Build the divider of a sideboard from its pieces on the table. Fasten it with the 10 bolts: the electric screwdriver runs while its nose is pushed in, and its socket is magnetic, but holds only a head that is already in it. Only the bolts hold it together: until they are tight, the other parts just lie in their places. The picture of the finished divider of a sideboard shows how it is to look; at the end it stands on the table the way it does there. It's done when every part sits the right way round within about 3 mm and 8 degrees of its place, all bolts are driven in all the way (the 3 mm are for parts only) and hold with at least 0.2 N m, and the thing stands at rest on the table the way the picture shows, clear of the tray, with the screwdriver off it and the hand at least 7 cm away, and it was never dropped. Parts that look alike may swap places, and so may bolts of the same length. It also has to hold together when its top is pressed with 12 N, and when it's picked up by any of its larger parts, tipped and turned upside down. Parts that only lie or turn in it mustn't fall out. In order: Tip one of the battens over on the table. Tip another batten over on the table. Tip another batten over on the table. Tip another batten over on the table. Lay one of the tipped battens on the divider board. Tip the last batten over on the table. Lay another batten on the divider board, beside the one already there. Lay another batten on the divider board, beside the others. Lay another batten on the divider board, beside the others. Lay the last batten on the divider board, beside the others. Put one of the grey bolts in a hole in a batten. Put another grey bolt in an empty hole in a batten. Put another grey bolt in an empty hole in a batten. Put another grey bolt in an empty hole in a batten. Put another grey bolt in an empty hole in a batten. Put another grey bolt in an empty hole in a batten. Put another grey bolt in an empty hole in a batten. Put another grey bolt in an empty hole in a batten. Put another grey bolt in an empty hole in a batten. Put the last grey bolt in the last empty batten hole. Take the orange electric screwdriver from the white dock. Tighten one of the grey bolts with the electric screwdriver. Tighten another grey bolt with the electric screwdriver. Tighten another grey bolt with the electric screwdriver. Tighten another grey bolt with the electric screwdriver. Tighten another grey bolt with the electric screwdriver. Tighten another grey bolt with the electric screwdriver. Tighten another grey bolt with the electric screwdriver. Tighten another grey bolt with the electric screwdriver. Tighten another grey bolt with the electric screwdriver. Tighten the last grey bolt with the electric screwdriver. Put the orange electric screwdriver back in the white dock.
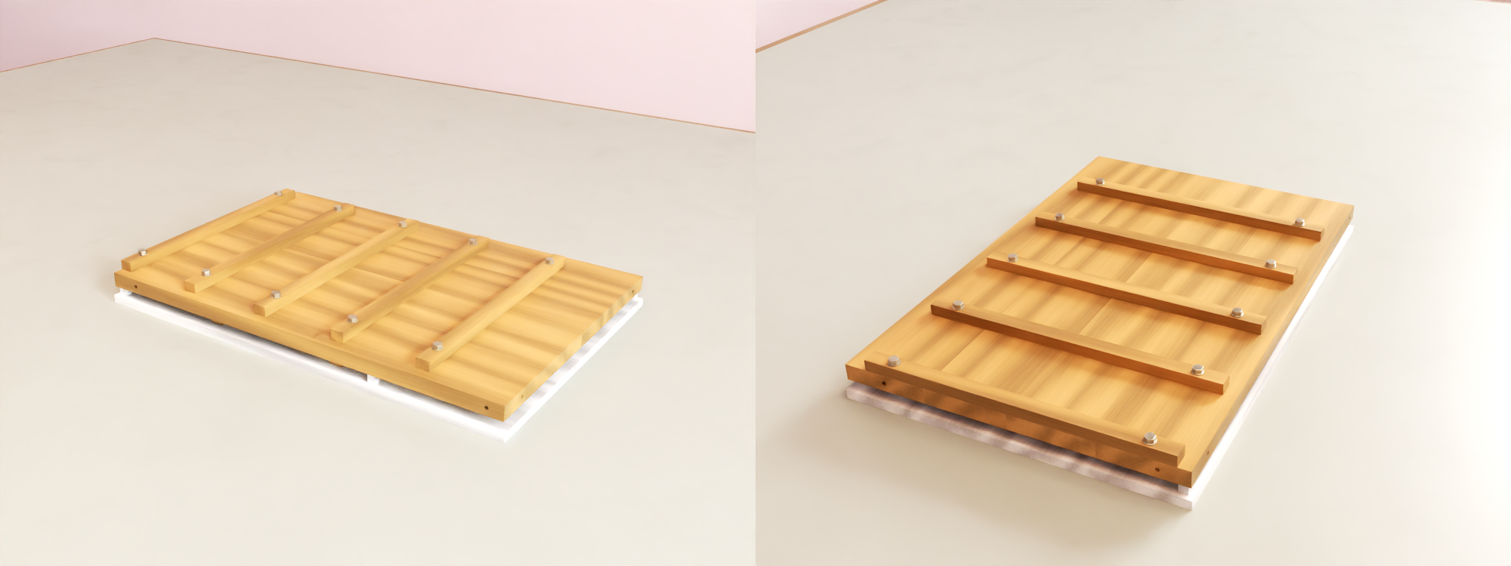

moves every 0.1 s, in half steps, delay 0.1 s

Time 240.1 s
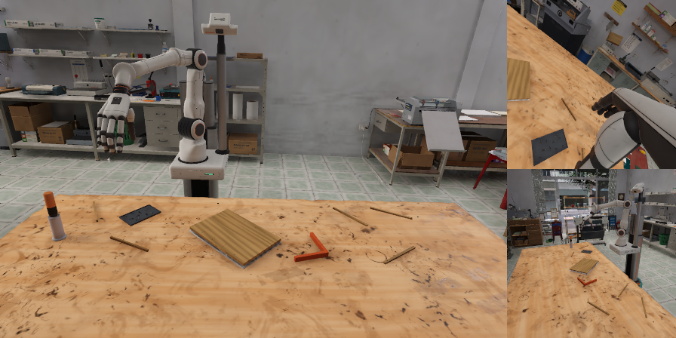C523 R371594540500600500502500400136t521485675i530648677m506649678r482650673l460647646e424518657

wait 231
R500506500
R500522500e500522500
R500538502e500542500
R500550502e500558502
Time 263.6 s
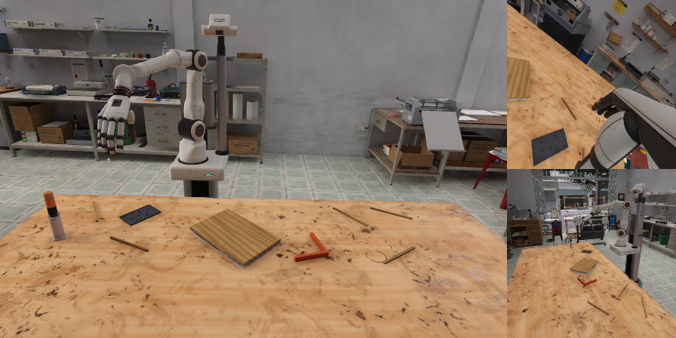C523 R371596539499600500502500400136t521485675i530648677m506649678r482650673l460647646e424520657

R500554500e500562500
R500558500e500566500
R500556500e500570502
R500550502e502570502
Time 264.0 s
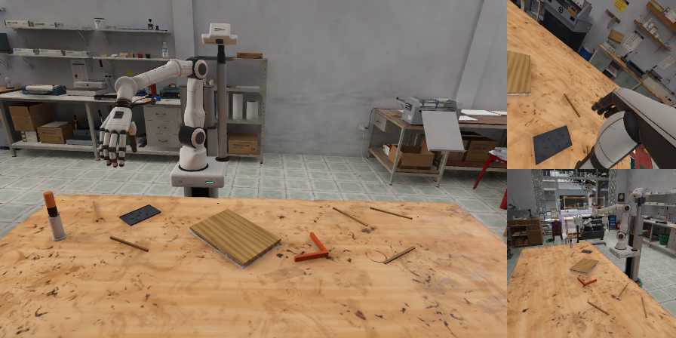C523 R371610540499600501502501400136t521485675i530648677m506649678r482650673l460647646e424530657

R500536500e502562502
R500520500e502546502
hold
hold
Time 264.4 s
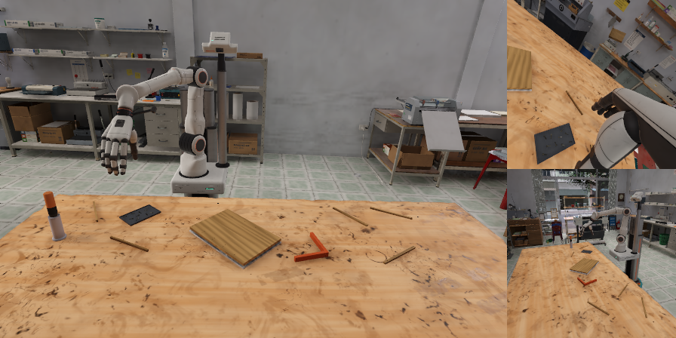C523 R371617540500600500502500400136t521485675i530648677m506649678r482650673l460647646e424540657

hold
hold
hold
hold
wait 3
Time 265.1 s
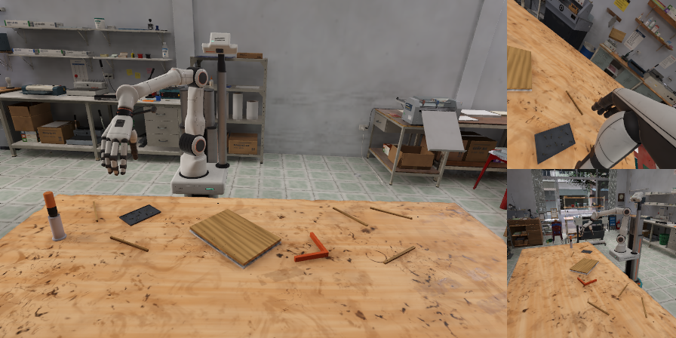C523 R371617540500600500502501400136t521485675i530648677m506649678r482650673l460647646e424541657

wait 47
Rt501503501m500499500
Rt508526505i503502499m500479500r500490502l500499501
Rt518568500i506500499m501428476r501444494l502474509
Rt522606473i509508496m502412438r503406455l507425498
Rt516596457i508507496m502436422r504419420l510407458
Rt508556465m501480442r503463420l507438425
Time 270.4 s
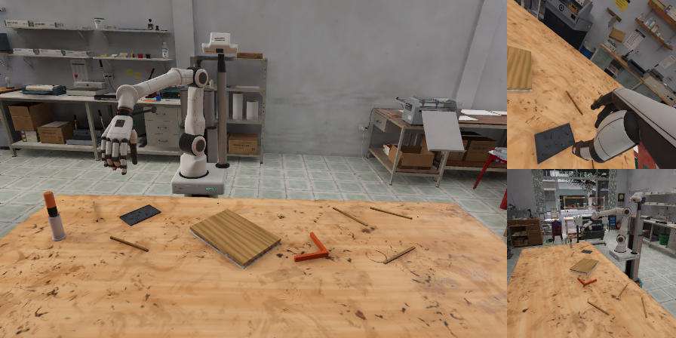C523 R371617540500600501502501400043t538550676i536650676m507578653r483590664l462614655e424541657

Rt503521481m500498472l501481436
Rt501508489m500501490l500502473
Rt500505493m500499495l500500497
Rr500500498l501501497
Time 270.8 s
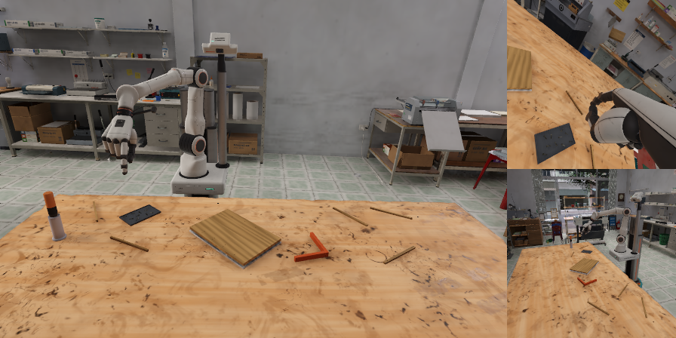C523 R371617540499600500501500400000t547608638i541656673m508557593r486553585l469552581e424541657

Rm500500499l500502496
hold
hold
hold
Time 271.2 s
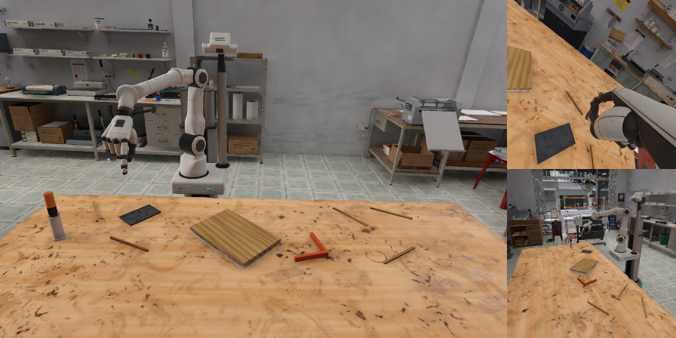C523 R371617540500600500502501400000t546611634i541656673m508557591r486553583l469554577e424541657

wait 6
R502504496502502502500
R508512488504508506500
R516524478506514512500
R522538468508520516500
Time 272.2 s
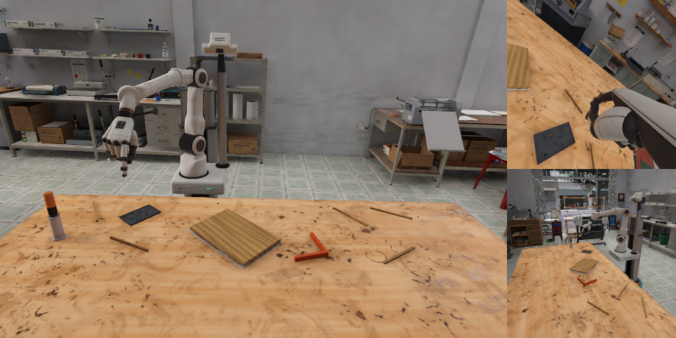C523 R372619538497600503497503400000t546611634i541656673m508557591r486553583l469554577e424541657

R524542464506522518500
R522540466502518518500
R522534468498514516500
R520532470498514516500
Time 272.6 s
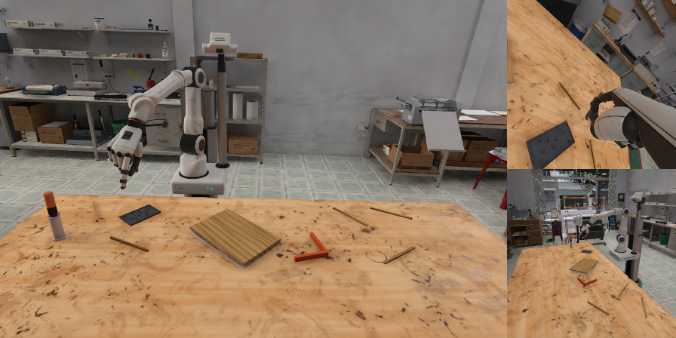C523 R376627531485599508482506402000t546611634i541656673m508557591r486553583l469554577e420540655

R520534470496514514500
R520536470490512512500
R520538470486510512500
R522538470486508510500
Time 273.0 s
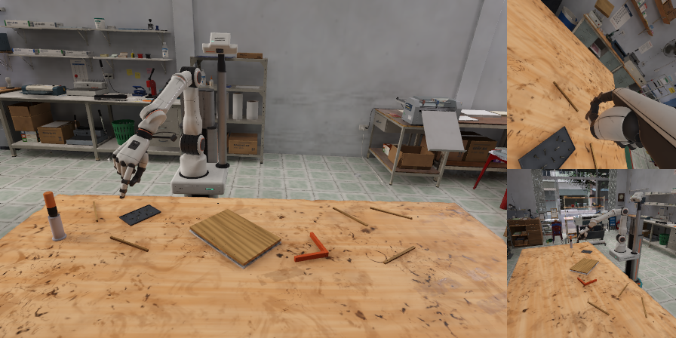C523 R380634524477597506472499404000t546611634i541656673m508557591r486553583l469554577e418540650

R522538470484506508500
R520540470482506504500
R518538472482504500500
R516536474482502496500
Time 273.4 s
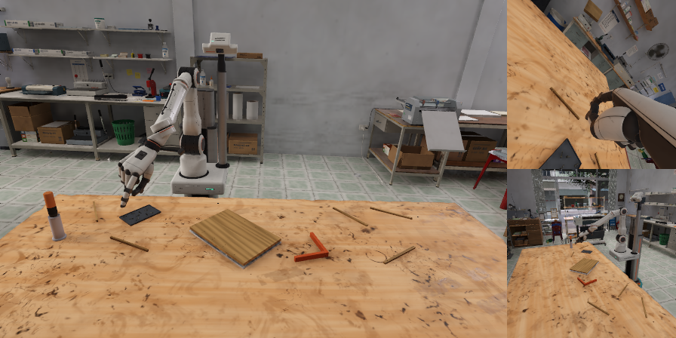C523 R385643516473596497467487406000t546611634i541656673m508557591r486553583l469554577e417540645

R516536474482502494500
R516536474484500490500
R516538474486500486500
R512538474486500486500
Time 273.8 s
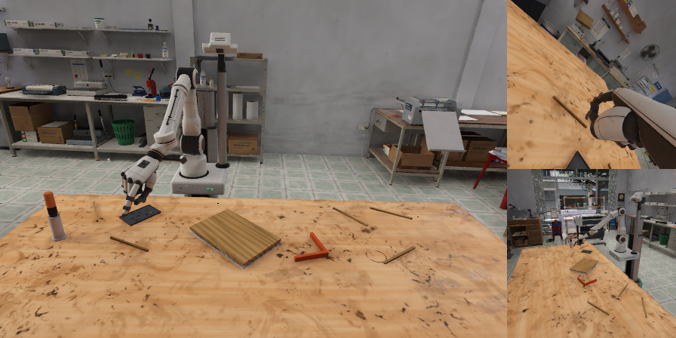C523 R389651510479597486466479408000t546611634i541656673m508557591r486553583l469554577e416540639

R510540476488500486500
R508540484490500490500
R504540488494500492500
R504540490494500492500
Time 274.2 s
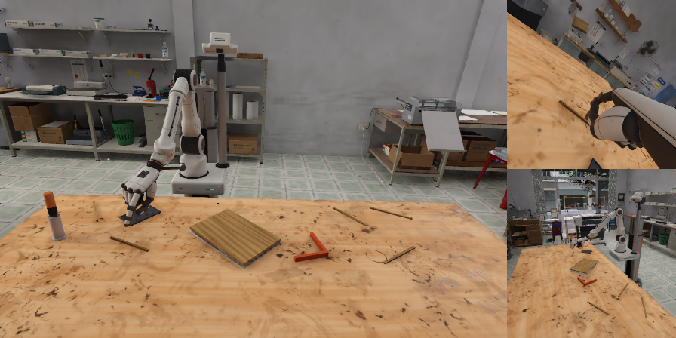C523 R392660505487597479464476410000t546611634i541656673m508557591r486553583l469554577e415541631

R502542492
R502550496
R500546498498500498500
R500536500
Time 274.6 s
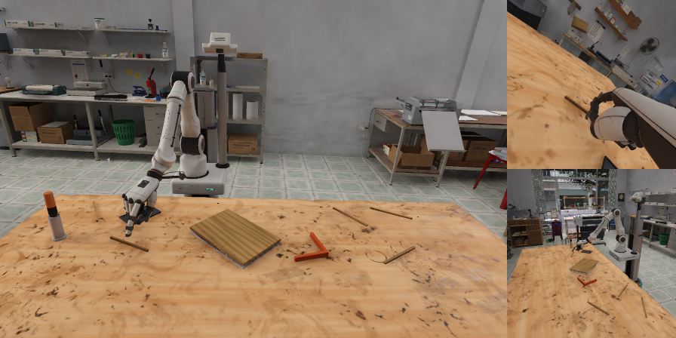C523 R392671503490597478463476410000t546611634i541656673m508557591r486553583l469554577e414543623

R498518500
R500506500
hold
hold
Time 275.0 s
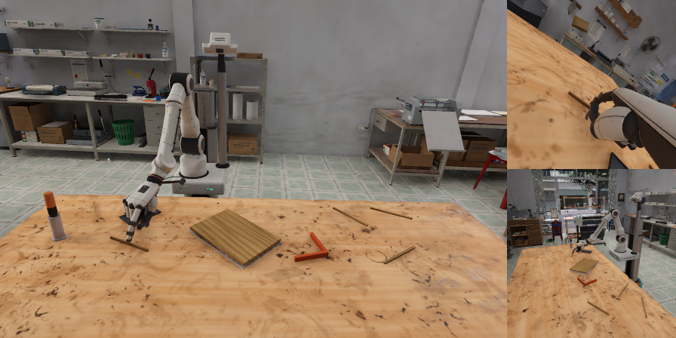C523 R392675503491597478463476410000t546611634i541656673m508557591r486553583l469554577e414545618

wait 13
R498502502
R494510500498502500500
R492514500
R494514500
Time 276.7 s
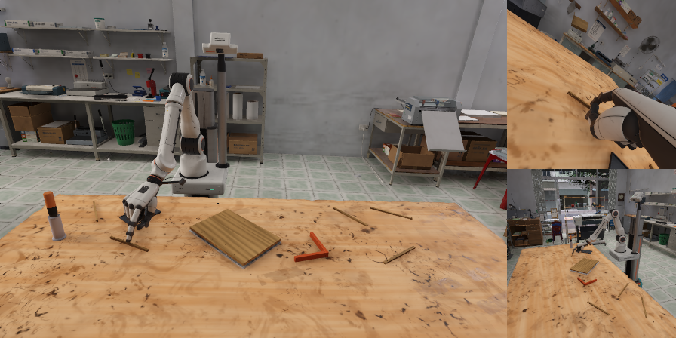C523 R391675503490597477462475411000t546611634i541656673m508557591r486553583l469554577e413545618

R498508504
R502506508
R504504514
R506504516
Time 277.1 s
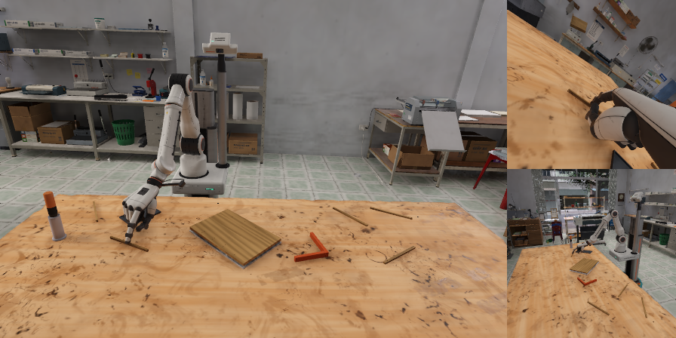C523 R391677503490597476462474411000t546611634i541658672m508557591r486553583l469554577e413546616

R506506516i499497501
R506506514i499496501
R504506514
R504504514i500496501
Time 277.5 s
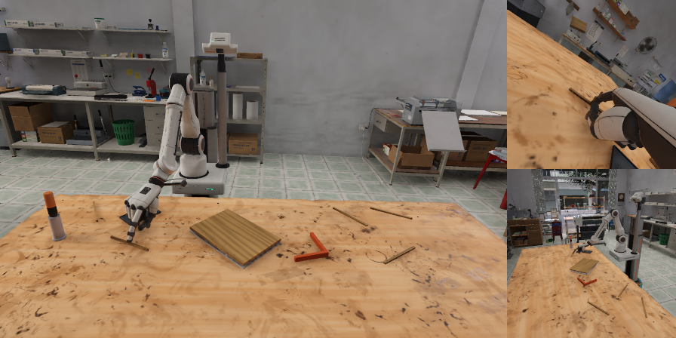C523 R392678506490596476462474411000t546611634i541658672m508557591r486553583l469554577e414545618

R504500512
R504492510
R502482506i500500501
R500478504i500502500
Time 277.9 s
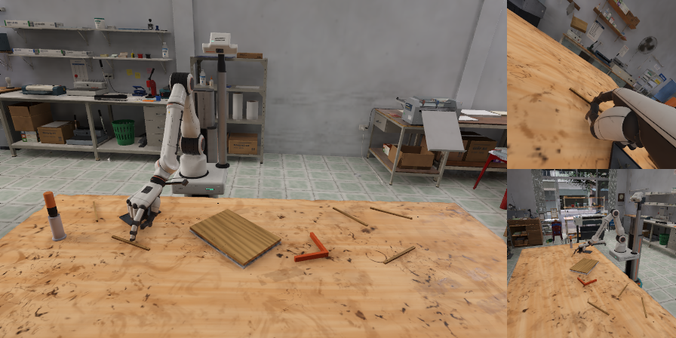C523 R393677508490597476462474411000t546611634i541654673m508557591r486553583l469554577e414544620

R500482504
R500490502
hold
hold
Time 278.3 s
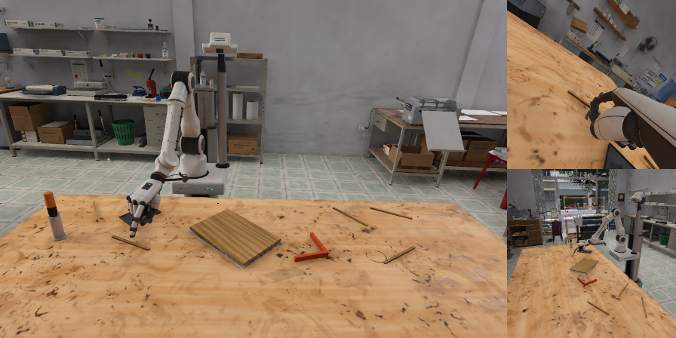C523 R393674509490597477462475411000t546611634i541656673m508557591r486553583l469554577e414543623

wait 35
R500496502
R500490502
R500480502
R500466502
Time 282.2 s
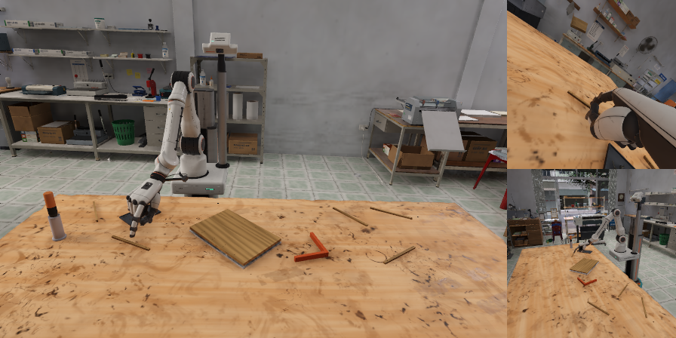C523 R393673508490597477462475411000t546611634i541656673m508557591r486553583l469554577e415543624

R500454502
R500444502
R502438502
R500438500502500502500
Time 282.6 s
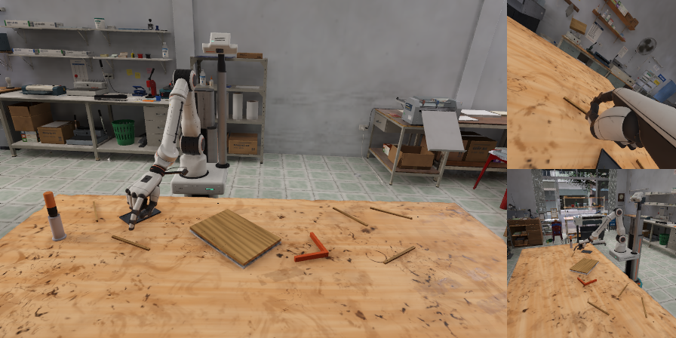C523 R393664509490597476462475411000t546611634i541656673m508557591r486553583l469554577e415541631

R500450502
R500460502
R498472500
R498488500
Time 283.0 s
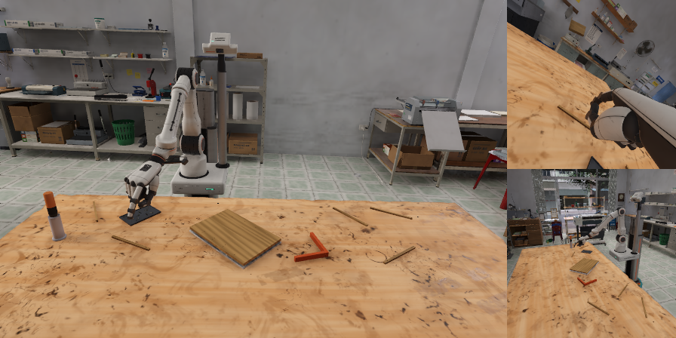C523 R394653509489597477462474411000t546611634i541656673m508557591r486553583l469554577e416540639

hold
hold
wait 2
E498500
E481500
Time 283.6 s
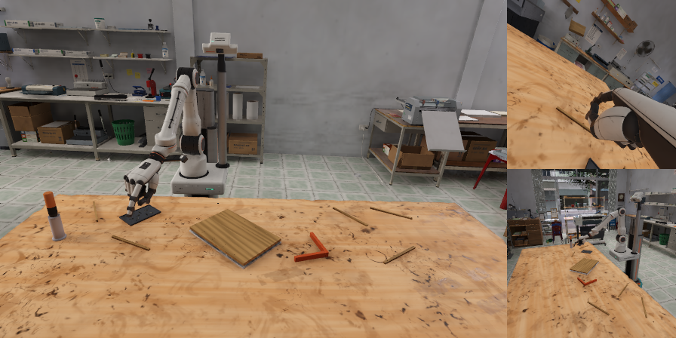C523 R394651508490597477462475411000t546611634i541656673m508557591r486553583l469554577e416540640

E454500
E427500
E416500
E428500
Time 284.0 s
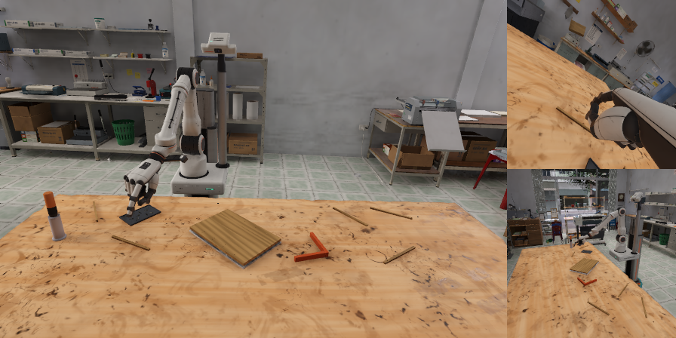C523 R394651508489597477462475411000t546611634i541656673m508557591r486553583l469554577e416540640

hold
R501498502499500498500
hold
hold
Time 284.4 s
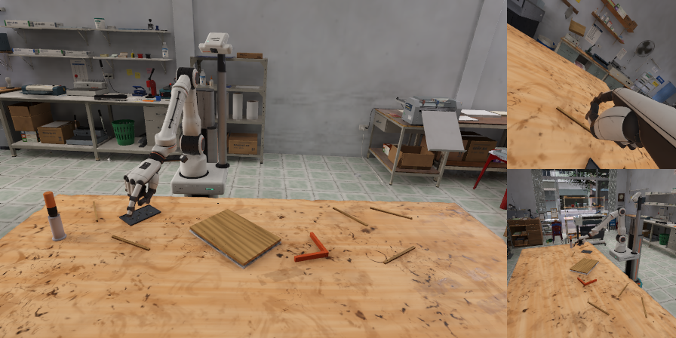C523 R394651508490597477462475411000t546611634i541656673m508557591r486553583l469554577e416540640

R498500501
hold
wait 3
B500505500
B500513500
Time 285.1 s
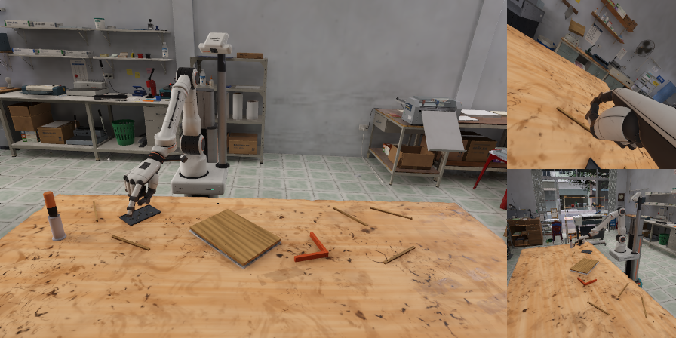C523 R394652508490597477462475411000t546611634i541656673m508557591r486553583l469554577e416540640

B500524500
B500534500
B500543501
B500551501
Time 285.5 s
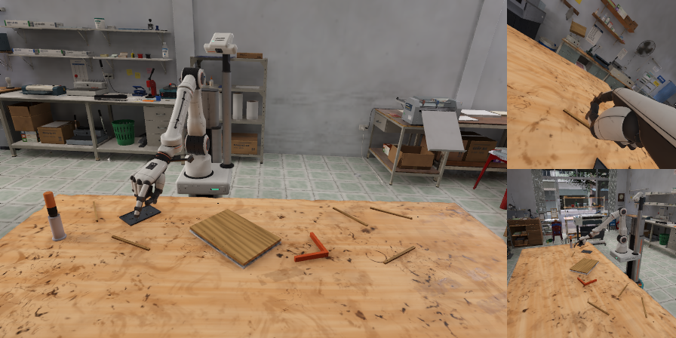C523 R403652509491597477462475411000t546611634i541656673m508557591r486553583l469554577e426540640

B500557501
B500562500
B500565500
B500568501
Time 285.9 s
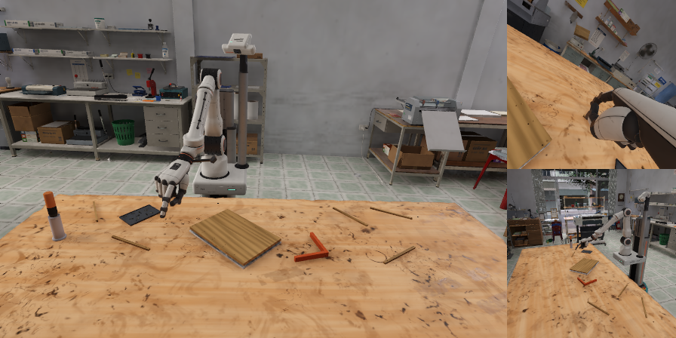C523 R427651509490597477462475411000t546611634i541656673m508557591r486553583l469554577e450540641

B500569501
B500566501
B500563500
B500559500
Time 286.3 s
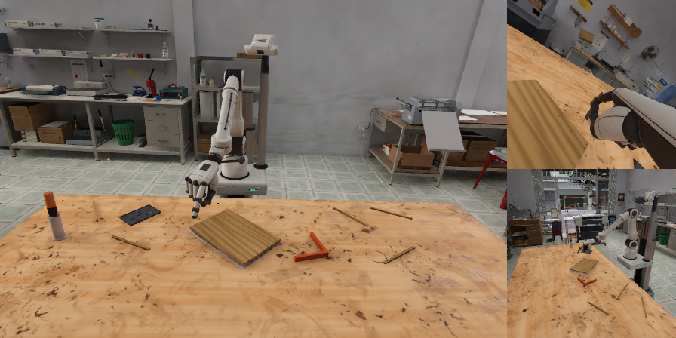C523 R457651509490597477462475411000t546611634i541656673m508557591r486553583l469554577e479540641

B500552501
B500546501
B500537500
B500527500
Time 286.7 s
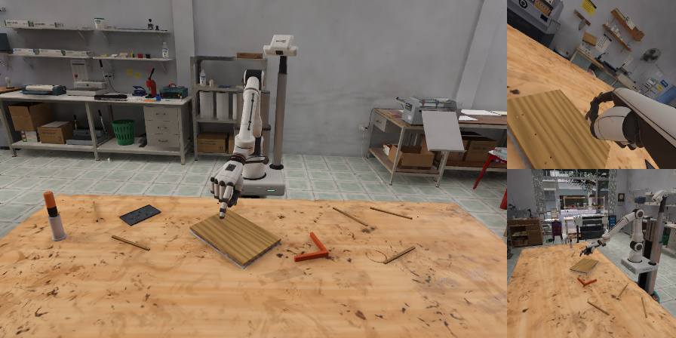C523 R481651510490597477463475411000t546611634i541656673m508557591r486553583l469554577e502540642

B500517500
B500507500
hold
hold
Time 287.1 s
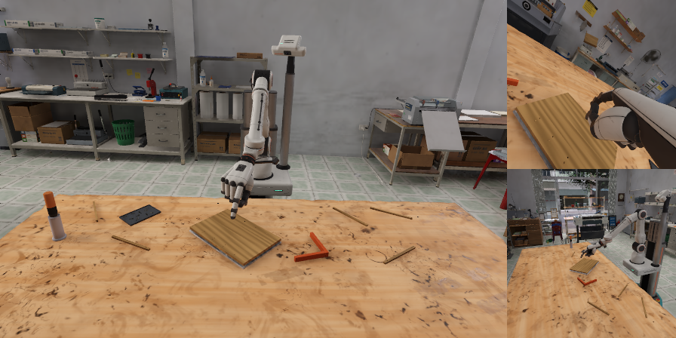C523 R489651510490597477463475411000t546611634i541656673m508557591r486553583l469554577e511540642

hold
hold
hold
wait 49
R507496501
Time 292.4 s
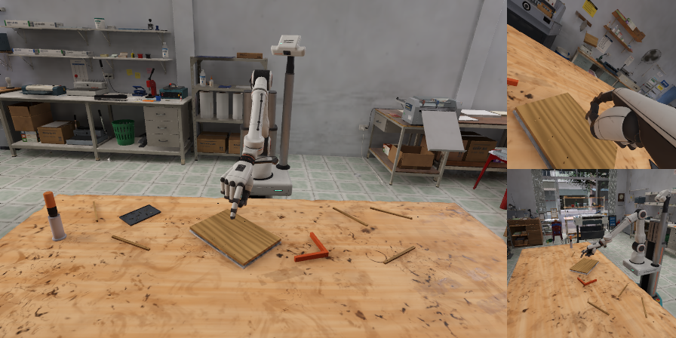C523 R488651510490597477463475411000t546611634i541656673m508557591r486553583l469554577e510540642

R518494501500502500500
R534496503500504500500
R552502506500506500500
R570504507500506500500
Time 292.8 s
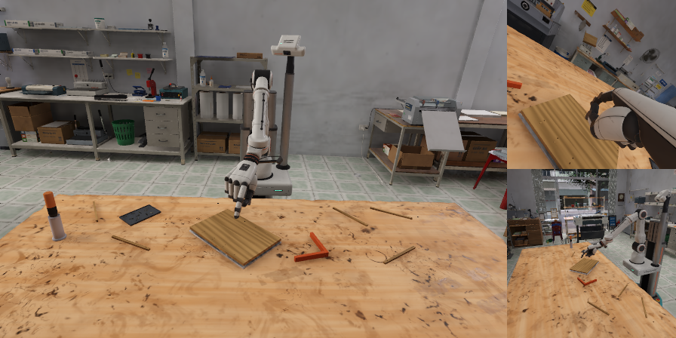C523 R494651510490597477460475412000t546611634i541656673m508557591r486553583l469554577e511540643

R585506506500508500500
R598506507500508500500
R605506508502510499500
R604506511502510499500
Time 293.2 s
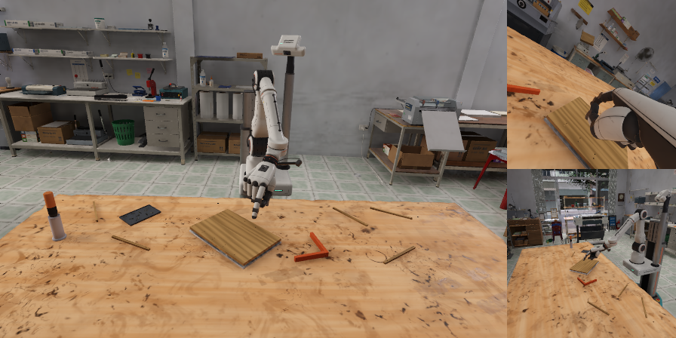C523 R513652512488596477455474415000t546611634i541656673m508557591r486553583l469554577e512540641

R603508513502508499500
R599508519502508499500
R599506524502510499500
R600506527503510497500
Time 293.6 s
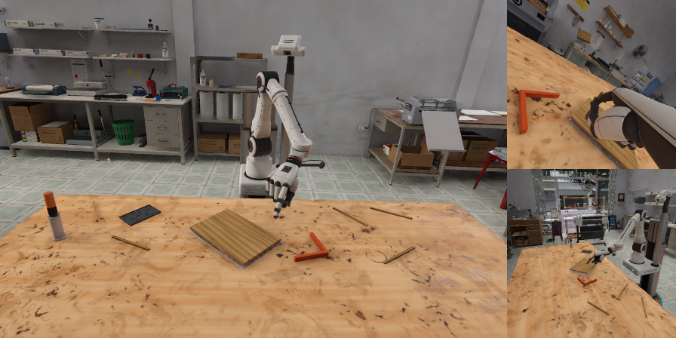C523 R535653516485596478448473419000t546611634i541656673m508557591r486553583l469554577e517541635

R601506529503508497500
R602504531502508499500
R603504533502508499500
R598504537504508498500
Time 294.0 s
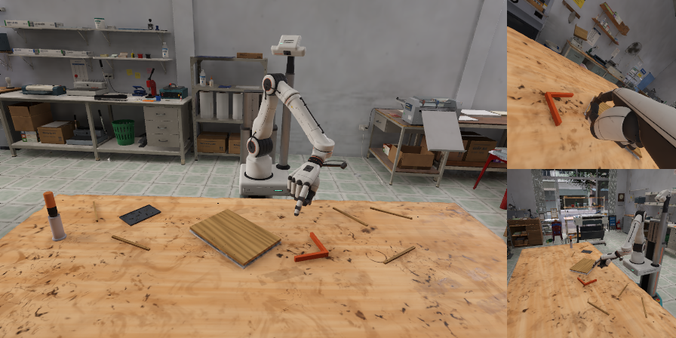C523 R557654522484596478442473423000t546611634i541656673m508557591r486553583l469554577e526543630

R597504540504508498500
R595504540501510497500
R593504541501510497500
R591504542502508499500
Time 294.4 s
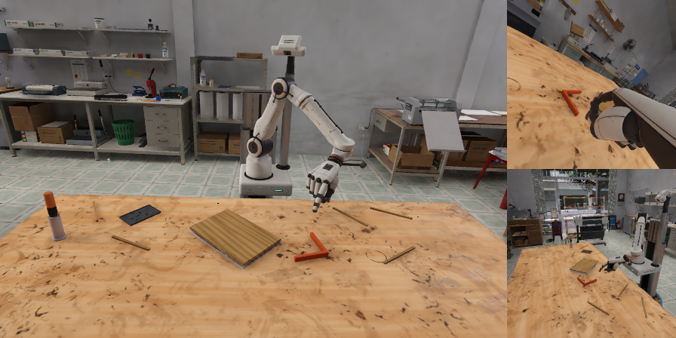C523 R578655531483596480437473428000t546611634i541656673m508557591r486553583l469554577e537547627

R590502545504508498500
R588504550504510498500
R588506554502510499500
R589508556502510499500
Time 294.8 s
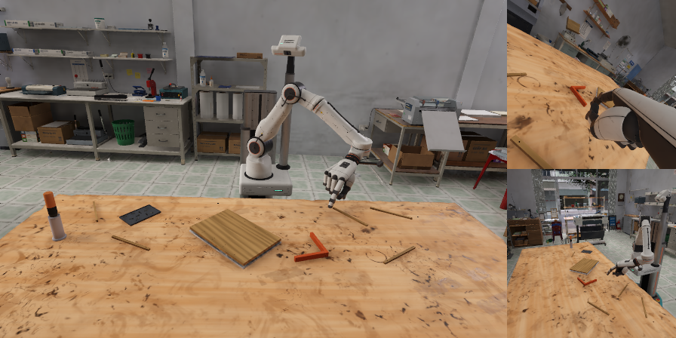C523 R598656542481596482431473432000t546611634i541656673m508557591r486553583l469554577e549552625

R585508558501510497500
R587512559501510497500
R585516558502510499500
R572530548502508499500
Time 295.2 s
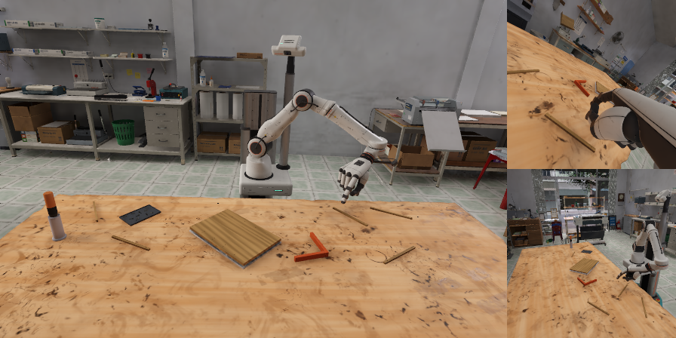C523 R617658554479596482426473438000t546611634i541656673m508557591r486553583l469554577e563560626

R559548538503506497500
R535558522503504497500
R511556506
R499544498
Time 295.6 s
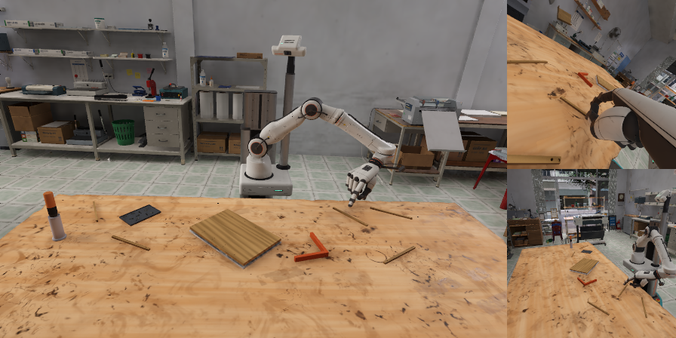C523 R628669562478596484423473442000t546611634i541656673m508557591r486553583l469554577e575571626

R497530497
R497516499
hold
hold
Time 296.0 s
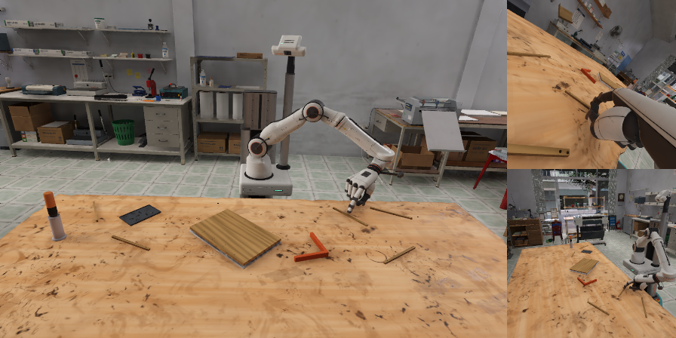C523 R627675561479597484423474441000t546611634i541656673m508557591r486553583l469554577e577573625

hold
hold
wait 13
R501504497
R505512491
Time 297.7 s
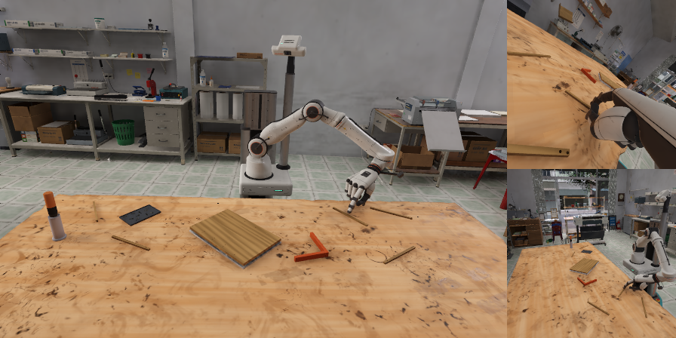C523 R628675561480597485423474441000t546611634i541656673m508557591r486553583l469554577e576573625

R506516493
R501514497
R495506498
R489502494
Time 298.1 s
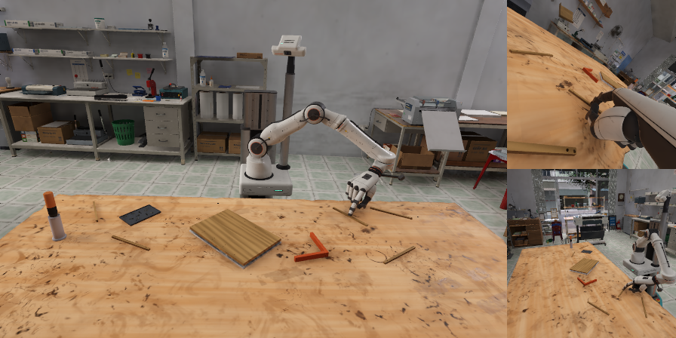C523 R629678560479597485423474441000t546611634i541657672m508557591r486553583l469554577e578576624

R487502490
R488502492
R486504493i500498500
R486504493
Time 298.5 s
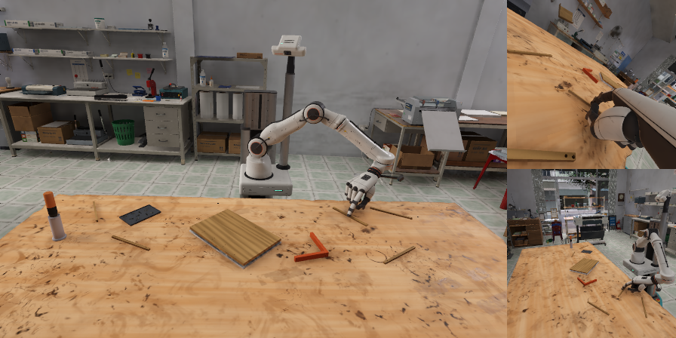C523 R627678558479596484423474441000t546611634i541658672m508557591r486553583l469554577e577575624

R487502495i500497501
R489498494
R491492493500500500500
R491486495
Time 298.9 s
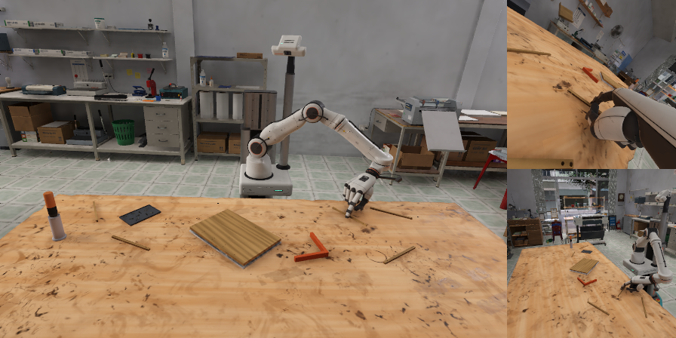C523 R624679557479597485423474441000t546611634i541655672m508557591r486553583l469554577e576574623

R498480501i500501500
R506478508
R512482512
R514490512
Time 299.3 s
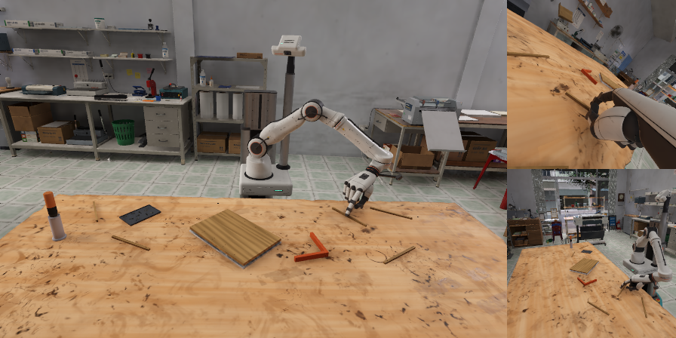C523 R624675557480597485423474441000t546611634i541656673m508557591r486553583l469554577e575572624

R510496509
hold
hold
hold
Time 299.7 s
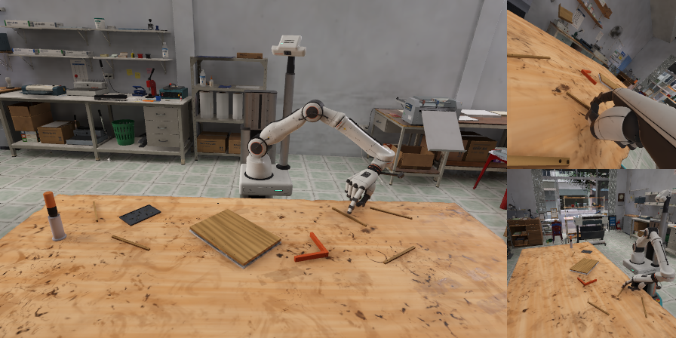C523 R627674559479597484423474441000t546611634i541656673m508557591r486553583l469554577e576573624

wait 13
R498506501
R496514502
R496516502
R498510501
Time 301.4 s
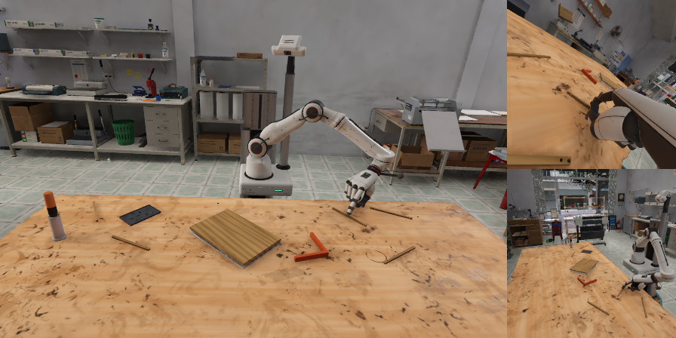C523 R626676559479597484423474441000t546611634i541656673m508557591r486553583l469554577e576574624

R503506503
R507502506
R508500510
R508500510
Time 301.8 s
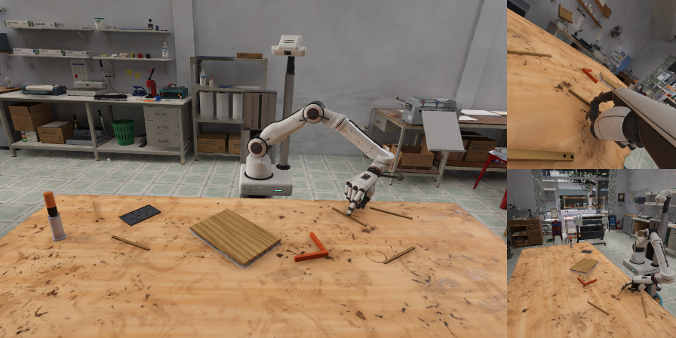C523 R627677559479596484423474441000t546611634i541658672m508557591r486553583l469554577e577575624

R508502510i500497501
R508504508i500497501
R506502508i500497501
R505500507
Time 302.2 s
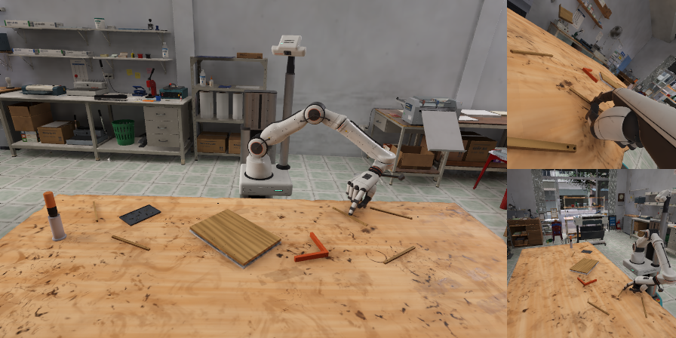C523 R629678561479596484423473441000t546611634i541657672m508557591r486553583l469554577e579576625

R507494506
R507484506
R504478505i500501499
R501478502
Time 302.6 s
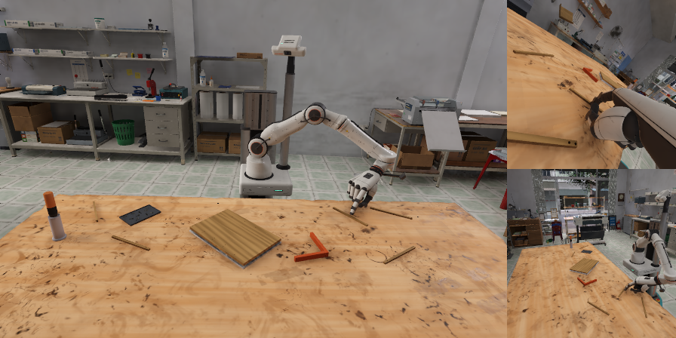C523 R631677562479597484423474441000t546611634i541655673m508557591r486553583l469554577e579577626

R500484500
Ri500501500
hold
hold
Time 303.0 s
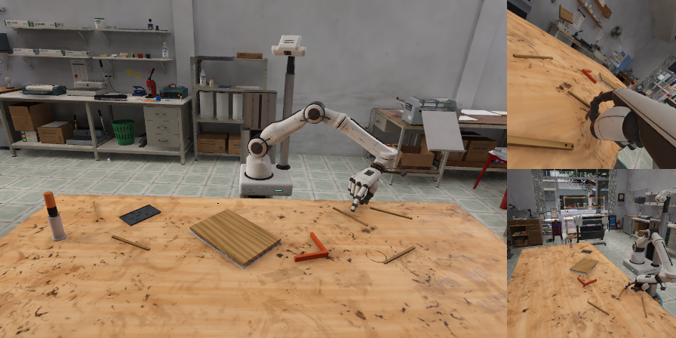C523 R632674563479597484423474441000t546611634i541656672m508557591r486553583l469554577e578576626

hold
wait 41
R498490501
R498478501
R505460502500498500500
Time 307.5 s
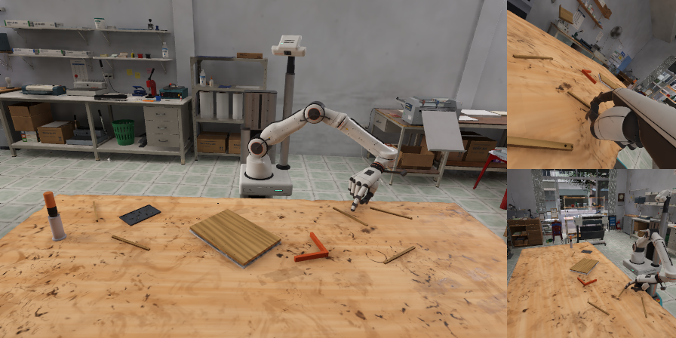C523 R631672563479597484423474441000t546611634i541656672m508557591r486553583l469554577e578575626

R513448505500494500500
R534446514500488500500
R558450524500482500500
R580466530500476500500
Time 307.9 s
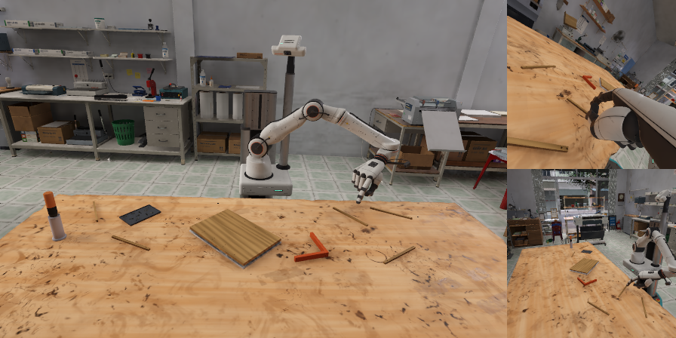C523 R637662564481597483427474436000t546611634i541656672m508557591r486553583l469554577e577573628

R594484532500472500500
R596502533500470500500
R597512535499468498500
R587528531499472498500
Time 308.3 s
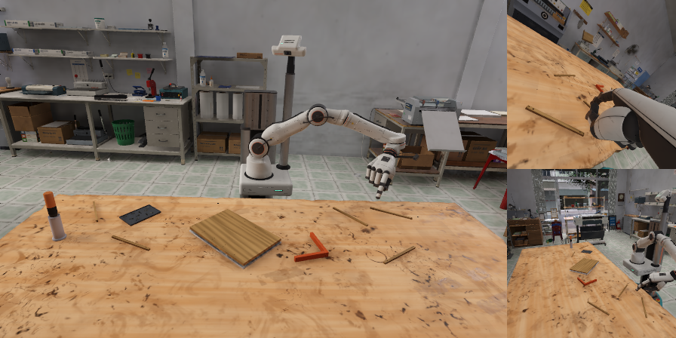C523 R657659571483596480442474423000t546611634i541656672m508557591r486553583l469554577e583580633

R570546523499478498500
R543558510498486496500
R517556504
R500544500500498496500
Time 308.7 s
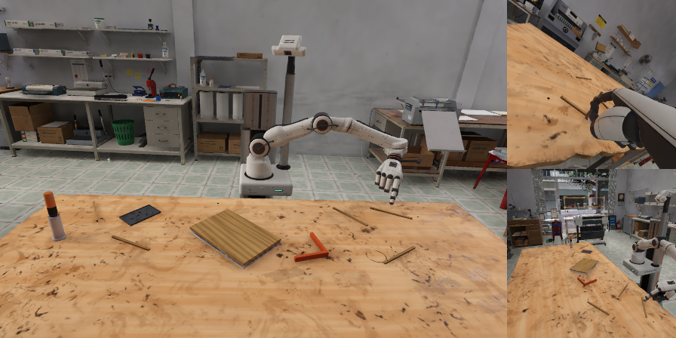C523 R670669575486596477453473416000t546611634i541656672m508557591r486553583l469554577e591591636

R497532499501498497500
R497516499
hold
hold
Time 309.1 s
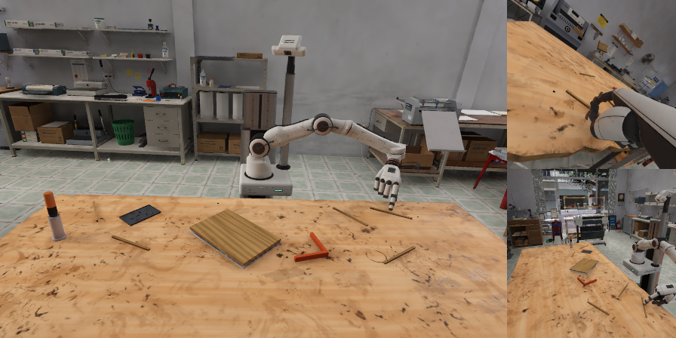C523 R670675575487596477454474415000t546611634i541656672m508557591r486553583l469554577e591593636

R498498501
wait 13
R502504499
R506510498
R504512498
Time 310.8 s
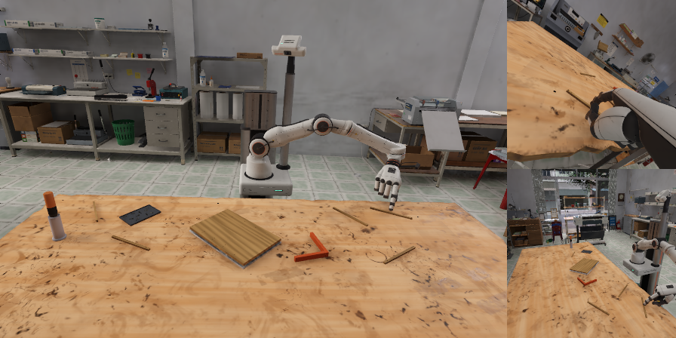C523 R671676575487597477454474415000t546611634i541656672m508557591r486553583l469554577e591593636

R499510498
R495504493
R492502490
R491502489
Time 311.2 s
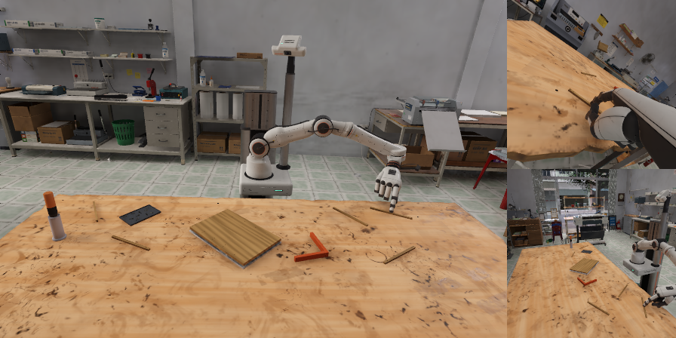C523 R671678574487596477454474415000t546611634i541657672m508557591r486553583l469554577e592595635

R491502489
R493502488
R493500488i499498501
R491500489
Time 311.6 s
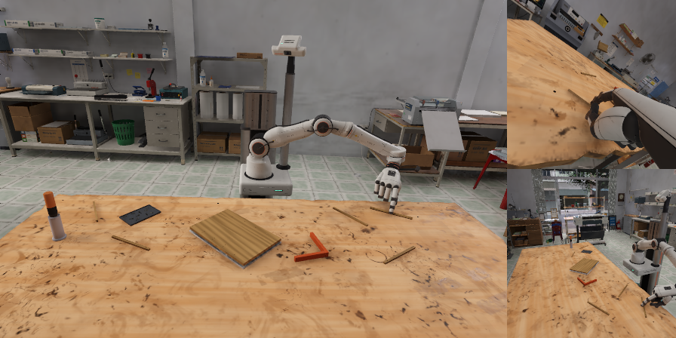C523 R670678571487596477454474415000t546611634i541657672m508557591r486553583l469554577e592594634

R491498489i499498501
R494490490i500499500
R494482492i501500500
R498480501
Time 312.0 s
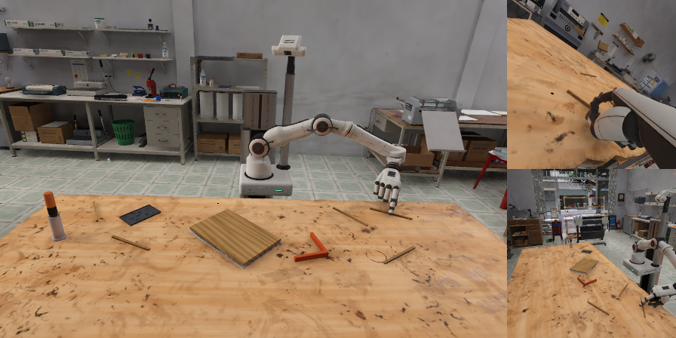C523 R668677569487597477454474415000t546611634i540655673m508557591r486553583l469554577e591593633

R504480514
R509484522
R510490520
R505496513
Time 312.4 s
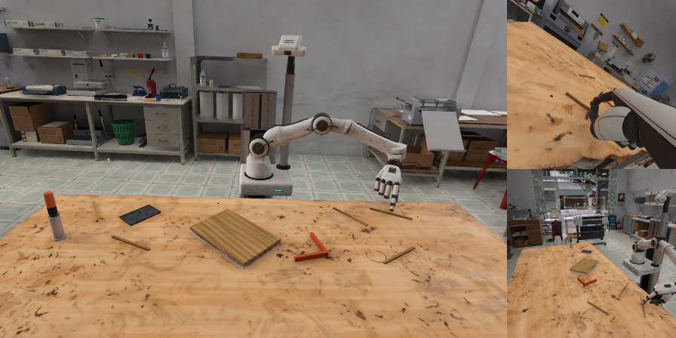C523 R670674572487597477454474415000t546611634i541656673m508557591r486553583l469554577e590592634

hold
hold
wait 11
R498502501
R497510499
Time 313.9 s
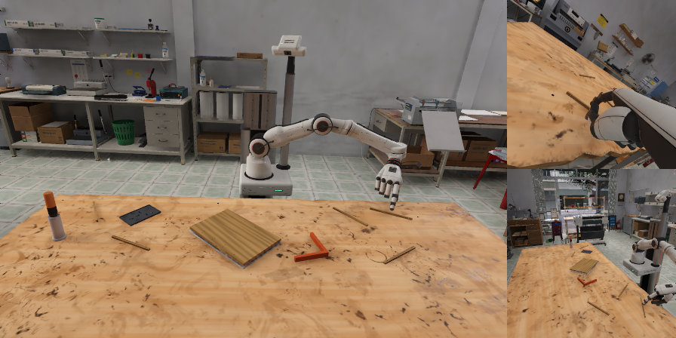C523 R670674573487597477454474415000t546611634i541656673m508557591r486553583l469554577e591593635

R499516498
R499514498
R497510499
R494504496
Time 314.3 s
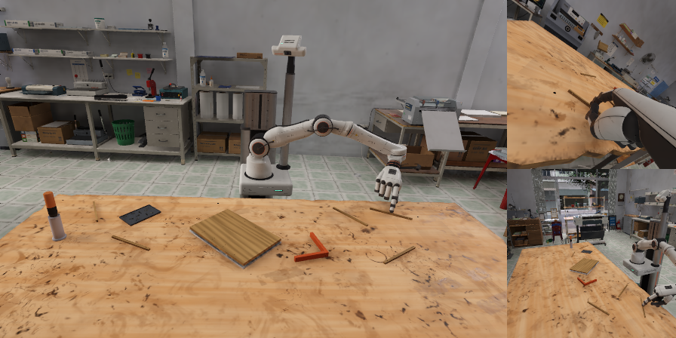C523 R671677573487597477453474415000t546611634i541656673m508557591r486553583l469554577e592594635

R492502490
R490502487i499500500
R491502489
R491504489i499499500
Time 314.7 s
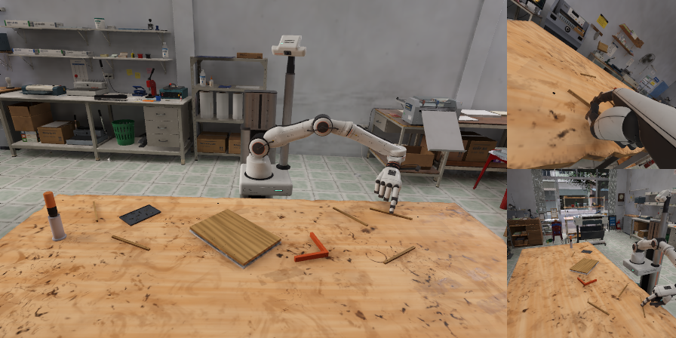C523 R670677571487596477454473415000t546611634i541657672m508557591r486553583l469554577e591593634

R493502488
R494500490i500498501
R494496492i500498501
R493488494
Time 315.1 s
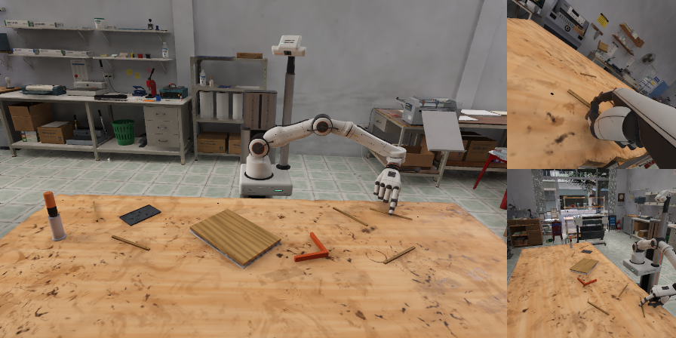C523 R668678569487596477454474415000t546611634i540657672m508557591r486553583l469554577e591593633

R494480496i501500500
R495476498i500501500
R496480500
hold
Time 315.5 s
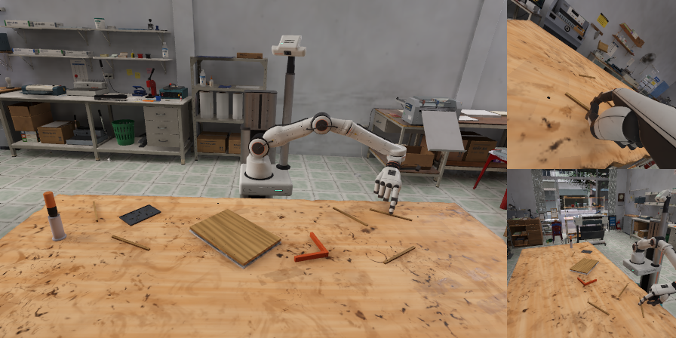C523 R667675567487597477454474415000t546611634i541656672m508557591r486553583l469554577e590590632

hold
hold
hold
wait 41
R498492501
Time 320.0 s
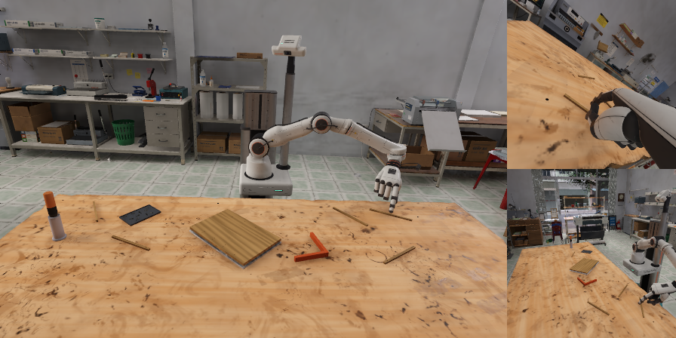C523 R667674567487597477454474415000t546611634i541656673m508557591r486553583l469554577e589590632

R499482498
R496468495
R491456489500496500500
R483450475502490499500
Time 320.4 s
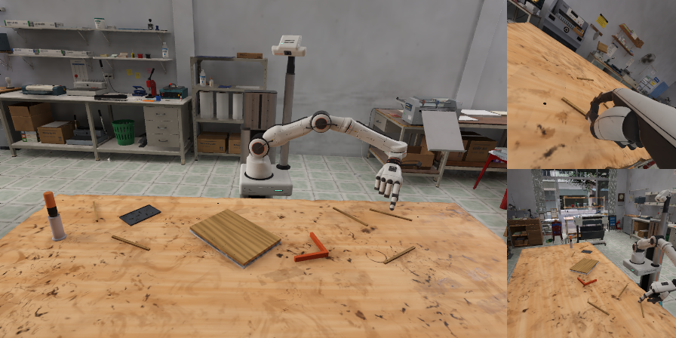C523 R667669567487597477454474415000t546611634i541656673m508557591r486553583l469554577e589588632

R471450458504482498500
R459458437504474498500
R451472423504468498500
R445488415504464498500
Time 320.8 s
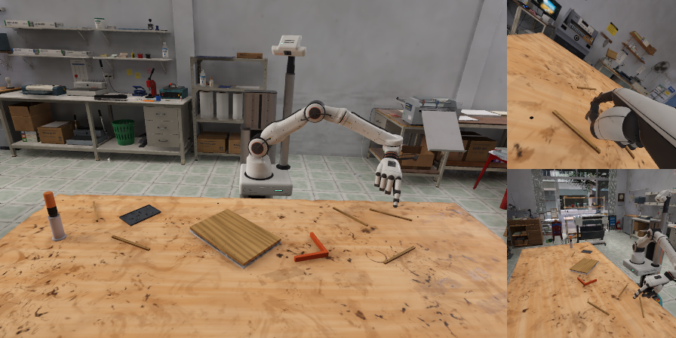C523 R661660556491597478468476408000t546611634i540656673m508557591r486553583l469554577e579575630

R442496409506462498500
R444500413505462496500
R444498413503462497500
R443496415504462498500
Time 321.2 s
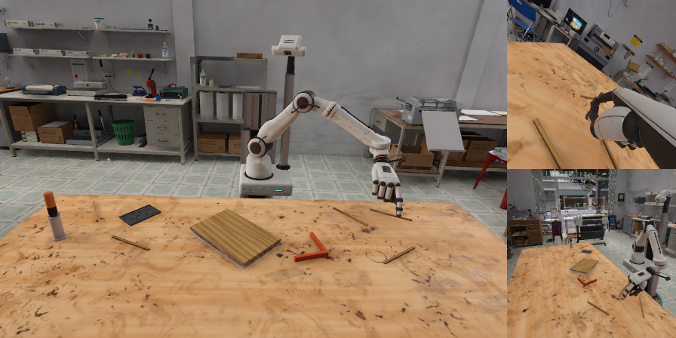C523 R650660537498598481495481402000t546611634i540656673m508557591r486553583l469554577e564562624

R444496413504464498500
R443496411504464498500
R445496410504464498500
R449496415504466498500
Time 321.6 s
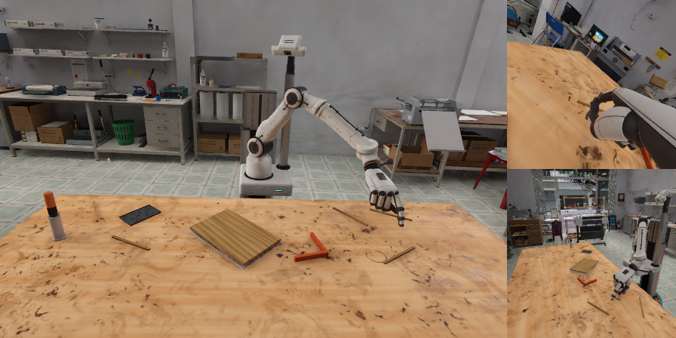C523 R638660518502599485522485404000t546611634i540656673m508557591r486553583l469554577e552557618

R459498428504472498500
R464500439502476499500
R465506443502478499500
R469514448502478499500
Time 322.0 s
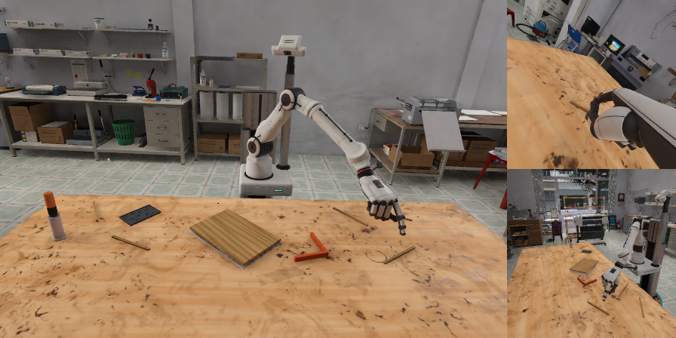C523 R630660503504599489542488410000t546611634i540656673m508557591r486553583l469554577e546557610

R474522452501480497500
R479528465499486498500
R488540481
R497544497
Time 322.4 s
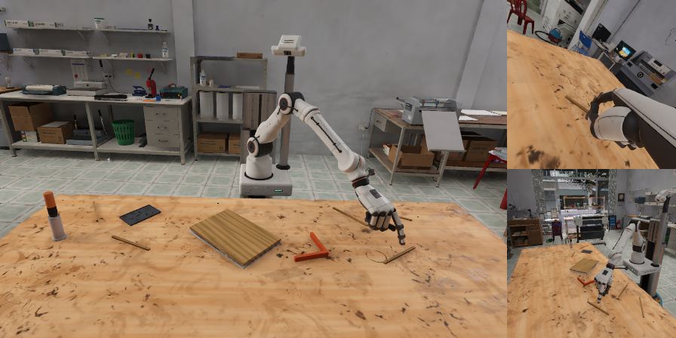C523 R625666494506599490553489416000t546611634i540656673m508557591r486553583l469554577e545561602

R498536501
R498520501
hold
hold
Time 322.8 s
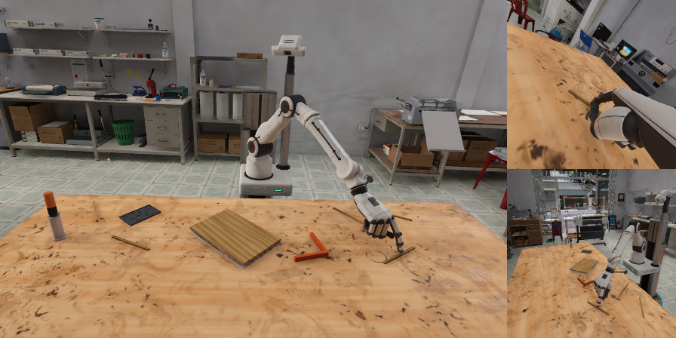C523 R625673494506599490553488416000t546611634i540656673m508557591r486553583l469554577e546564600

hold
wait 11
R498500501
R498504496
R498508496
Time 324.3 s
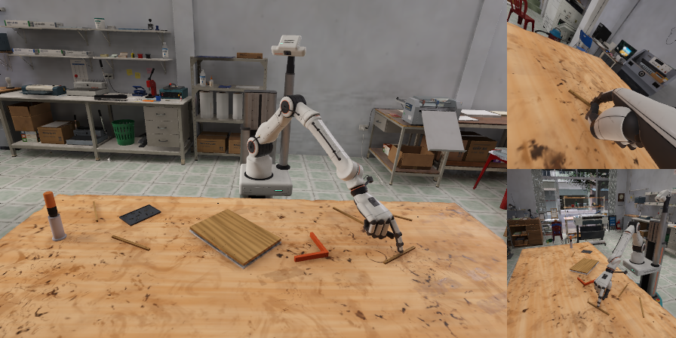C523 R625673494506599490553488416000t546611634i540656673m508557591r486553583l469554577e546564600

R499508498
R501506497
R502502495
R505502491i501500500
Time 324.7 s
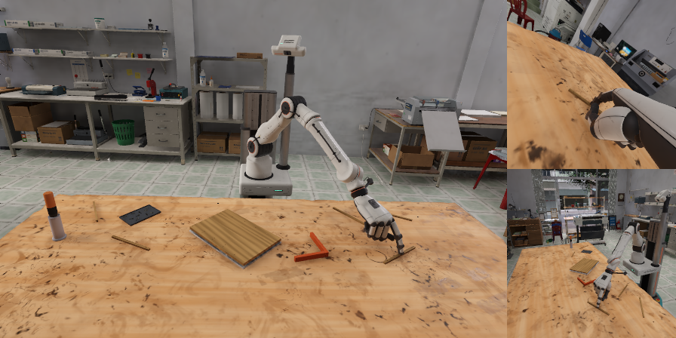C523 R626675493506599490553488416000t546611634i541657672m508557591r486553583l469554577e547565598

R505502491
R505504491
R505504491i500499500
R504500490
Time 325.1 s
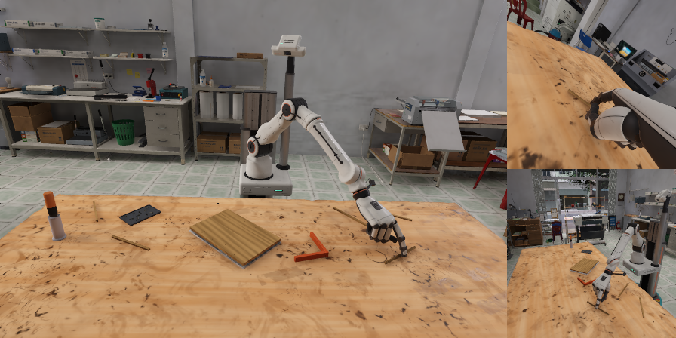C523 R627675490506599490553488416000t546611634i541658672m508557591r486553583l469554577e548567597

R504496490i500497500
R503492492
R504486494
R502480499i500501500
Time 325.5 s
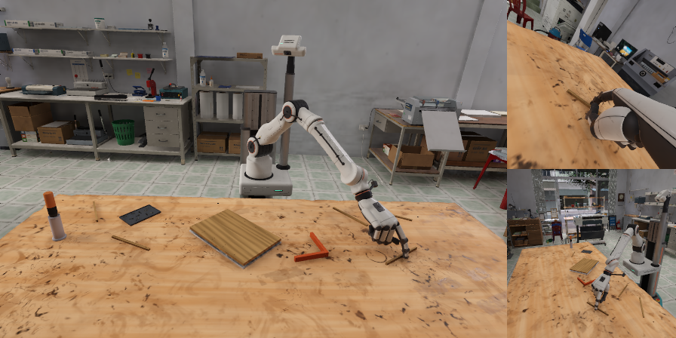C523 R628675488506599490553488416000t546611634i541655672m508557591r486553583l469554577e549569595

R495480509
R489482515
R488488518
R493492514
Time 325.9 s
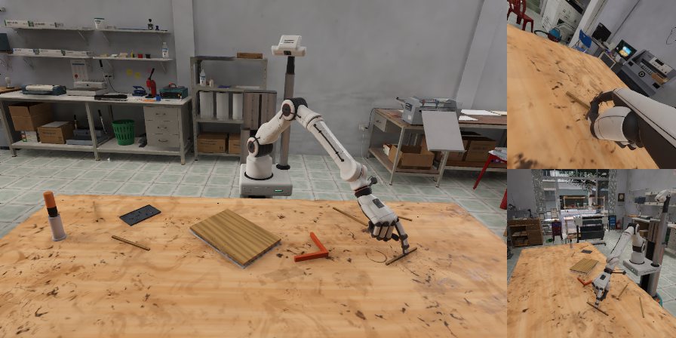C523 R627672490506599490553488416000t546611634i541656672m508557591r486553583l469554577e548567597

hold
hold
hold
R496496502
hold
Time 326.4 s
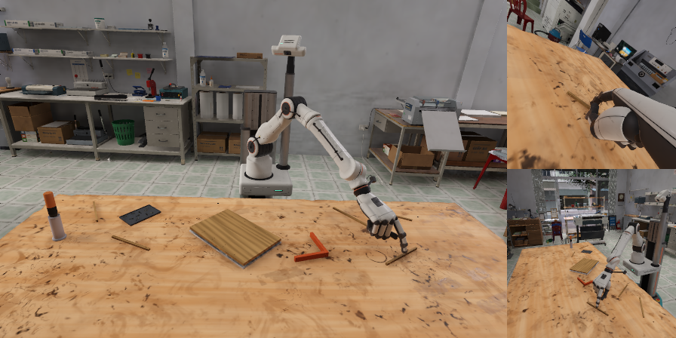C523 R627671491506599490553488416000t546611634i541656672m508557591r486553583l469554577e547565598

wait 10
R499498503
R498504501
R498510501
R498512501
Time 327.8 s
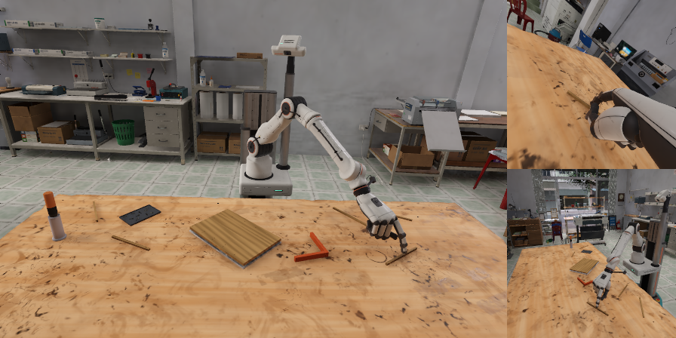C523 R627672491506599490553488416000t546611634i541656672m508557591r486553583l469554577e547565598

R498510501
R495506504
R492502508
R492500512i499499501
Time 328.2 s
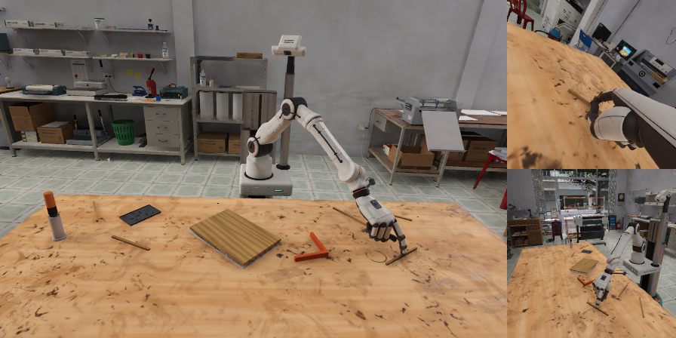C523 R626674491506599490553488416000t546611634i542657672m508557591r486553583l469554577e547566597

R490500513i499498501
R491502515
R493504514i499497501
R494502511
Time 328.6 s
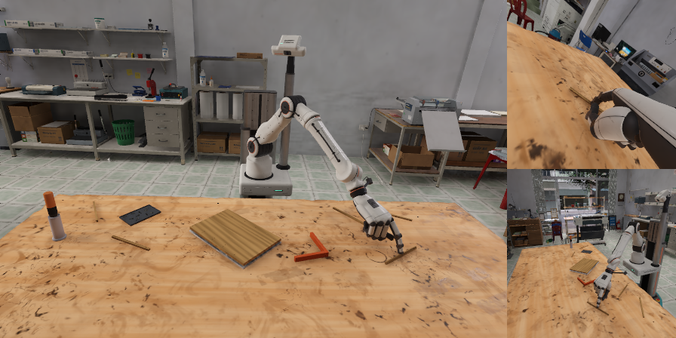C523 R625674494507599489553487416000t546611634i541657672m508557591r486553583l469554577e546564599

R494500511i500497501
R494494511
R495484509
R496478506i501501500
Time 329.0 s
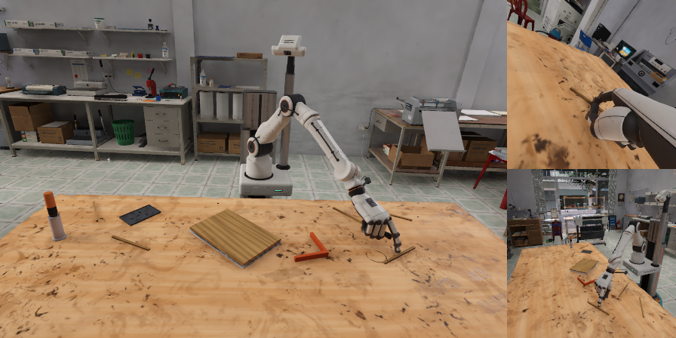C523 R624674496506599490553488416000t546611634i540655673m508557591r486553583l469554577e546563600

R498478505
R499484503
hold
hold
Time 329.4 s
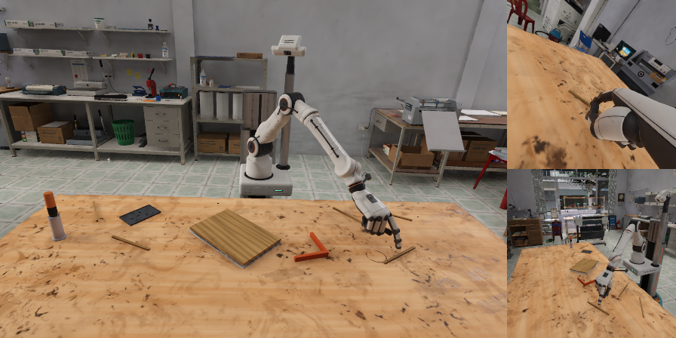C523 R624671496506599490553488416000t546611634i541656673m508557591r486553583l469554577e545561602

hold
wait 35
R499490503
R497480503
R499466503
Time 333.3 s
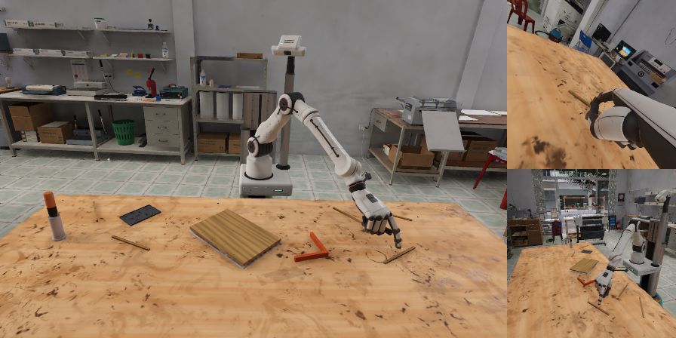C523 R624670496506599490553488416000t546611634i541656673m508557591r486553583l469554577e545561602

R498458501
R500458500
R498464501
R498478501
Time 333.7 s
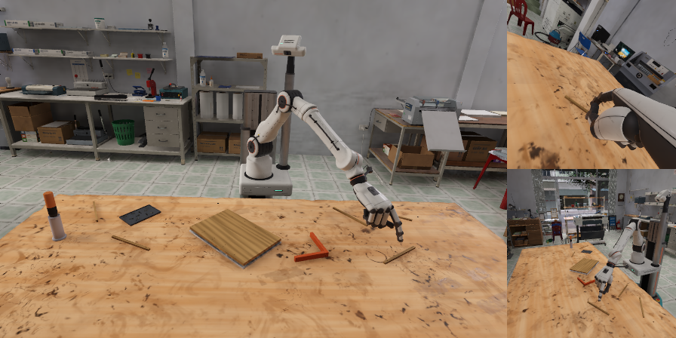C523 R624663496506599490553488416000t546611634i541656673m508557591r486553583l469554577e543559604

R498490501
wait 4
Rt500498502i499500500
Rt499481520i494499501m500500502r500501501
Rt492444541i488496503m501502506r500501502l500500501
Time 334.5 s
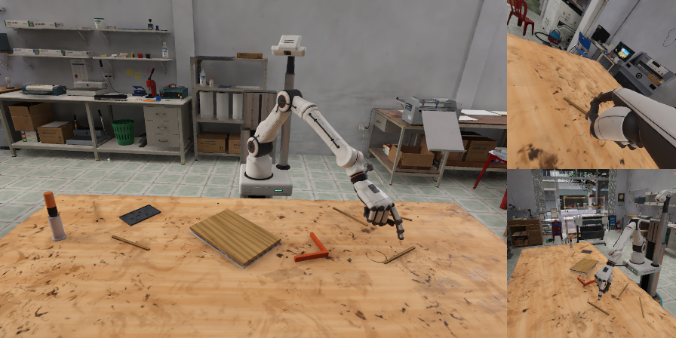C523 R624660496506599490553488416000t546611634i541656673m508557591r486553583l469554577e543558605

Rt485405542i486494504m501503510r500502507l501500502
Rt482405524i489493503m501501509l501502506
Rt483435504i492495501m500502508r500503508l501501505
Rt488462493m500502505
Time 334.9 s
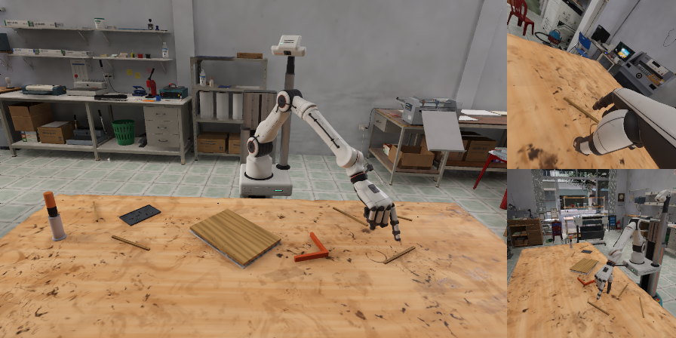C523 R624660496506599490553488416061t533523682i526651676m509559600r486555589l470554580e543558605

Rt494481495m500503503r500501502l501500502
Rr499500501
Rl500501501
Rt500506501i500499500
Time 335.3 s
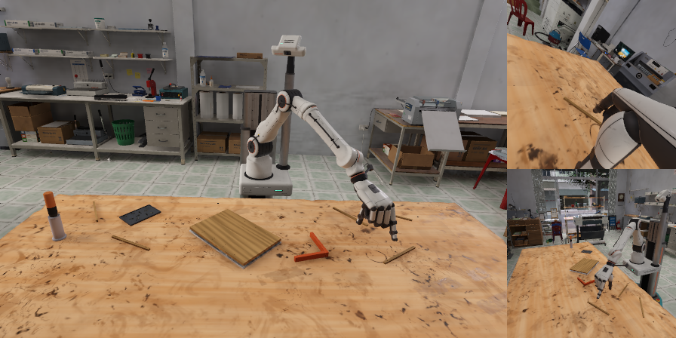C523 R624660496506599490553488416097t522484675i522644678m509562605r486557593l470555584e543558605

R501498497t500512501i500494500
R507500495502500499500t499513501i499490500
R510502492504500498500t499513500i499491499
R511502491505500496500t500513500i500491499
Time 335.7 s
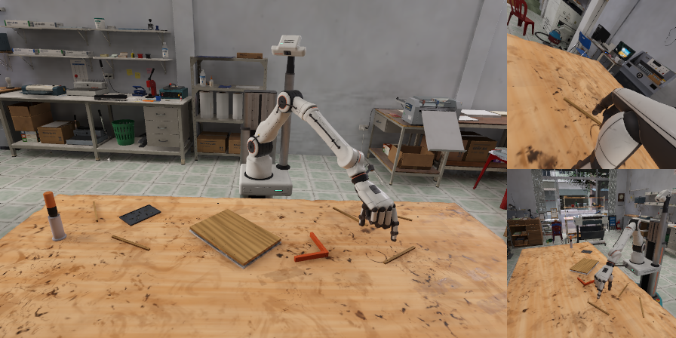C523 R625661495506599491553489416080t521497676i521634678m509562605r485557593l469555584e543559604

R514500488505498496500t500513500i500489500
R517502484505498496500t500513500i500488500
R524506479507500495500t500512500i500487500
R529510477508500494500t500510499i500488496
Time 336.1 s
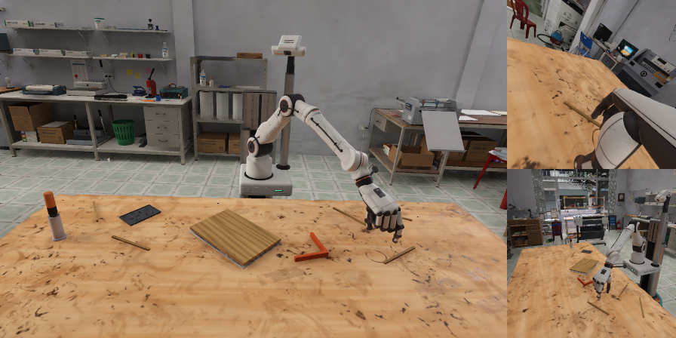C523 R629662492509600495553492416057t521513677i521620678m509562605r485557593l469555584e545563600

R533510475508500494500t500509494i500488488
R534508473508500494500t501510486i502488480
R534508473510500492500t501508484i502490483
R532510473508500492500t500503492i502490491
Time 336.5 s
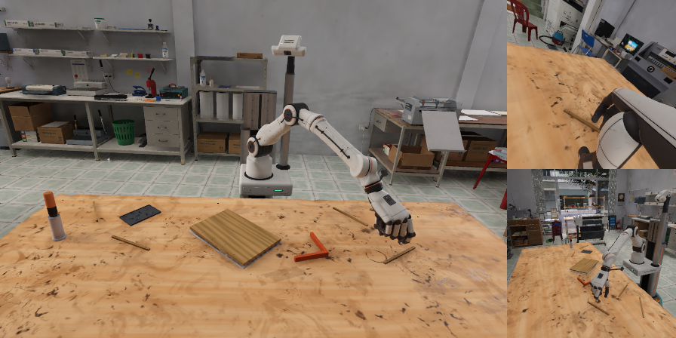C523 R637664486512599503553496415034t522527667i523603662m509562605r485557593l469555584e550572593

R530512474508500492500t501505491i501490498
R528512478507500495500t502509494i502489500
R523512482507500495500t502511494i501494500
R520512485504500494500t501509498i500494500
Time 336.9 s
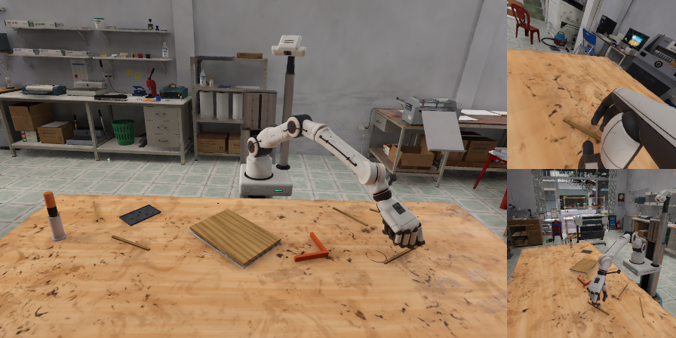C523 R643668481515598510553500415020t524535656i525591657m509562605r485557593l469555584e554583585

R512514488i500496500
R505516496t500506500
R500510500t500500499i501496498
Rt501506497i502491496m500500496r500501497l501501497
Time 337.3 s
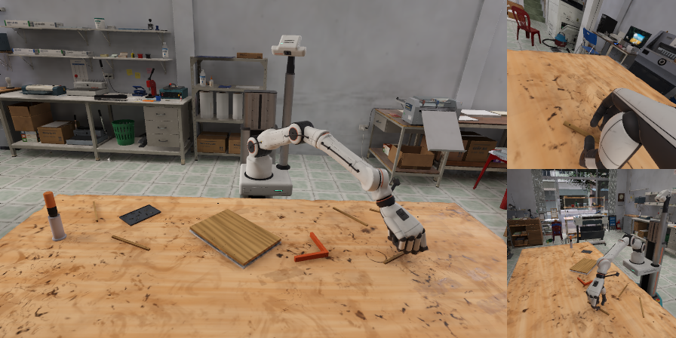C523 R646671480517598511553501415009t524543655i525586657m509562605r485557593l469555584e556590582

Rt502512495i503486493m500499495r500500496l501501496
Rt502514495i502487494m500500495r500500496
R499498503t499499502i498508503m500500504r500500503l500499503
Rm500500503r500500503
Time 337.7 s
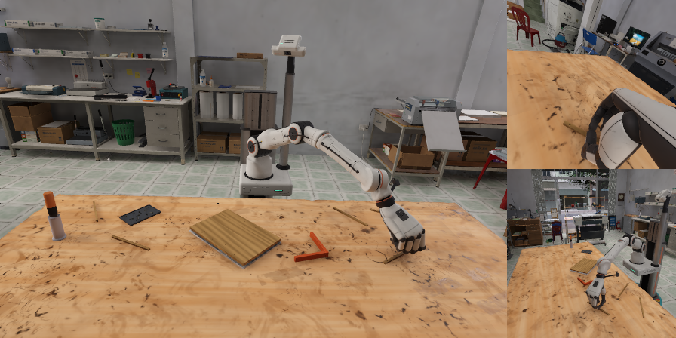C523 R646672479517598511553500415000t526555650i528573651m509561600r486557590l470556581e556590582

Rt499493504m500500503l500500503
Rm500500502r500500501l501500501
hold
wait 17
R496504502
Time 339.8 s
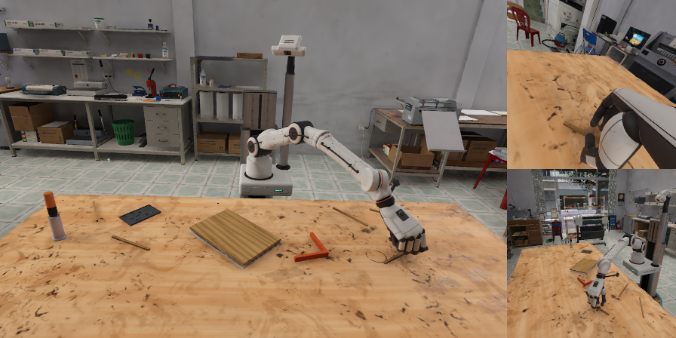C523 R646672479517598511553500415005t525547655i525586656m509561606r486557594l470555585e556590582

R496510502
R496514502
R498514501
R498512501
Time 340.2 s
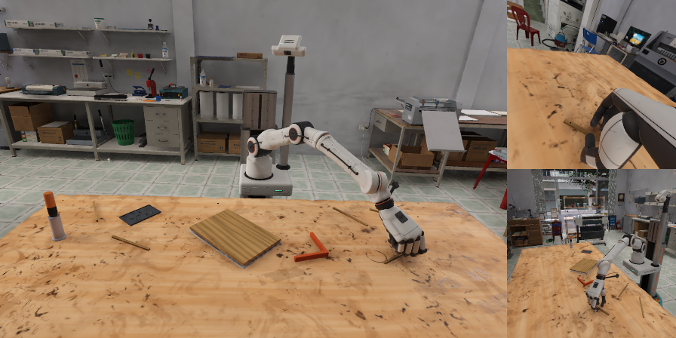C523 R646674479517598511553500415005t525547655i525586656m509561606r486557594l470555585e556591582

R498510501
R496504502500500500500
R496504502
hold
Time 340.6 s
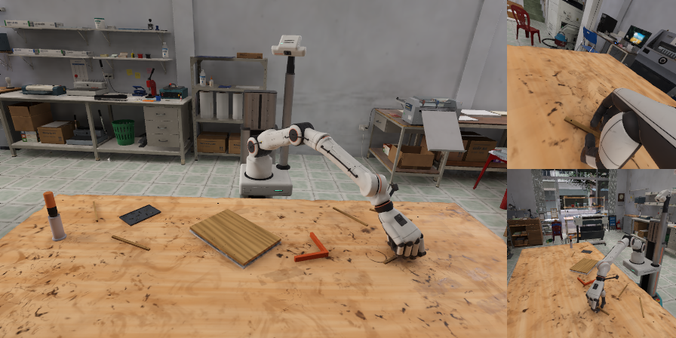C523 R646677479517598511553500415005t525547655i525586656m509561606r486557594l470555585e556592582

R499500503
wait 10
Rt499500501
hold
hold
hold
hold
hold
R498496501
Rt500503500i500498500
Rt500501499i500499500m500500499
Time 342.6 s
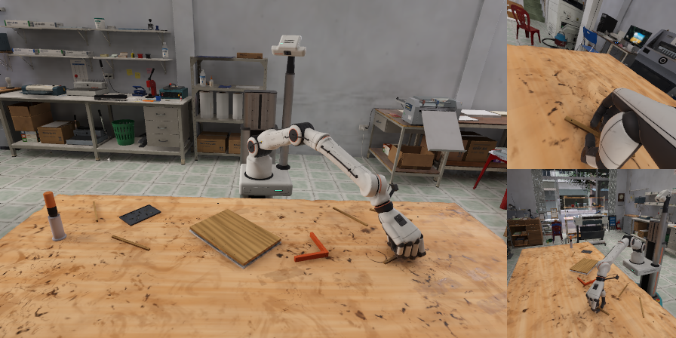C523 R646677479517598511553500415005t524547655i525586656m509561606r486557594l470555585e556592581

Rt501503498i500497499m500500496r500501497l500501497
Rt501502499m500499495r500500496l501500496
Rm500500495r500500496l501500496
Ri500499500m500500495r500500496l501501496
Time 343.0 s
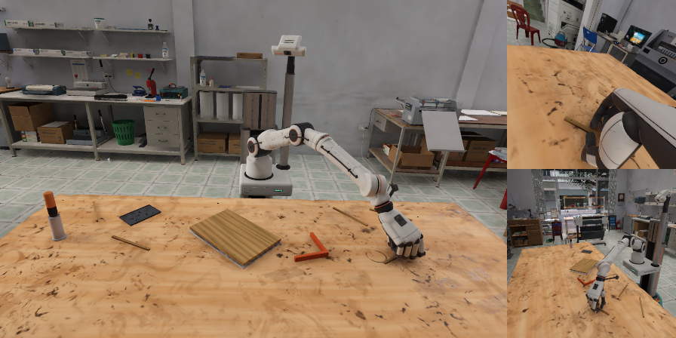C523 R646677479517598511553500415001t525550654i525584656m509561602r486557591l470556582e556592581

Rt500501500i500499500m500500496r500500496l501501496
Rt500502500i500499500m500500496r500501496l500501497
R498496501m500501497r500501497l500501497
Ri500499500r500502498
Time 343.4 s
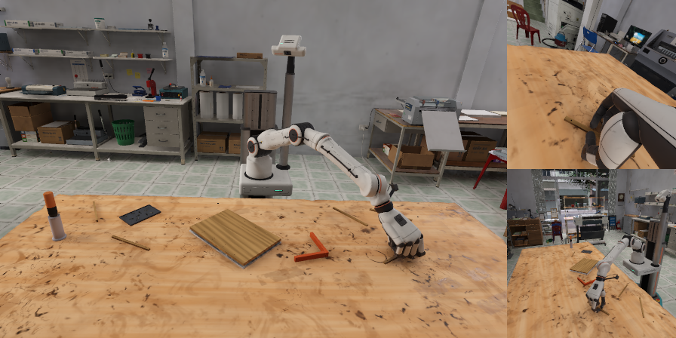C523 R646677479517598511553500415000t525551654i526583656m509561597r486557587l470557578e556592581

Rt500501499i500498500m500501499
hold
R499496503t500501500
Rt500501500
Ri500499500
Rt500501500r499501499
Rt500501500
Rt500502500i500499500
hold
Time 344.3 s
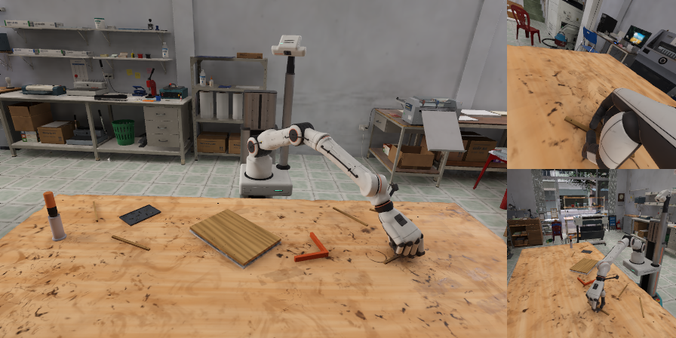C523 R646677479517598511553500415000t525554653i526580656m509562594r486559584l469558576e556592581

Ri500498500
hold
hold
Rt500502499
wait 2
R499496503
R499494503
R498488501
R498482501
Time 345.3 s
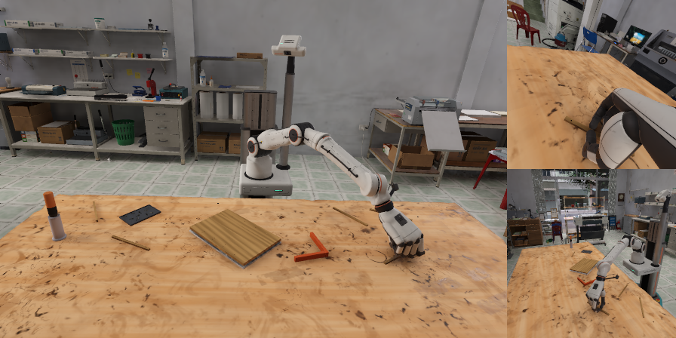C523 R646676479517598511553500415000t525555654i526580656m509562594r486559584l469558576e556592582

R496478502
R497478503
hold
hold
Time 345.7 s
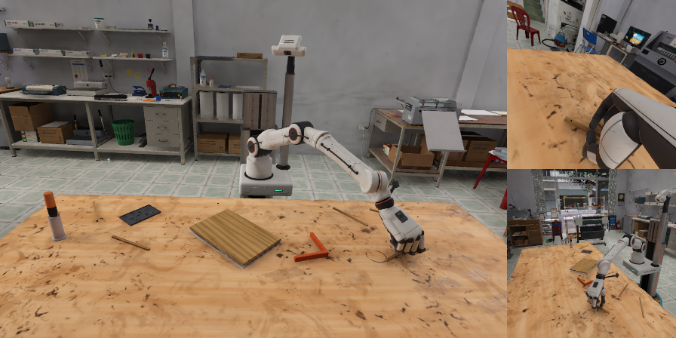C523 R646673479517598511553500415000t525555654i526580656m509562594r486559584l469558576e556590582

hold
hold
hold
R498496501
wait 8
R499496503
R499488503
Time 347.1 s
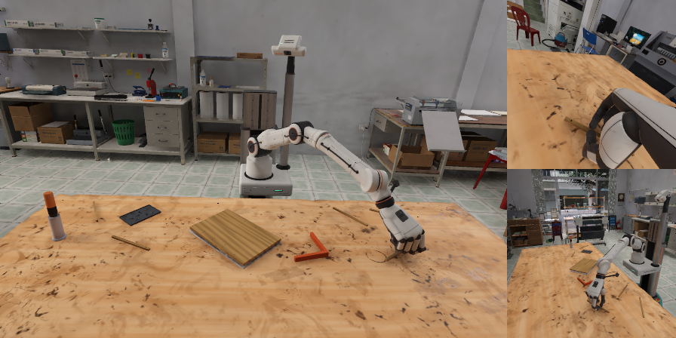C523 R646672479517598511553500415000t525555654i526580656m509562594r486559584l469558576e556590582

R498476501
R492460501500504500500
R484448502500508500500
R466446506500516500500
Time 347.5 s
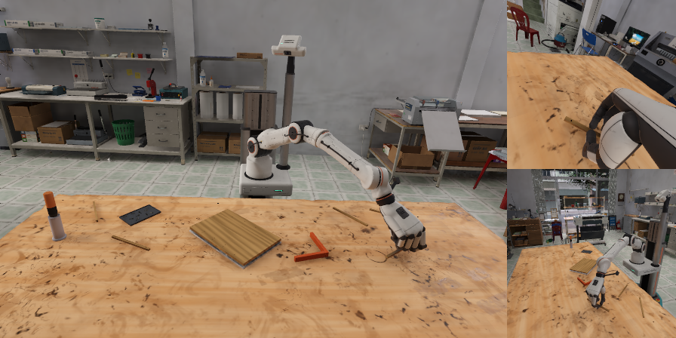C523 R645668479517598511552500415000t525555654i526580656m509562594r486559584l469558576e555589583

R445456508500526500500
R431468507500534500500
R427482507500536500500
R429494506501536502500
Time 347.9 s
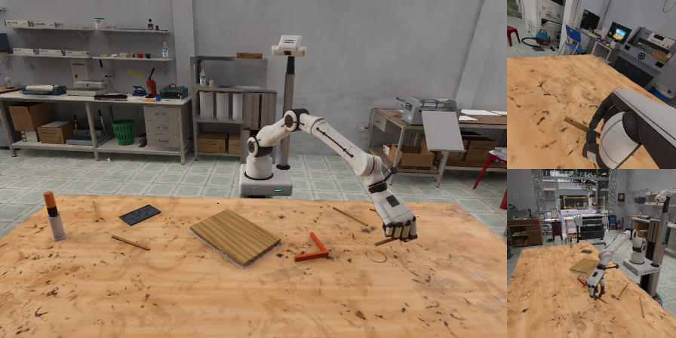C523 R635659480520598507536500407000t525555654i526580656m509562594r486559584l469558576e550575589

R427498507499538503500
R429498506499538503500
R427498507499538503500
R429498506500538504500
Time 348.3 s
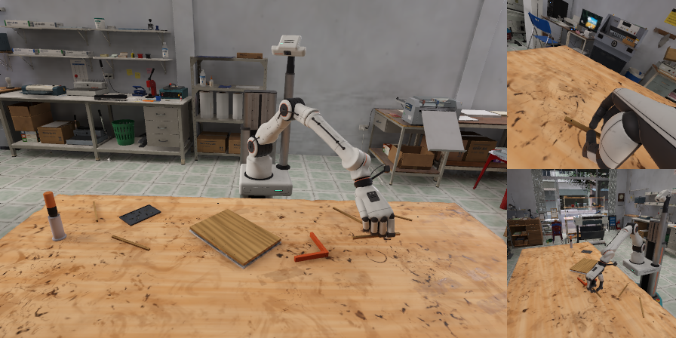C523 R620658481522597501509499400000t525555654i526580656m509562594r486559584l469558576e545566596

R428500504502538504500
R426500505502538504500
R426502505500538504500
R427500507499538503500
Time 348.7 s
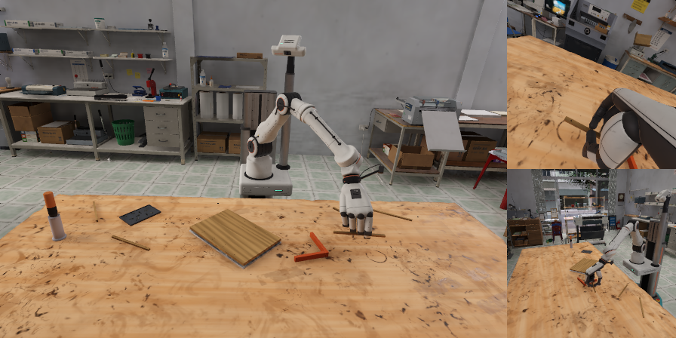C523 R605658481522598495481500402000t525555654i526580656m509562594r486559584l469558576e541561600

R427502507499538503500
R429500506501538502500
R429502506502538504500
R427500507500538504500
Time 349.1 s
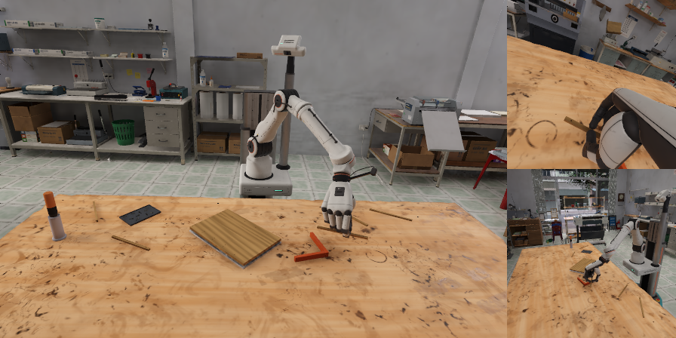C523 R590658482519597489454499411000t525555654i526580656m509562594r486559584l469558576e538558603

R429502506499538503500
R427502507501540502500
R428500504502538504500
R429498506502538504500
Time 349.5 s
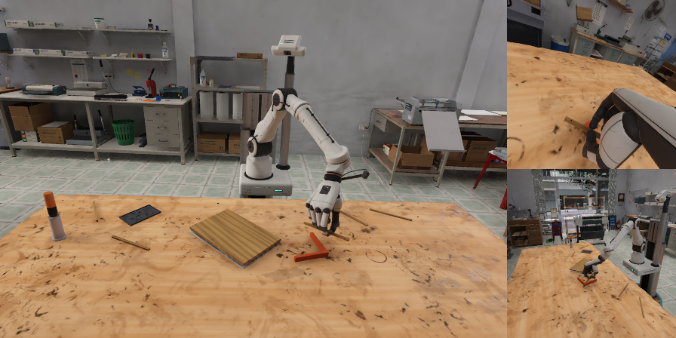C523 R574659483515598484431499428000t525555654i526580656m509562594r486559584l469558576e537557603

R431500507501538502500
R431500507501540502500
R429500506501540502500
R431500505501538502500
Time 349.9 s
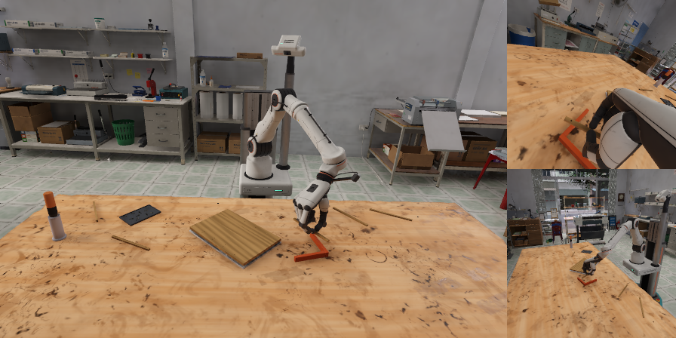C523 R559658484509598480413498450000t525555654i526580656m509562594r486559584l469558576e535557602

R430502503502538504500
R427500502502538504500
R427500502501538502500
R425498503501538502500
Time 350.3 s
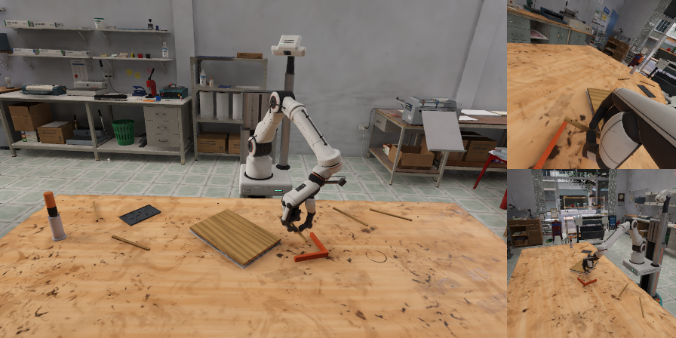C523 R544658484503598479403497476000t525555654i526580656m509562594r486559584l469558576e534559598

R426500505501540502500
R430500503501540502500
R431500501501538502500i501498499
R429500501501538502500
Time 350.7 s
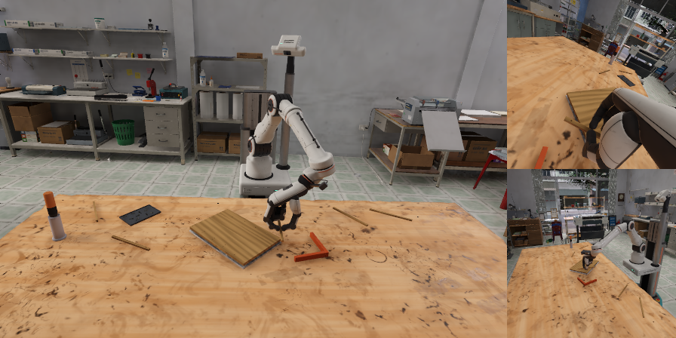C523 R528658485496598479400497505000t525555654i526580656m509562594r486559584l469558576e531562593

R429500506501538502500
R430498508501538502500i500498499
R429498506501538502500
R432502504501538502500
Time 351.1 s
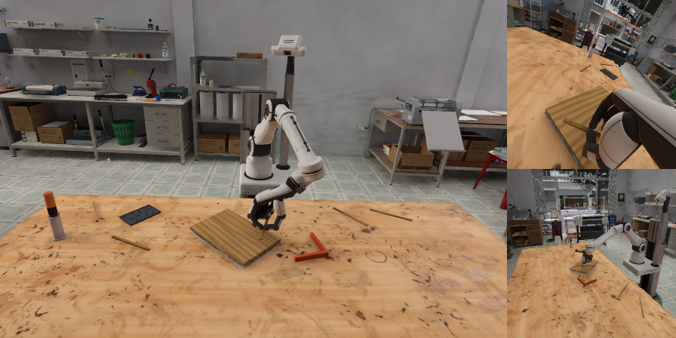C523 R512658485490598481406497533000t525555654i526580656m509562594r486559584l469558576e527567587

R432504503501538502500
R432506503501536502500
R436510503501532502500
R449524502500526500500
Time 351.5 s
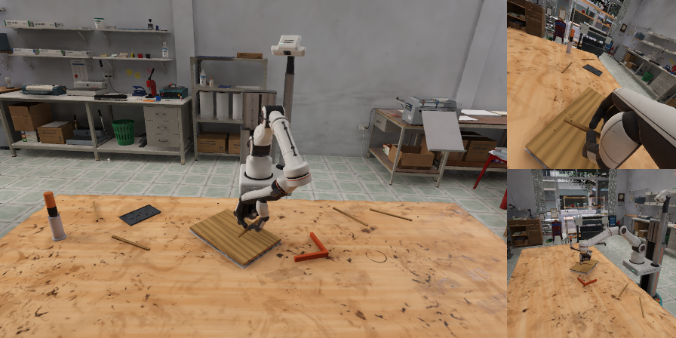C523 R498659486484598485419496558000t525555654i526580656m509562594r486559584l469558576e522574580

R468538502500516500500
R486538502501508502500
R496530502
R499518503500500500500
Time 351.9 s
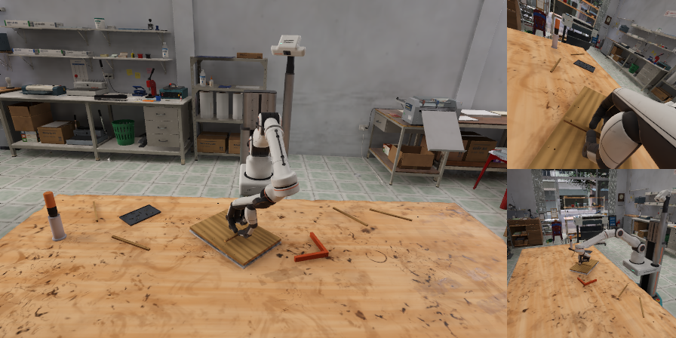C523 R490666486482598488428495569000t525555654i526580656m509562594r486559584l469558576e519580575

R499506503
hold
hold
hold
hold
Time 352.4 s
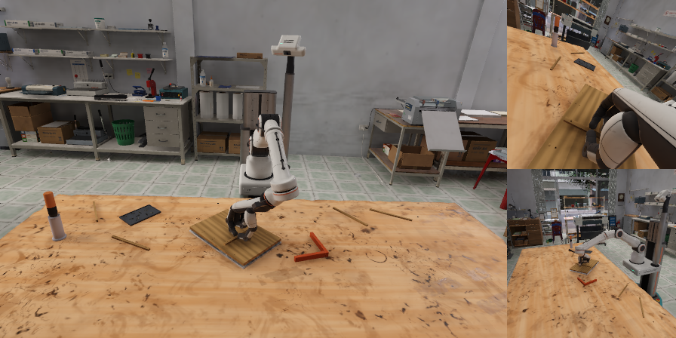C523 R490669486482598488428495569000t525555654i526580656m509562594r486559584l469558576e519581574

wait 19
R497500503501502497500
R495500504503504497500
R495502504503506497500
R495502504503506497500
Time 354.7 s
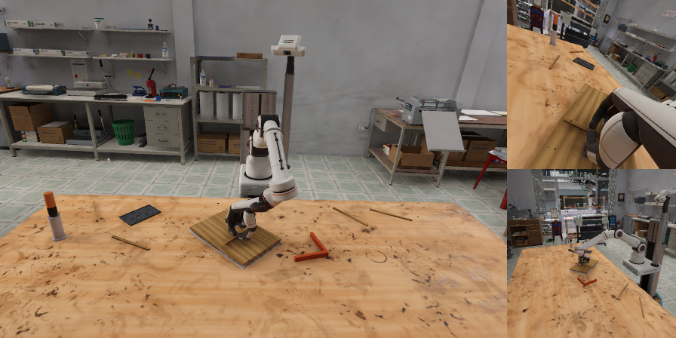C523 R489669487483598489429495570000t525555654i526580656m509562594r486559584l469558576e518582574

R495502504
R495504504
R498504505
R499502503
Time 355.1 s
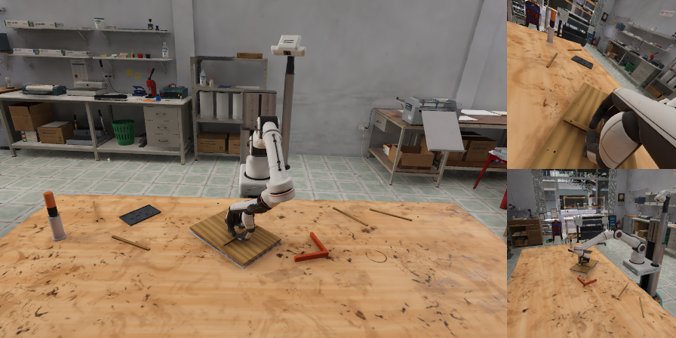C523 R489670487484598491430495572000t525555654i526580656m509562594r486559584l469558576e517583573

R499502503
hold
R497502503
hold
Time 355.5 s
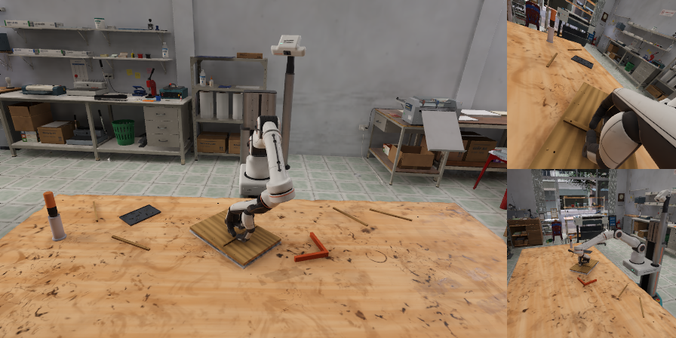C523 R489670487484598491430495572000t525555654i526580656m509562594r486559584l469558576e517583573

hold
R500500500
R502500499
R504500498
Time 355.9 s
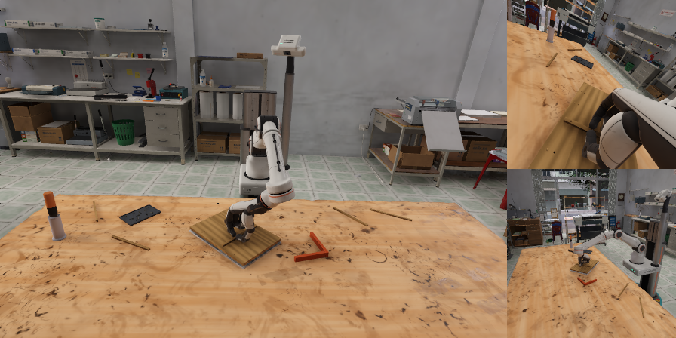C523 R488670487484598491430495572000t525555654i526580656m509562594r486559584l469558576e517583573

R501502502
hold
hold
R497500503
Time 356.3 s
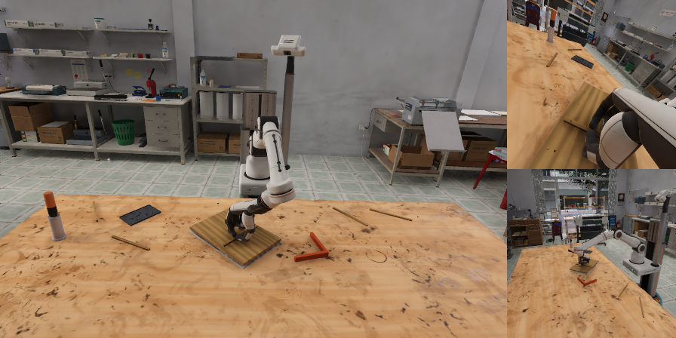C523 R489671487484598491430495572000t525554654i526580656m509562594r486559584l469558576e517583573

hold
hold
hold
hold
Rt501503499
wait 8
R499500503499502498500t500502499
hold
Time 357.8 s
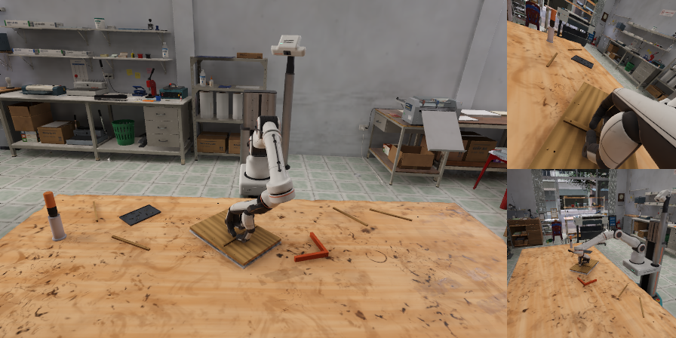C523 R489671487484598491430495572000t525555654i526580656m509562594r486559584l469558576e517583573

R499500503499502498500
R497500503499502498500
hold
R498500501
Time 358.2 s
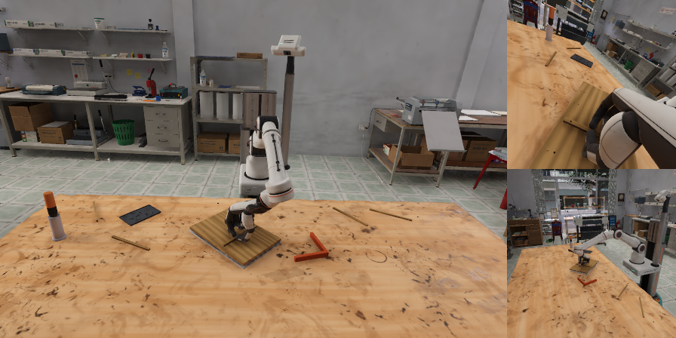C523 R489671488485598490431497573000t525554654i526580656m509562594r486559584l469558576e517583573

R502500499
R504500498t500502500
hold
R499500503
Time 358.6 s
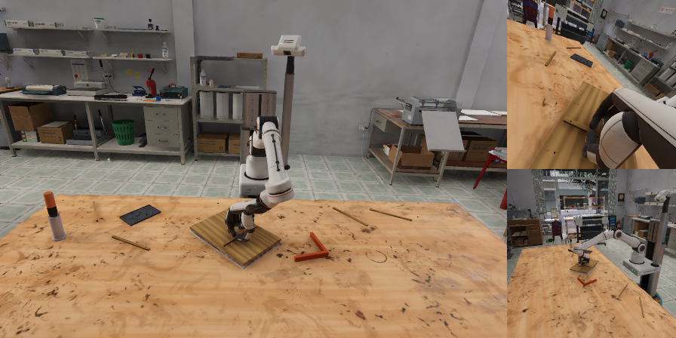C523 R489671487485598490432497573000t525555654i526580656m509562594r486559584l469558576e517583572

hold
hold
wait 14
Rt500501500i500499500
Rt500501500i500499500
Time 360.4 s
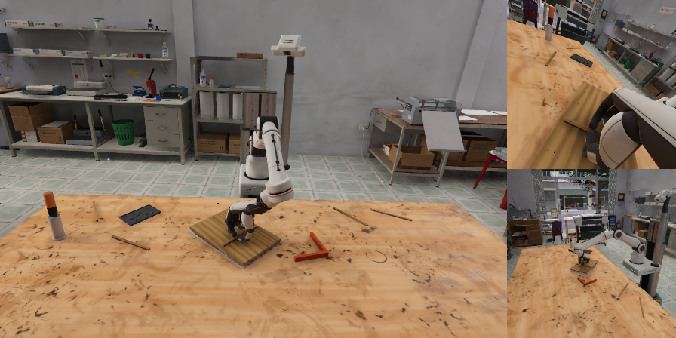C523 R489671487485598490432497573000t525555654i526580656m509562594r486559584l469558576e517583573

Rt500499500i500501500
Rt500498500i500502500
Rt500497500i500503500
Rt500496500i500504500
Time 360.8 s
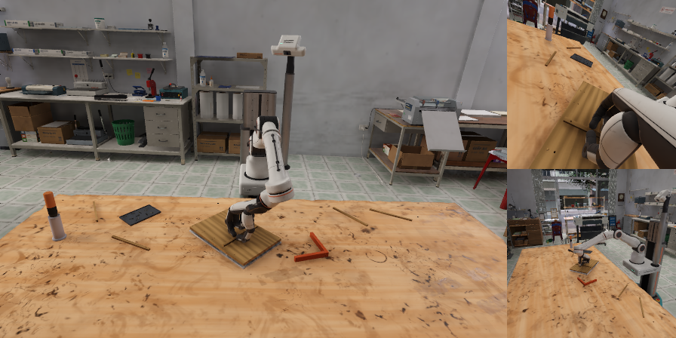C523 R489671487485598490432497573000t525554654i526580656m509562594r486559584l469558576e517583573

hold
Rt500497500i499502500m500500504r500499503l500499502
Rm500499507r500501504l500500504
Rm500500508r500501505l500500504
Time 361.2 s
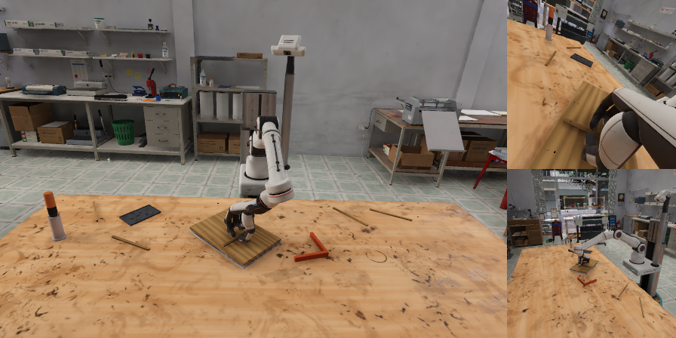C523 R489671487485598490432497573002t525550654i526584656m509562595r486559584l469558576e517583573

Rm500500503r500501504l500500504
Rm499500503
Rm499500503r500500502l500500502
Rr500499502l501499502
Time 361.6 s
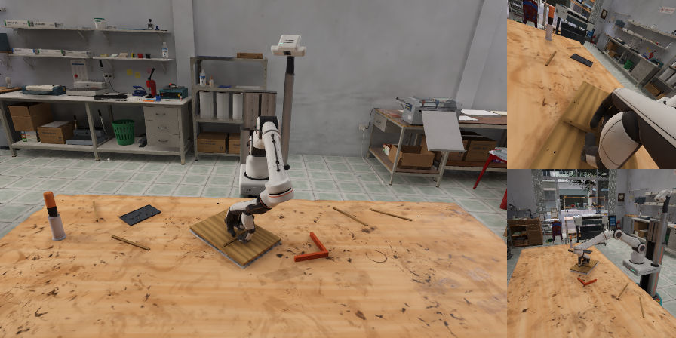C523 R489671487485598490431497573003t525548654i525585656m509562602r486560590l469557581e517583573

hold
Rr500499502
Rr500499502l501499501
hold
Rr500499501
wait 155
R499498503498498501500
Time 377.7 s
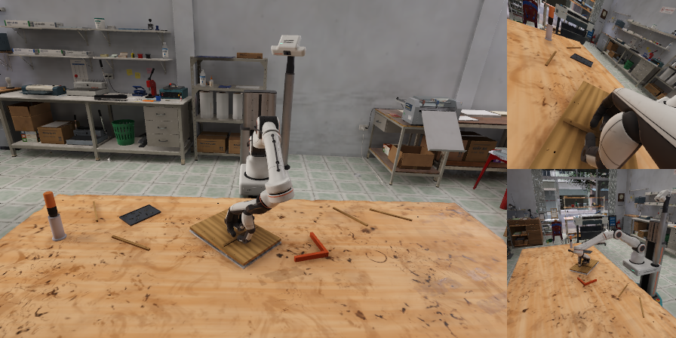C523 R489671487485598490431497573004t525548654i525585656m509561604r486557594l470555584e517583573

R497498503494496500500
R500496504492494501500
R499494503494496500500
Rt500502500i500497500
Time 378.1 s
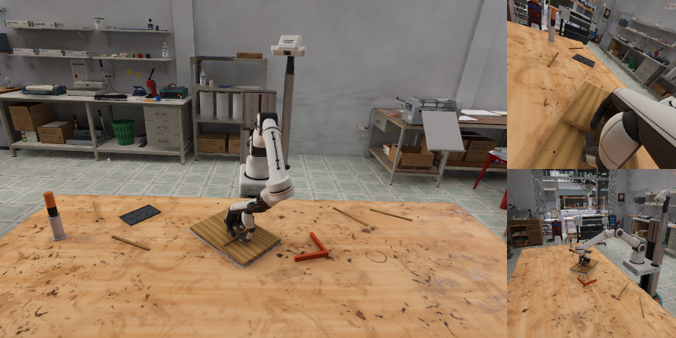C523 R489671488485598486429499571004t525548654i525585656m509561604r486557594l470555584e517580575

Ri500498500m500501500r500500499l500500499
Rt500503499i500497499m500500496r500500496l500501497
Rm500500495r500500496l501500496
Rm500500495r500500496l501501496
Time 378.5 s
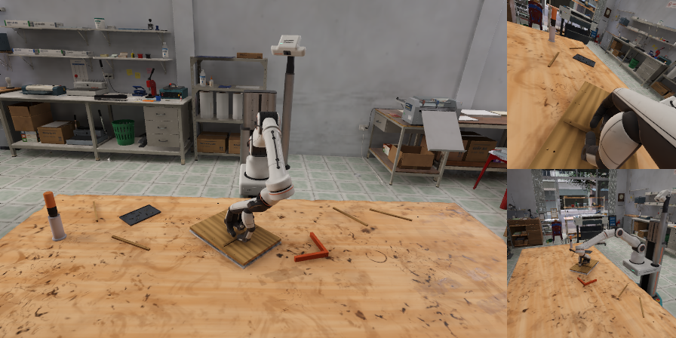C523 R489670487485598486429500571000t525551654i525583656m509562602r486558591l469556582e517579575

Rt500501500i500499500m500500496r500500496l501501497
Rt500501500i500499500m500500496r500500496l500501497
Rt500501500i500499500m500501496r500501496l500501497
Rt500502500i500499500
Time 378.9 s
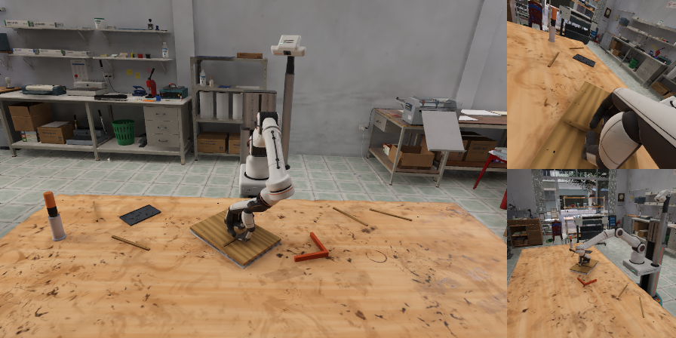C523 R489670487485598486429500571000t525552653i526582656m509562596r486557586l470557578e517579575

Ri500499500r500502498
Ri500499500
Rt500501500i500498500
Rt500501500
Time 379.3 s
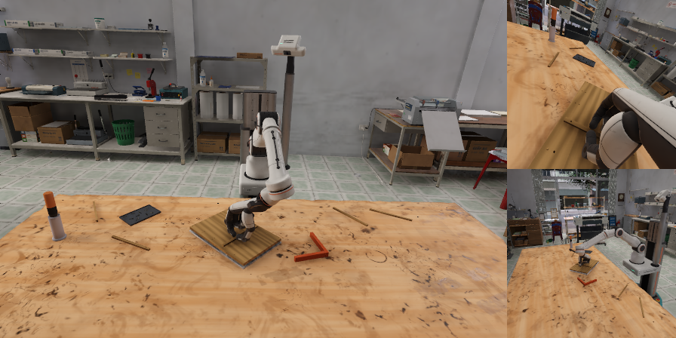C523 R489670487485598486429500571000t525554653i526581656m509563594r486559584l470558576e517579575

hold
Rt500502500
Ri500498500
hold
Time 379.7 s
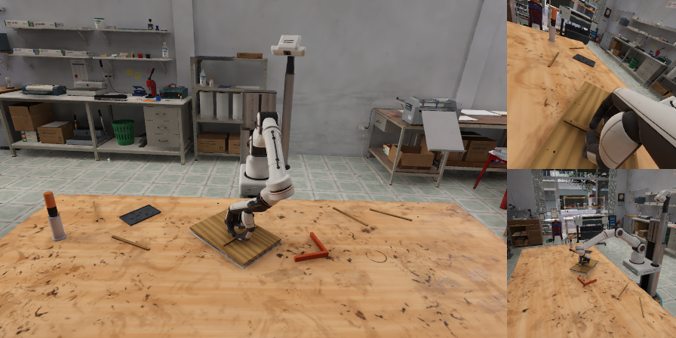C523 R489670487485598486429500571000t525554654i526580656m509563594r486559584l470558576e517579575

Ri500498499
Rt500502499
Ri500498499
R498500501
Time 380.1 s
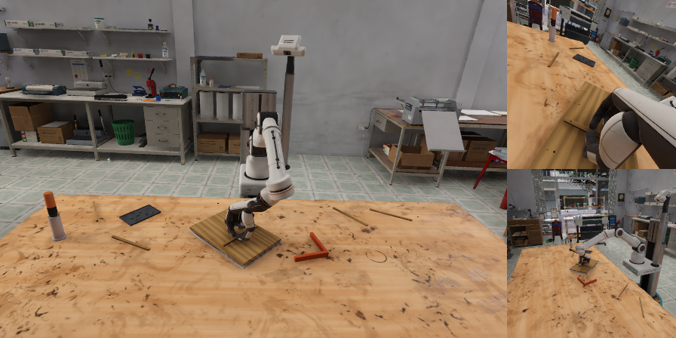C523 R489670487485598486429500571000t525554654i526580656m509563594r486559584l470558576e517579575

R496500502
R496500500
R496500502
hold
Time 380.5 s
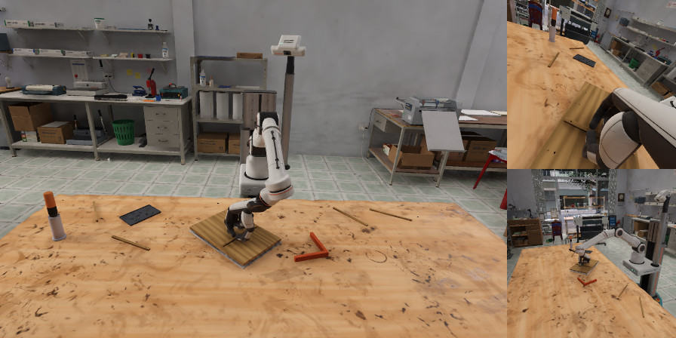C523 R488671487485598486429500571000t525554654i526580656m509563594r486559584l470558576e517579575

hold
R500498500
hold
hold
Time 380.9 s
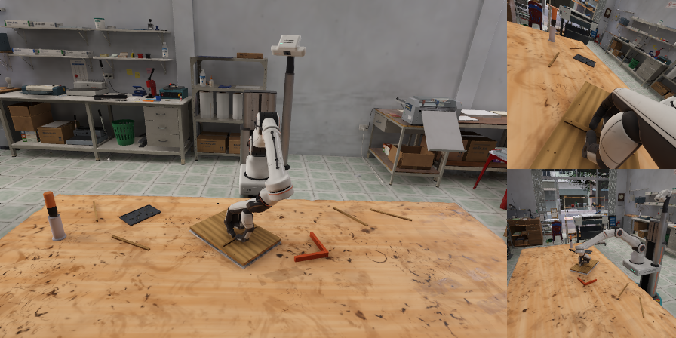C523 R488671487485598486429500571000t525554654i526580656m509563594r486559584l470558576e517579575

R501500502
hold
hold
hold
hold
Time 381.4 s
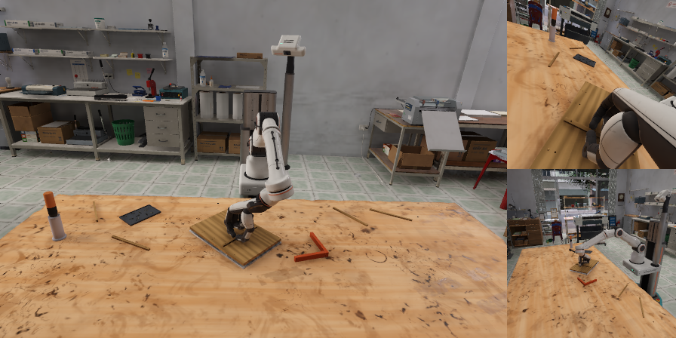C523 R488671487485598486429500571000t525554654i526580656m509563594r486559584l470558576e517579575

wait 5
R499498503t500501500i500499500
Rt500499500i500499500
Ri500501500
Rt500498500i500502500
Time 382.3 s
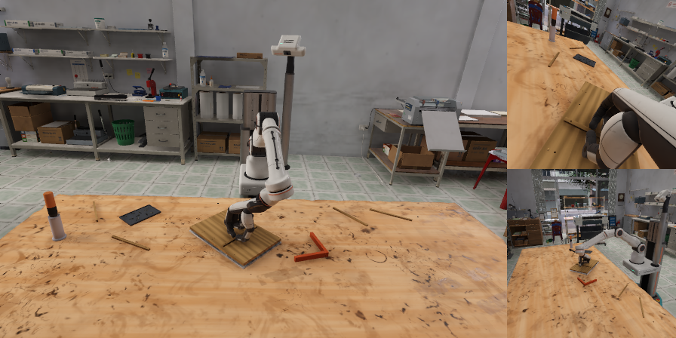C523 R488671487485598486429500571000t525554654i526580657m509563594r486559584l470558576e517579575

Rt500497500i500503500
Rt500496500i499504500m500500503r500499503l500499502
Rt500496500m500499507r500500504l500498504
Rm500499508r499501505l501497504
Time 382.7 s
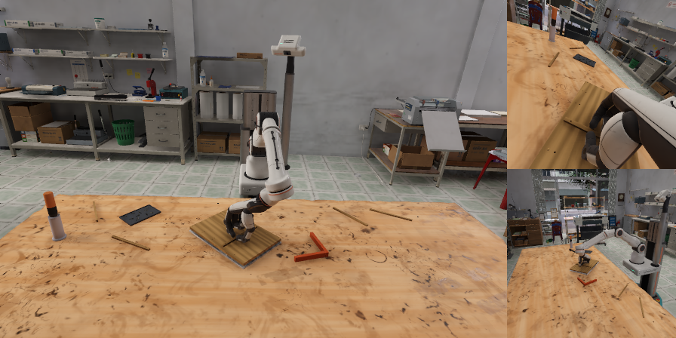C523 R488671487485598486429500571001t524550654i525583656m509563596r486559585l470557578e517579575

Ri500501500m500500507r500498506l500499505
Rt500499501m500500503l500500503
Rm500500503r500498504l500500502
Rl500500502
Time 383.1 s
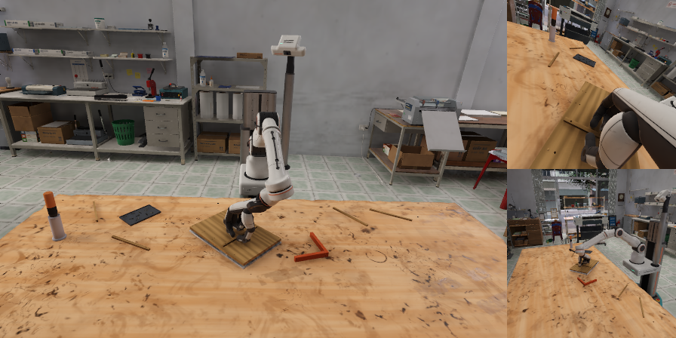C523 R488671487485598486429500571004t524548655i525585657m509562604r486557592l470555583e517579575

hold
Rr500500501
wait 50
R501496502
R501492502
R499486503
R498484501
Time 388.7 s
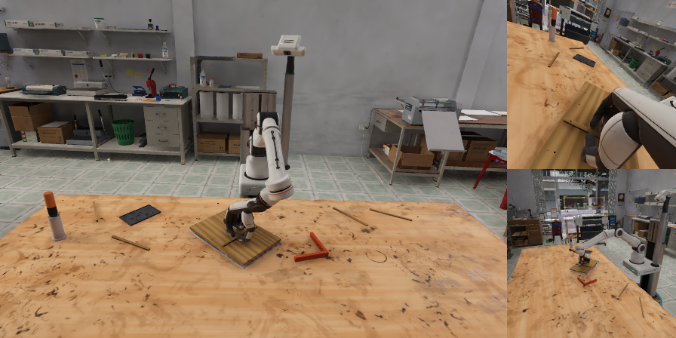C523 R488671487485598486429500571004t524548655i525585657m509561605r486557594l470555585e517579575

R498484501
R499480503
R501468502
R500456500
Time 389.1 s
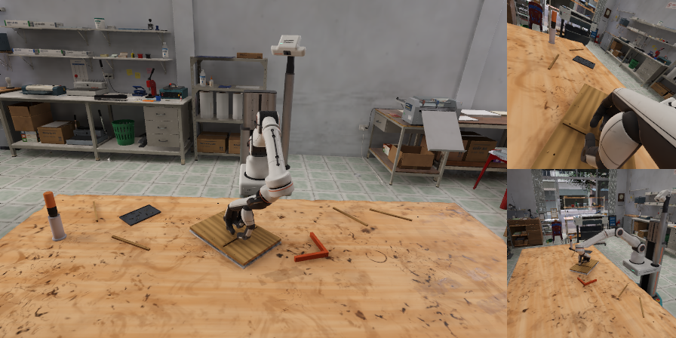C523 R488667487485598486429500571004t524548655i525585657m509561605r486557594l470555585e517578576

R498448501
R497448503
R497452503
R499462503
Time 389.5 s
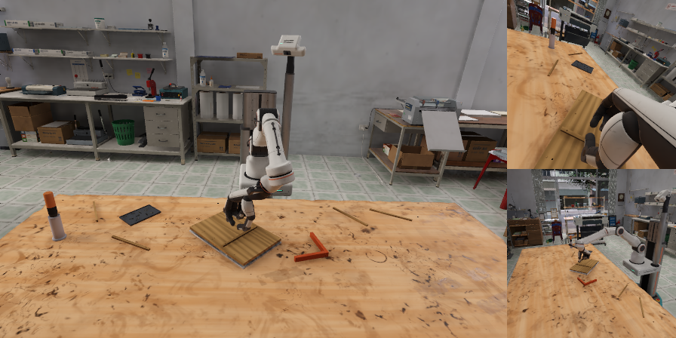C523 R488656487485598485429500571004t524548655i525585657m509561605r486557594l470555585e517575578

R499480503
hold
hold
hold
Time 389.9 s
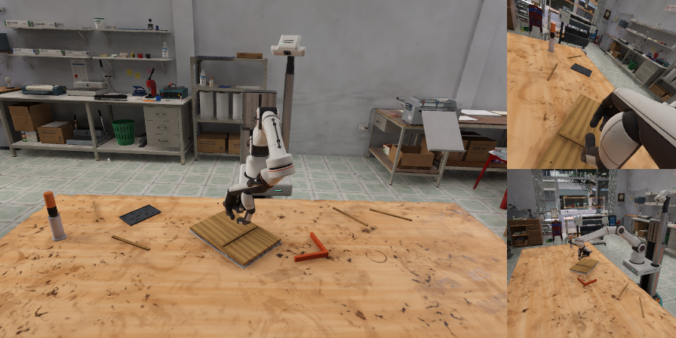C523 R488651487485598486429500571004t524548655i525585657m509561605r486557594l470555585e516574579

R501498502
hold
Rt501503500i500503502
Rt508511500i499517512m500499497r500500499
Rt518539492i505544518m499500497r500499498l500500499
Rt519552483i511554514m499498491r500498493l500500498
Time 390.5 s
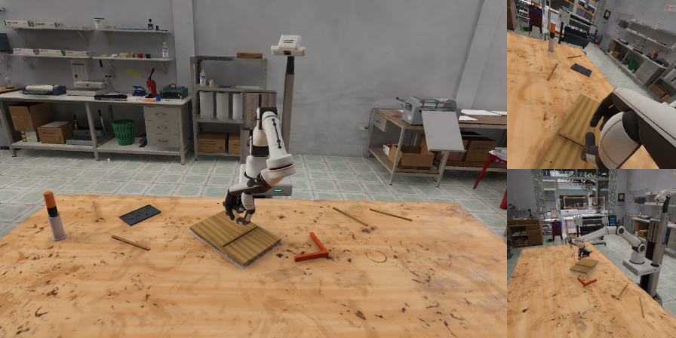C523 R488651487485598486429500571003t526551655i525590661m509561605r486557594l470555585e517574579

Rt515546480i514548504m499497488l500498494
Rt505523488i509525498l499499495
Rt502512493i506511497m500498494r500500498
Rt500506497i503506498r500499498l500500498
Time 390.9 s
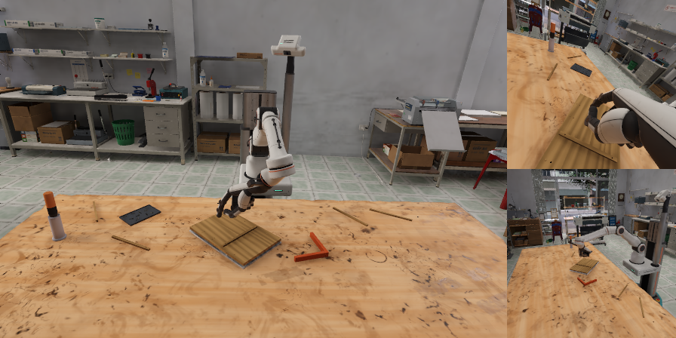C523 R488652487485598486429500571000t546604637i538650674m508558592r486555587l469554580e517574579

Ri502504499
Rr500499498
R498498501r500499498
R494498502500498500500
R492498506
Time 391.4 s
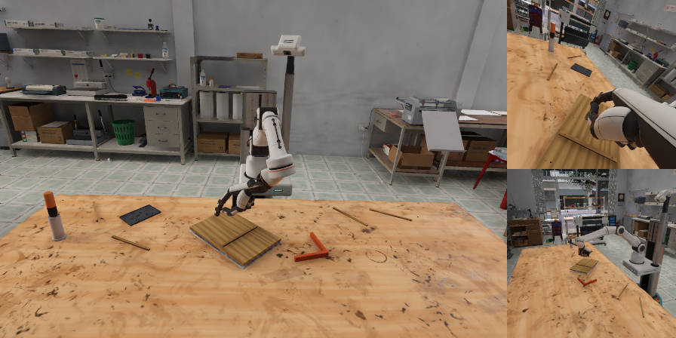C523 R488651487485598486429500571000t546610634i541656672m508557591r486554585l469554578e517574579

R490498506500498500500
R490498506500496500500
R486498508500496500500
R482498510500496500500
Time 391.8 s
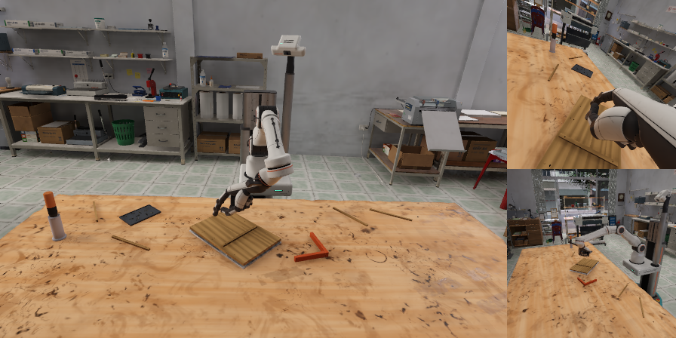C523 R486652488485598486428499569000t546610634i541656672m508557591r486553584l469554578e516573580

R471500514502494499500
R459500521502490499500
R441498529502484499500
R424500536502480499500
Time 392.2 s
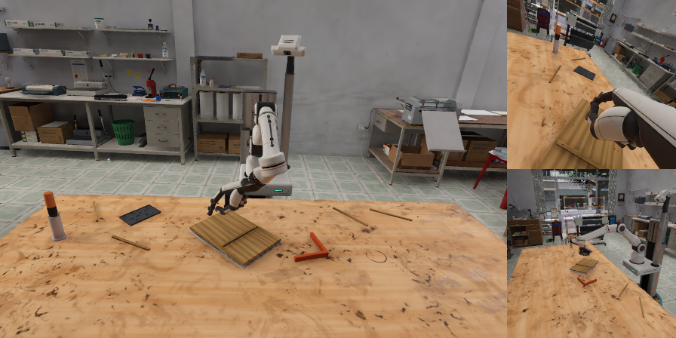C523 R480652491487598486424499565000t546610634i541656672m508557591r486553584l469554578e513569583

R413502541504478500500
R406502546504476500500
R405500546504476500500
R402500545505476502500
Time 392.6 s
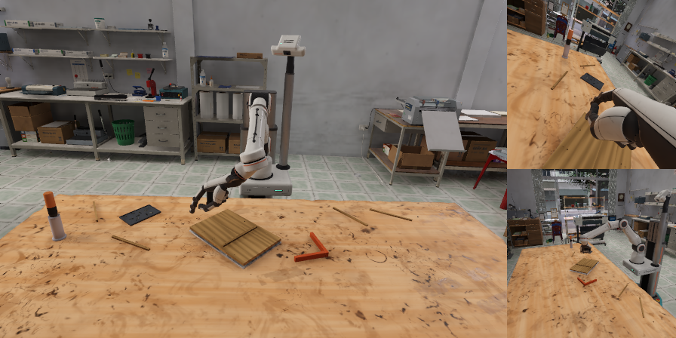C523 R462653499490599486414498551000t546610634i541656672m508557591r486553584l469554577e507559593

R406500544505476502500
R404502545505474502500
R406502544503474503500
R405502546504476505500
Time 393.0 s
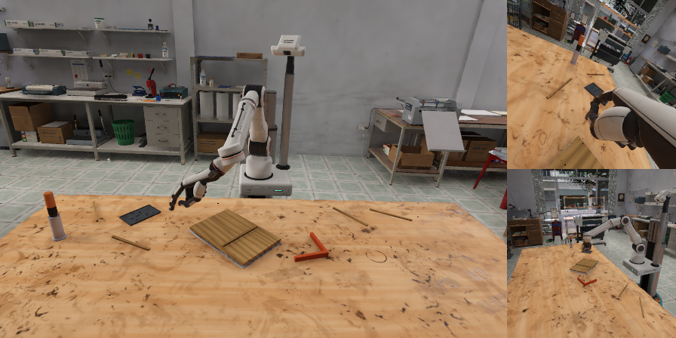C523 R442654508493599489406497534000t546610634i541656672m508557591r486553584l469554577e501553603

R403502549504476505500
R402504550503474503500
R403504547503476503500
R402502545502476506500
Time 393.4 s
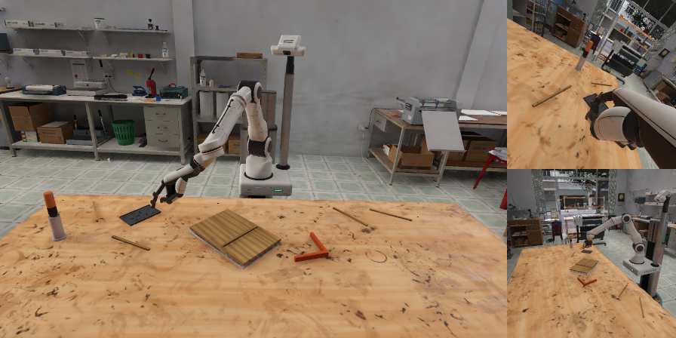C523 R421655518494599491401496515000t546610634i541656672m508557591r486553584l469554578e495550611

R403502543502476506500
R406500544502476506500
R408500545502476506500
R408500545502474506500
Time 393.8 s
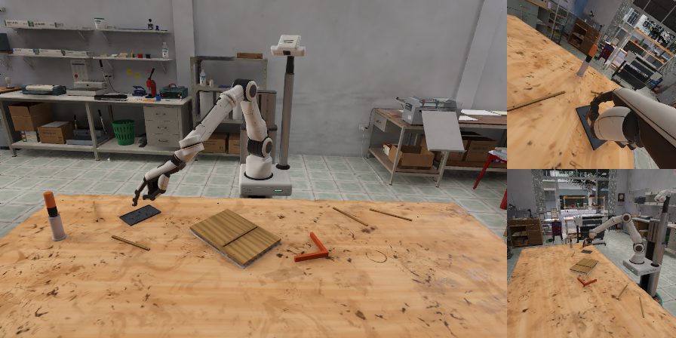C523 R400656528494600492400494496000t546610634i541656672m508557591r486553584l469554578e489549616

R408502545502476506500
R405500546502476506500
R403502547502476506500
R403500547500476506500
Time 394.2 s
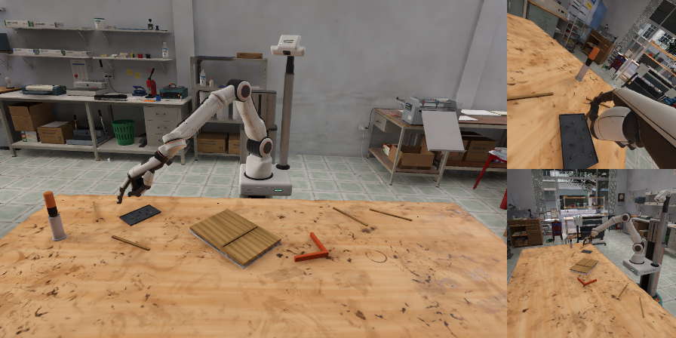C523 R383657536494600494403493479000t546610634i541656672m508557591r486553584l469554578e481551619

R410502544500478506500
R417500539500480506500
R424506536502482506500
R426514535502482506500
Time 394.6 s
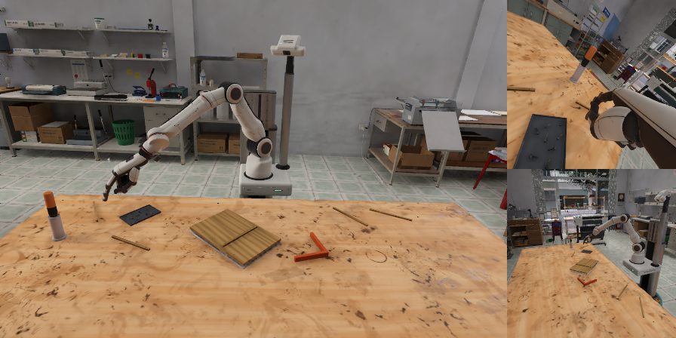C523 R361658546492600494409490460000t546610634i541656672m508557591r486553584l469554578e471554621

R431522531500482504500
R453534522500488504500
R479546513
R496542506
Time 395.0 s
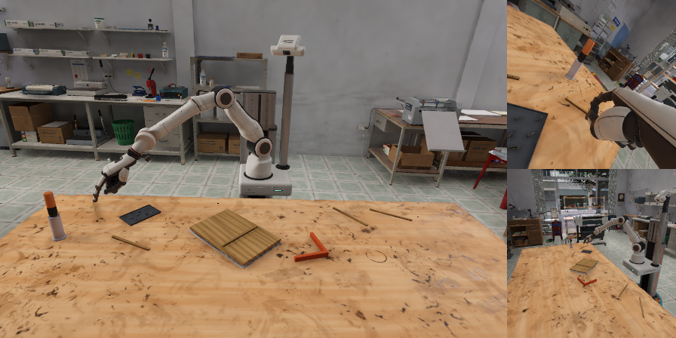C523 R347663553491599495414489449000t546610634i541656672m508557590r486553584l469554577e461560622

R501530502498500501500
R500512500
hold
hold
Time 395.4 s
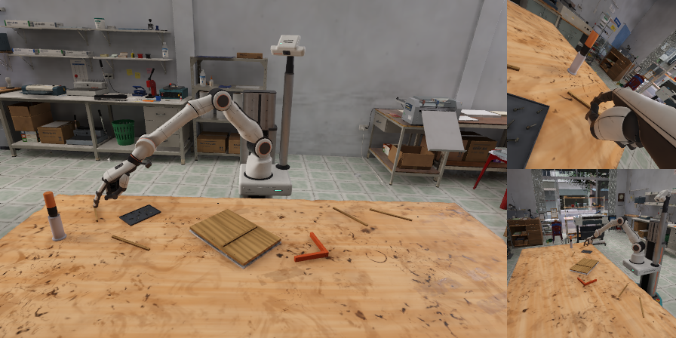C523 R346670553490599494415489449000t546610634i541656672m508557591r486553584l469554578e459562621

R503498501
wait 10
R502500499
R500508500
R498516501
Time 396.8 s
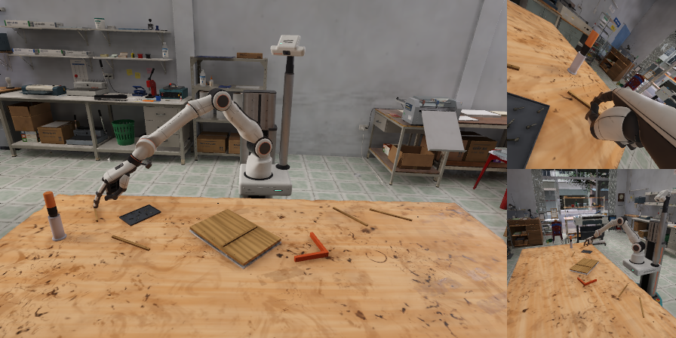C523 R346671553490599494415488449000t546610634i541656672m508557590r486553584l469554577e459562621

R498516501
R499508498
R497502497
R493502494
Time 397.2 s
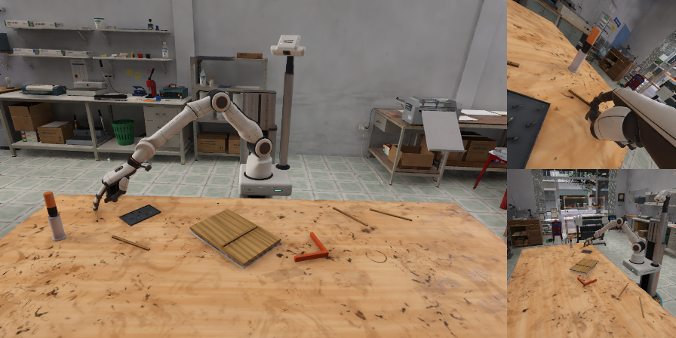C523 R345674553490599494415488449000t546610634i541656672m508557590r486553584l469554577e457564620

R491502493
R491504493
R491504495
R492504497
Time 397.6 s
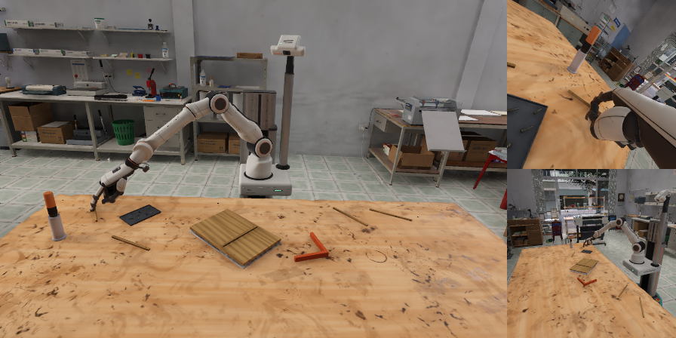C523 R343674552490599494415488449000t546610634i541657672m508557590r486553584l469554577e456566619

R494502496
R494498496i500498501
R494488496
R495480498
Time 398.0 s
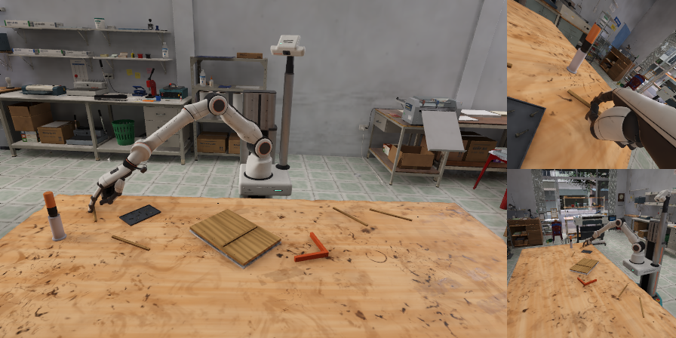C523 R341675550490599494415489449000t546610634i541656672m508557591r486553584l469554578e454567618

R503480503
R515484509
R520490511
R518496512
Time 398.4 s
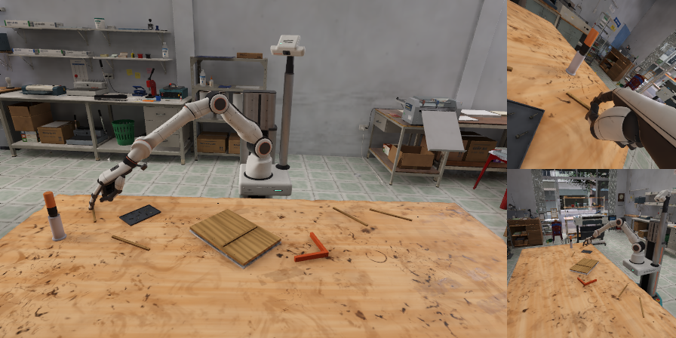C523 R342671551490599494415488449000t546610634i541655673m508557590r486553584l469554577e456566619

R511500506
hold
R503498501500500500500
hold
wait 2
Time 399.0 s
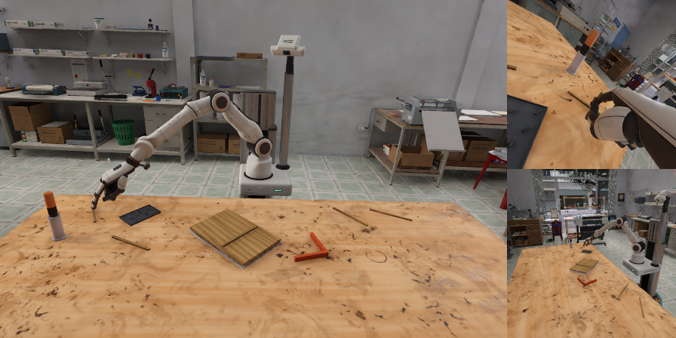C523 R344672552490599494415488449000t546610634i541655673m508557590r486553584l469554577e457564620

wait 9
R502500499
R503506501
R501514502
R501514502
R500510500
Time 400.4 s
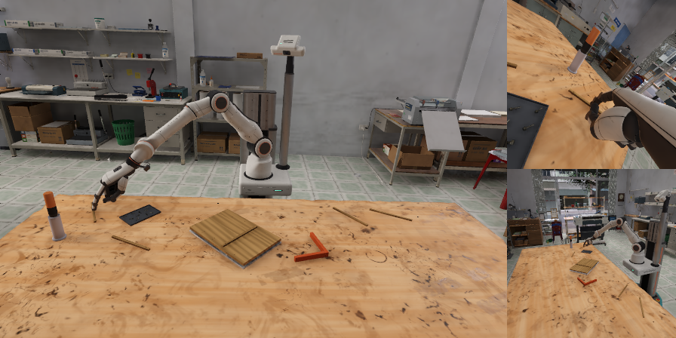C523 R344674552490599494415488449000t546610634i541655673m508557591r486553584l469554578e457565620

R497502497
R491502495i500501500
R490502496
R490502496
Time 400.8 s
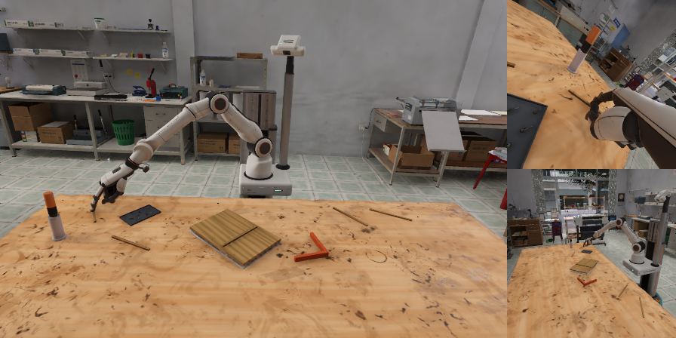C523 R342675551489599494415488449000t546610634i541657672m508557590r486553584l469554577e456566619

R490504496i500500499
R491504493
R491500493i500498500
R492496492i500497501
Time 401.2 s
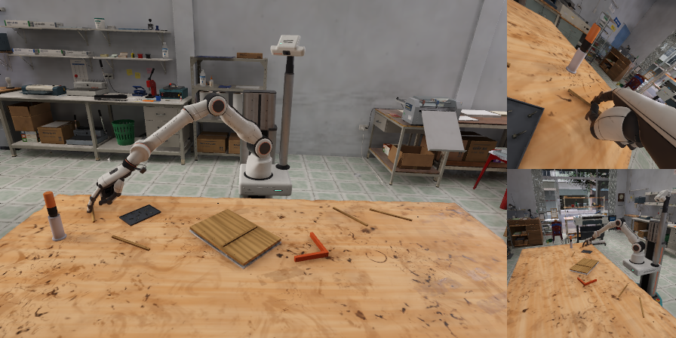C523 R340675550490599494415488449000t546610634i541658671m508557590r486553584l469554577e454568618

R491488495
R495482498i500499501
R503478503
R513480510
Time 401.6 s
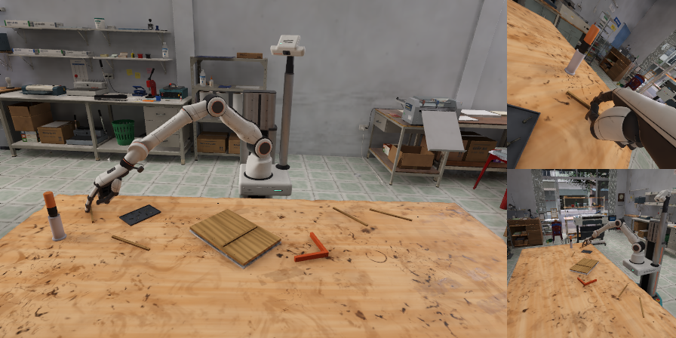C523 R338673549490599494415488449000t546610634i541656672m508557590r486553584l469554577e453569618

R518486512
R517492510
R511496506
hold
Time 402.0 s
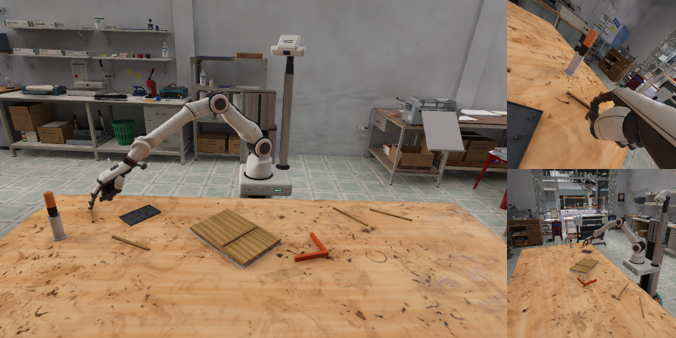C523 R341671551489599494415488449000t546610634i541656673m508557590r486553584l469554577e456566619

hold
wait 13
R500500500
R499506498
R499512498
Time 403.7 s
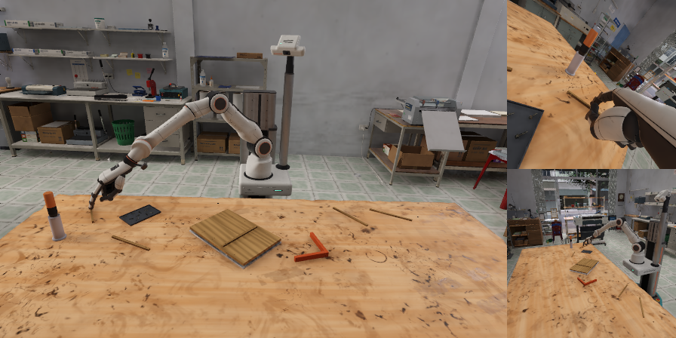C523 R341671551490599494415488449000t546610634i541656673m508557590r486553584l469554577e456566619

R502514499
R504510500
R508502503
R511500506
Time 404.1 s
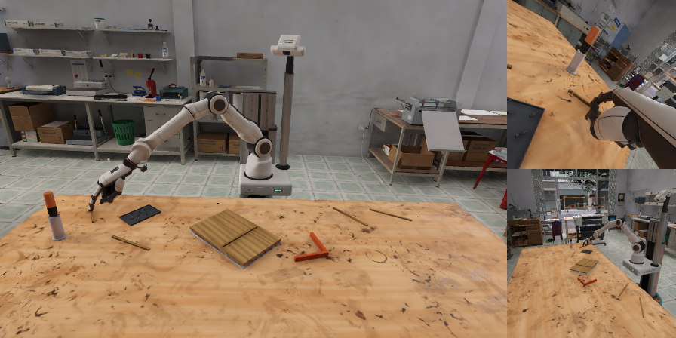C523 R341674551490599494415488449000t546610634i541656672m508557590r486553584l469554577e455567619

R512502508i500499500
R513504510
R512504508
R511502506i500498501
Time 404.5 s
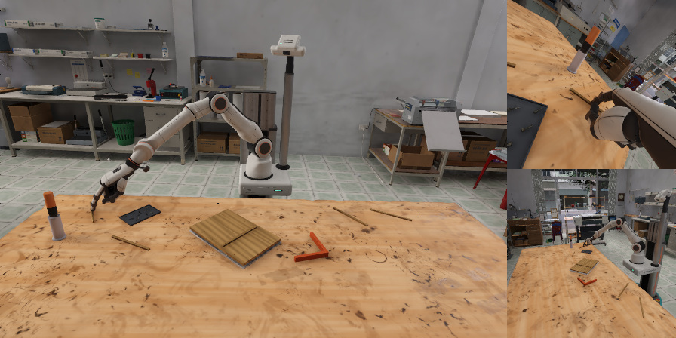C523 R343674552489599494415488449000t546610634i541657672m508557591r486553584l469554577e456565620

R511502506
R511498506
R509490507i500498501
R509480507i499500500
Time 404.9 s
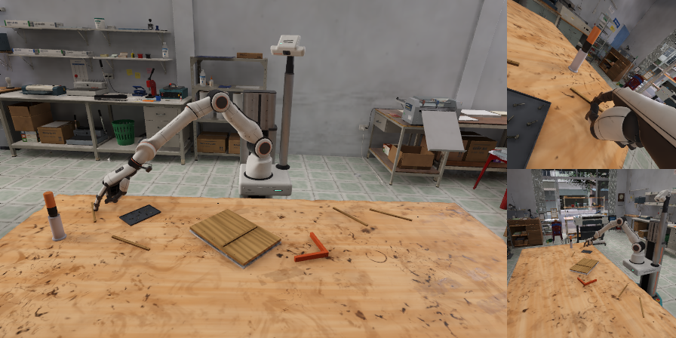C523 R345675553489599494415488449000t546610634i541656672m508557591r486553584l469554578e457564620

R506476504i500501500
R503478501
hold
hold
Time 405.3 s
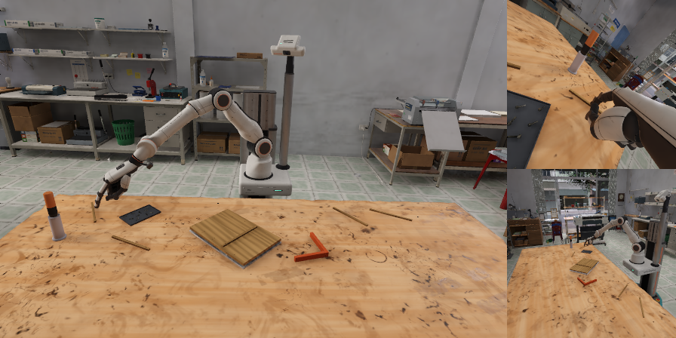C523 R347671554489599494415488449000t546610634i541656673m508557590r486553584l469554577e459562621

hold
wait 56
R501492502
R501484502
R500472500
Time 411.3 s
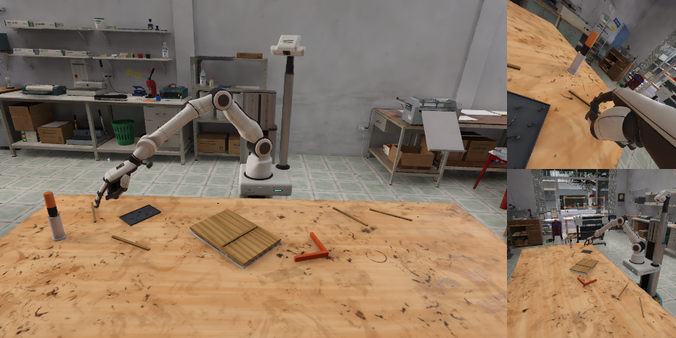C523 R347671554490599494415488449000t546610634i541656673m508557591r486553584l469554578e459562621

R502462499
R502458499
R500462500
R500472500
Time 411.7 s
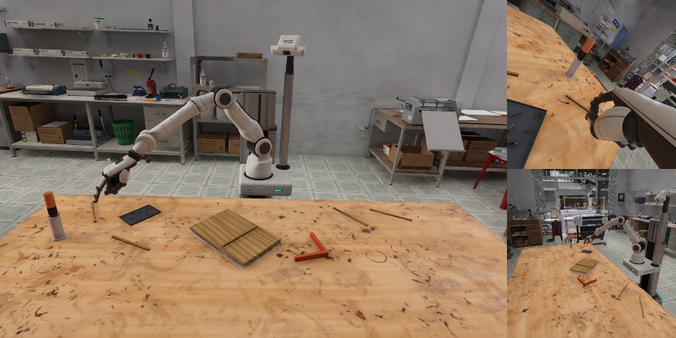C523 R346664554490599494415488449000t546610634i541656673m508557590r486553584l469554577e462560623

R503486501
R503496501
hold
hold
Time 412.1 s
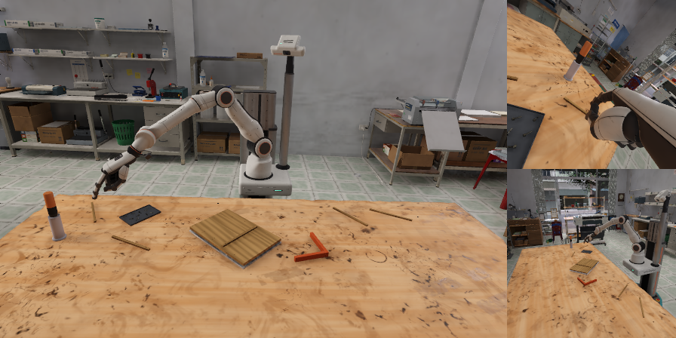C523 R346660554490599494415488449000t546610634i541656673m508557590r486553584l469554577e463559623

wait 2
Rt500489513i496499501m500500501
Rt495457536i490497502m500501505r500501502
Rt487418544i488494503m501502510r500500502l501500502
Rt482400530i489493503m501501509r500502507
Rt482425510i490495502m501502508l501501505
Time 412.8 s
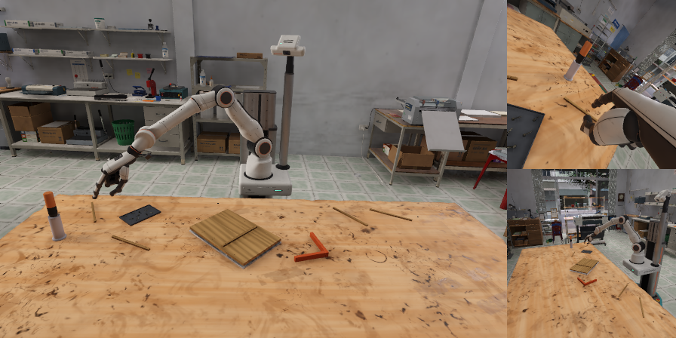C523 R346660554490599494415488449014t542571669i532654675m508558596r486554585l469554578e462559623

Rt486450495m500503506r500501504l500501505
Rt492477494r500501502l500501504
Rr500501502
Rl501501501
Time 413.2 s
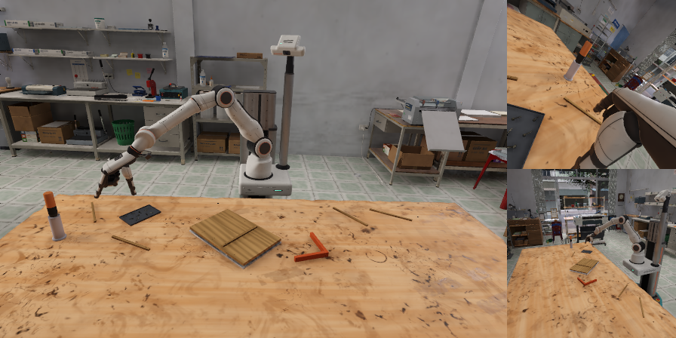C523 R346660554490599494415488449094t522489677i522647677m509561605r486555591l469555583e462559623

Rt500498500r500501502
Rt500502501i499499500
R506494500t500513502i499493501
R514488498t500517502i499489501
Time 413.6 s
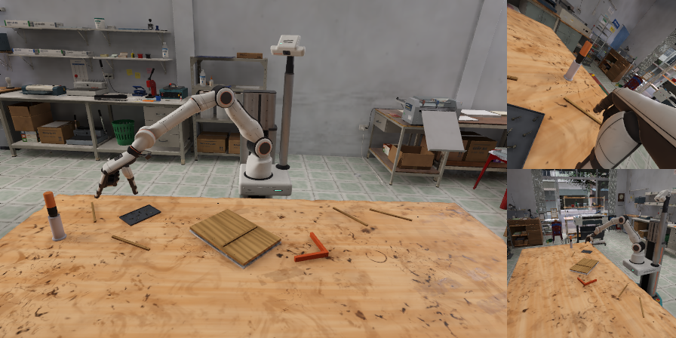C523 R346660554490599494415488449096t521486675i521644678m509562605r486557593l470556585e462559623

R531486496i500492500
R549492493499500498500t500509499i500494498
R570496490500498496500t500509500i500493499
R585496486501498493500t500510500i500490500
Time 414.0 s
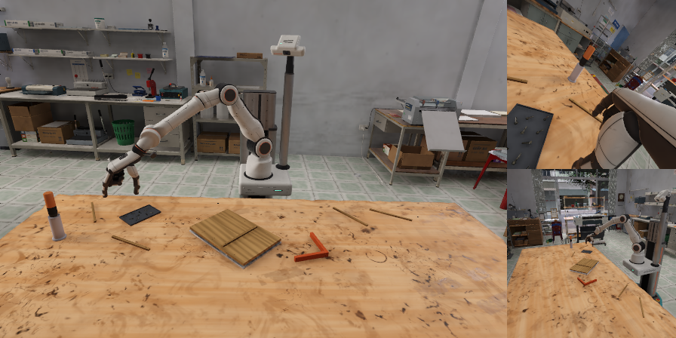C523 R354658552490599494415489449072t521504677i521631678m509562605r486557593l470556585e467556624

R597496483502498490500t500512500i500488500
R601498482505498487500t500510500i500489500
R604502478507498486500t500508499i500489498
R603502477505498487500t500508495i500488489
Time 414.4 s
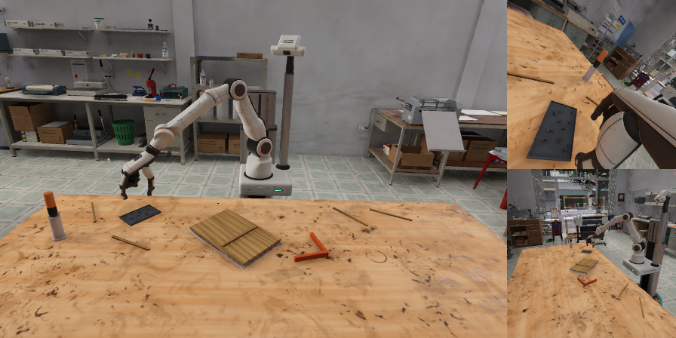C523 R375658549497600496415495448052t521517677i521617678m509562605r486557593l470556585e477550626

R606502478504498488500t500509487i501488483
R606498479504498488500t501509483i502489482
R607498481502498490500t501505489i503490489
R609498480501498493500t501504490i502490495
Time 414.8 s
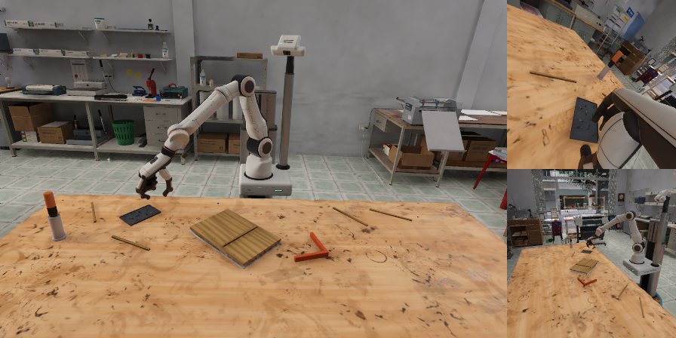C523 R398658544504600498415503447031t522529662i523601659m509562605r486557593l470556585e487546628

R607498481500498494500t501508494i501491499
R610498478t502512495
R610500478498498496500i500495500
R608500479497498499500t501506500i501495500
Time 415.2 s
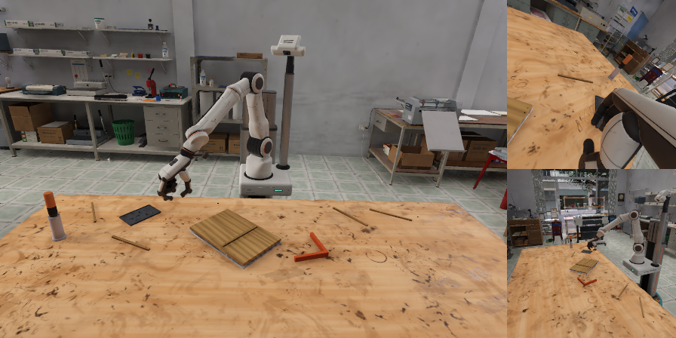C523 R421658540506600497416504446017t524538655i524591657m509562605r486557593l470556585e498542633

R610502478497498499500t500506500
R608502474497498499500t500498499i501498499
R606502473496498500500t500505497i501492496m500500497r499501497l500500497
R607500477496498500500t501511495i502485493m500500495r500500496l501500496
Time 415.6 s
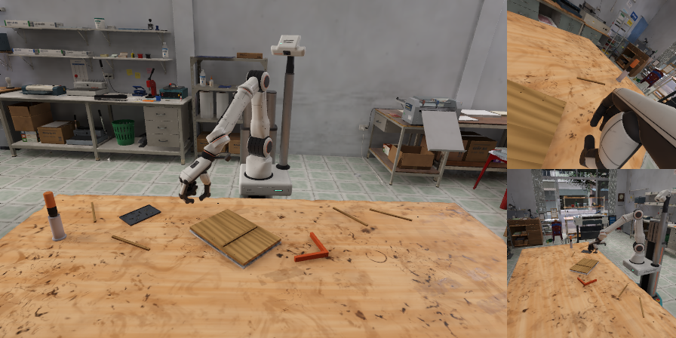C523 R445658534505600495416501445010t524542654i526587656m509562605r486557593l470556585e505541638

R606500478496498500500t502516494i503483492r500500496
R605500476496498500500t502513496i502490496m500500495r500500496l501501496
R607502475496498500500t499494504i498512506m500500503r500500503l500500503
R607504475497498499500t499492505m500499505r500500503l500500503
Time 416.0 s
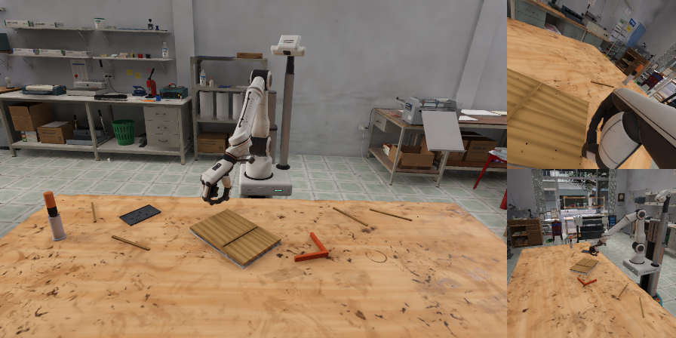C523 R468658529503600491417497445000t526556650i528573650m509562599r486557588l470556580e509540642

R607504475497498499500m500500506l500500502
R607502475497498499500r500500502l500500502
R606500478497498497500
R604500478
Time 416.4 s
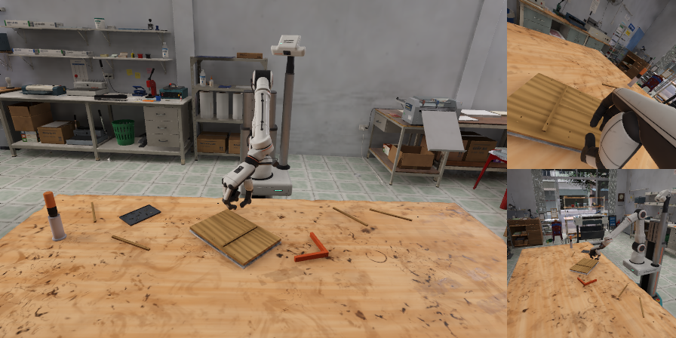C523 R488659524502599489417495444005t525548654i526586656m509561605r486557592l470556583e511540640

R603500481498496496500
R606498484498496496500
R605500491
R604500495500498496500
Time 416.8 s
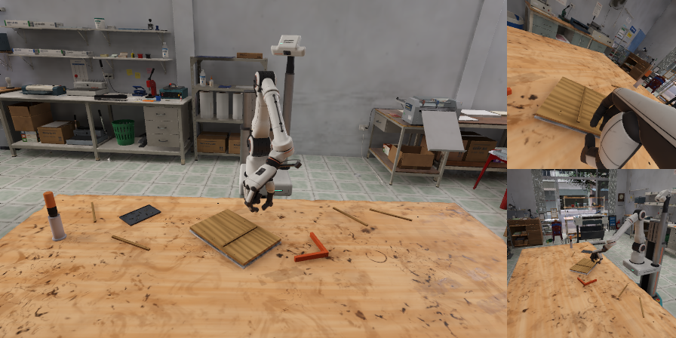C523 R510659520502599487418494443005t525547654i526586657m509561605r486557593l470556585e514541636

R608500500500498494500
R606498504500496494500
R608500505
R609500506500498496500
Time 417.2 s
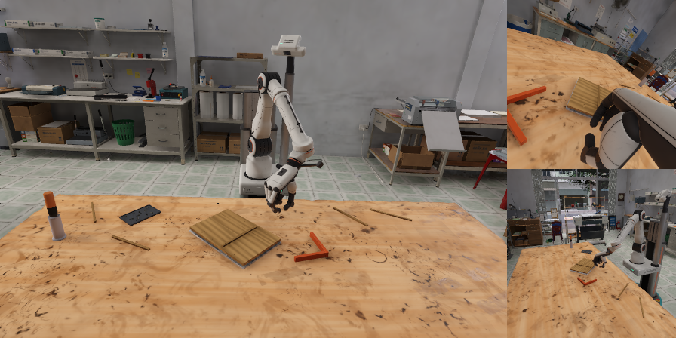C523 R536659520504599486419495442005t525547654i526586657m509561605r486557593l470556585e519542631

R606500510500498494500
R608496515
R606498521500496496500
R607502522500496496500
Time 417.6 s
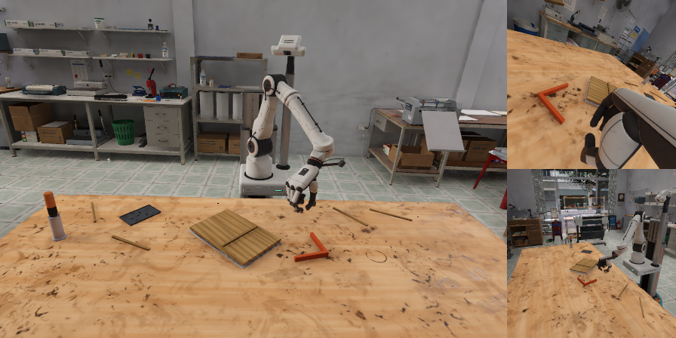C523 R560658522506599485419496442005t525547654i526586657m509561605r486557593l470556585e526544627

R606502525500498494500
R603498528500498494500
R604498530
R605498534502496495500
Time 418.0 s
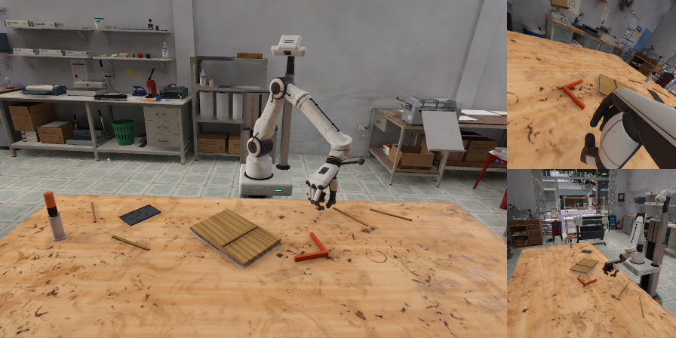C523 R583658528508598484419497441005t525547654i526586657m509561605r486557593l470556585e535547625

R606498536
R599500534500498496500
R596512532500498496500
R586524529500498496500
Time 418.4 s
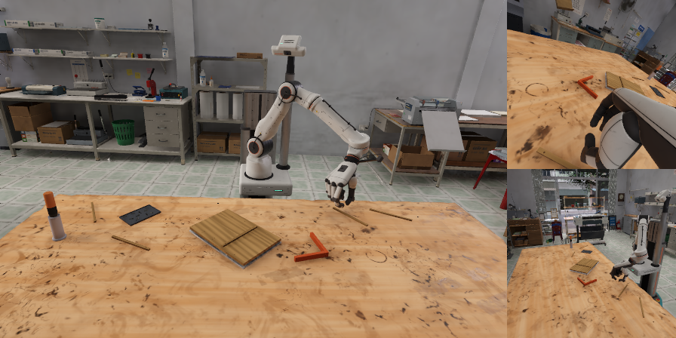C523 R605659535510598483420498440005t525547654i526586657m509561605r486557593l470556585e545551624

R563538521500498496500
R530548509
R507546501
R502534499
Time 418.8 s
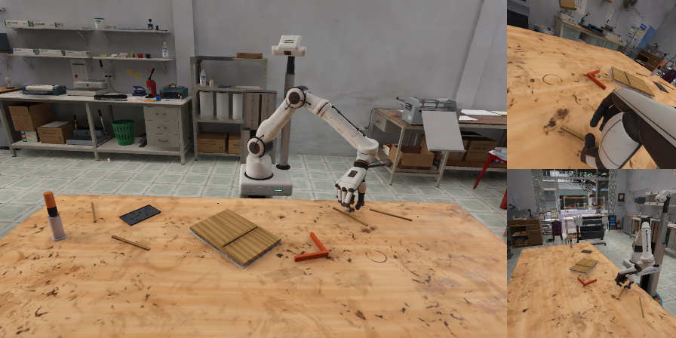C523 R617668539511598483420499439005t525547654i526586657m509561605r486557593l470556585e555556622

R500518500
hold
hold
hold
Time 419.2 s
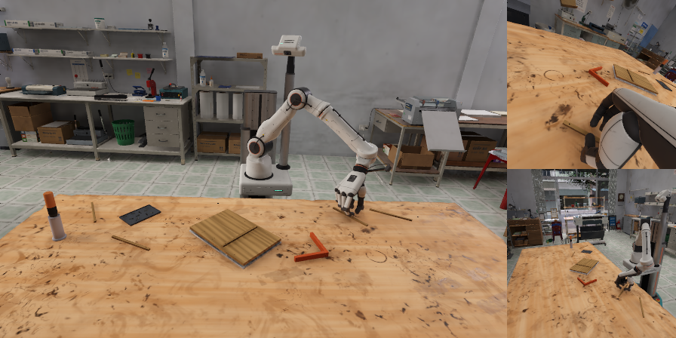C523 R617672539512598484421500439005t525547654i526586657m509561605r486557593l470556585e557558621

hold
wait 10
R498504501
R498510501
R498514501
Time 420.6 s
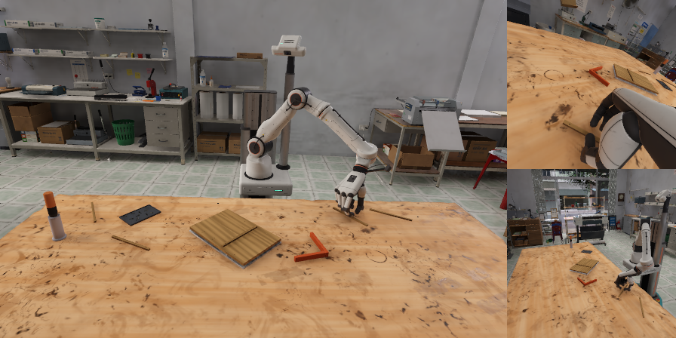C523 R617672539512598484421500439005t525547654i526586657m509561605r486557593l470556585e556558620

R499514503
R499512503
R498510501
R498508501
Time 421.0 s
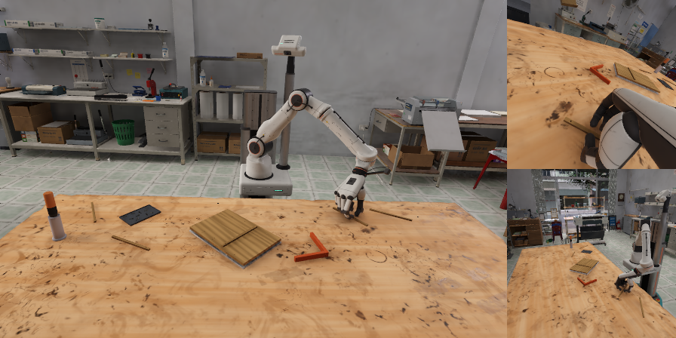C523 R617675539512598484421500439005t525547654i526586657m509561605r486557593l470556585e558559620

R498506501
R498502501
R498500501
hold
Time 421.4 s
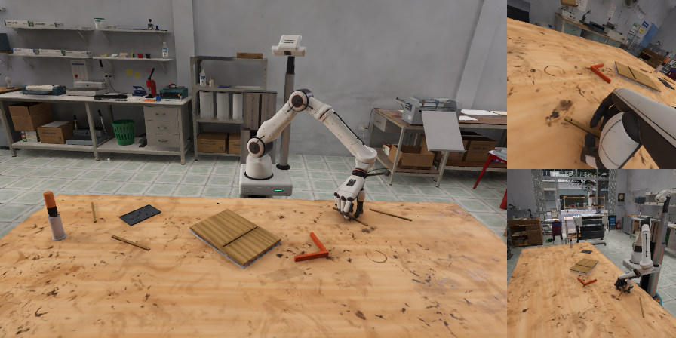C523 R617677539512598484421500439005t525547654i526586657m509561605r486557593l470556585e558560619

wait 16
Rt500503500i500498500
Ri500499500
Rt500504499i500497499m500500497r500501497l500500497
Rt500503499m500500495r500500496l501500496
Rr500500496
Rm500500495r500500496l501501496
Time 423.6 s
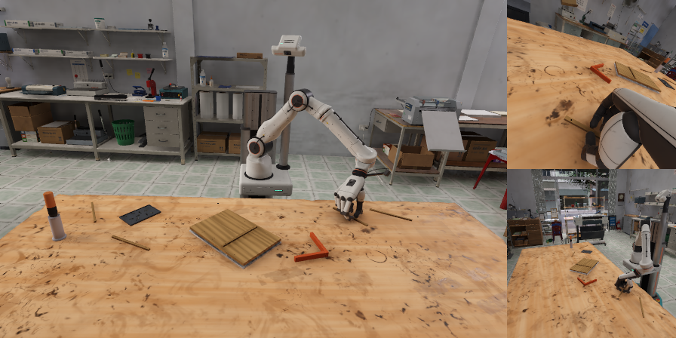C523 R617677539512598484421500439000t525551654i526584656m509562602r486557591l470556582e558560619

Rt500501500m500500496r499501496
Rt500501500i500499500m500500496l500501497
Rt500501500m500501497r499501497l500501498
Rt500501500i500498500r500502498l500501498
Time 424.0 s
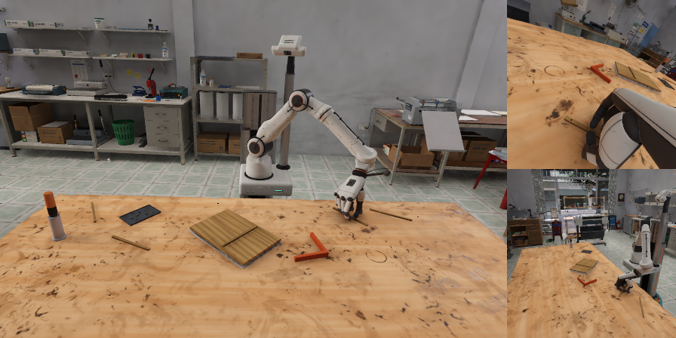C523 R617677539512598484421500439000t525552654i526583656m509562597r486557587l470557578e558560619

Rt500502500r500502498
Rm500500499
hold
Rt500501500i500499500
Ri500498500
Rt500501500
Rt500502499
hold
Ri500498499
R498496501
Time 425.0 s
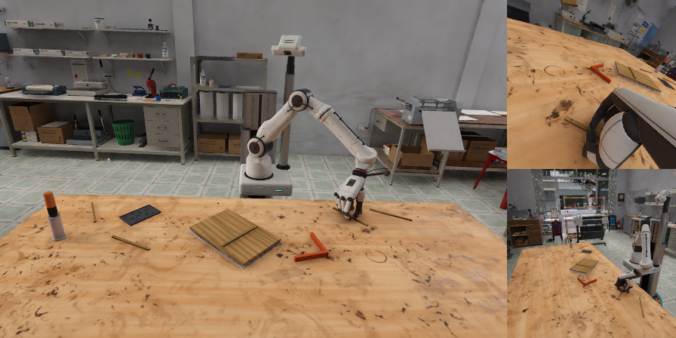C523 R617677539512598484421500439000t525555654i526580656m509562594r486559584l469558576e558560619

R498492501
R498488501
R498484501
R498482501
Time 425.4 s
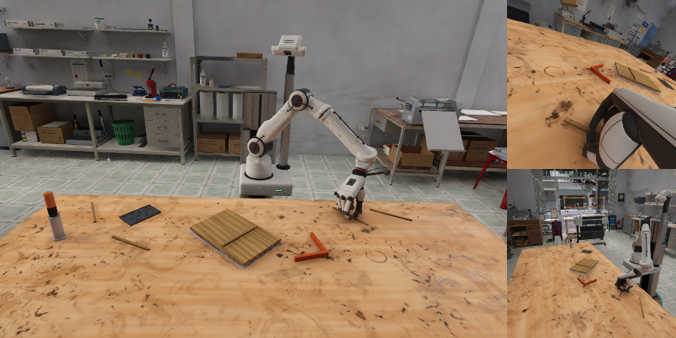C523 R617676539512598484421500439000t525555654i526580656m509562594r486559584l469558576e558559620

R498480501
R498486501
hold
hold
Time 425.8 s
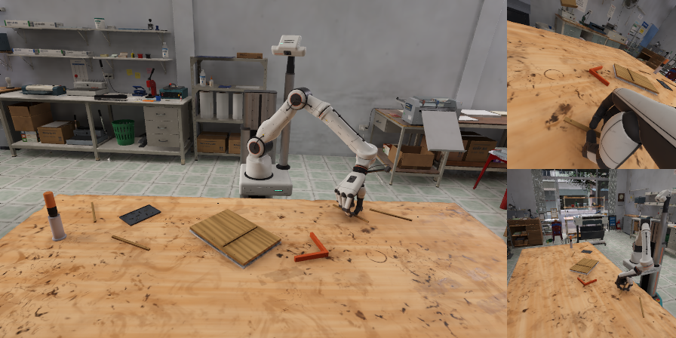C523 R617672539512598484421500439000t525555654i526580656m509562594r486559584l469558576e557558620

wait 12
R499492503
R499482503
R496468500
R485454495500504500500
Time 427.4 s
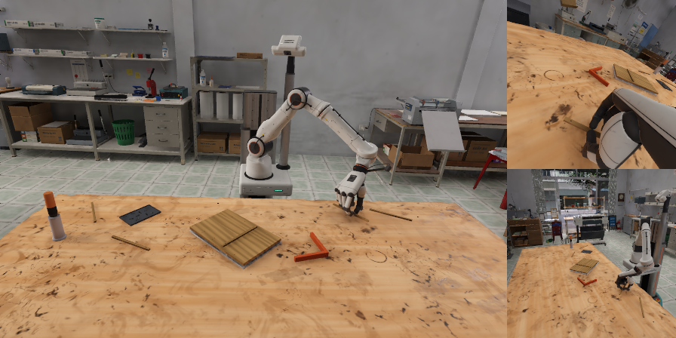C523 R617671539512598484421500439000t525555654i526580656m509562594r486559584l469558576e556558621

R465448489500510500500
R440452482501518497500
R416464476501524497500
R402478474500528500500
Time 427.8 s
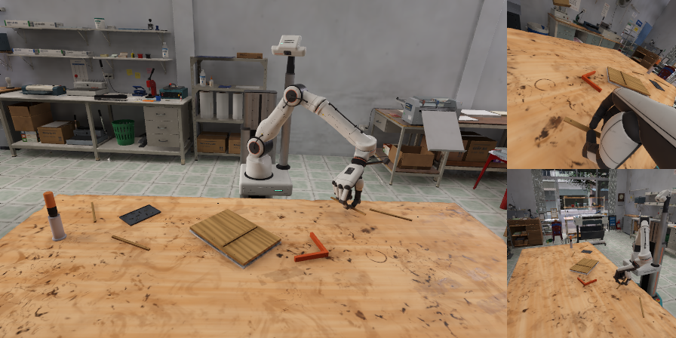C523 R610661536512598483416501445000t525555654i526580656m509562594r486559584l469558576e550554622

R394488470500532500500
R394496470500532500500
R394498470500532500500
R392498469501534502500
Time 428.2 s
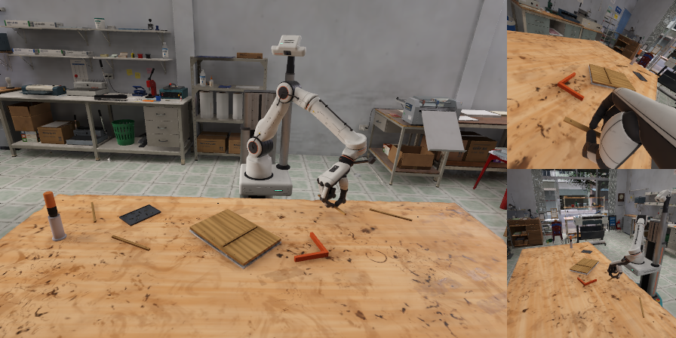C523 R588658530510598481407502465000t525555654i526580656m509562594r486559584l469558576e542550621

R394498470501532502500
R395502472500532500500
R395502472500532500500
R394500470500532500500
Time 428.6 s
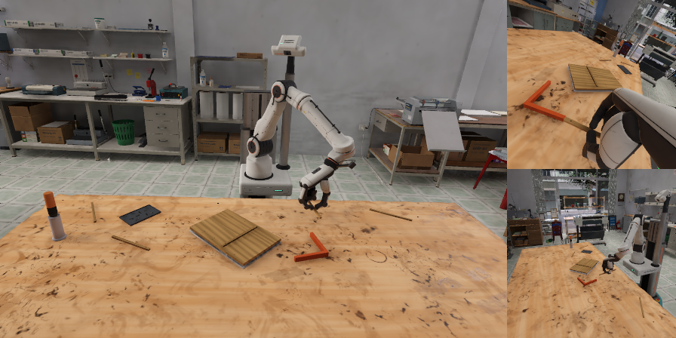C523 R565658523506598480401504488000t525555654i526580656m509562594r486559584l469558576e536549618

R396500470500532500500
R394500469498532501500
R393500467499532503500
R395498468501532502500
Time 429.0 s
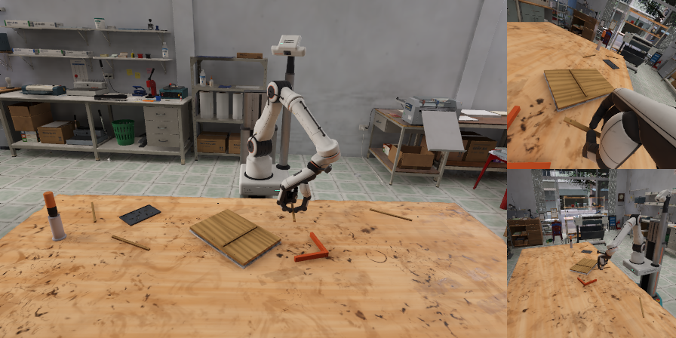C523 R542658516502598479401505512000t525555654i526580656m509562594r486559584l469558576e530550613

R396498468500532500500
R394500470498532501500
R395500472498530501500
R393500473498532501500
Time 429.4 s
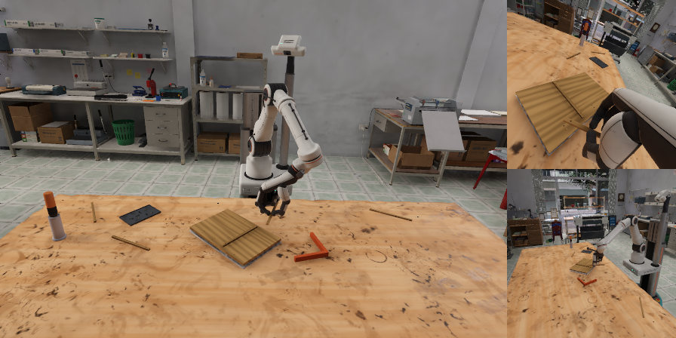C523 R520658509498598479406506535000t525555654i526580656m509562594r486559584l469558576e525552606

R395500472498532501500
R394502470498532501500
R398504469498530501500
R402508472498528501500
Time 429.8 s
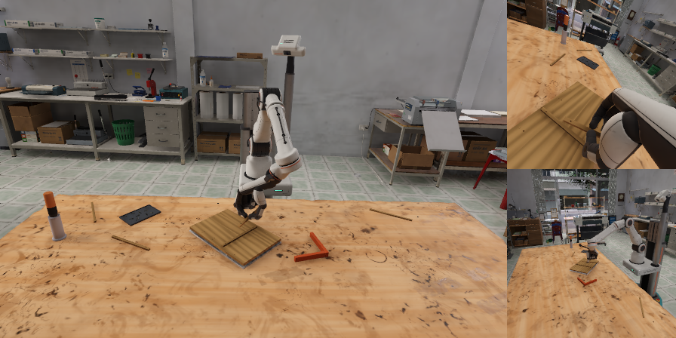C523 R497659503494598480417506556000t525555654i526580656m509562594r486559584l469558576e518557597

R416518476498524501500
R446530486498516501500
R471538493498508501500
R490532498
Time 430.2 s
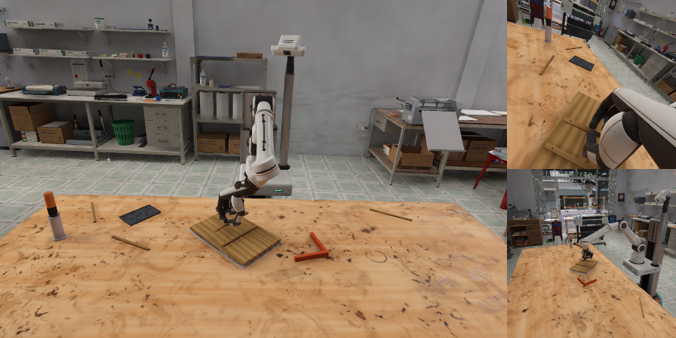C523 R479663498491598481429507570000t525555654i526580656m509562594r486559584l469558576e511564587

R499522503
R501510502
hold
hold
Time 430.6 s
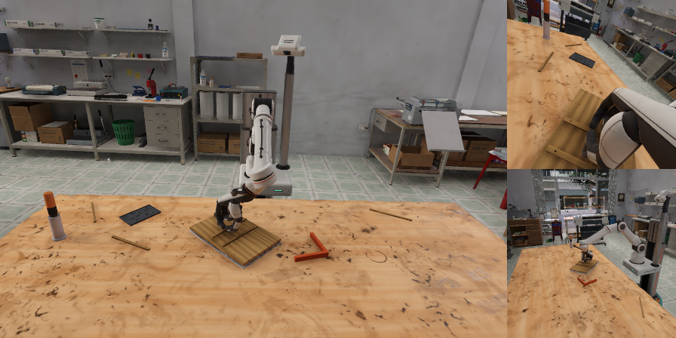C523 R478669497490598480430507571000t525555654i526580656m509562594r486559584l469558576e511566586

hold
hold
hold
hold
R499498503
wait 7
Rt500502500
hold
hold
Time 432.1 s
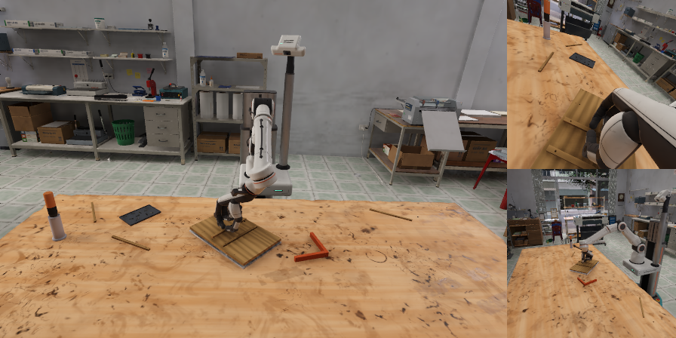C523 R478668497490598480429507570000t525555654i526580656m509562594r486559584l469558576e511566586

hold
Rt500502499
hold
hold
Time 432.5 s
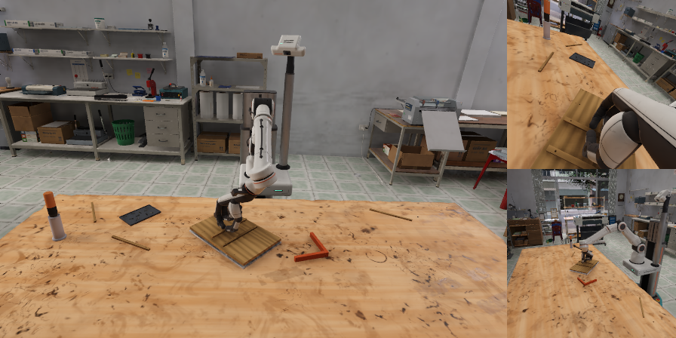C523 R478668497490598480429507570000t525555654i526580656m509562594r486559584l469558576e511566586

hold
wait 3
R499500503495500498500
R498504505491498495500
R498504505
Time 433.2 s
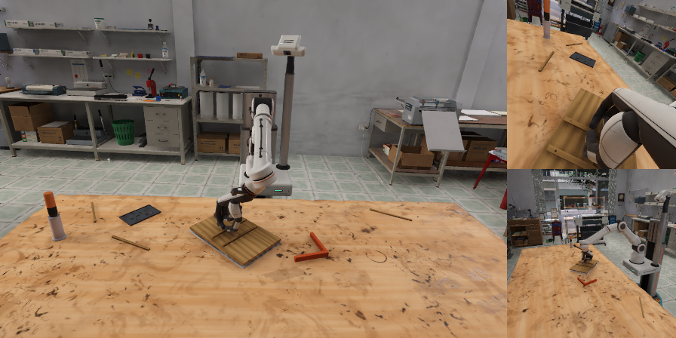C523 R478669497491597478429509570000t525555654i526580656m509562594r486559584l469558576e511565586

R497504503497500497500
R499504503
R499504503
R499502503
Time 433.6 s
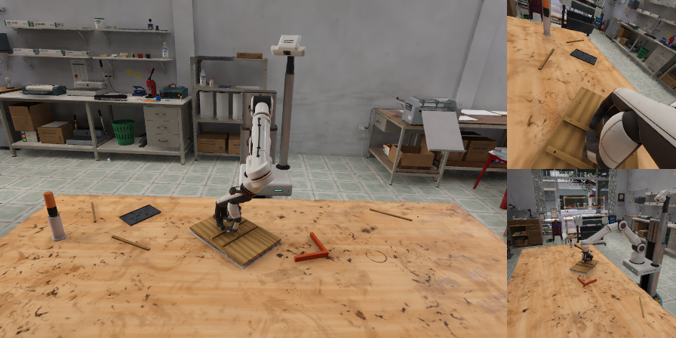C523 R477670498493597476429512570000t525555654i526580656m509562594r486559584l469558576e510564588

hold
R499500503
R497500503
R499500503
R501498502
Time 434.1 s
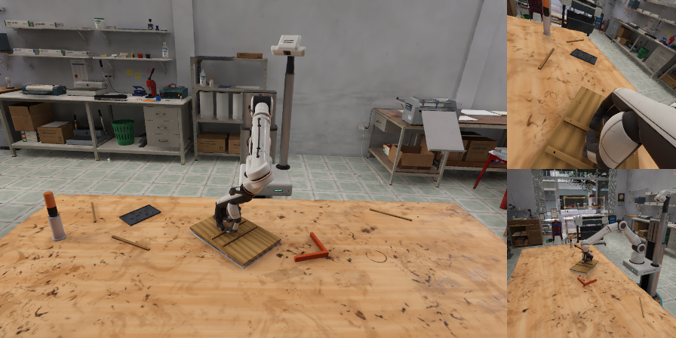C523 R477671498493597476429512570000t525555654i526580656m509562594r486559584l469558576e510564588

R502498499
R504498498
R502500499
R499500503
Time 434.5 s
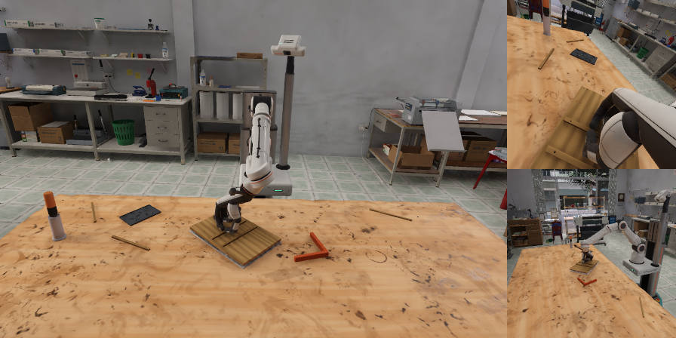C523 R477671498493597476429512570000t525555654i526581656m509562594r486559584l469558576e510564588

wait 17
Rt500501500i500499500
Rt500499500i500499500
Ri500501500
Rt500498500i500502500
Rt500497500i500503500
Rt500497500i499504500
Rt500496500m500499504r500499503l500499502
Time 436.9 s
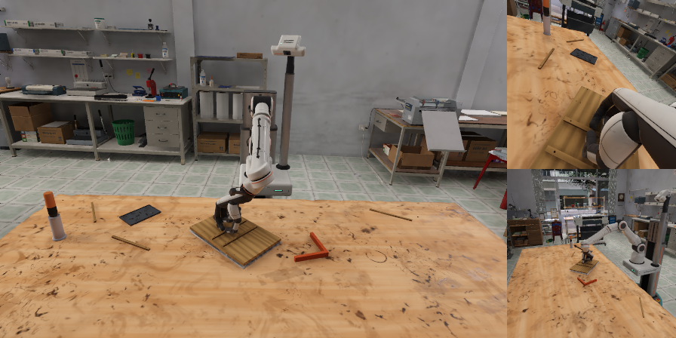C523 R477671498493597476429512570000t524554654i526582656m509562594r486559584l470558576e510564588

hold
Rl500499502
Rr500500502l500500502
Rr500500501
hold
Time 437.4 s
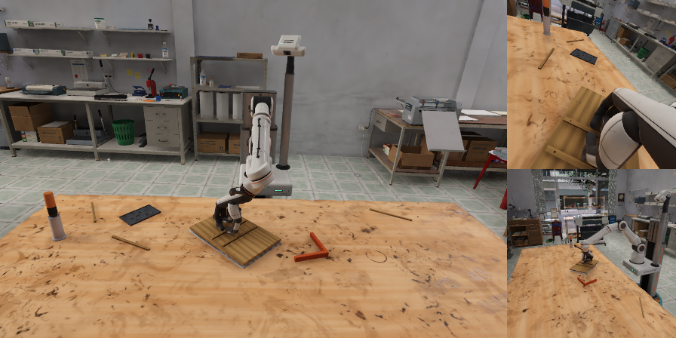C523 R477671498493597476429512570002t524550654i525584656m509561598r486558587l469557579e510564588

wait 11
Ri500499501
hold
hold
hold
hold
hold
Ri500501499
hold
hold
hold
hold
hold
hold
Rm500500501
Rt500499501i500500501m500500503r500499503l501499502
Rr500499505l501499504
Rm500500503
Rm500500503
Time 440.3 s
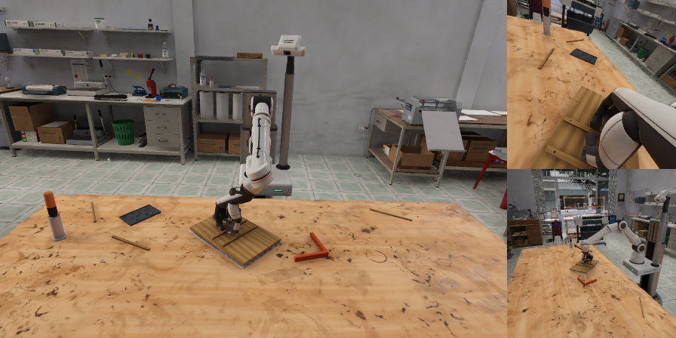C523 R477671498493597476429512570003t524549655i525584656m509561600r486557591l470556582e510564588

Rm499500503
Ri500501500
Rm500501501
hold
hold
Ri499500501
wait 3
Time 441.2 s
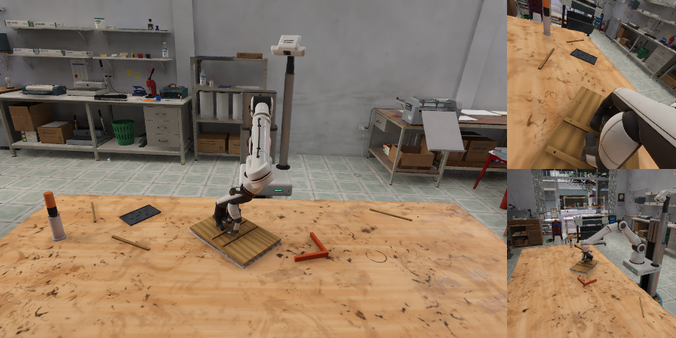C523 R477671498493597476429512570004t524548655i525585656m509562604r486558592l470556583e510564588

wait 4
Ri499501500
R501500502500500500500
hold
R500498500
R498494501
R498488501
R498484501m500500501
R500480500i500499500r500500501l500500501
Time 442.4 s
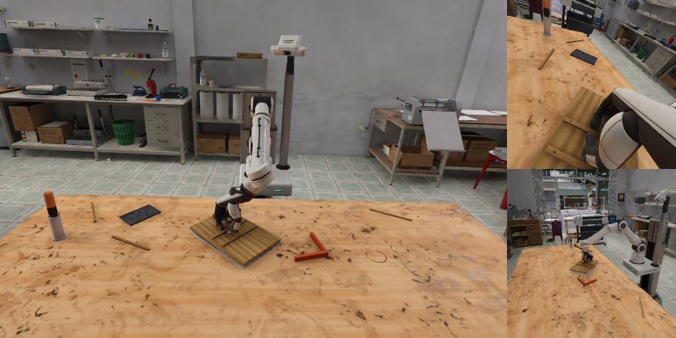C523 R477670498493597476429512570004t524548655i525586657m509562604r486558592l470556583e510564588

R501476502
R510468504500496500500m499500501
R525462507500492500500
R545462514501488502500t500499500i500501500
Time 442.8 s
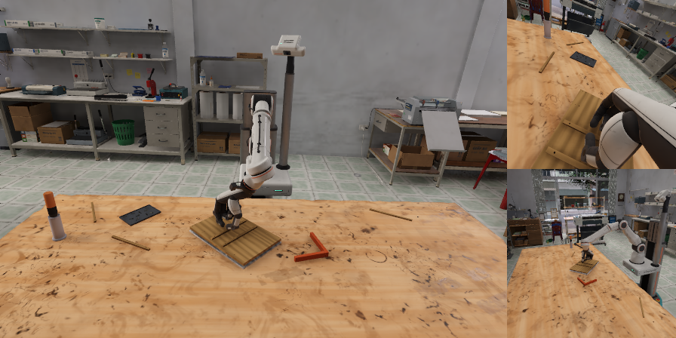C523 R478665498494597476428512569004t524548655i525585657m509562604r486558593l470556584e510562590

R567468520501482502500
R584480525503476501500
R596492527503474501500
R600498527501472502500
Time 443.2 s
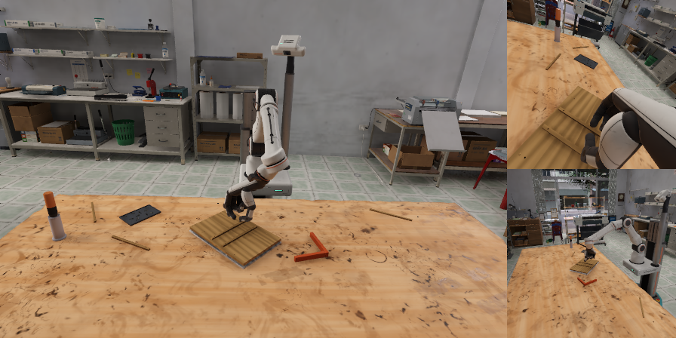C523 R492658501496597476420511559005t524548655i525586657m509562605r486558593l470556584e516556597

R601498529501472502500
R599496530502472499500
R601496529502472499500
R600498527502472499500
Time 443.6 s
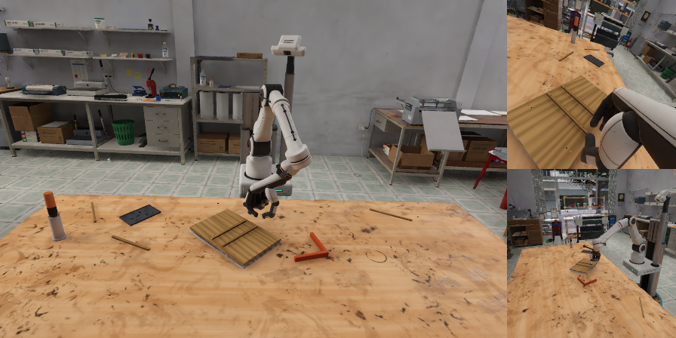C523 R514658507499597476409509541005t524548655i525586657m508562605r486558593l470556584e523552605

R598500526502472499500
R598500526502470499500
R602498527500470500500
R600496526500472500500
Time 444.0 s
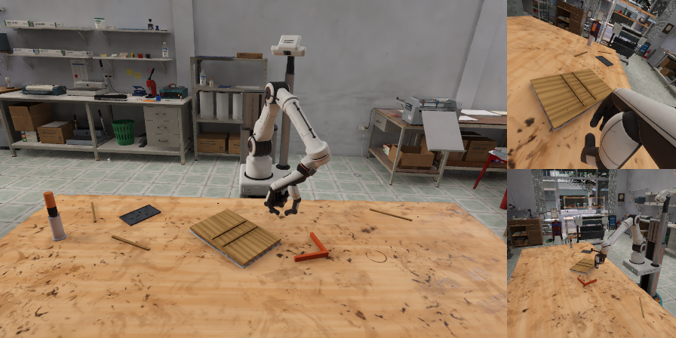C523 R536658513503597477402508520005t524547655i525586657m508562605r486558593l470556584e529551611

R600496526502472499500
R598496526502472499500
R598496528500470500500
R598496528500470500500
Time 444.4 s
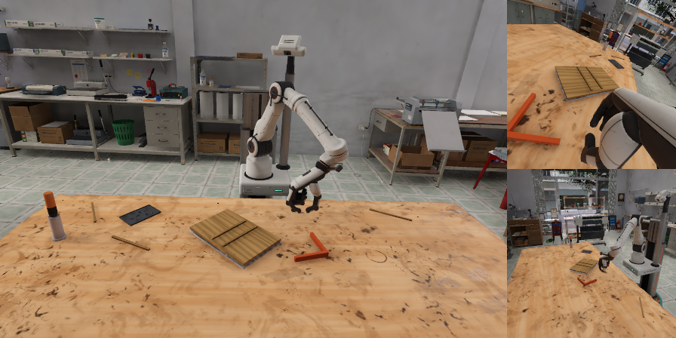C523 R559658519506598479400506499005t524547655i525586657m508562605r486558593l470556584e535550614

R598498526500472500500
R600498526499472498500
R598498526499472498500
R599498524500470500500
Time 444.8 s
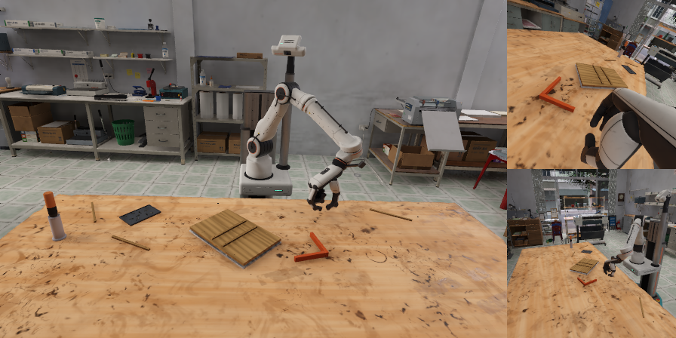C523 R581658524509598480403504478005t524547655i525586657m508562605r486558593l470556584e541552617

R600500521500470500500
R598502522502472499500
R601500523499472498500
R601500523499470498500
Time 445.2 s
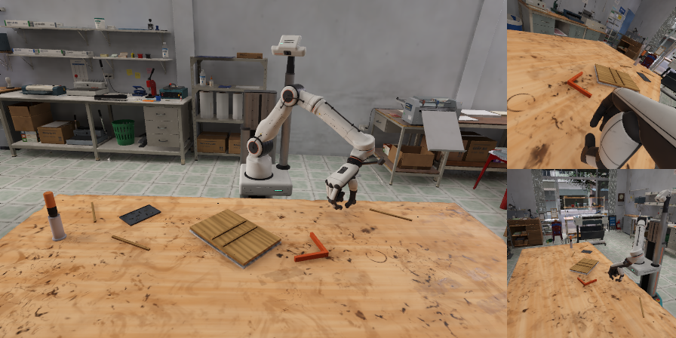C523 R603658530511598483410503457005t524547655i525586657m508562605r486558593l470556584e549555618

R602498527499470498500
R598500528499472498500
R598502528497472499500
R598500526497470499500
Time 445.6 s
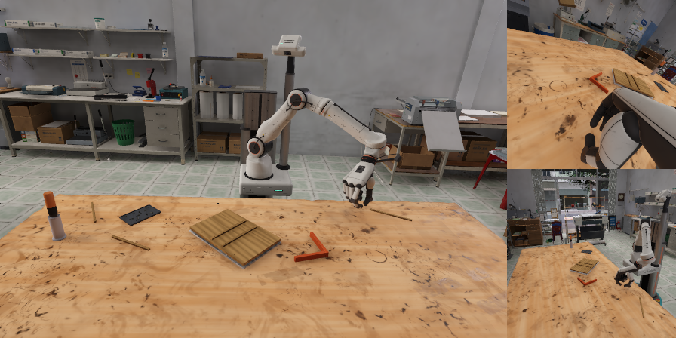C523 R626659536514598485421502439005t524547655i525586657m508562605r486558593l470556584e558559620

R598496526499470498500
R600496526499472498500
R601500525499472498500
R596510523499472498500
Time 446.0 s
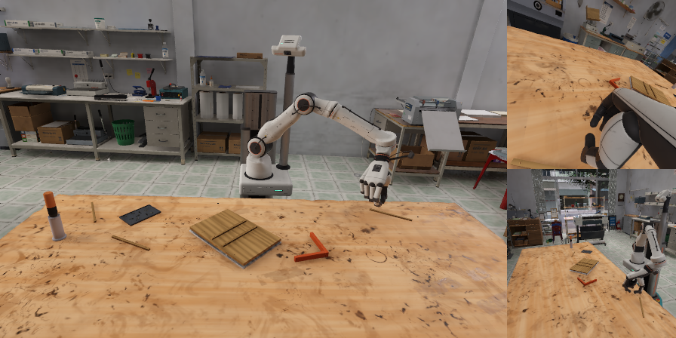C523 R648659542516598488436501424005t524547655i525586657m508562605r486558593l470556584e567565621

R585520521499474498500
R561532516499482498500
R530542509498490496500
R508546503
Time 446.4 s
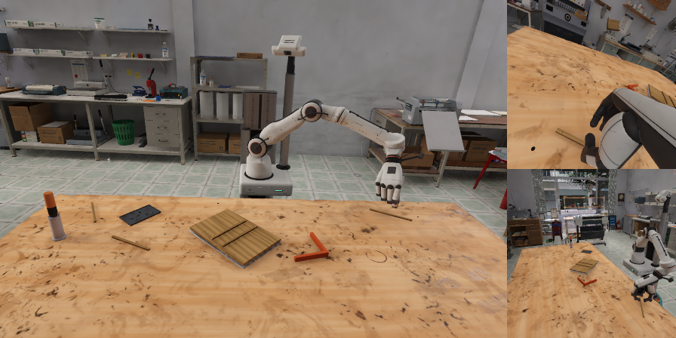C523 R666663546516598490450500413005t524547655i525586657m508562605r486558593l470556584e575573622

R497536499
R497520499
R497506499
hold
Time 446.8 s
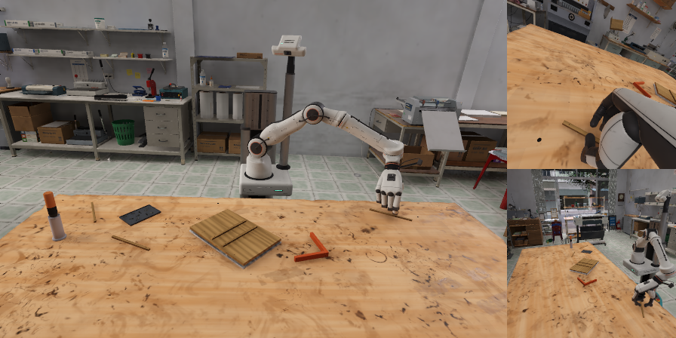C523 R667671547518598490452500413005t524547655i525586657m508562605r486558593l470556584e577575622

hold
hold
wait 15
R499500503
R499508503
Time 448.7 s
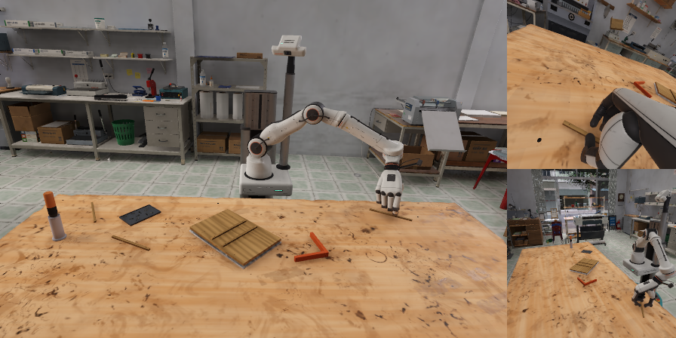C523 R667671547518598490452500413005t524547655i525586657m508562605r486558593l470556584e577575622

R499514503
R498516501
R498512501
R498512501
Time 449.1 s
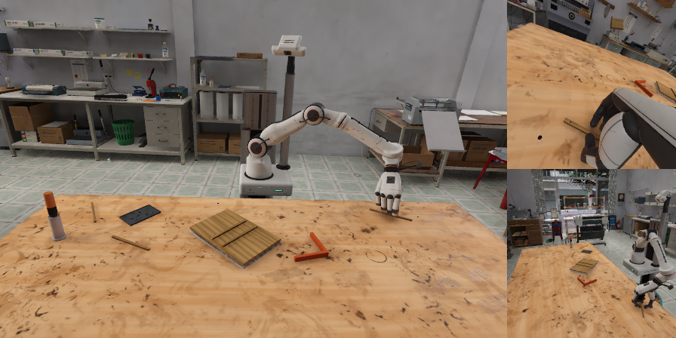C523 R667674547518598490452500413005t524547655i525586657m508562605r486558593l470556584e577576621

R498510501
R498506501
R498502501
R498500501
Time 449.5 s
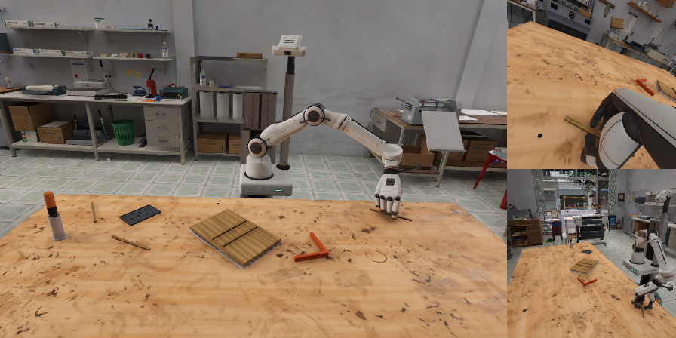C523 R667677547518598490452500412005t524547655i525586657m508562605r486558593l470556584e578577621

R498500501
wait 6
Rt500499500
Rt500499499
hold
hold
hold
Rt500501501
hold
hold
hold
hold
hold
R498496501t500503500i500496500
Rt500502499i500498499m500500499r500500499l500500499
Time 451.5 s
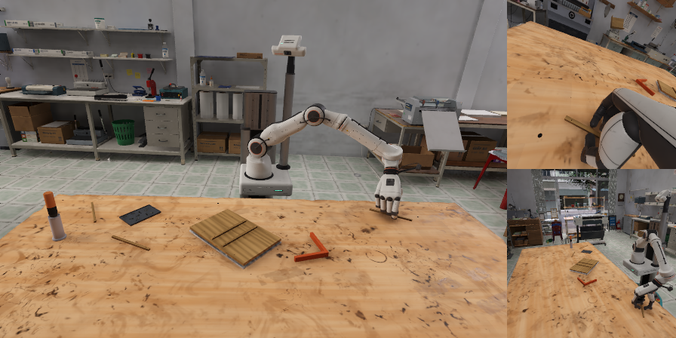C523 R667677547518598490452500413005t524548655i525586657m508562605r486558593l470556584e578577621

Rt500503498i500497498m500500496r500500496l500500496
Rt500503499i500497499m500500495
Rm500500495r500500496l500500496
Ri500499500m500500496r500500496l500501497
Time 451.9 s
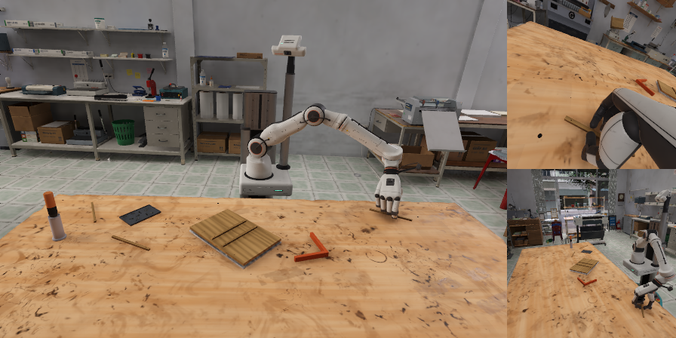C523 R667677547518598490452500413000t524551654i526582656m509562601r486558590l470556581e578577621

Ri500499500m500500496r500501496l500501497
Rt500501500i500498500m500500496r500501497l500501497
Rm500501497r500501498
Rt500502500
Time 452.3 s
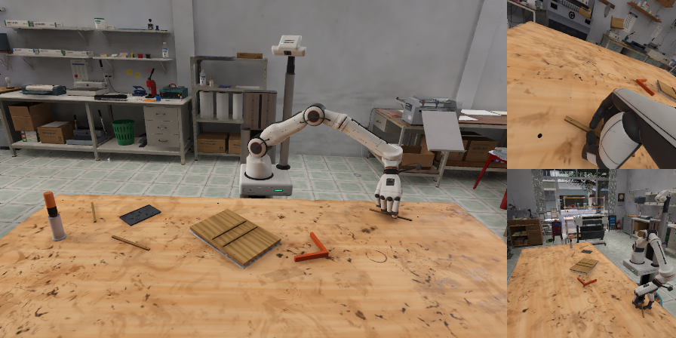C523 R667677547518598490452500413000t524553654i526580656m509562596r486558585l470557577e578577621

Ri500499500r500501499
Rt500502499i500498499
hold
Rt500502499
hold
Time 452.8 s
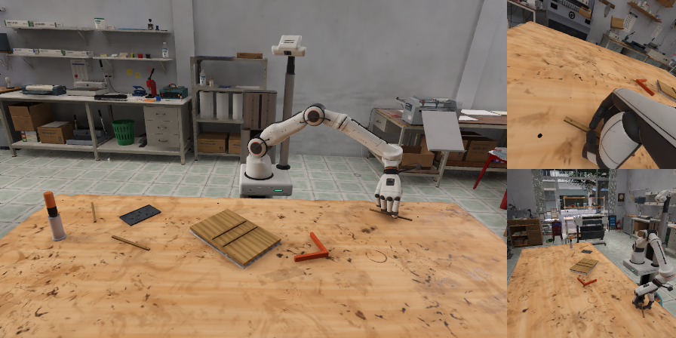C523 R667677547518598490452500413000t524554654i526579656m509563595r486559584l470557576e578577621

Rm500500499
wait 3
R498494501
R498492501
R498486501
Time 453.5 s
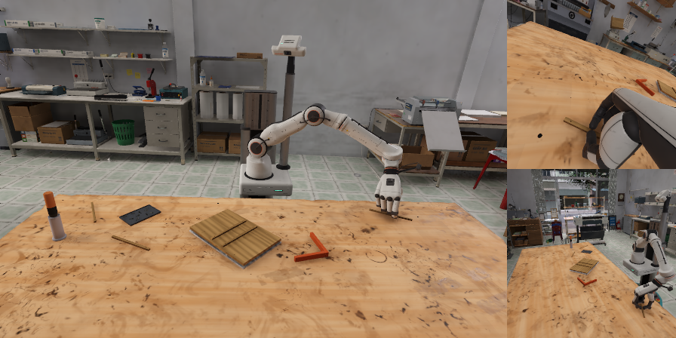C523 R667677547518598490452500413000t524554654i526579656m509563594r486559584l470557576e578577621

R498484501
R498480501
R498482501
R498486501
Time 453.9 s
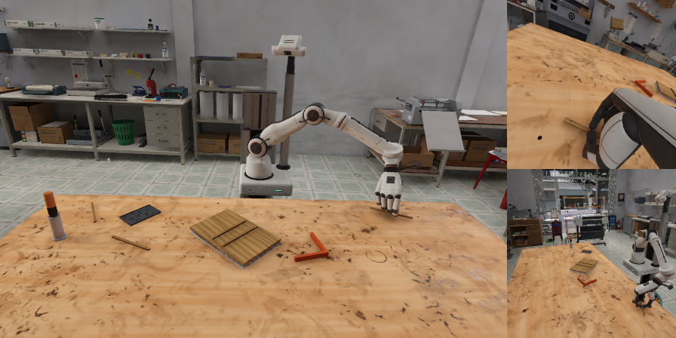C523 R667674547518598490452500412000t524554654i526579656m509563594r486559584l470557576e577576621

hold
hold
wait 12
R498492501
R498480501
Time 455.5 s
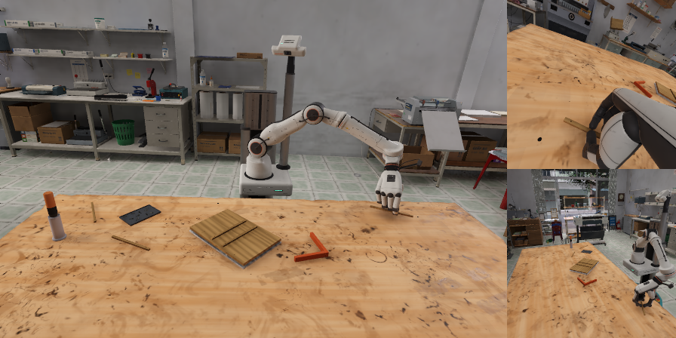C523 R667672547518598490452500413000t524554654i526579656m509563594r486559584l470557576e577576622

R493466499500498500500
R485454495500496500500
R465450489500492500500
R440454482502488499500
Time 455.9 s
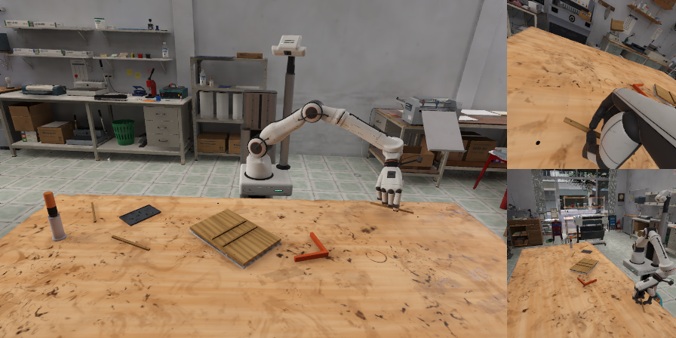C523 R666666546518598490453500412000t524554654i526579656m509563594r486559584l470557576e574572622

R419466471504484498500
R407478463504480498500
R401488461504478498500
R397494461506478498500
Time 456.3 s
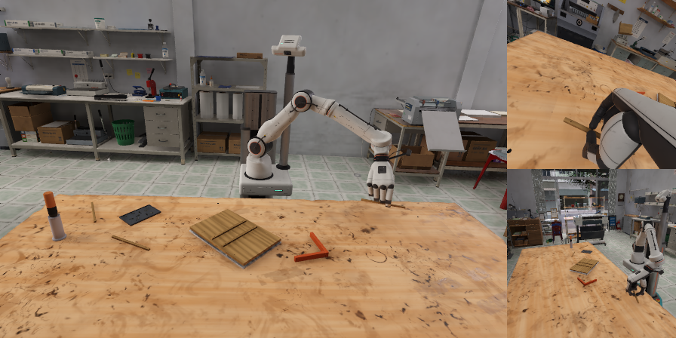C523 R651659540520598494464502407000t524554654i526579656m509563594r486559584l470557576e560559622

R397496461506478498500
R397498461506478500500
R401498461506478500500
R398496458506478500500
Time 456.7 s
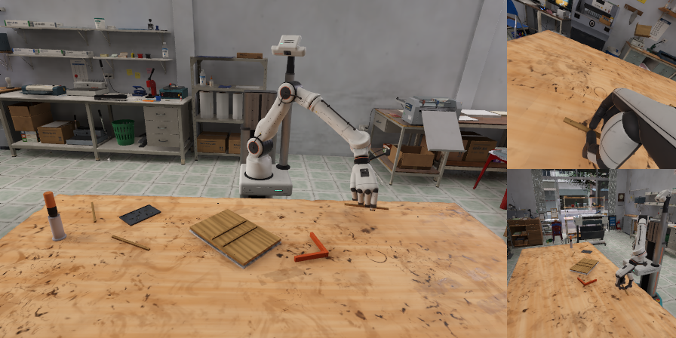C523 R629658532522598503481507402000t524554654i526579656m509563594r486559584l470557576e543550623

R398496458506480500500
R399498460506480500500
R402500463506478500500
R400498464504478500500
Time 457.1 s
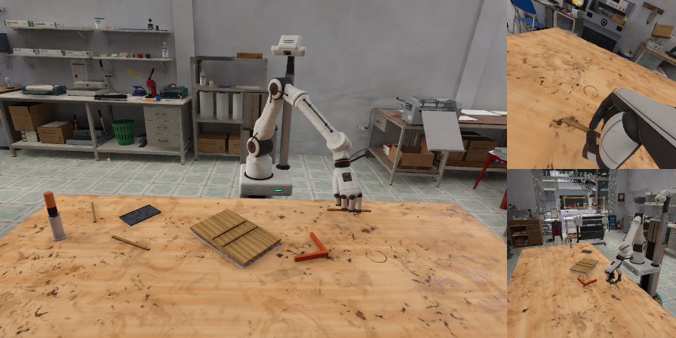C523 R607658524522597511497512401000t524554654i526579656m509563594r486559584l470557576e532547622

R402498463503478501500
R405498464500478500500
R404500462500478500500
R399500462500478500500
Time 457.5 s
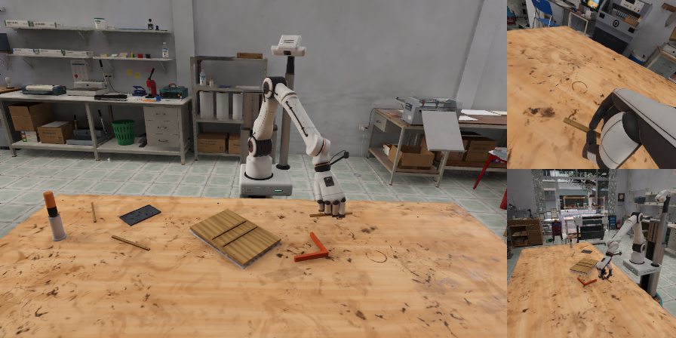C523 R586659515519597517514514402000t524554654i526579656m509563594r486559584l470557576e525546620

R402500463498478501500
R402498463496478500500
R404496467496478500500
R401496465495478498500
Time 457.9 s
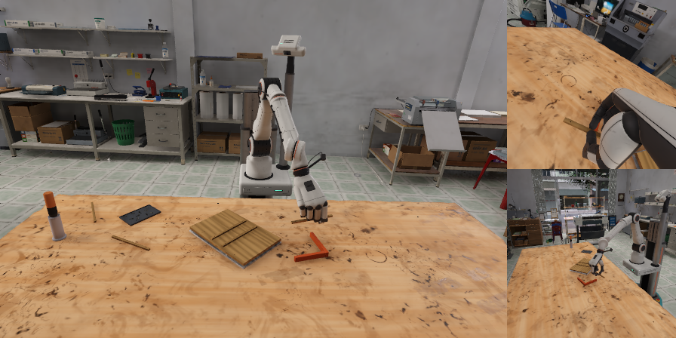C523 R565659507516597519530513406000t524554654i526579656m509563594r486559584l470557576e519547615

R401498466494478496500
R401500466492478497500
R397500465493476499500
R397498467494476496500
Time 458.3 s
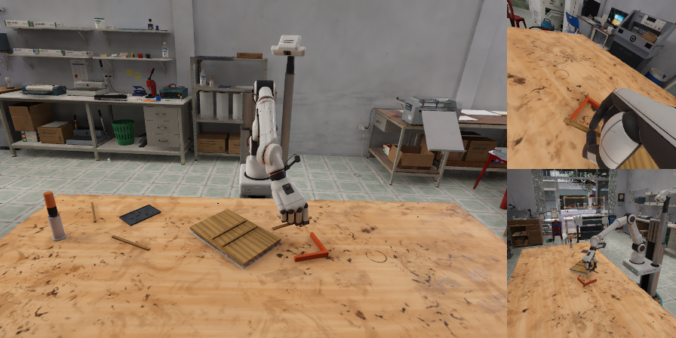C523 R544659499515597517545509411000t524554654i526579656m509563594r486559584l470557576e512550608

R400500468494478496500
R399502466495478498500
R401504465497478497500
R411508468499480498500
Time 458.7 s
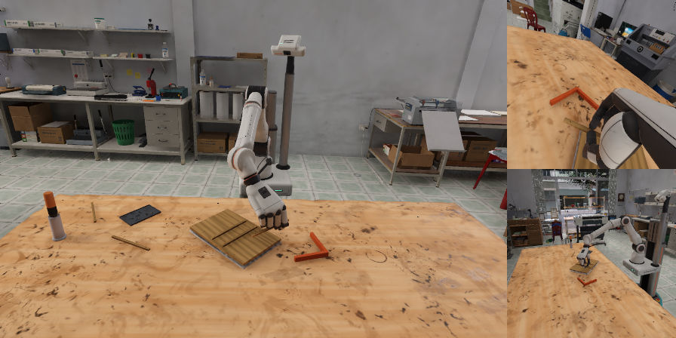C523 R522659491515598515561503421000t524554654i526579656m509563594r486559584l470557576e503556599

R429518475499484498500
R456532484500492500500
R478538494500496500500
R496532500
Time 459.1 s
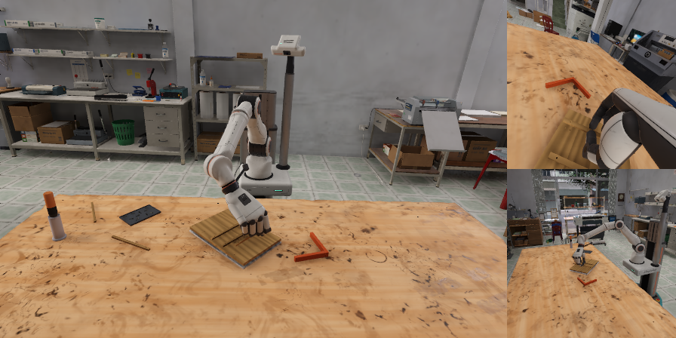C523 R506663485515598517570502428000t524554654i526579656m509563594r486559584l470557576e495565589

R501522502
hold
hold
hold
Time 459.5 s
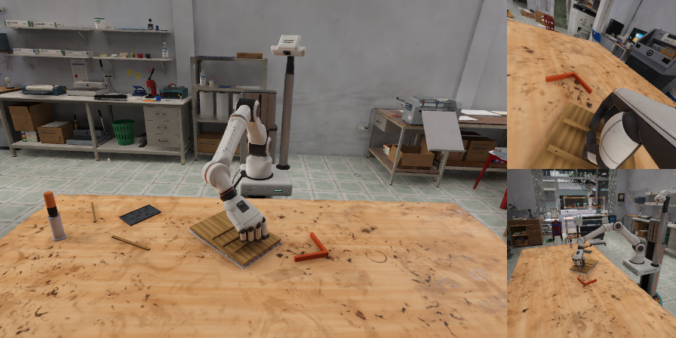C523 R506669485515597517570502429000t524554654i526579656m509563594r486559584l470557576e494567587

hold
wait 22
R500500500
R500502500497500499500
R502504499496502500500
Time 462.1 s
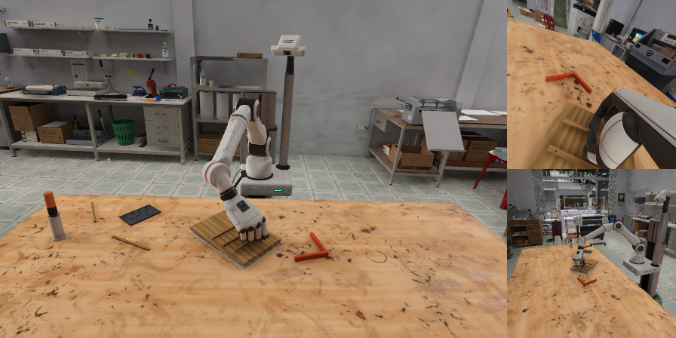C523 R506669485514598517570502429000t524554654i526579656m509563594r486559584l470557576e494567587

R502504499497502499500
R504504498
R502506499
hold
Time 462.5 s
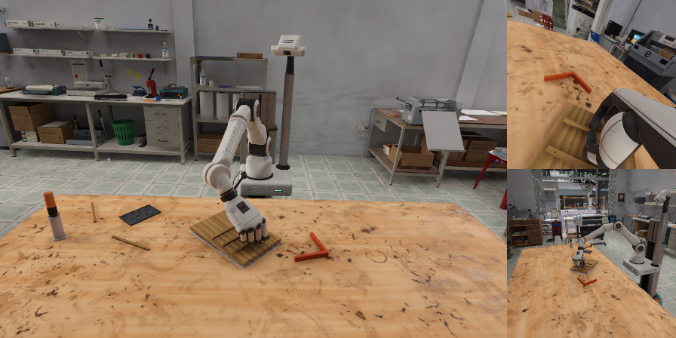C523 R506670484515598515570500428000t524554654i526579656m509563594r486559584l470557576e494567587

R501502502
hold
R502500499
hold
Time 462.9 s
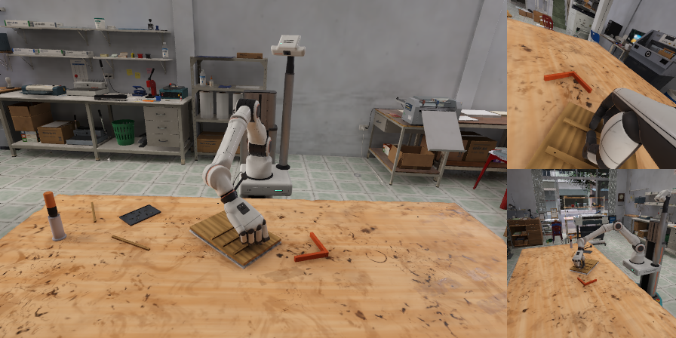C523 R506671484515598515570500428000t524554654i526579656m509563594r486559584l470557576e494568586

R501498502
R499500503i500499500
R498500505
Rr499500499
R499500503i500498499
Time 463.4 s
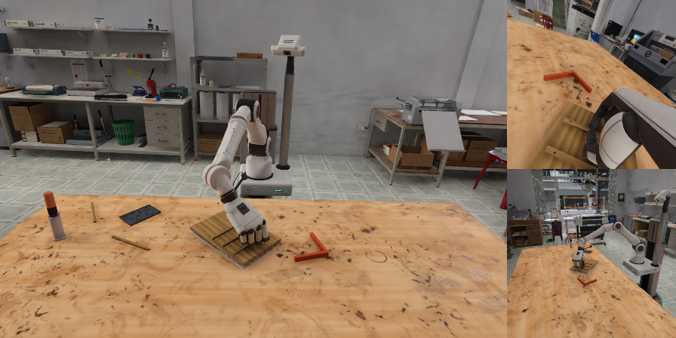C523 R506671484515598515570500428000t524554653i526579656m509563593r486559584l469557576e494568586

R500500500
hold
hold
hold
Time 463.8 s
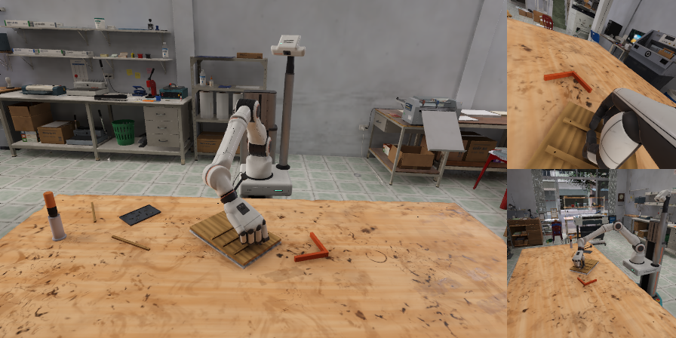C523 R506671484515598515570500428000t524554653i526579656m509563593r485559584l469557576e494568586

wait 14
Rt500501500i500499500
Rt500499500i500501500
hold
Rt500497500i500502500
R501498502t500497500i500503500
Rt500496500i499505500m500499504r500499503l500499502
Rt500497501m500499508l500499505
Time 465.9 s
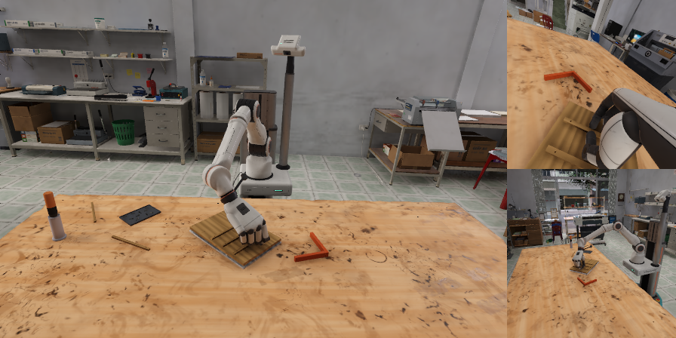C523 R506671484515598515570500428000t524551654i526581656m509563594r485559583l470557576e494568586

Ri499503501m500500508l500499505
Rm500500507r500500503l501499505
Rt500499500m500500503l500500502
Rm500500503r500500503l500500503
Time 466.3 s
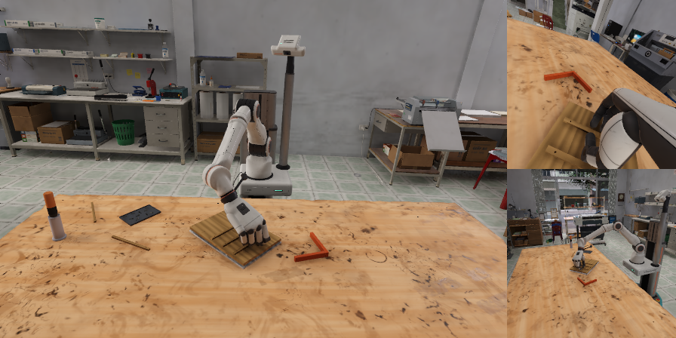C523 R506671484515598515570500428003t524549654i525585657m509562603r485558588l470556582e494568586

Rr500500503l500500502
Rr500500503
Rr500500503
hold
Rr500499502
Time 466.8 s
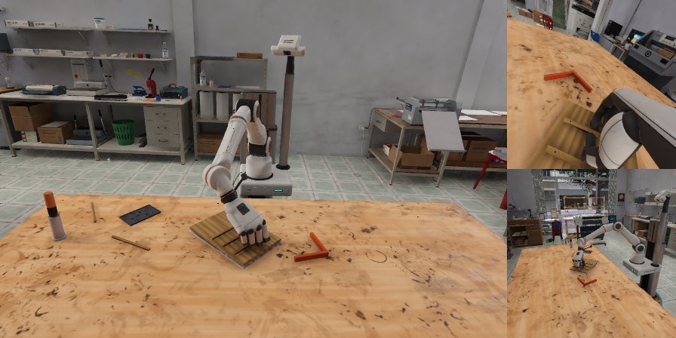C523 R506671484515598515570500428004t524548654i525585657m509562605r485558592l470556585e494568586

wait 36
R501496502
R501492502
R501488502
R501486502
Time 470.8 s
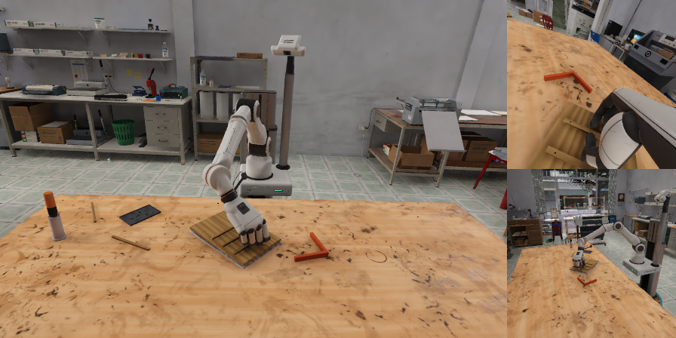C523 R506671484515598515570500428004t524548654i525585657m509562605r485557594l470556585e494567587

R501484502
R501482502
R501474502
R499460503
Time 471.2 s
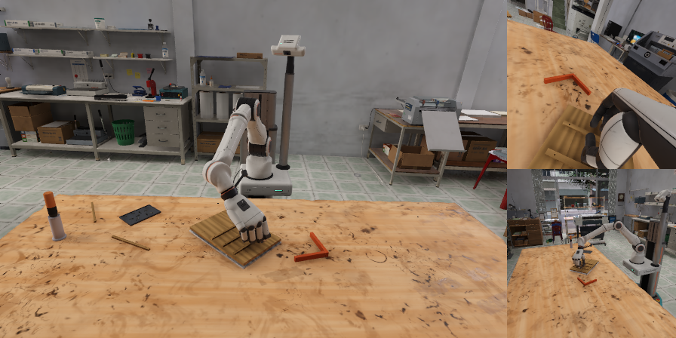C523 R506667484515598515570500428004t524548654i525585657m509562605r485557594l470556585e495566587

R499448503
R500440500
R500442500
R501454502
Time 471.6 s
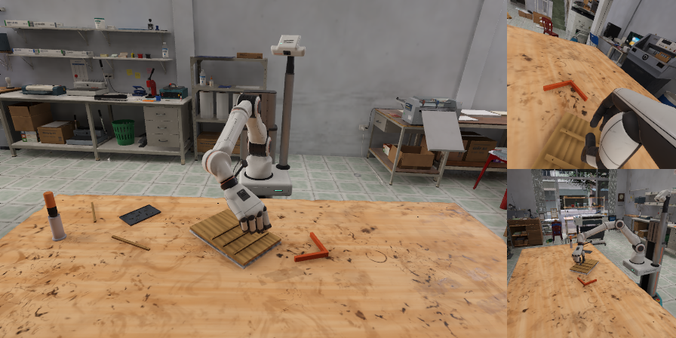C523 R506656484515598515570500428004t524548654i525585657m509562605r485557594l470556585e495564590

R499468503
hold
hold
hold
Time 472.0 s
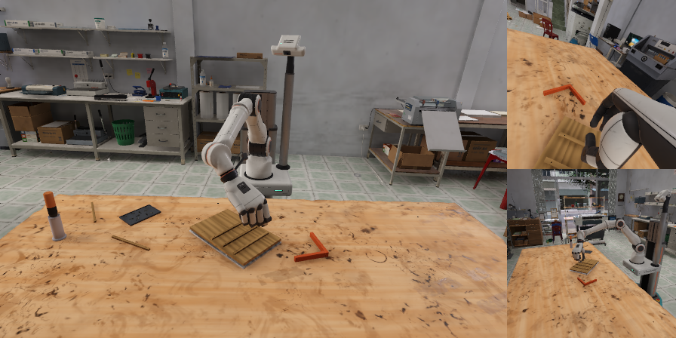C523 R506651484515598515570500428004t524548654i525585657m509562605r485557594l470556585e496562592

hold
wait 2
B500495500
B500484500
B500470500
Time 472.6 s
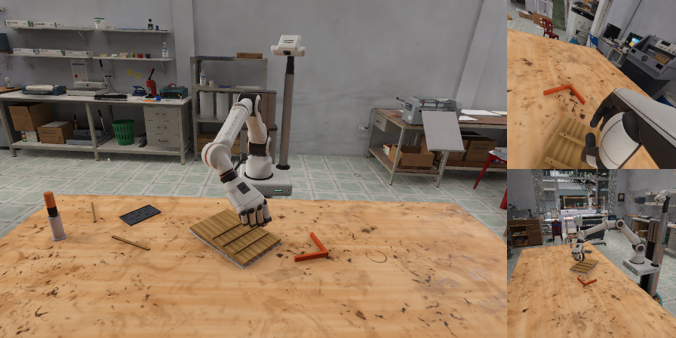C523 R506651484515598515570500428004t524548654i525585657m509562605r485557594l470556585e495562592

B500458501
B501449501
B501441501
B501438500
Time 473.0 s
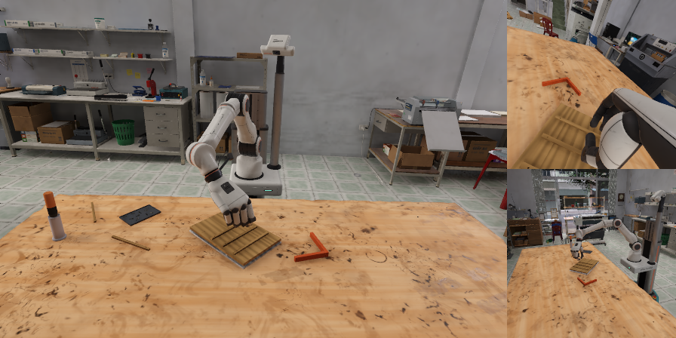C523 R489651484515598515570500428004t524548654i525586657m509562605r485557594l470556585e478562591

B500438500
B500442500
B501447501
B501455501
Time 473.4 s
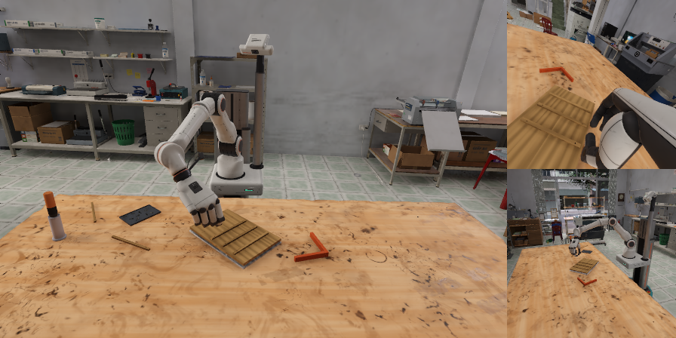C523 R463651483515598515570500428004t524548654i525585657m509562605r485557594l470556585e452562590

B500466500
B500480500
hold
hold
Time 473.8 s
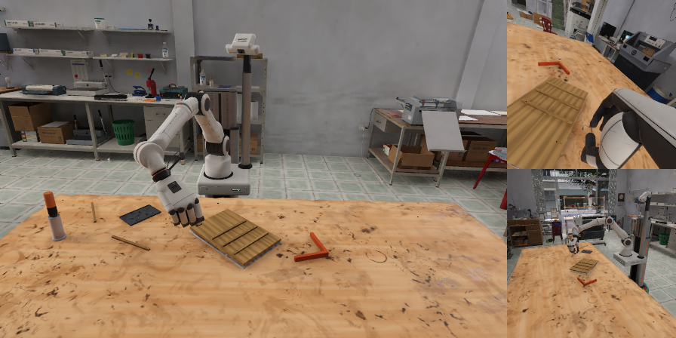C523 R447651482516598515570500429004t524548654i525585657m509562605r485557594l470556585e437562590

hold
hold
hold
hold
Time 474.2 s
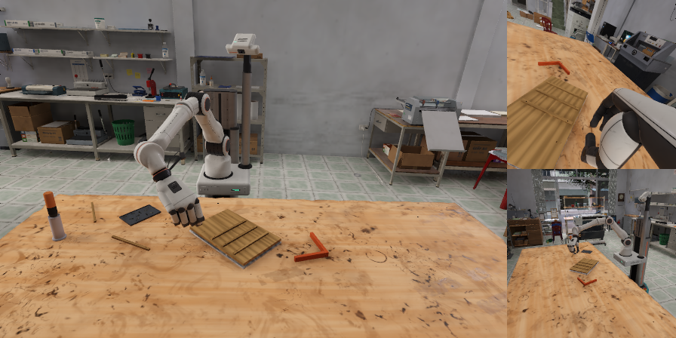C523 R448651482515598515570500429004t524548654i525586657m509562605r485557594l470556585e437562590

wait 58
R496498502500502500500t500499501i500501500
R494498500500504500500
R486500502500508500500t500499500
R475502502500514500500
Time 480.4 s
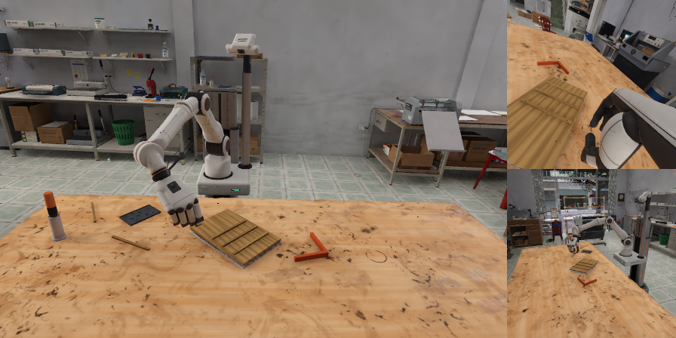C523 R447651482515598515569500428005t524548655i525586657m509562605r485557594l470556585e437562590

R461504501500524500500
R451504501498530501500
R439506504498538501500
R428508504498544501500
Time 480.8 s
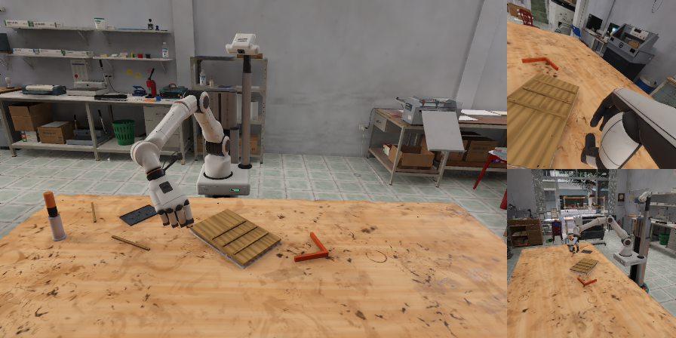C523 R440652482518598512556500417005t524547654i525587657m509562605r485557594l470556585e435560593

R419510503499548503500
R414512501501552502500
R414512501499554503500
R412512502499554503500
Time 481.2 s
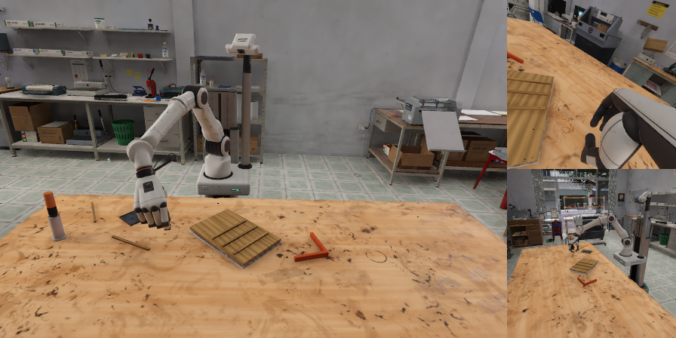C523 R423655482521598506524501403005t524547654i525587657m509562605r485557594l470556585e433556599

R412512502499554503500
R413516499499552503500
R419522499500548504500
R426532500500546504500
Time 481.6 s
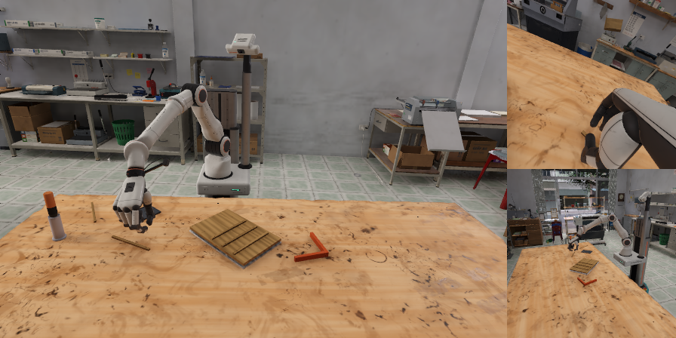C523 R404658481522597497484501401005t524547654i525587657m509562605r485557594l470556585e431555602

R450542499500534504500
R474550500500518504500
R494546500
R502534504
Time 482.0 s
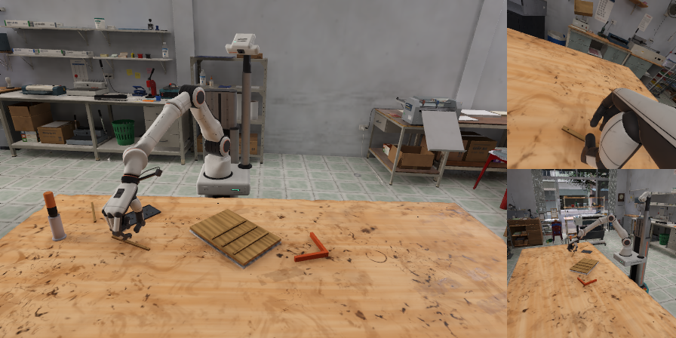C523 R393667481520598492460501408006t524547654i525587657m509562605r485557594l470556585e429557600

R502518504
R501504502
hold
hold
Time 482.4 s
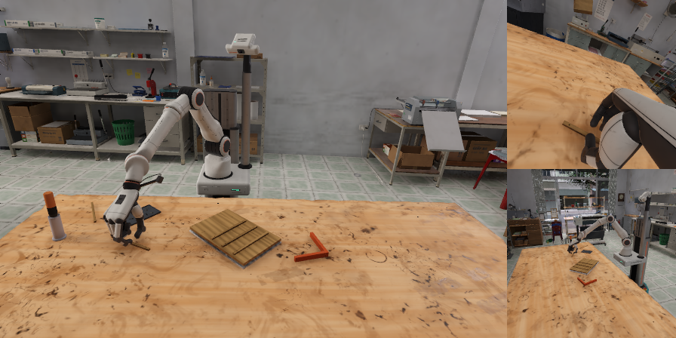C523 R392672481519598492460500408005t524547654i525587657m509562605r485557594l470556585e428558598

R501498502
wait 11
R501500502
R501506502
R501512502
R502514504
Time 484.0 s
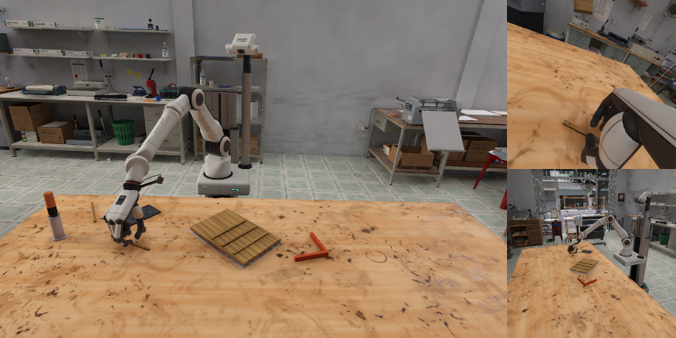C523 R392673481519598492460500408005t524547654i525587657m509562605r485557594l470556585e428558598

R502512504
R501510502
R501510502
R501508502
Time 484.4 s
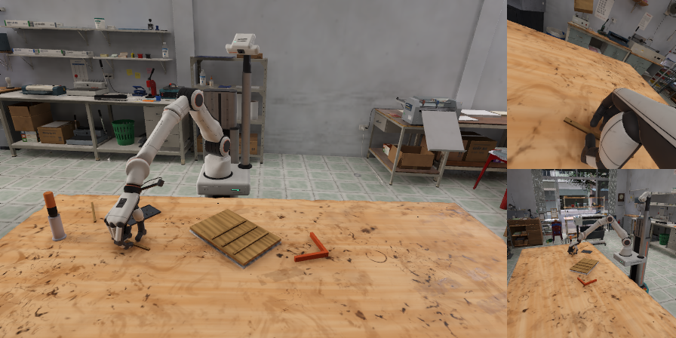C523 R393676481519598492460500408005t524547654i525587657m509562605r485557594l470556585e428559597

R501504502
hold
hold
hold
hold
Ri500499499
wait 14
Rt500503500i500497500
R501496502t501502500i500499500
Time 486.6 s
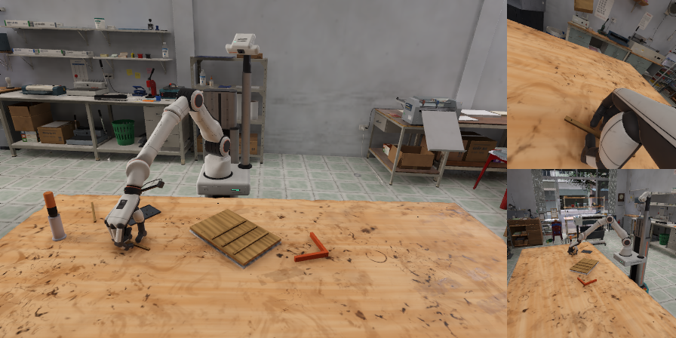C523 R393677481519598492460500408005t524547654i525586656m509562605r485557594l470556585e428559597

Rt500503499i500498499m500500496r500500496l501501497
Rt500502499i500498499m500500495l501501496
Rt500502499r500500496
Ri500499500m500500495r500500496l500500497
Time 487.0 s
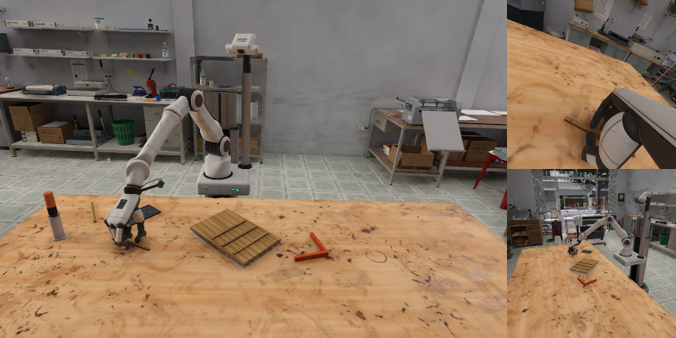C523 R393677481519598492460500408001t524550653i526583655m509562601r486557590l470557581e428559597

Ri500499500m500500496r500501496l500500497
Rt500501500m500500496r500501496l500501497
Rm500501497r500501497l500501497
Rt500501500i500499500r500501498
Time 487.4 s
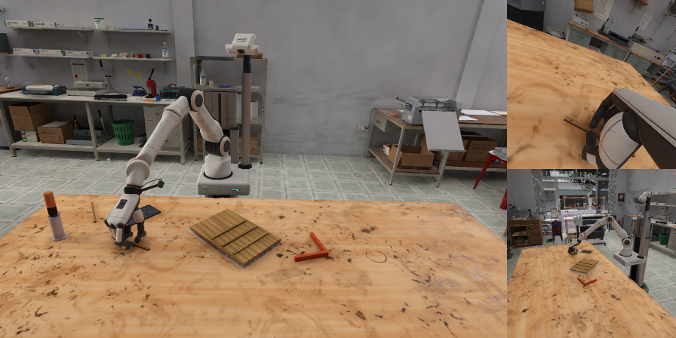C523 R393677481519598492460500408000t524551653i526582655m509562596r486558586l470557578e428559597

Rt500501500
Rt500501500i500499500r500501499
Rt500501500i500499500
Rt500501500
hold
Rt500501500i500499500
Rt500501500
Ri500499500
Rt500501500i500499500
Rt500501500
Ri500499500
Rt500501500
Ri500498500
Rt500502500
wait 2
Ri500498499
R501498502t500502499
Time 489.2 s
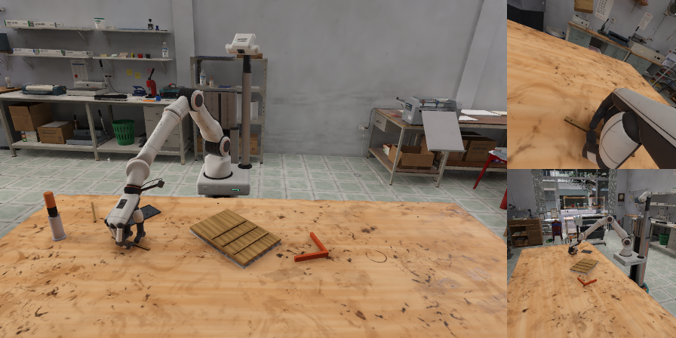C523 R393677481519598492460500408000t525554654i526580656m509563594r486559584l470558576e428559597

R501494502
R501488502
R501482502
R501480502
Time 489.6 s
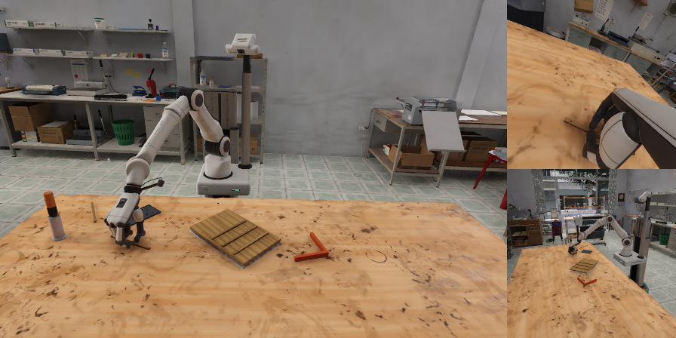C523 R393675481519598492460500408000t524554654i526580656m509563594r486559584l470558576e428559597

R501480502
hold
hold
R501498502
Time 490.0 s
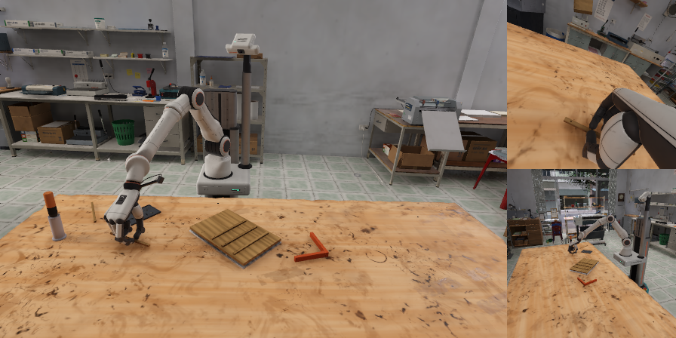C523 R393672481519598492460500408000t524554654i526580656m509563594r486559584l470558576e429558599

hold
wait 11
R501488502
R503474501
R510458504500496500500
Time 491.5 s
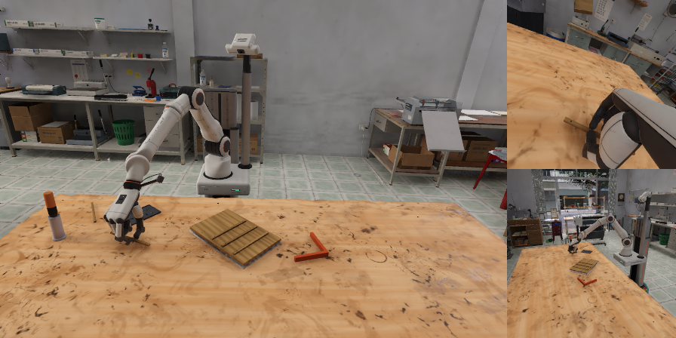C523 R393671481519598492460500408000t524554654i526580656m509563594r486559584l470558576e429558599

R524448510502490499500
R545450520502480499500
R564460530502470499500
R578476537501464497500
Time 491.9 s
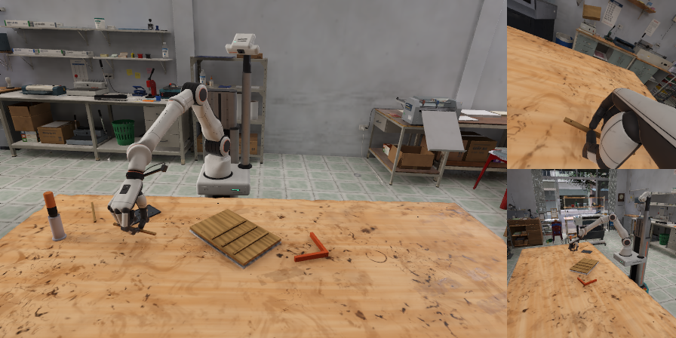C523 R400661484519598495470501405000t524554654i526580656m509563594r486559584l470558576e432554604

R585486538501462497500
R590494541501462497500
R590496539501462497500
R590498541503460497500
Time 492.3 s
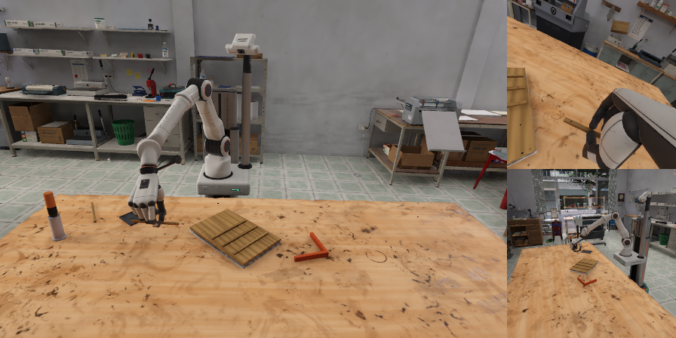C523 R418659492520598500497501400000t524554654i526580656m509563594r486559584l470558576e436550610

R588498541503460497500
R590500539503460497500
R590500539503460497500
R590500539503460497500
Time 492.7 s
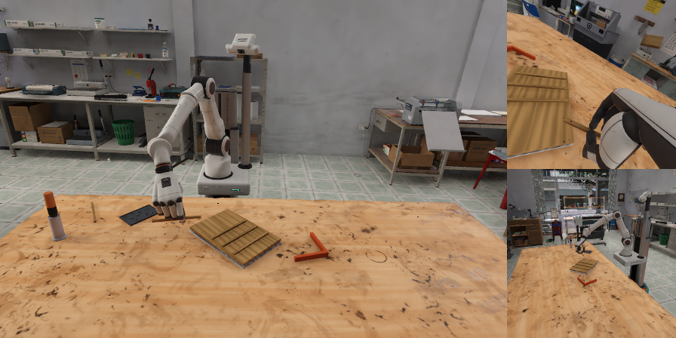C523 R437659501519598507526502404000t524554654i526580656m509563594r486559584l470558576e440547613

R588500540503462497500
R590500539503462497500
R590502541503462497500
R587508538504462498500
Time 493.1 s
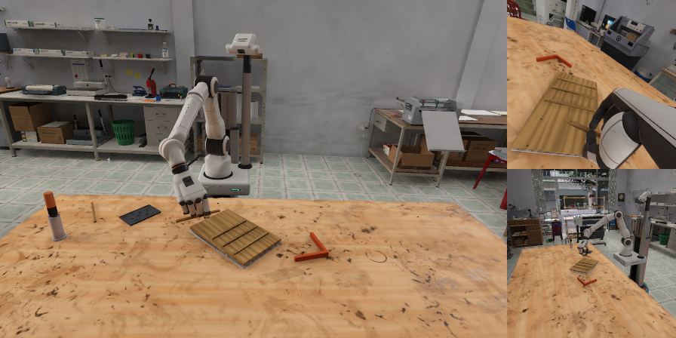C523 R456659509516598514552503415000t524554654i526580656m509563594r486559584l470558576e444546614

R581512534504464498500
R557526524503474497500
R532540515501486497500
R514542507501494497500
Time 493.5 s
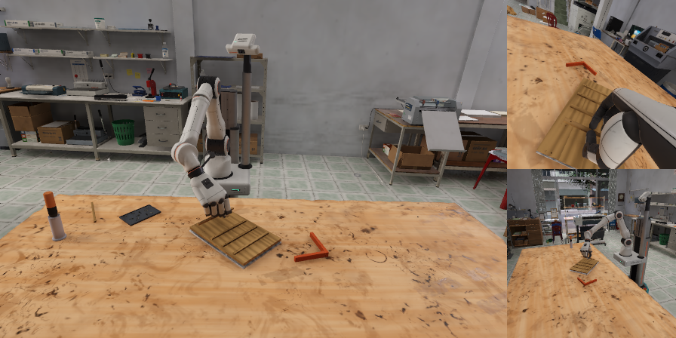C523 R470663516512597519570505429000t524554654i526580656m509563594r486559584l470558576e447547612

R504532505
R499516503
hold
hold
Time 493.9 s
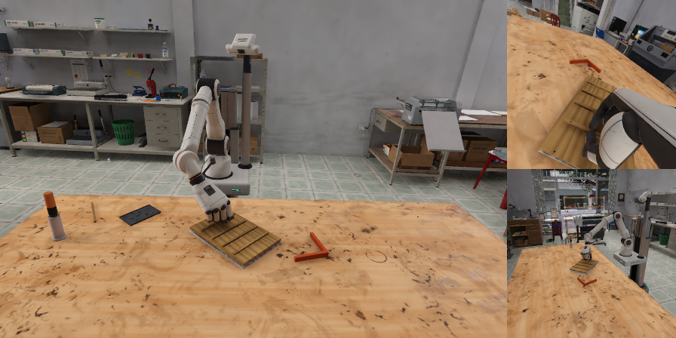C523 R471669516513597520571505430000t524554654i526580656m509563594r486559584l470558576e447549608

hold
R501498502
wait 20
R499498503497500499500
R500500504497502497500
R500502504497502497500
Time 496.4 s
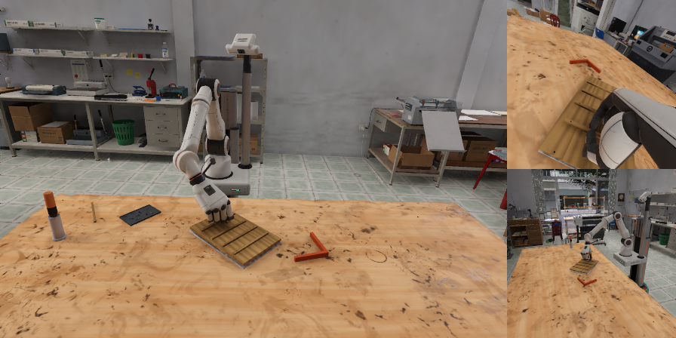C523 R472669516513597519571504430000t524554654i526580656m509563594r486559584l470558576e447549609

R501502502
R503504501
R503504501
R500504500
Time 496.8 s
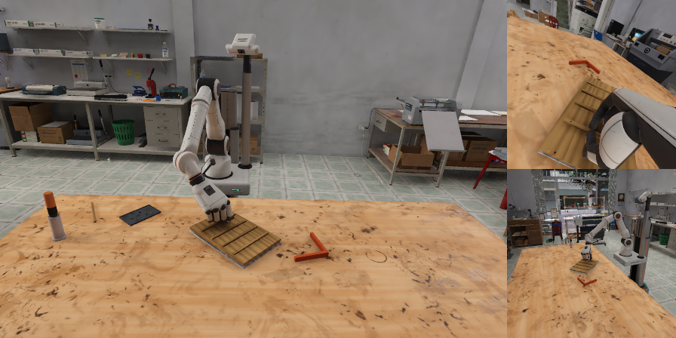C523 R472670516515597517571502429000t524554654i526580656m509563594r486559584l470558576e447549609

R500502500
hold
R503500501
hold
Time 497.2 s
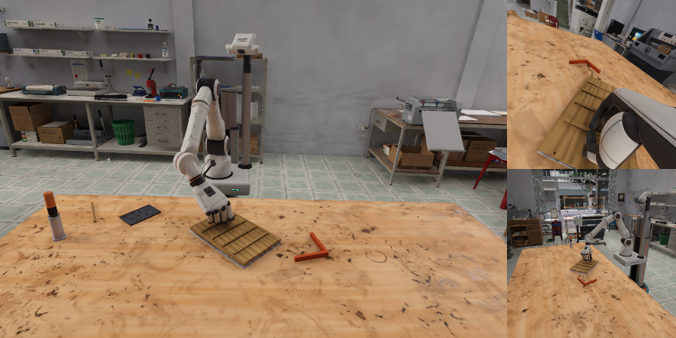C523 R472671516515597517571502429000t524554654i526580656m509563594r486559584l470558576e447549608

hold
R497498503
R495498504
hold
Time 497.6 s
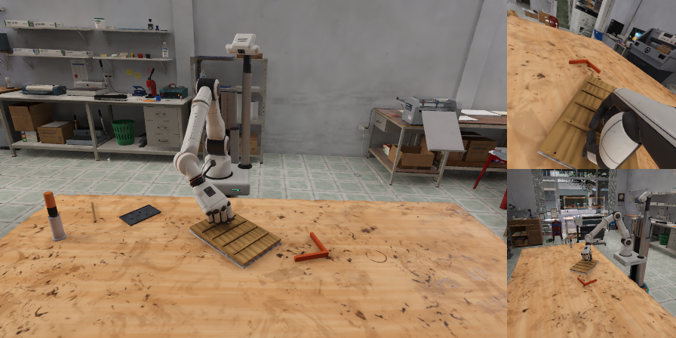C523 R472671516515597517571502429000t524554654i526580656m509563594r486559584l470558576e447549608

R499500503
R501500502
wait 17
Rt500501500i500499500
Rt500499500i500501500
hold
Rt500497500i500502500
Rt500497500i500503500
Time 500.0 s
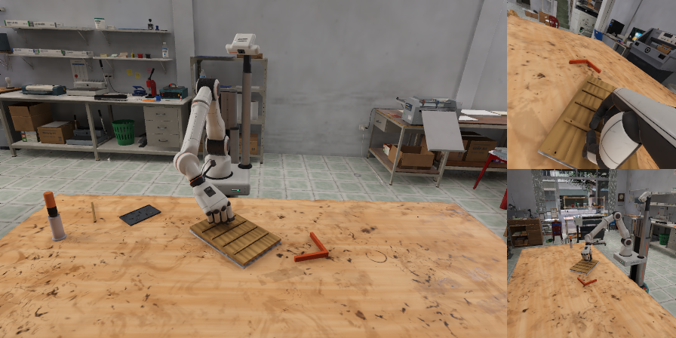C523 R472671516515597517571502429000t524554654i526580656m509563594r486559584l470558576e447549608

Rt500496500i499504500m500500501r500500501
Rm500499505r500499503l500499502
Rt500498500m500499508r500498507l500498506
Rm500499508r500499507l500499506
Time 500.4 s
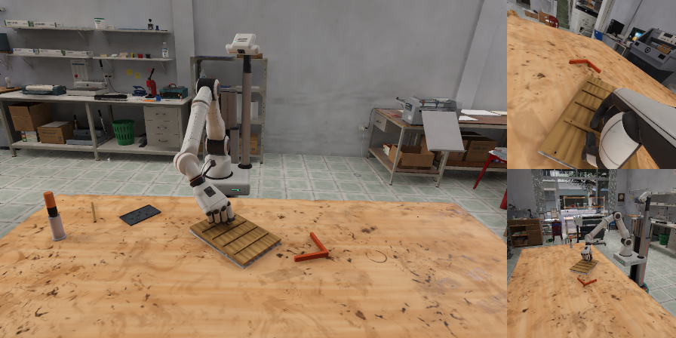C523 R472671516515597517571502429002t524550654i525585656m509562597r486559586l470557577e447549608

Rm500500503r500499506l500499506
Rt500499501m500500503
Rr500500502
Rr500500501
Rm499501501
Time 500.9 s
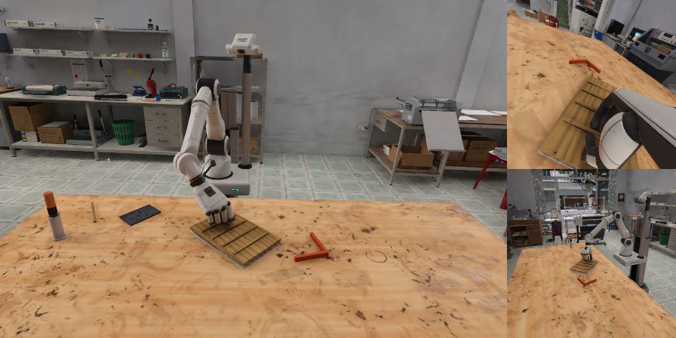C523 R472671516515597517571502429003t524548655i525585656m509561604r486557593l470555584e447549608

hold
hold
Rm500500501
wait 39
R498496501
R499492503
R501488502
R501486502
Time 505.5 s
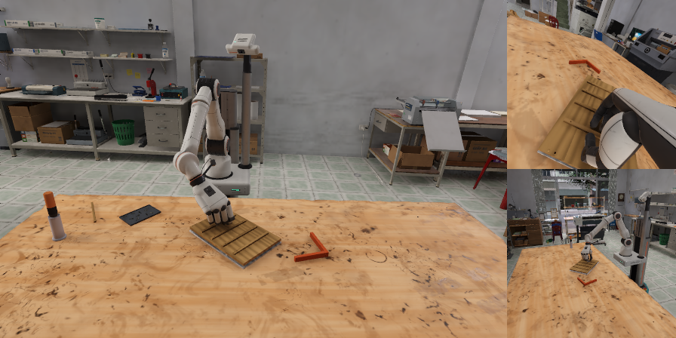C523 R472670516515597517571502429004t524548655i525585656m509561605r486557593l470555584e447549609

R498482501
R496476502500502500500
R484468504498506501500
R466462506498512501500t500499500i500501500
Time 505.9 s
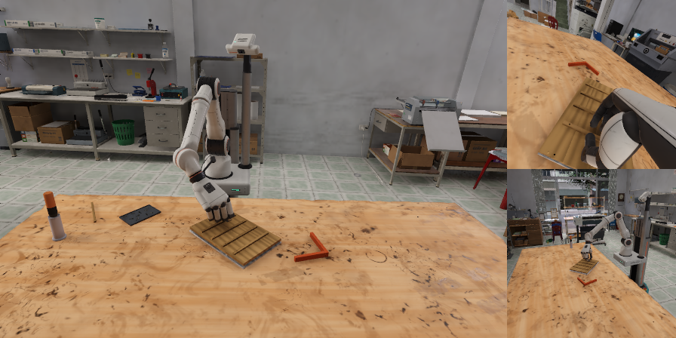C523 R472666516515597517570502428004t524548655i525585656m509561605r486557593l470555584e447548611

R441466509500520500500
R418476512502528499500
R403486512500534500500
R393494514500538500500
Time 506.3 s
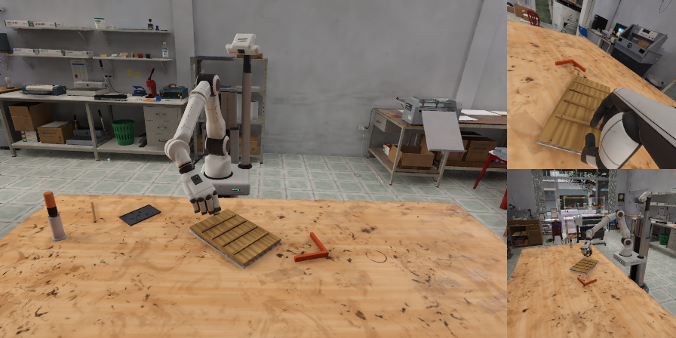C523 R457660518518597514556501417005t524548655i525586656m509562605r486557593l470555584e446545618

R393496514500538500500
R391496515501538502500
R393496514502538504500
R391496513502540504500
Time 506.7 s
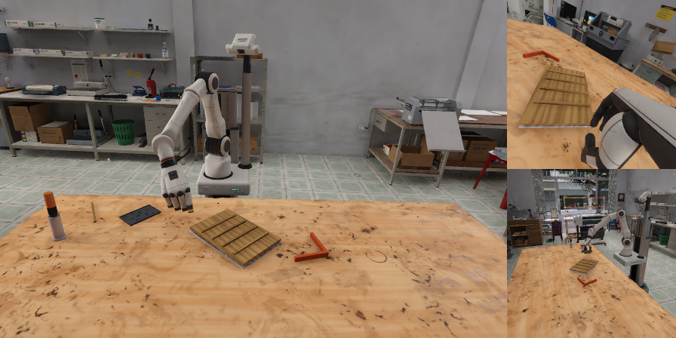C523 R435659520522597508530501405005t524547655i525586656m509562605r486557593l470555584e443543625

R393498514501540502500
R394502516499538503500
R394504516500538504500
R392504516502538504500
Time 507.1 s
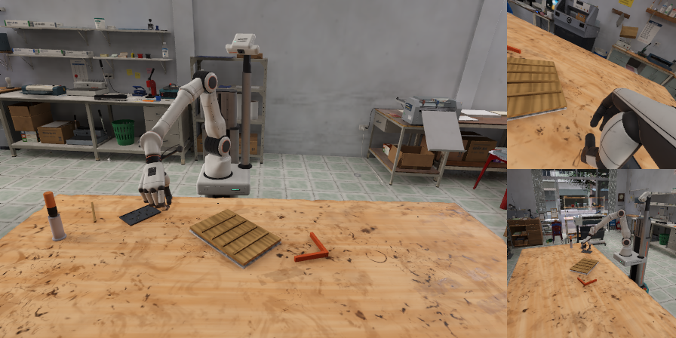C523 R414659523523597501504500400005t524547655i525586656m509562605r486557593l470555584e440543628

R391502515502540504500
R391502513502540504500
R392500512502538504500
R389498513500540504500
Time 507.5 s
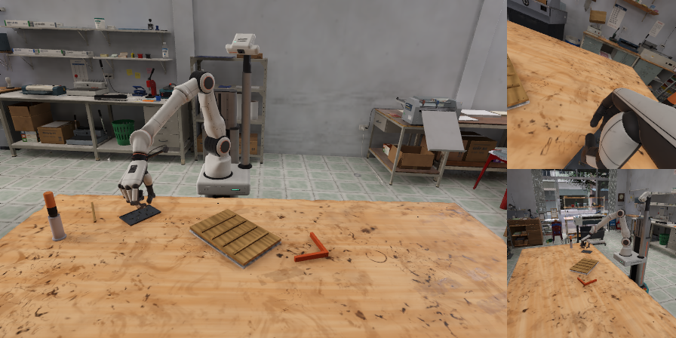C523 R388660526522597495472501404005t524547655i525586656m509562605r486557593l470555584e437543628

R391498513500540504500
R395500513502538504500
R395498513502538504500
R391496513502540504500
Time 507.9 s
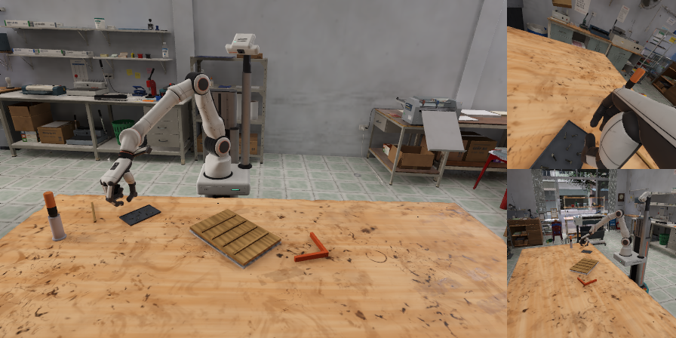C523 R364660529520597489445502416005t524547655i525586656m509562605r486557593l470555584e432545627

R394496511500540504500
R392500510500540504500
R401508511502538504500
R411518509502534504500
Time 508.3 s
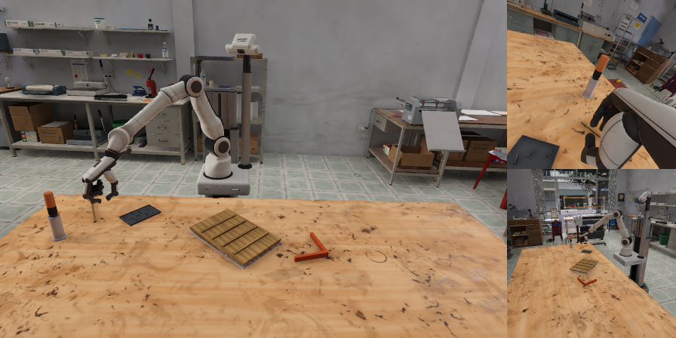C523 R341659531515597484423502436005t524547655i525586656m509562605r486557593l470555584e425547624

R435534505502526504500
R465550504502514506500
R490550502
R500538500500502504500
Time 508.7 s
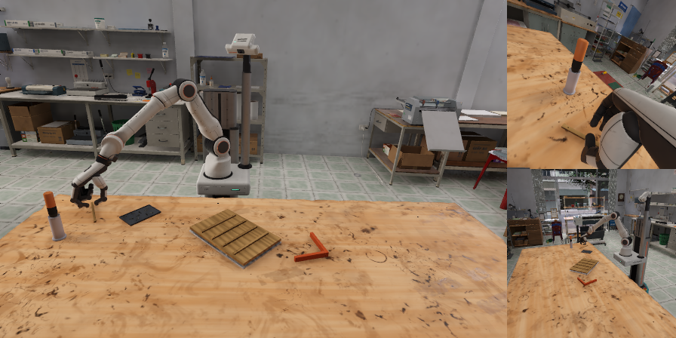C523 R329668532512598483414502449005t524547655i525586656m509562606r486557593l470555584e417552619

R503522501
hold
hold
hold
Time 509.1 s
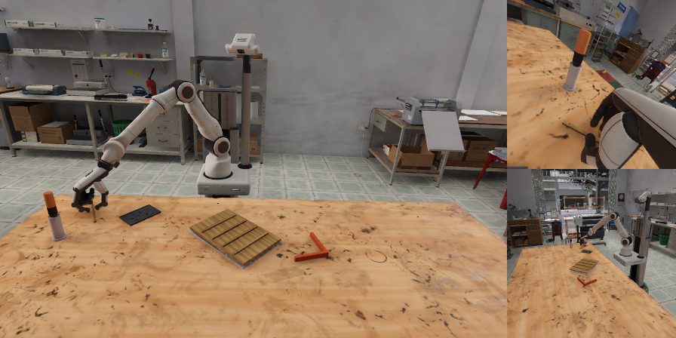C523 R329672532511598483414500449005t524547655i525586656m509562606r486557593l470555584e416553618

hold
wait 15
R502502499
R502508499
R503514501
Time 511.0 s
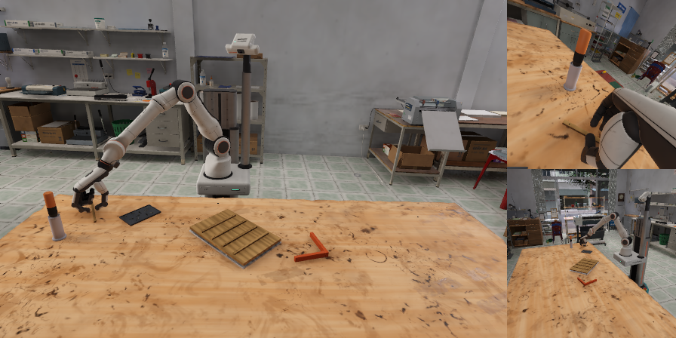C523 R329672532511598483414500449005t524547655i525586656m509562606r486557593l470555584e415553618

R503514501
R503512501
R503510501
R503508501
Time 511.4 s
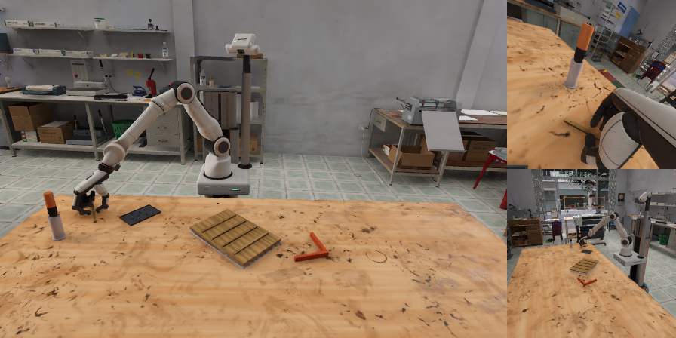C523 R329676532511598483414500449005t524547655i525586656m509562606r486557593l470555584e414554617

R503506501
hold
R501500502
hold
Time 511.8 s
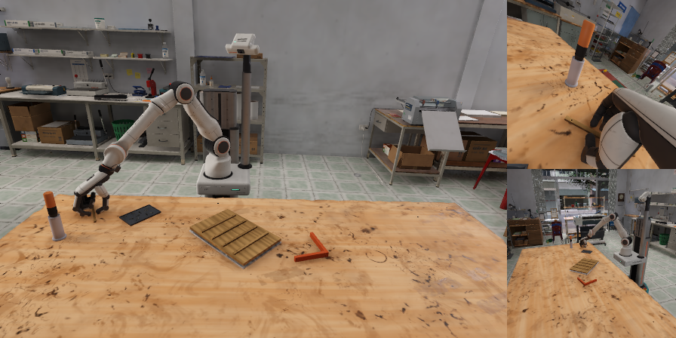C523 R329677532511598483414500449005t524548655i525586656m509562606r486557593l470555584e414555616

hold
hold
R502500499
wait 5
Rt501499500
hold
hold
hold
hold
Rt500500501
hold
R501498502
R501498502
hold
Rt499502499i500498499m500500498r500500499l500500499
Rt499503499i500497499m500499495r500500496l501500496
Rt500503499
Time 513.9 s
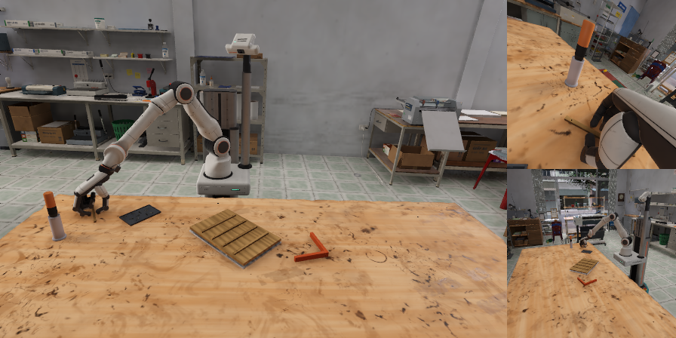C523 R329677532511598483414500449004t525548654i525585656m509562604r486557593l470555584e414555616

R501496502m500500495r500500496l501501496
Rt500501500i500499500m500500495r500500496l500501497
Rt500501500i500499500r500501496l500501497
R502498499t500501500i500499500m500501496r500501497l500501497
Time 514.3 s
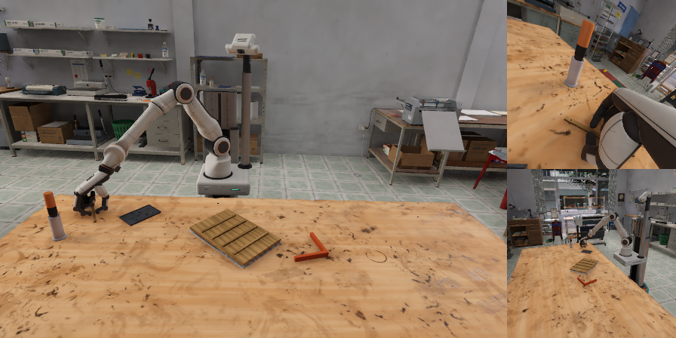C523 R329677532511598483414500449000t525551654i526583655m509561598r486557587l470556579e414555616

Rt500502500i500499500r500501497l500501498
Ri500499500r500502498
Ri500499500r500501499
Rt500501500i500498500
hold
Rt500501500
Rt500502500i500499500
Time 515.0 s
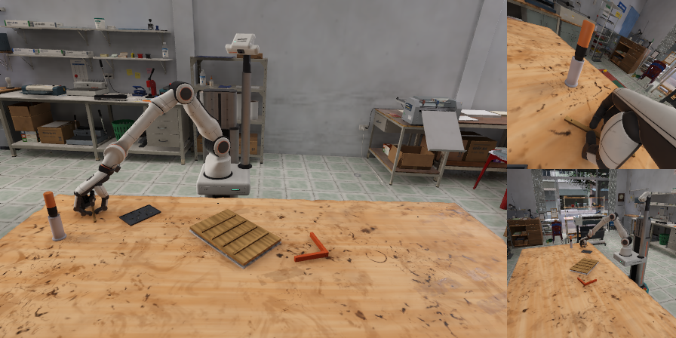C523 R329677532511598483414500449000t525553654i526580656m509562594r486559584l470558576e414555616

Ri500498500
hold
Rt500502499
Ri500498499
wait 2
Rr500500499
hold
R501494502
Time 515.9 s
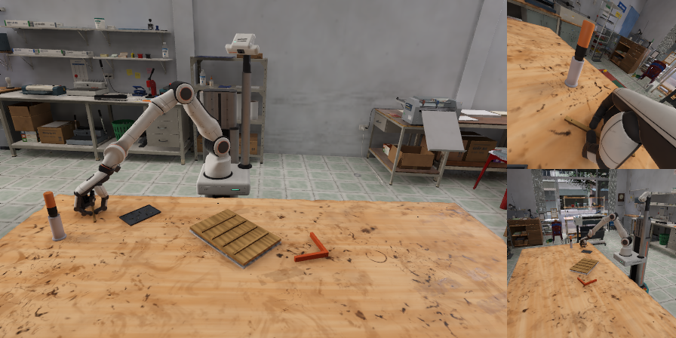C523 R329677532511598483414500449000t525554654i526580656m509562594r486559584l470558576e414555616

R501490502
R501486502
R503484501
R503480501
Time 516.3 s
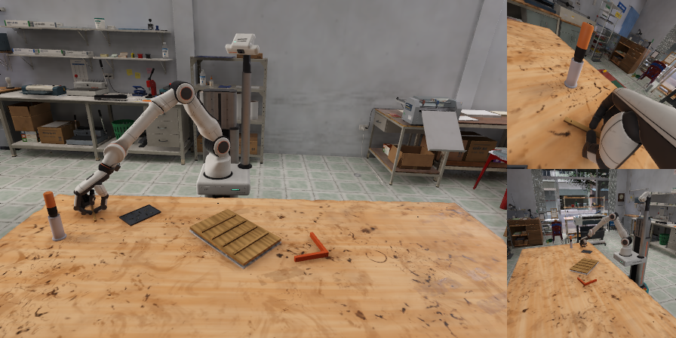C523 R329675532511598483414500449000t525554654i526580656m509562594r486559584l470558576e414554617

R503482501
hold
R500496500
hold
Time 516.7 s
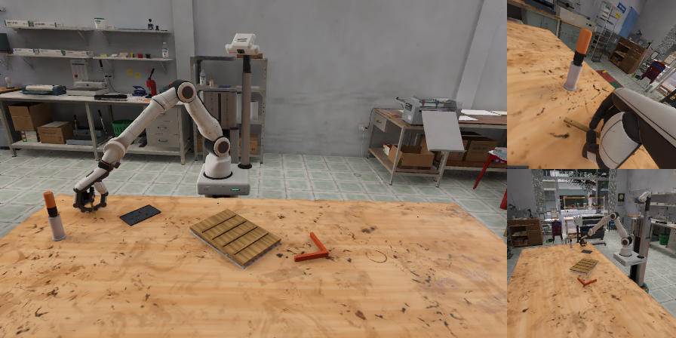C523 R329673532510598483414500449000t525554654i526580656m509562594r486559584l470558576e416553618

hold
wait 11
R503490501
R501478502
R506462500500496500500
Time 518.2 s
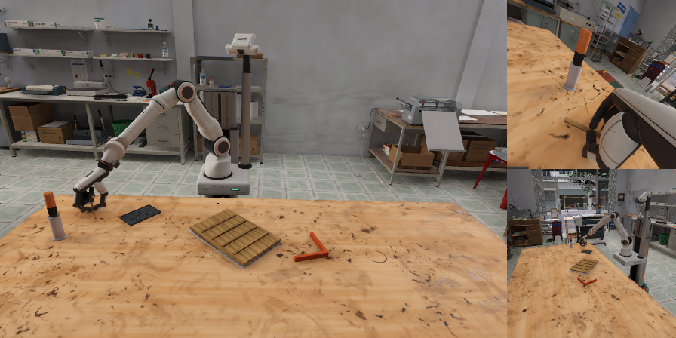C523 R329672532511598483414500449000t525554654i526580656m509562594r486559584l470558576e416553618

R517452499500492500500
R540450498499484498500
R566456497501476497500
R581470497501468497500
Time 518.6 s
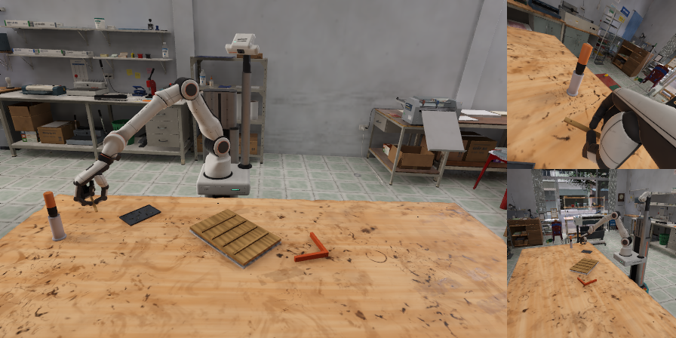C523 R333663532512598483417500444000t525554654i526580656m509562594r486559584l470558576e420550621

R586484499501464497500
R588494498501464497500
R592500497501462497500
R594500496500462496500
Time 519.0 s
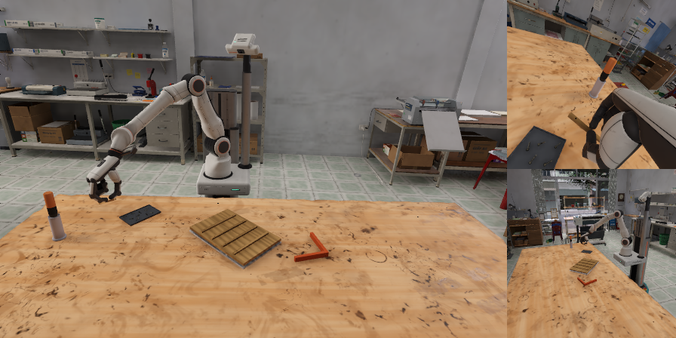C523 R351659531515598488433501425000t525555654i526579656m509562594r486559584l470558576e428546626

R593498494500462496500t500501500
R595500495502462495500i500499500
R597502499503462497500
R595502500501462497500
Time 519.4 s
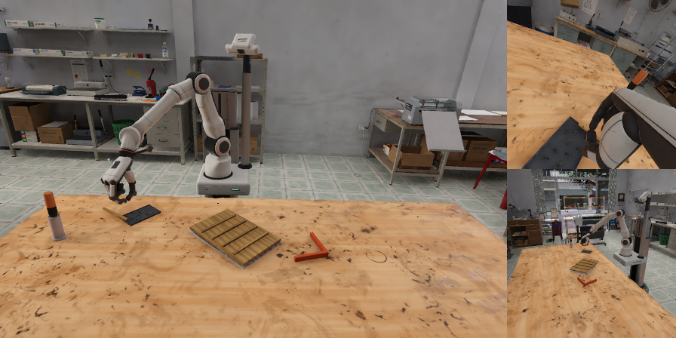C523 R370659531519598494457503410000t525556653i526579655m509562594r486559584l470558576e433544628

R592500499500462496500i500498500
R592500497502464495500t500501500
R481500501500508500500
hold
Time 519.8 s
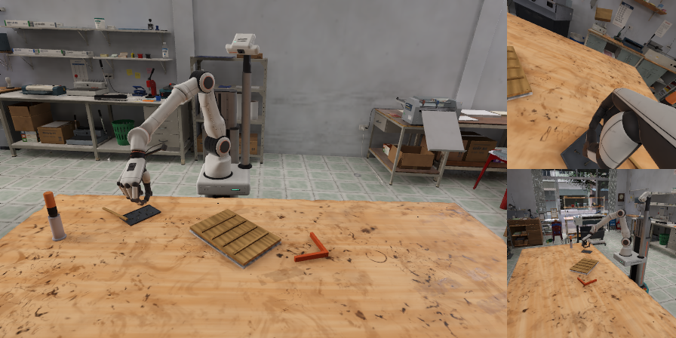C523 R390659530520598501483504402000t525556653i526577656m509562594r486559584l470558576e437543630

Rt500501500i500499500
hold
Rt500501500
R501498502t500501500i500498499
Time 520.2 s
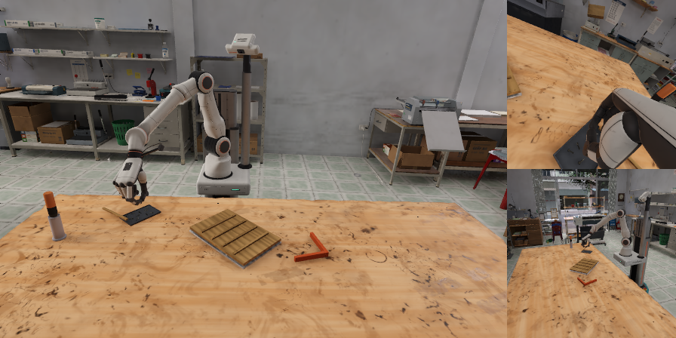C523 R383659530520598498473504404000t525557653i526577656m509562594r486559584l470558576e436543629

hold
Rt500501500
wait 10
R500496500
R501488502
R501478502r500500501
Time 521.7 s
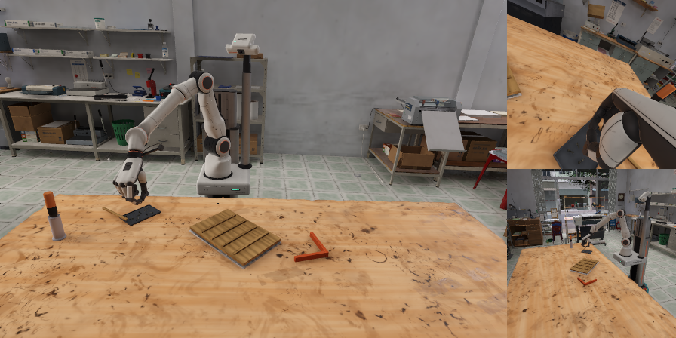C523 R383659531520598498473504404000t525558654i526577656m509562594r486559584l470558576e436543629

R503466501t500496500i500503500m500500503r500499503l500499502
R503458501t500492501i499507501m500501506l500500505
R501448502t500490501i499509501m500500506r500498509l500499504
R499448503m500500503
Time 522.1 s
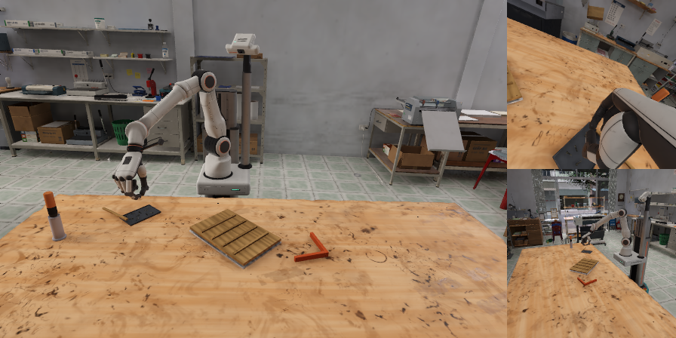C523 R383651531520598498473503404000t525553654i526582656m509562598r486558587l470557579e438542632

R499454503m500500503l500500502
R500464500m500500503l500500502
R500474500m500500503l500500502
R500486500m500500503l500499502
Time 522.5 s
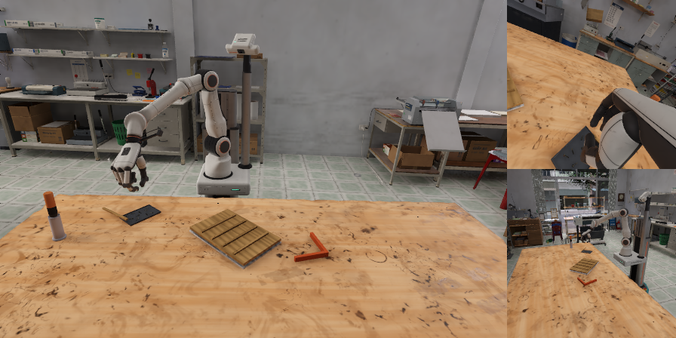C523 R383642531520598498473503404006t525547655i525586657m509562602r486557594l470557582e441542635

hold
Rm500500502l500499502
hold
Rl501500501
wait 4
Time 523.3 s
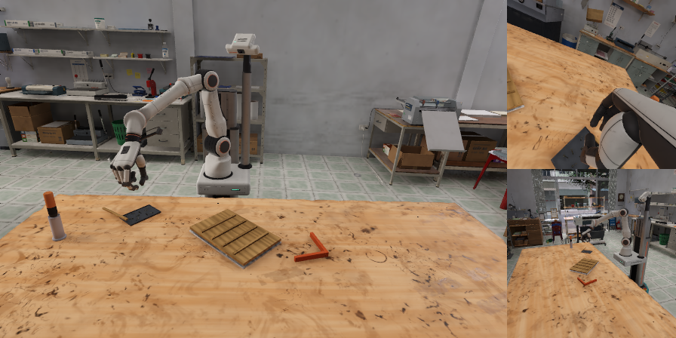C523 R383641531520598498473504404006t525547655i525586657m509562605r486557594l470556585e441541635

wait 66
Rt500501500i500498500
R496500502i500499500
R488504503t500505498i501494498m500500498r500501498l500500498
R476510504t501512495i502489494m500499495r500500496l500500496
R464516506498498501500t502517492i503484491r500500496l501500496
R449522508t501515493i502487493m500500495r500500496l501501496
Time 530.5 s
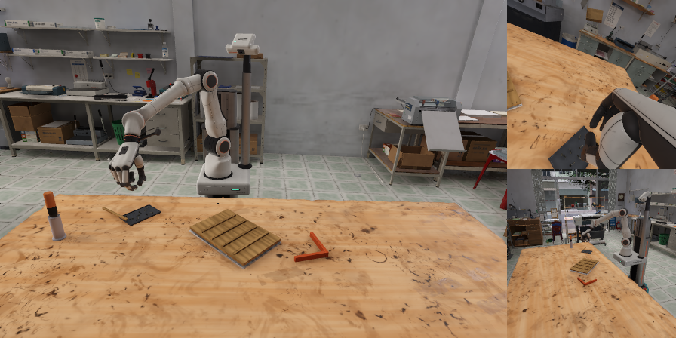C523 R381642531520598498473504404001t525550654i526583656m509562604r486557593l470556584e440542634

R437526509497498499500t501509497i501492497m500500495r500500496l501501496
R422534511497498499500t501507498i501494499r500500496
R412538512497498499500t499493504i498506505m500500503r500500503l500499502
R410538513497498499500r500499505
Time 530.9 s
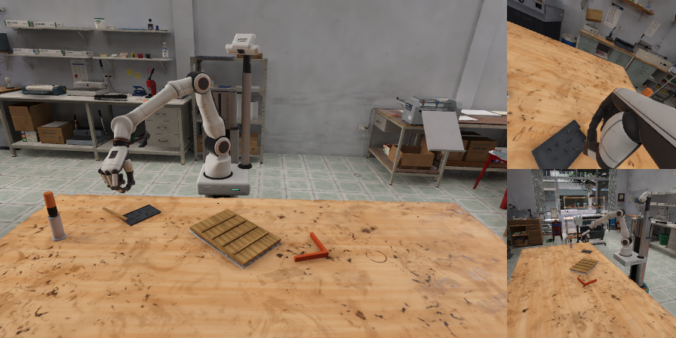C523 R367648533520598497475502403000t525559651i527575652m509561597r486557587l470557578e430545628

R415534514496498502500i499506503
R427528511496498502500m499500503r499500503l500500503
R442524507m499500503
R457518505m500500503r500501502l500500503
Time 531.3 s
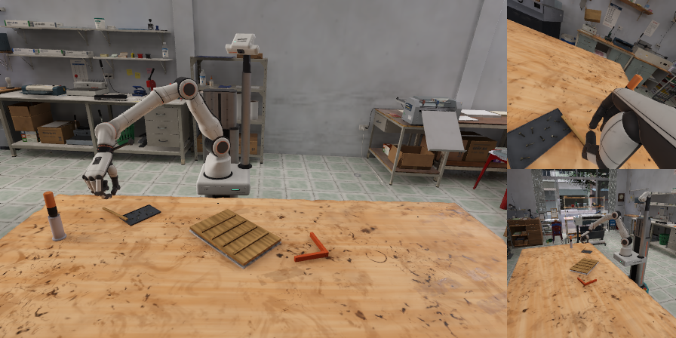C523 R349656535522598496477501403000t524552654i526581657m509561601r486556592l470556581e416551623

R472512505498500501500m500501503
R486504503r500501501
R496502502
R502498499501500502500
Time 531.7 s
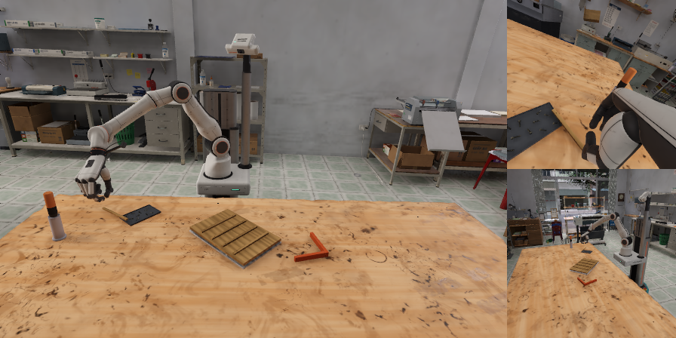C523 R342659536522597495478500402000t524552655i526582657m509562605r486557593l470555584e410555621

R503498501
hold
hold
hold
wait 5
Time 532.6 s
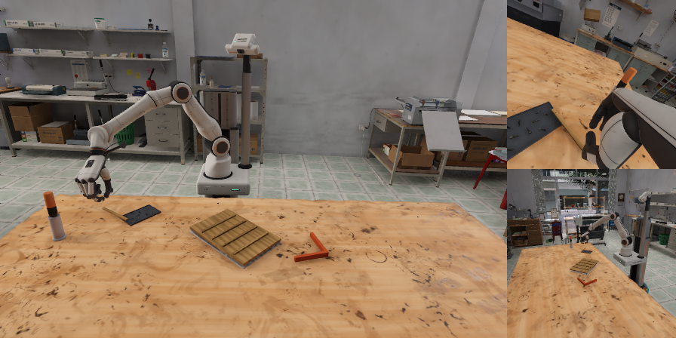C523 R341659536521598496478500402000t524552655i526582657m509562605r486557594l470556584e410555621

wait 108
R503494501
R504486498500502500500
R507480497500506500500t500497500i499503500
R522488491499516498500t500495500i499504500
R537506485499526498500t500496500
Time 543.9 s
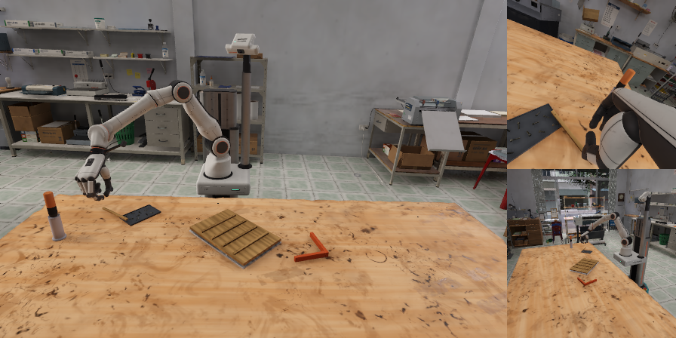C523 R342657535521598495476500403000t524551655i526582657m509562605r486557594l470556584e412554622

R550528479499534498500
R554542480498538496500i500501500
R550546484497534499500
R538542488498526501500
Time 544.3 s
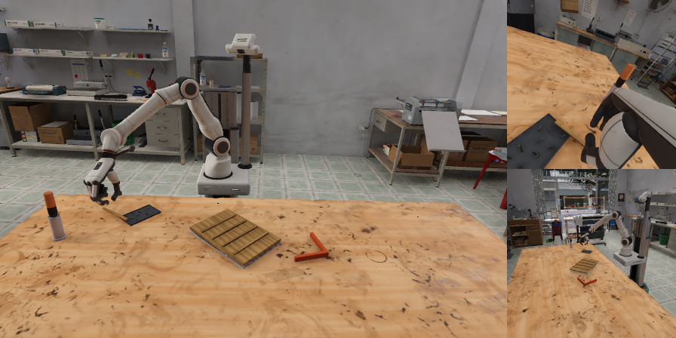C523 R351662531522597489454501411005t524547655i525585657m509562606r486557594l470556584e420550623

R521534493500514500500
R506524500
R501512502
hold
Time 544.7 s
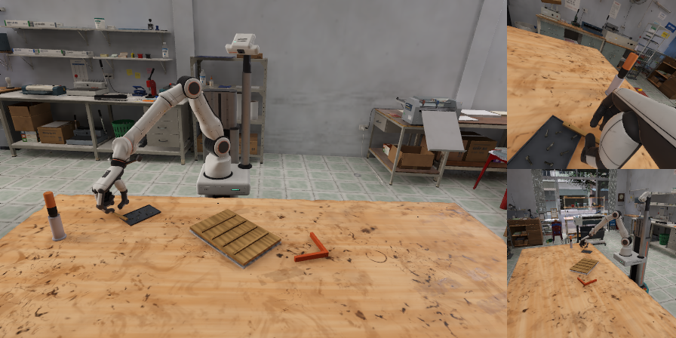C523 R356670529521597486443501418005t524547655i525586657m509562606r486557594l470556584e422549622

hold
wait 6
R500500500
hold
hold
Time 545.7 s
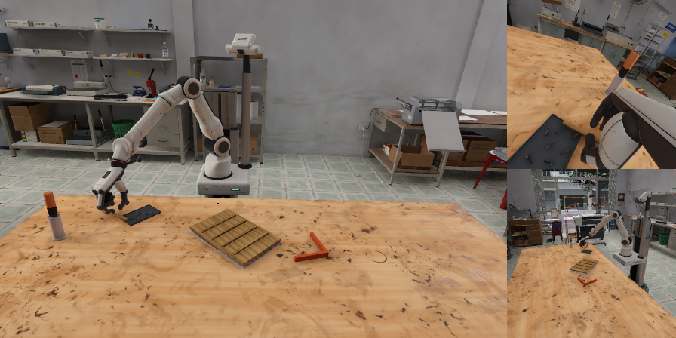C523 R356670529521597486444500417005t524547655i525586657m509562606r486557594l470556584e422549622

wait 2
R503500501
R503506501
R503512501
R503512501
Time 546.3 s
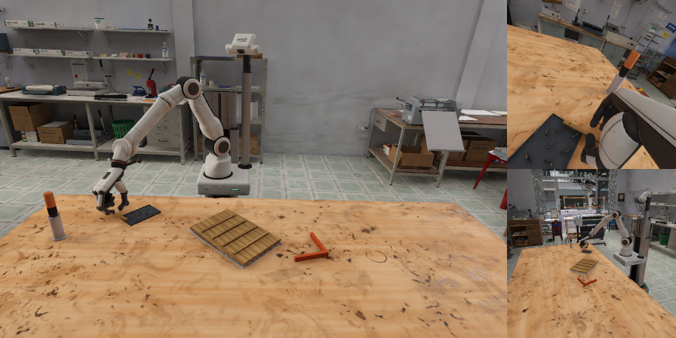C523 R356672529521597486444500417005t524547655i525586657m509562606r486557594l470556584e421549621

R503512501
R503510501
R502508499
R500506500t500501500i500499500
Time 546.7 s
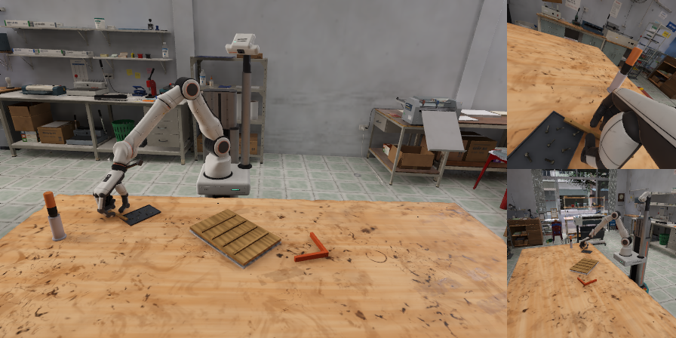C523 R356674529521597486444501417005t524547655i525586657m509562606r486557594l470556584e420550620

R501504502
Rt500503499i500497499m500500497r500500497l500500498
Rt500503499m500499495r500500496l501500496
Rr500500496
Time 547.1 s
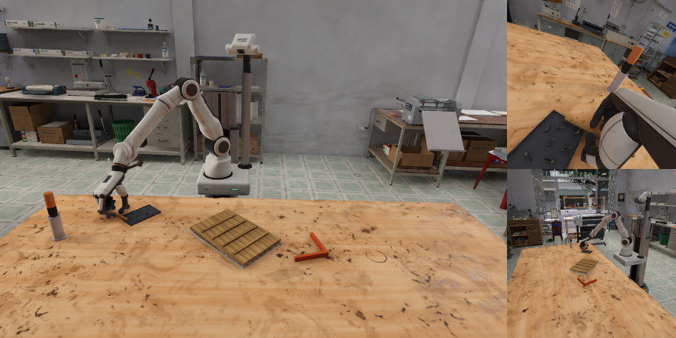C523 R356675529521597486444501417003t524549654i525584656m509562604r486557592l470556583e420551620

Rt500502499i500498499m500500495r500500496l501501496
Rm500500495r500500496l500501496
Rt500501500i500499500r500501496
Rt500501500i500499500m500501496l500501498
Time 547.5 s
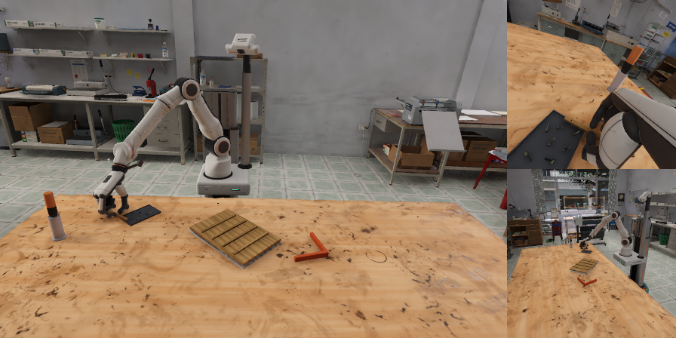C523 R356675529521597486444501417000t524552653i526582655m509562597r486557587l470557578e420551620

Rt500501500r500502498
Rt500502500i500499500r499502498l500501499
Ri500499500
hold
Rt500501500i500499500
Ri500499500
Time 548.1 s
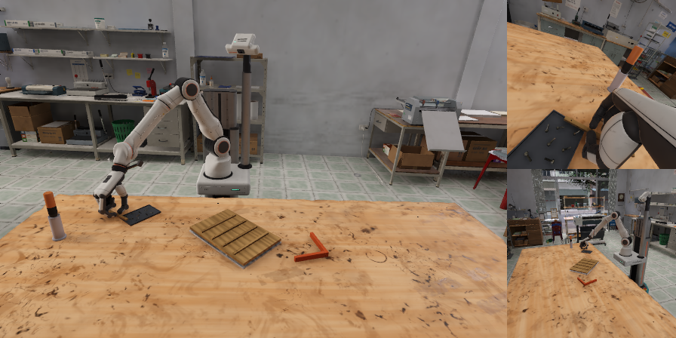C523 R356675529521597486444501417000t524554653i526580655m509563594r486559584l469558576e420551620

Rt500501500
Ri500499500
Rt500501500
Ri500498500
Rt500502500
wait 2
R502496499i500498499
R502492499
R501486502
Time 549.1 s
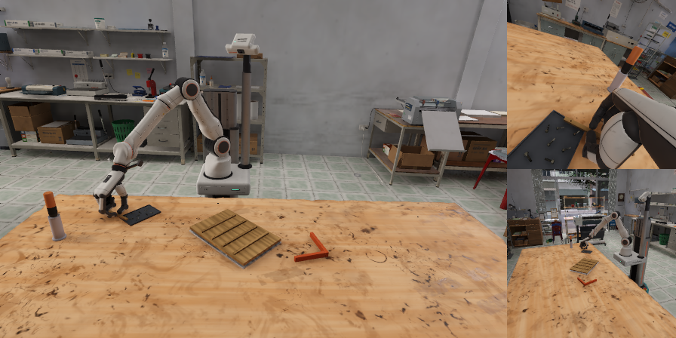C523 R356675529521597486444501417000t524554654i526580656m509563594r486559584l469558576e420550620

R501482502
R501478502t500502499
R502484499
R500492500
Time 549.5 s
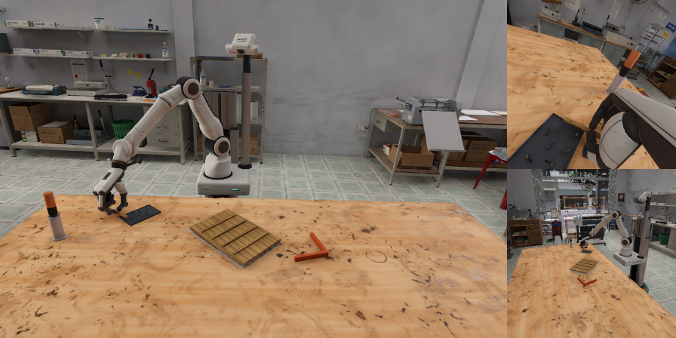C523 R356672529521597486443500418000t524554654i526580656m509563594r486559584l469558576e421550621

hold
R501498502
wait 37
R501496502
R501486502
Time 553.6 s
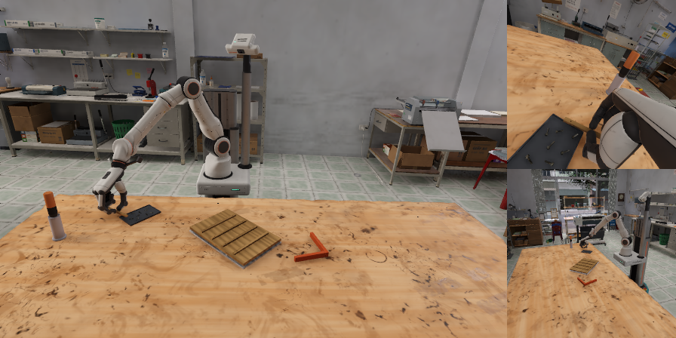C523 R356671529521597486444500417000t524554654i526580656m509563594r486559584l469558576e422549621

R503474501
R513460499500494500500
R528452495500488500500
R549456488501480502500
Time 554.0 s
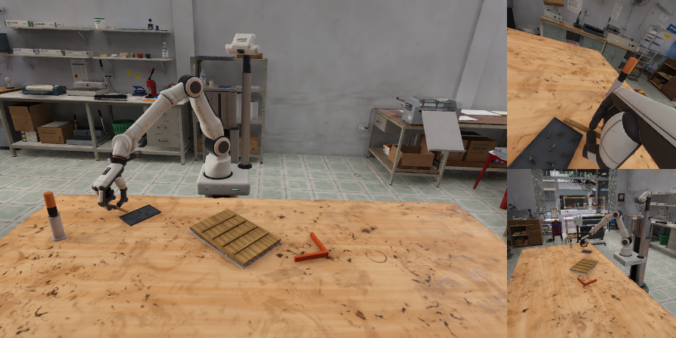C523 R358665529521597487446500416000t524554654i526580656m509563594r486559584l469558576e424548623

R567466483503474501500
R578480479502468499500
R583492476502464499500
R586498478502462499500
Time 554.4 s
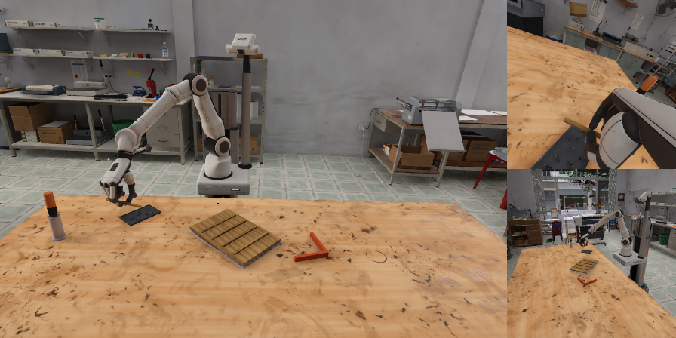C523 R372659525522597492464501407000t524554654i526580656m509563594r486559584l469558576e429546625

R589498479501462497500
R592500482501464497500
R596500486502464499500
R598498490500462500500
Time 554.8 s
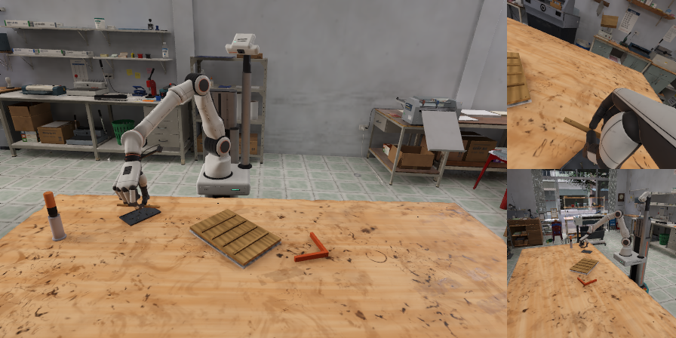C523 R391659521523597500491502400000t524554654i526580656m509563594r486559584l469558576e432546623

R597498494499462498500
R597500499501464497500
R600500502501464497500
R600500506502464499500
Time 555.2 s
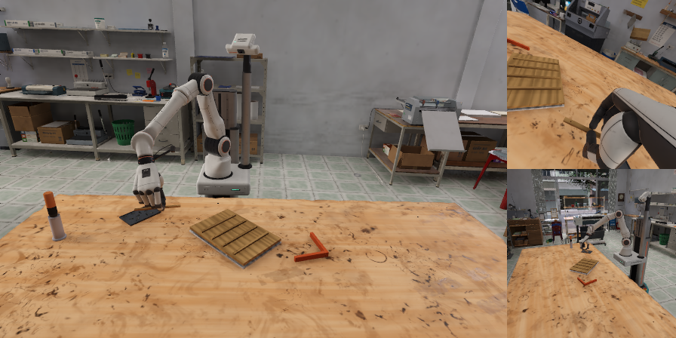C523 R412659520521598507518503402000t524554654i526580656m509563594r486559584l469558576e436545623

R602500510500464500500
R602500512500464500500
R604500516501464497500
R603502518501464497500
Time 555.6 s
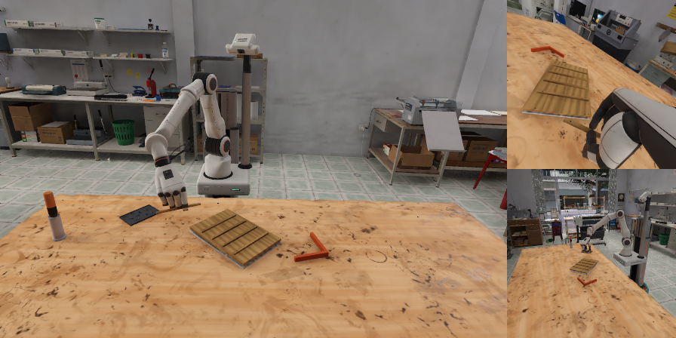C523 R434659522517598513544504410000t524554654i526580656m509563594r486559584l469558576e441544623

R599504520501464497500
R593508516502466499500
R579516513500472500500
R552530511499482498500
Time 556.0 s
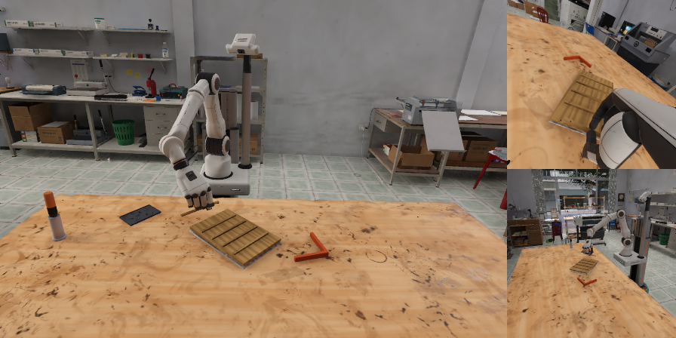C523 R454660526512598517566506425000t524554654i526580656m509563594r486559584l469558576e445544622

R526538506500490496500
R510536504
R503526503499500498500
R499512503
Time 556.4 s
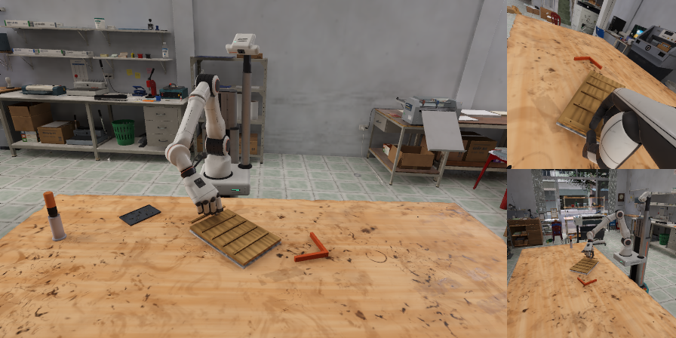C523 R460668527512598519571505429000t524554654i526580656m509563594r486559584l469558576e445545618

hold
hold
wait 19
R501500502
R503502501498502501500
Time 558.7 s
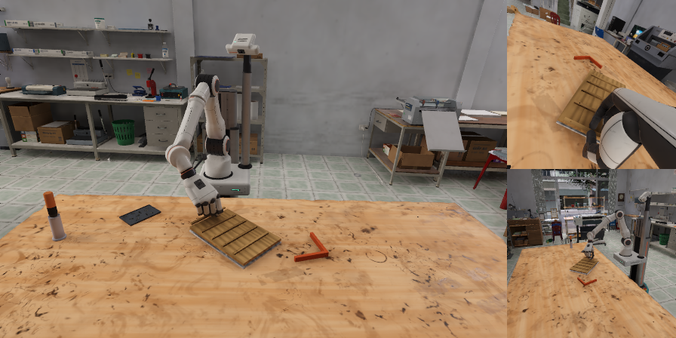C523 R460669527512598518570505429000t524554654i526580656m509563594r486559584l469558576e445545617

R504504500
R504504500497500499500
R504504500
R502504499
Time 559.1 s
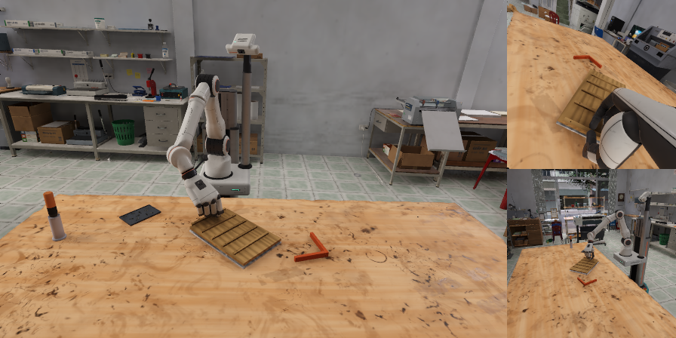C523 R460670527512598517570504429000t524554654i526580656m509563594r486559584l469558576e445545617

R500504500
hold
R500500500
R502500499
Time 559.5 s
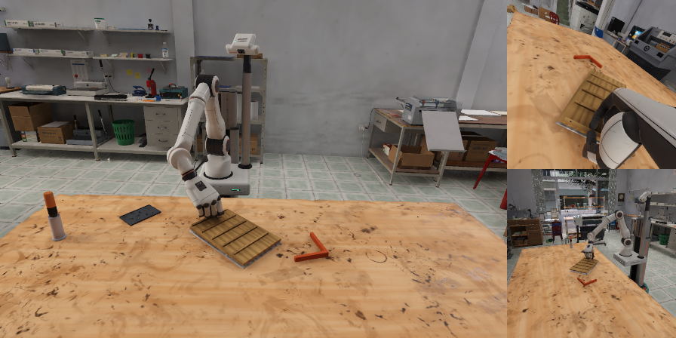C523 R461671527512598517570504429000t524554654i526580656m509563594r486559584l469558576e445546616

hold
hold
R499500503
R498500505
hold
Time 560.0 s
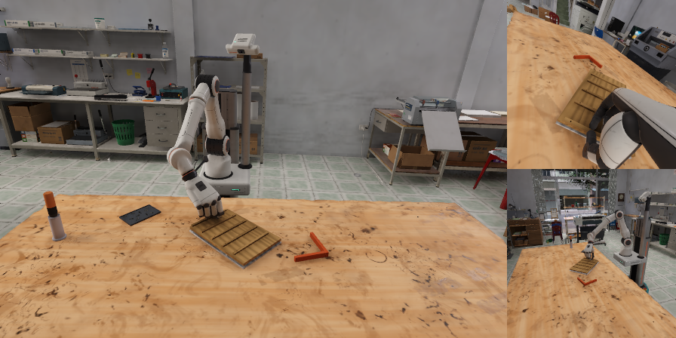C523 R461671527512598517570503429000t524554654i526579656m509563594r486559584l469558576e445546616

R499500503
R500500500
hold
hold
hold
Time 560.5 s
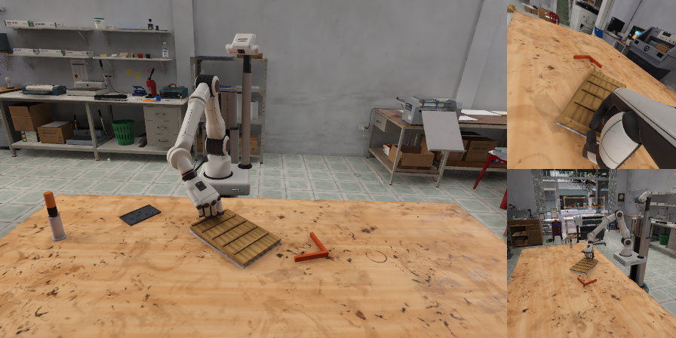C523 R461671527512598517570503429000t524554654i526580656m509563594r486559584l469558576e445546616

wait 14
Rt500501500i500499500
Rt501500500i500499500
Rt500499500i500501500
Rt500498500i500502500
Rt500497500i500503500
Rt500496500i500504500m500500501r500500501
Rt500496500i499503500m500500503r500498504l501498503
Rm500501505r500497505l501498505
Rm500500503r500497505l501498505
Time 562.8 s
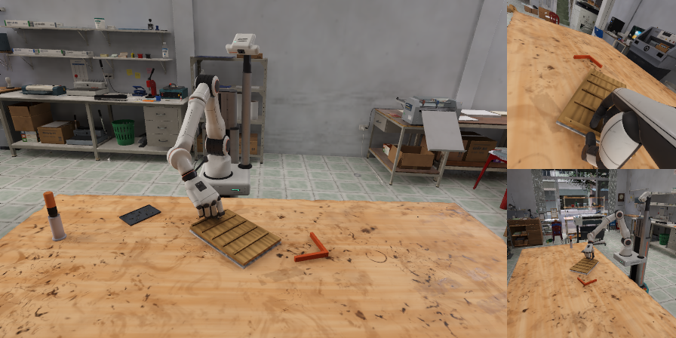C523 R461671527512598517570503429002t524550654i526584656m509563595r486559585l469558577e445546616

Rm500500503r500500503l500499505
Rm500500503r500500503l500500503
Rl501500503
Rm500500503r500500503
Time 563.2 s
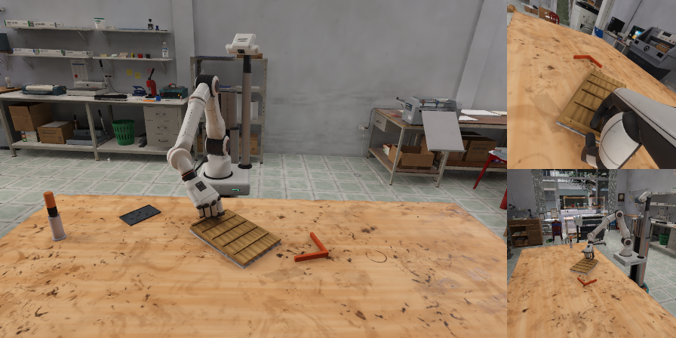C523 R461671527512598517570503429004t524549654i525585656m509563600r486556591l469555583e445546616

Rm499500503r500501502
hold
Rm500500503
hold
Rm500499502
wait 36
R501496502
R501492502
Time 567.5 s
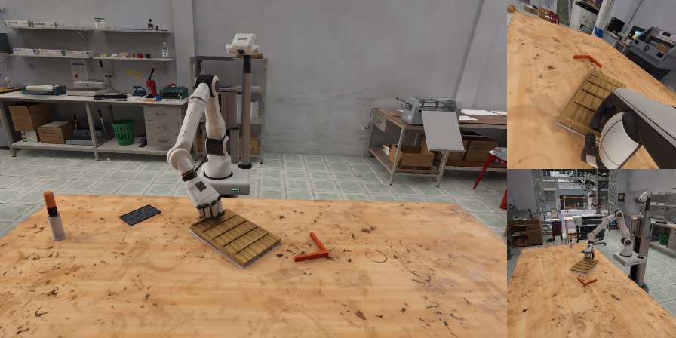C523 R461671527512598517570503429003t524549654i525585656m509561605r486557594l470555585e445546616

R501488502
R501486502
R499480503500502500500
R498474501t500501500i500499500
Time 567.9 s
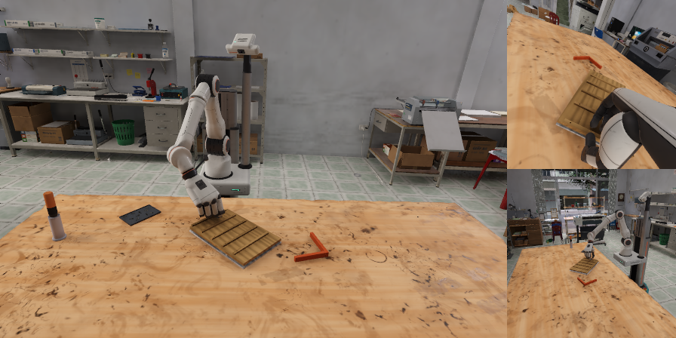C523 R461669527512598516570503429003t524549654i525585656m509561605r486557594l470555585e445545617

R488464498500510500500
R476456495500522500500t501506498i501495498m500500498r500500498l500500498
R465462493503534501500t501512495i502489494m500500495r500500496l500500496
R457474490503544501500t502517492i503484491r500500496l501500496
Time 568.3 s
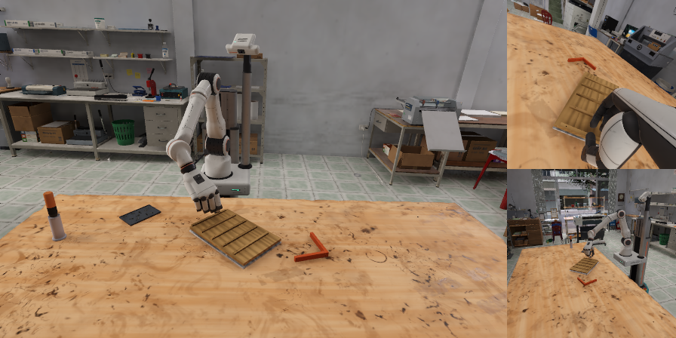C523 R459663526513598516566503425002t524549654i525584656m509561605r486557594l470555585e446543623

R452490488503548501500t501513494i502487494m500500495r500500496l501501496
R447496487505552502500t501507498i501493498m500500495r500500496l501501496
R446500485506554504500t499493504i498506505m500500503r500500503l500500503
R446500485506554504500m500501508r500501505l500498504
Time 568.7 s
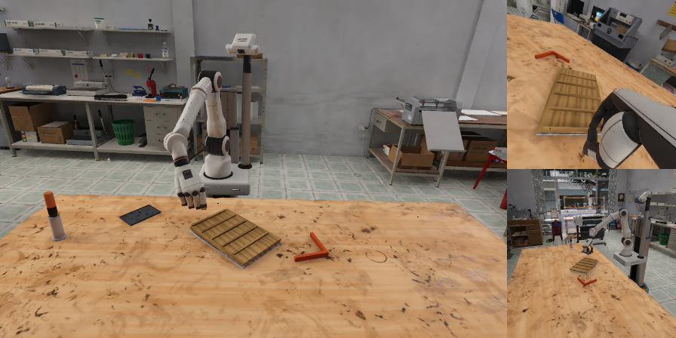C523 R449659523518597513533506406000t525559651i527575652m509561598r486557588l470556579e447542629

R445500488506554504500
R445502488507554501500m500500503r500500503l500500502
R448502489505552502500m500500501
R449500491505552502500
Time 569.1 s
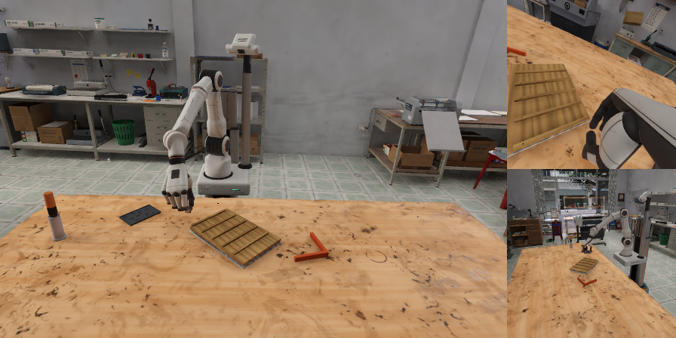C523 R437659520523597510492512401000t524552654i526581656m509562605r486558593l470555584e447541632

R453498496503550503500
R455500497502548504500
R457500500502548504500
R458500504500546504500
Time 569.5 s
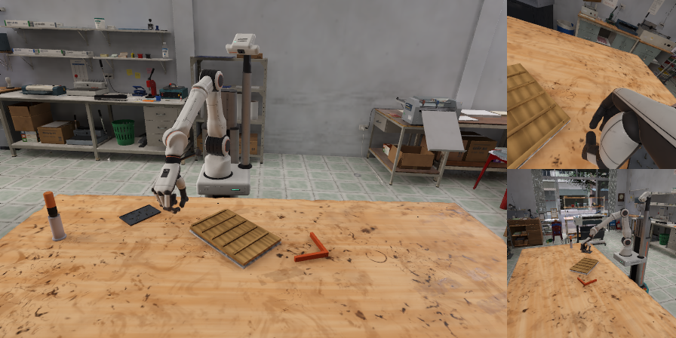C523 R427659518526597503456514411000t524552654i526581656m509562605r486557594l470555584e448541633

R459500506500544504500
R462500507500544504500
R462500507498546505500
R460498508499548507500
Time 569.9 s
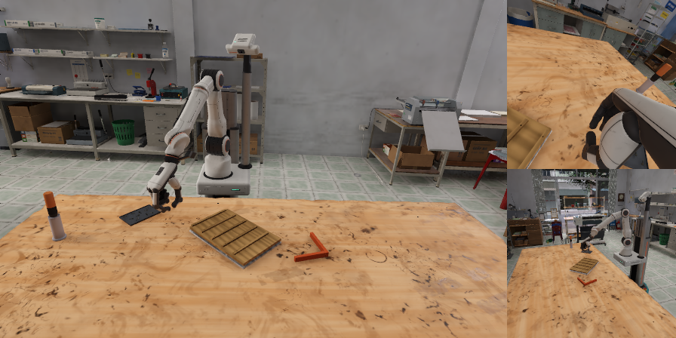C523 R418659518525597494429514431000t524552654i526581656m509562605r486557594l470555584e448541634

R459498510499552507500
R456500514499554509500
R457504518499554509500
R460502519499554509500
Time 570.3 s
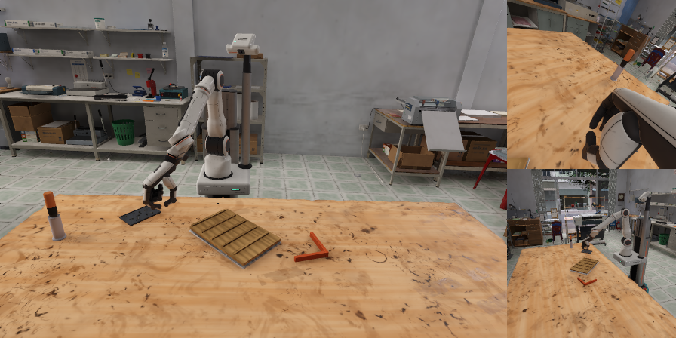C523 R409658520517597484408510463000t524552654i526581656m509562605r486557594l470555584e449541634

R459502521500556511500
R460500523502554510500
R461502525502554510500
R461502525504556509500
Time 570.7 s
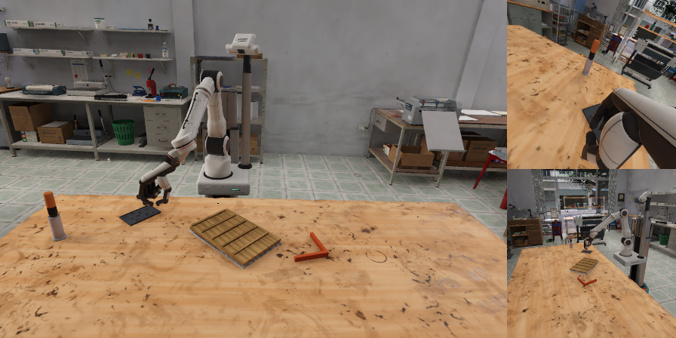C523 R400658524504598478400505502000t524552654i526581656m509562605r486557594l470555584e448542629

R462502524503556507500
R462504522505554507500
R460506523505554507500
R461512520504554505500
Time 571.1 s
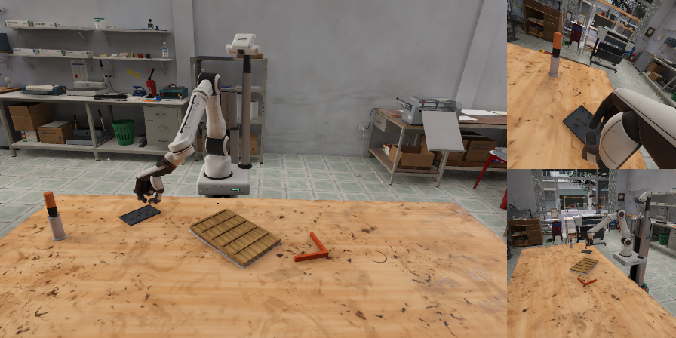C523 R390658529490598480409499541000t524552654i526581656m509562605r486557594l470555584e447545619

R463520520503552503500
R472534516503538503500
R485546511503522501500
R494546507503510501500
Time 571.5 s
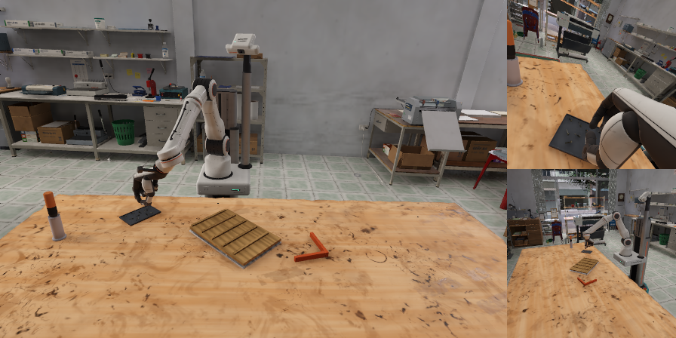C523 R382663533482598487429496571000t524552654i526581656m509562605r486557594l470555584e442550607

R498534505
R499518503
R501506502
hold
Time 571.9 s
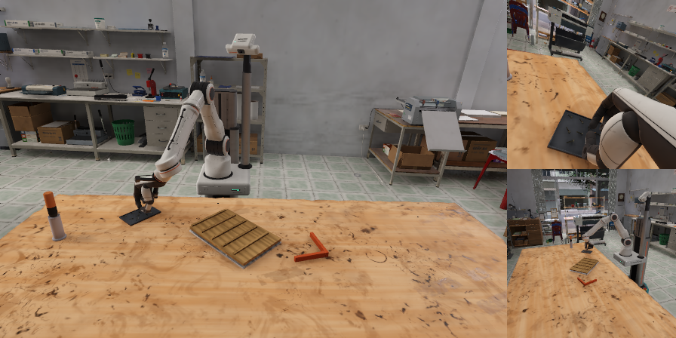C523 R381671534481598489433495574000t524552654i526581656m509562605r486557594l470555584e441553602

hold
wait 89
R498500501
R494506496
R490512491
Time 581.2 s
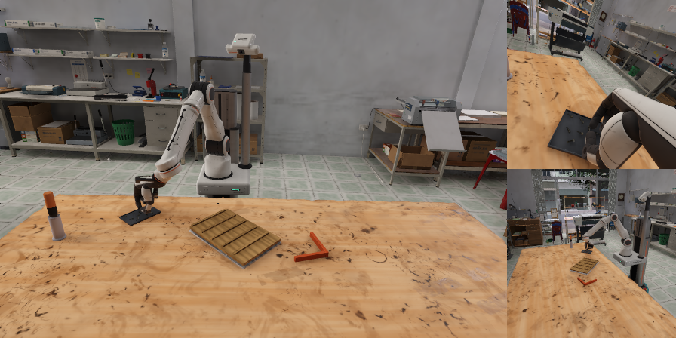C523 R381671534481598489433495574000t524552654i526581656m509562605r486557594l470555584e441553602

R489514489
R491514489
R495512493
R497508499
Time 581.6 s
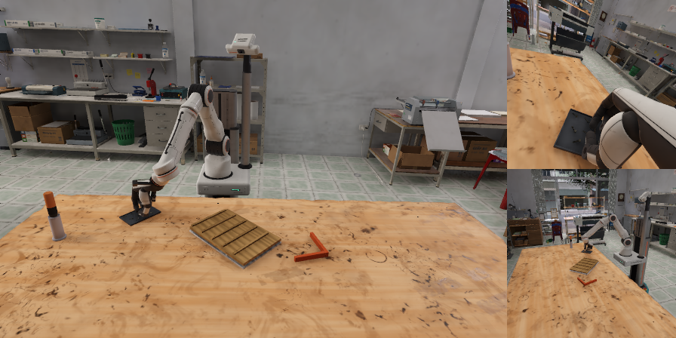C523 R379674531481598489433495574000t524552654i526581656m509562605r486557594l470555584e439555599

R498506501
R500504500
R501502502
R501500502
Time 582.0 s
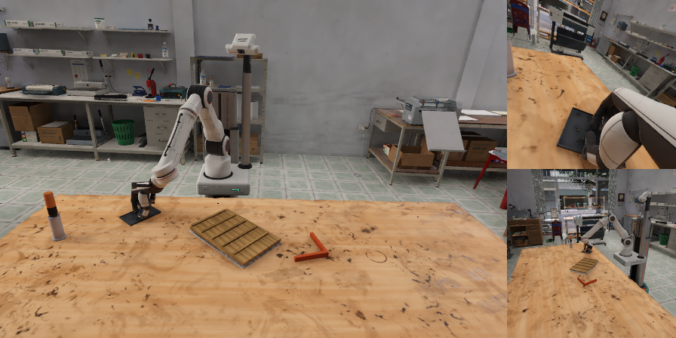C523 R379676531481598489433495574000t524552654i526581656m509562605r486557594l470555584e439556598

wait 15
R501500502
hold
R501502502
hold
Rt500500501
hold
hold
hold
hold
hold
hold
hold
Rt500499501
hold
hold
hold
hold
hold
Rt500502501i500497500
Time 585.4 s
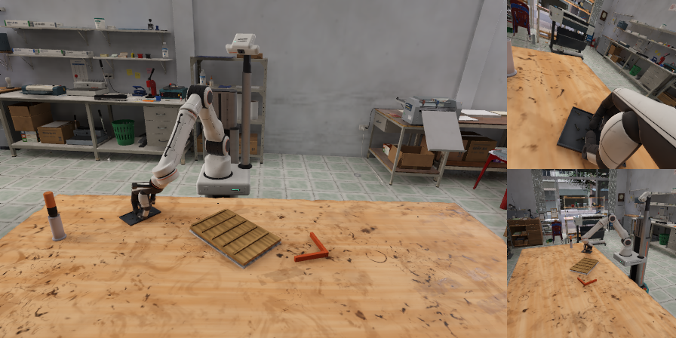C523 R379676531481598489432495574000t524553654i526581656m509562605r486557594l470555584e439556598

R499500503t500504500i501495500
hold
Rt500504500i501495500
Rt500499500i500499500
Rt500501499i500498499m500500498r500500497l501501498
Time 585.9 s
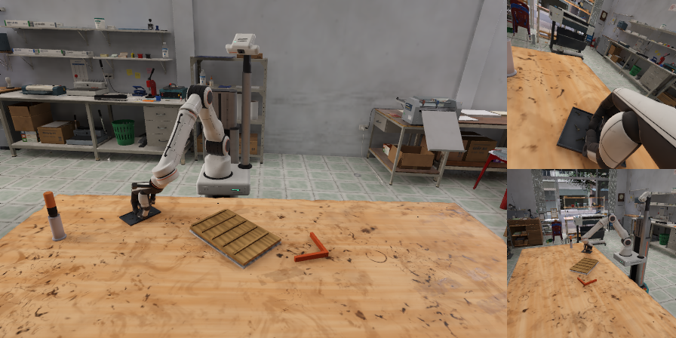C523 R379676531481598489432495574000t525556655i527577657m509562605r486557594l470555584e439556598

R501500502i500498498m500500495r500500496l501501496
R501496502t500503499i500497499r500500496
R501494502m500500495r500500496l500500496
R501490502m500500496r500501496l500501497
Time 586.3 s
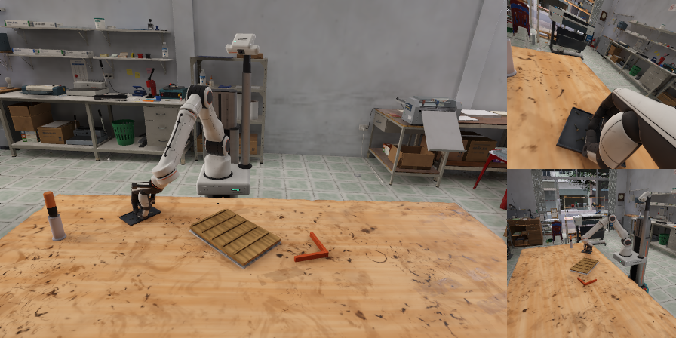C523 R379676531481598489433495574000t524555654i526577656m509562602r486557591l470556581e439556598

R500486500m500500496l500501497
R500484500r499501497
R501484502m499501498r499501498
hold
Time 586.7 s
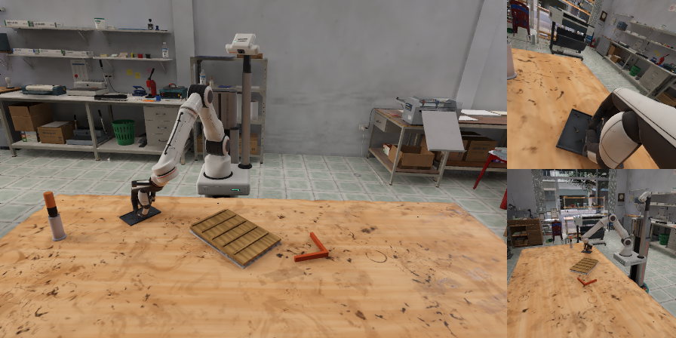C523 R379674531481598489433495574000t524555655i526576657m510562597r486558587l470557578e439555599

Rr500501499
hold
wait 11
R498496501
R498488501
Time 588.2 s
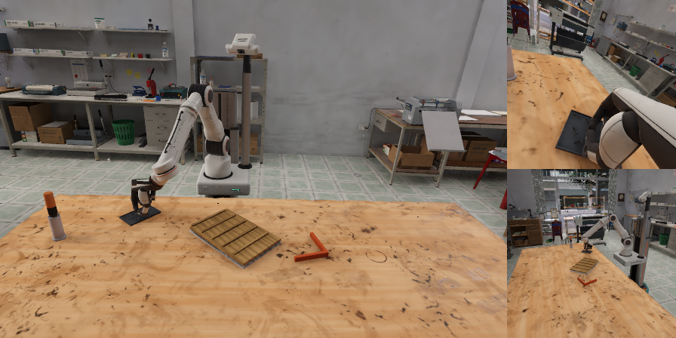C523 R379673531481598489432495574000t524555655i526576657m509563596r486559585l469557577e439555599

R501476502
R504458500501498497500
R510446498503494497500
R521446493508486492500
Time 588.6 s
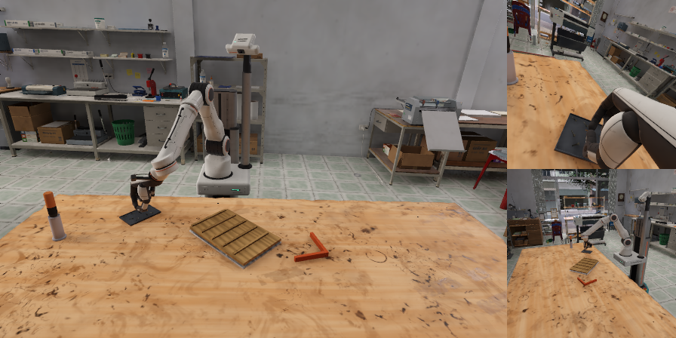C523 R379666531482598490432495573000t524555655i526576657m509563596r486559585l469557577e440553601

R530456490512478488500
R537472485515474485500
R539488484517472484500
R541496483520472485500
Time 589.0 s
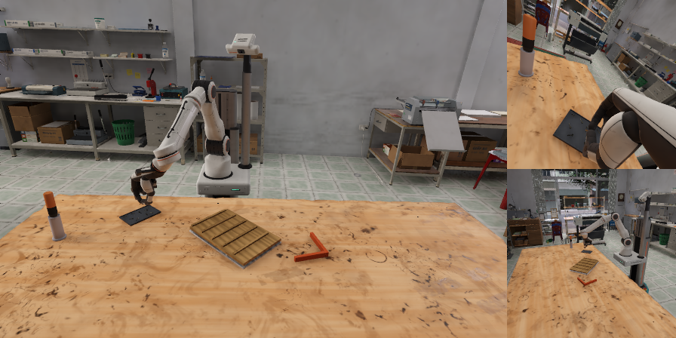C523 R386658528492600497420496560000t524555655i526576657m509563596r486559585l469557577e442551605

R543498484520472485500
R541498483519472488500
R541498483520472490500
R543500484520472490500
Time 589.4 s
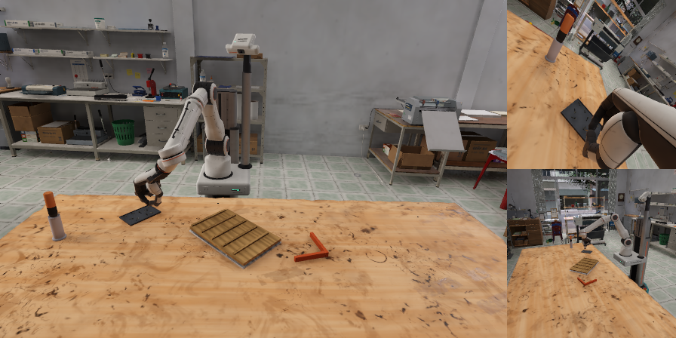C523 R396658525501599512409496541000t524555655i526576657m509563596r486559585l469557577e444552602

R545500484520472490500
R543498484522472491500
R543500484521472493500
R544500482522472495500
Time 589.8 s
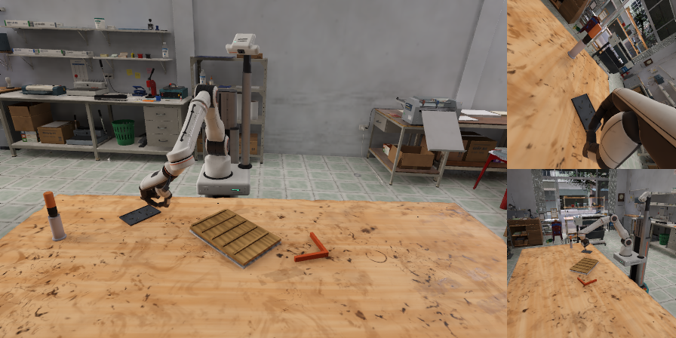C523 R406658522503596529402497520000t524555655i526576657m509563596r486559585l469557577e447555597

R545500484522472495500
R545500484523472497500
R546500485523472499500
R548502485522472500500
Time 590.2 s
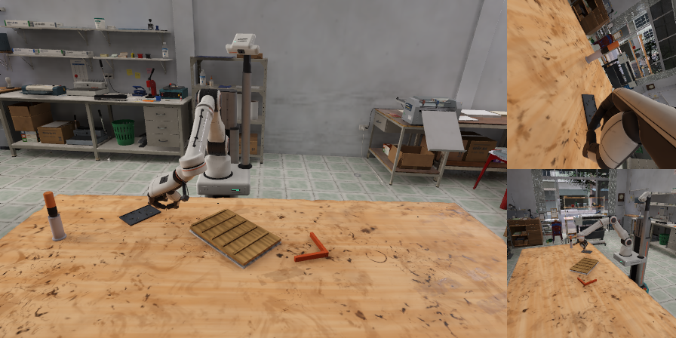C523 R415658519497589545400497498000t524555655i526576657m509563596r486559585l469557577e451559592

R548502485522472500500
R548502485522472502500
R547502483523472503500
R546502485521472504500
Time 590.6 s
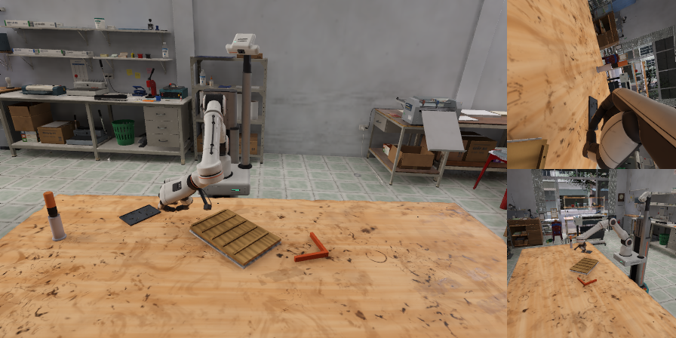C523 R425658516484580558403498476000t524555655i526576657m509563596r486559585l469557577e457563587

R547502487522472506500
R549502488520472507500
R549504488521472509500
R545504488519474509500
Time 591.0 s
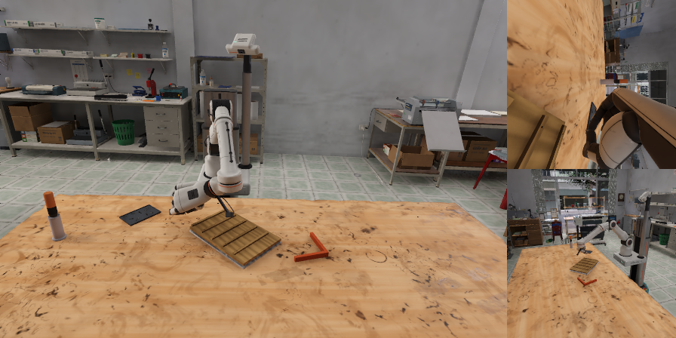C523 R435658513467568565410499456000t524555655i526576657m509563596r486559585l469557577e464568583

R541510490516476508500
R530518494514480507500
R520524496509486505500
R511526500505494502500
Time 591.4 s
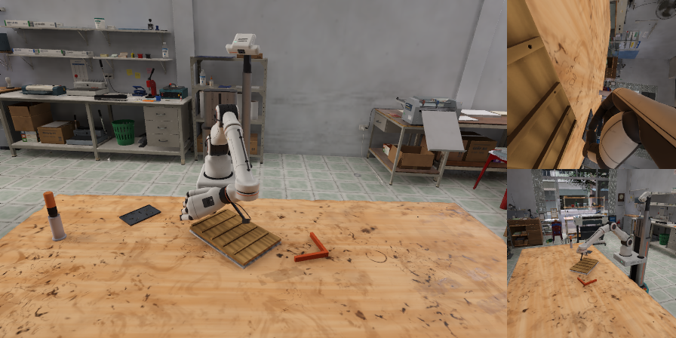C523 R442660511452557566419500441000t524555655i526576657m509563596r486559585l469557577e471573580

R503522501
R498514501
hold
hold
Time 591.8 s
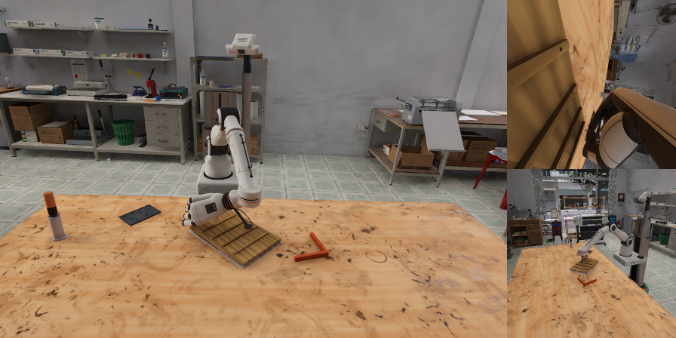C523 R443664511450556566420500440000t524555655i526576657m509563596r486559585l469557577e473576578

R499498503
hold
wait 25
R500500500
R500504500
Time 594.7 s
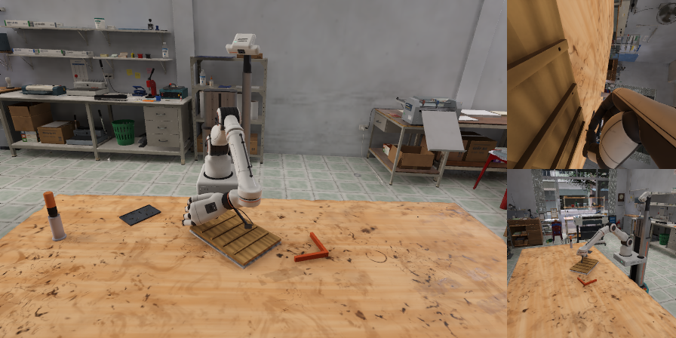C523 R443664511451556566420500440000t524555655i526576657m509563596r486559585l469557577e473576578

R500504500
hold
hold
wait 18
R498502501
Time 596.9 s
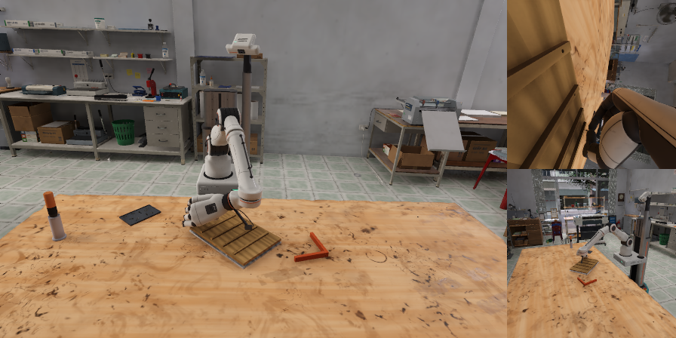C523 R443665510451556566420500440000t524555655i526576657m509563596r486559585l469557577e473576578

R500506500
R500506500t500501499i500499499
Rt500499500i500501500
Rt500498500
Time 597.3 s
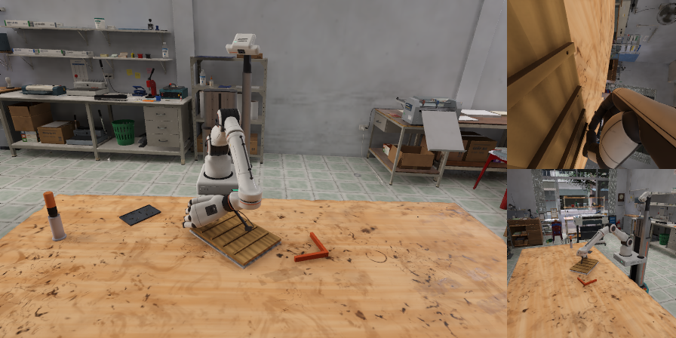C523 R443666510451556566420500440000t524556654i526576657m509563595r486559585l470557577e473577577

Rt500497500i500503500
Rt500494500i499507500m500499504r500499504l500499503
Rt500496500m500499507r500499507l500499505
Rm500499508r500499507l500499506
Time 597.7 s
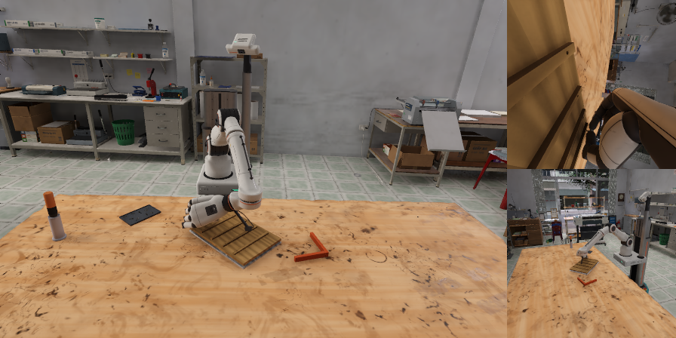C523 R443666510451556566420500440000t524551654i526581657m509562598r486558587l470557579e473577577

Rr500499505l500499504
Rm500500503
Rl500500501
R499496503r500500501l500500501
R500490500
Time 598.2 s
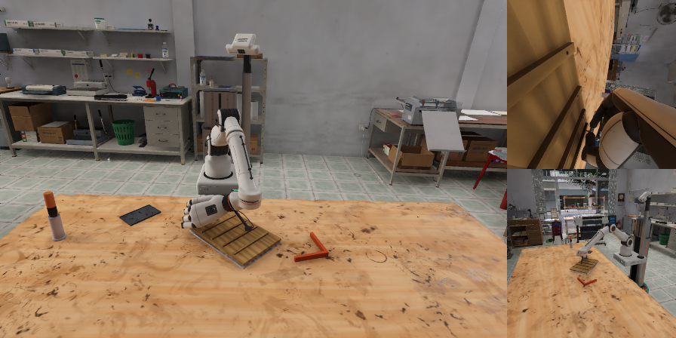C523 R443666510451556566420500440001t524550655i525584657m509561605r486557593l470556584e473577577

R502484499
R501482497
R500486500
hold
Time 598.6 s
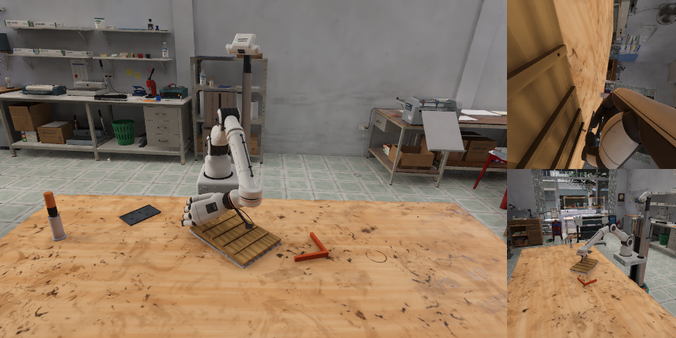C523 R444663510451556566420500440001t524550655i525584657m509561605r486557594l470555585e473576578

hold
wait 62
R498494501
R496486502497500499500
R490476502495504498500i500499500
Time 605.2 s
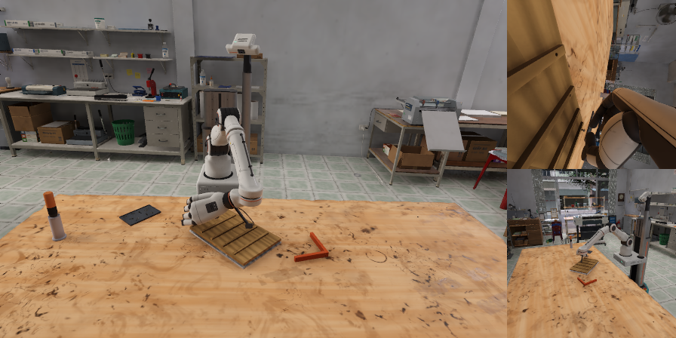C523 R444663510450556566420500440001t524550655i525584657m509561605r486557594l470555585e473576578

R478472505491514495500t501504498i501496498m500500499r500500499l500500499
R464476506488522492500t501509497i501491496m500500496r500500496l500500496
R451480507483530490500t502513494i503488493m500500495l501501496
R445484508476536490500t501510496i502491496m500500495r500500496l501501496
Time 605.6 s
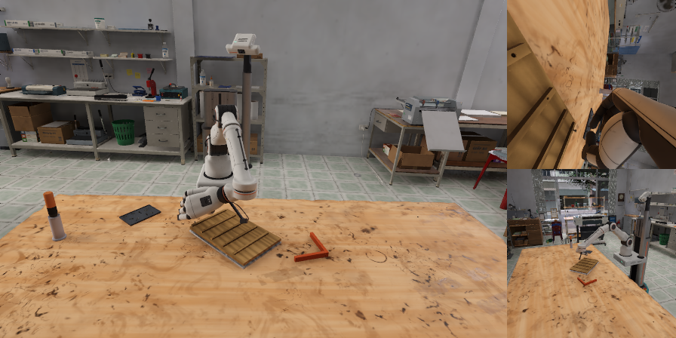C523 R440658510458562567415499448000t525553653i526580655m509561603r486557593l470555583e469573580

R439490510474540489500t499495503i499505504m500500503r500500503l500500503
R438494513473542492500i498506504m500500506r500500503l499499503
R437496515472542494500m500499504
R440496518471542497500m500501502r500500502l500500502
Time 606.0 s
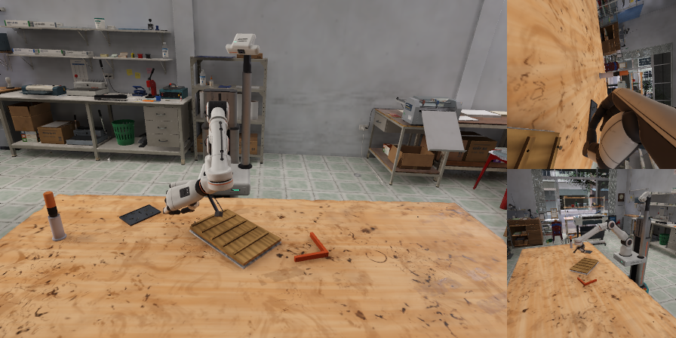C523 R429657512483577562403499475000t525555654i526579656m509561603r486557592l470556583e460569581

R442494522470542500500r500500501
R442496526468542502500m500501501
R444496532469540504500
R446496537471540508500
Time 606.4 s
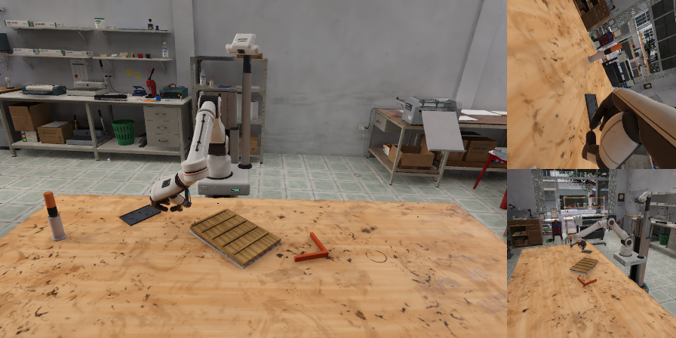C523 R417658515501589545400498507000t524552655i526581657m509562605r486557594l470556585e451564586

R450498540472542510500
R451500544472542511500
R453498548475540513500
R457498552476542516500
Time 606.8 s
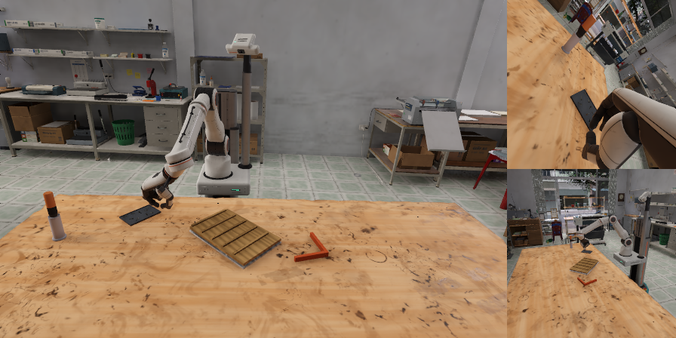C523 R407658521507597525406498534000t524552655i526581657m509562605r486557594l470556585e446557595

R458498556477542518500
R460500555478542520500
R459502558479542524500
R463508557481540523500
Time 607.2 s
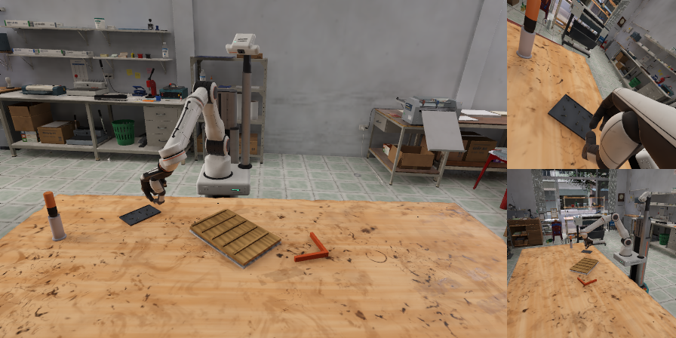C523 R397658533498600503424497565000t524552655i526581657m509562605r486557594l470556585e444551605

R465516551485538521500
R469528545489534520500
R483540527495520513500
R494546511
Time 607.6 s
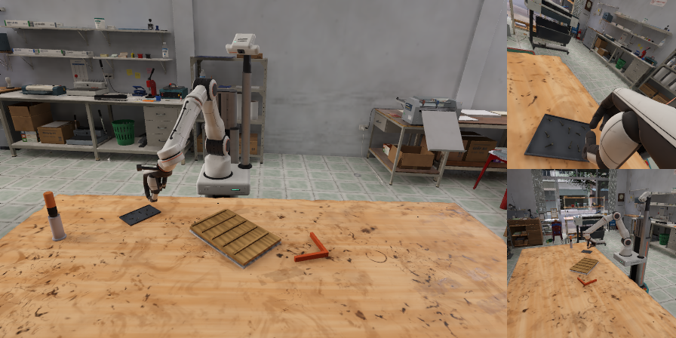C523 R388662543482598492446497584000t524552655i526581657m509562605r486557594l470556585e443549609

R501538502
R503524501
R502510504
R502502504500500500500
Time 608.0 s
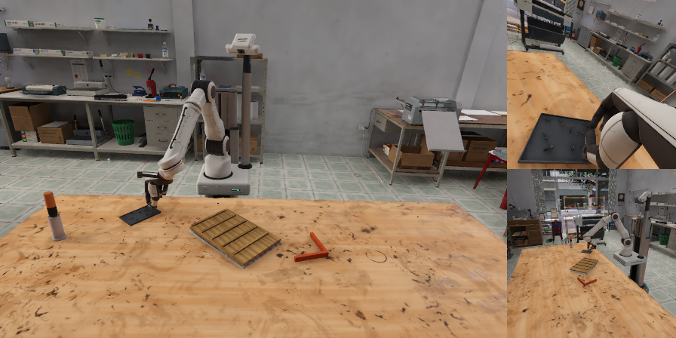C523 R387670544479598493449496586000t524552655i526581657m509562605r486557594l470556585e442551605

R501498502
hold
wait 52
R496502500500498500500
R490508496500494500500
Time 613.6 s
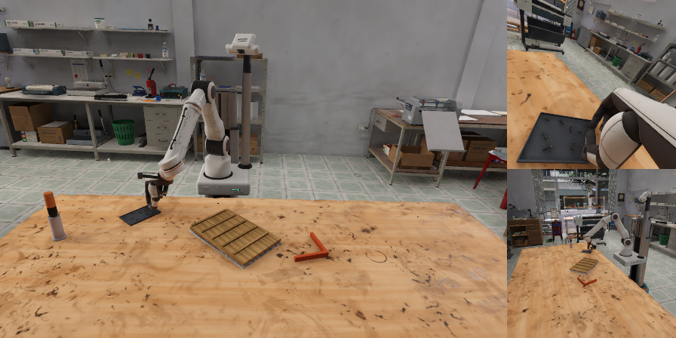C523 R387671544479598493449496586000t524552655i526581657m509562605r486557594l470556585e442551605

R486514493500490500500
R486514493500490500500
R490512496500492500500
R495510498
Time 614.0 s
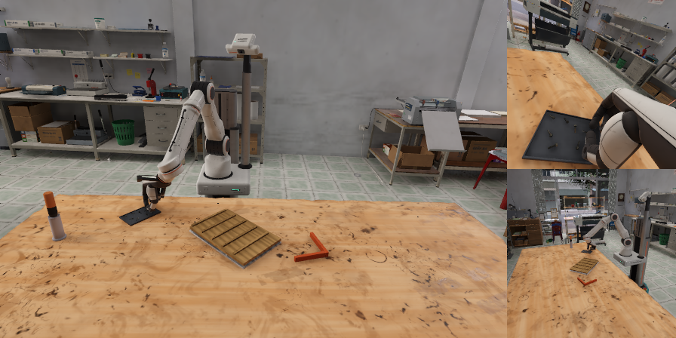C523 R385674543480598492444495583000t524552655i526581657m509562605r486557594l470556585e441552603

R498508501498498501500
R500506500
R501504502
hold
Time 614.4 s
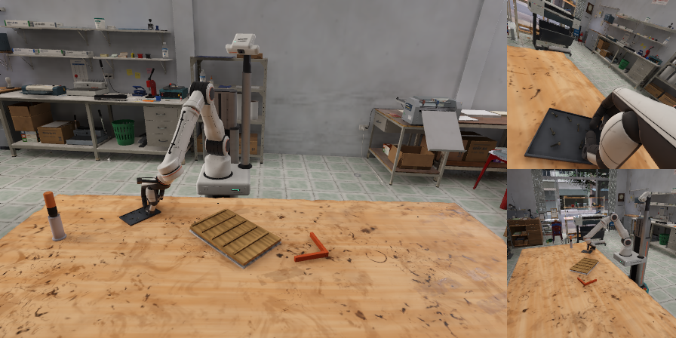C523 R384676542480598491443496582000t524552655i526581657m509562605r486557594l470556585e441553602

hold
hold
hold
hold
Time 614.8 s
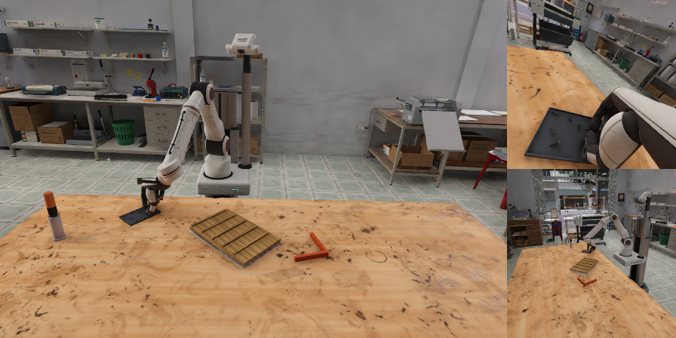C523 R384676542480598491443496582000t524553655i526581657m509562605r486557594l470556585e441553602

hold
hold
hold
hold
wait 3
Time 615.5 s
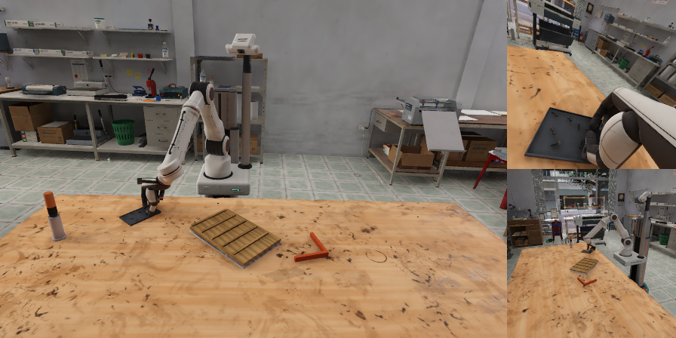C523 R384676542480598491443496582000t524553655i526581657m509562605r486557594l470556585e441553602

hold
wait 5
R501502502
hold
hold
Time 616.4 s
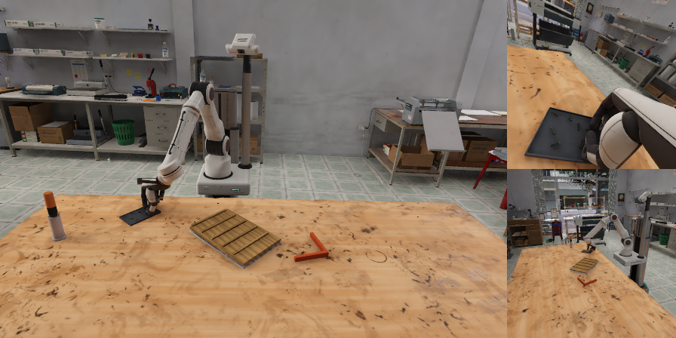C523 R384676542480598491443496582000t524553654i526581657m509562605r486557594l470556585e441553602

hold
Rt500499501
hold
hold
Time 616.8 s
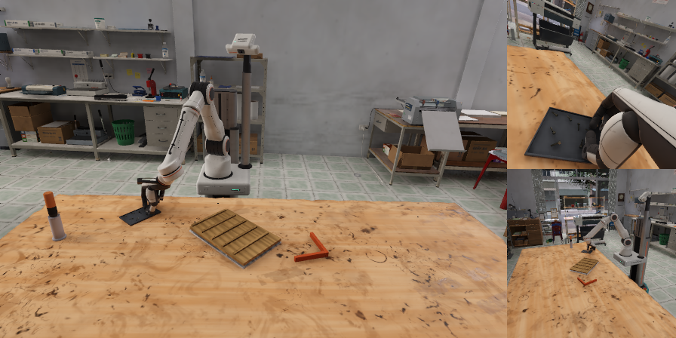C523 R384676542480598491443496582000t525553654i526581657m509562605r486557594l470556585e441553602

hold
Rt500498501
hold
hold
Rt499498501
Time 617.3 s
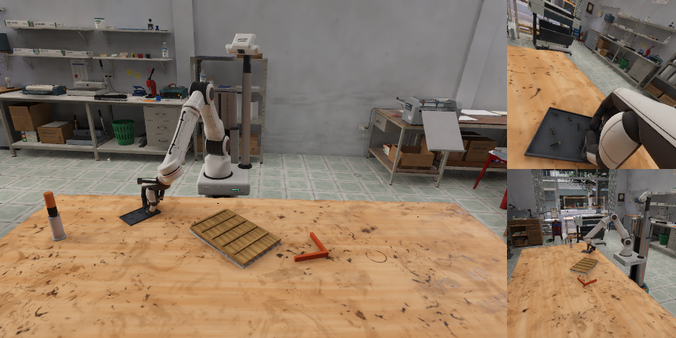C523 R384676542480598491443496582000t525553654i526581657m509562605r486557594l470556585e441553602

hold
hold
hold
hold
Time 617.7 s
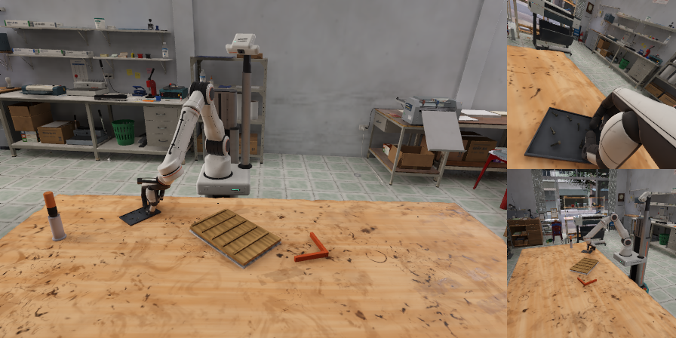C523 R384676542480598491443496582000t525553654i526581657m509562605r486557594l470556585e441553602

hold
Rt499502501i500497500
Rt500504500i501495500
Rt500504500
Rt500504500i501495500
Rt500499500i500499500
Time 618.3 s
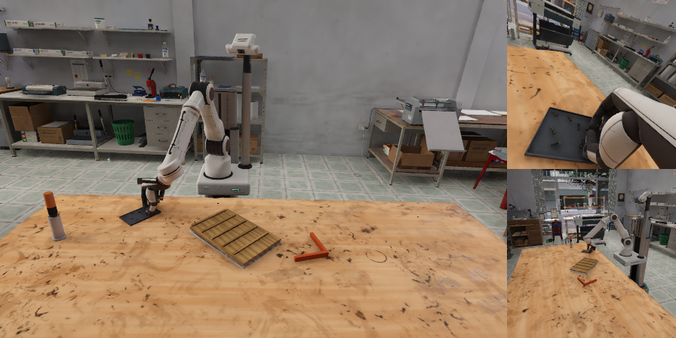C523 R384676542480598491443496582000t525556654i526578657m509562605r486557594l470556585e441553602

Rt500501499i500498498m500500498r500501498l500500498
Rm500500495r500500496l501500496
Rt500502499i500497499r500500496
R498500501m500500495r500500496l501501496
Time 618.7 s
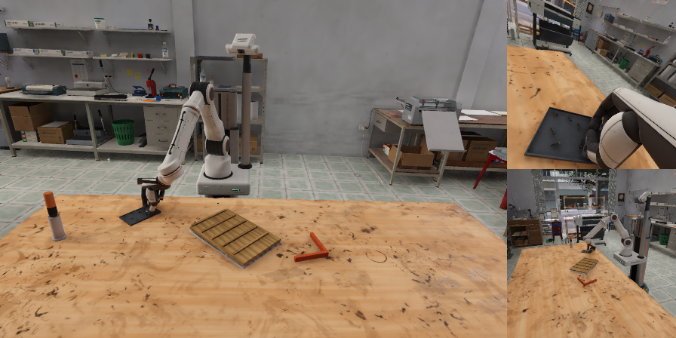C523 R384676542480598491443496582000t525556654i526577656m509562604r486557593l470556584e441553602

R498498501m500500496r500501496l500501497
R501494502m500500496l500501497
R501490502r500501497
R500486500l500501498
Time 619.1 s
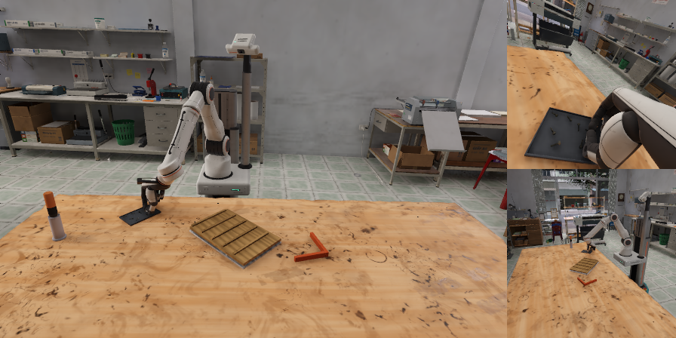C523 R384676542480598491443496582000t524555654i526576657m509562598r486558587l470557579e441553602

R498484501
R499484503
R501490502
Rm500501499
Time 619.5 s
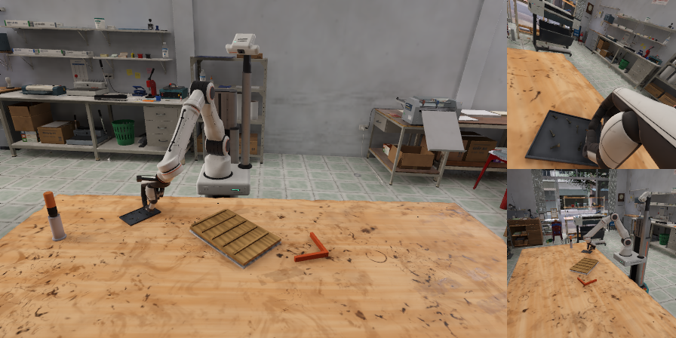C523 R384673542480598491443496582000t524555654i526576657m509562596r486558585l470558577e441552604

hold
hold
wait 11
R501492502
R501480502
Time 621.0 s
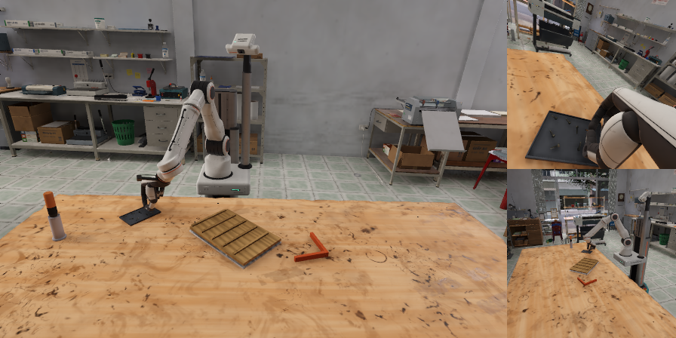C523 R384673542480598491443496582000t524555654i526576657m509563595r486558585l470558577e441552604

R502464499502498499500
R506450493503494497500
R515448485506488493500
R527452476508480488500
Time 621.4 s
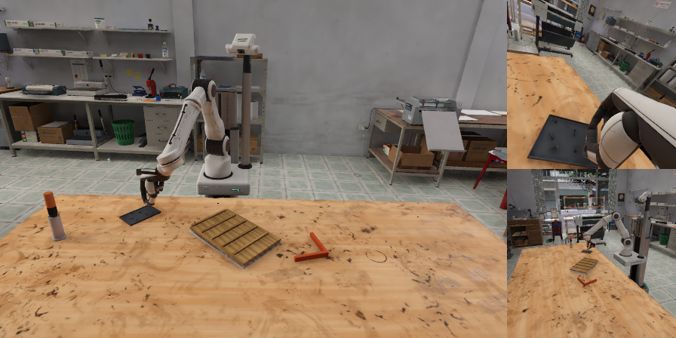C523 R385664541482598492440496580000t524555654i526576657m509563595r486558585l470558577e442550607

R534466467511474485500
R537482463515470485500
R538494461515470485500
R539498462515470485500
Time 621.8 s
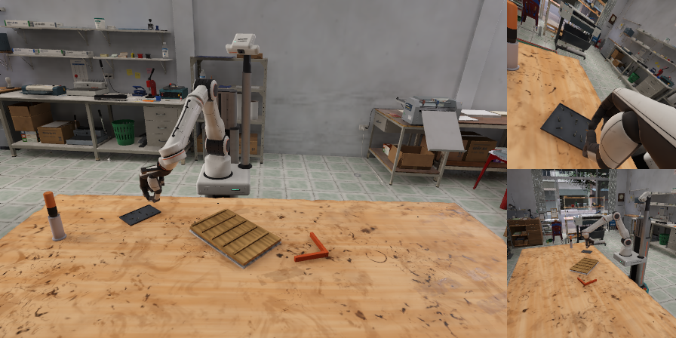C523 R393658534493600500425495565000t524555654i526576657m509563595r486558585l470558577e444549608

R539498462516470487500
R540498462516470487500
R540500462517470489500
R540500462517470489500
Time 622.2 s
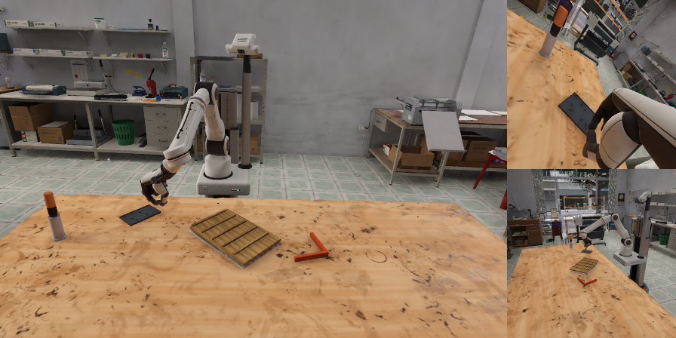C523 R402658526502599512412496546000t524555654i526576657m509563595r486558585l470558577e446553602

R543500463518470491500
R543498467518470492500
R543500469518470492500
R543500469518470492500
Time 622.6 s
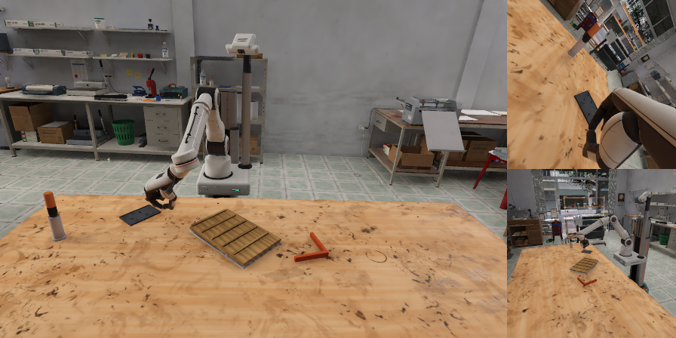C523 R412658519503596528403496524000t524555654i526576657m509563595r486558585l470558577e448557594

R543500469520470496500
R547500472520470496500
R549502473521470498500
R548500474521470498500
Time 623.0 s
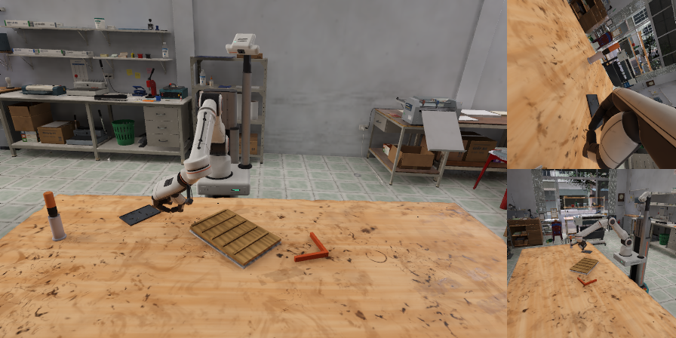C523 R421658513498590544400498501000t524555654i526576657m509563595r486558585l470558577e453563587

R548502476522470500500
R549502478520470502500
R551502481519470503500
R550500484519472503500
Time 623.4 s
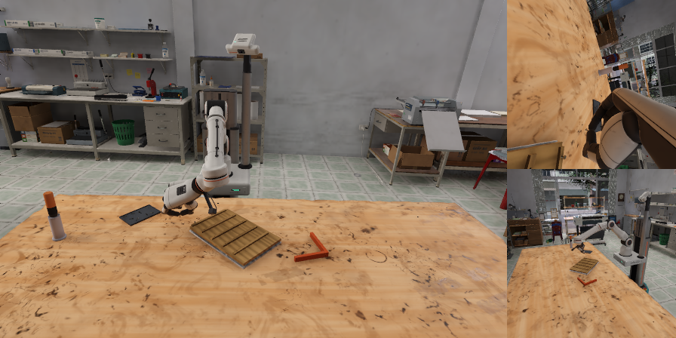C523 R431658508486581556402498478000t524555654i526576657m509563595r486558585l470558577e459569581

R551502483519470505500
R553502482520470507500
R552502485520470507500
R550502486518470508500
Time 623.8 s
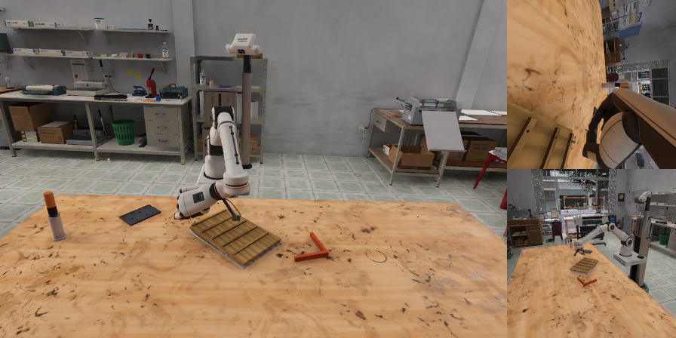C523 R442658504469571563410499456000t524555654i526576657m509563595r486558585l470558577e467575578

R549504486517472510500
R547508489517474510500
R537514491512478508500
R528522495509482505500
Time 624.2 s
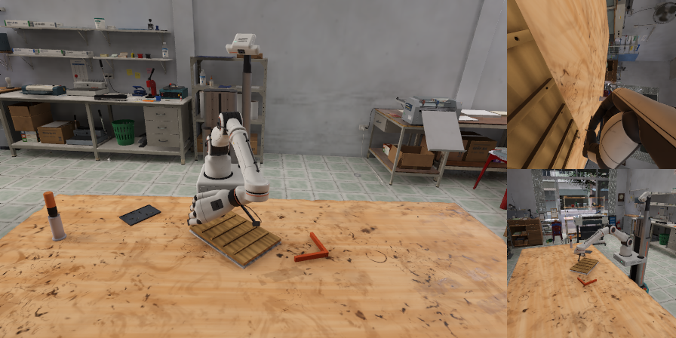C523 R451658501452561564420500440000t524555654i526576657m509563595r486558585l470558577e475580576

R514526498505490502500
R504526500
R498516501
hold
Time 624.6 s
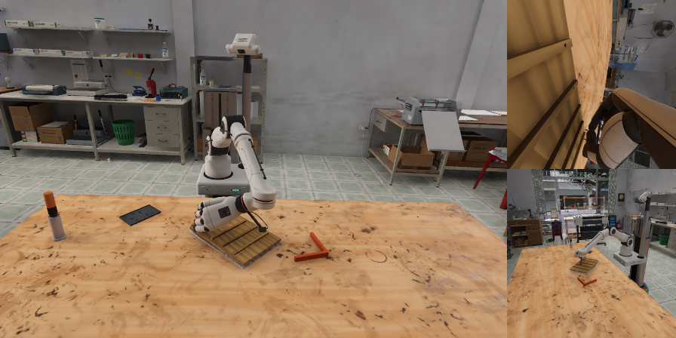C523 R454663500445556562425500434000t524555654i526576657m509563595r486558585l470558577e479584575

hold
hold
hold
hold
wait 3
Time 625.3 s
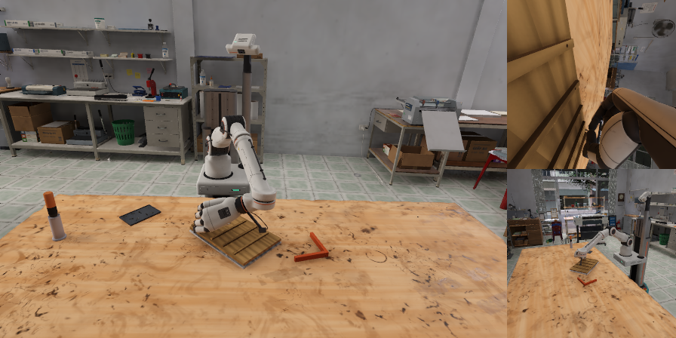C523 R454664500446557562425500434000t524555654i526576657m509563595r486558585l470558577e479584575

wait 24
R498502501
R497504499
hold
hold
R499498503
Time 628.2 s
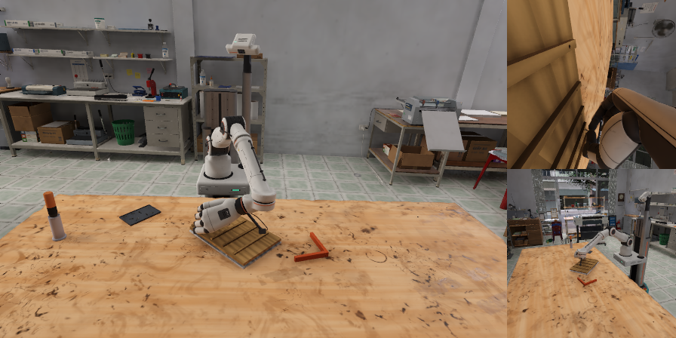C523 R454665500446556562425500434000t524555654i526576657m509563595r486558585l470558577e479585574

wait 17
R498500501
R498504501
R499506503t500502499i500499499
Rt500501500i500499500
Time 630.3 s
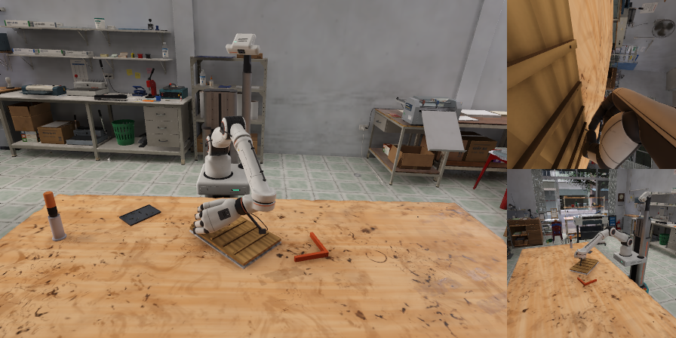C523 R454666500446557562425500434000t524555654i526576657m509563595r486558585l470558577e479585574

Rt500499500i500502500m500500501
R498498501t500497500i499504500r500500501l500500501
Rt500495500i499506500m500500502
Rt500495500i499506500m500499505r500500503l500499502
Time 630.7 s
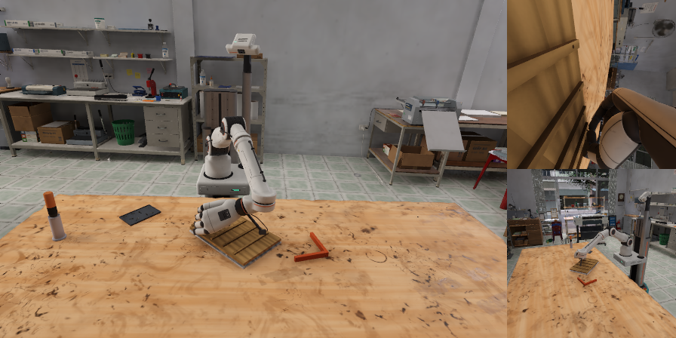C523 R454666500446557562425500434000t524554654i526578657m509563596r486558585l470558577e479585574

Rt500497500m500499507l500499502
Rm499499506r500499506l500498506
Rm499500504r500499506
Rl500499504
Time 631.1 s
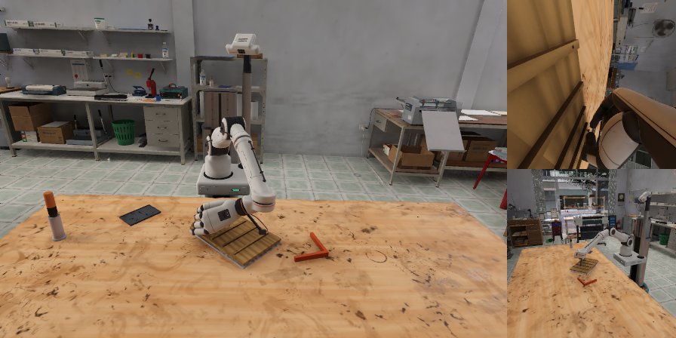C523 R454666500446557562425500434001t524550654i525583657m509562602r486558588l470557579e479585574

Rm500500502l500500502
R498492501
R500486500
R502482499
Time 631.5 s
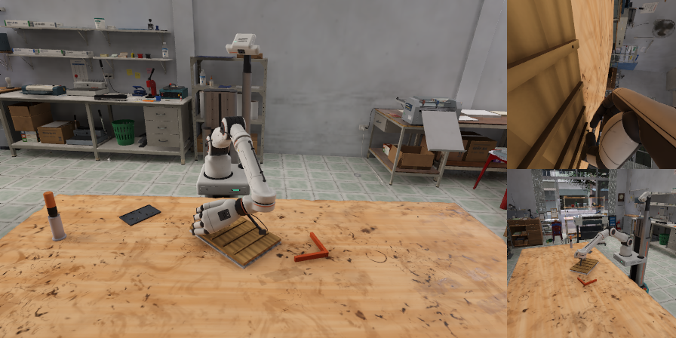C523 R454666500446557562425500434001t524550654i525584657m509561605r486557593l470556584e479585574

R502484499
R500490500
hold
hold
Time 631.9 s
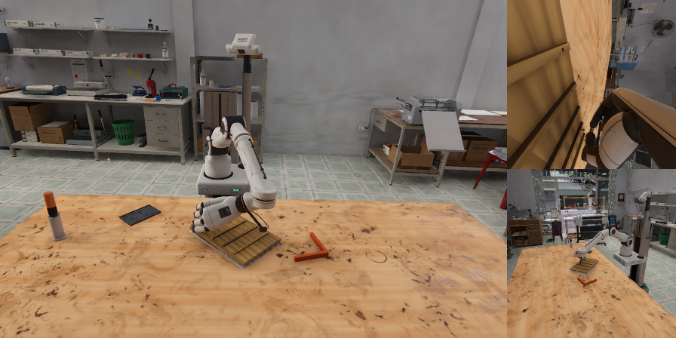C523 R455663499446557562425500434001t524550654i525584657m509561605r486557593l470556585e479584574

hold
hold
hold
hold
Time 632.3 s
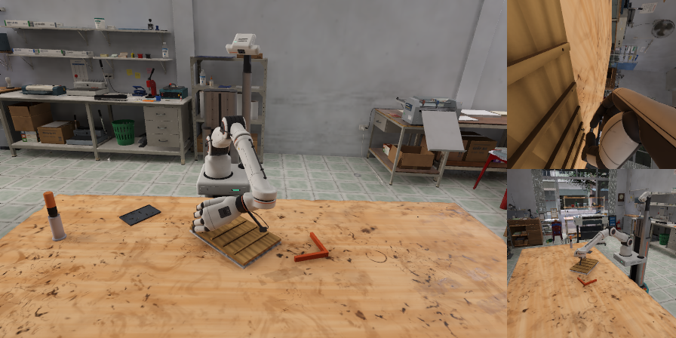C523 R455663499446557562425500434001t524550654i525584657m509561605r486557593l470556585e479584574

hold
hold
hold
hold
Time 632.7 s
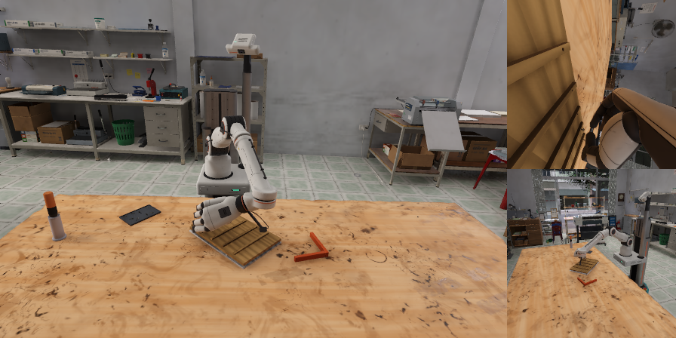C523 R455663499446557562425500434001t524550654i525584657m509561605r486557593l470556585e479584574

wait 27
R496494502
R494484502499498498500
R491474504501498493500t500503500i500496500
R478472509506496482500t501503499i501497498m500500499r500500499l500500499
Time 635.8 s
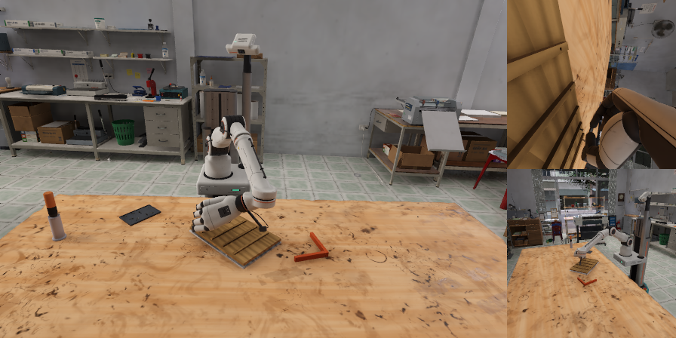C523 R454662499445557562425501433001t524550654i525584657m509561605r486557593l470556585e479583575

R463474515508492473500t501509497i501491496m500500496r500500496l500500497
R452482520511490463500t502514494i503487493m500500495l501501496
R445490523514490455500m500500495r500500496l501501496
R435496527514492451500t499495503i499504503m500500499r500500499l501500500
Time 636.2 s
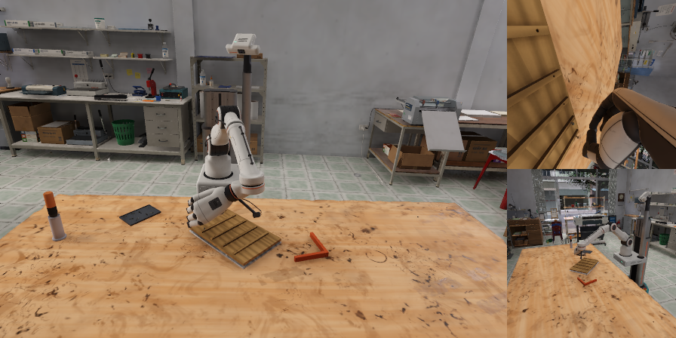C523 R448657502453562563431519430000t525558652i527576653m509561601r486557590l470556582e471573580

R427496532511492448500i498505504m500500503r500500503l500500503
R421496535506492446500r500500503l500499504
R416494537499492444500m500500503r500500503
R414496538490494444500m500501503r500500502
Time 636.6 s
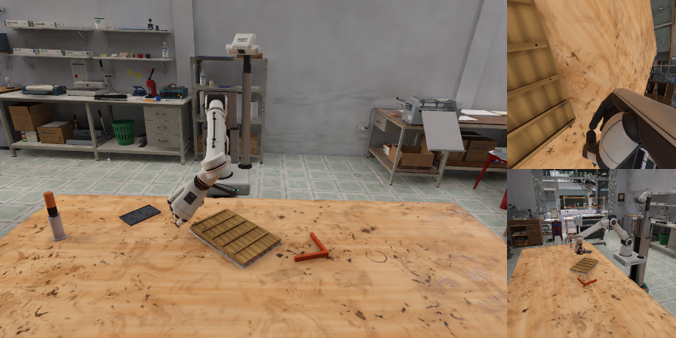C523 R434658509473568568448549430000t524554654i526580657m509561602r486557592l470556583e457562588

R413496540482496447500
R409494542473498451500
R404492544466502455500
R397492545461508462500
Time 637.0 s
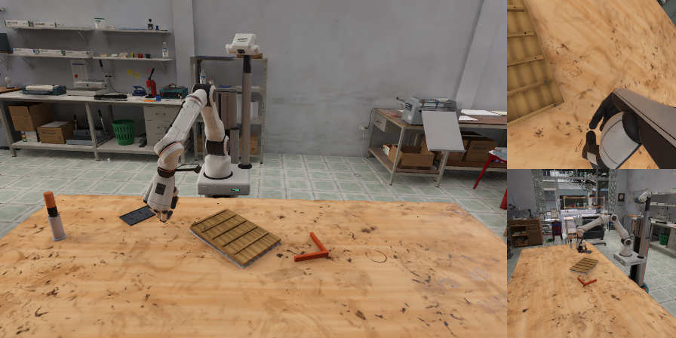C523 R417658516500580559474557422000t524553655i526580657m509562605r486557593l470555584e442553601

R398496546455514471500
R400498552450518479500
R403498558450522488500
R409498562454528499500
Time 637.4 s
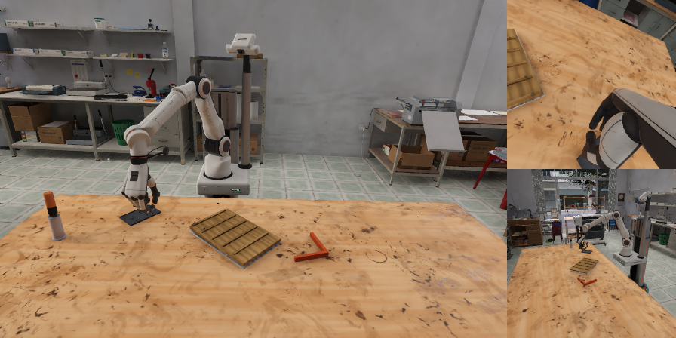C523 R397658525524592531479536409000t524553655i526580657m509562605r486557593l470555584e434547617

R415502561460530508500
R430512555466528512500
R442522548474526515500
R459534536484520513500
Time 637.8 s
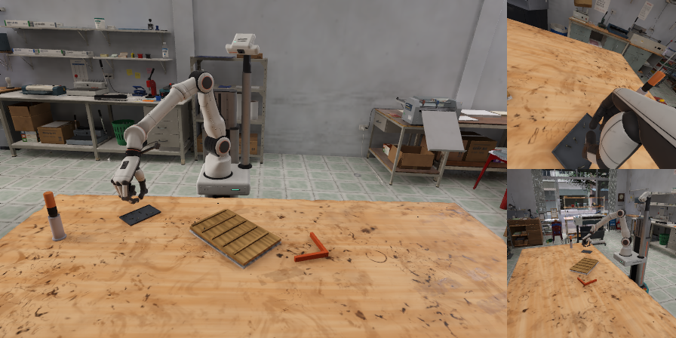C523 R380658534525597499462509408000t524553655i526580657m509562605r486557593l470555584e436543631

R479546522492512508500
R495548509
R501538502
R502522499
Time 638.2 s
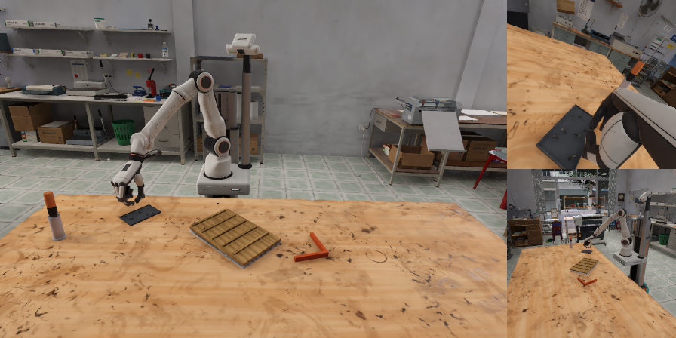C523 R372668540518597486451496413000t524553655i526580657m509562605r486557593l470555584e434543632

hold
hold
hold
hold
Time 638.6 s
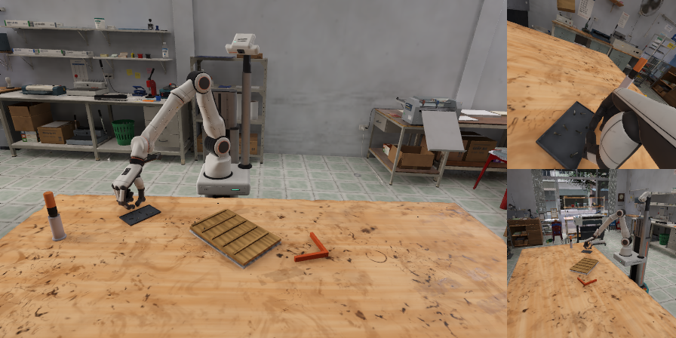C523 R372671540517598486451496413000t524553655i526580657m509562605r486557593l470555584e433544630

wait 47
R503500501t500499500i500501500
R509506496498502501500
R517514493
R521518493500502500500
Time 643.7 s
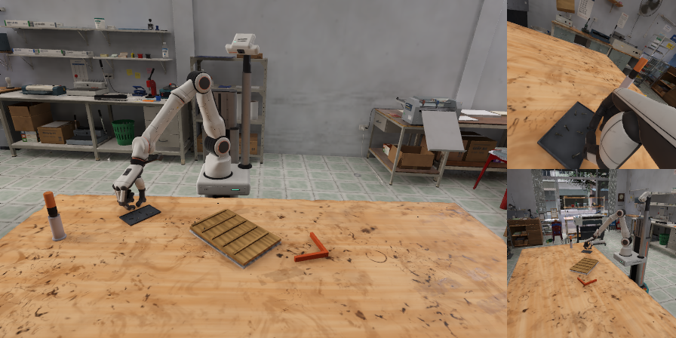C523 R373672539517598485450496414000t524552655i526581657m509562605r486557593l470555584e433544630

R518516492500504500500
R511512495
R506510500
R503506501
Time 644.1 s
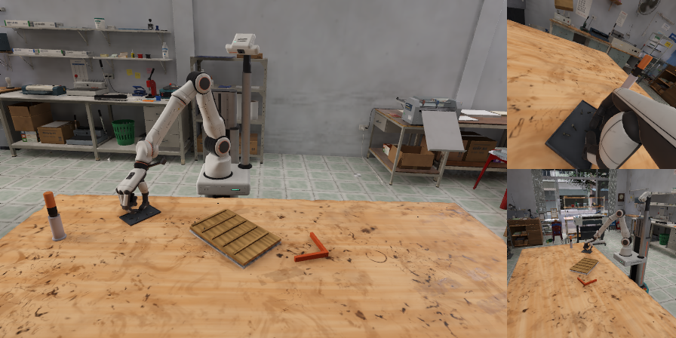C523 R376675538517598485448496414000t524552655i526581657m509562605r486557593l470555584e433544629

R500504500
R500502500
hold
hold
hold
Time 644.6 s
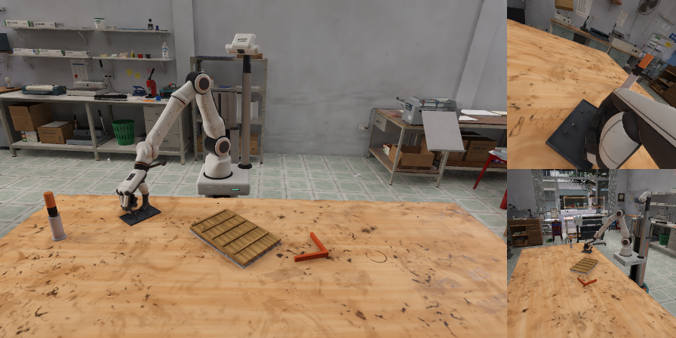C523 R376676538517598485448496414000t524552655i526581657m509562605r486557593l470555584e432544628

hold
hold
hold
Rt501500500
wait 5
Rt500500501
hold
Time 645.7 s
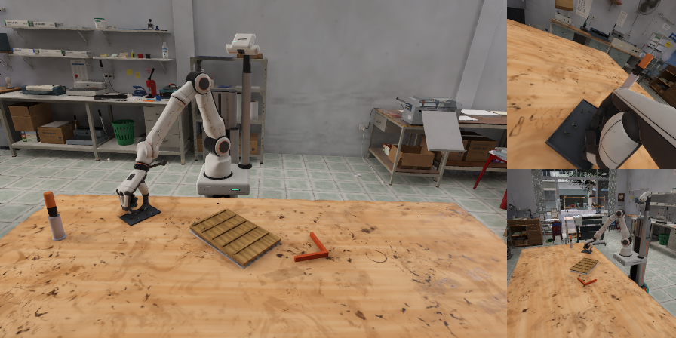C523 R376676538517598485448496414000t525552654i526581657m509562605r486557593l470555584e432544628

hold
Rt499499500
Rt499500500i500499499
Rt499505500i500494500
Rt500505500
Ri501495500
Rt500499500i500499499
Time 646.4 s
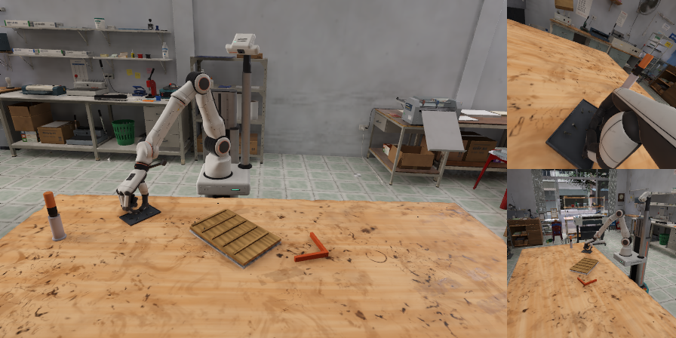C523 R376676538517598485448496414000t524556655i526578658m509562605r486557593l470555584e432544628

Rt501501499i501497498m500500498r500500498l500500498
Rm500500495r500500496l500500497
Rt500502499l500500496
Rm500500495r500500496l500500496
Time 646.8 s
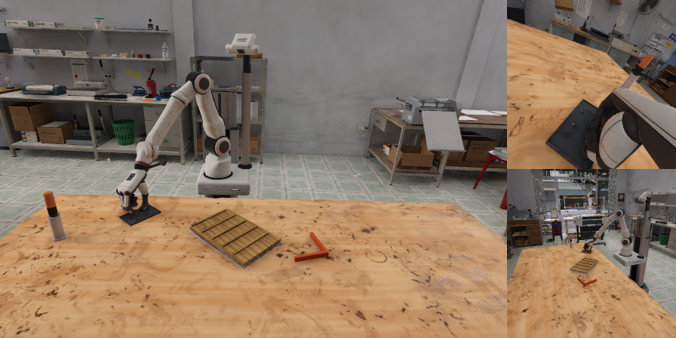C523 R376676538517598485448496414000t525555655i527577657m509562602r486557591l470555582e432544628

Rm500500496r499501496l500501497
Rm500500496l500501498
Rr500501497l500501498
R501496502r500501498l500501499
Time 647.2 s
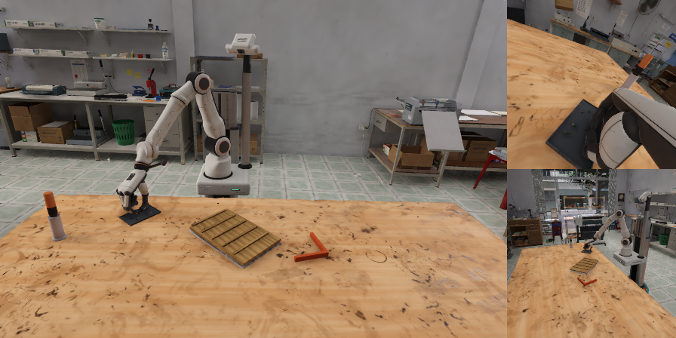C523 R376676538517598485448496414000t524556655i527577657m509562597r486558587l470556578e432544628

R501492502
R500488500
R500486500
R502484499
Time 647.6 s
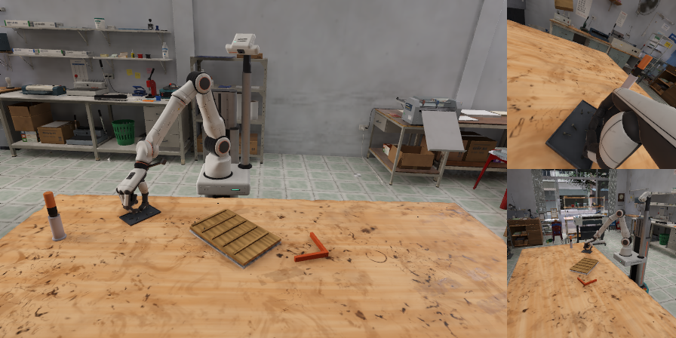C523 R376675538517598485448496414000t524556655i527577657m509562596r486559585l469557577e433544629

R502486499
hold
hold
R501500502
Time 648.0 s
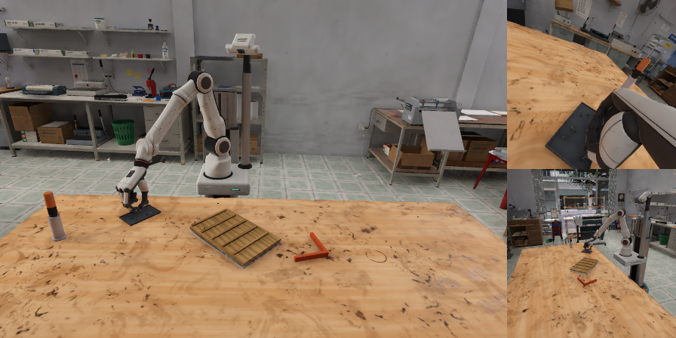C523 R376673538516598485448496414000t524556655i527577657m509562596r486559585l469557577e435543630

hold
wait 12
R500490500
R500478500
R507462497506500500500
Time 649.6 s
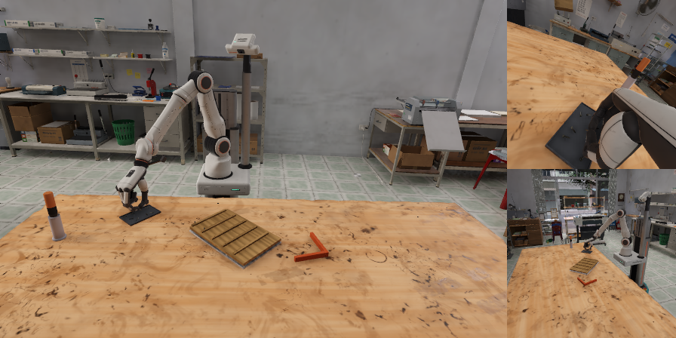C523 R376671538517598485448496414000t524556655i527577657m509562596r486559585l469557577e435543630

R516452491513500499500
R520458485517500499500
R520472485519498499500
R520482485519498499500
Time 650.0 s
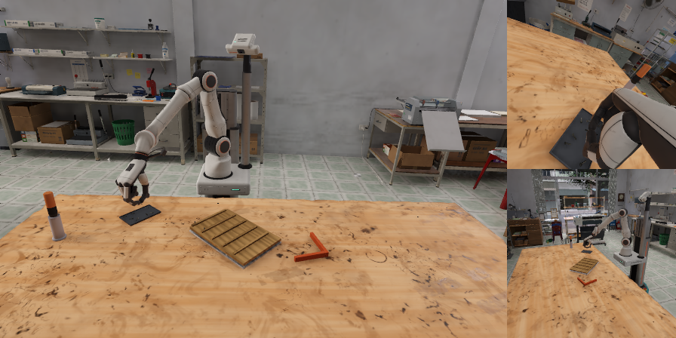C523 R380663536517598494448504414000t524556655i527577657m509562596r486559585l469557577e439542633

R520484485517498499500
R536482477524498501500
R555482464532496504500
R576486453531494513500
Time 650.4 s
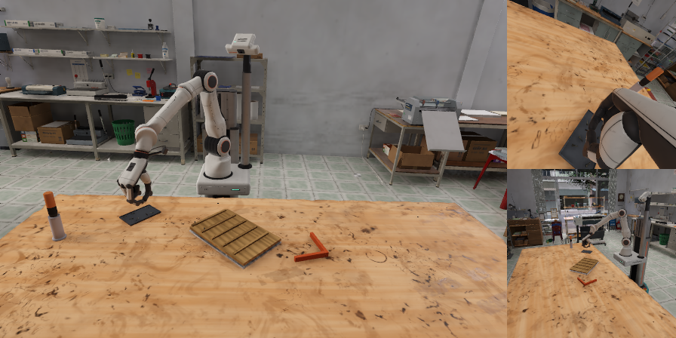C523 R386659532517598510450517415000t524556655i527577657m509562596r486559585l469557577e440542631

R593492447525492524500
R602496447517490532500
R607498445513490536500
R603500446511490537500
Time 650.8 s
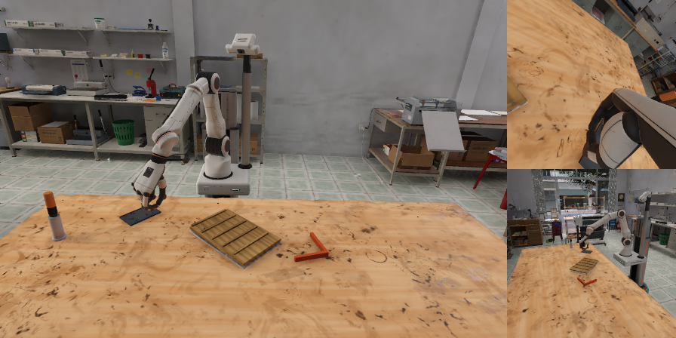C523 R405658522498596527450523416000t524556655i527577657m509562596r486559585l469557577e444543624

R603500446509490537500
R600502450506492536500
R599502451506494536500
R599504451506494536500
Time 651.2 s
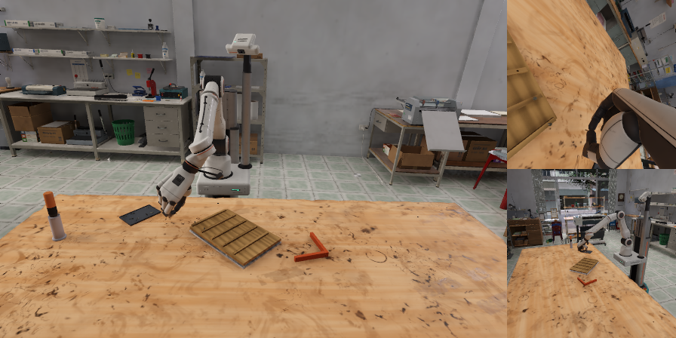C523 R426658510470590532450513414000t524556655i527577657m509562596r486559585l469557577e452546614

R599504451507494538500
R597506451509496537500
R599508451511498537500
R595510452512498534500
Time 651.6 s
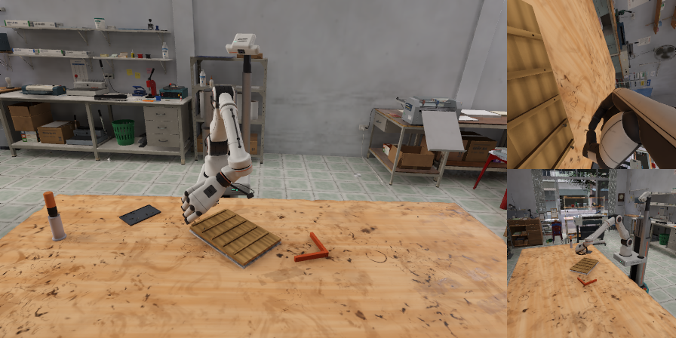C523 R446657499445576534450503413000t524556655i527577657m509562596r486559585l469557577e465556598

R589512454513498531500
R572520464513498527500
R548530476512500519500
R521532489508500510500
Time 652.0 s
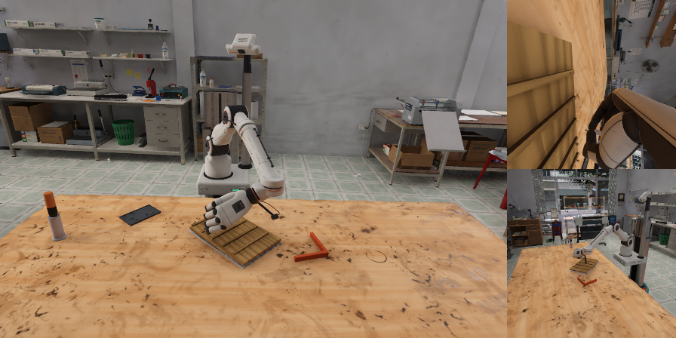C523 R464660490430559539451499413000t524556655i527577657m509562596r486559585l469557577e481574583

R505530496
R496518502
hold
hold
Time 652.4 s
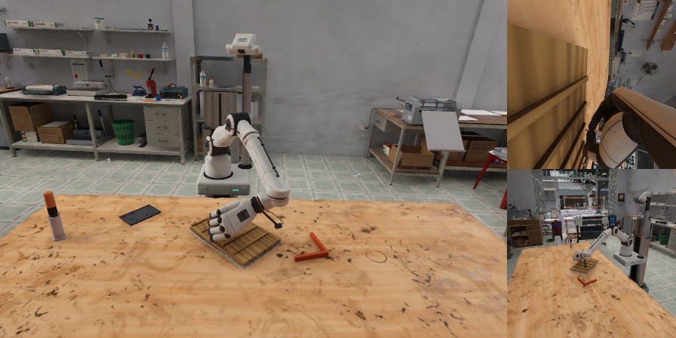C523 R465665489428556541451500413000t524556655i527577657m509562596r486559585l469557577e485582578

hold
hold
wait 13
Rt501503499
hold
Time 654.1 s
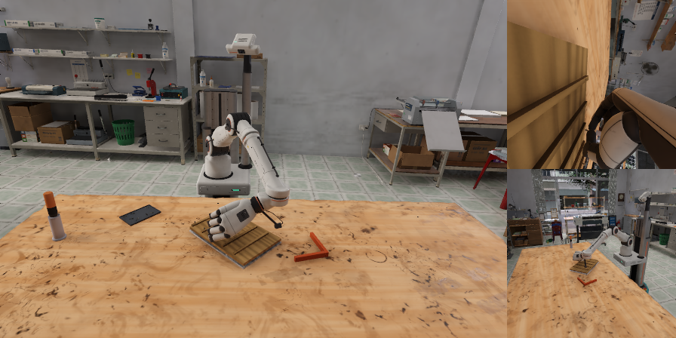C523 R465665489428556541451500413000t524556655i527577657m509562596r486559585l469557577e484582579

hold
hold
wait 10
R499500503
hold
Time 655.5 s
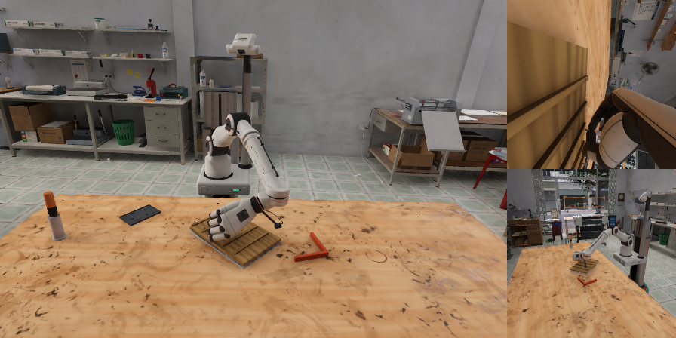C523 R465665489428556541451500413000t525556655i527577657m509562596r486559585l469557577e484582579

hold
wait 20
R501502502
R503504501t500502499
R500504500t500501500i500499500
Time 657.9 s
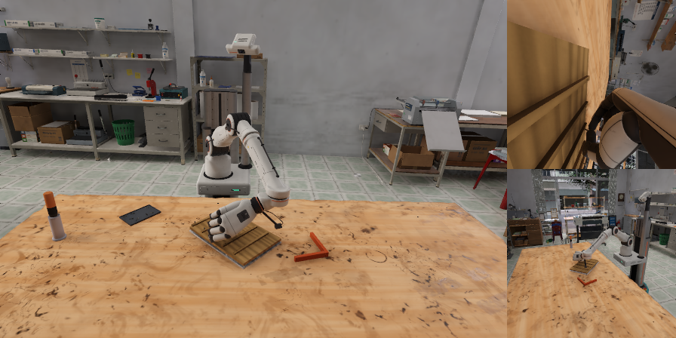C523 R466666489428556541451500413000t525556655i527577657m509562596r486559585l469557577e485582578

R498500501t500499500i500502500m500500501r500500501l500500501
Rt500496500i499505500m500500503r500499503l501499502
Rt500494500i499507500m500500505r500499504l501499503
Rm500500506r500499505l501499504
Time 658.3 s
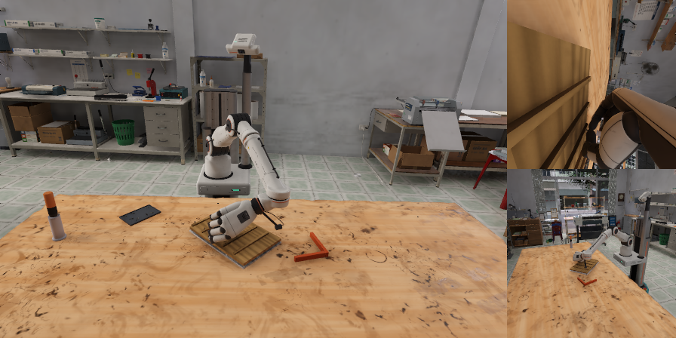C523 R466666489428556541451500413000t525554655i526580657m509562598r486558587l470557579e485582578

Rm500500505r500500503
Rm500500504r500499504l500499504
hold
hold
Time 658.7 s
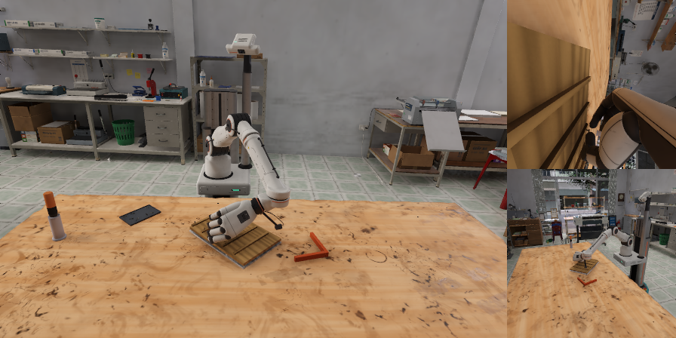C523 R466666489428556541451500413001t524550655i526583657m509562604r486557592l470555583e485582578

Rr500500501
R498494501m500500501
R500488500
R502482499
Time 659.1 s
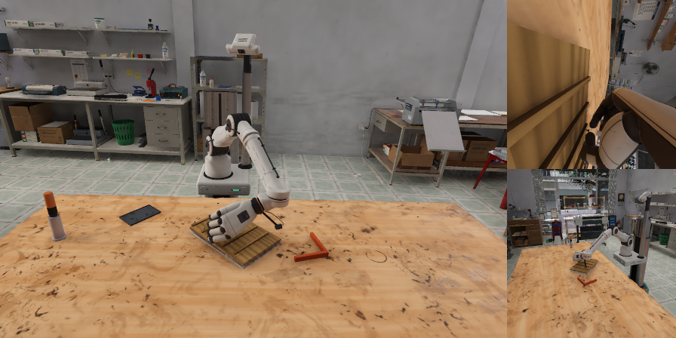C523 R466666489428556541451500413002t524550655i526584657m509562605r486557593l470555584e485582578

R502482499
R500488500
R499494503
R499498503
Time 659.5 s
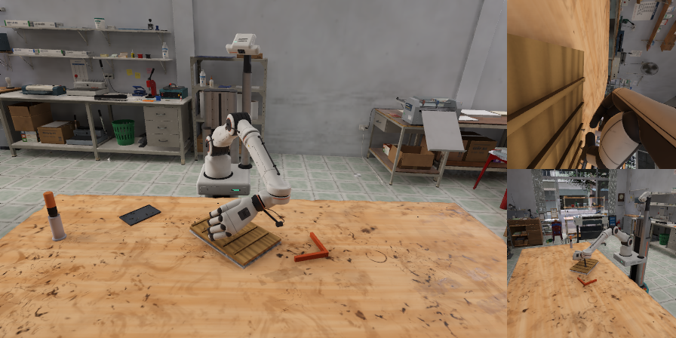C523 R466663488428557540451500413002t524550655i526584657m509562605r486557593l470555584e485582579

hold
hold
hold
hold
hold
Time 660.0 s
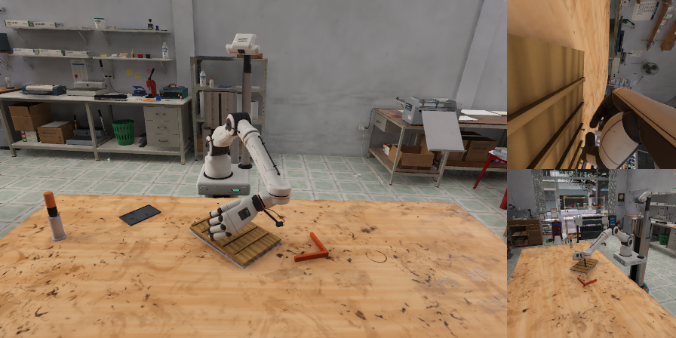C523 R467663488428556541451500413002t524550655i526584657m509562605r486557593l470555584e485582579

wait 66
R499496503
R495486504499502498500
R489476505497506497500t500504500i500497500
R476472510495516493500t500503499i500497499m500500499
R463474515494526490500t501509496i501492496m500500496r500501497l500501497
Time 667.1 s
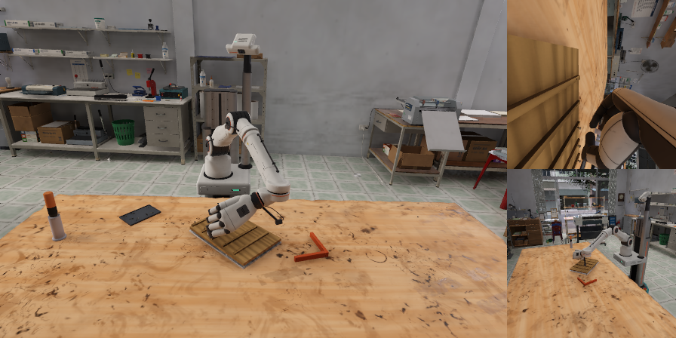C523 R465660489430558542448500414000t525551655i526582657m509562605r486557593l470555584e484580579

R450480521490534487500t501513493i502487493m500499495r500500496l501501496
R441486524486540486500m500500495r500500496
R434490529483546485500t501506498i501494498m500500495r500500496l501501496
R431492533481548484500t499495503i499505504m499500503r500500503l499499503
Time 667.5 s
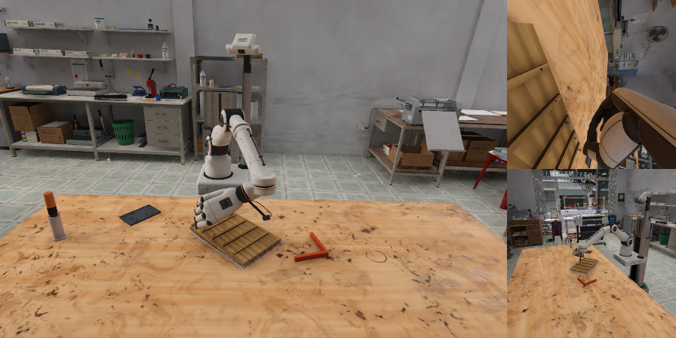C523 R455657494450569552427499431000t525558652i527575653m509561600r486557589l471556581e478577579

R431496533479548487500m499500503r500500503l499499503
R432496535480548489500m500500503r500501504l500499502
R430498535479548491500t500498501m500500503r500500503l500500502
R429496538478548494500m500500503r500500502
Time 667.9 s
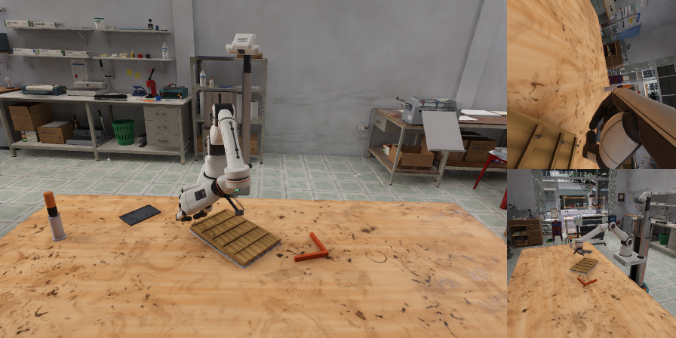C523 R442657501477581554408499462000t524554654i526579657m509561602r486558592l470555582e467572580

R431496542477550497500
R434496545475548497500
R436498548476548499500m500501501
R434496551477548503500
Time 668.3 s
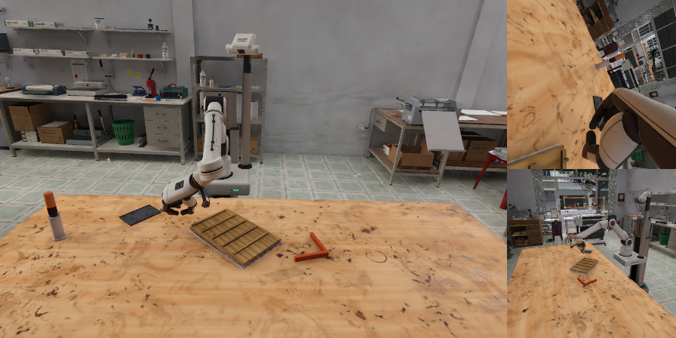C523 R429657509498591542400499498000t524553655i526580657m509561605r486557594l470555584e458565585

R437496552479546507500
R439496556479548507500
R441498557478548509500
R441498557479548513500
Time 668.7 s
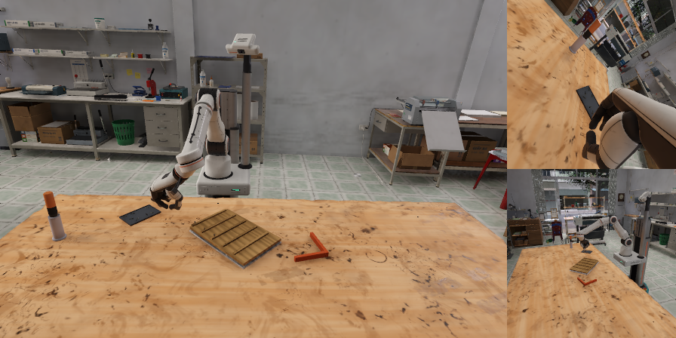C523 R416657520507597524406499535000t524553655i526580657m509562605r486557594l470555584e450558593

R445500560482546514500
R445502562483548516500
R446502563483548518500
R449502560486546519500
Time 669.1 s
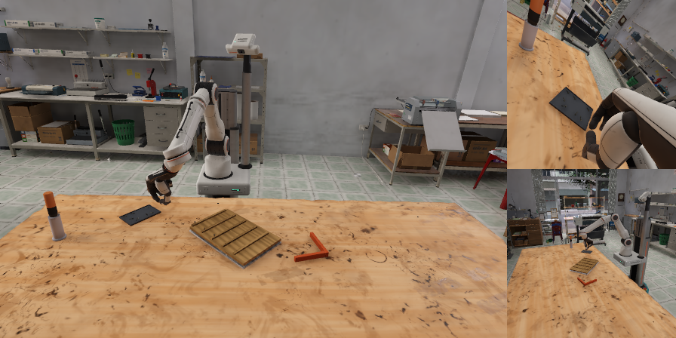C523 R404658531503600506425498566000t524553655i526580657m509562605r486557594l470555584e446553602

R448502563487548521500
R451504559489548522500
R454512556491544521500
R460526549495538519500
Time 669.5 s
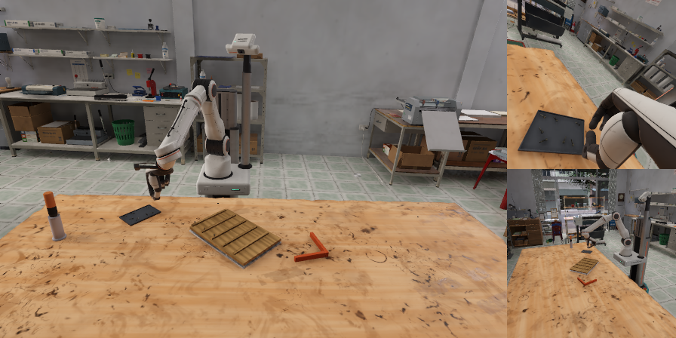C523 R392659544488599497453497588000t524553655i526580657m509562605r486557594l470555584e443550607

R474540532496526512500
R488546514499512507500
R498538505
R501526502
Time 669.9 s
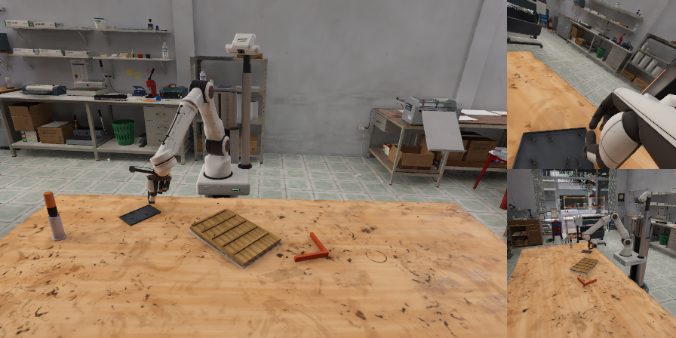C523 R386668549480598497468497595000t524553655i526580657m509562605r486557594l470555584e440551605

hold
R501502502
hold
hold
hold
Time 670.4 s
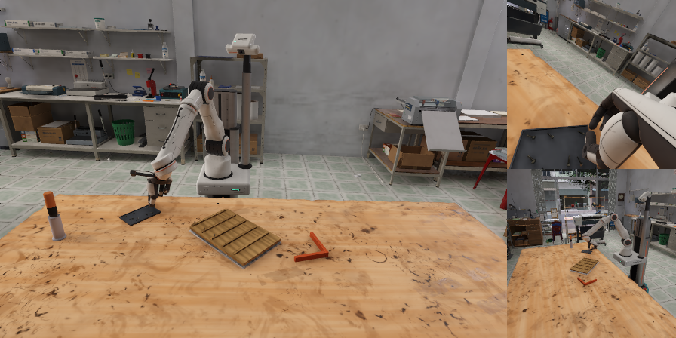C523 R386671550480598497468496595000t524553655i526580657m509562605r486557594l470555584e439552603

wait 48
R496502500500502500500
R490508496
R487512495
R490512496500502500500
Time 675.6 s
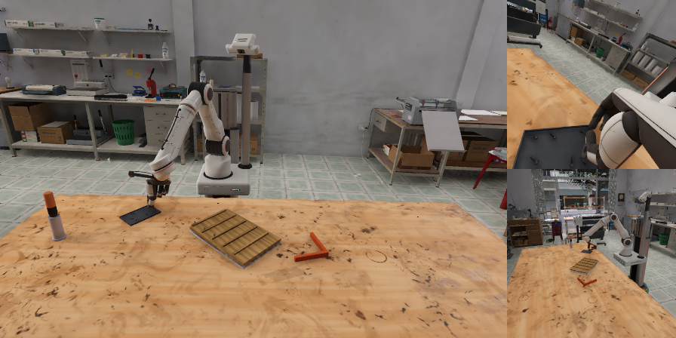C523 R385672549480598497469496595000t524553655i526580657m509562605r486557594l470555584e439553602

R493510499
R496510502
R498508501
R500506500
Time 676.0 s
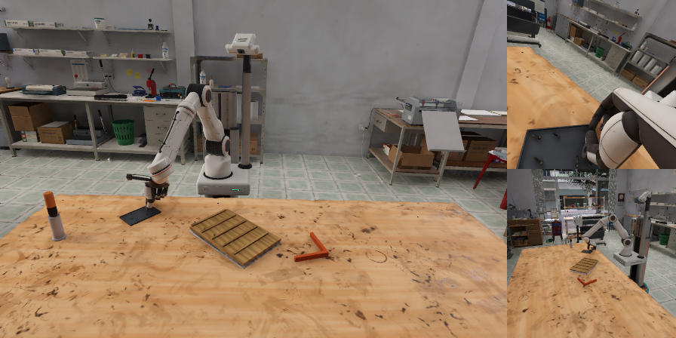C523 R384674548480598498470496595000t524553655i526580657m509562605r486557594l470555584e437555600

hold
R501500502
R500500500
R501500497
R503500497
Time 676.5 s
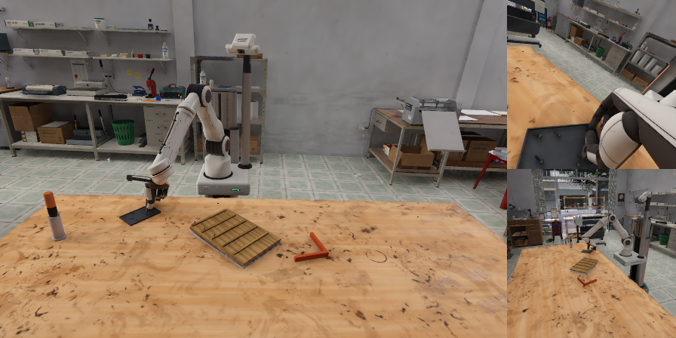C523 R384675548480598498470496595000t524553655i526580657m509562605r486557594l470555584e437555599

R503502497
R501502497
R501500497
R503498497
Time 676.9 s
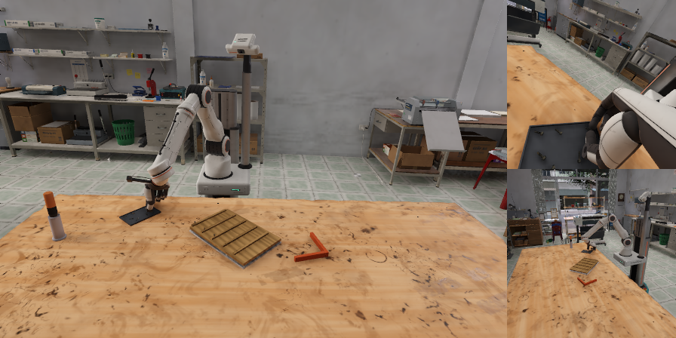C523 R384676547480598498470496595000t524553655i526580657m509562605r486557594l470555584e437556599

R502498495
hold
R501498497
R501498497
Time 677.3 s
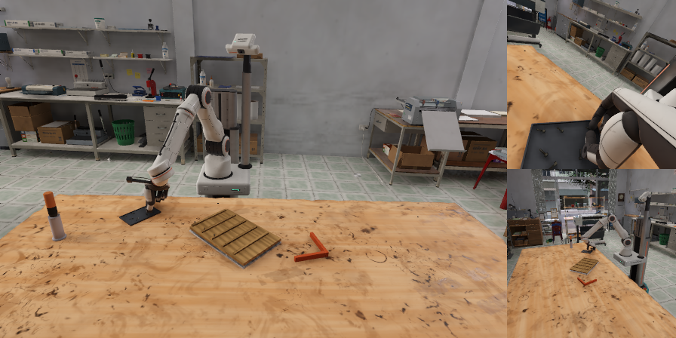C523 R384676546480598498470496595000t524553655i526580657m509562605r486557594l470555584e437556598

hold
hold
hold
hold
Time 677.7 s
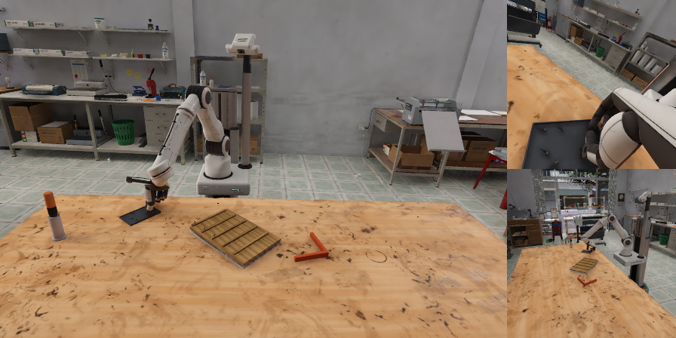C523 R384676545480598498470496595000t524553655i526580657m509562605r486557594l470555584e437556598

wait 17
R501496502
R501492502
R501488502
R501484502
R500484500500502500500
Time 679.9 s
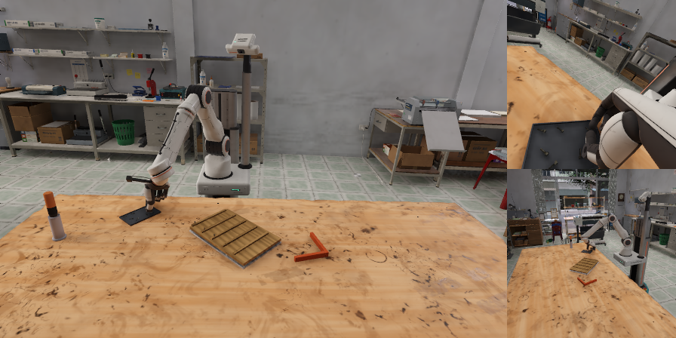C523 R385674545480598497470496595000t524553655i526580657m509562605r486557594l470555584e437556598

R500484500500504500500
R502488499500512500500t500499500i500501500
R504492500500522500500
R506496500501532502500
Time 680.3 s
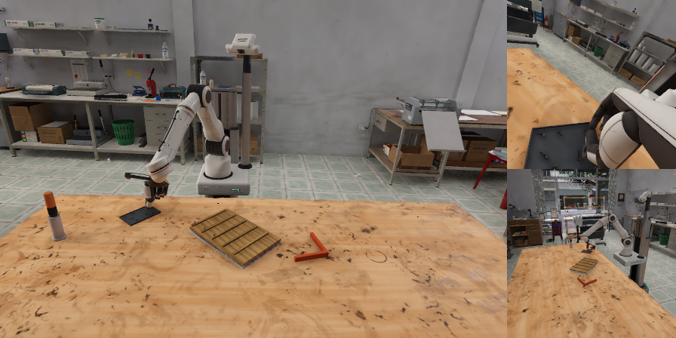C523 R385671545480598498474496596000t524553655i526580657m509562605r486557594l470555584e437556599

R508496499501540502500
R508498499501540502500
R508498499500534500500
R506498500500526500500
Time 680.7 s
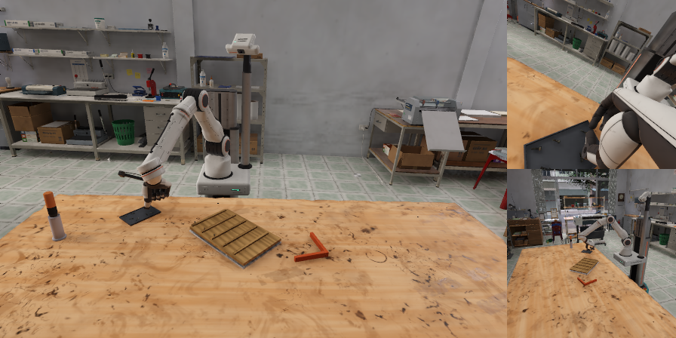C523 R386671545478598504500496600000t524553655i526581657m509562606r486557594l470555584e434560594

R502498499500518500500
R502498499500510500500
R503498501500504500500
hold
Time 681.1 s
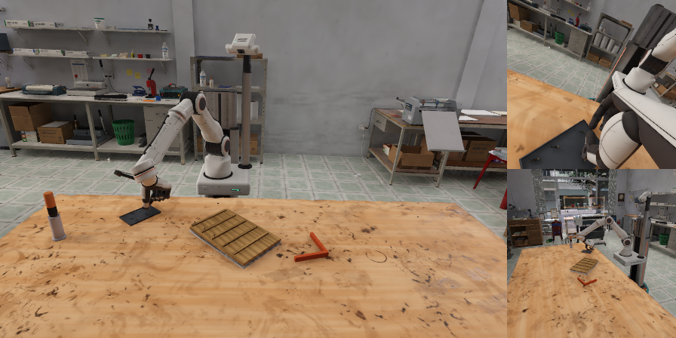C523 R387670544479597508515495599000t524553655i526581657m509562606r486557594l470555584e432562591

hold
hold
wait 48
R497502503500496500500
R492510506500492500500
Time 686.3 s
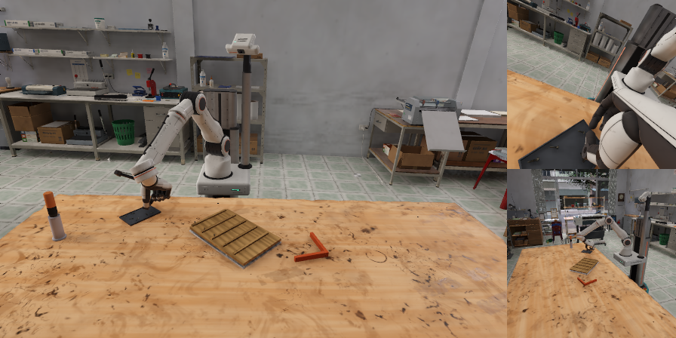C523 R387671545479597508515495599000t524553655i526581657m509562606r486557594l470555584e432562591

R488514507500488500500
R486516508500488500500
R490514506498490501500
R495510504
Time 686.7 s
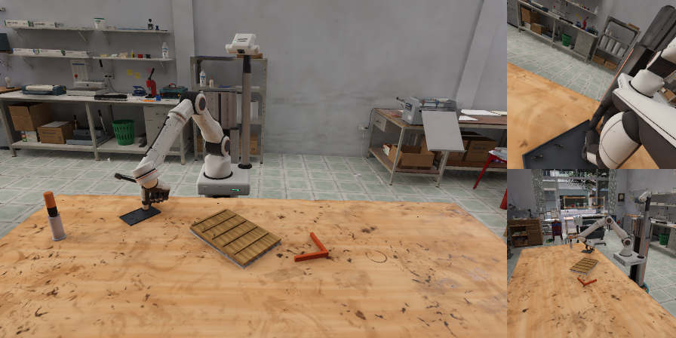C523 R384674546479598507507495600000t524553655i526581657m509562606r486557594l470555584e432562591

R499506503
R501506502
R501504502
hold
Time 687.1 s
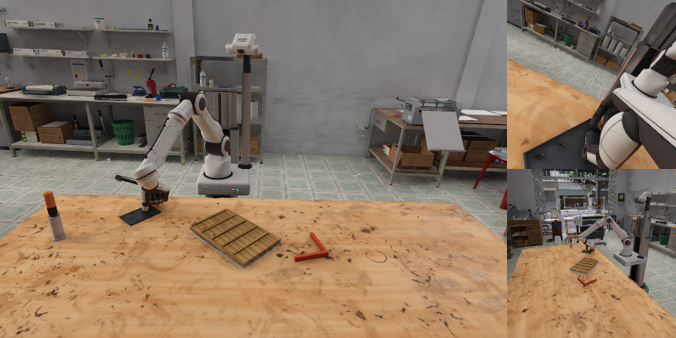C523 R384676546478597506506495600000t524553655i526581657m509562606r486557594l470555584e432562591

R501500502
hold
hold
hold
hold
Rt500499500
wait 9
Rt500499501
Rt500503501i500496500
Rt500505500i500494499
Ri500494500
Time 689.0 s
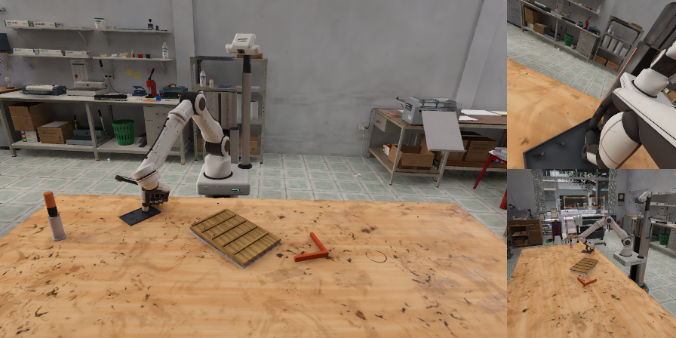C523 R384676546478597506506496600000t525553655i526579657m509562605r486557594l470555584e432562591

Rt500504500i501496500
Rt500500499i500498499
Rt500502499m500500496r500500496l500501497
Ri500498498l501501496
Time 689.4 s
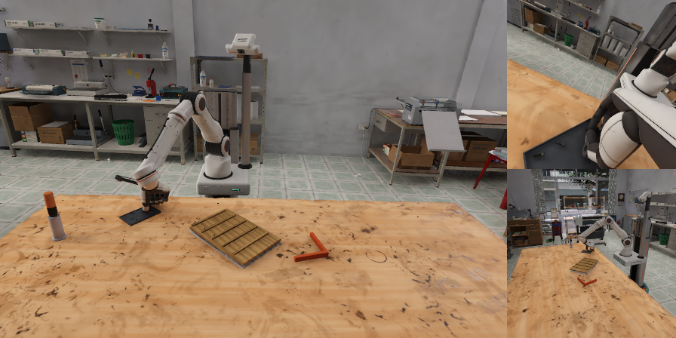C523 R384676546478597506506496600000t524555655i526576657m509562605r486557594l470555584e432562591

Rt501503499i501497499m500500495r500500496
Rm500500495r500500496l500501497
Rt500503499r500501496l500501497
Rm500500496l500501497
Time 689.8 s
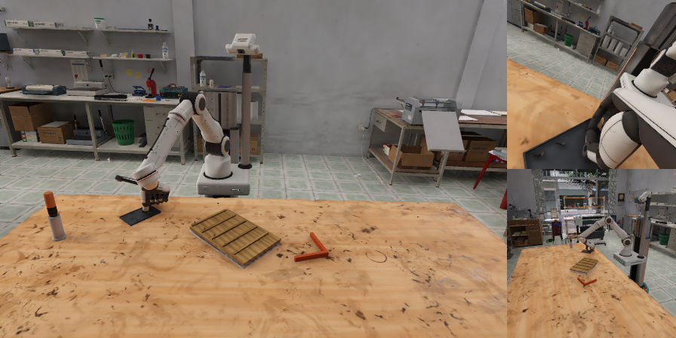C523 R384676546478597506506496600000t525555655i527576657m509562599r486557588l470557579e432562591

R498496501r500501498
R498494501
R501490502i500497498
R501486502r499501499
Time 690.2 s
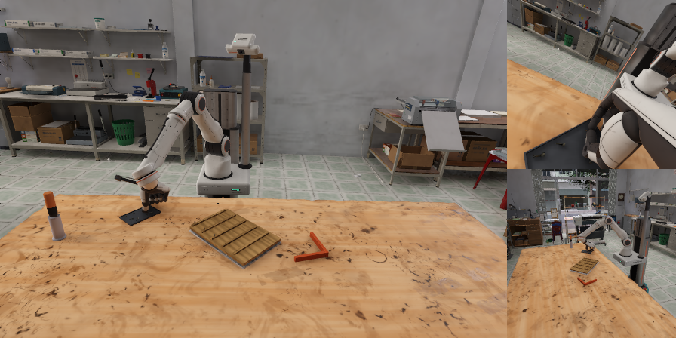C523 R384676546478597506506495600000t524555655i527576657m509562596r486558586l470558577e432562591

R501484502
R501484502
hold
hold
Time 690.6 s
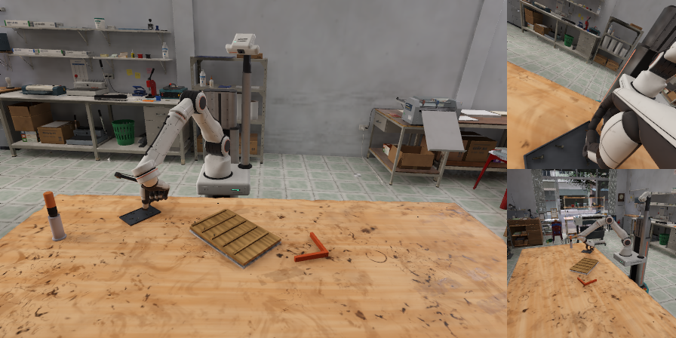C523 R384673546479598506506496600000t524555655i526576657m509562596r485559585l470558577e432561593

hold
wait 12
R501492502
R501482502
R502468499499498498500
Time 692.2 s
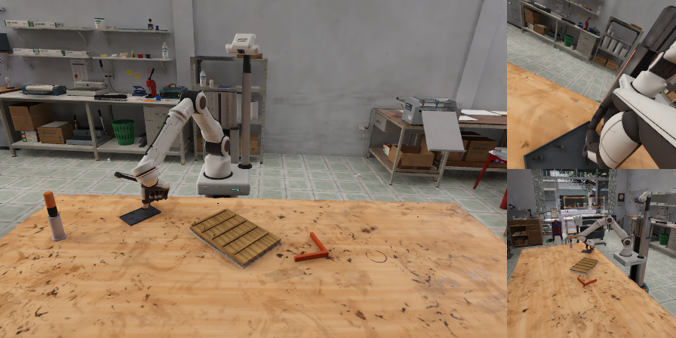C523 R384673546478597506506495600000t524555655i526576657m509562596r485559585l470558577e432561593

R506452498501494497500
R512446493500488496500
R522450485499480492500
R530464479502472488500
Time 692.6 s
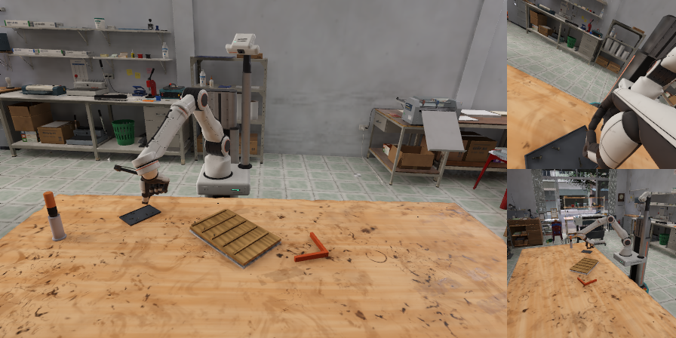C523 R385663545480598505501496600000t524555655i526576657m509562596r485559585l470558577e434558596

R535478475503468486500
R538490471503468486500
R538496471503468486500
R538500471503466486500
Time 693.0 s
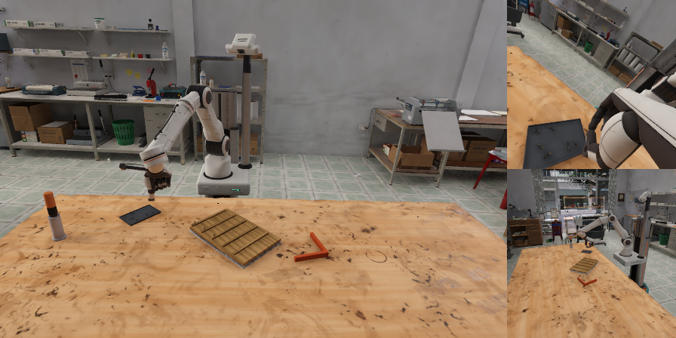C523 R393658539490599502478495598000t524555655i526576657m509562596r485559585l470558577e438556598

R536498472503466486500
R536498472504468488500
R538498471505466487500
R538498471507466486500
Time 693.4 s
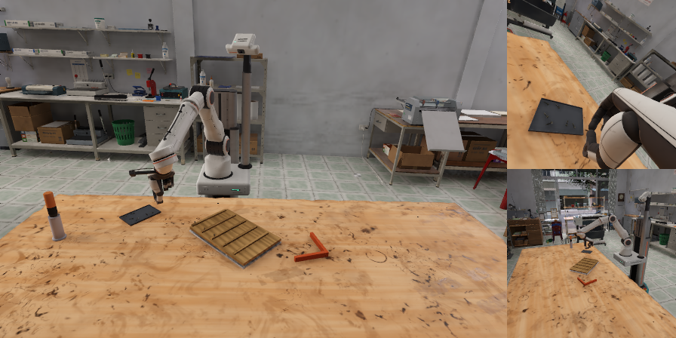C523 R402658533499600504454496589000t524555655i526576657m509562596r485559585l470558577e442556596

R536498472505468487500
R537500469506468489500
R538500471508466488500
R537498470509466490500
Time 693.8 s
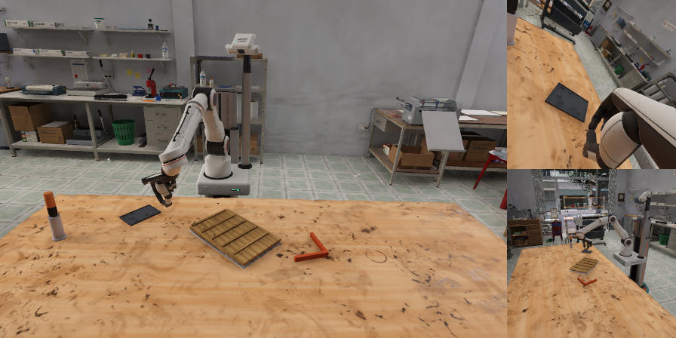C523 R410658526507599511433496574000t524555655i526576657m509562596r485559585l470558577e445558593

R537498469509468490500
R539500469511466491500
R540500471511466491500
R542500470510466492500
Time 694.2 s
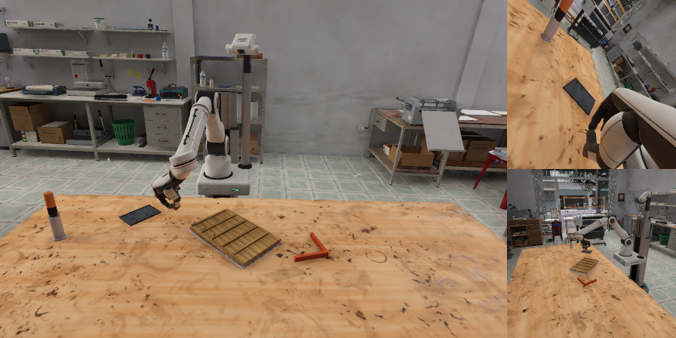C523 R419658520510597522416496554000t524555655i526576657m509562596r485559585l470558577e449561589

R539498469510468494500
R539498469513468495500
R541500468513466495500
R542500470513466495500
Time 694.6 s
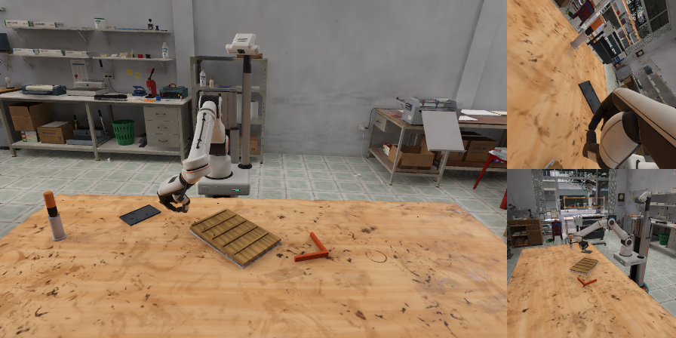C523 R427658513508594534405497531000t524555655i526576657m509562596r485559585l470558577e453565584

R542500470511468495500
R542500470512468497500
R542500470513468499500
R543500469513466499500
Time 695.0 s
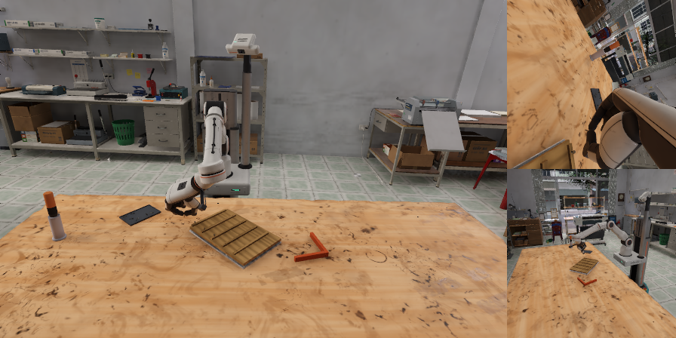C523 R436658507501589545400498506000t524555655i526576657m509562596r485559585l470558577e459571580

R542500470513466499500
R542500472513466501500
R542500472513466501500
R544500471512466502500
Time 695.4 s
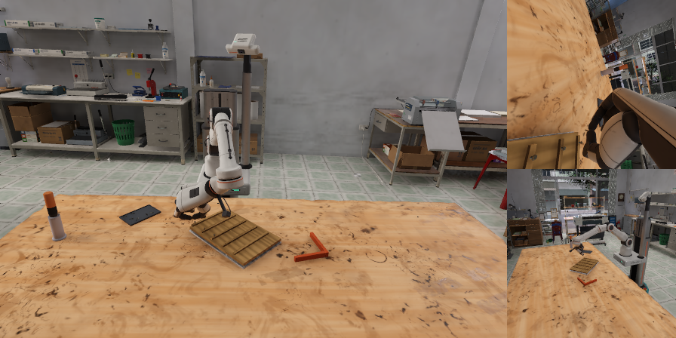C523 R445658500487583554402498480000t524555655i526576657m509562596r485559585l470558577e466577576

R544502471512466504500
R543502474510468504500
R543500474510468504500
R543500474511466506500
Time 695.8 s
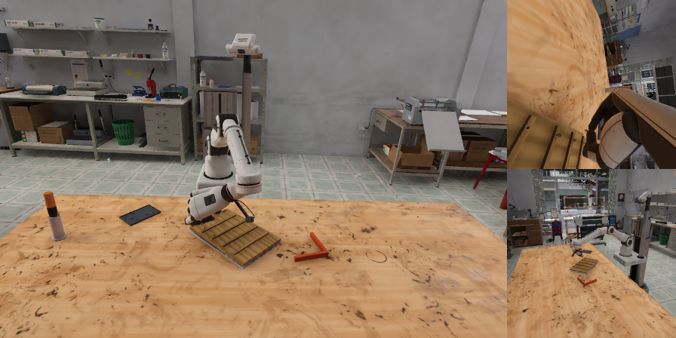C523 R454658494471577557410499456000t524555655i526576657m509562596r485559585l470558577e473583573

R543500474512466508500
R541500474509468507500
R542502476509466507500
R543502474508466510500
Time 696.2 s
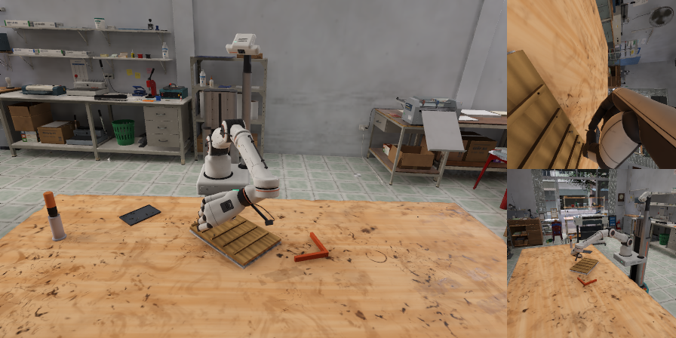C523 R463658488453569555424500435000t524555655i526576657m509562596r485559585l470558577e480588572

R544502475508466510500
R540502477508466510500
R535504481506470508500
R530514483503474507500
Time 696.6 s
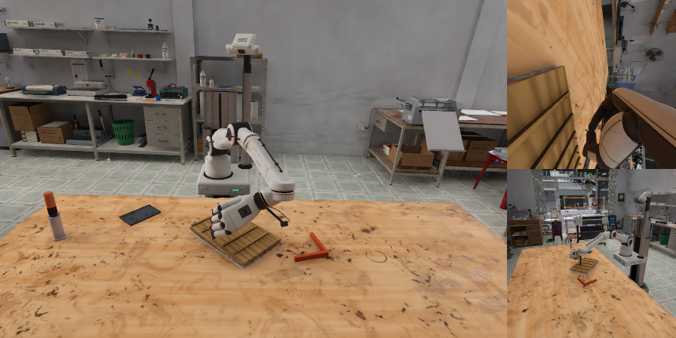C523 R471658482435561545443500418000t524555655i526576657m509562596r485559585l470558577e486591573

R523522486502480506500
R512526493502488504500
R504526498
R499518503
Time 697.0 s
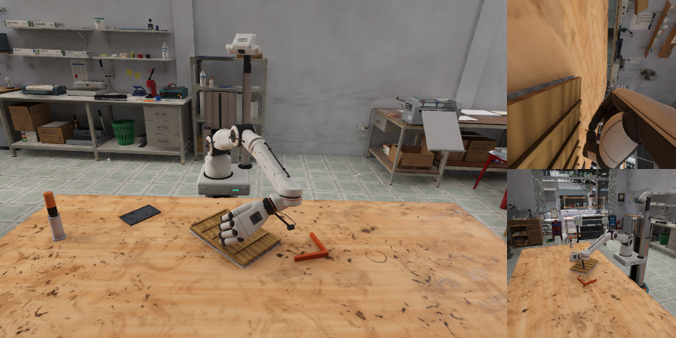C523 R476662478426556537456500410000t524555655i526576657m509562596r485559585l470558577e490593574

R499508503
R498500501
hold
hold
hold
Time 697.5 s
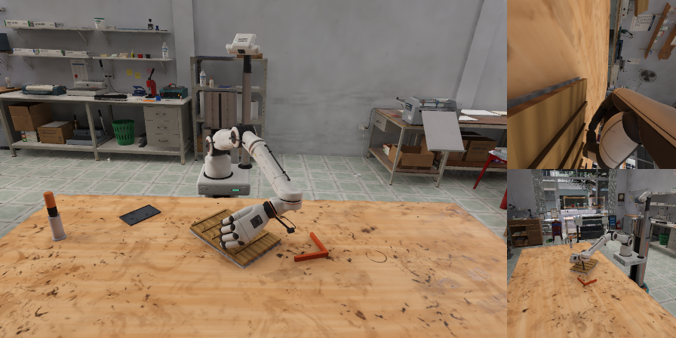C523 R477665478426556536456500410000t524555655i526576657m509562596r485559585l470558577e490594574

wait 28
R496502502
hold
hold
hold
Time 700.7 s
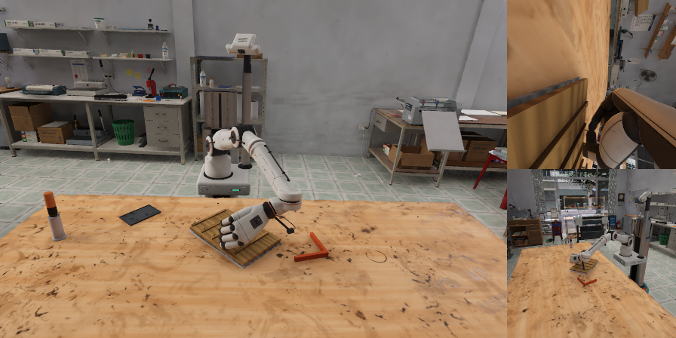C523 R476665478426556536456500410000t524555655i526576657m509562596r485559585l470558577e490594574

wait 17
R499498503
R501502502
R503504501
R501504502t500501500i500499500
Rt500499500i500501500
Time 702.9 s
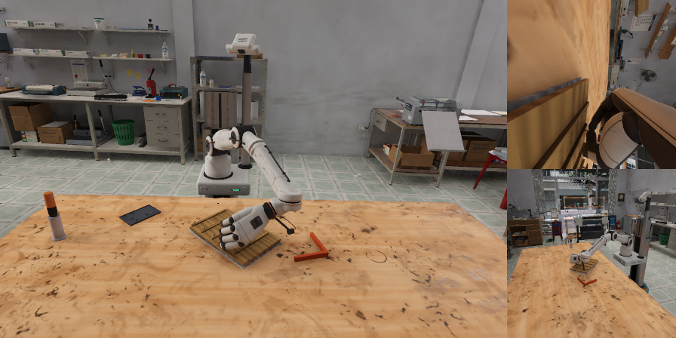C523 R477666478426556536456500410000t524555655i526576657m509562596r485559585l470558577e490595574

Rt500498500i500503500m500500501r500500501
Rt500497500i499504500
Rt500494500i499507500m500500504r500499504l500499503
Rt500496500m500500506r500498506l500498505
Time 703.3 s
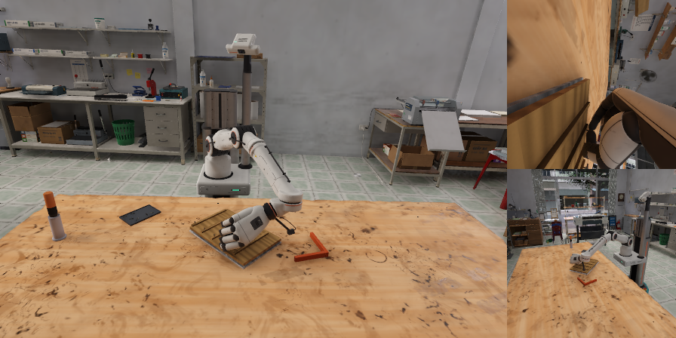C523 R477666478426556536456500410000t524554655i526578657m509562596r485559585l470558577e490595574

Rm500500507r500498506l500498506
Rr500499504
Rm500500503r500500502l500500502
Rr500500502l500500501
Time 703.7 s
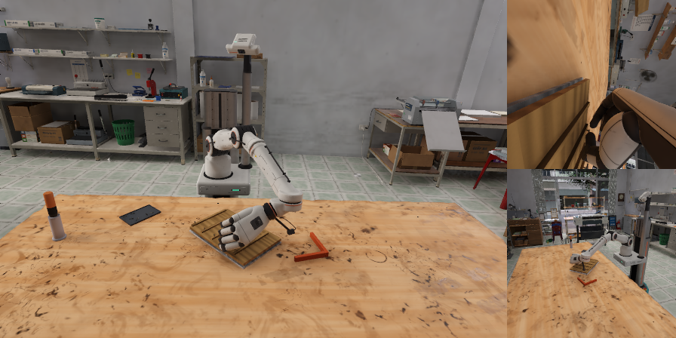C523 R477666478426556536456500410002t524550655i525584657m509562604r485557592l470555583e490595574

Rl500500501
hold
R498494501
R500488500
R502482499
R503482501
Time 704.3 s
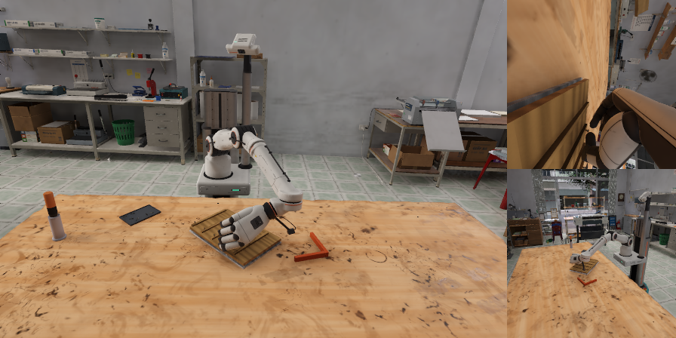C523 R477665478426556536456500410002t524550655i525584657m509562605r485557594l470555584e490595574

R501488502
hold
hold
hold
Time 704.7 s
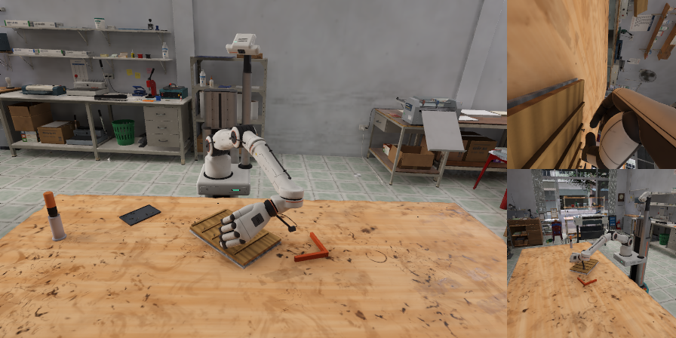C523 R478663478426556536456500410002t524550655i525584657m509562605r485557594l470555584e490594574

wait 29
R496494502
R494486502499502498500
R491476504498506496500i500499500
R476474510495516493500t501504498i501496498m500500499r500500499l500500499
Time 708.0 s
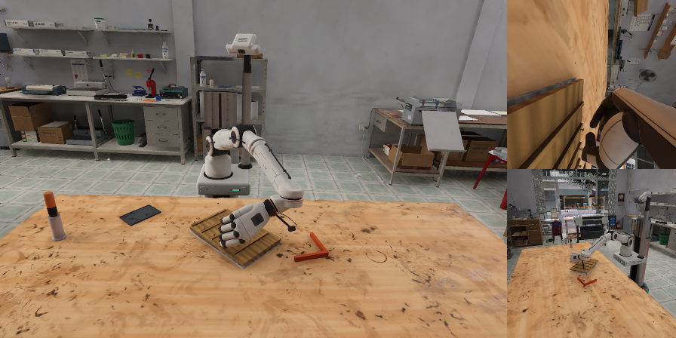C523 R477663478426556536456500410002t524550655i525584657m509562605r485557594l470555584e490594574

R460476514494526490500t501509496i501492496m500500496r500500496l500501497
R445480518490536487500t502513494i502488494m500500495l501500496
R436484524488542486500m500500495r500500496l501501496
R425490529485548485500t499495503i499505503m499500503r500500503l500500503
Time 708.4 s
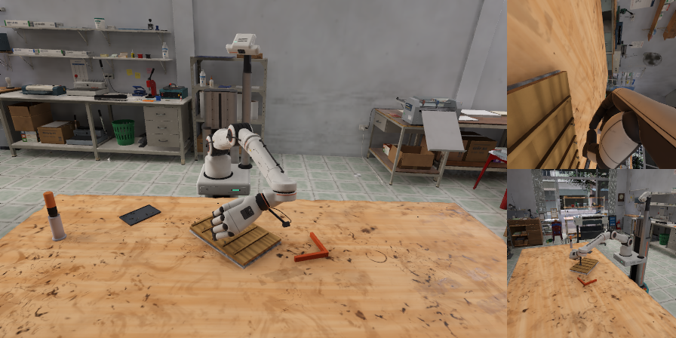C523 R470658481438564545441499420000t525558651i527577653m509562601r485557591l470556582e485592573

R420494531483550485500m500499505r500500503l499499503
R420496531484550487500i499505503l499499503
R422496532483550490500m500500502r500500501l500500501
R425494533481550491500
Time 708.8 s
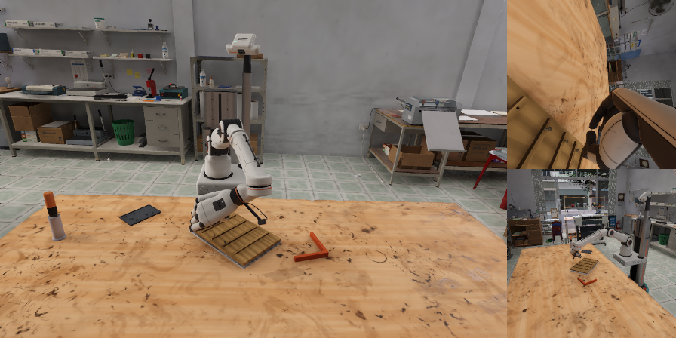C523 R455657487464576554416499446000t524553654i526581656m509561604r485557593l470555584e475587571

R425496538478550494500
R427496539479548496500
R425496539480550498500
R426496537478550500500
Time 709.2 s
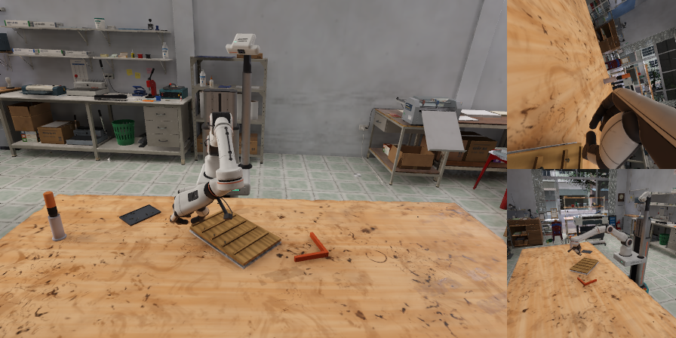C523 R441657494489586550402498481000t524553654i526581656m509561605r485557593l470556584e464579574

R425498538477550503500
R427498539478550505500
R430498540479550507500
R432498541480550508500
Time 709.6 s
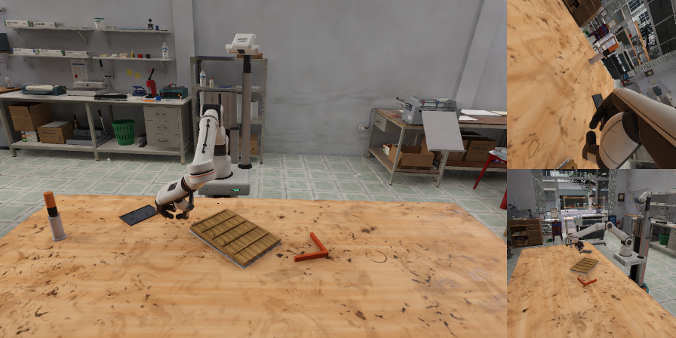C523 R426658501505594535402498519000t524553654i526581656m509561605r485557593l470556584e454572578

R430496540480550510500
R434496538483548511500
R435498536484548513500
R435498537485548517500
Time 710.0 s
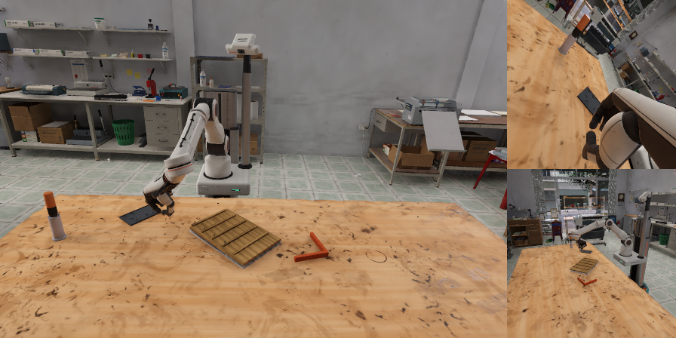C523 R412658509508598517416498554000t524553654i526581656m509561605r485557593l470556584e446567583

R438498539488548518500
R439498536488548518500
R438500534489548520500
R438502534491548521500
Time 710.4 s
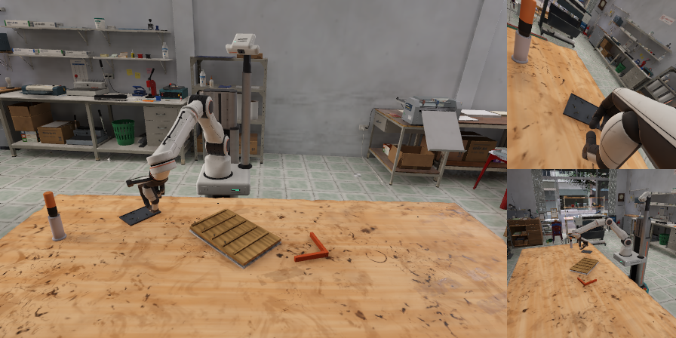C523 R397658515499600504442497582000t524553654i526581656m509561605r485557593l470556584e440565586

R437506535494550522500
R439514532496546521500
R448524526497540519500
R468538517499526513500
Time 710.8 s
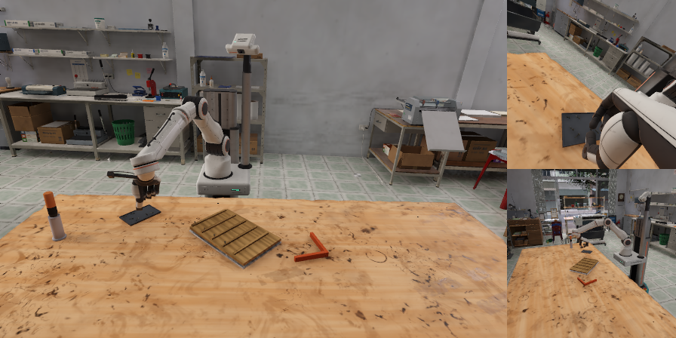C523 R383659522484599500476496597000t524553654i526581656m509561605r485557593l470556584e434567585

R484546509500512506500
R497540503
R501528502
R503510501498500501500
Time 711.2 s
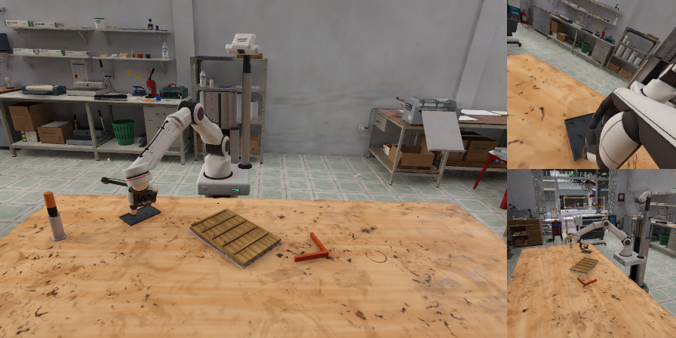C523 R378667524478598503489495599000t524553654i526581656m509561605r485557593l470556584e431572582

hold
hold
R501498502
hold
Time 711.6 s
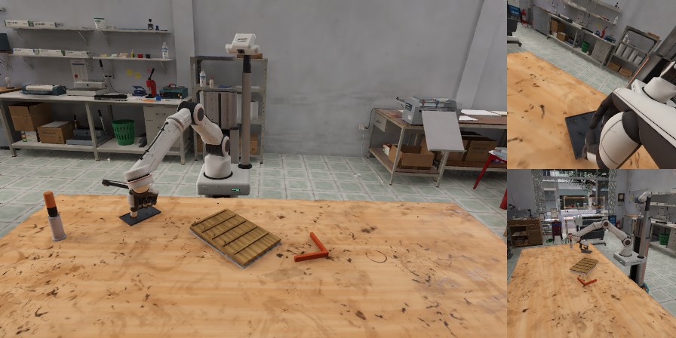C523 R378670524478598502489495599000t524553654i526581656m509561605r485557593l470556584e431572582

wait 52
R496506502
R489514500
R487520499
R487518501
R492514501
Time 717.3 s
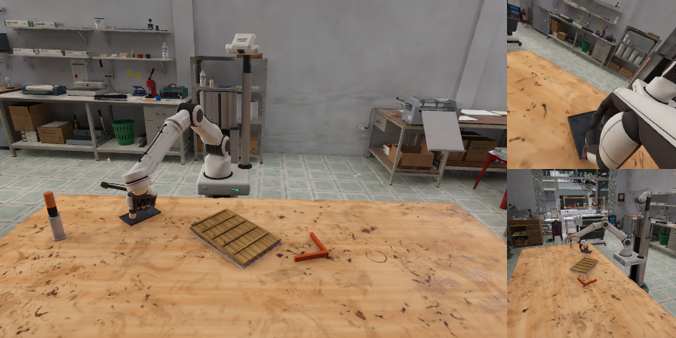C523 R376673524478598502489495599000t524553654i526581656m509561605r485557593l470556584e430574581

R496510502
R498508501
R499506503
R501502502
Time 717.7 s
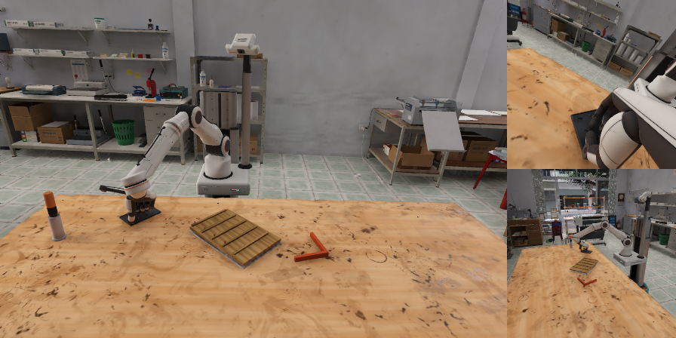C523 R375676524478598502489495599000t524553654i526581656m509561605r485557593l470556584e429575580

R501500502
hold
hold
hold
Rt501499501
hold
hold
hold
hold
Rt500499501
hold
Rt500498501
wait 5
Rt500504500i501495500
Rt500505500
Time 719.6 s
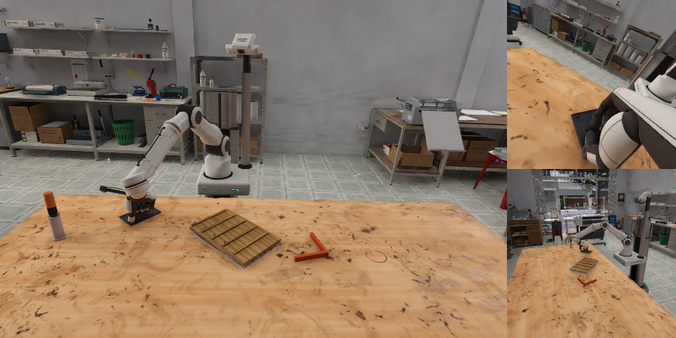C523 R375676524478598502489496599000t525552655i526581656m509561605r485557593l470556584e429575580

hold
Rt500499500i500499500
Rt500500499i500498499m500501499r500500499l500500499
Rt500501499m500500496r500501496l500501497
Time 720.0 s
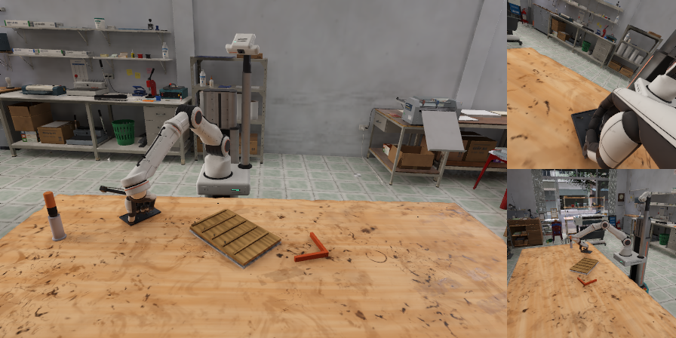C523 R375676524478598502489496599000t525556655i527577657m509561605r485557593l470556584e429575580

Ri500497499m500500495r500500496l500500496
Ri500498499m500500495r500500496l501501496
Rm500500496r500501496l500501497
Rm500500496l500501497
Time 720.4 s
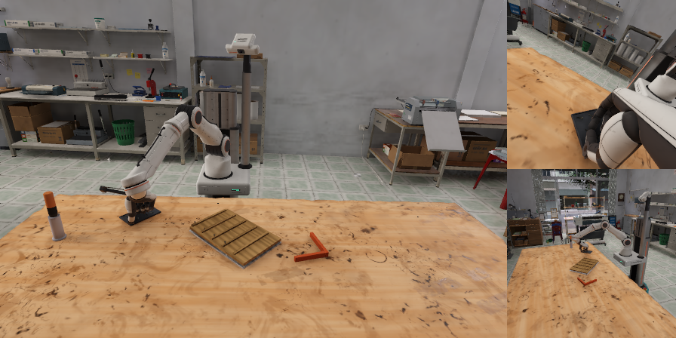C523 R375676524478598502489495599000t525555654i526576656m509562600r485557589l470556580e429575580

Rm500501497r500501497
R501496502r500501498
R501492502
R501488502
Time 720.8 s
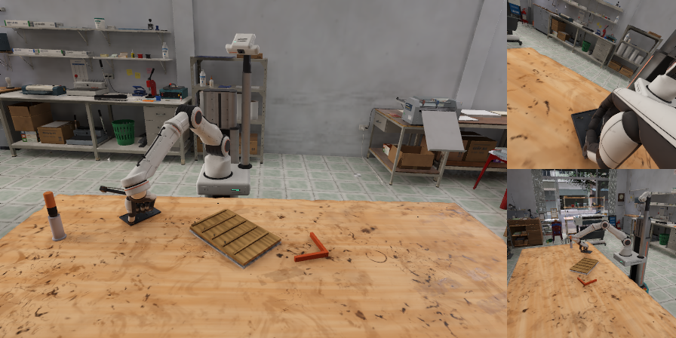C523 R375676524478598502489495599000t525555654i526576656m509563596r486558585l470557577e429575580

R500486500
R500484500
R501486502
hold
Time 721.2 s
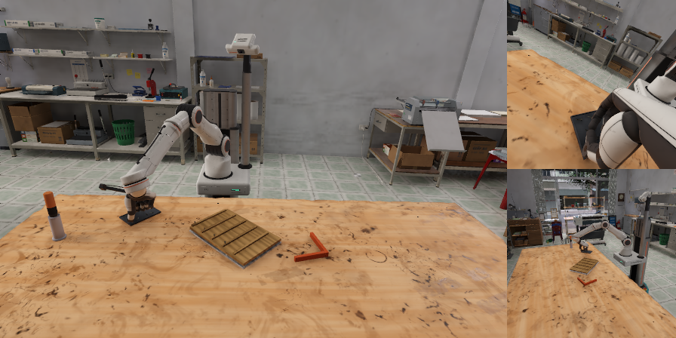C523 R375674524478598502489496599000t525555654i526576656m509563596r486559585l470557577e429574580

hold
R501498502
hold
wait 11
R501494502
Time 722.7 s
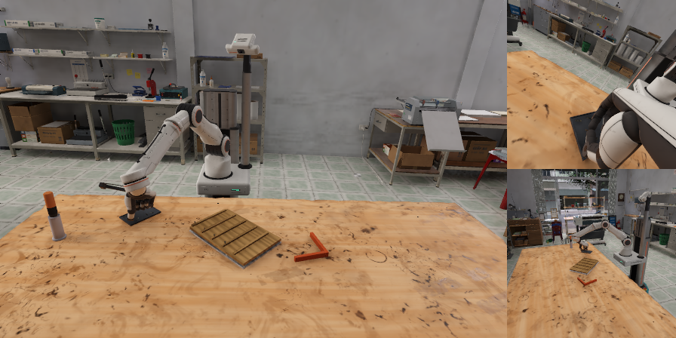C523 R375673524478598502489495599000t525555654i526576656m509563596r486559585l470557577e429574581

R501484502
R503470501500498500500
R504454500499496498500
R510444498500492496500
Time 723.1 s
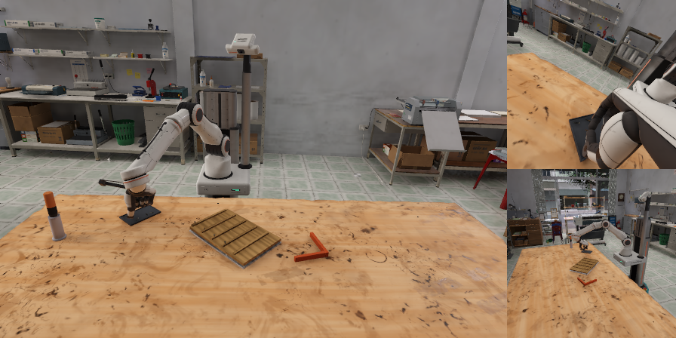C523 R375668524478598502488496599000t525555654i526576656m509563596r486559585l470557577e430573582

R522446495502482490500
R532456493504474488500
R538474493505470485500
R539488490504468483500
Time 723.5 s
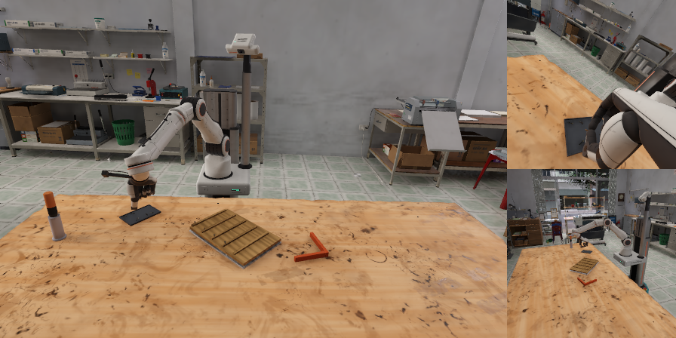C523 R381658522486599500473496596000t525555654i526576656m509563596r486559585l470557577e433567585

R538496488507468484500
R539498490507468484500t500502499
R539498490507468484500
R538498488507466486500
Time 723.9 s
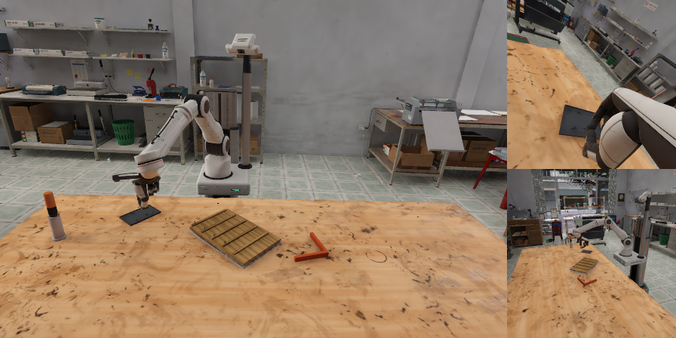C523 R390658520498600503450496586000t524556654i526576656m509563596r486559585l470557577e437564587

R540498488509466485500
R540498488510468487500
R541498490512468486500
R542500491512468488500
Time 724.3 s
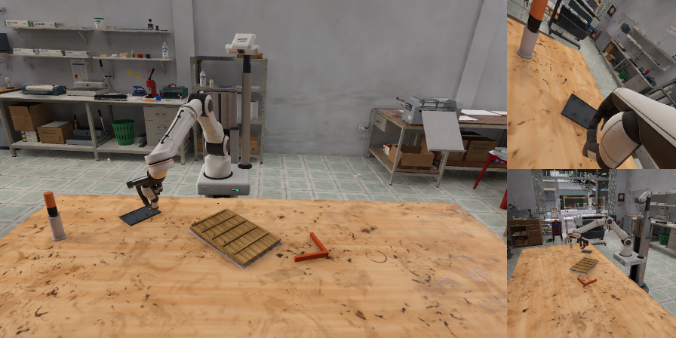C523 R399657518506599512429496570000t524556654i527576656m509563596r486559585l470557577e440564587

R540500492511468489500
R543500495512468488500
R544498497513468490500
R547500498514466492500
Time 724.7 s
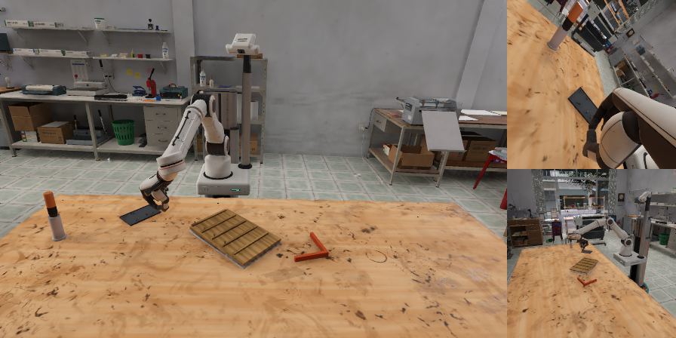C523 R408658517510597524414497551000t524556654i527576656m509563596r486559585l470557577e444564587

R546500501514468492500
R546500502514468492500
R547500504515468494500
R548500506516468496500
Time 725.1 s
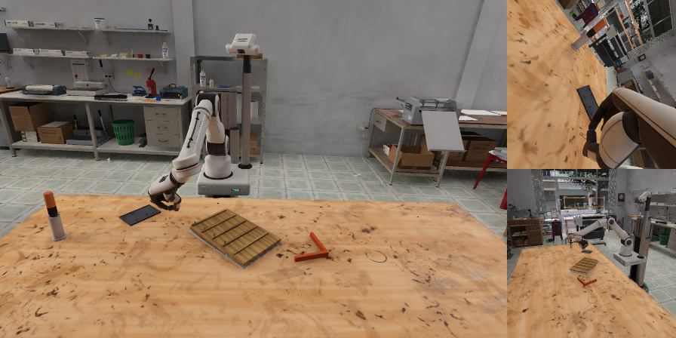C523 R418658517508593537404497527000t524556654i527576656m509563596r486559585l470557577e449563587

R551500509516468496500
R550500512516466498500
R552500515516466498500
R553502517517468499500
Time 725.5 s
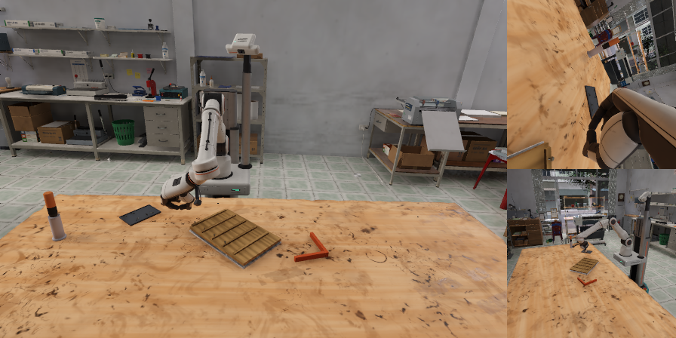C523 R429658520499587549400498502000t524556654i527576656m509563596r486559585l470557577e455562588

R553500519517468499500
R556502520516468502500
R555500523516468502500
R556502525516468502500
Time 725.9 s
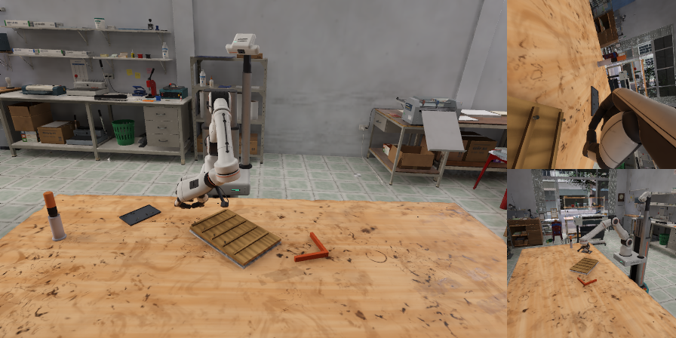C523 R439658523487581557402498480000t524556654i527576656m509563596r486559585l470557577e462561590

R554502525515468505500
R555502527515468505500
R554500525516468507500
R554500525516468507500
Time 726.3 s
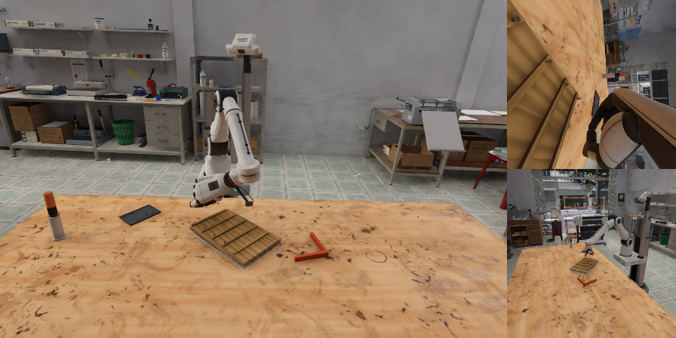C523 R451658529466572561412499453000t524556654i527576656m509563596r486559585l470557577e469559594

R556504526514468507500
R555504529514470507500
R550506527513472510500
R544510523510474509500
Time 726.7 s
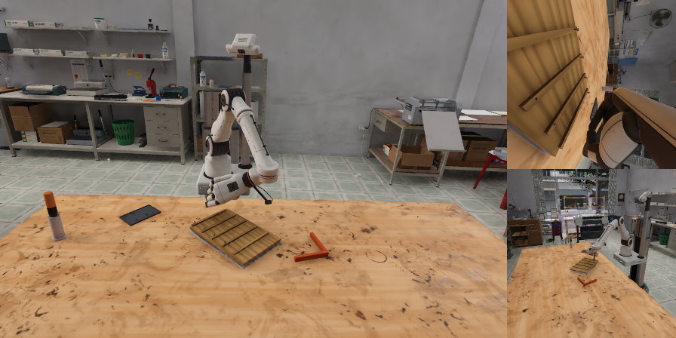C523 R463658535447562558426499433000t524556654i527576656m509563596r486559585l470557577e477558598

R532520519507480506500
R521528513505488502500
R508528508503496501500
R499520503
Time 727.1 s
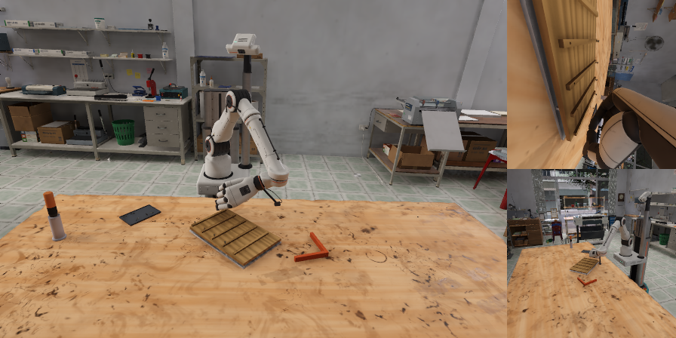C523 R469663538437556553435500424000t524556654i527576656m509563596r486559585l470557577e483560600

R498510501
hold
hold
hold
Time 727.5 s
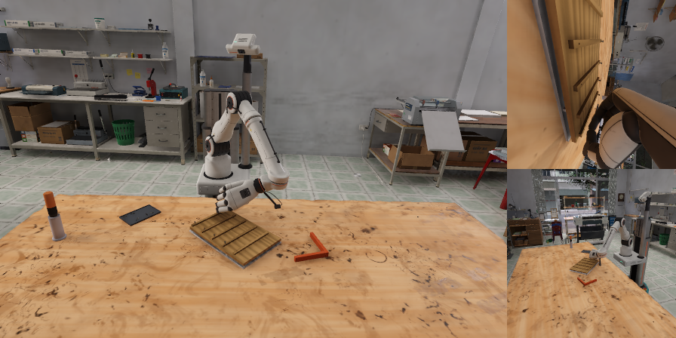C523 R469665538437556553435500424000t524556654i527576656m509563596r486559585l470557577e484561599

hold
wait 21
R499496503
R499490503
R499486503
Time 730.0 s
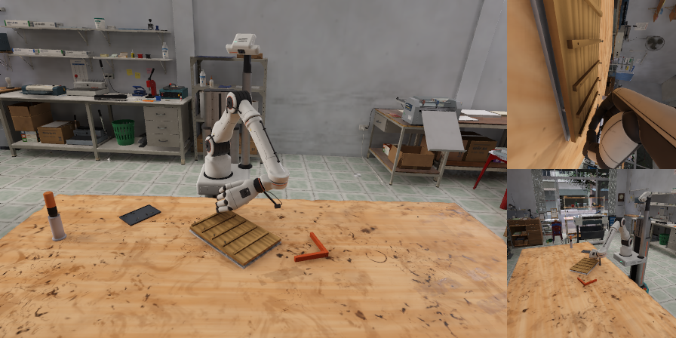C523 R469665538437556553435500424000t524556654i527576656m509563596r486559585l470557577e483561599

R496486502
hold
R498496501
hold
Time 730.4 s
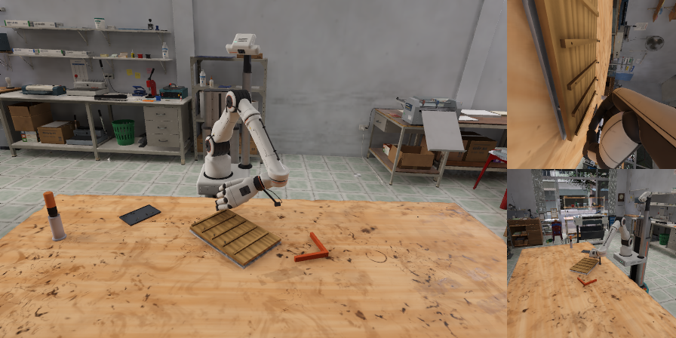C523 R469663538437557553435500424000t524556654i527576656m509563596r486559585l470557577e483560600

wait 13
Ri500500499m500499502r500499501l500500501
Rt500498500i500503500m500498505r500498504l501498503
Rt500496501i499505501m500498506r500498505l500499506
Rm500499505r501498505l500499506
Rm500500503r500500503
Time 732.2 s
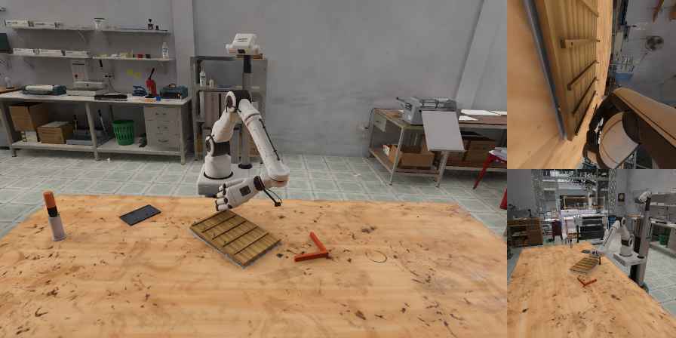C523 R469663538437556553435500424000t524555654i526578656m509561600r486557589l470556580e483560600

Ri500501500m500501503r500500503
hold
Rm499501502r500500502
hold
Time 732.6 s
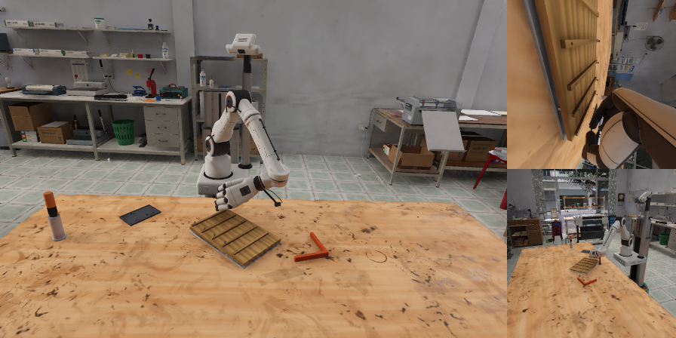C523 R469663538437556553435500424000t524552655i526581657m509561604r486557592l470556584e483560600

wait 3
R499496503
R498490501
R498482501
R499470503
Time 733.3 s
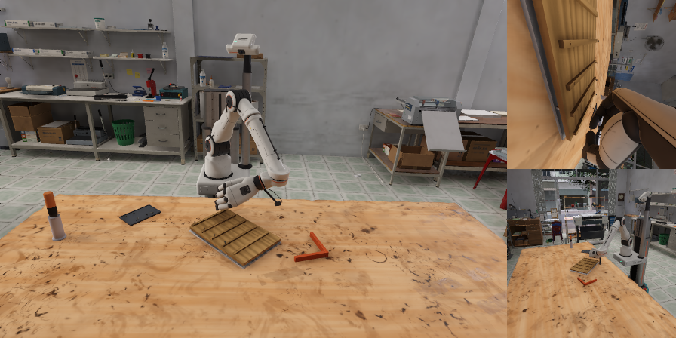C523 R469661538437556553435500424000t524552655i526581657m508561605r486557594l470556584e483560600

R499456503
R498442501
R498430501
R496428502
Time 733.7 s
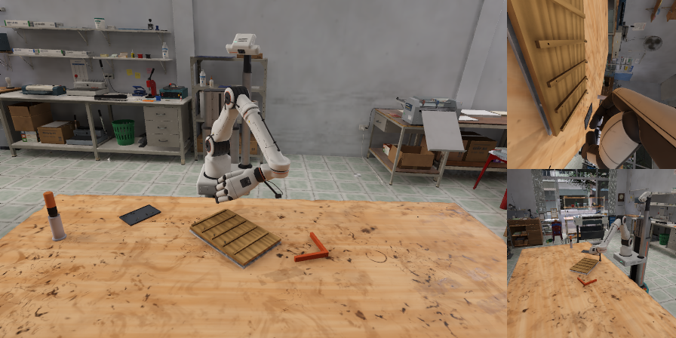C523 R469651538437557553435500424000t524552655i526581657m508561605r486557594l470556584e480556604

R496434500
R496446502
R497460503
R497474503
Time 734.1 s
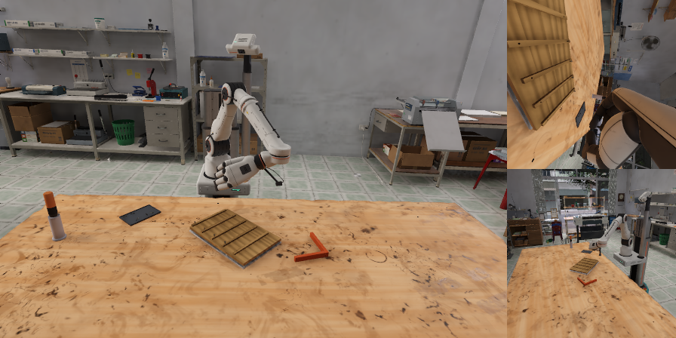C523 R469638538437557553435500424000t524552655i526581657m508561605r486557594l470556584e477552609

R498484501
hold
hold
hold
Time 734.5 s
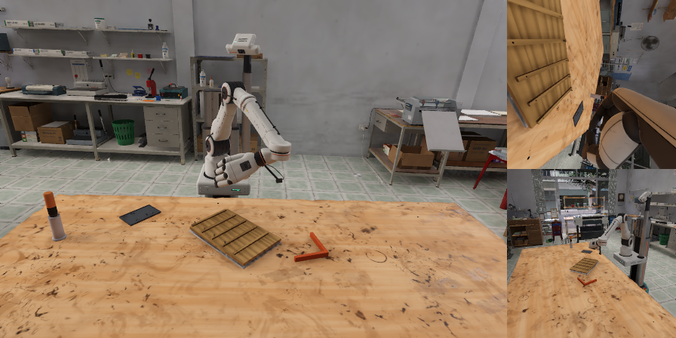C523 R469635538437557553435500424000t524552655i526581657m508561605r486557594l470556584e476552609

hold
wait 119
R496498502502498495500
R494500500505494487500
R491504499511492478500
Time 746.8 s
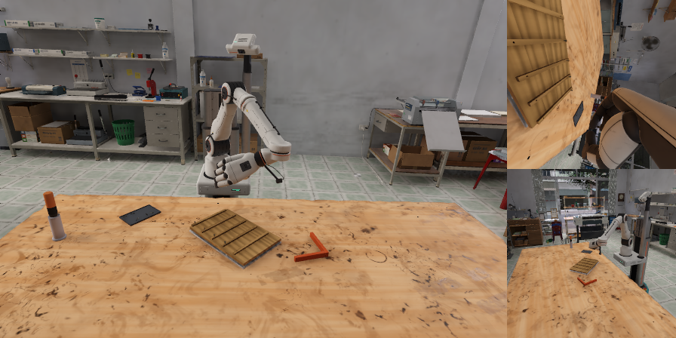C523 R469636537437557553436501424000t524552655i526581657m508561605r486557594l470556584e476552610

R487506501513492473500
R485508500514490466500
R481510497518486460500
R481510495518484456500
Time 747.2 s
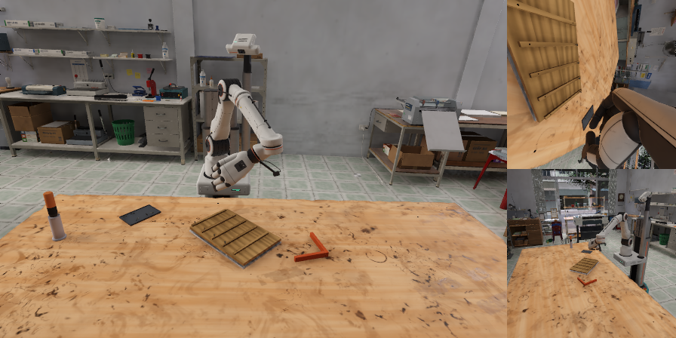C523 R467638537445562556443521421000t524552655i526581657m508561605r486557594l470556584e471549613

R479512496519486451500
R477514497517486452500
R474516495514486451500
R472516496509486449500
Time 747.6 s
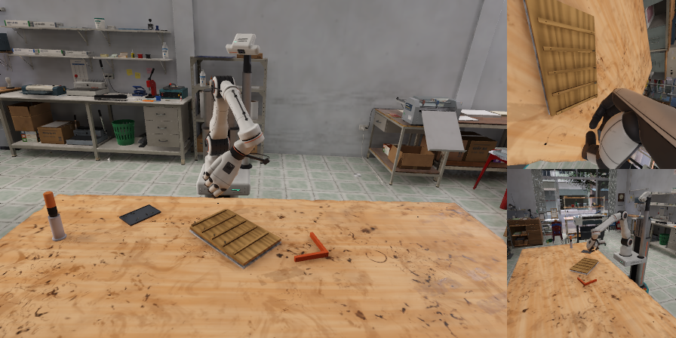C523 R464641536459568561460547421000t524552655i526581657m508561605r486557594l470556584e463546616

R472516496503486449500
R471516499496486450500
R470518500491486447500
R468518500483490449500
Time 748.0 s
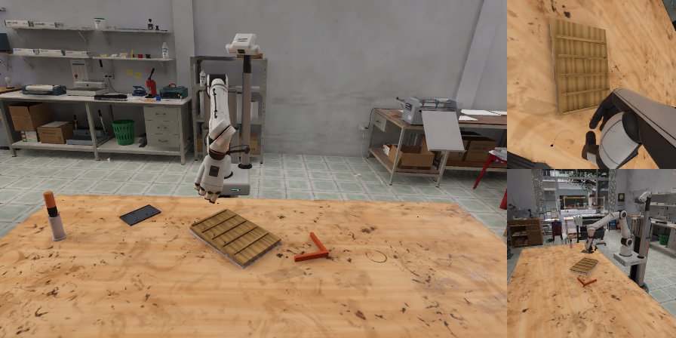C523 R460646535477575563490562422000t524552655i526581657m508562605r486557594l470556584e456545619

R467522499474494452500
R468522500465496458500
R466524501459500463500
R466524501455504471500
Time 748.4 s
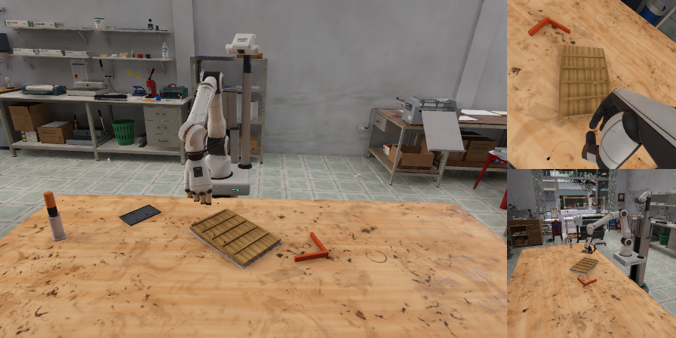C523 R454652534504587548520547414000t524552655i526581657m508562605r486557594l470556584e450542626

R467526503455508480500
R474524506459512489500
R479522507466512497500
R483518507474510500500
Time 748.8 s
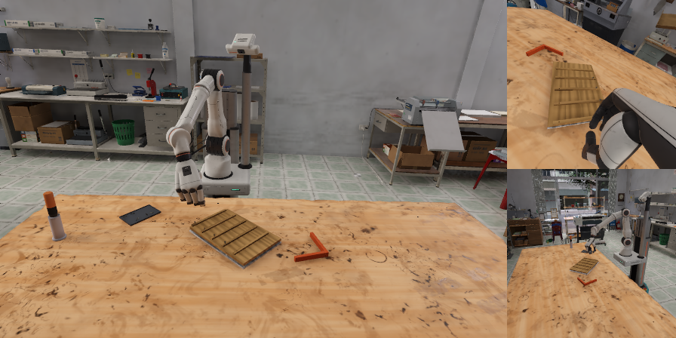C523 R448657532521596519521514403000t524552655i526581657m508562605r486557594l470556584e449541637

R489512505483508501500
R495508504489504500500
hold
hold
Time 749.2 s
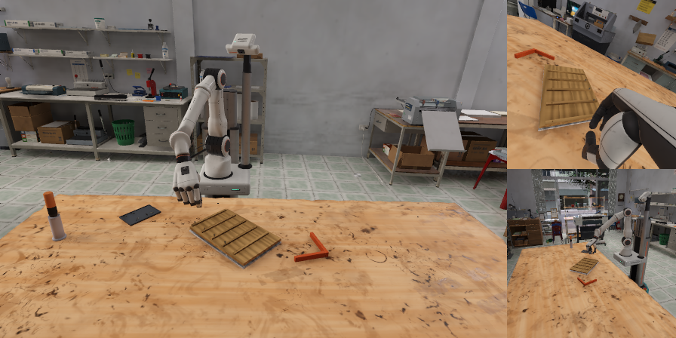C523 R446660532522598504516500401000t524552655i526581657m508562605r486557594l470556584e450540641

hold
hold
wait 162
R498492501500502500500
R498482501500504500500
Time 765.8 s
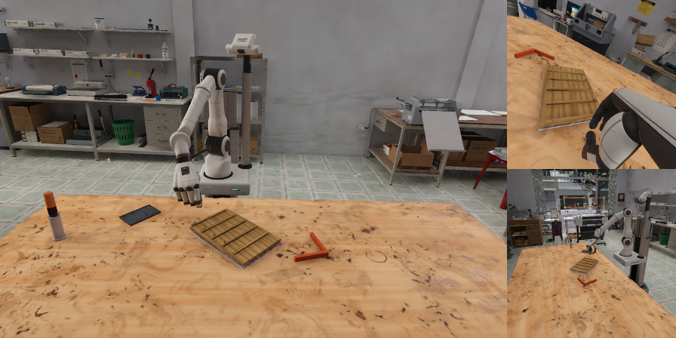C523 R446661532521598504516500401000t524552655i526581657m508562605r486557594l470556584e450540642

R495474498502512499500
R490476498504522500500
R486482497509530501500
R483490496513536501500
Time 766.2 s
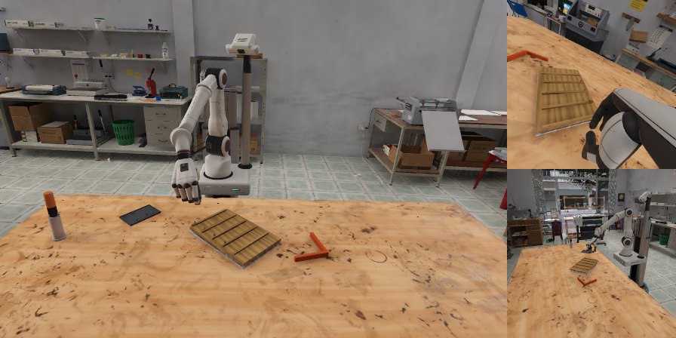C523 R444656532522597503507502400000t524552655i526581657m508562605r486557594l470556584e452540645

R482494492517538499500
R481498491521538498500
R479500491523540497500
R478502494522544495500
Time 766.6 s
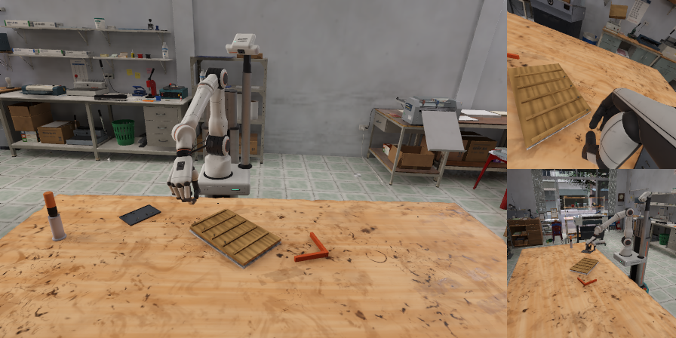C523 R441655531525596508479514403000t524552655i526581657m508562605r486557594l470556584e452540646

R474502495517548495500
R473504498510552498500
R475502497503552501500
R478502500500552504500
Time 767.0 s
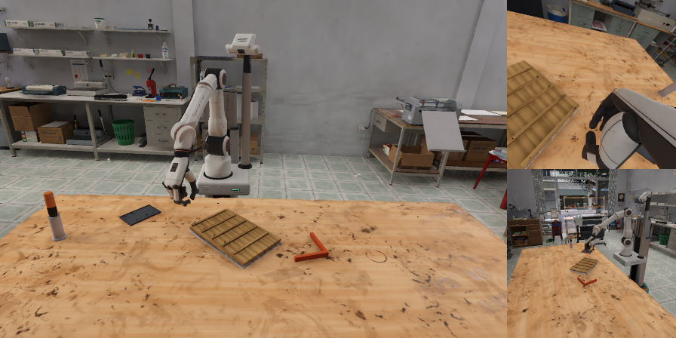C523 R436655530533594509447527419000t524552655i526581657m508562605r486557594l470556584e451540643

R478502500498552505500
R478502500497552508500
R478504500498552510500
R482504499498550510500
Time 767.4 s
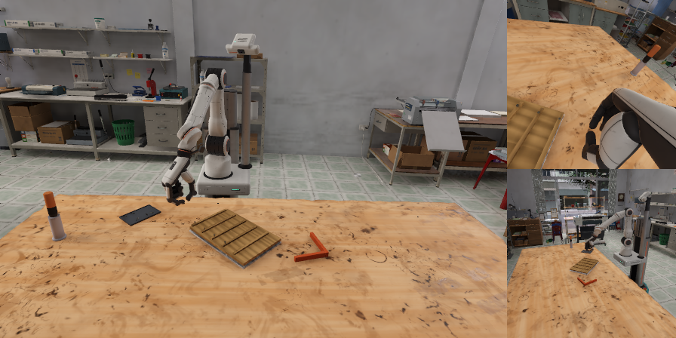C523 R431656529532595494420524445000t524552655i526581657m508562605r486557594l470556584e452540644

R482504499498552512500
R481504497499552513500
R481502497499554513500
R481502497499554513500
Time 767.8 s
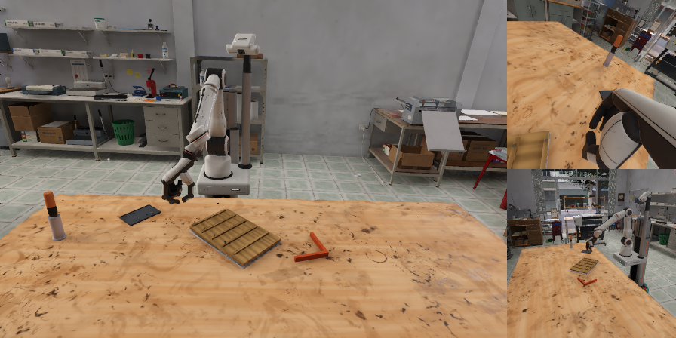C523 R427656528522596483405518475000t524552655i526581657m508562605r486557594l470556584e452540641

R481504497502554514500
R481504495503552514500
R481504495505552513500
R481504495506554510500
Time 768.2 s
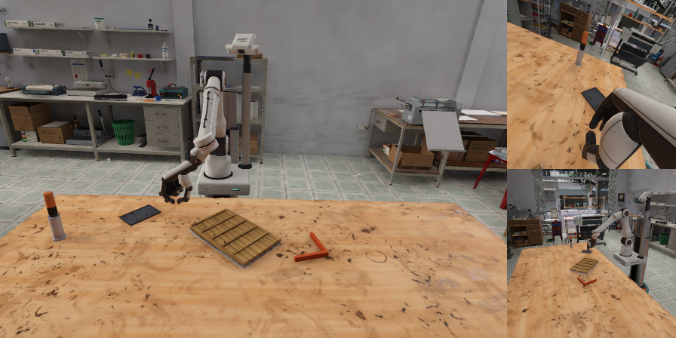C523 R423657526505597477401508514000t524552655i526581657m508562605r486557594l470556584e452542629

R480504493506554508500
R480506493505554507500
R480506493505554507500
R480506493506554504500
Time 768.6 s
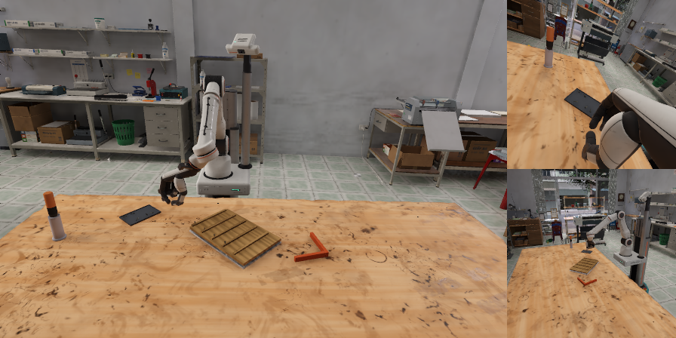C523 R417657525487598482417500556000t524552655i526581657m508562605r486557594l470556584e453547613

R478504494504554500500
R475504493502556499500
R478504494502554499500
R478506494502552499500
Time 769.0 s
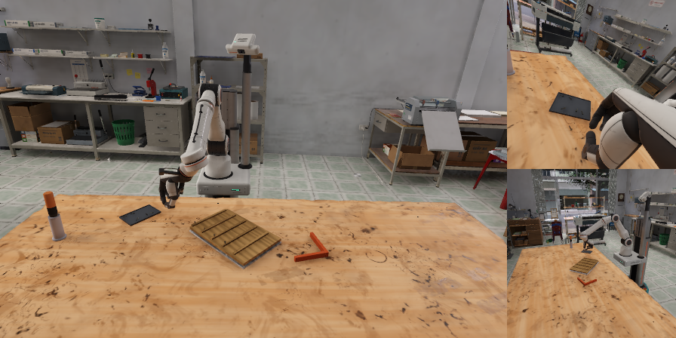C523 R411658523480597491447496585000t524552655i526581657m508562605r486557594l470556584e450555597

R475510493502554499500
R475518493502552499500
R478528494500548500500
R484540498500532500500
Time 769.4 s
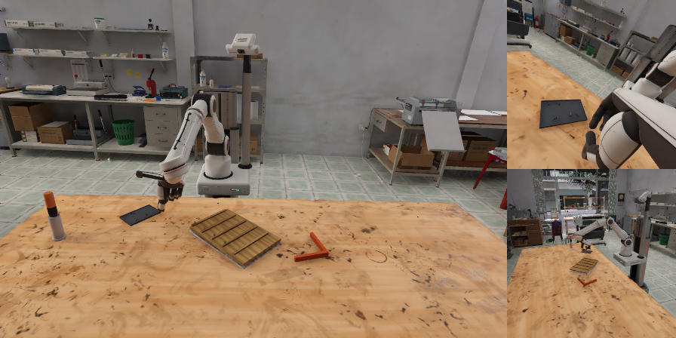C523 R406660522477597501484495599000t524552655i526581657m508562605r486557594l470556584e444565585

R494548500499516498500
R498546501
R499534503
R499516503
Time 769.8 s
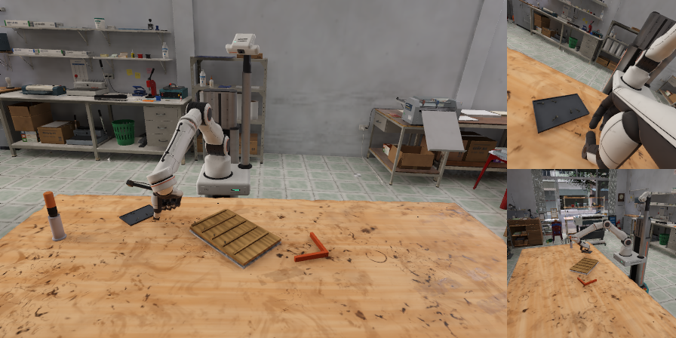C523 R404670521478597505500495600000t524552655i526581657m508562605r486557594l470556584e440572579

hold
hold
hold
R501500502
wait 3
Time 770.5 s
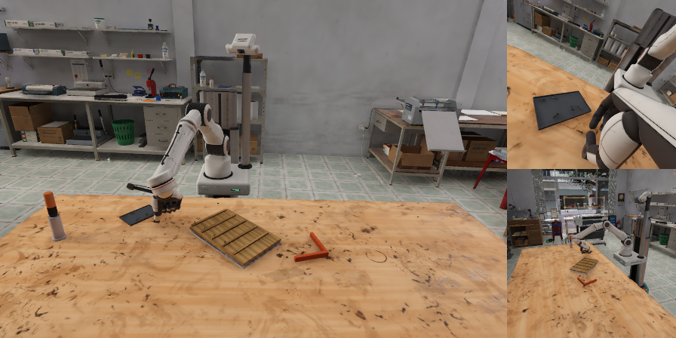C523 R404672521478598505500495600000t524552655i526581657m508562605r486557594l470556584e440572579

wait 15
R494502502
R486508502500502500500
R481512501
R481512501500502500500
R487510501
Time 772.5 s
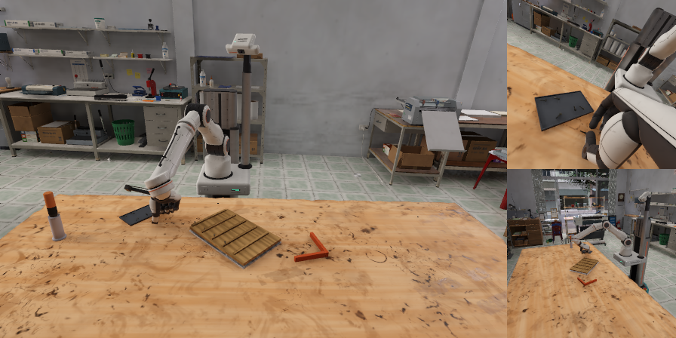C523 R402674522479598505501495600000t524552655i526581657m508562605r486557594l470556584e439574578

R494510500
R498508501
R498506501
hold
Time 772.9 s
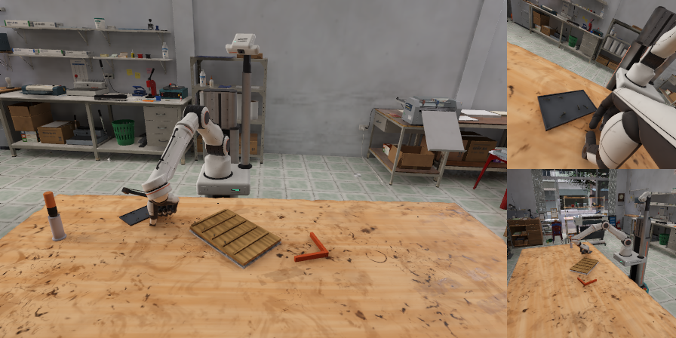C523 R400676521478598505501495600000t524552655i526581657m508562605r486557594l470556584e438575577

R501502502
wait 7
Rt499500500
hold
hold
hold
Rt499499500
hold
hold
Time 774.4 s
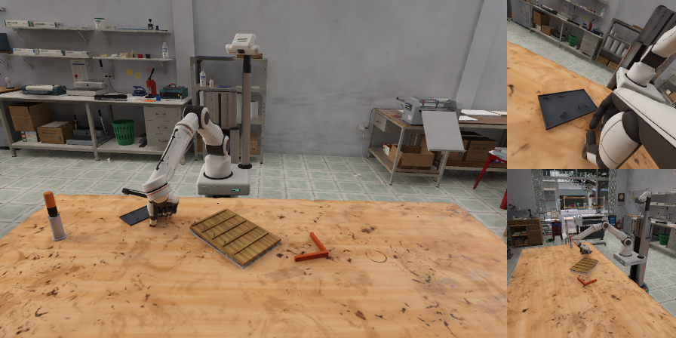C523 R400677521478598505501495600000t524552654i526581657m508562605r486557594l470556584e438575577

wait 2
Rt500502500i500497500
Rt500504500i500495500
hold
Rt500504501i500495500
Rt500503501
Rt500500499i500498499r500500499
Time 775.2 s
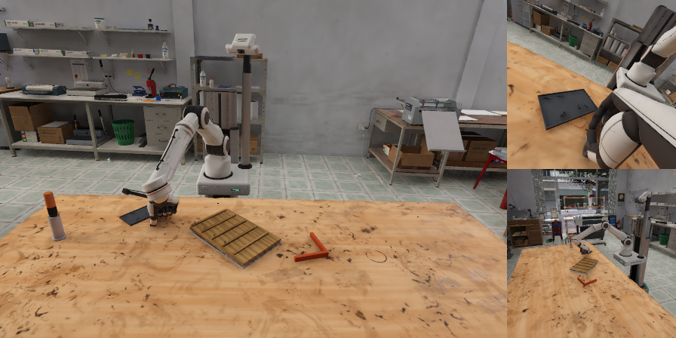C523 R400677521478598505501495600000t524556654i526578657m509561605r486557594l470556584e438575577

Rt501500498i501497497m500501497r500501496l500500497
Rt501502498i501495497m500500495r500500496
Ri501496499r500500496l501501496
R498496501m500500495r500500496l501501496
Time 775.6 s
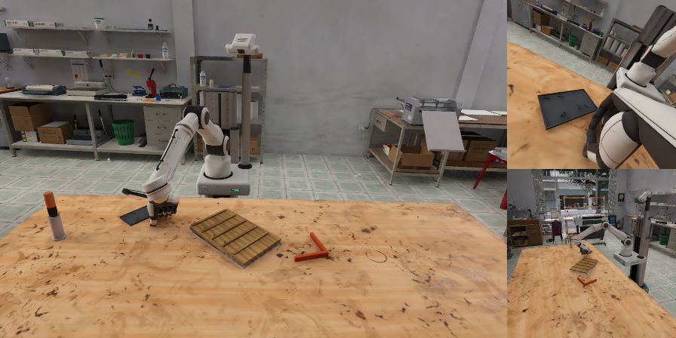C523 R400677521478598505501495600000t525555654i527576656m509562602r486557590l470556582e438575577

R498494501
R501490502m500501497r500501497l500501497
R501486502r500502498
R501484502m500500499
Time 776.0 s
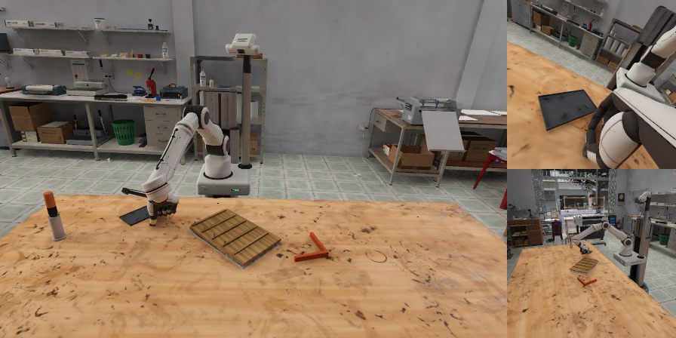C523 R400676521478598505501495600000t524555655i527576657m509562597r486557586l470557578e438575577

R501484502m500500499
hold
hold
R498498501
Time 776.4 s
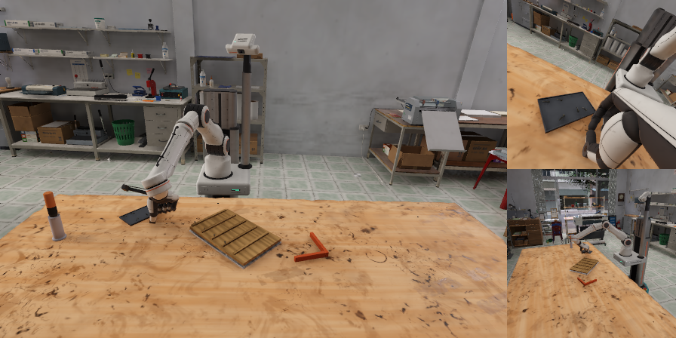C523 R400673521479598505501495600000t524555655i527576657m509562596r486559585l470557577e438574578

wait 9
R501498502
hold
hold
R501494502
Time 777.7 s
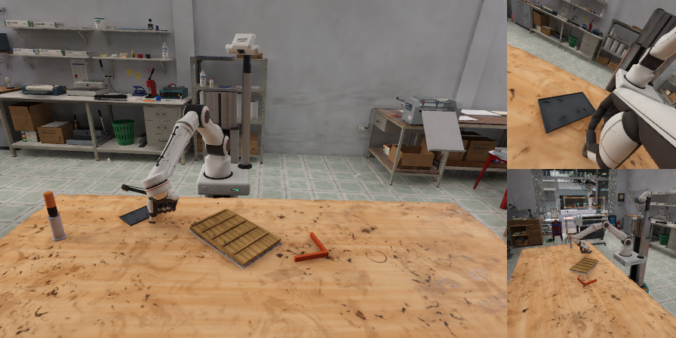C523 R400673521478598505501495600000t524555655i527576657m509562596r486559585l470557577e438574578

R501484502
R501470502
R504454500499496498500
R508446499500490496500
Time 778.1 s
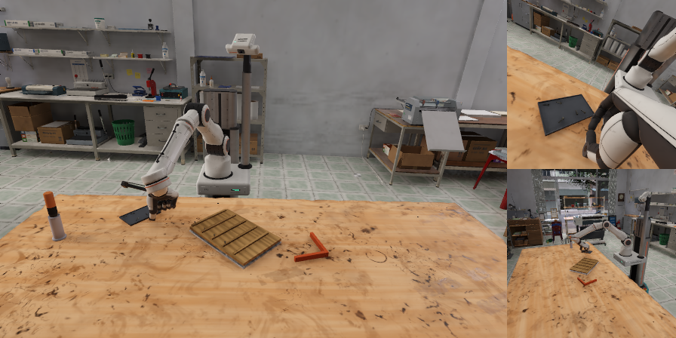C523 R400669521479598505501495600000t524555655i527576657m509562596r486559585l470557577e438573579

R516450496501480491500
R521460493501474487500
R526476494502470484500
R527490491503468486500
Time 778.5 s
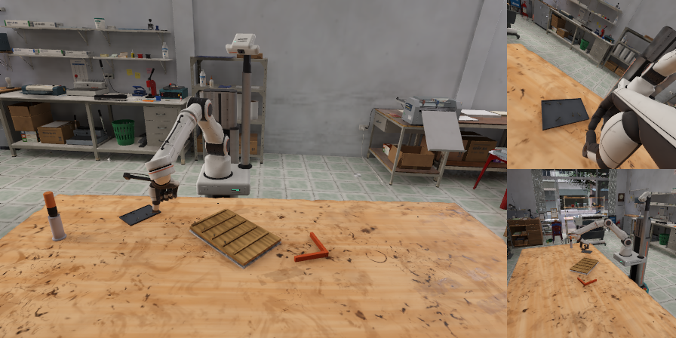C523 R403660520485599502487496599000t524555655i527576657m509562596r486559585l470557577e440568583

R527496491503468486500
R527498491505466485500
R527498491507468484500
R528498489507468484500
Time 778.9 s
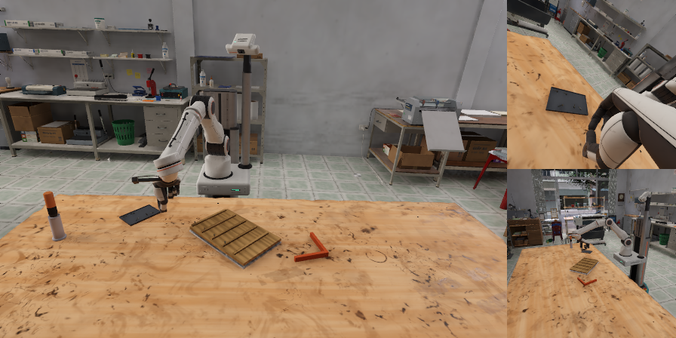C523 R410659518497600503460496591000t524555655i527576657m509562596r486559585l470557577e443565585

R528498489507468486500
R526498489507468486500
R526498489508468488500
R527498491508468488500
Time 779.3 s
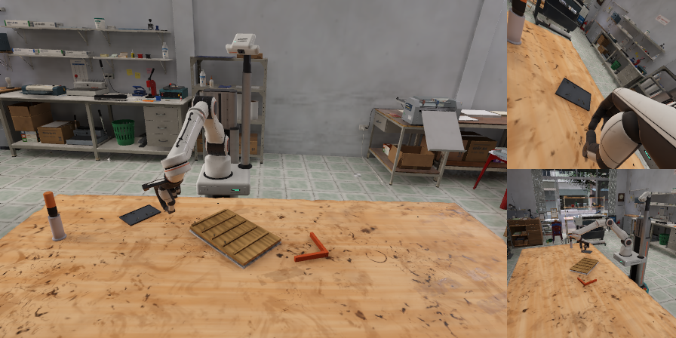C523 R416658516506599509441496580000t524555655i527576657m509562596r486559585l470557577e446565585

R529498492510468487500
R529498492511466489500
R530500494511468491500
R530500499511468491500
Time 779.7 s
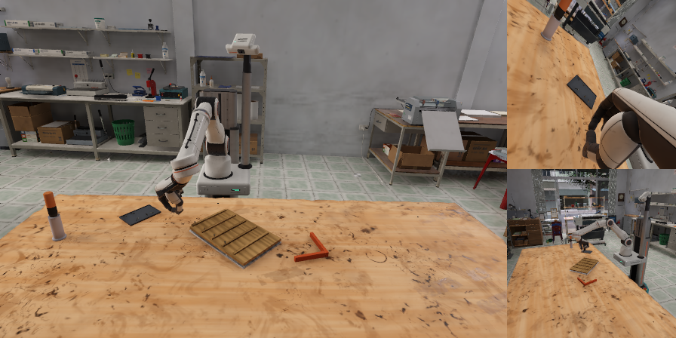C523 R423658514511597521420497560000t524555655i527576657m509562596r486559585l470557577e449566584

R530498500511468491500
R531498502513466490500
R534500503514468492500
R533500506515468494500
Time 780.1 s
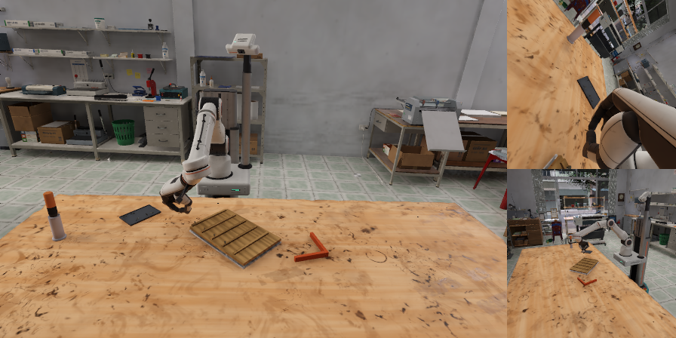C523 R430658514511593534408498538000t524555655i527576657m509562596r486559585l470557577e453566583

R536500509516468496500
R534500510514468497500
R535500511514468497500
R537498515514466498500
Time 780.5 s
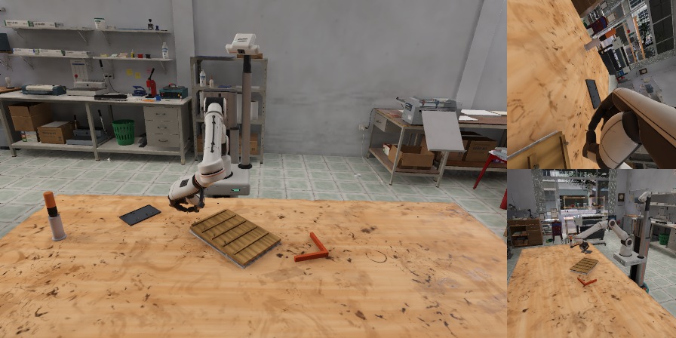C523 R437658516505588546401498514000t524555655i527576657m509562596r486559585l470557577e458566584

R535500518514468498500
R539500521514468498500
R537500522515468500500
R539500525516468502500
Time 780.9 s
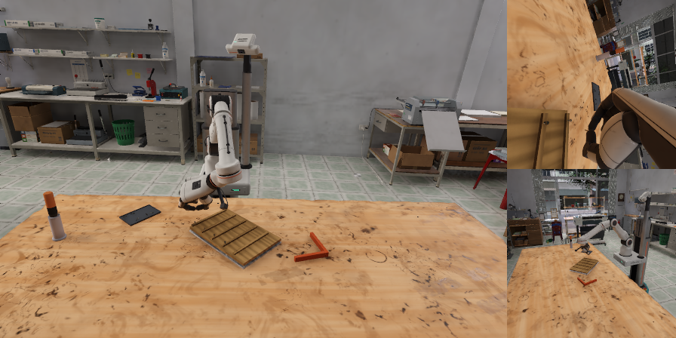C523 R444658520494583555400498492000t524555655i527576657m509562596r486559585l470557577e463564587

R539500525516468502500
R539500525514468503500
R541500526515468505500
R542500528516466507500
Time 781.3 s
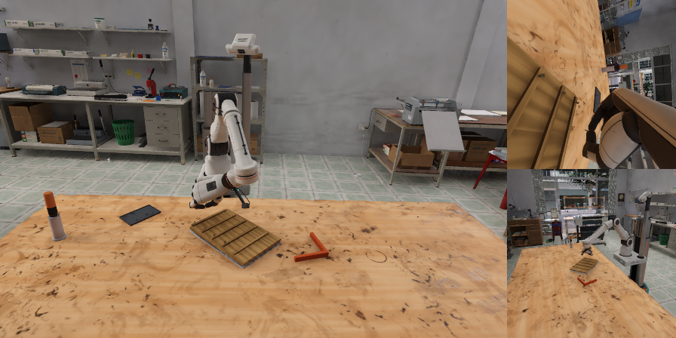C523 R453658526476575562406499465000t524555655i527576657m509562596r486559585l470557577e469562590

R540500529516466507500
R538502530514468507500
R538502530514468507500
R540504529514468507500
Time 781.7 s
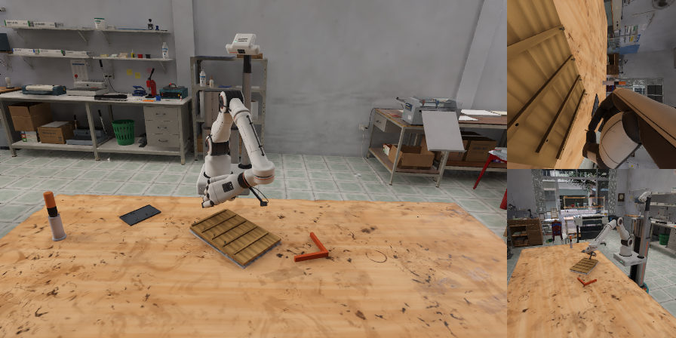C523 R461658532456566561419499442000t524555655i527576657m509562596r486559585l470557577e475560595

R537504526510472509500
R529510523509476507500
R521520519507482506500
R512528514503488503500
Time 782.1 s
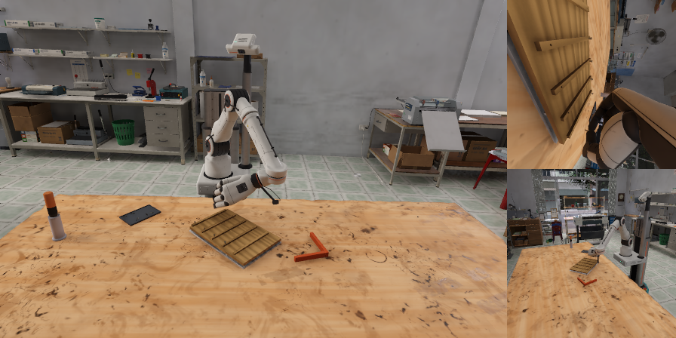C523 R467660537440558555433500426000t524555655i527575657m509562596r486559585l470557577e481559600

R505528507
R499520503
hold
hold
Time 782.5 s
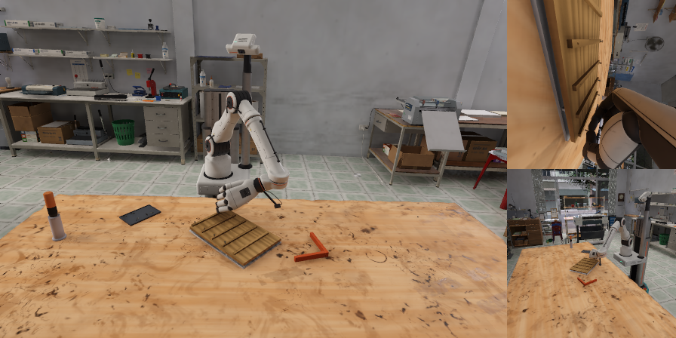C523 R469665538437556553435500424000t524555655i527575657m509562596r486559585l470557577e483561599

hold
hold
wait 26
R496500502
hold
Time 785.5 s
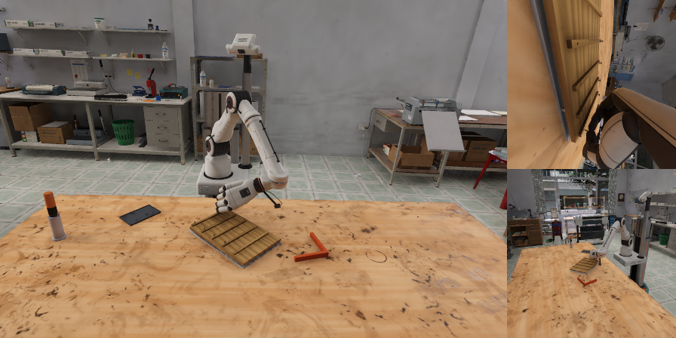C523 R469665538437557553435500424000t524555655i527575657m509562596r486559585l470557577e483561599

hold
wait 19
R499502503
R499506503
Rt500502499i500499499
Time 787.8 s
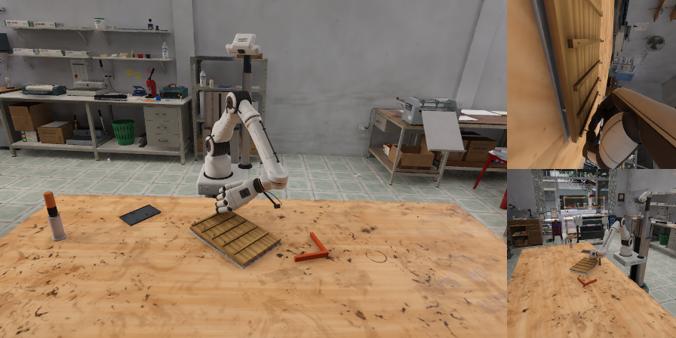C523 R468666538437557553435500424000t524555655i527575657m509562596r486559585l470557577e483561599

R498502501t500499500i500501500
Rt500498500
Rt500497500i500502500
Rt500496500i499505500m500500502r500499501l500500501
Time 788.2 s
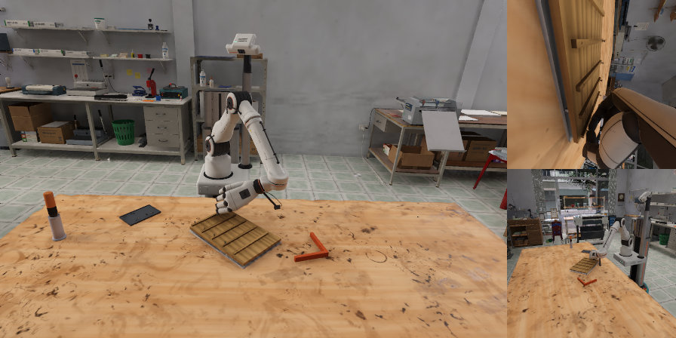C523 R468666538437557553435500424000t525554654i527576657m509562596r486559585l470557577e484561598

Rt500495500i499507500m500499505r500499505l500499504
Rt500497500i499506500m500499507r500499506l500498506
Rm500500506r500499506
Rr500499504l500499503
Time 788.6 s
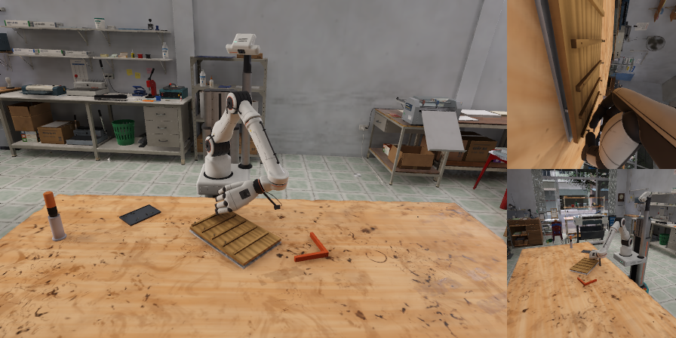C523 R468666538437557553435500424001t524550654i526583657m509561601r486558590l470556582e484561598

Rm500500503l500500502
Rm500500502
hold
R498494501
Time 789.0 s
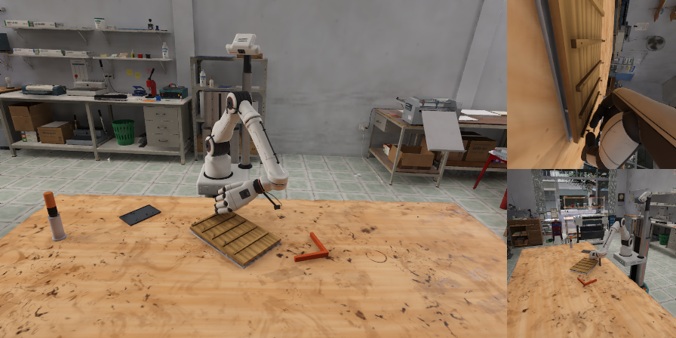C523 R468666538437557553435500424002t524550654i526584657m509562605r486557593l470556584e484561598

R500490500
R500486500
R502482499
R500484500
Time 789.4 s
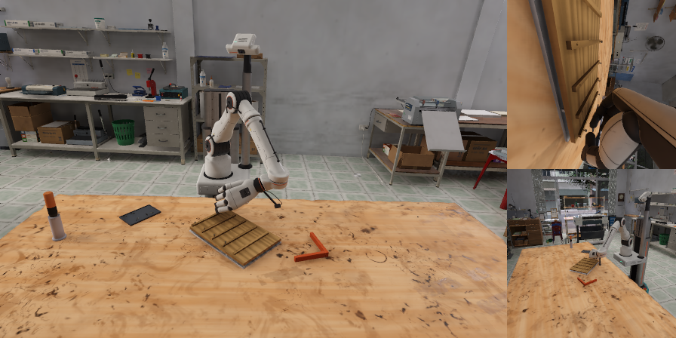C523 R469664537437557553435500424002t524550654i526584657m509562605r486557593l470556584e483561599

hold
hold
R499500503
hold
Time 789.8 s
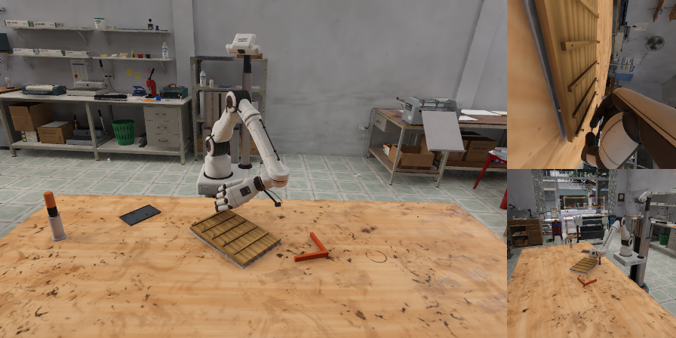C523 R469663537437557553435500424002t524550654i526584657m509562605r486557593l470556584e483560599

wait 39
R496494502
R494484500
R486474497497502497500i500499500
R467472488492506492500t500505498i500495498m500500498r500500499l500500499
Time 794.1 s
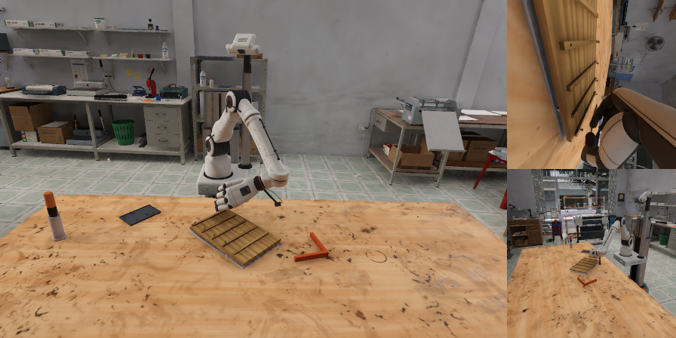C523 R469662537437557553435500424002t524550654i526584657m509562605r486557593l470556584e483560600

R443476478488510488500t501510496i501490495m500500495r500500496l501500496
R424482469485514485500t502514494i503487493l501501496
R413488462482516482500i502491496m500500495r500500496l501501496
R407492458477518481500t499494504i499506504m500500503r500500503l500500503
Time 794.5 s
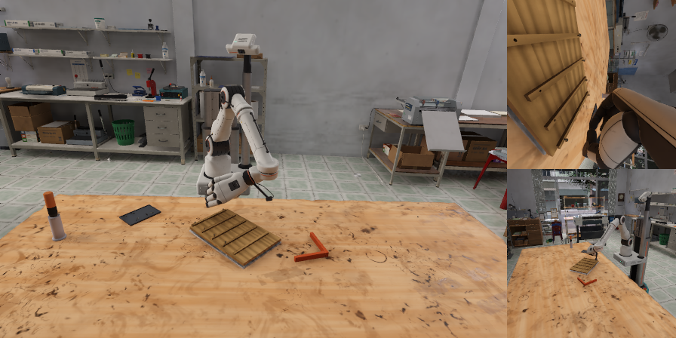C523 R458658532446566553430500429000t525558651i527575653m509562601r486557590l470556581e475555602

R403494458475520482500m500500506r500500503l499499503
R399494460473520481500t499494503m500500503
R395494466469518483500i499502501m500500503r500500502l500500502
R392494475467520483500
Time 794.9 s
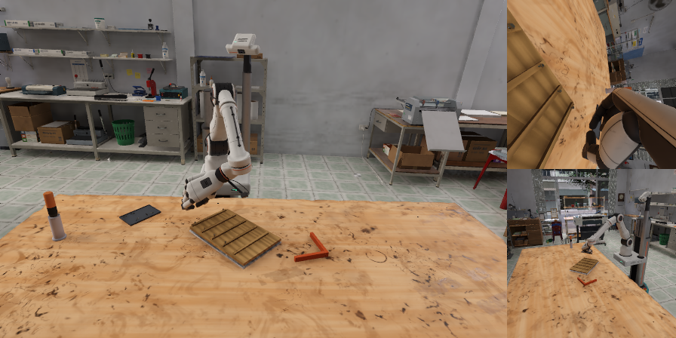C523 R439657523465581548420500440000t524553655i526581656m509562604r486557592l470555583e463552603

R388496486465522484500m500500502
R388500496463522485500
R388502512462522486500
R393500525460524486500
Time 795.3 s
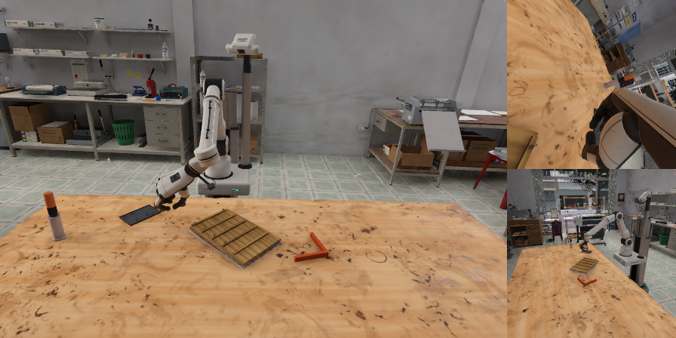C523 R416658518483594531411499455000t524552655i526581657m509561606r486557594l470556585e453548609

R395500535459524489500
R400502541459524491500
R402510545460524493500
R412520543464522496500
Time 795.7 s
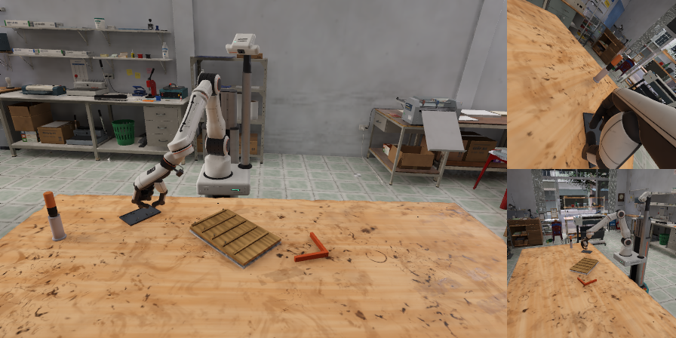C523 R394659523497600504404498472000t524552655i526581657m509561606r486557594l470556585e446544621

R429532538471518499500
R460542523483510501500
R487544510
R500538504499502503500
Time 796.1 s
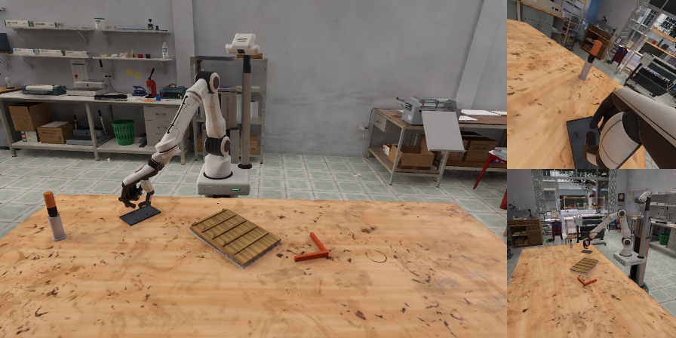C523 R379666529500599484401498484000t524552655i526582657m509561606r486557594l470556585e443543626

R503524501
R503510501
hold
hold
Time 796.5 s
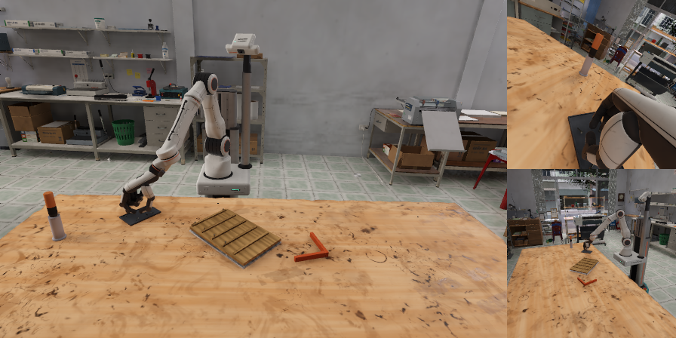C523 R379672529500599483401497485000t524552655i526582657m509561606r486557594l470556585e442544622

hold
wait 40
R502504495
R503508486
R504510483
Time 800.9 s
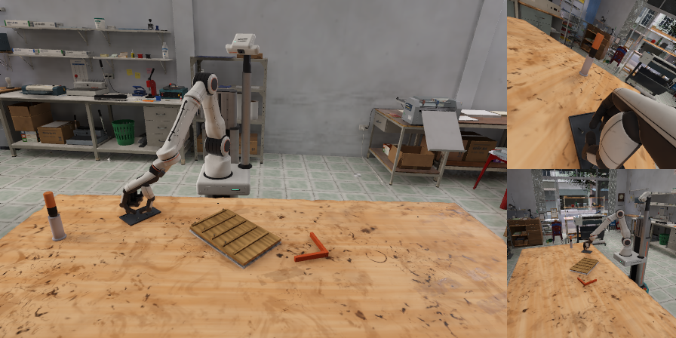C523 R379672528499599483401497485000t524552655i526582657m509561606r486557594l470556585e442544622

R502512484
R502510488
R502510495
R502508499
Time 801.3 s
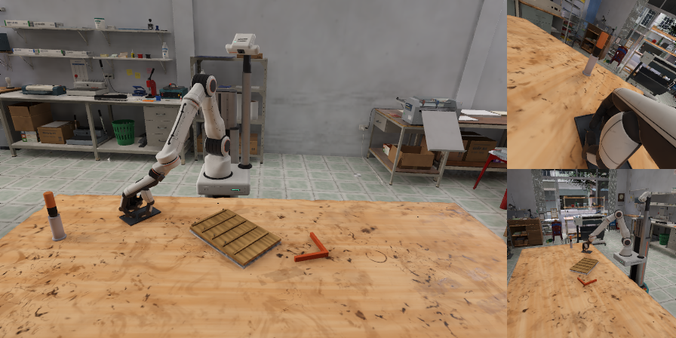C523 R379675525499599484401497485000t524552655i526582657m509561606r486557594l470556585e441546618

R501504502
R501502502
hold
R498500501
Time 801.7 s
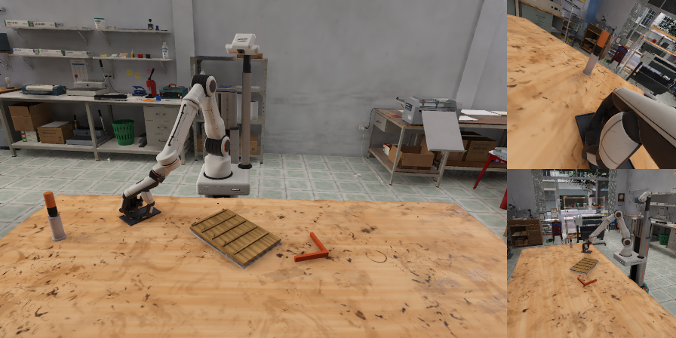C523 R380676525499599483401497485000t524552655i526582657m509561606r486557594l470556585e440546617

R496500502
R494500500
R494498500
hold
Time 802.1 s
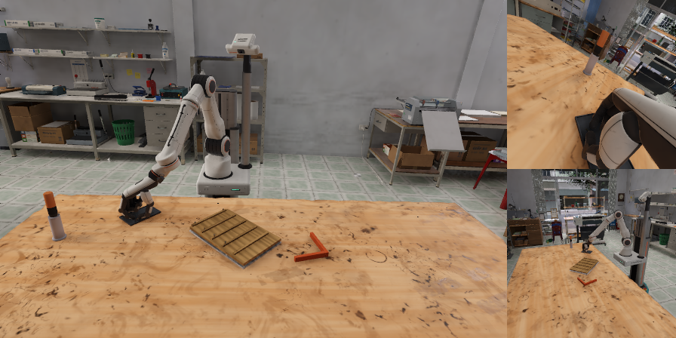C523 R379676525499599483401497485000t524552655i526582657m509561606r486557594l470556585e440546617

R496498502
R496498500
R496500500
R496500502
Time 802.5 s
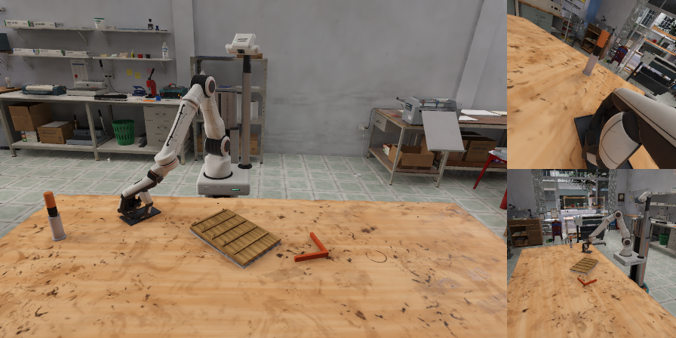C523 R378676525499599483401497485000t524552655i526582657m509561606r486557594l470556585e440546616

hold
hold
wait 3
Rt500501500
hold
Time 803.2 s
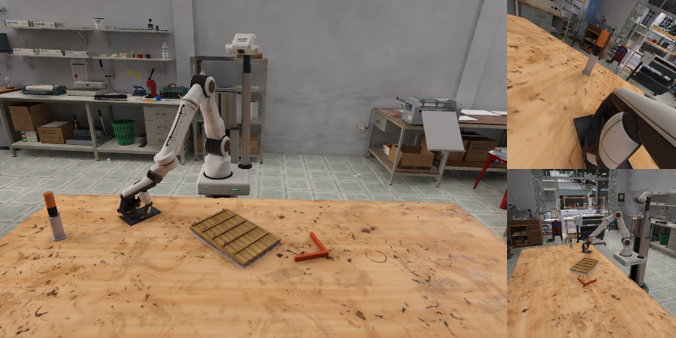C523 R377676525499599483401497485000t524552655i526582657m509561606r486557594l470556585e440546616

hold
hold
Rt500499500
hold
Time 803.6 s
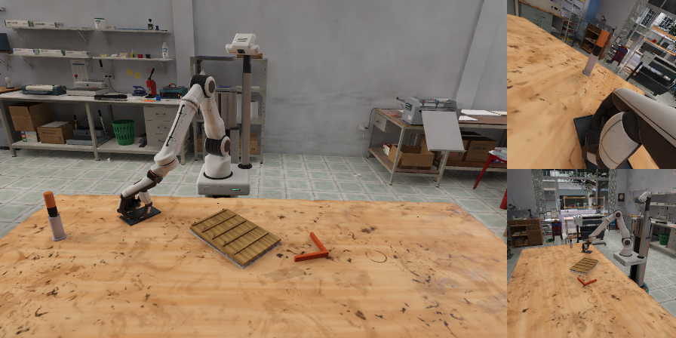C523 R377676525499599483401497485000t525553654i526582657m509561606r486557594l470556585e440546616

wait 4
R501494502
R501490502
R500486500
R501484502
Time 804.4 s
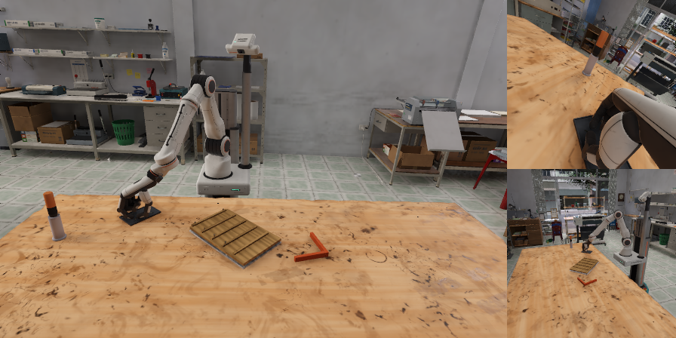C523 R377675525499599483401497485000t524552654i526582657m509561606r486557594l470556585e440546617

R501484508498502501500
R502486514494502500500
R500488522492502501500
R499492524494502500500
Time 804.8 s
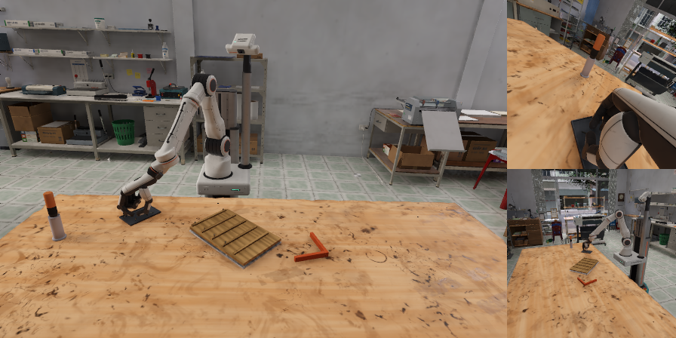C523 R377672526499598481401496486000t524552654i526582657m509561606r486557594l470556585e441545620

R500496515496502500500
hold
R501500502
hold
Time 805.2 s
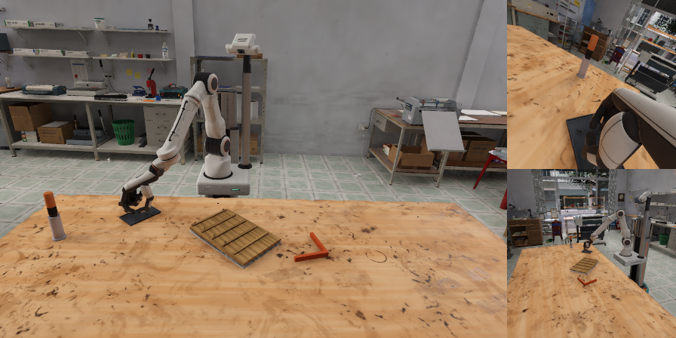C523 R377671529498598478401496488000t524552654i526582657m509561606r486557594l470556585e442544623

hold
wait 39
R499500498
R501506491500496500500
R502510484500494500500
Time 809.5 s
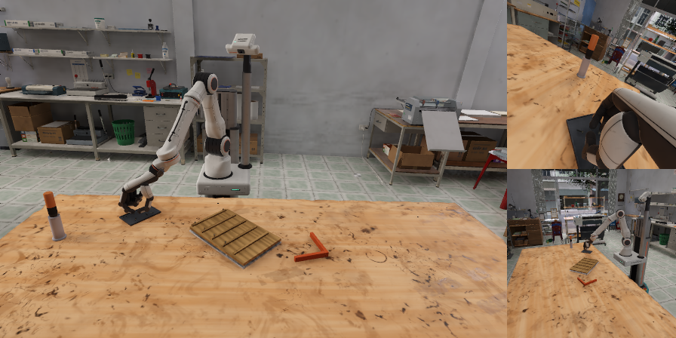C523 R377672529499598478401496487000t524552654i526582657m509561606r486557594l470556585e442544623

R501512482500494500500
R502510484500494500500
R501510491
R500508496
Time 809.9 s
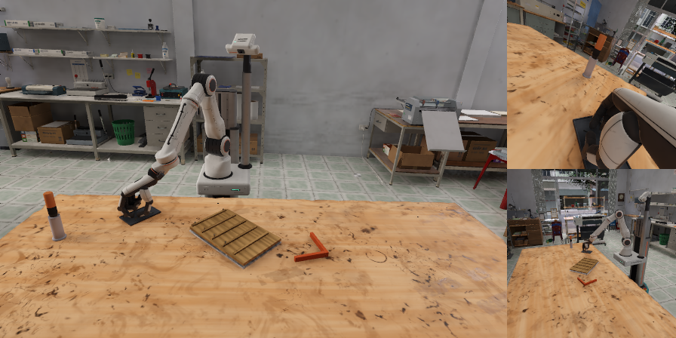C523 R378675525500598479402496483000t524552654i526582657m509561606r486557594l470556585e440545619

R500508500
R501504502
R501502502
hold
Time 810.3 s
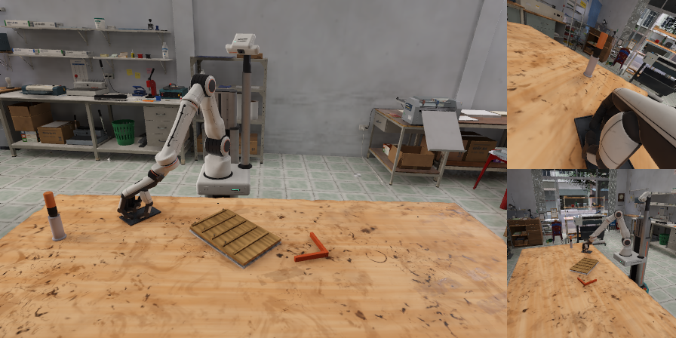C523 R378676525500598478402496483000t524552654i526582657m509561606r486557594l470556585e440546618

hold
hold
hold
Rt500500501
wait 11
Rt500501500i500498500
Rt500505500i501495500
hold
Ri501495500
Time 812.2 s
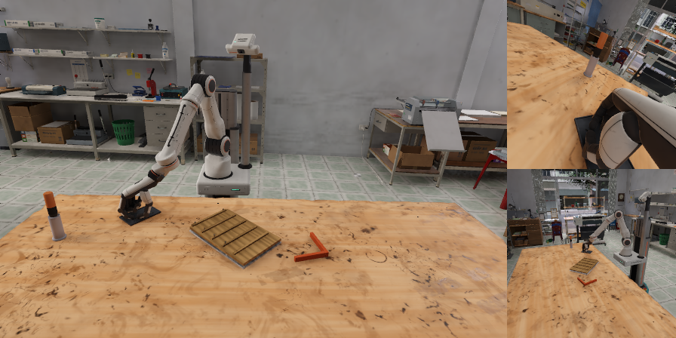C523 R378676525500598478402496483000t525555654i526579657m509561606r486557594l470556585e440546618

Rt500499500i500499499
Rt500501499i500497498m500500497r500501498l500500498
Rm500500495r500500496l500500496
Rt500502499r500500496
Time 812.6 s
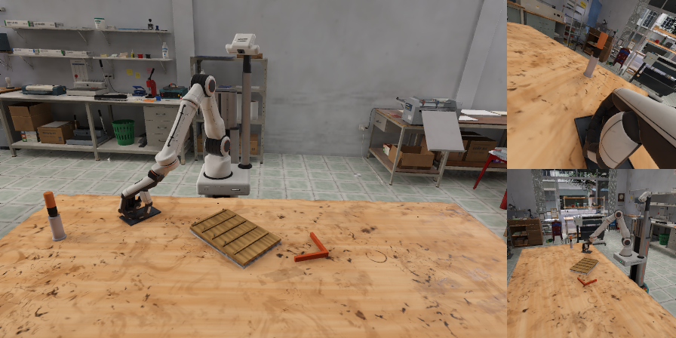C523 R378676525500598478402496483000t524556654i526577656m509562604r486557593l470556584e440546618

Rm500500495r500500496l501501496
R501498502m500500496r500501496l501501497
R501494502m500500496l500501497
R500490500m500501497r499501497
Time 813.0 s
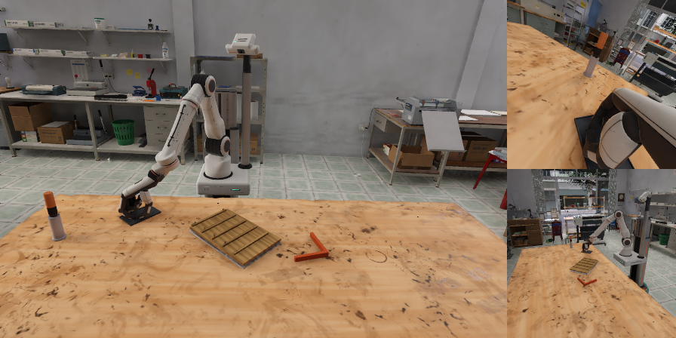C523 R378676525500598478402496483000t524556654i526577656m509562598r486558587l470557579e440546618

R500486500r499501498
R500486500
R501484502
R501488502
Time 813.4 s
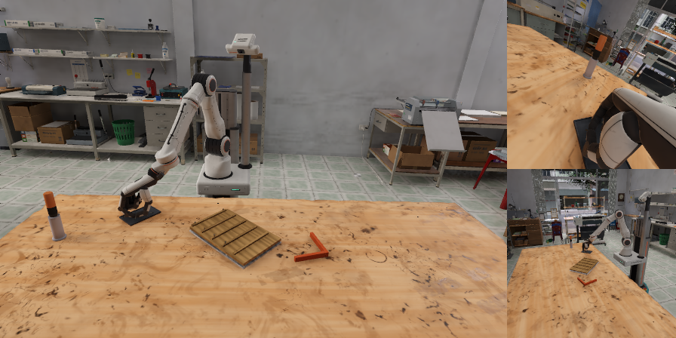C523 R378674524500598478402496483000t524556654i526577656m509563596r486558585l470557577e440545619

hold
hold
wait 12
R500492500
R500480500
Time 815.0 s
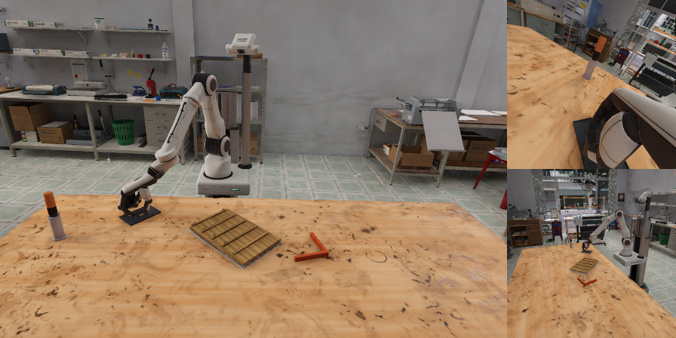C523 R378673525500598478402496483000t524556654i526577656m509563596r486558585l470557577e441545620

R506464498500498500500
R517452493504494500500
R535448481512490502500
R557454466519484503500
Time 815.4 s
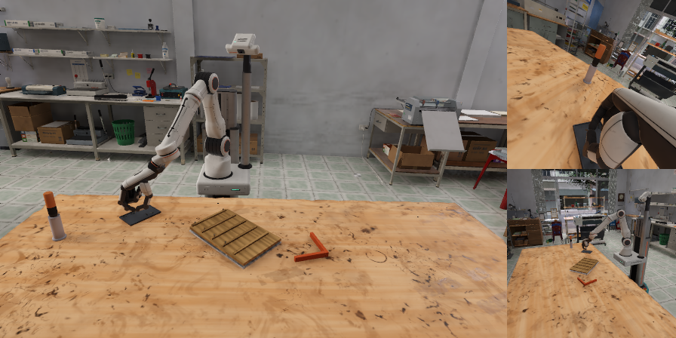C523 R380664523499598480402495480000t524556654i526577656m509563596r486558585l470557577e443543624

R575468456524478505500
R586482452526474506500
R593494448526472506500
R595500448527472508500
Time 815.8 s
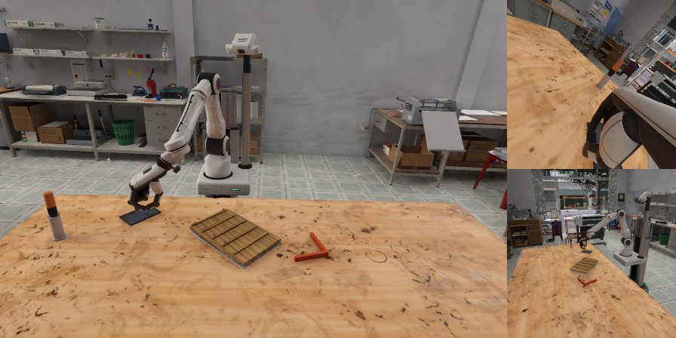C523 R396658515496600497407495464000t524556654i526577656m509563596r486558585l470557577e446544622

R593500448525472509500
R592500449524472512500
R593498448524472512500
R594500450522474512500
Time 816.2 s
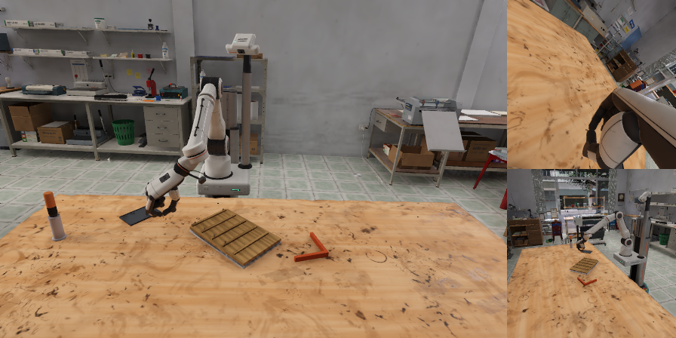C523 R416658504486598515417496445000t524556654i526577656m509563596r486558585l470557577e451548611

R593500453521474515500
R593500453521474515500
R593500453519474516500
R589502454518474518500
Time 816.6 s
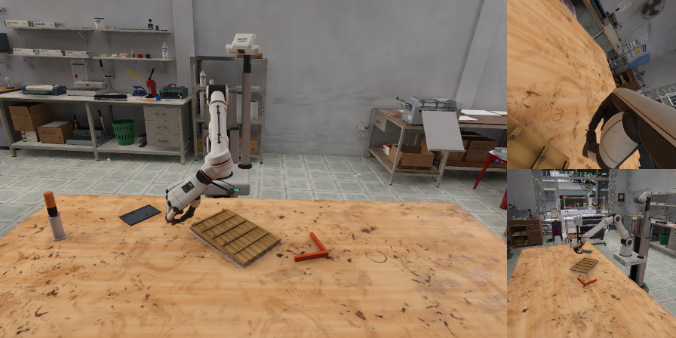C523 R435658494470592527429498429000t524556654i526577656m509563596r486558585l470557577e459554598

R592502456517472519500
R594502455517472519500
R594500455515472520500
R590502456515474522500
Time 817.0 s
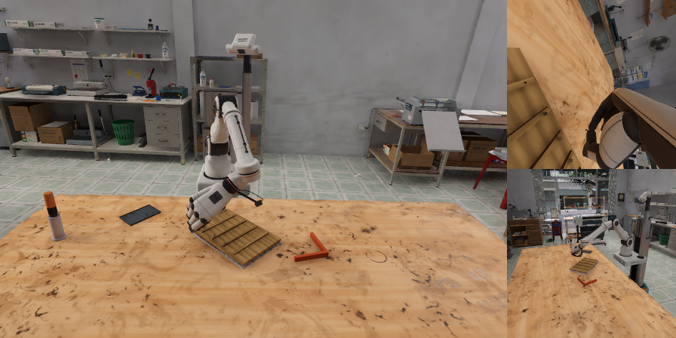C523 R455658484451581531445499416000t524556654i526577656m509563596r486558585l470557577e470564588

R591502458514474523500
R591504458512474523500
R585504460509474522500
R580508463509474522500
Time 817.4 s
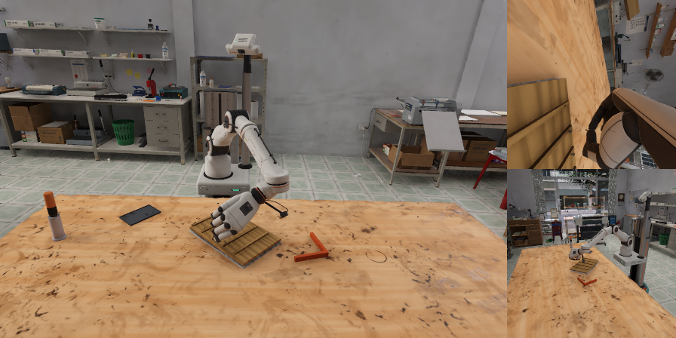C523 R474658474432568527463500407000t524556654i526577656m509563596r486558585l470557577e483579580

R568514470506478519500
R549522478503484514500
R529528486501490508500
R508526494
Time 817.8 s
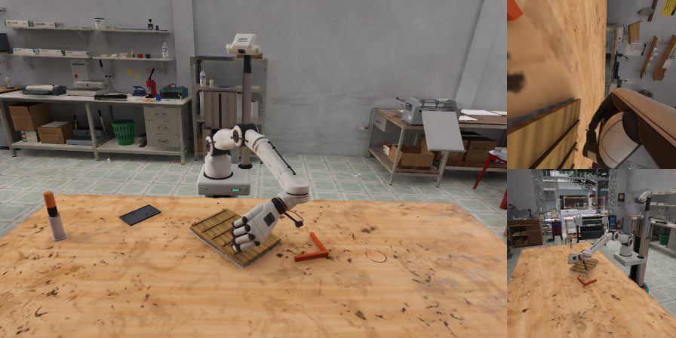C523 R487661468420557520476501403000t524556654i526577656m509563596r486558585l470557577e492593576

R498518501
hold
hold
R498498501
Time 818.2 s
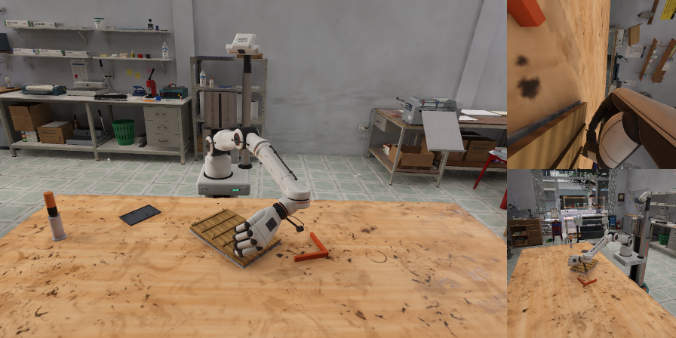C523 R488665467420556519477500403000t524556654i526577656m509563596r486558585l470557577e494597575

hold
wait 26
R499502503
R501508502
Rt500501500i500499500
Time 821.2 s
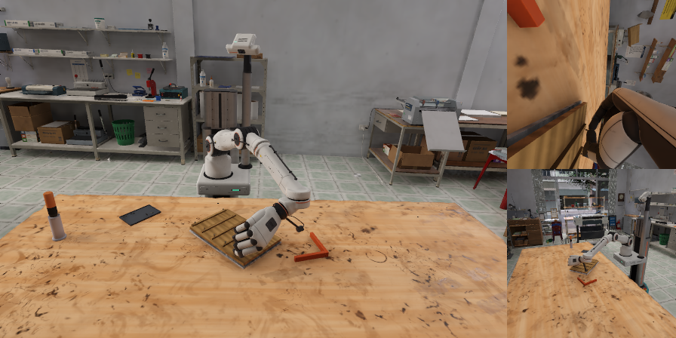C523 R488665467420557519477500403000t524556654i526577656m509563596r486558585l470557577e494596575

Rt500499500i500501500
Rt500498500i500503500m500500501r500500501
R498498501t500496500i499505500m500500502r500499502l500500501
Rt500495500i499506500m500499505r500499504l500499504
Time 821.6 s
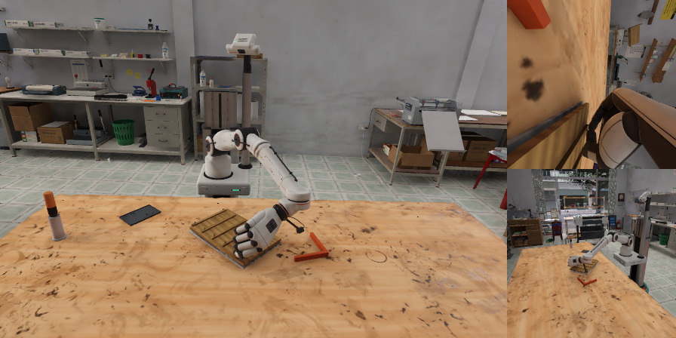C523 R488666467420557519477500403000t524555654i526577656m509563596r486559585l469557577e494597575

Rm500499506r500499506l500499505
Rm499499506r500500505l501499505
Rm499500504r500500504
Rm500500503l500500502
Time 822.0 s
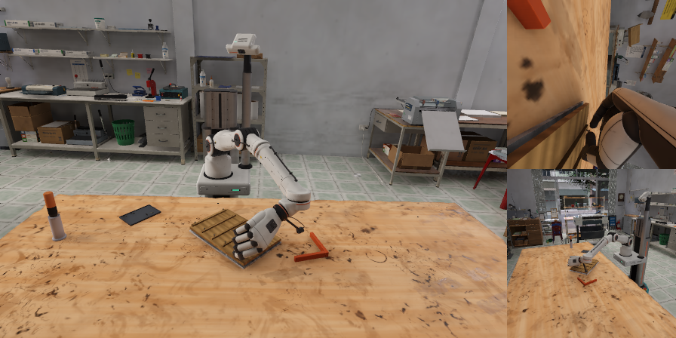C523 R488666467420557519477500403001t524550654i525583656m509561602r486557591l470556582e494597574

Rl500500501
R499494503r500500501
R499490503
R501484502
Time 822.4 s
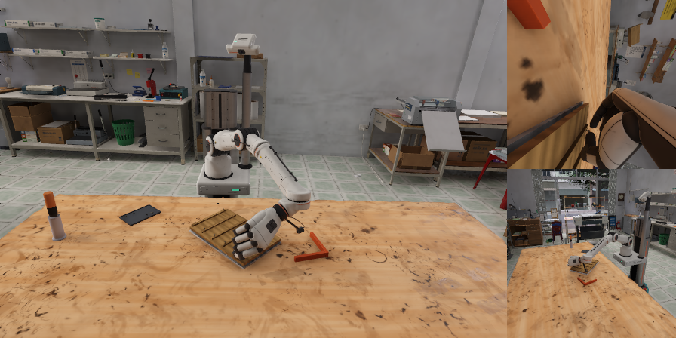C523 R488666467420557519477500403001t524550654i525584656m509561605r486557593l470556584e494597575

R503482501
R502486499
R498492501
hold
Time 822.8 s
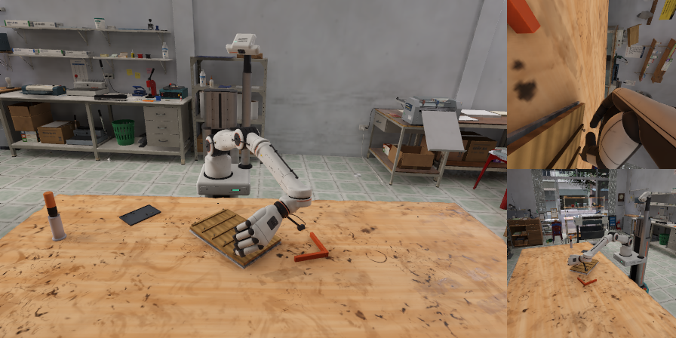C523 R489663467420557519477500403001t524550654i525584656m509561605r486557594l470556584e494597575

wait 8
R499498503
hold
hold
hold
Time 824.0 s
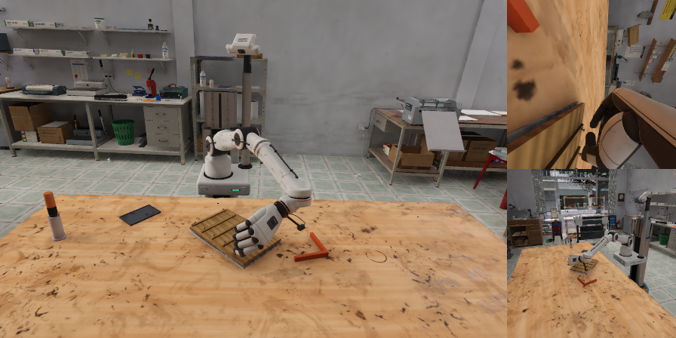C523 R488663467420557519477500403001t524550654i525584656m509561605r486557594l470556584e494597575

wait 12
R496494502
R495482504500502500500
R488472507498508496500t500503500i500497500
R473470513497518493500t501503499i501497499m500500499r500500499
R456476518495528489500t501509496i501492496m500500496r500500496l500500497
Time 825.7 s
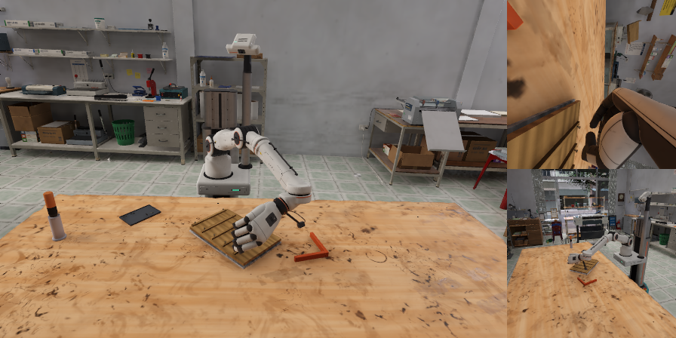C523 R487659468422558522473500404000t524551654i526582656m509561605r486557594l470556584e493595575

R442482526494538485500t502514493i503487493m500499495l501500496
R431486533493544483500i502488494m500500495r500500496
R422490537491550482500t501508497i501493497m500500495r500500496l501501496
R421494539489552483500t499495503i498505504m500500503r500500503l499499503
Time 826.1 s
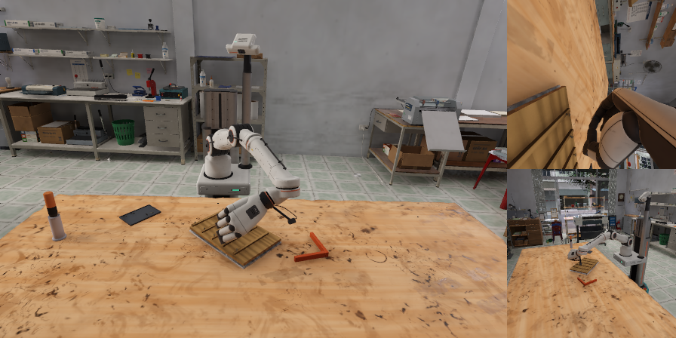C523 R475657475438568539447499415000t525559651i527575653m509561599r486557589l471556581e487593573

R421498544488552486500m500500503r500500503l500499503
R420500546486552488500r500499504l500499503
R417498545485550489500m499500503r500500503l500500502
R417498545483550490500t500499501m499500503
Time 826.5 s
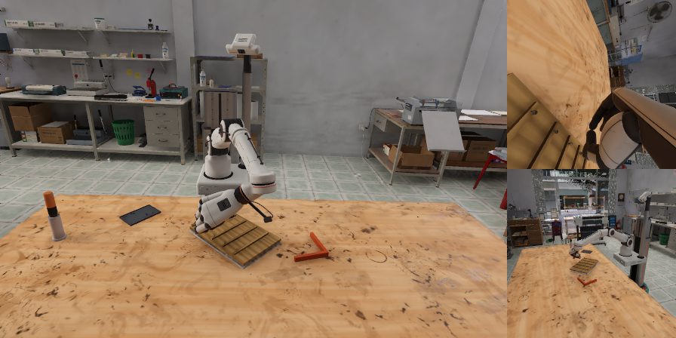C523 R460657484463579550419499442000t524554654i526580656m509561602r486557592l470555583e478587572

R420498546482552492500
R418500549482552494500m500501502
R421500550481552495500
R421500550480552498500
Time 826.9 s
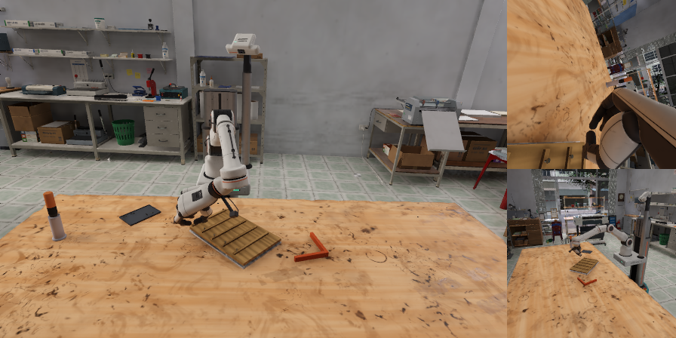C523 R444658494487588547403499476000t524553655i526580657m509561605r486557594l470555584e466578575

R424498551480552499500
R426496550481550501500
R424496553483550505500
R429496553482550508500
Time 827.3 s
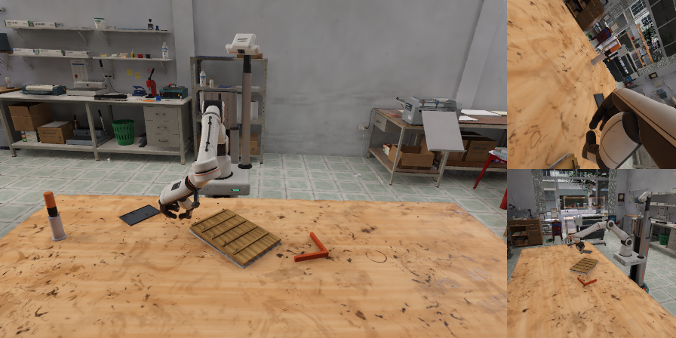C523 R428658503504594533401499515000t524553655i526580657m509561605r486557594l470555584e456569581

R429498549482550508500
R427498549482550509500
R426500550485550511500
R427500549486550514500
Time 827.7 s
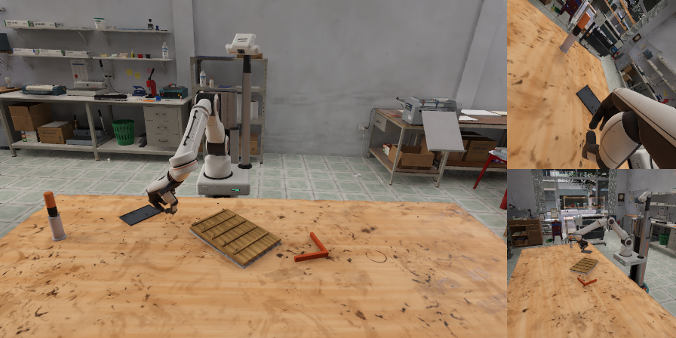C523 R413658513508598517414498550000t524553655i526580657m509561605r486557594l470555584e448563587

R428500551487552516500
R432500550487550516500
R434502549488550518500
R435502546491550519500
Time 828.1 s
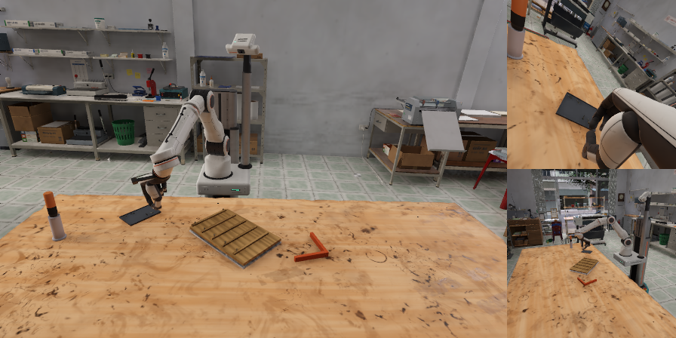C523 R398659523501600503439498579000t524553655i526580657m509561605r486557594l470555584e442560592

R435500546493550520500
R436504544495548519500
R441512540497546519500
R448526532498540516500
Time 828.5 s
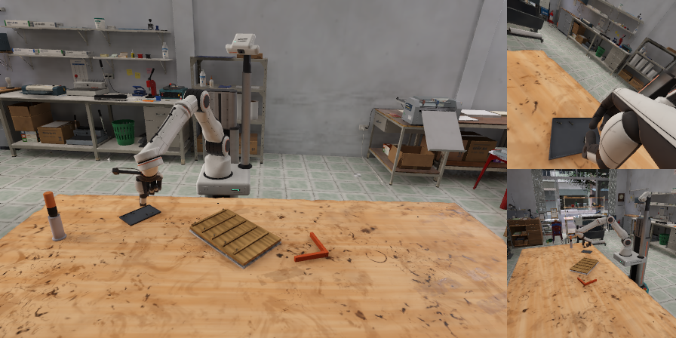C523 R383660532486599499473497596000t524553655i526580657m509561605r486557594l470555584e436560593

R467544520500522511500
R485550511500510506500
R498540505
R501522502
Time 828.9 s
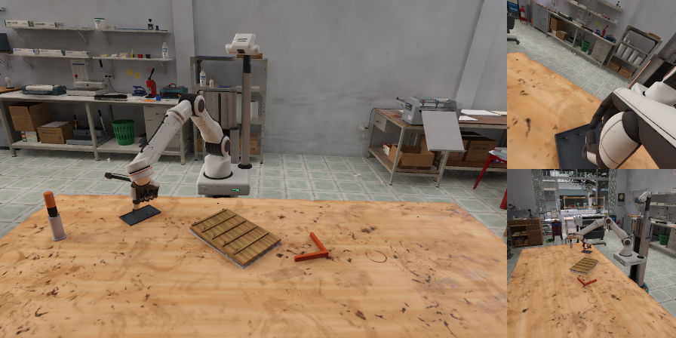C523 R376669536480598502489496599000t524553655i526580657m509561605r486557594l470555584e431564590

hold
R503500501
hold
hold
hold
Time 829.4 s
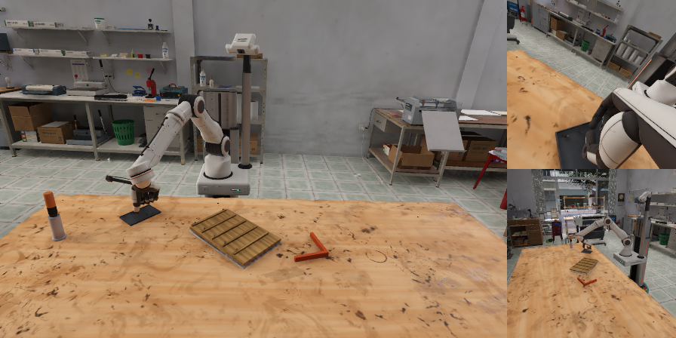C523 R376671536480598502489496599000t524553655i526580657m509561605r486557594l470555584e431565589

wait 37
R499498503
R494502500
R486506497
R481508497500498500500
R482508499
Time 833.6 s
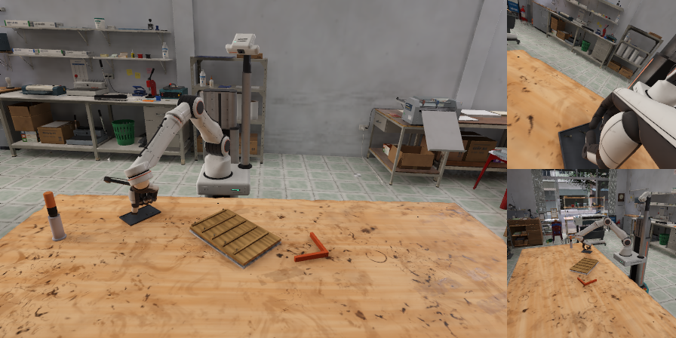C523 R374672535480598502489496599000t524553655i526580657m509561605r486557594l470555584e430566588

R489510500
R496508500
R498506501
R501504502
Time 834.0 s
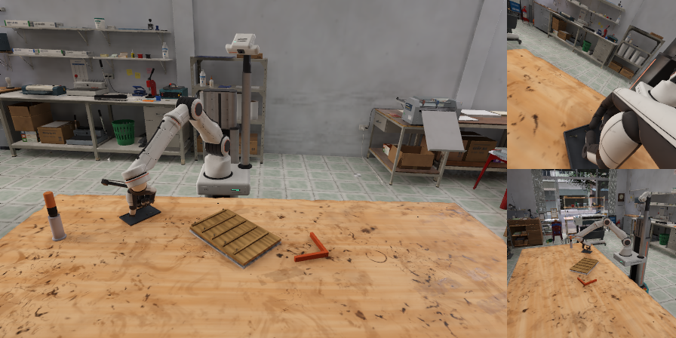C523 R372674535480598502488496599000t524553655i526580657m509561605r486557594l470555584e428567587

R501502502
R501502502
R500500500
R501500497
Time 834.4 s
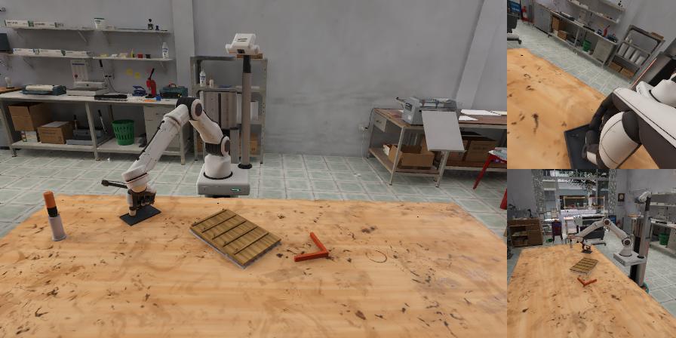C523 R372675535480598501488496599000t524553655i526580657m509561605r486557594l470555584e428568587

R503500497
R501502497
R501500497
R501500497
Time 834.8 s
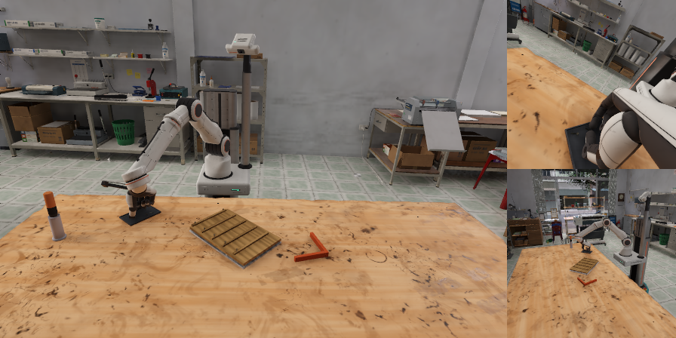C523 R372676534480598501488496599000t524553655i526580657m509561605r486557594l470555584e428568586

hold
hold
hold
hold
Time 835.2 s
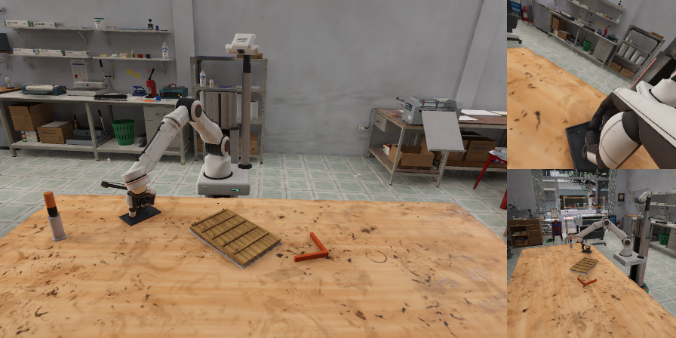C523 R372676533480598501488496599000t524553655i526580657m509561605r486557594l470555584e428569585

hold
hold
hold
hold
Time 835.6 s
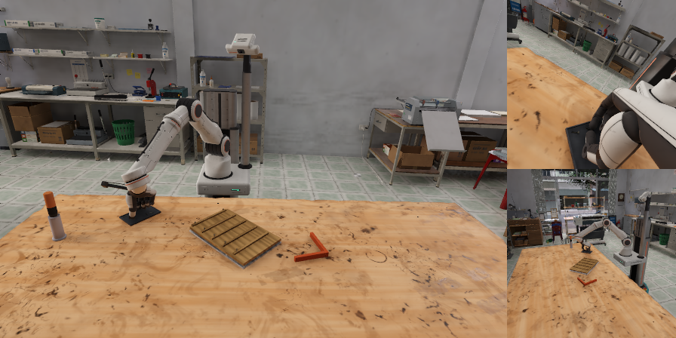C523 R372676533480598501488496599000t524553655i526580657m509561605r486557594l470555584e428569586

hold
hold
hold
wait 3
R501494502
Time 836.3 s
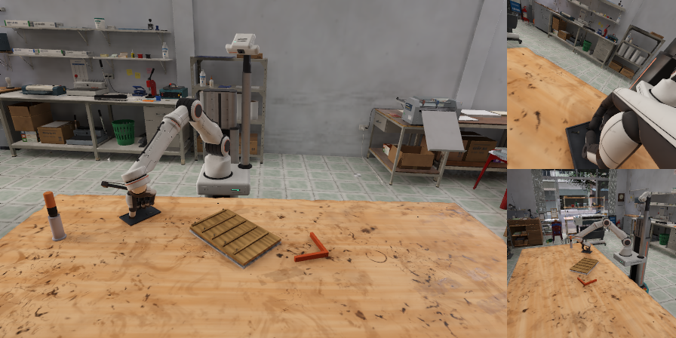C523 R372676533480598501488496599000t524553655i526580657m509561605r486557594l470555584e428569586

R501490502
R501486502
R501484502t500499500i500501500
R503484501500502500500
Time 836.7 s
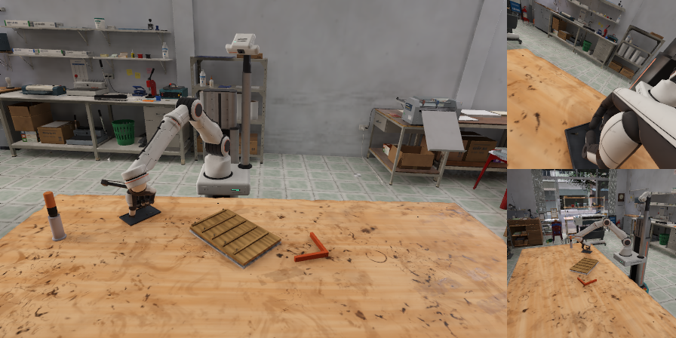C523 R372674533480598501488496599000t524553655i526580657m509561605r486557594l470555584e428568586

R505486502500506500500
R512490502501514502500
R516492502501522502500
R517496504501520502500
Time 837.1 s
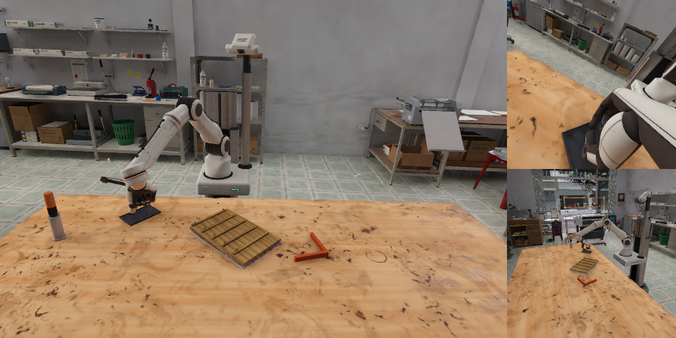C523 R374671533479598503495496600000t524553655i526581657m509562605r486557594l470555584e428568586

R512496504501516502500
R510496502
hold
hold
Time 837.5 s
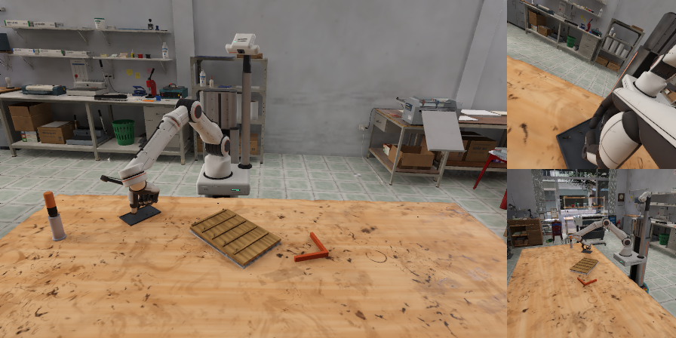C523 R376671534478597506505495600000t524552655i526581657m509562605r486557594l470555584e428570585

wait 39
R494504500
R486510502500496500500
R482514503500494500500
R484512502500494500500
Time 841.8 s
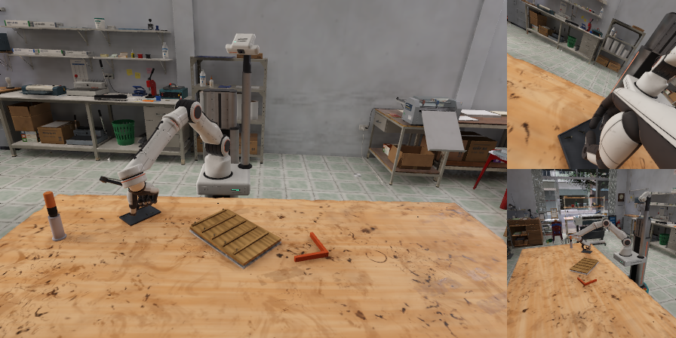C523 R375672534479598506504495600000t524552655i526581657m509562605r486557594l470555584e427570584

R487512501
R494510502
R499508503
R501504502
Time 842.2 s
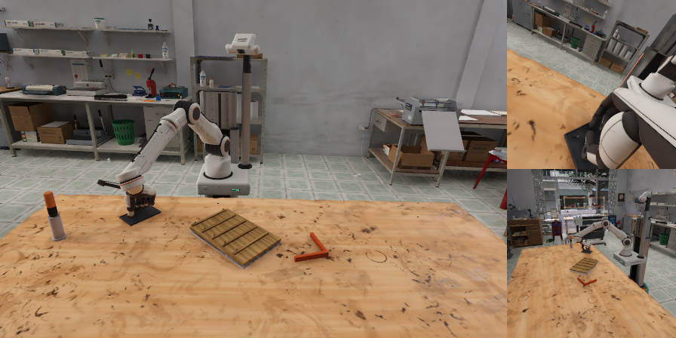C523 R372675534479598505501495600000t524552655i526581657m509562605r486557594l470555584e426572584

R500502500
R501502502
R501500502
hold
hold
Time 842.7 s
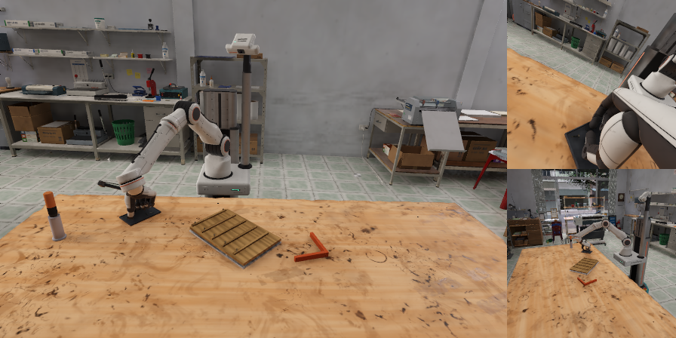C523 R372676534479598505501495600000t524552654i526581657m509562605r486557594l470555584e426572584

hold
hold
Rt500499500
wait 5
Rt500499501
hold
hold
hold
hold
Rt500504500i501495500
hold
Rt500504500i500495500
Rt500504500i500496500
Rt500500499i500498499m500500499r500500499
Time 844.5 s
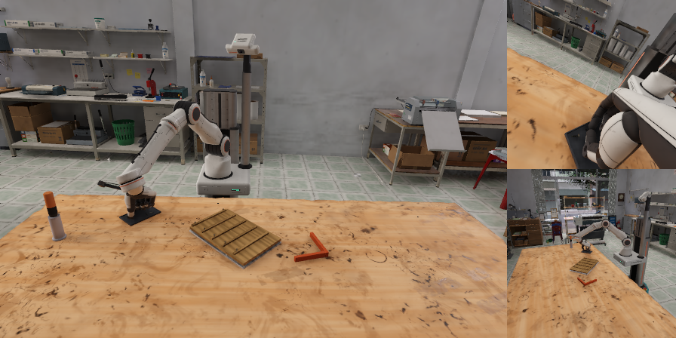C523 R372676534478598505501495600000t525556654i527577657m509562605r486557594l470555584e426572583

Rt500501499i500497498m500500496r500500496l500501497
Rm500499495l501501496
Rt500503499i500497499m500500495r500500496
Rm500500495r500500496l500501497
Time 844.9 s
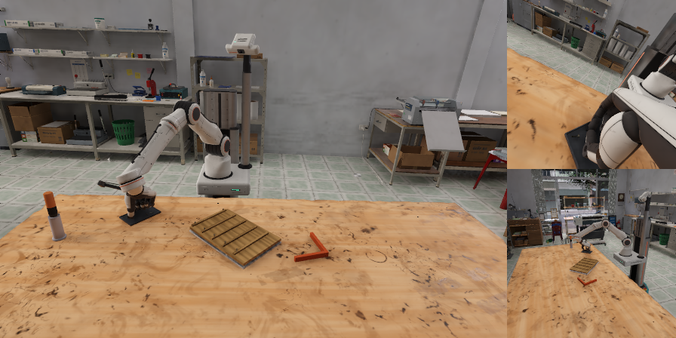C523 R372676534478598505501495600000t524555654i526576657m509562603r486557592l470556583e426572583

R501496502r500501496l500501497
R501492502m500501497
R501488502r500502498l500501498
R501484502
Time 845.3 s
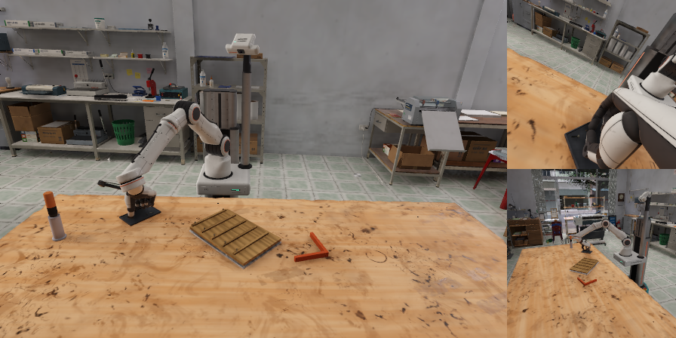C523 R372676534479598505501495600000t524555655i526576657m509562597r486558586l470557578e426572584

R500482500m500500499r500501499
R500486500
hold
hold
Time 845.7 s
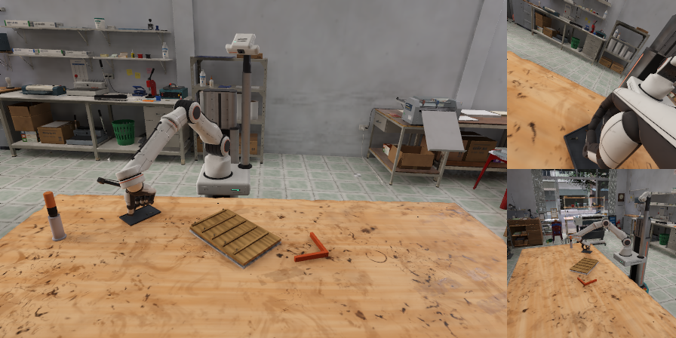C523 R372673534479598505501495600000t524555655i526576657m509563596r486559585l470558577e427571584

hold
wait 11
R501504502
R501510502
R501512502
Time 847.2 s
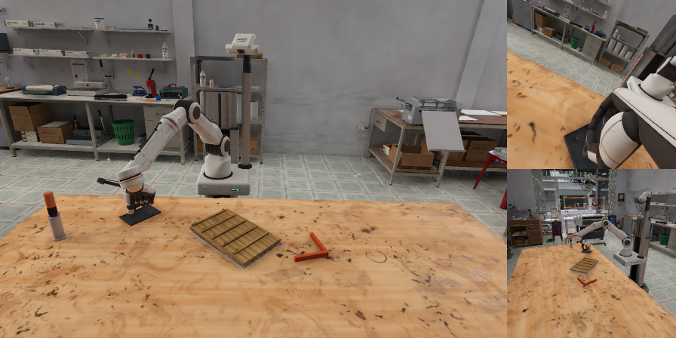C523 R372674534479598505501495600000t524555655i526576657m509562595r486559585l470558577e427571584

R499508503
R499506503
R501504502
hold
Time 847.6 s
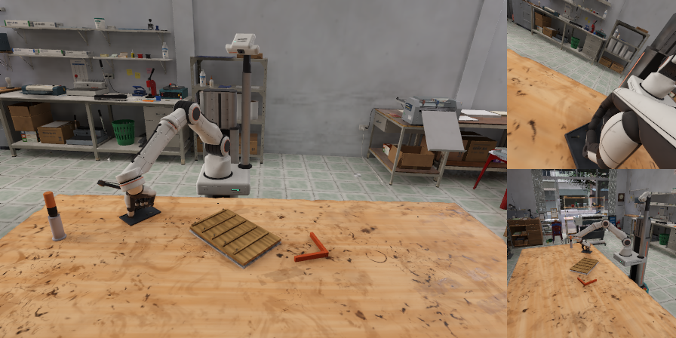C523 R372676534478598505501495600000t524555655i526576657m509562595r486559585l470558577e426572584

Rt500502499
Rt500501500i500499500
Rt500499500i500501500
Rt500498500i500502500
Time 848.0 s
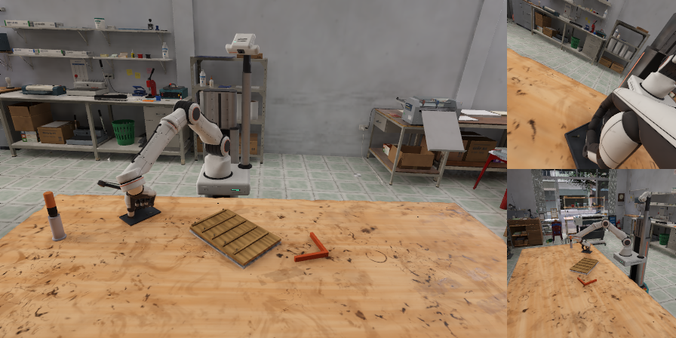C523 R372676534478598505501495600000t524555655i526576657m509562595r486559585l470558577e426572584

Rt500498500i500503500
Rt500497500i499505500m500500502r500499502l500499502
Rt500499500m500499505r500498504
Rm500498505r500498505l500499502
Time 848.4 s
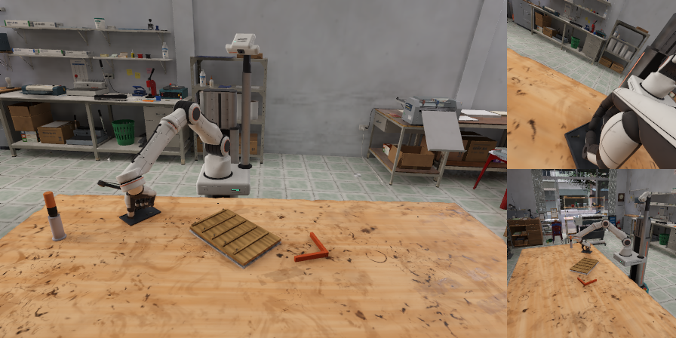C523 R372676534478598505501495600000t524553655i526579657m509562596r486559586l470557577e426572584

Rm500498505r500498504l500500502
Rm500500503r500500503l500500502
Rm500500503r500500503l500500502
Rm500501503l500500502
Ri500499499r500500502l500500502
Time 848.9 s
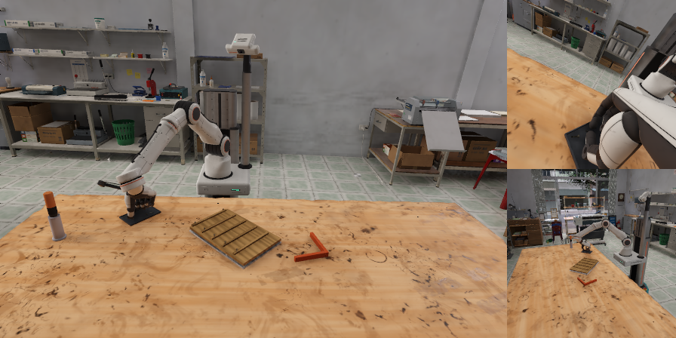C523 R372676534478598505501495600000t524552655i525582657m509560603r486557592l469557581e426572584

Rm499501502l500500502
Rl501499503
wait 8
R501496502
R501492502
R501486502
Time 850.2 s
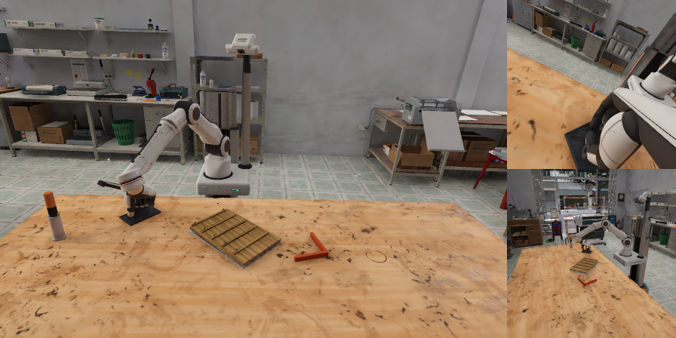C523 R372676534478598505501495600000t524552655i526582657m509561605r486557594l470556585e426572584

R500484500
R500480500
R507476501
R521472504500504500500
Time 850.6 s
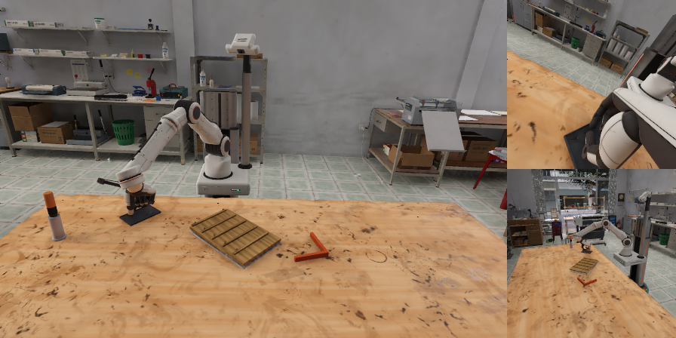C523 R372673534479598505501495600000t524552655i526582657m509561605r486557594l470556585e427571584

R538474508500508500500
R556480509500514500500
R567488509500516500500
R570494508500516500500
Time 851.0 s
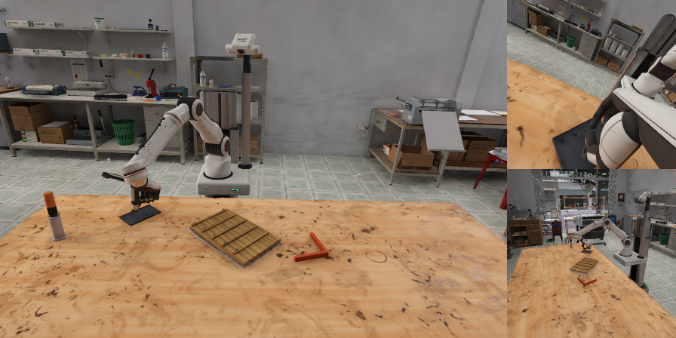C523 R380668535479598506507496600000t524552655i526582657m509561605r486557594l470556585e430567587

R566500507502516499500
R554506506502514499500
R539514506499510498500
R521518504
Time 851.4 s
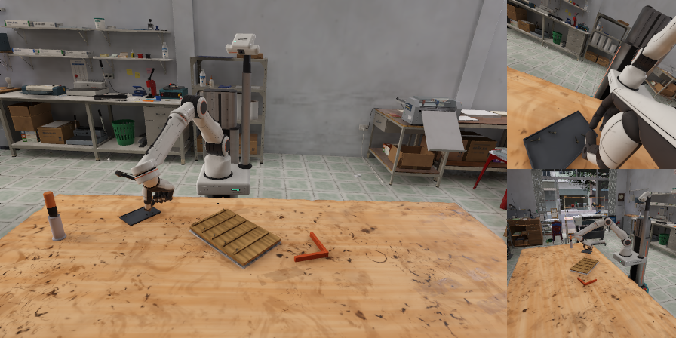C523 R393668536478597509518495598000t524552655i526582657m509561605r486557594l470556585e434566587

R507516501t501500500
hold
hold
R499498503
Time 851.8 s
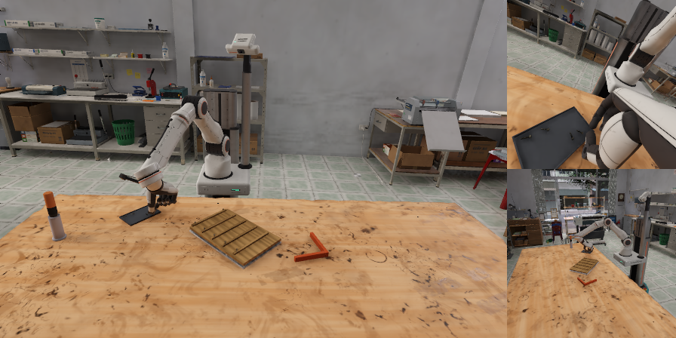C523 R396671536479597509520496598000t524552655i526582657m509561605r486557594l470556585e434566586

hold
hold
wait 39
R494504502500504500500
R486512503500508500500
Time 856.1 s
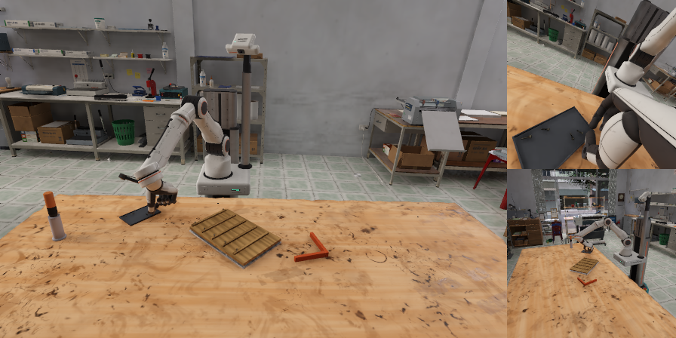C523 R396671536480598508520496598000t525552655i526582657m509561605r486557594l470556585e434566586

R482516503500510500500
R484514502500508500500
R488512503500506500500
R494510502
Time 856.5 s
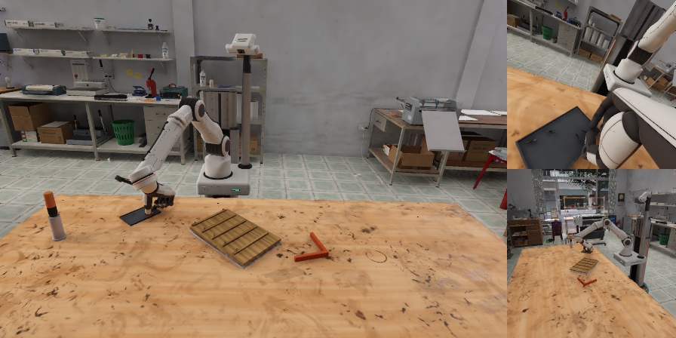C523 R393674537480598510526495596000t525552655i526582657m509561605r486557594l470556585e431569585

R498506501
R501504502
R501504502
hold
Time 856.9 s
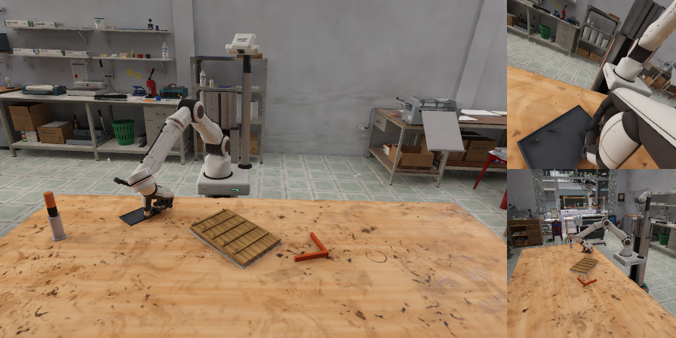C523 R392676537480597510527495596000t525552655i526582657m509561605r486557594l470556585e430570584

hold
Rt499499500
hold
hold
Rt499499501
hold
hold
hold
Rt498499501
Rt498498501
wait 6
Rt500504501i501495500
hold
R501500502t500504500
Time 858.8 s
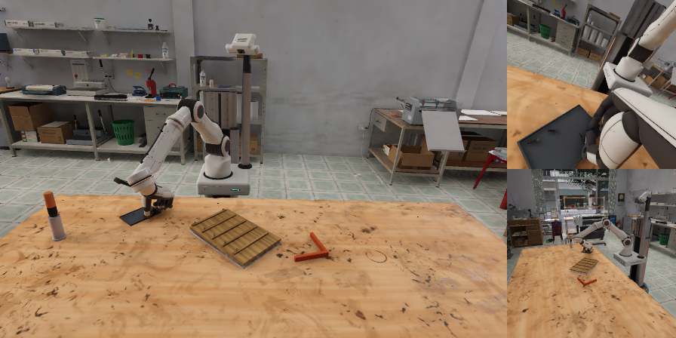C523 R392676537480598510527496596000t525553654i526581657m509561605r486557594l470556585e430569584

Rt499504500i500495500
Rt500501499i500498499m500501500r500500499l500500499
Ri500498498m500500496r500501496l500500497
R501498502t500501498m500500495r500500496l500500496
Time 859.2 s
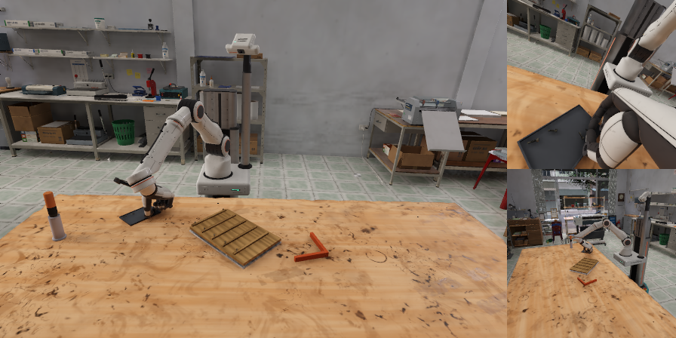C523 R392676537480598510527495596000t525556655i526577657m509561605r486557594l470556585e430570584

R501496502r500500496l500500496
R501492502m500500496r500500496l500501496
R501488502m500500496
R501484502r500501497l500501497
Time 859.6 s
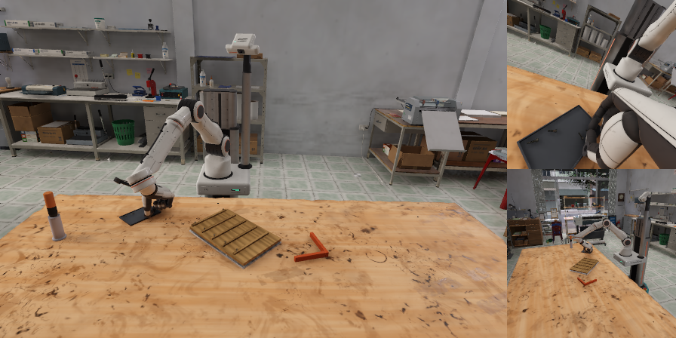C523 R392676537480598510527495596000t525556654i526577656m509561600r486557589l470556580e431569584

R501482502m500501497r500502498
R501486502
hold
hold
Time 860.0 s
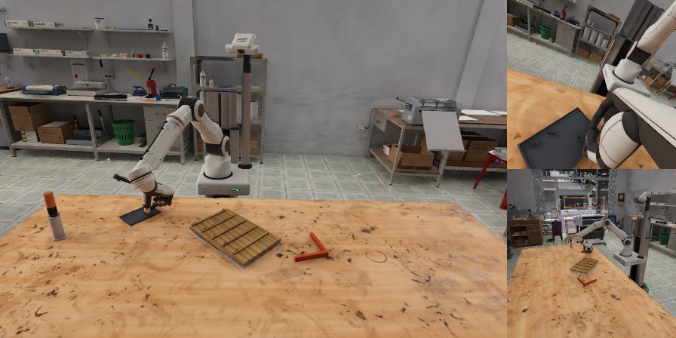C523 R392673537480598510527495596000t524556654i526577656m509562596r486558585l470557577e431568585

hold
hold
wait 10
R501494502
R501484502
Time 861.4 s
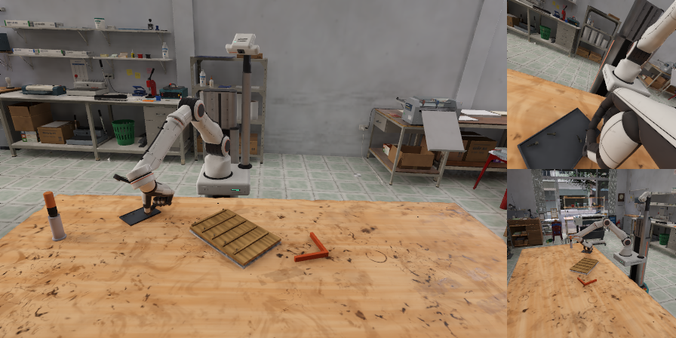C523 R392672537480598510527495596000t524556654i526577656m509563595r486559585l470557577e431568585

R500468500
R504454498499496498500
R511446495498488496500
R521452489499480492500
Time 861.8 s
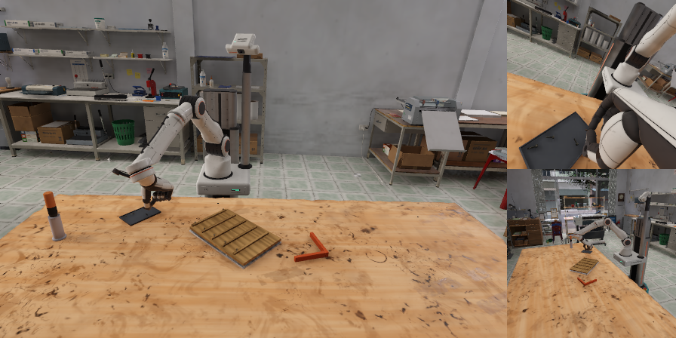C523 R393665536481598509525496597000t524556654i526577656m509563595r486559585l470557577e432566587

R528464484497472488500
R531480481499468487500
R533490480501466487500
R532496478500466485500
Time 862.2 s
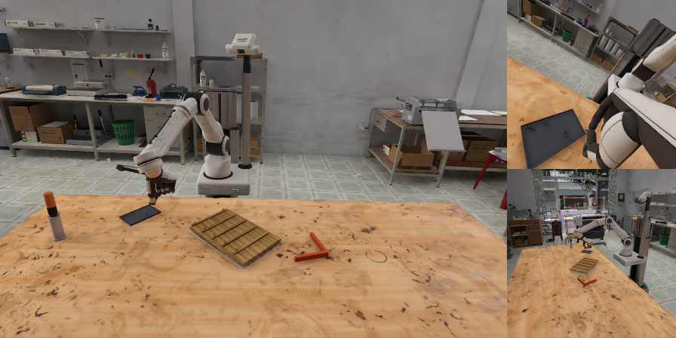C523 R399658532489599505503496600000t524556654i526577656m509563595r486559585l470557577e436562590

R532498478500466485500
R533498480501466487500
R532500478501466487500
R532498478503466486500
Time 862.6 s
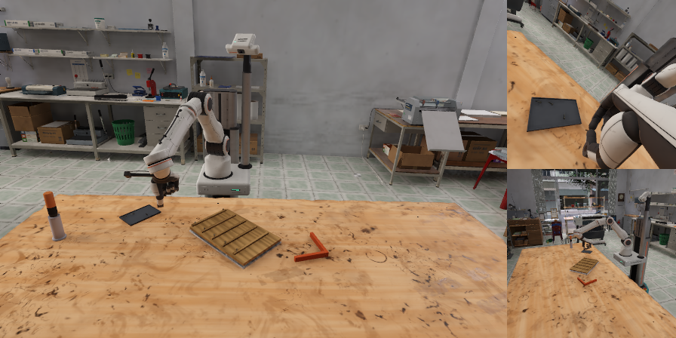C523 R407658527499600504477496597000t524556654i526577656m509563595r486559585l470557577e440562589

R532498478503468486500
R532498478505468485500
R532498478505466487500
R534500477505466487500
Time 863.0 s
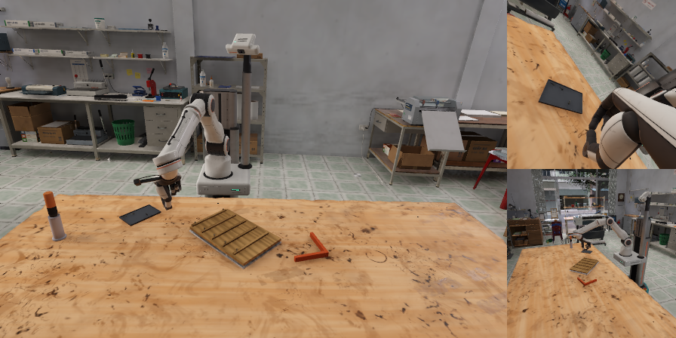C523 R414658522508599509453496588000t524556654i526577656m509563595r486559585l470557577e443563587

R532498478506468489500
R532498478506468489500
R534500482508466488500
R534500484509466490500
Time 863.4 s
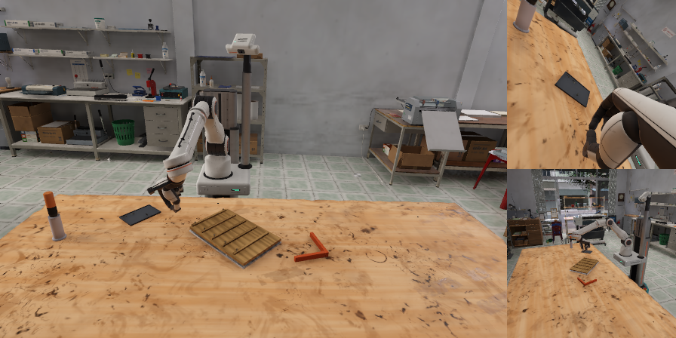C523 R422658518514597518431497573000t524556654i526577656m509563595r486559585l470557577e447565585

R535500485510466492500
R538498487510466492500
R537498489510468492500
R536500494511468491500
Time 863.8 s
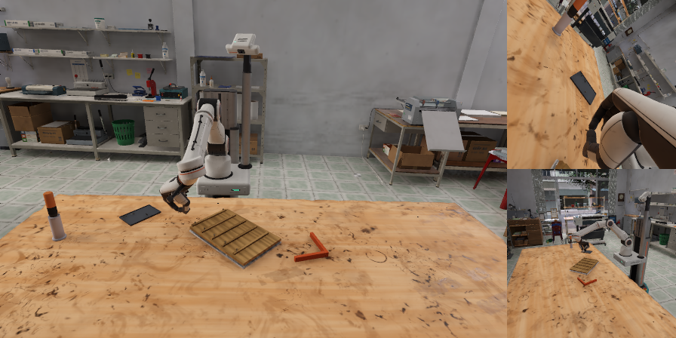C523 R430658515515594530415497552000t524556654i526577656m509563595r486559585l470557577e451567582

R537500496512466493500
R540500497513466495500
R540500498511468495500
R539500501511466495500
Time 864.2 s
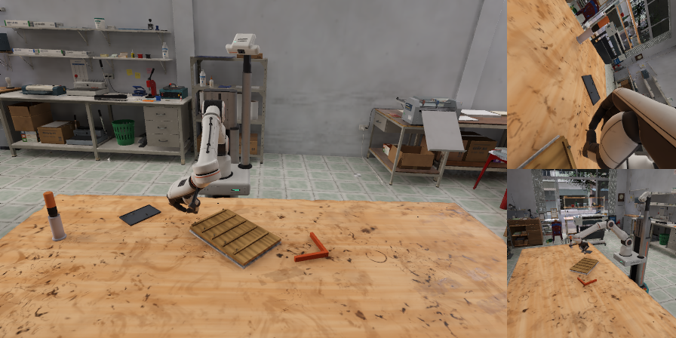C523 R437658514511591541405497532000t524556654i526577656m509563595r486559585l470557577e456569581

R540498503514466497500
R541498505514466497500
R542502508513468499500
R544500512513466499500
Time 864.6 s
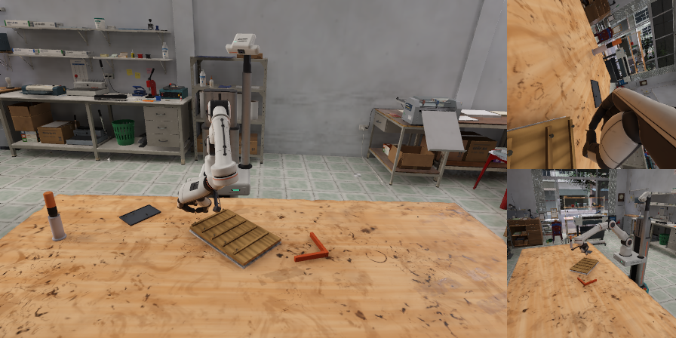C523 R446658515500585553400498503000t524556654i526577656m509563595r486559585l470557577e462569582

R542500513513466501500
R543500515513466501500
R543502515513468501500
R545500516514466503500
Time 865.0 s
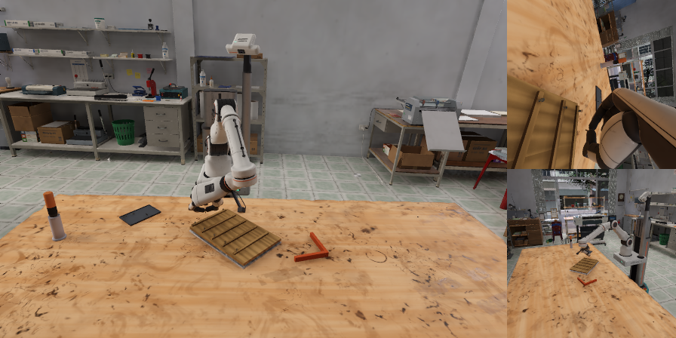C523 R455658518484579560403498477000t524556654i526577656m509563595r486559585l470557577e469568584

R545500516514466503500
R544500517513468505500
R544500517511468506500
R544500517511466506500
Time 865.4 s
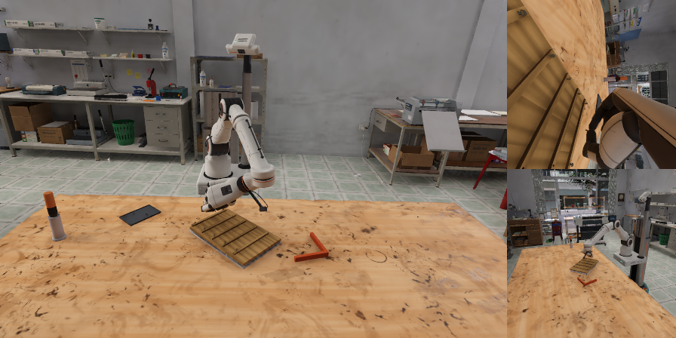C523 R464658522466571562412499453000t524556654i526577656m509563595r486559585l470557577e476567587

R544500517511466506500
R544502518512466508500
R543504519512468508500
R540506518509470507500
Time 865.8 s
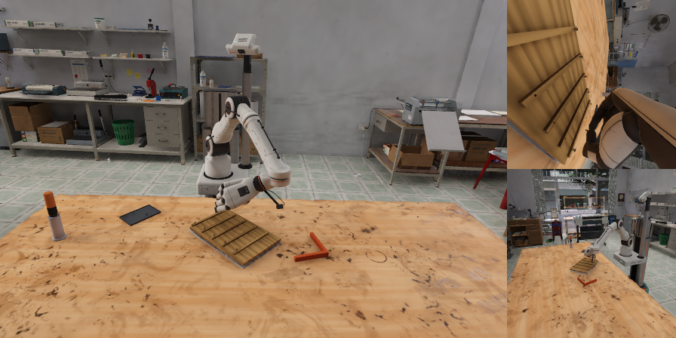C523 R473658525447563556427499432000t524556654i526577656m509563595r486559585l470557577e483566592

R535510516507474506500
R525520513504482505500
R515528509503488503500
R504526505503494501500
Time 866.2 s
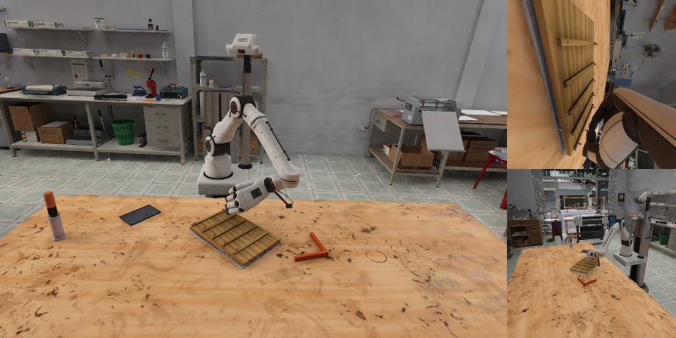C523 R479662527434557549440499420000t524556654i526577656m509563595r486559585l470557577e488565596

R499520503
hold
hold
hold
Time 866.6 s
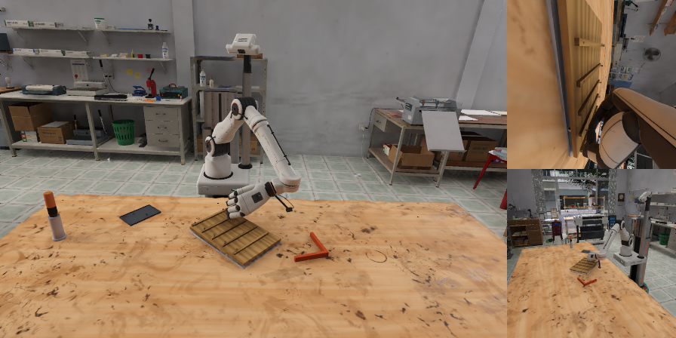C523 R480665527433556549441500419000t524556654i526577656m509563595r486559585l470557577e489567595

hold
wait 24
R501502502
R500506500
R500508500i500499500
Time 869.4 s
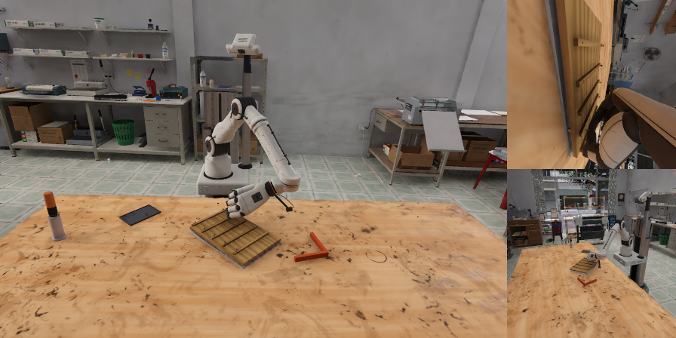C523 R480665527433557549441500419000t524556654i526577656m509563595r486559585l470557577e489567595

R500504500t500501500i500499500
Rt500499500i500501500
Rt500497500i500503500m500500501r500500501l500500501
Rt500496500i499505500
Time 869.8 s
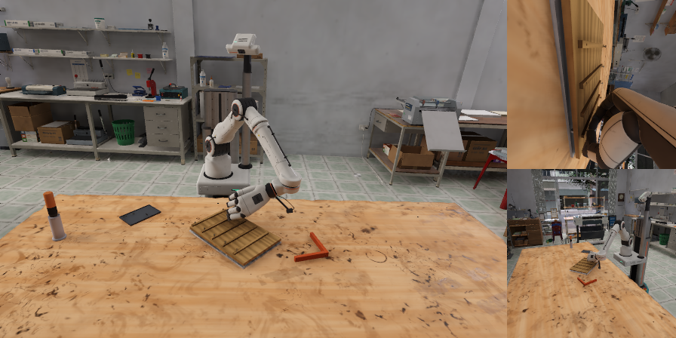C523 R480667527433556549441500419000t524556654i526577656m509563595r486559585l469557577e490568594

Rt500495500i499505500m500499505r500499504l500499504
Rm500499507r500499505l501499505
Ri500502500m500500507r500499506l501499505
Rm500500503l500499503
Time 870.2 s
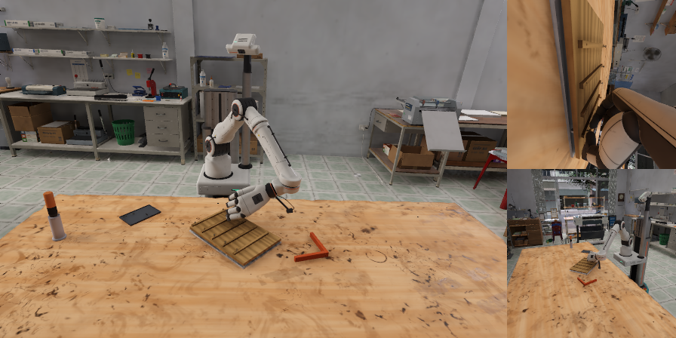C523 R480667527433557549441500419000t524551654i526583656m509561600r486558589l470556581e490568594

Rm500500503r500499503l500500502
R498496501
R498492501l500500501
R500488500
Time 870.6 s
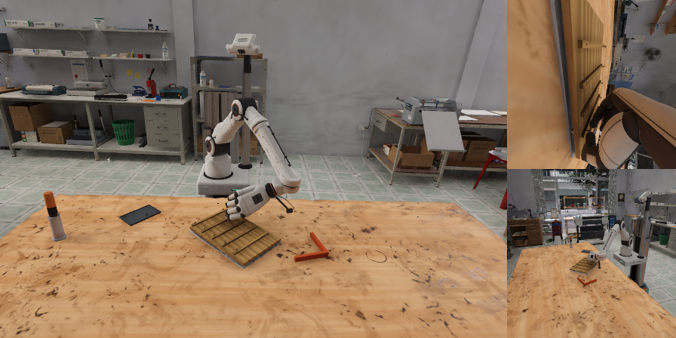C523 R480667527433557549441500419001t524550654i526584656m509561605r486557593l470556584e490568594

R502482499
R502482499
hold
hold
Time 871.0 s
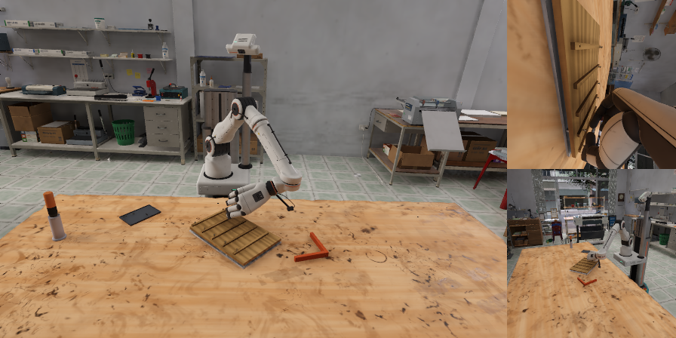C523 R481664527433557549441500419001t524550654i526584656m509561605r486557594l470555584e489567595

hold
hold
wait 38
R498494501
R498488501
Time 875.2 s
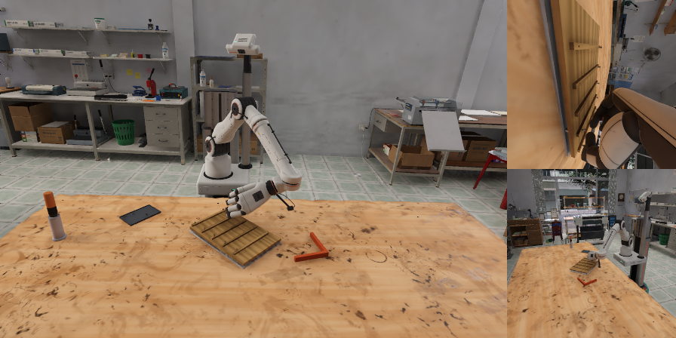C523 R481663526433557549441500419001t524550654i526584656m509561605r486557594l470555584e489567595

R498478501
R499468503
R499462503
R499456503
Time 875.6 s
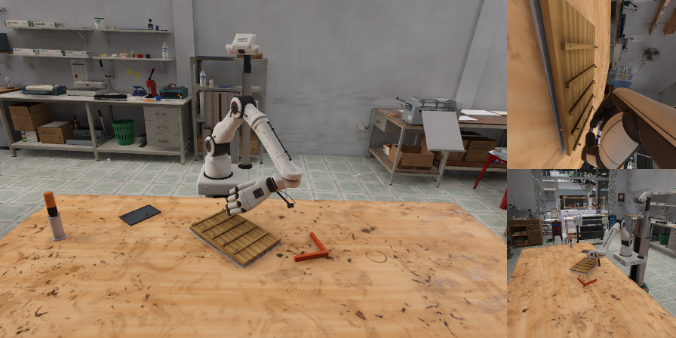C523 R481659526433557548441500419001t524550654i526584656m509561605r486557594l470555584e488565596

R498456501
R498462501
R496474502
hold
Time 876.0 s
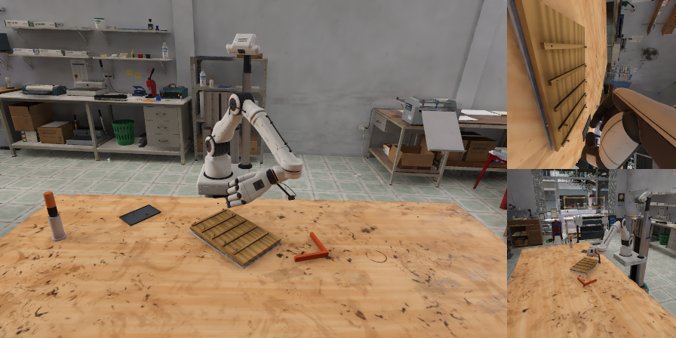C523 R481651526433557548441500419001t524550654i526584656m509561605r486557594l470555584e487562599

R498496501
hold
hold
hold
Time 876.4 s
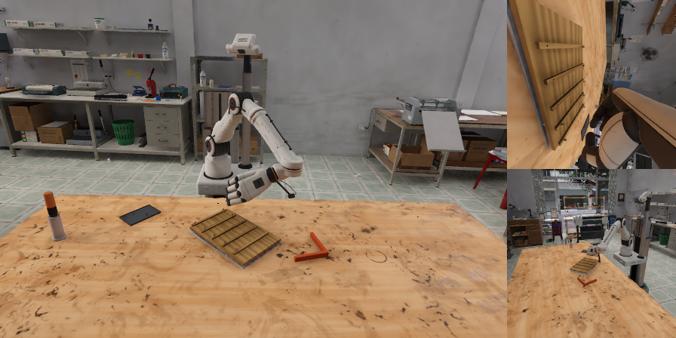C523 R481649526433557549441500419001t524550654i526584656m509561605r486557594l470555584e486562599

Ri500501501
Rt504508500i499509508m500500499
Rt511522498i501532517m499499497r500499498
Rt519545488i506551517m499498492r500498494l500499497
Rt517550481i513551510m499496488r500497491l500498495
Rt511537483i512534500l499499495
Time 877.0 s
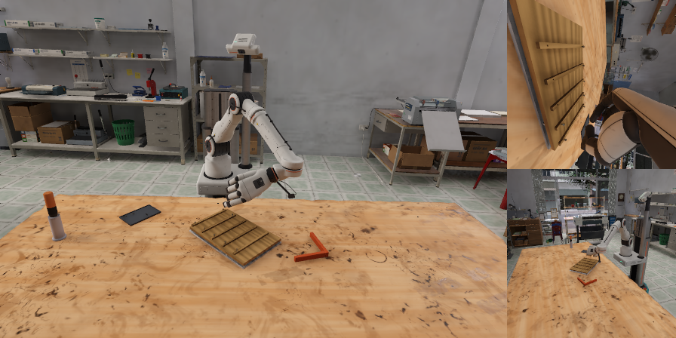C523 R481649526433557549441500419000t531564654i525605670m508561603r486556593l470555584e486562599

Rt504516492i509517497m500498493r500499495
Rt502507496i505512496m500499498l500500498
Rm500499499
Rt501503497l500499499
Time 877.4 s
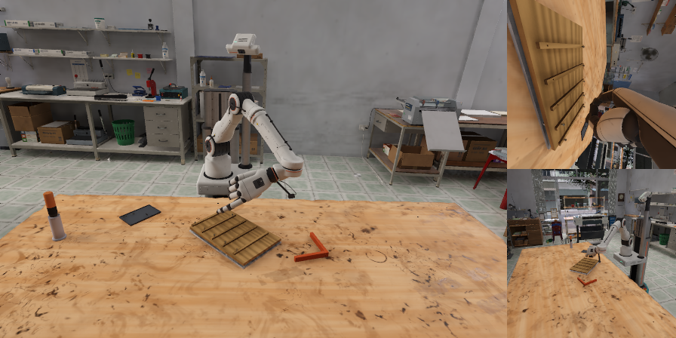C523 R481649526433556549441500419000t546608637i540652673m508557591r486554584l469554579e486562599

Ri500501500
Rt500501499
hold
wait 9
R496494502
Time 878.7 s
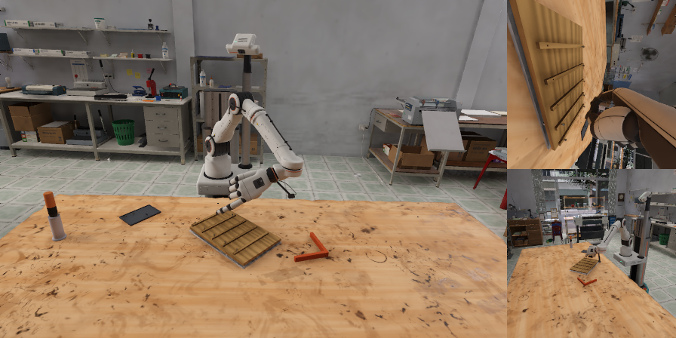C523 R481649526433557549441500419000t547611634i541656672m508557591r486554583l469553578e486562599

R492484501501500497500
R482480499504498490500
R468480496509496481500
R450486495515496472500
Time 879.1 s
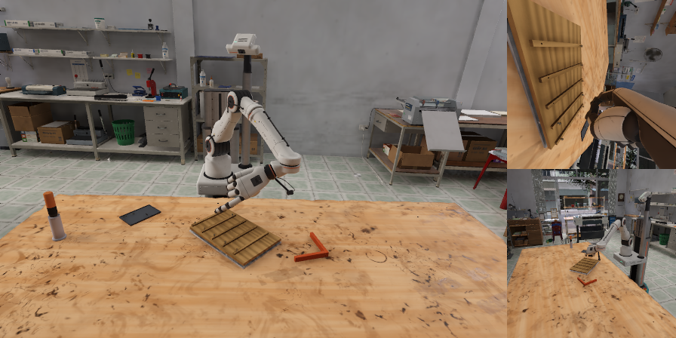C523 R479647526435558549442503419000t547611634i541656672m508557591r486554583l469553578e484560600

R433492495517498463500
R422496493519498457500
R410498492520498455500
R399498492518496449500
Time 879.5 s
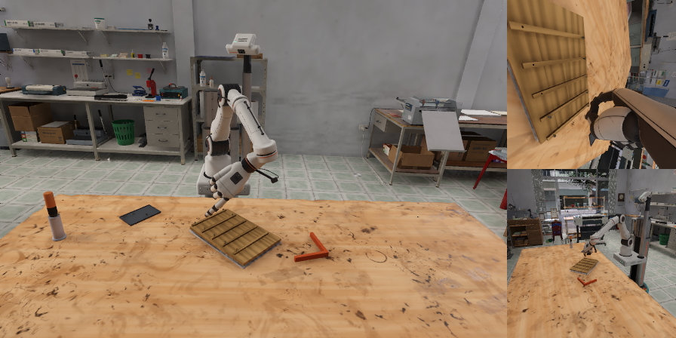C523 R465646525451565558449533420000t547611634i541656672m508557591r486554583l469553578e472554604

R393500497511496448500
R388500505503496449500
R384502513497496451500
R388500518490496454500
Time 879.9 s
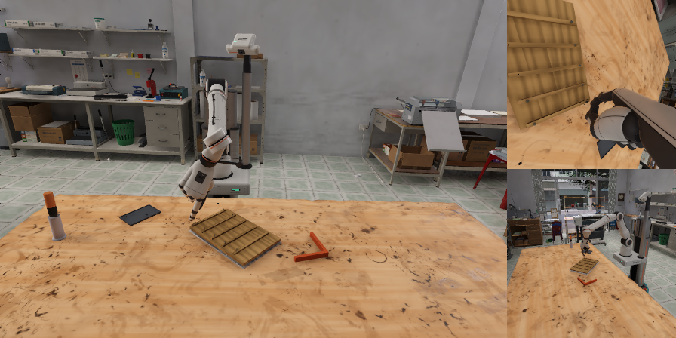C523 R443647525476573564469556423000t547611634i541656672m508557591r486554583l469553578e457549608

R385502521482498457500
R386502528478500462500
R389502535474500469500
R391502541470502475500
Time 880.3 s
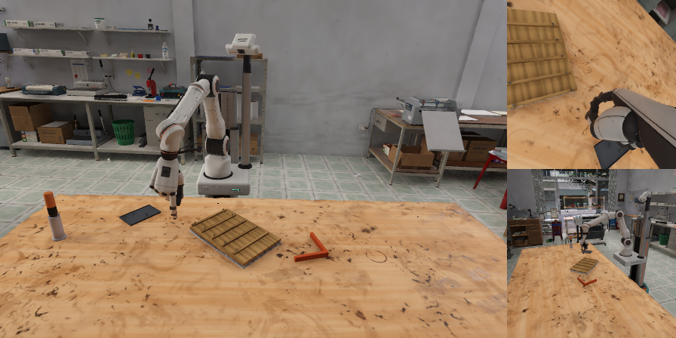C523 R420649529500584554488554416000t547611634i541656672m508557591r486554583l469553578e445546617

R394502548465506482500
R398502551463508489500
R400502552461510494500
R400506552461512501500
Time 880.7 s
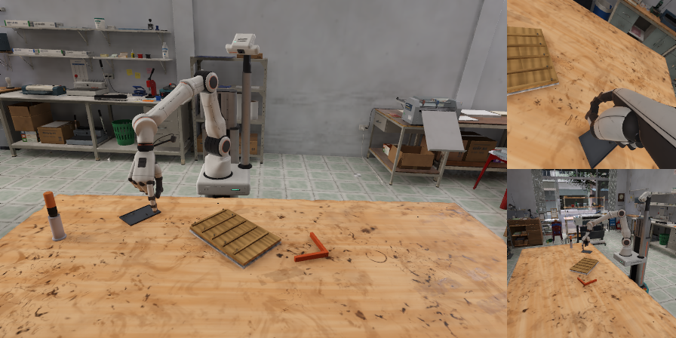C523 R400650536512593534491535407000t547611634i541656672m508557591r486554583l469553578e441543629

R403506553464514508500
R410510550467516514500
R415516550470518521500
R425530544474518521500
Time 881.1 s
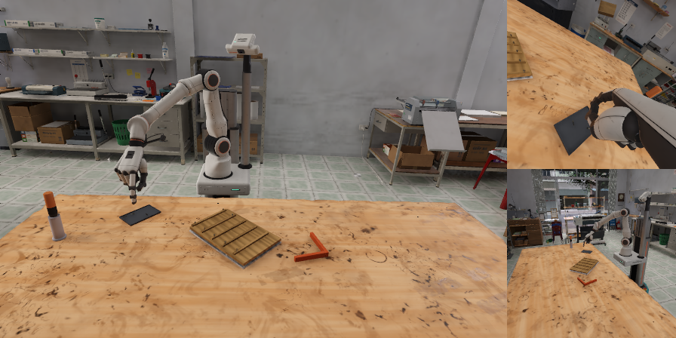C523 R376652547508600503479504402000t547611634i541656672m508557591r486554583l469553578e443541638

R442550533482514518500
R462566522490510513500
R484566509497506508500
R498556501
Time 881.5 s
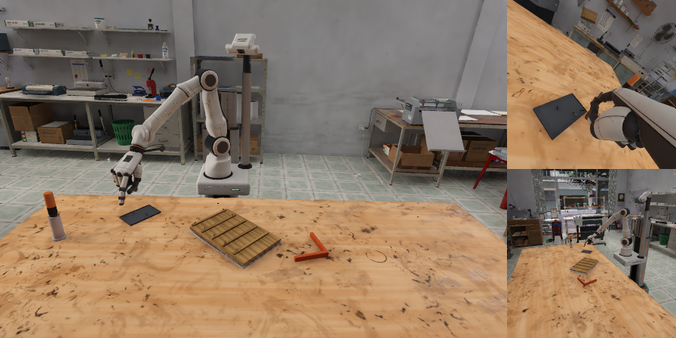C523 R364663553497600490469490405000t547611634i541656672m508557591r486554583l469553578e441541639

R505542496
R505526496
R506510498
hold
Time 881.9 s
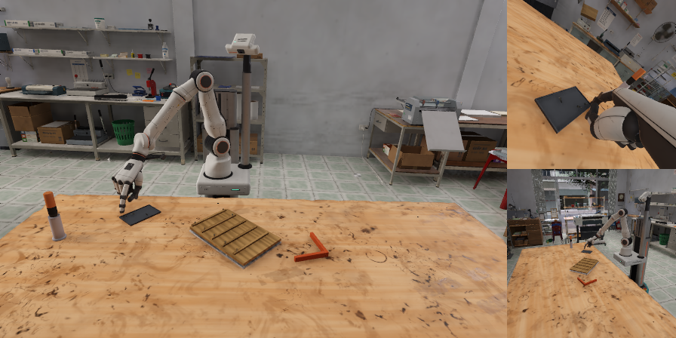C523 R364671553496600491469490405000t547611634i541656672m508557591r486554583l469553578e435542635

hold
hold
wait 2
R500502500
R502504499
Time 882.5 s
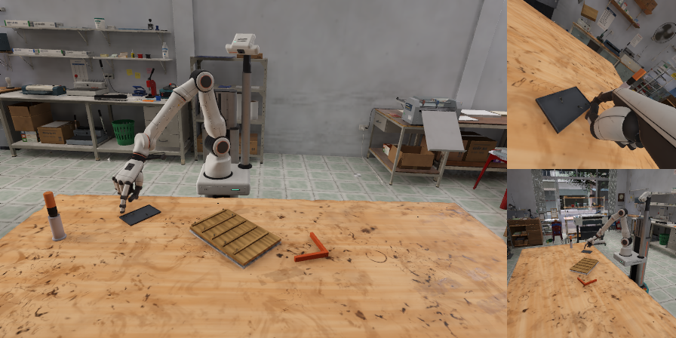C523 R364671553496599491469490405000t547611634i541656672m508557591r486554583l469553578e436542635

R502506499
R502506499
R502508499
R502508499
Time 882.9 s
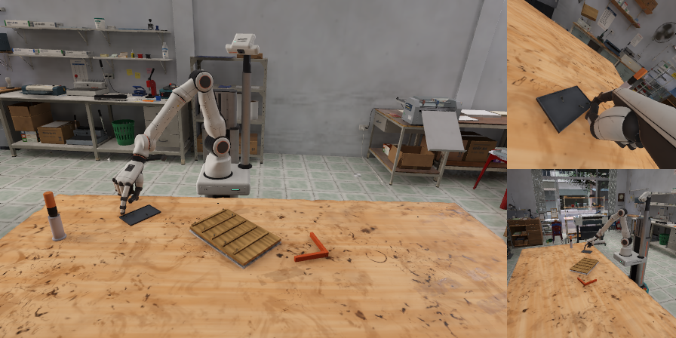C523 R364672552496599491469490405000t547611634i541656672m508557591r486554583l469553578e435543635

R504506498
R506502498
R508502499
R508504499
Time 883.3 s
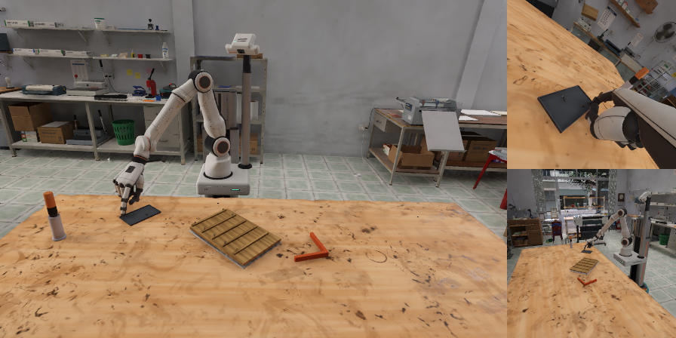C523 R365674552496599491469490405000t547611634i541656672m508557591r486554583l469553578e434543634

R507504497
R508502499
R508500499
R506500500
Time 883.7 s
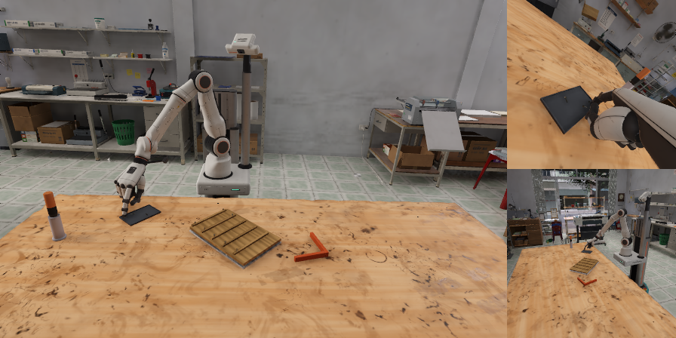C523 R366675552496599491469490405000t547611634i541656672m508557591r486554583l469553578e434543634

R506500500
R508498499
R508498499
R508500499
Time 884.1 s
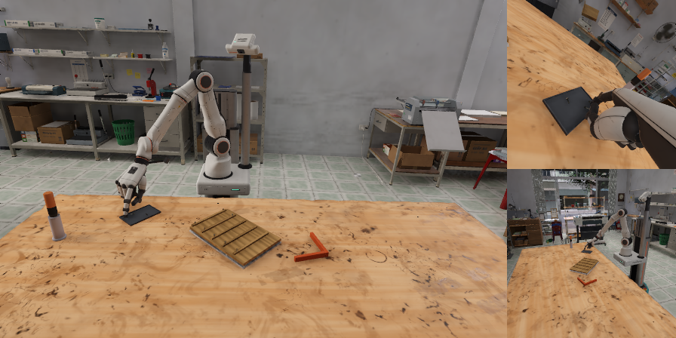C523 R368675551496599491469490405000t547611634i541656672m508557591r486554583l469553578e435543634

R506500500
R506498500
R507498497
R507500497
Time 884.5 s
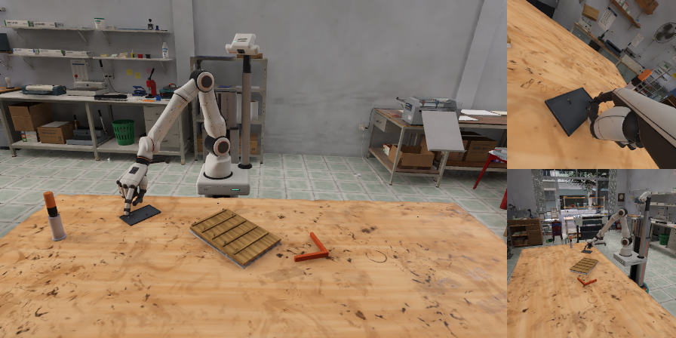C523 R369674551496599491469490405000t547611634i541656672m508557591r486554583l469553578e436542634

R508500499
R508500499
R508500499
R508500499
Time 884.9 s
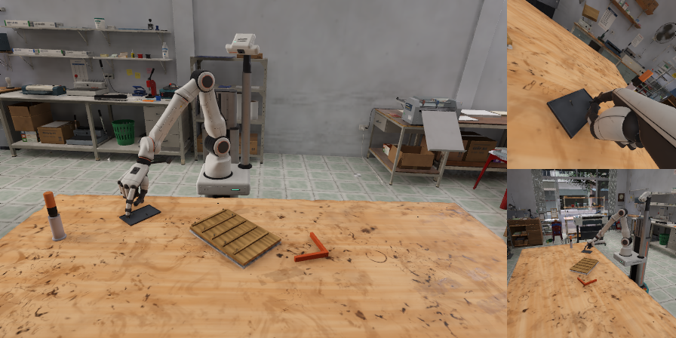C523 R371675550496599491469490405000t547611634i541656672m508557591r486554583l469553578e437542635

R508500499
R506500500
R506500500
R506500500i500499500
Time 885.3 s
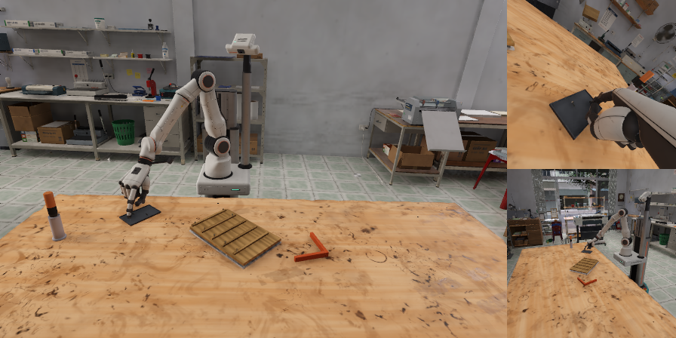C523 R372675550496599491469490405000t547611634i541657672m508557591r486554583l469553578e437542635

R508500499
R508500499
R508500499
R508500499
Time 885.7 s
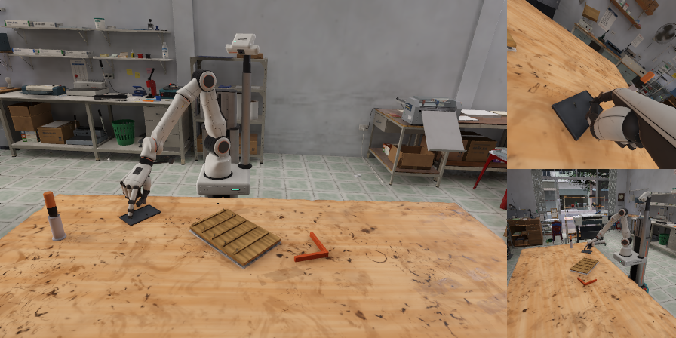C523 R374675550496599490469490405000t547611634i541656672m508557591r486554583l469553578e438542635

R506494500
R502486499i501499501
R500480500
R498478501
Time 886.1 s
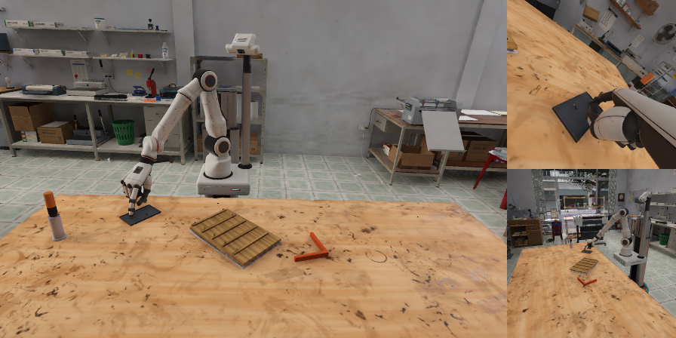C523 R374673549496599491469490405000t547611634i541656672m508557591r486554583l469553578e439542636

R498476501i499500500
R498476501
R500482500
hold
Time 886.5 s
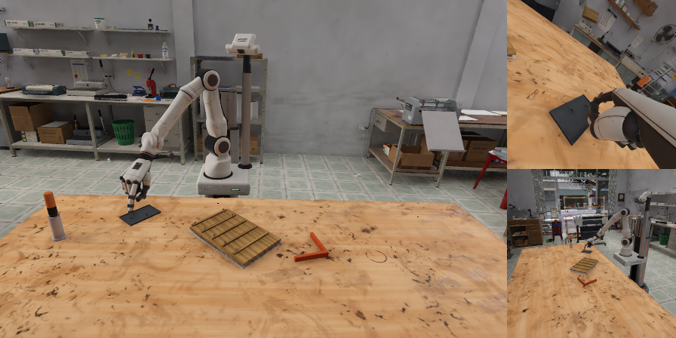C523 R374668550496599491469490405000t547611634i541655673m508557591r486554583l469553578e442541638

hold
hold
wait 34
R501494502
R501488502
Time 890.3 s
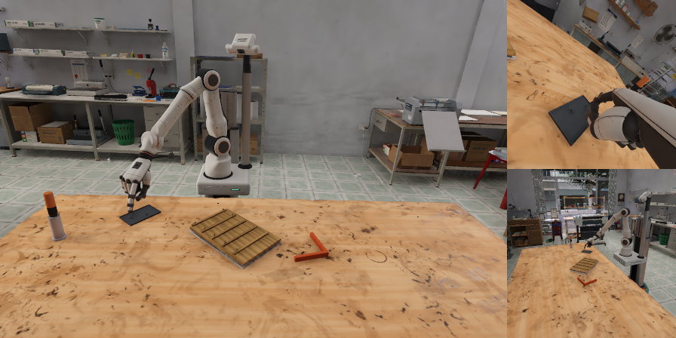C523 R374668549496599491469490405000t547611634i540656673m508557591r486554583l469553578e443541639

R501480502
R500474500
R500472500
R500474500
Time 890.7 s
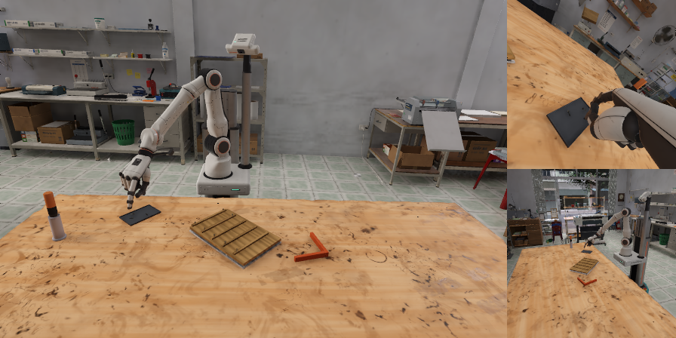C523 R374663550496599490469490405000t547611634i540656673m508557591r486554583l469553578e445541641

R500482500
hold
hold
R500498500
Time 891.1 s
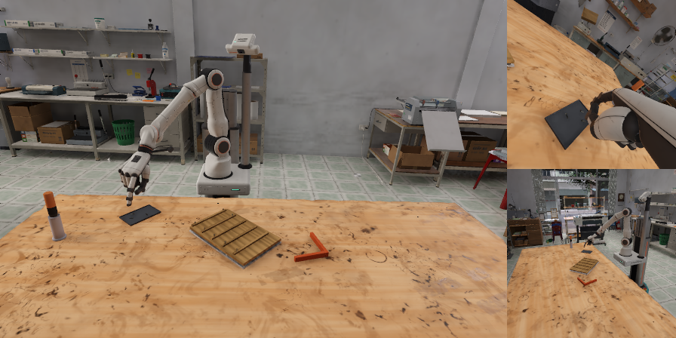C523 R374660550496599491469490405000t547611634i540656673m508557591r486554583l469553578e447540642

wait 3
Rt500500501
Rt499489514i497499501m500501501
Rt495457536i490497502m500502505r500500502
Rt487418544i486495503m501503510r500501505l501500502
Rt482400530i487494503m501502509r499503509l501501504
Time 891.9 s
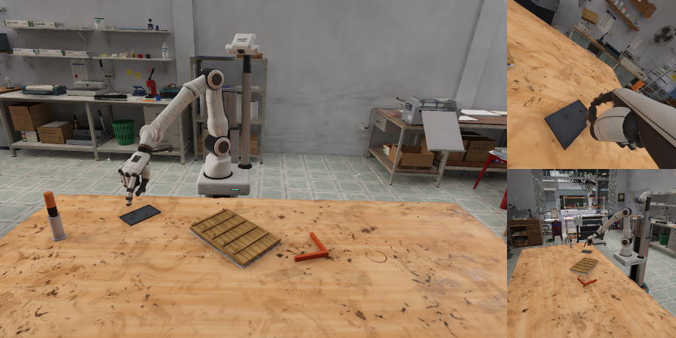C523 R374660550496599491469490405000t546598650i537655674m508558593r486554584l469553578e447540642

Rt482424510i491495502m501502508l501501504
Rt486450495i495497501m500503506
Rt492476494m500502504r500501502l501501502
Rt496487497
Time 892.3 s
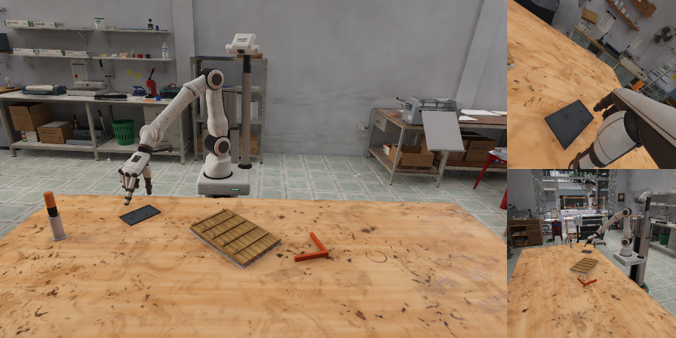C523 R374660550496599491469490405086t525497679i522649676m509561604r486557592l470554582e447540642

Rl501501502
Rt500499500r500500501l500501502
hold
hold
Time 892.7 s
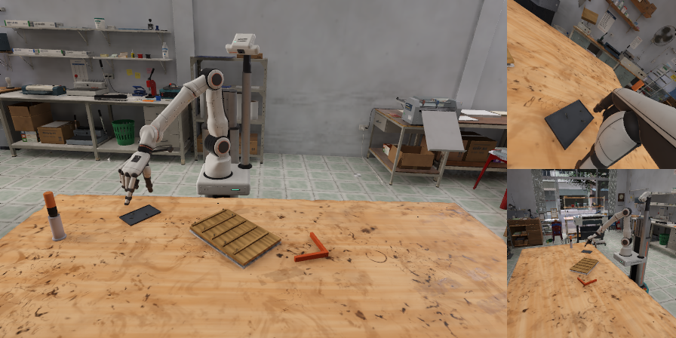C523 R374660550496599491469490405099t521484675i522647677m509562606r486557594l470555584e447540642

hold
R502500499501500497500t500506501i500495501
R500500496504506490500t500512501i500489501
R497500493508510482500t500514501i500488500
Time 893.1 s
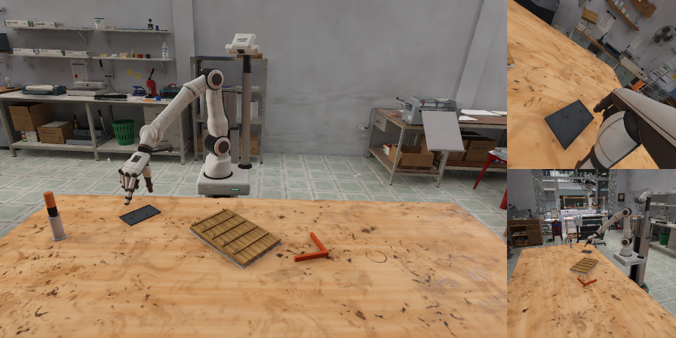C523 R374660549497600491469490405097t521485675i522645677m509562606r486557594l470556585e447540642

R496502491509516475500t500511501i500492499
R495502489511520469500i500492499
R497504486514526466500i500489500
R497504486515530463500t500501498i500487500
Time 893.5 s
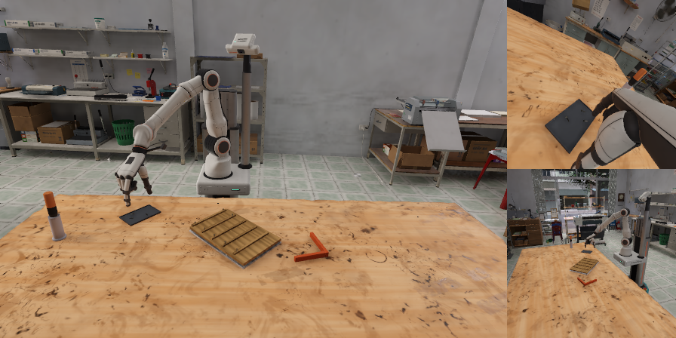C523 R374660548514599497458503409074t522501679i522631678m509562606r486557594l470556585e441541637

R495504487515534463500t500508499i500487500
R495506487514538466500t500510500i500487494
R497506486515540468500t500511500i500488487
R497506488517540469500t499511500i501488480
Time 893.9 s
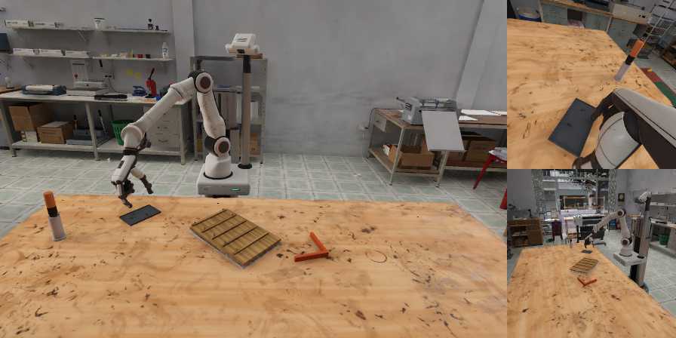C523 R374661545537593501443523421062t522505677i522616678m509562606r486557594l470556585e433544631

R497504488518540471500t500510500i502490485
R497504488519540473500t500509496i502490492
R499504487522538476500t500509489i501490498
R499506487526538479500t501511481i501489500
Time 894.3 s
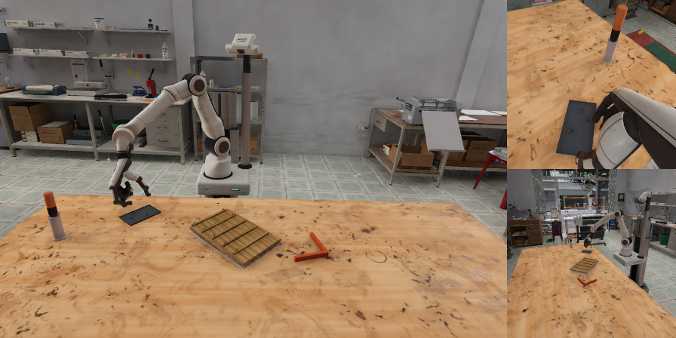C523 R375662542560580496430550449039t522520676i524598657m509562606r486557594l470556585e427546625

R501506487528540480500t501510482i501488500
R502504488527540482500t502510488i501490500
R502504488527542487500t502510495
R504504488525544492500t501508499
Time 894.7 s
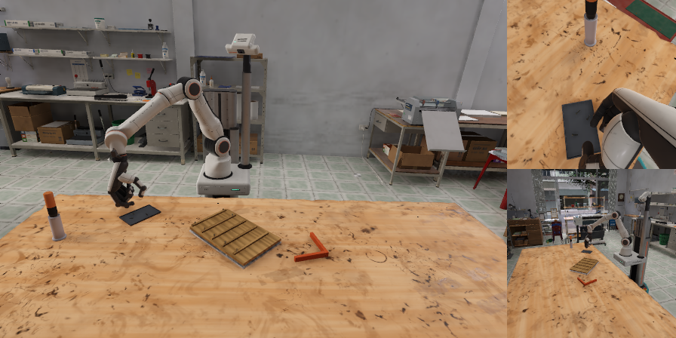C523 R375663539570571491429568483018t523533656i525585657m509562605r486557594l470556585e422550619

R505502487525544498500t500506500
R506500489526544505500t500507500
R508498488529542507500t500511500
R508498488530540509500t501503498i501496498m500500499r500500499l501500499
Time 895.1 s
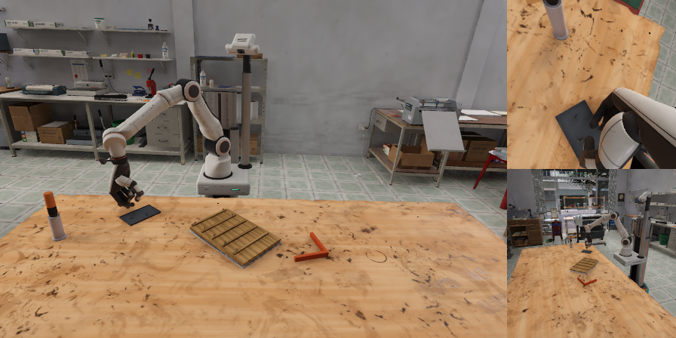C523 R376664536566572480431569521008t524542655i525582657m509562605r486557594l470556585e422552615

R508500488530540509500t501506496i502490495m500500496r500500496l501501497
R508500488530542509500t502511494i503485492m500499495l501500496
R508500488528544510500t502514494i503487493m500500495r500500496l501501496
R511500489524544512500t501510497i501494497m500500495r500500496l501501496
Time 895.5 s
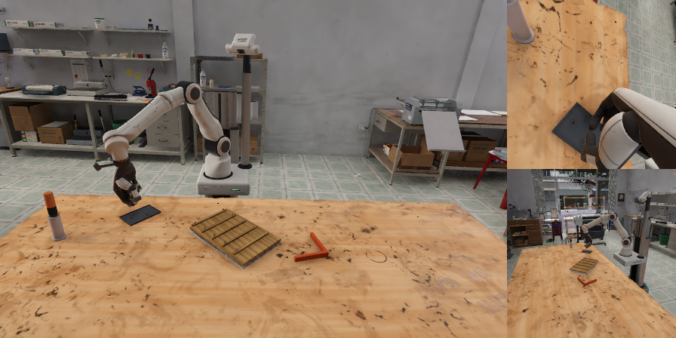C523 R376664533554581478439556556000t525552651i527573652m509561602r486557591l470556582e423554609

R511500491522544512500t499498503i498510505m500500503r500500503l500500503
R511500491521544515500t499497504m500501507r500500503l500498504
R511500489519544520500i498508504
R512500488518542523500m500501503r500500502l500500502
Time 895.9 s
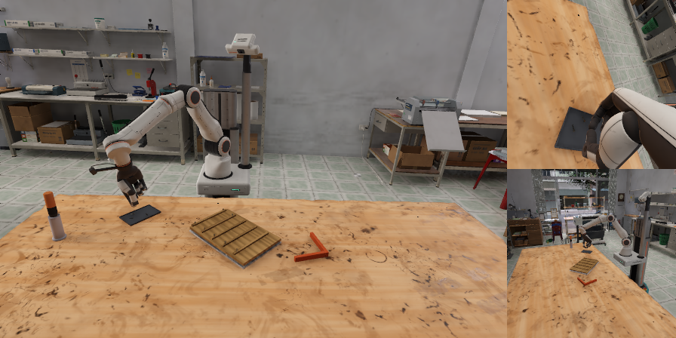C523 R377665531539589477456541580000t525555652i527576654m509561601r486557590l470556581e424557602

R512500486518540527500
R510502487519538531500
R512502486520536533500
R512502486522534532500
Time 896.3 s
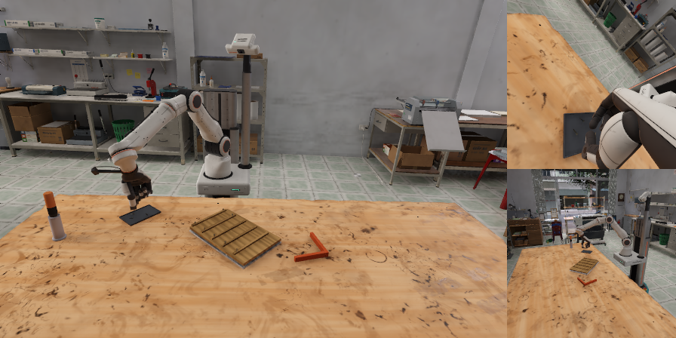C523 R378665528510598482481519596000t525552655i526581657m509562605r486557594l470556585e426561595

R510506487522530528500
R510510487521528526500
R508514488519522520500
R507518491514516514500
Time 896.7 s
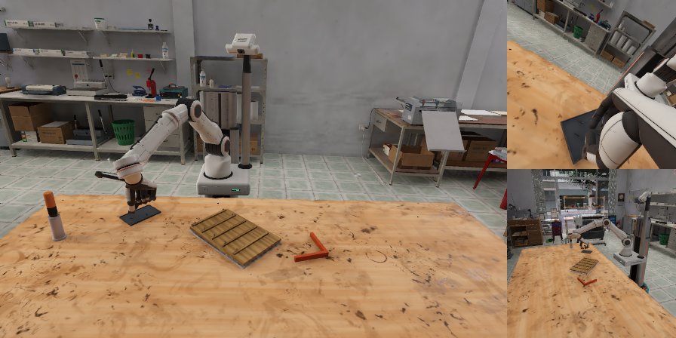C523 R378666526485599499503501600000t525552655i526581657m509562605r486557594l470556585e428570584

R501522497
R501520502501500502500
hold
hold
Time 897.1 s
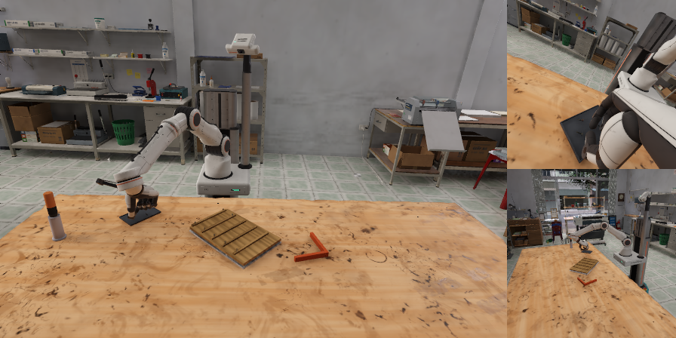C523 R378671525479597507510495599000t525552655i526581657m509562605r486557594l470556585e427577579

R501498502
hold
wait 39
R498500501
R492506501
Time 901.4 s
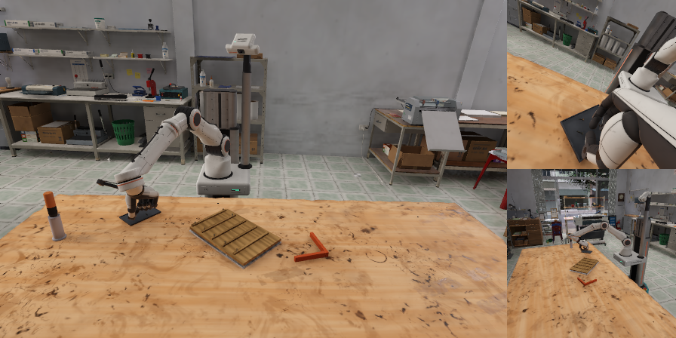C523 R378671525479598506509495599000t525552655i526581657m509562605r486557594l470556585e427577579

R486512502
R485512500
R485512500
R490512502
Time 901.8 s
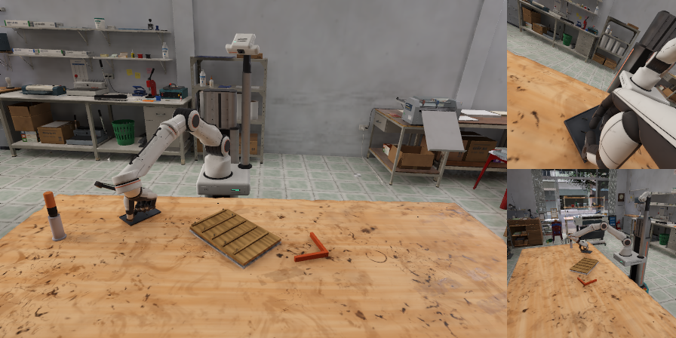C523 R376673525479598507509495599000t525552655i526581657m509562605r486557594l470556585e426579578

R496510502
R501504502
R501502502
R501502502
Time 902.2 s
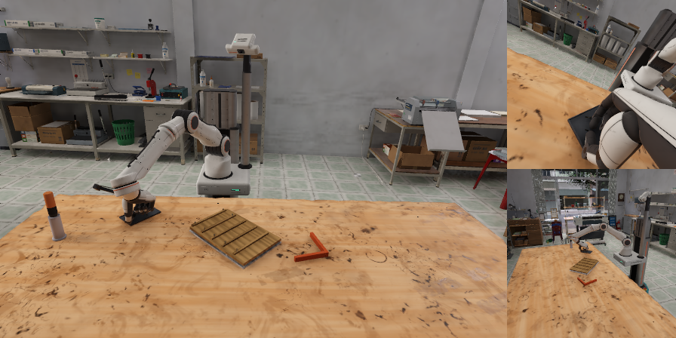C523 R375676525479598507509495599000t525552655i526581657m509562605r486557594l470556585e425580577

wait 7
Rt499500501
hold
hold
hold
hold
hold
Rt500499500
hold
hold
Rt500502500i500498500
Rt500504500i501495500
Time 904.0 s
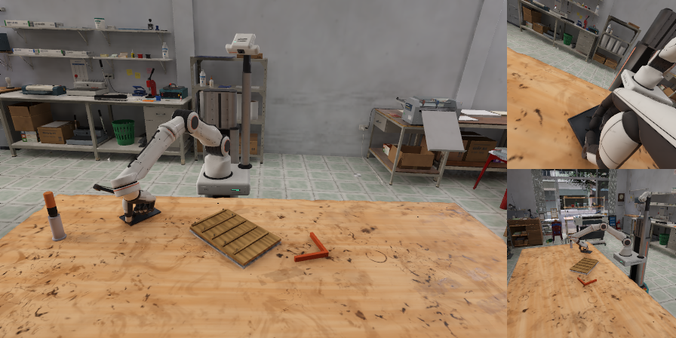C523 R375676525479598506509496599000t524552654i526581657m509562605r486557594l470556585e425580577

hold
Rt500504500i501495500
Rt500499500i500499500
Rt500501499i500498498m500500498r500501498l501500498
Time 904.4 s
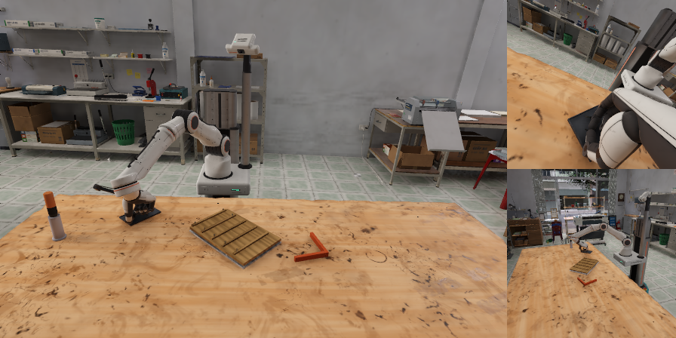C523 R375676525479598506509496599000t525556655i527577657m509562605r486557594l470556585e425580577

Rm500499495r500500496l501500496
Rt500503499i500497499r500500496
Rm500500495r500500496l501500496
R499498503m500500496r500501496l500501497
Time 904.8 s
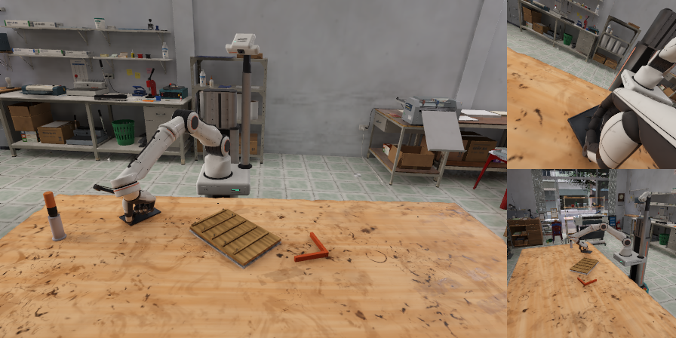C523 R375676525479598506509495599000t524555654i526576656m509561601r486557590l470556581e425580577

R501496502m500500496l500501497
R501490502m500501497r499501497l500501498
R500486500r499502498
R500484500
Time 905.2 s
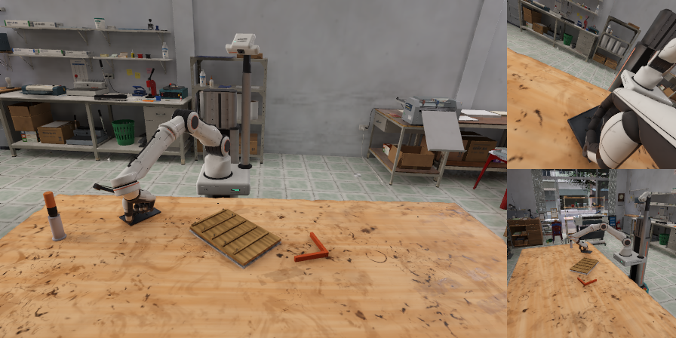C523 R375675525479598506509495599000t524555655i526576657m509562596r486558586l470557578e425580577

R501484502
hold
R501494502
hold
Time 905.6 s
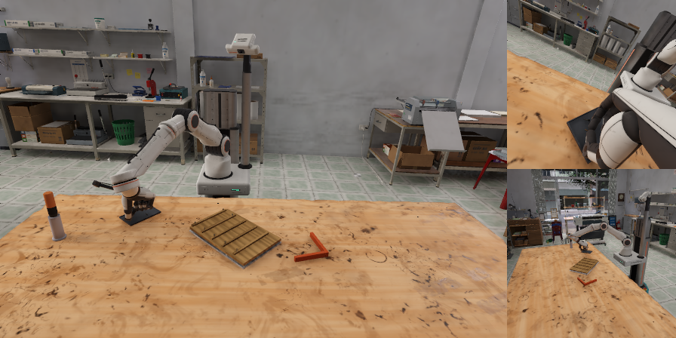C523 R374673525479598506509496599000t524555655i526576657m509563596r486559585l469557577e425579578

hold
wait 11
R501492502
R501482502
R503466501500498500500
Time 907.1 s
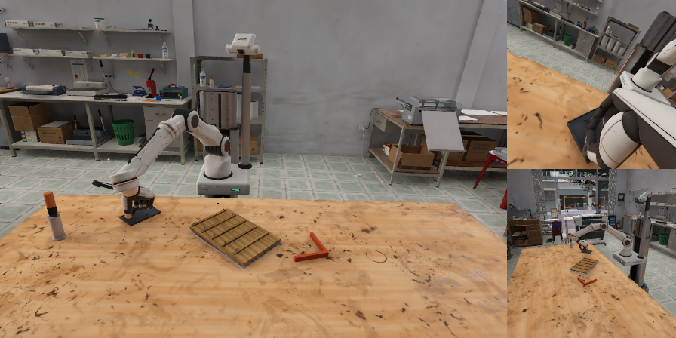C523 R374672525479598506509495599000t524555655i526576657m509563596r486559585l469557577e425579578

R509450501501494497500
R521444498500486494500
R532452493498478490500
R542468491501472487500
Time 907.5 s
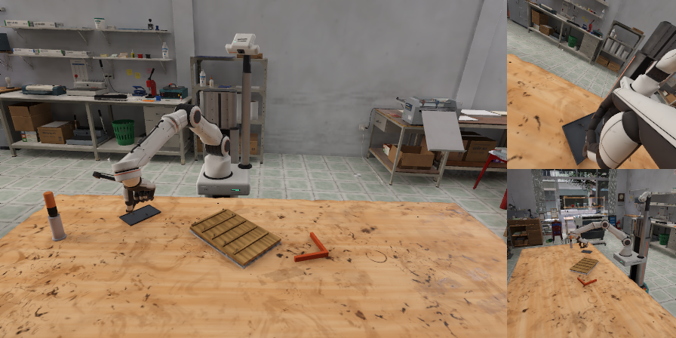C523 R377662524482598504501496600000t524555655i526576657m509563596r486559585l469557577e428574581

R547482489503468486500
R548492491503466486500
R547496489502466484500
R549496488502466484500
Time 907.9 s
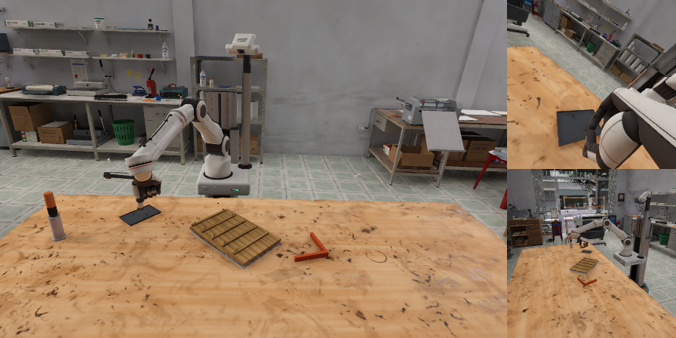C523 R388659521492600503476496597000t524555655i526576657m509563596r486559585l469557577e433569584

R547498489505468485500
R549498488505466487500
R549498488507466486500
R550498486507466486500
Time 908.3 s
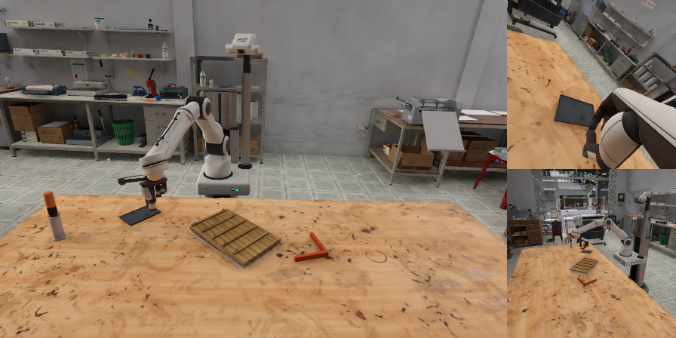C523 R399658519502600506452496588000t524555655i526576657m509563596r486559585l469557577e438566585

R547498487507468486500
R549498486507466486500
R549498486510466487500
R549498488511466489500
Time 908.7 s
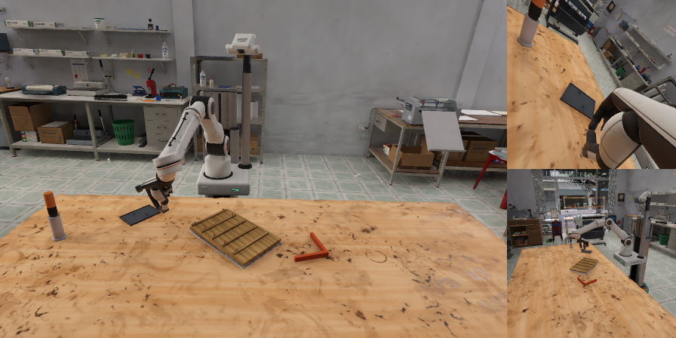C523 R410658516510599514431497572000t524555655i526576657m509563596r486559585l469557577e443566585

R551500488511466489500
R552500489511466491500
R552500489511466491500
R551498492511468491500
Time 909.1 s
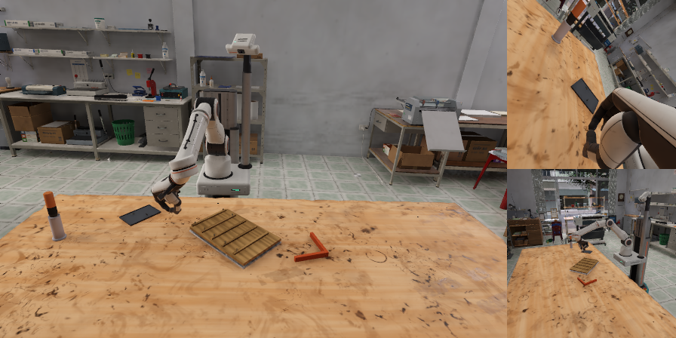C523 R422658514512596526414496552000t524555655i526576657m509563596r486559585l469557577e449567583

R552498494512468493500
R554500495512466493500
R554500495515466494500
R552500496516466496500
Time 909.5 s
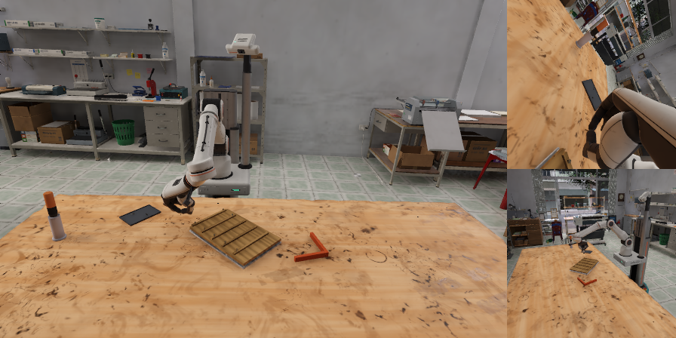C523 R433658512509592538404498528000t524555655i526576657m509563596r486559585l469557577e455568582

R555500497514466497500
R556500499514466497500
R556500500514466498500
R556500500514466498500
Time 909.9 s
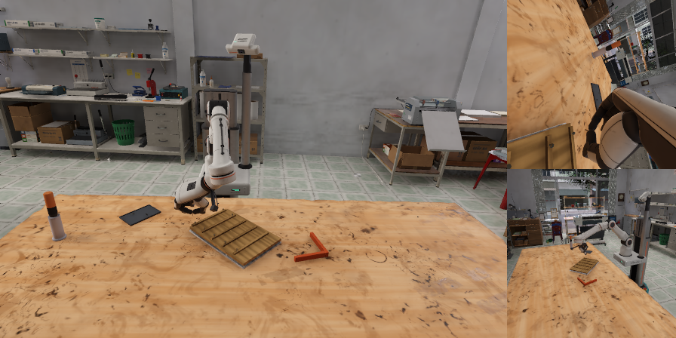C523 R444658512499586550400498502000t524555655i526576657m509563596r486559585l469557577e462569581

R555500501515468500500
R556500505513468501500
R559500506513466501500
R557500507514466503500
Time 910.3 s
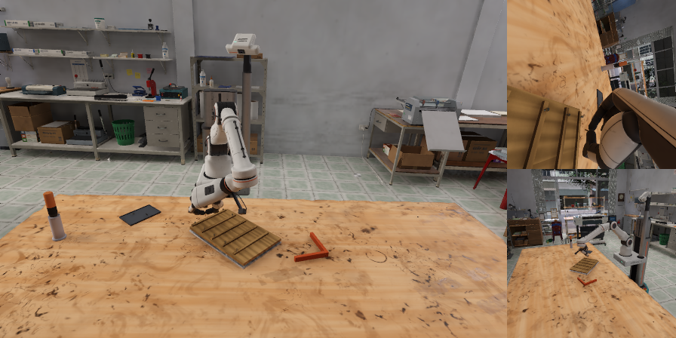C523 R456658513485580558403498477000t524555655i526576657m509563596r486559585l469557577e470571582

R557502507515466505500
R557502507513468505500
R558500509513468505500
R558500509513466505500
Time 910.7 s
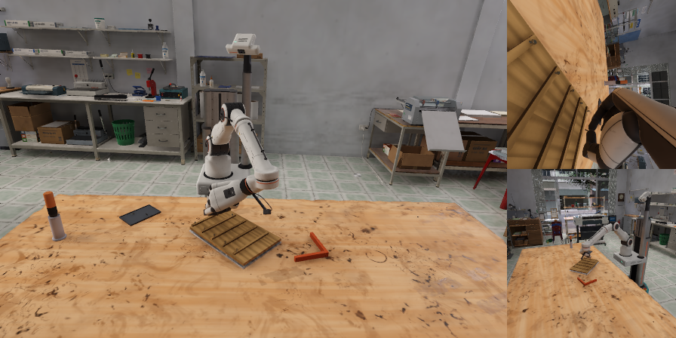C523 R468658514466572560412498452000t524555655i526576657m509563596r486559585l469557577e478572584

R558500509514466507500
R556500509512466508500
R556502509510466509500
R554504510510468509500
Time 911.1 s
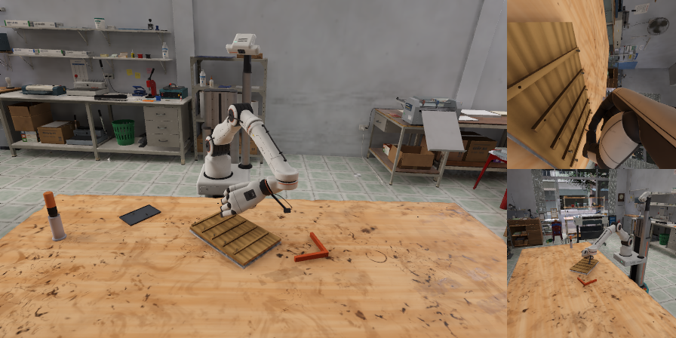C523 R480658515446564556428499431000t524555655i526576657m509563596r486559585l469557577e486573587

R551506509510470509500
R542512508508476508500
R529522507504482505500
R516528507503488503500
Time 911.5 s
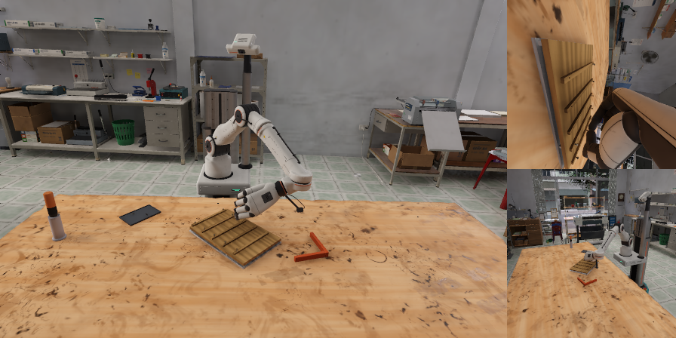C523 R490660516431556547443500418000t524555655i526576657m509563596r486559585l469557577e493574590

R506526504500496500500
R501518502
hold
hold
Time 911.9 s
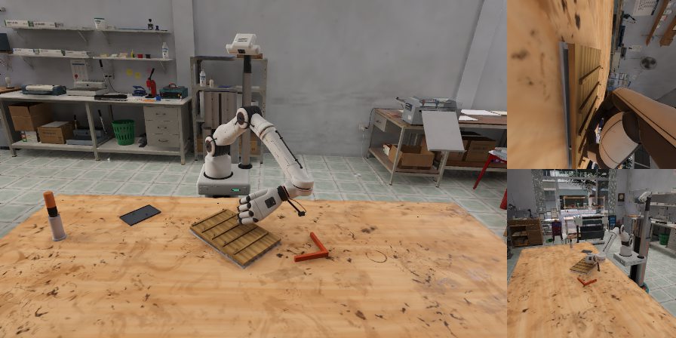C523 R491665517429555545446500416000t524555655i526576657m509563596r486559585l469557577e496576590

hold
R498498501
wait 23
R501498502
hold
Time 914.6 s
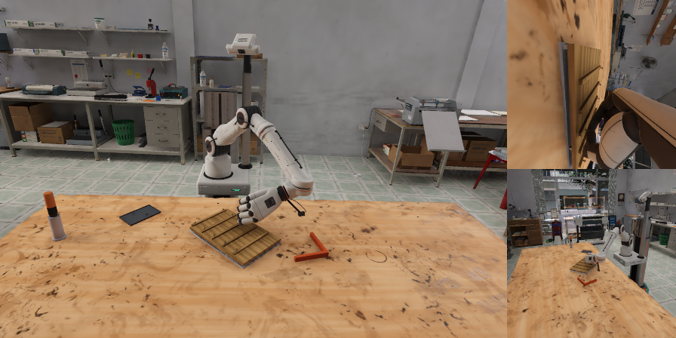C523 R491665517430555545446500416000t524555655i526576657m509563596r486559585l469557577e496576590

R501498502
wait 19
R498500501
R498504501
R498506501t500502499i500499499
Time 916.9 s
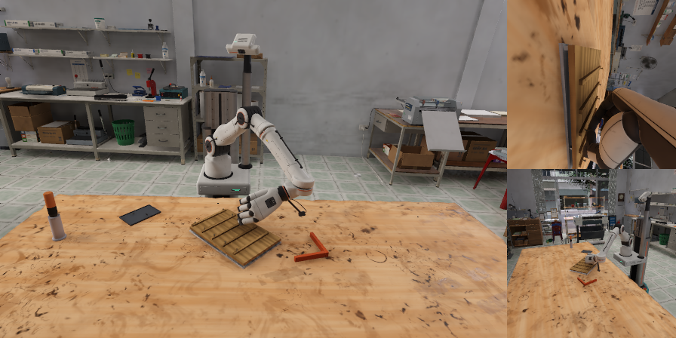C523 R491665517430555545446500416000t524555655i526576657m509563596r486559585l469557577e496576590

R498504501t500501500
Rt500499500i500501500
Rt500497500i500503500r500500501
Rt500496500i499505500m500500501r500499501l500500501
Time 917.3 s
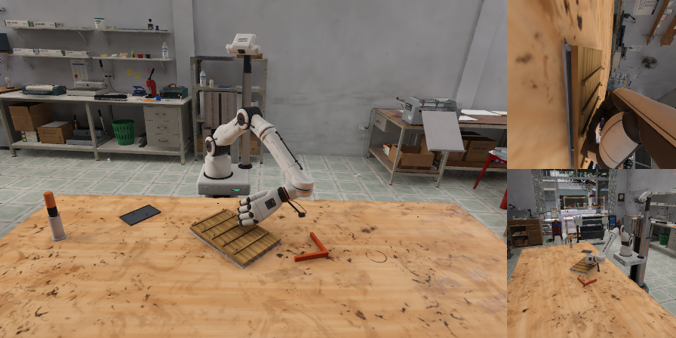C523 R491666516430555545446500416000t524555655i526576656m510563596r485559585l470557577e496577589

Rt500495500i499507500m500499505r500498504l500499504
Rm499499507r500497505l500499505
Rm499500507r500499506l500499505
Rr500500505
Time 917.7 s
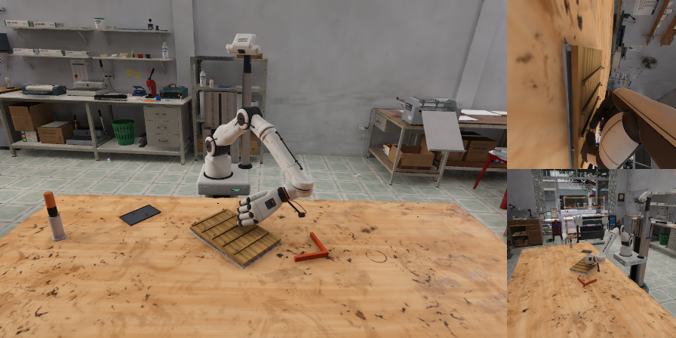C523 R491666516430555545446500416001t524550655i525583657m509562600r486557589l470556581e496577589

Rm500500503l500500502
R498496501
R500492500
R500488500
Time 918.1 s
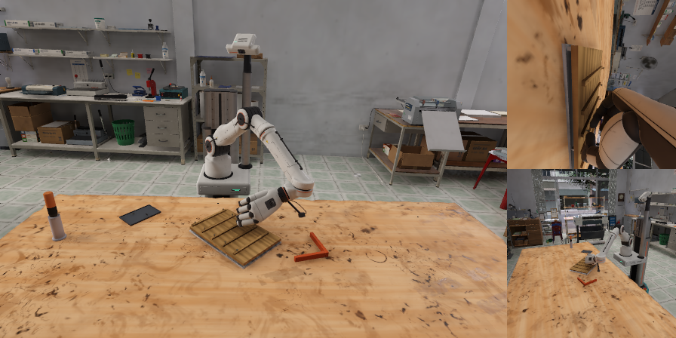C523 R491666516430555545446500416002t524549655i525584657m509562605r486557593l470556584e496577589

R502484499
R502482499
R501488502
hold
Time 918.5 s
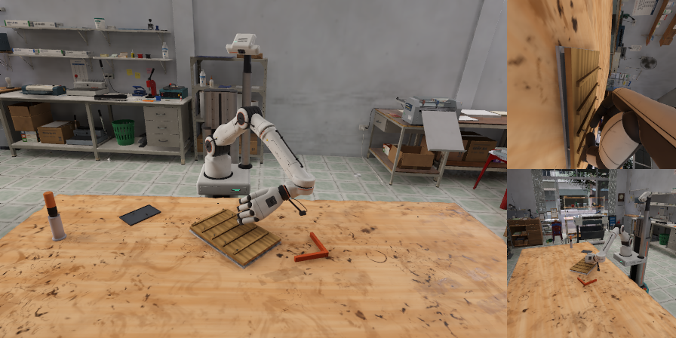C523 R492663516430555545446500416002t524549655i525584657m509561605r485557593l470556584e496576590

hold
R498498501
hold
hold
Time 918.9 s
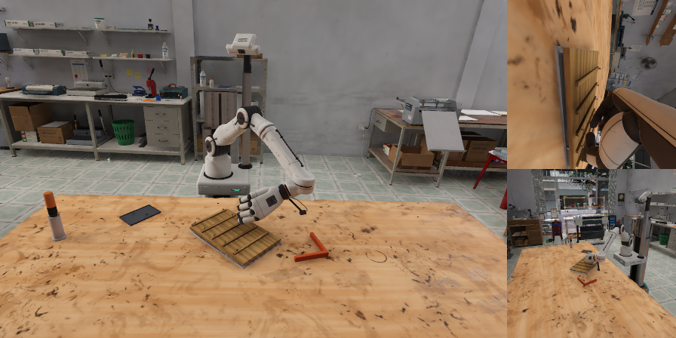C523 R492663516430555545446500416002t524549655i525584657m509561605r486557593l470556584e496576590

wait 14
R496490502
R494478502500504500500t500501500i500499500
R485472500497512497500t500502499i500498499
R472474496495522493500t501507497i501493497m500500497r500500498l501500498
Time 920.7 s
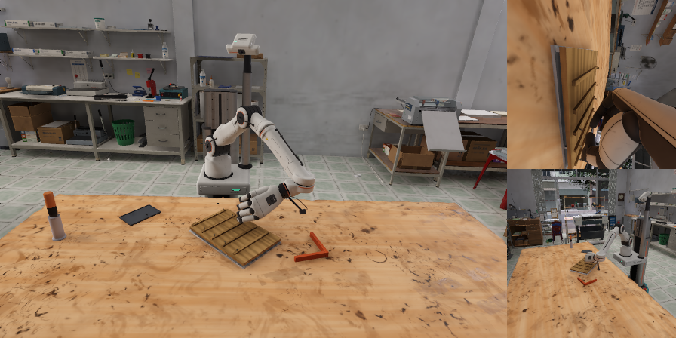C523 R492661516430555546445500416002t524550655i525584657m509561605r485557593l470556584e495576590

R458478492494534490500t502512495i502489495m500500495r500500496l501501496
R446486490491542489500t502513494i502488494r500500496
R439490488487548490500t501509496m500500495r500500496l501501496
R437492489486550493500t499494503i499505503m500500503r500500503l499499503
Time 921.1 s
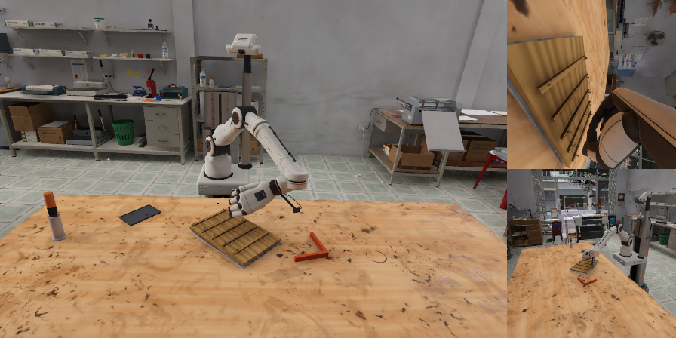C523 R484657515446562557428500431000t525558651i527576653m509561601r486557590l470557581e490576586

R436496492486550493500i499506504m500500503r500500503l500499502
R435498494486552493500t499494503m500502505
R434498497485552495500m500500503r500500502l500500502
R435498499483552496500m500500503
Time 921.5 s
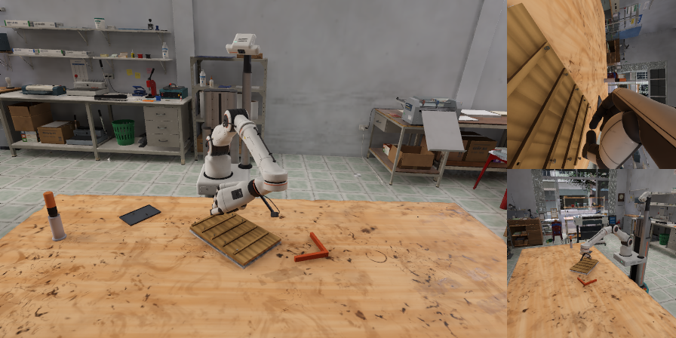C523 R473657513474572565407499464000t524553654i526581656m509562603r486557592l470556582e480578579

R437498500482552499500
R437498500483552501500
R440500501484550502500
R442498502484550504500
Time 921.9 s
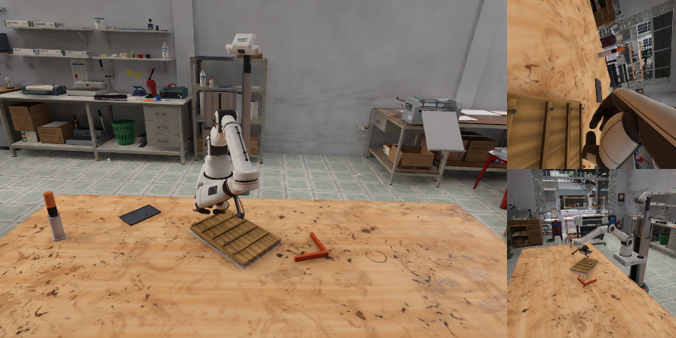C523 R460657512501581559400499504000t524552654i526581657m509562606r486557594l470556584e469578576

R442498507485552506500
R442498511485550506500
R440498512484552509500
R444498512485550511500
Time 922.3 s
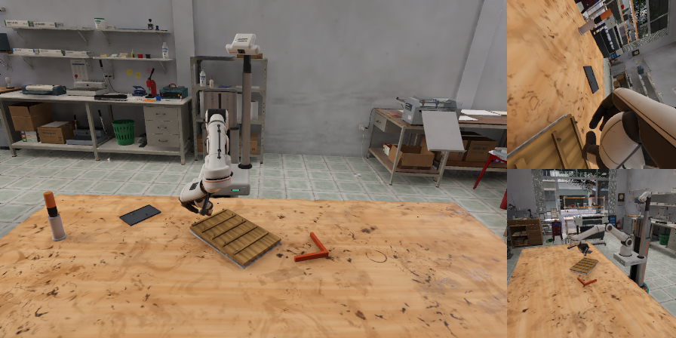C523 R449658512518588544409498542000t524552654i526581657m509562606r486557594l470556584e459577575

R446498511488550512500
R449496512488550512500
R447496513488552514500
R448496515491552515500
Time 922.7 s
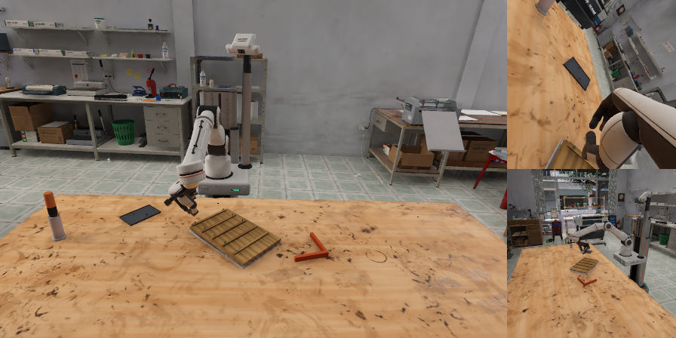C523 R437658513524594525432498573000t524552654i526581657m509562606r486557594l470556584e451574577

R449498517493552516500
R449498519493550516500
R450498521496550517500
R451498522499552518500
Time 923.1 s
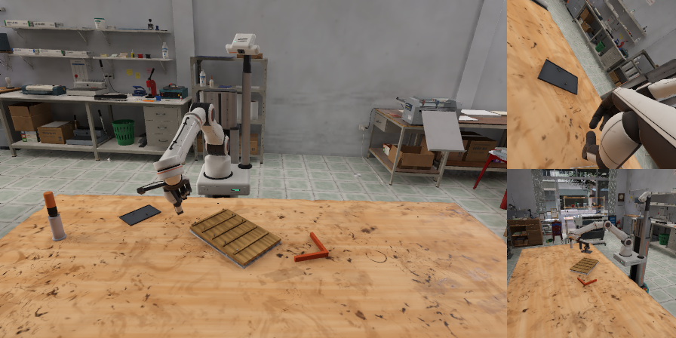C523 R426658515520598510466497594000t524552654i526581657m509562606r486557594l470556584e443571579

R451500522499552518500
R451502522501552517500
R449502523503552518500
R451502522505550517500
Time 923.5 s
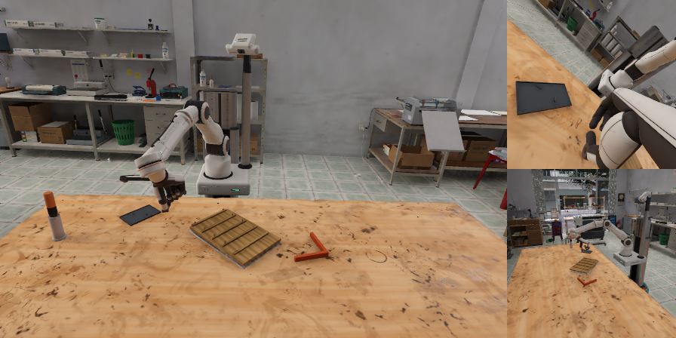C523 R415658519509600503506496600000t524552654i526581657m509562606r486557594l470556584e436570581

R451500522505550517500
R453500522507550517500
R453500522508552514500
R450502521508552514500
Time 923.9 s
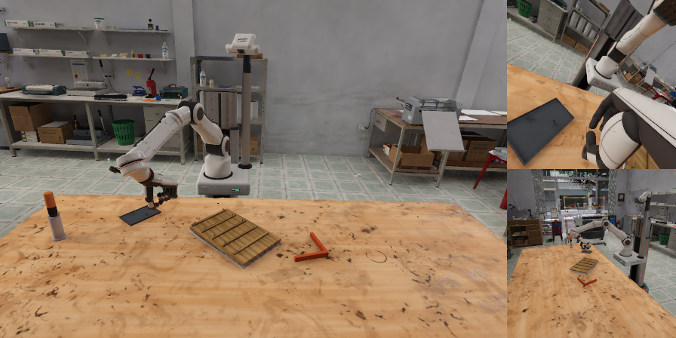C523 R404659524497600507543495590000t524552654i526581657m509562606r486557594l470556584e429572582

R449510519510550513500
R453516517512546512500
R462530513510534509500
R480544508504520505500
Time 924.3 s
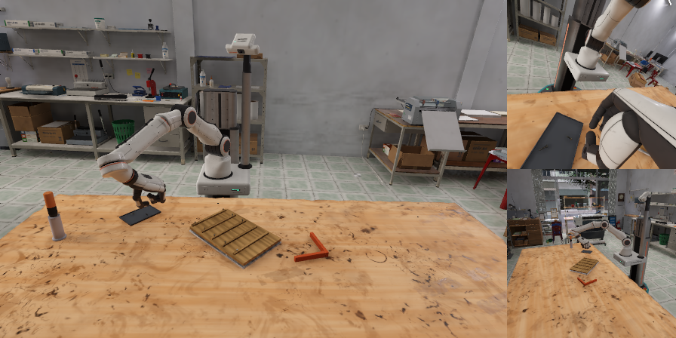C523 R394660528491598516571495570000t524552654i526581657m509562606r486557594l470556584e421576582

R493546505501508502500
R501534502
R502518499
hold
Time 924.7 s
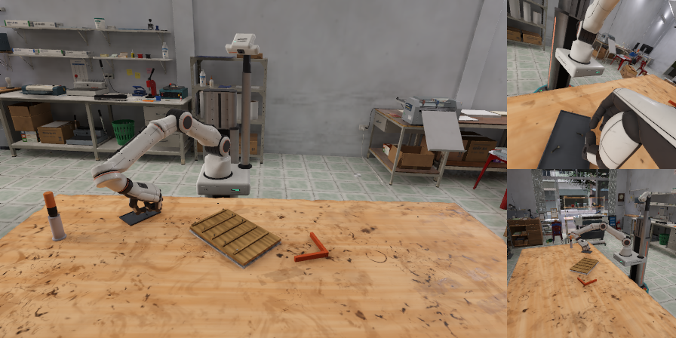C523 R390670530491597521581495559000t524552654i526581657m509562606r486557594l470556584e417581580

hold
R501498502
hold
hold
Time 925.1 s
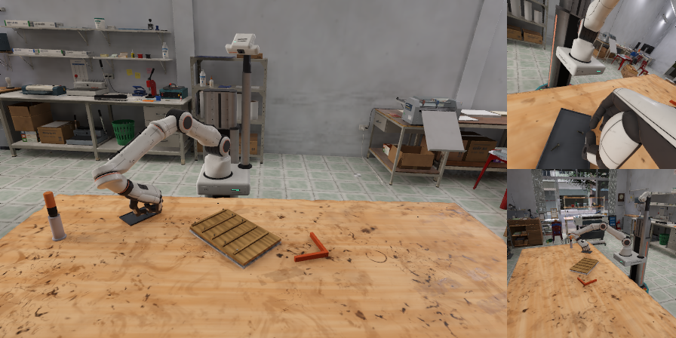C523 R390671529491597520580495559000t524552654i526581657m509562606r486557594l470556584e418581580

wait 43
R498502505
R494508511500498500500
R491512515
R491514515500496500500
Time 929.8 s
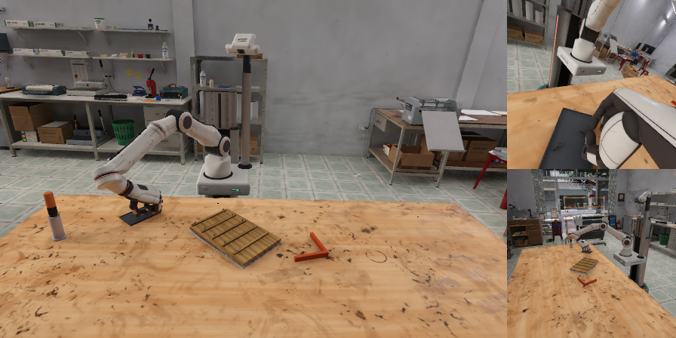C523 R389673531491597521580495560000t524552654i526581657m509562606r486557594l470556584e417581580

R492512512
R496510506
R499508503
R501506502
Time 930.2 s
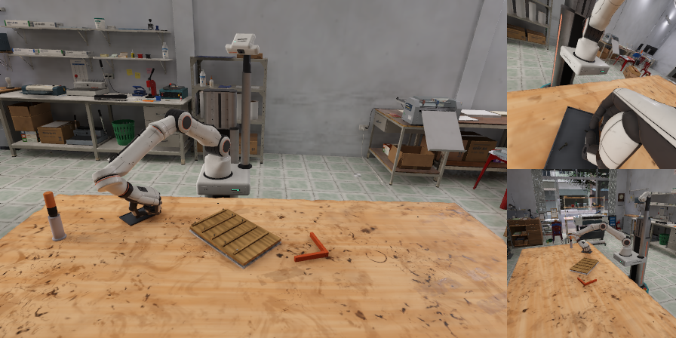C523 R387675532490597520579495561000t524552654i526581657m509562606r486557594l470556584e417581581

R501502502
R501500502
R501500502
hold
hold
hold
Rt500500501
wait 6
Rt500499500
hold
hold
hold
hold
Rt500504500i500495500
hold
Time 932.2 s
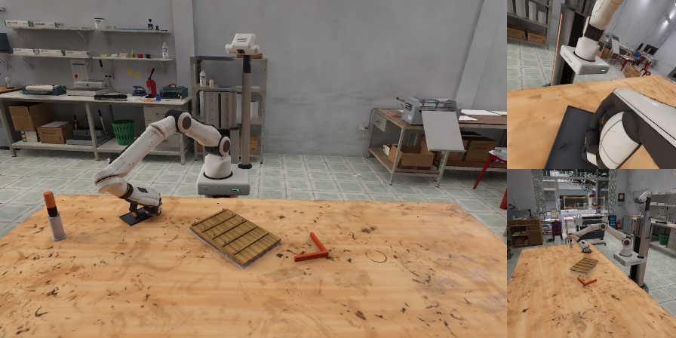C523 R387676532490597520579495561000t524552654i526581657m509562606r486557594l470556584e416581580

Rt500504500i500495500
Rt500503501i501495500
Rt500500499i500498499m500500499
Rt500501499i500498498m500500496r500501496l500500497
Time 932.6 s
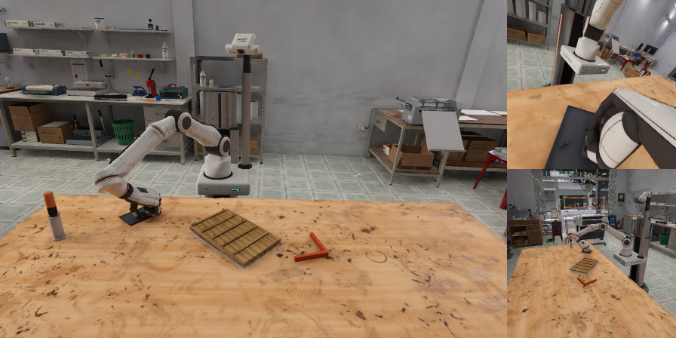C523 R387676532490597520579495561000t524556654i526578657m509562606r486557594l470556584e416581580

Ri500498498m500499495r500500496
Rt500503499i500497499m500500495r500500496l501501496
R501498502m500500495r500500496l501501496
R501496502r500501496
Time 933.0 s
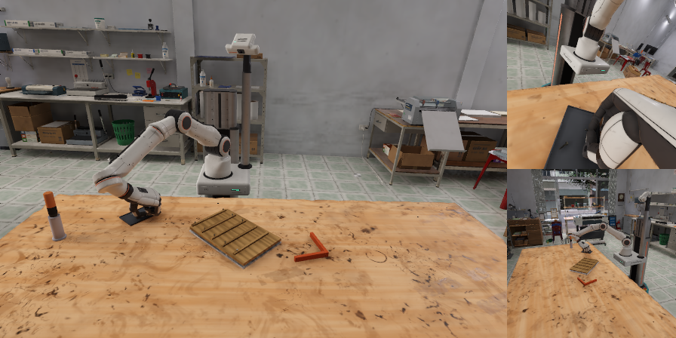C523 R387676532490597520579495561000t524555654i526576656m509561601r486557590l470556581e416581580

R501492502m500501497
R501488502m500501498r500501498l500500499
R501484502
R501482502r500501499
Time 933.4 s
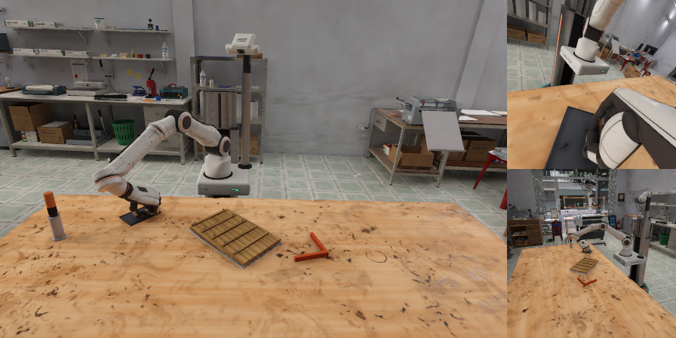C523 R387675532490597520579495561000t524555655i526576657m509562597r486558586l470557578e417581581

R501486502
hold
R501498502
hold
hold
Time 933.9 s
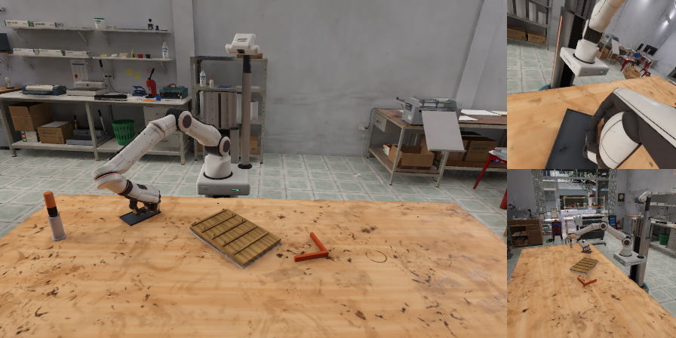C523 R387673533490597520579495561000t524555655i526576657m509563596r486559585l470557577e417580581

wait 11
R501490502
R501480502
R504464500498498501500
R508450499497494499500
R517446495497486497500
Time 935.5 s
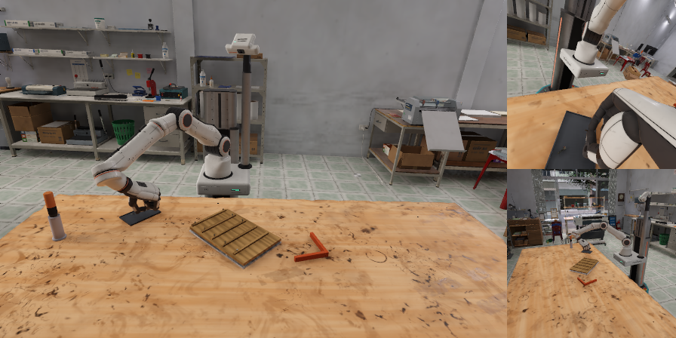C523 R387669532490598520579496562000t524555655i526576657m509563596r486559585l470557577e418578582

R527454491494476496500
R537468489493468494500
R539482490494466492500
R538494488494466490500
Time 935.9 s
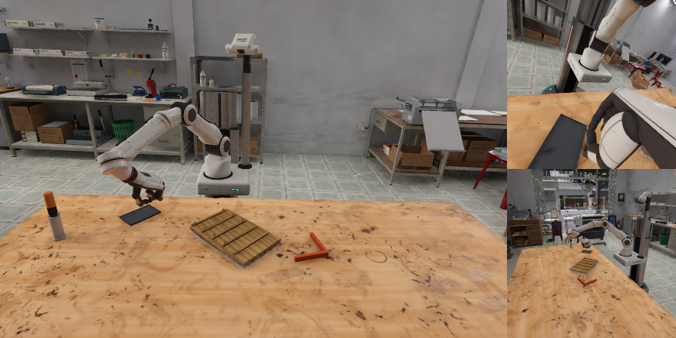C523 R393659530491599513567496574000t524555655i526576657m509563596r486559585l470557577e423573584

R538498488494466490500
R540498488494466492500
R540498486496466491500
R538498487495466489500
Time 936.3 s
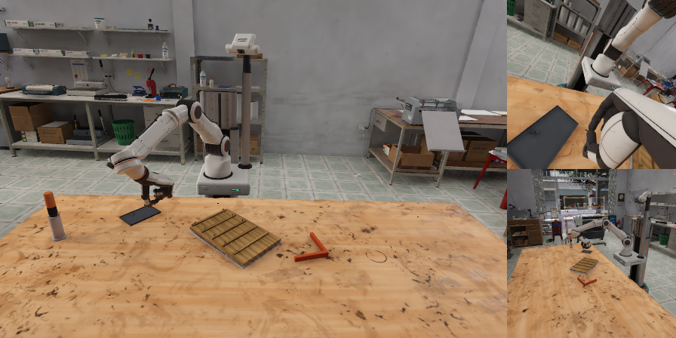C523 R401658527495600506545496589000t524555655i526576657m509563596r486559585l470557577e429570584

R538498487495466489500
R540498486497464488500
R538498487497464488500
R538498487497466488500
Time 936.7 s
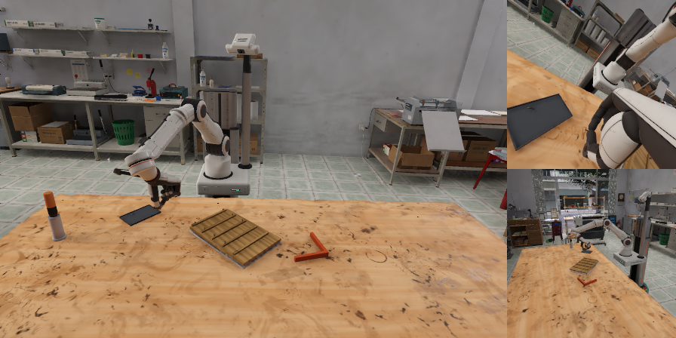C523 R410658523503600503520496598000t524555655i526576657m509563596r486559585l470557577e434569583

R537498485499466487500
R536498483500466489500
R537500485500466489500
R539498484500464489500
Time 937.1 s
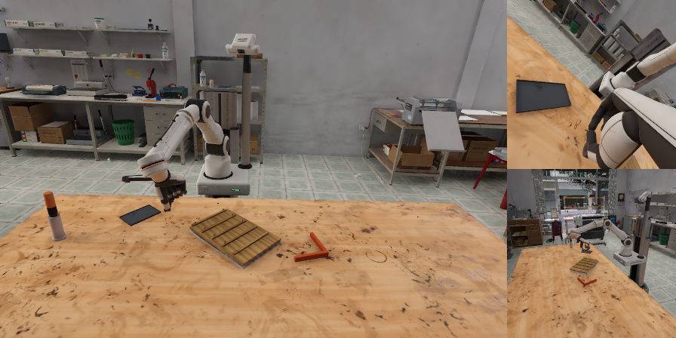C523 R418658520511599504493496600000t524555655i526576657m509563596r486559585l470557577e439569582

R537498485502466488500
R537498485502466488500
R537500485504466490500
R539500484504466490500
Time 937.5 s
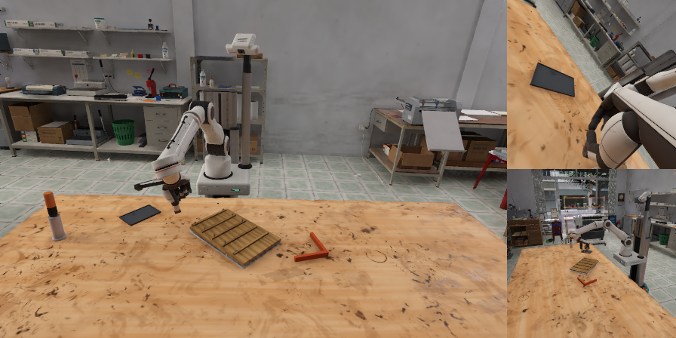C523 R427658516518598509467497594000t524555655i526576657m509563596r486559585l470557577e444570580

R539500484504466490500
R538498487504464490500
R540500486504464490500
R540500486507466491500
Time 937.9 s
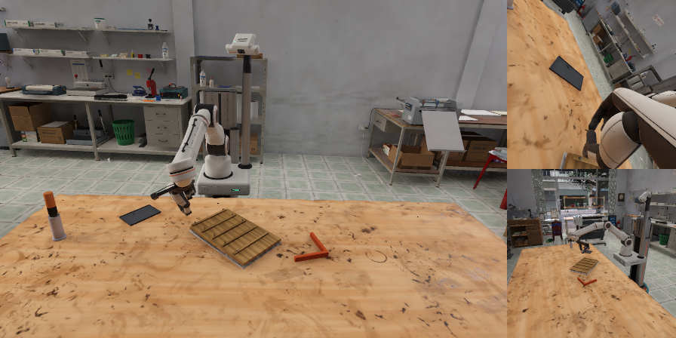C523 R435658513522596519443497582000t524555655i526576657m509563596r486559585l470557577e449573577

R540498488507466491500
R540500488508466492500
R539498490508466492500
R541500490508466492500
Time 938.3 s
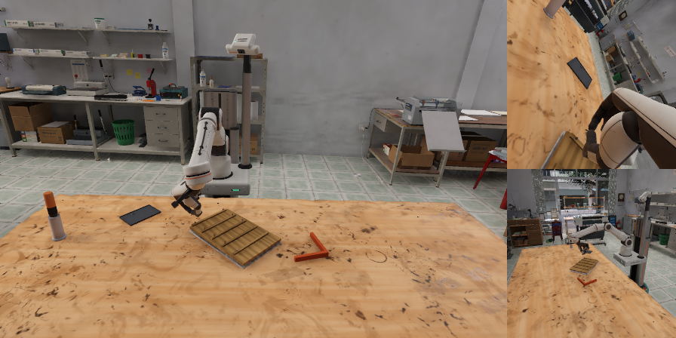C523 R443658511522593529425497567000t524555655i526576657m509563596r486559585l470557577e455576575

R539500490508466492500
R542500491508464494500
R543500493508466494500t501503499
R543498493511466495500
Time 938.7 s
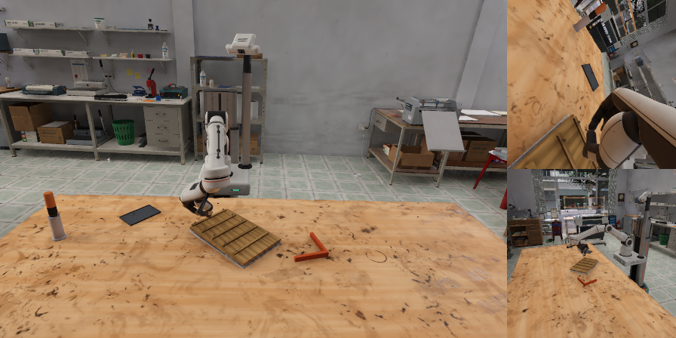C523 R453658509517589542409497541000t524555655i526576657m509563596r486559585l470557577e461580573

R541498494509466496500
R543500495509466496500
R542500498510466498500
R544500497510466498500
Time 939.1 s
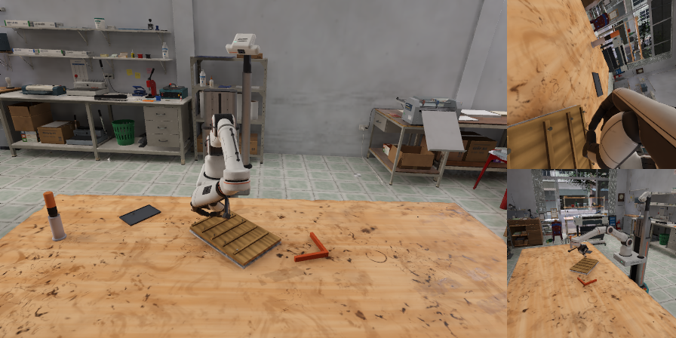C523 R462658508507584553401498516000t524555655i526576657m509563596r486559585l470557577e469582572

R544498497510466498500
R542500498511464500500
R543500500512464502500
R545500499512466502500
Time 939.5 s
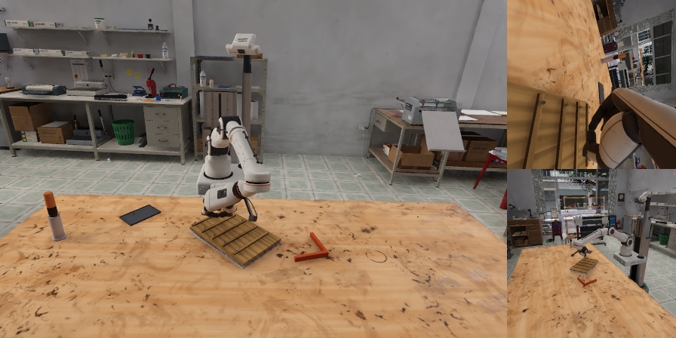C523 R471658507492579560401499489000t524555655i526576657m509563596r486559585l470557577e476585573

R545500499510466502500
R545500499510466502500
R543498500510466502500
R545500499510464502500
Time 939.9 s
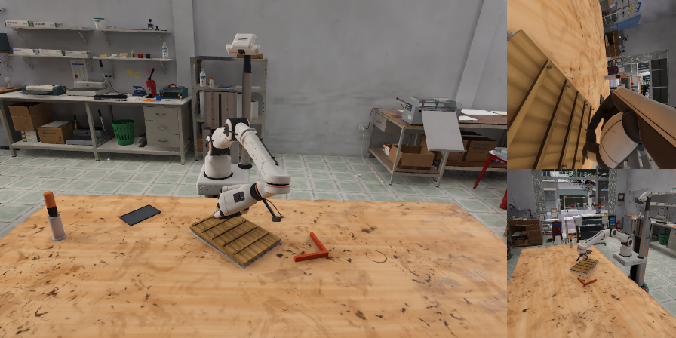C523 R479658507474573563407499464000t524555655i526576657m509563596r486559585l470557577e484587575

R544500501509464505500
R544500501509466505500
R544498501509466505500
R544500501507466506500
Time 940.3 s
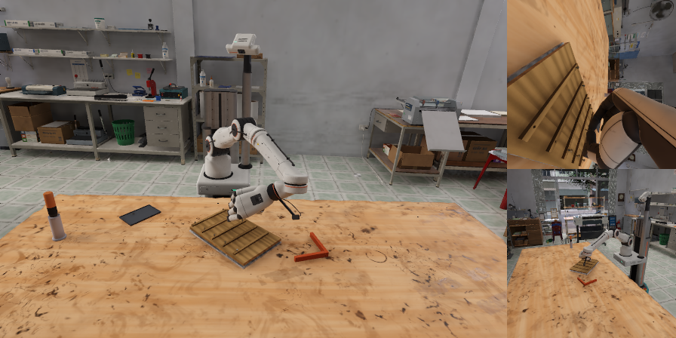C523 R489658506455567559420499440000t524555655i526576657m509563596r486559585l470557577e491587579

R543500504507466506500
R543502504505466507500
R538504504505468507500
R529514503505474507500
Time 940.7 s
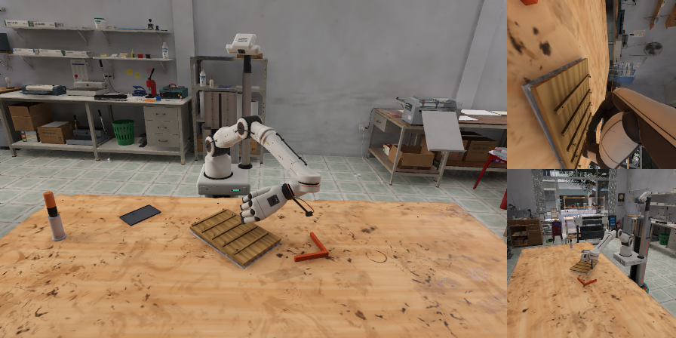C523 R497658506437560549438500421000t524555655i526576657m509563596r486559585l470557577e498586583

R520524502502482504500
R512528502501490502500
R503524503500496500500
R499516503
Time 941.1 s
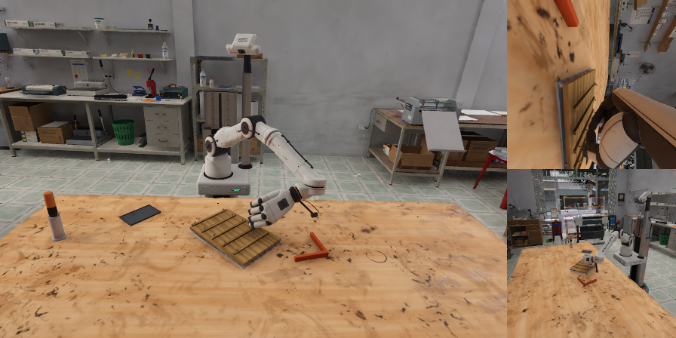C523 R502662506428556541450500413000t524555655i526576657m509563596r486559585l470557577e501586586

hold
hold
R498498501
hold
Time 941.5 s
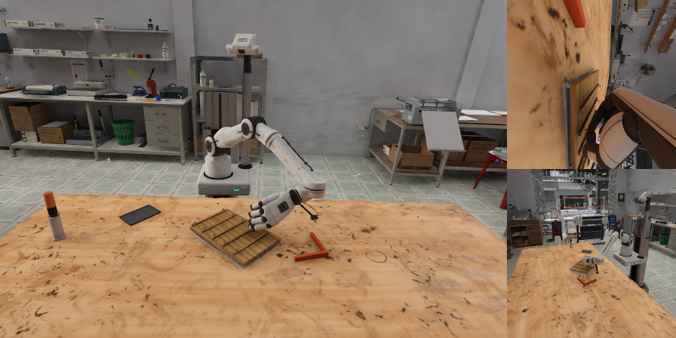C523 R502665506428556541451500413000t524555655i526576657m509563596r486559585l470557577e501587585

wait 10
Rt500503498
hold
hold
hold
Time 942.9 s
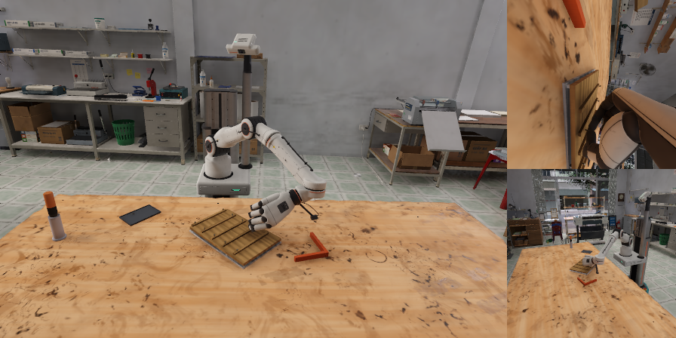C523 R502665506428556541451500413000t524555655i526576657m509563596r486559585l470557577e501587585

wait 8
R499498503
R500500504
hold
R501498502
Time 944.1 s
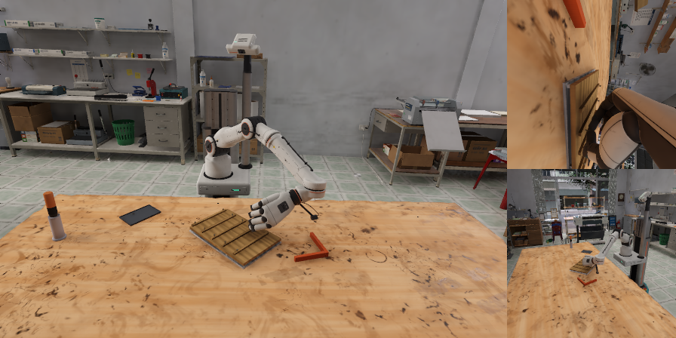C523 R502665506428556541451500413000t524555655i526576657m509563596r486559585l470557577e501587586

hold
hold
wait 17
R498500501
R497504499t501503499
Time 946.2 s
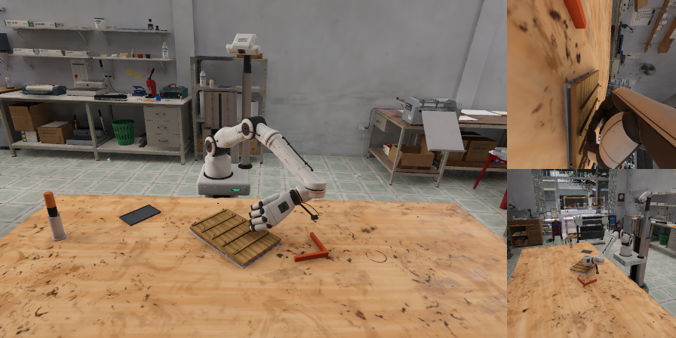C523 R503665506428556541451500413000t524555655i526576657m509563596r486559585l470557577e502587585

R497506499t500501500i500499500
Rt500499500i500501500
Rt500497500i500504500m500500501r500500501l500500501
Rt500496500i500505500
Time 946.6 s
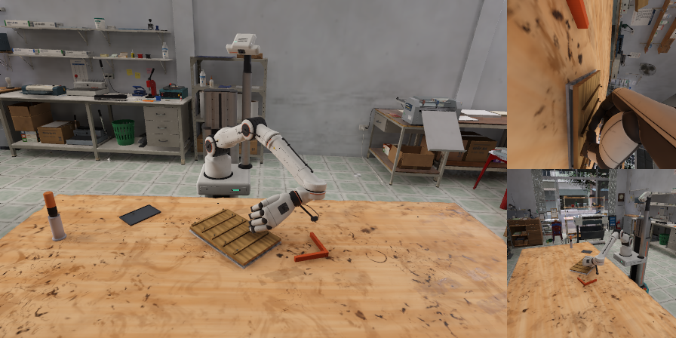C523 R503666506428556541451500413000t524555655i526576657m509563596r486559585l470557577e502588585

Rt500494500i499507500m500499504r500499503l500499503
Rt500497500m500499506r500498505l500499504
Rm499500506r500499506l500499505
Rm499500505r500499505
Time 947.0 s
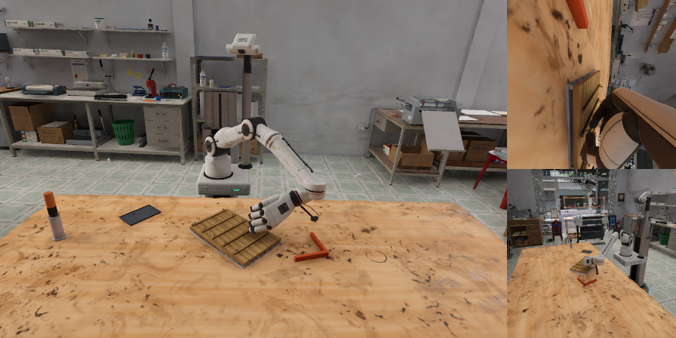C523 R503666506428556541451500413001t524550655i526583657m509561601r486557589l470556581e502588585

Rr500500503l500500502
Rm500500502l500500501
R499494503r500500501
R499490503
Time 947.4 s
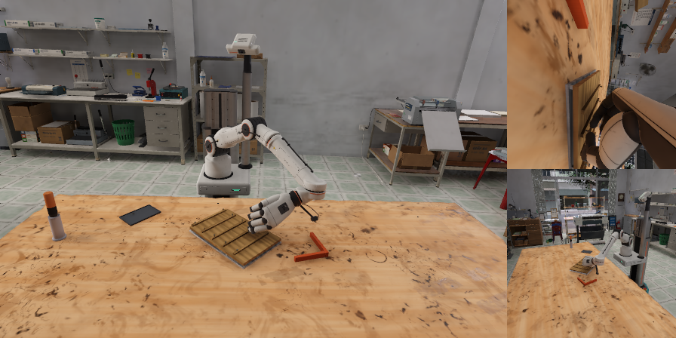C523 R503666506428556541451500413001t524550655i525584657m509561604r486557593l470556584e502588585

R500484500
R502480499
R502484499
hold
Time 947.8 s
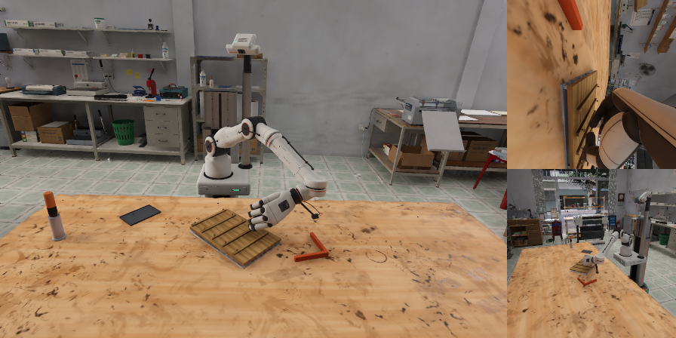C523 R503663505428557541451500413001t524550655i525584657m509562605r486557594l470556584e502587585

hold
hold
hold
hold
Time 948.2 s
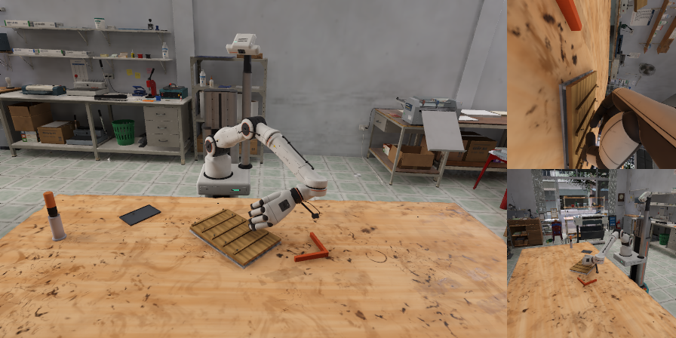C523 R503663505428556541451500413001t524550655i525584657m509562605r486557594l470556584e502587585

hold
hold
hold
hold
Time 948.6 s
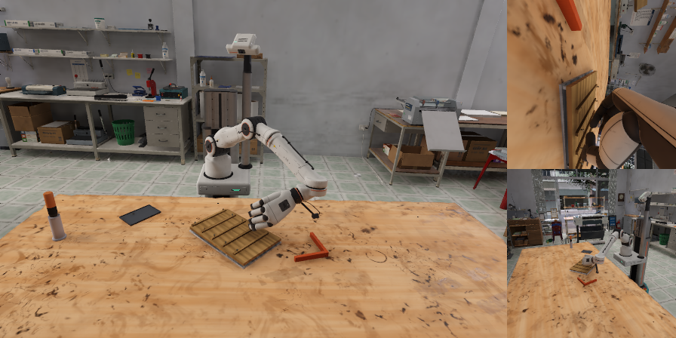C523 R503663505428556541451500413001t524550655i525584657m509562605r486557594l470556584e502587585

hold
hold
hold
hold
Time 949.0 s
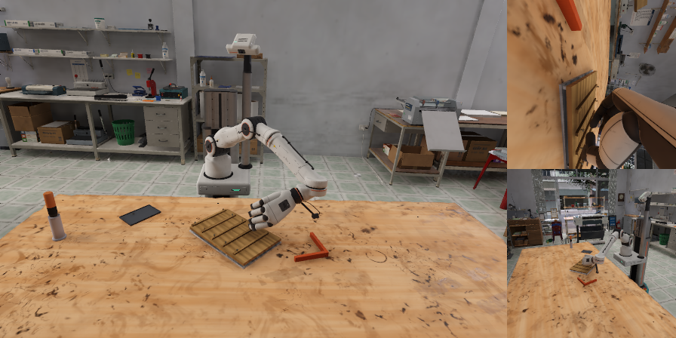C523 R503663505428556541451500413001t524550655i525584657m509562605r486557594l470556584e502587585

hold
hold
hold
hold
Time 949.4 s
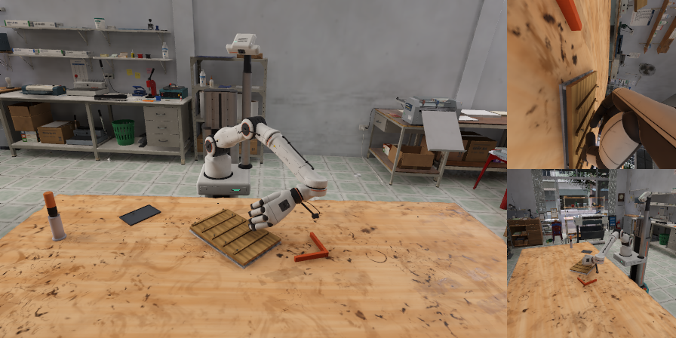C523 R503663505428556541451500413001t524550655i525584657m509562605r486557594l470556584e502587585

hold
hold
hold
hold
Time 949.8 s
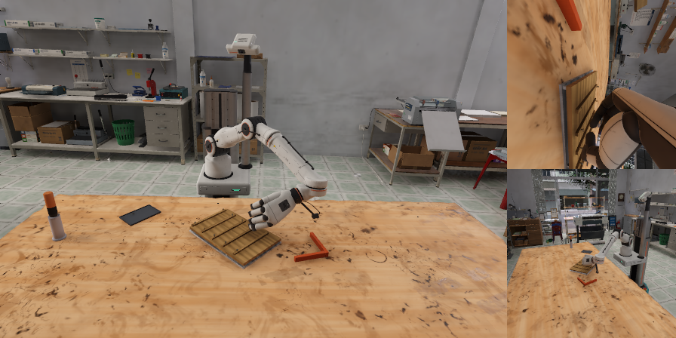C523 R503663505428556541451500413001t524550655i525584657m509562605r486557594l470556584e502587585

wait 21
R496490502
R493478503499502498500t500501500i500498500
R477472503496512495500i500498499
R458474502494522492500t501506498i501494497m500500498r500500498l500500499
R438480502491532489500t501512495i502489494m500500495r500500496l501501496
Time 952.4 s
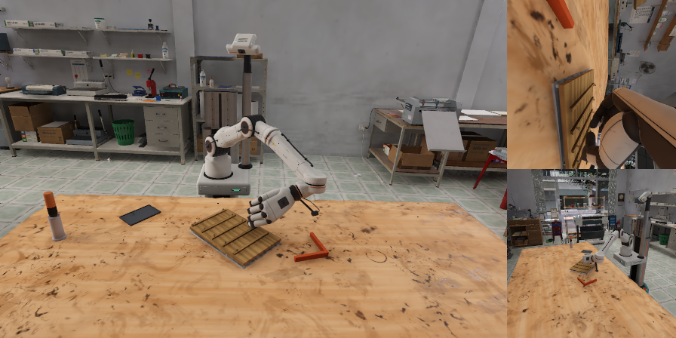C523 R502660506430558542448499415000t524551655i525583657m509562605r486557594l470556584e500585586

R424482503488540486500t502515493i503486493r500500496
R414488505486544486500t501511495i502490496m500500495r500500496l501501496
R406492504484546487500t500494503i499505504m500500503r500500503l499499503
R402498504482548488500t499494503m500500503r500500503l500498504
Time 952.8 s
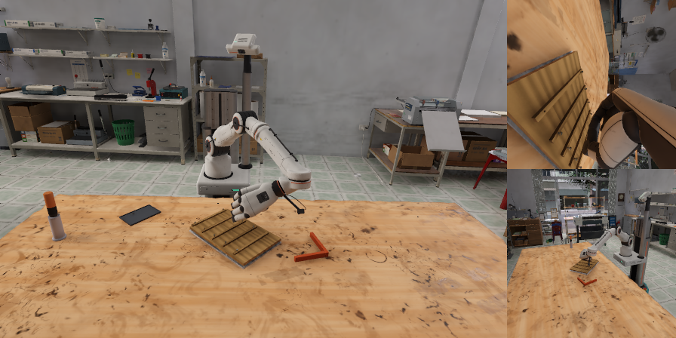C523 R487657507450568553426499432000t525559651i527575653m509562599r486557589l470557580e490580583

R402498504480548489500
R403496506479550491500m500500503r500500502l500500502
R404496509478550494500m500500503
R404498514477548497500
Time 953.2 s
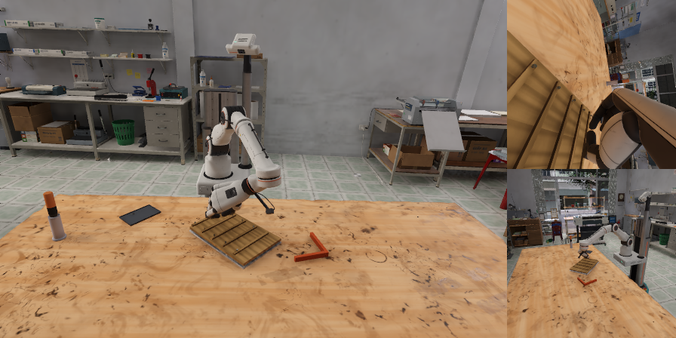C523 R468657507477580556407499464000t524553654i526580657m509562603r486557593l470555584e477574581

R405498517478548498500
R408496518478548500500
R409496520479546502500
R408496523478546505500
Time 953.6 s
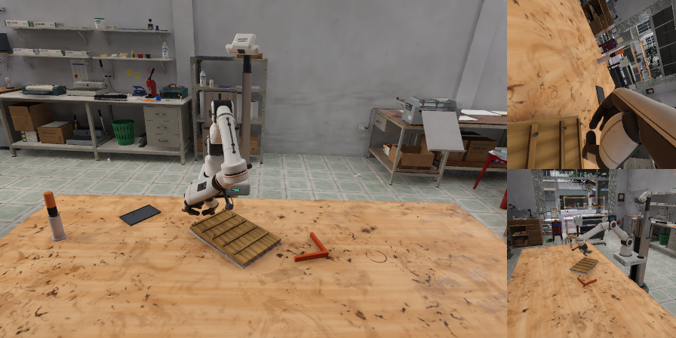C523 R449658510499589545400498501000t524553655i526580657m509561605r486557594l470555585e464568583

R409496527477548507500
R411496530478548509500
R415496531480546510500
R414498533482548514500
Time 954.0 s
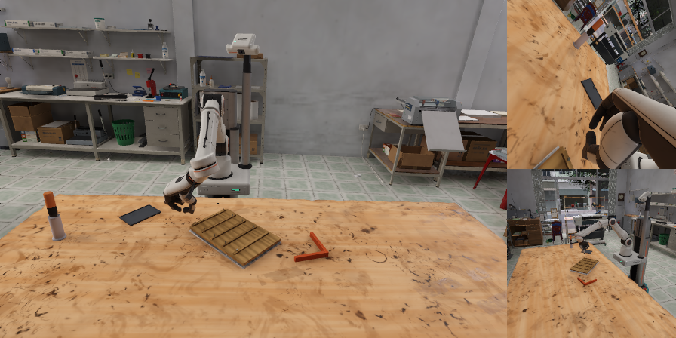C523 R430658514509596527407498536000t524553655i526580657m509561605r486557594l470555585e454563587

R415500535483548516500
R416500537483548516500
R418500536485548517500
R416500537489548520500
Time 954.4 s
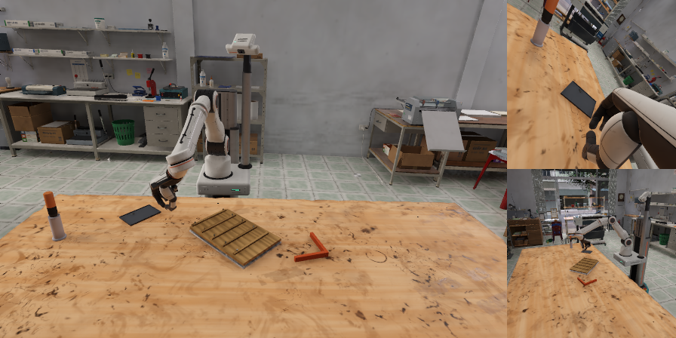C523 R411658521506599510427497568000t524553655i526580657m509561605r486557594l470555585e446559592

R418502536489546522500
R420504537491548521500
R425504538491548521500
R428510536494544522500
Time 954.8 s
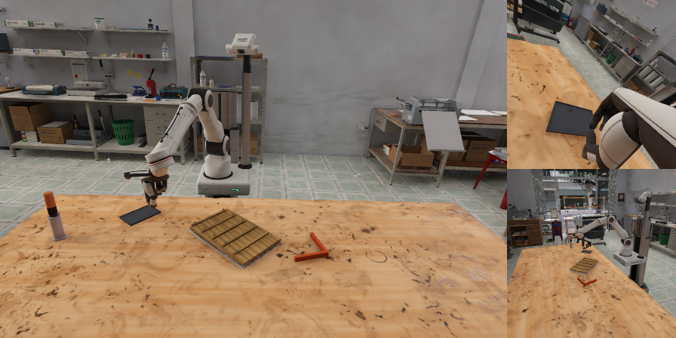C523 R395659527495600501453496588000t524553655i526580657m509561605r486557594l470555585e439559593

R433518532498542520500
R451532522500532515500
R475546513499514509500
R492546508500504504500
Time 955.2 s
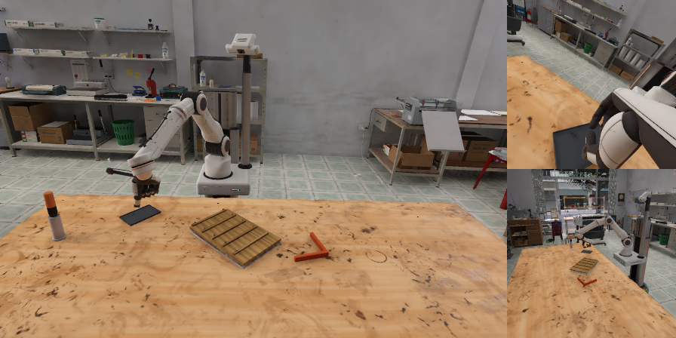C523 R378663534480598502487496599000t524553655i526580657m509561605r486557594l470555585e432563590

R499532503
R501516502
hold
hold
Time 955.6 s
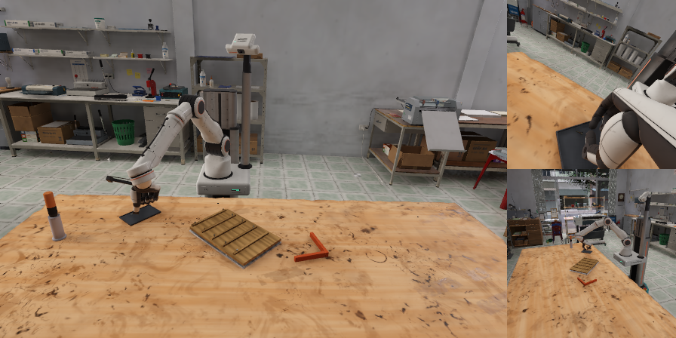C523 R377671535478598502489495599000t524553655i526580657m509561605r486557594l470555585e431565588

hold
hold
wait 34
R496502500
R486508497503500501500
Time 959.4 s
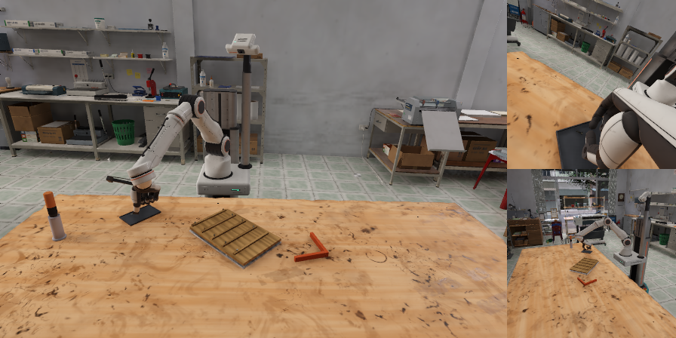C523 R377671535478598502488495599000t524553655i526580657m509561605r486557594l470555585e431565588

R481514497504498500500
R483516496504498500500
R488512498
R494510500
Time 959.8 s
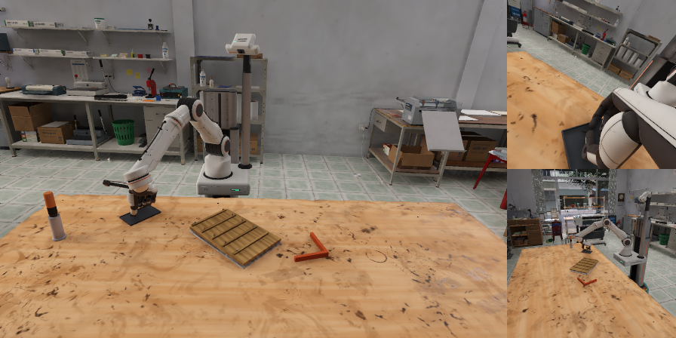C523 R374673534478597504488493599000t524553655i526581657m509561605r486557594l470555585e429569585

R496506502501500502500
R498506501
hold
R501502502
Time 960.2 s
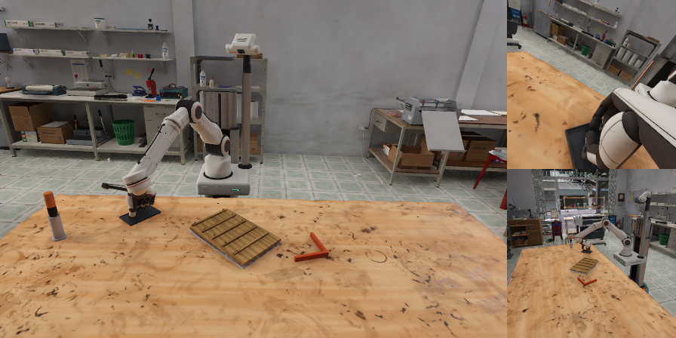C523 R372676534477597506488492599000t524553655i526580657m509561605r486557594l470555585e428570584

hold
hold
R501500502
Rt500500501
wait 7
Rt500499501
hold
hold
hold
hold
R501500502
R502496504
R502494504
R501496502
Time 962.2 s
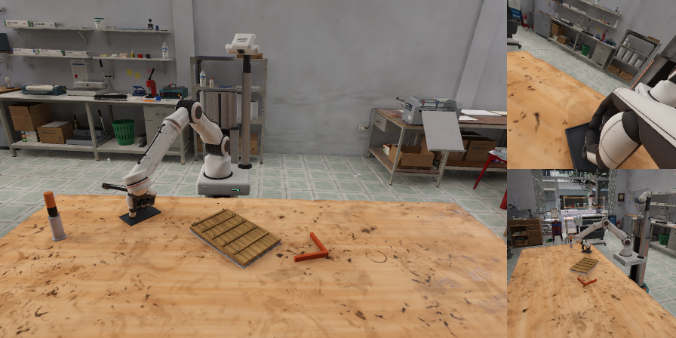C523 R372676534477597505488492599000t525553655i526580657m509561605r486557594l470555585e428570584

Rt500500499
R501502502
R501504502
hold
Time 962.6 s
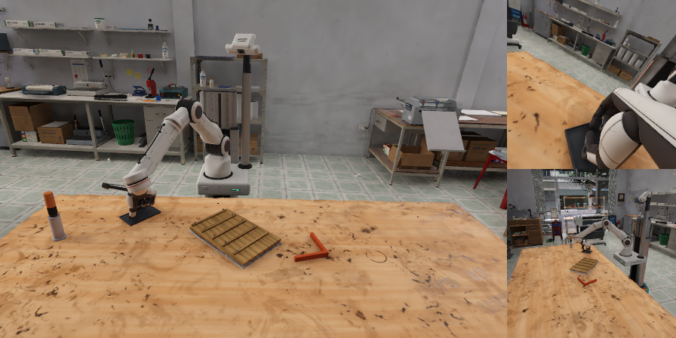C523 R372676534477597505488492599000t525553655i526580657m509561605r486557594l470555585e429570584

hold
hold
hold
Rt500500501
hold
hold
Rt499499501
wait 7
Rt500502501i500497500
Rt500504500i500495500
Rt500504500
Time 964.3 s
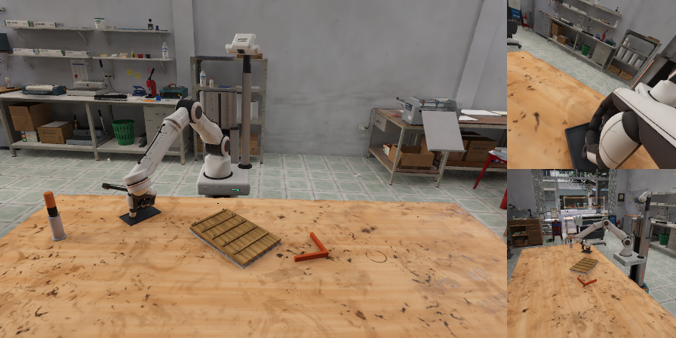C523 R372676534477597505488492599000t524554655i526579657m509561605r486557594l470555585e428570584

Rt500504500i501495500
Rt500501499i500498499r500500499l500500499
Rt500502498i500498498m500500496r500501496l500501497
Ri500498498r500500496l501500496
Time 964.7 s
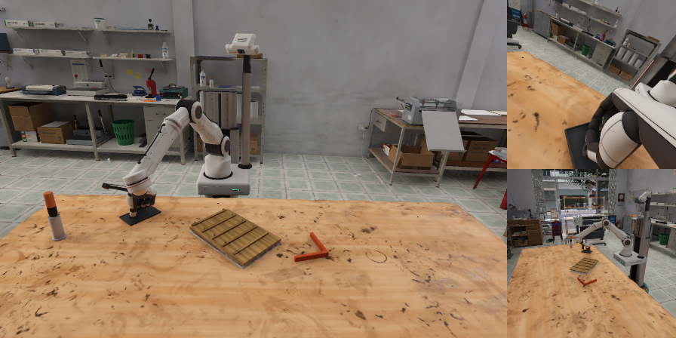C523 R372676534477597505488492599000t525556655i526577657m509561605r486557593l470555584e429570584

Rm500500495r500500496l501501496
Rm500500495r500500496l501501496
hold
Rm500501496r500501497l500501498
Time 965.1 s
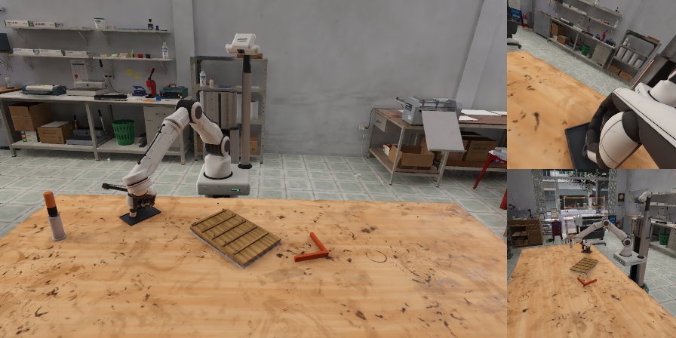C523 R372676534477597505488492599000t524556654i526577657m509562598r486557588l470557579e428570584

R501496502r500502498
R501494502l500500499
R500490500
R500486500
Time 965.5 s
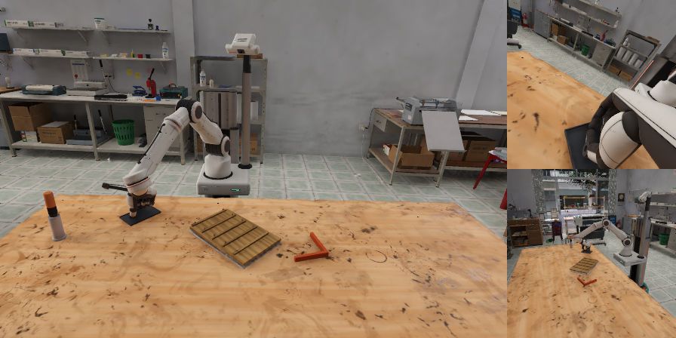C523 R372676534477597505488492599000t524556654i526577657m509563596r486559585l470557577e429570584

R501484502
R501484502
R501490502
hold
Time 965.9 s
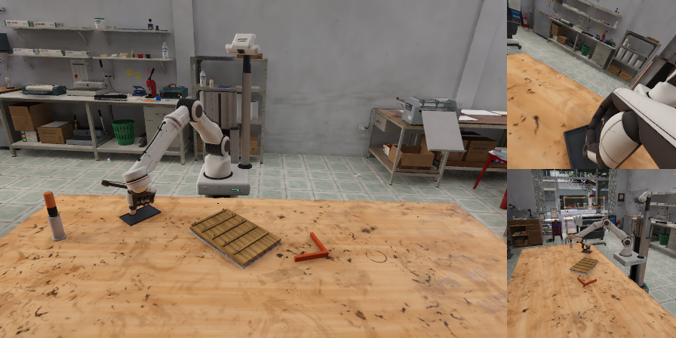C523 R372673534477597505488492599000t524556654i526577657m509563596r486559585l470557577e429569585

hold
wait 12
R501492502
R501482502
R503468501499500498500
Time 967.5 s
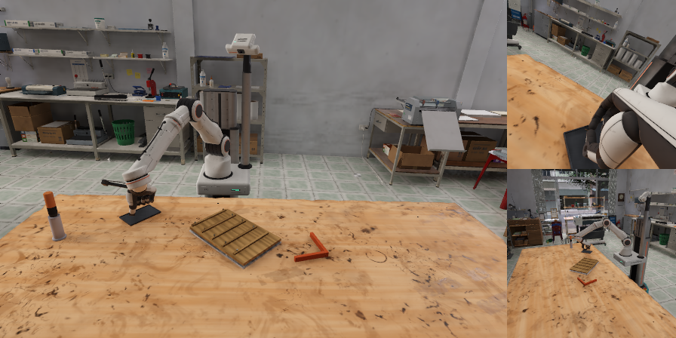C523 R372672534477597505488492599000t524556654i526577657m509563596r486559585l470557577e429569585

R508454499501496497500
R522448495500488496500
R540452492501480491500
R552464489504472488500
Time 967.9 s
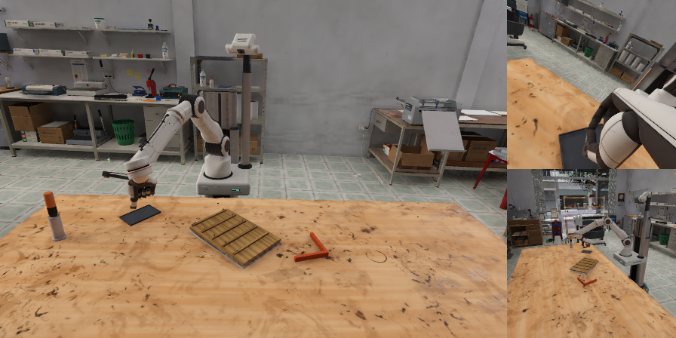C523 R376662533480598504481492598000t524556654i526577657m509563596r486559585l470557577e431565588

R559478484505468485500
R560492484505468485500
R562496483505468485500
R563498485505468485500
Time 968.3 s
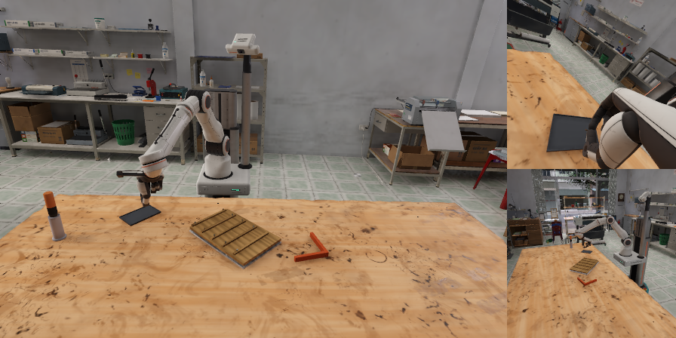C523 R389658529490599504458492590000t524556654i526577657m509563596r486559585l470557577e437560592

R562498483507466486500
R562498483507466486500
R561498481507468486500
R562498483510468487500
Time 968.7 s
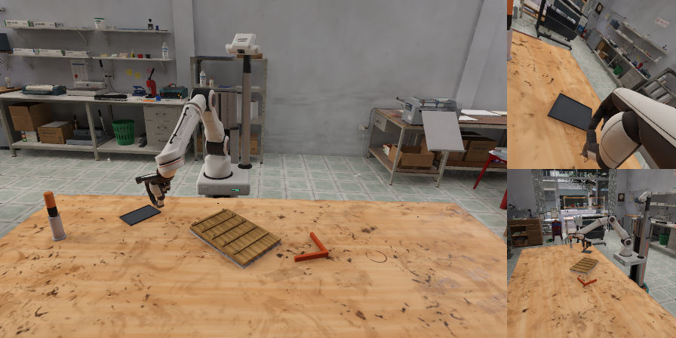C523 R403658525499600508436493577000t524556654i526577657m509563596r486559585l470557577e443558593

R560498484510466487500
R561498481510466487500
R563498480511466489500
R563498480511468491500
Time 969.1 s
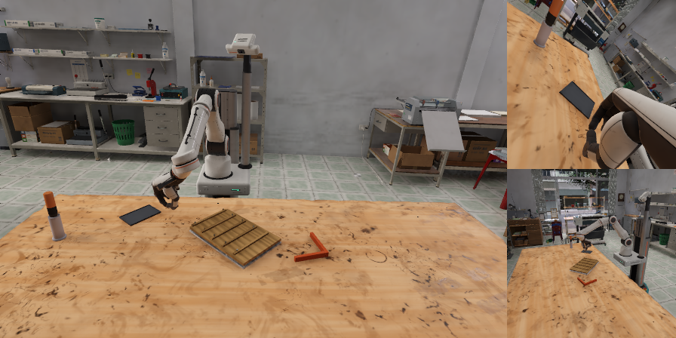C523 R417658522504599516418494557000t524556654i526577657m509563596r486559585l470557577e449558593

R564500482511468491500
R564500482511466491500
R563498480512466493500
R561498481513468495500
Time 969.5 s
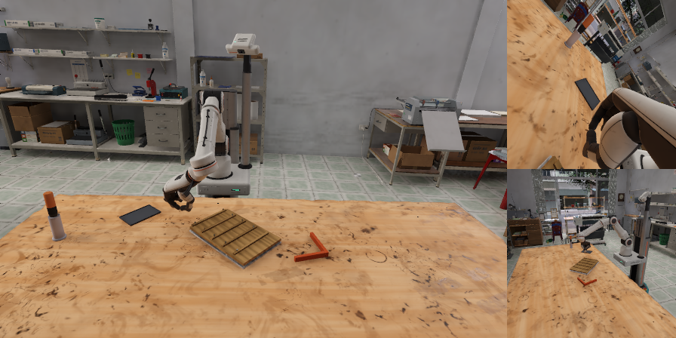C523 R431658518505596527406495534000t524556654i526577657m509563596r486559585l470557577e455560590

R564500482515468494500
R566500481515468494500
R565500480514466497500
R565500480514466497500
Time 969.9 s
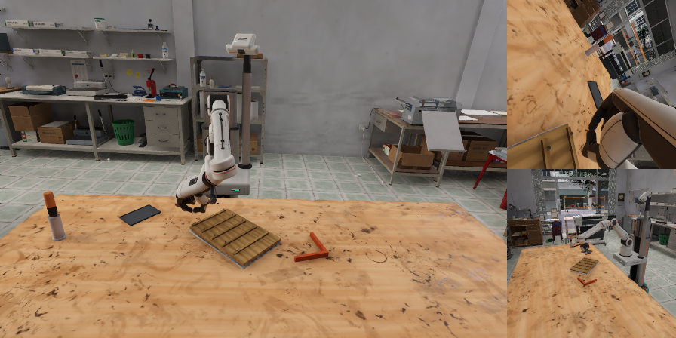C523 R445658514499592539401495509000t524556654i526577657m509563596r486559585l470557577e461563587

R564500482514468497500
R564500482513468499500
R565500484513468501500
R567500483513466501500
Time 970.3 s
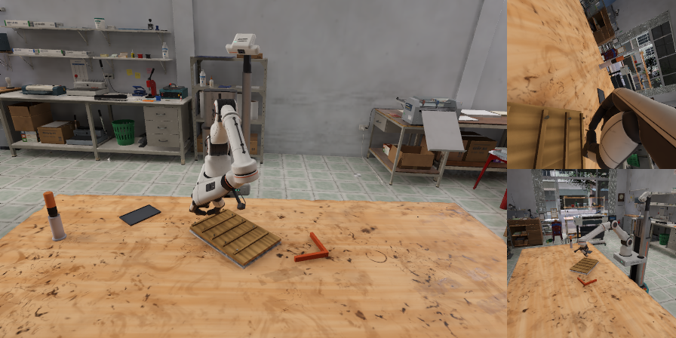C523 R458658510489587548401496484000t524556654i526577657m509563596r486559585l470557577e469568584

R567500483513466501500
R567500483514468503500
R567500483514468503500
R565502484512466504500
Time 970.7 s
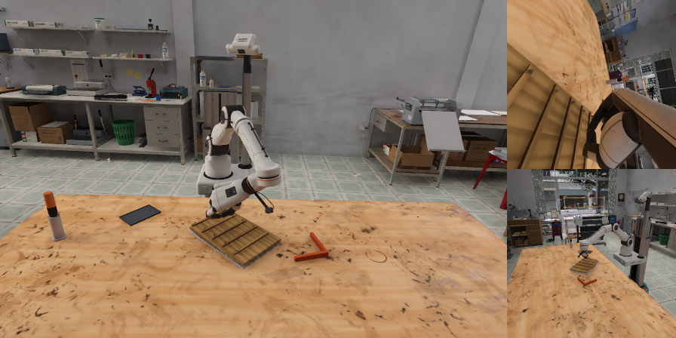C523 R473658506474581553409497459000t524556654i526577657m509563596r486559585l470557577e478574582

R566502486513466505500
R566500486511468506500
R566500486511468506500
R566500486512466508500
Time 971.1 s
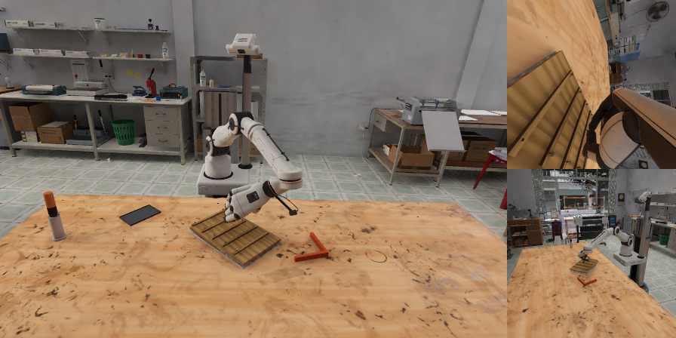C523 R486658502456573552422498437000t524556654i526577657m509563596r486559585l470557577e488581581

R566502486510466509500
R566502486508466510500
R564500489508466510500
R563502489508468510500
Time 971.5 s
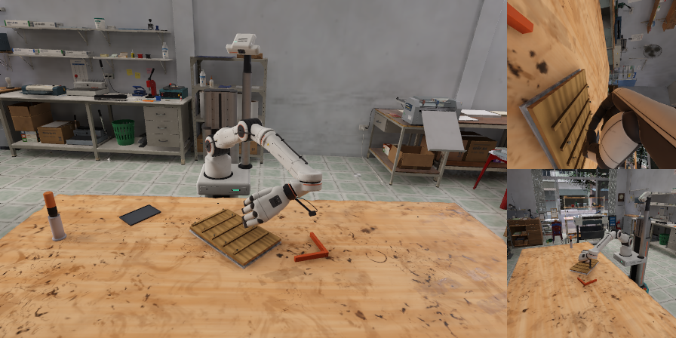C523 R500658499438565545441499419000t524556654i526577657m509563596r486559585l470557577e497589581

R558504489506470510500
R548512491504474509500
R534522494502480506500
R520526496502488504500
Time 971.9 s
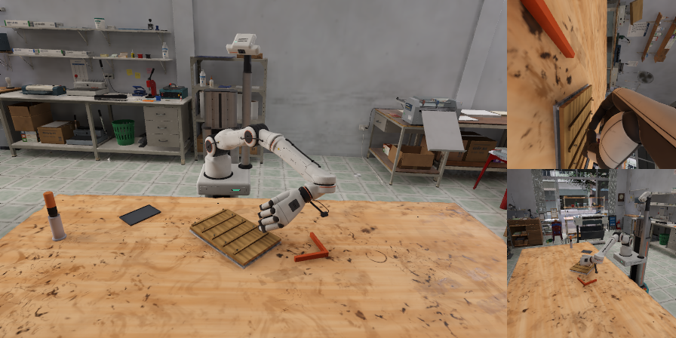C523 R512660496425557534459500409000t524556654i526577657m509563596r486559585l470557577e505595583

R506526500
R500520500
hold
hold
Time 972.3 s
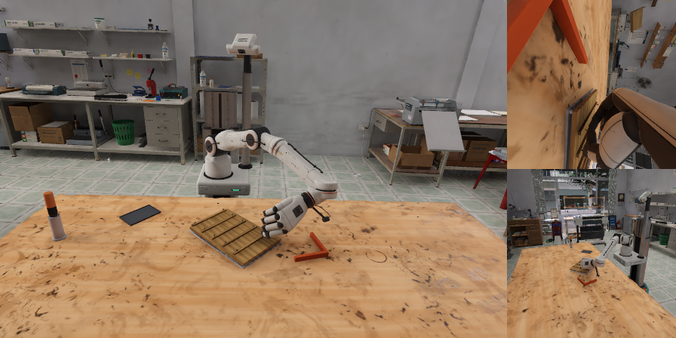C523 R514665495423556531462500407000t524556654i526577657m509563596r486559585l470557577e507599583

hold
hold
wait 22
R499500503
R501506502
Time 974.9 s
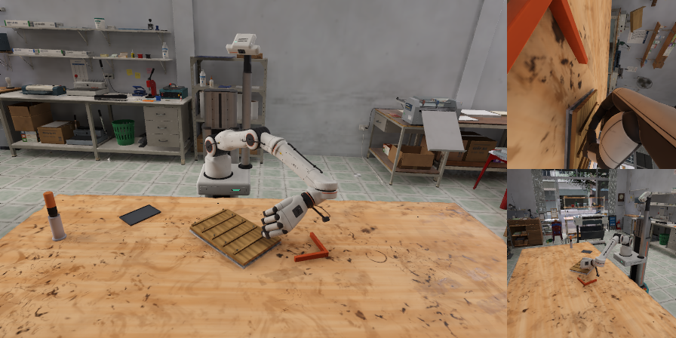C523 R514665495424556531462500407000t524556654i526577657m509563596r486559585l470557577e507599583

R502508504t500501499i500499499
R501504502t500501500i500499500
Rt500498500i500502500m500500501
Rt500496500i499505500m500500502r500499502l501500502
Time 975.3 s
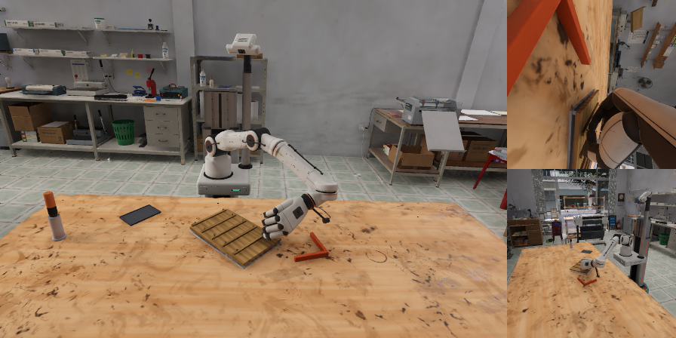C523 R514666495423556531462500407000t524556654i526577657m509563596r486559585l469557577e507600583

R497498503t500494500i499507500m500499504r500499504l501499503
Rm500499506r500500503l500500504
Rm499500506r500500503l500499502
Rm499500505r500500503l500500502
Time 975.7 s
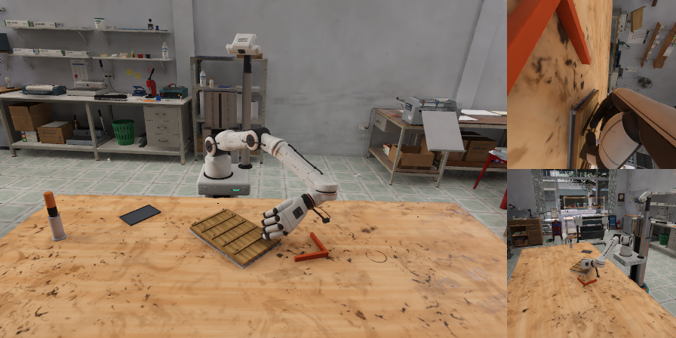C523 R514666495424556531462500407001t524550654i525583657m509562601r486559589l470557581e507600583

Rl500500503
Rm500500502r499500503l500500503
R498496501r500499503l500499502
R500492500r500499502l500499501
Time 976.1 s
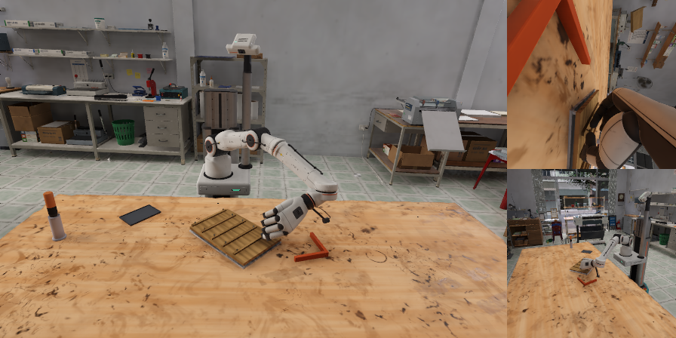C523 R514666495424556531462500407002t524550654i525584657m509562605r486558592l470556584e507600583

R500486500
R501482502
R501482502
R501488502
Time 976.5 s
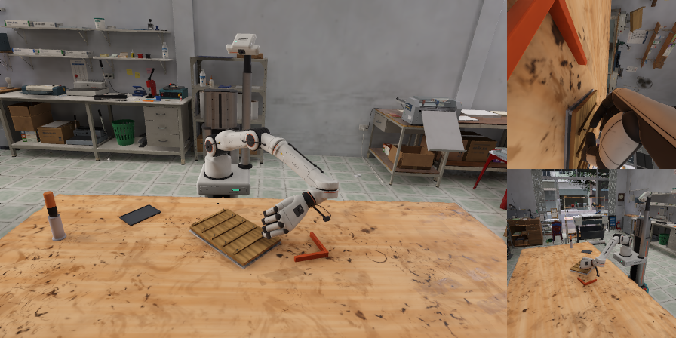C523 R515664495424556531462500407002t524550654i525584657m509562605r486557594l470555584e507599583

hold
R498498501
hold
hold
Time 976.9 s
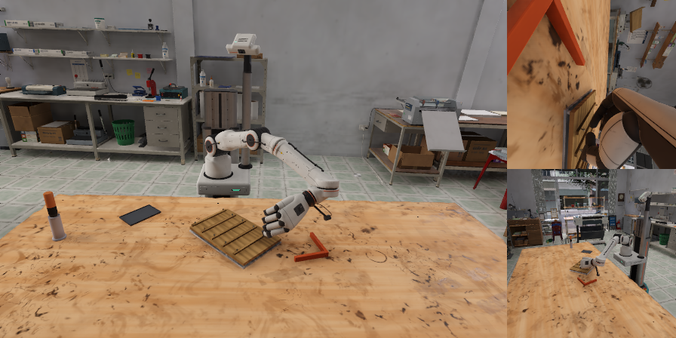C523 R515663495424556531462500407002t524550654i525584657m509562605r486557594l470555584e507599583

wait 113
R498496501
R498488501
R497476503
R497462503
R499456503
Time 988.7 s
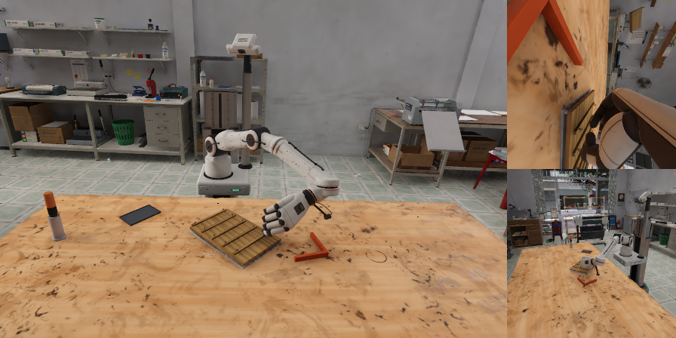C523 R515661495423556531462500407002t524550654i525584657m509562605r486557594l470555584e507598583

R499458503
R499466503
R499482503
hold
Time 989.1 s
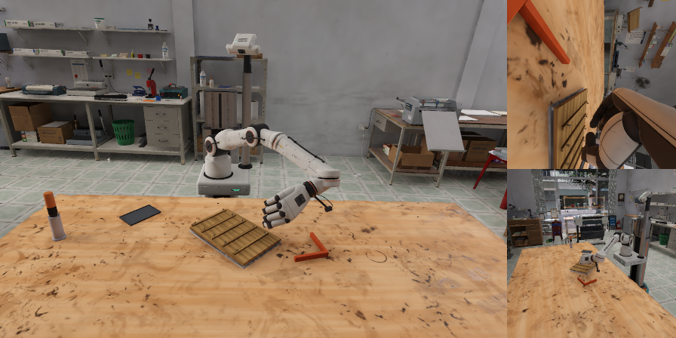C523 R515653495424557531462500407002t524550654i525584657m509562605r486557594l470555584e506596584

R496498502
hold
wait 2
Rt510506503i500504499m500501503r500500501
Rt543523501i500515500m499504513r499502510l500500503
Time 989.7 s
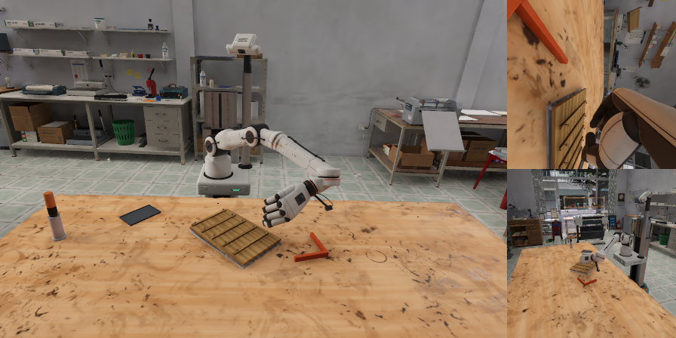C523 R515652495424556531462500407002t524550654i525584657m509562605r486557594l470555584e506596584

Rt562545487i504523496m498524533r498510528l496504516
Rt557563468i505521495m497543542r495536547l491518533
Rt527565457i506514494m499543535r496548543l487536538
Rt504545467i504508496r498541526l488531525
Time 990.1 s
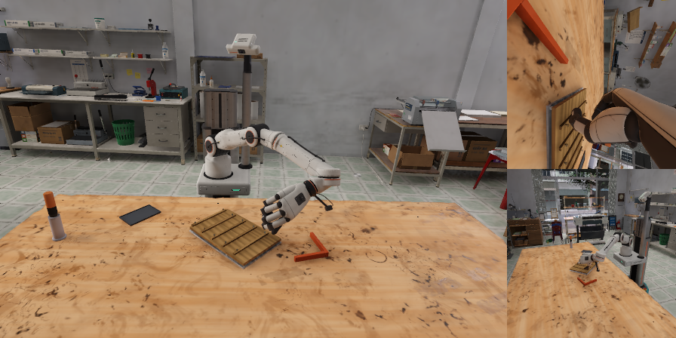C523 R515652495424556531462500407000t588591645i529605653m507583638r484568623l468560602e506596584

Rt496521484i502505498m501516507r500520508l491521511
Rt496507496i501503499m500511503r500508502l496510504
Rl498507502
Rl500504501
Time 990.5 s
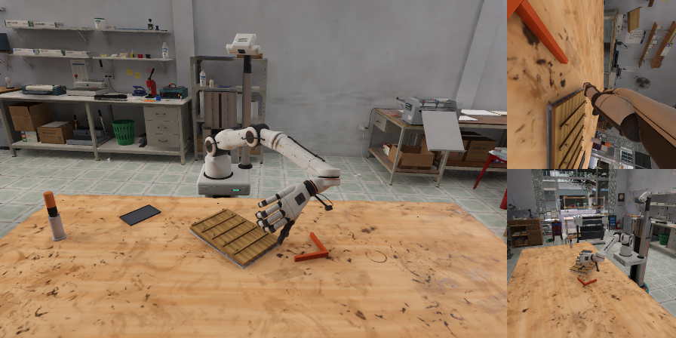C523 R515652495424556531462500407000t593635613i532614649m507615657r482608649l455593628e506596584

Rt499500500
hold
hold
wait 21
R499490503
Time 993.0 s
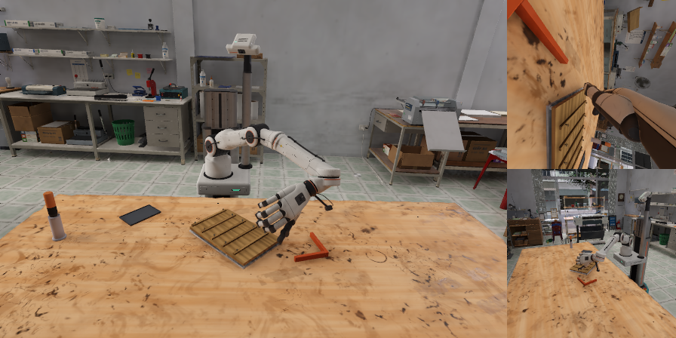C523 R515652495423556531462500407000t591636613i533614649m506619658r481611650l455597629e506596584

R498480501
R496462502
R493444503499500498500
R488426503498500496500
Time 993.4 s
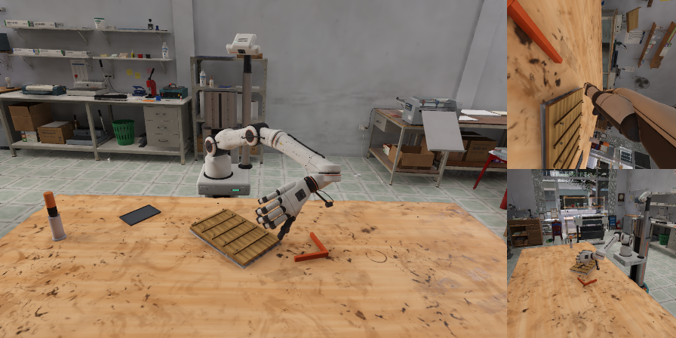C523 R515647495423556531462500407000t591636613i533614649m506619658r481611650l455597629e506595585

R480412499498502494500
R467404499495504489500
R452400500492504486500
R438404502491506482500
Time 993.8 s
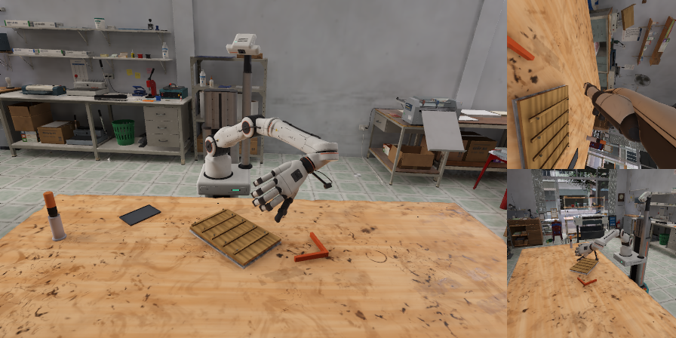C523 R510628494428562531461500408000t591636613i533614649m506619658r481611650l455597629e502586587

R428410504489506479500
R416420502488508477500
R412426502486508476500
R405430500484508472500
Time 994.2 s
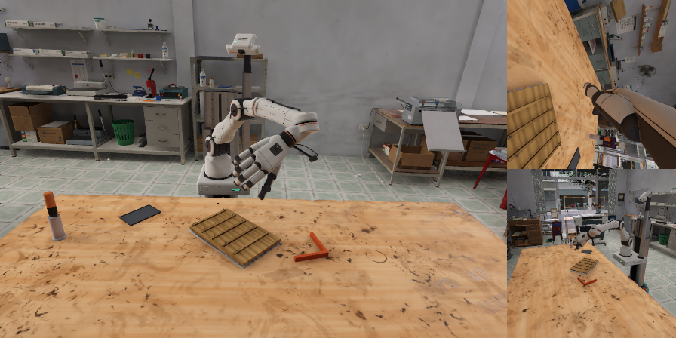C523 R494611494440575529456499410000t591636613i533614649m506619658r481611650l455597629e489568593

R406432502484508472500
R401430502482508473500
R406434502483506475500
R401436502480508473500
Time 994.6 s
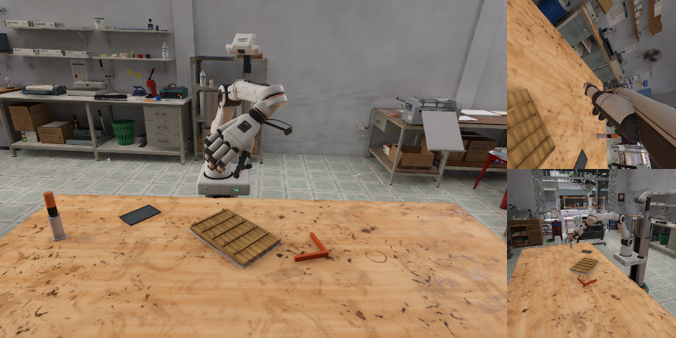C523 R478599494456587523451499413000t591636613i533614649m506619658r481611650l455597629e473554603

R401442502480508473500
R399446503480508473500
R396448504478508472500
R395454507476510473500
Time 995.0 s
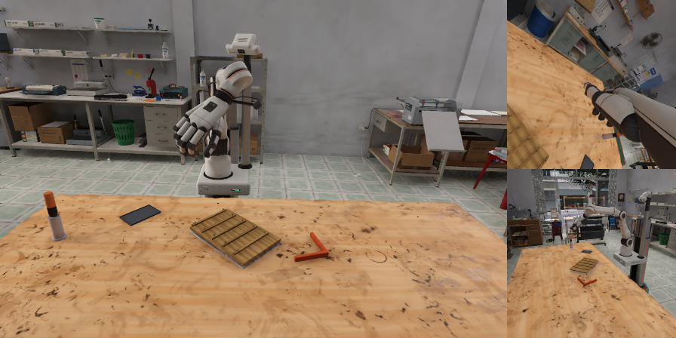C523 R455586493479597512446498416000t591636613i533614649m506619658r481611650l455597629e461547614

R393460508476510473500
R392468506476508473500
R392474506476508473500
R388478505473510472500
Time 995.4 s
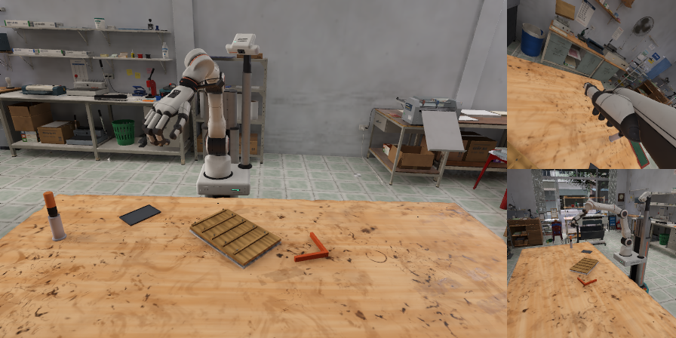C523 R433578493501600496440497420000t591636613i533614649m506619658r481611650l455597629e452543625

R384484502473510472500
R385492504474510474500
R385500504472510475500
R386508506472510475500
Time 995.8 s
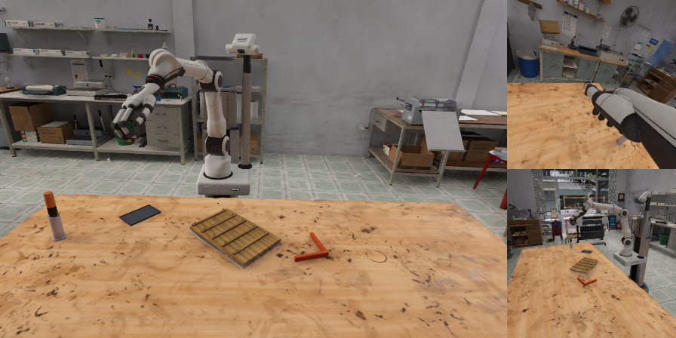C523 R410575493521595477434496425000t591636613i533614649m506619658r481611650l455597629e447542631

R385514504472510475500
R387522503472510475500
R387528503470510475500
R391534504471510477500
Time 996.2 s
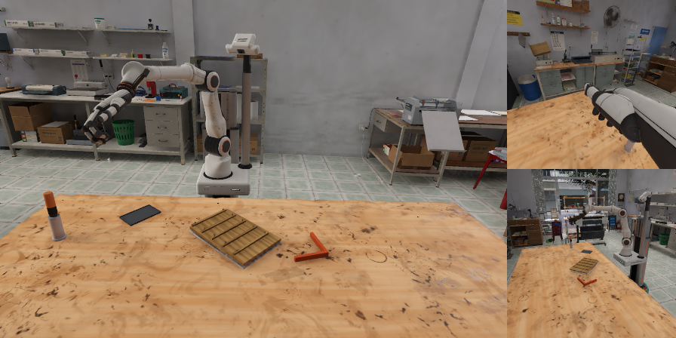C523 R386578492537582457429495430000t591636613i533614649m506619658r481611650l455597629e442542631

R396540504473510477500
R400548504473510477500
R403554506472510479500
R407558506472510479500
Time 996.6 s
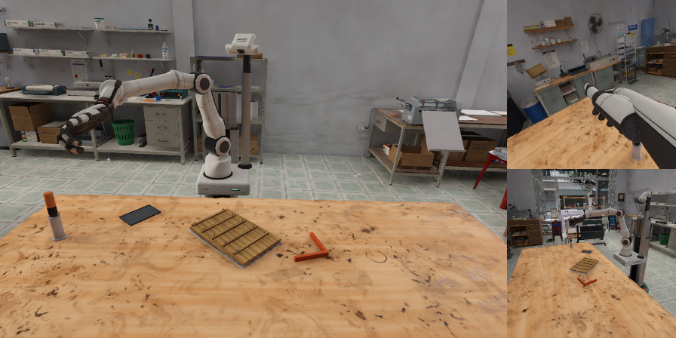C523 R364586492546565439424494435000t591636613i533614649m506619658r481611650l455597629e433544627

R411560504473508481500
R410564502473508481500
R409566501473508481500
R409572501473508481500
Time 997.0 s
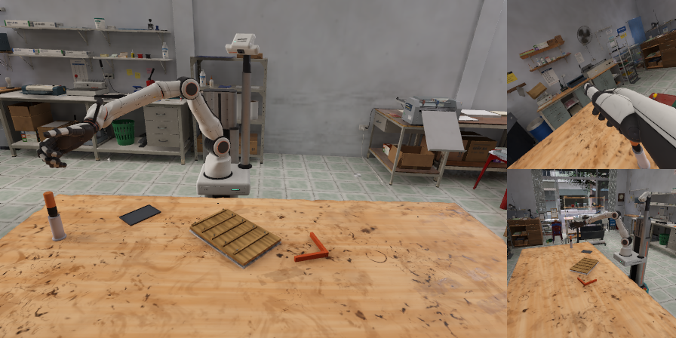C523 R346596493550547427420493440000t591636613i533614649m506619658r481611650l455597629e420550622

R413572499473506483500
R415572498473506483500
R417574498471508482500
R423576493471508482500
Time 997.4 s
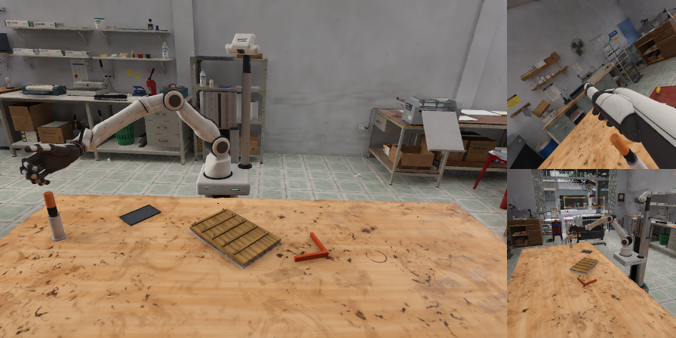C523 R324611492552523418417492445000t591636613i533614649m506619658r481611650l455597629e402563615

R431582485469508483500
R463574472472506485500
R512560456480506489500
R550536447489504494500
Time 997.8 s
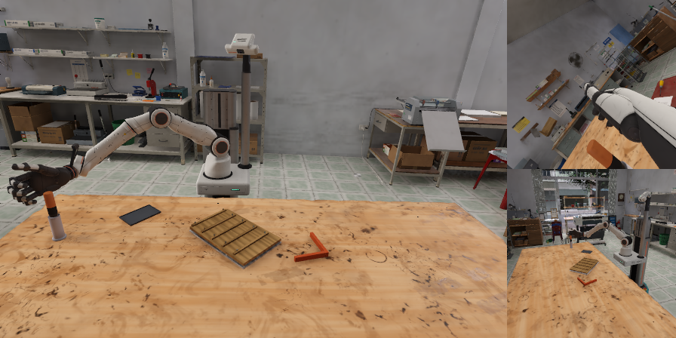C523 R312626488550500413414491450000t591636613i533614649m506619658r481611650l455597629e387583608

R568524450
R563512463
R553508472
R535504481
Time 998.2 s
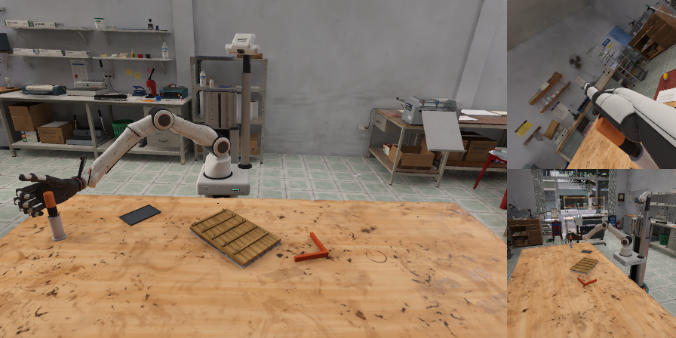C523 R324630478548497413413491452000t591636613i533614649m506619658r481611650l455597629e391583601

R525498487
R521498489
R518498491
R513498495
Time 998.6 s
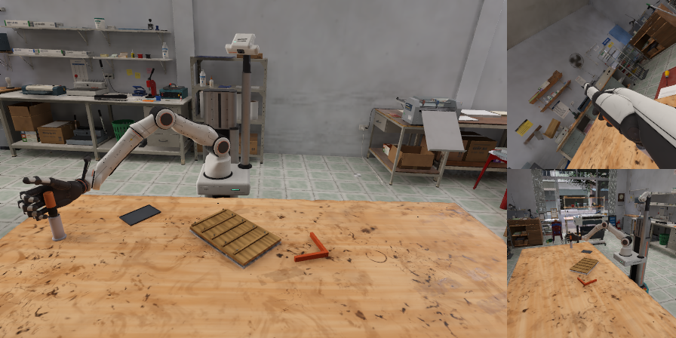C523 R329631475549497413413491452000t591636613i533614649m506619658r481611650l455597629e393582600

R508498499
hold
hold
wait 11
Ri500489495m501488494r501488495l501491495
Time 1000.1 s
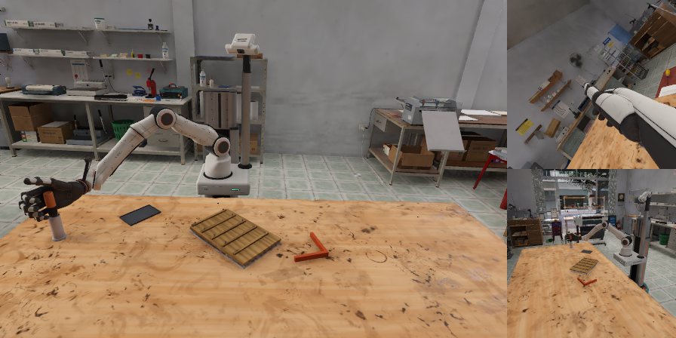C523 R331631474549497413413491452000t591636613i533614649m506619658r481611650l455597629e394581599

Ri499482490m501480489r501481489l502485491
Ri499482490m500480489r501481489l502486490
Ri499484488m500482487r500484487l502488489
Ri500487487m500485485r500486486l501490488
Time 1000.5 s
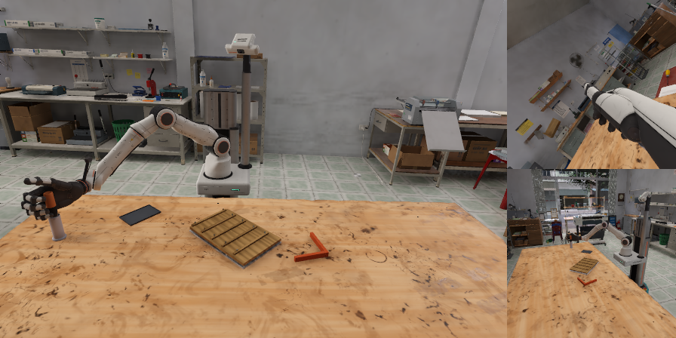C523 R331631474549497413413491452000t591636613i532596639m507599646r482591639l457582619e394581599

Ri500488486m500487485r500488485l501491488
Ri500490486m500489484r501490485l501492487
Ri500492485m500491484r501492484l500499499
Ri500492485m500491483r501492484l500502503
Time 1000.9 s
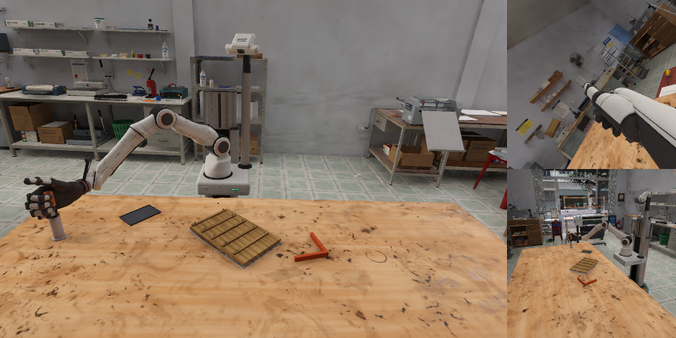C523 R331631474549497413413491452000t591636613i532580621m507581626r483576619l458571604e394581599

Ri500492485m500491483r500492483
Ri500492485m500491483r500493483
Ri500500501m500500501r499500500l500499499
Rt498501500i500500501m500500501r500500501
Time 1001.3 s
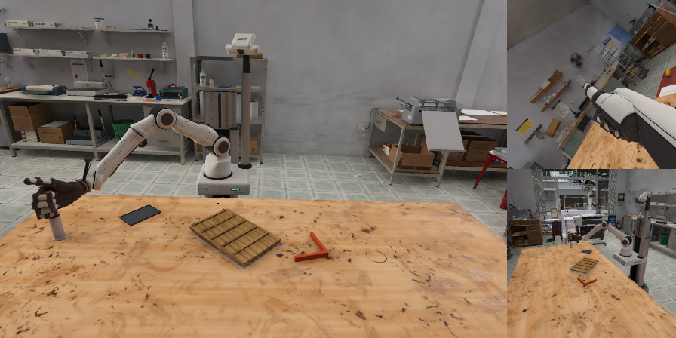C523 R331631474549496413413491452000t591636613i532570601m507570604r483565599l458574609e394581599

Rt496502499i500501500m500501500r500501500l500499498
R502498504500500500500t493503499i500500499m500500499r500500499l500499498
Rt492504499i500500499m500500499r500500499l500499498
Rt493503499i500500499m500500499r500500499l500499498
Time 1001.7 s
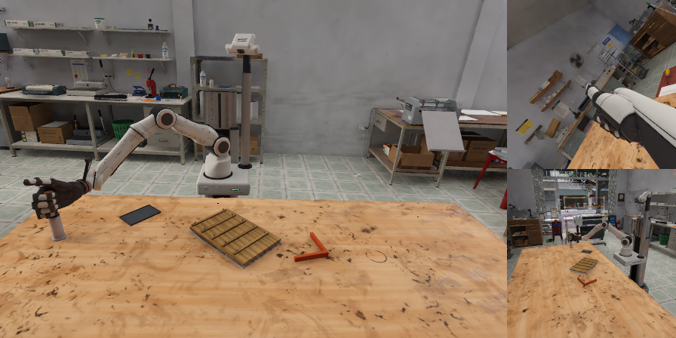C523 R331631474549496413413492452000t586638612i532572604m507571607r483567602l458572607e394581599

Rt494503499r500500498
Rt496502499i500500498m500500498
Rt497501499i500500498m500500498r500500498
Rm500500498
Rt498500500i500500498m500500498
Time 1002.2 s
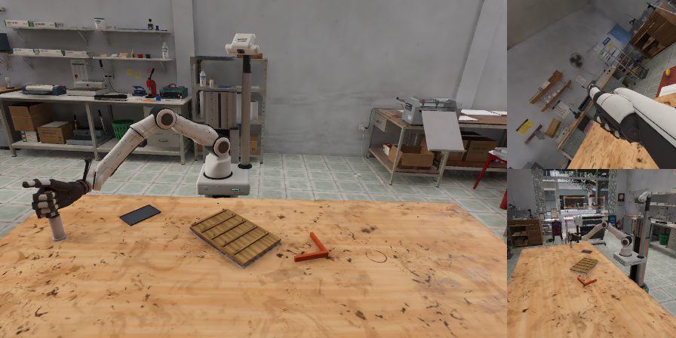C523 R331631474549496413413492452000t578642611i532572602m507571604r483566601l459572606e394582599

Rt499500500i500500498m500500498r500500498
Rm500500498
Ri500500498m500500498
Rm500500498r500500498
Rm500500498
Ri500500498m500500498
Rm500500498r500500498
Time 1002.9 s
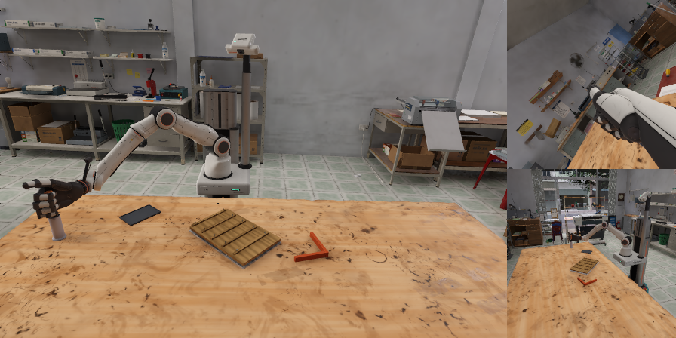C523 R331631474549496413413492452000t577642611i532571600m507571602r483566600l459572606e394582599

hold
Rm500500498
Ri501500498r500500498
Rm500500498l500499499
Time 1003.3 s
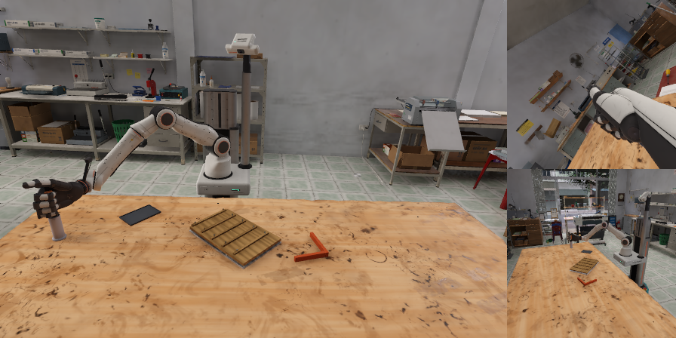C523 R331631474549496413413492452000t577642611i532571600m507570602r483565599l459572606e394582599

hold
Ri500500498m500500498r500500498
hold
R500496504m500500497
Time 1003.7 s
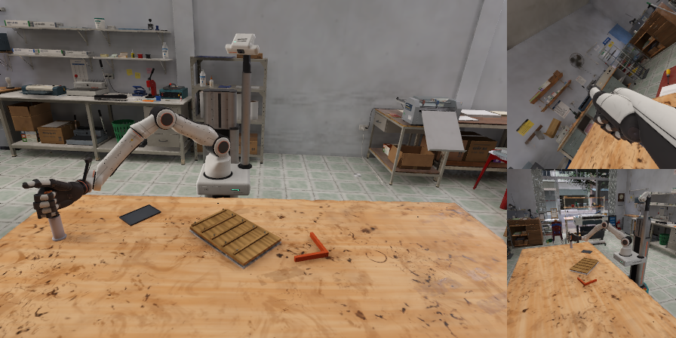C523 R331631474549496413413492452000t577642611i532570599m507570601r483565599l459571605e394582599

R500490506i500500498r500500498
R500482506
R500466504i500500498m500500497l500499499
R501450502r500500498
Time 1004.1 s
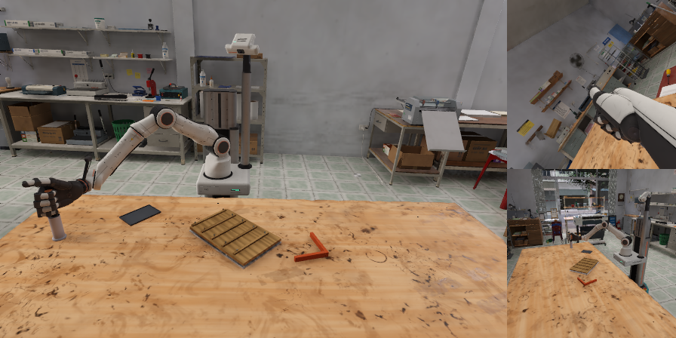C523 R331629474549495413413492452000t577642611i532570598m507569600r483564598l458571605e394581599

R503434503i500500498
R505422502m500500497l500499499
R503414501i500500498r500500498
R501412502
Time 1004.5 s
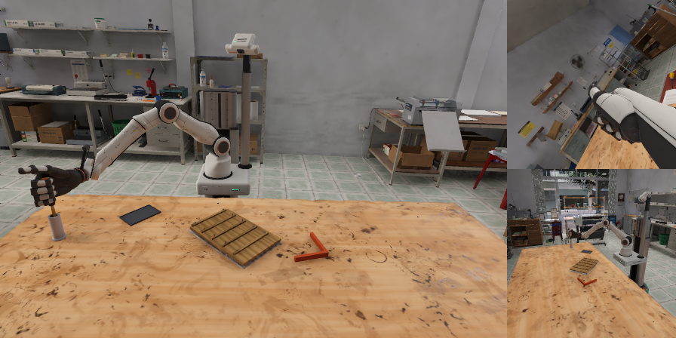C523 R331615475549496413413492452000t577642611i532569598m507568599r483564597l458570604e397575602

R502424504i500500498m500500497l500499499
R502436504r500500498
R502448504i500500498
R502464504m500500497
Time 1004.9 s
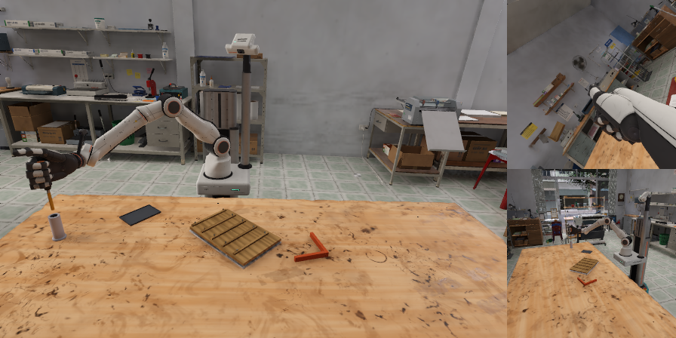C523 R330600475549496413413492452000t577642611i532568597m507567598r483563596l458569603e401569605

R503482503501500502500i500500498r500500498l500500499
hold
Ri500500498m500500497
Ri500500497r500500498l500500499
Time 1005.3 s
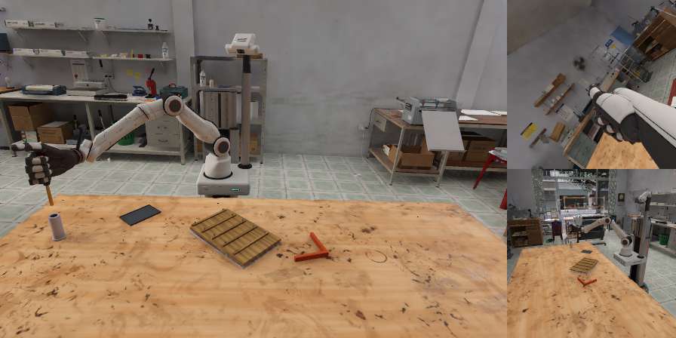C523 R331597475549496413413492452000t577642611i532567597m507567598r483562594l458569602e402567606

hold
hold
Rm500500497r500500498
Rl500500499
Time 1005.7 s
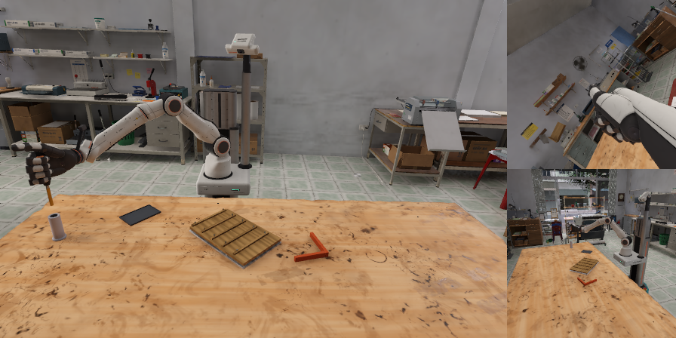C523 R331597475549496413413492452000t577642611i532567596m507566597r483561594l458569601e402567606

hold
Ri501500497r500500498
Rm500500497
Rl500500499
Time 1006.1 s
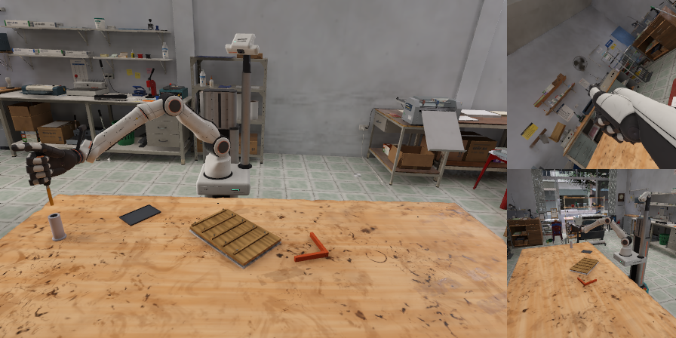C523 R331597475549496413413492452000t577642611i532566595m507565596r483560592l458569601e402567606

Rr500500498
Ri500501497m500501497
hold
Rr500500498
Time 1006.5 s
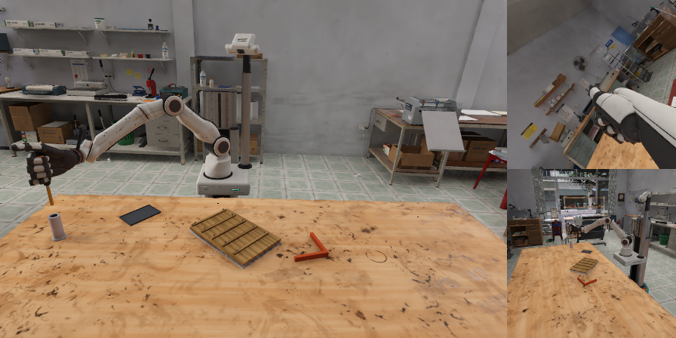C523 R331597475549496413413492452000t577642611i532565595m507564595r484559591l458569600e402567606

Ri500501497m500501497
hold
Rr500500498l500500499
Ri500501497
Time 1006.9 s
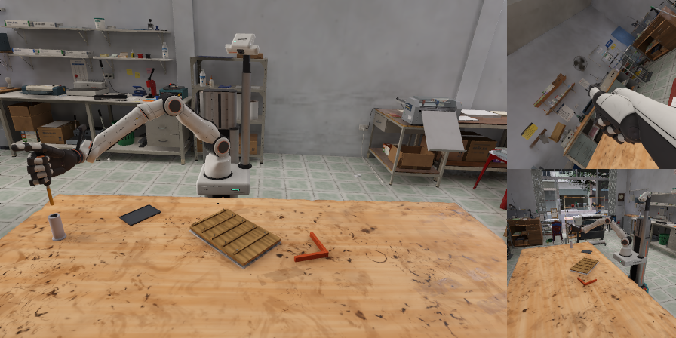C523 R331597475549496413413492452000t577642611i532565594m507564595r484559591l458569600e402567606

Rm500501497
Rr500500498
Ri500501497
hold
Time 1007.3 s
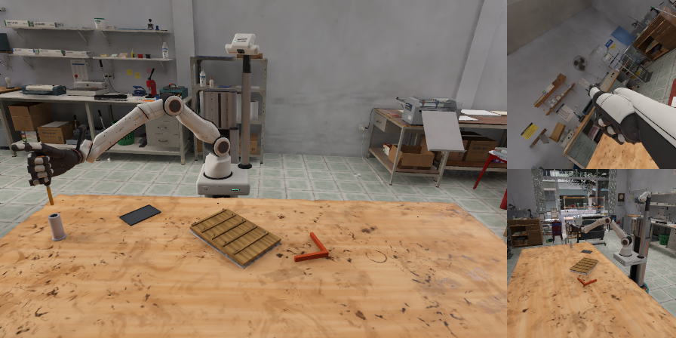C523 R331597475549496413413492452000t577642611i532564593m507563594r484558590l458569599e402567606

Rm500501497r500500498
Ri501501497
hold
Rm500501497r500500498l500500499
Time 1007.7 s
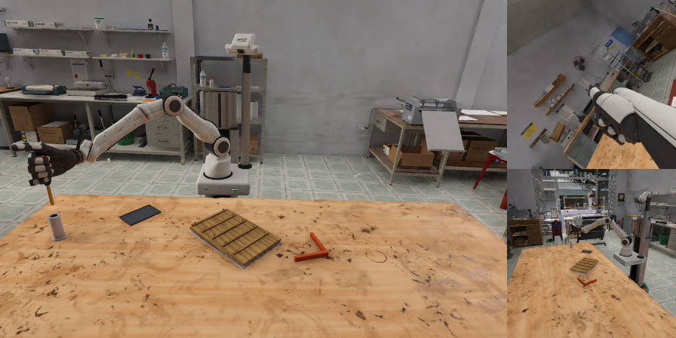C523 R331597475549496413413492452000t577642611i532564593m507563594r484558589l458569599e402567606

Ri500501497
hold
Rm501501497r500500498
Ri500501497
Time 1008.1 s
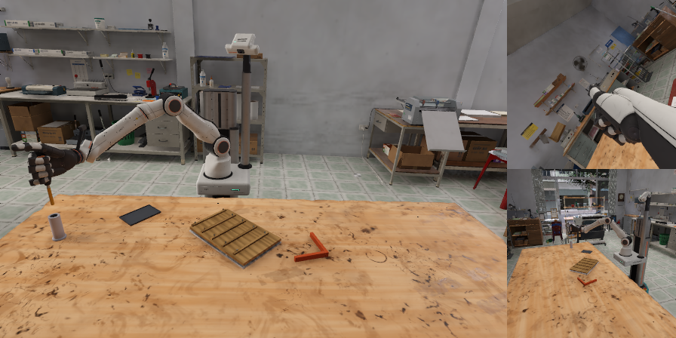C523 R331597475549496413413492452000t577642611i532563592m507562593r484557588l458569599e402567606

hold
Rm500501497l500500499
Rr500500498
Rm500501497
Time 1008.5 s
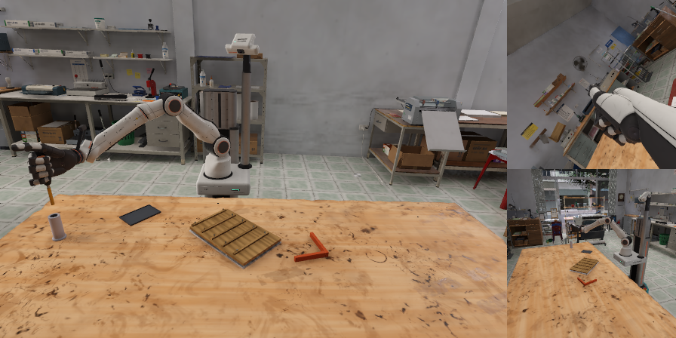C523 R331597475549496413413492452000t577642611i532563592m507561592r484557587l459569598e402567606

Rm500501497
hold
Rm500501497r500500498
hold
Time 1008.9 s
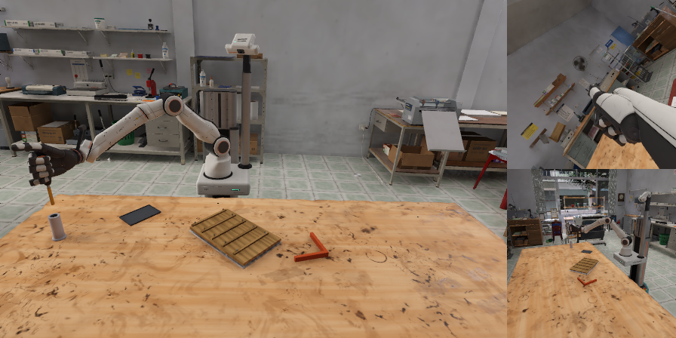C523 R331597475549496413413492452000t577642611i532562591m507561592r484556587l459569598e402567606

hold
Ri500501497m500501497
hold
hold
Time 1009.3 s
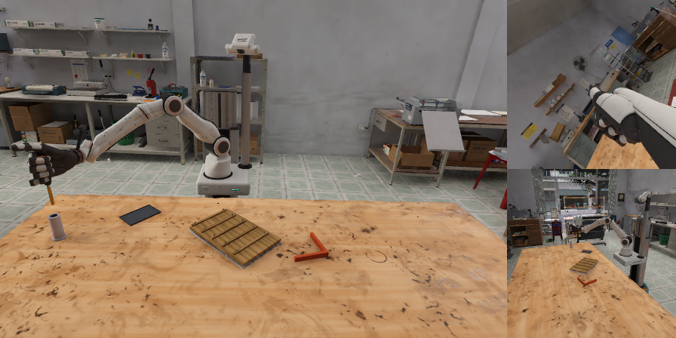C523 R331597475549496413413492452000t577642611i531562591m507561591r484556586l459569598e402567606

Rm500502496r500500498l500500499
Ri501501497
hold
Rm500502496
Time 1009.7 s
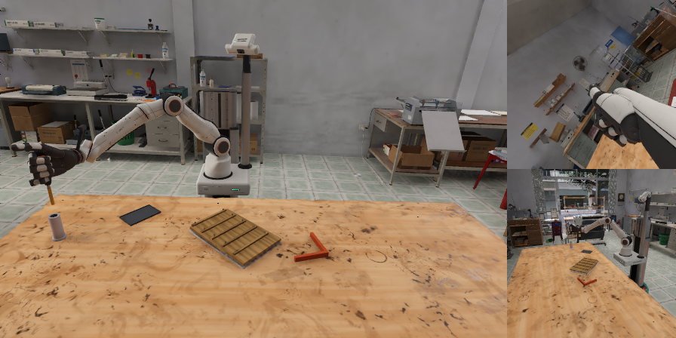C523 R331597475549496413413492452000t577642611i532561590m507560591r484556585l459568598e402567606

Rr499500498
Ri500501497l500500499
Rm500502496
hold
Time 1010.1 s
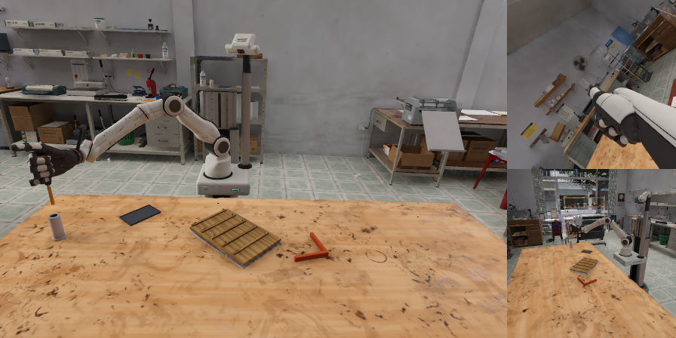C523 R331597475549496413413492452000t577642611i532561590m507560590r483555585l459568597e402567606

Rr500500498
Rm500502496l500500499
hold
hold
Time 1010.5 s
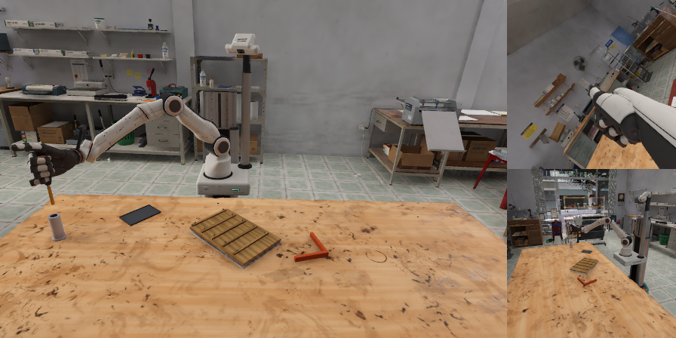C523 R331597475549496413413492452000t577642611i532561589m507559589r483555584l459568597e402567606

Ri500502497l500500499
Rr500500498
hold
Rl500500499
Ri501501497
R506494504503498501500
R516494507503494501500m500502496l500500499
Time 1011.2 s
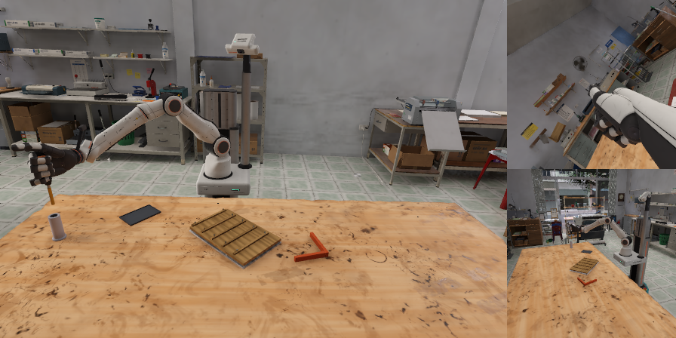C523 R331597475549496413413492452000t577642611i532560589m507559589r483555584l459567597e402567606

R529494512501490502500r500501498
R542498517501486502500i500502497
R556498525501480502500l500500499
R563498528501476502500
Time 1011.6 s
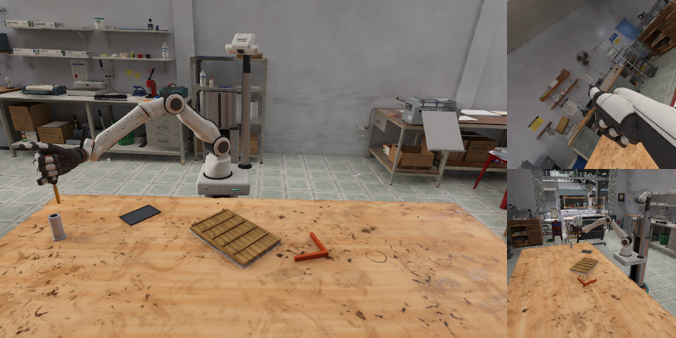C523 R338597478556497417417492445000t577642611i532560588m507559589r483555583l459567596e403566607

R569500532501474502500
R572502533503472501500l500500499
R577502533501470502500
R579502534501470502500
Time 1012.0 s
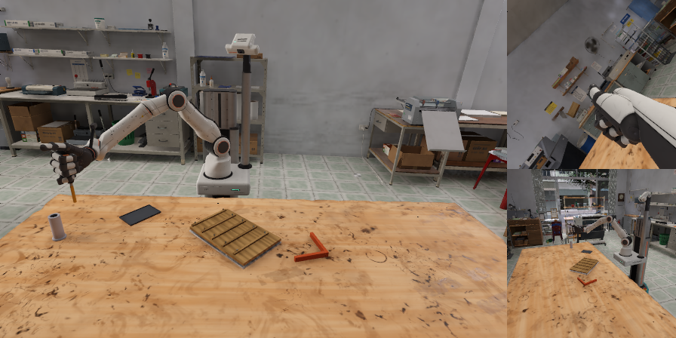C523 R354598484569497428428492431000t577642611i532560588m507559588r483555583l459567596e406562610

R585504538501472502500
R588502541501474502500l500500499
R590506541501474502500
R589506537501476502500
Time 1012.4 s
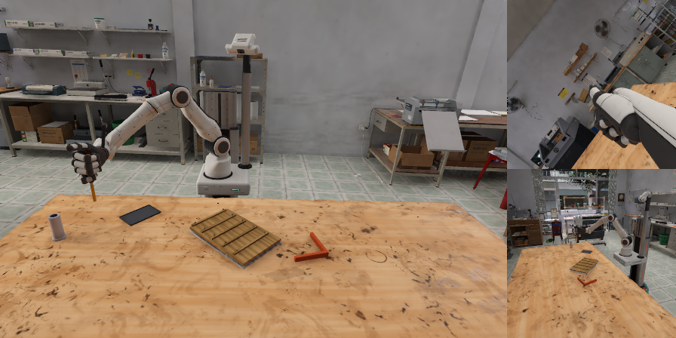C523 R370599492580497440440492421000t577642611i532560588m507559588r483555583l459567596e410558613

R588506535501476502500
R591508536501476502500
R590510534501478502500
R593510535499478503500
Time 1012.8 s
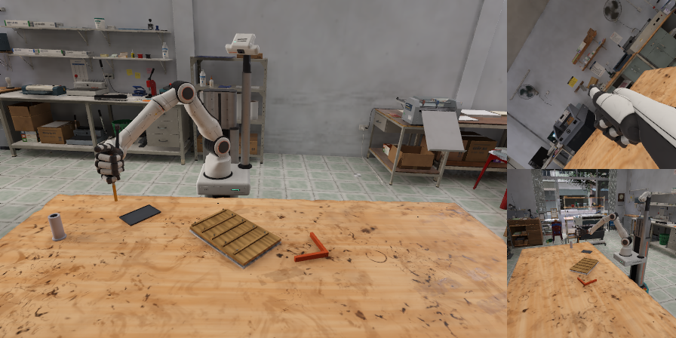C523 R392601501589497454454493412000t577642611i532560588m507559588r483555583l459567596e416554616

R591510536499478503500
R591510538501478502500
R589506537501480502500
R586506536501480502500
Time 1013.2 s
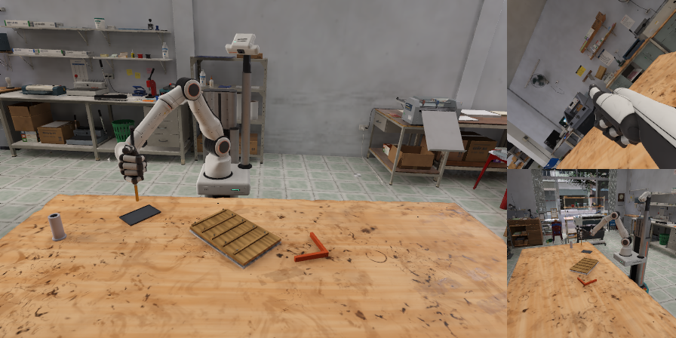C523 R412603509594497466466493406000t577642611i532560588m507559588r483555583l459567596e422550618

R586508536501478502500
R586508536501478502500
R587510538501480502500
R587508538499480503500
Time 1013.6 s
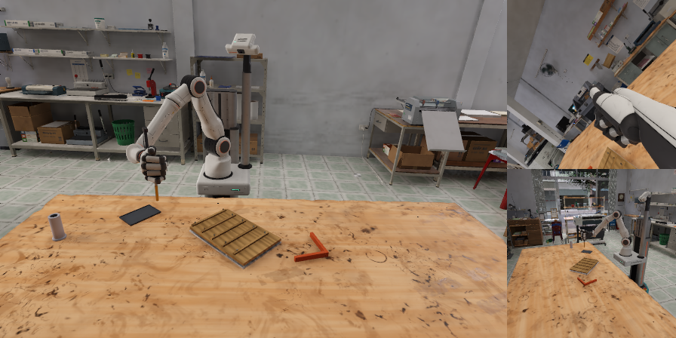C523 R431605518598497479479493403000t577642611i532560588m507559588r483555583l459567596e428548621

R585508538499480503500
R587510538501480502500
R587510538501480502500
R582510537501480502500
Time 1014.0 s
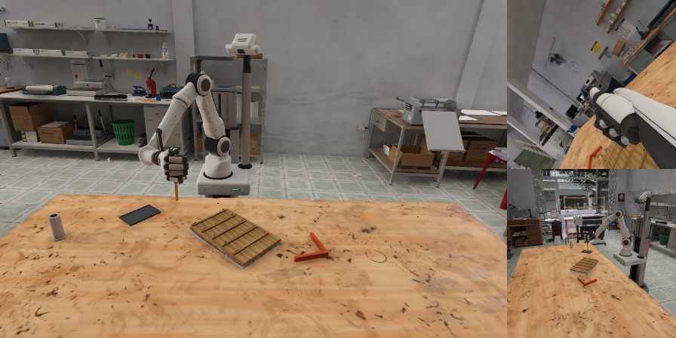C523 R450608526600498492492493401000t577642611i532560588m507559588r483555583l459567596e434545623

R582510535501480502500
R586508536500480500500
R585506534498480501500
R582508537499482503500
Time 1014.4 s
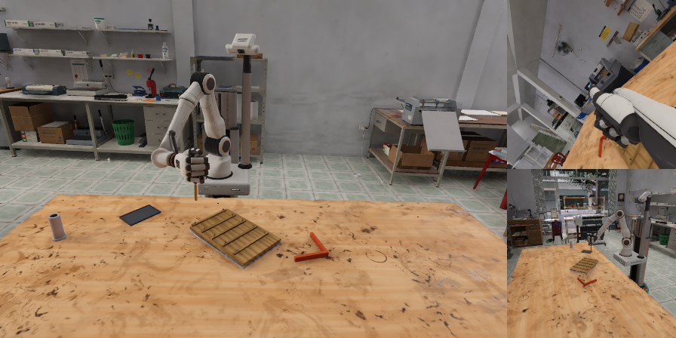C523 R468610534600497506506493400000t577642611i532560588m507559588r483555583l459567596e438544624

R582514537501482502500
R580516536501482502500
R569522530501484502500
R550528521499488503500
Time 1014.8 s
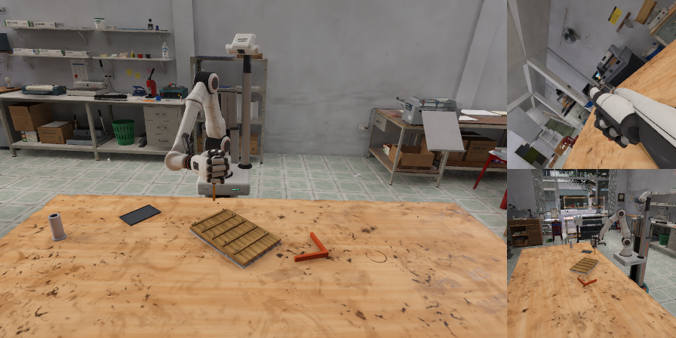C523 R485613543598498519519493402000t577642611i532560588m507559588r483555583l459567596e443543625

R529532514
R511530506
R501520502500500500500
R500508500
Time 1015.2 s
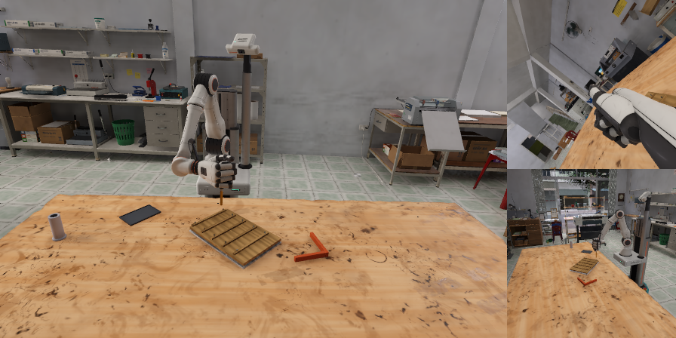C523 R491619545597498523523493403000t577642611i532560588m507559588r483555583l459567596e442545620

R501500502499500503500
hold
hold
hold
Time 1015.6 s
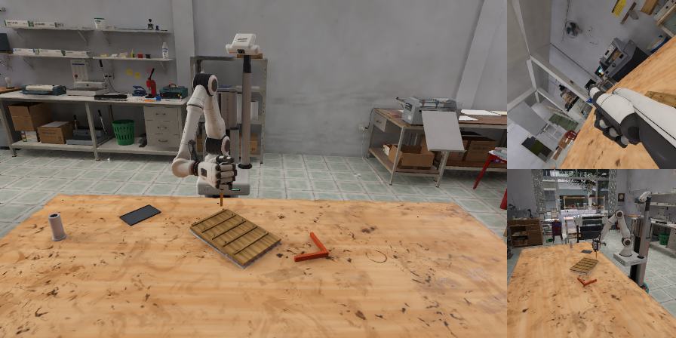C523 R491620545597498523523493403000t577642611i532560588m507559588r483555583l459567596e442545619

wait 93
R500498500498500501500
R501496497497500499500
R502494495498500496500
R501494497498500496500
hold
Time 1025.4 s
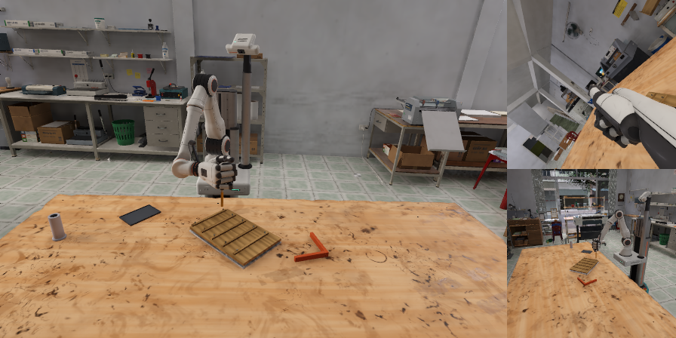C523 R491619544597497523523492403000t577642611i532560588m507559588r483555583l459567596e442545618

hold
hold
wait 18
R501502502
R502506506
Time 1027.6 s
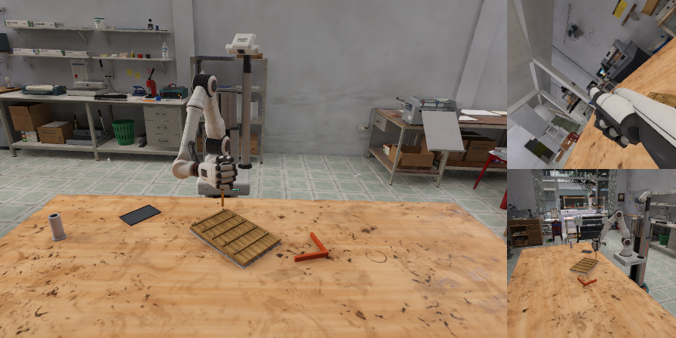C523 R491619544597496523523491403000t577642611i532560588m507559588r483555583l459567596e442546617

R501508508
R500506506
R500506504
R501504502
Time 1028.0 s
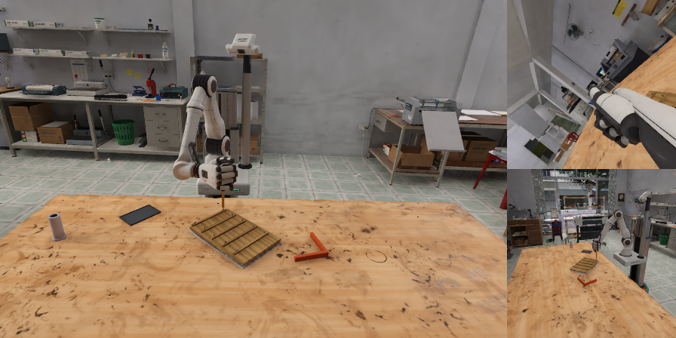C523 R492621545597496523523491403000t577642611i532560588m507559588r483555583l459567596e441546616

R501502502
hold
R499500503
R498500501
R498500501
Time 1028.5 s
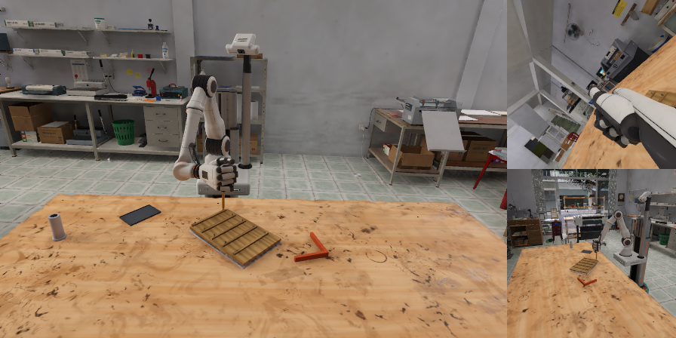C523 R492622545597496523523491403000t577642611i532560588m507559588r483555583l459567596e441546616

hold
R501500502
hold
hold
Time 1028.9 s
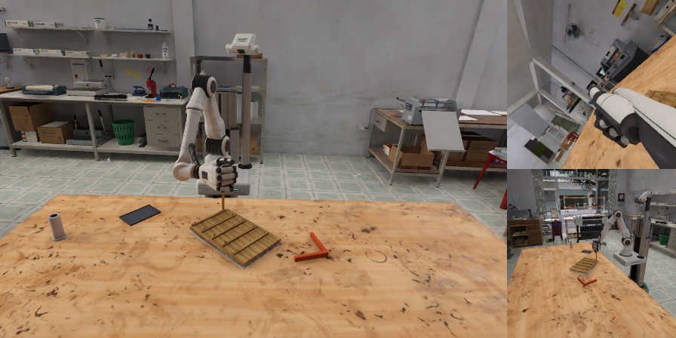C523 R492622545597496523523492403000t577642611i532560588m507559588r483555583l459567596e441546615

R499500503
R500500504
hold
hold
R500500500
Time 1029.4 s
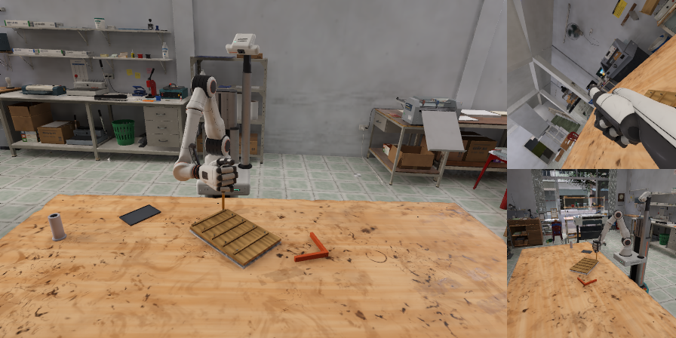C523 R492622546597496523523491403000t577642611i532560588m507559588r483555583l459567596e441546615

hold
hold
hold
hold
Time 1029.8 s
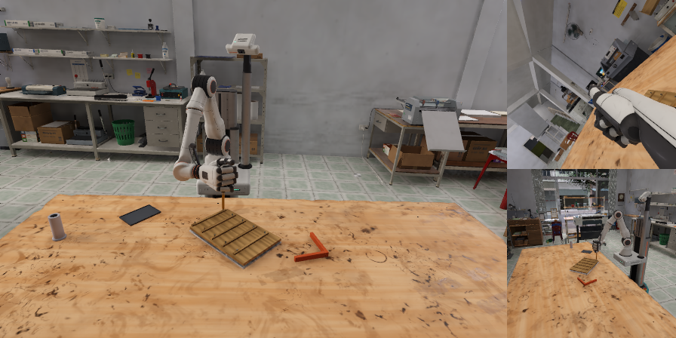C523 R492622545597496523523491403000t577642611i532560588m507559588r483555583l459567596e441546615

hold
hold
hold
hold
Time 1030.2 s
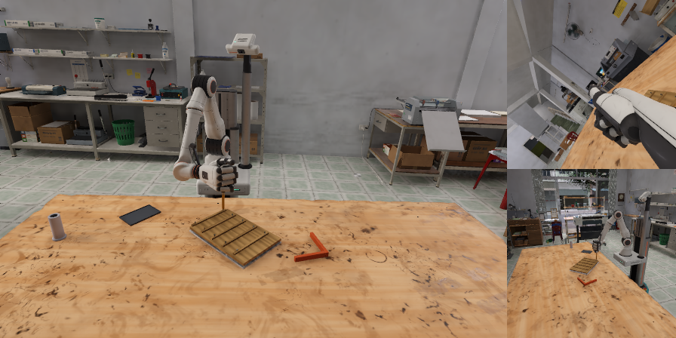C523 R492622545597496523523491403000t577642611i532560588m507559588r483555583l459567596e441546615

hold
hold
hold
hold
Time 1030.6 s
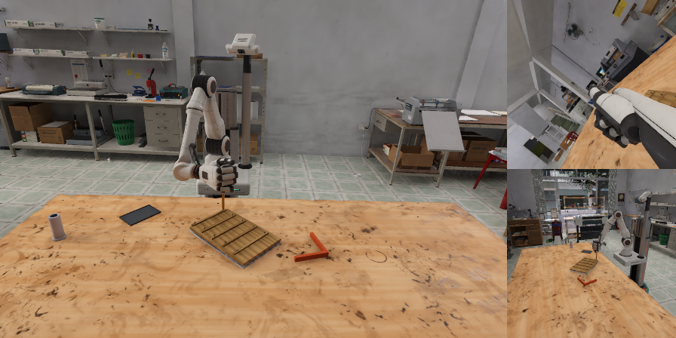C523 R492622545597496523523491403000t577642611i532560588m507559588r483555583l459567596e441546615

hold
hold
hold
R498498501
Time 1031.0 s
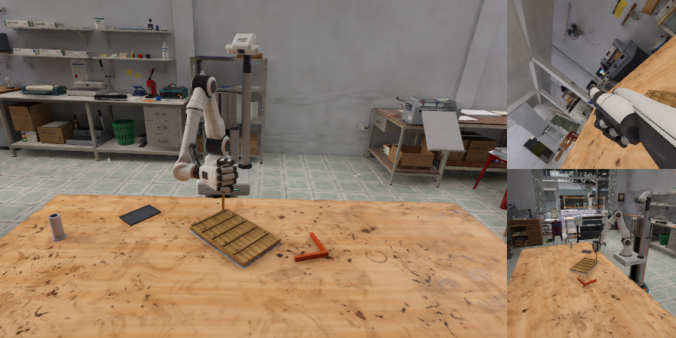C523 R492622545597496523523491403000t577642611i532560588m507559588r483555583l459567596e441546615

R497498499
R499498498
R503500501
hold
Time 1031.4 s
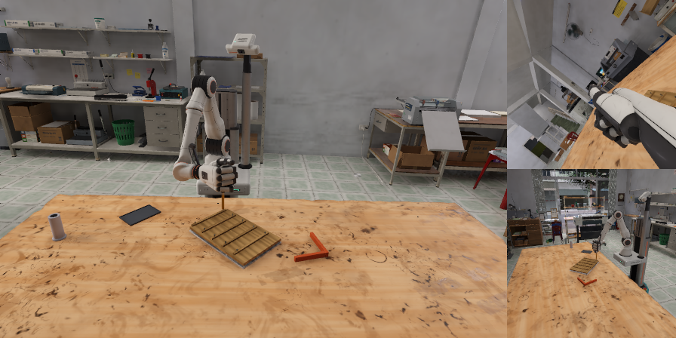C523 R492623545597496523523492403000t577642611i532560588m507559588r483555583l459567596e441547615

R502498506
R500498504
hold
R497500503
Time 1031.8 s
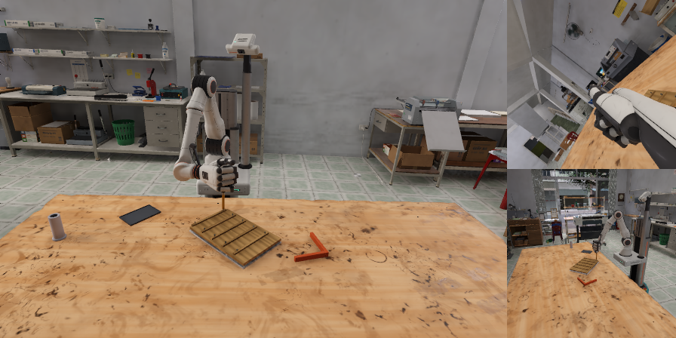C523 R492623546597496523523491403000t577642611i532560588m507559588r483555583l459567596e441546615

R497500503
R496500502
R497500499
R499500498
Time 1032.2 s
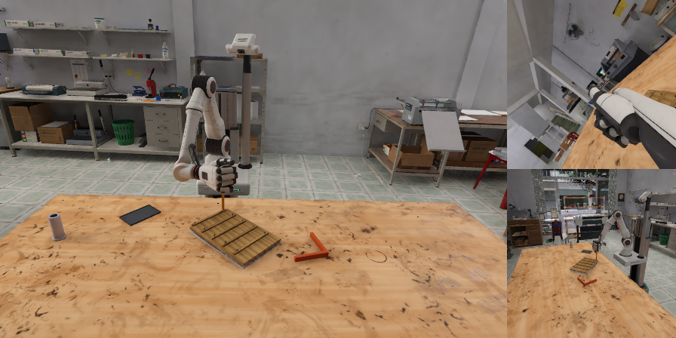C523 R491623546597496523523491403000t577642611i532560588m507559588r483555583l459567596e441547615

R502500499
R503500501
R503498501
R501498502
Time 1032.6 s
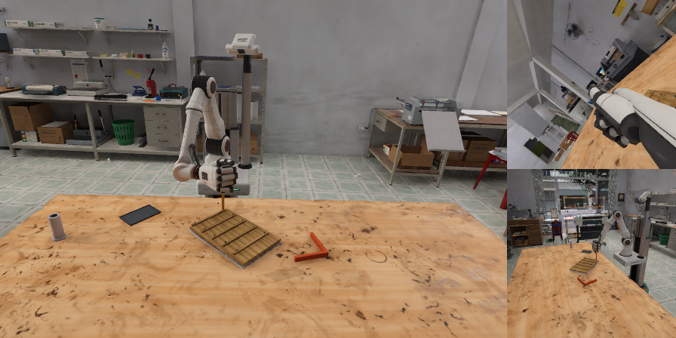C523 R492623545597496523523491403000t577642611i532560588m507558588r483555583l459567596e441547615

R499498503
hold
R499498503
hold
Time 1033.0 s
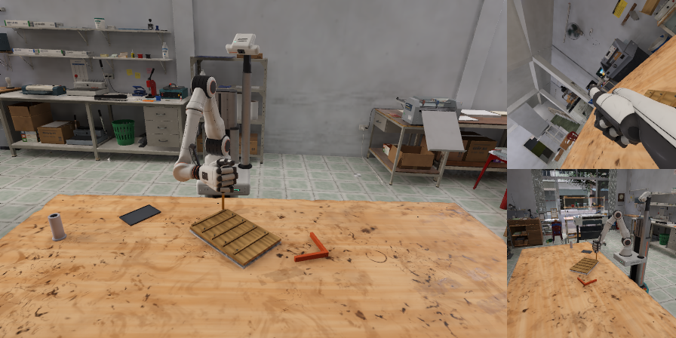C523 R492623545597496523523491403000t577642611i532560588m507558588r483555583l459567596e441547615

hold
hold
hold
hold
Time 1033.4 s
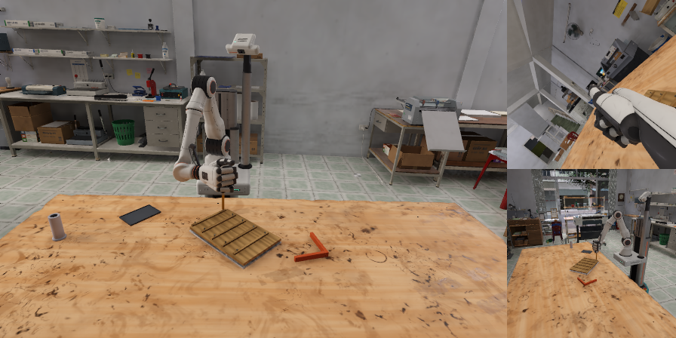C523 R492623545597496523523491403000t577642611i532560588m507558588r483555583l459567596e441547615

hold
hold
hold
hold
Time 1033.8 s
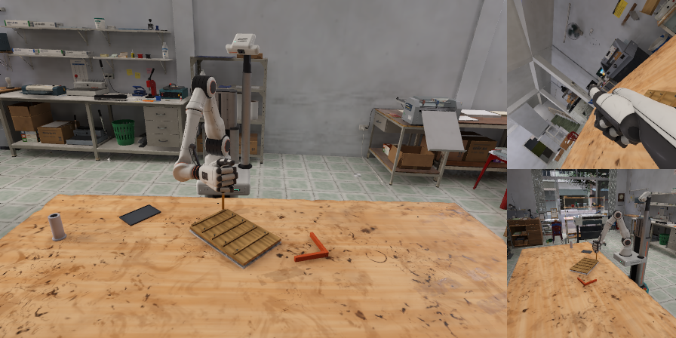C523 R492623545597496523523491403000t577642611i532560588m507558588r483555583l459567596e441547615

hold
R501498502502500499500
hold
hold
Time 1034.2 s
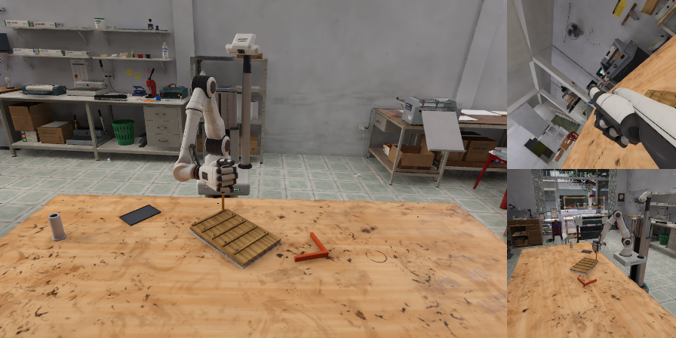C523 R492623545597496523523491403000t577642611i532560588m507558588r483555583l459567596e441547615

hold
hold
hold
hold
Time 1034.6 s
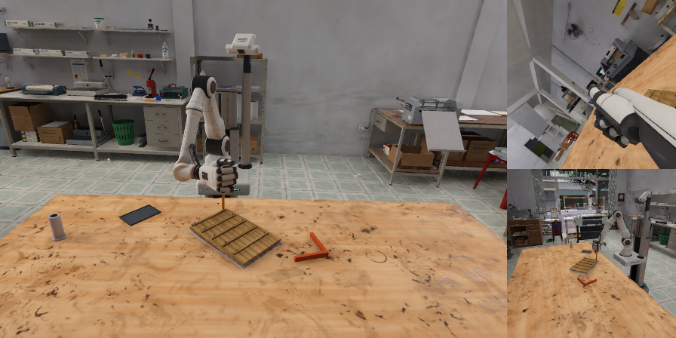C523 R492623545597496523523492403000t577642611i532560588m507558588r483555583l459567596e441547615

hold
hold
hold
hold
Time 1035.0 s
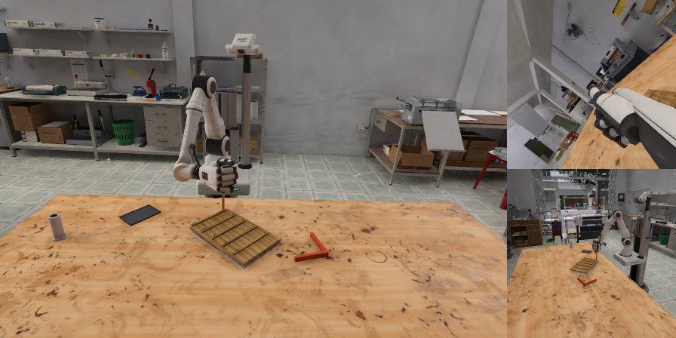C523 R492623546597496523523492403000t577642611i532560588m507558588r483555583l459567596e441547615

hold
hold
hold
hold
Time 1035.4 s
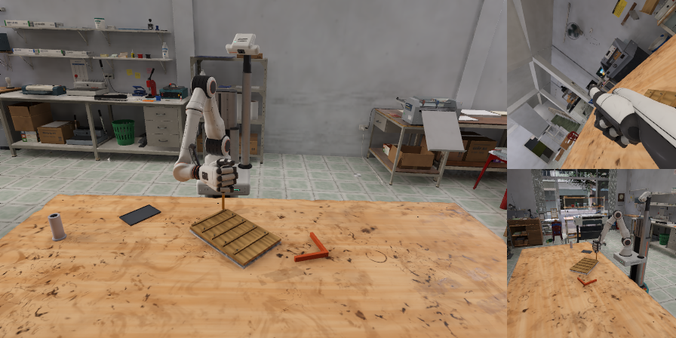C523 R492623546597496523523492403000t577642611i532560588m507558588r483555583l459567596e441547615

hold
hold
hold
hold
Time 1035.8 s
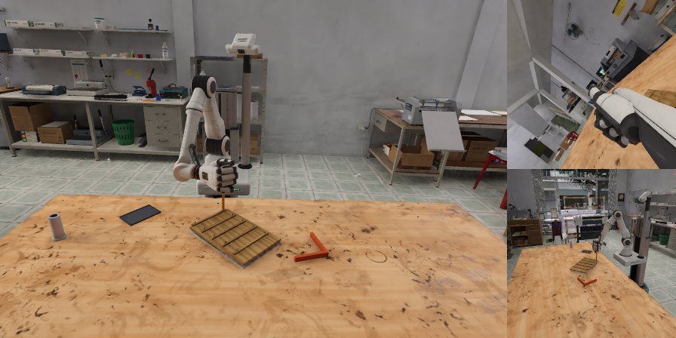C523 R492623546597496523523492403000t577642611i532560588m507558588r483555583l459567596e441547615

hold
hold
hold
hold
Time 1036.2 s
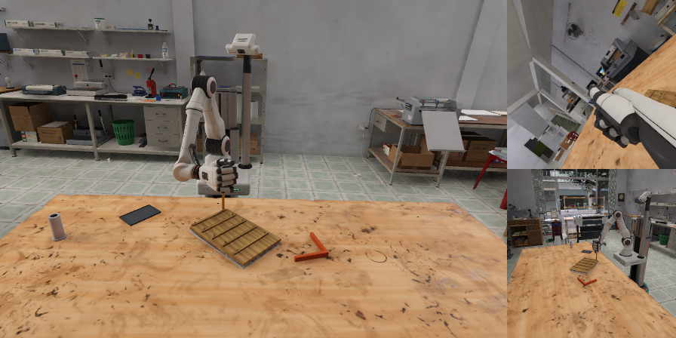C523 R492623546597496523523492403000t577642611i532560588m507558588r483555583l459567596e441547615

hold
hold
hold
hold
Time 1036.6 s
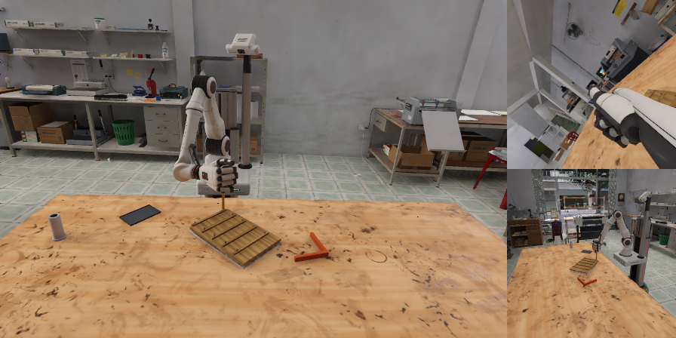C523 R492623546597496523523492403000t577642611i532560588m507558588r483555583l459567596e441547615

hold
hold
hold
hold
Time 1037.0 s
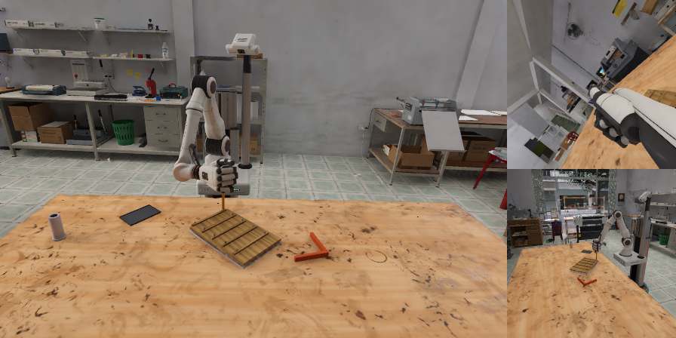C523 R492623546597496523523492403000t577642611i532560588m507558588r483555583l459567596e441547615

R498502501
R498504501501500497500
R499504503502500495500
R501504502
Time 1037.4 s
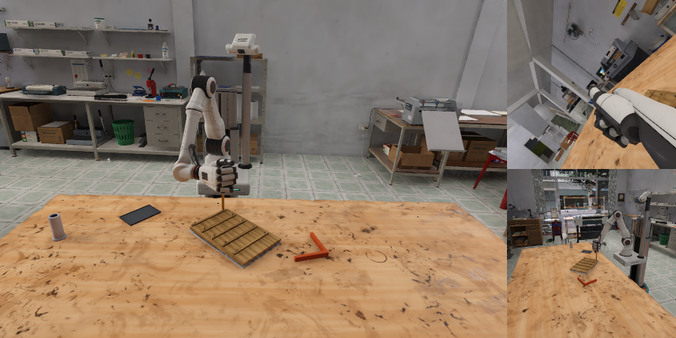C523 R492623545597496523523491403000t577642611i532560588m507558588r483555583l459567596e441547614

hold
R501504502502500495500
R501504502
Rl500500499
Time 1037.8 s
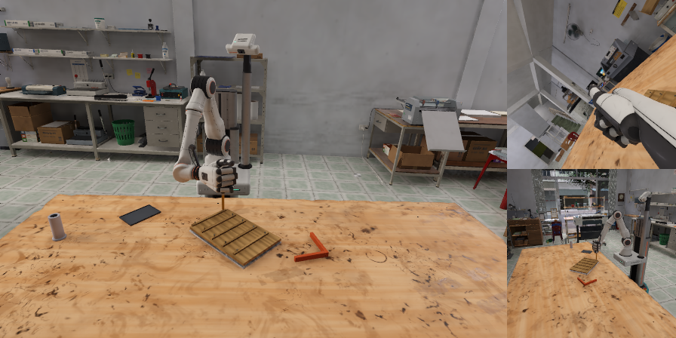C523 R491623545597495523523491403000t577642611i532560588m507558588r483555583l459567596e440547614

hold
R502504504
hold
hold
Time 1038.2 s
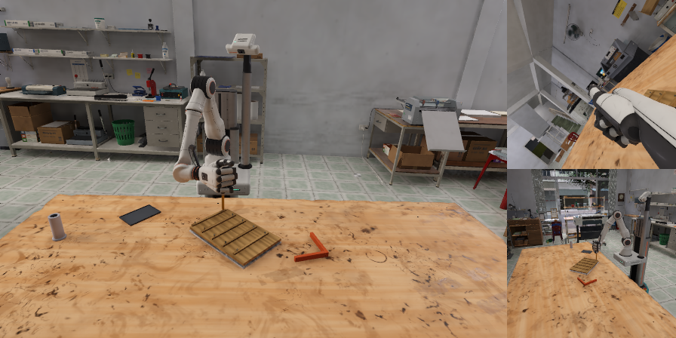C523 R491624545597495523523491403000t577642611i532560588m507558588r483555583l459566596e440547614

R501504502
hold
hold
R503504501
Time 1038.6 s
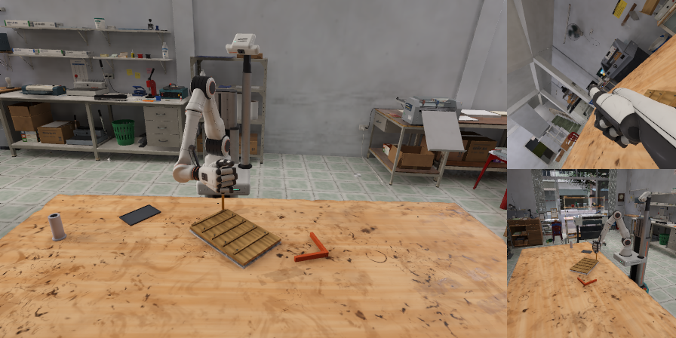C523 R491624545597495523523491403000t577642611i532560588m507558588r483555583l459566596e440547613

hold
hold
R502504504r500500498
hold
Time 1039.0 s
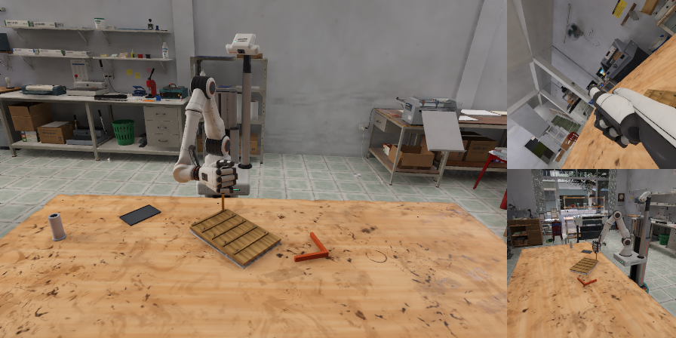C523 R491624545597495523523491403000t577642611i532560588m507558588r483555583l459566596e440547613

R501504502
R501504502
Rr500501498l500500499
hold
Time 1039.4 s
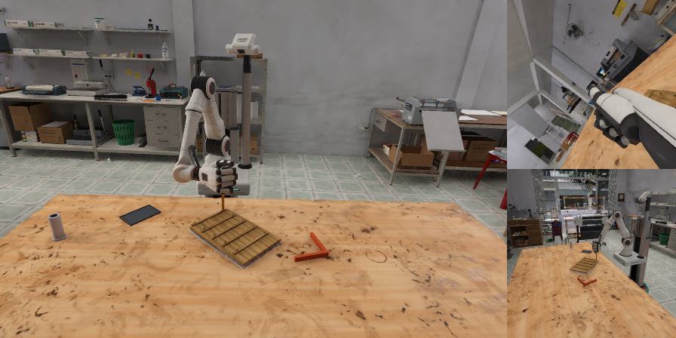C523 R491624545597495523523491403000t577642611i532560588m507558588r483554582l459566596e440547613

R501506502
hold
hold
hold
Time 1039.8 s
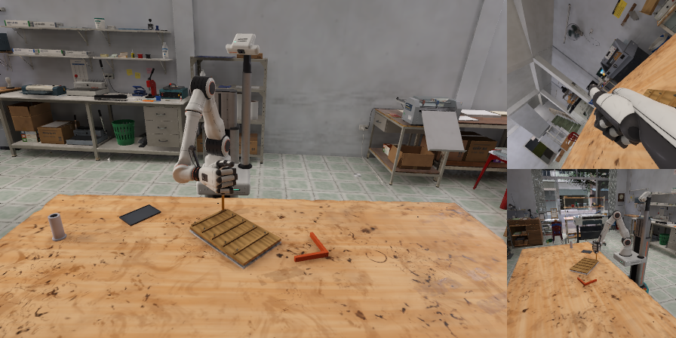C523 R491624545597495523523491403000t577642611i532560588m507558588r483554582l459566596e440548613

hold
hold
hold
hold
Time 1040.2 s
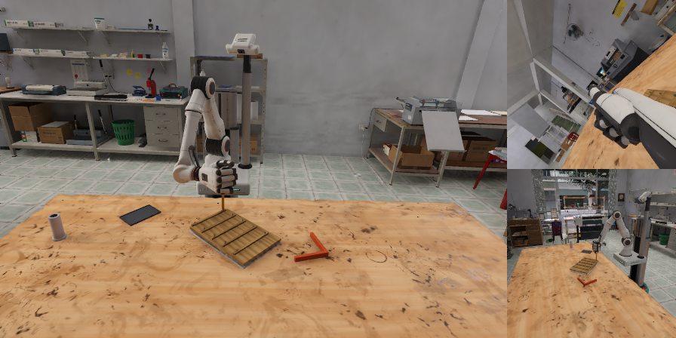C523 R491624545597495523523491403000t577642611i532560588m507558588r483554582l459566596e440548613

hold
R502504504
hold
R501504502
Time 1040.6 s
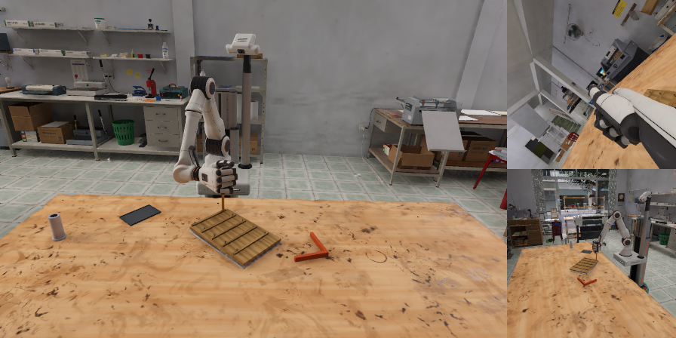C523 R491624545597495523523491403000t577642611i532560588m507558588r483554582l459566596e440548613

hold
R501504502
hold
hold
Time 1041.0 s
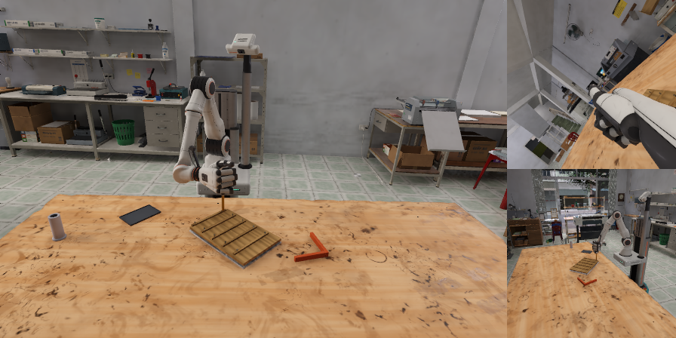C523 R491625545597495523523491403000t577642611i532560588m507558588r483554582l459566596e440548612

R501504502
hold
hold
R502504504
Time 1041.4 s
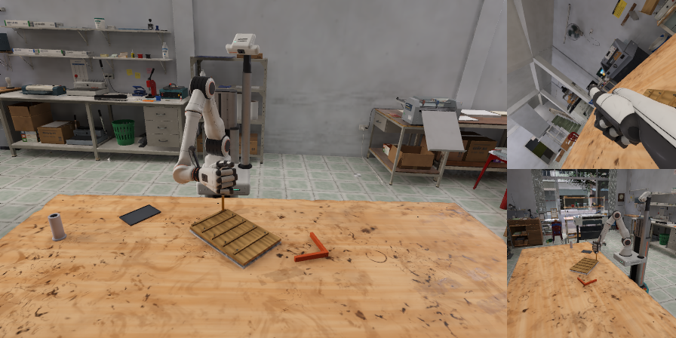C523 R491625545597495523523491403000t577642611i532560588m507558588r483554582l459566596e440548612

hold
R501504502i500502497m500502496l500500499
hold
R501504502
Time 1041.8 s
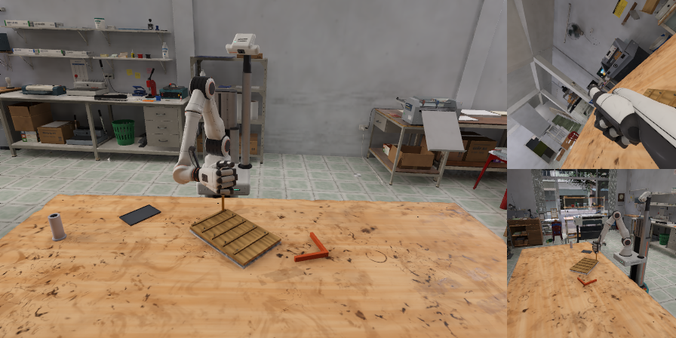C523 R491625545597495524523491403000t577642611i532560588m507558588r483554582l459566595e440548612

hold
Rl500500499
hold
hold
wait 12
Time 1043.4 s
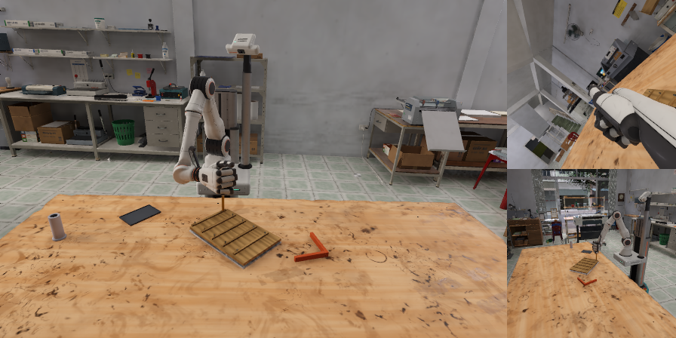C523 R491625545597495523523491403000t577642611i532559587m507558587r483554582l459566595e440548612

R501502502
R497496497505500496500
R490492491508500494500
R479488481514500488500
R468486470520500481500
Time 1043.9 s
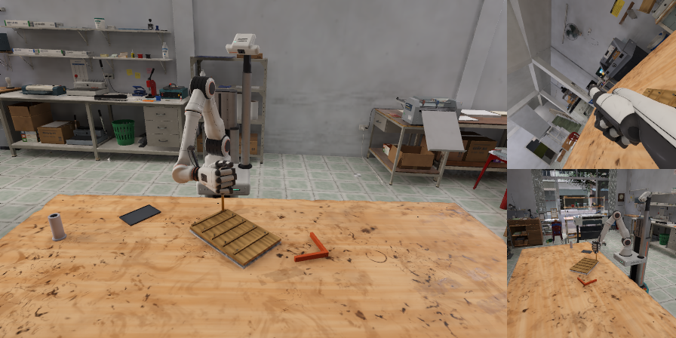C523 R490623544597492523523494403000t577642611i532559587m507558587r483554582l459566595e440548612

R463486463524500479500
R463488463524500479500
R466492464522502480500
R470494469520502485500
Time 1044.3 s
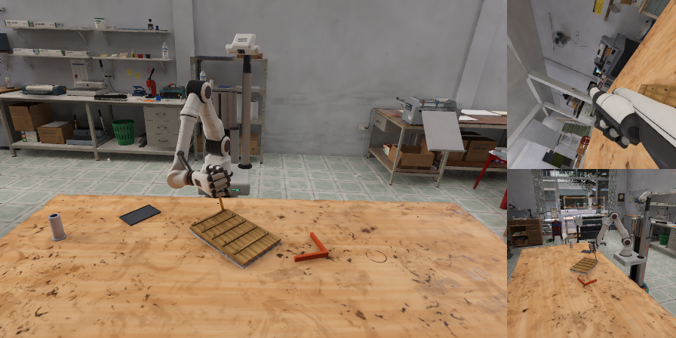C523 R483620536594472521523507403000t577642611i532559587m507557587r483554582l459566595e436551606

R478494479515500489500l500500499
R486492488508500494500
R494488496504502498500
R498488501
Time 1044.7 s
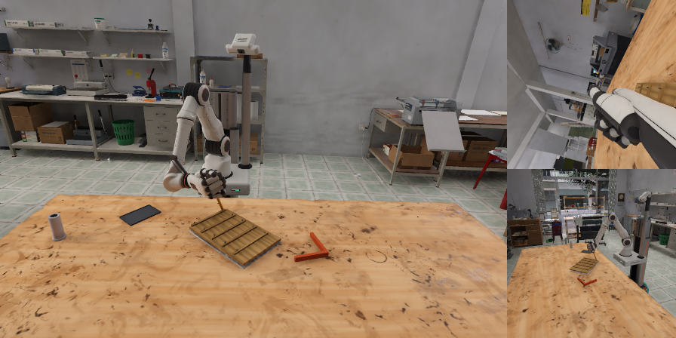C523 R478618531591463517524514404000t577642611i532559587m507557587r483554582l459566595e434554603

hold
hold
hold
hold
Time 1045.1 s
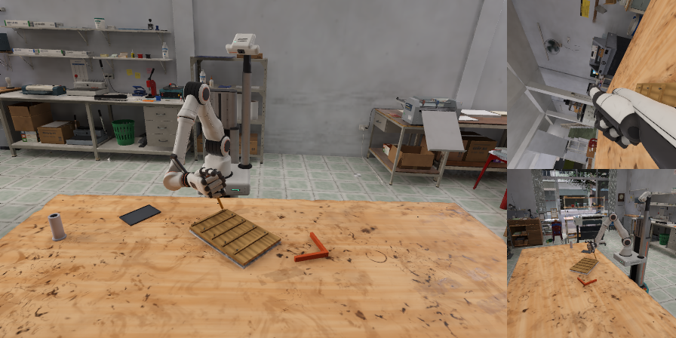C523 R478617531592463516523515404000t577642611i532559587m507557587r483554582l459566595e434553604

hold
R501498502500498500500
hold
hold
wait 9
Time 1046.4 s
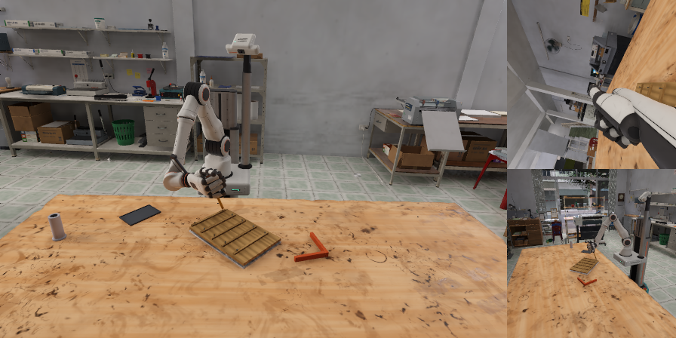C523 R478617531591463517524515404000t577642611i532559587m507557587r483554582l459566595e434553603

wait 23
R499490503499500503500
R497482499
R492482492495500504500
R488488486490500508500
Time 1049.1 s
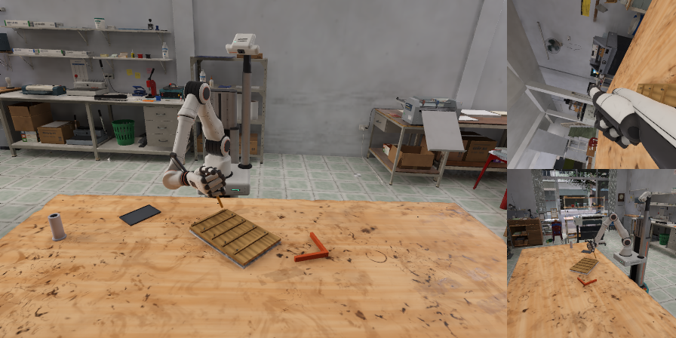C523 R478615530592464517524514404000t577642611i532559587m507557587r483554582l459566595e435553605

R481492480486500514500
R476496478485500515500
R472498475483500518500
R473500472482500518500
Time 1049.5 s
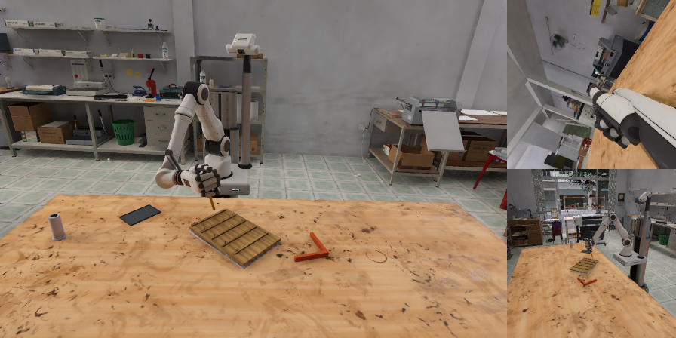C523 R473615526594474521523507403000t577642611i532559587m507557587r483554582l459566595e433553604

R473502472482502518500
R474504474483502518500
R479502476485502515500
R483502481488502512500
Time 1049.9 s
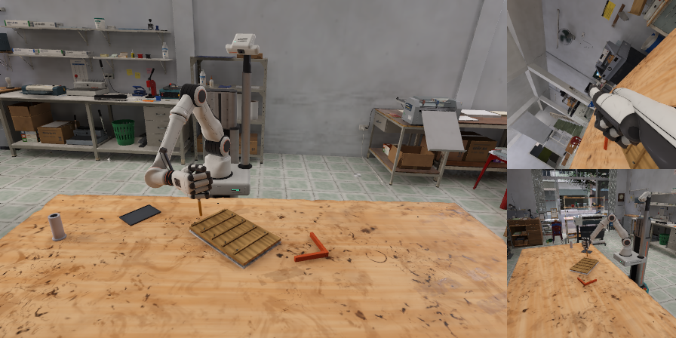C523 R468617520597489523523497403000t577642611i532559587m507557587r483554582l459566595e430555602

R488506488492502508500
R495506493496502506500
R498504496497502503500
hold
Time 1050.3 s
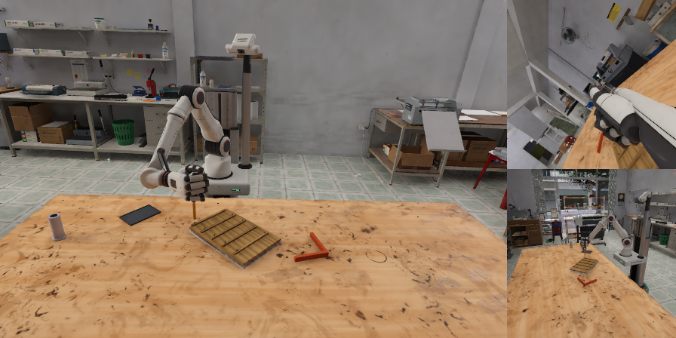C523 R466619517597495523523493403000t577642611i532559587m507557587r483554582l459566595e429557600

hold
hold
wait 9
R500498504499500503500
hold
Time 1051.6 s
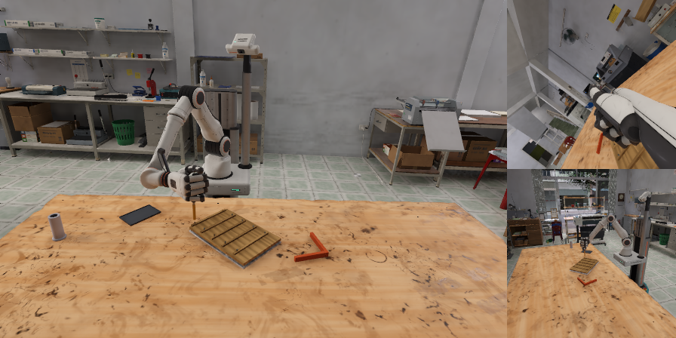C523 R466619516597495522522493403000t577642611i532559587m507557587r483554582l459566595e429557600

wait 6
R501498502
R503504501
R503508501
R502508504
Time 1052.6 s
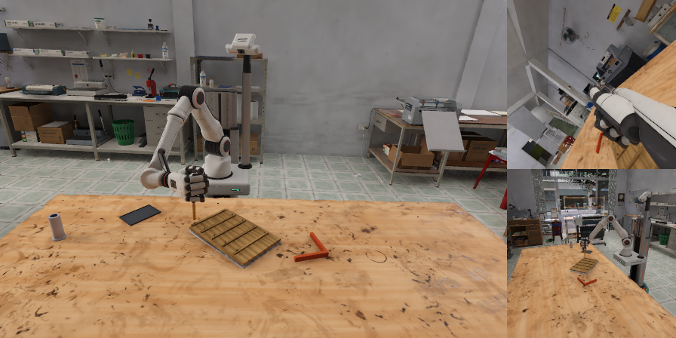C523 R466620516597496522522493403000t577642611i532559587m507557587r483554582l459566595e429557600

R502506504
R501504502
R501502502
hold
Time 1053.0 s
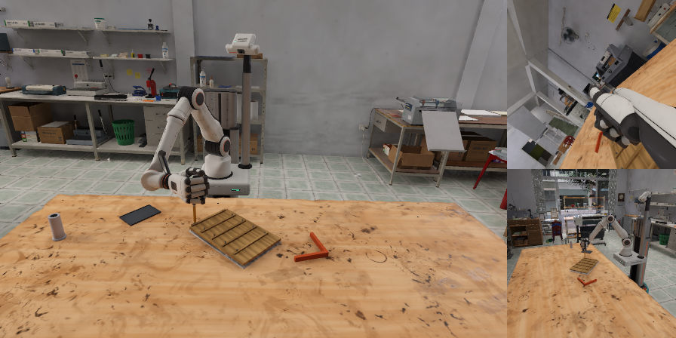C523 R466622516597496522522493403000t577642611i532559587m507557587r483554582l459566595e429558599

hold
R499500503
hold
R501500502
hold
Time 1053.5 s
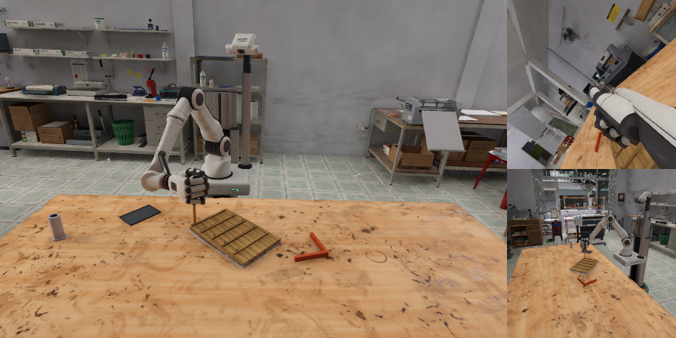C523 R466622517597496522522493403000t577642611i532559587m507557587r483554582l459566595e428558598

R501500502
hold
hold
R503498501
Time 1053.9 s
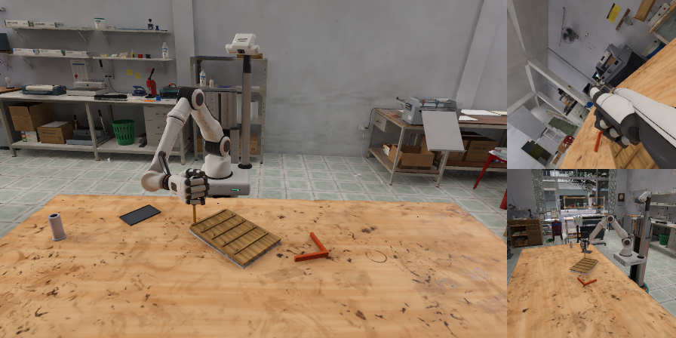C523 R466623516597496522522493403000t577642611i532559587m507557587r483554582l459566595e428558598

hold
R502500504
Rr500501498l500500499
R501500502
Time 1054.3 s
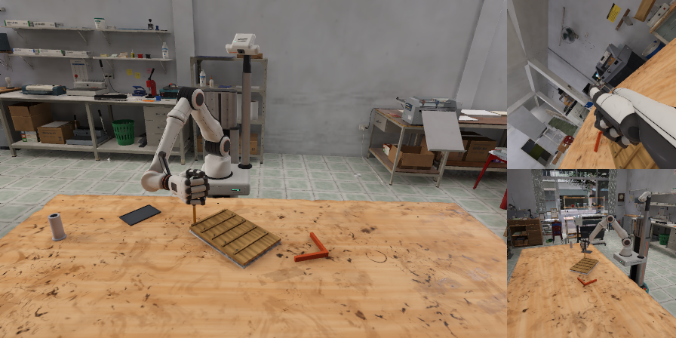C523 R466623516597496522522493403000t577642611i532559587m507557587r483554582l459565595e428558598

hold
hold
hold
hold
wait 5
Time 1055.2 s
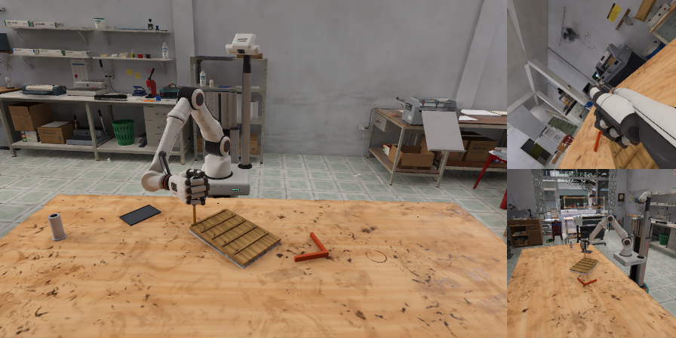C523 R466623516597497522522493403000t577642611i532559587m507557587r483554581l459565595e428558598

hold
hold
hold
hold
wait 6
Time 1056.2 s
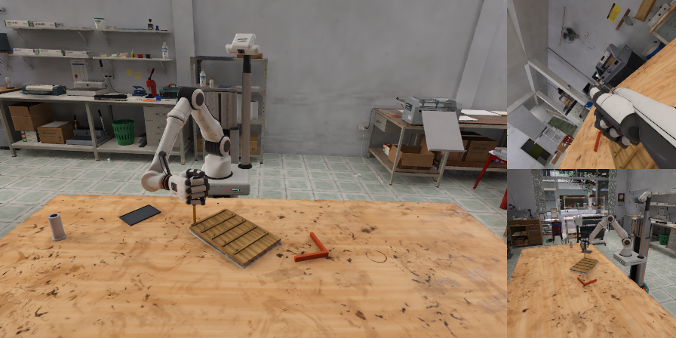C523 R466623516597497522522493403000t577642611i532559587m507557587r483554581l459565595e428558598

hold
hold
hold
hold
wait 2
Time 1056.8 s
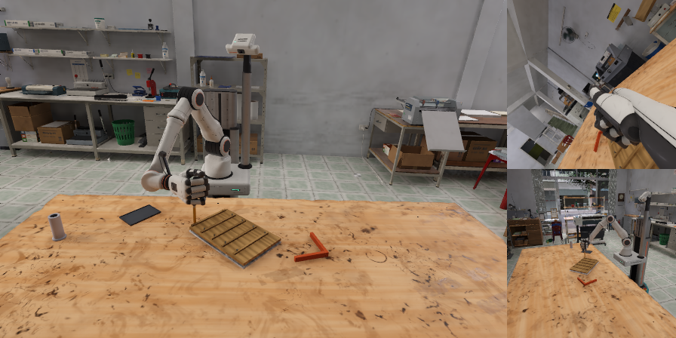C523 R466623516597497522522493403000t577642611i532559587m507557587r483554581l459565595e428558598

hold
hold
hold
hold
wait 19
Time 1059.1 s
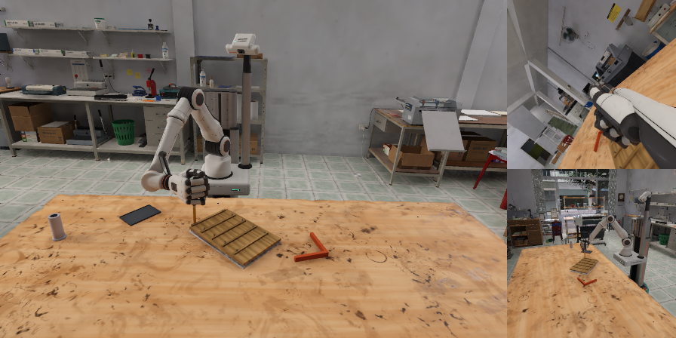C523 R466623516597497522522493403000t577642611i532559587m507557587r483554581l459565595e428558598

hold
R499502503499500498500
R499504503500500496500
hold
R501504502
R501504502502500495500m500502496
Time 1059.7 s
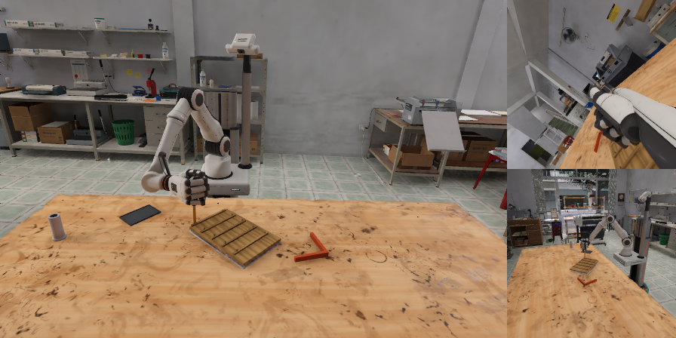C523 R466623516597496522522492403000t577642611i532559587m507557587r483554581l459565595e428559598

hold
hold
Rl500500499
R501504502
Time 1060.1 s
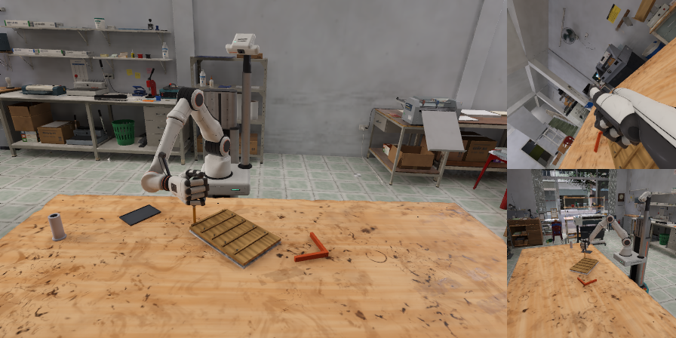C523 R466624516597496522522493403000t577642611i532559587m507557586r483554581l459565595e428559598

hold
R502504504
hold
R501504502
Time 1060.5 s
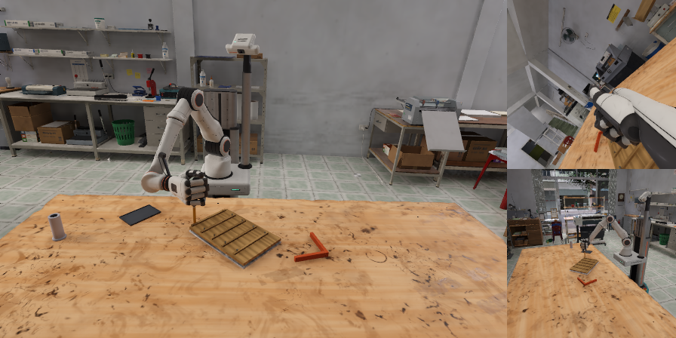C523 R466624516597496522522493403000t577642611i532559587m507557586r483554581l459565595e428559597

hold
R501504502r500501498
hold
hold
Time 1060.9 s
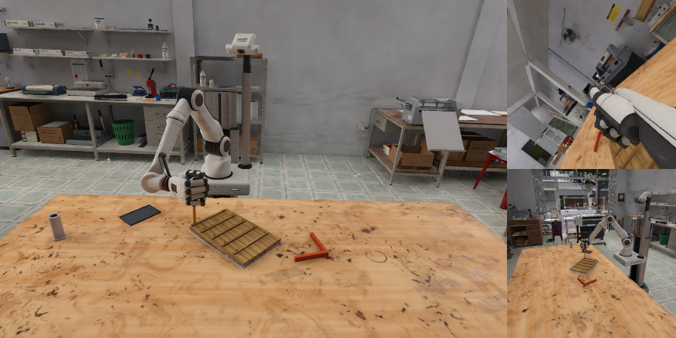C523 R466624516597496522522493403000t577642611i532559587m507557586r483554581l459565595e428559597

R501504502
hold
R501504502
Ri500502497
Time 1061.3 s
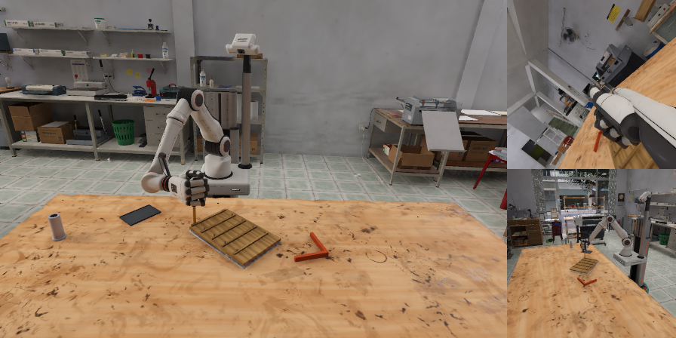C523 R466624516597496522522492403000t577642611i532559587m507557586r483554581l459565595e428559597

hold
R501504502
hold
hold
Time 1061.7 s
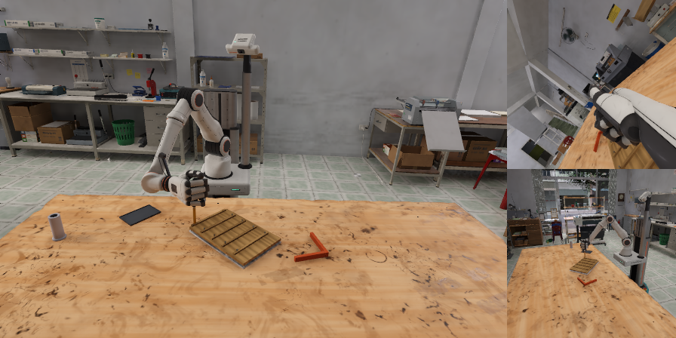C523 R466624516597496522522493403000t577642611i532559587m507557586r483554581l459565595e428559597

R502504504
hold
R501504502
hold
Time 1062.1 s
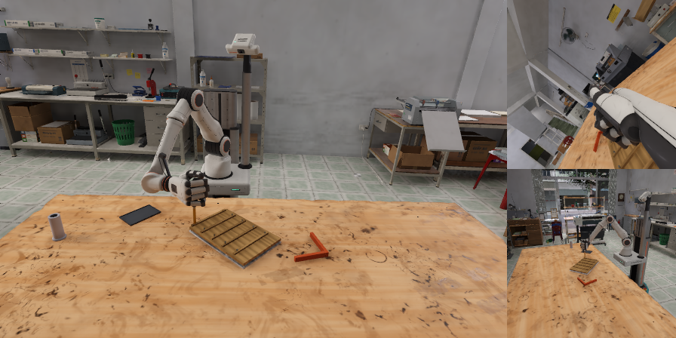C523 R466625517597496522522492403000t577642611i532559587m507557586r483554581l459565595e428559597

hold
hold
R501504502
hold
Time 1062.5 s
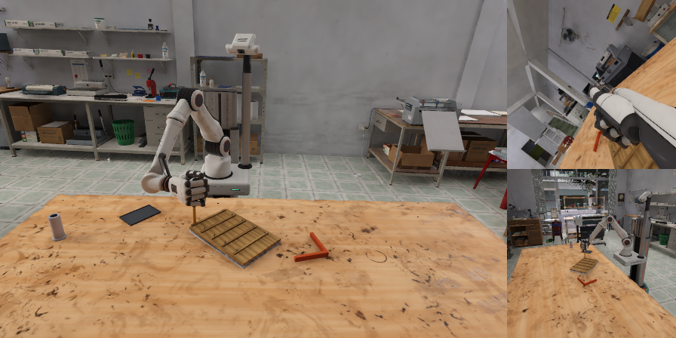C523 R466625516597496522522493403000t577642611i532559587m507557586r483554581l459565595e428559597

hold
R502504504
hold
R501504502
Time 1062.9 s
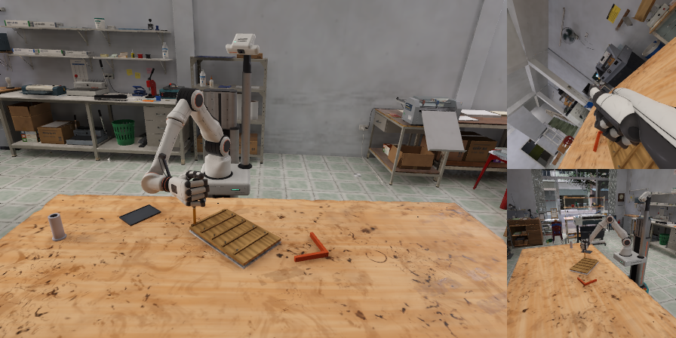C523 R466625516597496522522492403000t577642611i532559587m507557586r483554581l459565595e428559597

hold
hold
R501504502
Ri501502497m500503496r500501498l500500499
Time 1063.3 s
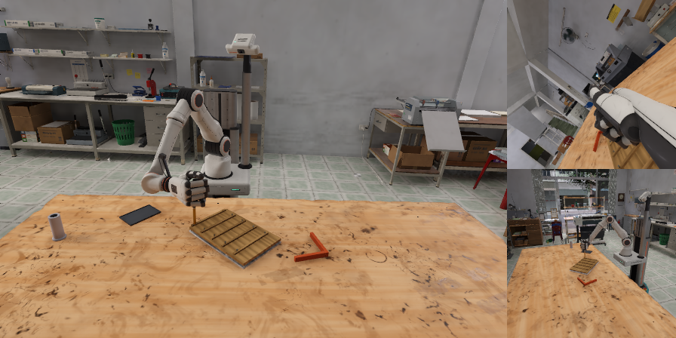C523 R466625516597496522522492403000t577642611i532558586m507556586r483553580l459565595e428559597

R501504502502500495500
hold
Ri500502497
hold
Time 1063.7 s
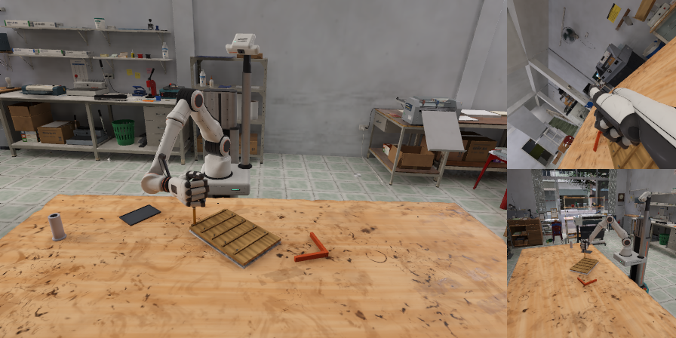C523 R466625516597496522522492403000t577642611i532558586m507556585r484553580l459564595e428560597

hold
Ri500502497
hold
hold
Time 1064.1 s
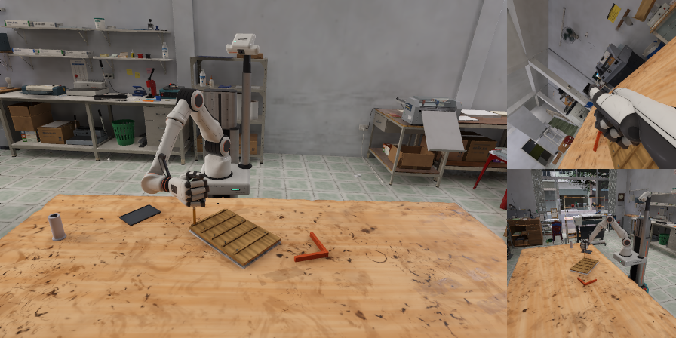C523 R466625516597496522522492403000t577642611i532558585m507556585r484553580l459564595e428560597

hold
hold
hold
hold
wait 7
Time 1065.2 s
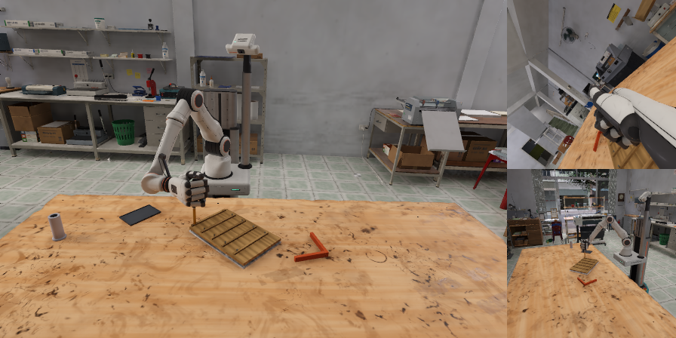C523 R466625516597496522522492403000t577642611i532558585m507556585r484553580l459564595e428560597

hold
R504502500504500498500
R509500496506500504500
R518502486511500511500
R528506478516500517500
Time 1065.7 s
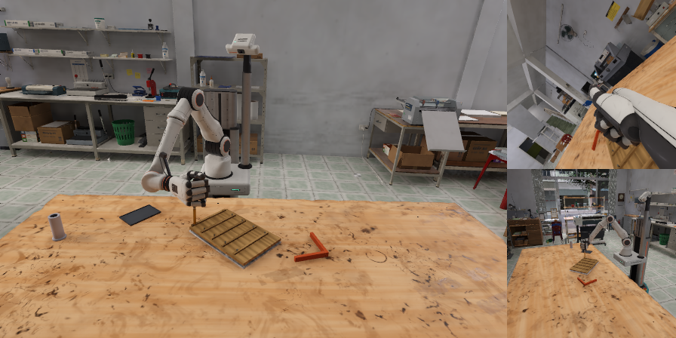C523 R467625515597499522522496403000t577642611i532558585m507556585r484553580l459564595e428559598

R532510474519500520500
R533514469520502522500
R531518470520502522500
R527516476517502521500m500503496r500501498
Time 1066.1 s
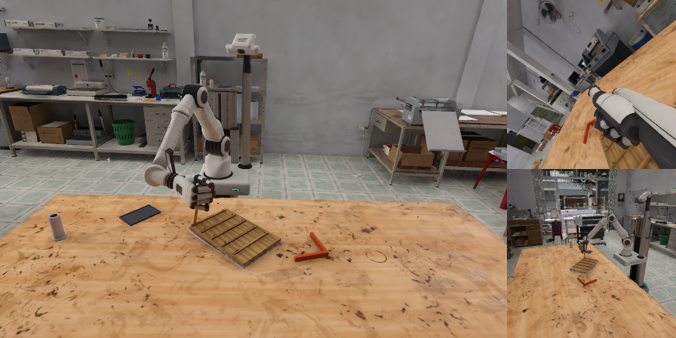C523 R474628509597510523522513403000t577642611i532558585m507556585r484553580l459564595e433556600

R521512483511502517500
R513504490507502512500
R505494496i500502497
R500486500501500502500
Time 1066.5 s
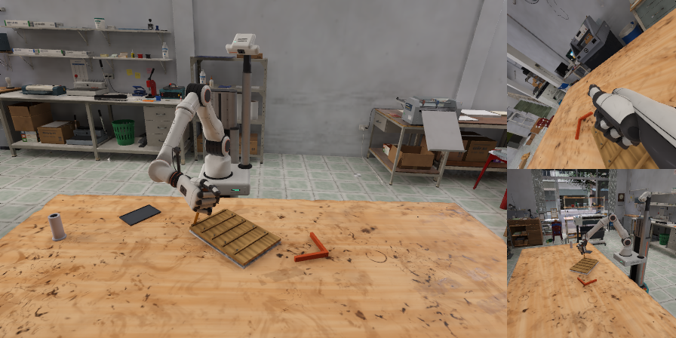C523 R478631506595518524520524405000t577642611i532558585m507556585r484553579l459564595e436554601

hold
R501494502499500503500
hold
hold
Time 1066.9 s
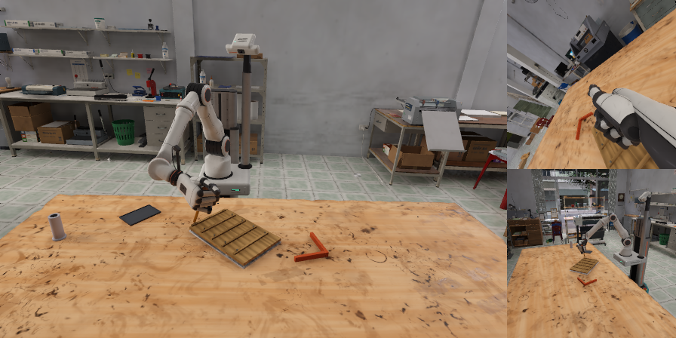C523 R478630505595518524520525405000t577642611i532558585m507556585r484553579l459564595e437554601

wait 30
R501490502
R501480502498500501500
R501476502495500498500
R498478501491502493500
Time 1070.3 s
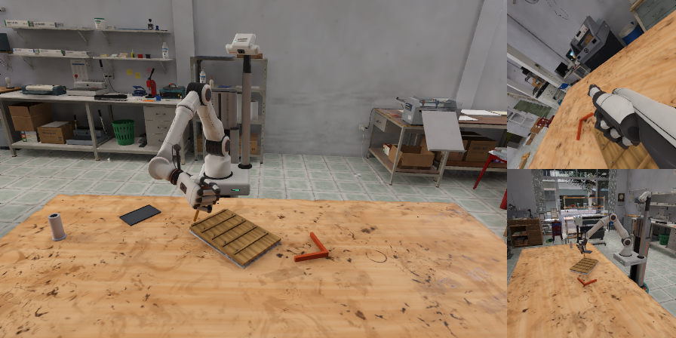C523 R478628505595518524520524405000t577642611i532558585m507556585r484553579l459564595e437553602

R498478501488502488500
R498478501485500485500
R496480502484500483500
R495480504483500481500
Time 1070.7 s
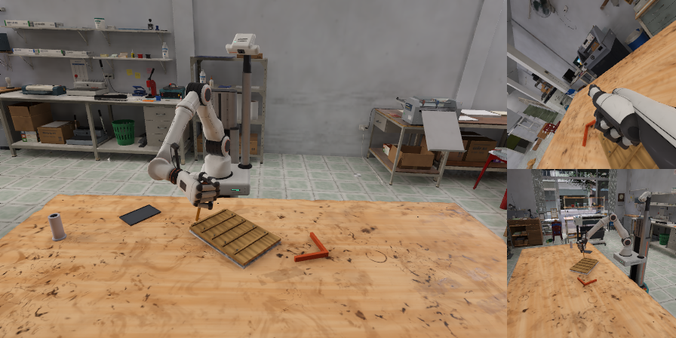C523 R478623505597512522521514403000t577642611i532558585m507556585r484553579l459564595e436554602

R494482507483498481500
R495486504486498482500
R494490502489498485500
R497492503491498489500
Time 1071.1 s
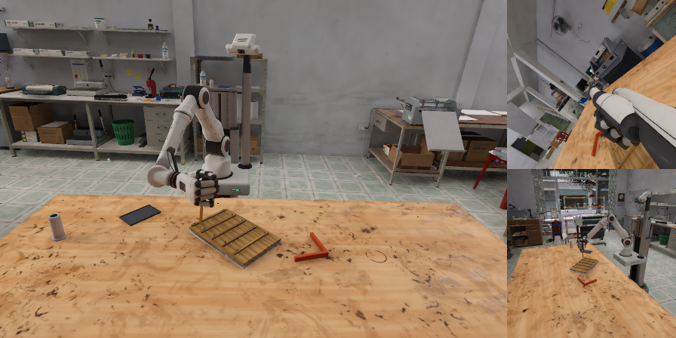C523 R477619505598501522522500402000t577642611i532558585m507556585r484553579l459564595e434557598

R498498505492498492500
R499504503496498495500
R499504503
hold
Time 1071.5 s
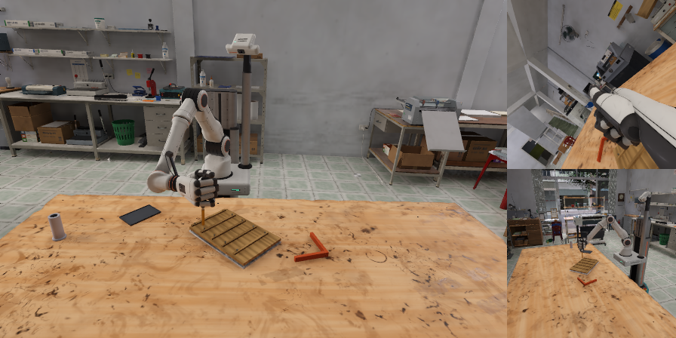C523 R477619506597495523523493403000t577642611i532558585m507556584r484553579l459564595e433559595

R501496502498500501500
hold
hold
hold
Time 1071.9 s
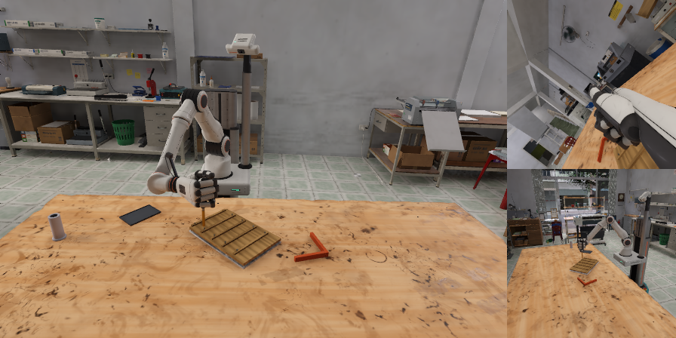C523 R477619506597495523523493403000t577642611i532558585m507556584r484553579l459564595e433560594

hold
R499498503
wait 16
R502500504
R503504503
R503508503
R503508503
R502506504
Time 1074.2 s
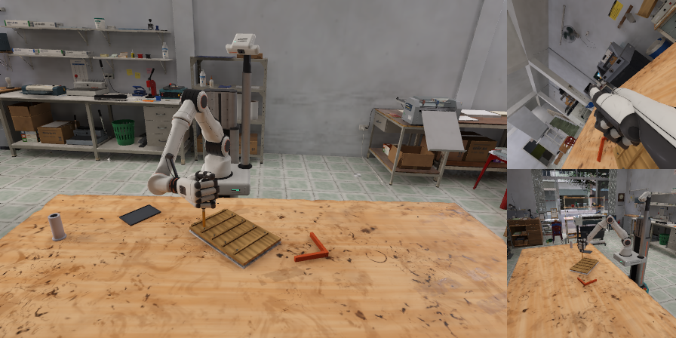C523 R477620506597495523523493403000t577642611i532558585m507556584r484553579l459564595e433560594

R501504502
R499504503
hold
R499500503
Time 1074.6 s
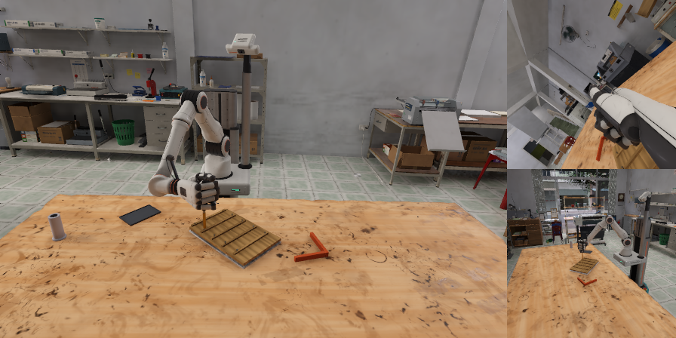C523 R477622506597495524523493403000t577642611i532558585m507556584r484553579l459564595e433561593

R501500502
hold
hold
hold
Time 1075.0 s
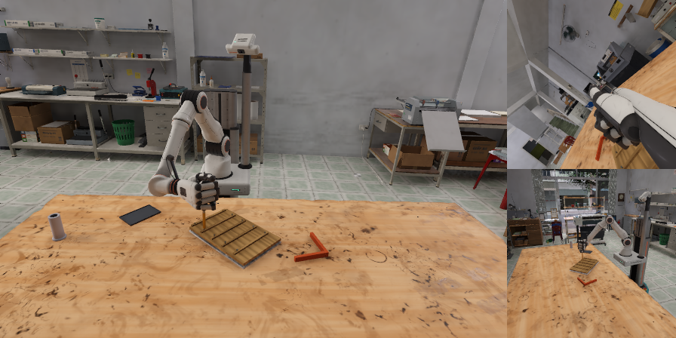C523 R477622506597496524523493403000t577642611i532558585m507556584r484553579l459564595e433561593

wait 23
R498498501
R500498500
hold
R503498503
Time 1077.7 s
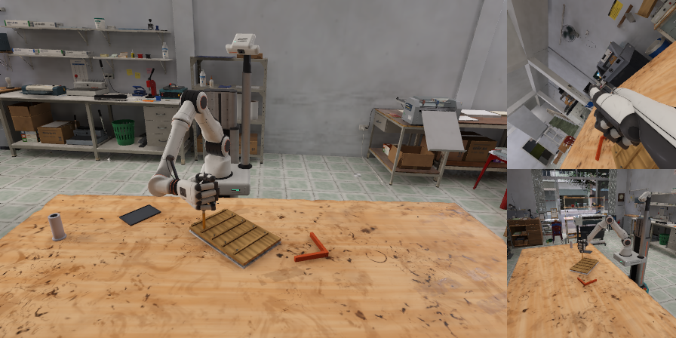C523 R477622506597496523523493403000t577642611i532558585m507556584r484553579l459564595e433561593

hold
R502498506
R500498504
R498498505
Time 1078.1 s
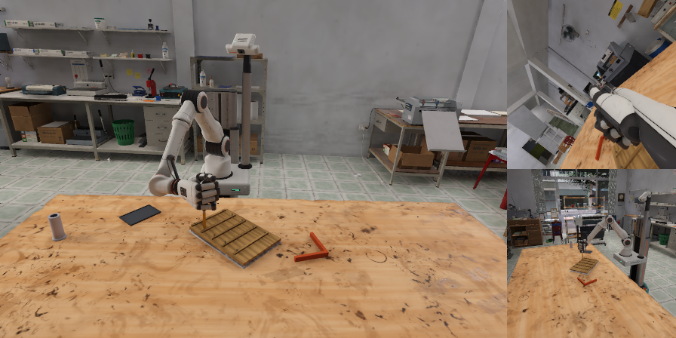C523 R478622506597496523523493403000t577642611i532558585m507556584r484553579l459564595e433561593

R497500503
R496500502
hold
R497500499
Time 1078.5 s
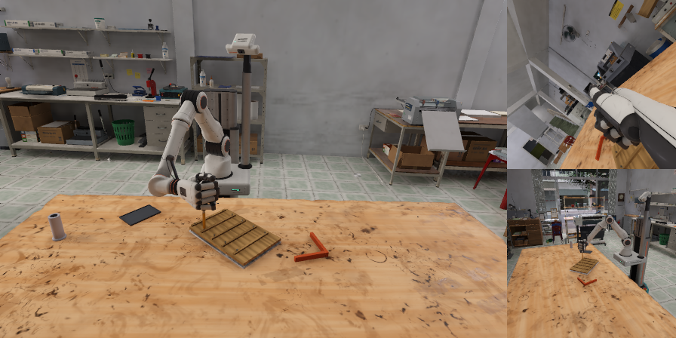C523 R477622507597496524523492403000t577642611i532558585m507556584r484553579l459564595e433561593

R499500498
R502498499
R503498501
hold
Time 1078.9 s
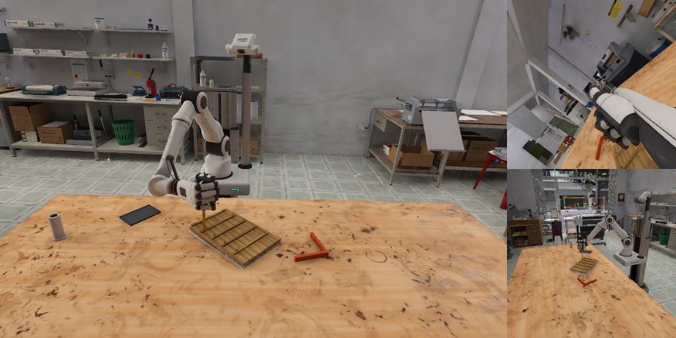C523 R477622506597496524523493403000t577642611i532558585m507556584r484553579l459564595e433561593

R500498504
hold
hold
hold
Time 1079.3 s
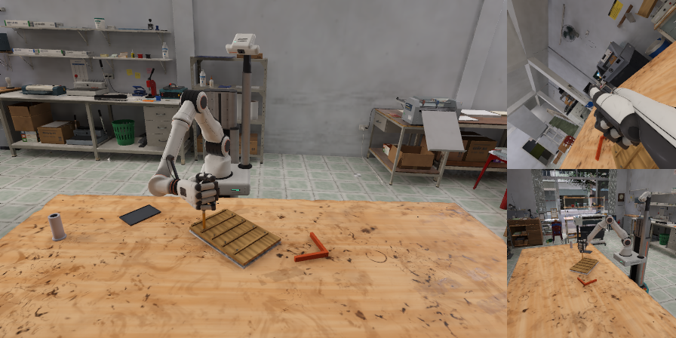C523 R477622506597496523523493403000t577642611i532558585m507556584r484553579l459564595e433561593

hold
hold
hold
hold
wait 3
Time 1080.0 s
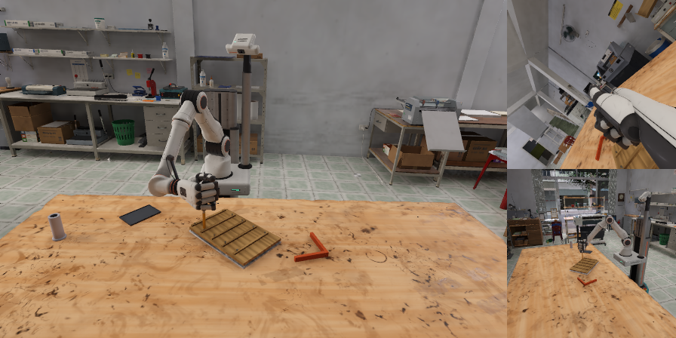C523 R477622506597495524523493403000t577642611i532558585m507556584r484553579l459564595e433561593

hold
hold
R502498504
R502500506
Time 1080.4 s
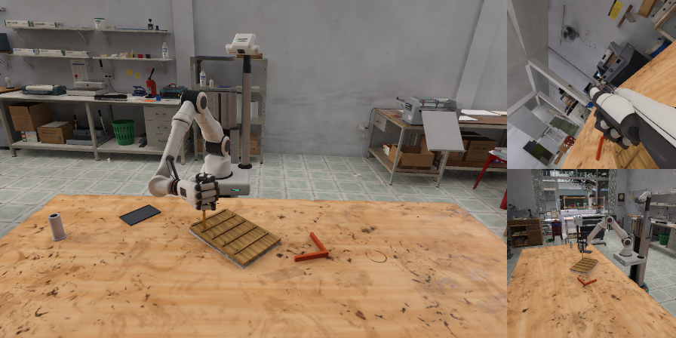C523 R477622506597495524523493403000t577642611i532558585m507556584r484553579l459564595e433561593

R500500504
R497500503
R496502502
R497502499
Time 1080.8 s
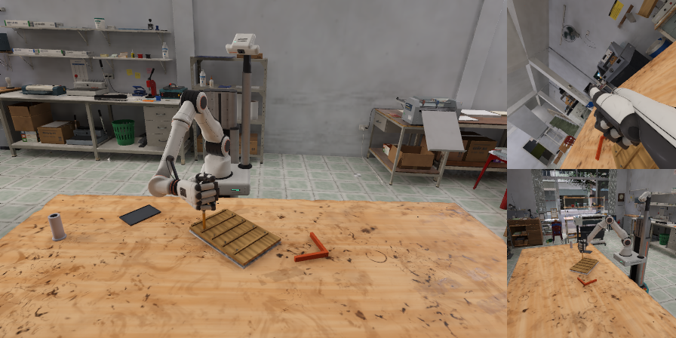C523 R477623507597495524523492403000t577642611i532558585m507556584r484553579l459564595e433561593

R499502498
R501500497m500503496
R502500499
R503500501
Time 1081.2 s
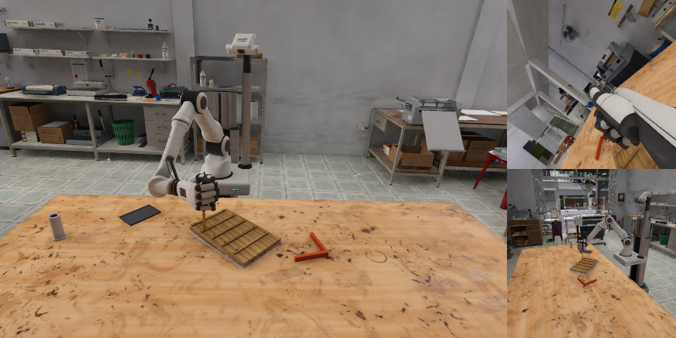C523 R477623506597496524523493403000t577642611i532558585m507556584r484553579l459564595e433561592

R503498503
R504498505
R500498506
R499500507
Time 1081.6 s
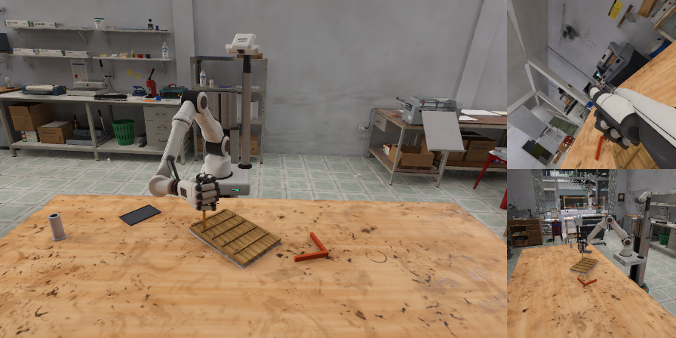C523 R478623506597496523523493403000t577642611i532558585m507556584r484553579l459564595e433561593

R496498506
R497500503
R498500501
R500500500
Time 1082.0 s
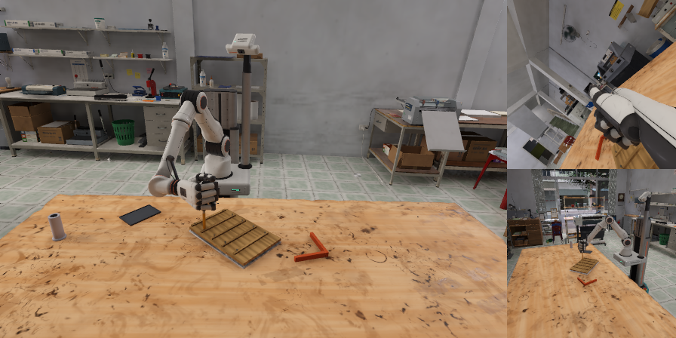C523 R477623507597496524523492403000t577642611i532557585m507556584r484553579l459564595e433561593

hold
R500500500
hold
hold
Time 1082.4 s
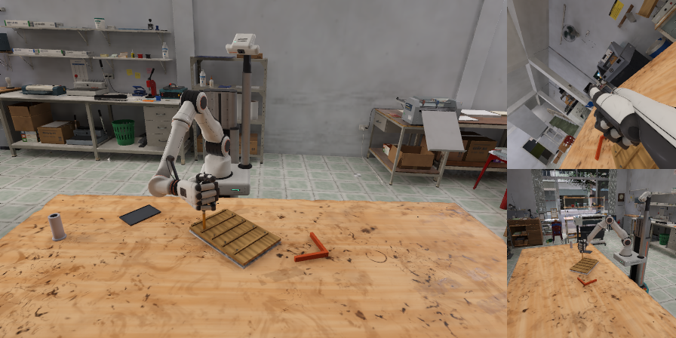C523 R478623506597496524523492403000t577642611i532557585m507556584r484553579l459564595e433561592

hold
hold
hold
hold
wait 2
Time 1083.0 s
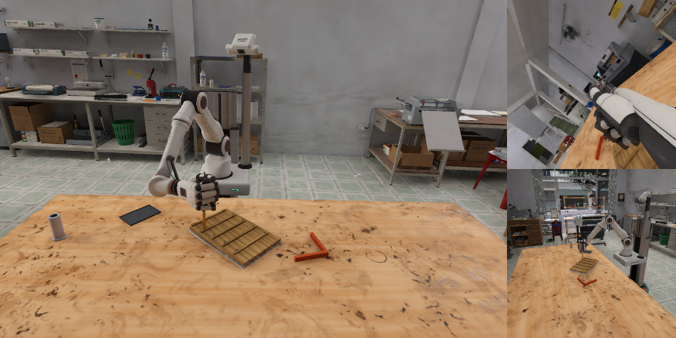C523 R478623506597496524523492403000t577642611i532557585m507556584r484553579l459564595e433561593

hold
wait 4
R499502503501500497500
R499504503
R499504503502500495500
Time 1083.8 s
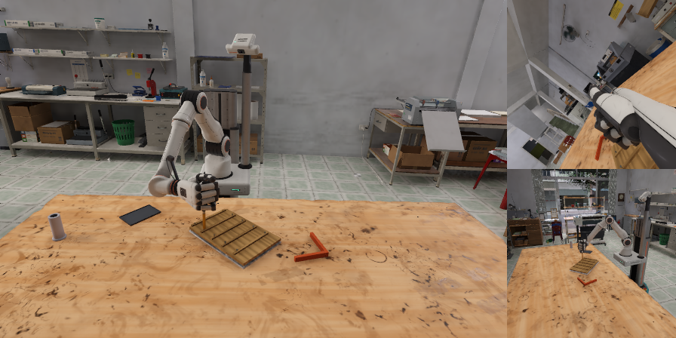C523 R477623506597495524523492403000t577642611i532557585m507556584r484553579l459564595e433561592

R501504502
R501506502
hold
R502504504502500495500
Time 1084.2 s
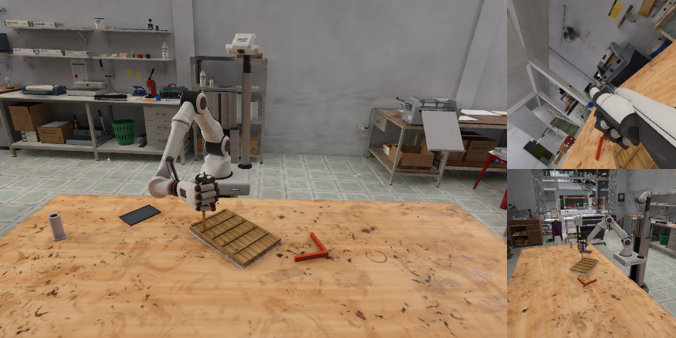C523 R477623506597495524523492403000t577642611i532557585m507556584r484553579l459564595e433562592

R501504502
hold
R501506502
hold
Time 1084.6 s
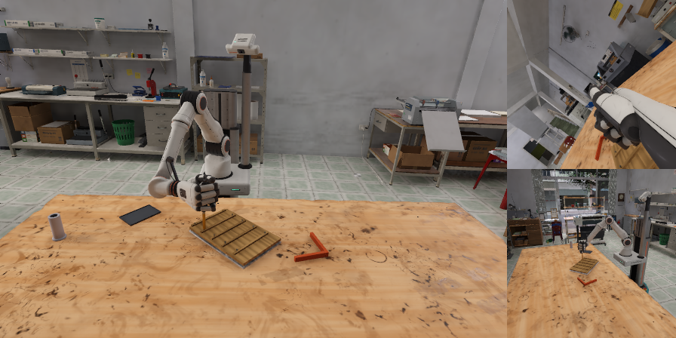C523 R477624506597495524523492403000t577642611i532557585m507556584r484553579l459564595e432562592

hold
hold
hold
R502506504
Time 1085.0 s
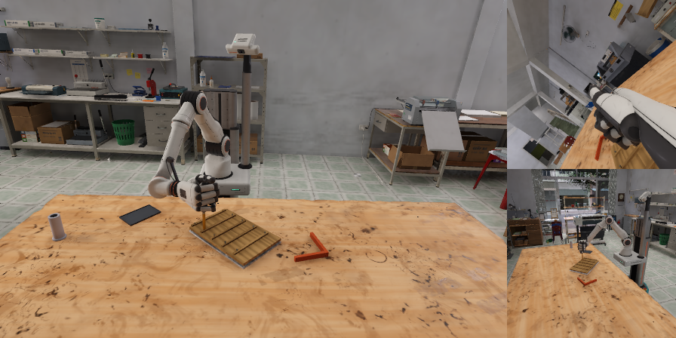C523 R477624506597495524523492403000t577642611i532557585m507556584r484553579l459564595e432562592

hold
hold
hold
hold
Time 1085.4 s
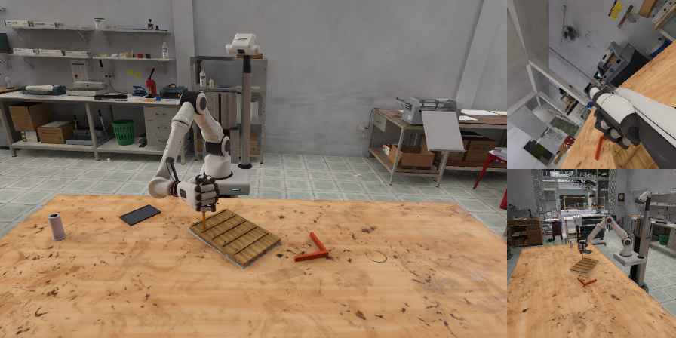C523 R477624506597495524523492403000t577642611i532557585m507556584r484553579l459564595e432562592

hold
R501506502
hold
hold
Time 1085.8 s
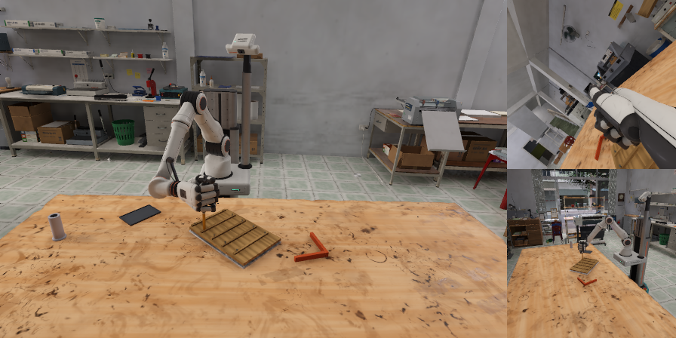C523 R477624506597495524523492403000t577642611i532557585m507556584r484553579l459564595e432562592

hold
hold
R501506502
hold
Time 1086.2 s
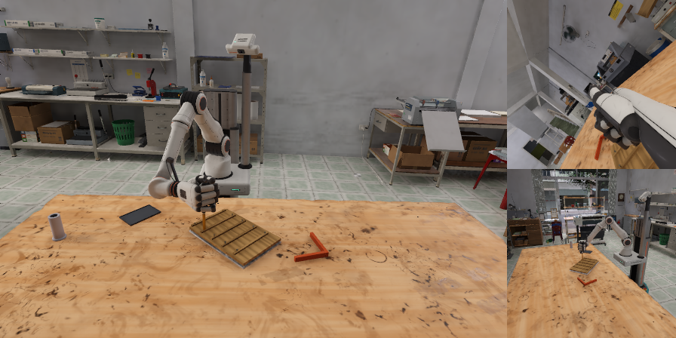C523 R477624506597495524523492403000t577642611i532557585m507556584r484553579l459564595e432562591

hold
hold
R502506504
hold
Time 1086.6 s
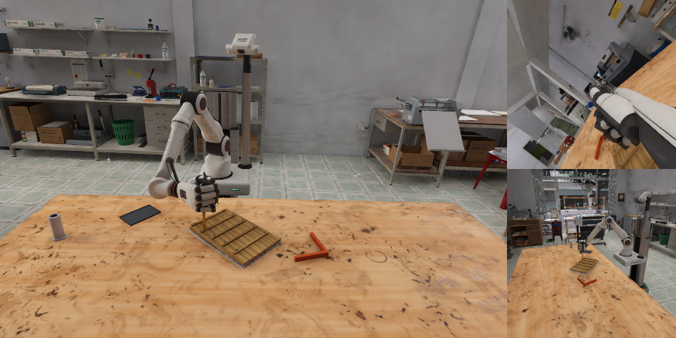C523 R477625506597495524523492403000t577642611i532557585m507556584r484553579l459564595e432562591

R501506502
hold
hold
hold
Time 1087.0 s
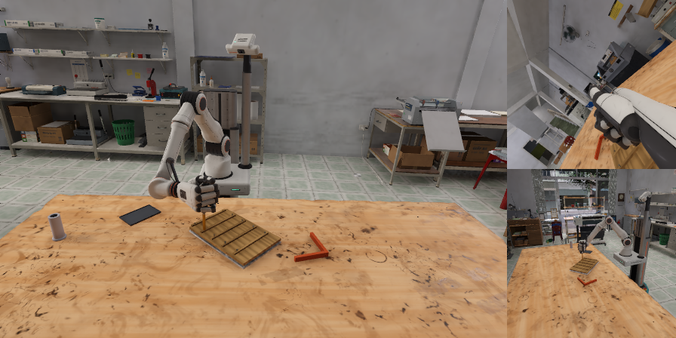C523 R477625506597495524523492403000t577642611i532557584m507556584r484553579l459564595e432562591

R501506502
hold
hold
R502506504
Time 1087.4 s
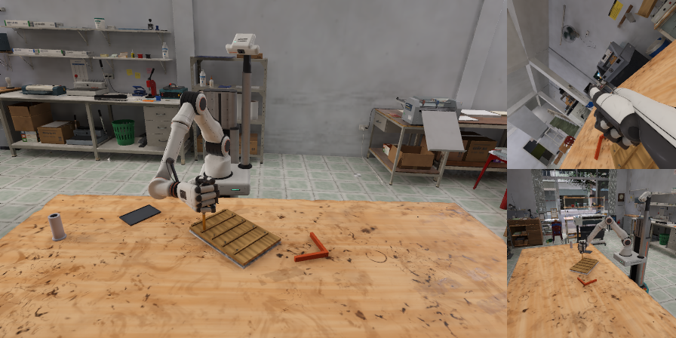C523 R477625506597495524523492403000t577642611i532557584m507556584r484553579l459564595e432562591

hold
hold
R501506502
Ri500502497m500503496r499501498
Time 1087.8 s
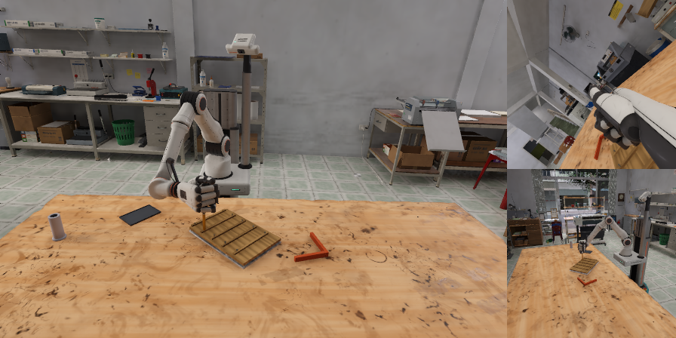C523 R477625506597495524523492403000t577642611i532557584m507555583r484553579l459564595e432562591

hold
Rl500500498
Rm500503496r500501498
hold
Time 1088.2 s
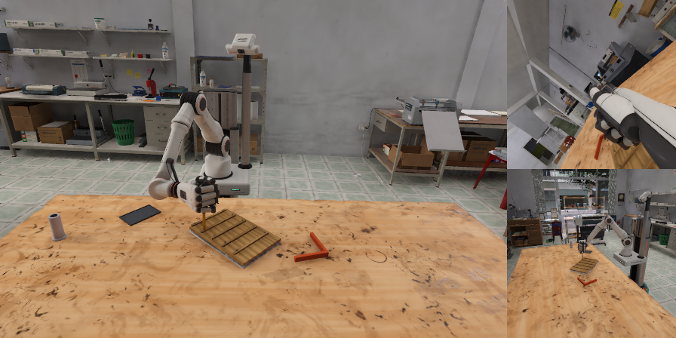C523 R477625506597495524523492403000t577642611i532557583m507555582r483553578l459564595e432562591

hold
hold
Rm500503496
hold
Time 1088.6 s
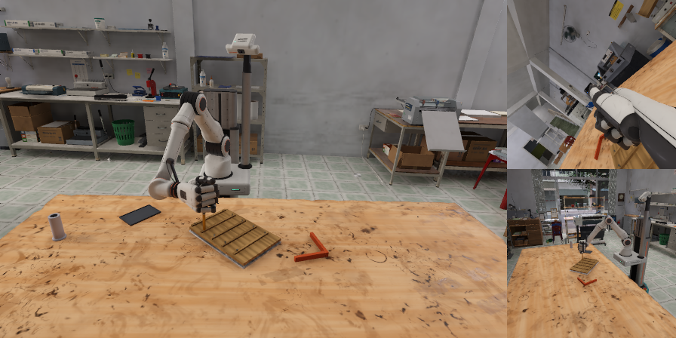C523 R477625506597495524523491403000t577642611i532557583m507555581r483552578l459564594e432562591

hold
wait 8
R502504506502500499500
R506502510499500503500
R514506518492502508500
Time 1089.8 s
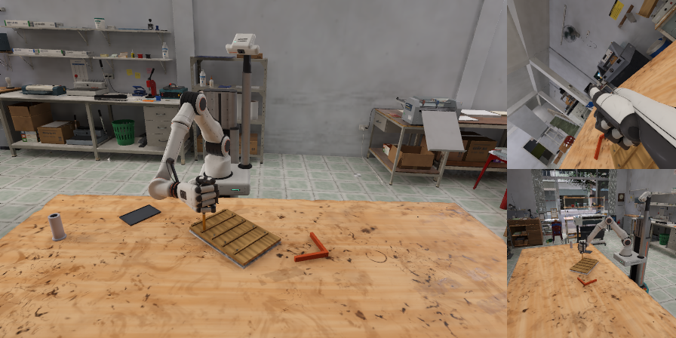C523 R478625507597496524524491403000t577642611i532557583m507555581r483552578l459564594e432562591

R520512528486502514500
R525518533482502518500
R526524532481500521500
R526526531481500521500
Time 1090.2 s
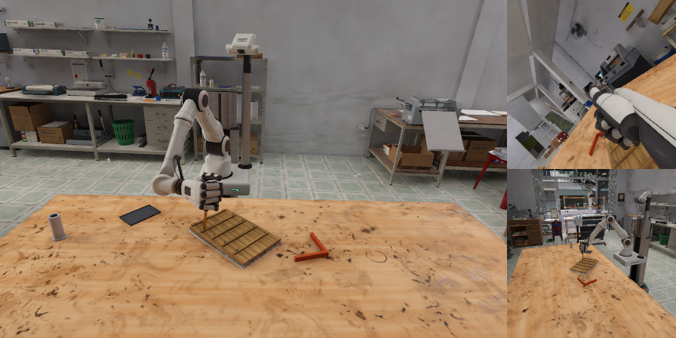C523 R482628511597508523524483405000t577642611i532557583m507555580r483552578l459564594e435559595

R522524528482502520500
R516520524485502517500
R511510517489502511500
R504500509494502507500
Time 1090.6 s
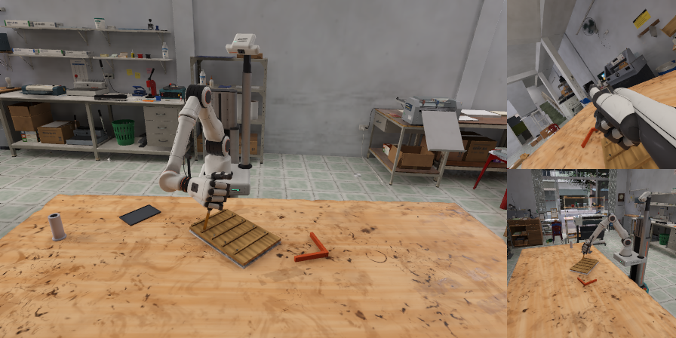C523 R487634517595525521527473408000t577642611i532557583m507555580r483552578l459564594e437556599

R502490504
R499488503
R499492503502500504500r500501498
hold
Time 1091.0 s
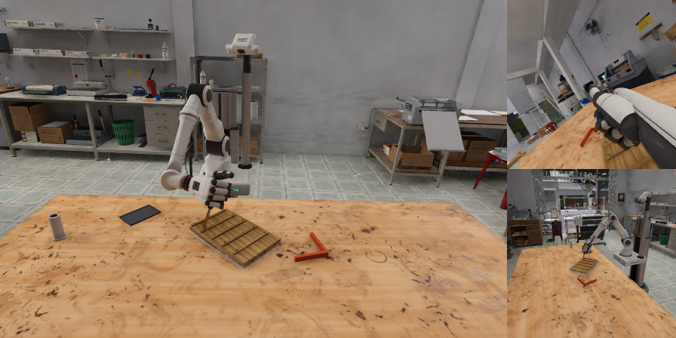C523 R488633517594527520527472408000t577642611i532557583m507555580r483552578l459564594e438554600

hold
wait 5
R501498502498500501500
hold
hold
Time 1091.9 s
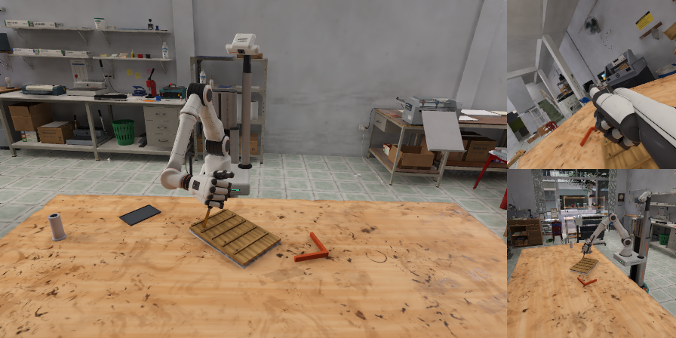C523 R488633517594527520528472408000t577642611i532557583m507555580r483552577l459564594e438554601

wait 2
R499492503
R502484504
R506478510502500499500
R512474519507498495500
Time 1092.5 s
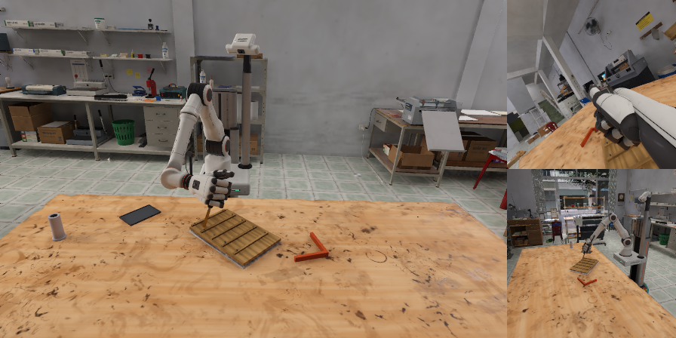C523 R488632518594527520528472408000t577642611i532557583m507555580r483552577l459564594e438554602

R520474527510496492500
R524476531513494490500
R527474534516494487500
R529472538517494484500
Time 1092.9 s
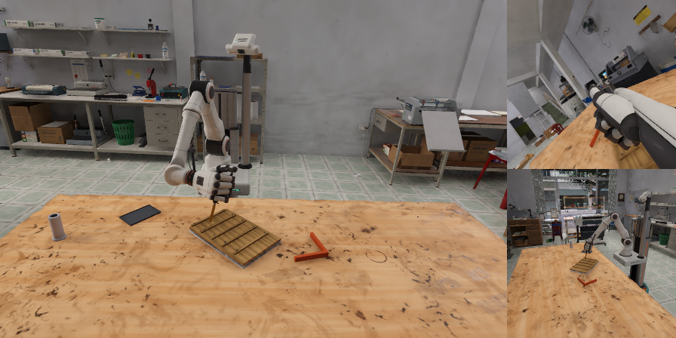C523 R492626523595520524528478407000t577642611i532557583m507555580r483552577l459564594e440551605

R529474538517494484500
R527478534517496484500m500503497
R524482527516496487500
R520486522513496490500
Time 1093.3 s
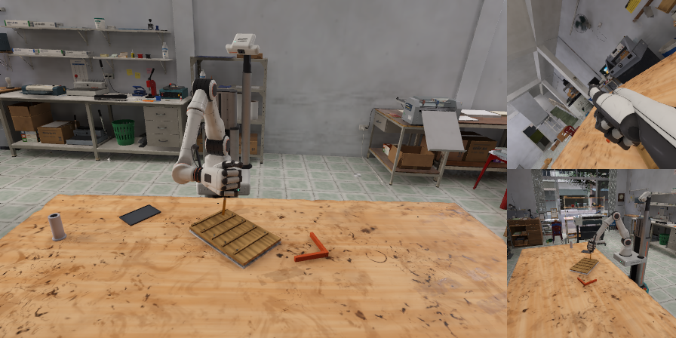C523 R498621531596504529529487405000t577642611i532557583m507555580r483552577l459564594e443549608

R516492517508498492500
R509500511505498496500
R502502506
R500500504500500500500
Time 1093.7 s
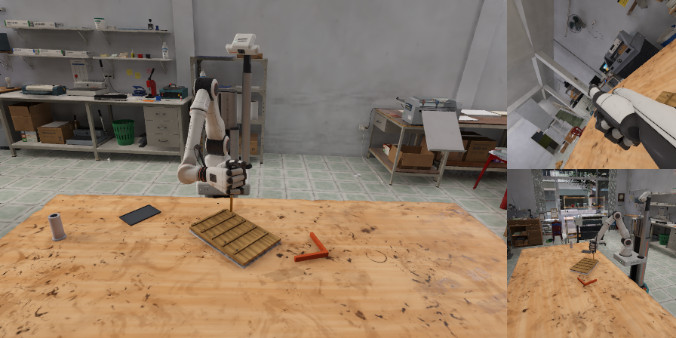C523 R502619534595496530530493405000t577642611i532557583m507555580r483552577l459564594e444549609

R499498503
hold
hold
hold
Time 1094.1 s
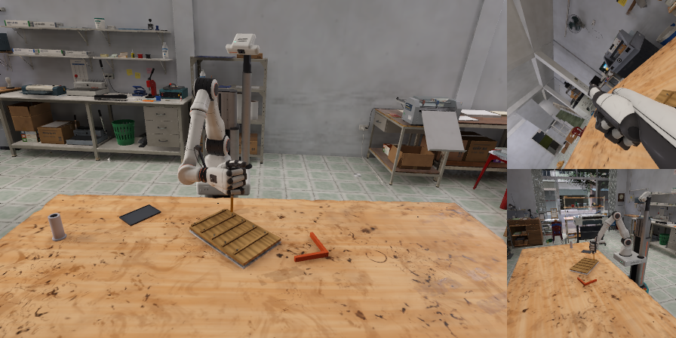C523 R502619534595495530530493405000t577642611i532557583m507555580r483552577l459564594e444549609

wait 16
R502500504
R502504506
R502508506
R502508506
R502506504
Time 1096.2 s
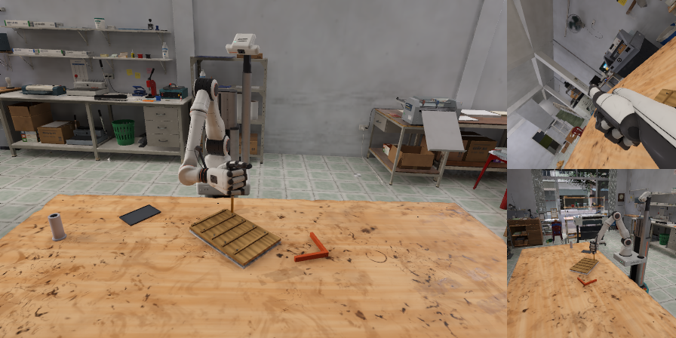C523 R502620535595495530530493405000t577642611i532557583m507555580r483552577l459564594e444549608

R499504503
R499504503
hold
hold
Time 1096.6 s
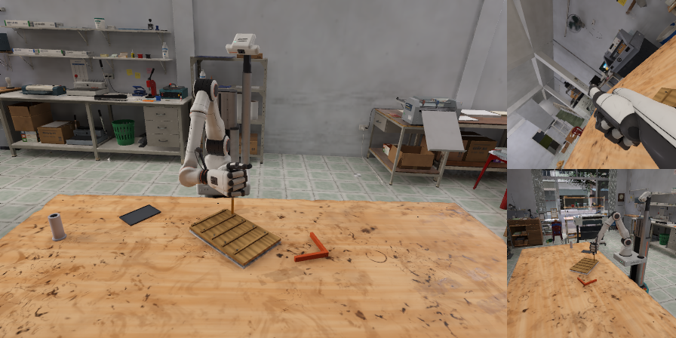C523 R503622535595495530530493405000t577642611i532557583m507555580r483552577l459564594e444550607

R499500503
hold
R498502501
R500500500
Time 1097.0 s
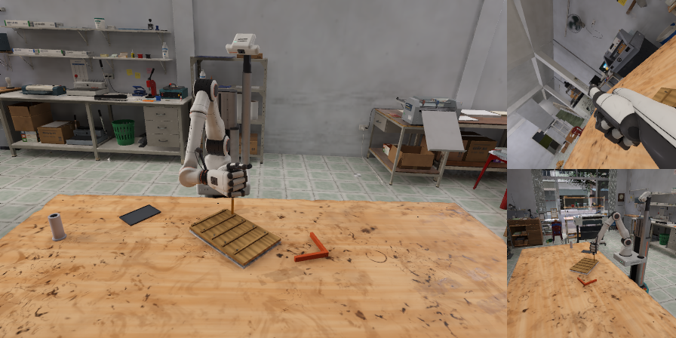C523 R503622535595495530530493405000t577642611i532557583m507555580r483552577l459564594e444550607

hold
hold
R501498502
hold
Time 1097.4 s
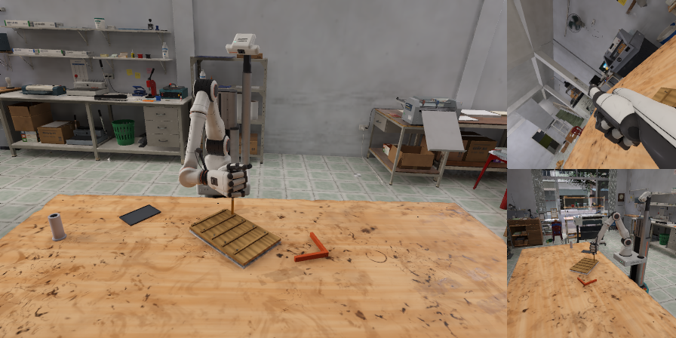C523 R503622535595495530530493405000t577642611i532557583m507555580r483552577l459564594e444550607

hold
R501498502
R501500502
hold
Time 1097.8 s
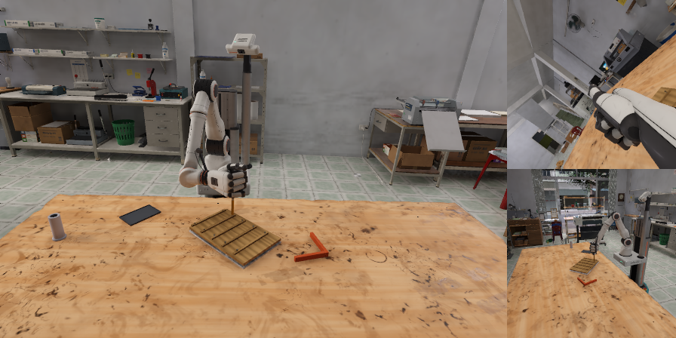C523 R503623535595495530530493405000t577642611i532557583m507555580r483552577l459564594e444550607

hold
hold
hold
hold
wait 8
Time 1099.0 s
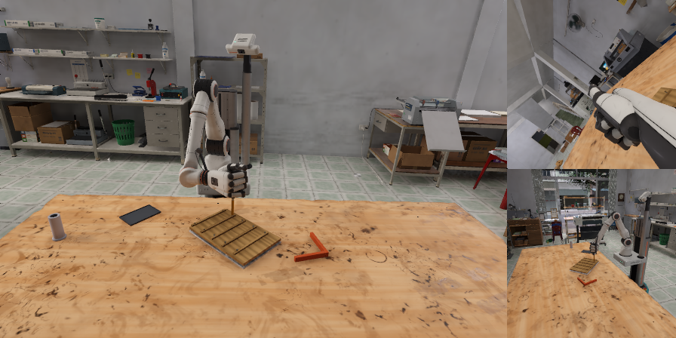C523 R503623535595496530530493405000t577642611i532557583m507555580r483552577l459564594e444550607

hold
hold
R498502501
R499504503501500497500
R499504503502500495500
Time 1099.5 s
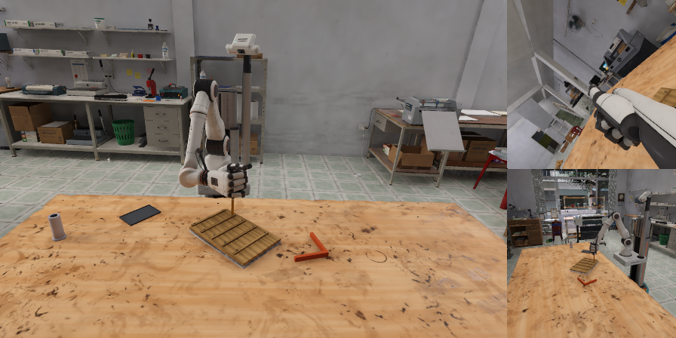C523 R503623535595496530530493405000t577642611i532557583m507555580r483552577l459564594e444550606

R499504503
R499504503
hold
R501504502
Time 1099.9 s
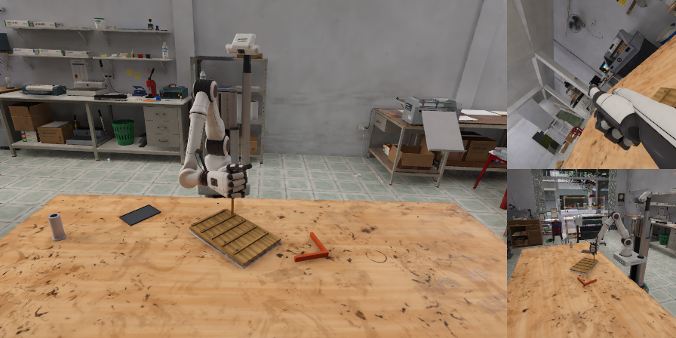C523 R503623535595495530530492405000t577642611i532557583m507555580r483552577l459564594e444550606

Rm500503497
R501504502
R499504503
hold
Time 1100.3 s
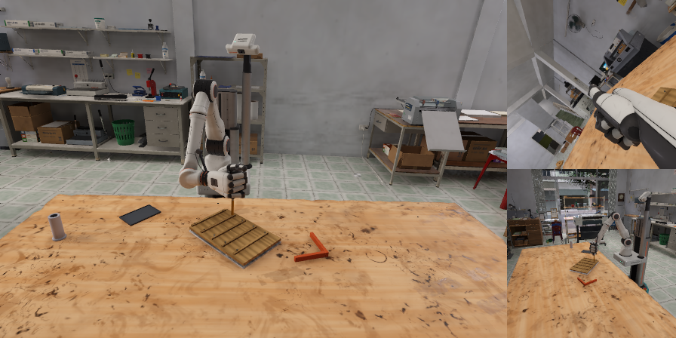C523 R503624535595495530530492405000t577642611i532557583m507555580r483552577l459564594e444550606

R501504502
hold
R499504503
R499504503
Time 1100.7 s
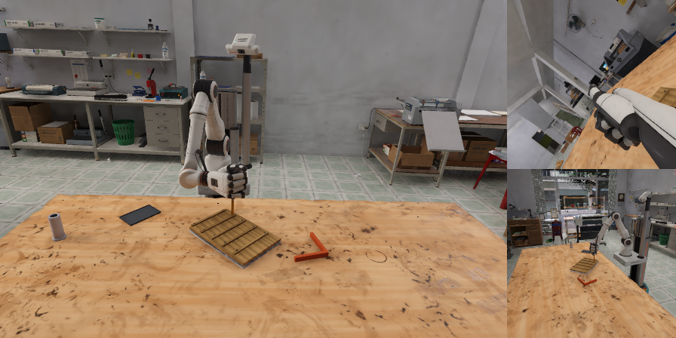C523 R503624535595495530530492405000t577642611i532557582m507555580r483552577l459564594e444550606

hold
Rm500503497
R501506502
hold
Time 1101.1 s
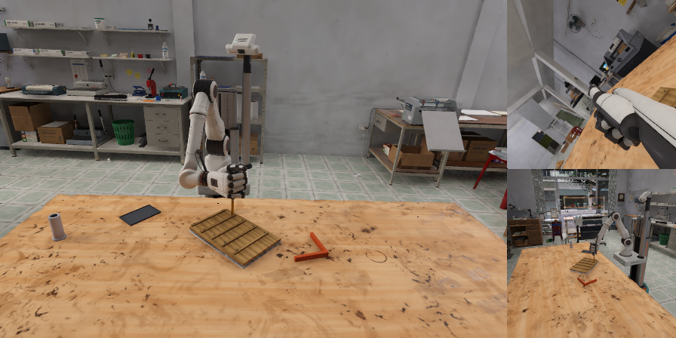C523 R503624535595495530530492405000t577642611i532557582m507554580r483552577l459564594e444551605

hold
hold
hold
hold
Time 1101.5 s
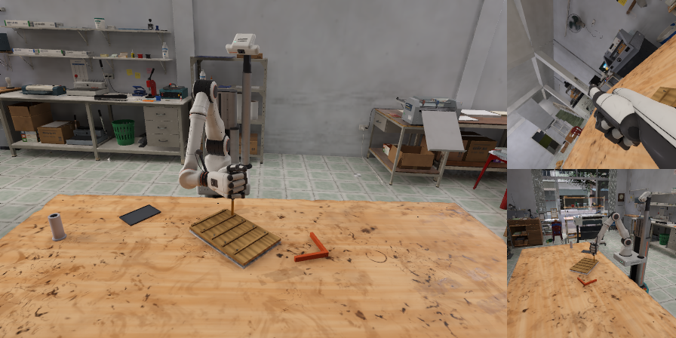C523 R503624535595495530530492405000t577642611i532557582m508554580r483552577l459564594e444551605

R499504503
hold
R499506503
hold
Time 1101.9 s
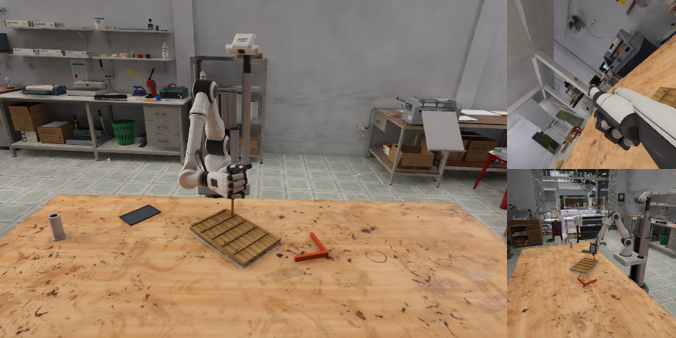C523 R503624535595495530530492405000t577642611i532557582m508554580r483552577l459564594e444551605

hold
hold
hold
R501506502
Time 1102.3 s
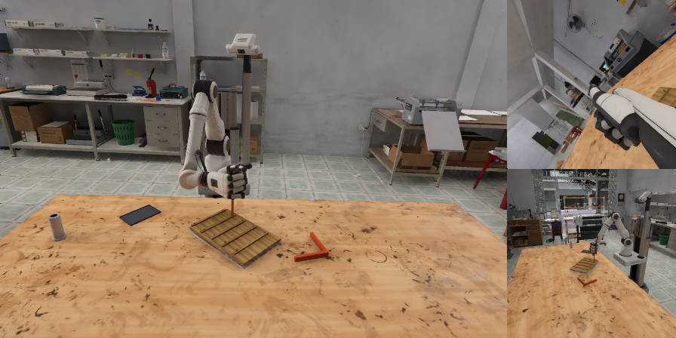C523 R503624535595495530530492405000t577642611i532557582m508554580r483552577l459564594e444551605

hold
Rm500503497
hold
hold
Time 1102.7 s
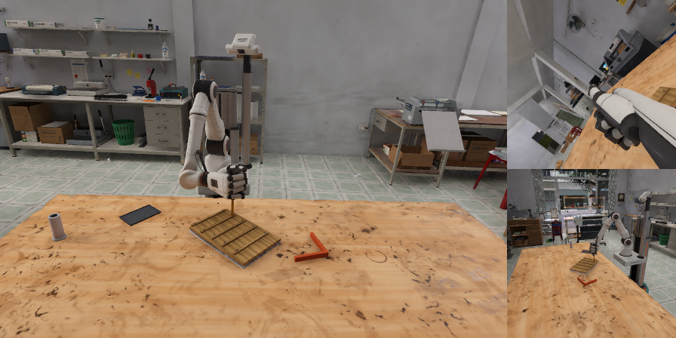C523 R503625535595495530530492405000t577642611i532557582m508554580r483552577l459564594e444551605

hold
R499506503
hold
hold
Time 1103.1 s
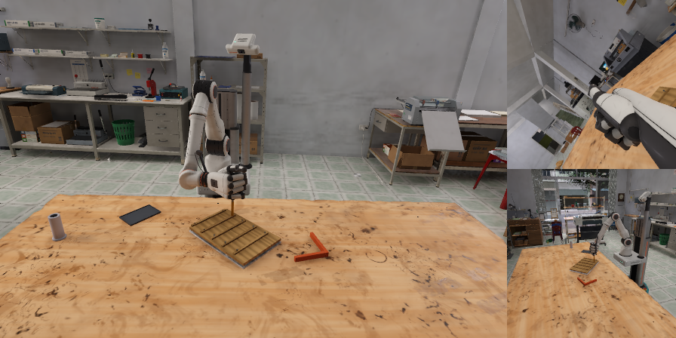C523 R503625535595495530530492405000t577642611i532557582m508554580r483552577l459564594e444551605

hold
hold
R502506504
Rm500503497
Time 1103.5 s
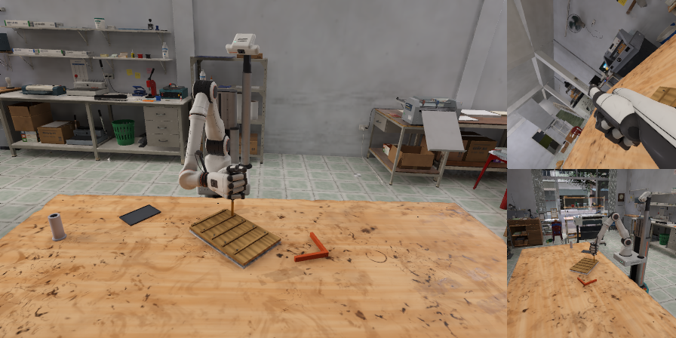C523 R503625535595495530530492405000t577642611i532557582m508554579r483552577l459563594e444551605

R501506502504500494500r500501498l500500499
hold
hold
hold
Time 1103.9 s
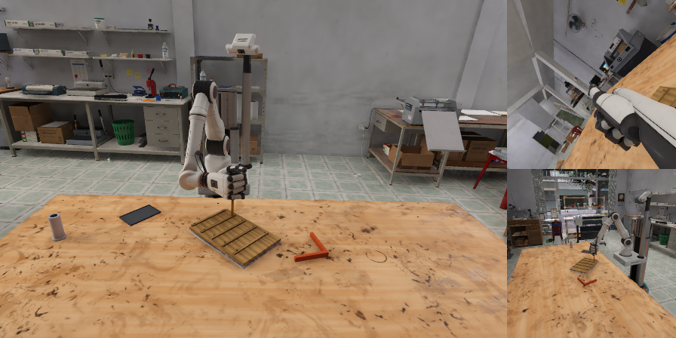C523 R503625535595495530530492405000t577642611i532557582m508554579r484552576l460563594e444551604

Rl500500498
hold
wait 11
R502504504504500498500
R506502500505500502500
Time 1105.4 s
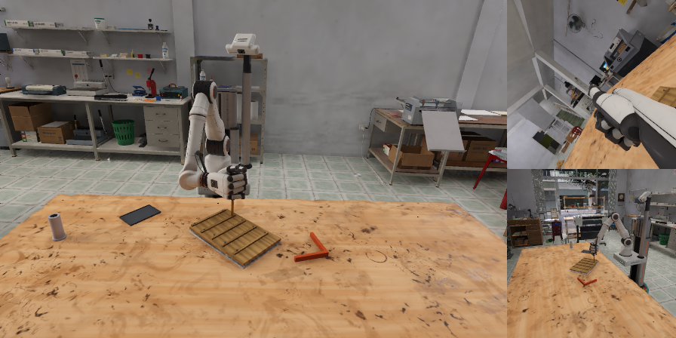C523 R503625535595495530530492405000t577642611i532557582m508554579r484552576l460563594e444551604

R512500493509500507500
R519502483514500514500
R526506474518502518500
R531512470522502521500
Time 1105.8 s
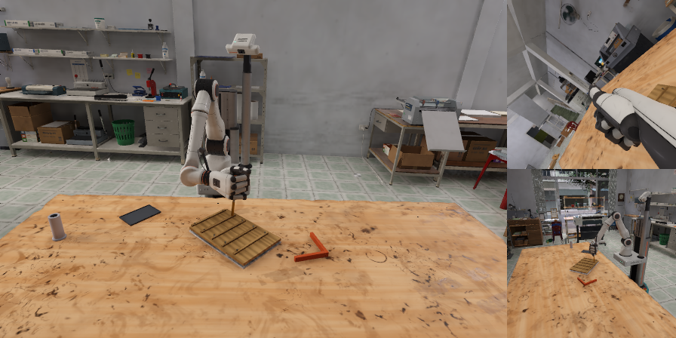C523 R506625532595501531531501405000t577642611i532557582m508554579r484552576l460563594e445550607

R531514470523502523500
R530514473520502522500
R526514479517504521500
R515506485511504515500
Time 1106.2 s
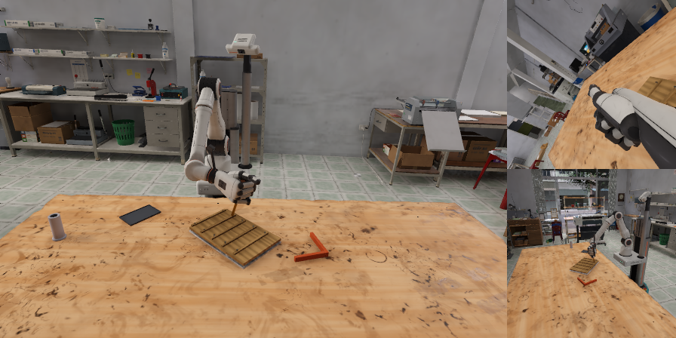C523 R513629526594511533530521407000t577642611i532557582m508554579r484552576l460563594e448548610

R510498492506504510500
R503490497
R501488502
hold
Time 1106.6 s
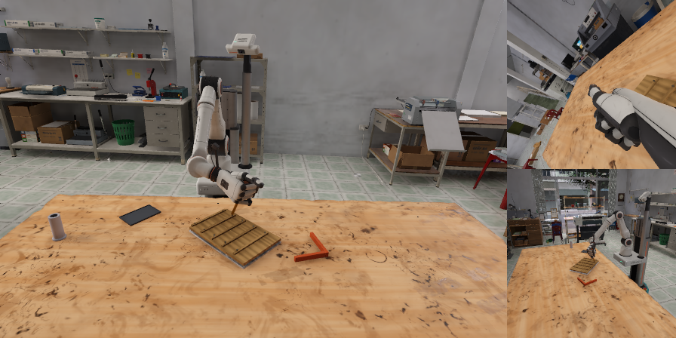C523 R515629524594514532527527408000t577642611i532557582m508554579r484552576l460563594e450547612

hold
R498496501
hold
hold
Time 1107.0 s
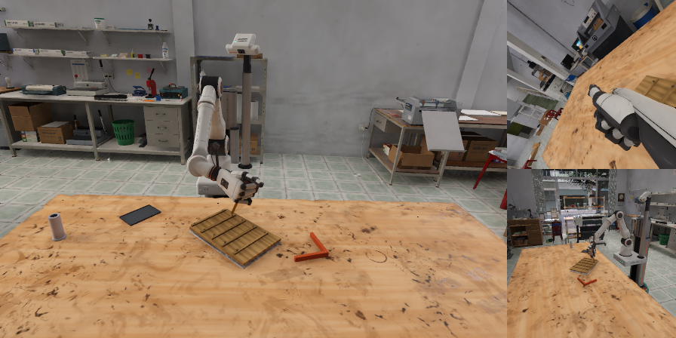C523 R515629524594515531527527407000t577642611i532557582m508554579r484552576l460563594e450547613

R499498503
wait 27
R499494503
R501486502498498501500
R501478502497498499500
R499478503493500494500
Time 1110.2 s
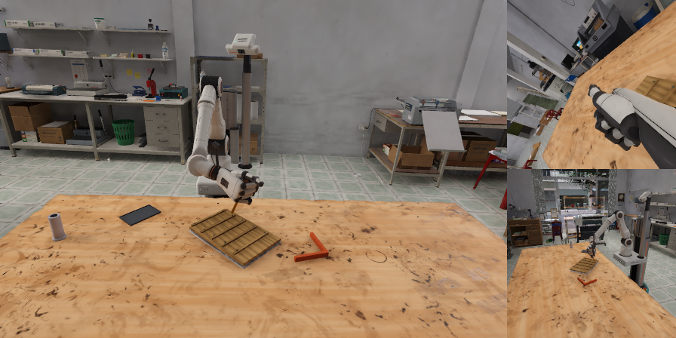C523 R515628524594514532527526407000t577642611i532557582m508554579r484552576l460563594e450547613

R497478503490500491500
R497480503486498488500
R497480503485496485500
R494482502483496481500
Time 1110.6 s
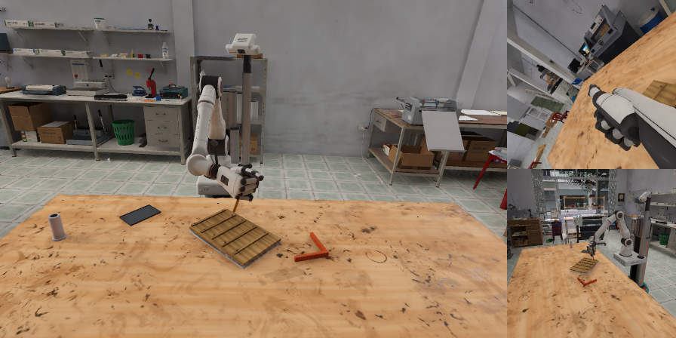C523 R515623524594511531529518406000t577642611i532557582m508554579r484552576l460563594e450547613

R493482503483496479500
R492486506485496480500
R492488506486496482500
R493490505489494485500
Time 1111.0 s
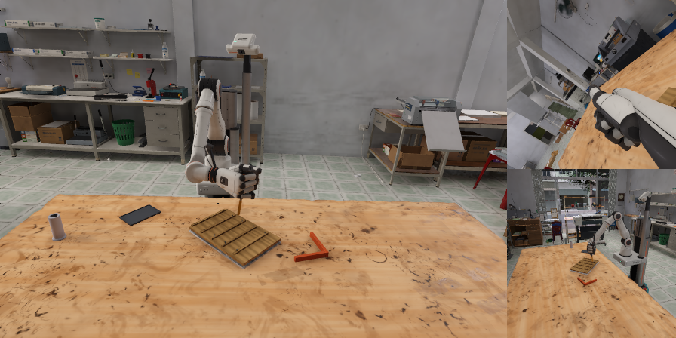C523 R514619525594501533533502406000t577642611i532557582m508554579r484552576l460563594e449549607

R494496502494494490500
R496502502495498493500
R497504503496500495500
hold
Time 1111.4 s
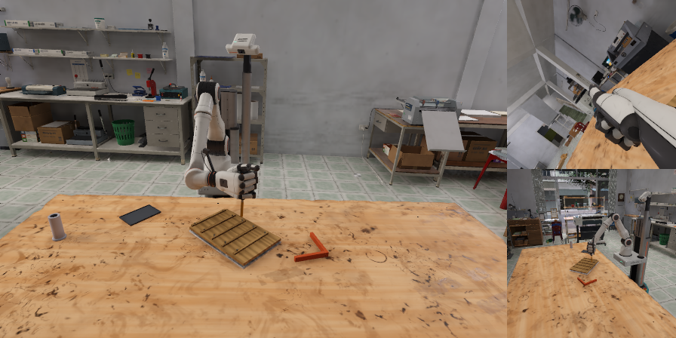C523 R513618525593495536535493407000t577642611i532557582m508554579r484552576l460563594e448552602

hold
hold
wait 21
R499502503
R499506503
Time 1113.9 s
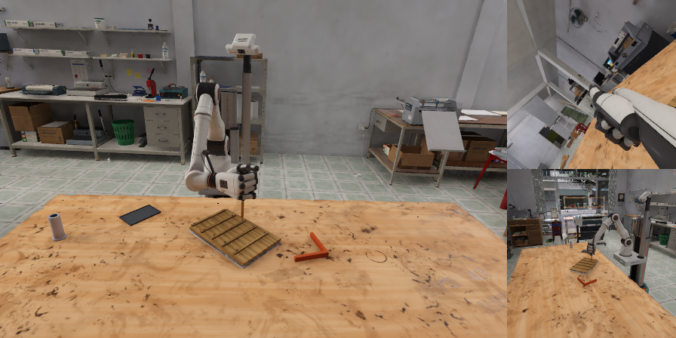C523 R513619525593494536535492407000t577642611i532557582m508554579r484552576l460563594e448553601

R499508503
R499506503
R499506503
R499504503
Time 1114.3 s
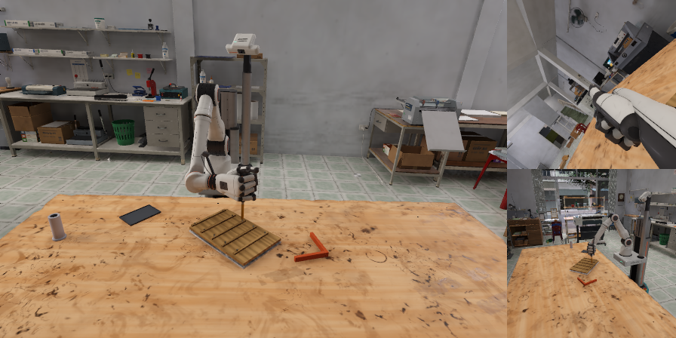C523 R513621525593494536535492407000t577642611i532557582m508554579r484552576l460563594e448554599

hold
R499500503
hold
R499500503
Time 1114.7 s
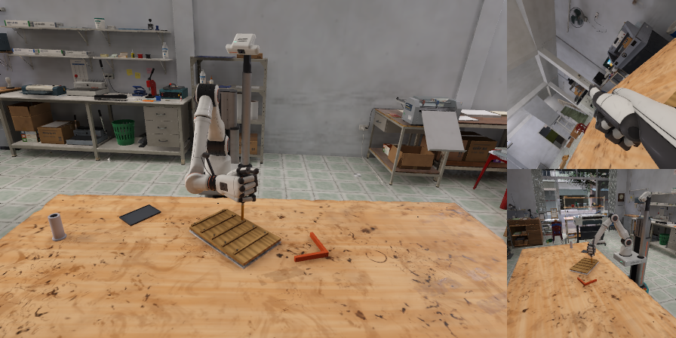C523 R513622525593494536535492407000t577642611i532557582m508554579r484552576l460563594e448554599

hold
hold
hold
hold
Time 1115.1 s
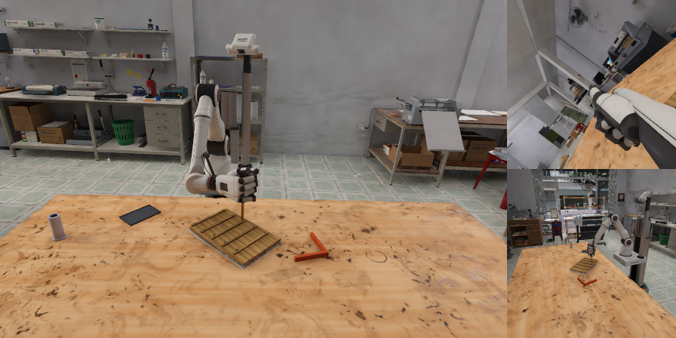C523 R513622526593494536535492407000t577642611i532557582m508554579r484552576l460563594e448554599

R501498502
R503498501
hold
hold
hold
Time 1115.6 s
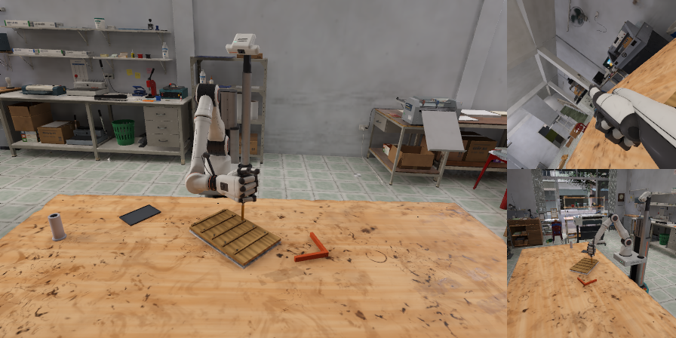C523 R513622525593494536536492407000t577642611i532557582m508554579r484552576l460563594e448554599

hold
R501500502
hold
hold
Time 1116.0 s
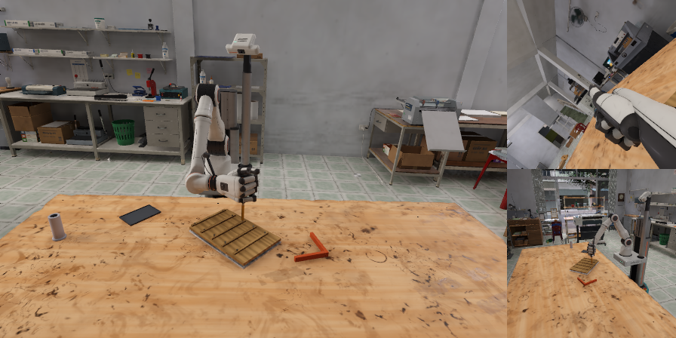C523 R513622525593494536535492407000t577642611i532557582m508554579r484552576l460563594e448554599

hold
hold
hold
R498498501
hold
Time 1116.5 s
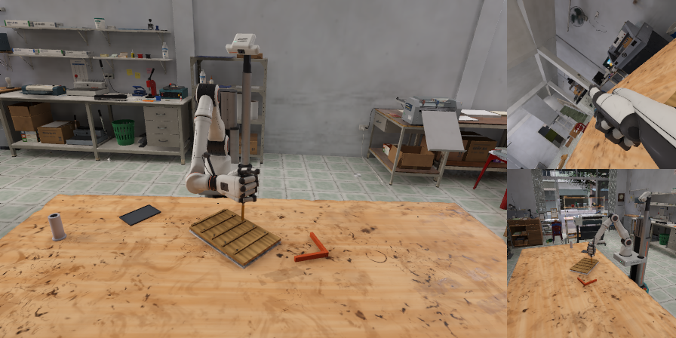C523 R514622525593495536536492407000t577642611i532557582m508554579r484552576l460563594e448554599

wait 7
R498498501
hold
R500498500
hold
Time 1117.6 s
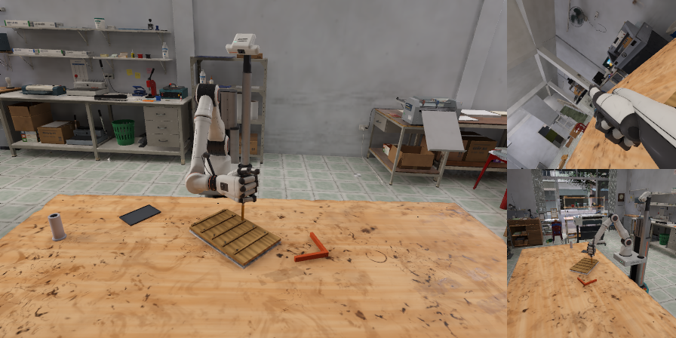C523 R513622525593494536535492407000t577642611i532557582m508554579r484552576l460563594e448554599

R502498504
hold
R500498504
R498498505
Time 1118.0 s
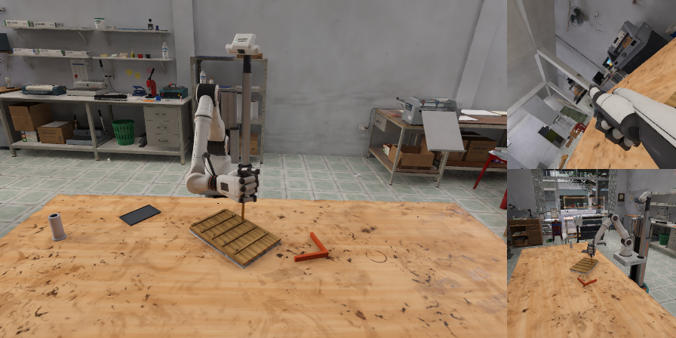C523 R514622525593494536535492407000t577642611i532557582m508554579r484552576l460563594e448554599

R497498503
R496498502
R496500502
R496500502
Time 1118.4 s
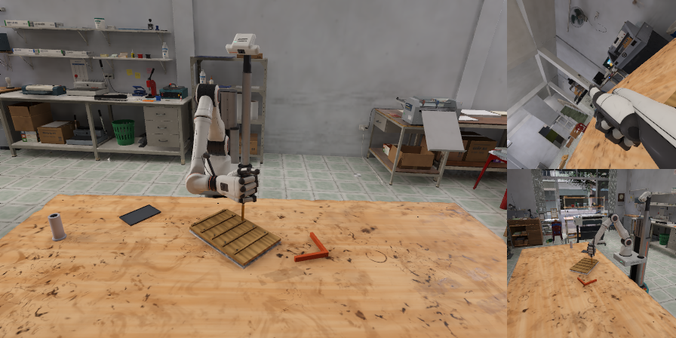C523 R513622526593494536536492407000t577642611i532557582m508554579r484552576l460563594e448554599

R497500499
R499500498
R502500499
R503498501
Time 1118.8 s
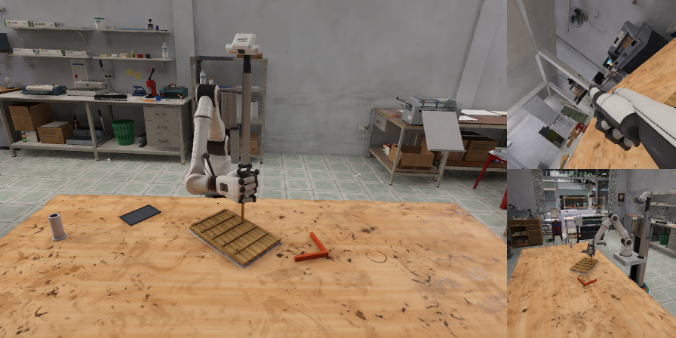C523 R513622525593494536536492407000t577642611i532557582m508554579r484552576l460563594e448554598

R500498504
hold
hold
hold
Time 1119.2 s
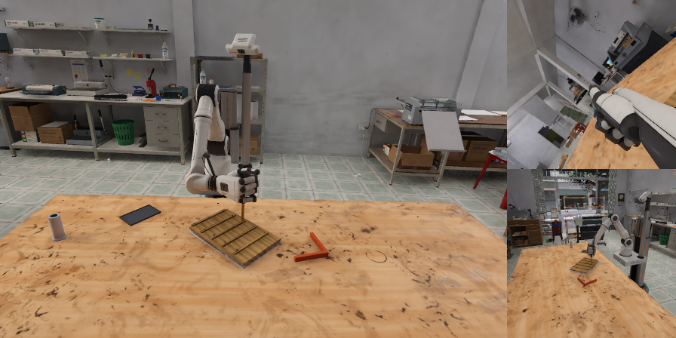C523 R513623525593494536535492407000t577642611i532557582m508554579r484552576l460563594e448554599

hold
hold
hold
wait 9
R499500503
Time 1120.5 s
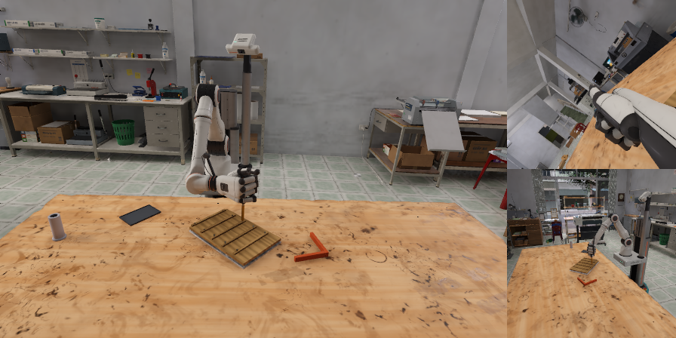C523 R513622525593494536535492407000t577642611i532557582m508554579r484552576l460563594e448554598

R499502503
R497504503501498497500
R497506503
R499504503501500497500
R501504502
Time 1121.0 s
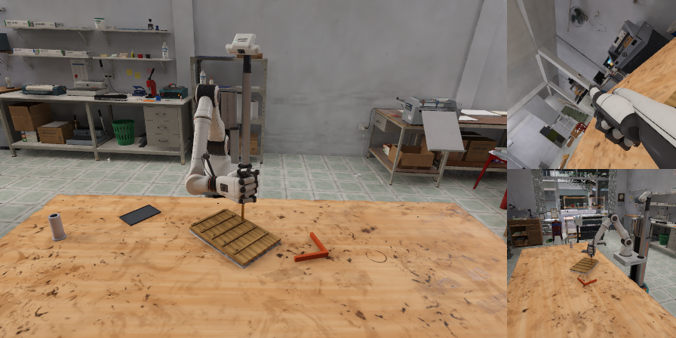C523 R513623525593494537536492407000t577642611i532557582m508554579r484552576l460563594e448555598

R499504503502500495500
R499506503
hold
hold
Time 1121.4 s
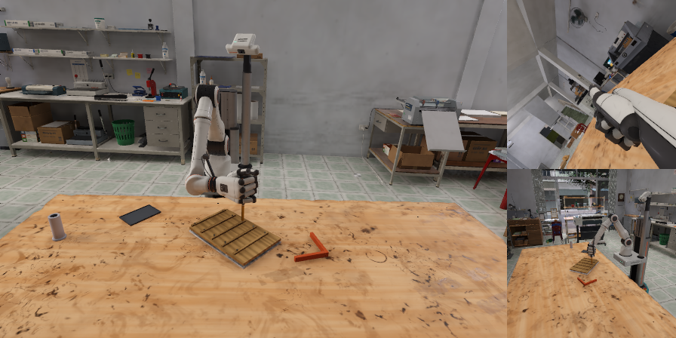C523 R513623525593493536536492407000t577642611i532557582m508554579r484552576l460563594e448555597

hold
hold
hold
R501506502
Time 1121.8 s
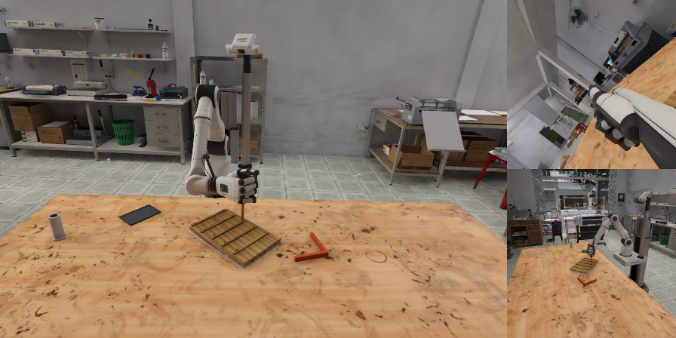C523 R513623525593493536536492407000t577642611i532557582m508554579r484552576l460563594e448555597

hold
hold
hold
hold
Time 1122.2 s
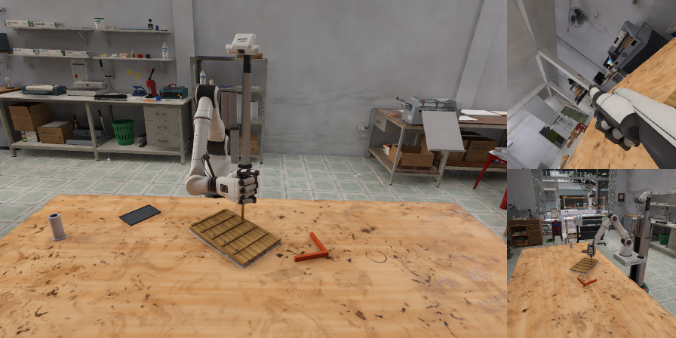C523 R513623525593493536536492407000t577642611i532557582m508554579r484552576l460563594e448555597

R500506504
hold
hold
hold
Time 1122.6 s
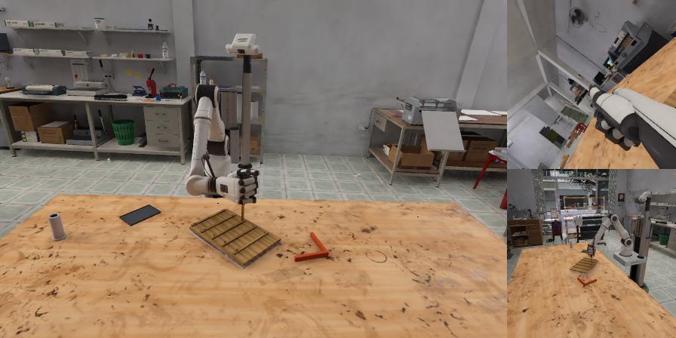C523 R513624526593494536536492407000t577642611i532557582m508554579r484552576l460563594e448555597

hold
R501506502
hold
hold
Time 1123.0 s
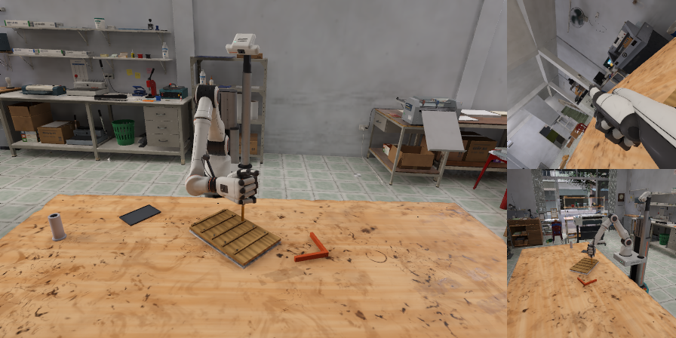C523 R513624525593494536536491407000t577642611i532557582m508554579r484552576l460563594e448555597

hold
hold
R499506503
hold
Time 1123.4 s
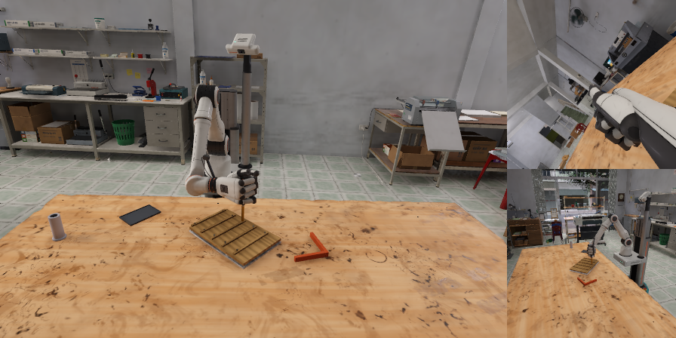C523 R513624525593494536536492407000t577642611i532557582m508554579r484552576l460563594e448555597

hold
R502506504
hold
hold
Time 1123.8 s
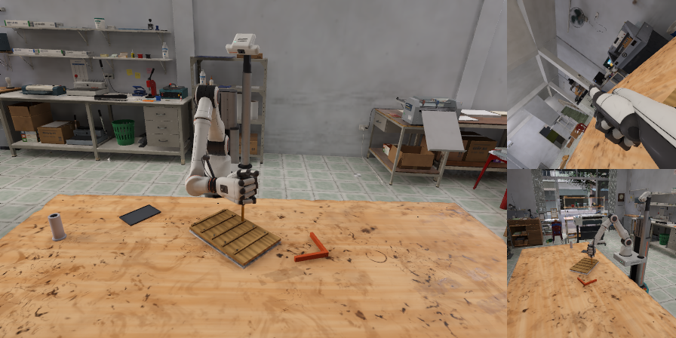C523 R513624525593493536536491407000t577642611i532557582m508554579r484552576l460563594e448555597

hold
R501506502
hold
hold
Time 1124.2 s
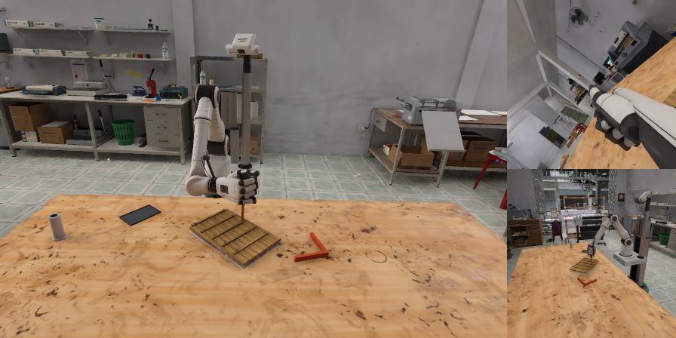C523 R513624525593494536536491407000t577642611i532557582m508554579r484552576l460563594e448555597

hold
R499506503
hold
hold
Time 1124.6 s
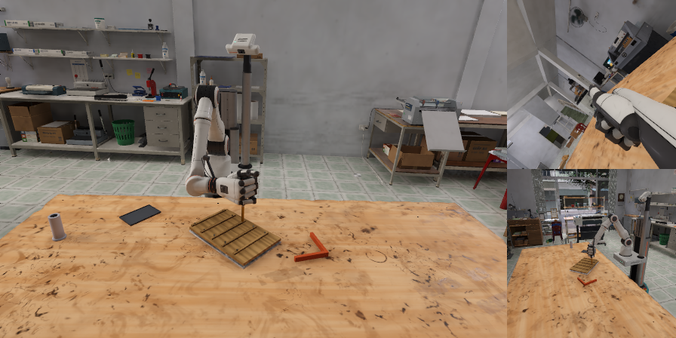C523 R513624525593494536536492407000t577642611i532557582m508554579r484552576l460563594e448555597

hold
hold
R501506502r499501498
hold
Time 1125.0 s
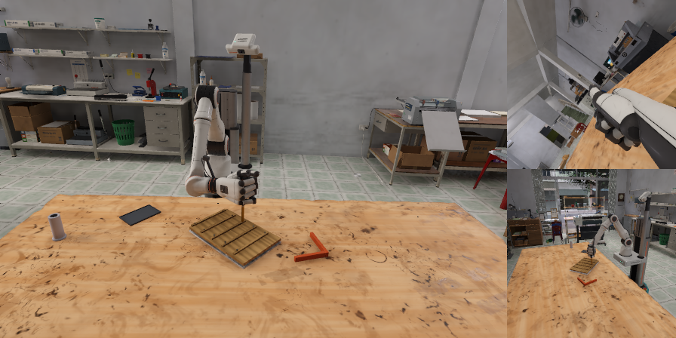C523 R513625525593493536536492407000t577642611i532557582m508554578r484552576l460563594e448556596

hold
Rr500501498
hold
hold
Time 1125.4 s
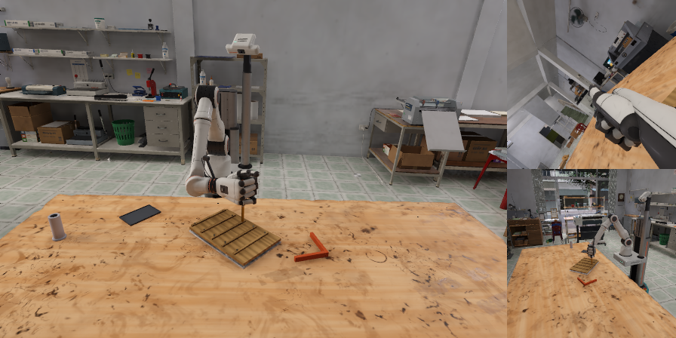C523 R513625525593494536536492407000t577642611i532557582m508554578r483552575l460563594e448556596

hold
hold
hold
hold
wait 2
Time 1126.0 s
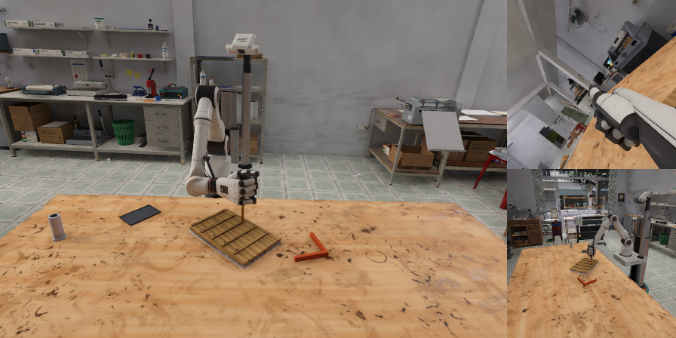C523 R513625525593494536536492407000t577642611i532557582m508554578r483552575l460563594e448556596

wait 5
R499504503
R496498500505500496500
R489490494508500494500
R477486481514500488500
R468486470520500481500
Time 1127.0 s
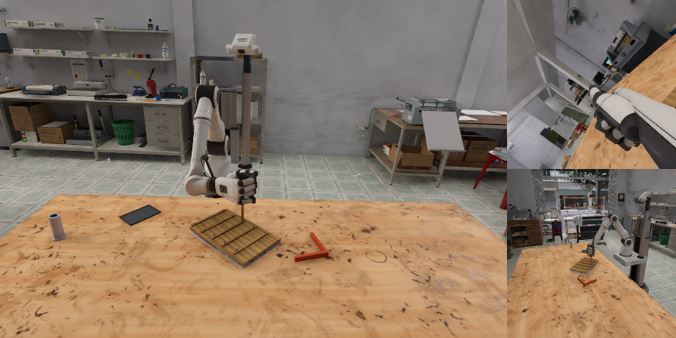C523 R512623524593490536536494407000t577642611i532557582m508554578r483552575l460563594e448555597

R462486466522500480500
R462490466523500482500
R465492467523500482500
R468494470519500483500
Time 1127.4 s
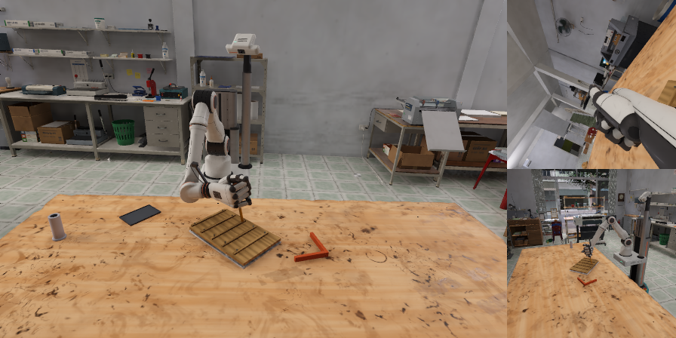C523 R505620517590473534536502407000t577642611i532557582m508554578r483552575l460563594e445560591

R476494478513500490500
R486492486508502494500
R494488496
R498486501
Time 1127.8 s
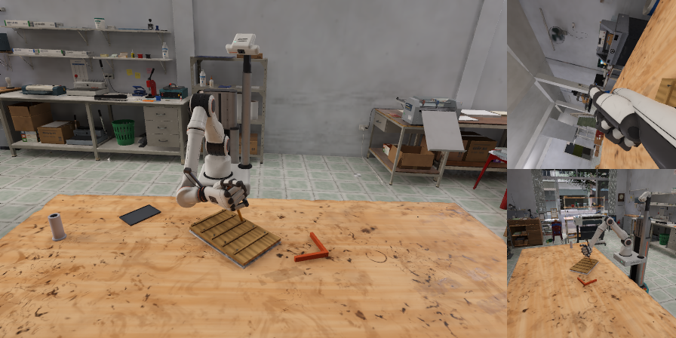C523 R500618511587460529536509407000t577642611i531557582m508554578r483552575l460563594e443563587

hold
R499496503501500502500
hold
hold
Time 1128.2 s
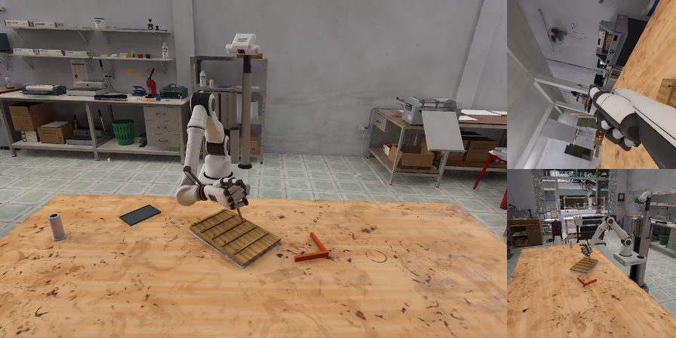C523 R500617511587460529536510407000t577642611i531557582m508554578r483552575l460563594e443562588

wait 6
R501498502
hold
hold
hold
R498490501
R496484500497500503500
R491482495493498505500
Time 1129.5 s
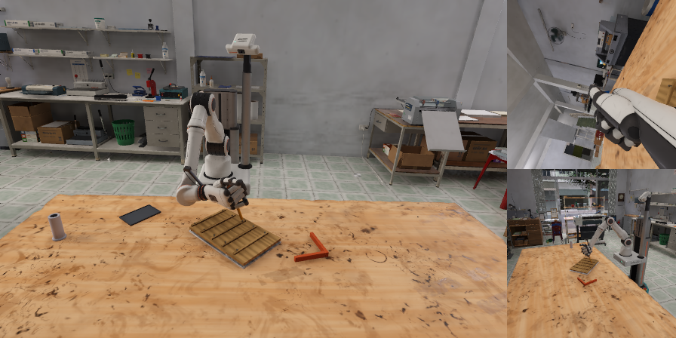C523 R500616511587460529536510407000t577642611i531557582m508554578r483552575l460563594e444562588

R485486489490498508500
R480492482488500512500
R476496478484500513500
R474498474481500517500
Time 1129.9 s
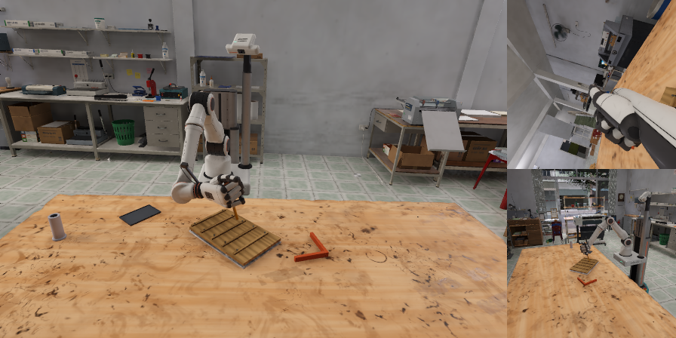C523 R497614509589467532536506407000t577642611i531557582m508554578r483552575l460563594e442562589

R471500471479500517500
R471500473481500517500
R473502477483502516500
R477502481484502513500
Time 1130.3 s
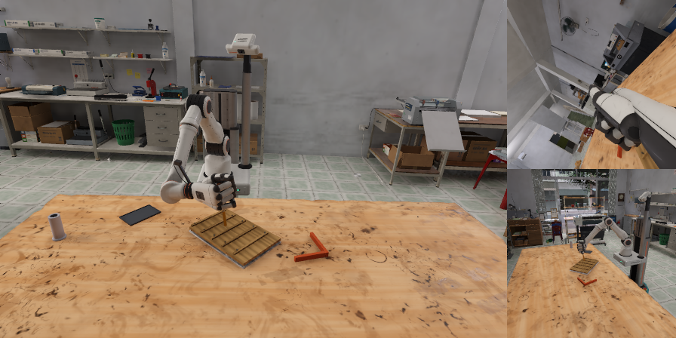C523 R491616503591482537537497407000t577642611i531557582m508554578r483552575l460563594e439565586

R482504483488502512500
R488508488492502508500
R493508494495502504500
R497504499
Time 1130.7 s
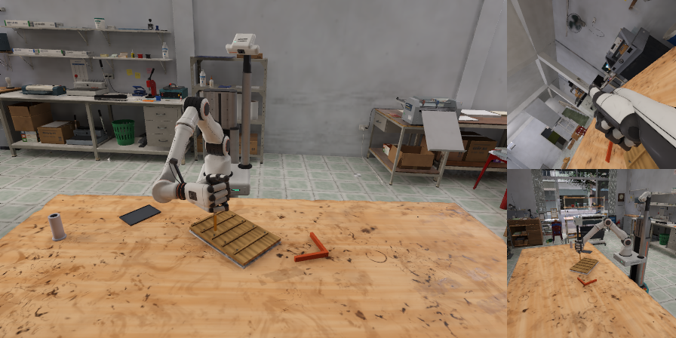C523 R487618498593492537536492407000t577642611i531557582m508554578r483552575l460563594e437567585

hold
R499498503499500503500
hold
hold
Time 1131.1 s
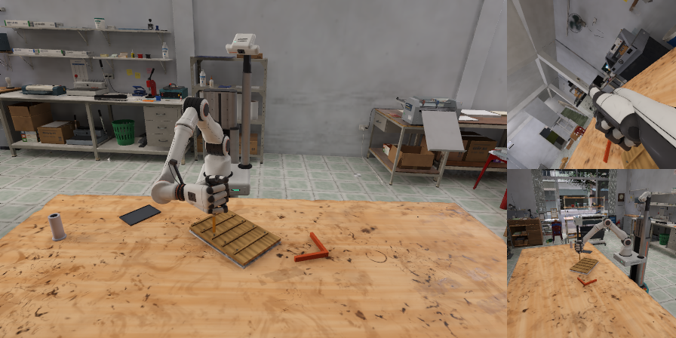C523 R487619498593493537536491407000t577642611i531557582m508554578r483552575l460563594e436567584

R501496502
hold
hold
hold
R499498503498500501500
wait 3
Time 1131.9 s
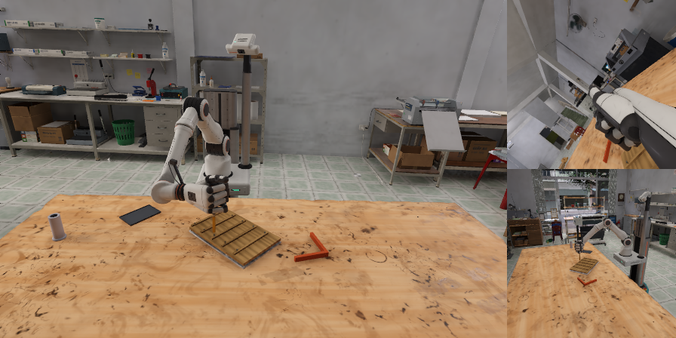C523 R487619498593493537536491407000t577642611i531557582m508554578r483552575l460563594e436567584

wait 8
R500502500
R500506500
R501508502
R501508502
R501506502
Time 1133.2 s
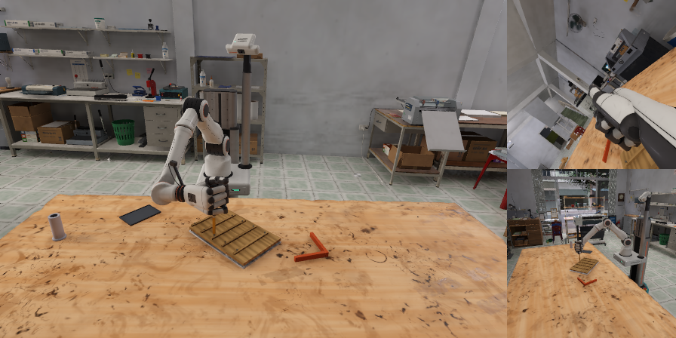C523 R487620498593493537536491407000t577642611i531557582m508554578r483552575l460563594e436568584

R501502502
R499500503
hold
hold
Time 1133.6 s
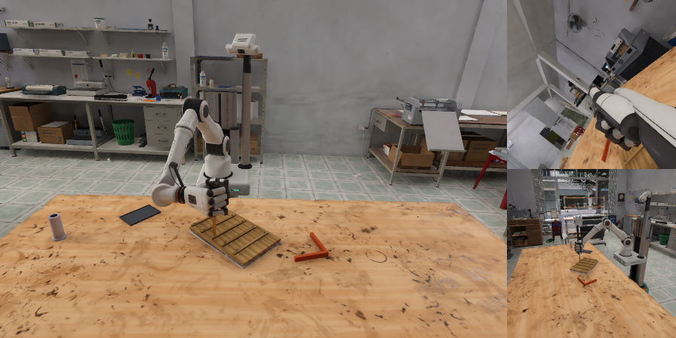C523 R487621498593493537536491407000t577642611i531557582m508554578r483552575l460563594e436569583

R501498502
R501500502
hold
hold
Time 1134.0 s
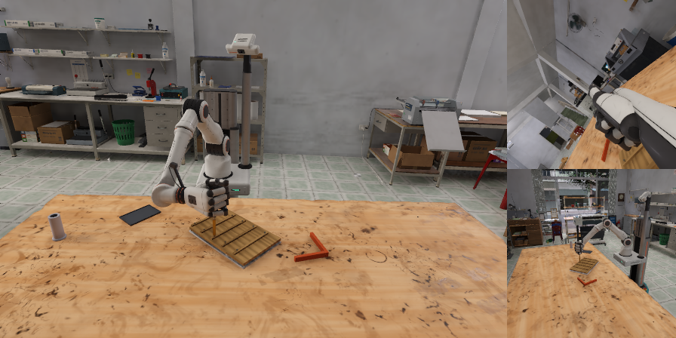C523 R487622498593493537536491407000t577642611i532557582m508554578r483552575l460563594e436569583

hold
R501500502
R502500504
R502498504
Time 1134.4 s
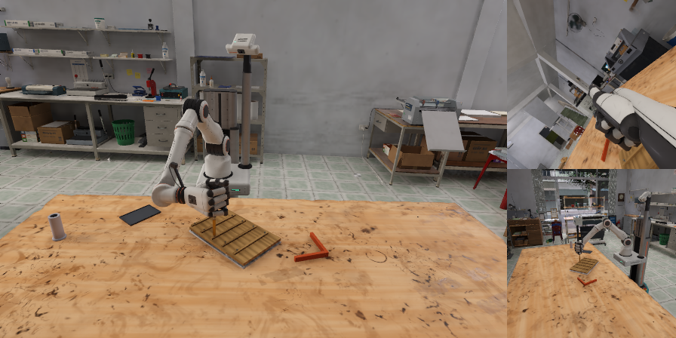C523 R487622498593494537536491407000t577642611i532557582m508554578r483552575l460563594e436569583

hold
hold
R501498502
hold
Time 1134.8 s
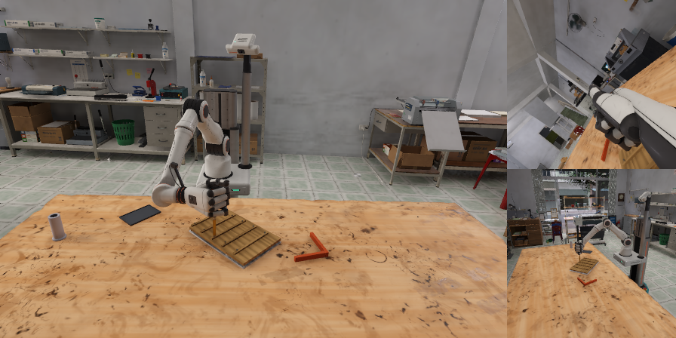C523 R487622498593494537536491407000t577642611i531557582m508554578r483552575l460563594e436569583

hold
hold
hold
hold
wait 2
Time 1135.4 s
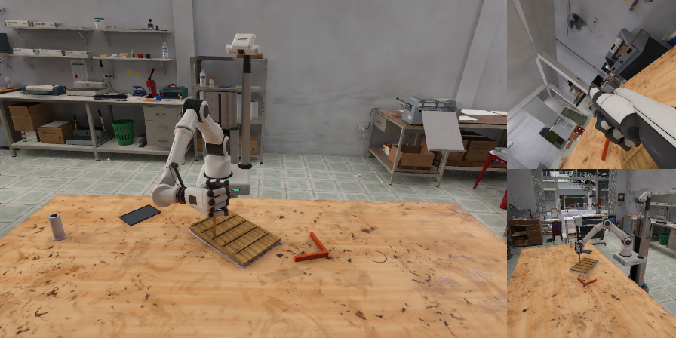C523 R488622498593494537536491407000t577642611i531557582m508554578r483552575l460563594e436569583

hold
hold
hold
R499498503500500500500
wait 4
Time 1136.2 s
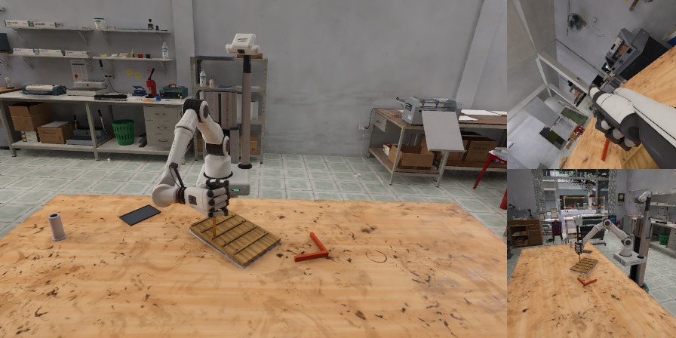C523 R487622498593493537536491407000t577642611i531557582m508554578r483552575l460563594e436569583

R500498500
hold
R502500499
R503500501
R503500503
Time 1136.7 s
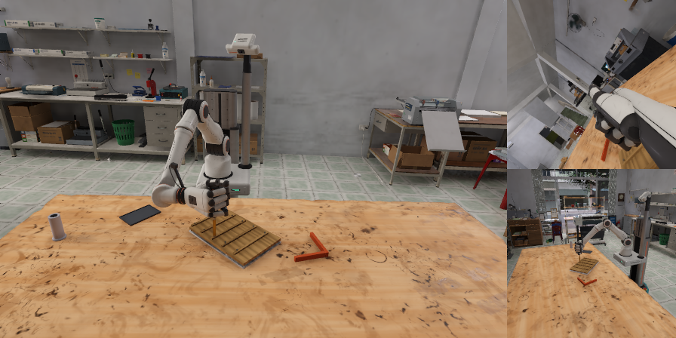C523 R488622498593493537536491407000t577642611i531557582m508554578r483551575l460563594e436569583

R502498506
R500498506
R498498505
R497498503
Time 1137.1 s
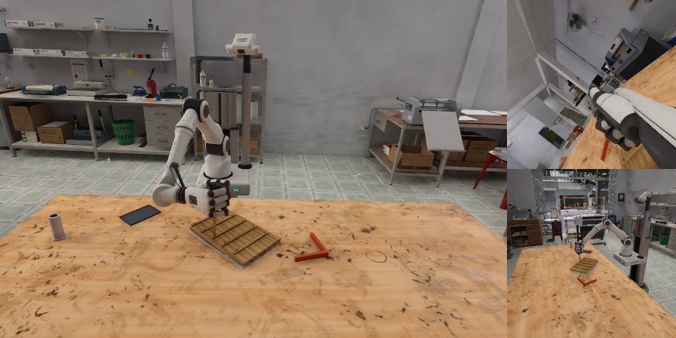C523 R488622498593494537536491407000t577642611i531557582m508554578r483551575l460563594e436569583

R497500503
R496500502
R497498499
R499498498
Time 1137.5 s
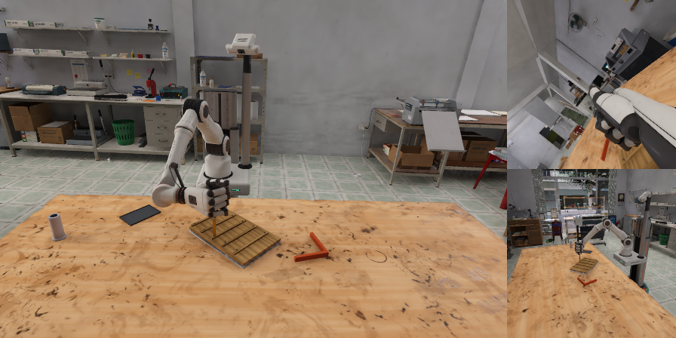C523 R487622498593494537536490407000t577642611i531557582m508554578r483551575l460563594e436569583

R502500499
R502498499
R503498501
R500498504
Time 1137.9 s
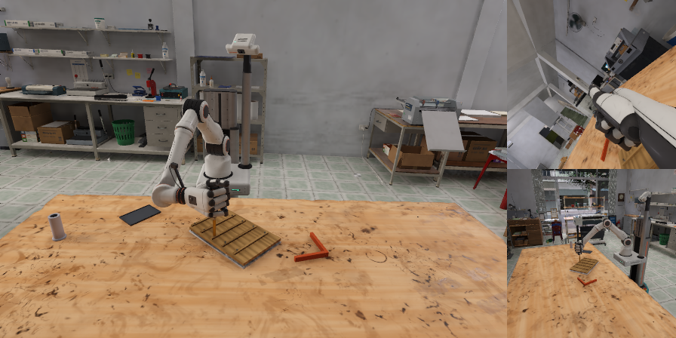C523 R488622498593494537536491407000t577642611i531557582m508554578r483551575l460563594e436569583

hold
hold
hold
hold
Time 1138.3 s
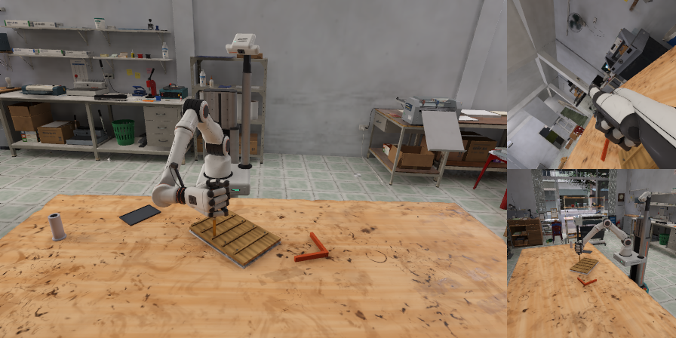C523 R488622498593494537536491407000t577642611i531557582m508554578r483551575l460563594e436569583

hold
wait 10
R499500503
R499502503501500497500
R499504503
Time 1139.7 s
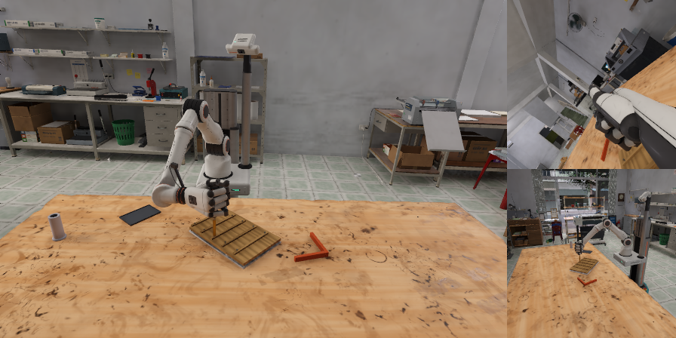C523 R488622498593494537536491407000t577642611i531557582m508554578r483551575l460563594e436569583

R501506502503500497500
R501506502502500495500
hold
hold
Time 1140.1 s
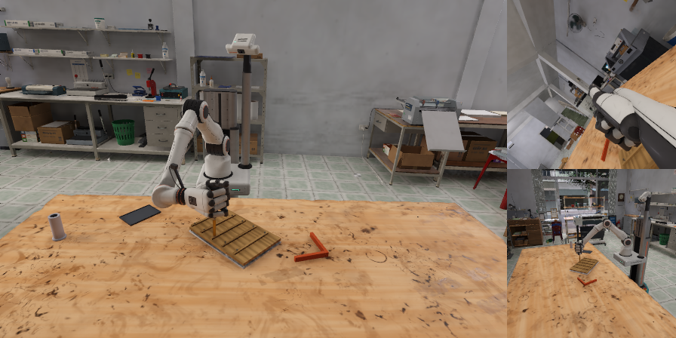C523 R487623498593493537536490407000t577642611i532557582m508554578r483551575l460563593e436570582

R501504502
hold
R501506502
hold
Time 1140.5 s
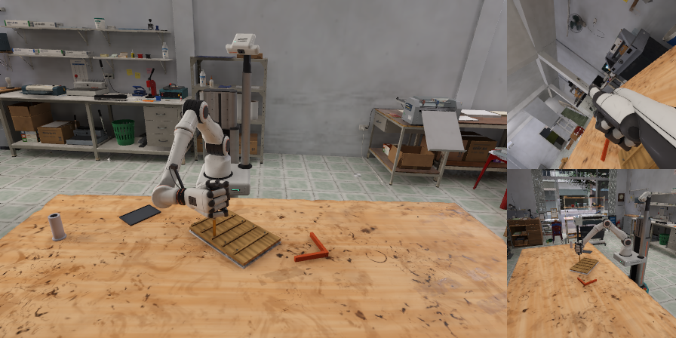C523 R487623498593493537536490407000t577642611i532557582m508554578r483551575l460563594e436570582

hold
hold
hold
hold
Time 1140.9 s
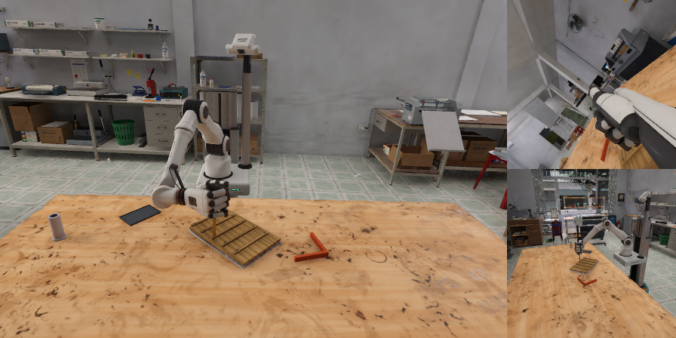C523 R487623498593493537536490407000t577642611i532557582m508554578r483551575l460563594e436570582

R502506504
hold
hold
hold
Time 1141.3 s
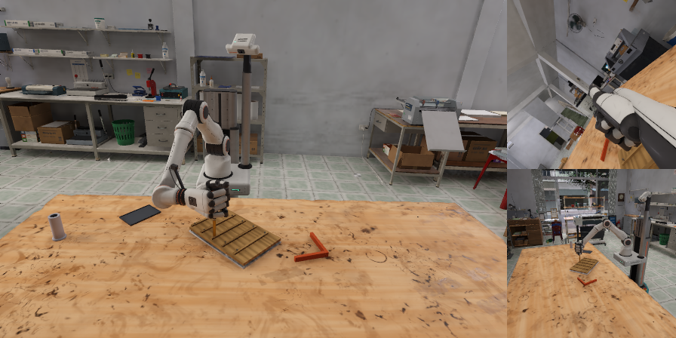C523 R487623498593493537536490407000t577642611i532557582m508554578r483551575l460563594e436570582

hold
hold
hold
hold
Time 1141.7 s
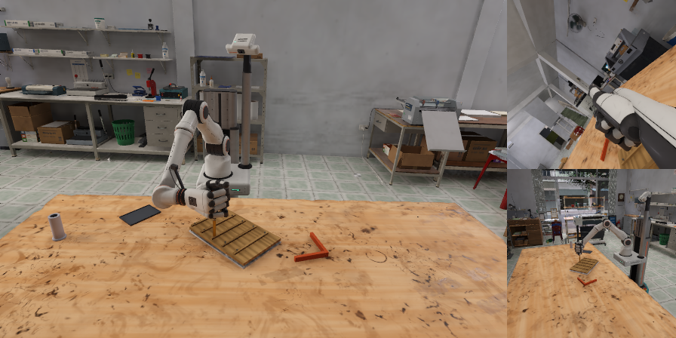C523 R487624498593493537536490407000t577642611i532557582m508554578r483551575l460563594e436570582

hold
hold
hold
hold
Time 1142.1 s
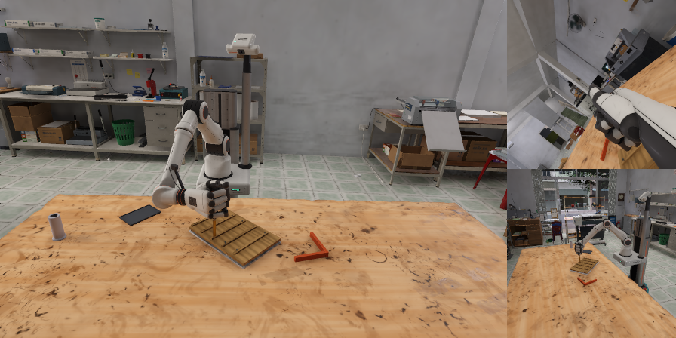C523 R487624498593493537536490407000t577642611i532557582m508554578r483551575l460563594e436570582

hold
hold
hold
R501504502
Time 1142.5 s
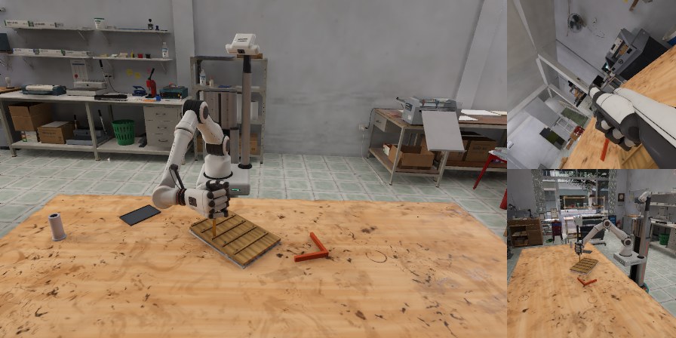C523 R487624498593493537536490407000t577642611i532557582m508554578r483551575l460563594e436570582

hold
R501506502
hold
hold
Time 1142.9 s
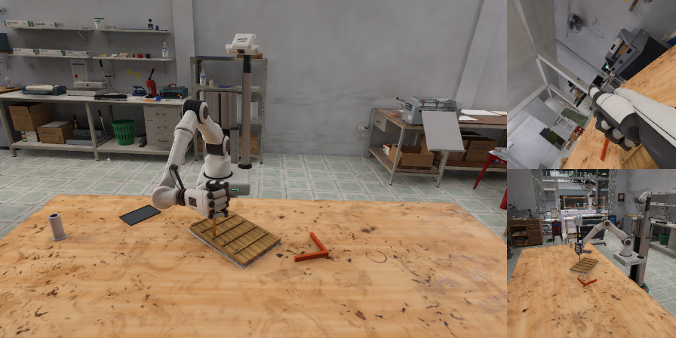C523 R487624498593493537536490407000t577642611i532557582m508554578r483551575l460563594e436570582

hold
R502506504
hold
hold
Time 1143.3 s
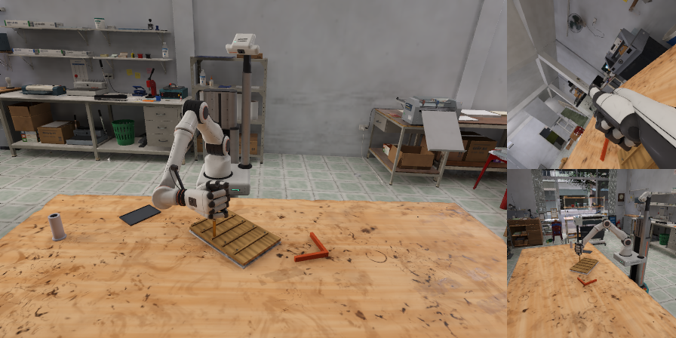C523 R487624498593493537536490407000t577642611i532557582m508554578r483551575l460563594e436570582

hold
hold
R501506502
hold
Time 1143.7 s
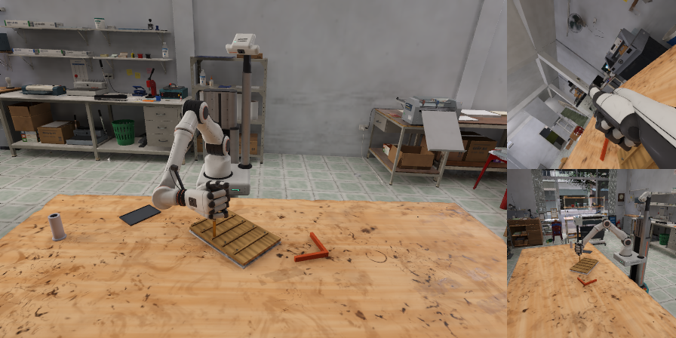C523 R487624498593493537536490407000t577642611i532557582m508554578r483551575l460563594e436570582

hold
hold
Rr500501498
Rl500500498
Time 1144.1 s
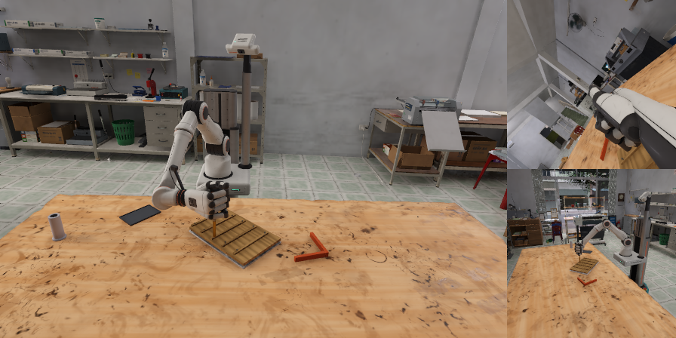C523 R487624498593493537536490407000t577642611i532557582m508554578r483551575l460562593e436571581

R499506503
hold
hold
hold
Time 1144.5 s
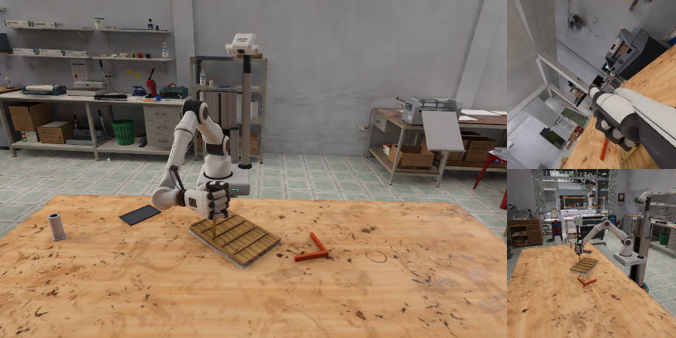C523 R487624498593493537536490407000t577642611i532557582m508554578r484551575l460562593e436571581

hold
hold
R502506504
hold
R501506502
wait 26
R501504502503500497500
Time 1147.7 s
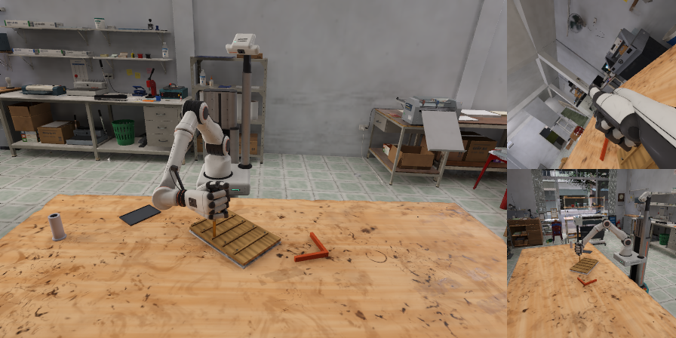C523 R488625498593493537536490407000t577642611i532557582m508554578r484551575l460562593e436571581

R506502498505500502500
R512500493509500507500
R521502483514500514500
R529506475519500520500
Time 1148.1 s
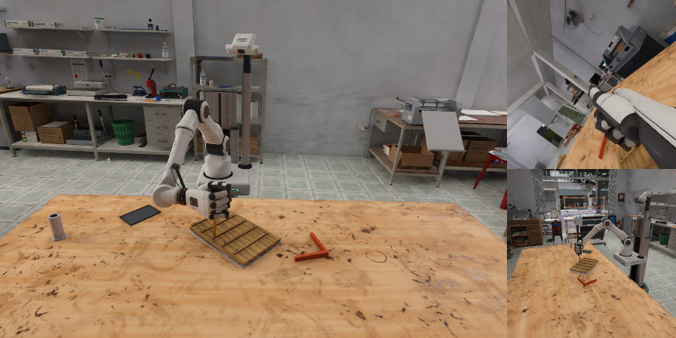C523 R489624497593495537536494407000t577642611i532557582m508554578r484551575l460562593e437569582

R534510473521500524500
R533514471521502524500
R532516472520504522500
R528514478517502519500
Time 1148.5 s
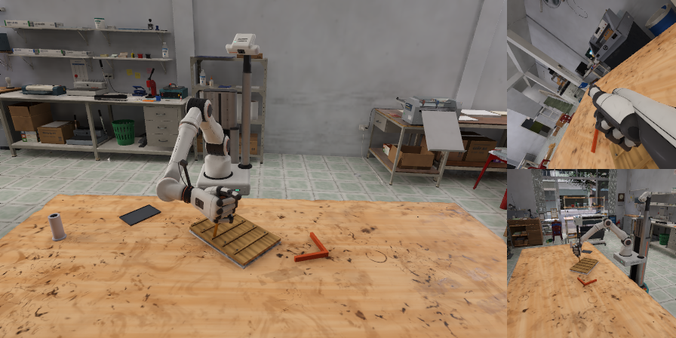C523 R496627490593505537536515408000t577642611i532557582m508554578r484551575l460562593e440568583

R519508483511502517500
R511500491506502510500
R504490498
R498486501
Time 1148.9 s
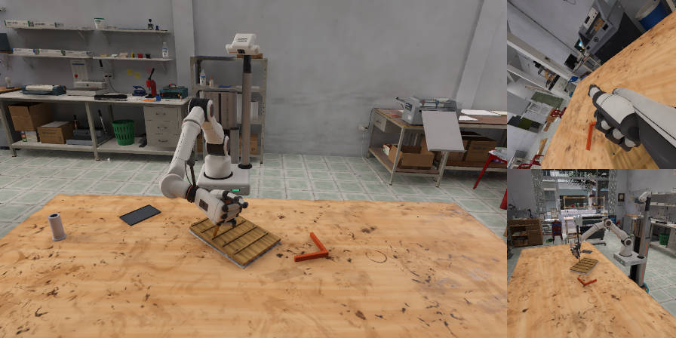C523 R500629487592510538534526410000t577642611i532557582m508554578r483551575l460562593e442568583

R498490501499502503500
hold
hold
hold
hold
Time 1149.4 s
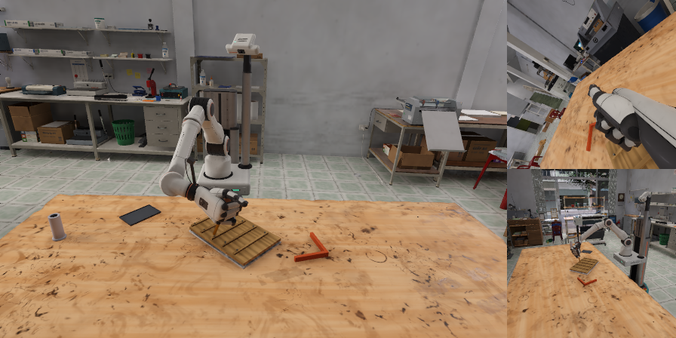C523 R500628487592511537533526409000t577642611i532557582m508554578r483551575l460562593e442567583

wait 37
R499492503
R499482503
R499476503495500498500
R499478503491500495500
R498482501489500489500
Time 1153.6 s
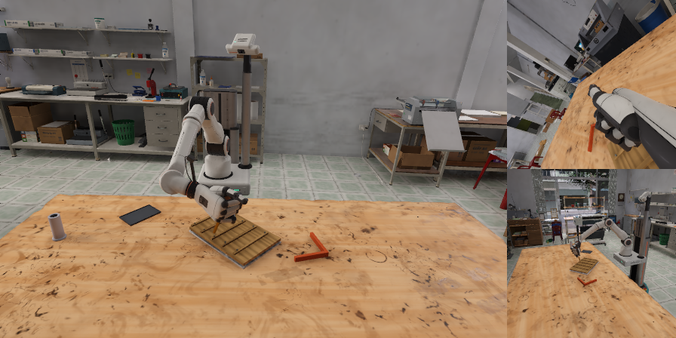C523 R500625487592510537534524409000t577642611i531557582m508554578r483551575l460562593e443566584

R498480501486502486500
R496482502485502485500
R495480504483500481500
R495484504483500481500
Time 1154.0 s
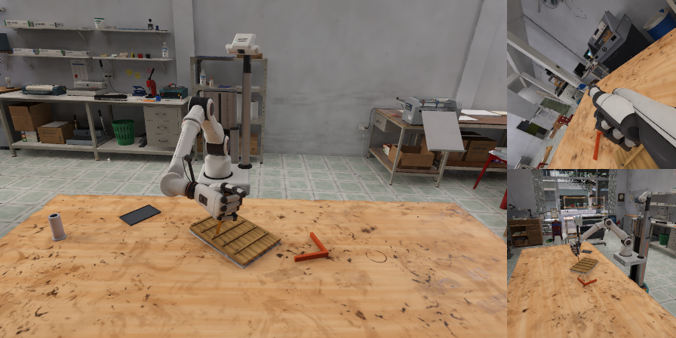C523 R500621486593505535535512407000t577642611i531557582m508554578r483551575l460562593e442567584

R495486504484500483500
R495490504487500484500
R495492504488500488500
R497498503492498490500
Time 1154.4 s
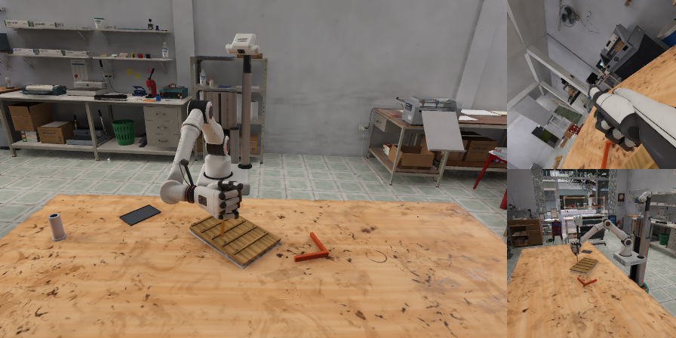C523 R499618487594496535535496406000t577642611i531557582m508554578r483551575l460562593e441570581

R499502503495498493500
R499504503
hold
hold
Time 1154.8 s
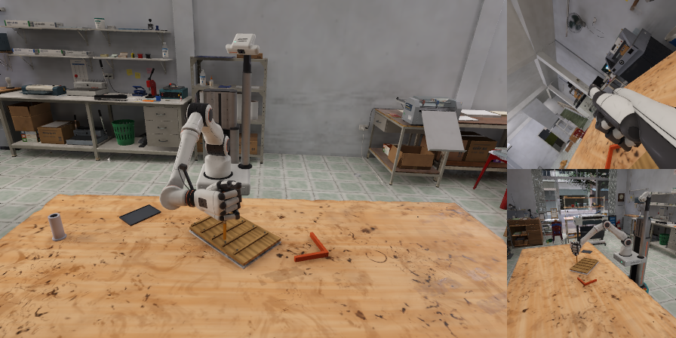C523 R498619487593493536535490407000t577642611i531557582m508554578r483551575l460562593e441572579

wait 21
R501498502
R501502502
R503506501
R503508501
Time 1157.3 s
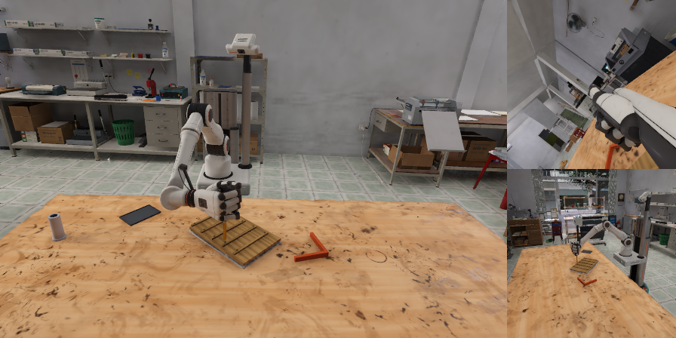C523 R499619487593493536535491407000t577642611i531557582m508554578r483551575l460562593e441573579

R503506501
R501504502
R499502503
R499502503
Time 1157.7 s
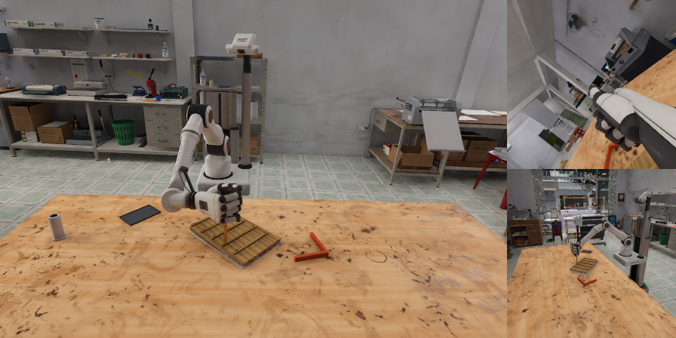C523 R499621487593493536535491407000t577642611i531557582m508554578r483551575l460562593e441574578

hold
R499500503
hold
hold
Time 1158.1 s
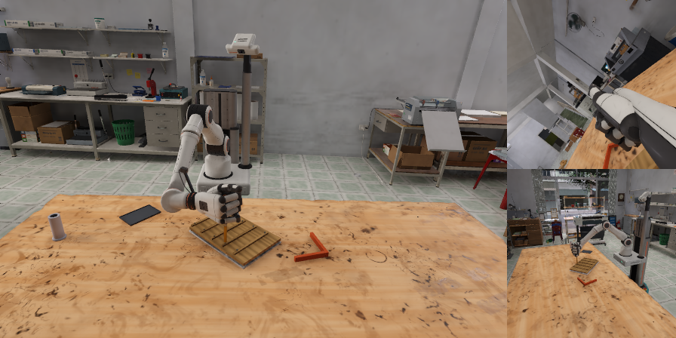C523 R499622487593493536535491407000t577642611i532557582m508554578r483551575l460562593e441574578

hold
hold
hold
R501498502
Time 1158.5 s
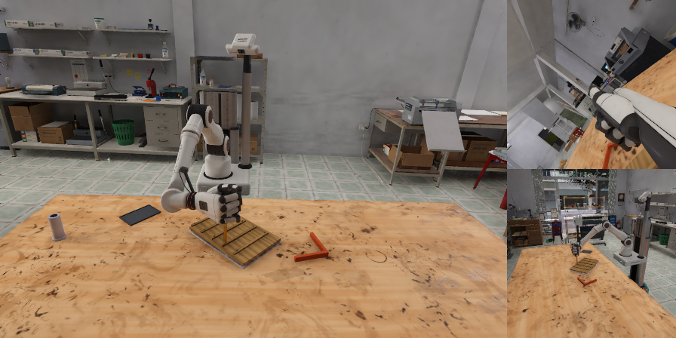C523 R499622487593493536535491407000t577642611i532557582m508554578r483551575l460562593e441574578

R503498501
hold
hold
hold
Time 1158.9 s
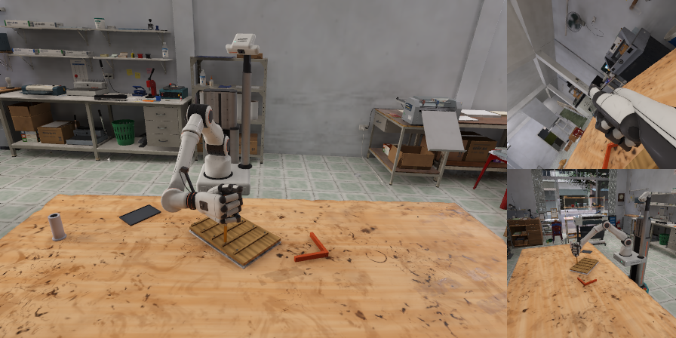C523 R499622487593494536535491407000t577642611i532557582m508554578r483551575l460562593e441573578

hold
hold
hold
hold
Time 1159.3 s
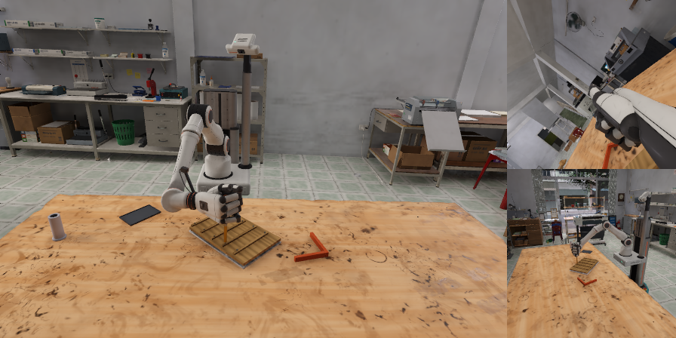C523 R499622487593494536535491407000t577642611i532557582m508554578r483551575l460562593e441573578

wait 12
R498498501
hold
R500498500
R503498501
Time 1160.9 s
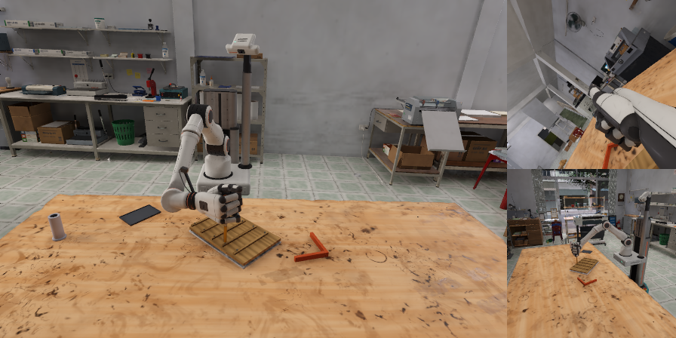C523 R499622487593493536535491407000t577642611i532557582m508554578r483551575l460562593e441574578

R503498503
hold
R500498504
R498498505
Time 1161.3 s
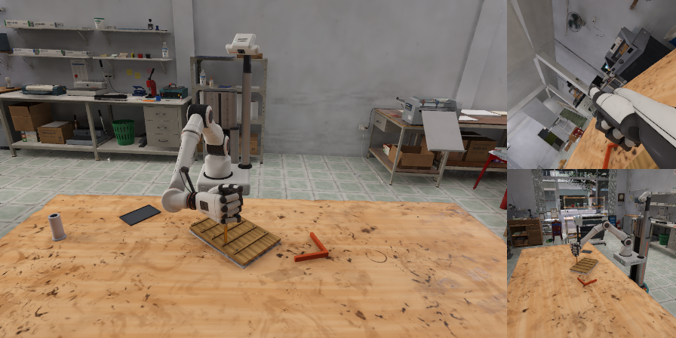C523 R500622487593494536535491407000t577642611i532557582m508554578r483551575l460562593e442574578

R495498504
hold
R498498501
R499498498
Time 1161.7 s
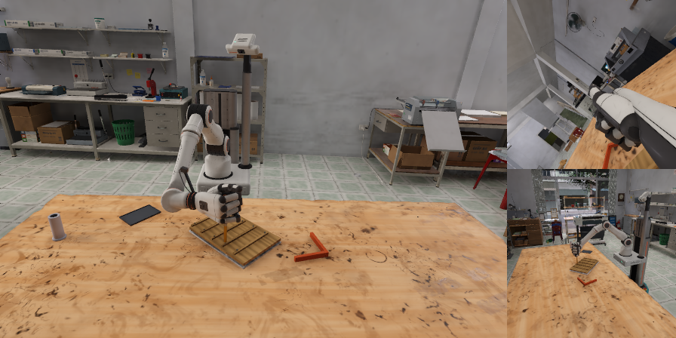C523 R499622487593493536535491407000t577642611i531557582m508554578r483551575l460562593e441573578

hold
R500500500
R503500501
R503498501
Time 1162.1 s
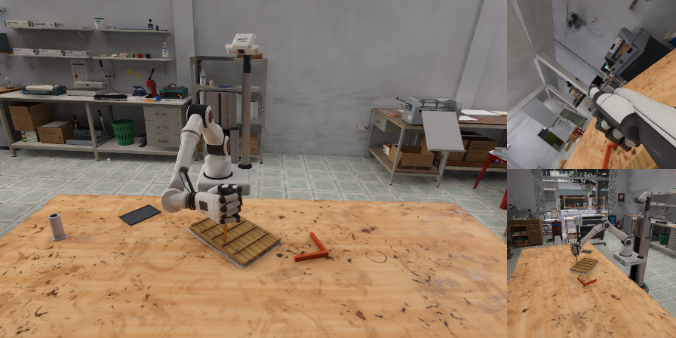C523 R499622487593494536535491407000t577642611i532557582m508554578r483551575l460562593e441574578

R502498504
hold
R497498503
hold
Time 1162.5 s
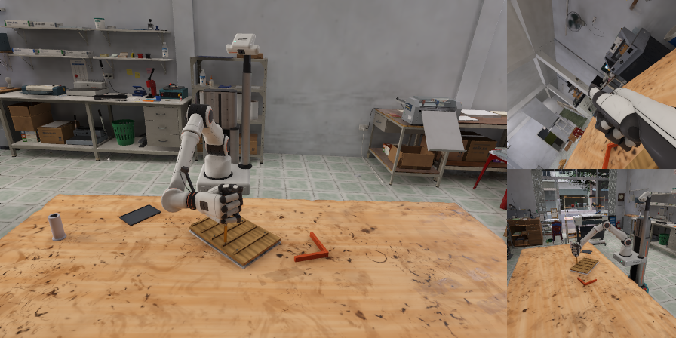C523 R500622487593494536535491407000t577642611i532557582m508554578r483551574l460562593e442573578

hold
hold
R501498502
hold
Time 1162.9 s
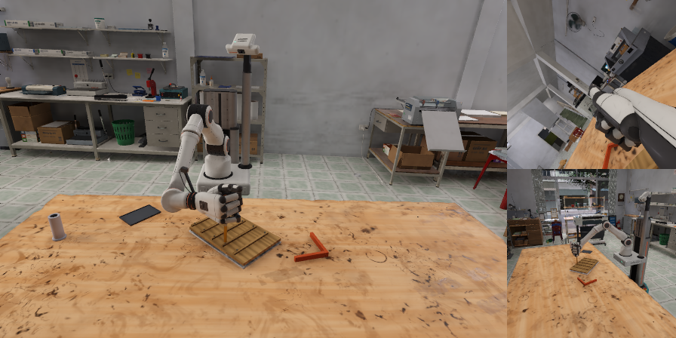C523 R499622487593493536535491407000t577642611i532557582m508554578r483551574l460562593e441574578

hold
hold
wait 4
R500498504
R500498506
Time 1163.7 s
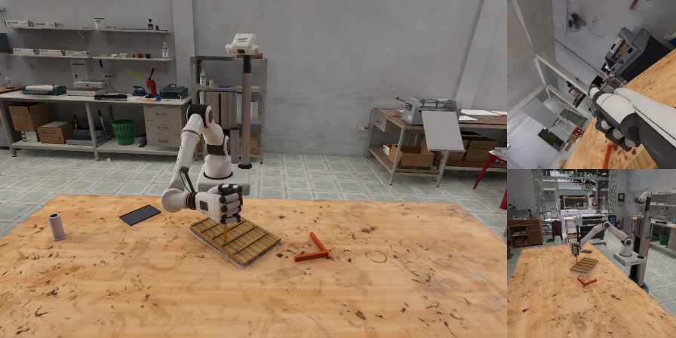C523 R499622487593494536535491407000t577642611i532557582m508554578r483551574l460562593e441574578

R498498505
R496498502
R496498500
R497498499
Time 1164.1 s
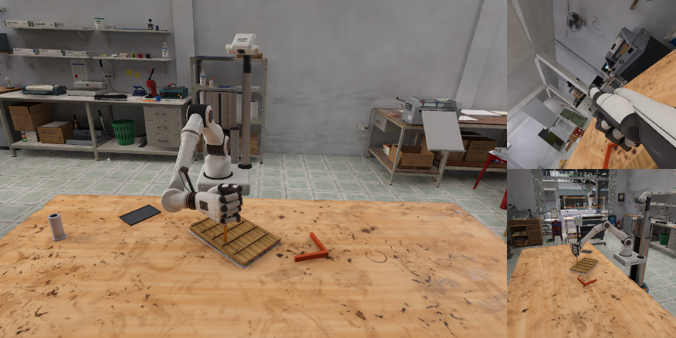C523 R499622488593493536535490407000t577642611i532557582m508554578r483551574l460562593e441573578

R499500498
R502500499
R504498500
R504498500
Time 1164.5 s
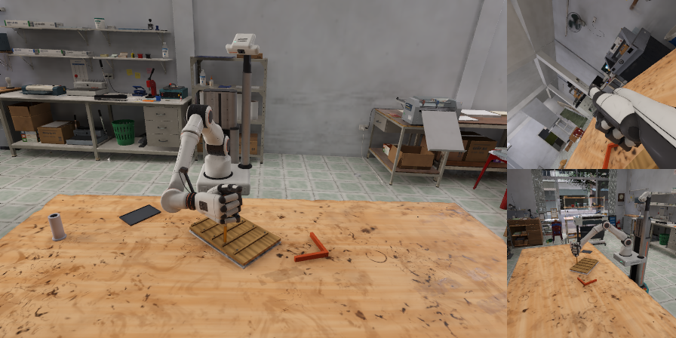C523 R499622487593493536535491407000t577642611i532557582m508554578r483551574l460562593e441574578

R503498503
R500498506
R499498507
R498496505
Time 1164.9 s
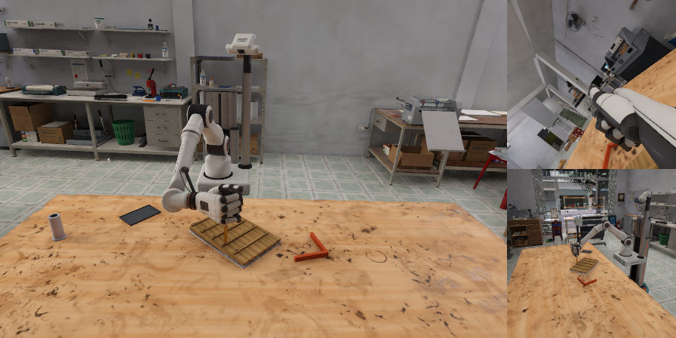C523 R500622487593494536535491407000t577642611i531557582m508554578r483551574l460562593e442573578

R495496504
hold
R500500500
R502500499
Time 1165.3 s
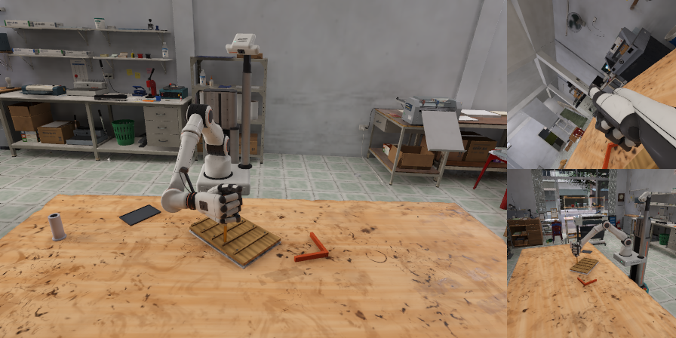C523 R499622488593493536535490407000t577642611i531557582m508554578r483551574l460562593e441573578

hold
hold
hold
hold
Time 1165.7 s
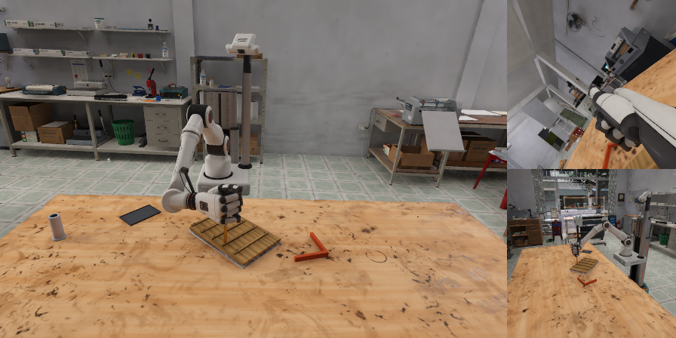C523 R499622487593493536535491407000t577642611i531557582m508554578r483551574l460562593e441574578

hold
hold
hold
hold
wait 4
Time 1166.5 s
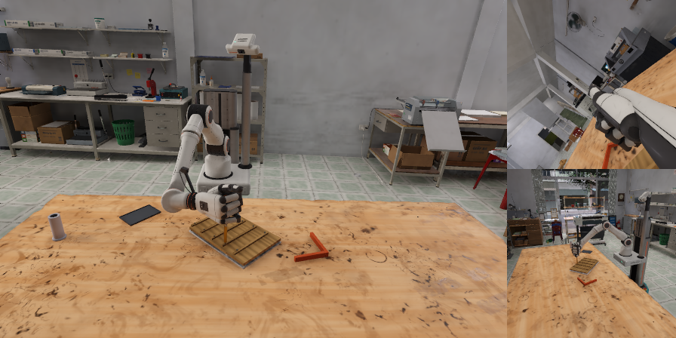C523 R499622487593494536535491407000t577642611i531557582m508554578r483551574l460562593e441574578

hold
hold
hold
hold
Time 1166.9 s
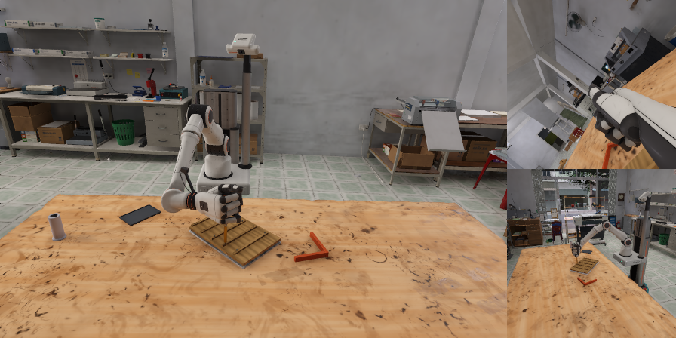C523 R499622487593494536535491407000t577642611i531557582m508554578r483551574l460562593e441574578

R498496501
R498494501
R498490501
R498488501
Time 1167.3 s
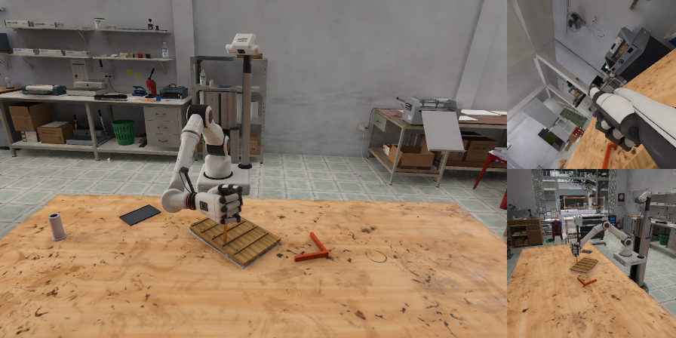C523 R499622487593493536535491407000t577642611i531557582m508554578r483551574l460562593e441574578

hold
hold
R499496503
hold
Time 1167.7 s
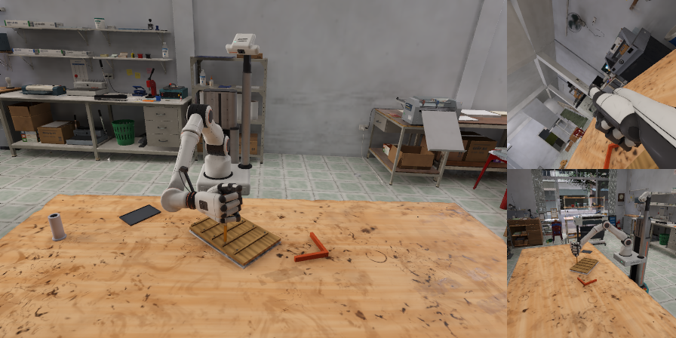C523 R499621487593493536535491407000t577642611i531557582m508554578r483551574l460562593e441573578

hold
hold
hold
hold
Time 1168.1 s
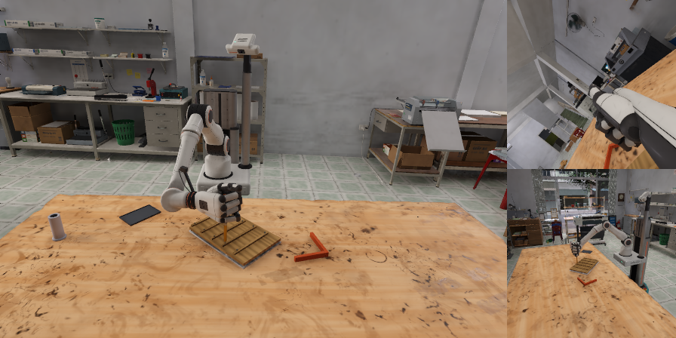C523 R499621487593493536535491407000t577642611i531557582m508554578r483551574l460562593e441573578

hold
hold
hold
hold
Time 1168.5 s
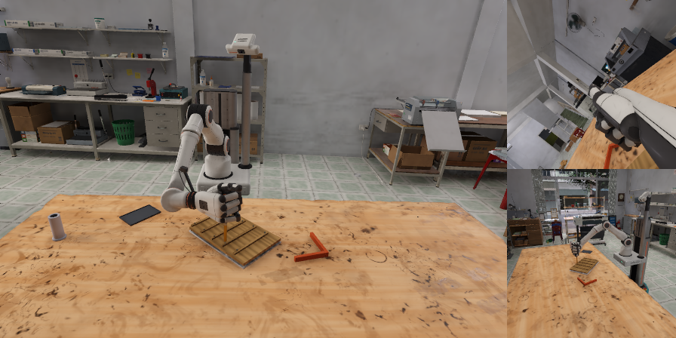C523 R499621487593493536535491407000t577642611i531557582m508554578r483551574l460562593e441573578

hold
hold
hold
hold
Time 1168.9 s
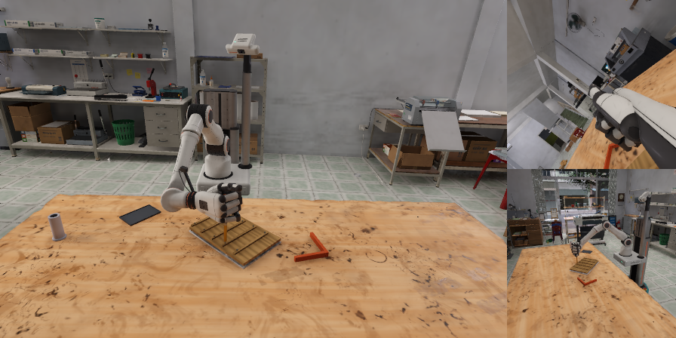C523 R499621487593493536535491407000t577642611i531557582m508554578r483551574l460562593e441573578

hold
hold
hold
hold
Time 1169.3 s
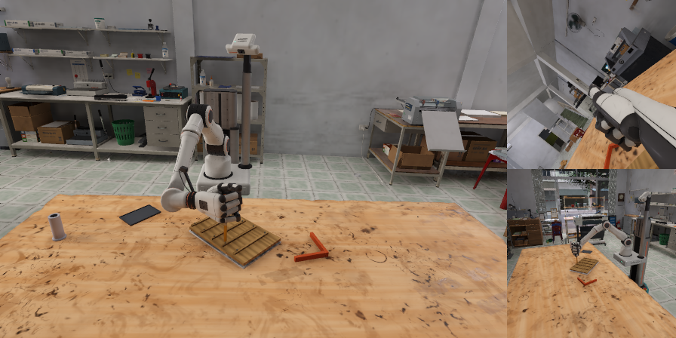C523 R499621487593493536535491407000t577642611i531557582m508554578r483551574l460562593e441573578

hold
hold
hold
hold
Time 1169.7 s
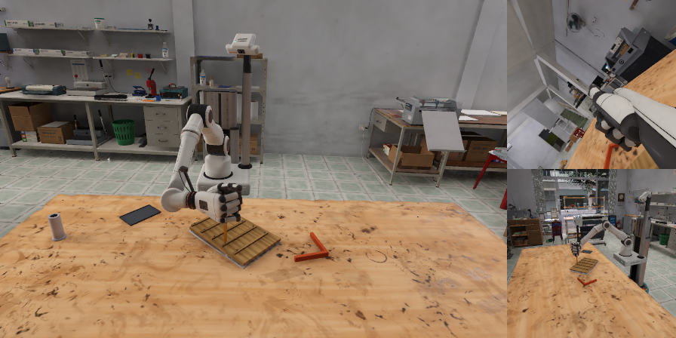C523 R499621487593493536535491407000t577642611i531557582m508554578r483551574l460562593e441573578

hold
R499496503
R499492503
R498488501
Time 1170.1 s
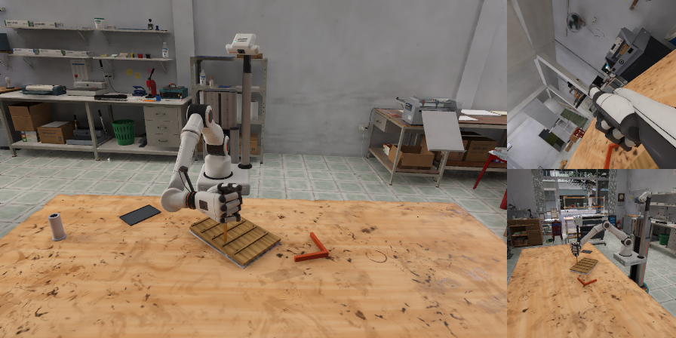C523 R499621487593493536535491407000t577642611i531557582m508554578r483551574l460562593e441573578

R500486500
R501488502
hold
hold
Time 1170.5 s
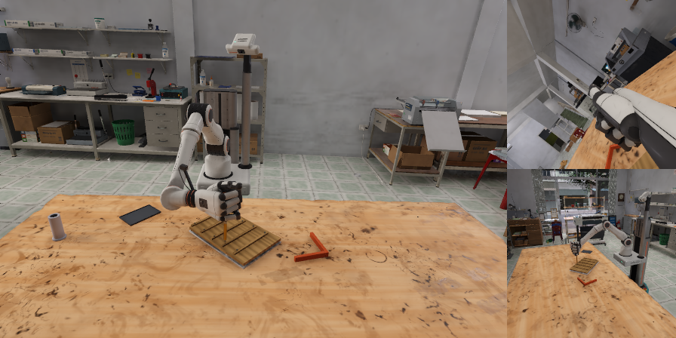C523 R499619487593493536535491407000t577642611i531557582m508554578r483551574l460562593e441572579

hold
hold
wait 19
R498500501
R497504499
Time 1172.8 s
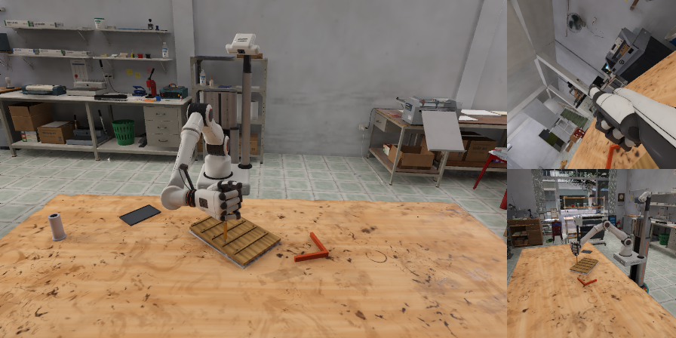C523 R499619487593493536535491407000t577642611i531557582m508554578r483551574l460562593e442572579

R499508498
R500508500
R501506502
hold
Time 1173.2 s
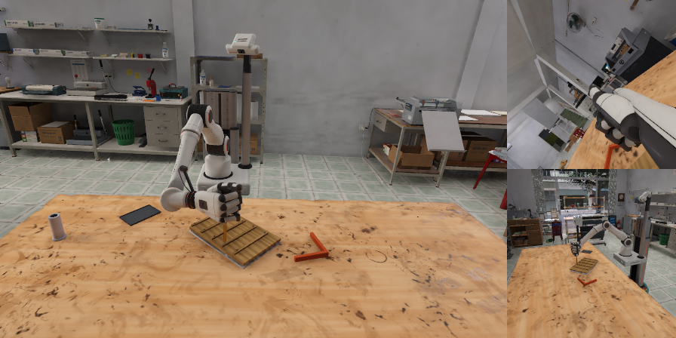C523 R499620486593493536535490407000t577642611i531557582m508554578r483551574l460562593e441573578

R498502501
hold
R499500503
R499498503
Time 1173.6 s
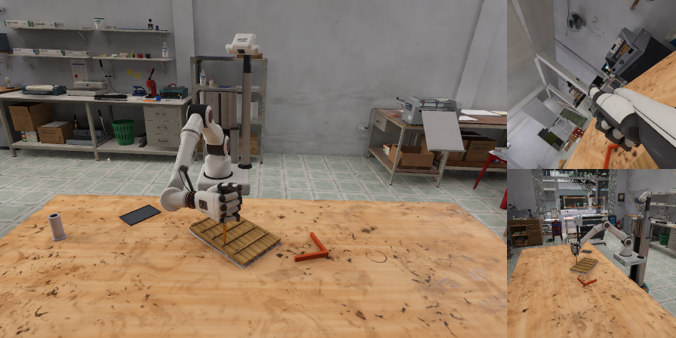C523 R499620486593494536535490407000t577642611i531557582m508554578r484551574l460562593e441574578

hold
hold
hold
hold
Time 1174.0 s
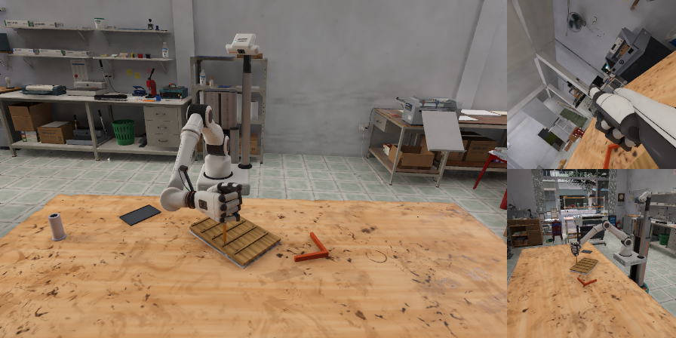C523 R499620486593494536535490407000t577642611i531557582m508554578r483551574l460562593e441573578

R502498504
R502498506
R502498506
hold
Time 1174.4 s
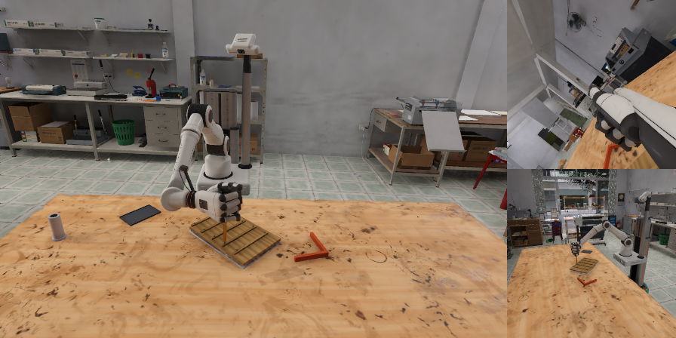C523 R499620487593494536535490407000t577642611i531557582m508554578r483551574l460562593e441573578

hold
hold
hold
hold
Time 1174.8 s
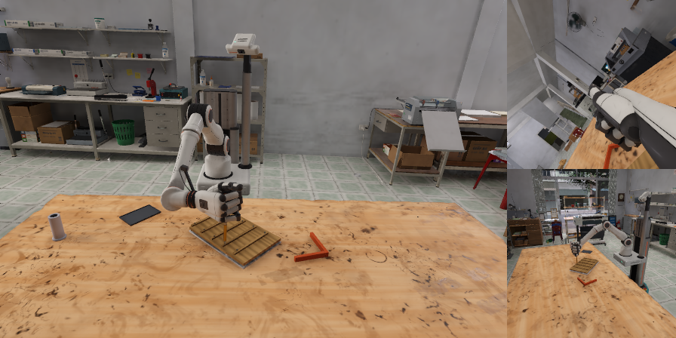C523 R499620487593494536535490407000t577642611i531557582m508554578r483551574l460562593e442573578

hold
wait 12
R499496503
R499492503
R499490503
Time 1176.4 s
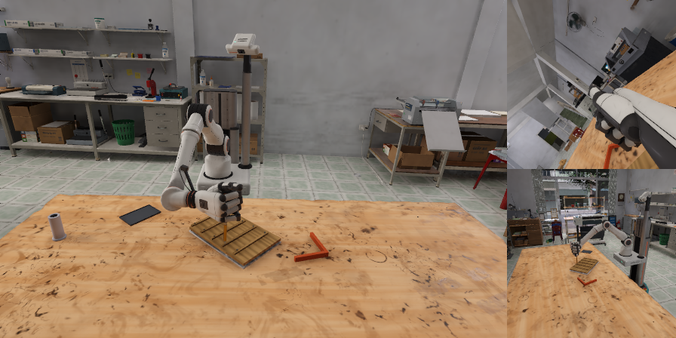C523 R499620487593494536535490407000t577642611i531557582m508554578r483551574l460562593e442573578

R499488503
R499490503
R499494503
hold
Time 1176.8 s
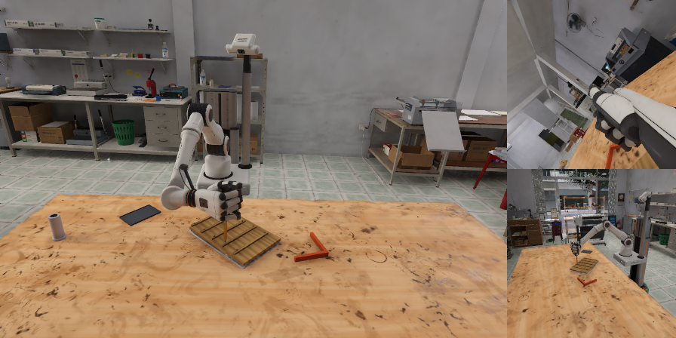C523 R499619487593493536535491407000t577642611i531557582m508554578r483551574l460562593e442572579

hold
hold
hold
hold
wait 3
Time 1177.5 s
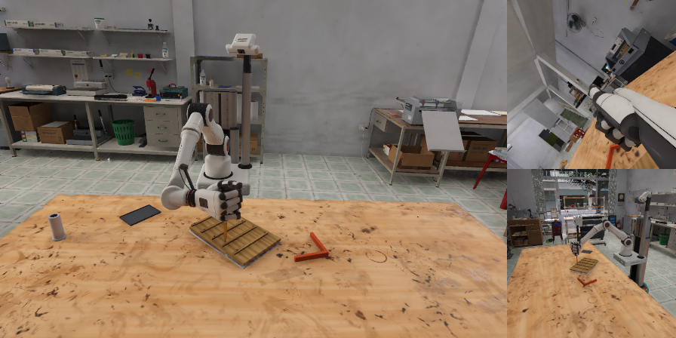C523 R499619487593493536535491407000t577642611i531557582m508554578r483551574l460562593e442572579

hold
hold
hold
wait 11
R499498503
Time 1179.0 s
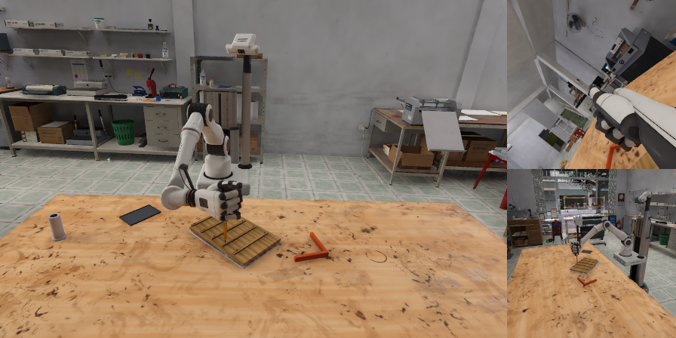C523 R499619487593493536535491407000t577642611i531557582m508554578r483551574l460562593e442572579

R498502501
R500506500
R500508500
R500506500
R498504501
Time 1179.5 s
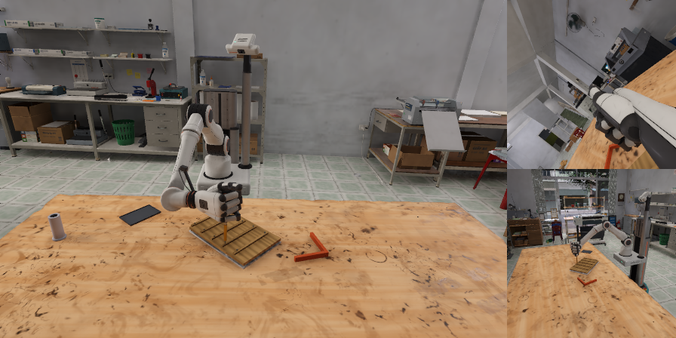C523 R499620487593493536535491407000t577642611i531557582m508554578r483551574l460562593e441573578

R499502503
R499502503
hold
hold
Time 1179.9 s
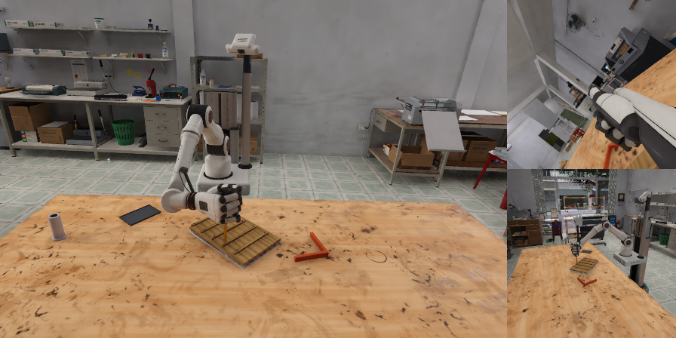C523 R499621487593493536535491407000t577642611i531557582m508554578r483551574l460562593e441574578

R501500502
hold
R499500503
R499500503
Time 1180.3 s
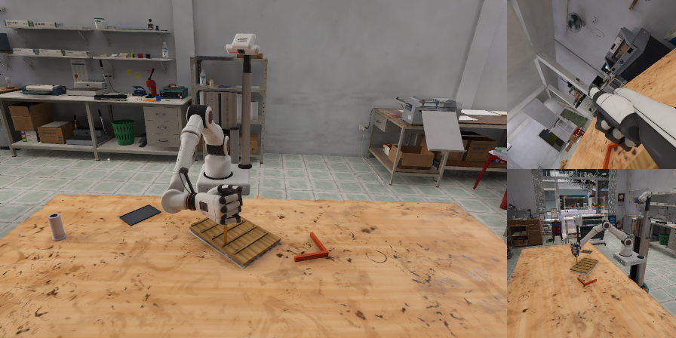C523 R499622487593493536535491407000t577642611i531557582m508554578r483551574l460562593e441574577

hold
R502500504
R502500504
hold
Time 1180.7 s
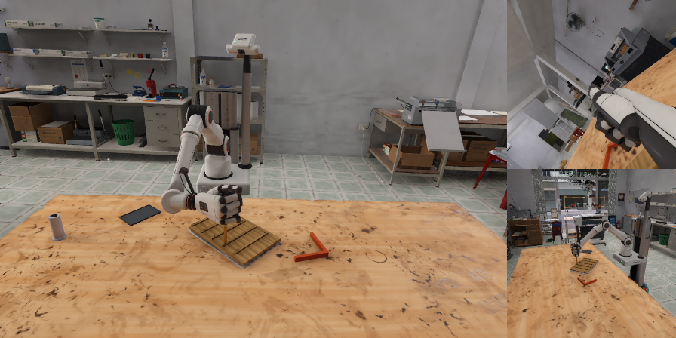C523 R499622487593493536535491407000t577642611i531557582m508554578r483551574l460562593e441574577

hold
hold
R499498503
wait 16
R499498503
hold
hold
R499498503
hold
hold
R499498503
hold
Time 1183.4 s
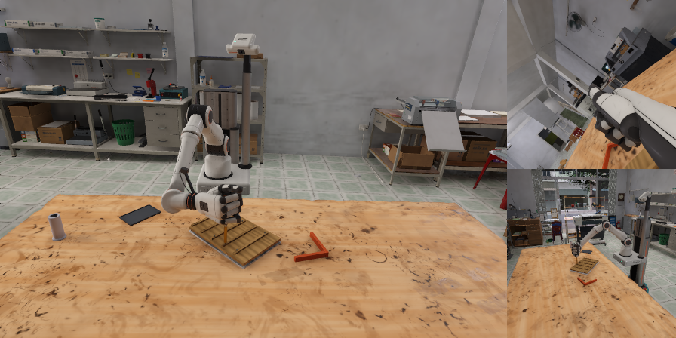C523 R499622487593493536535490407000t577642611i531557582m508554578r483551574l460562593e441574577

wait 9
R499502503501500497500
R499504503
R499506503501500497500
R499506503503500497500
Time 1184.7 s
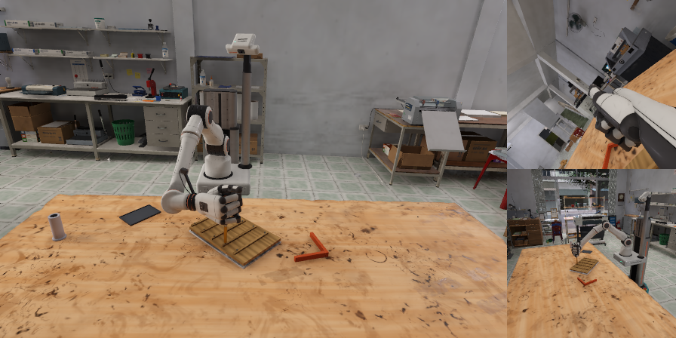C523 R499622487593493536535490407000t577642611i531557582m508554578r484551574l460562593e441574577

R501506502
hold
R502506504502500495500
hold
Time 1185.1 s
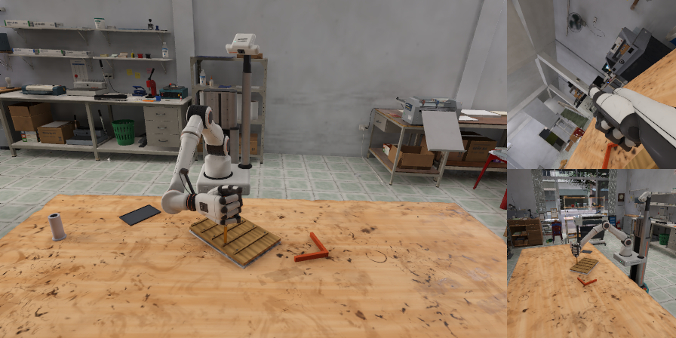C523 R499623487593493536536490407000t577642611i531557582m508554578r484551574l460562593e441575577

hold
hold
R501506502
hold
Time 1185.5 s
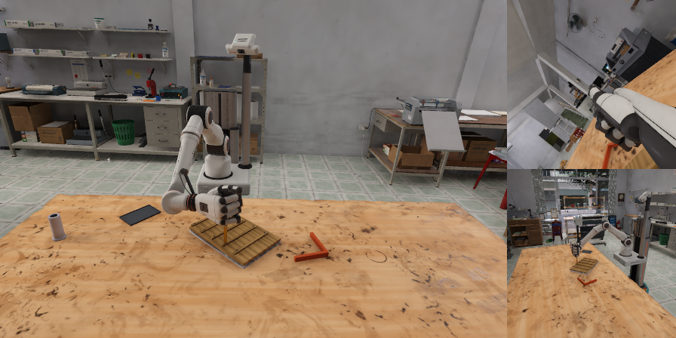C523 R499623487593493536535489407000t577642611i532557582m508554578r484551574l460562593e441575577

hold
hold
R499506503
hold
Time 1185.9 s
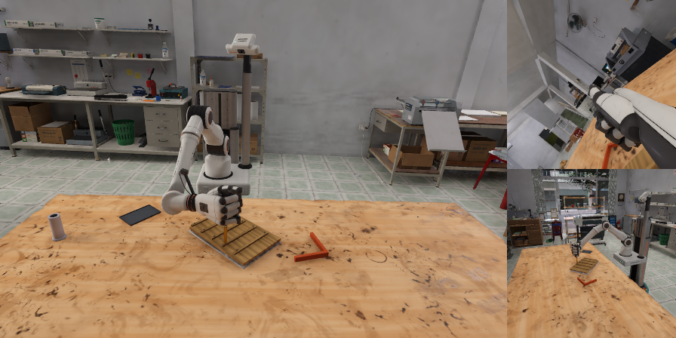C523 R499623487593493536535489407000t577642611i532557582m508554578r484551574l460562593e441575577

hold
hold
R502506504
hold
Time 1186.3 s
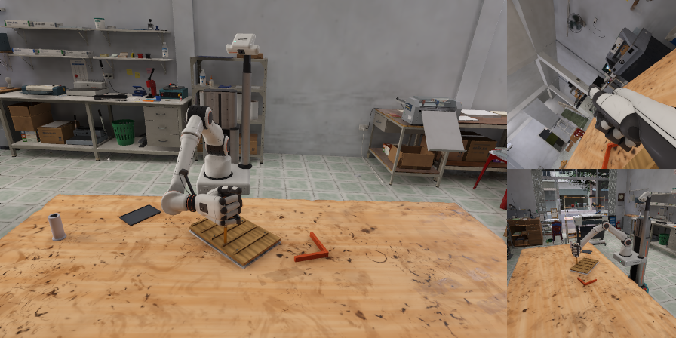C523 R499623487593493536535489407000t577642611i532557582m508554578r484551574l460562593e441575577

hold
hold
hold
R501506502
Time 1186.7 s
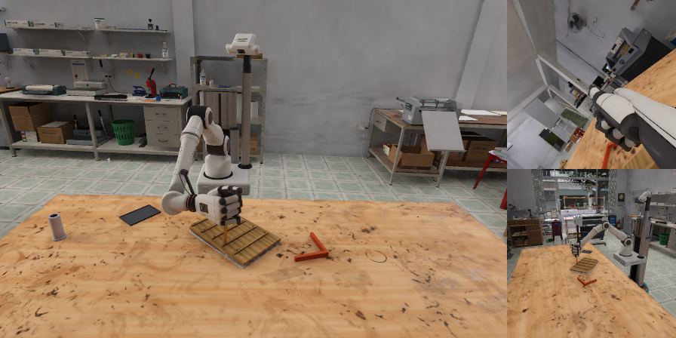C523 R499624487593493536535489407000t577642611i532557582m508554578r484551574l460562593e441575577

hold
hold
hold
hold
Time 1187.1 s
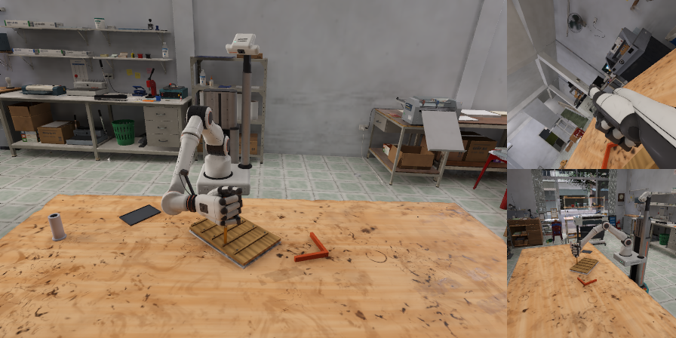C523 R499624487593493536535489407000t577642611i532557582m508554578r484551574l460562593e441575577

hold
hold
R501506502
hold
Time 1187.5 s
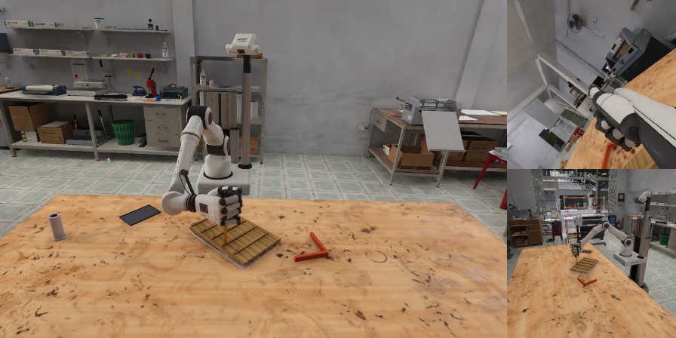C523 R499624487593493536535489407000t577642611i532557582m508554578r484551574l460562593e441575577

hold
hold
hold
R500506504
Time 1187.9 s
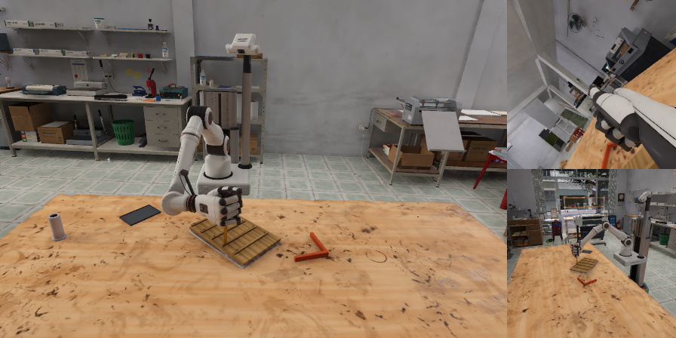C523 R499624487593493536535490407000t577642611i532557582m508554578r484551574l460562593e441575577

hold
hold
hold
R501506502
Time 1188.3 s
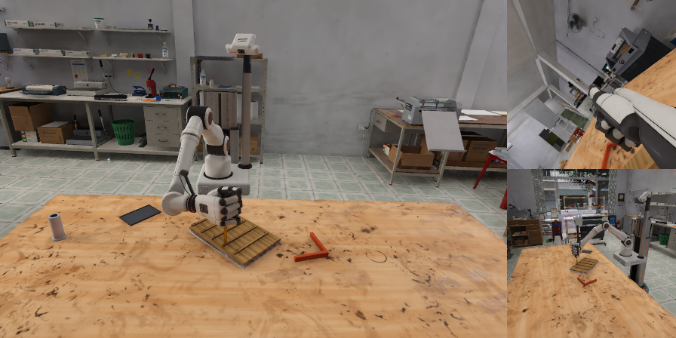C523 R499624487593493536535489407000t577642611i532557582m508554578r484551574l460562593e441575576

hold
hold
hold
hold
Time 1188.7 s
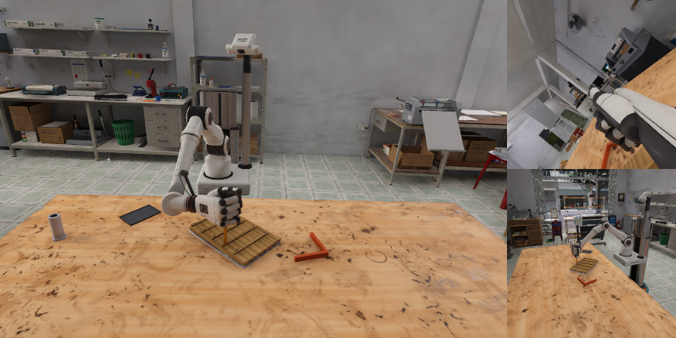C523 R499624487593493536535489407000t577642611i532557582m508554577r484551574l460562593e441575576

hold
hold
R501506502
hold
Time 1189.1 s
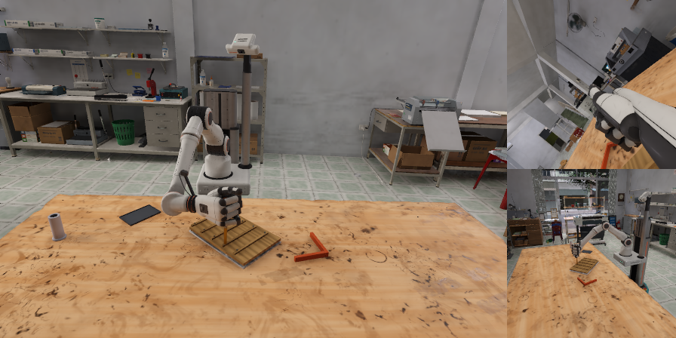C523 R499624487593493536535489407000t577642611i532557582m508554578r484551574l460562593e441575576

hold
hold
hold
hold
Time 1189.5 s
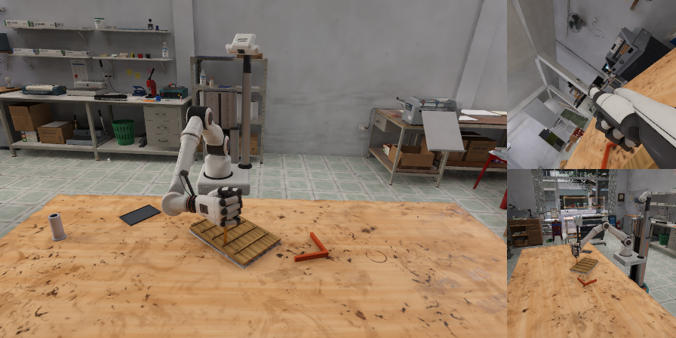C523 R499624487593493536535490407000t577642611i532557582m508554578r484551574l460562593e441575576

hold
hold
hold
hold
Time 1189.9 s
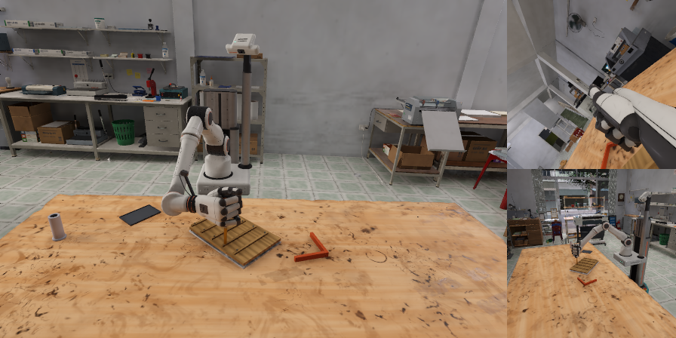C523 R499624487593493536535490407000t577642611i532557582m508554578r484551574l460562593e441575576

hold
hold
hold
hold
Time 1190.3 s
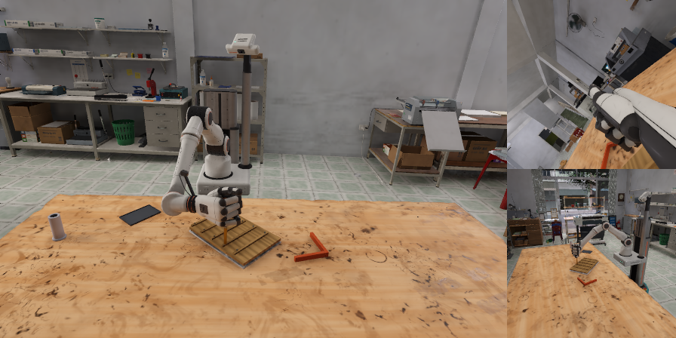C523 R499624487593493536535490407000t577642611i532557582m508554578r484551574l460562593e441575576

R503502501504500498500
R506500498505500502500
R514500492509500507500
R523504482515500515500
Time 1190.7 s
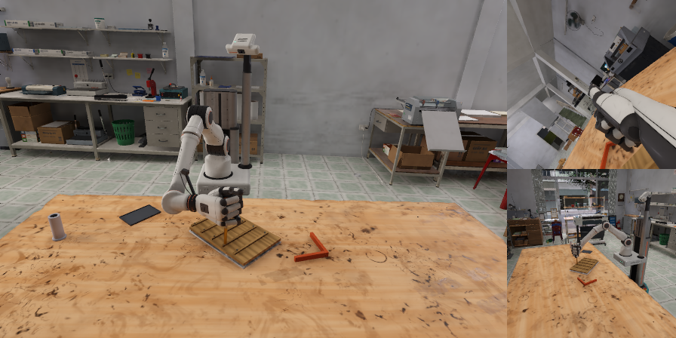C523 R500624486593495536536492407000t577642611i532557582m508554578r484551574l460562593e442575577

R529508477519500520500
R532512474520502522500
R532514474521502524500r500501498
R529514477520504522500
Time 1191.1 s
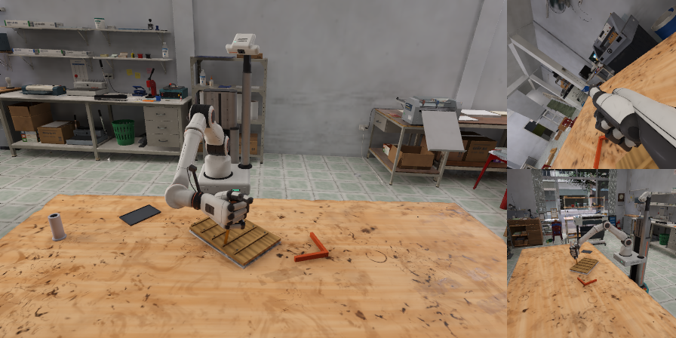C523 R507627481593504537536510407000t577642611i532557582m508554578r484551574l460562593e444574577

R523510482516504517500
R516506487512502512500
R508498492508502510500
R504490498
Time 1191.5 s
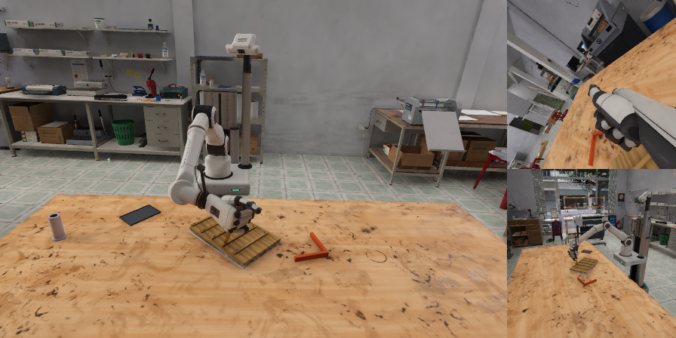C523 R511629477592510538535523409000t577642611i531557582m508554578r484551574l460562593e447574577

R501486502
hold
hold
hold
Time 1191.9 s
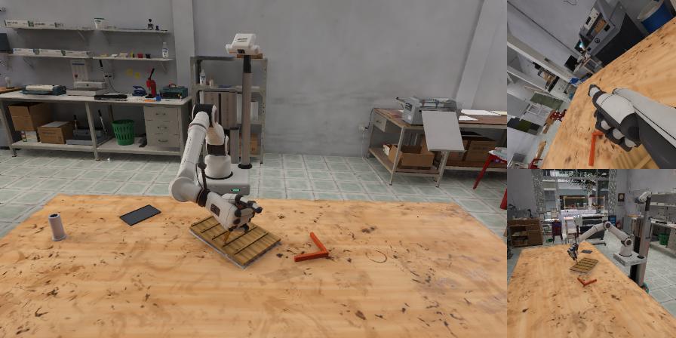C523 R511628477592511537533525409000t577642611i531557582m508554578r484551574l460562593e447573578

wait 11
R498490501
R498480501497500499500
R496476502494500496500
R497478503491500493500
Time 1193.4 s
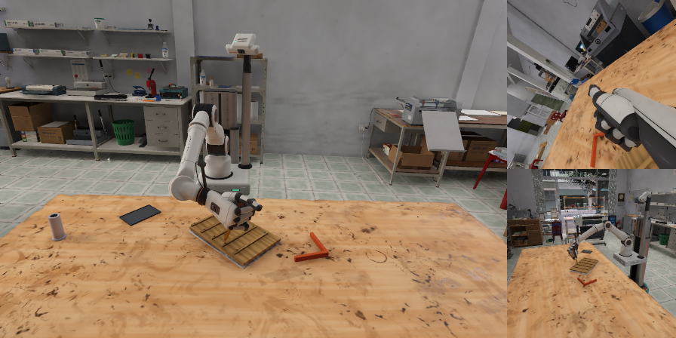C523 R511625476593510537534523409000t577642611i531557582m508554578r484551574l460562593e447573578

R497480503488500488500
R497480503485498485500
R494482502484496483500
R493480503483496481500
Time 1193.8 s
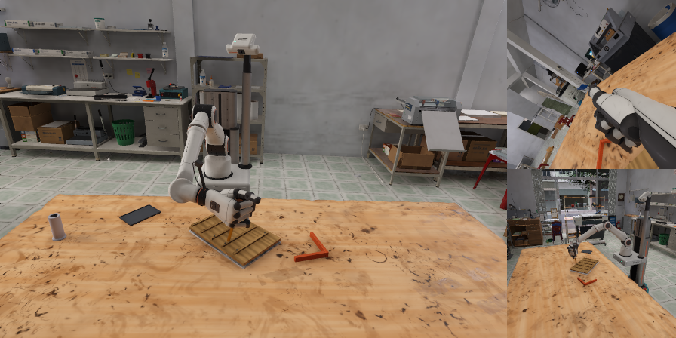C523 R511621477593504537536511407000t577642611i531557582m508554578r484551574l460562593e447573577

R493484505485496480500
R494488507486496482500
R493492505488496486500
R493492505491498489500
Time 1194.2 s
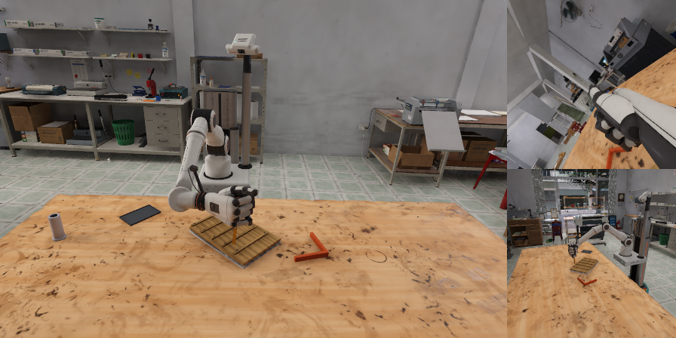C523 R510618478592496539539495408000t577642611i531557582m508554578r484551574l460562593e446578574

R495498504494498492500
R497504503496498495500
hold
hold
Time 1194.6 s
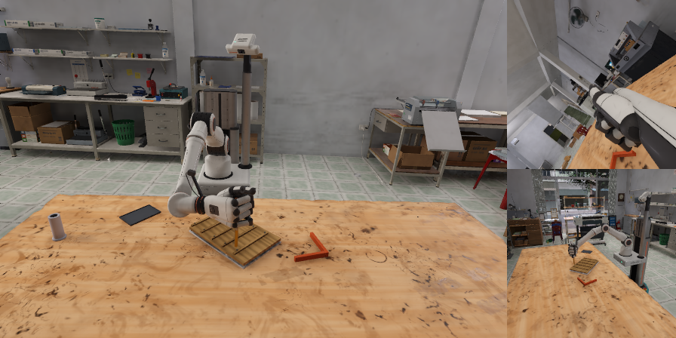C523 R509618478591492541540489409000t577642611i531557582m508554578r484551574l460562593e446581572

R500498504500500500500
hold
R501496502
hold
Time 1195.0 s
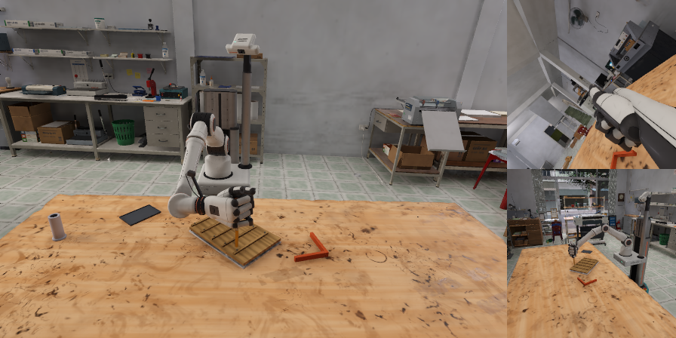C523 R509618478591491541540489409000t577642611i531557582m508554578r484551574l460562593e446581572

hold
hold
hold
hold
R499498503
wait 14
R500502500
R502506499
R502508499
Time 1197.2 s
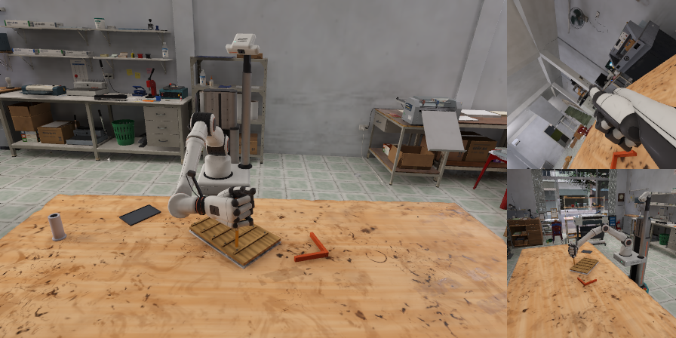C523 R509619478591492541540489409000t577642611i531557582m508554578r484551574l460562593e446581572

R500508500
R500506500
R501504502
R499502503
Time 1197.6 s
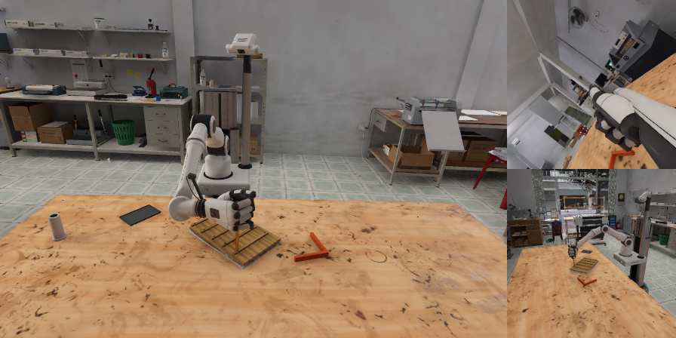C523 R510621477591491541540489409000t577642611i531557582m508554578r484551574l460562593e446583571

R499504503
R499502503
hold
R498500501
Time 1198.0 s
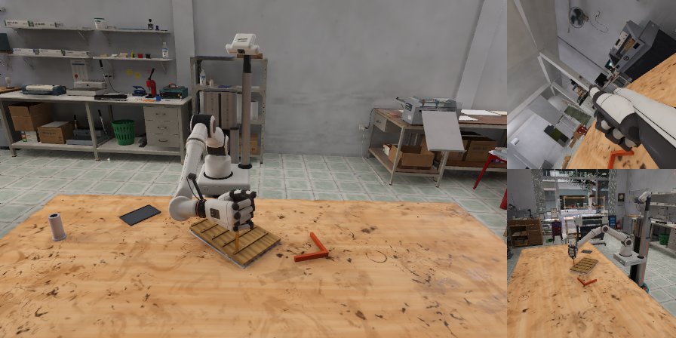C523 R510621478591492541540489409000t577642611i531557582m508554578r484551574l460562593e446583571

R498500501
hold
hold
R499498503
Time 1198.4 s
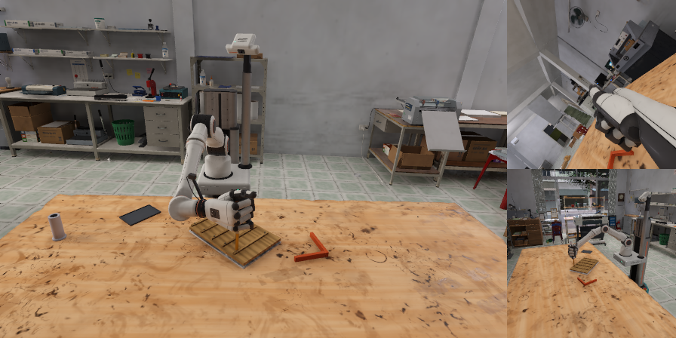C523 R510621477591492541540489409000t577642611i531557582m508554578r484551574l460562593e446583571

hold
hold
R499500503
hold
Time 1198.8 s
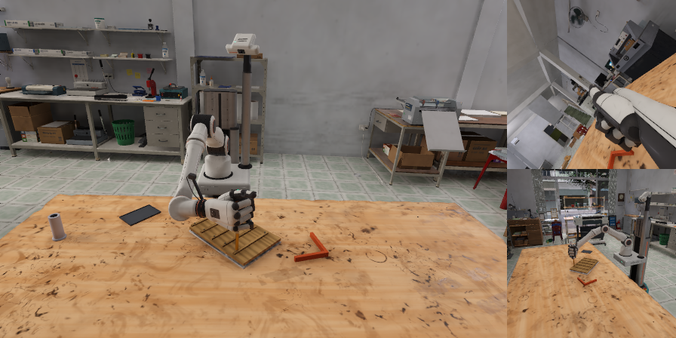C523 R510621478591492541540489409000t577642611i531557582m508554578r484551574l460562593e446583571

R499498503
hold
hold
hold
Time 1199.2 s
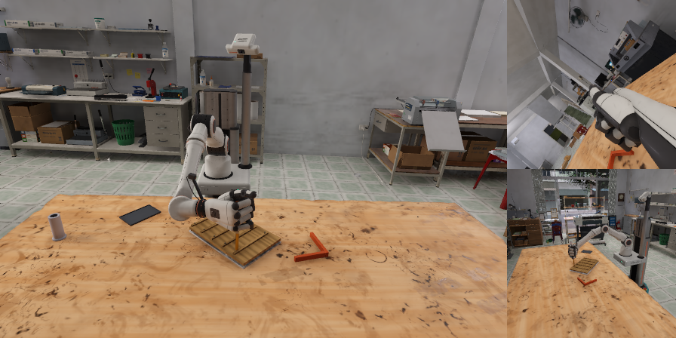C523 R510621478591492541540489409000t577642611i531557582m508554578r484551574l460562593e446583571

hold
hold
hold
hold
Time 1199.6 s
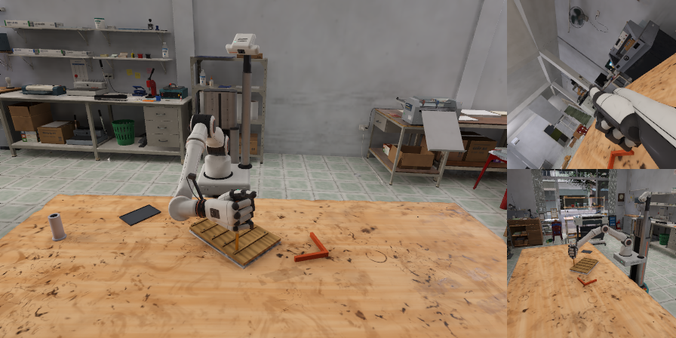C523 R510621478591492541540489409000t577642611i531557582m508554578r484551574l460562593e446583571

hold
hold
hold
hold
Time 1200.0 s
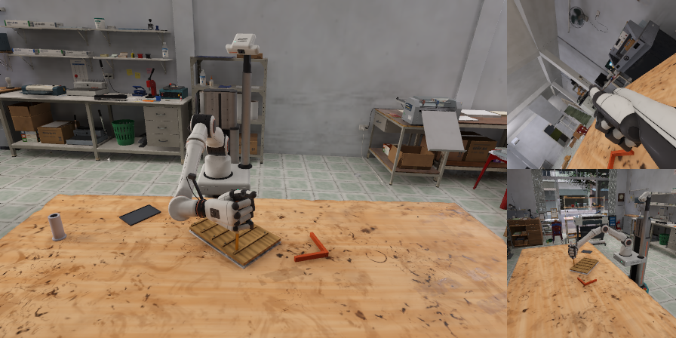C523 R510621478591492541540489409000t577642611i531557582m508554578r484551574l460562593e446583571

hold
hold
hold
hold
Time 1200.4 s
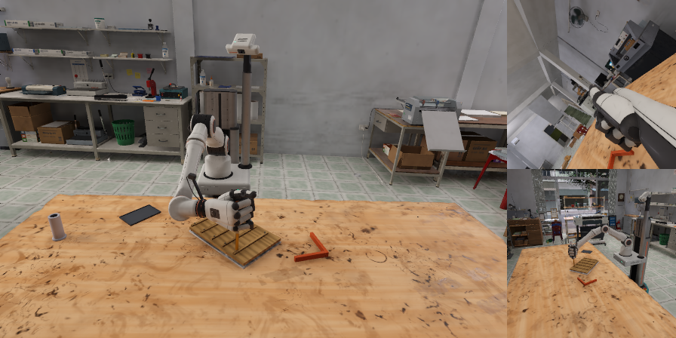C523 R510621478591492541540489409000t577642611i531557582m508554578r484551574l460562593e446583571

hold
hold
R500500500
hold
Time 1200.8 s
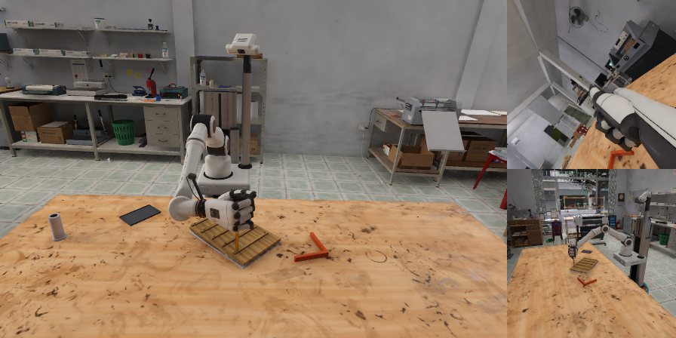C523 R510621478591492541540489409000t577642611i531557582m508554578r484551574l460562593e446583571

R502498504
R502498506
hold
R498498505
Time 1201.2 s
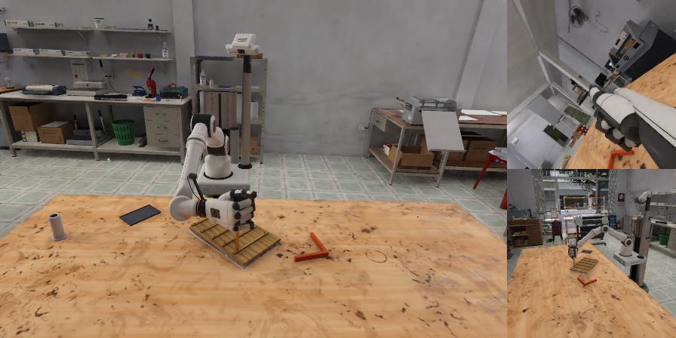C523 R510621478591493541540489409000t577642611i531557582m508554578r484551574l460562593e446583571

hold
R495498504
R496498500
hold
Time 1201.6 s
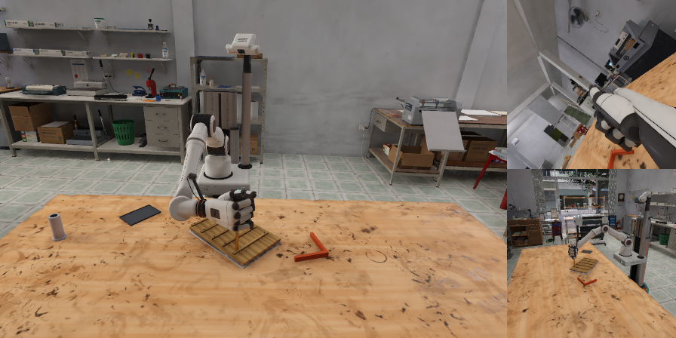C523 R510622478591492541540489409000t577642611i531557582m508554578r484551574l460562593e446582571

R499498498
R500500500
R502502499
R503502501
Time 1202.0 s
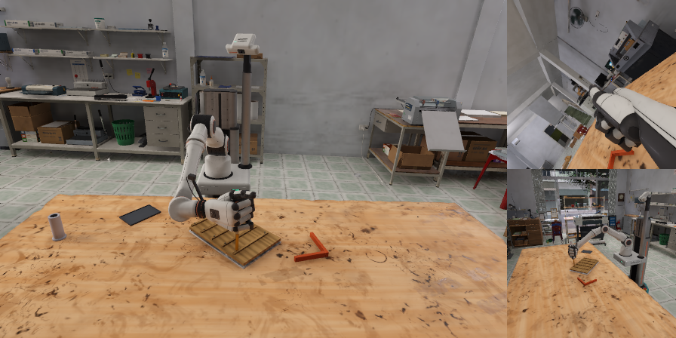C523 R509622478591492541540489409000t577642611i531557582m508554578r484551574l460562593e446583570

R501500502
R498498505
hold
hold
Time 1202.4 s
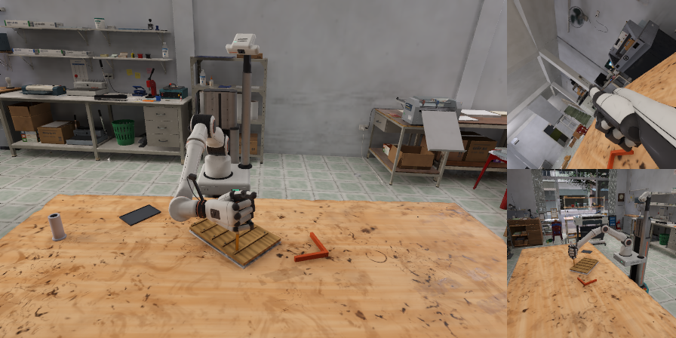C523 R510622478591492541540489409000t577642611i531557582m508554578r484551574l460562593e446583571

hold
hold
hold
hold
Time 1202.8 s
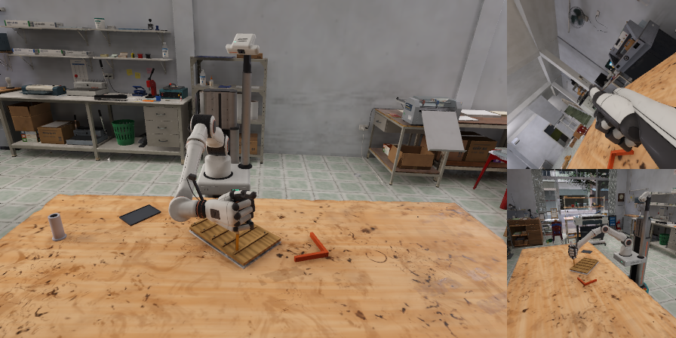C523 R510622478591492541540489409000t577642611i531557582m508554578r484551574l460562593e446583571

hold
hold
hold
hold
hold
hold
hold
hold
hold
hold
R499500503
hold
hold
hold
R499498503
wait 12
R497500503
R497504503501500497500
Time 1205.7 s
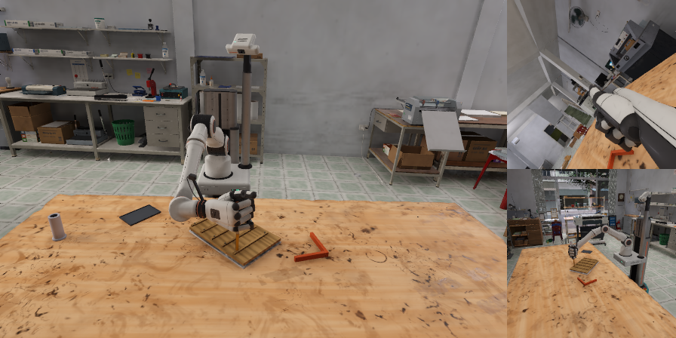C523 R510622478591492541540489409000t577642611i531557582m508554578r484551574l460562593e446583571

R497506503
R499508503503500497500
hold
R500506500
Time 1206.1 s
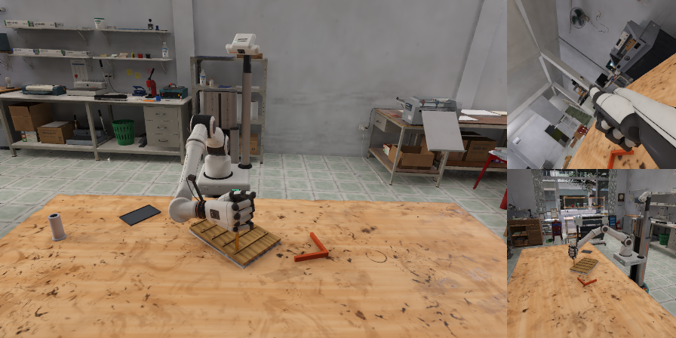C523 R509622478591492541540488409000t577642611i531557582m508554578r484551574l460562593e446584570

R501506502
hold
R499506503
hold
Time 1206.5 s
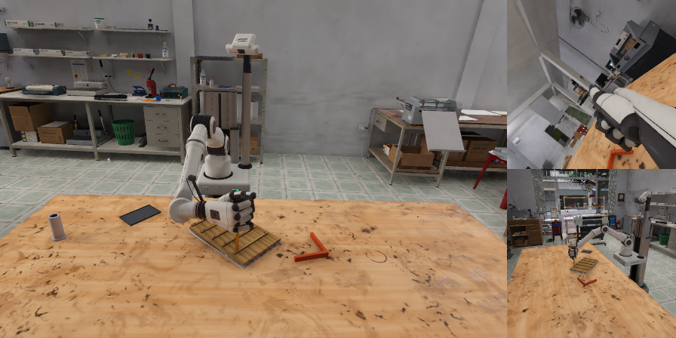C523 R510623478591492541540488409000t577642611i532557582m508554578r484551574l460562593e446584570

R499508503
hold
hold
R498506501505500496500
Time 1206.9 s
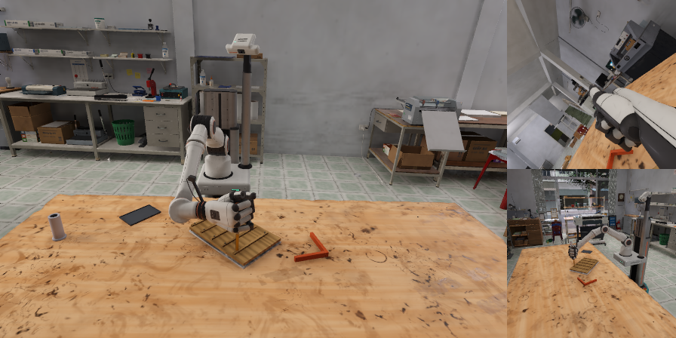C523 R509623478591492541540488409000t577642611i532557582m508554578r484551574l460562593e446584570

R498508501
hold
hold
hold
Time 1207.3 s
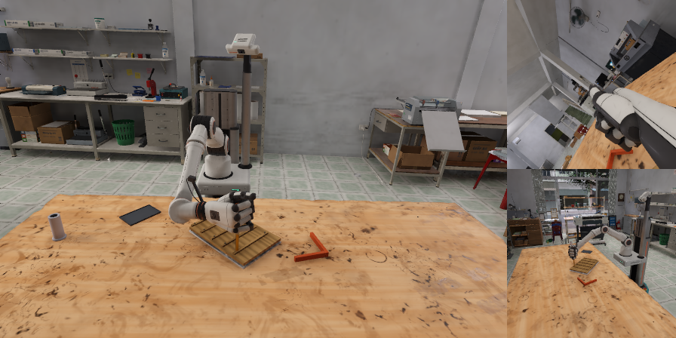C523 R509623478591492541540488409000t577642611i532557582m508554578r484551574l460562593e446584570

hold
hold
hold
R499508503
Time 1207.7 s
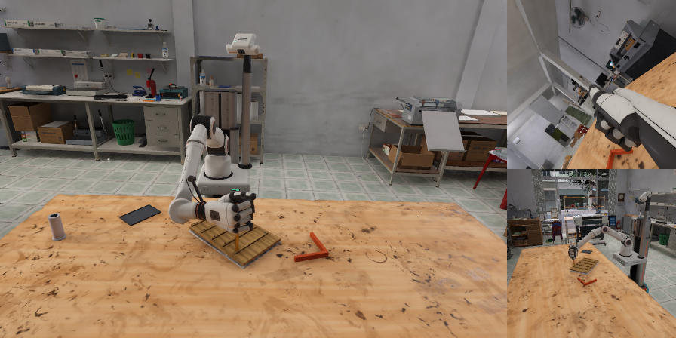C523 R509623478591492541540488409000t577642611i532557582m508554578r484551574l460562593e446584570

hold
hold
hold
hold
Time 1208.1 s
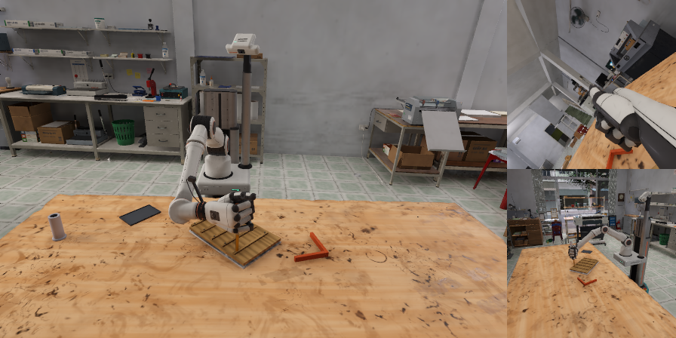C523 R509624478591492541540488409000t577642611i532557582m508554578r484551574l460562593e446584570

hold
hold
hold
hold
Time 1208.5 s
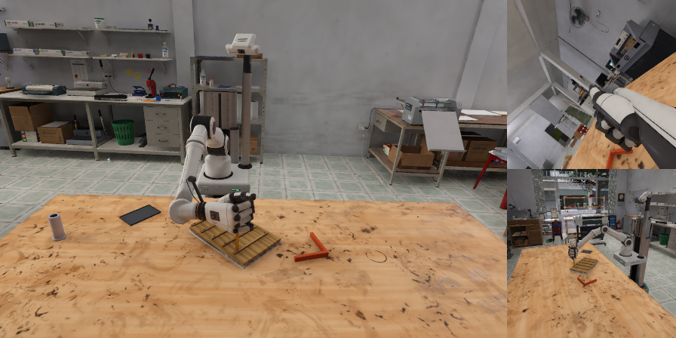C523 R509624478591492541540488409000t577642611i532557582m508554578r484551574l460562593e446584570

R499508503
hold
hold
hold
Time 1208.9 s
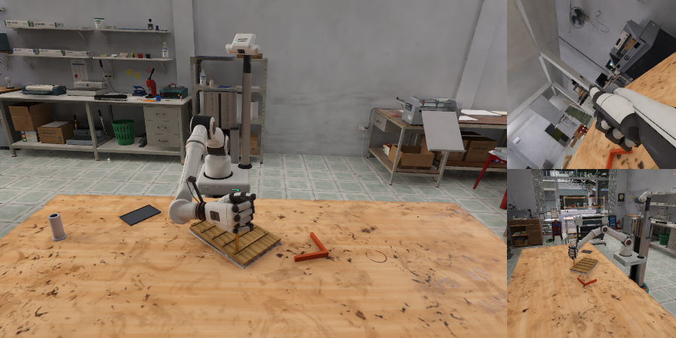C523 R509624478591492541540488409000t577642611i532557582m508554578r484551574l460562593e446584570

hold
hold
hold
hold
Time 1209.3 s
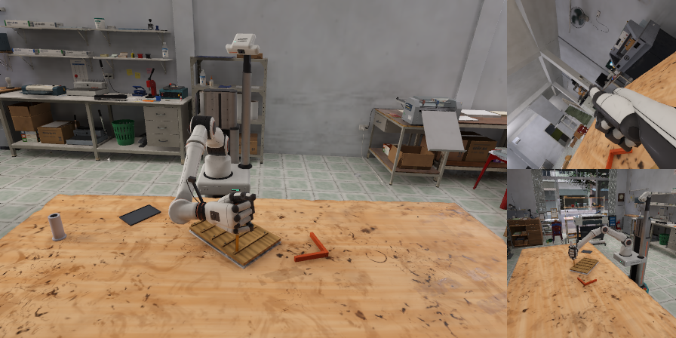C523 R509624478591492541540488409000t577642611i532557582m508554578r484551574l460562593e446585570

R499508503
hold
hold
hold
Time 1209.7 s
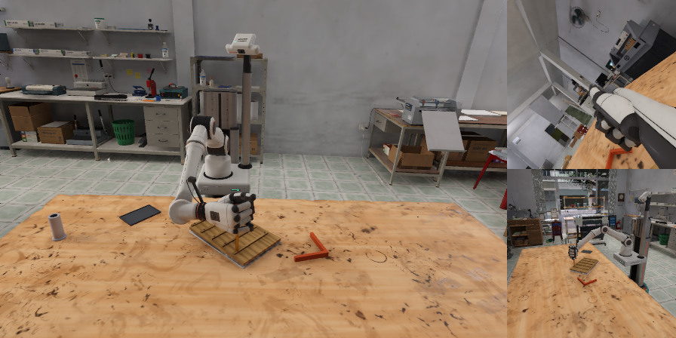C523 R509624478591492541540488409000t577642611i532557582m508554578r484551574l460562593e446585570

hold
hold
hold
hold
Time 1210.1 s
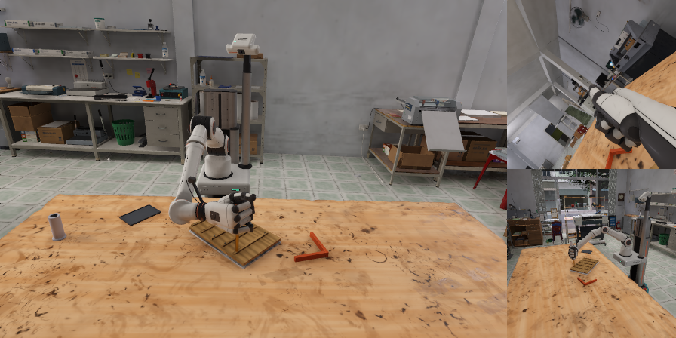C523 R509624478591492541540488409000t577642611i532557582m508554578r484551574l460562593e446585570

Rr499501498
R501508502
hold
hold
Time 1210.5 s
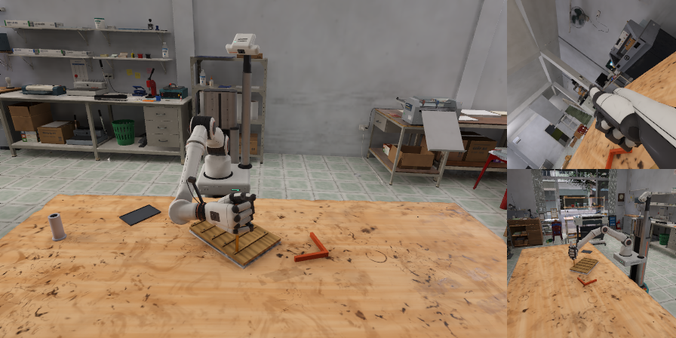C523 R509624478591492541540488409000t577642611i532557582m508554577r483551574l460562593e446585570

hold
hold
hold
hold
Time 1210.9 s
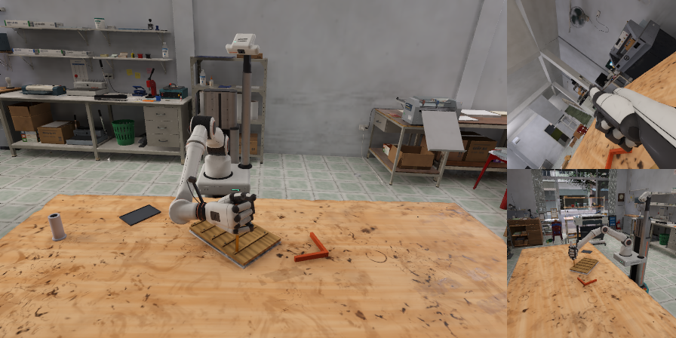C523 R510624478591492541540488409000t577642611i532557582m508554577r483551574l460562593e446585570

hold
hold
hold
hold
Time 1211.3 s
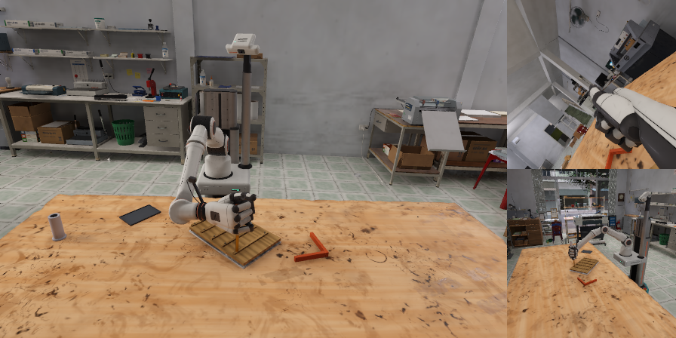C523 R510624478591492541540488409000t577642611i532557582m508554577r483551574l460562593e446585570

hold
hold
R499506503
R502504506500500500500
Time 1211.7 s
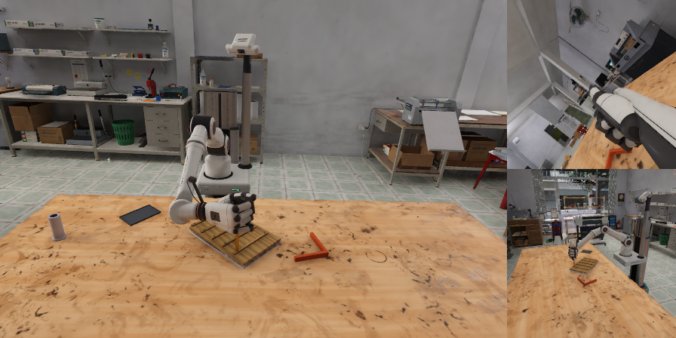C523 R510624478591492541540488409000t577642611i532557582m508554577r483551574l460562593e446585570

R507502512495500504500
R517506521489500511500
R525514529483500516500
R529520533480502519500
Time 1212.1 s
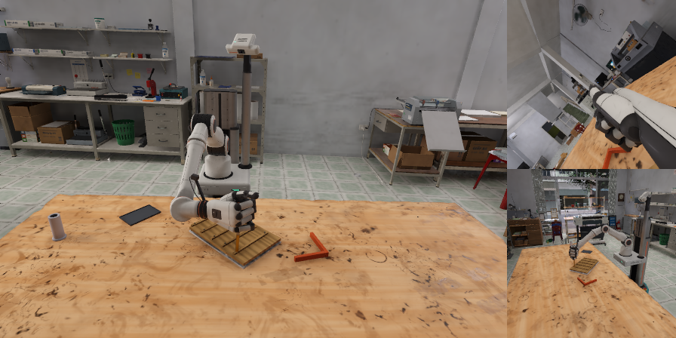C523 R511625480591497541541487410000t577642611i532557582m508554577r483551574l460562593e447582571

R527524534479500522500
R524524531480500519500
R520522527482500518500
R515514520486500514500
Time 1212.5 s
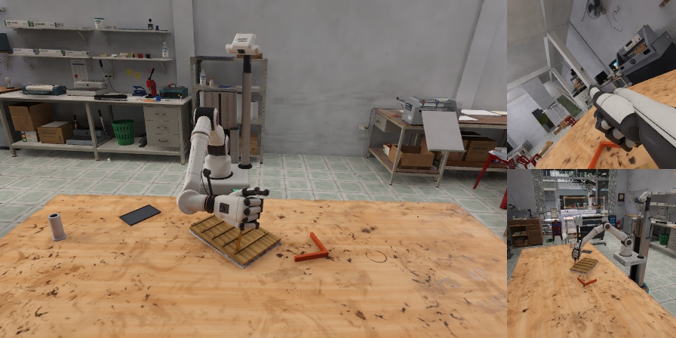C523 R517630486590516540543479412000t577642611i532557582m508554577r483551574l460562593e449575576

R508504514493500509500
R501494508496502506500
R499488503
hold
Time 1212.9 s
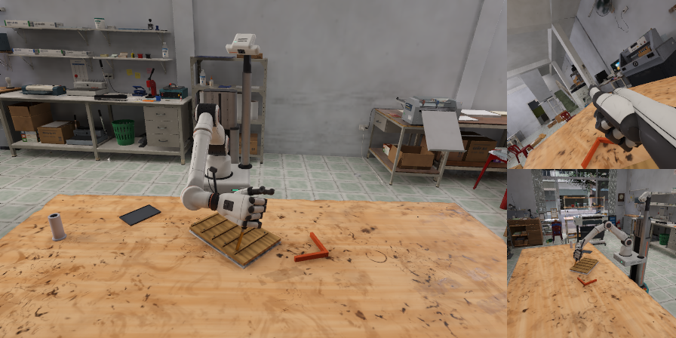C523 R520634490588527538545475414000t577642611i531557582m508554577r483551574l460562593e450572578

hold
hold
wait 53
R499496503
R499488503
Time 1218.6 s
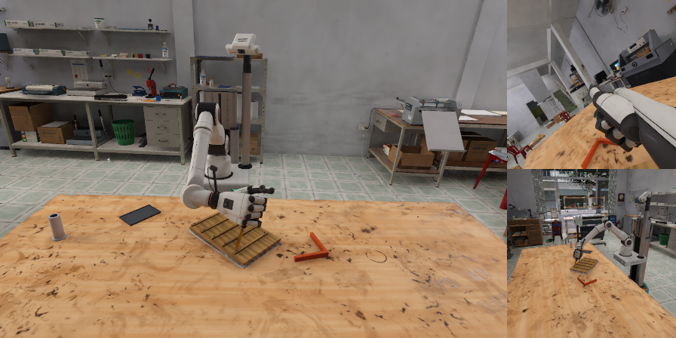C523 R520633490588528538545475414000t577642611i531557582m508554577r483551574l460562593e450571579

R500478504500498500500
R505472513503498497500
R513474521508498492500
R520476528511498491500
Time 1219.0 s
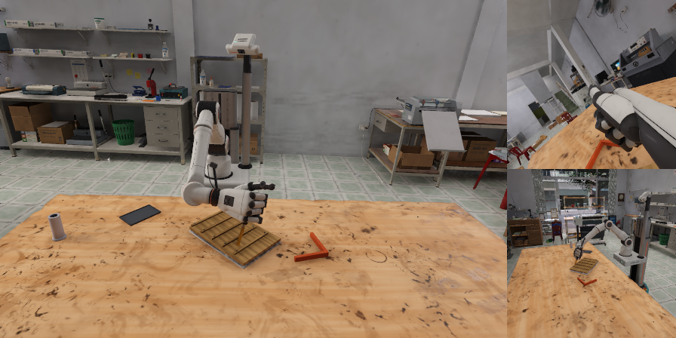C523 R521629491589525539545476414000t577642611i531557582m508554577r483551574l460562593e450570580

R526476532514496488500
R530472535515496485500
R530474537517496484500
R528476536517496484500
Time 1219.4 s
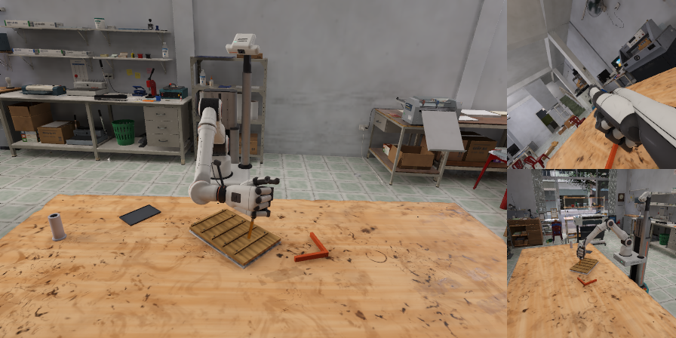C523 R527623498590511543544482412000t577642611i531557582m508554577r483551574l460562593e453567582

R525480533515496485500
R520484527514496486500
R516488524511498489500
R513494516508498492500
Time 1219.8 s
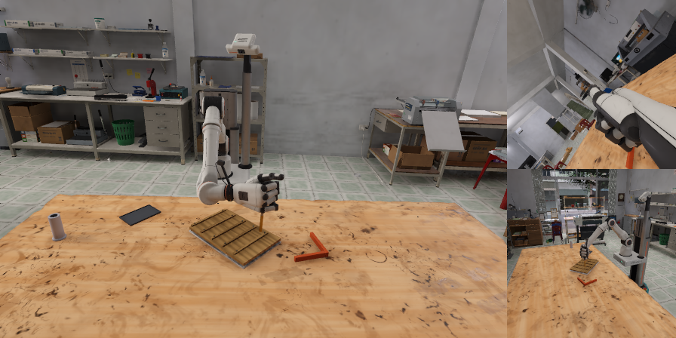C523 R532619505589495545544487411000t577642611i531557582m508554577r483551573l460562593e456565584

R506498510
R502500506
R500498504500500500500
hold
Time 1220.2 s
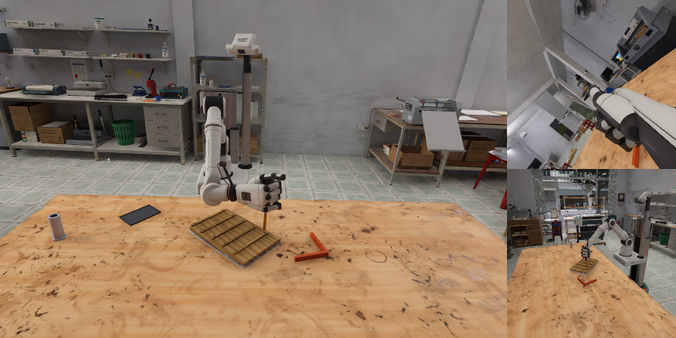C523 R534618506589491545544488411000t577642611i531557582m508554577r483551573l460562593e457565585

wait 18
R499498503
R499502503
R501506502
R501508502
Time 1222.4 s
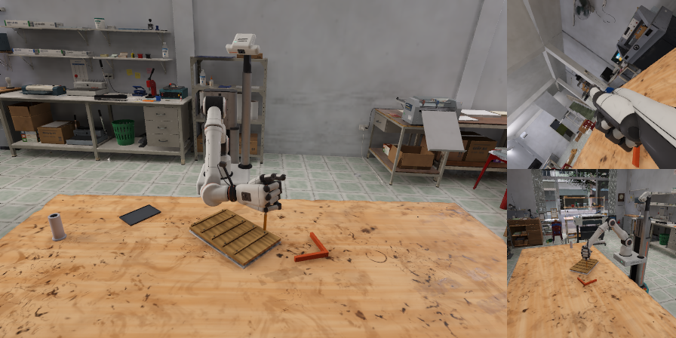C523 R534619507589491545544488411000t577642611i531557582m508554577r483551573l460562593e457565584

R499506503
R499504503
R498502501
R498500501
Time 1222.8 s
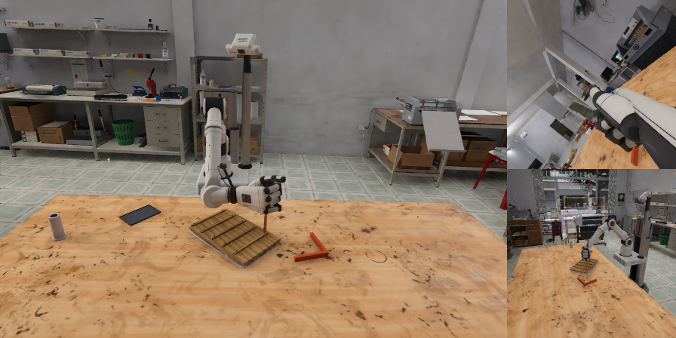C523 R534621507589491545544488411000t577642611i531557582m508554577r483551573l460562593e457566584

R499500503
hold
R499500503
hold
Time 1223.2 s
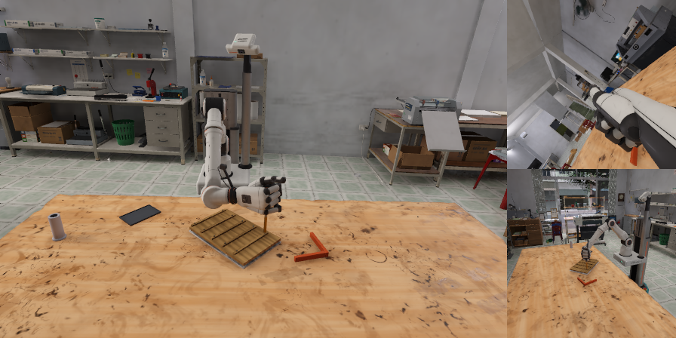C523 R534621507589491545544488411000t577642611i531557582m508554577r483551573l460562593e457567583

hold
hold
hold
R501498502
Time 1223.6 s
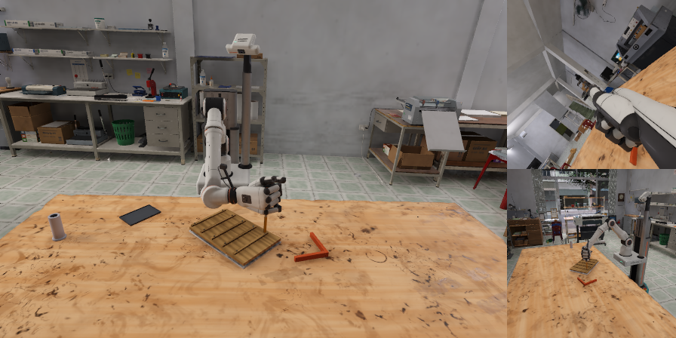C523 R534621507589492545544488411000t577642611i531557582m508554577r483551574l460562593e457566583

hold
hold
hold
hold
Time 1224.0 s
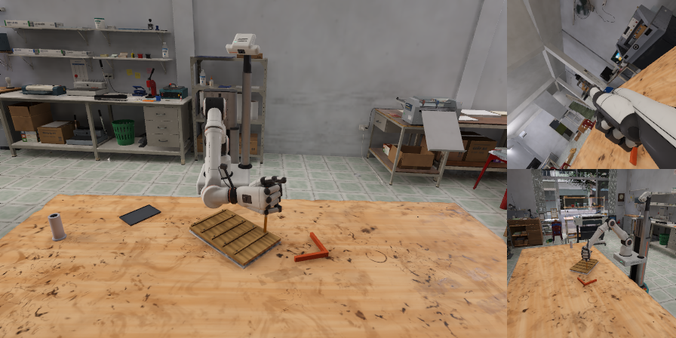C523 R535621507589492545544489411000t577642611i531557582m508554577r483551573l460562593e457566584

hold
hold
hold
hold
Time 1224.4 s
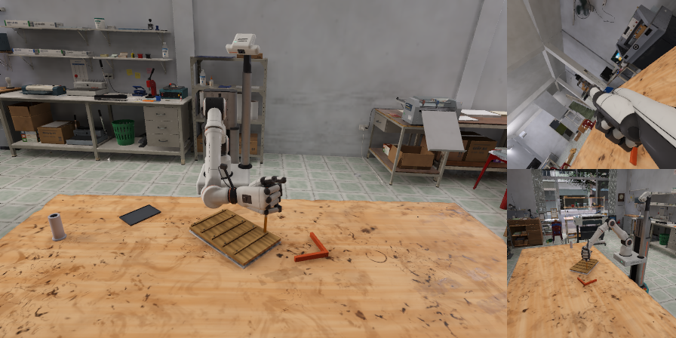C523 R535621507589492545544488411000t577642611i531557582m508554577r483551573l460562593e457566583

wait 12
R498498501
R497498499
R500498500
hold
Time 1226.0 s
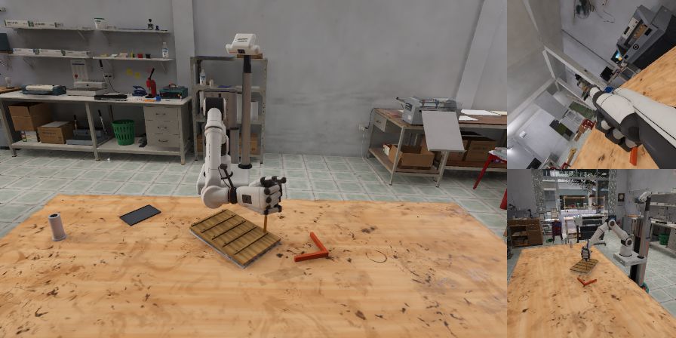C523 R535621506589492545544489411000t577642611i531557582m508554577r483551573l460562593e457567583

R502498504
R500498504
R498498505
hold
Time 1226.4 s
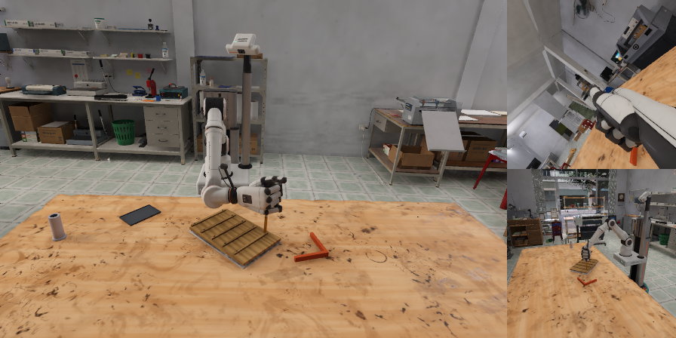C523 R535621506589492545544489411000t577642611i531557582m508554577r483551573l460562593e458566583

R495498504
hold
R496498500
hold
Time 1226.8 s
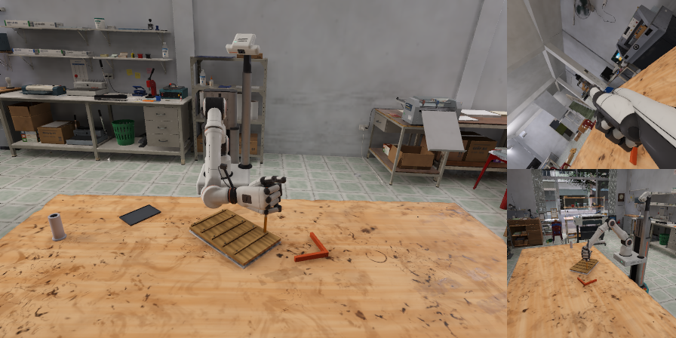C523 R534621507589492545544488411000t577642611i531557582m508554577r483551573l460562593e457566584

R499498498
hold
R500498500
R501498502
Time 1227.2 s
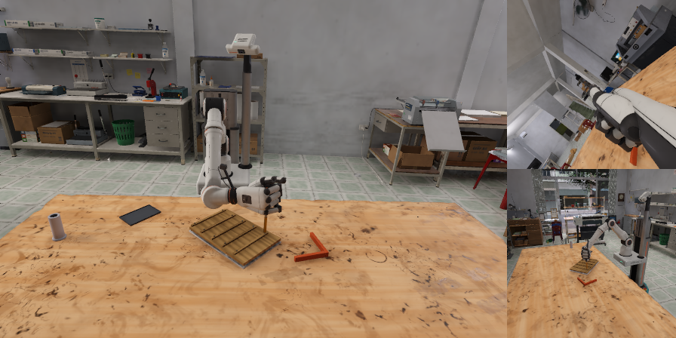C523 R535621506589491545544489411000t577642611i531557582m508554577r483551573l460562593e457567583

hold
R498498505
R497498503
hold
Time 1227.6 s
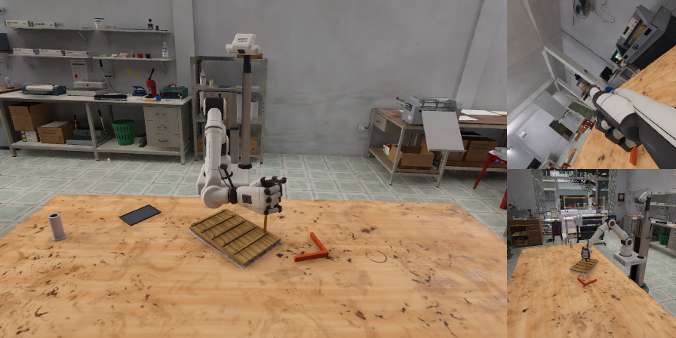C523 R535621506589492545544489411000t577642611i531557582m508554577r483551573l460562593e457566584

hold
hold
hold
hold
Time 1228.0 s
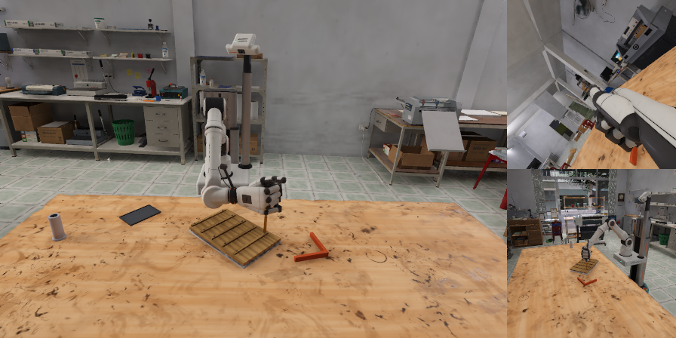C523 R535621507589492545544488411000t577642611i531557582m508554577r483551573l460562593e457566583

hold
hold
hold
hold
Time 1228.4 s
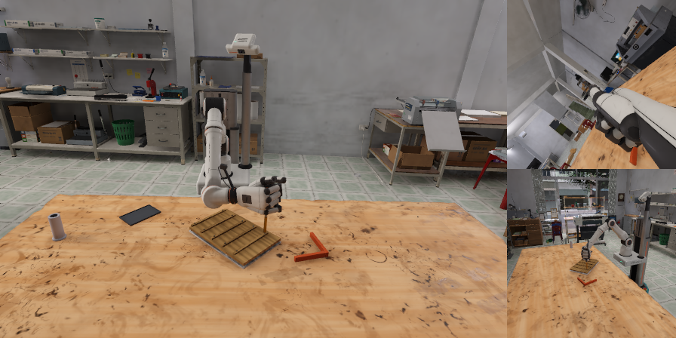C523 R535621507589492545544488411000t577642611i531557582m508554577r483551573l460562593e457566583

hold
hold
hold
hold
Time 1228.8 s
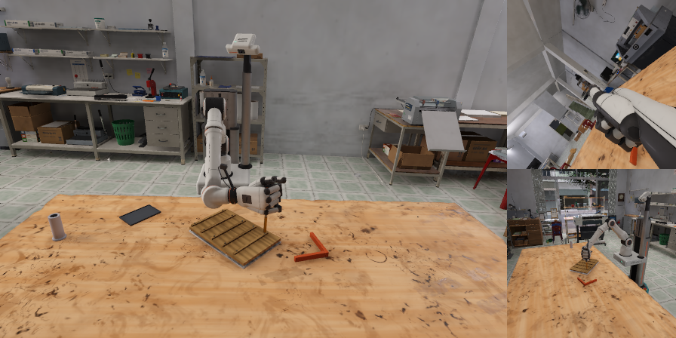C523 R535621507589492545544488411000t577642611i531557582m508554577r483551573l460562593e457566583

hold
hold
R499502503
R499504503501500497500
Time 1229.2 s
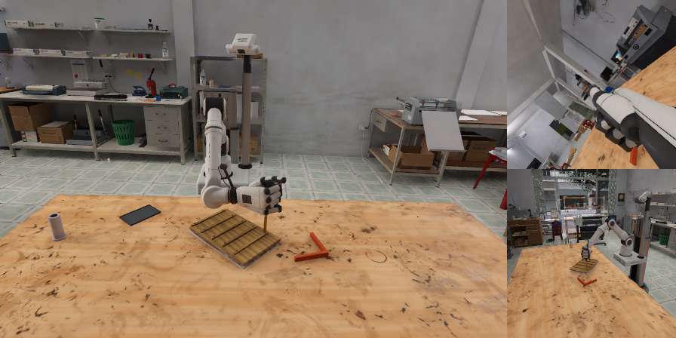C523 R535621507589492545544488411000t577642611i531557582m508554577r483551573l460562593e457566583

R499506503
R499506503503498497500
hold
R500504500502500495500
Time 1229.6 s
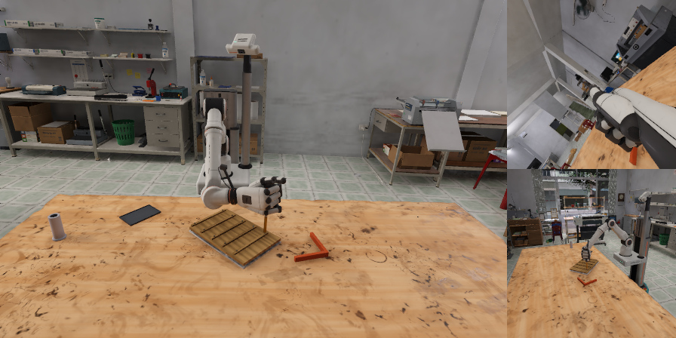C523 R535622507589491546545488411000t577642611i531557582m508554577r483550573l460562593e457567583

R501504502
hold
hold
R499504503
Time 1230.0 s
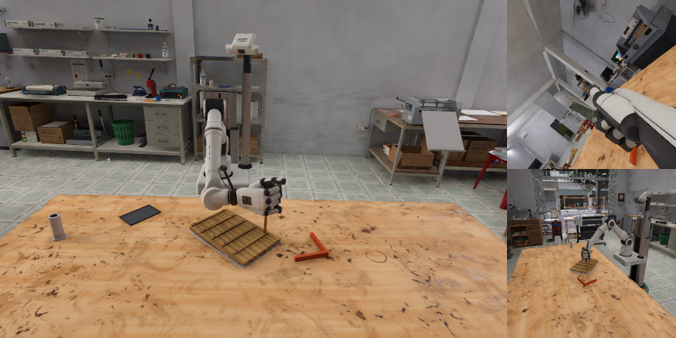C523 R535622506589491545544488411000t577642611i532557582m508554577r483550573l460562593e457567583

hold
R499506503
hold
hold
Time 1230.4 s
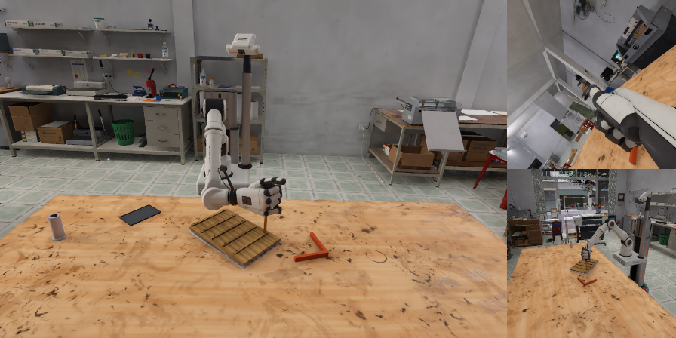C523 R534623506589491545544488411000t577642611i532557582m508554577r483550573l460562593e457568582

hold
hold
hold
hold
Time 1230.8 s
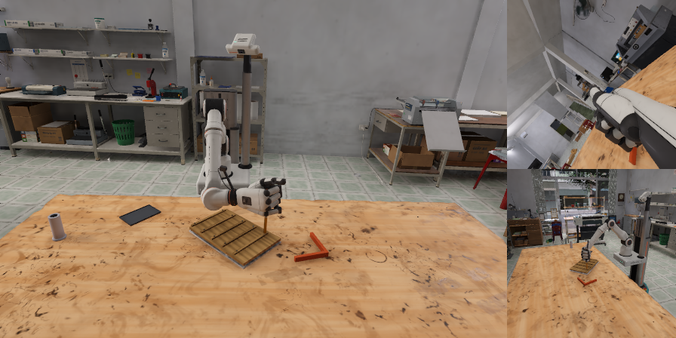C523 R534623506589491545544488411000t577642611i532557582m508554577r483550573l460562593e457568582

hold
hold
hold
hold
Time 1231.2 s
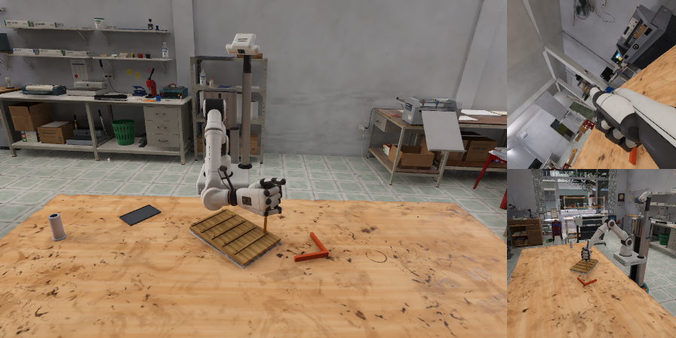C523 R534623506589491545544488411000t577642611i532557582m508554577r483550573l460562593e457568582

R502504504
hold
hold
hold
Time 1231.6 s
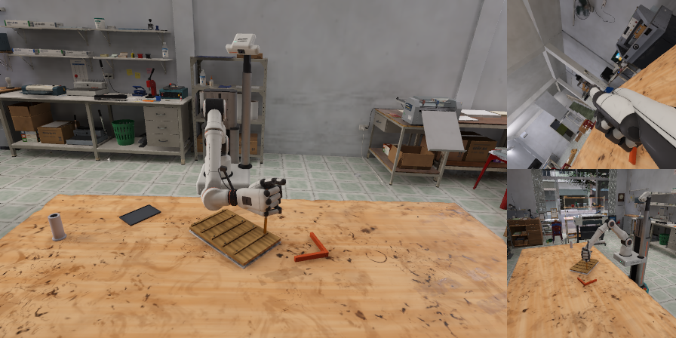C523 R535623506589491545544488411000t577642611i532557582m508554577r483550573l460562593e458568582

hold
hold
R499504503
R499506503
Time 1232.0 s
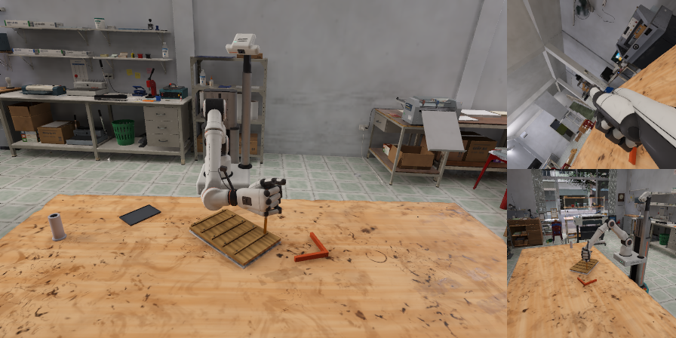C523 R535623506589491545544488411000t577642611i532557582m508554577r483550573l460562593e458568582

hold
hold
hold
R501506502
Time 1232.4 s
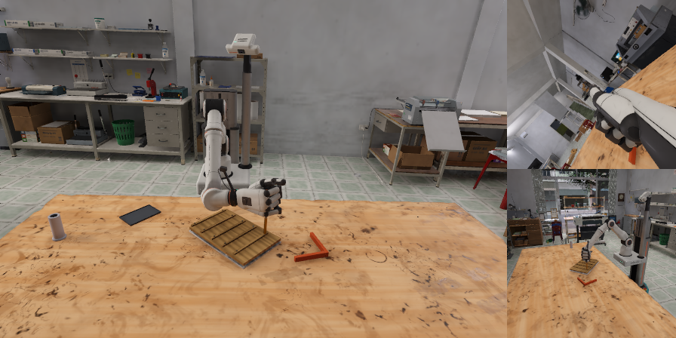C523 R535623506589491545544488411000t577642611i532557582m508554577r483550573l460562593e458568582

hold
hold
R500506504
hold
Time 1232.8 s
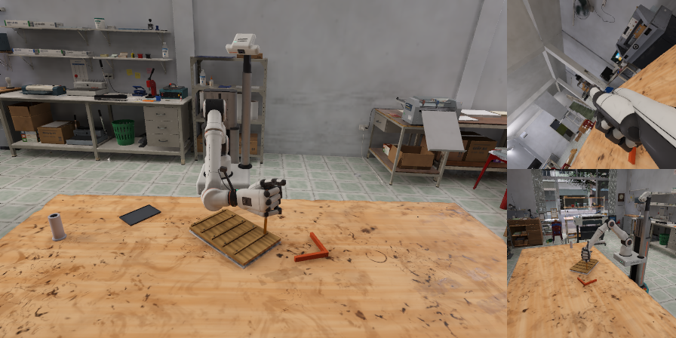C523 R535624506589491545544488411000t577642611i532557582m508554577r483550573l460562593e458568582

hold
hold
R499506503
hold
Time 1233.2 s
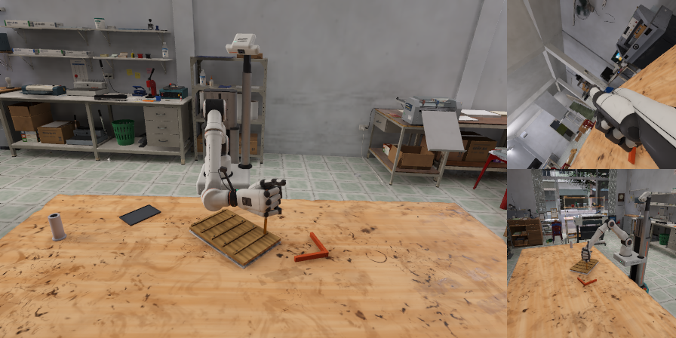C523 R535624507589491545544488411000t577642611i532557582m508554577r483550573l460562593e458568582

hold
R501506502l499500498
hold
hold
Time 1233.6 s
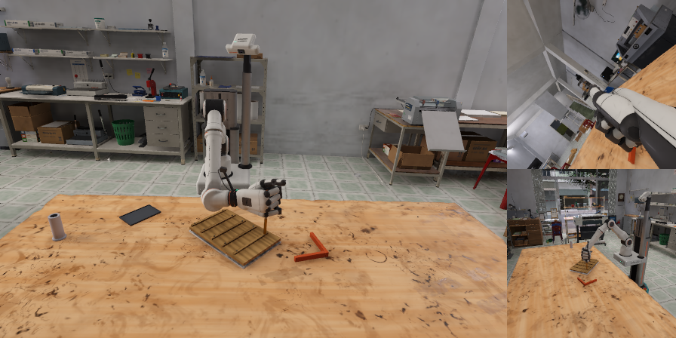C523 R535624507589491546545488411000t577642611i532557582m508554577r483550573l460562593e458568582

R499506503
hold
hold
hold
hold
hold
R499508503
hold
R499506503
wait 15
R501508502
hold
hold
hold
hold
hold
hold
hold
hold
hold
R499504507501500497500
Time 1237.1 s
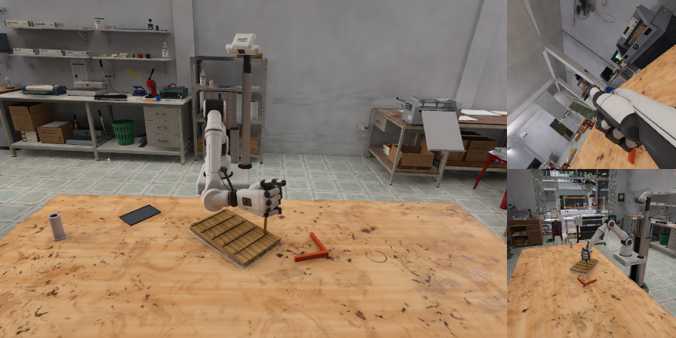C523 R535624506589491545544488411000t577642611i532557582m508554577r483550573l459561593e458568582

R498502512496500500500
R498504522487500499500
R497508536478500500500
R499514546472500501500
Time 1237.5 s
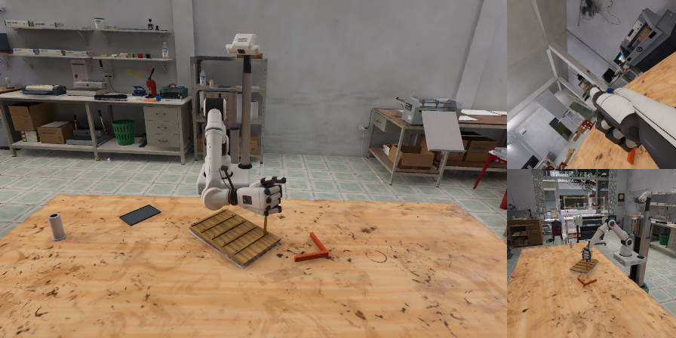C523 R535625510589496545544482412000t577642611i532557582m508554577r483550573l459561593e458567583

R500518548470498501500
R499522546470498501500
R499522544470500501500
R499516533477500503500
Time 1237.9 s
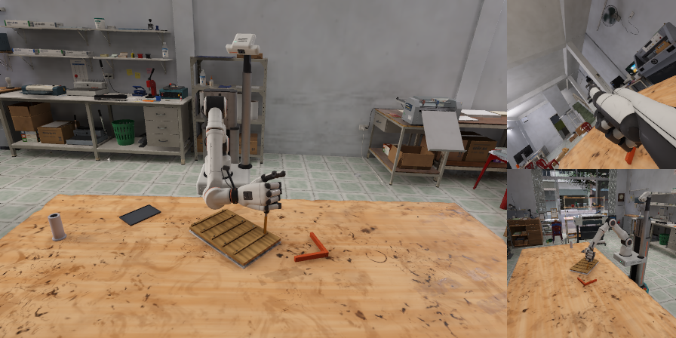C523 R536629519589507545544463418000t577642611i532557582m508554577r483550573l459561593e458565585

R497508523484498502500
R496498512
R496490506496500502500
R497488503
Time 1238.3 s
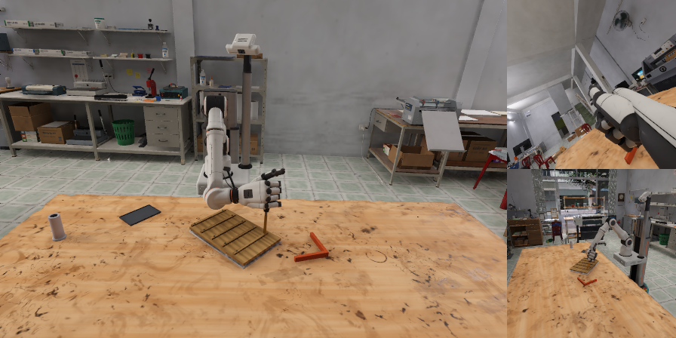C523 R536631523589512545545456422000t577642611i531557582m508554577r483550573l459561593e458565585

hold
hold
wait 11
R497496503
R497488503
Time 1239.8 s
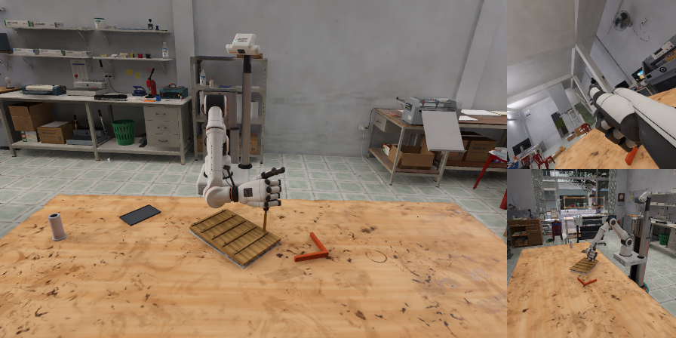C523 R535630523589512544545456422000t577642611i531557582m508554577r483550573l459561593e458564586

R496478502501500502500
R490474498507498501500
R482476494513498499500
R475478493517498499500
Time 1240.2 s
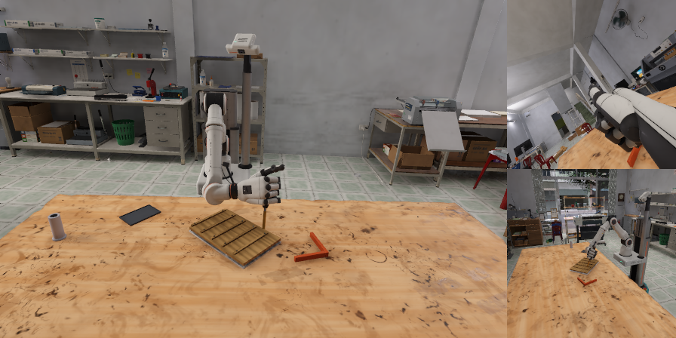C523 R534626523588510546545459421000t577642611i531557582m508554577r483550573l459561593e457562588

R473476492520498501500
R472476490522498500500
R471478488523498499500
R471480488522498500500
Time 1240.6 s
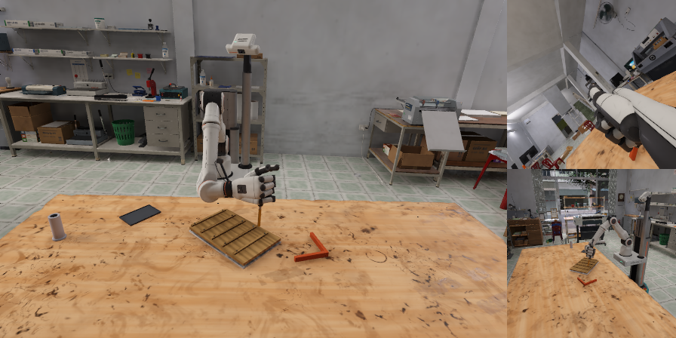C523 R529621521588501548546472416000t577642611i531557582m508554577r483550573l459561593e455561589

R474482489519498499500
R481486491517500499500
R484492492513500499500
R488498496506500500500
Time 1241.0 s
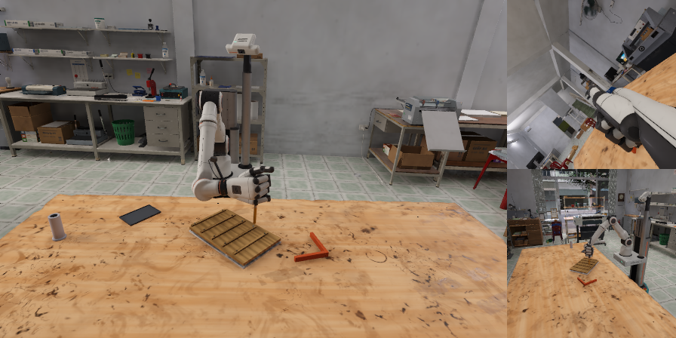C523 R524618518588493548546485413000t577642611i531557582m508554577r483550573l459561593e453560590

R493502499504500500500
hold
hold
R499498503
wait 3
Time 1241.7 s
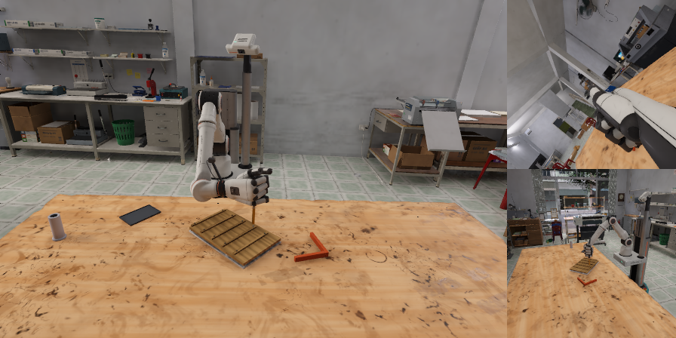C523 R522618517587491548546487412000t577642611i531557582m508554577r483550573l459561593e452561589

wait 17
R499500503
R499504503
R502506504
R502506504
R499506503
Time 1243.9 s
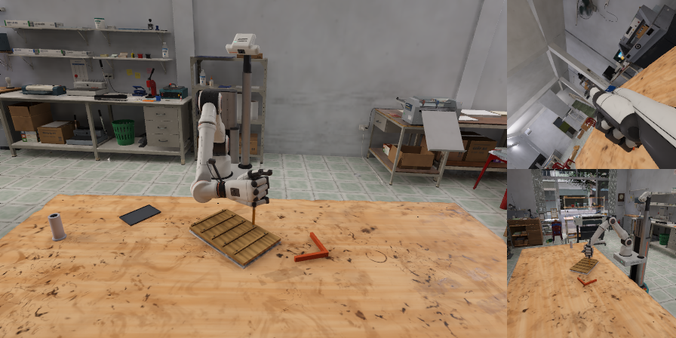C523 R523620518587491548546487412000t577642611i531557582m508554577r483550573l459561593e452561589

R498504501
R498502501
R499500503
R499500503
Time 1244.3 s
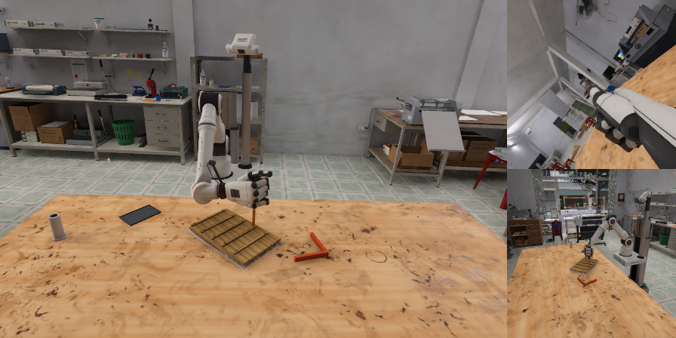C523 R523621518587491548546487412000t577642611i531557582m508554577r483550573l459561593e452562588

R499500503
R499500503
R499500503
hold
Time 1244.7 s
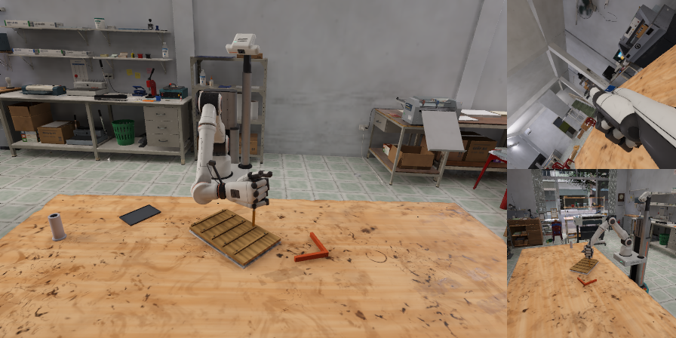C523 R523621518587491548546487412000t577642611i531557582m508554577r483550573l459561593e452562588

hold
hold
R499498503
hold
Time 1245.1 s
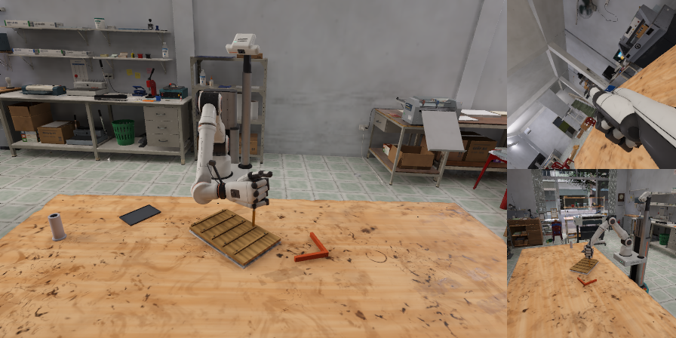C523 R523621518587491548547487412000t577642611i531557582m508554577r483550573l459561593e452562588

R499498503
hold
hold
hold
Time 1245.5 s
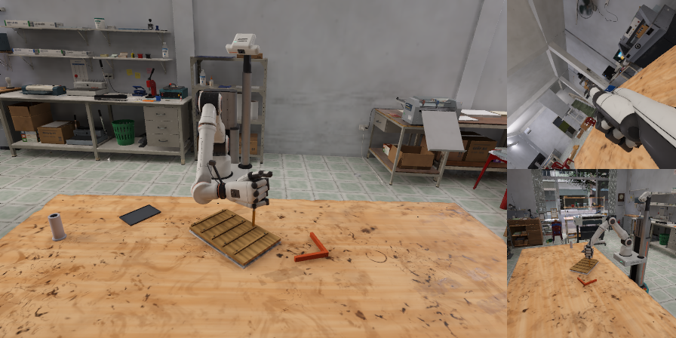C523 R523621518587491548547487412000t577642611i531557582m508554577r483550573l459561593e452562588

hold
hold
hold
hold
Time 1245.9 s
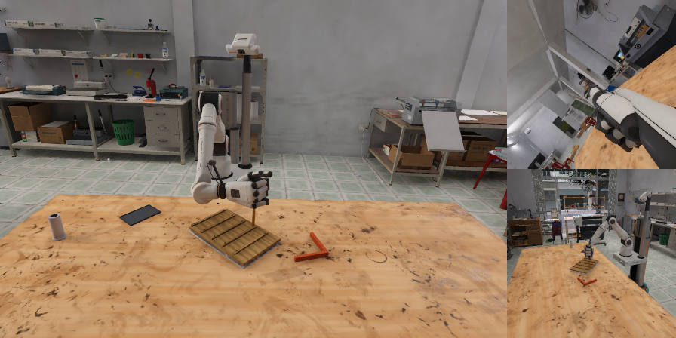C523 R523621518587491548547487412000t577642611i531557582m508554577r483550573l459561593e452562588

hold
hold
hold
hold
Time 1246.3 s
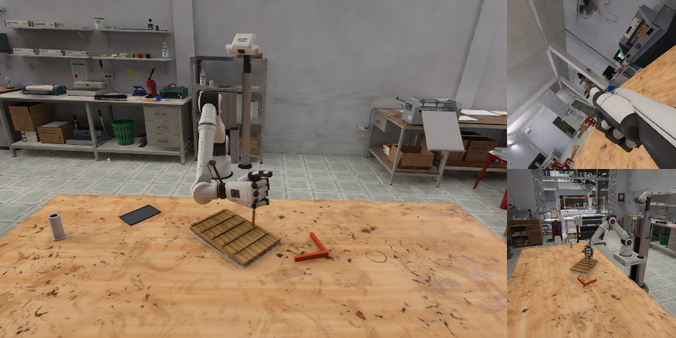C523 R523621518587491548547487412000t577642611i531557582m508554577r483550573l459561593e452562588

hold
hold
hold
hold
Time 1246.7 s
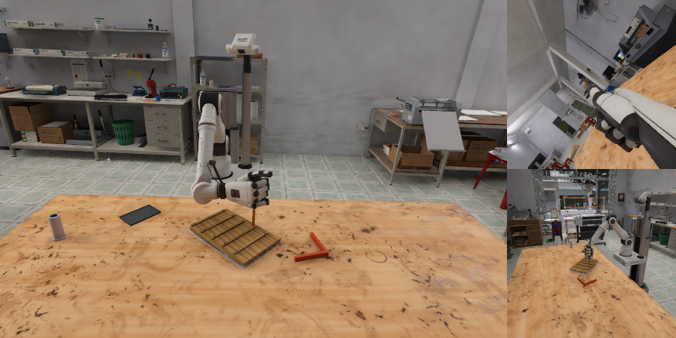C523 R523621518587491548547487412000t577642611i531557582m508554577r483550573l459561593e452562588

hold
hold
hold
R498498501
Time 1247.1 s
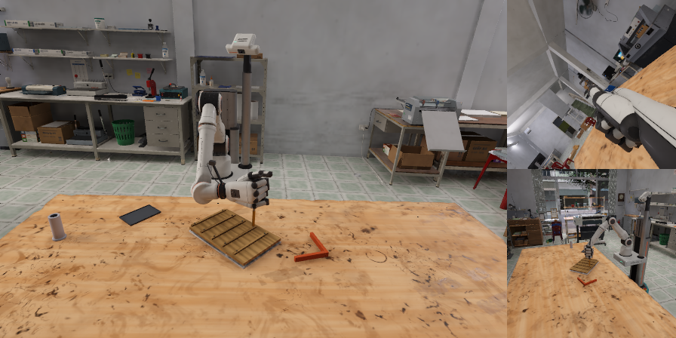C523 R523621518587491548547487412000t577642611i531557582m508554577r483550573l459561593e452562588

hold
R500498500
R503498501
R502498504
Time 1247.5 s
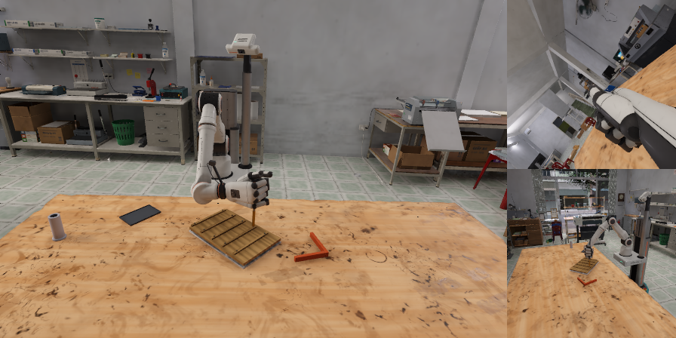C523 R523621518587491548546487412000t577642611i531557582m508554577r483550573l459561593e452562588

R500498506
hold
R497498503
R495498504
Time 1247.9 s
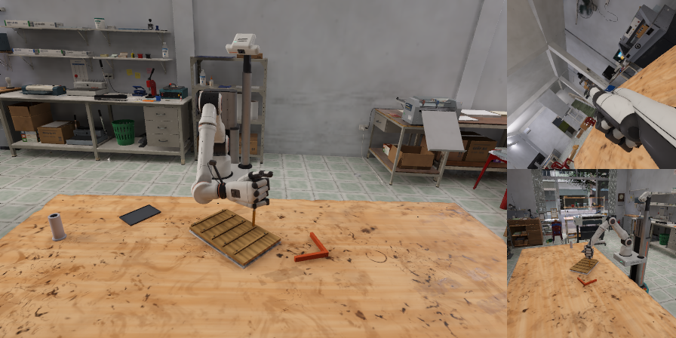C523 R523621518587492548547487412000t577642611i531557582m508554577r483550573l459561592e452562588

R496498502
hold
R497498499
R497500499
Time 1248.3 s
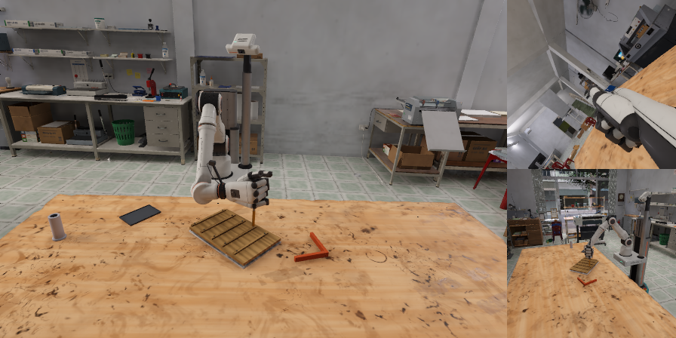C523 R523621518587491548547487412000t577642611i531557582m508554577r483550573l459561593e452562588

R500500500
R503500501
R501498502
R499498503
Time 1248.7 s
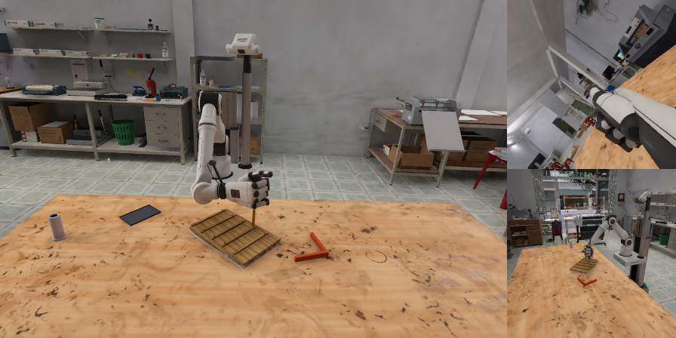C523 R523621518588492548547487412000t577642611i531557582m508554577r483550573l459561593e452562588

R497498503
hold
R499498503
hold
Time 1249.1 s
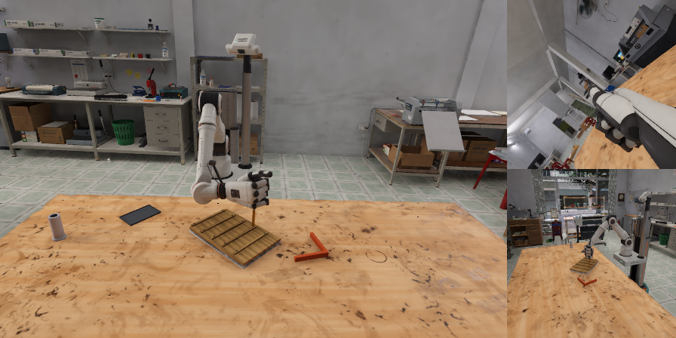C523 R523621518588491548546487412000t577642611i531557582m508554577r483550573l459561593e452562588

hold
hold
hold
hold
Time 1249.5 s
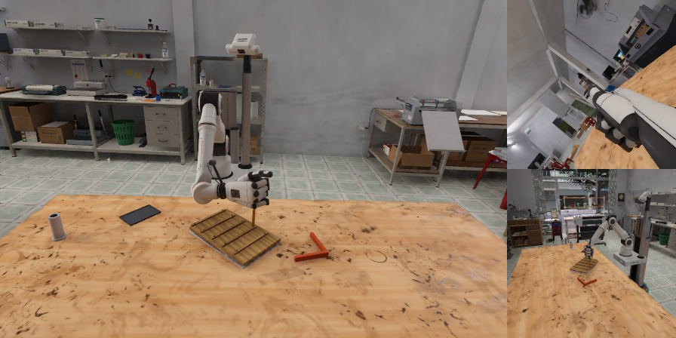C523 R523621518587492548547487412000t577642611i531557582m508554577r483550573l459561593e452562588

hold
hold
hold
hold
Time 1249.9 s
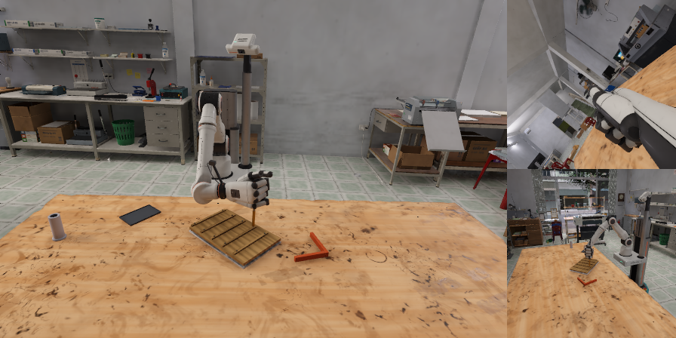C523 R523621518587492548547487412000t577642611i531557582m508554577r483550573l459561593e452562588

R500498504
R500498506
R498498505
hold
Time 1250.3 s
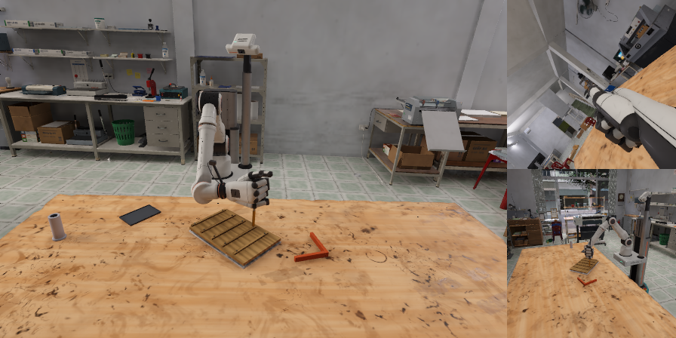C523 R523621518587492548547487413000t577642611i531557582m508554577r483550573l459561592e452562588

R496498500
hold
R497500499
R499500498
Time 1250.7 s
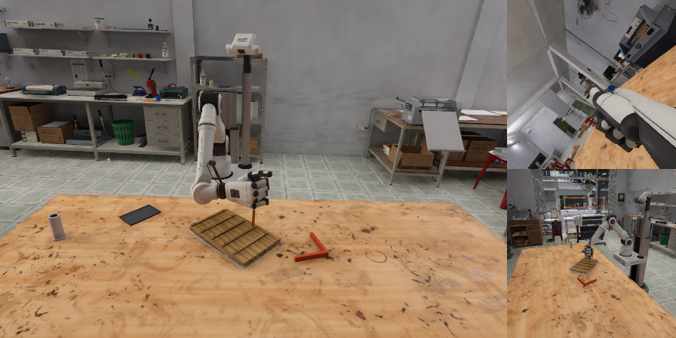C523 R523621518587491548547487413000t577642611i531557582m508554577r483550573l459561593e452562588

R501498497
R502498499
R503500503
R502498506
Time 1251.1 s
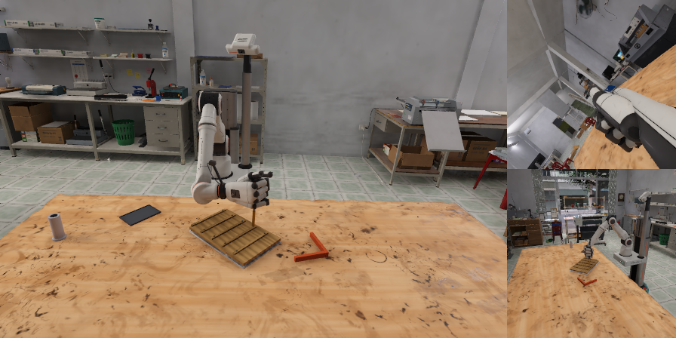C523 R523621517588491548546488412000t577642611i531557582m508554577r483550573l459561593e452562588

R500498506
R497496508
R496496506
R494498502
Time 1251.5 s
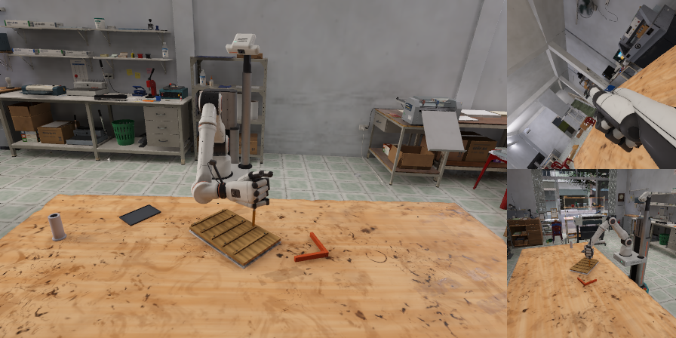C523 R523621518588492548547487412000t577642611i531557582m508554577r483550573l459561592e452562588

hold
R500498500
hold
R500498500
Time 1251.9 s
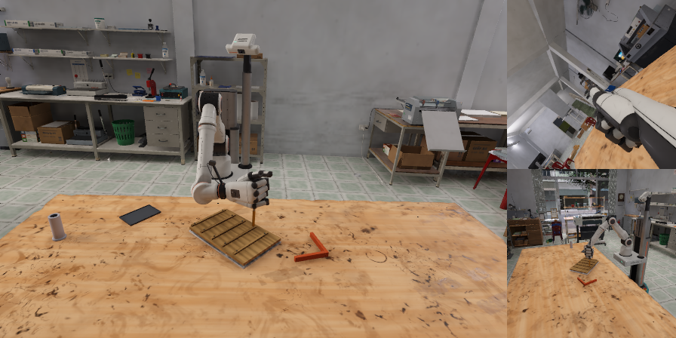C523 R523621518587491548547487413000t577642611i531557582m508554577r483550573l459561592e452562588

hold
hold
hold
hold
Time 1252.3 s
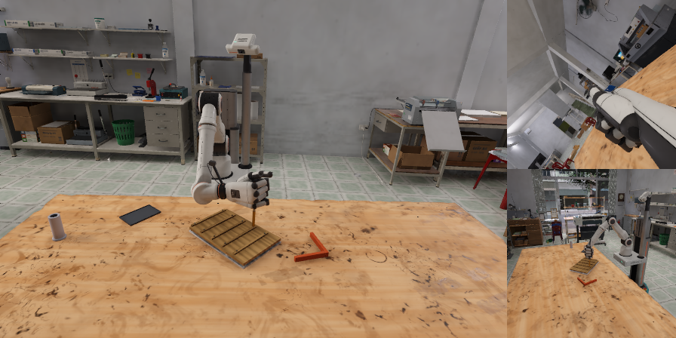C523 R523622518587491548547487412000t577642611i531557582m508554577r483550573l459561592e452562588

hold
hold
hold
hold
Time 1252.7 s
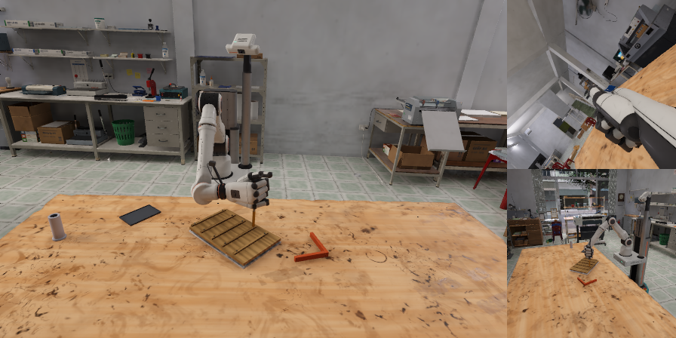C523 R523622518587491548546487412000t577642611i531557582m508554577r483550573l459561592e452562588

hold
hold
hold
hold
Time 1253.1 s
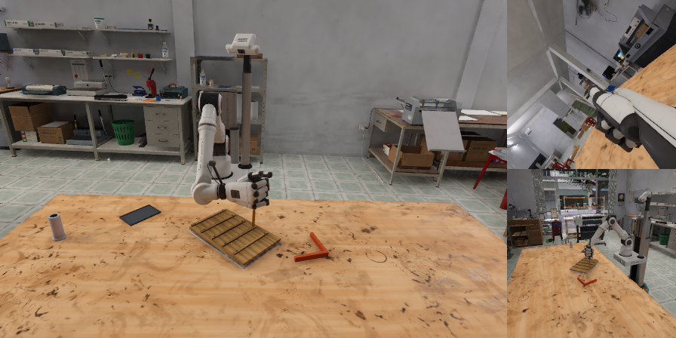C523 R523622518587491548546487412000t577642611i531557582m508554577r483550573l459561592e452562588

hold
R499502503500500500500
R499508503502500499500
R499512503501500497500
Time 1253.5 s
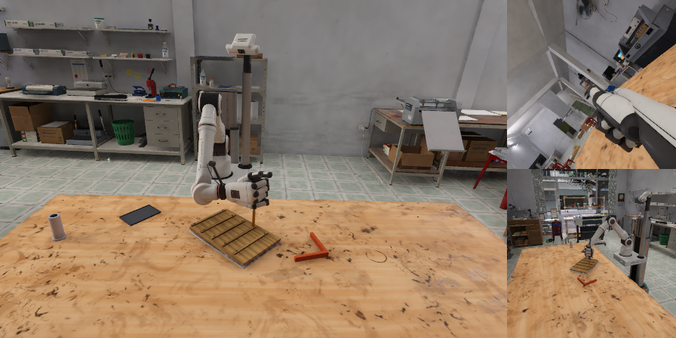C523 R523622518587490548546487412000t577642611i531557582m508554577r483550573l459561592e452562588

R501512502
R501508502503498497500
hold
hold
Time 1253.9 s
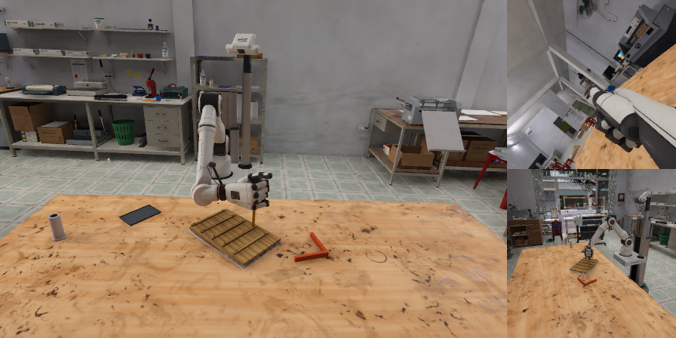C523 R523623518587491548547487413000t577642611i532557582m508554577r483550573l459561592e452563587

hold
hold
R499506503
hold
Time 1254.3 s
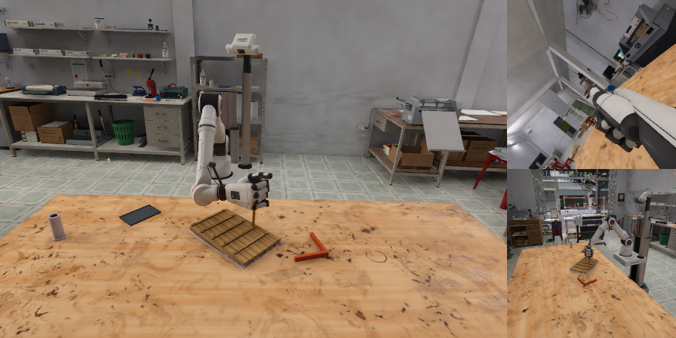C523 R523623518587491548547487413000t577642611i532557582m508554577r483550573l459561592e452563587

hold
hold
R500506504
hold
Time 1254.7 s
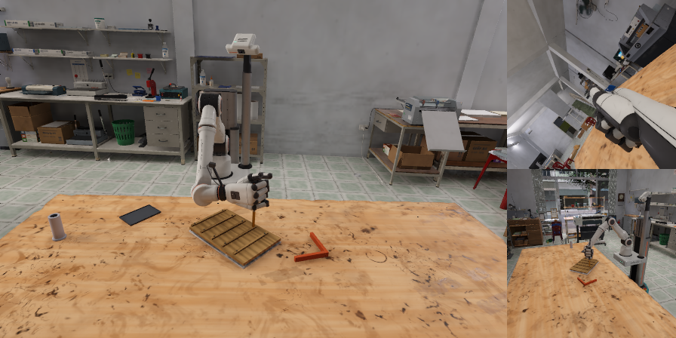C523 R523623518587491548547487413000t577642611i532557582m508554577r483550573l459561592e452563587

R499506503
hold
hold
R501506502
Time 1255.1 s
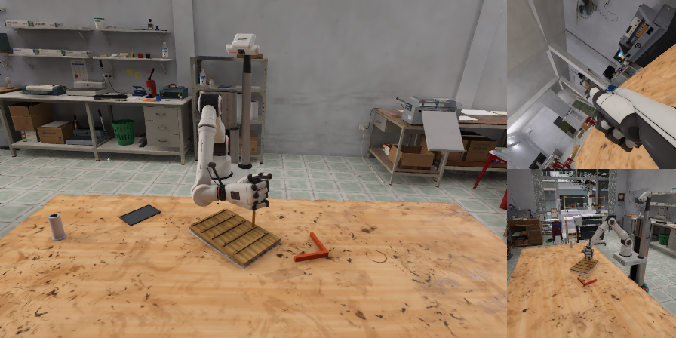C523 R523623518587491548547487413000t577642611i532557582m508554577r483550573l459561592e452563587

hold
hold
R499506503
hold
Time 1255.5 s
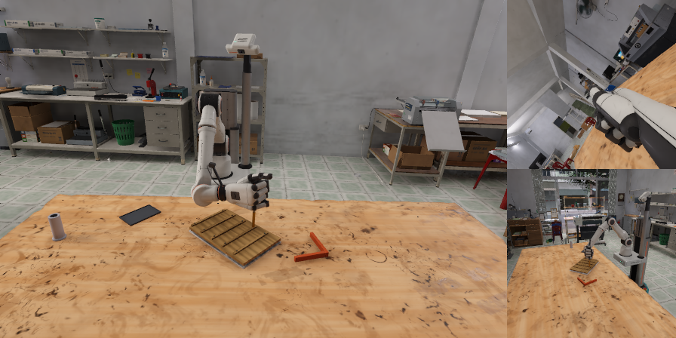C523 R523623518587491548547487413000t577642611i532557582m508554577r483550573l459561592e452563587

hold
hold
hold
R500506504
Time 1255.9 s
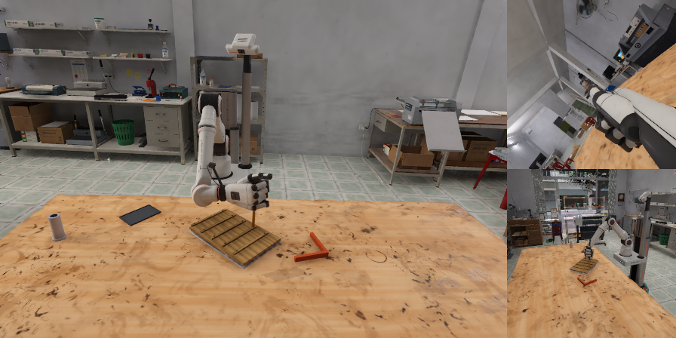C523 R523623518587491548547487413000t577642611i532557582m508554577r483550573l459561592e452563586

hold
R499506503
hold
hold
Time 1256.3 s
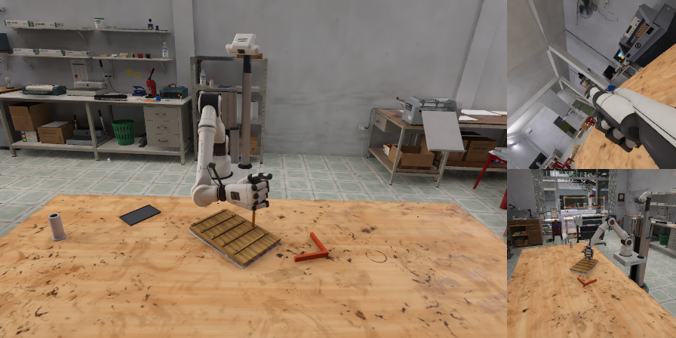C523 R523623518587491548547487413000t577642611i532557582m508554577r483550573l459561592e452563586

R501506502
hold
hold
R499506503
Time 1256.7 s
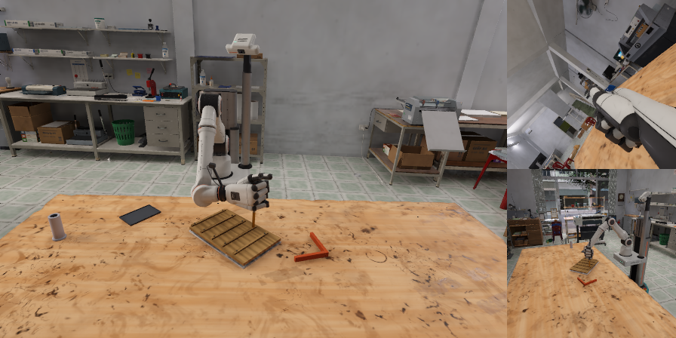C523 R523624518587491548547487413000t577642611i532557582m508554577r483550573l459561592e452564586

hold
hold
hold
R500506504
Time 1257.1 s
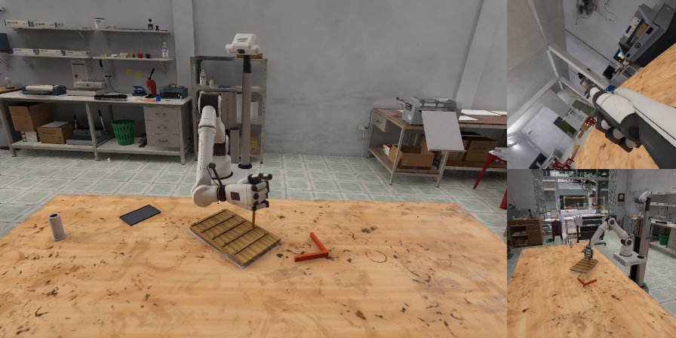C523 R523624518587491548547487413000t577642611i532557582m508554577r483550573l459561592e452564586

hold
R501508502r500502498
R501506502
hold
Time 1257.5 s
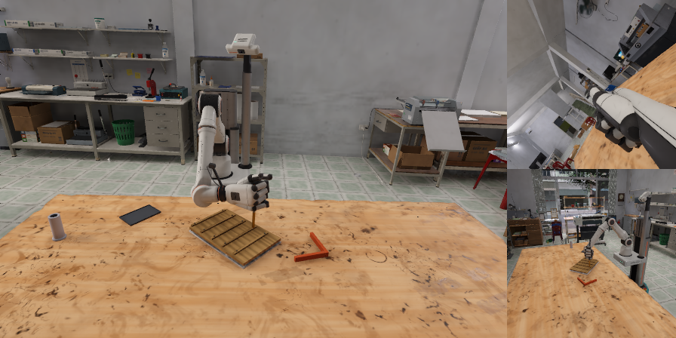C523 R523624518587491548547487413000t577642611i532557582m508554577r483550573l459561592e452564586

R499506503
hold
hold
hold
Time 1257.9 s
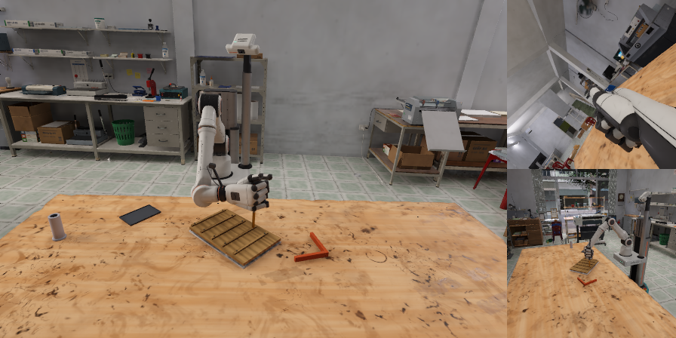C523 R523624518587491548547487413000t577642611i532557582m508554577r483550573l459561592e452564586

hold
hold
hold
hold
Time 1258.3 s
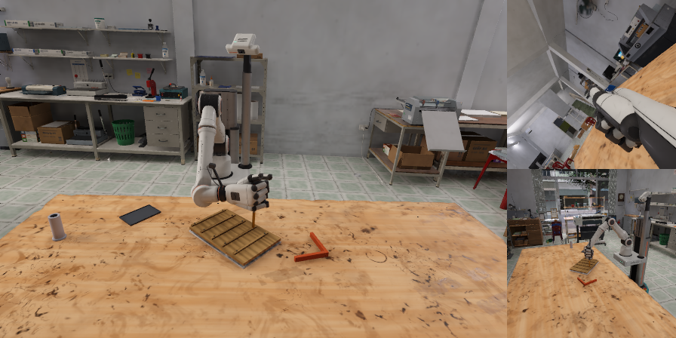C523 R523624518587491548547487413000t577642611i532557582m508554577r483550573l459561592e452564586

hold
hold
hold
hold
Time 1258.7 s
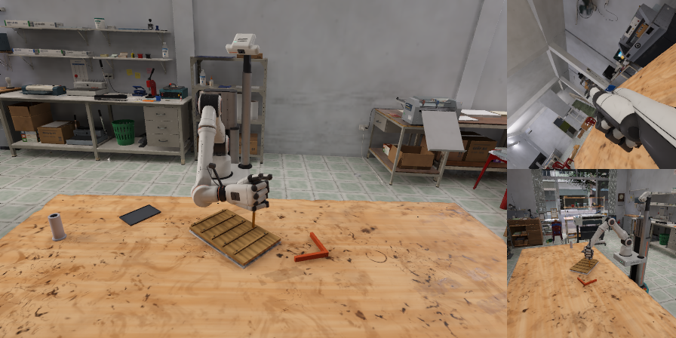C523 R523624518587491548547487413000t577642611i532557582m508554577r483550573l459561592e452564586

hold
hold
hold
hold
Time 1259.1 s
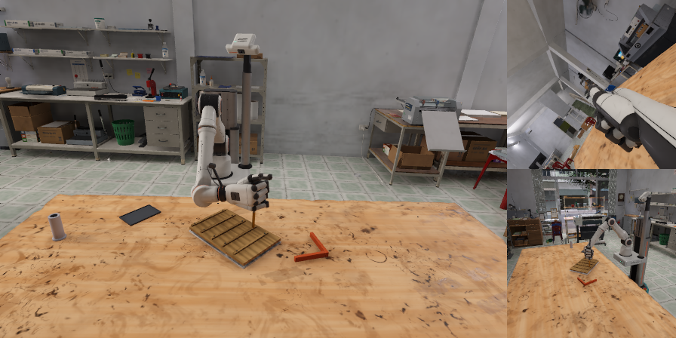C523 R523624518587491548547487413000t577642611i532557582m508554577r483550573l459561592e452564586

hold
R500504500505500496500
R498498494508500499500
R497494482513500499500
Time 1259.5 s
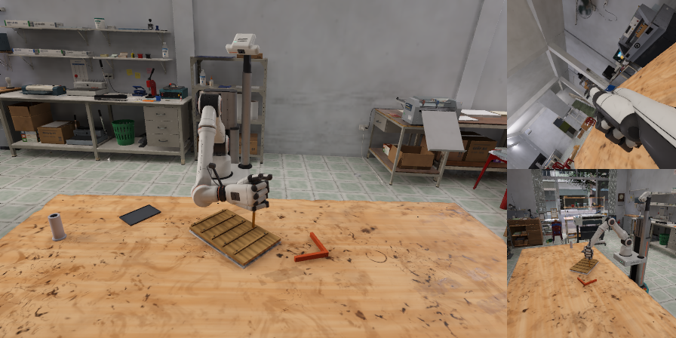C523 R523624517587490548547488412000t577642611i532557582m508554577r483550573l459561592e452564586

R495492467521500498500
R492492456529500497500
R492494449532502498500
R492496449530502499500
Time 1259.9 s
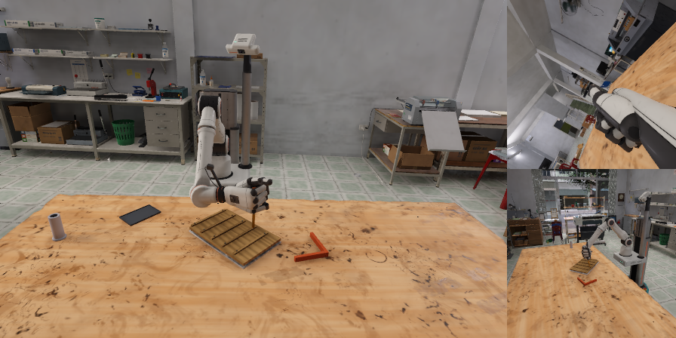C523 R522621509587482546547503412000t577642611i532557582m508554577r483550573l459561593e452565585

R495498457528502499500
R496496465522502500500
R496494476515500500500
R497490486509500501500
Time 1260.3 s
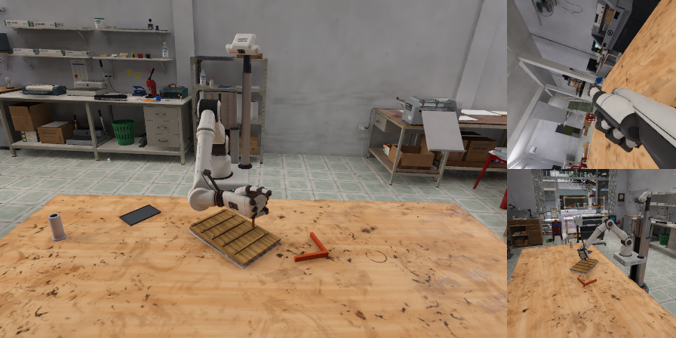C523 R521620500587471541547519414000t577642611i531557582m508554577r483550573l459561593e452568582

R497488497
R499488503
R499492503499502503500
hold
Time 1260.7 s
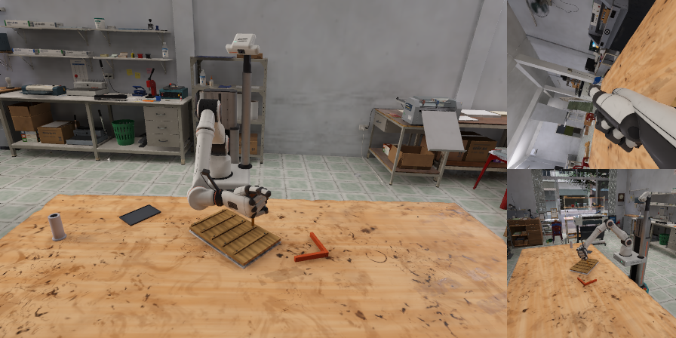C523 R521619498587470540547521414000t577642611i531557582m508554577r483550573l459561593e452568582

hold
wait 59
R499496503
R499486503
R496474502
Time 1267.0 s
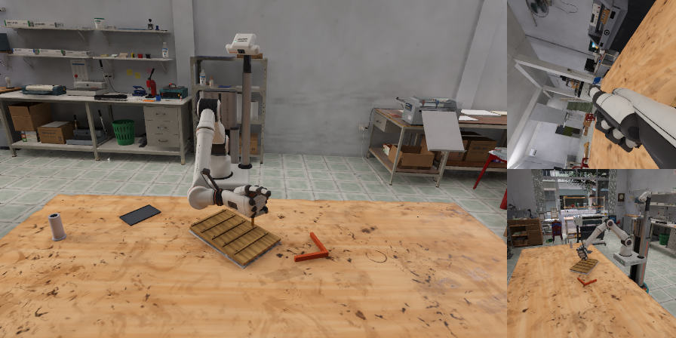C523 R521619499587471540546521414000t577642611i531557582m508554577r483550573l459561593e452568582

R487460501498504501500
R473450498496508502500
R449448497494514502500
R426454494494522502500
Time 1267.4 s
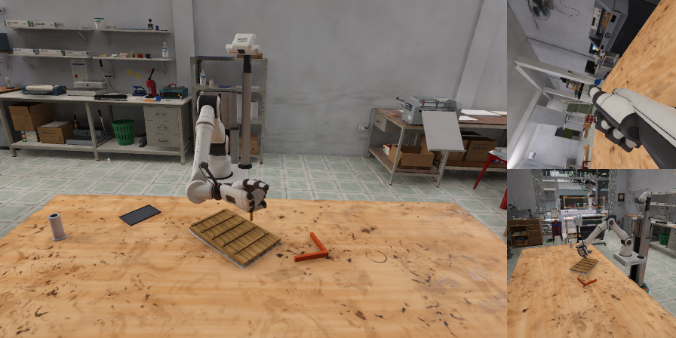C523 R519612498588471537544521413000t577642611i531557582m508554577r483550573l459561593e451564586

R417468493493526505500
R415478494493528505500
R412484495491528504500
R412486495491528504500
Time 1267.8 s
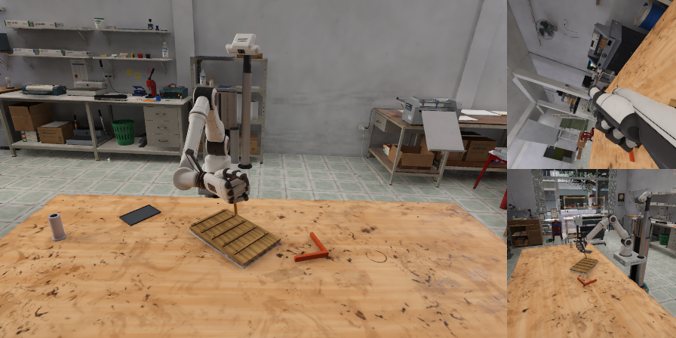C523 R502605495594475521526518405000t577642611i531557582m508554577r483550573l459561592e445556595

R410484496493528505500
R410484496493528505500
R413484495493528505500
R416486491494528507500
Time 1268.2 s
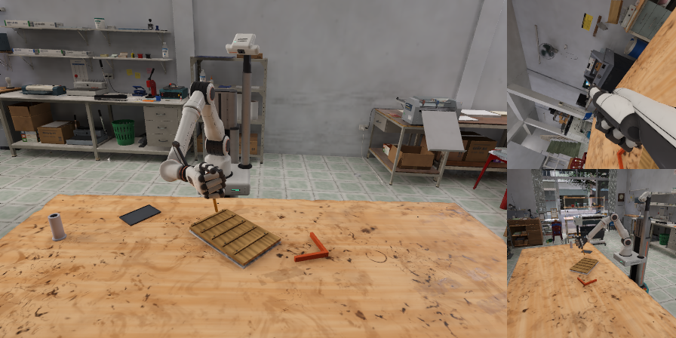C523 R483602493598478502505513401000t577642611i531557582m508554577r483550573l459561592e441552603

R418486491494528507500
R416490489496528506500
R416490489496528506500
R416492489495530509500
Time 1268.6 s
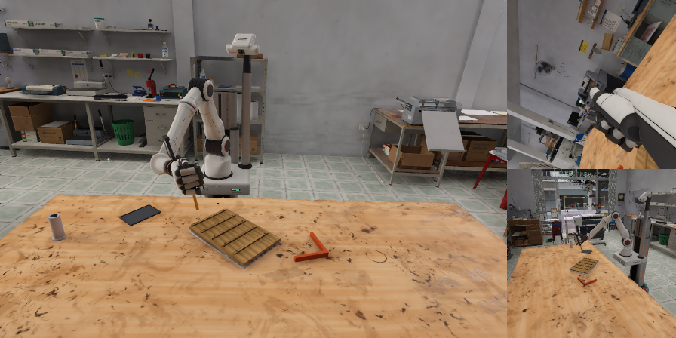C523 R464600490597482482484509402000t577642611i531557582m508554577r483550573l459561592e438549609

R413490488495530509500
R409488490497530508500
R407488489497530508500
R400488489496530506500
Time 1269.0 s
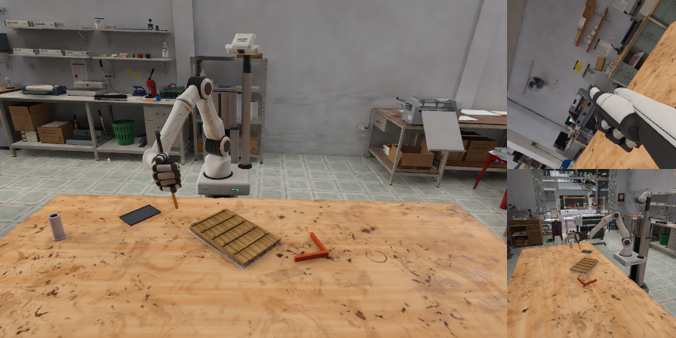C523 R445599486592486463463504407000t577642611i531557582m508554577r483550573l459561592e436548614

R398488488496528506500
R398488488499526507500
R395488487498524505500
R398490488498522505500
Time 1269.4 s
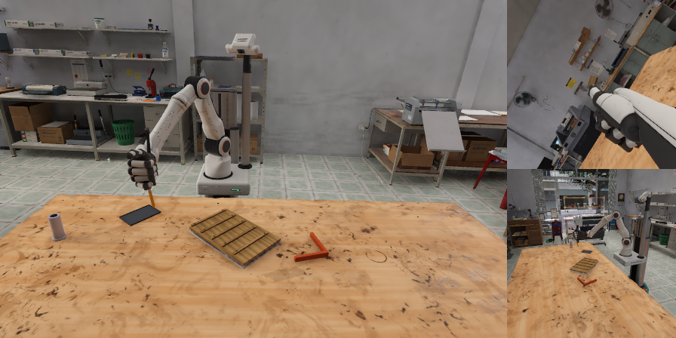C523 R422597482583489445445499417000t577642611i531557582m508554577r483550573l459561592e432548615

R398494488498520505500
R395494492497520503500
R395496492497520503500
R397494491497518503500
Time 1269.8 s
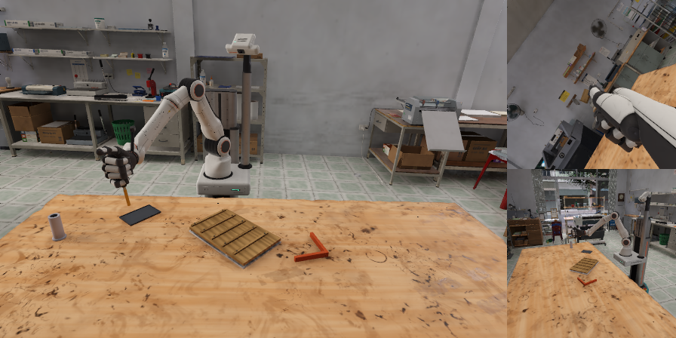C523 R402596479576490436435496424000t577642611i531557582m508554577r483550573l459561592e426551613

R396494489497516503500
R394496490497516503500
R395498492499518503500
R397498493500518504500
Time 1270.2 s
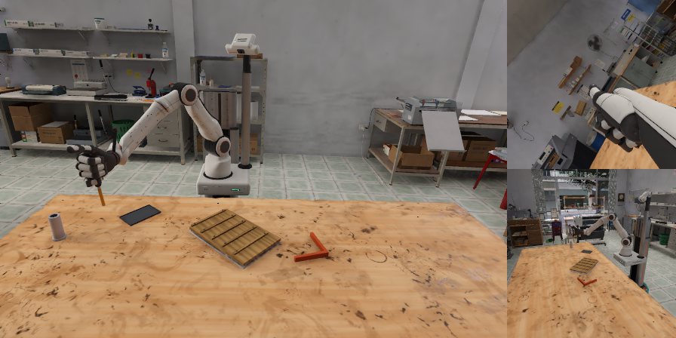C523 R379595476568490428427493432000t577642611i531557582m508554577r483550573l459561592e418556609

R400494494498518505500
R400494494497518503500
R401494491499518503500
R405496490499518503500
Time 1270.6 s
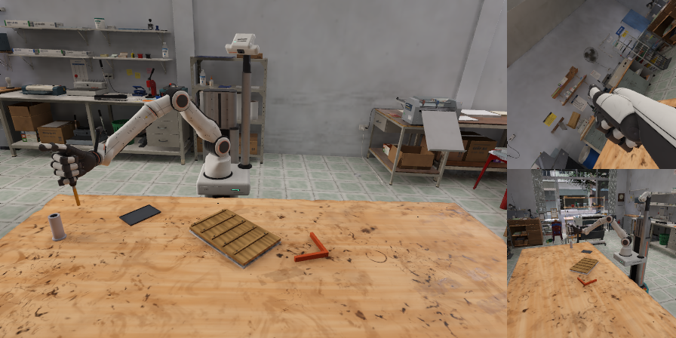C523 R353595474559490420419489442000t577642611i532557582m508554577r483550573l459561592e409562606

R418500491499516503500
R430506494499514503500
R454514498499510503500
R473520498
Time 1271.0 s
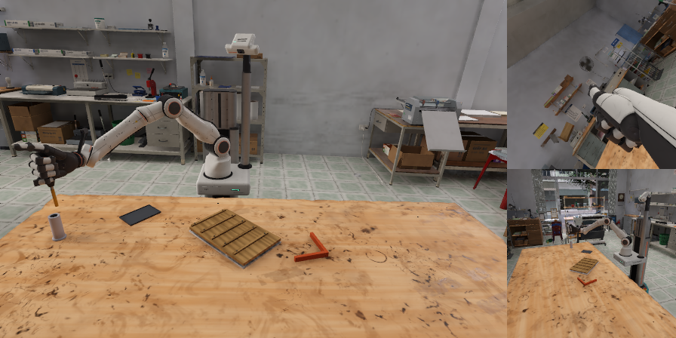C523 R334596472552490415415487450000t577642611i532557582m508554577r483550573l459561592e401570603

R490514498
R500502500500504500500
hold
R503496501503502501500
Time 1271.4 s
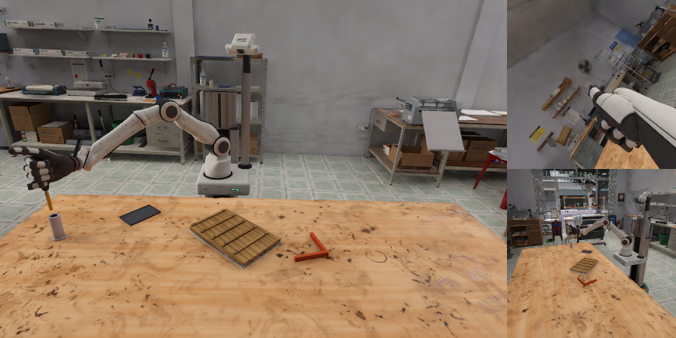C523 R330599471550489414413487452000t577642611i532557582m508554577r483550573l459561592e399573602

hold
hold
R503498503
hold
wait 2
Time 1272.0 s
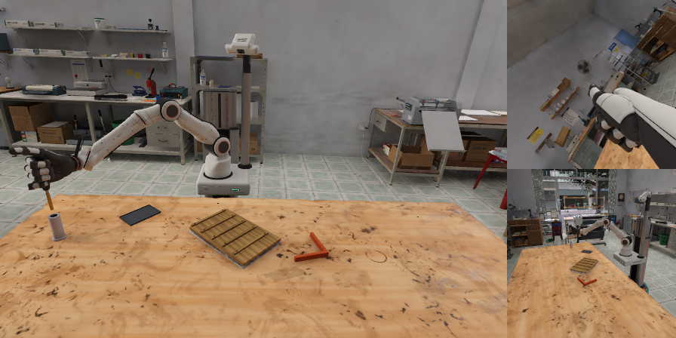C523 R330599471549490413413487453000t577642611i532557582m508554577r483550573l459561592e400573602

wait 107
R501506502
R500518500
R500530500
R501534502
R501550502
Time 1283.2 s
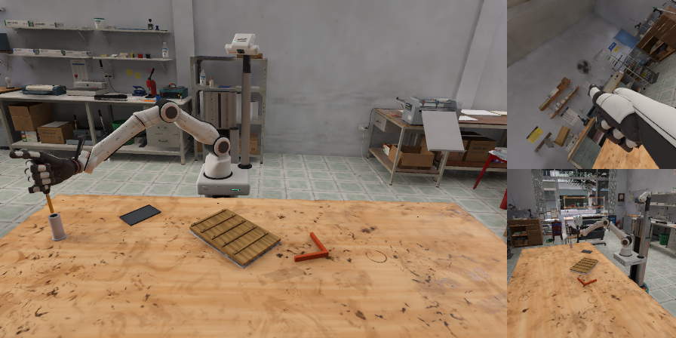C523 R330603471549490413413487453000t577642611i532557582m508554577r483550573l459561592e398574601

R501562502
R501568502
R503566503
R503552503
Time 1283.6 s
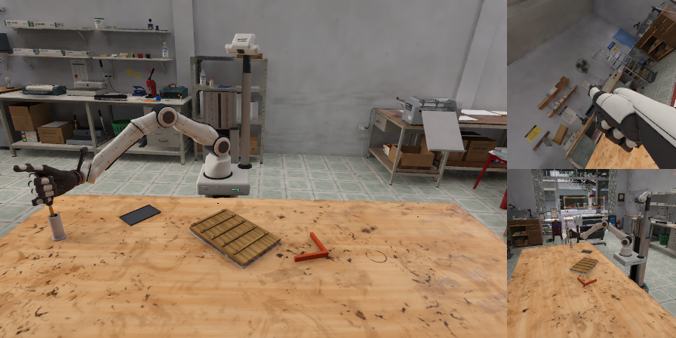C523 R329616471549490413413487453000t577642611i532557582m508554577r483550573l459561592e395580599

R503538501
R501522502
R501516502
R502510504
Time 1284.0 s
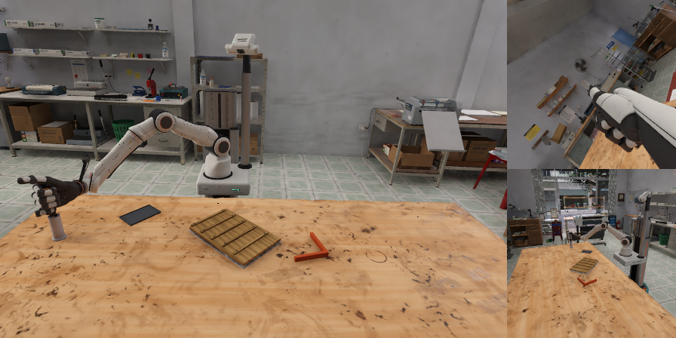C523 R329626471549490413413487452000t577642611i532557582m508554577r483550573l459561592e393585597

R503512501
R501508502
hold
hold
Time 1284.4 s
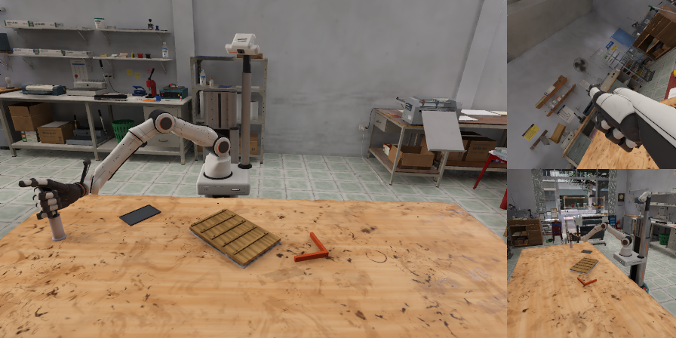C523 R330629471548490413413487453000t577642611i532557582m508554577r483550573l459561592e393586596

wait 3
R501500502498498501500t501500500i500501502m500502503r500500504l500501501
Rt506498501i500505528m500505532r501504532l500505512
Rt510496502i500532556m499531565r500529563l497526532
Rt511495502i501551556m499562572r498559569l496533532
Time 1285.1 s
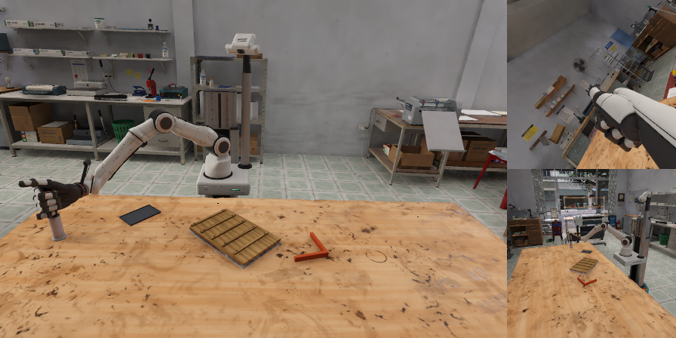C523 R329629471548490413412488453000t579641611i531557589m508553585r483549581l459562596e393586596

Rt509496502i501548537m499554545r497556544l496528521
Ri501528510m500538517r498531515
Ri501512504m500514503r499512502l499506502
Rl500503501
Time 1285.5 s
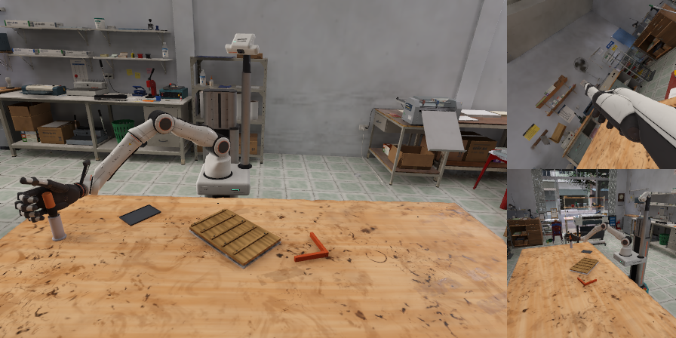C523 R329629471549490413413487453000t590636613i532606647m507609655r482605649l455594628e392586596

R500496504
R494496507
R486496512
R475496519
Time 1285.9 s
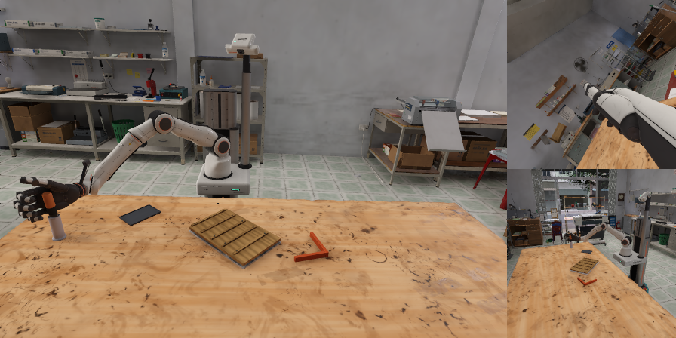C523 R329629471549490413413487452000t591636613i533614649m507619657r481611650l455597629e392587596

R463494526
R453490532
R444490538
R441490540
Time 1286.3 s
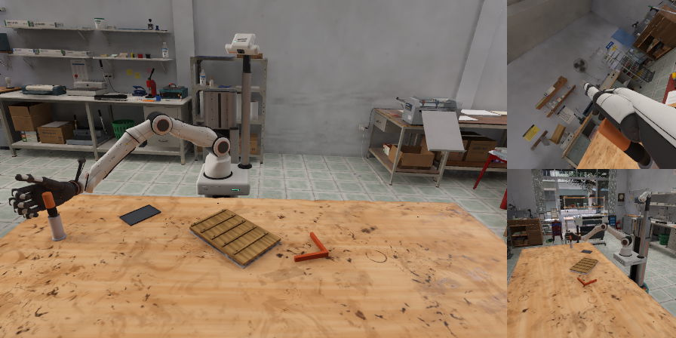C523 R321628476549490413413487452000t591636613i533614649m507619657r481611650l455597629e388589599

R444488538
R455490534
R469492524
R477494518
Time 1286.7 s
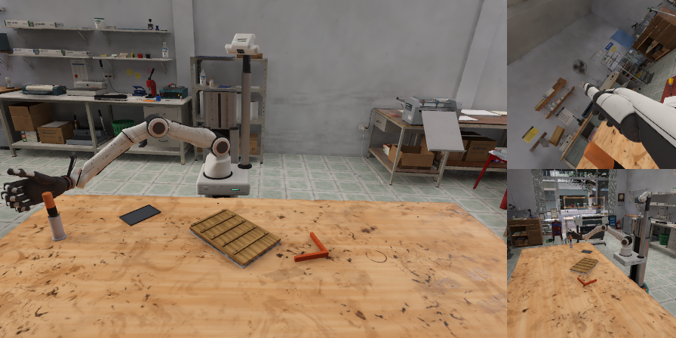C523 R309627484549490414413487452000t591636613i533614649m507619657r481611650l455597629e383593603

R489496509
hold
R501496502
hold
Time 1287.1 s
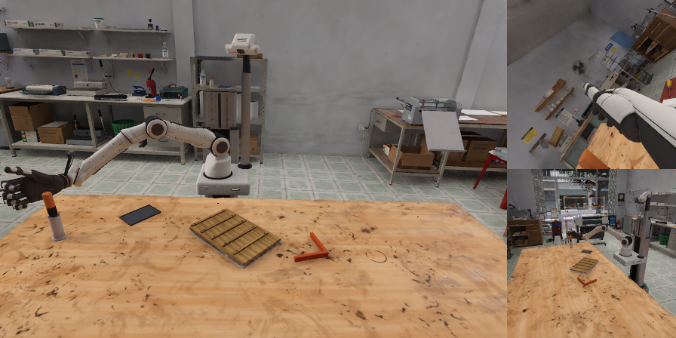C523 R306626486549490413413487452000t591636613i533614649m507619657r481611650l455597629e382595604

hold
hold
hold
hold
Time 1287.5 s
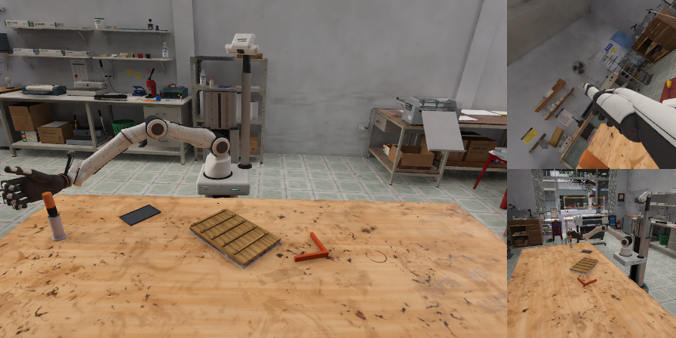C523 R305626486549490413413487453000t591636613i533614649m507619657r481611650l455597629e382595604

hold
hold
hold
hold
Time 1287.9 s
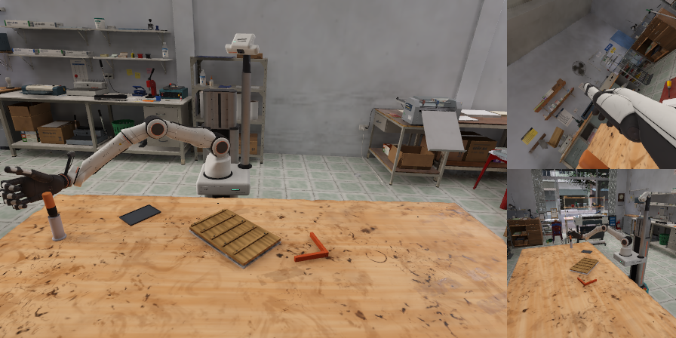C523 R305626486549490413413487453000t591636613i533614649m507619657r481611650l455597629e382595604

done
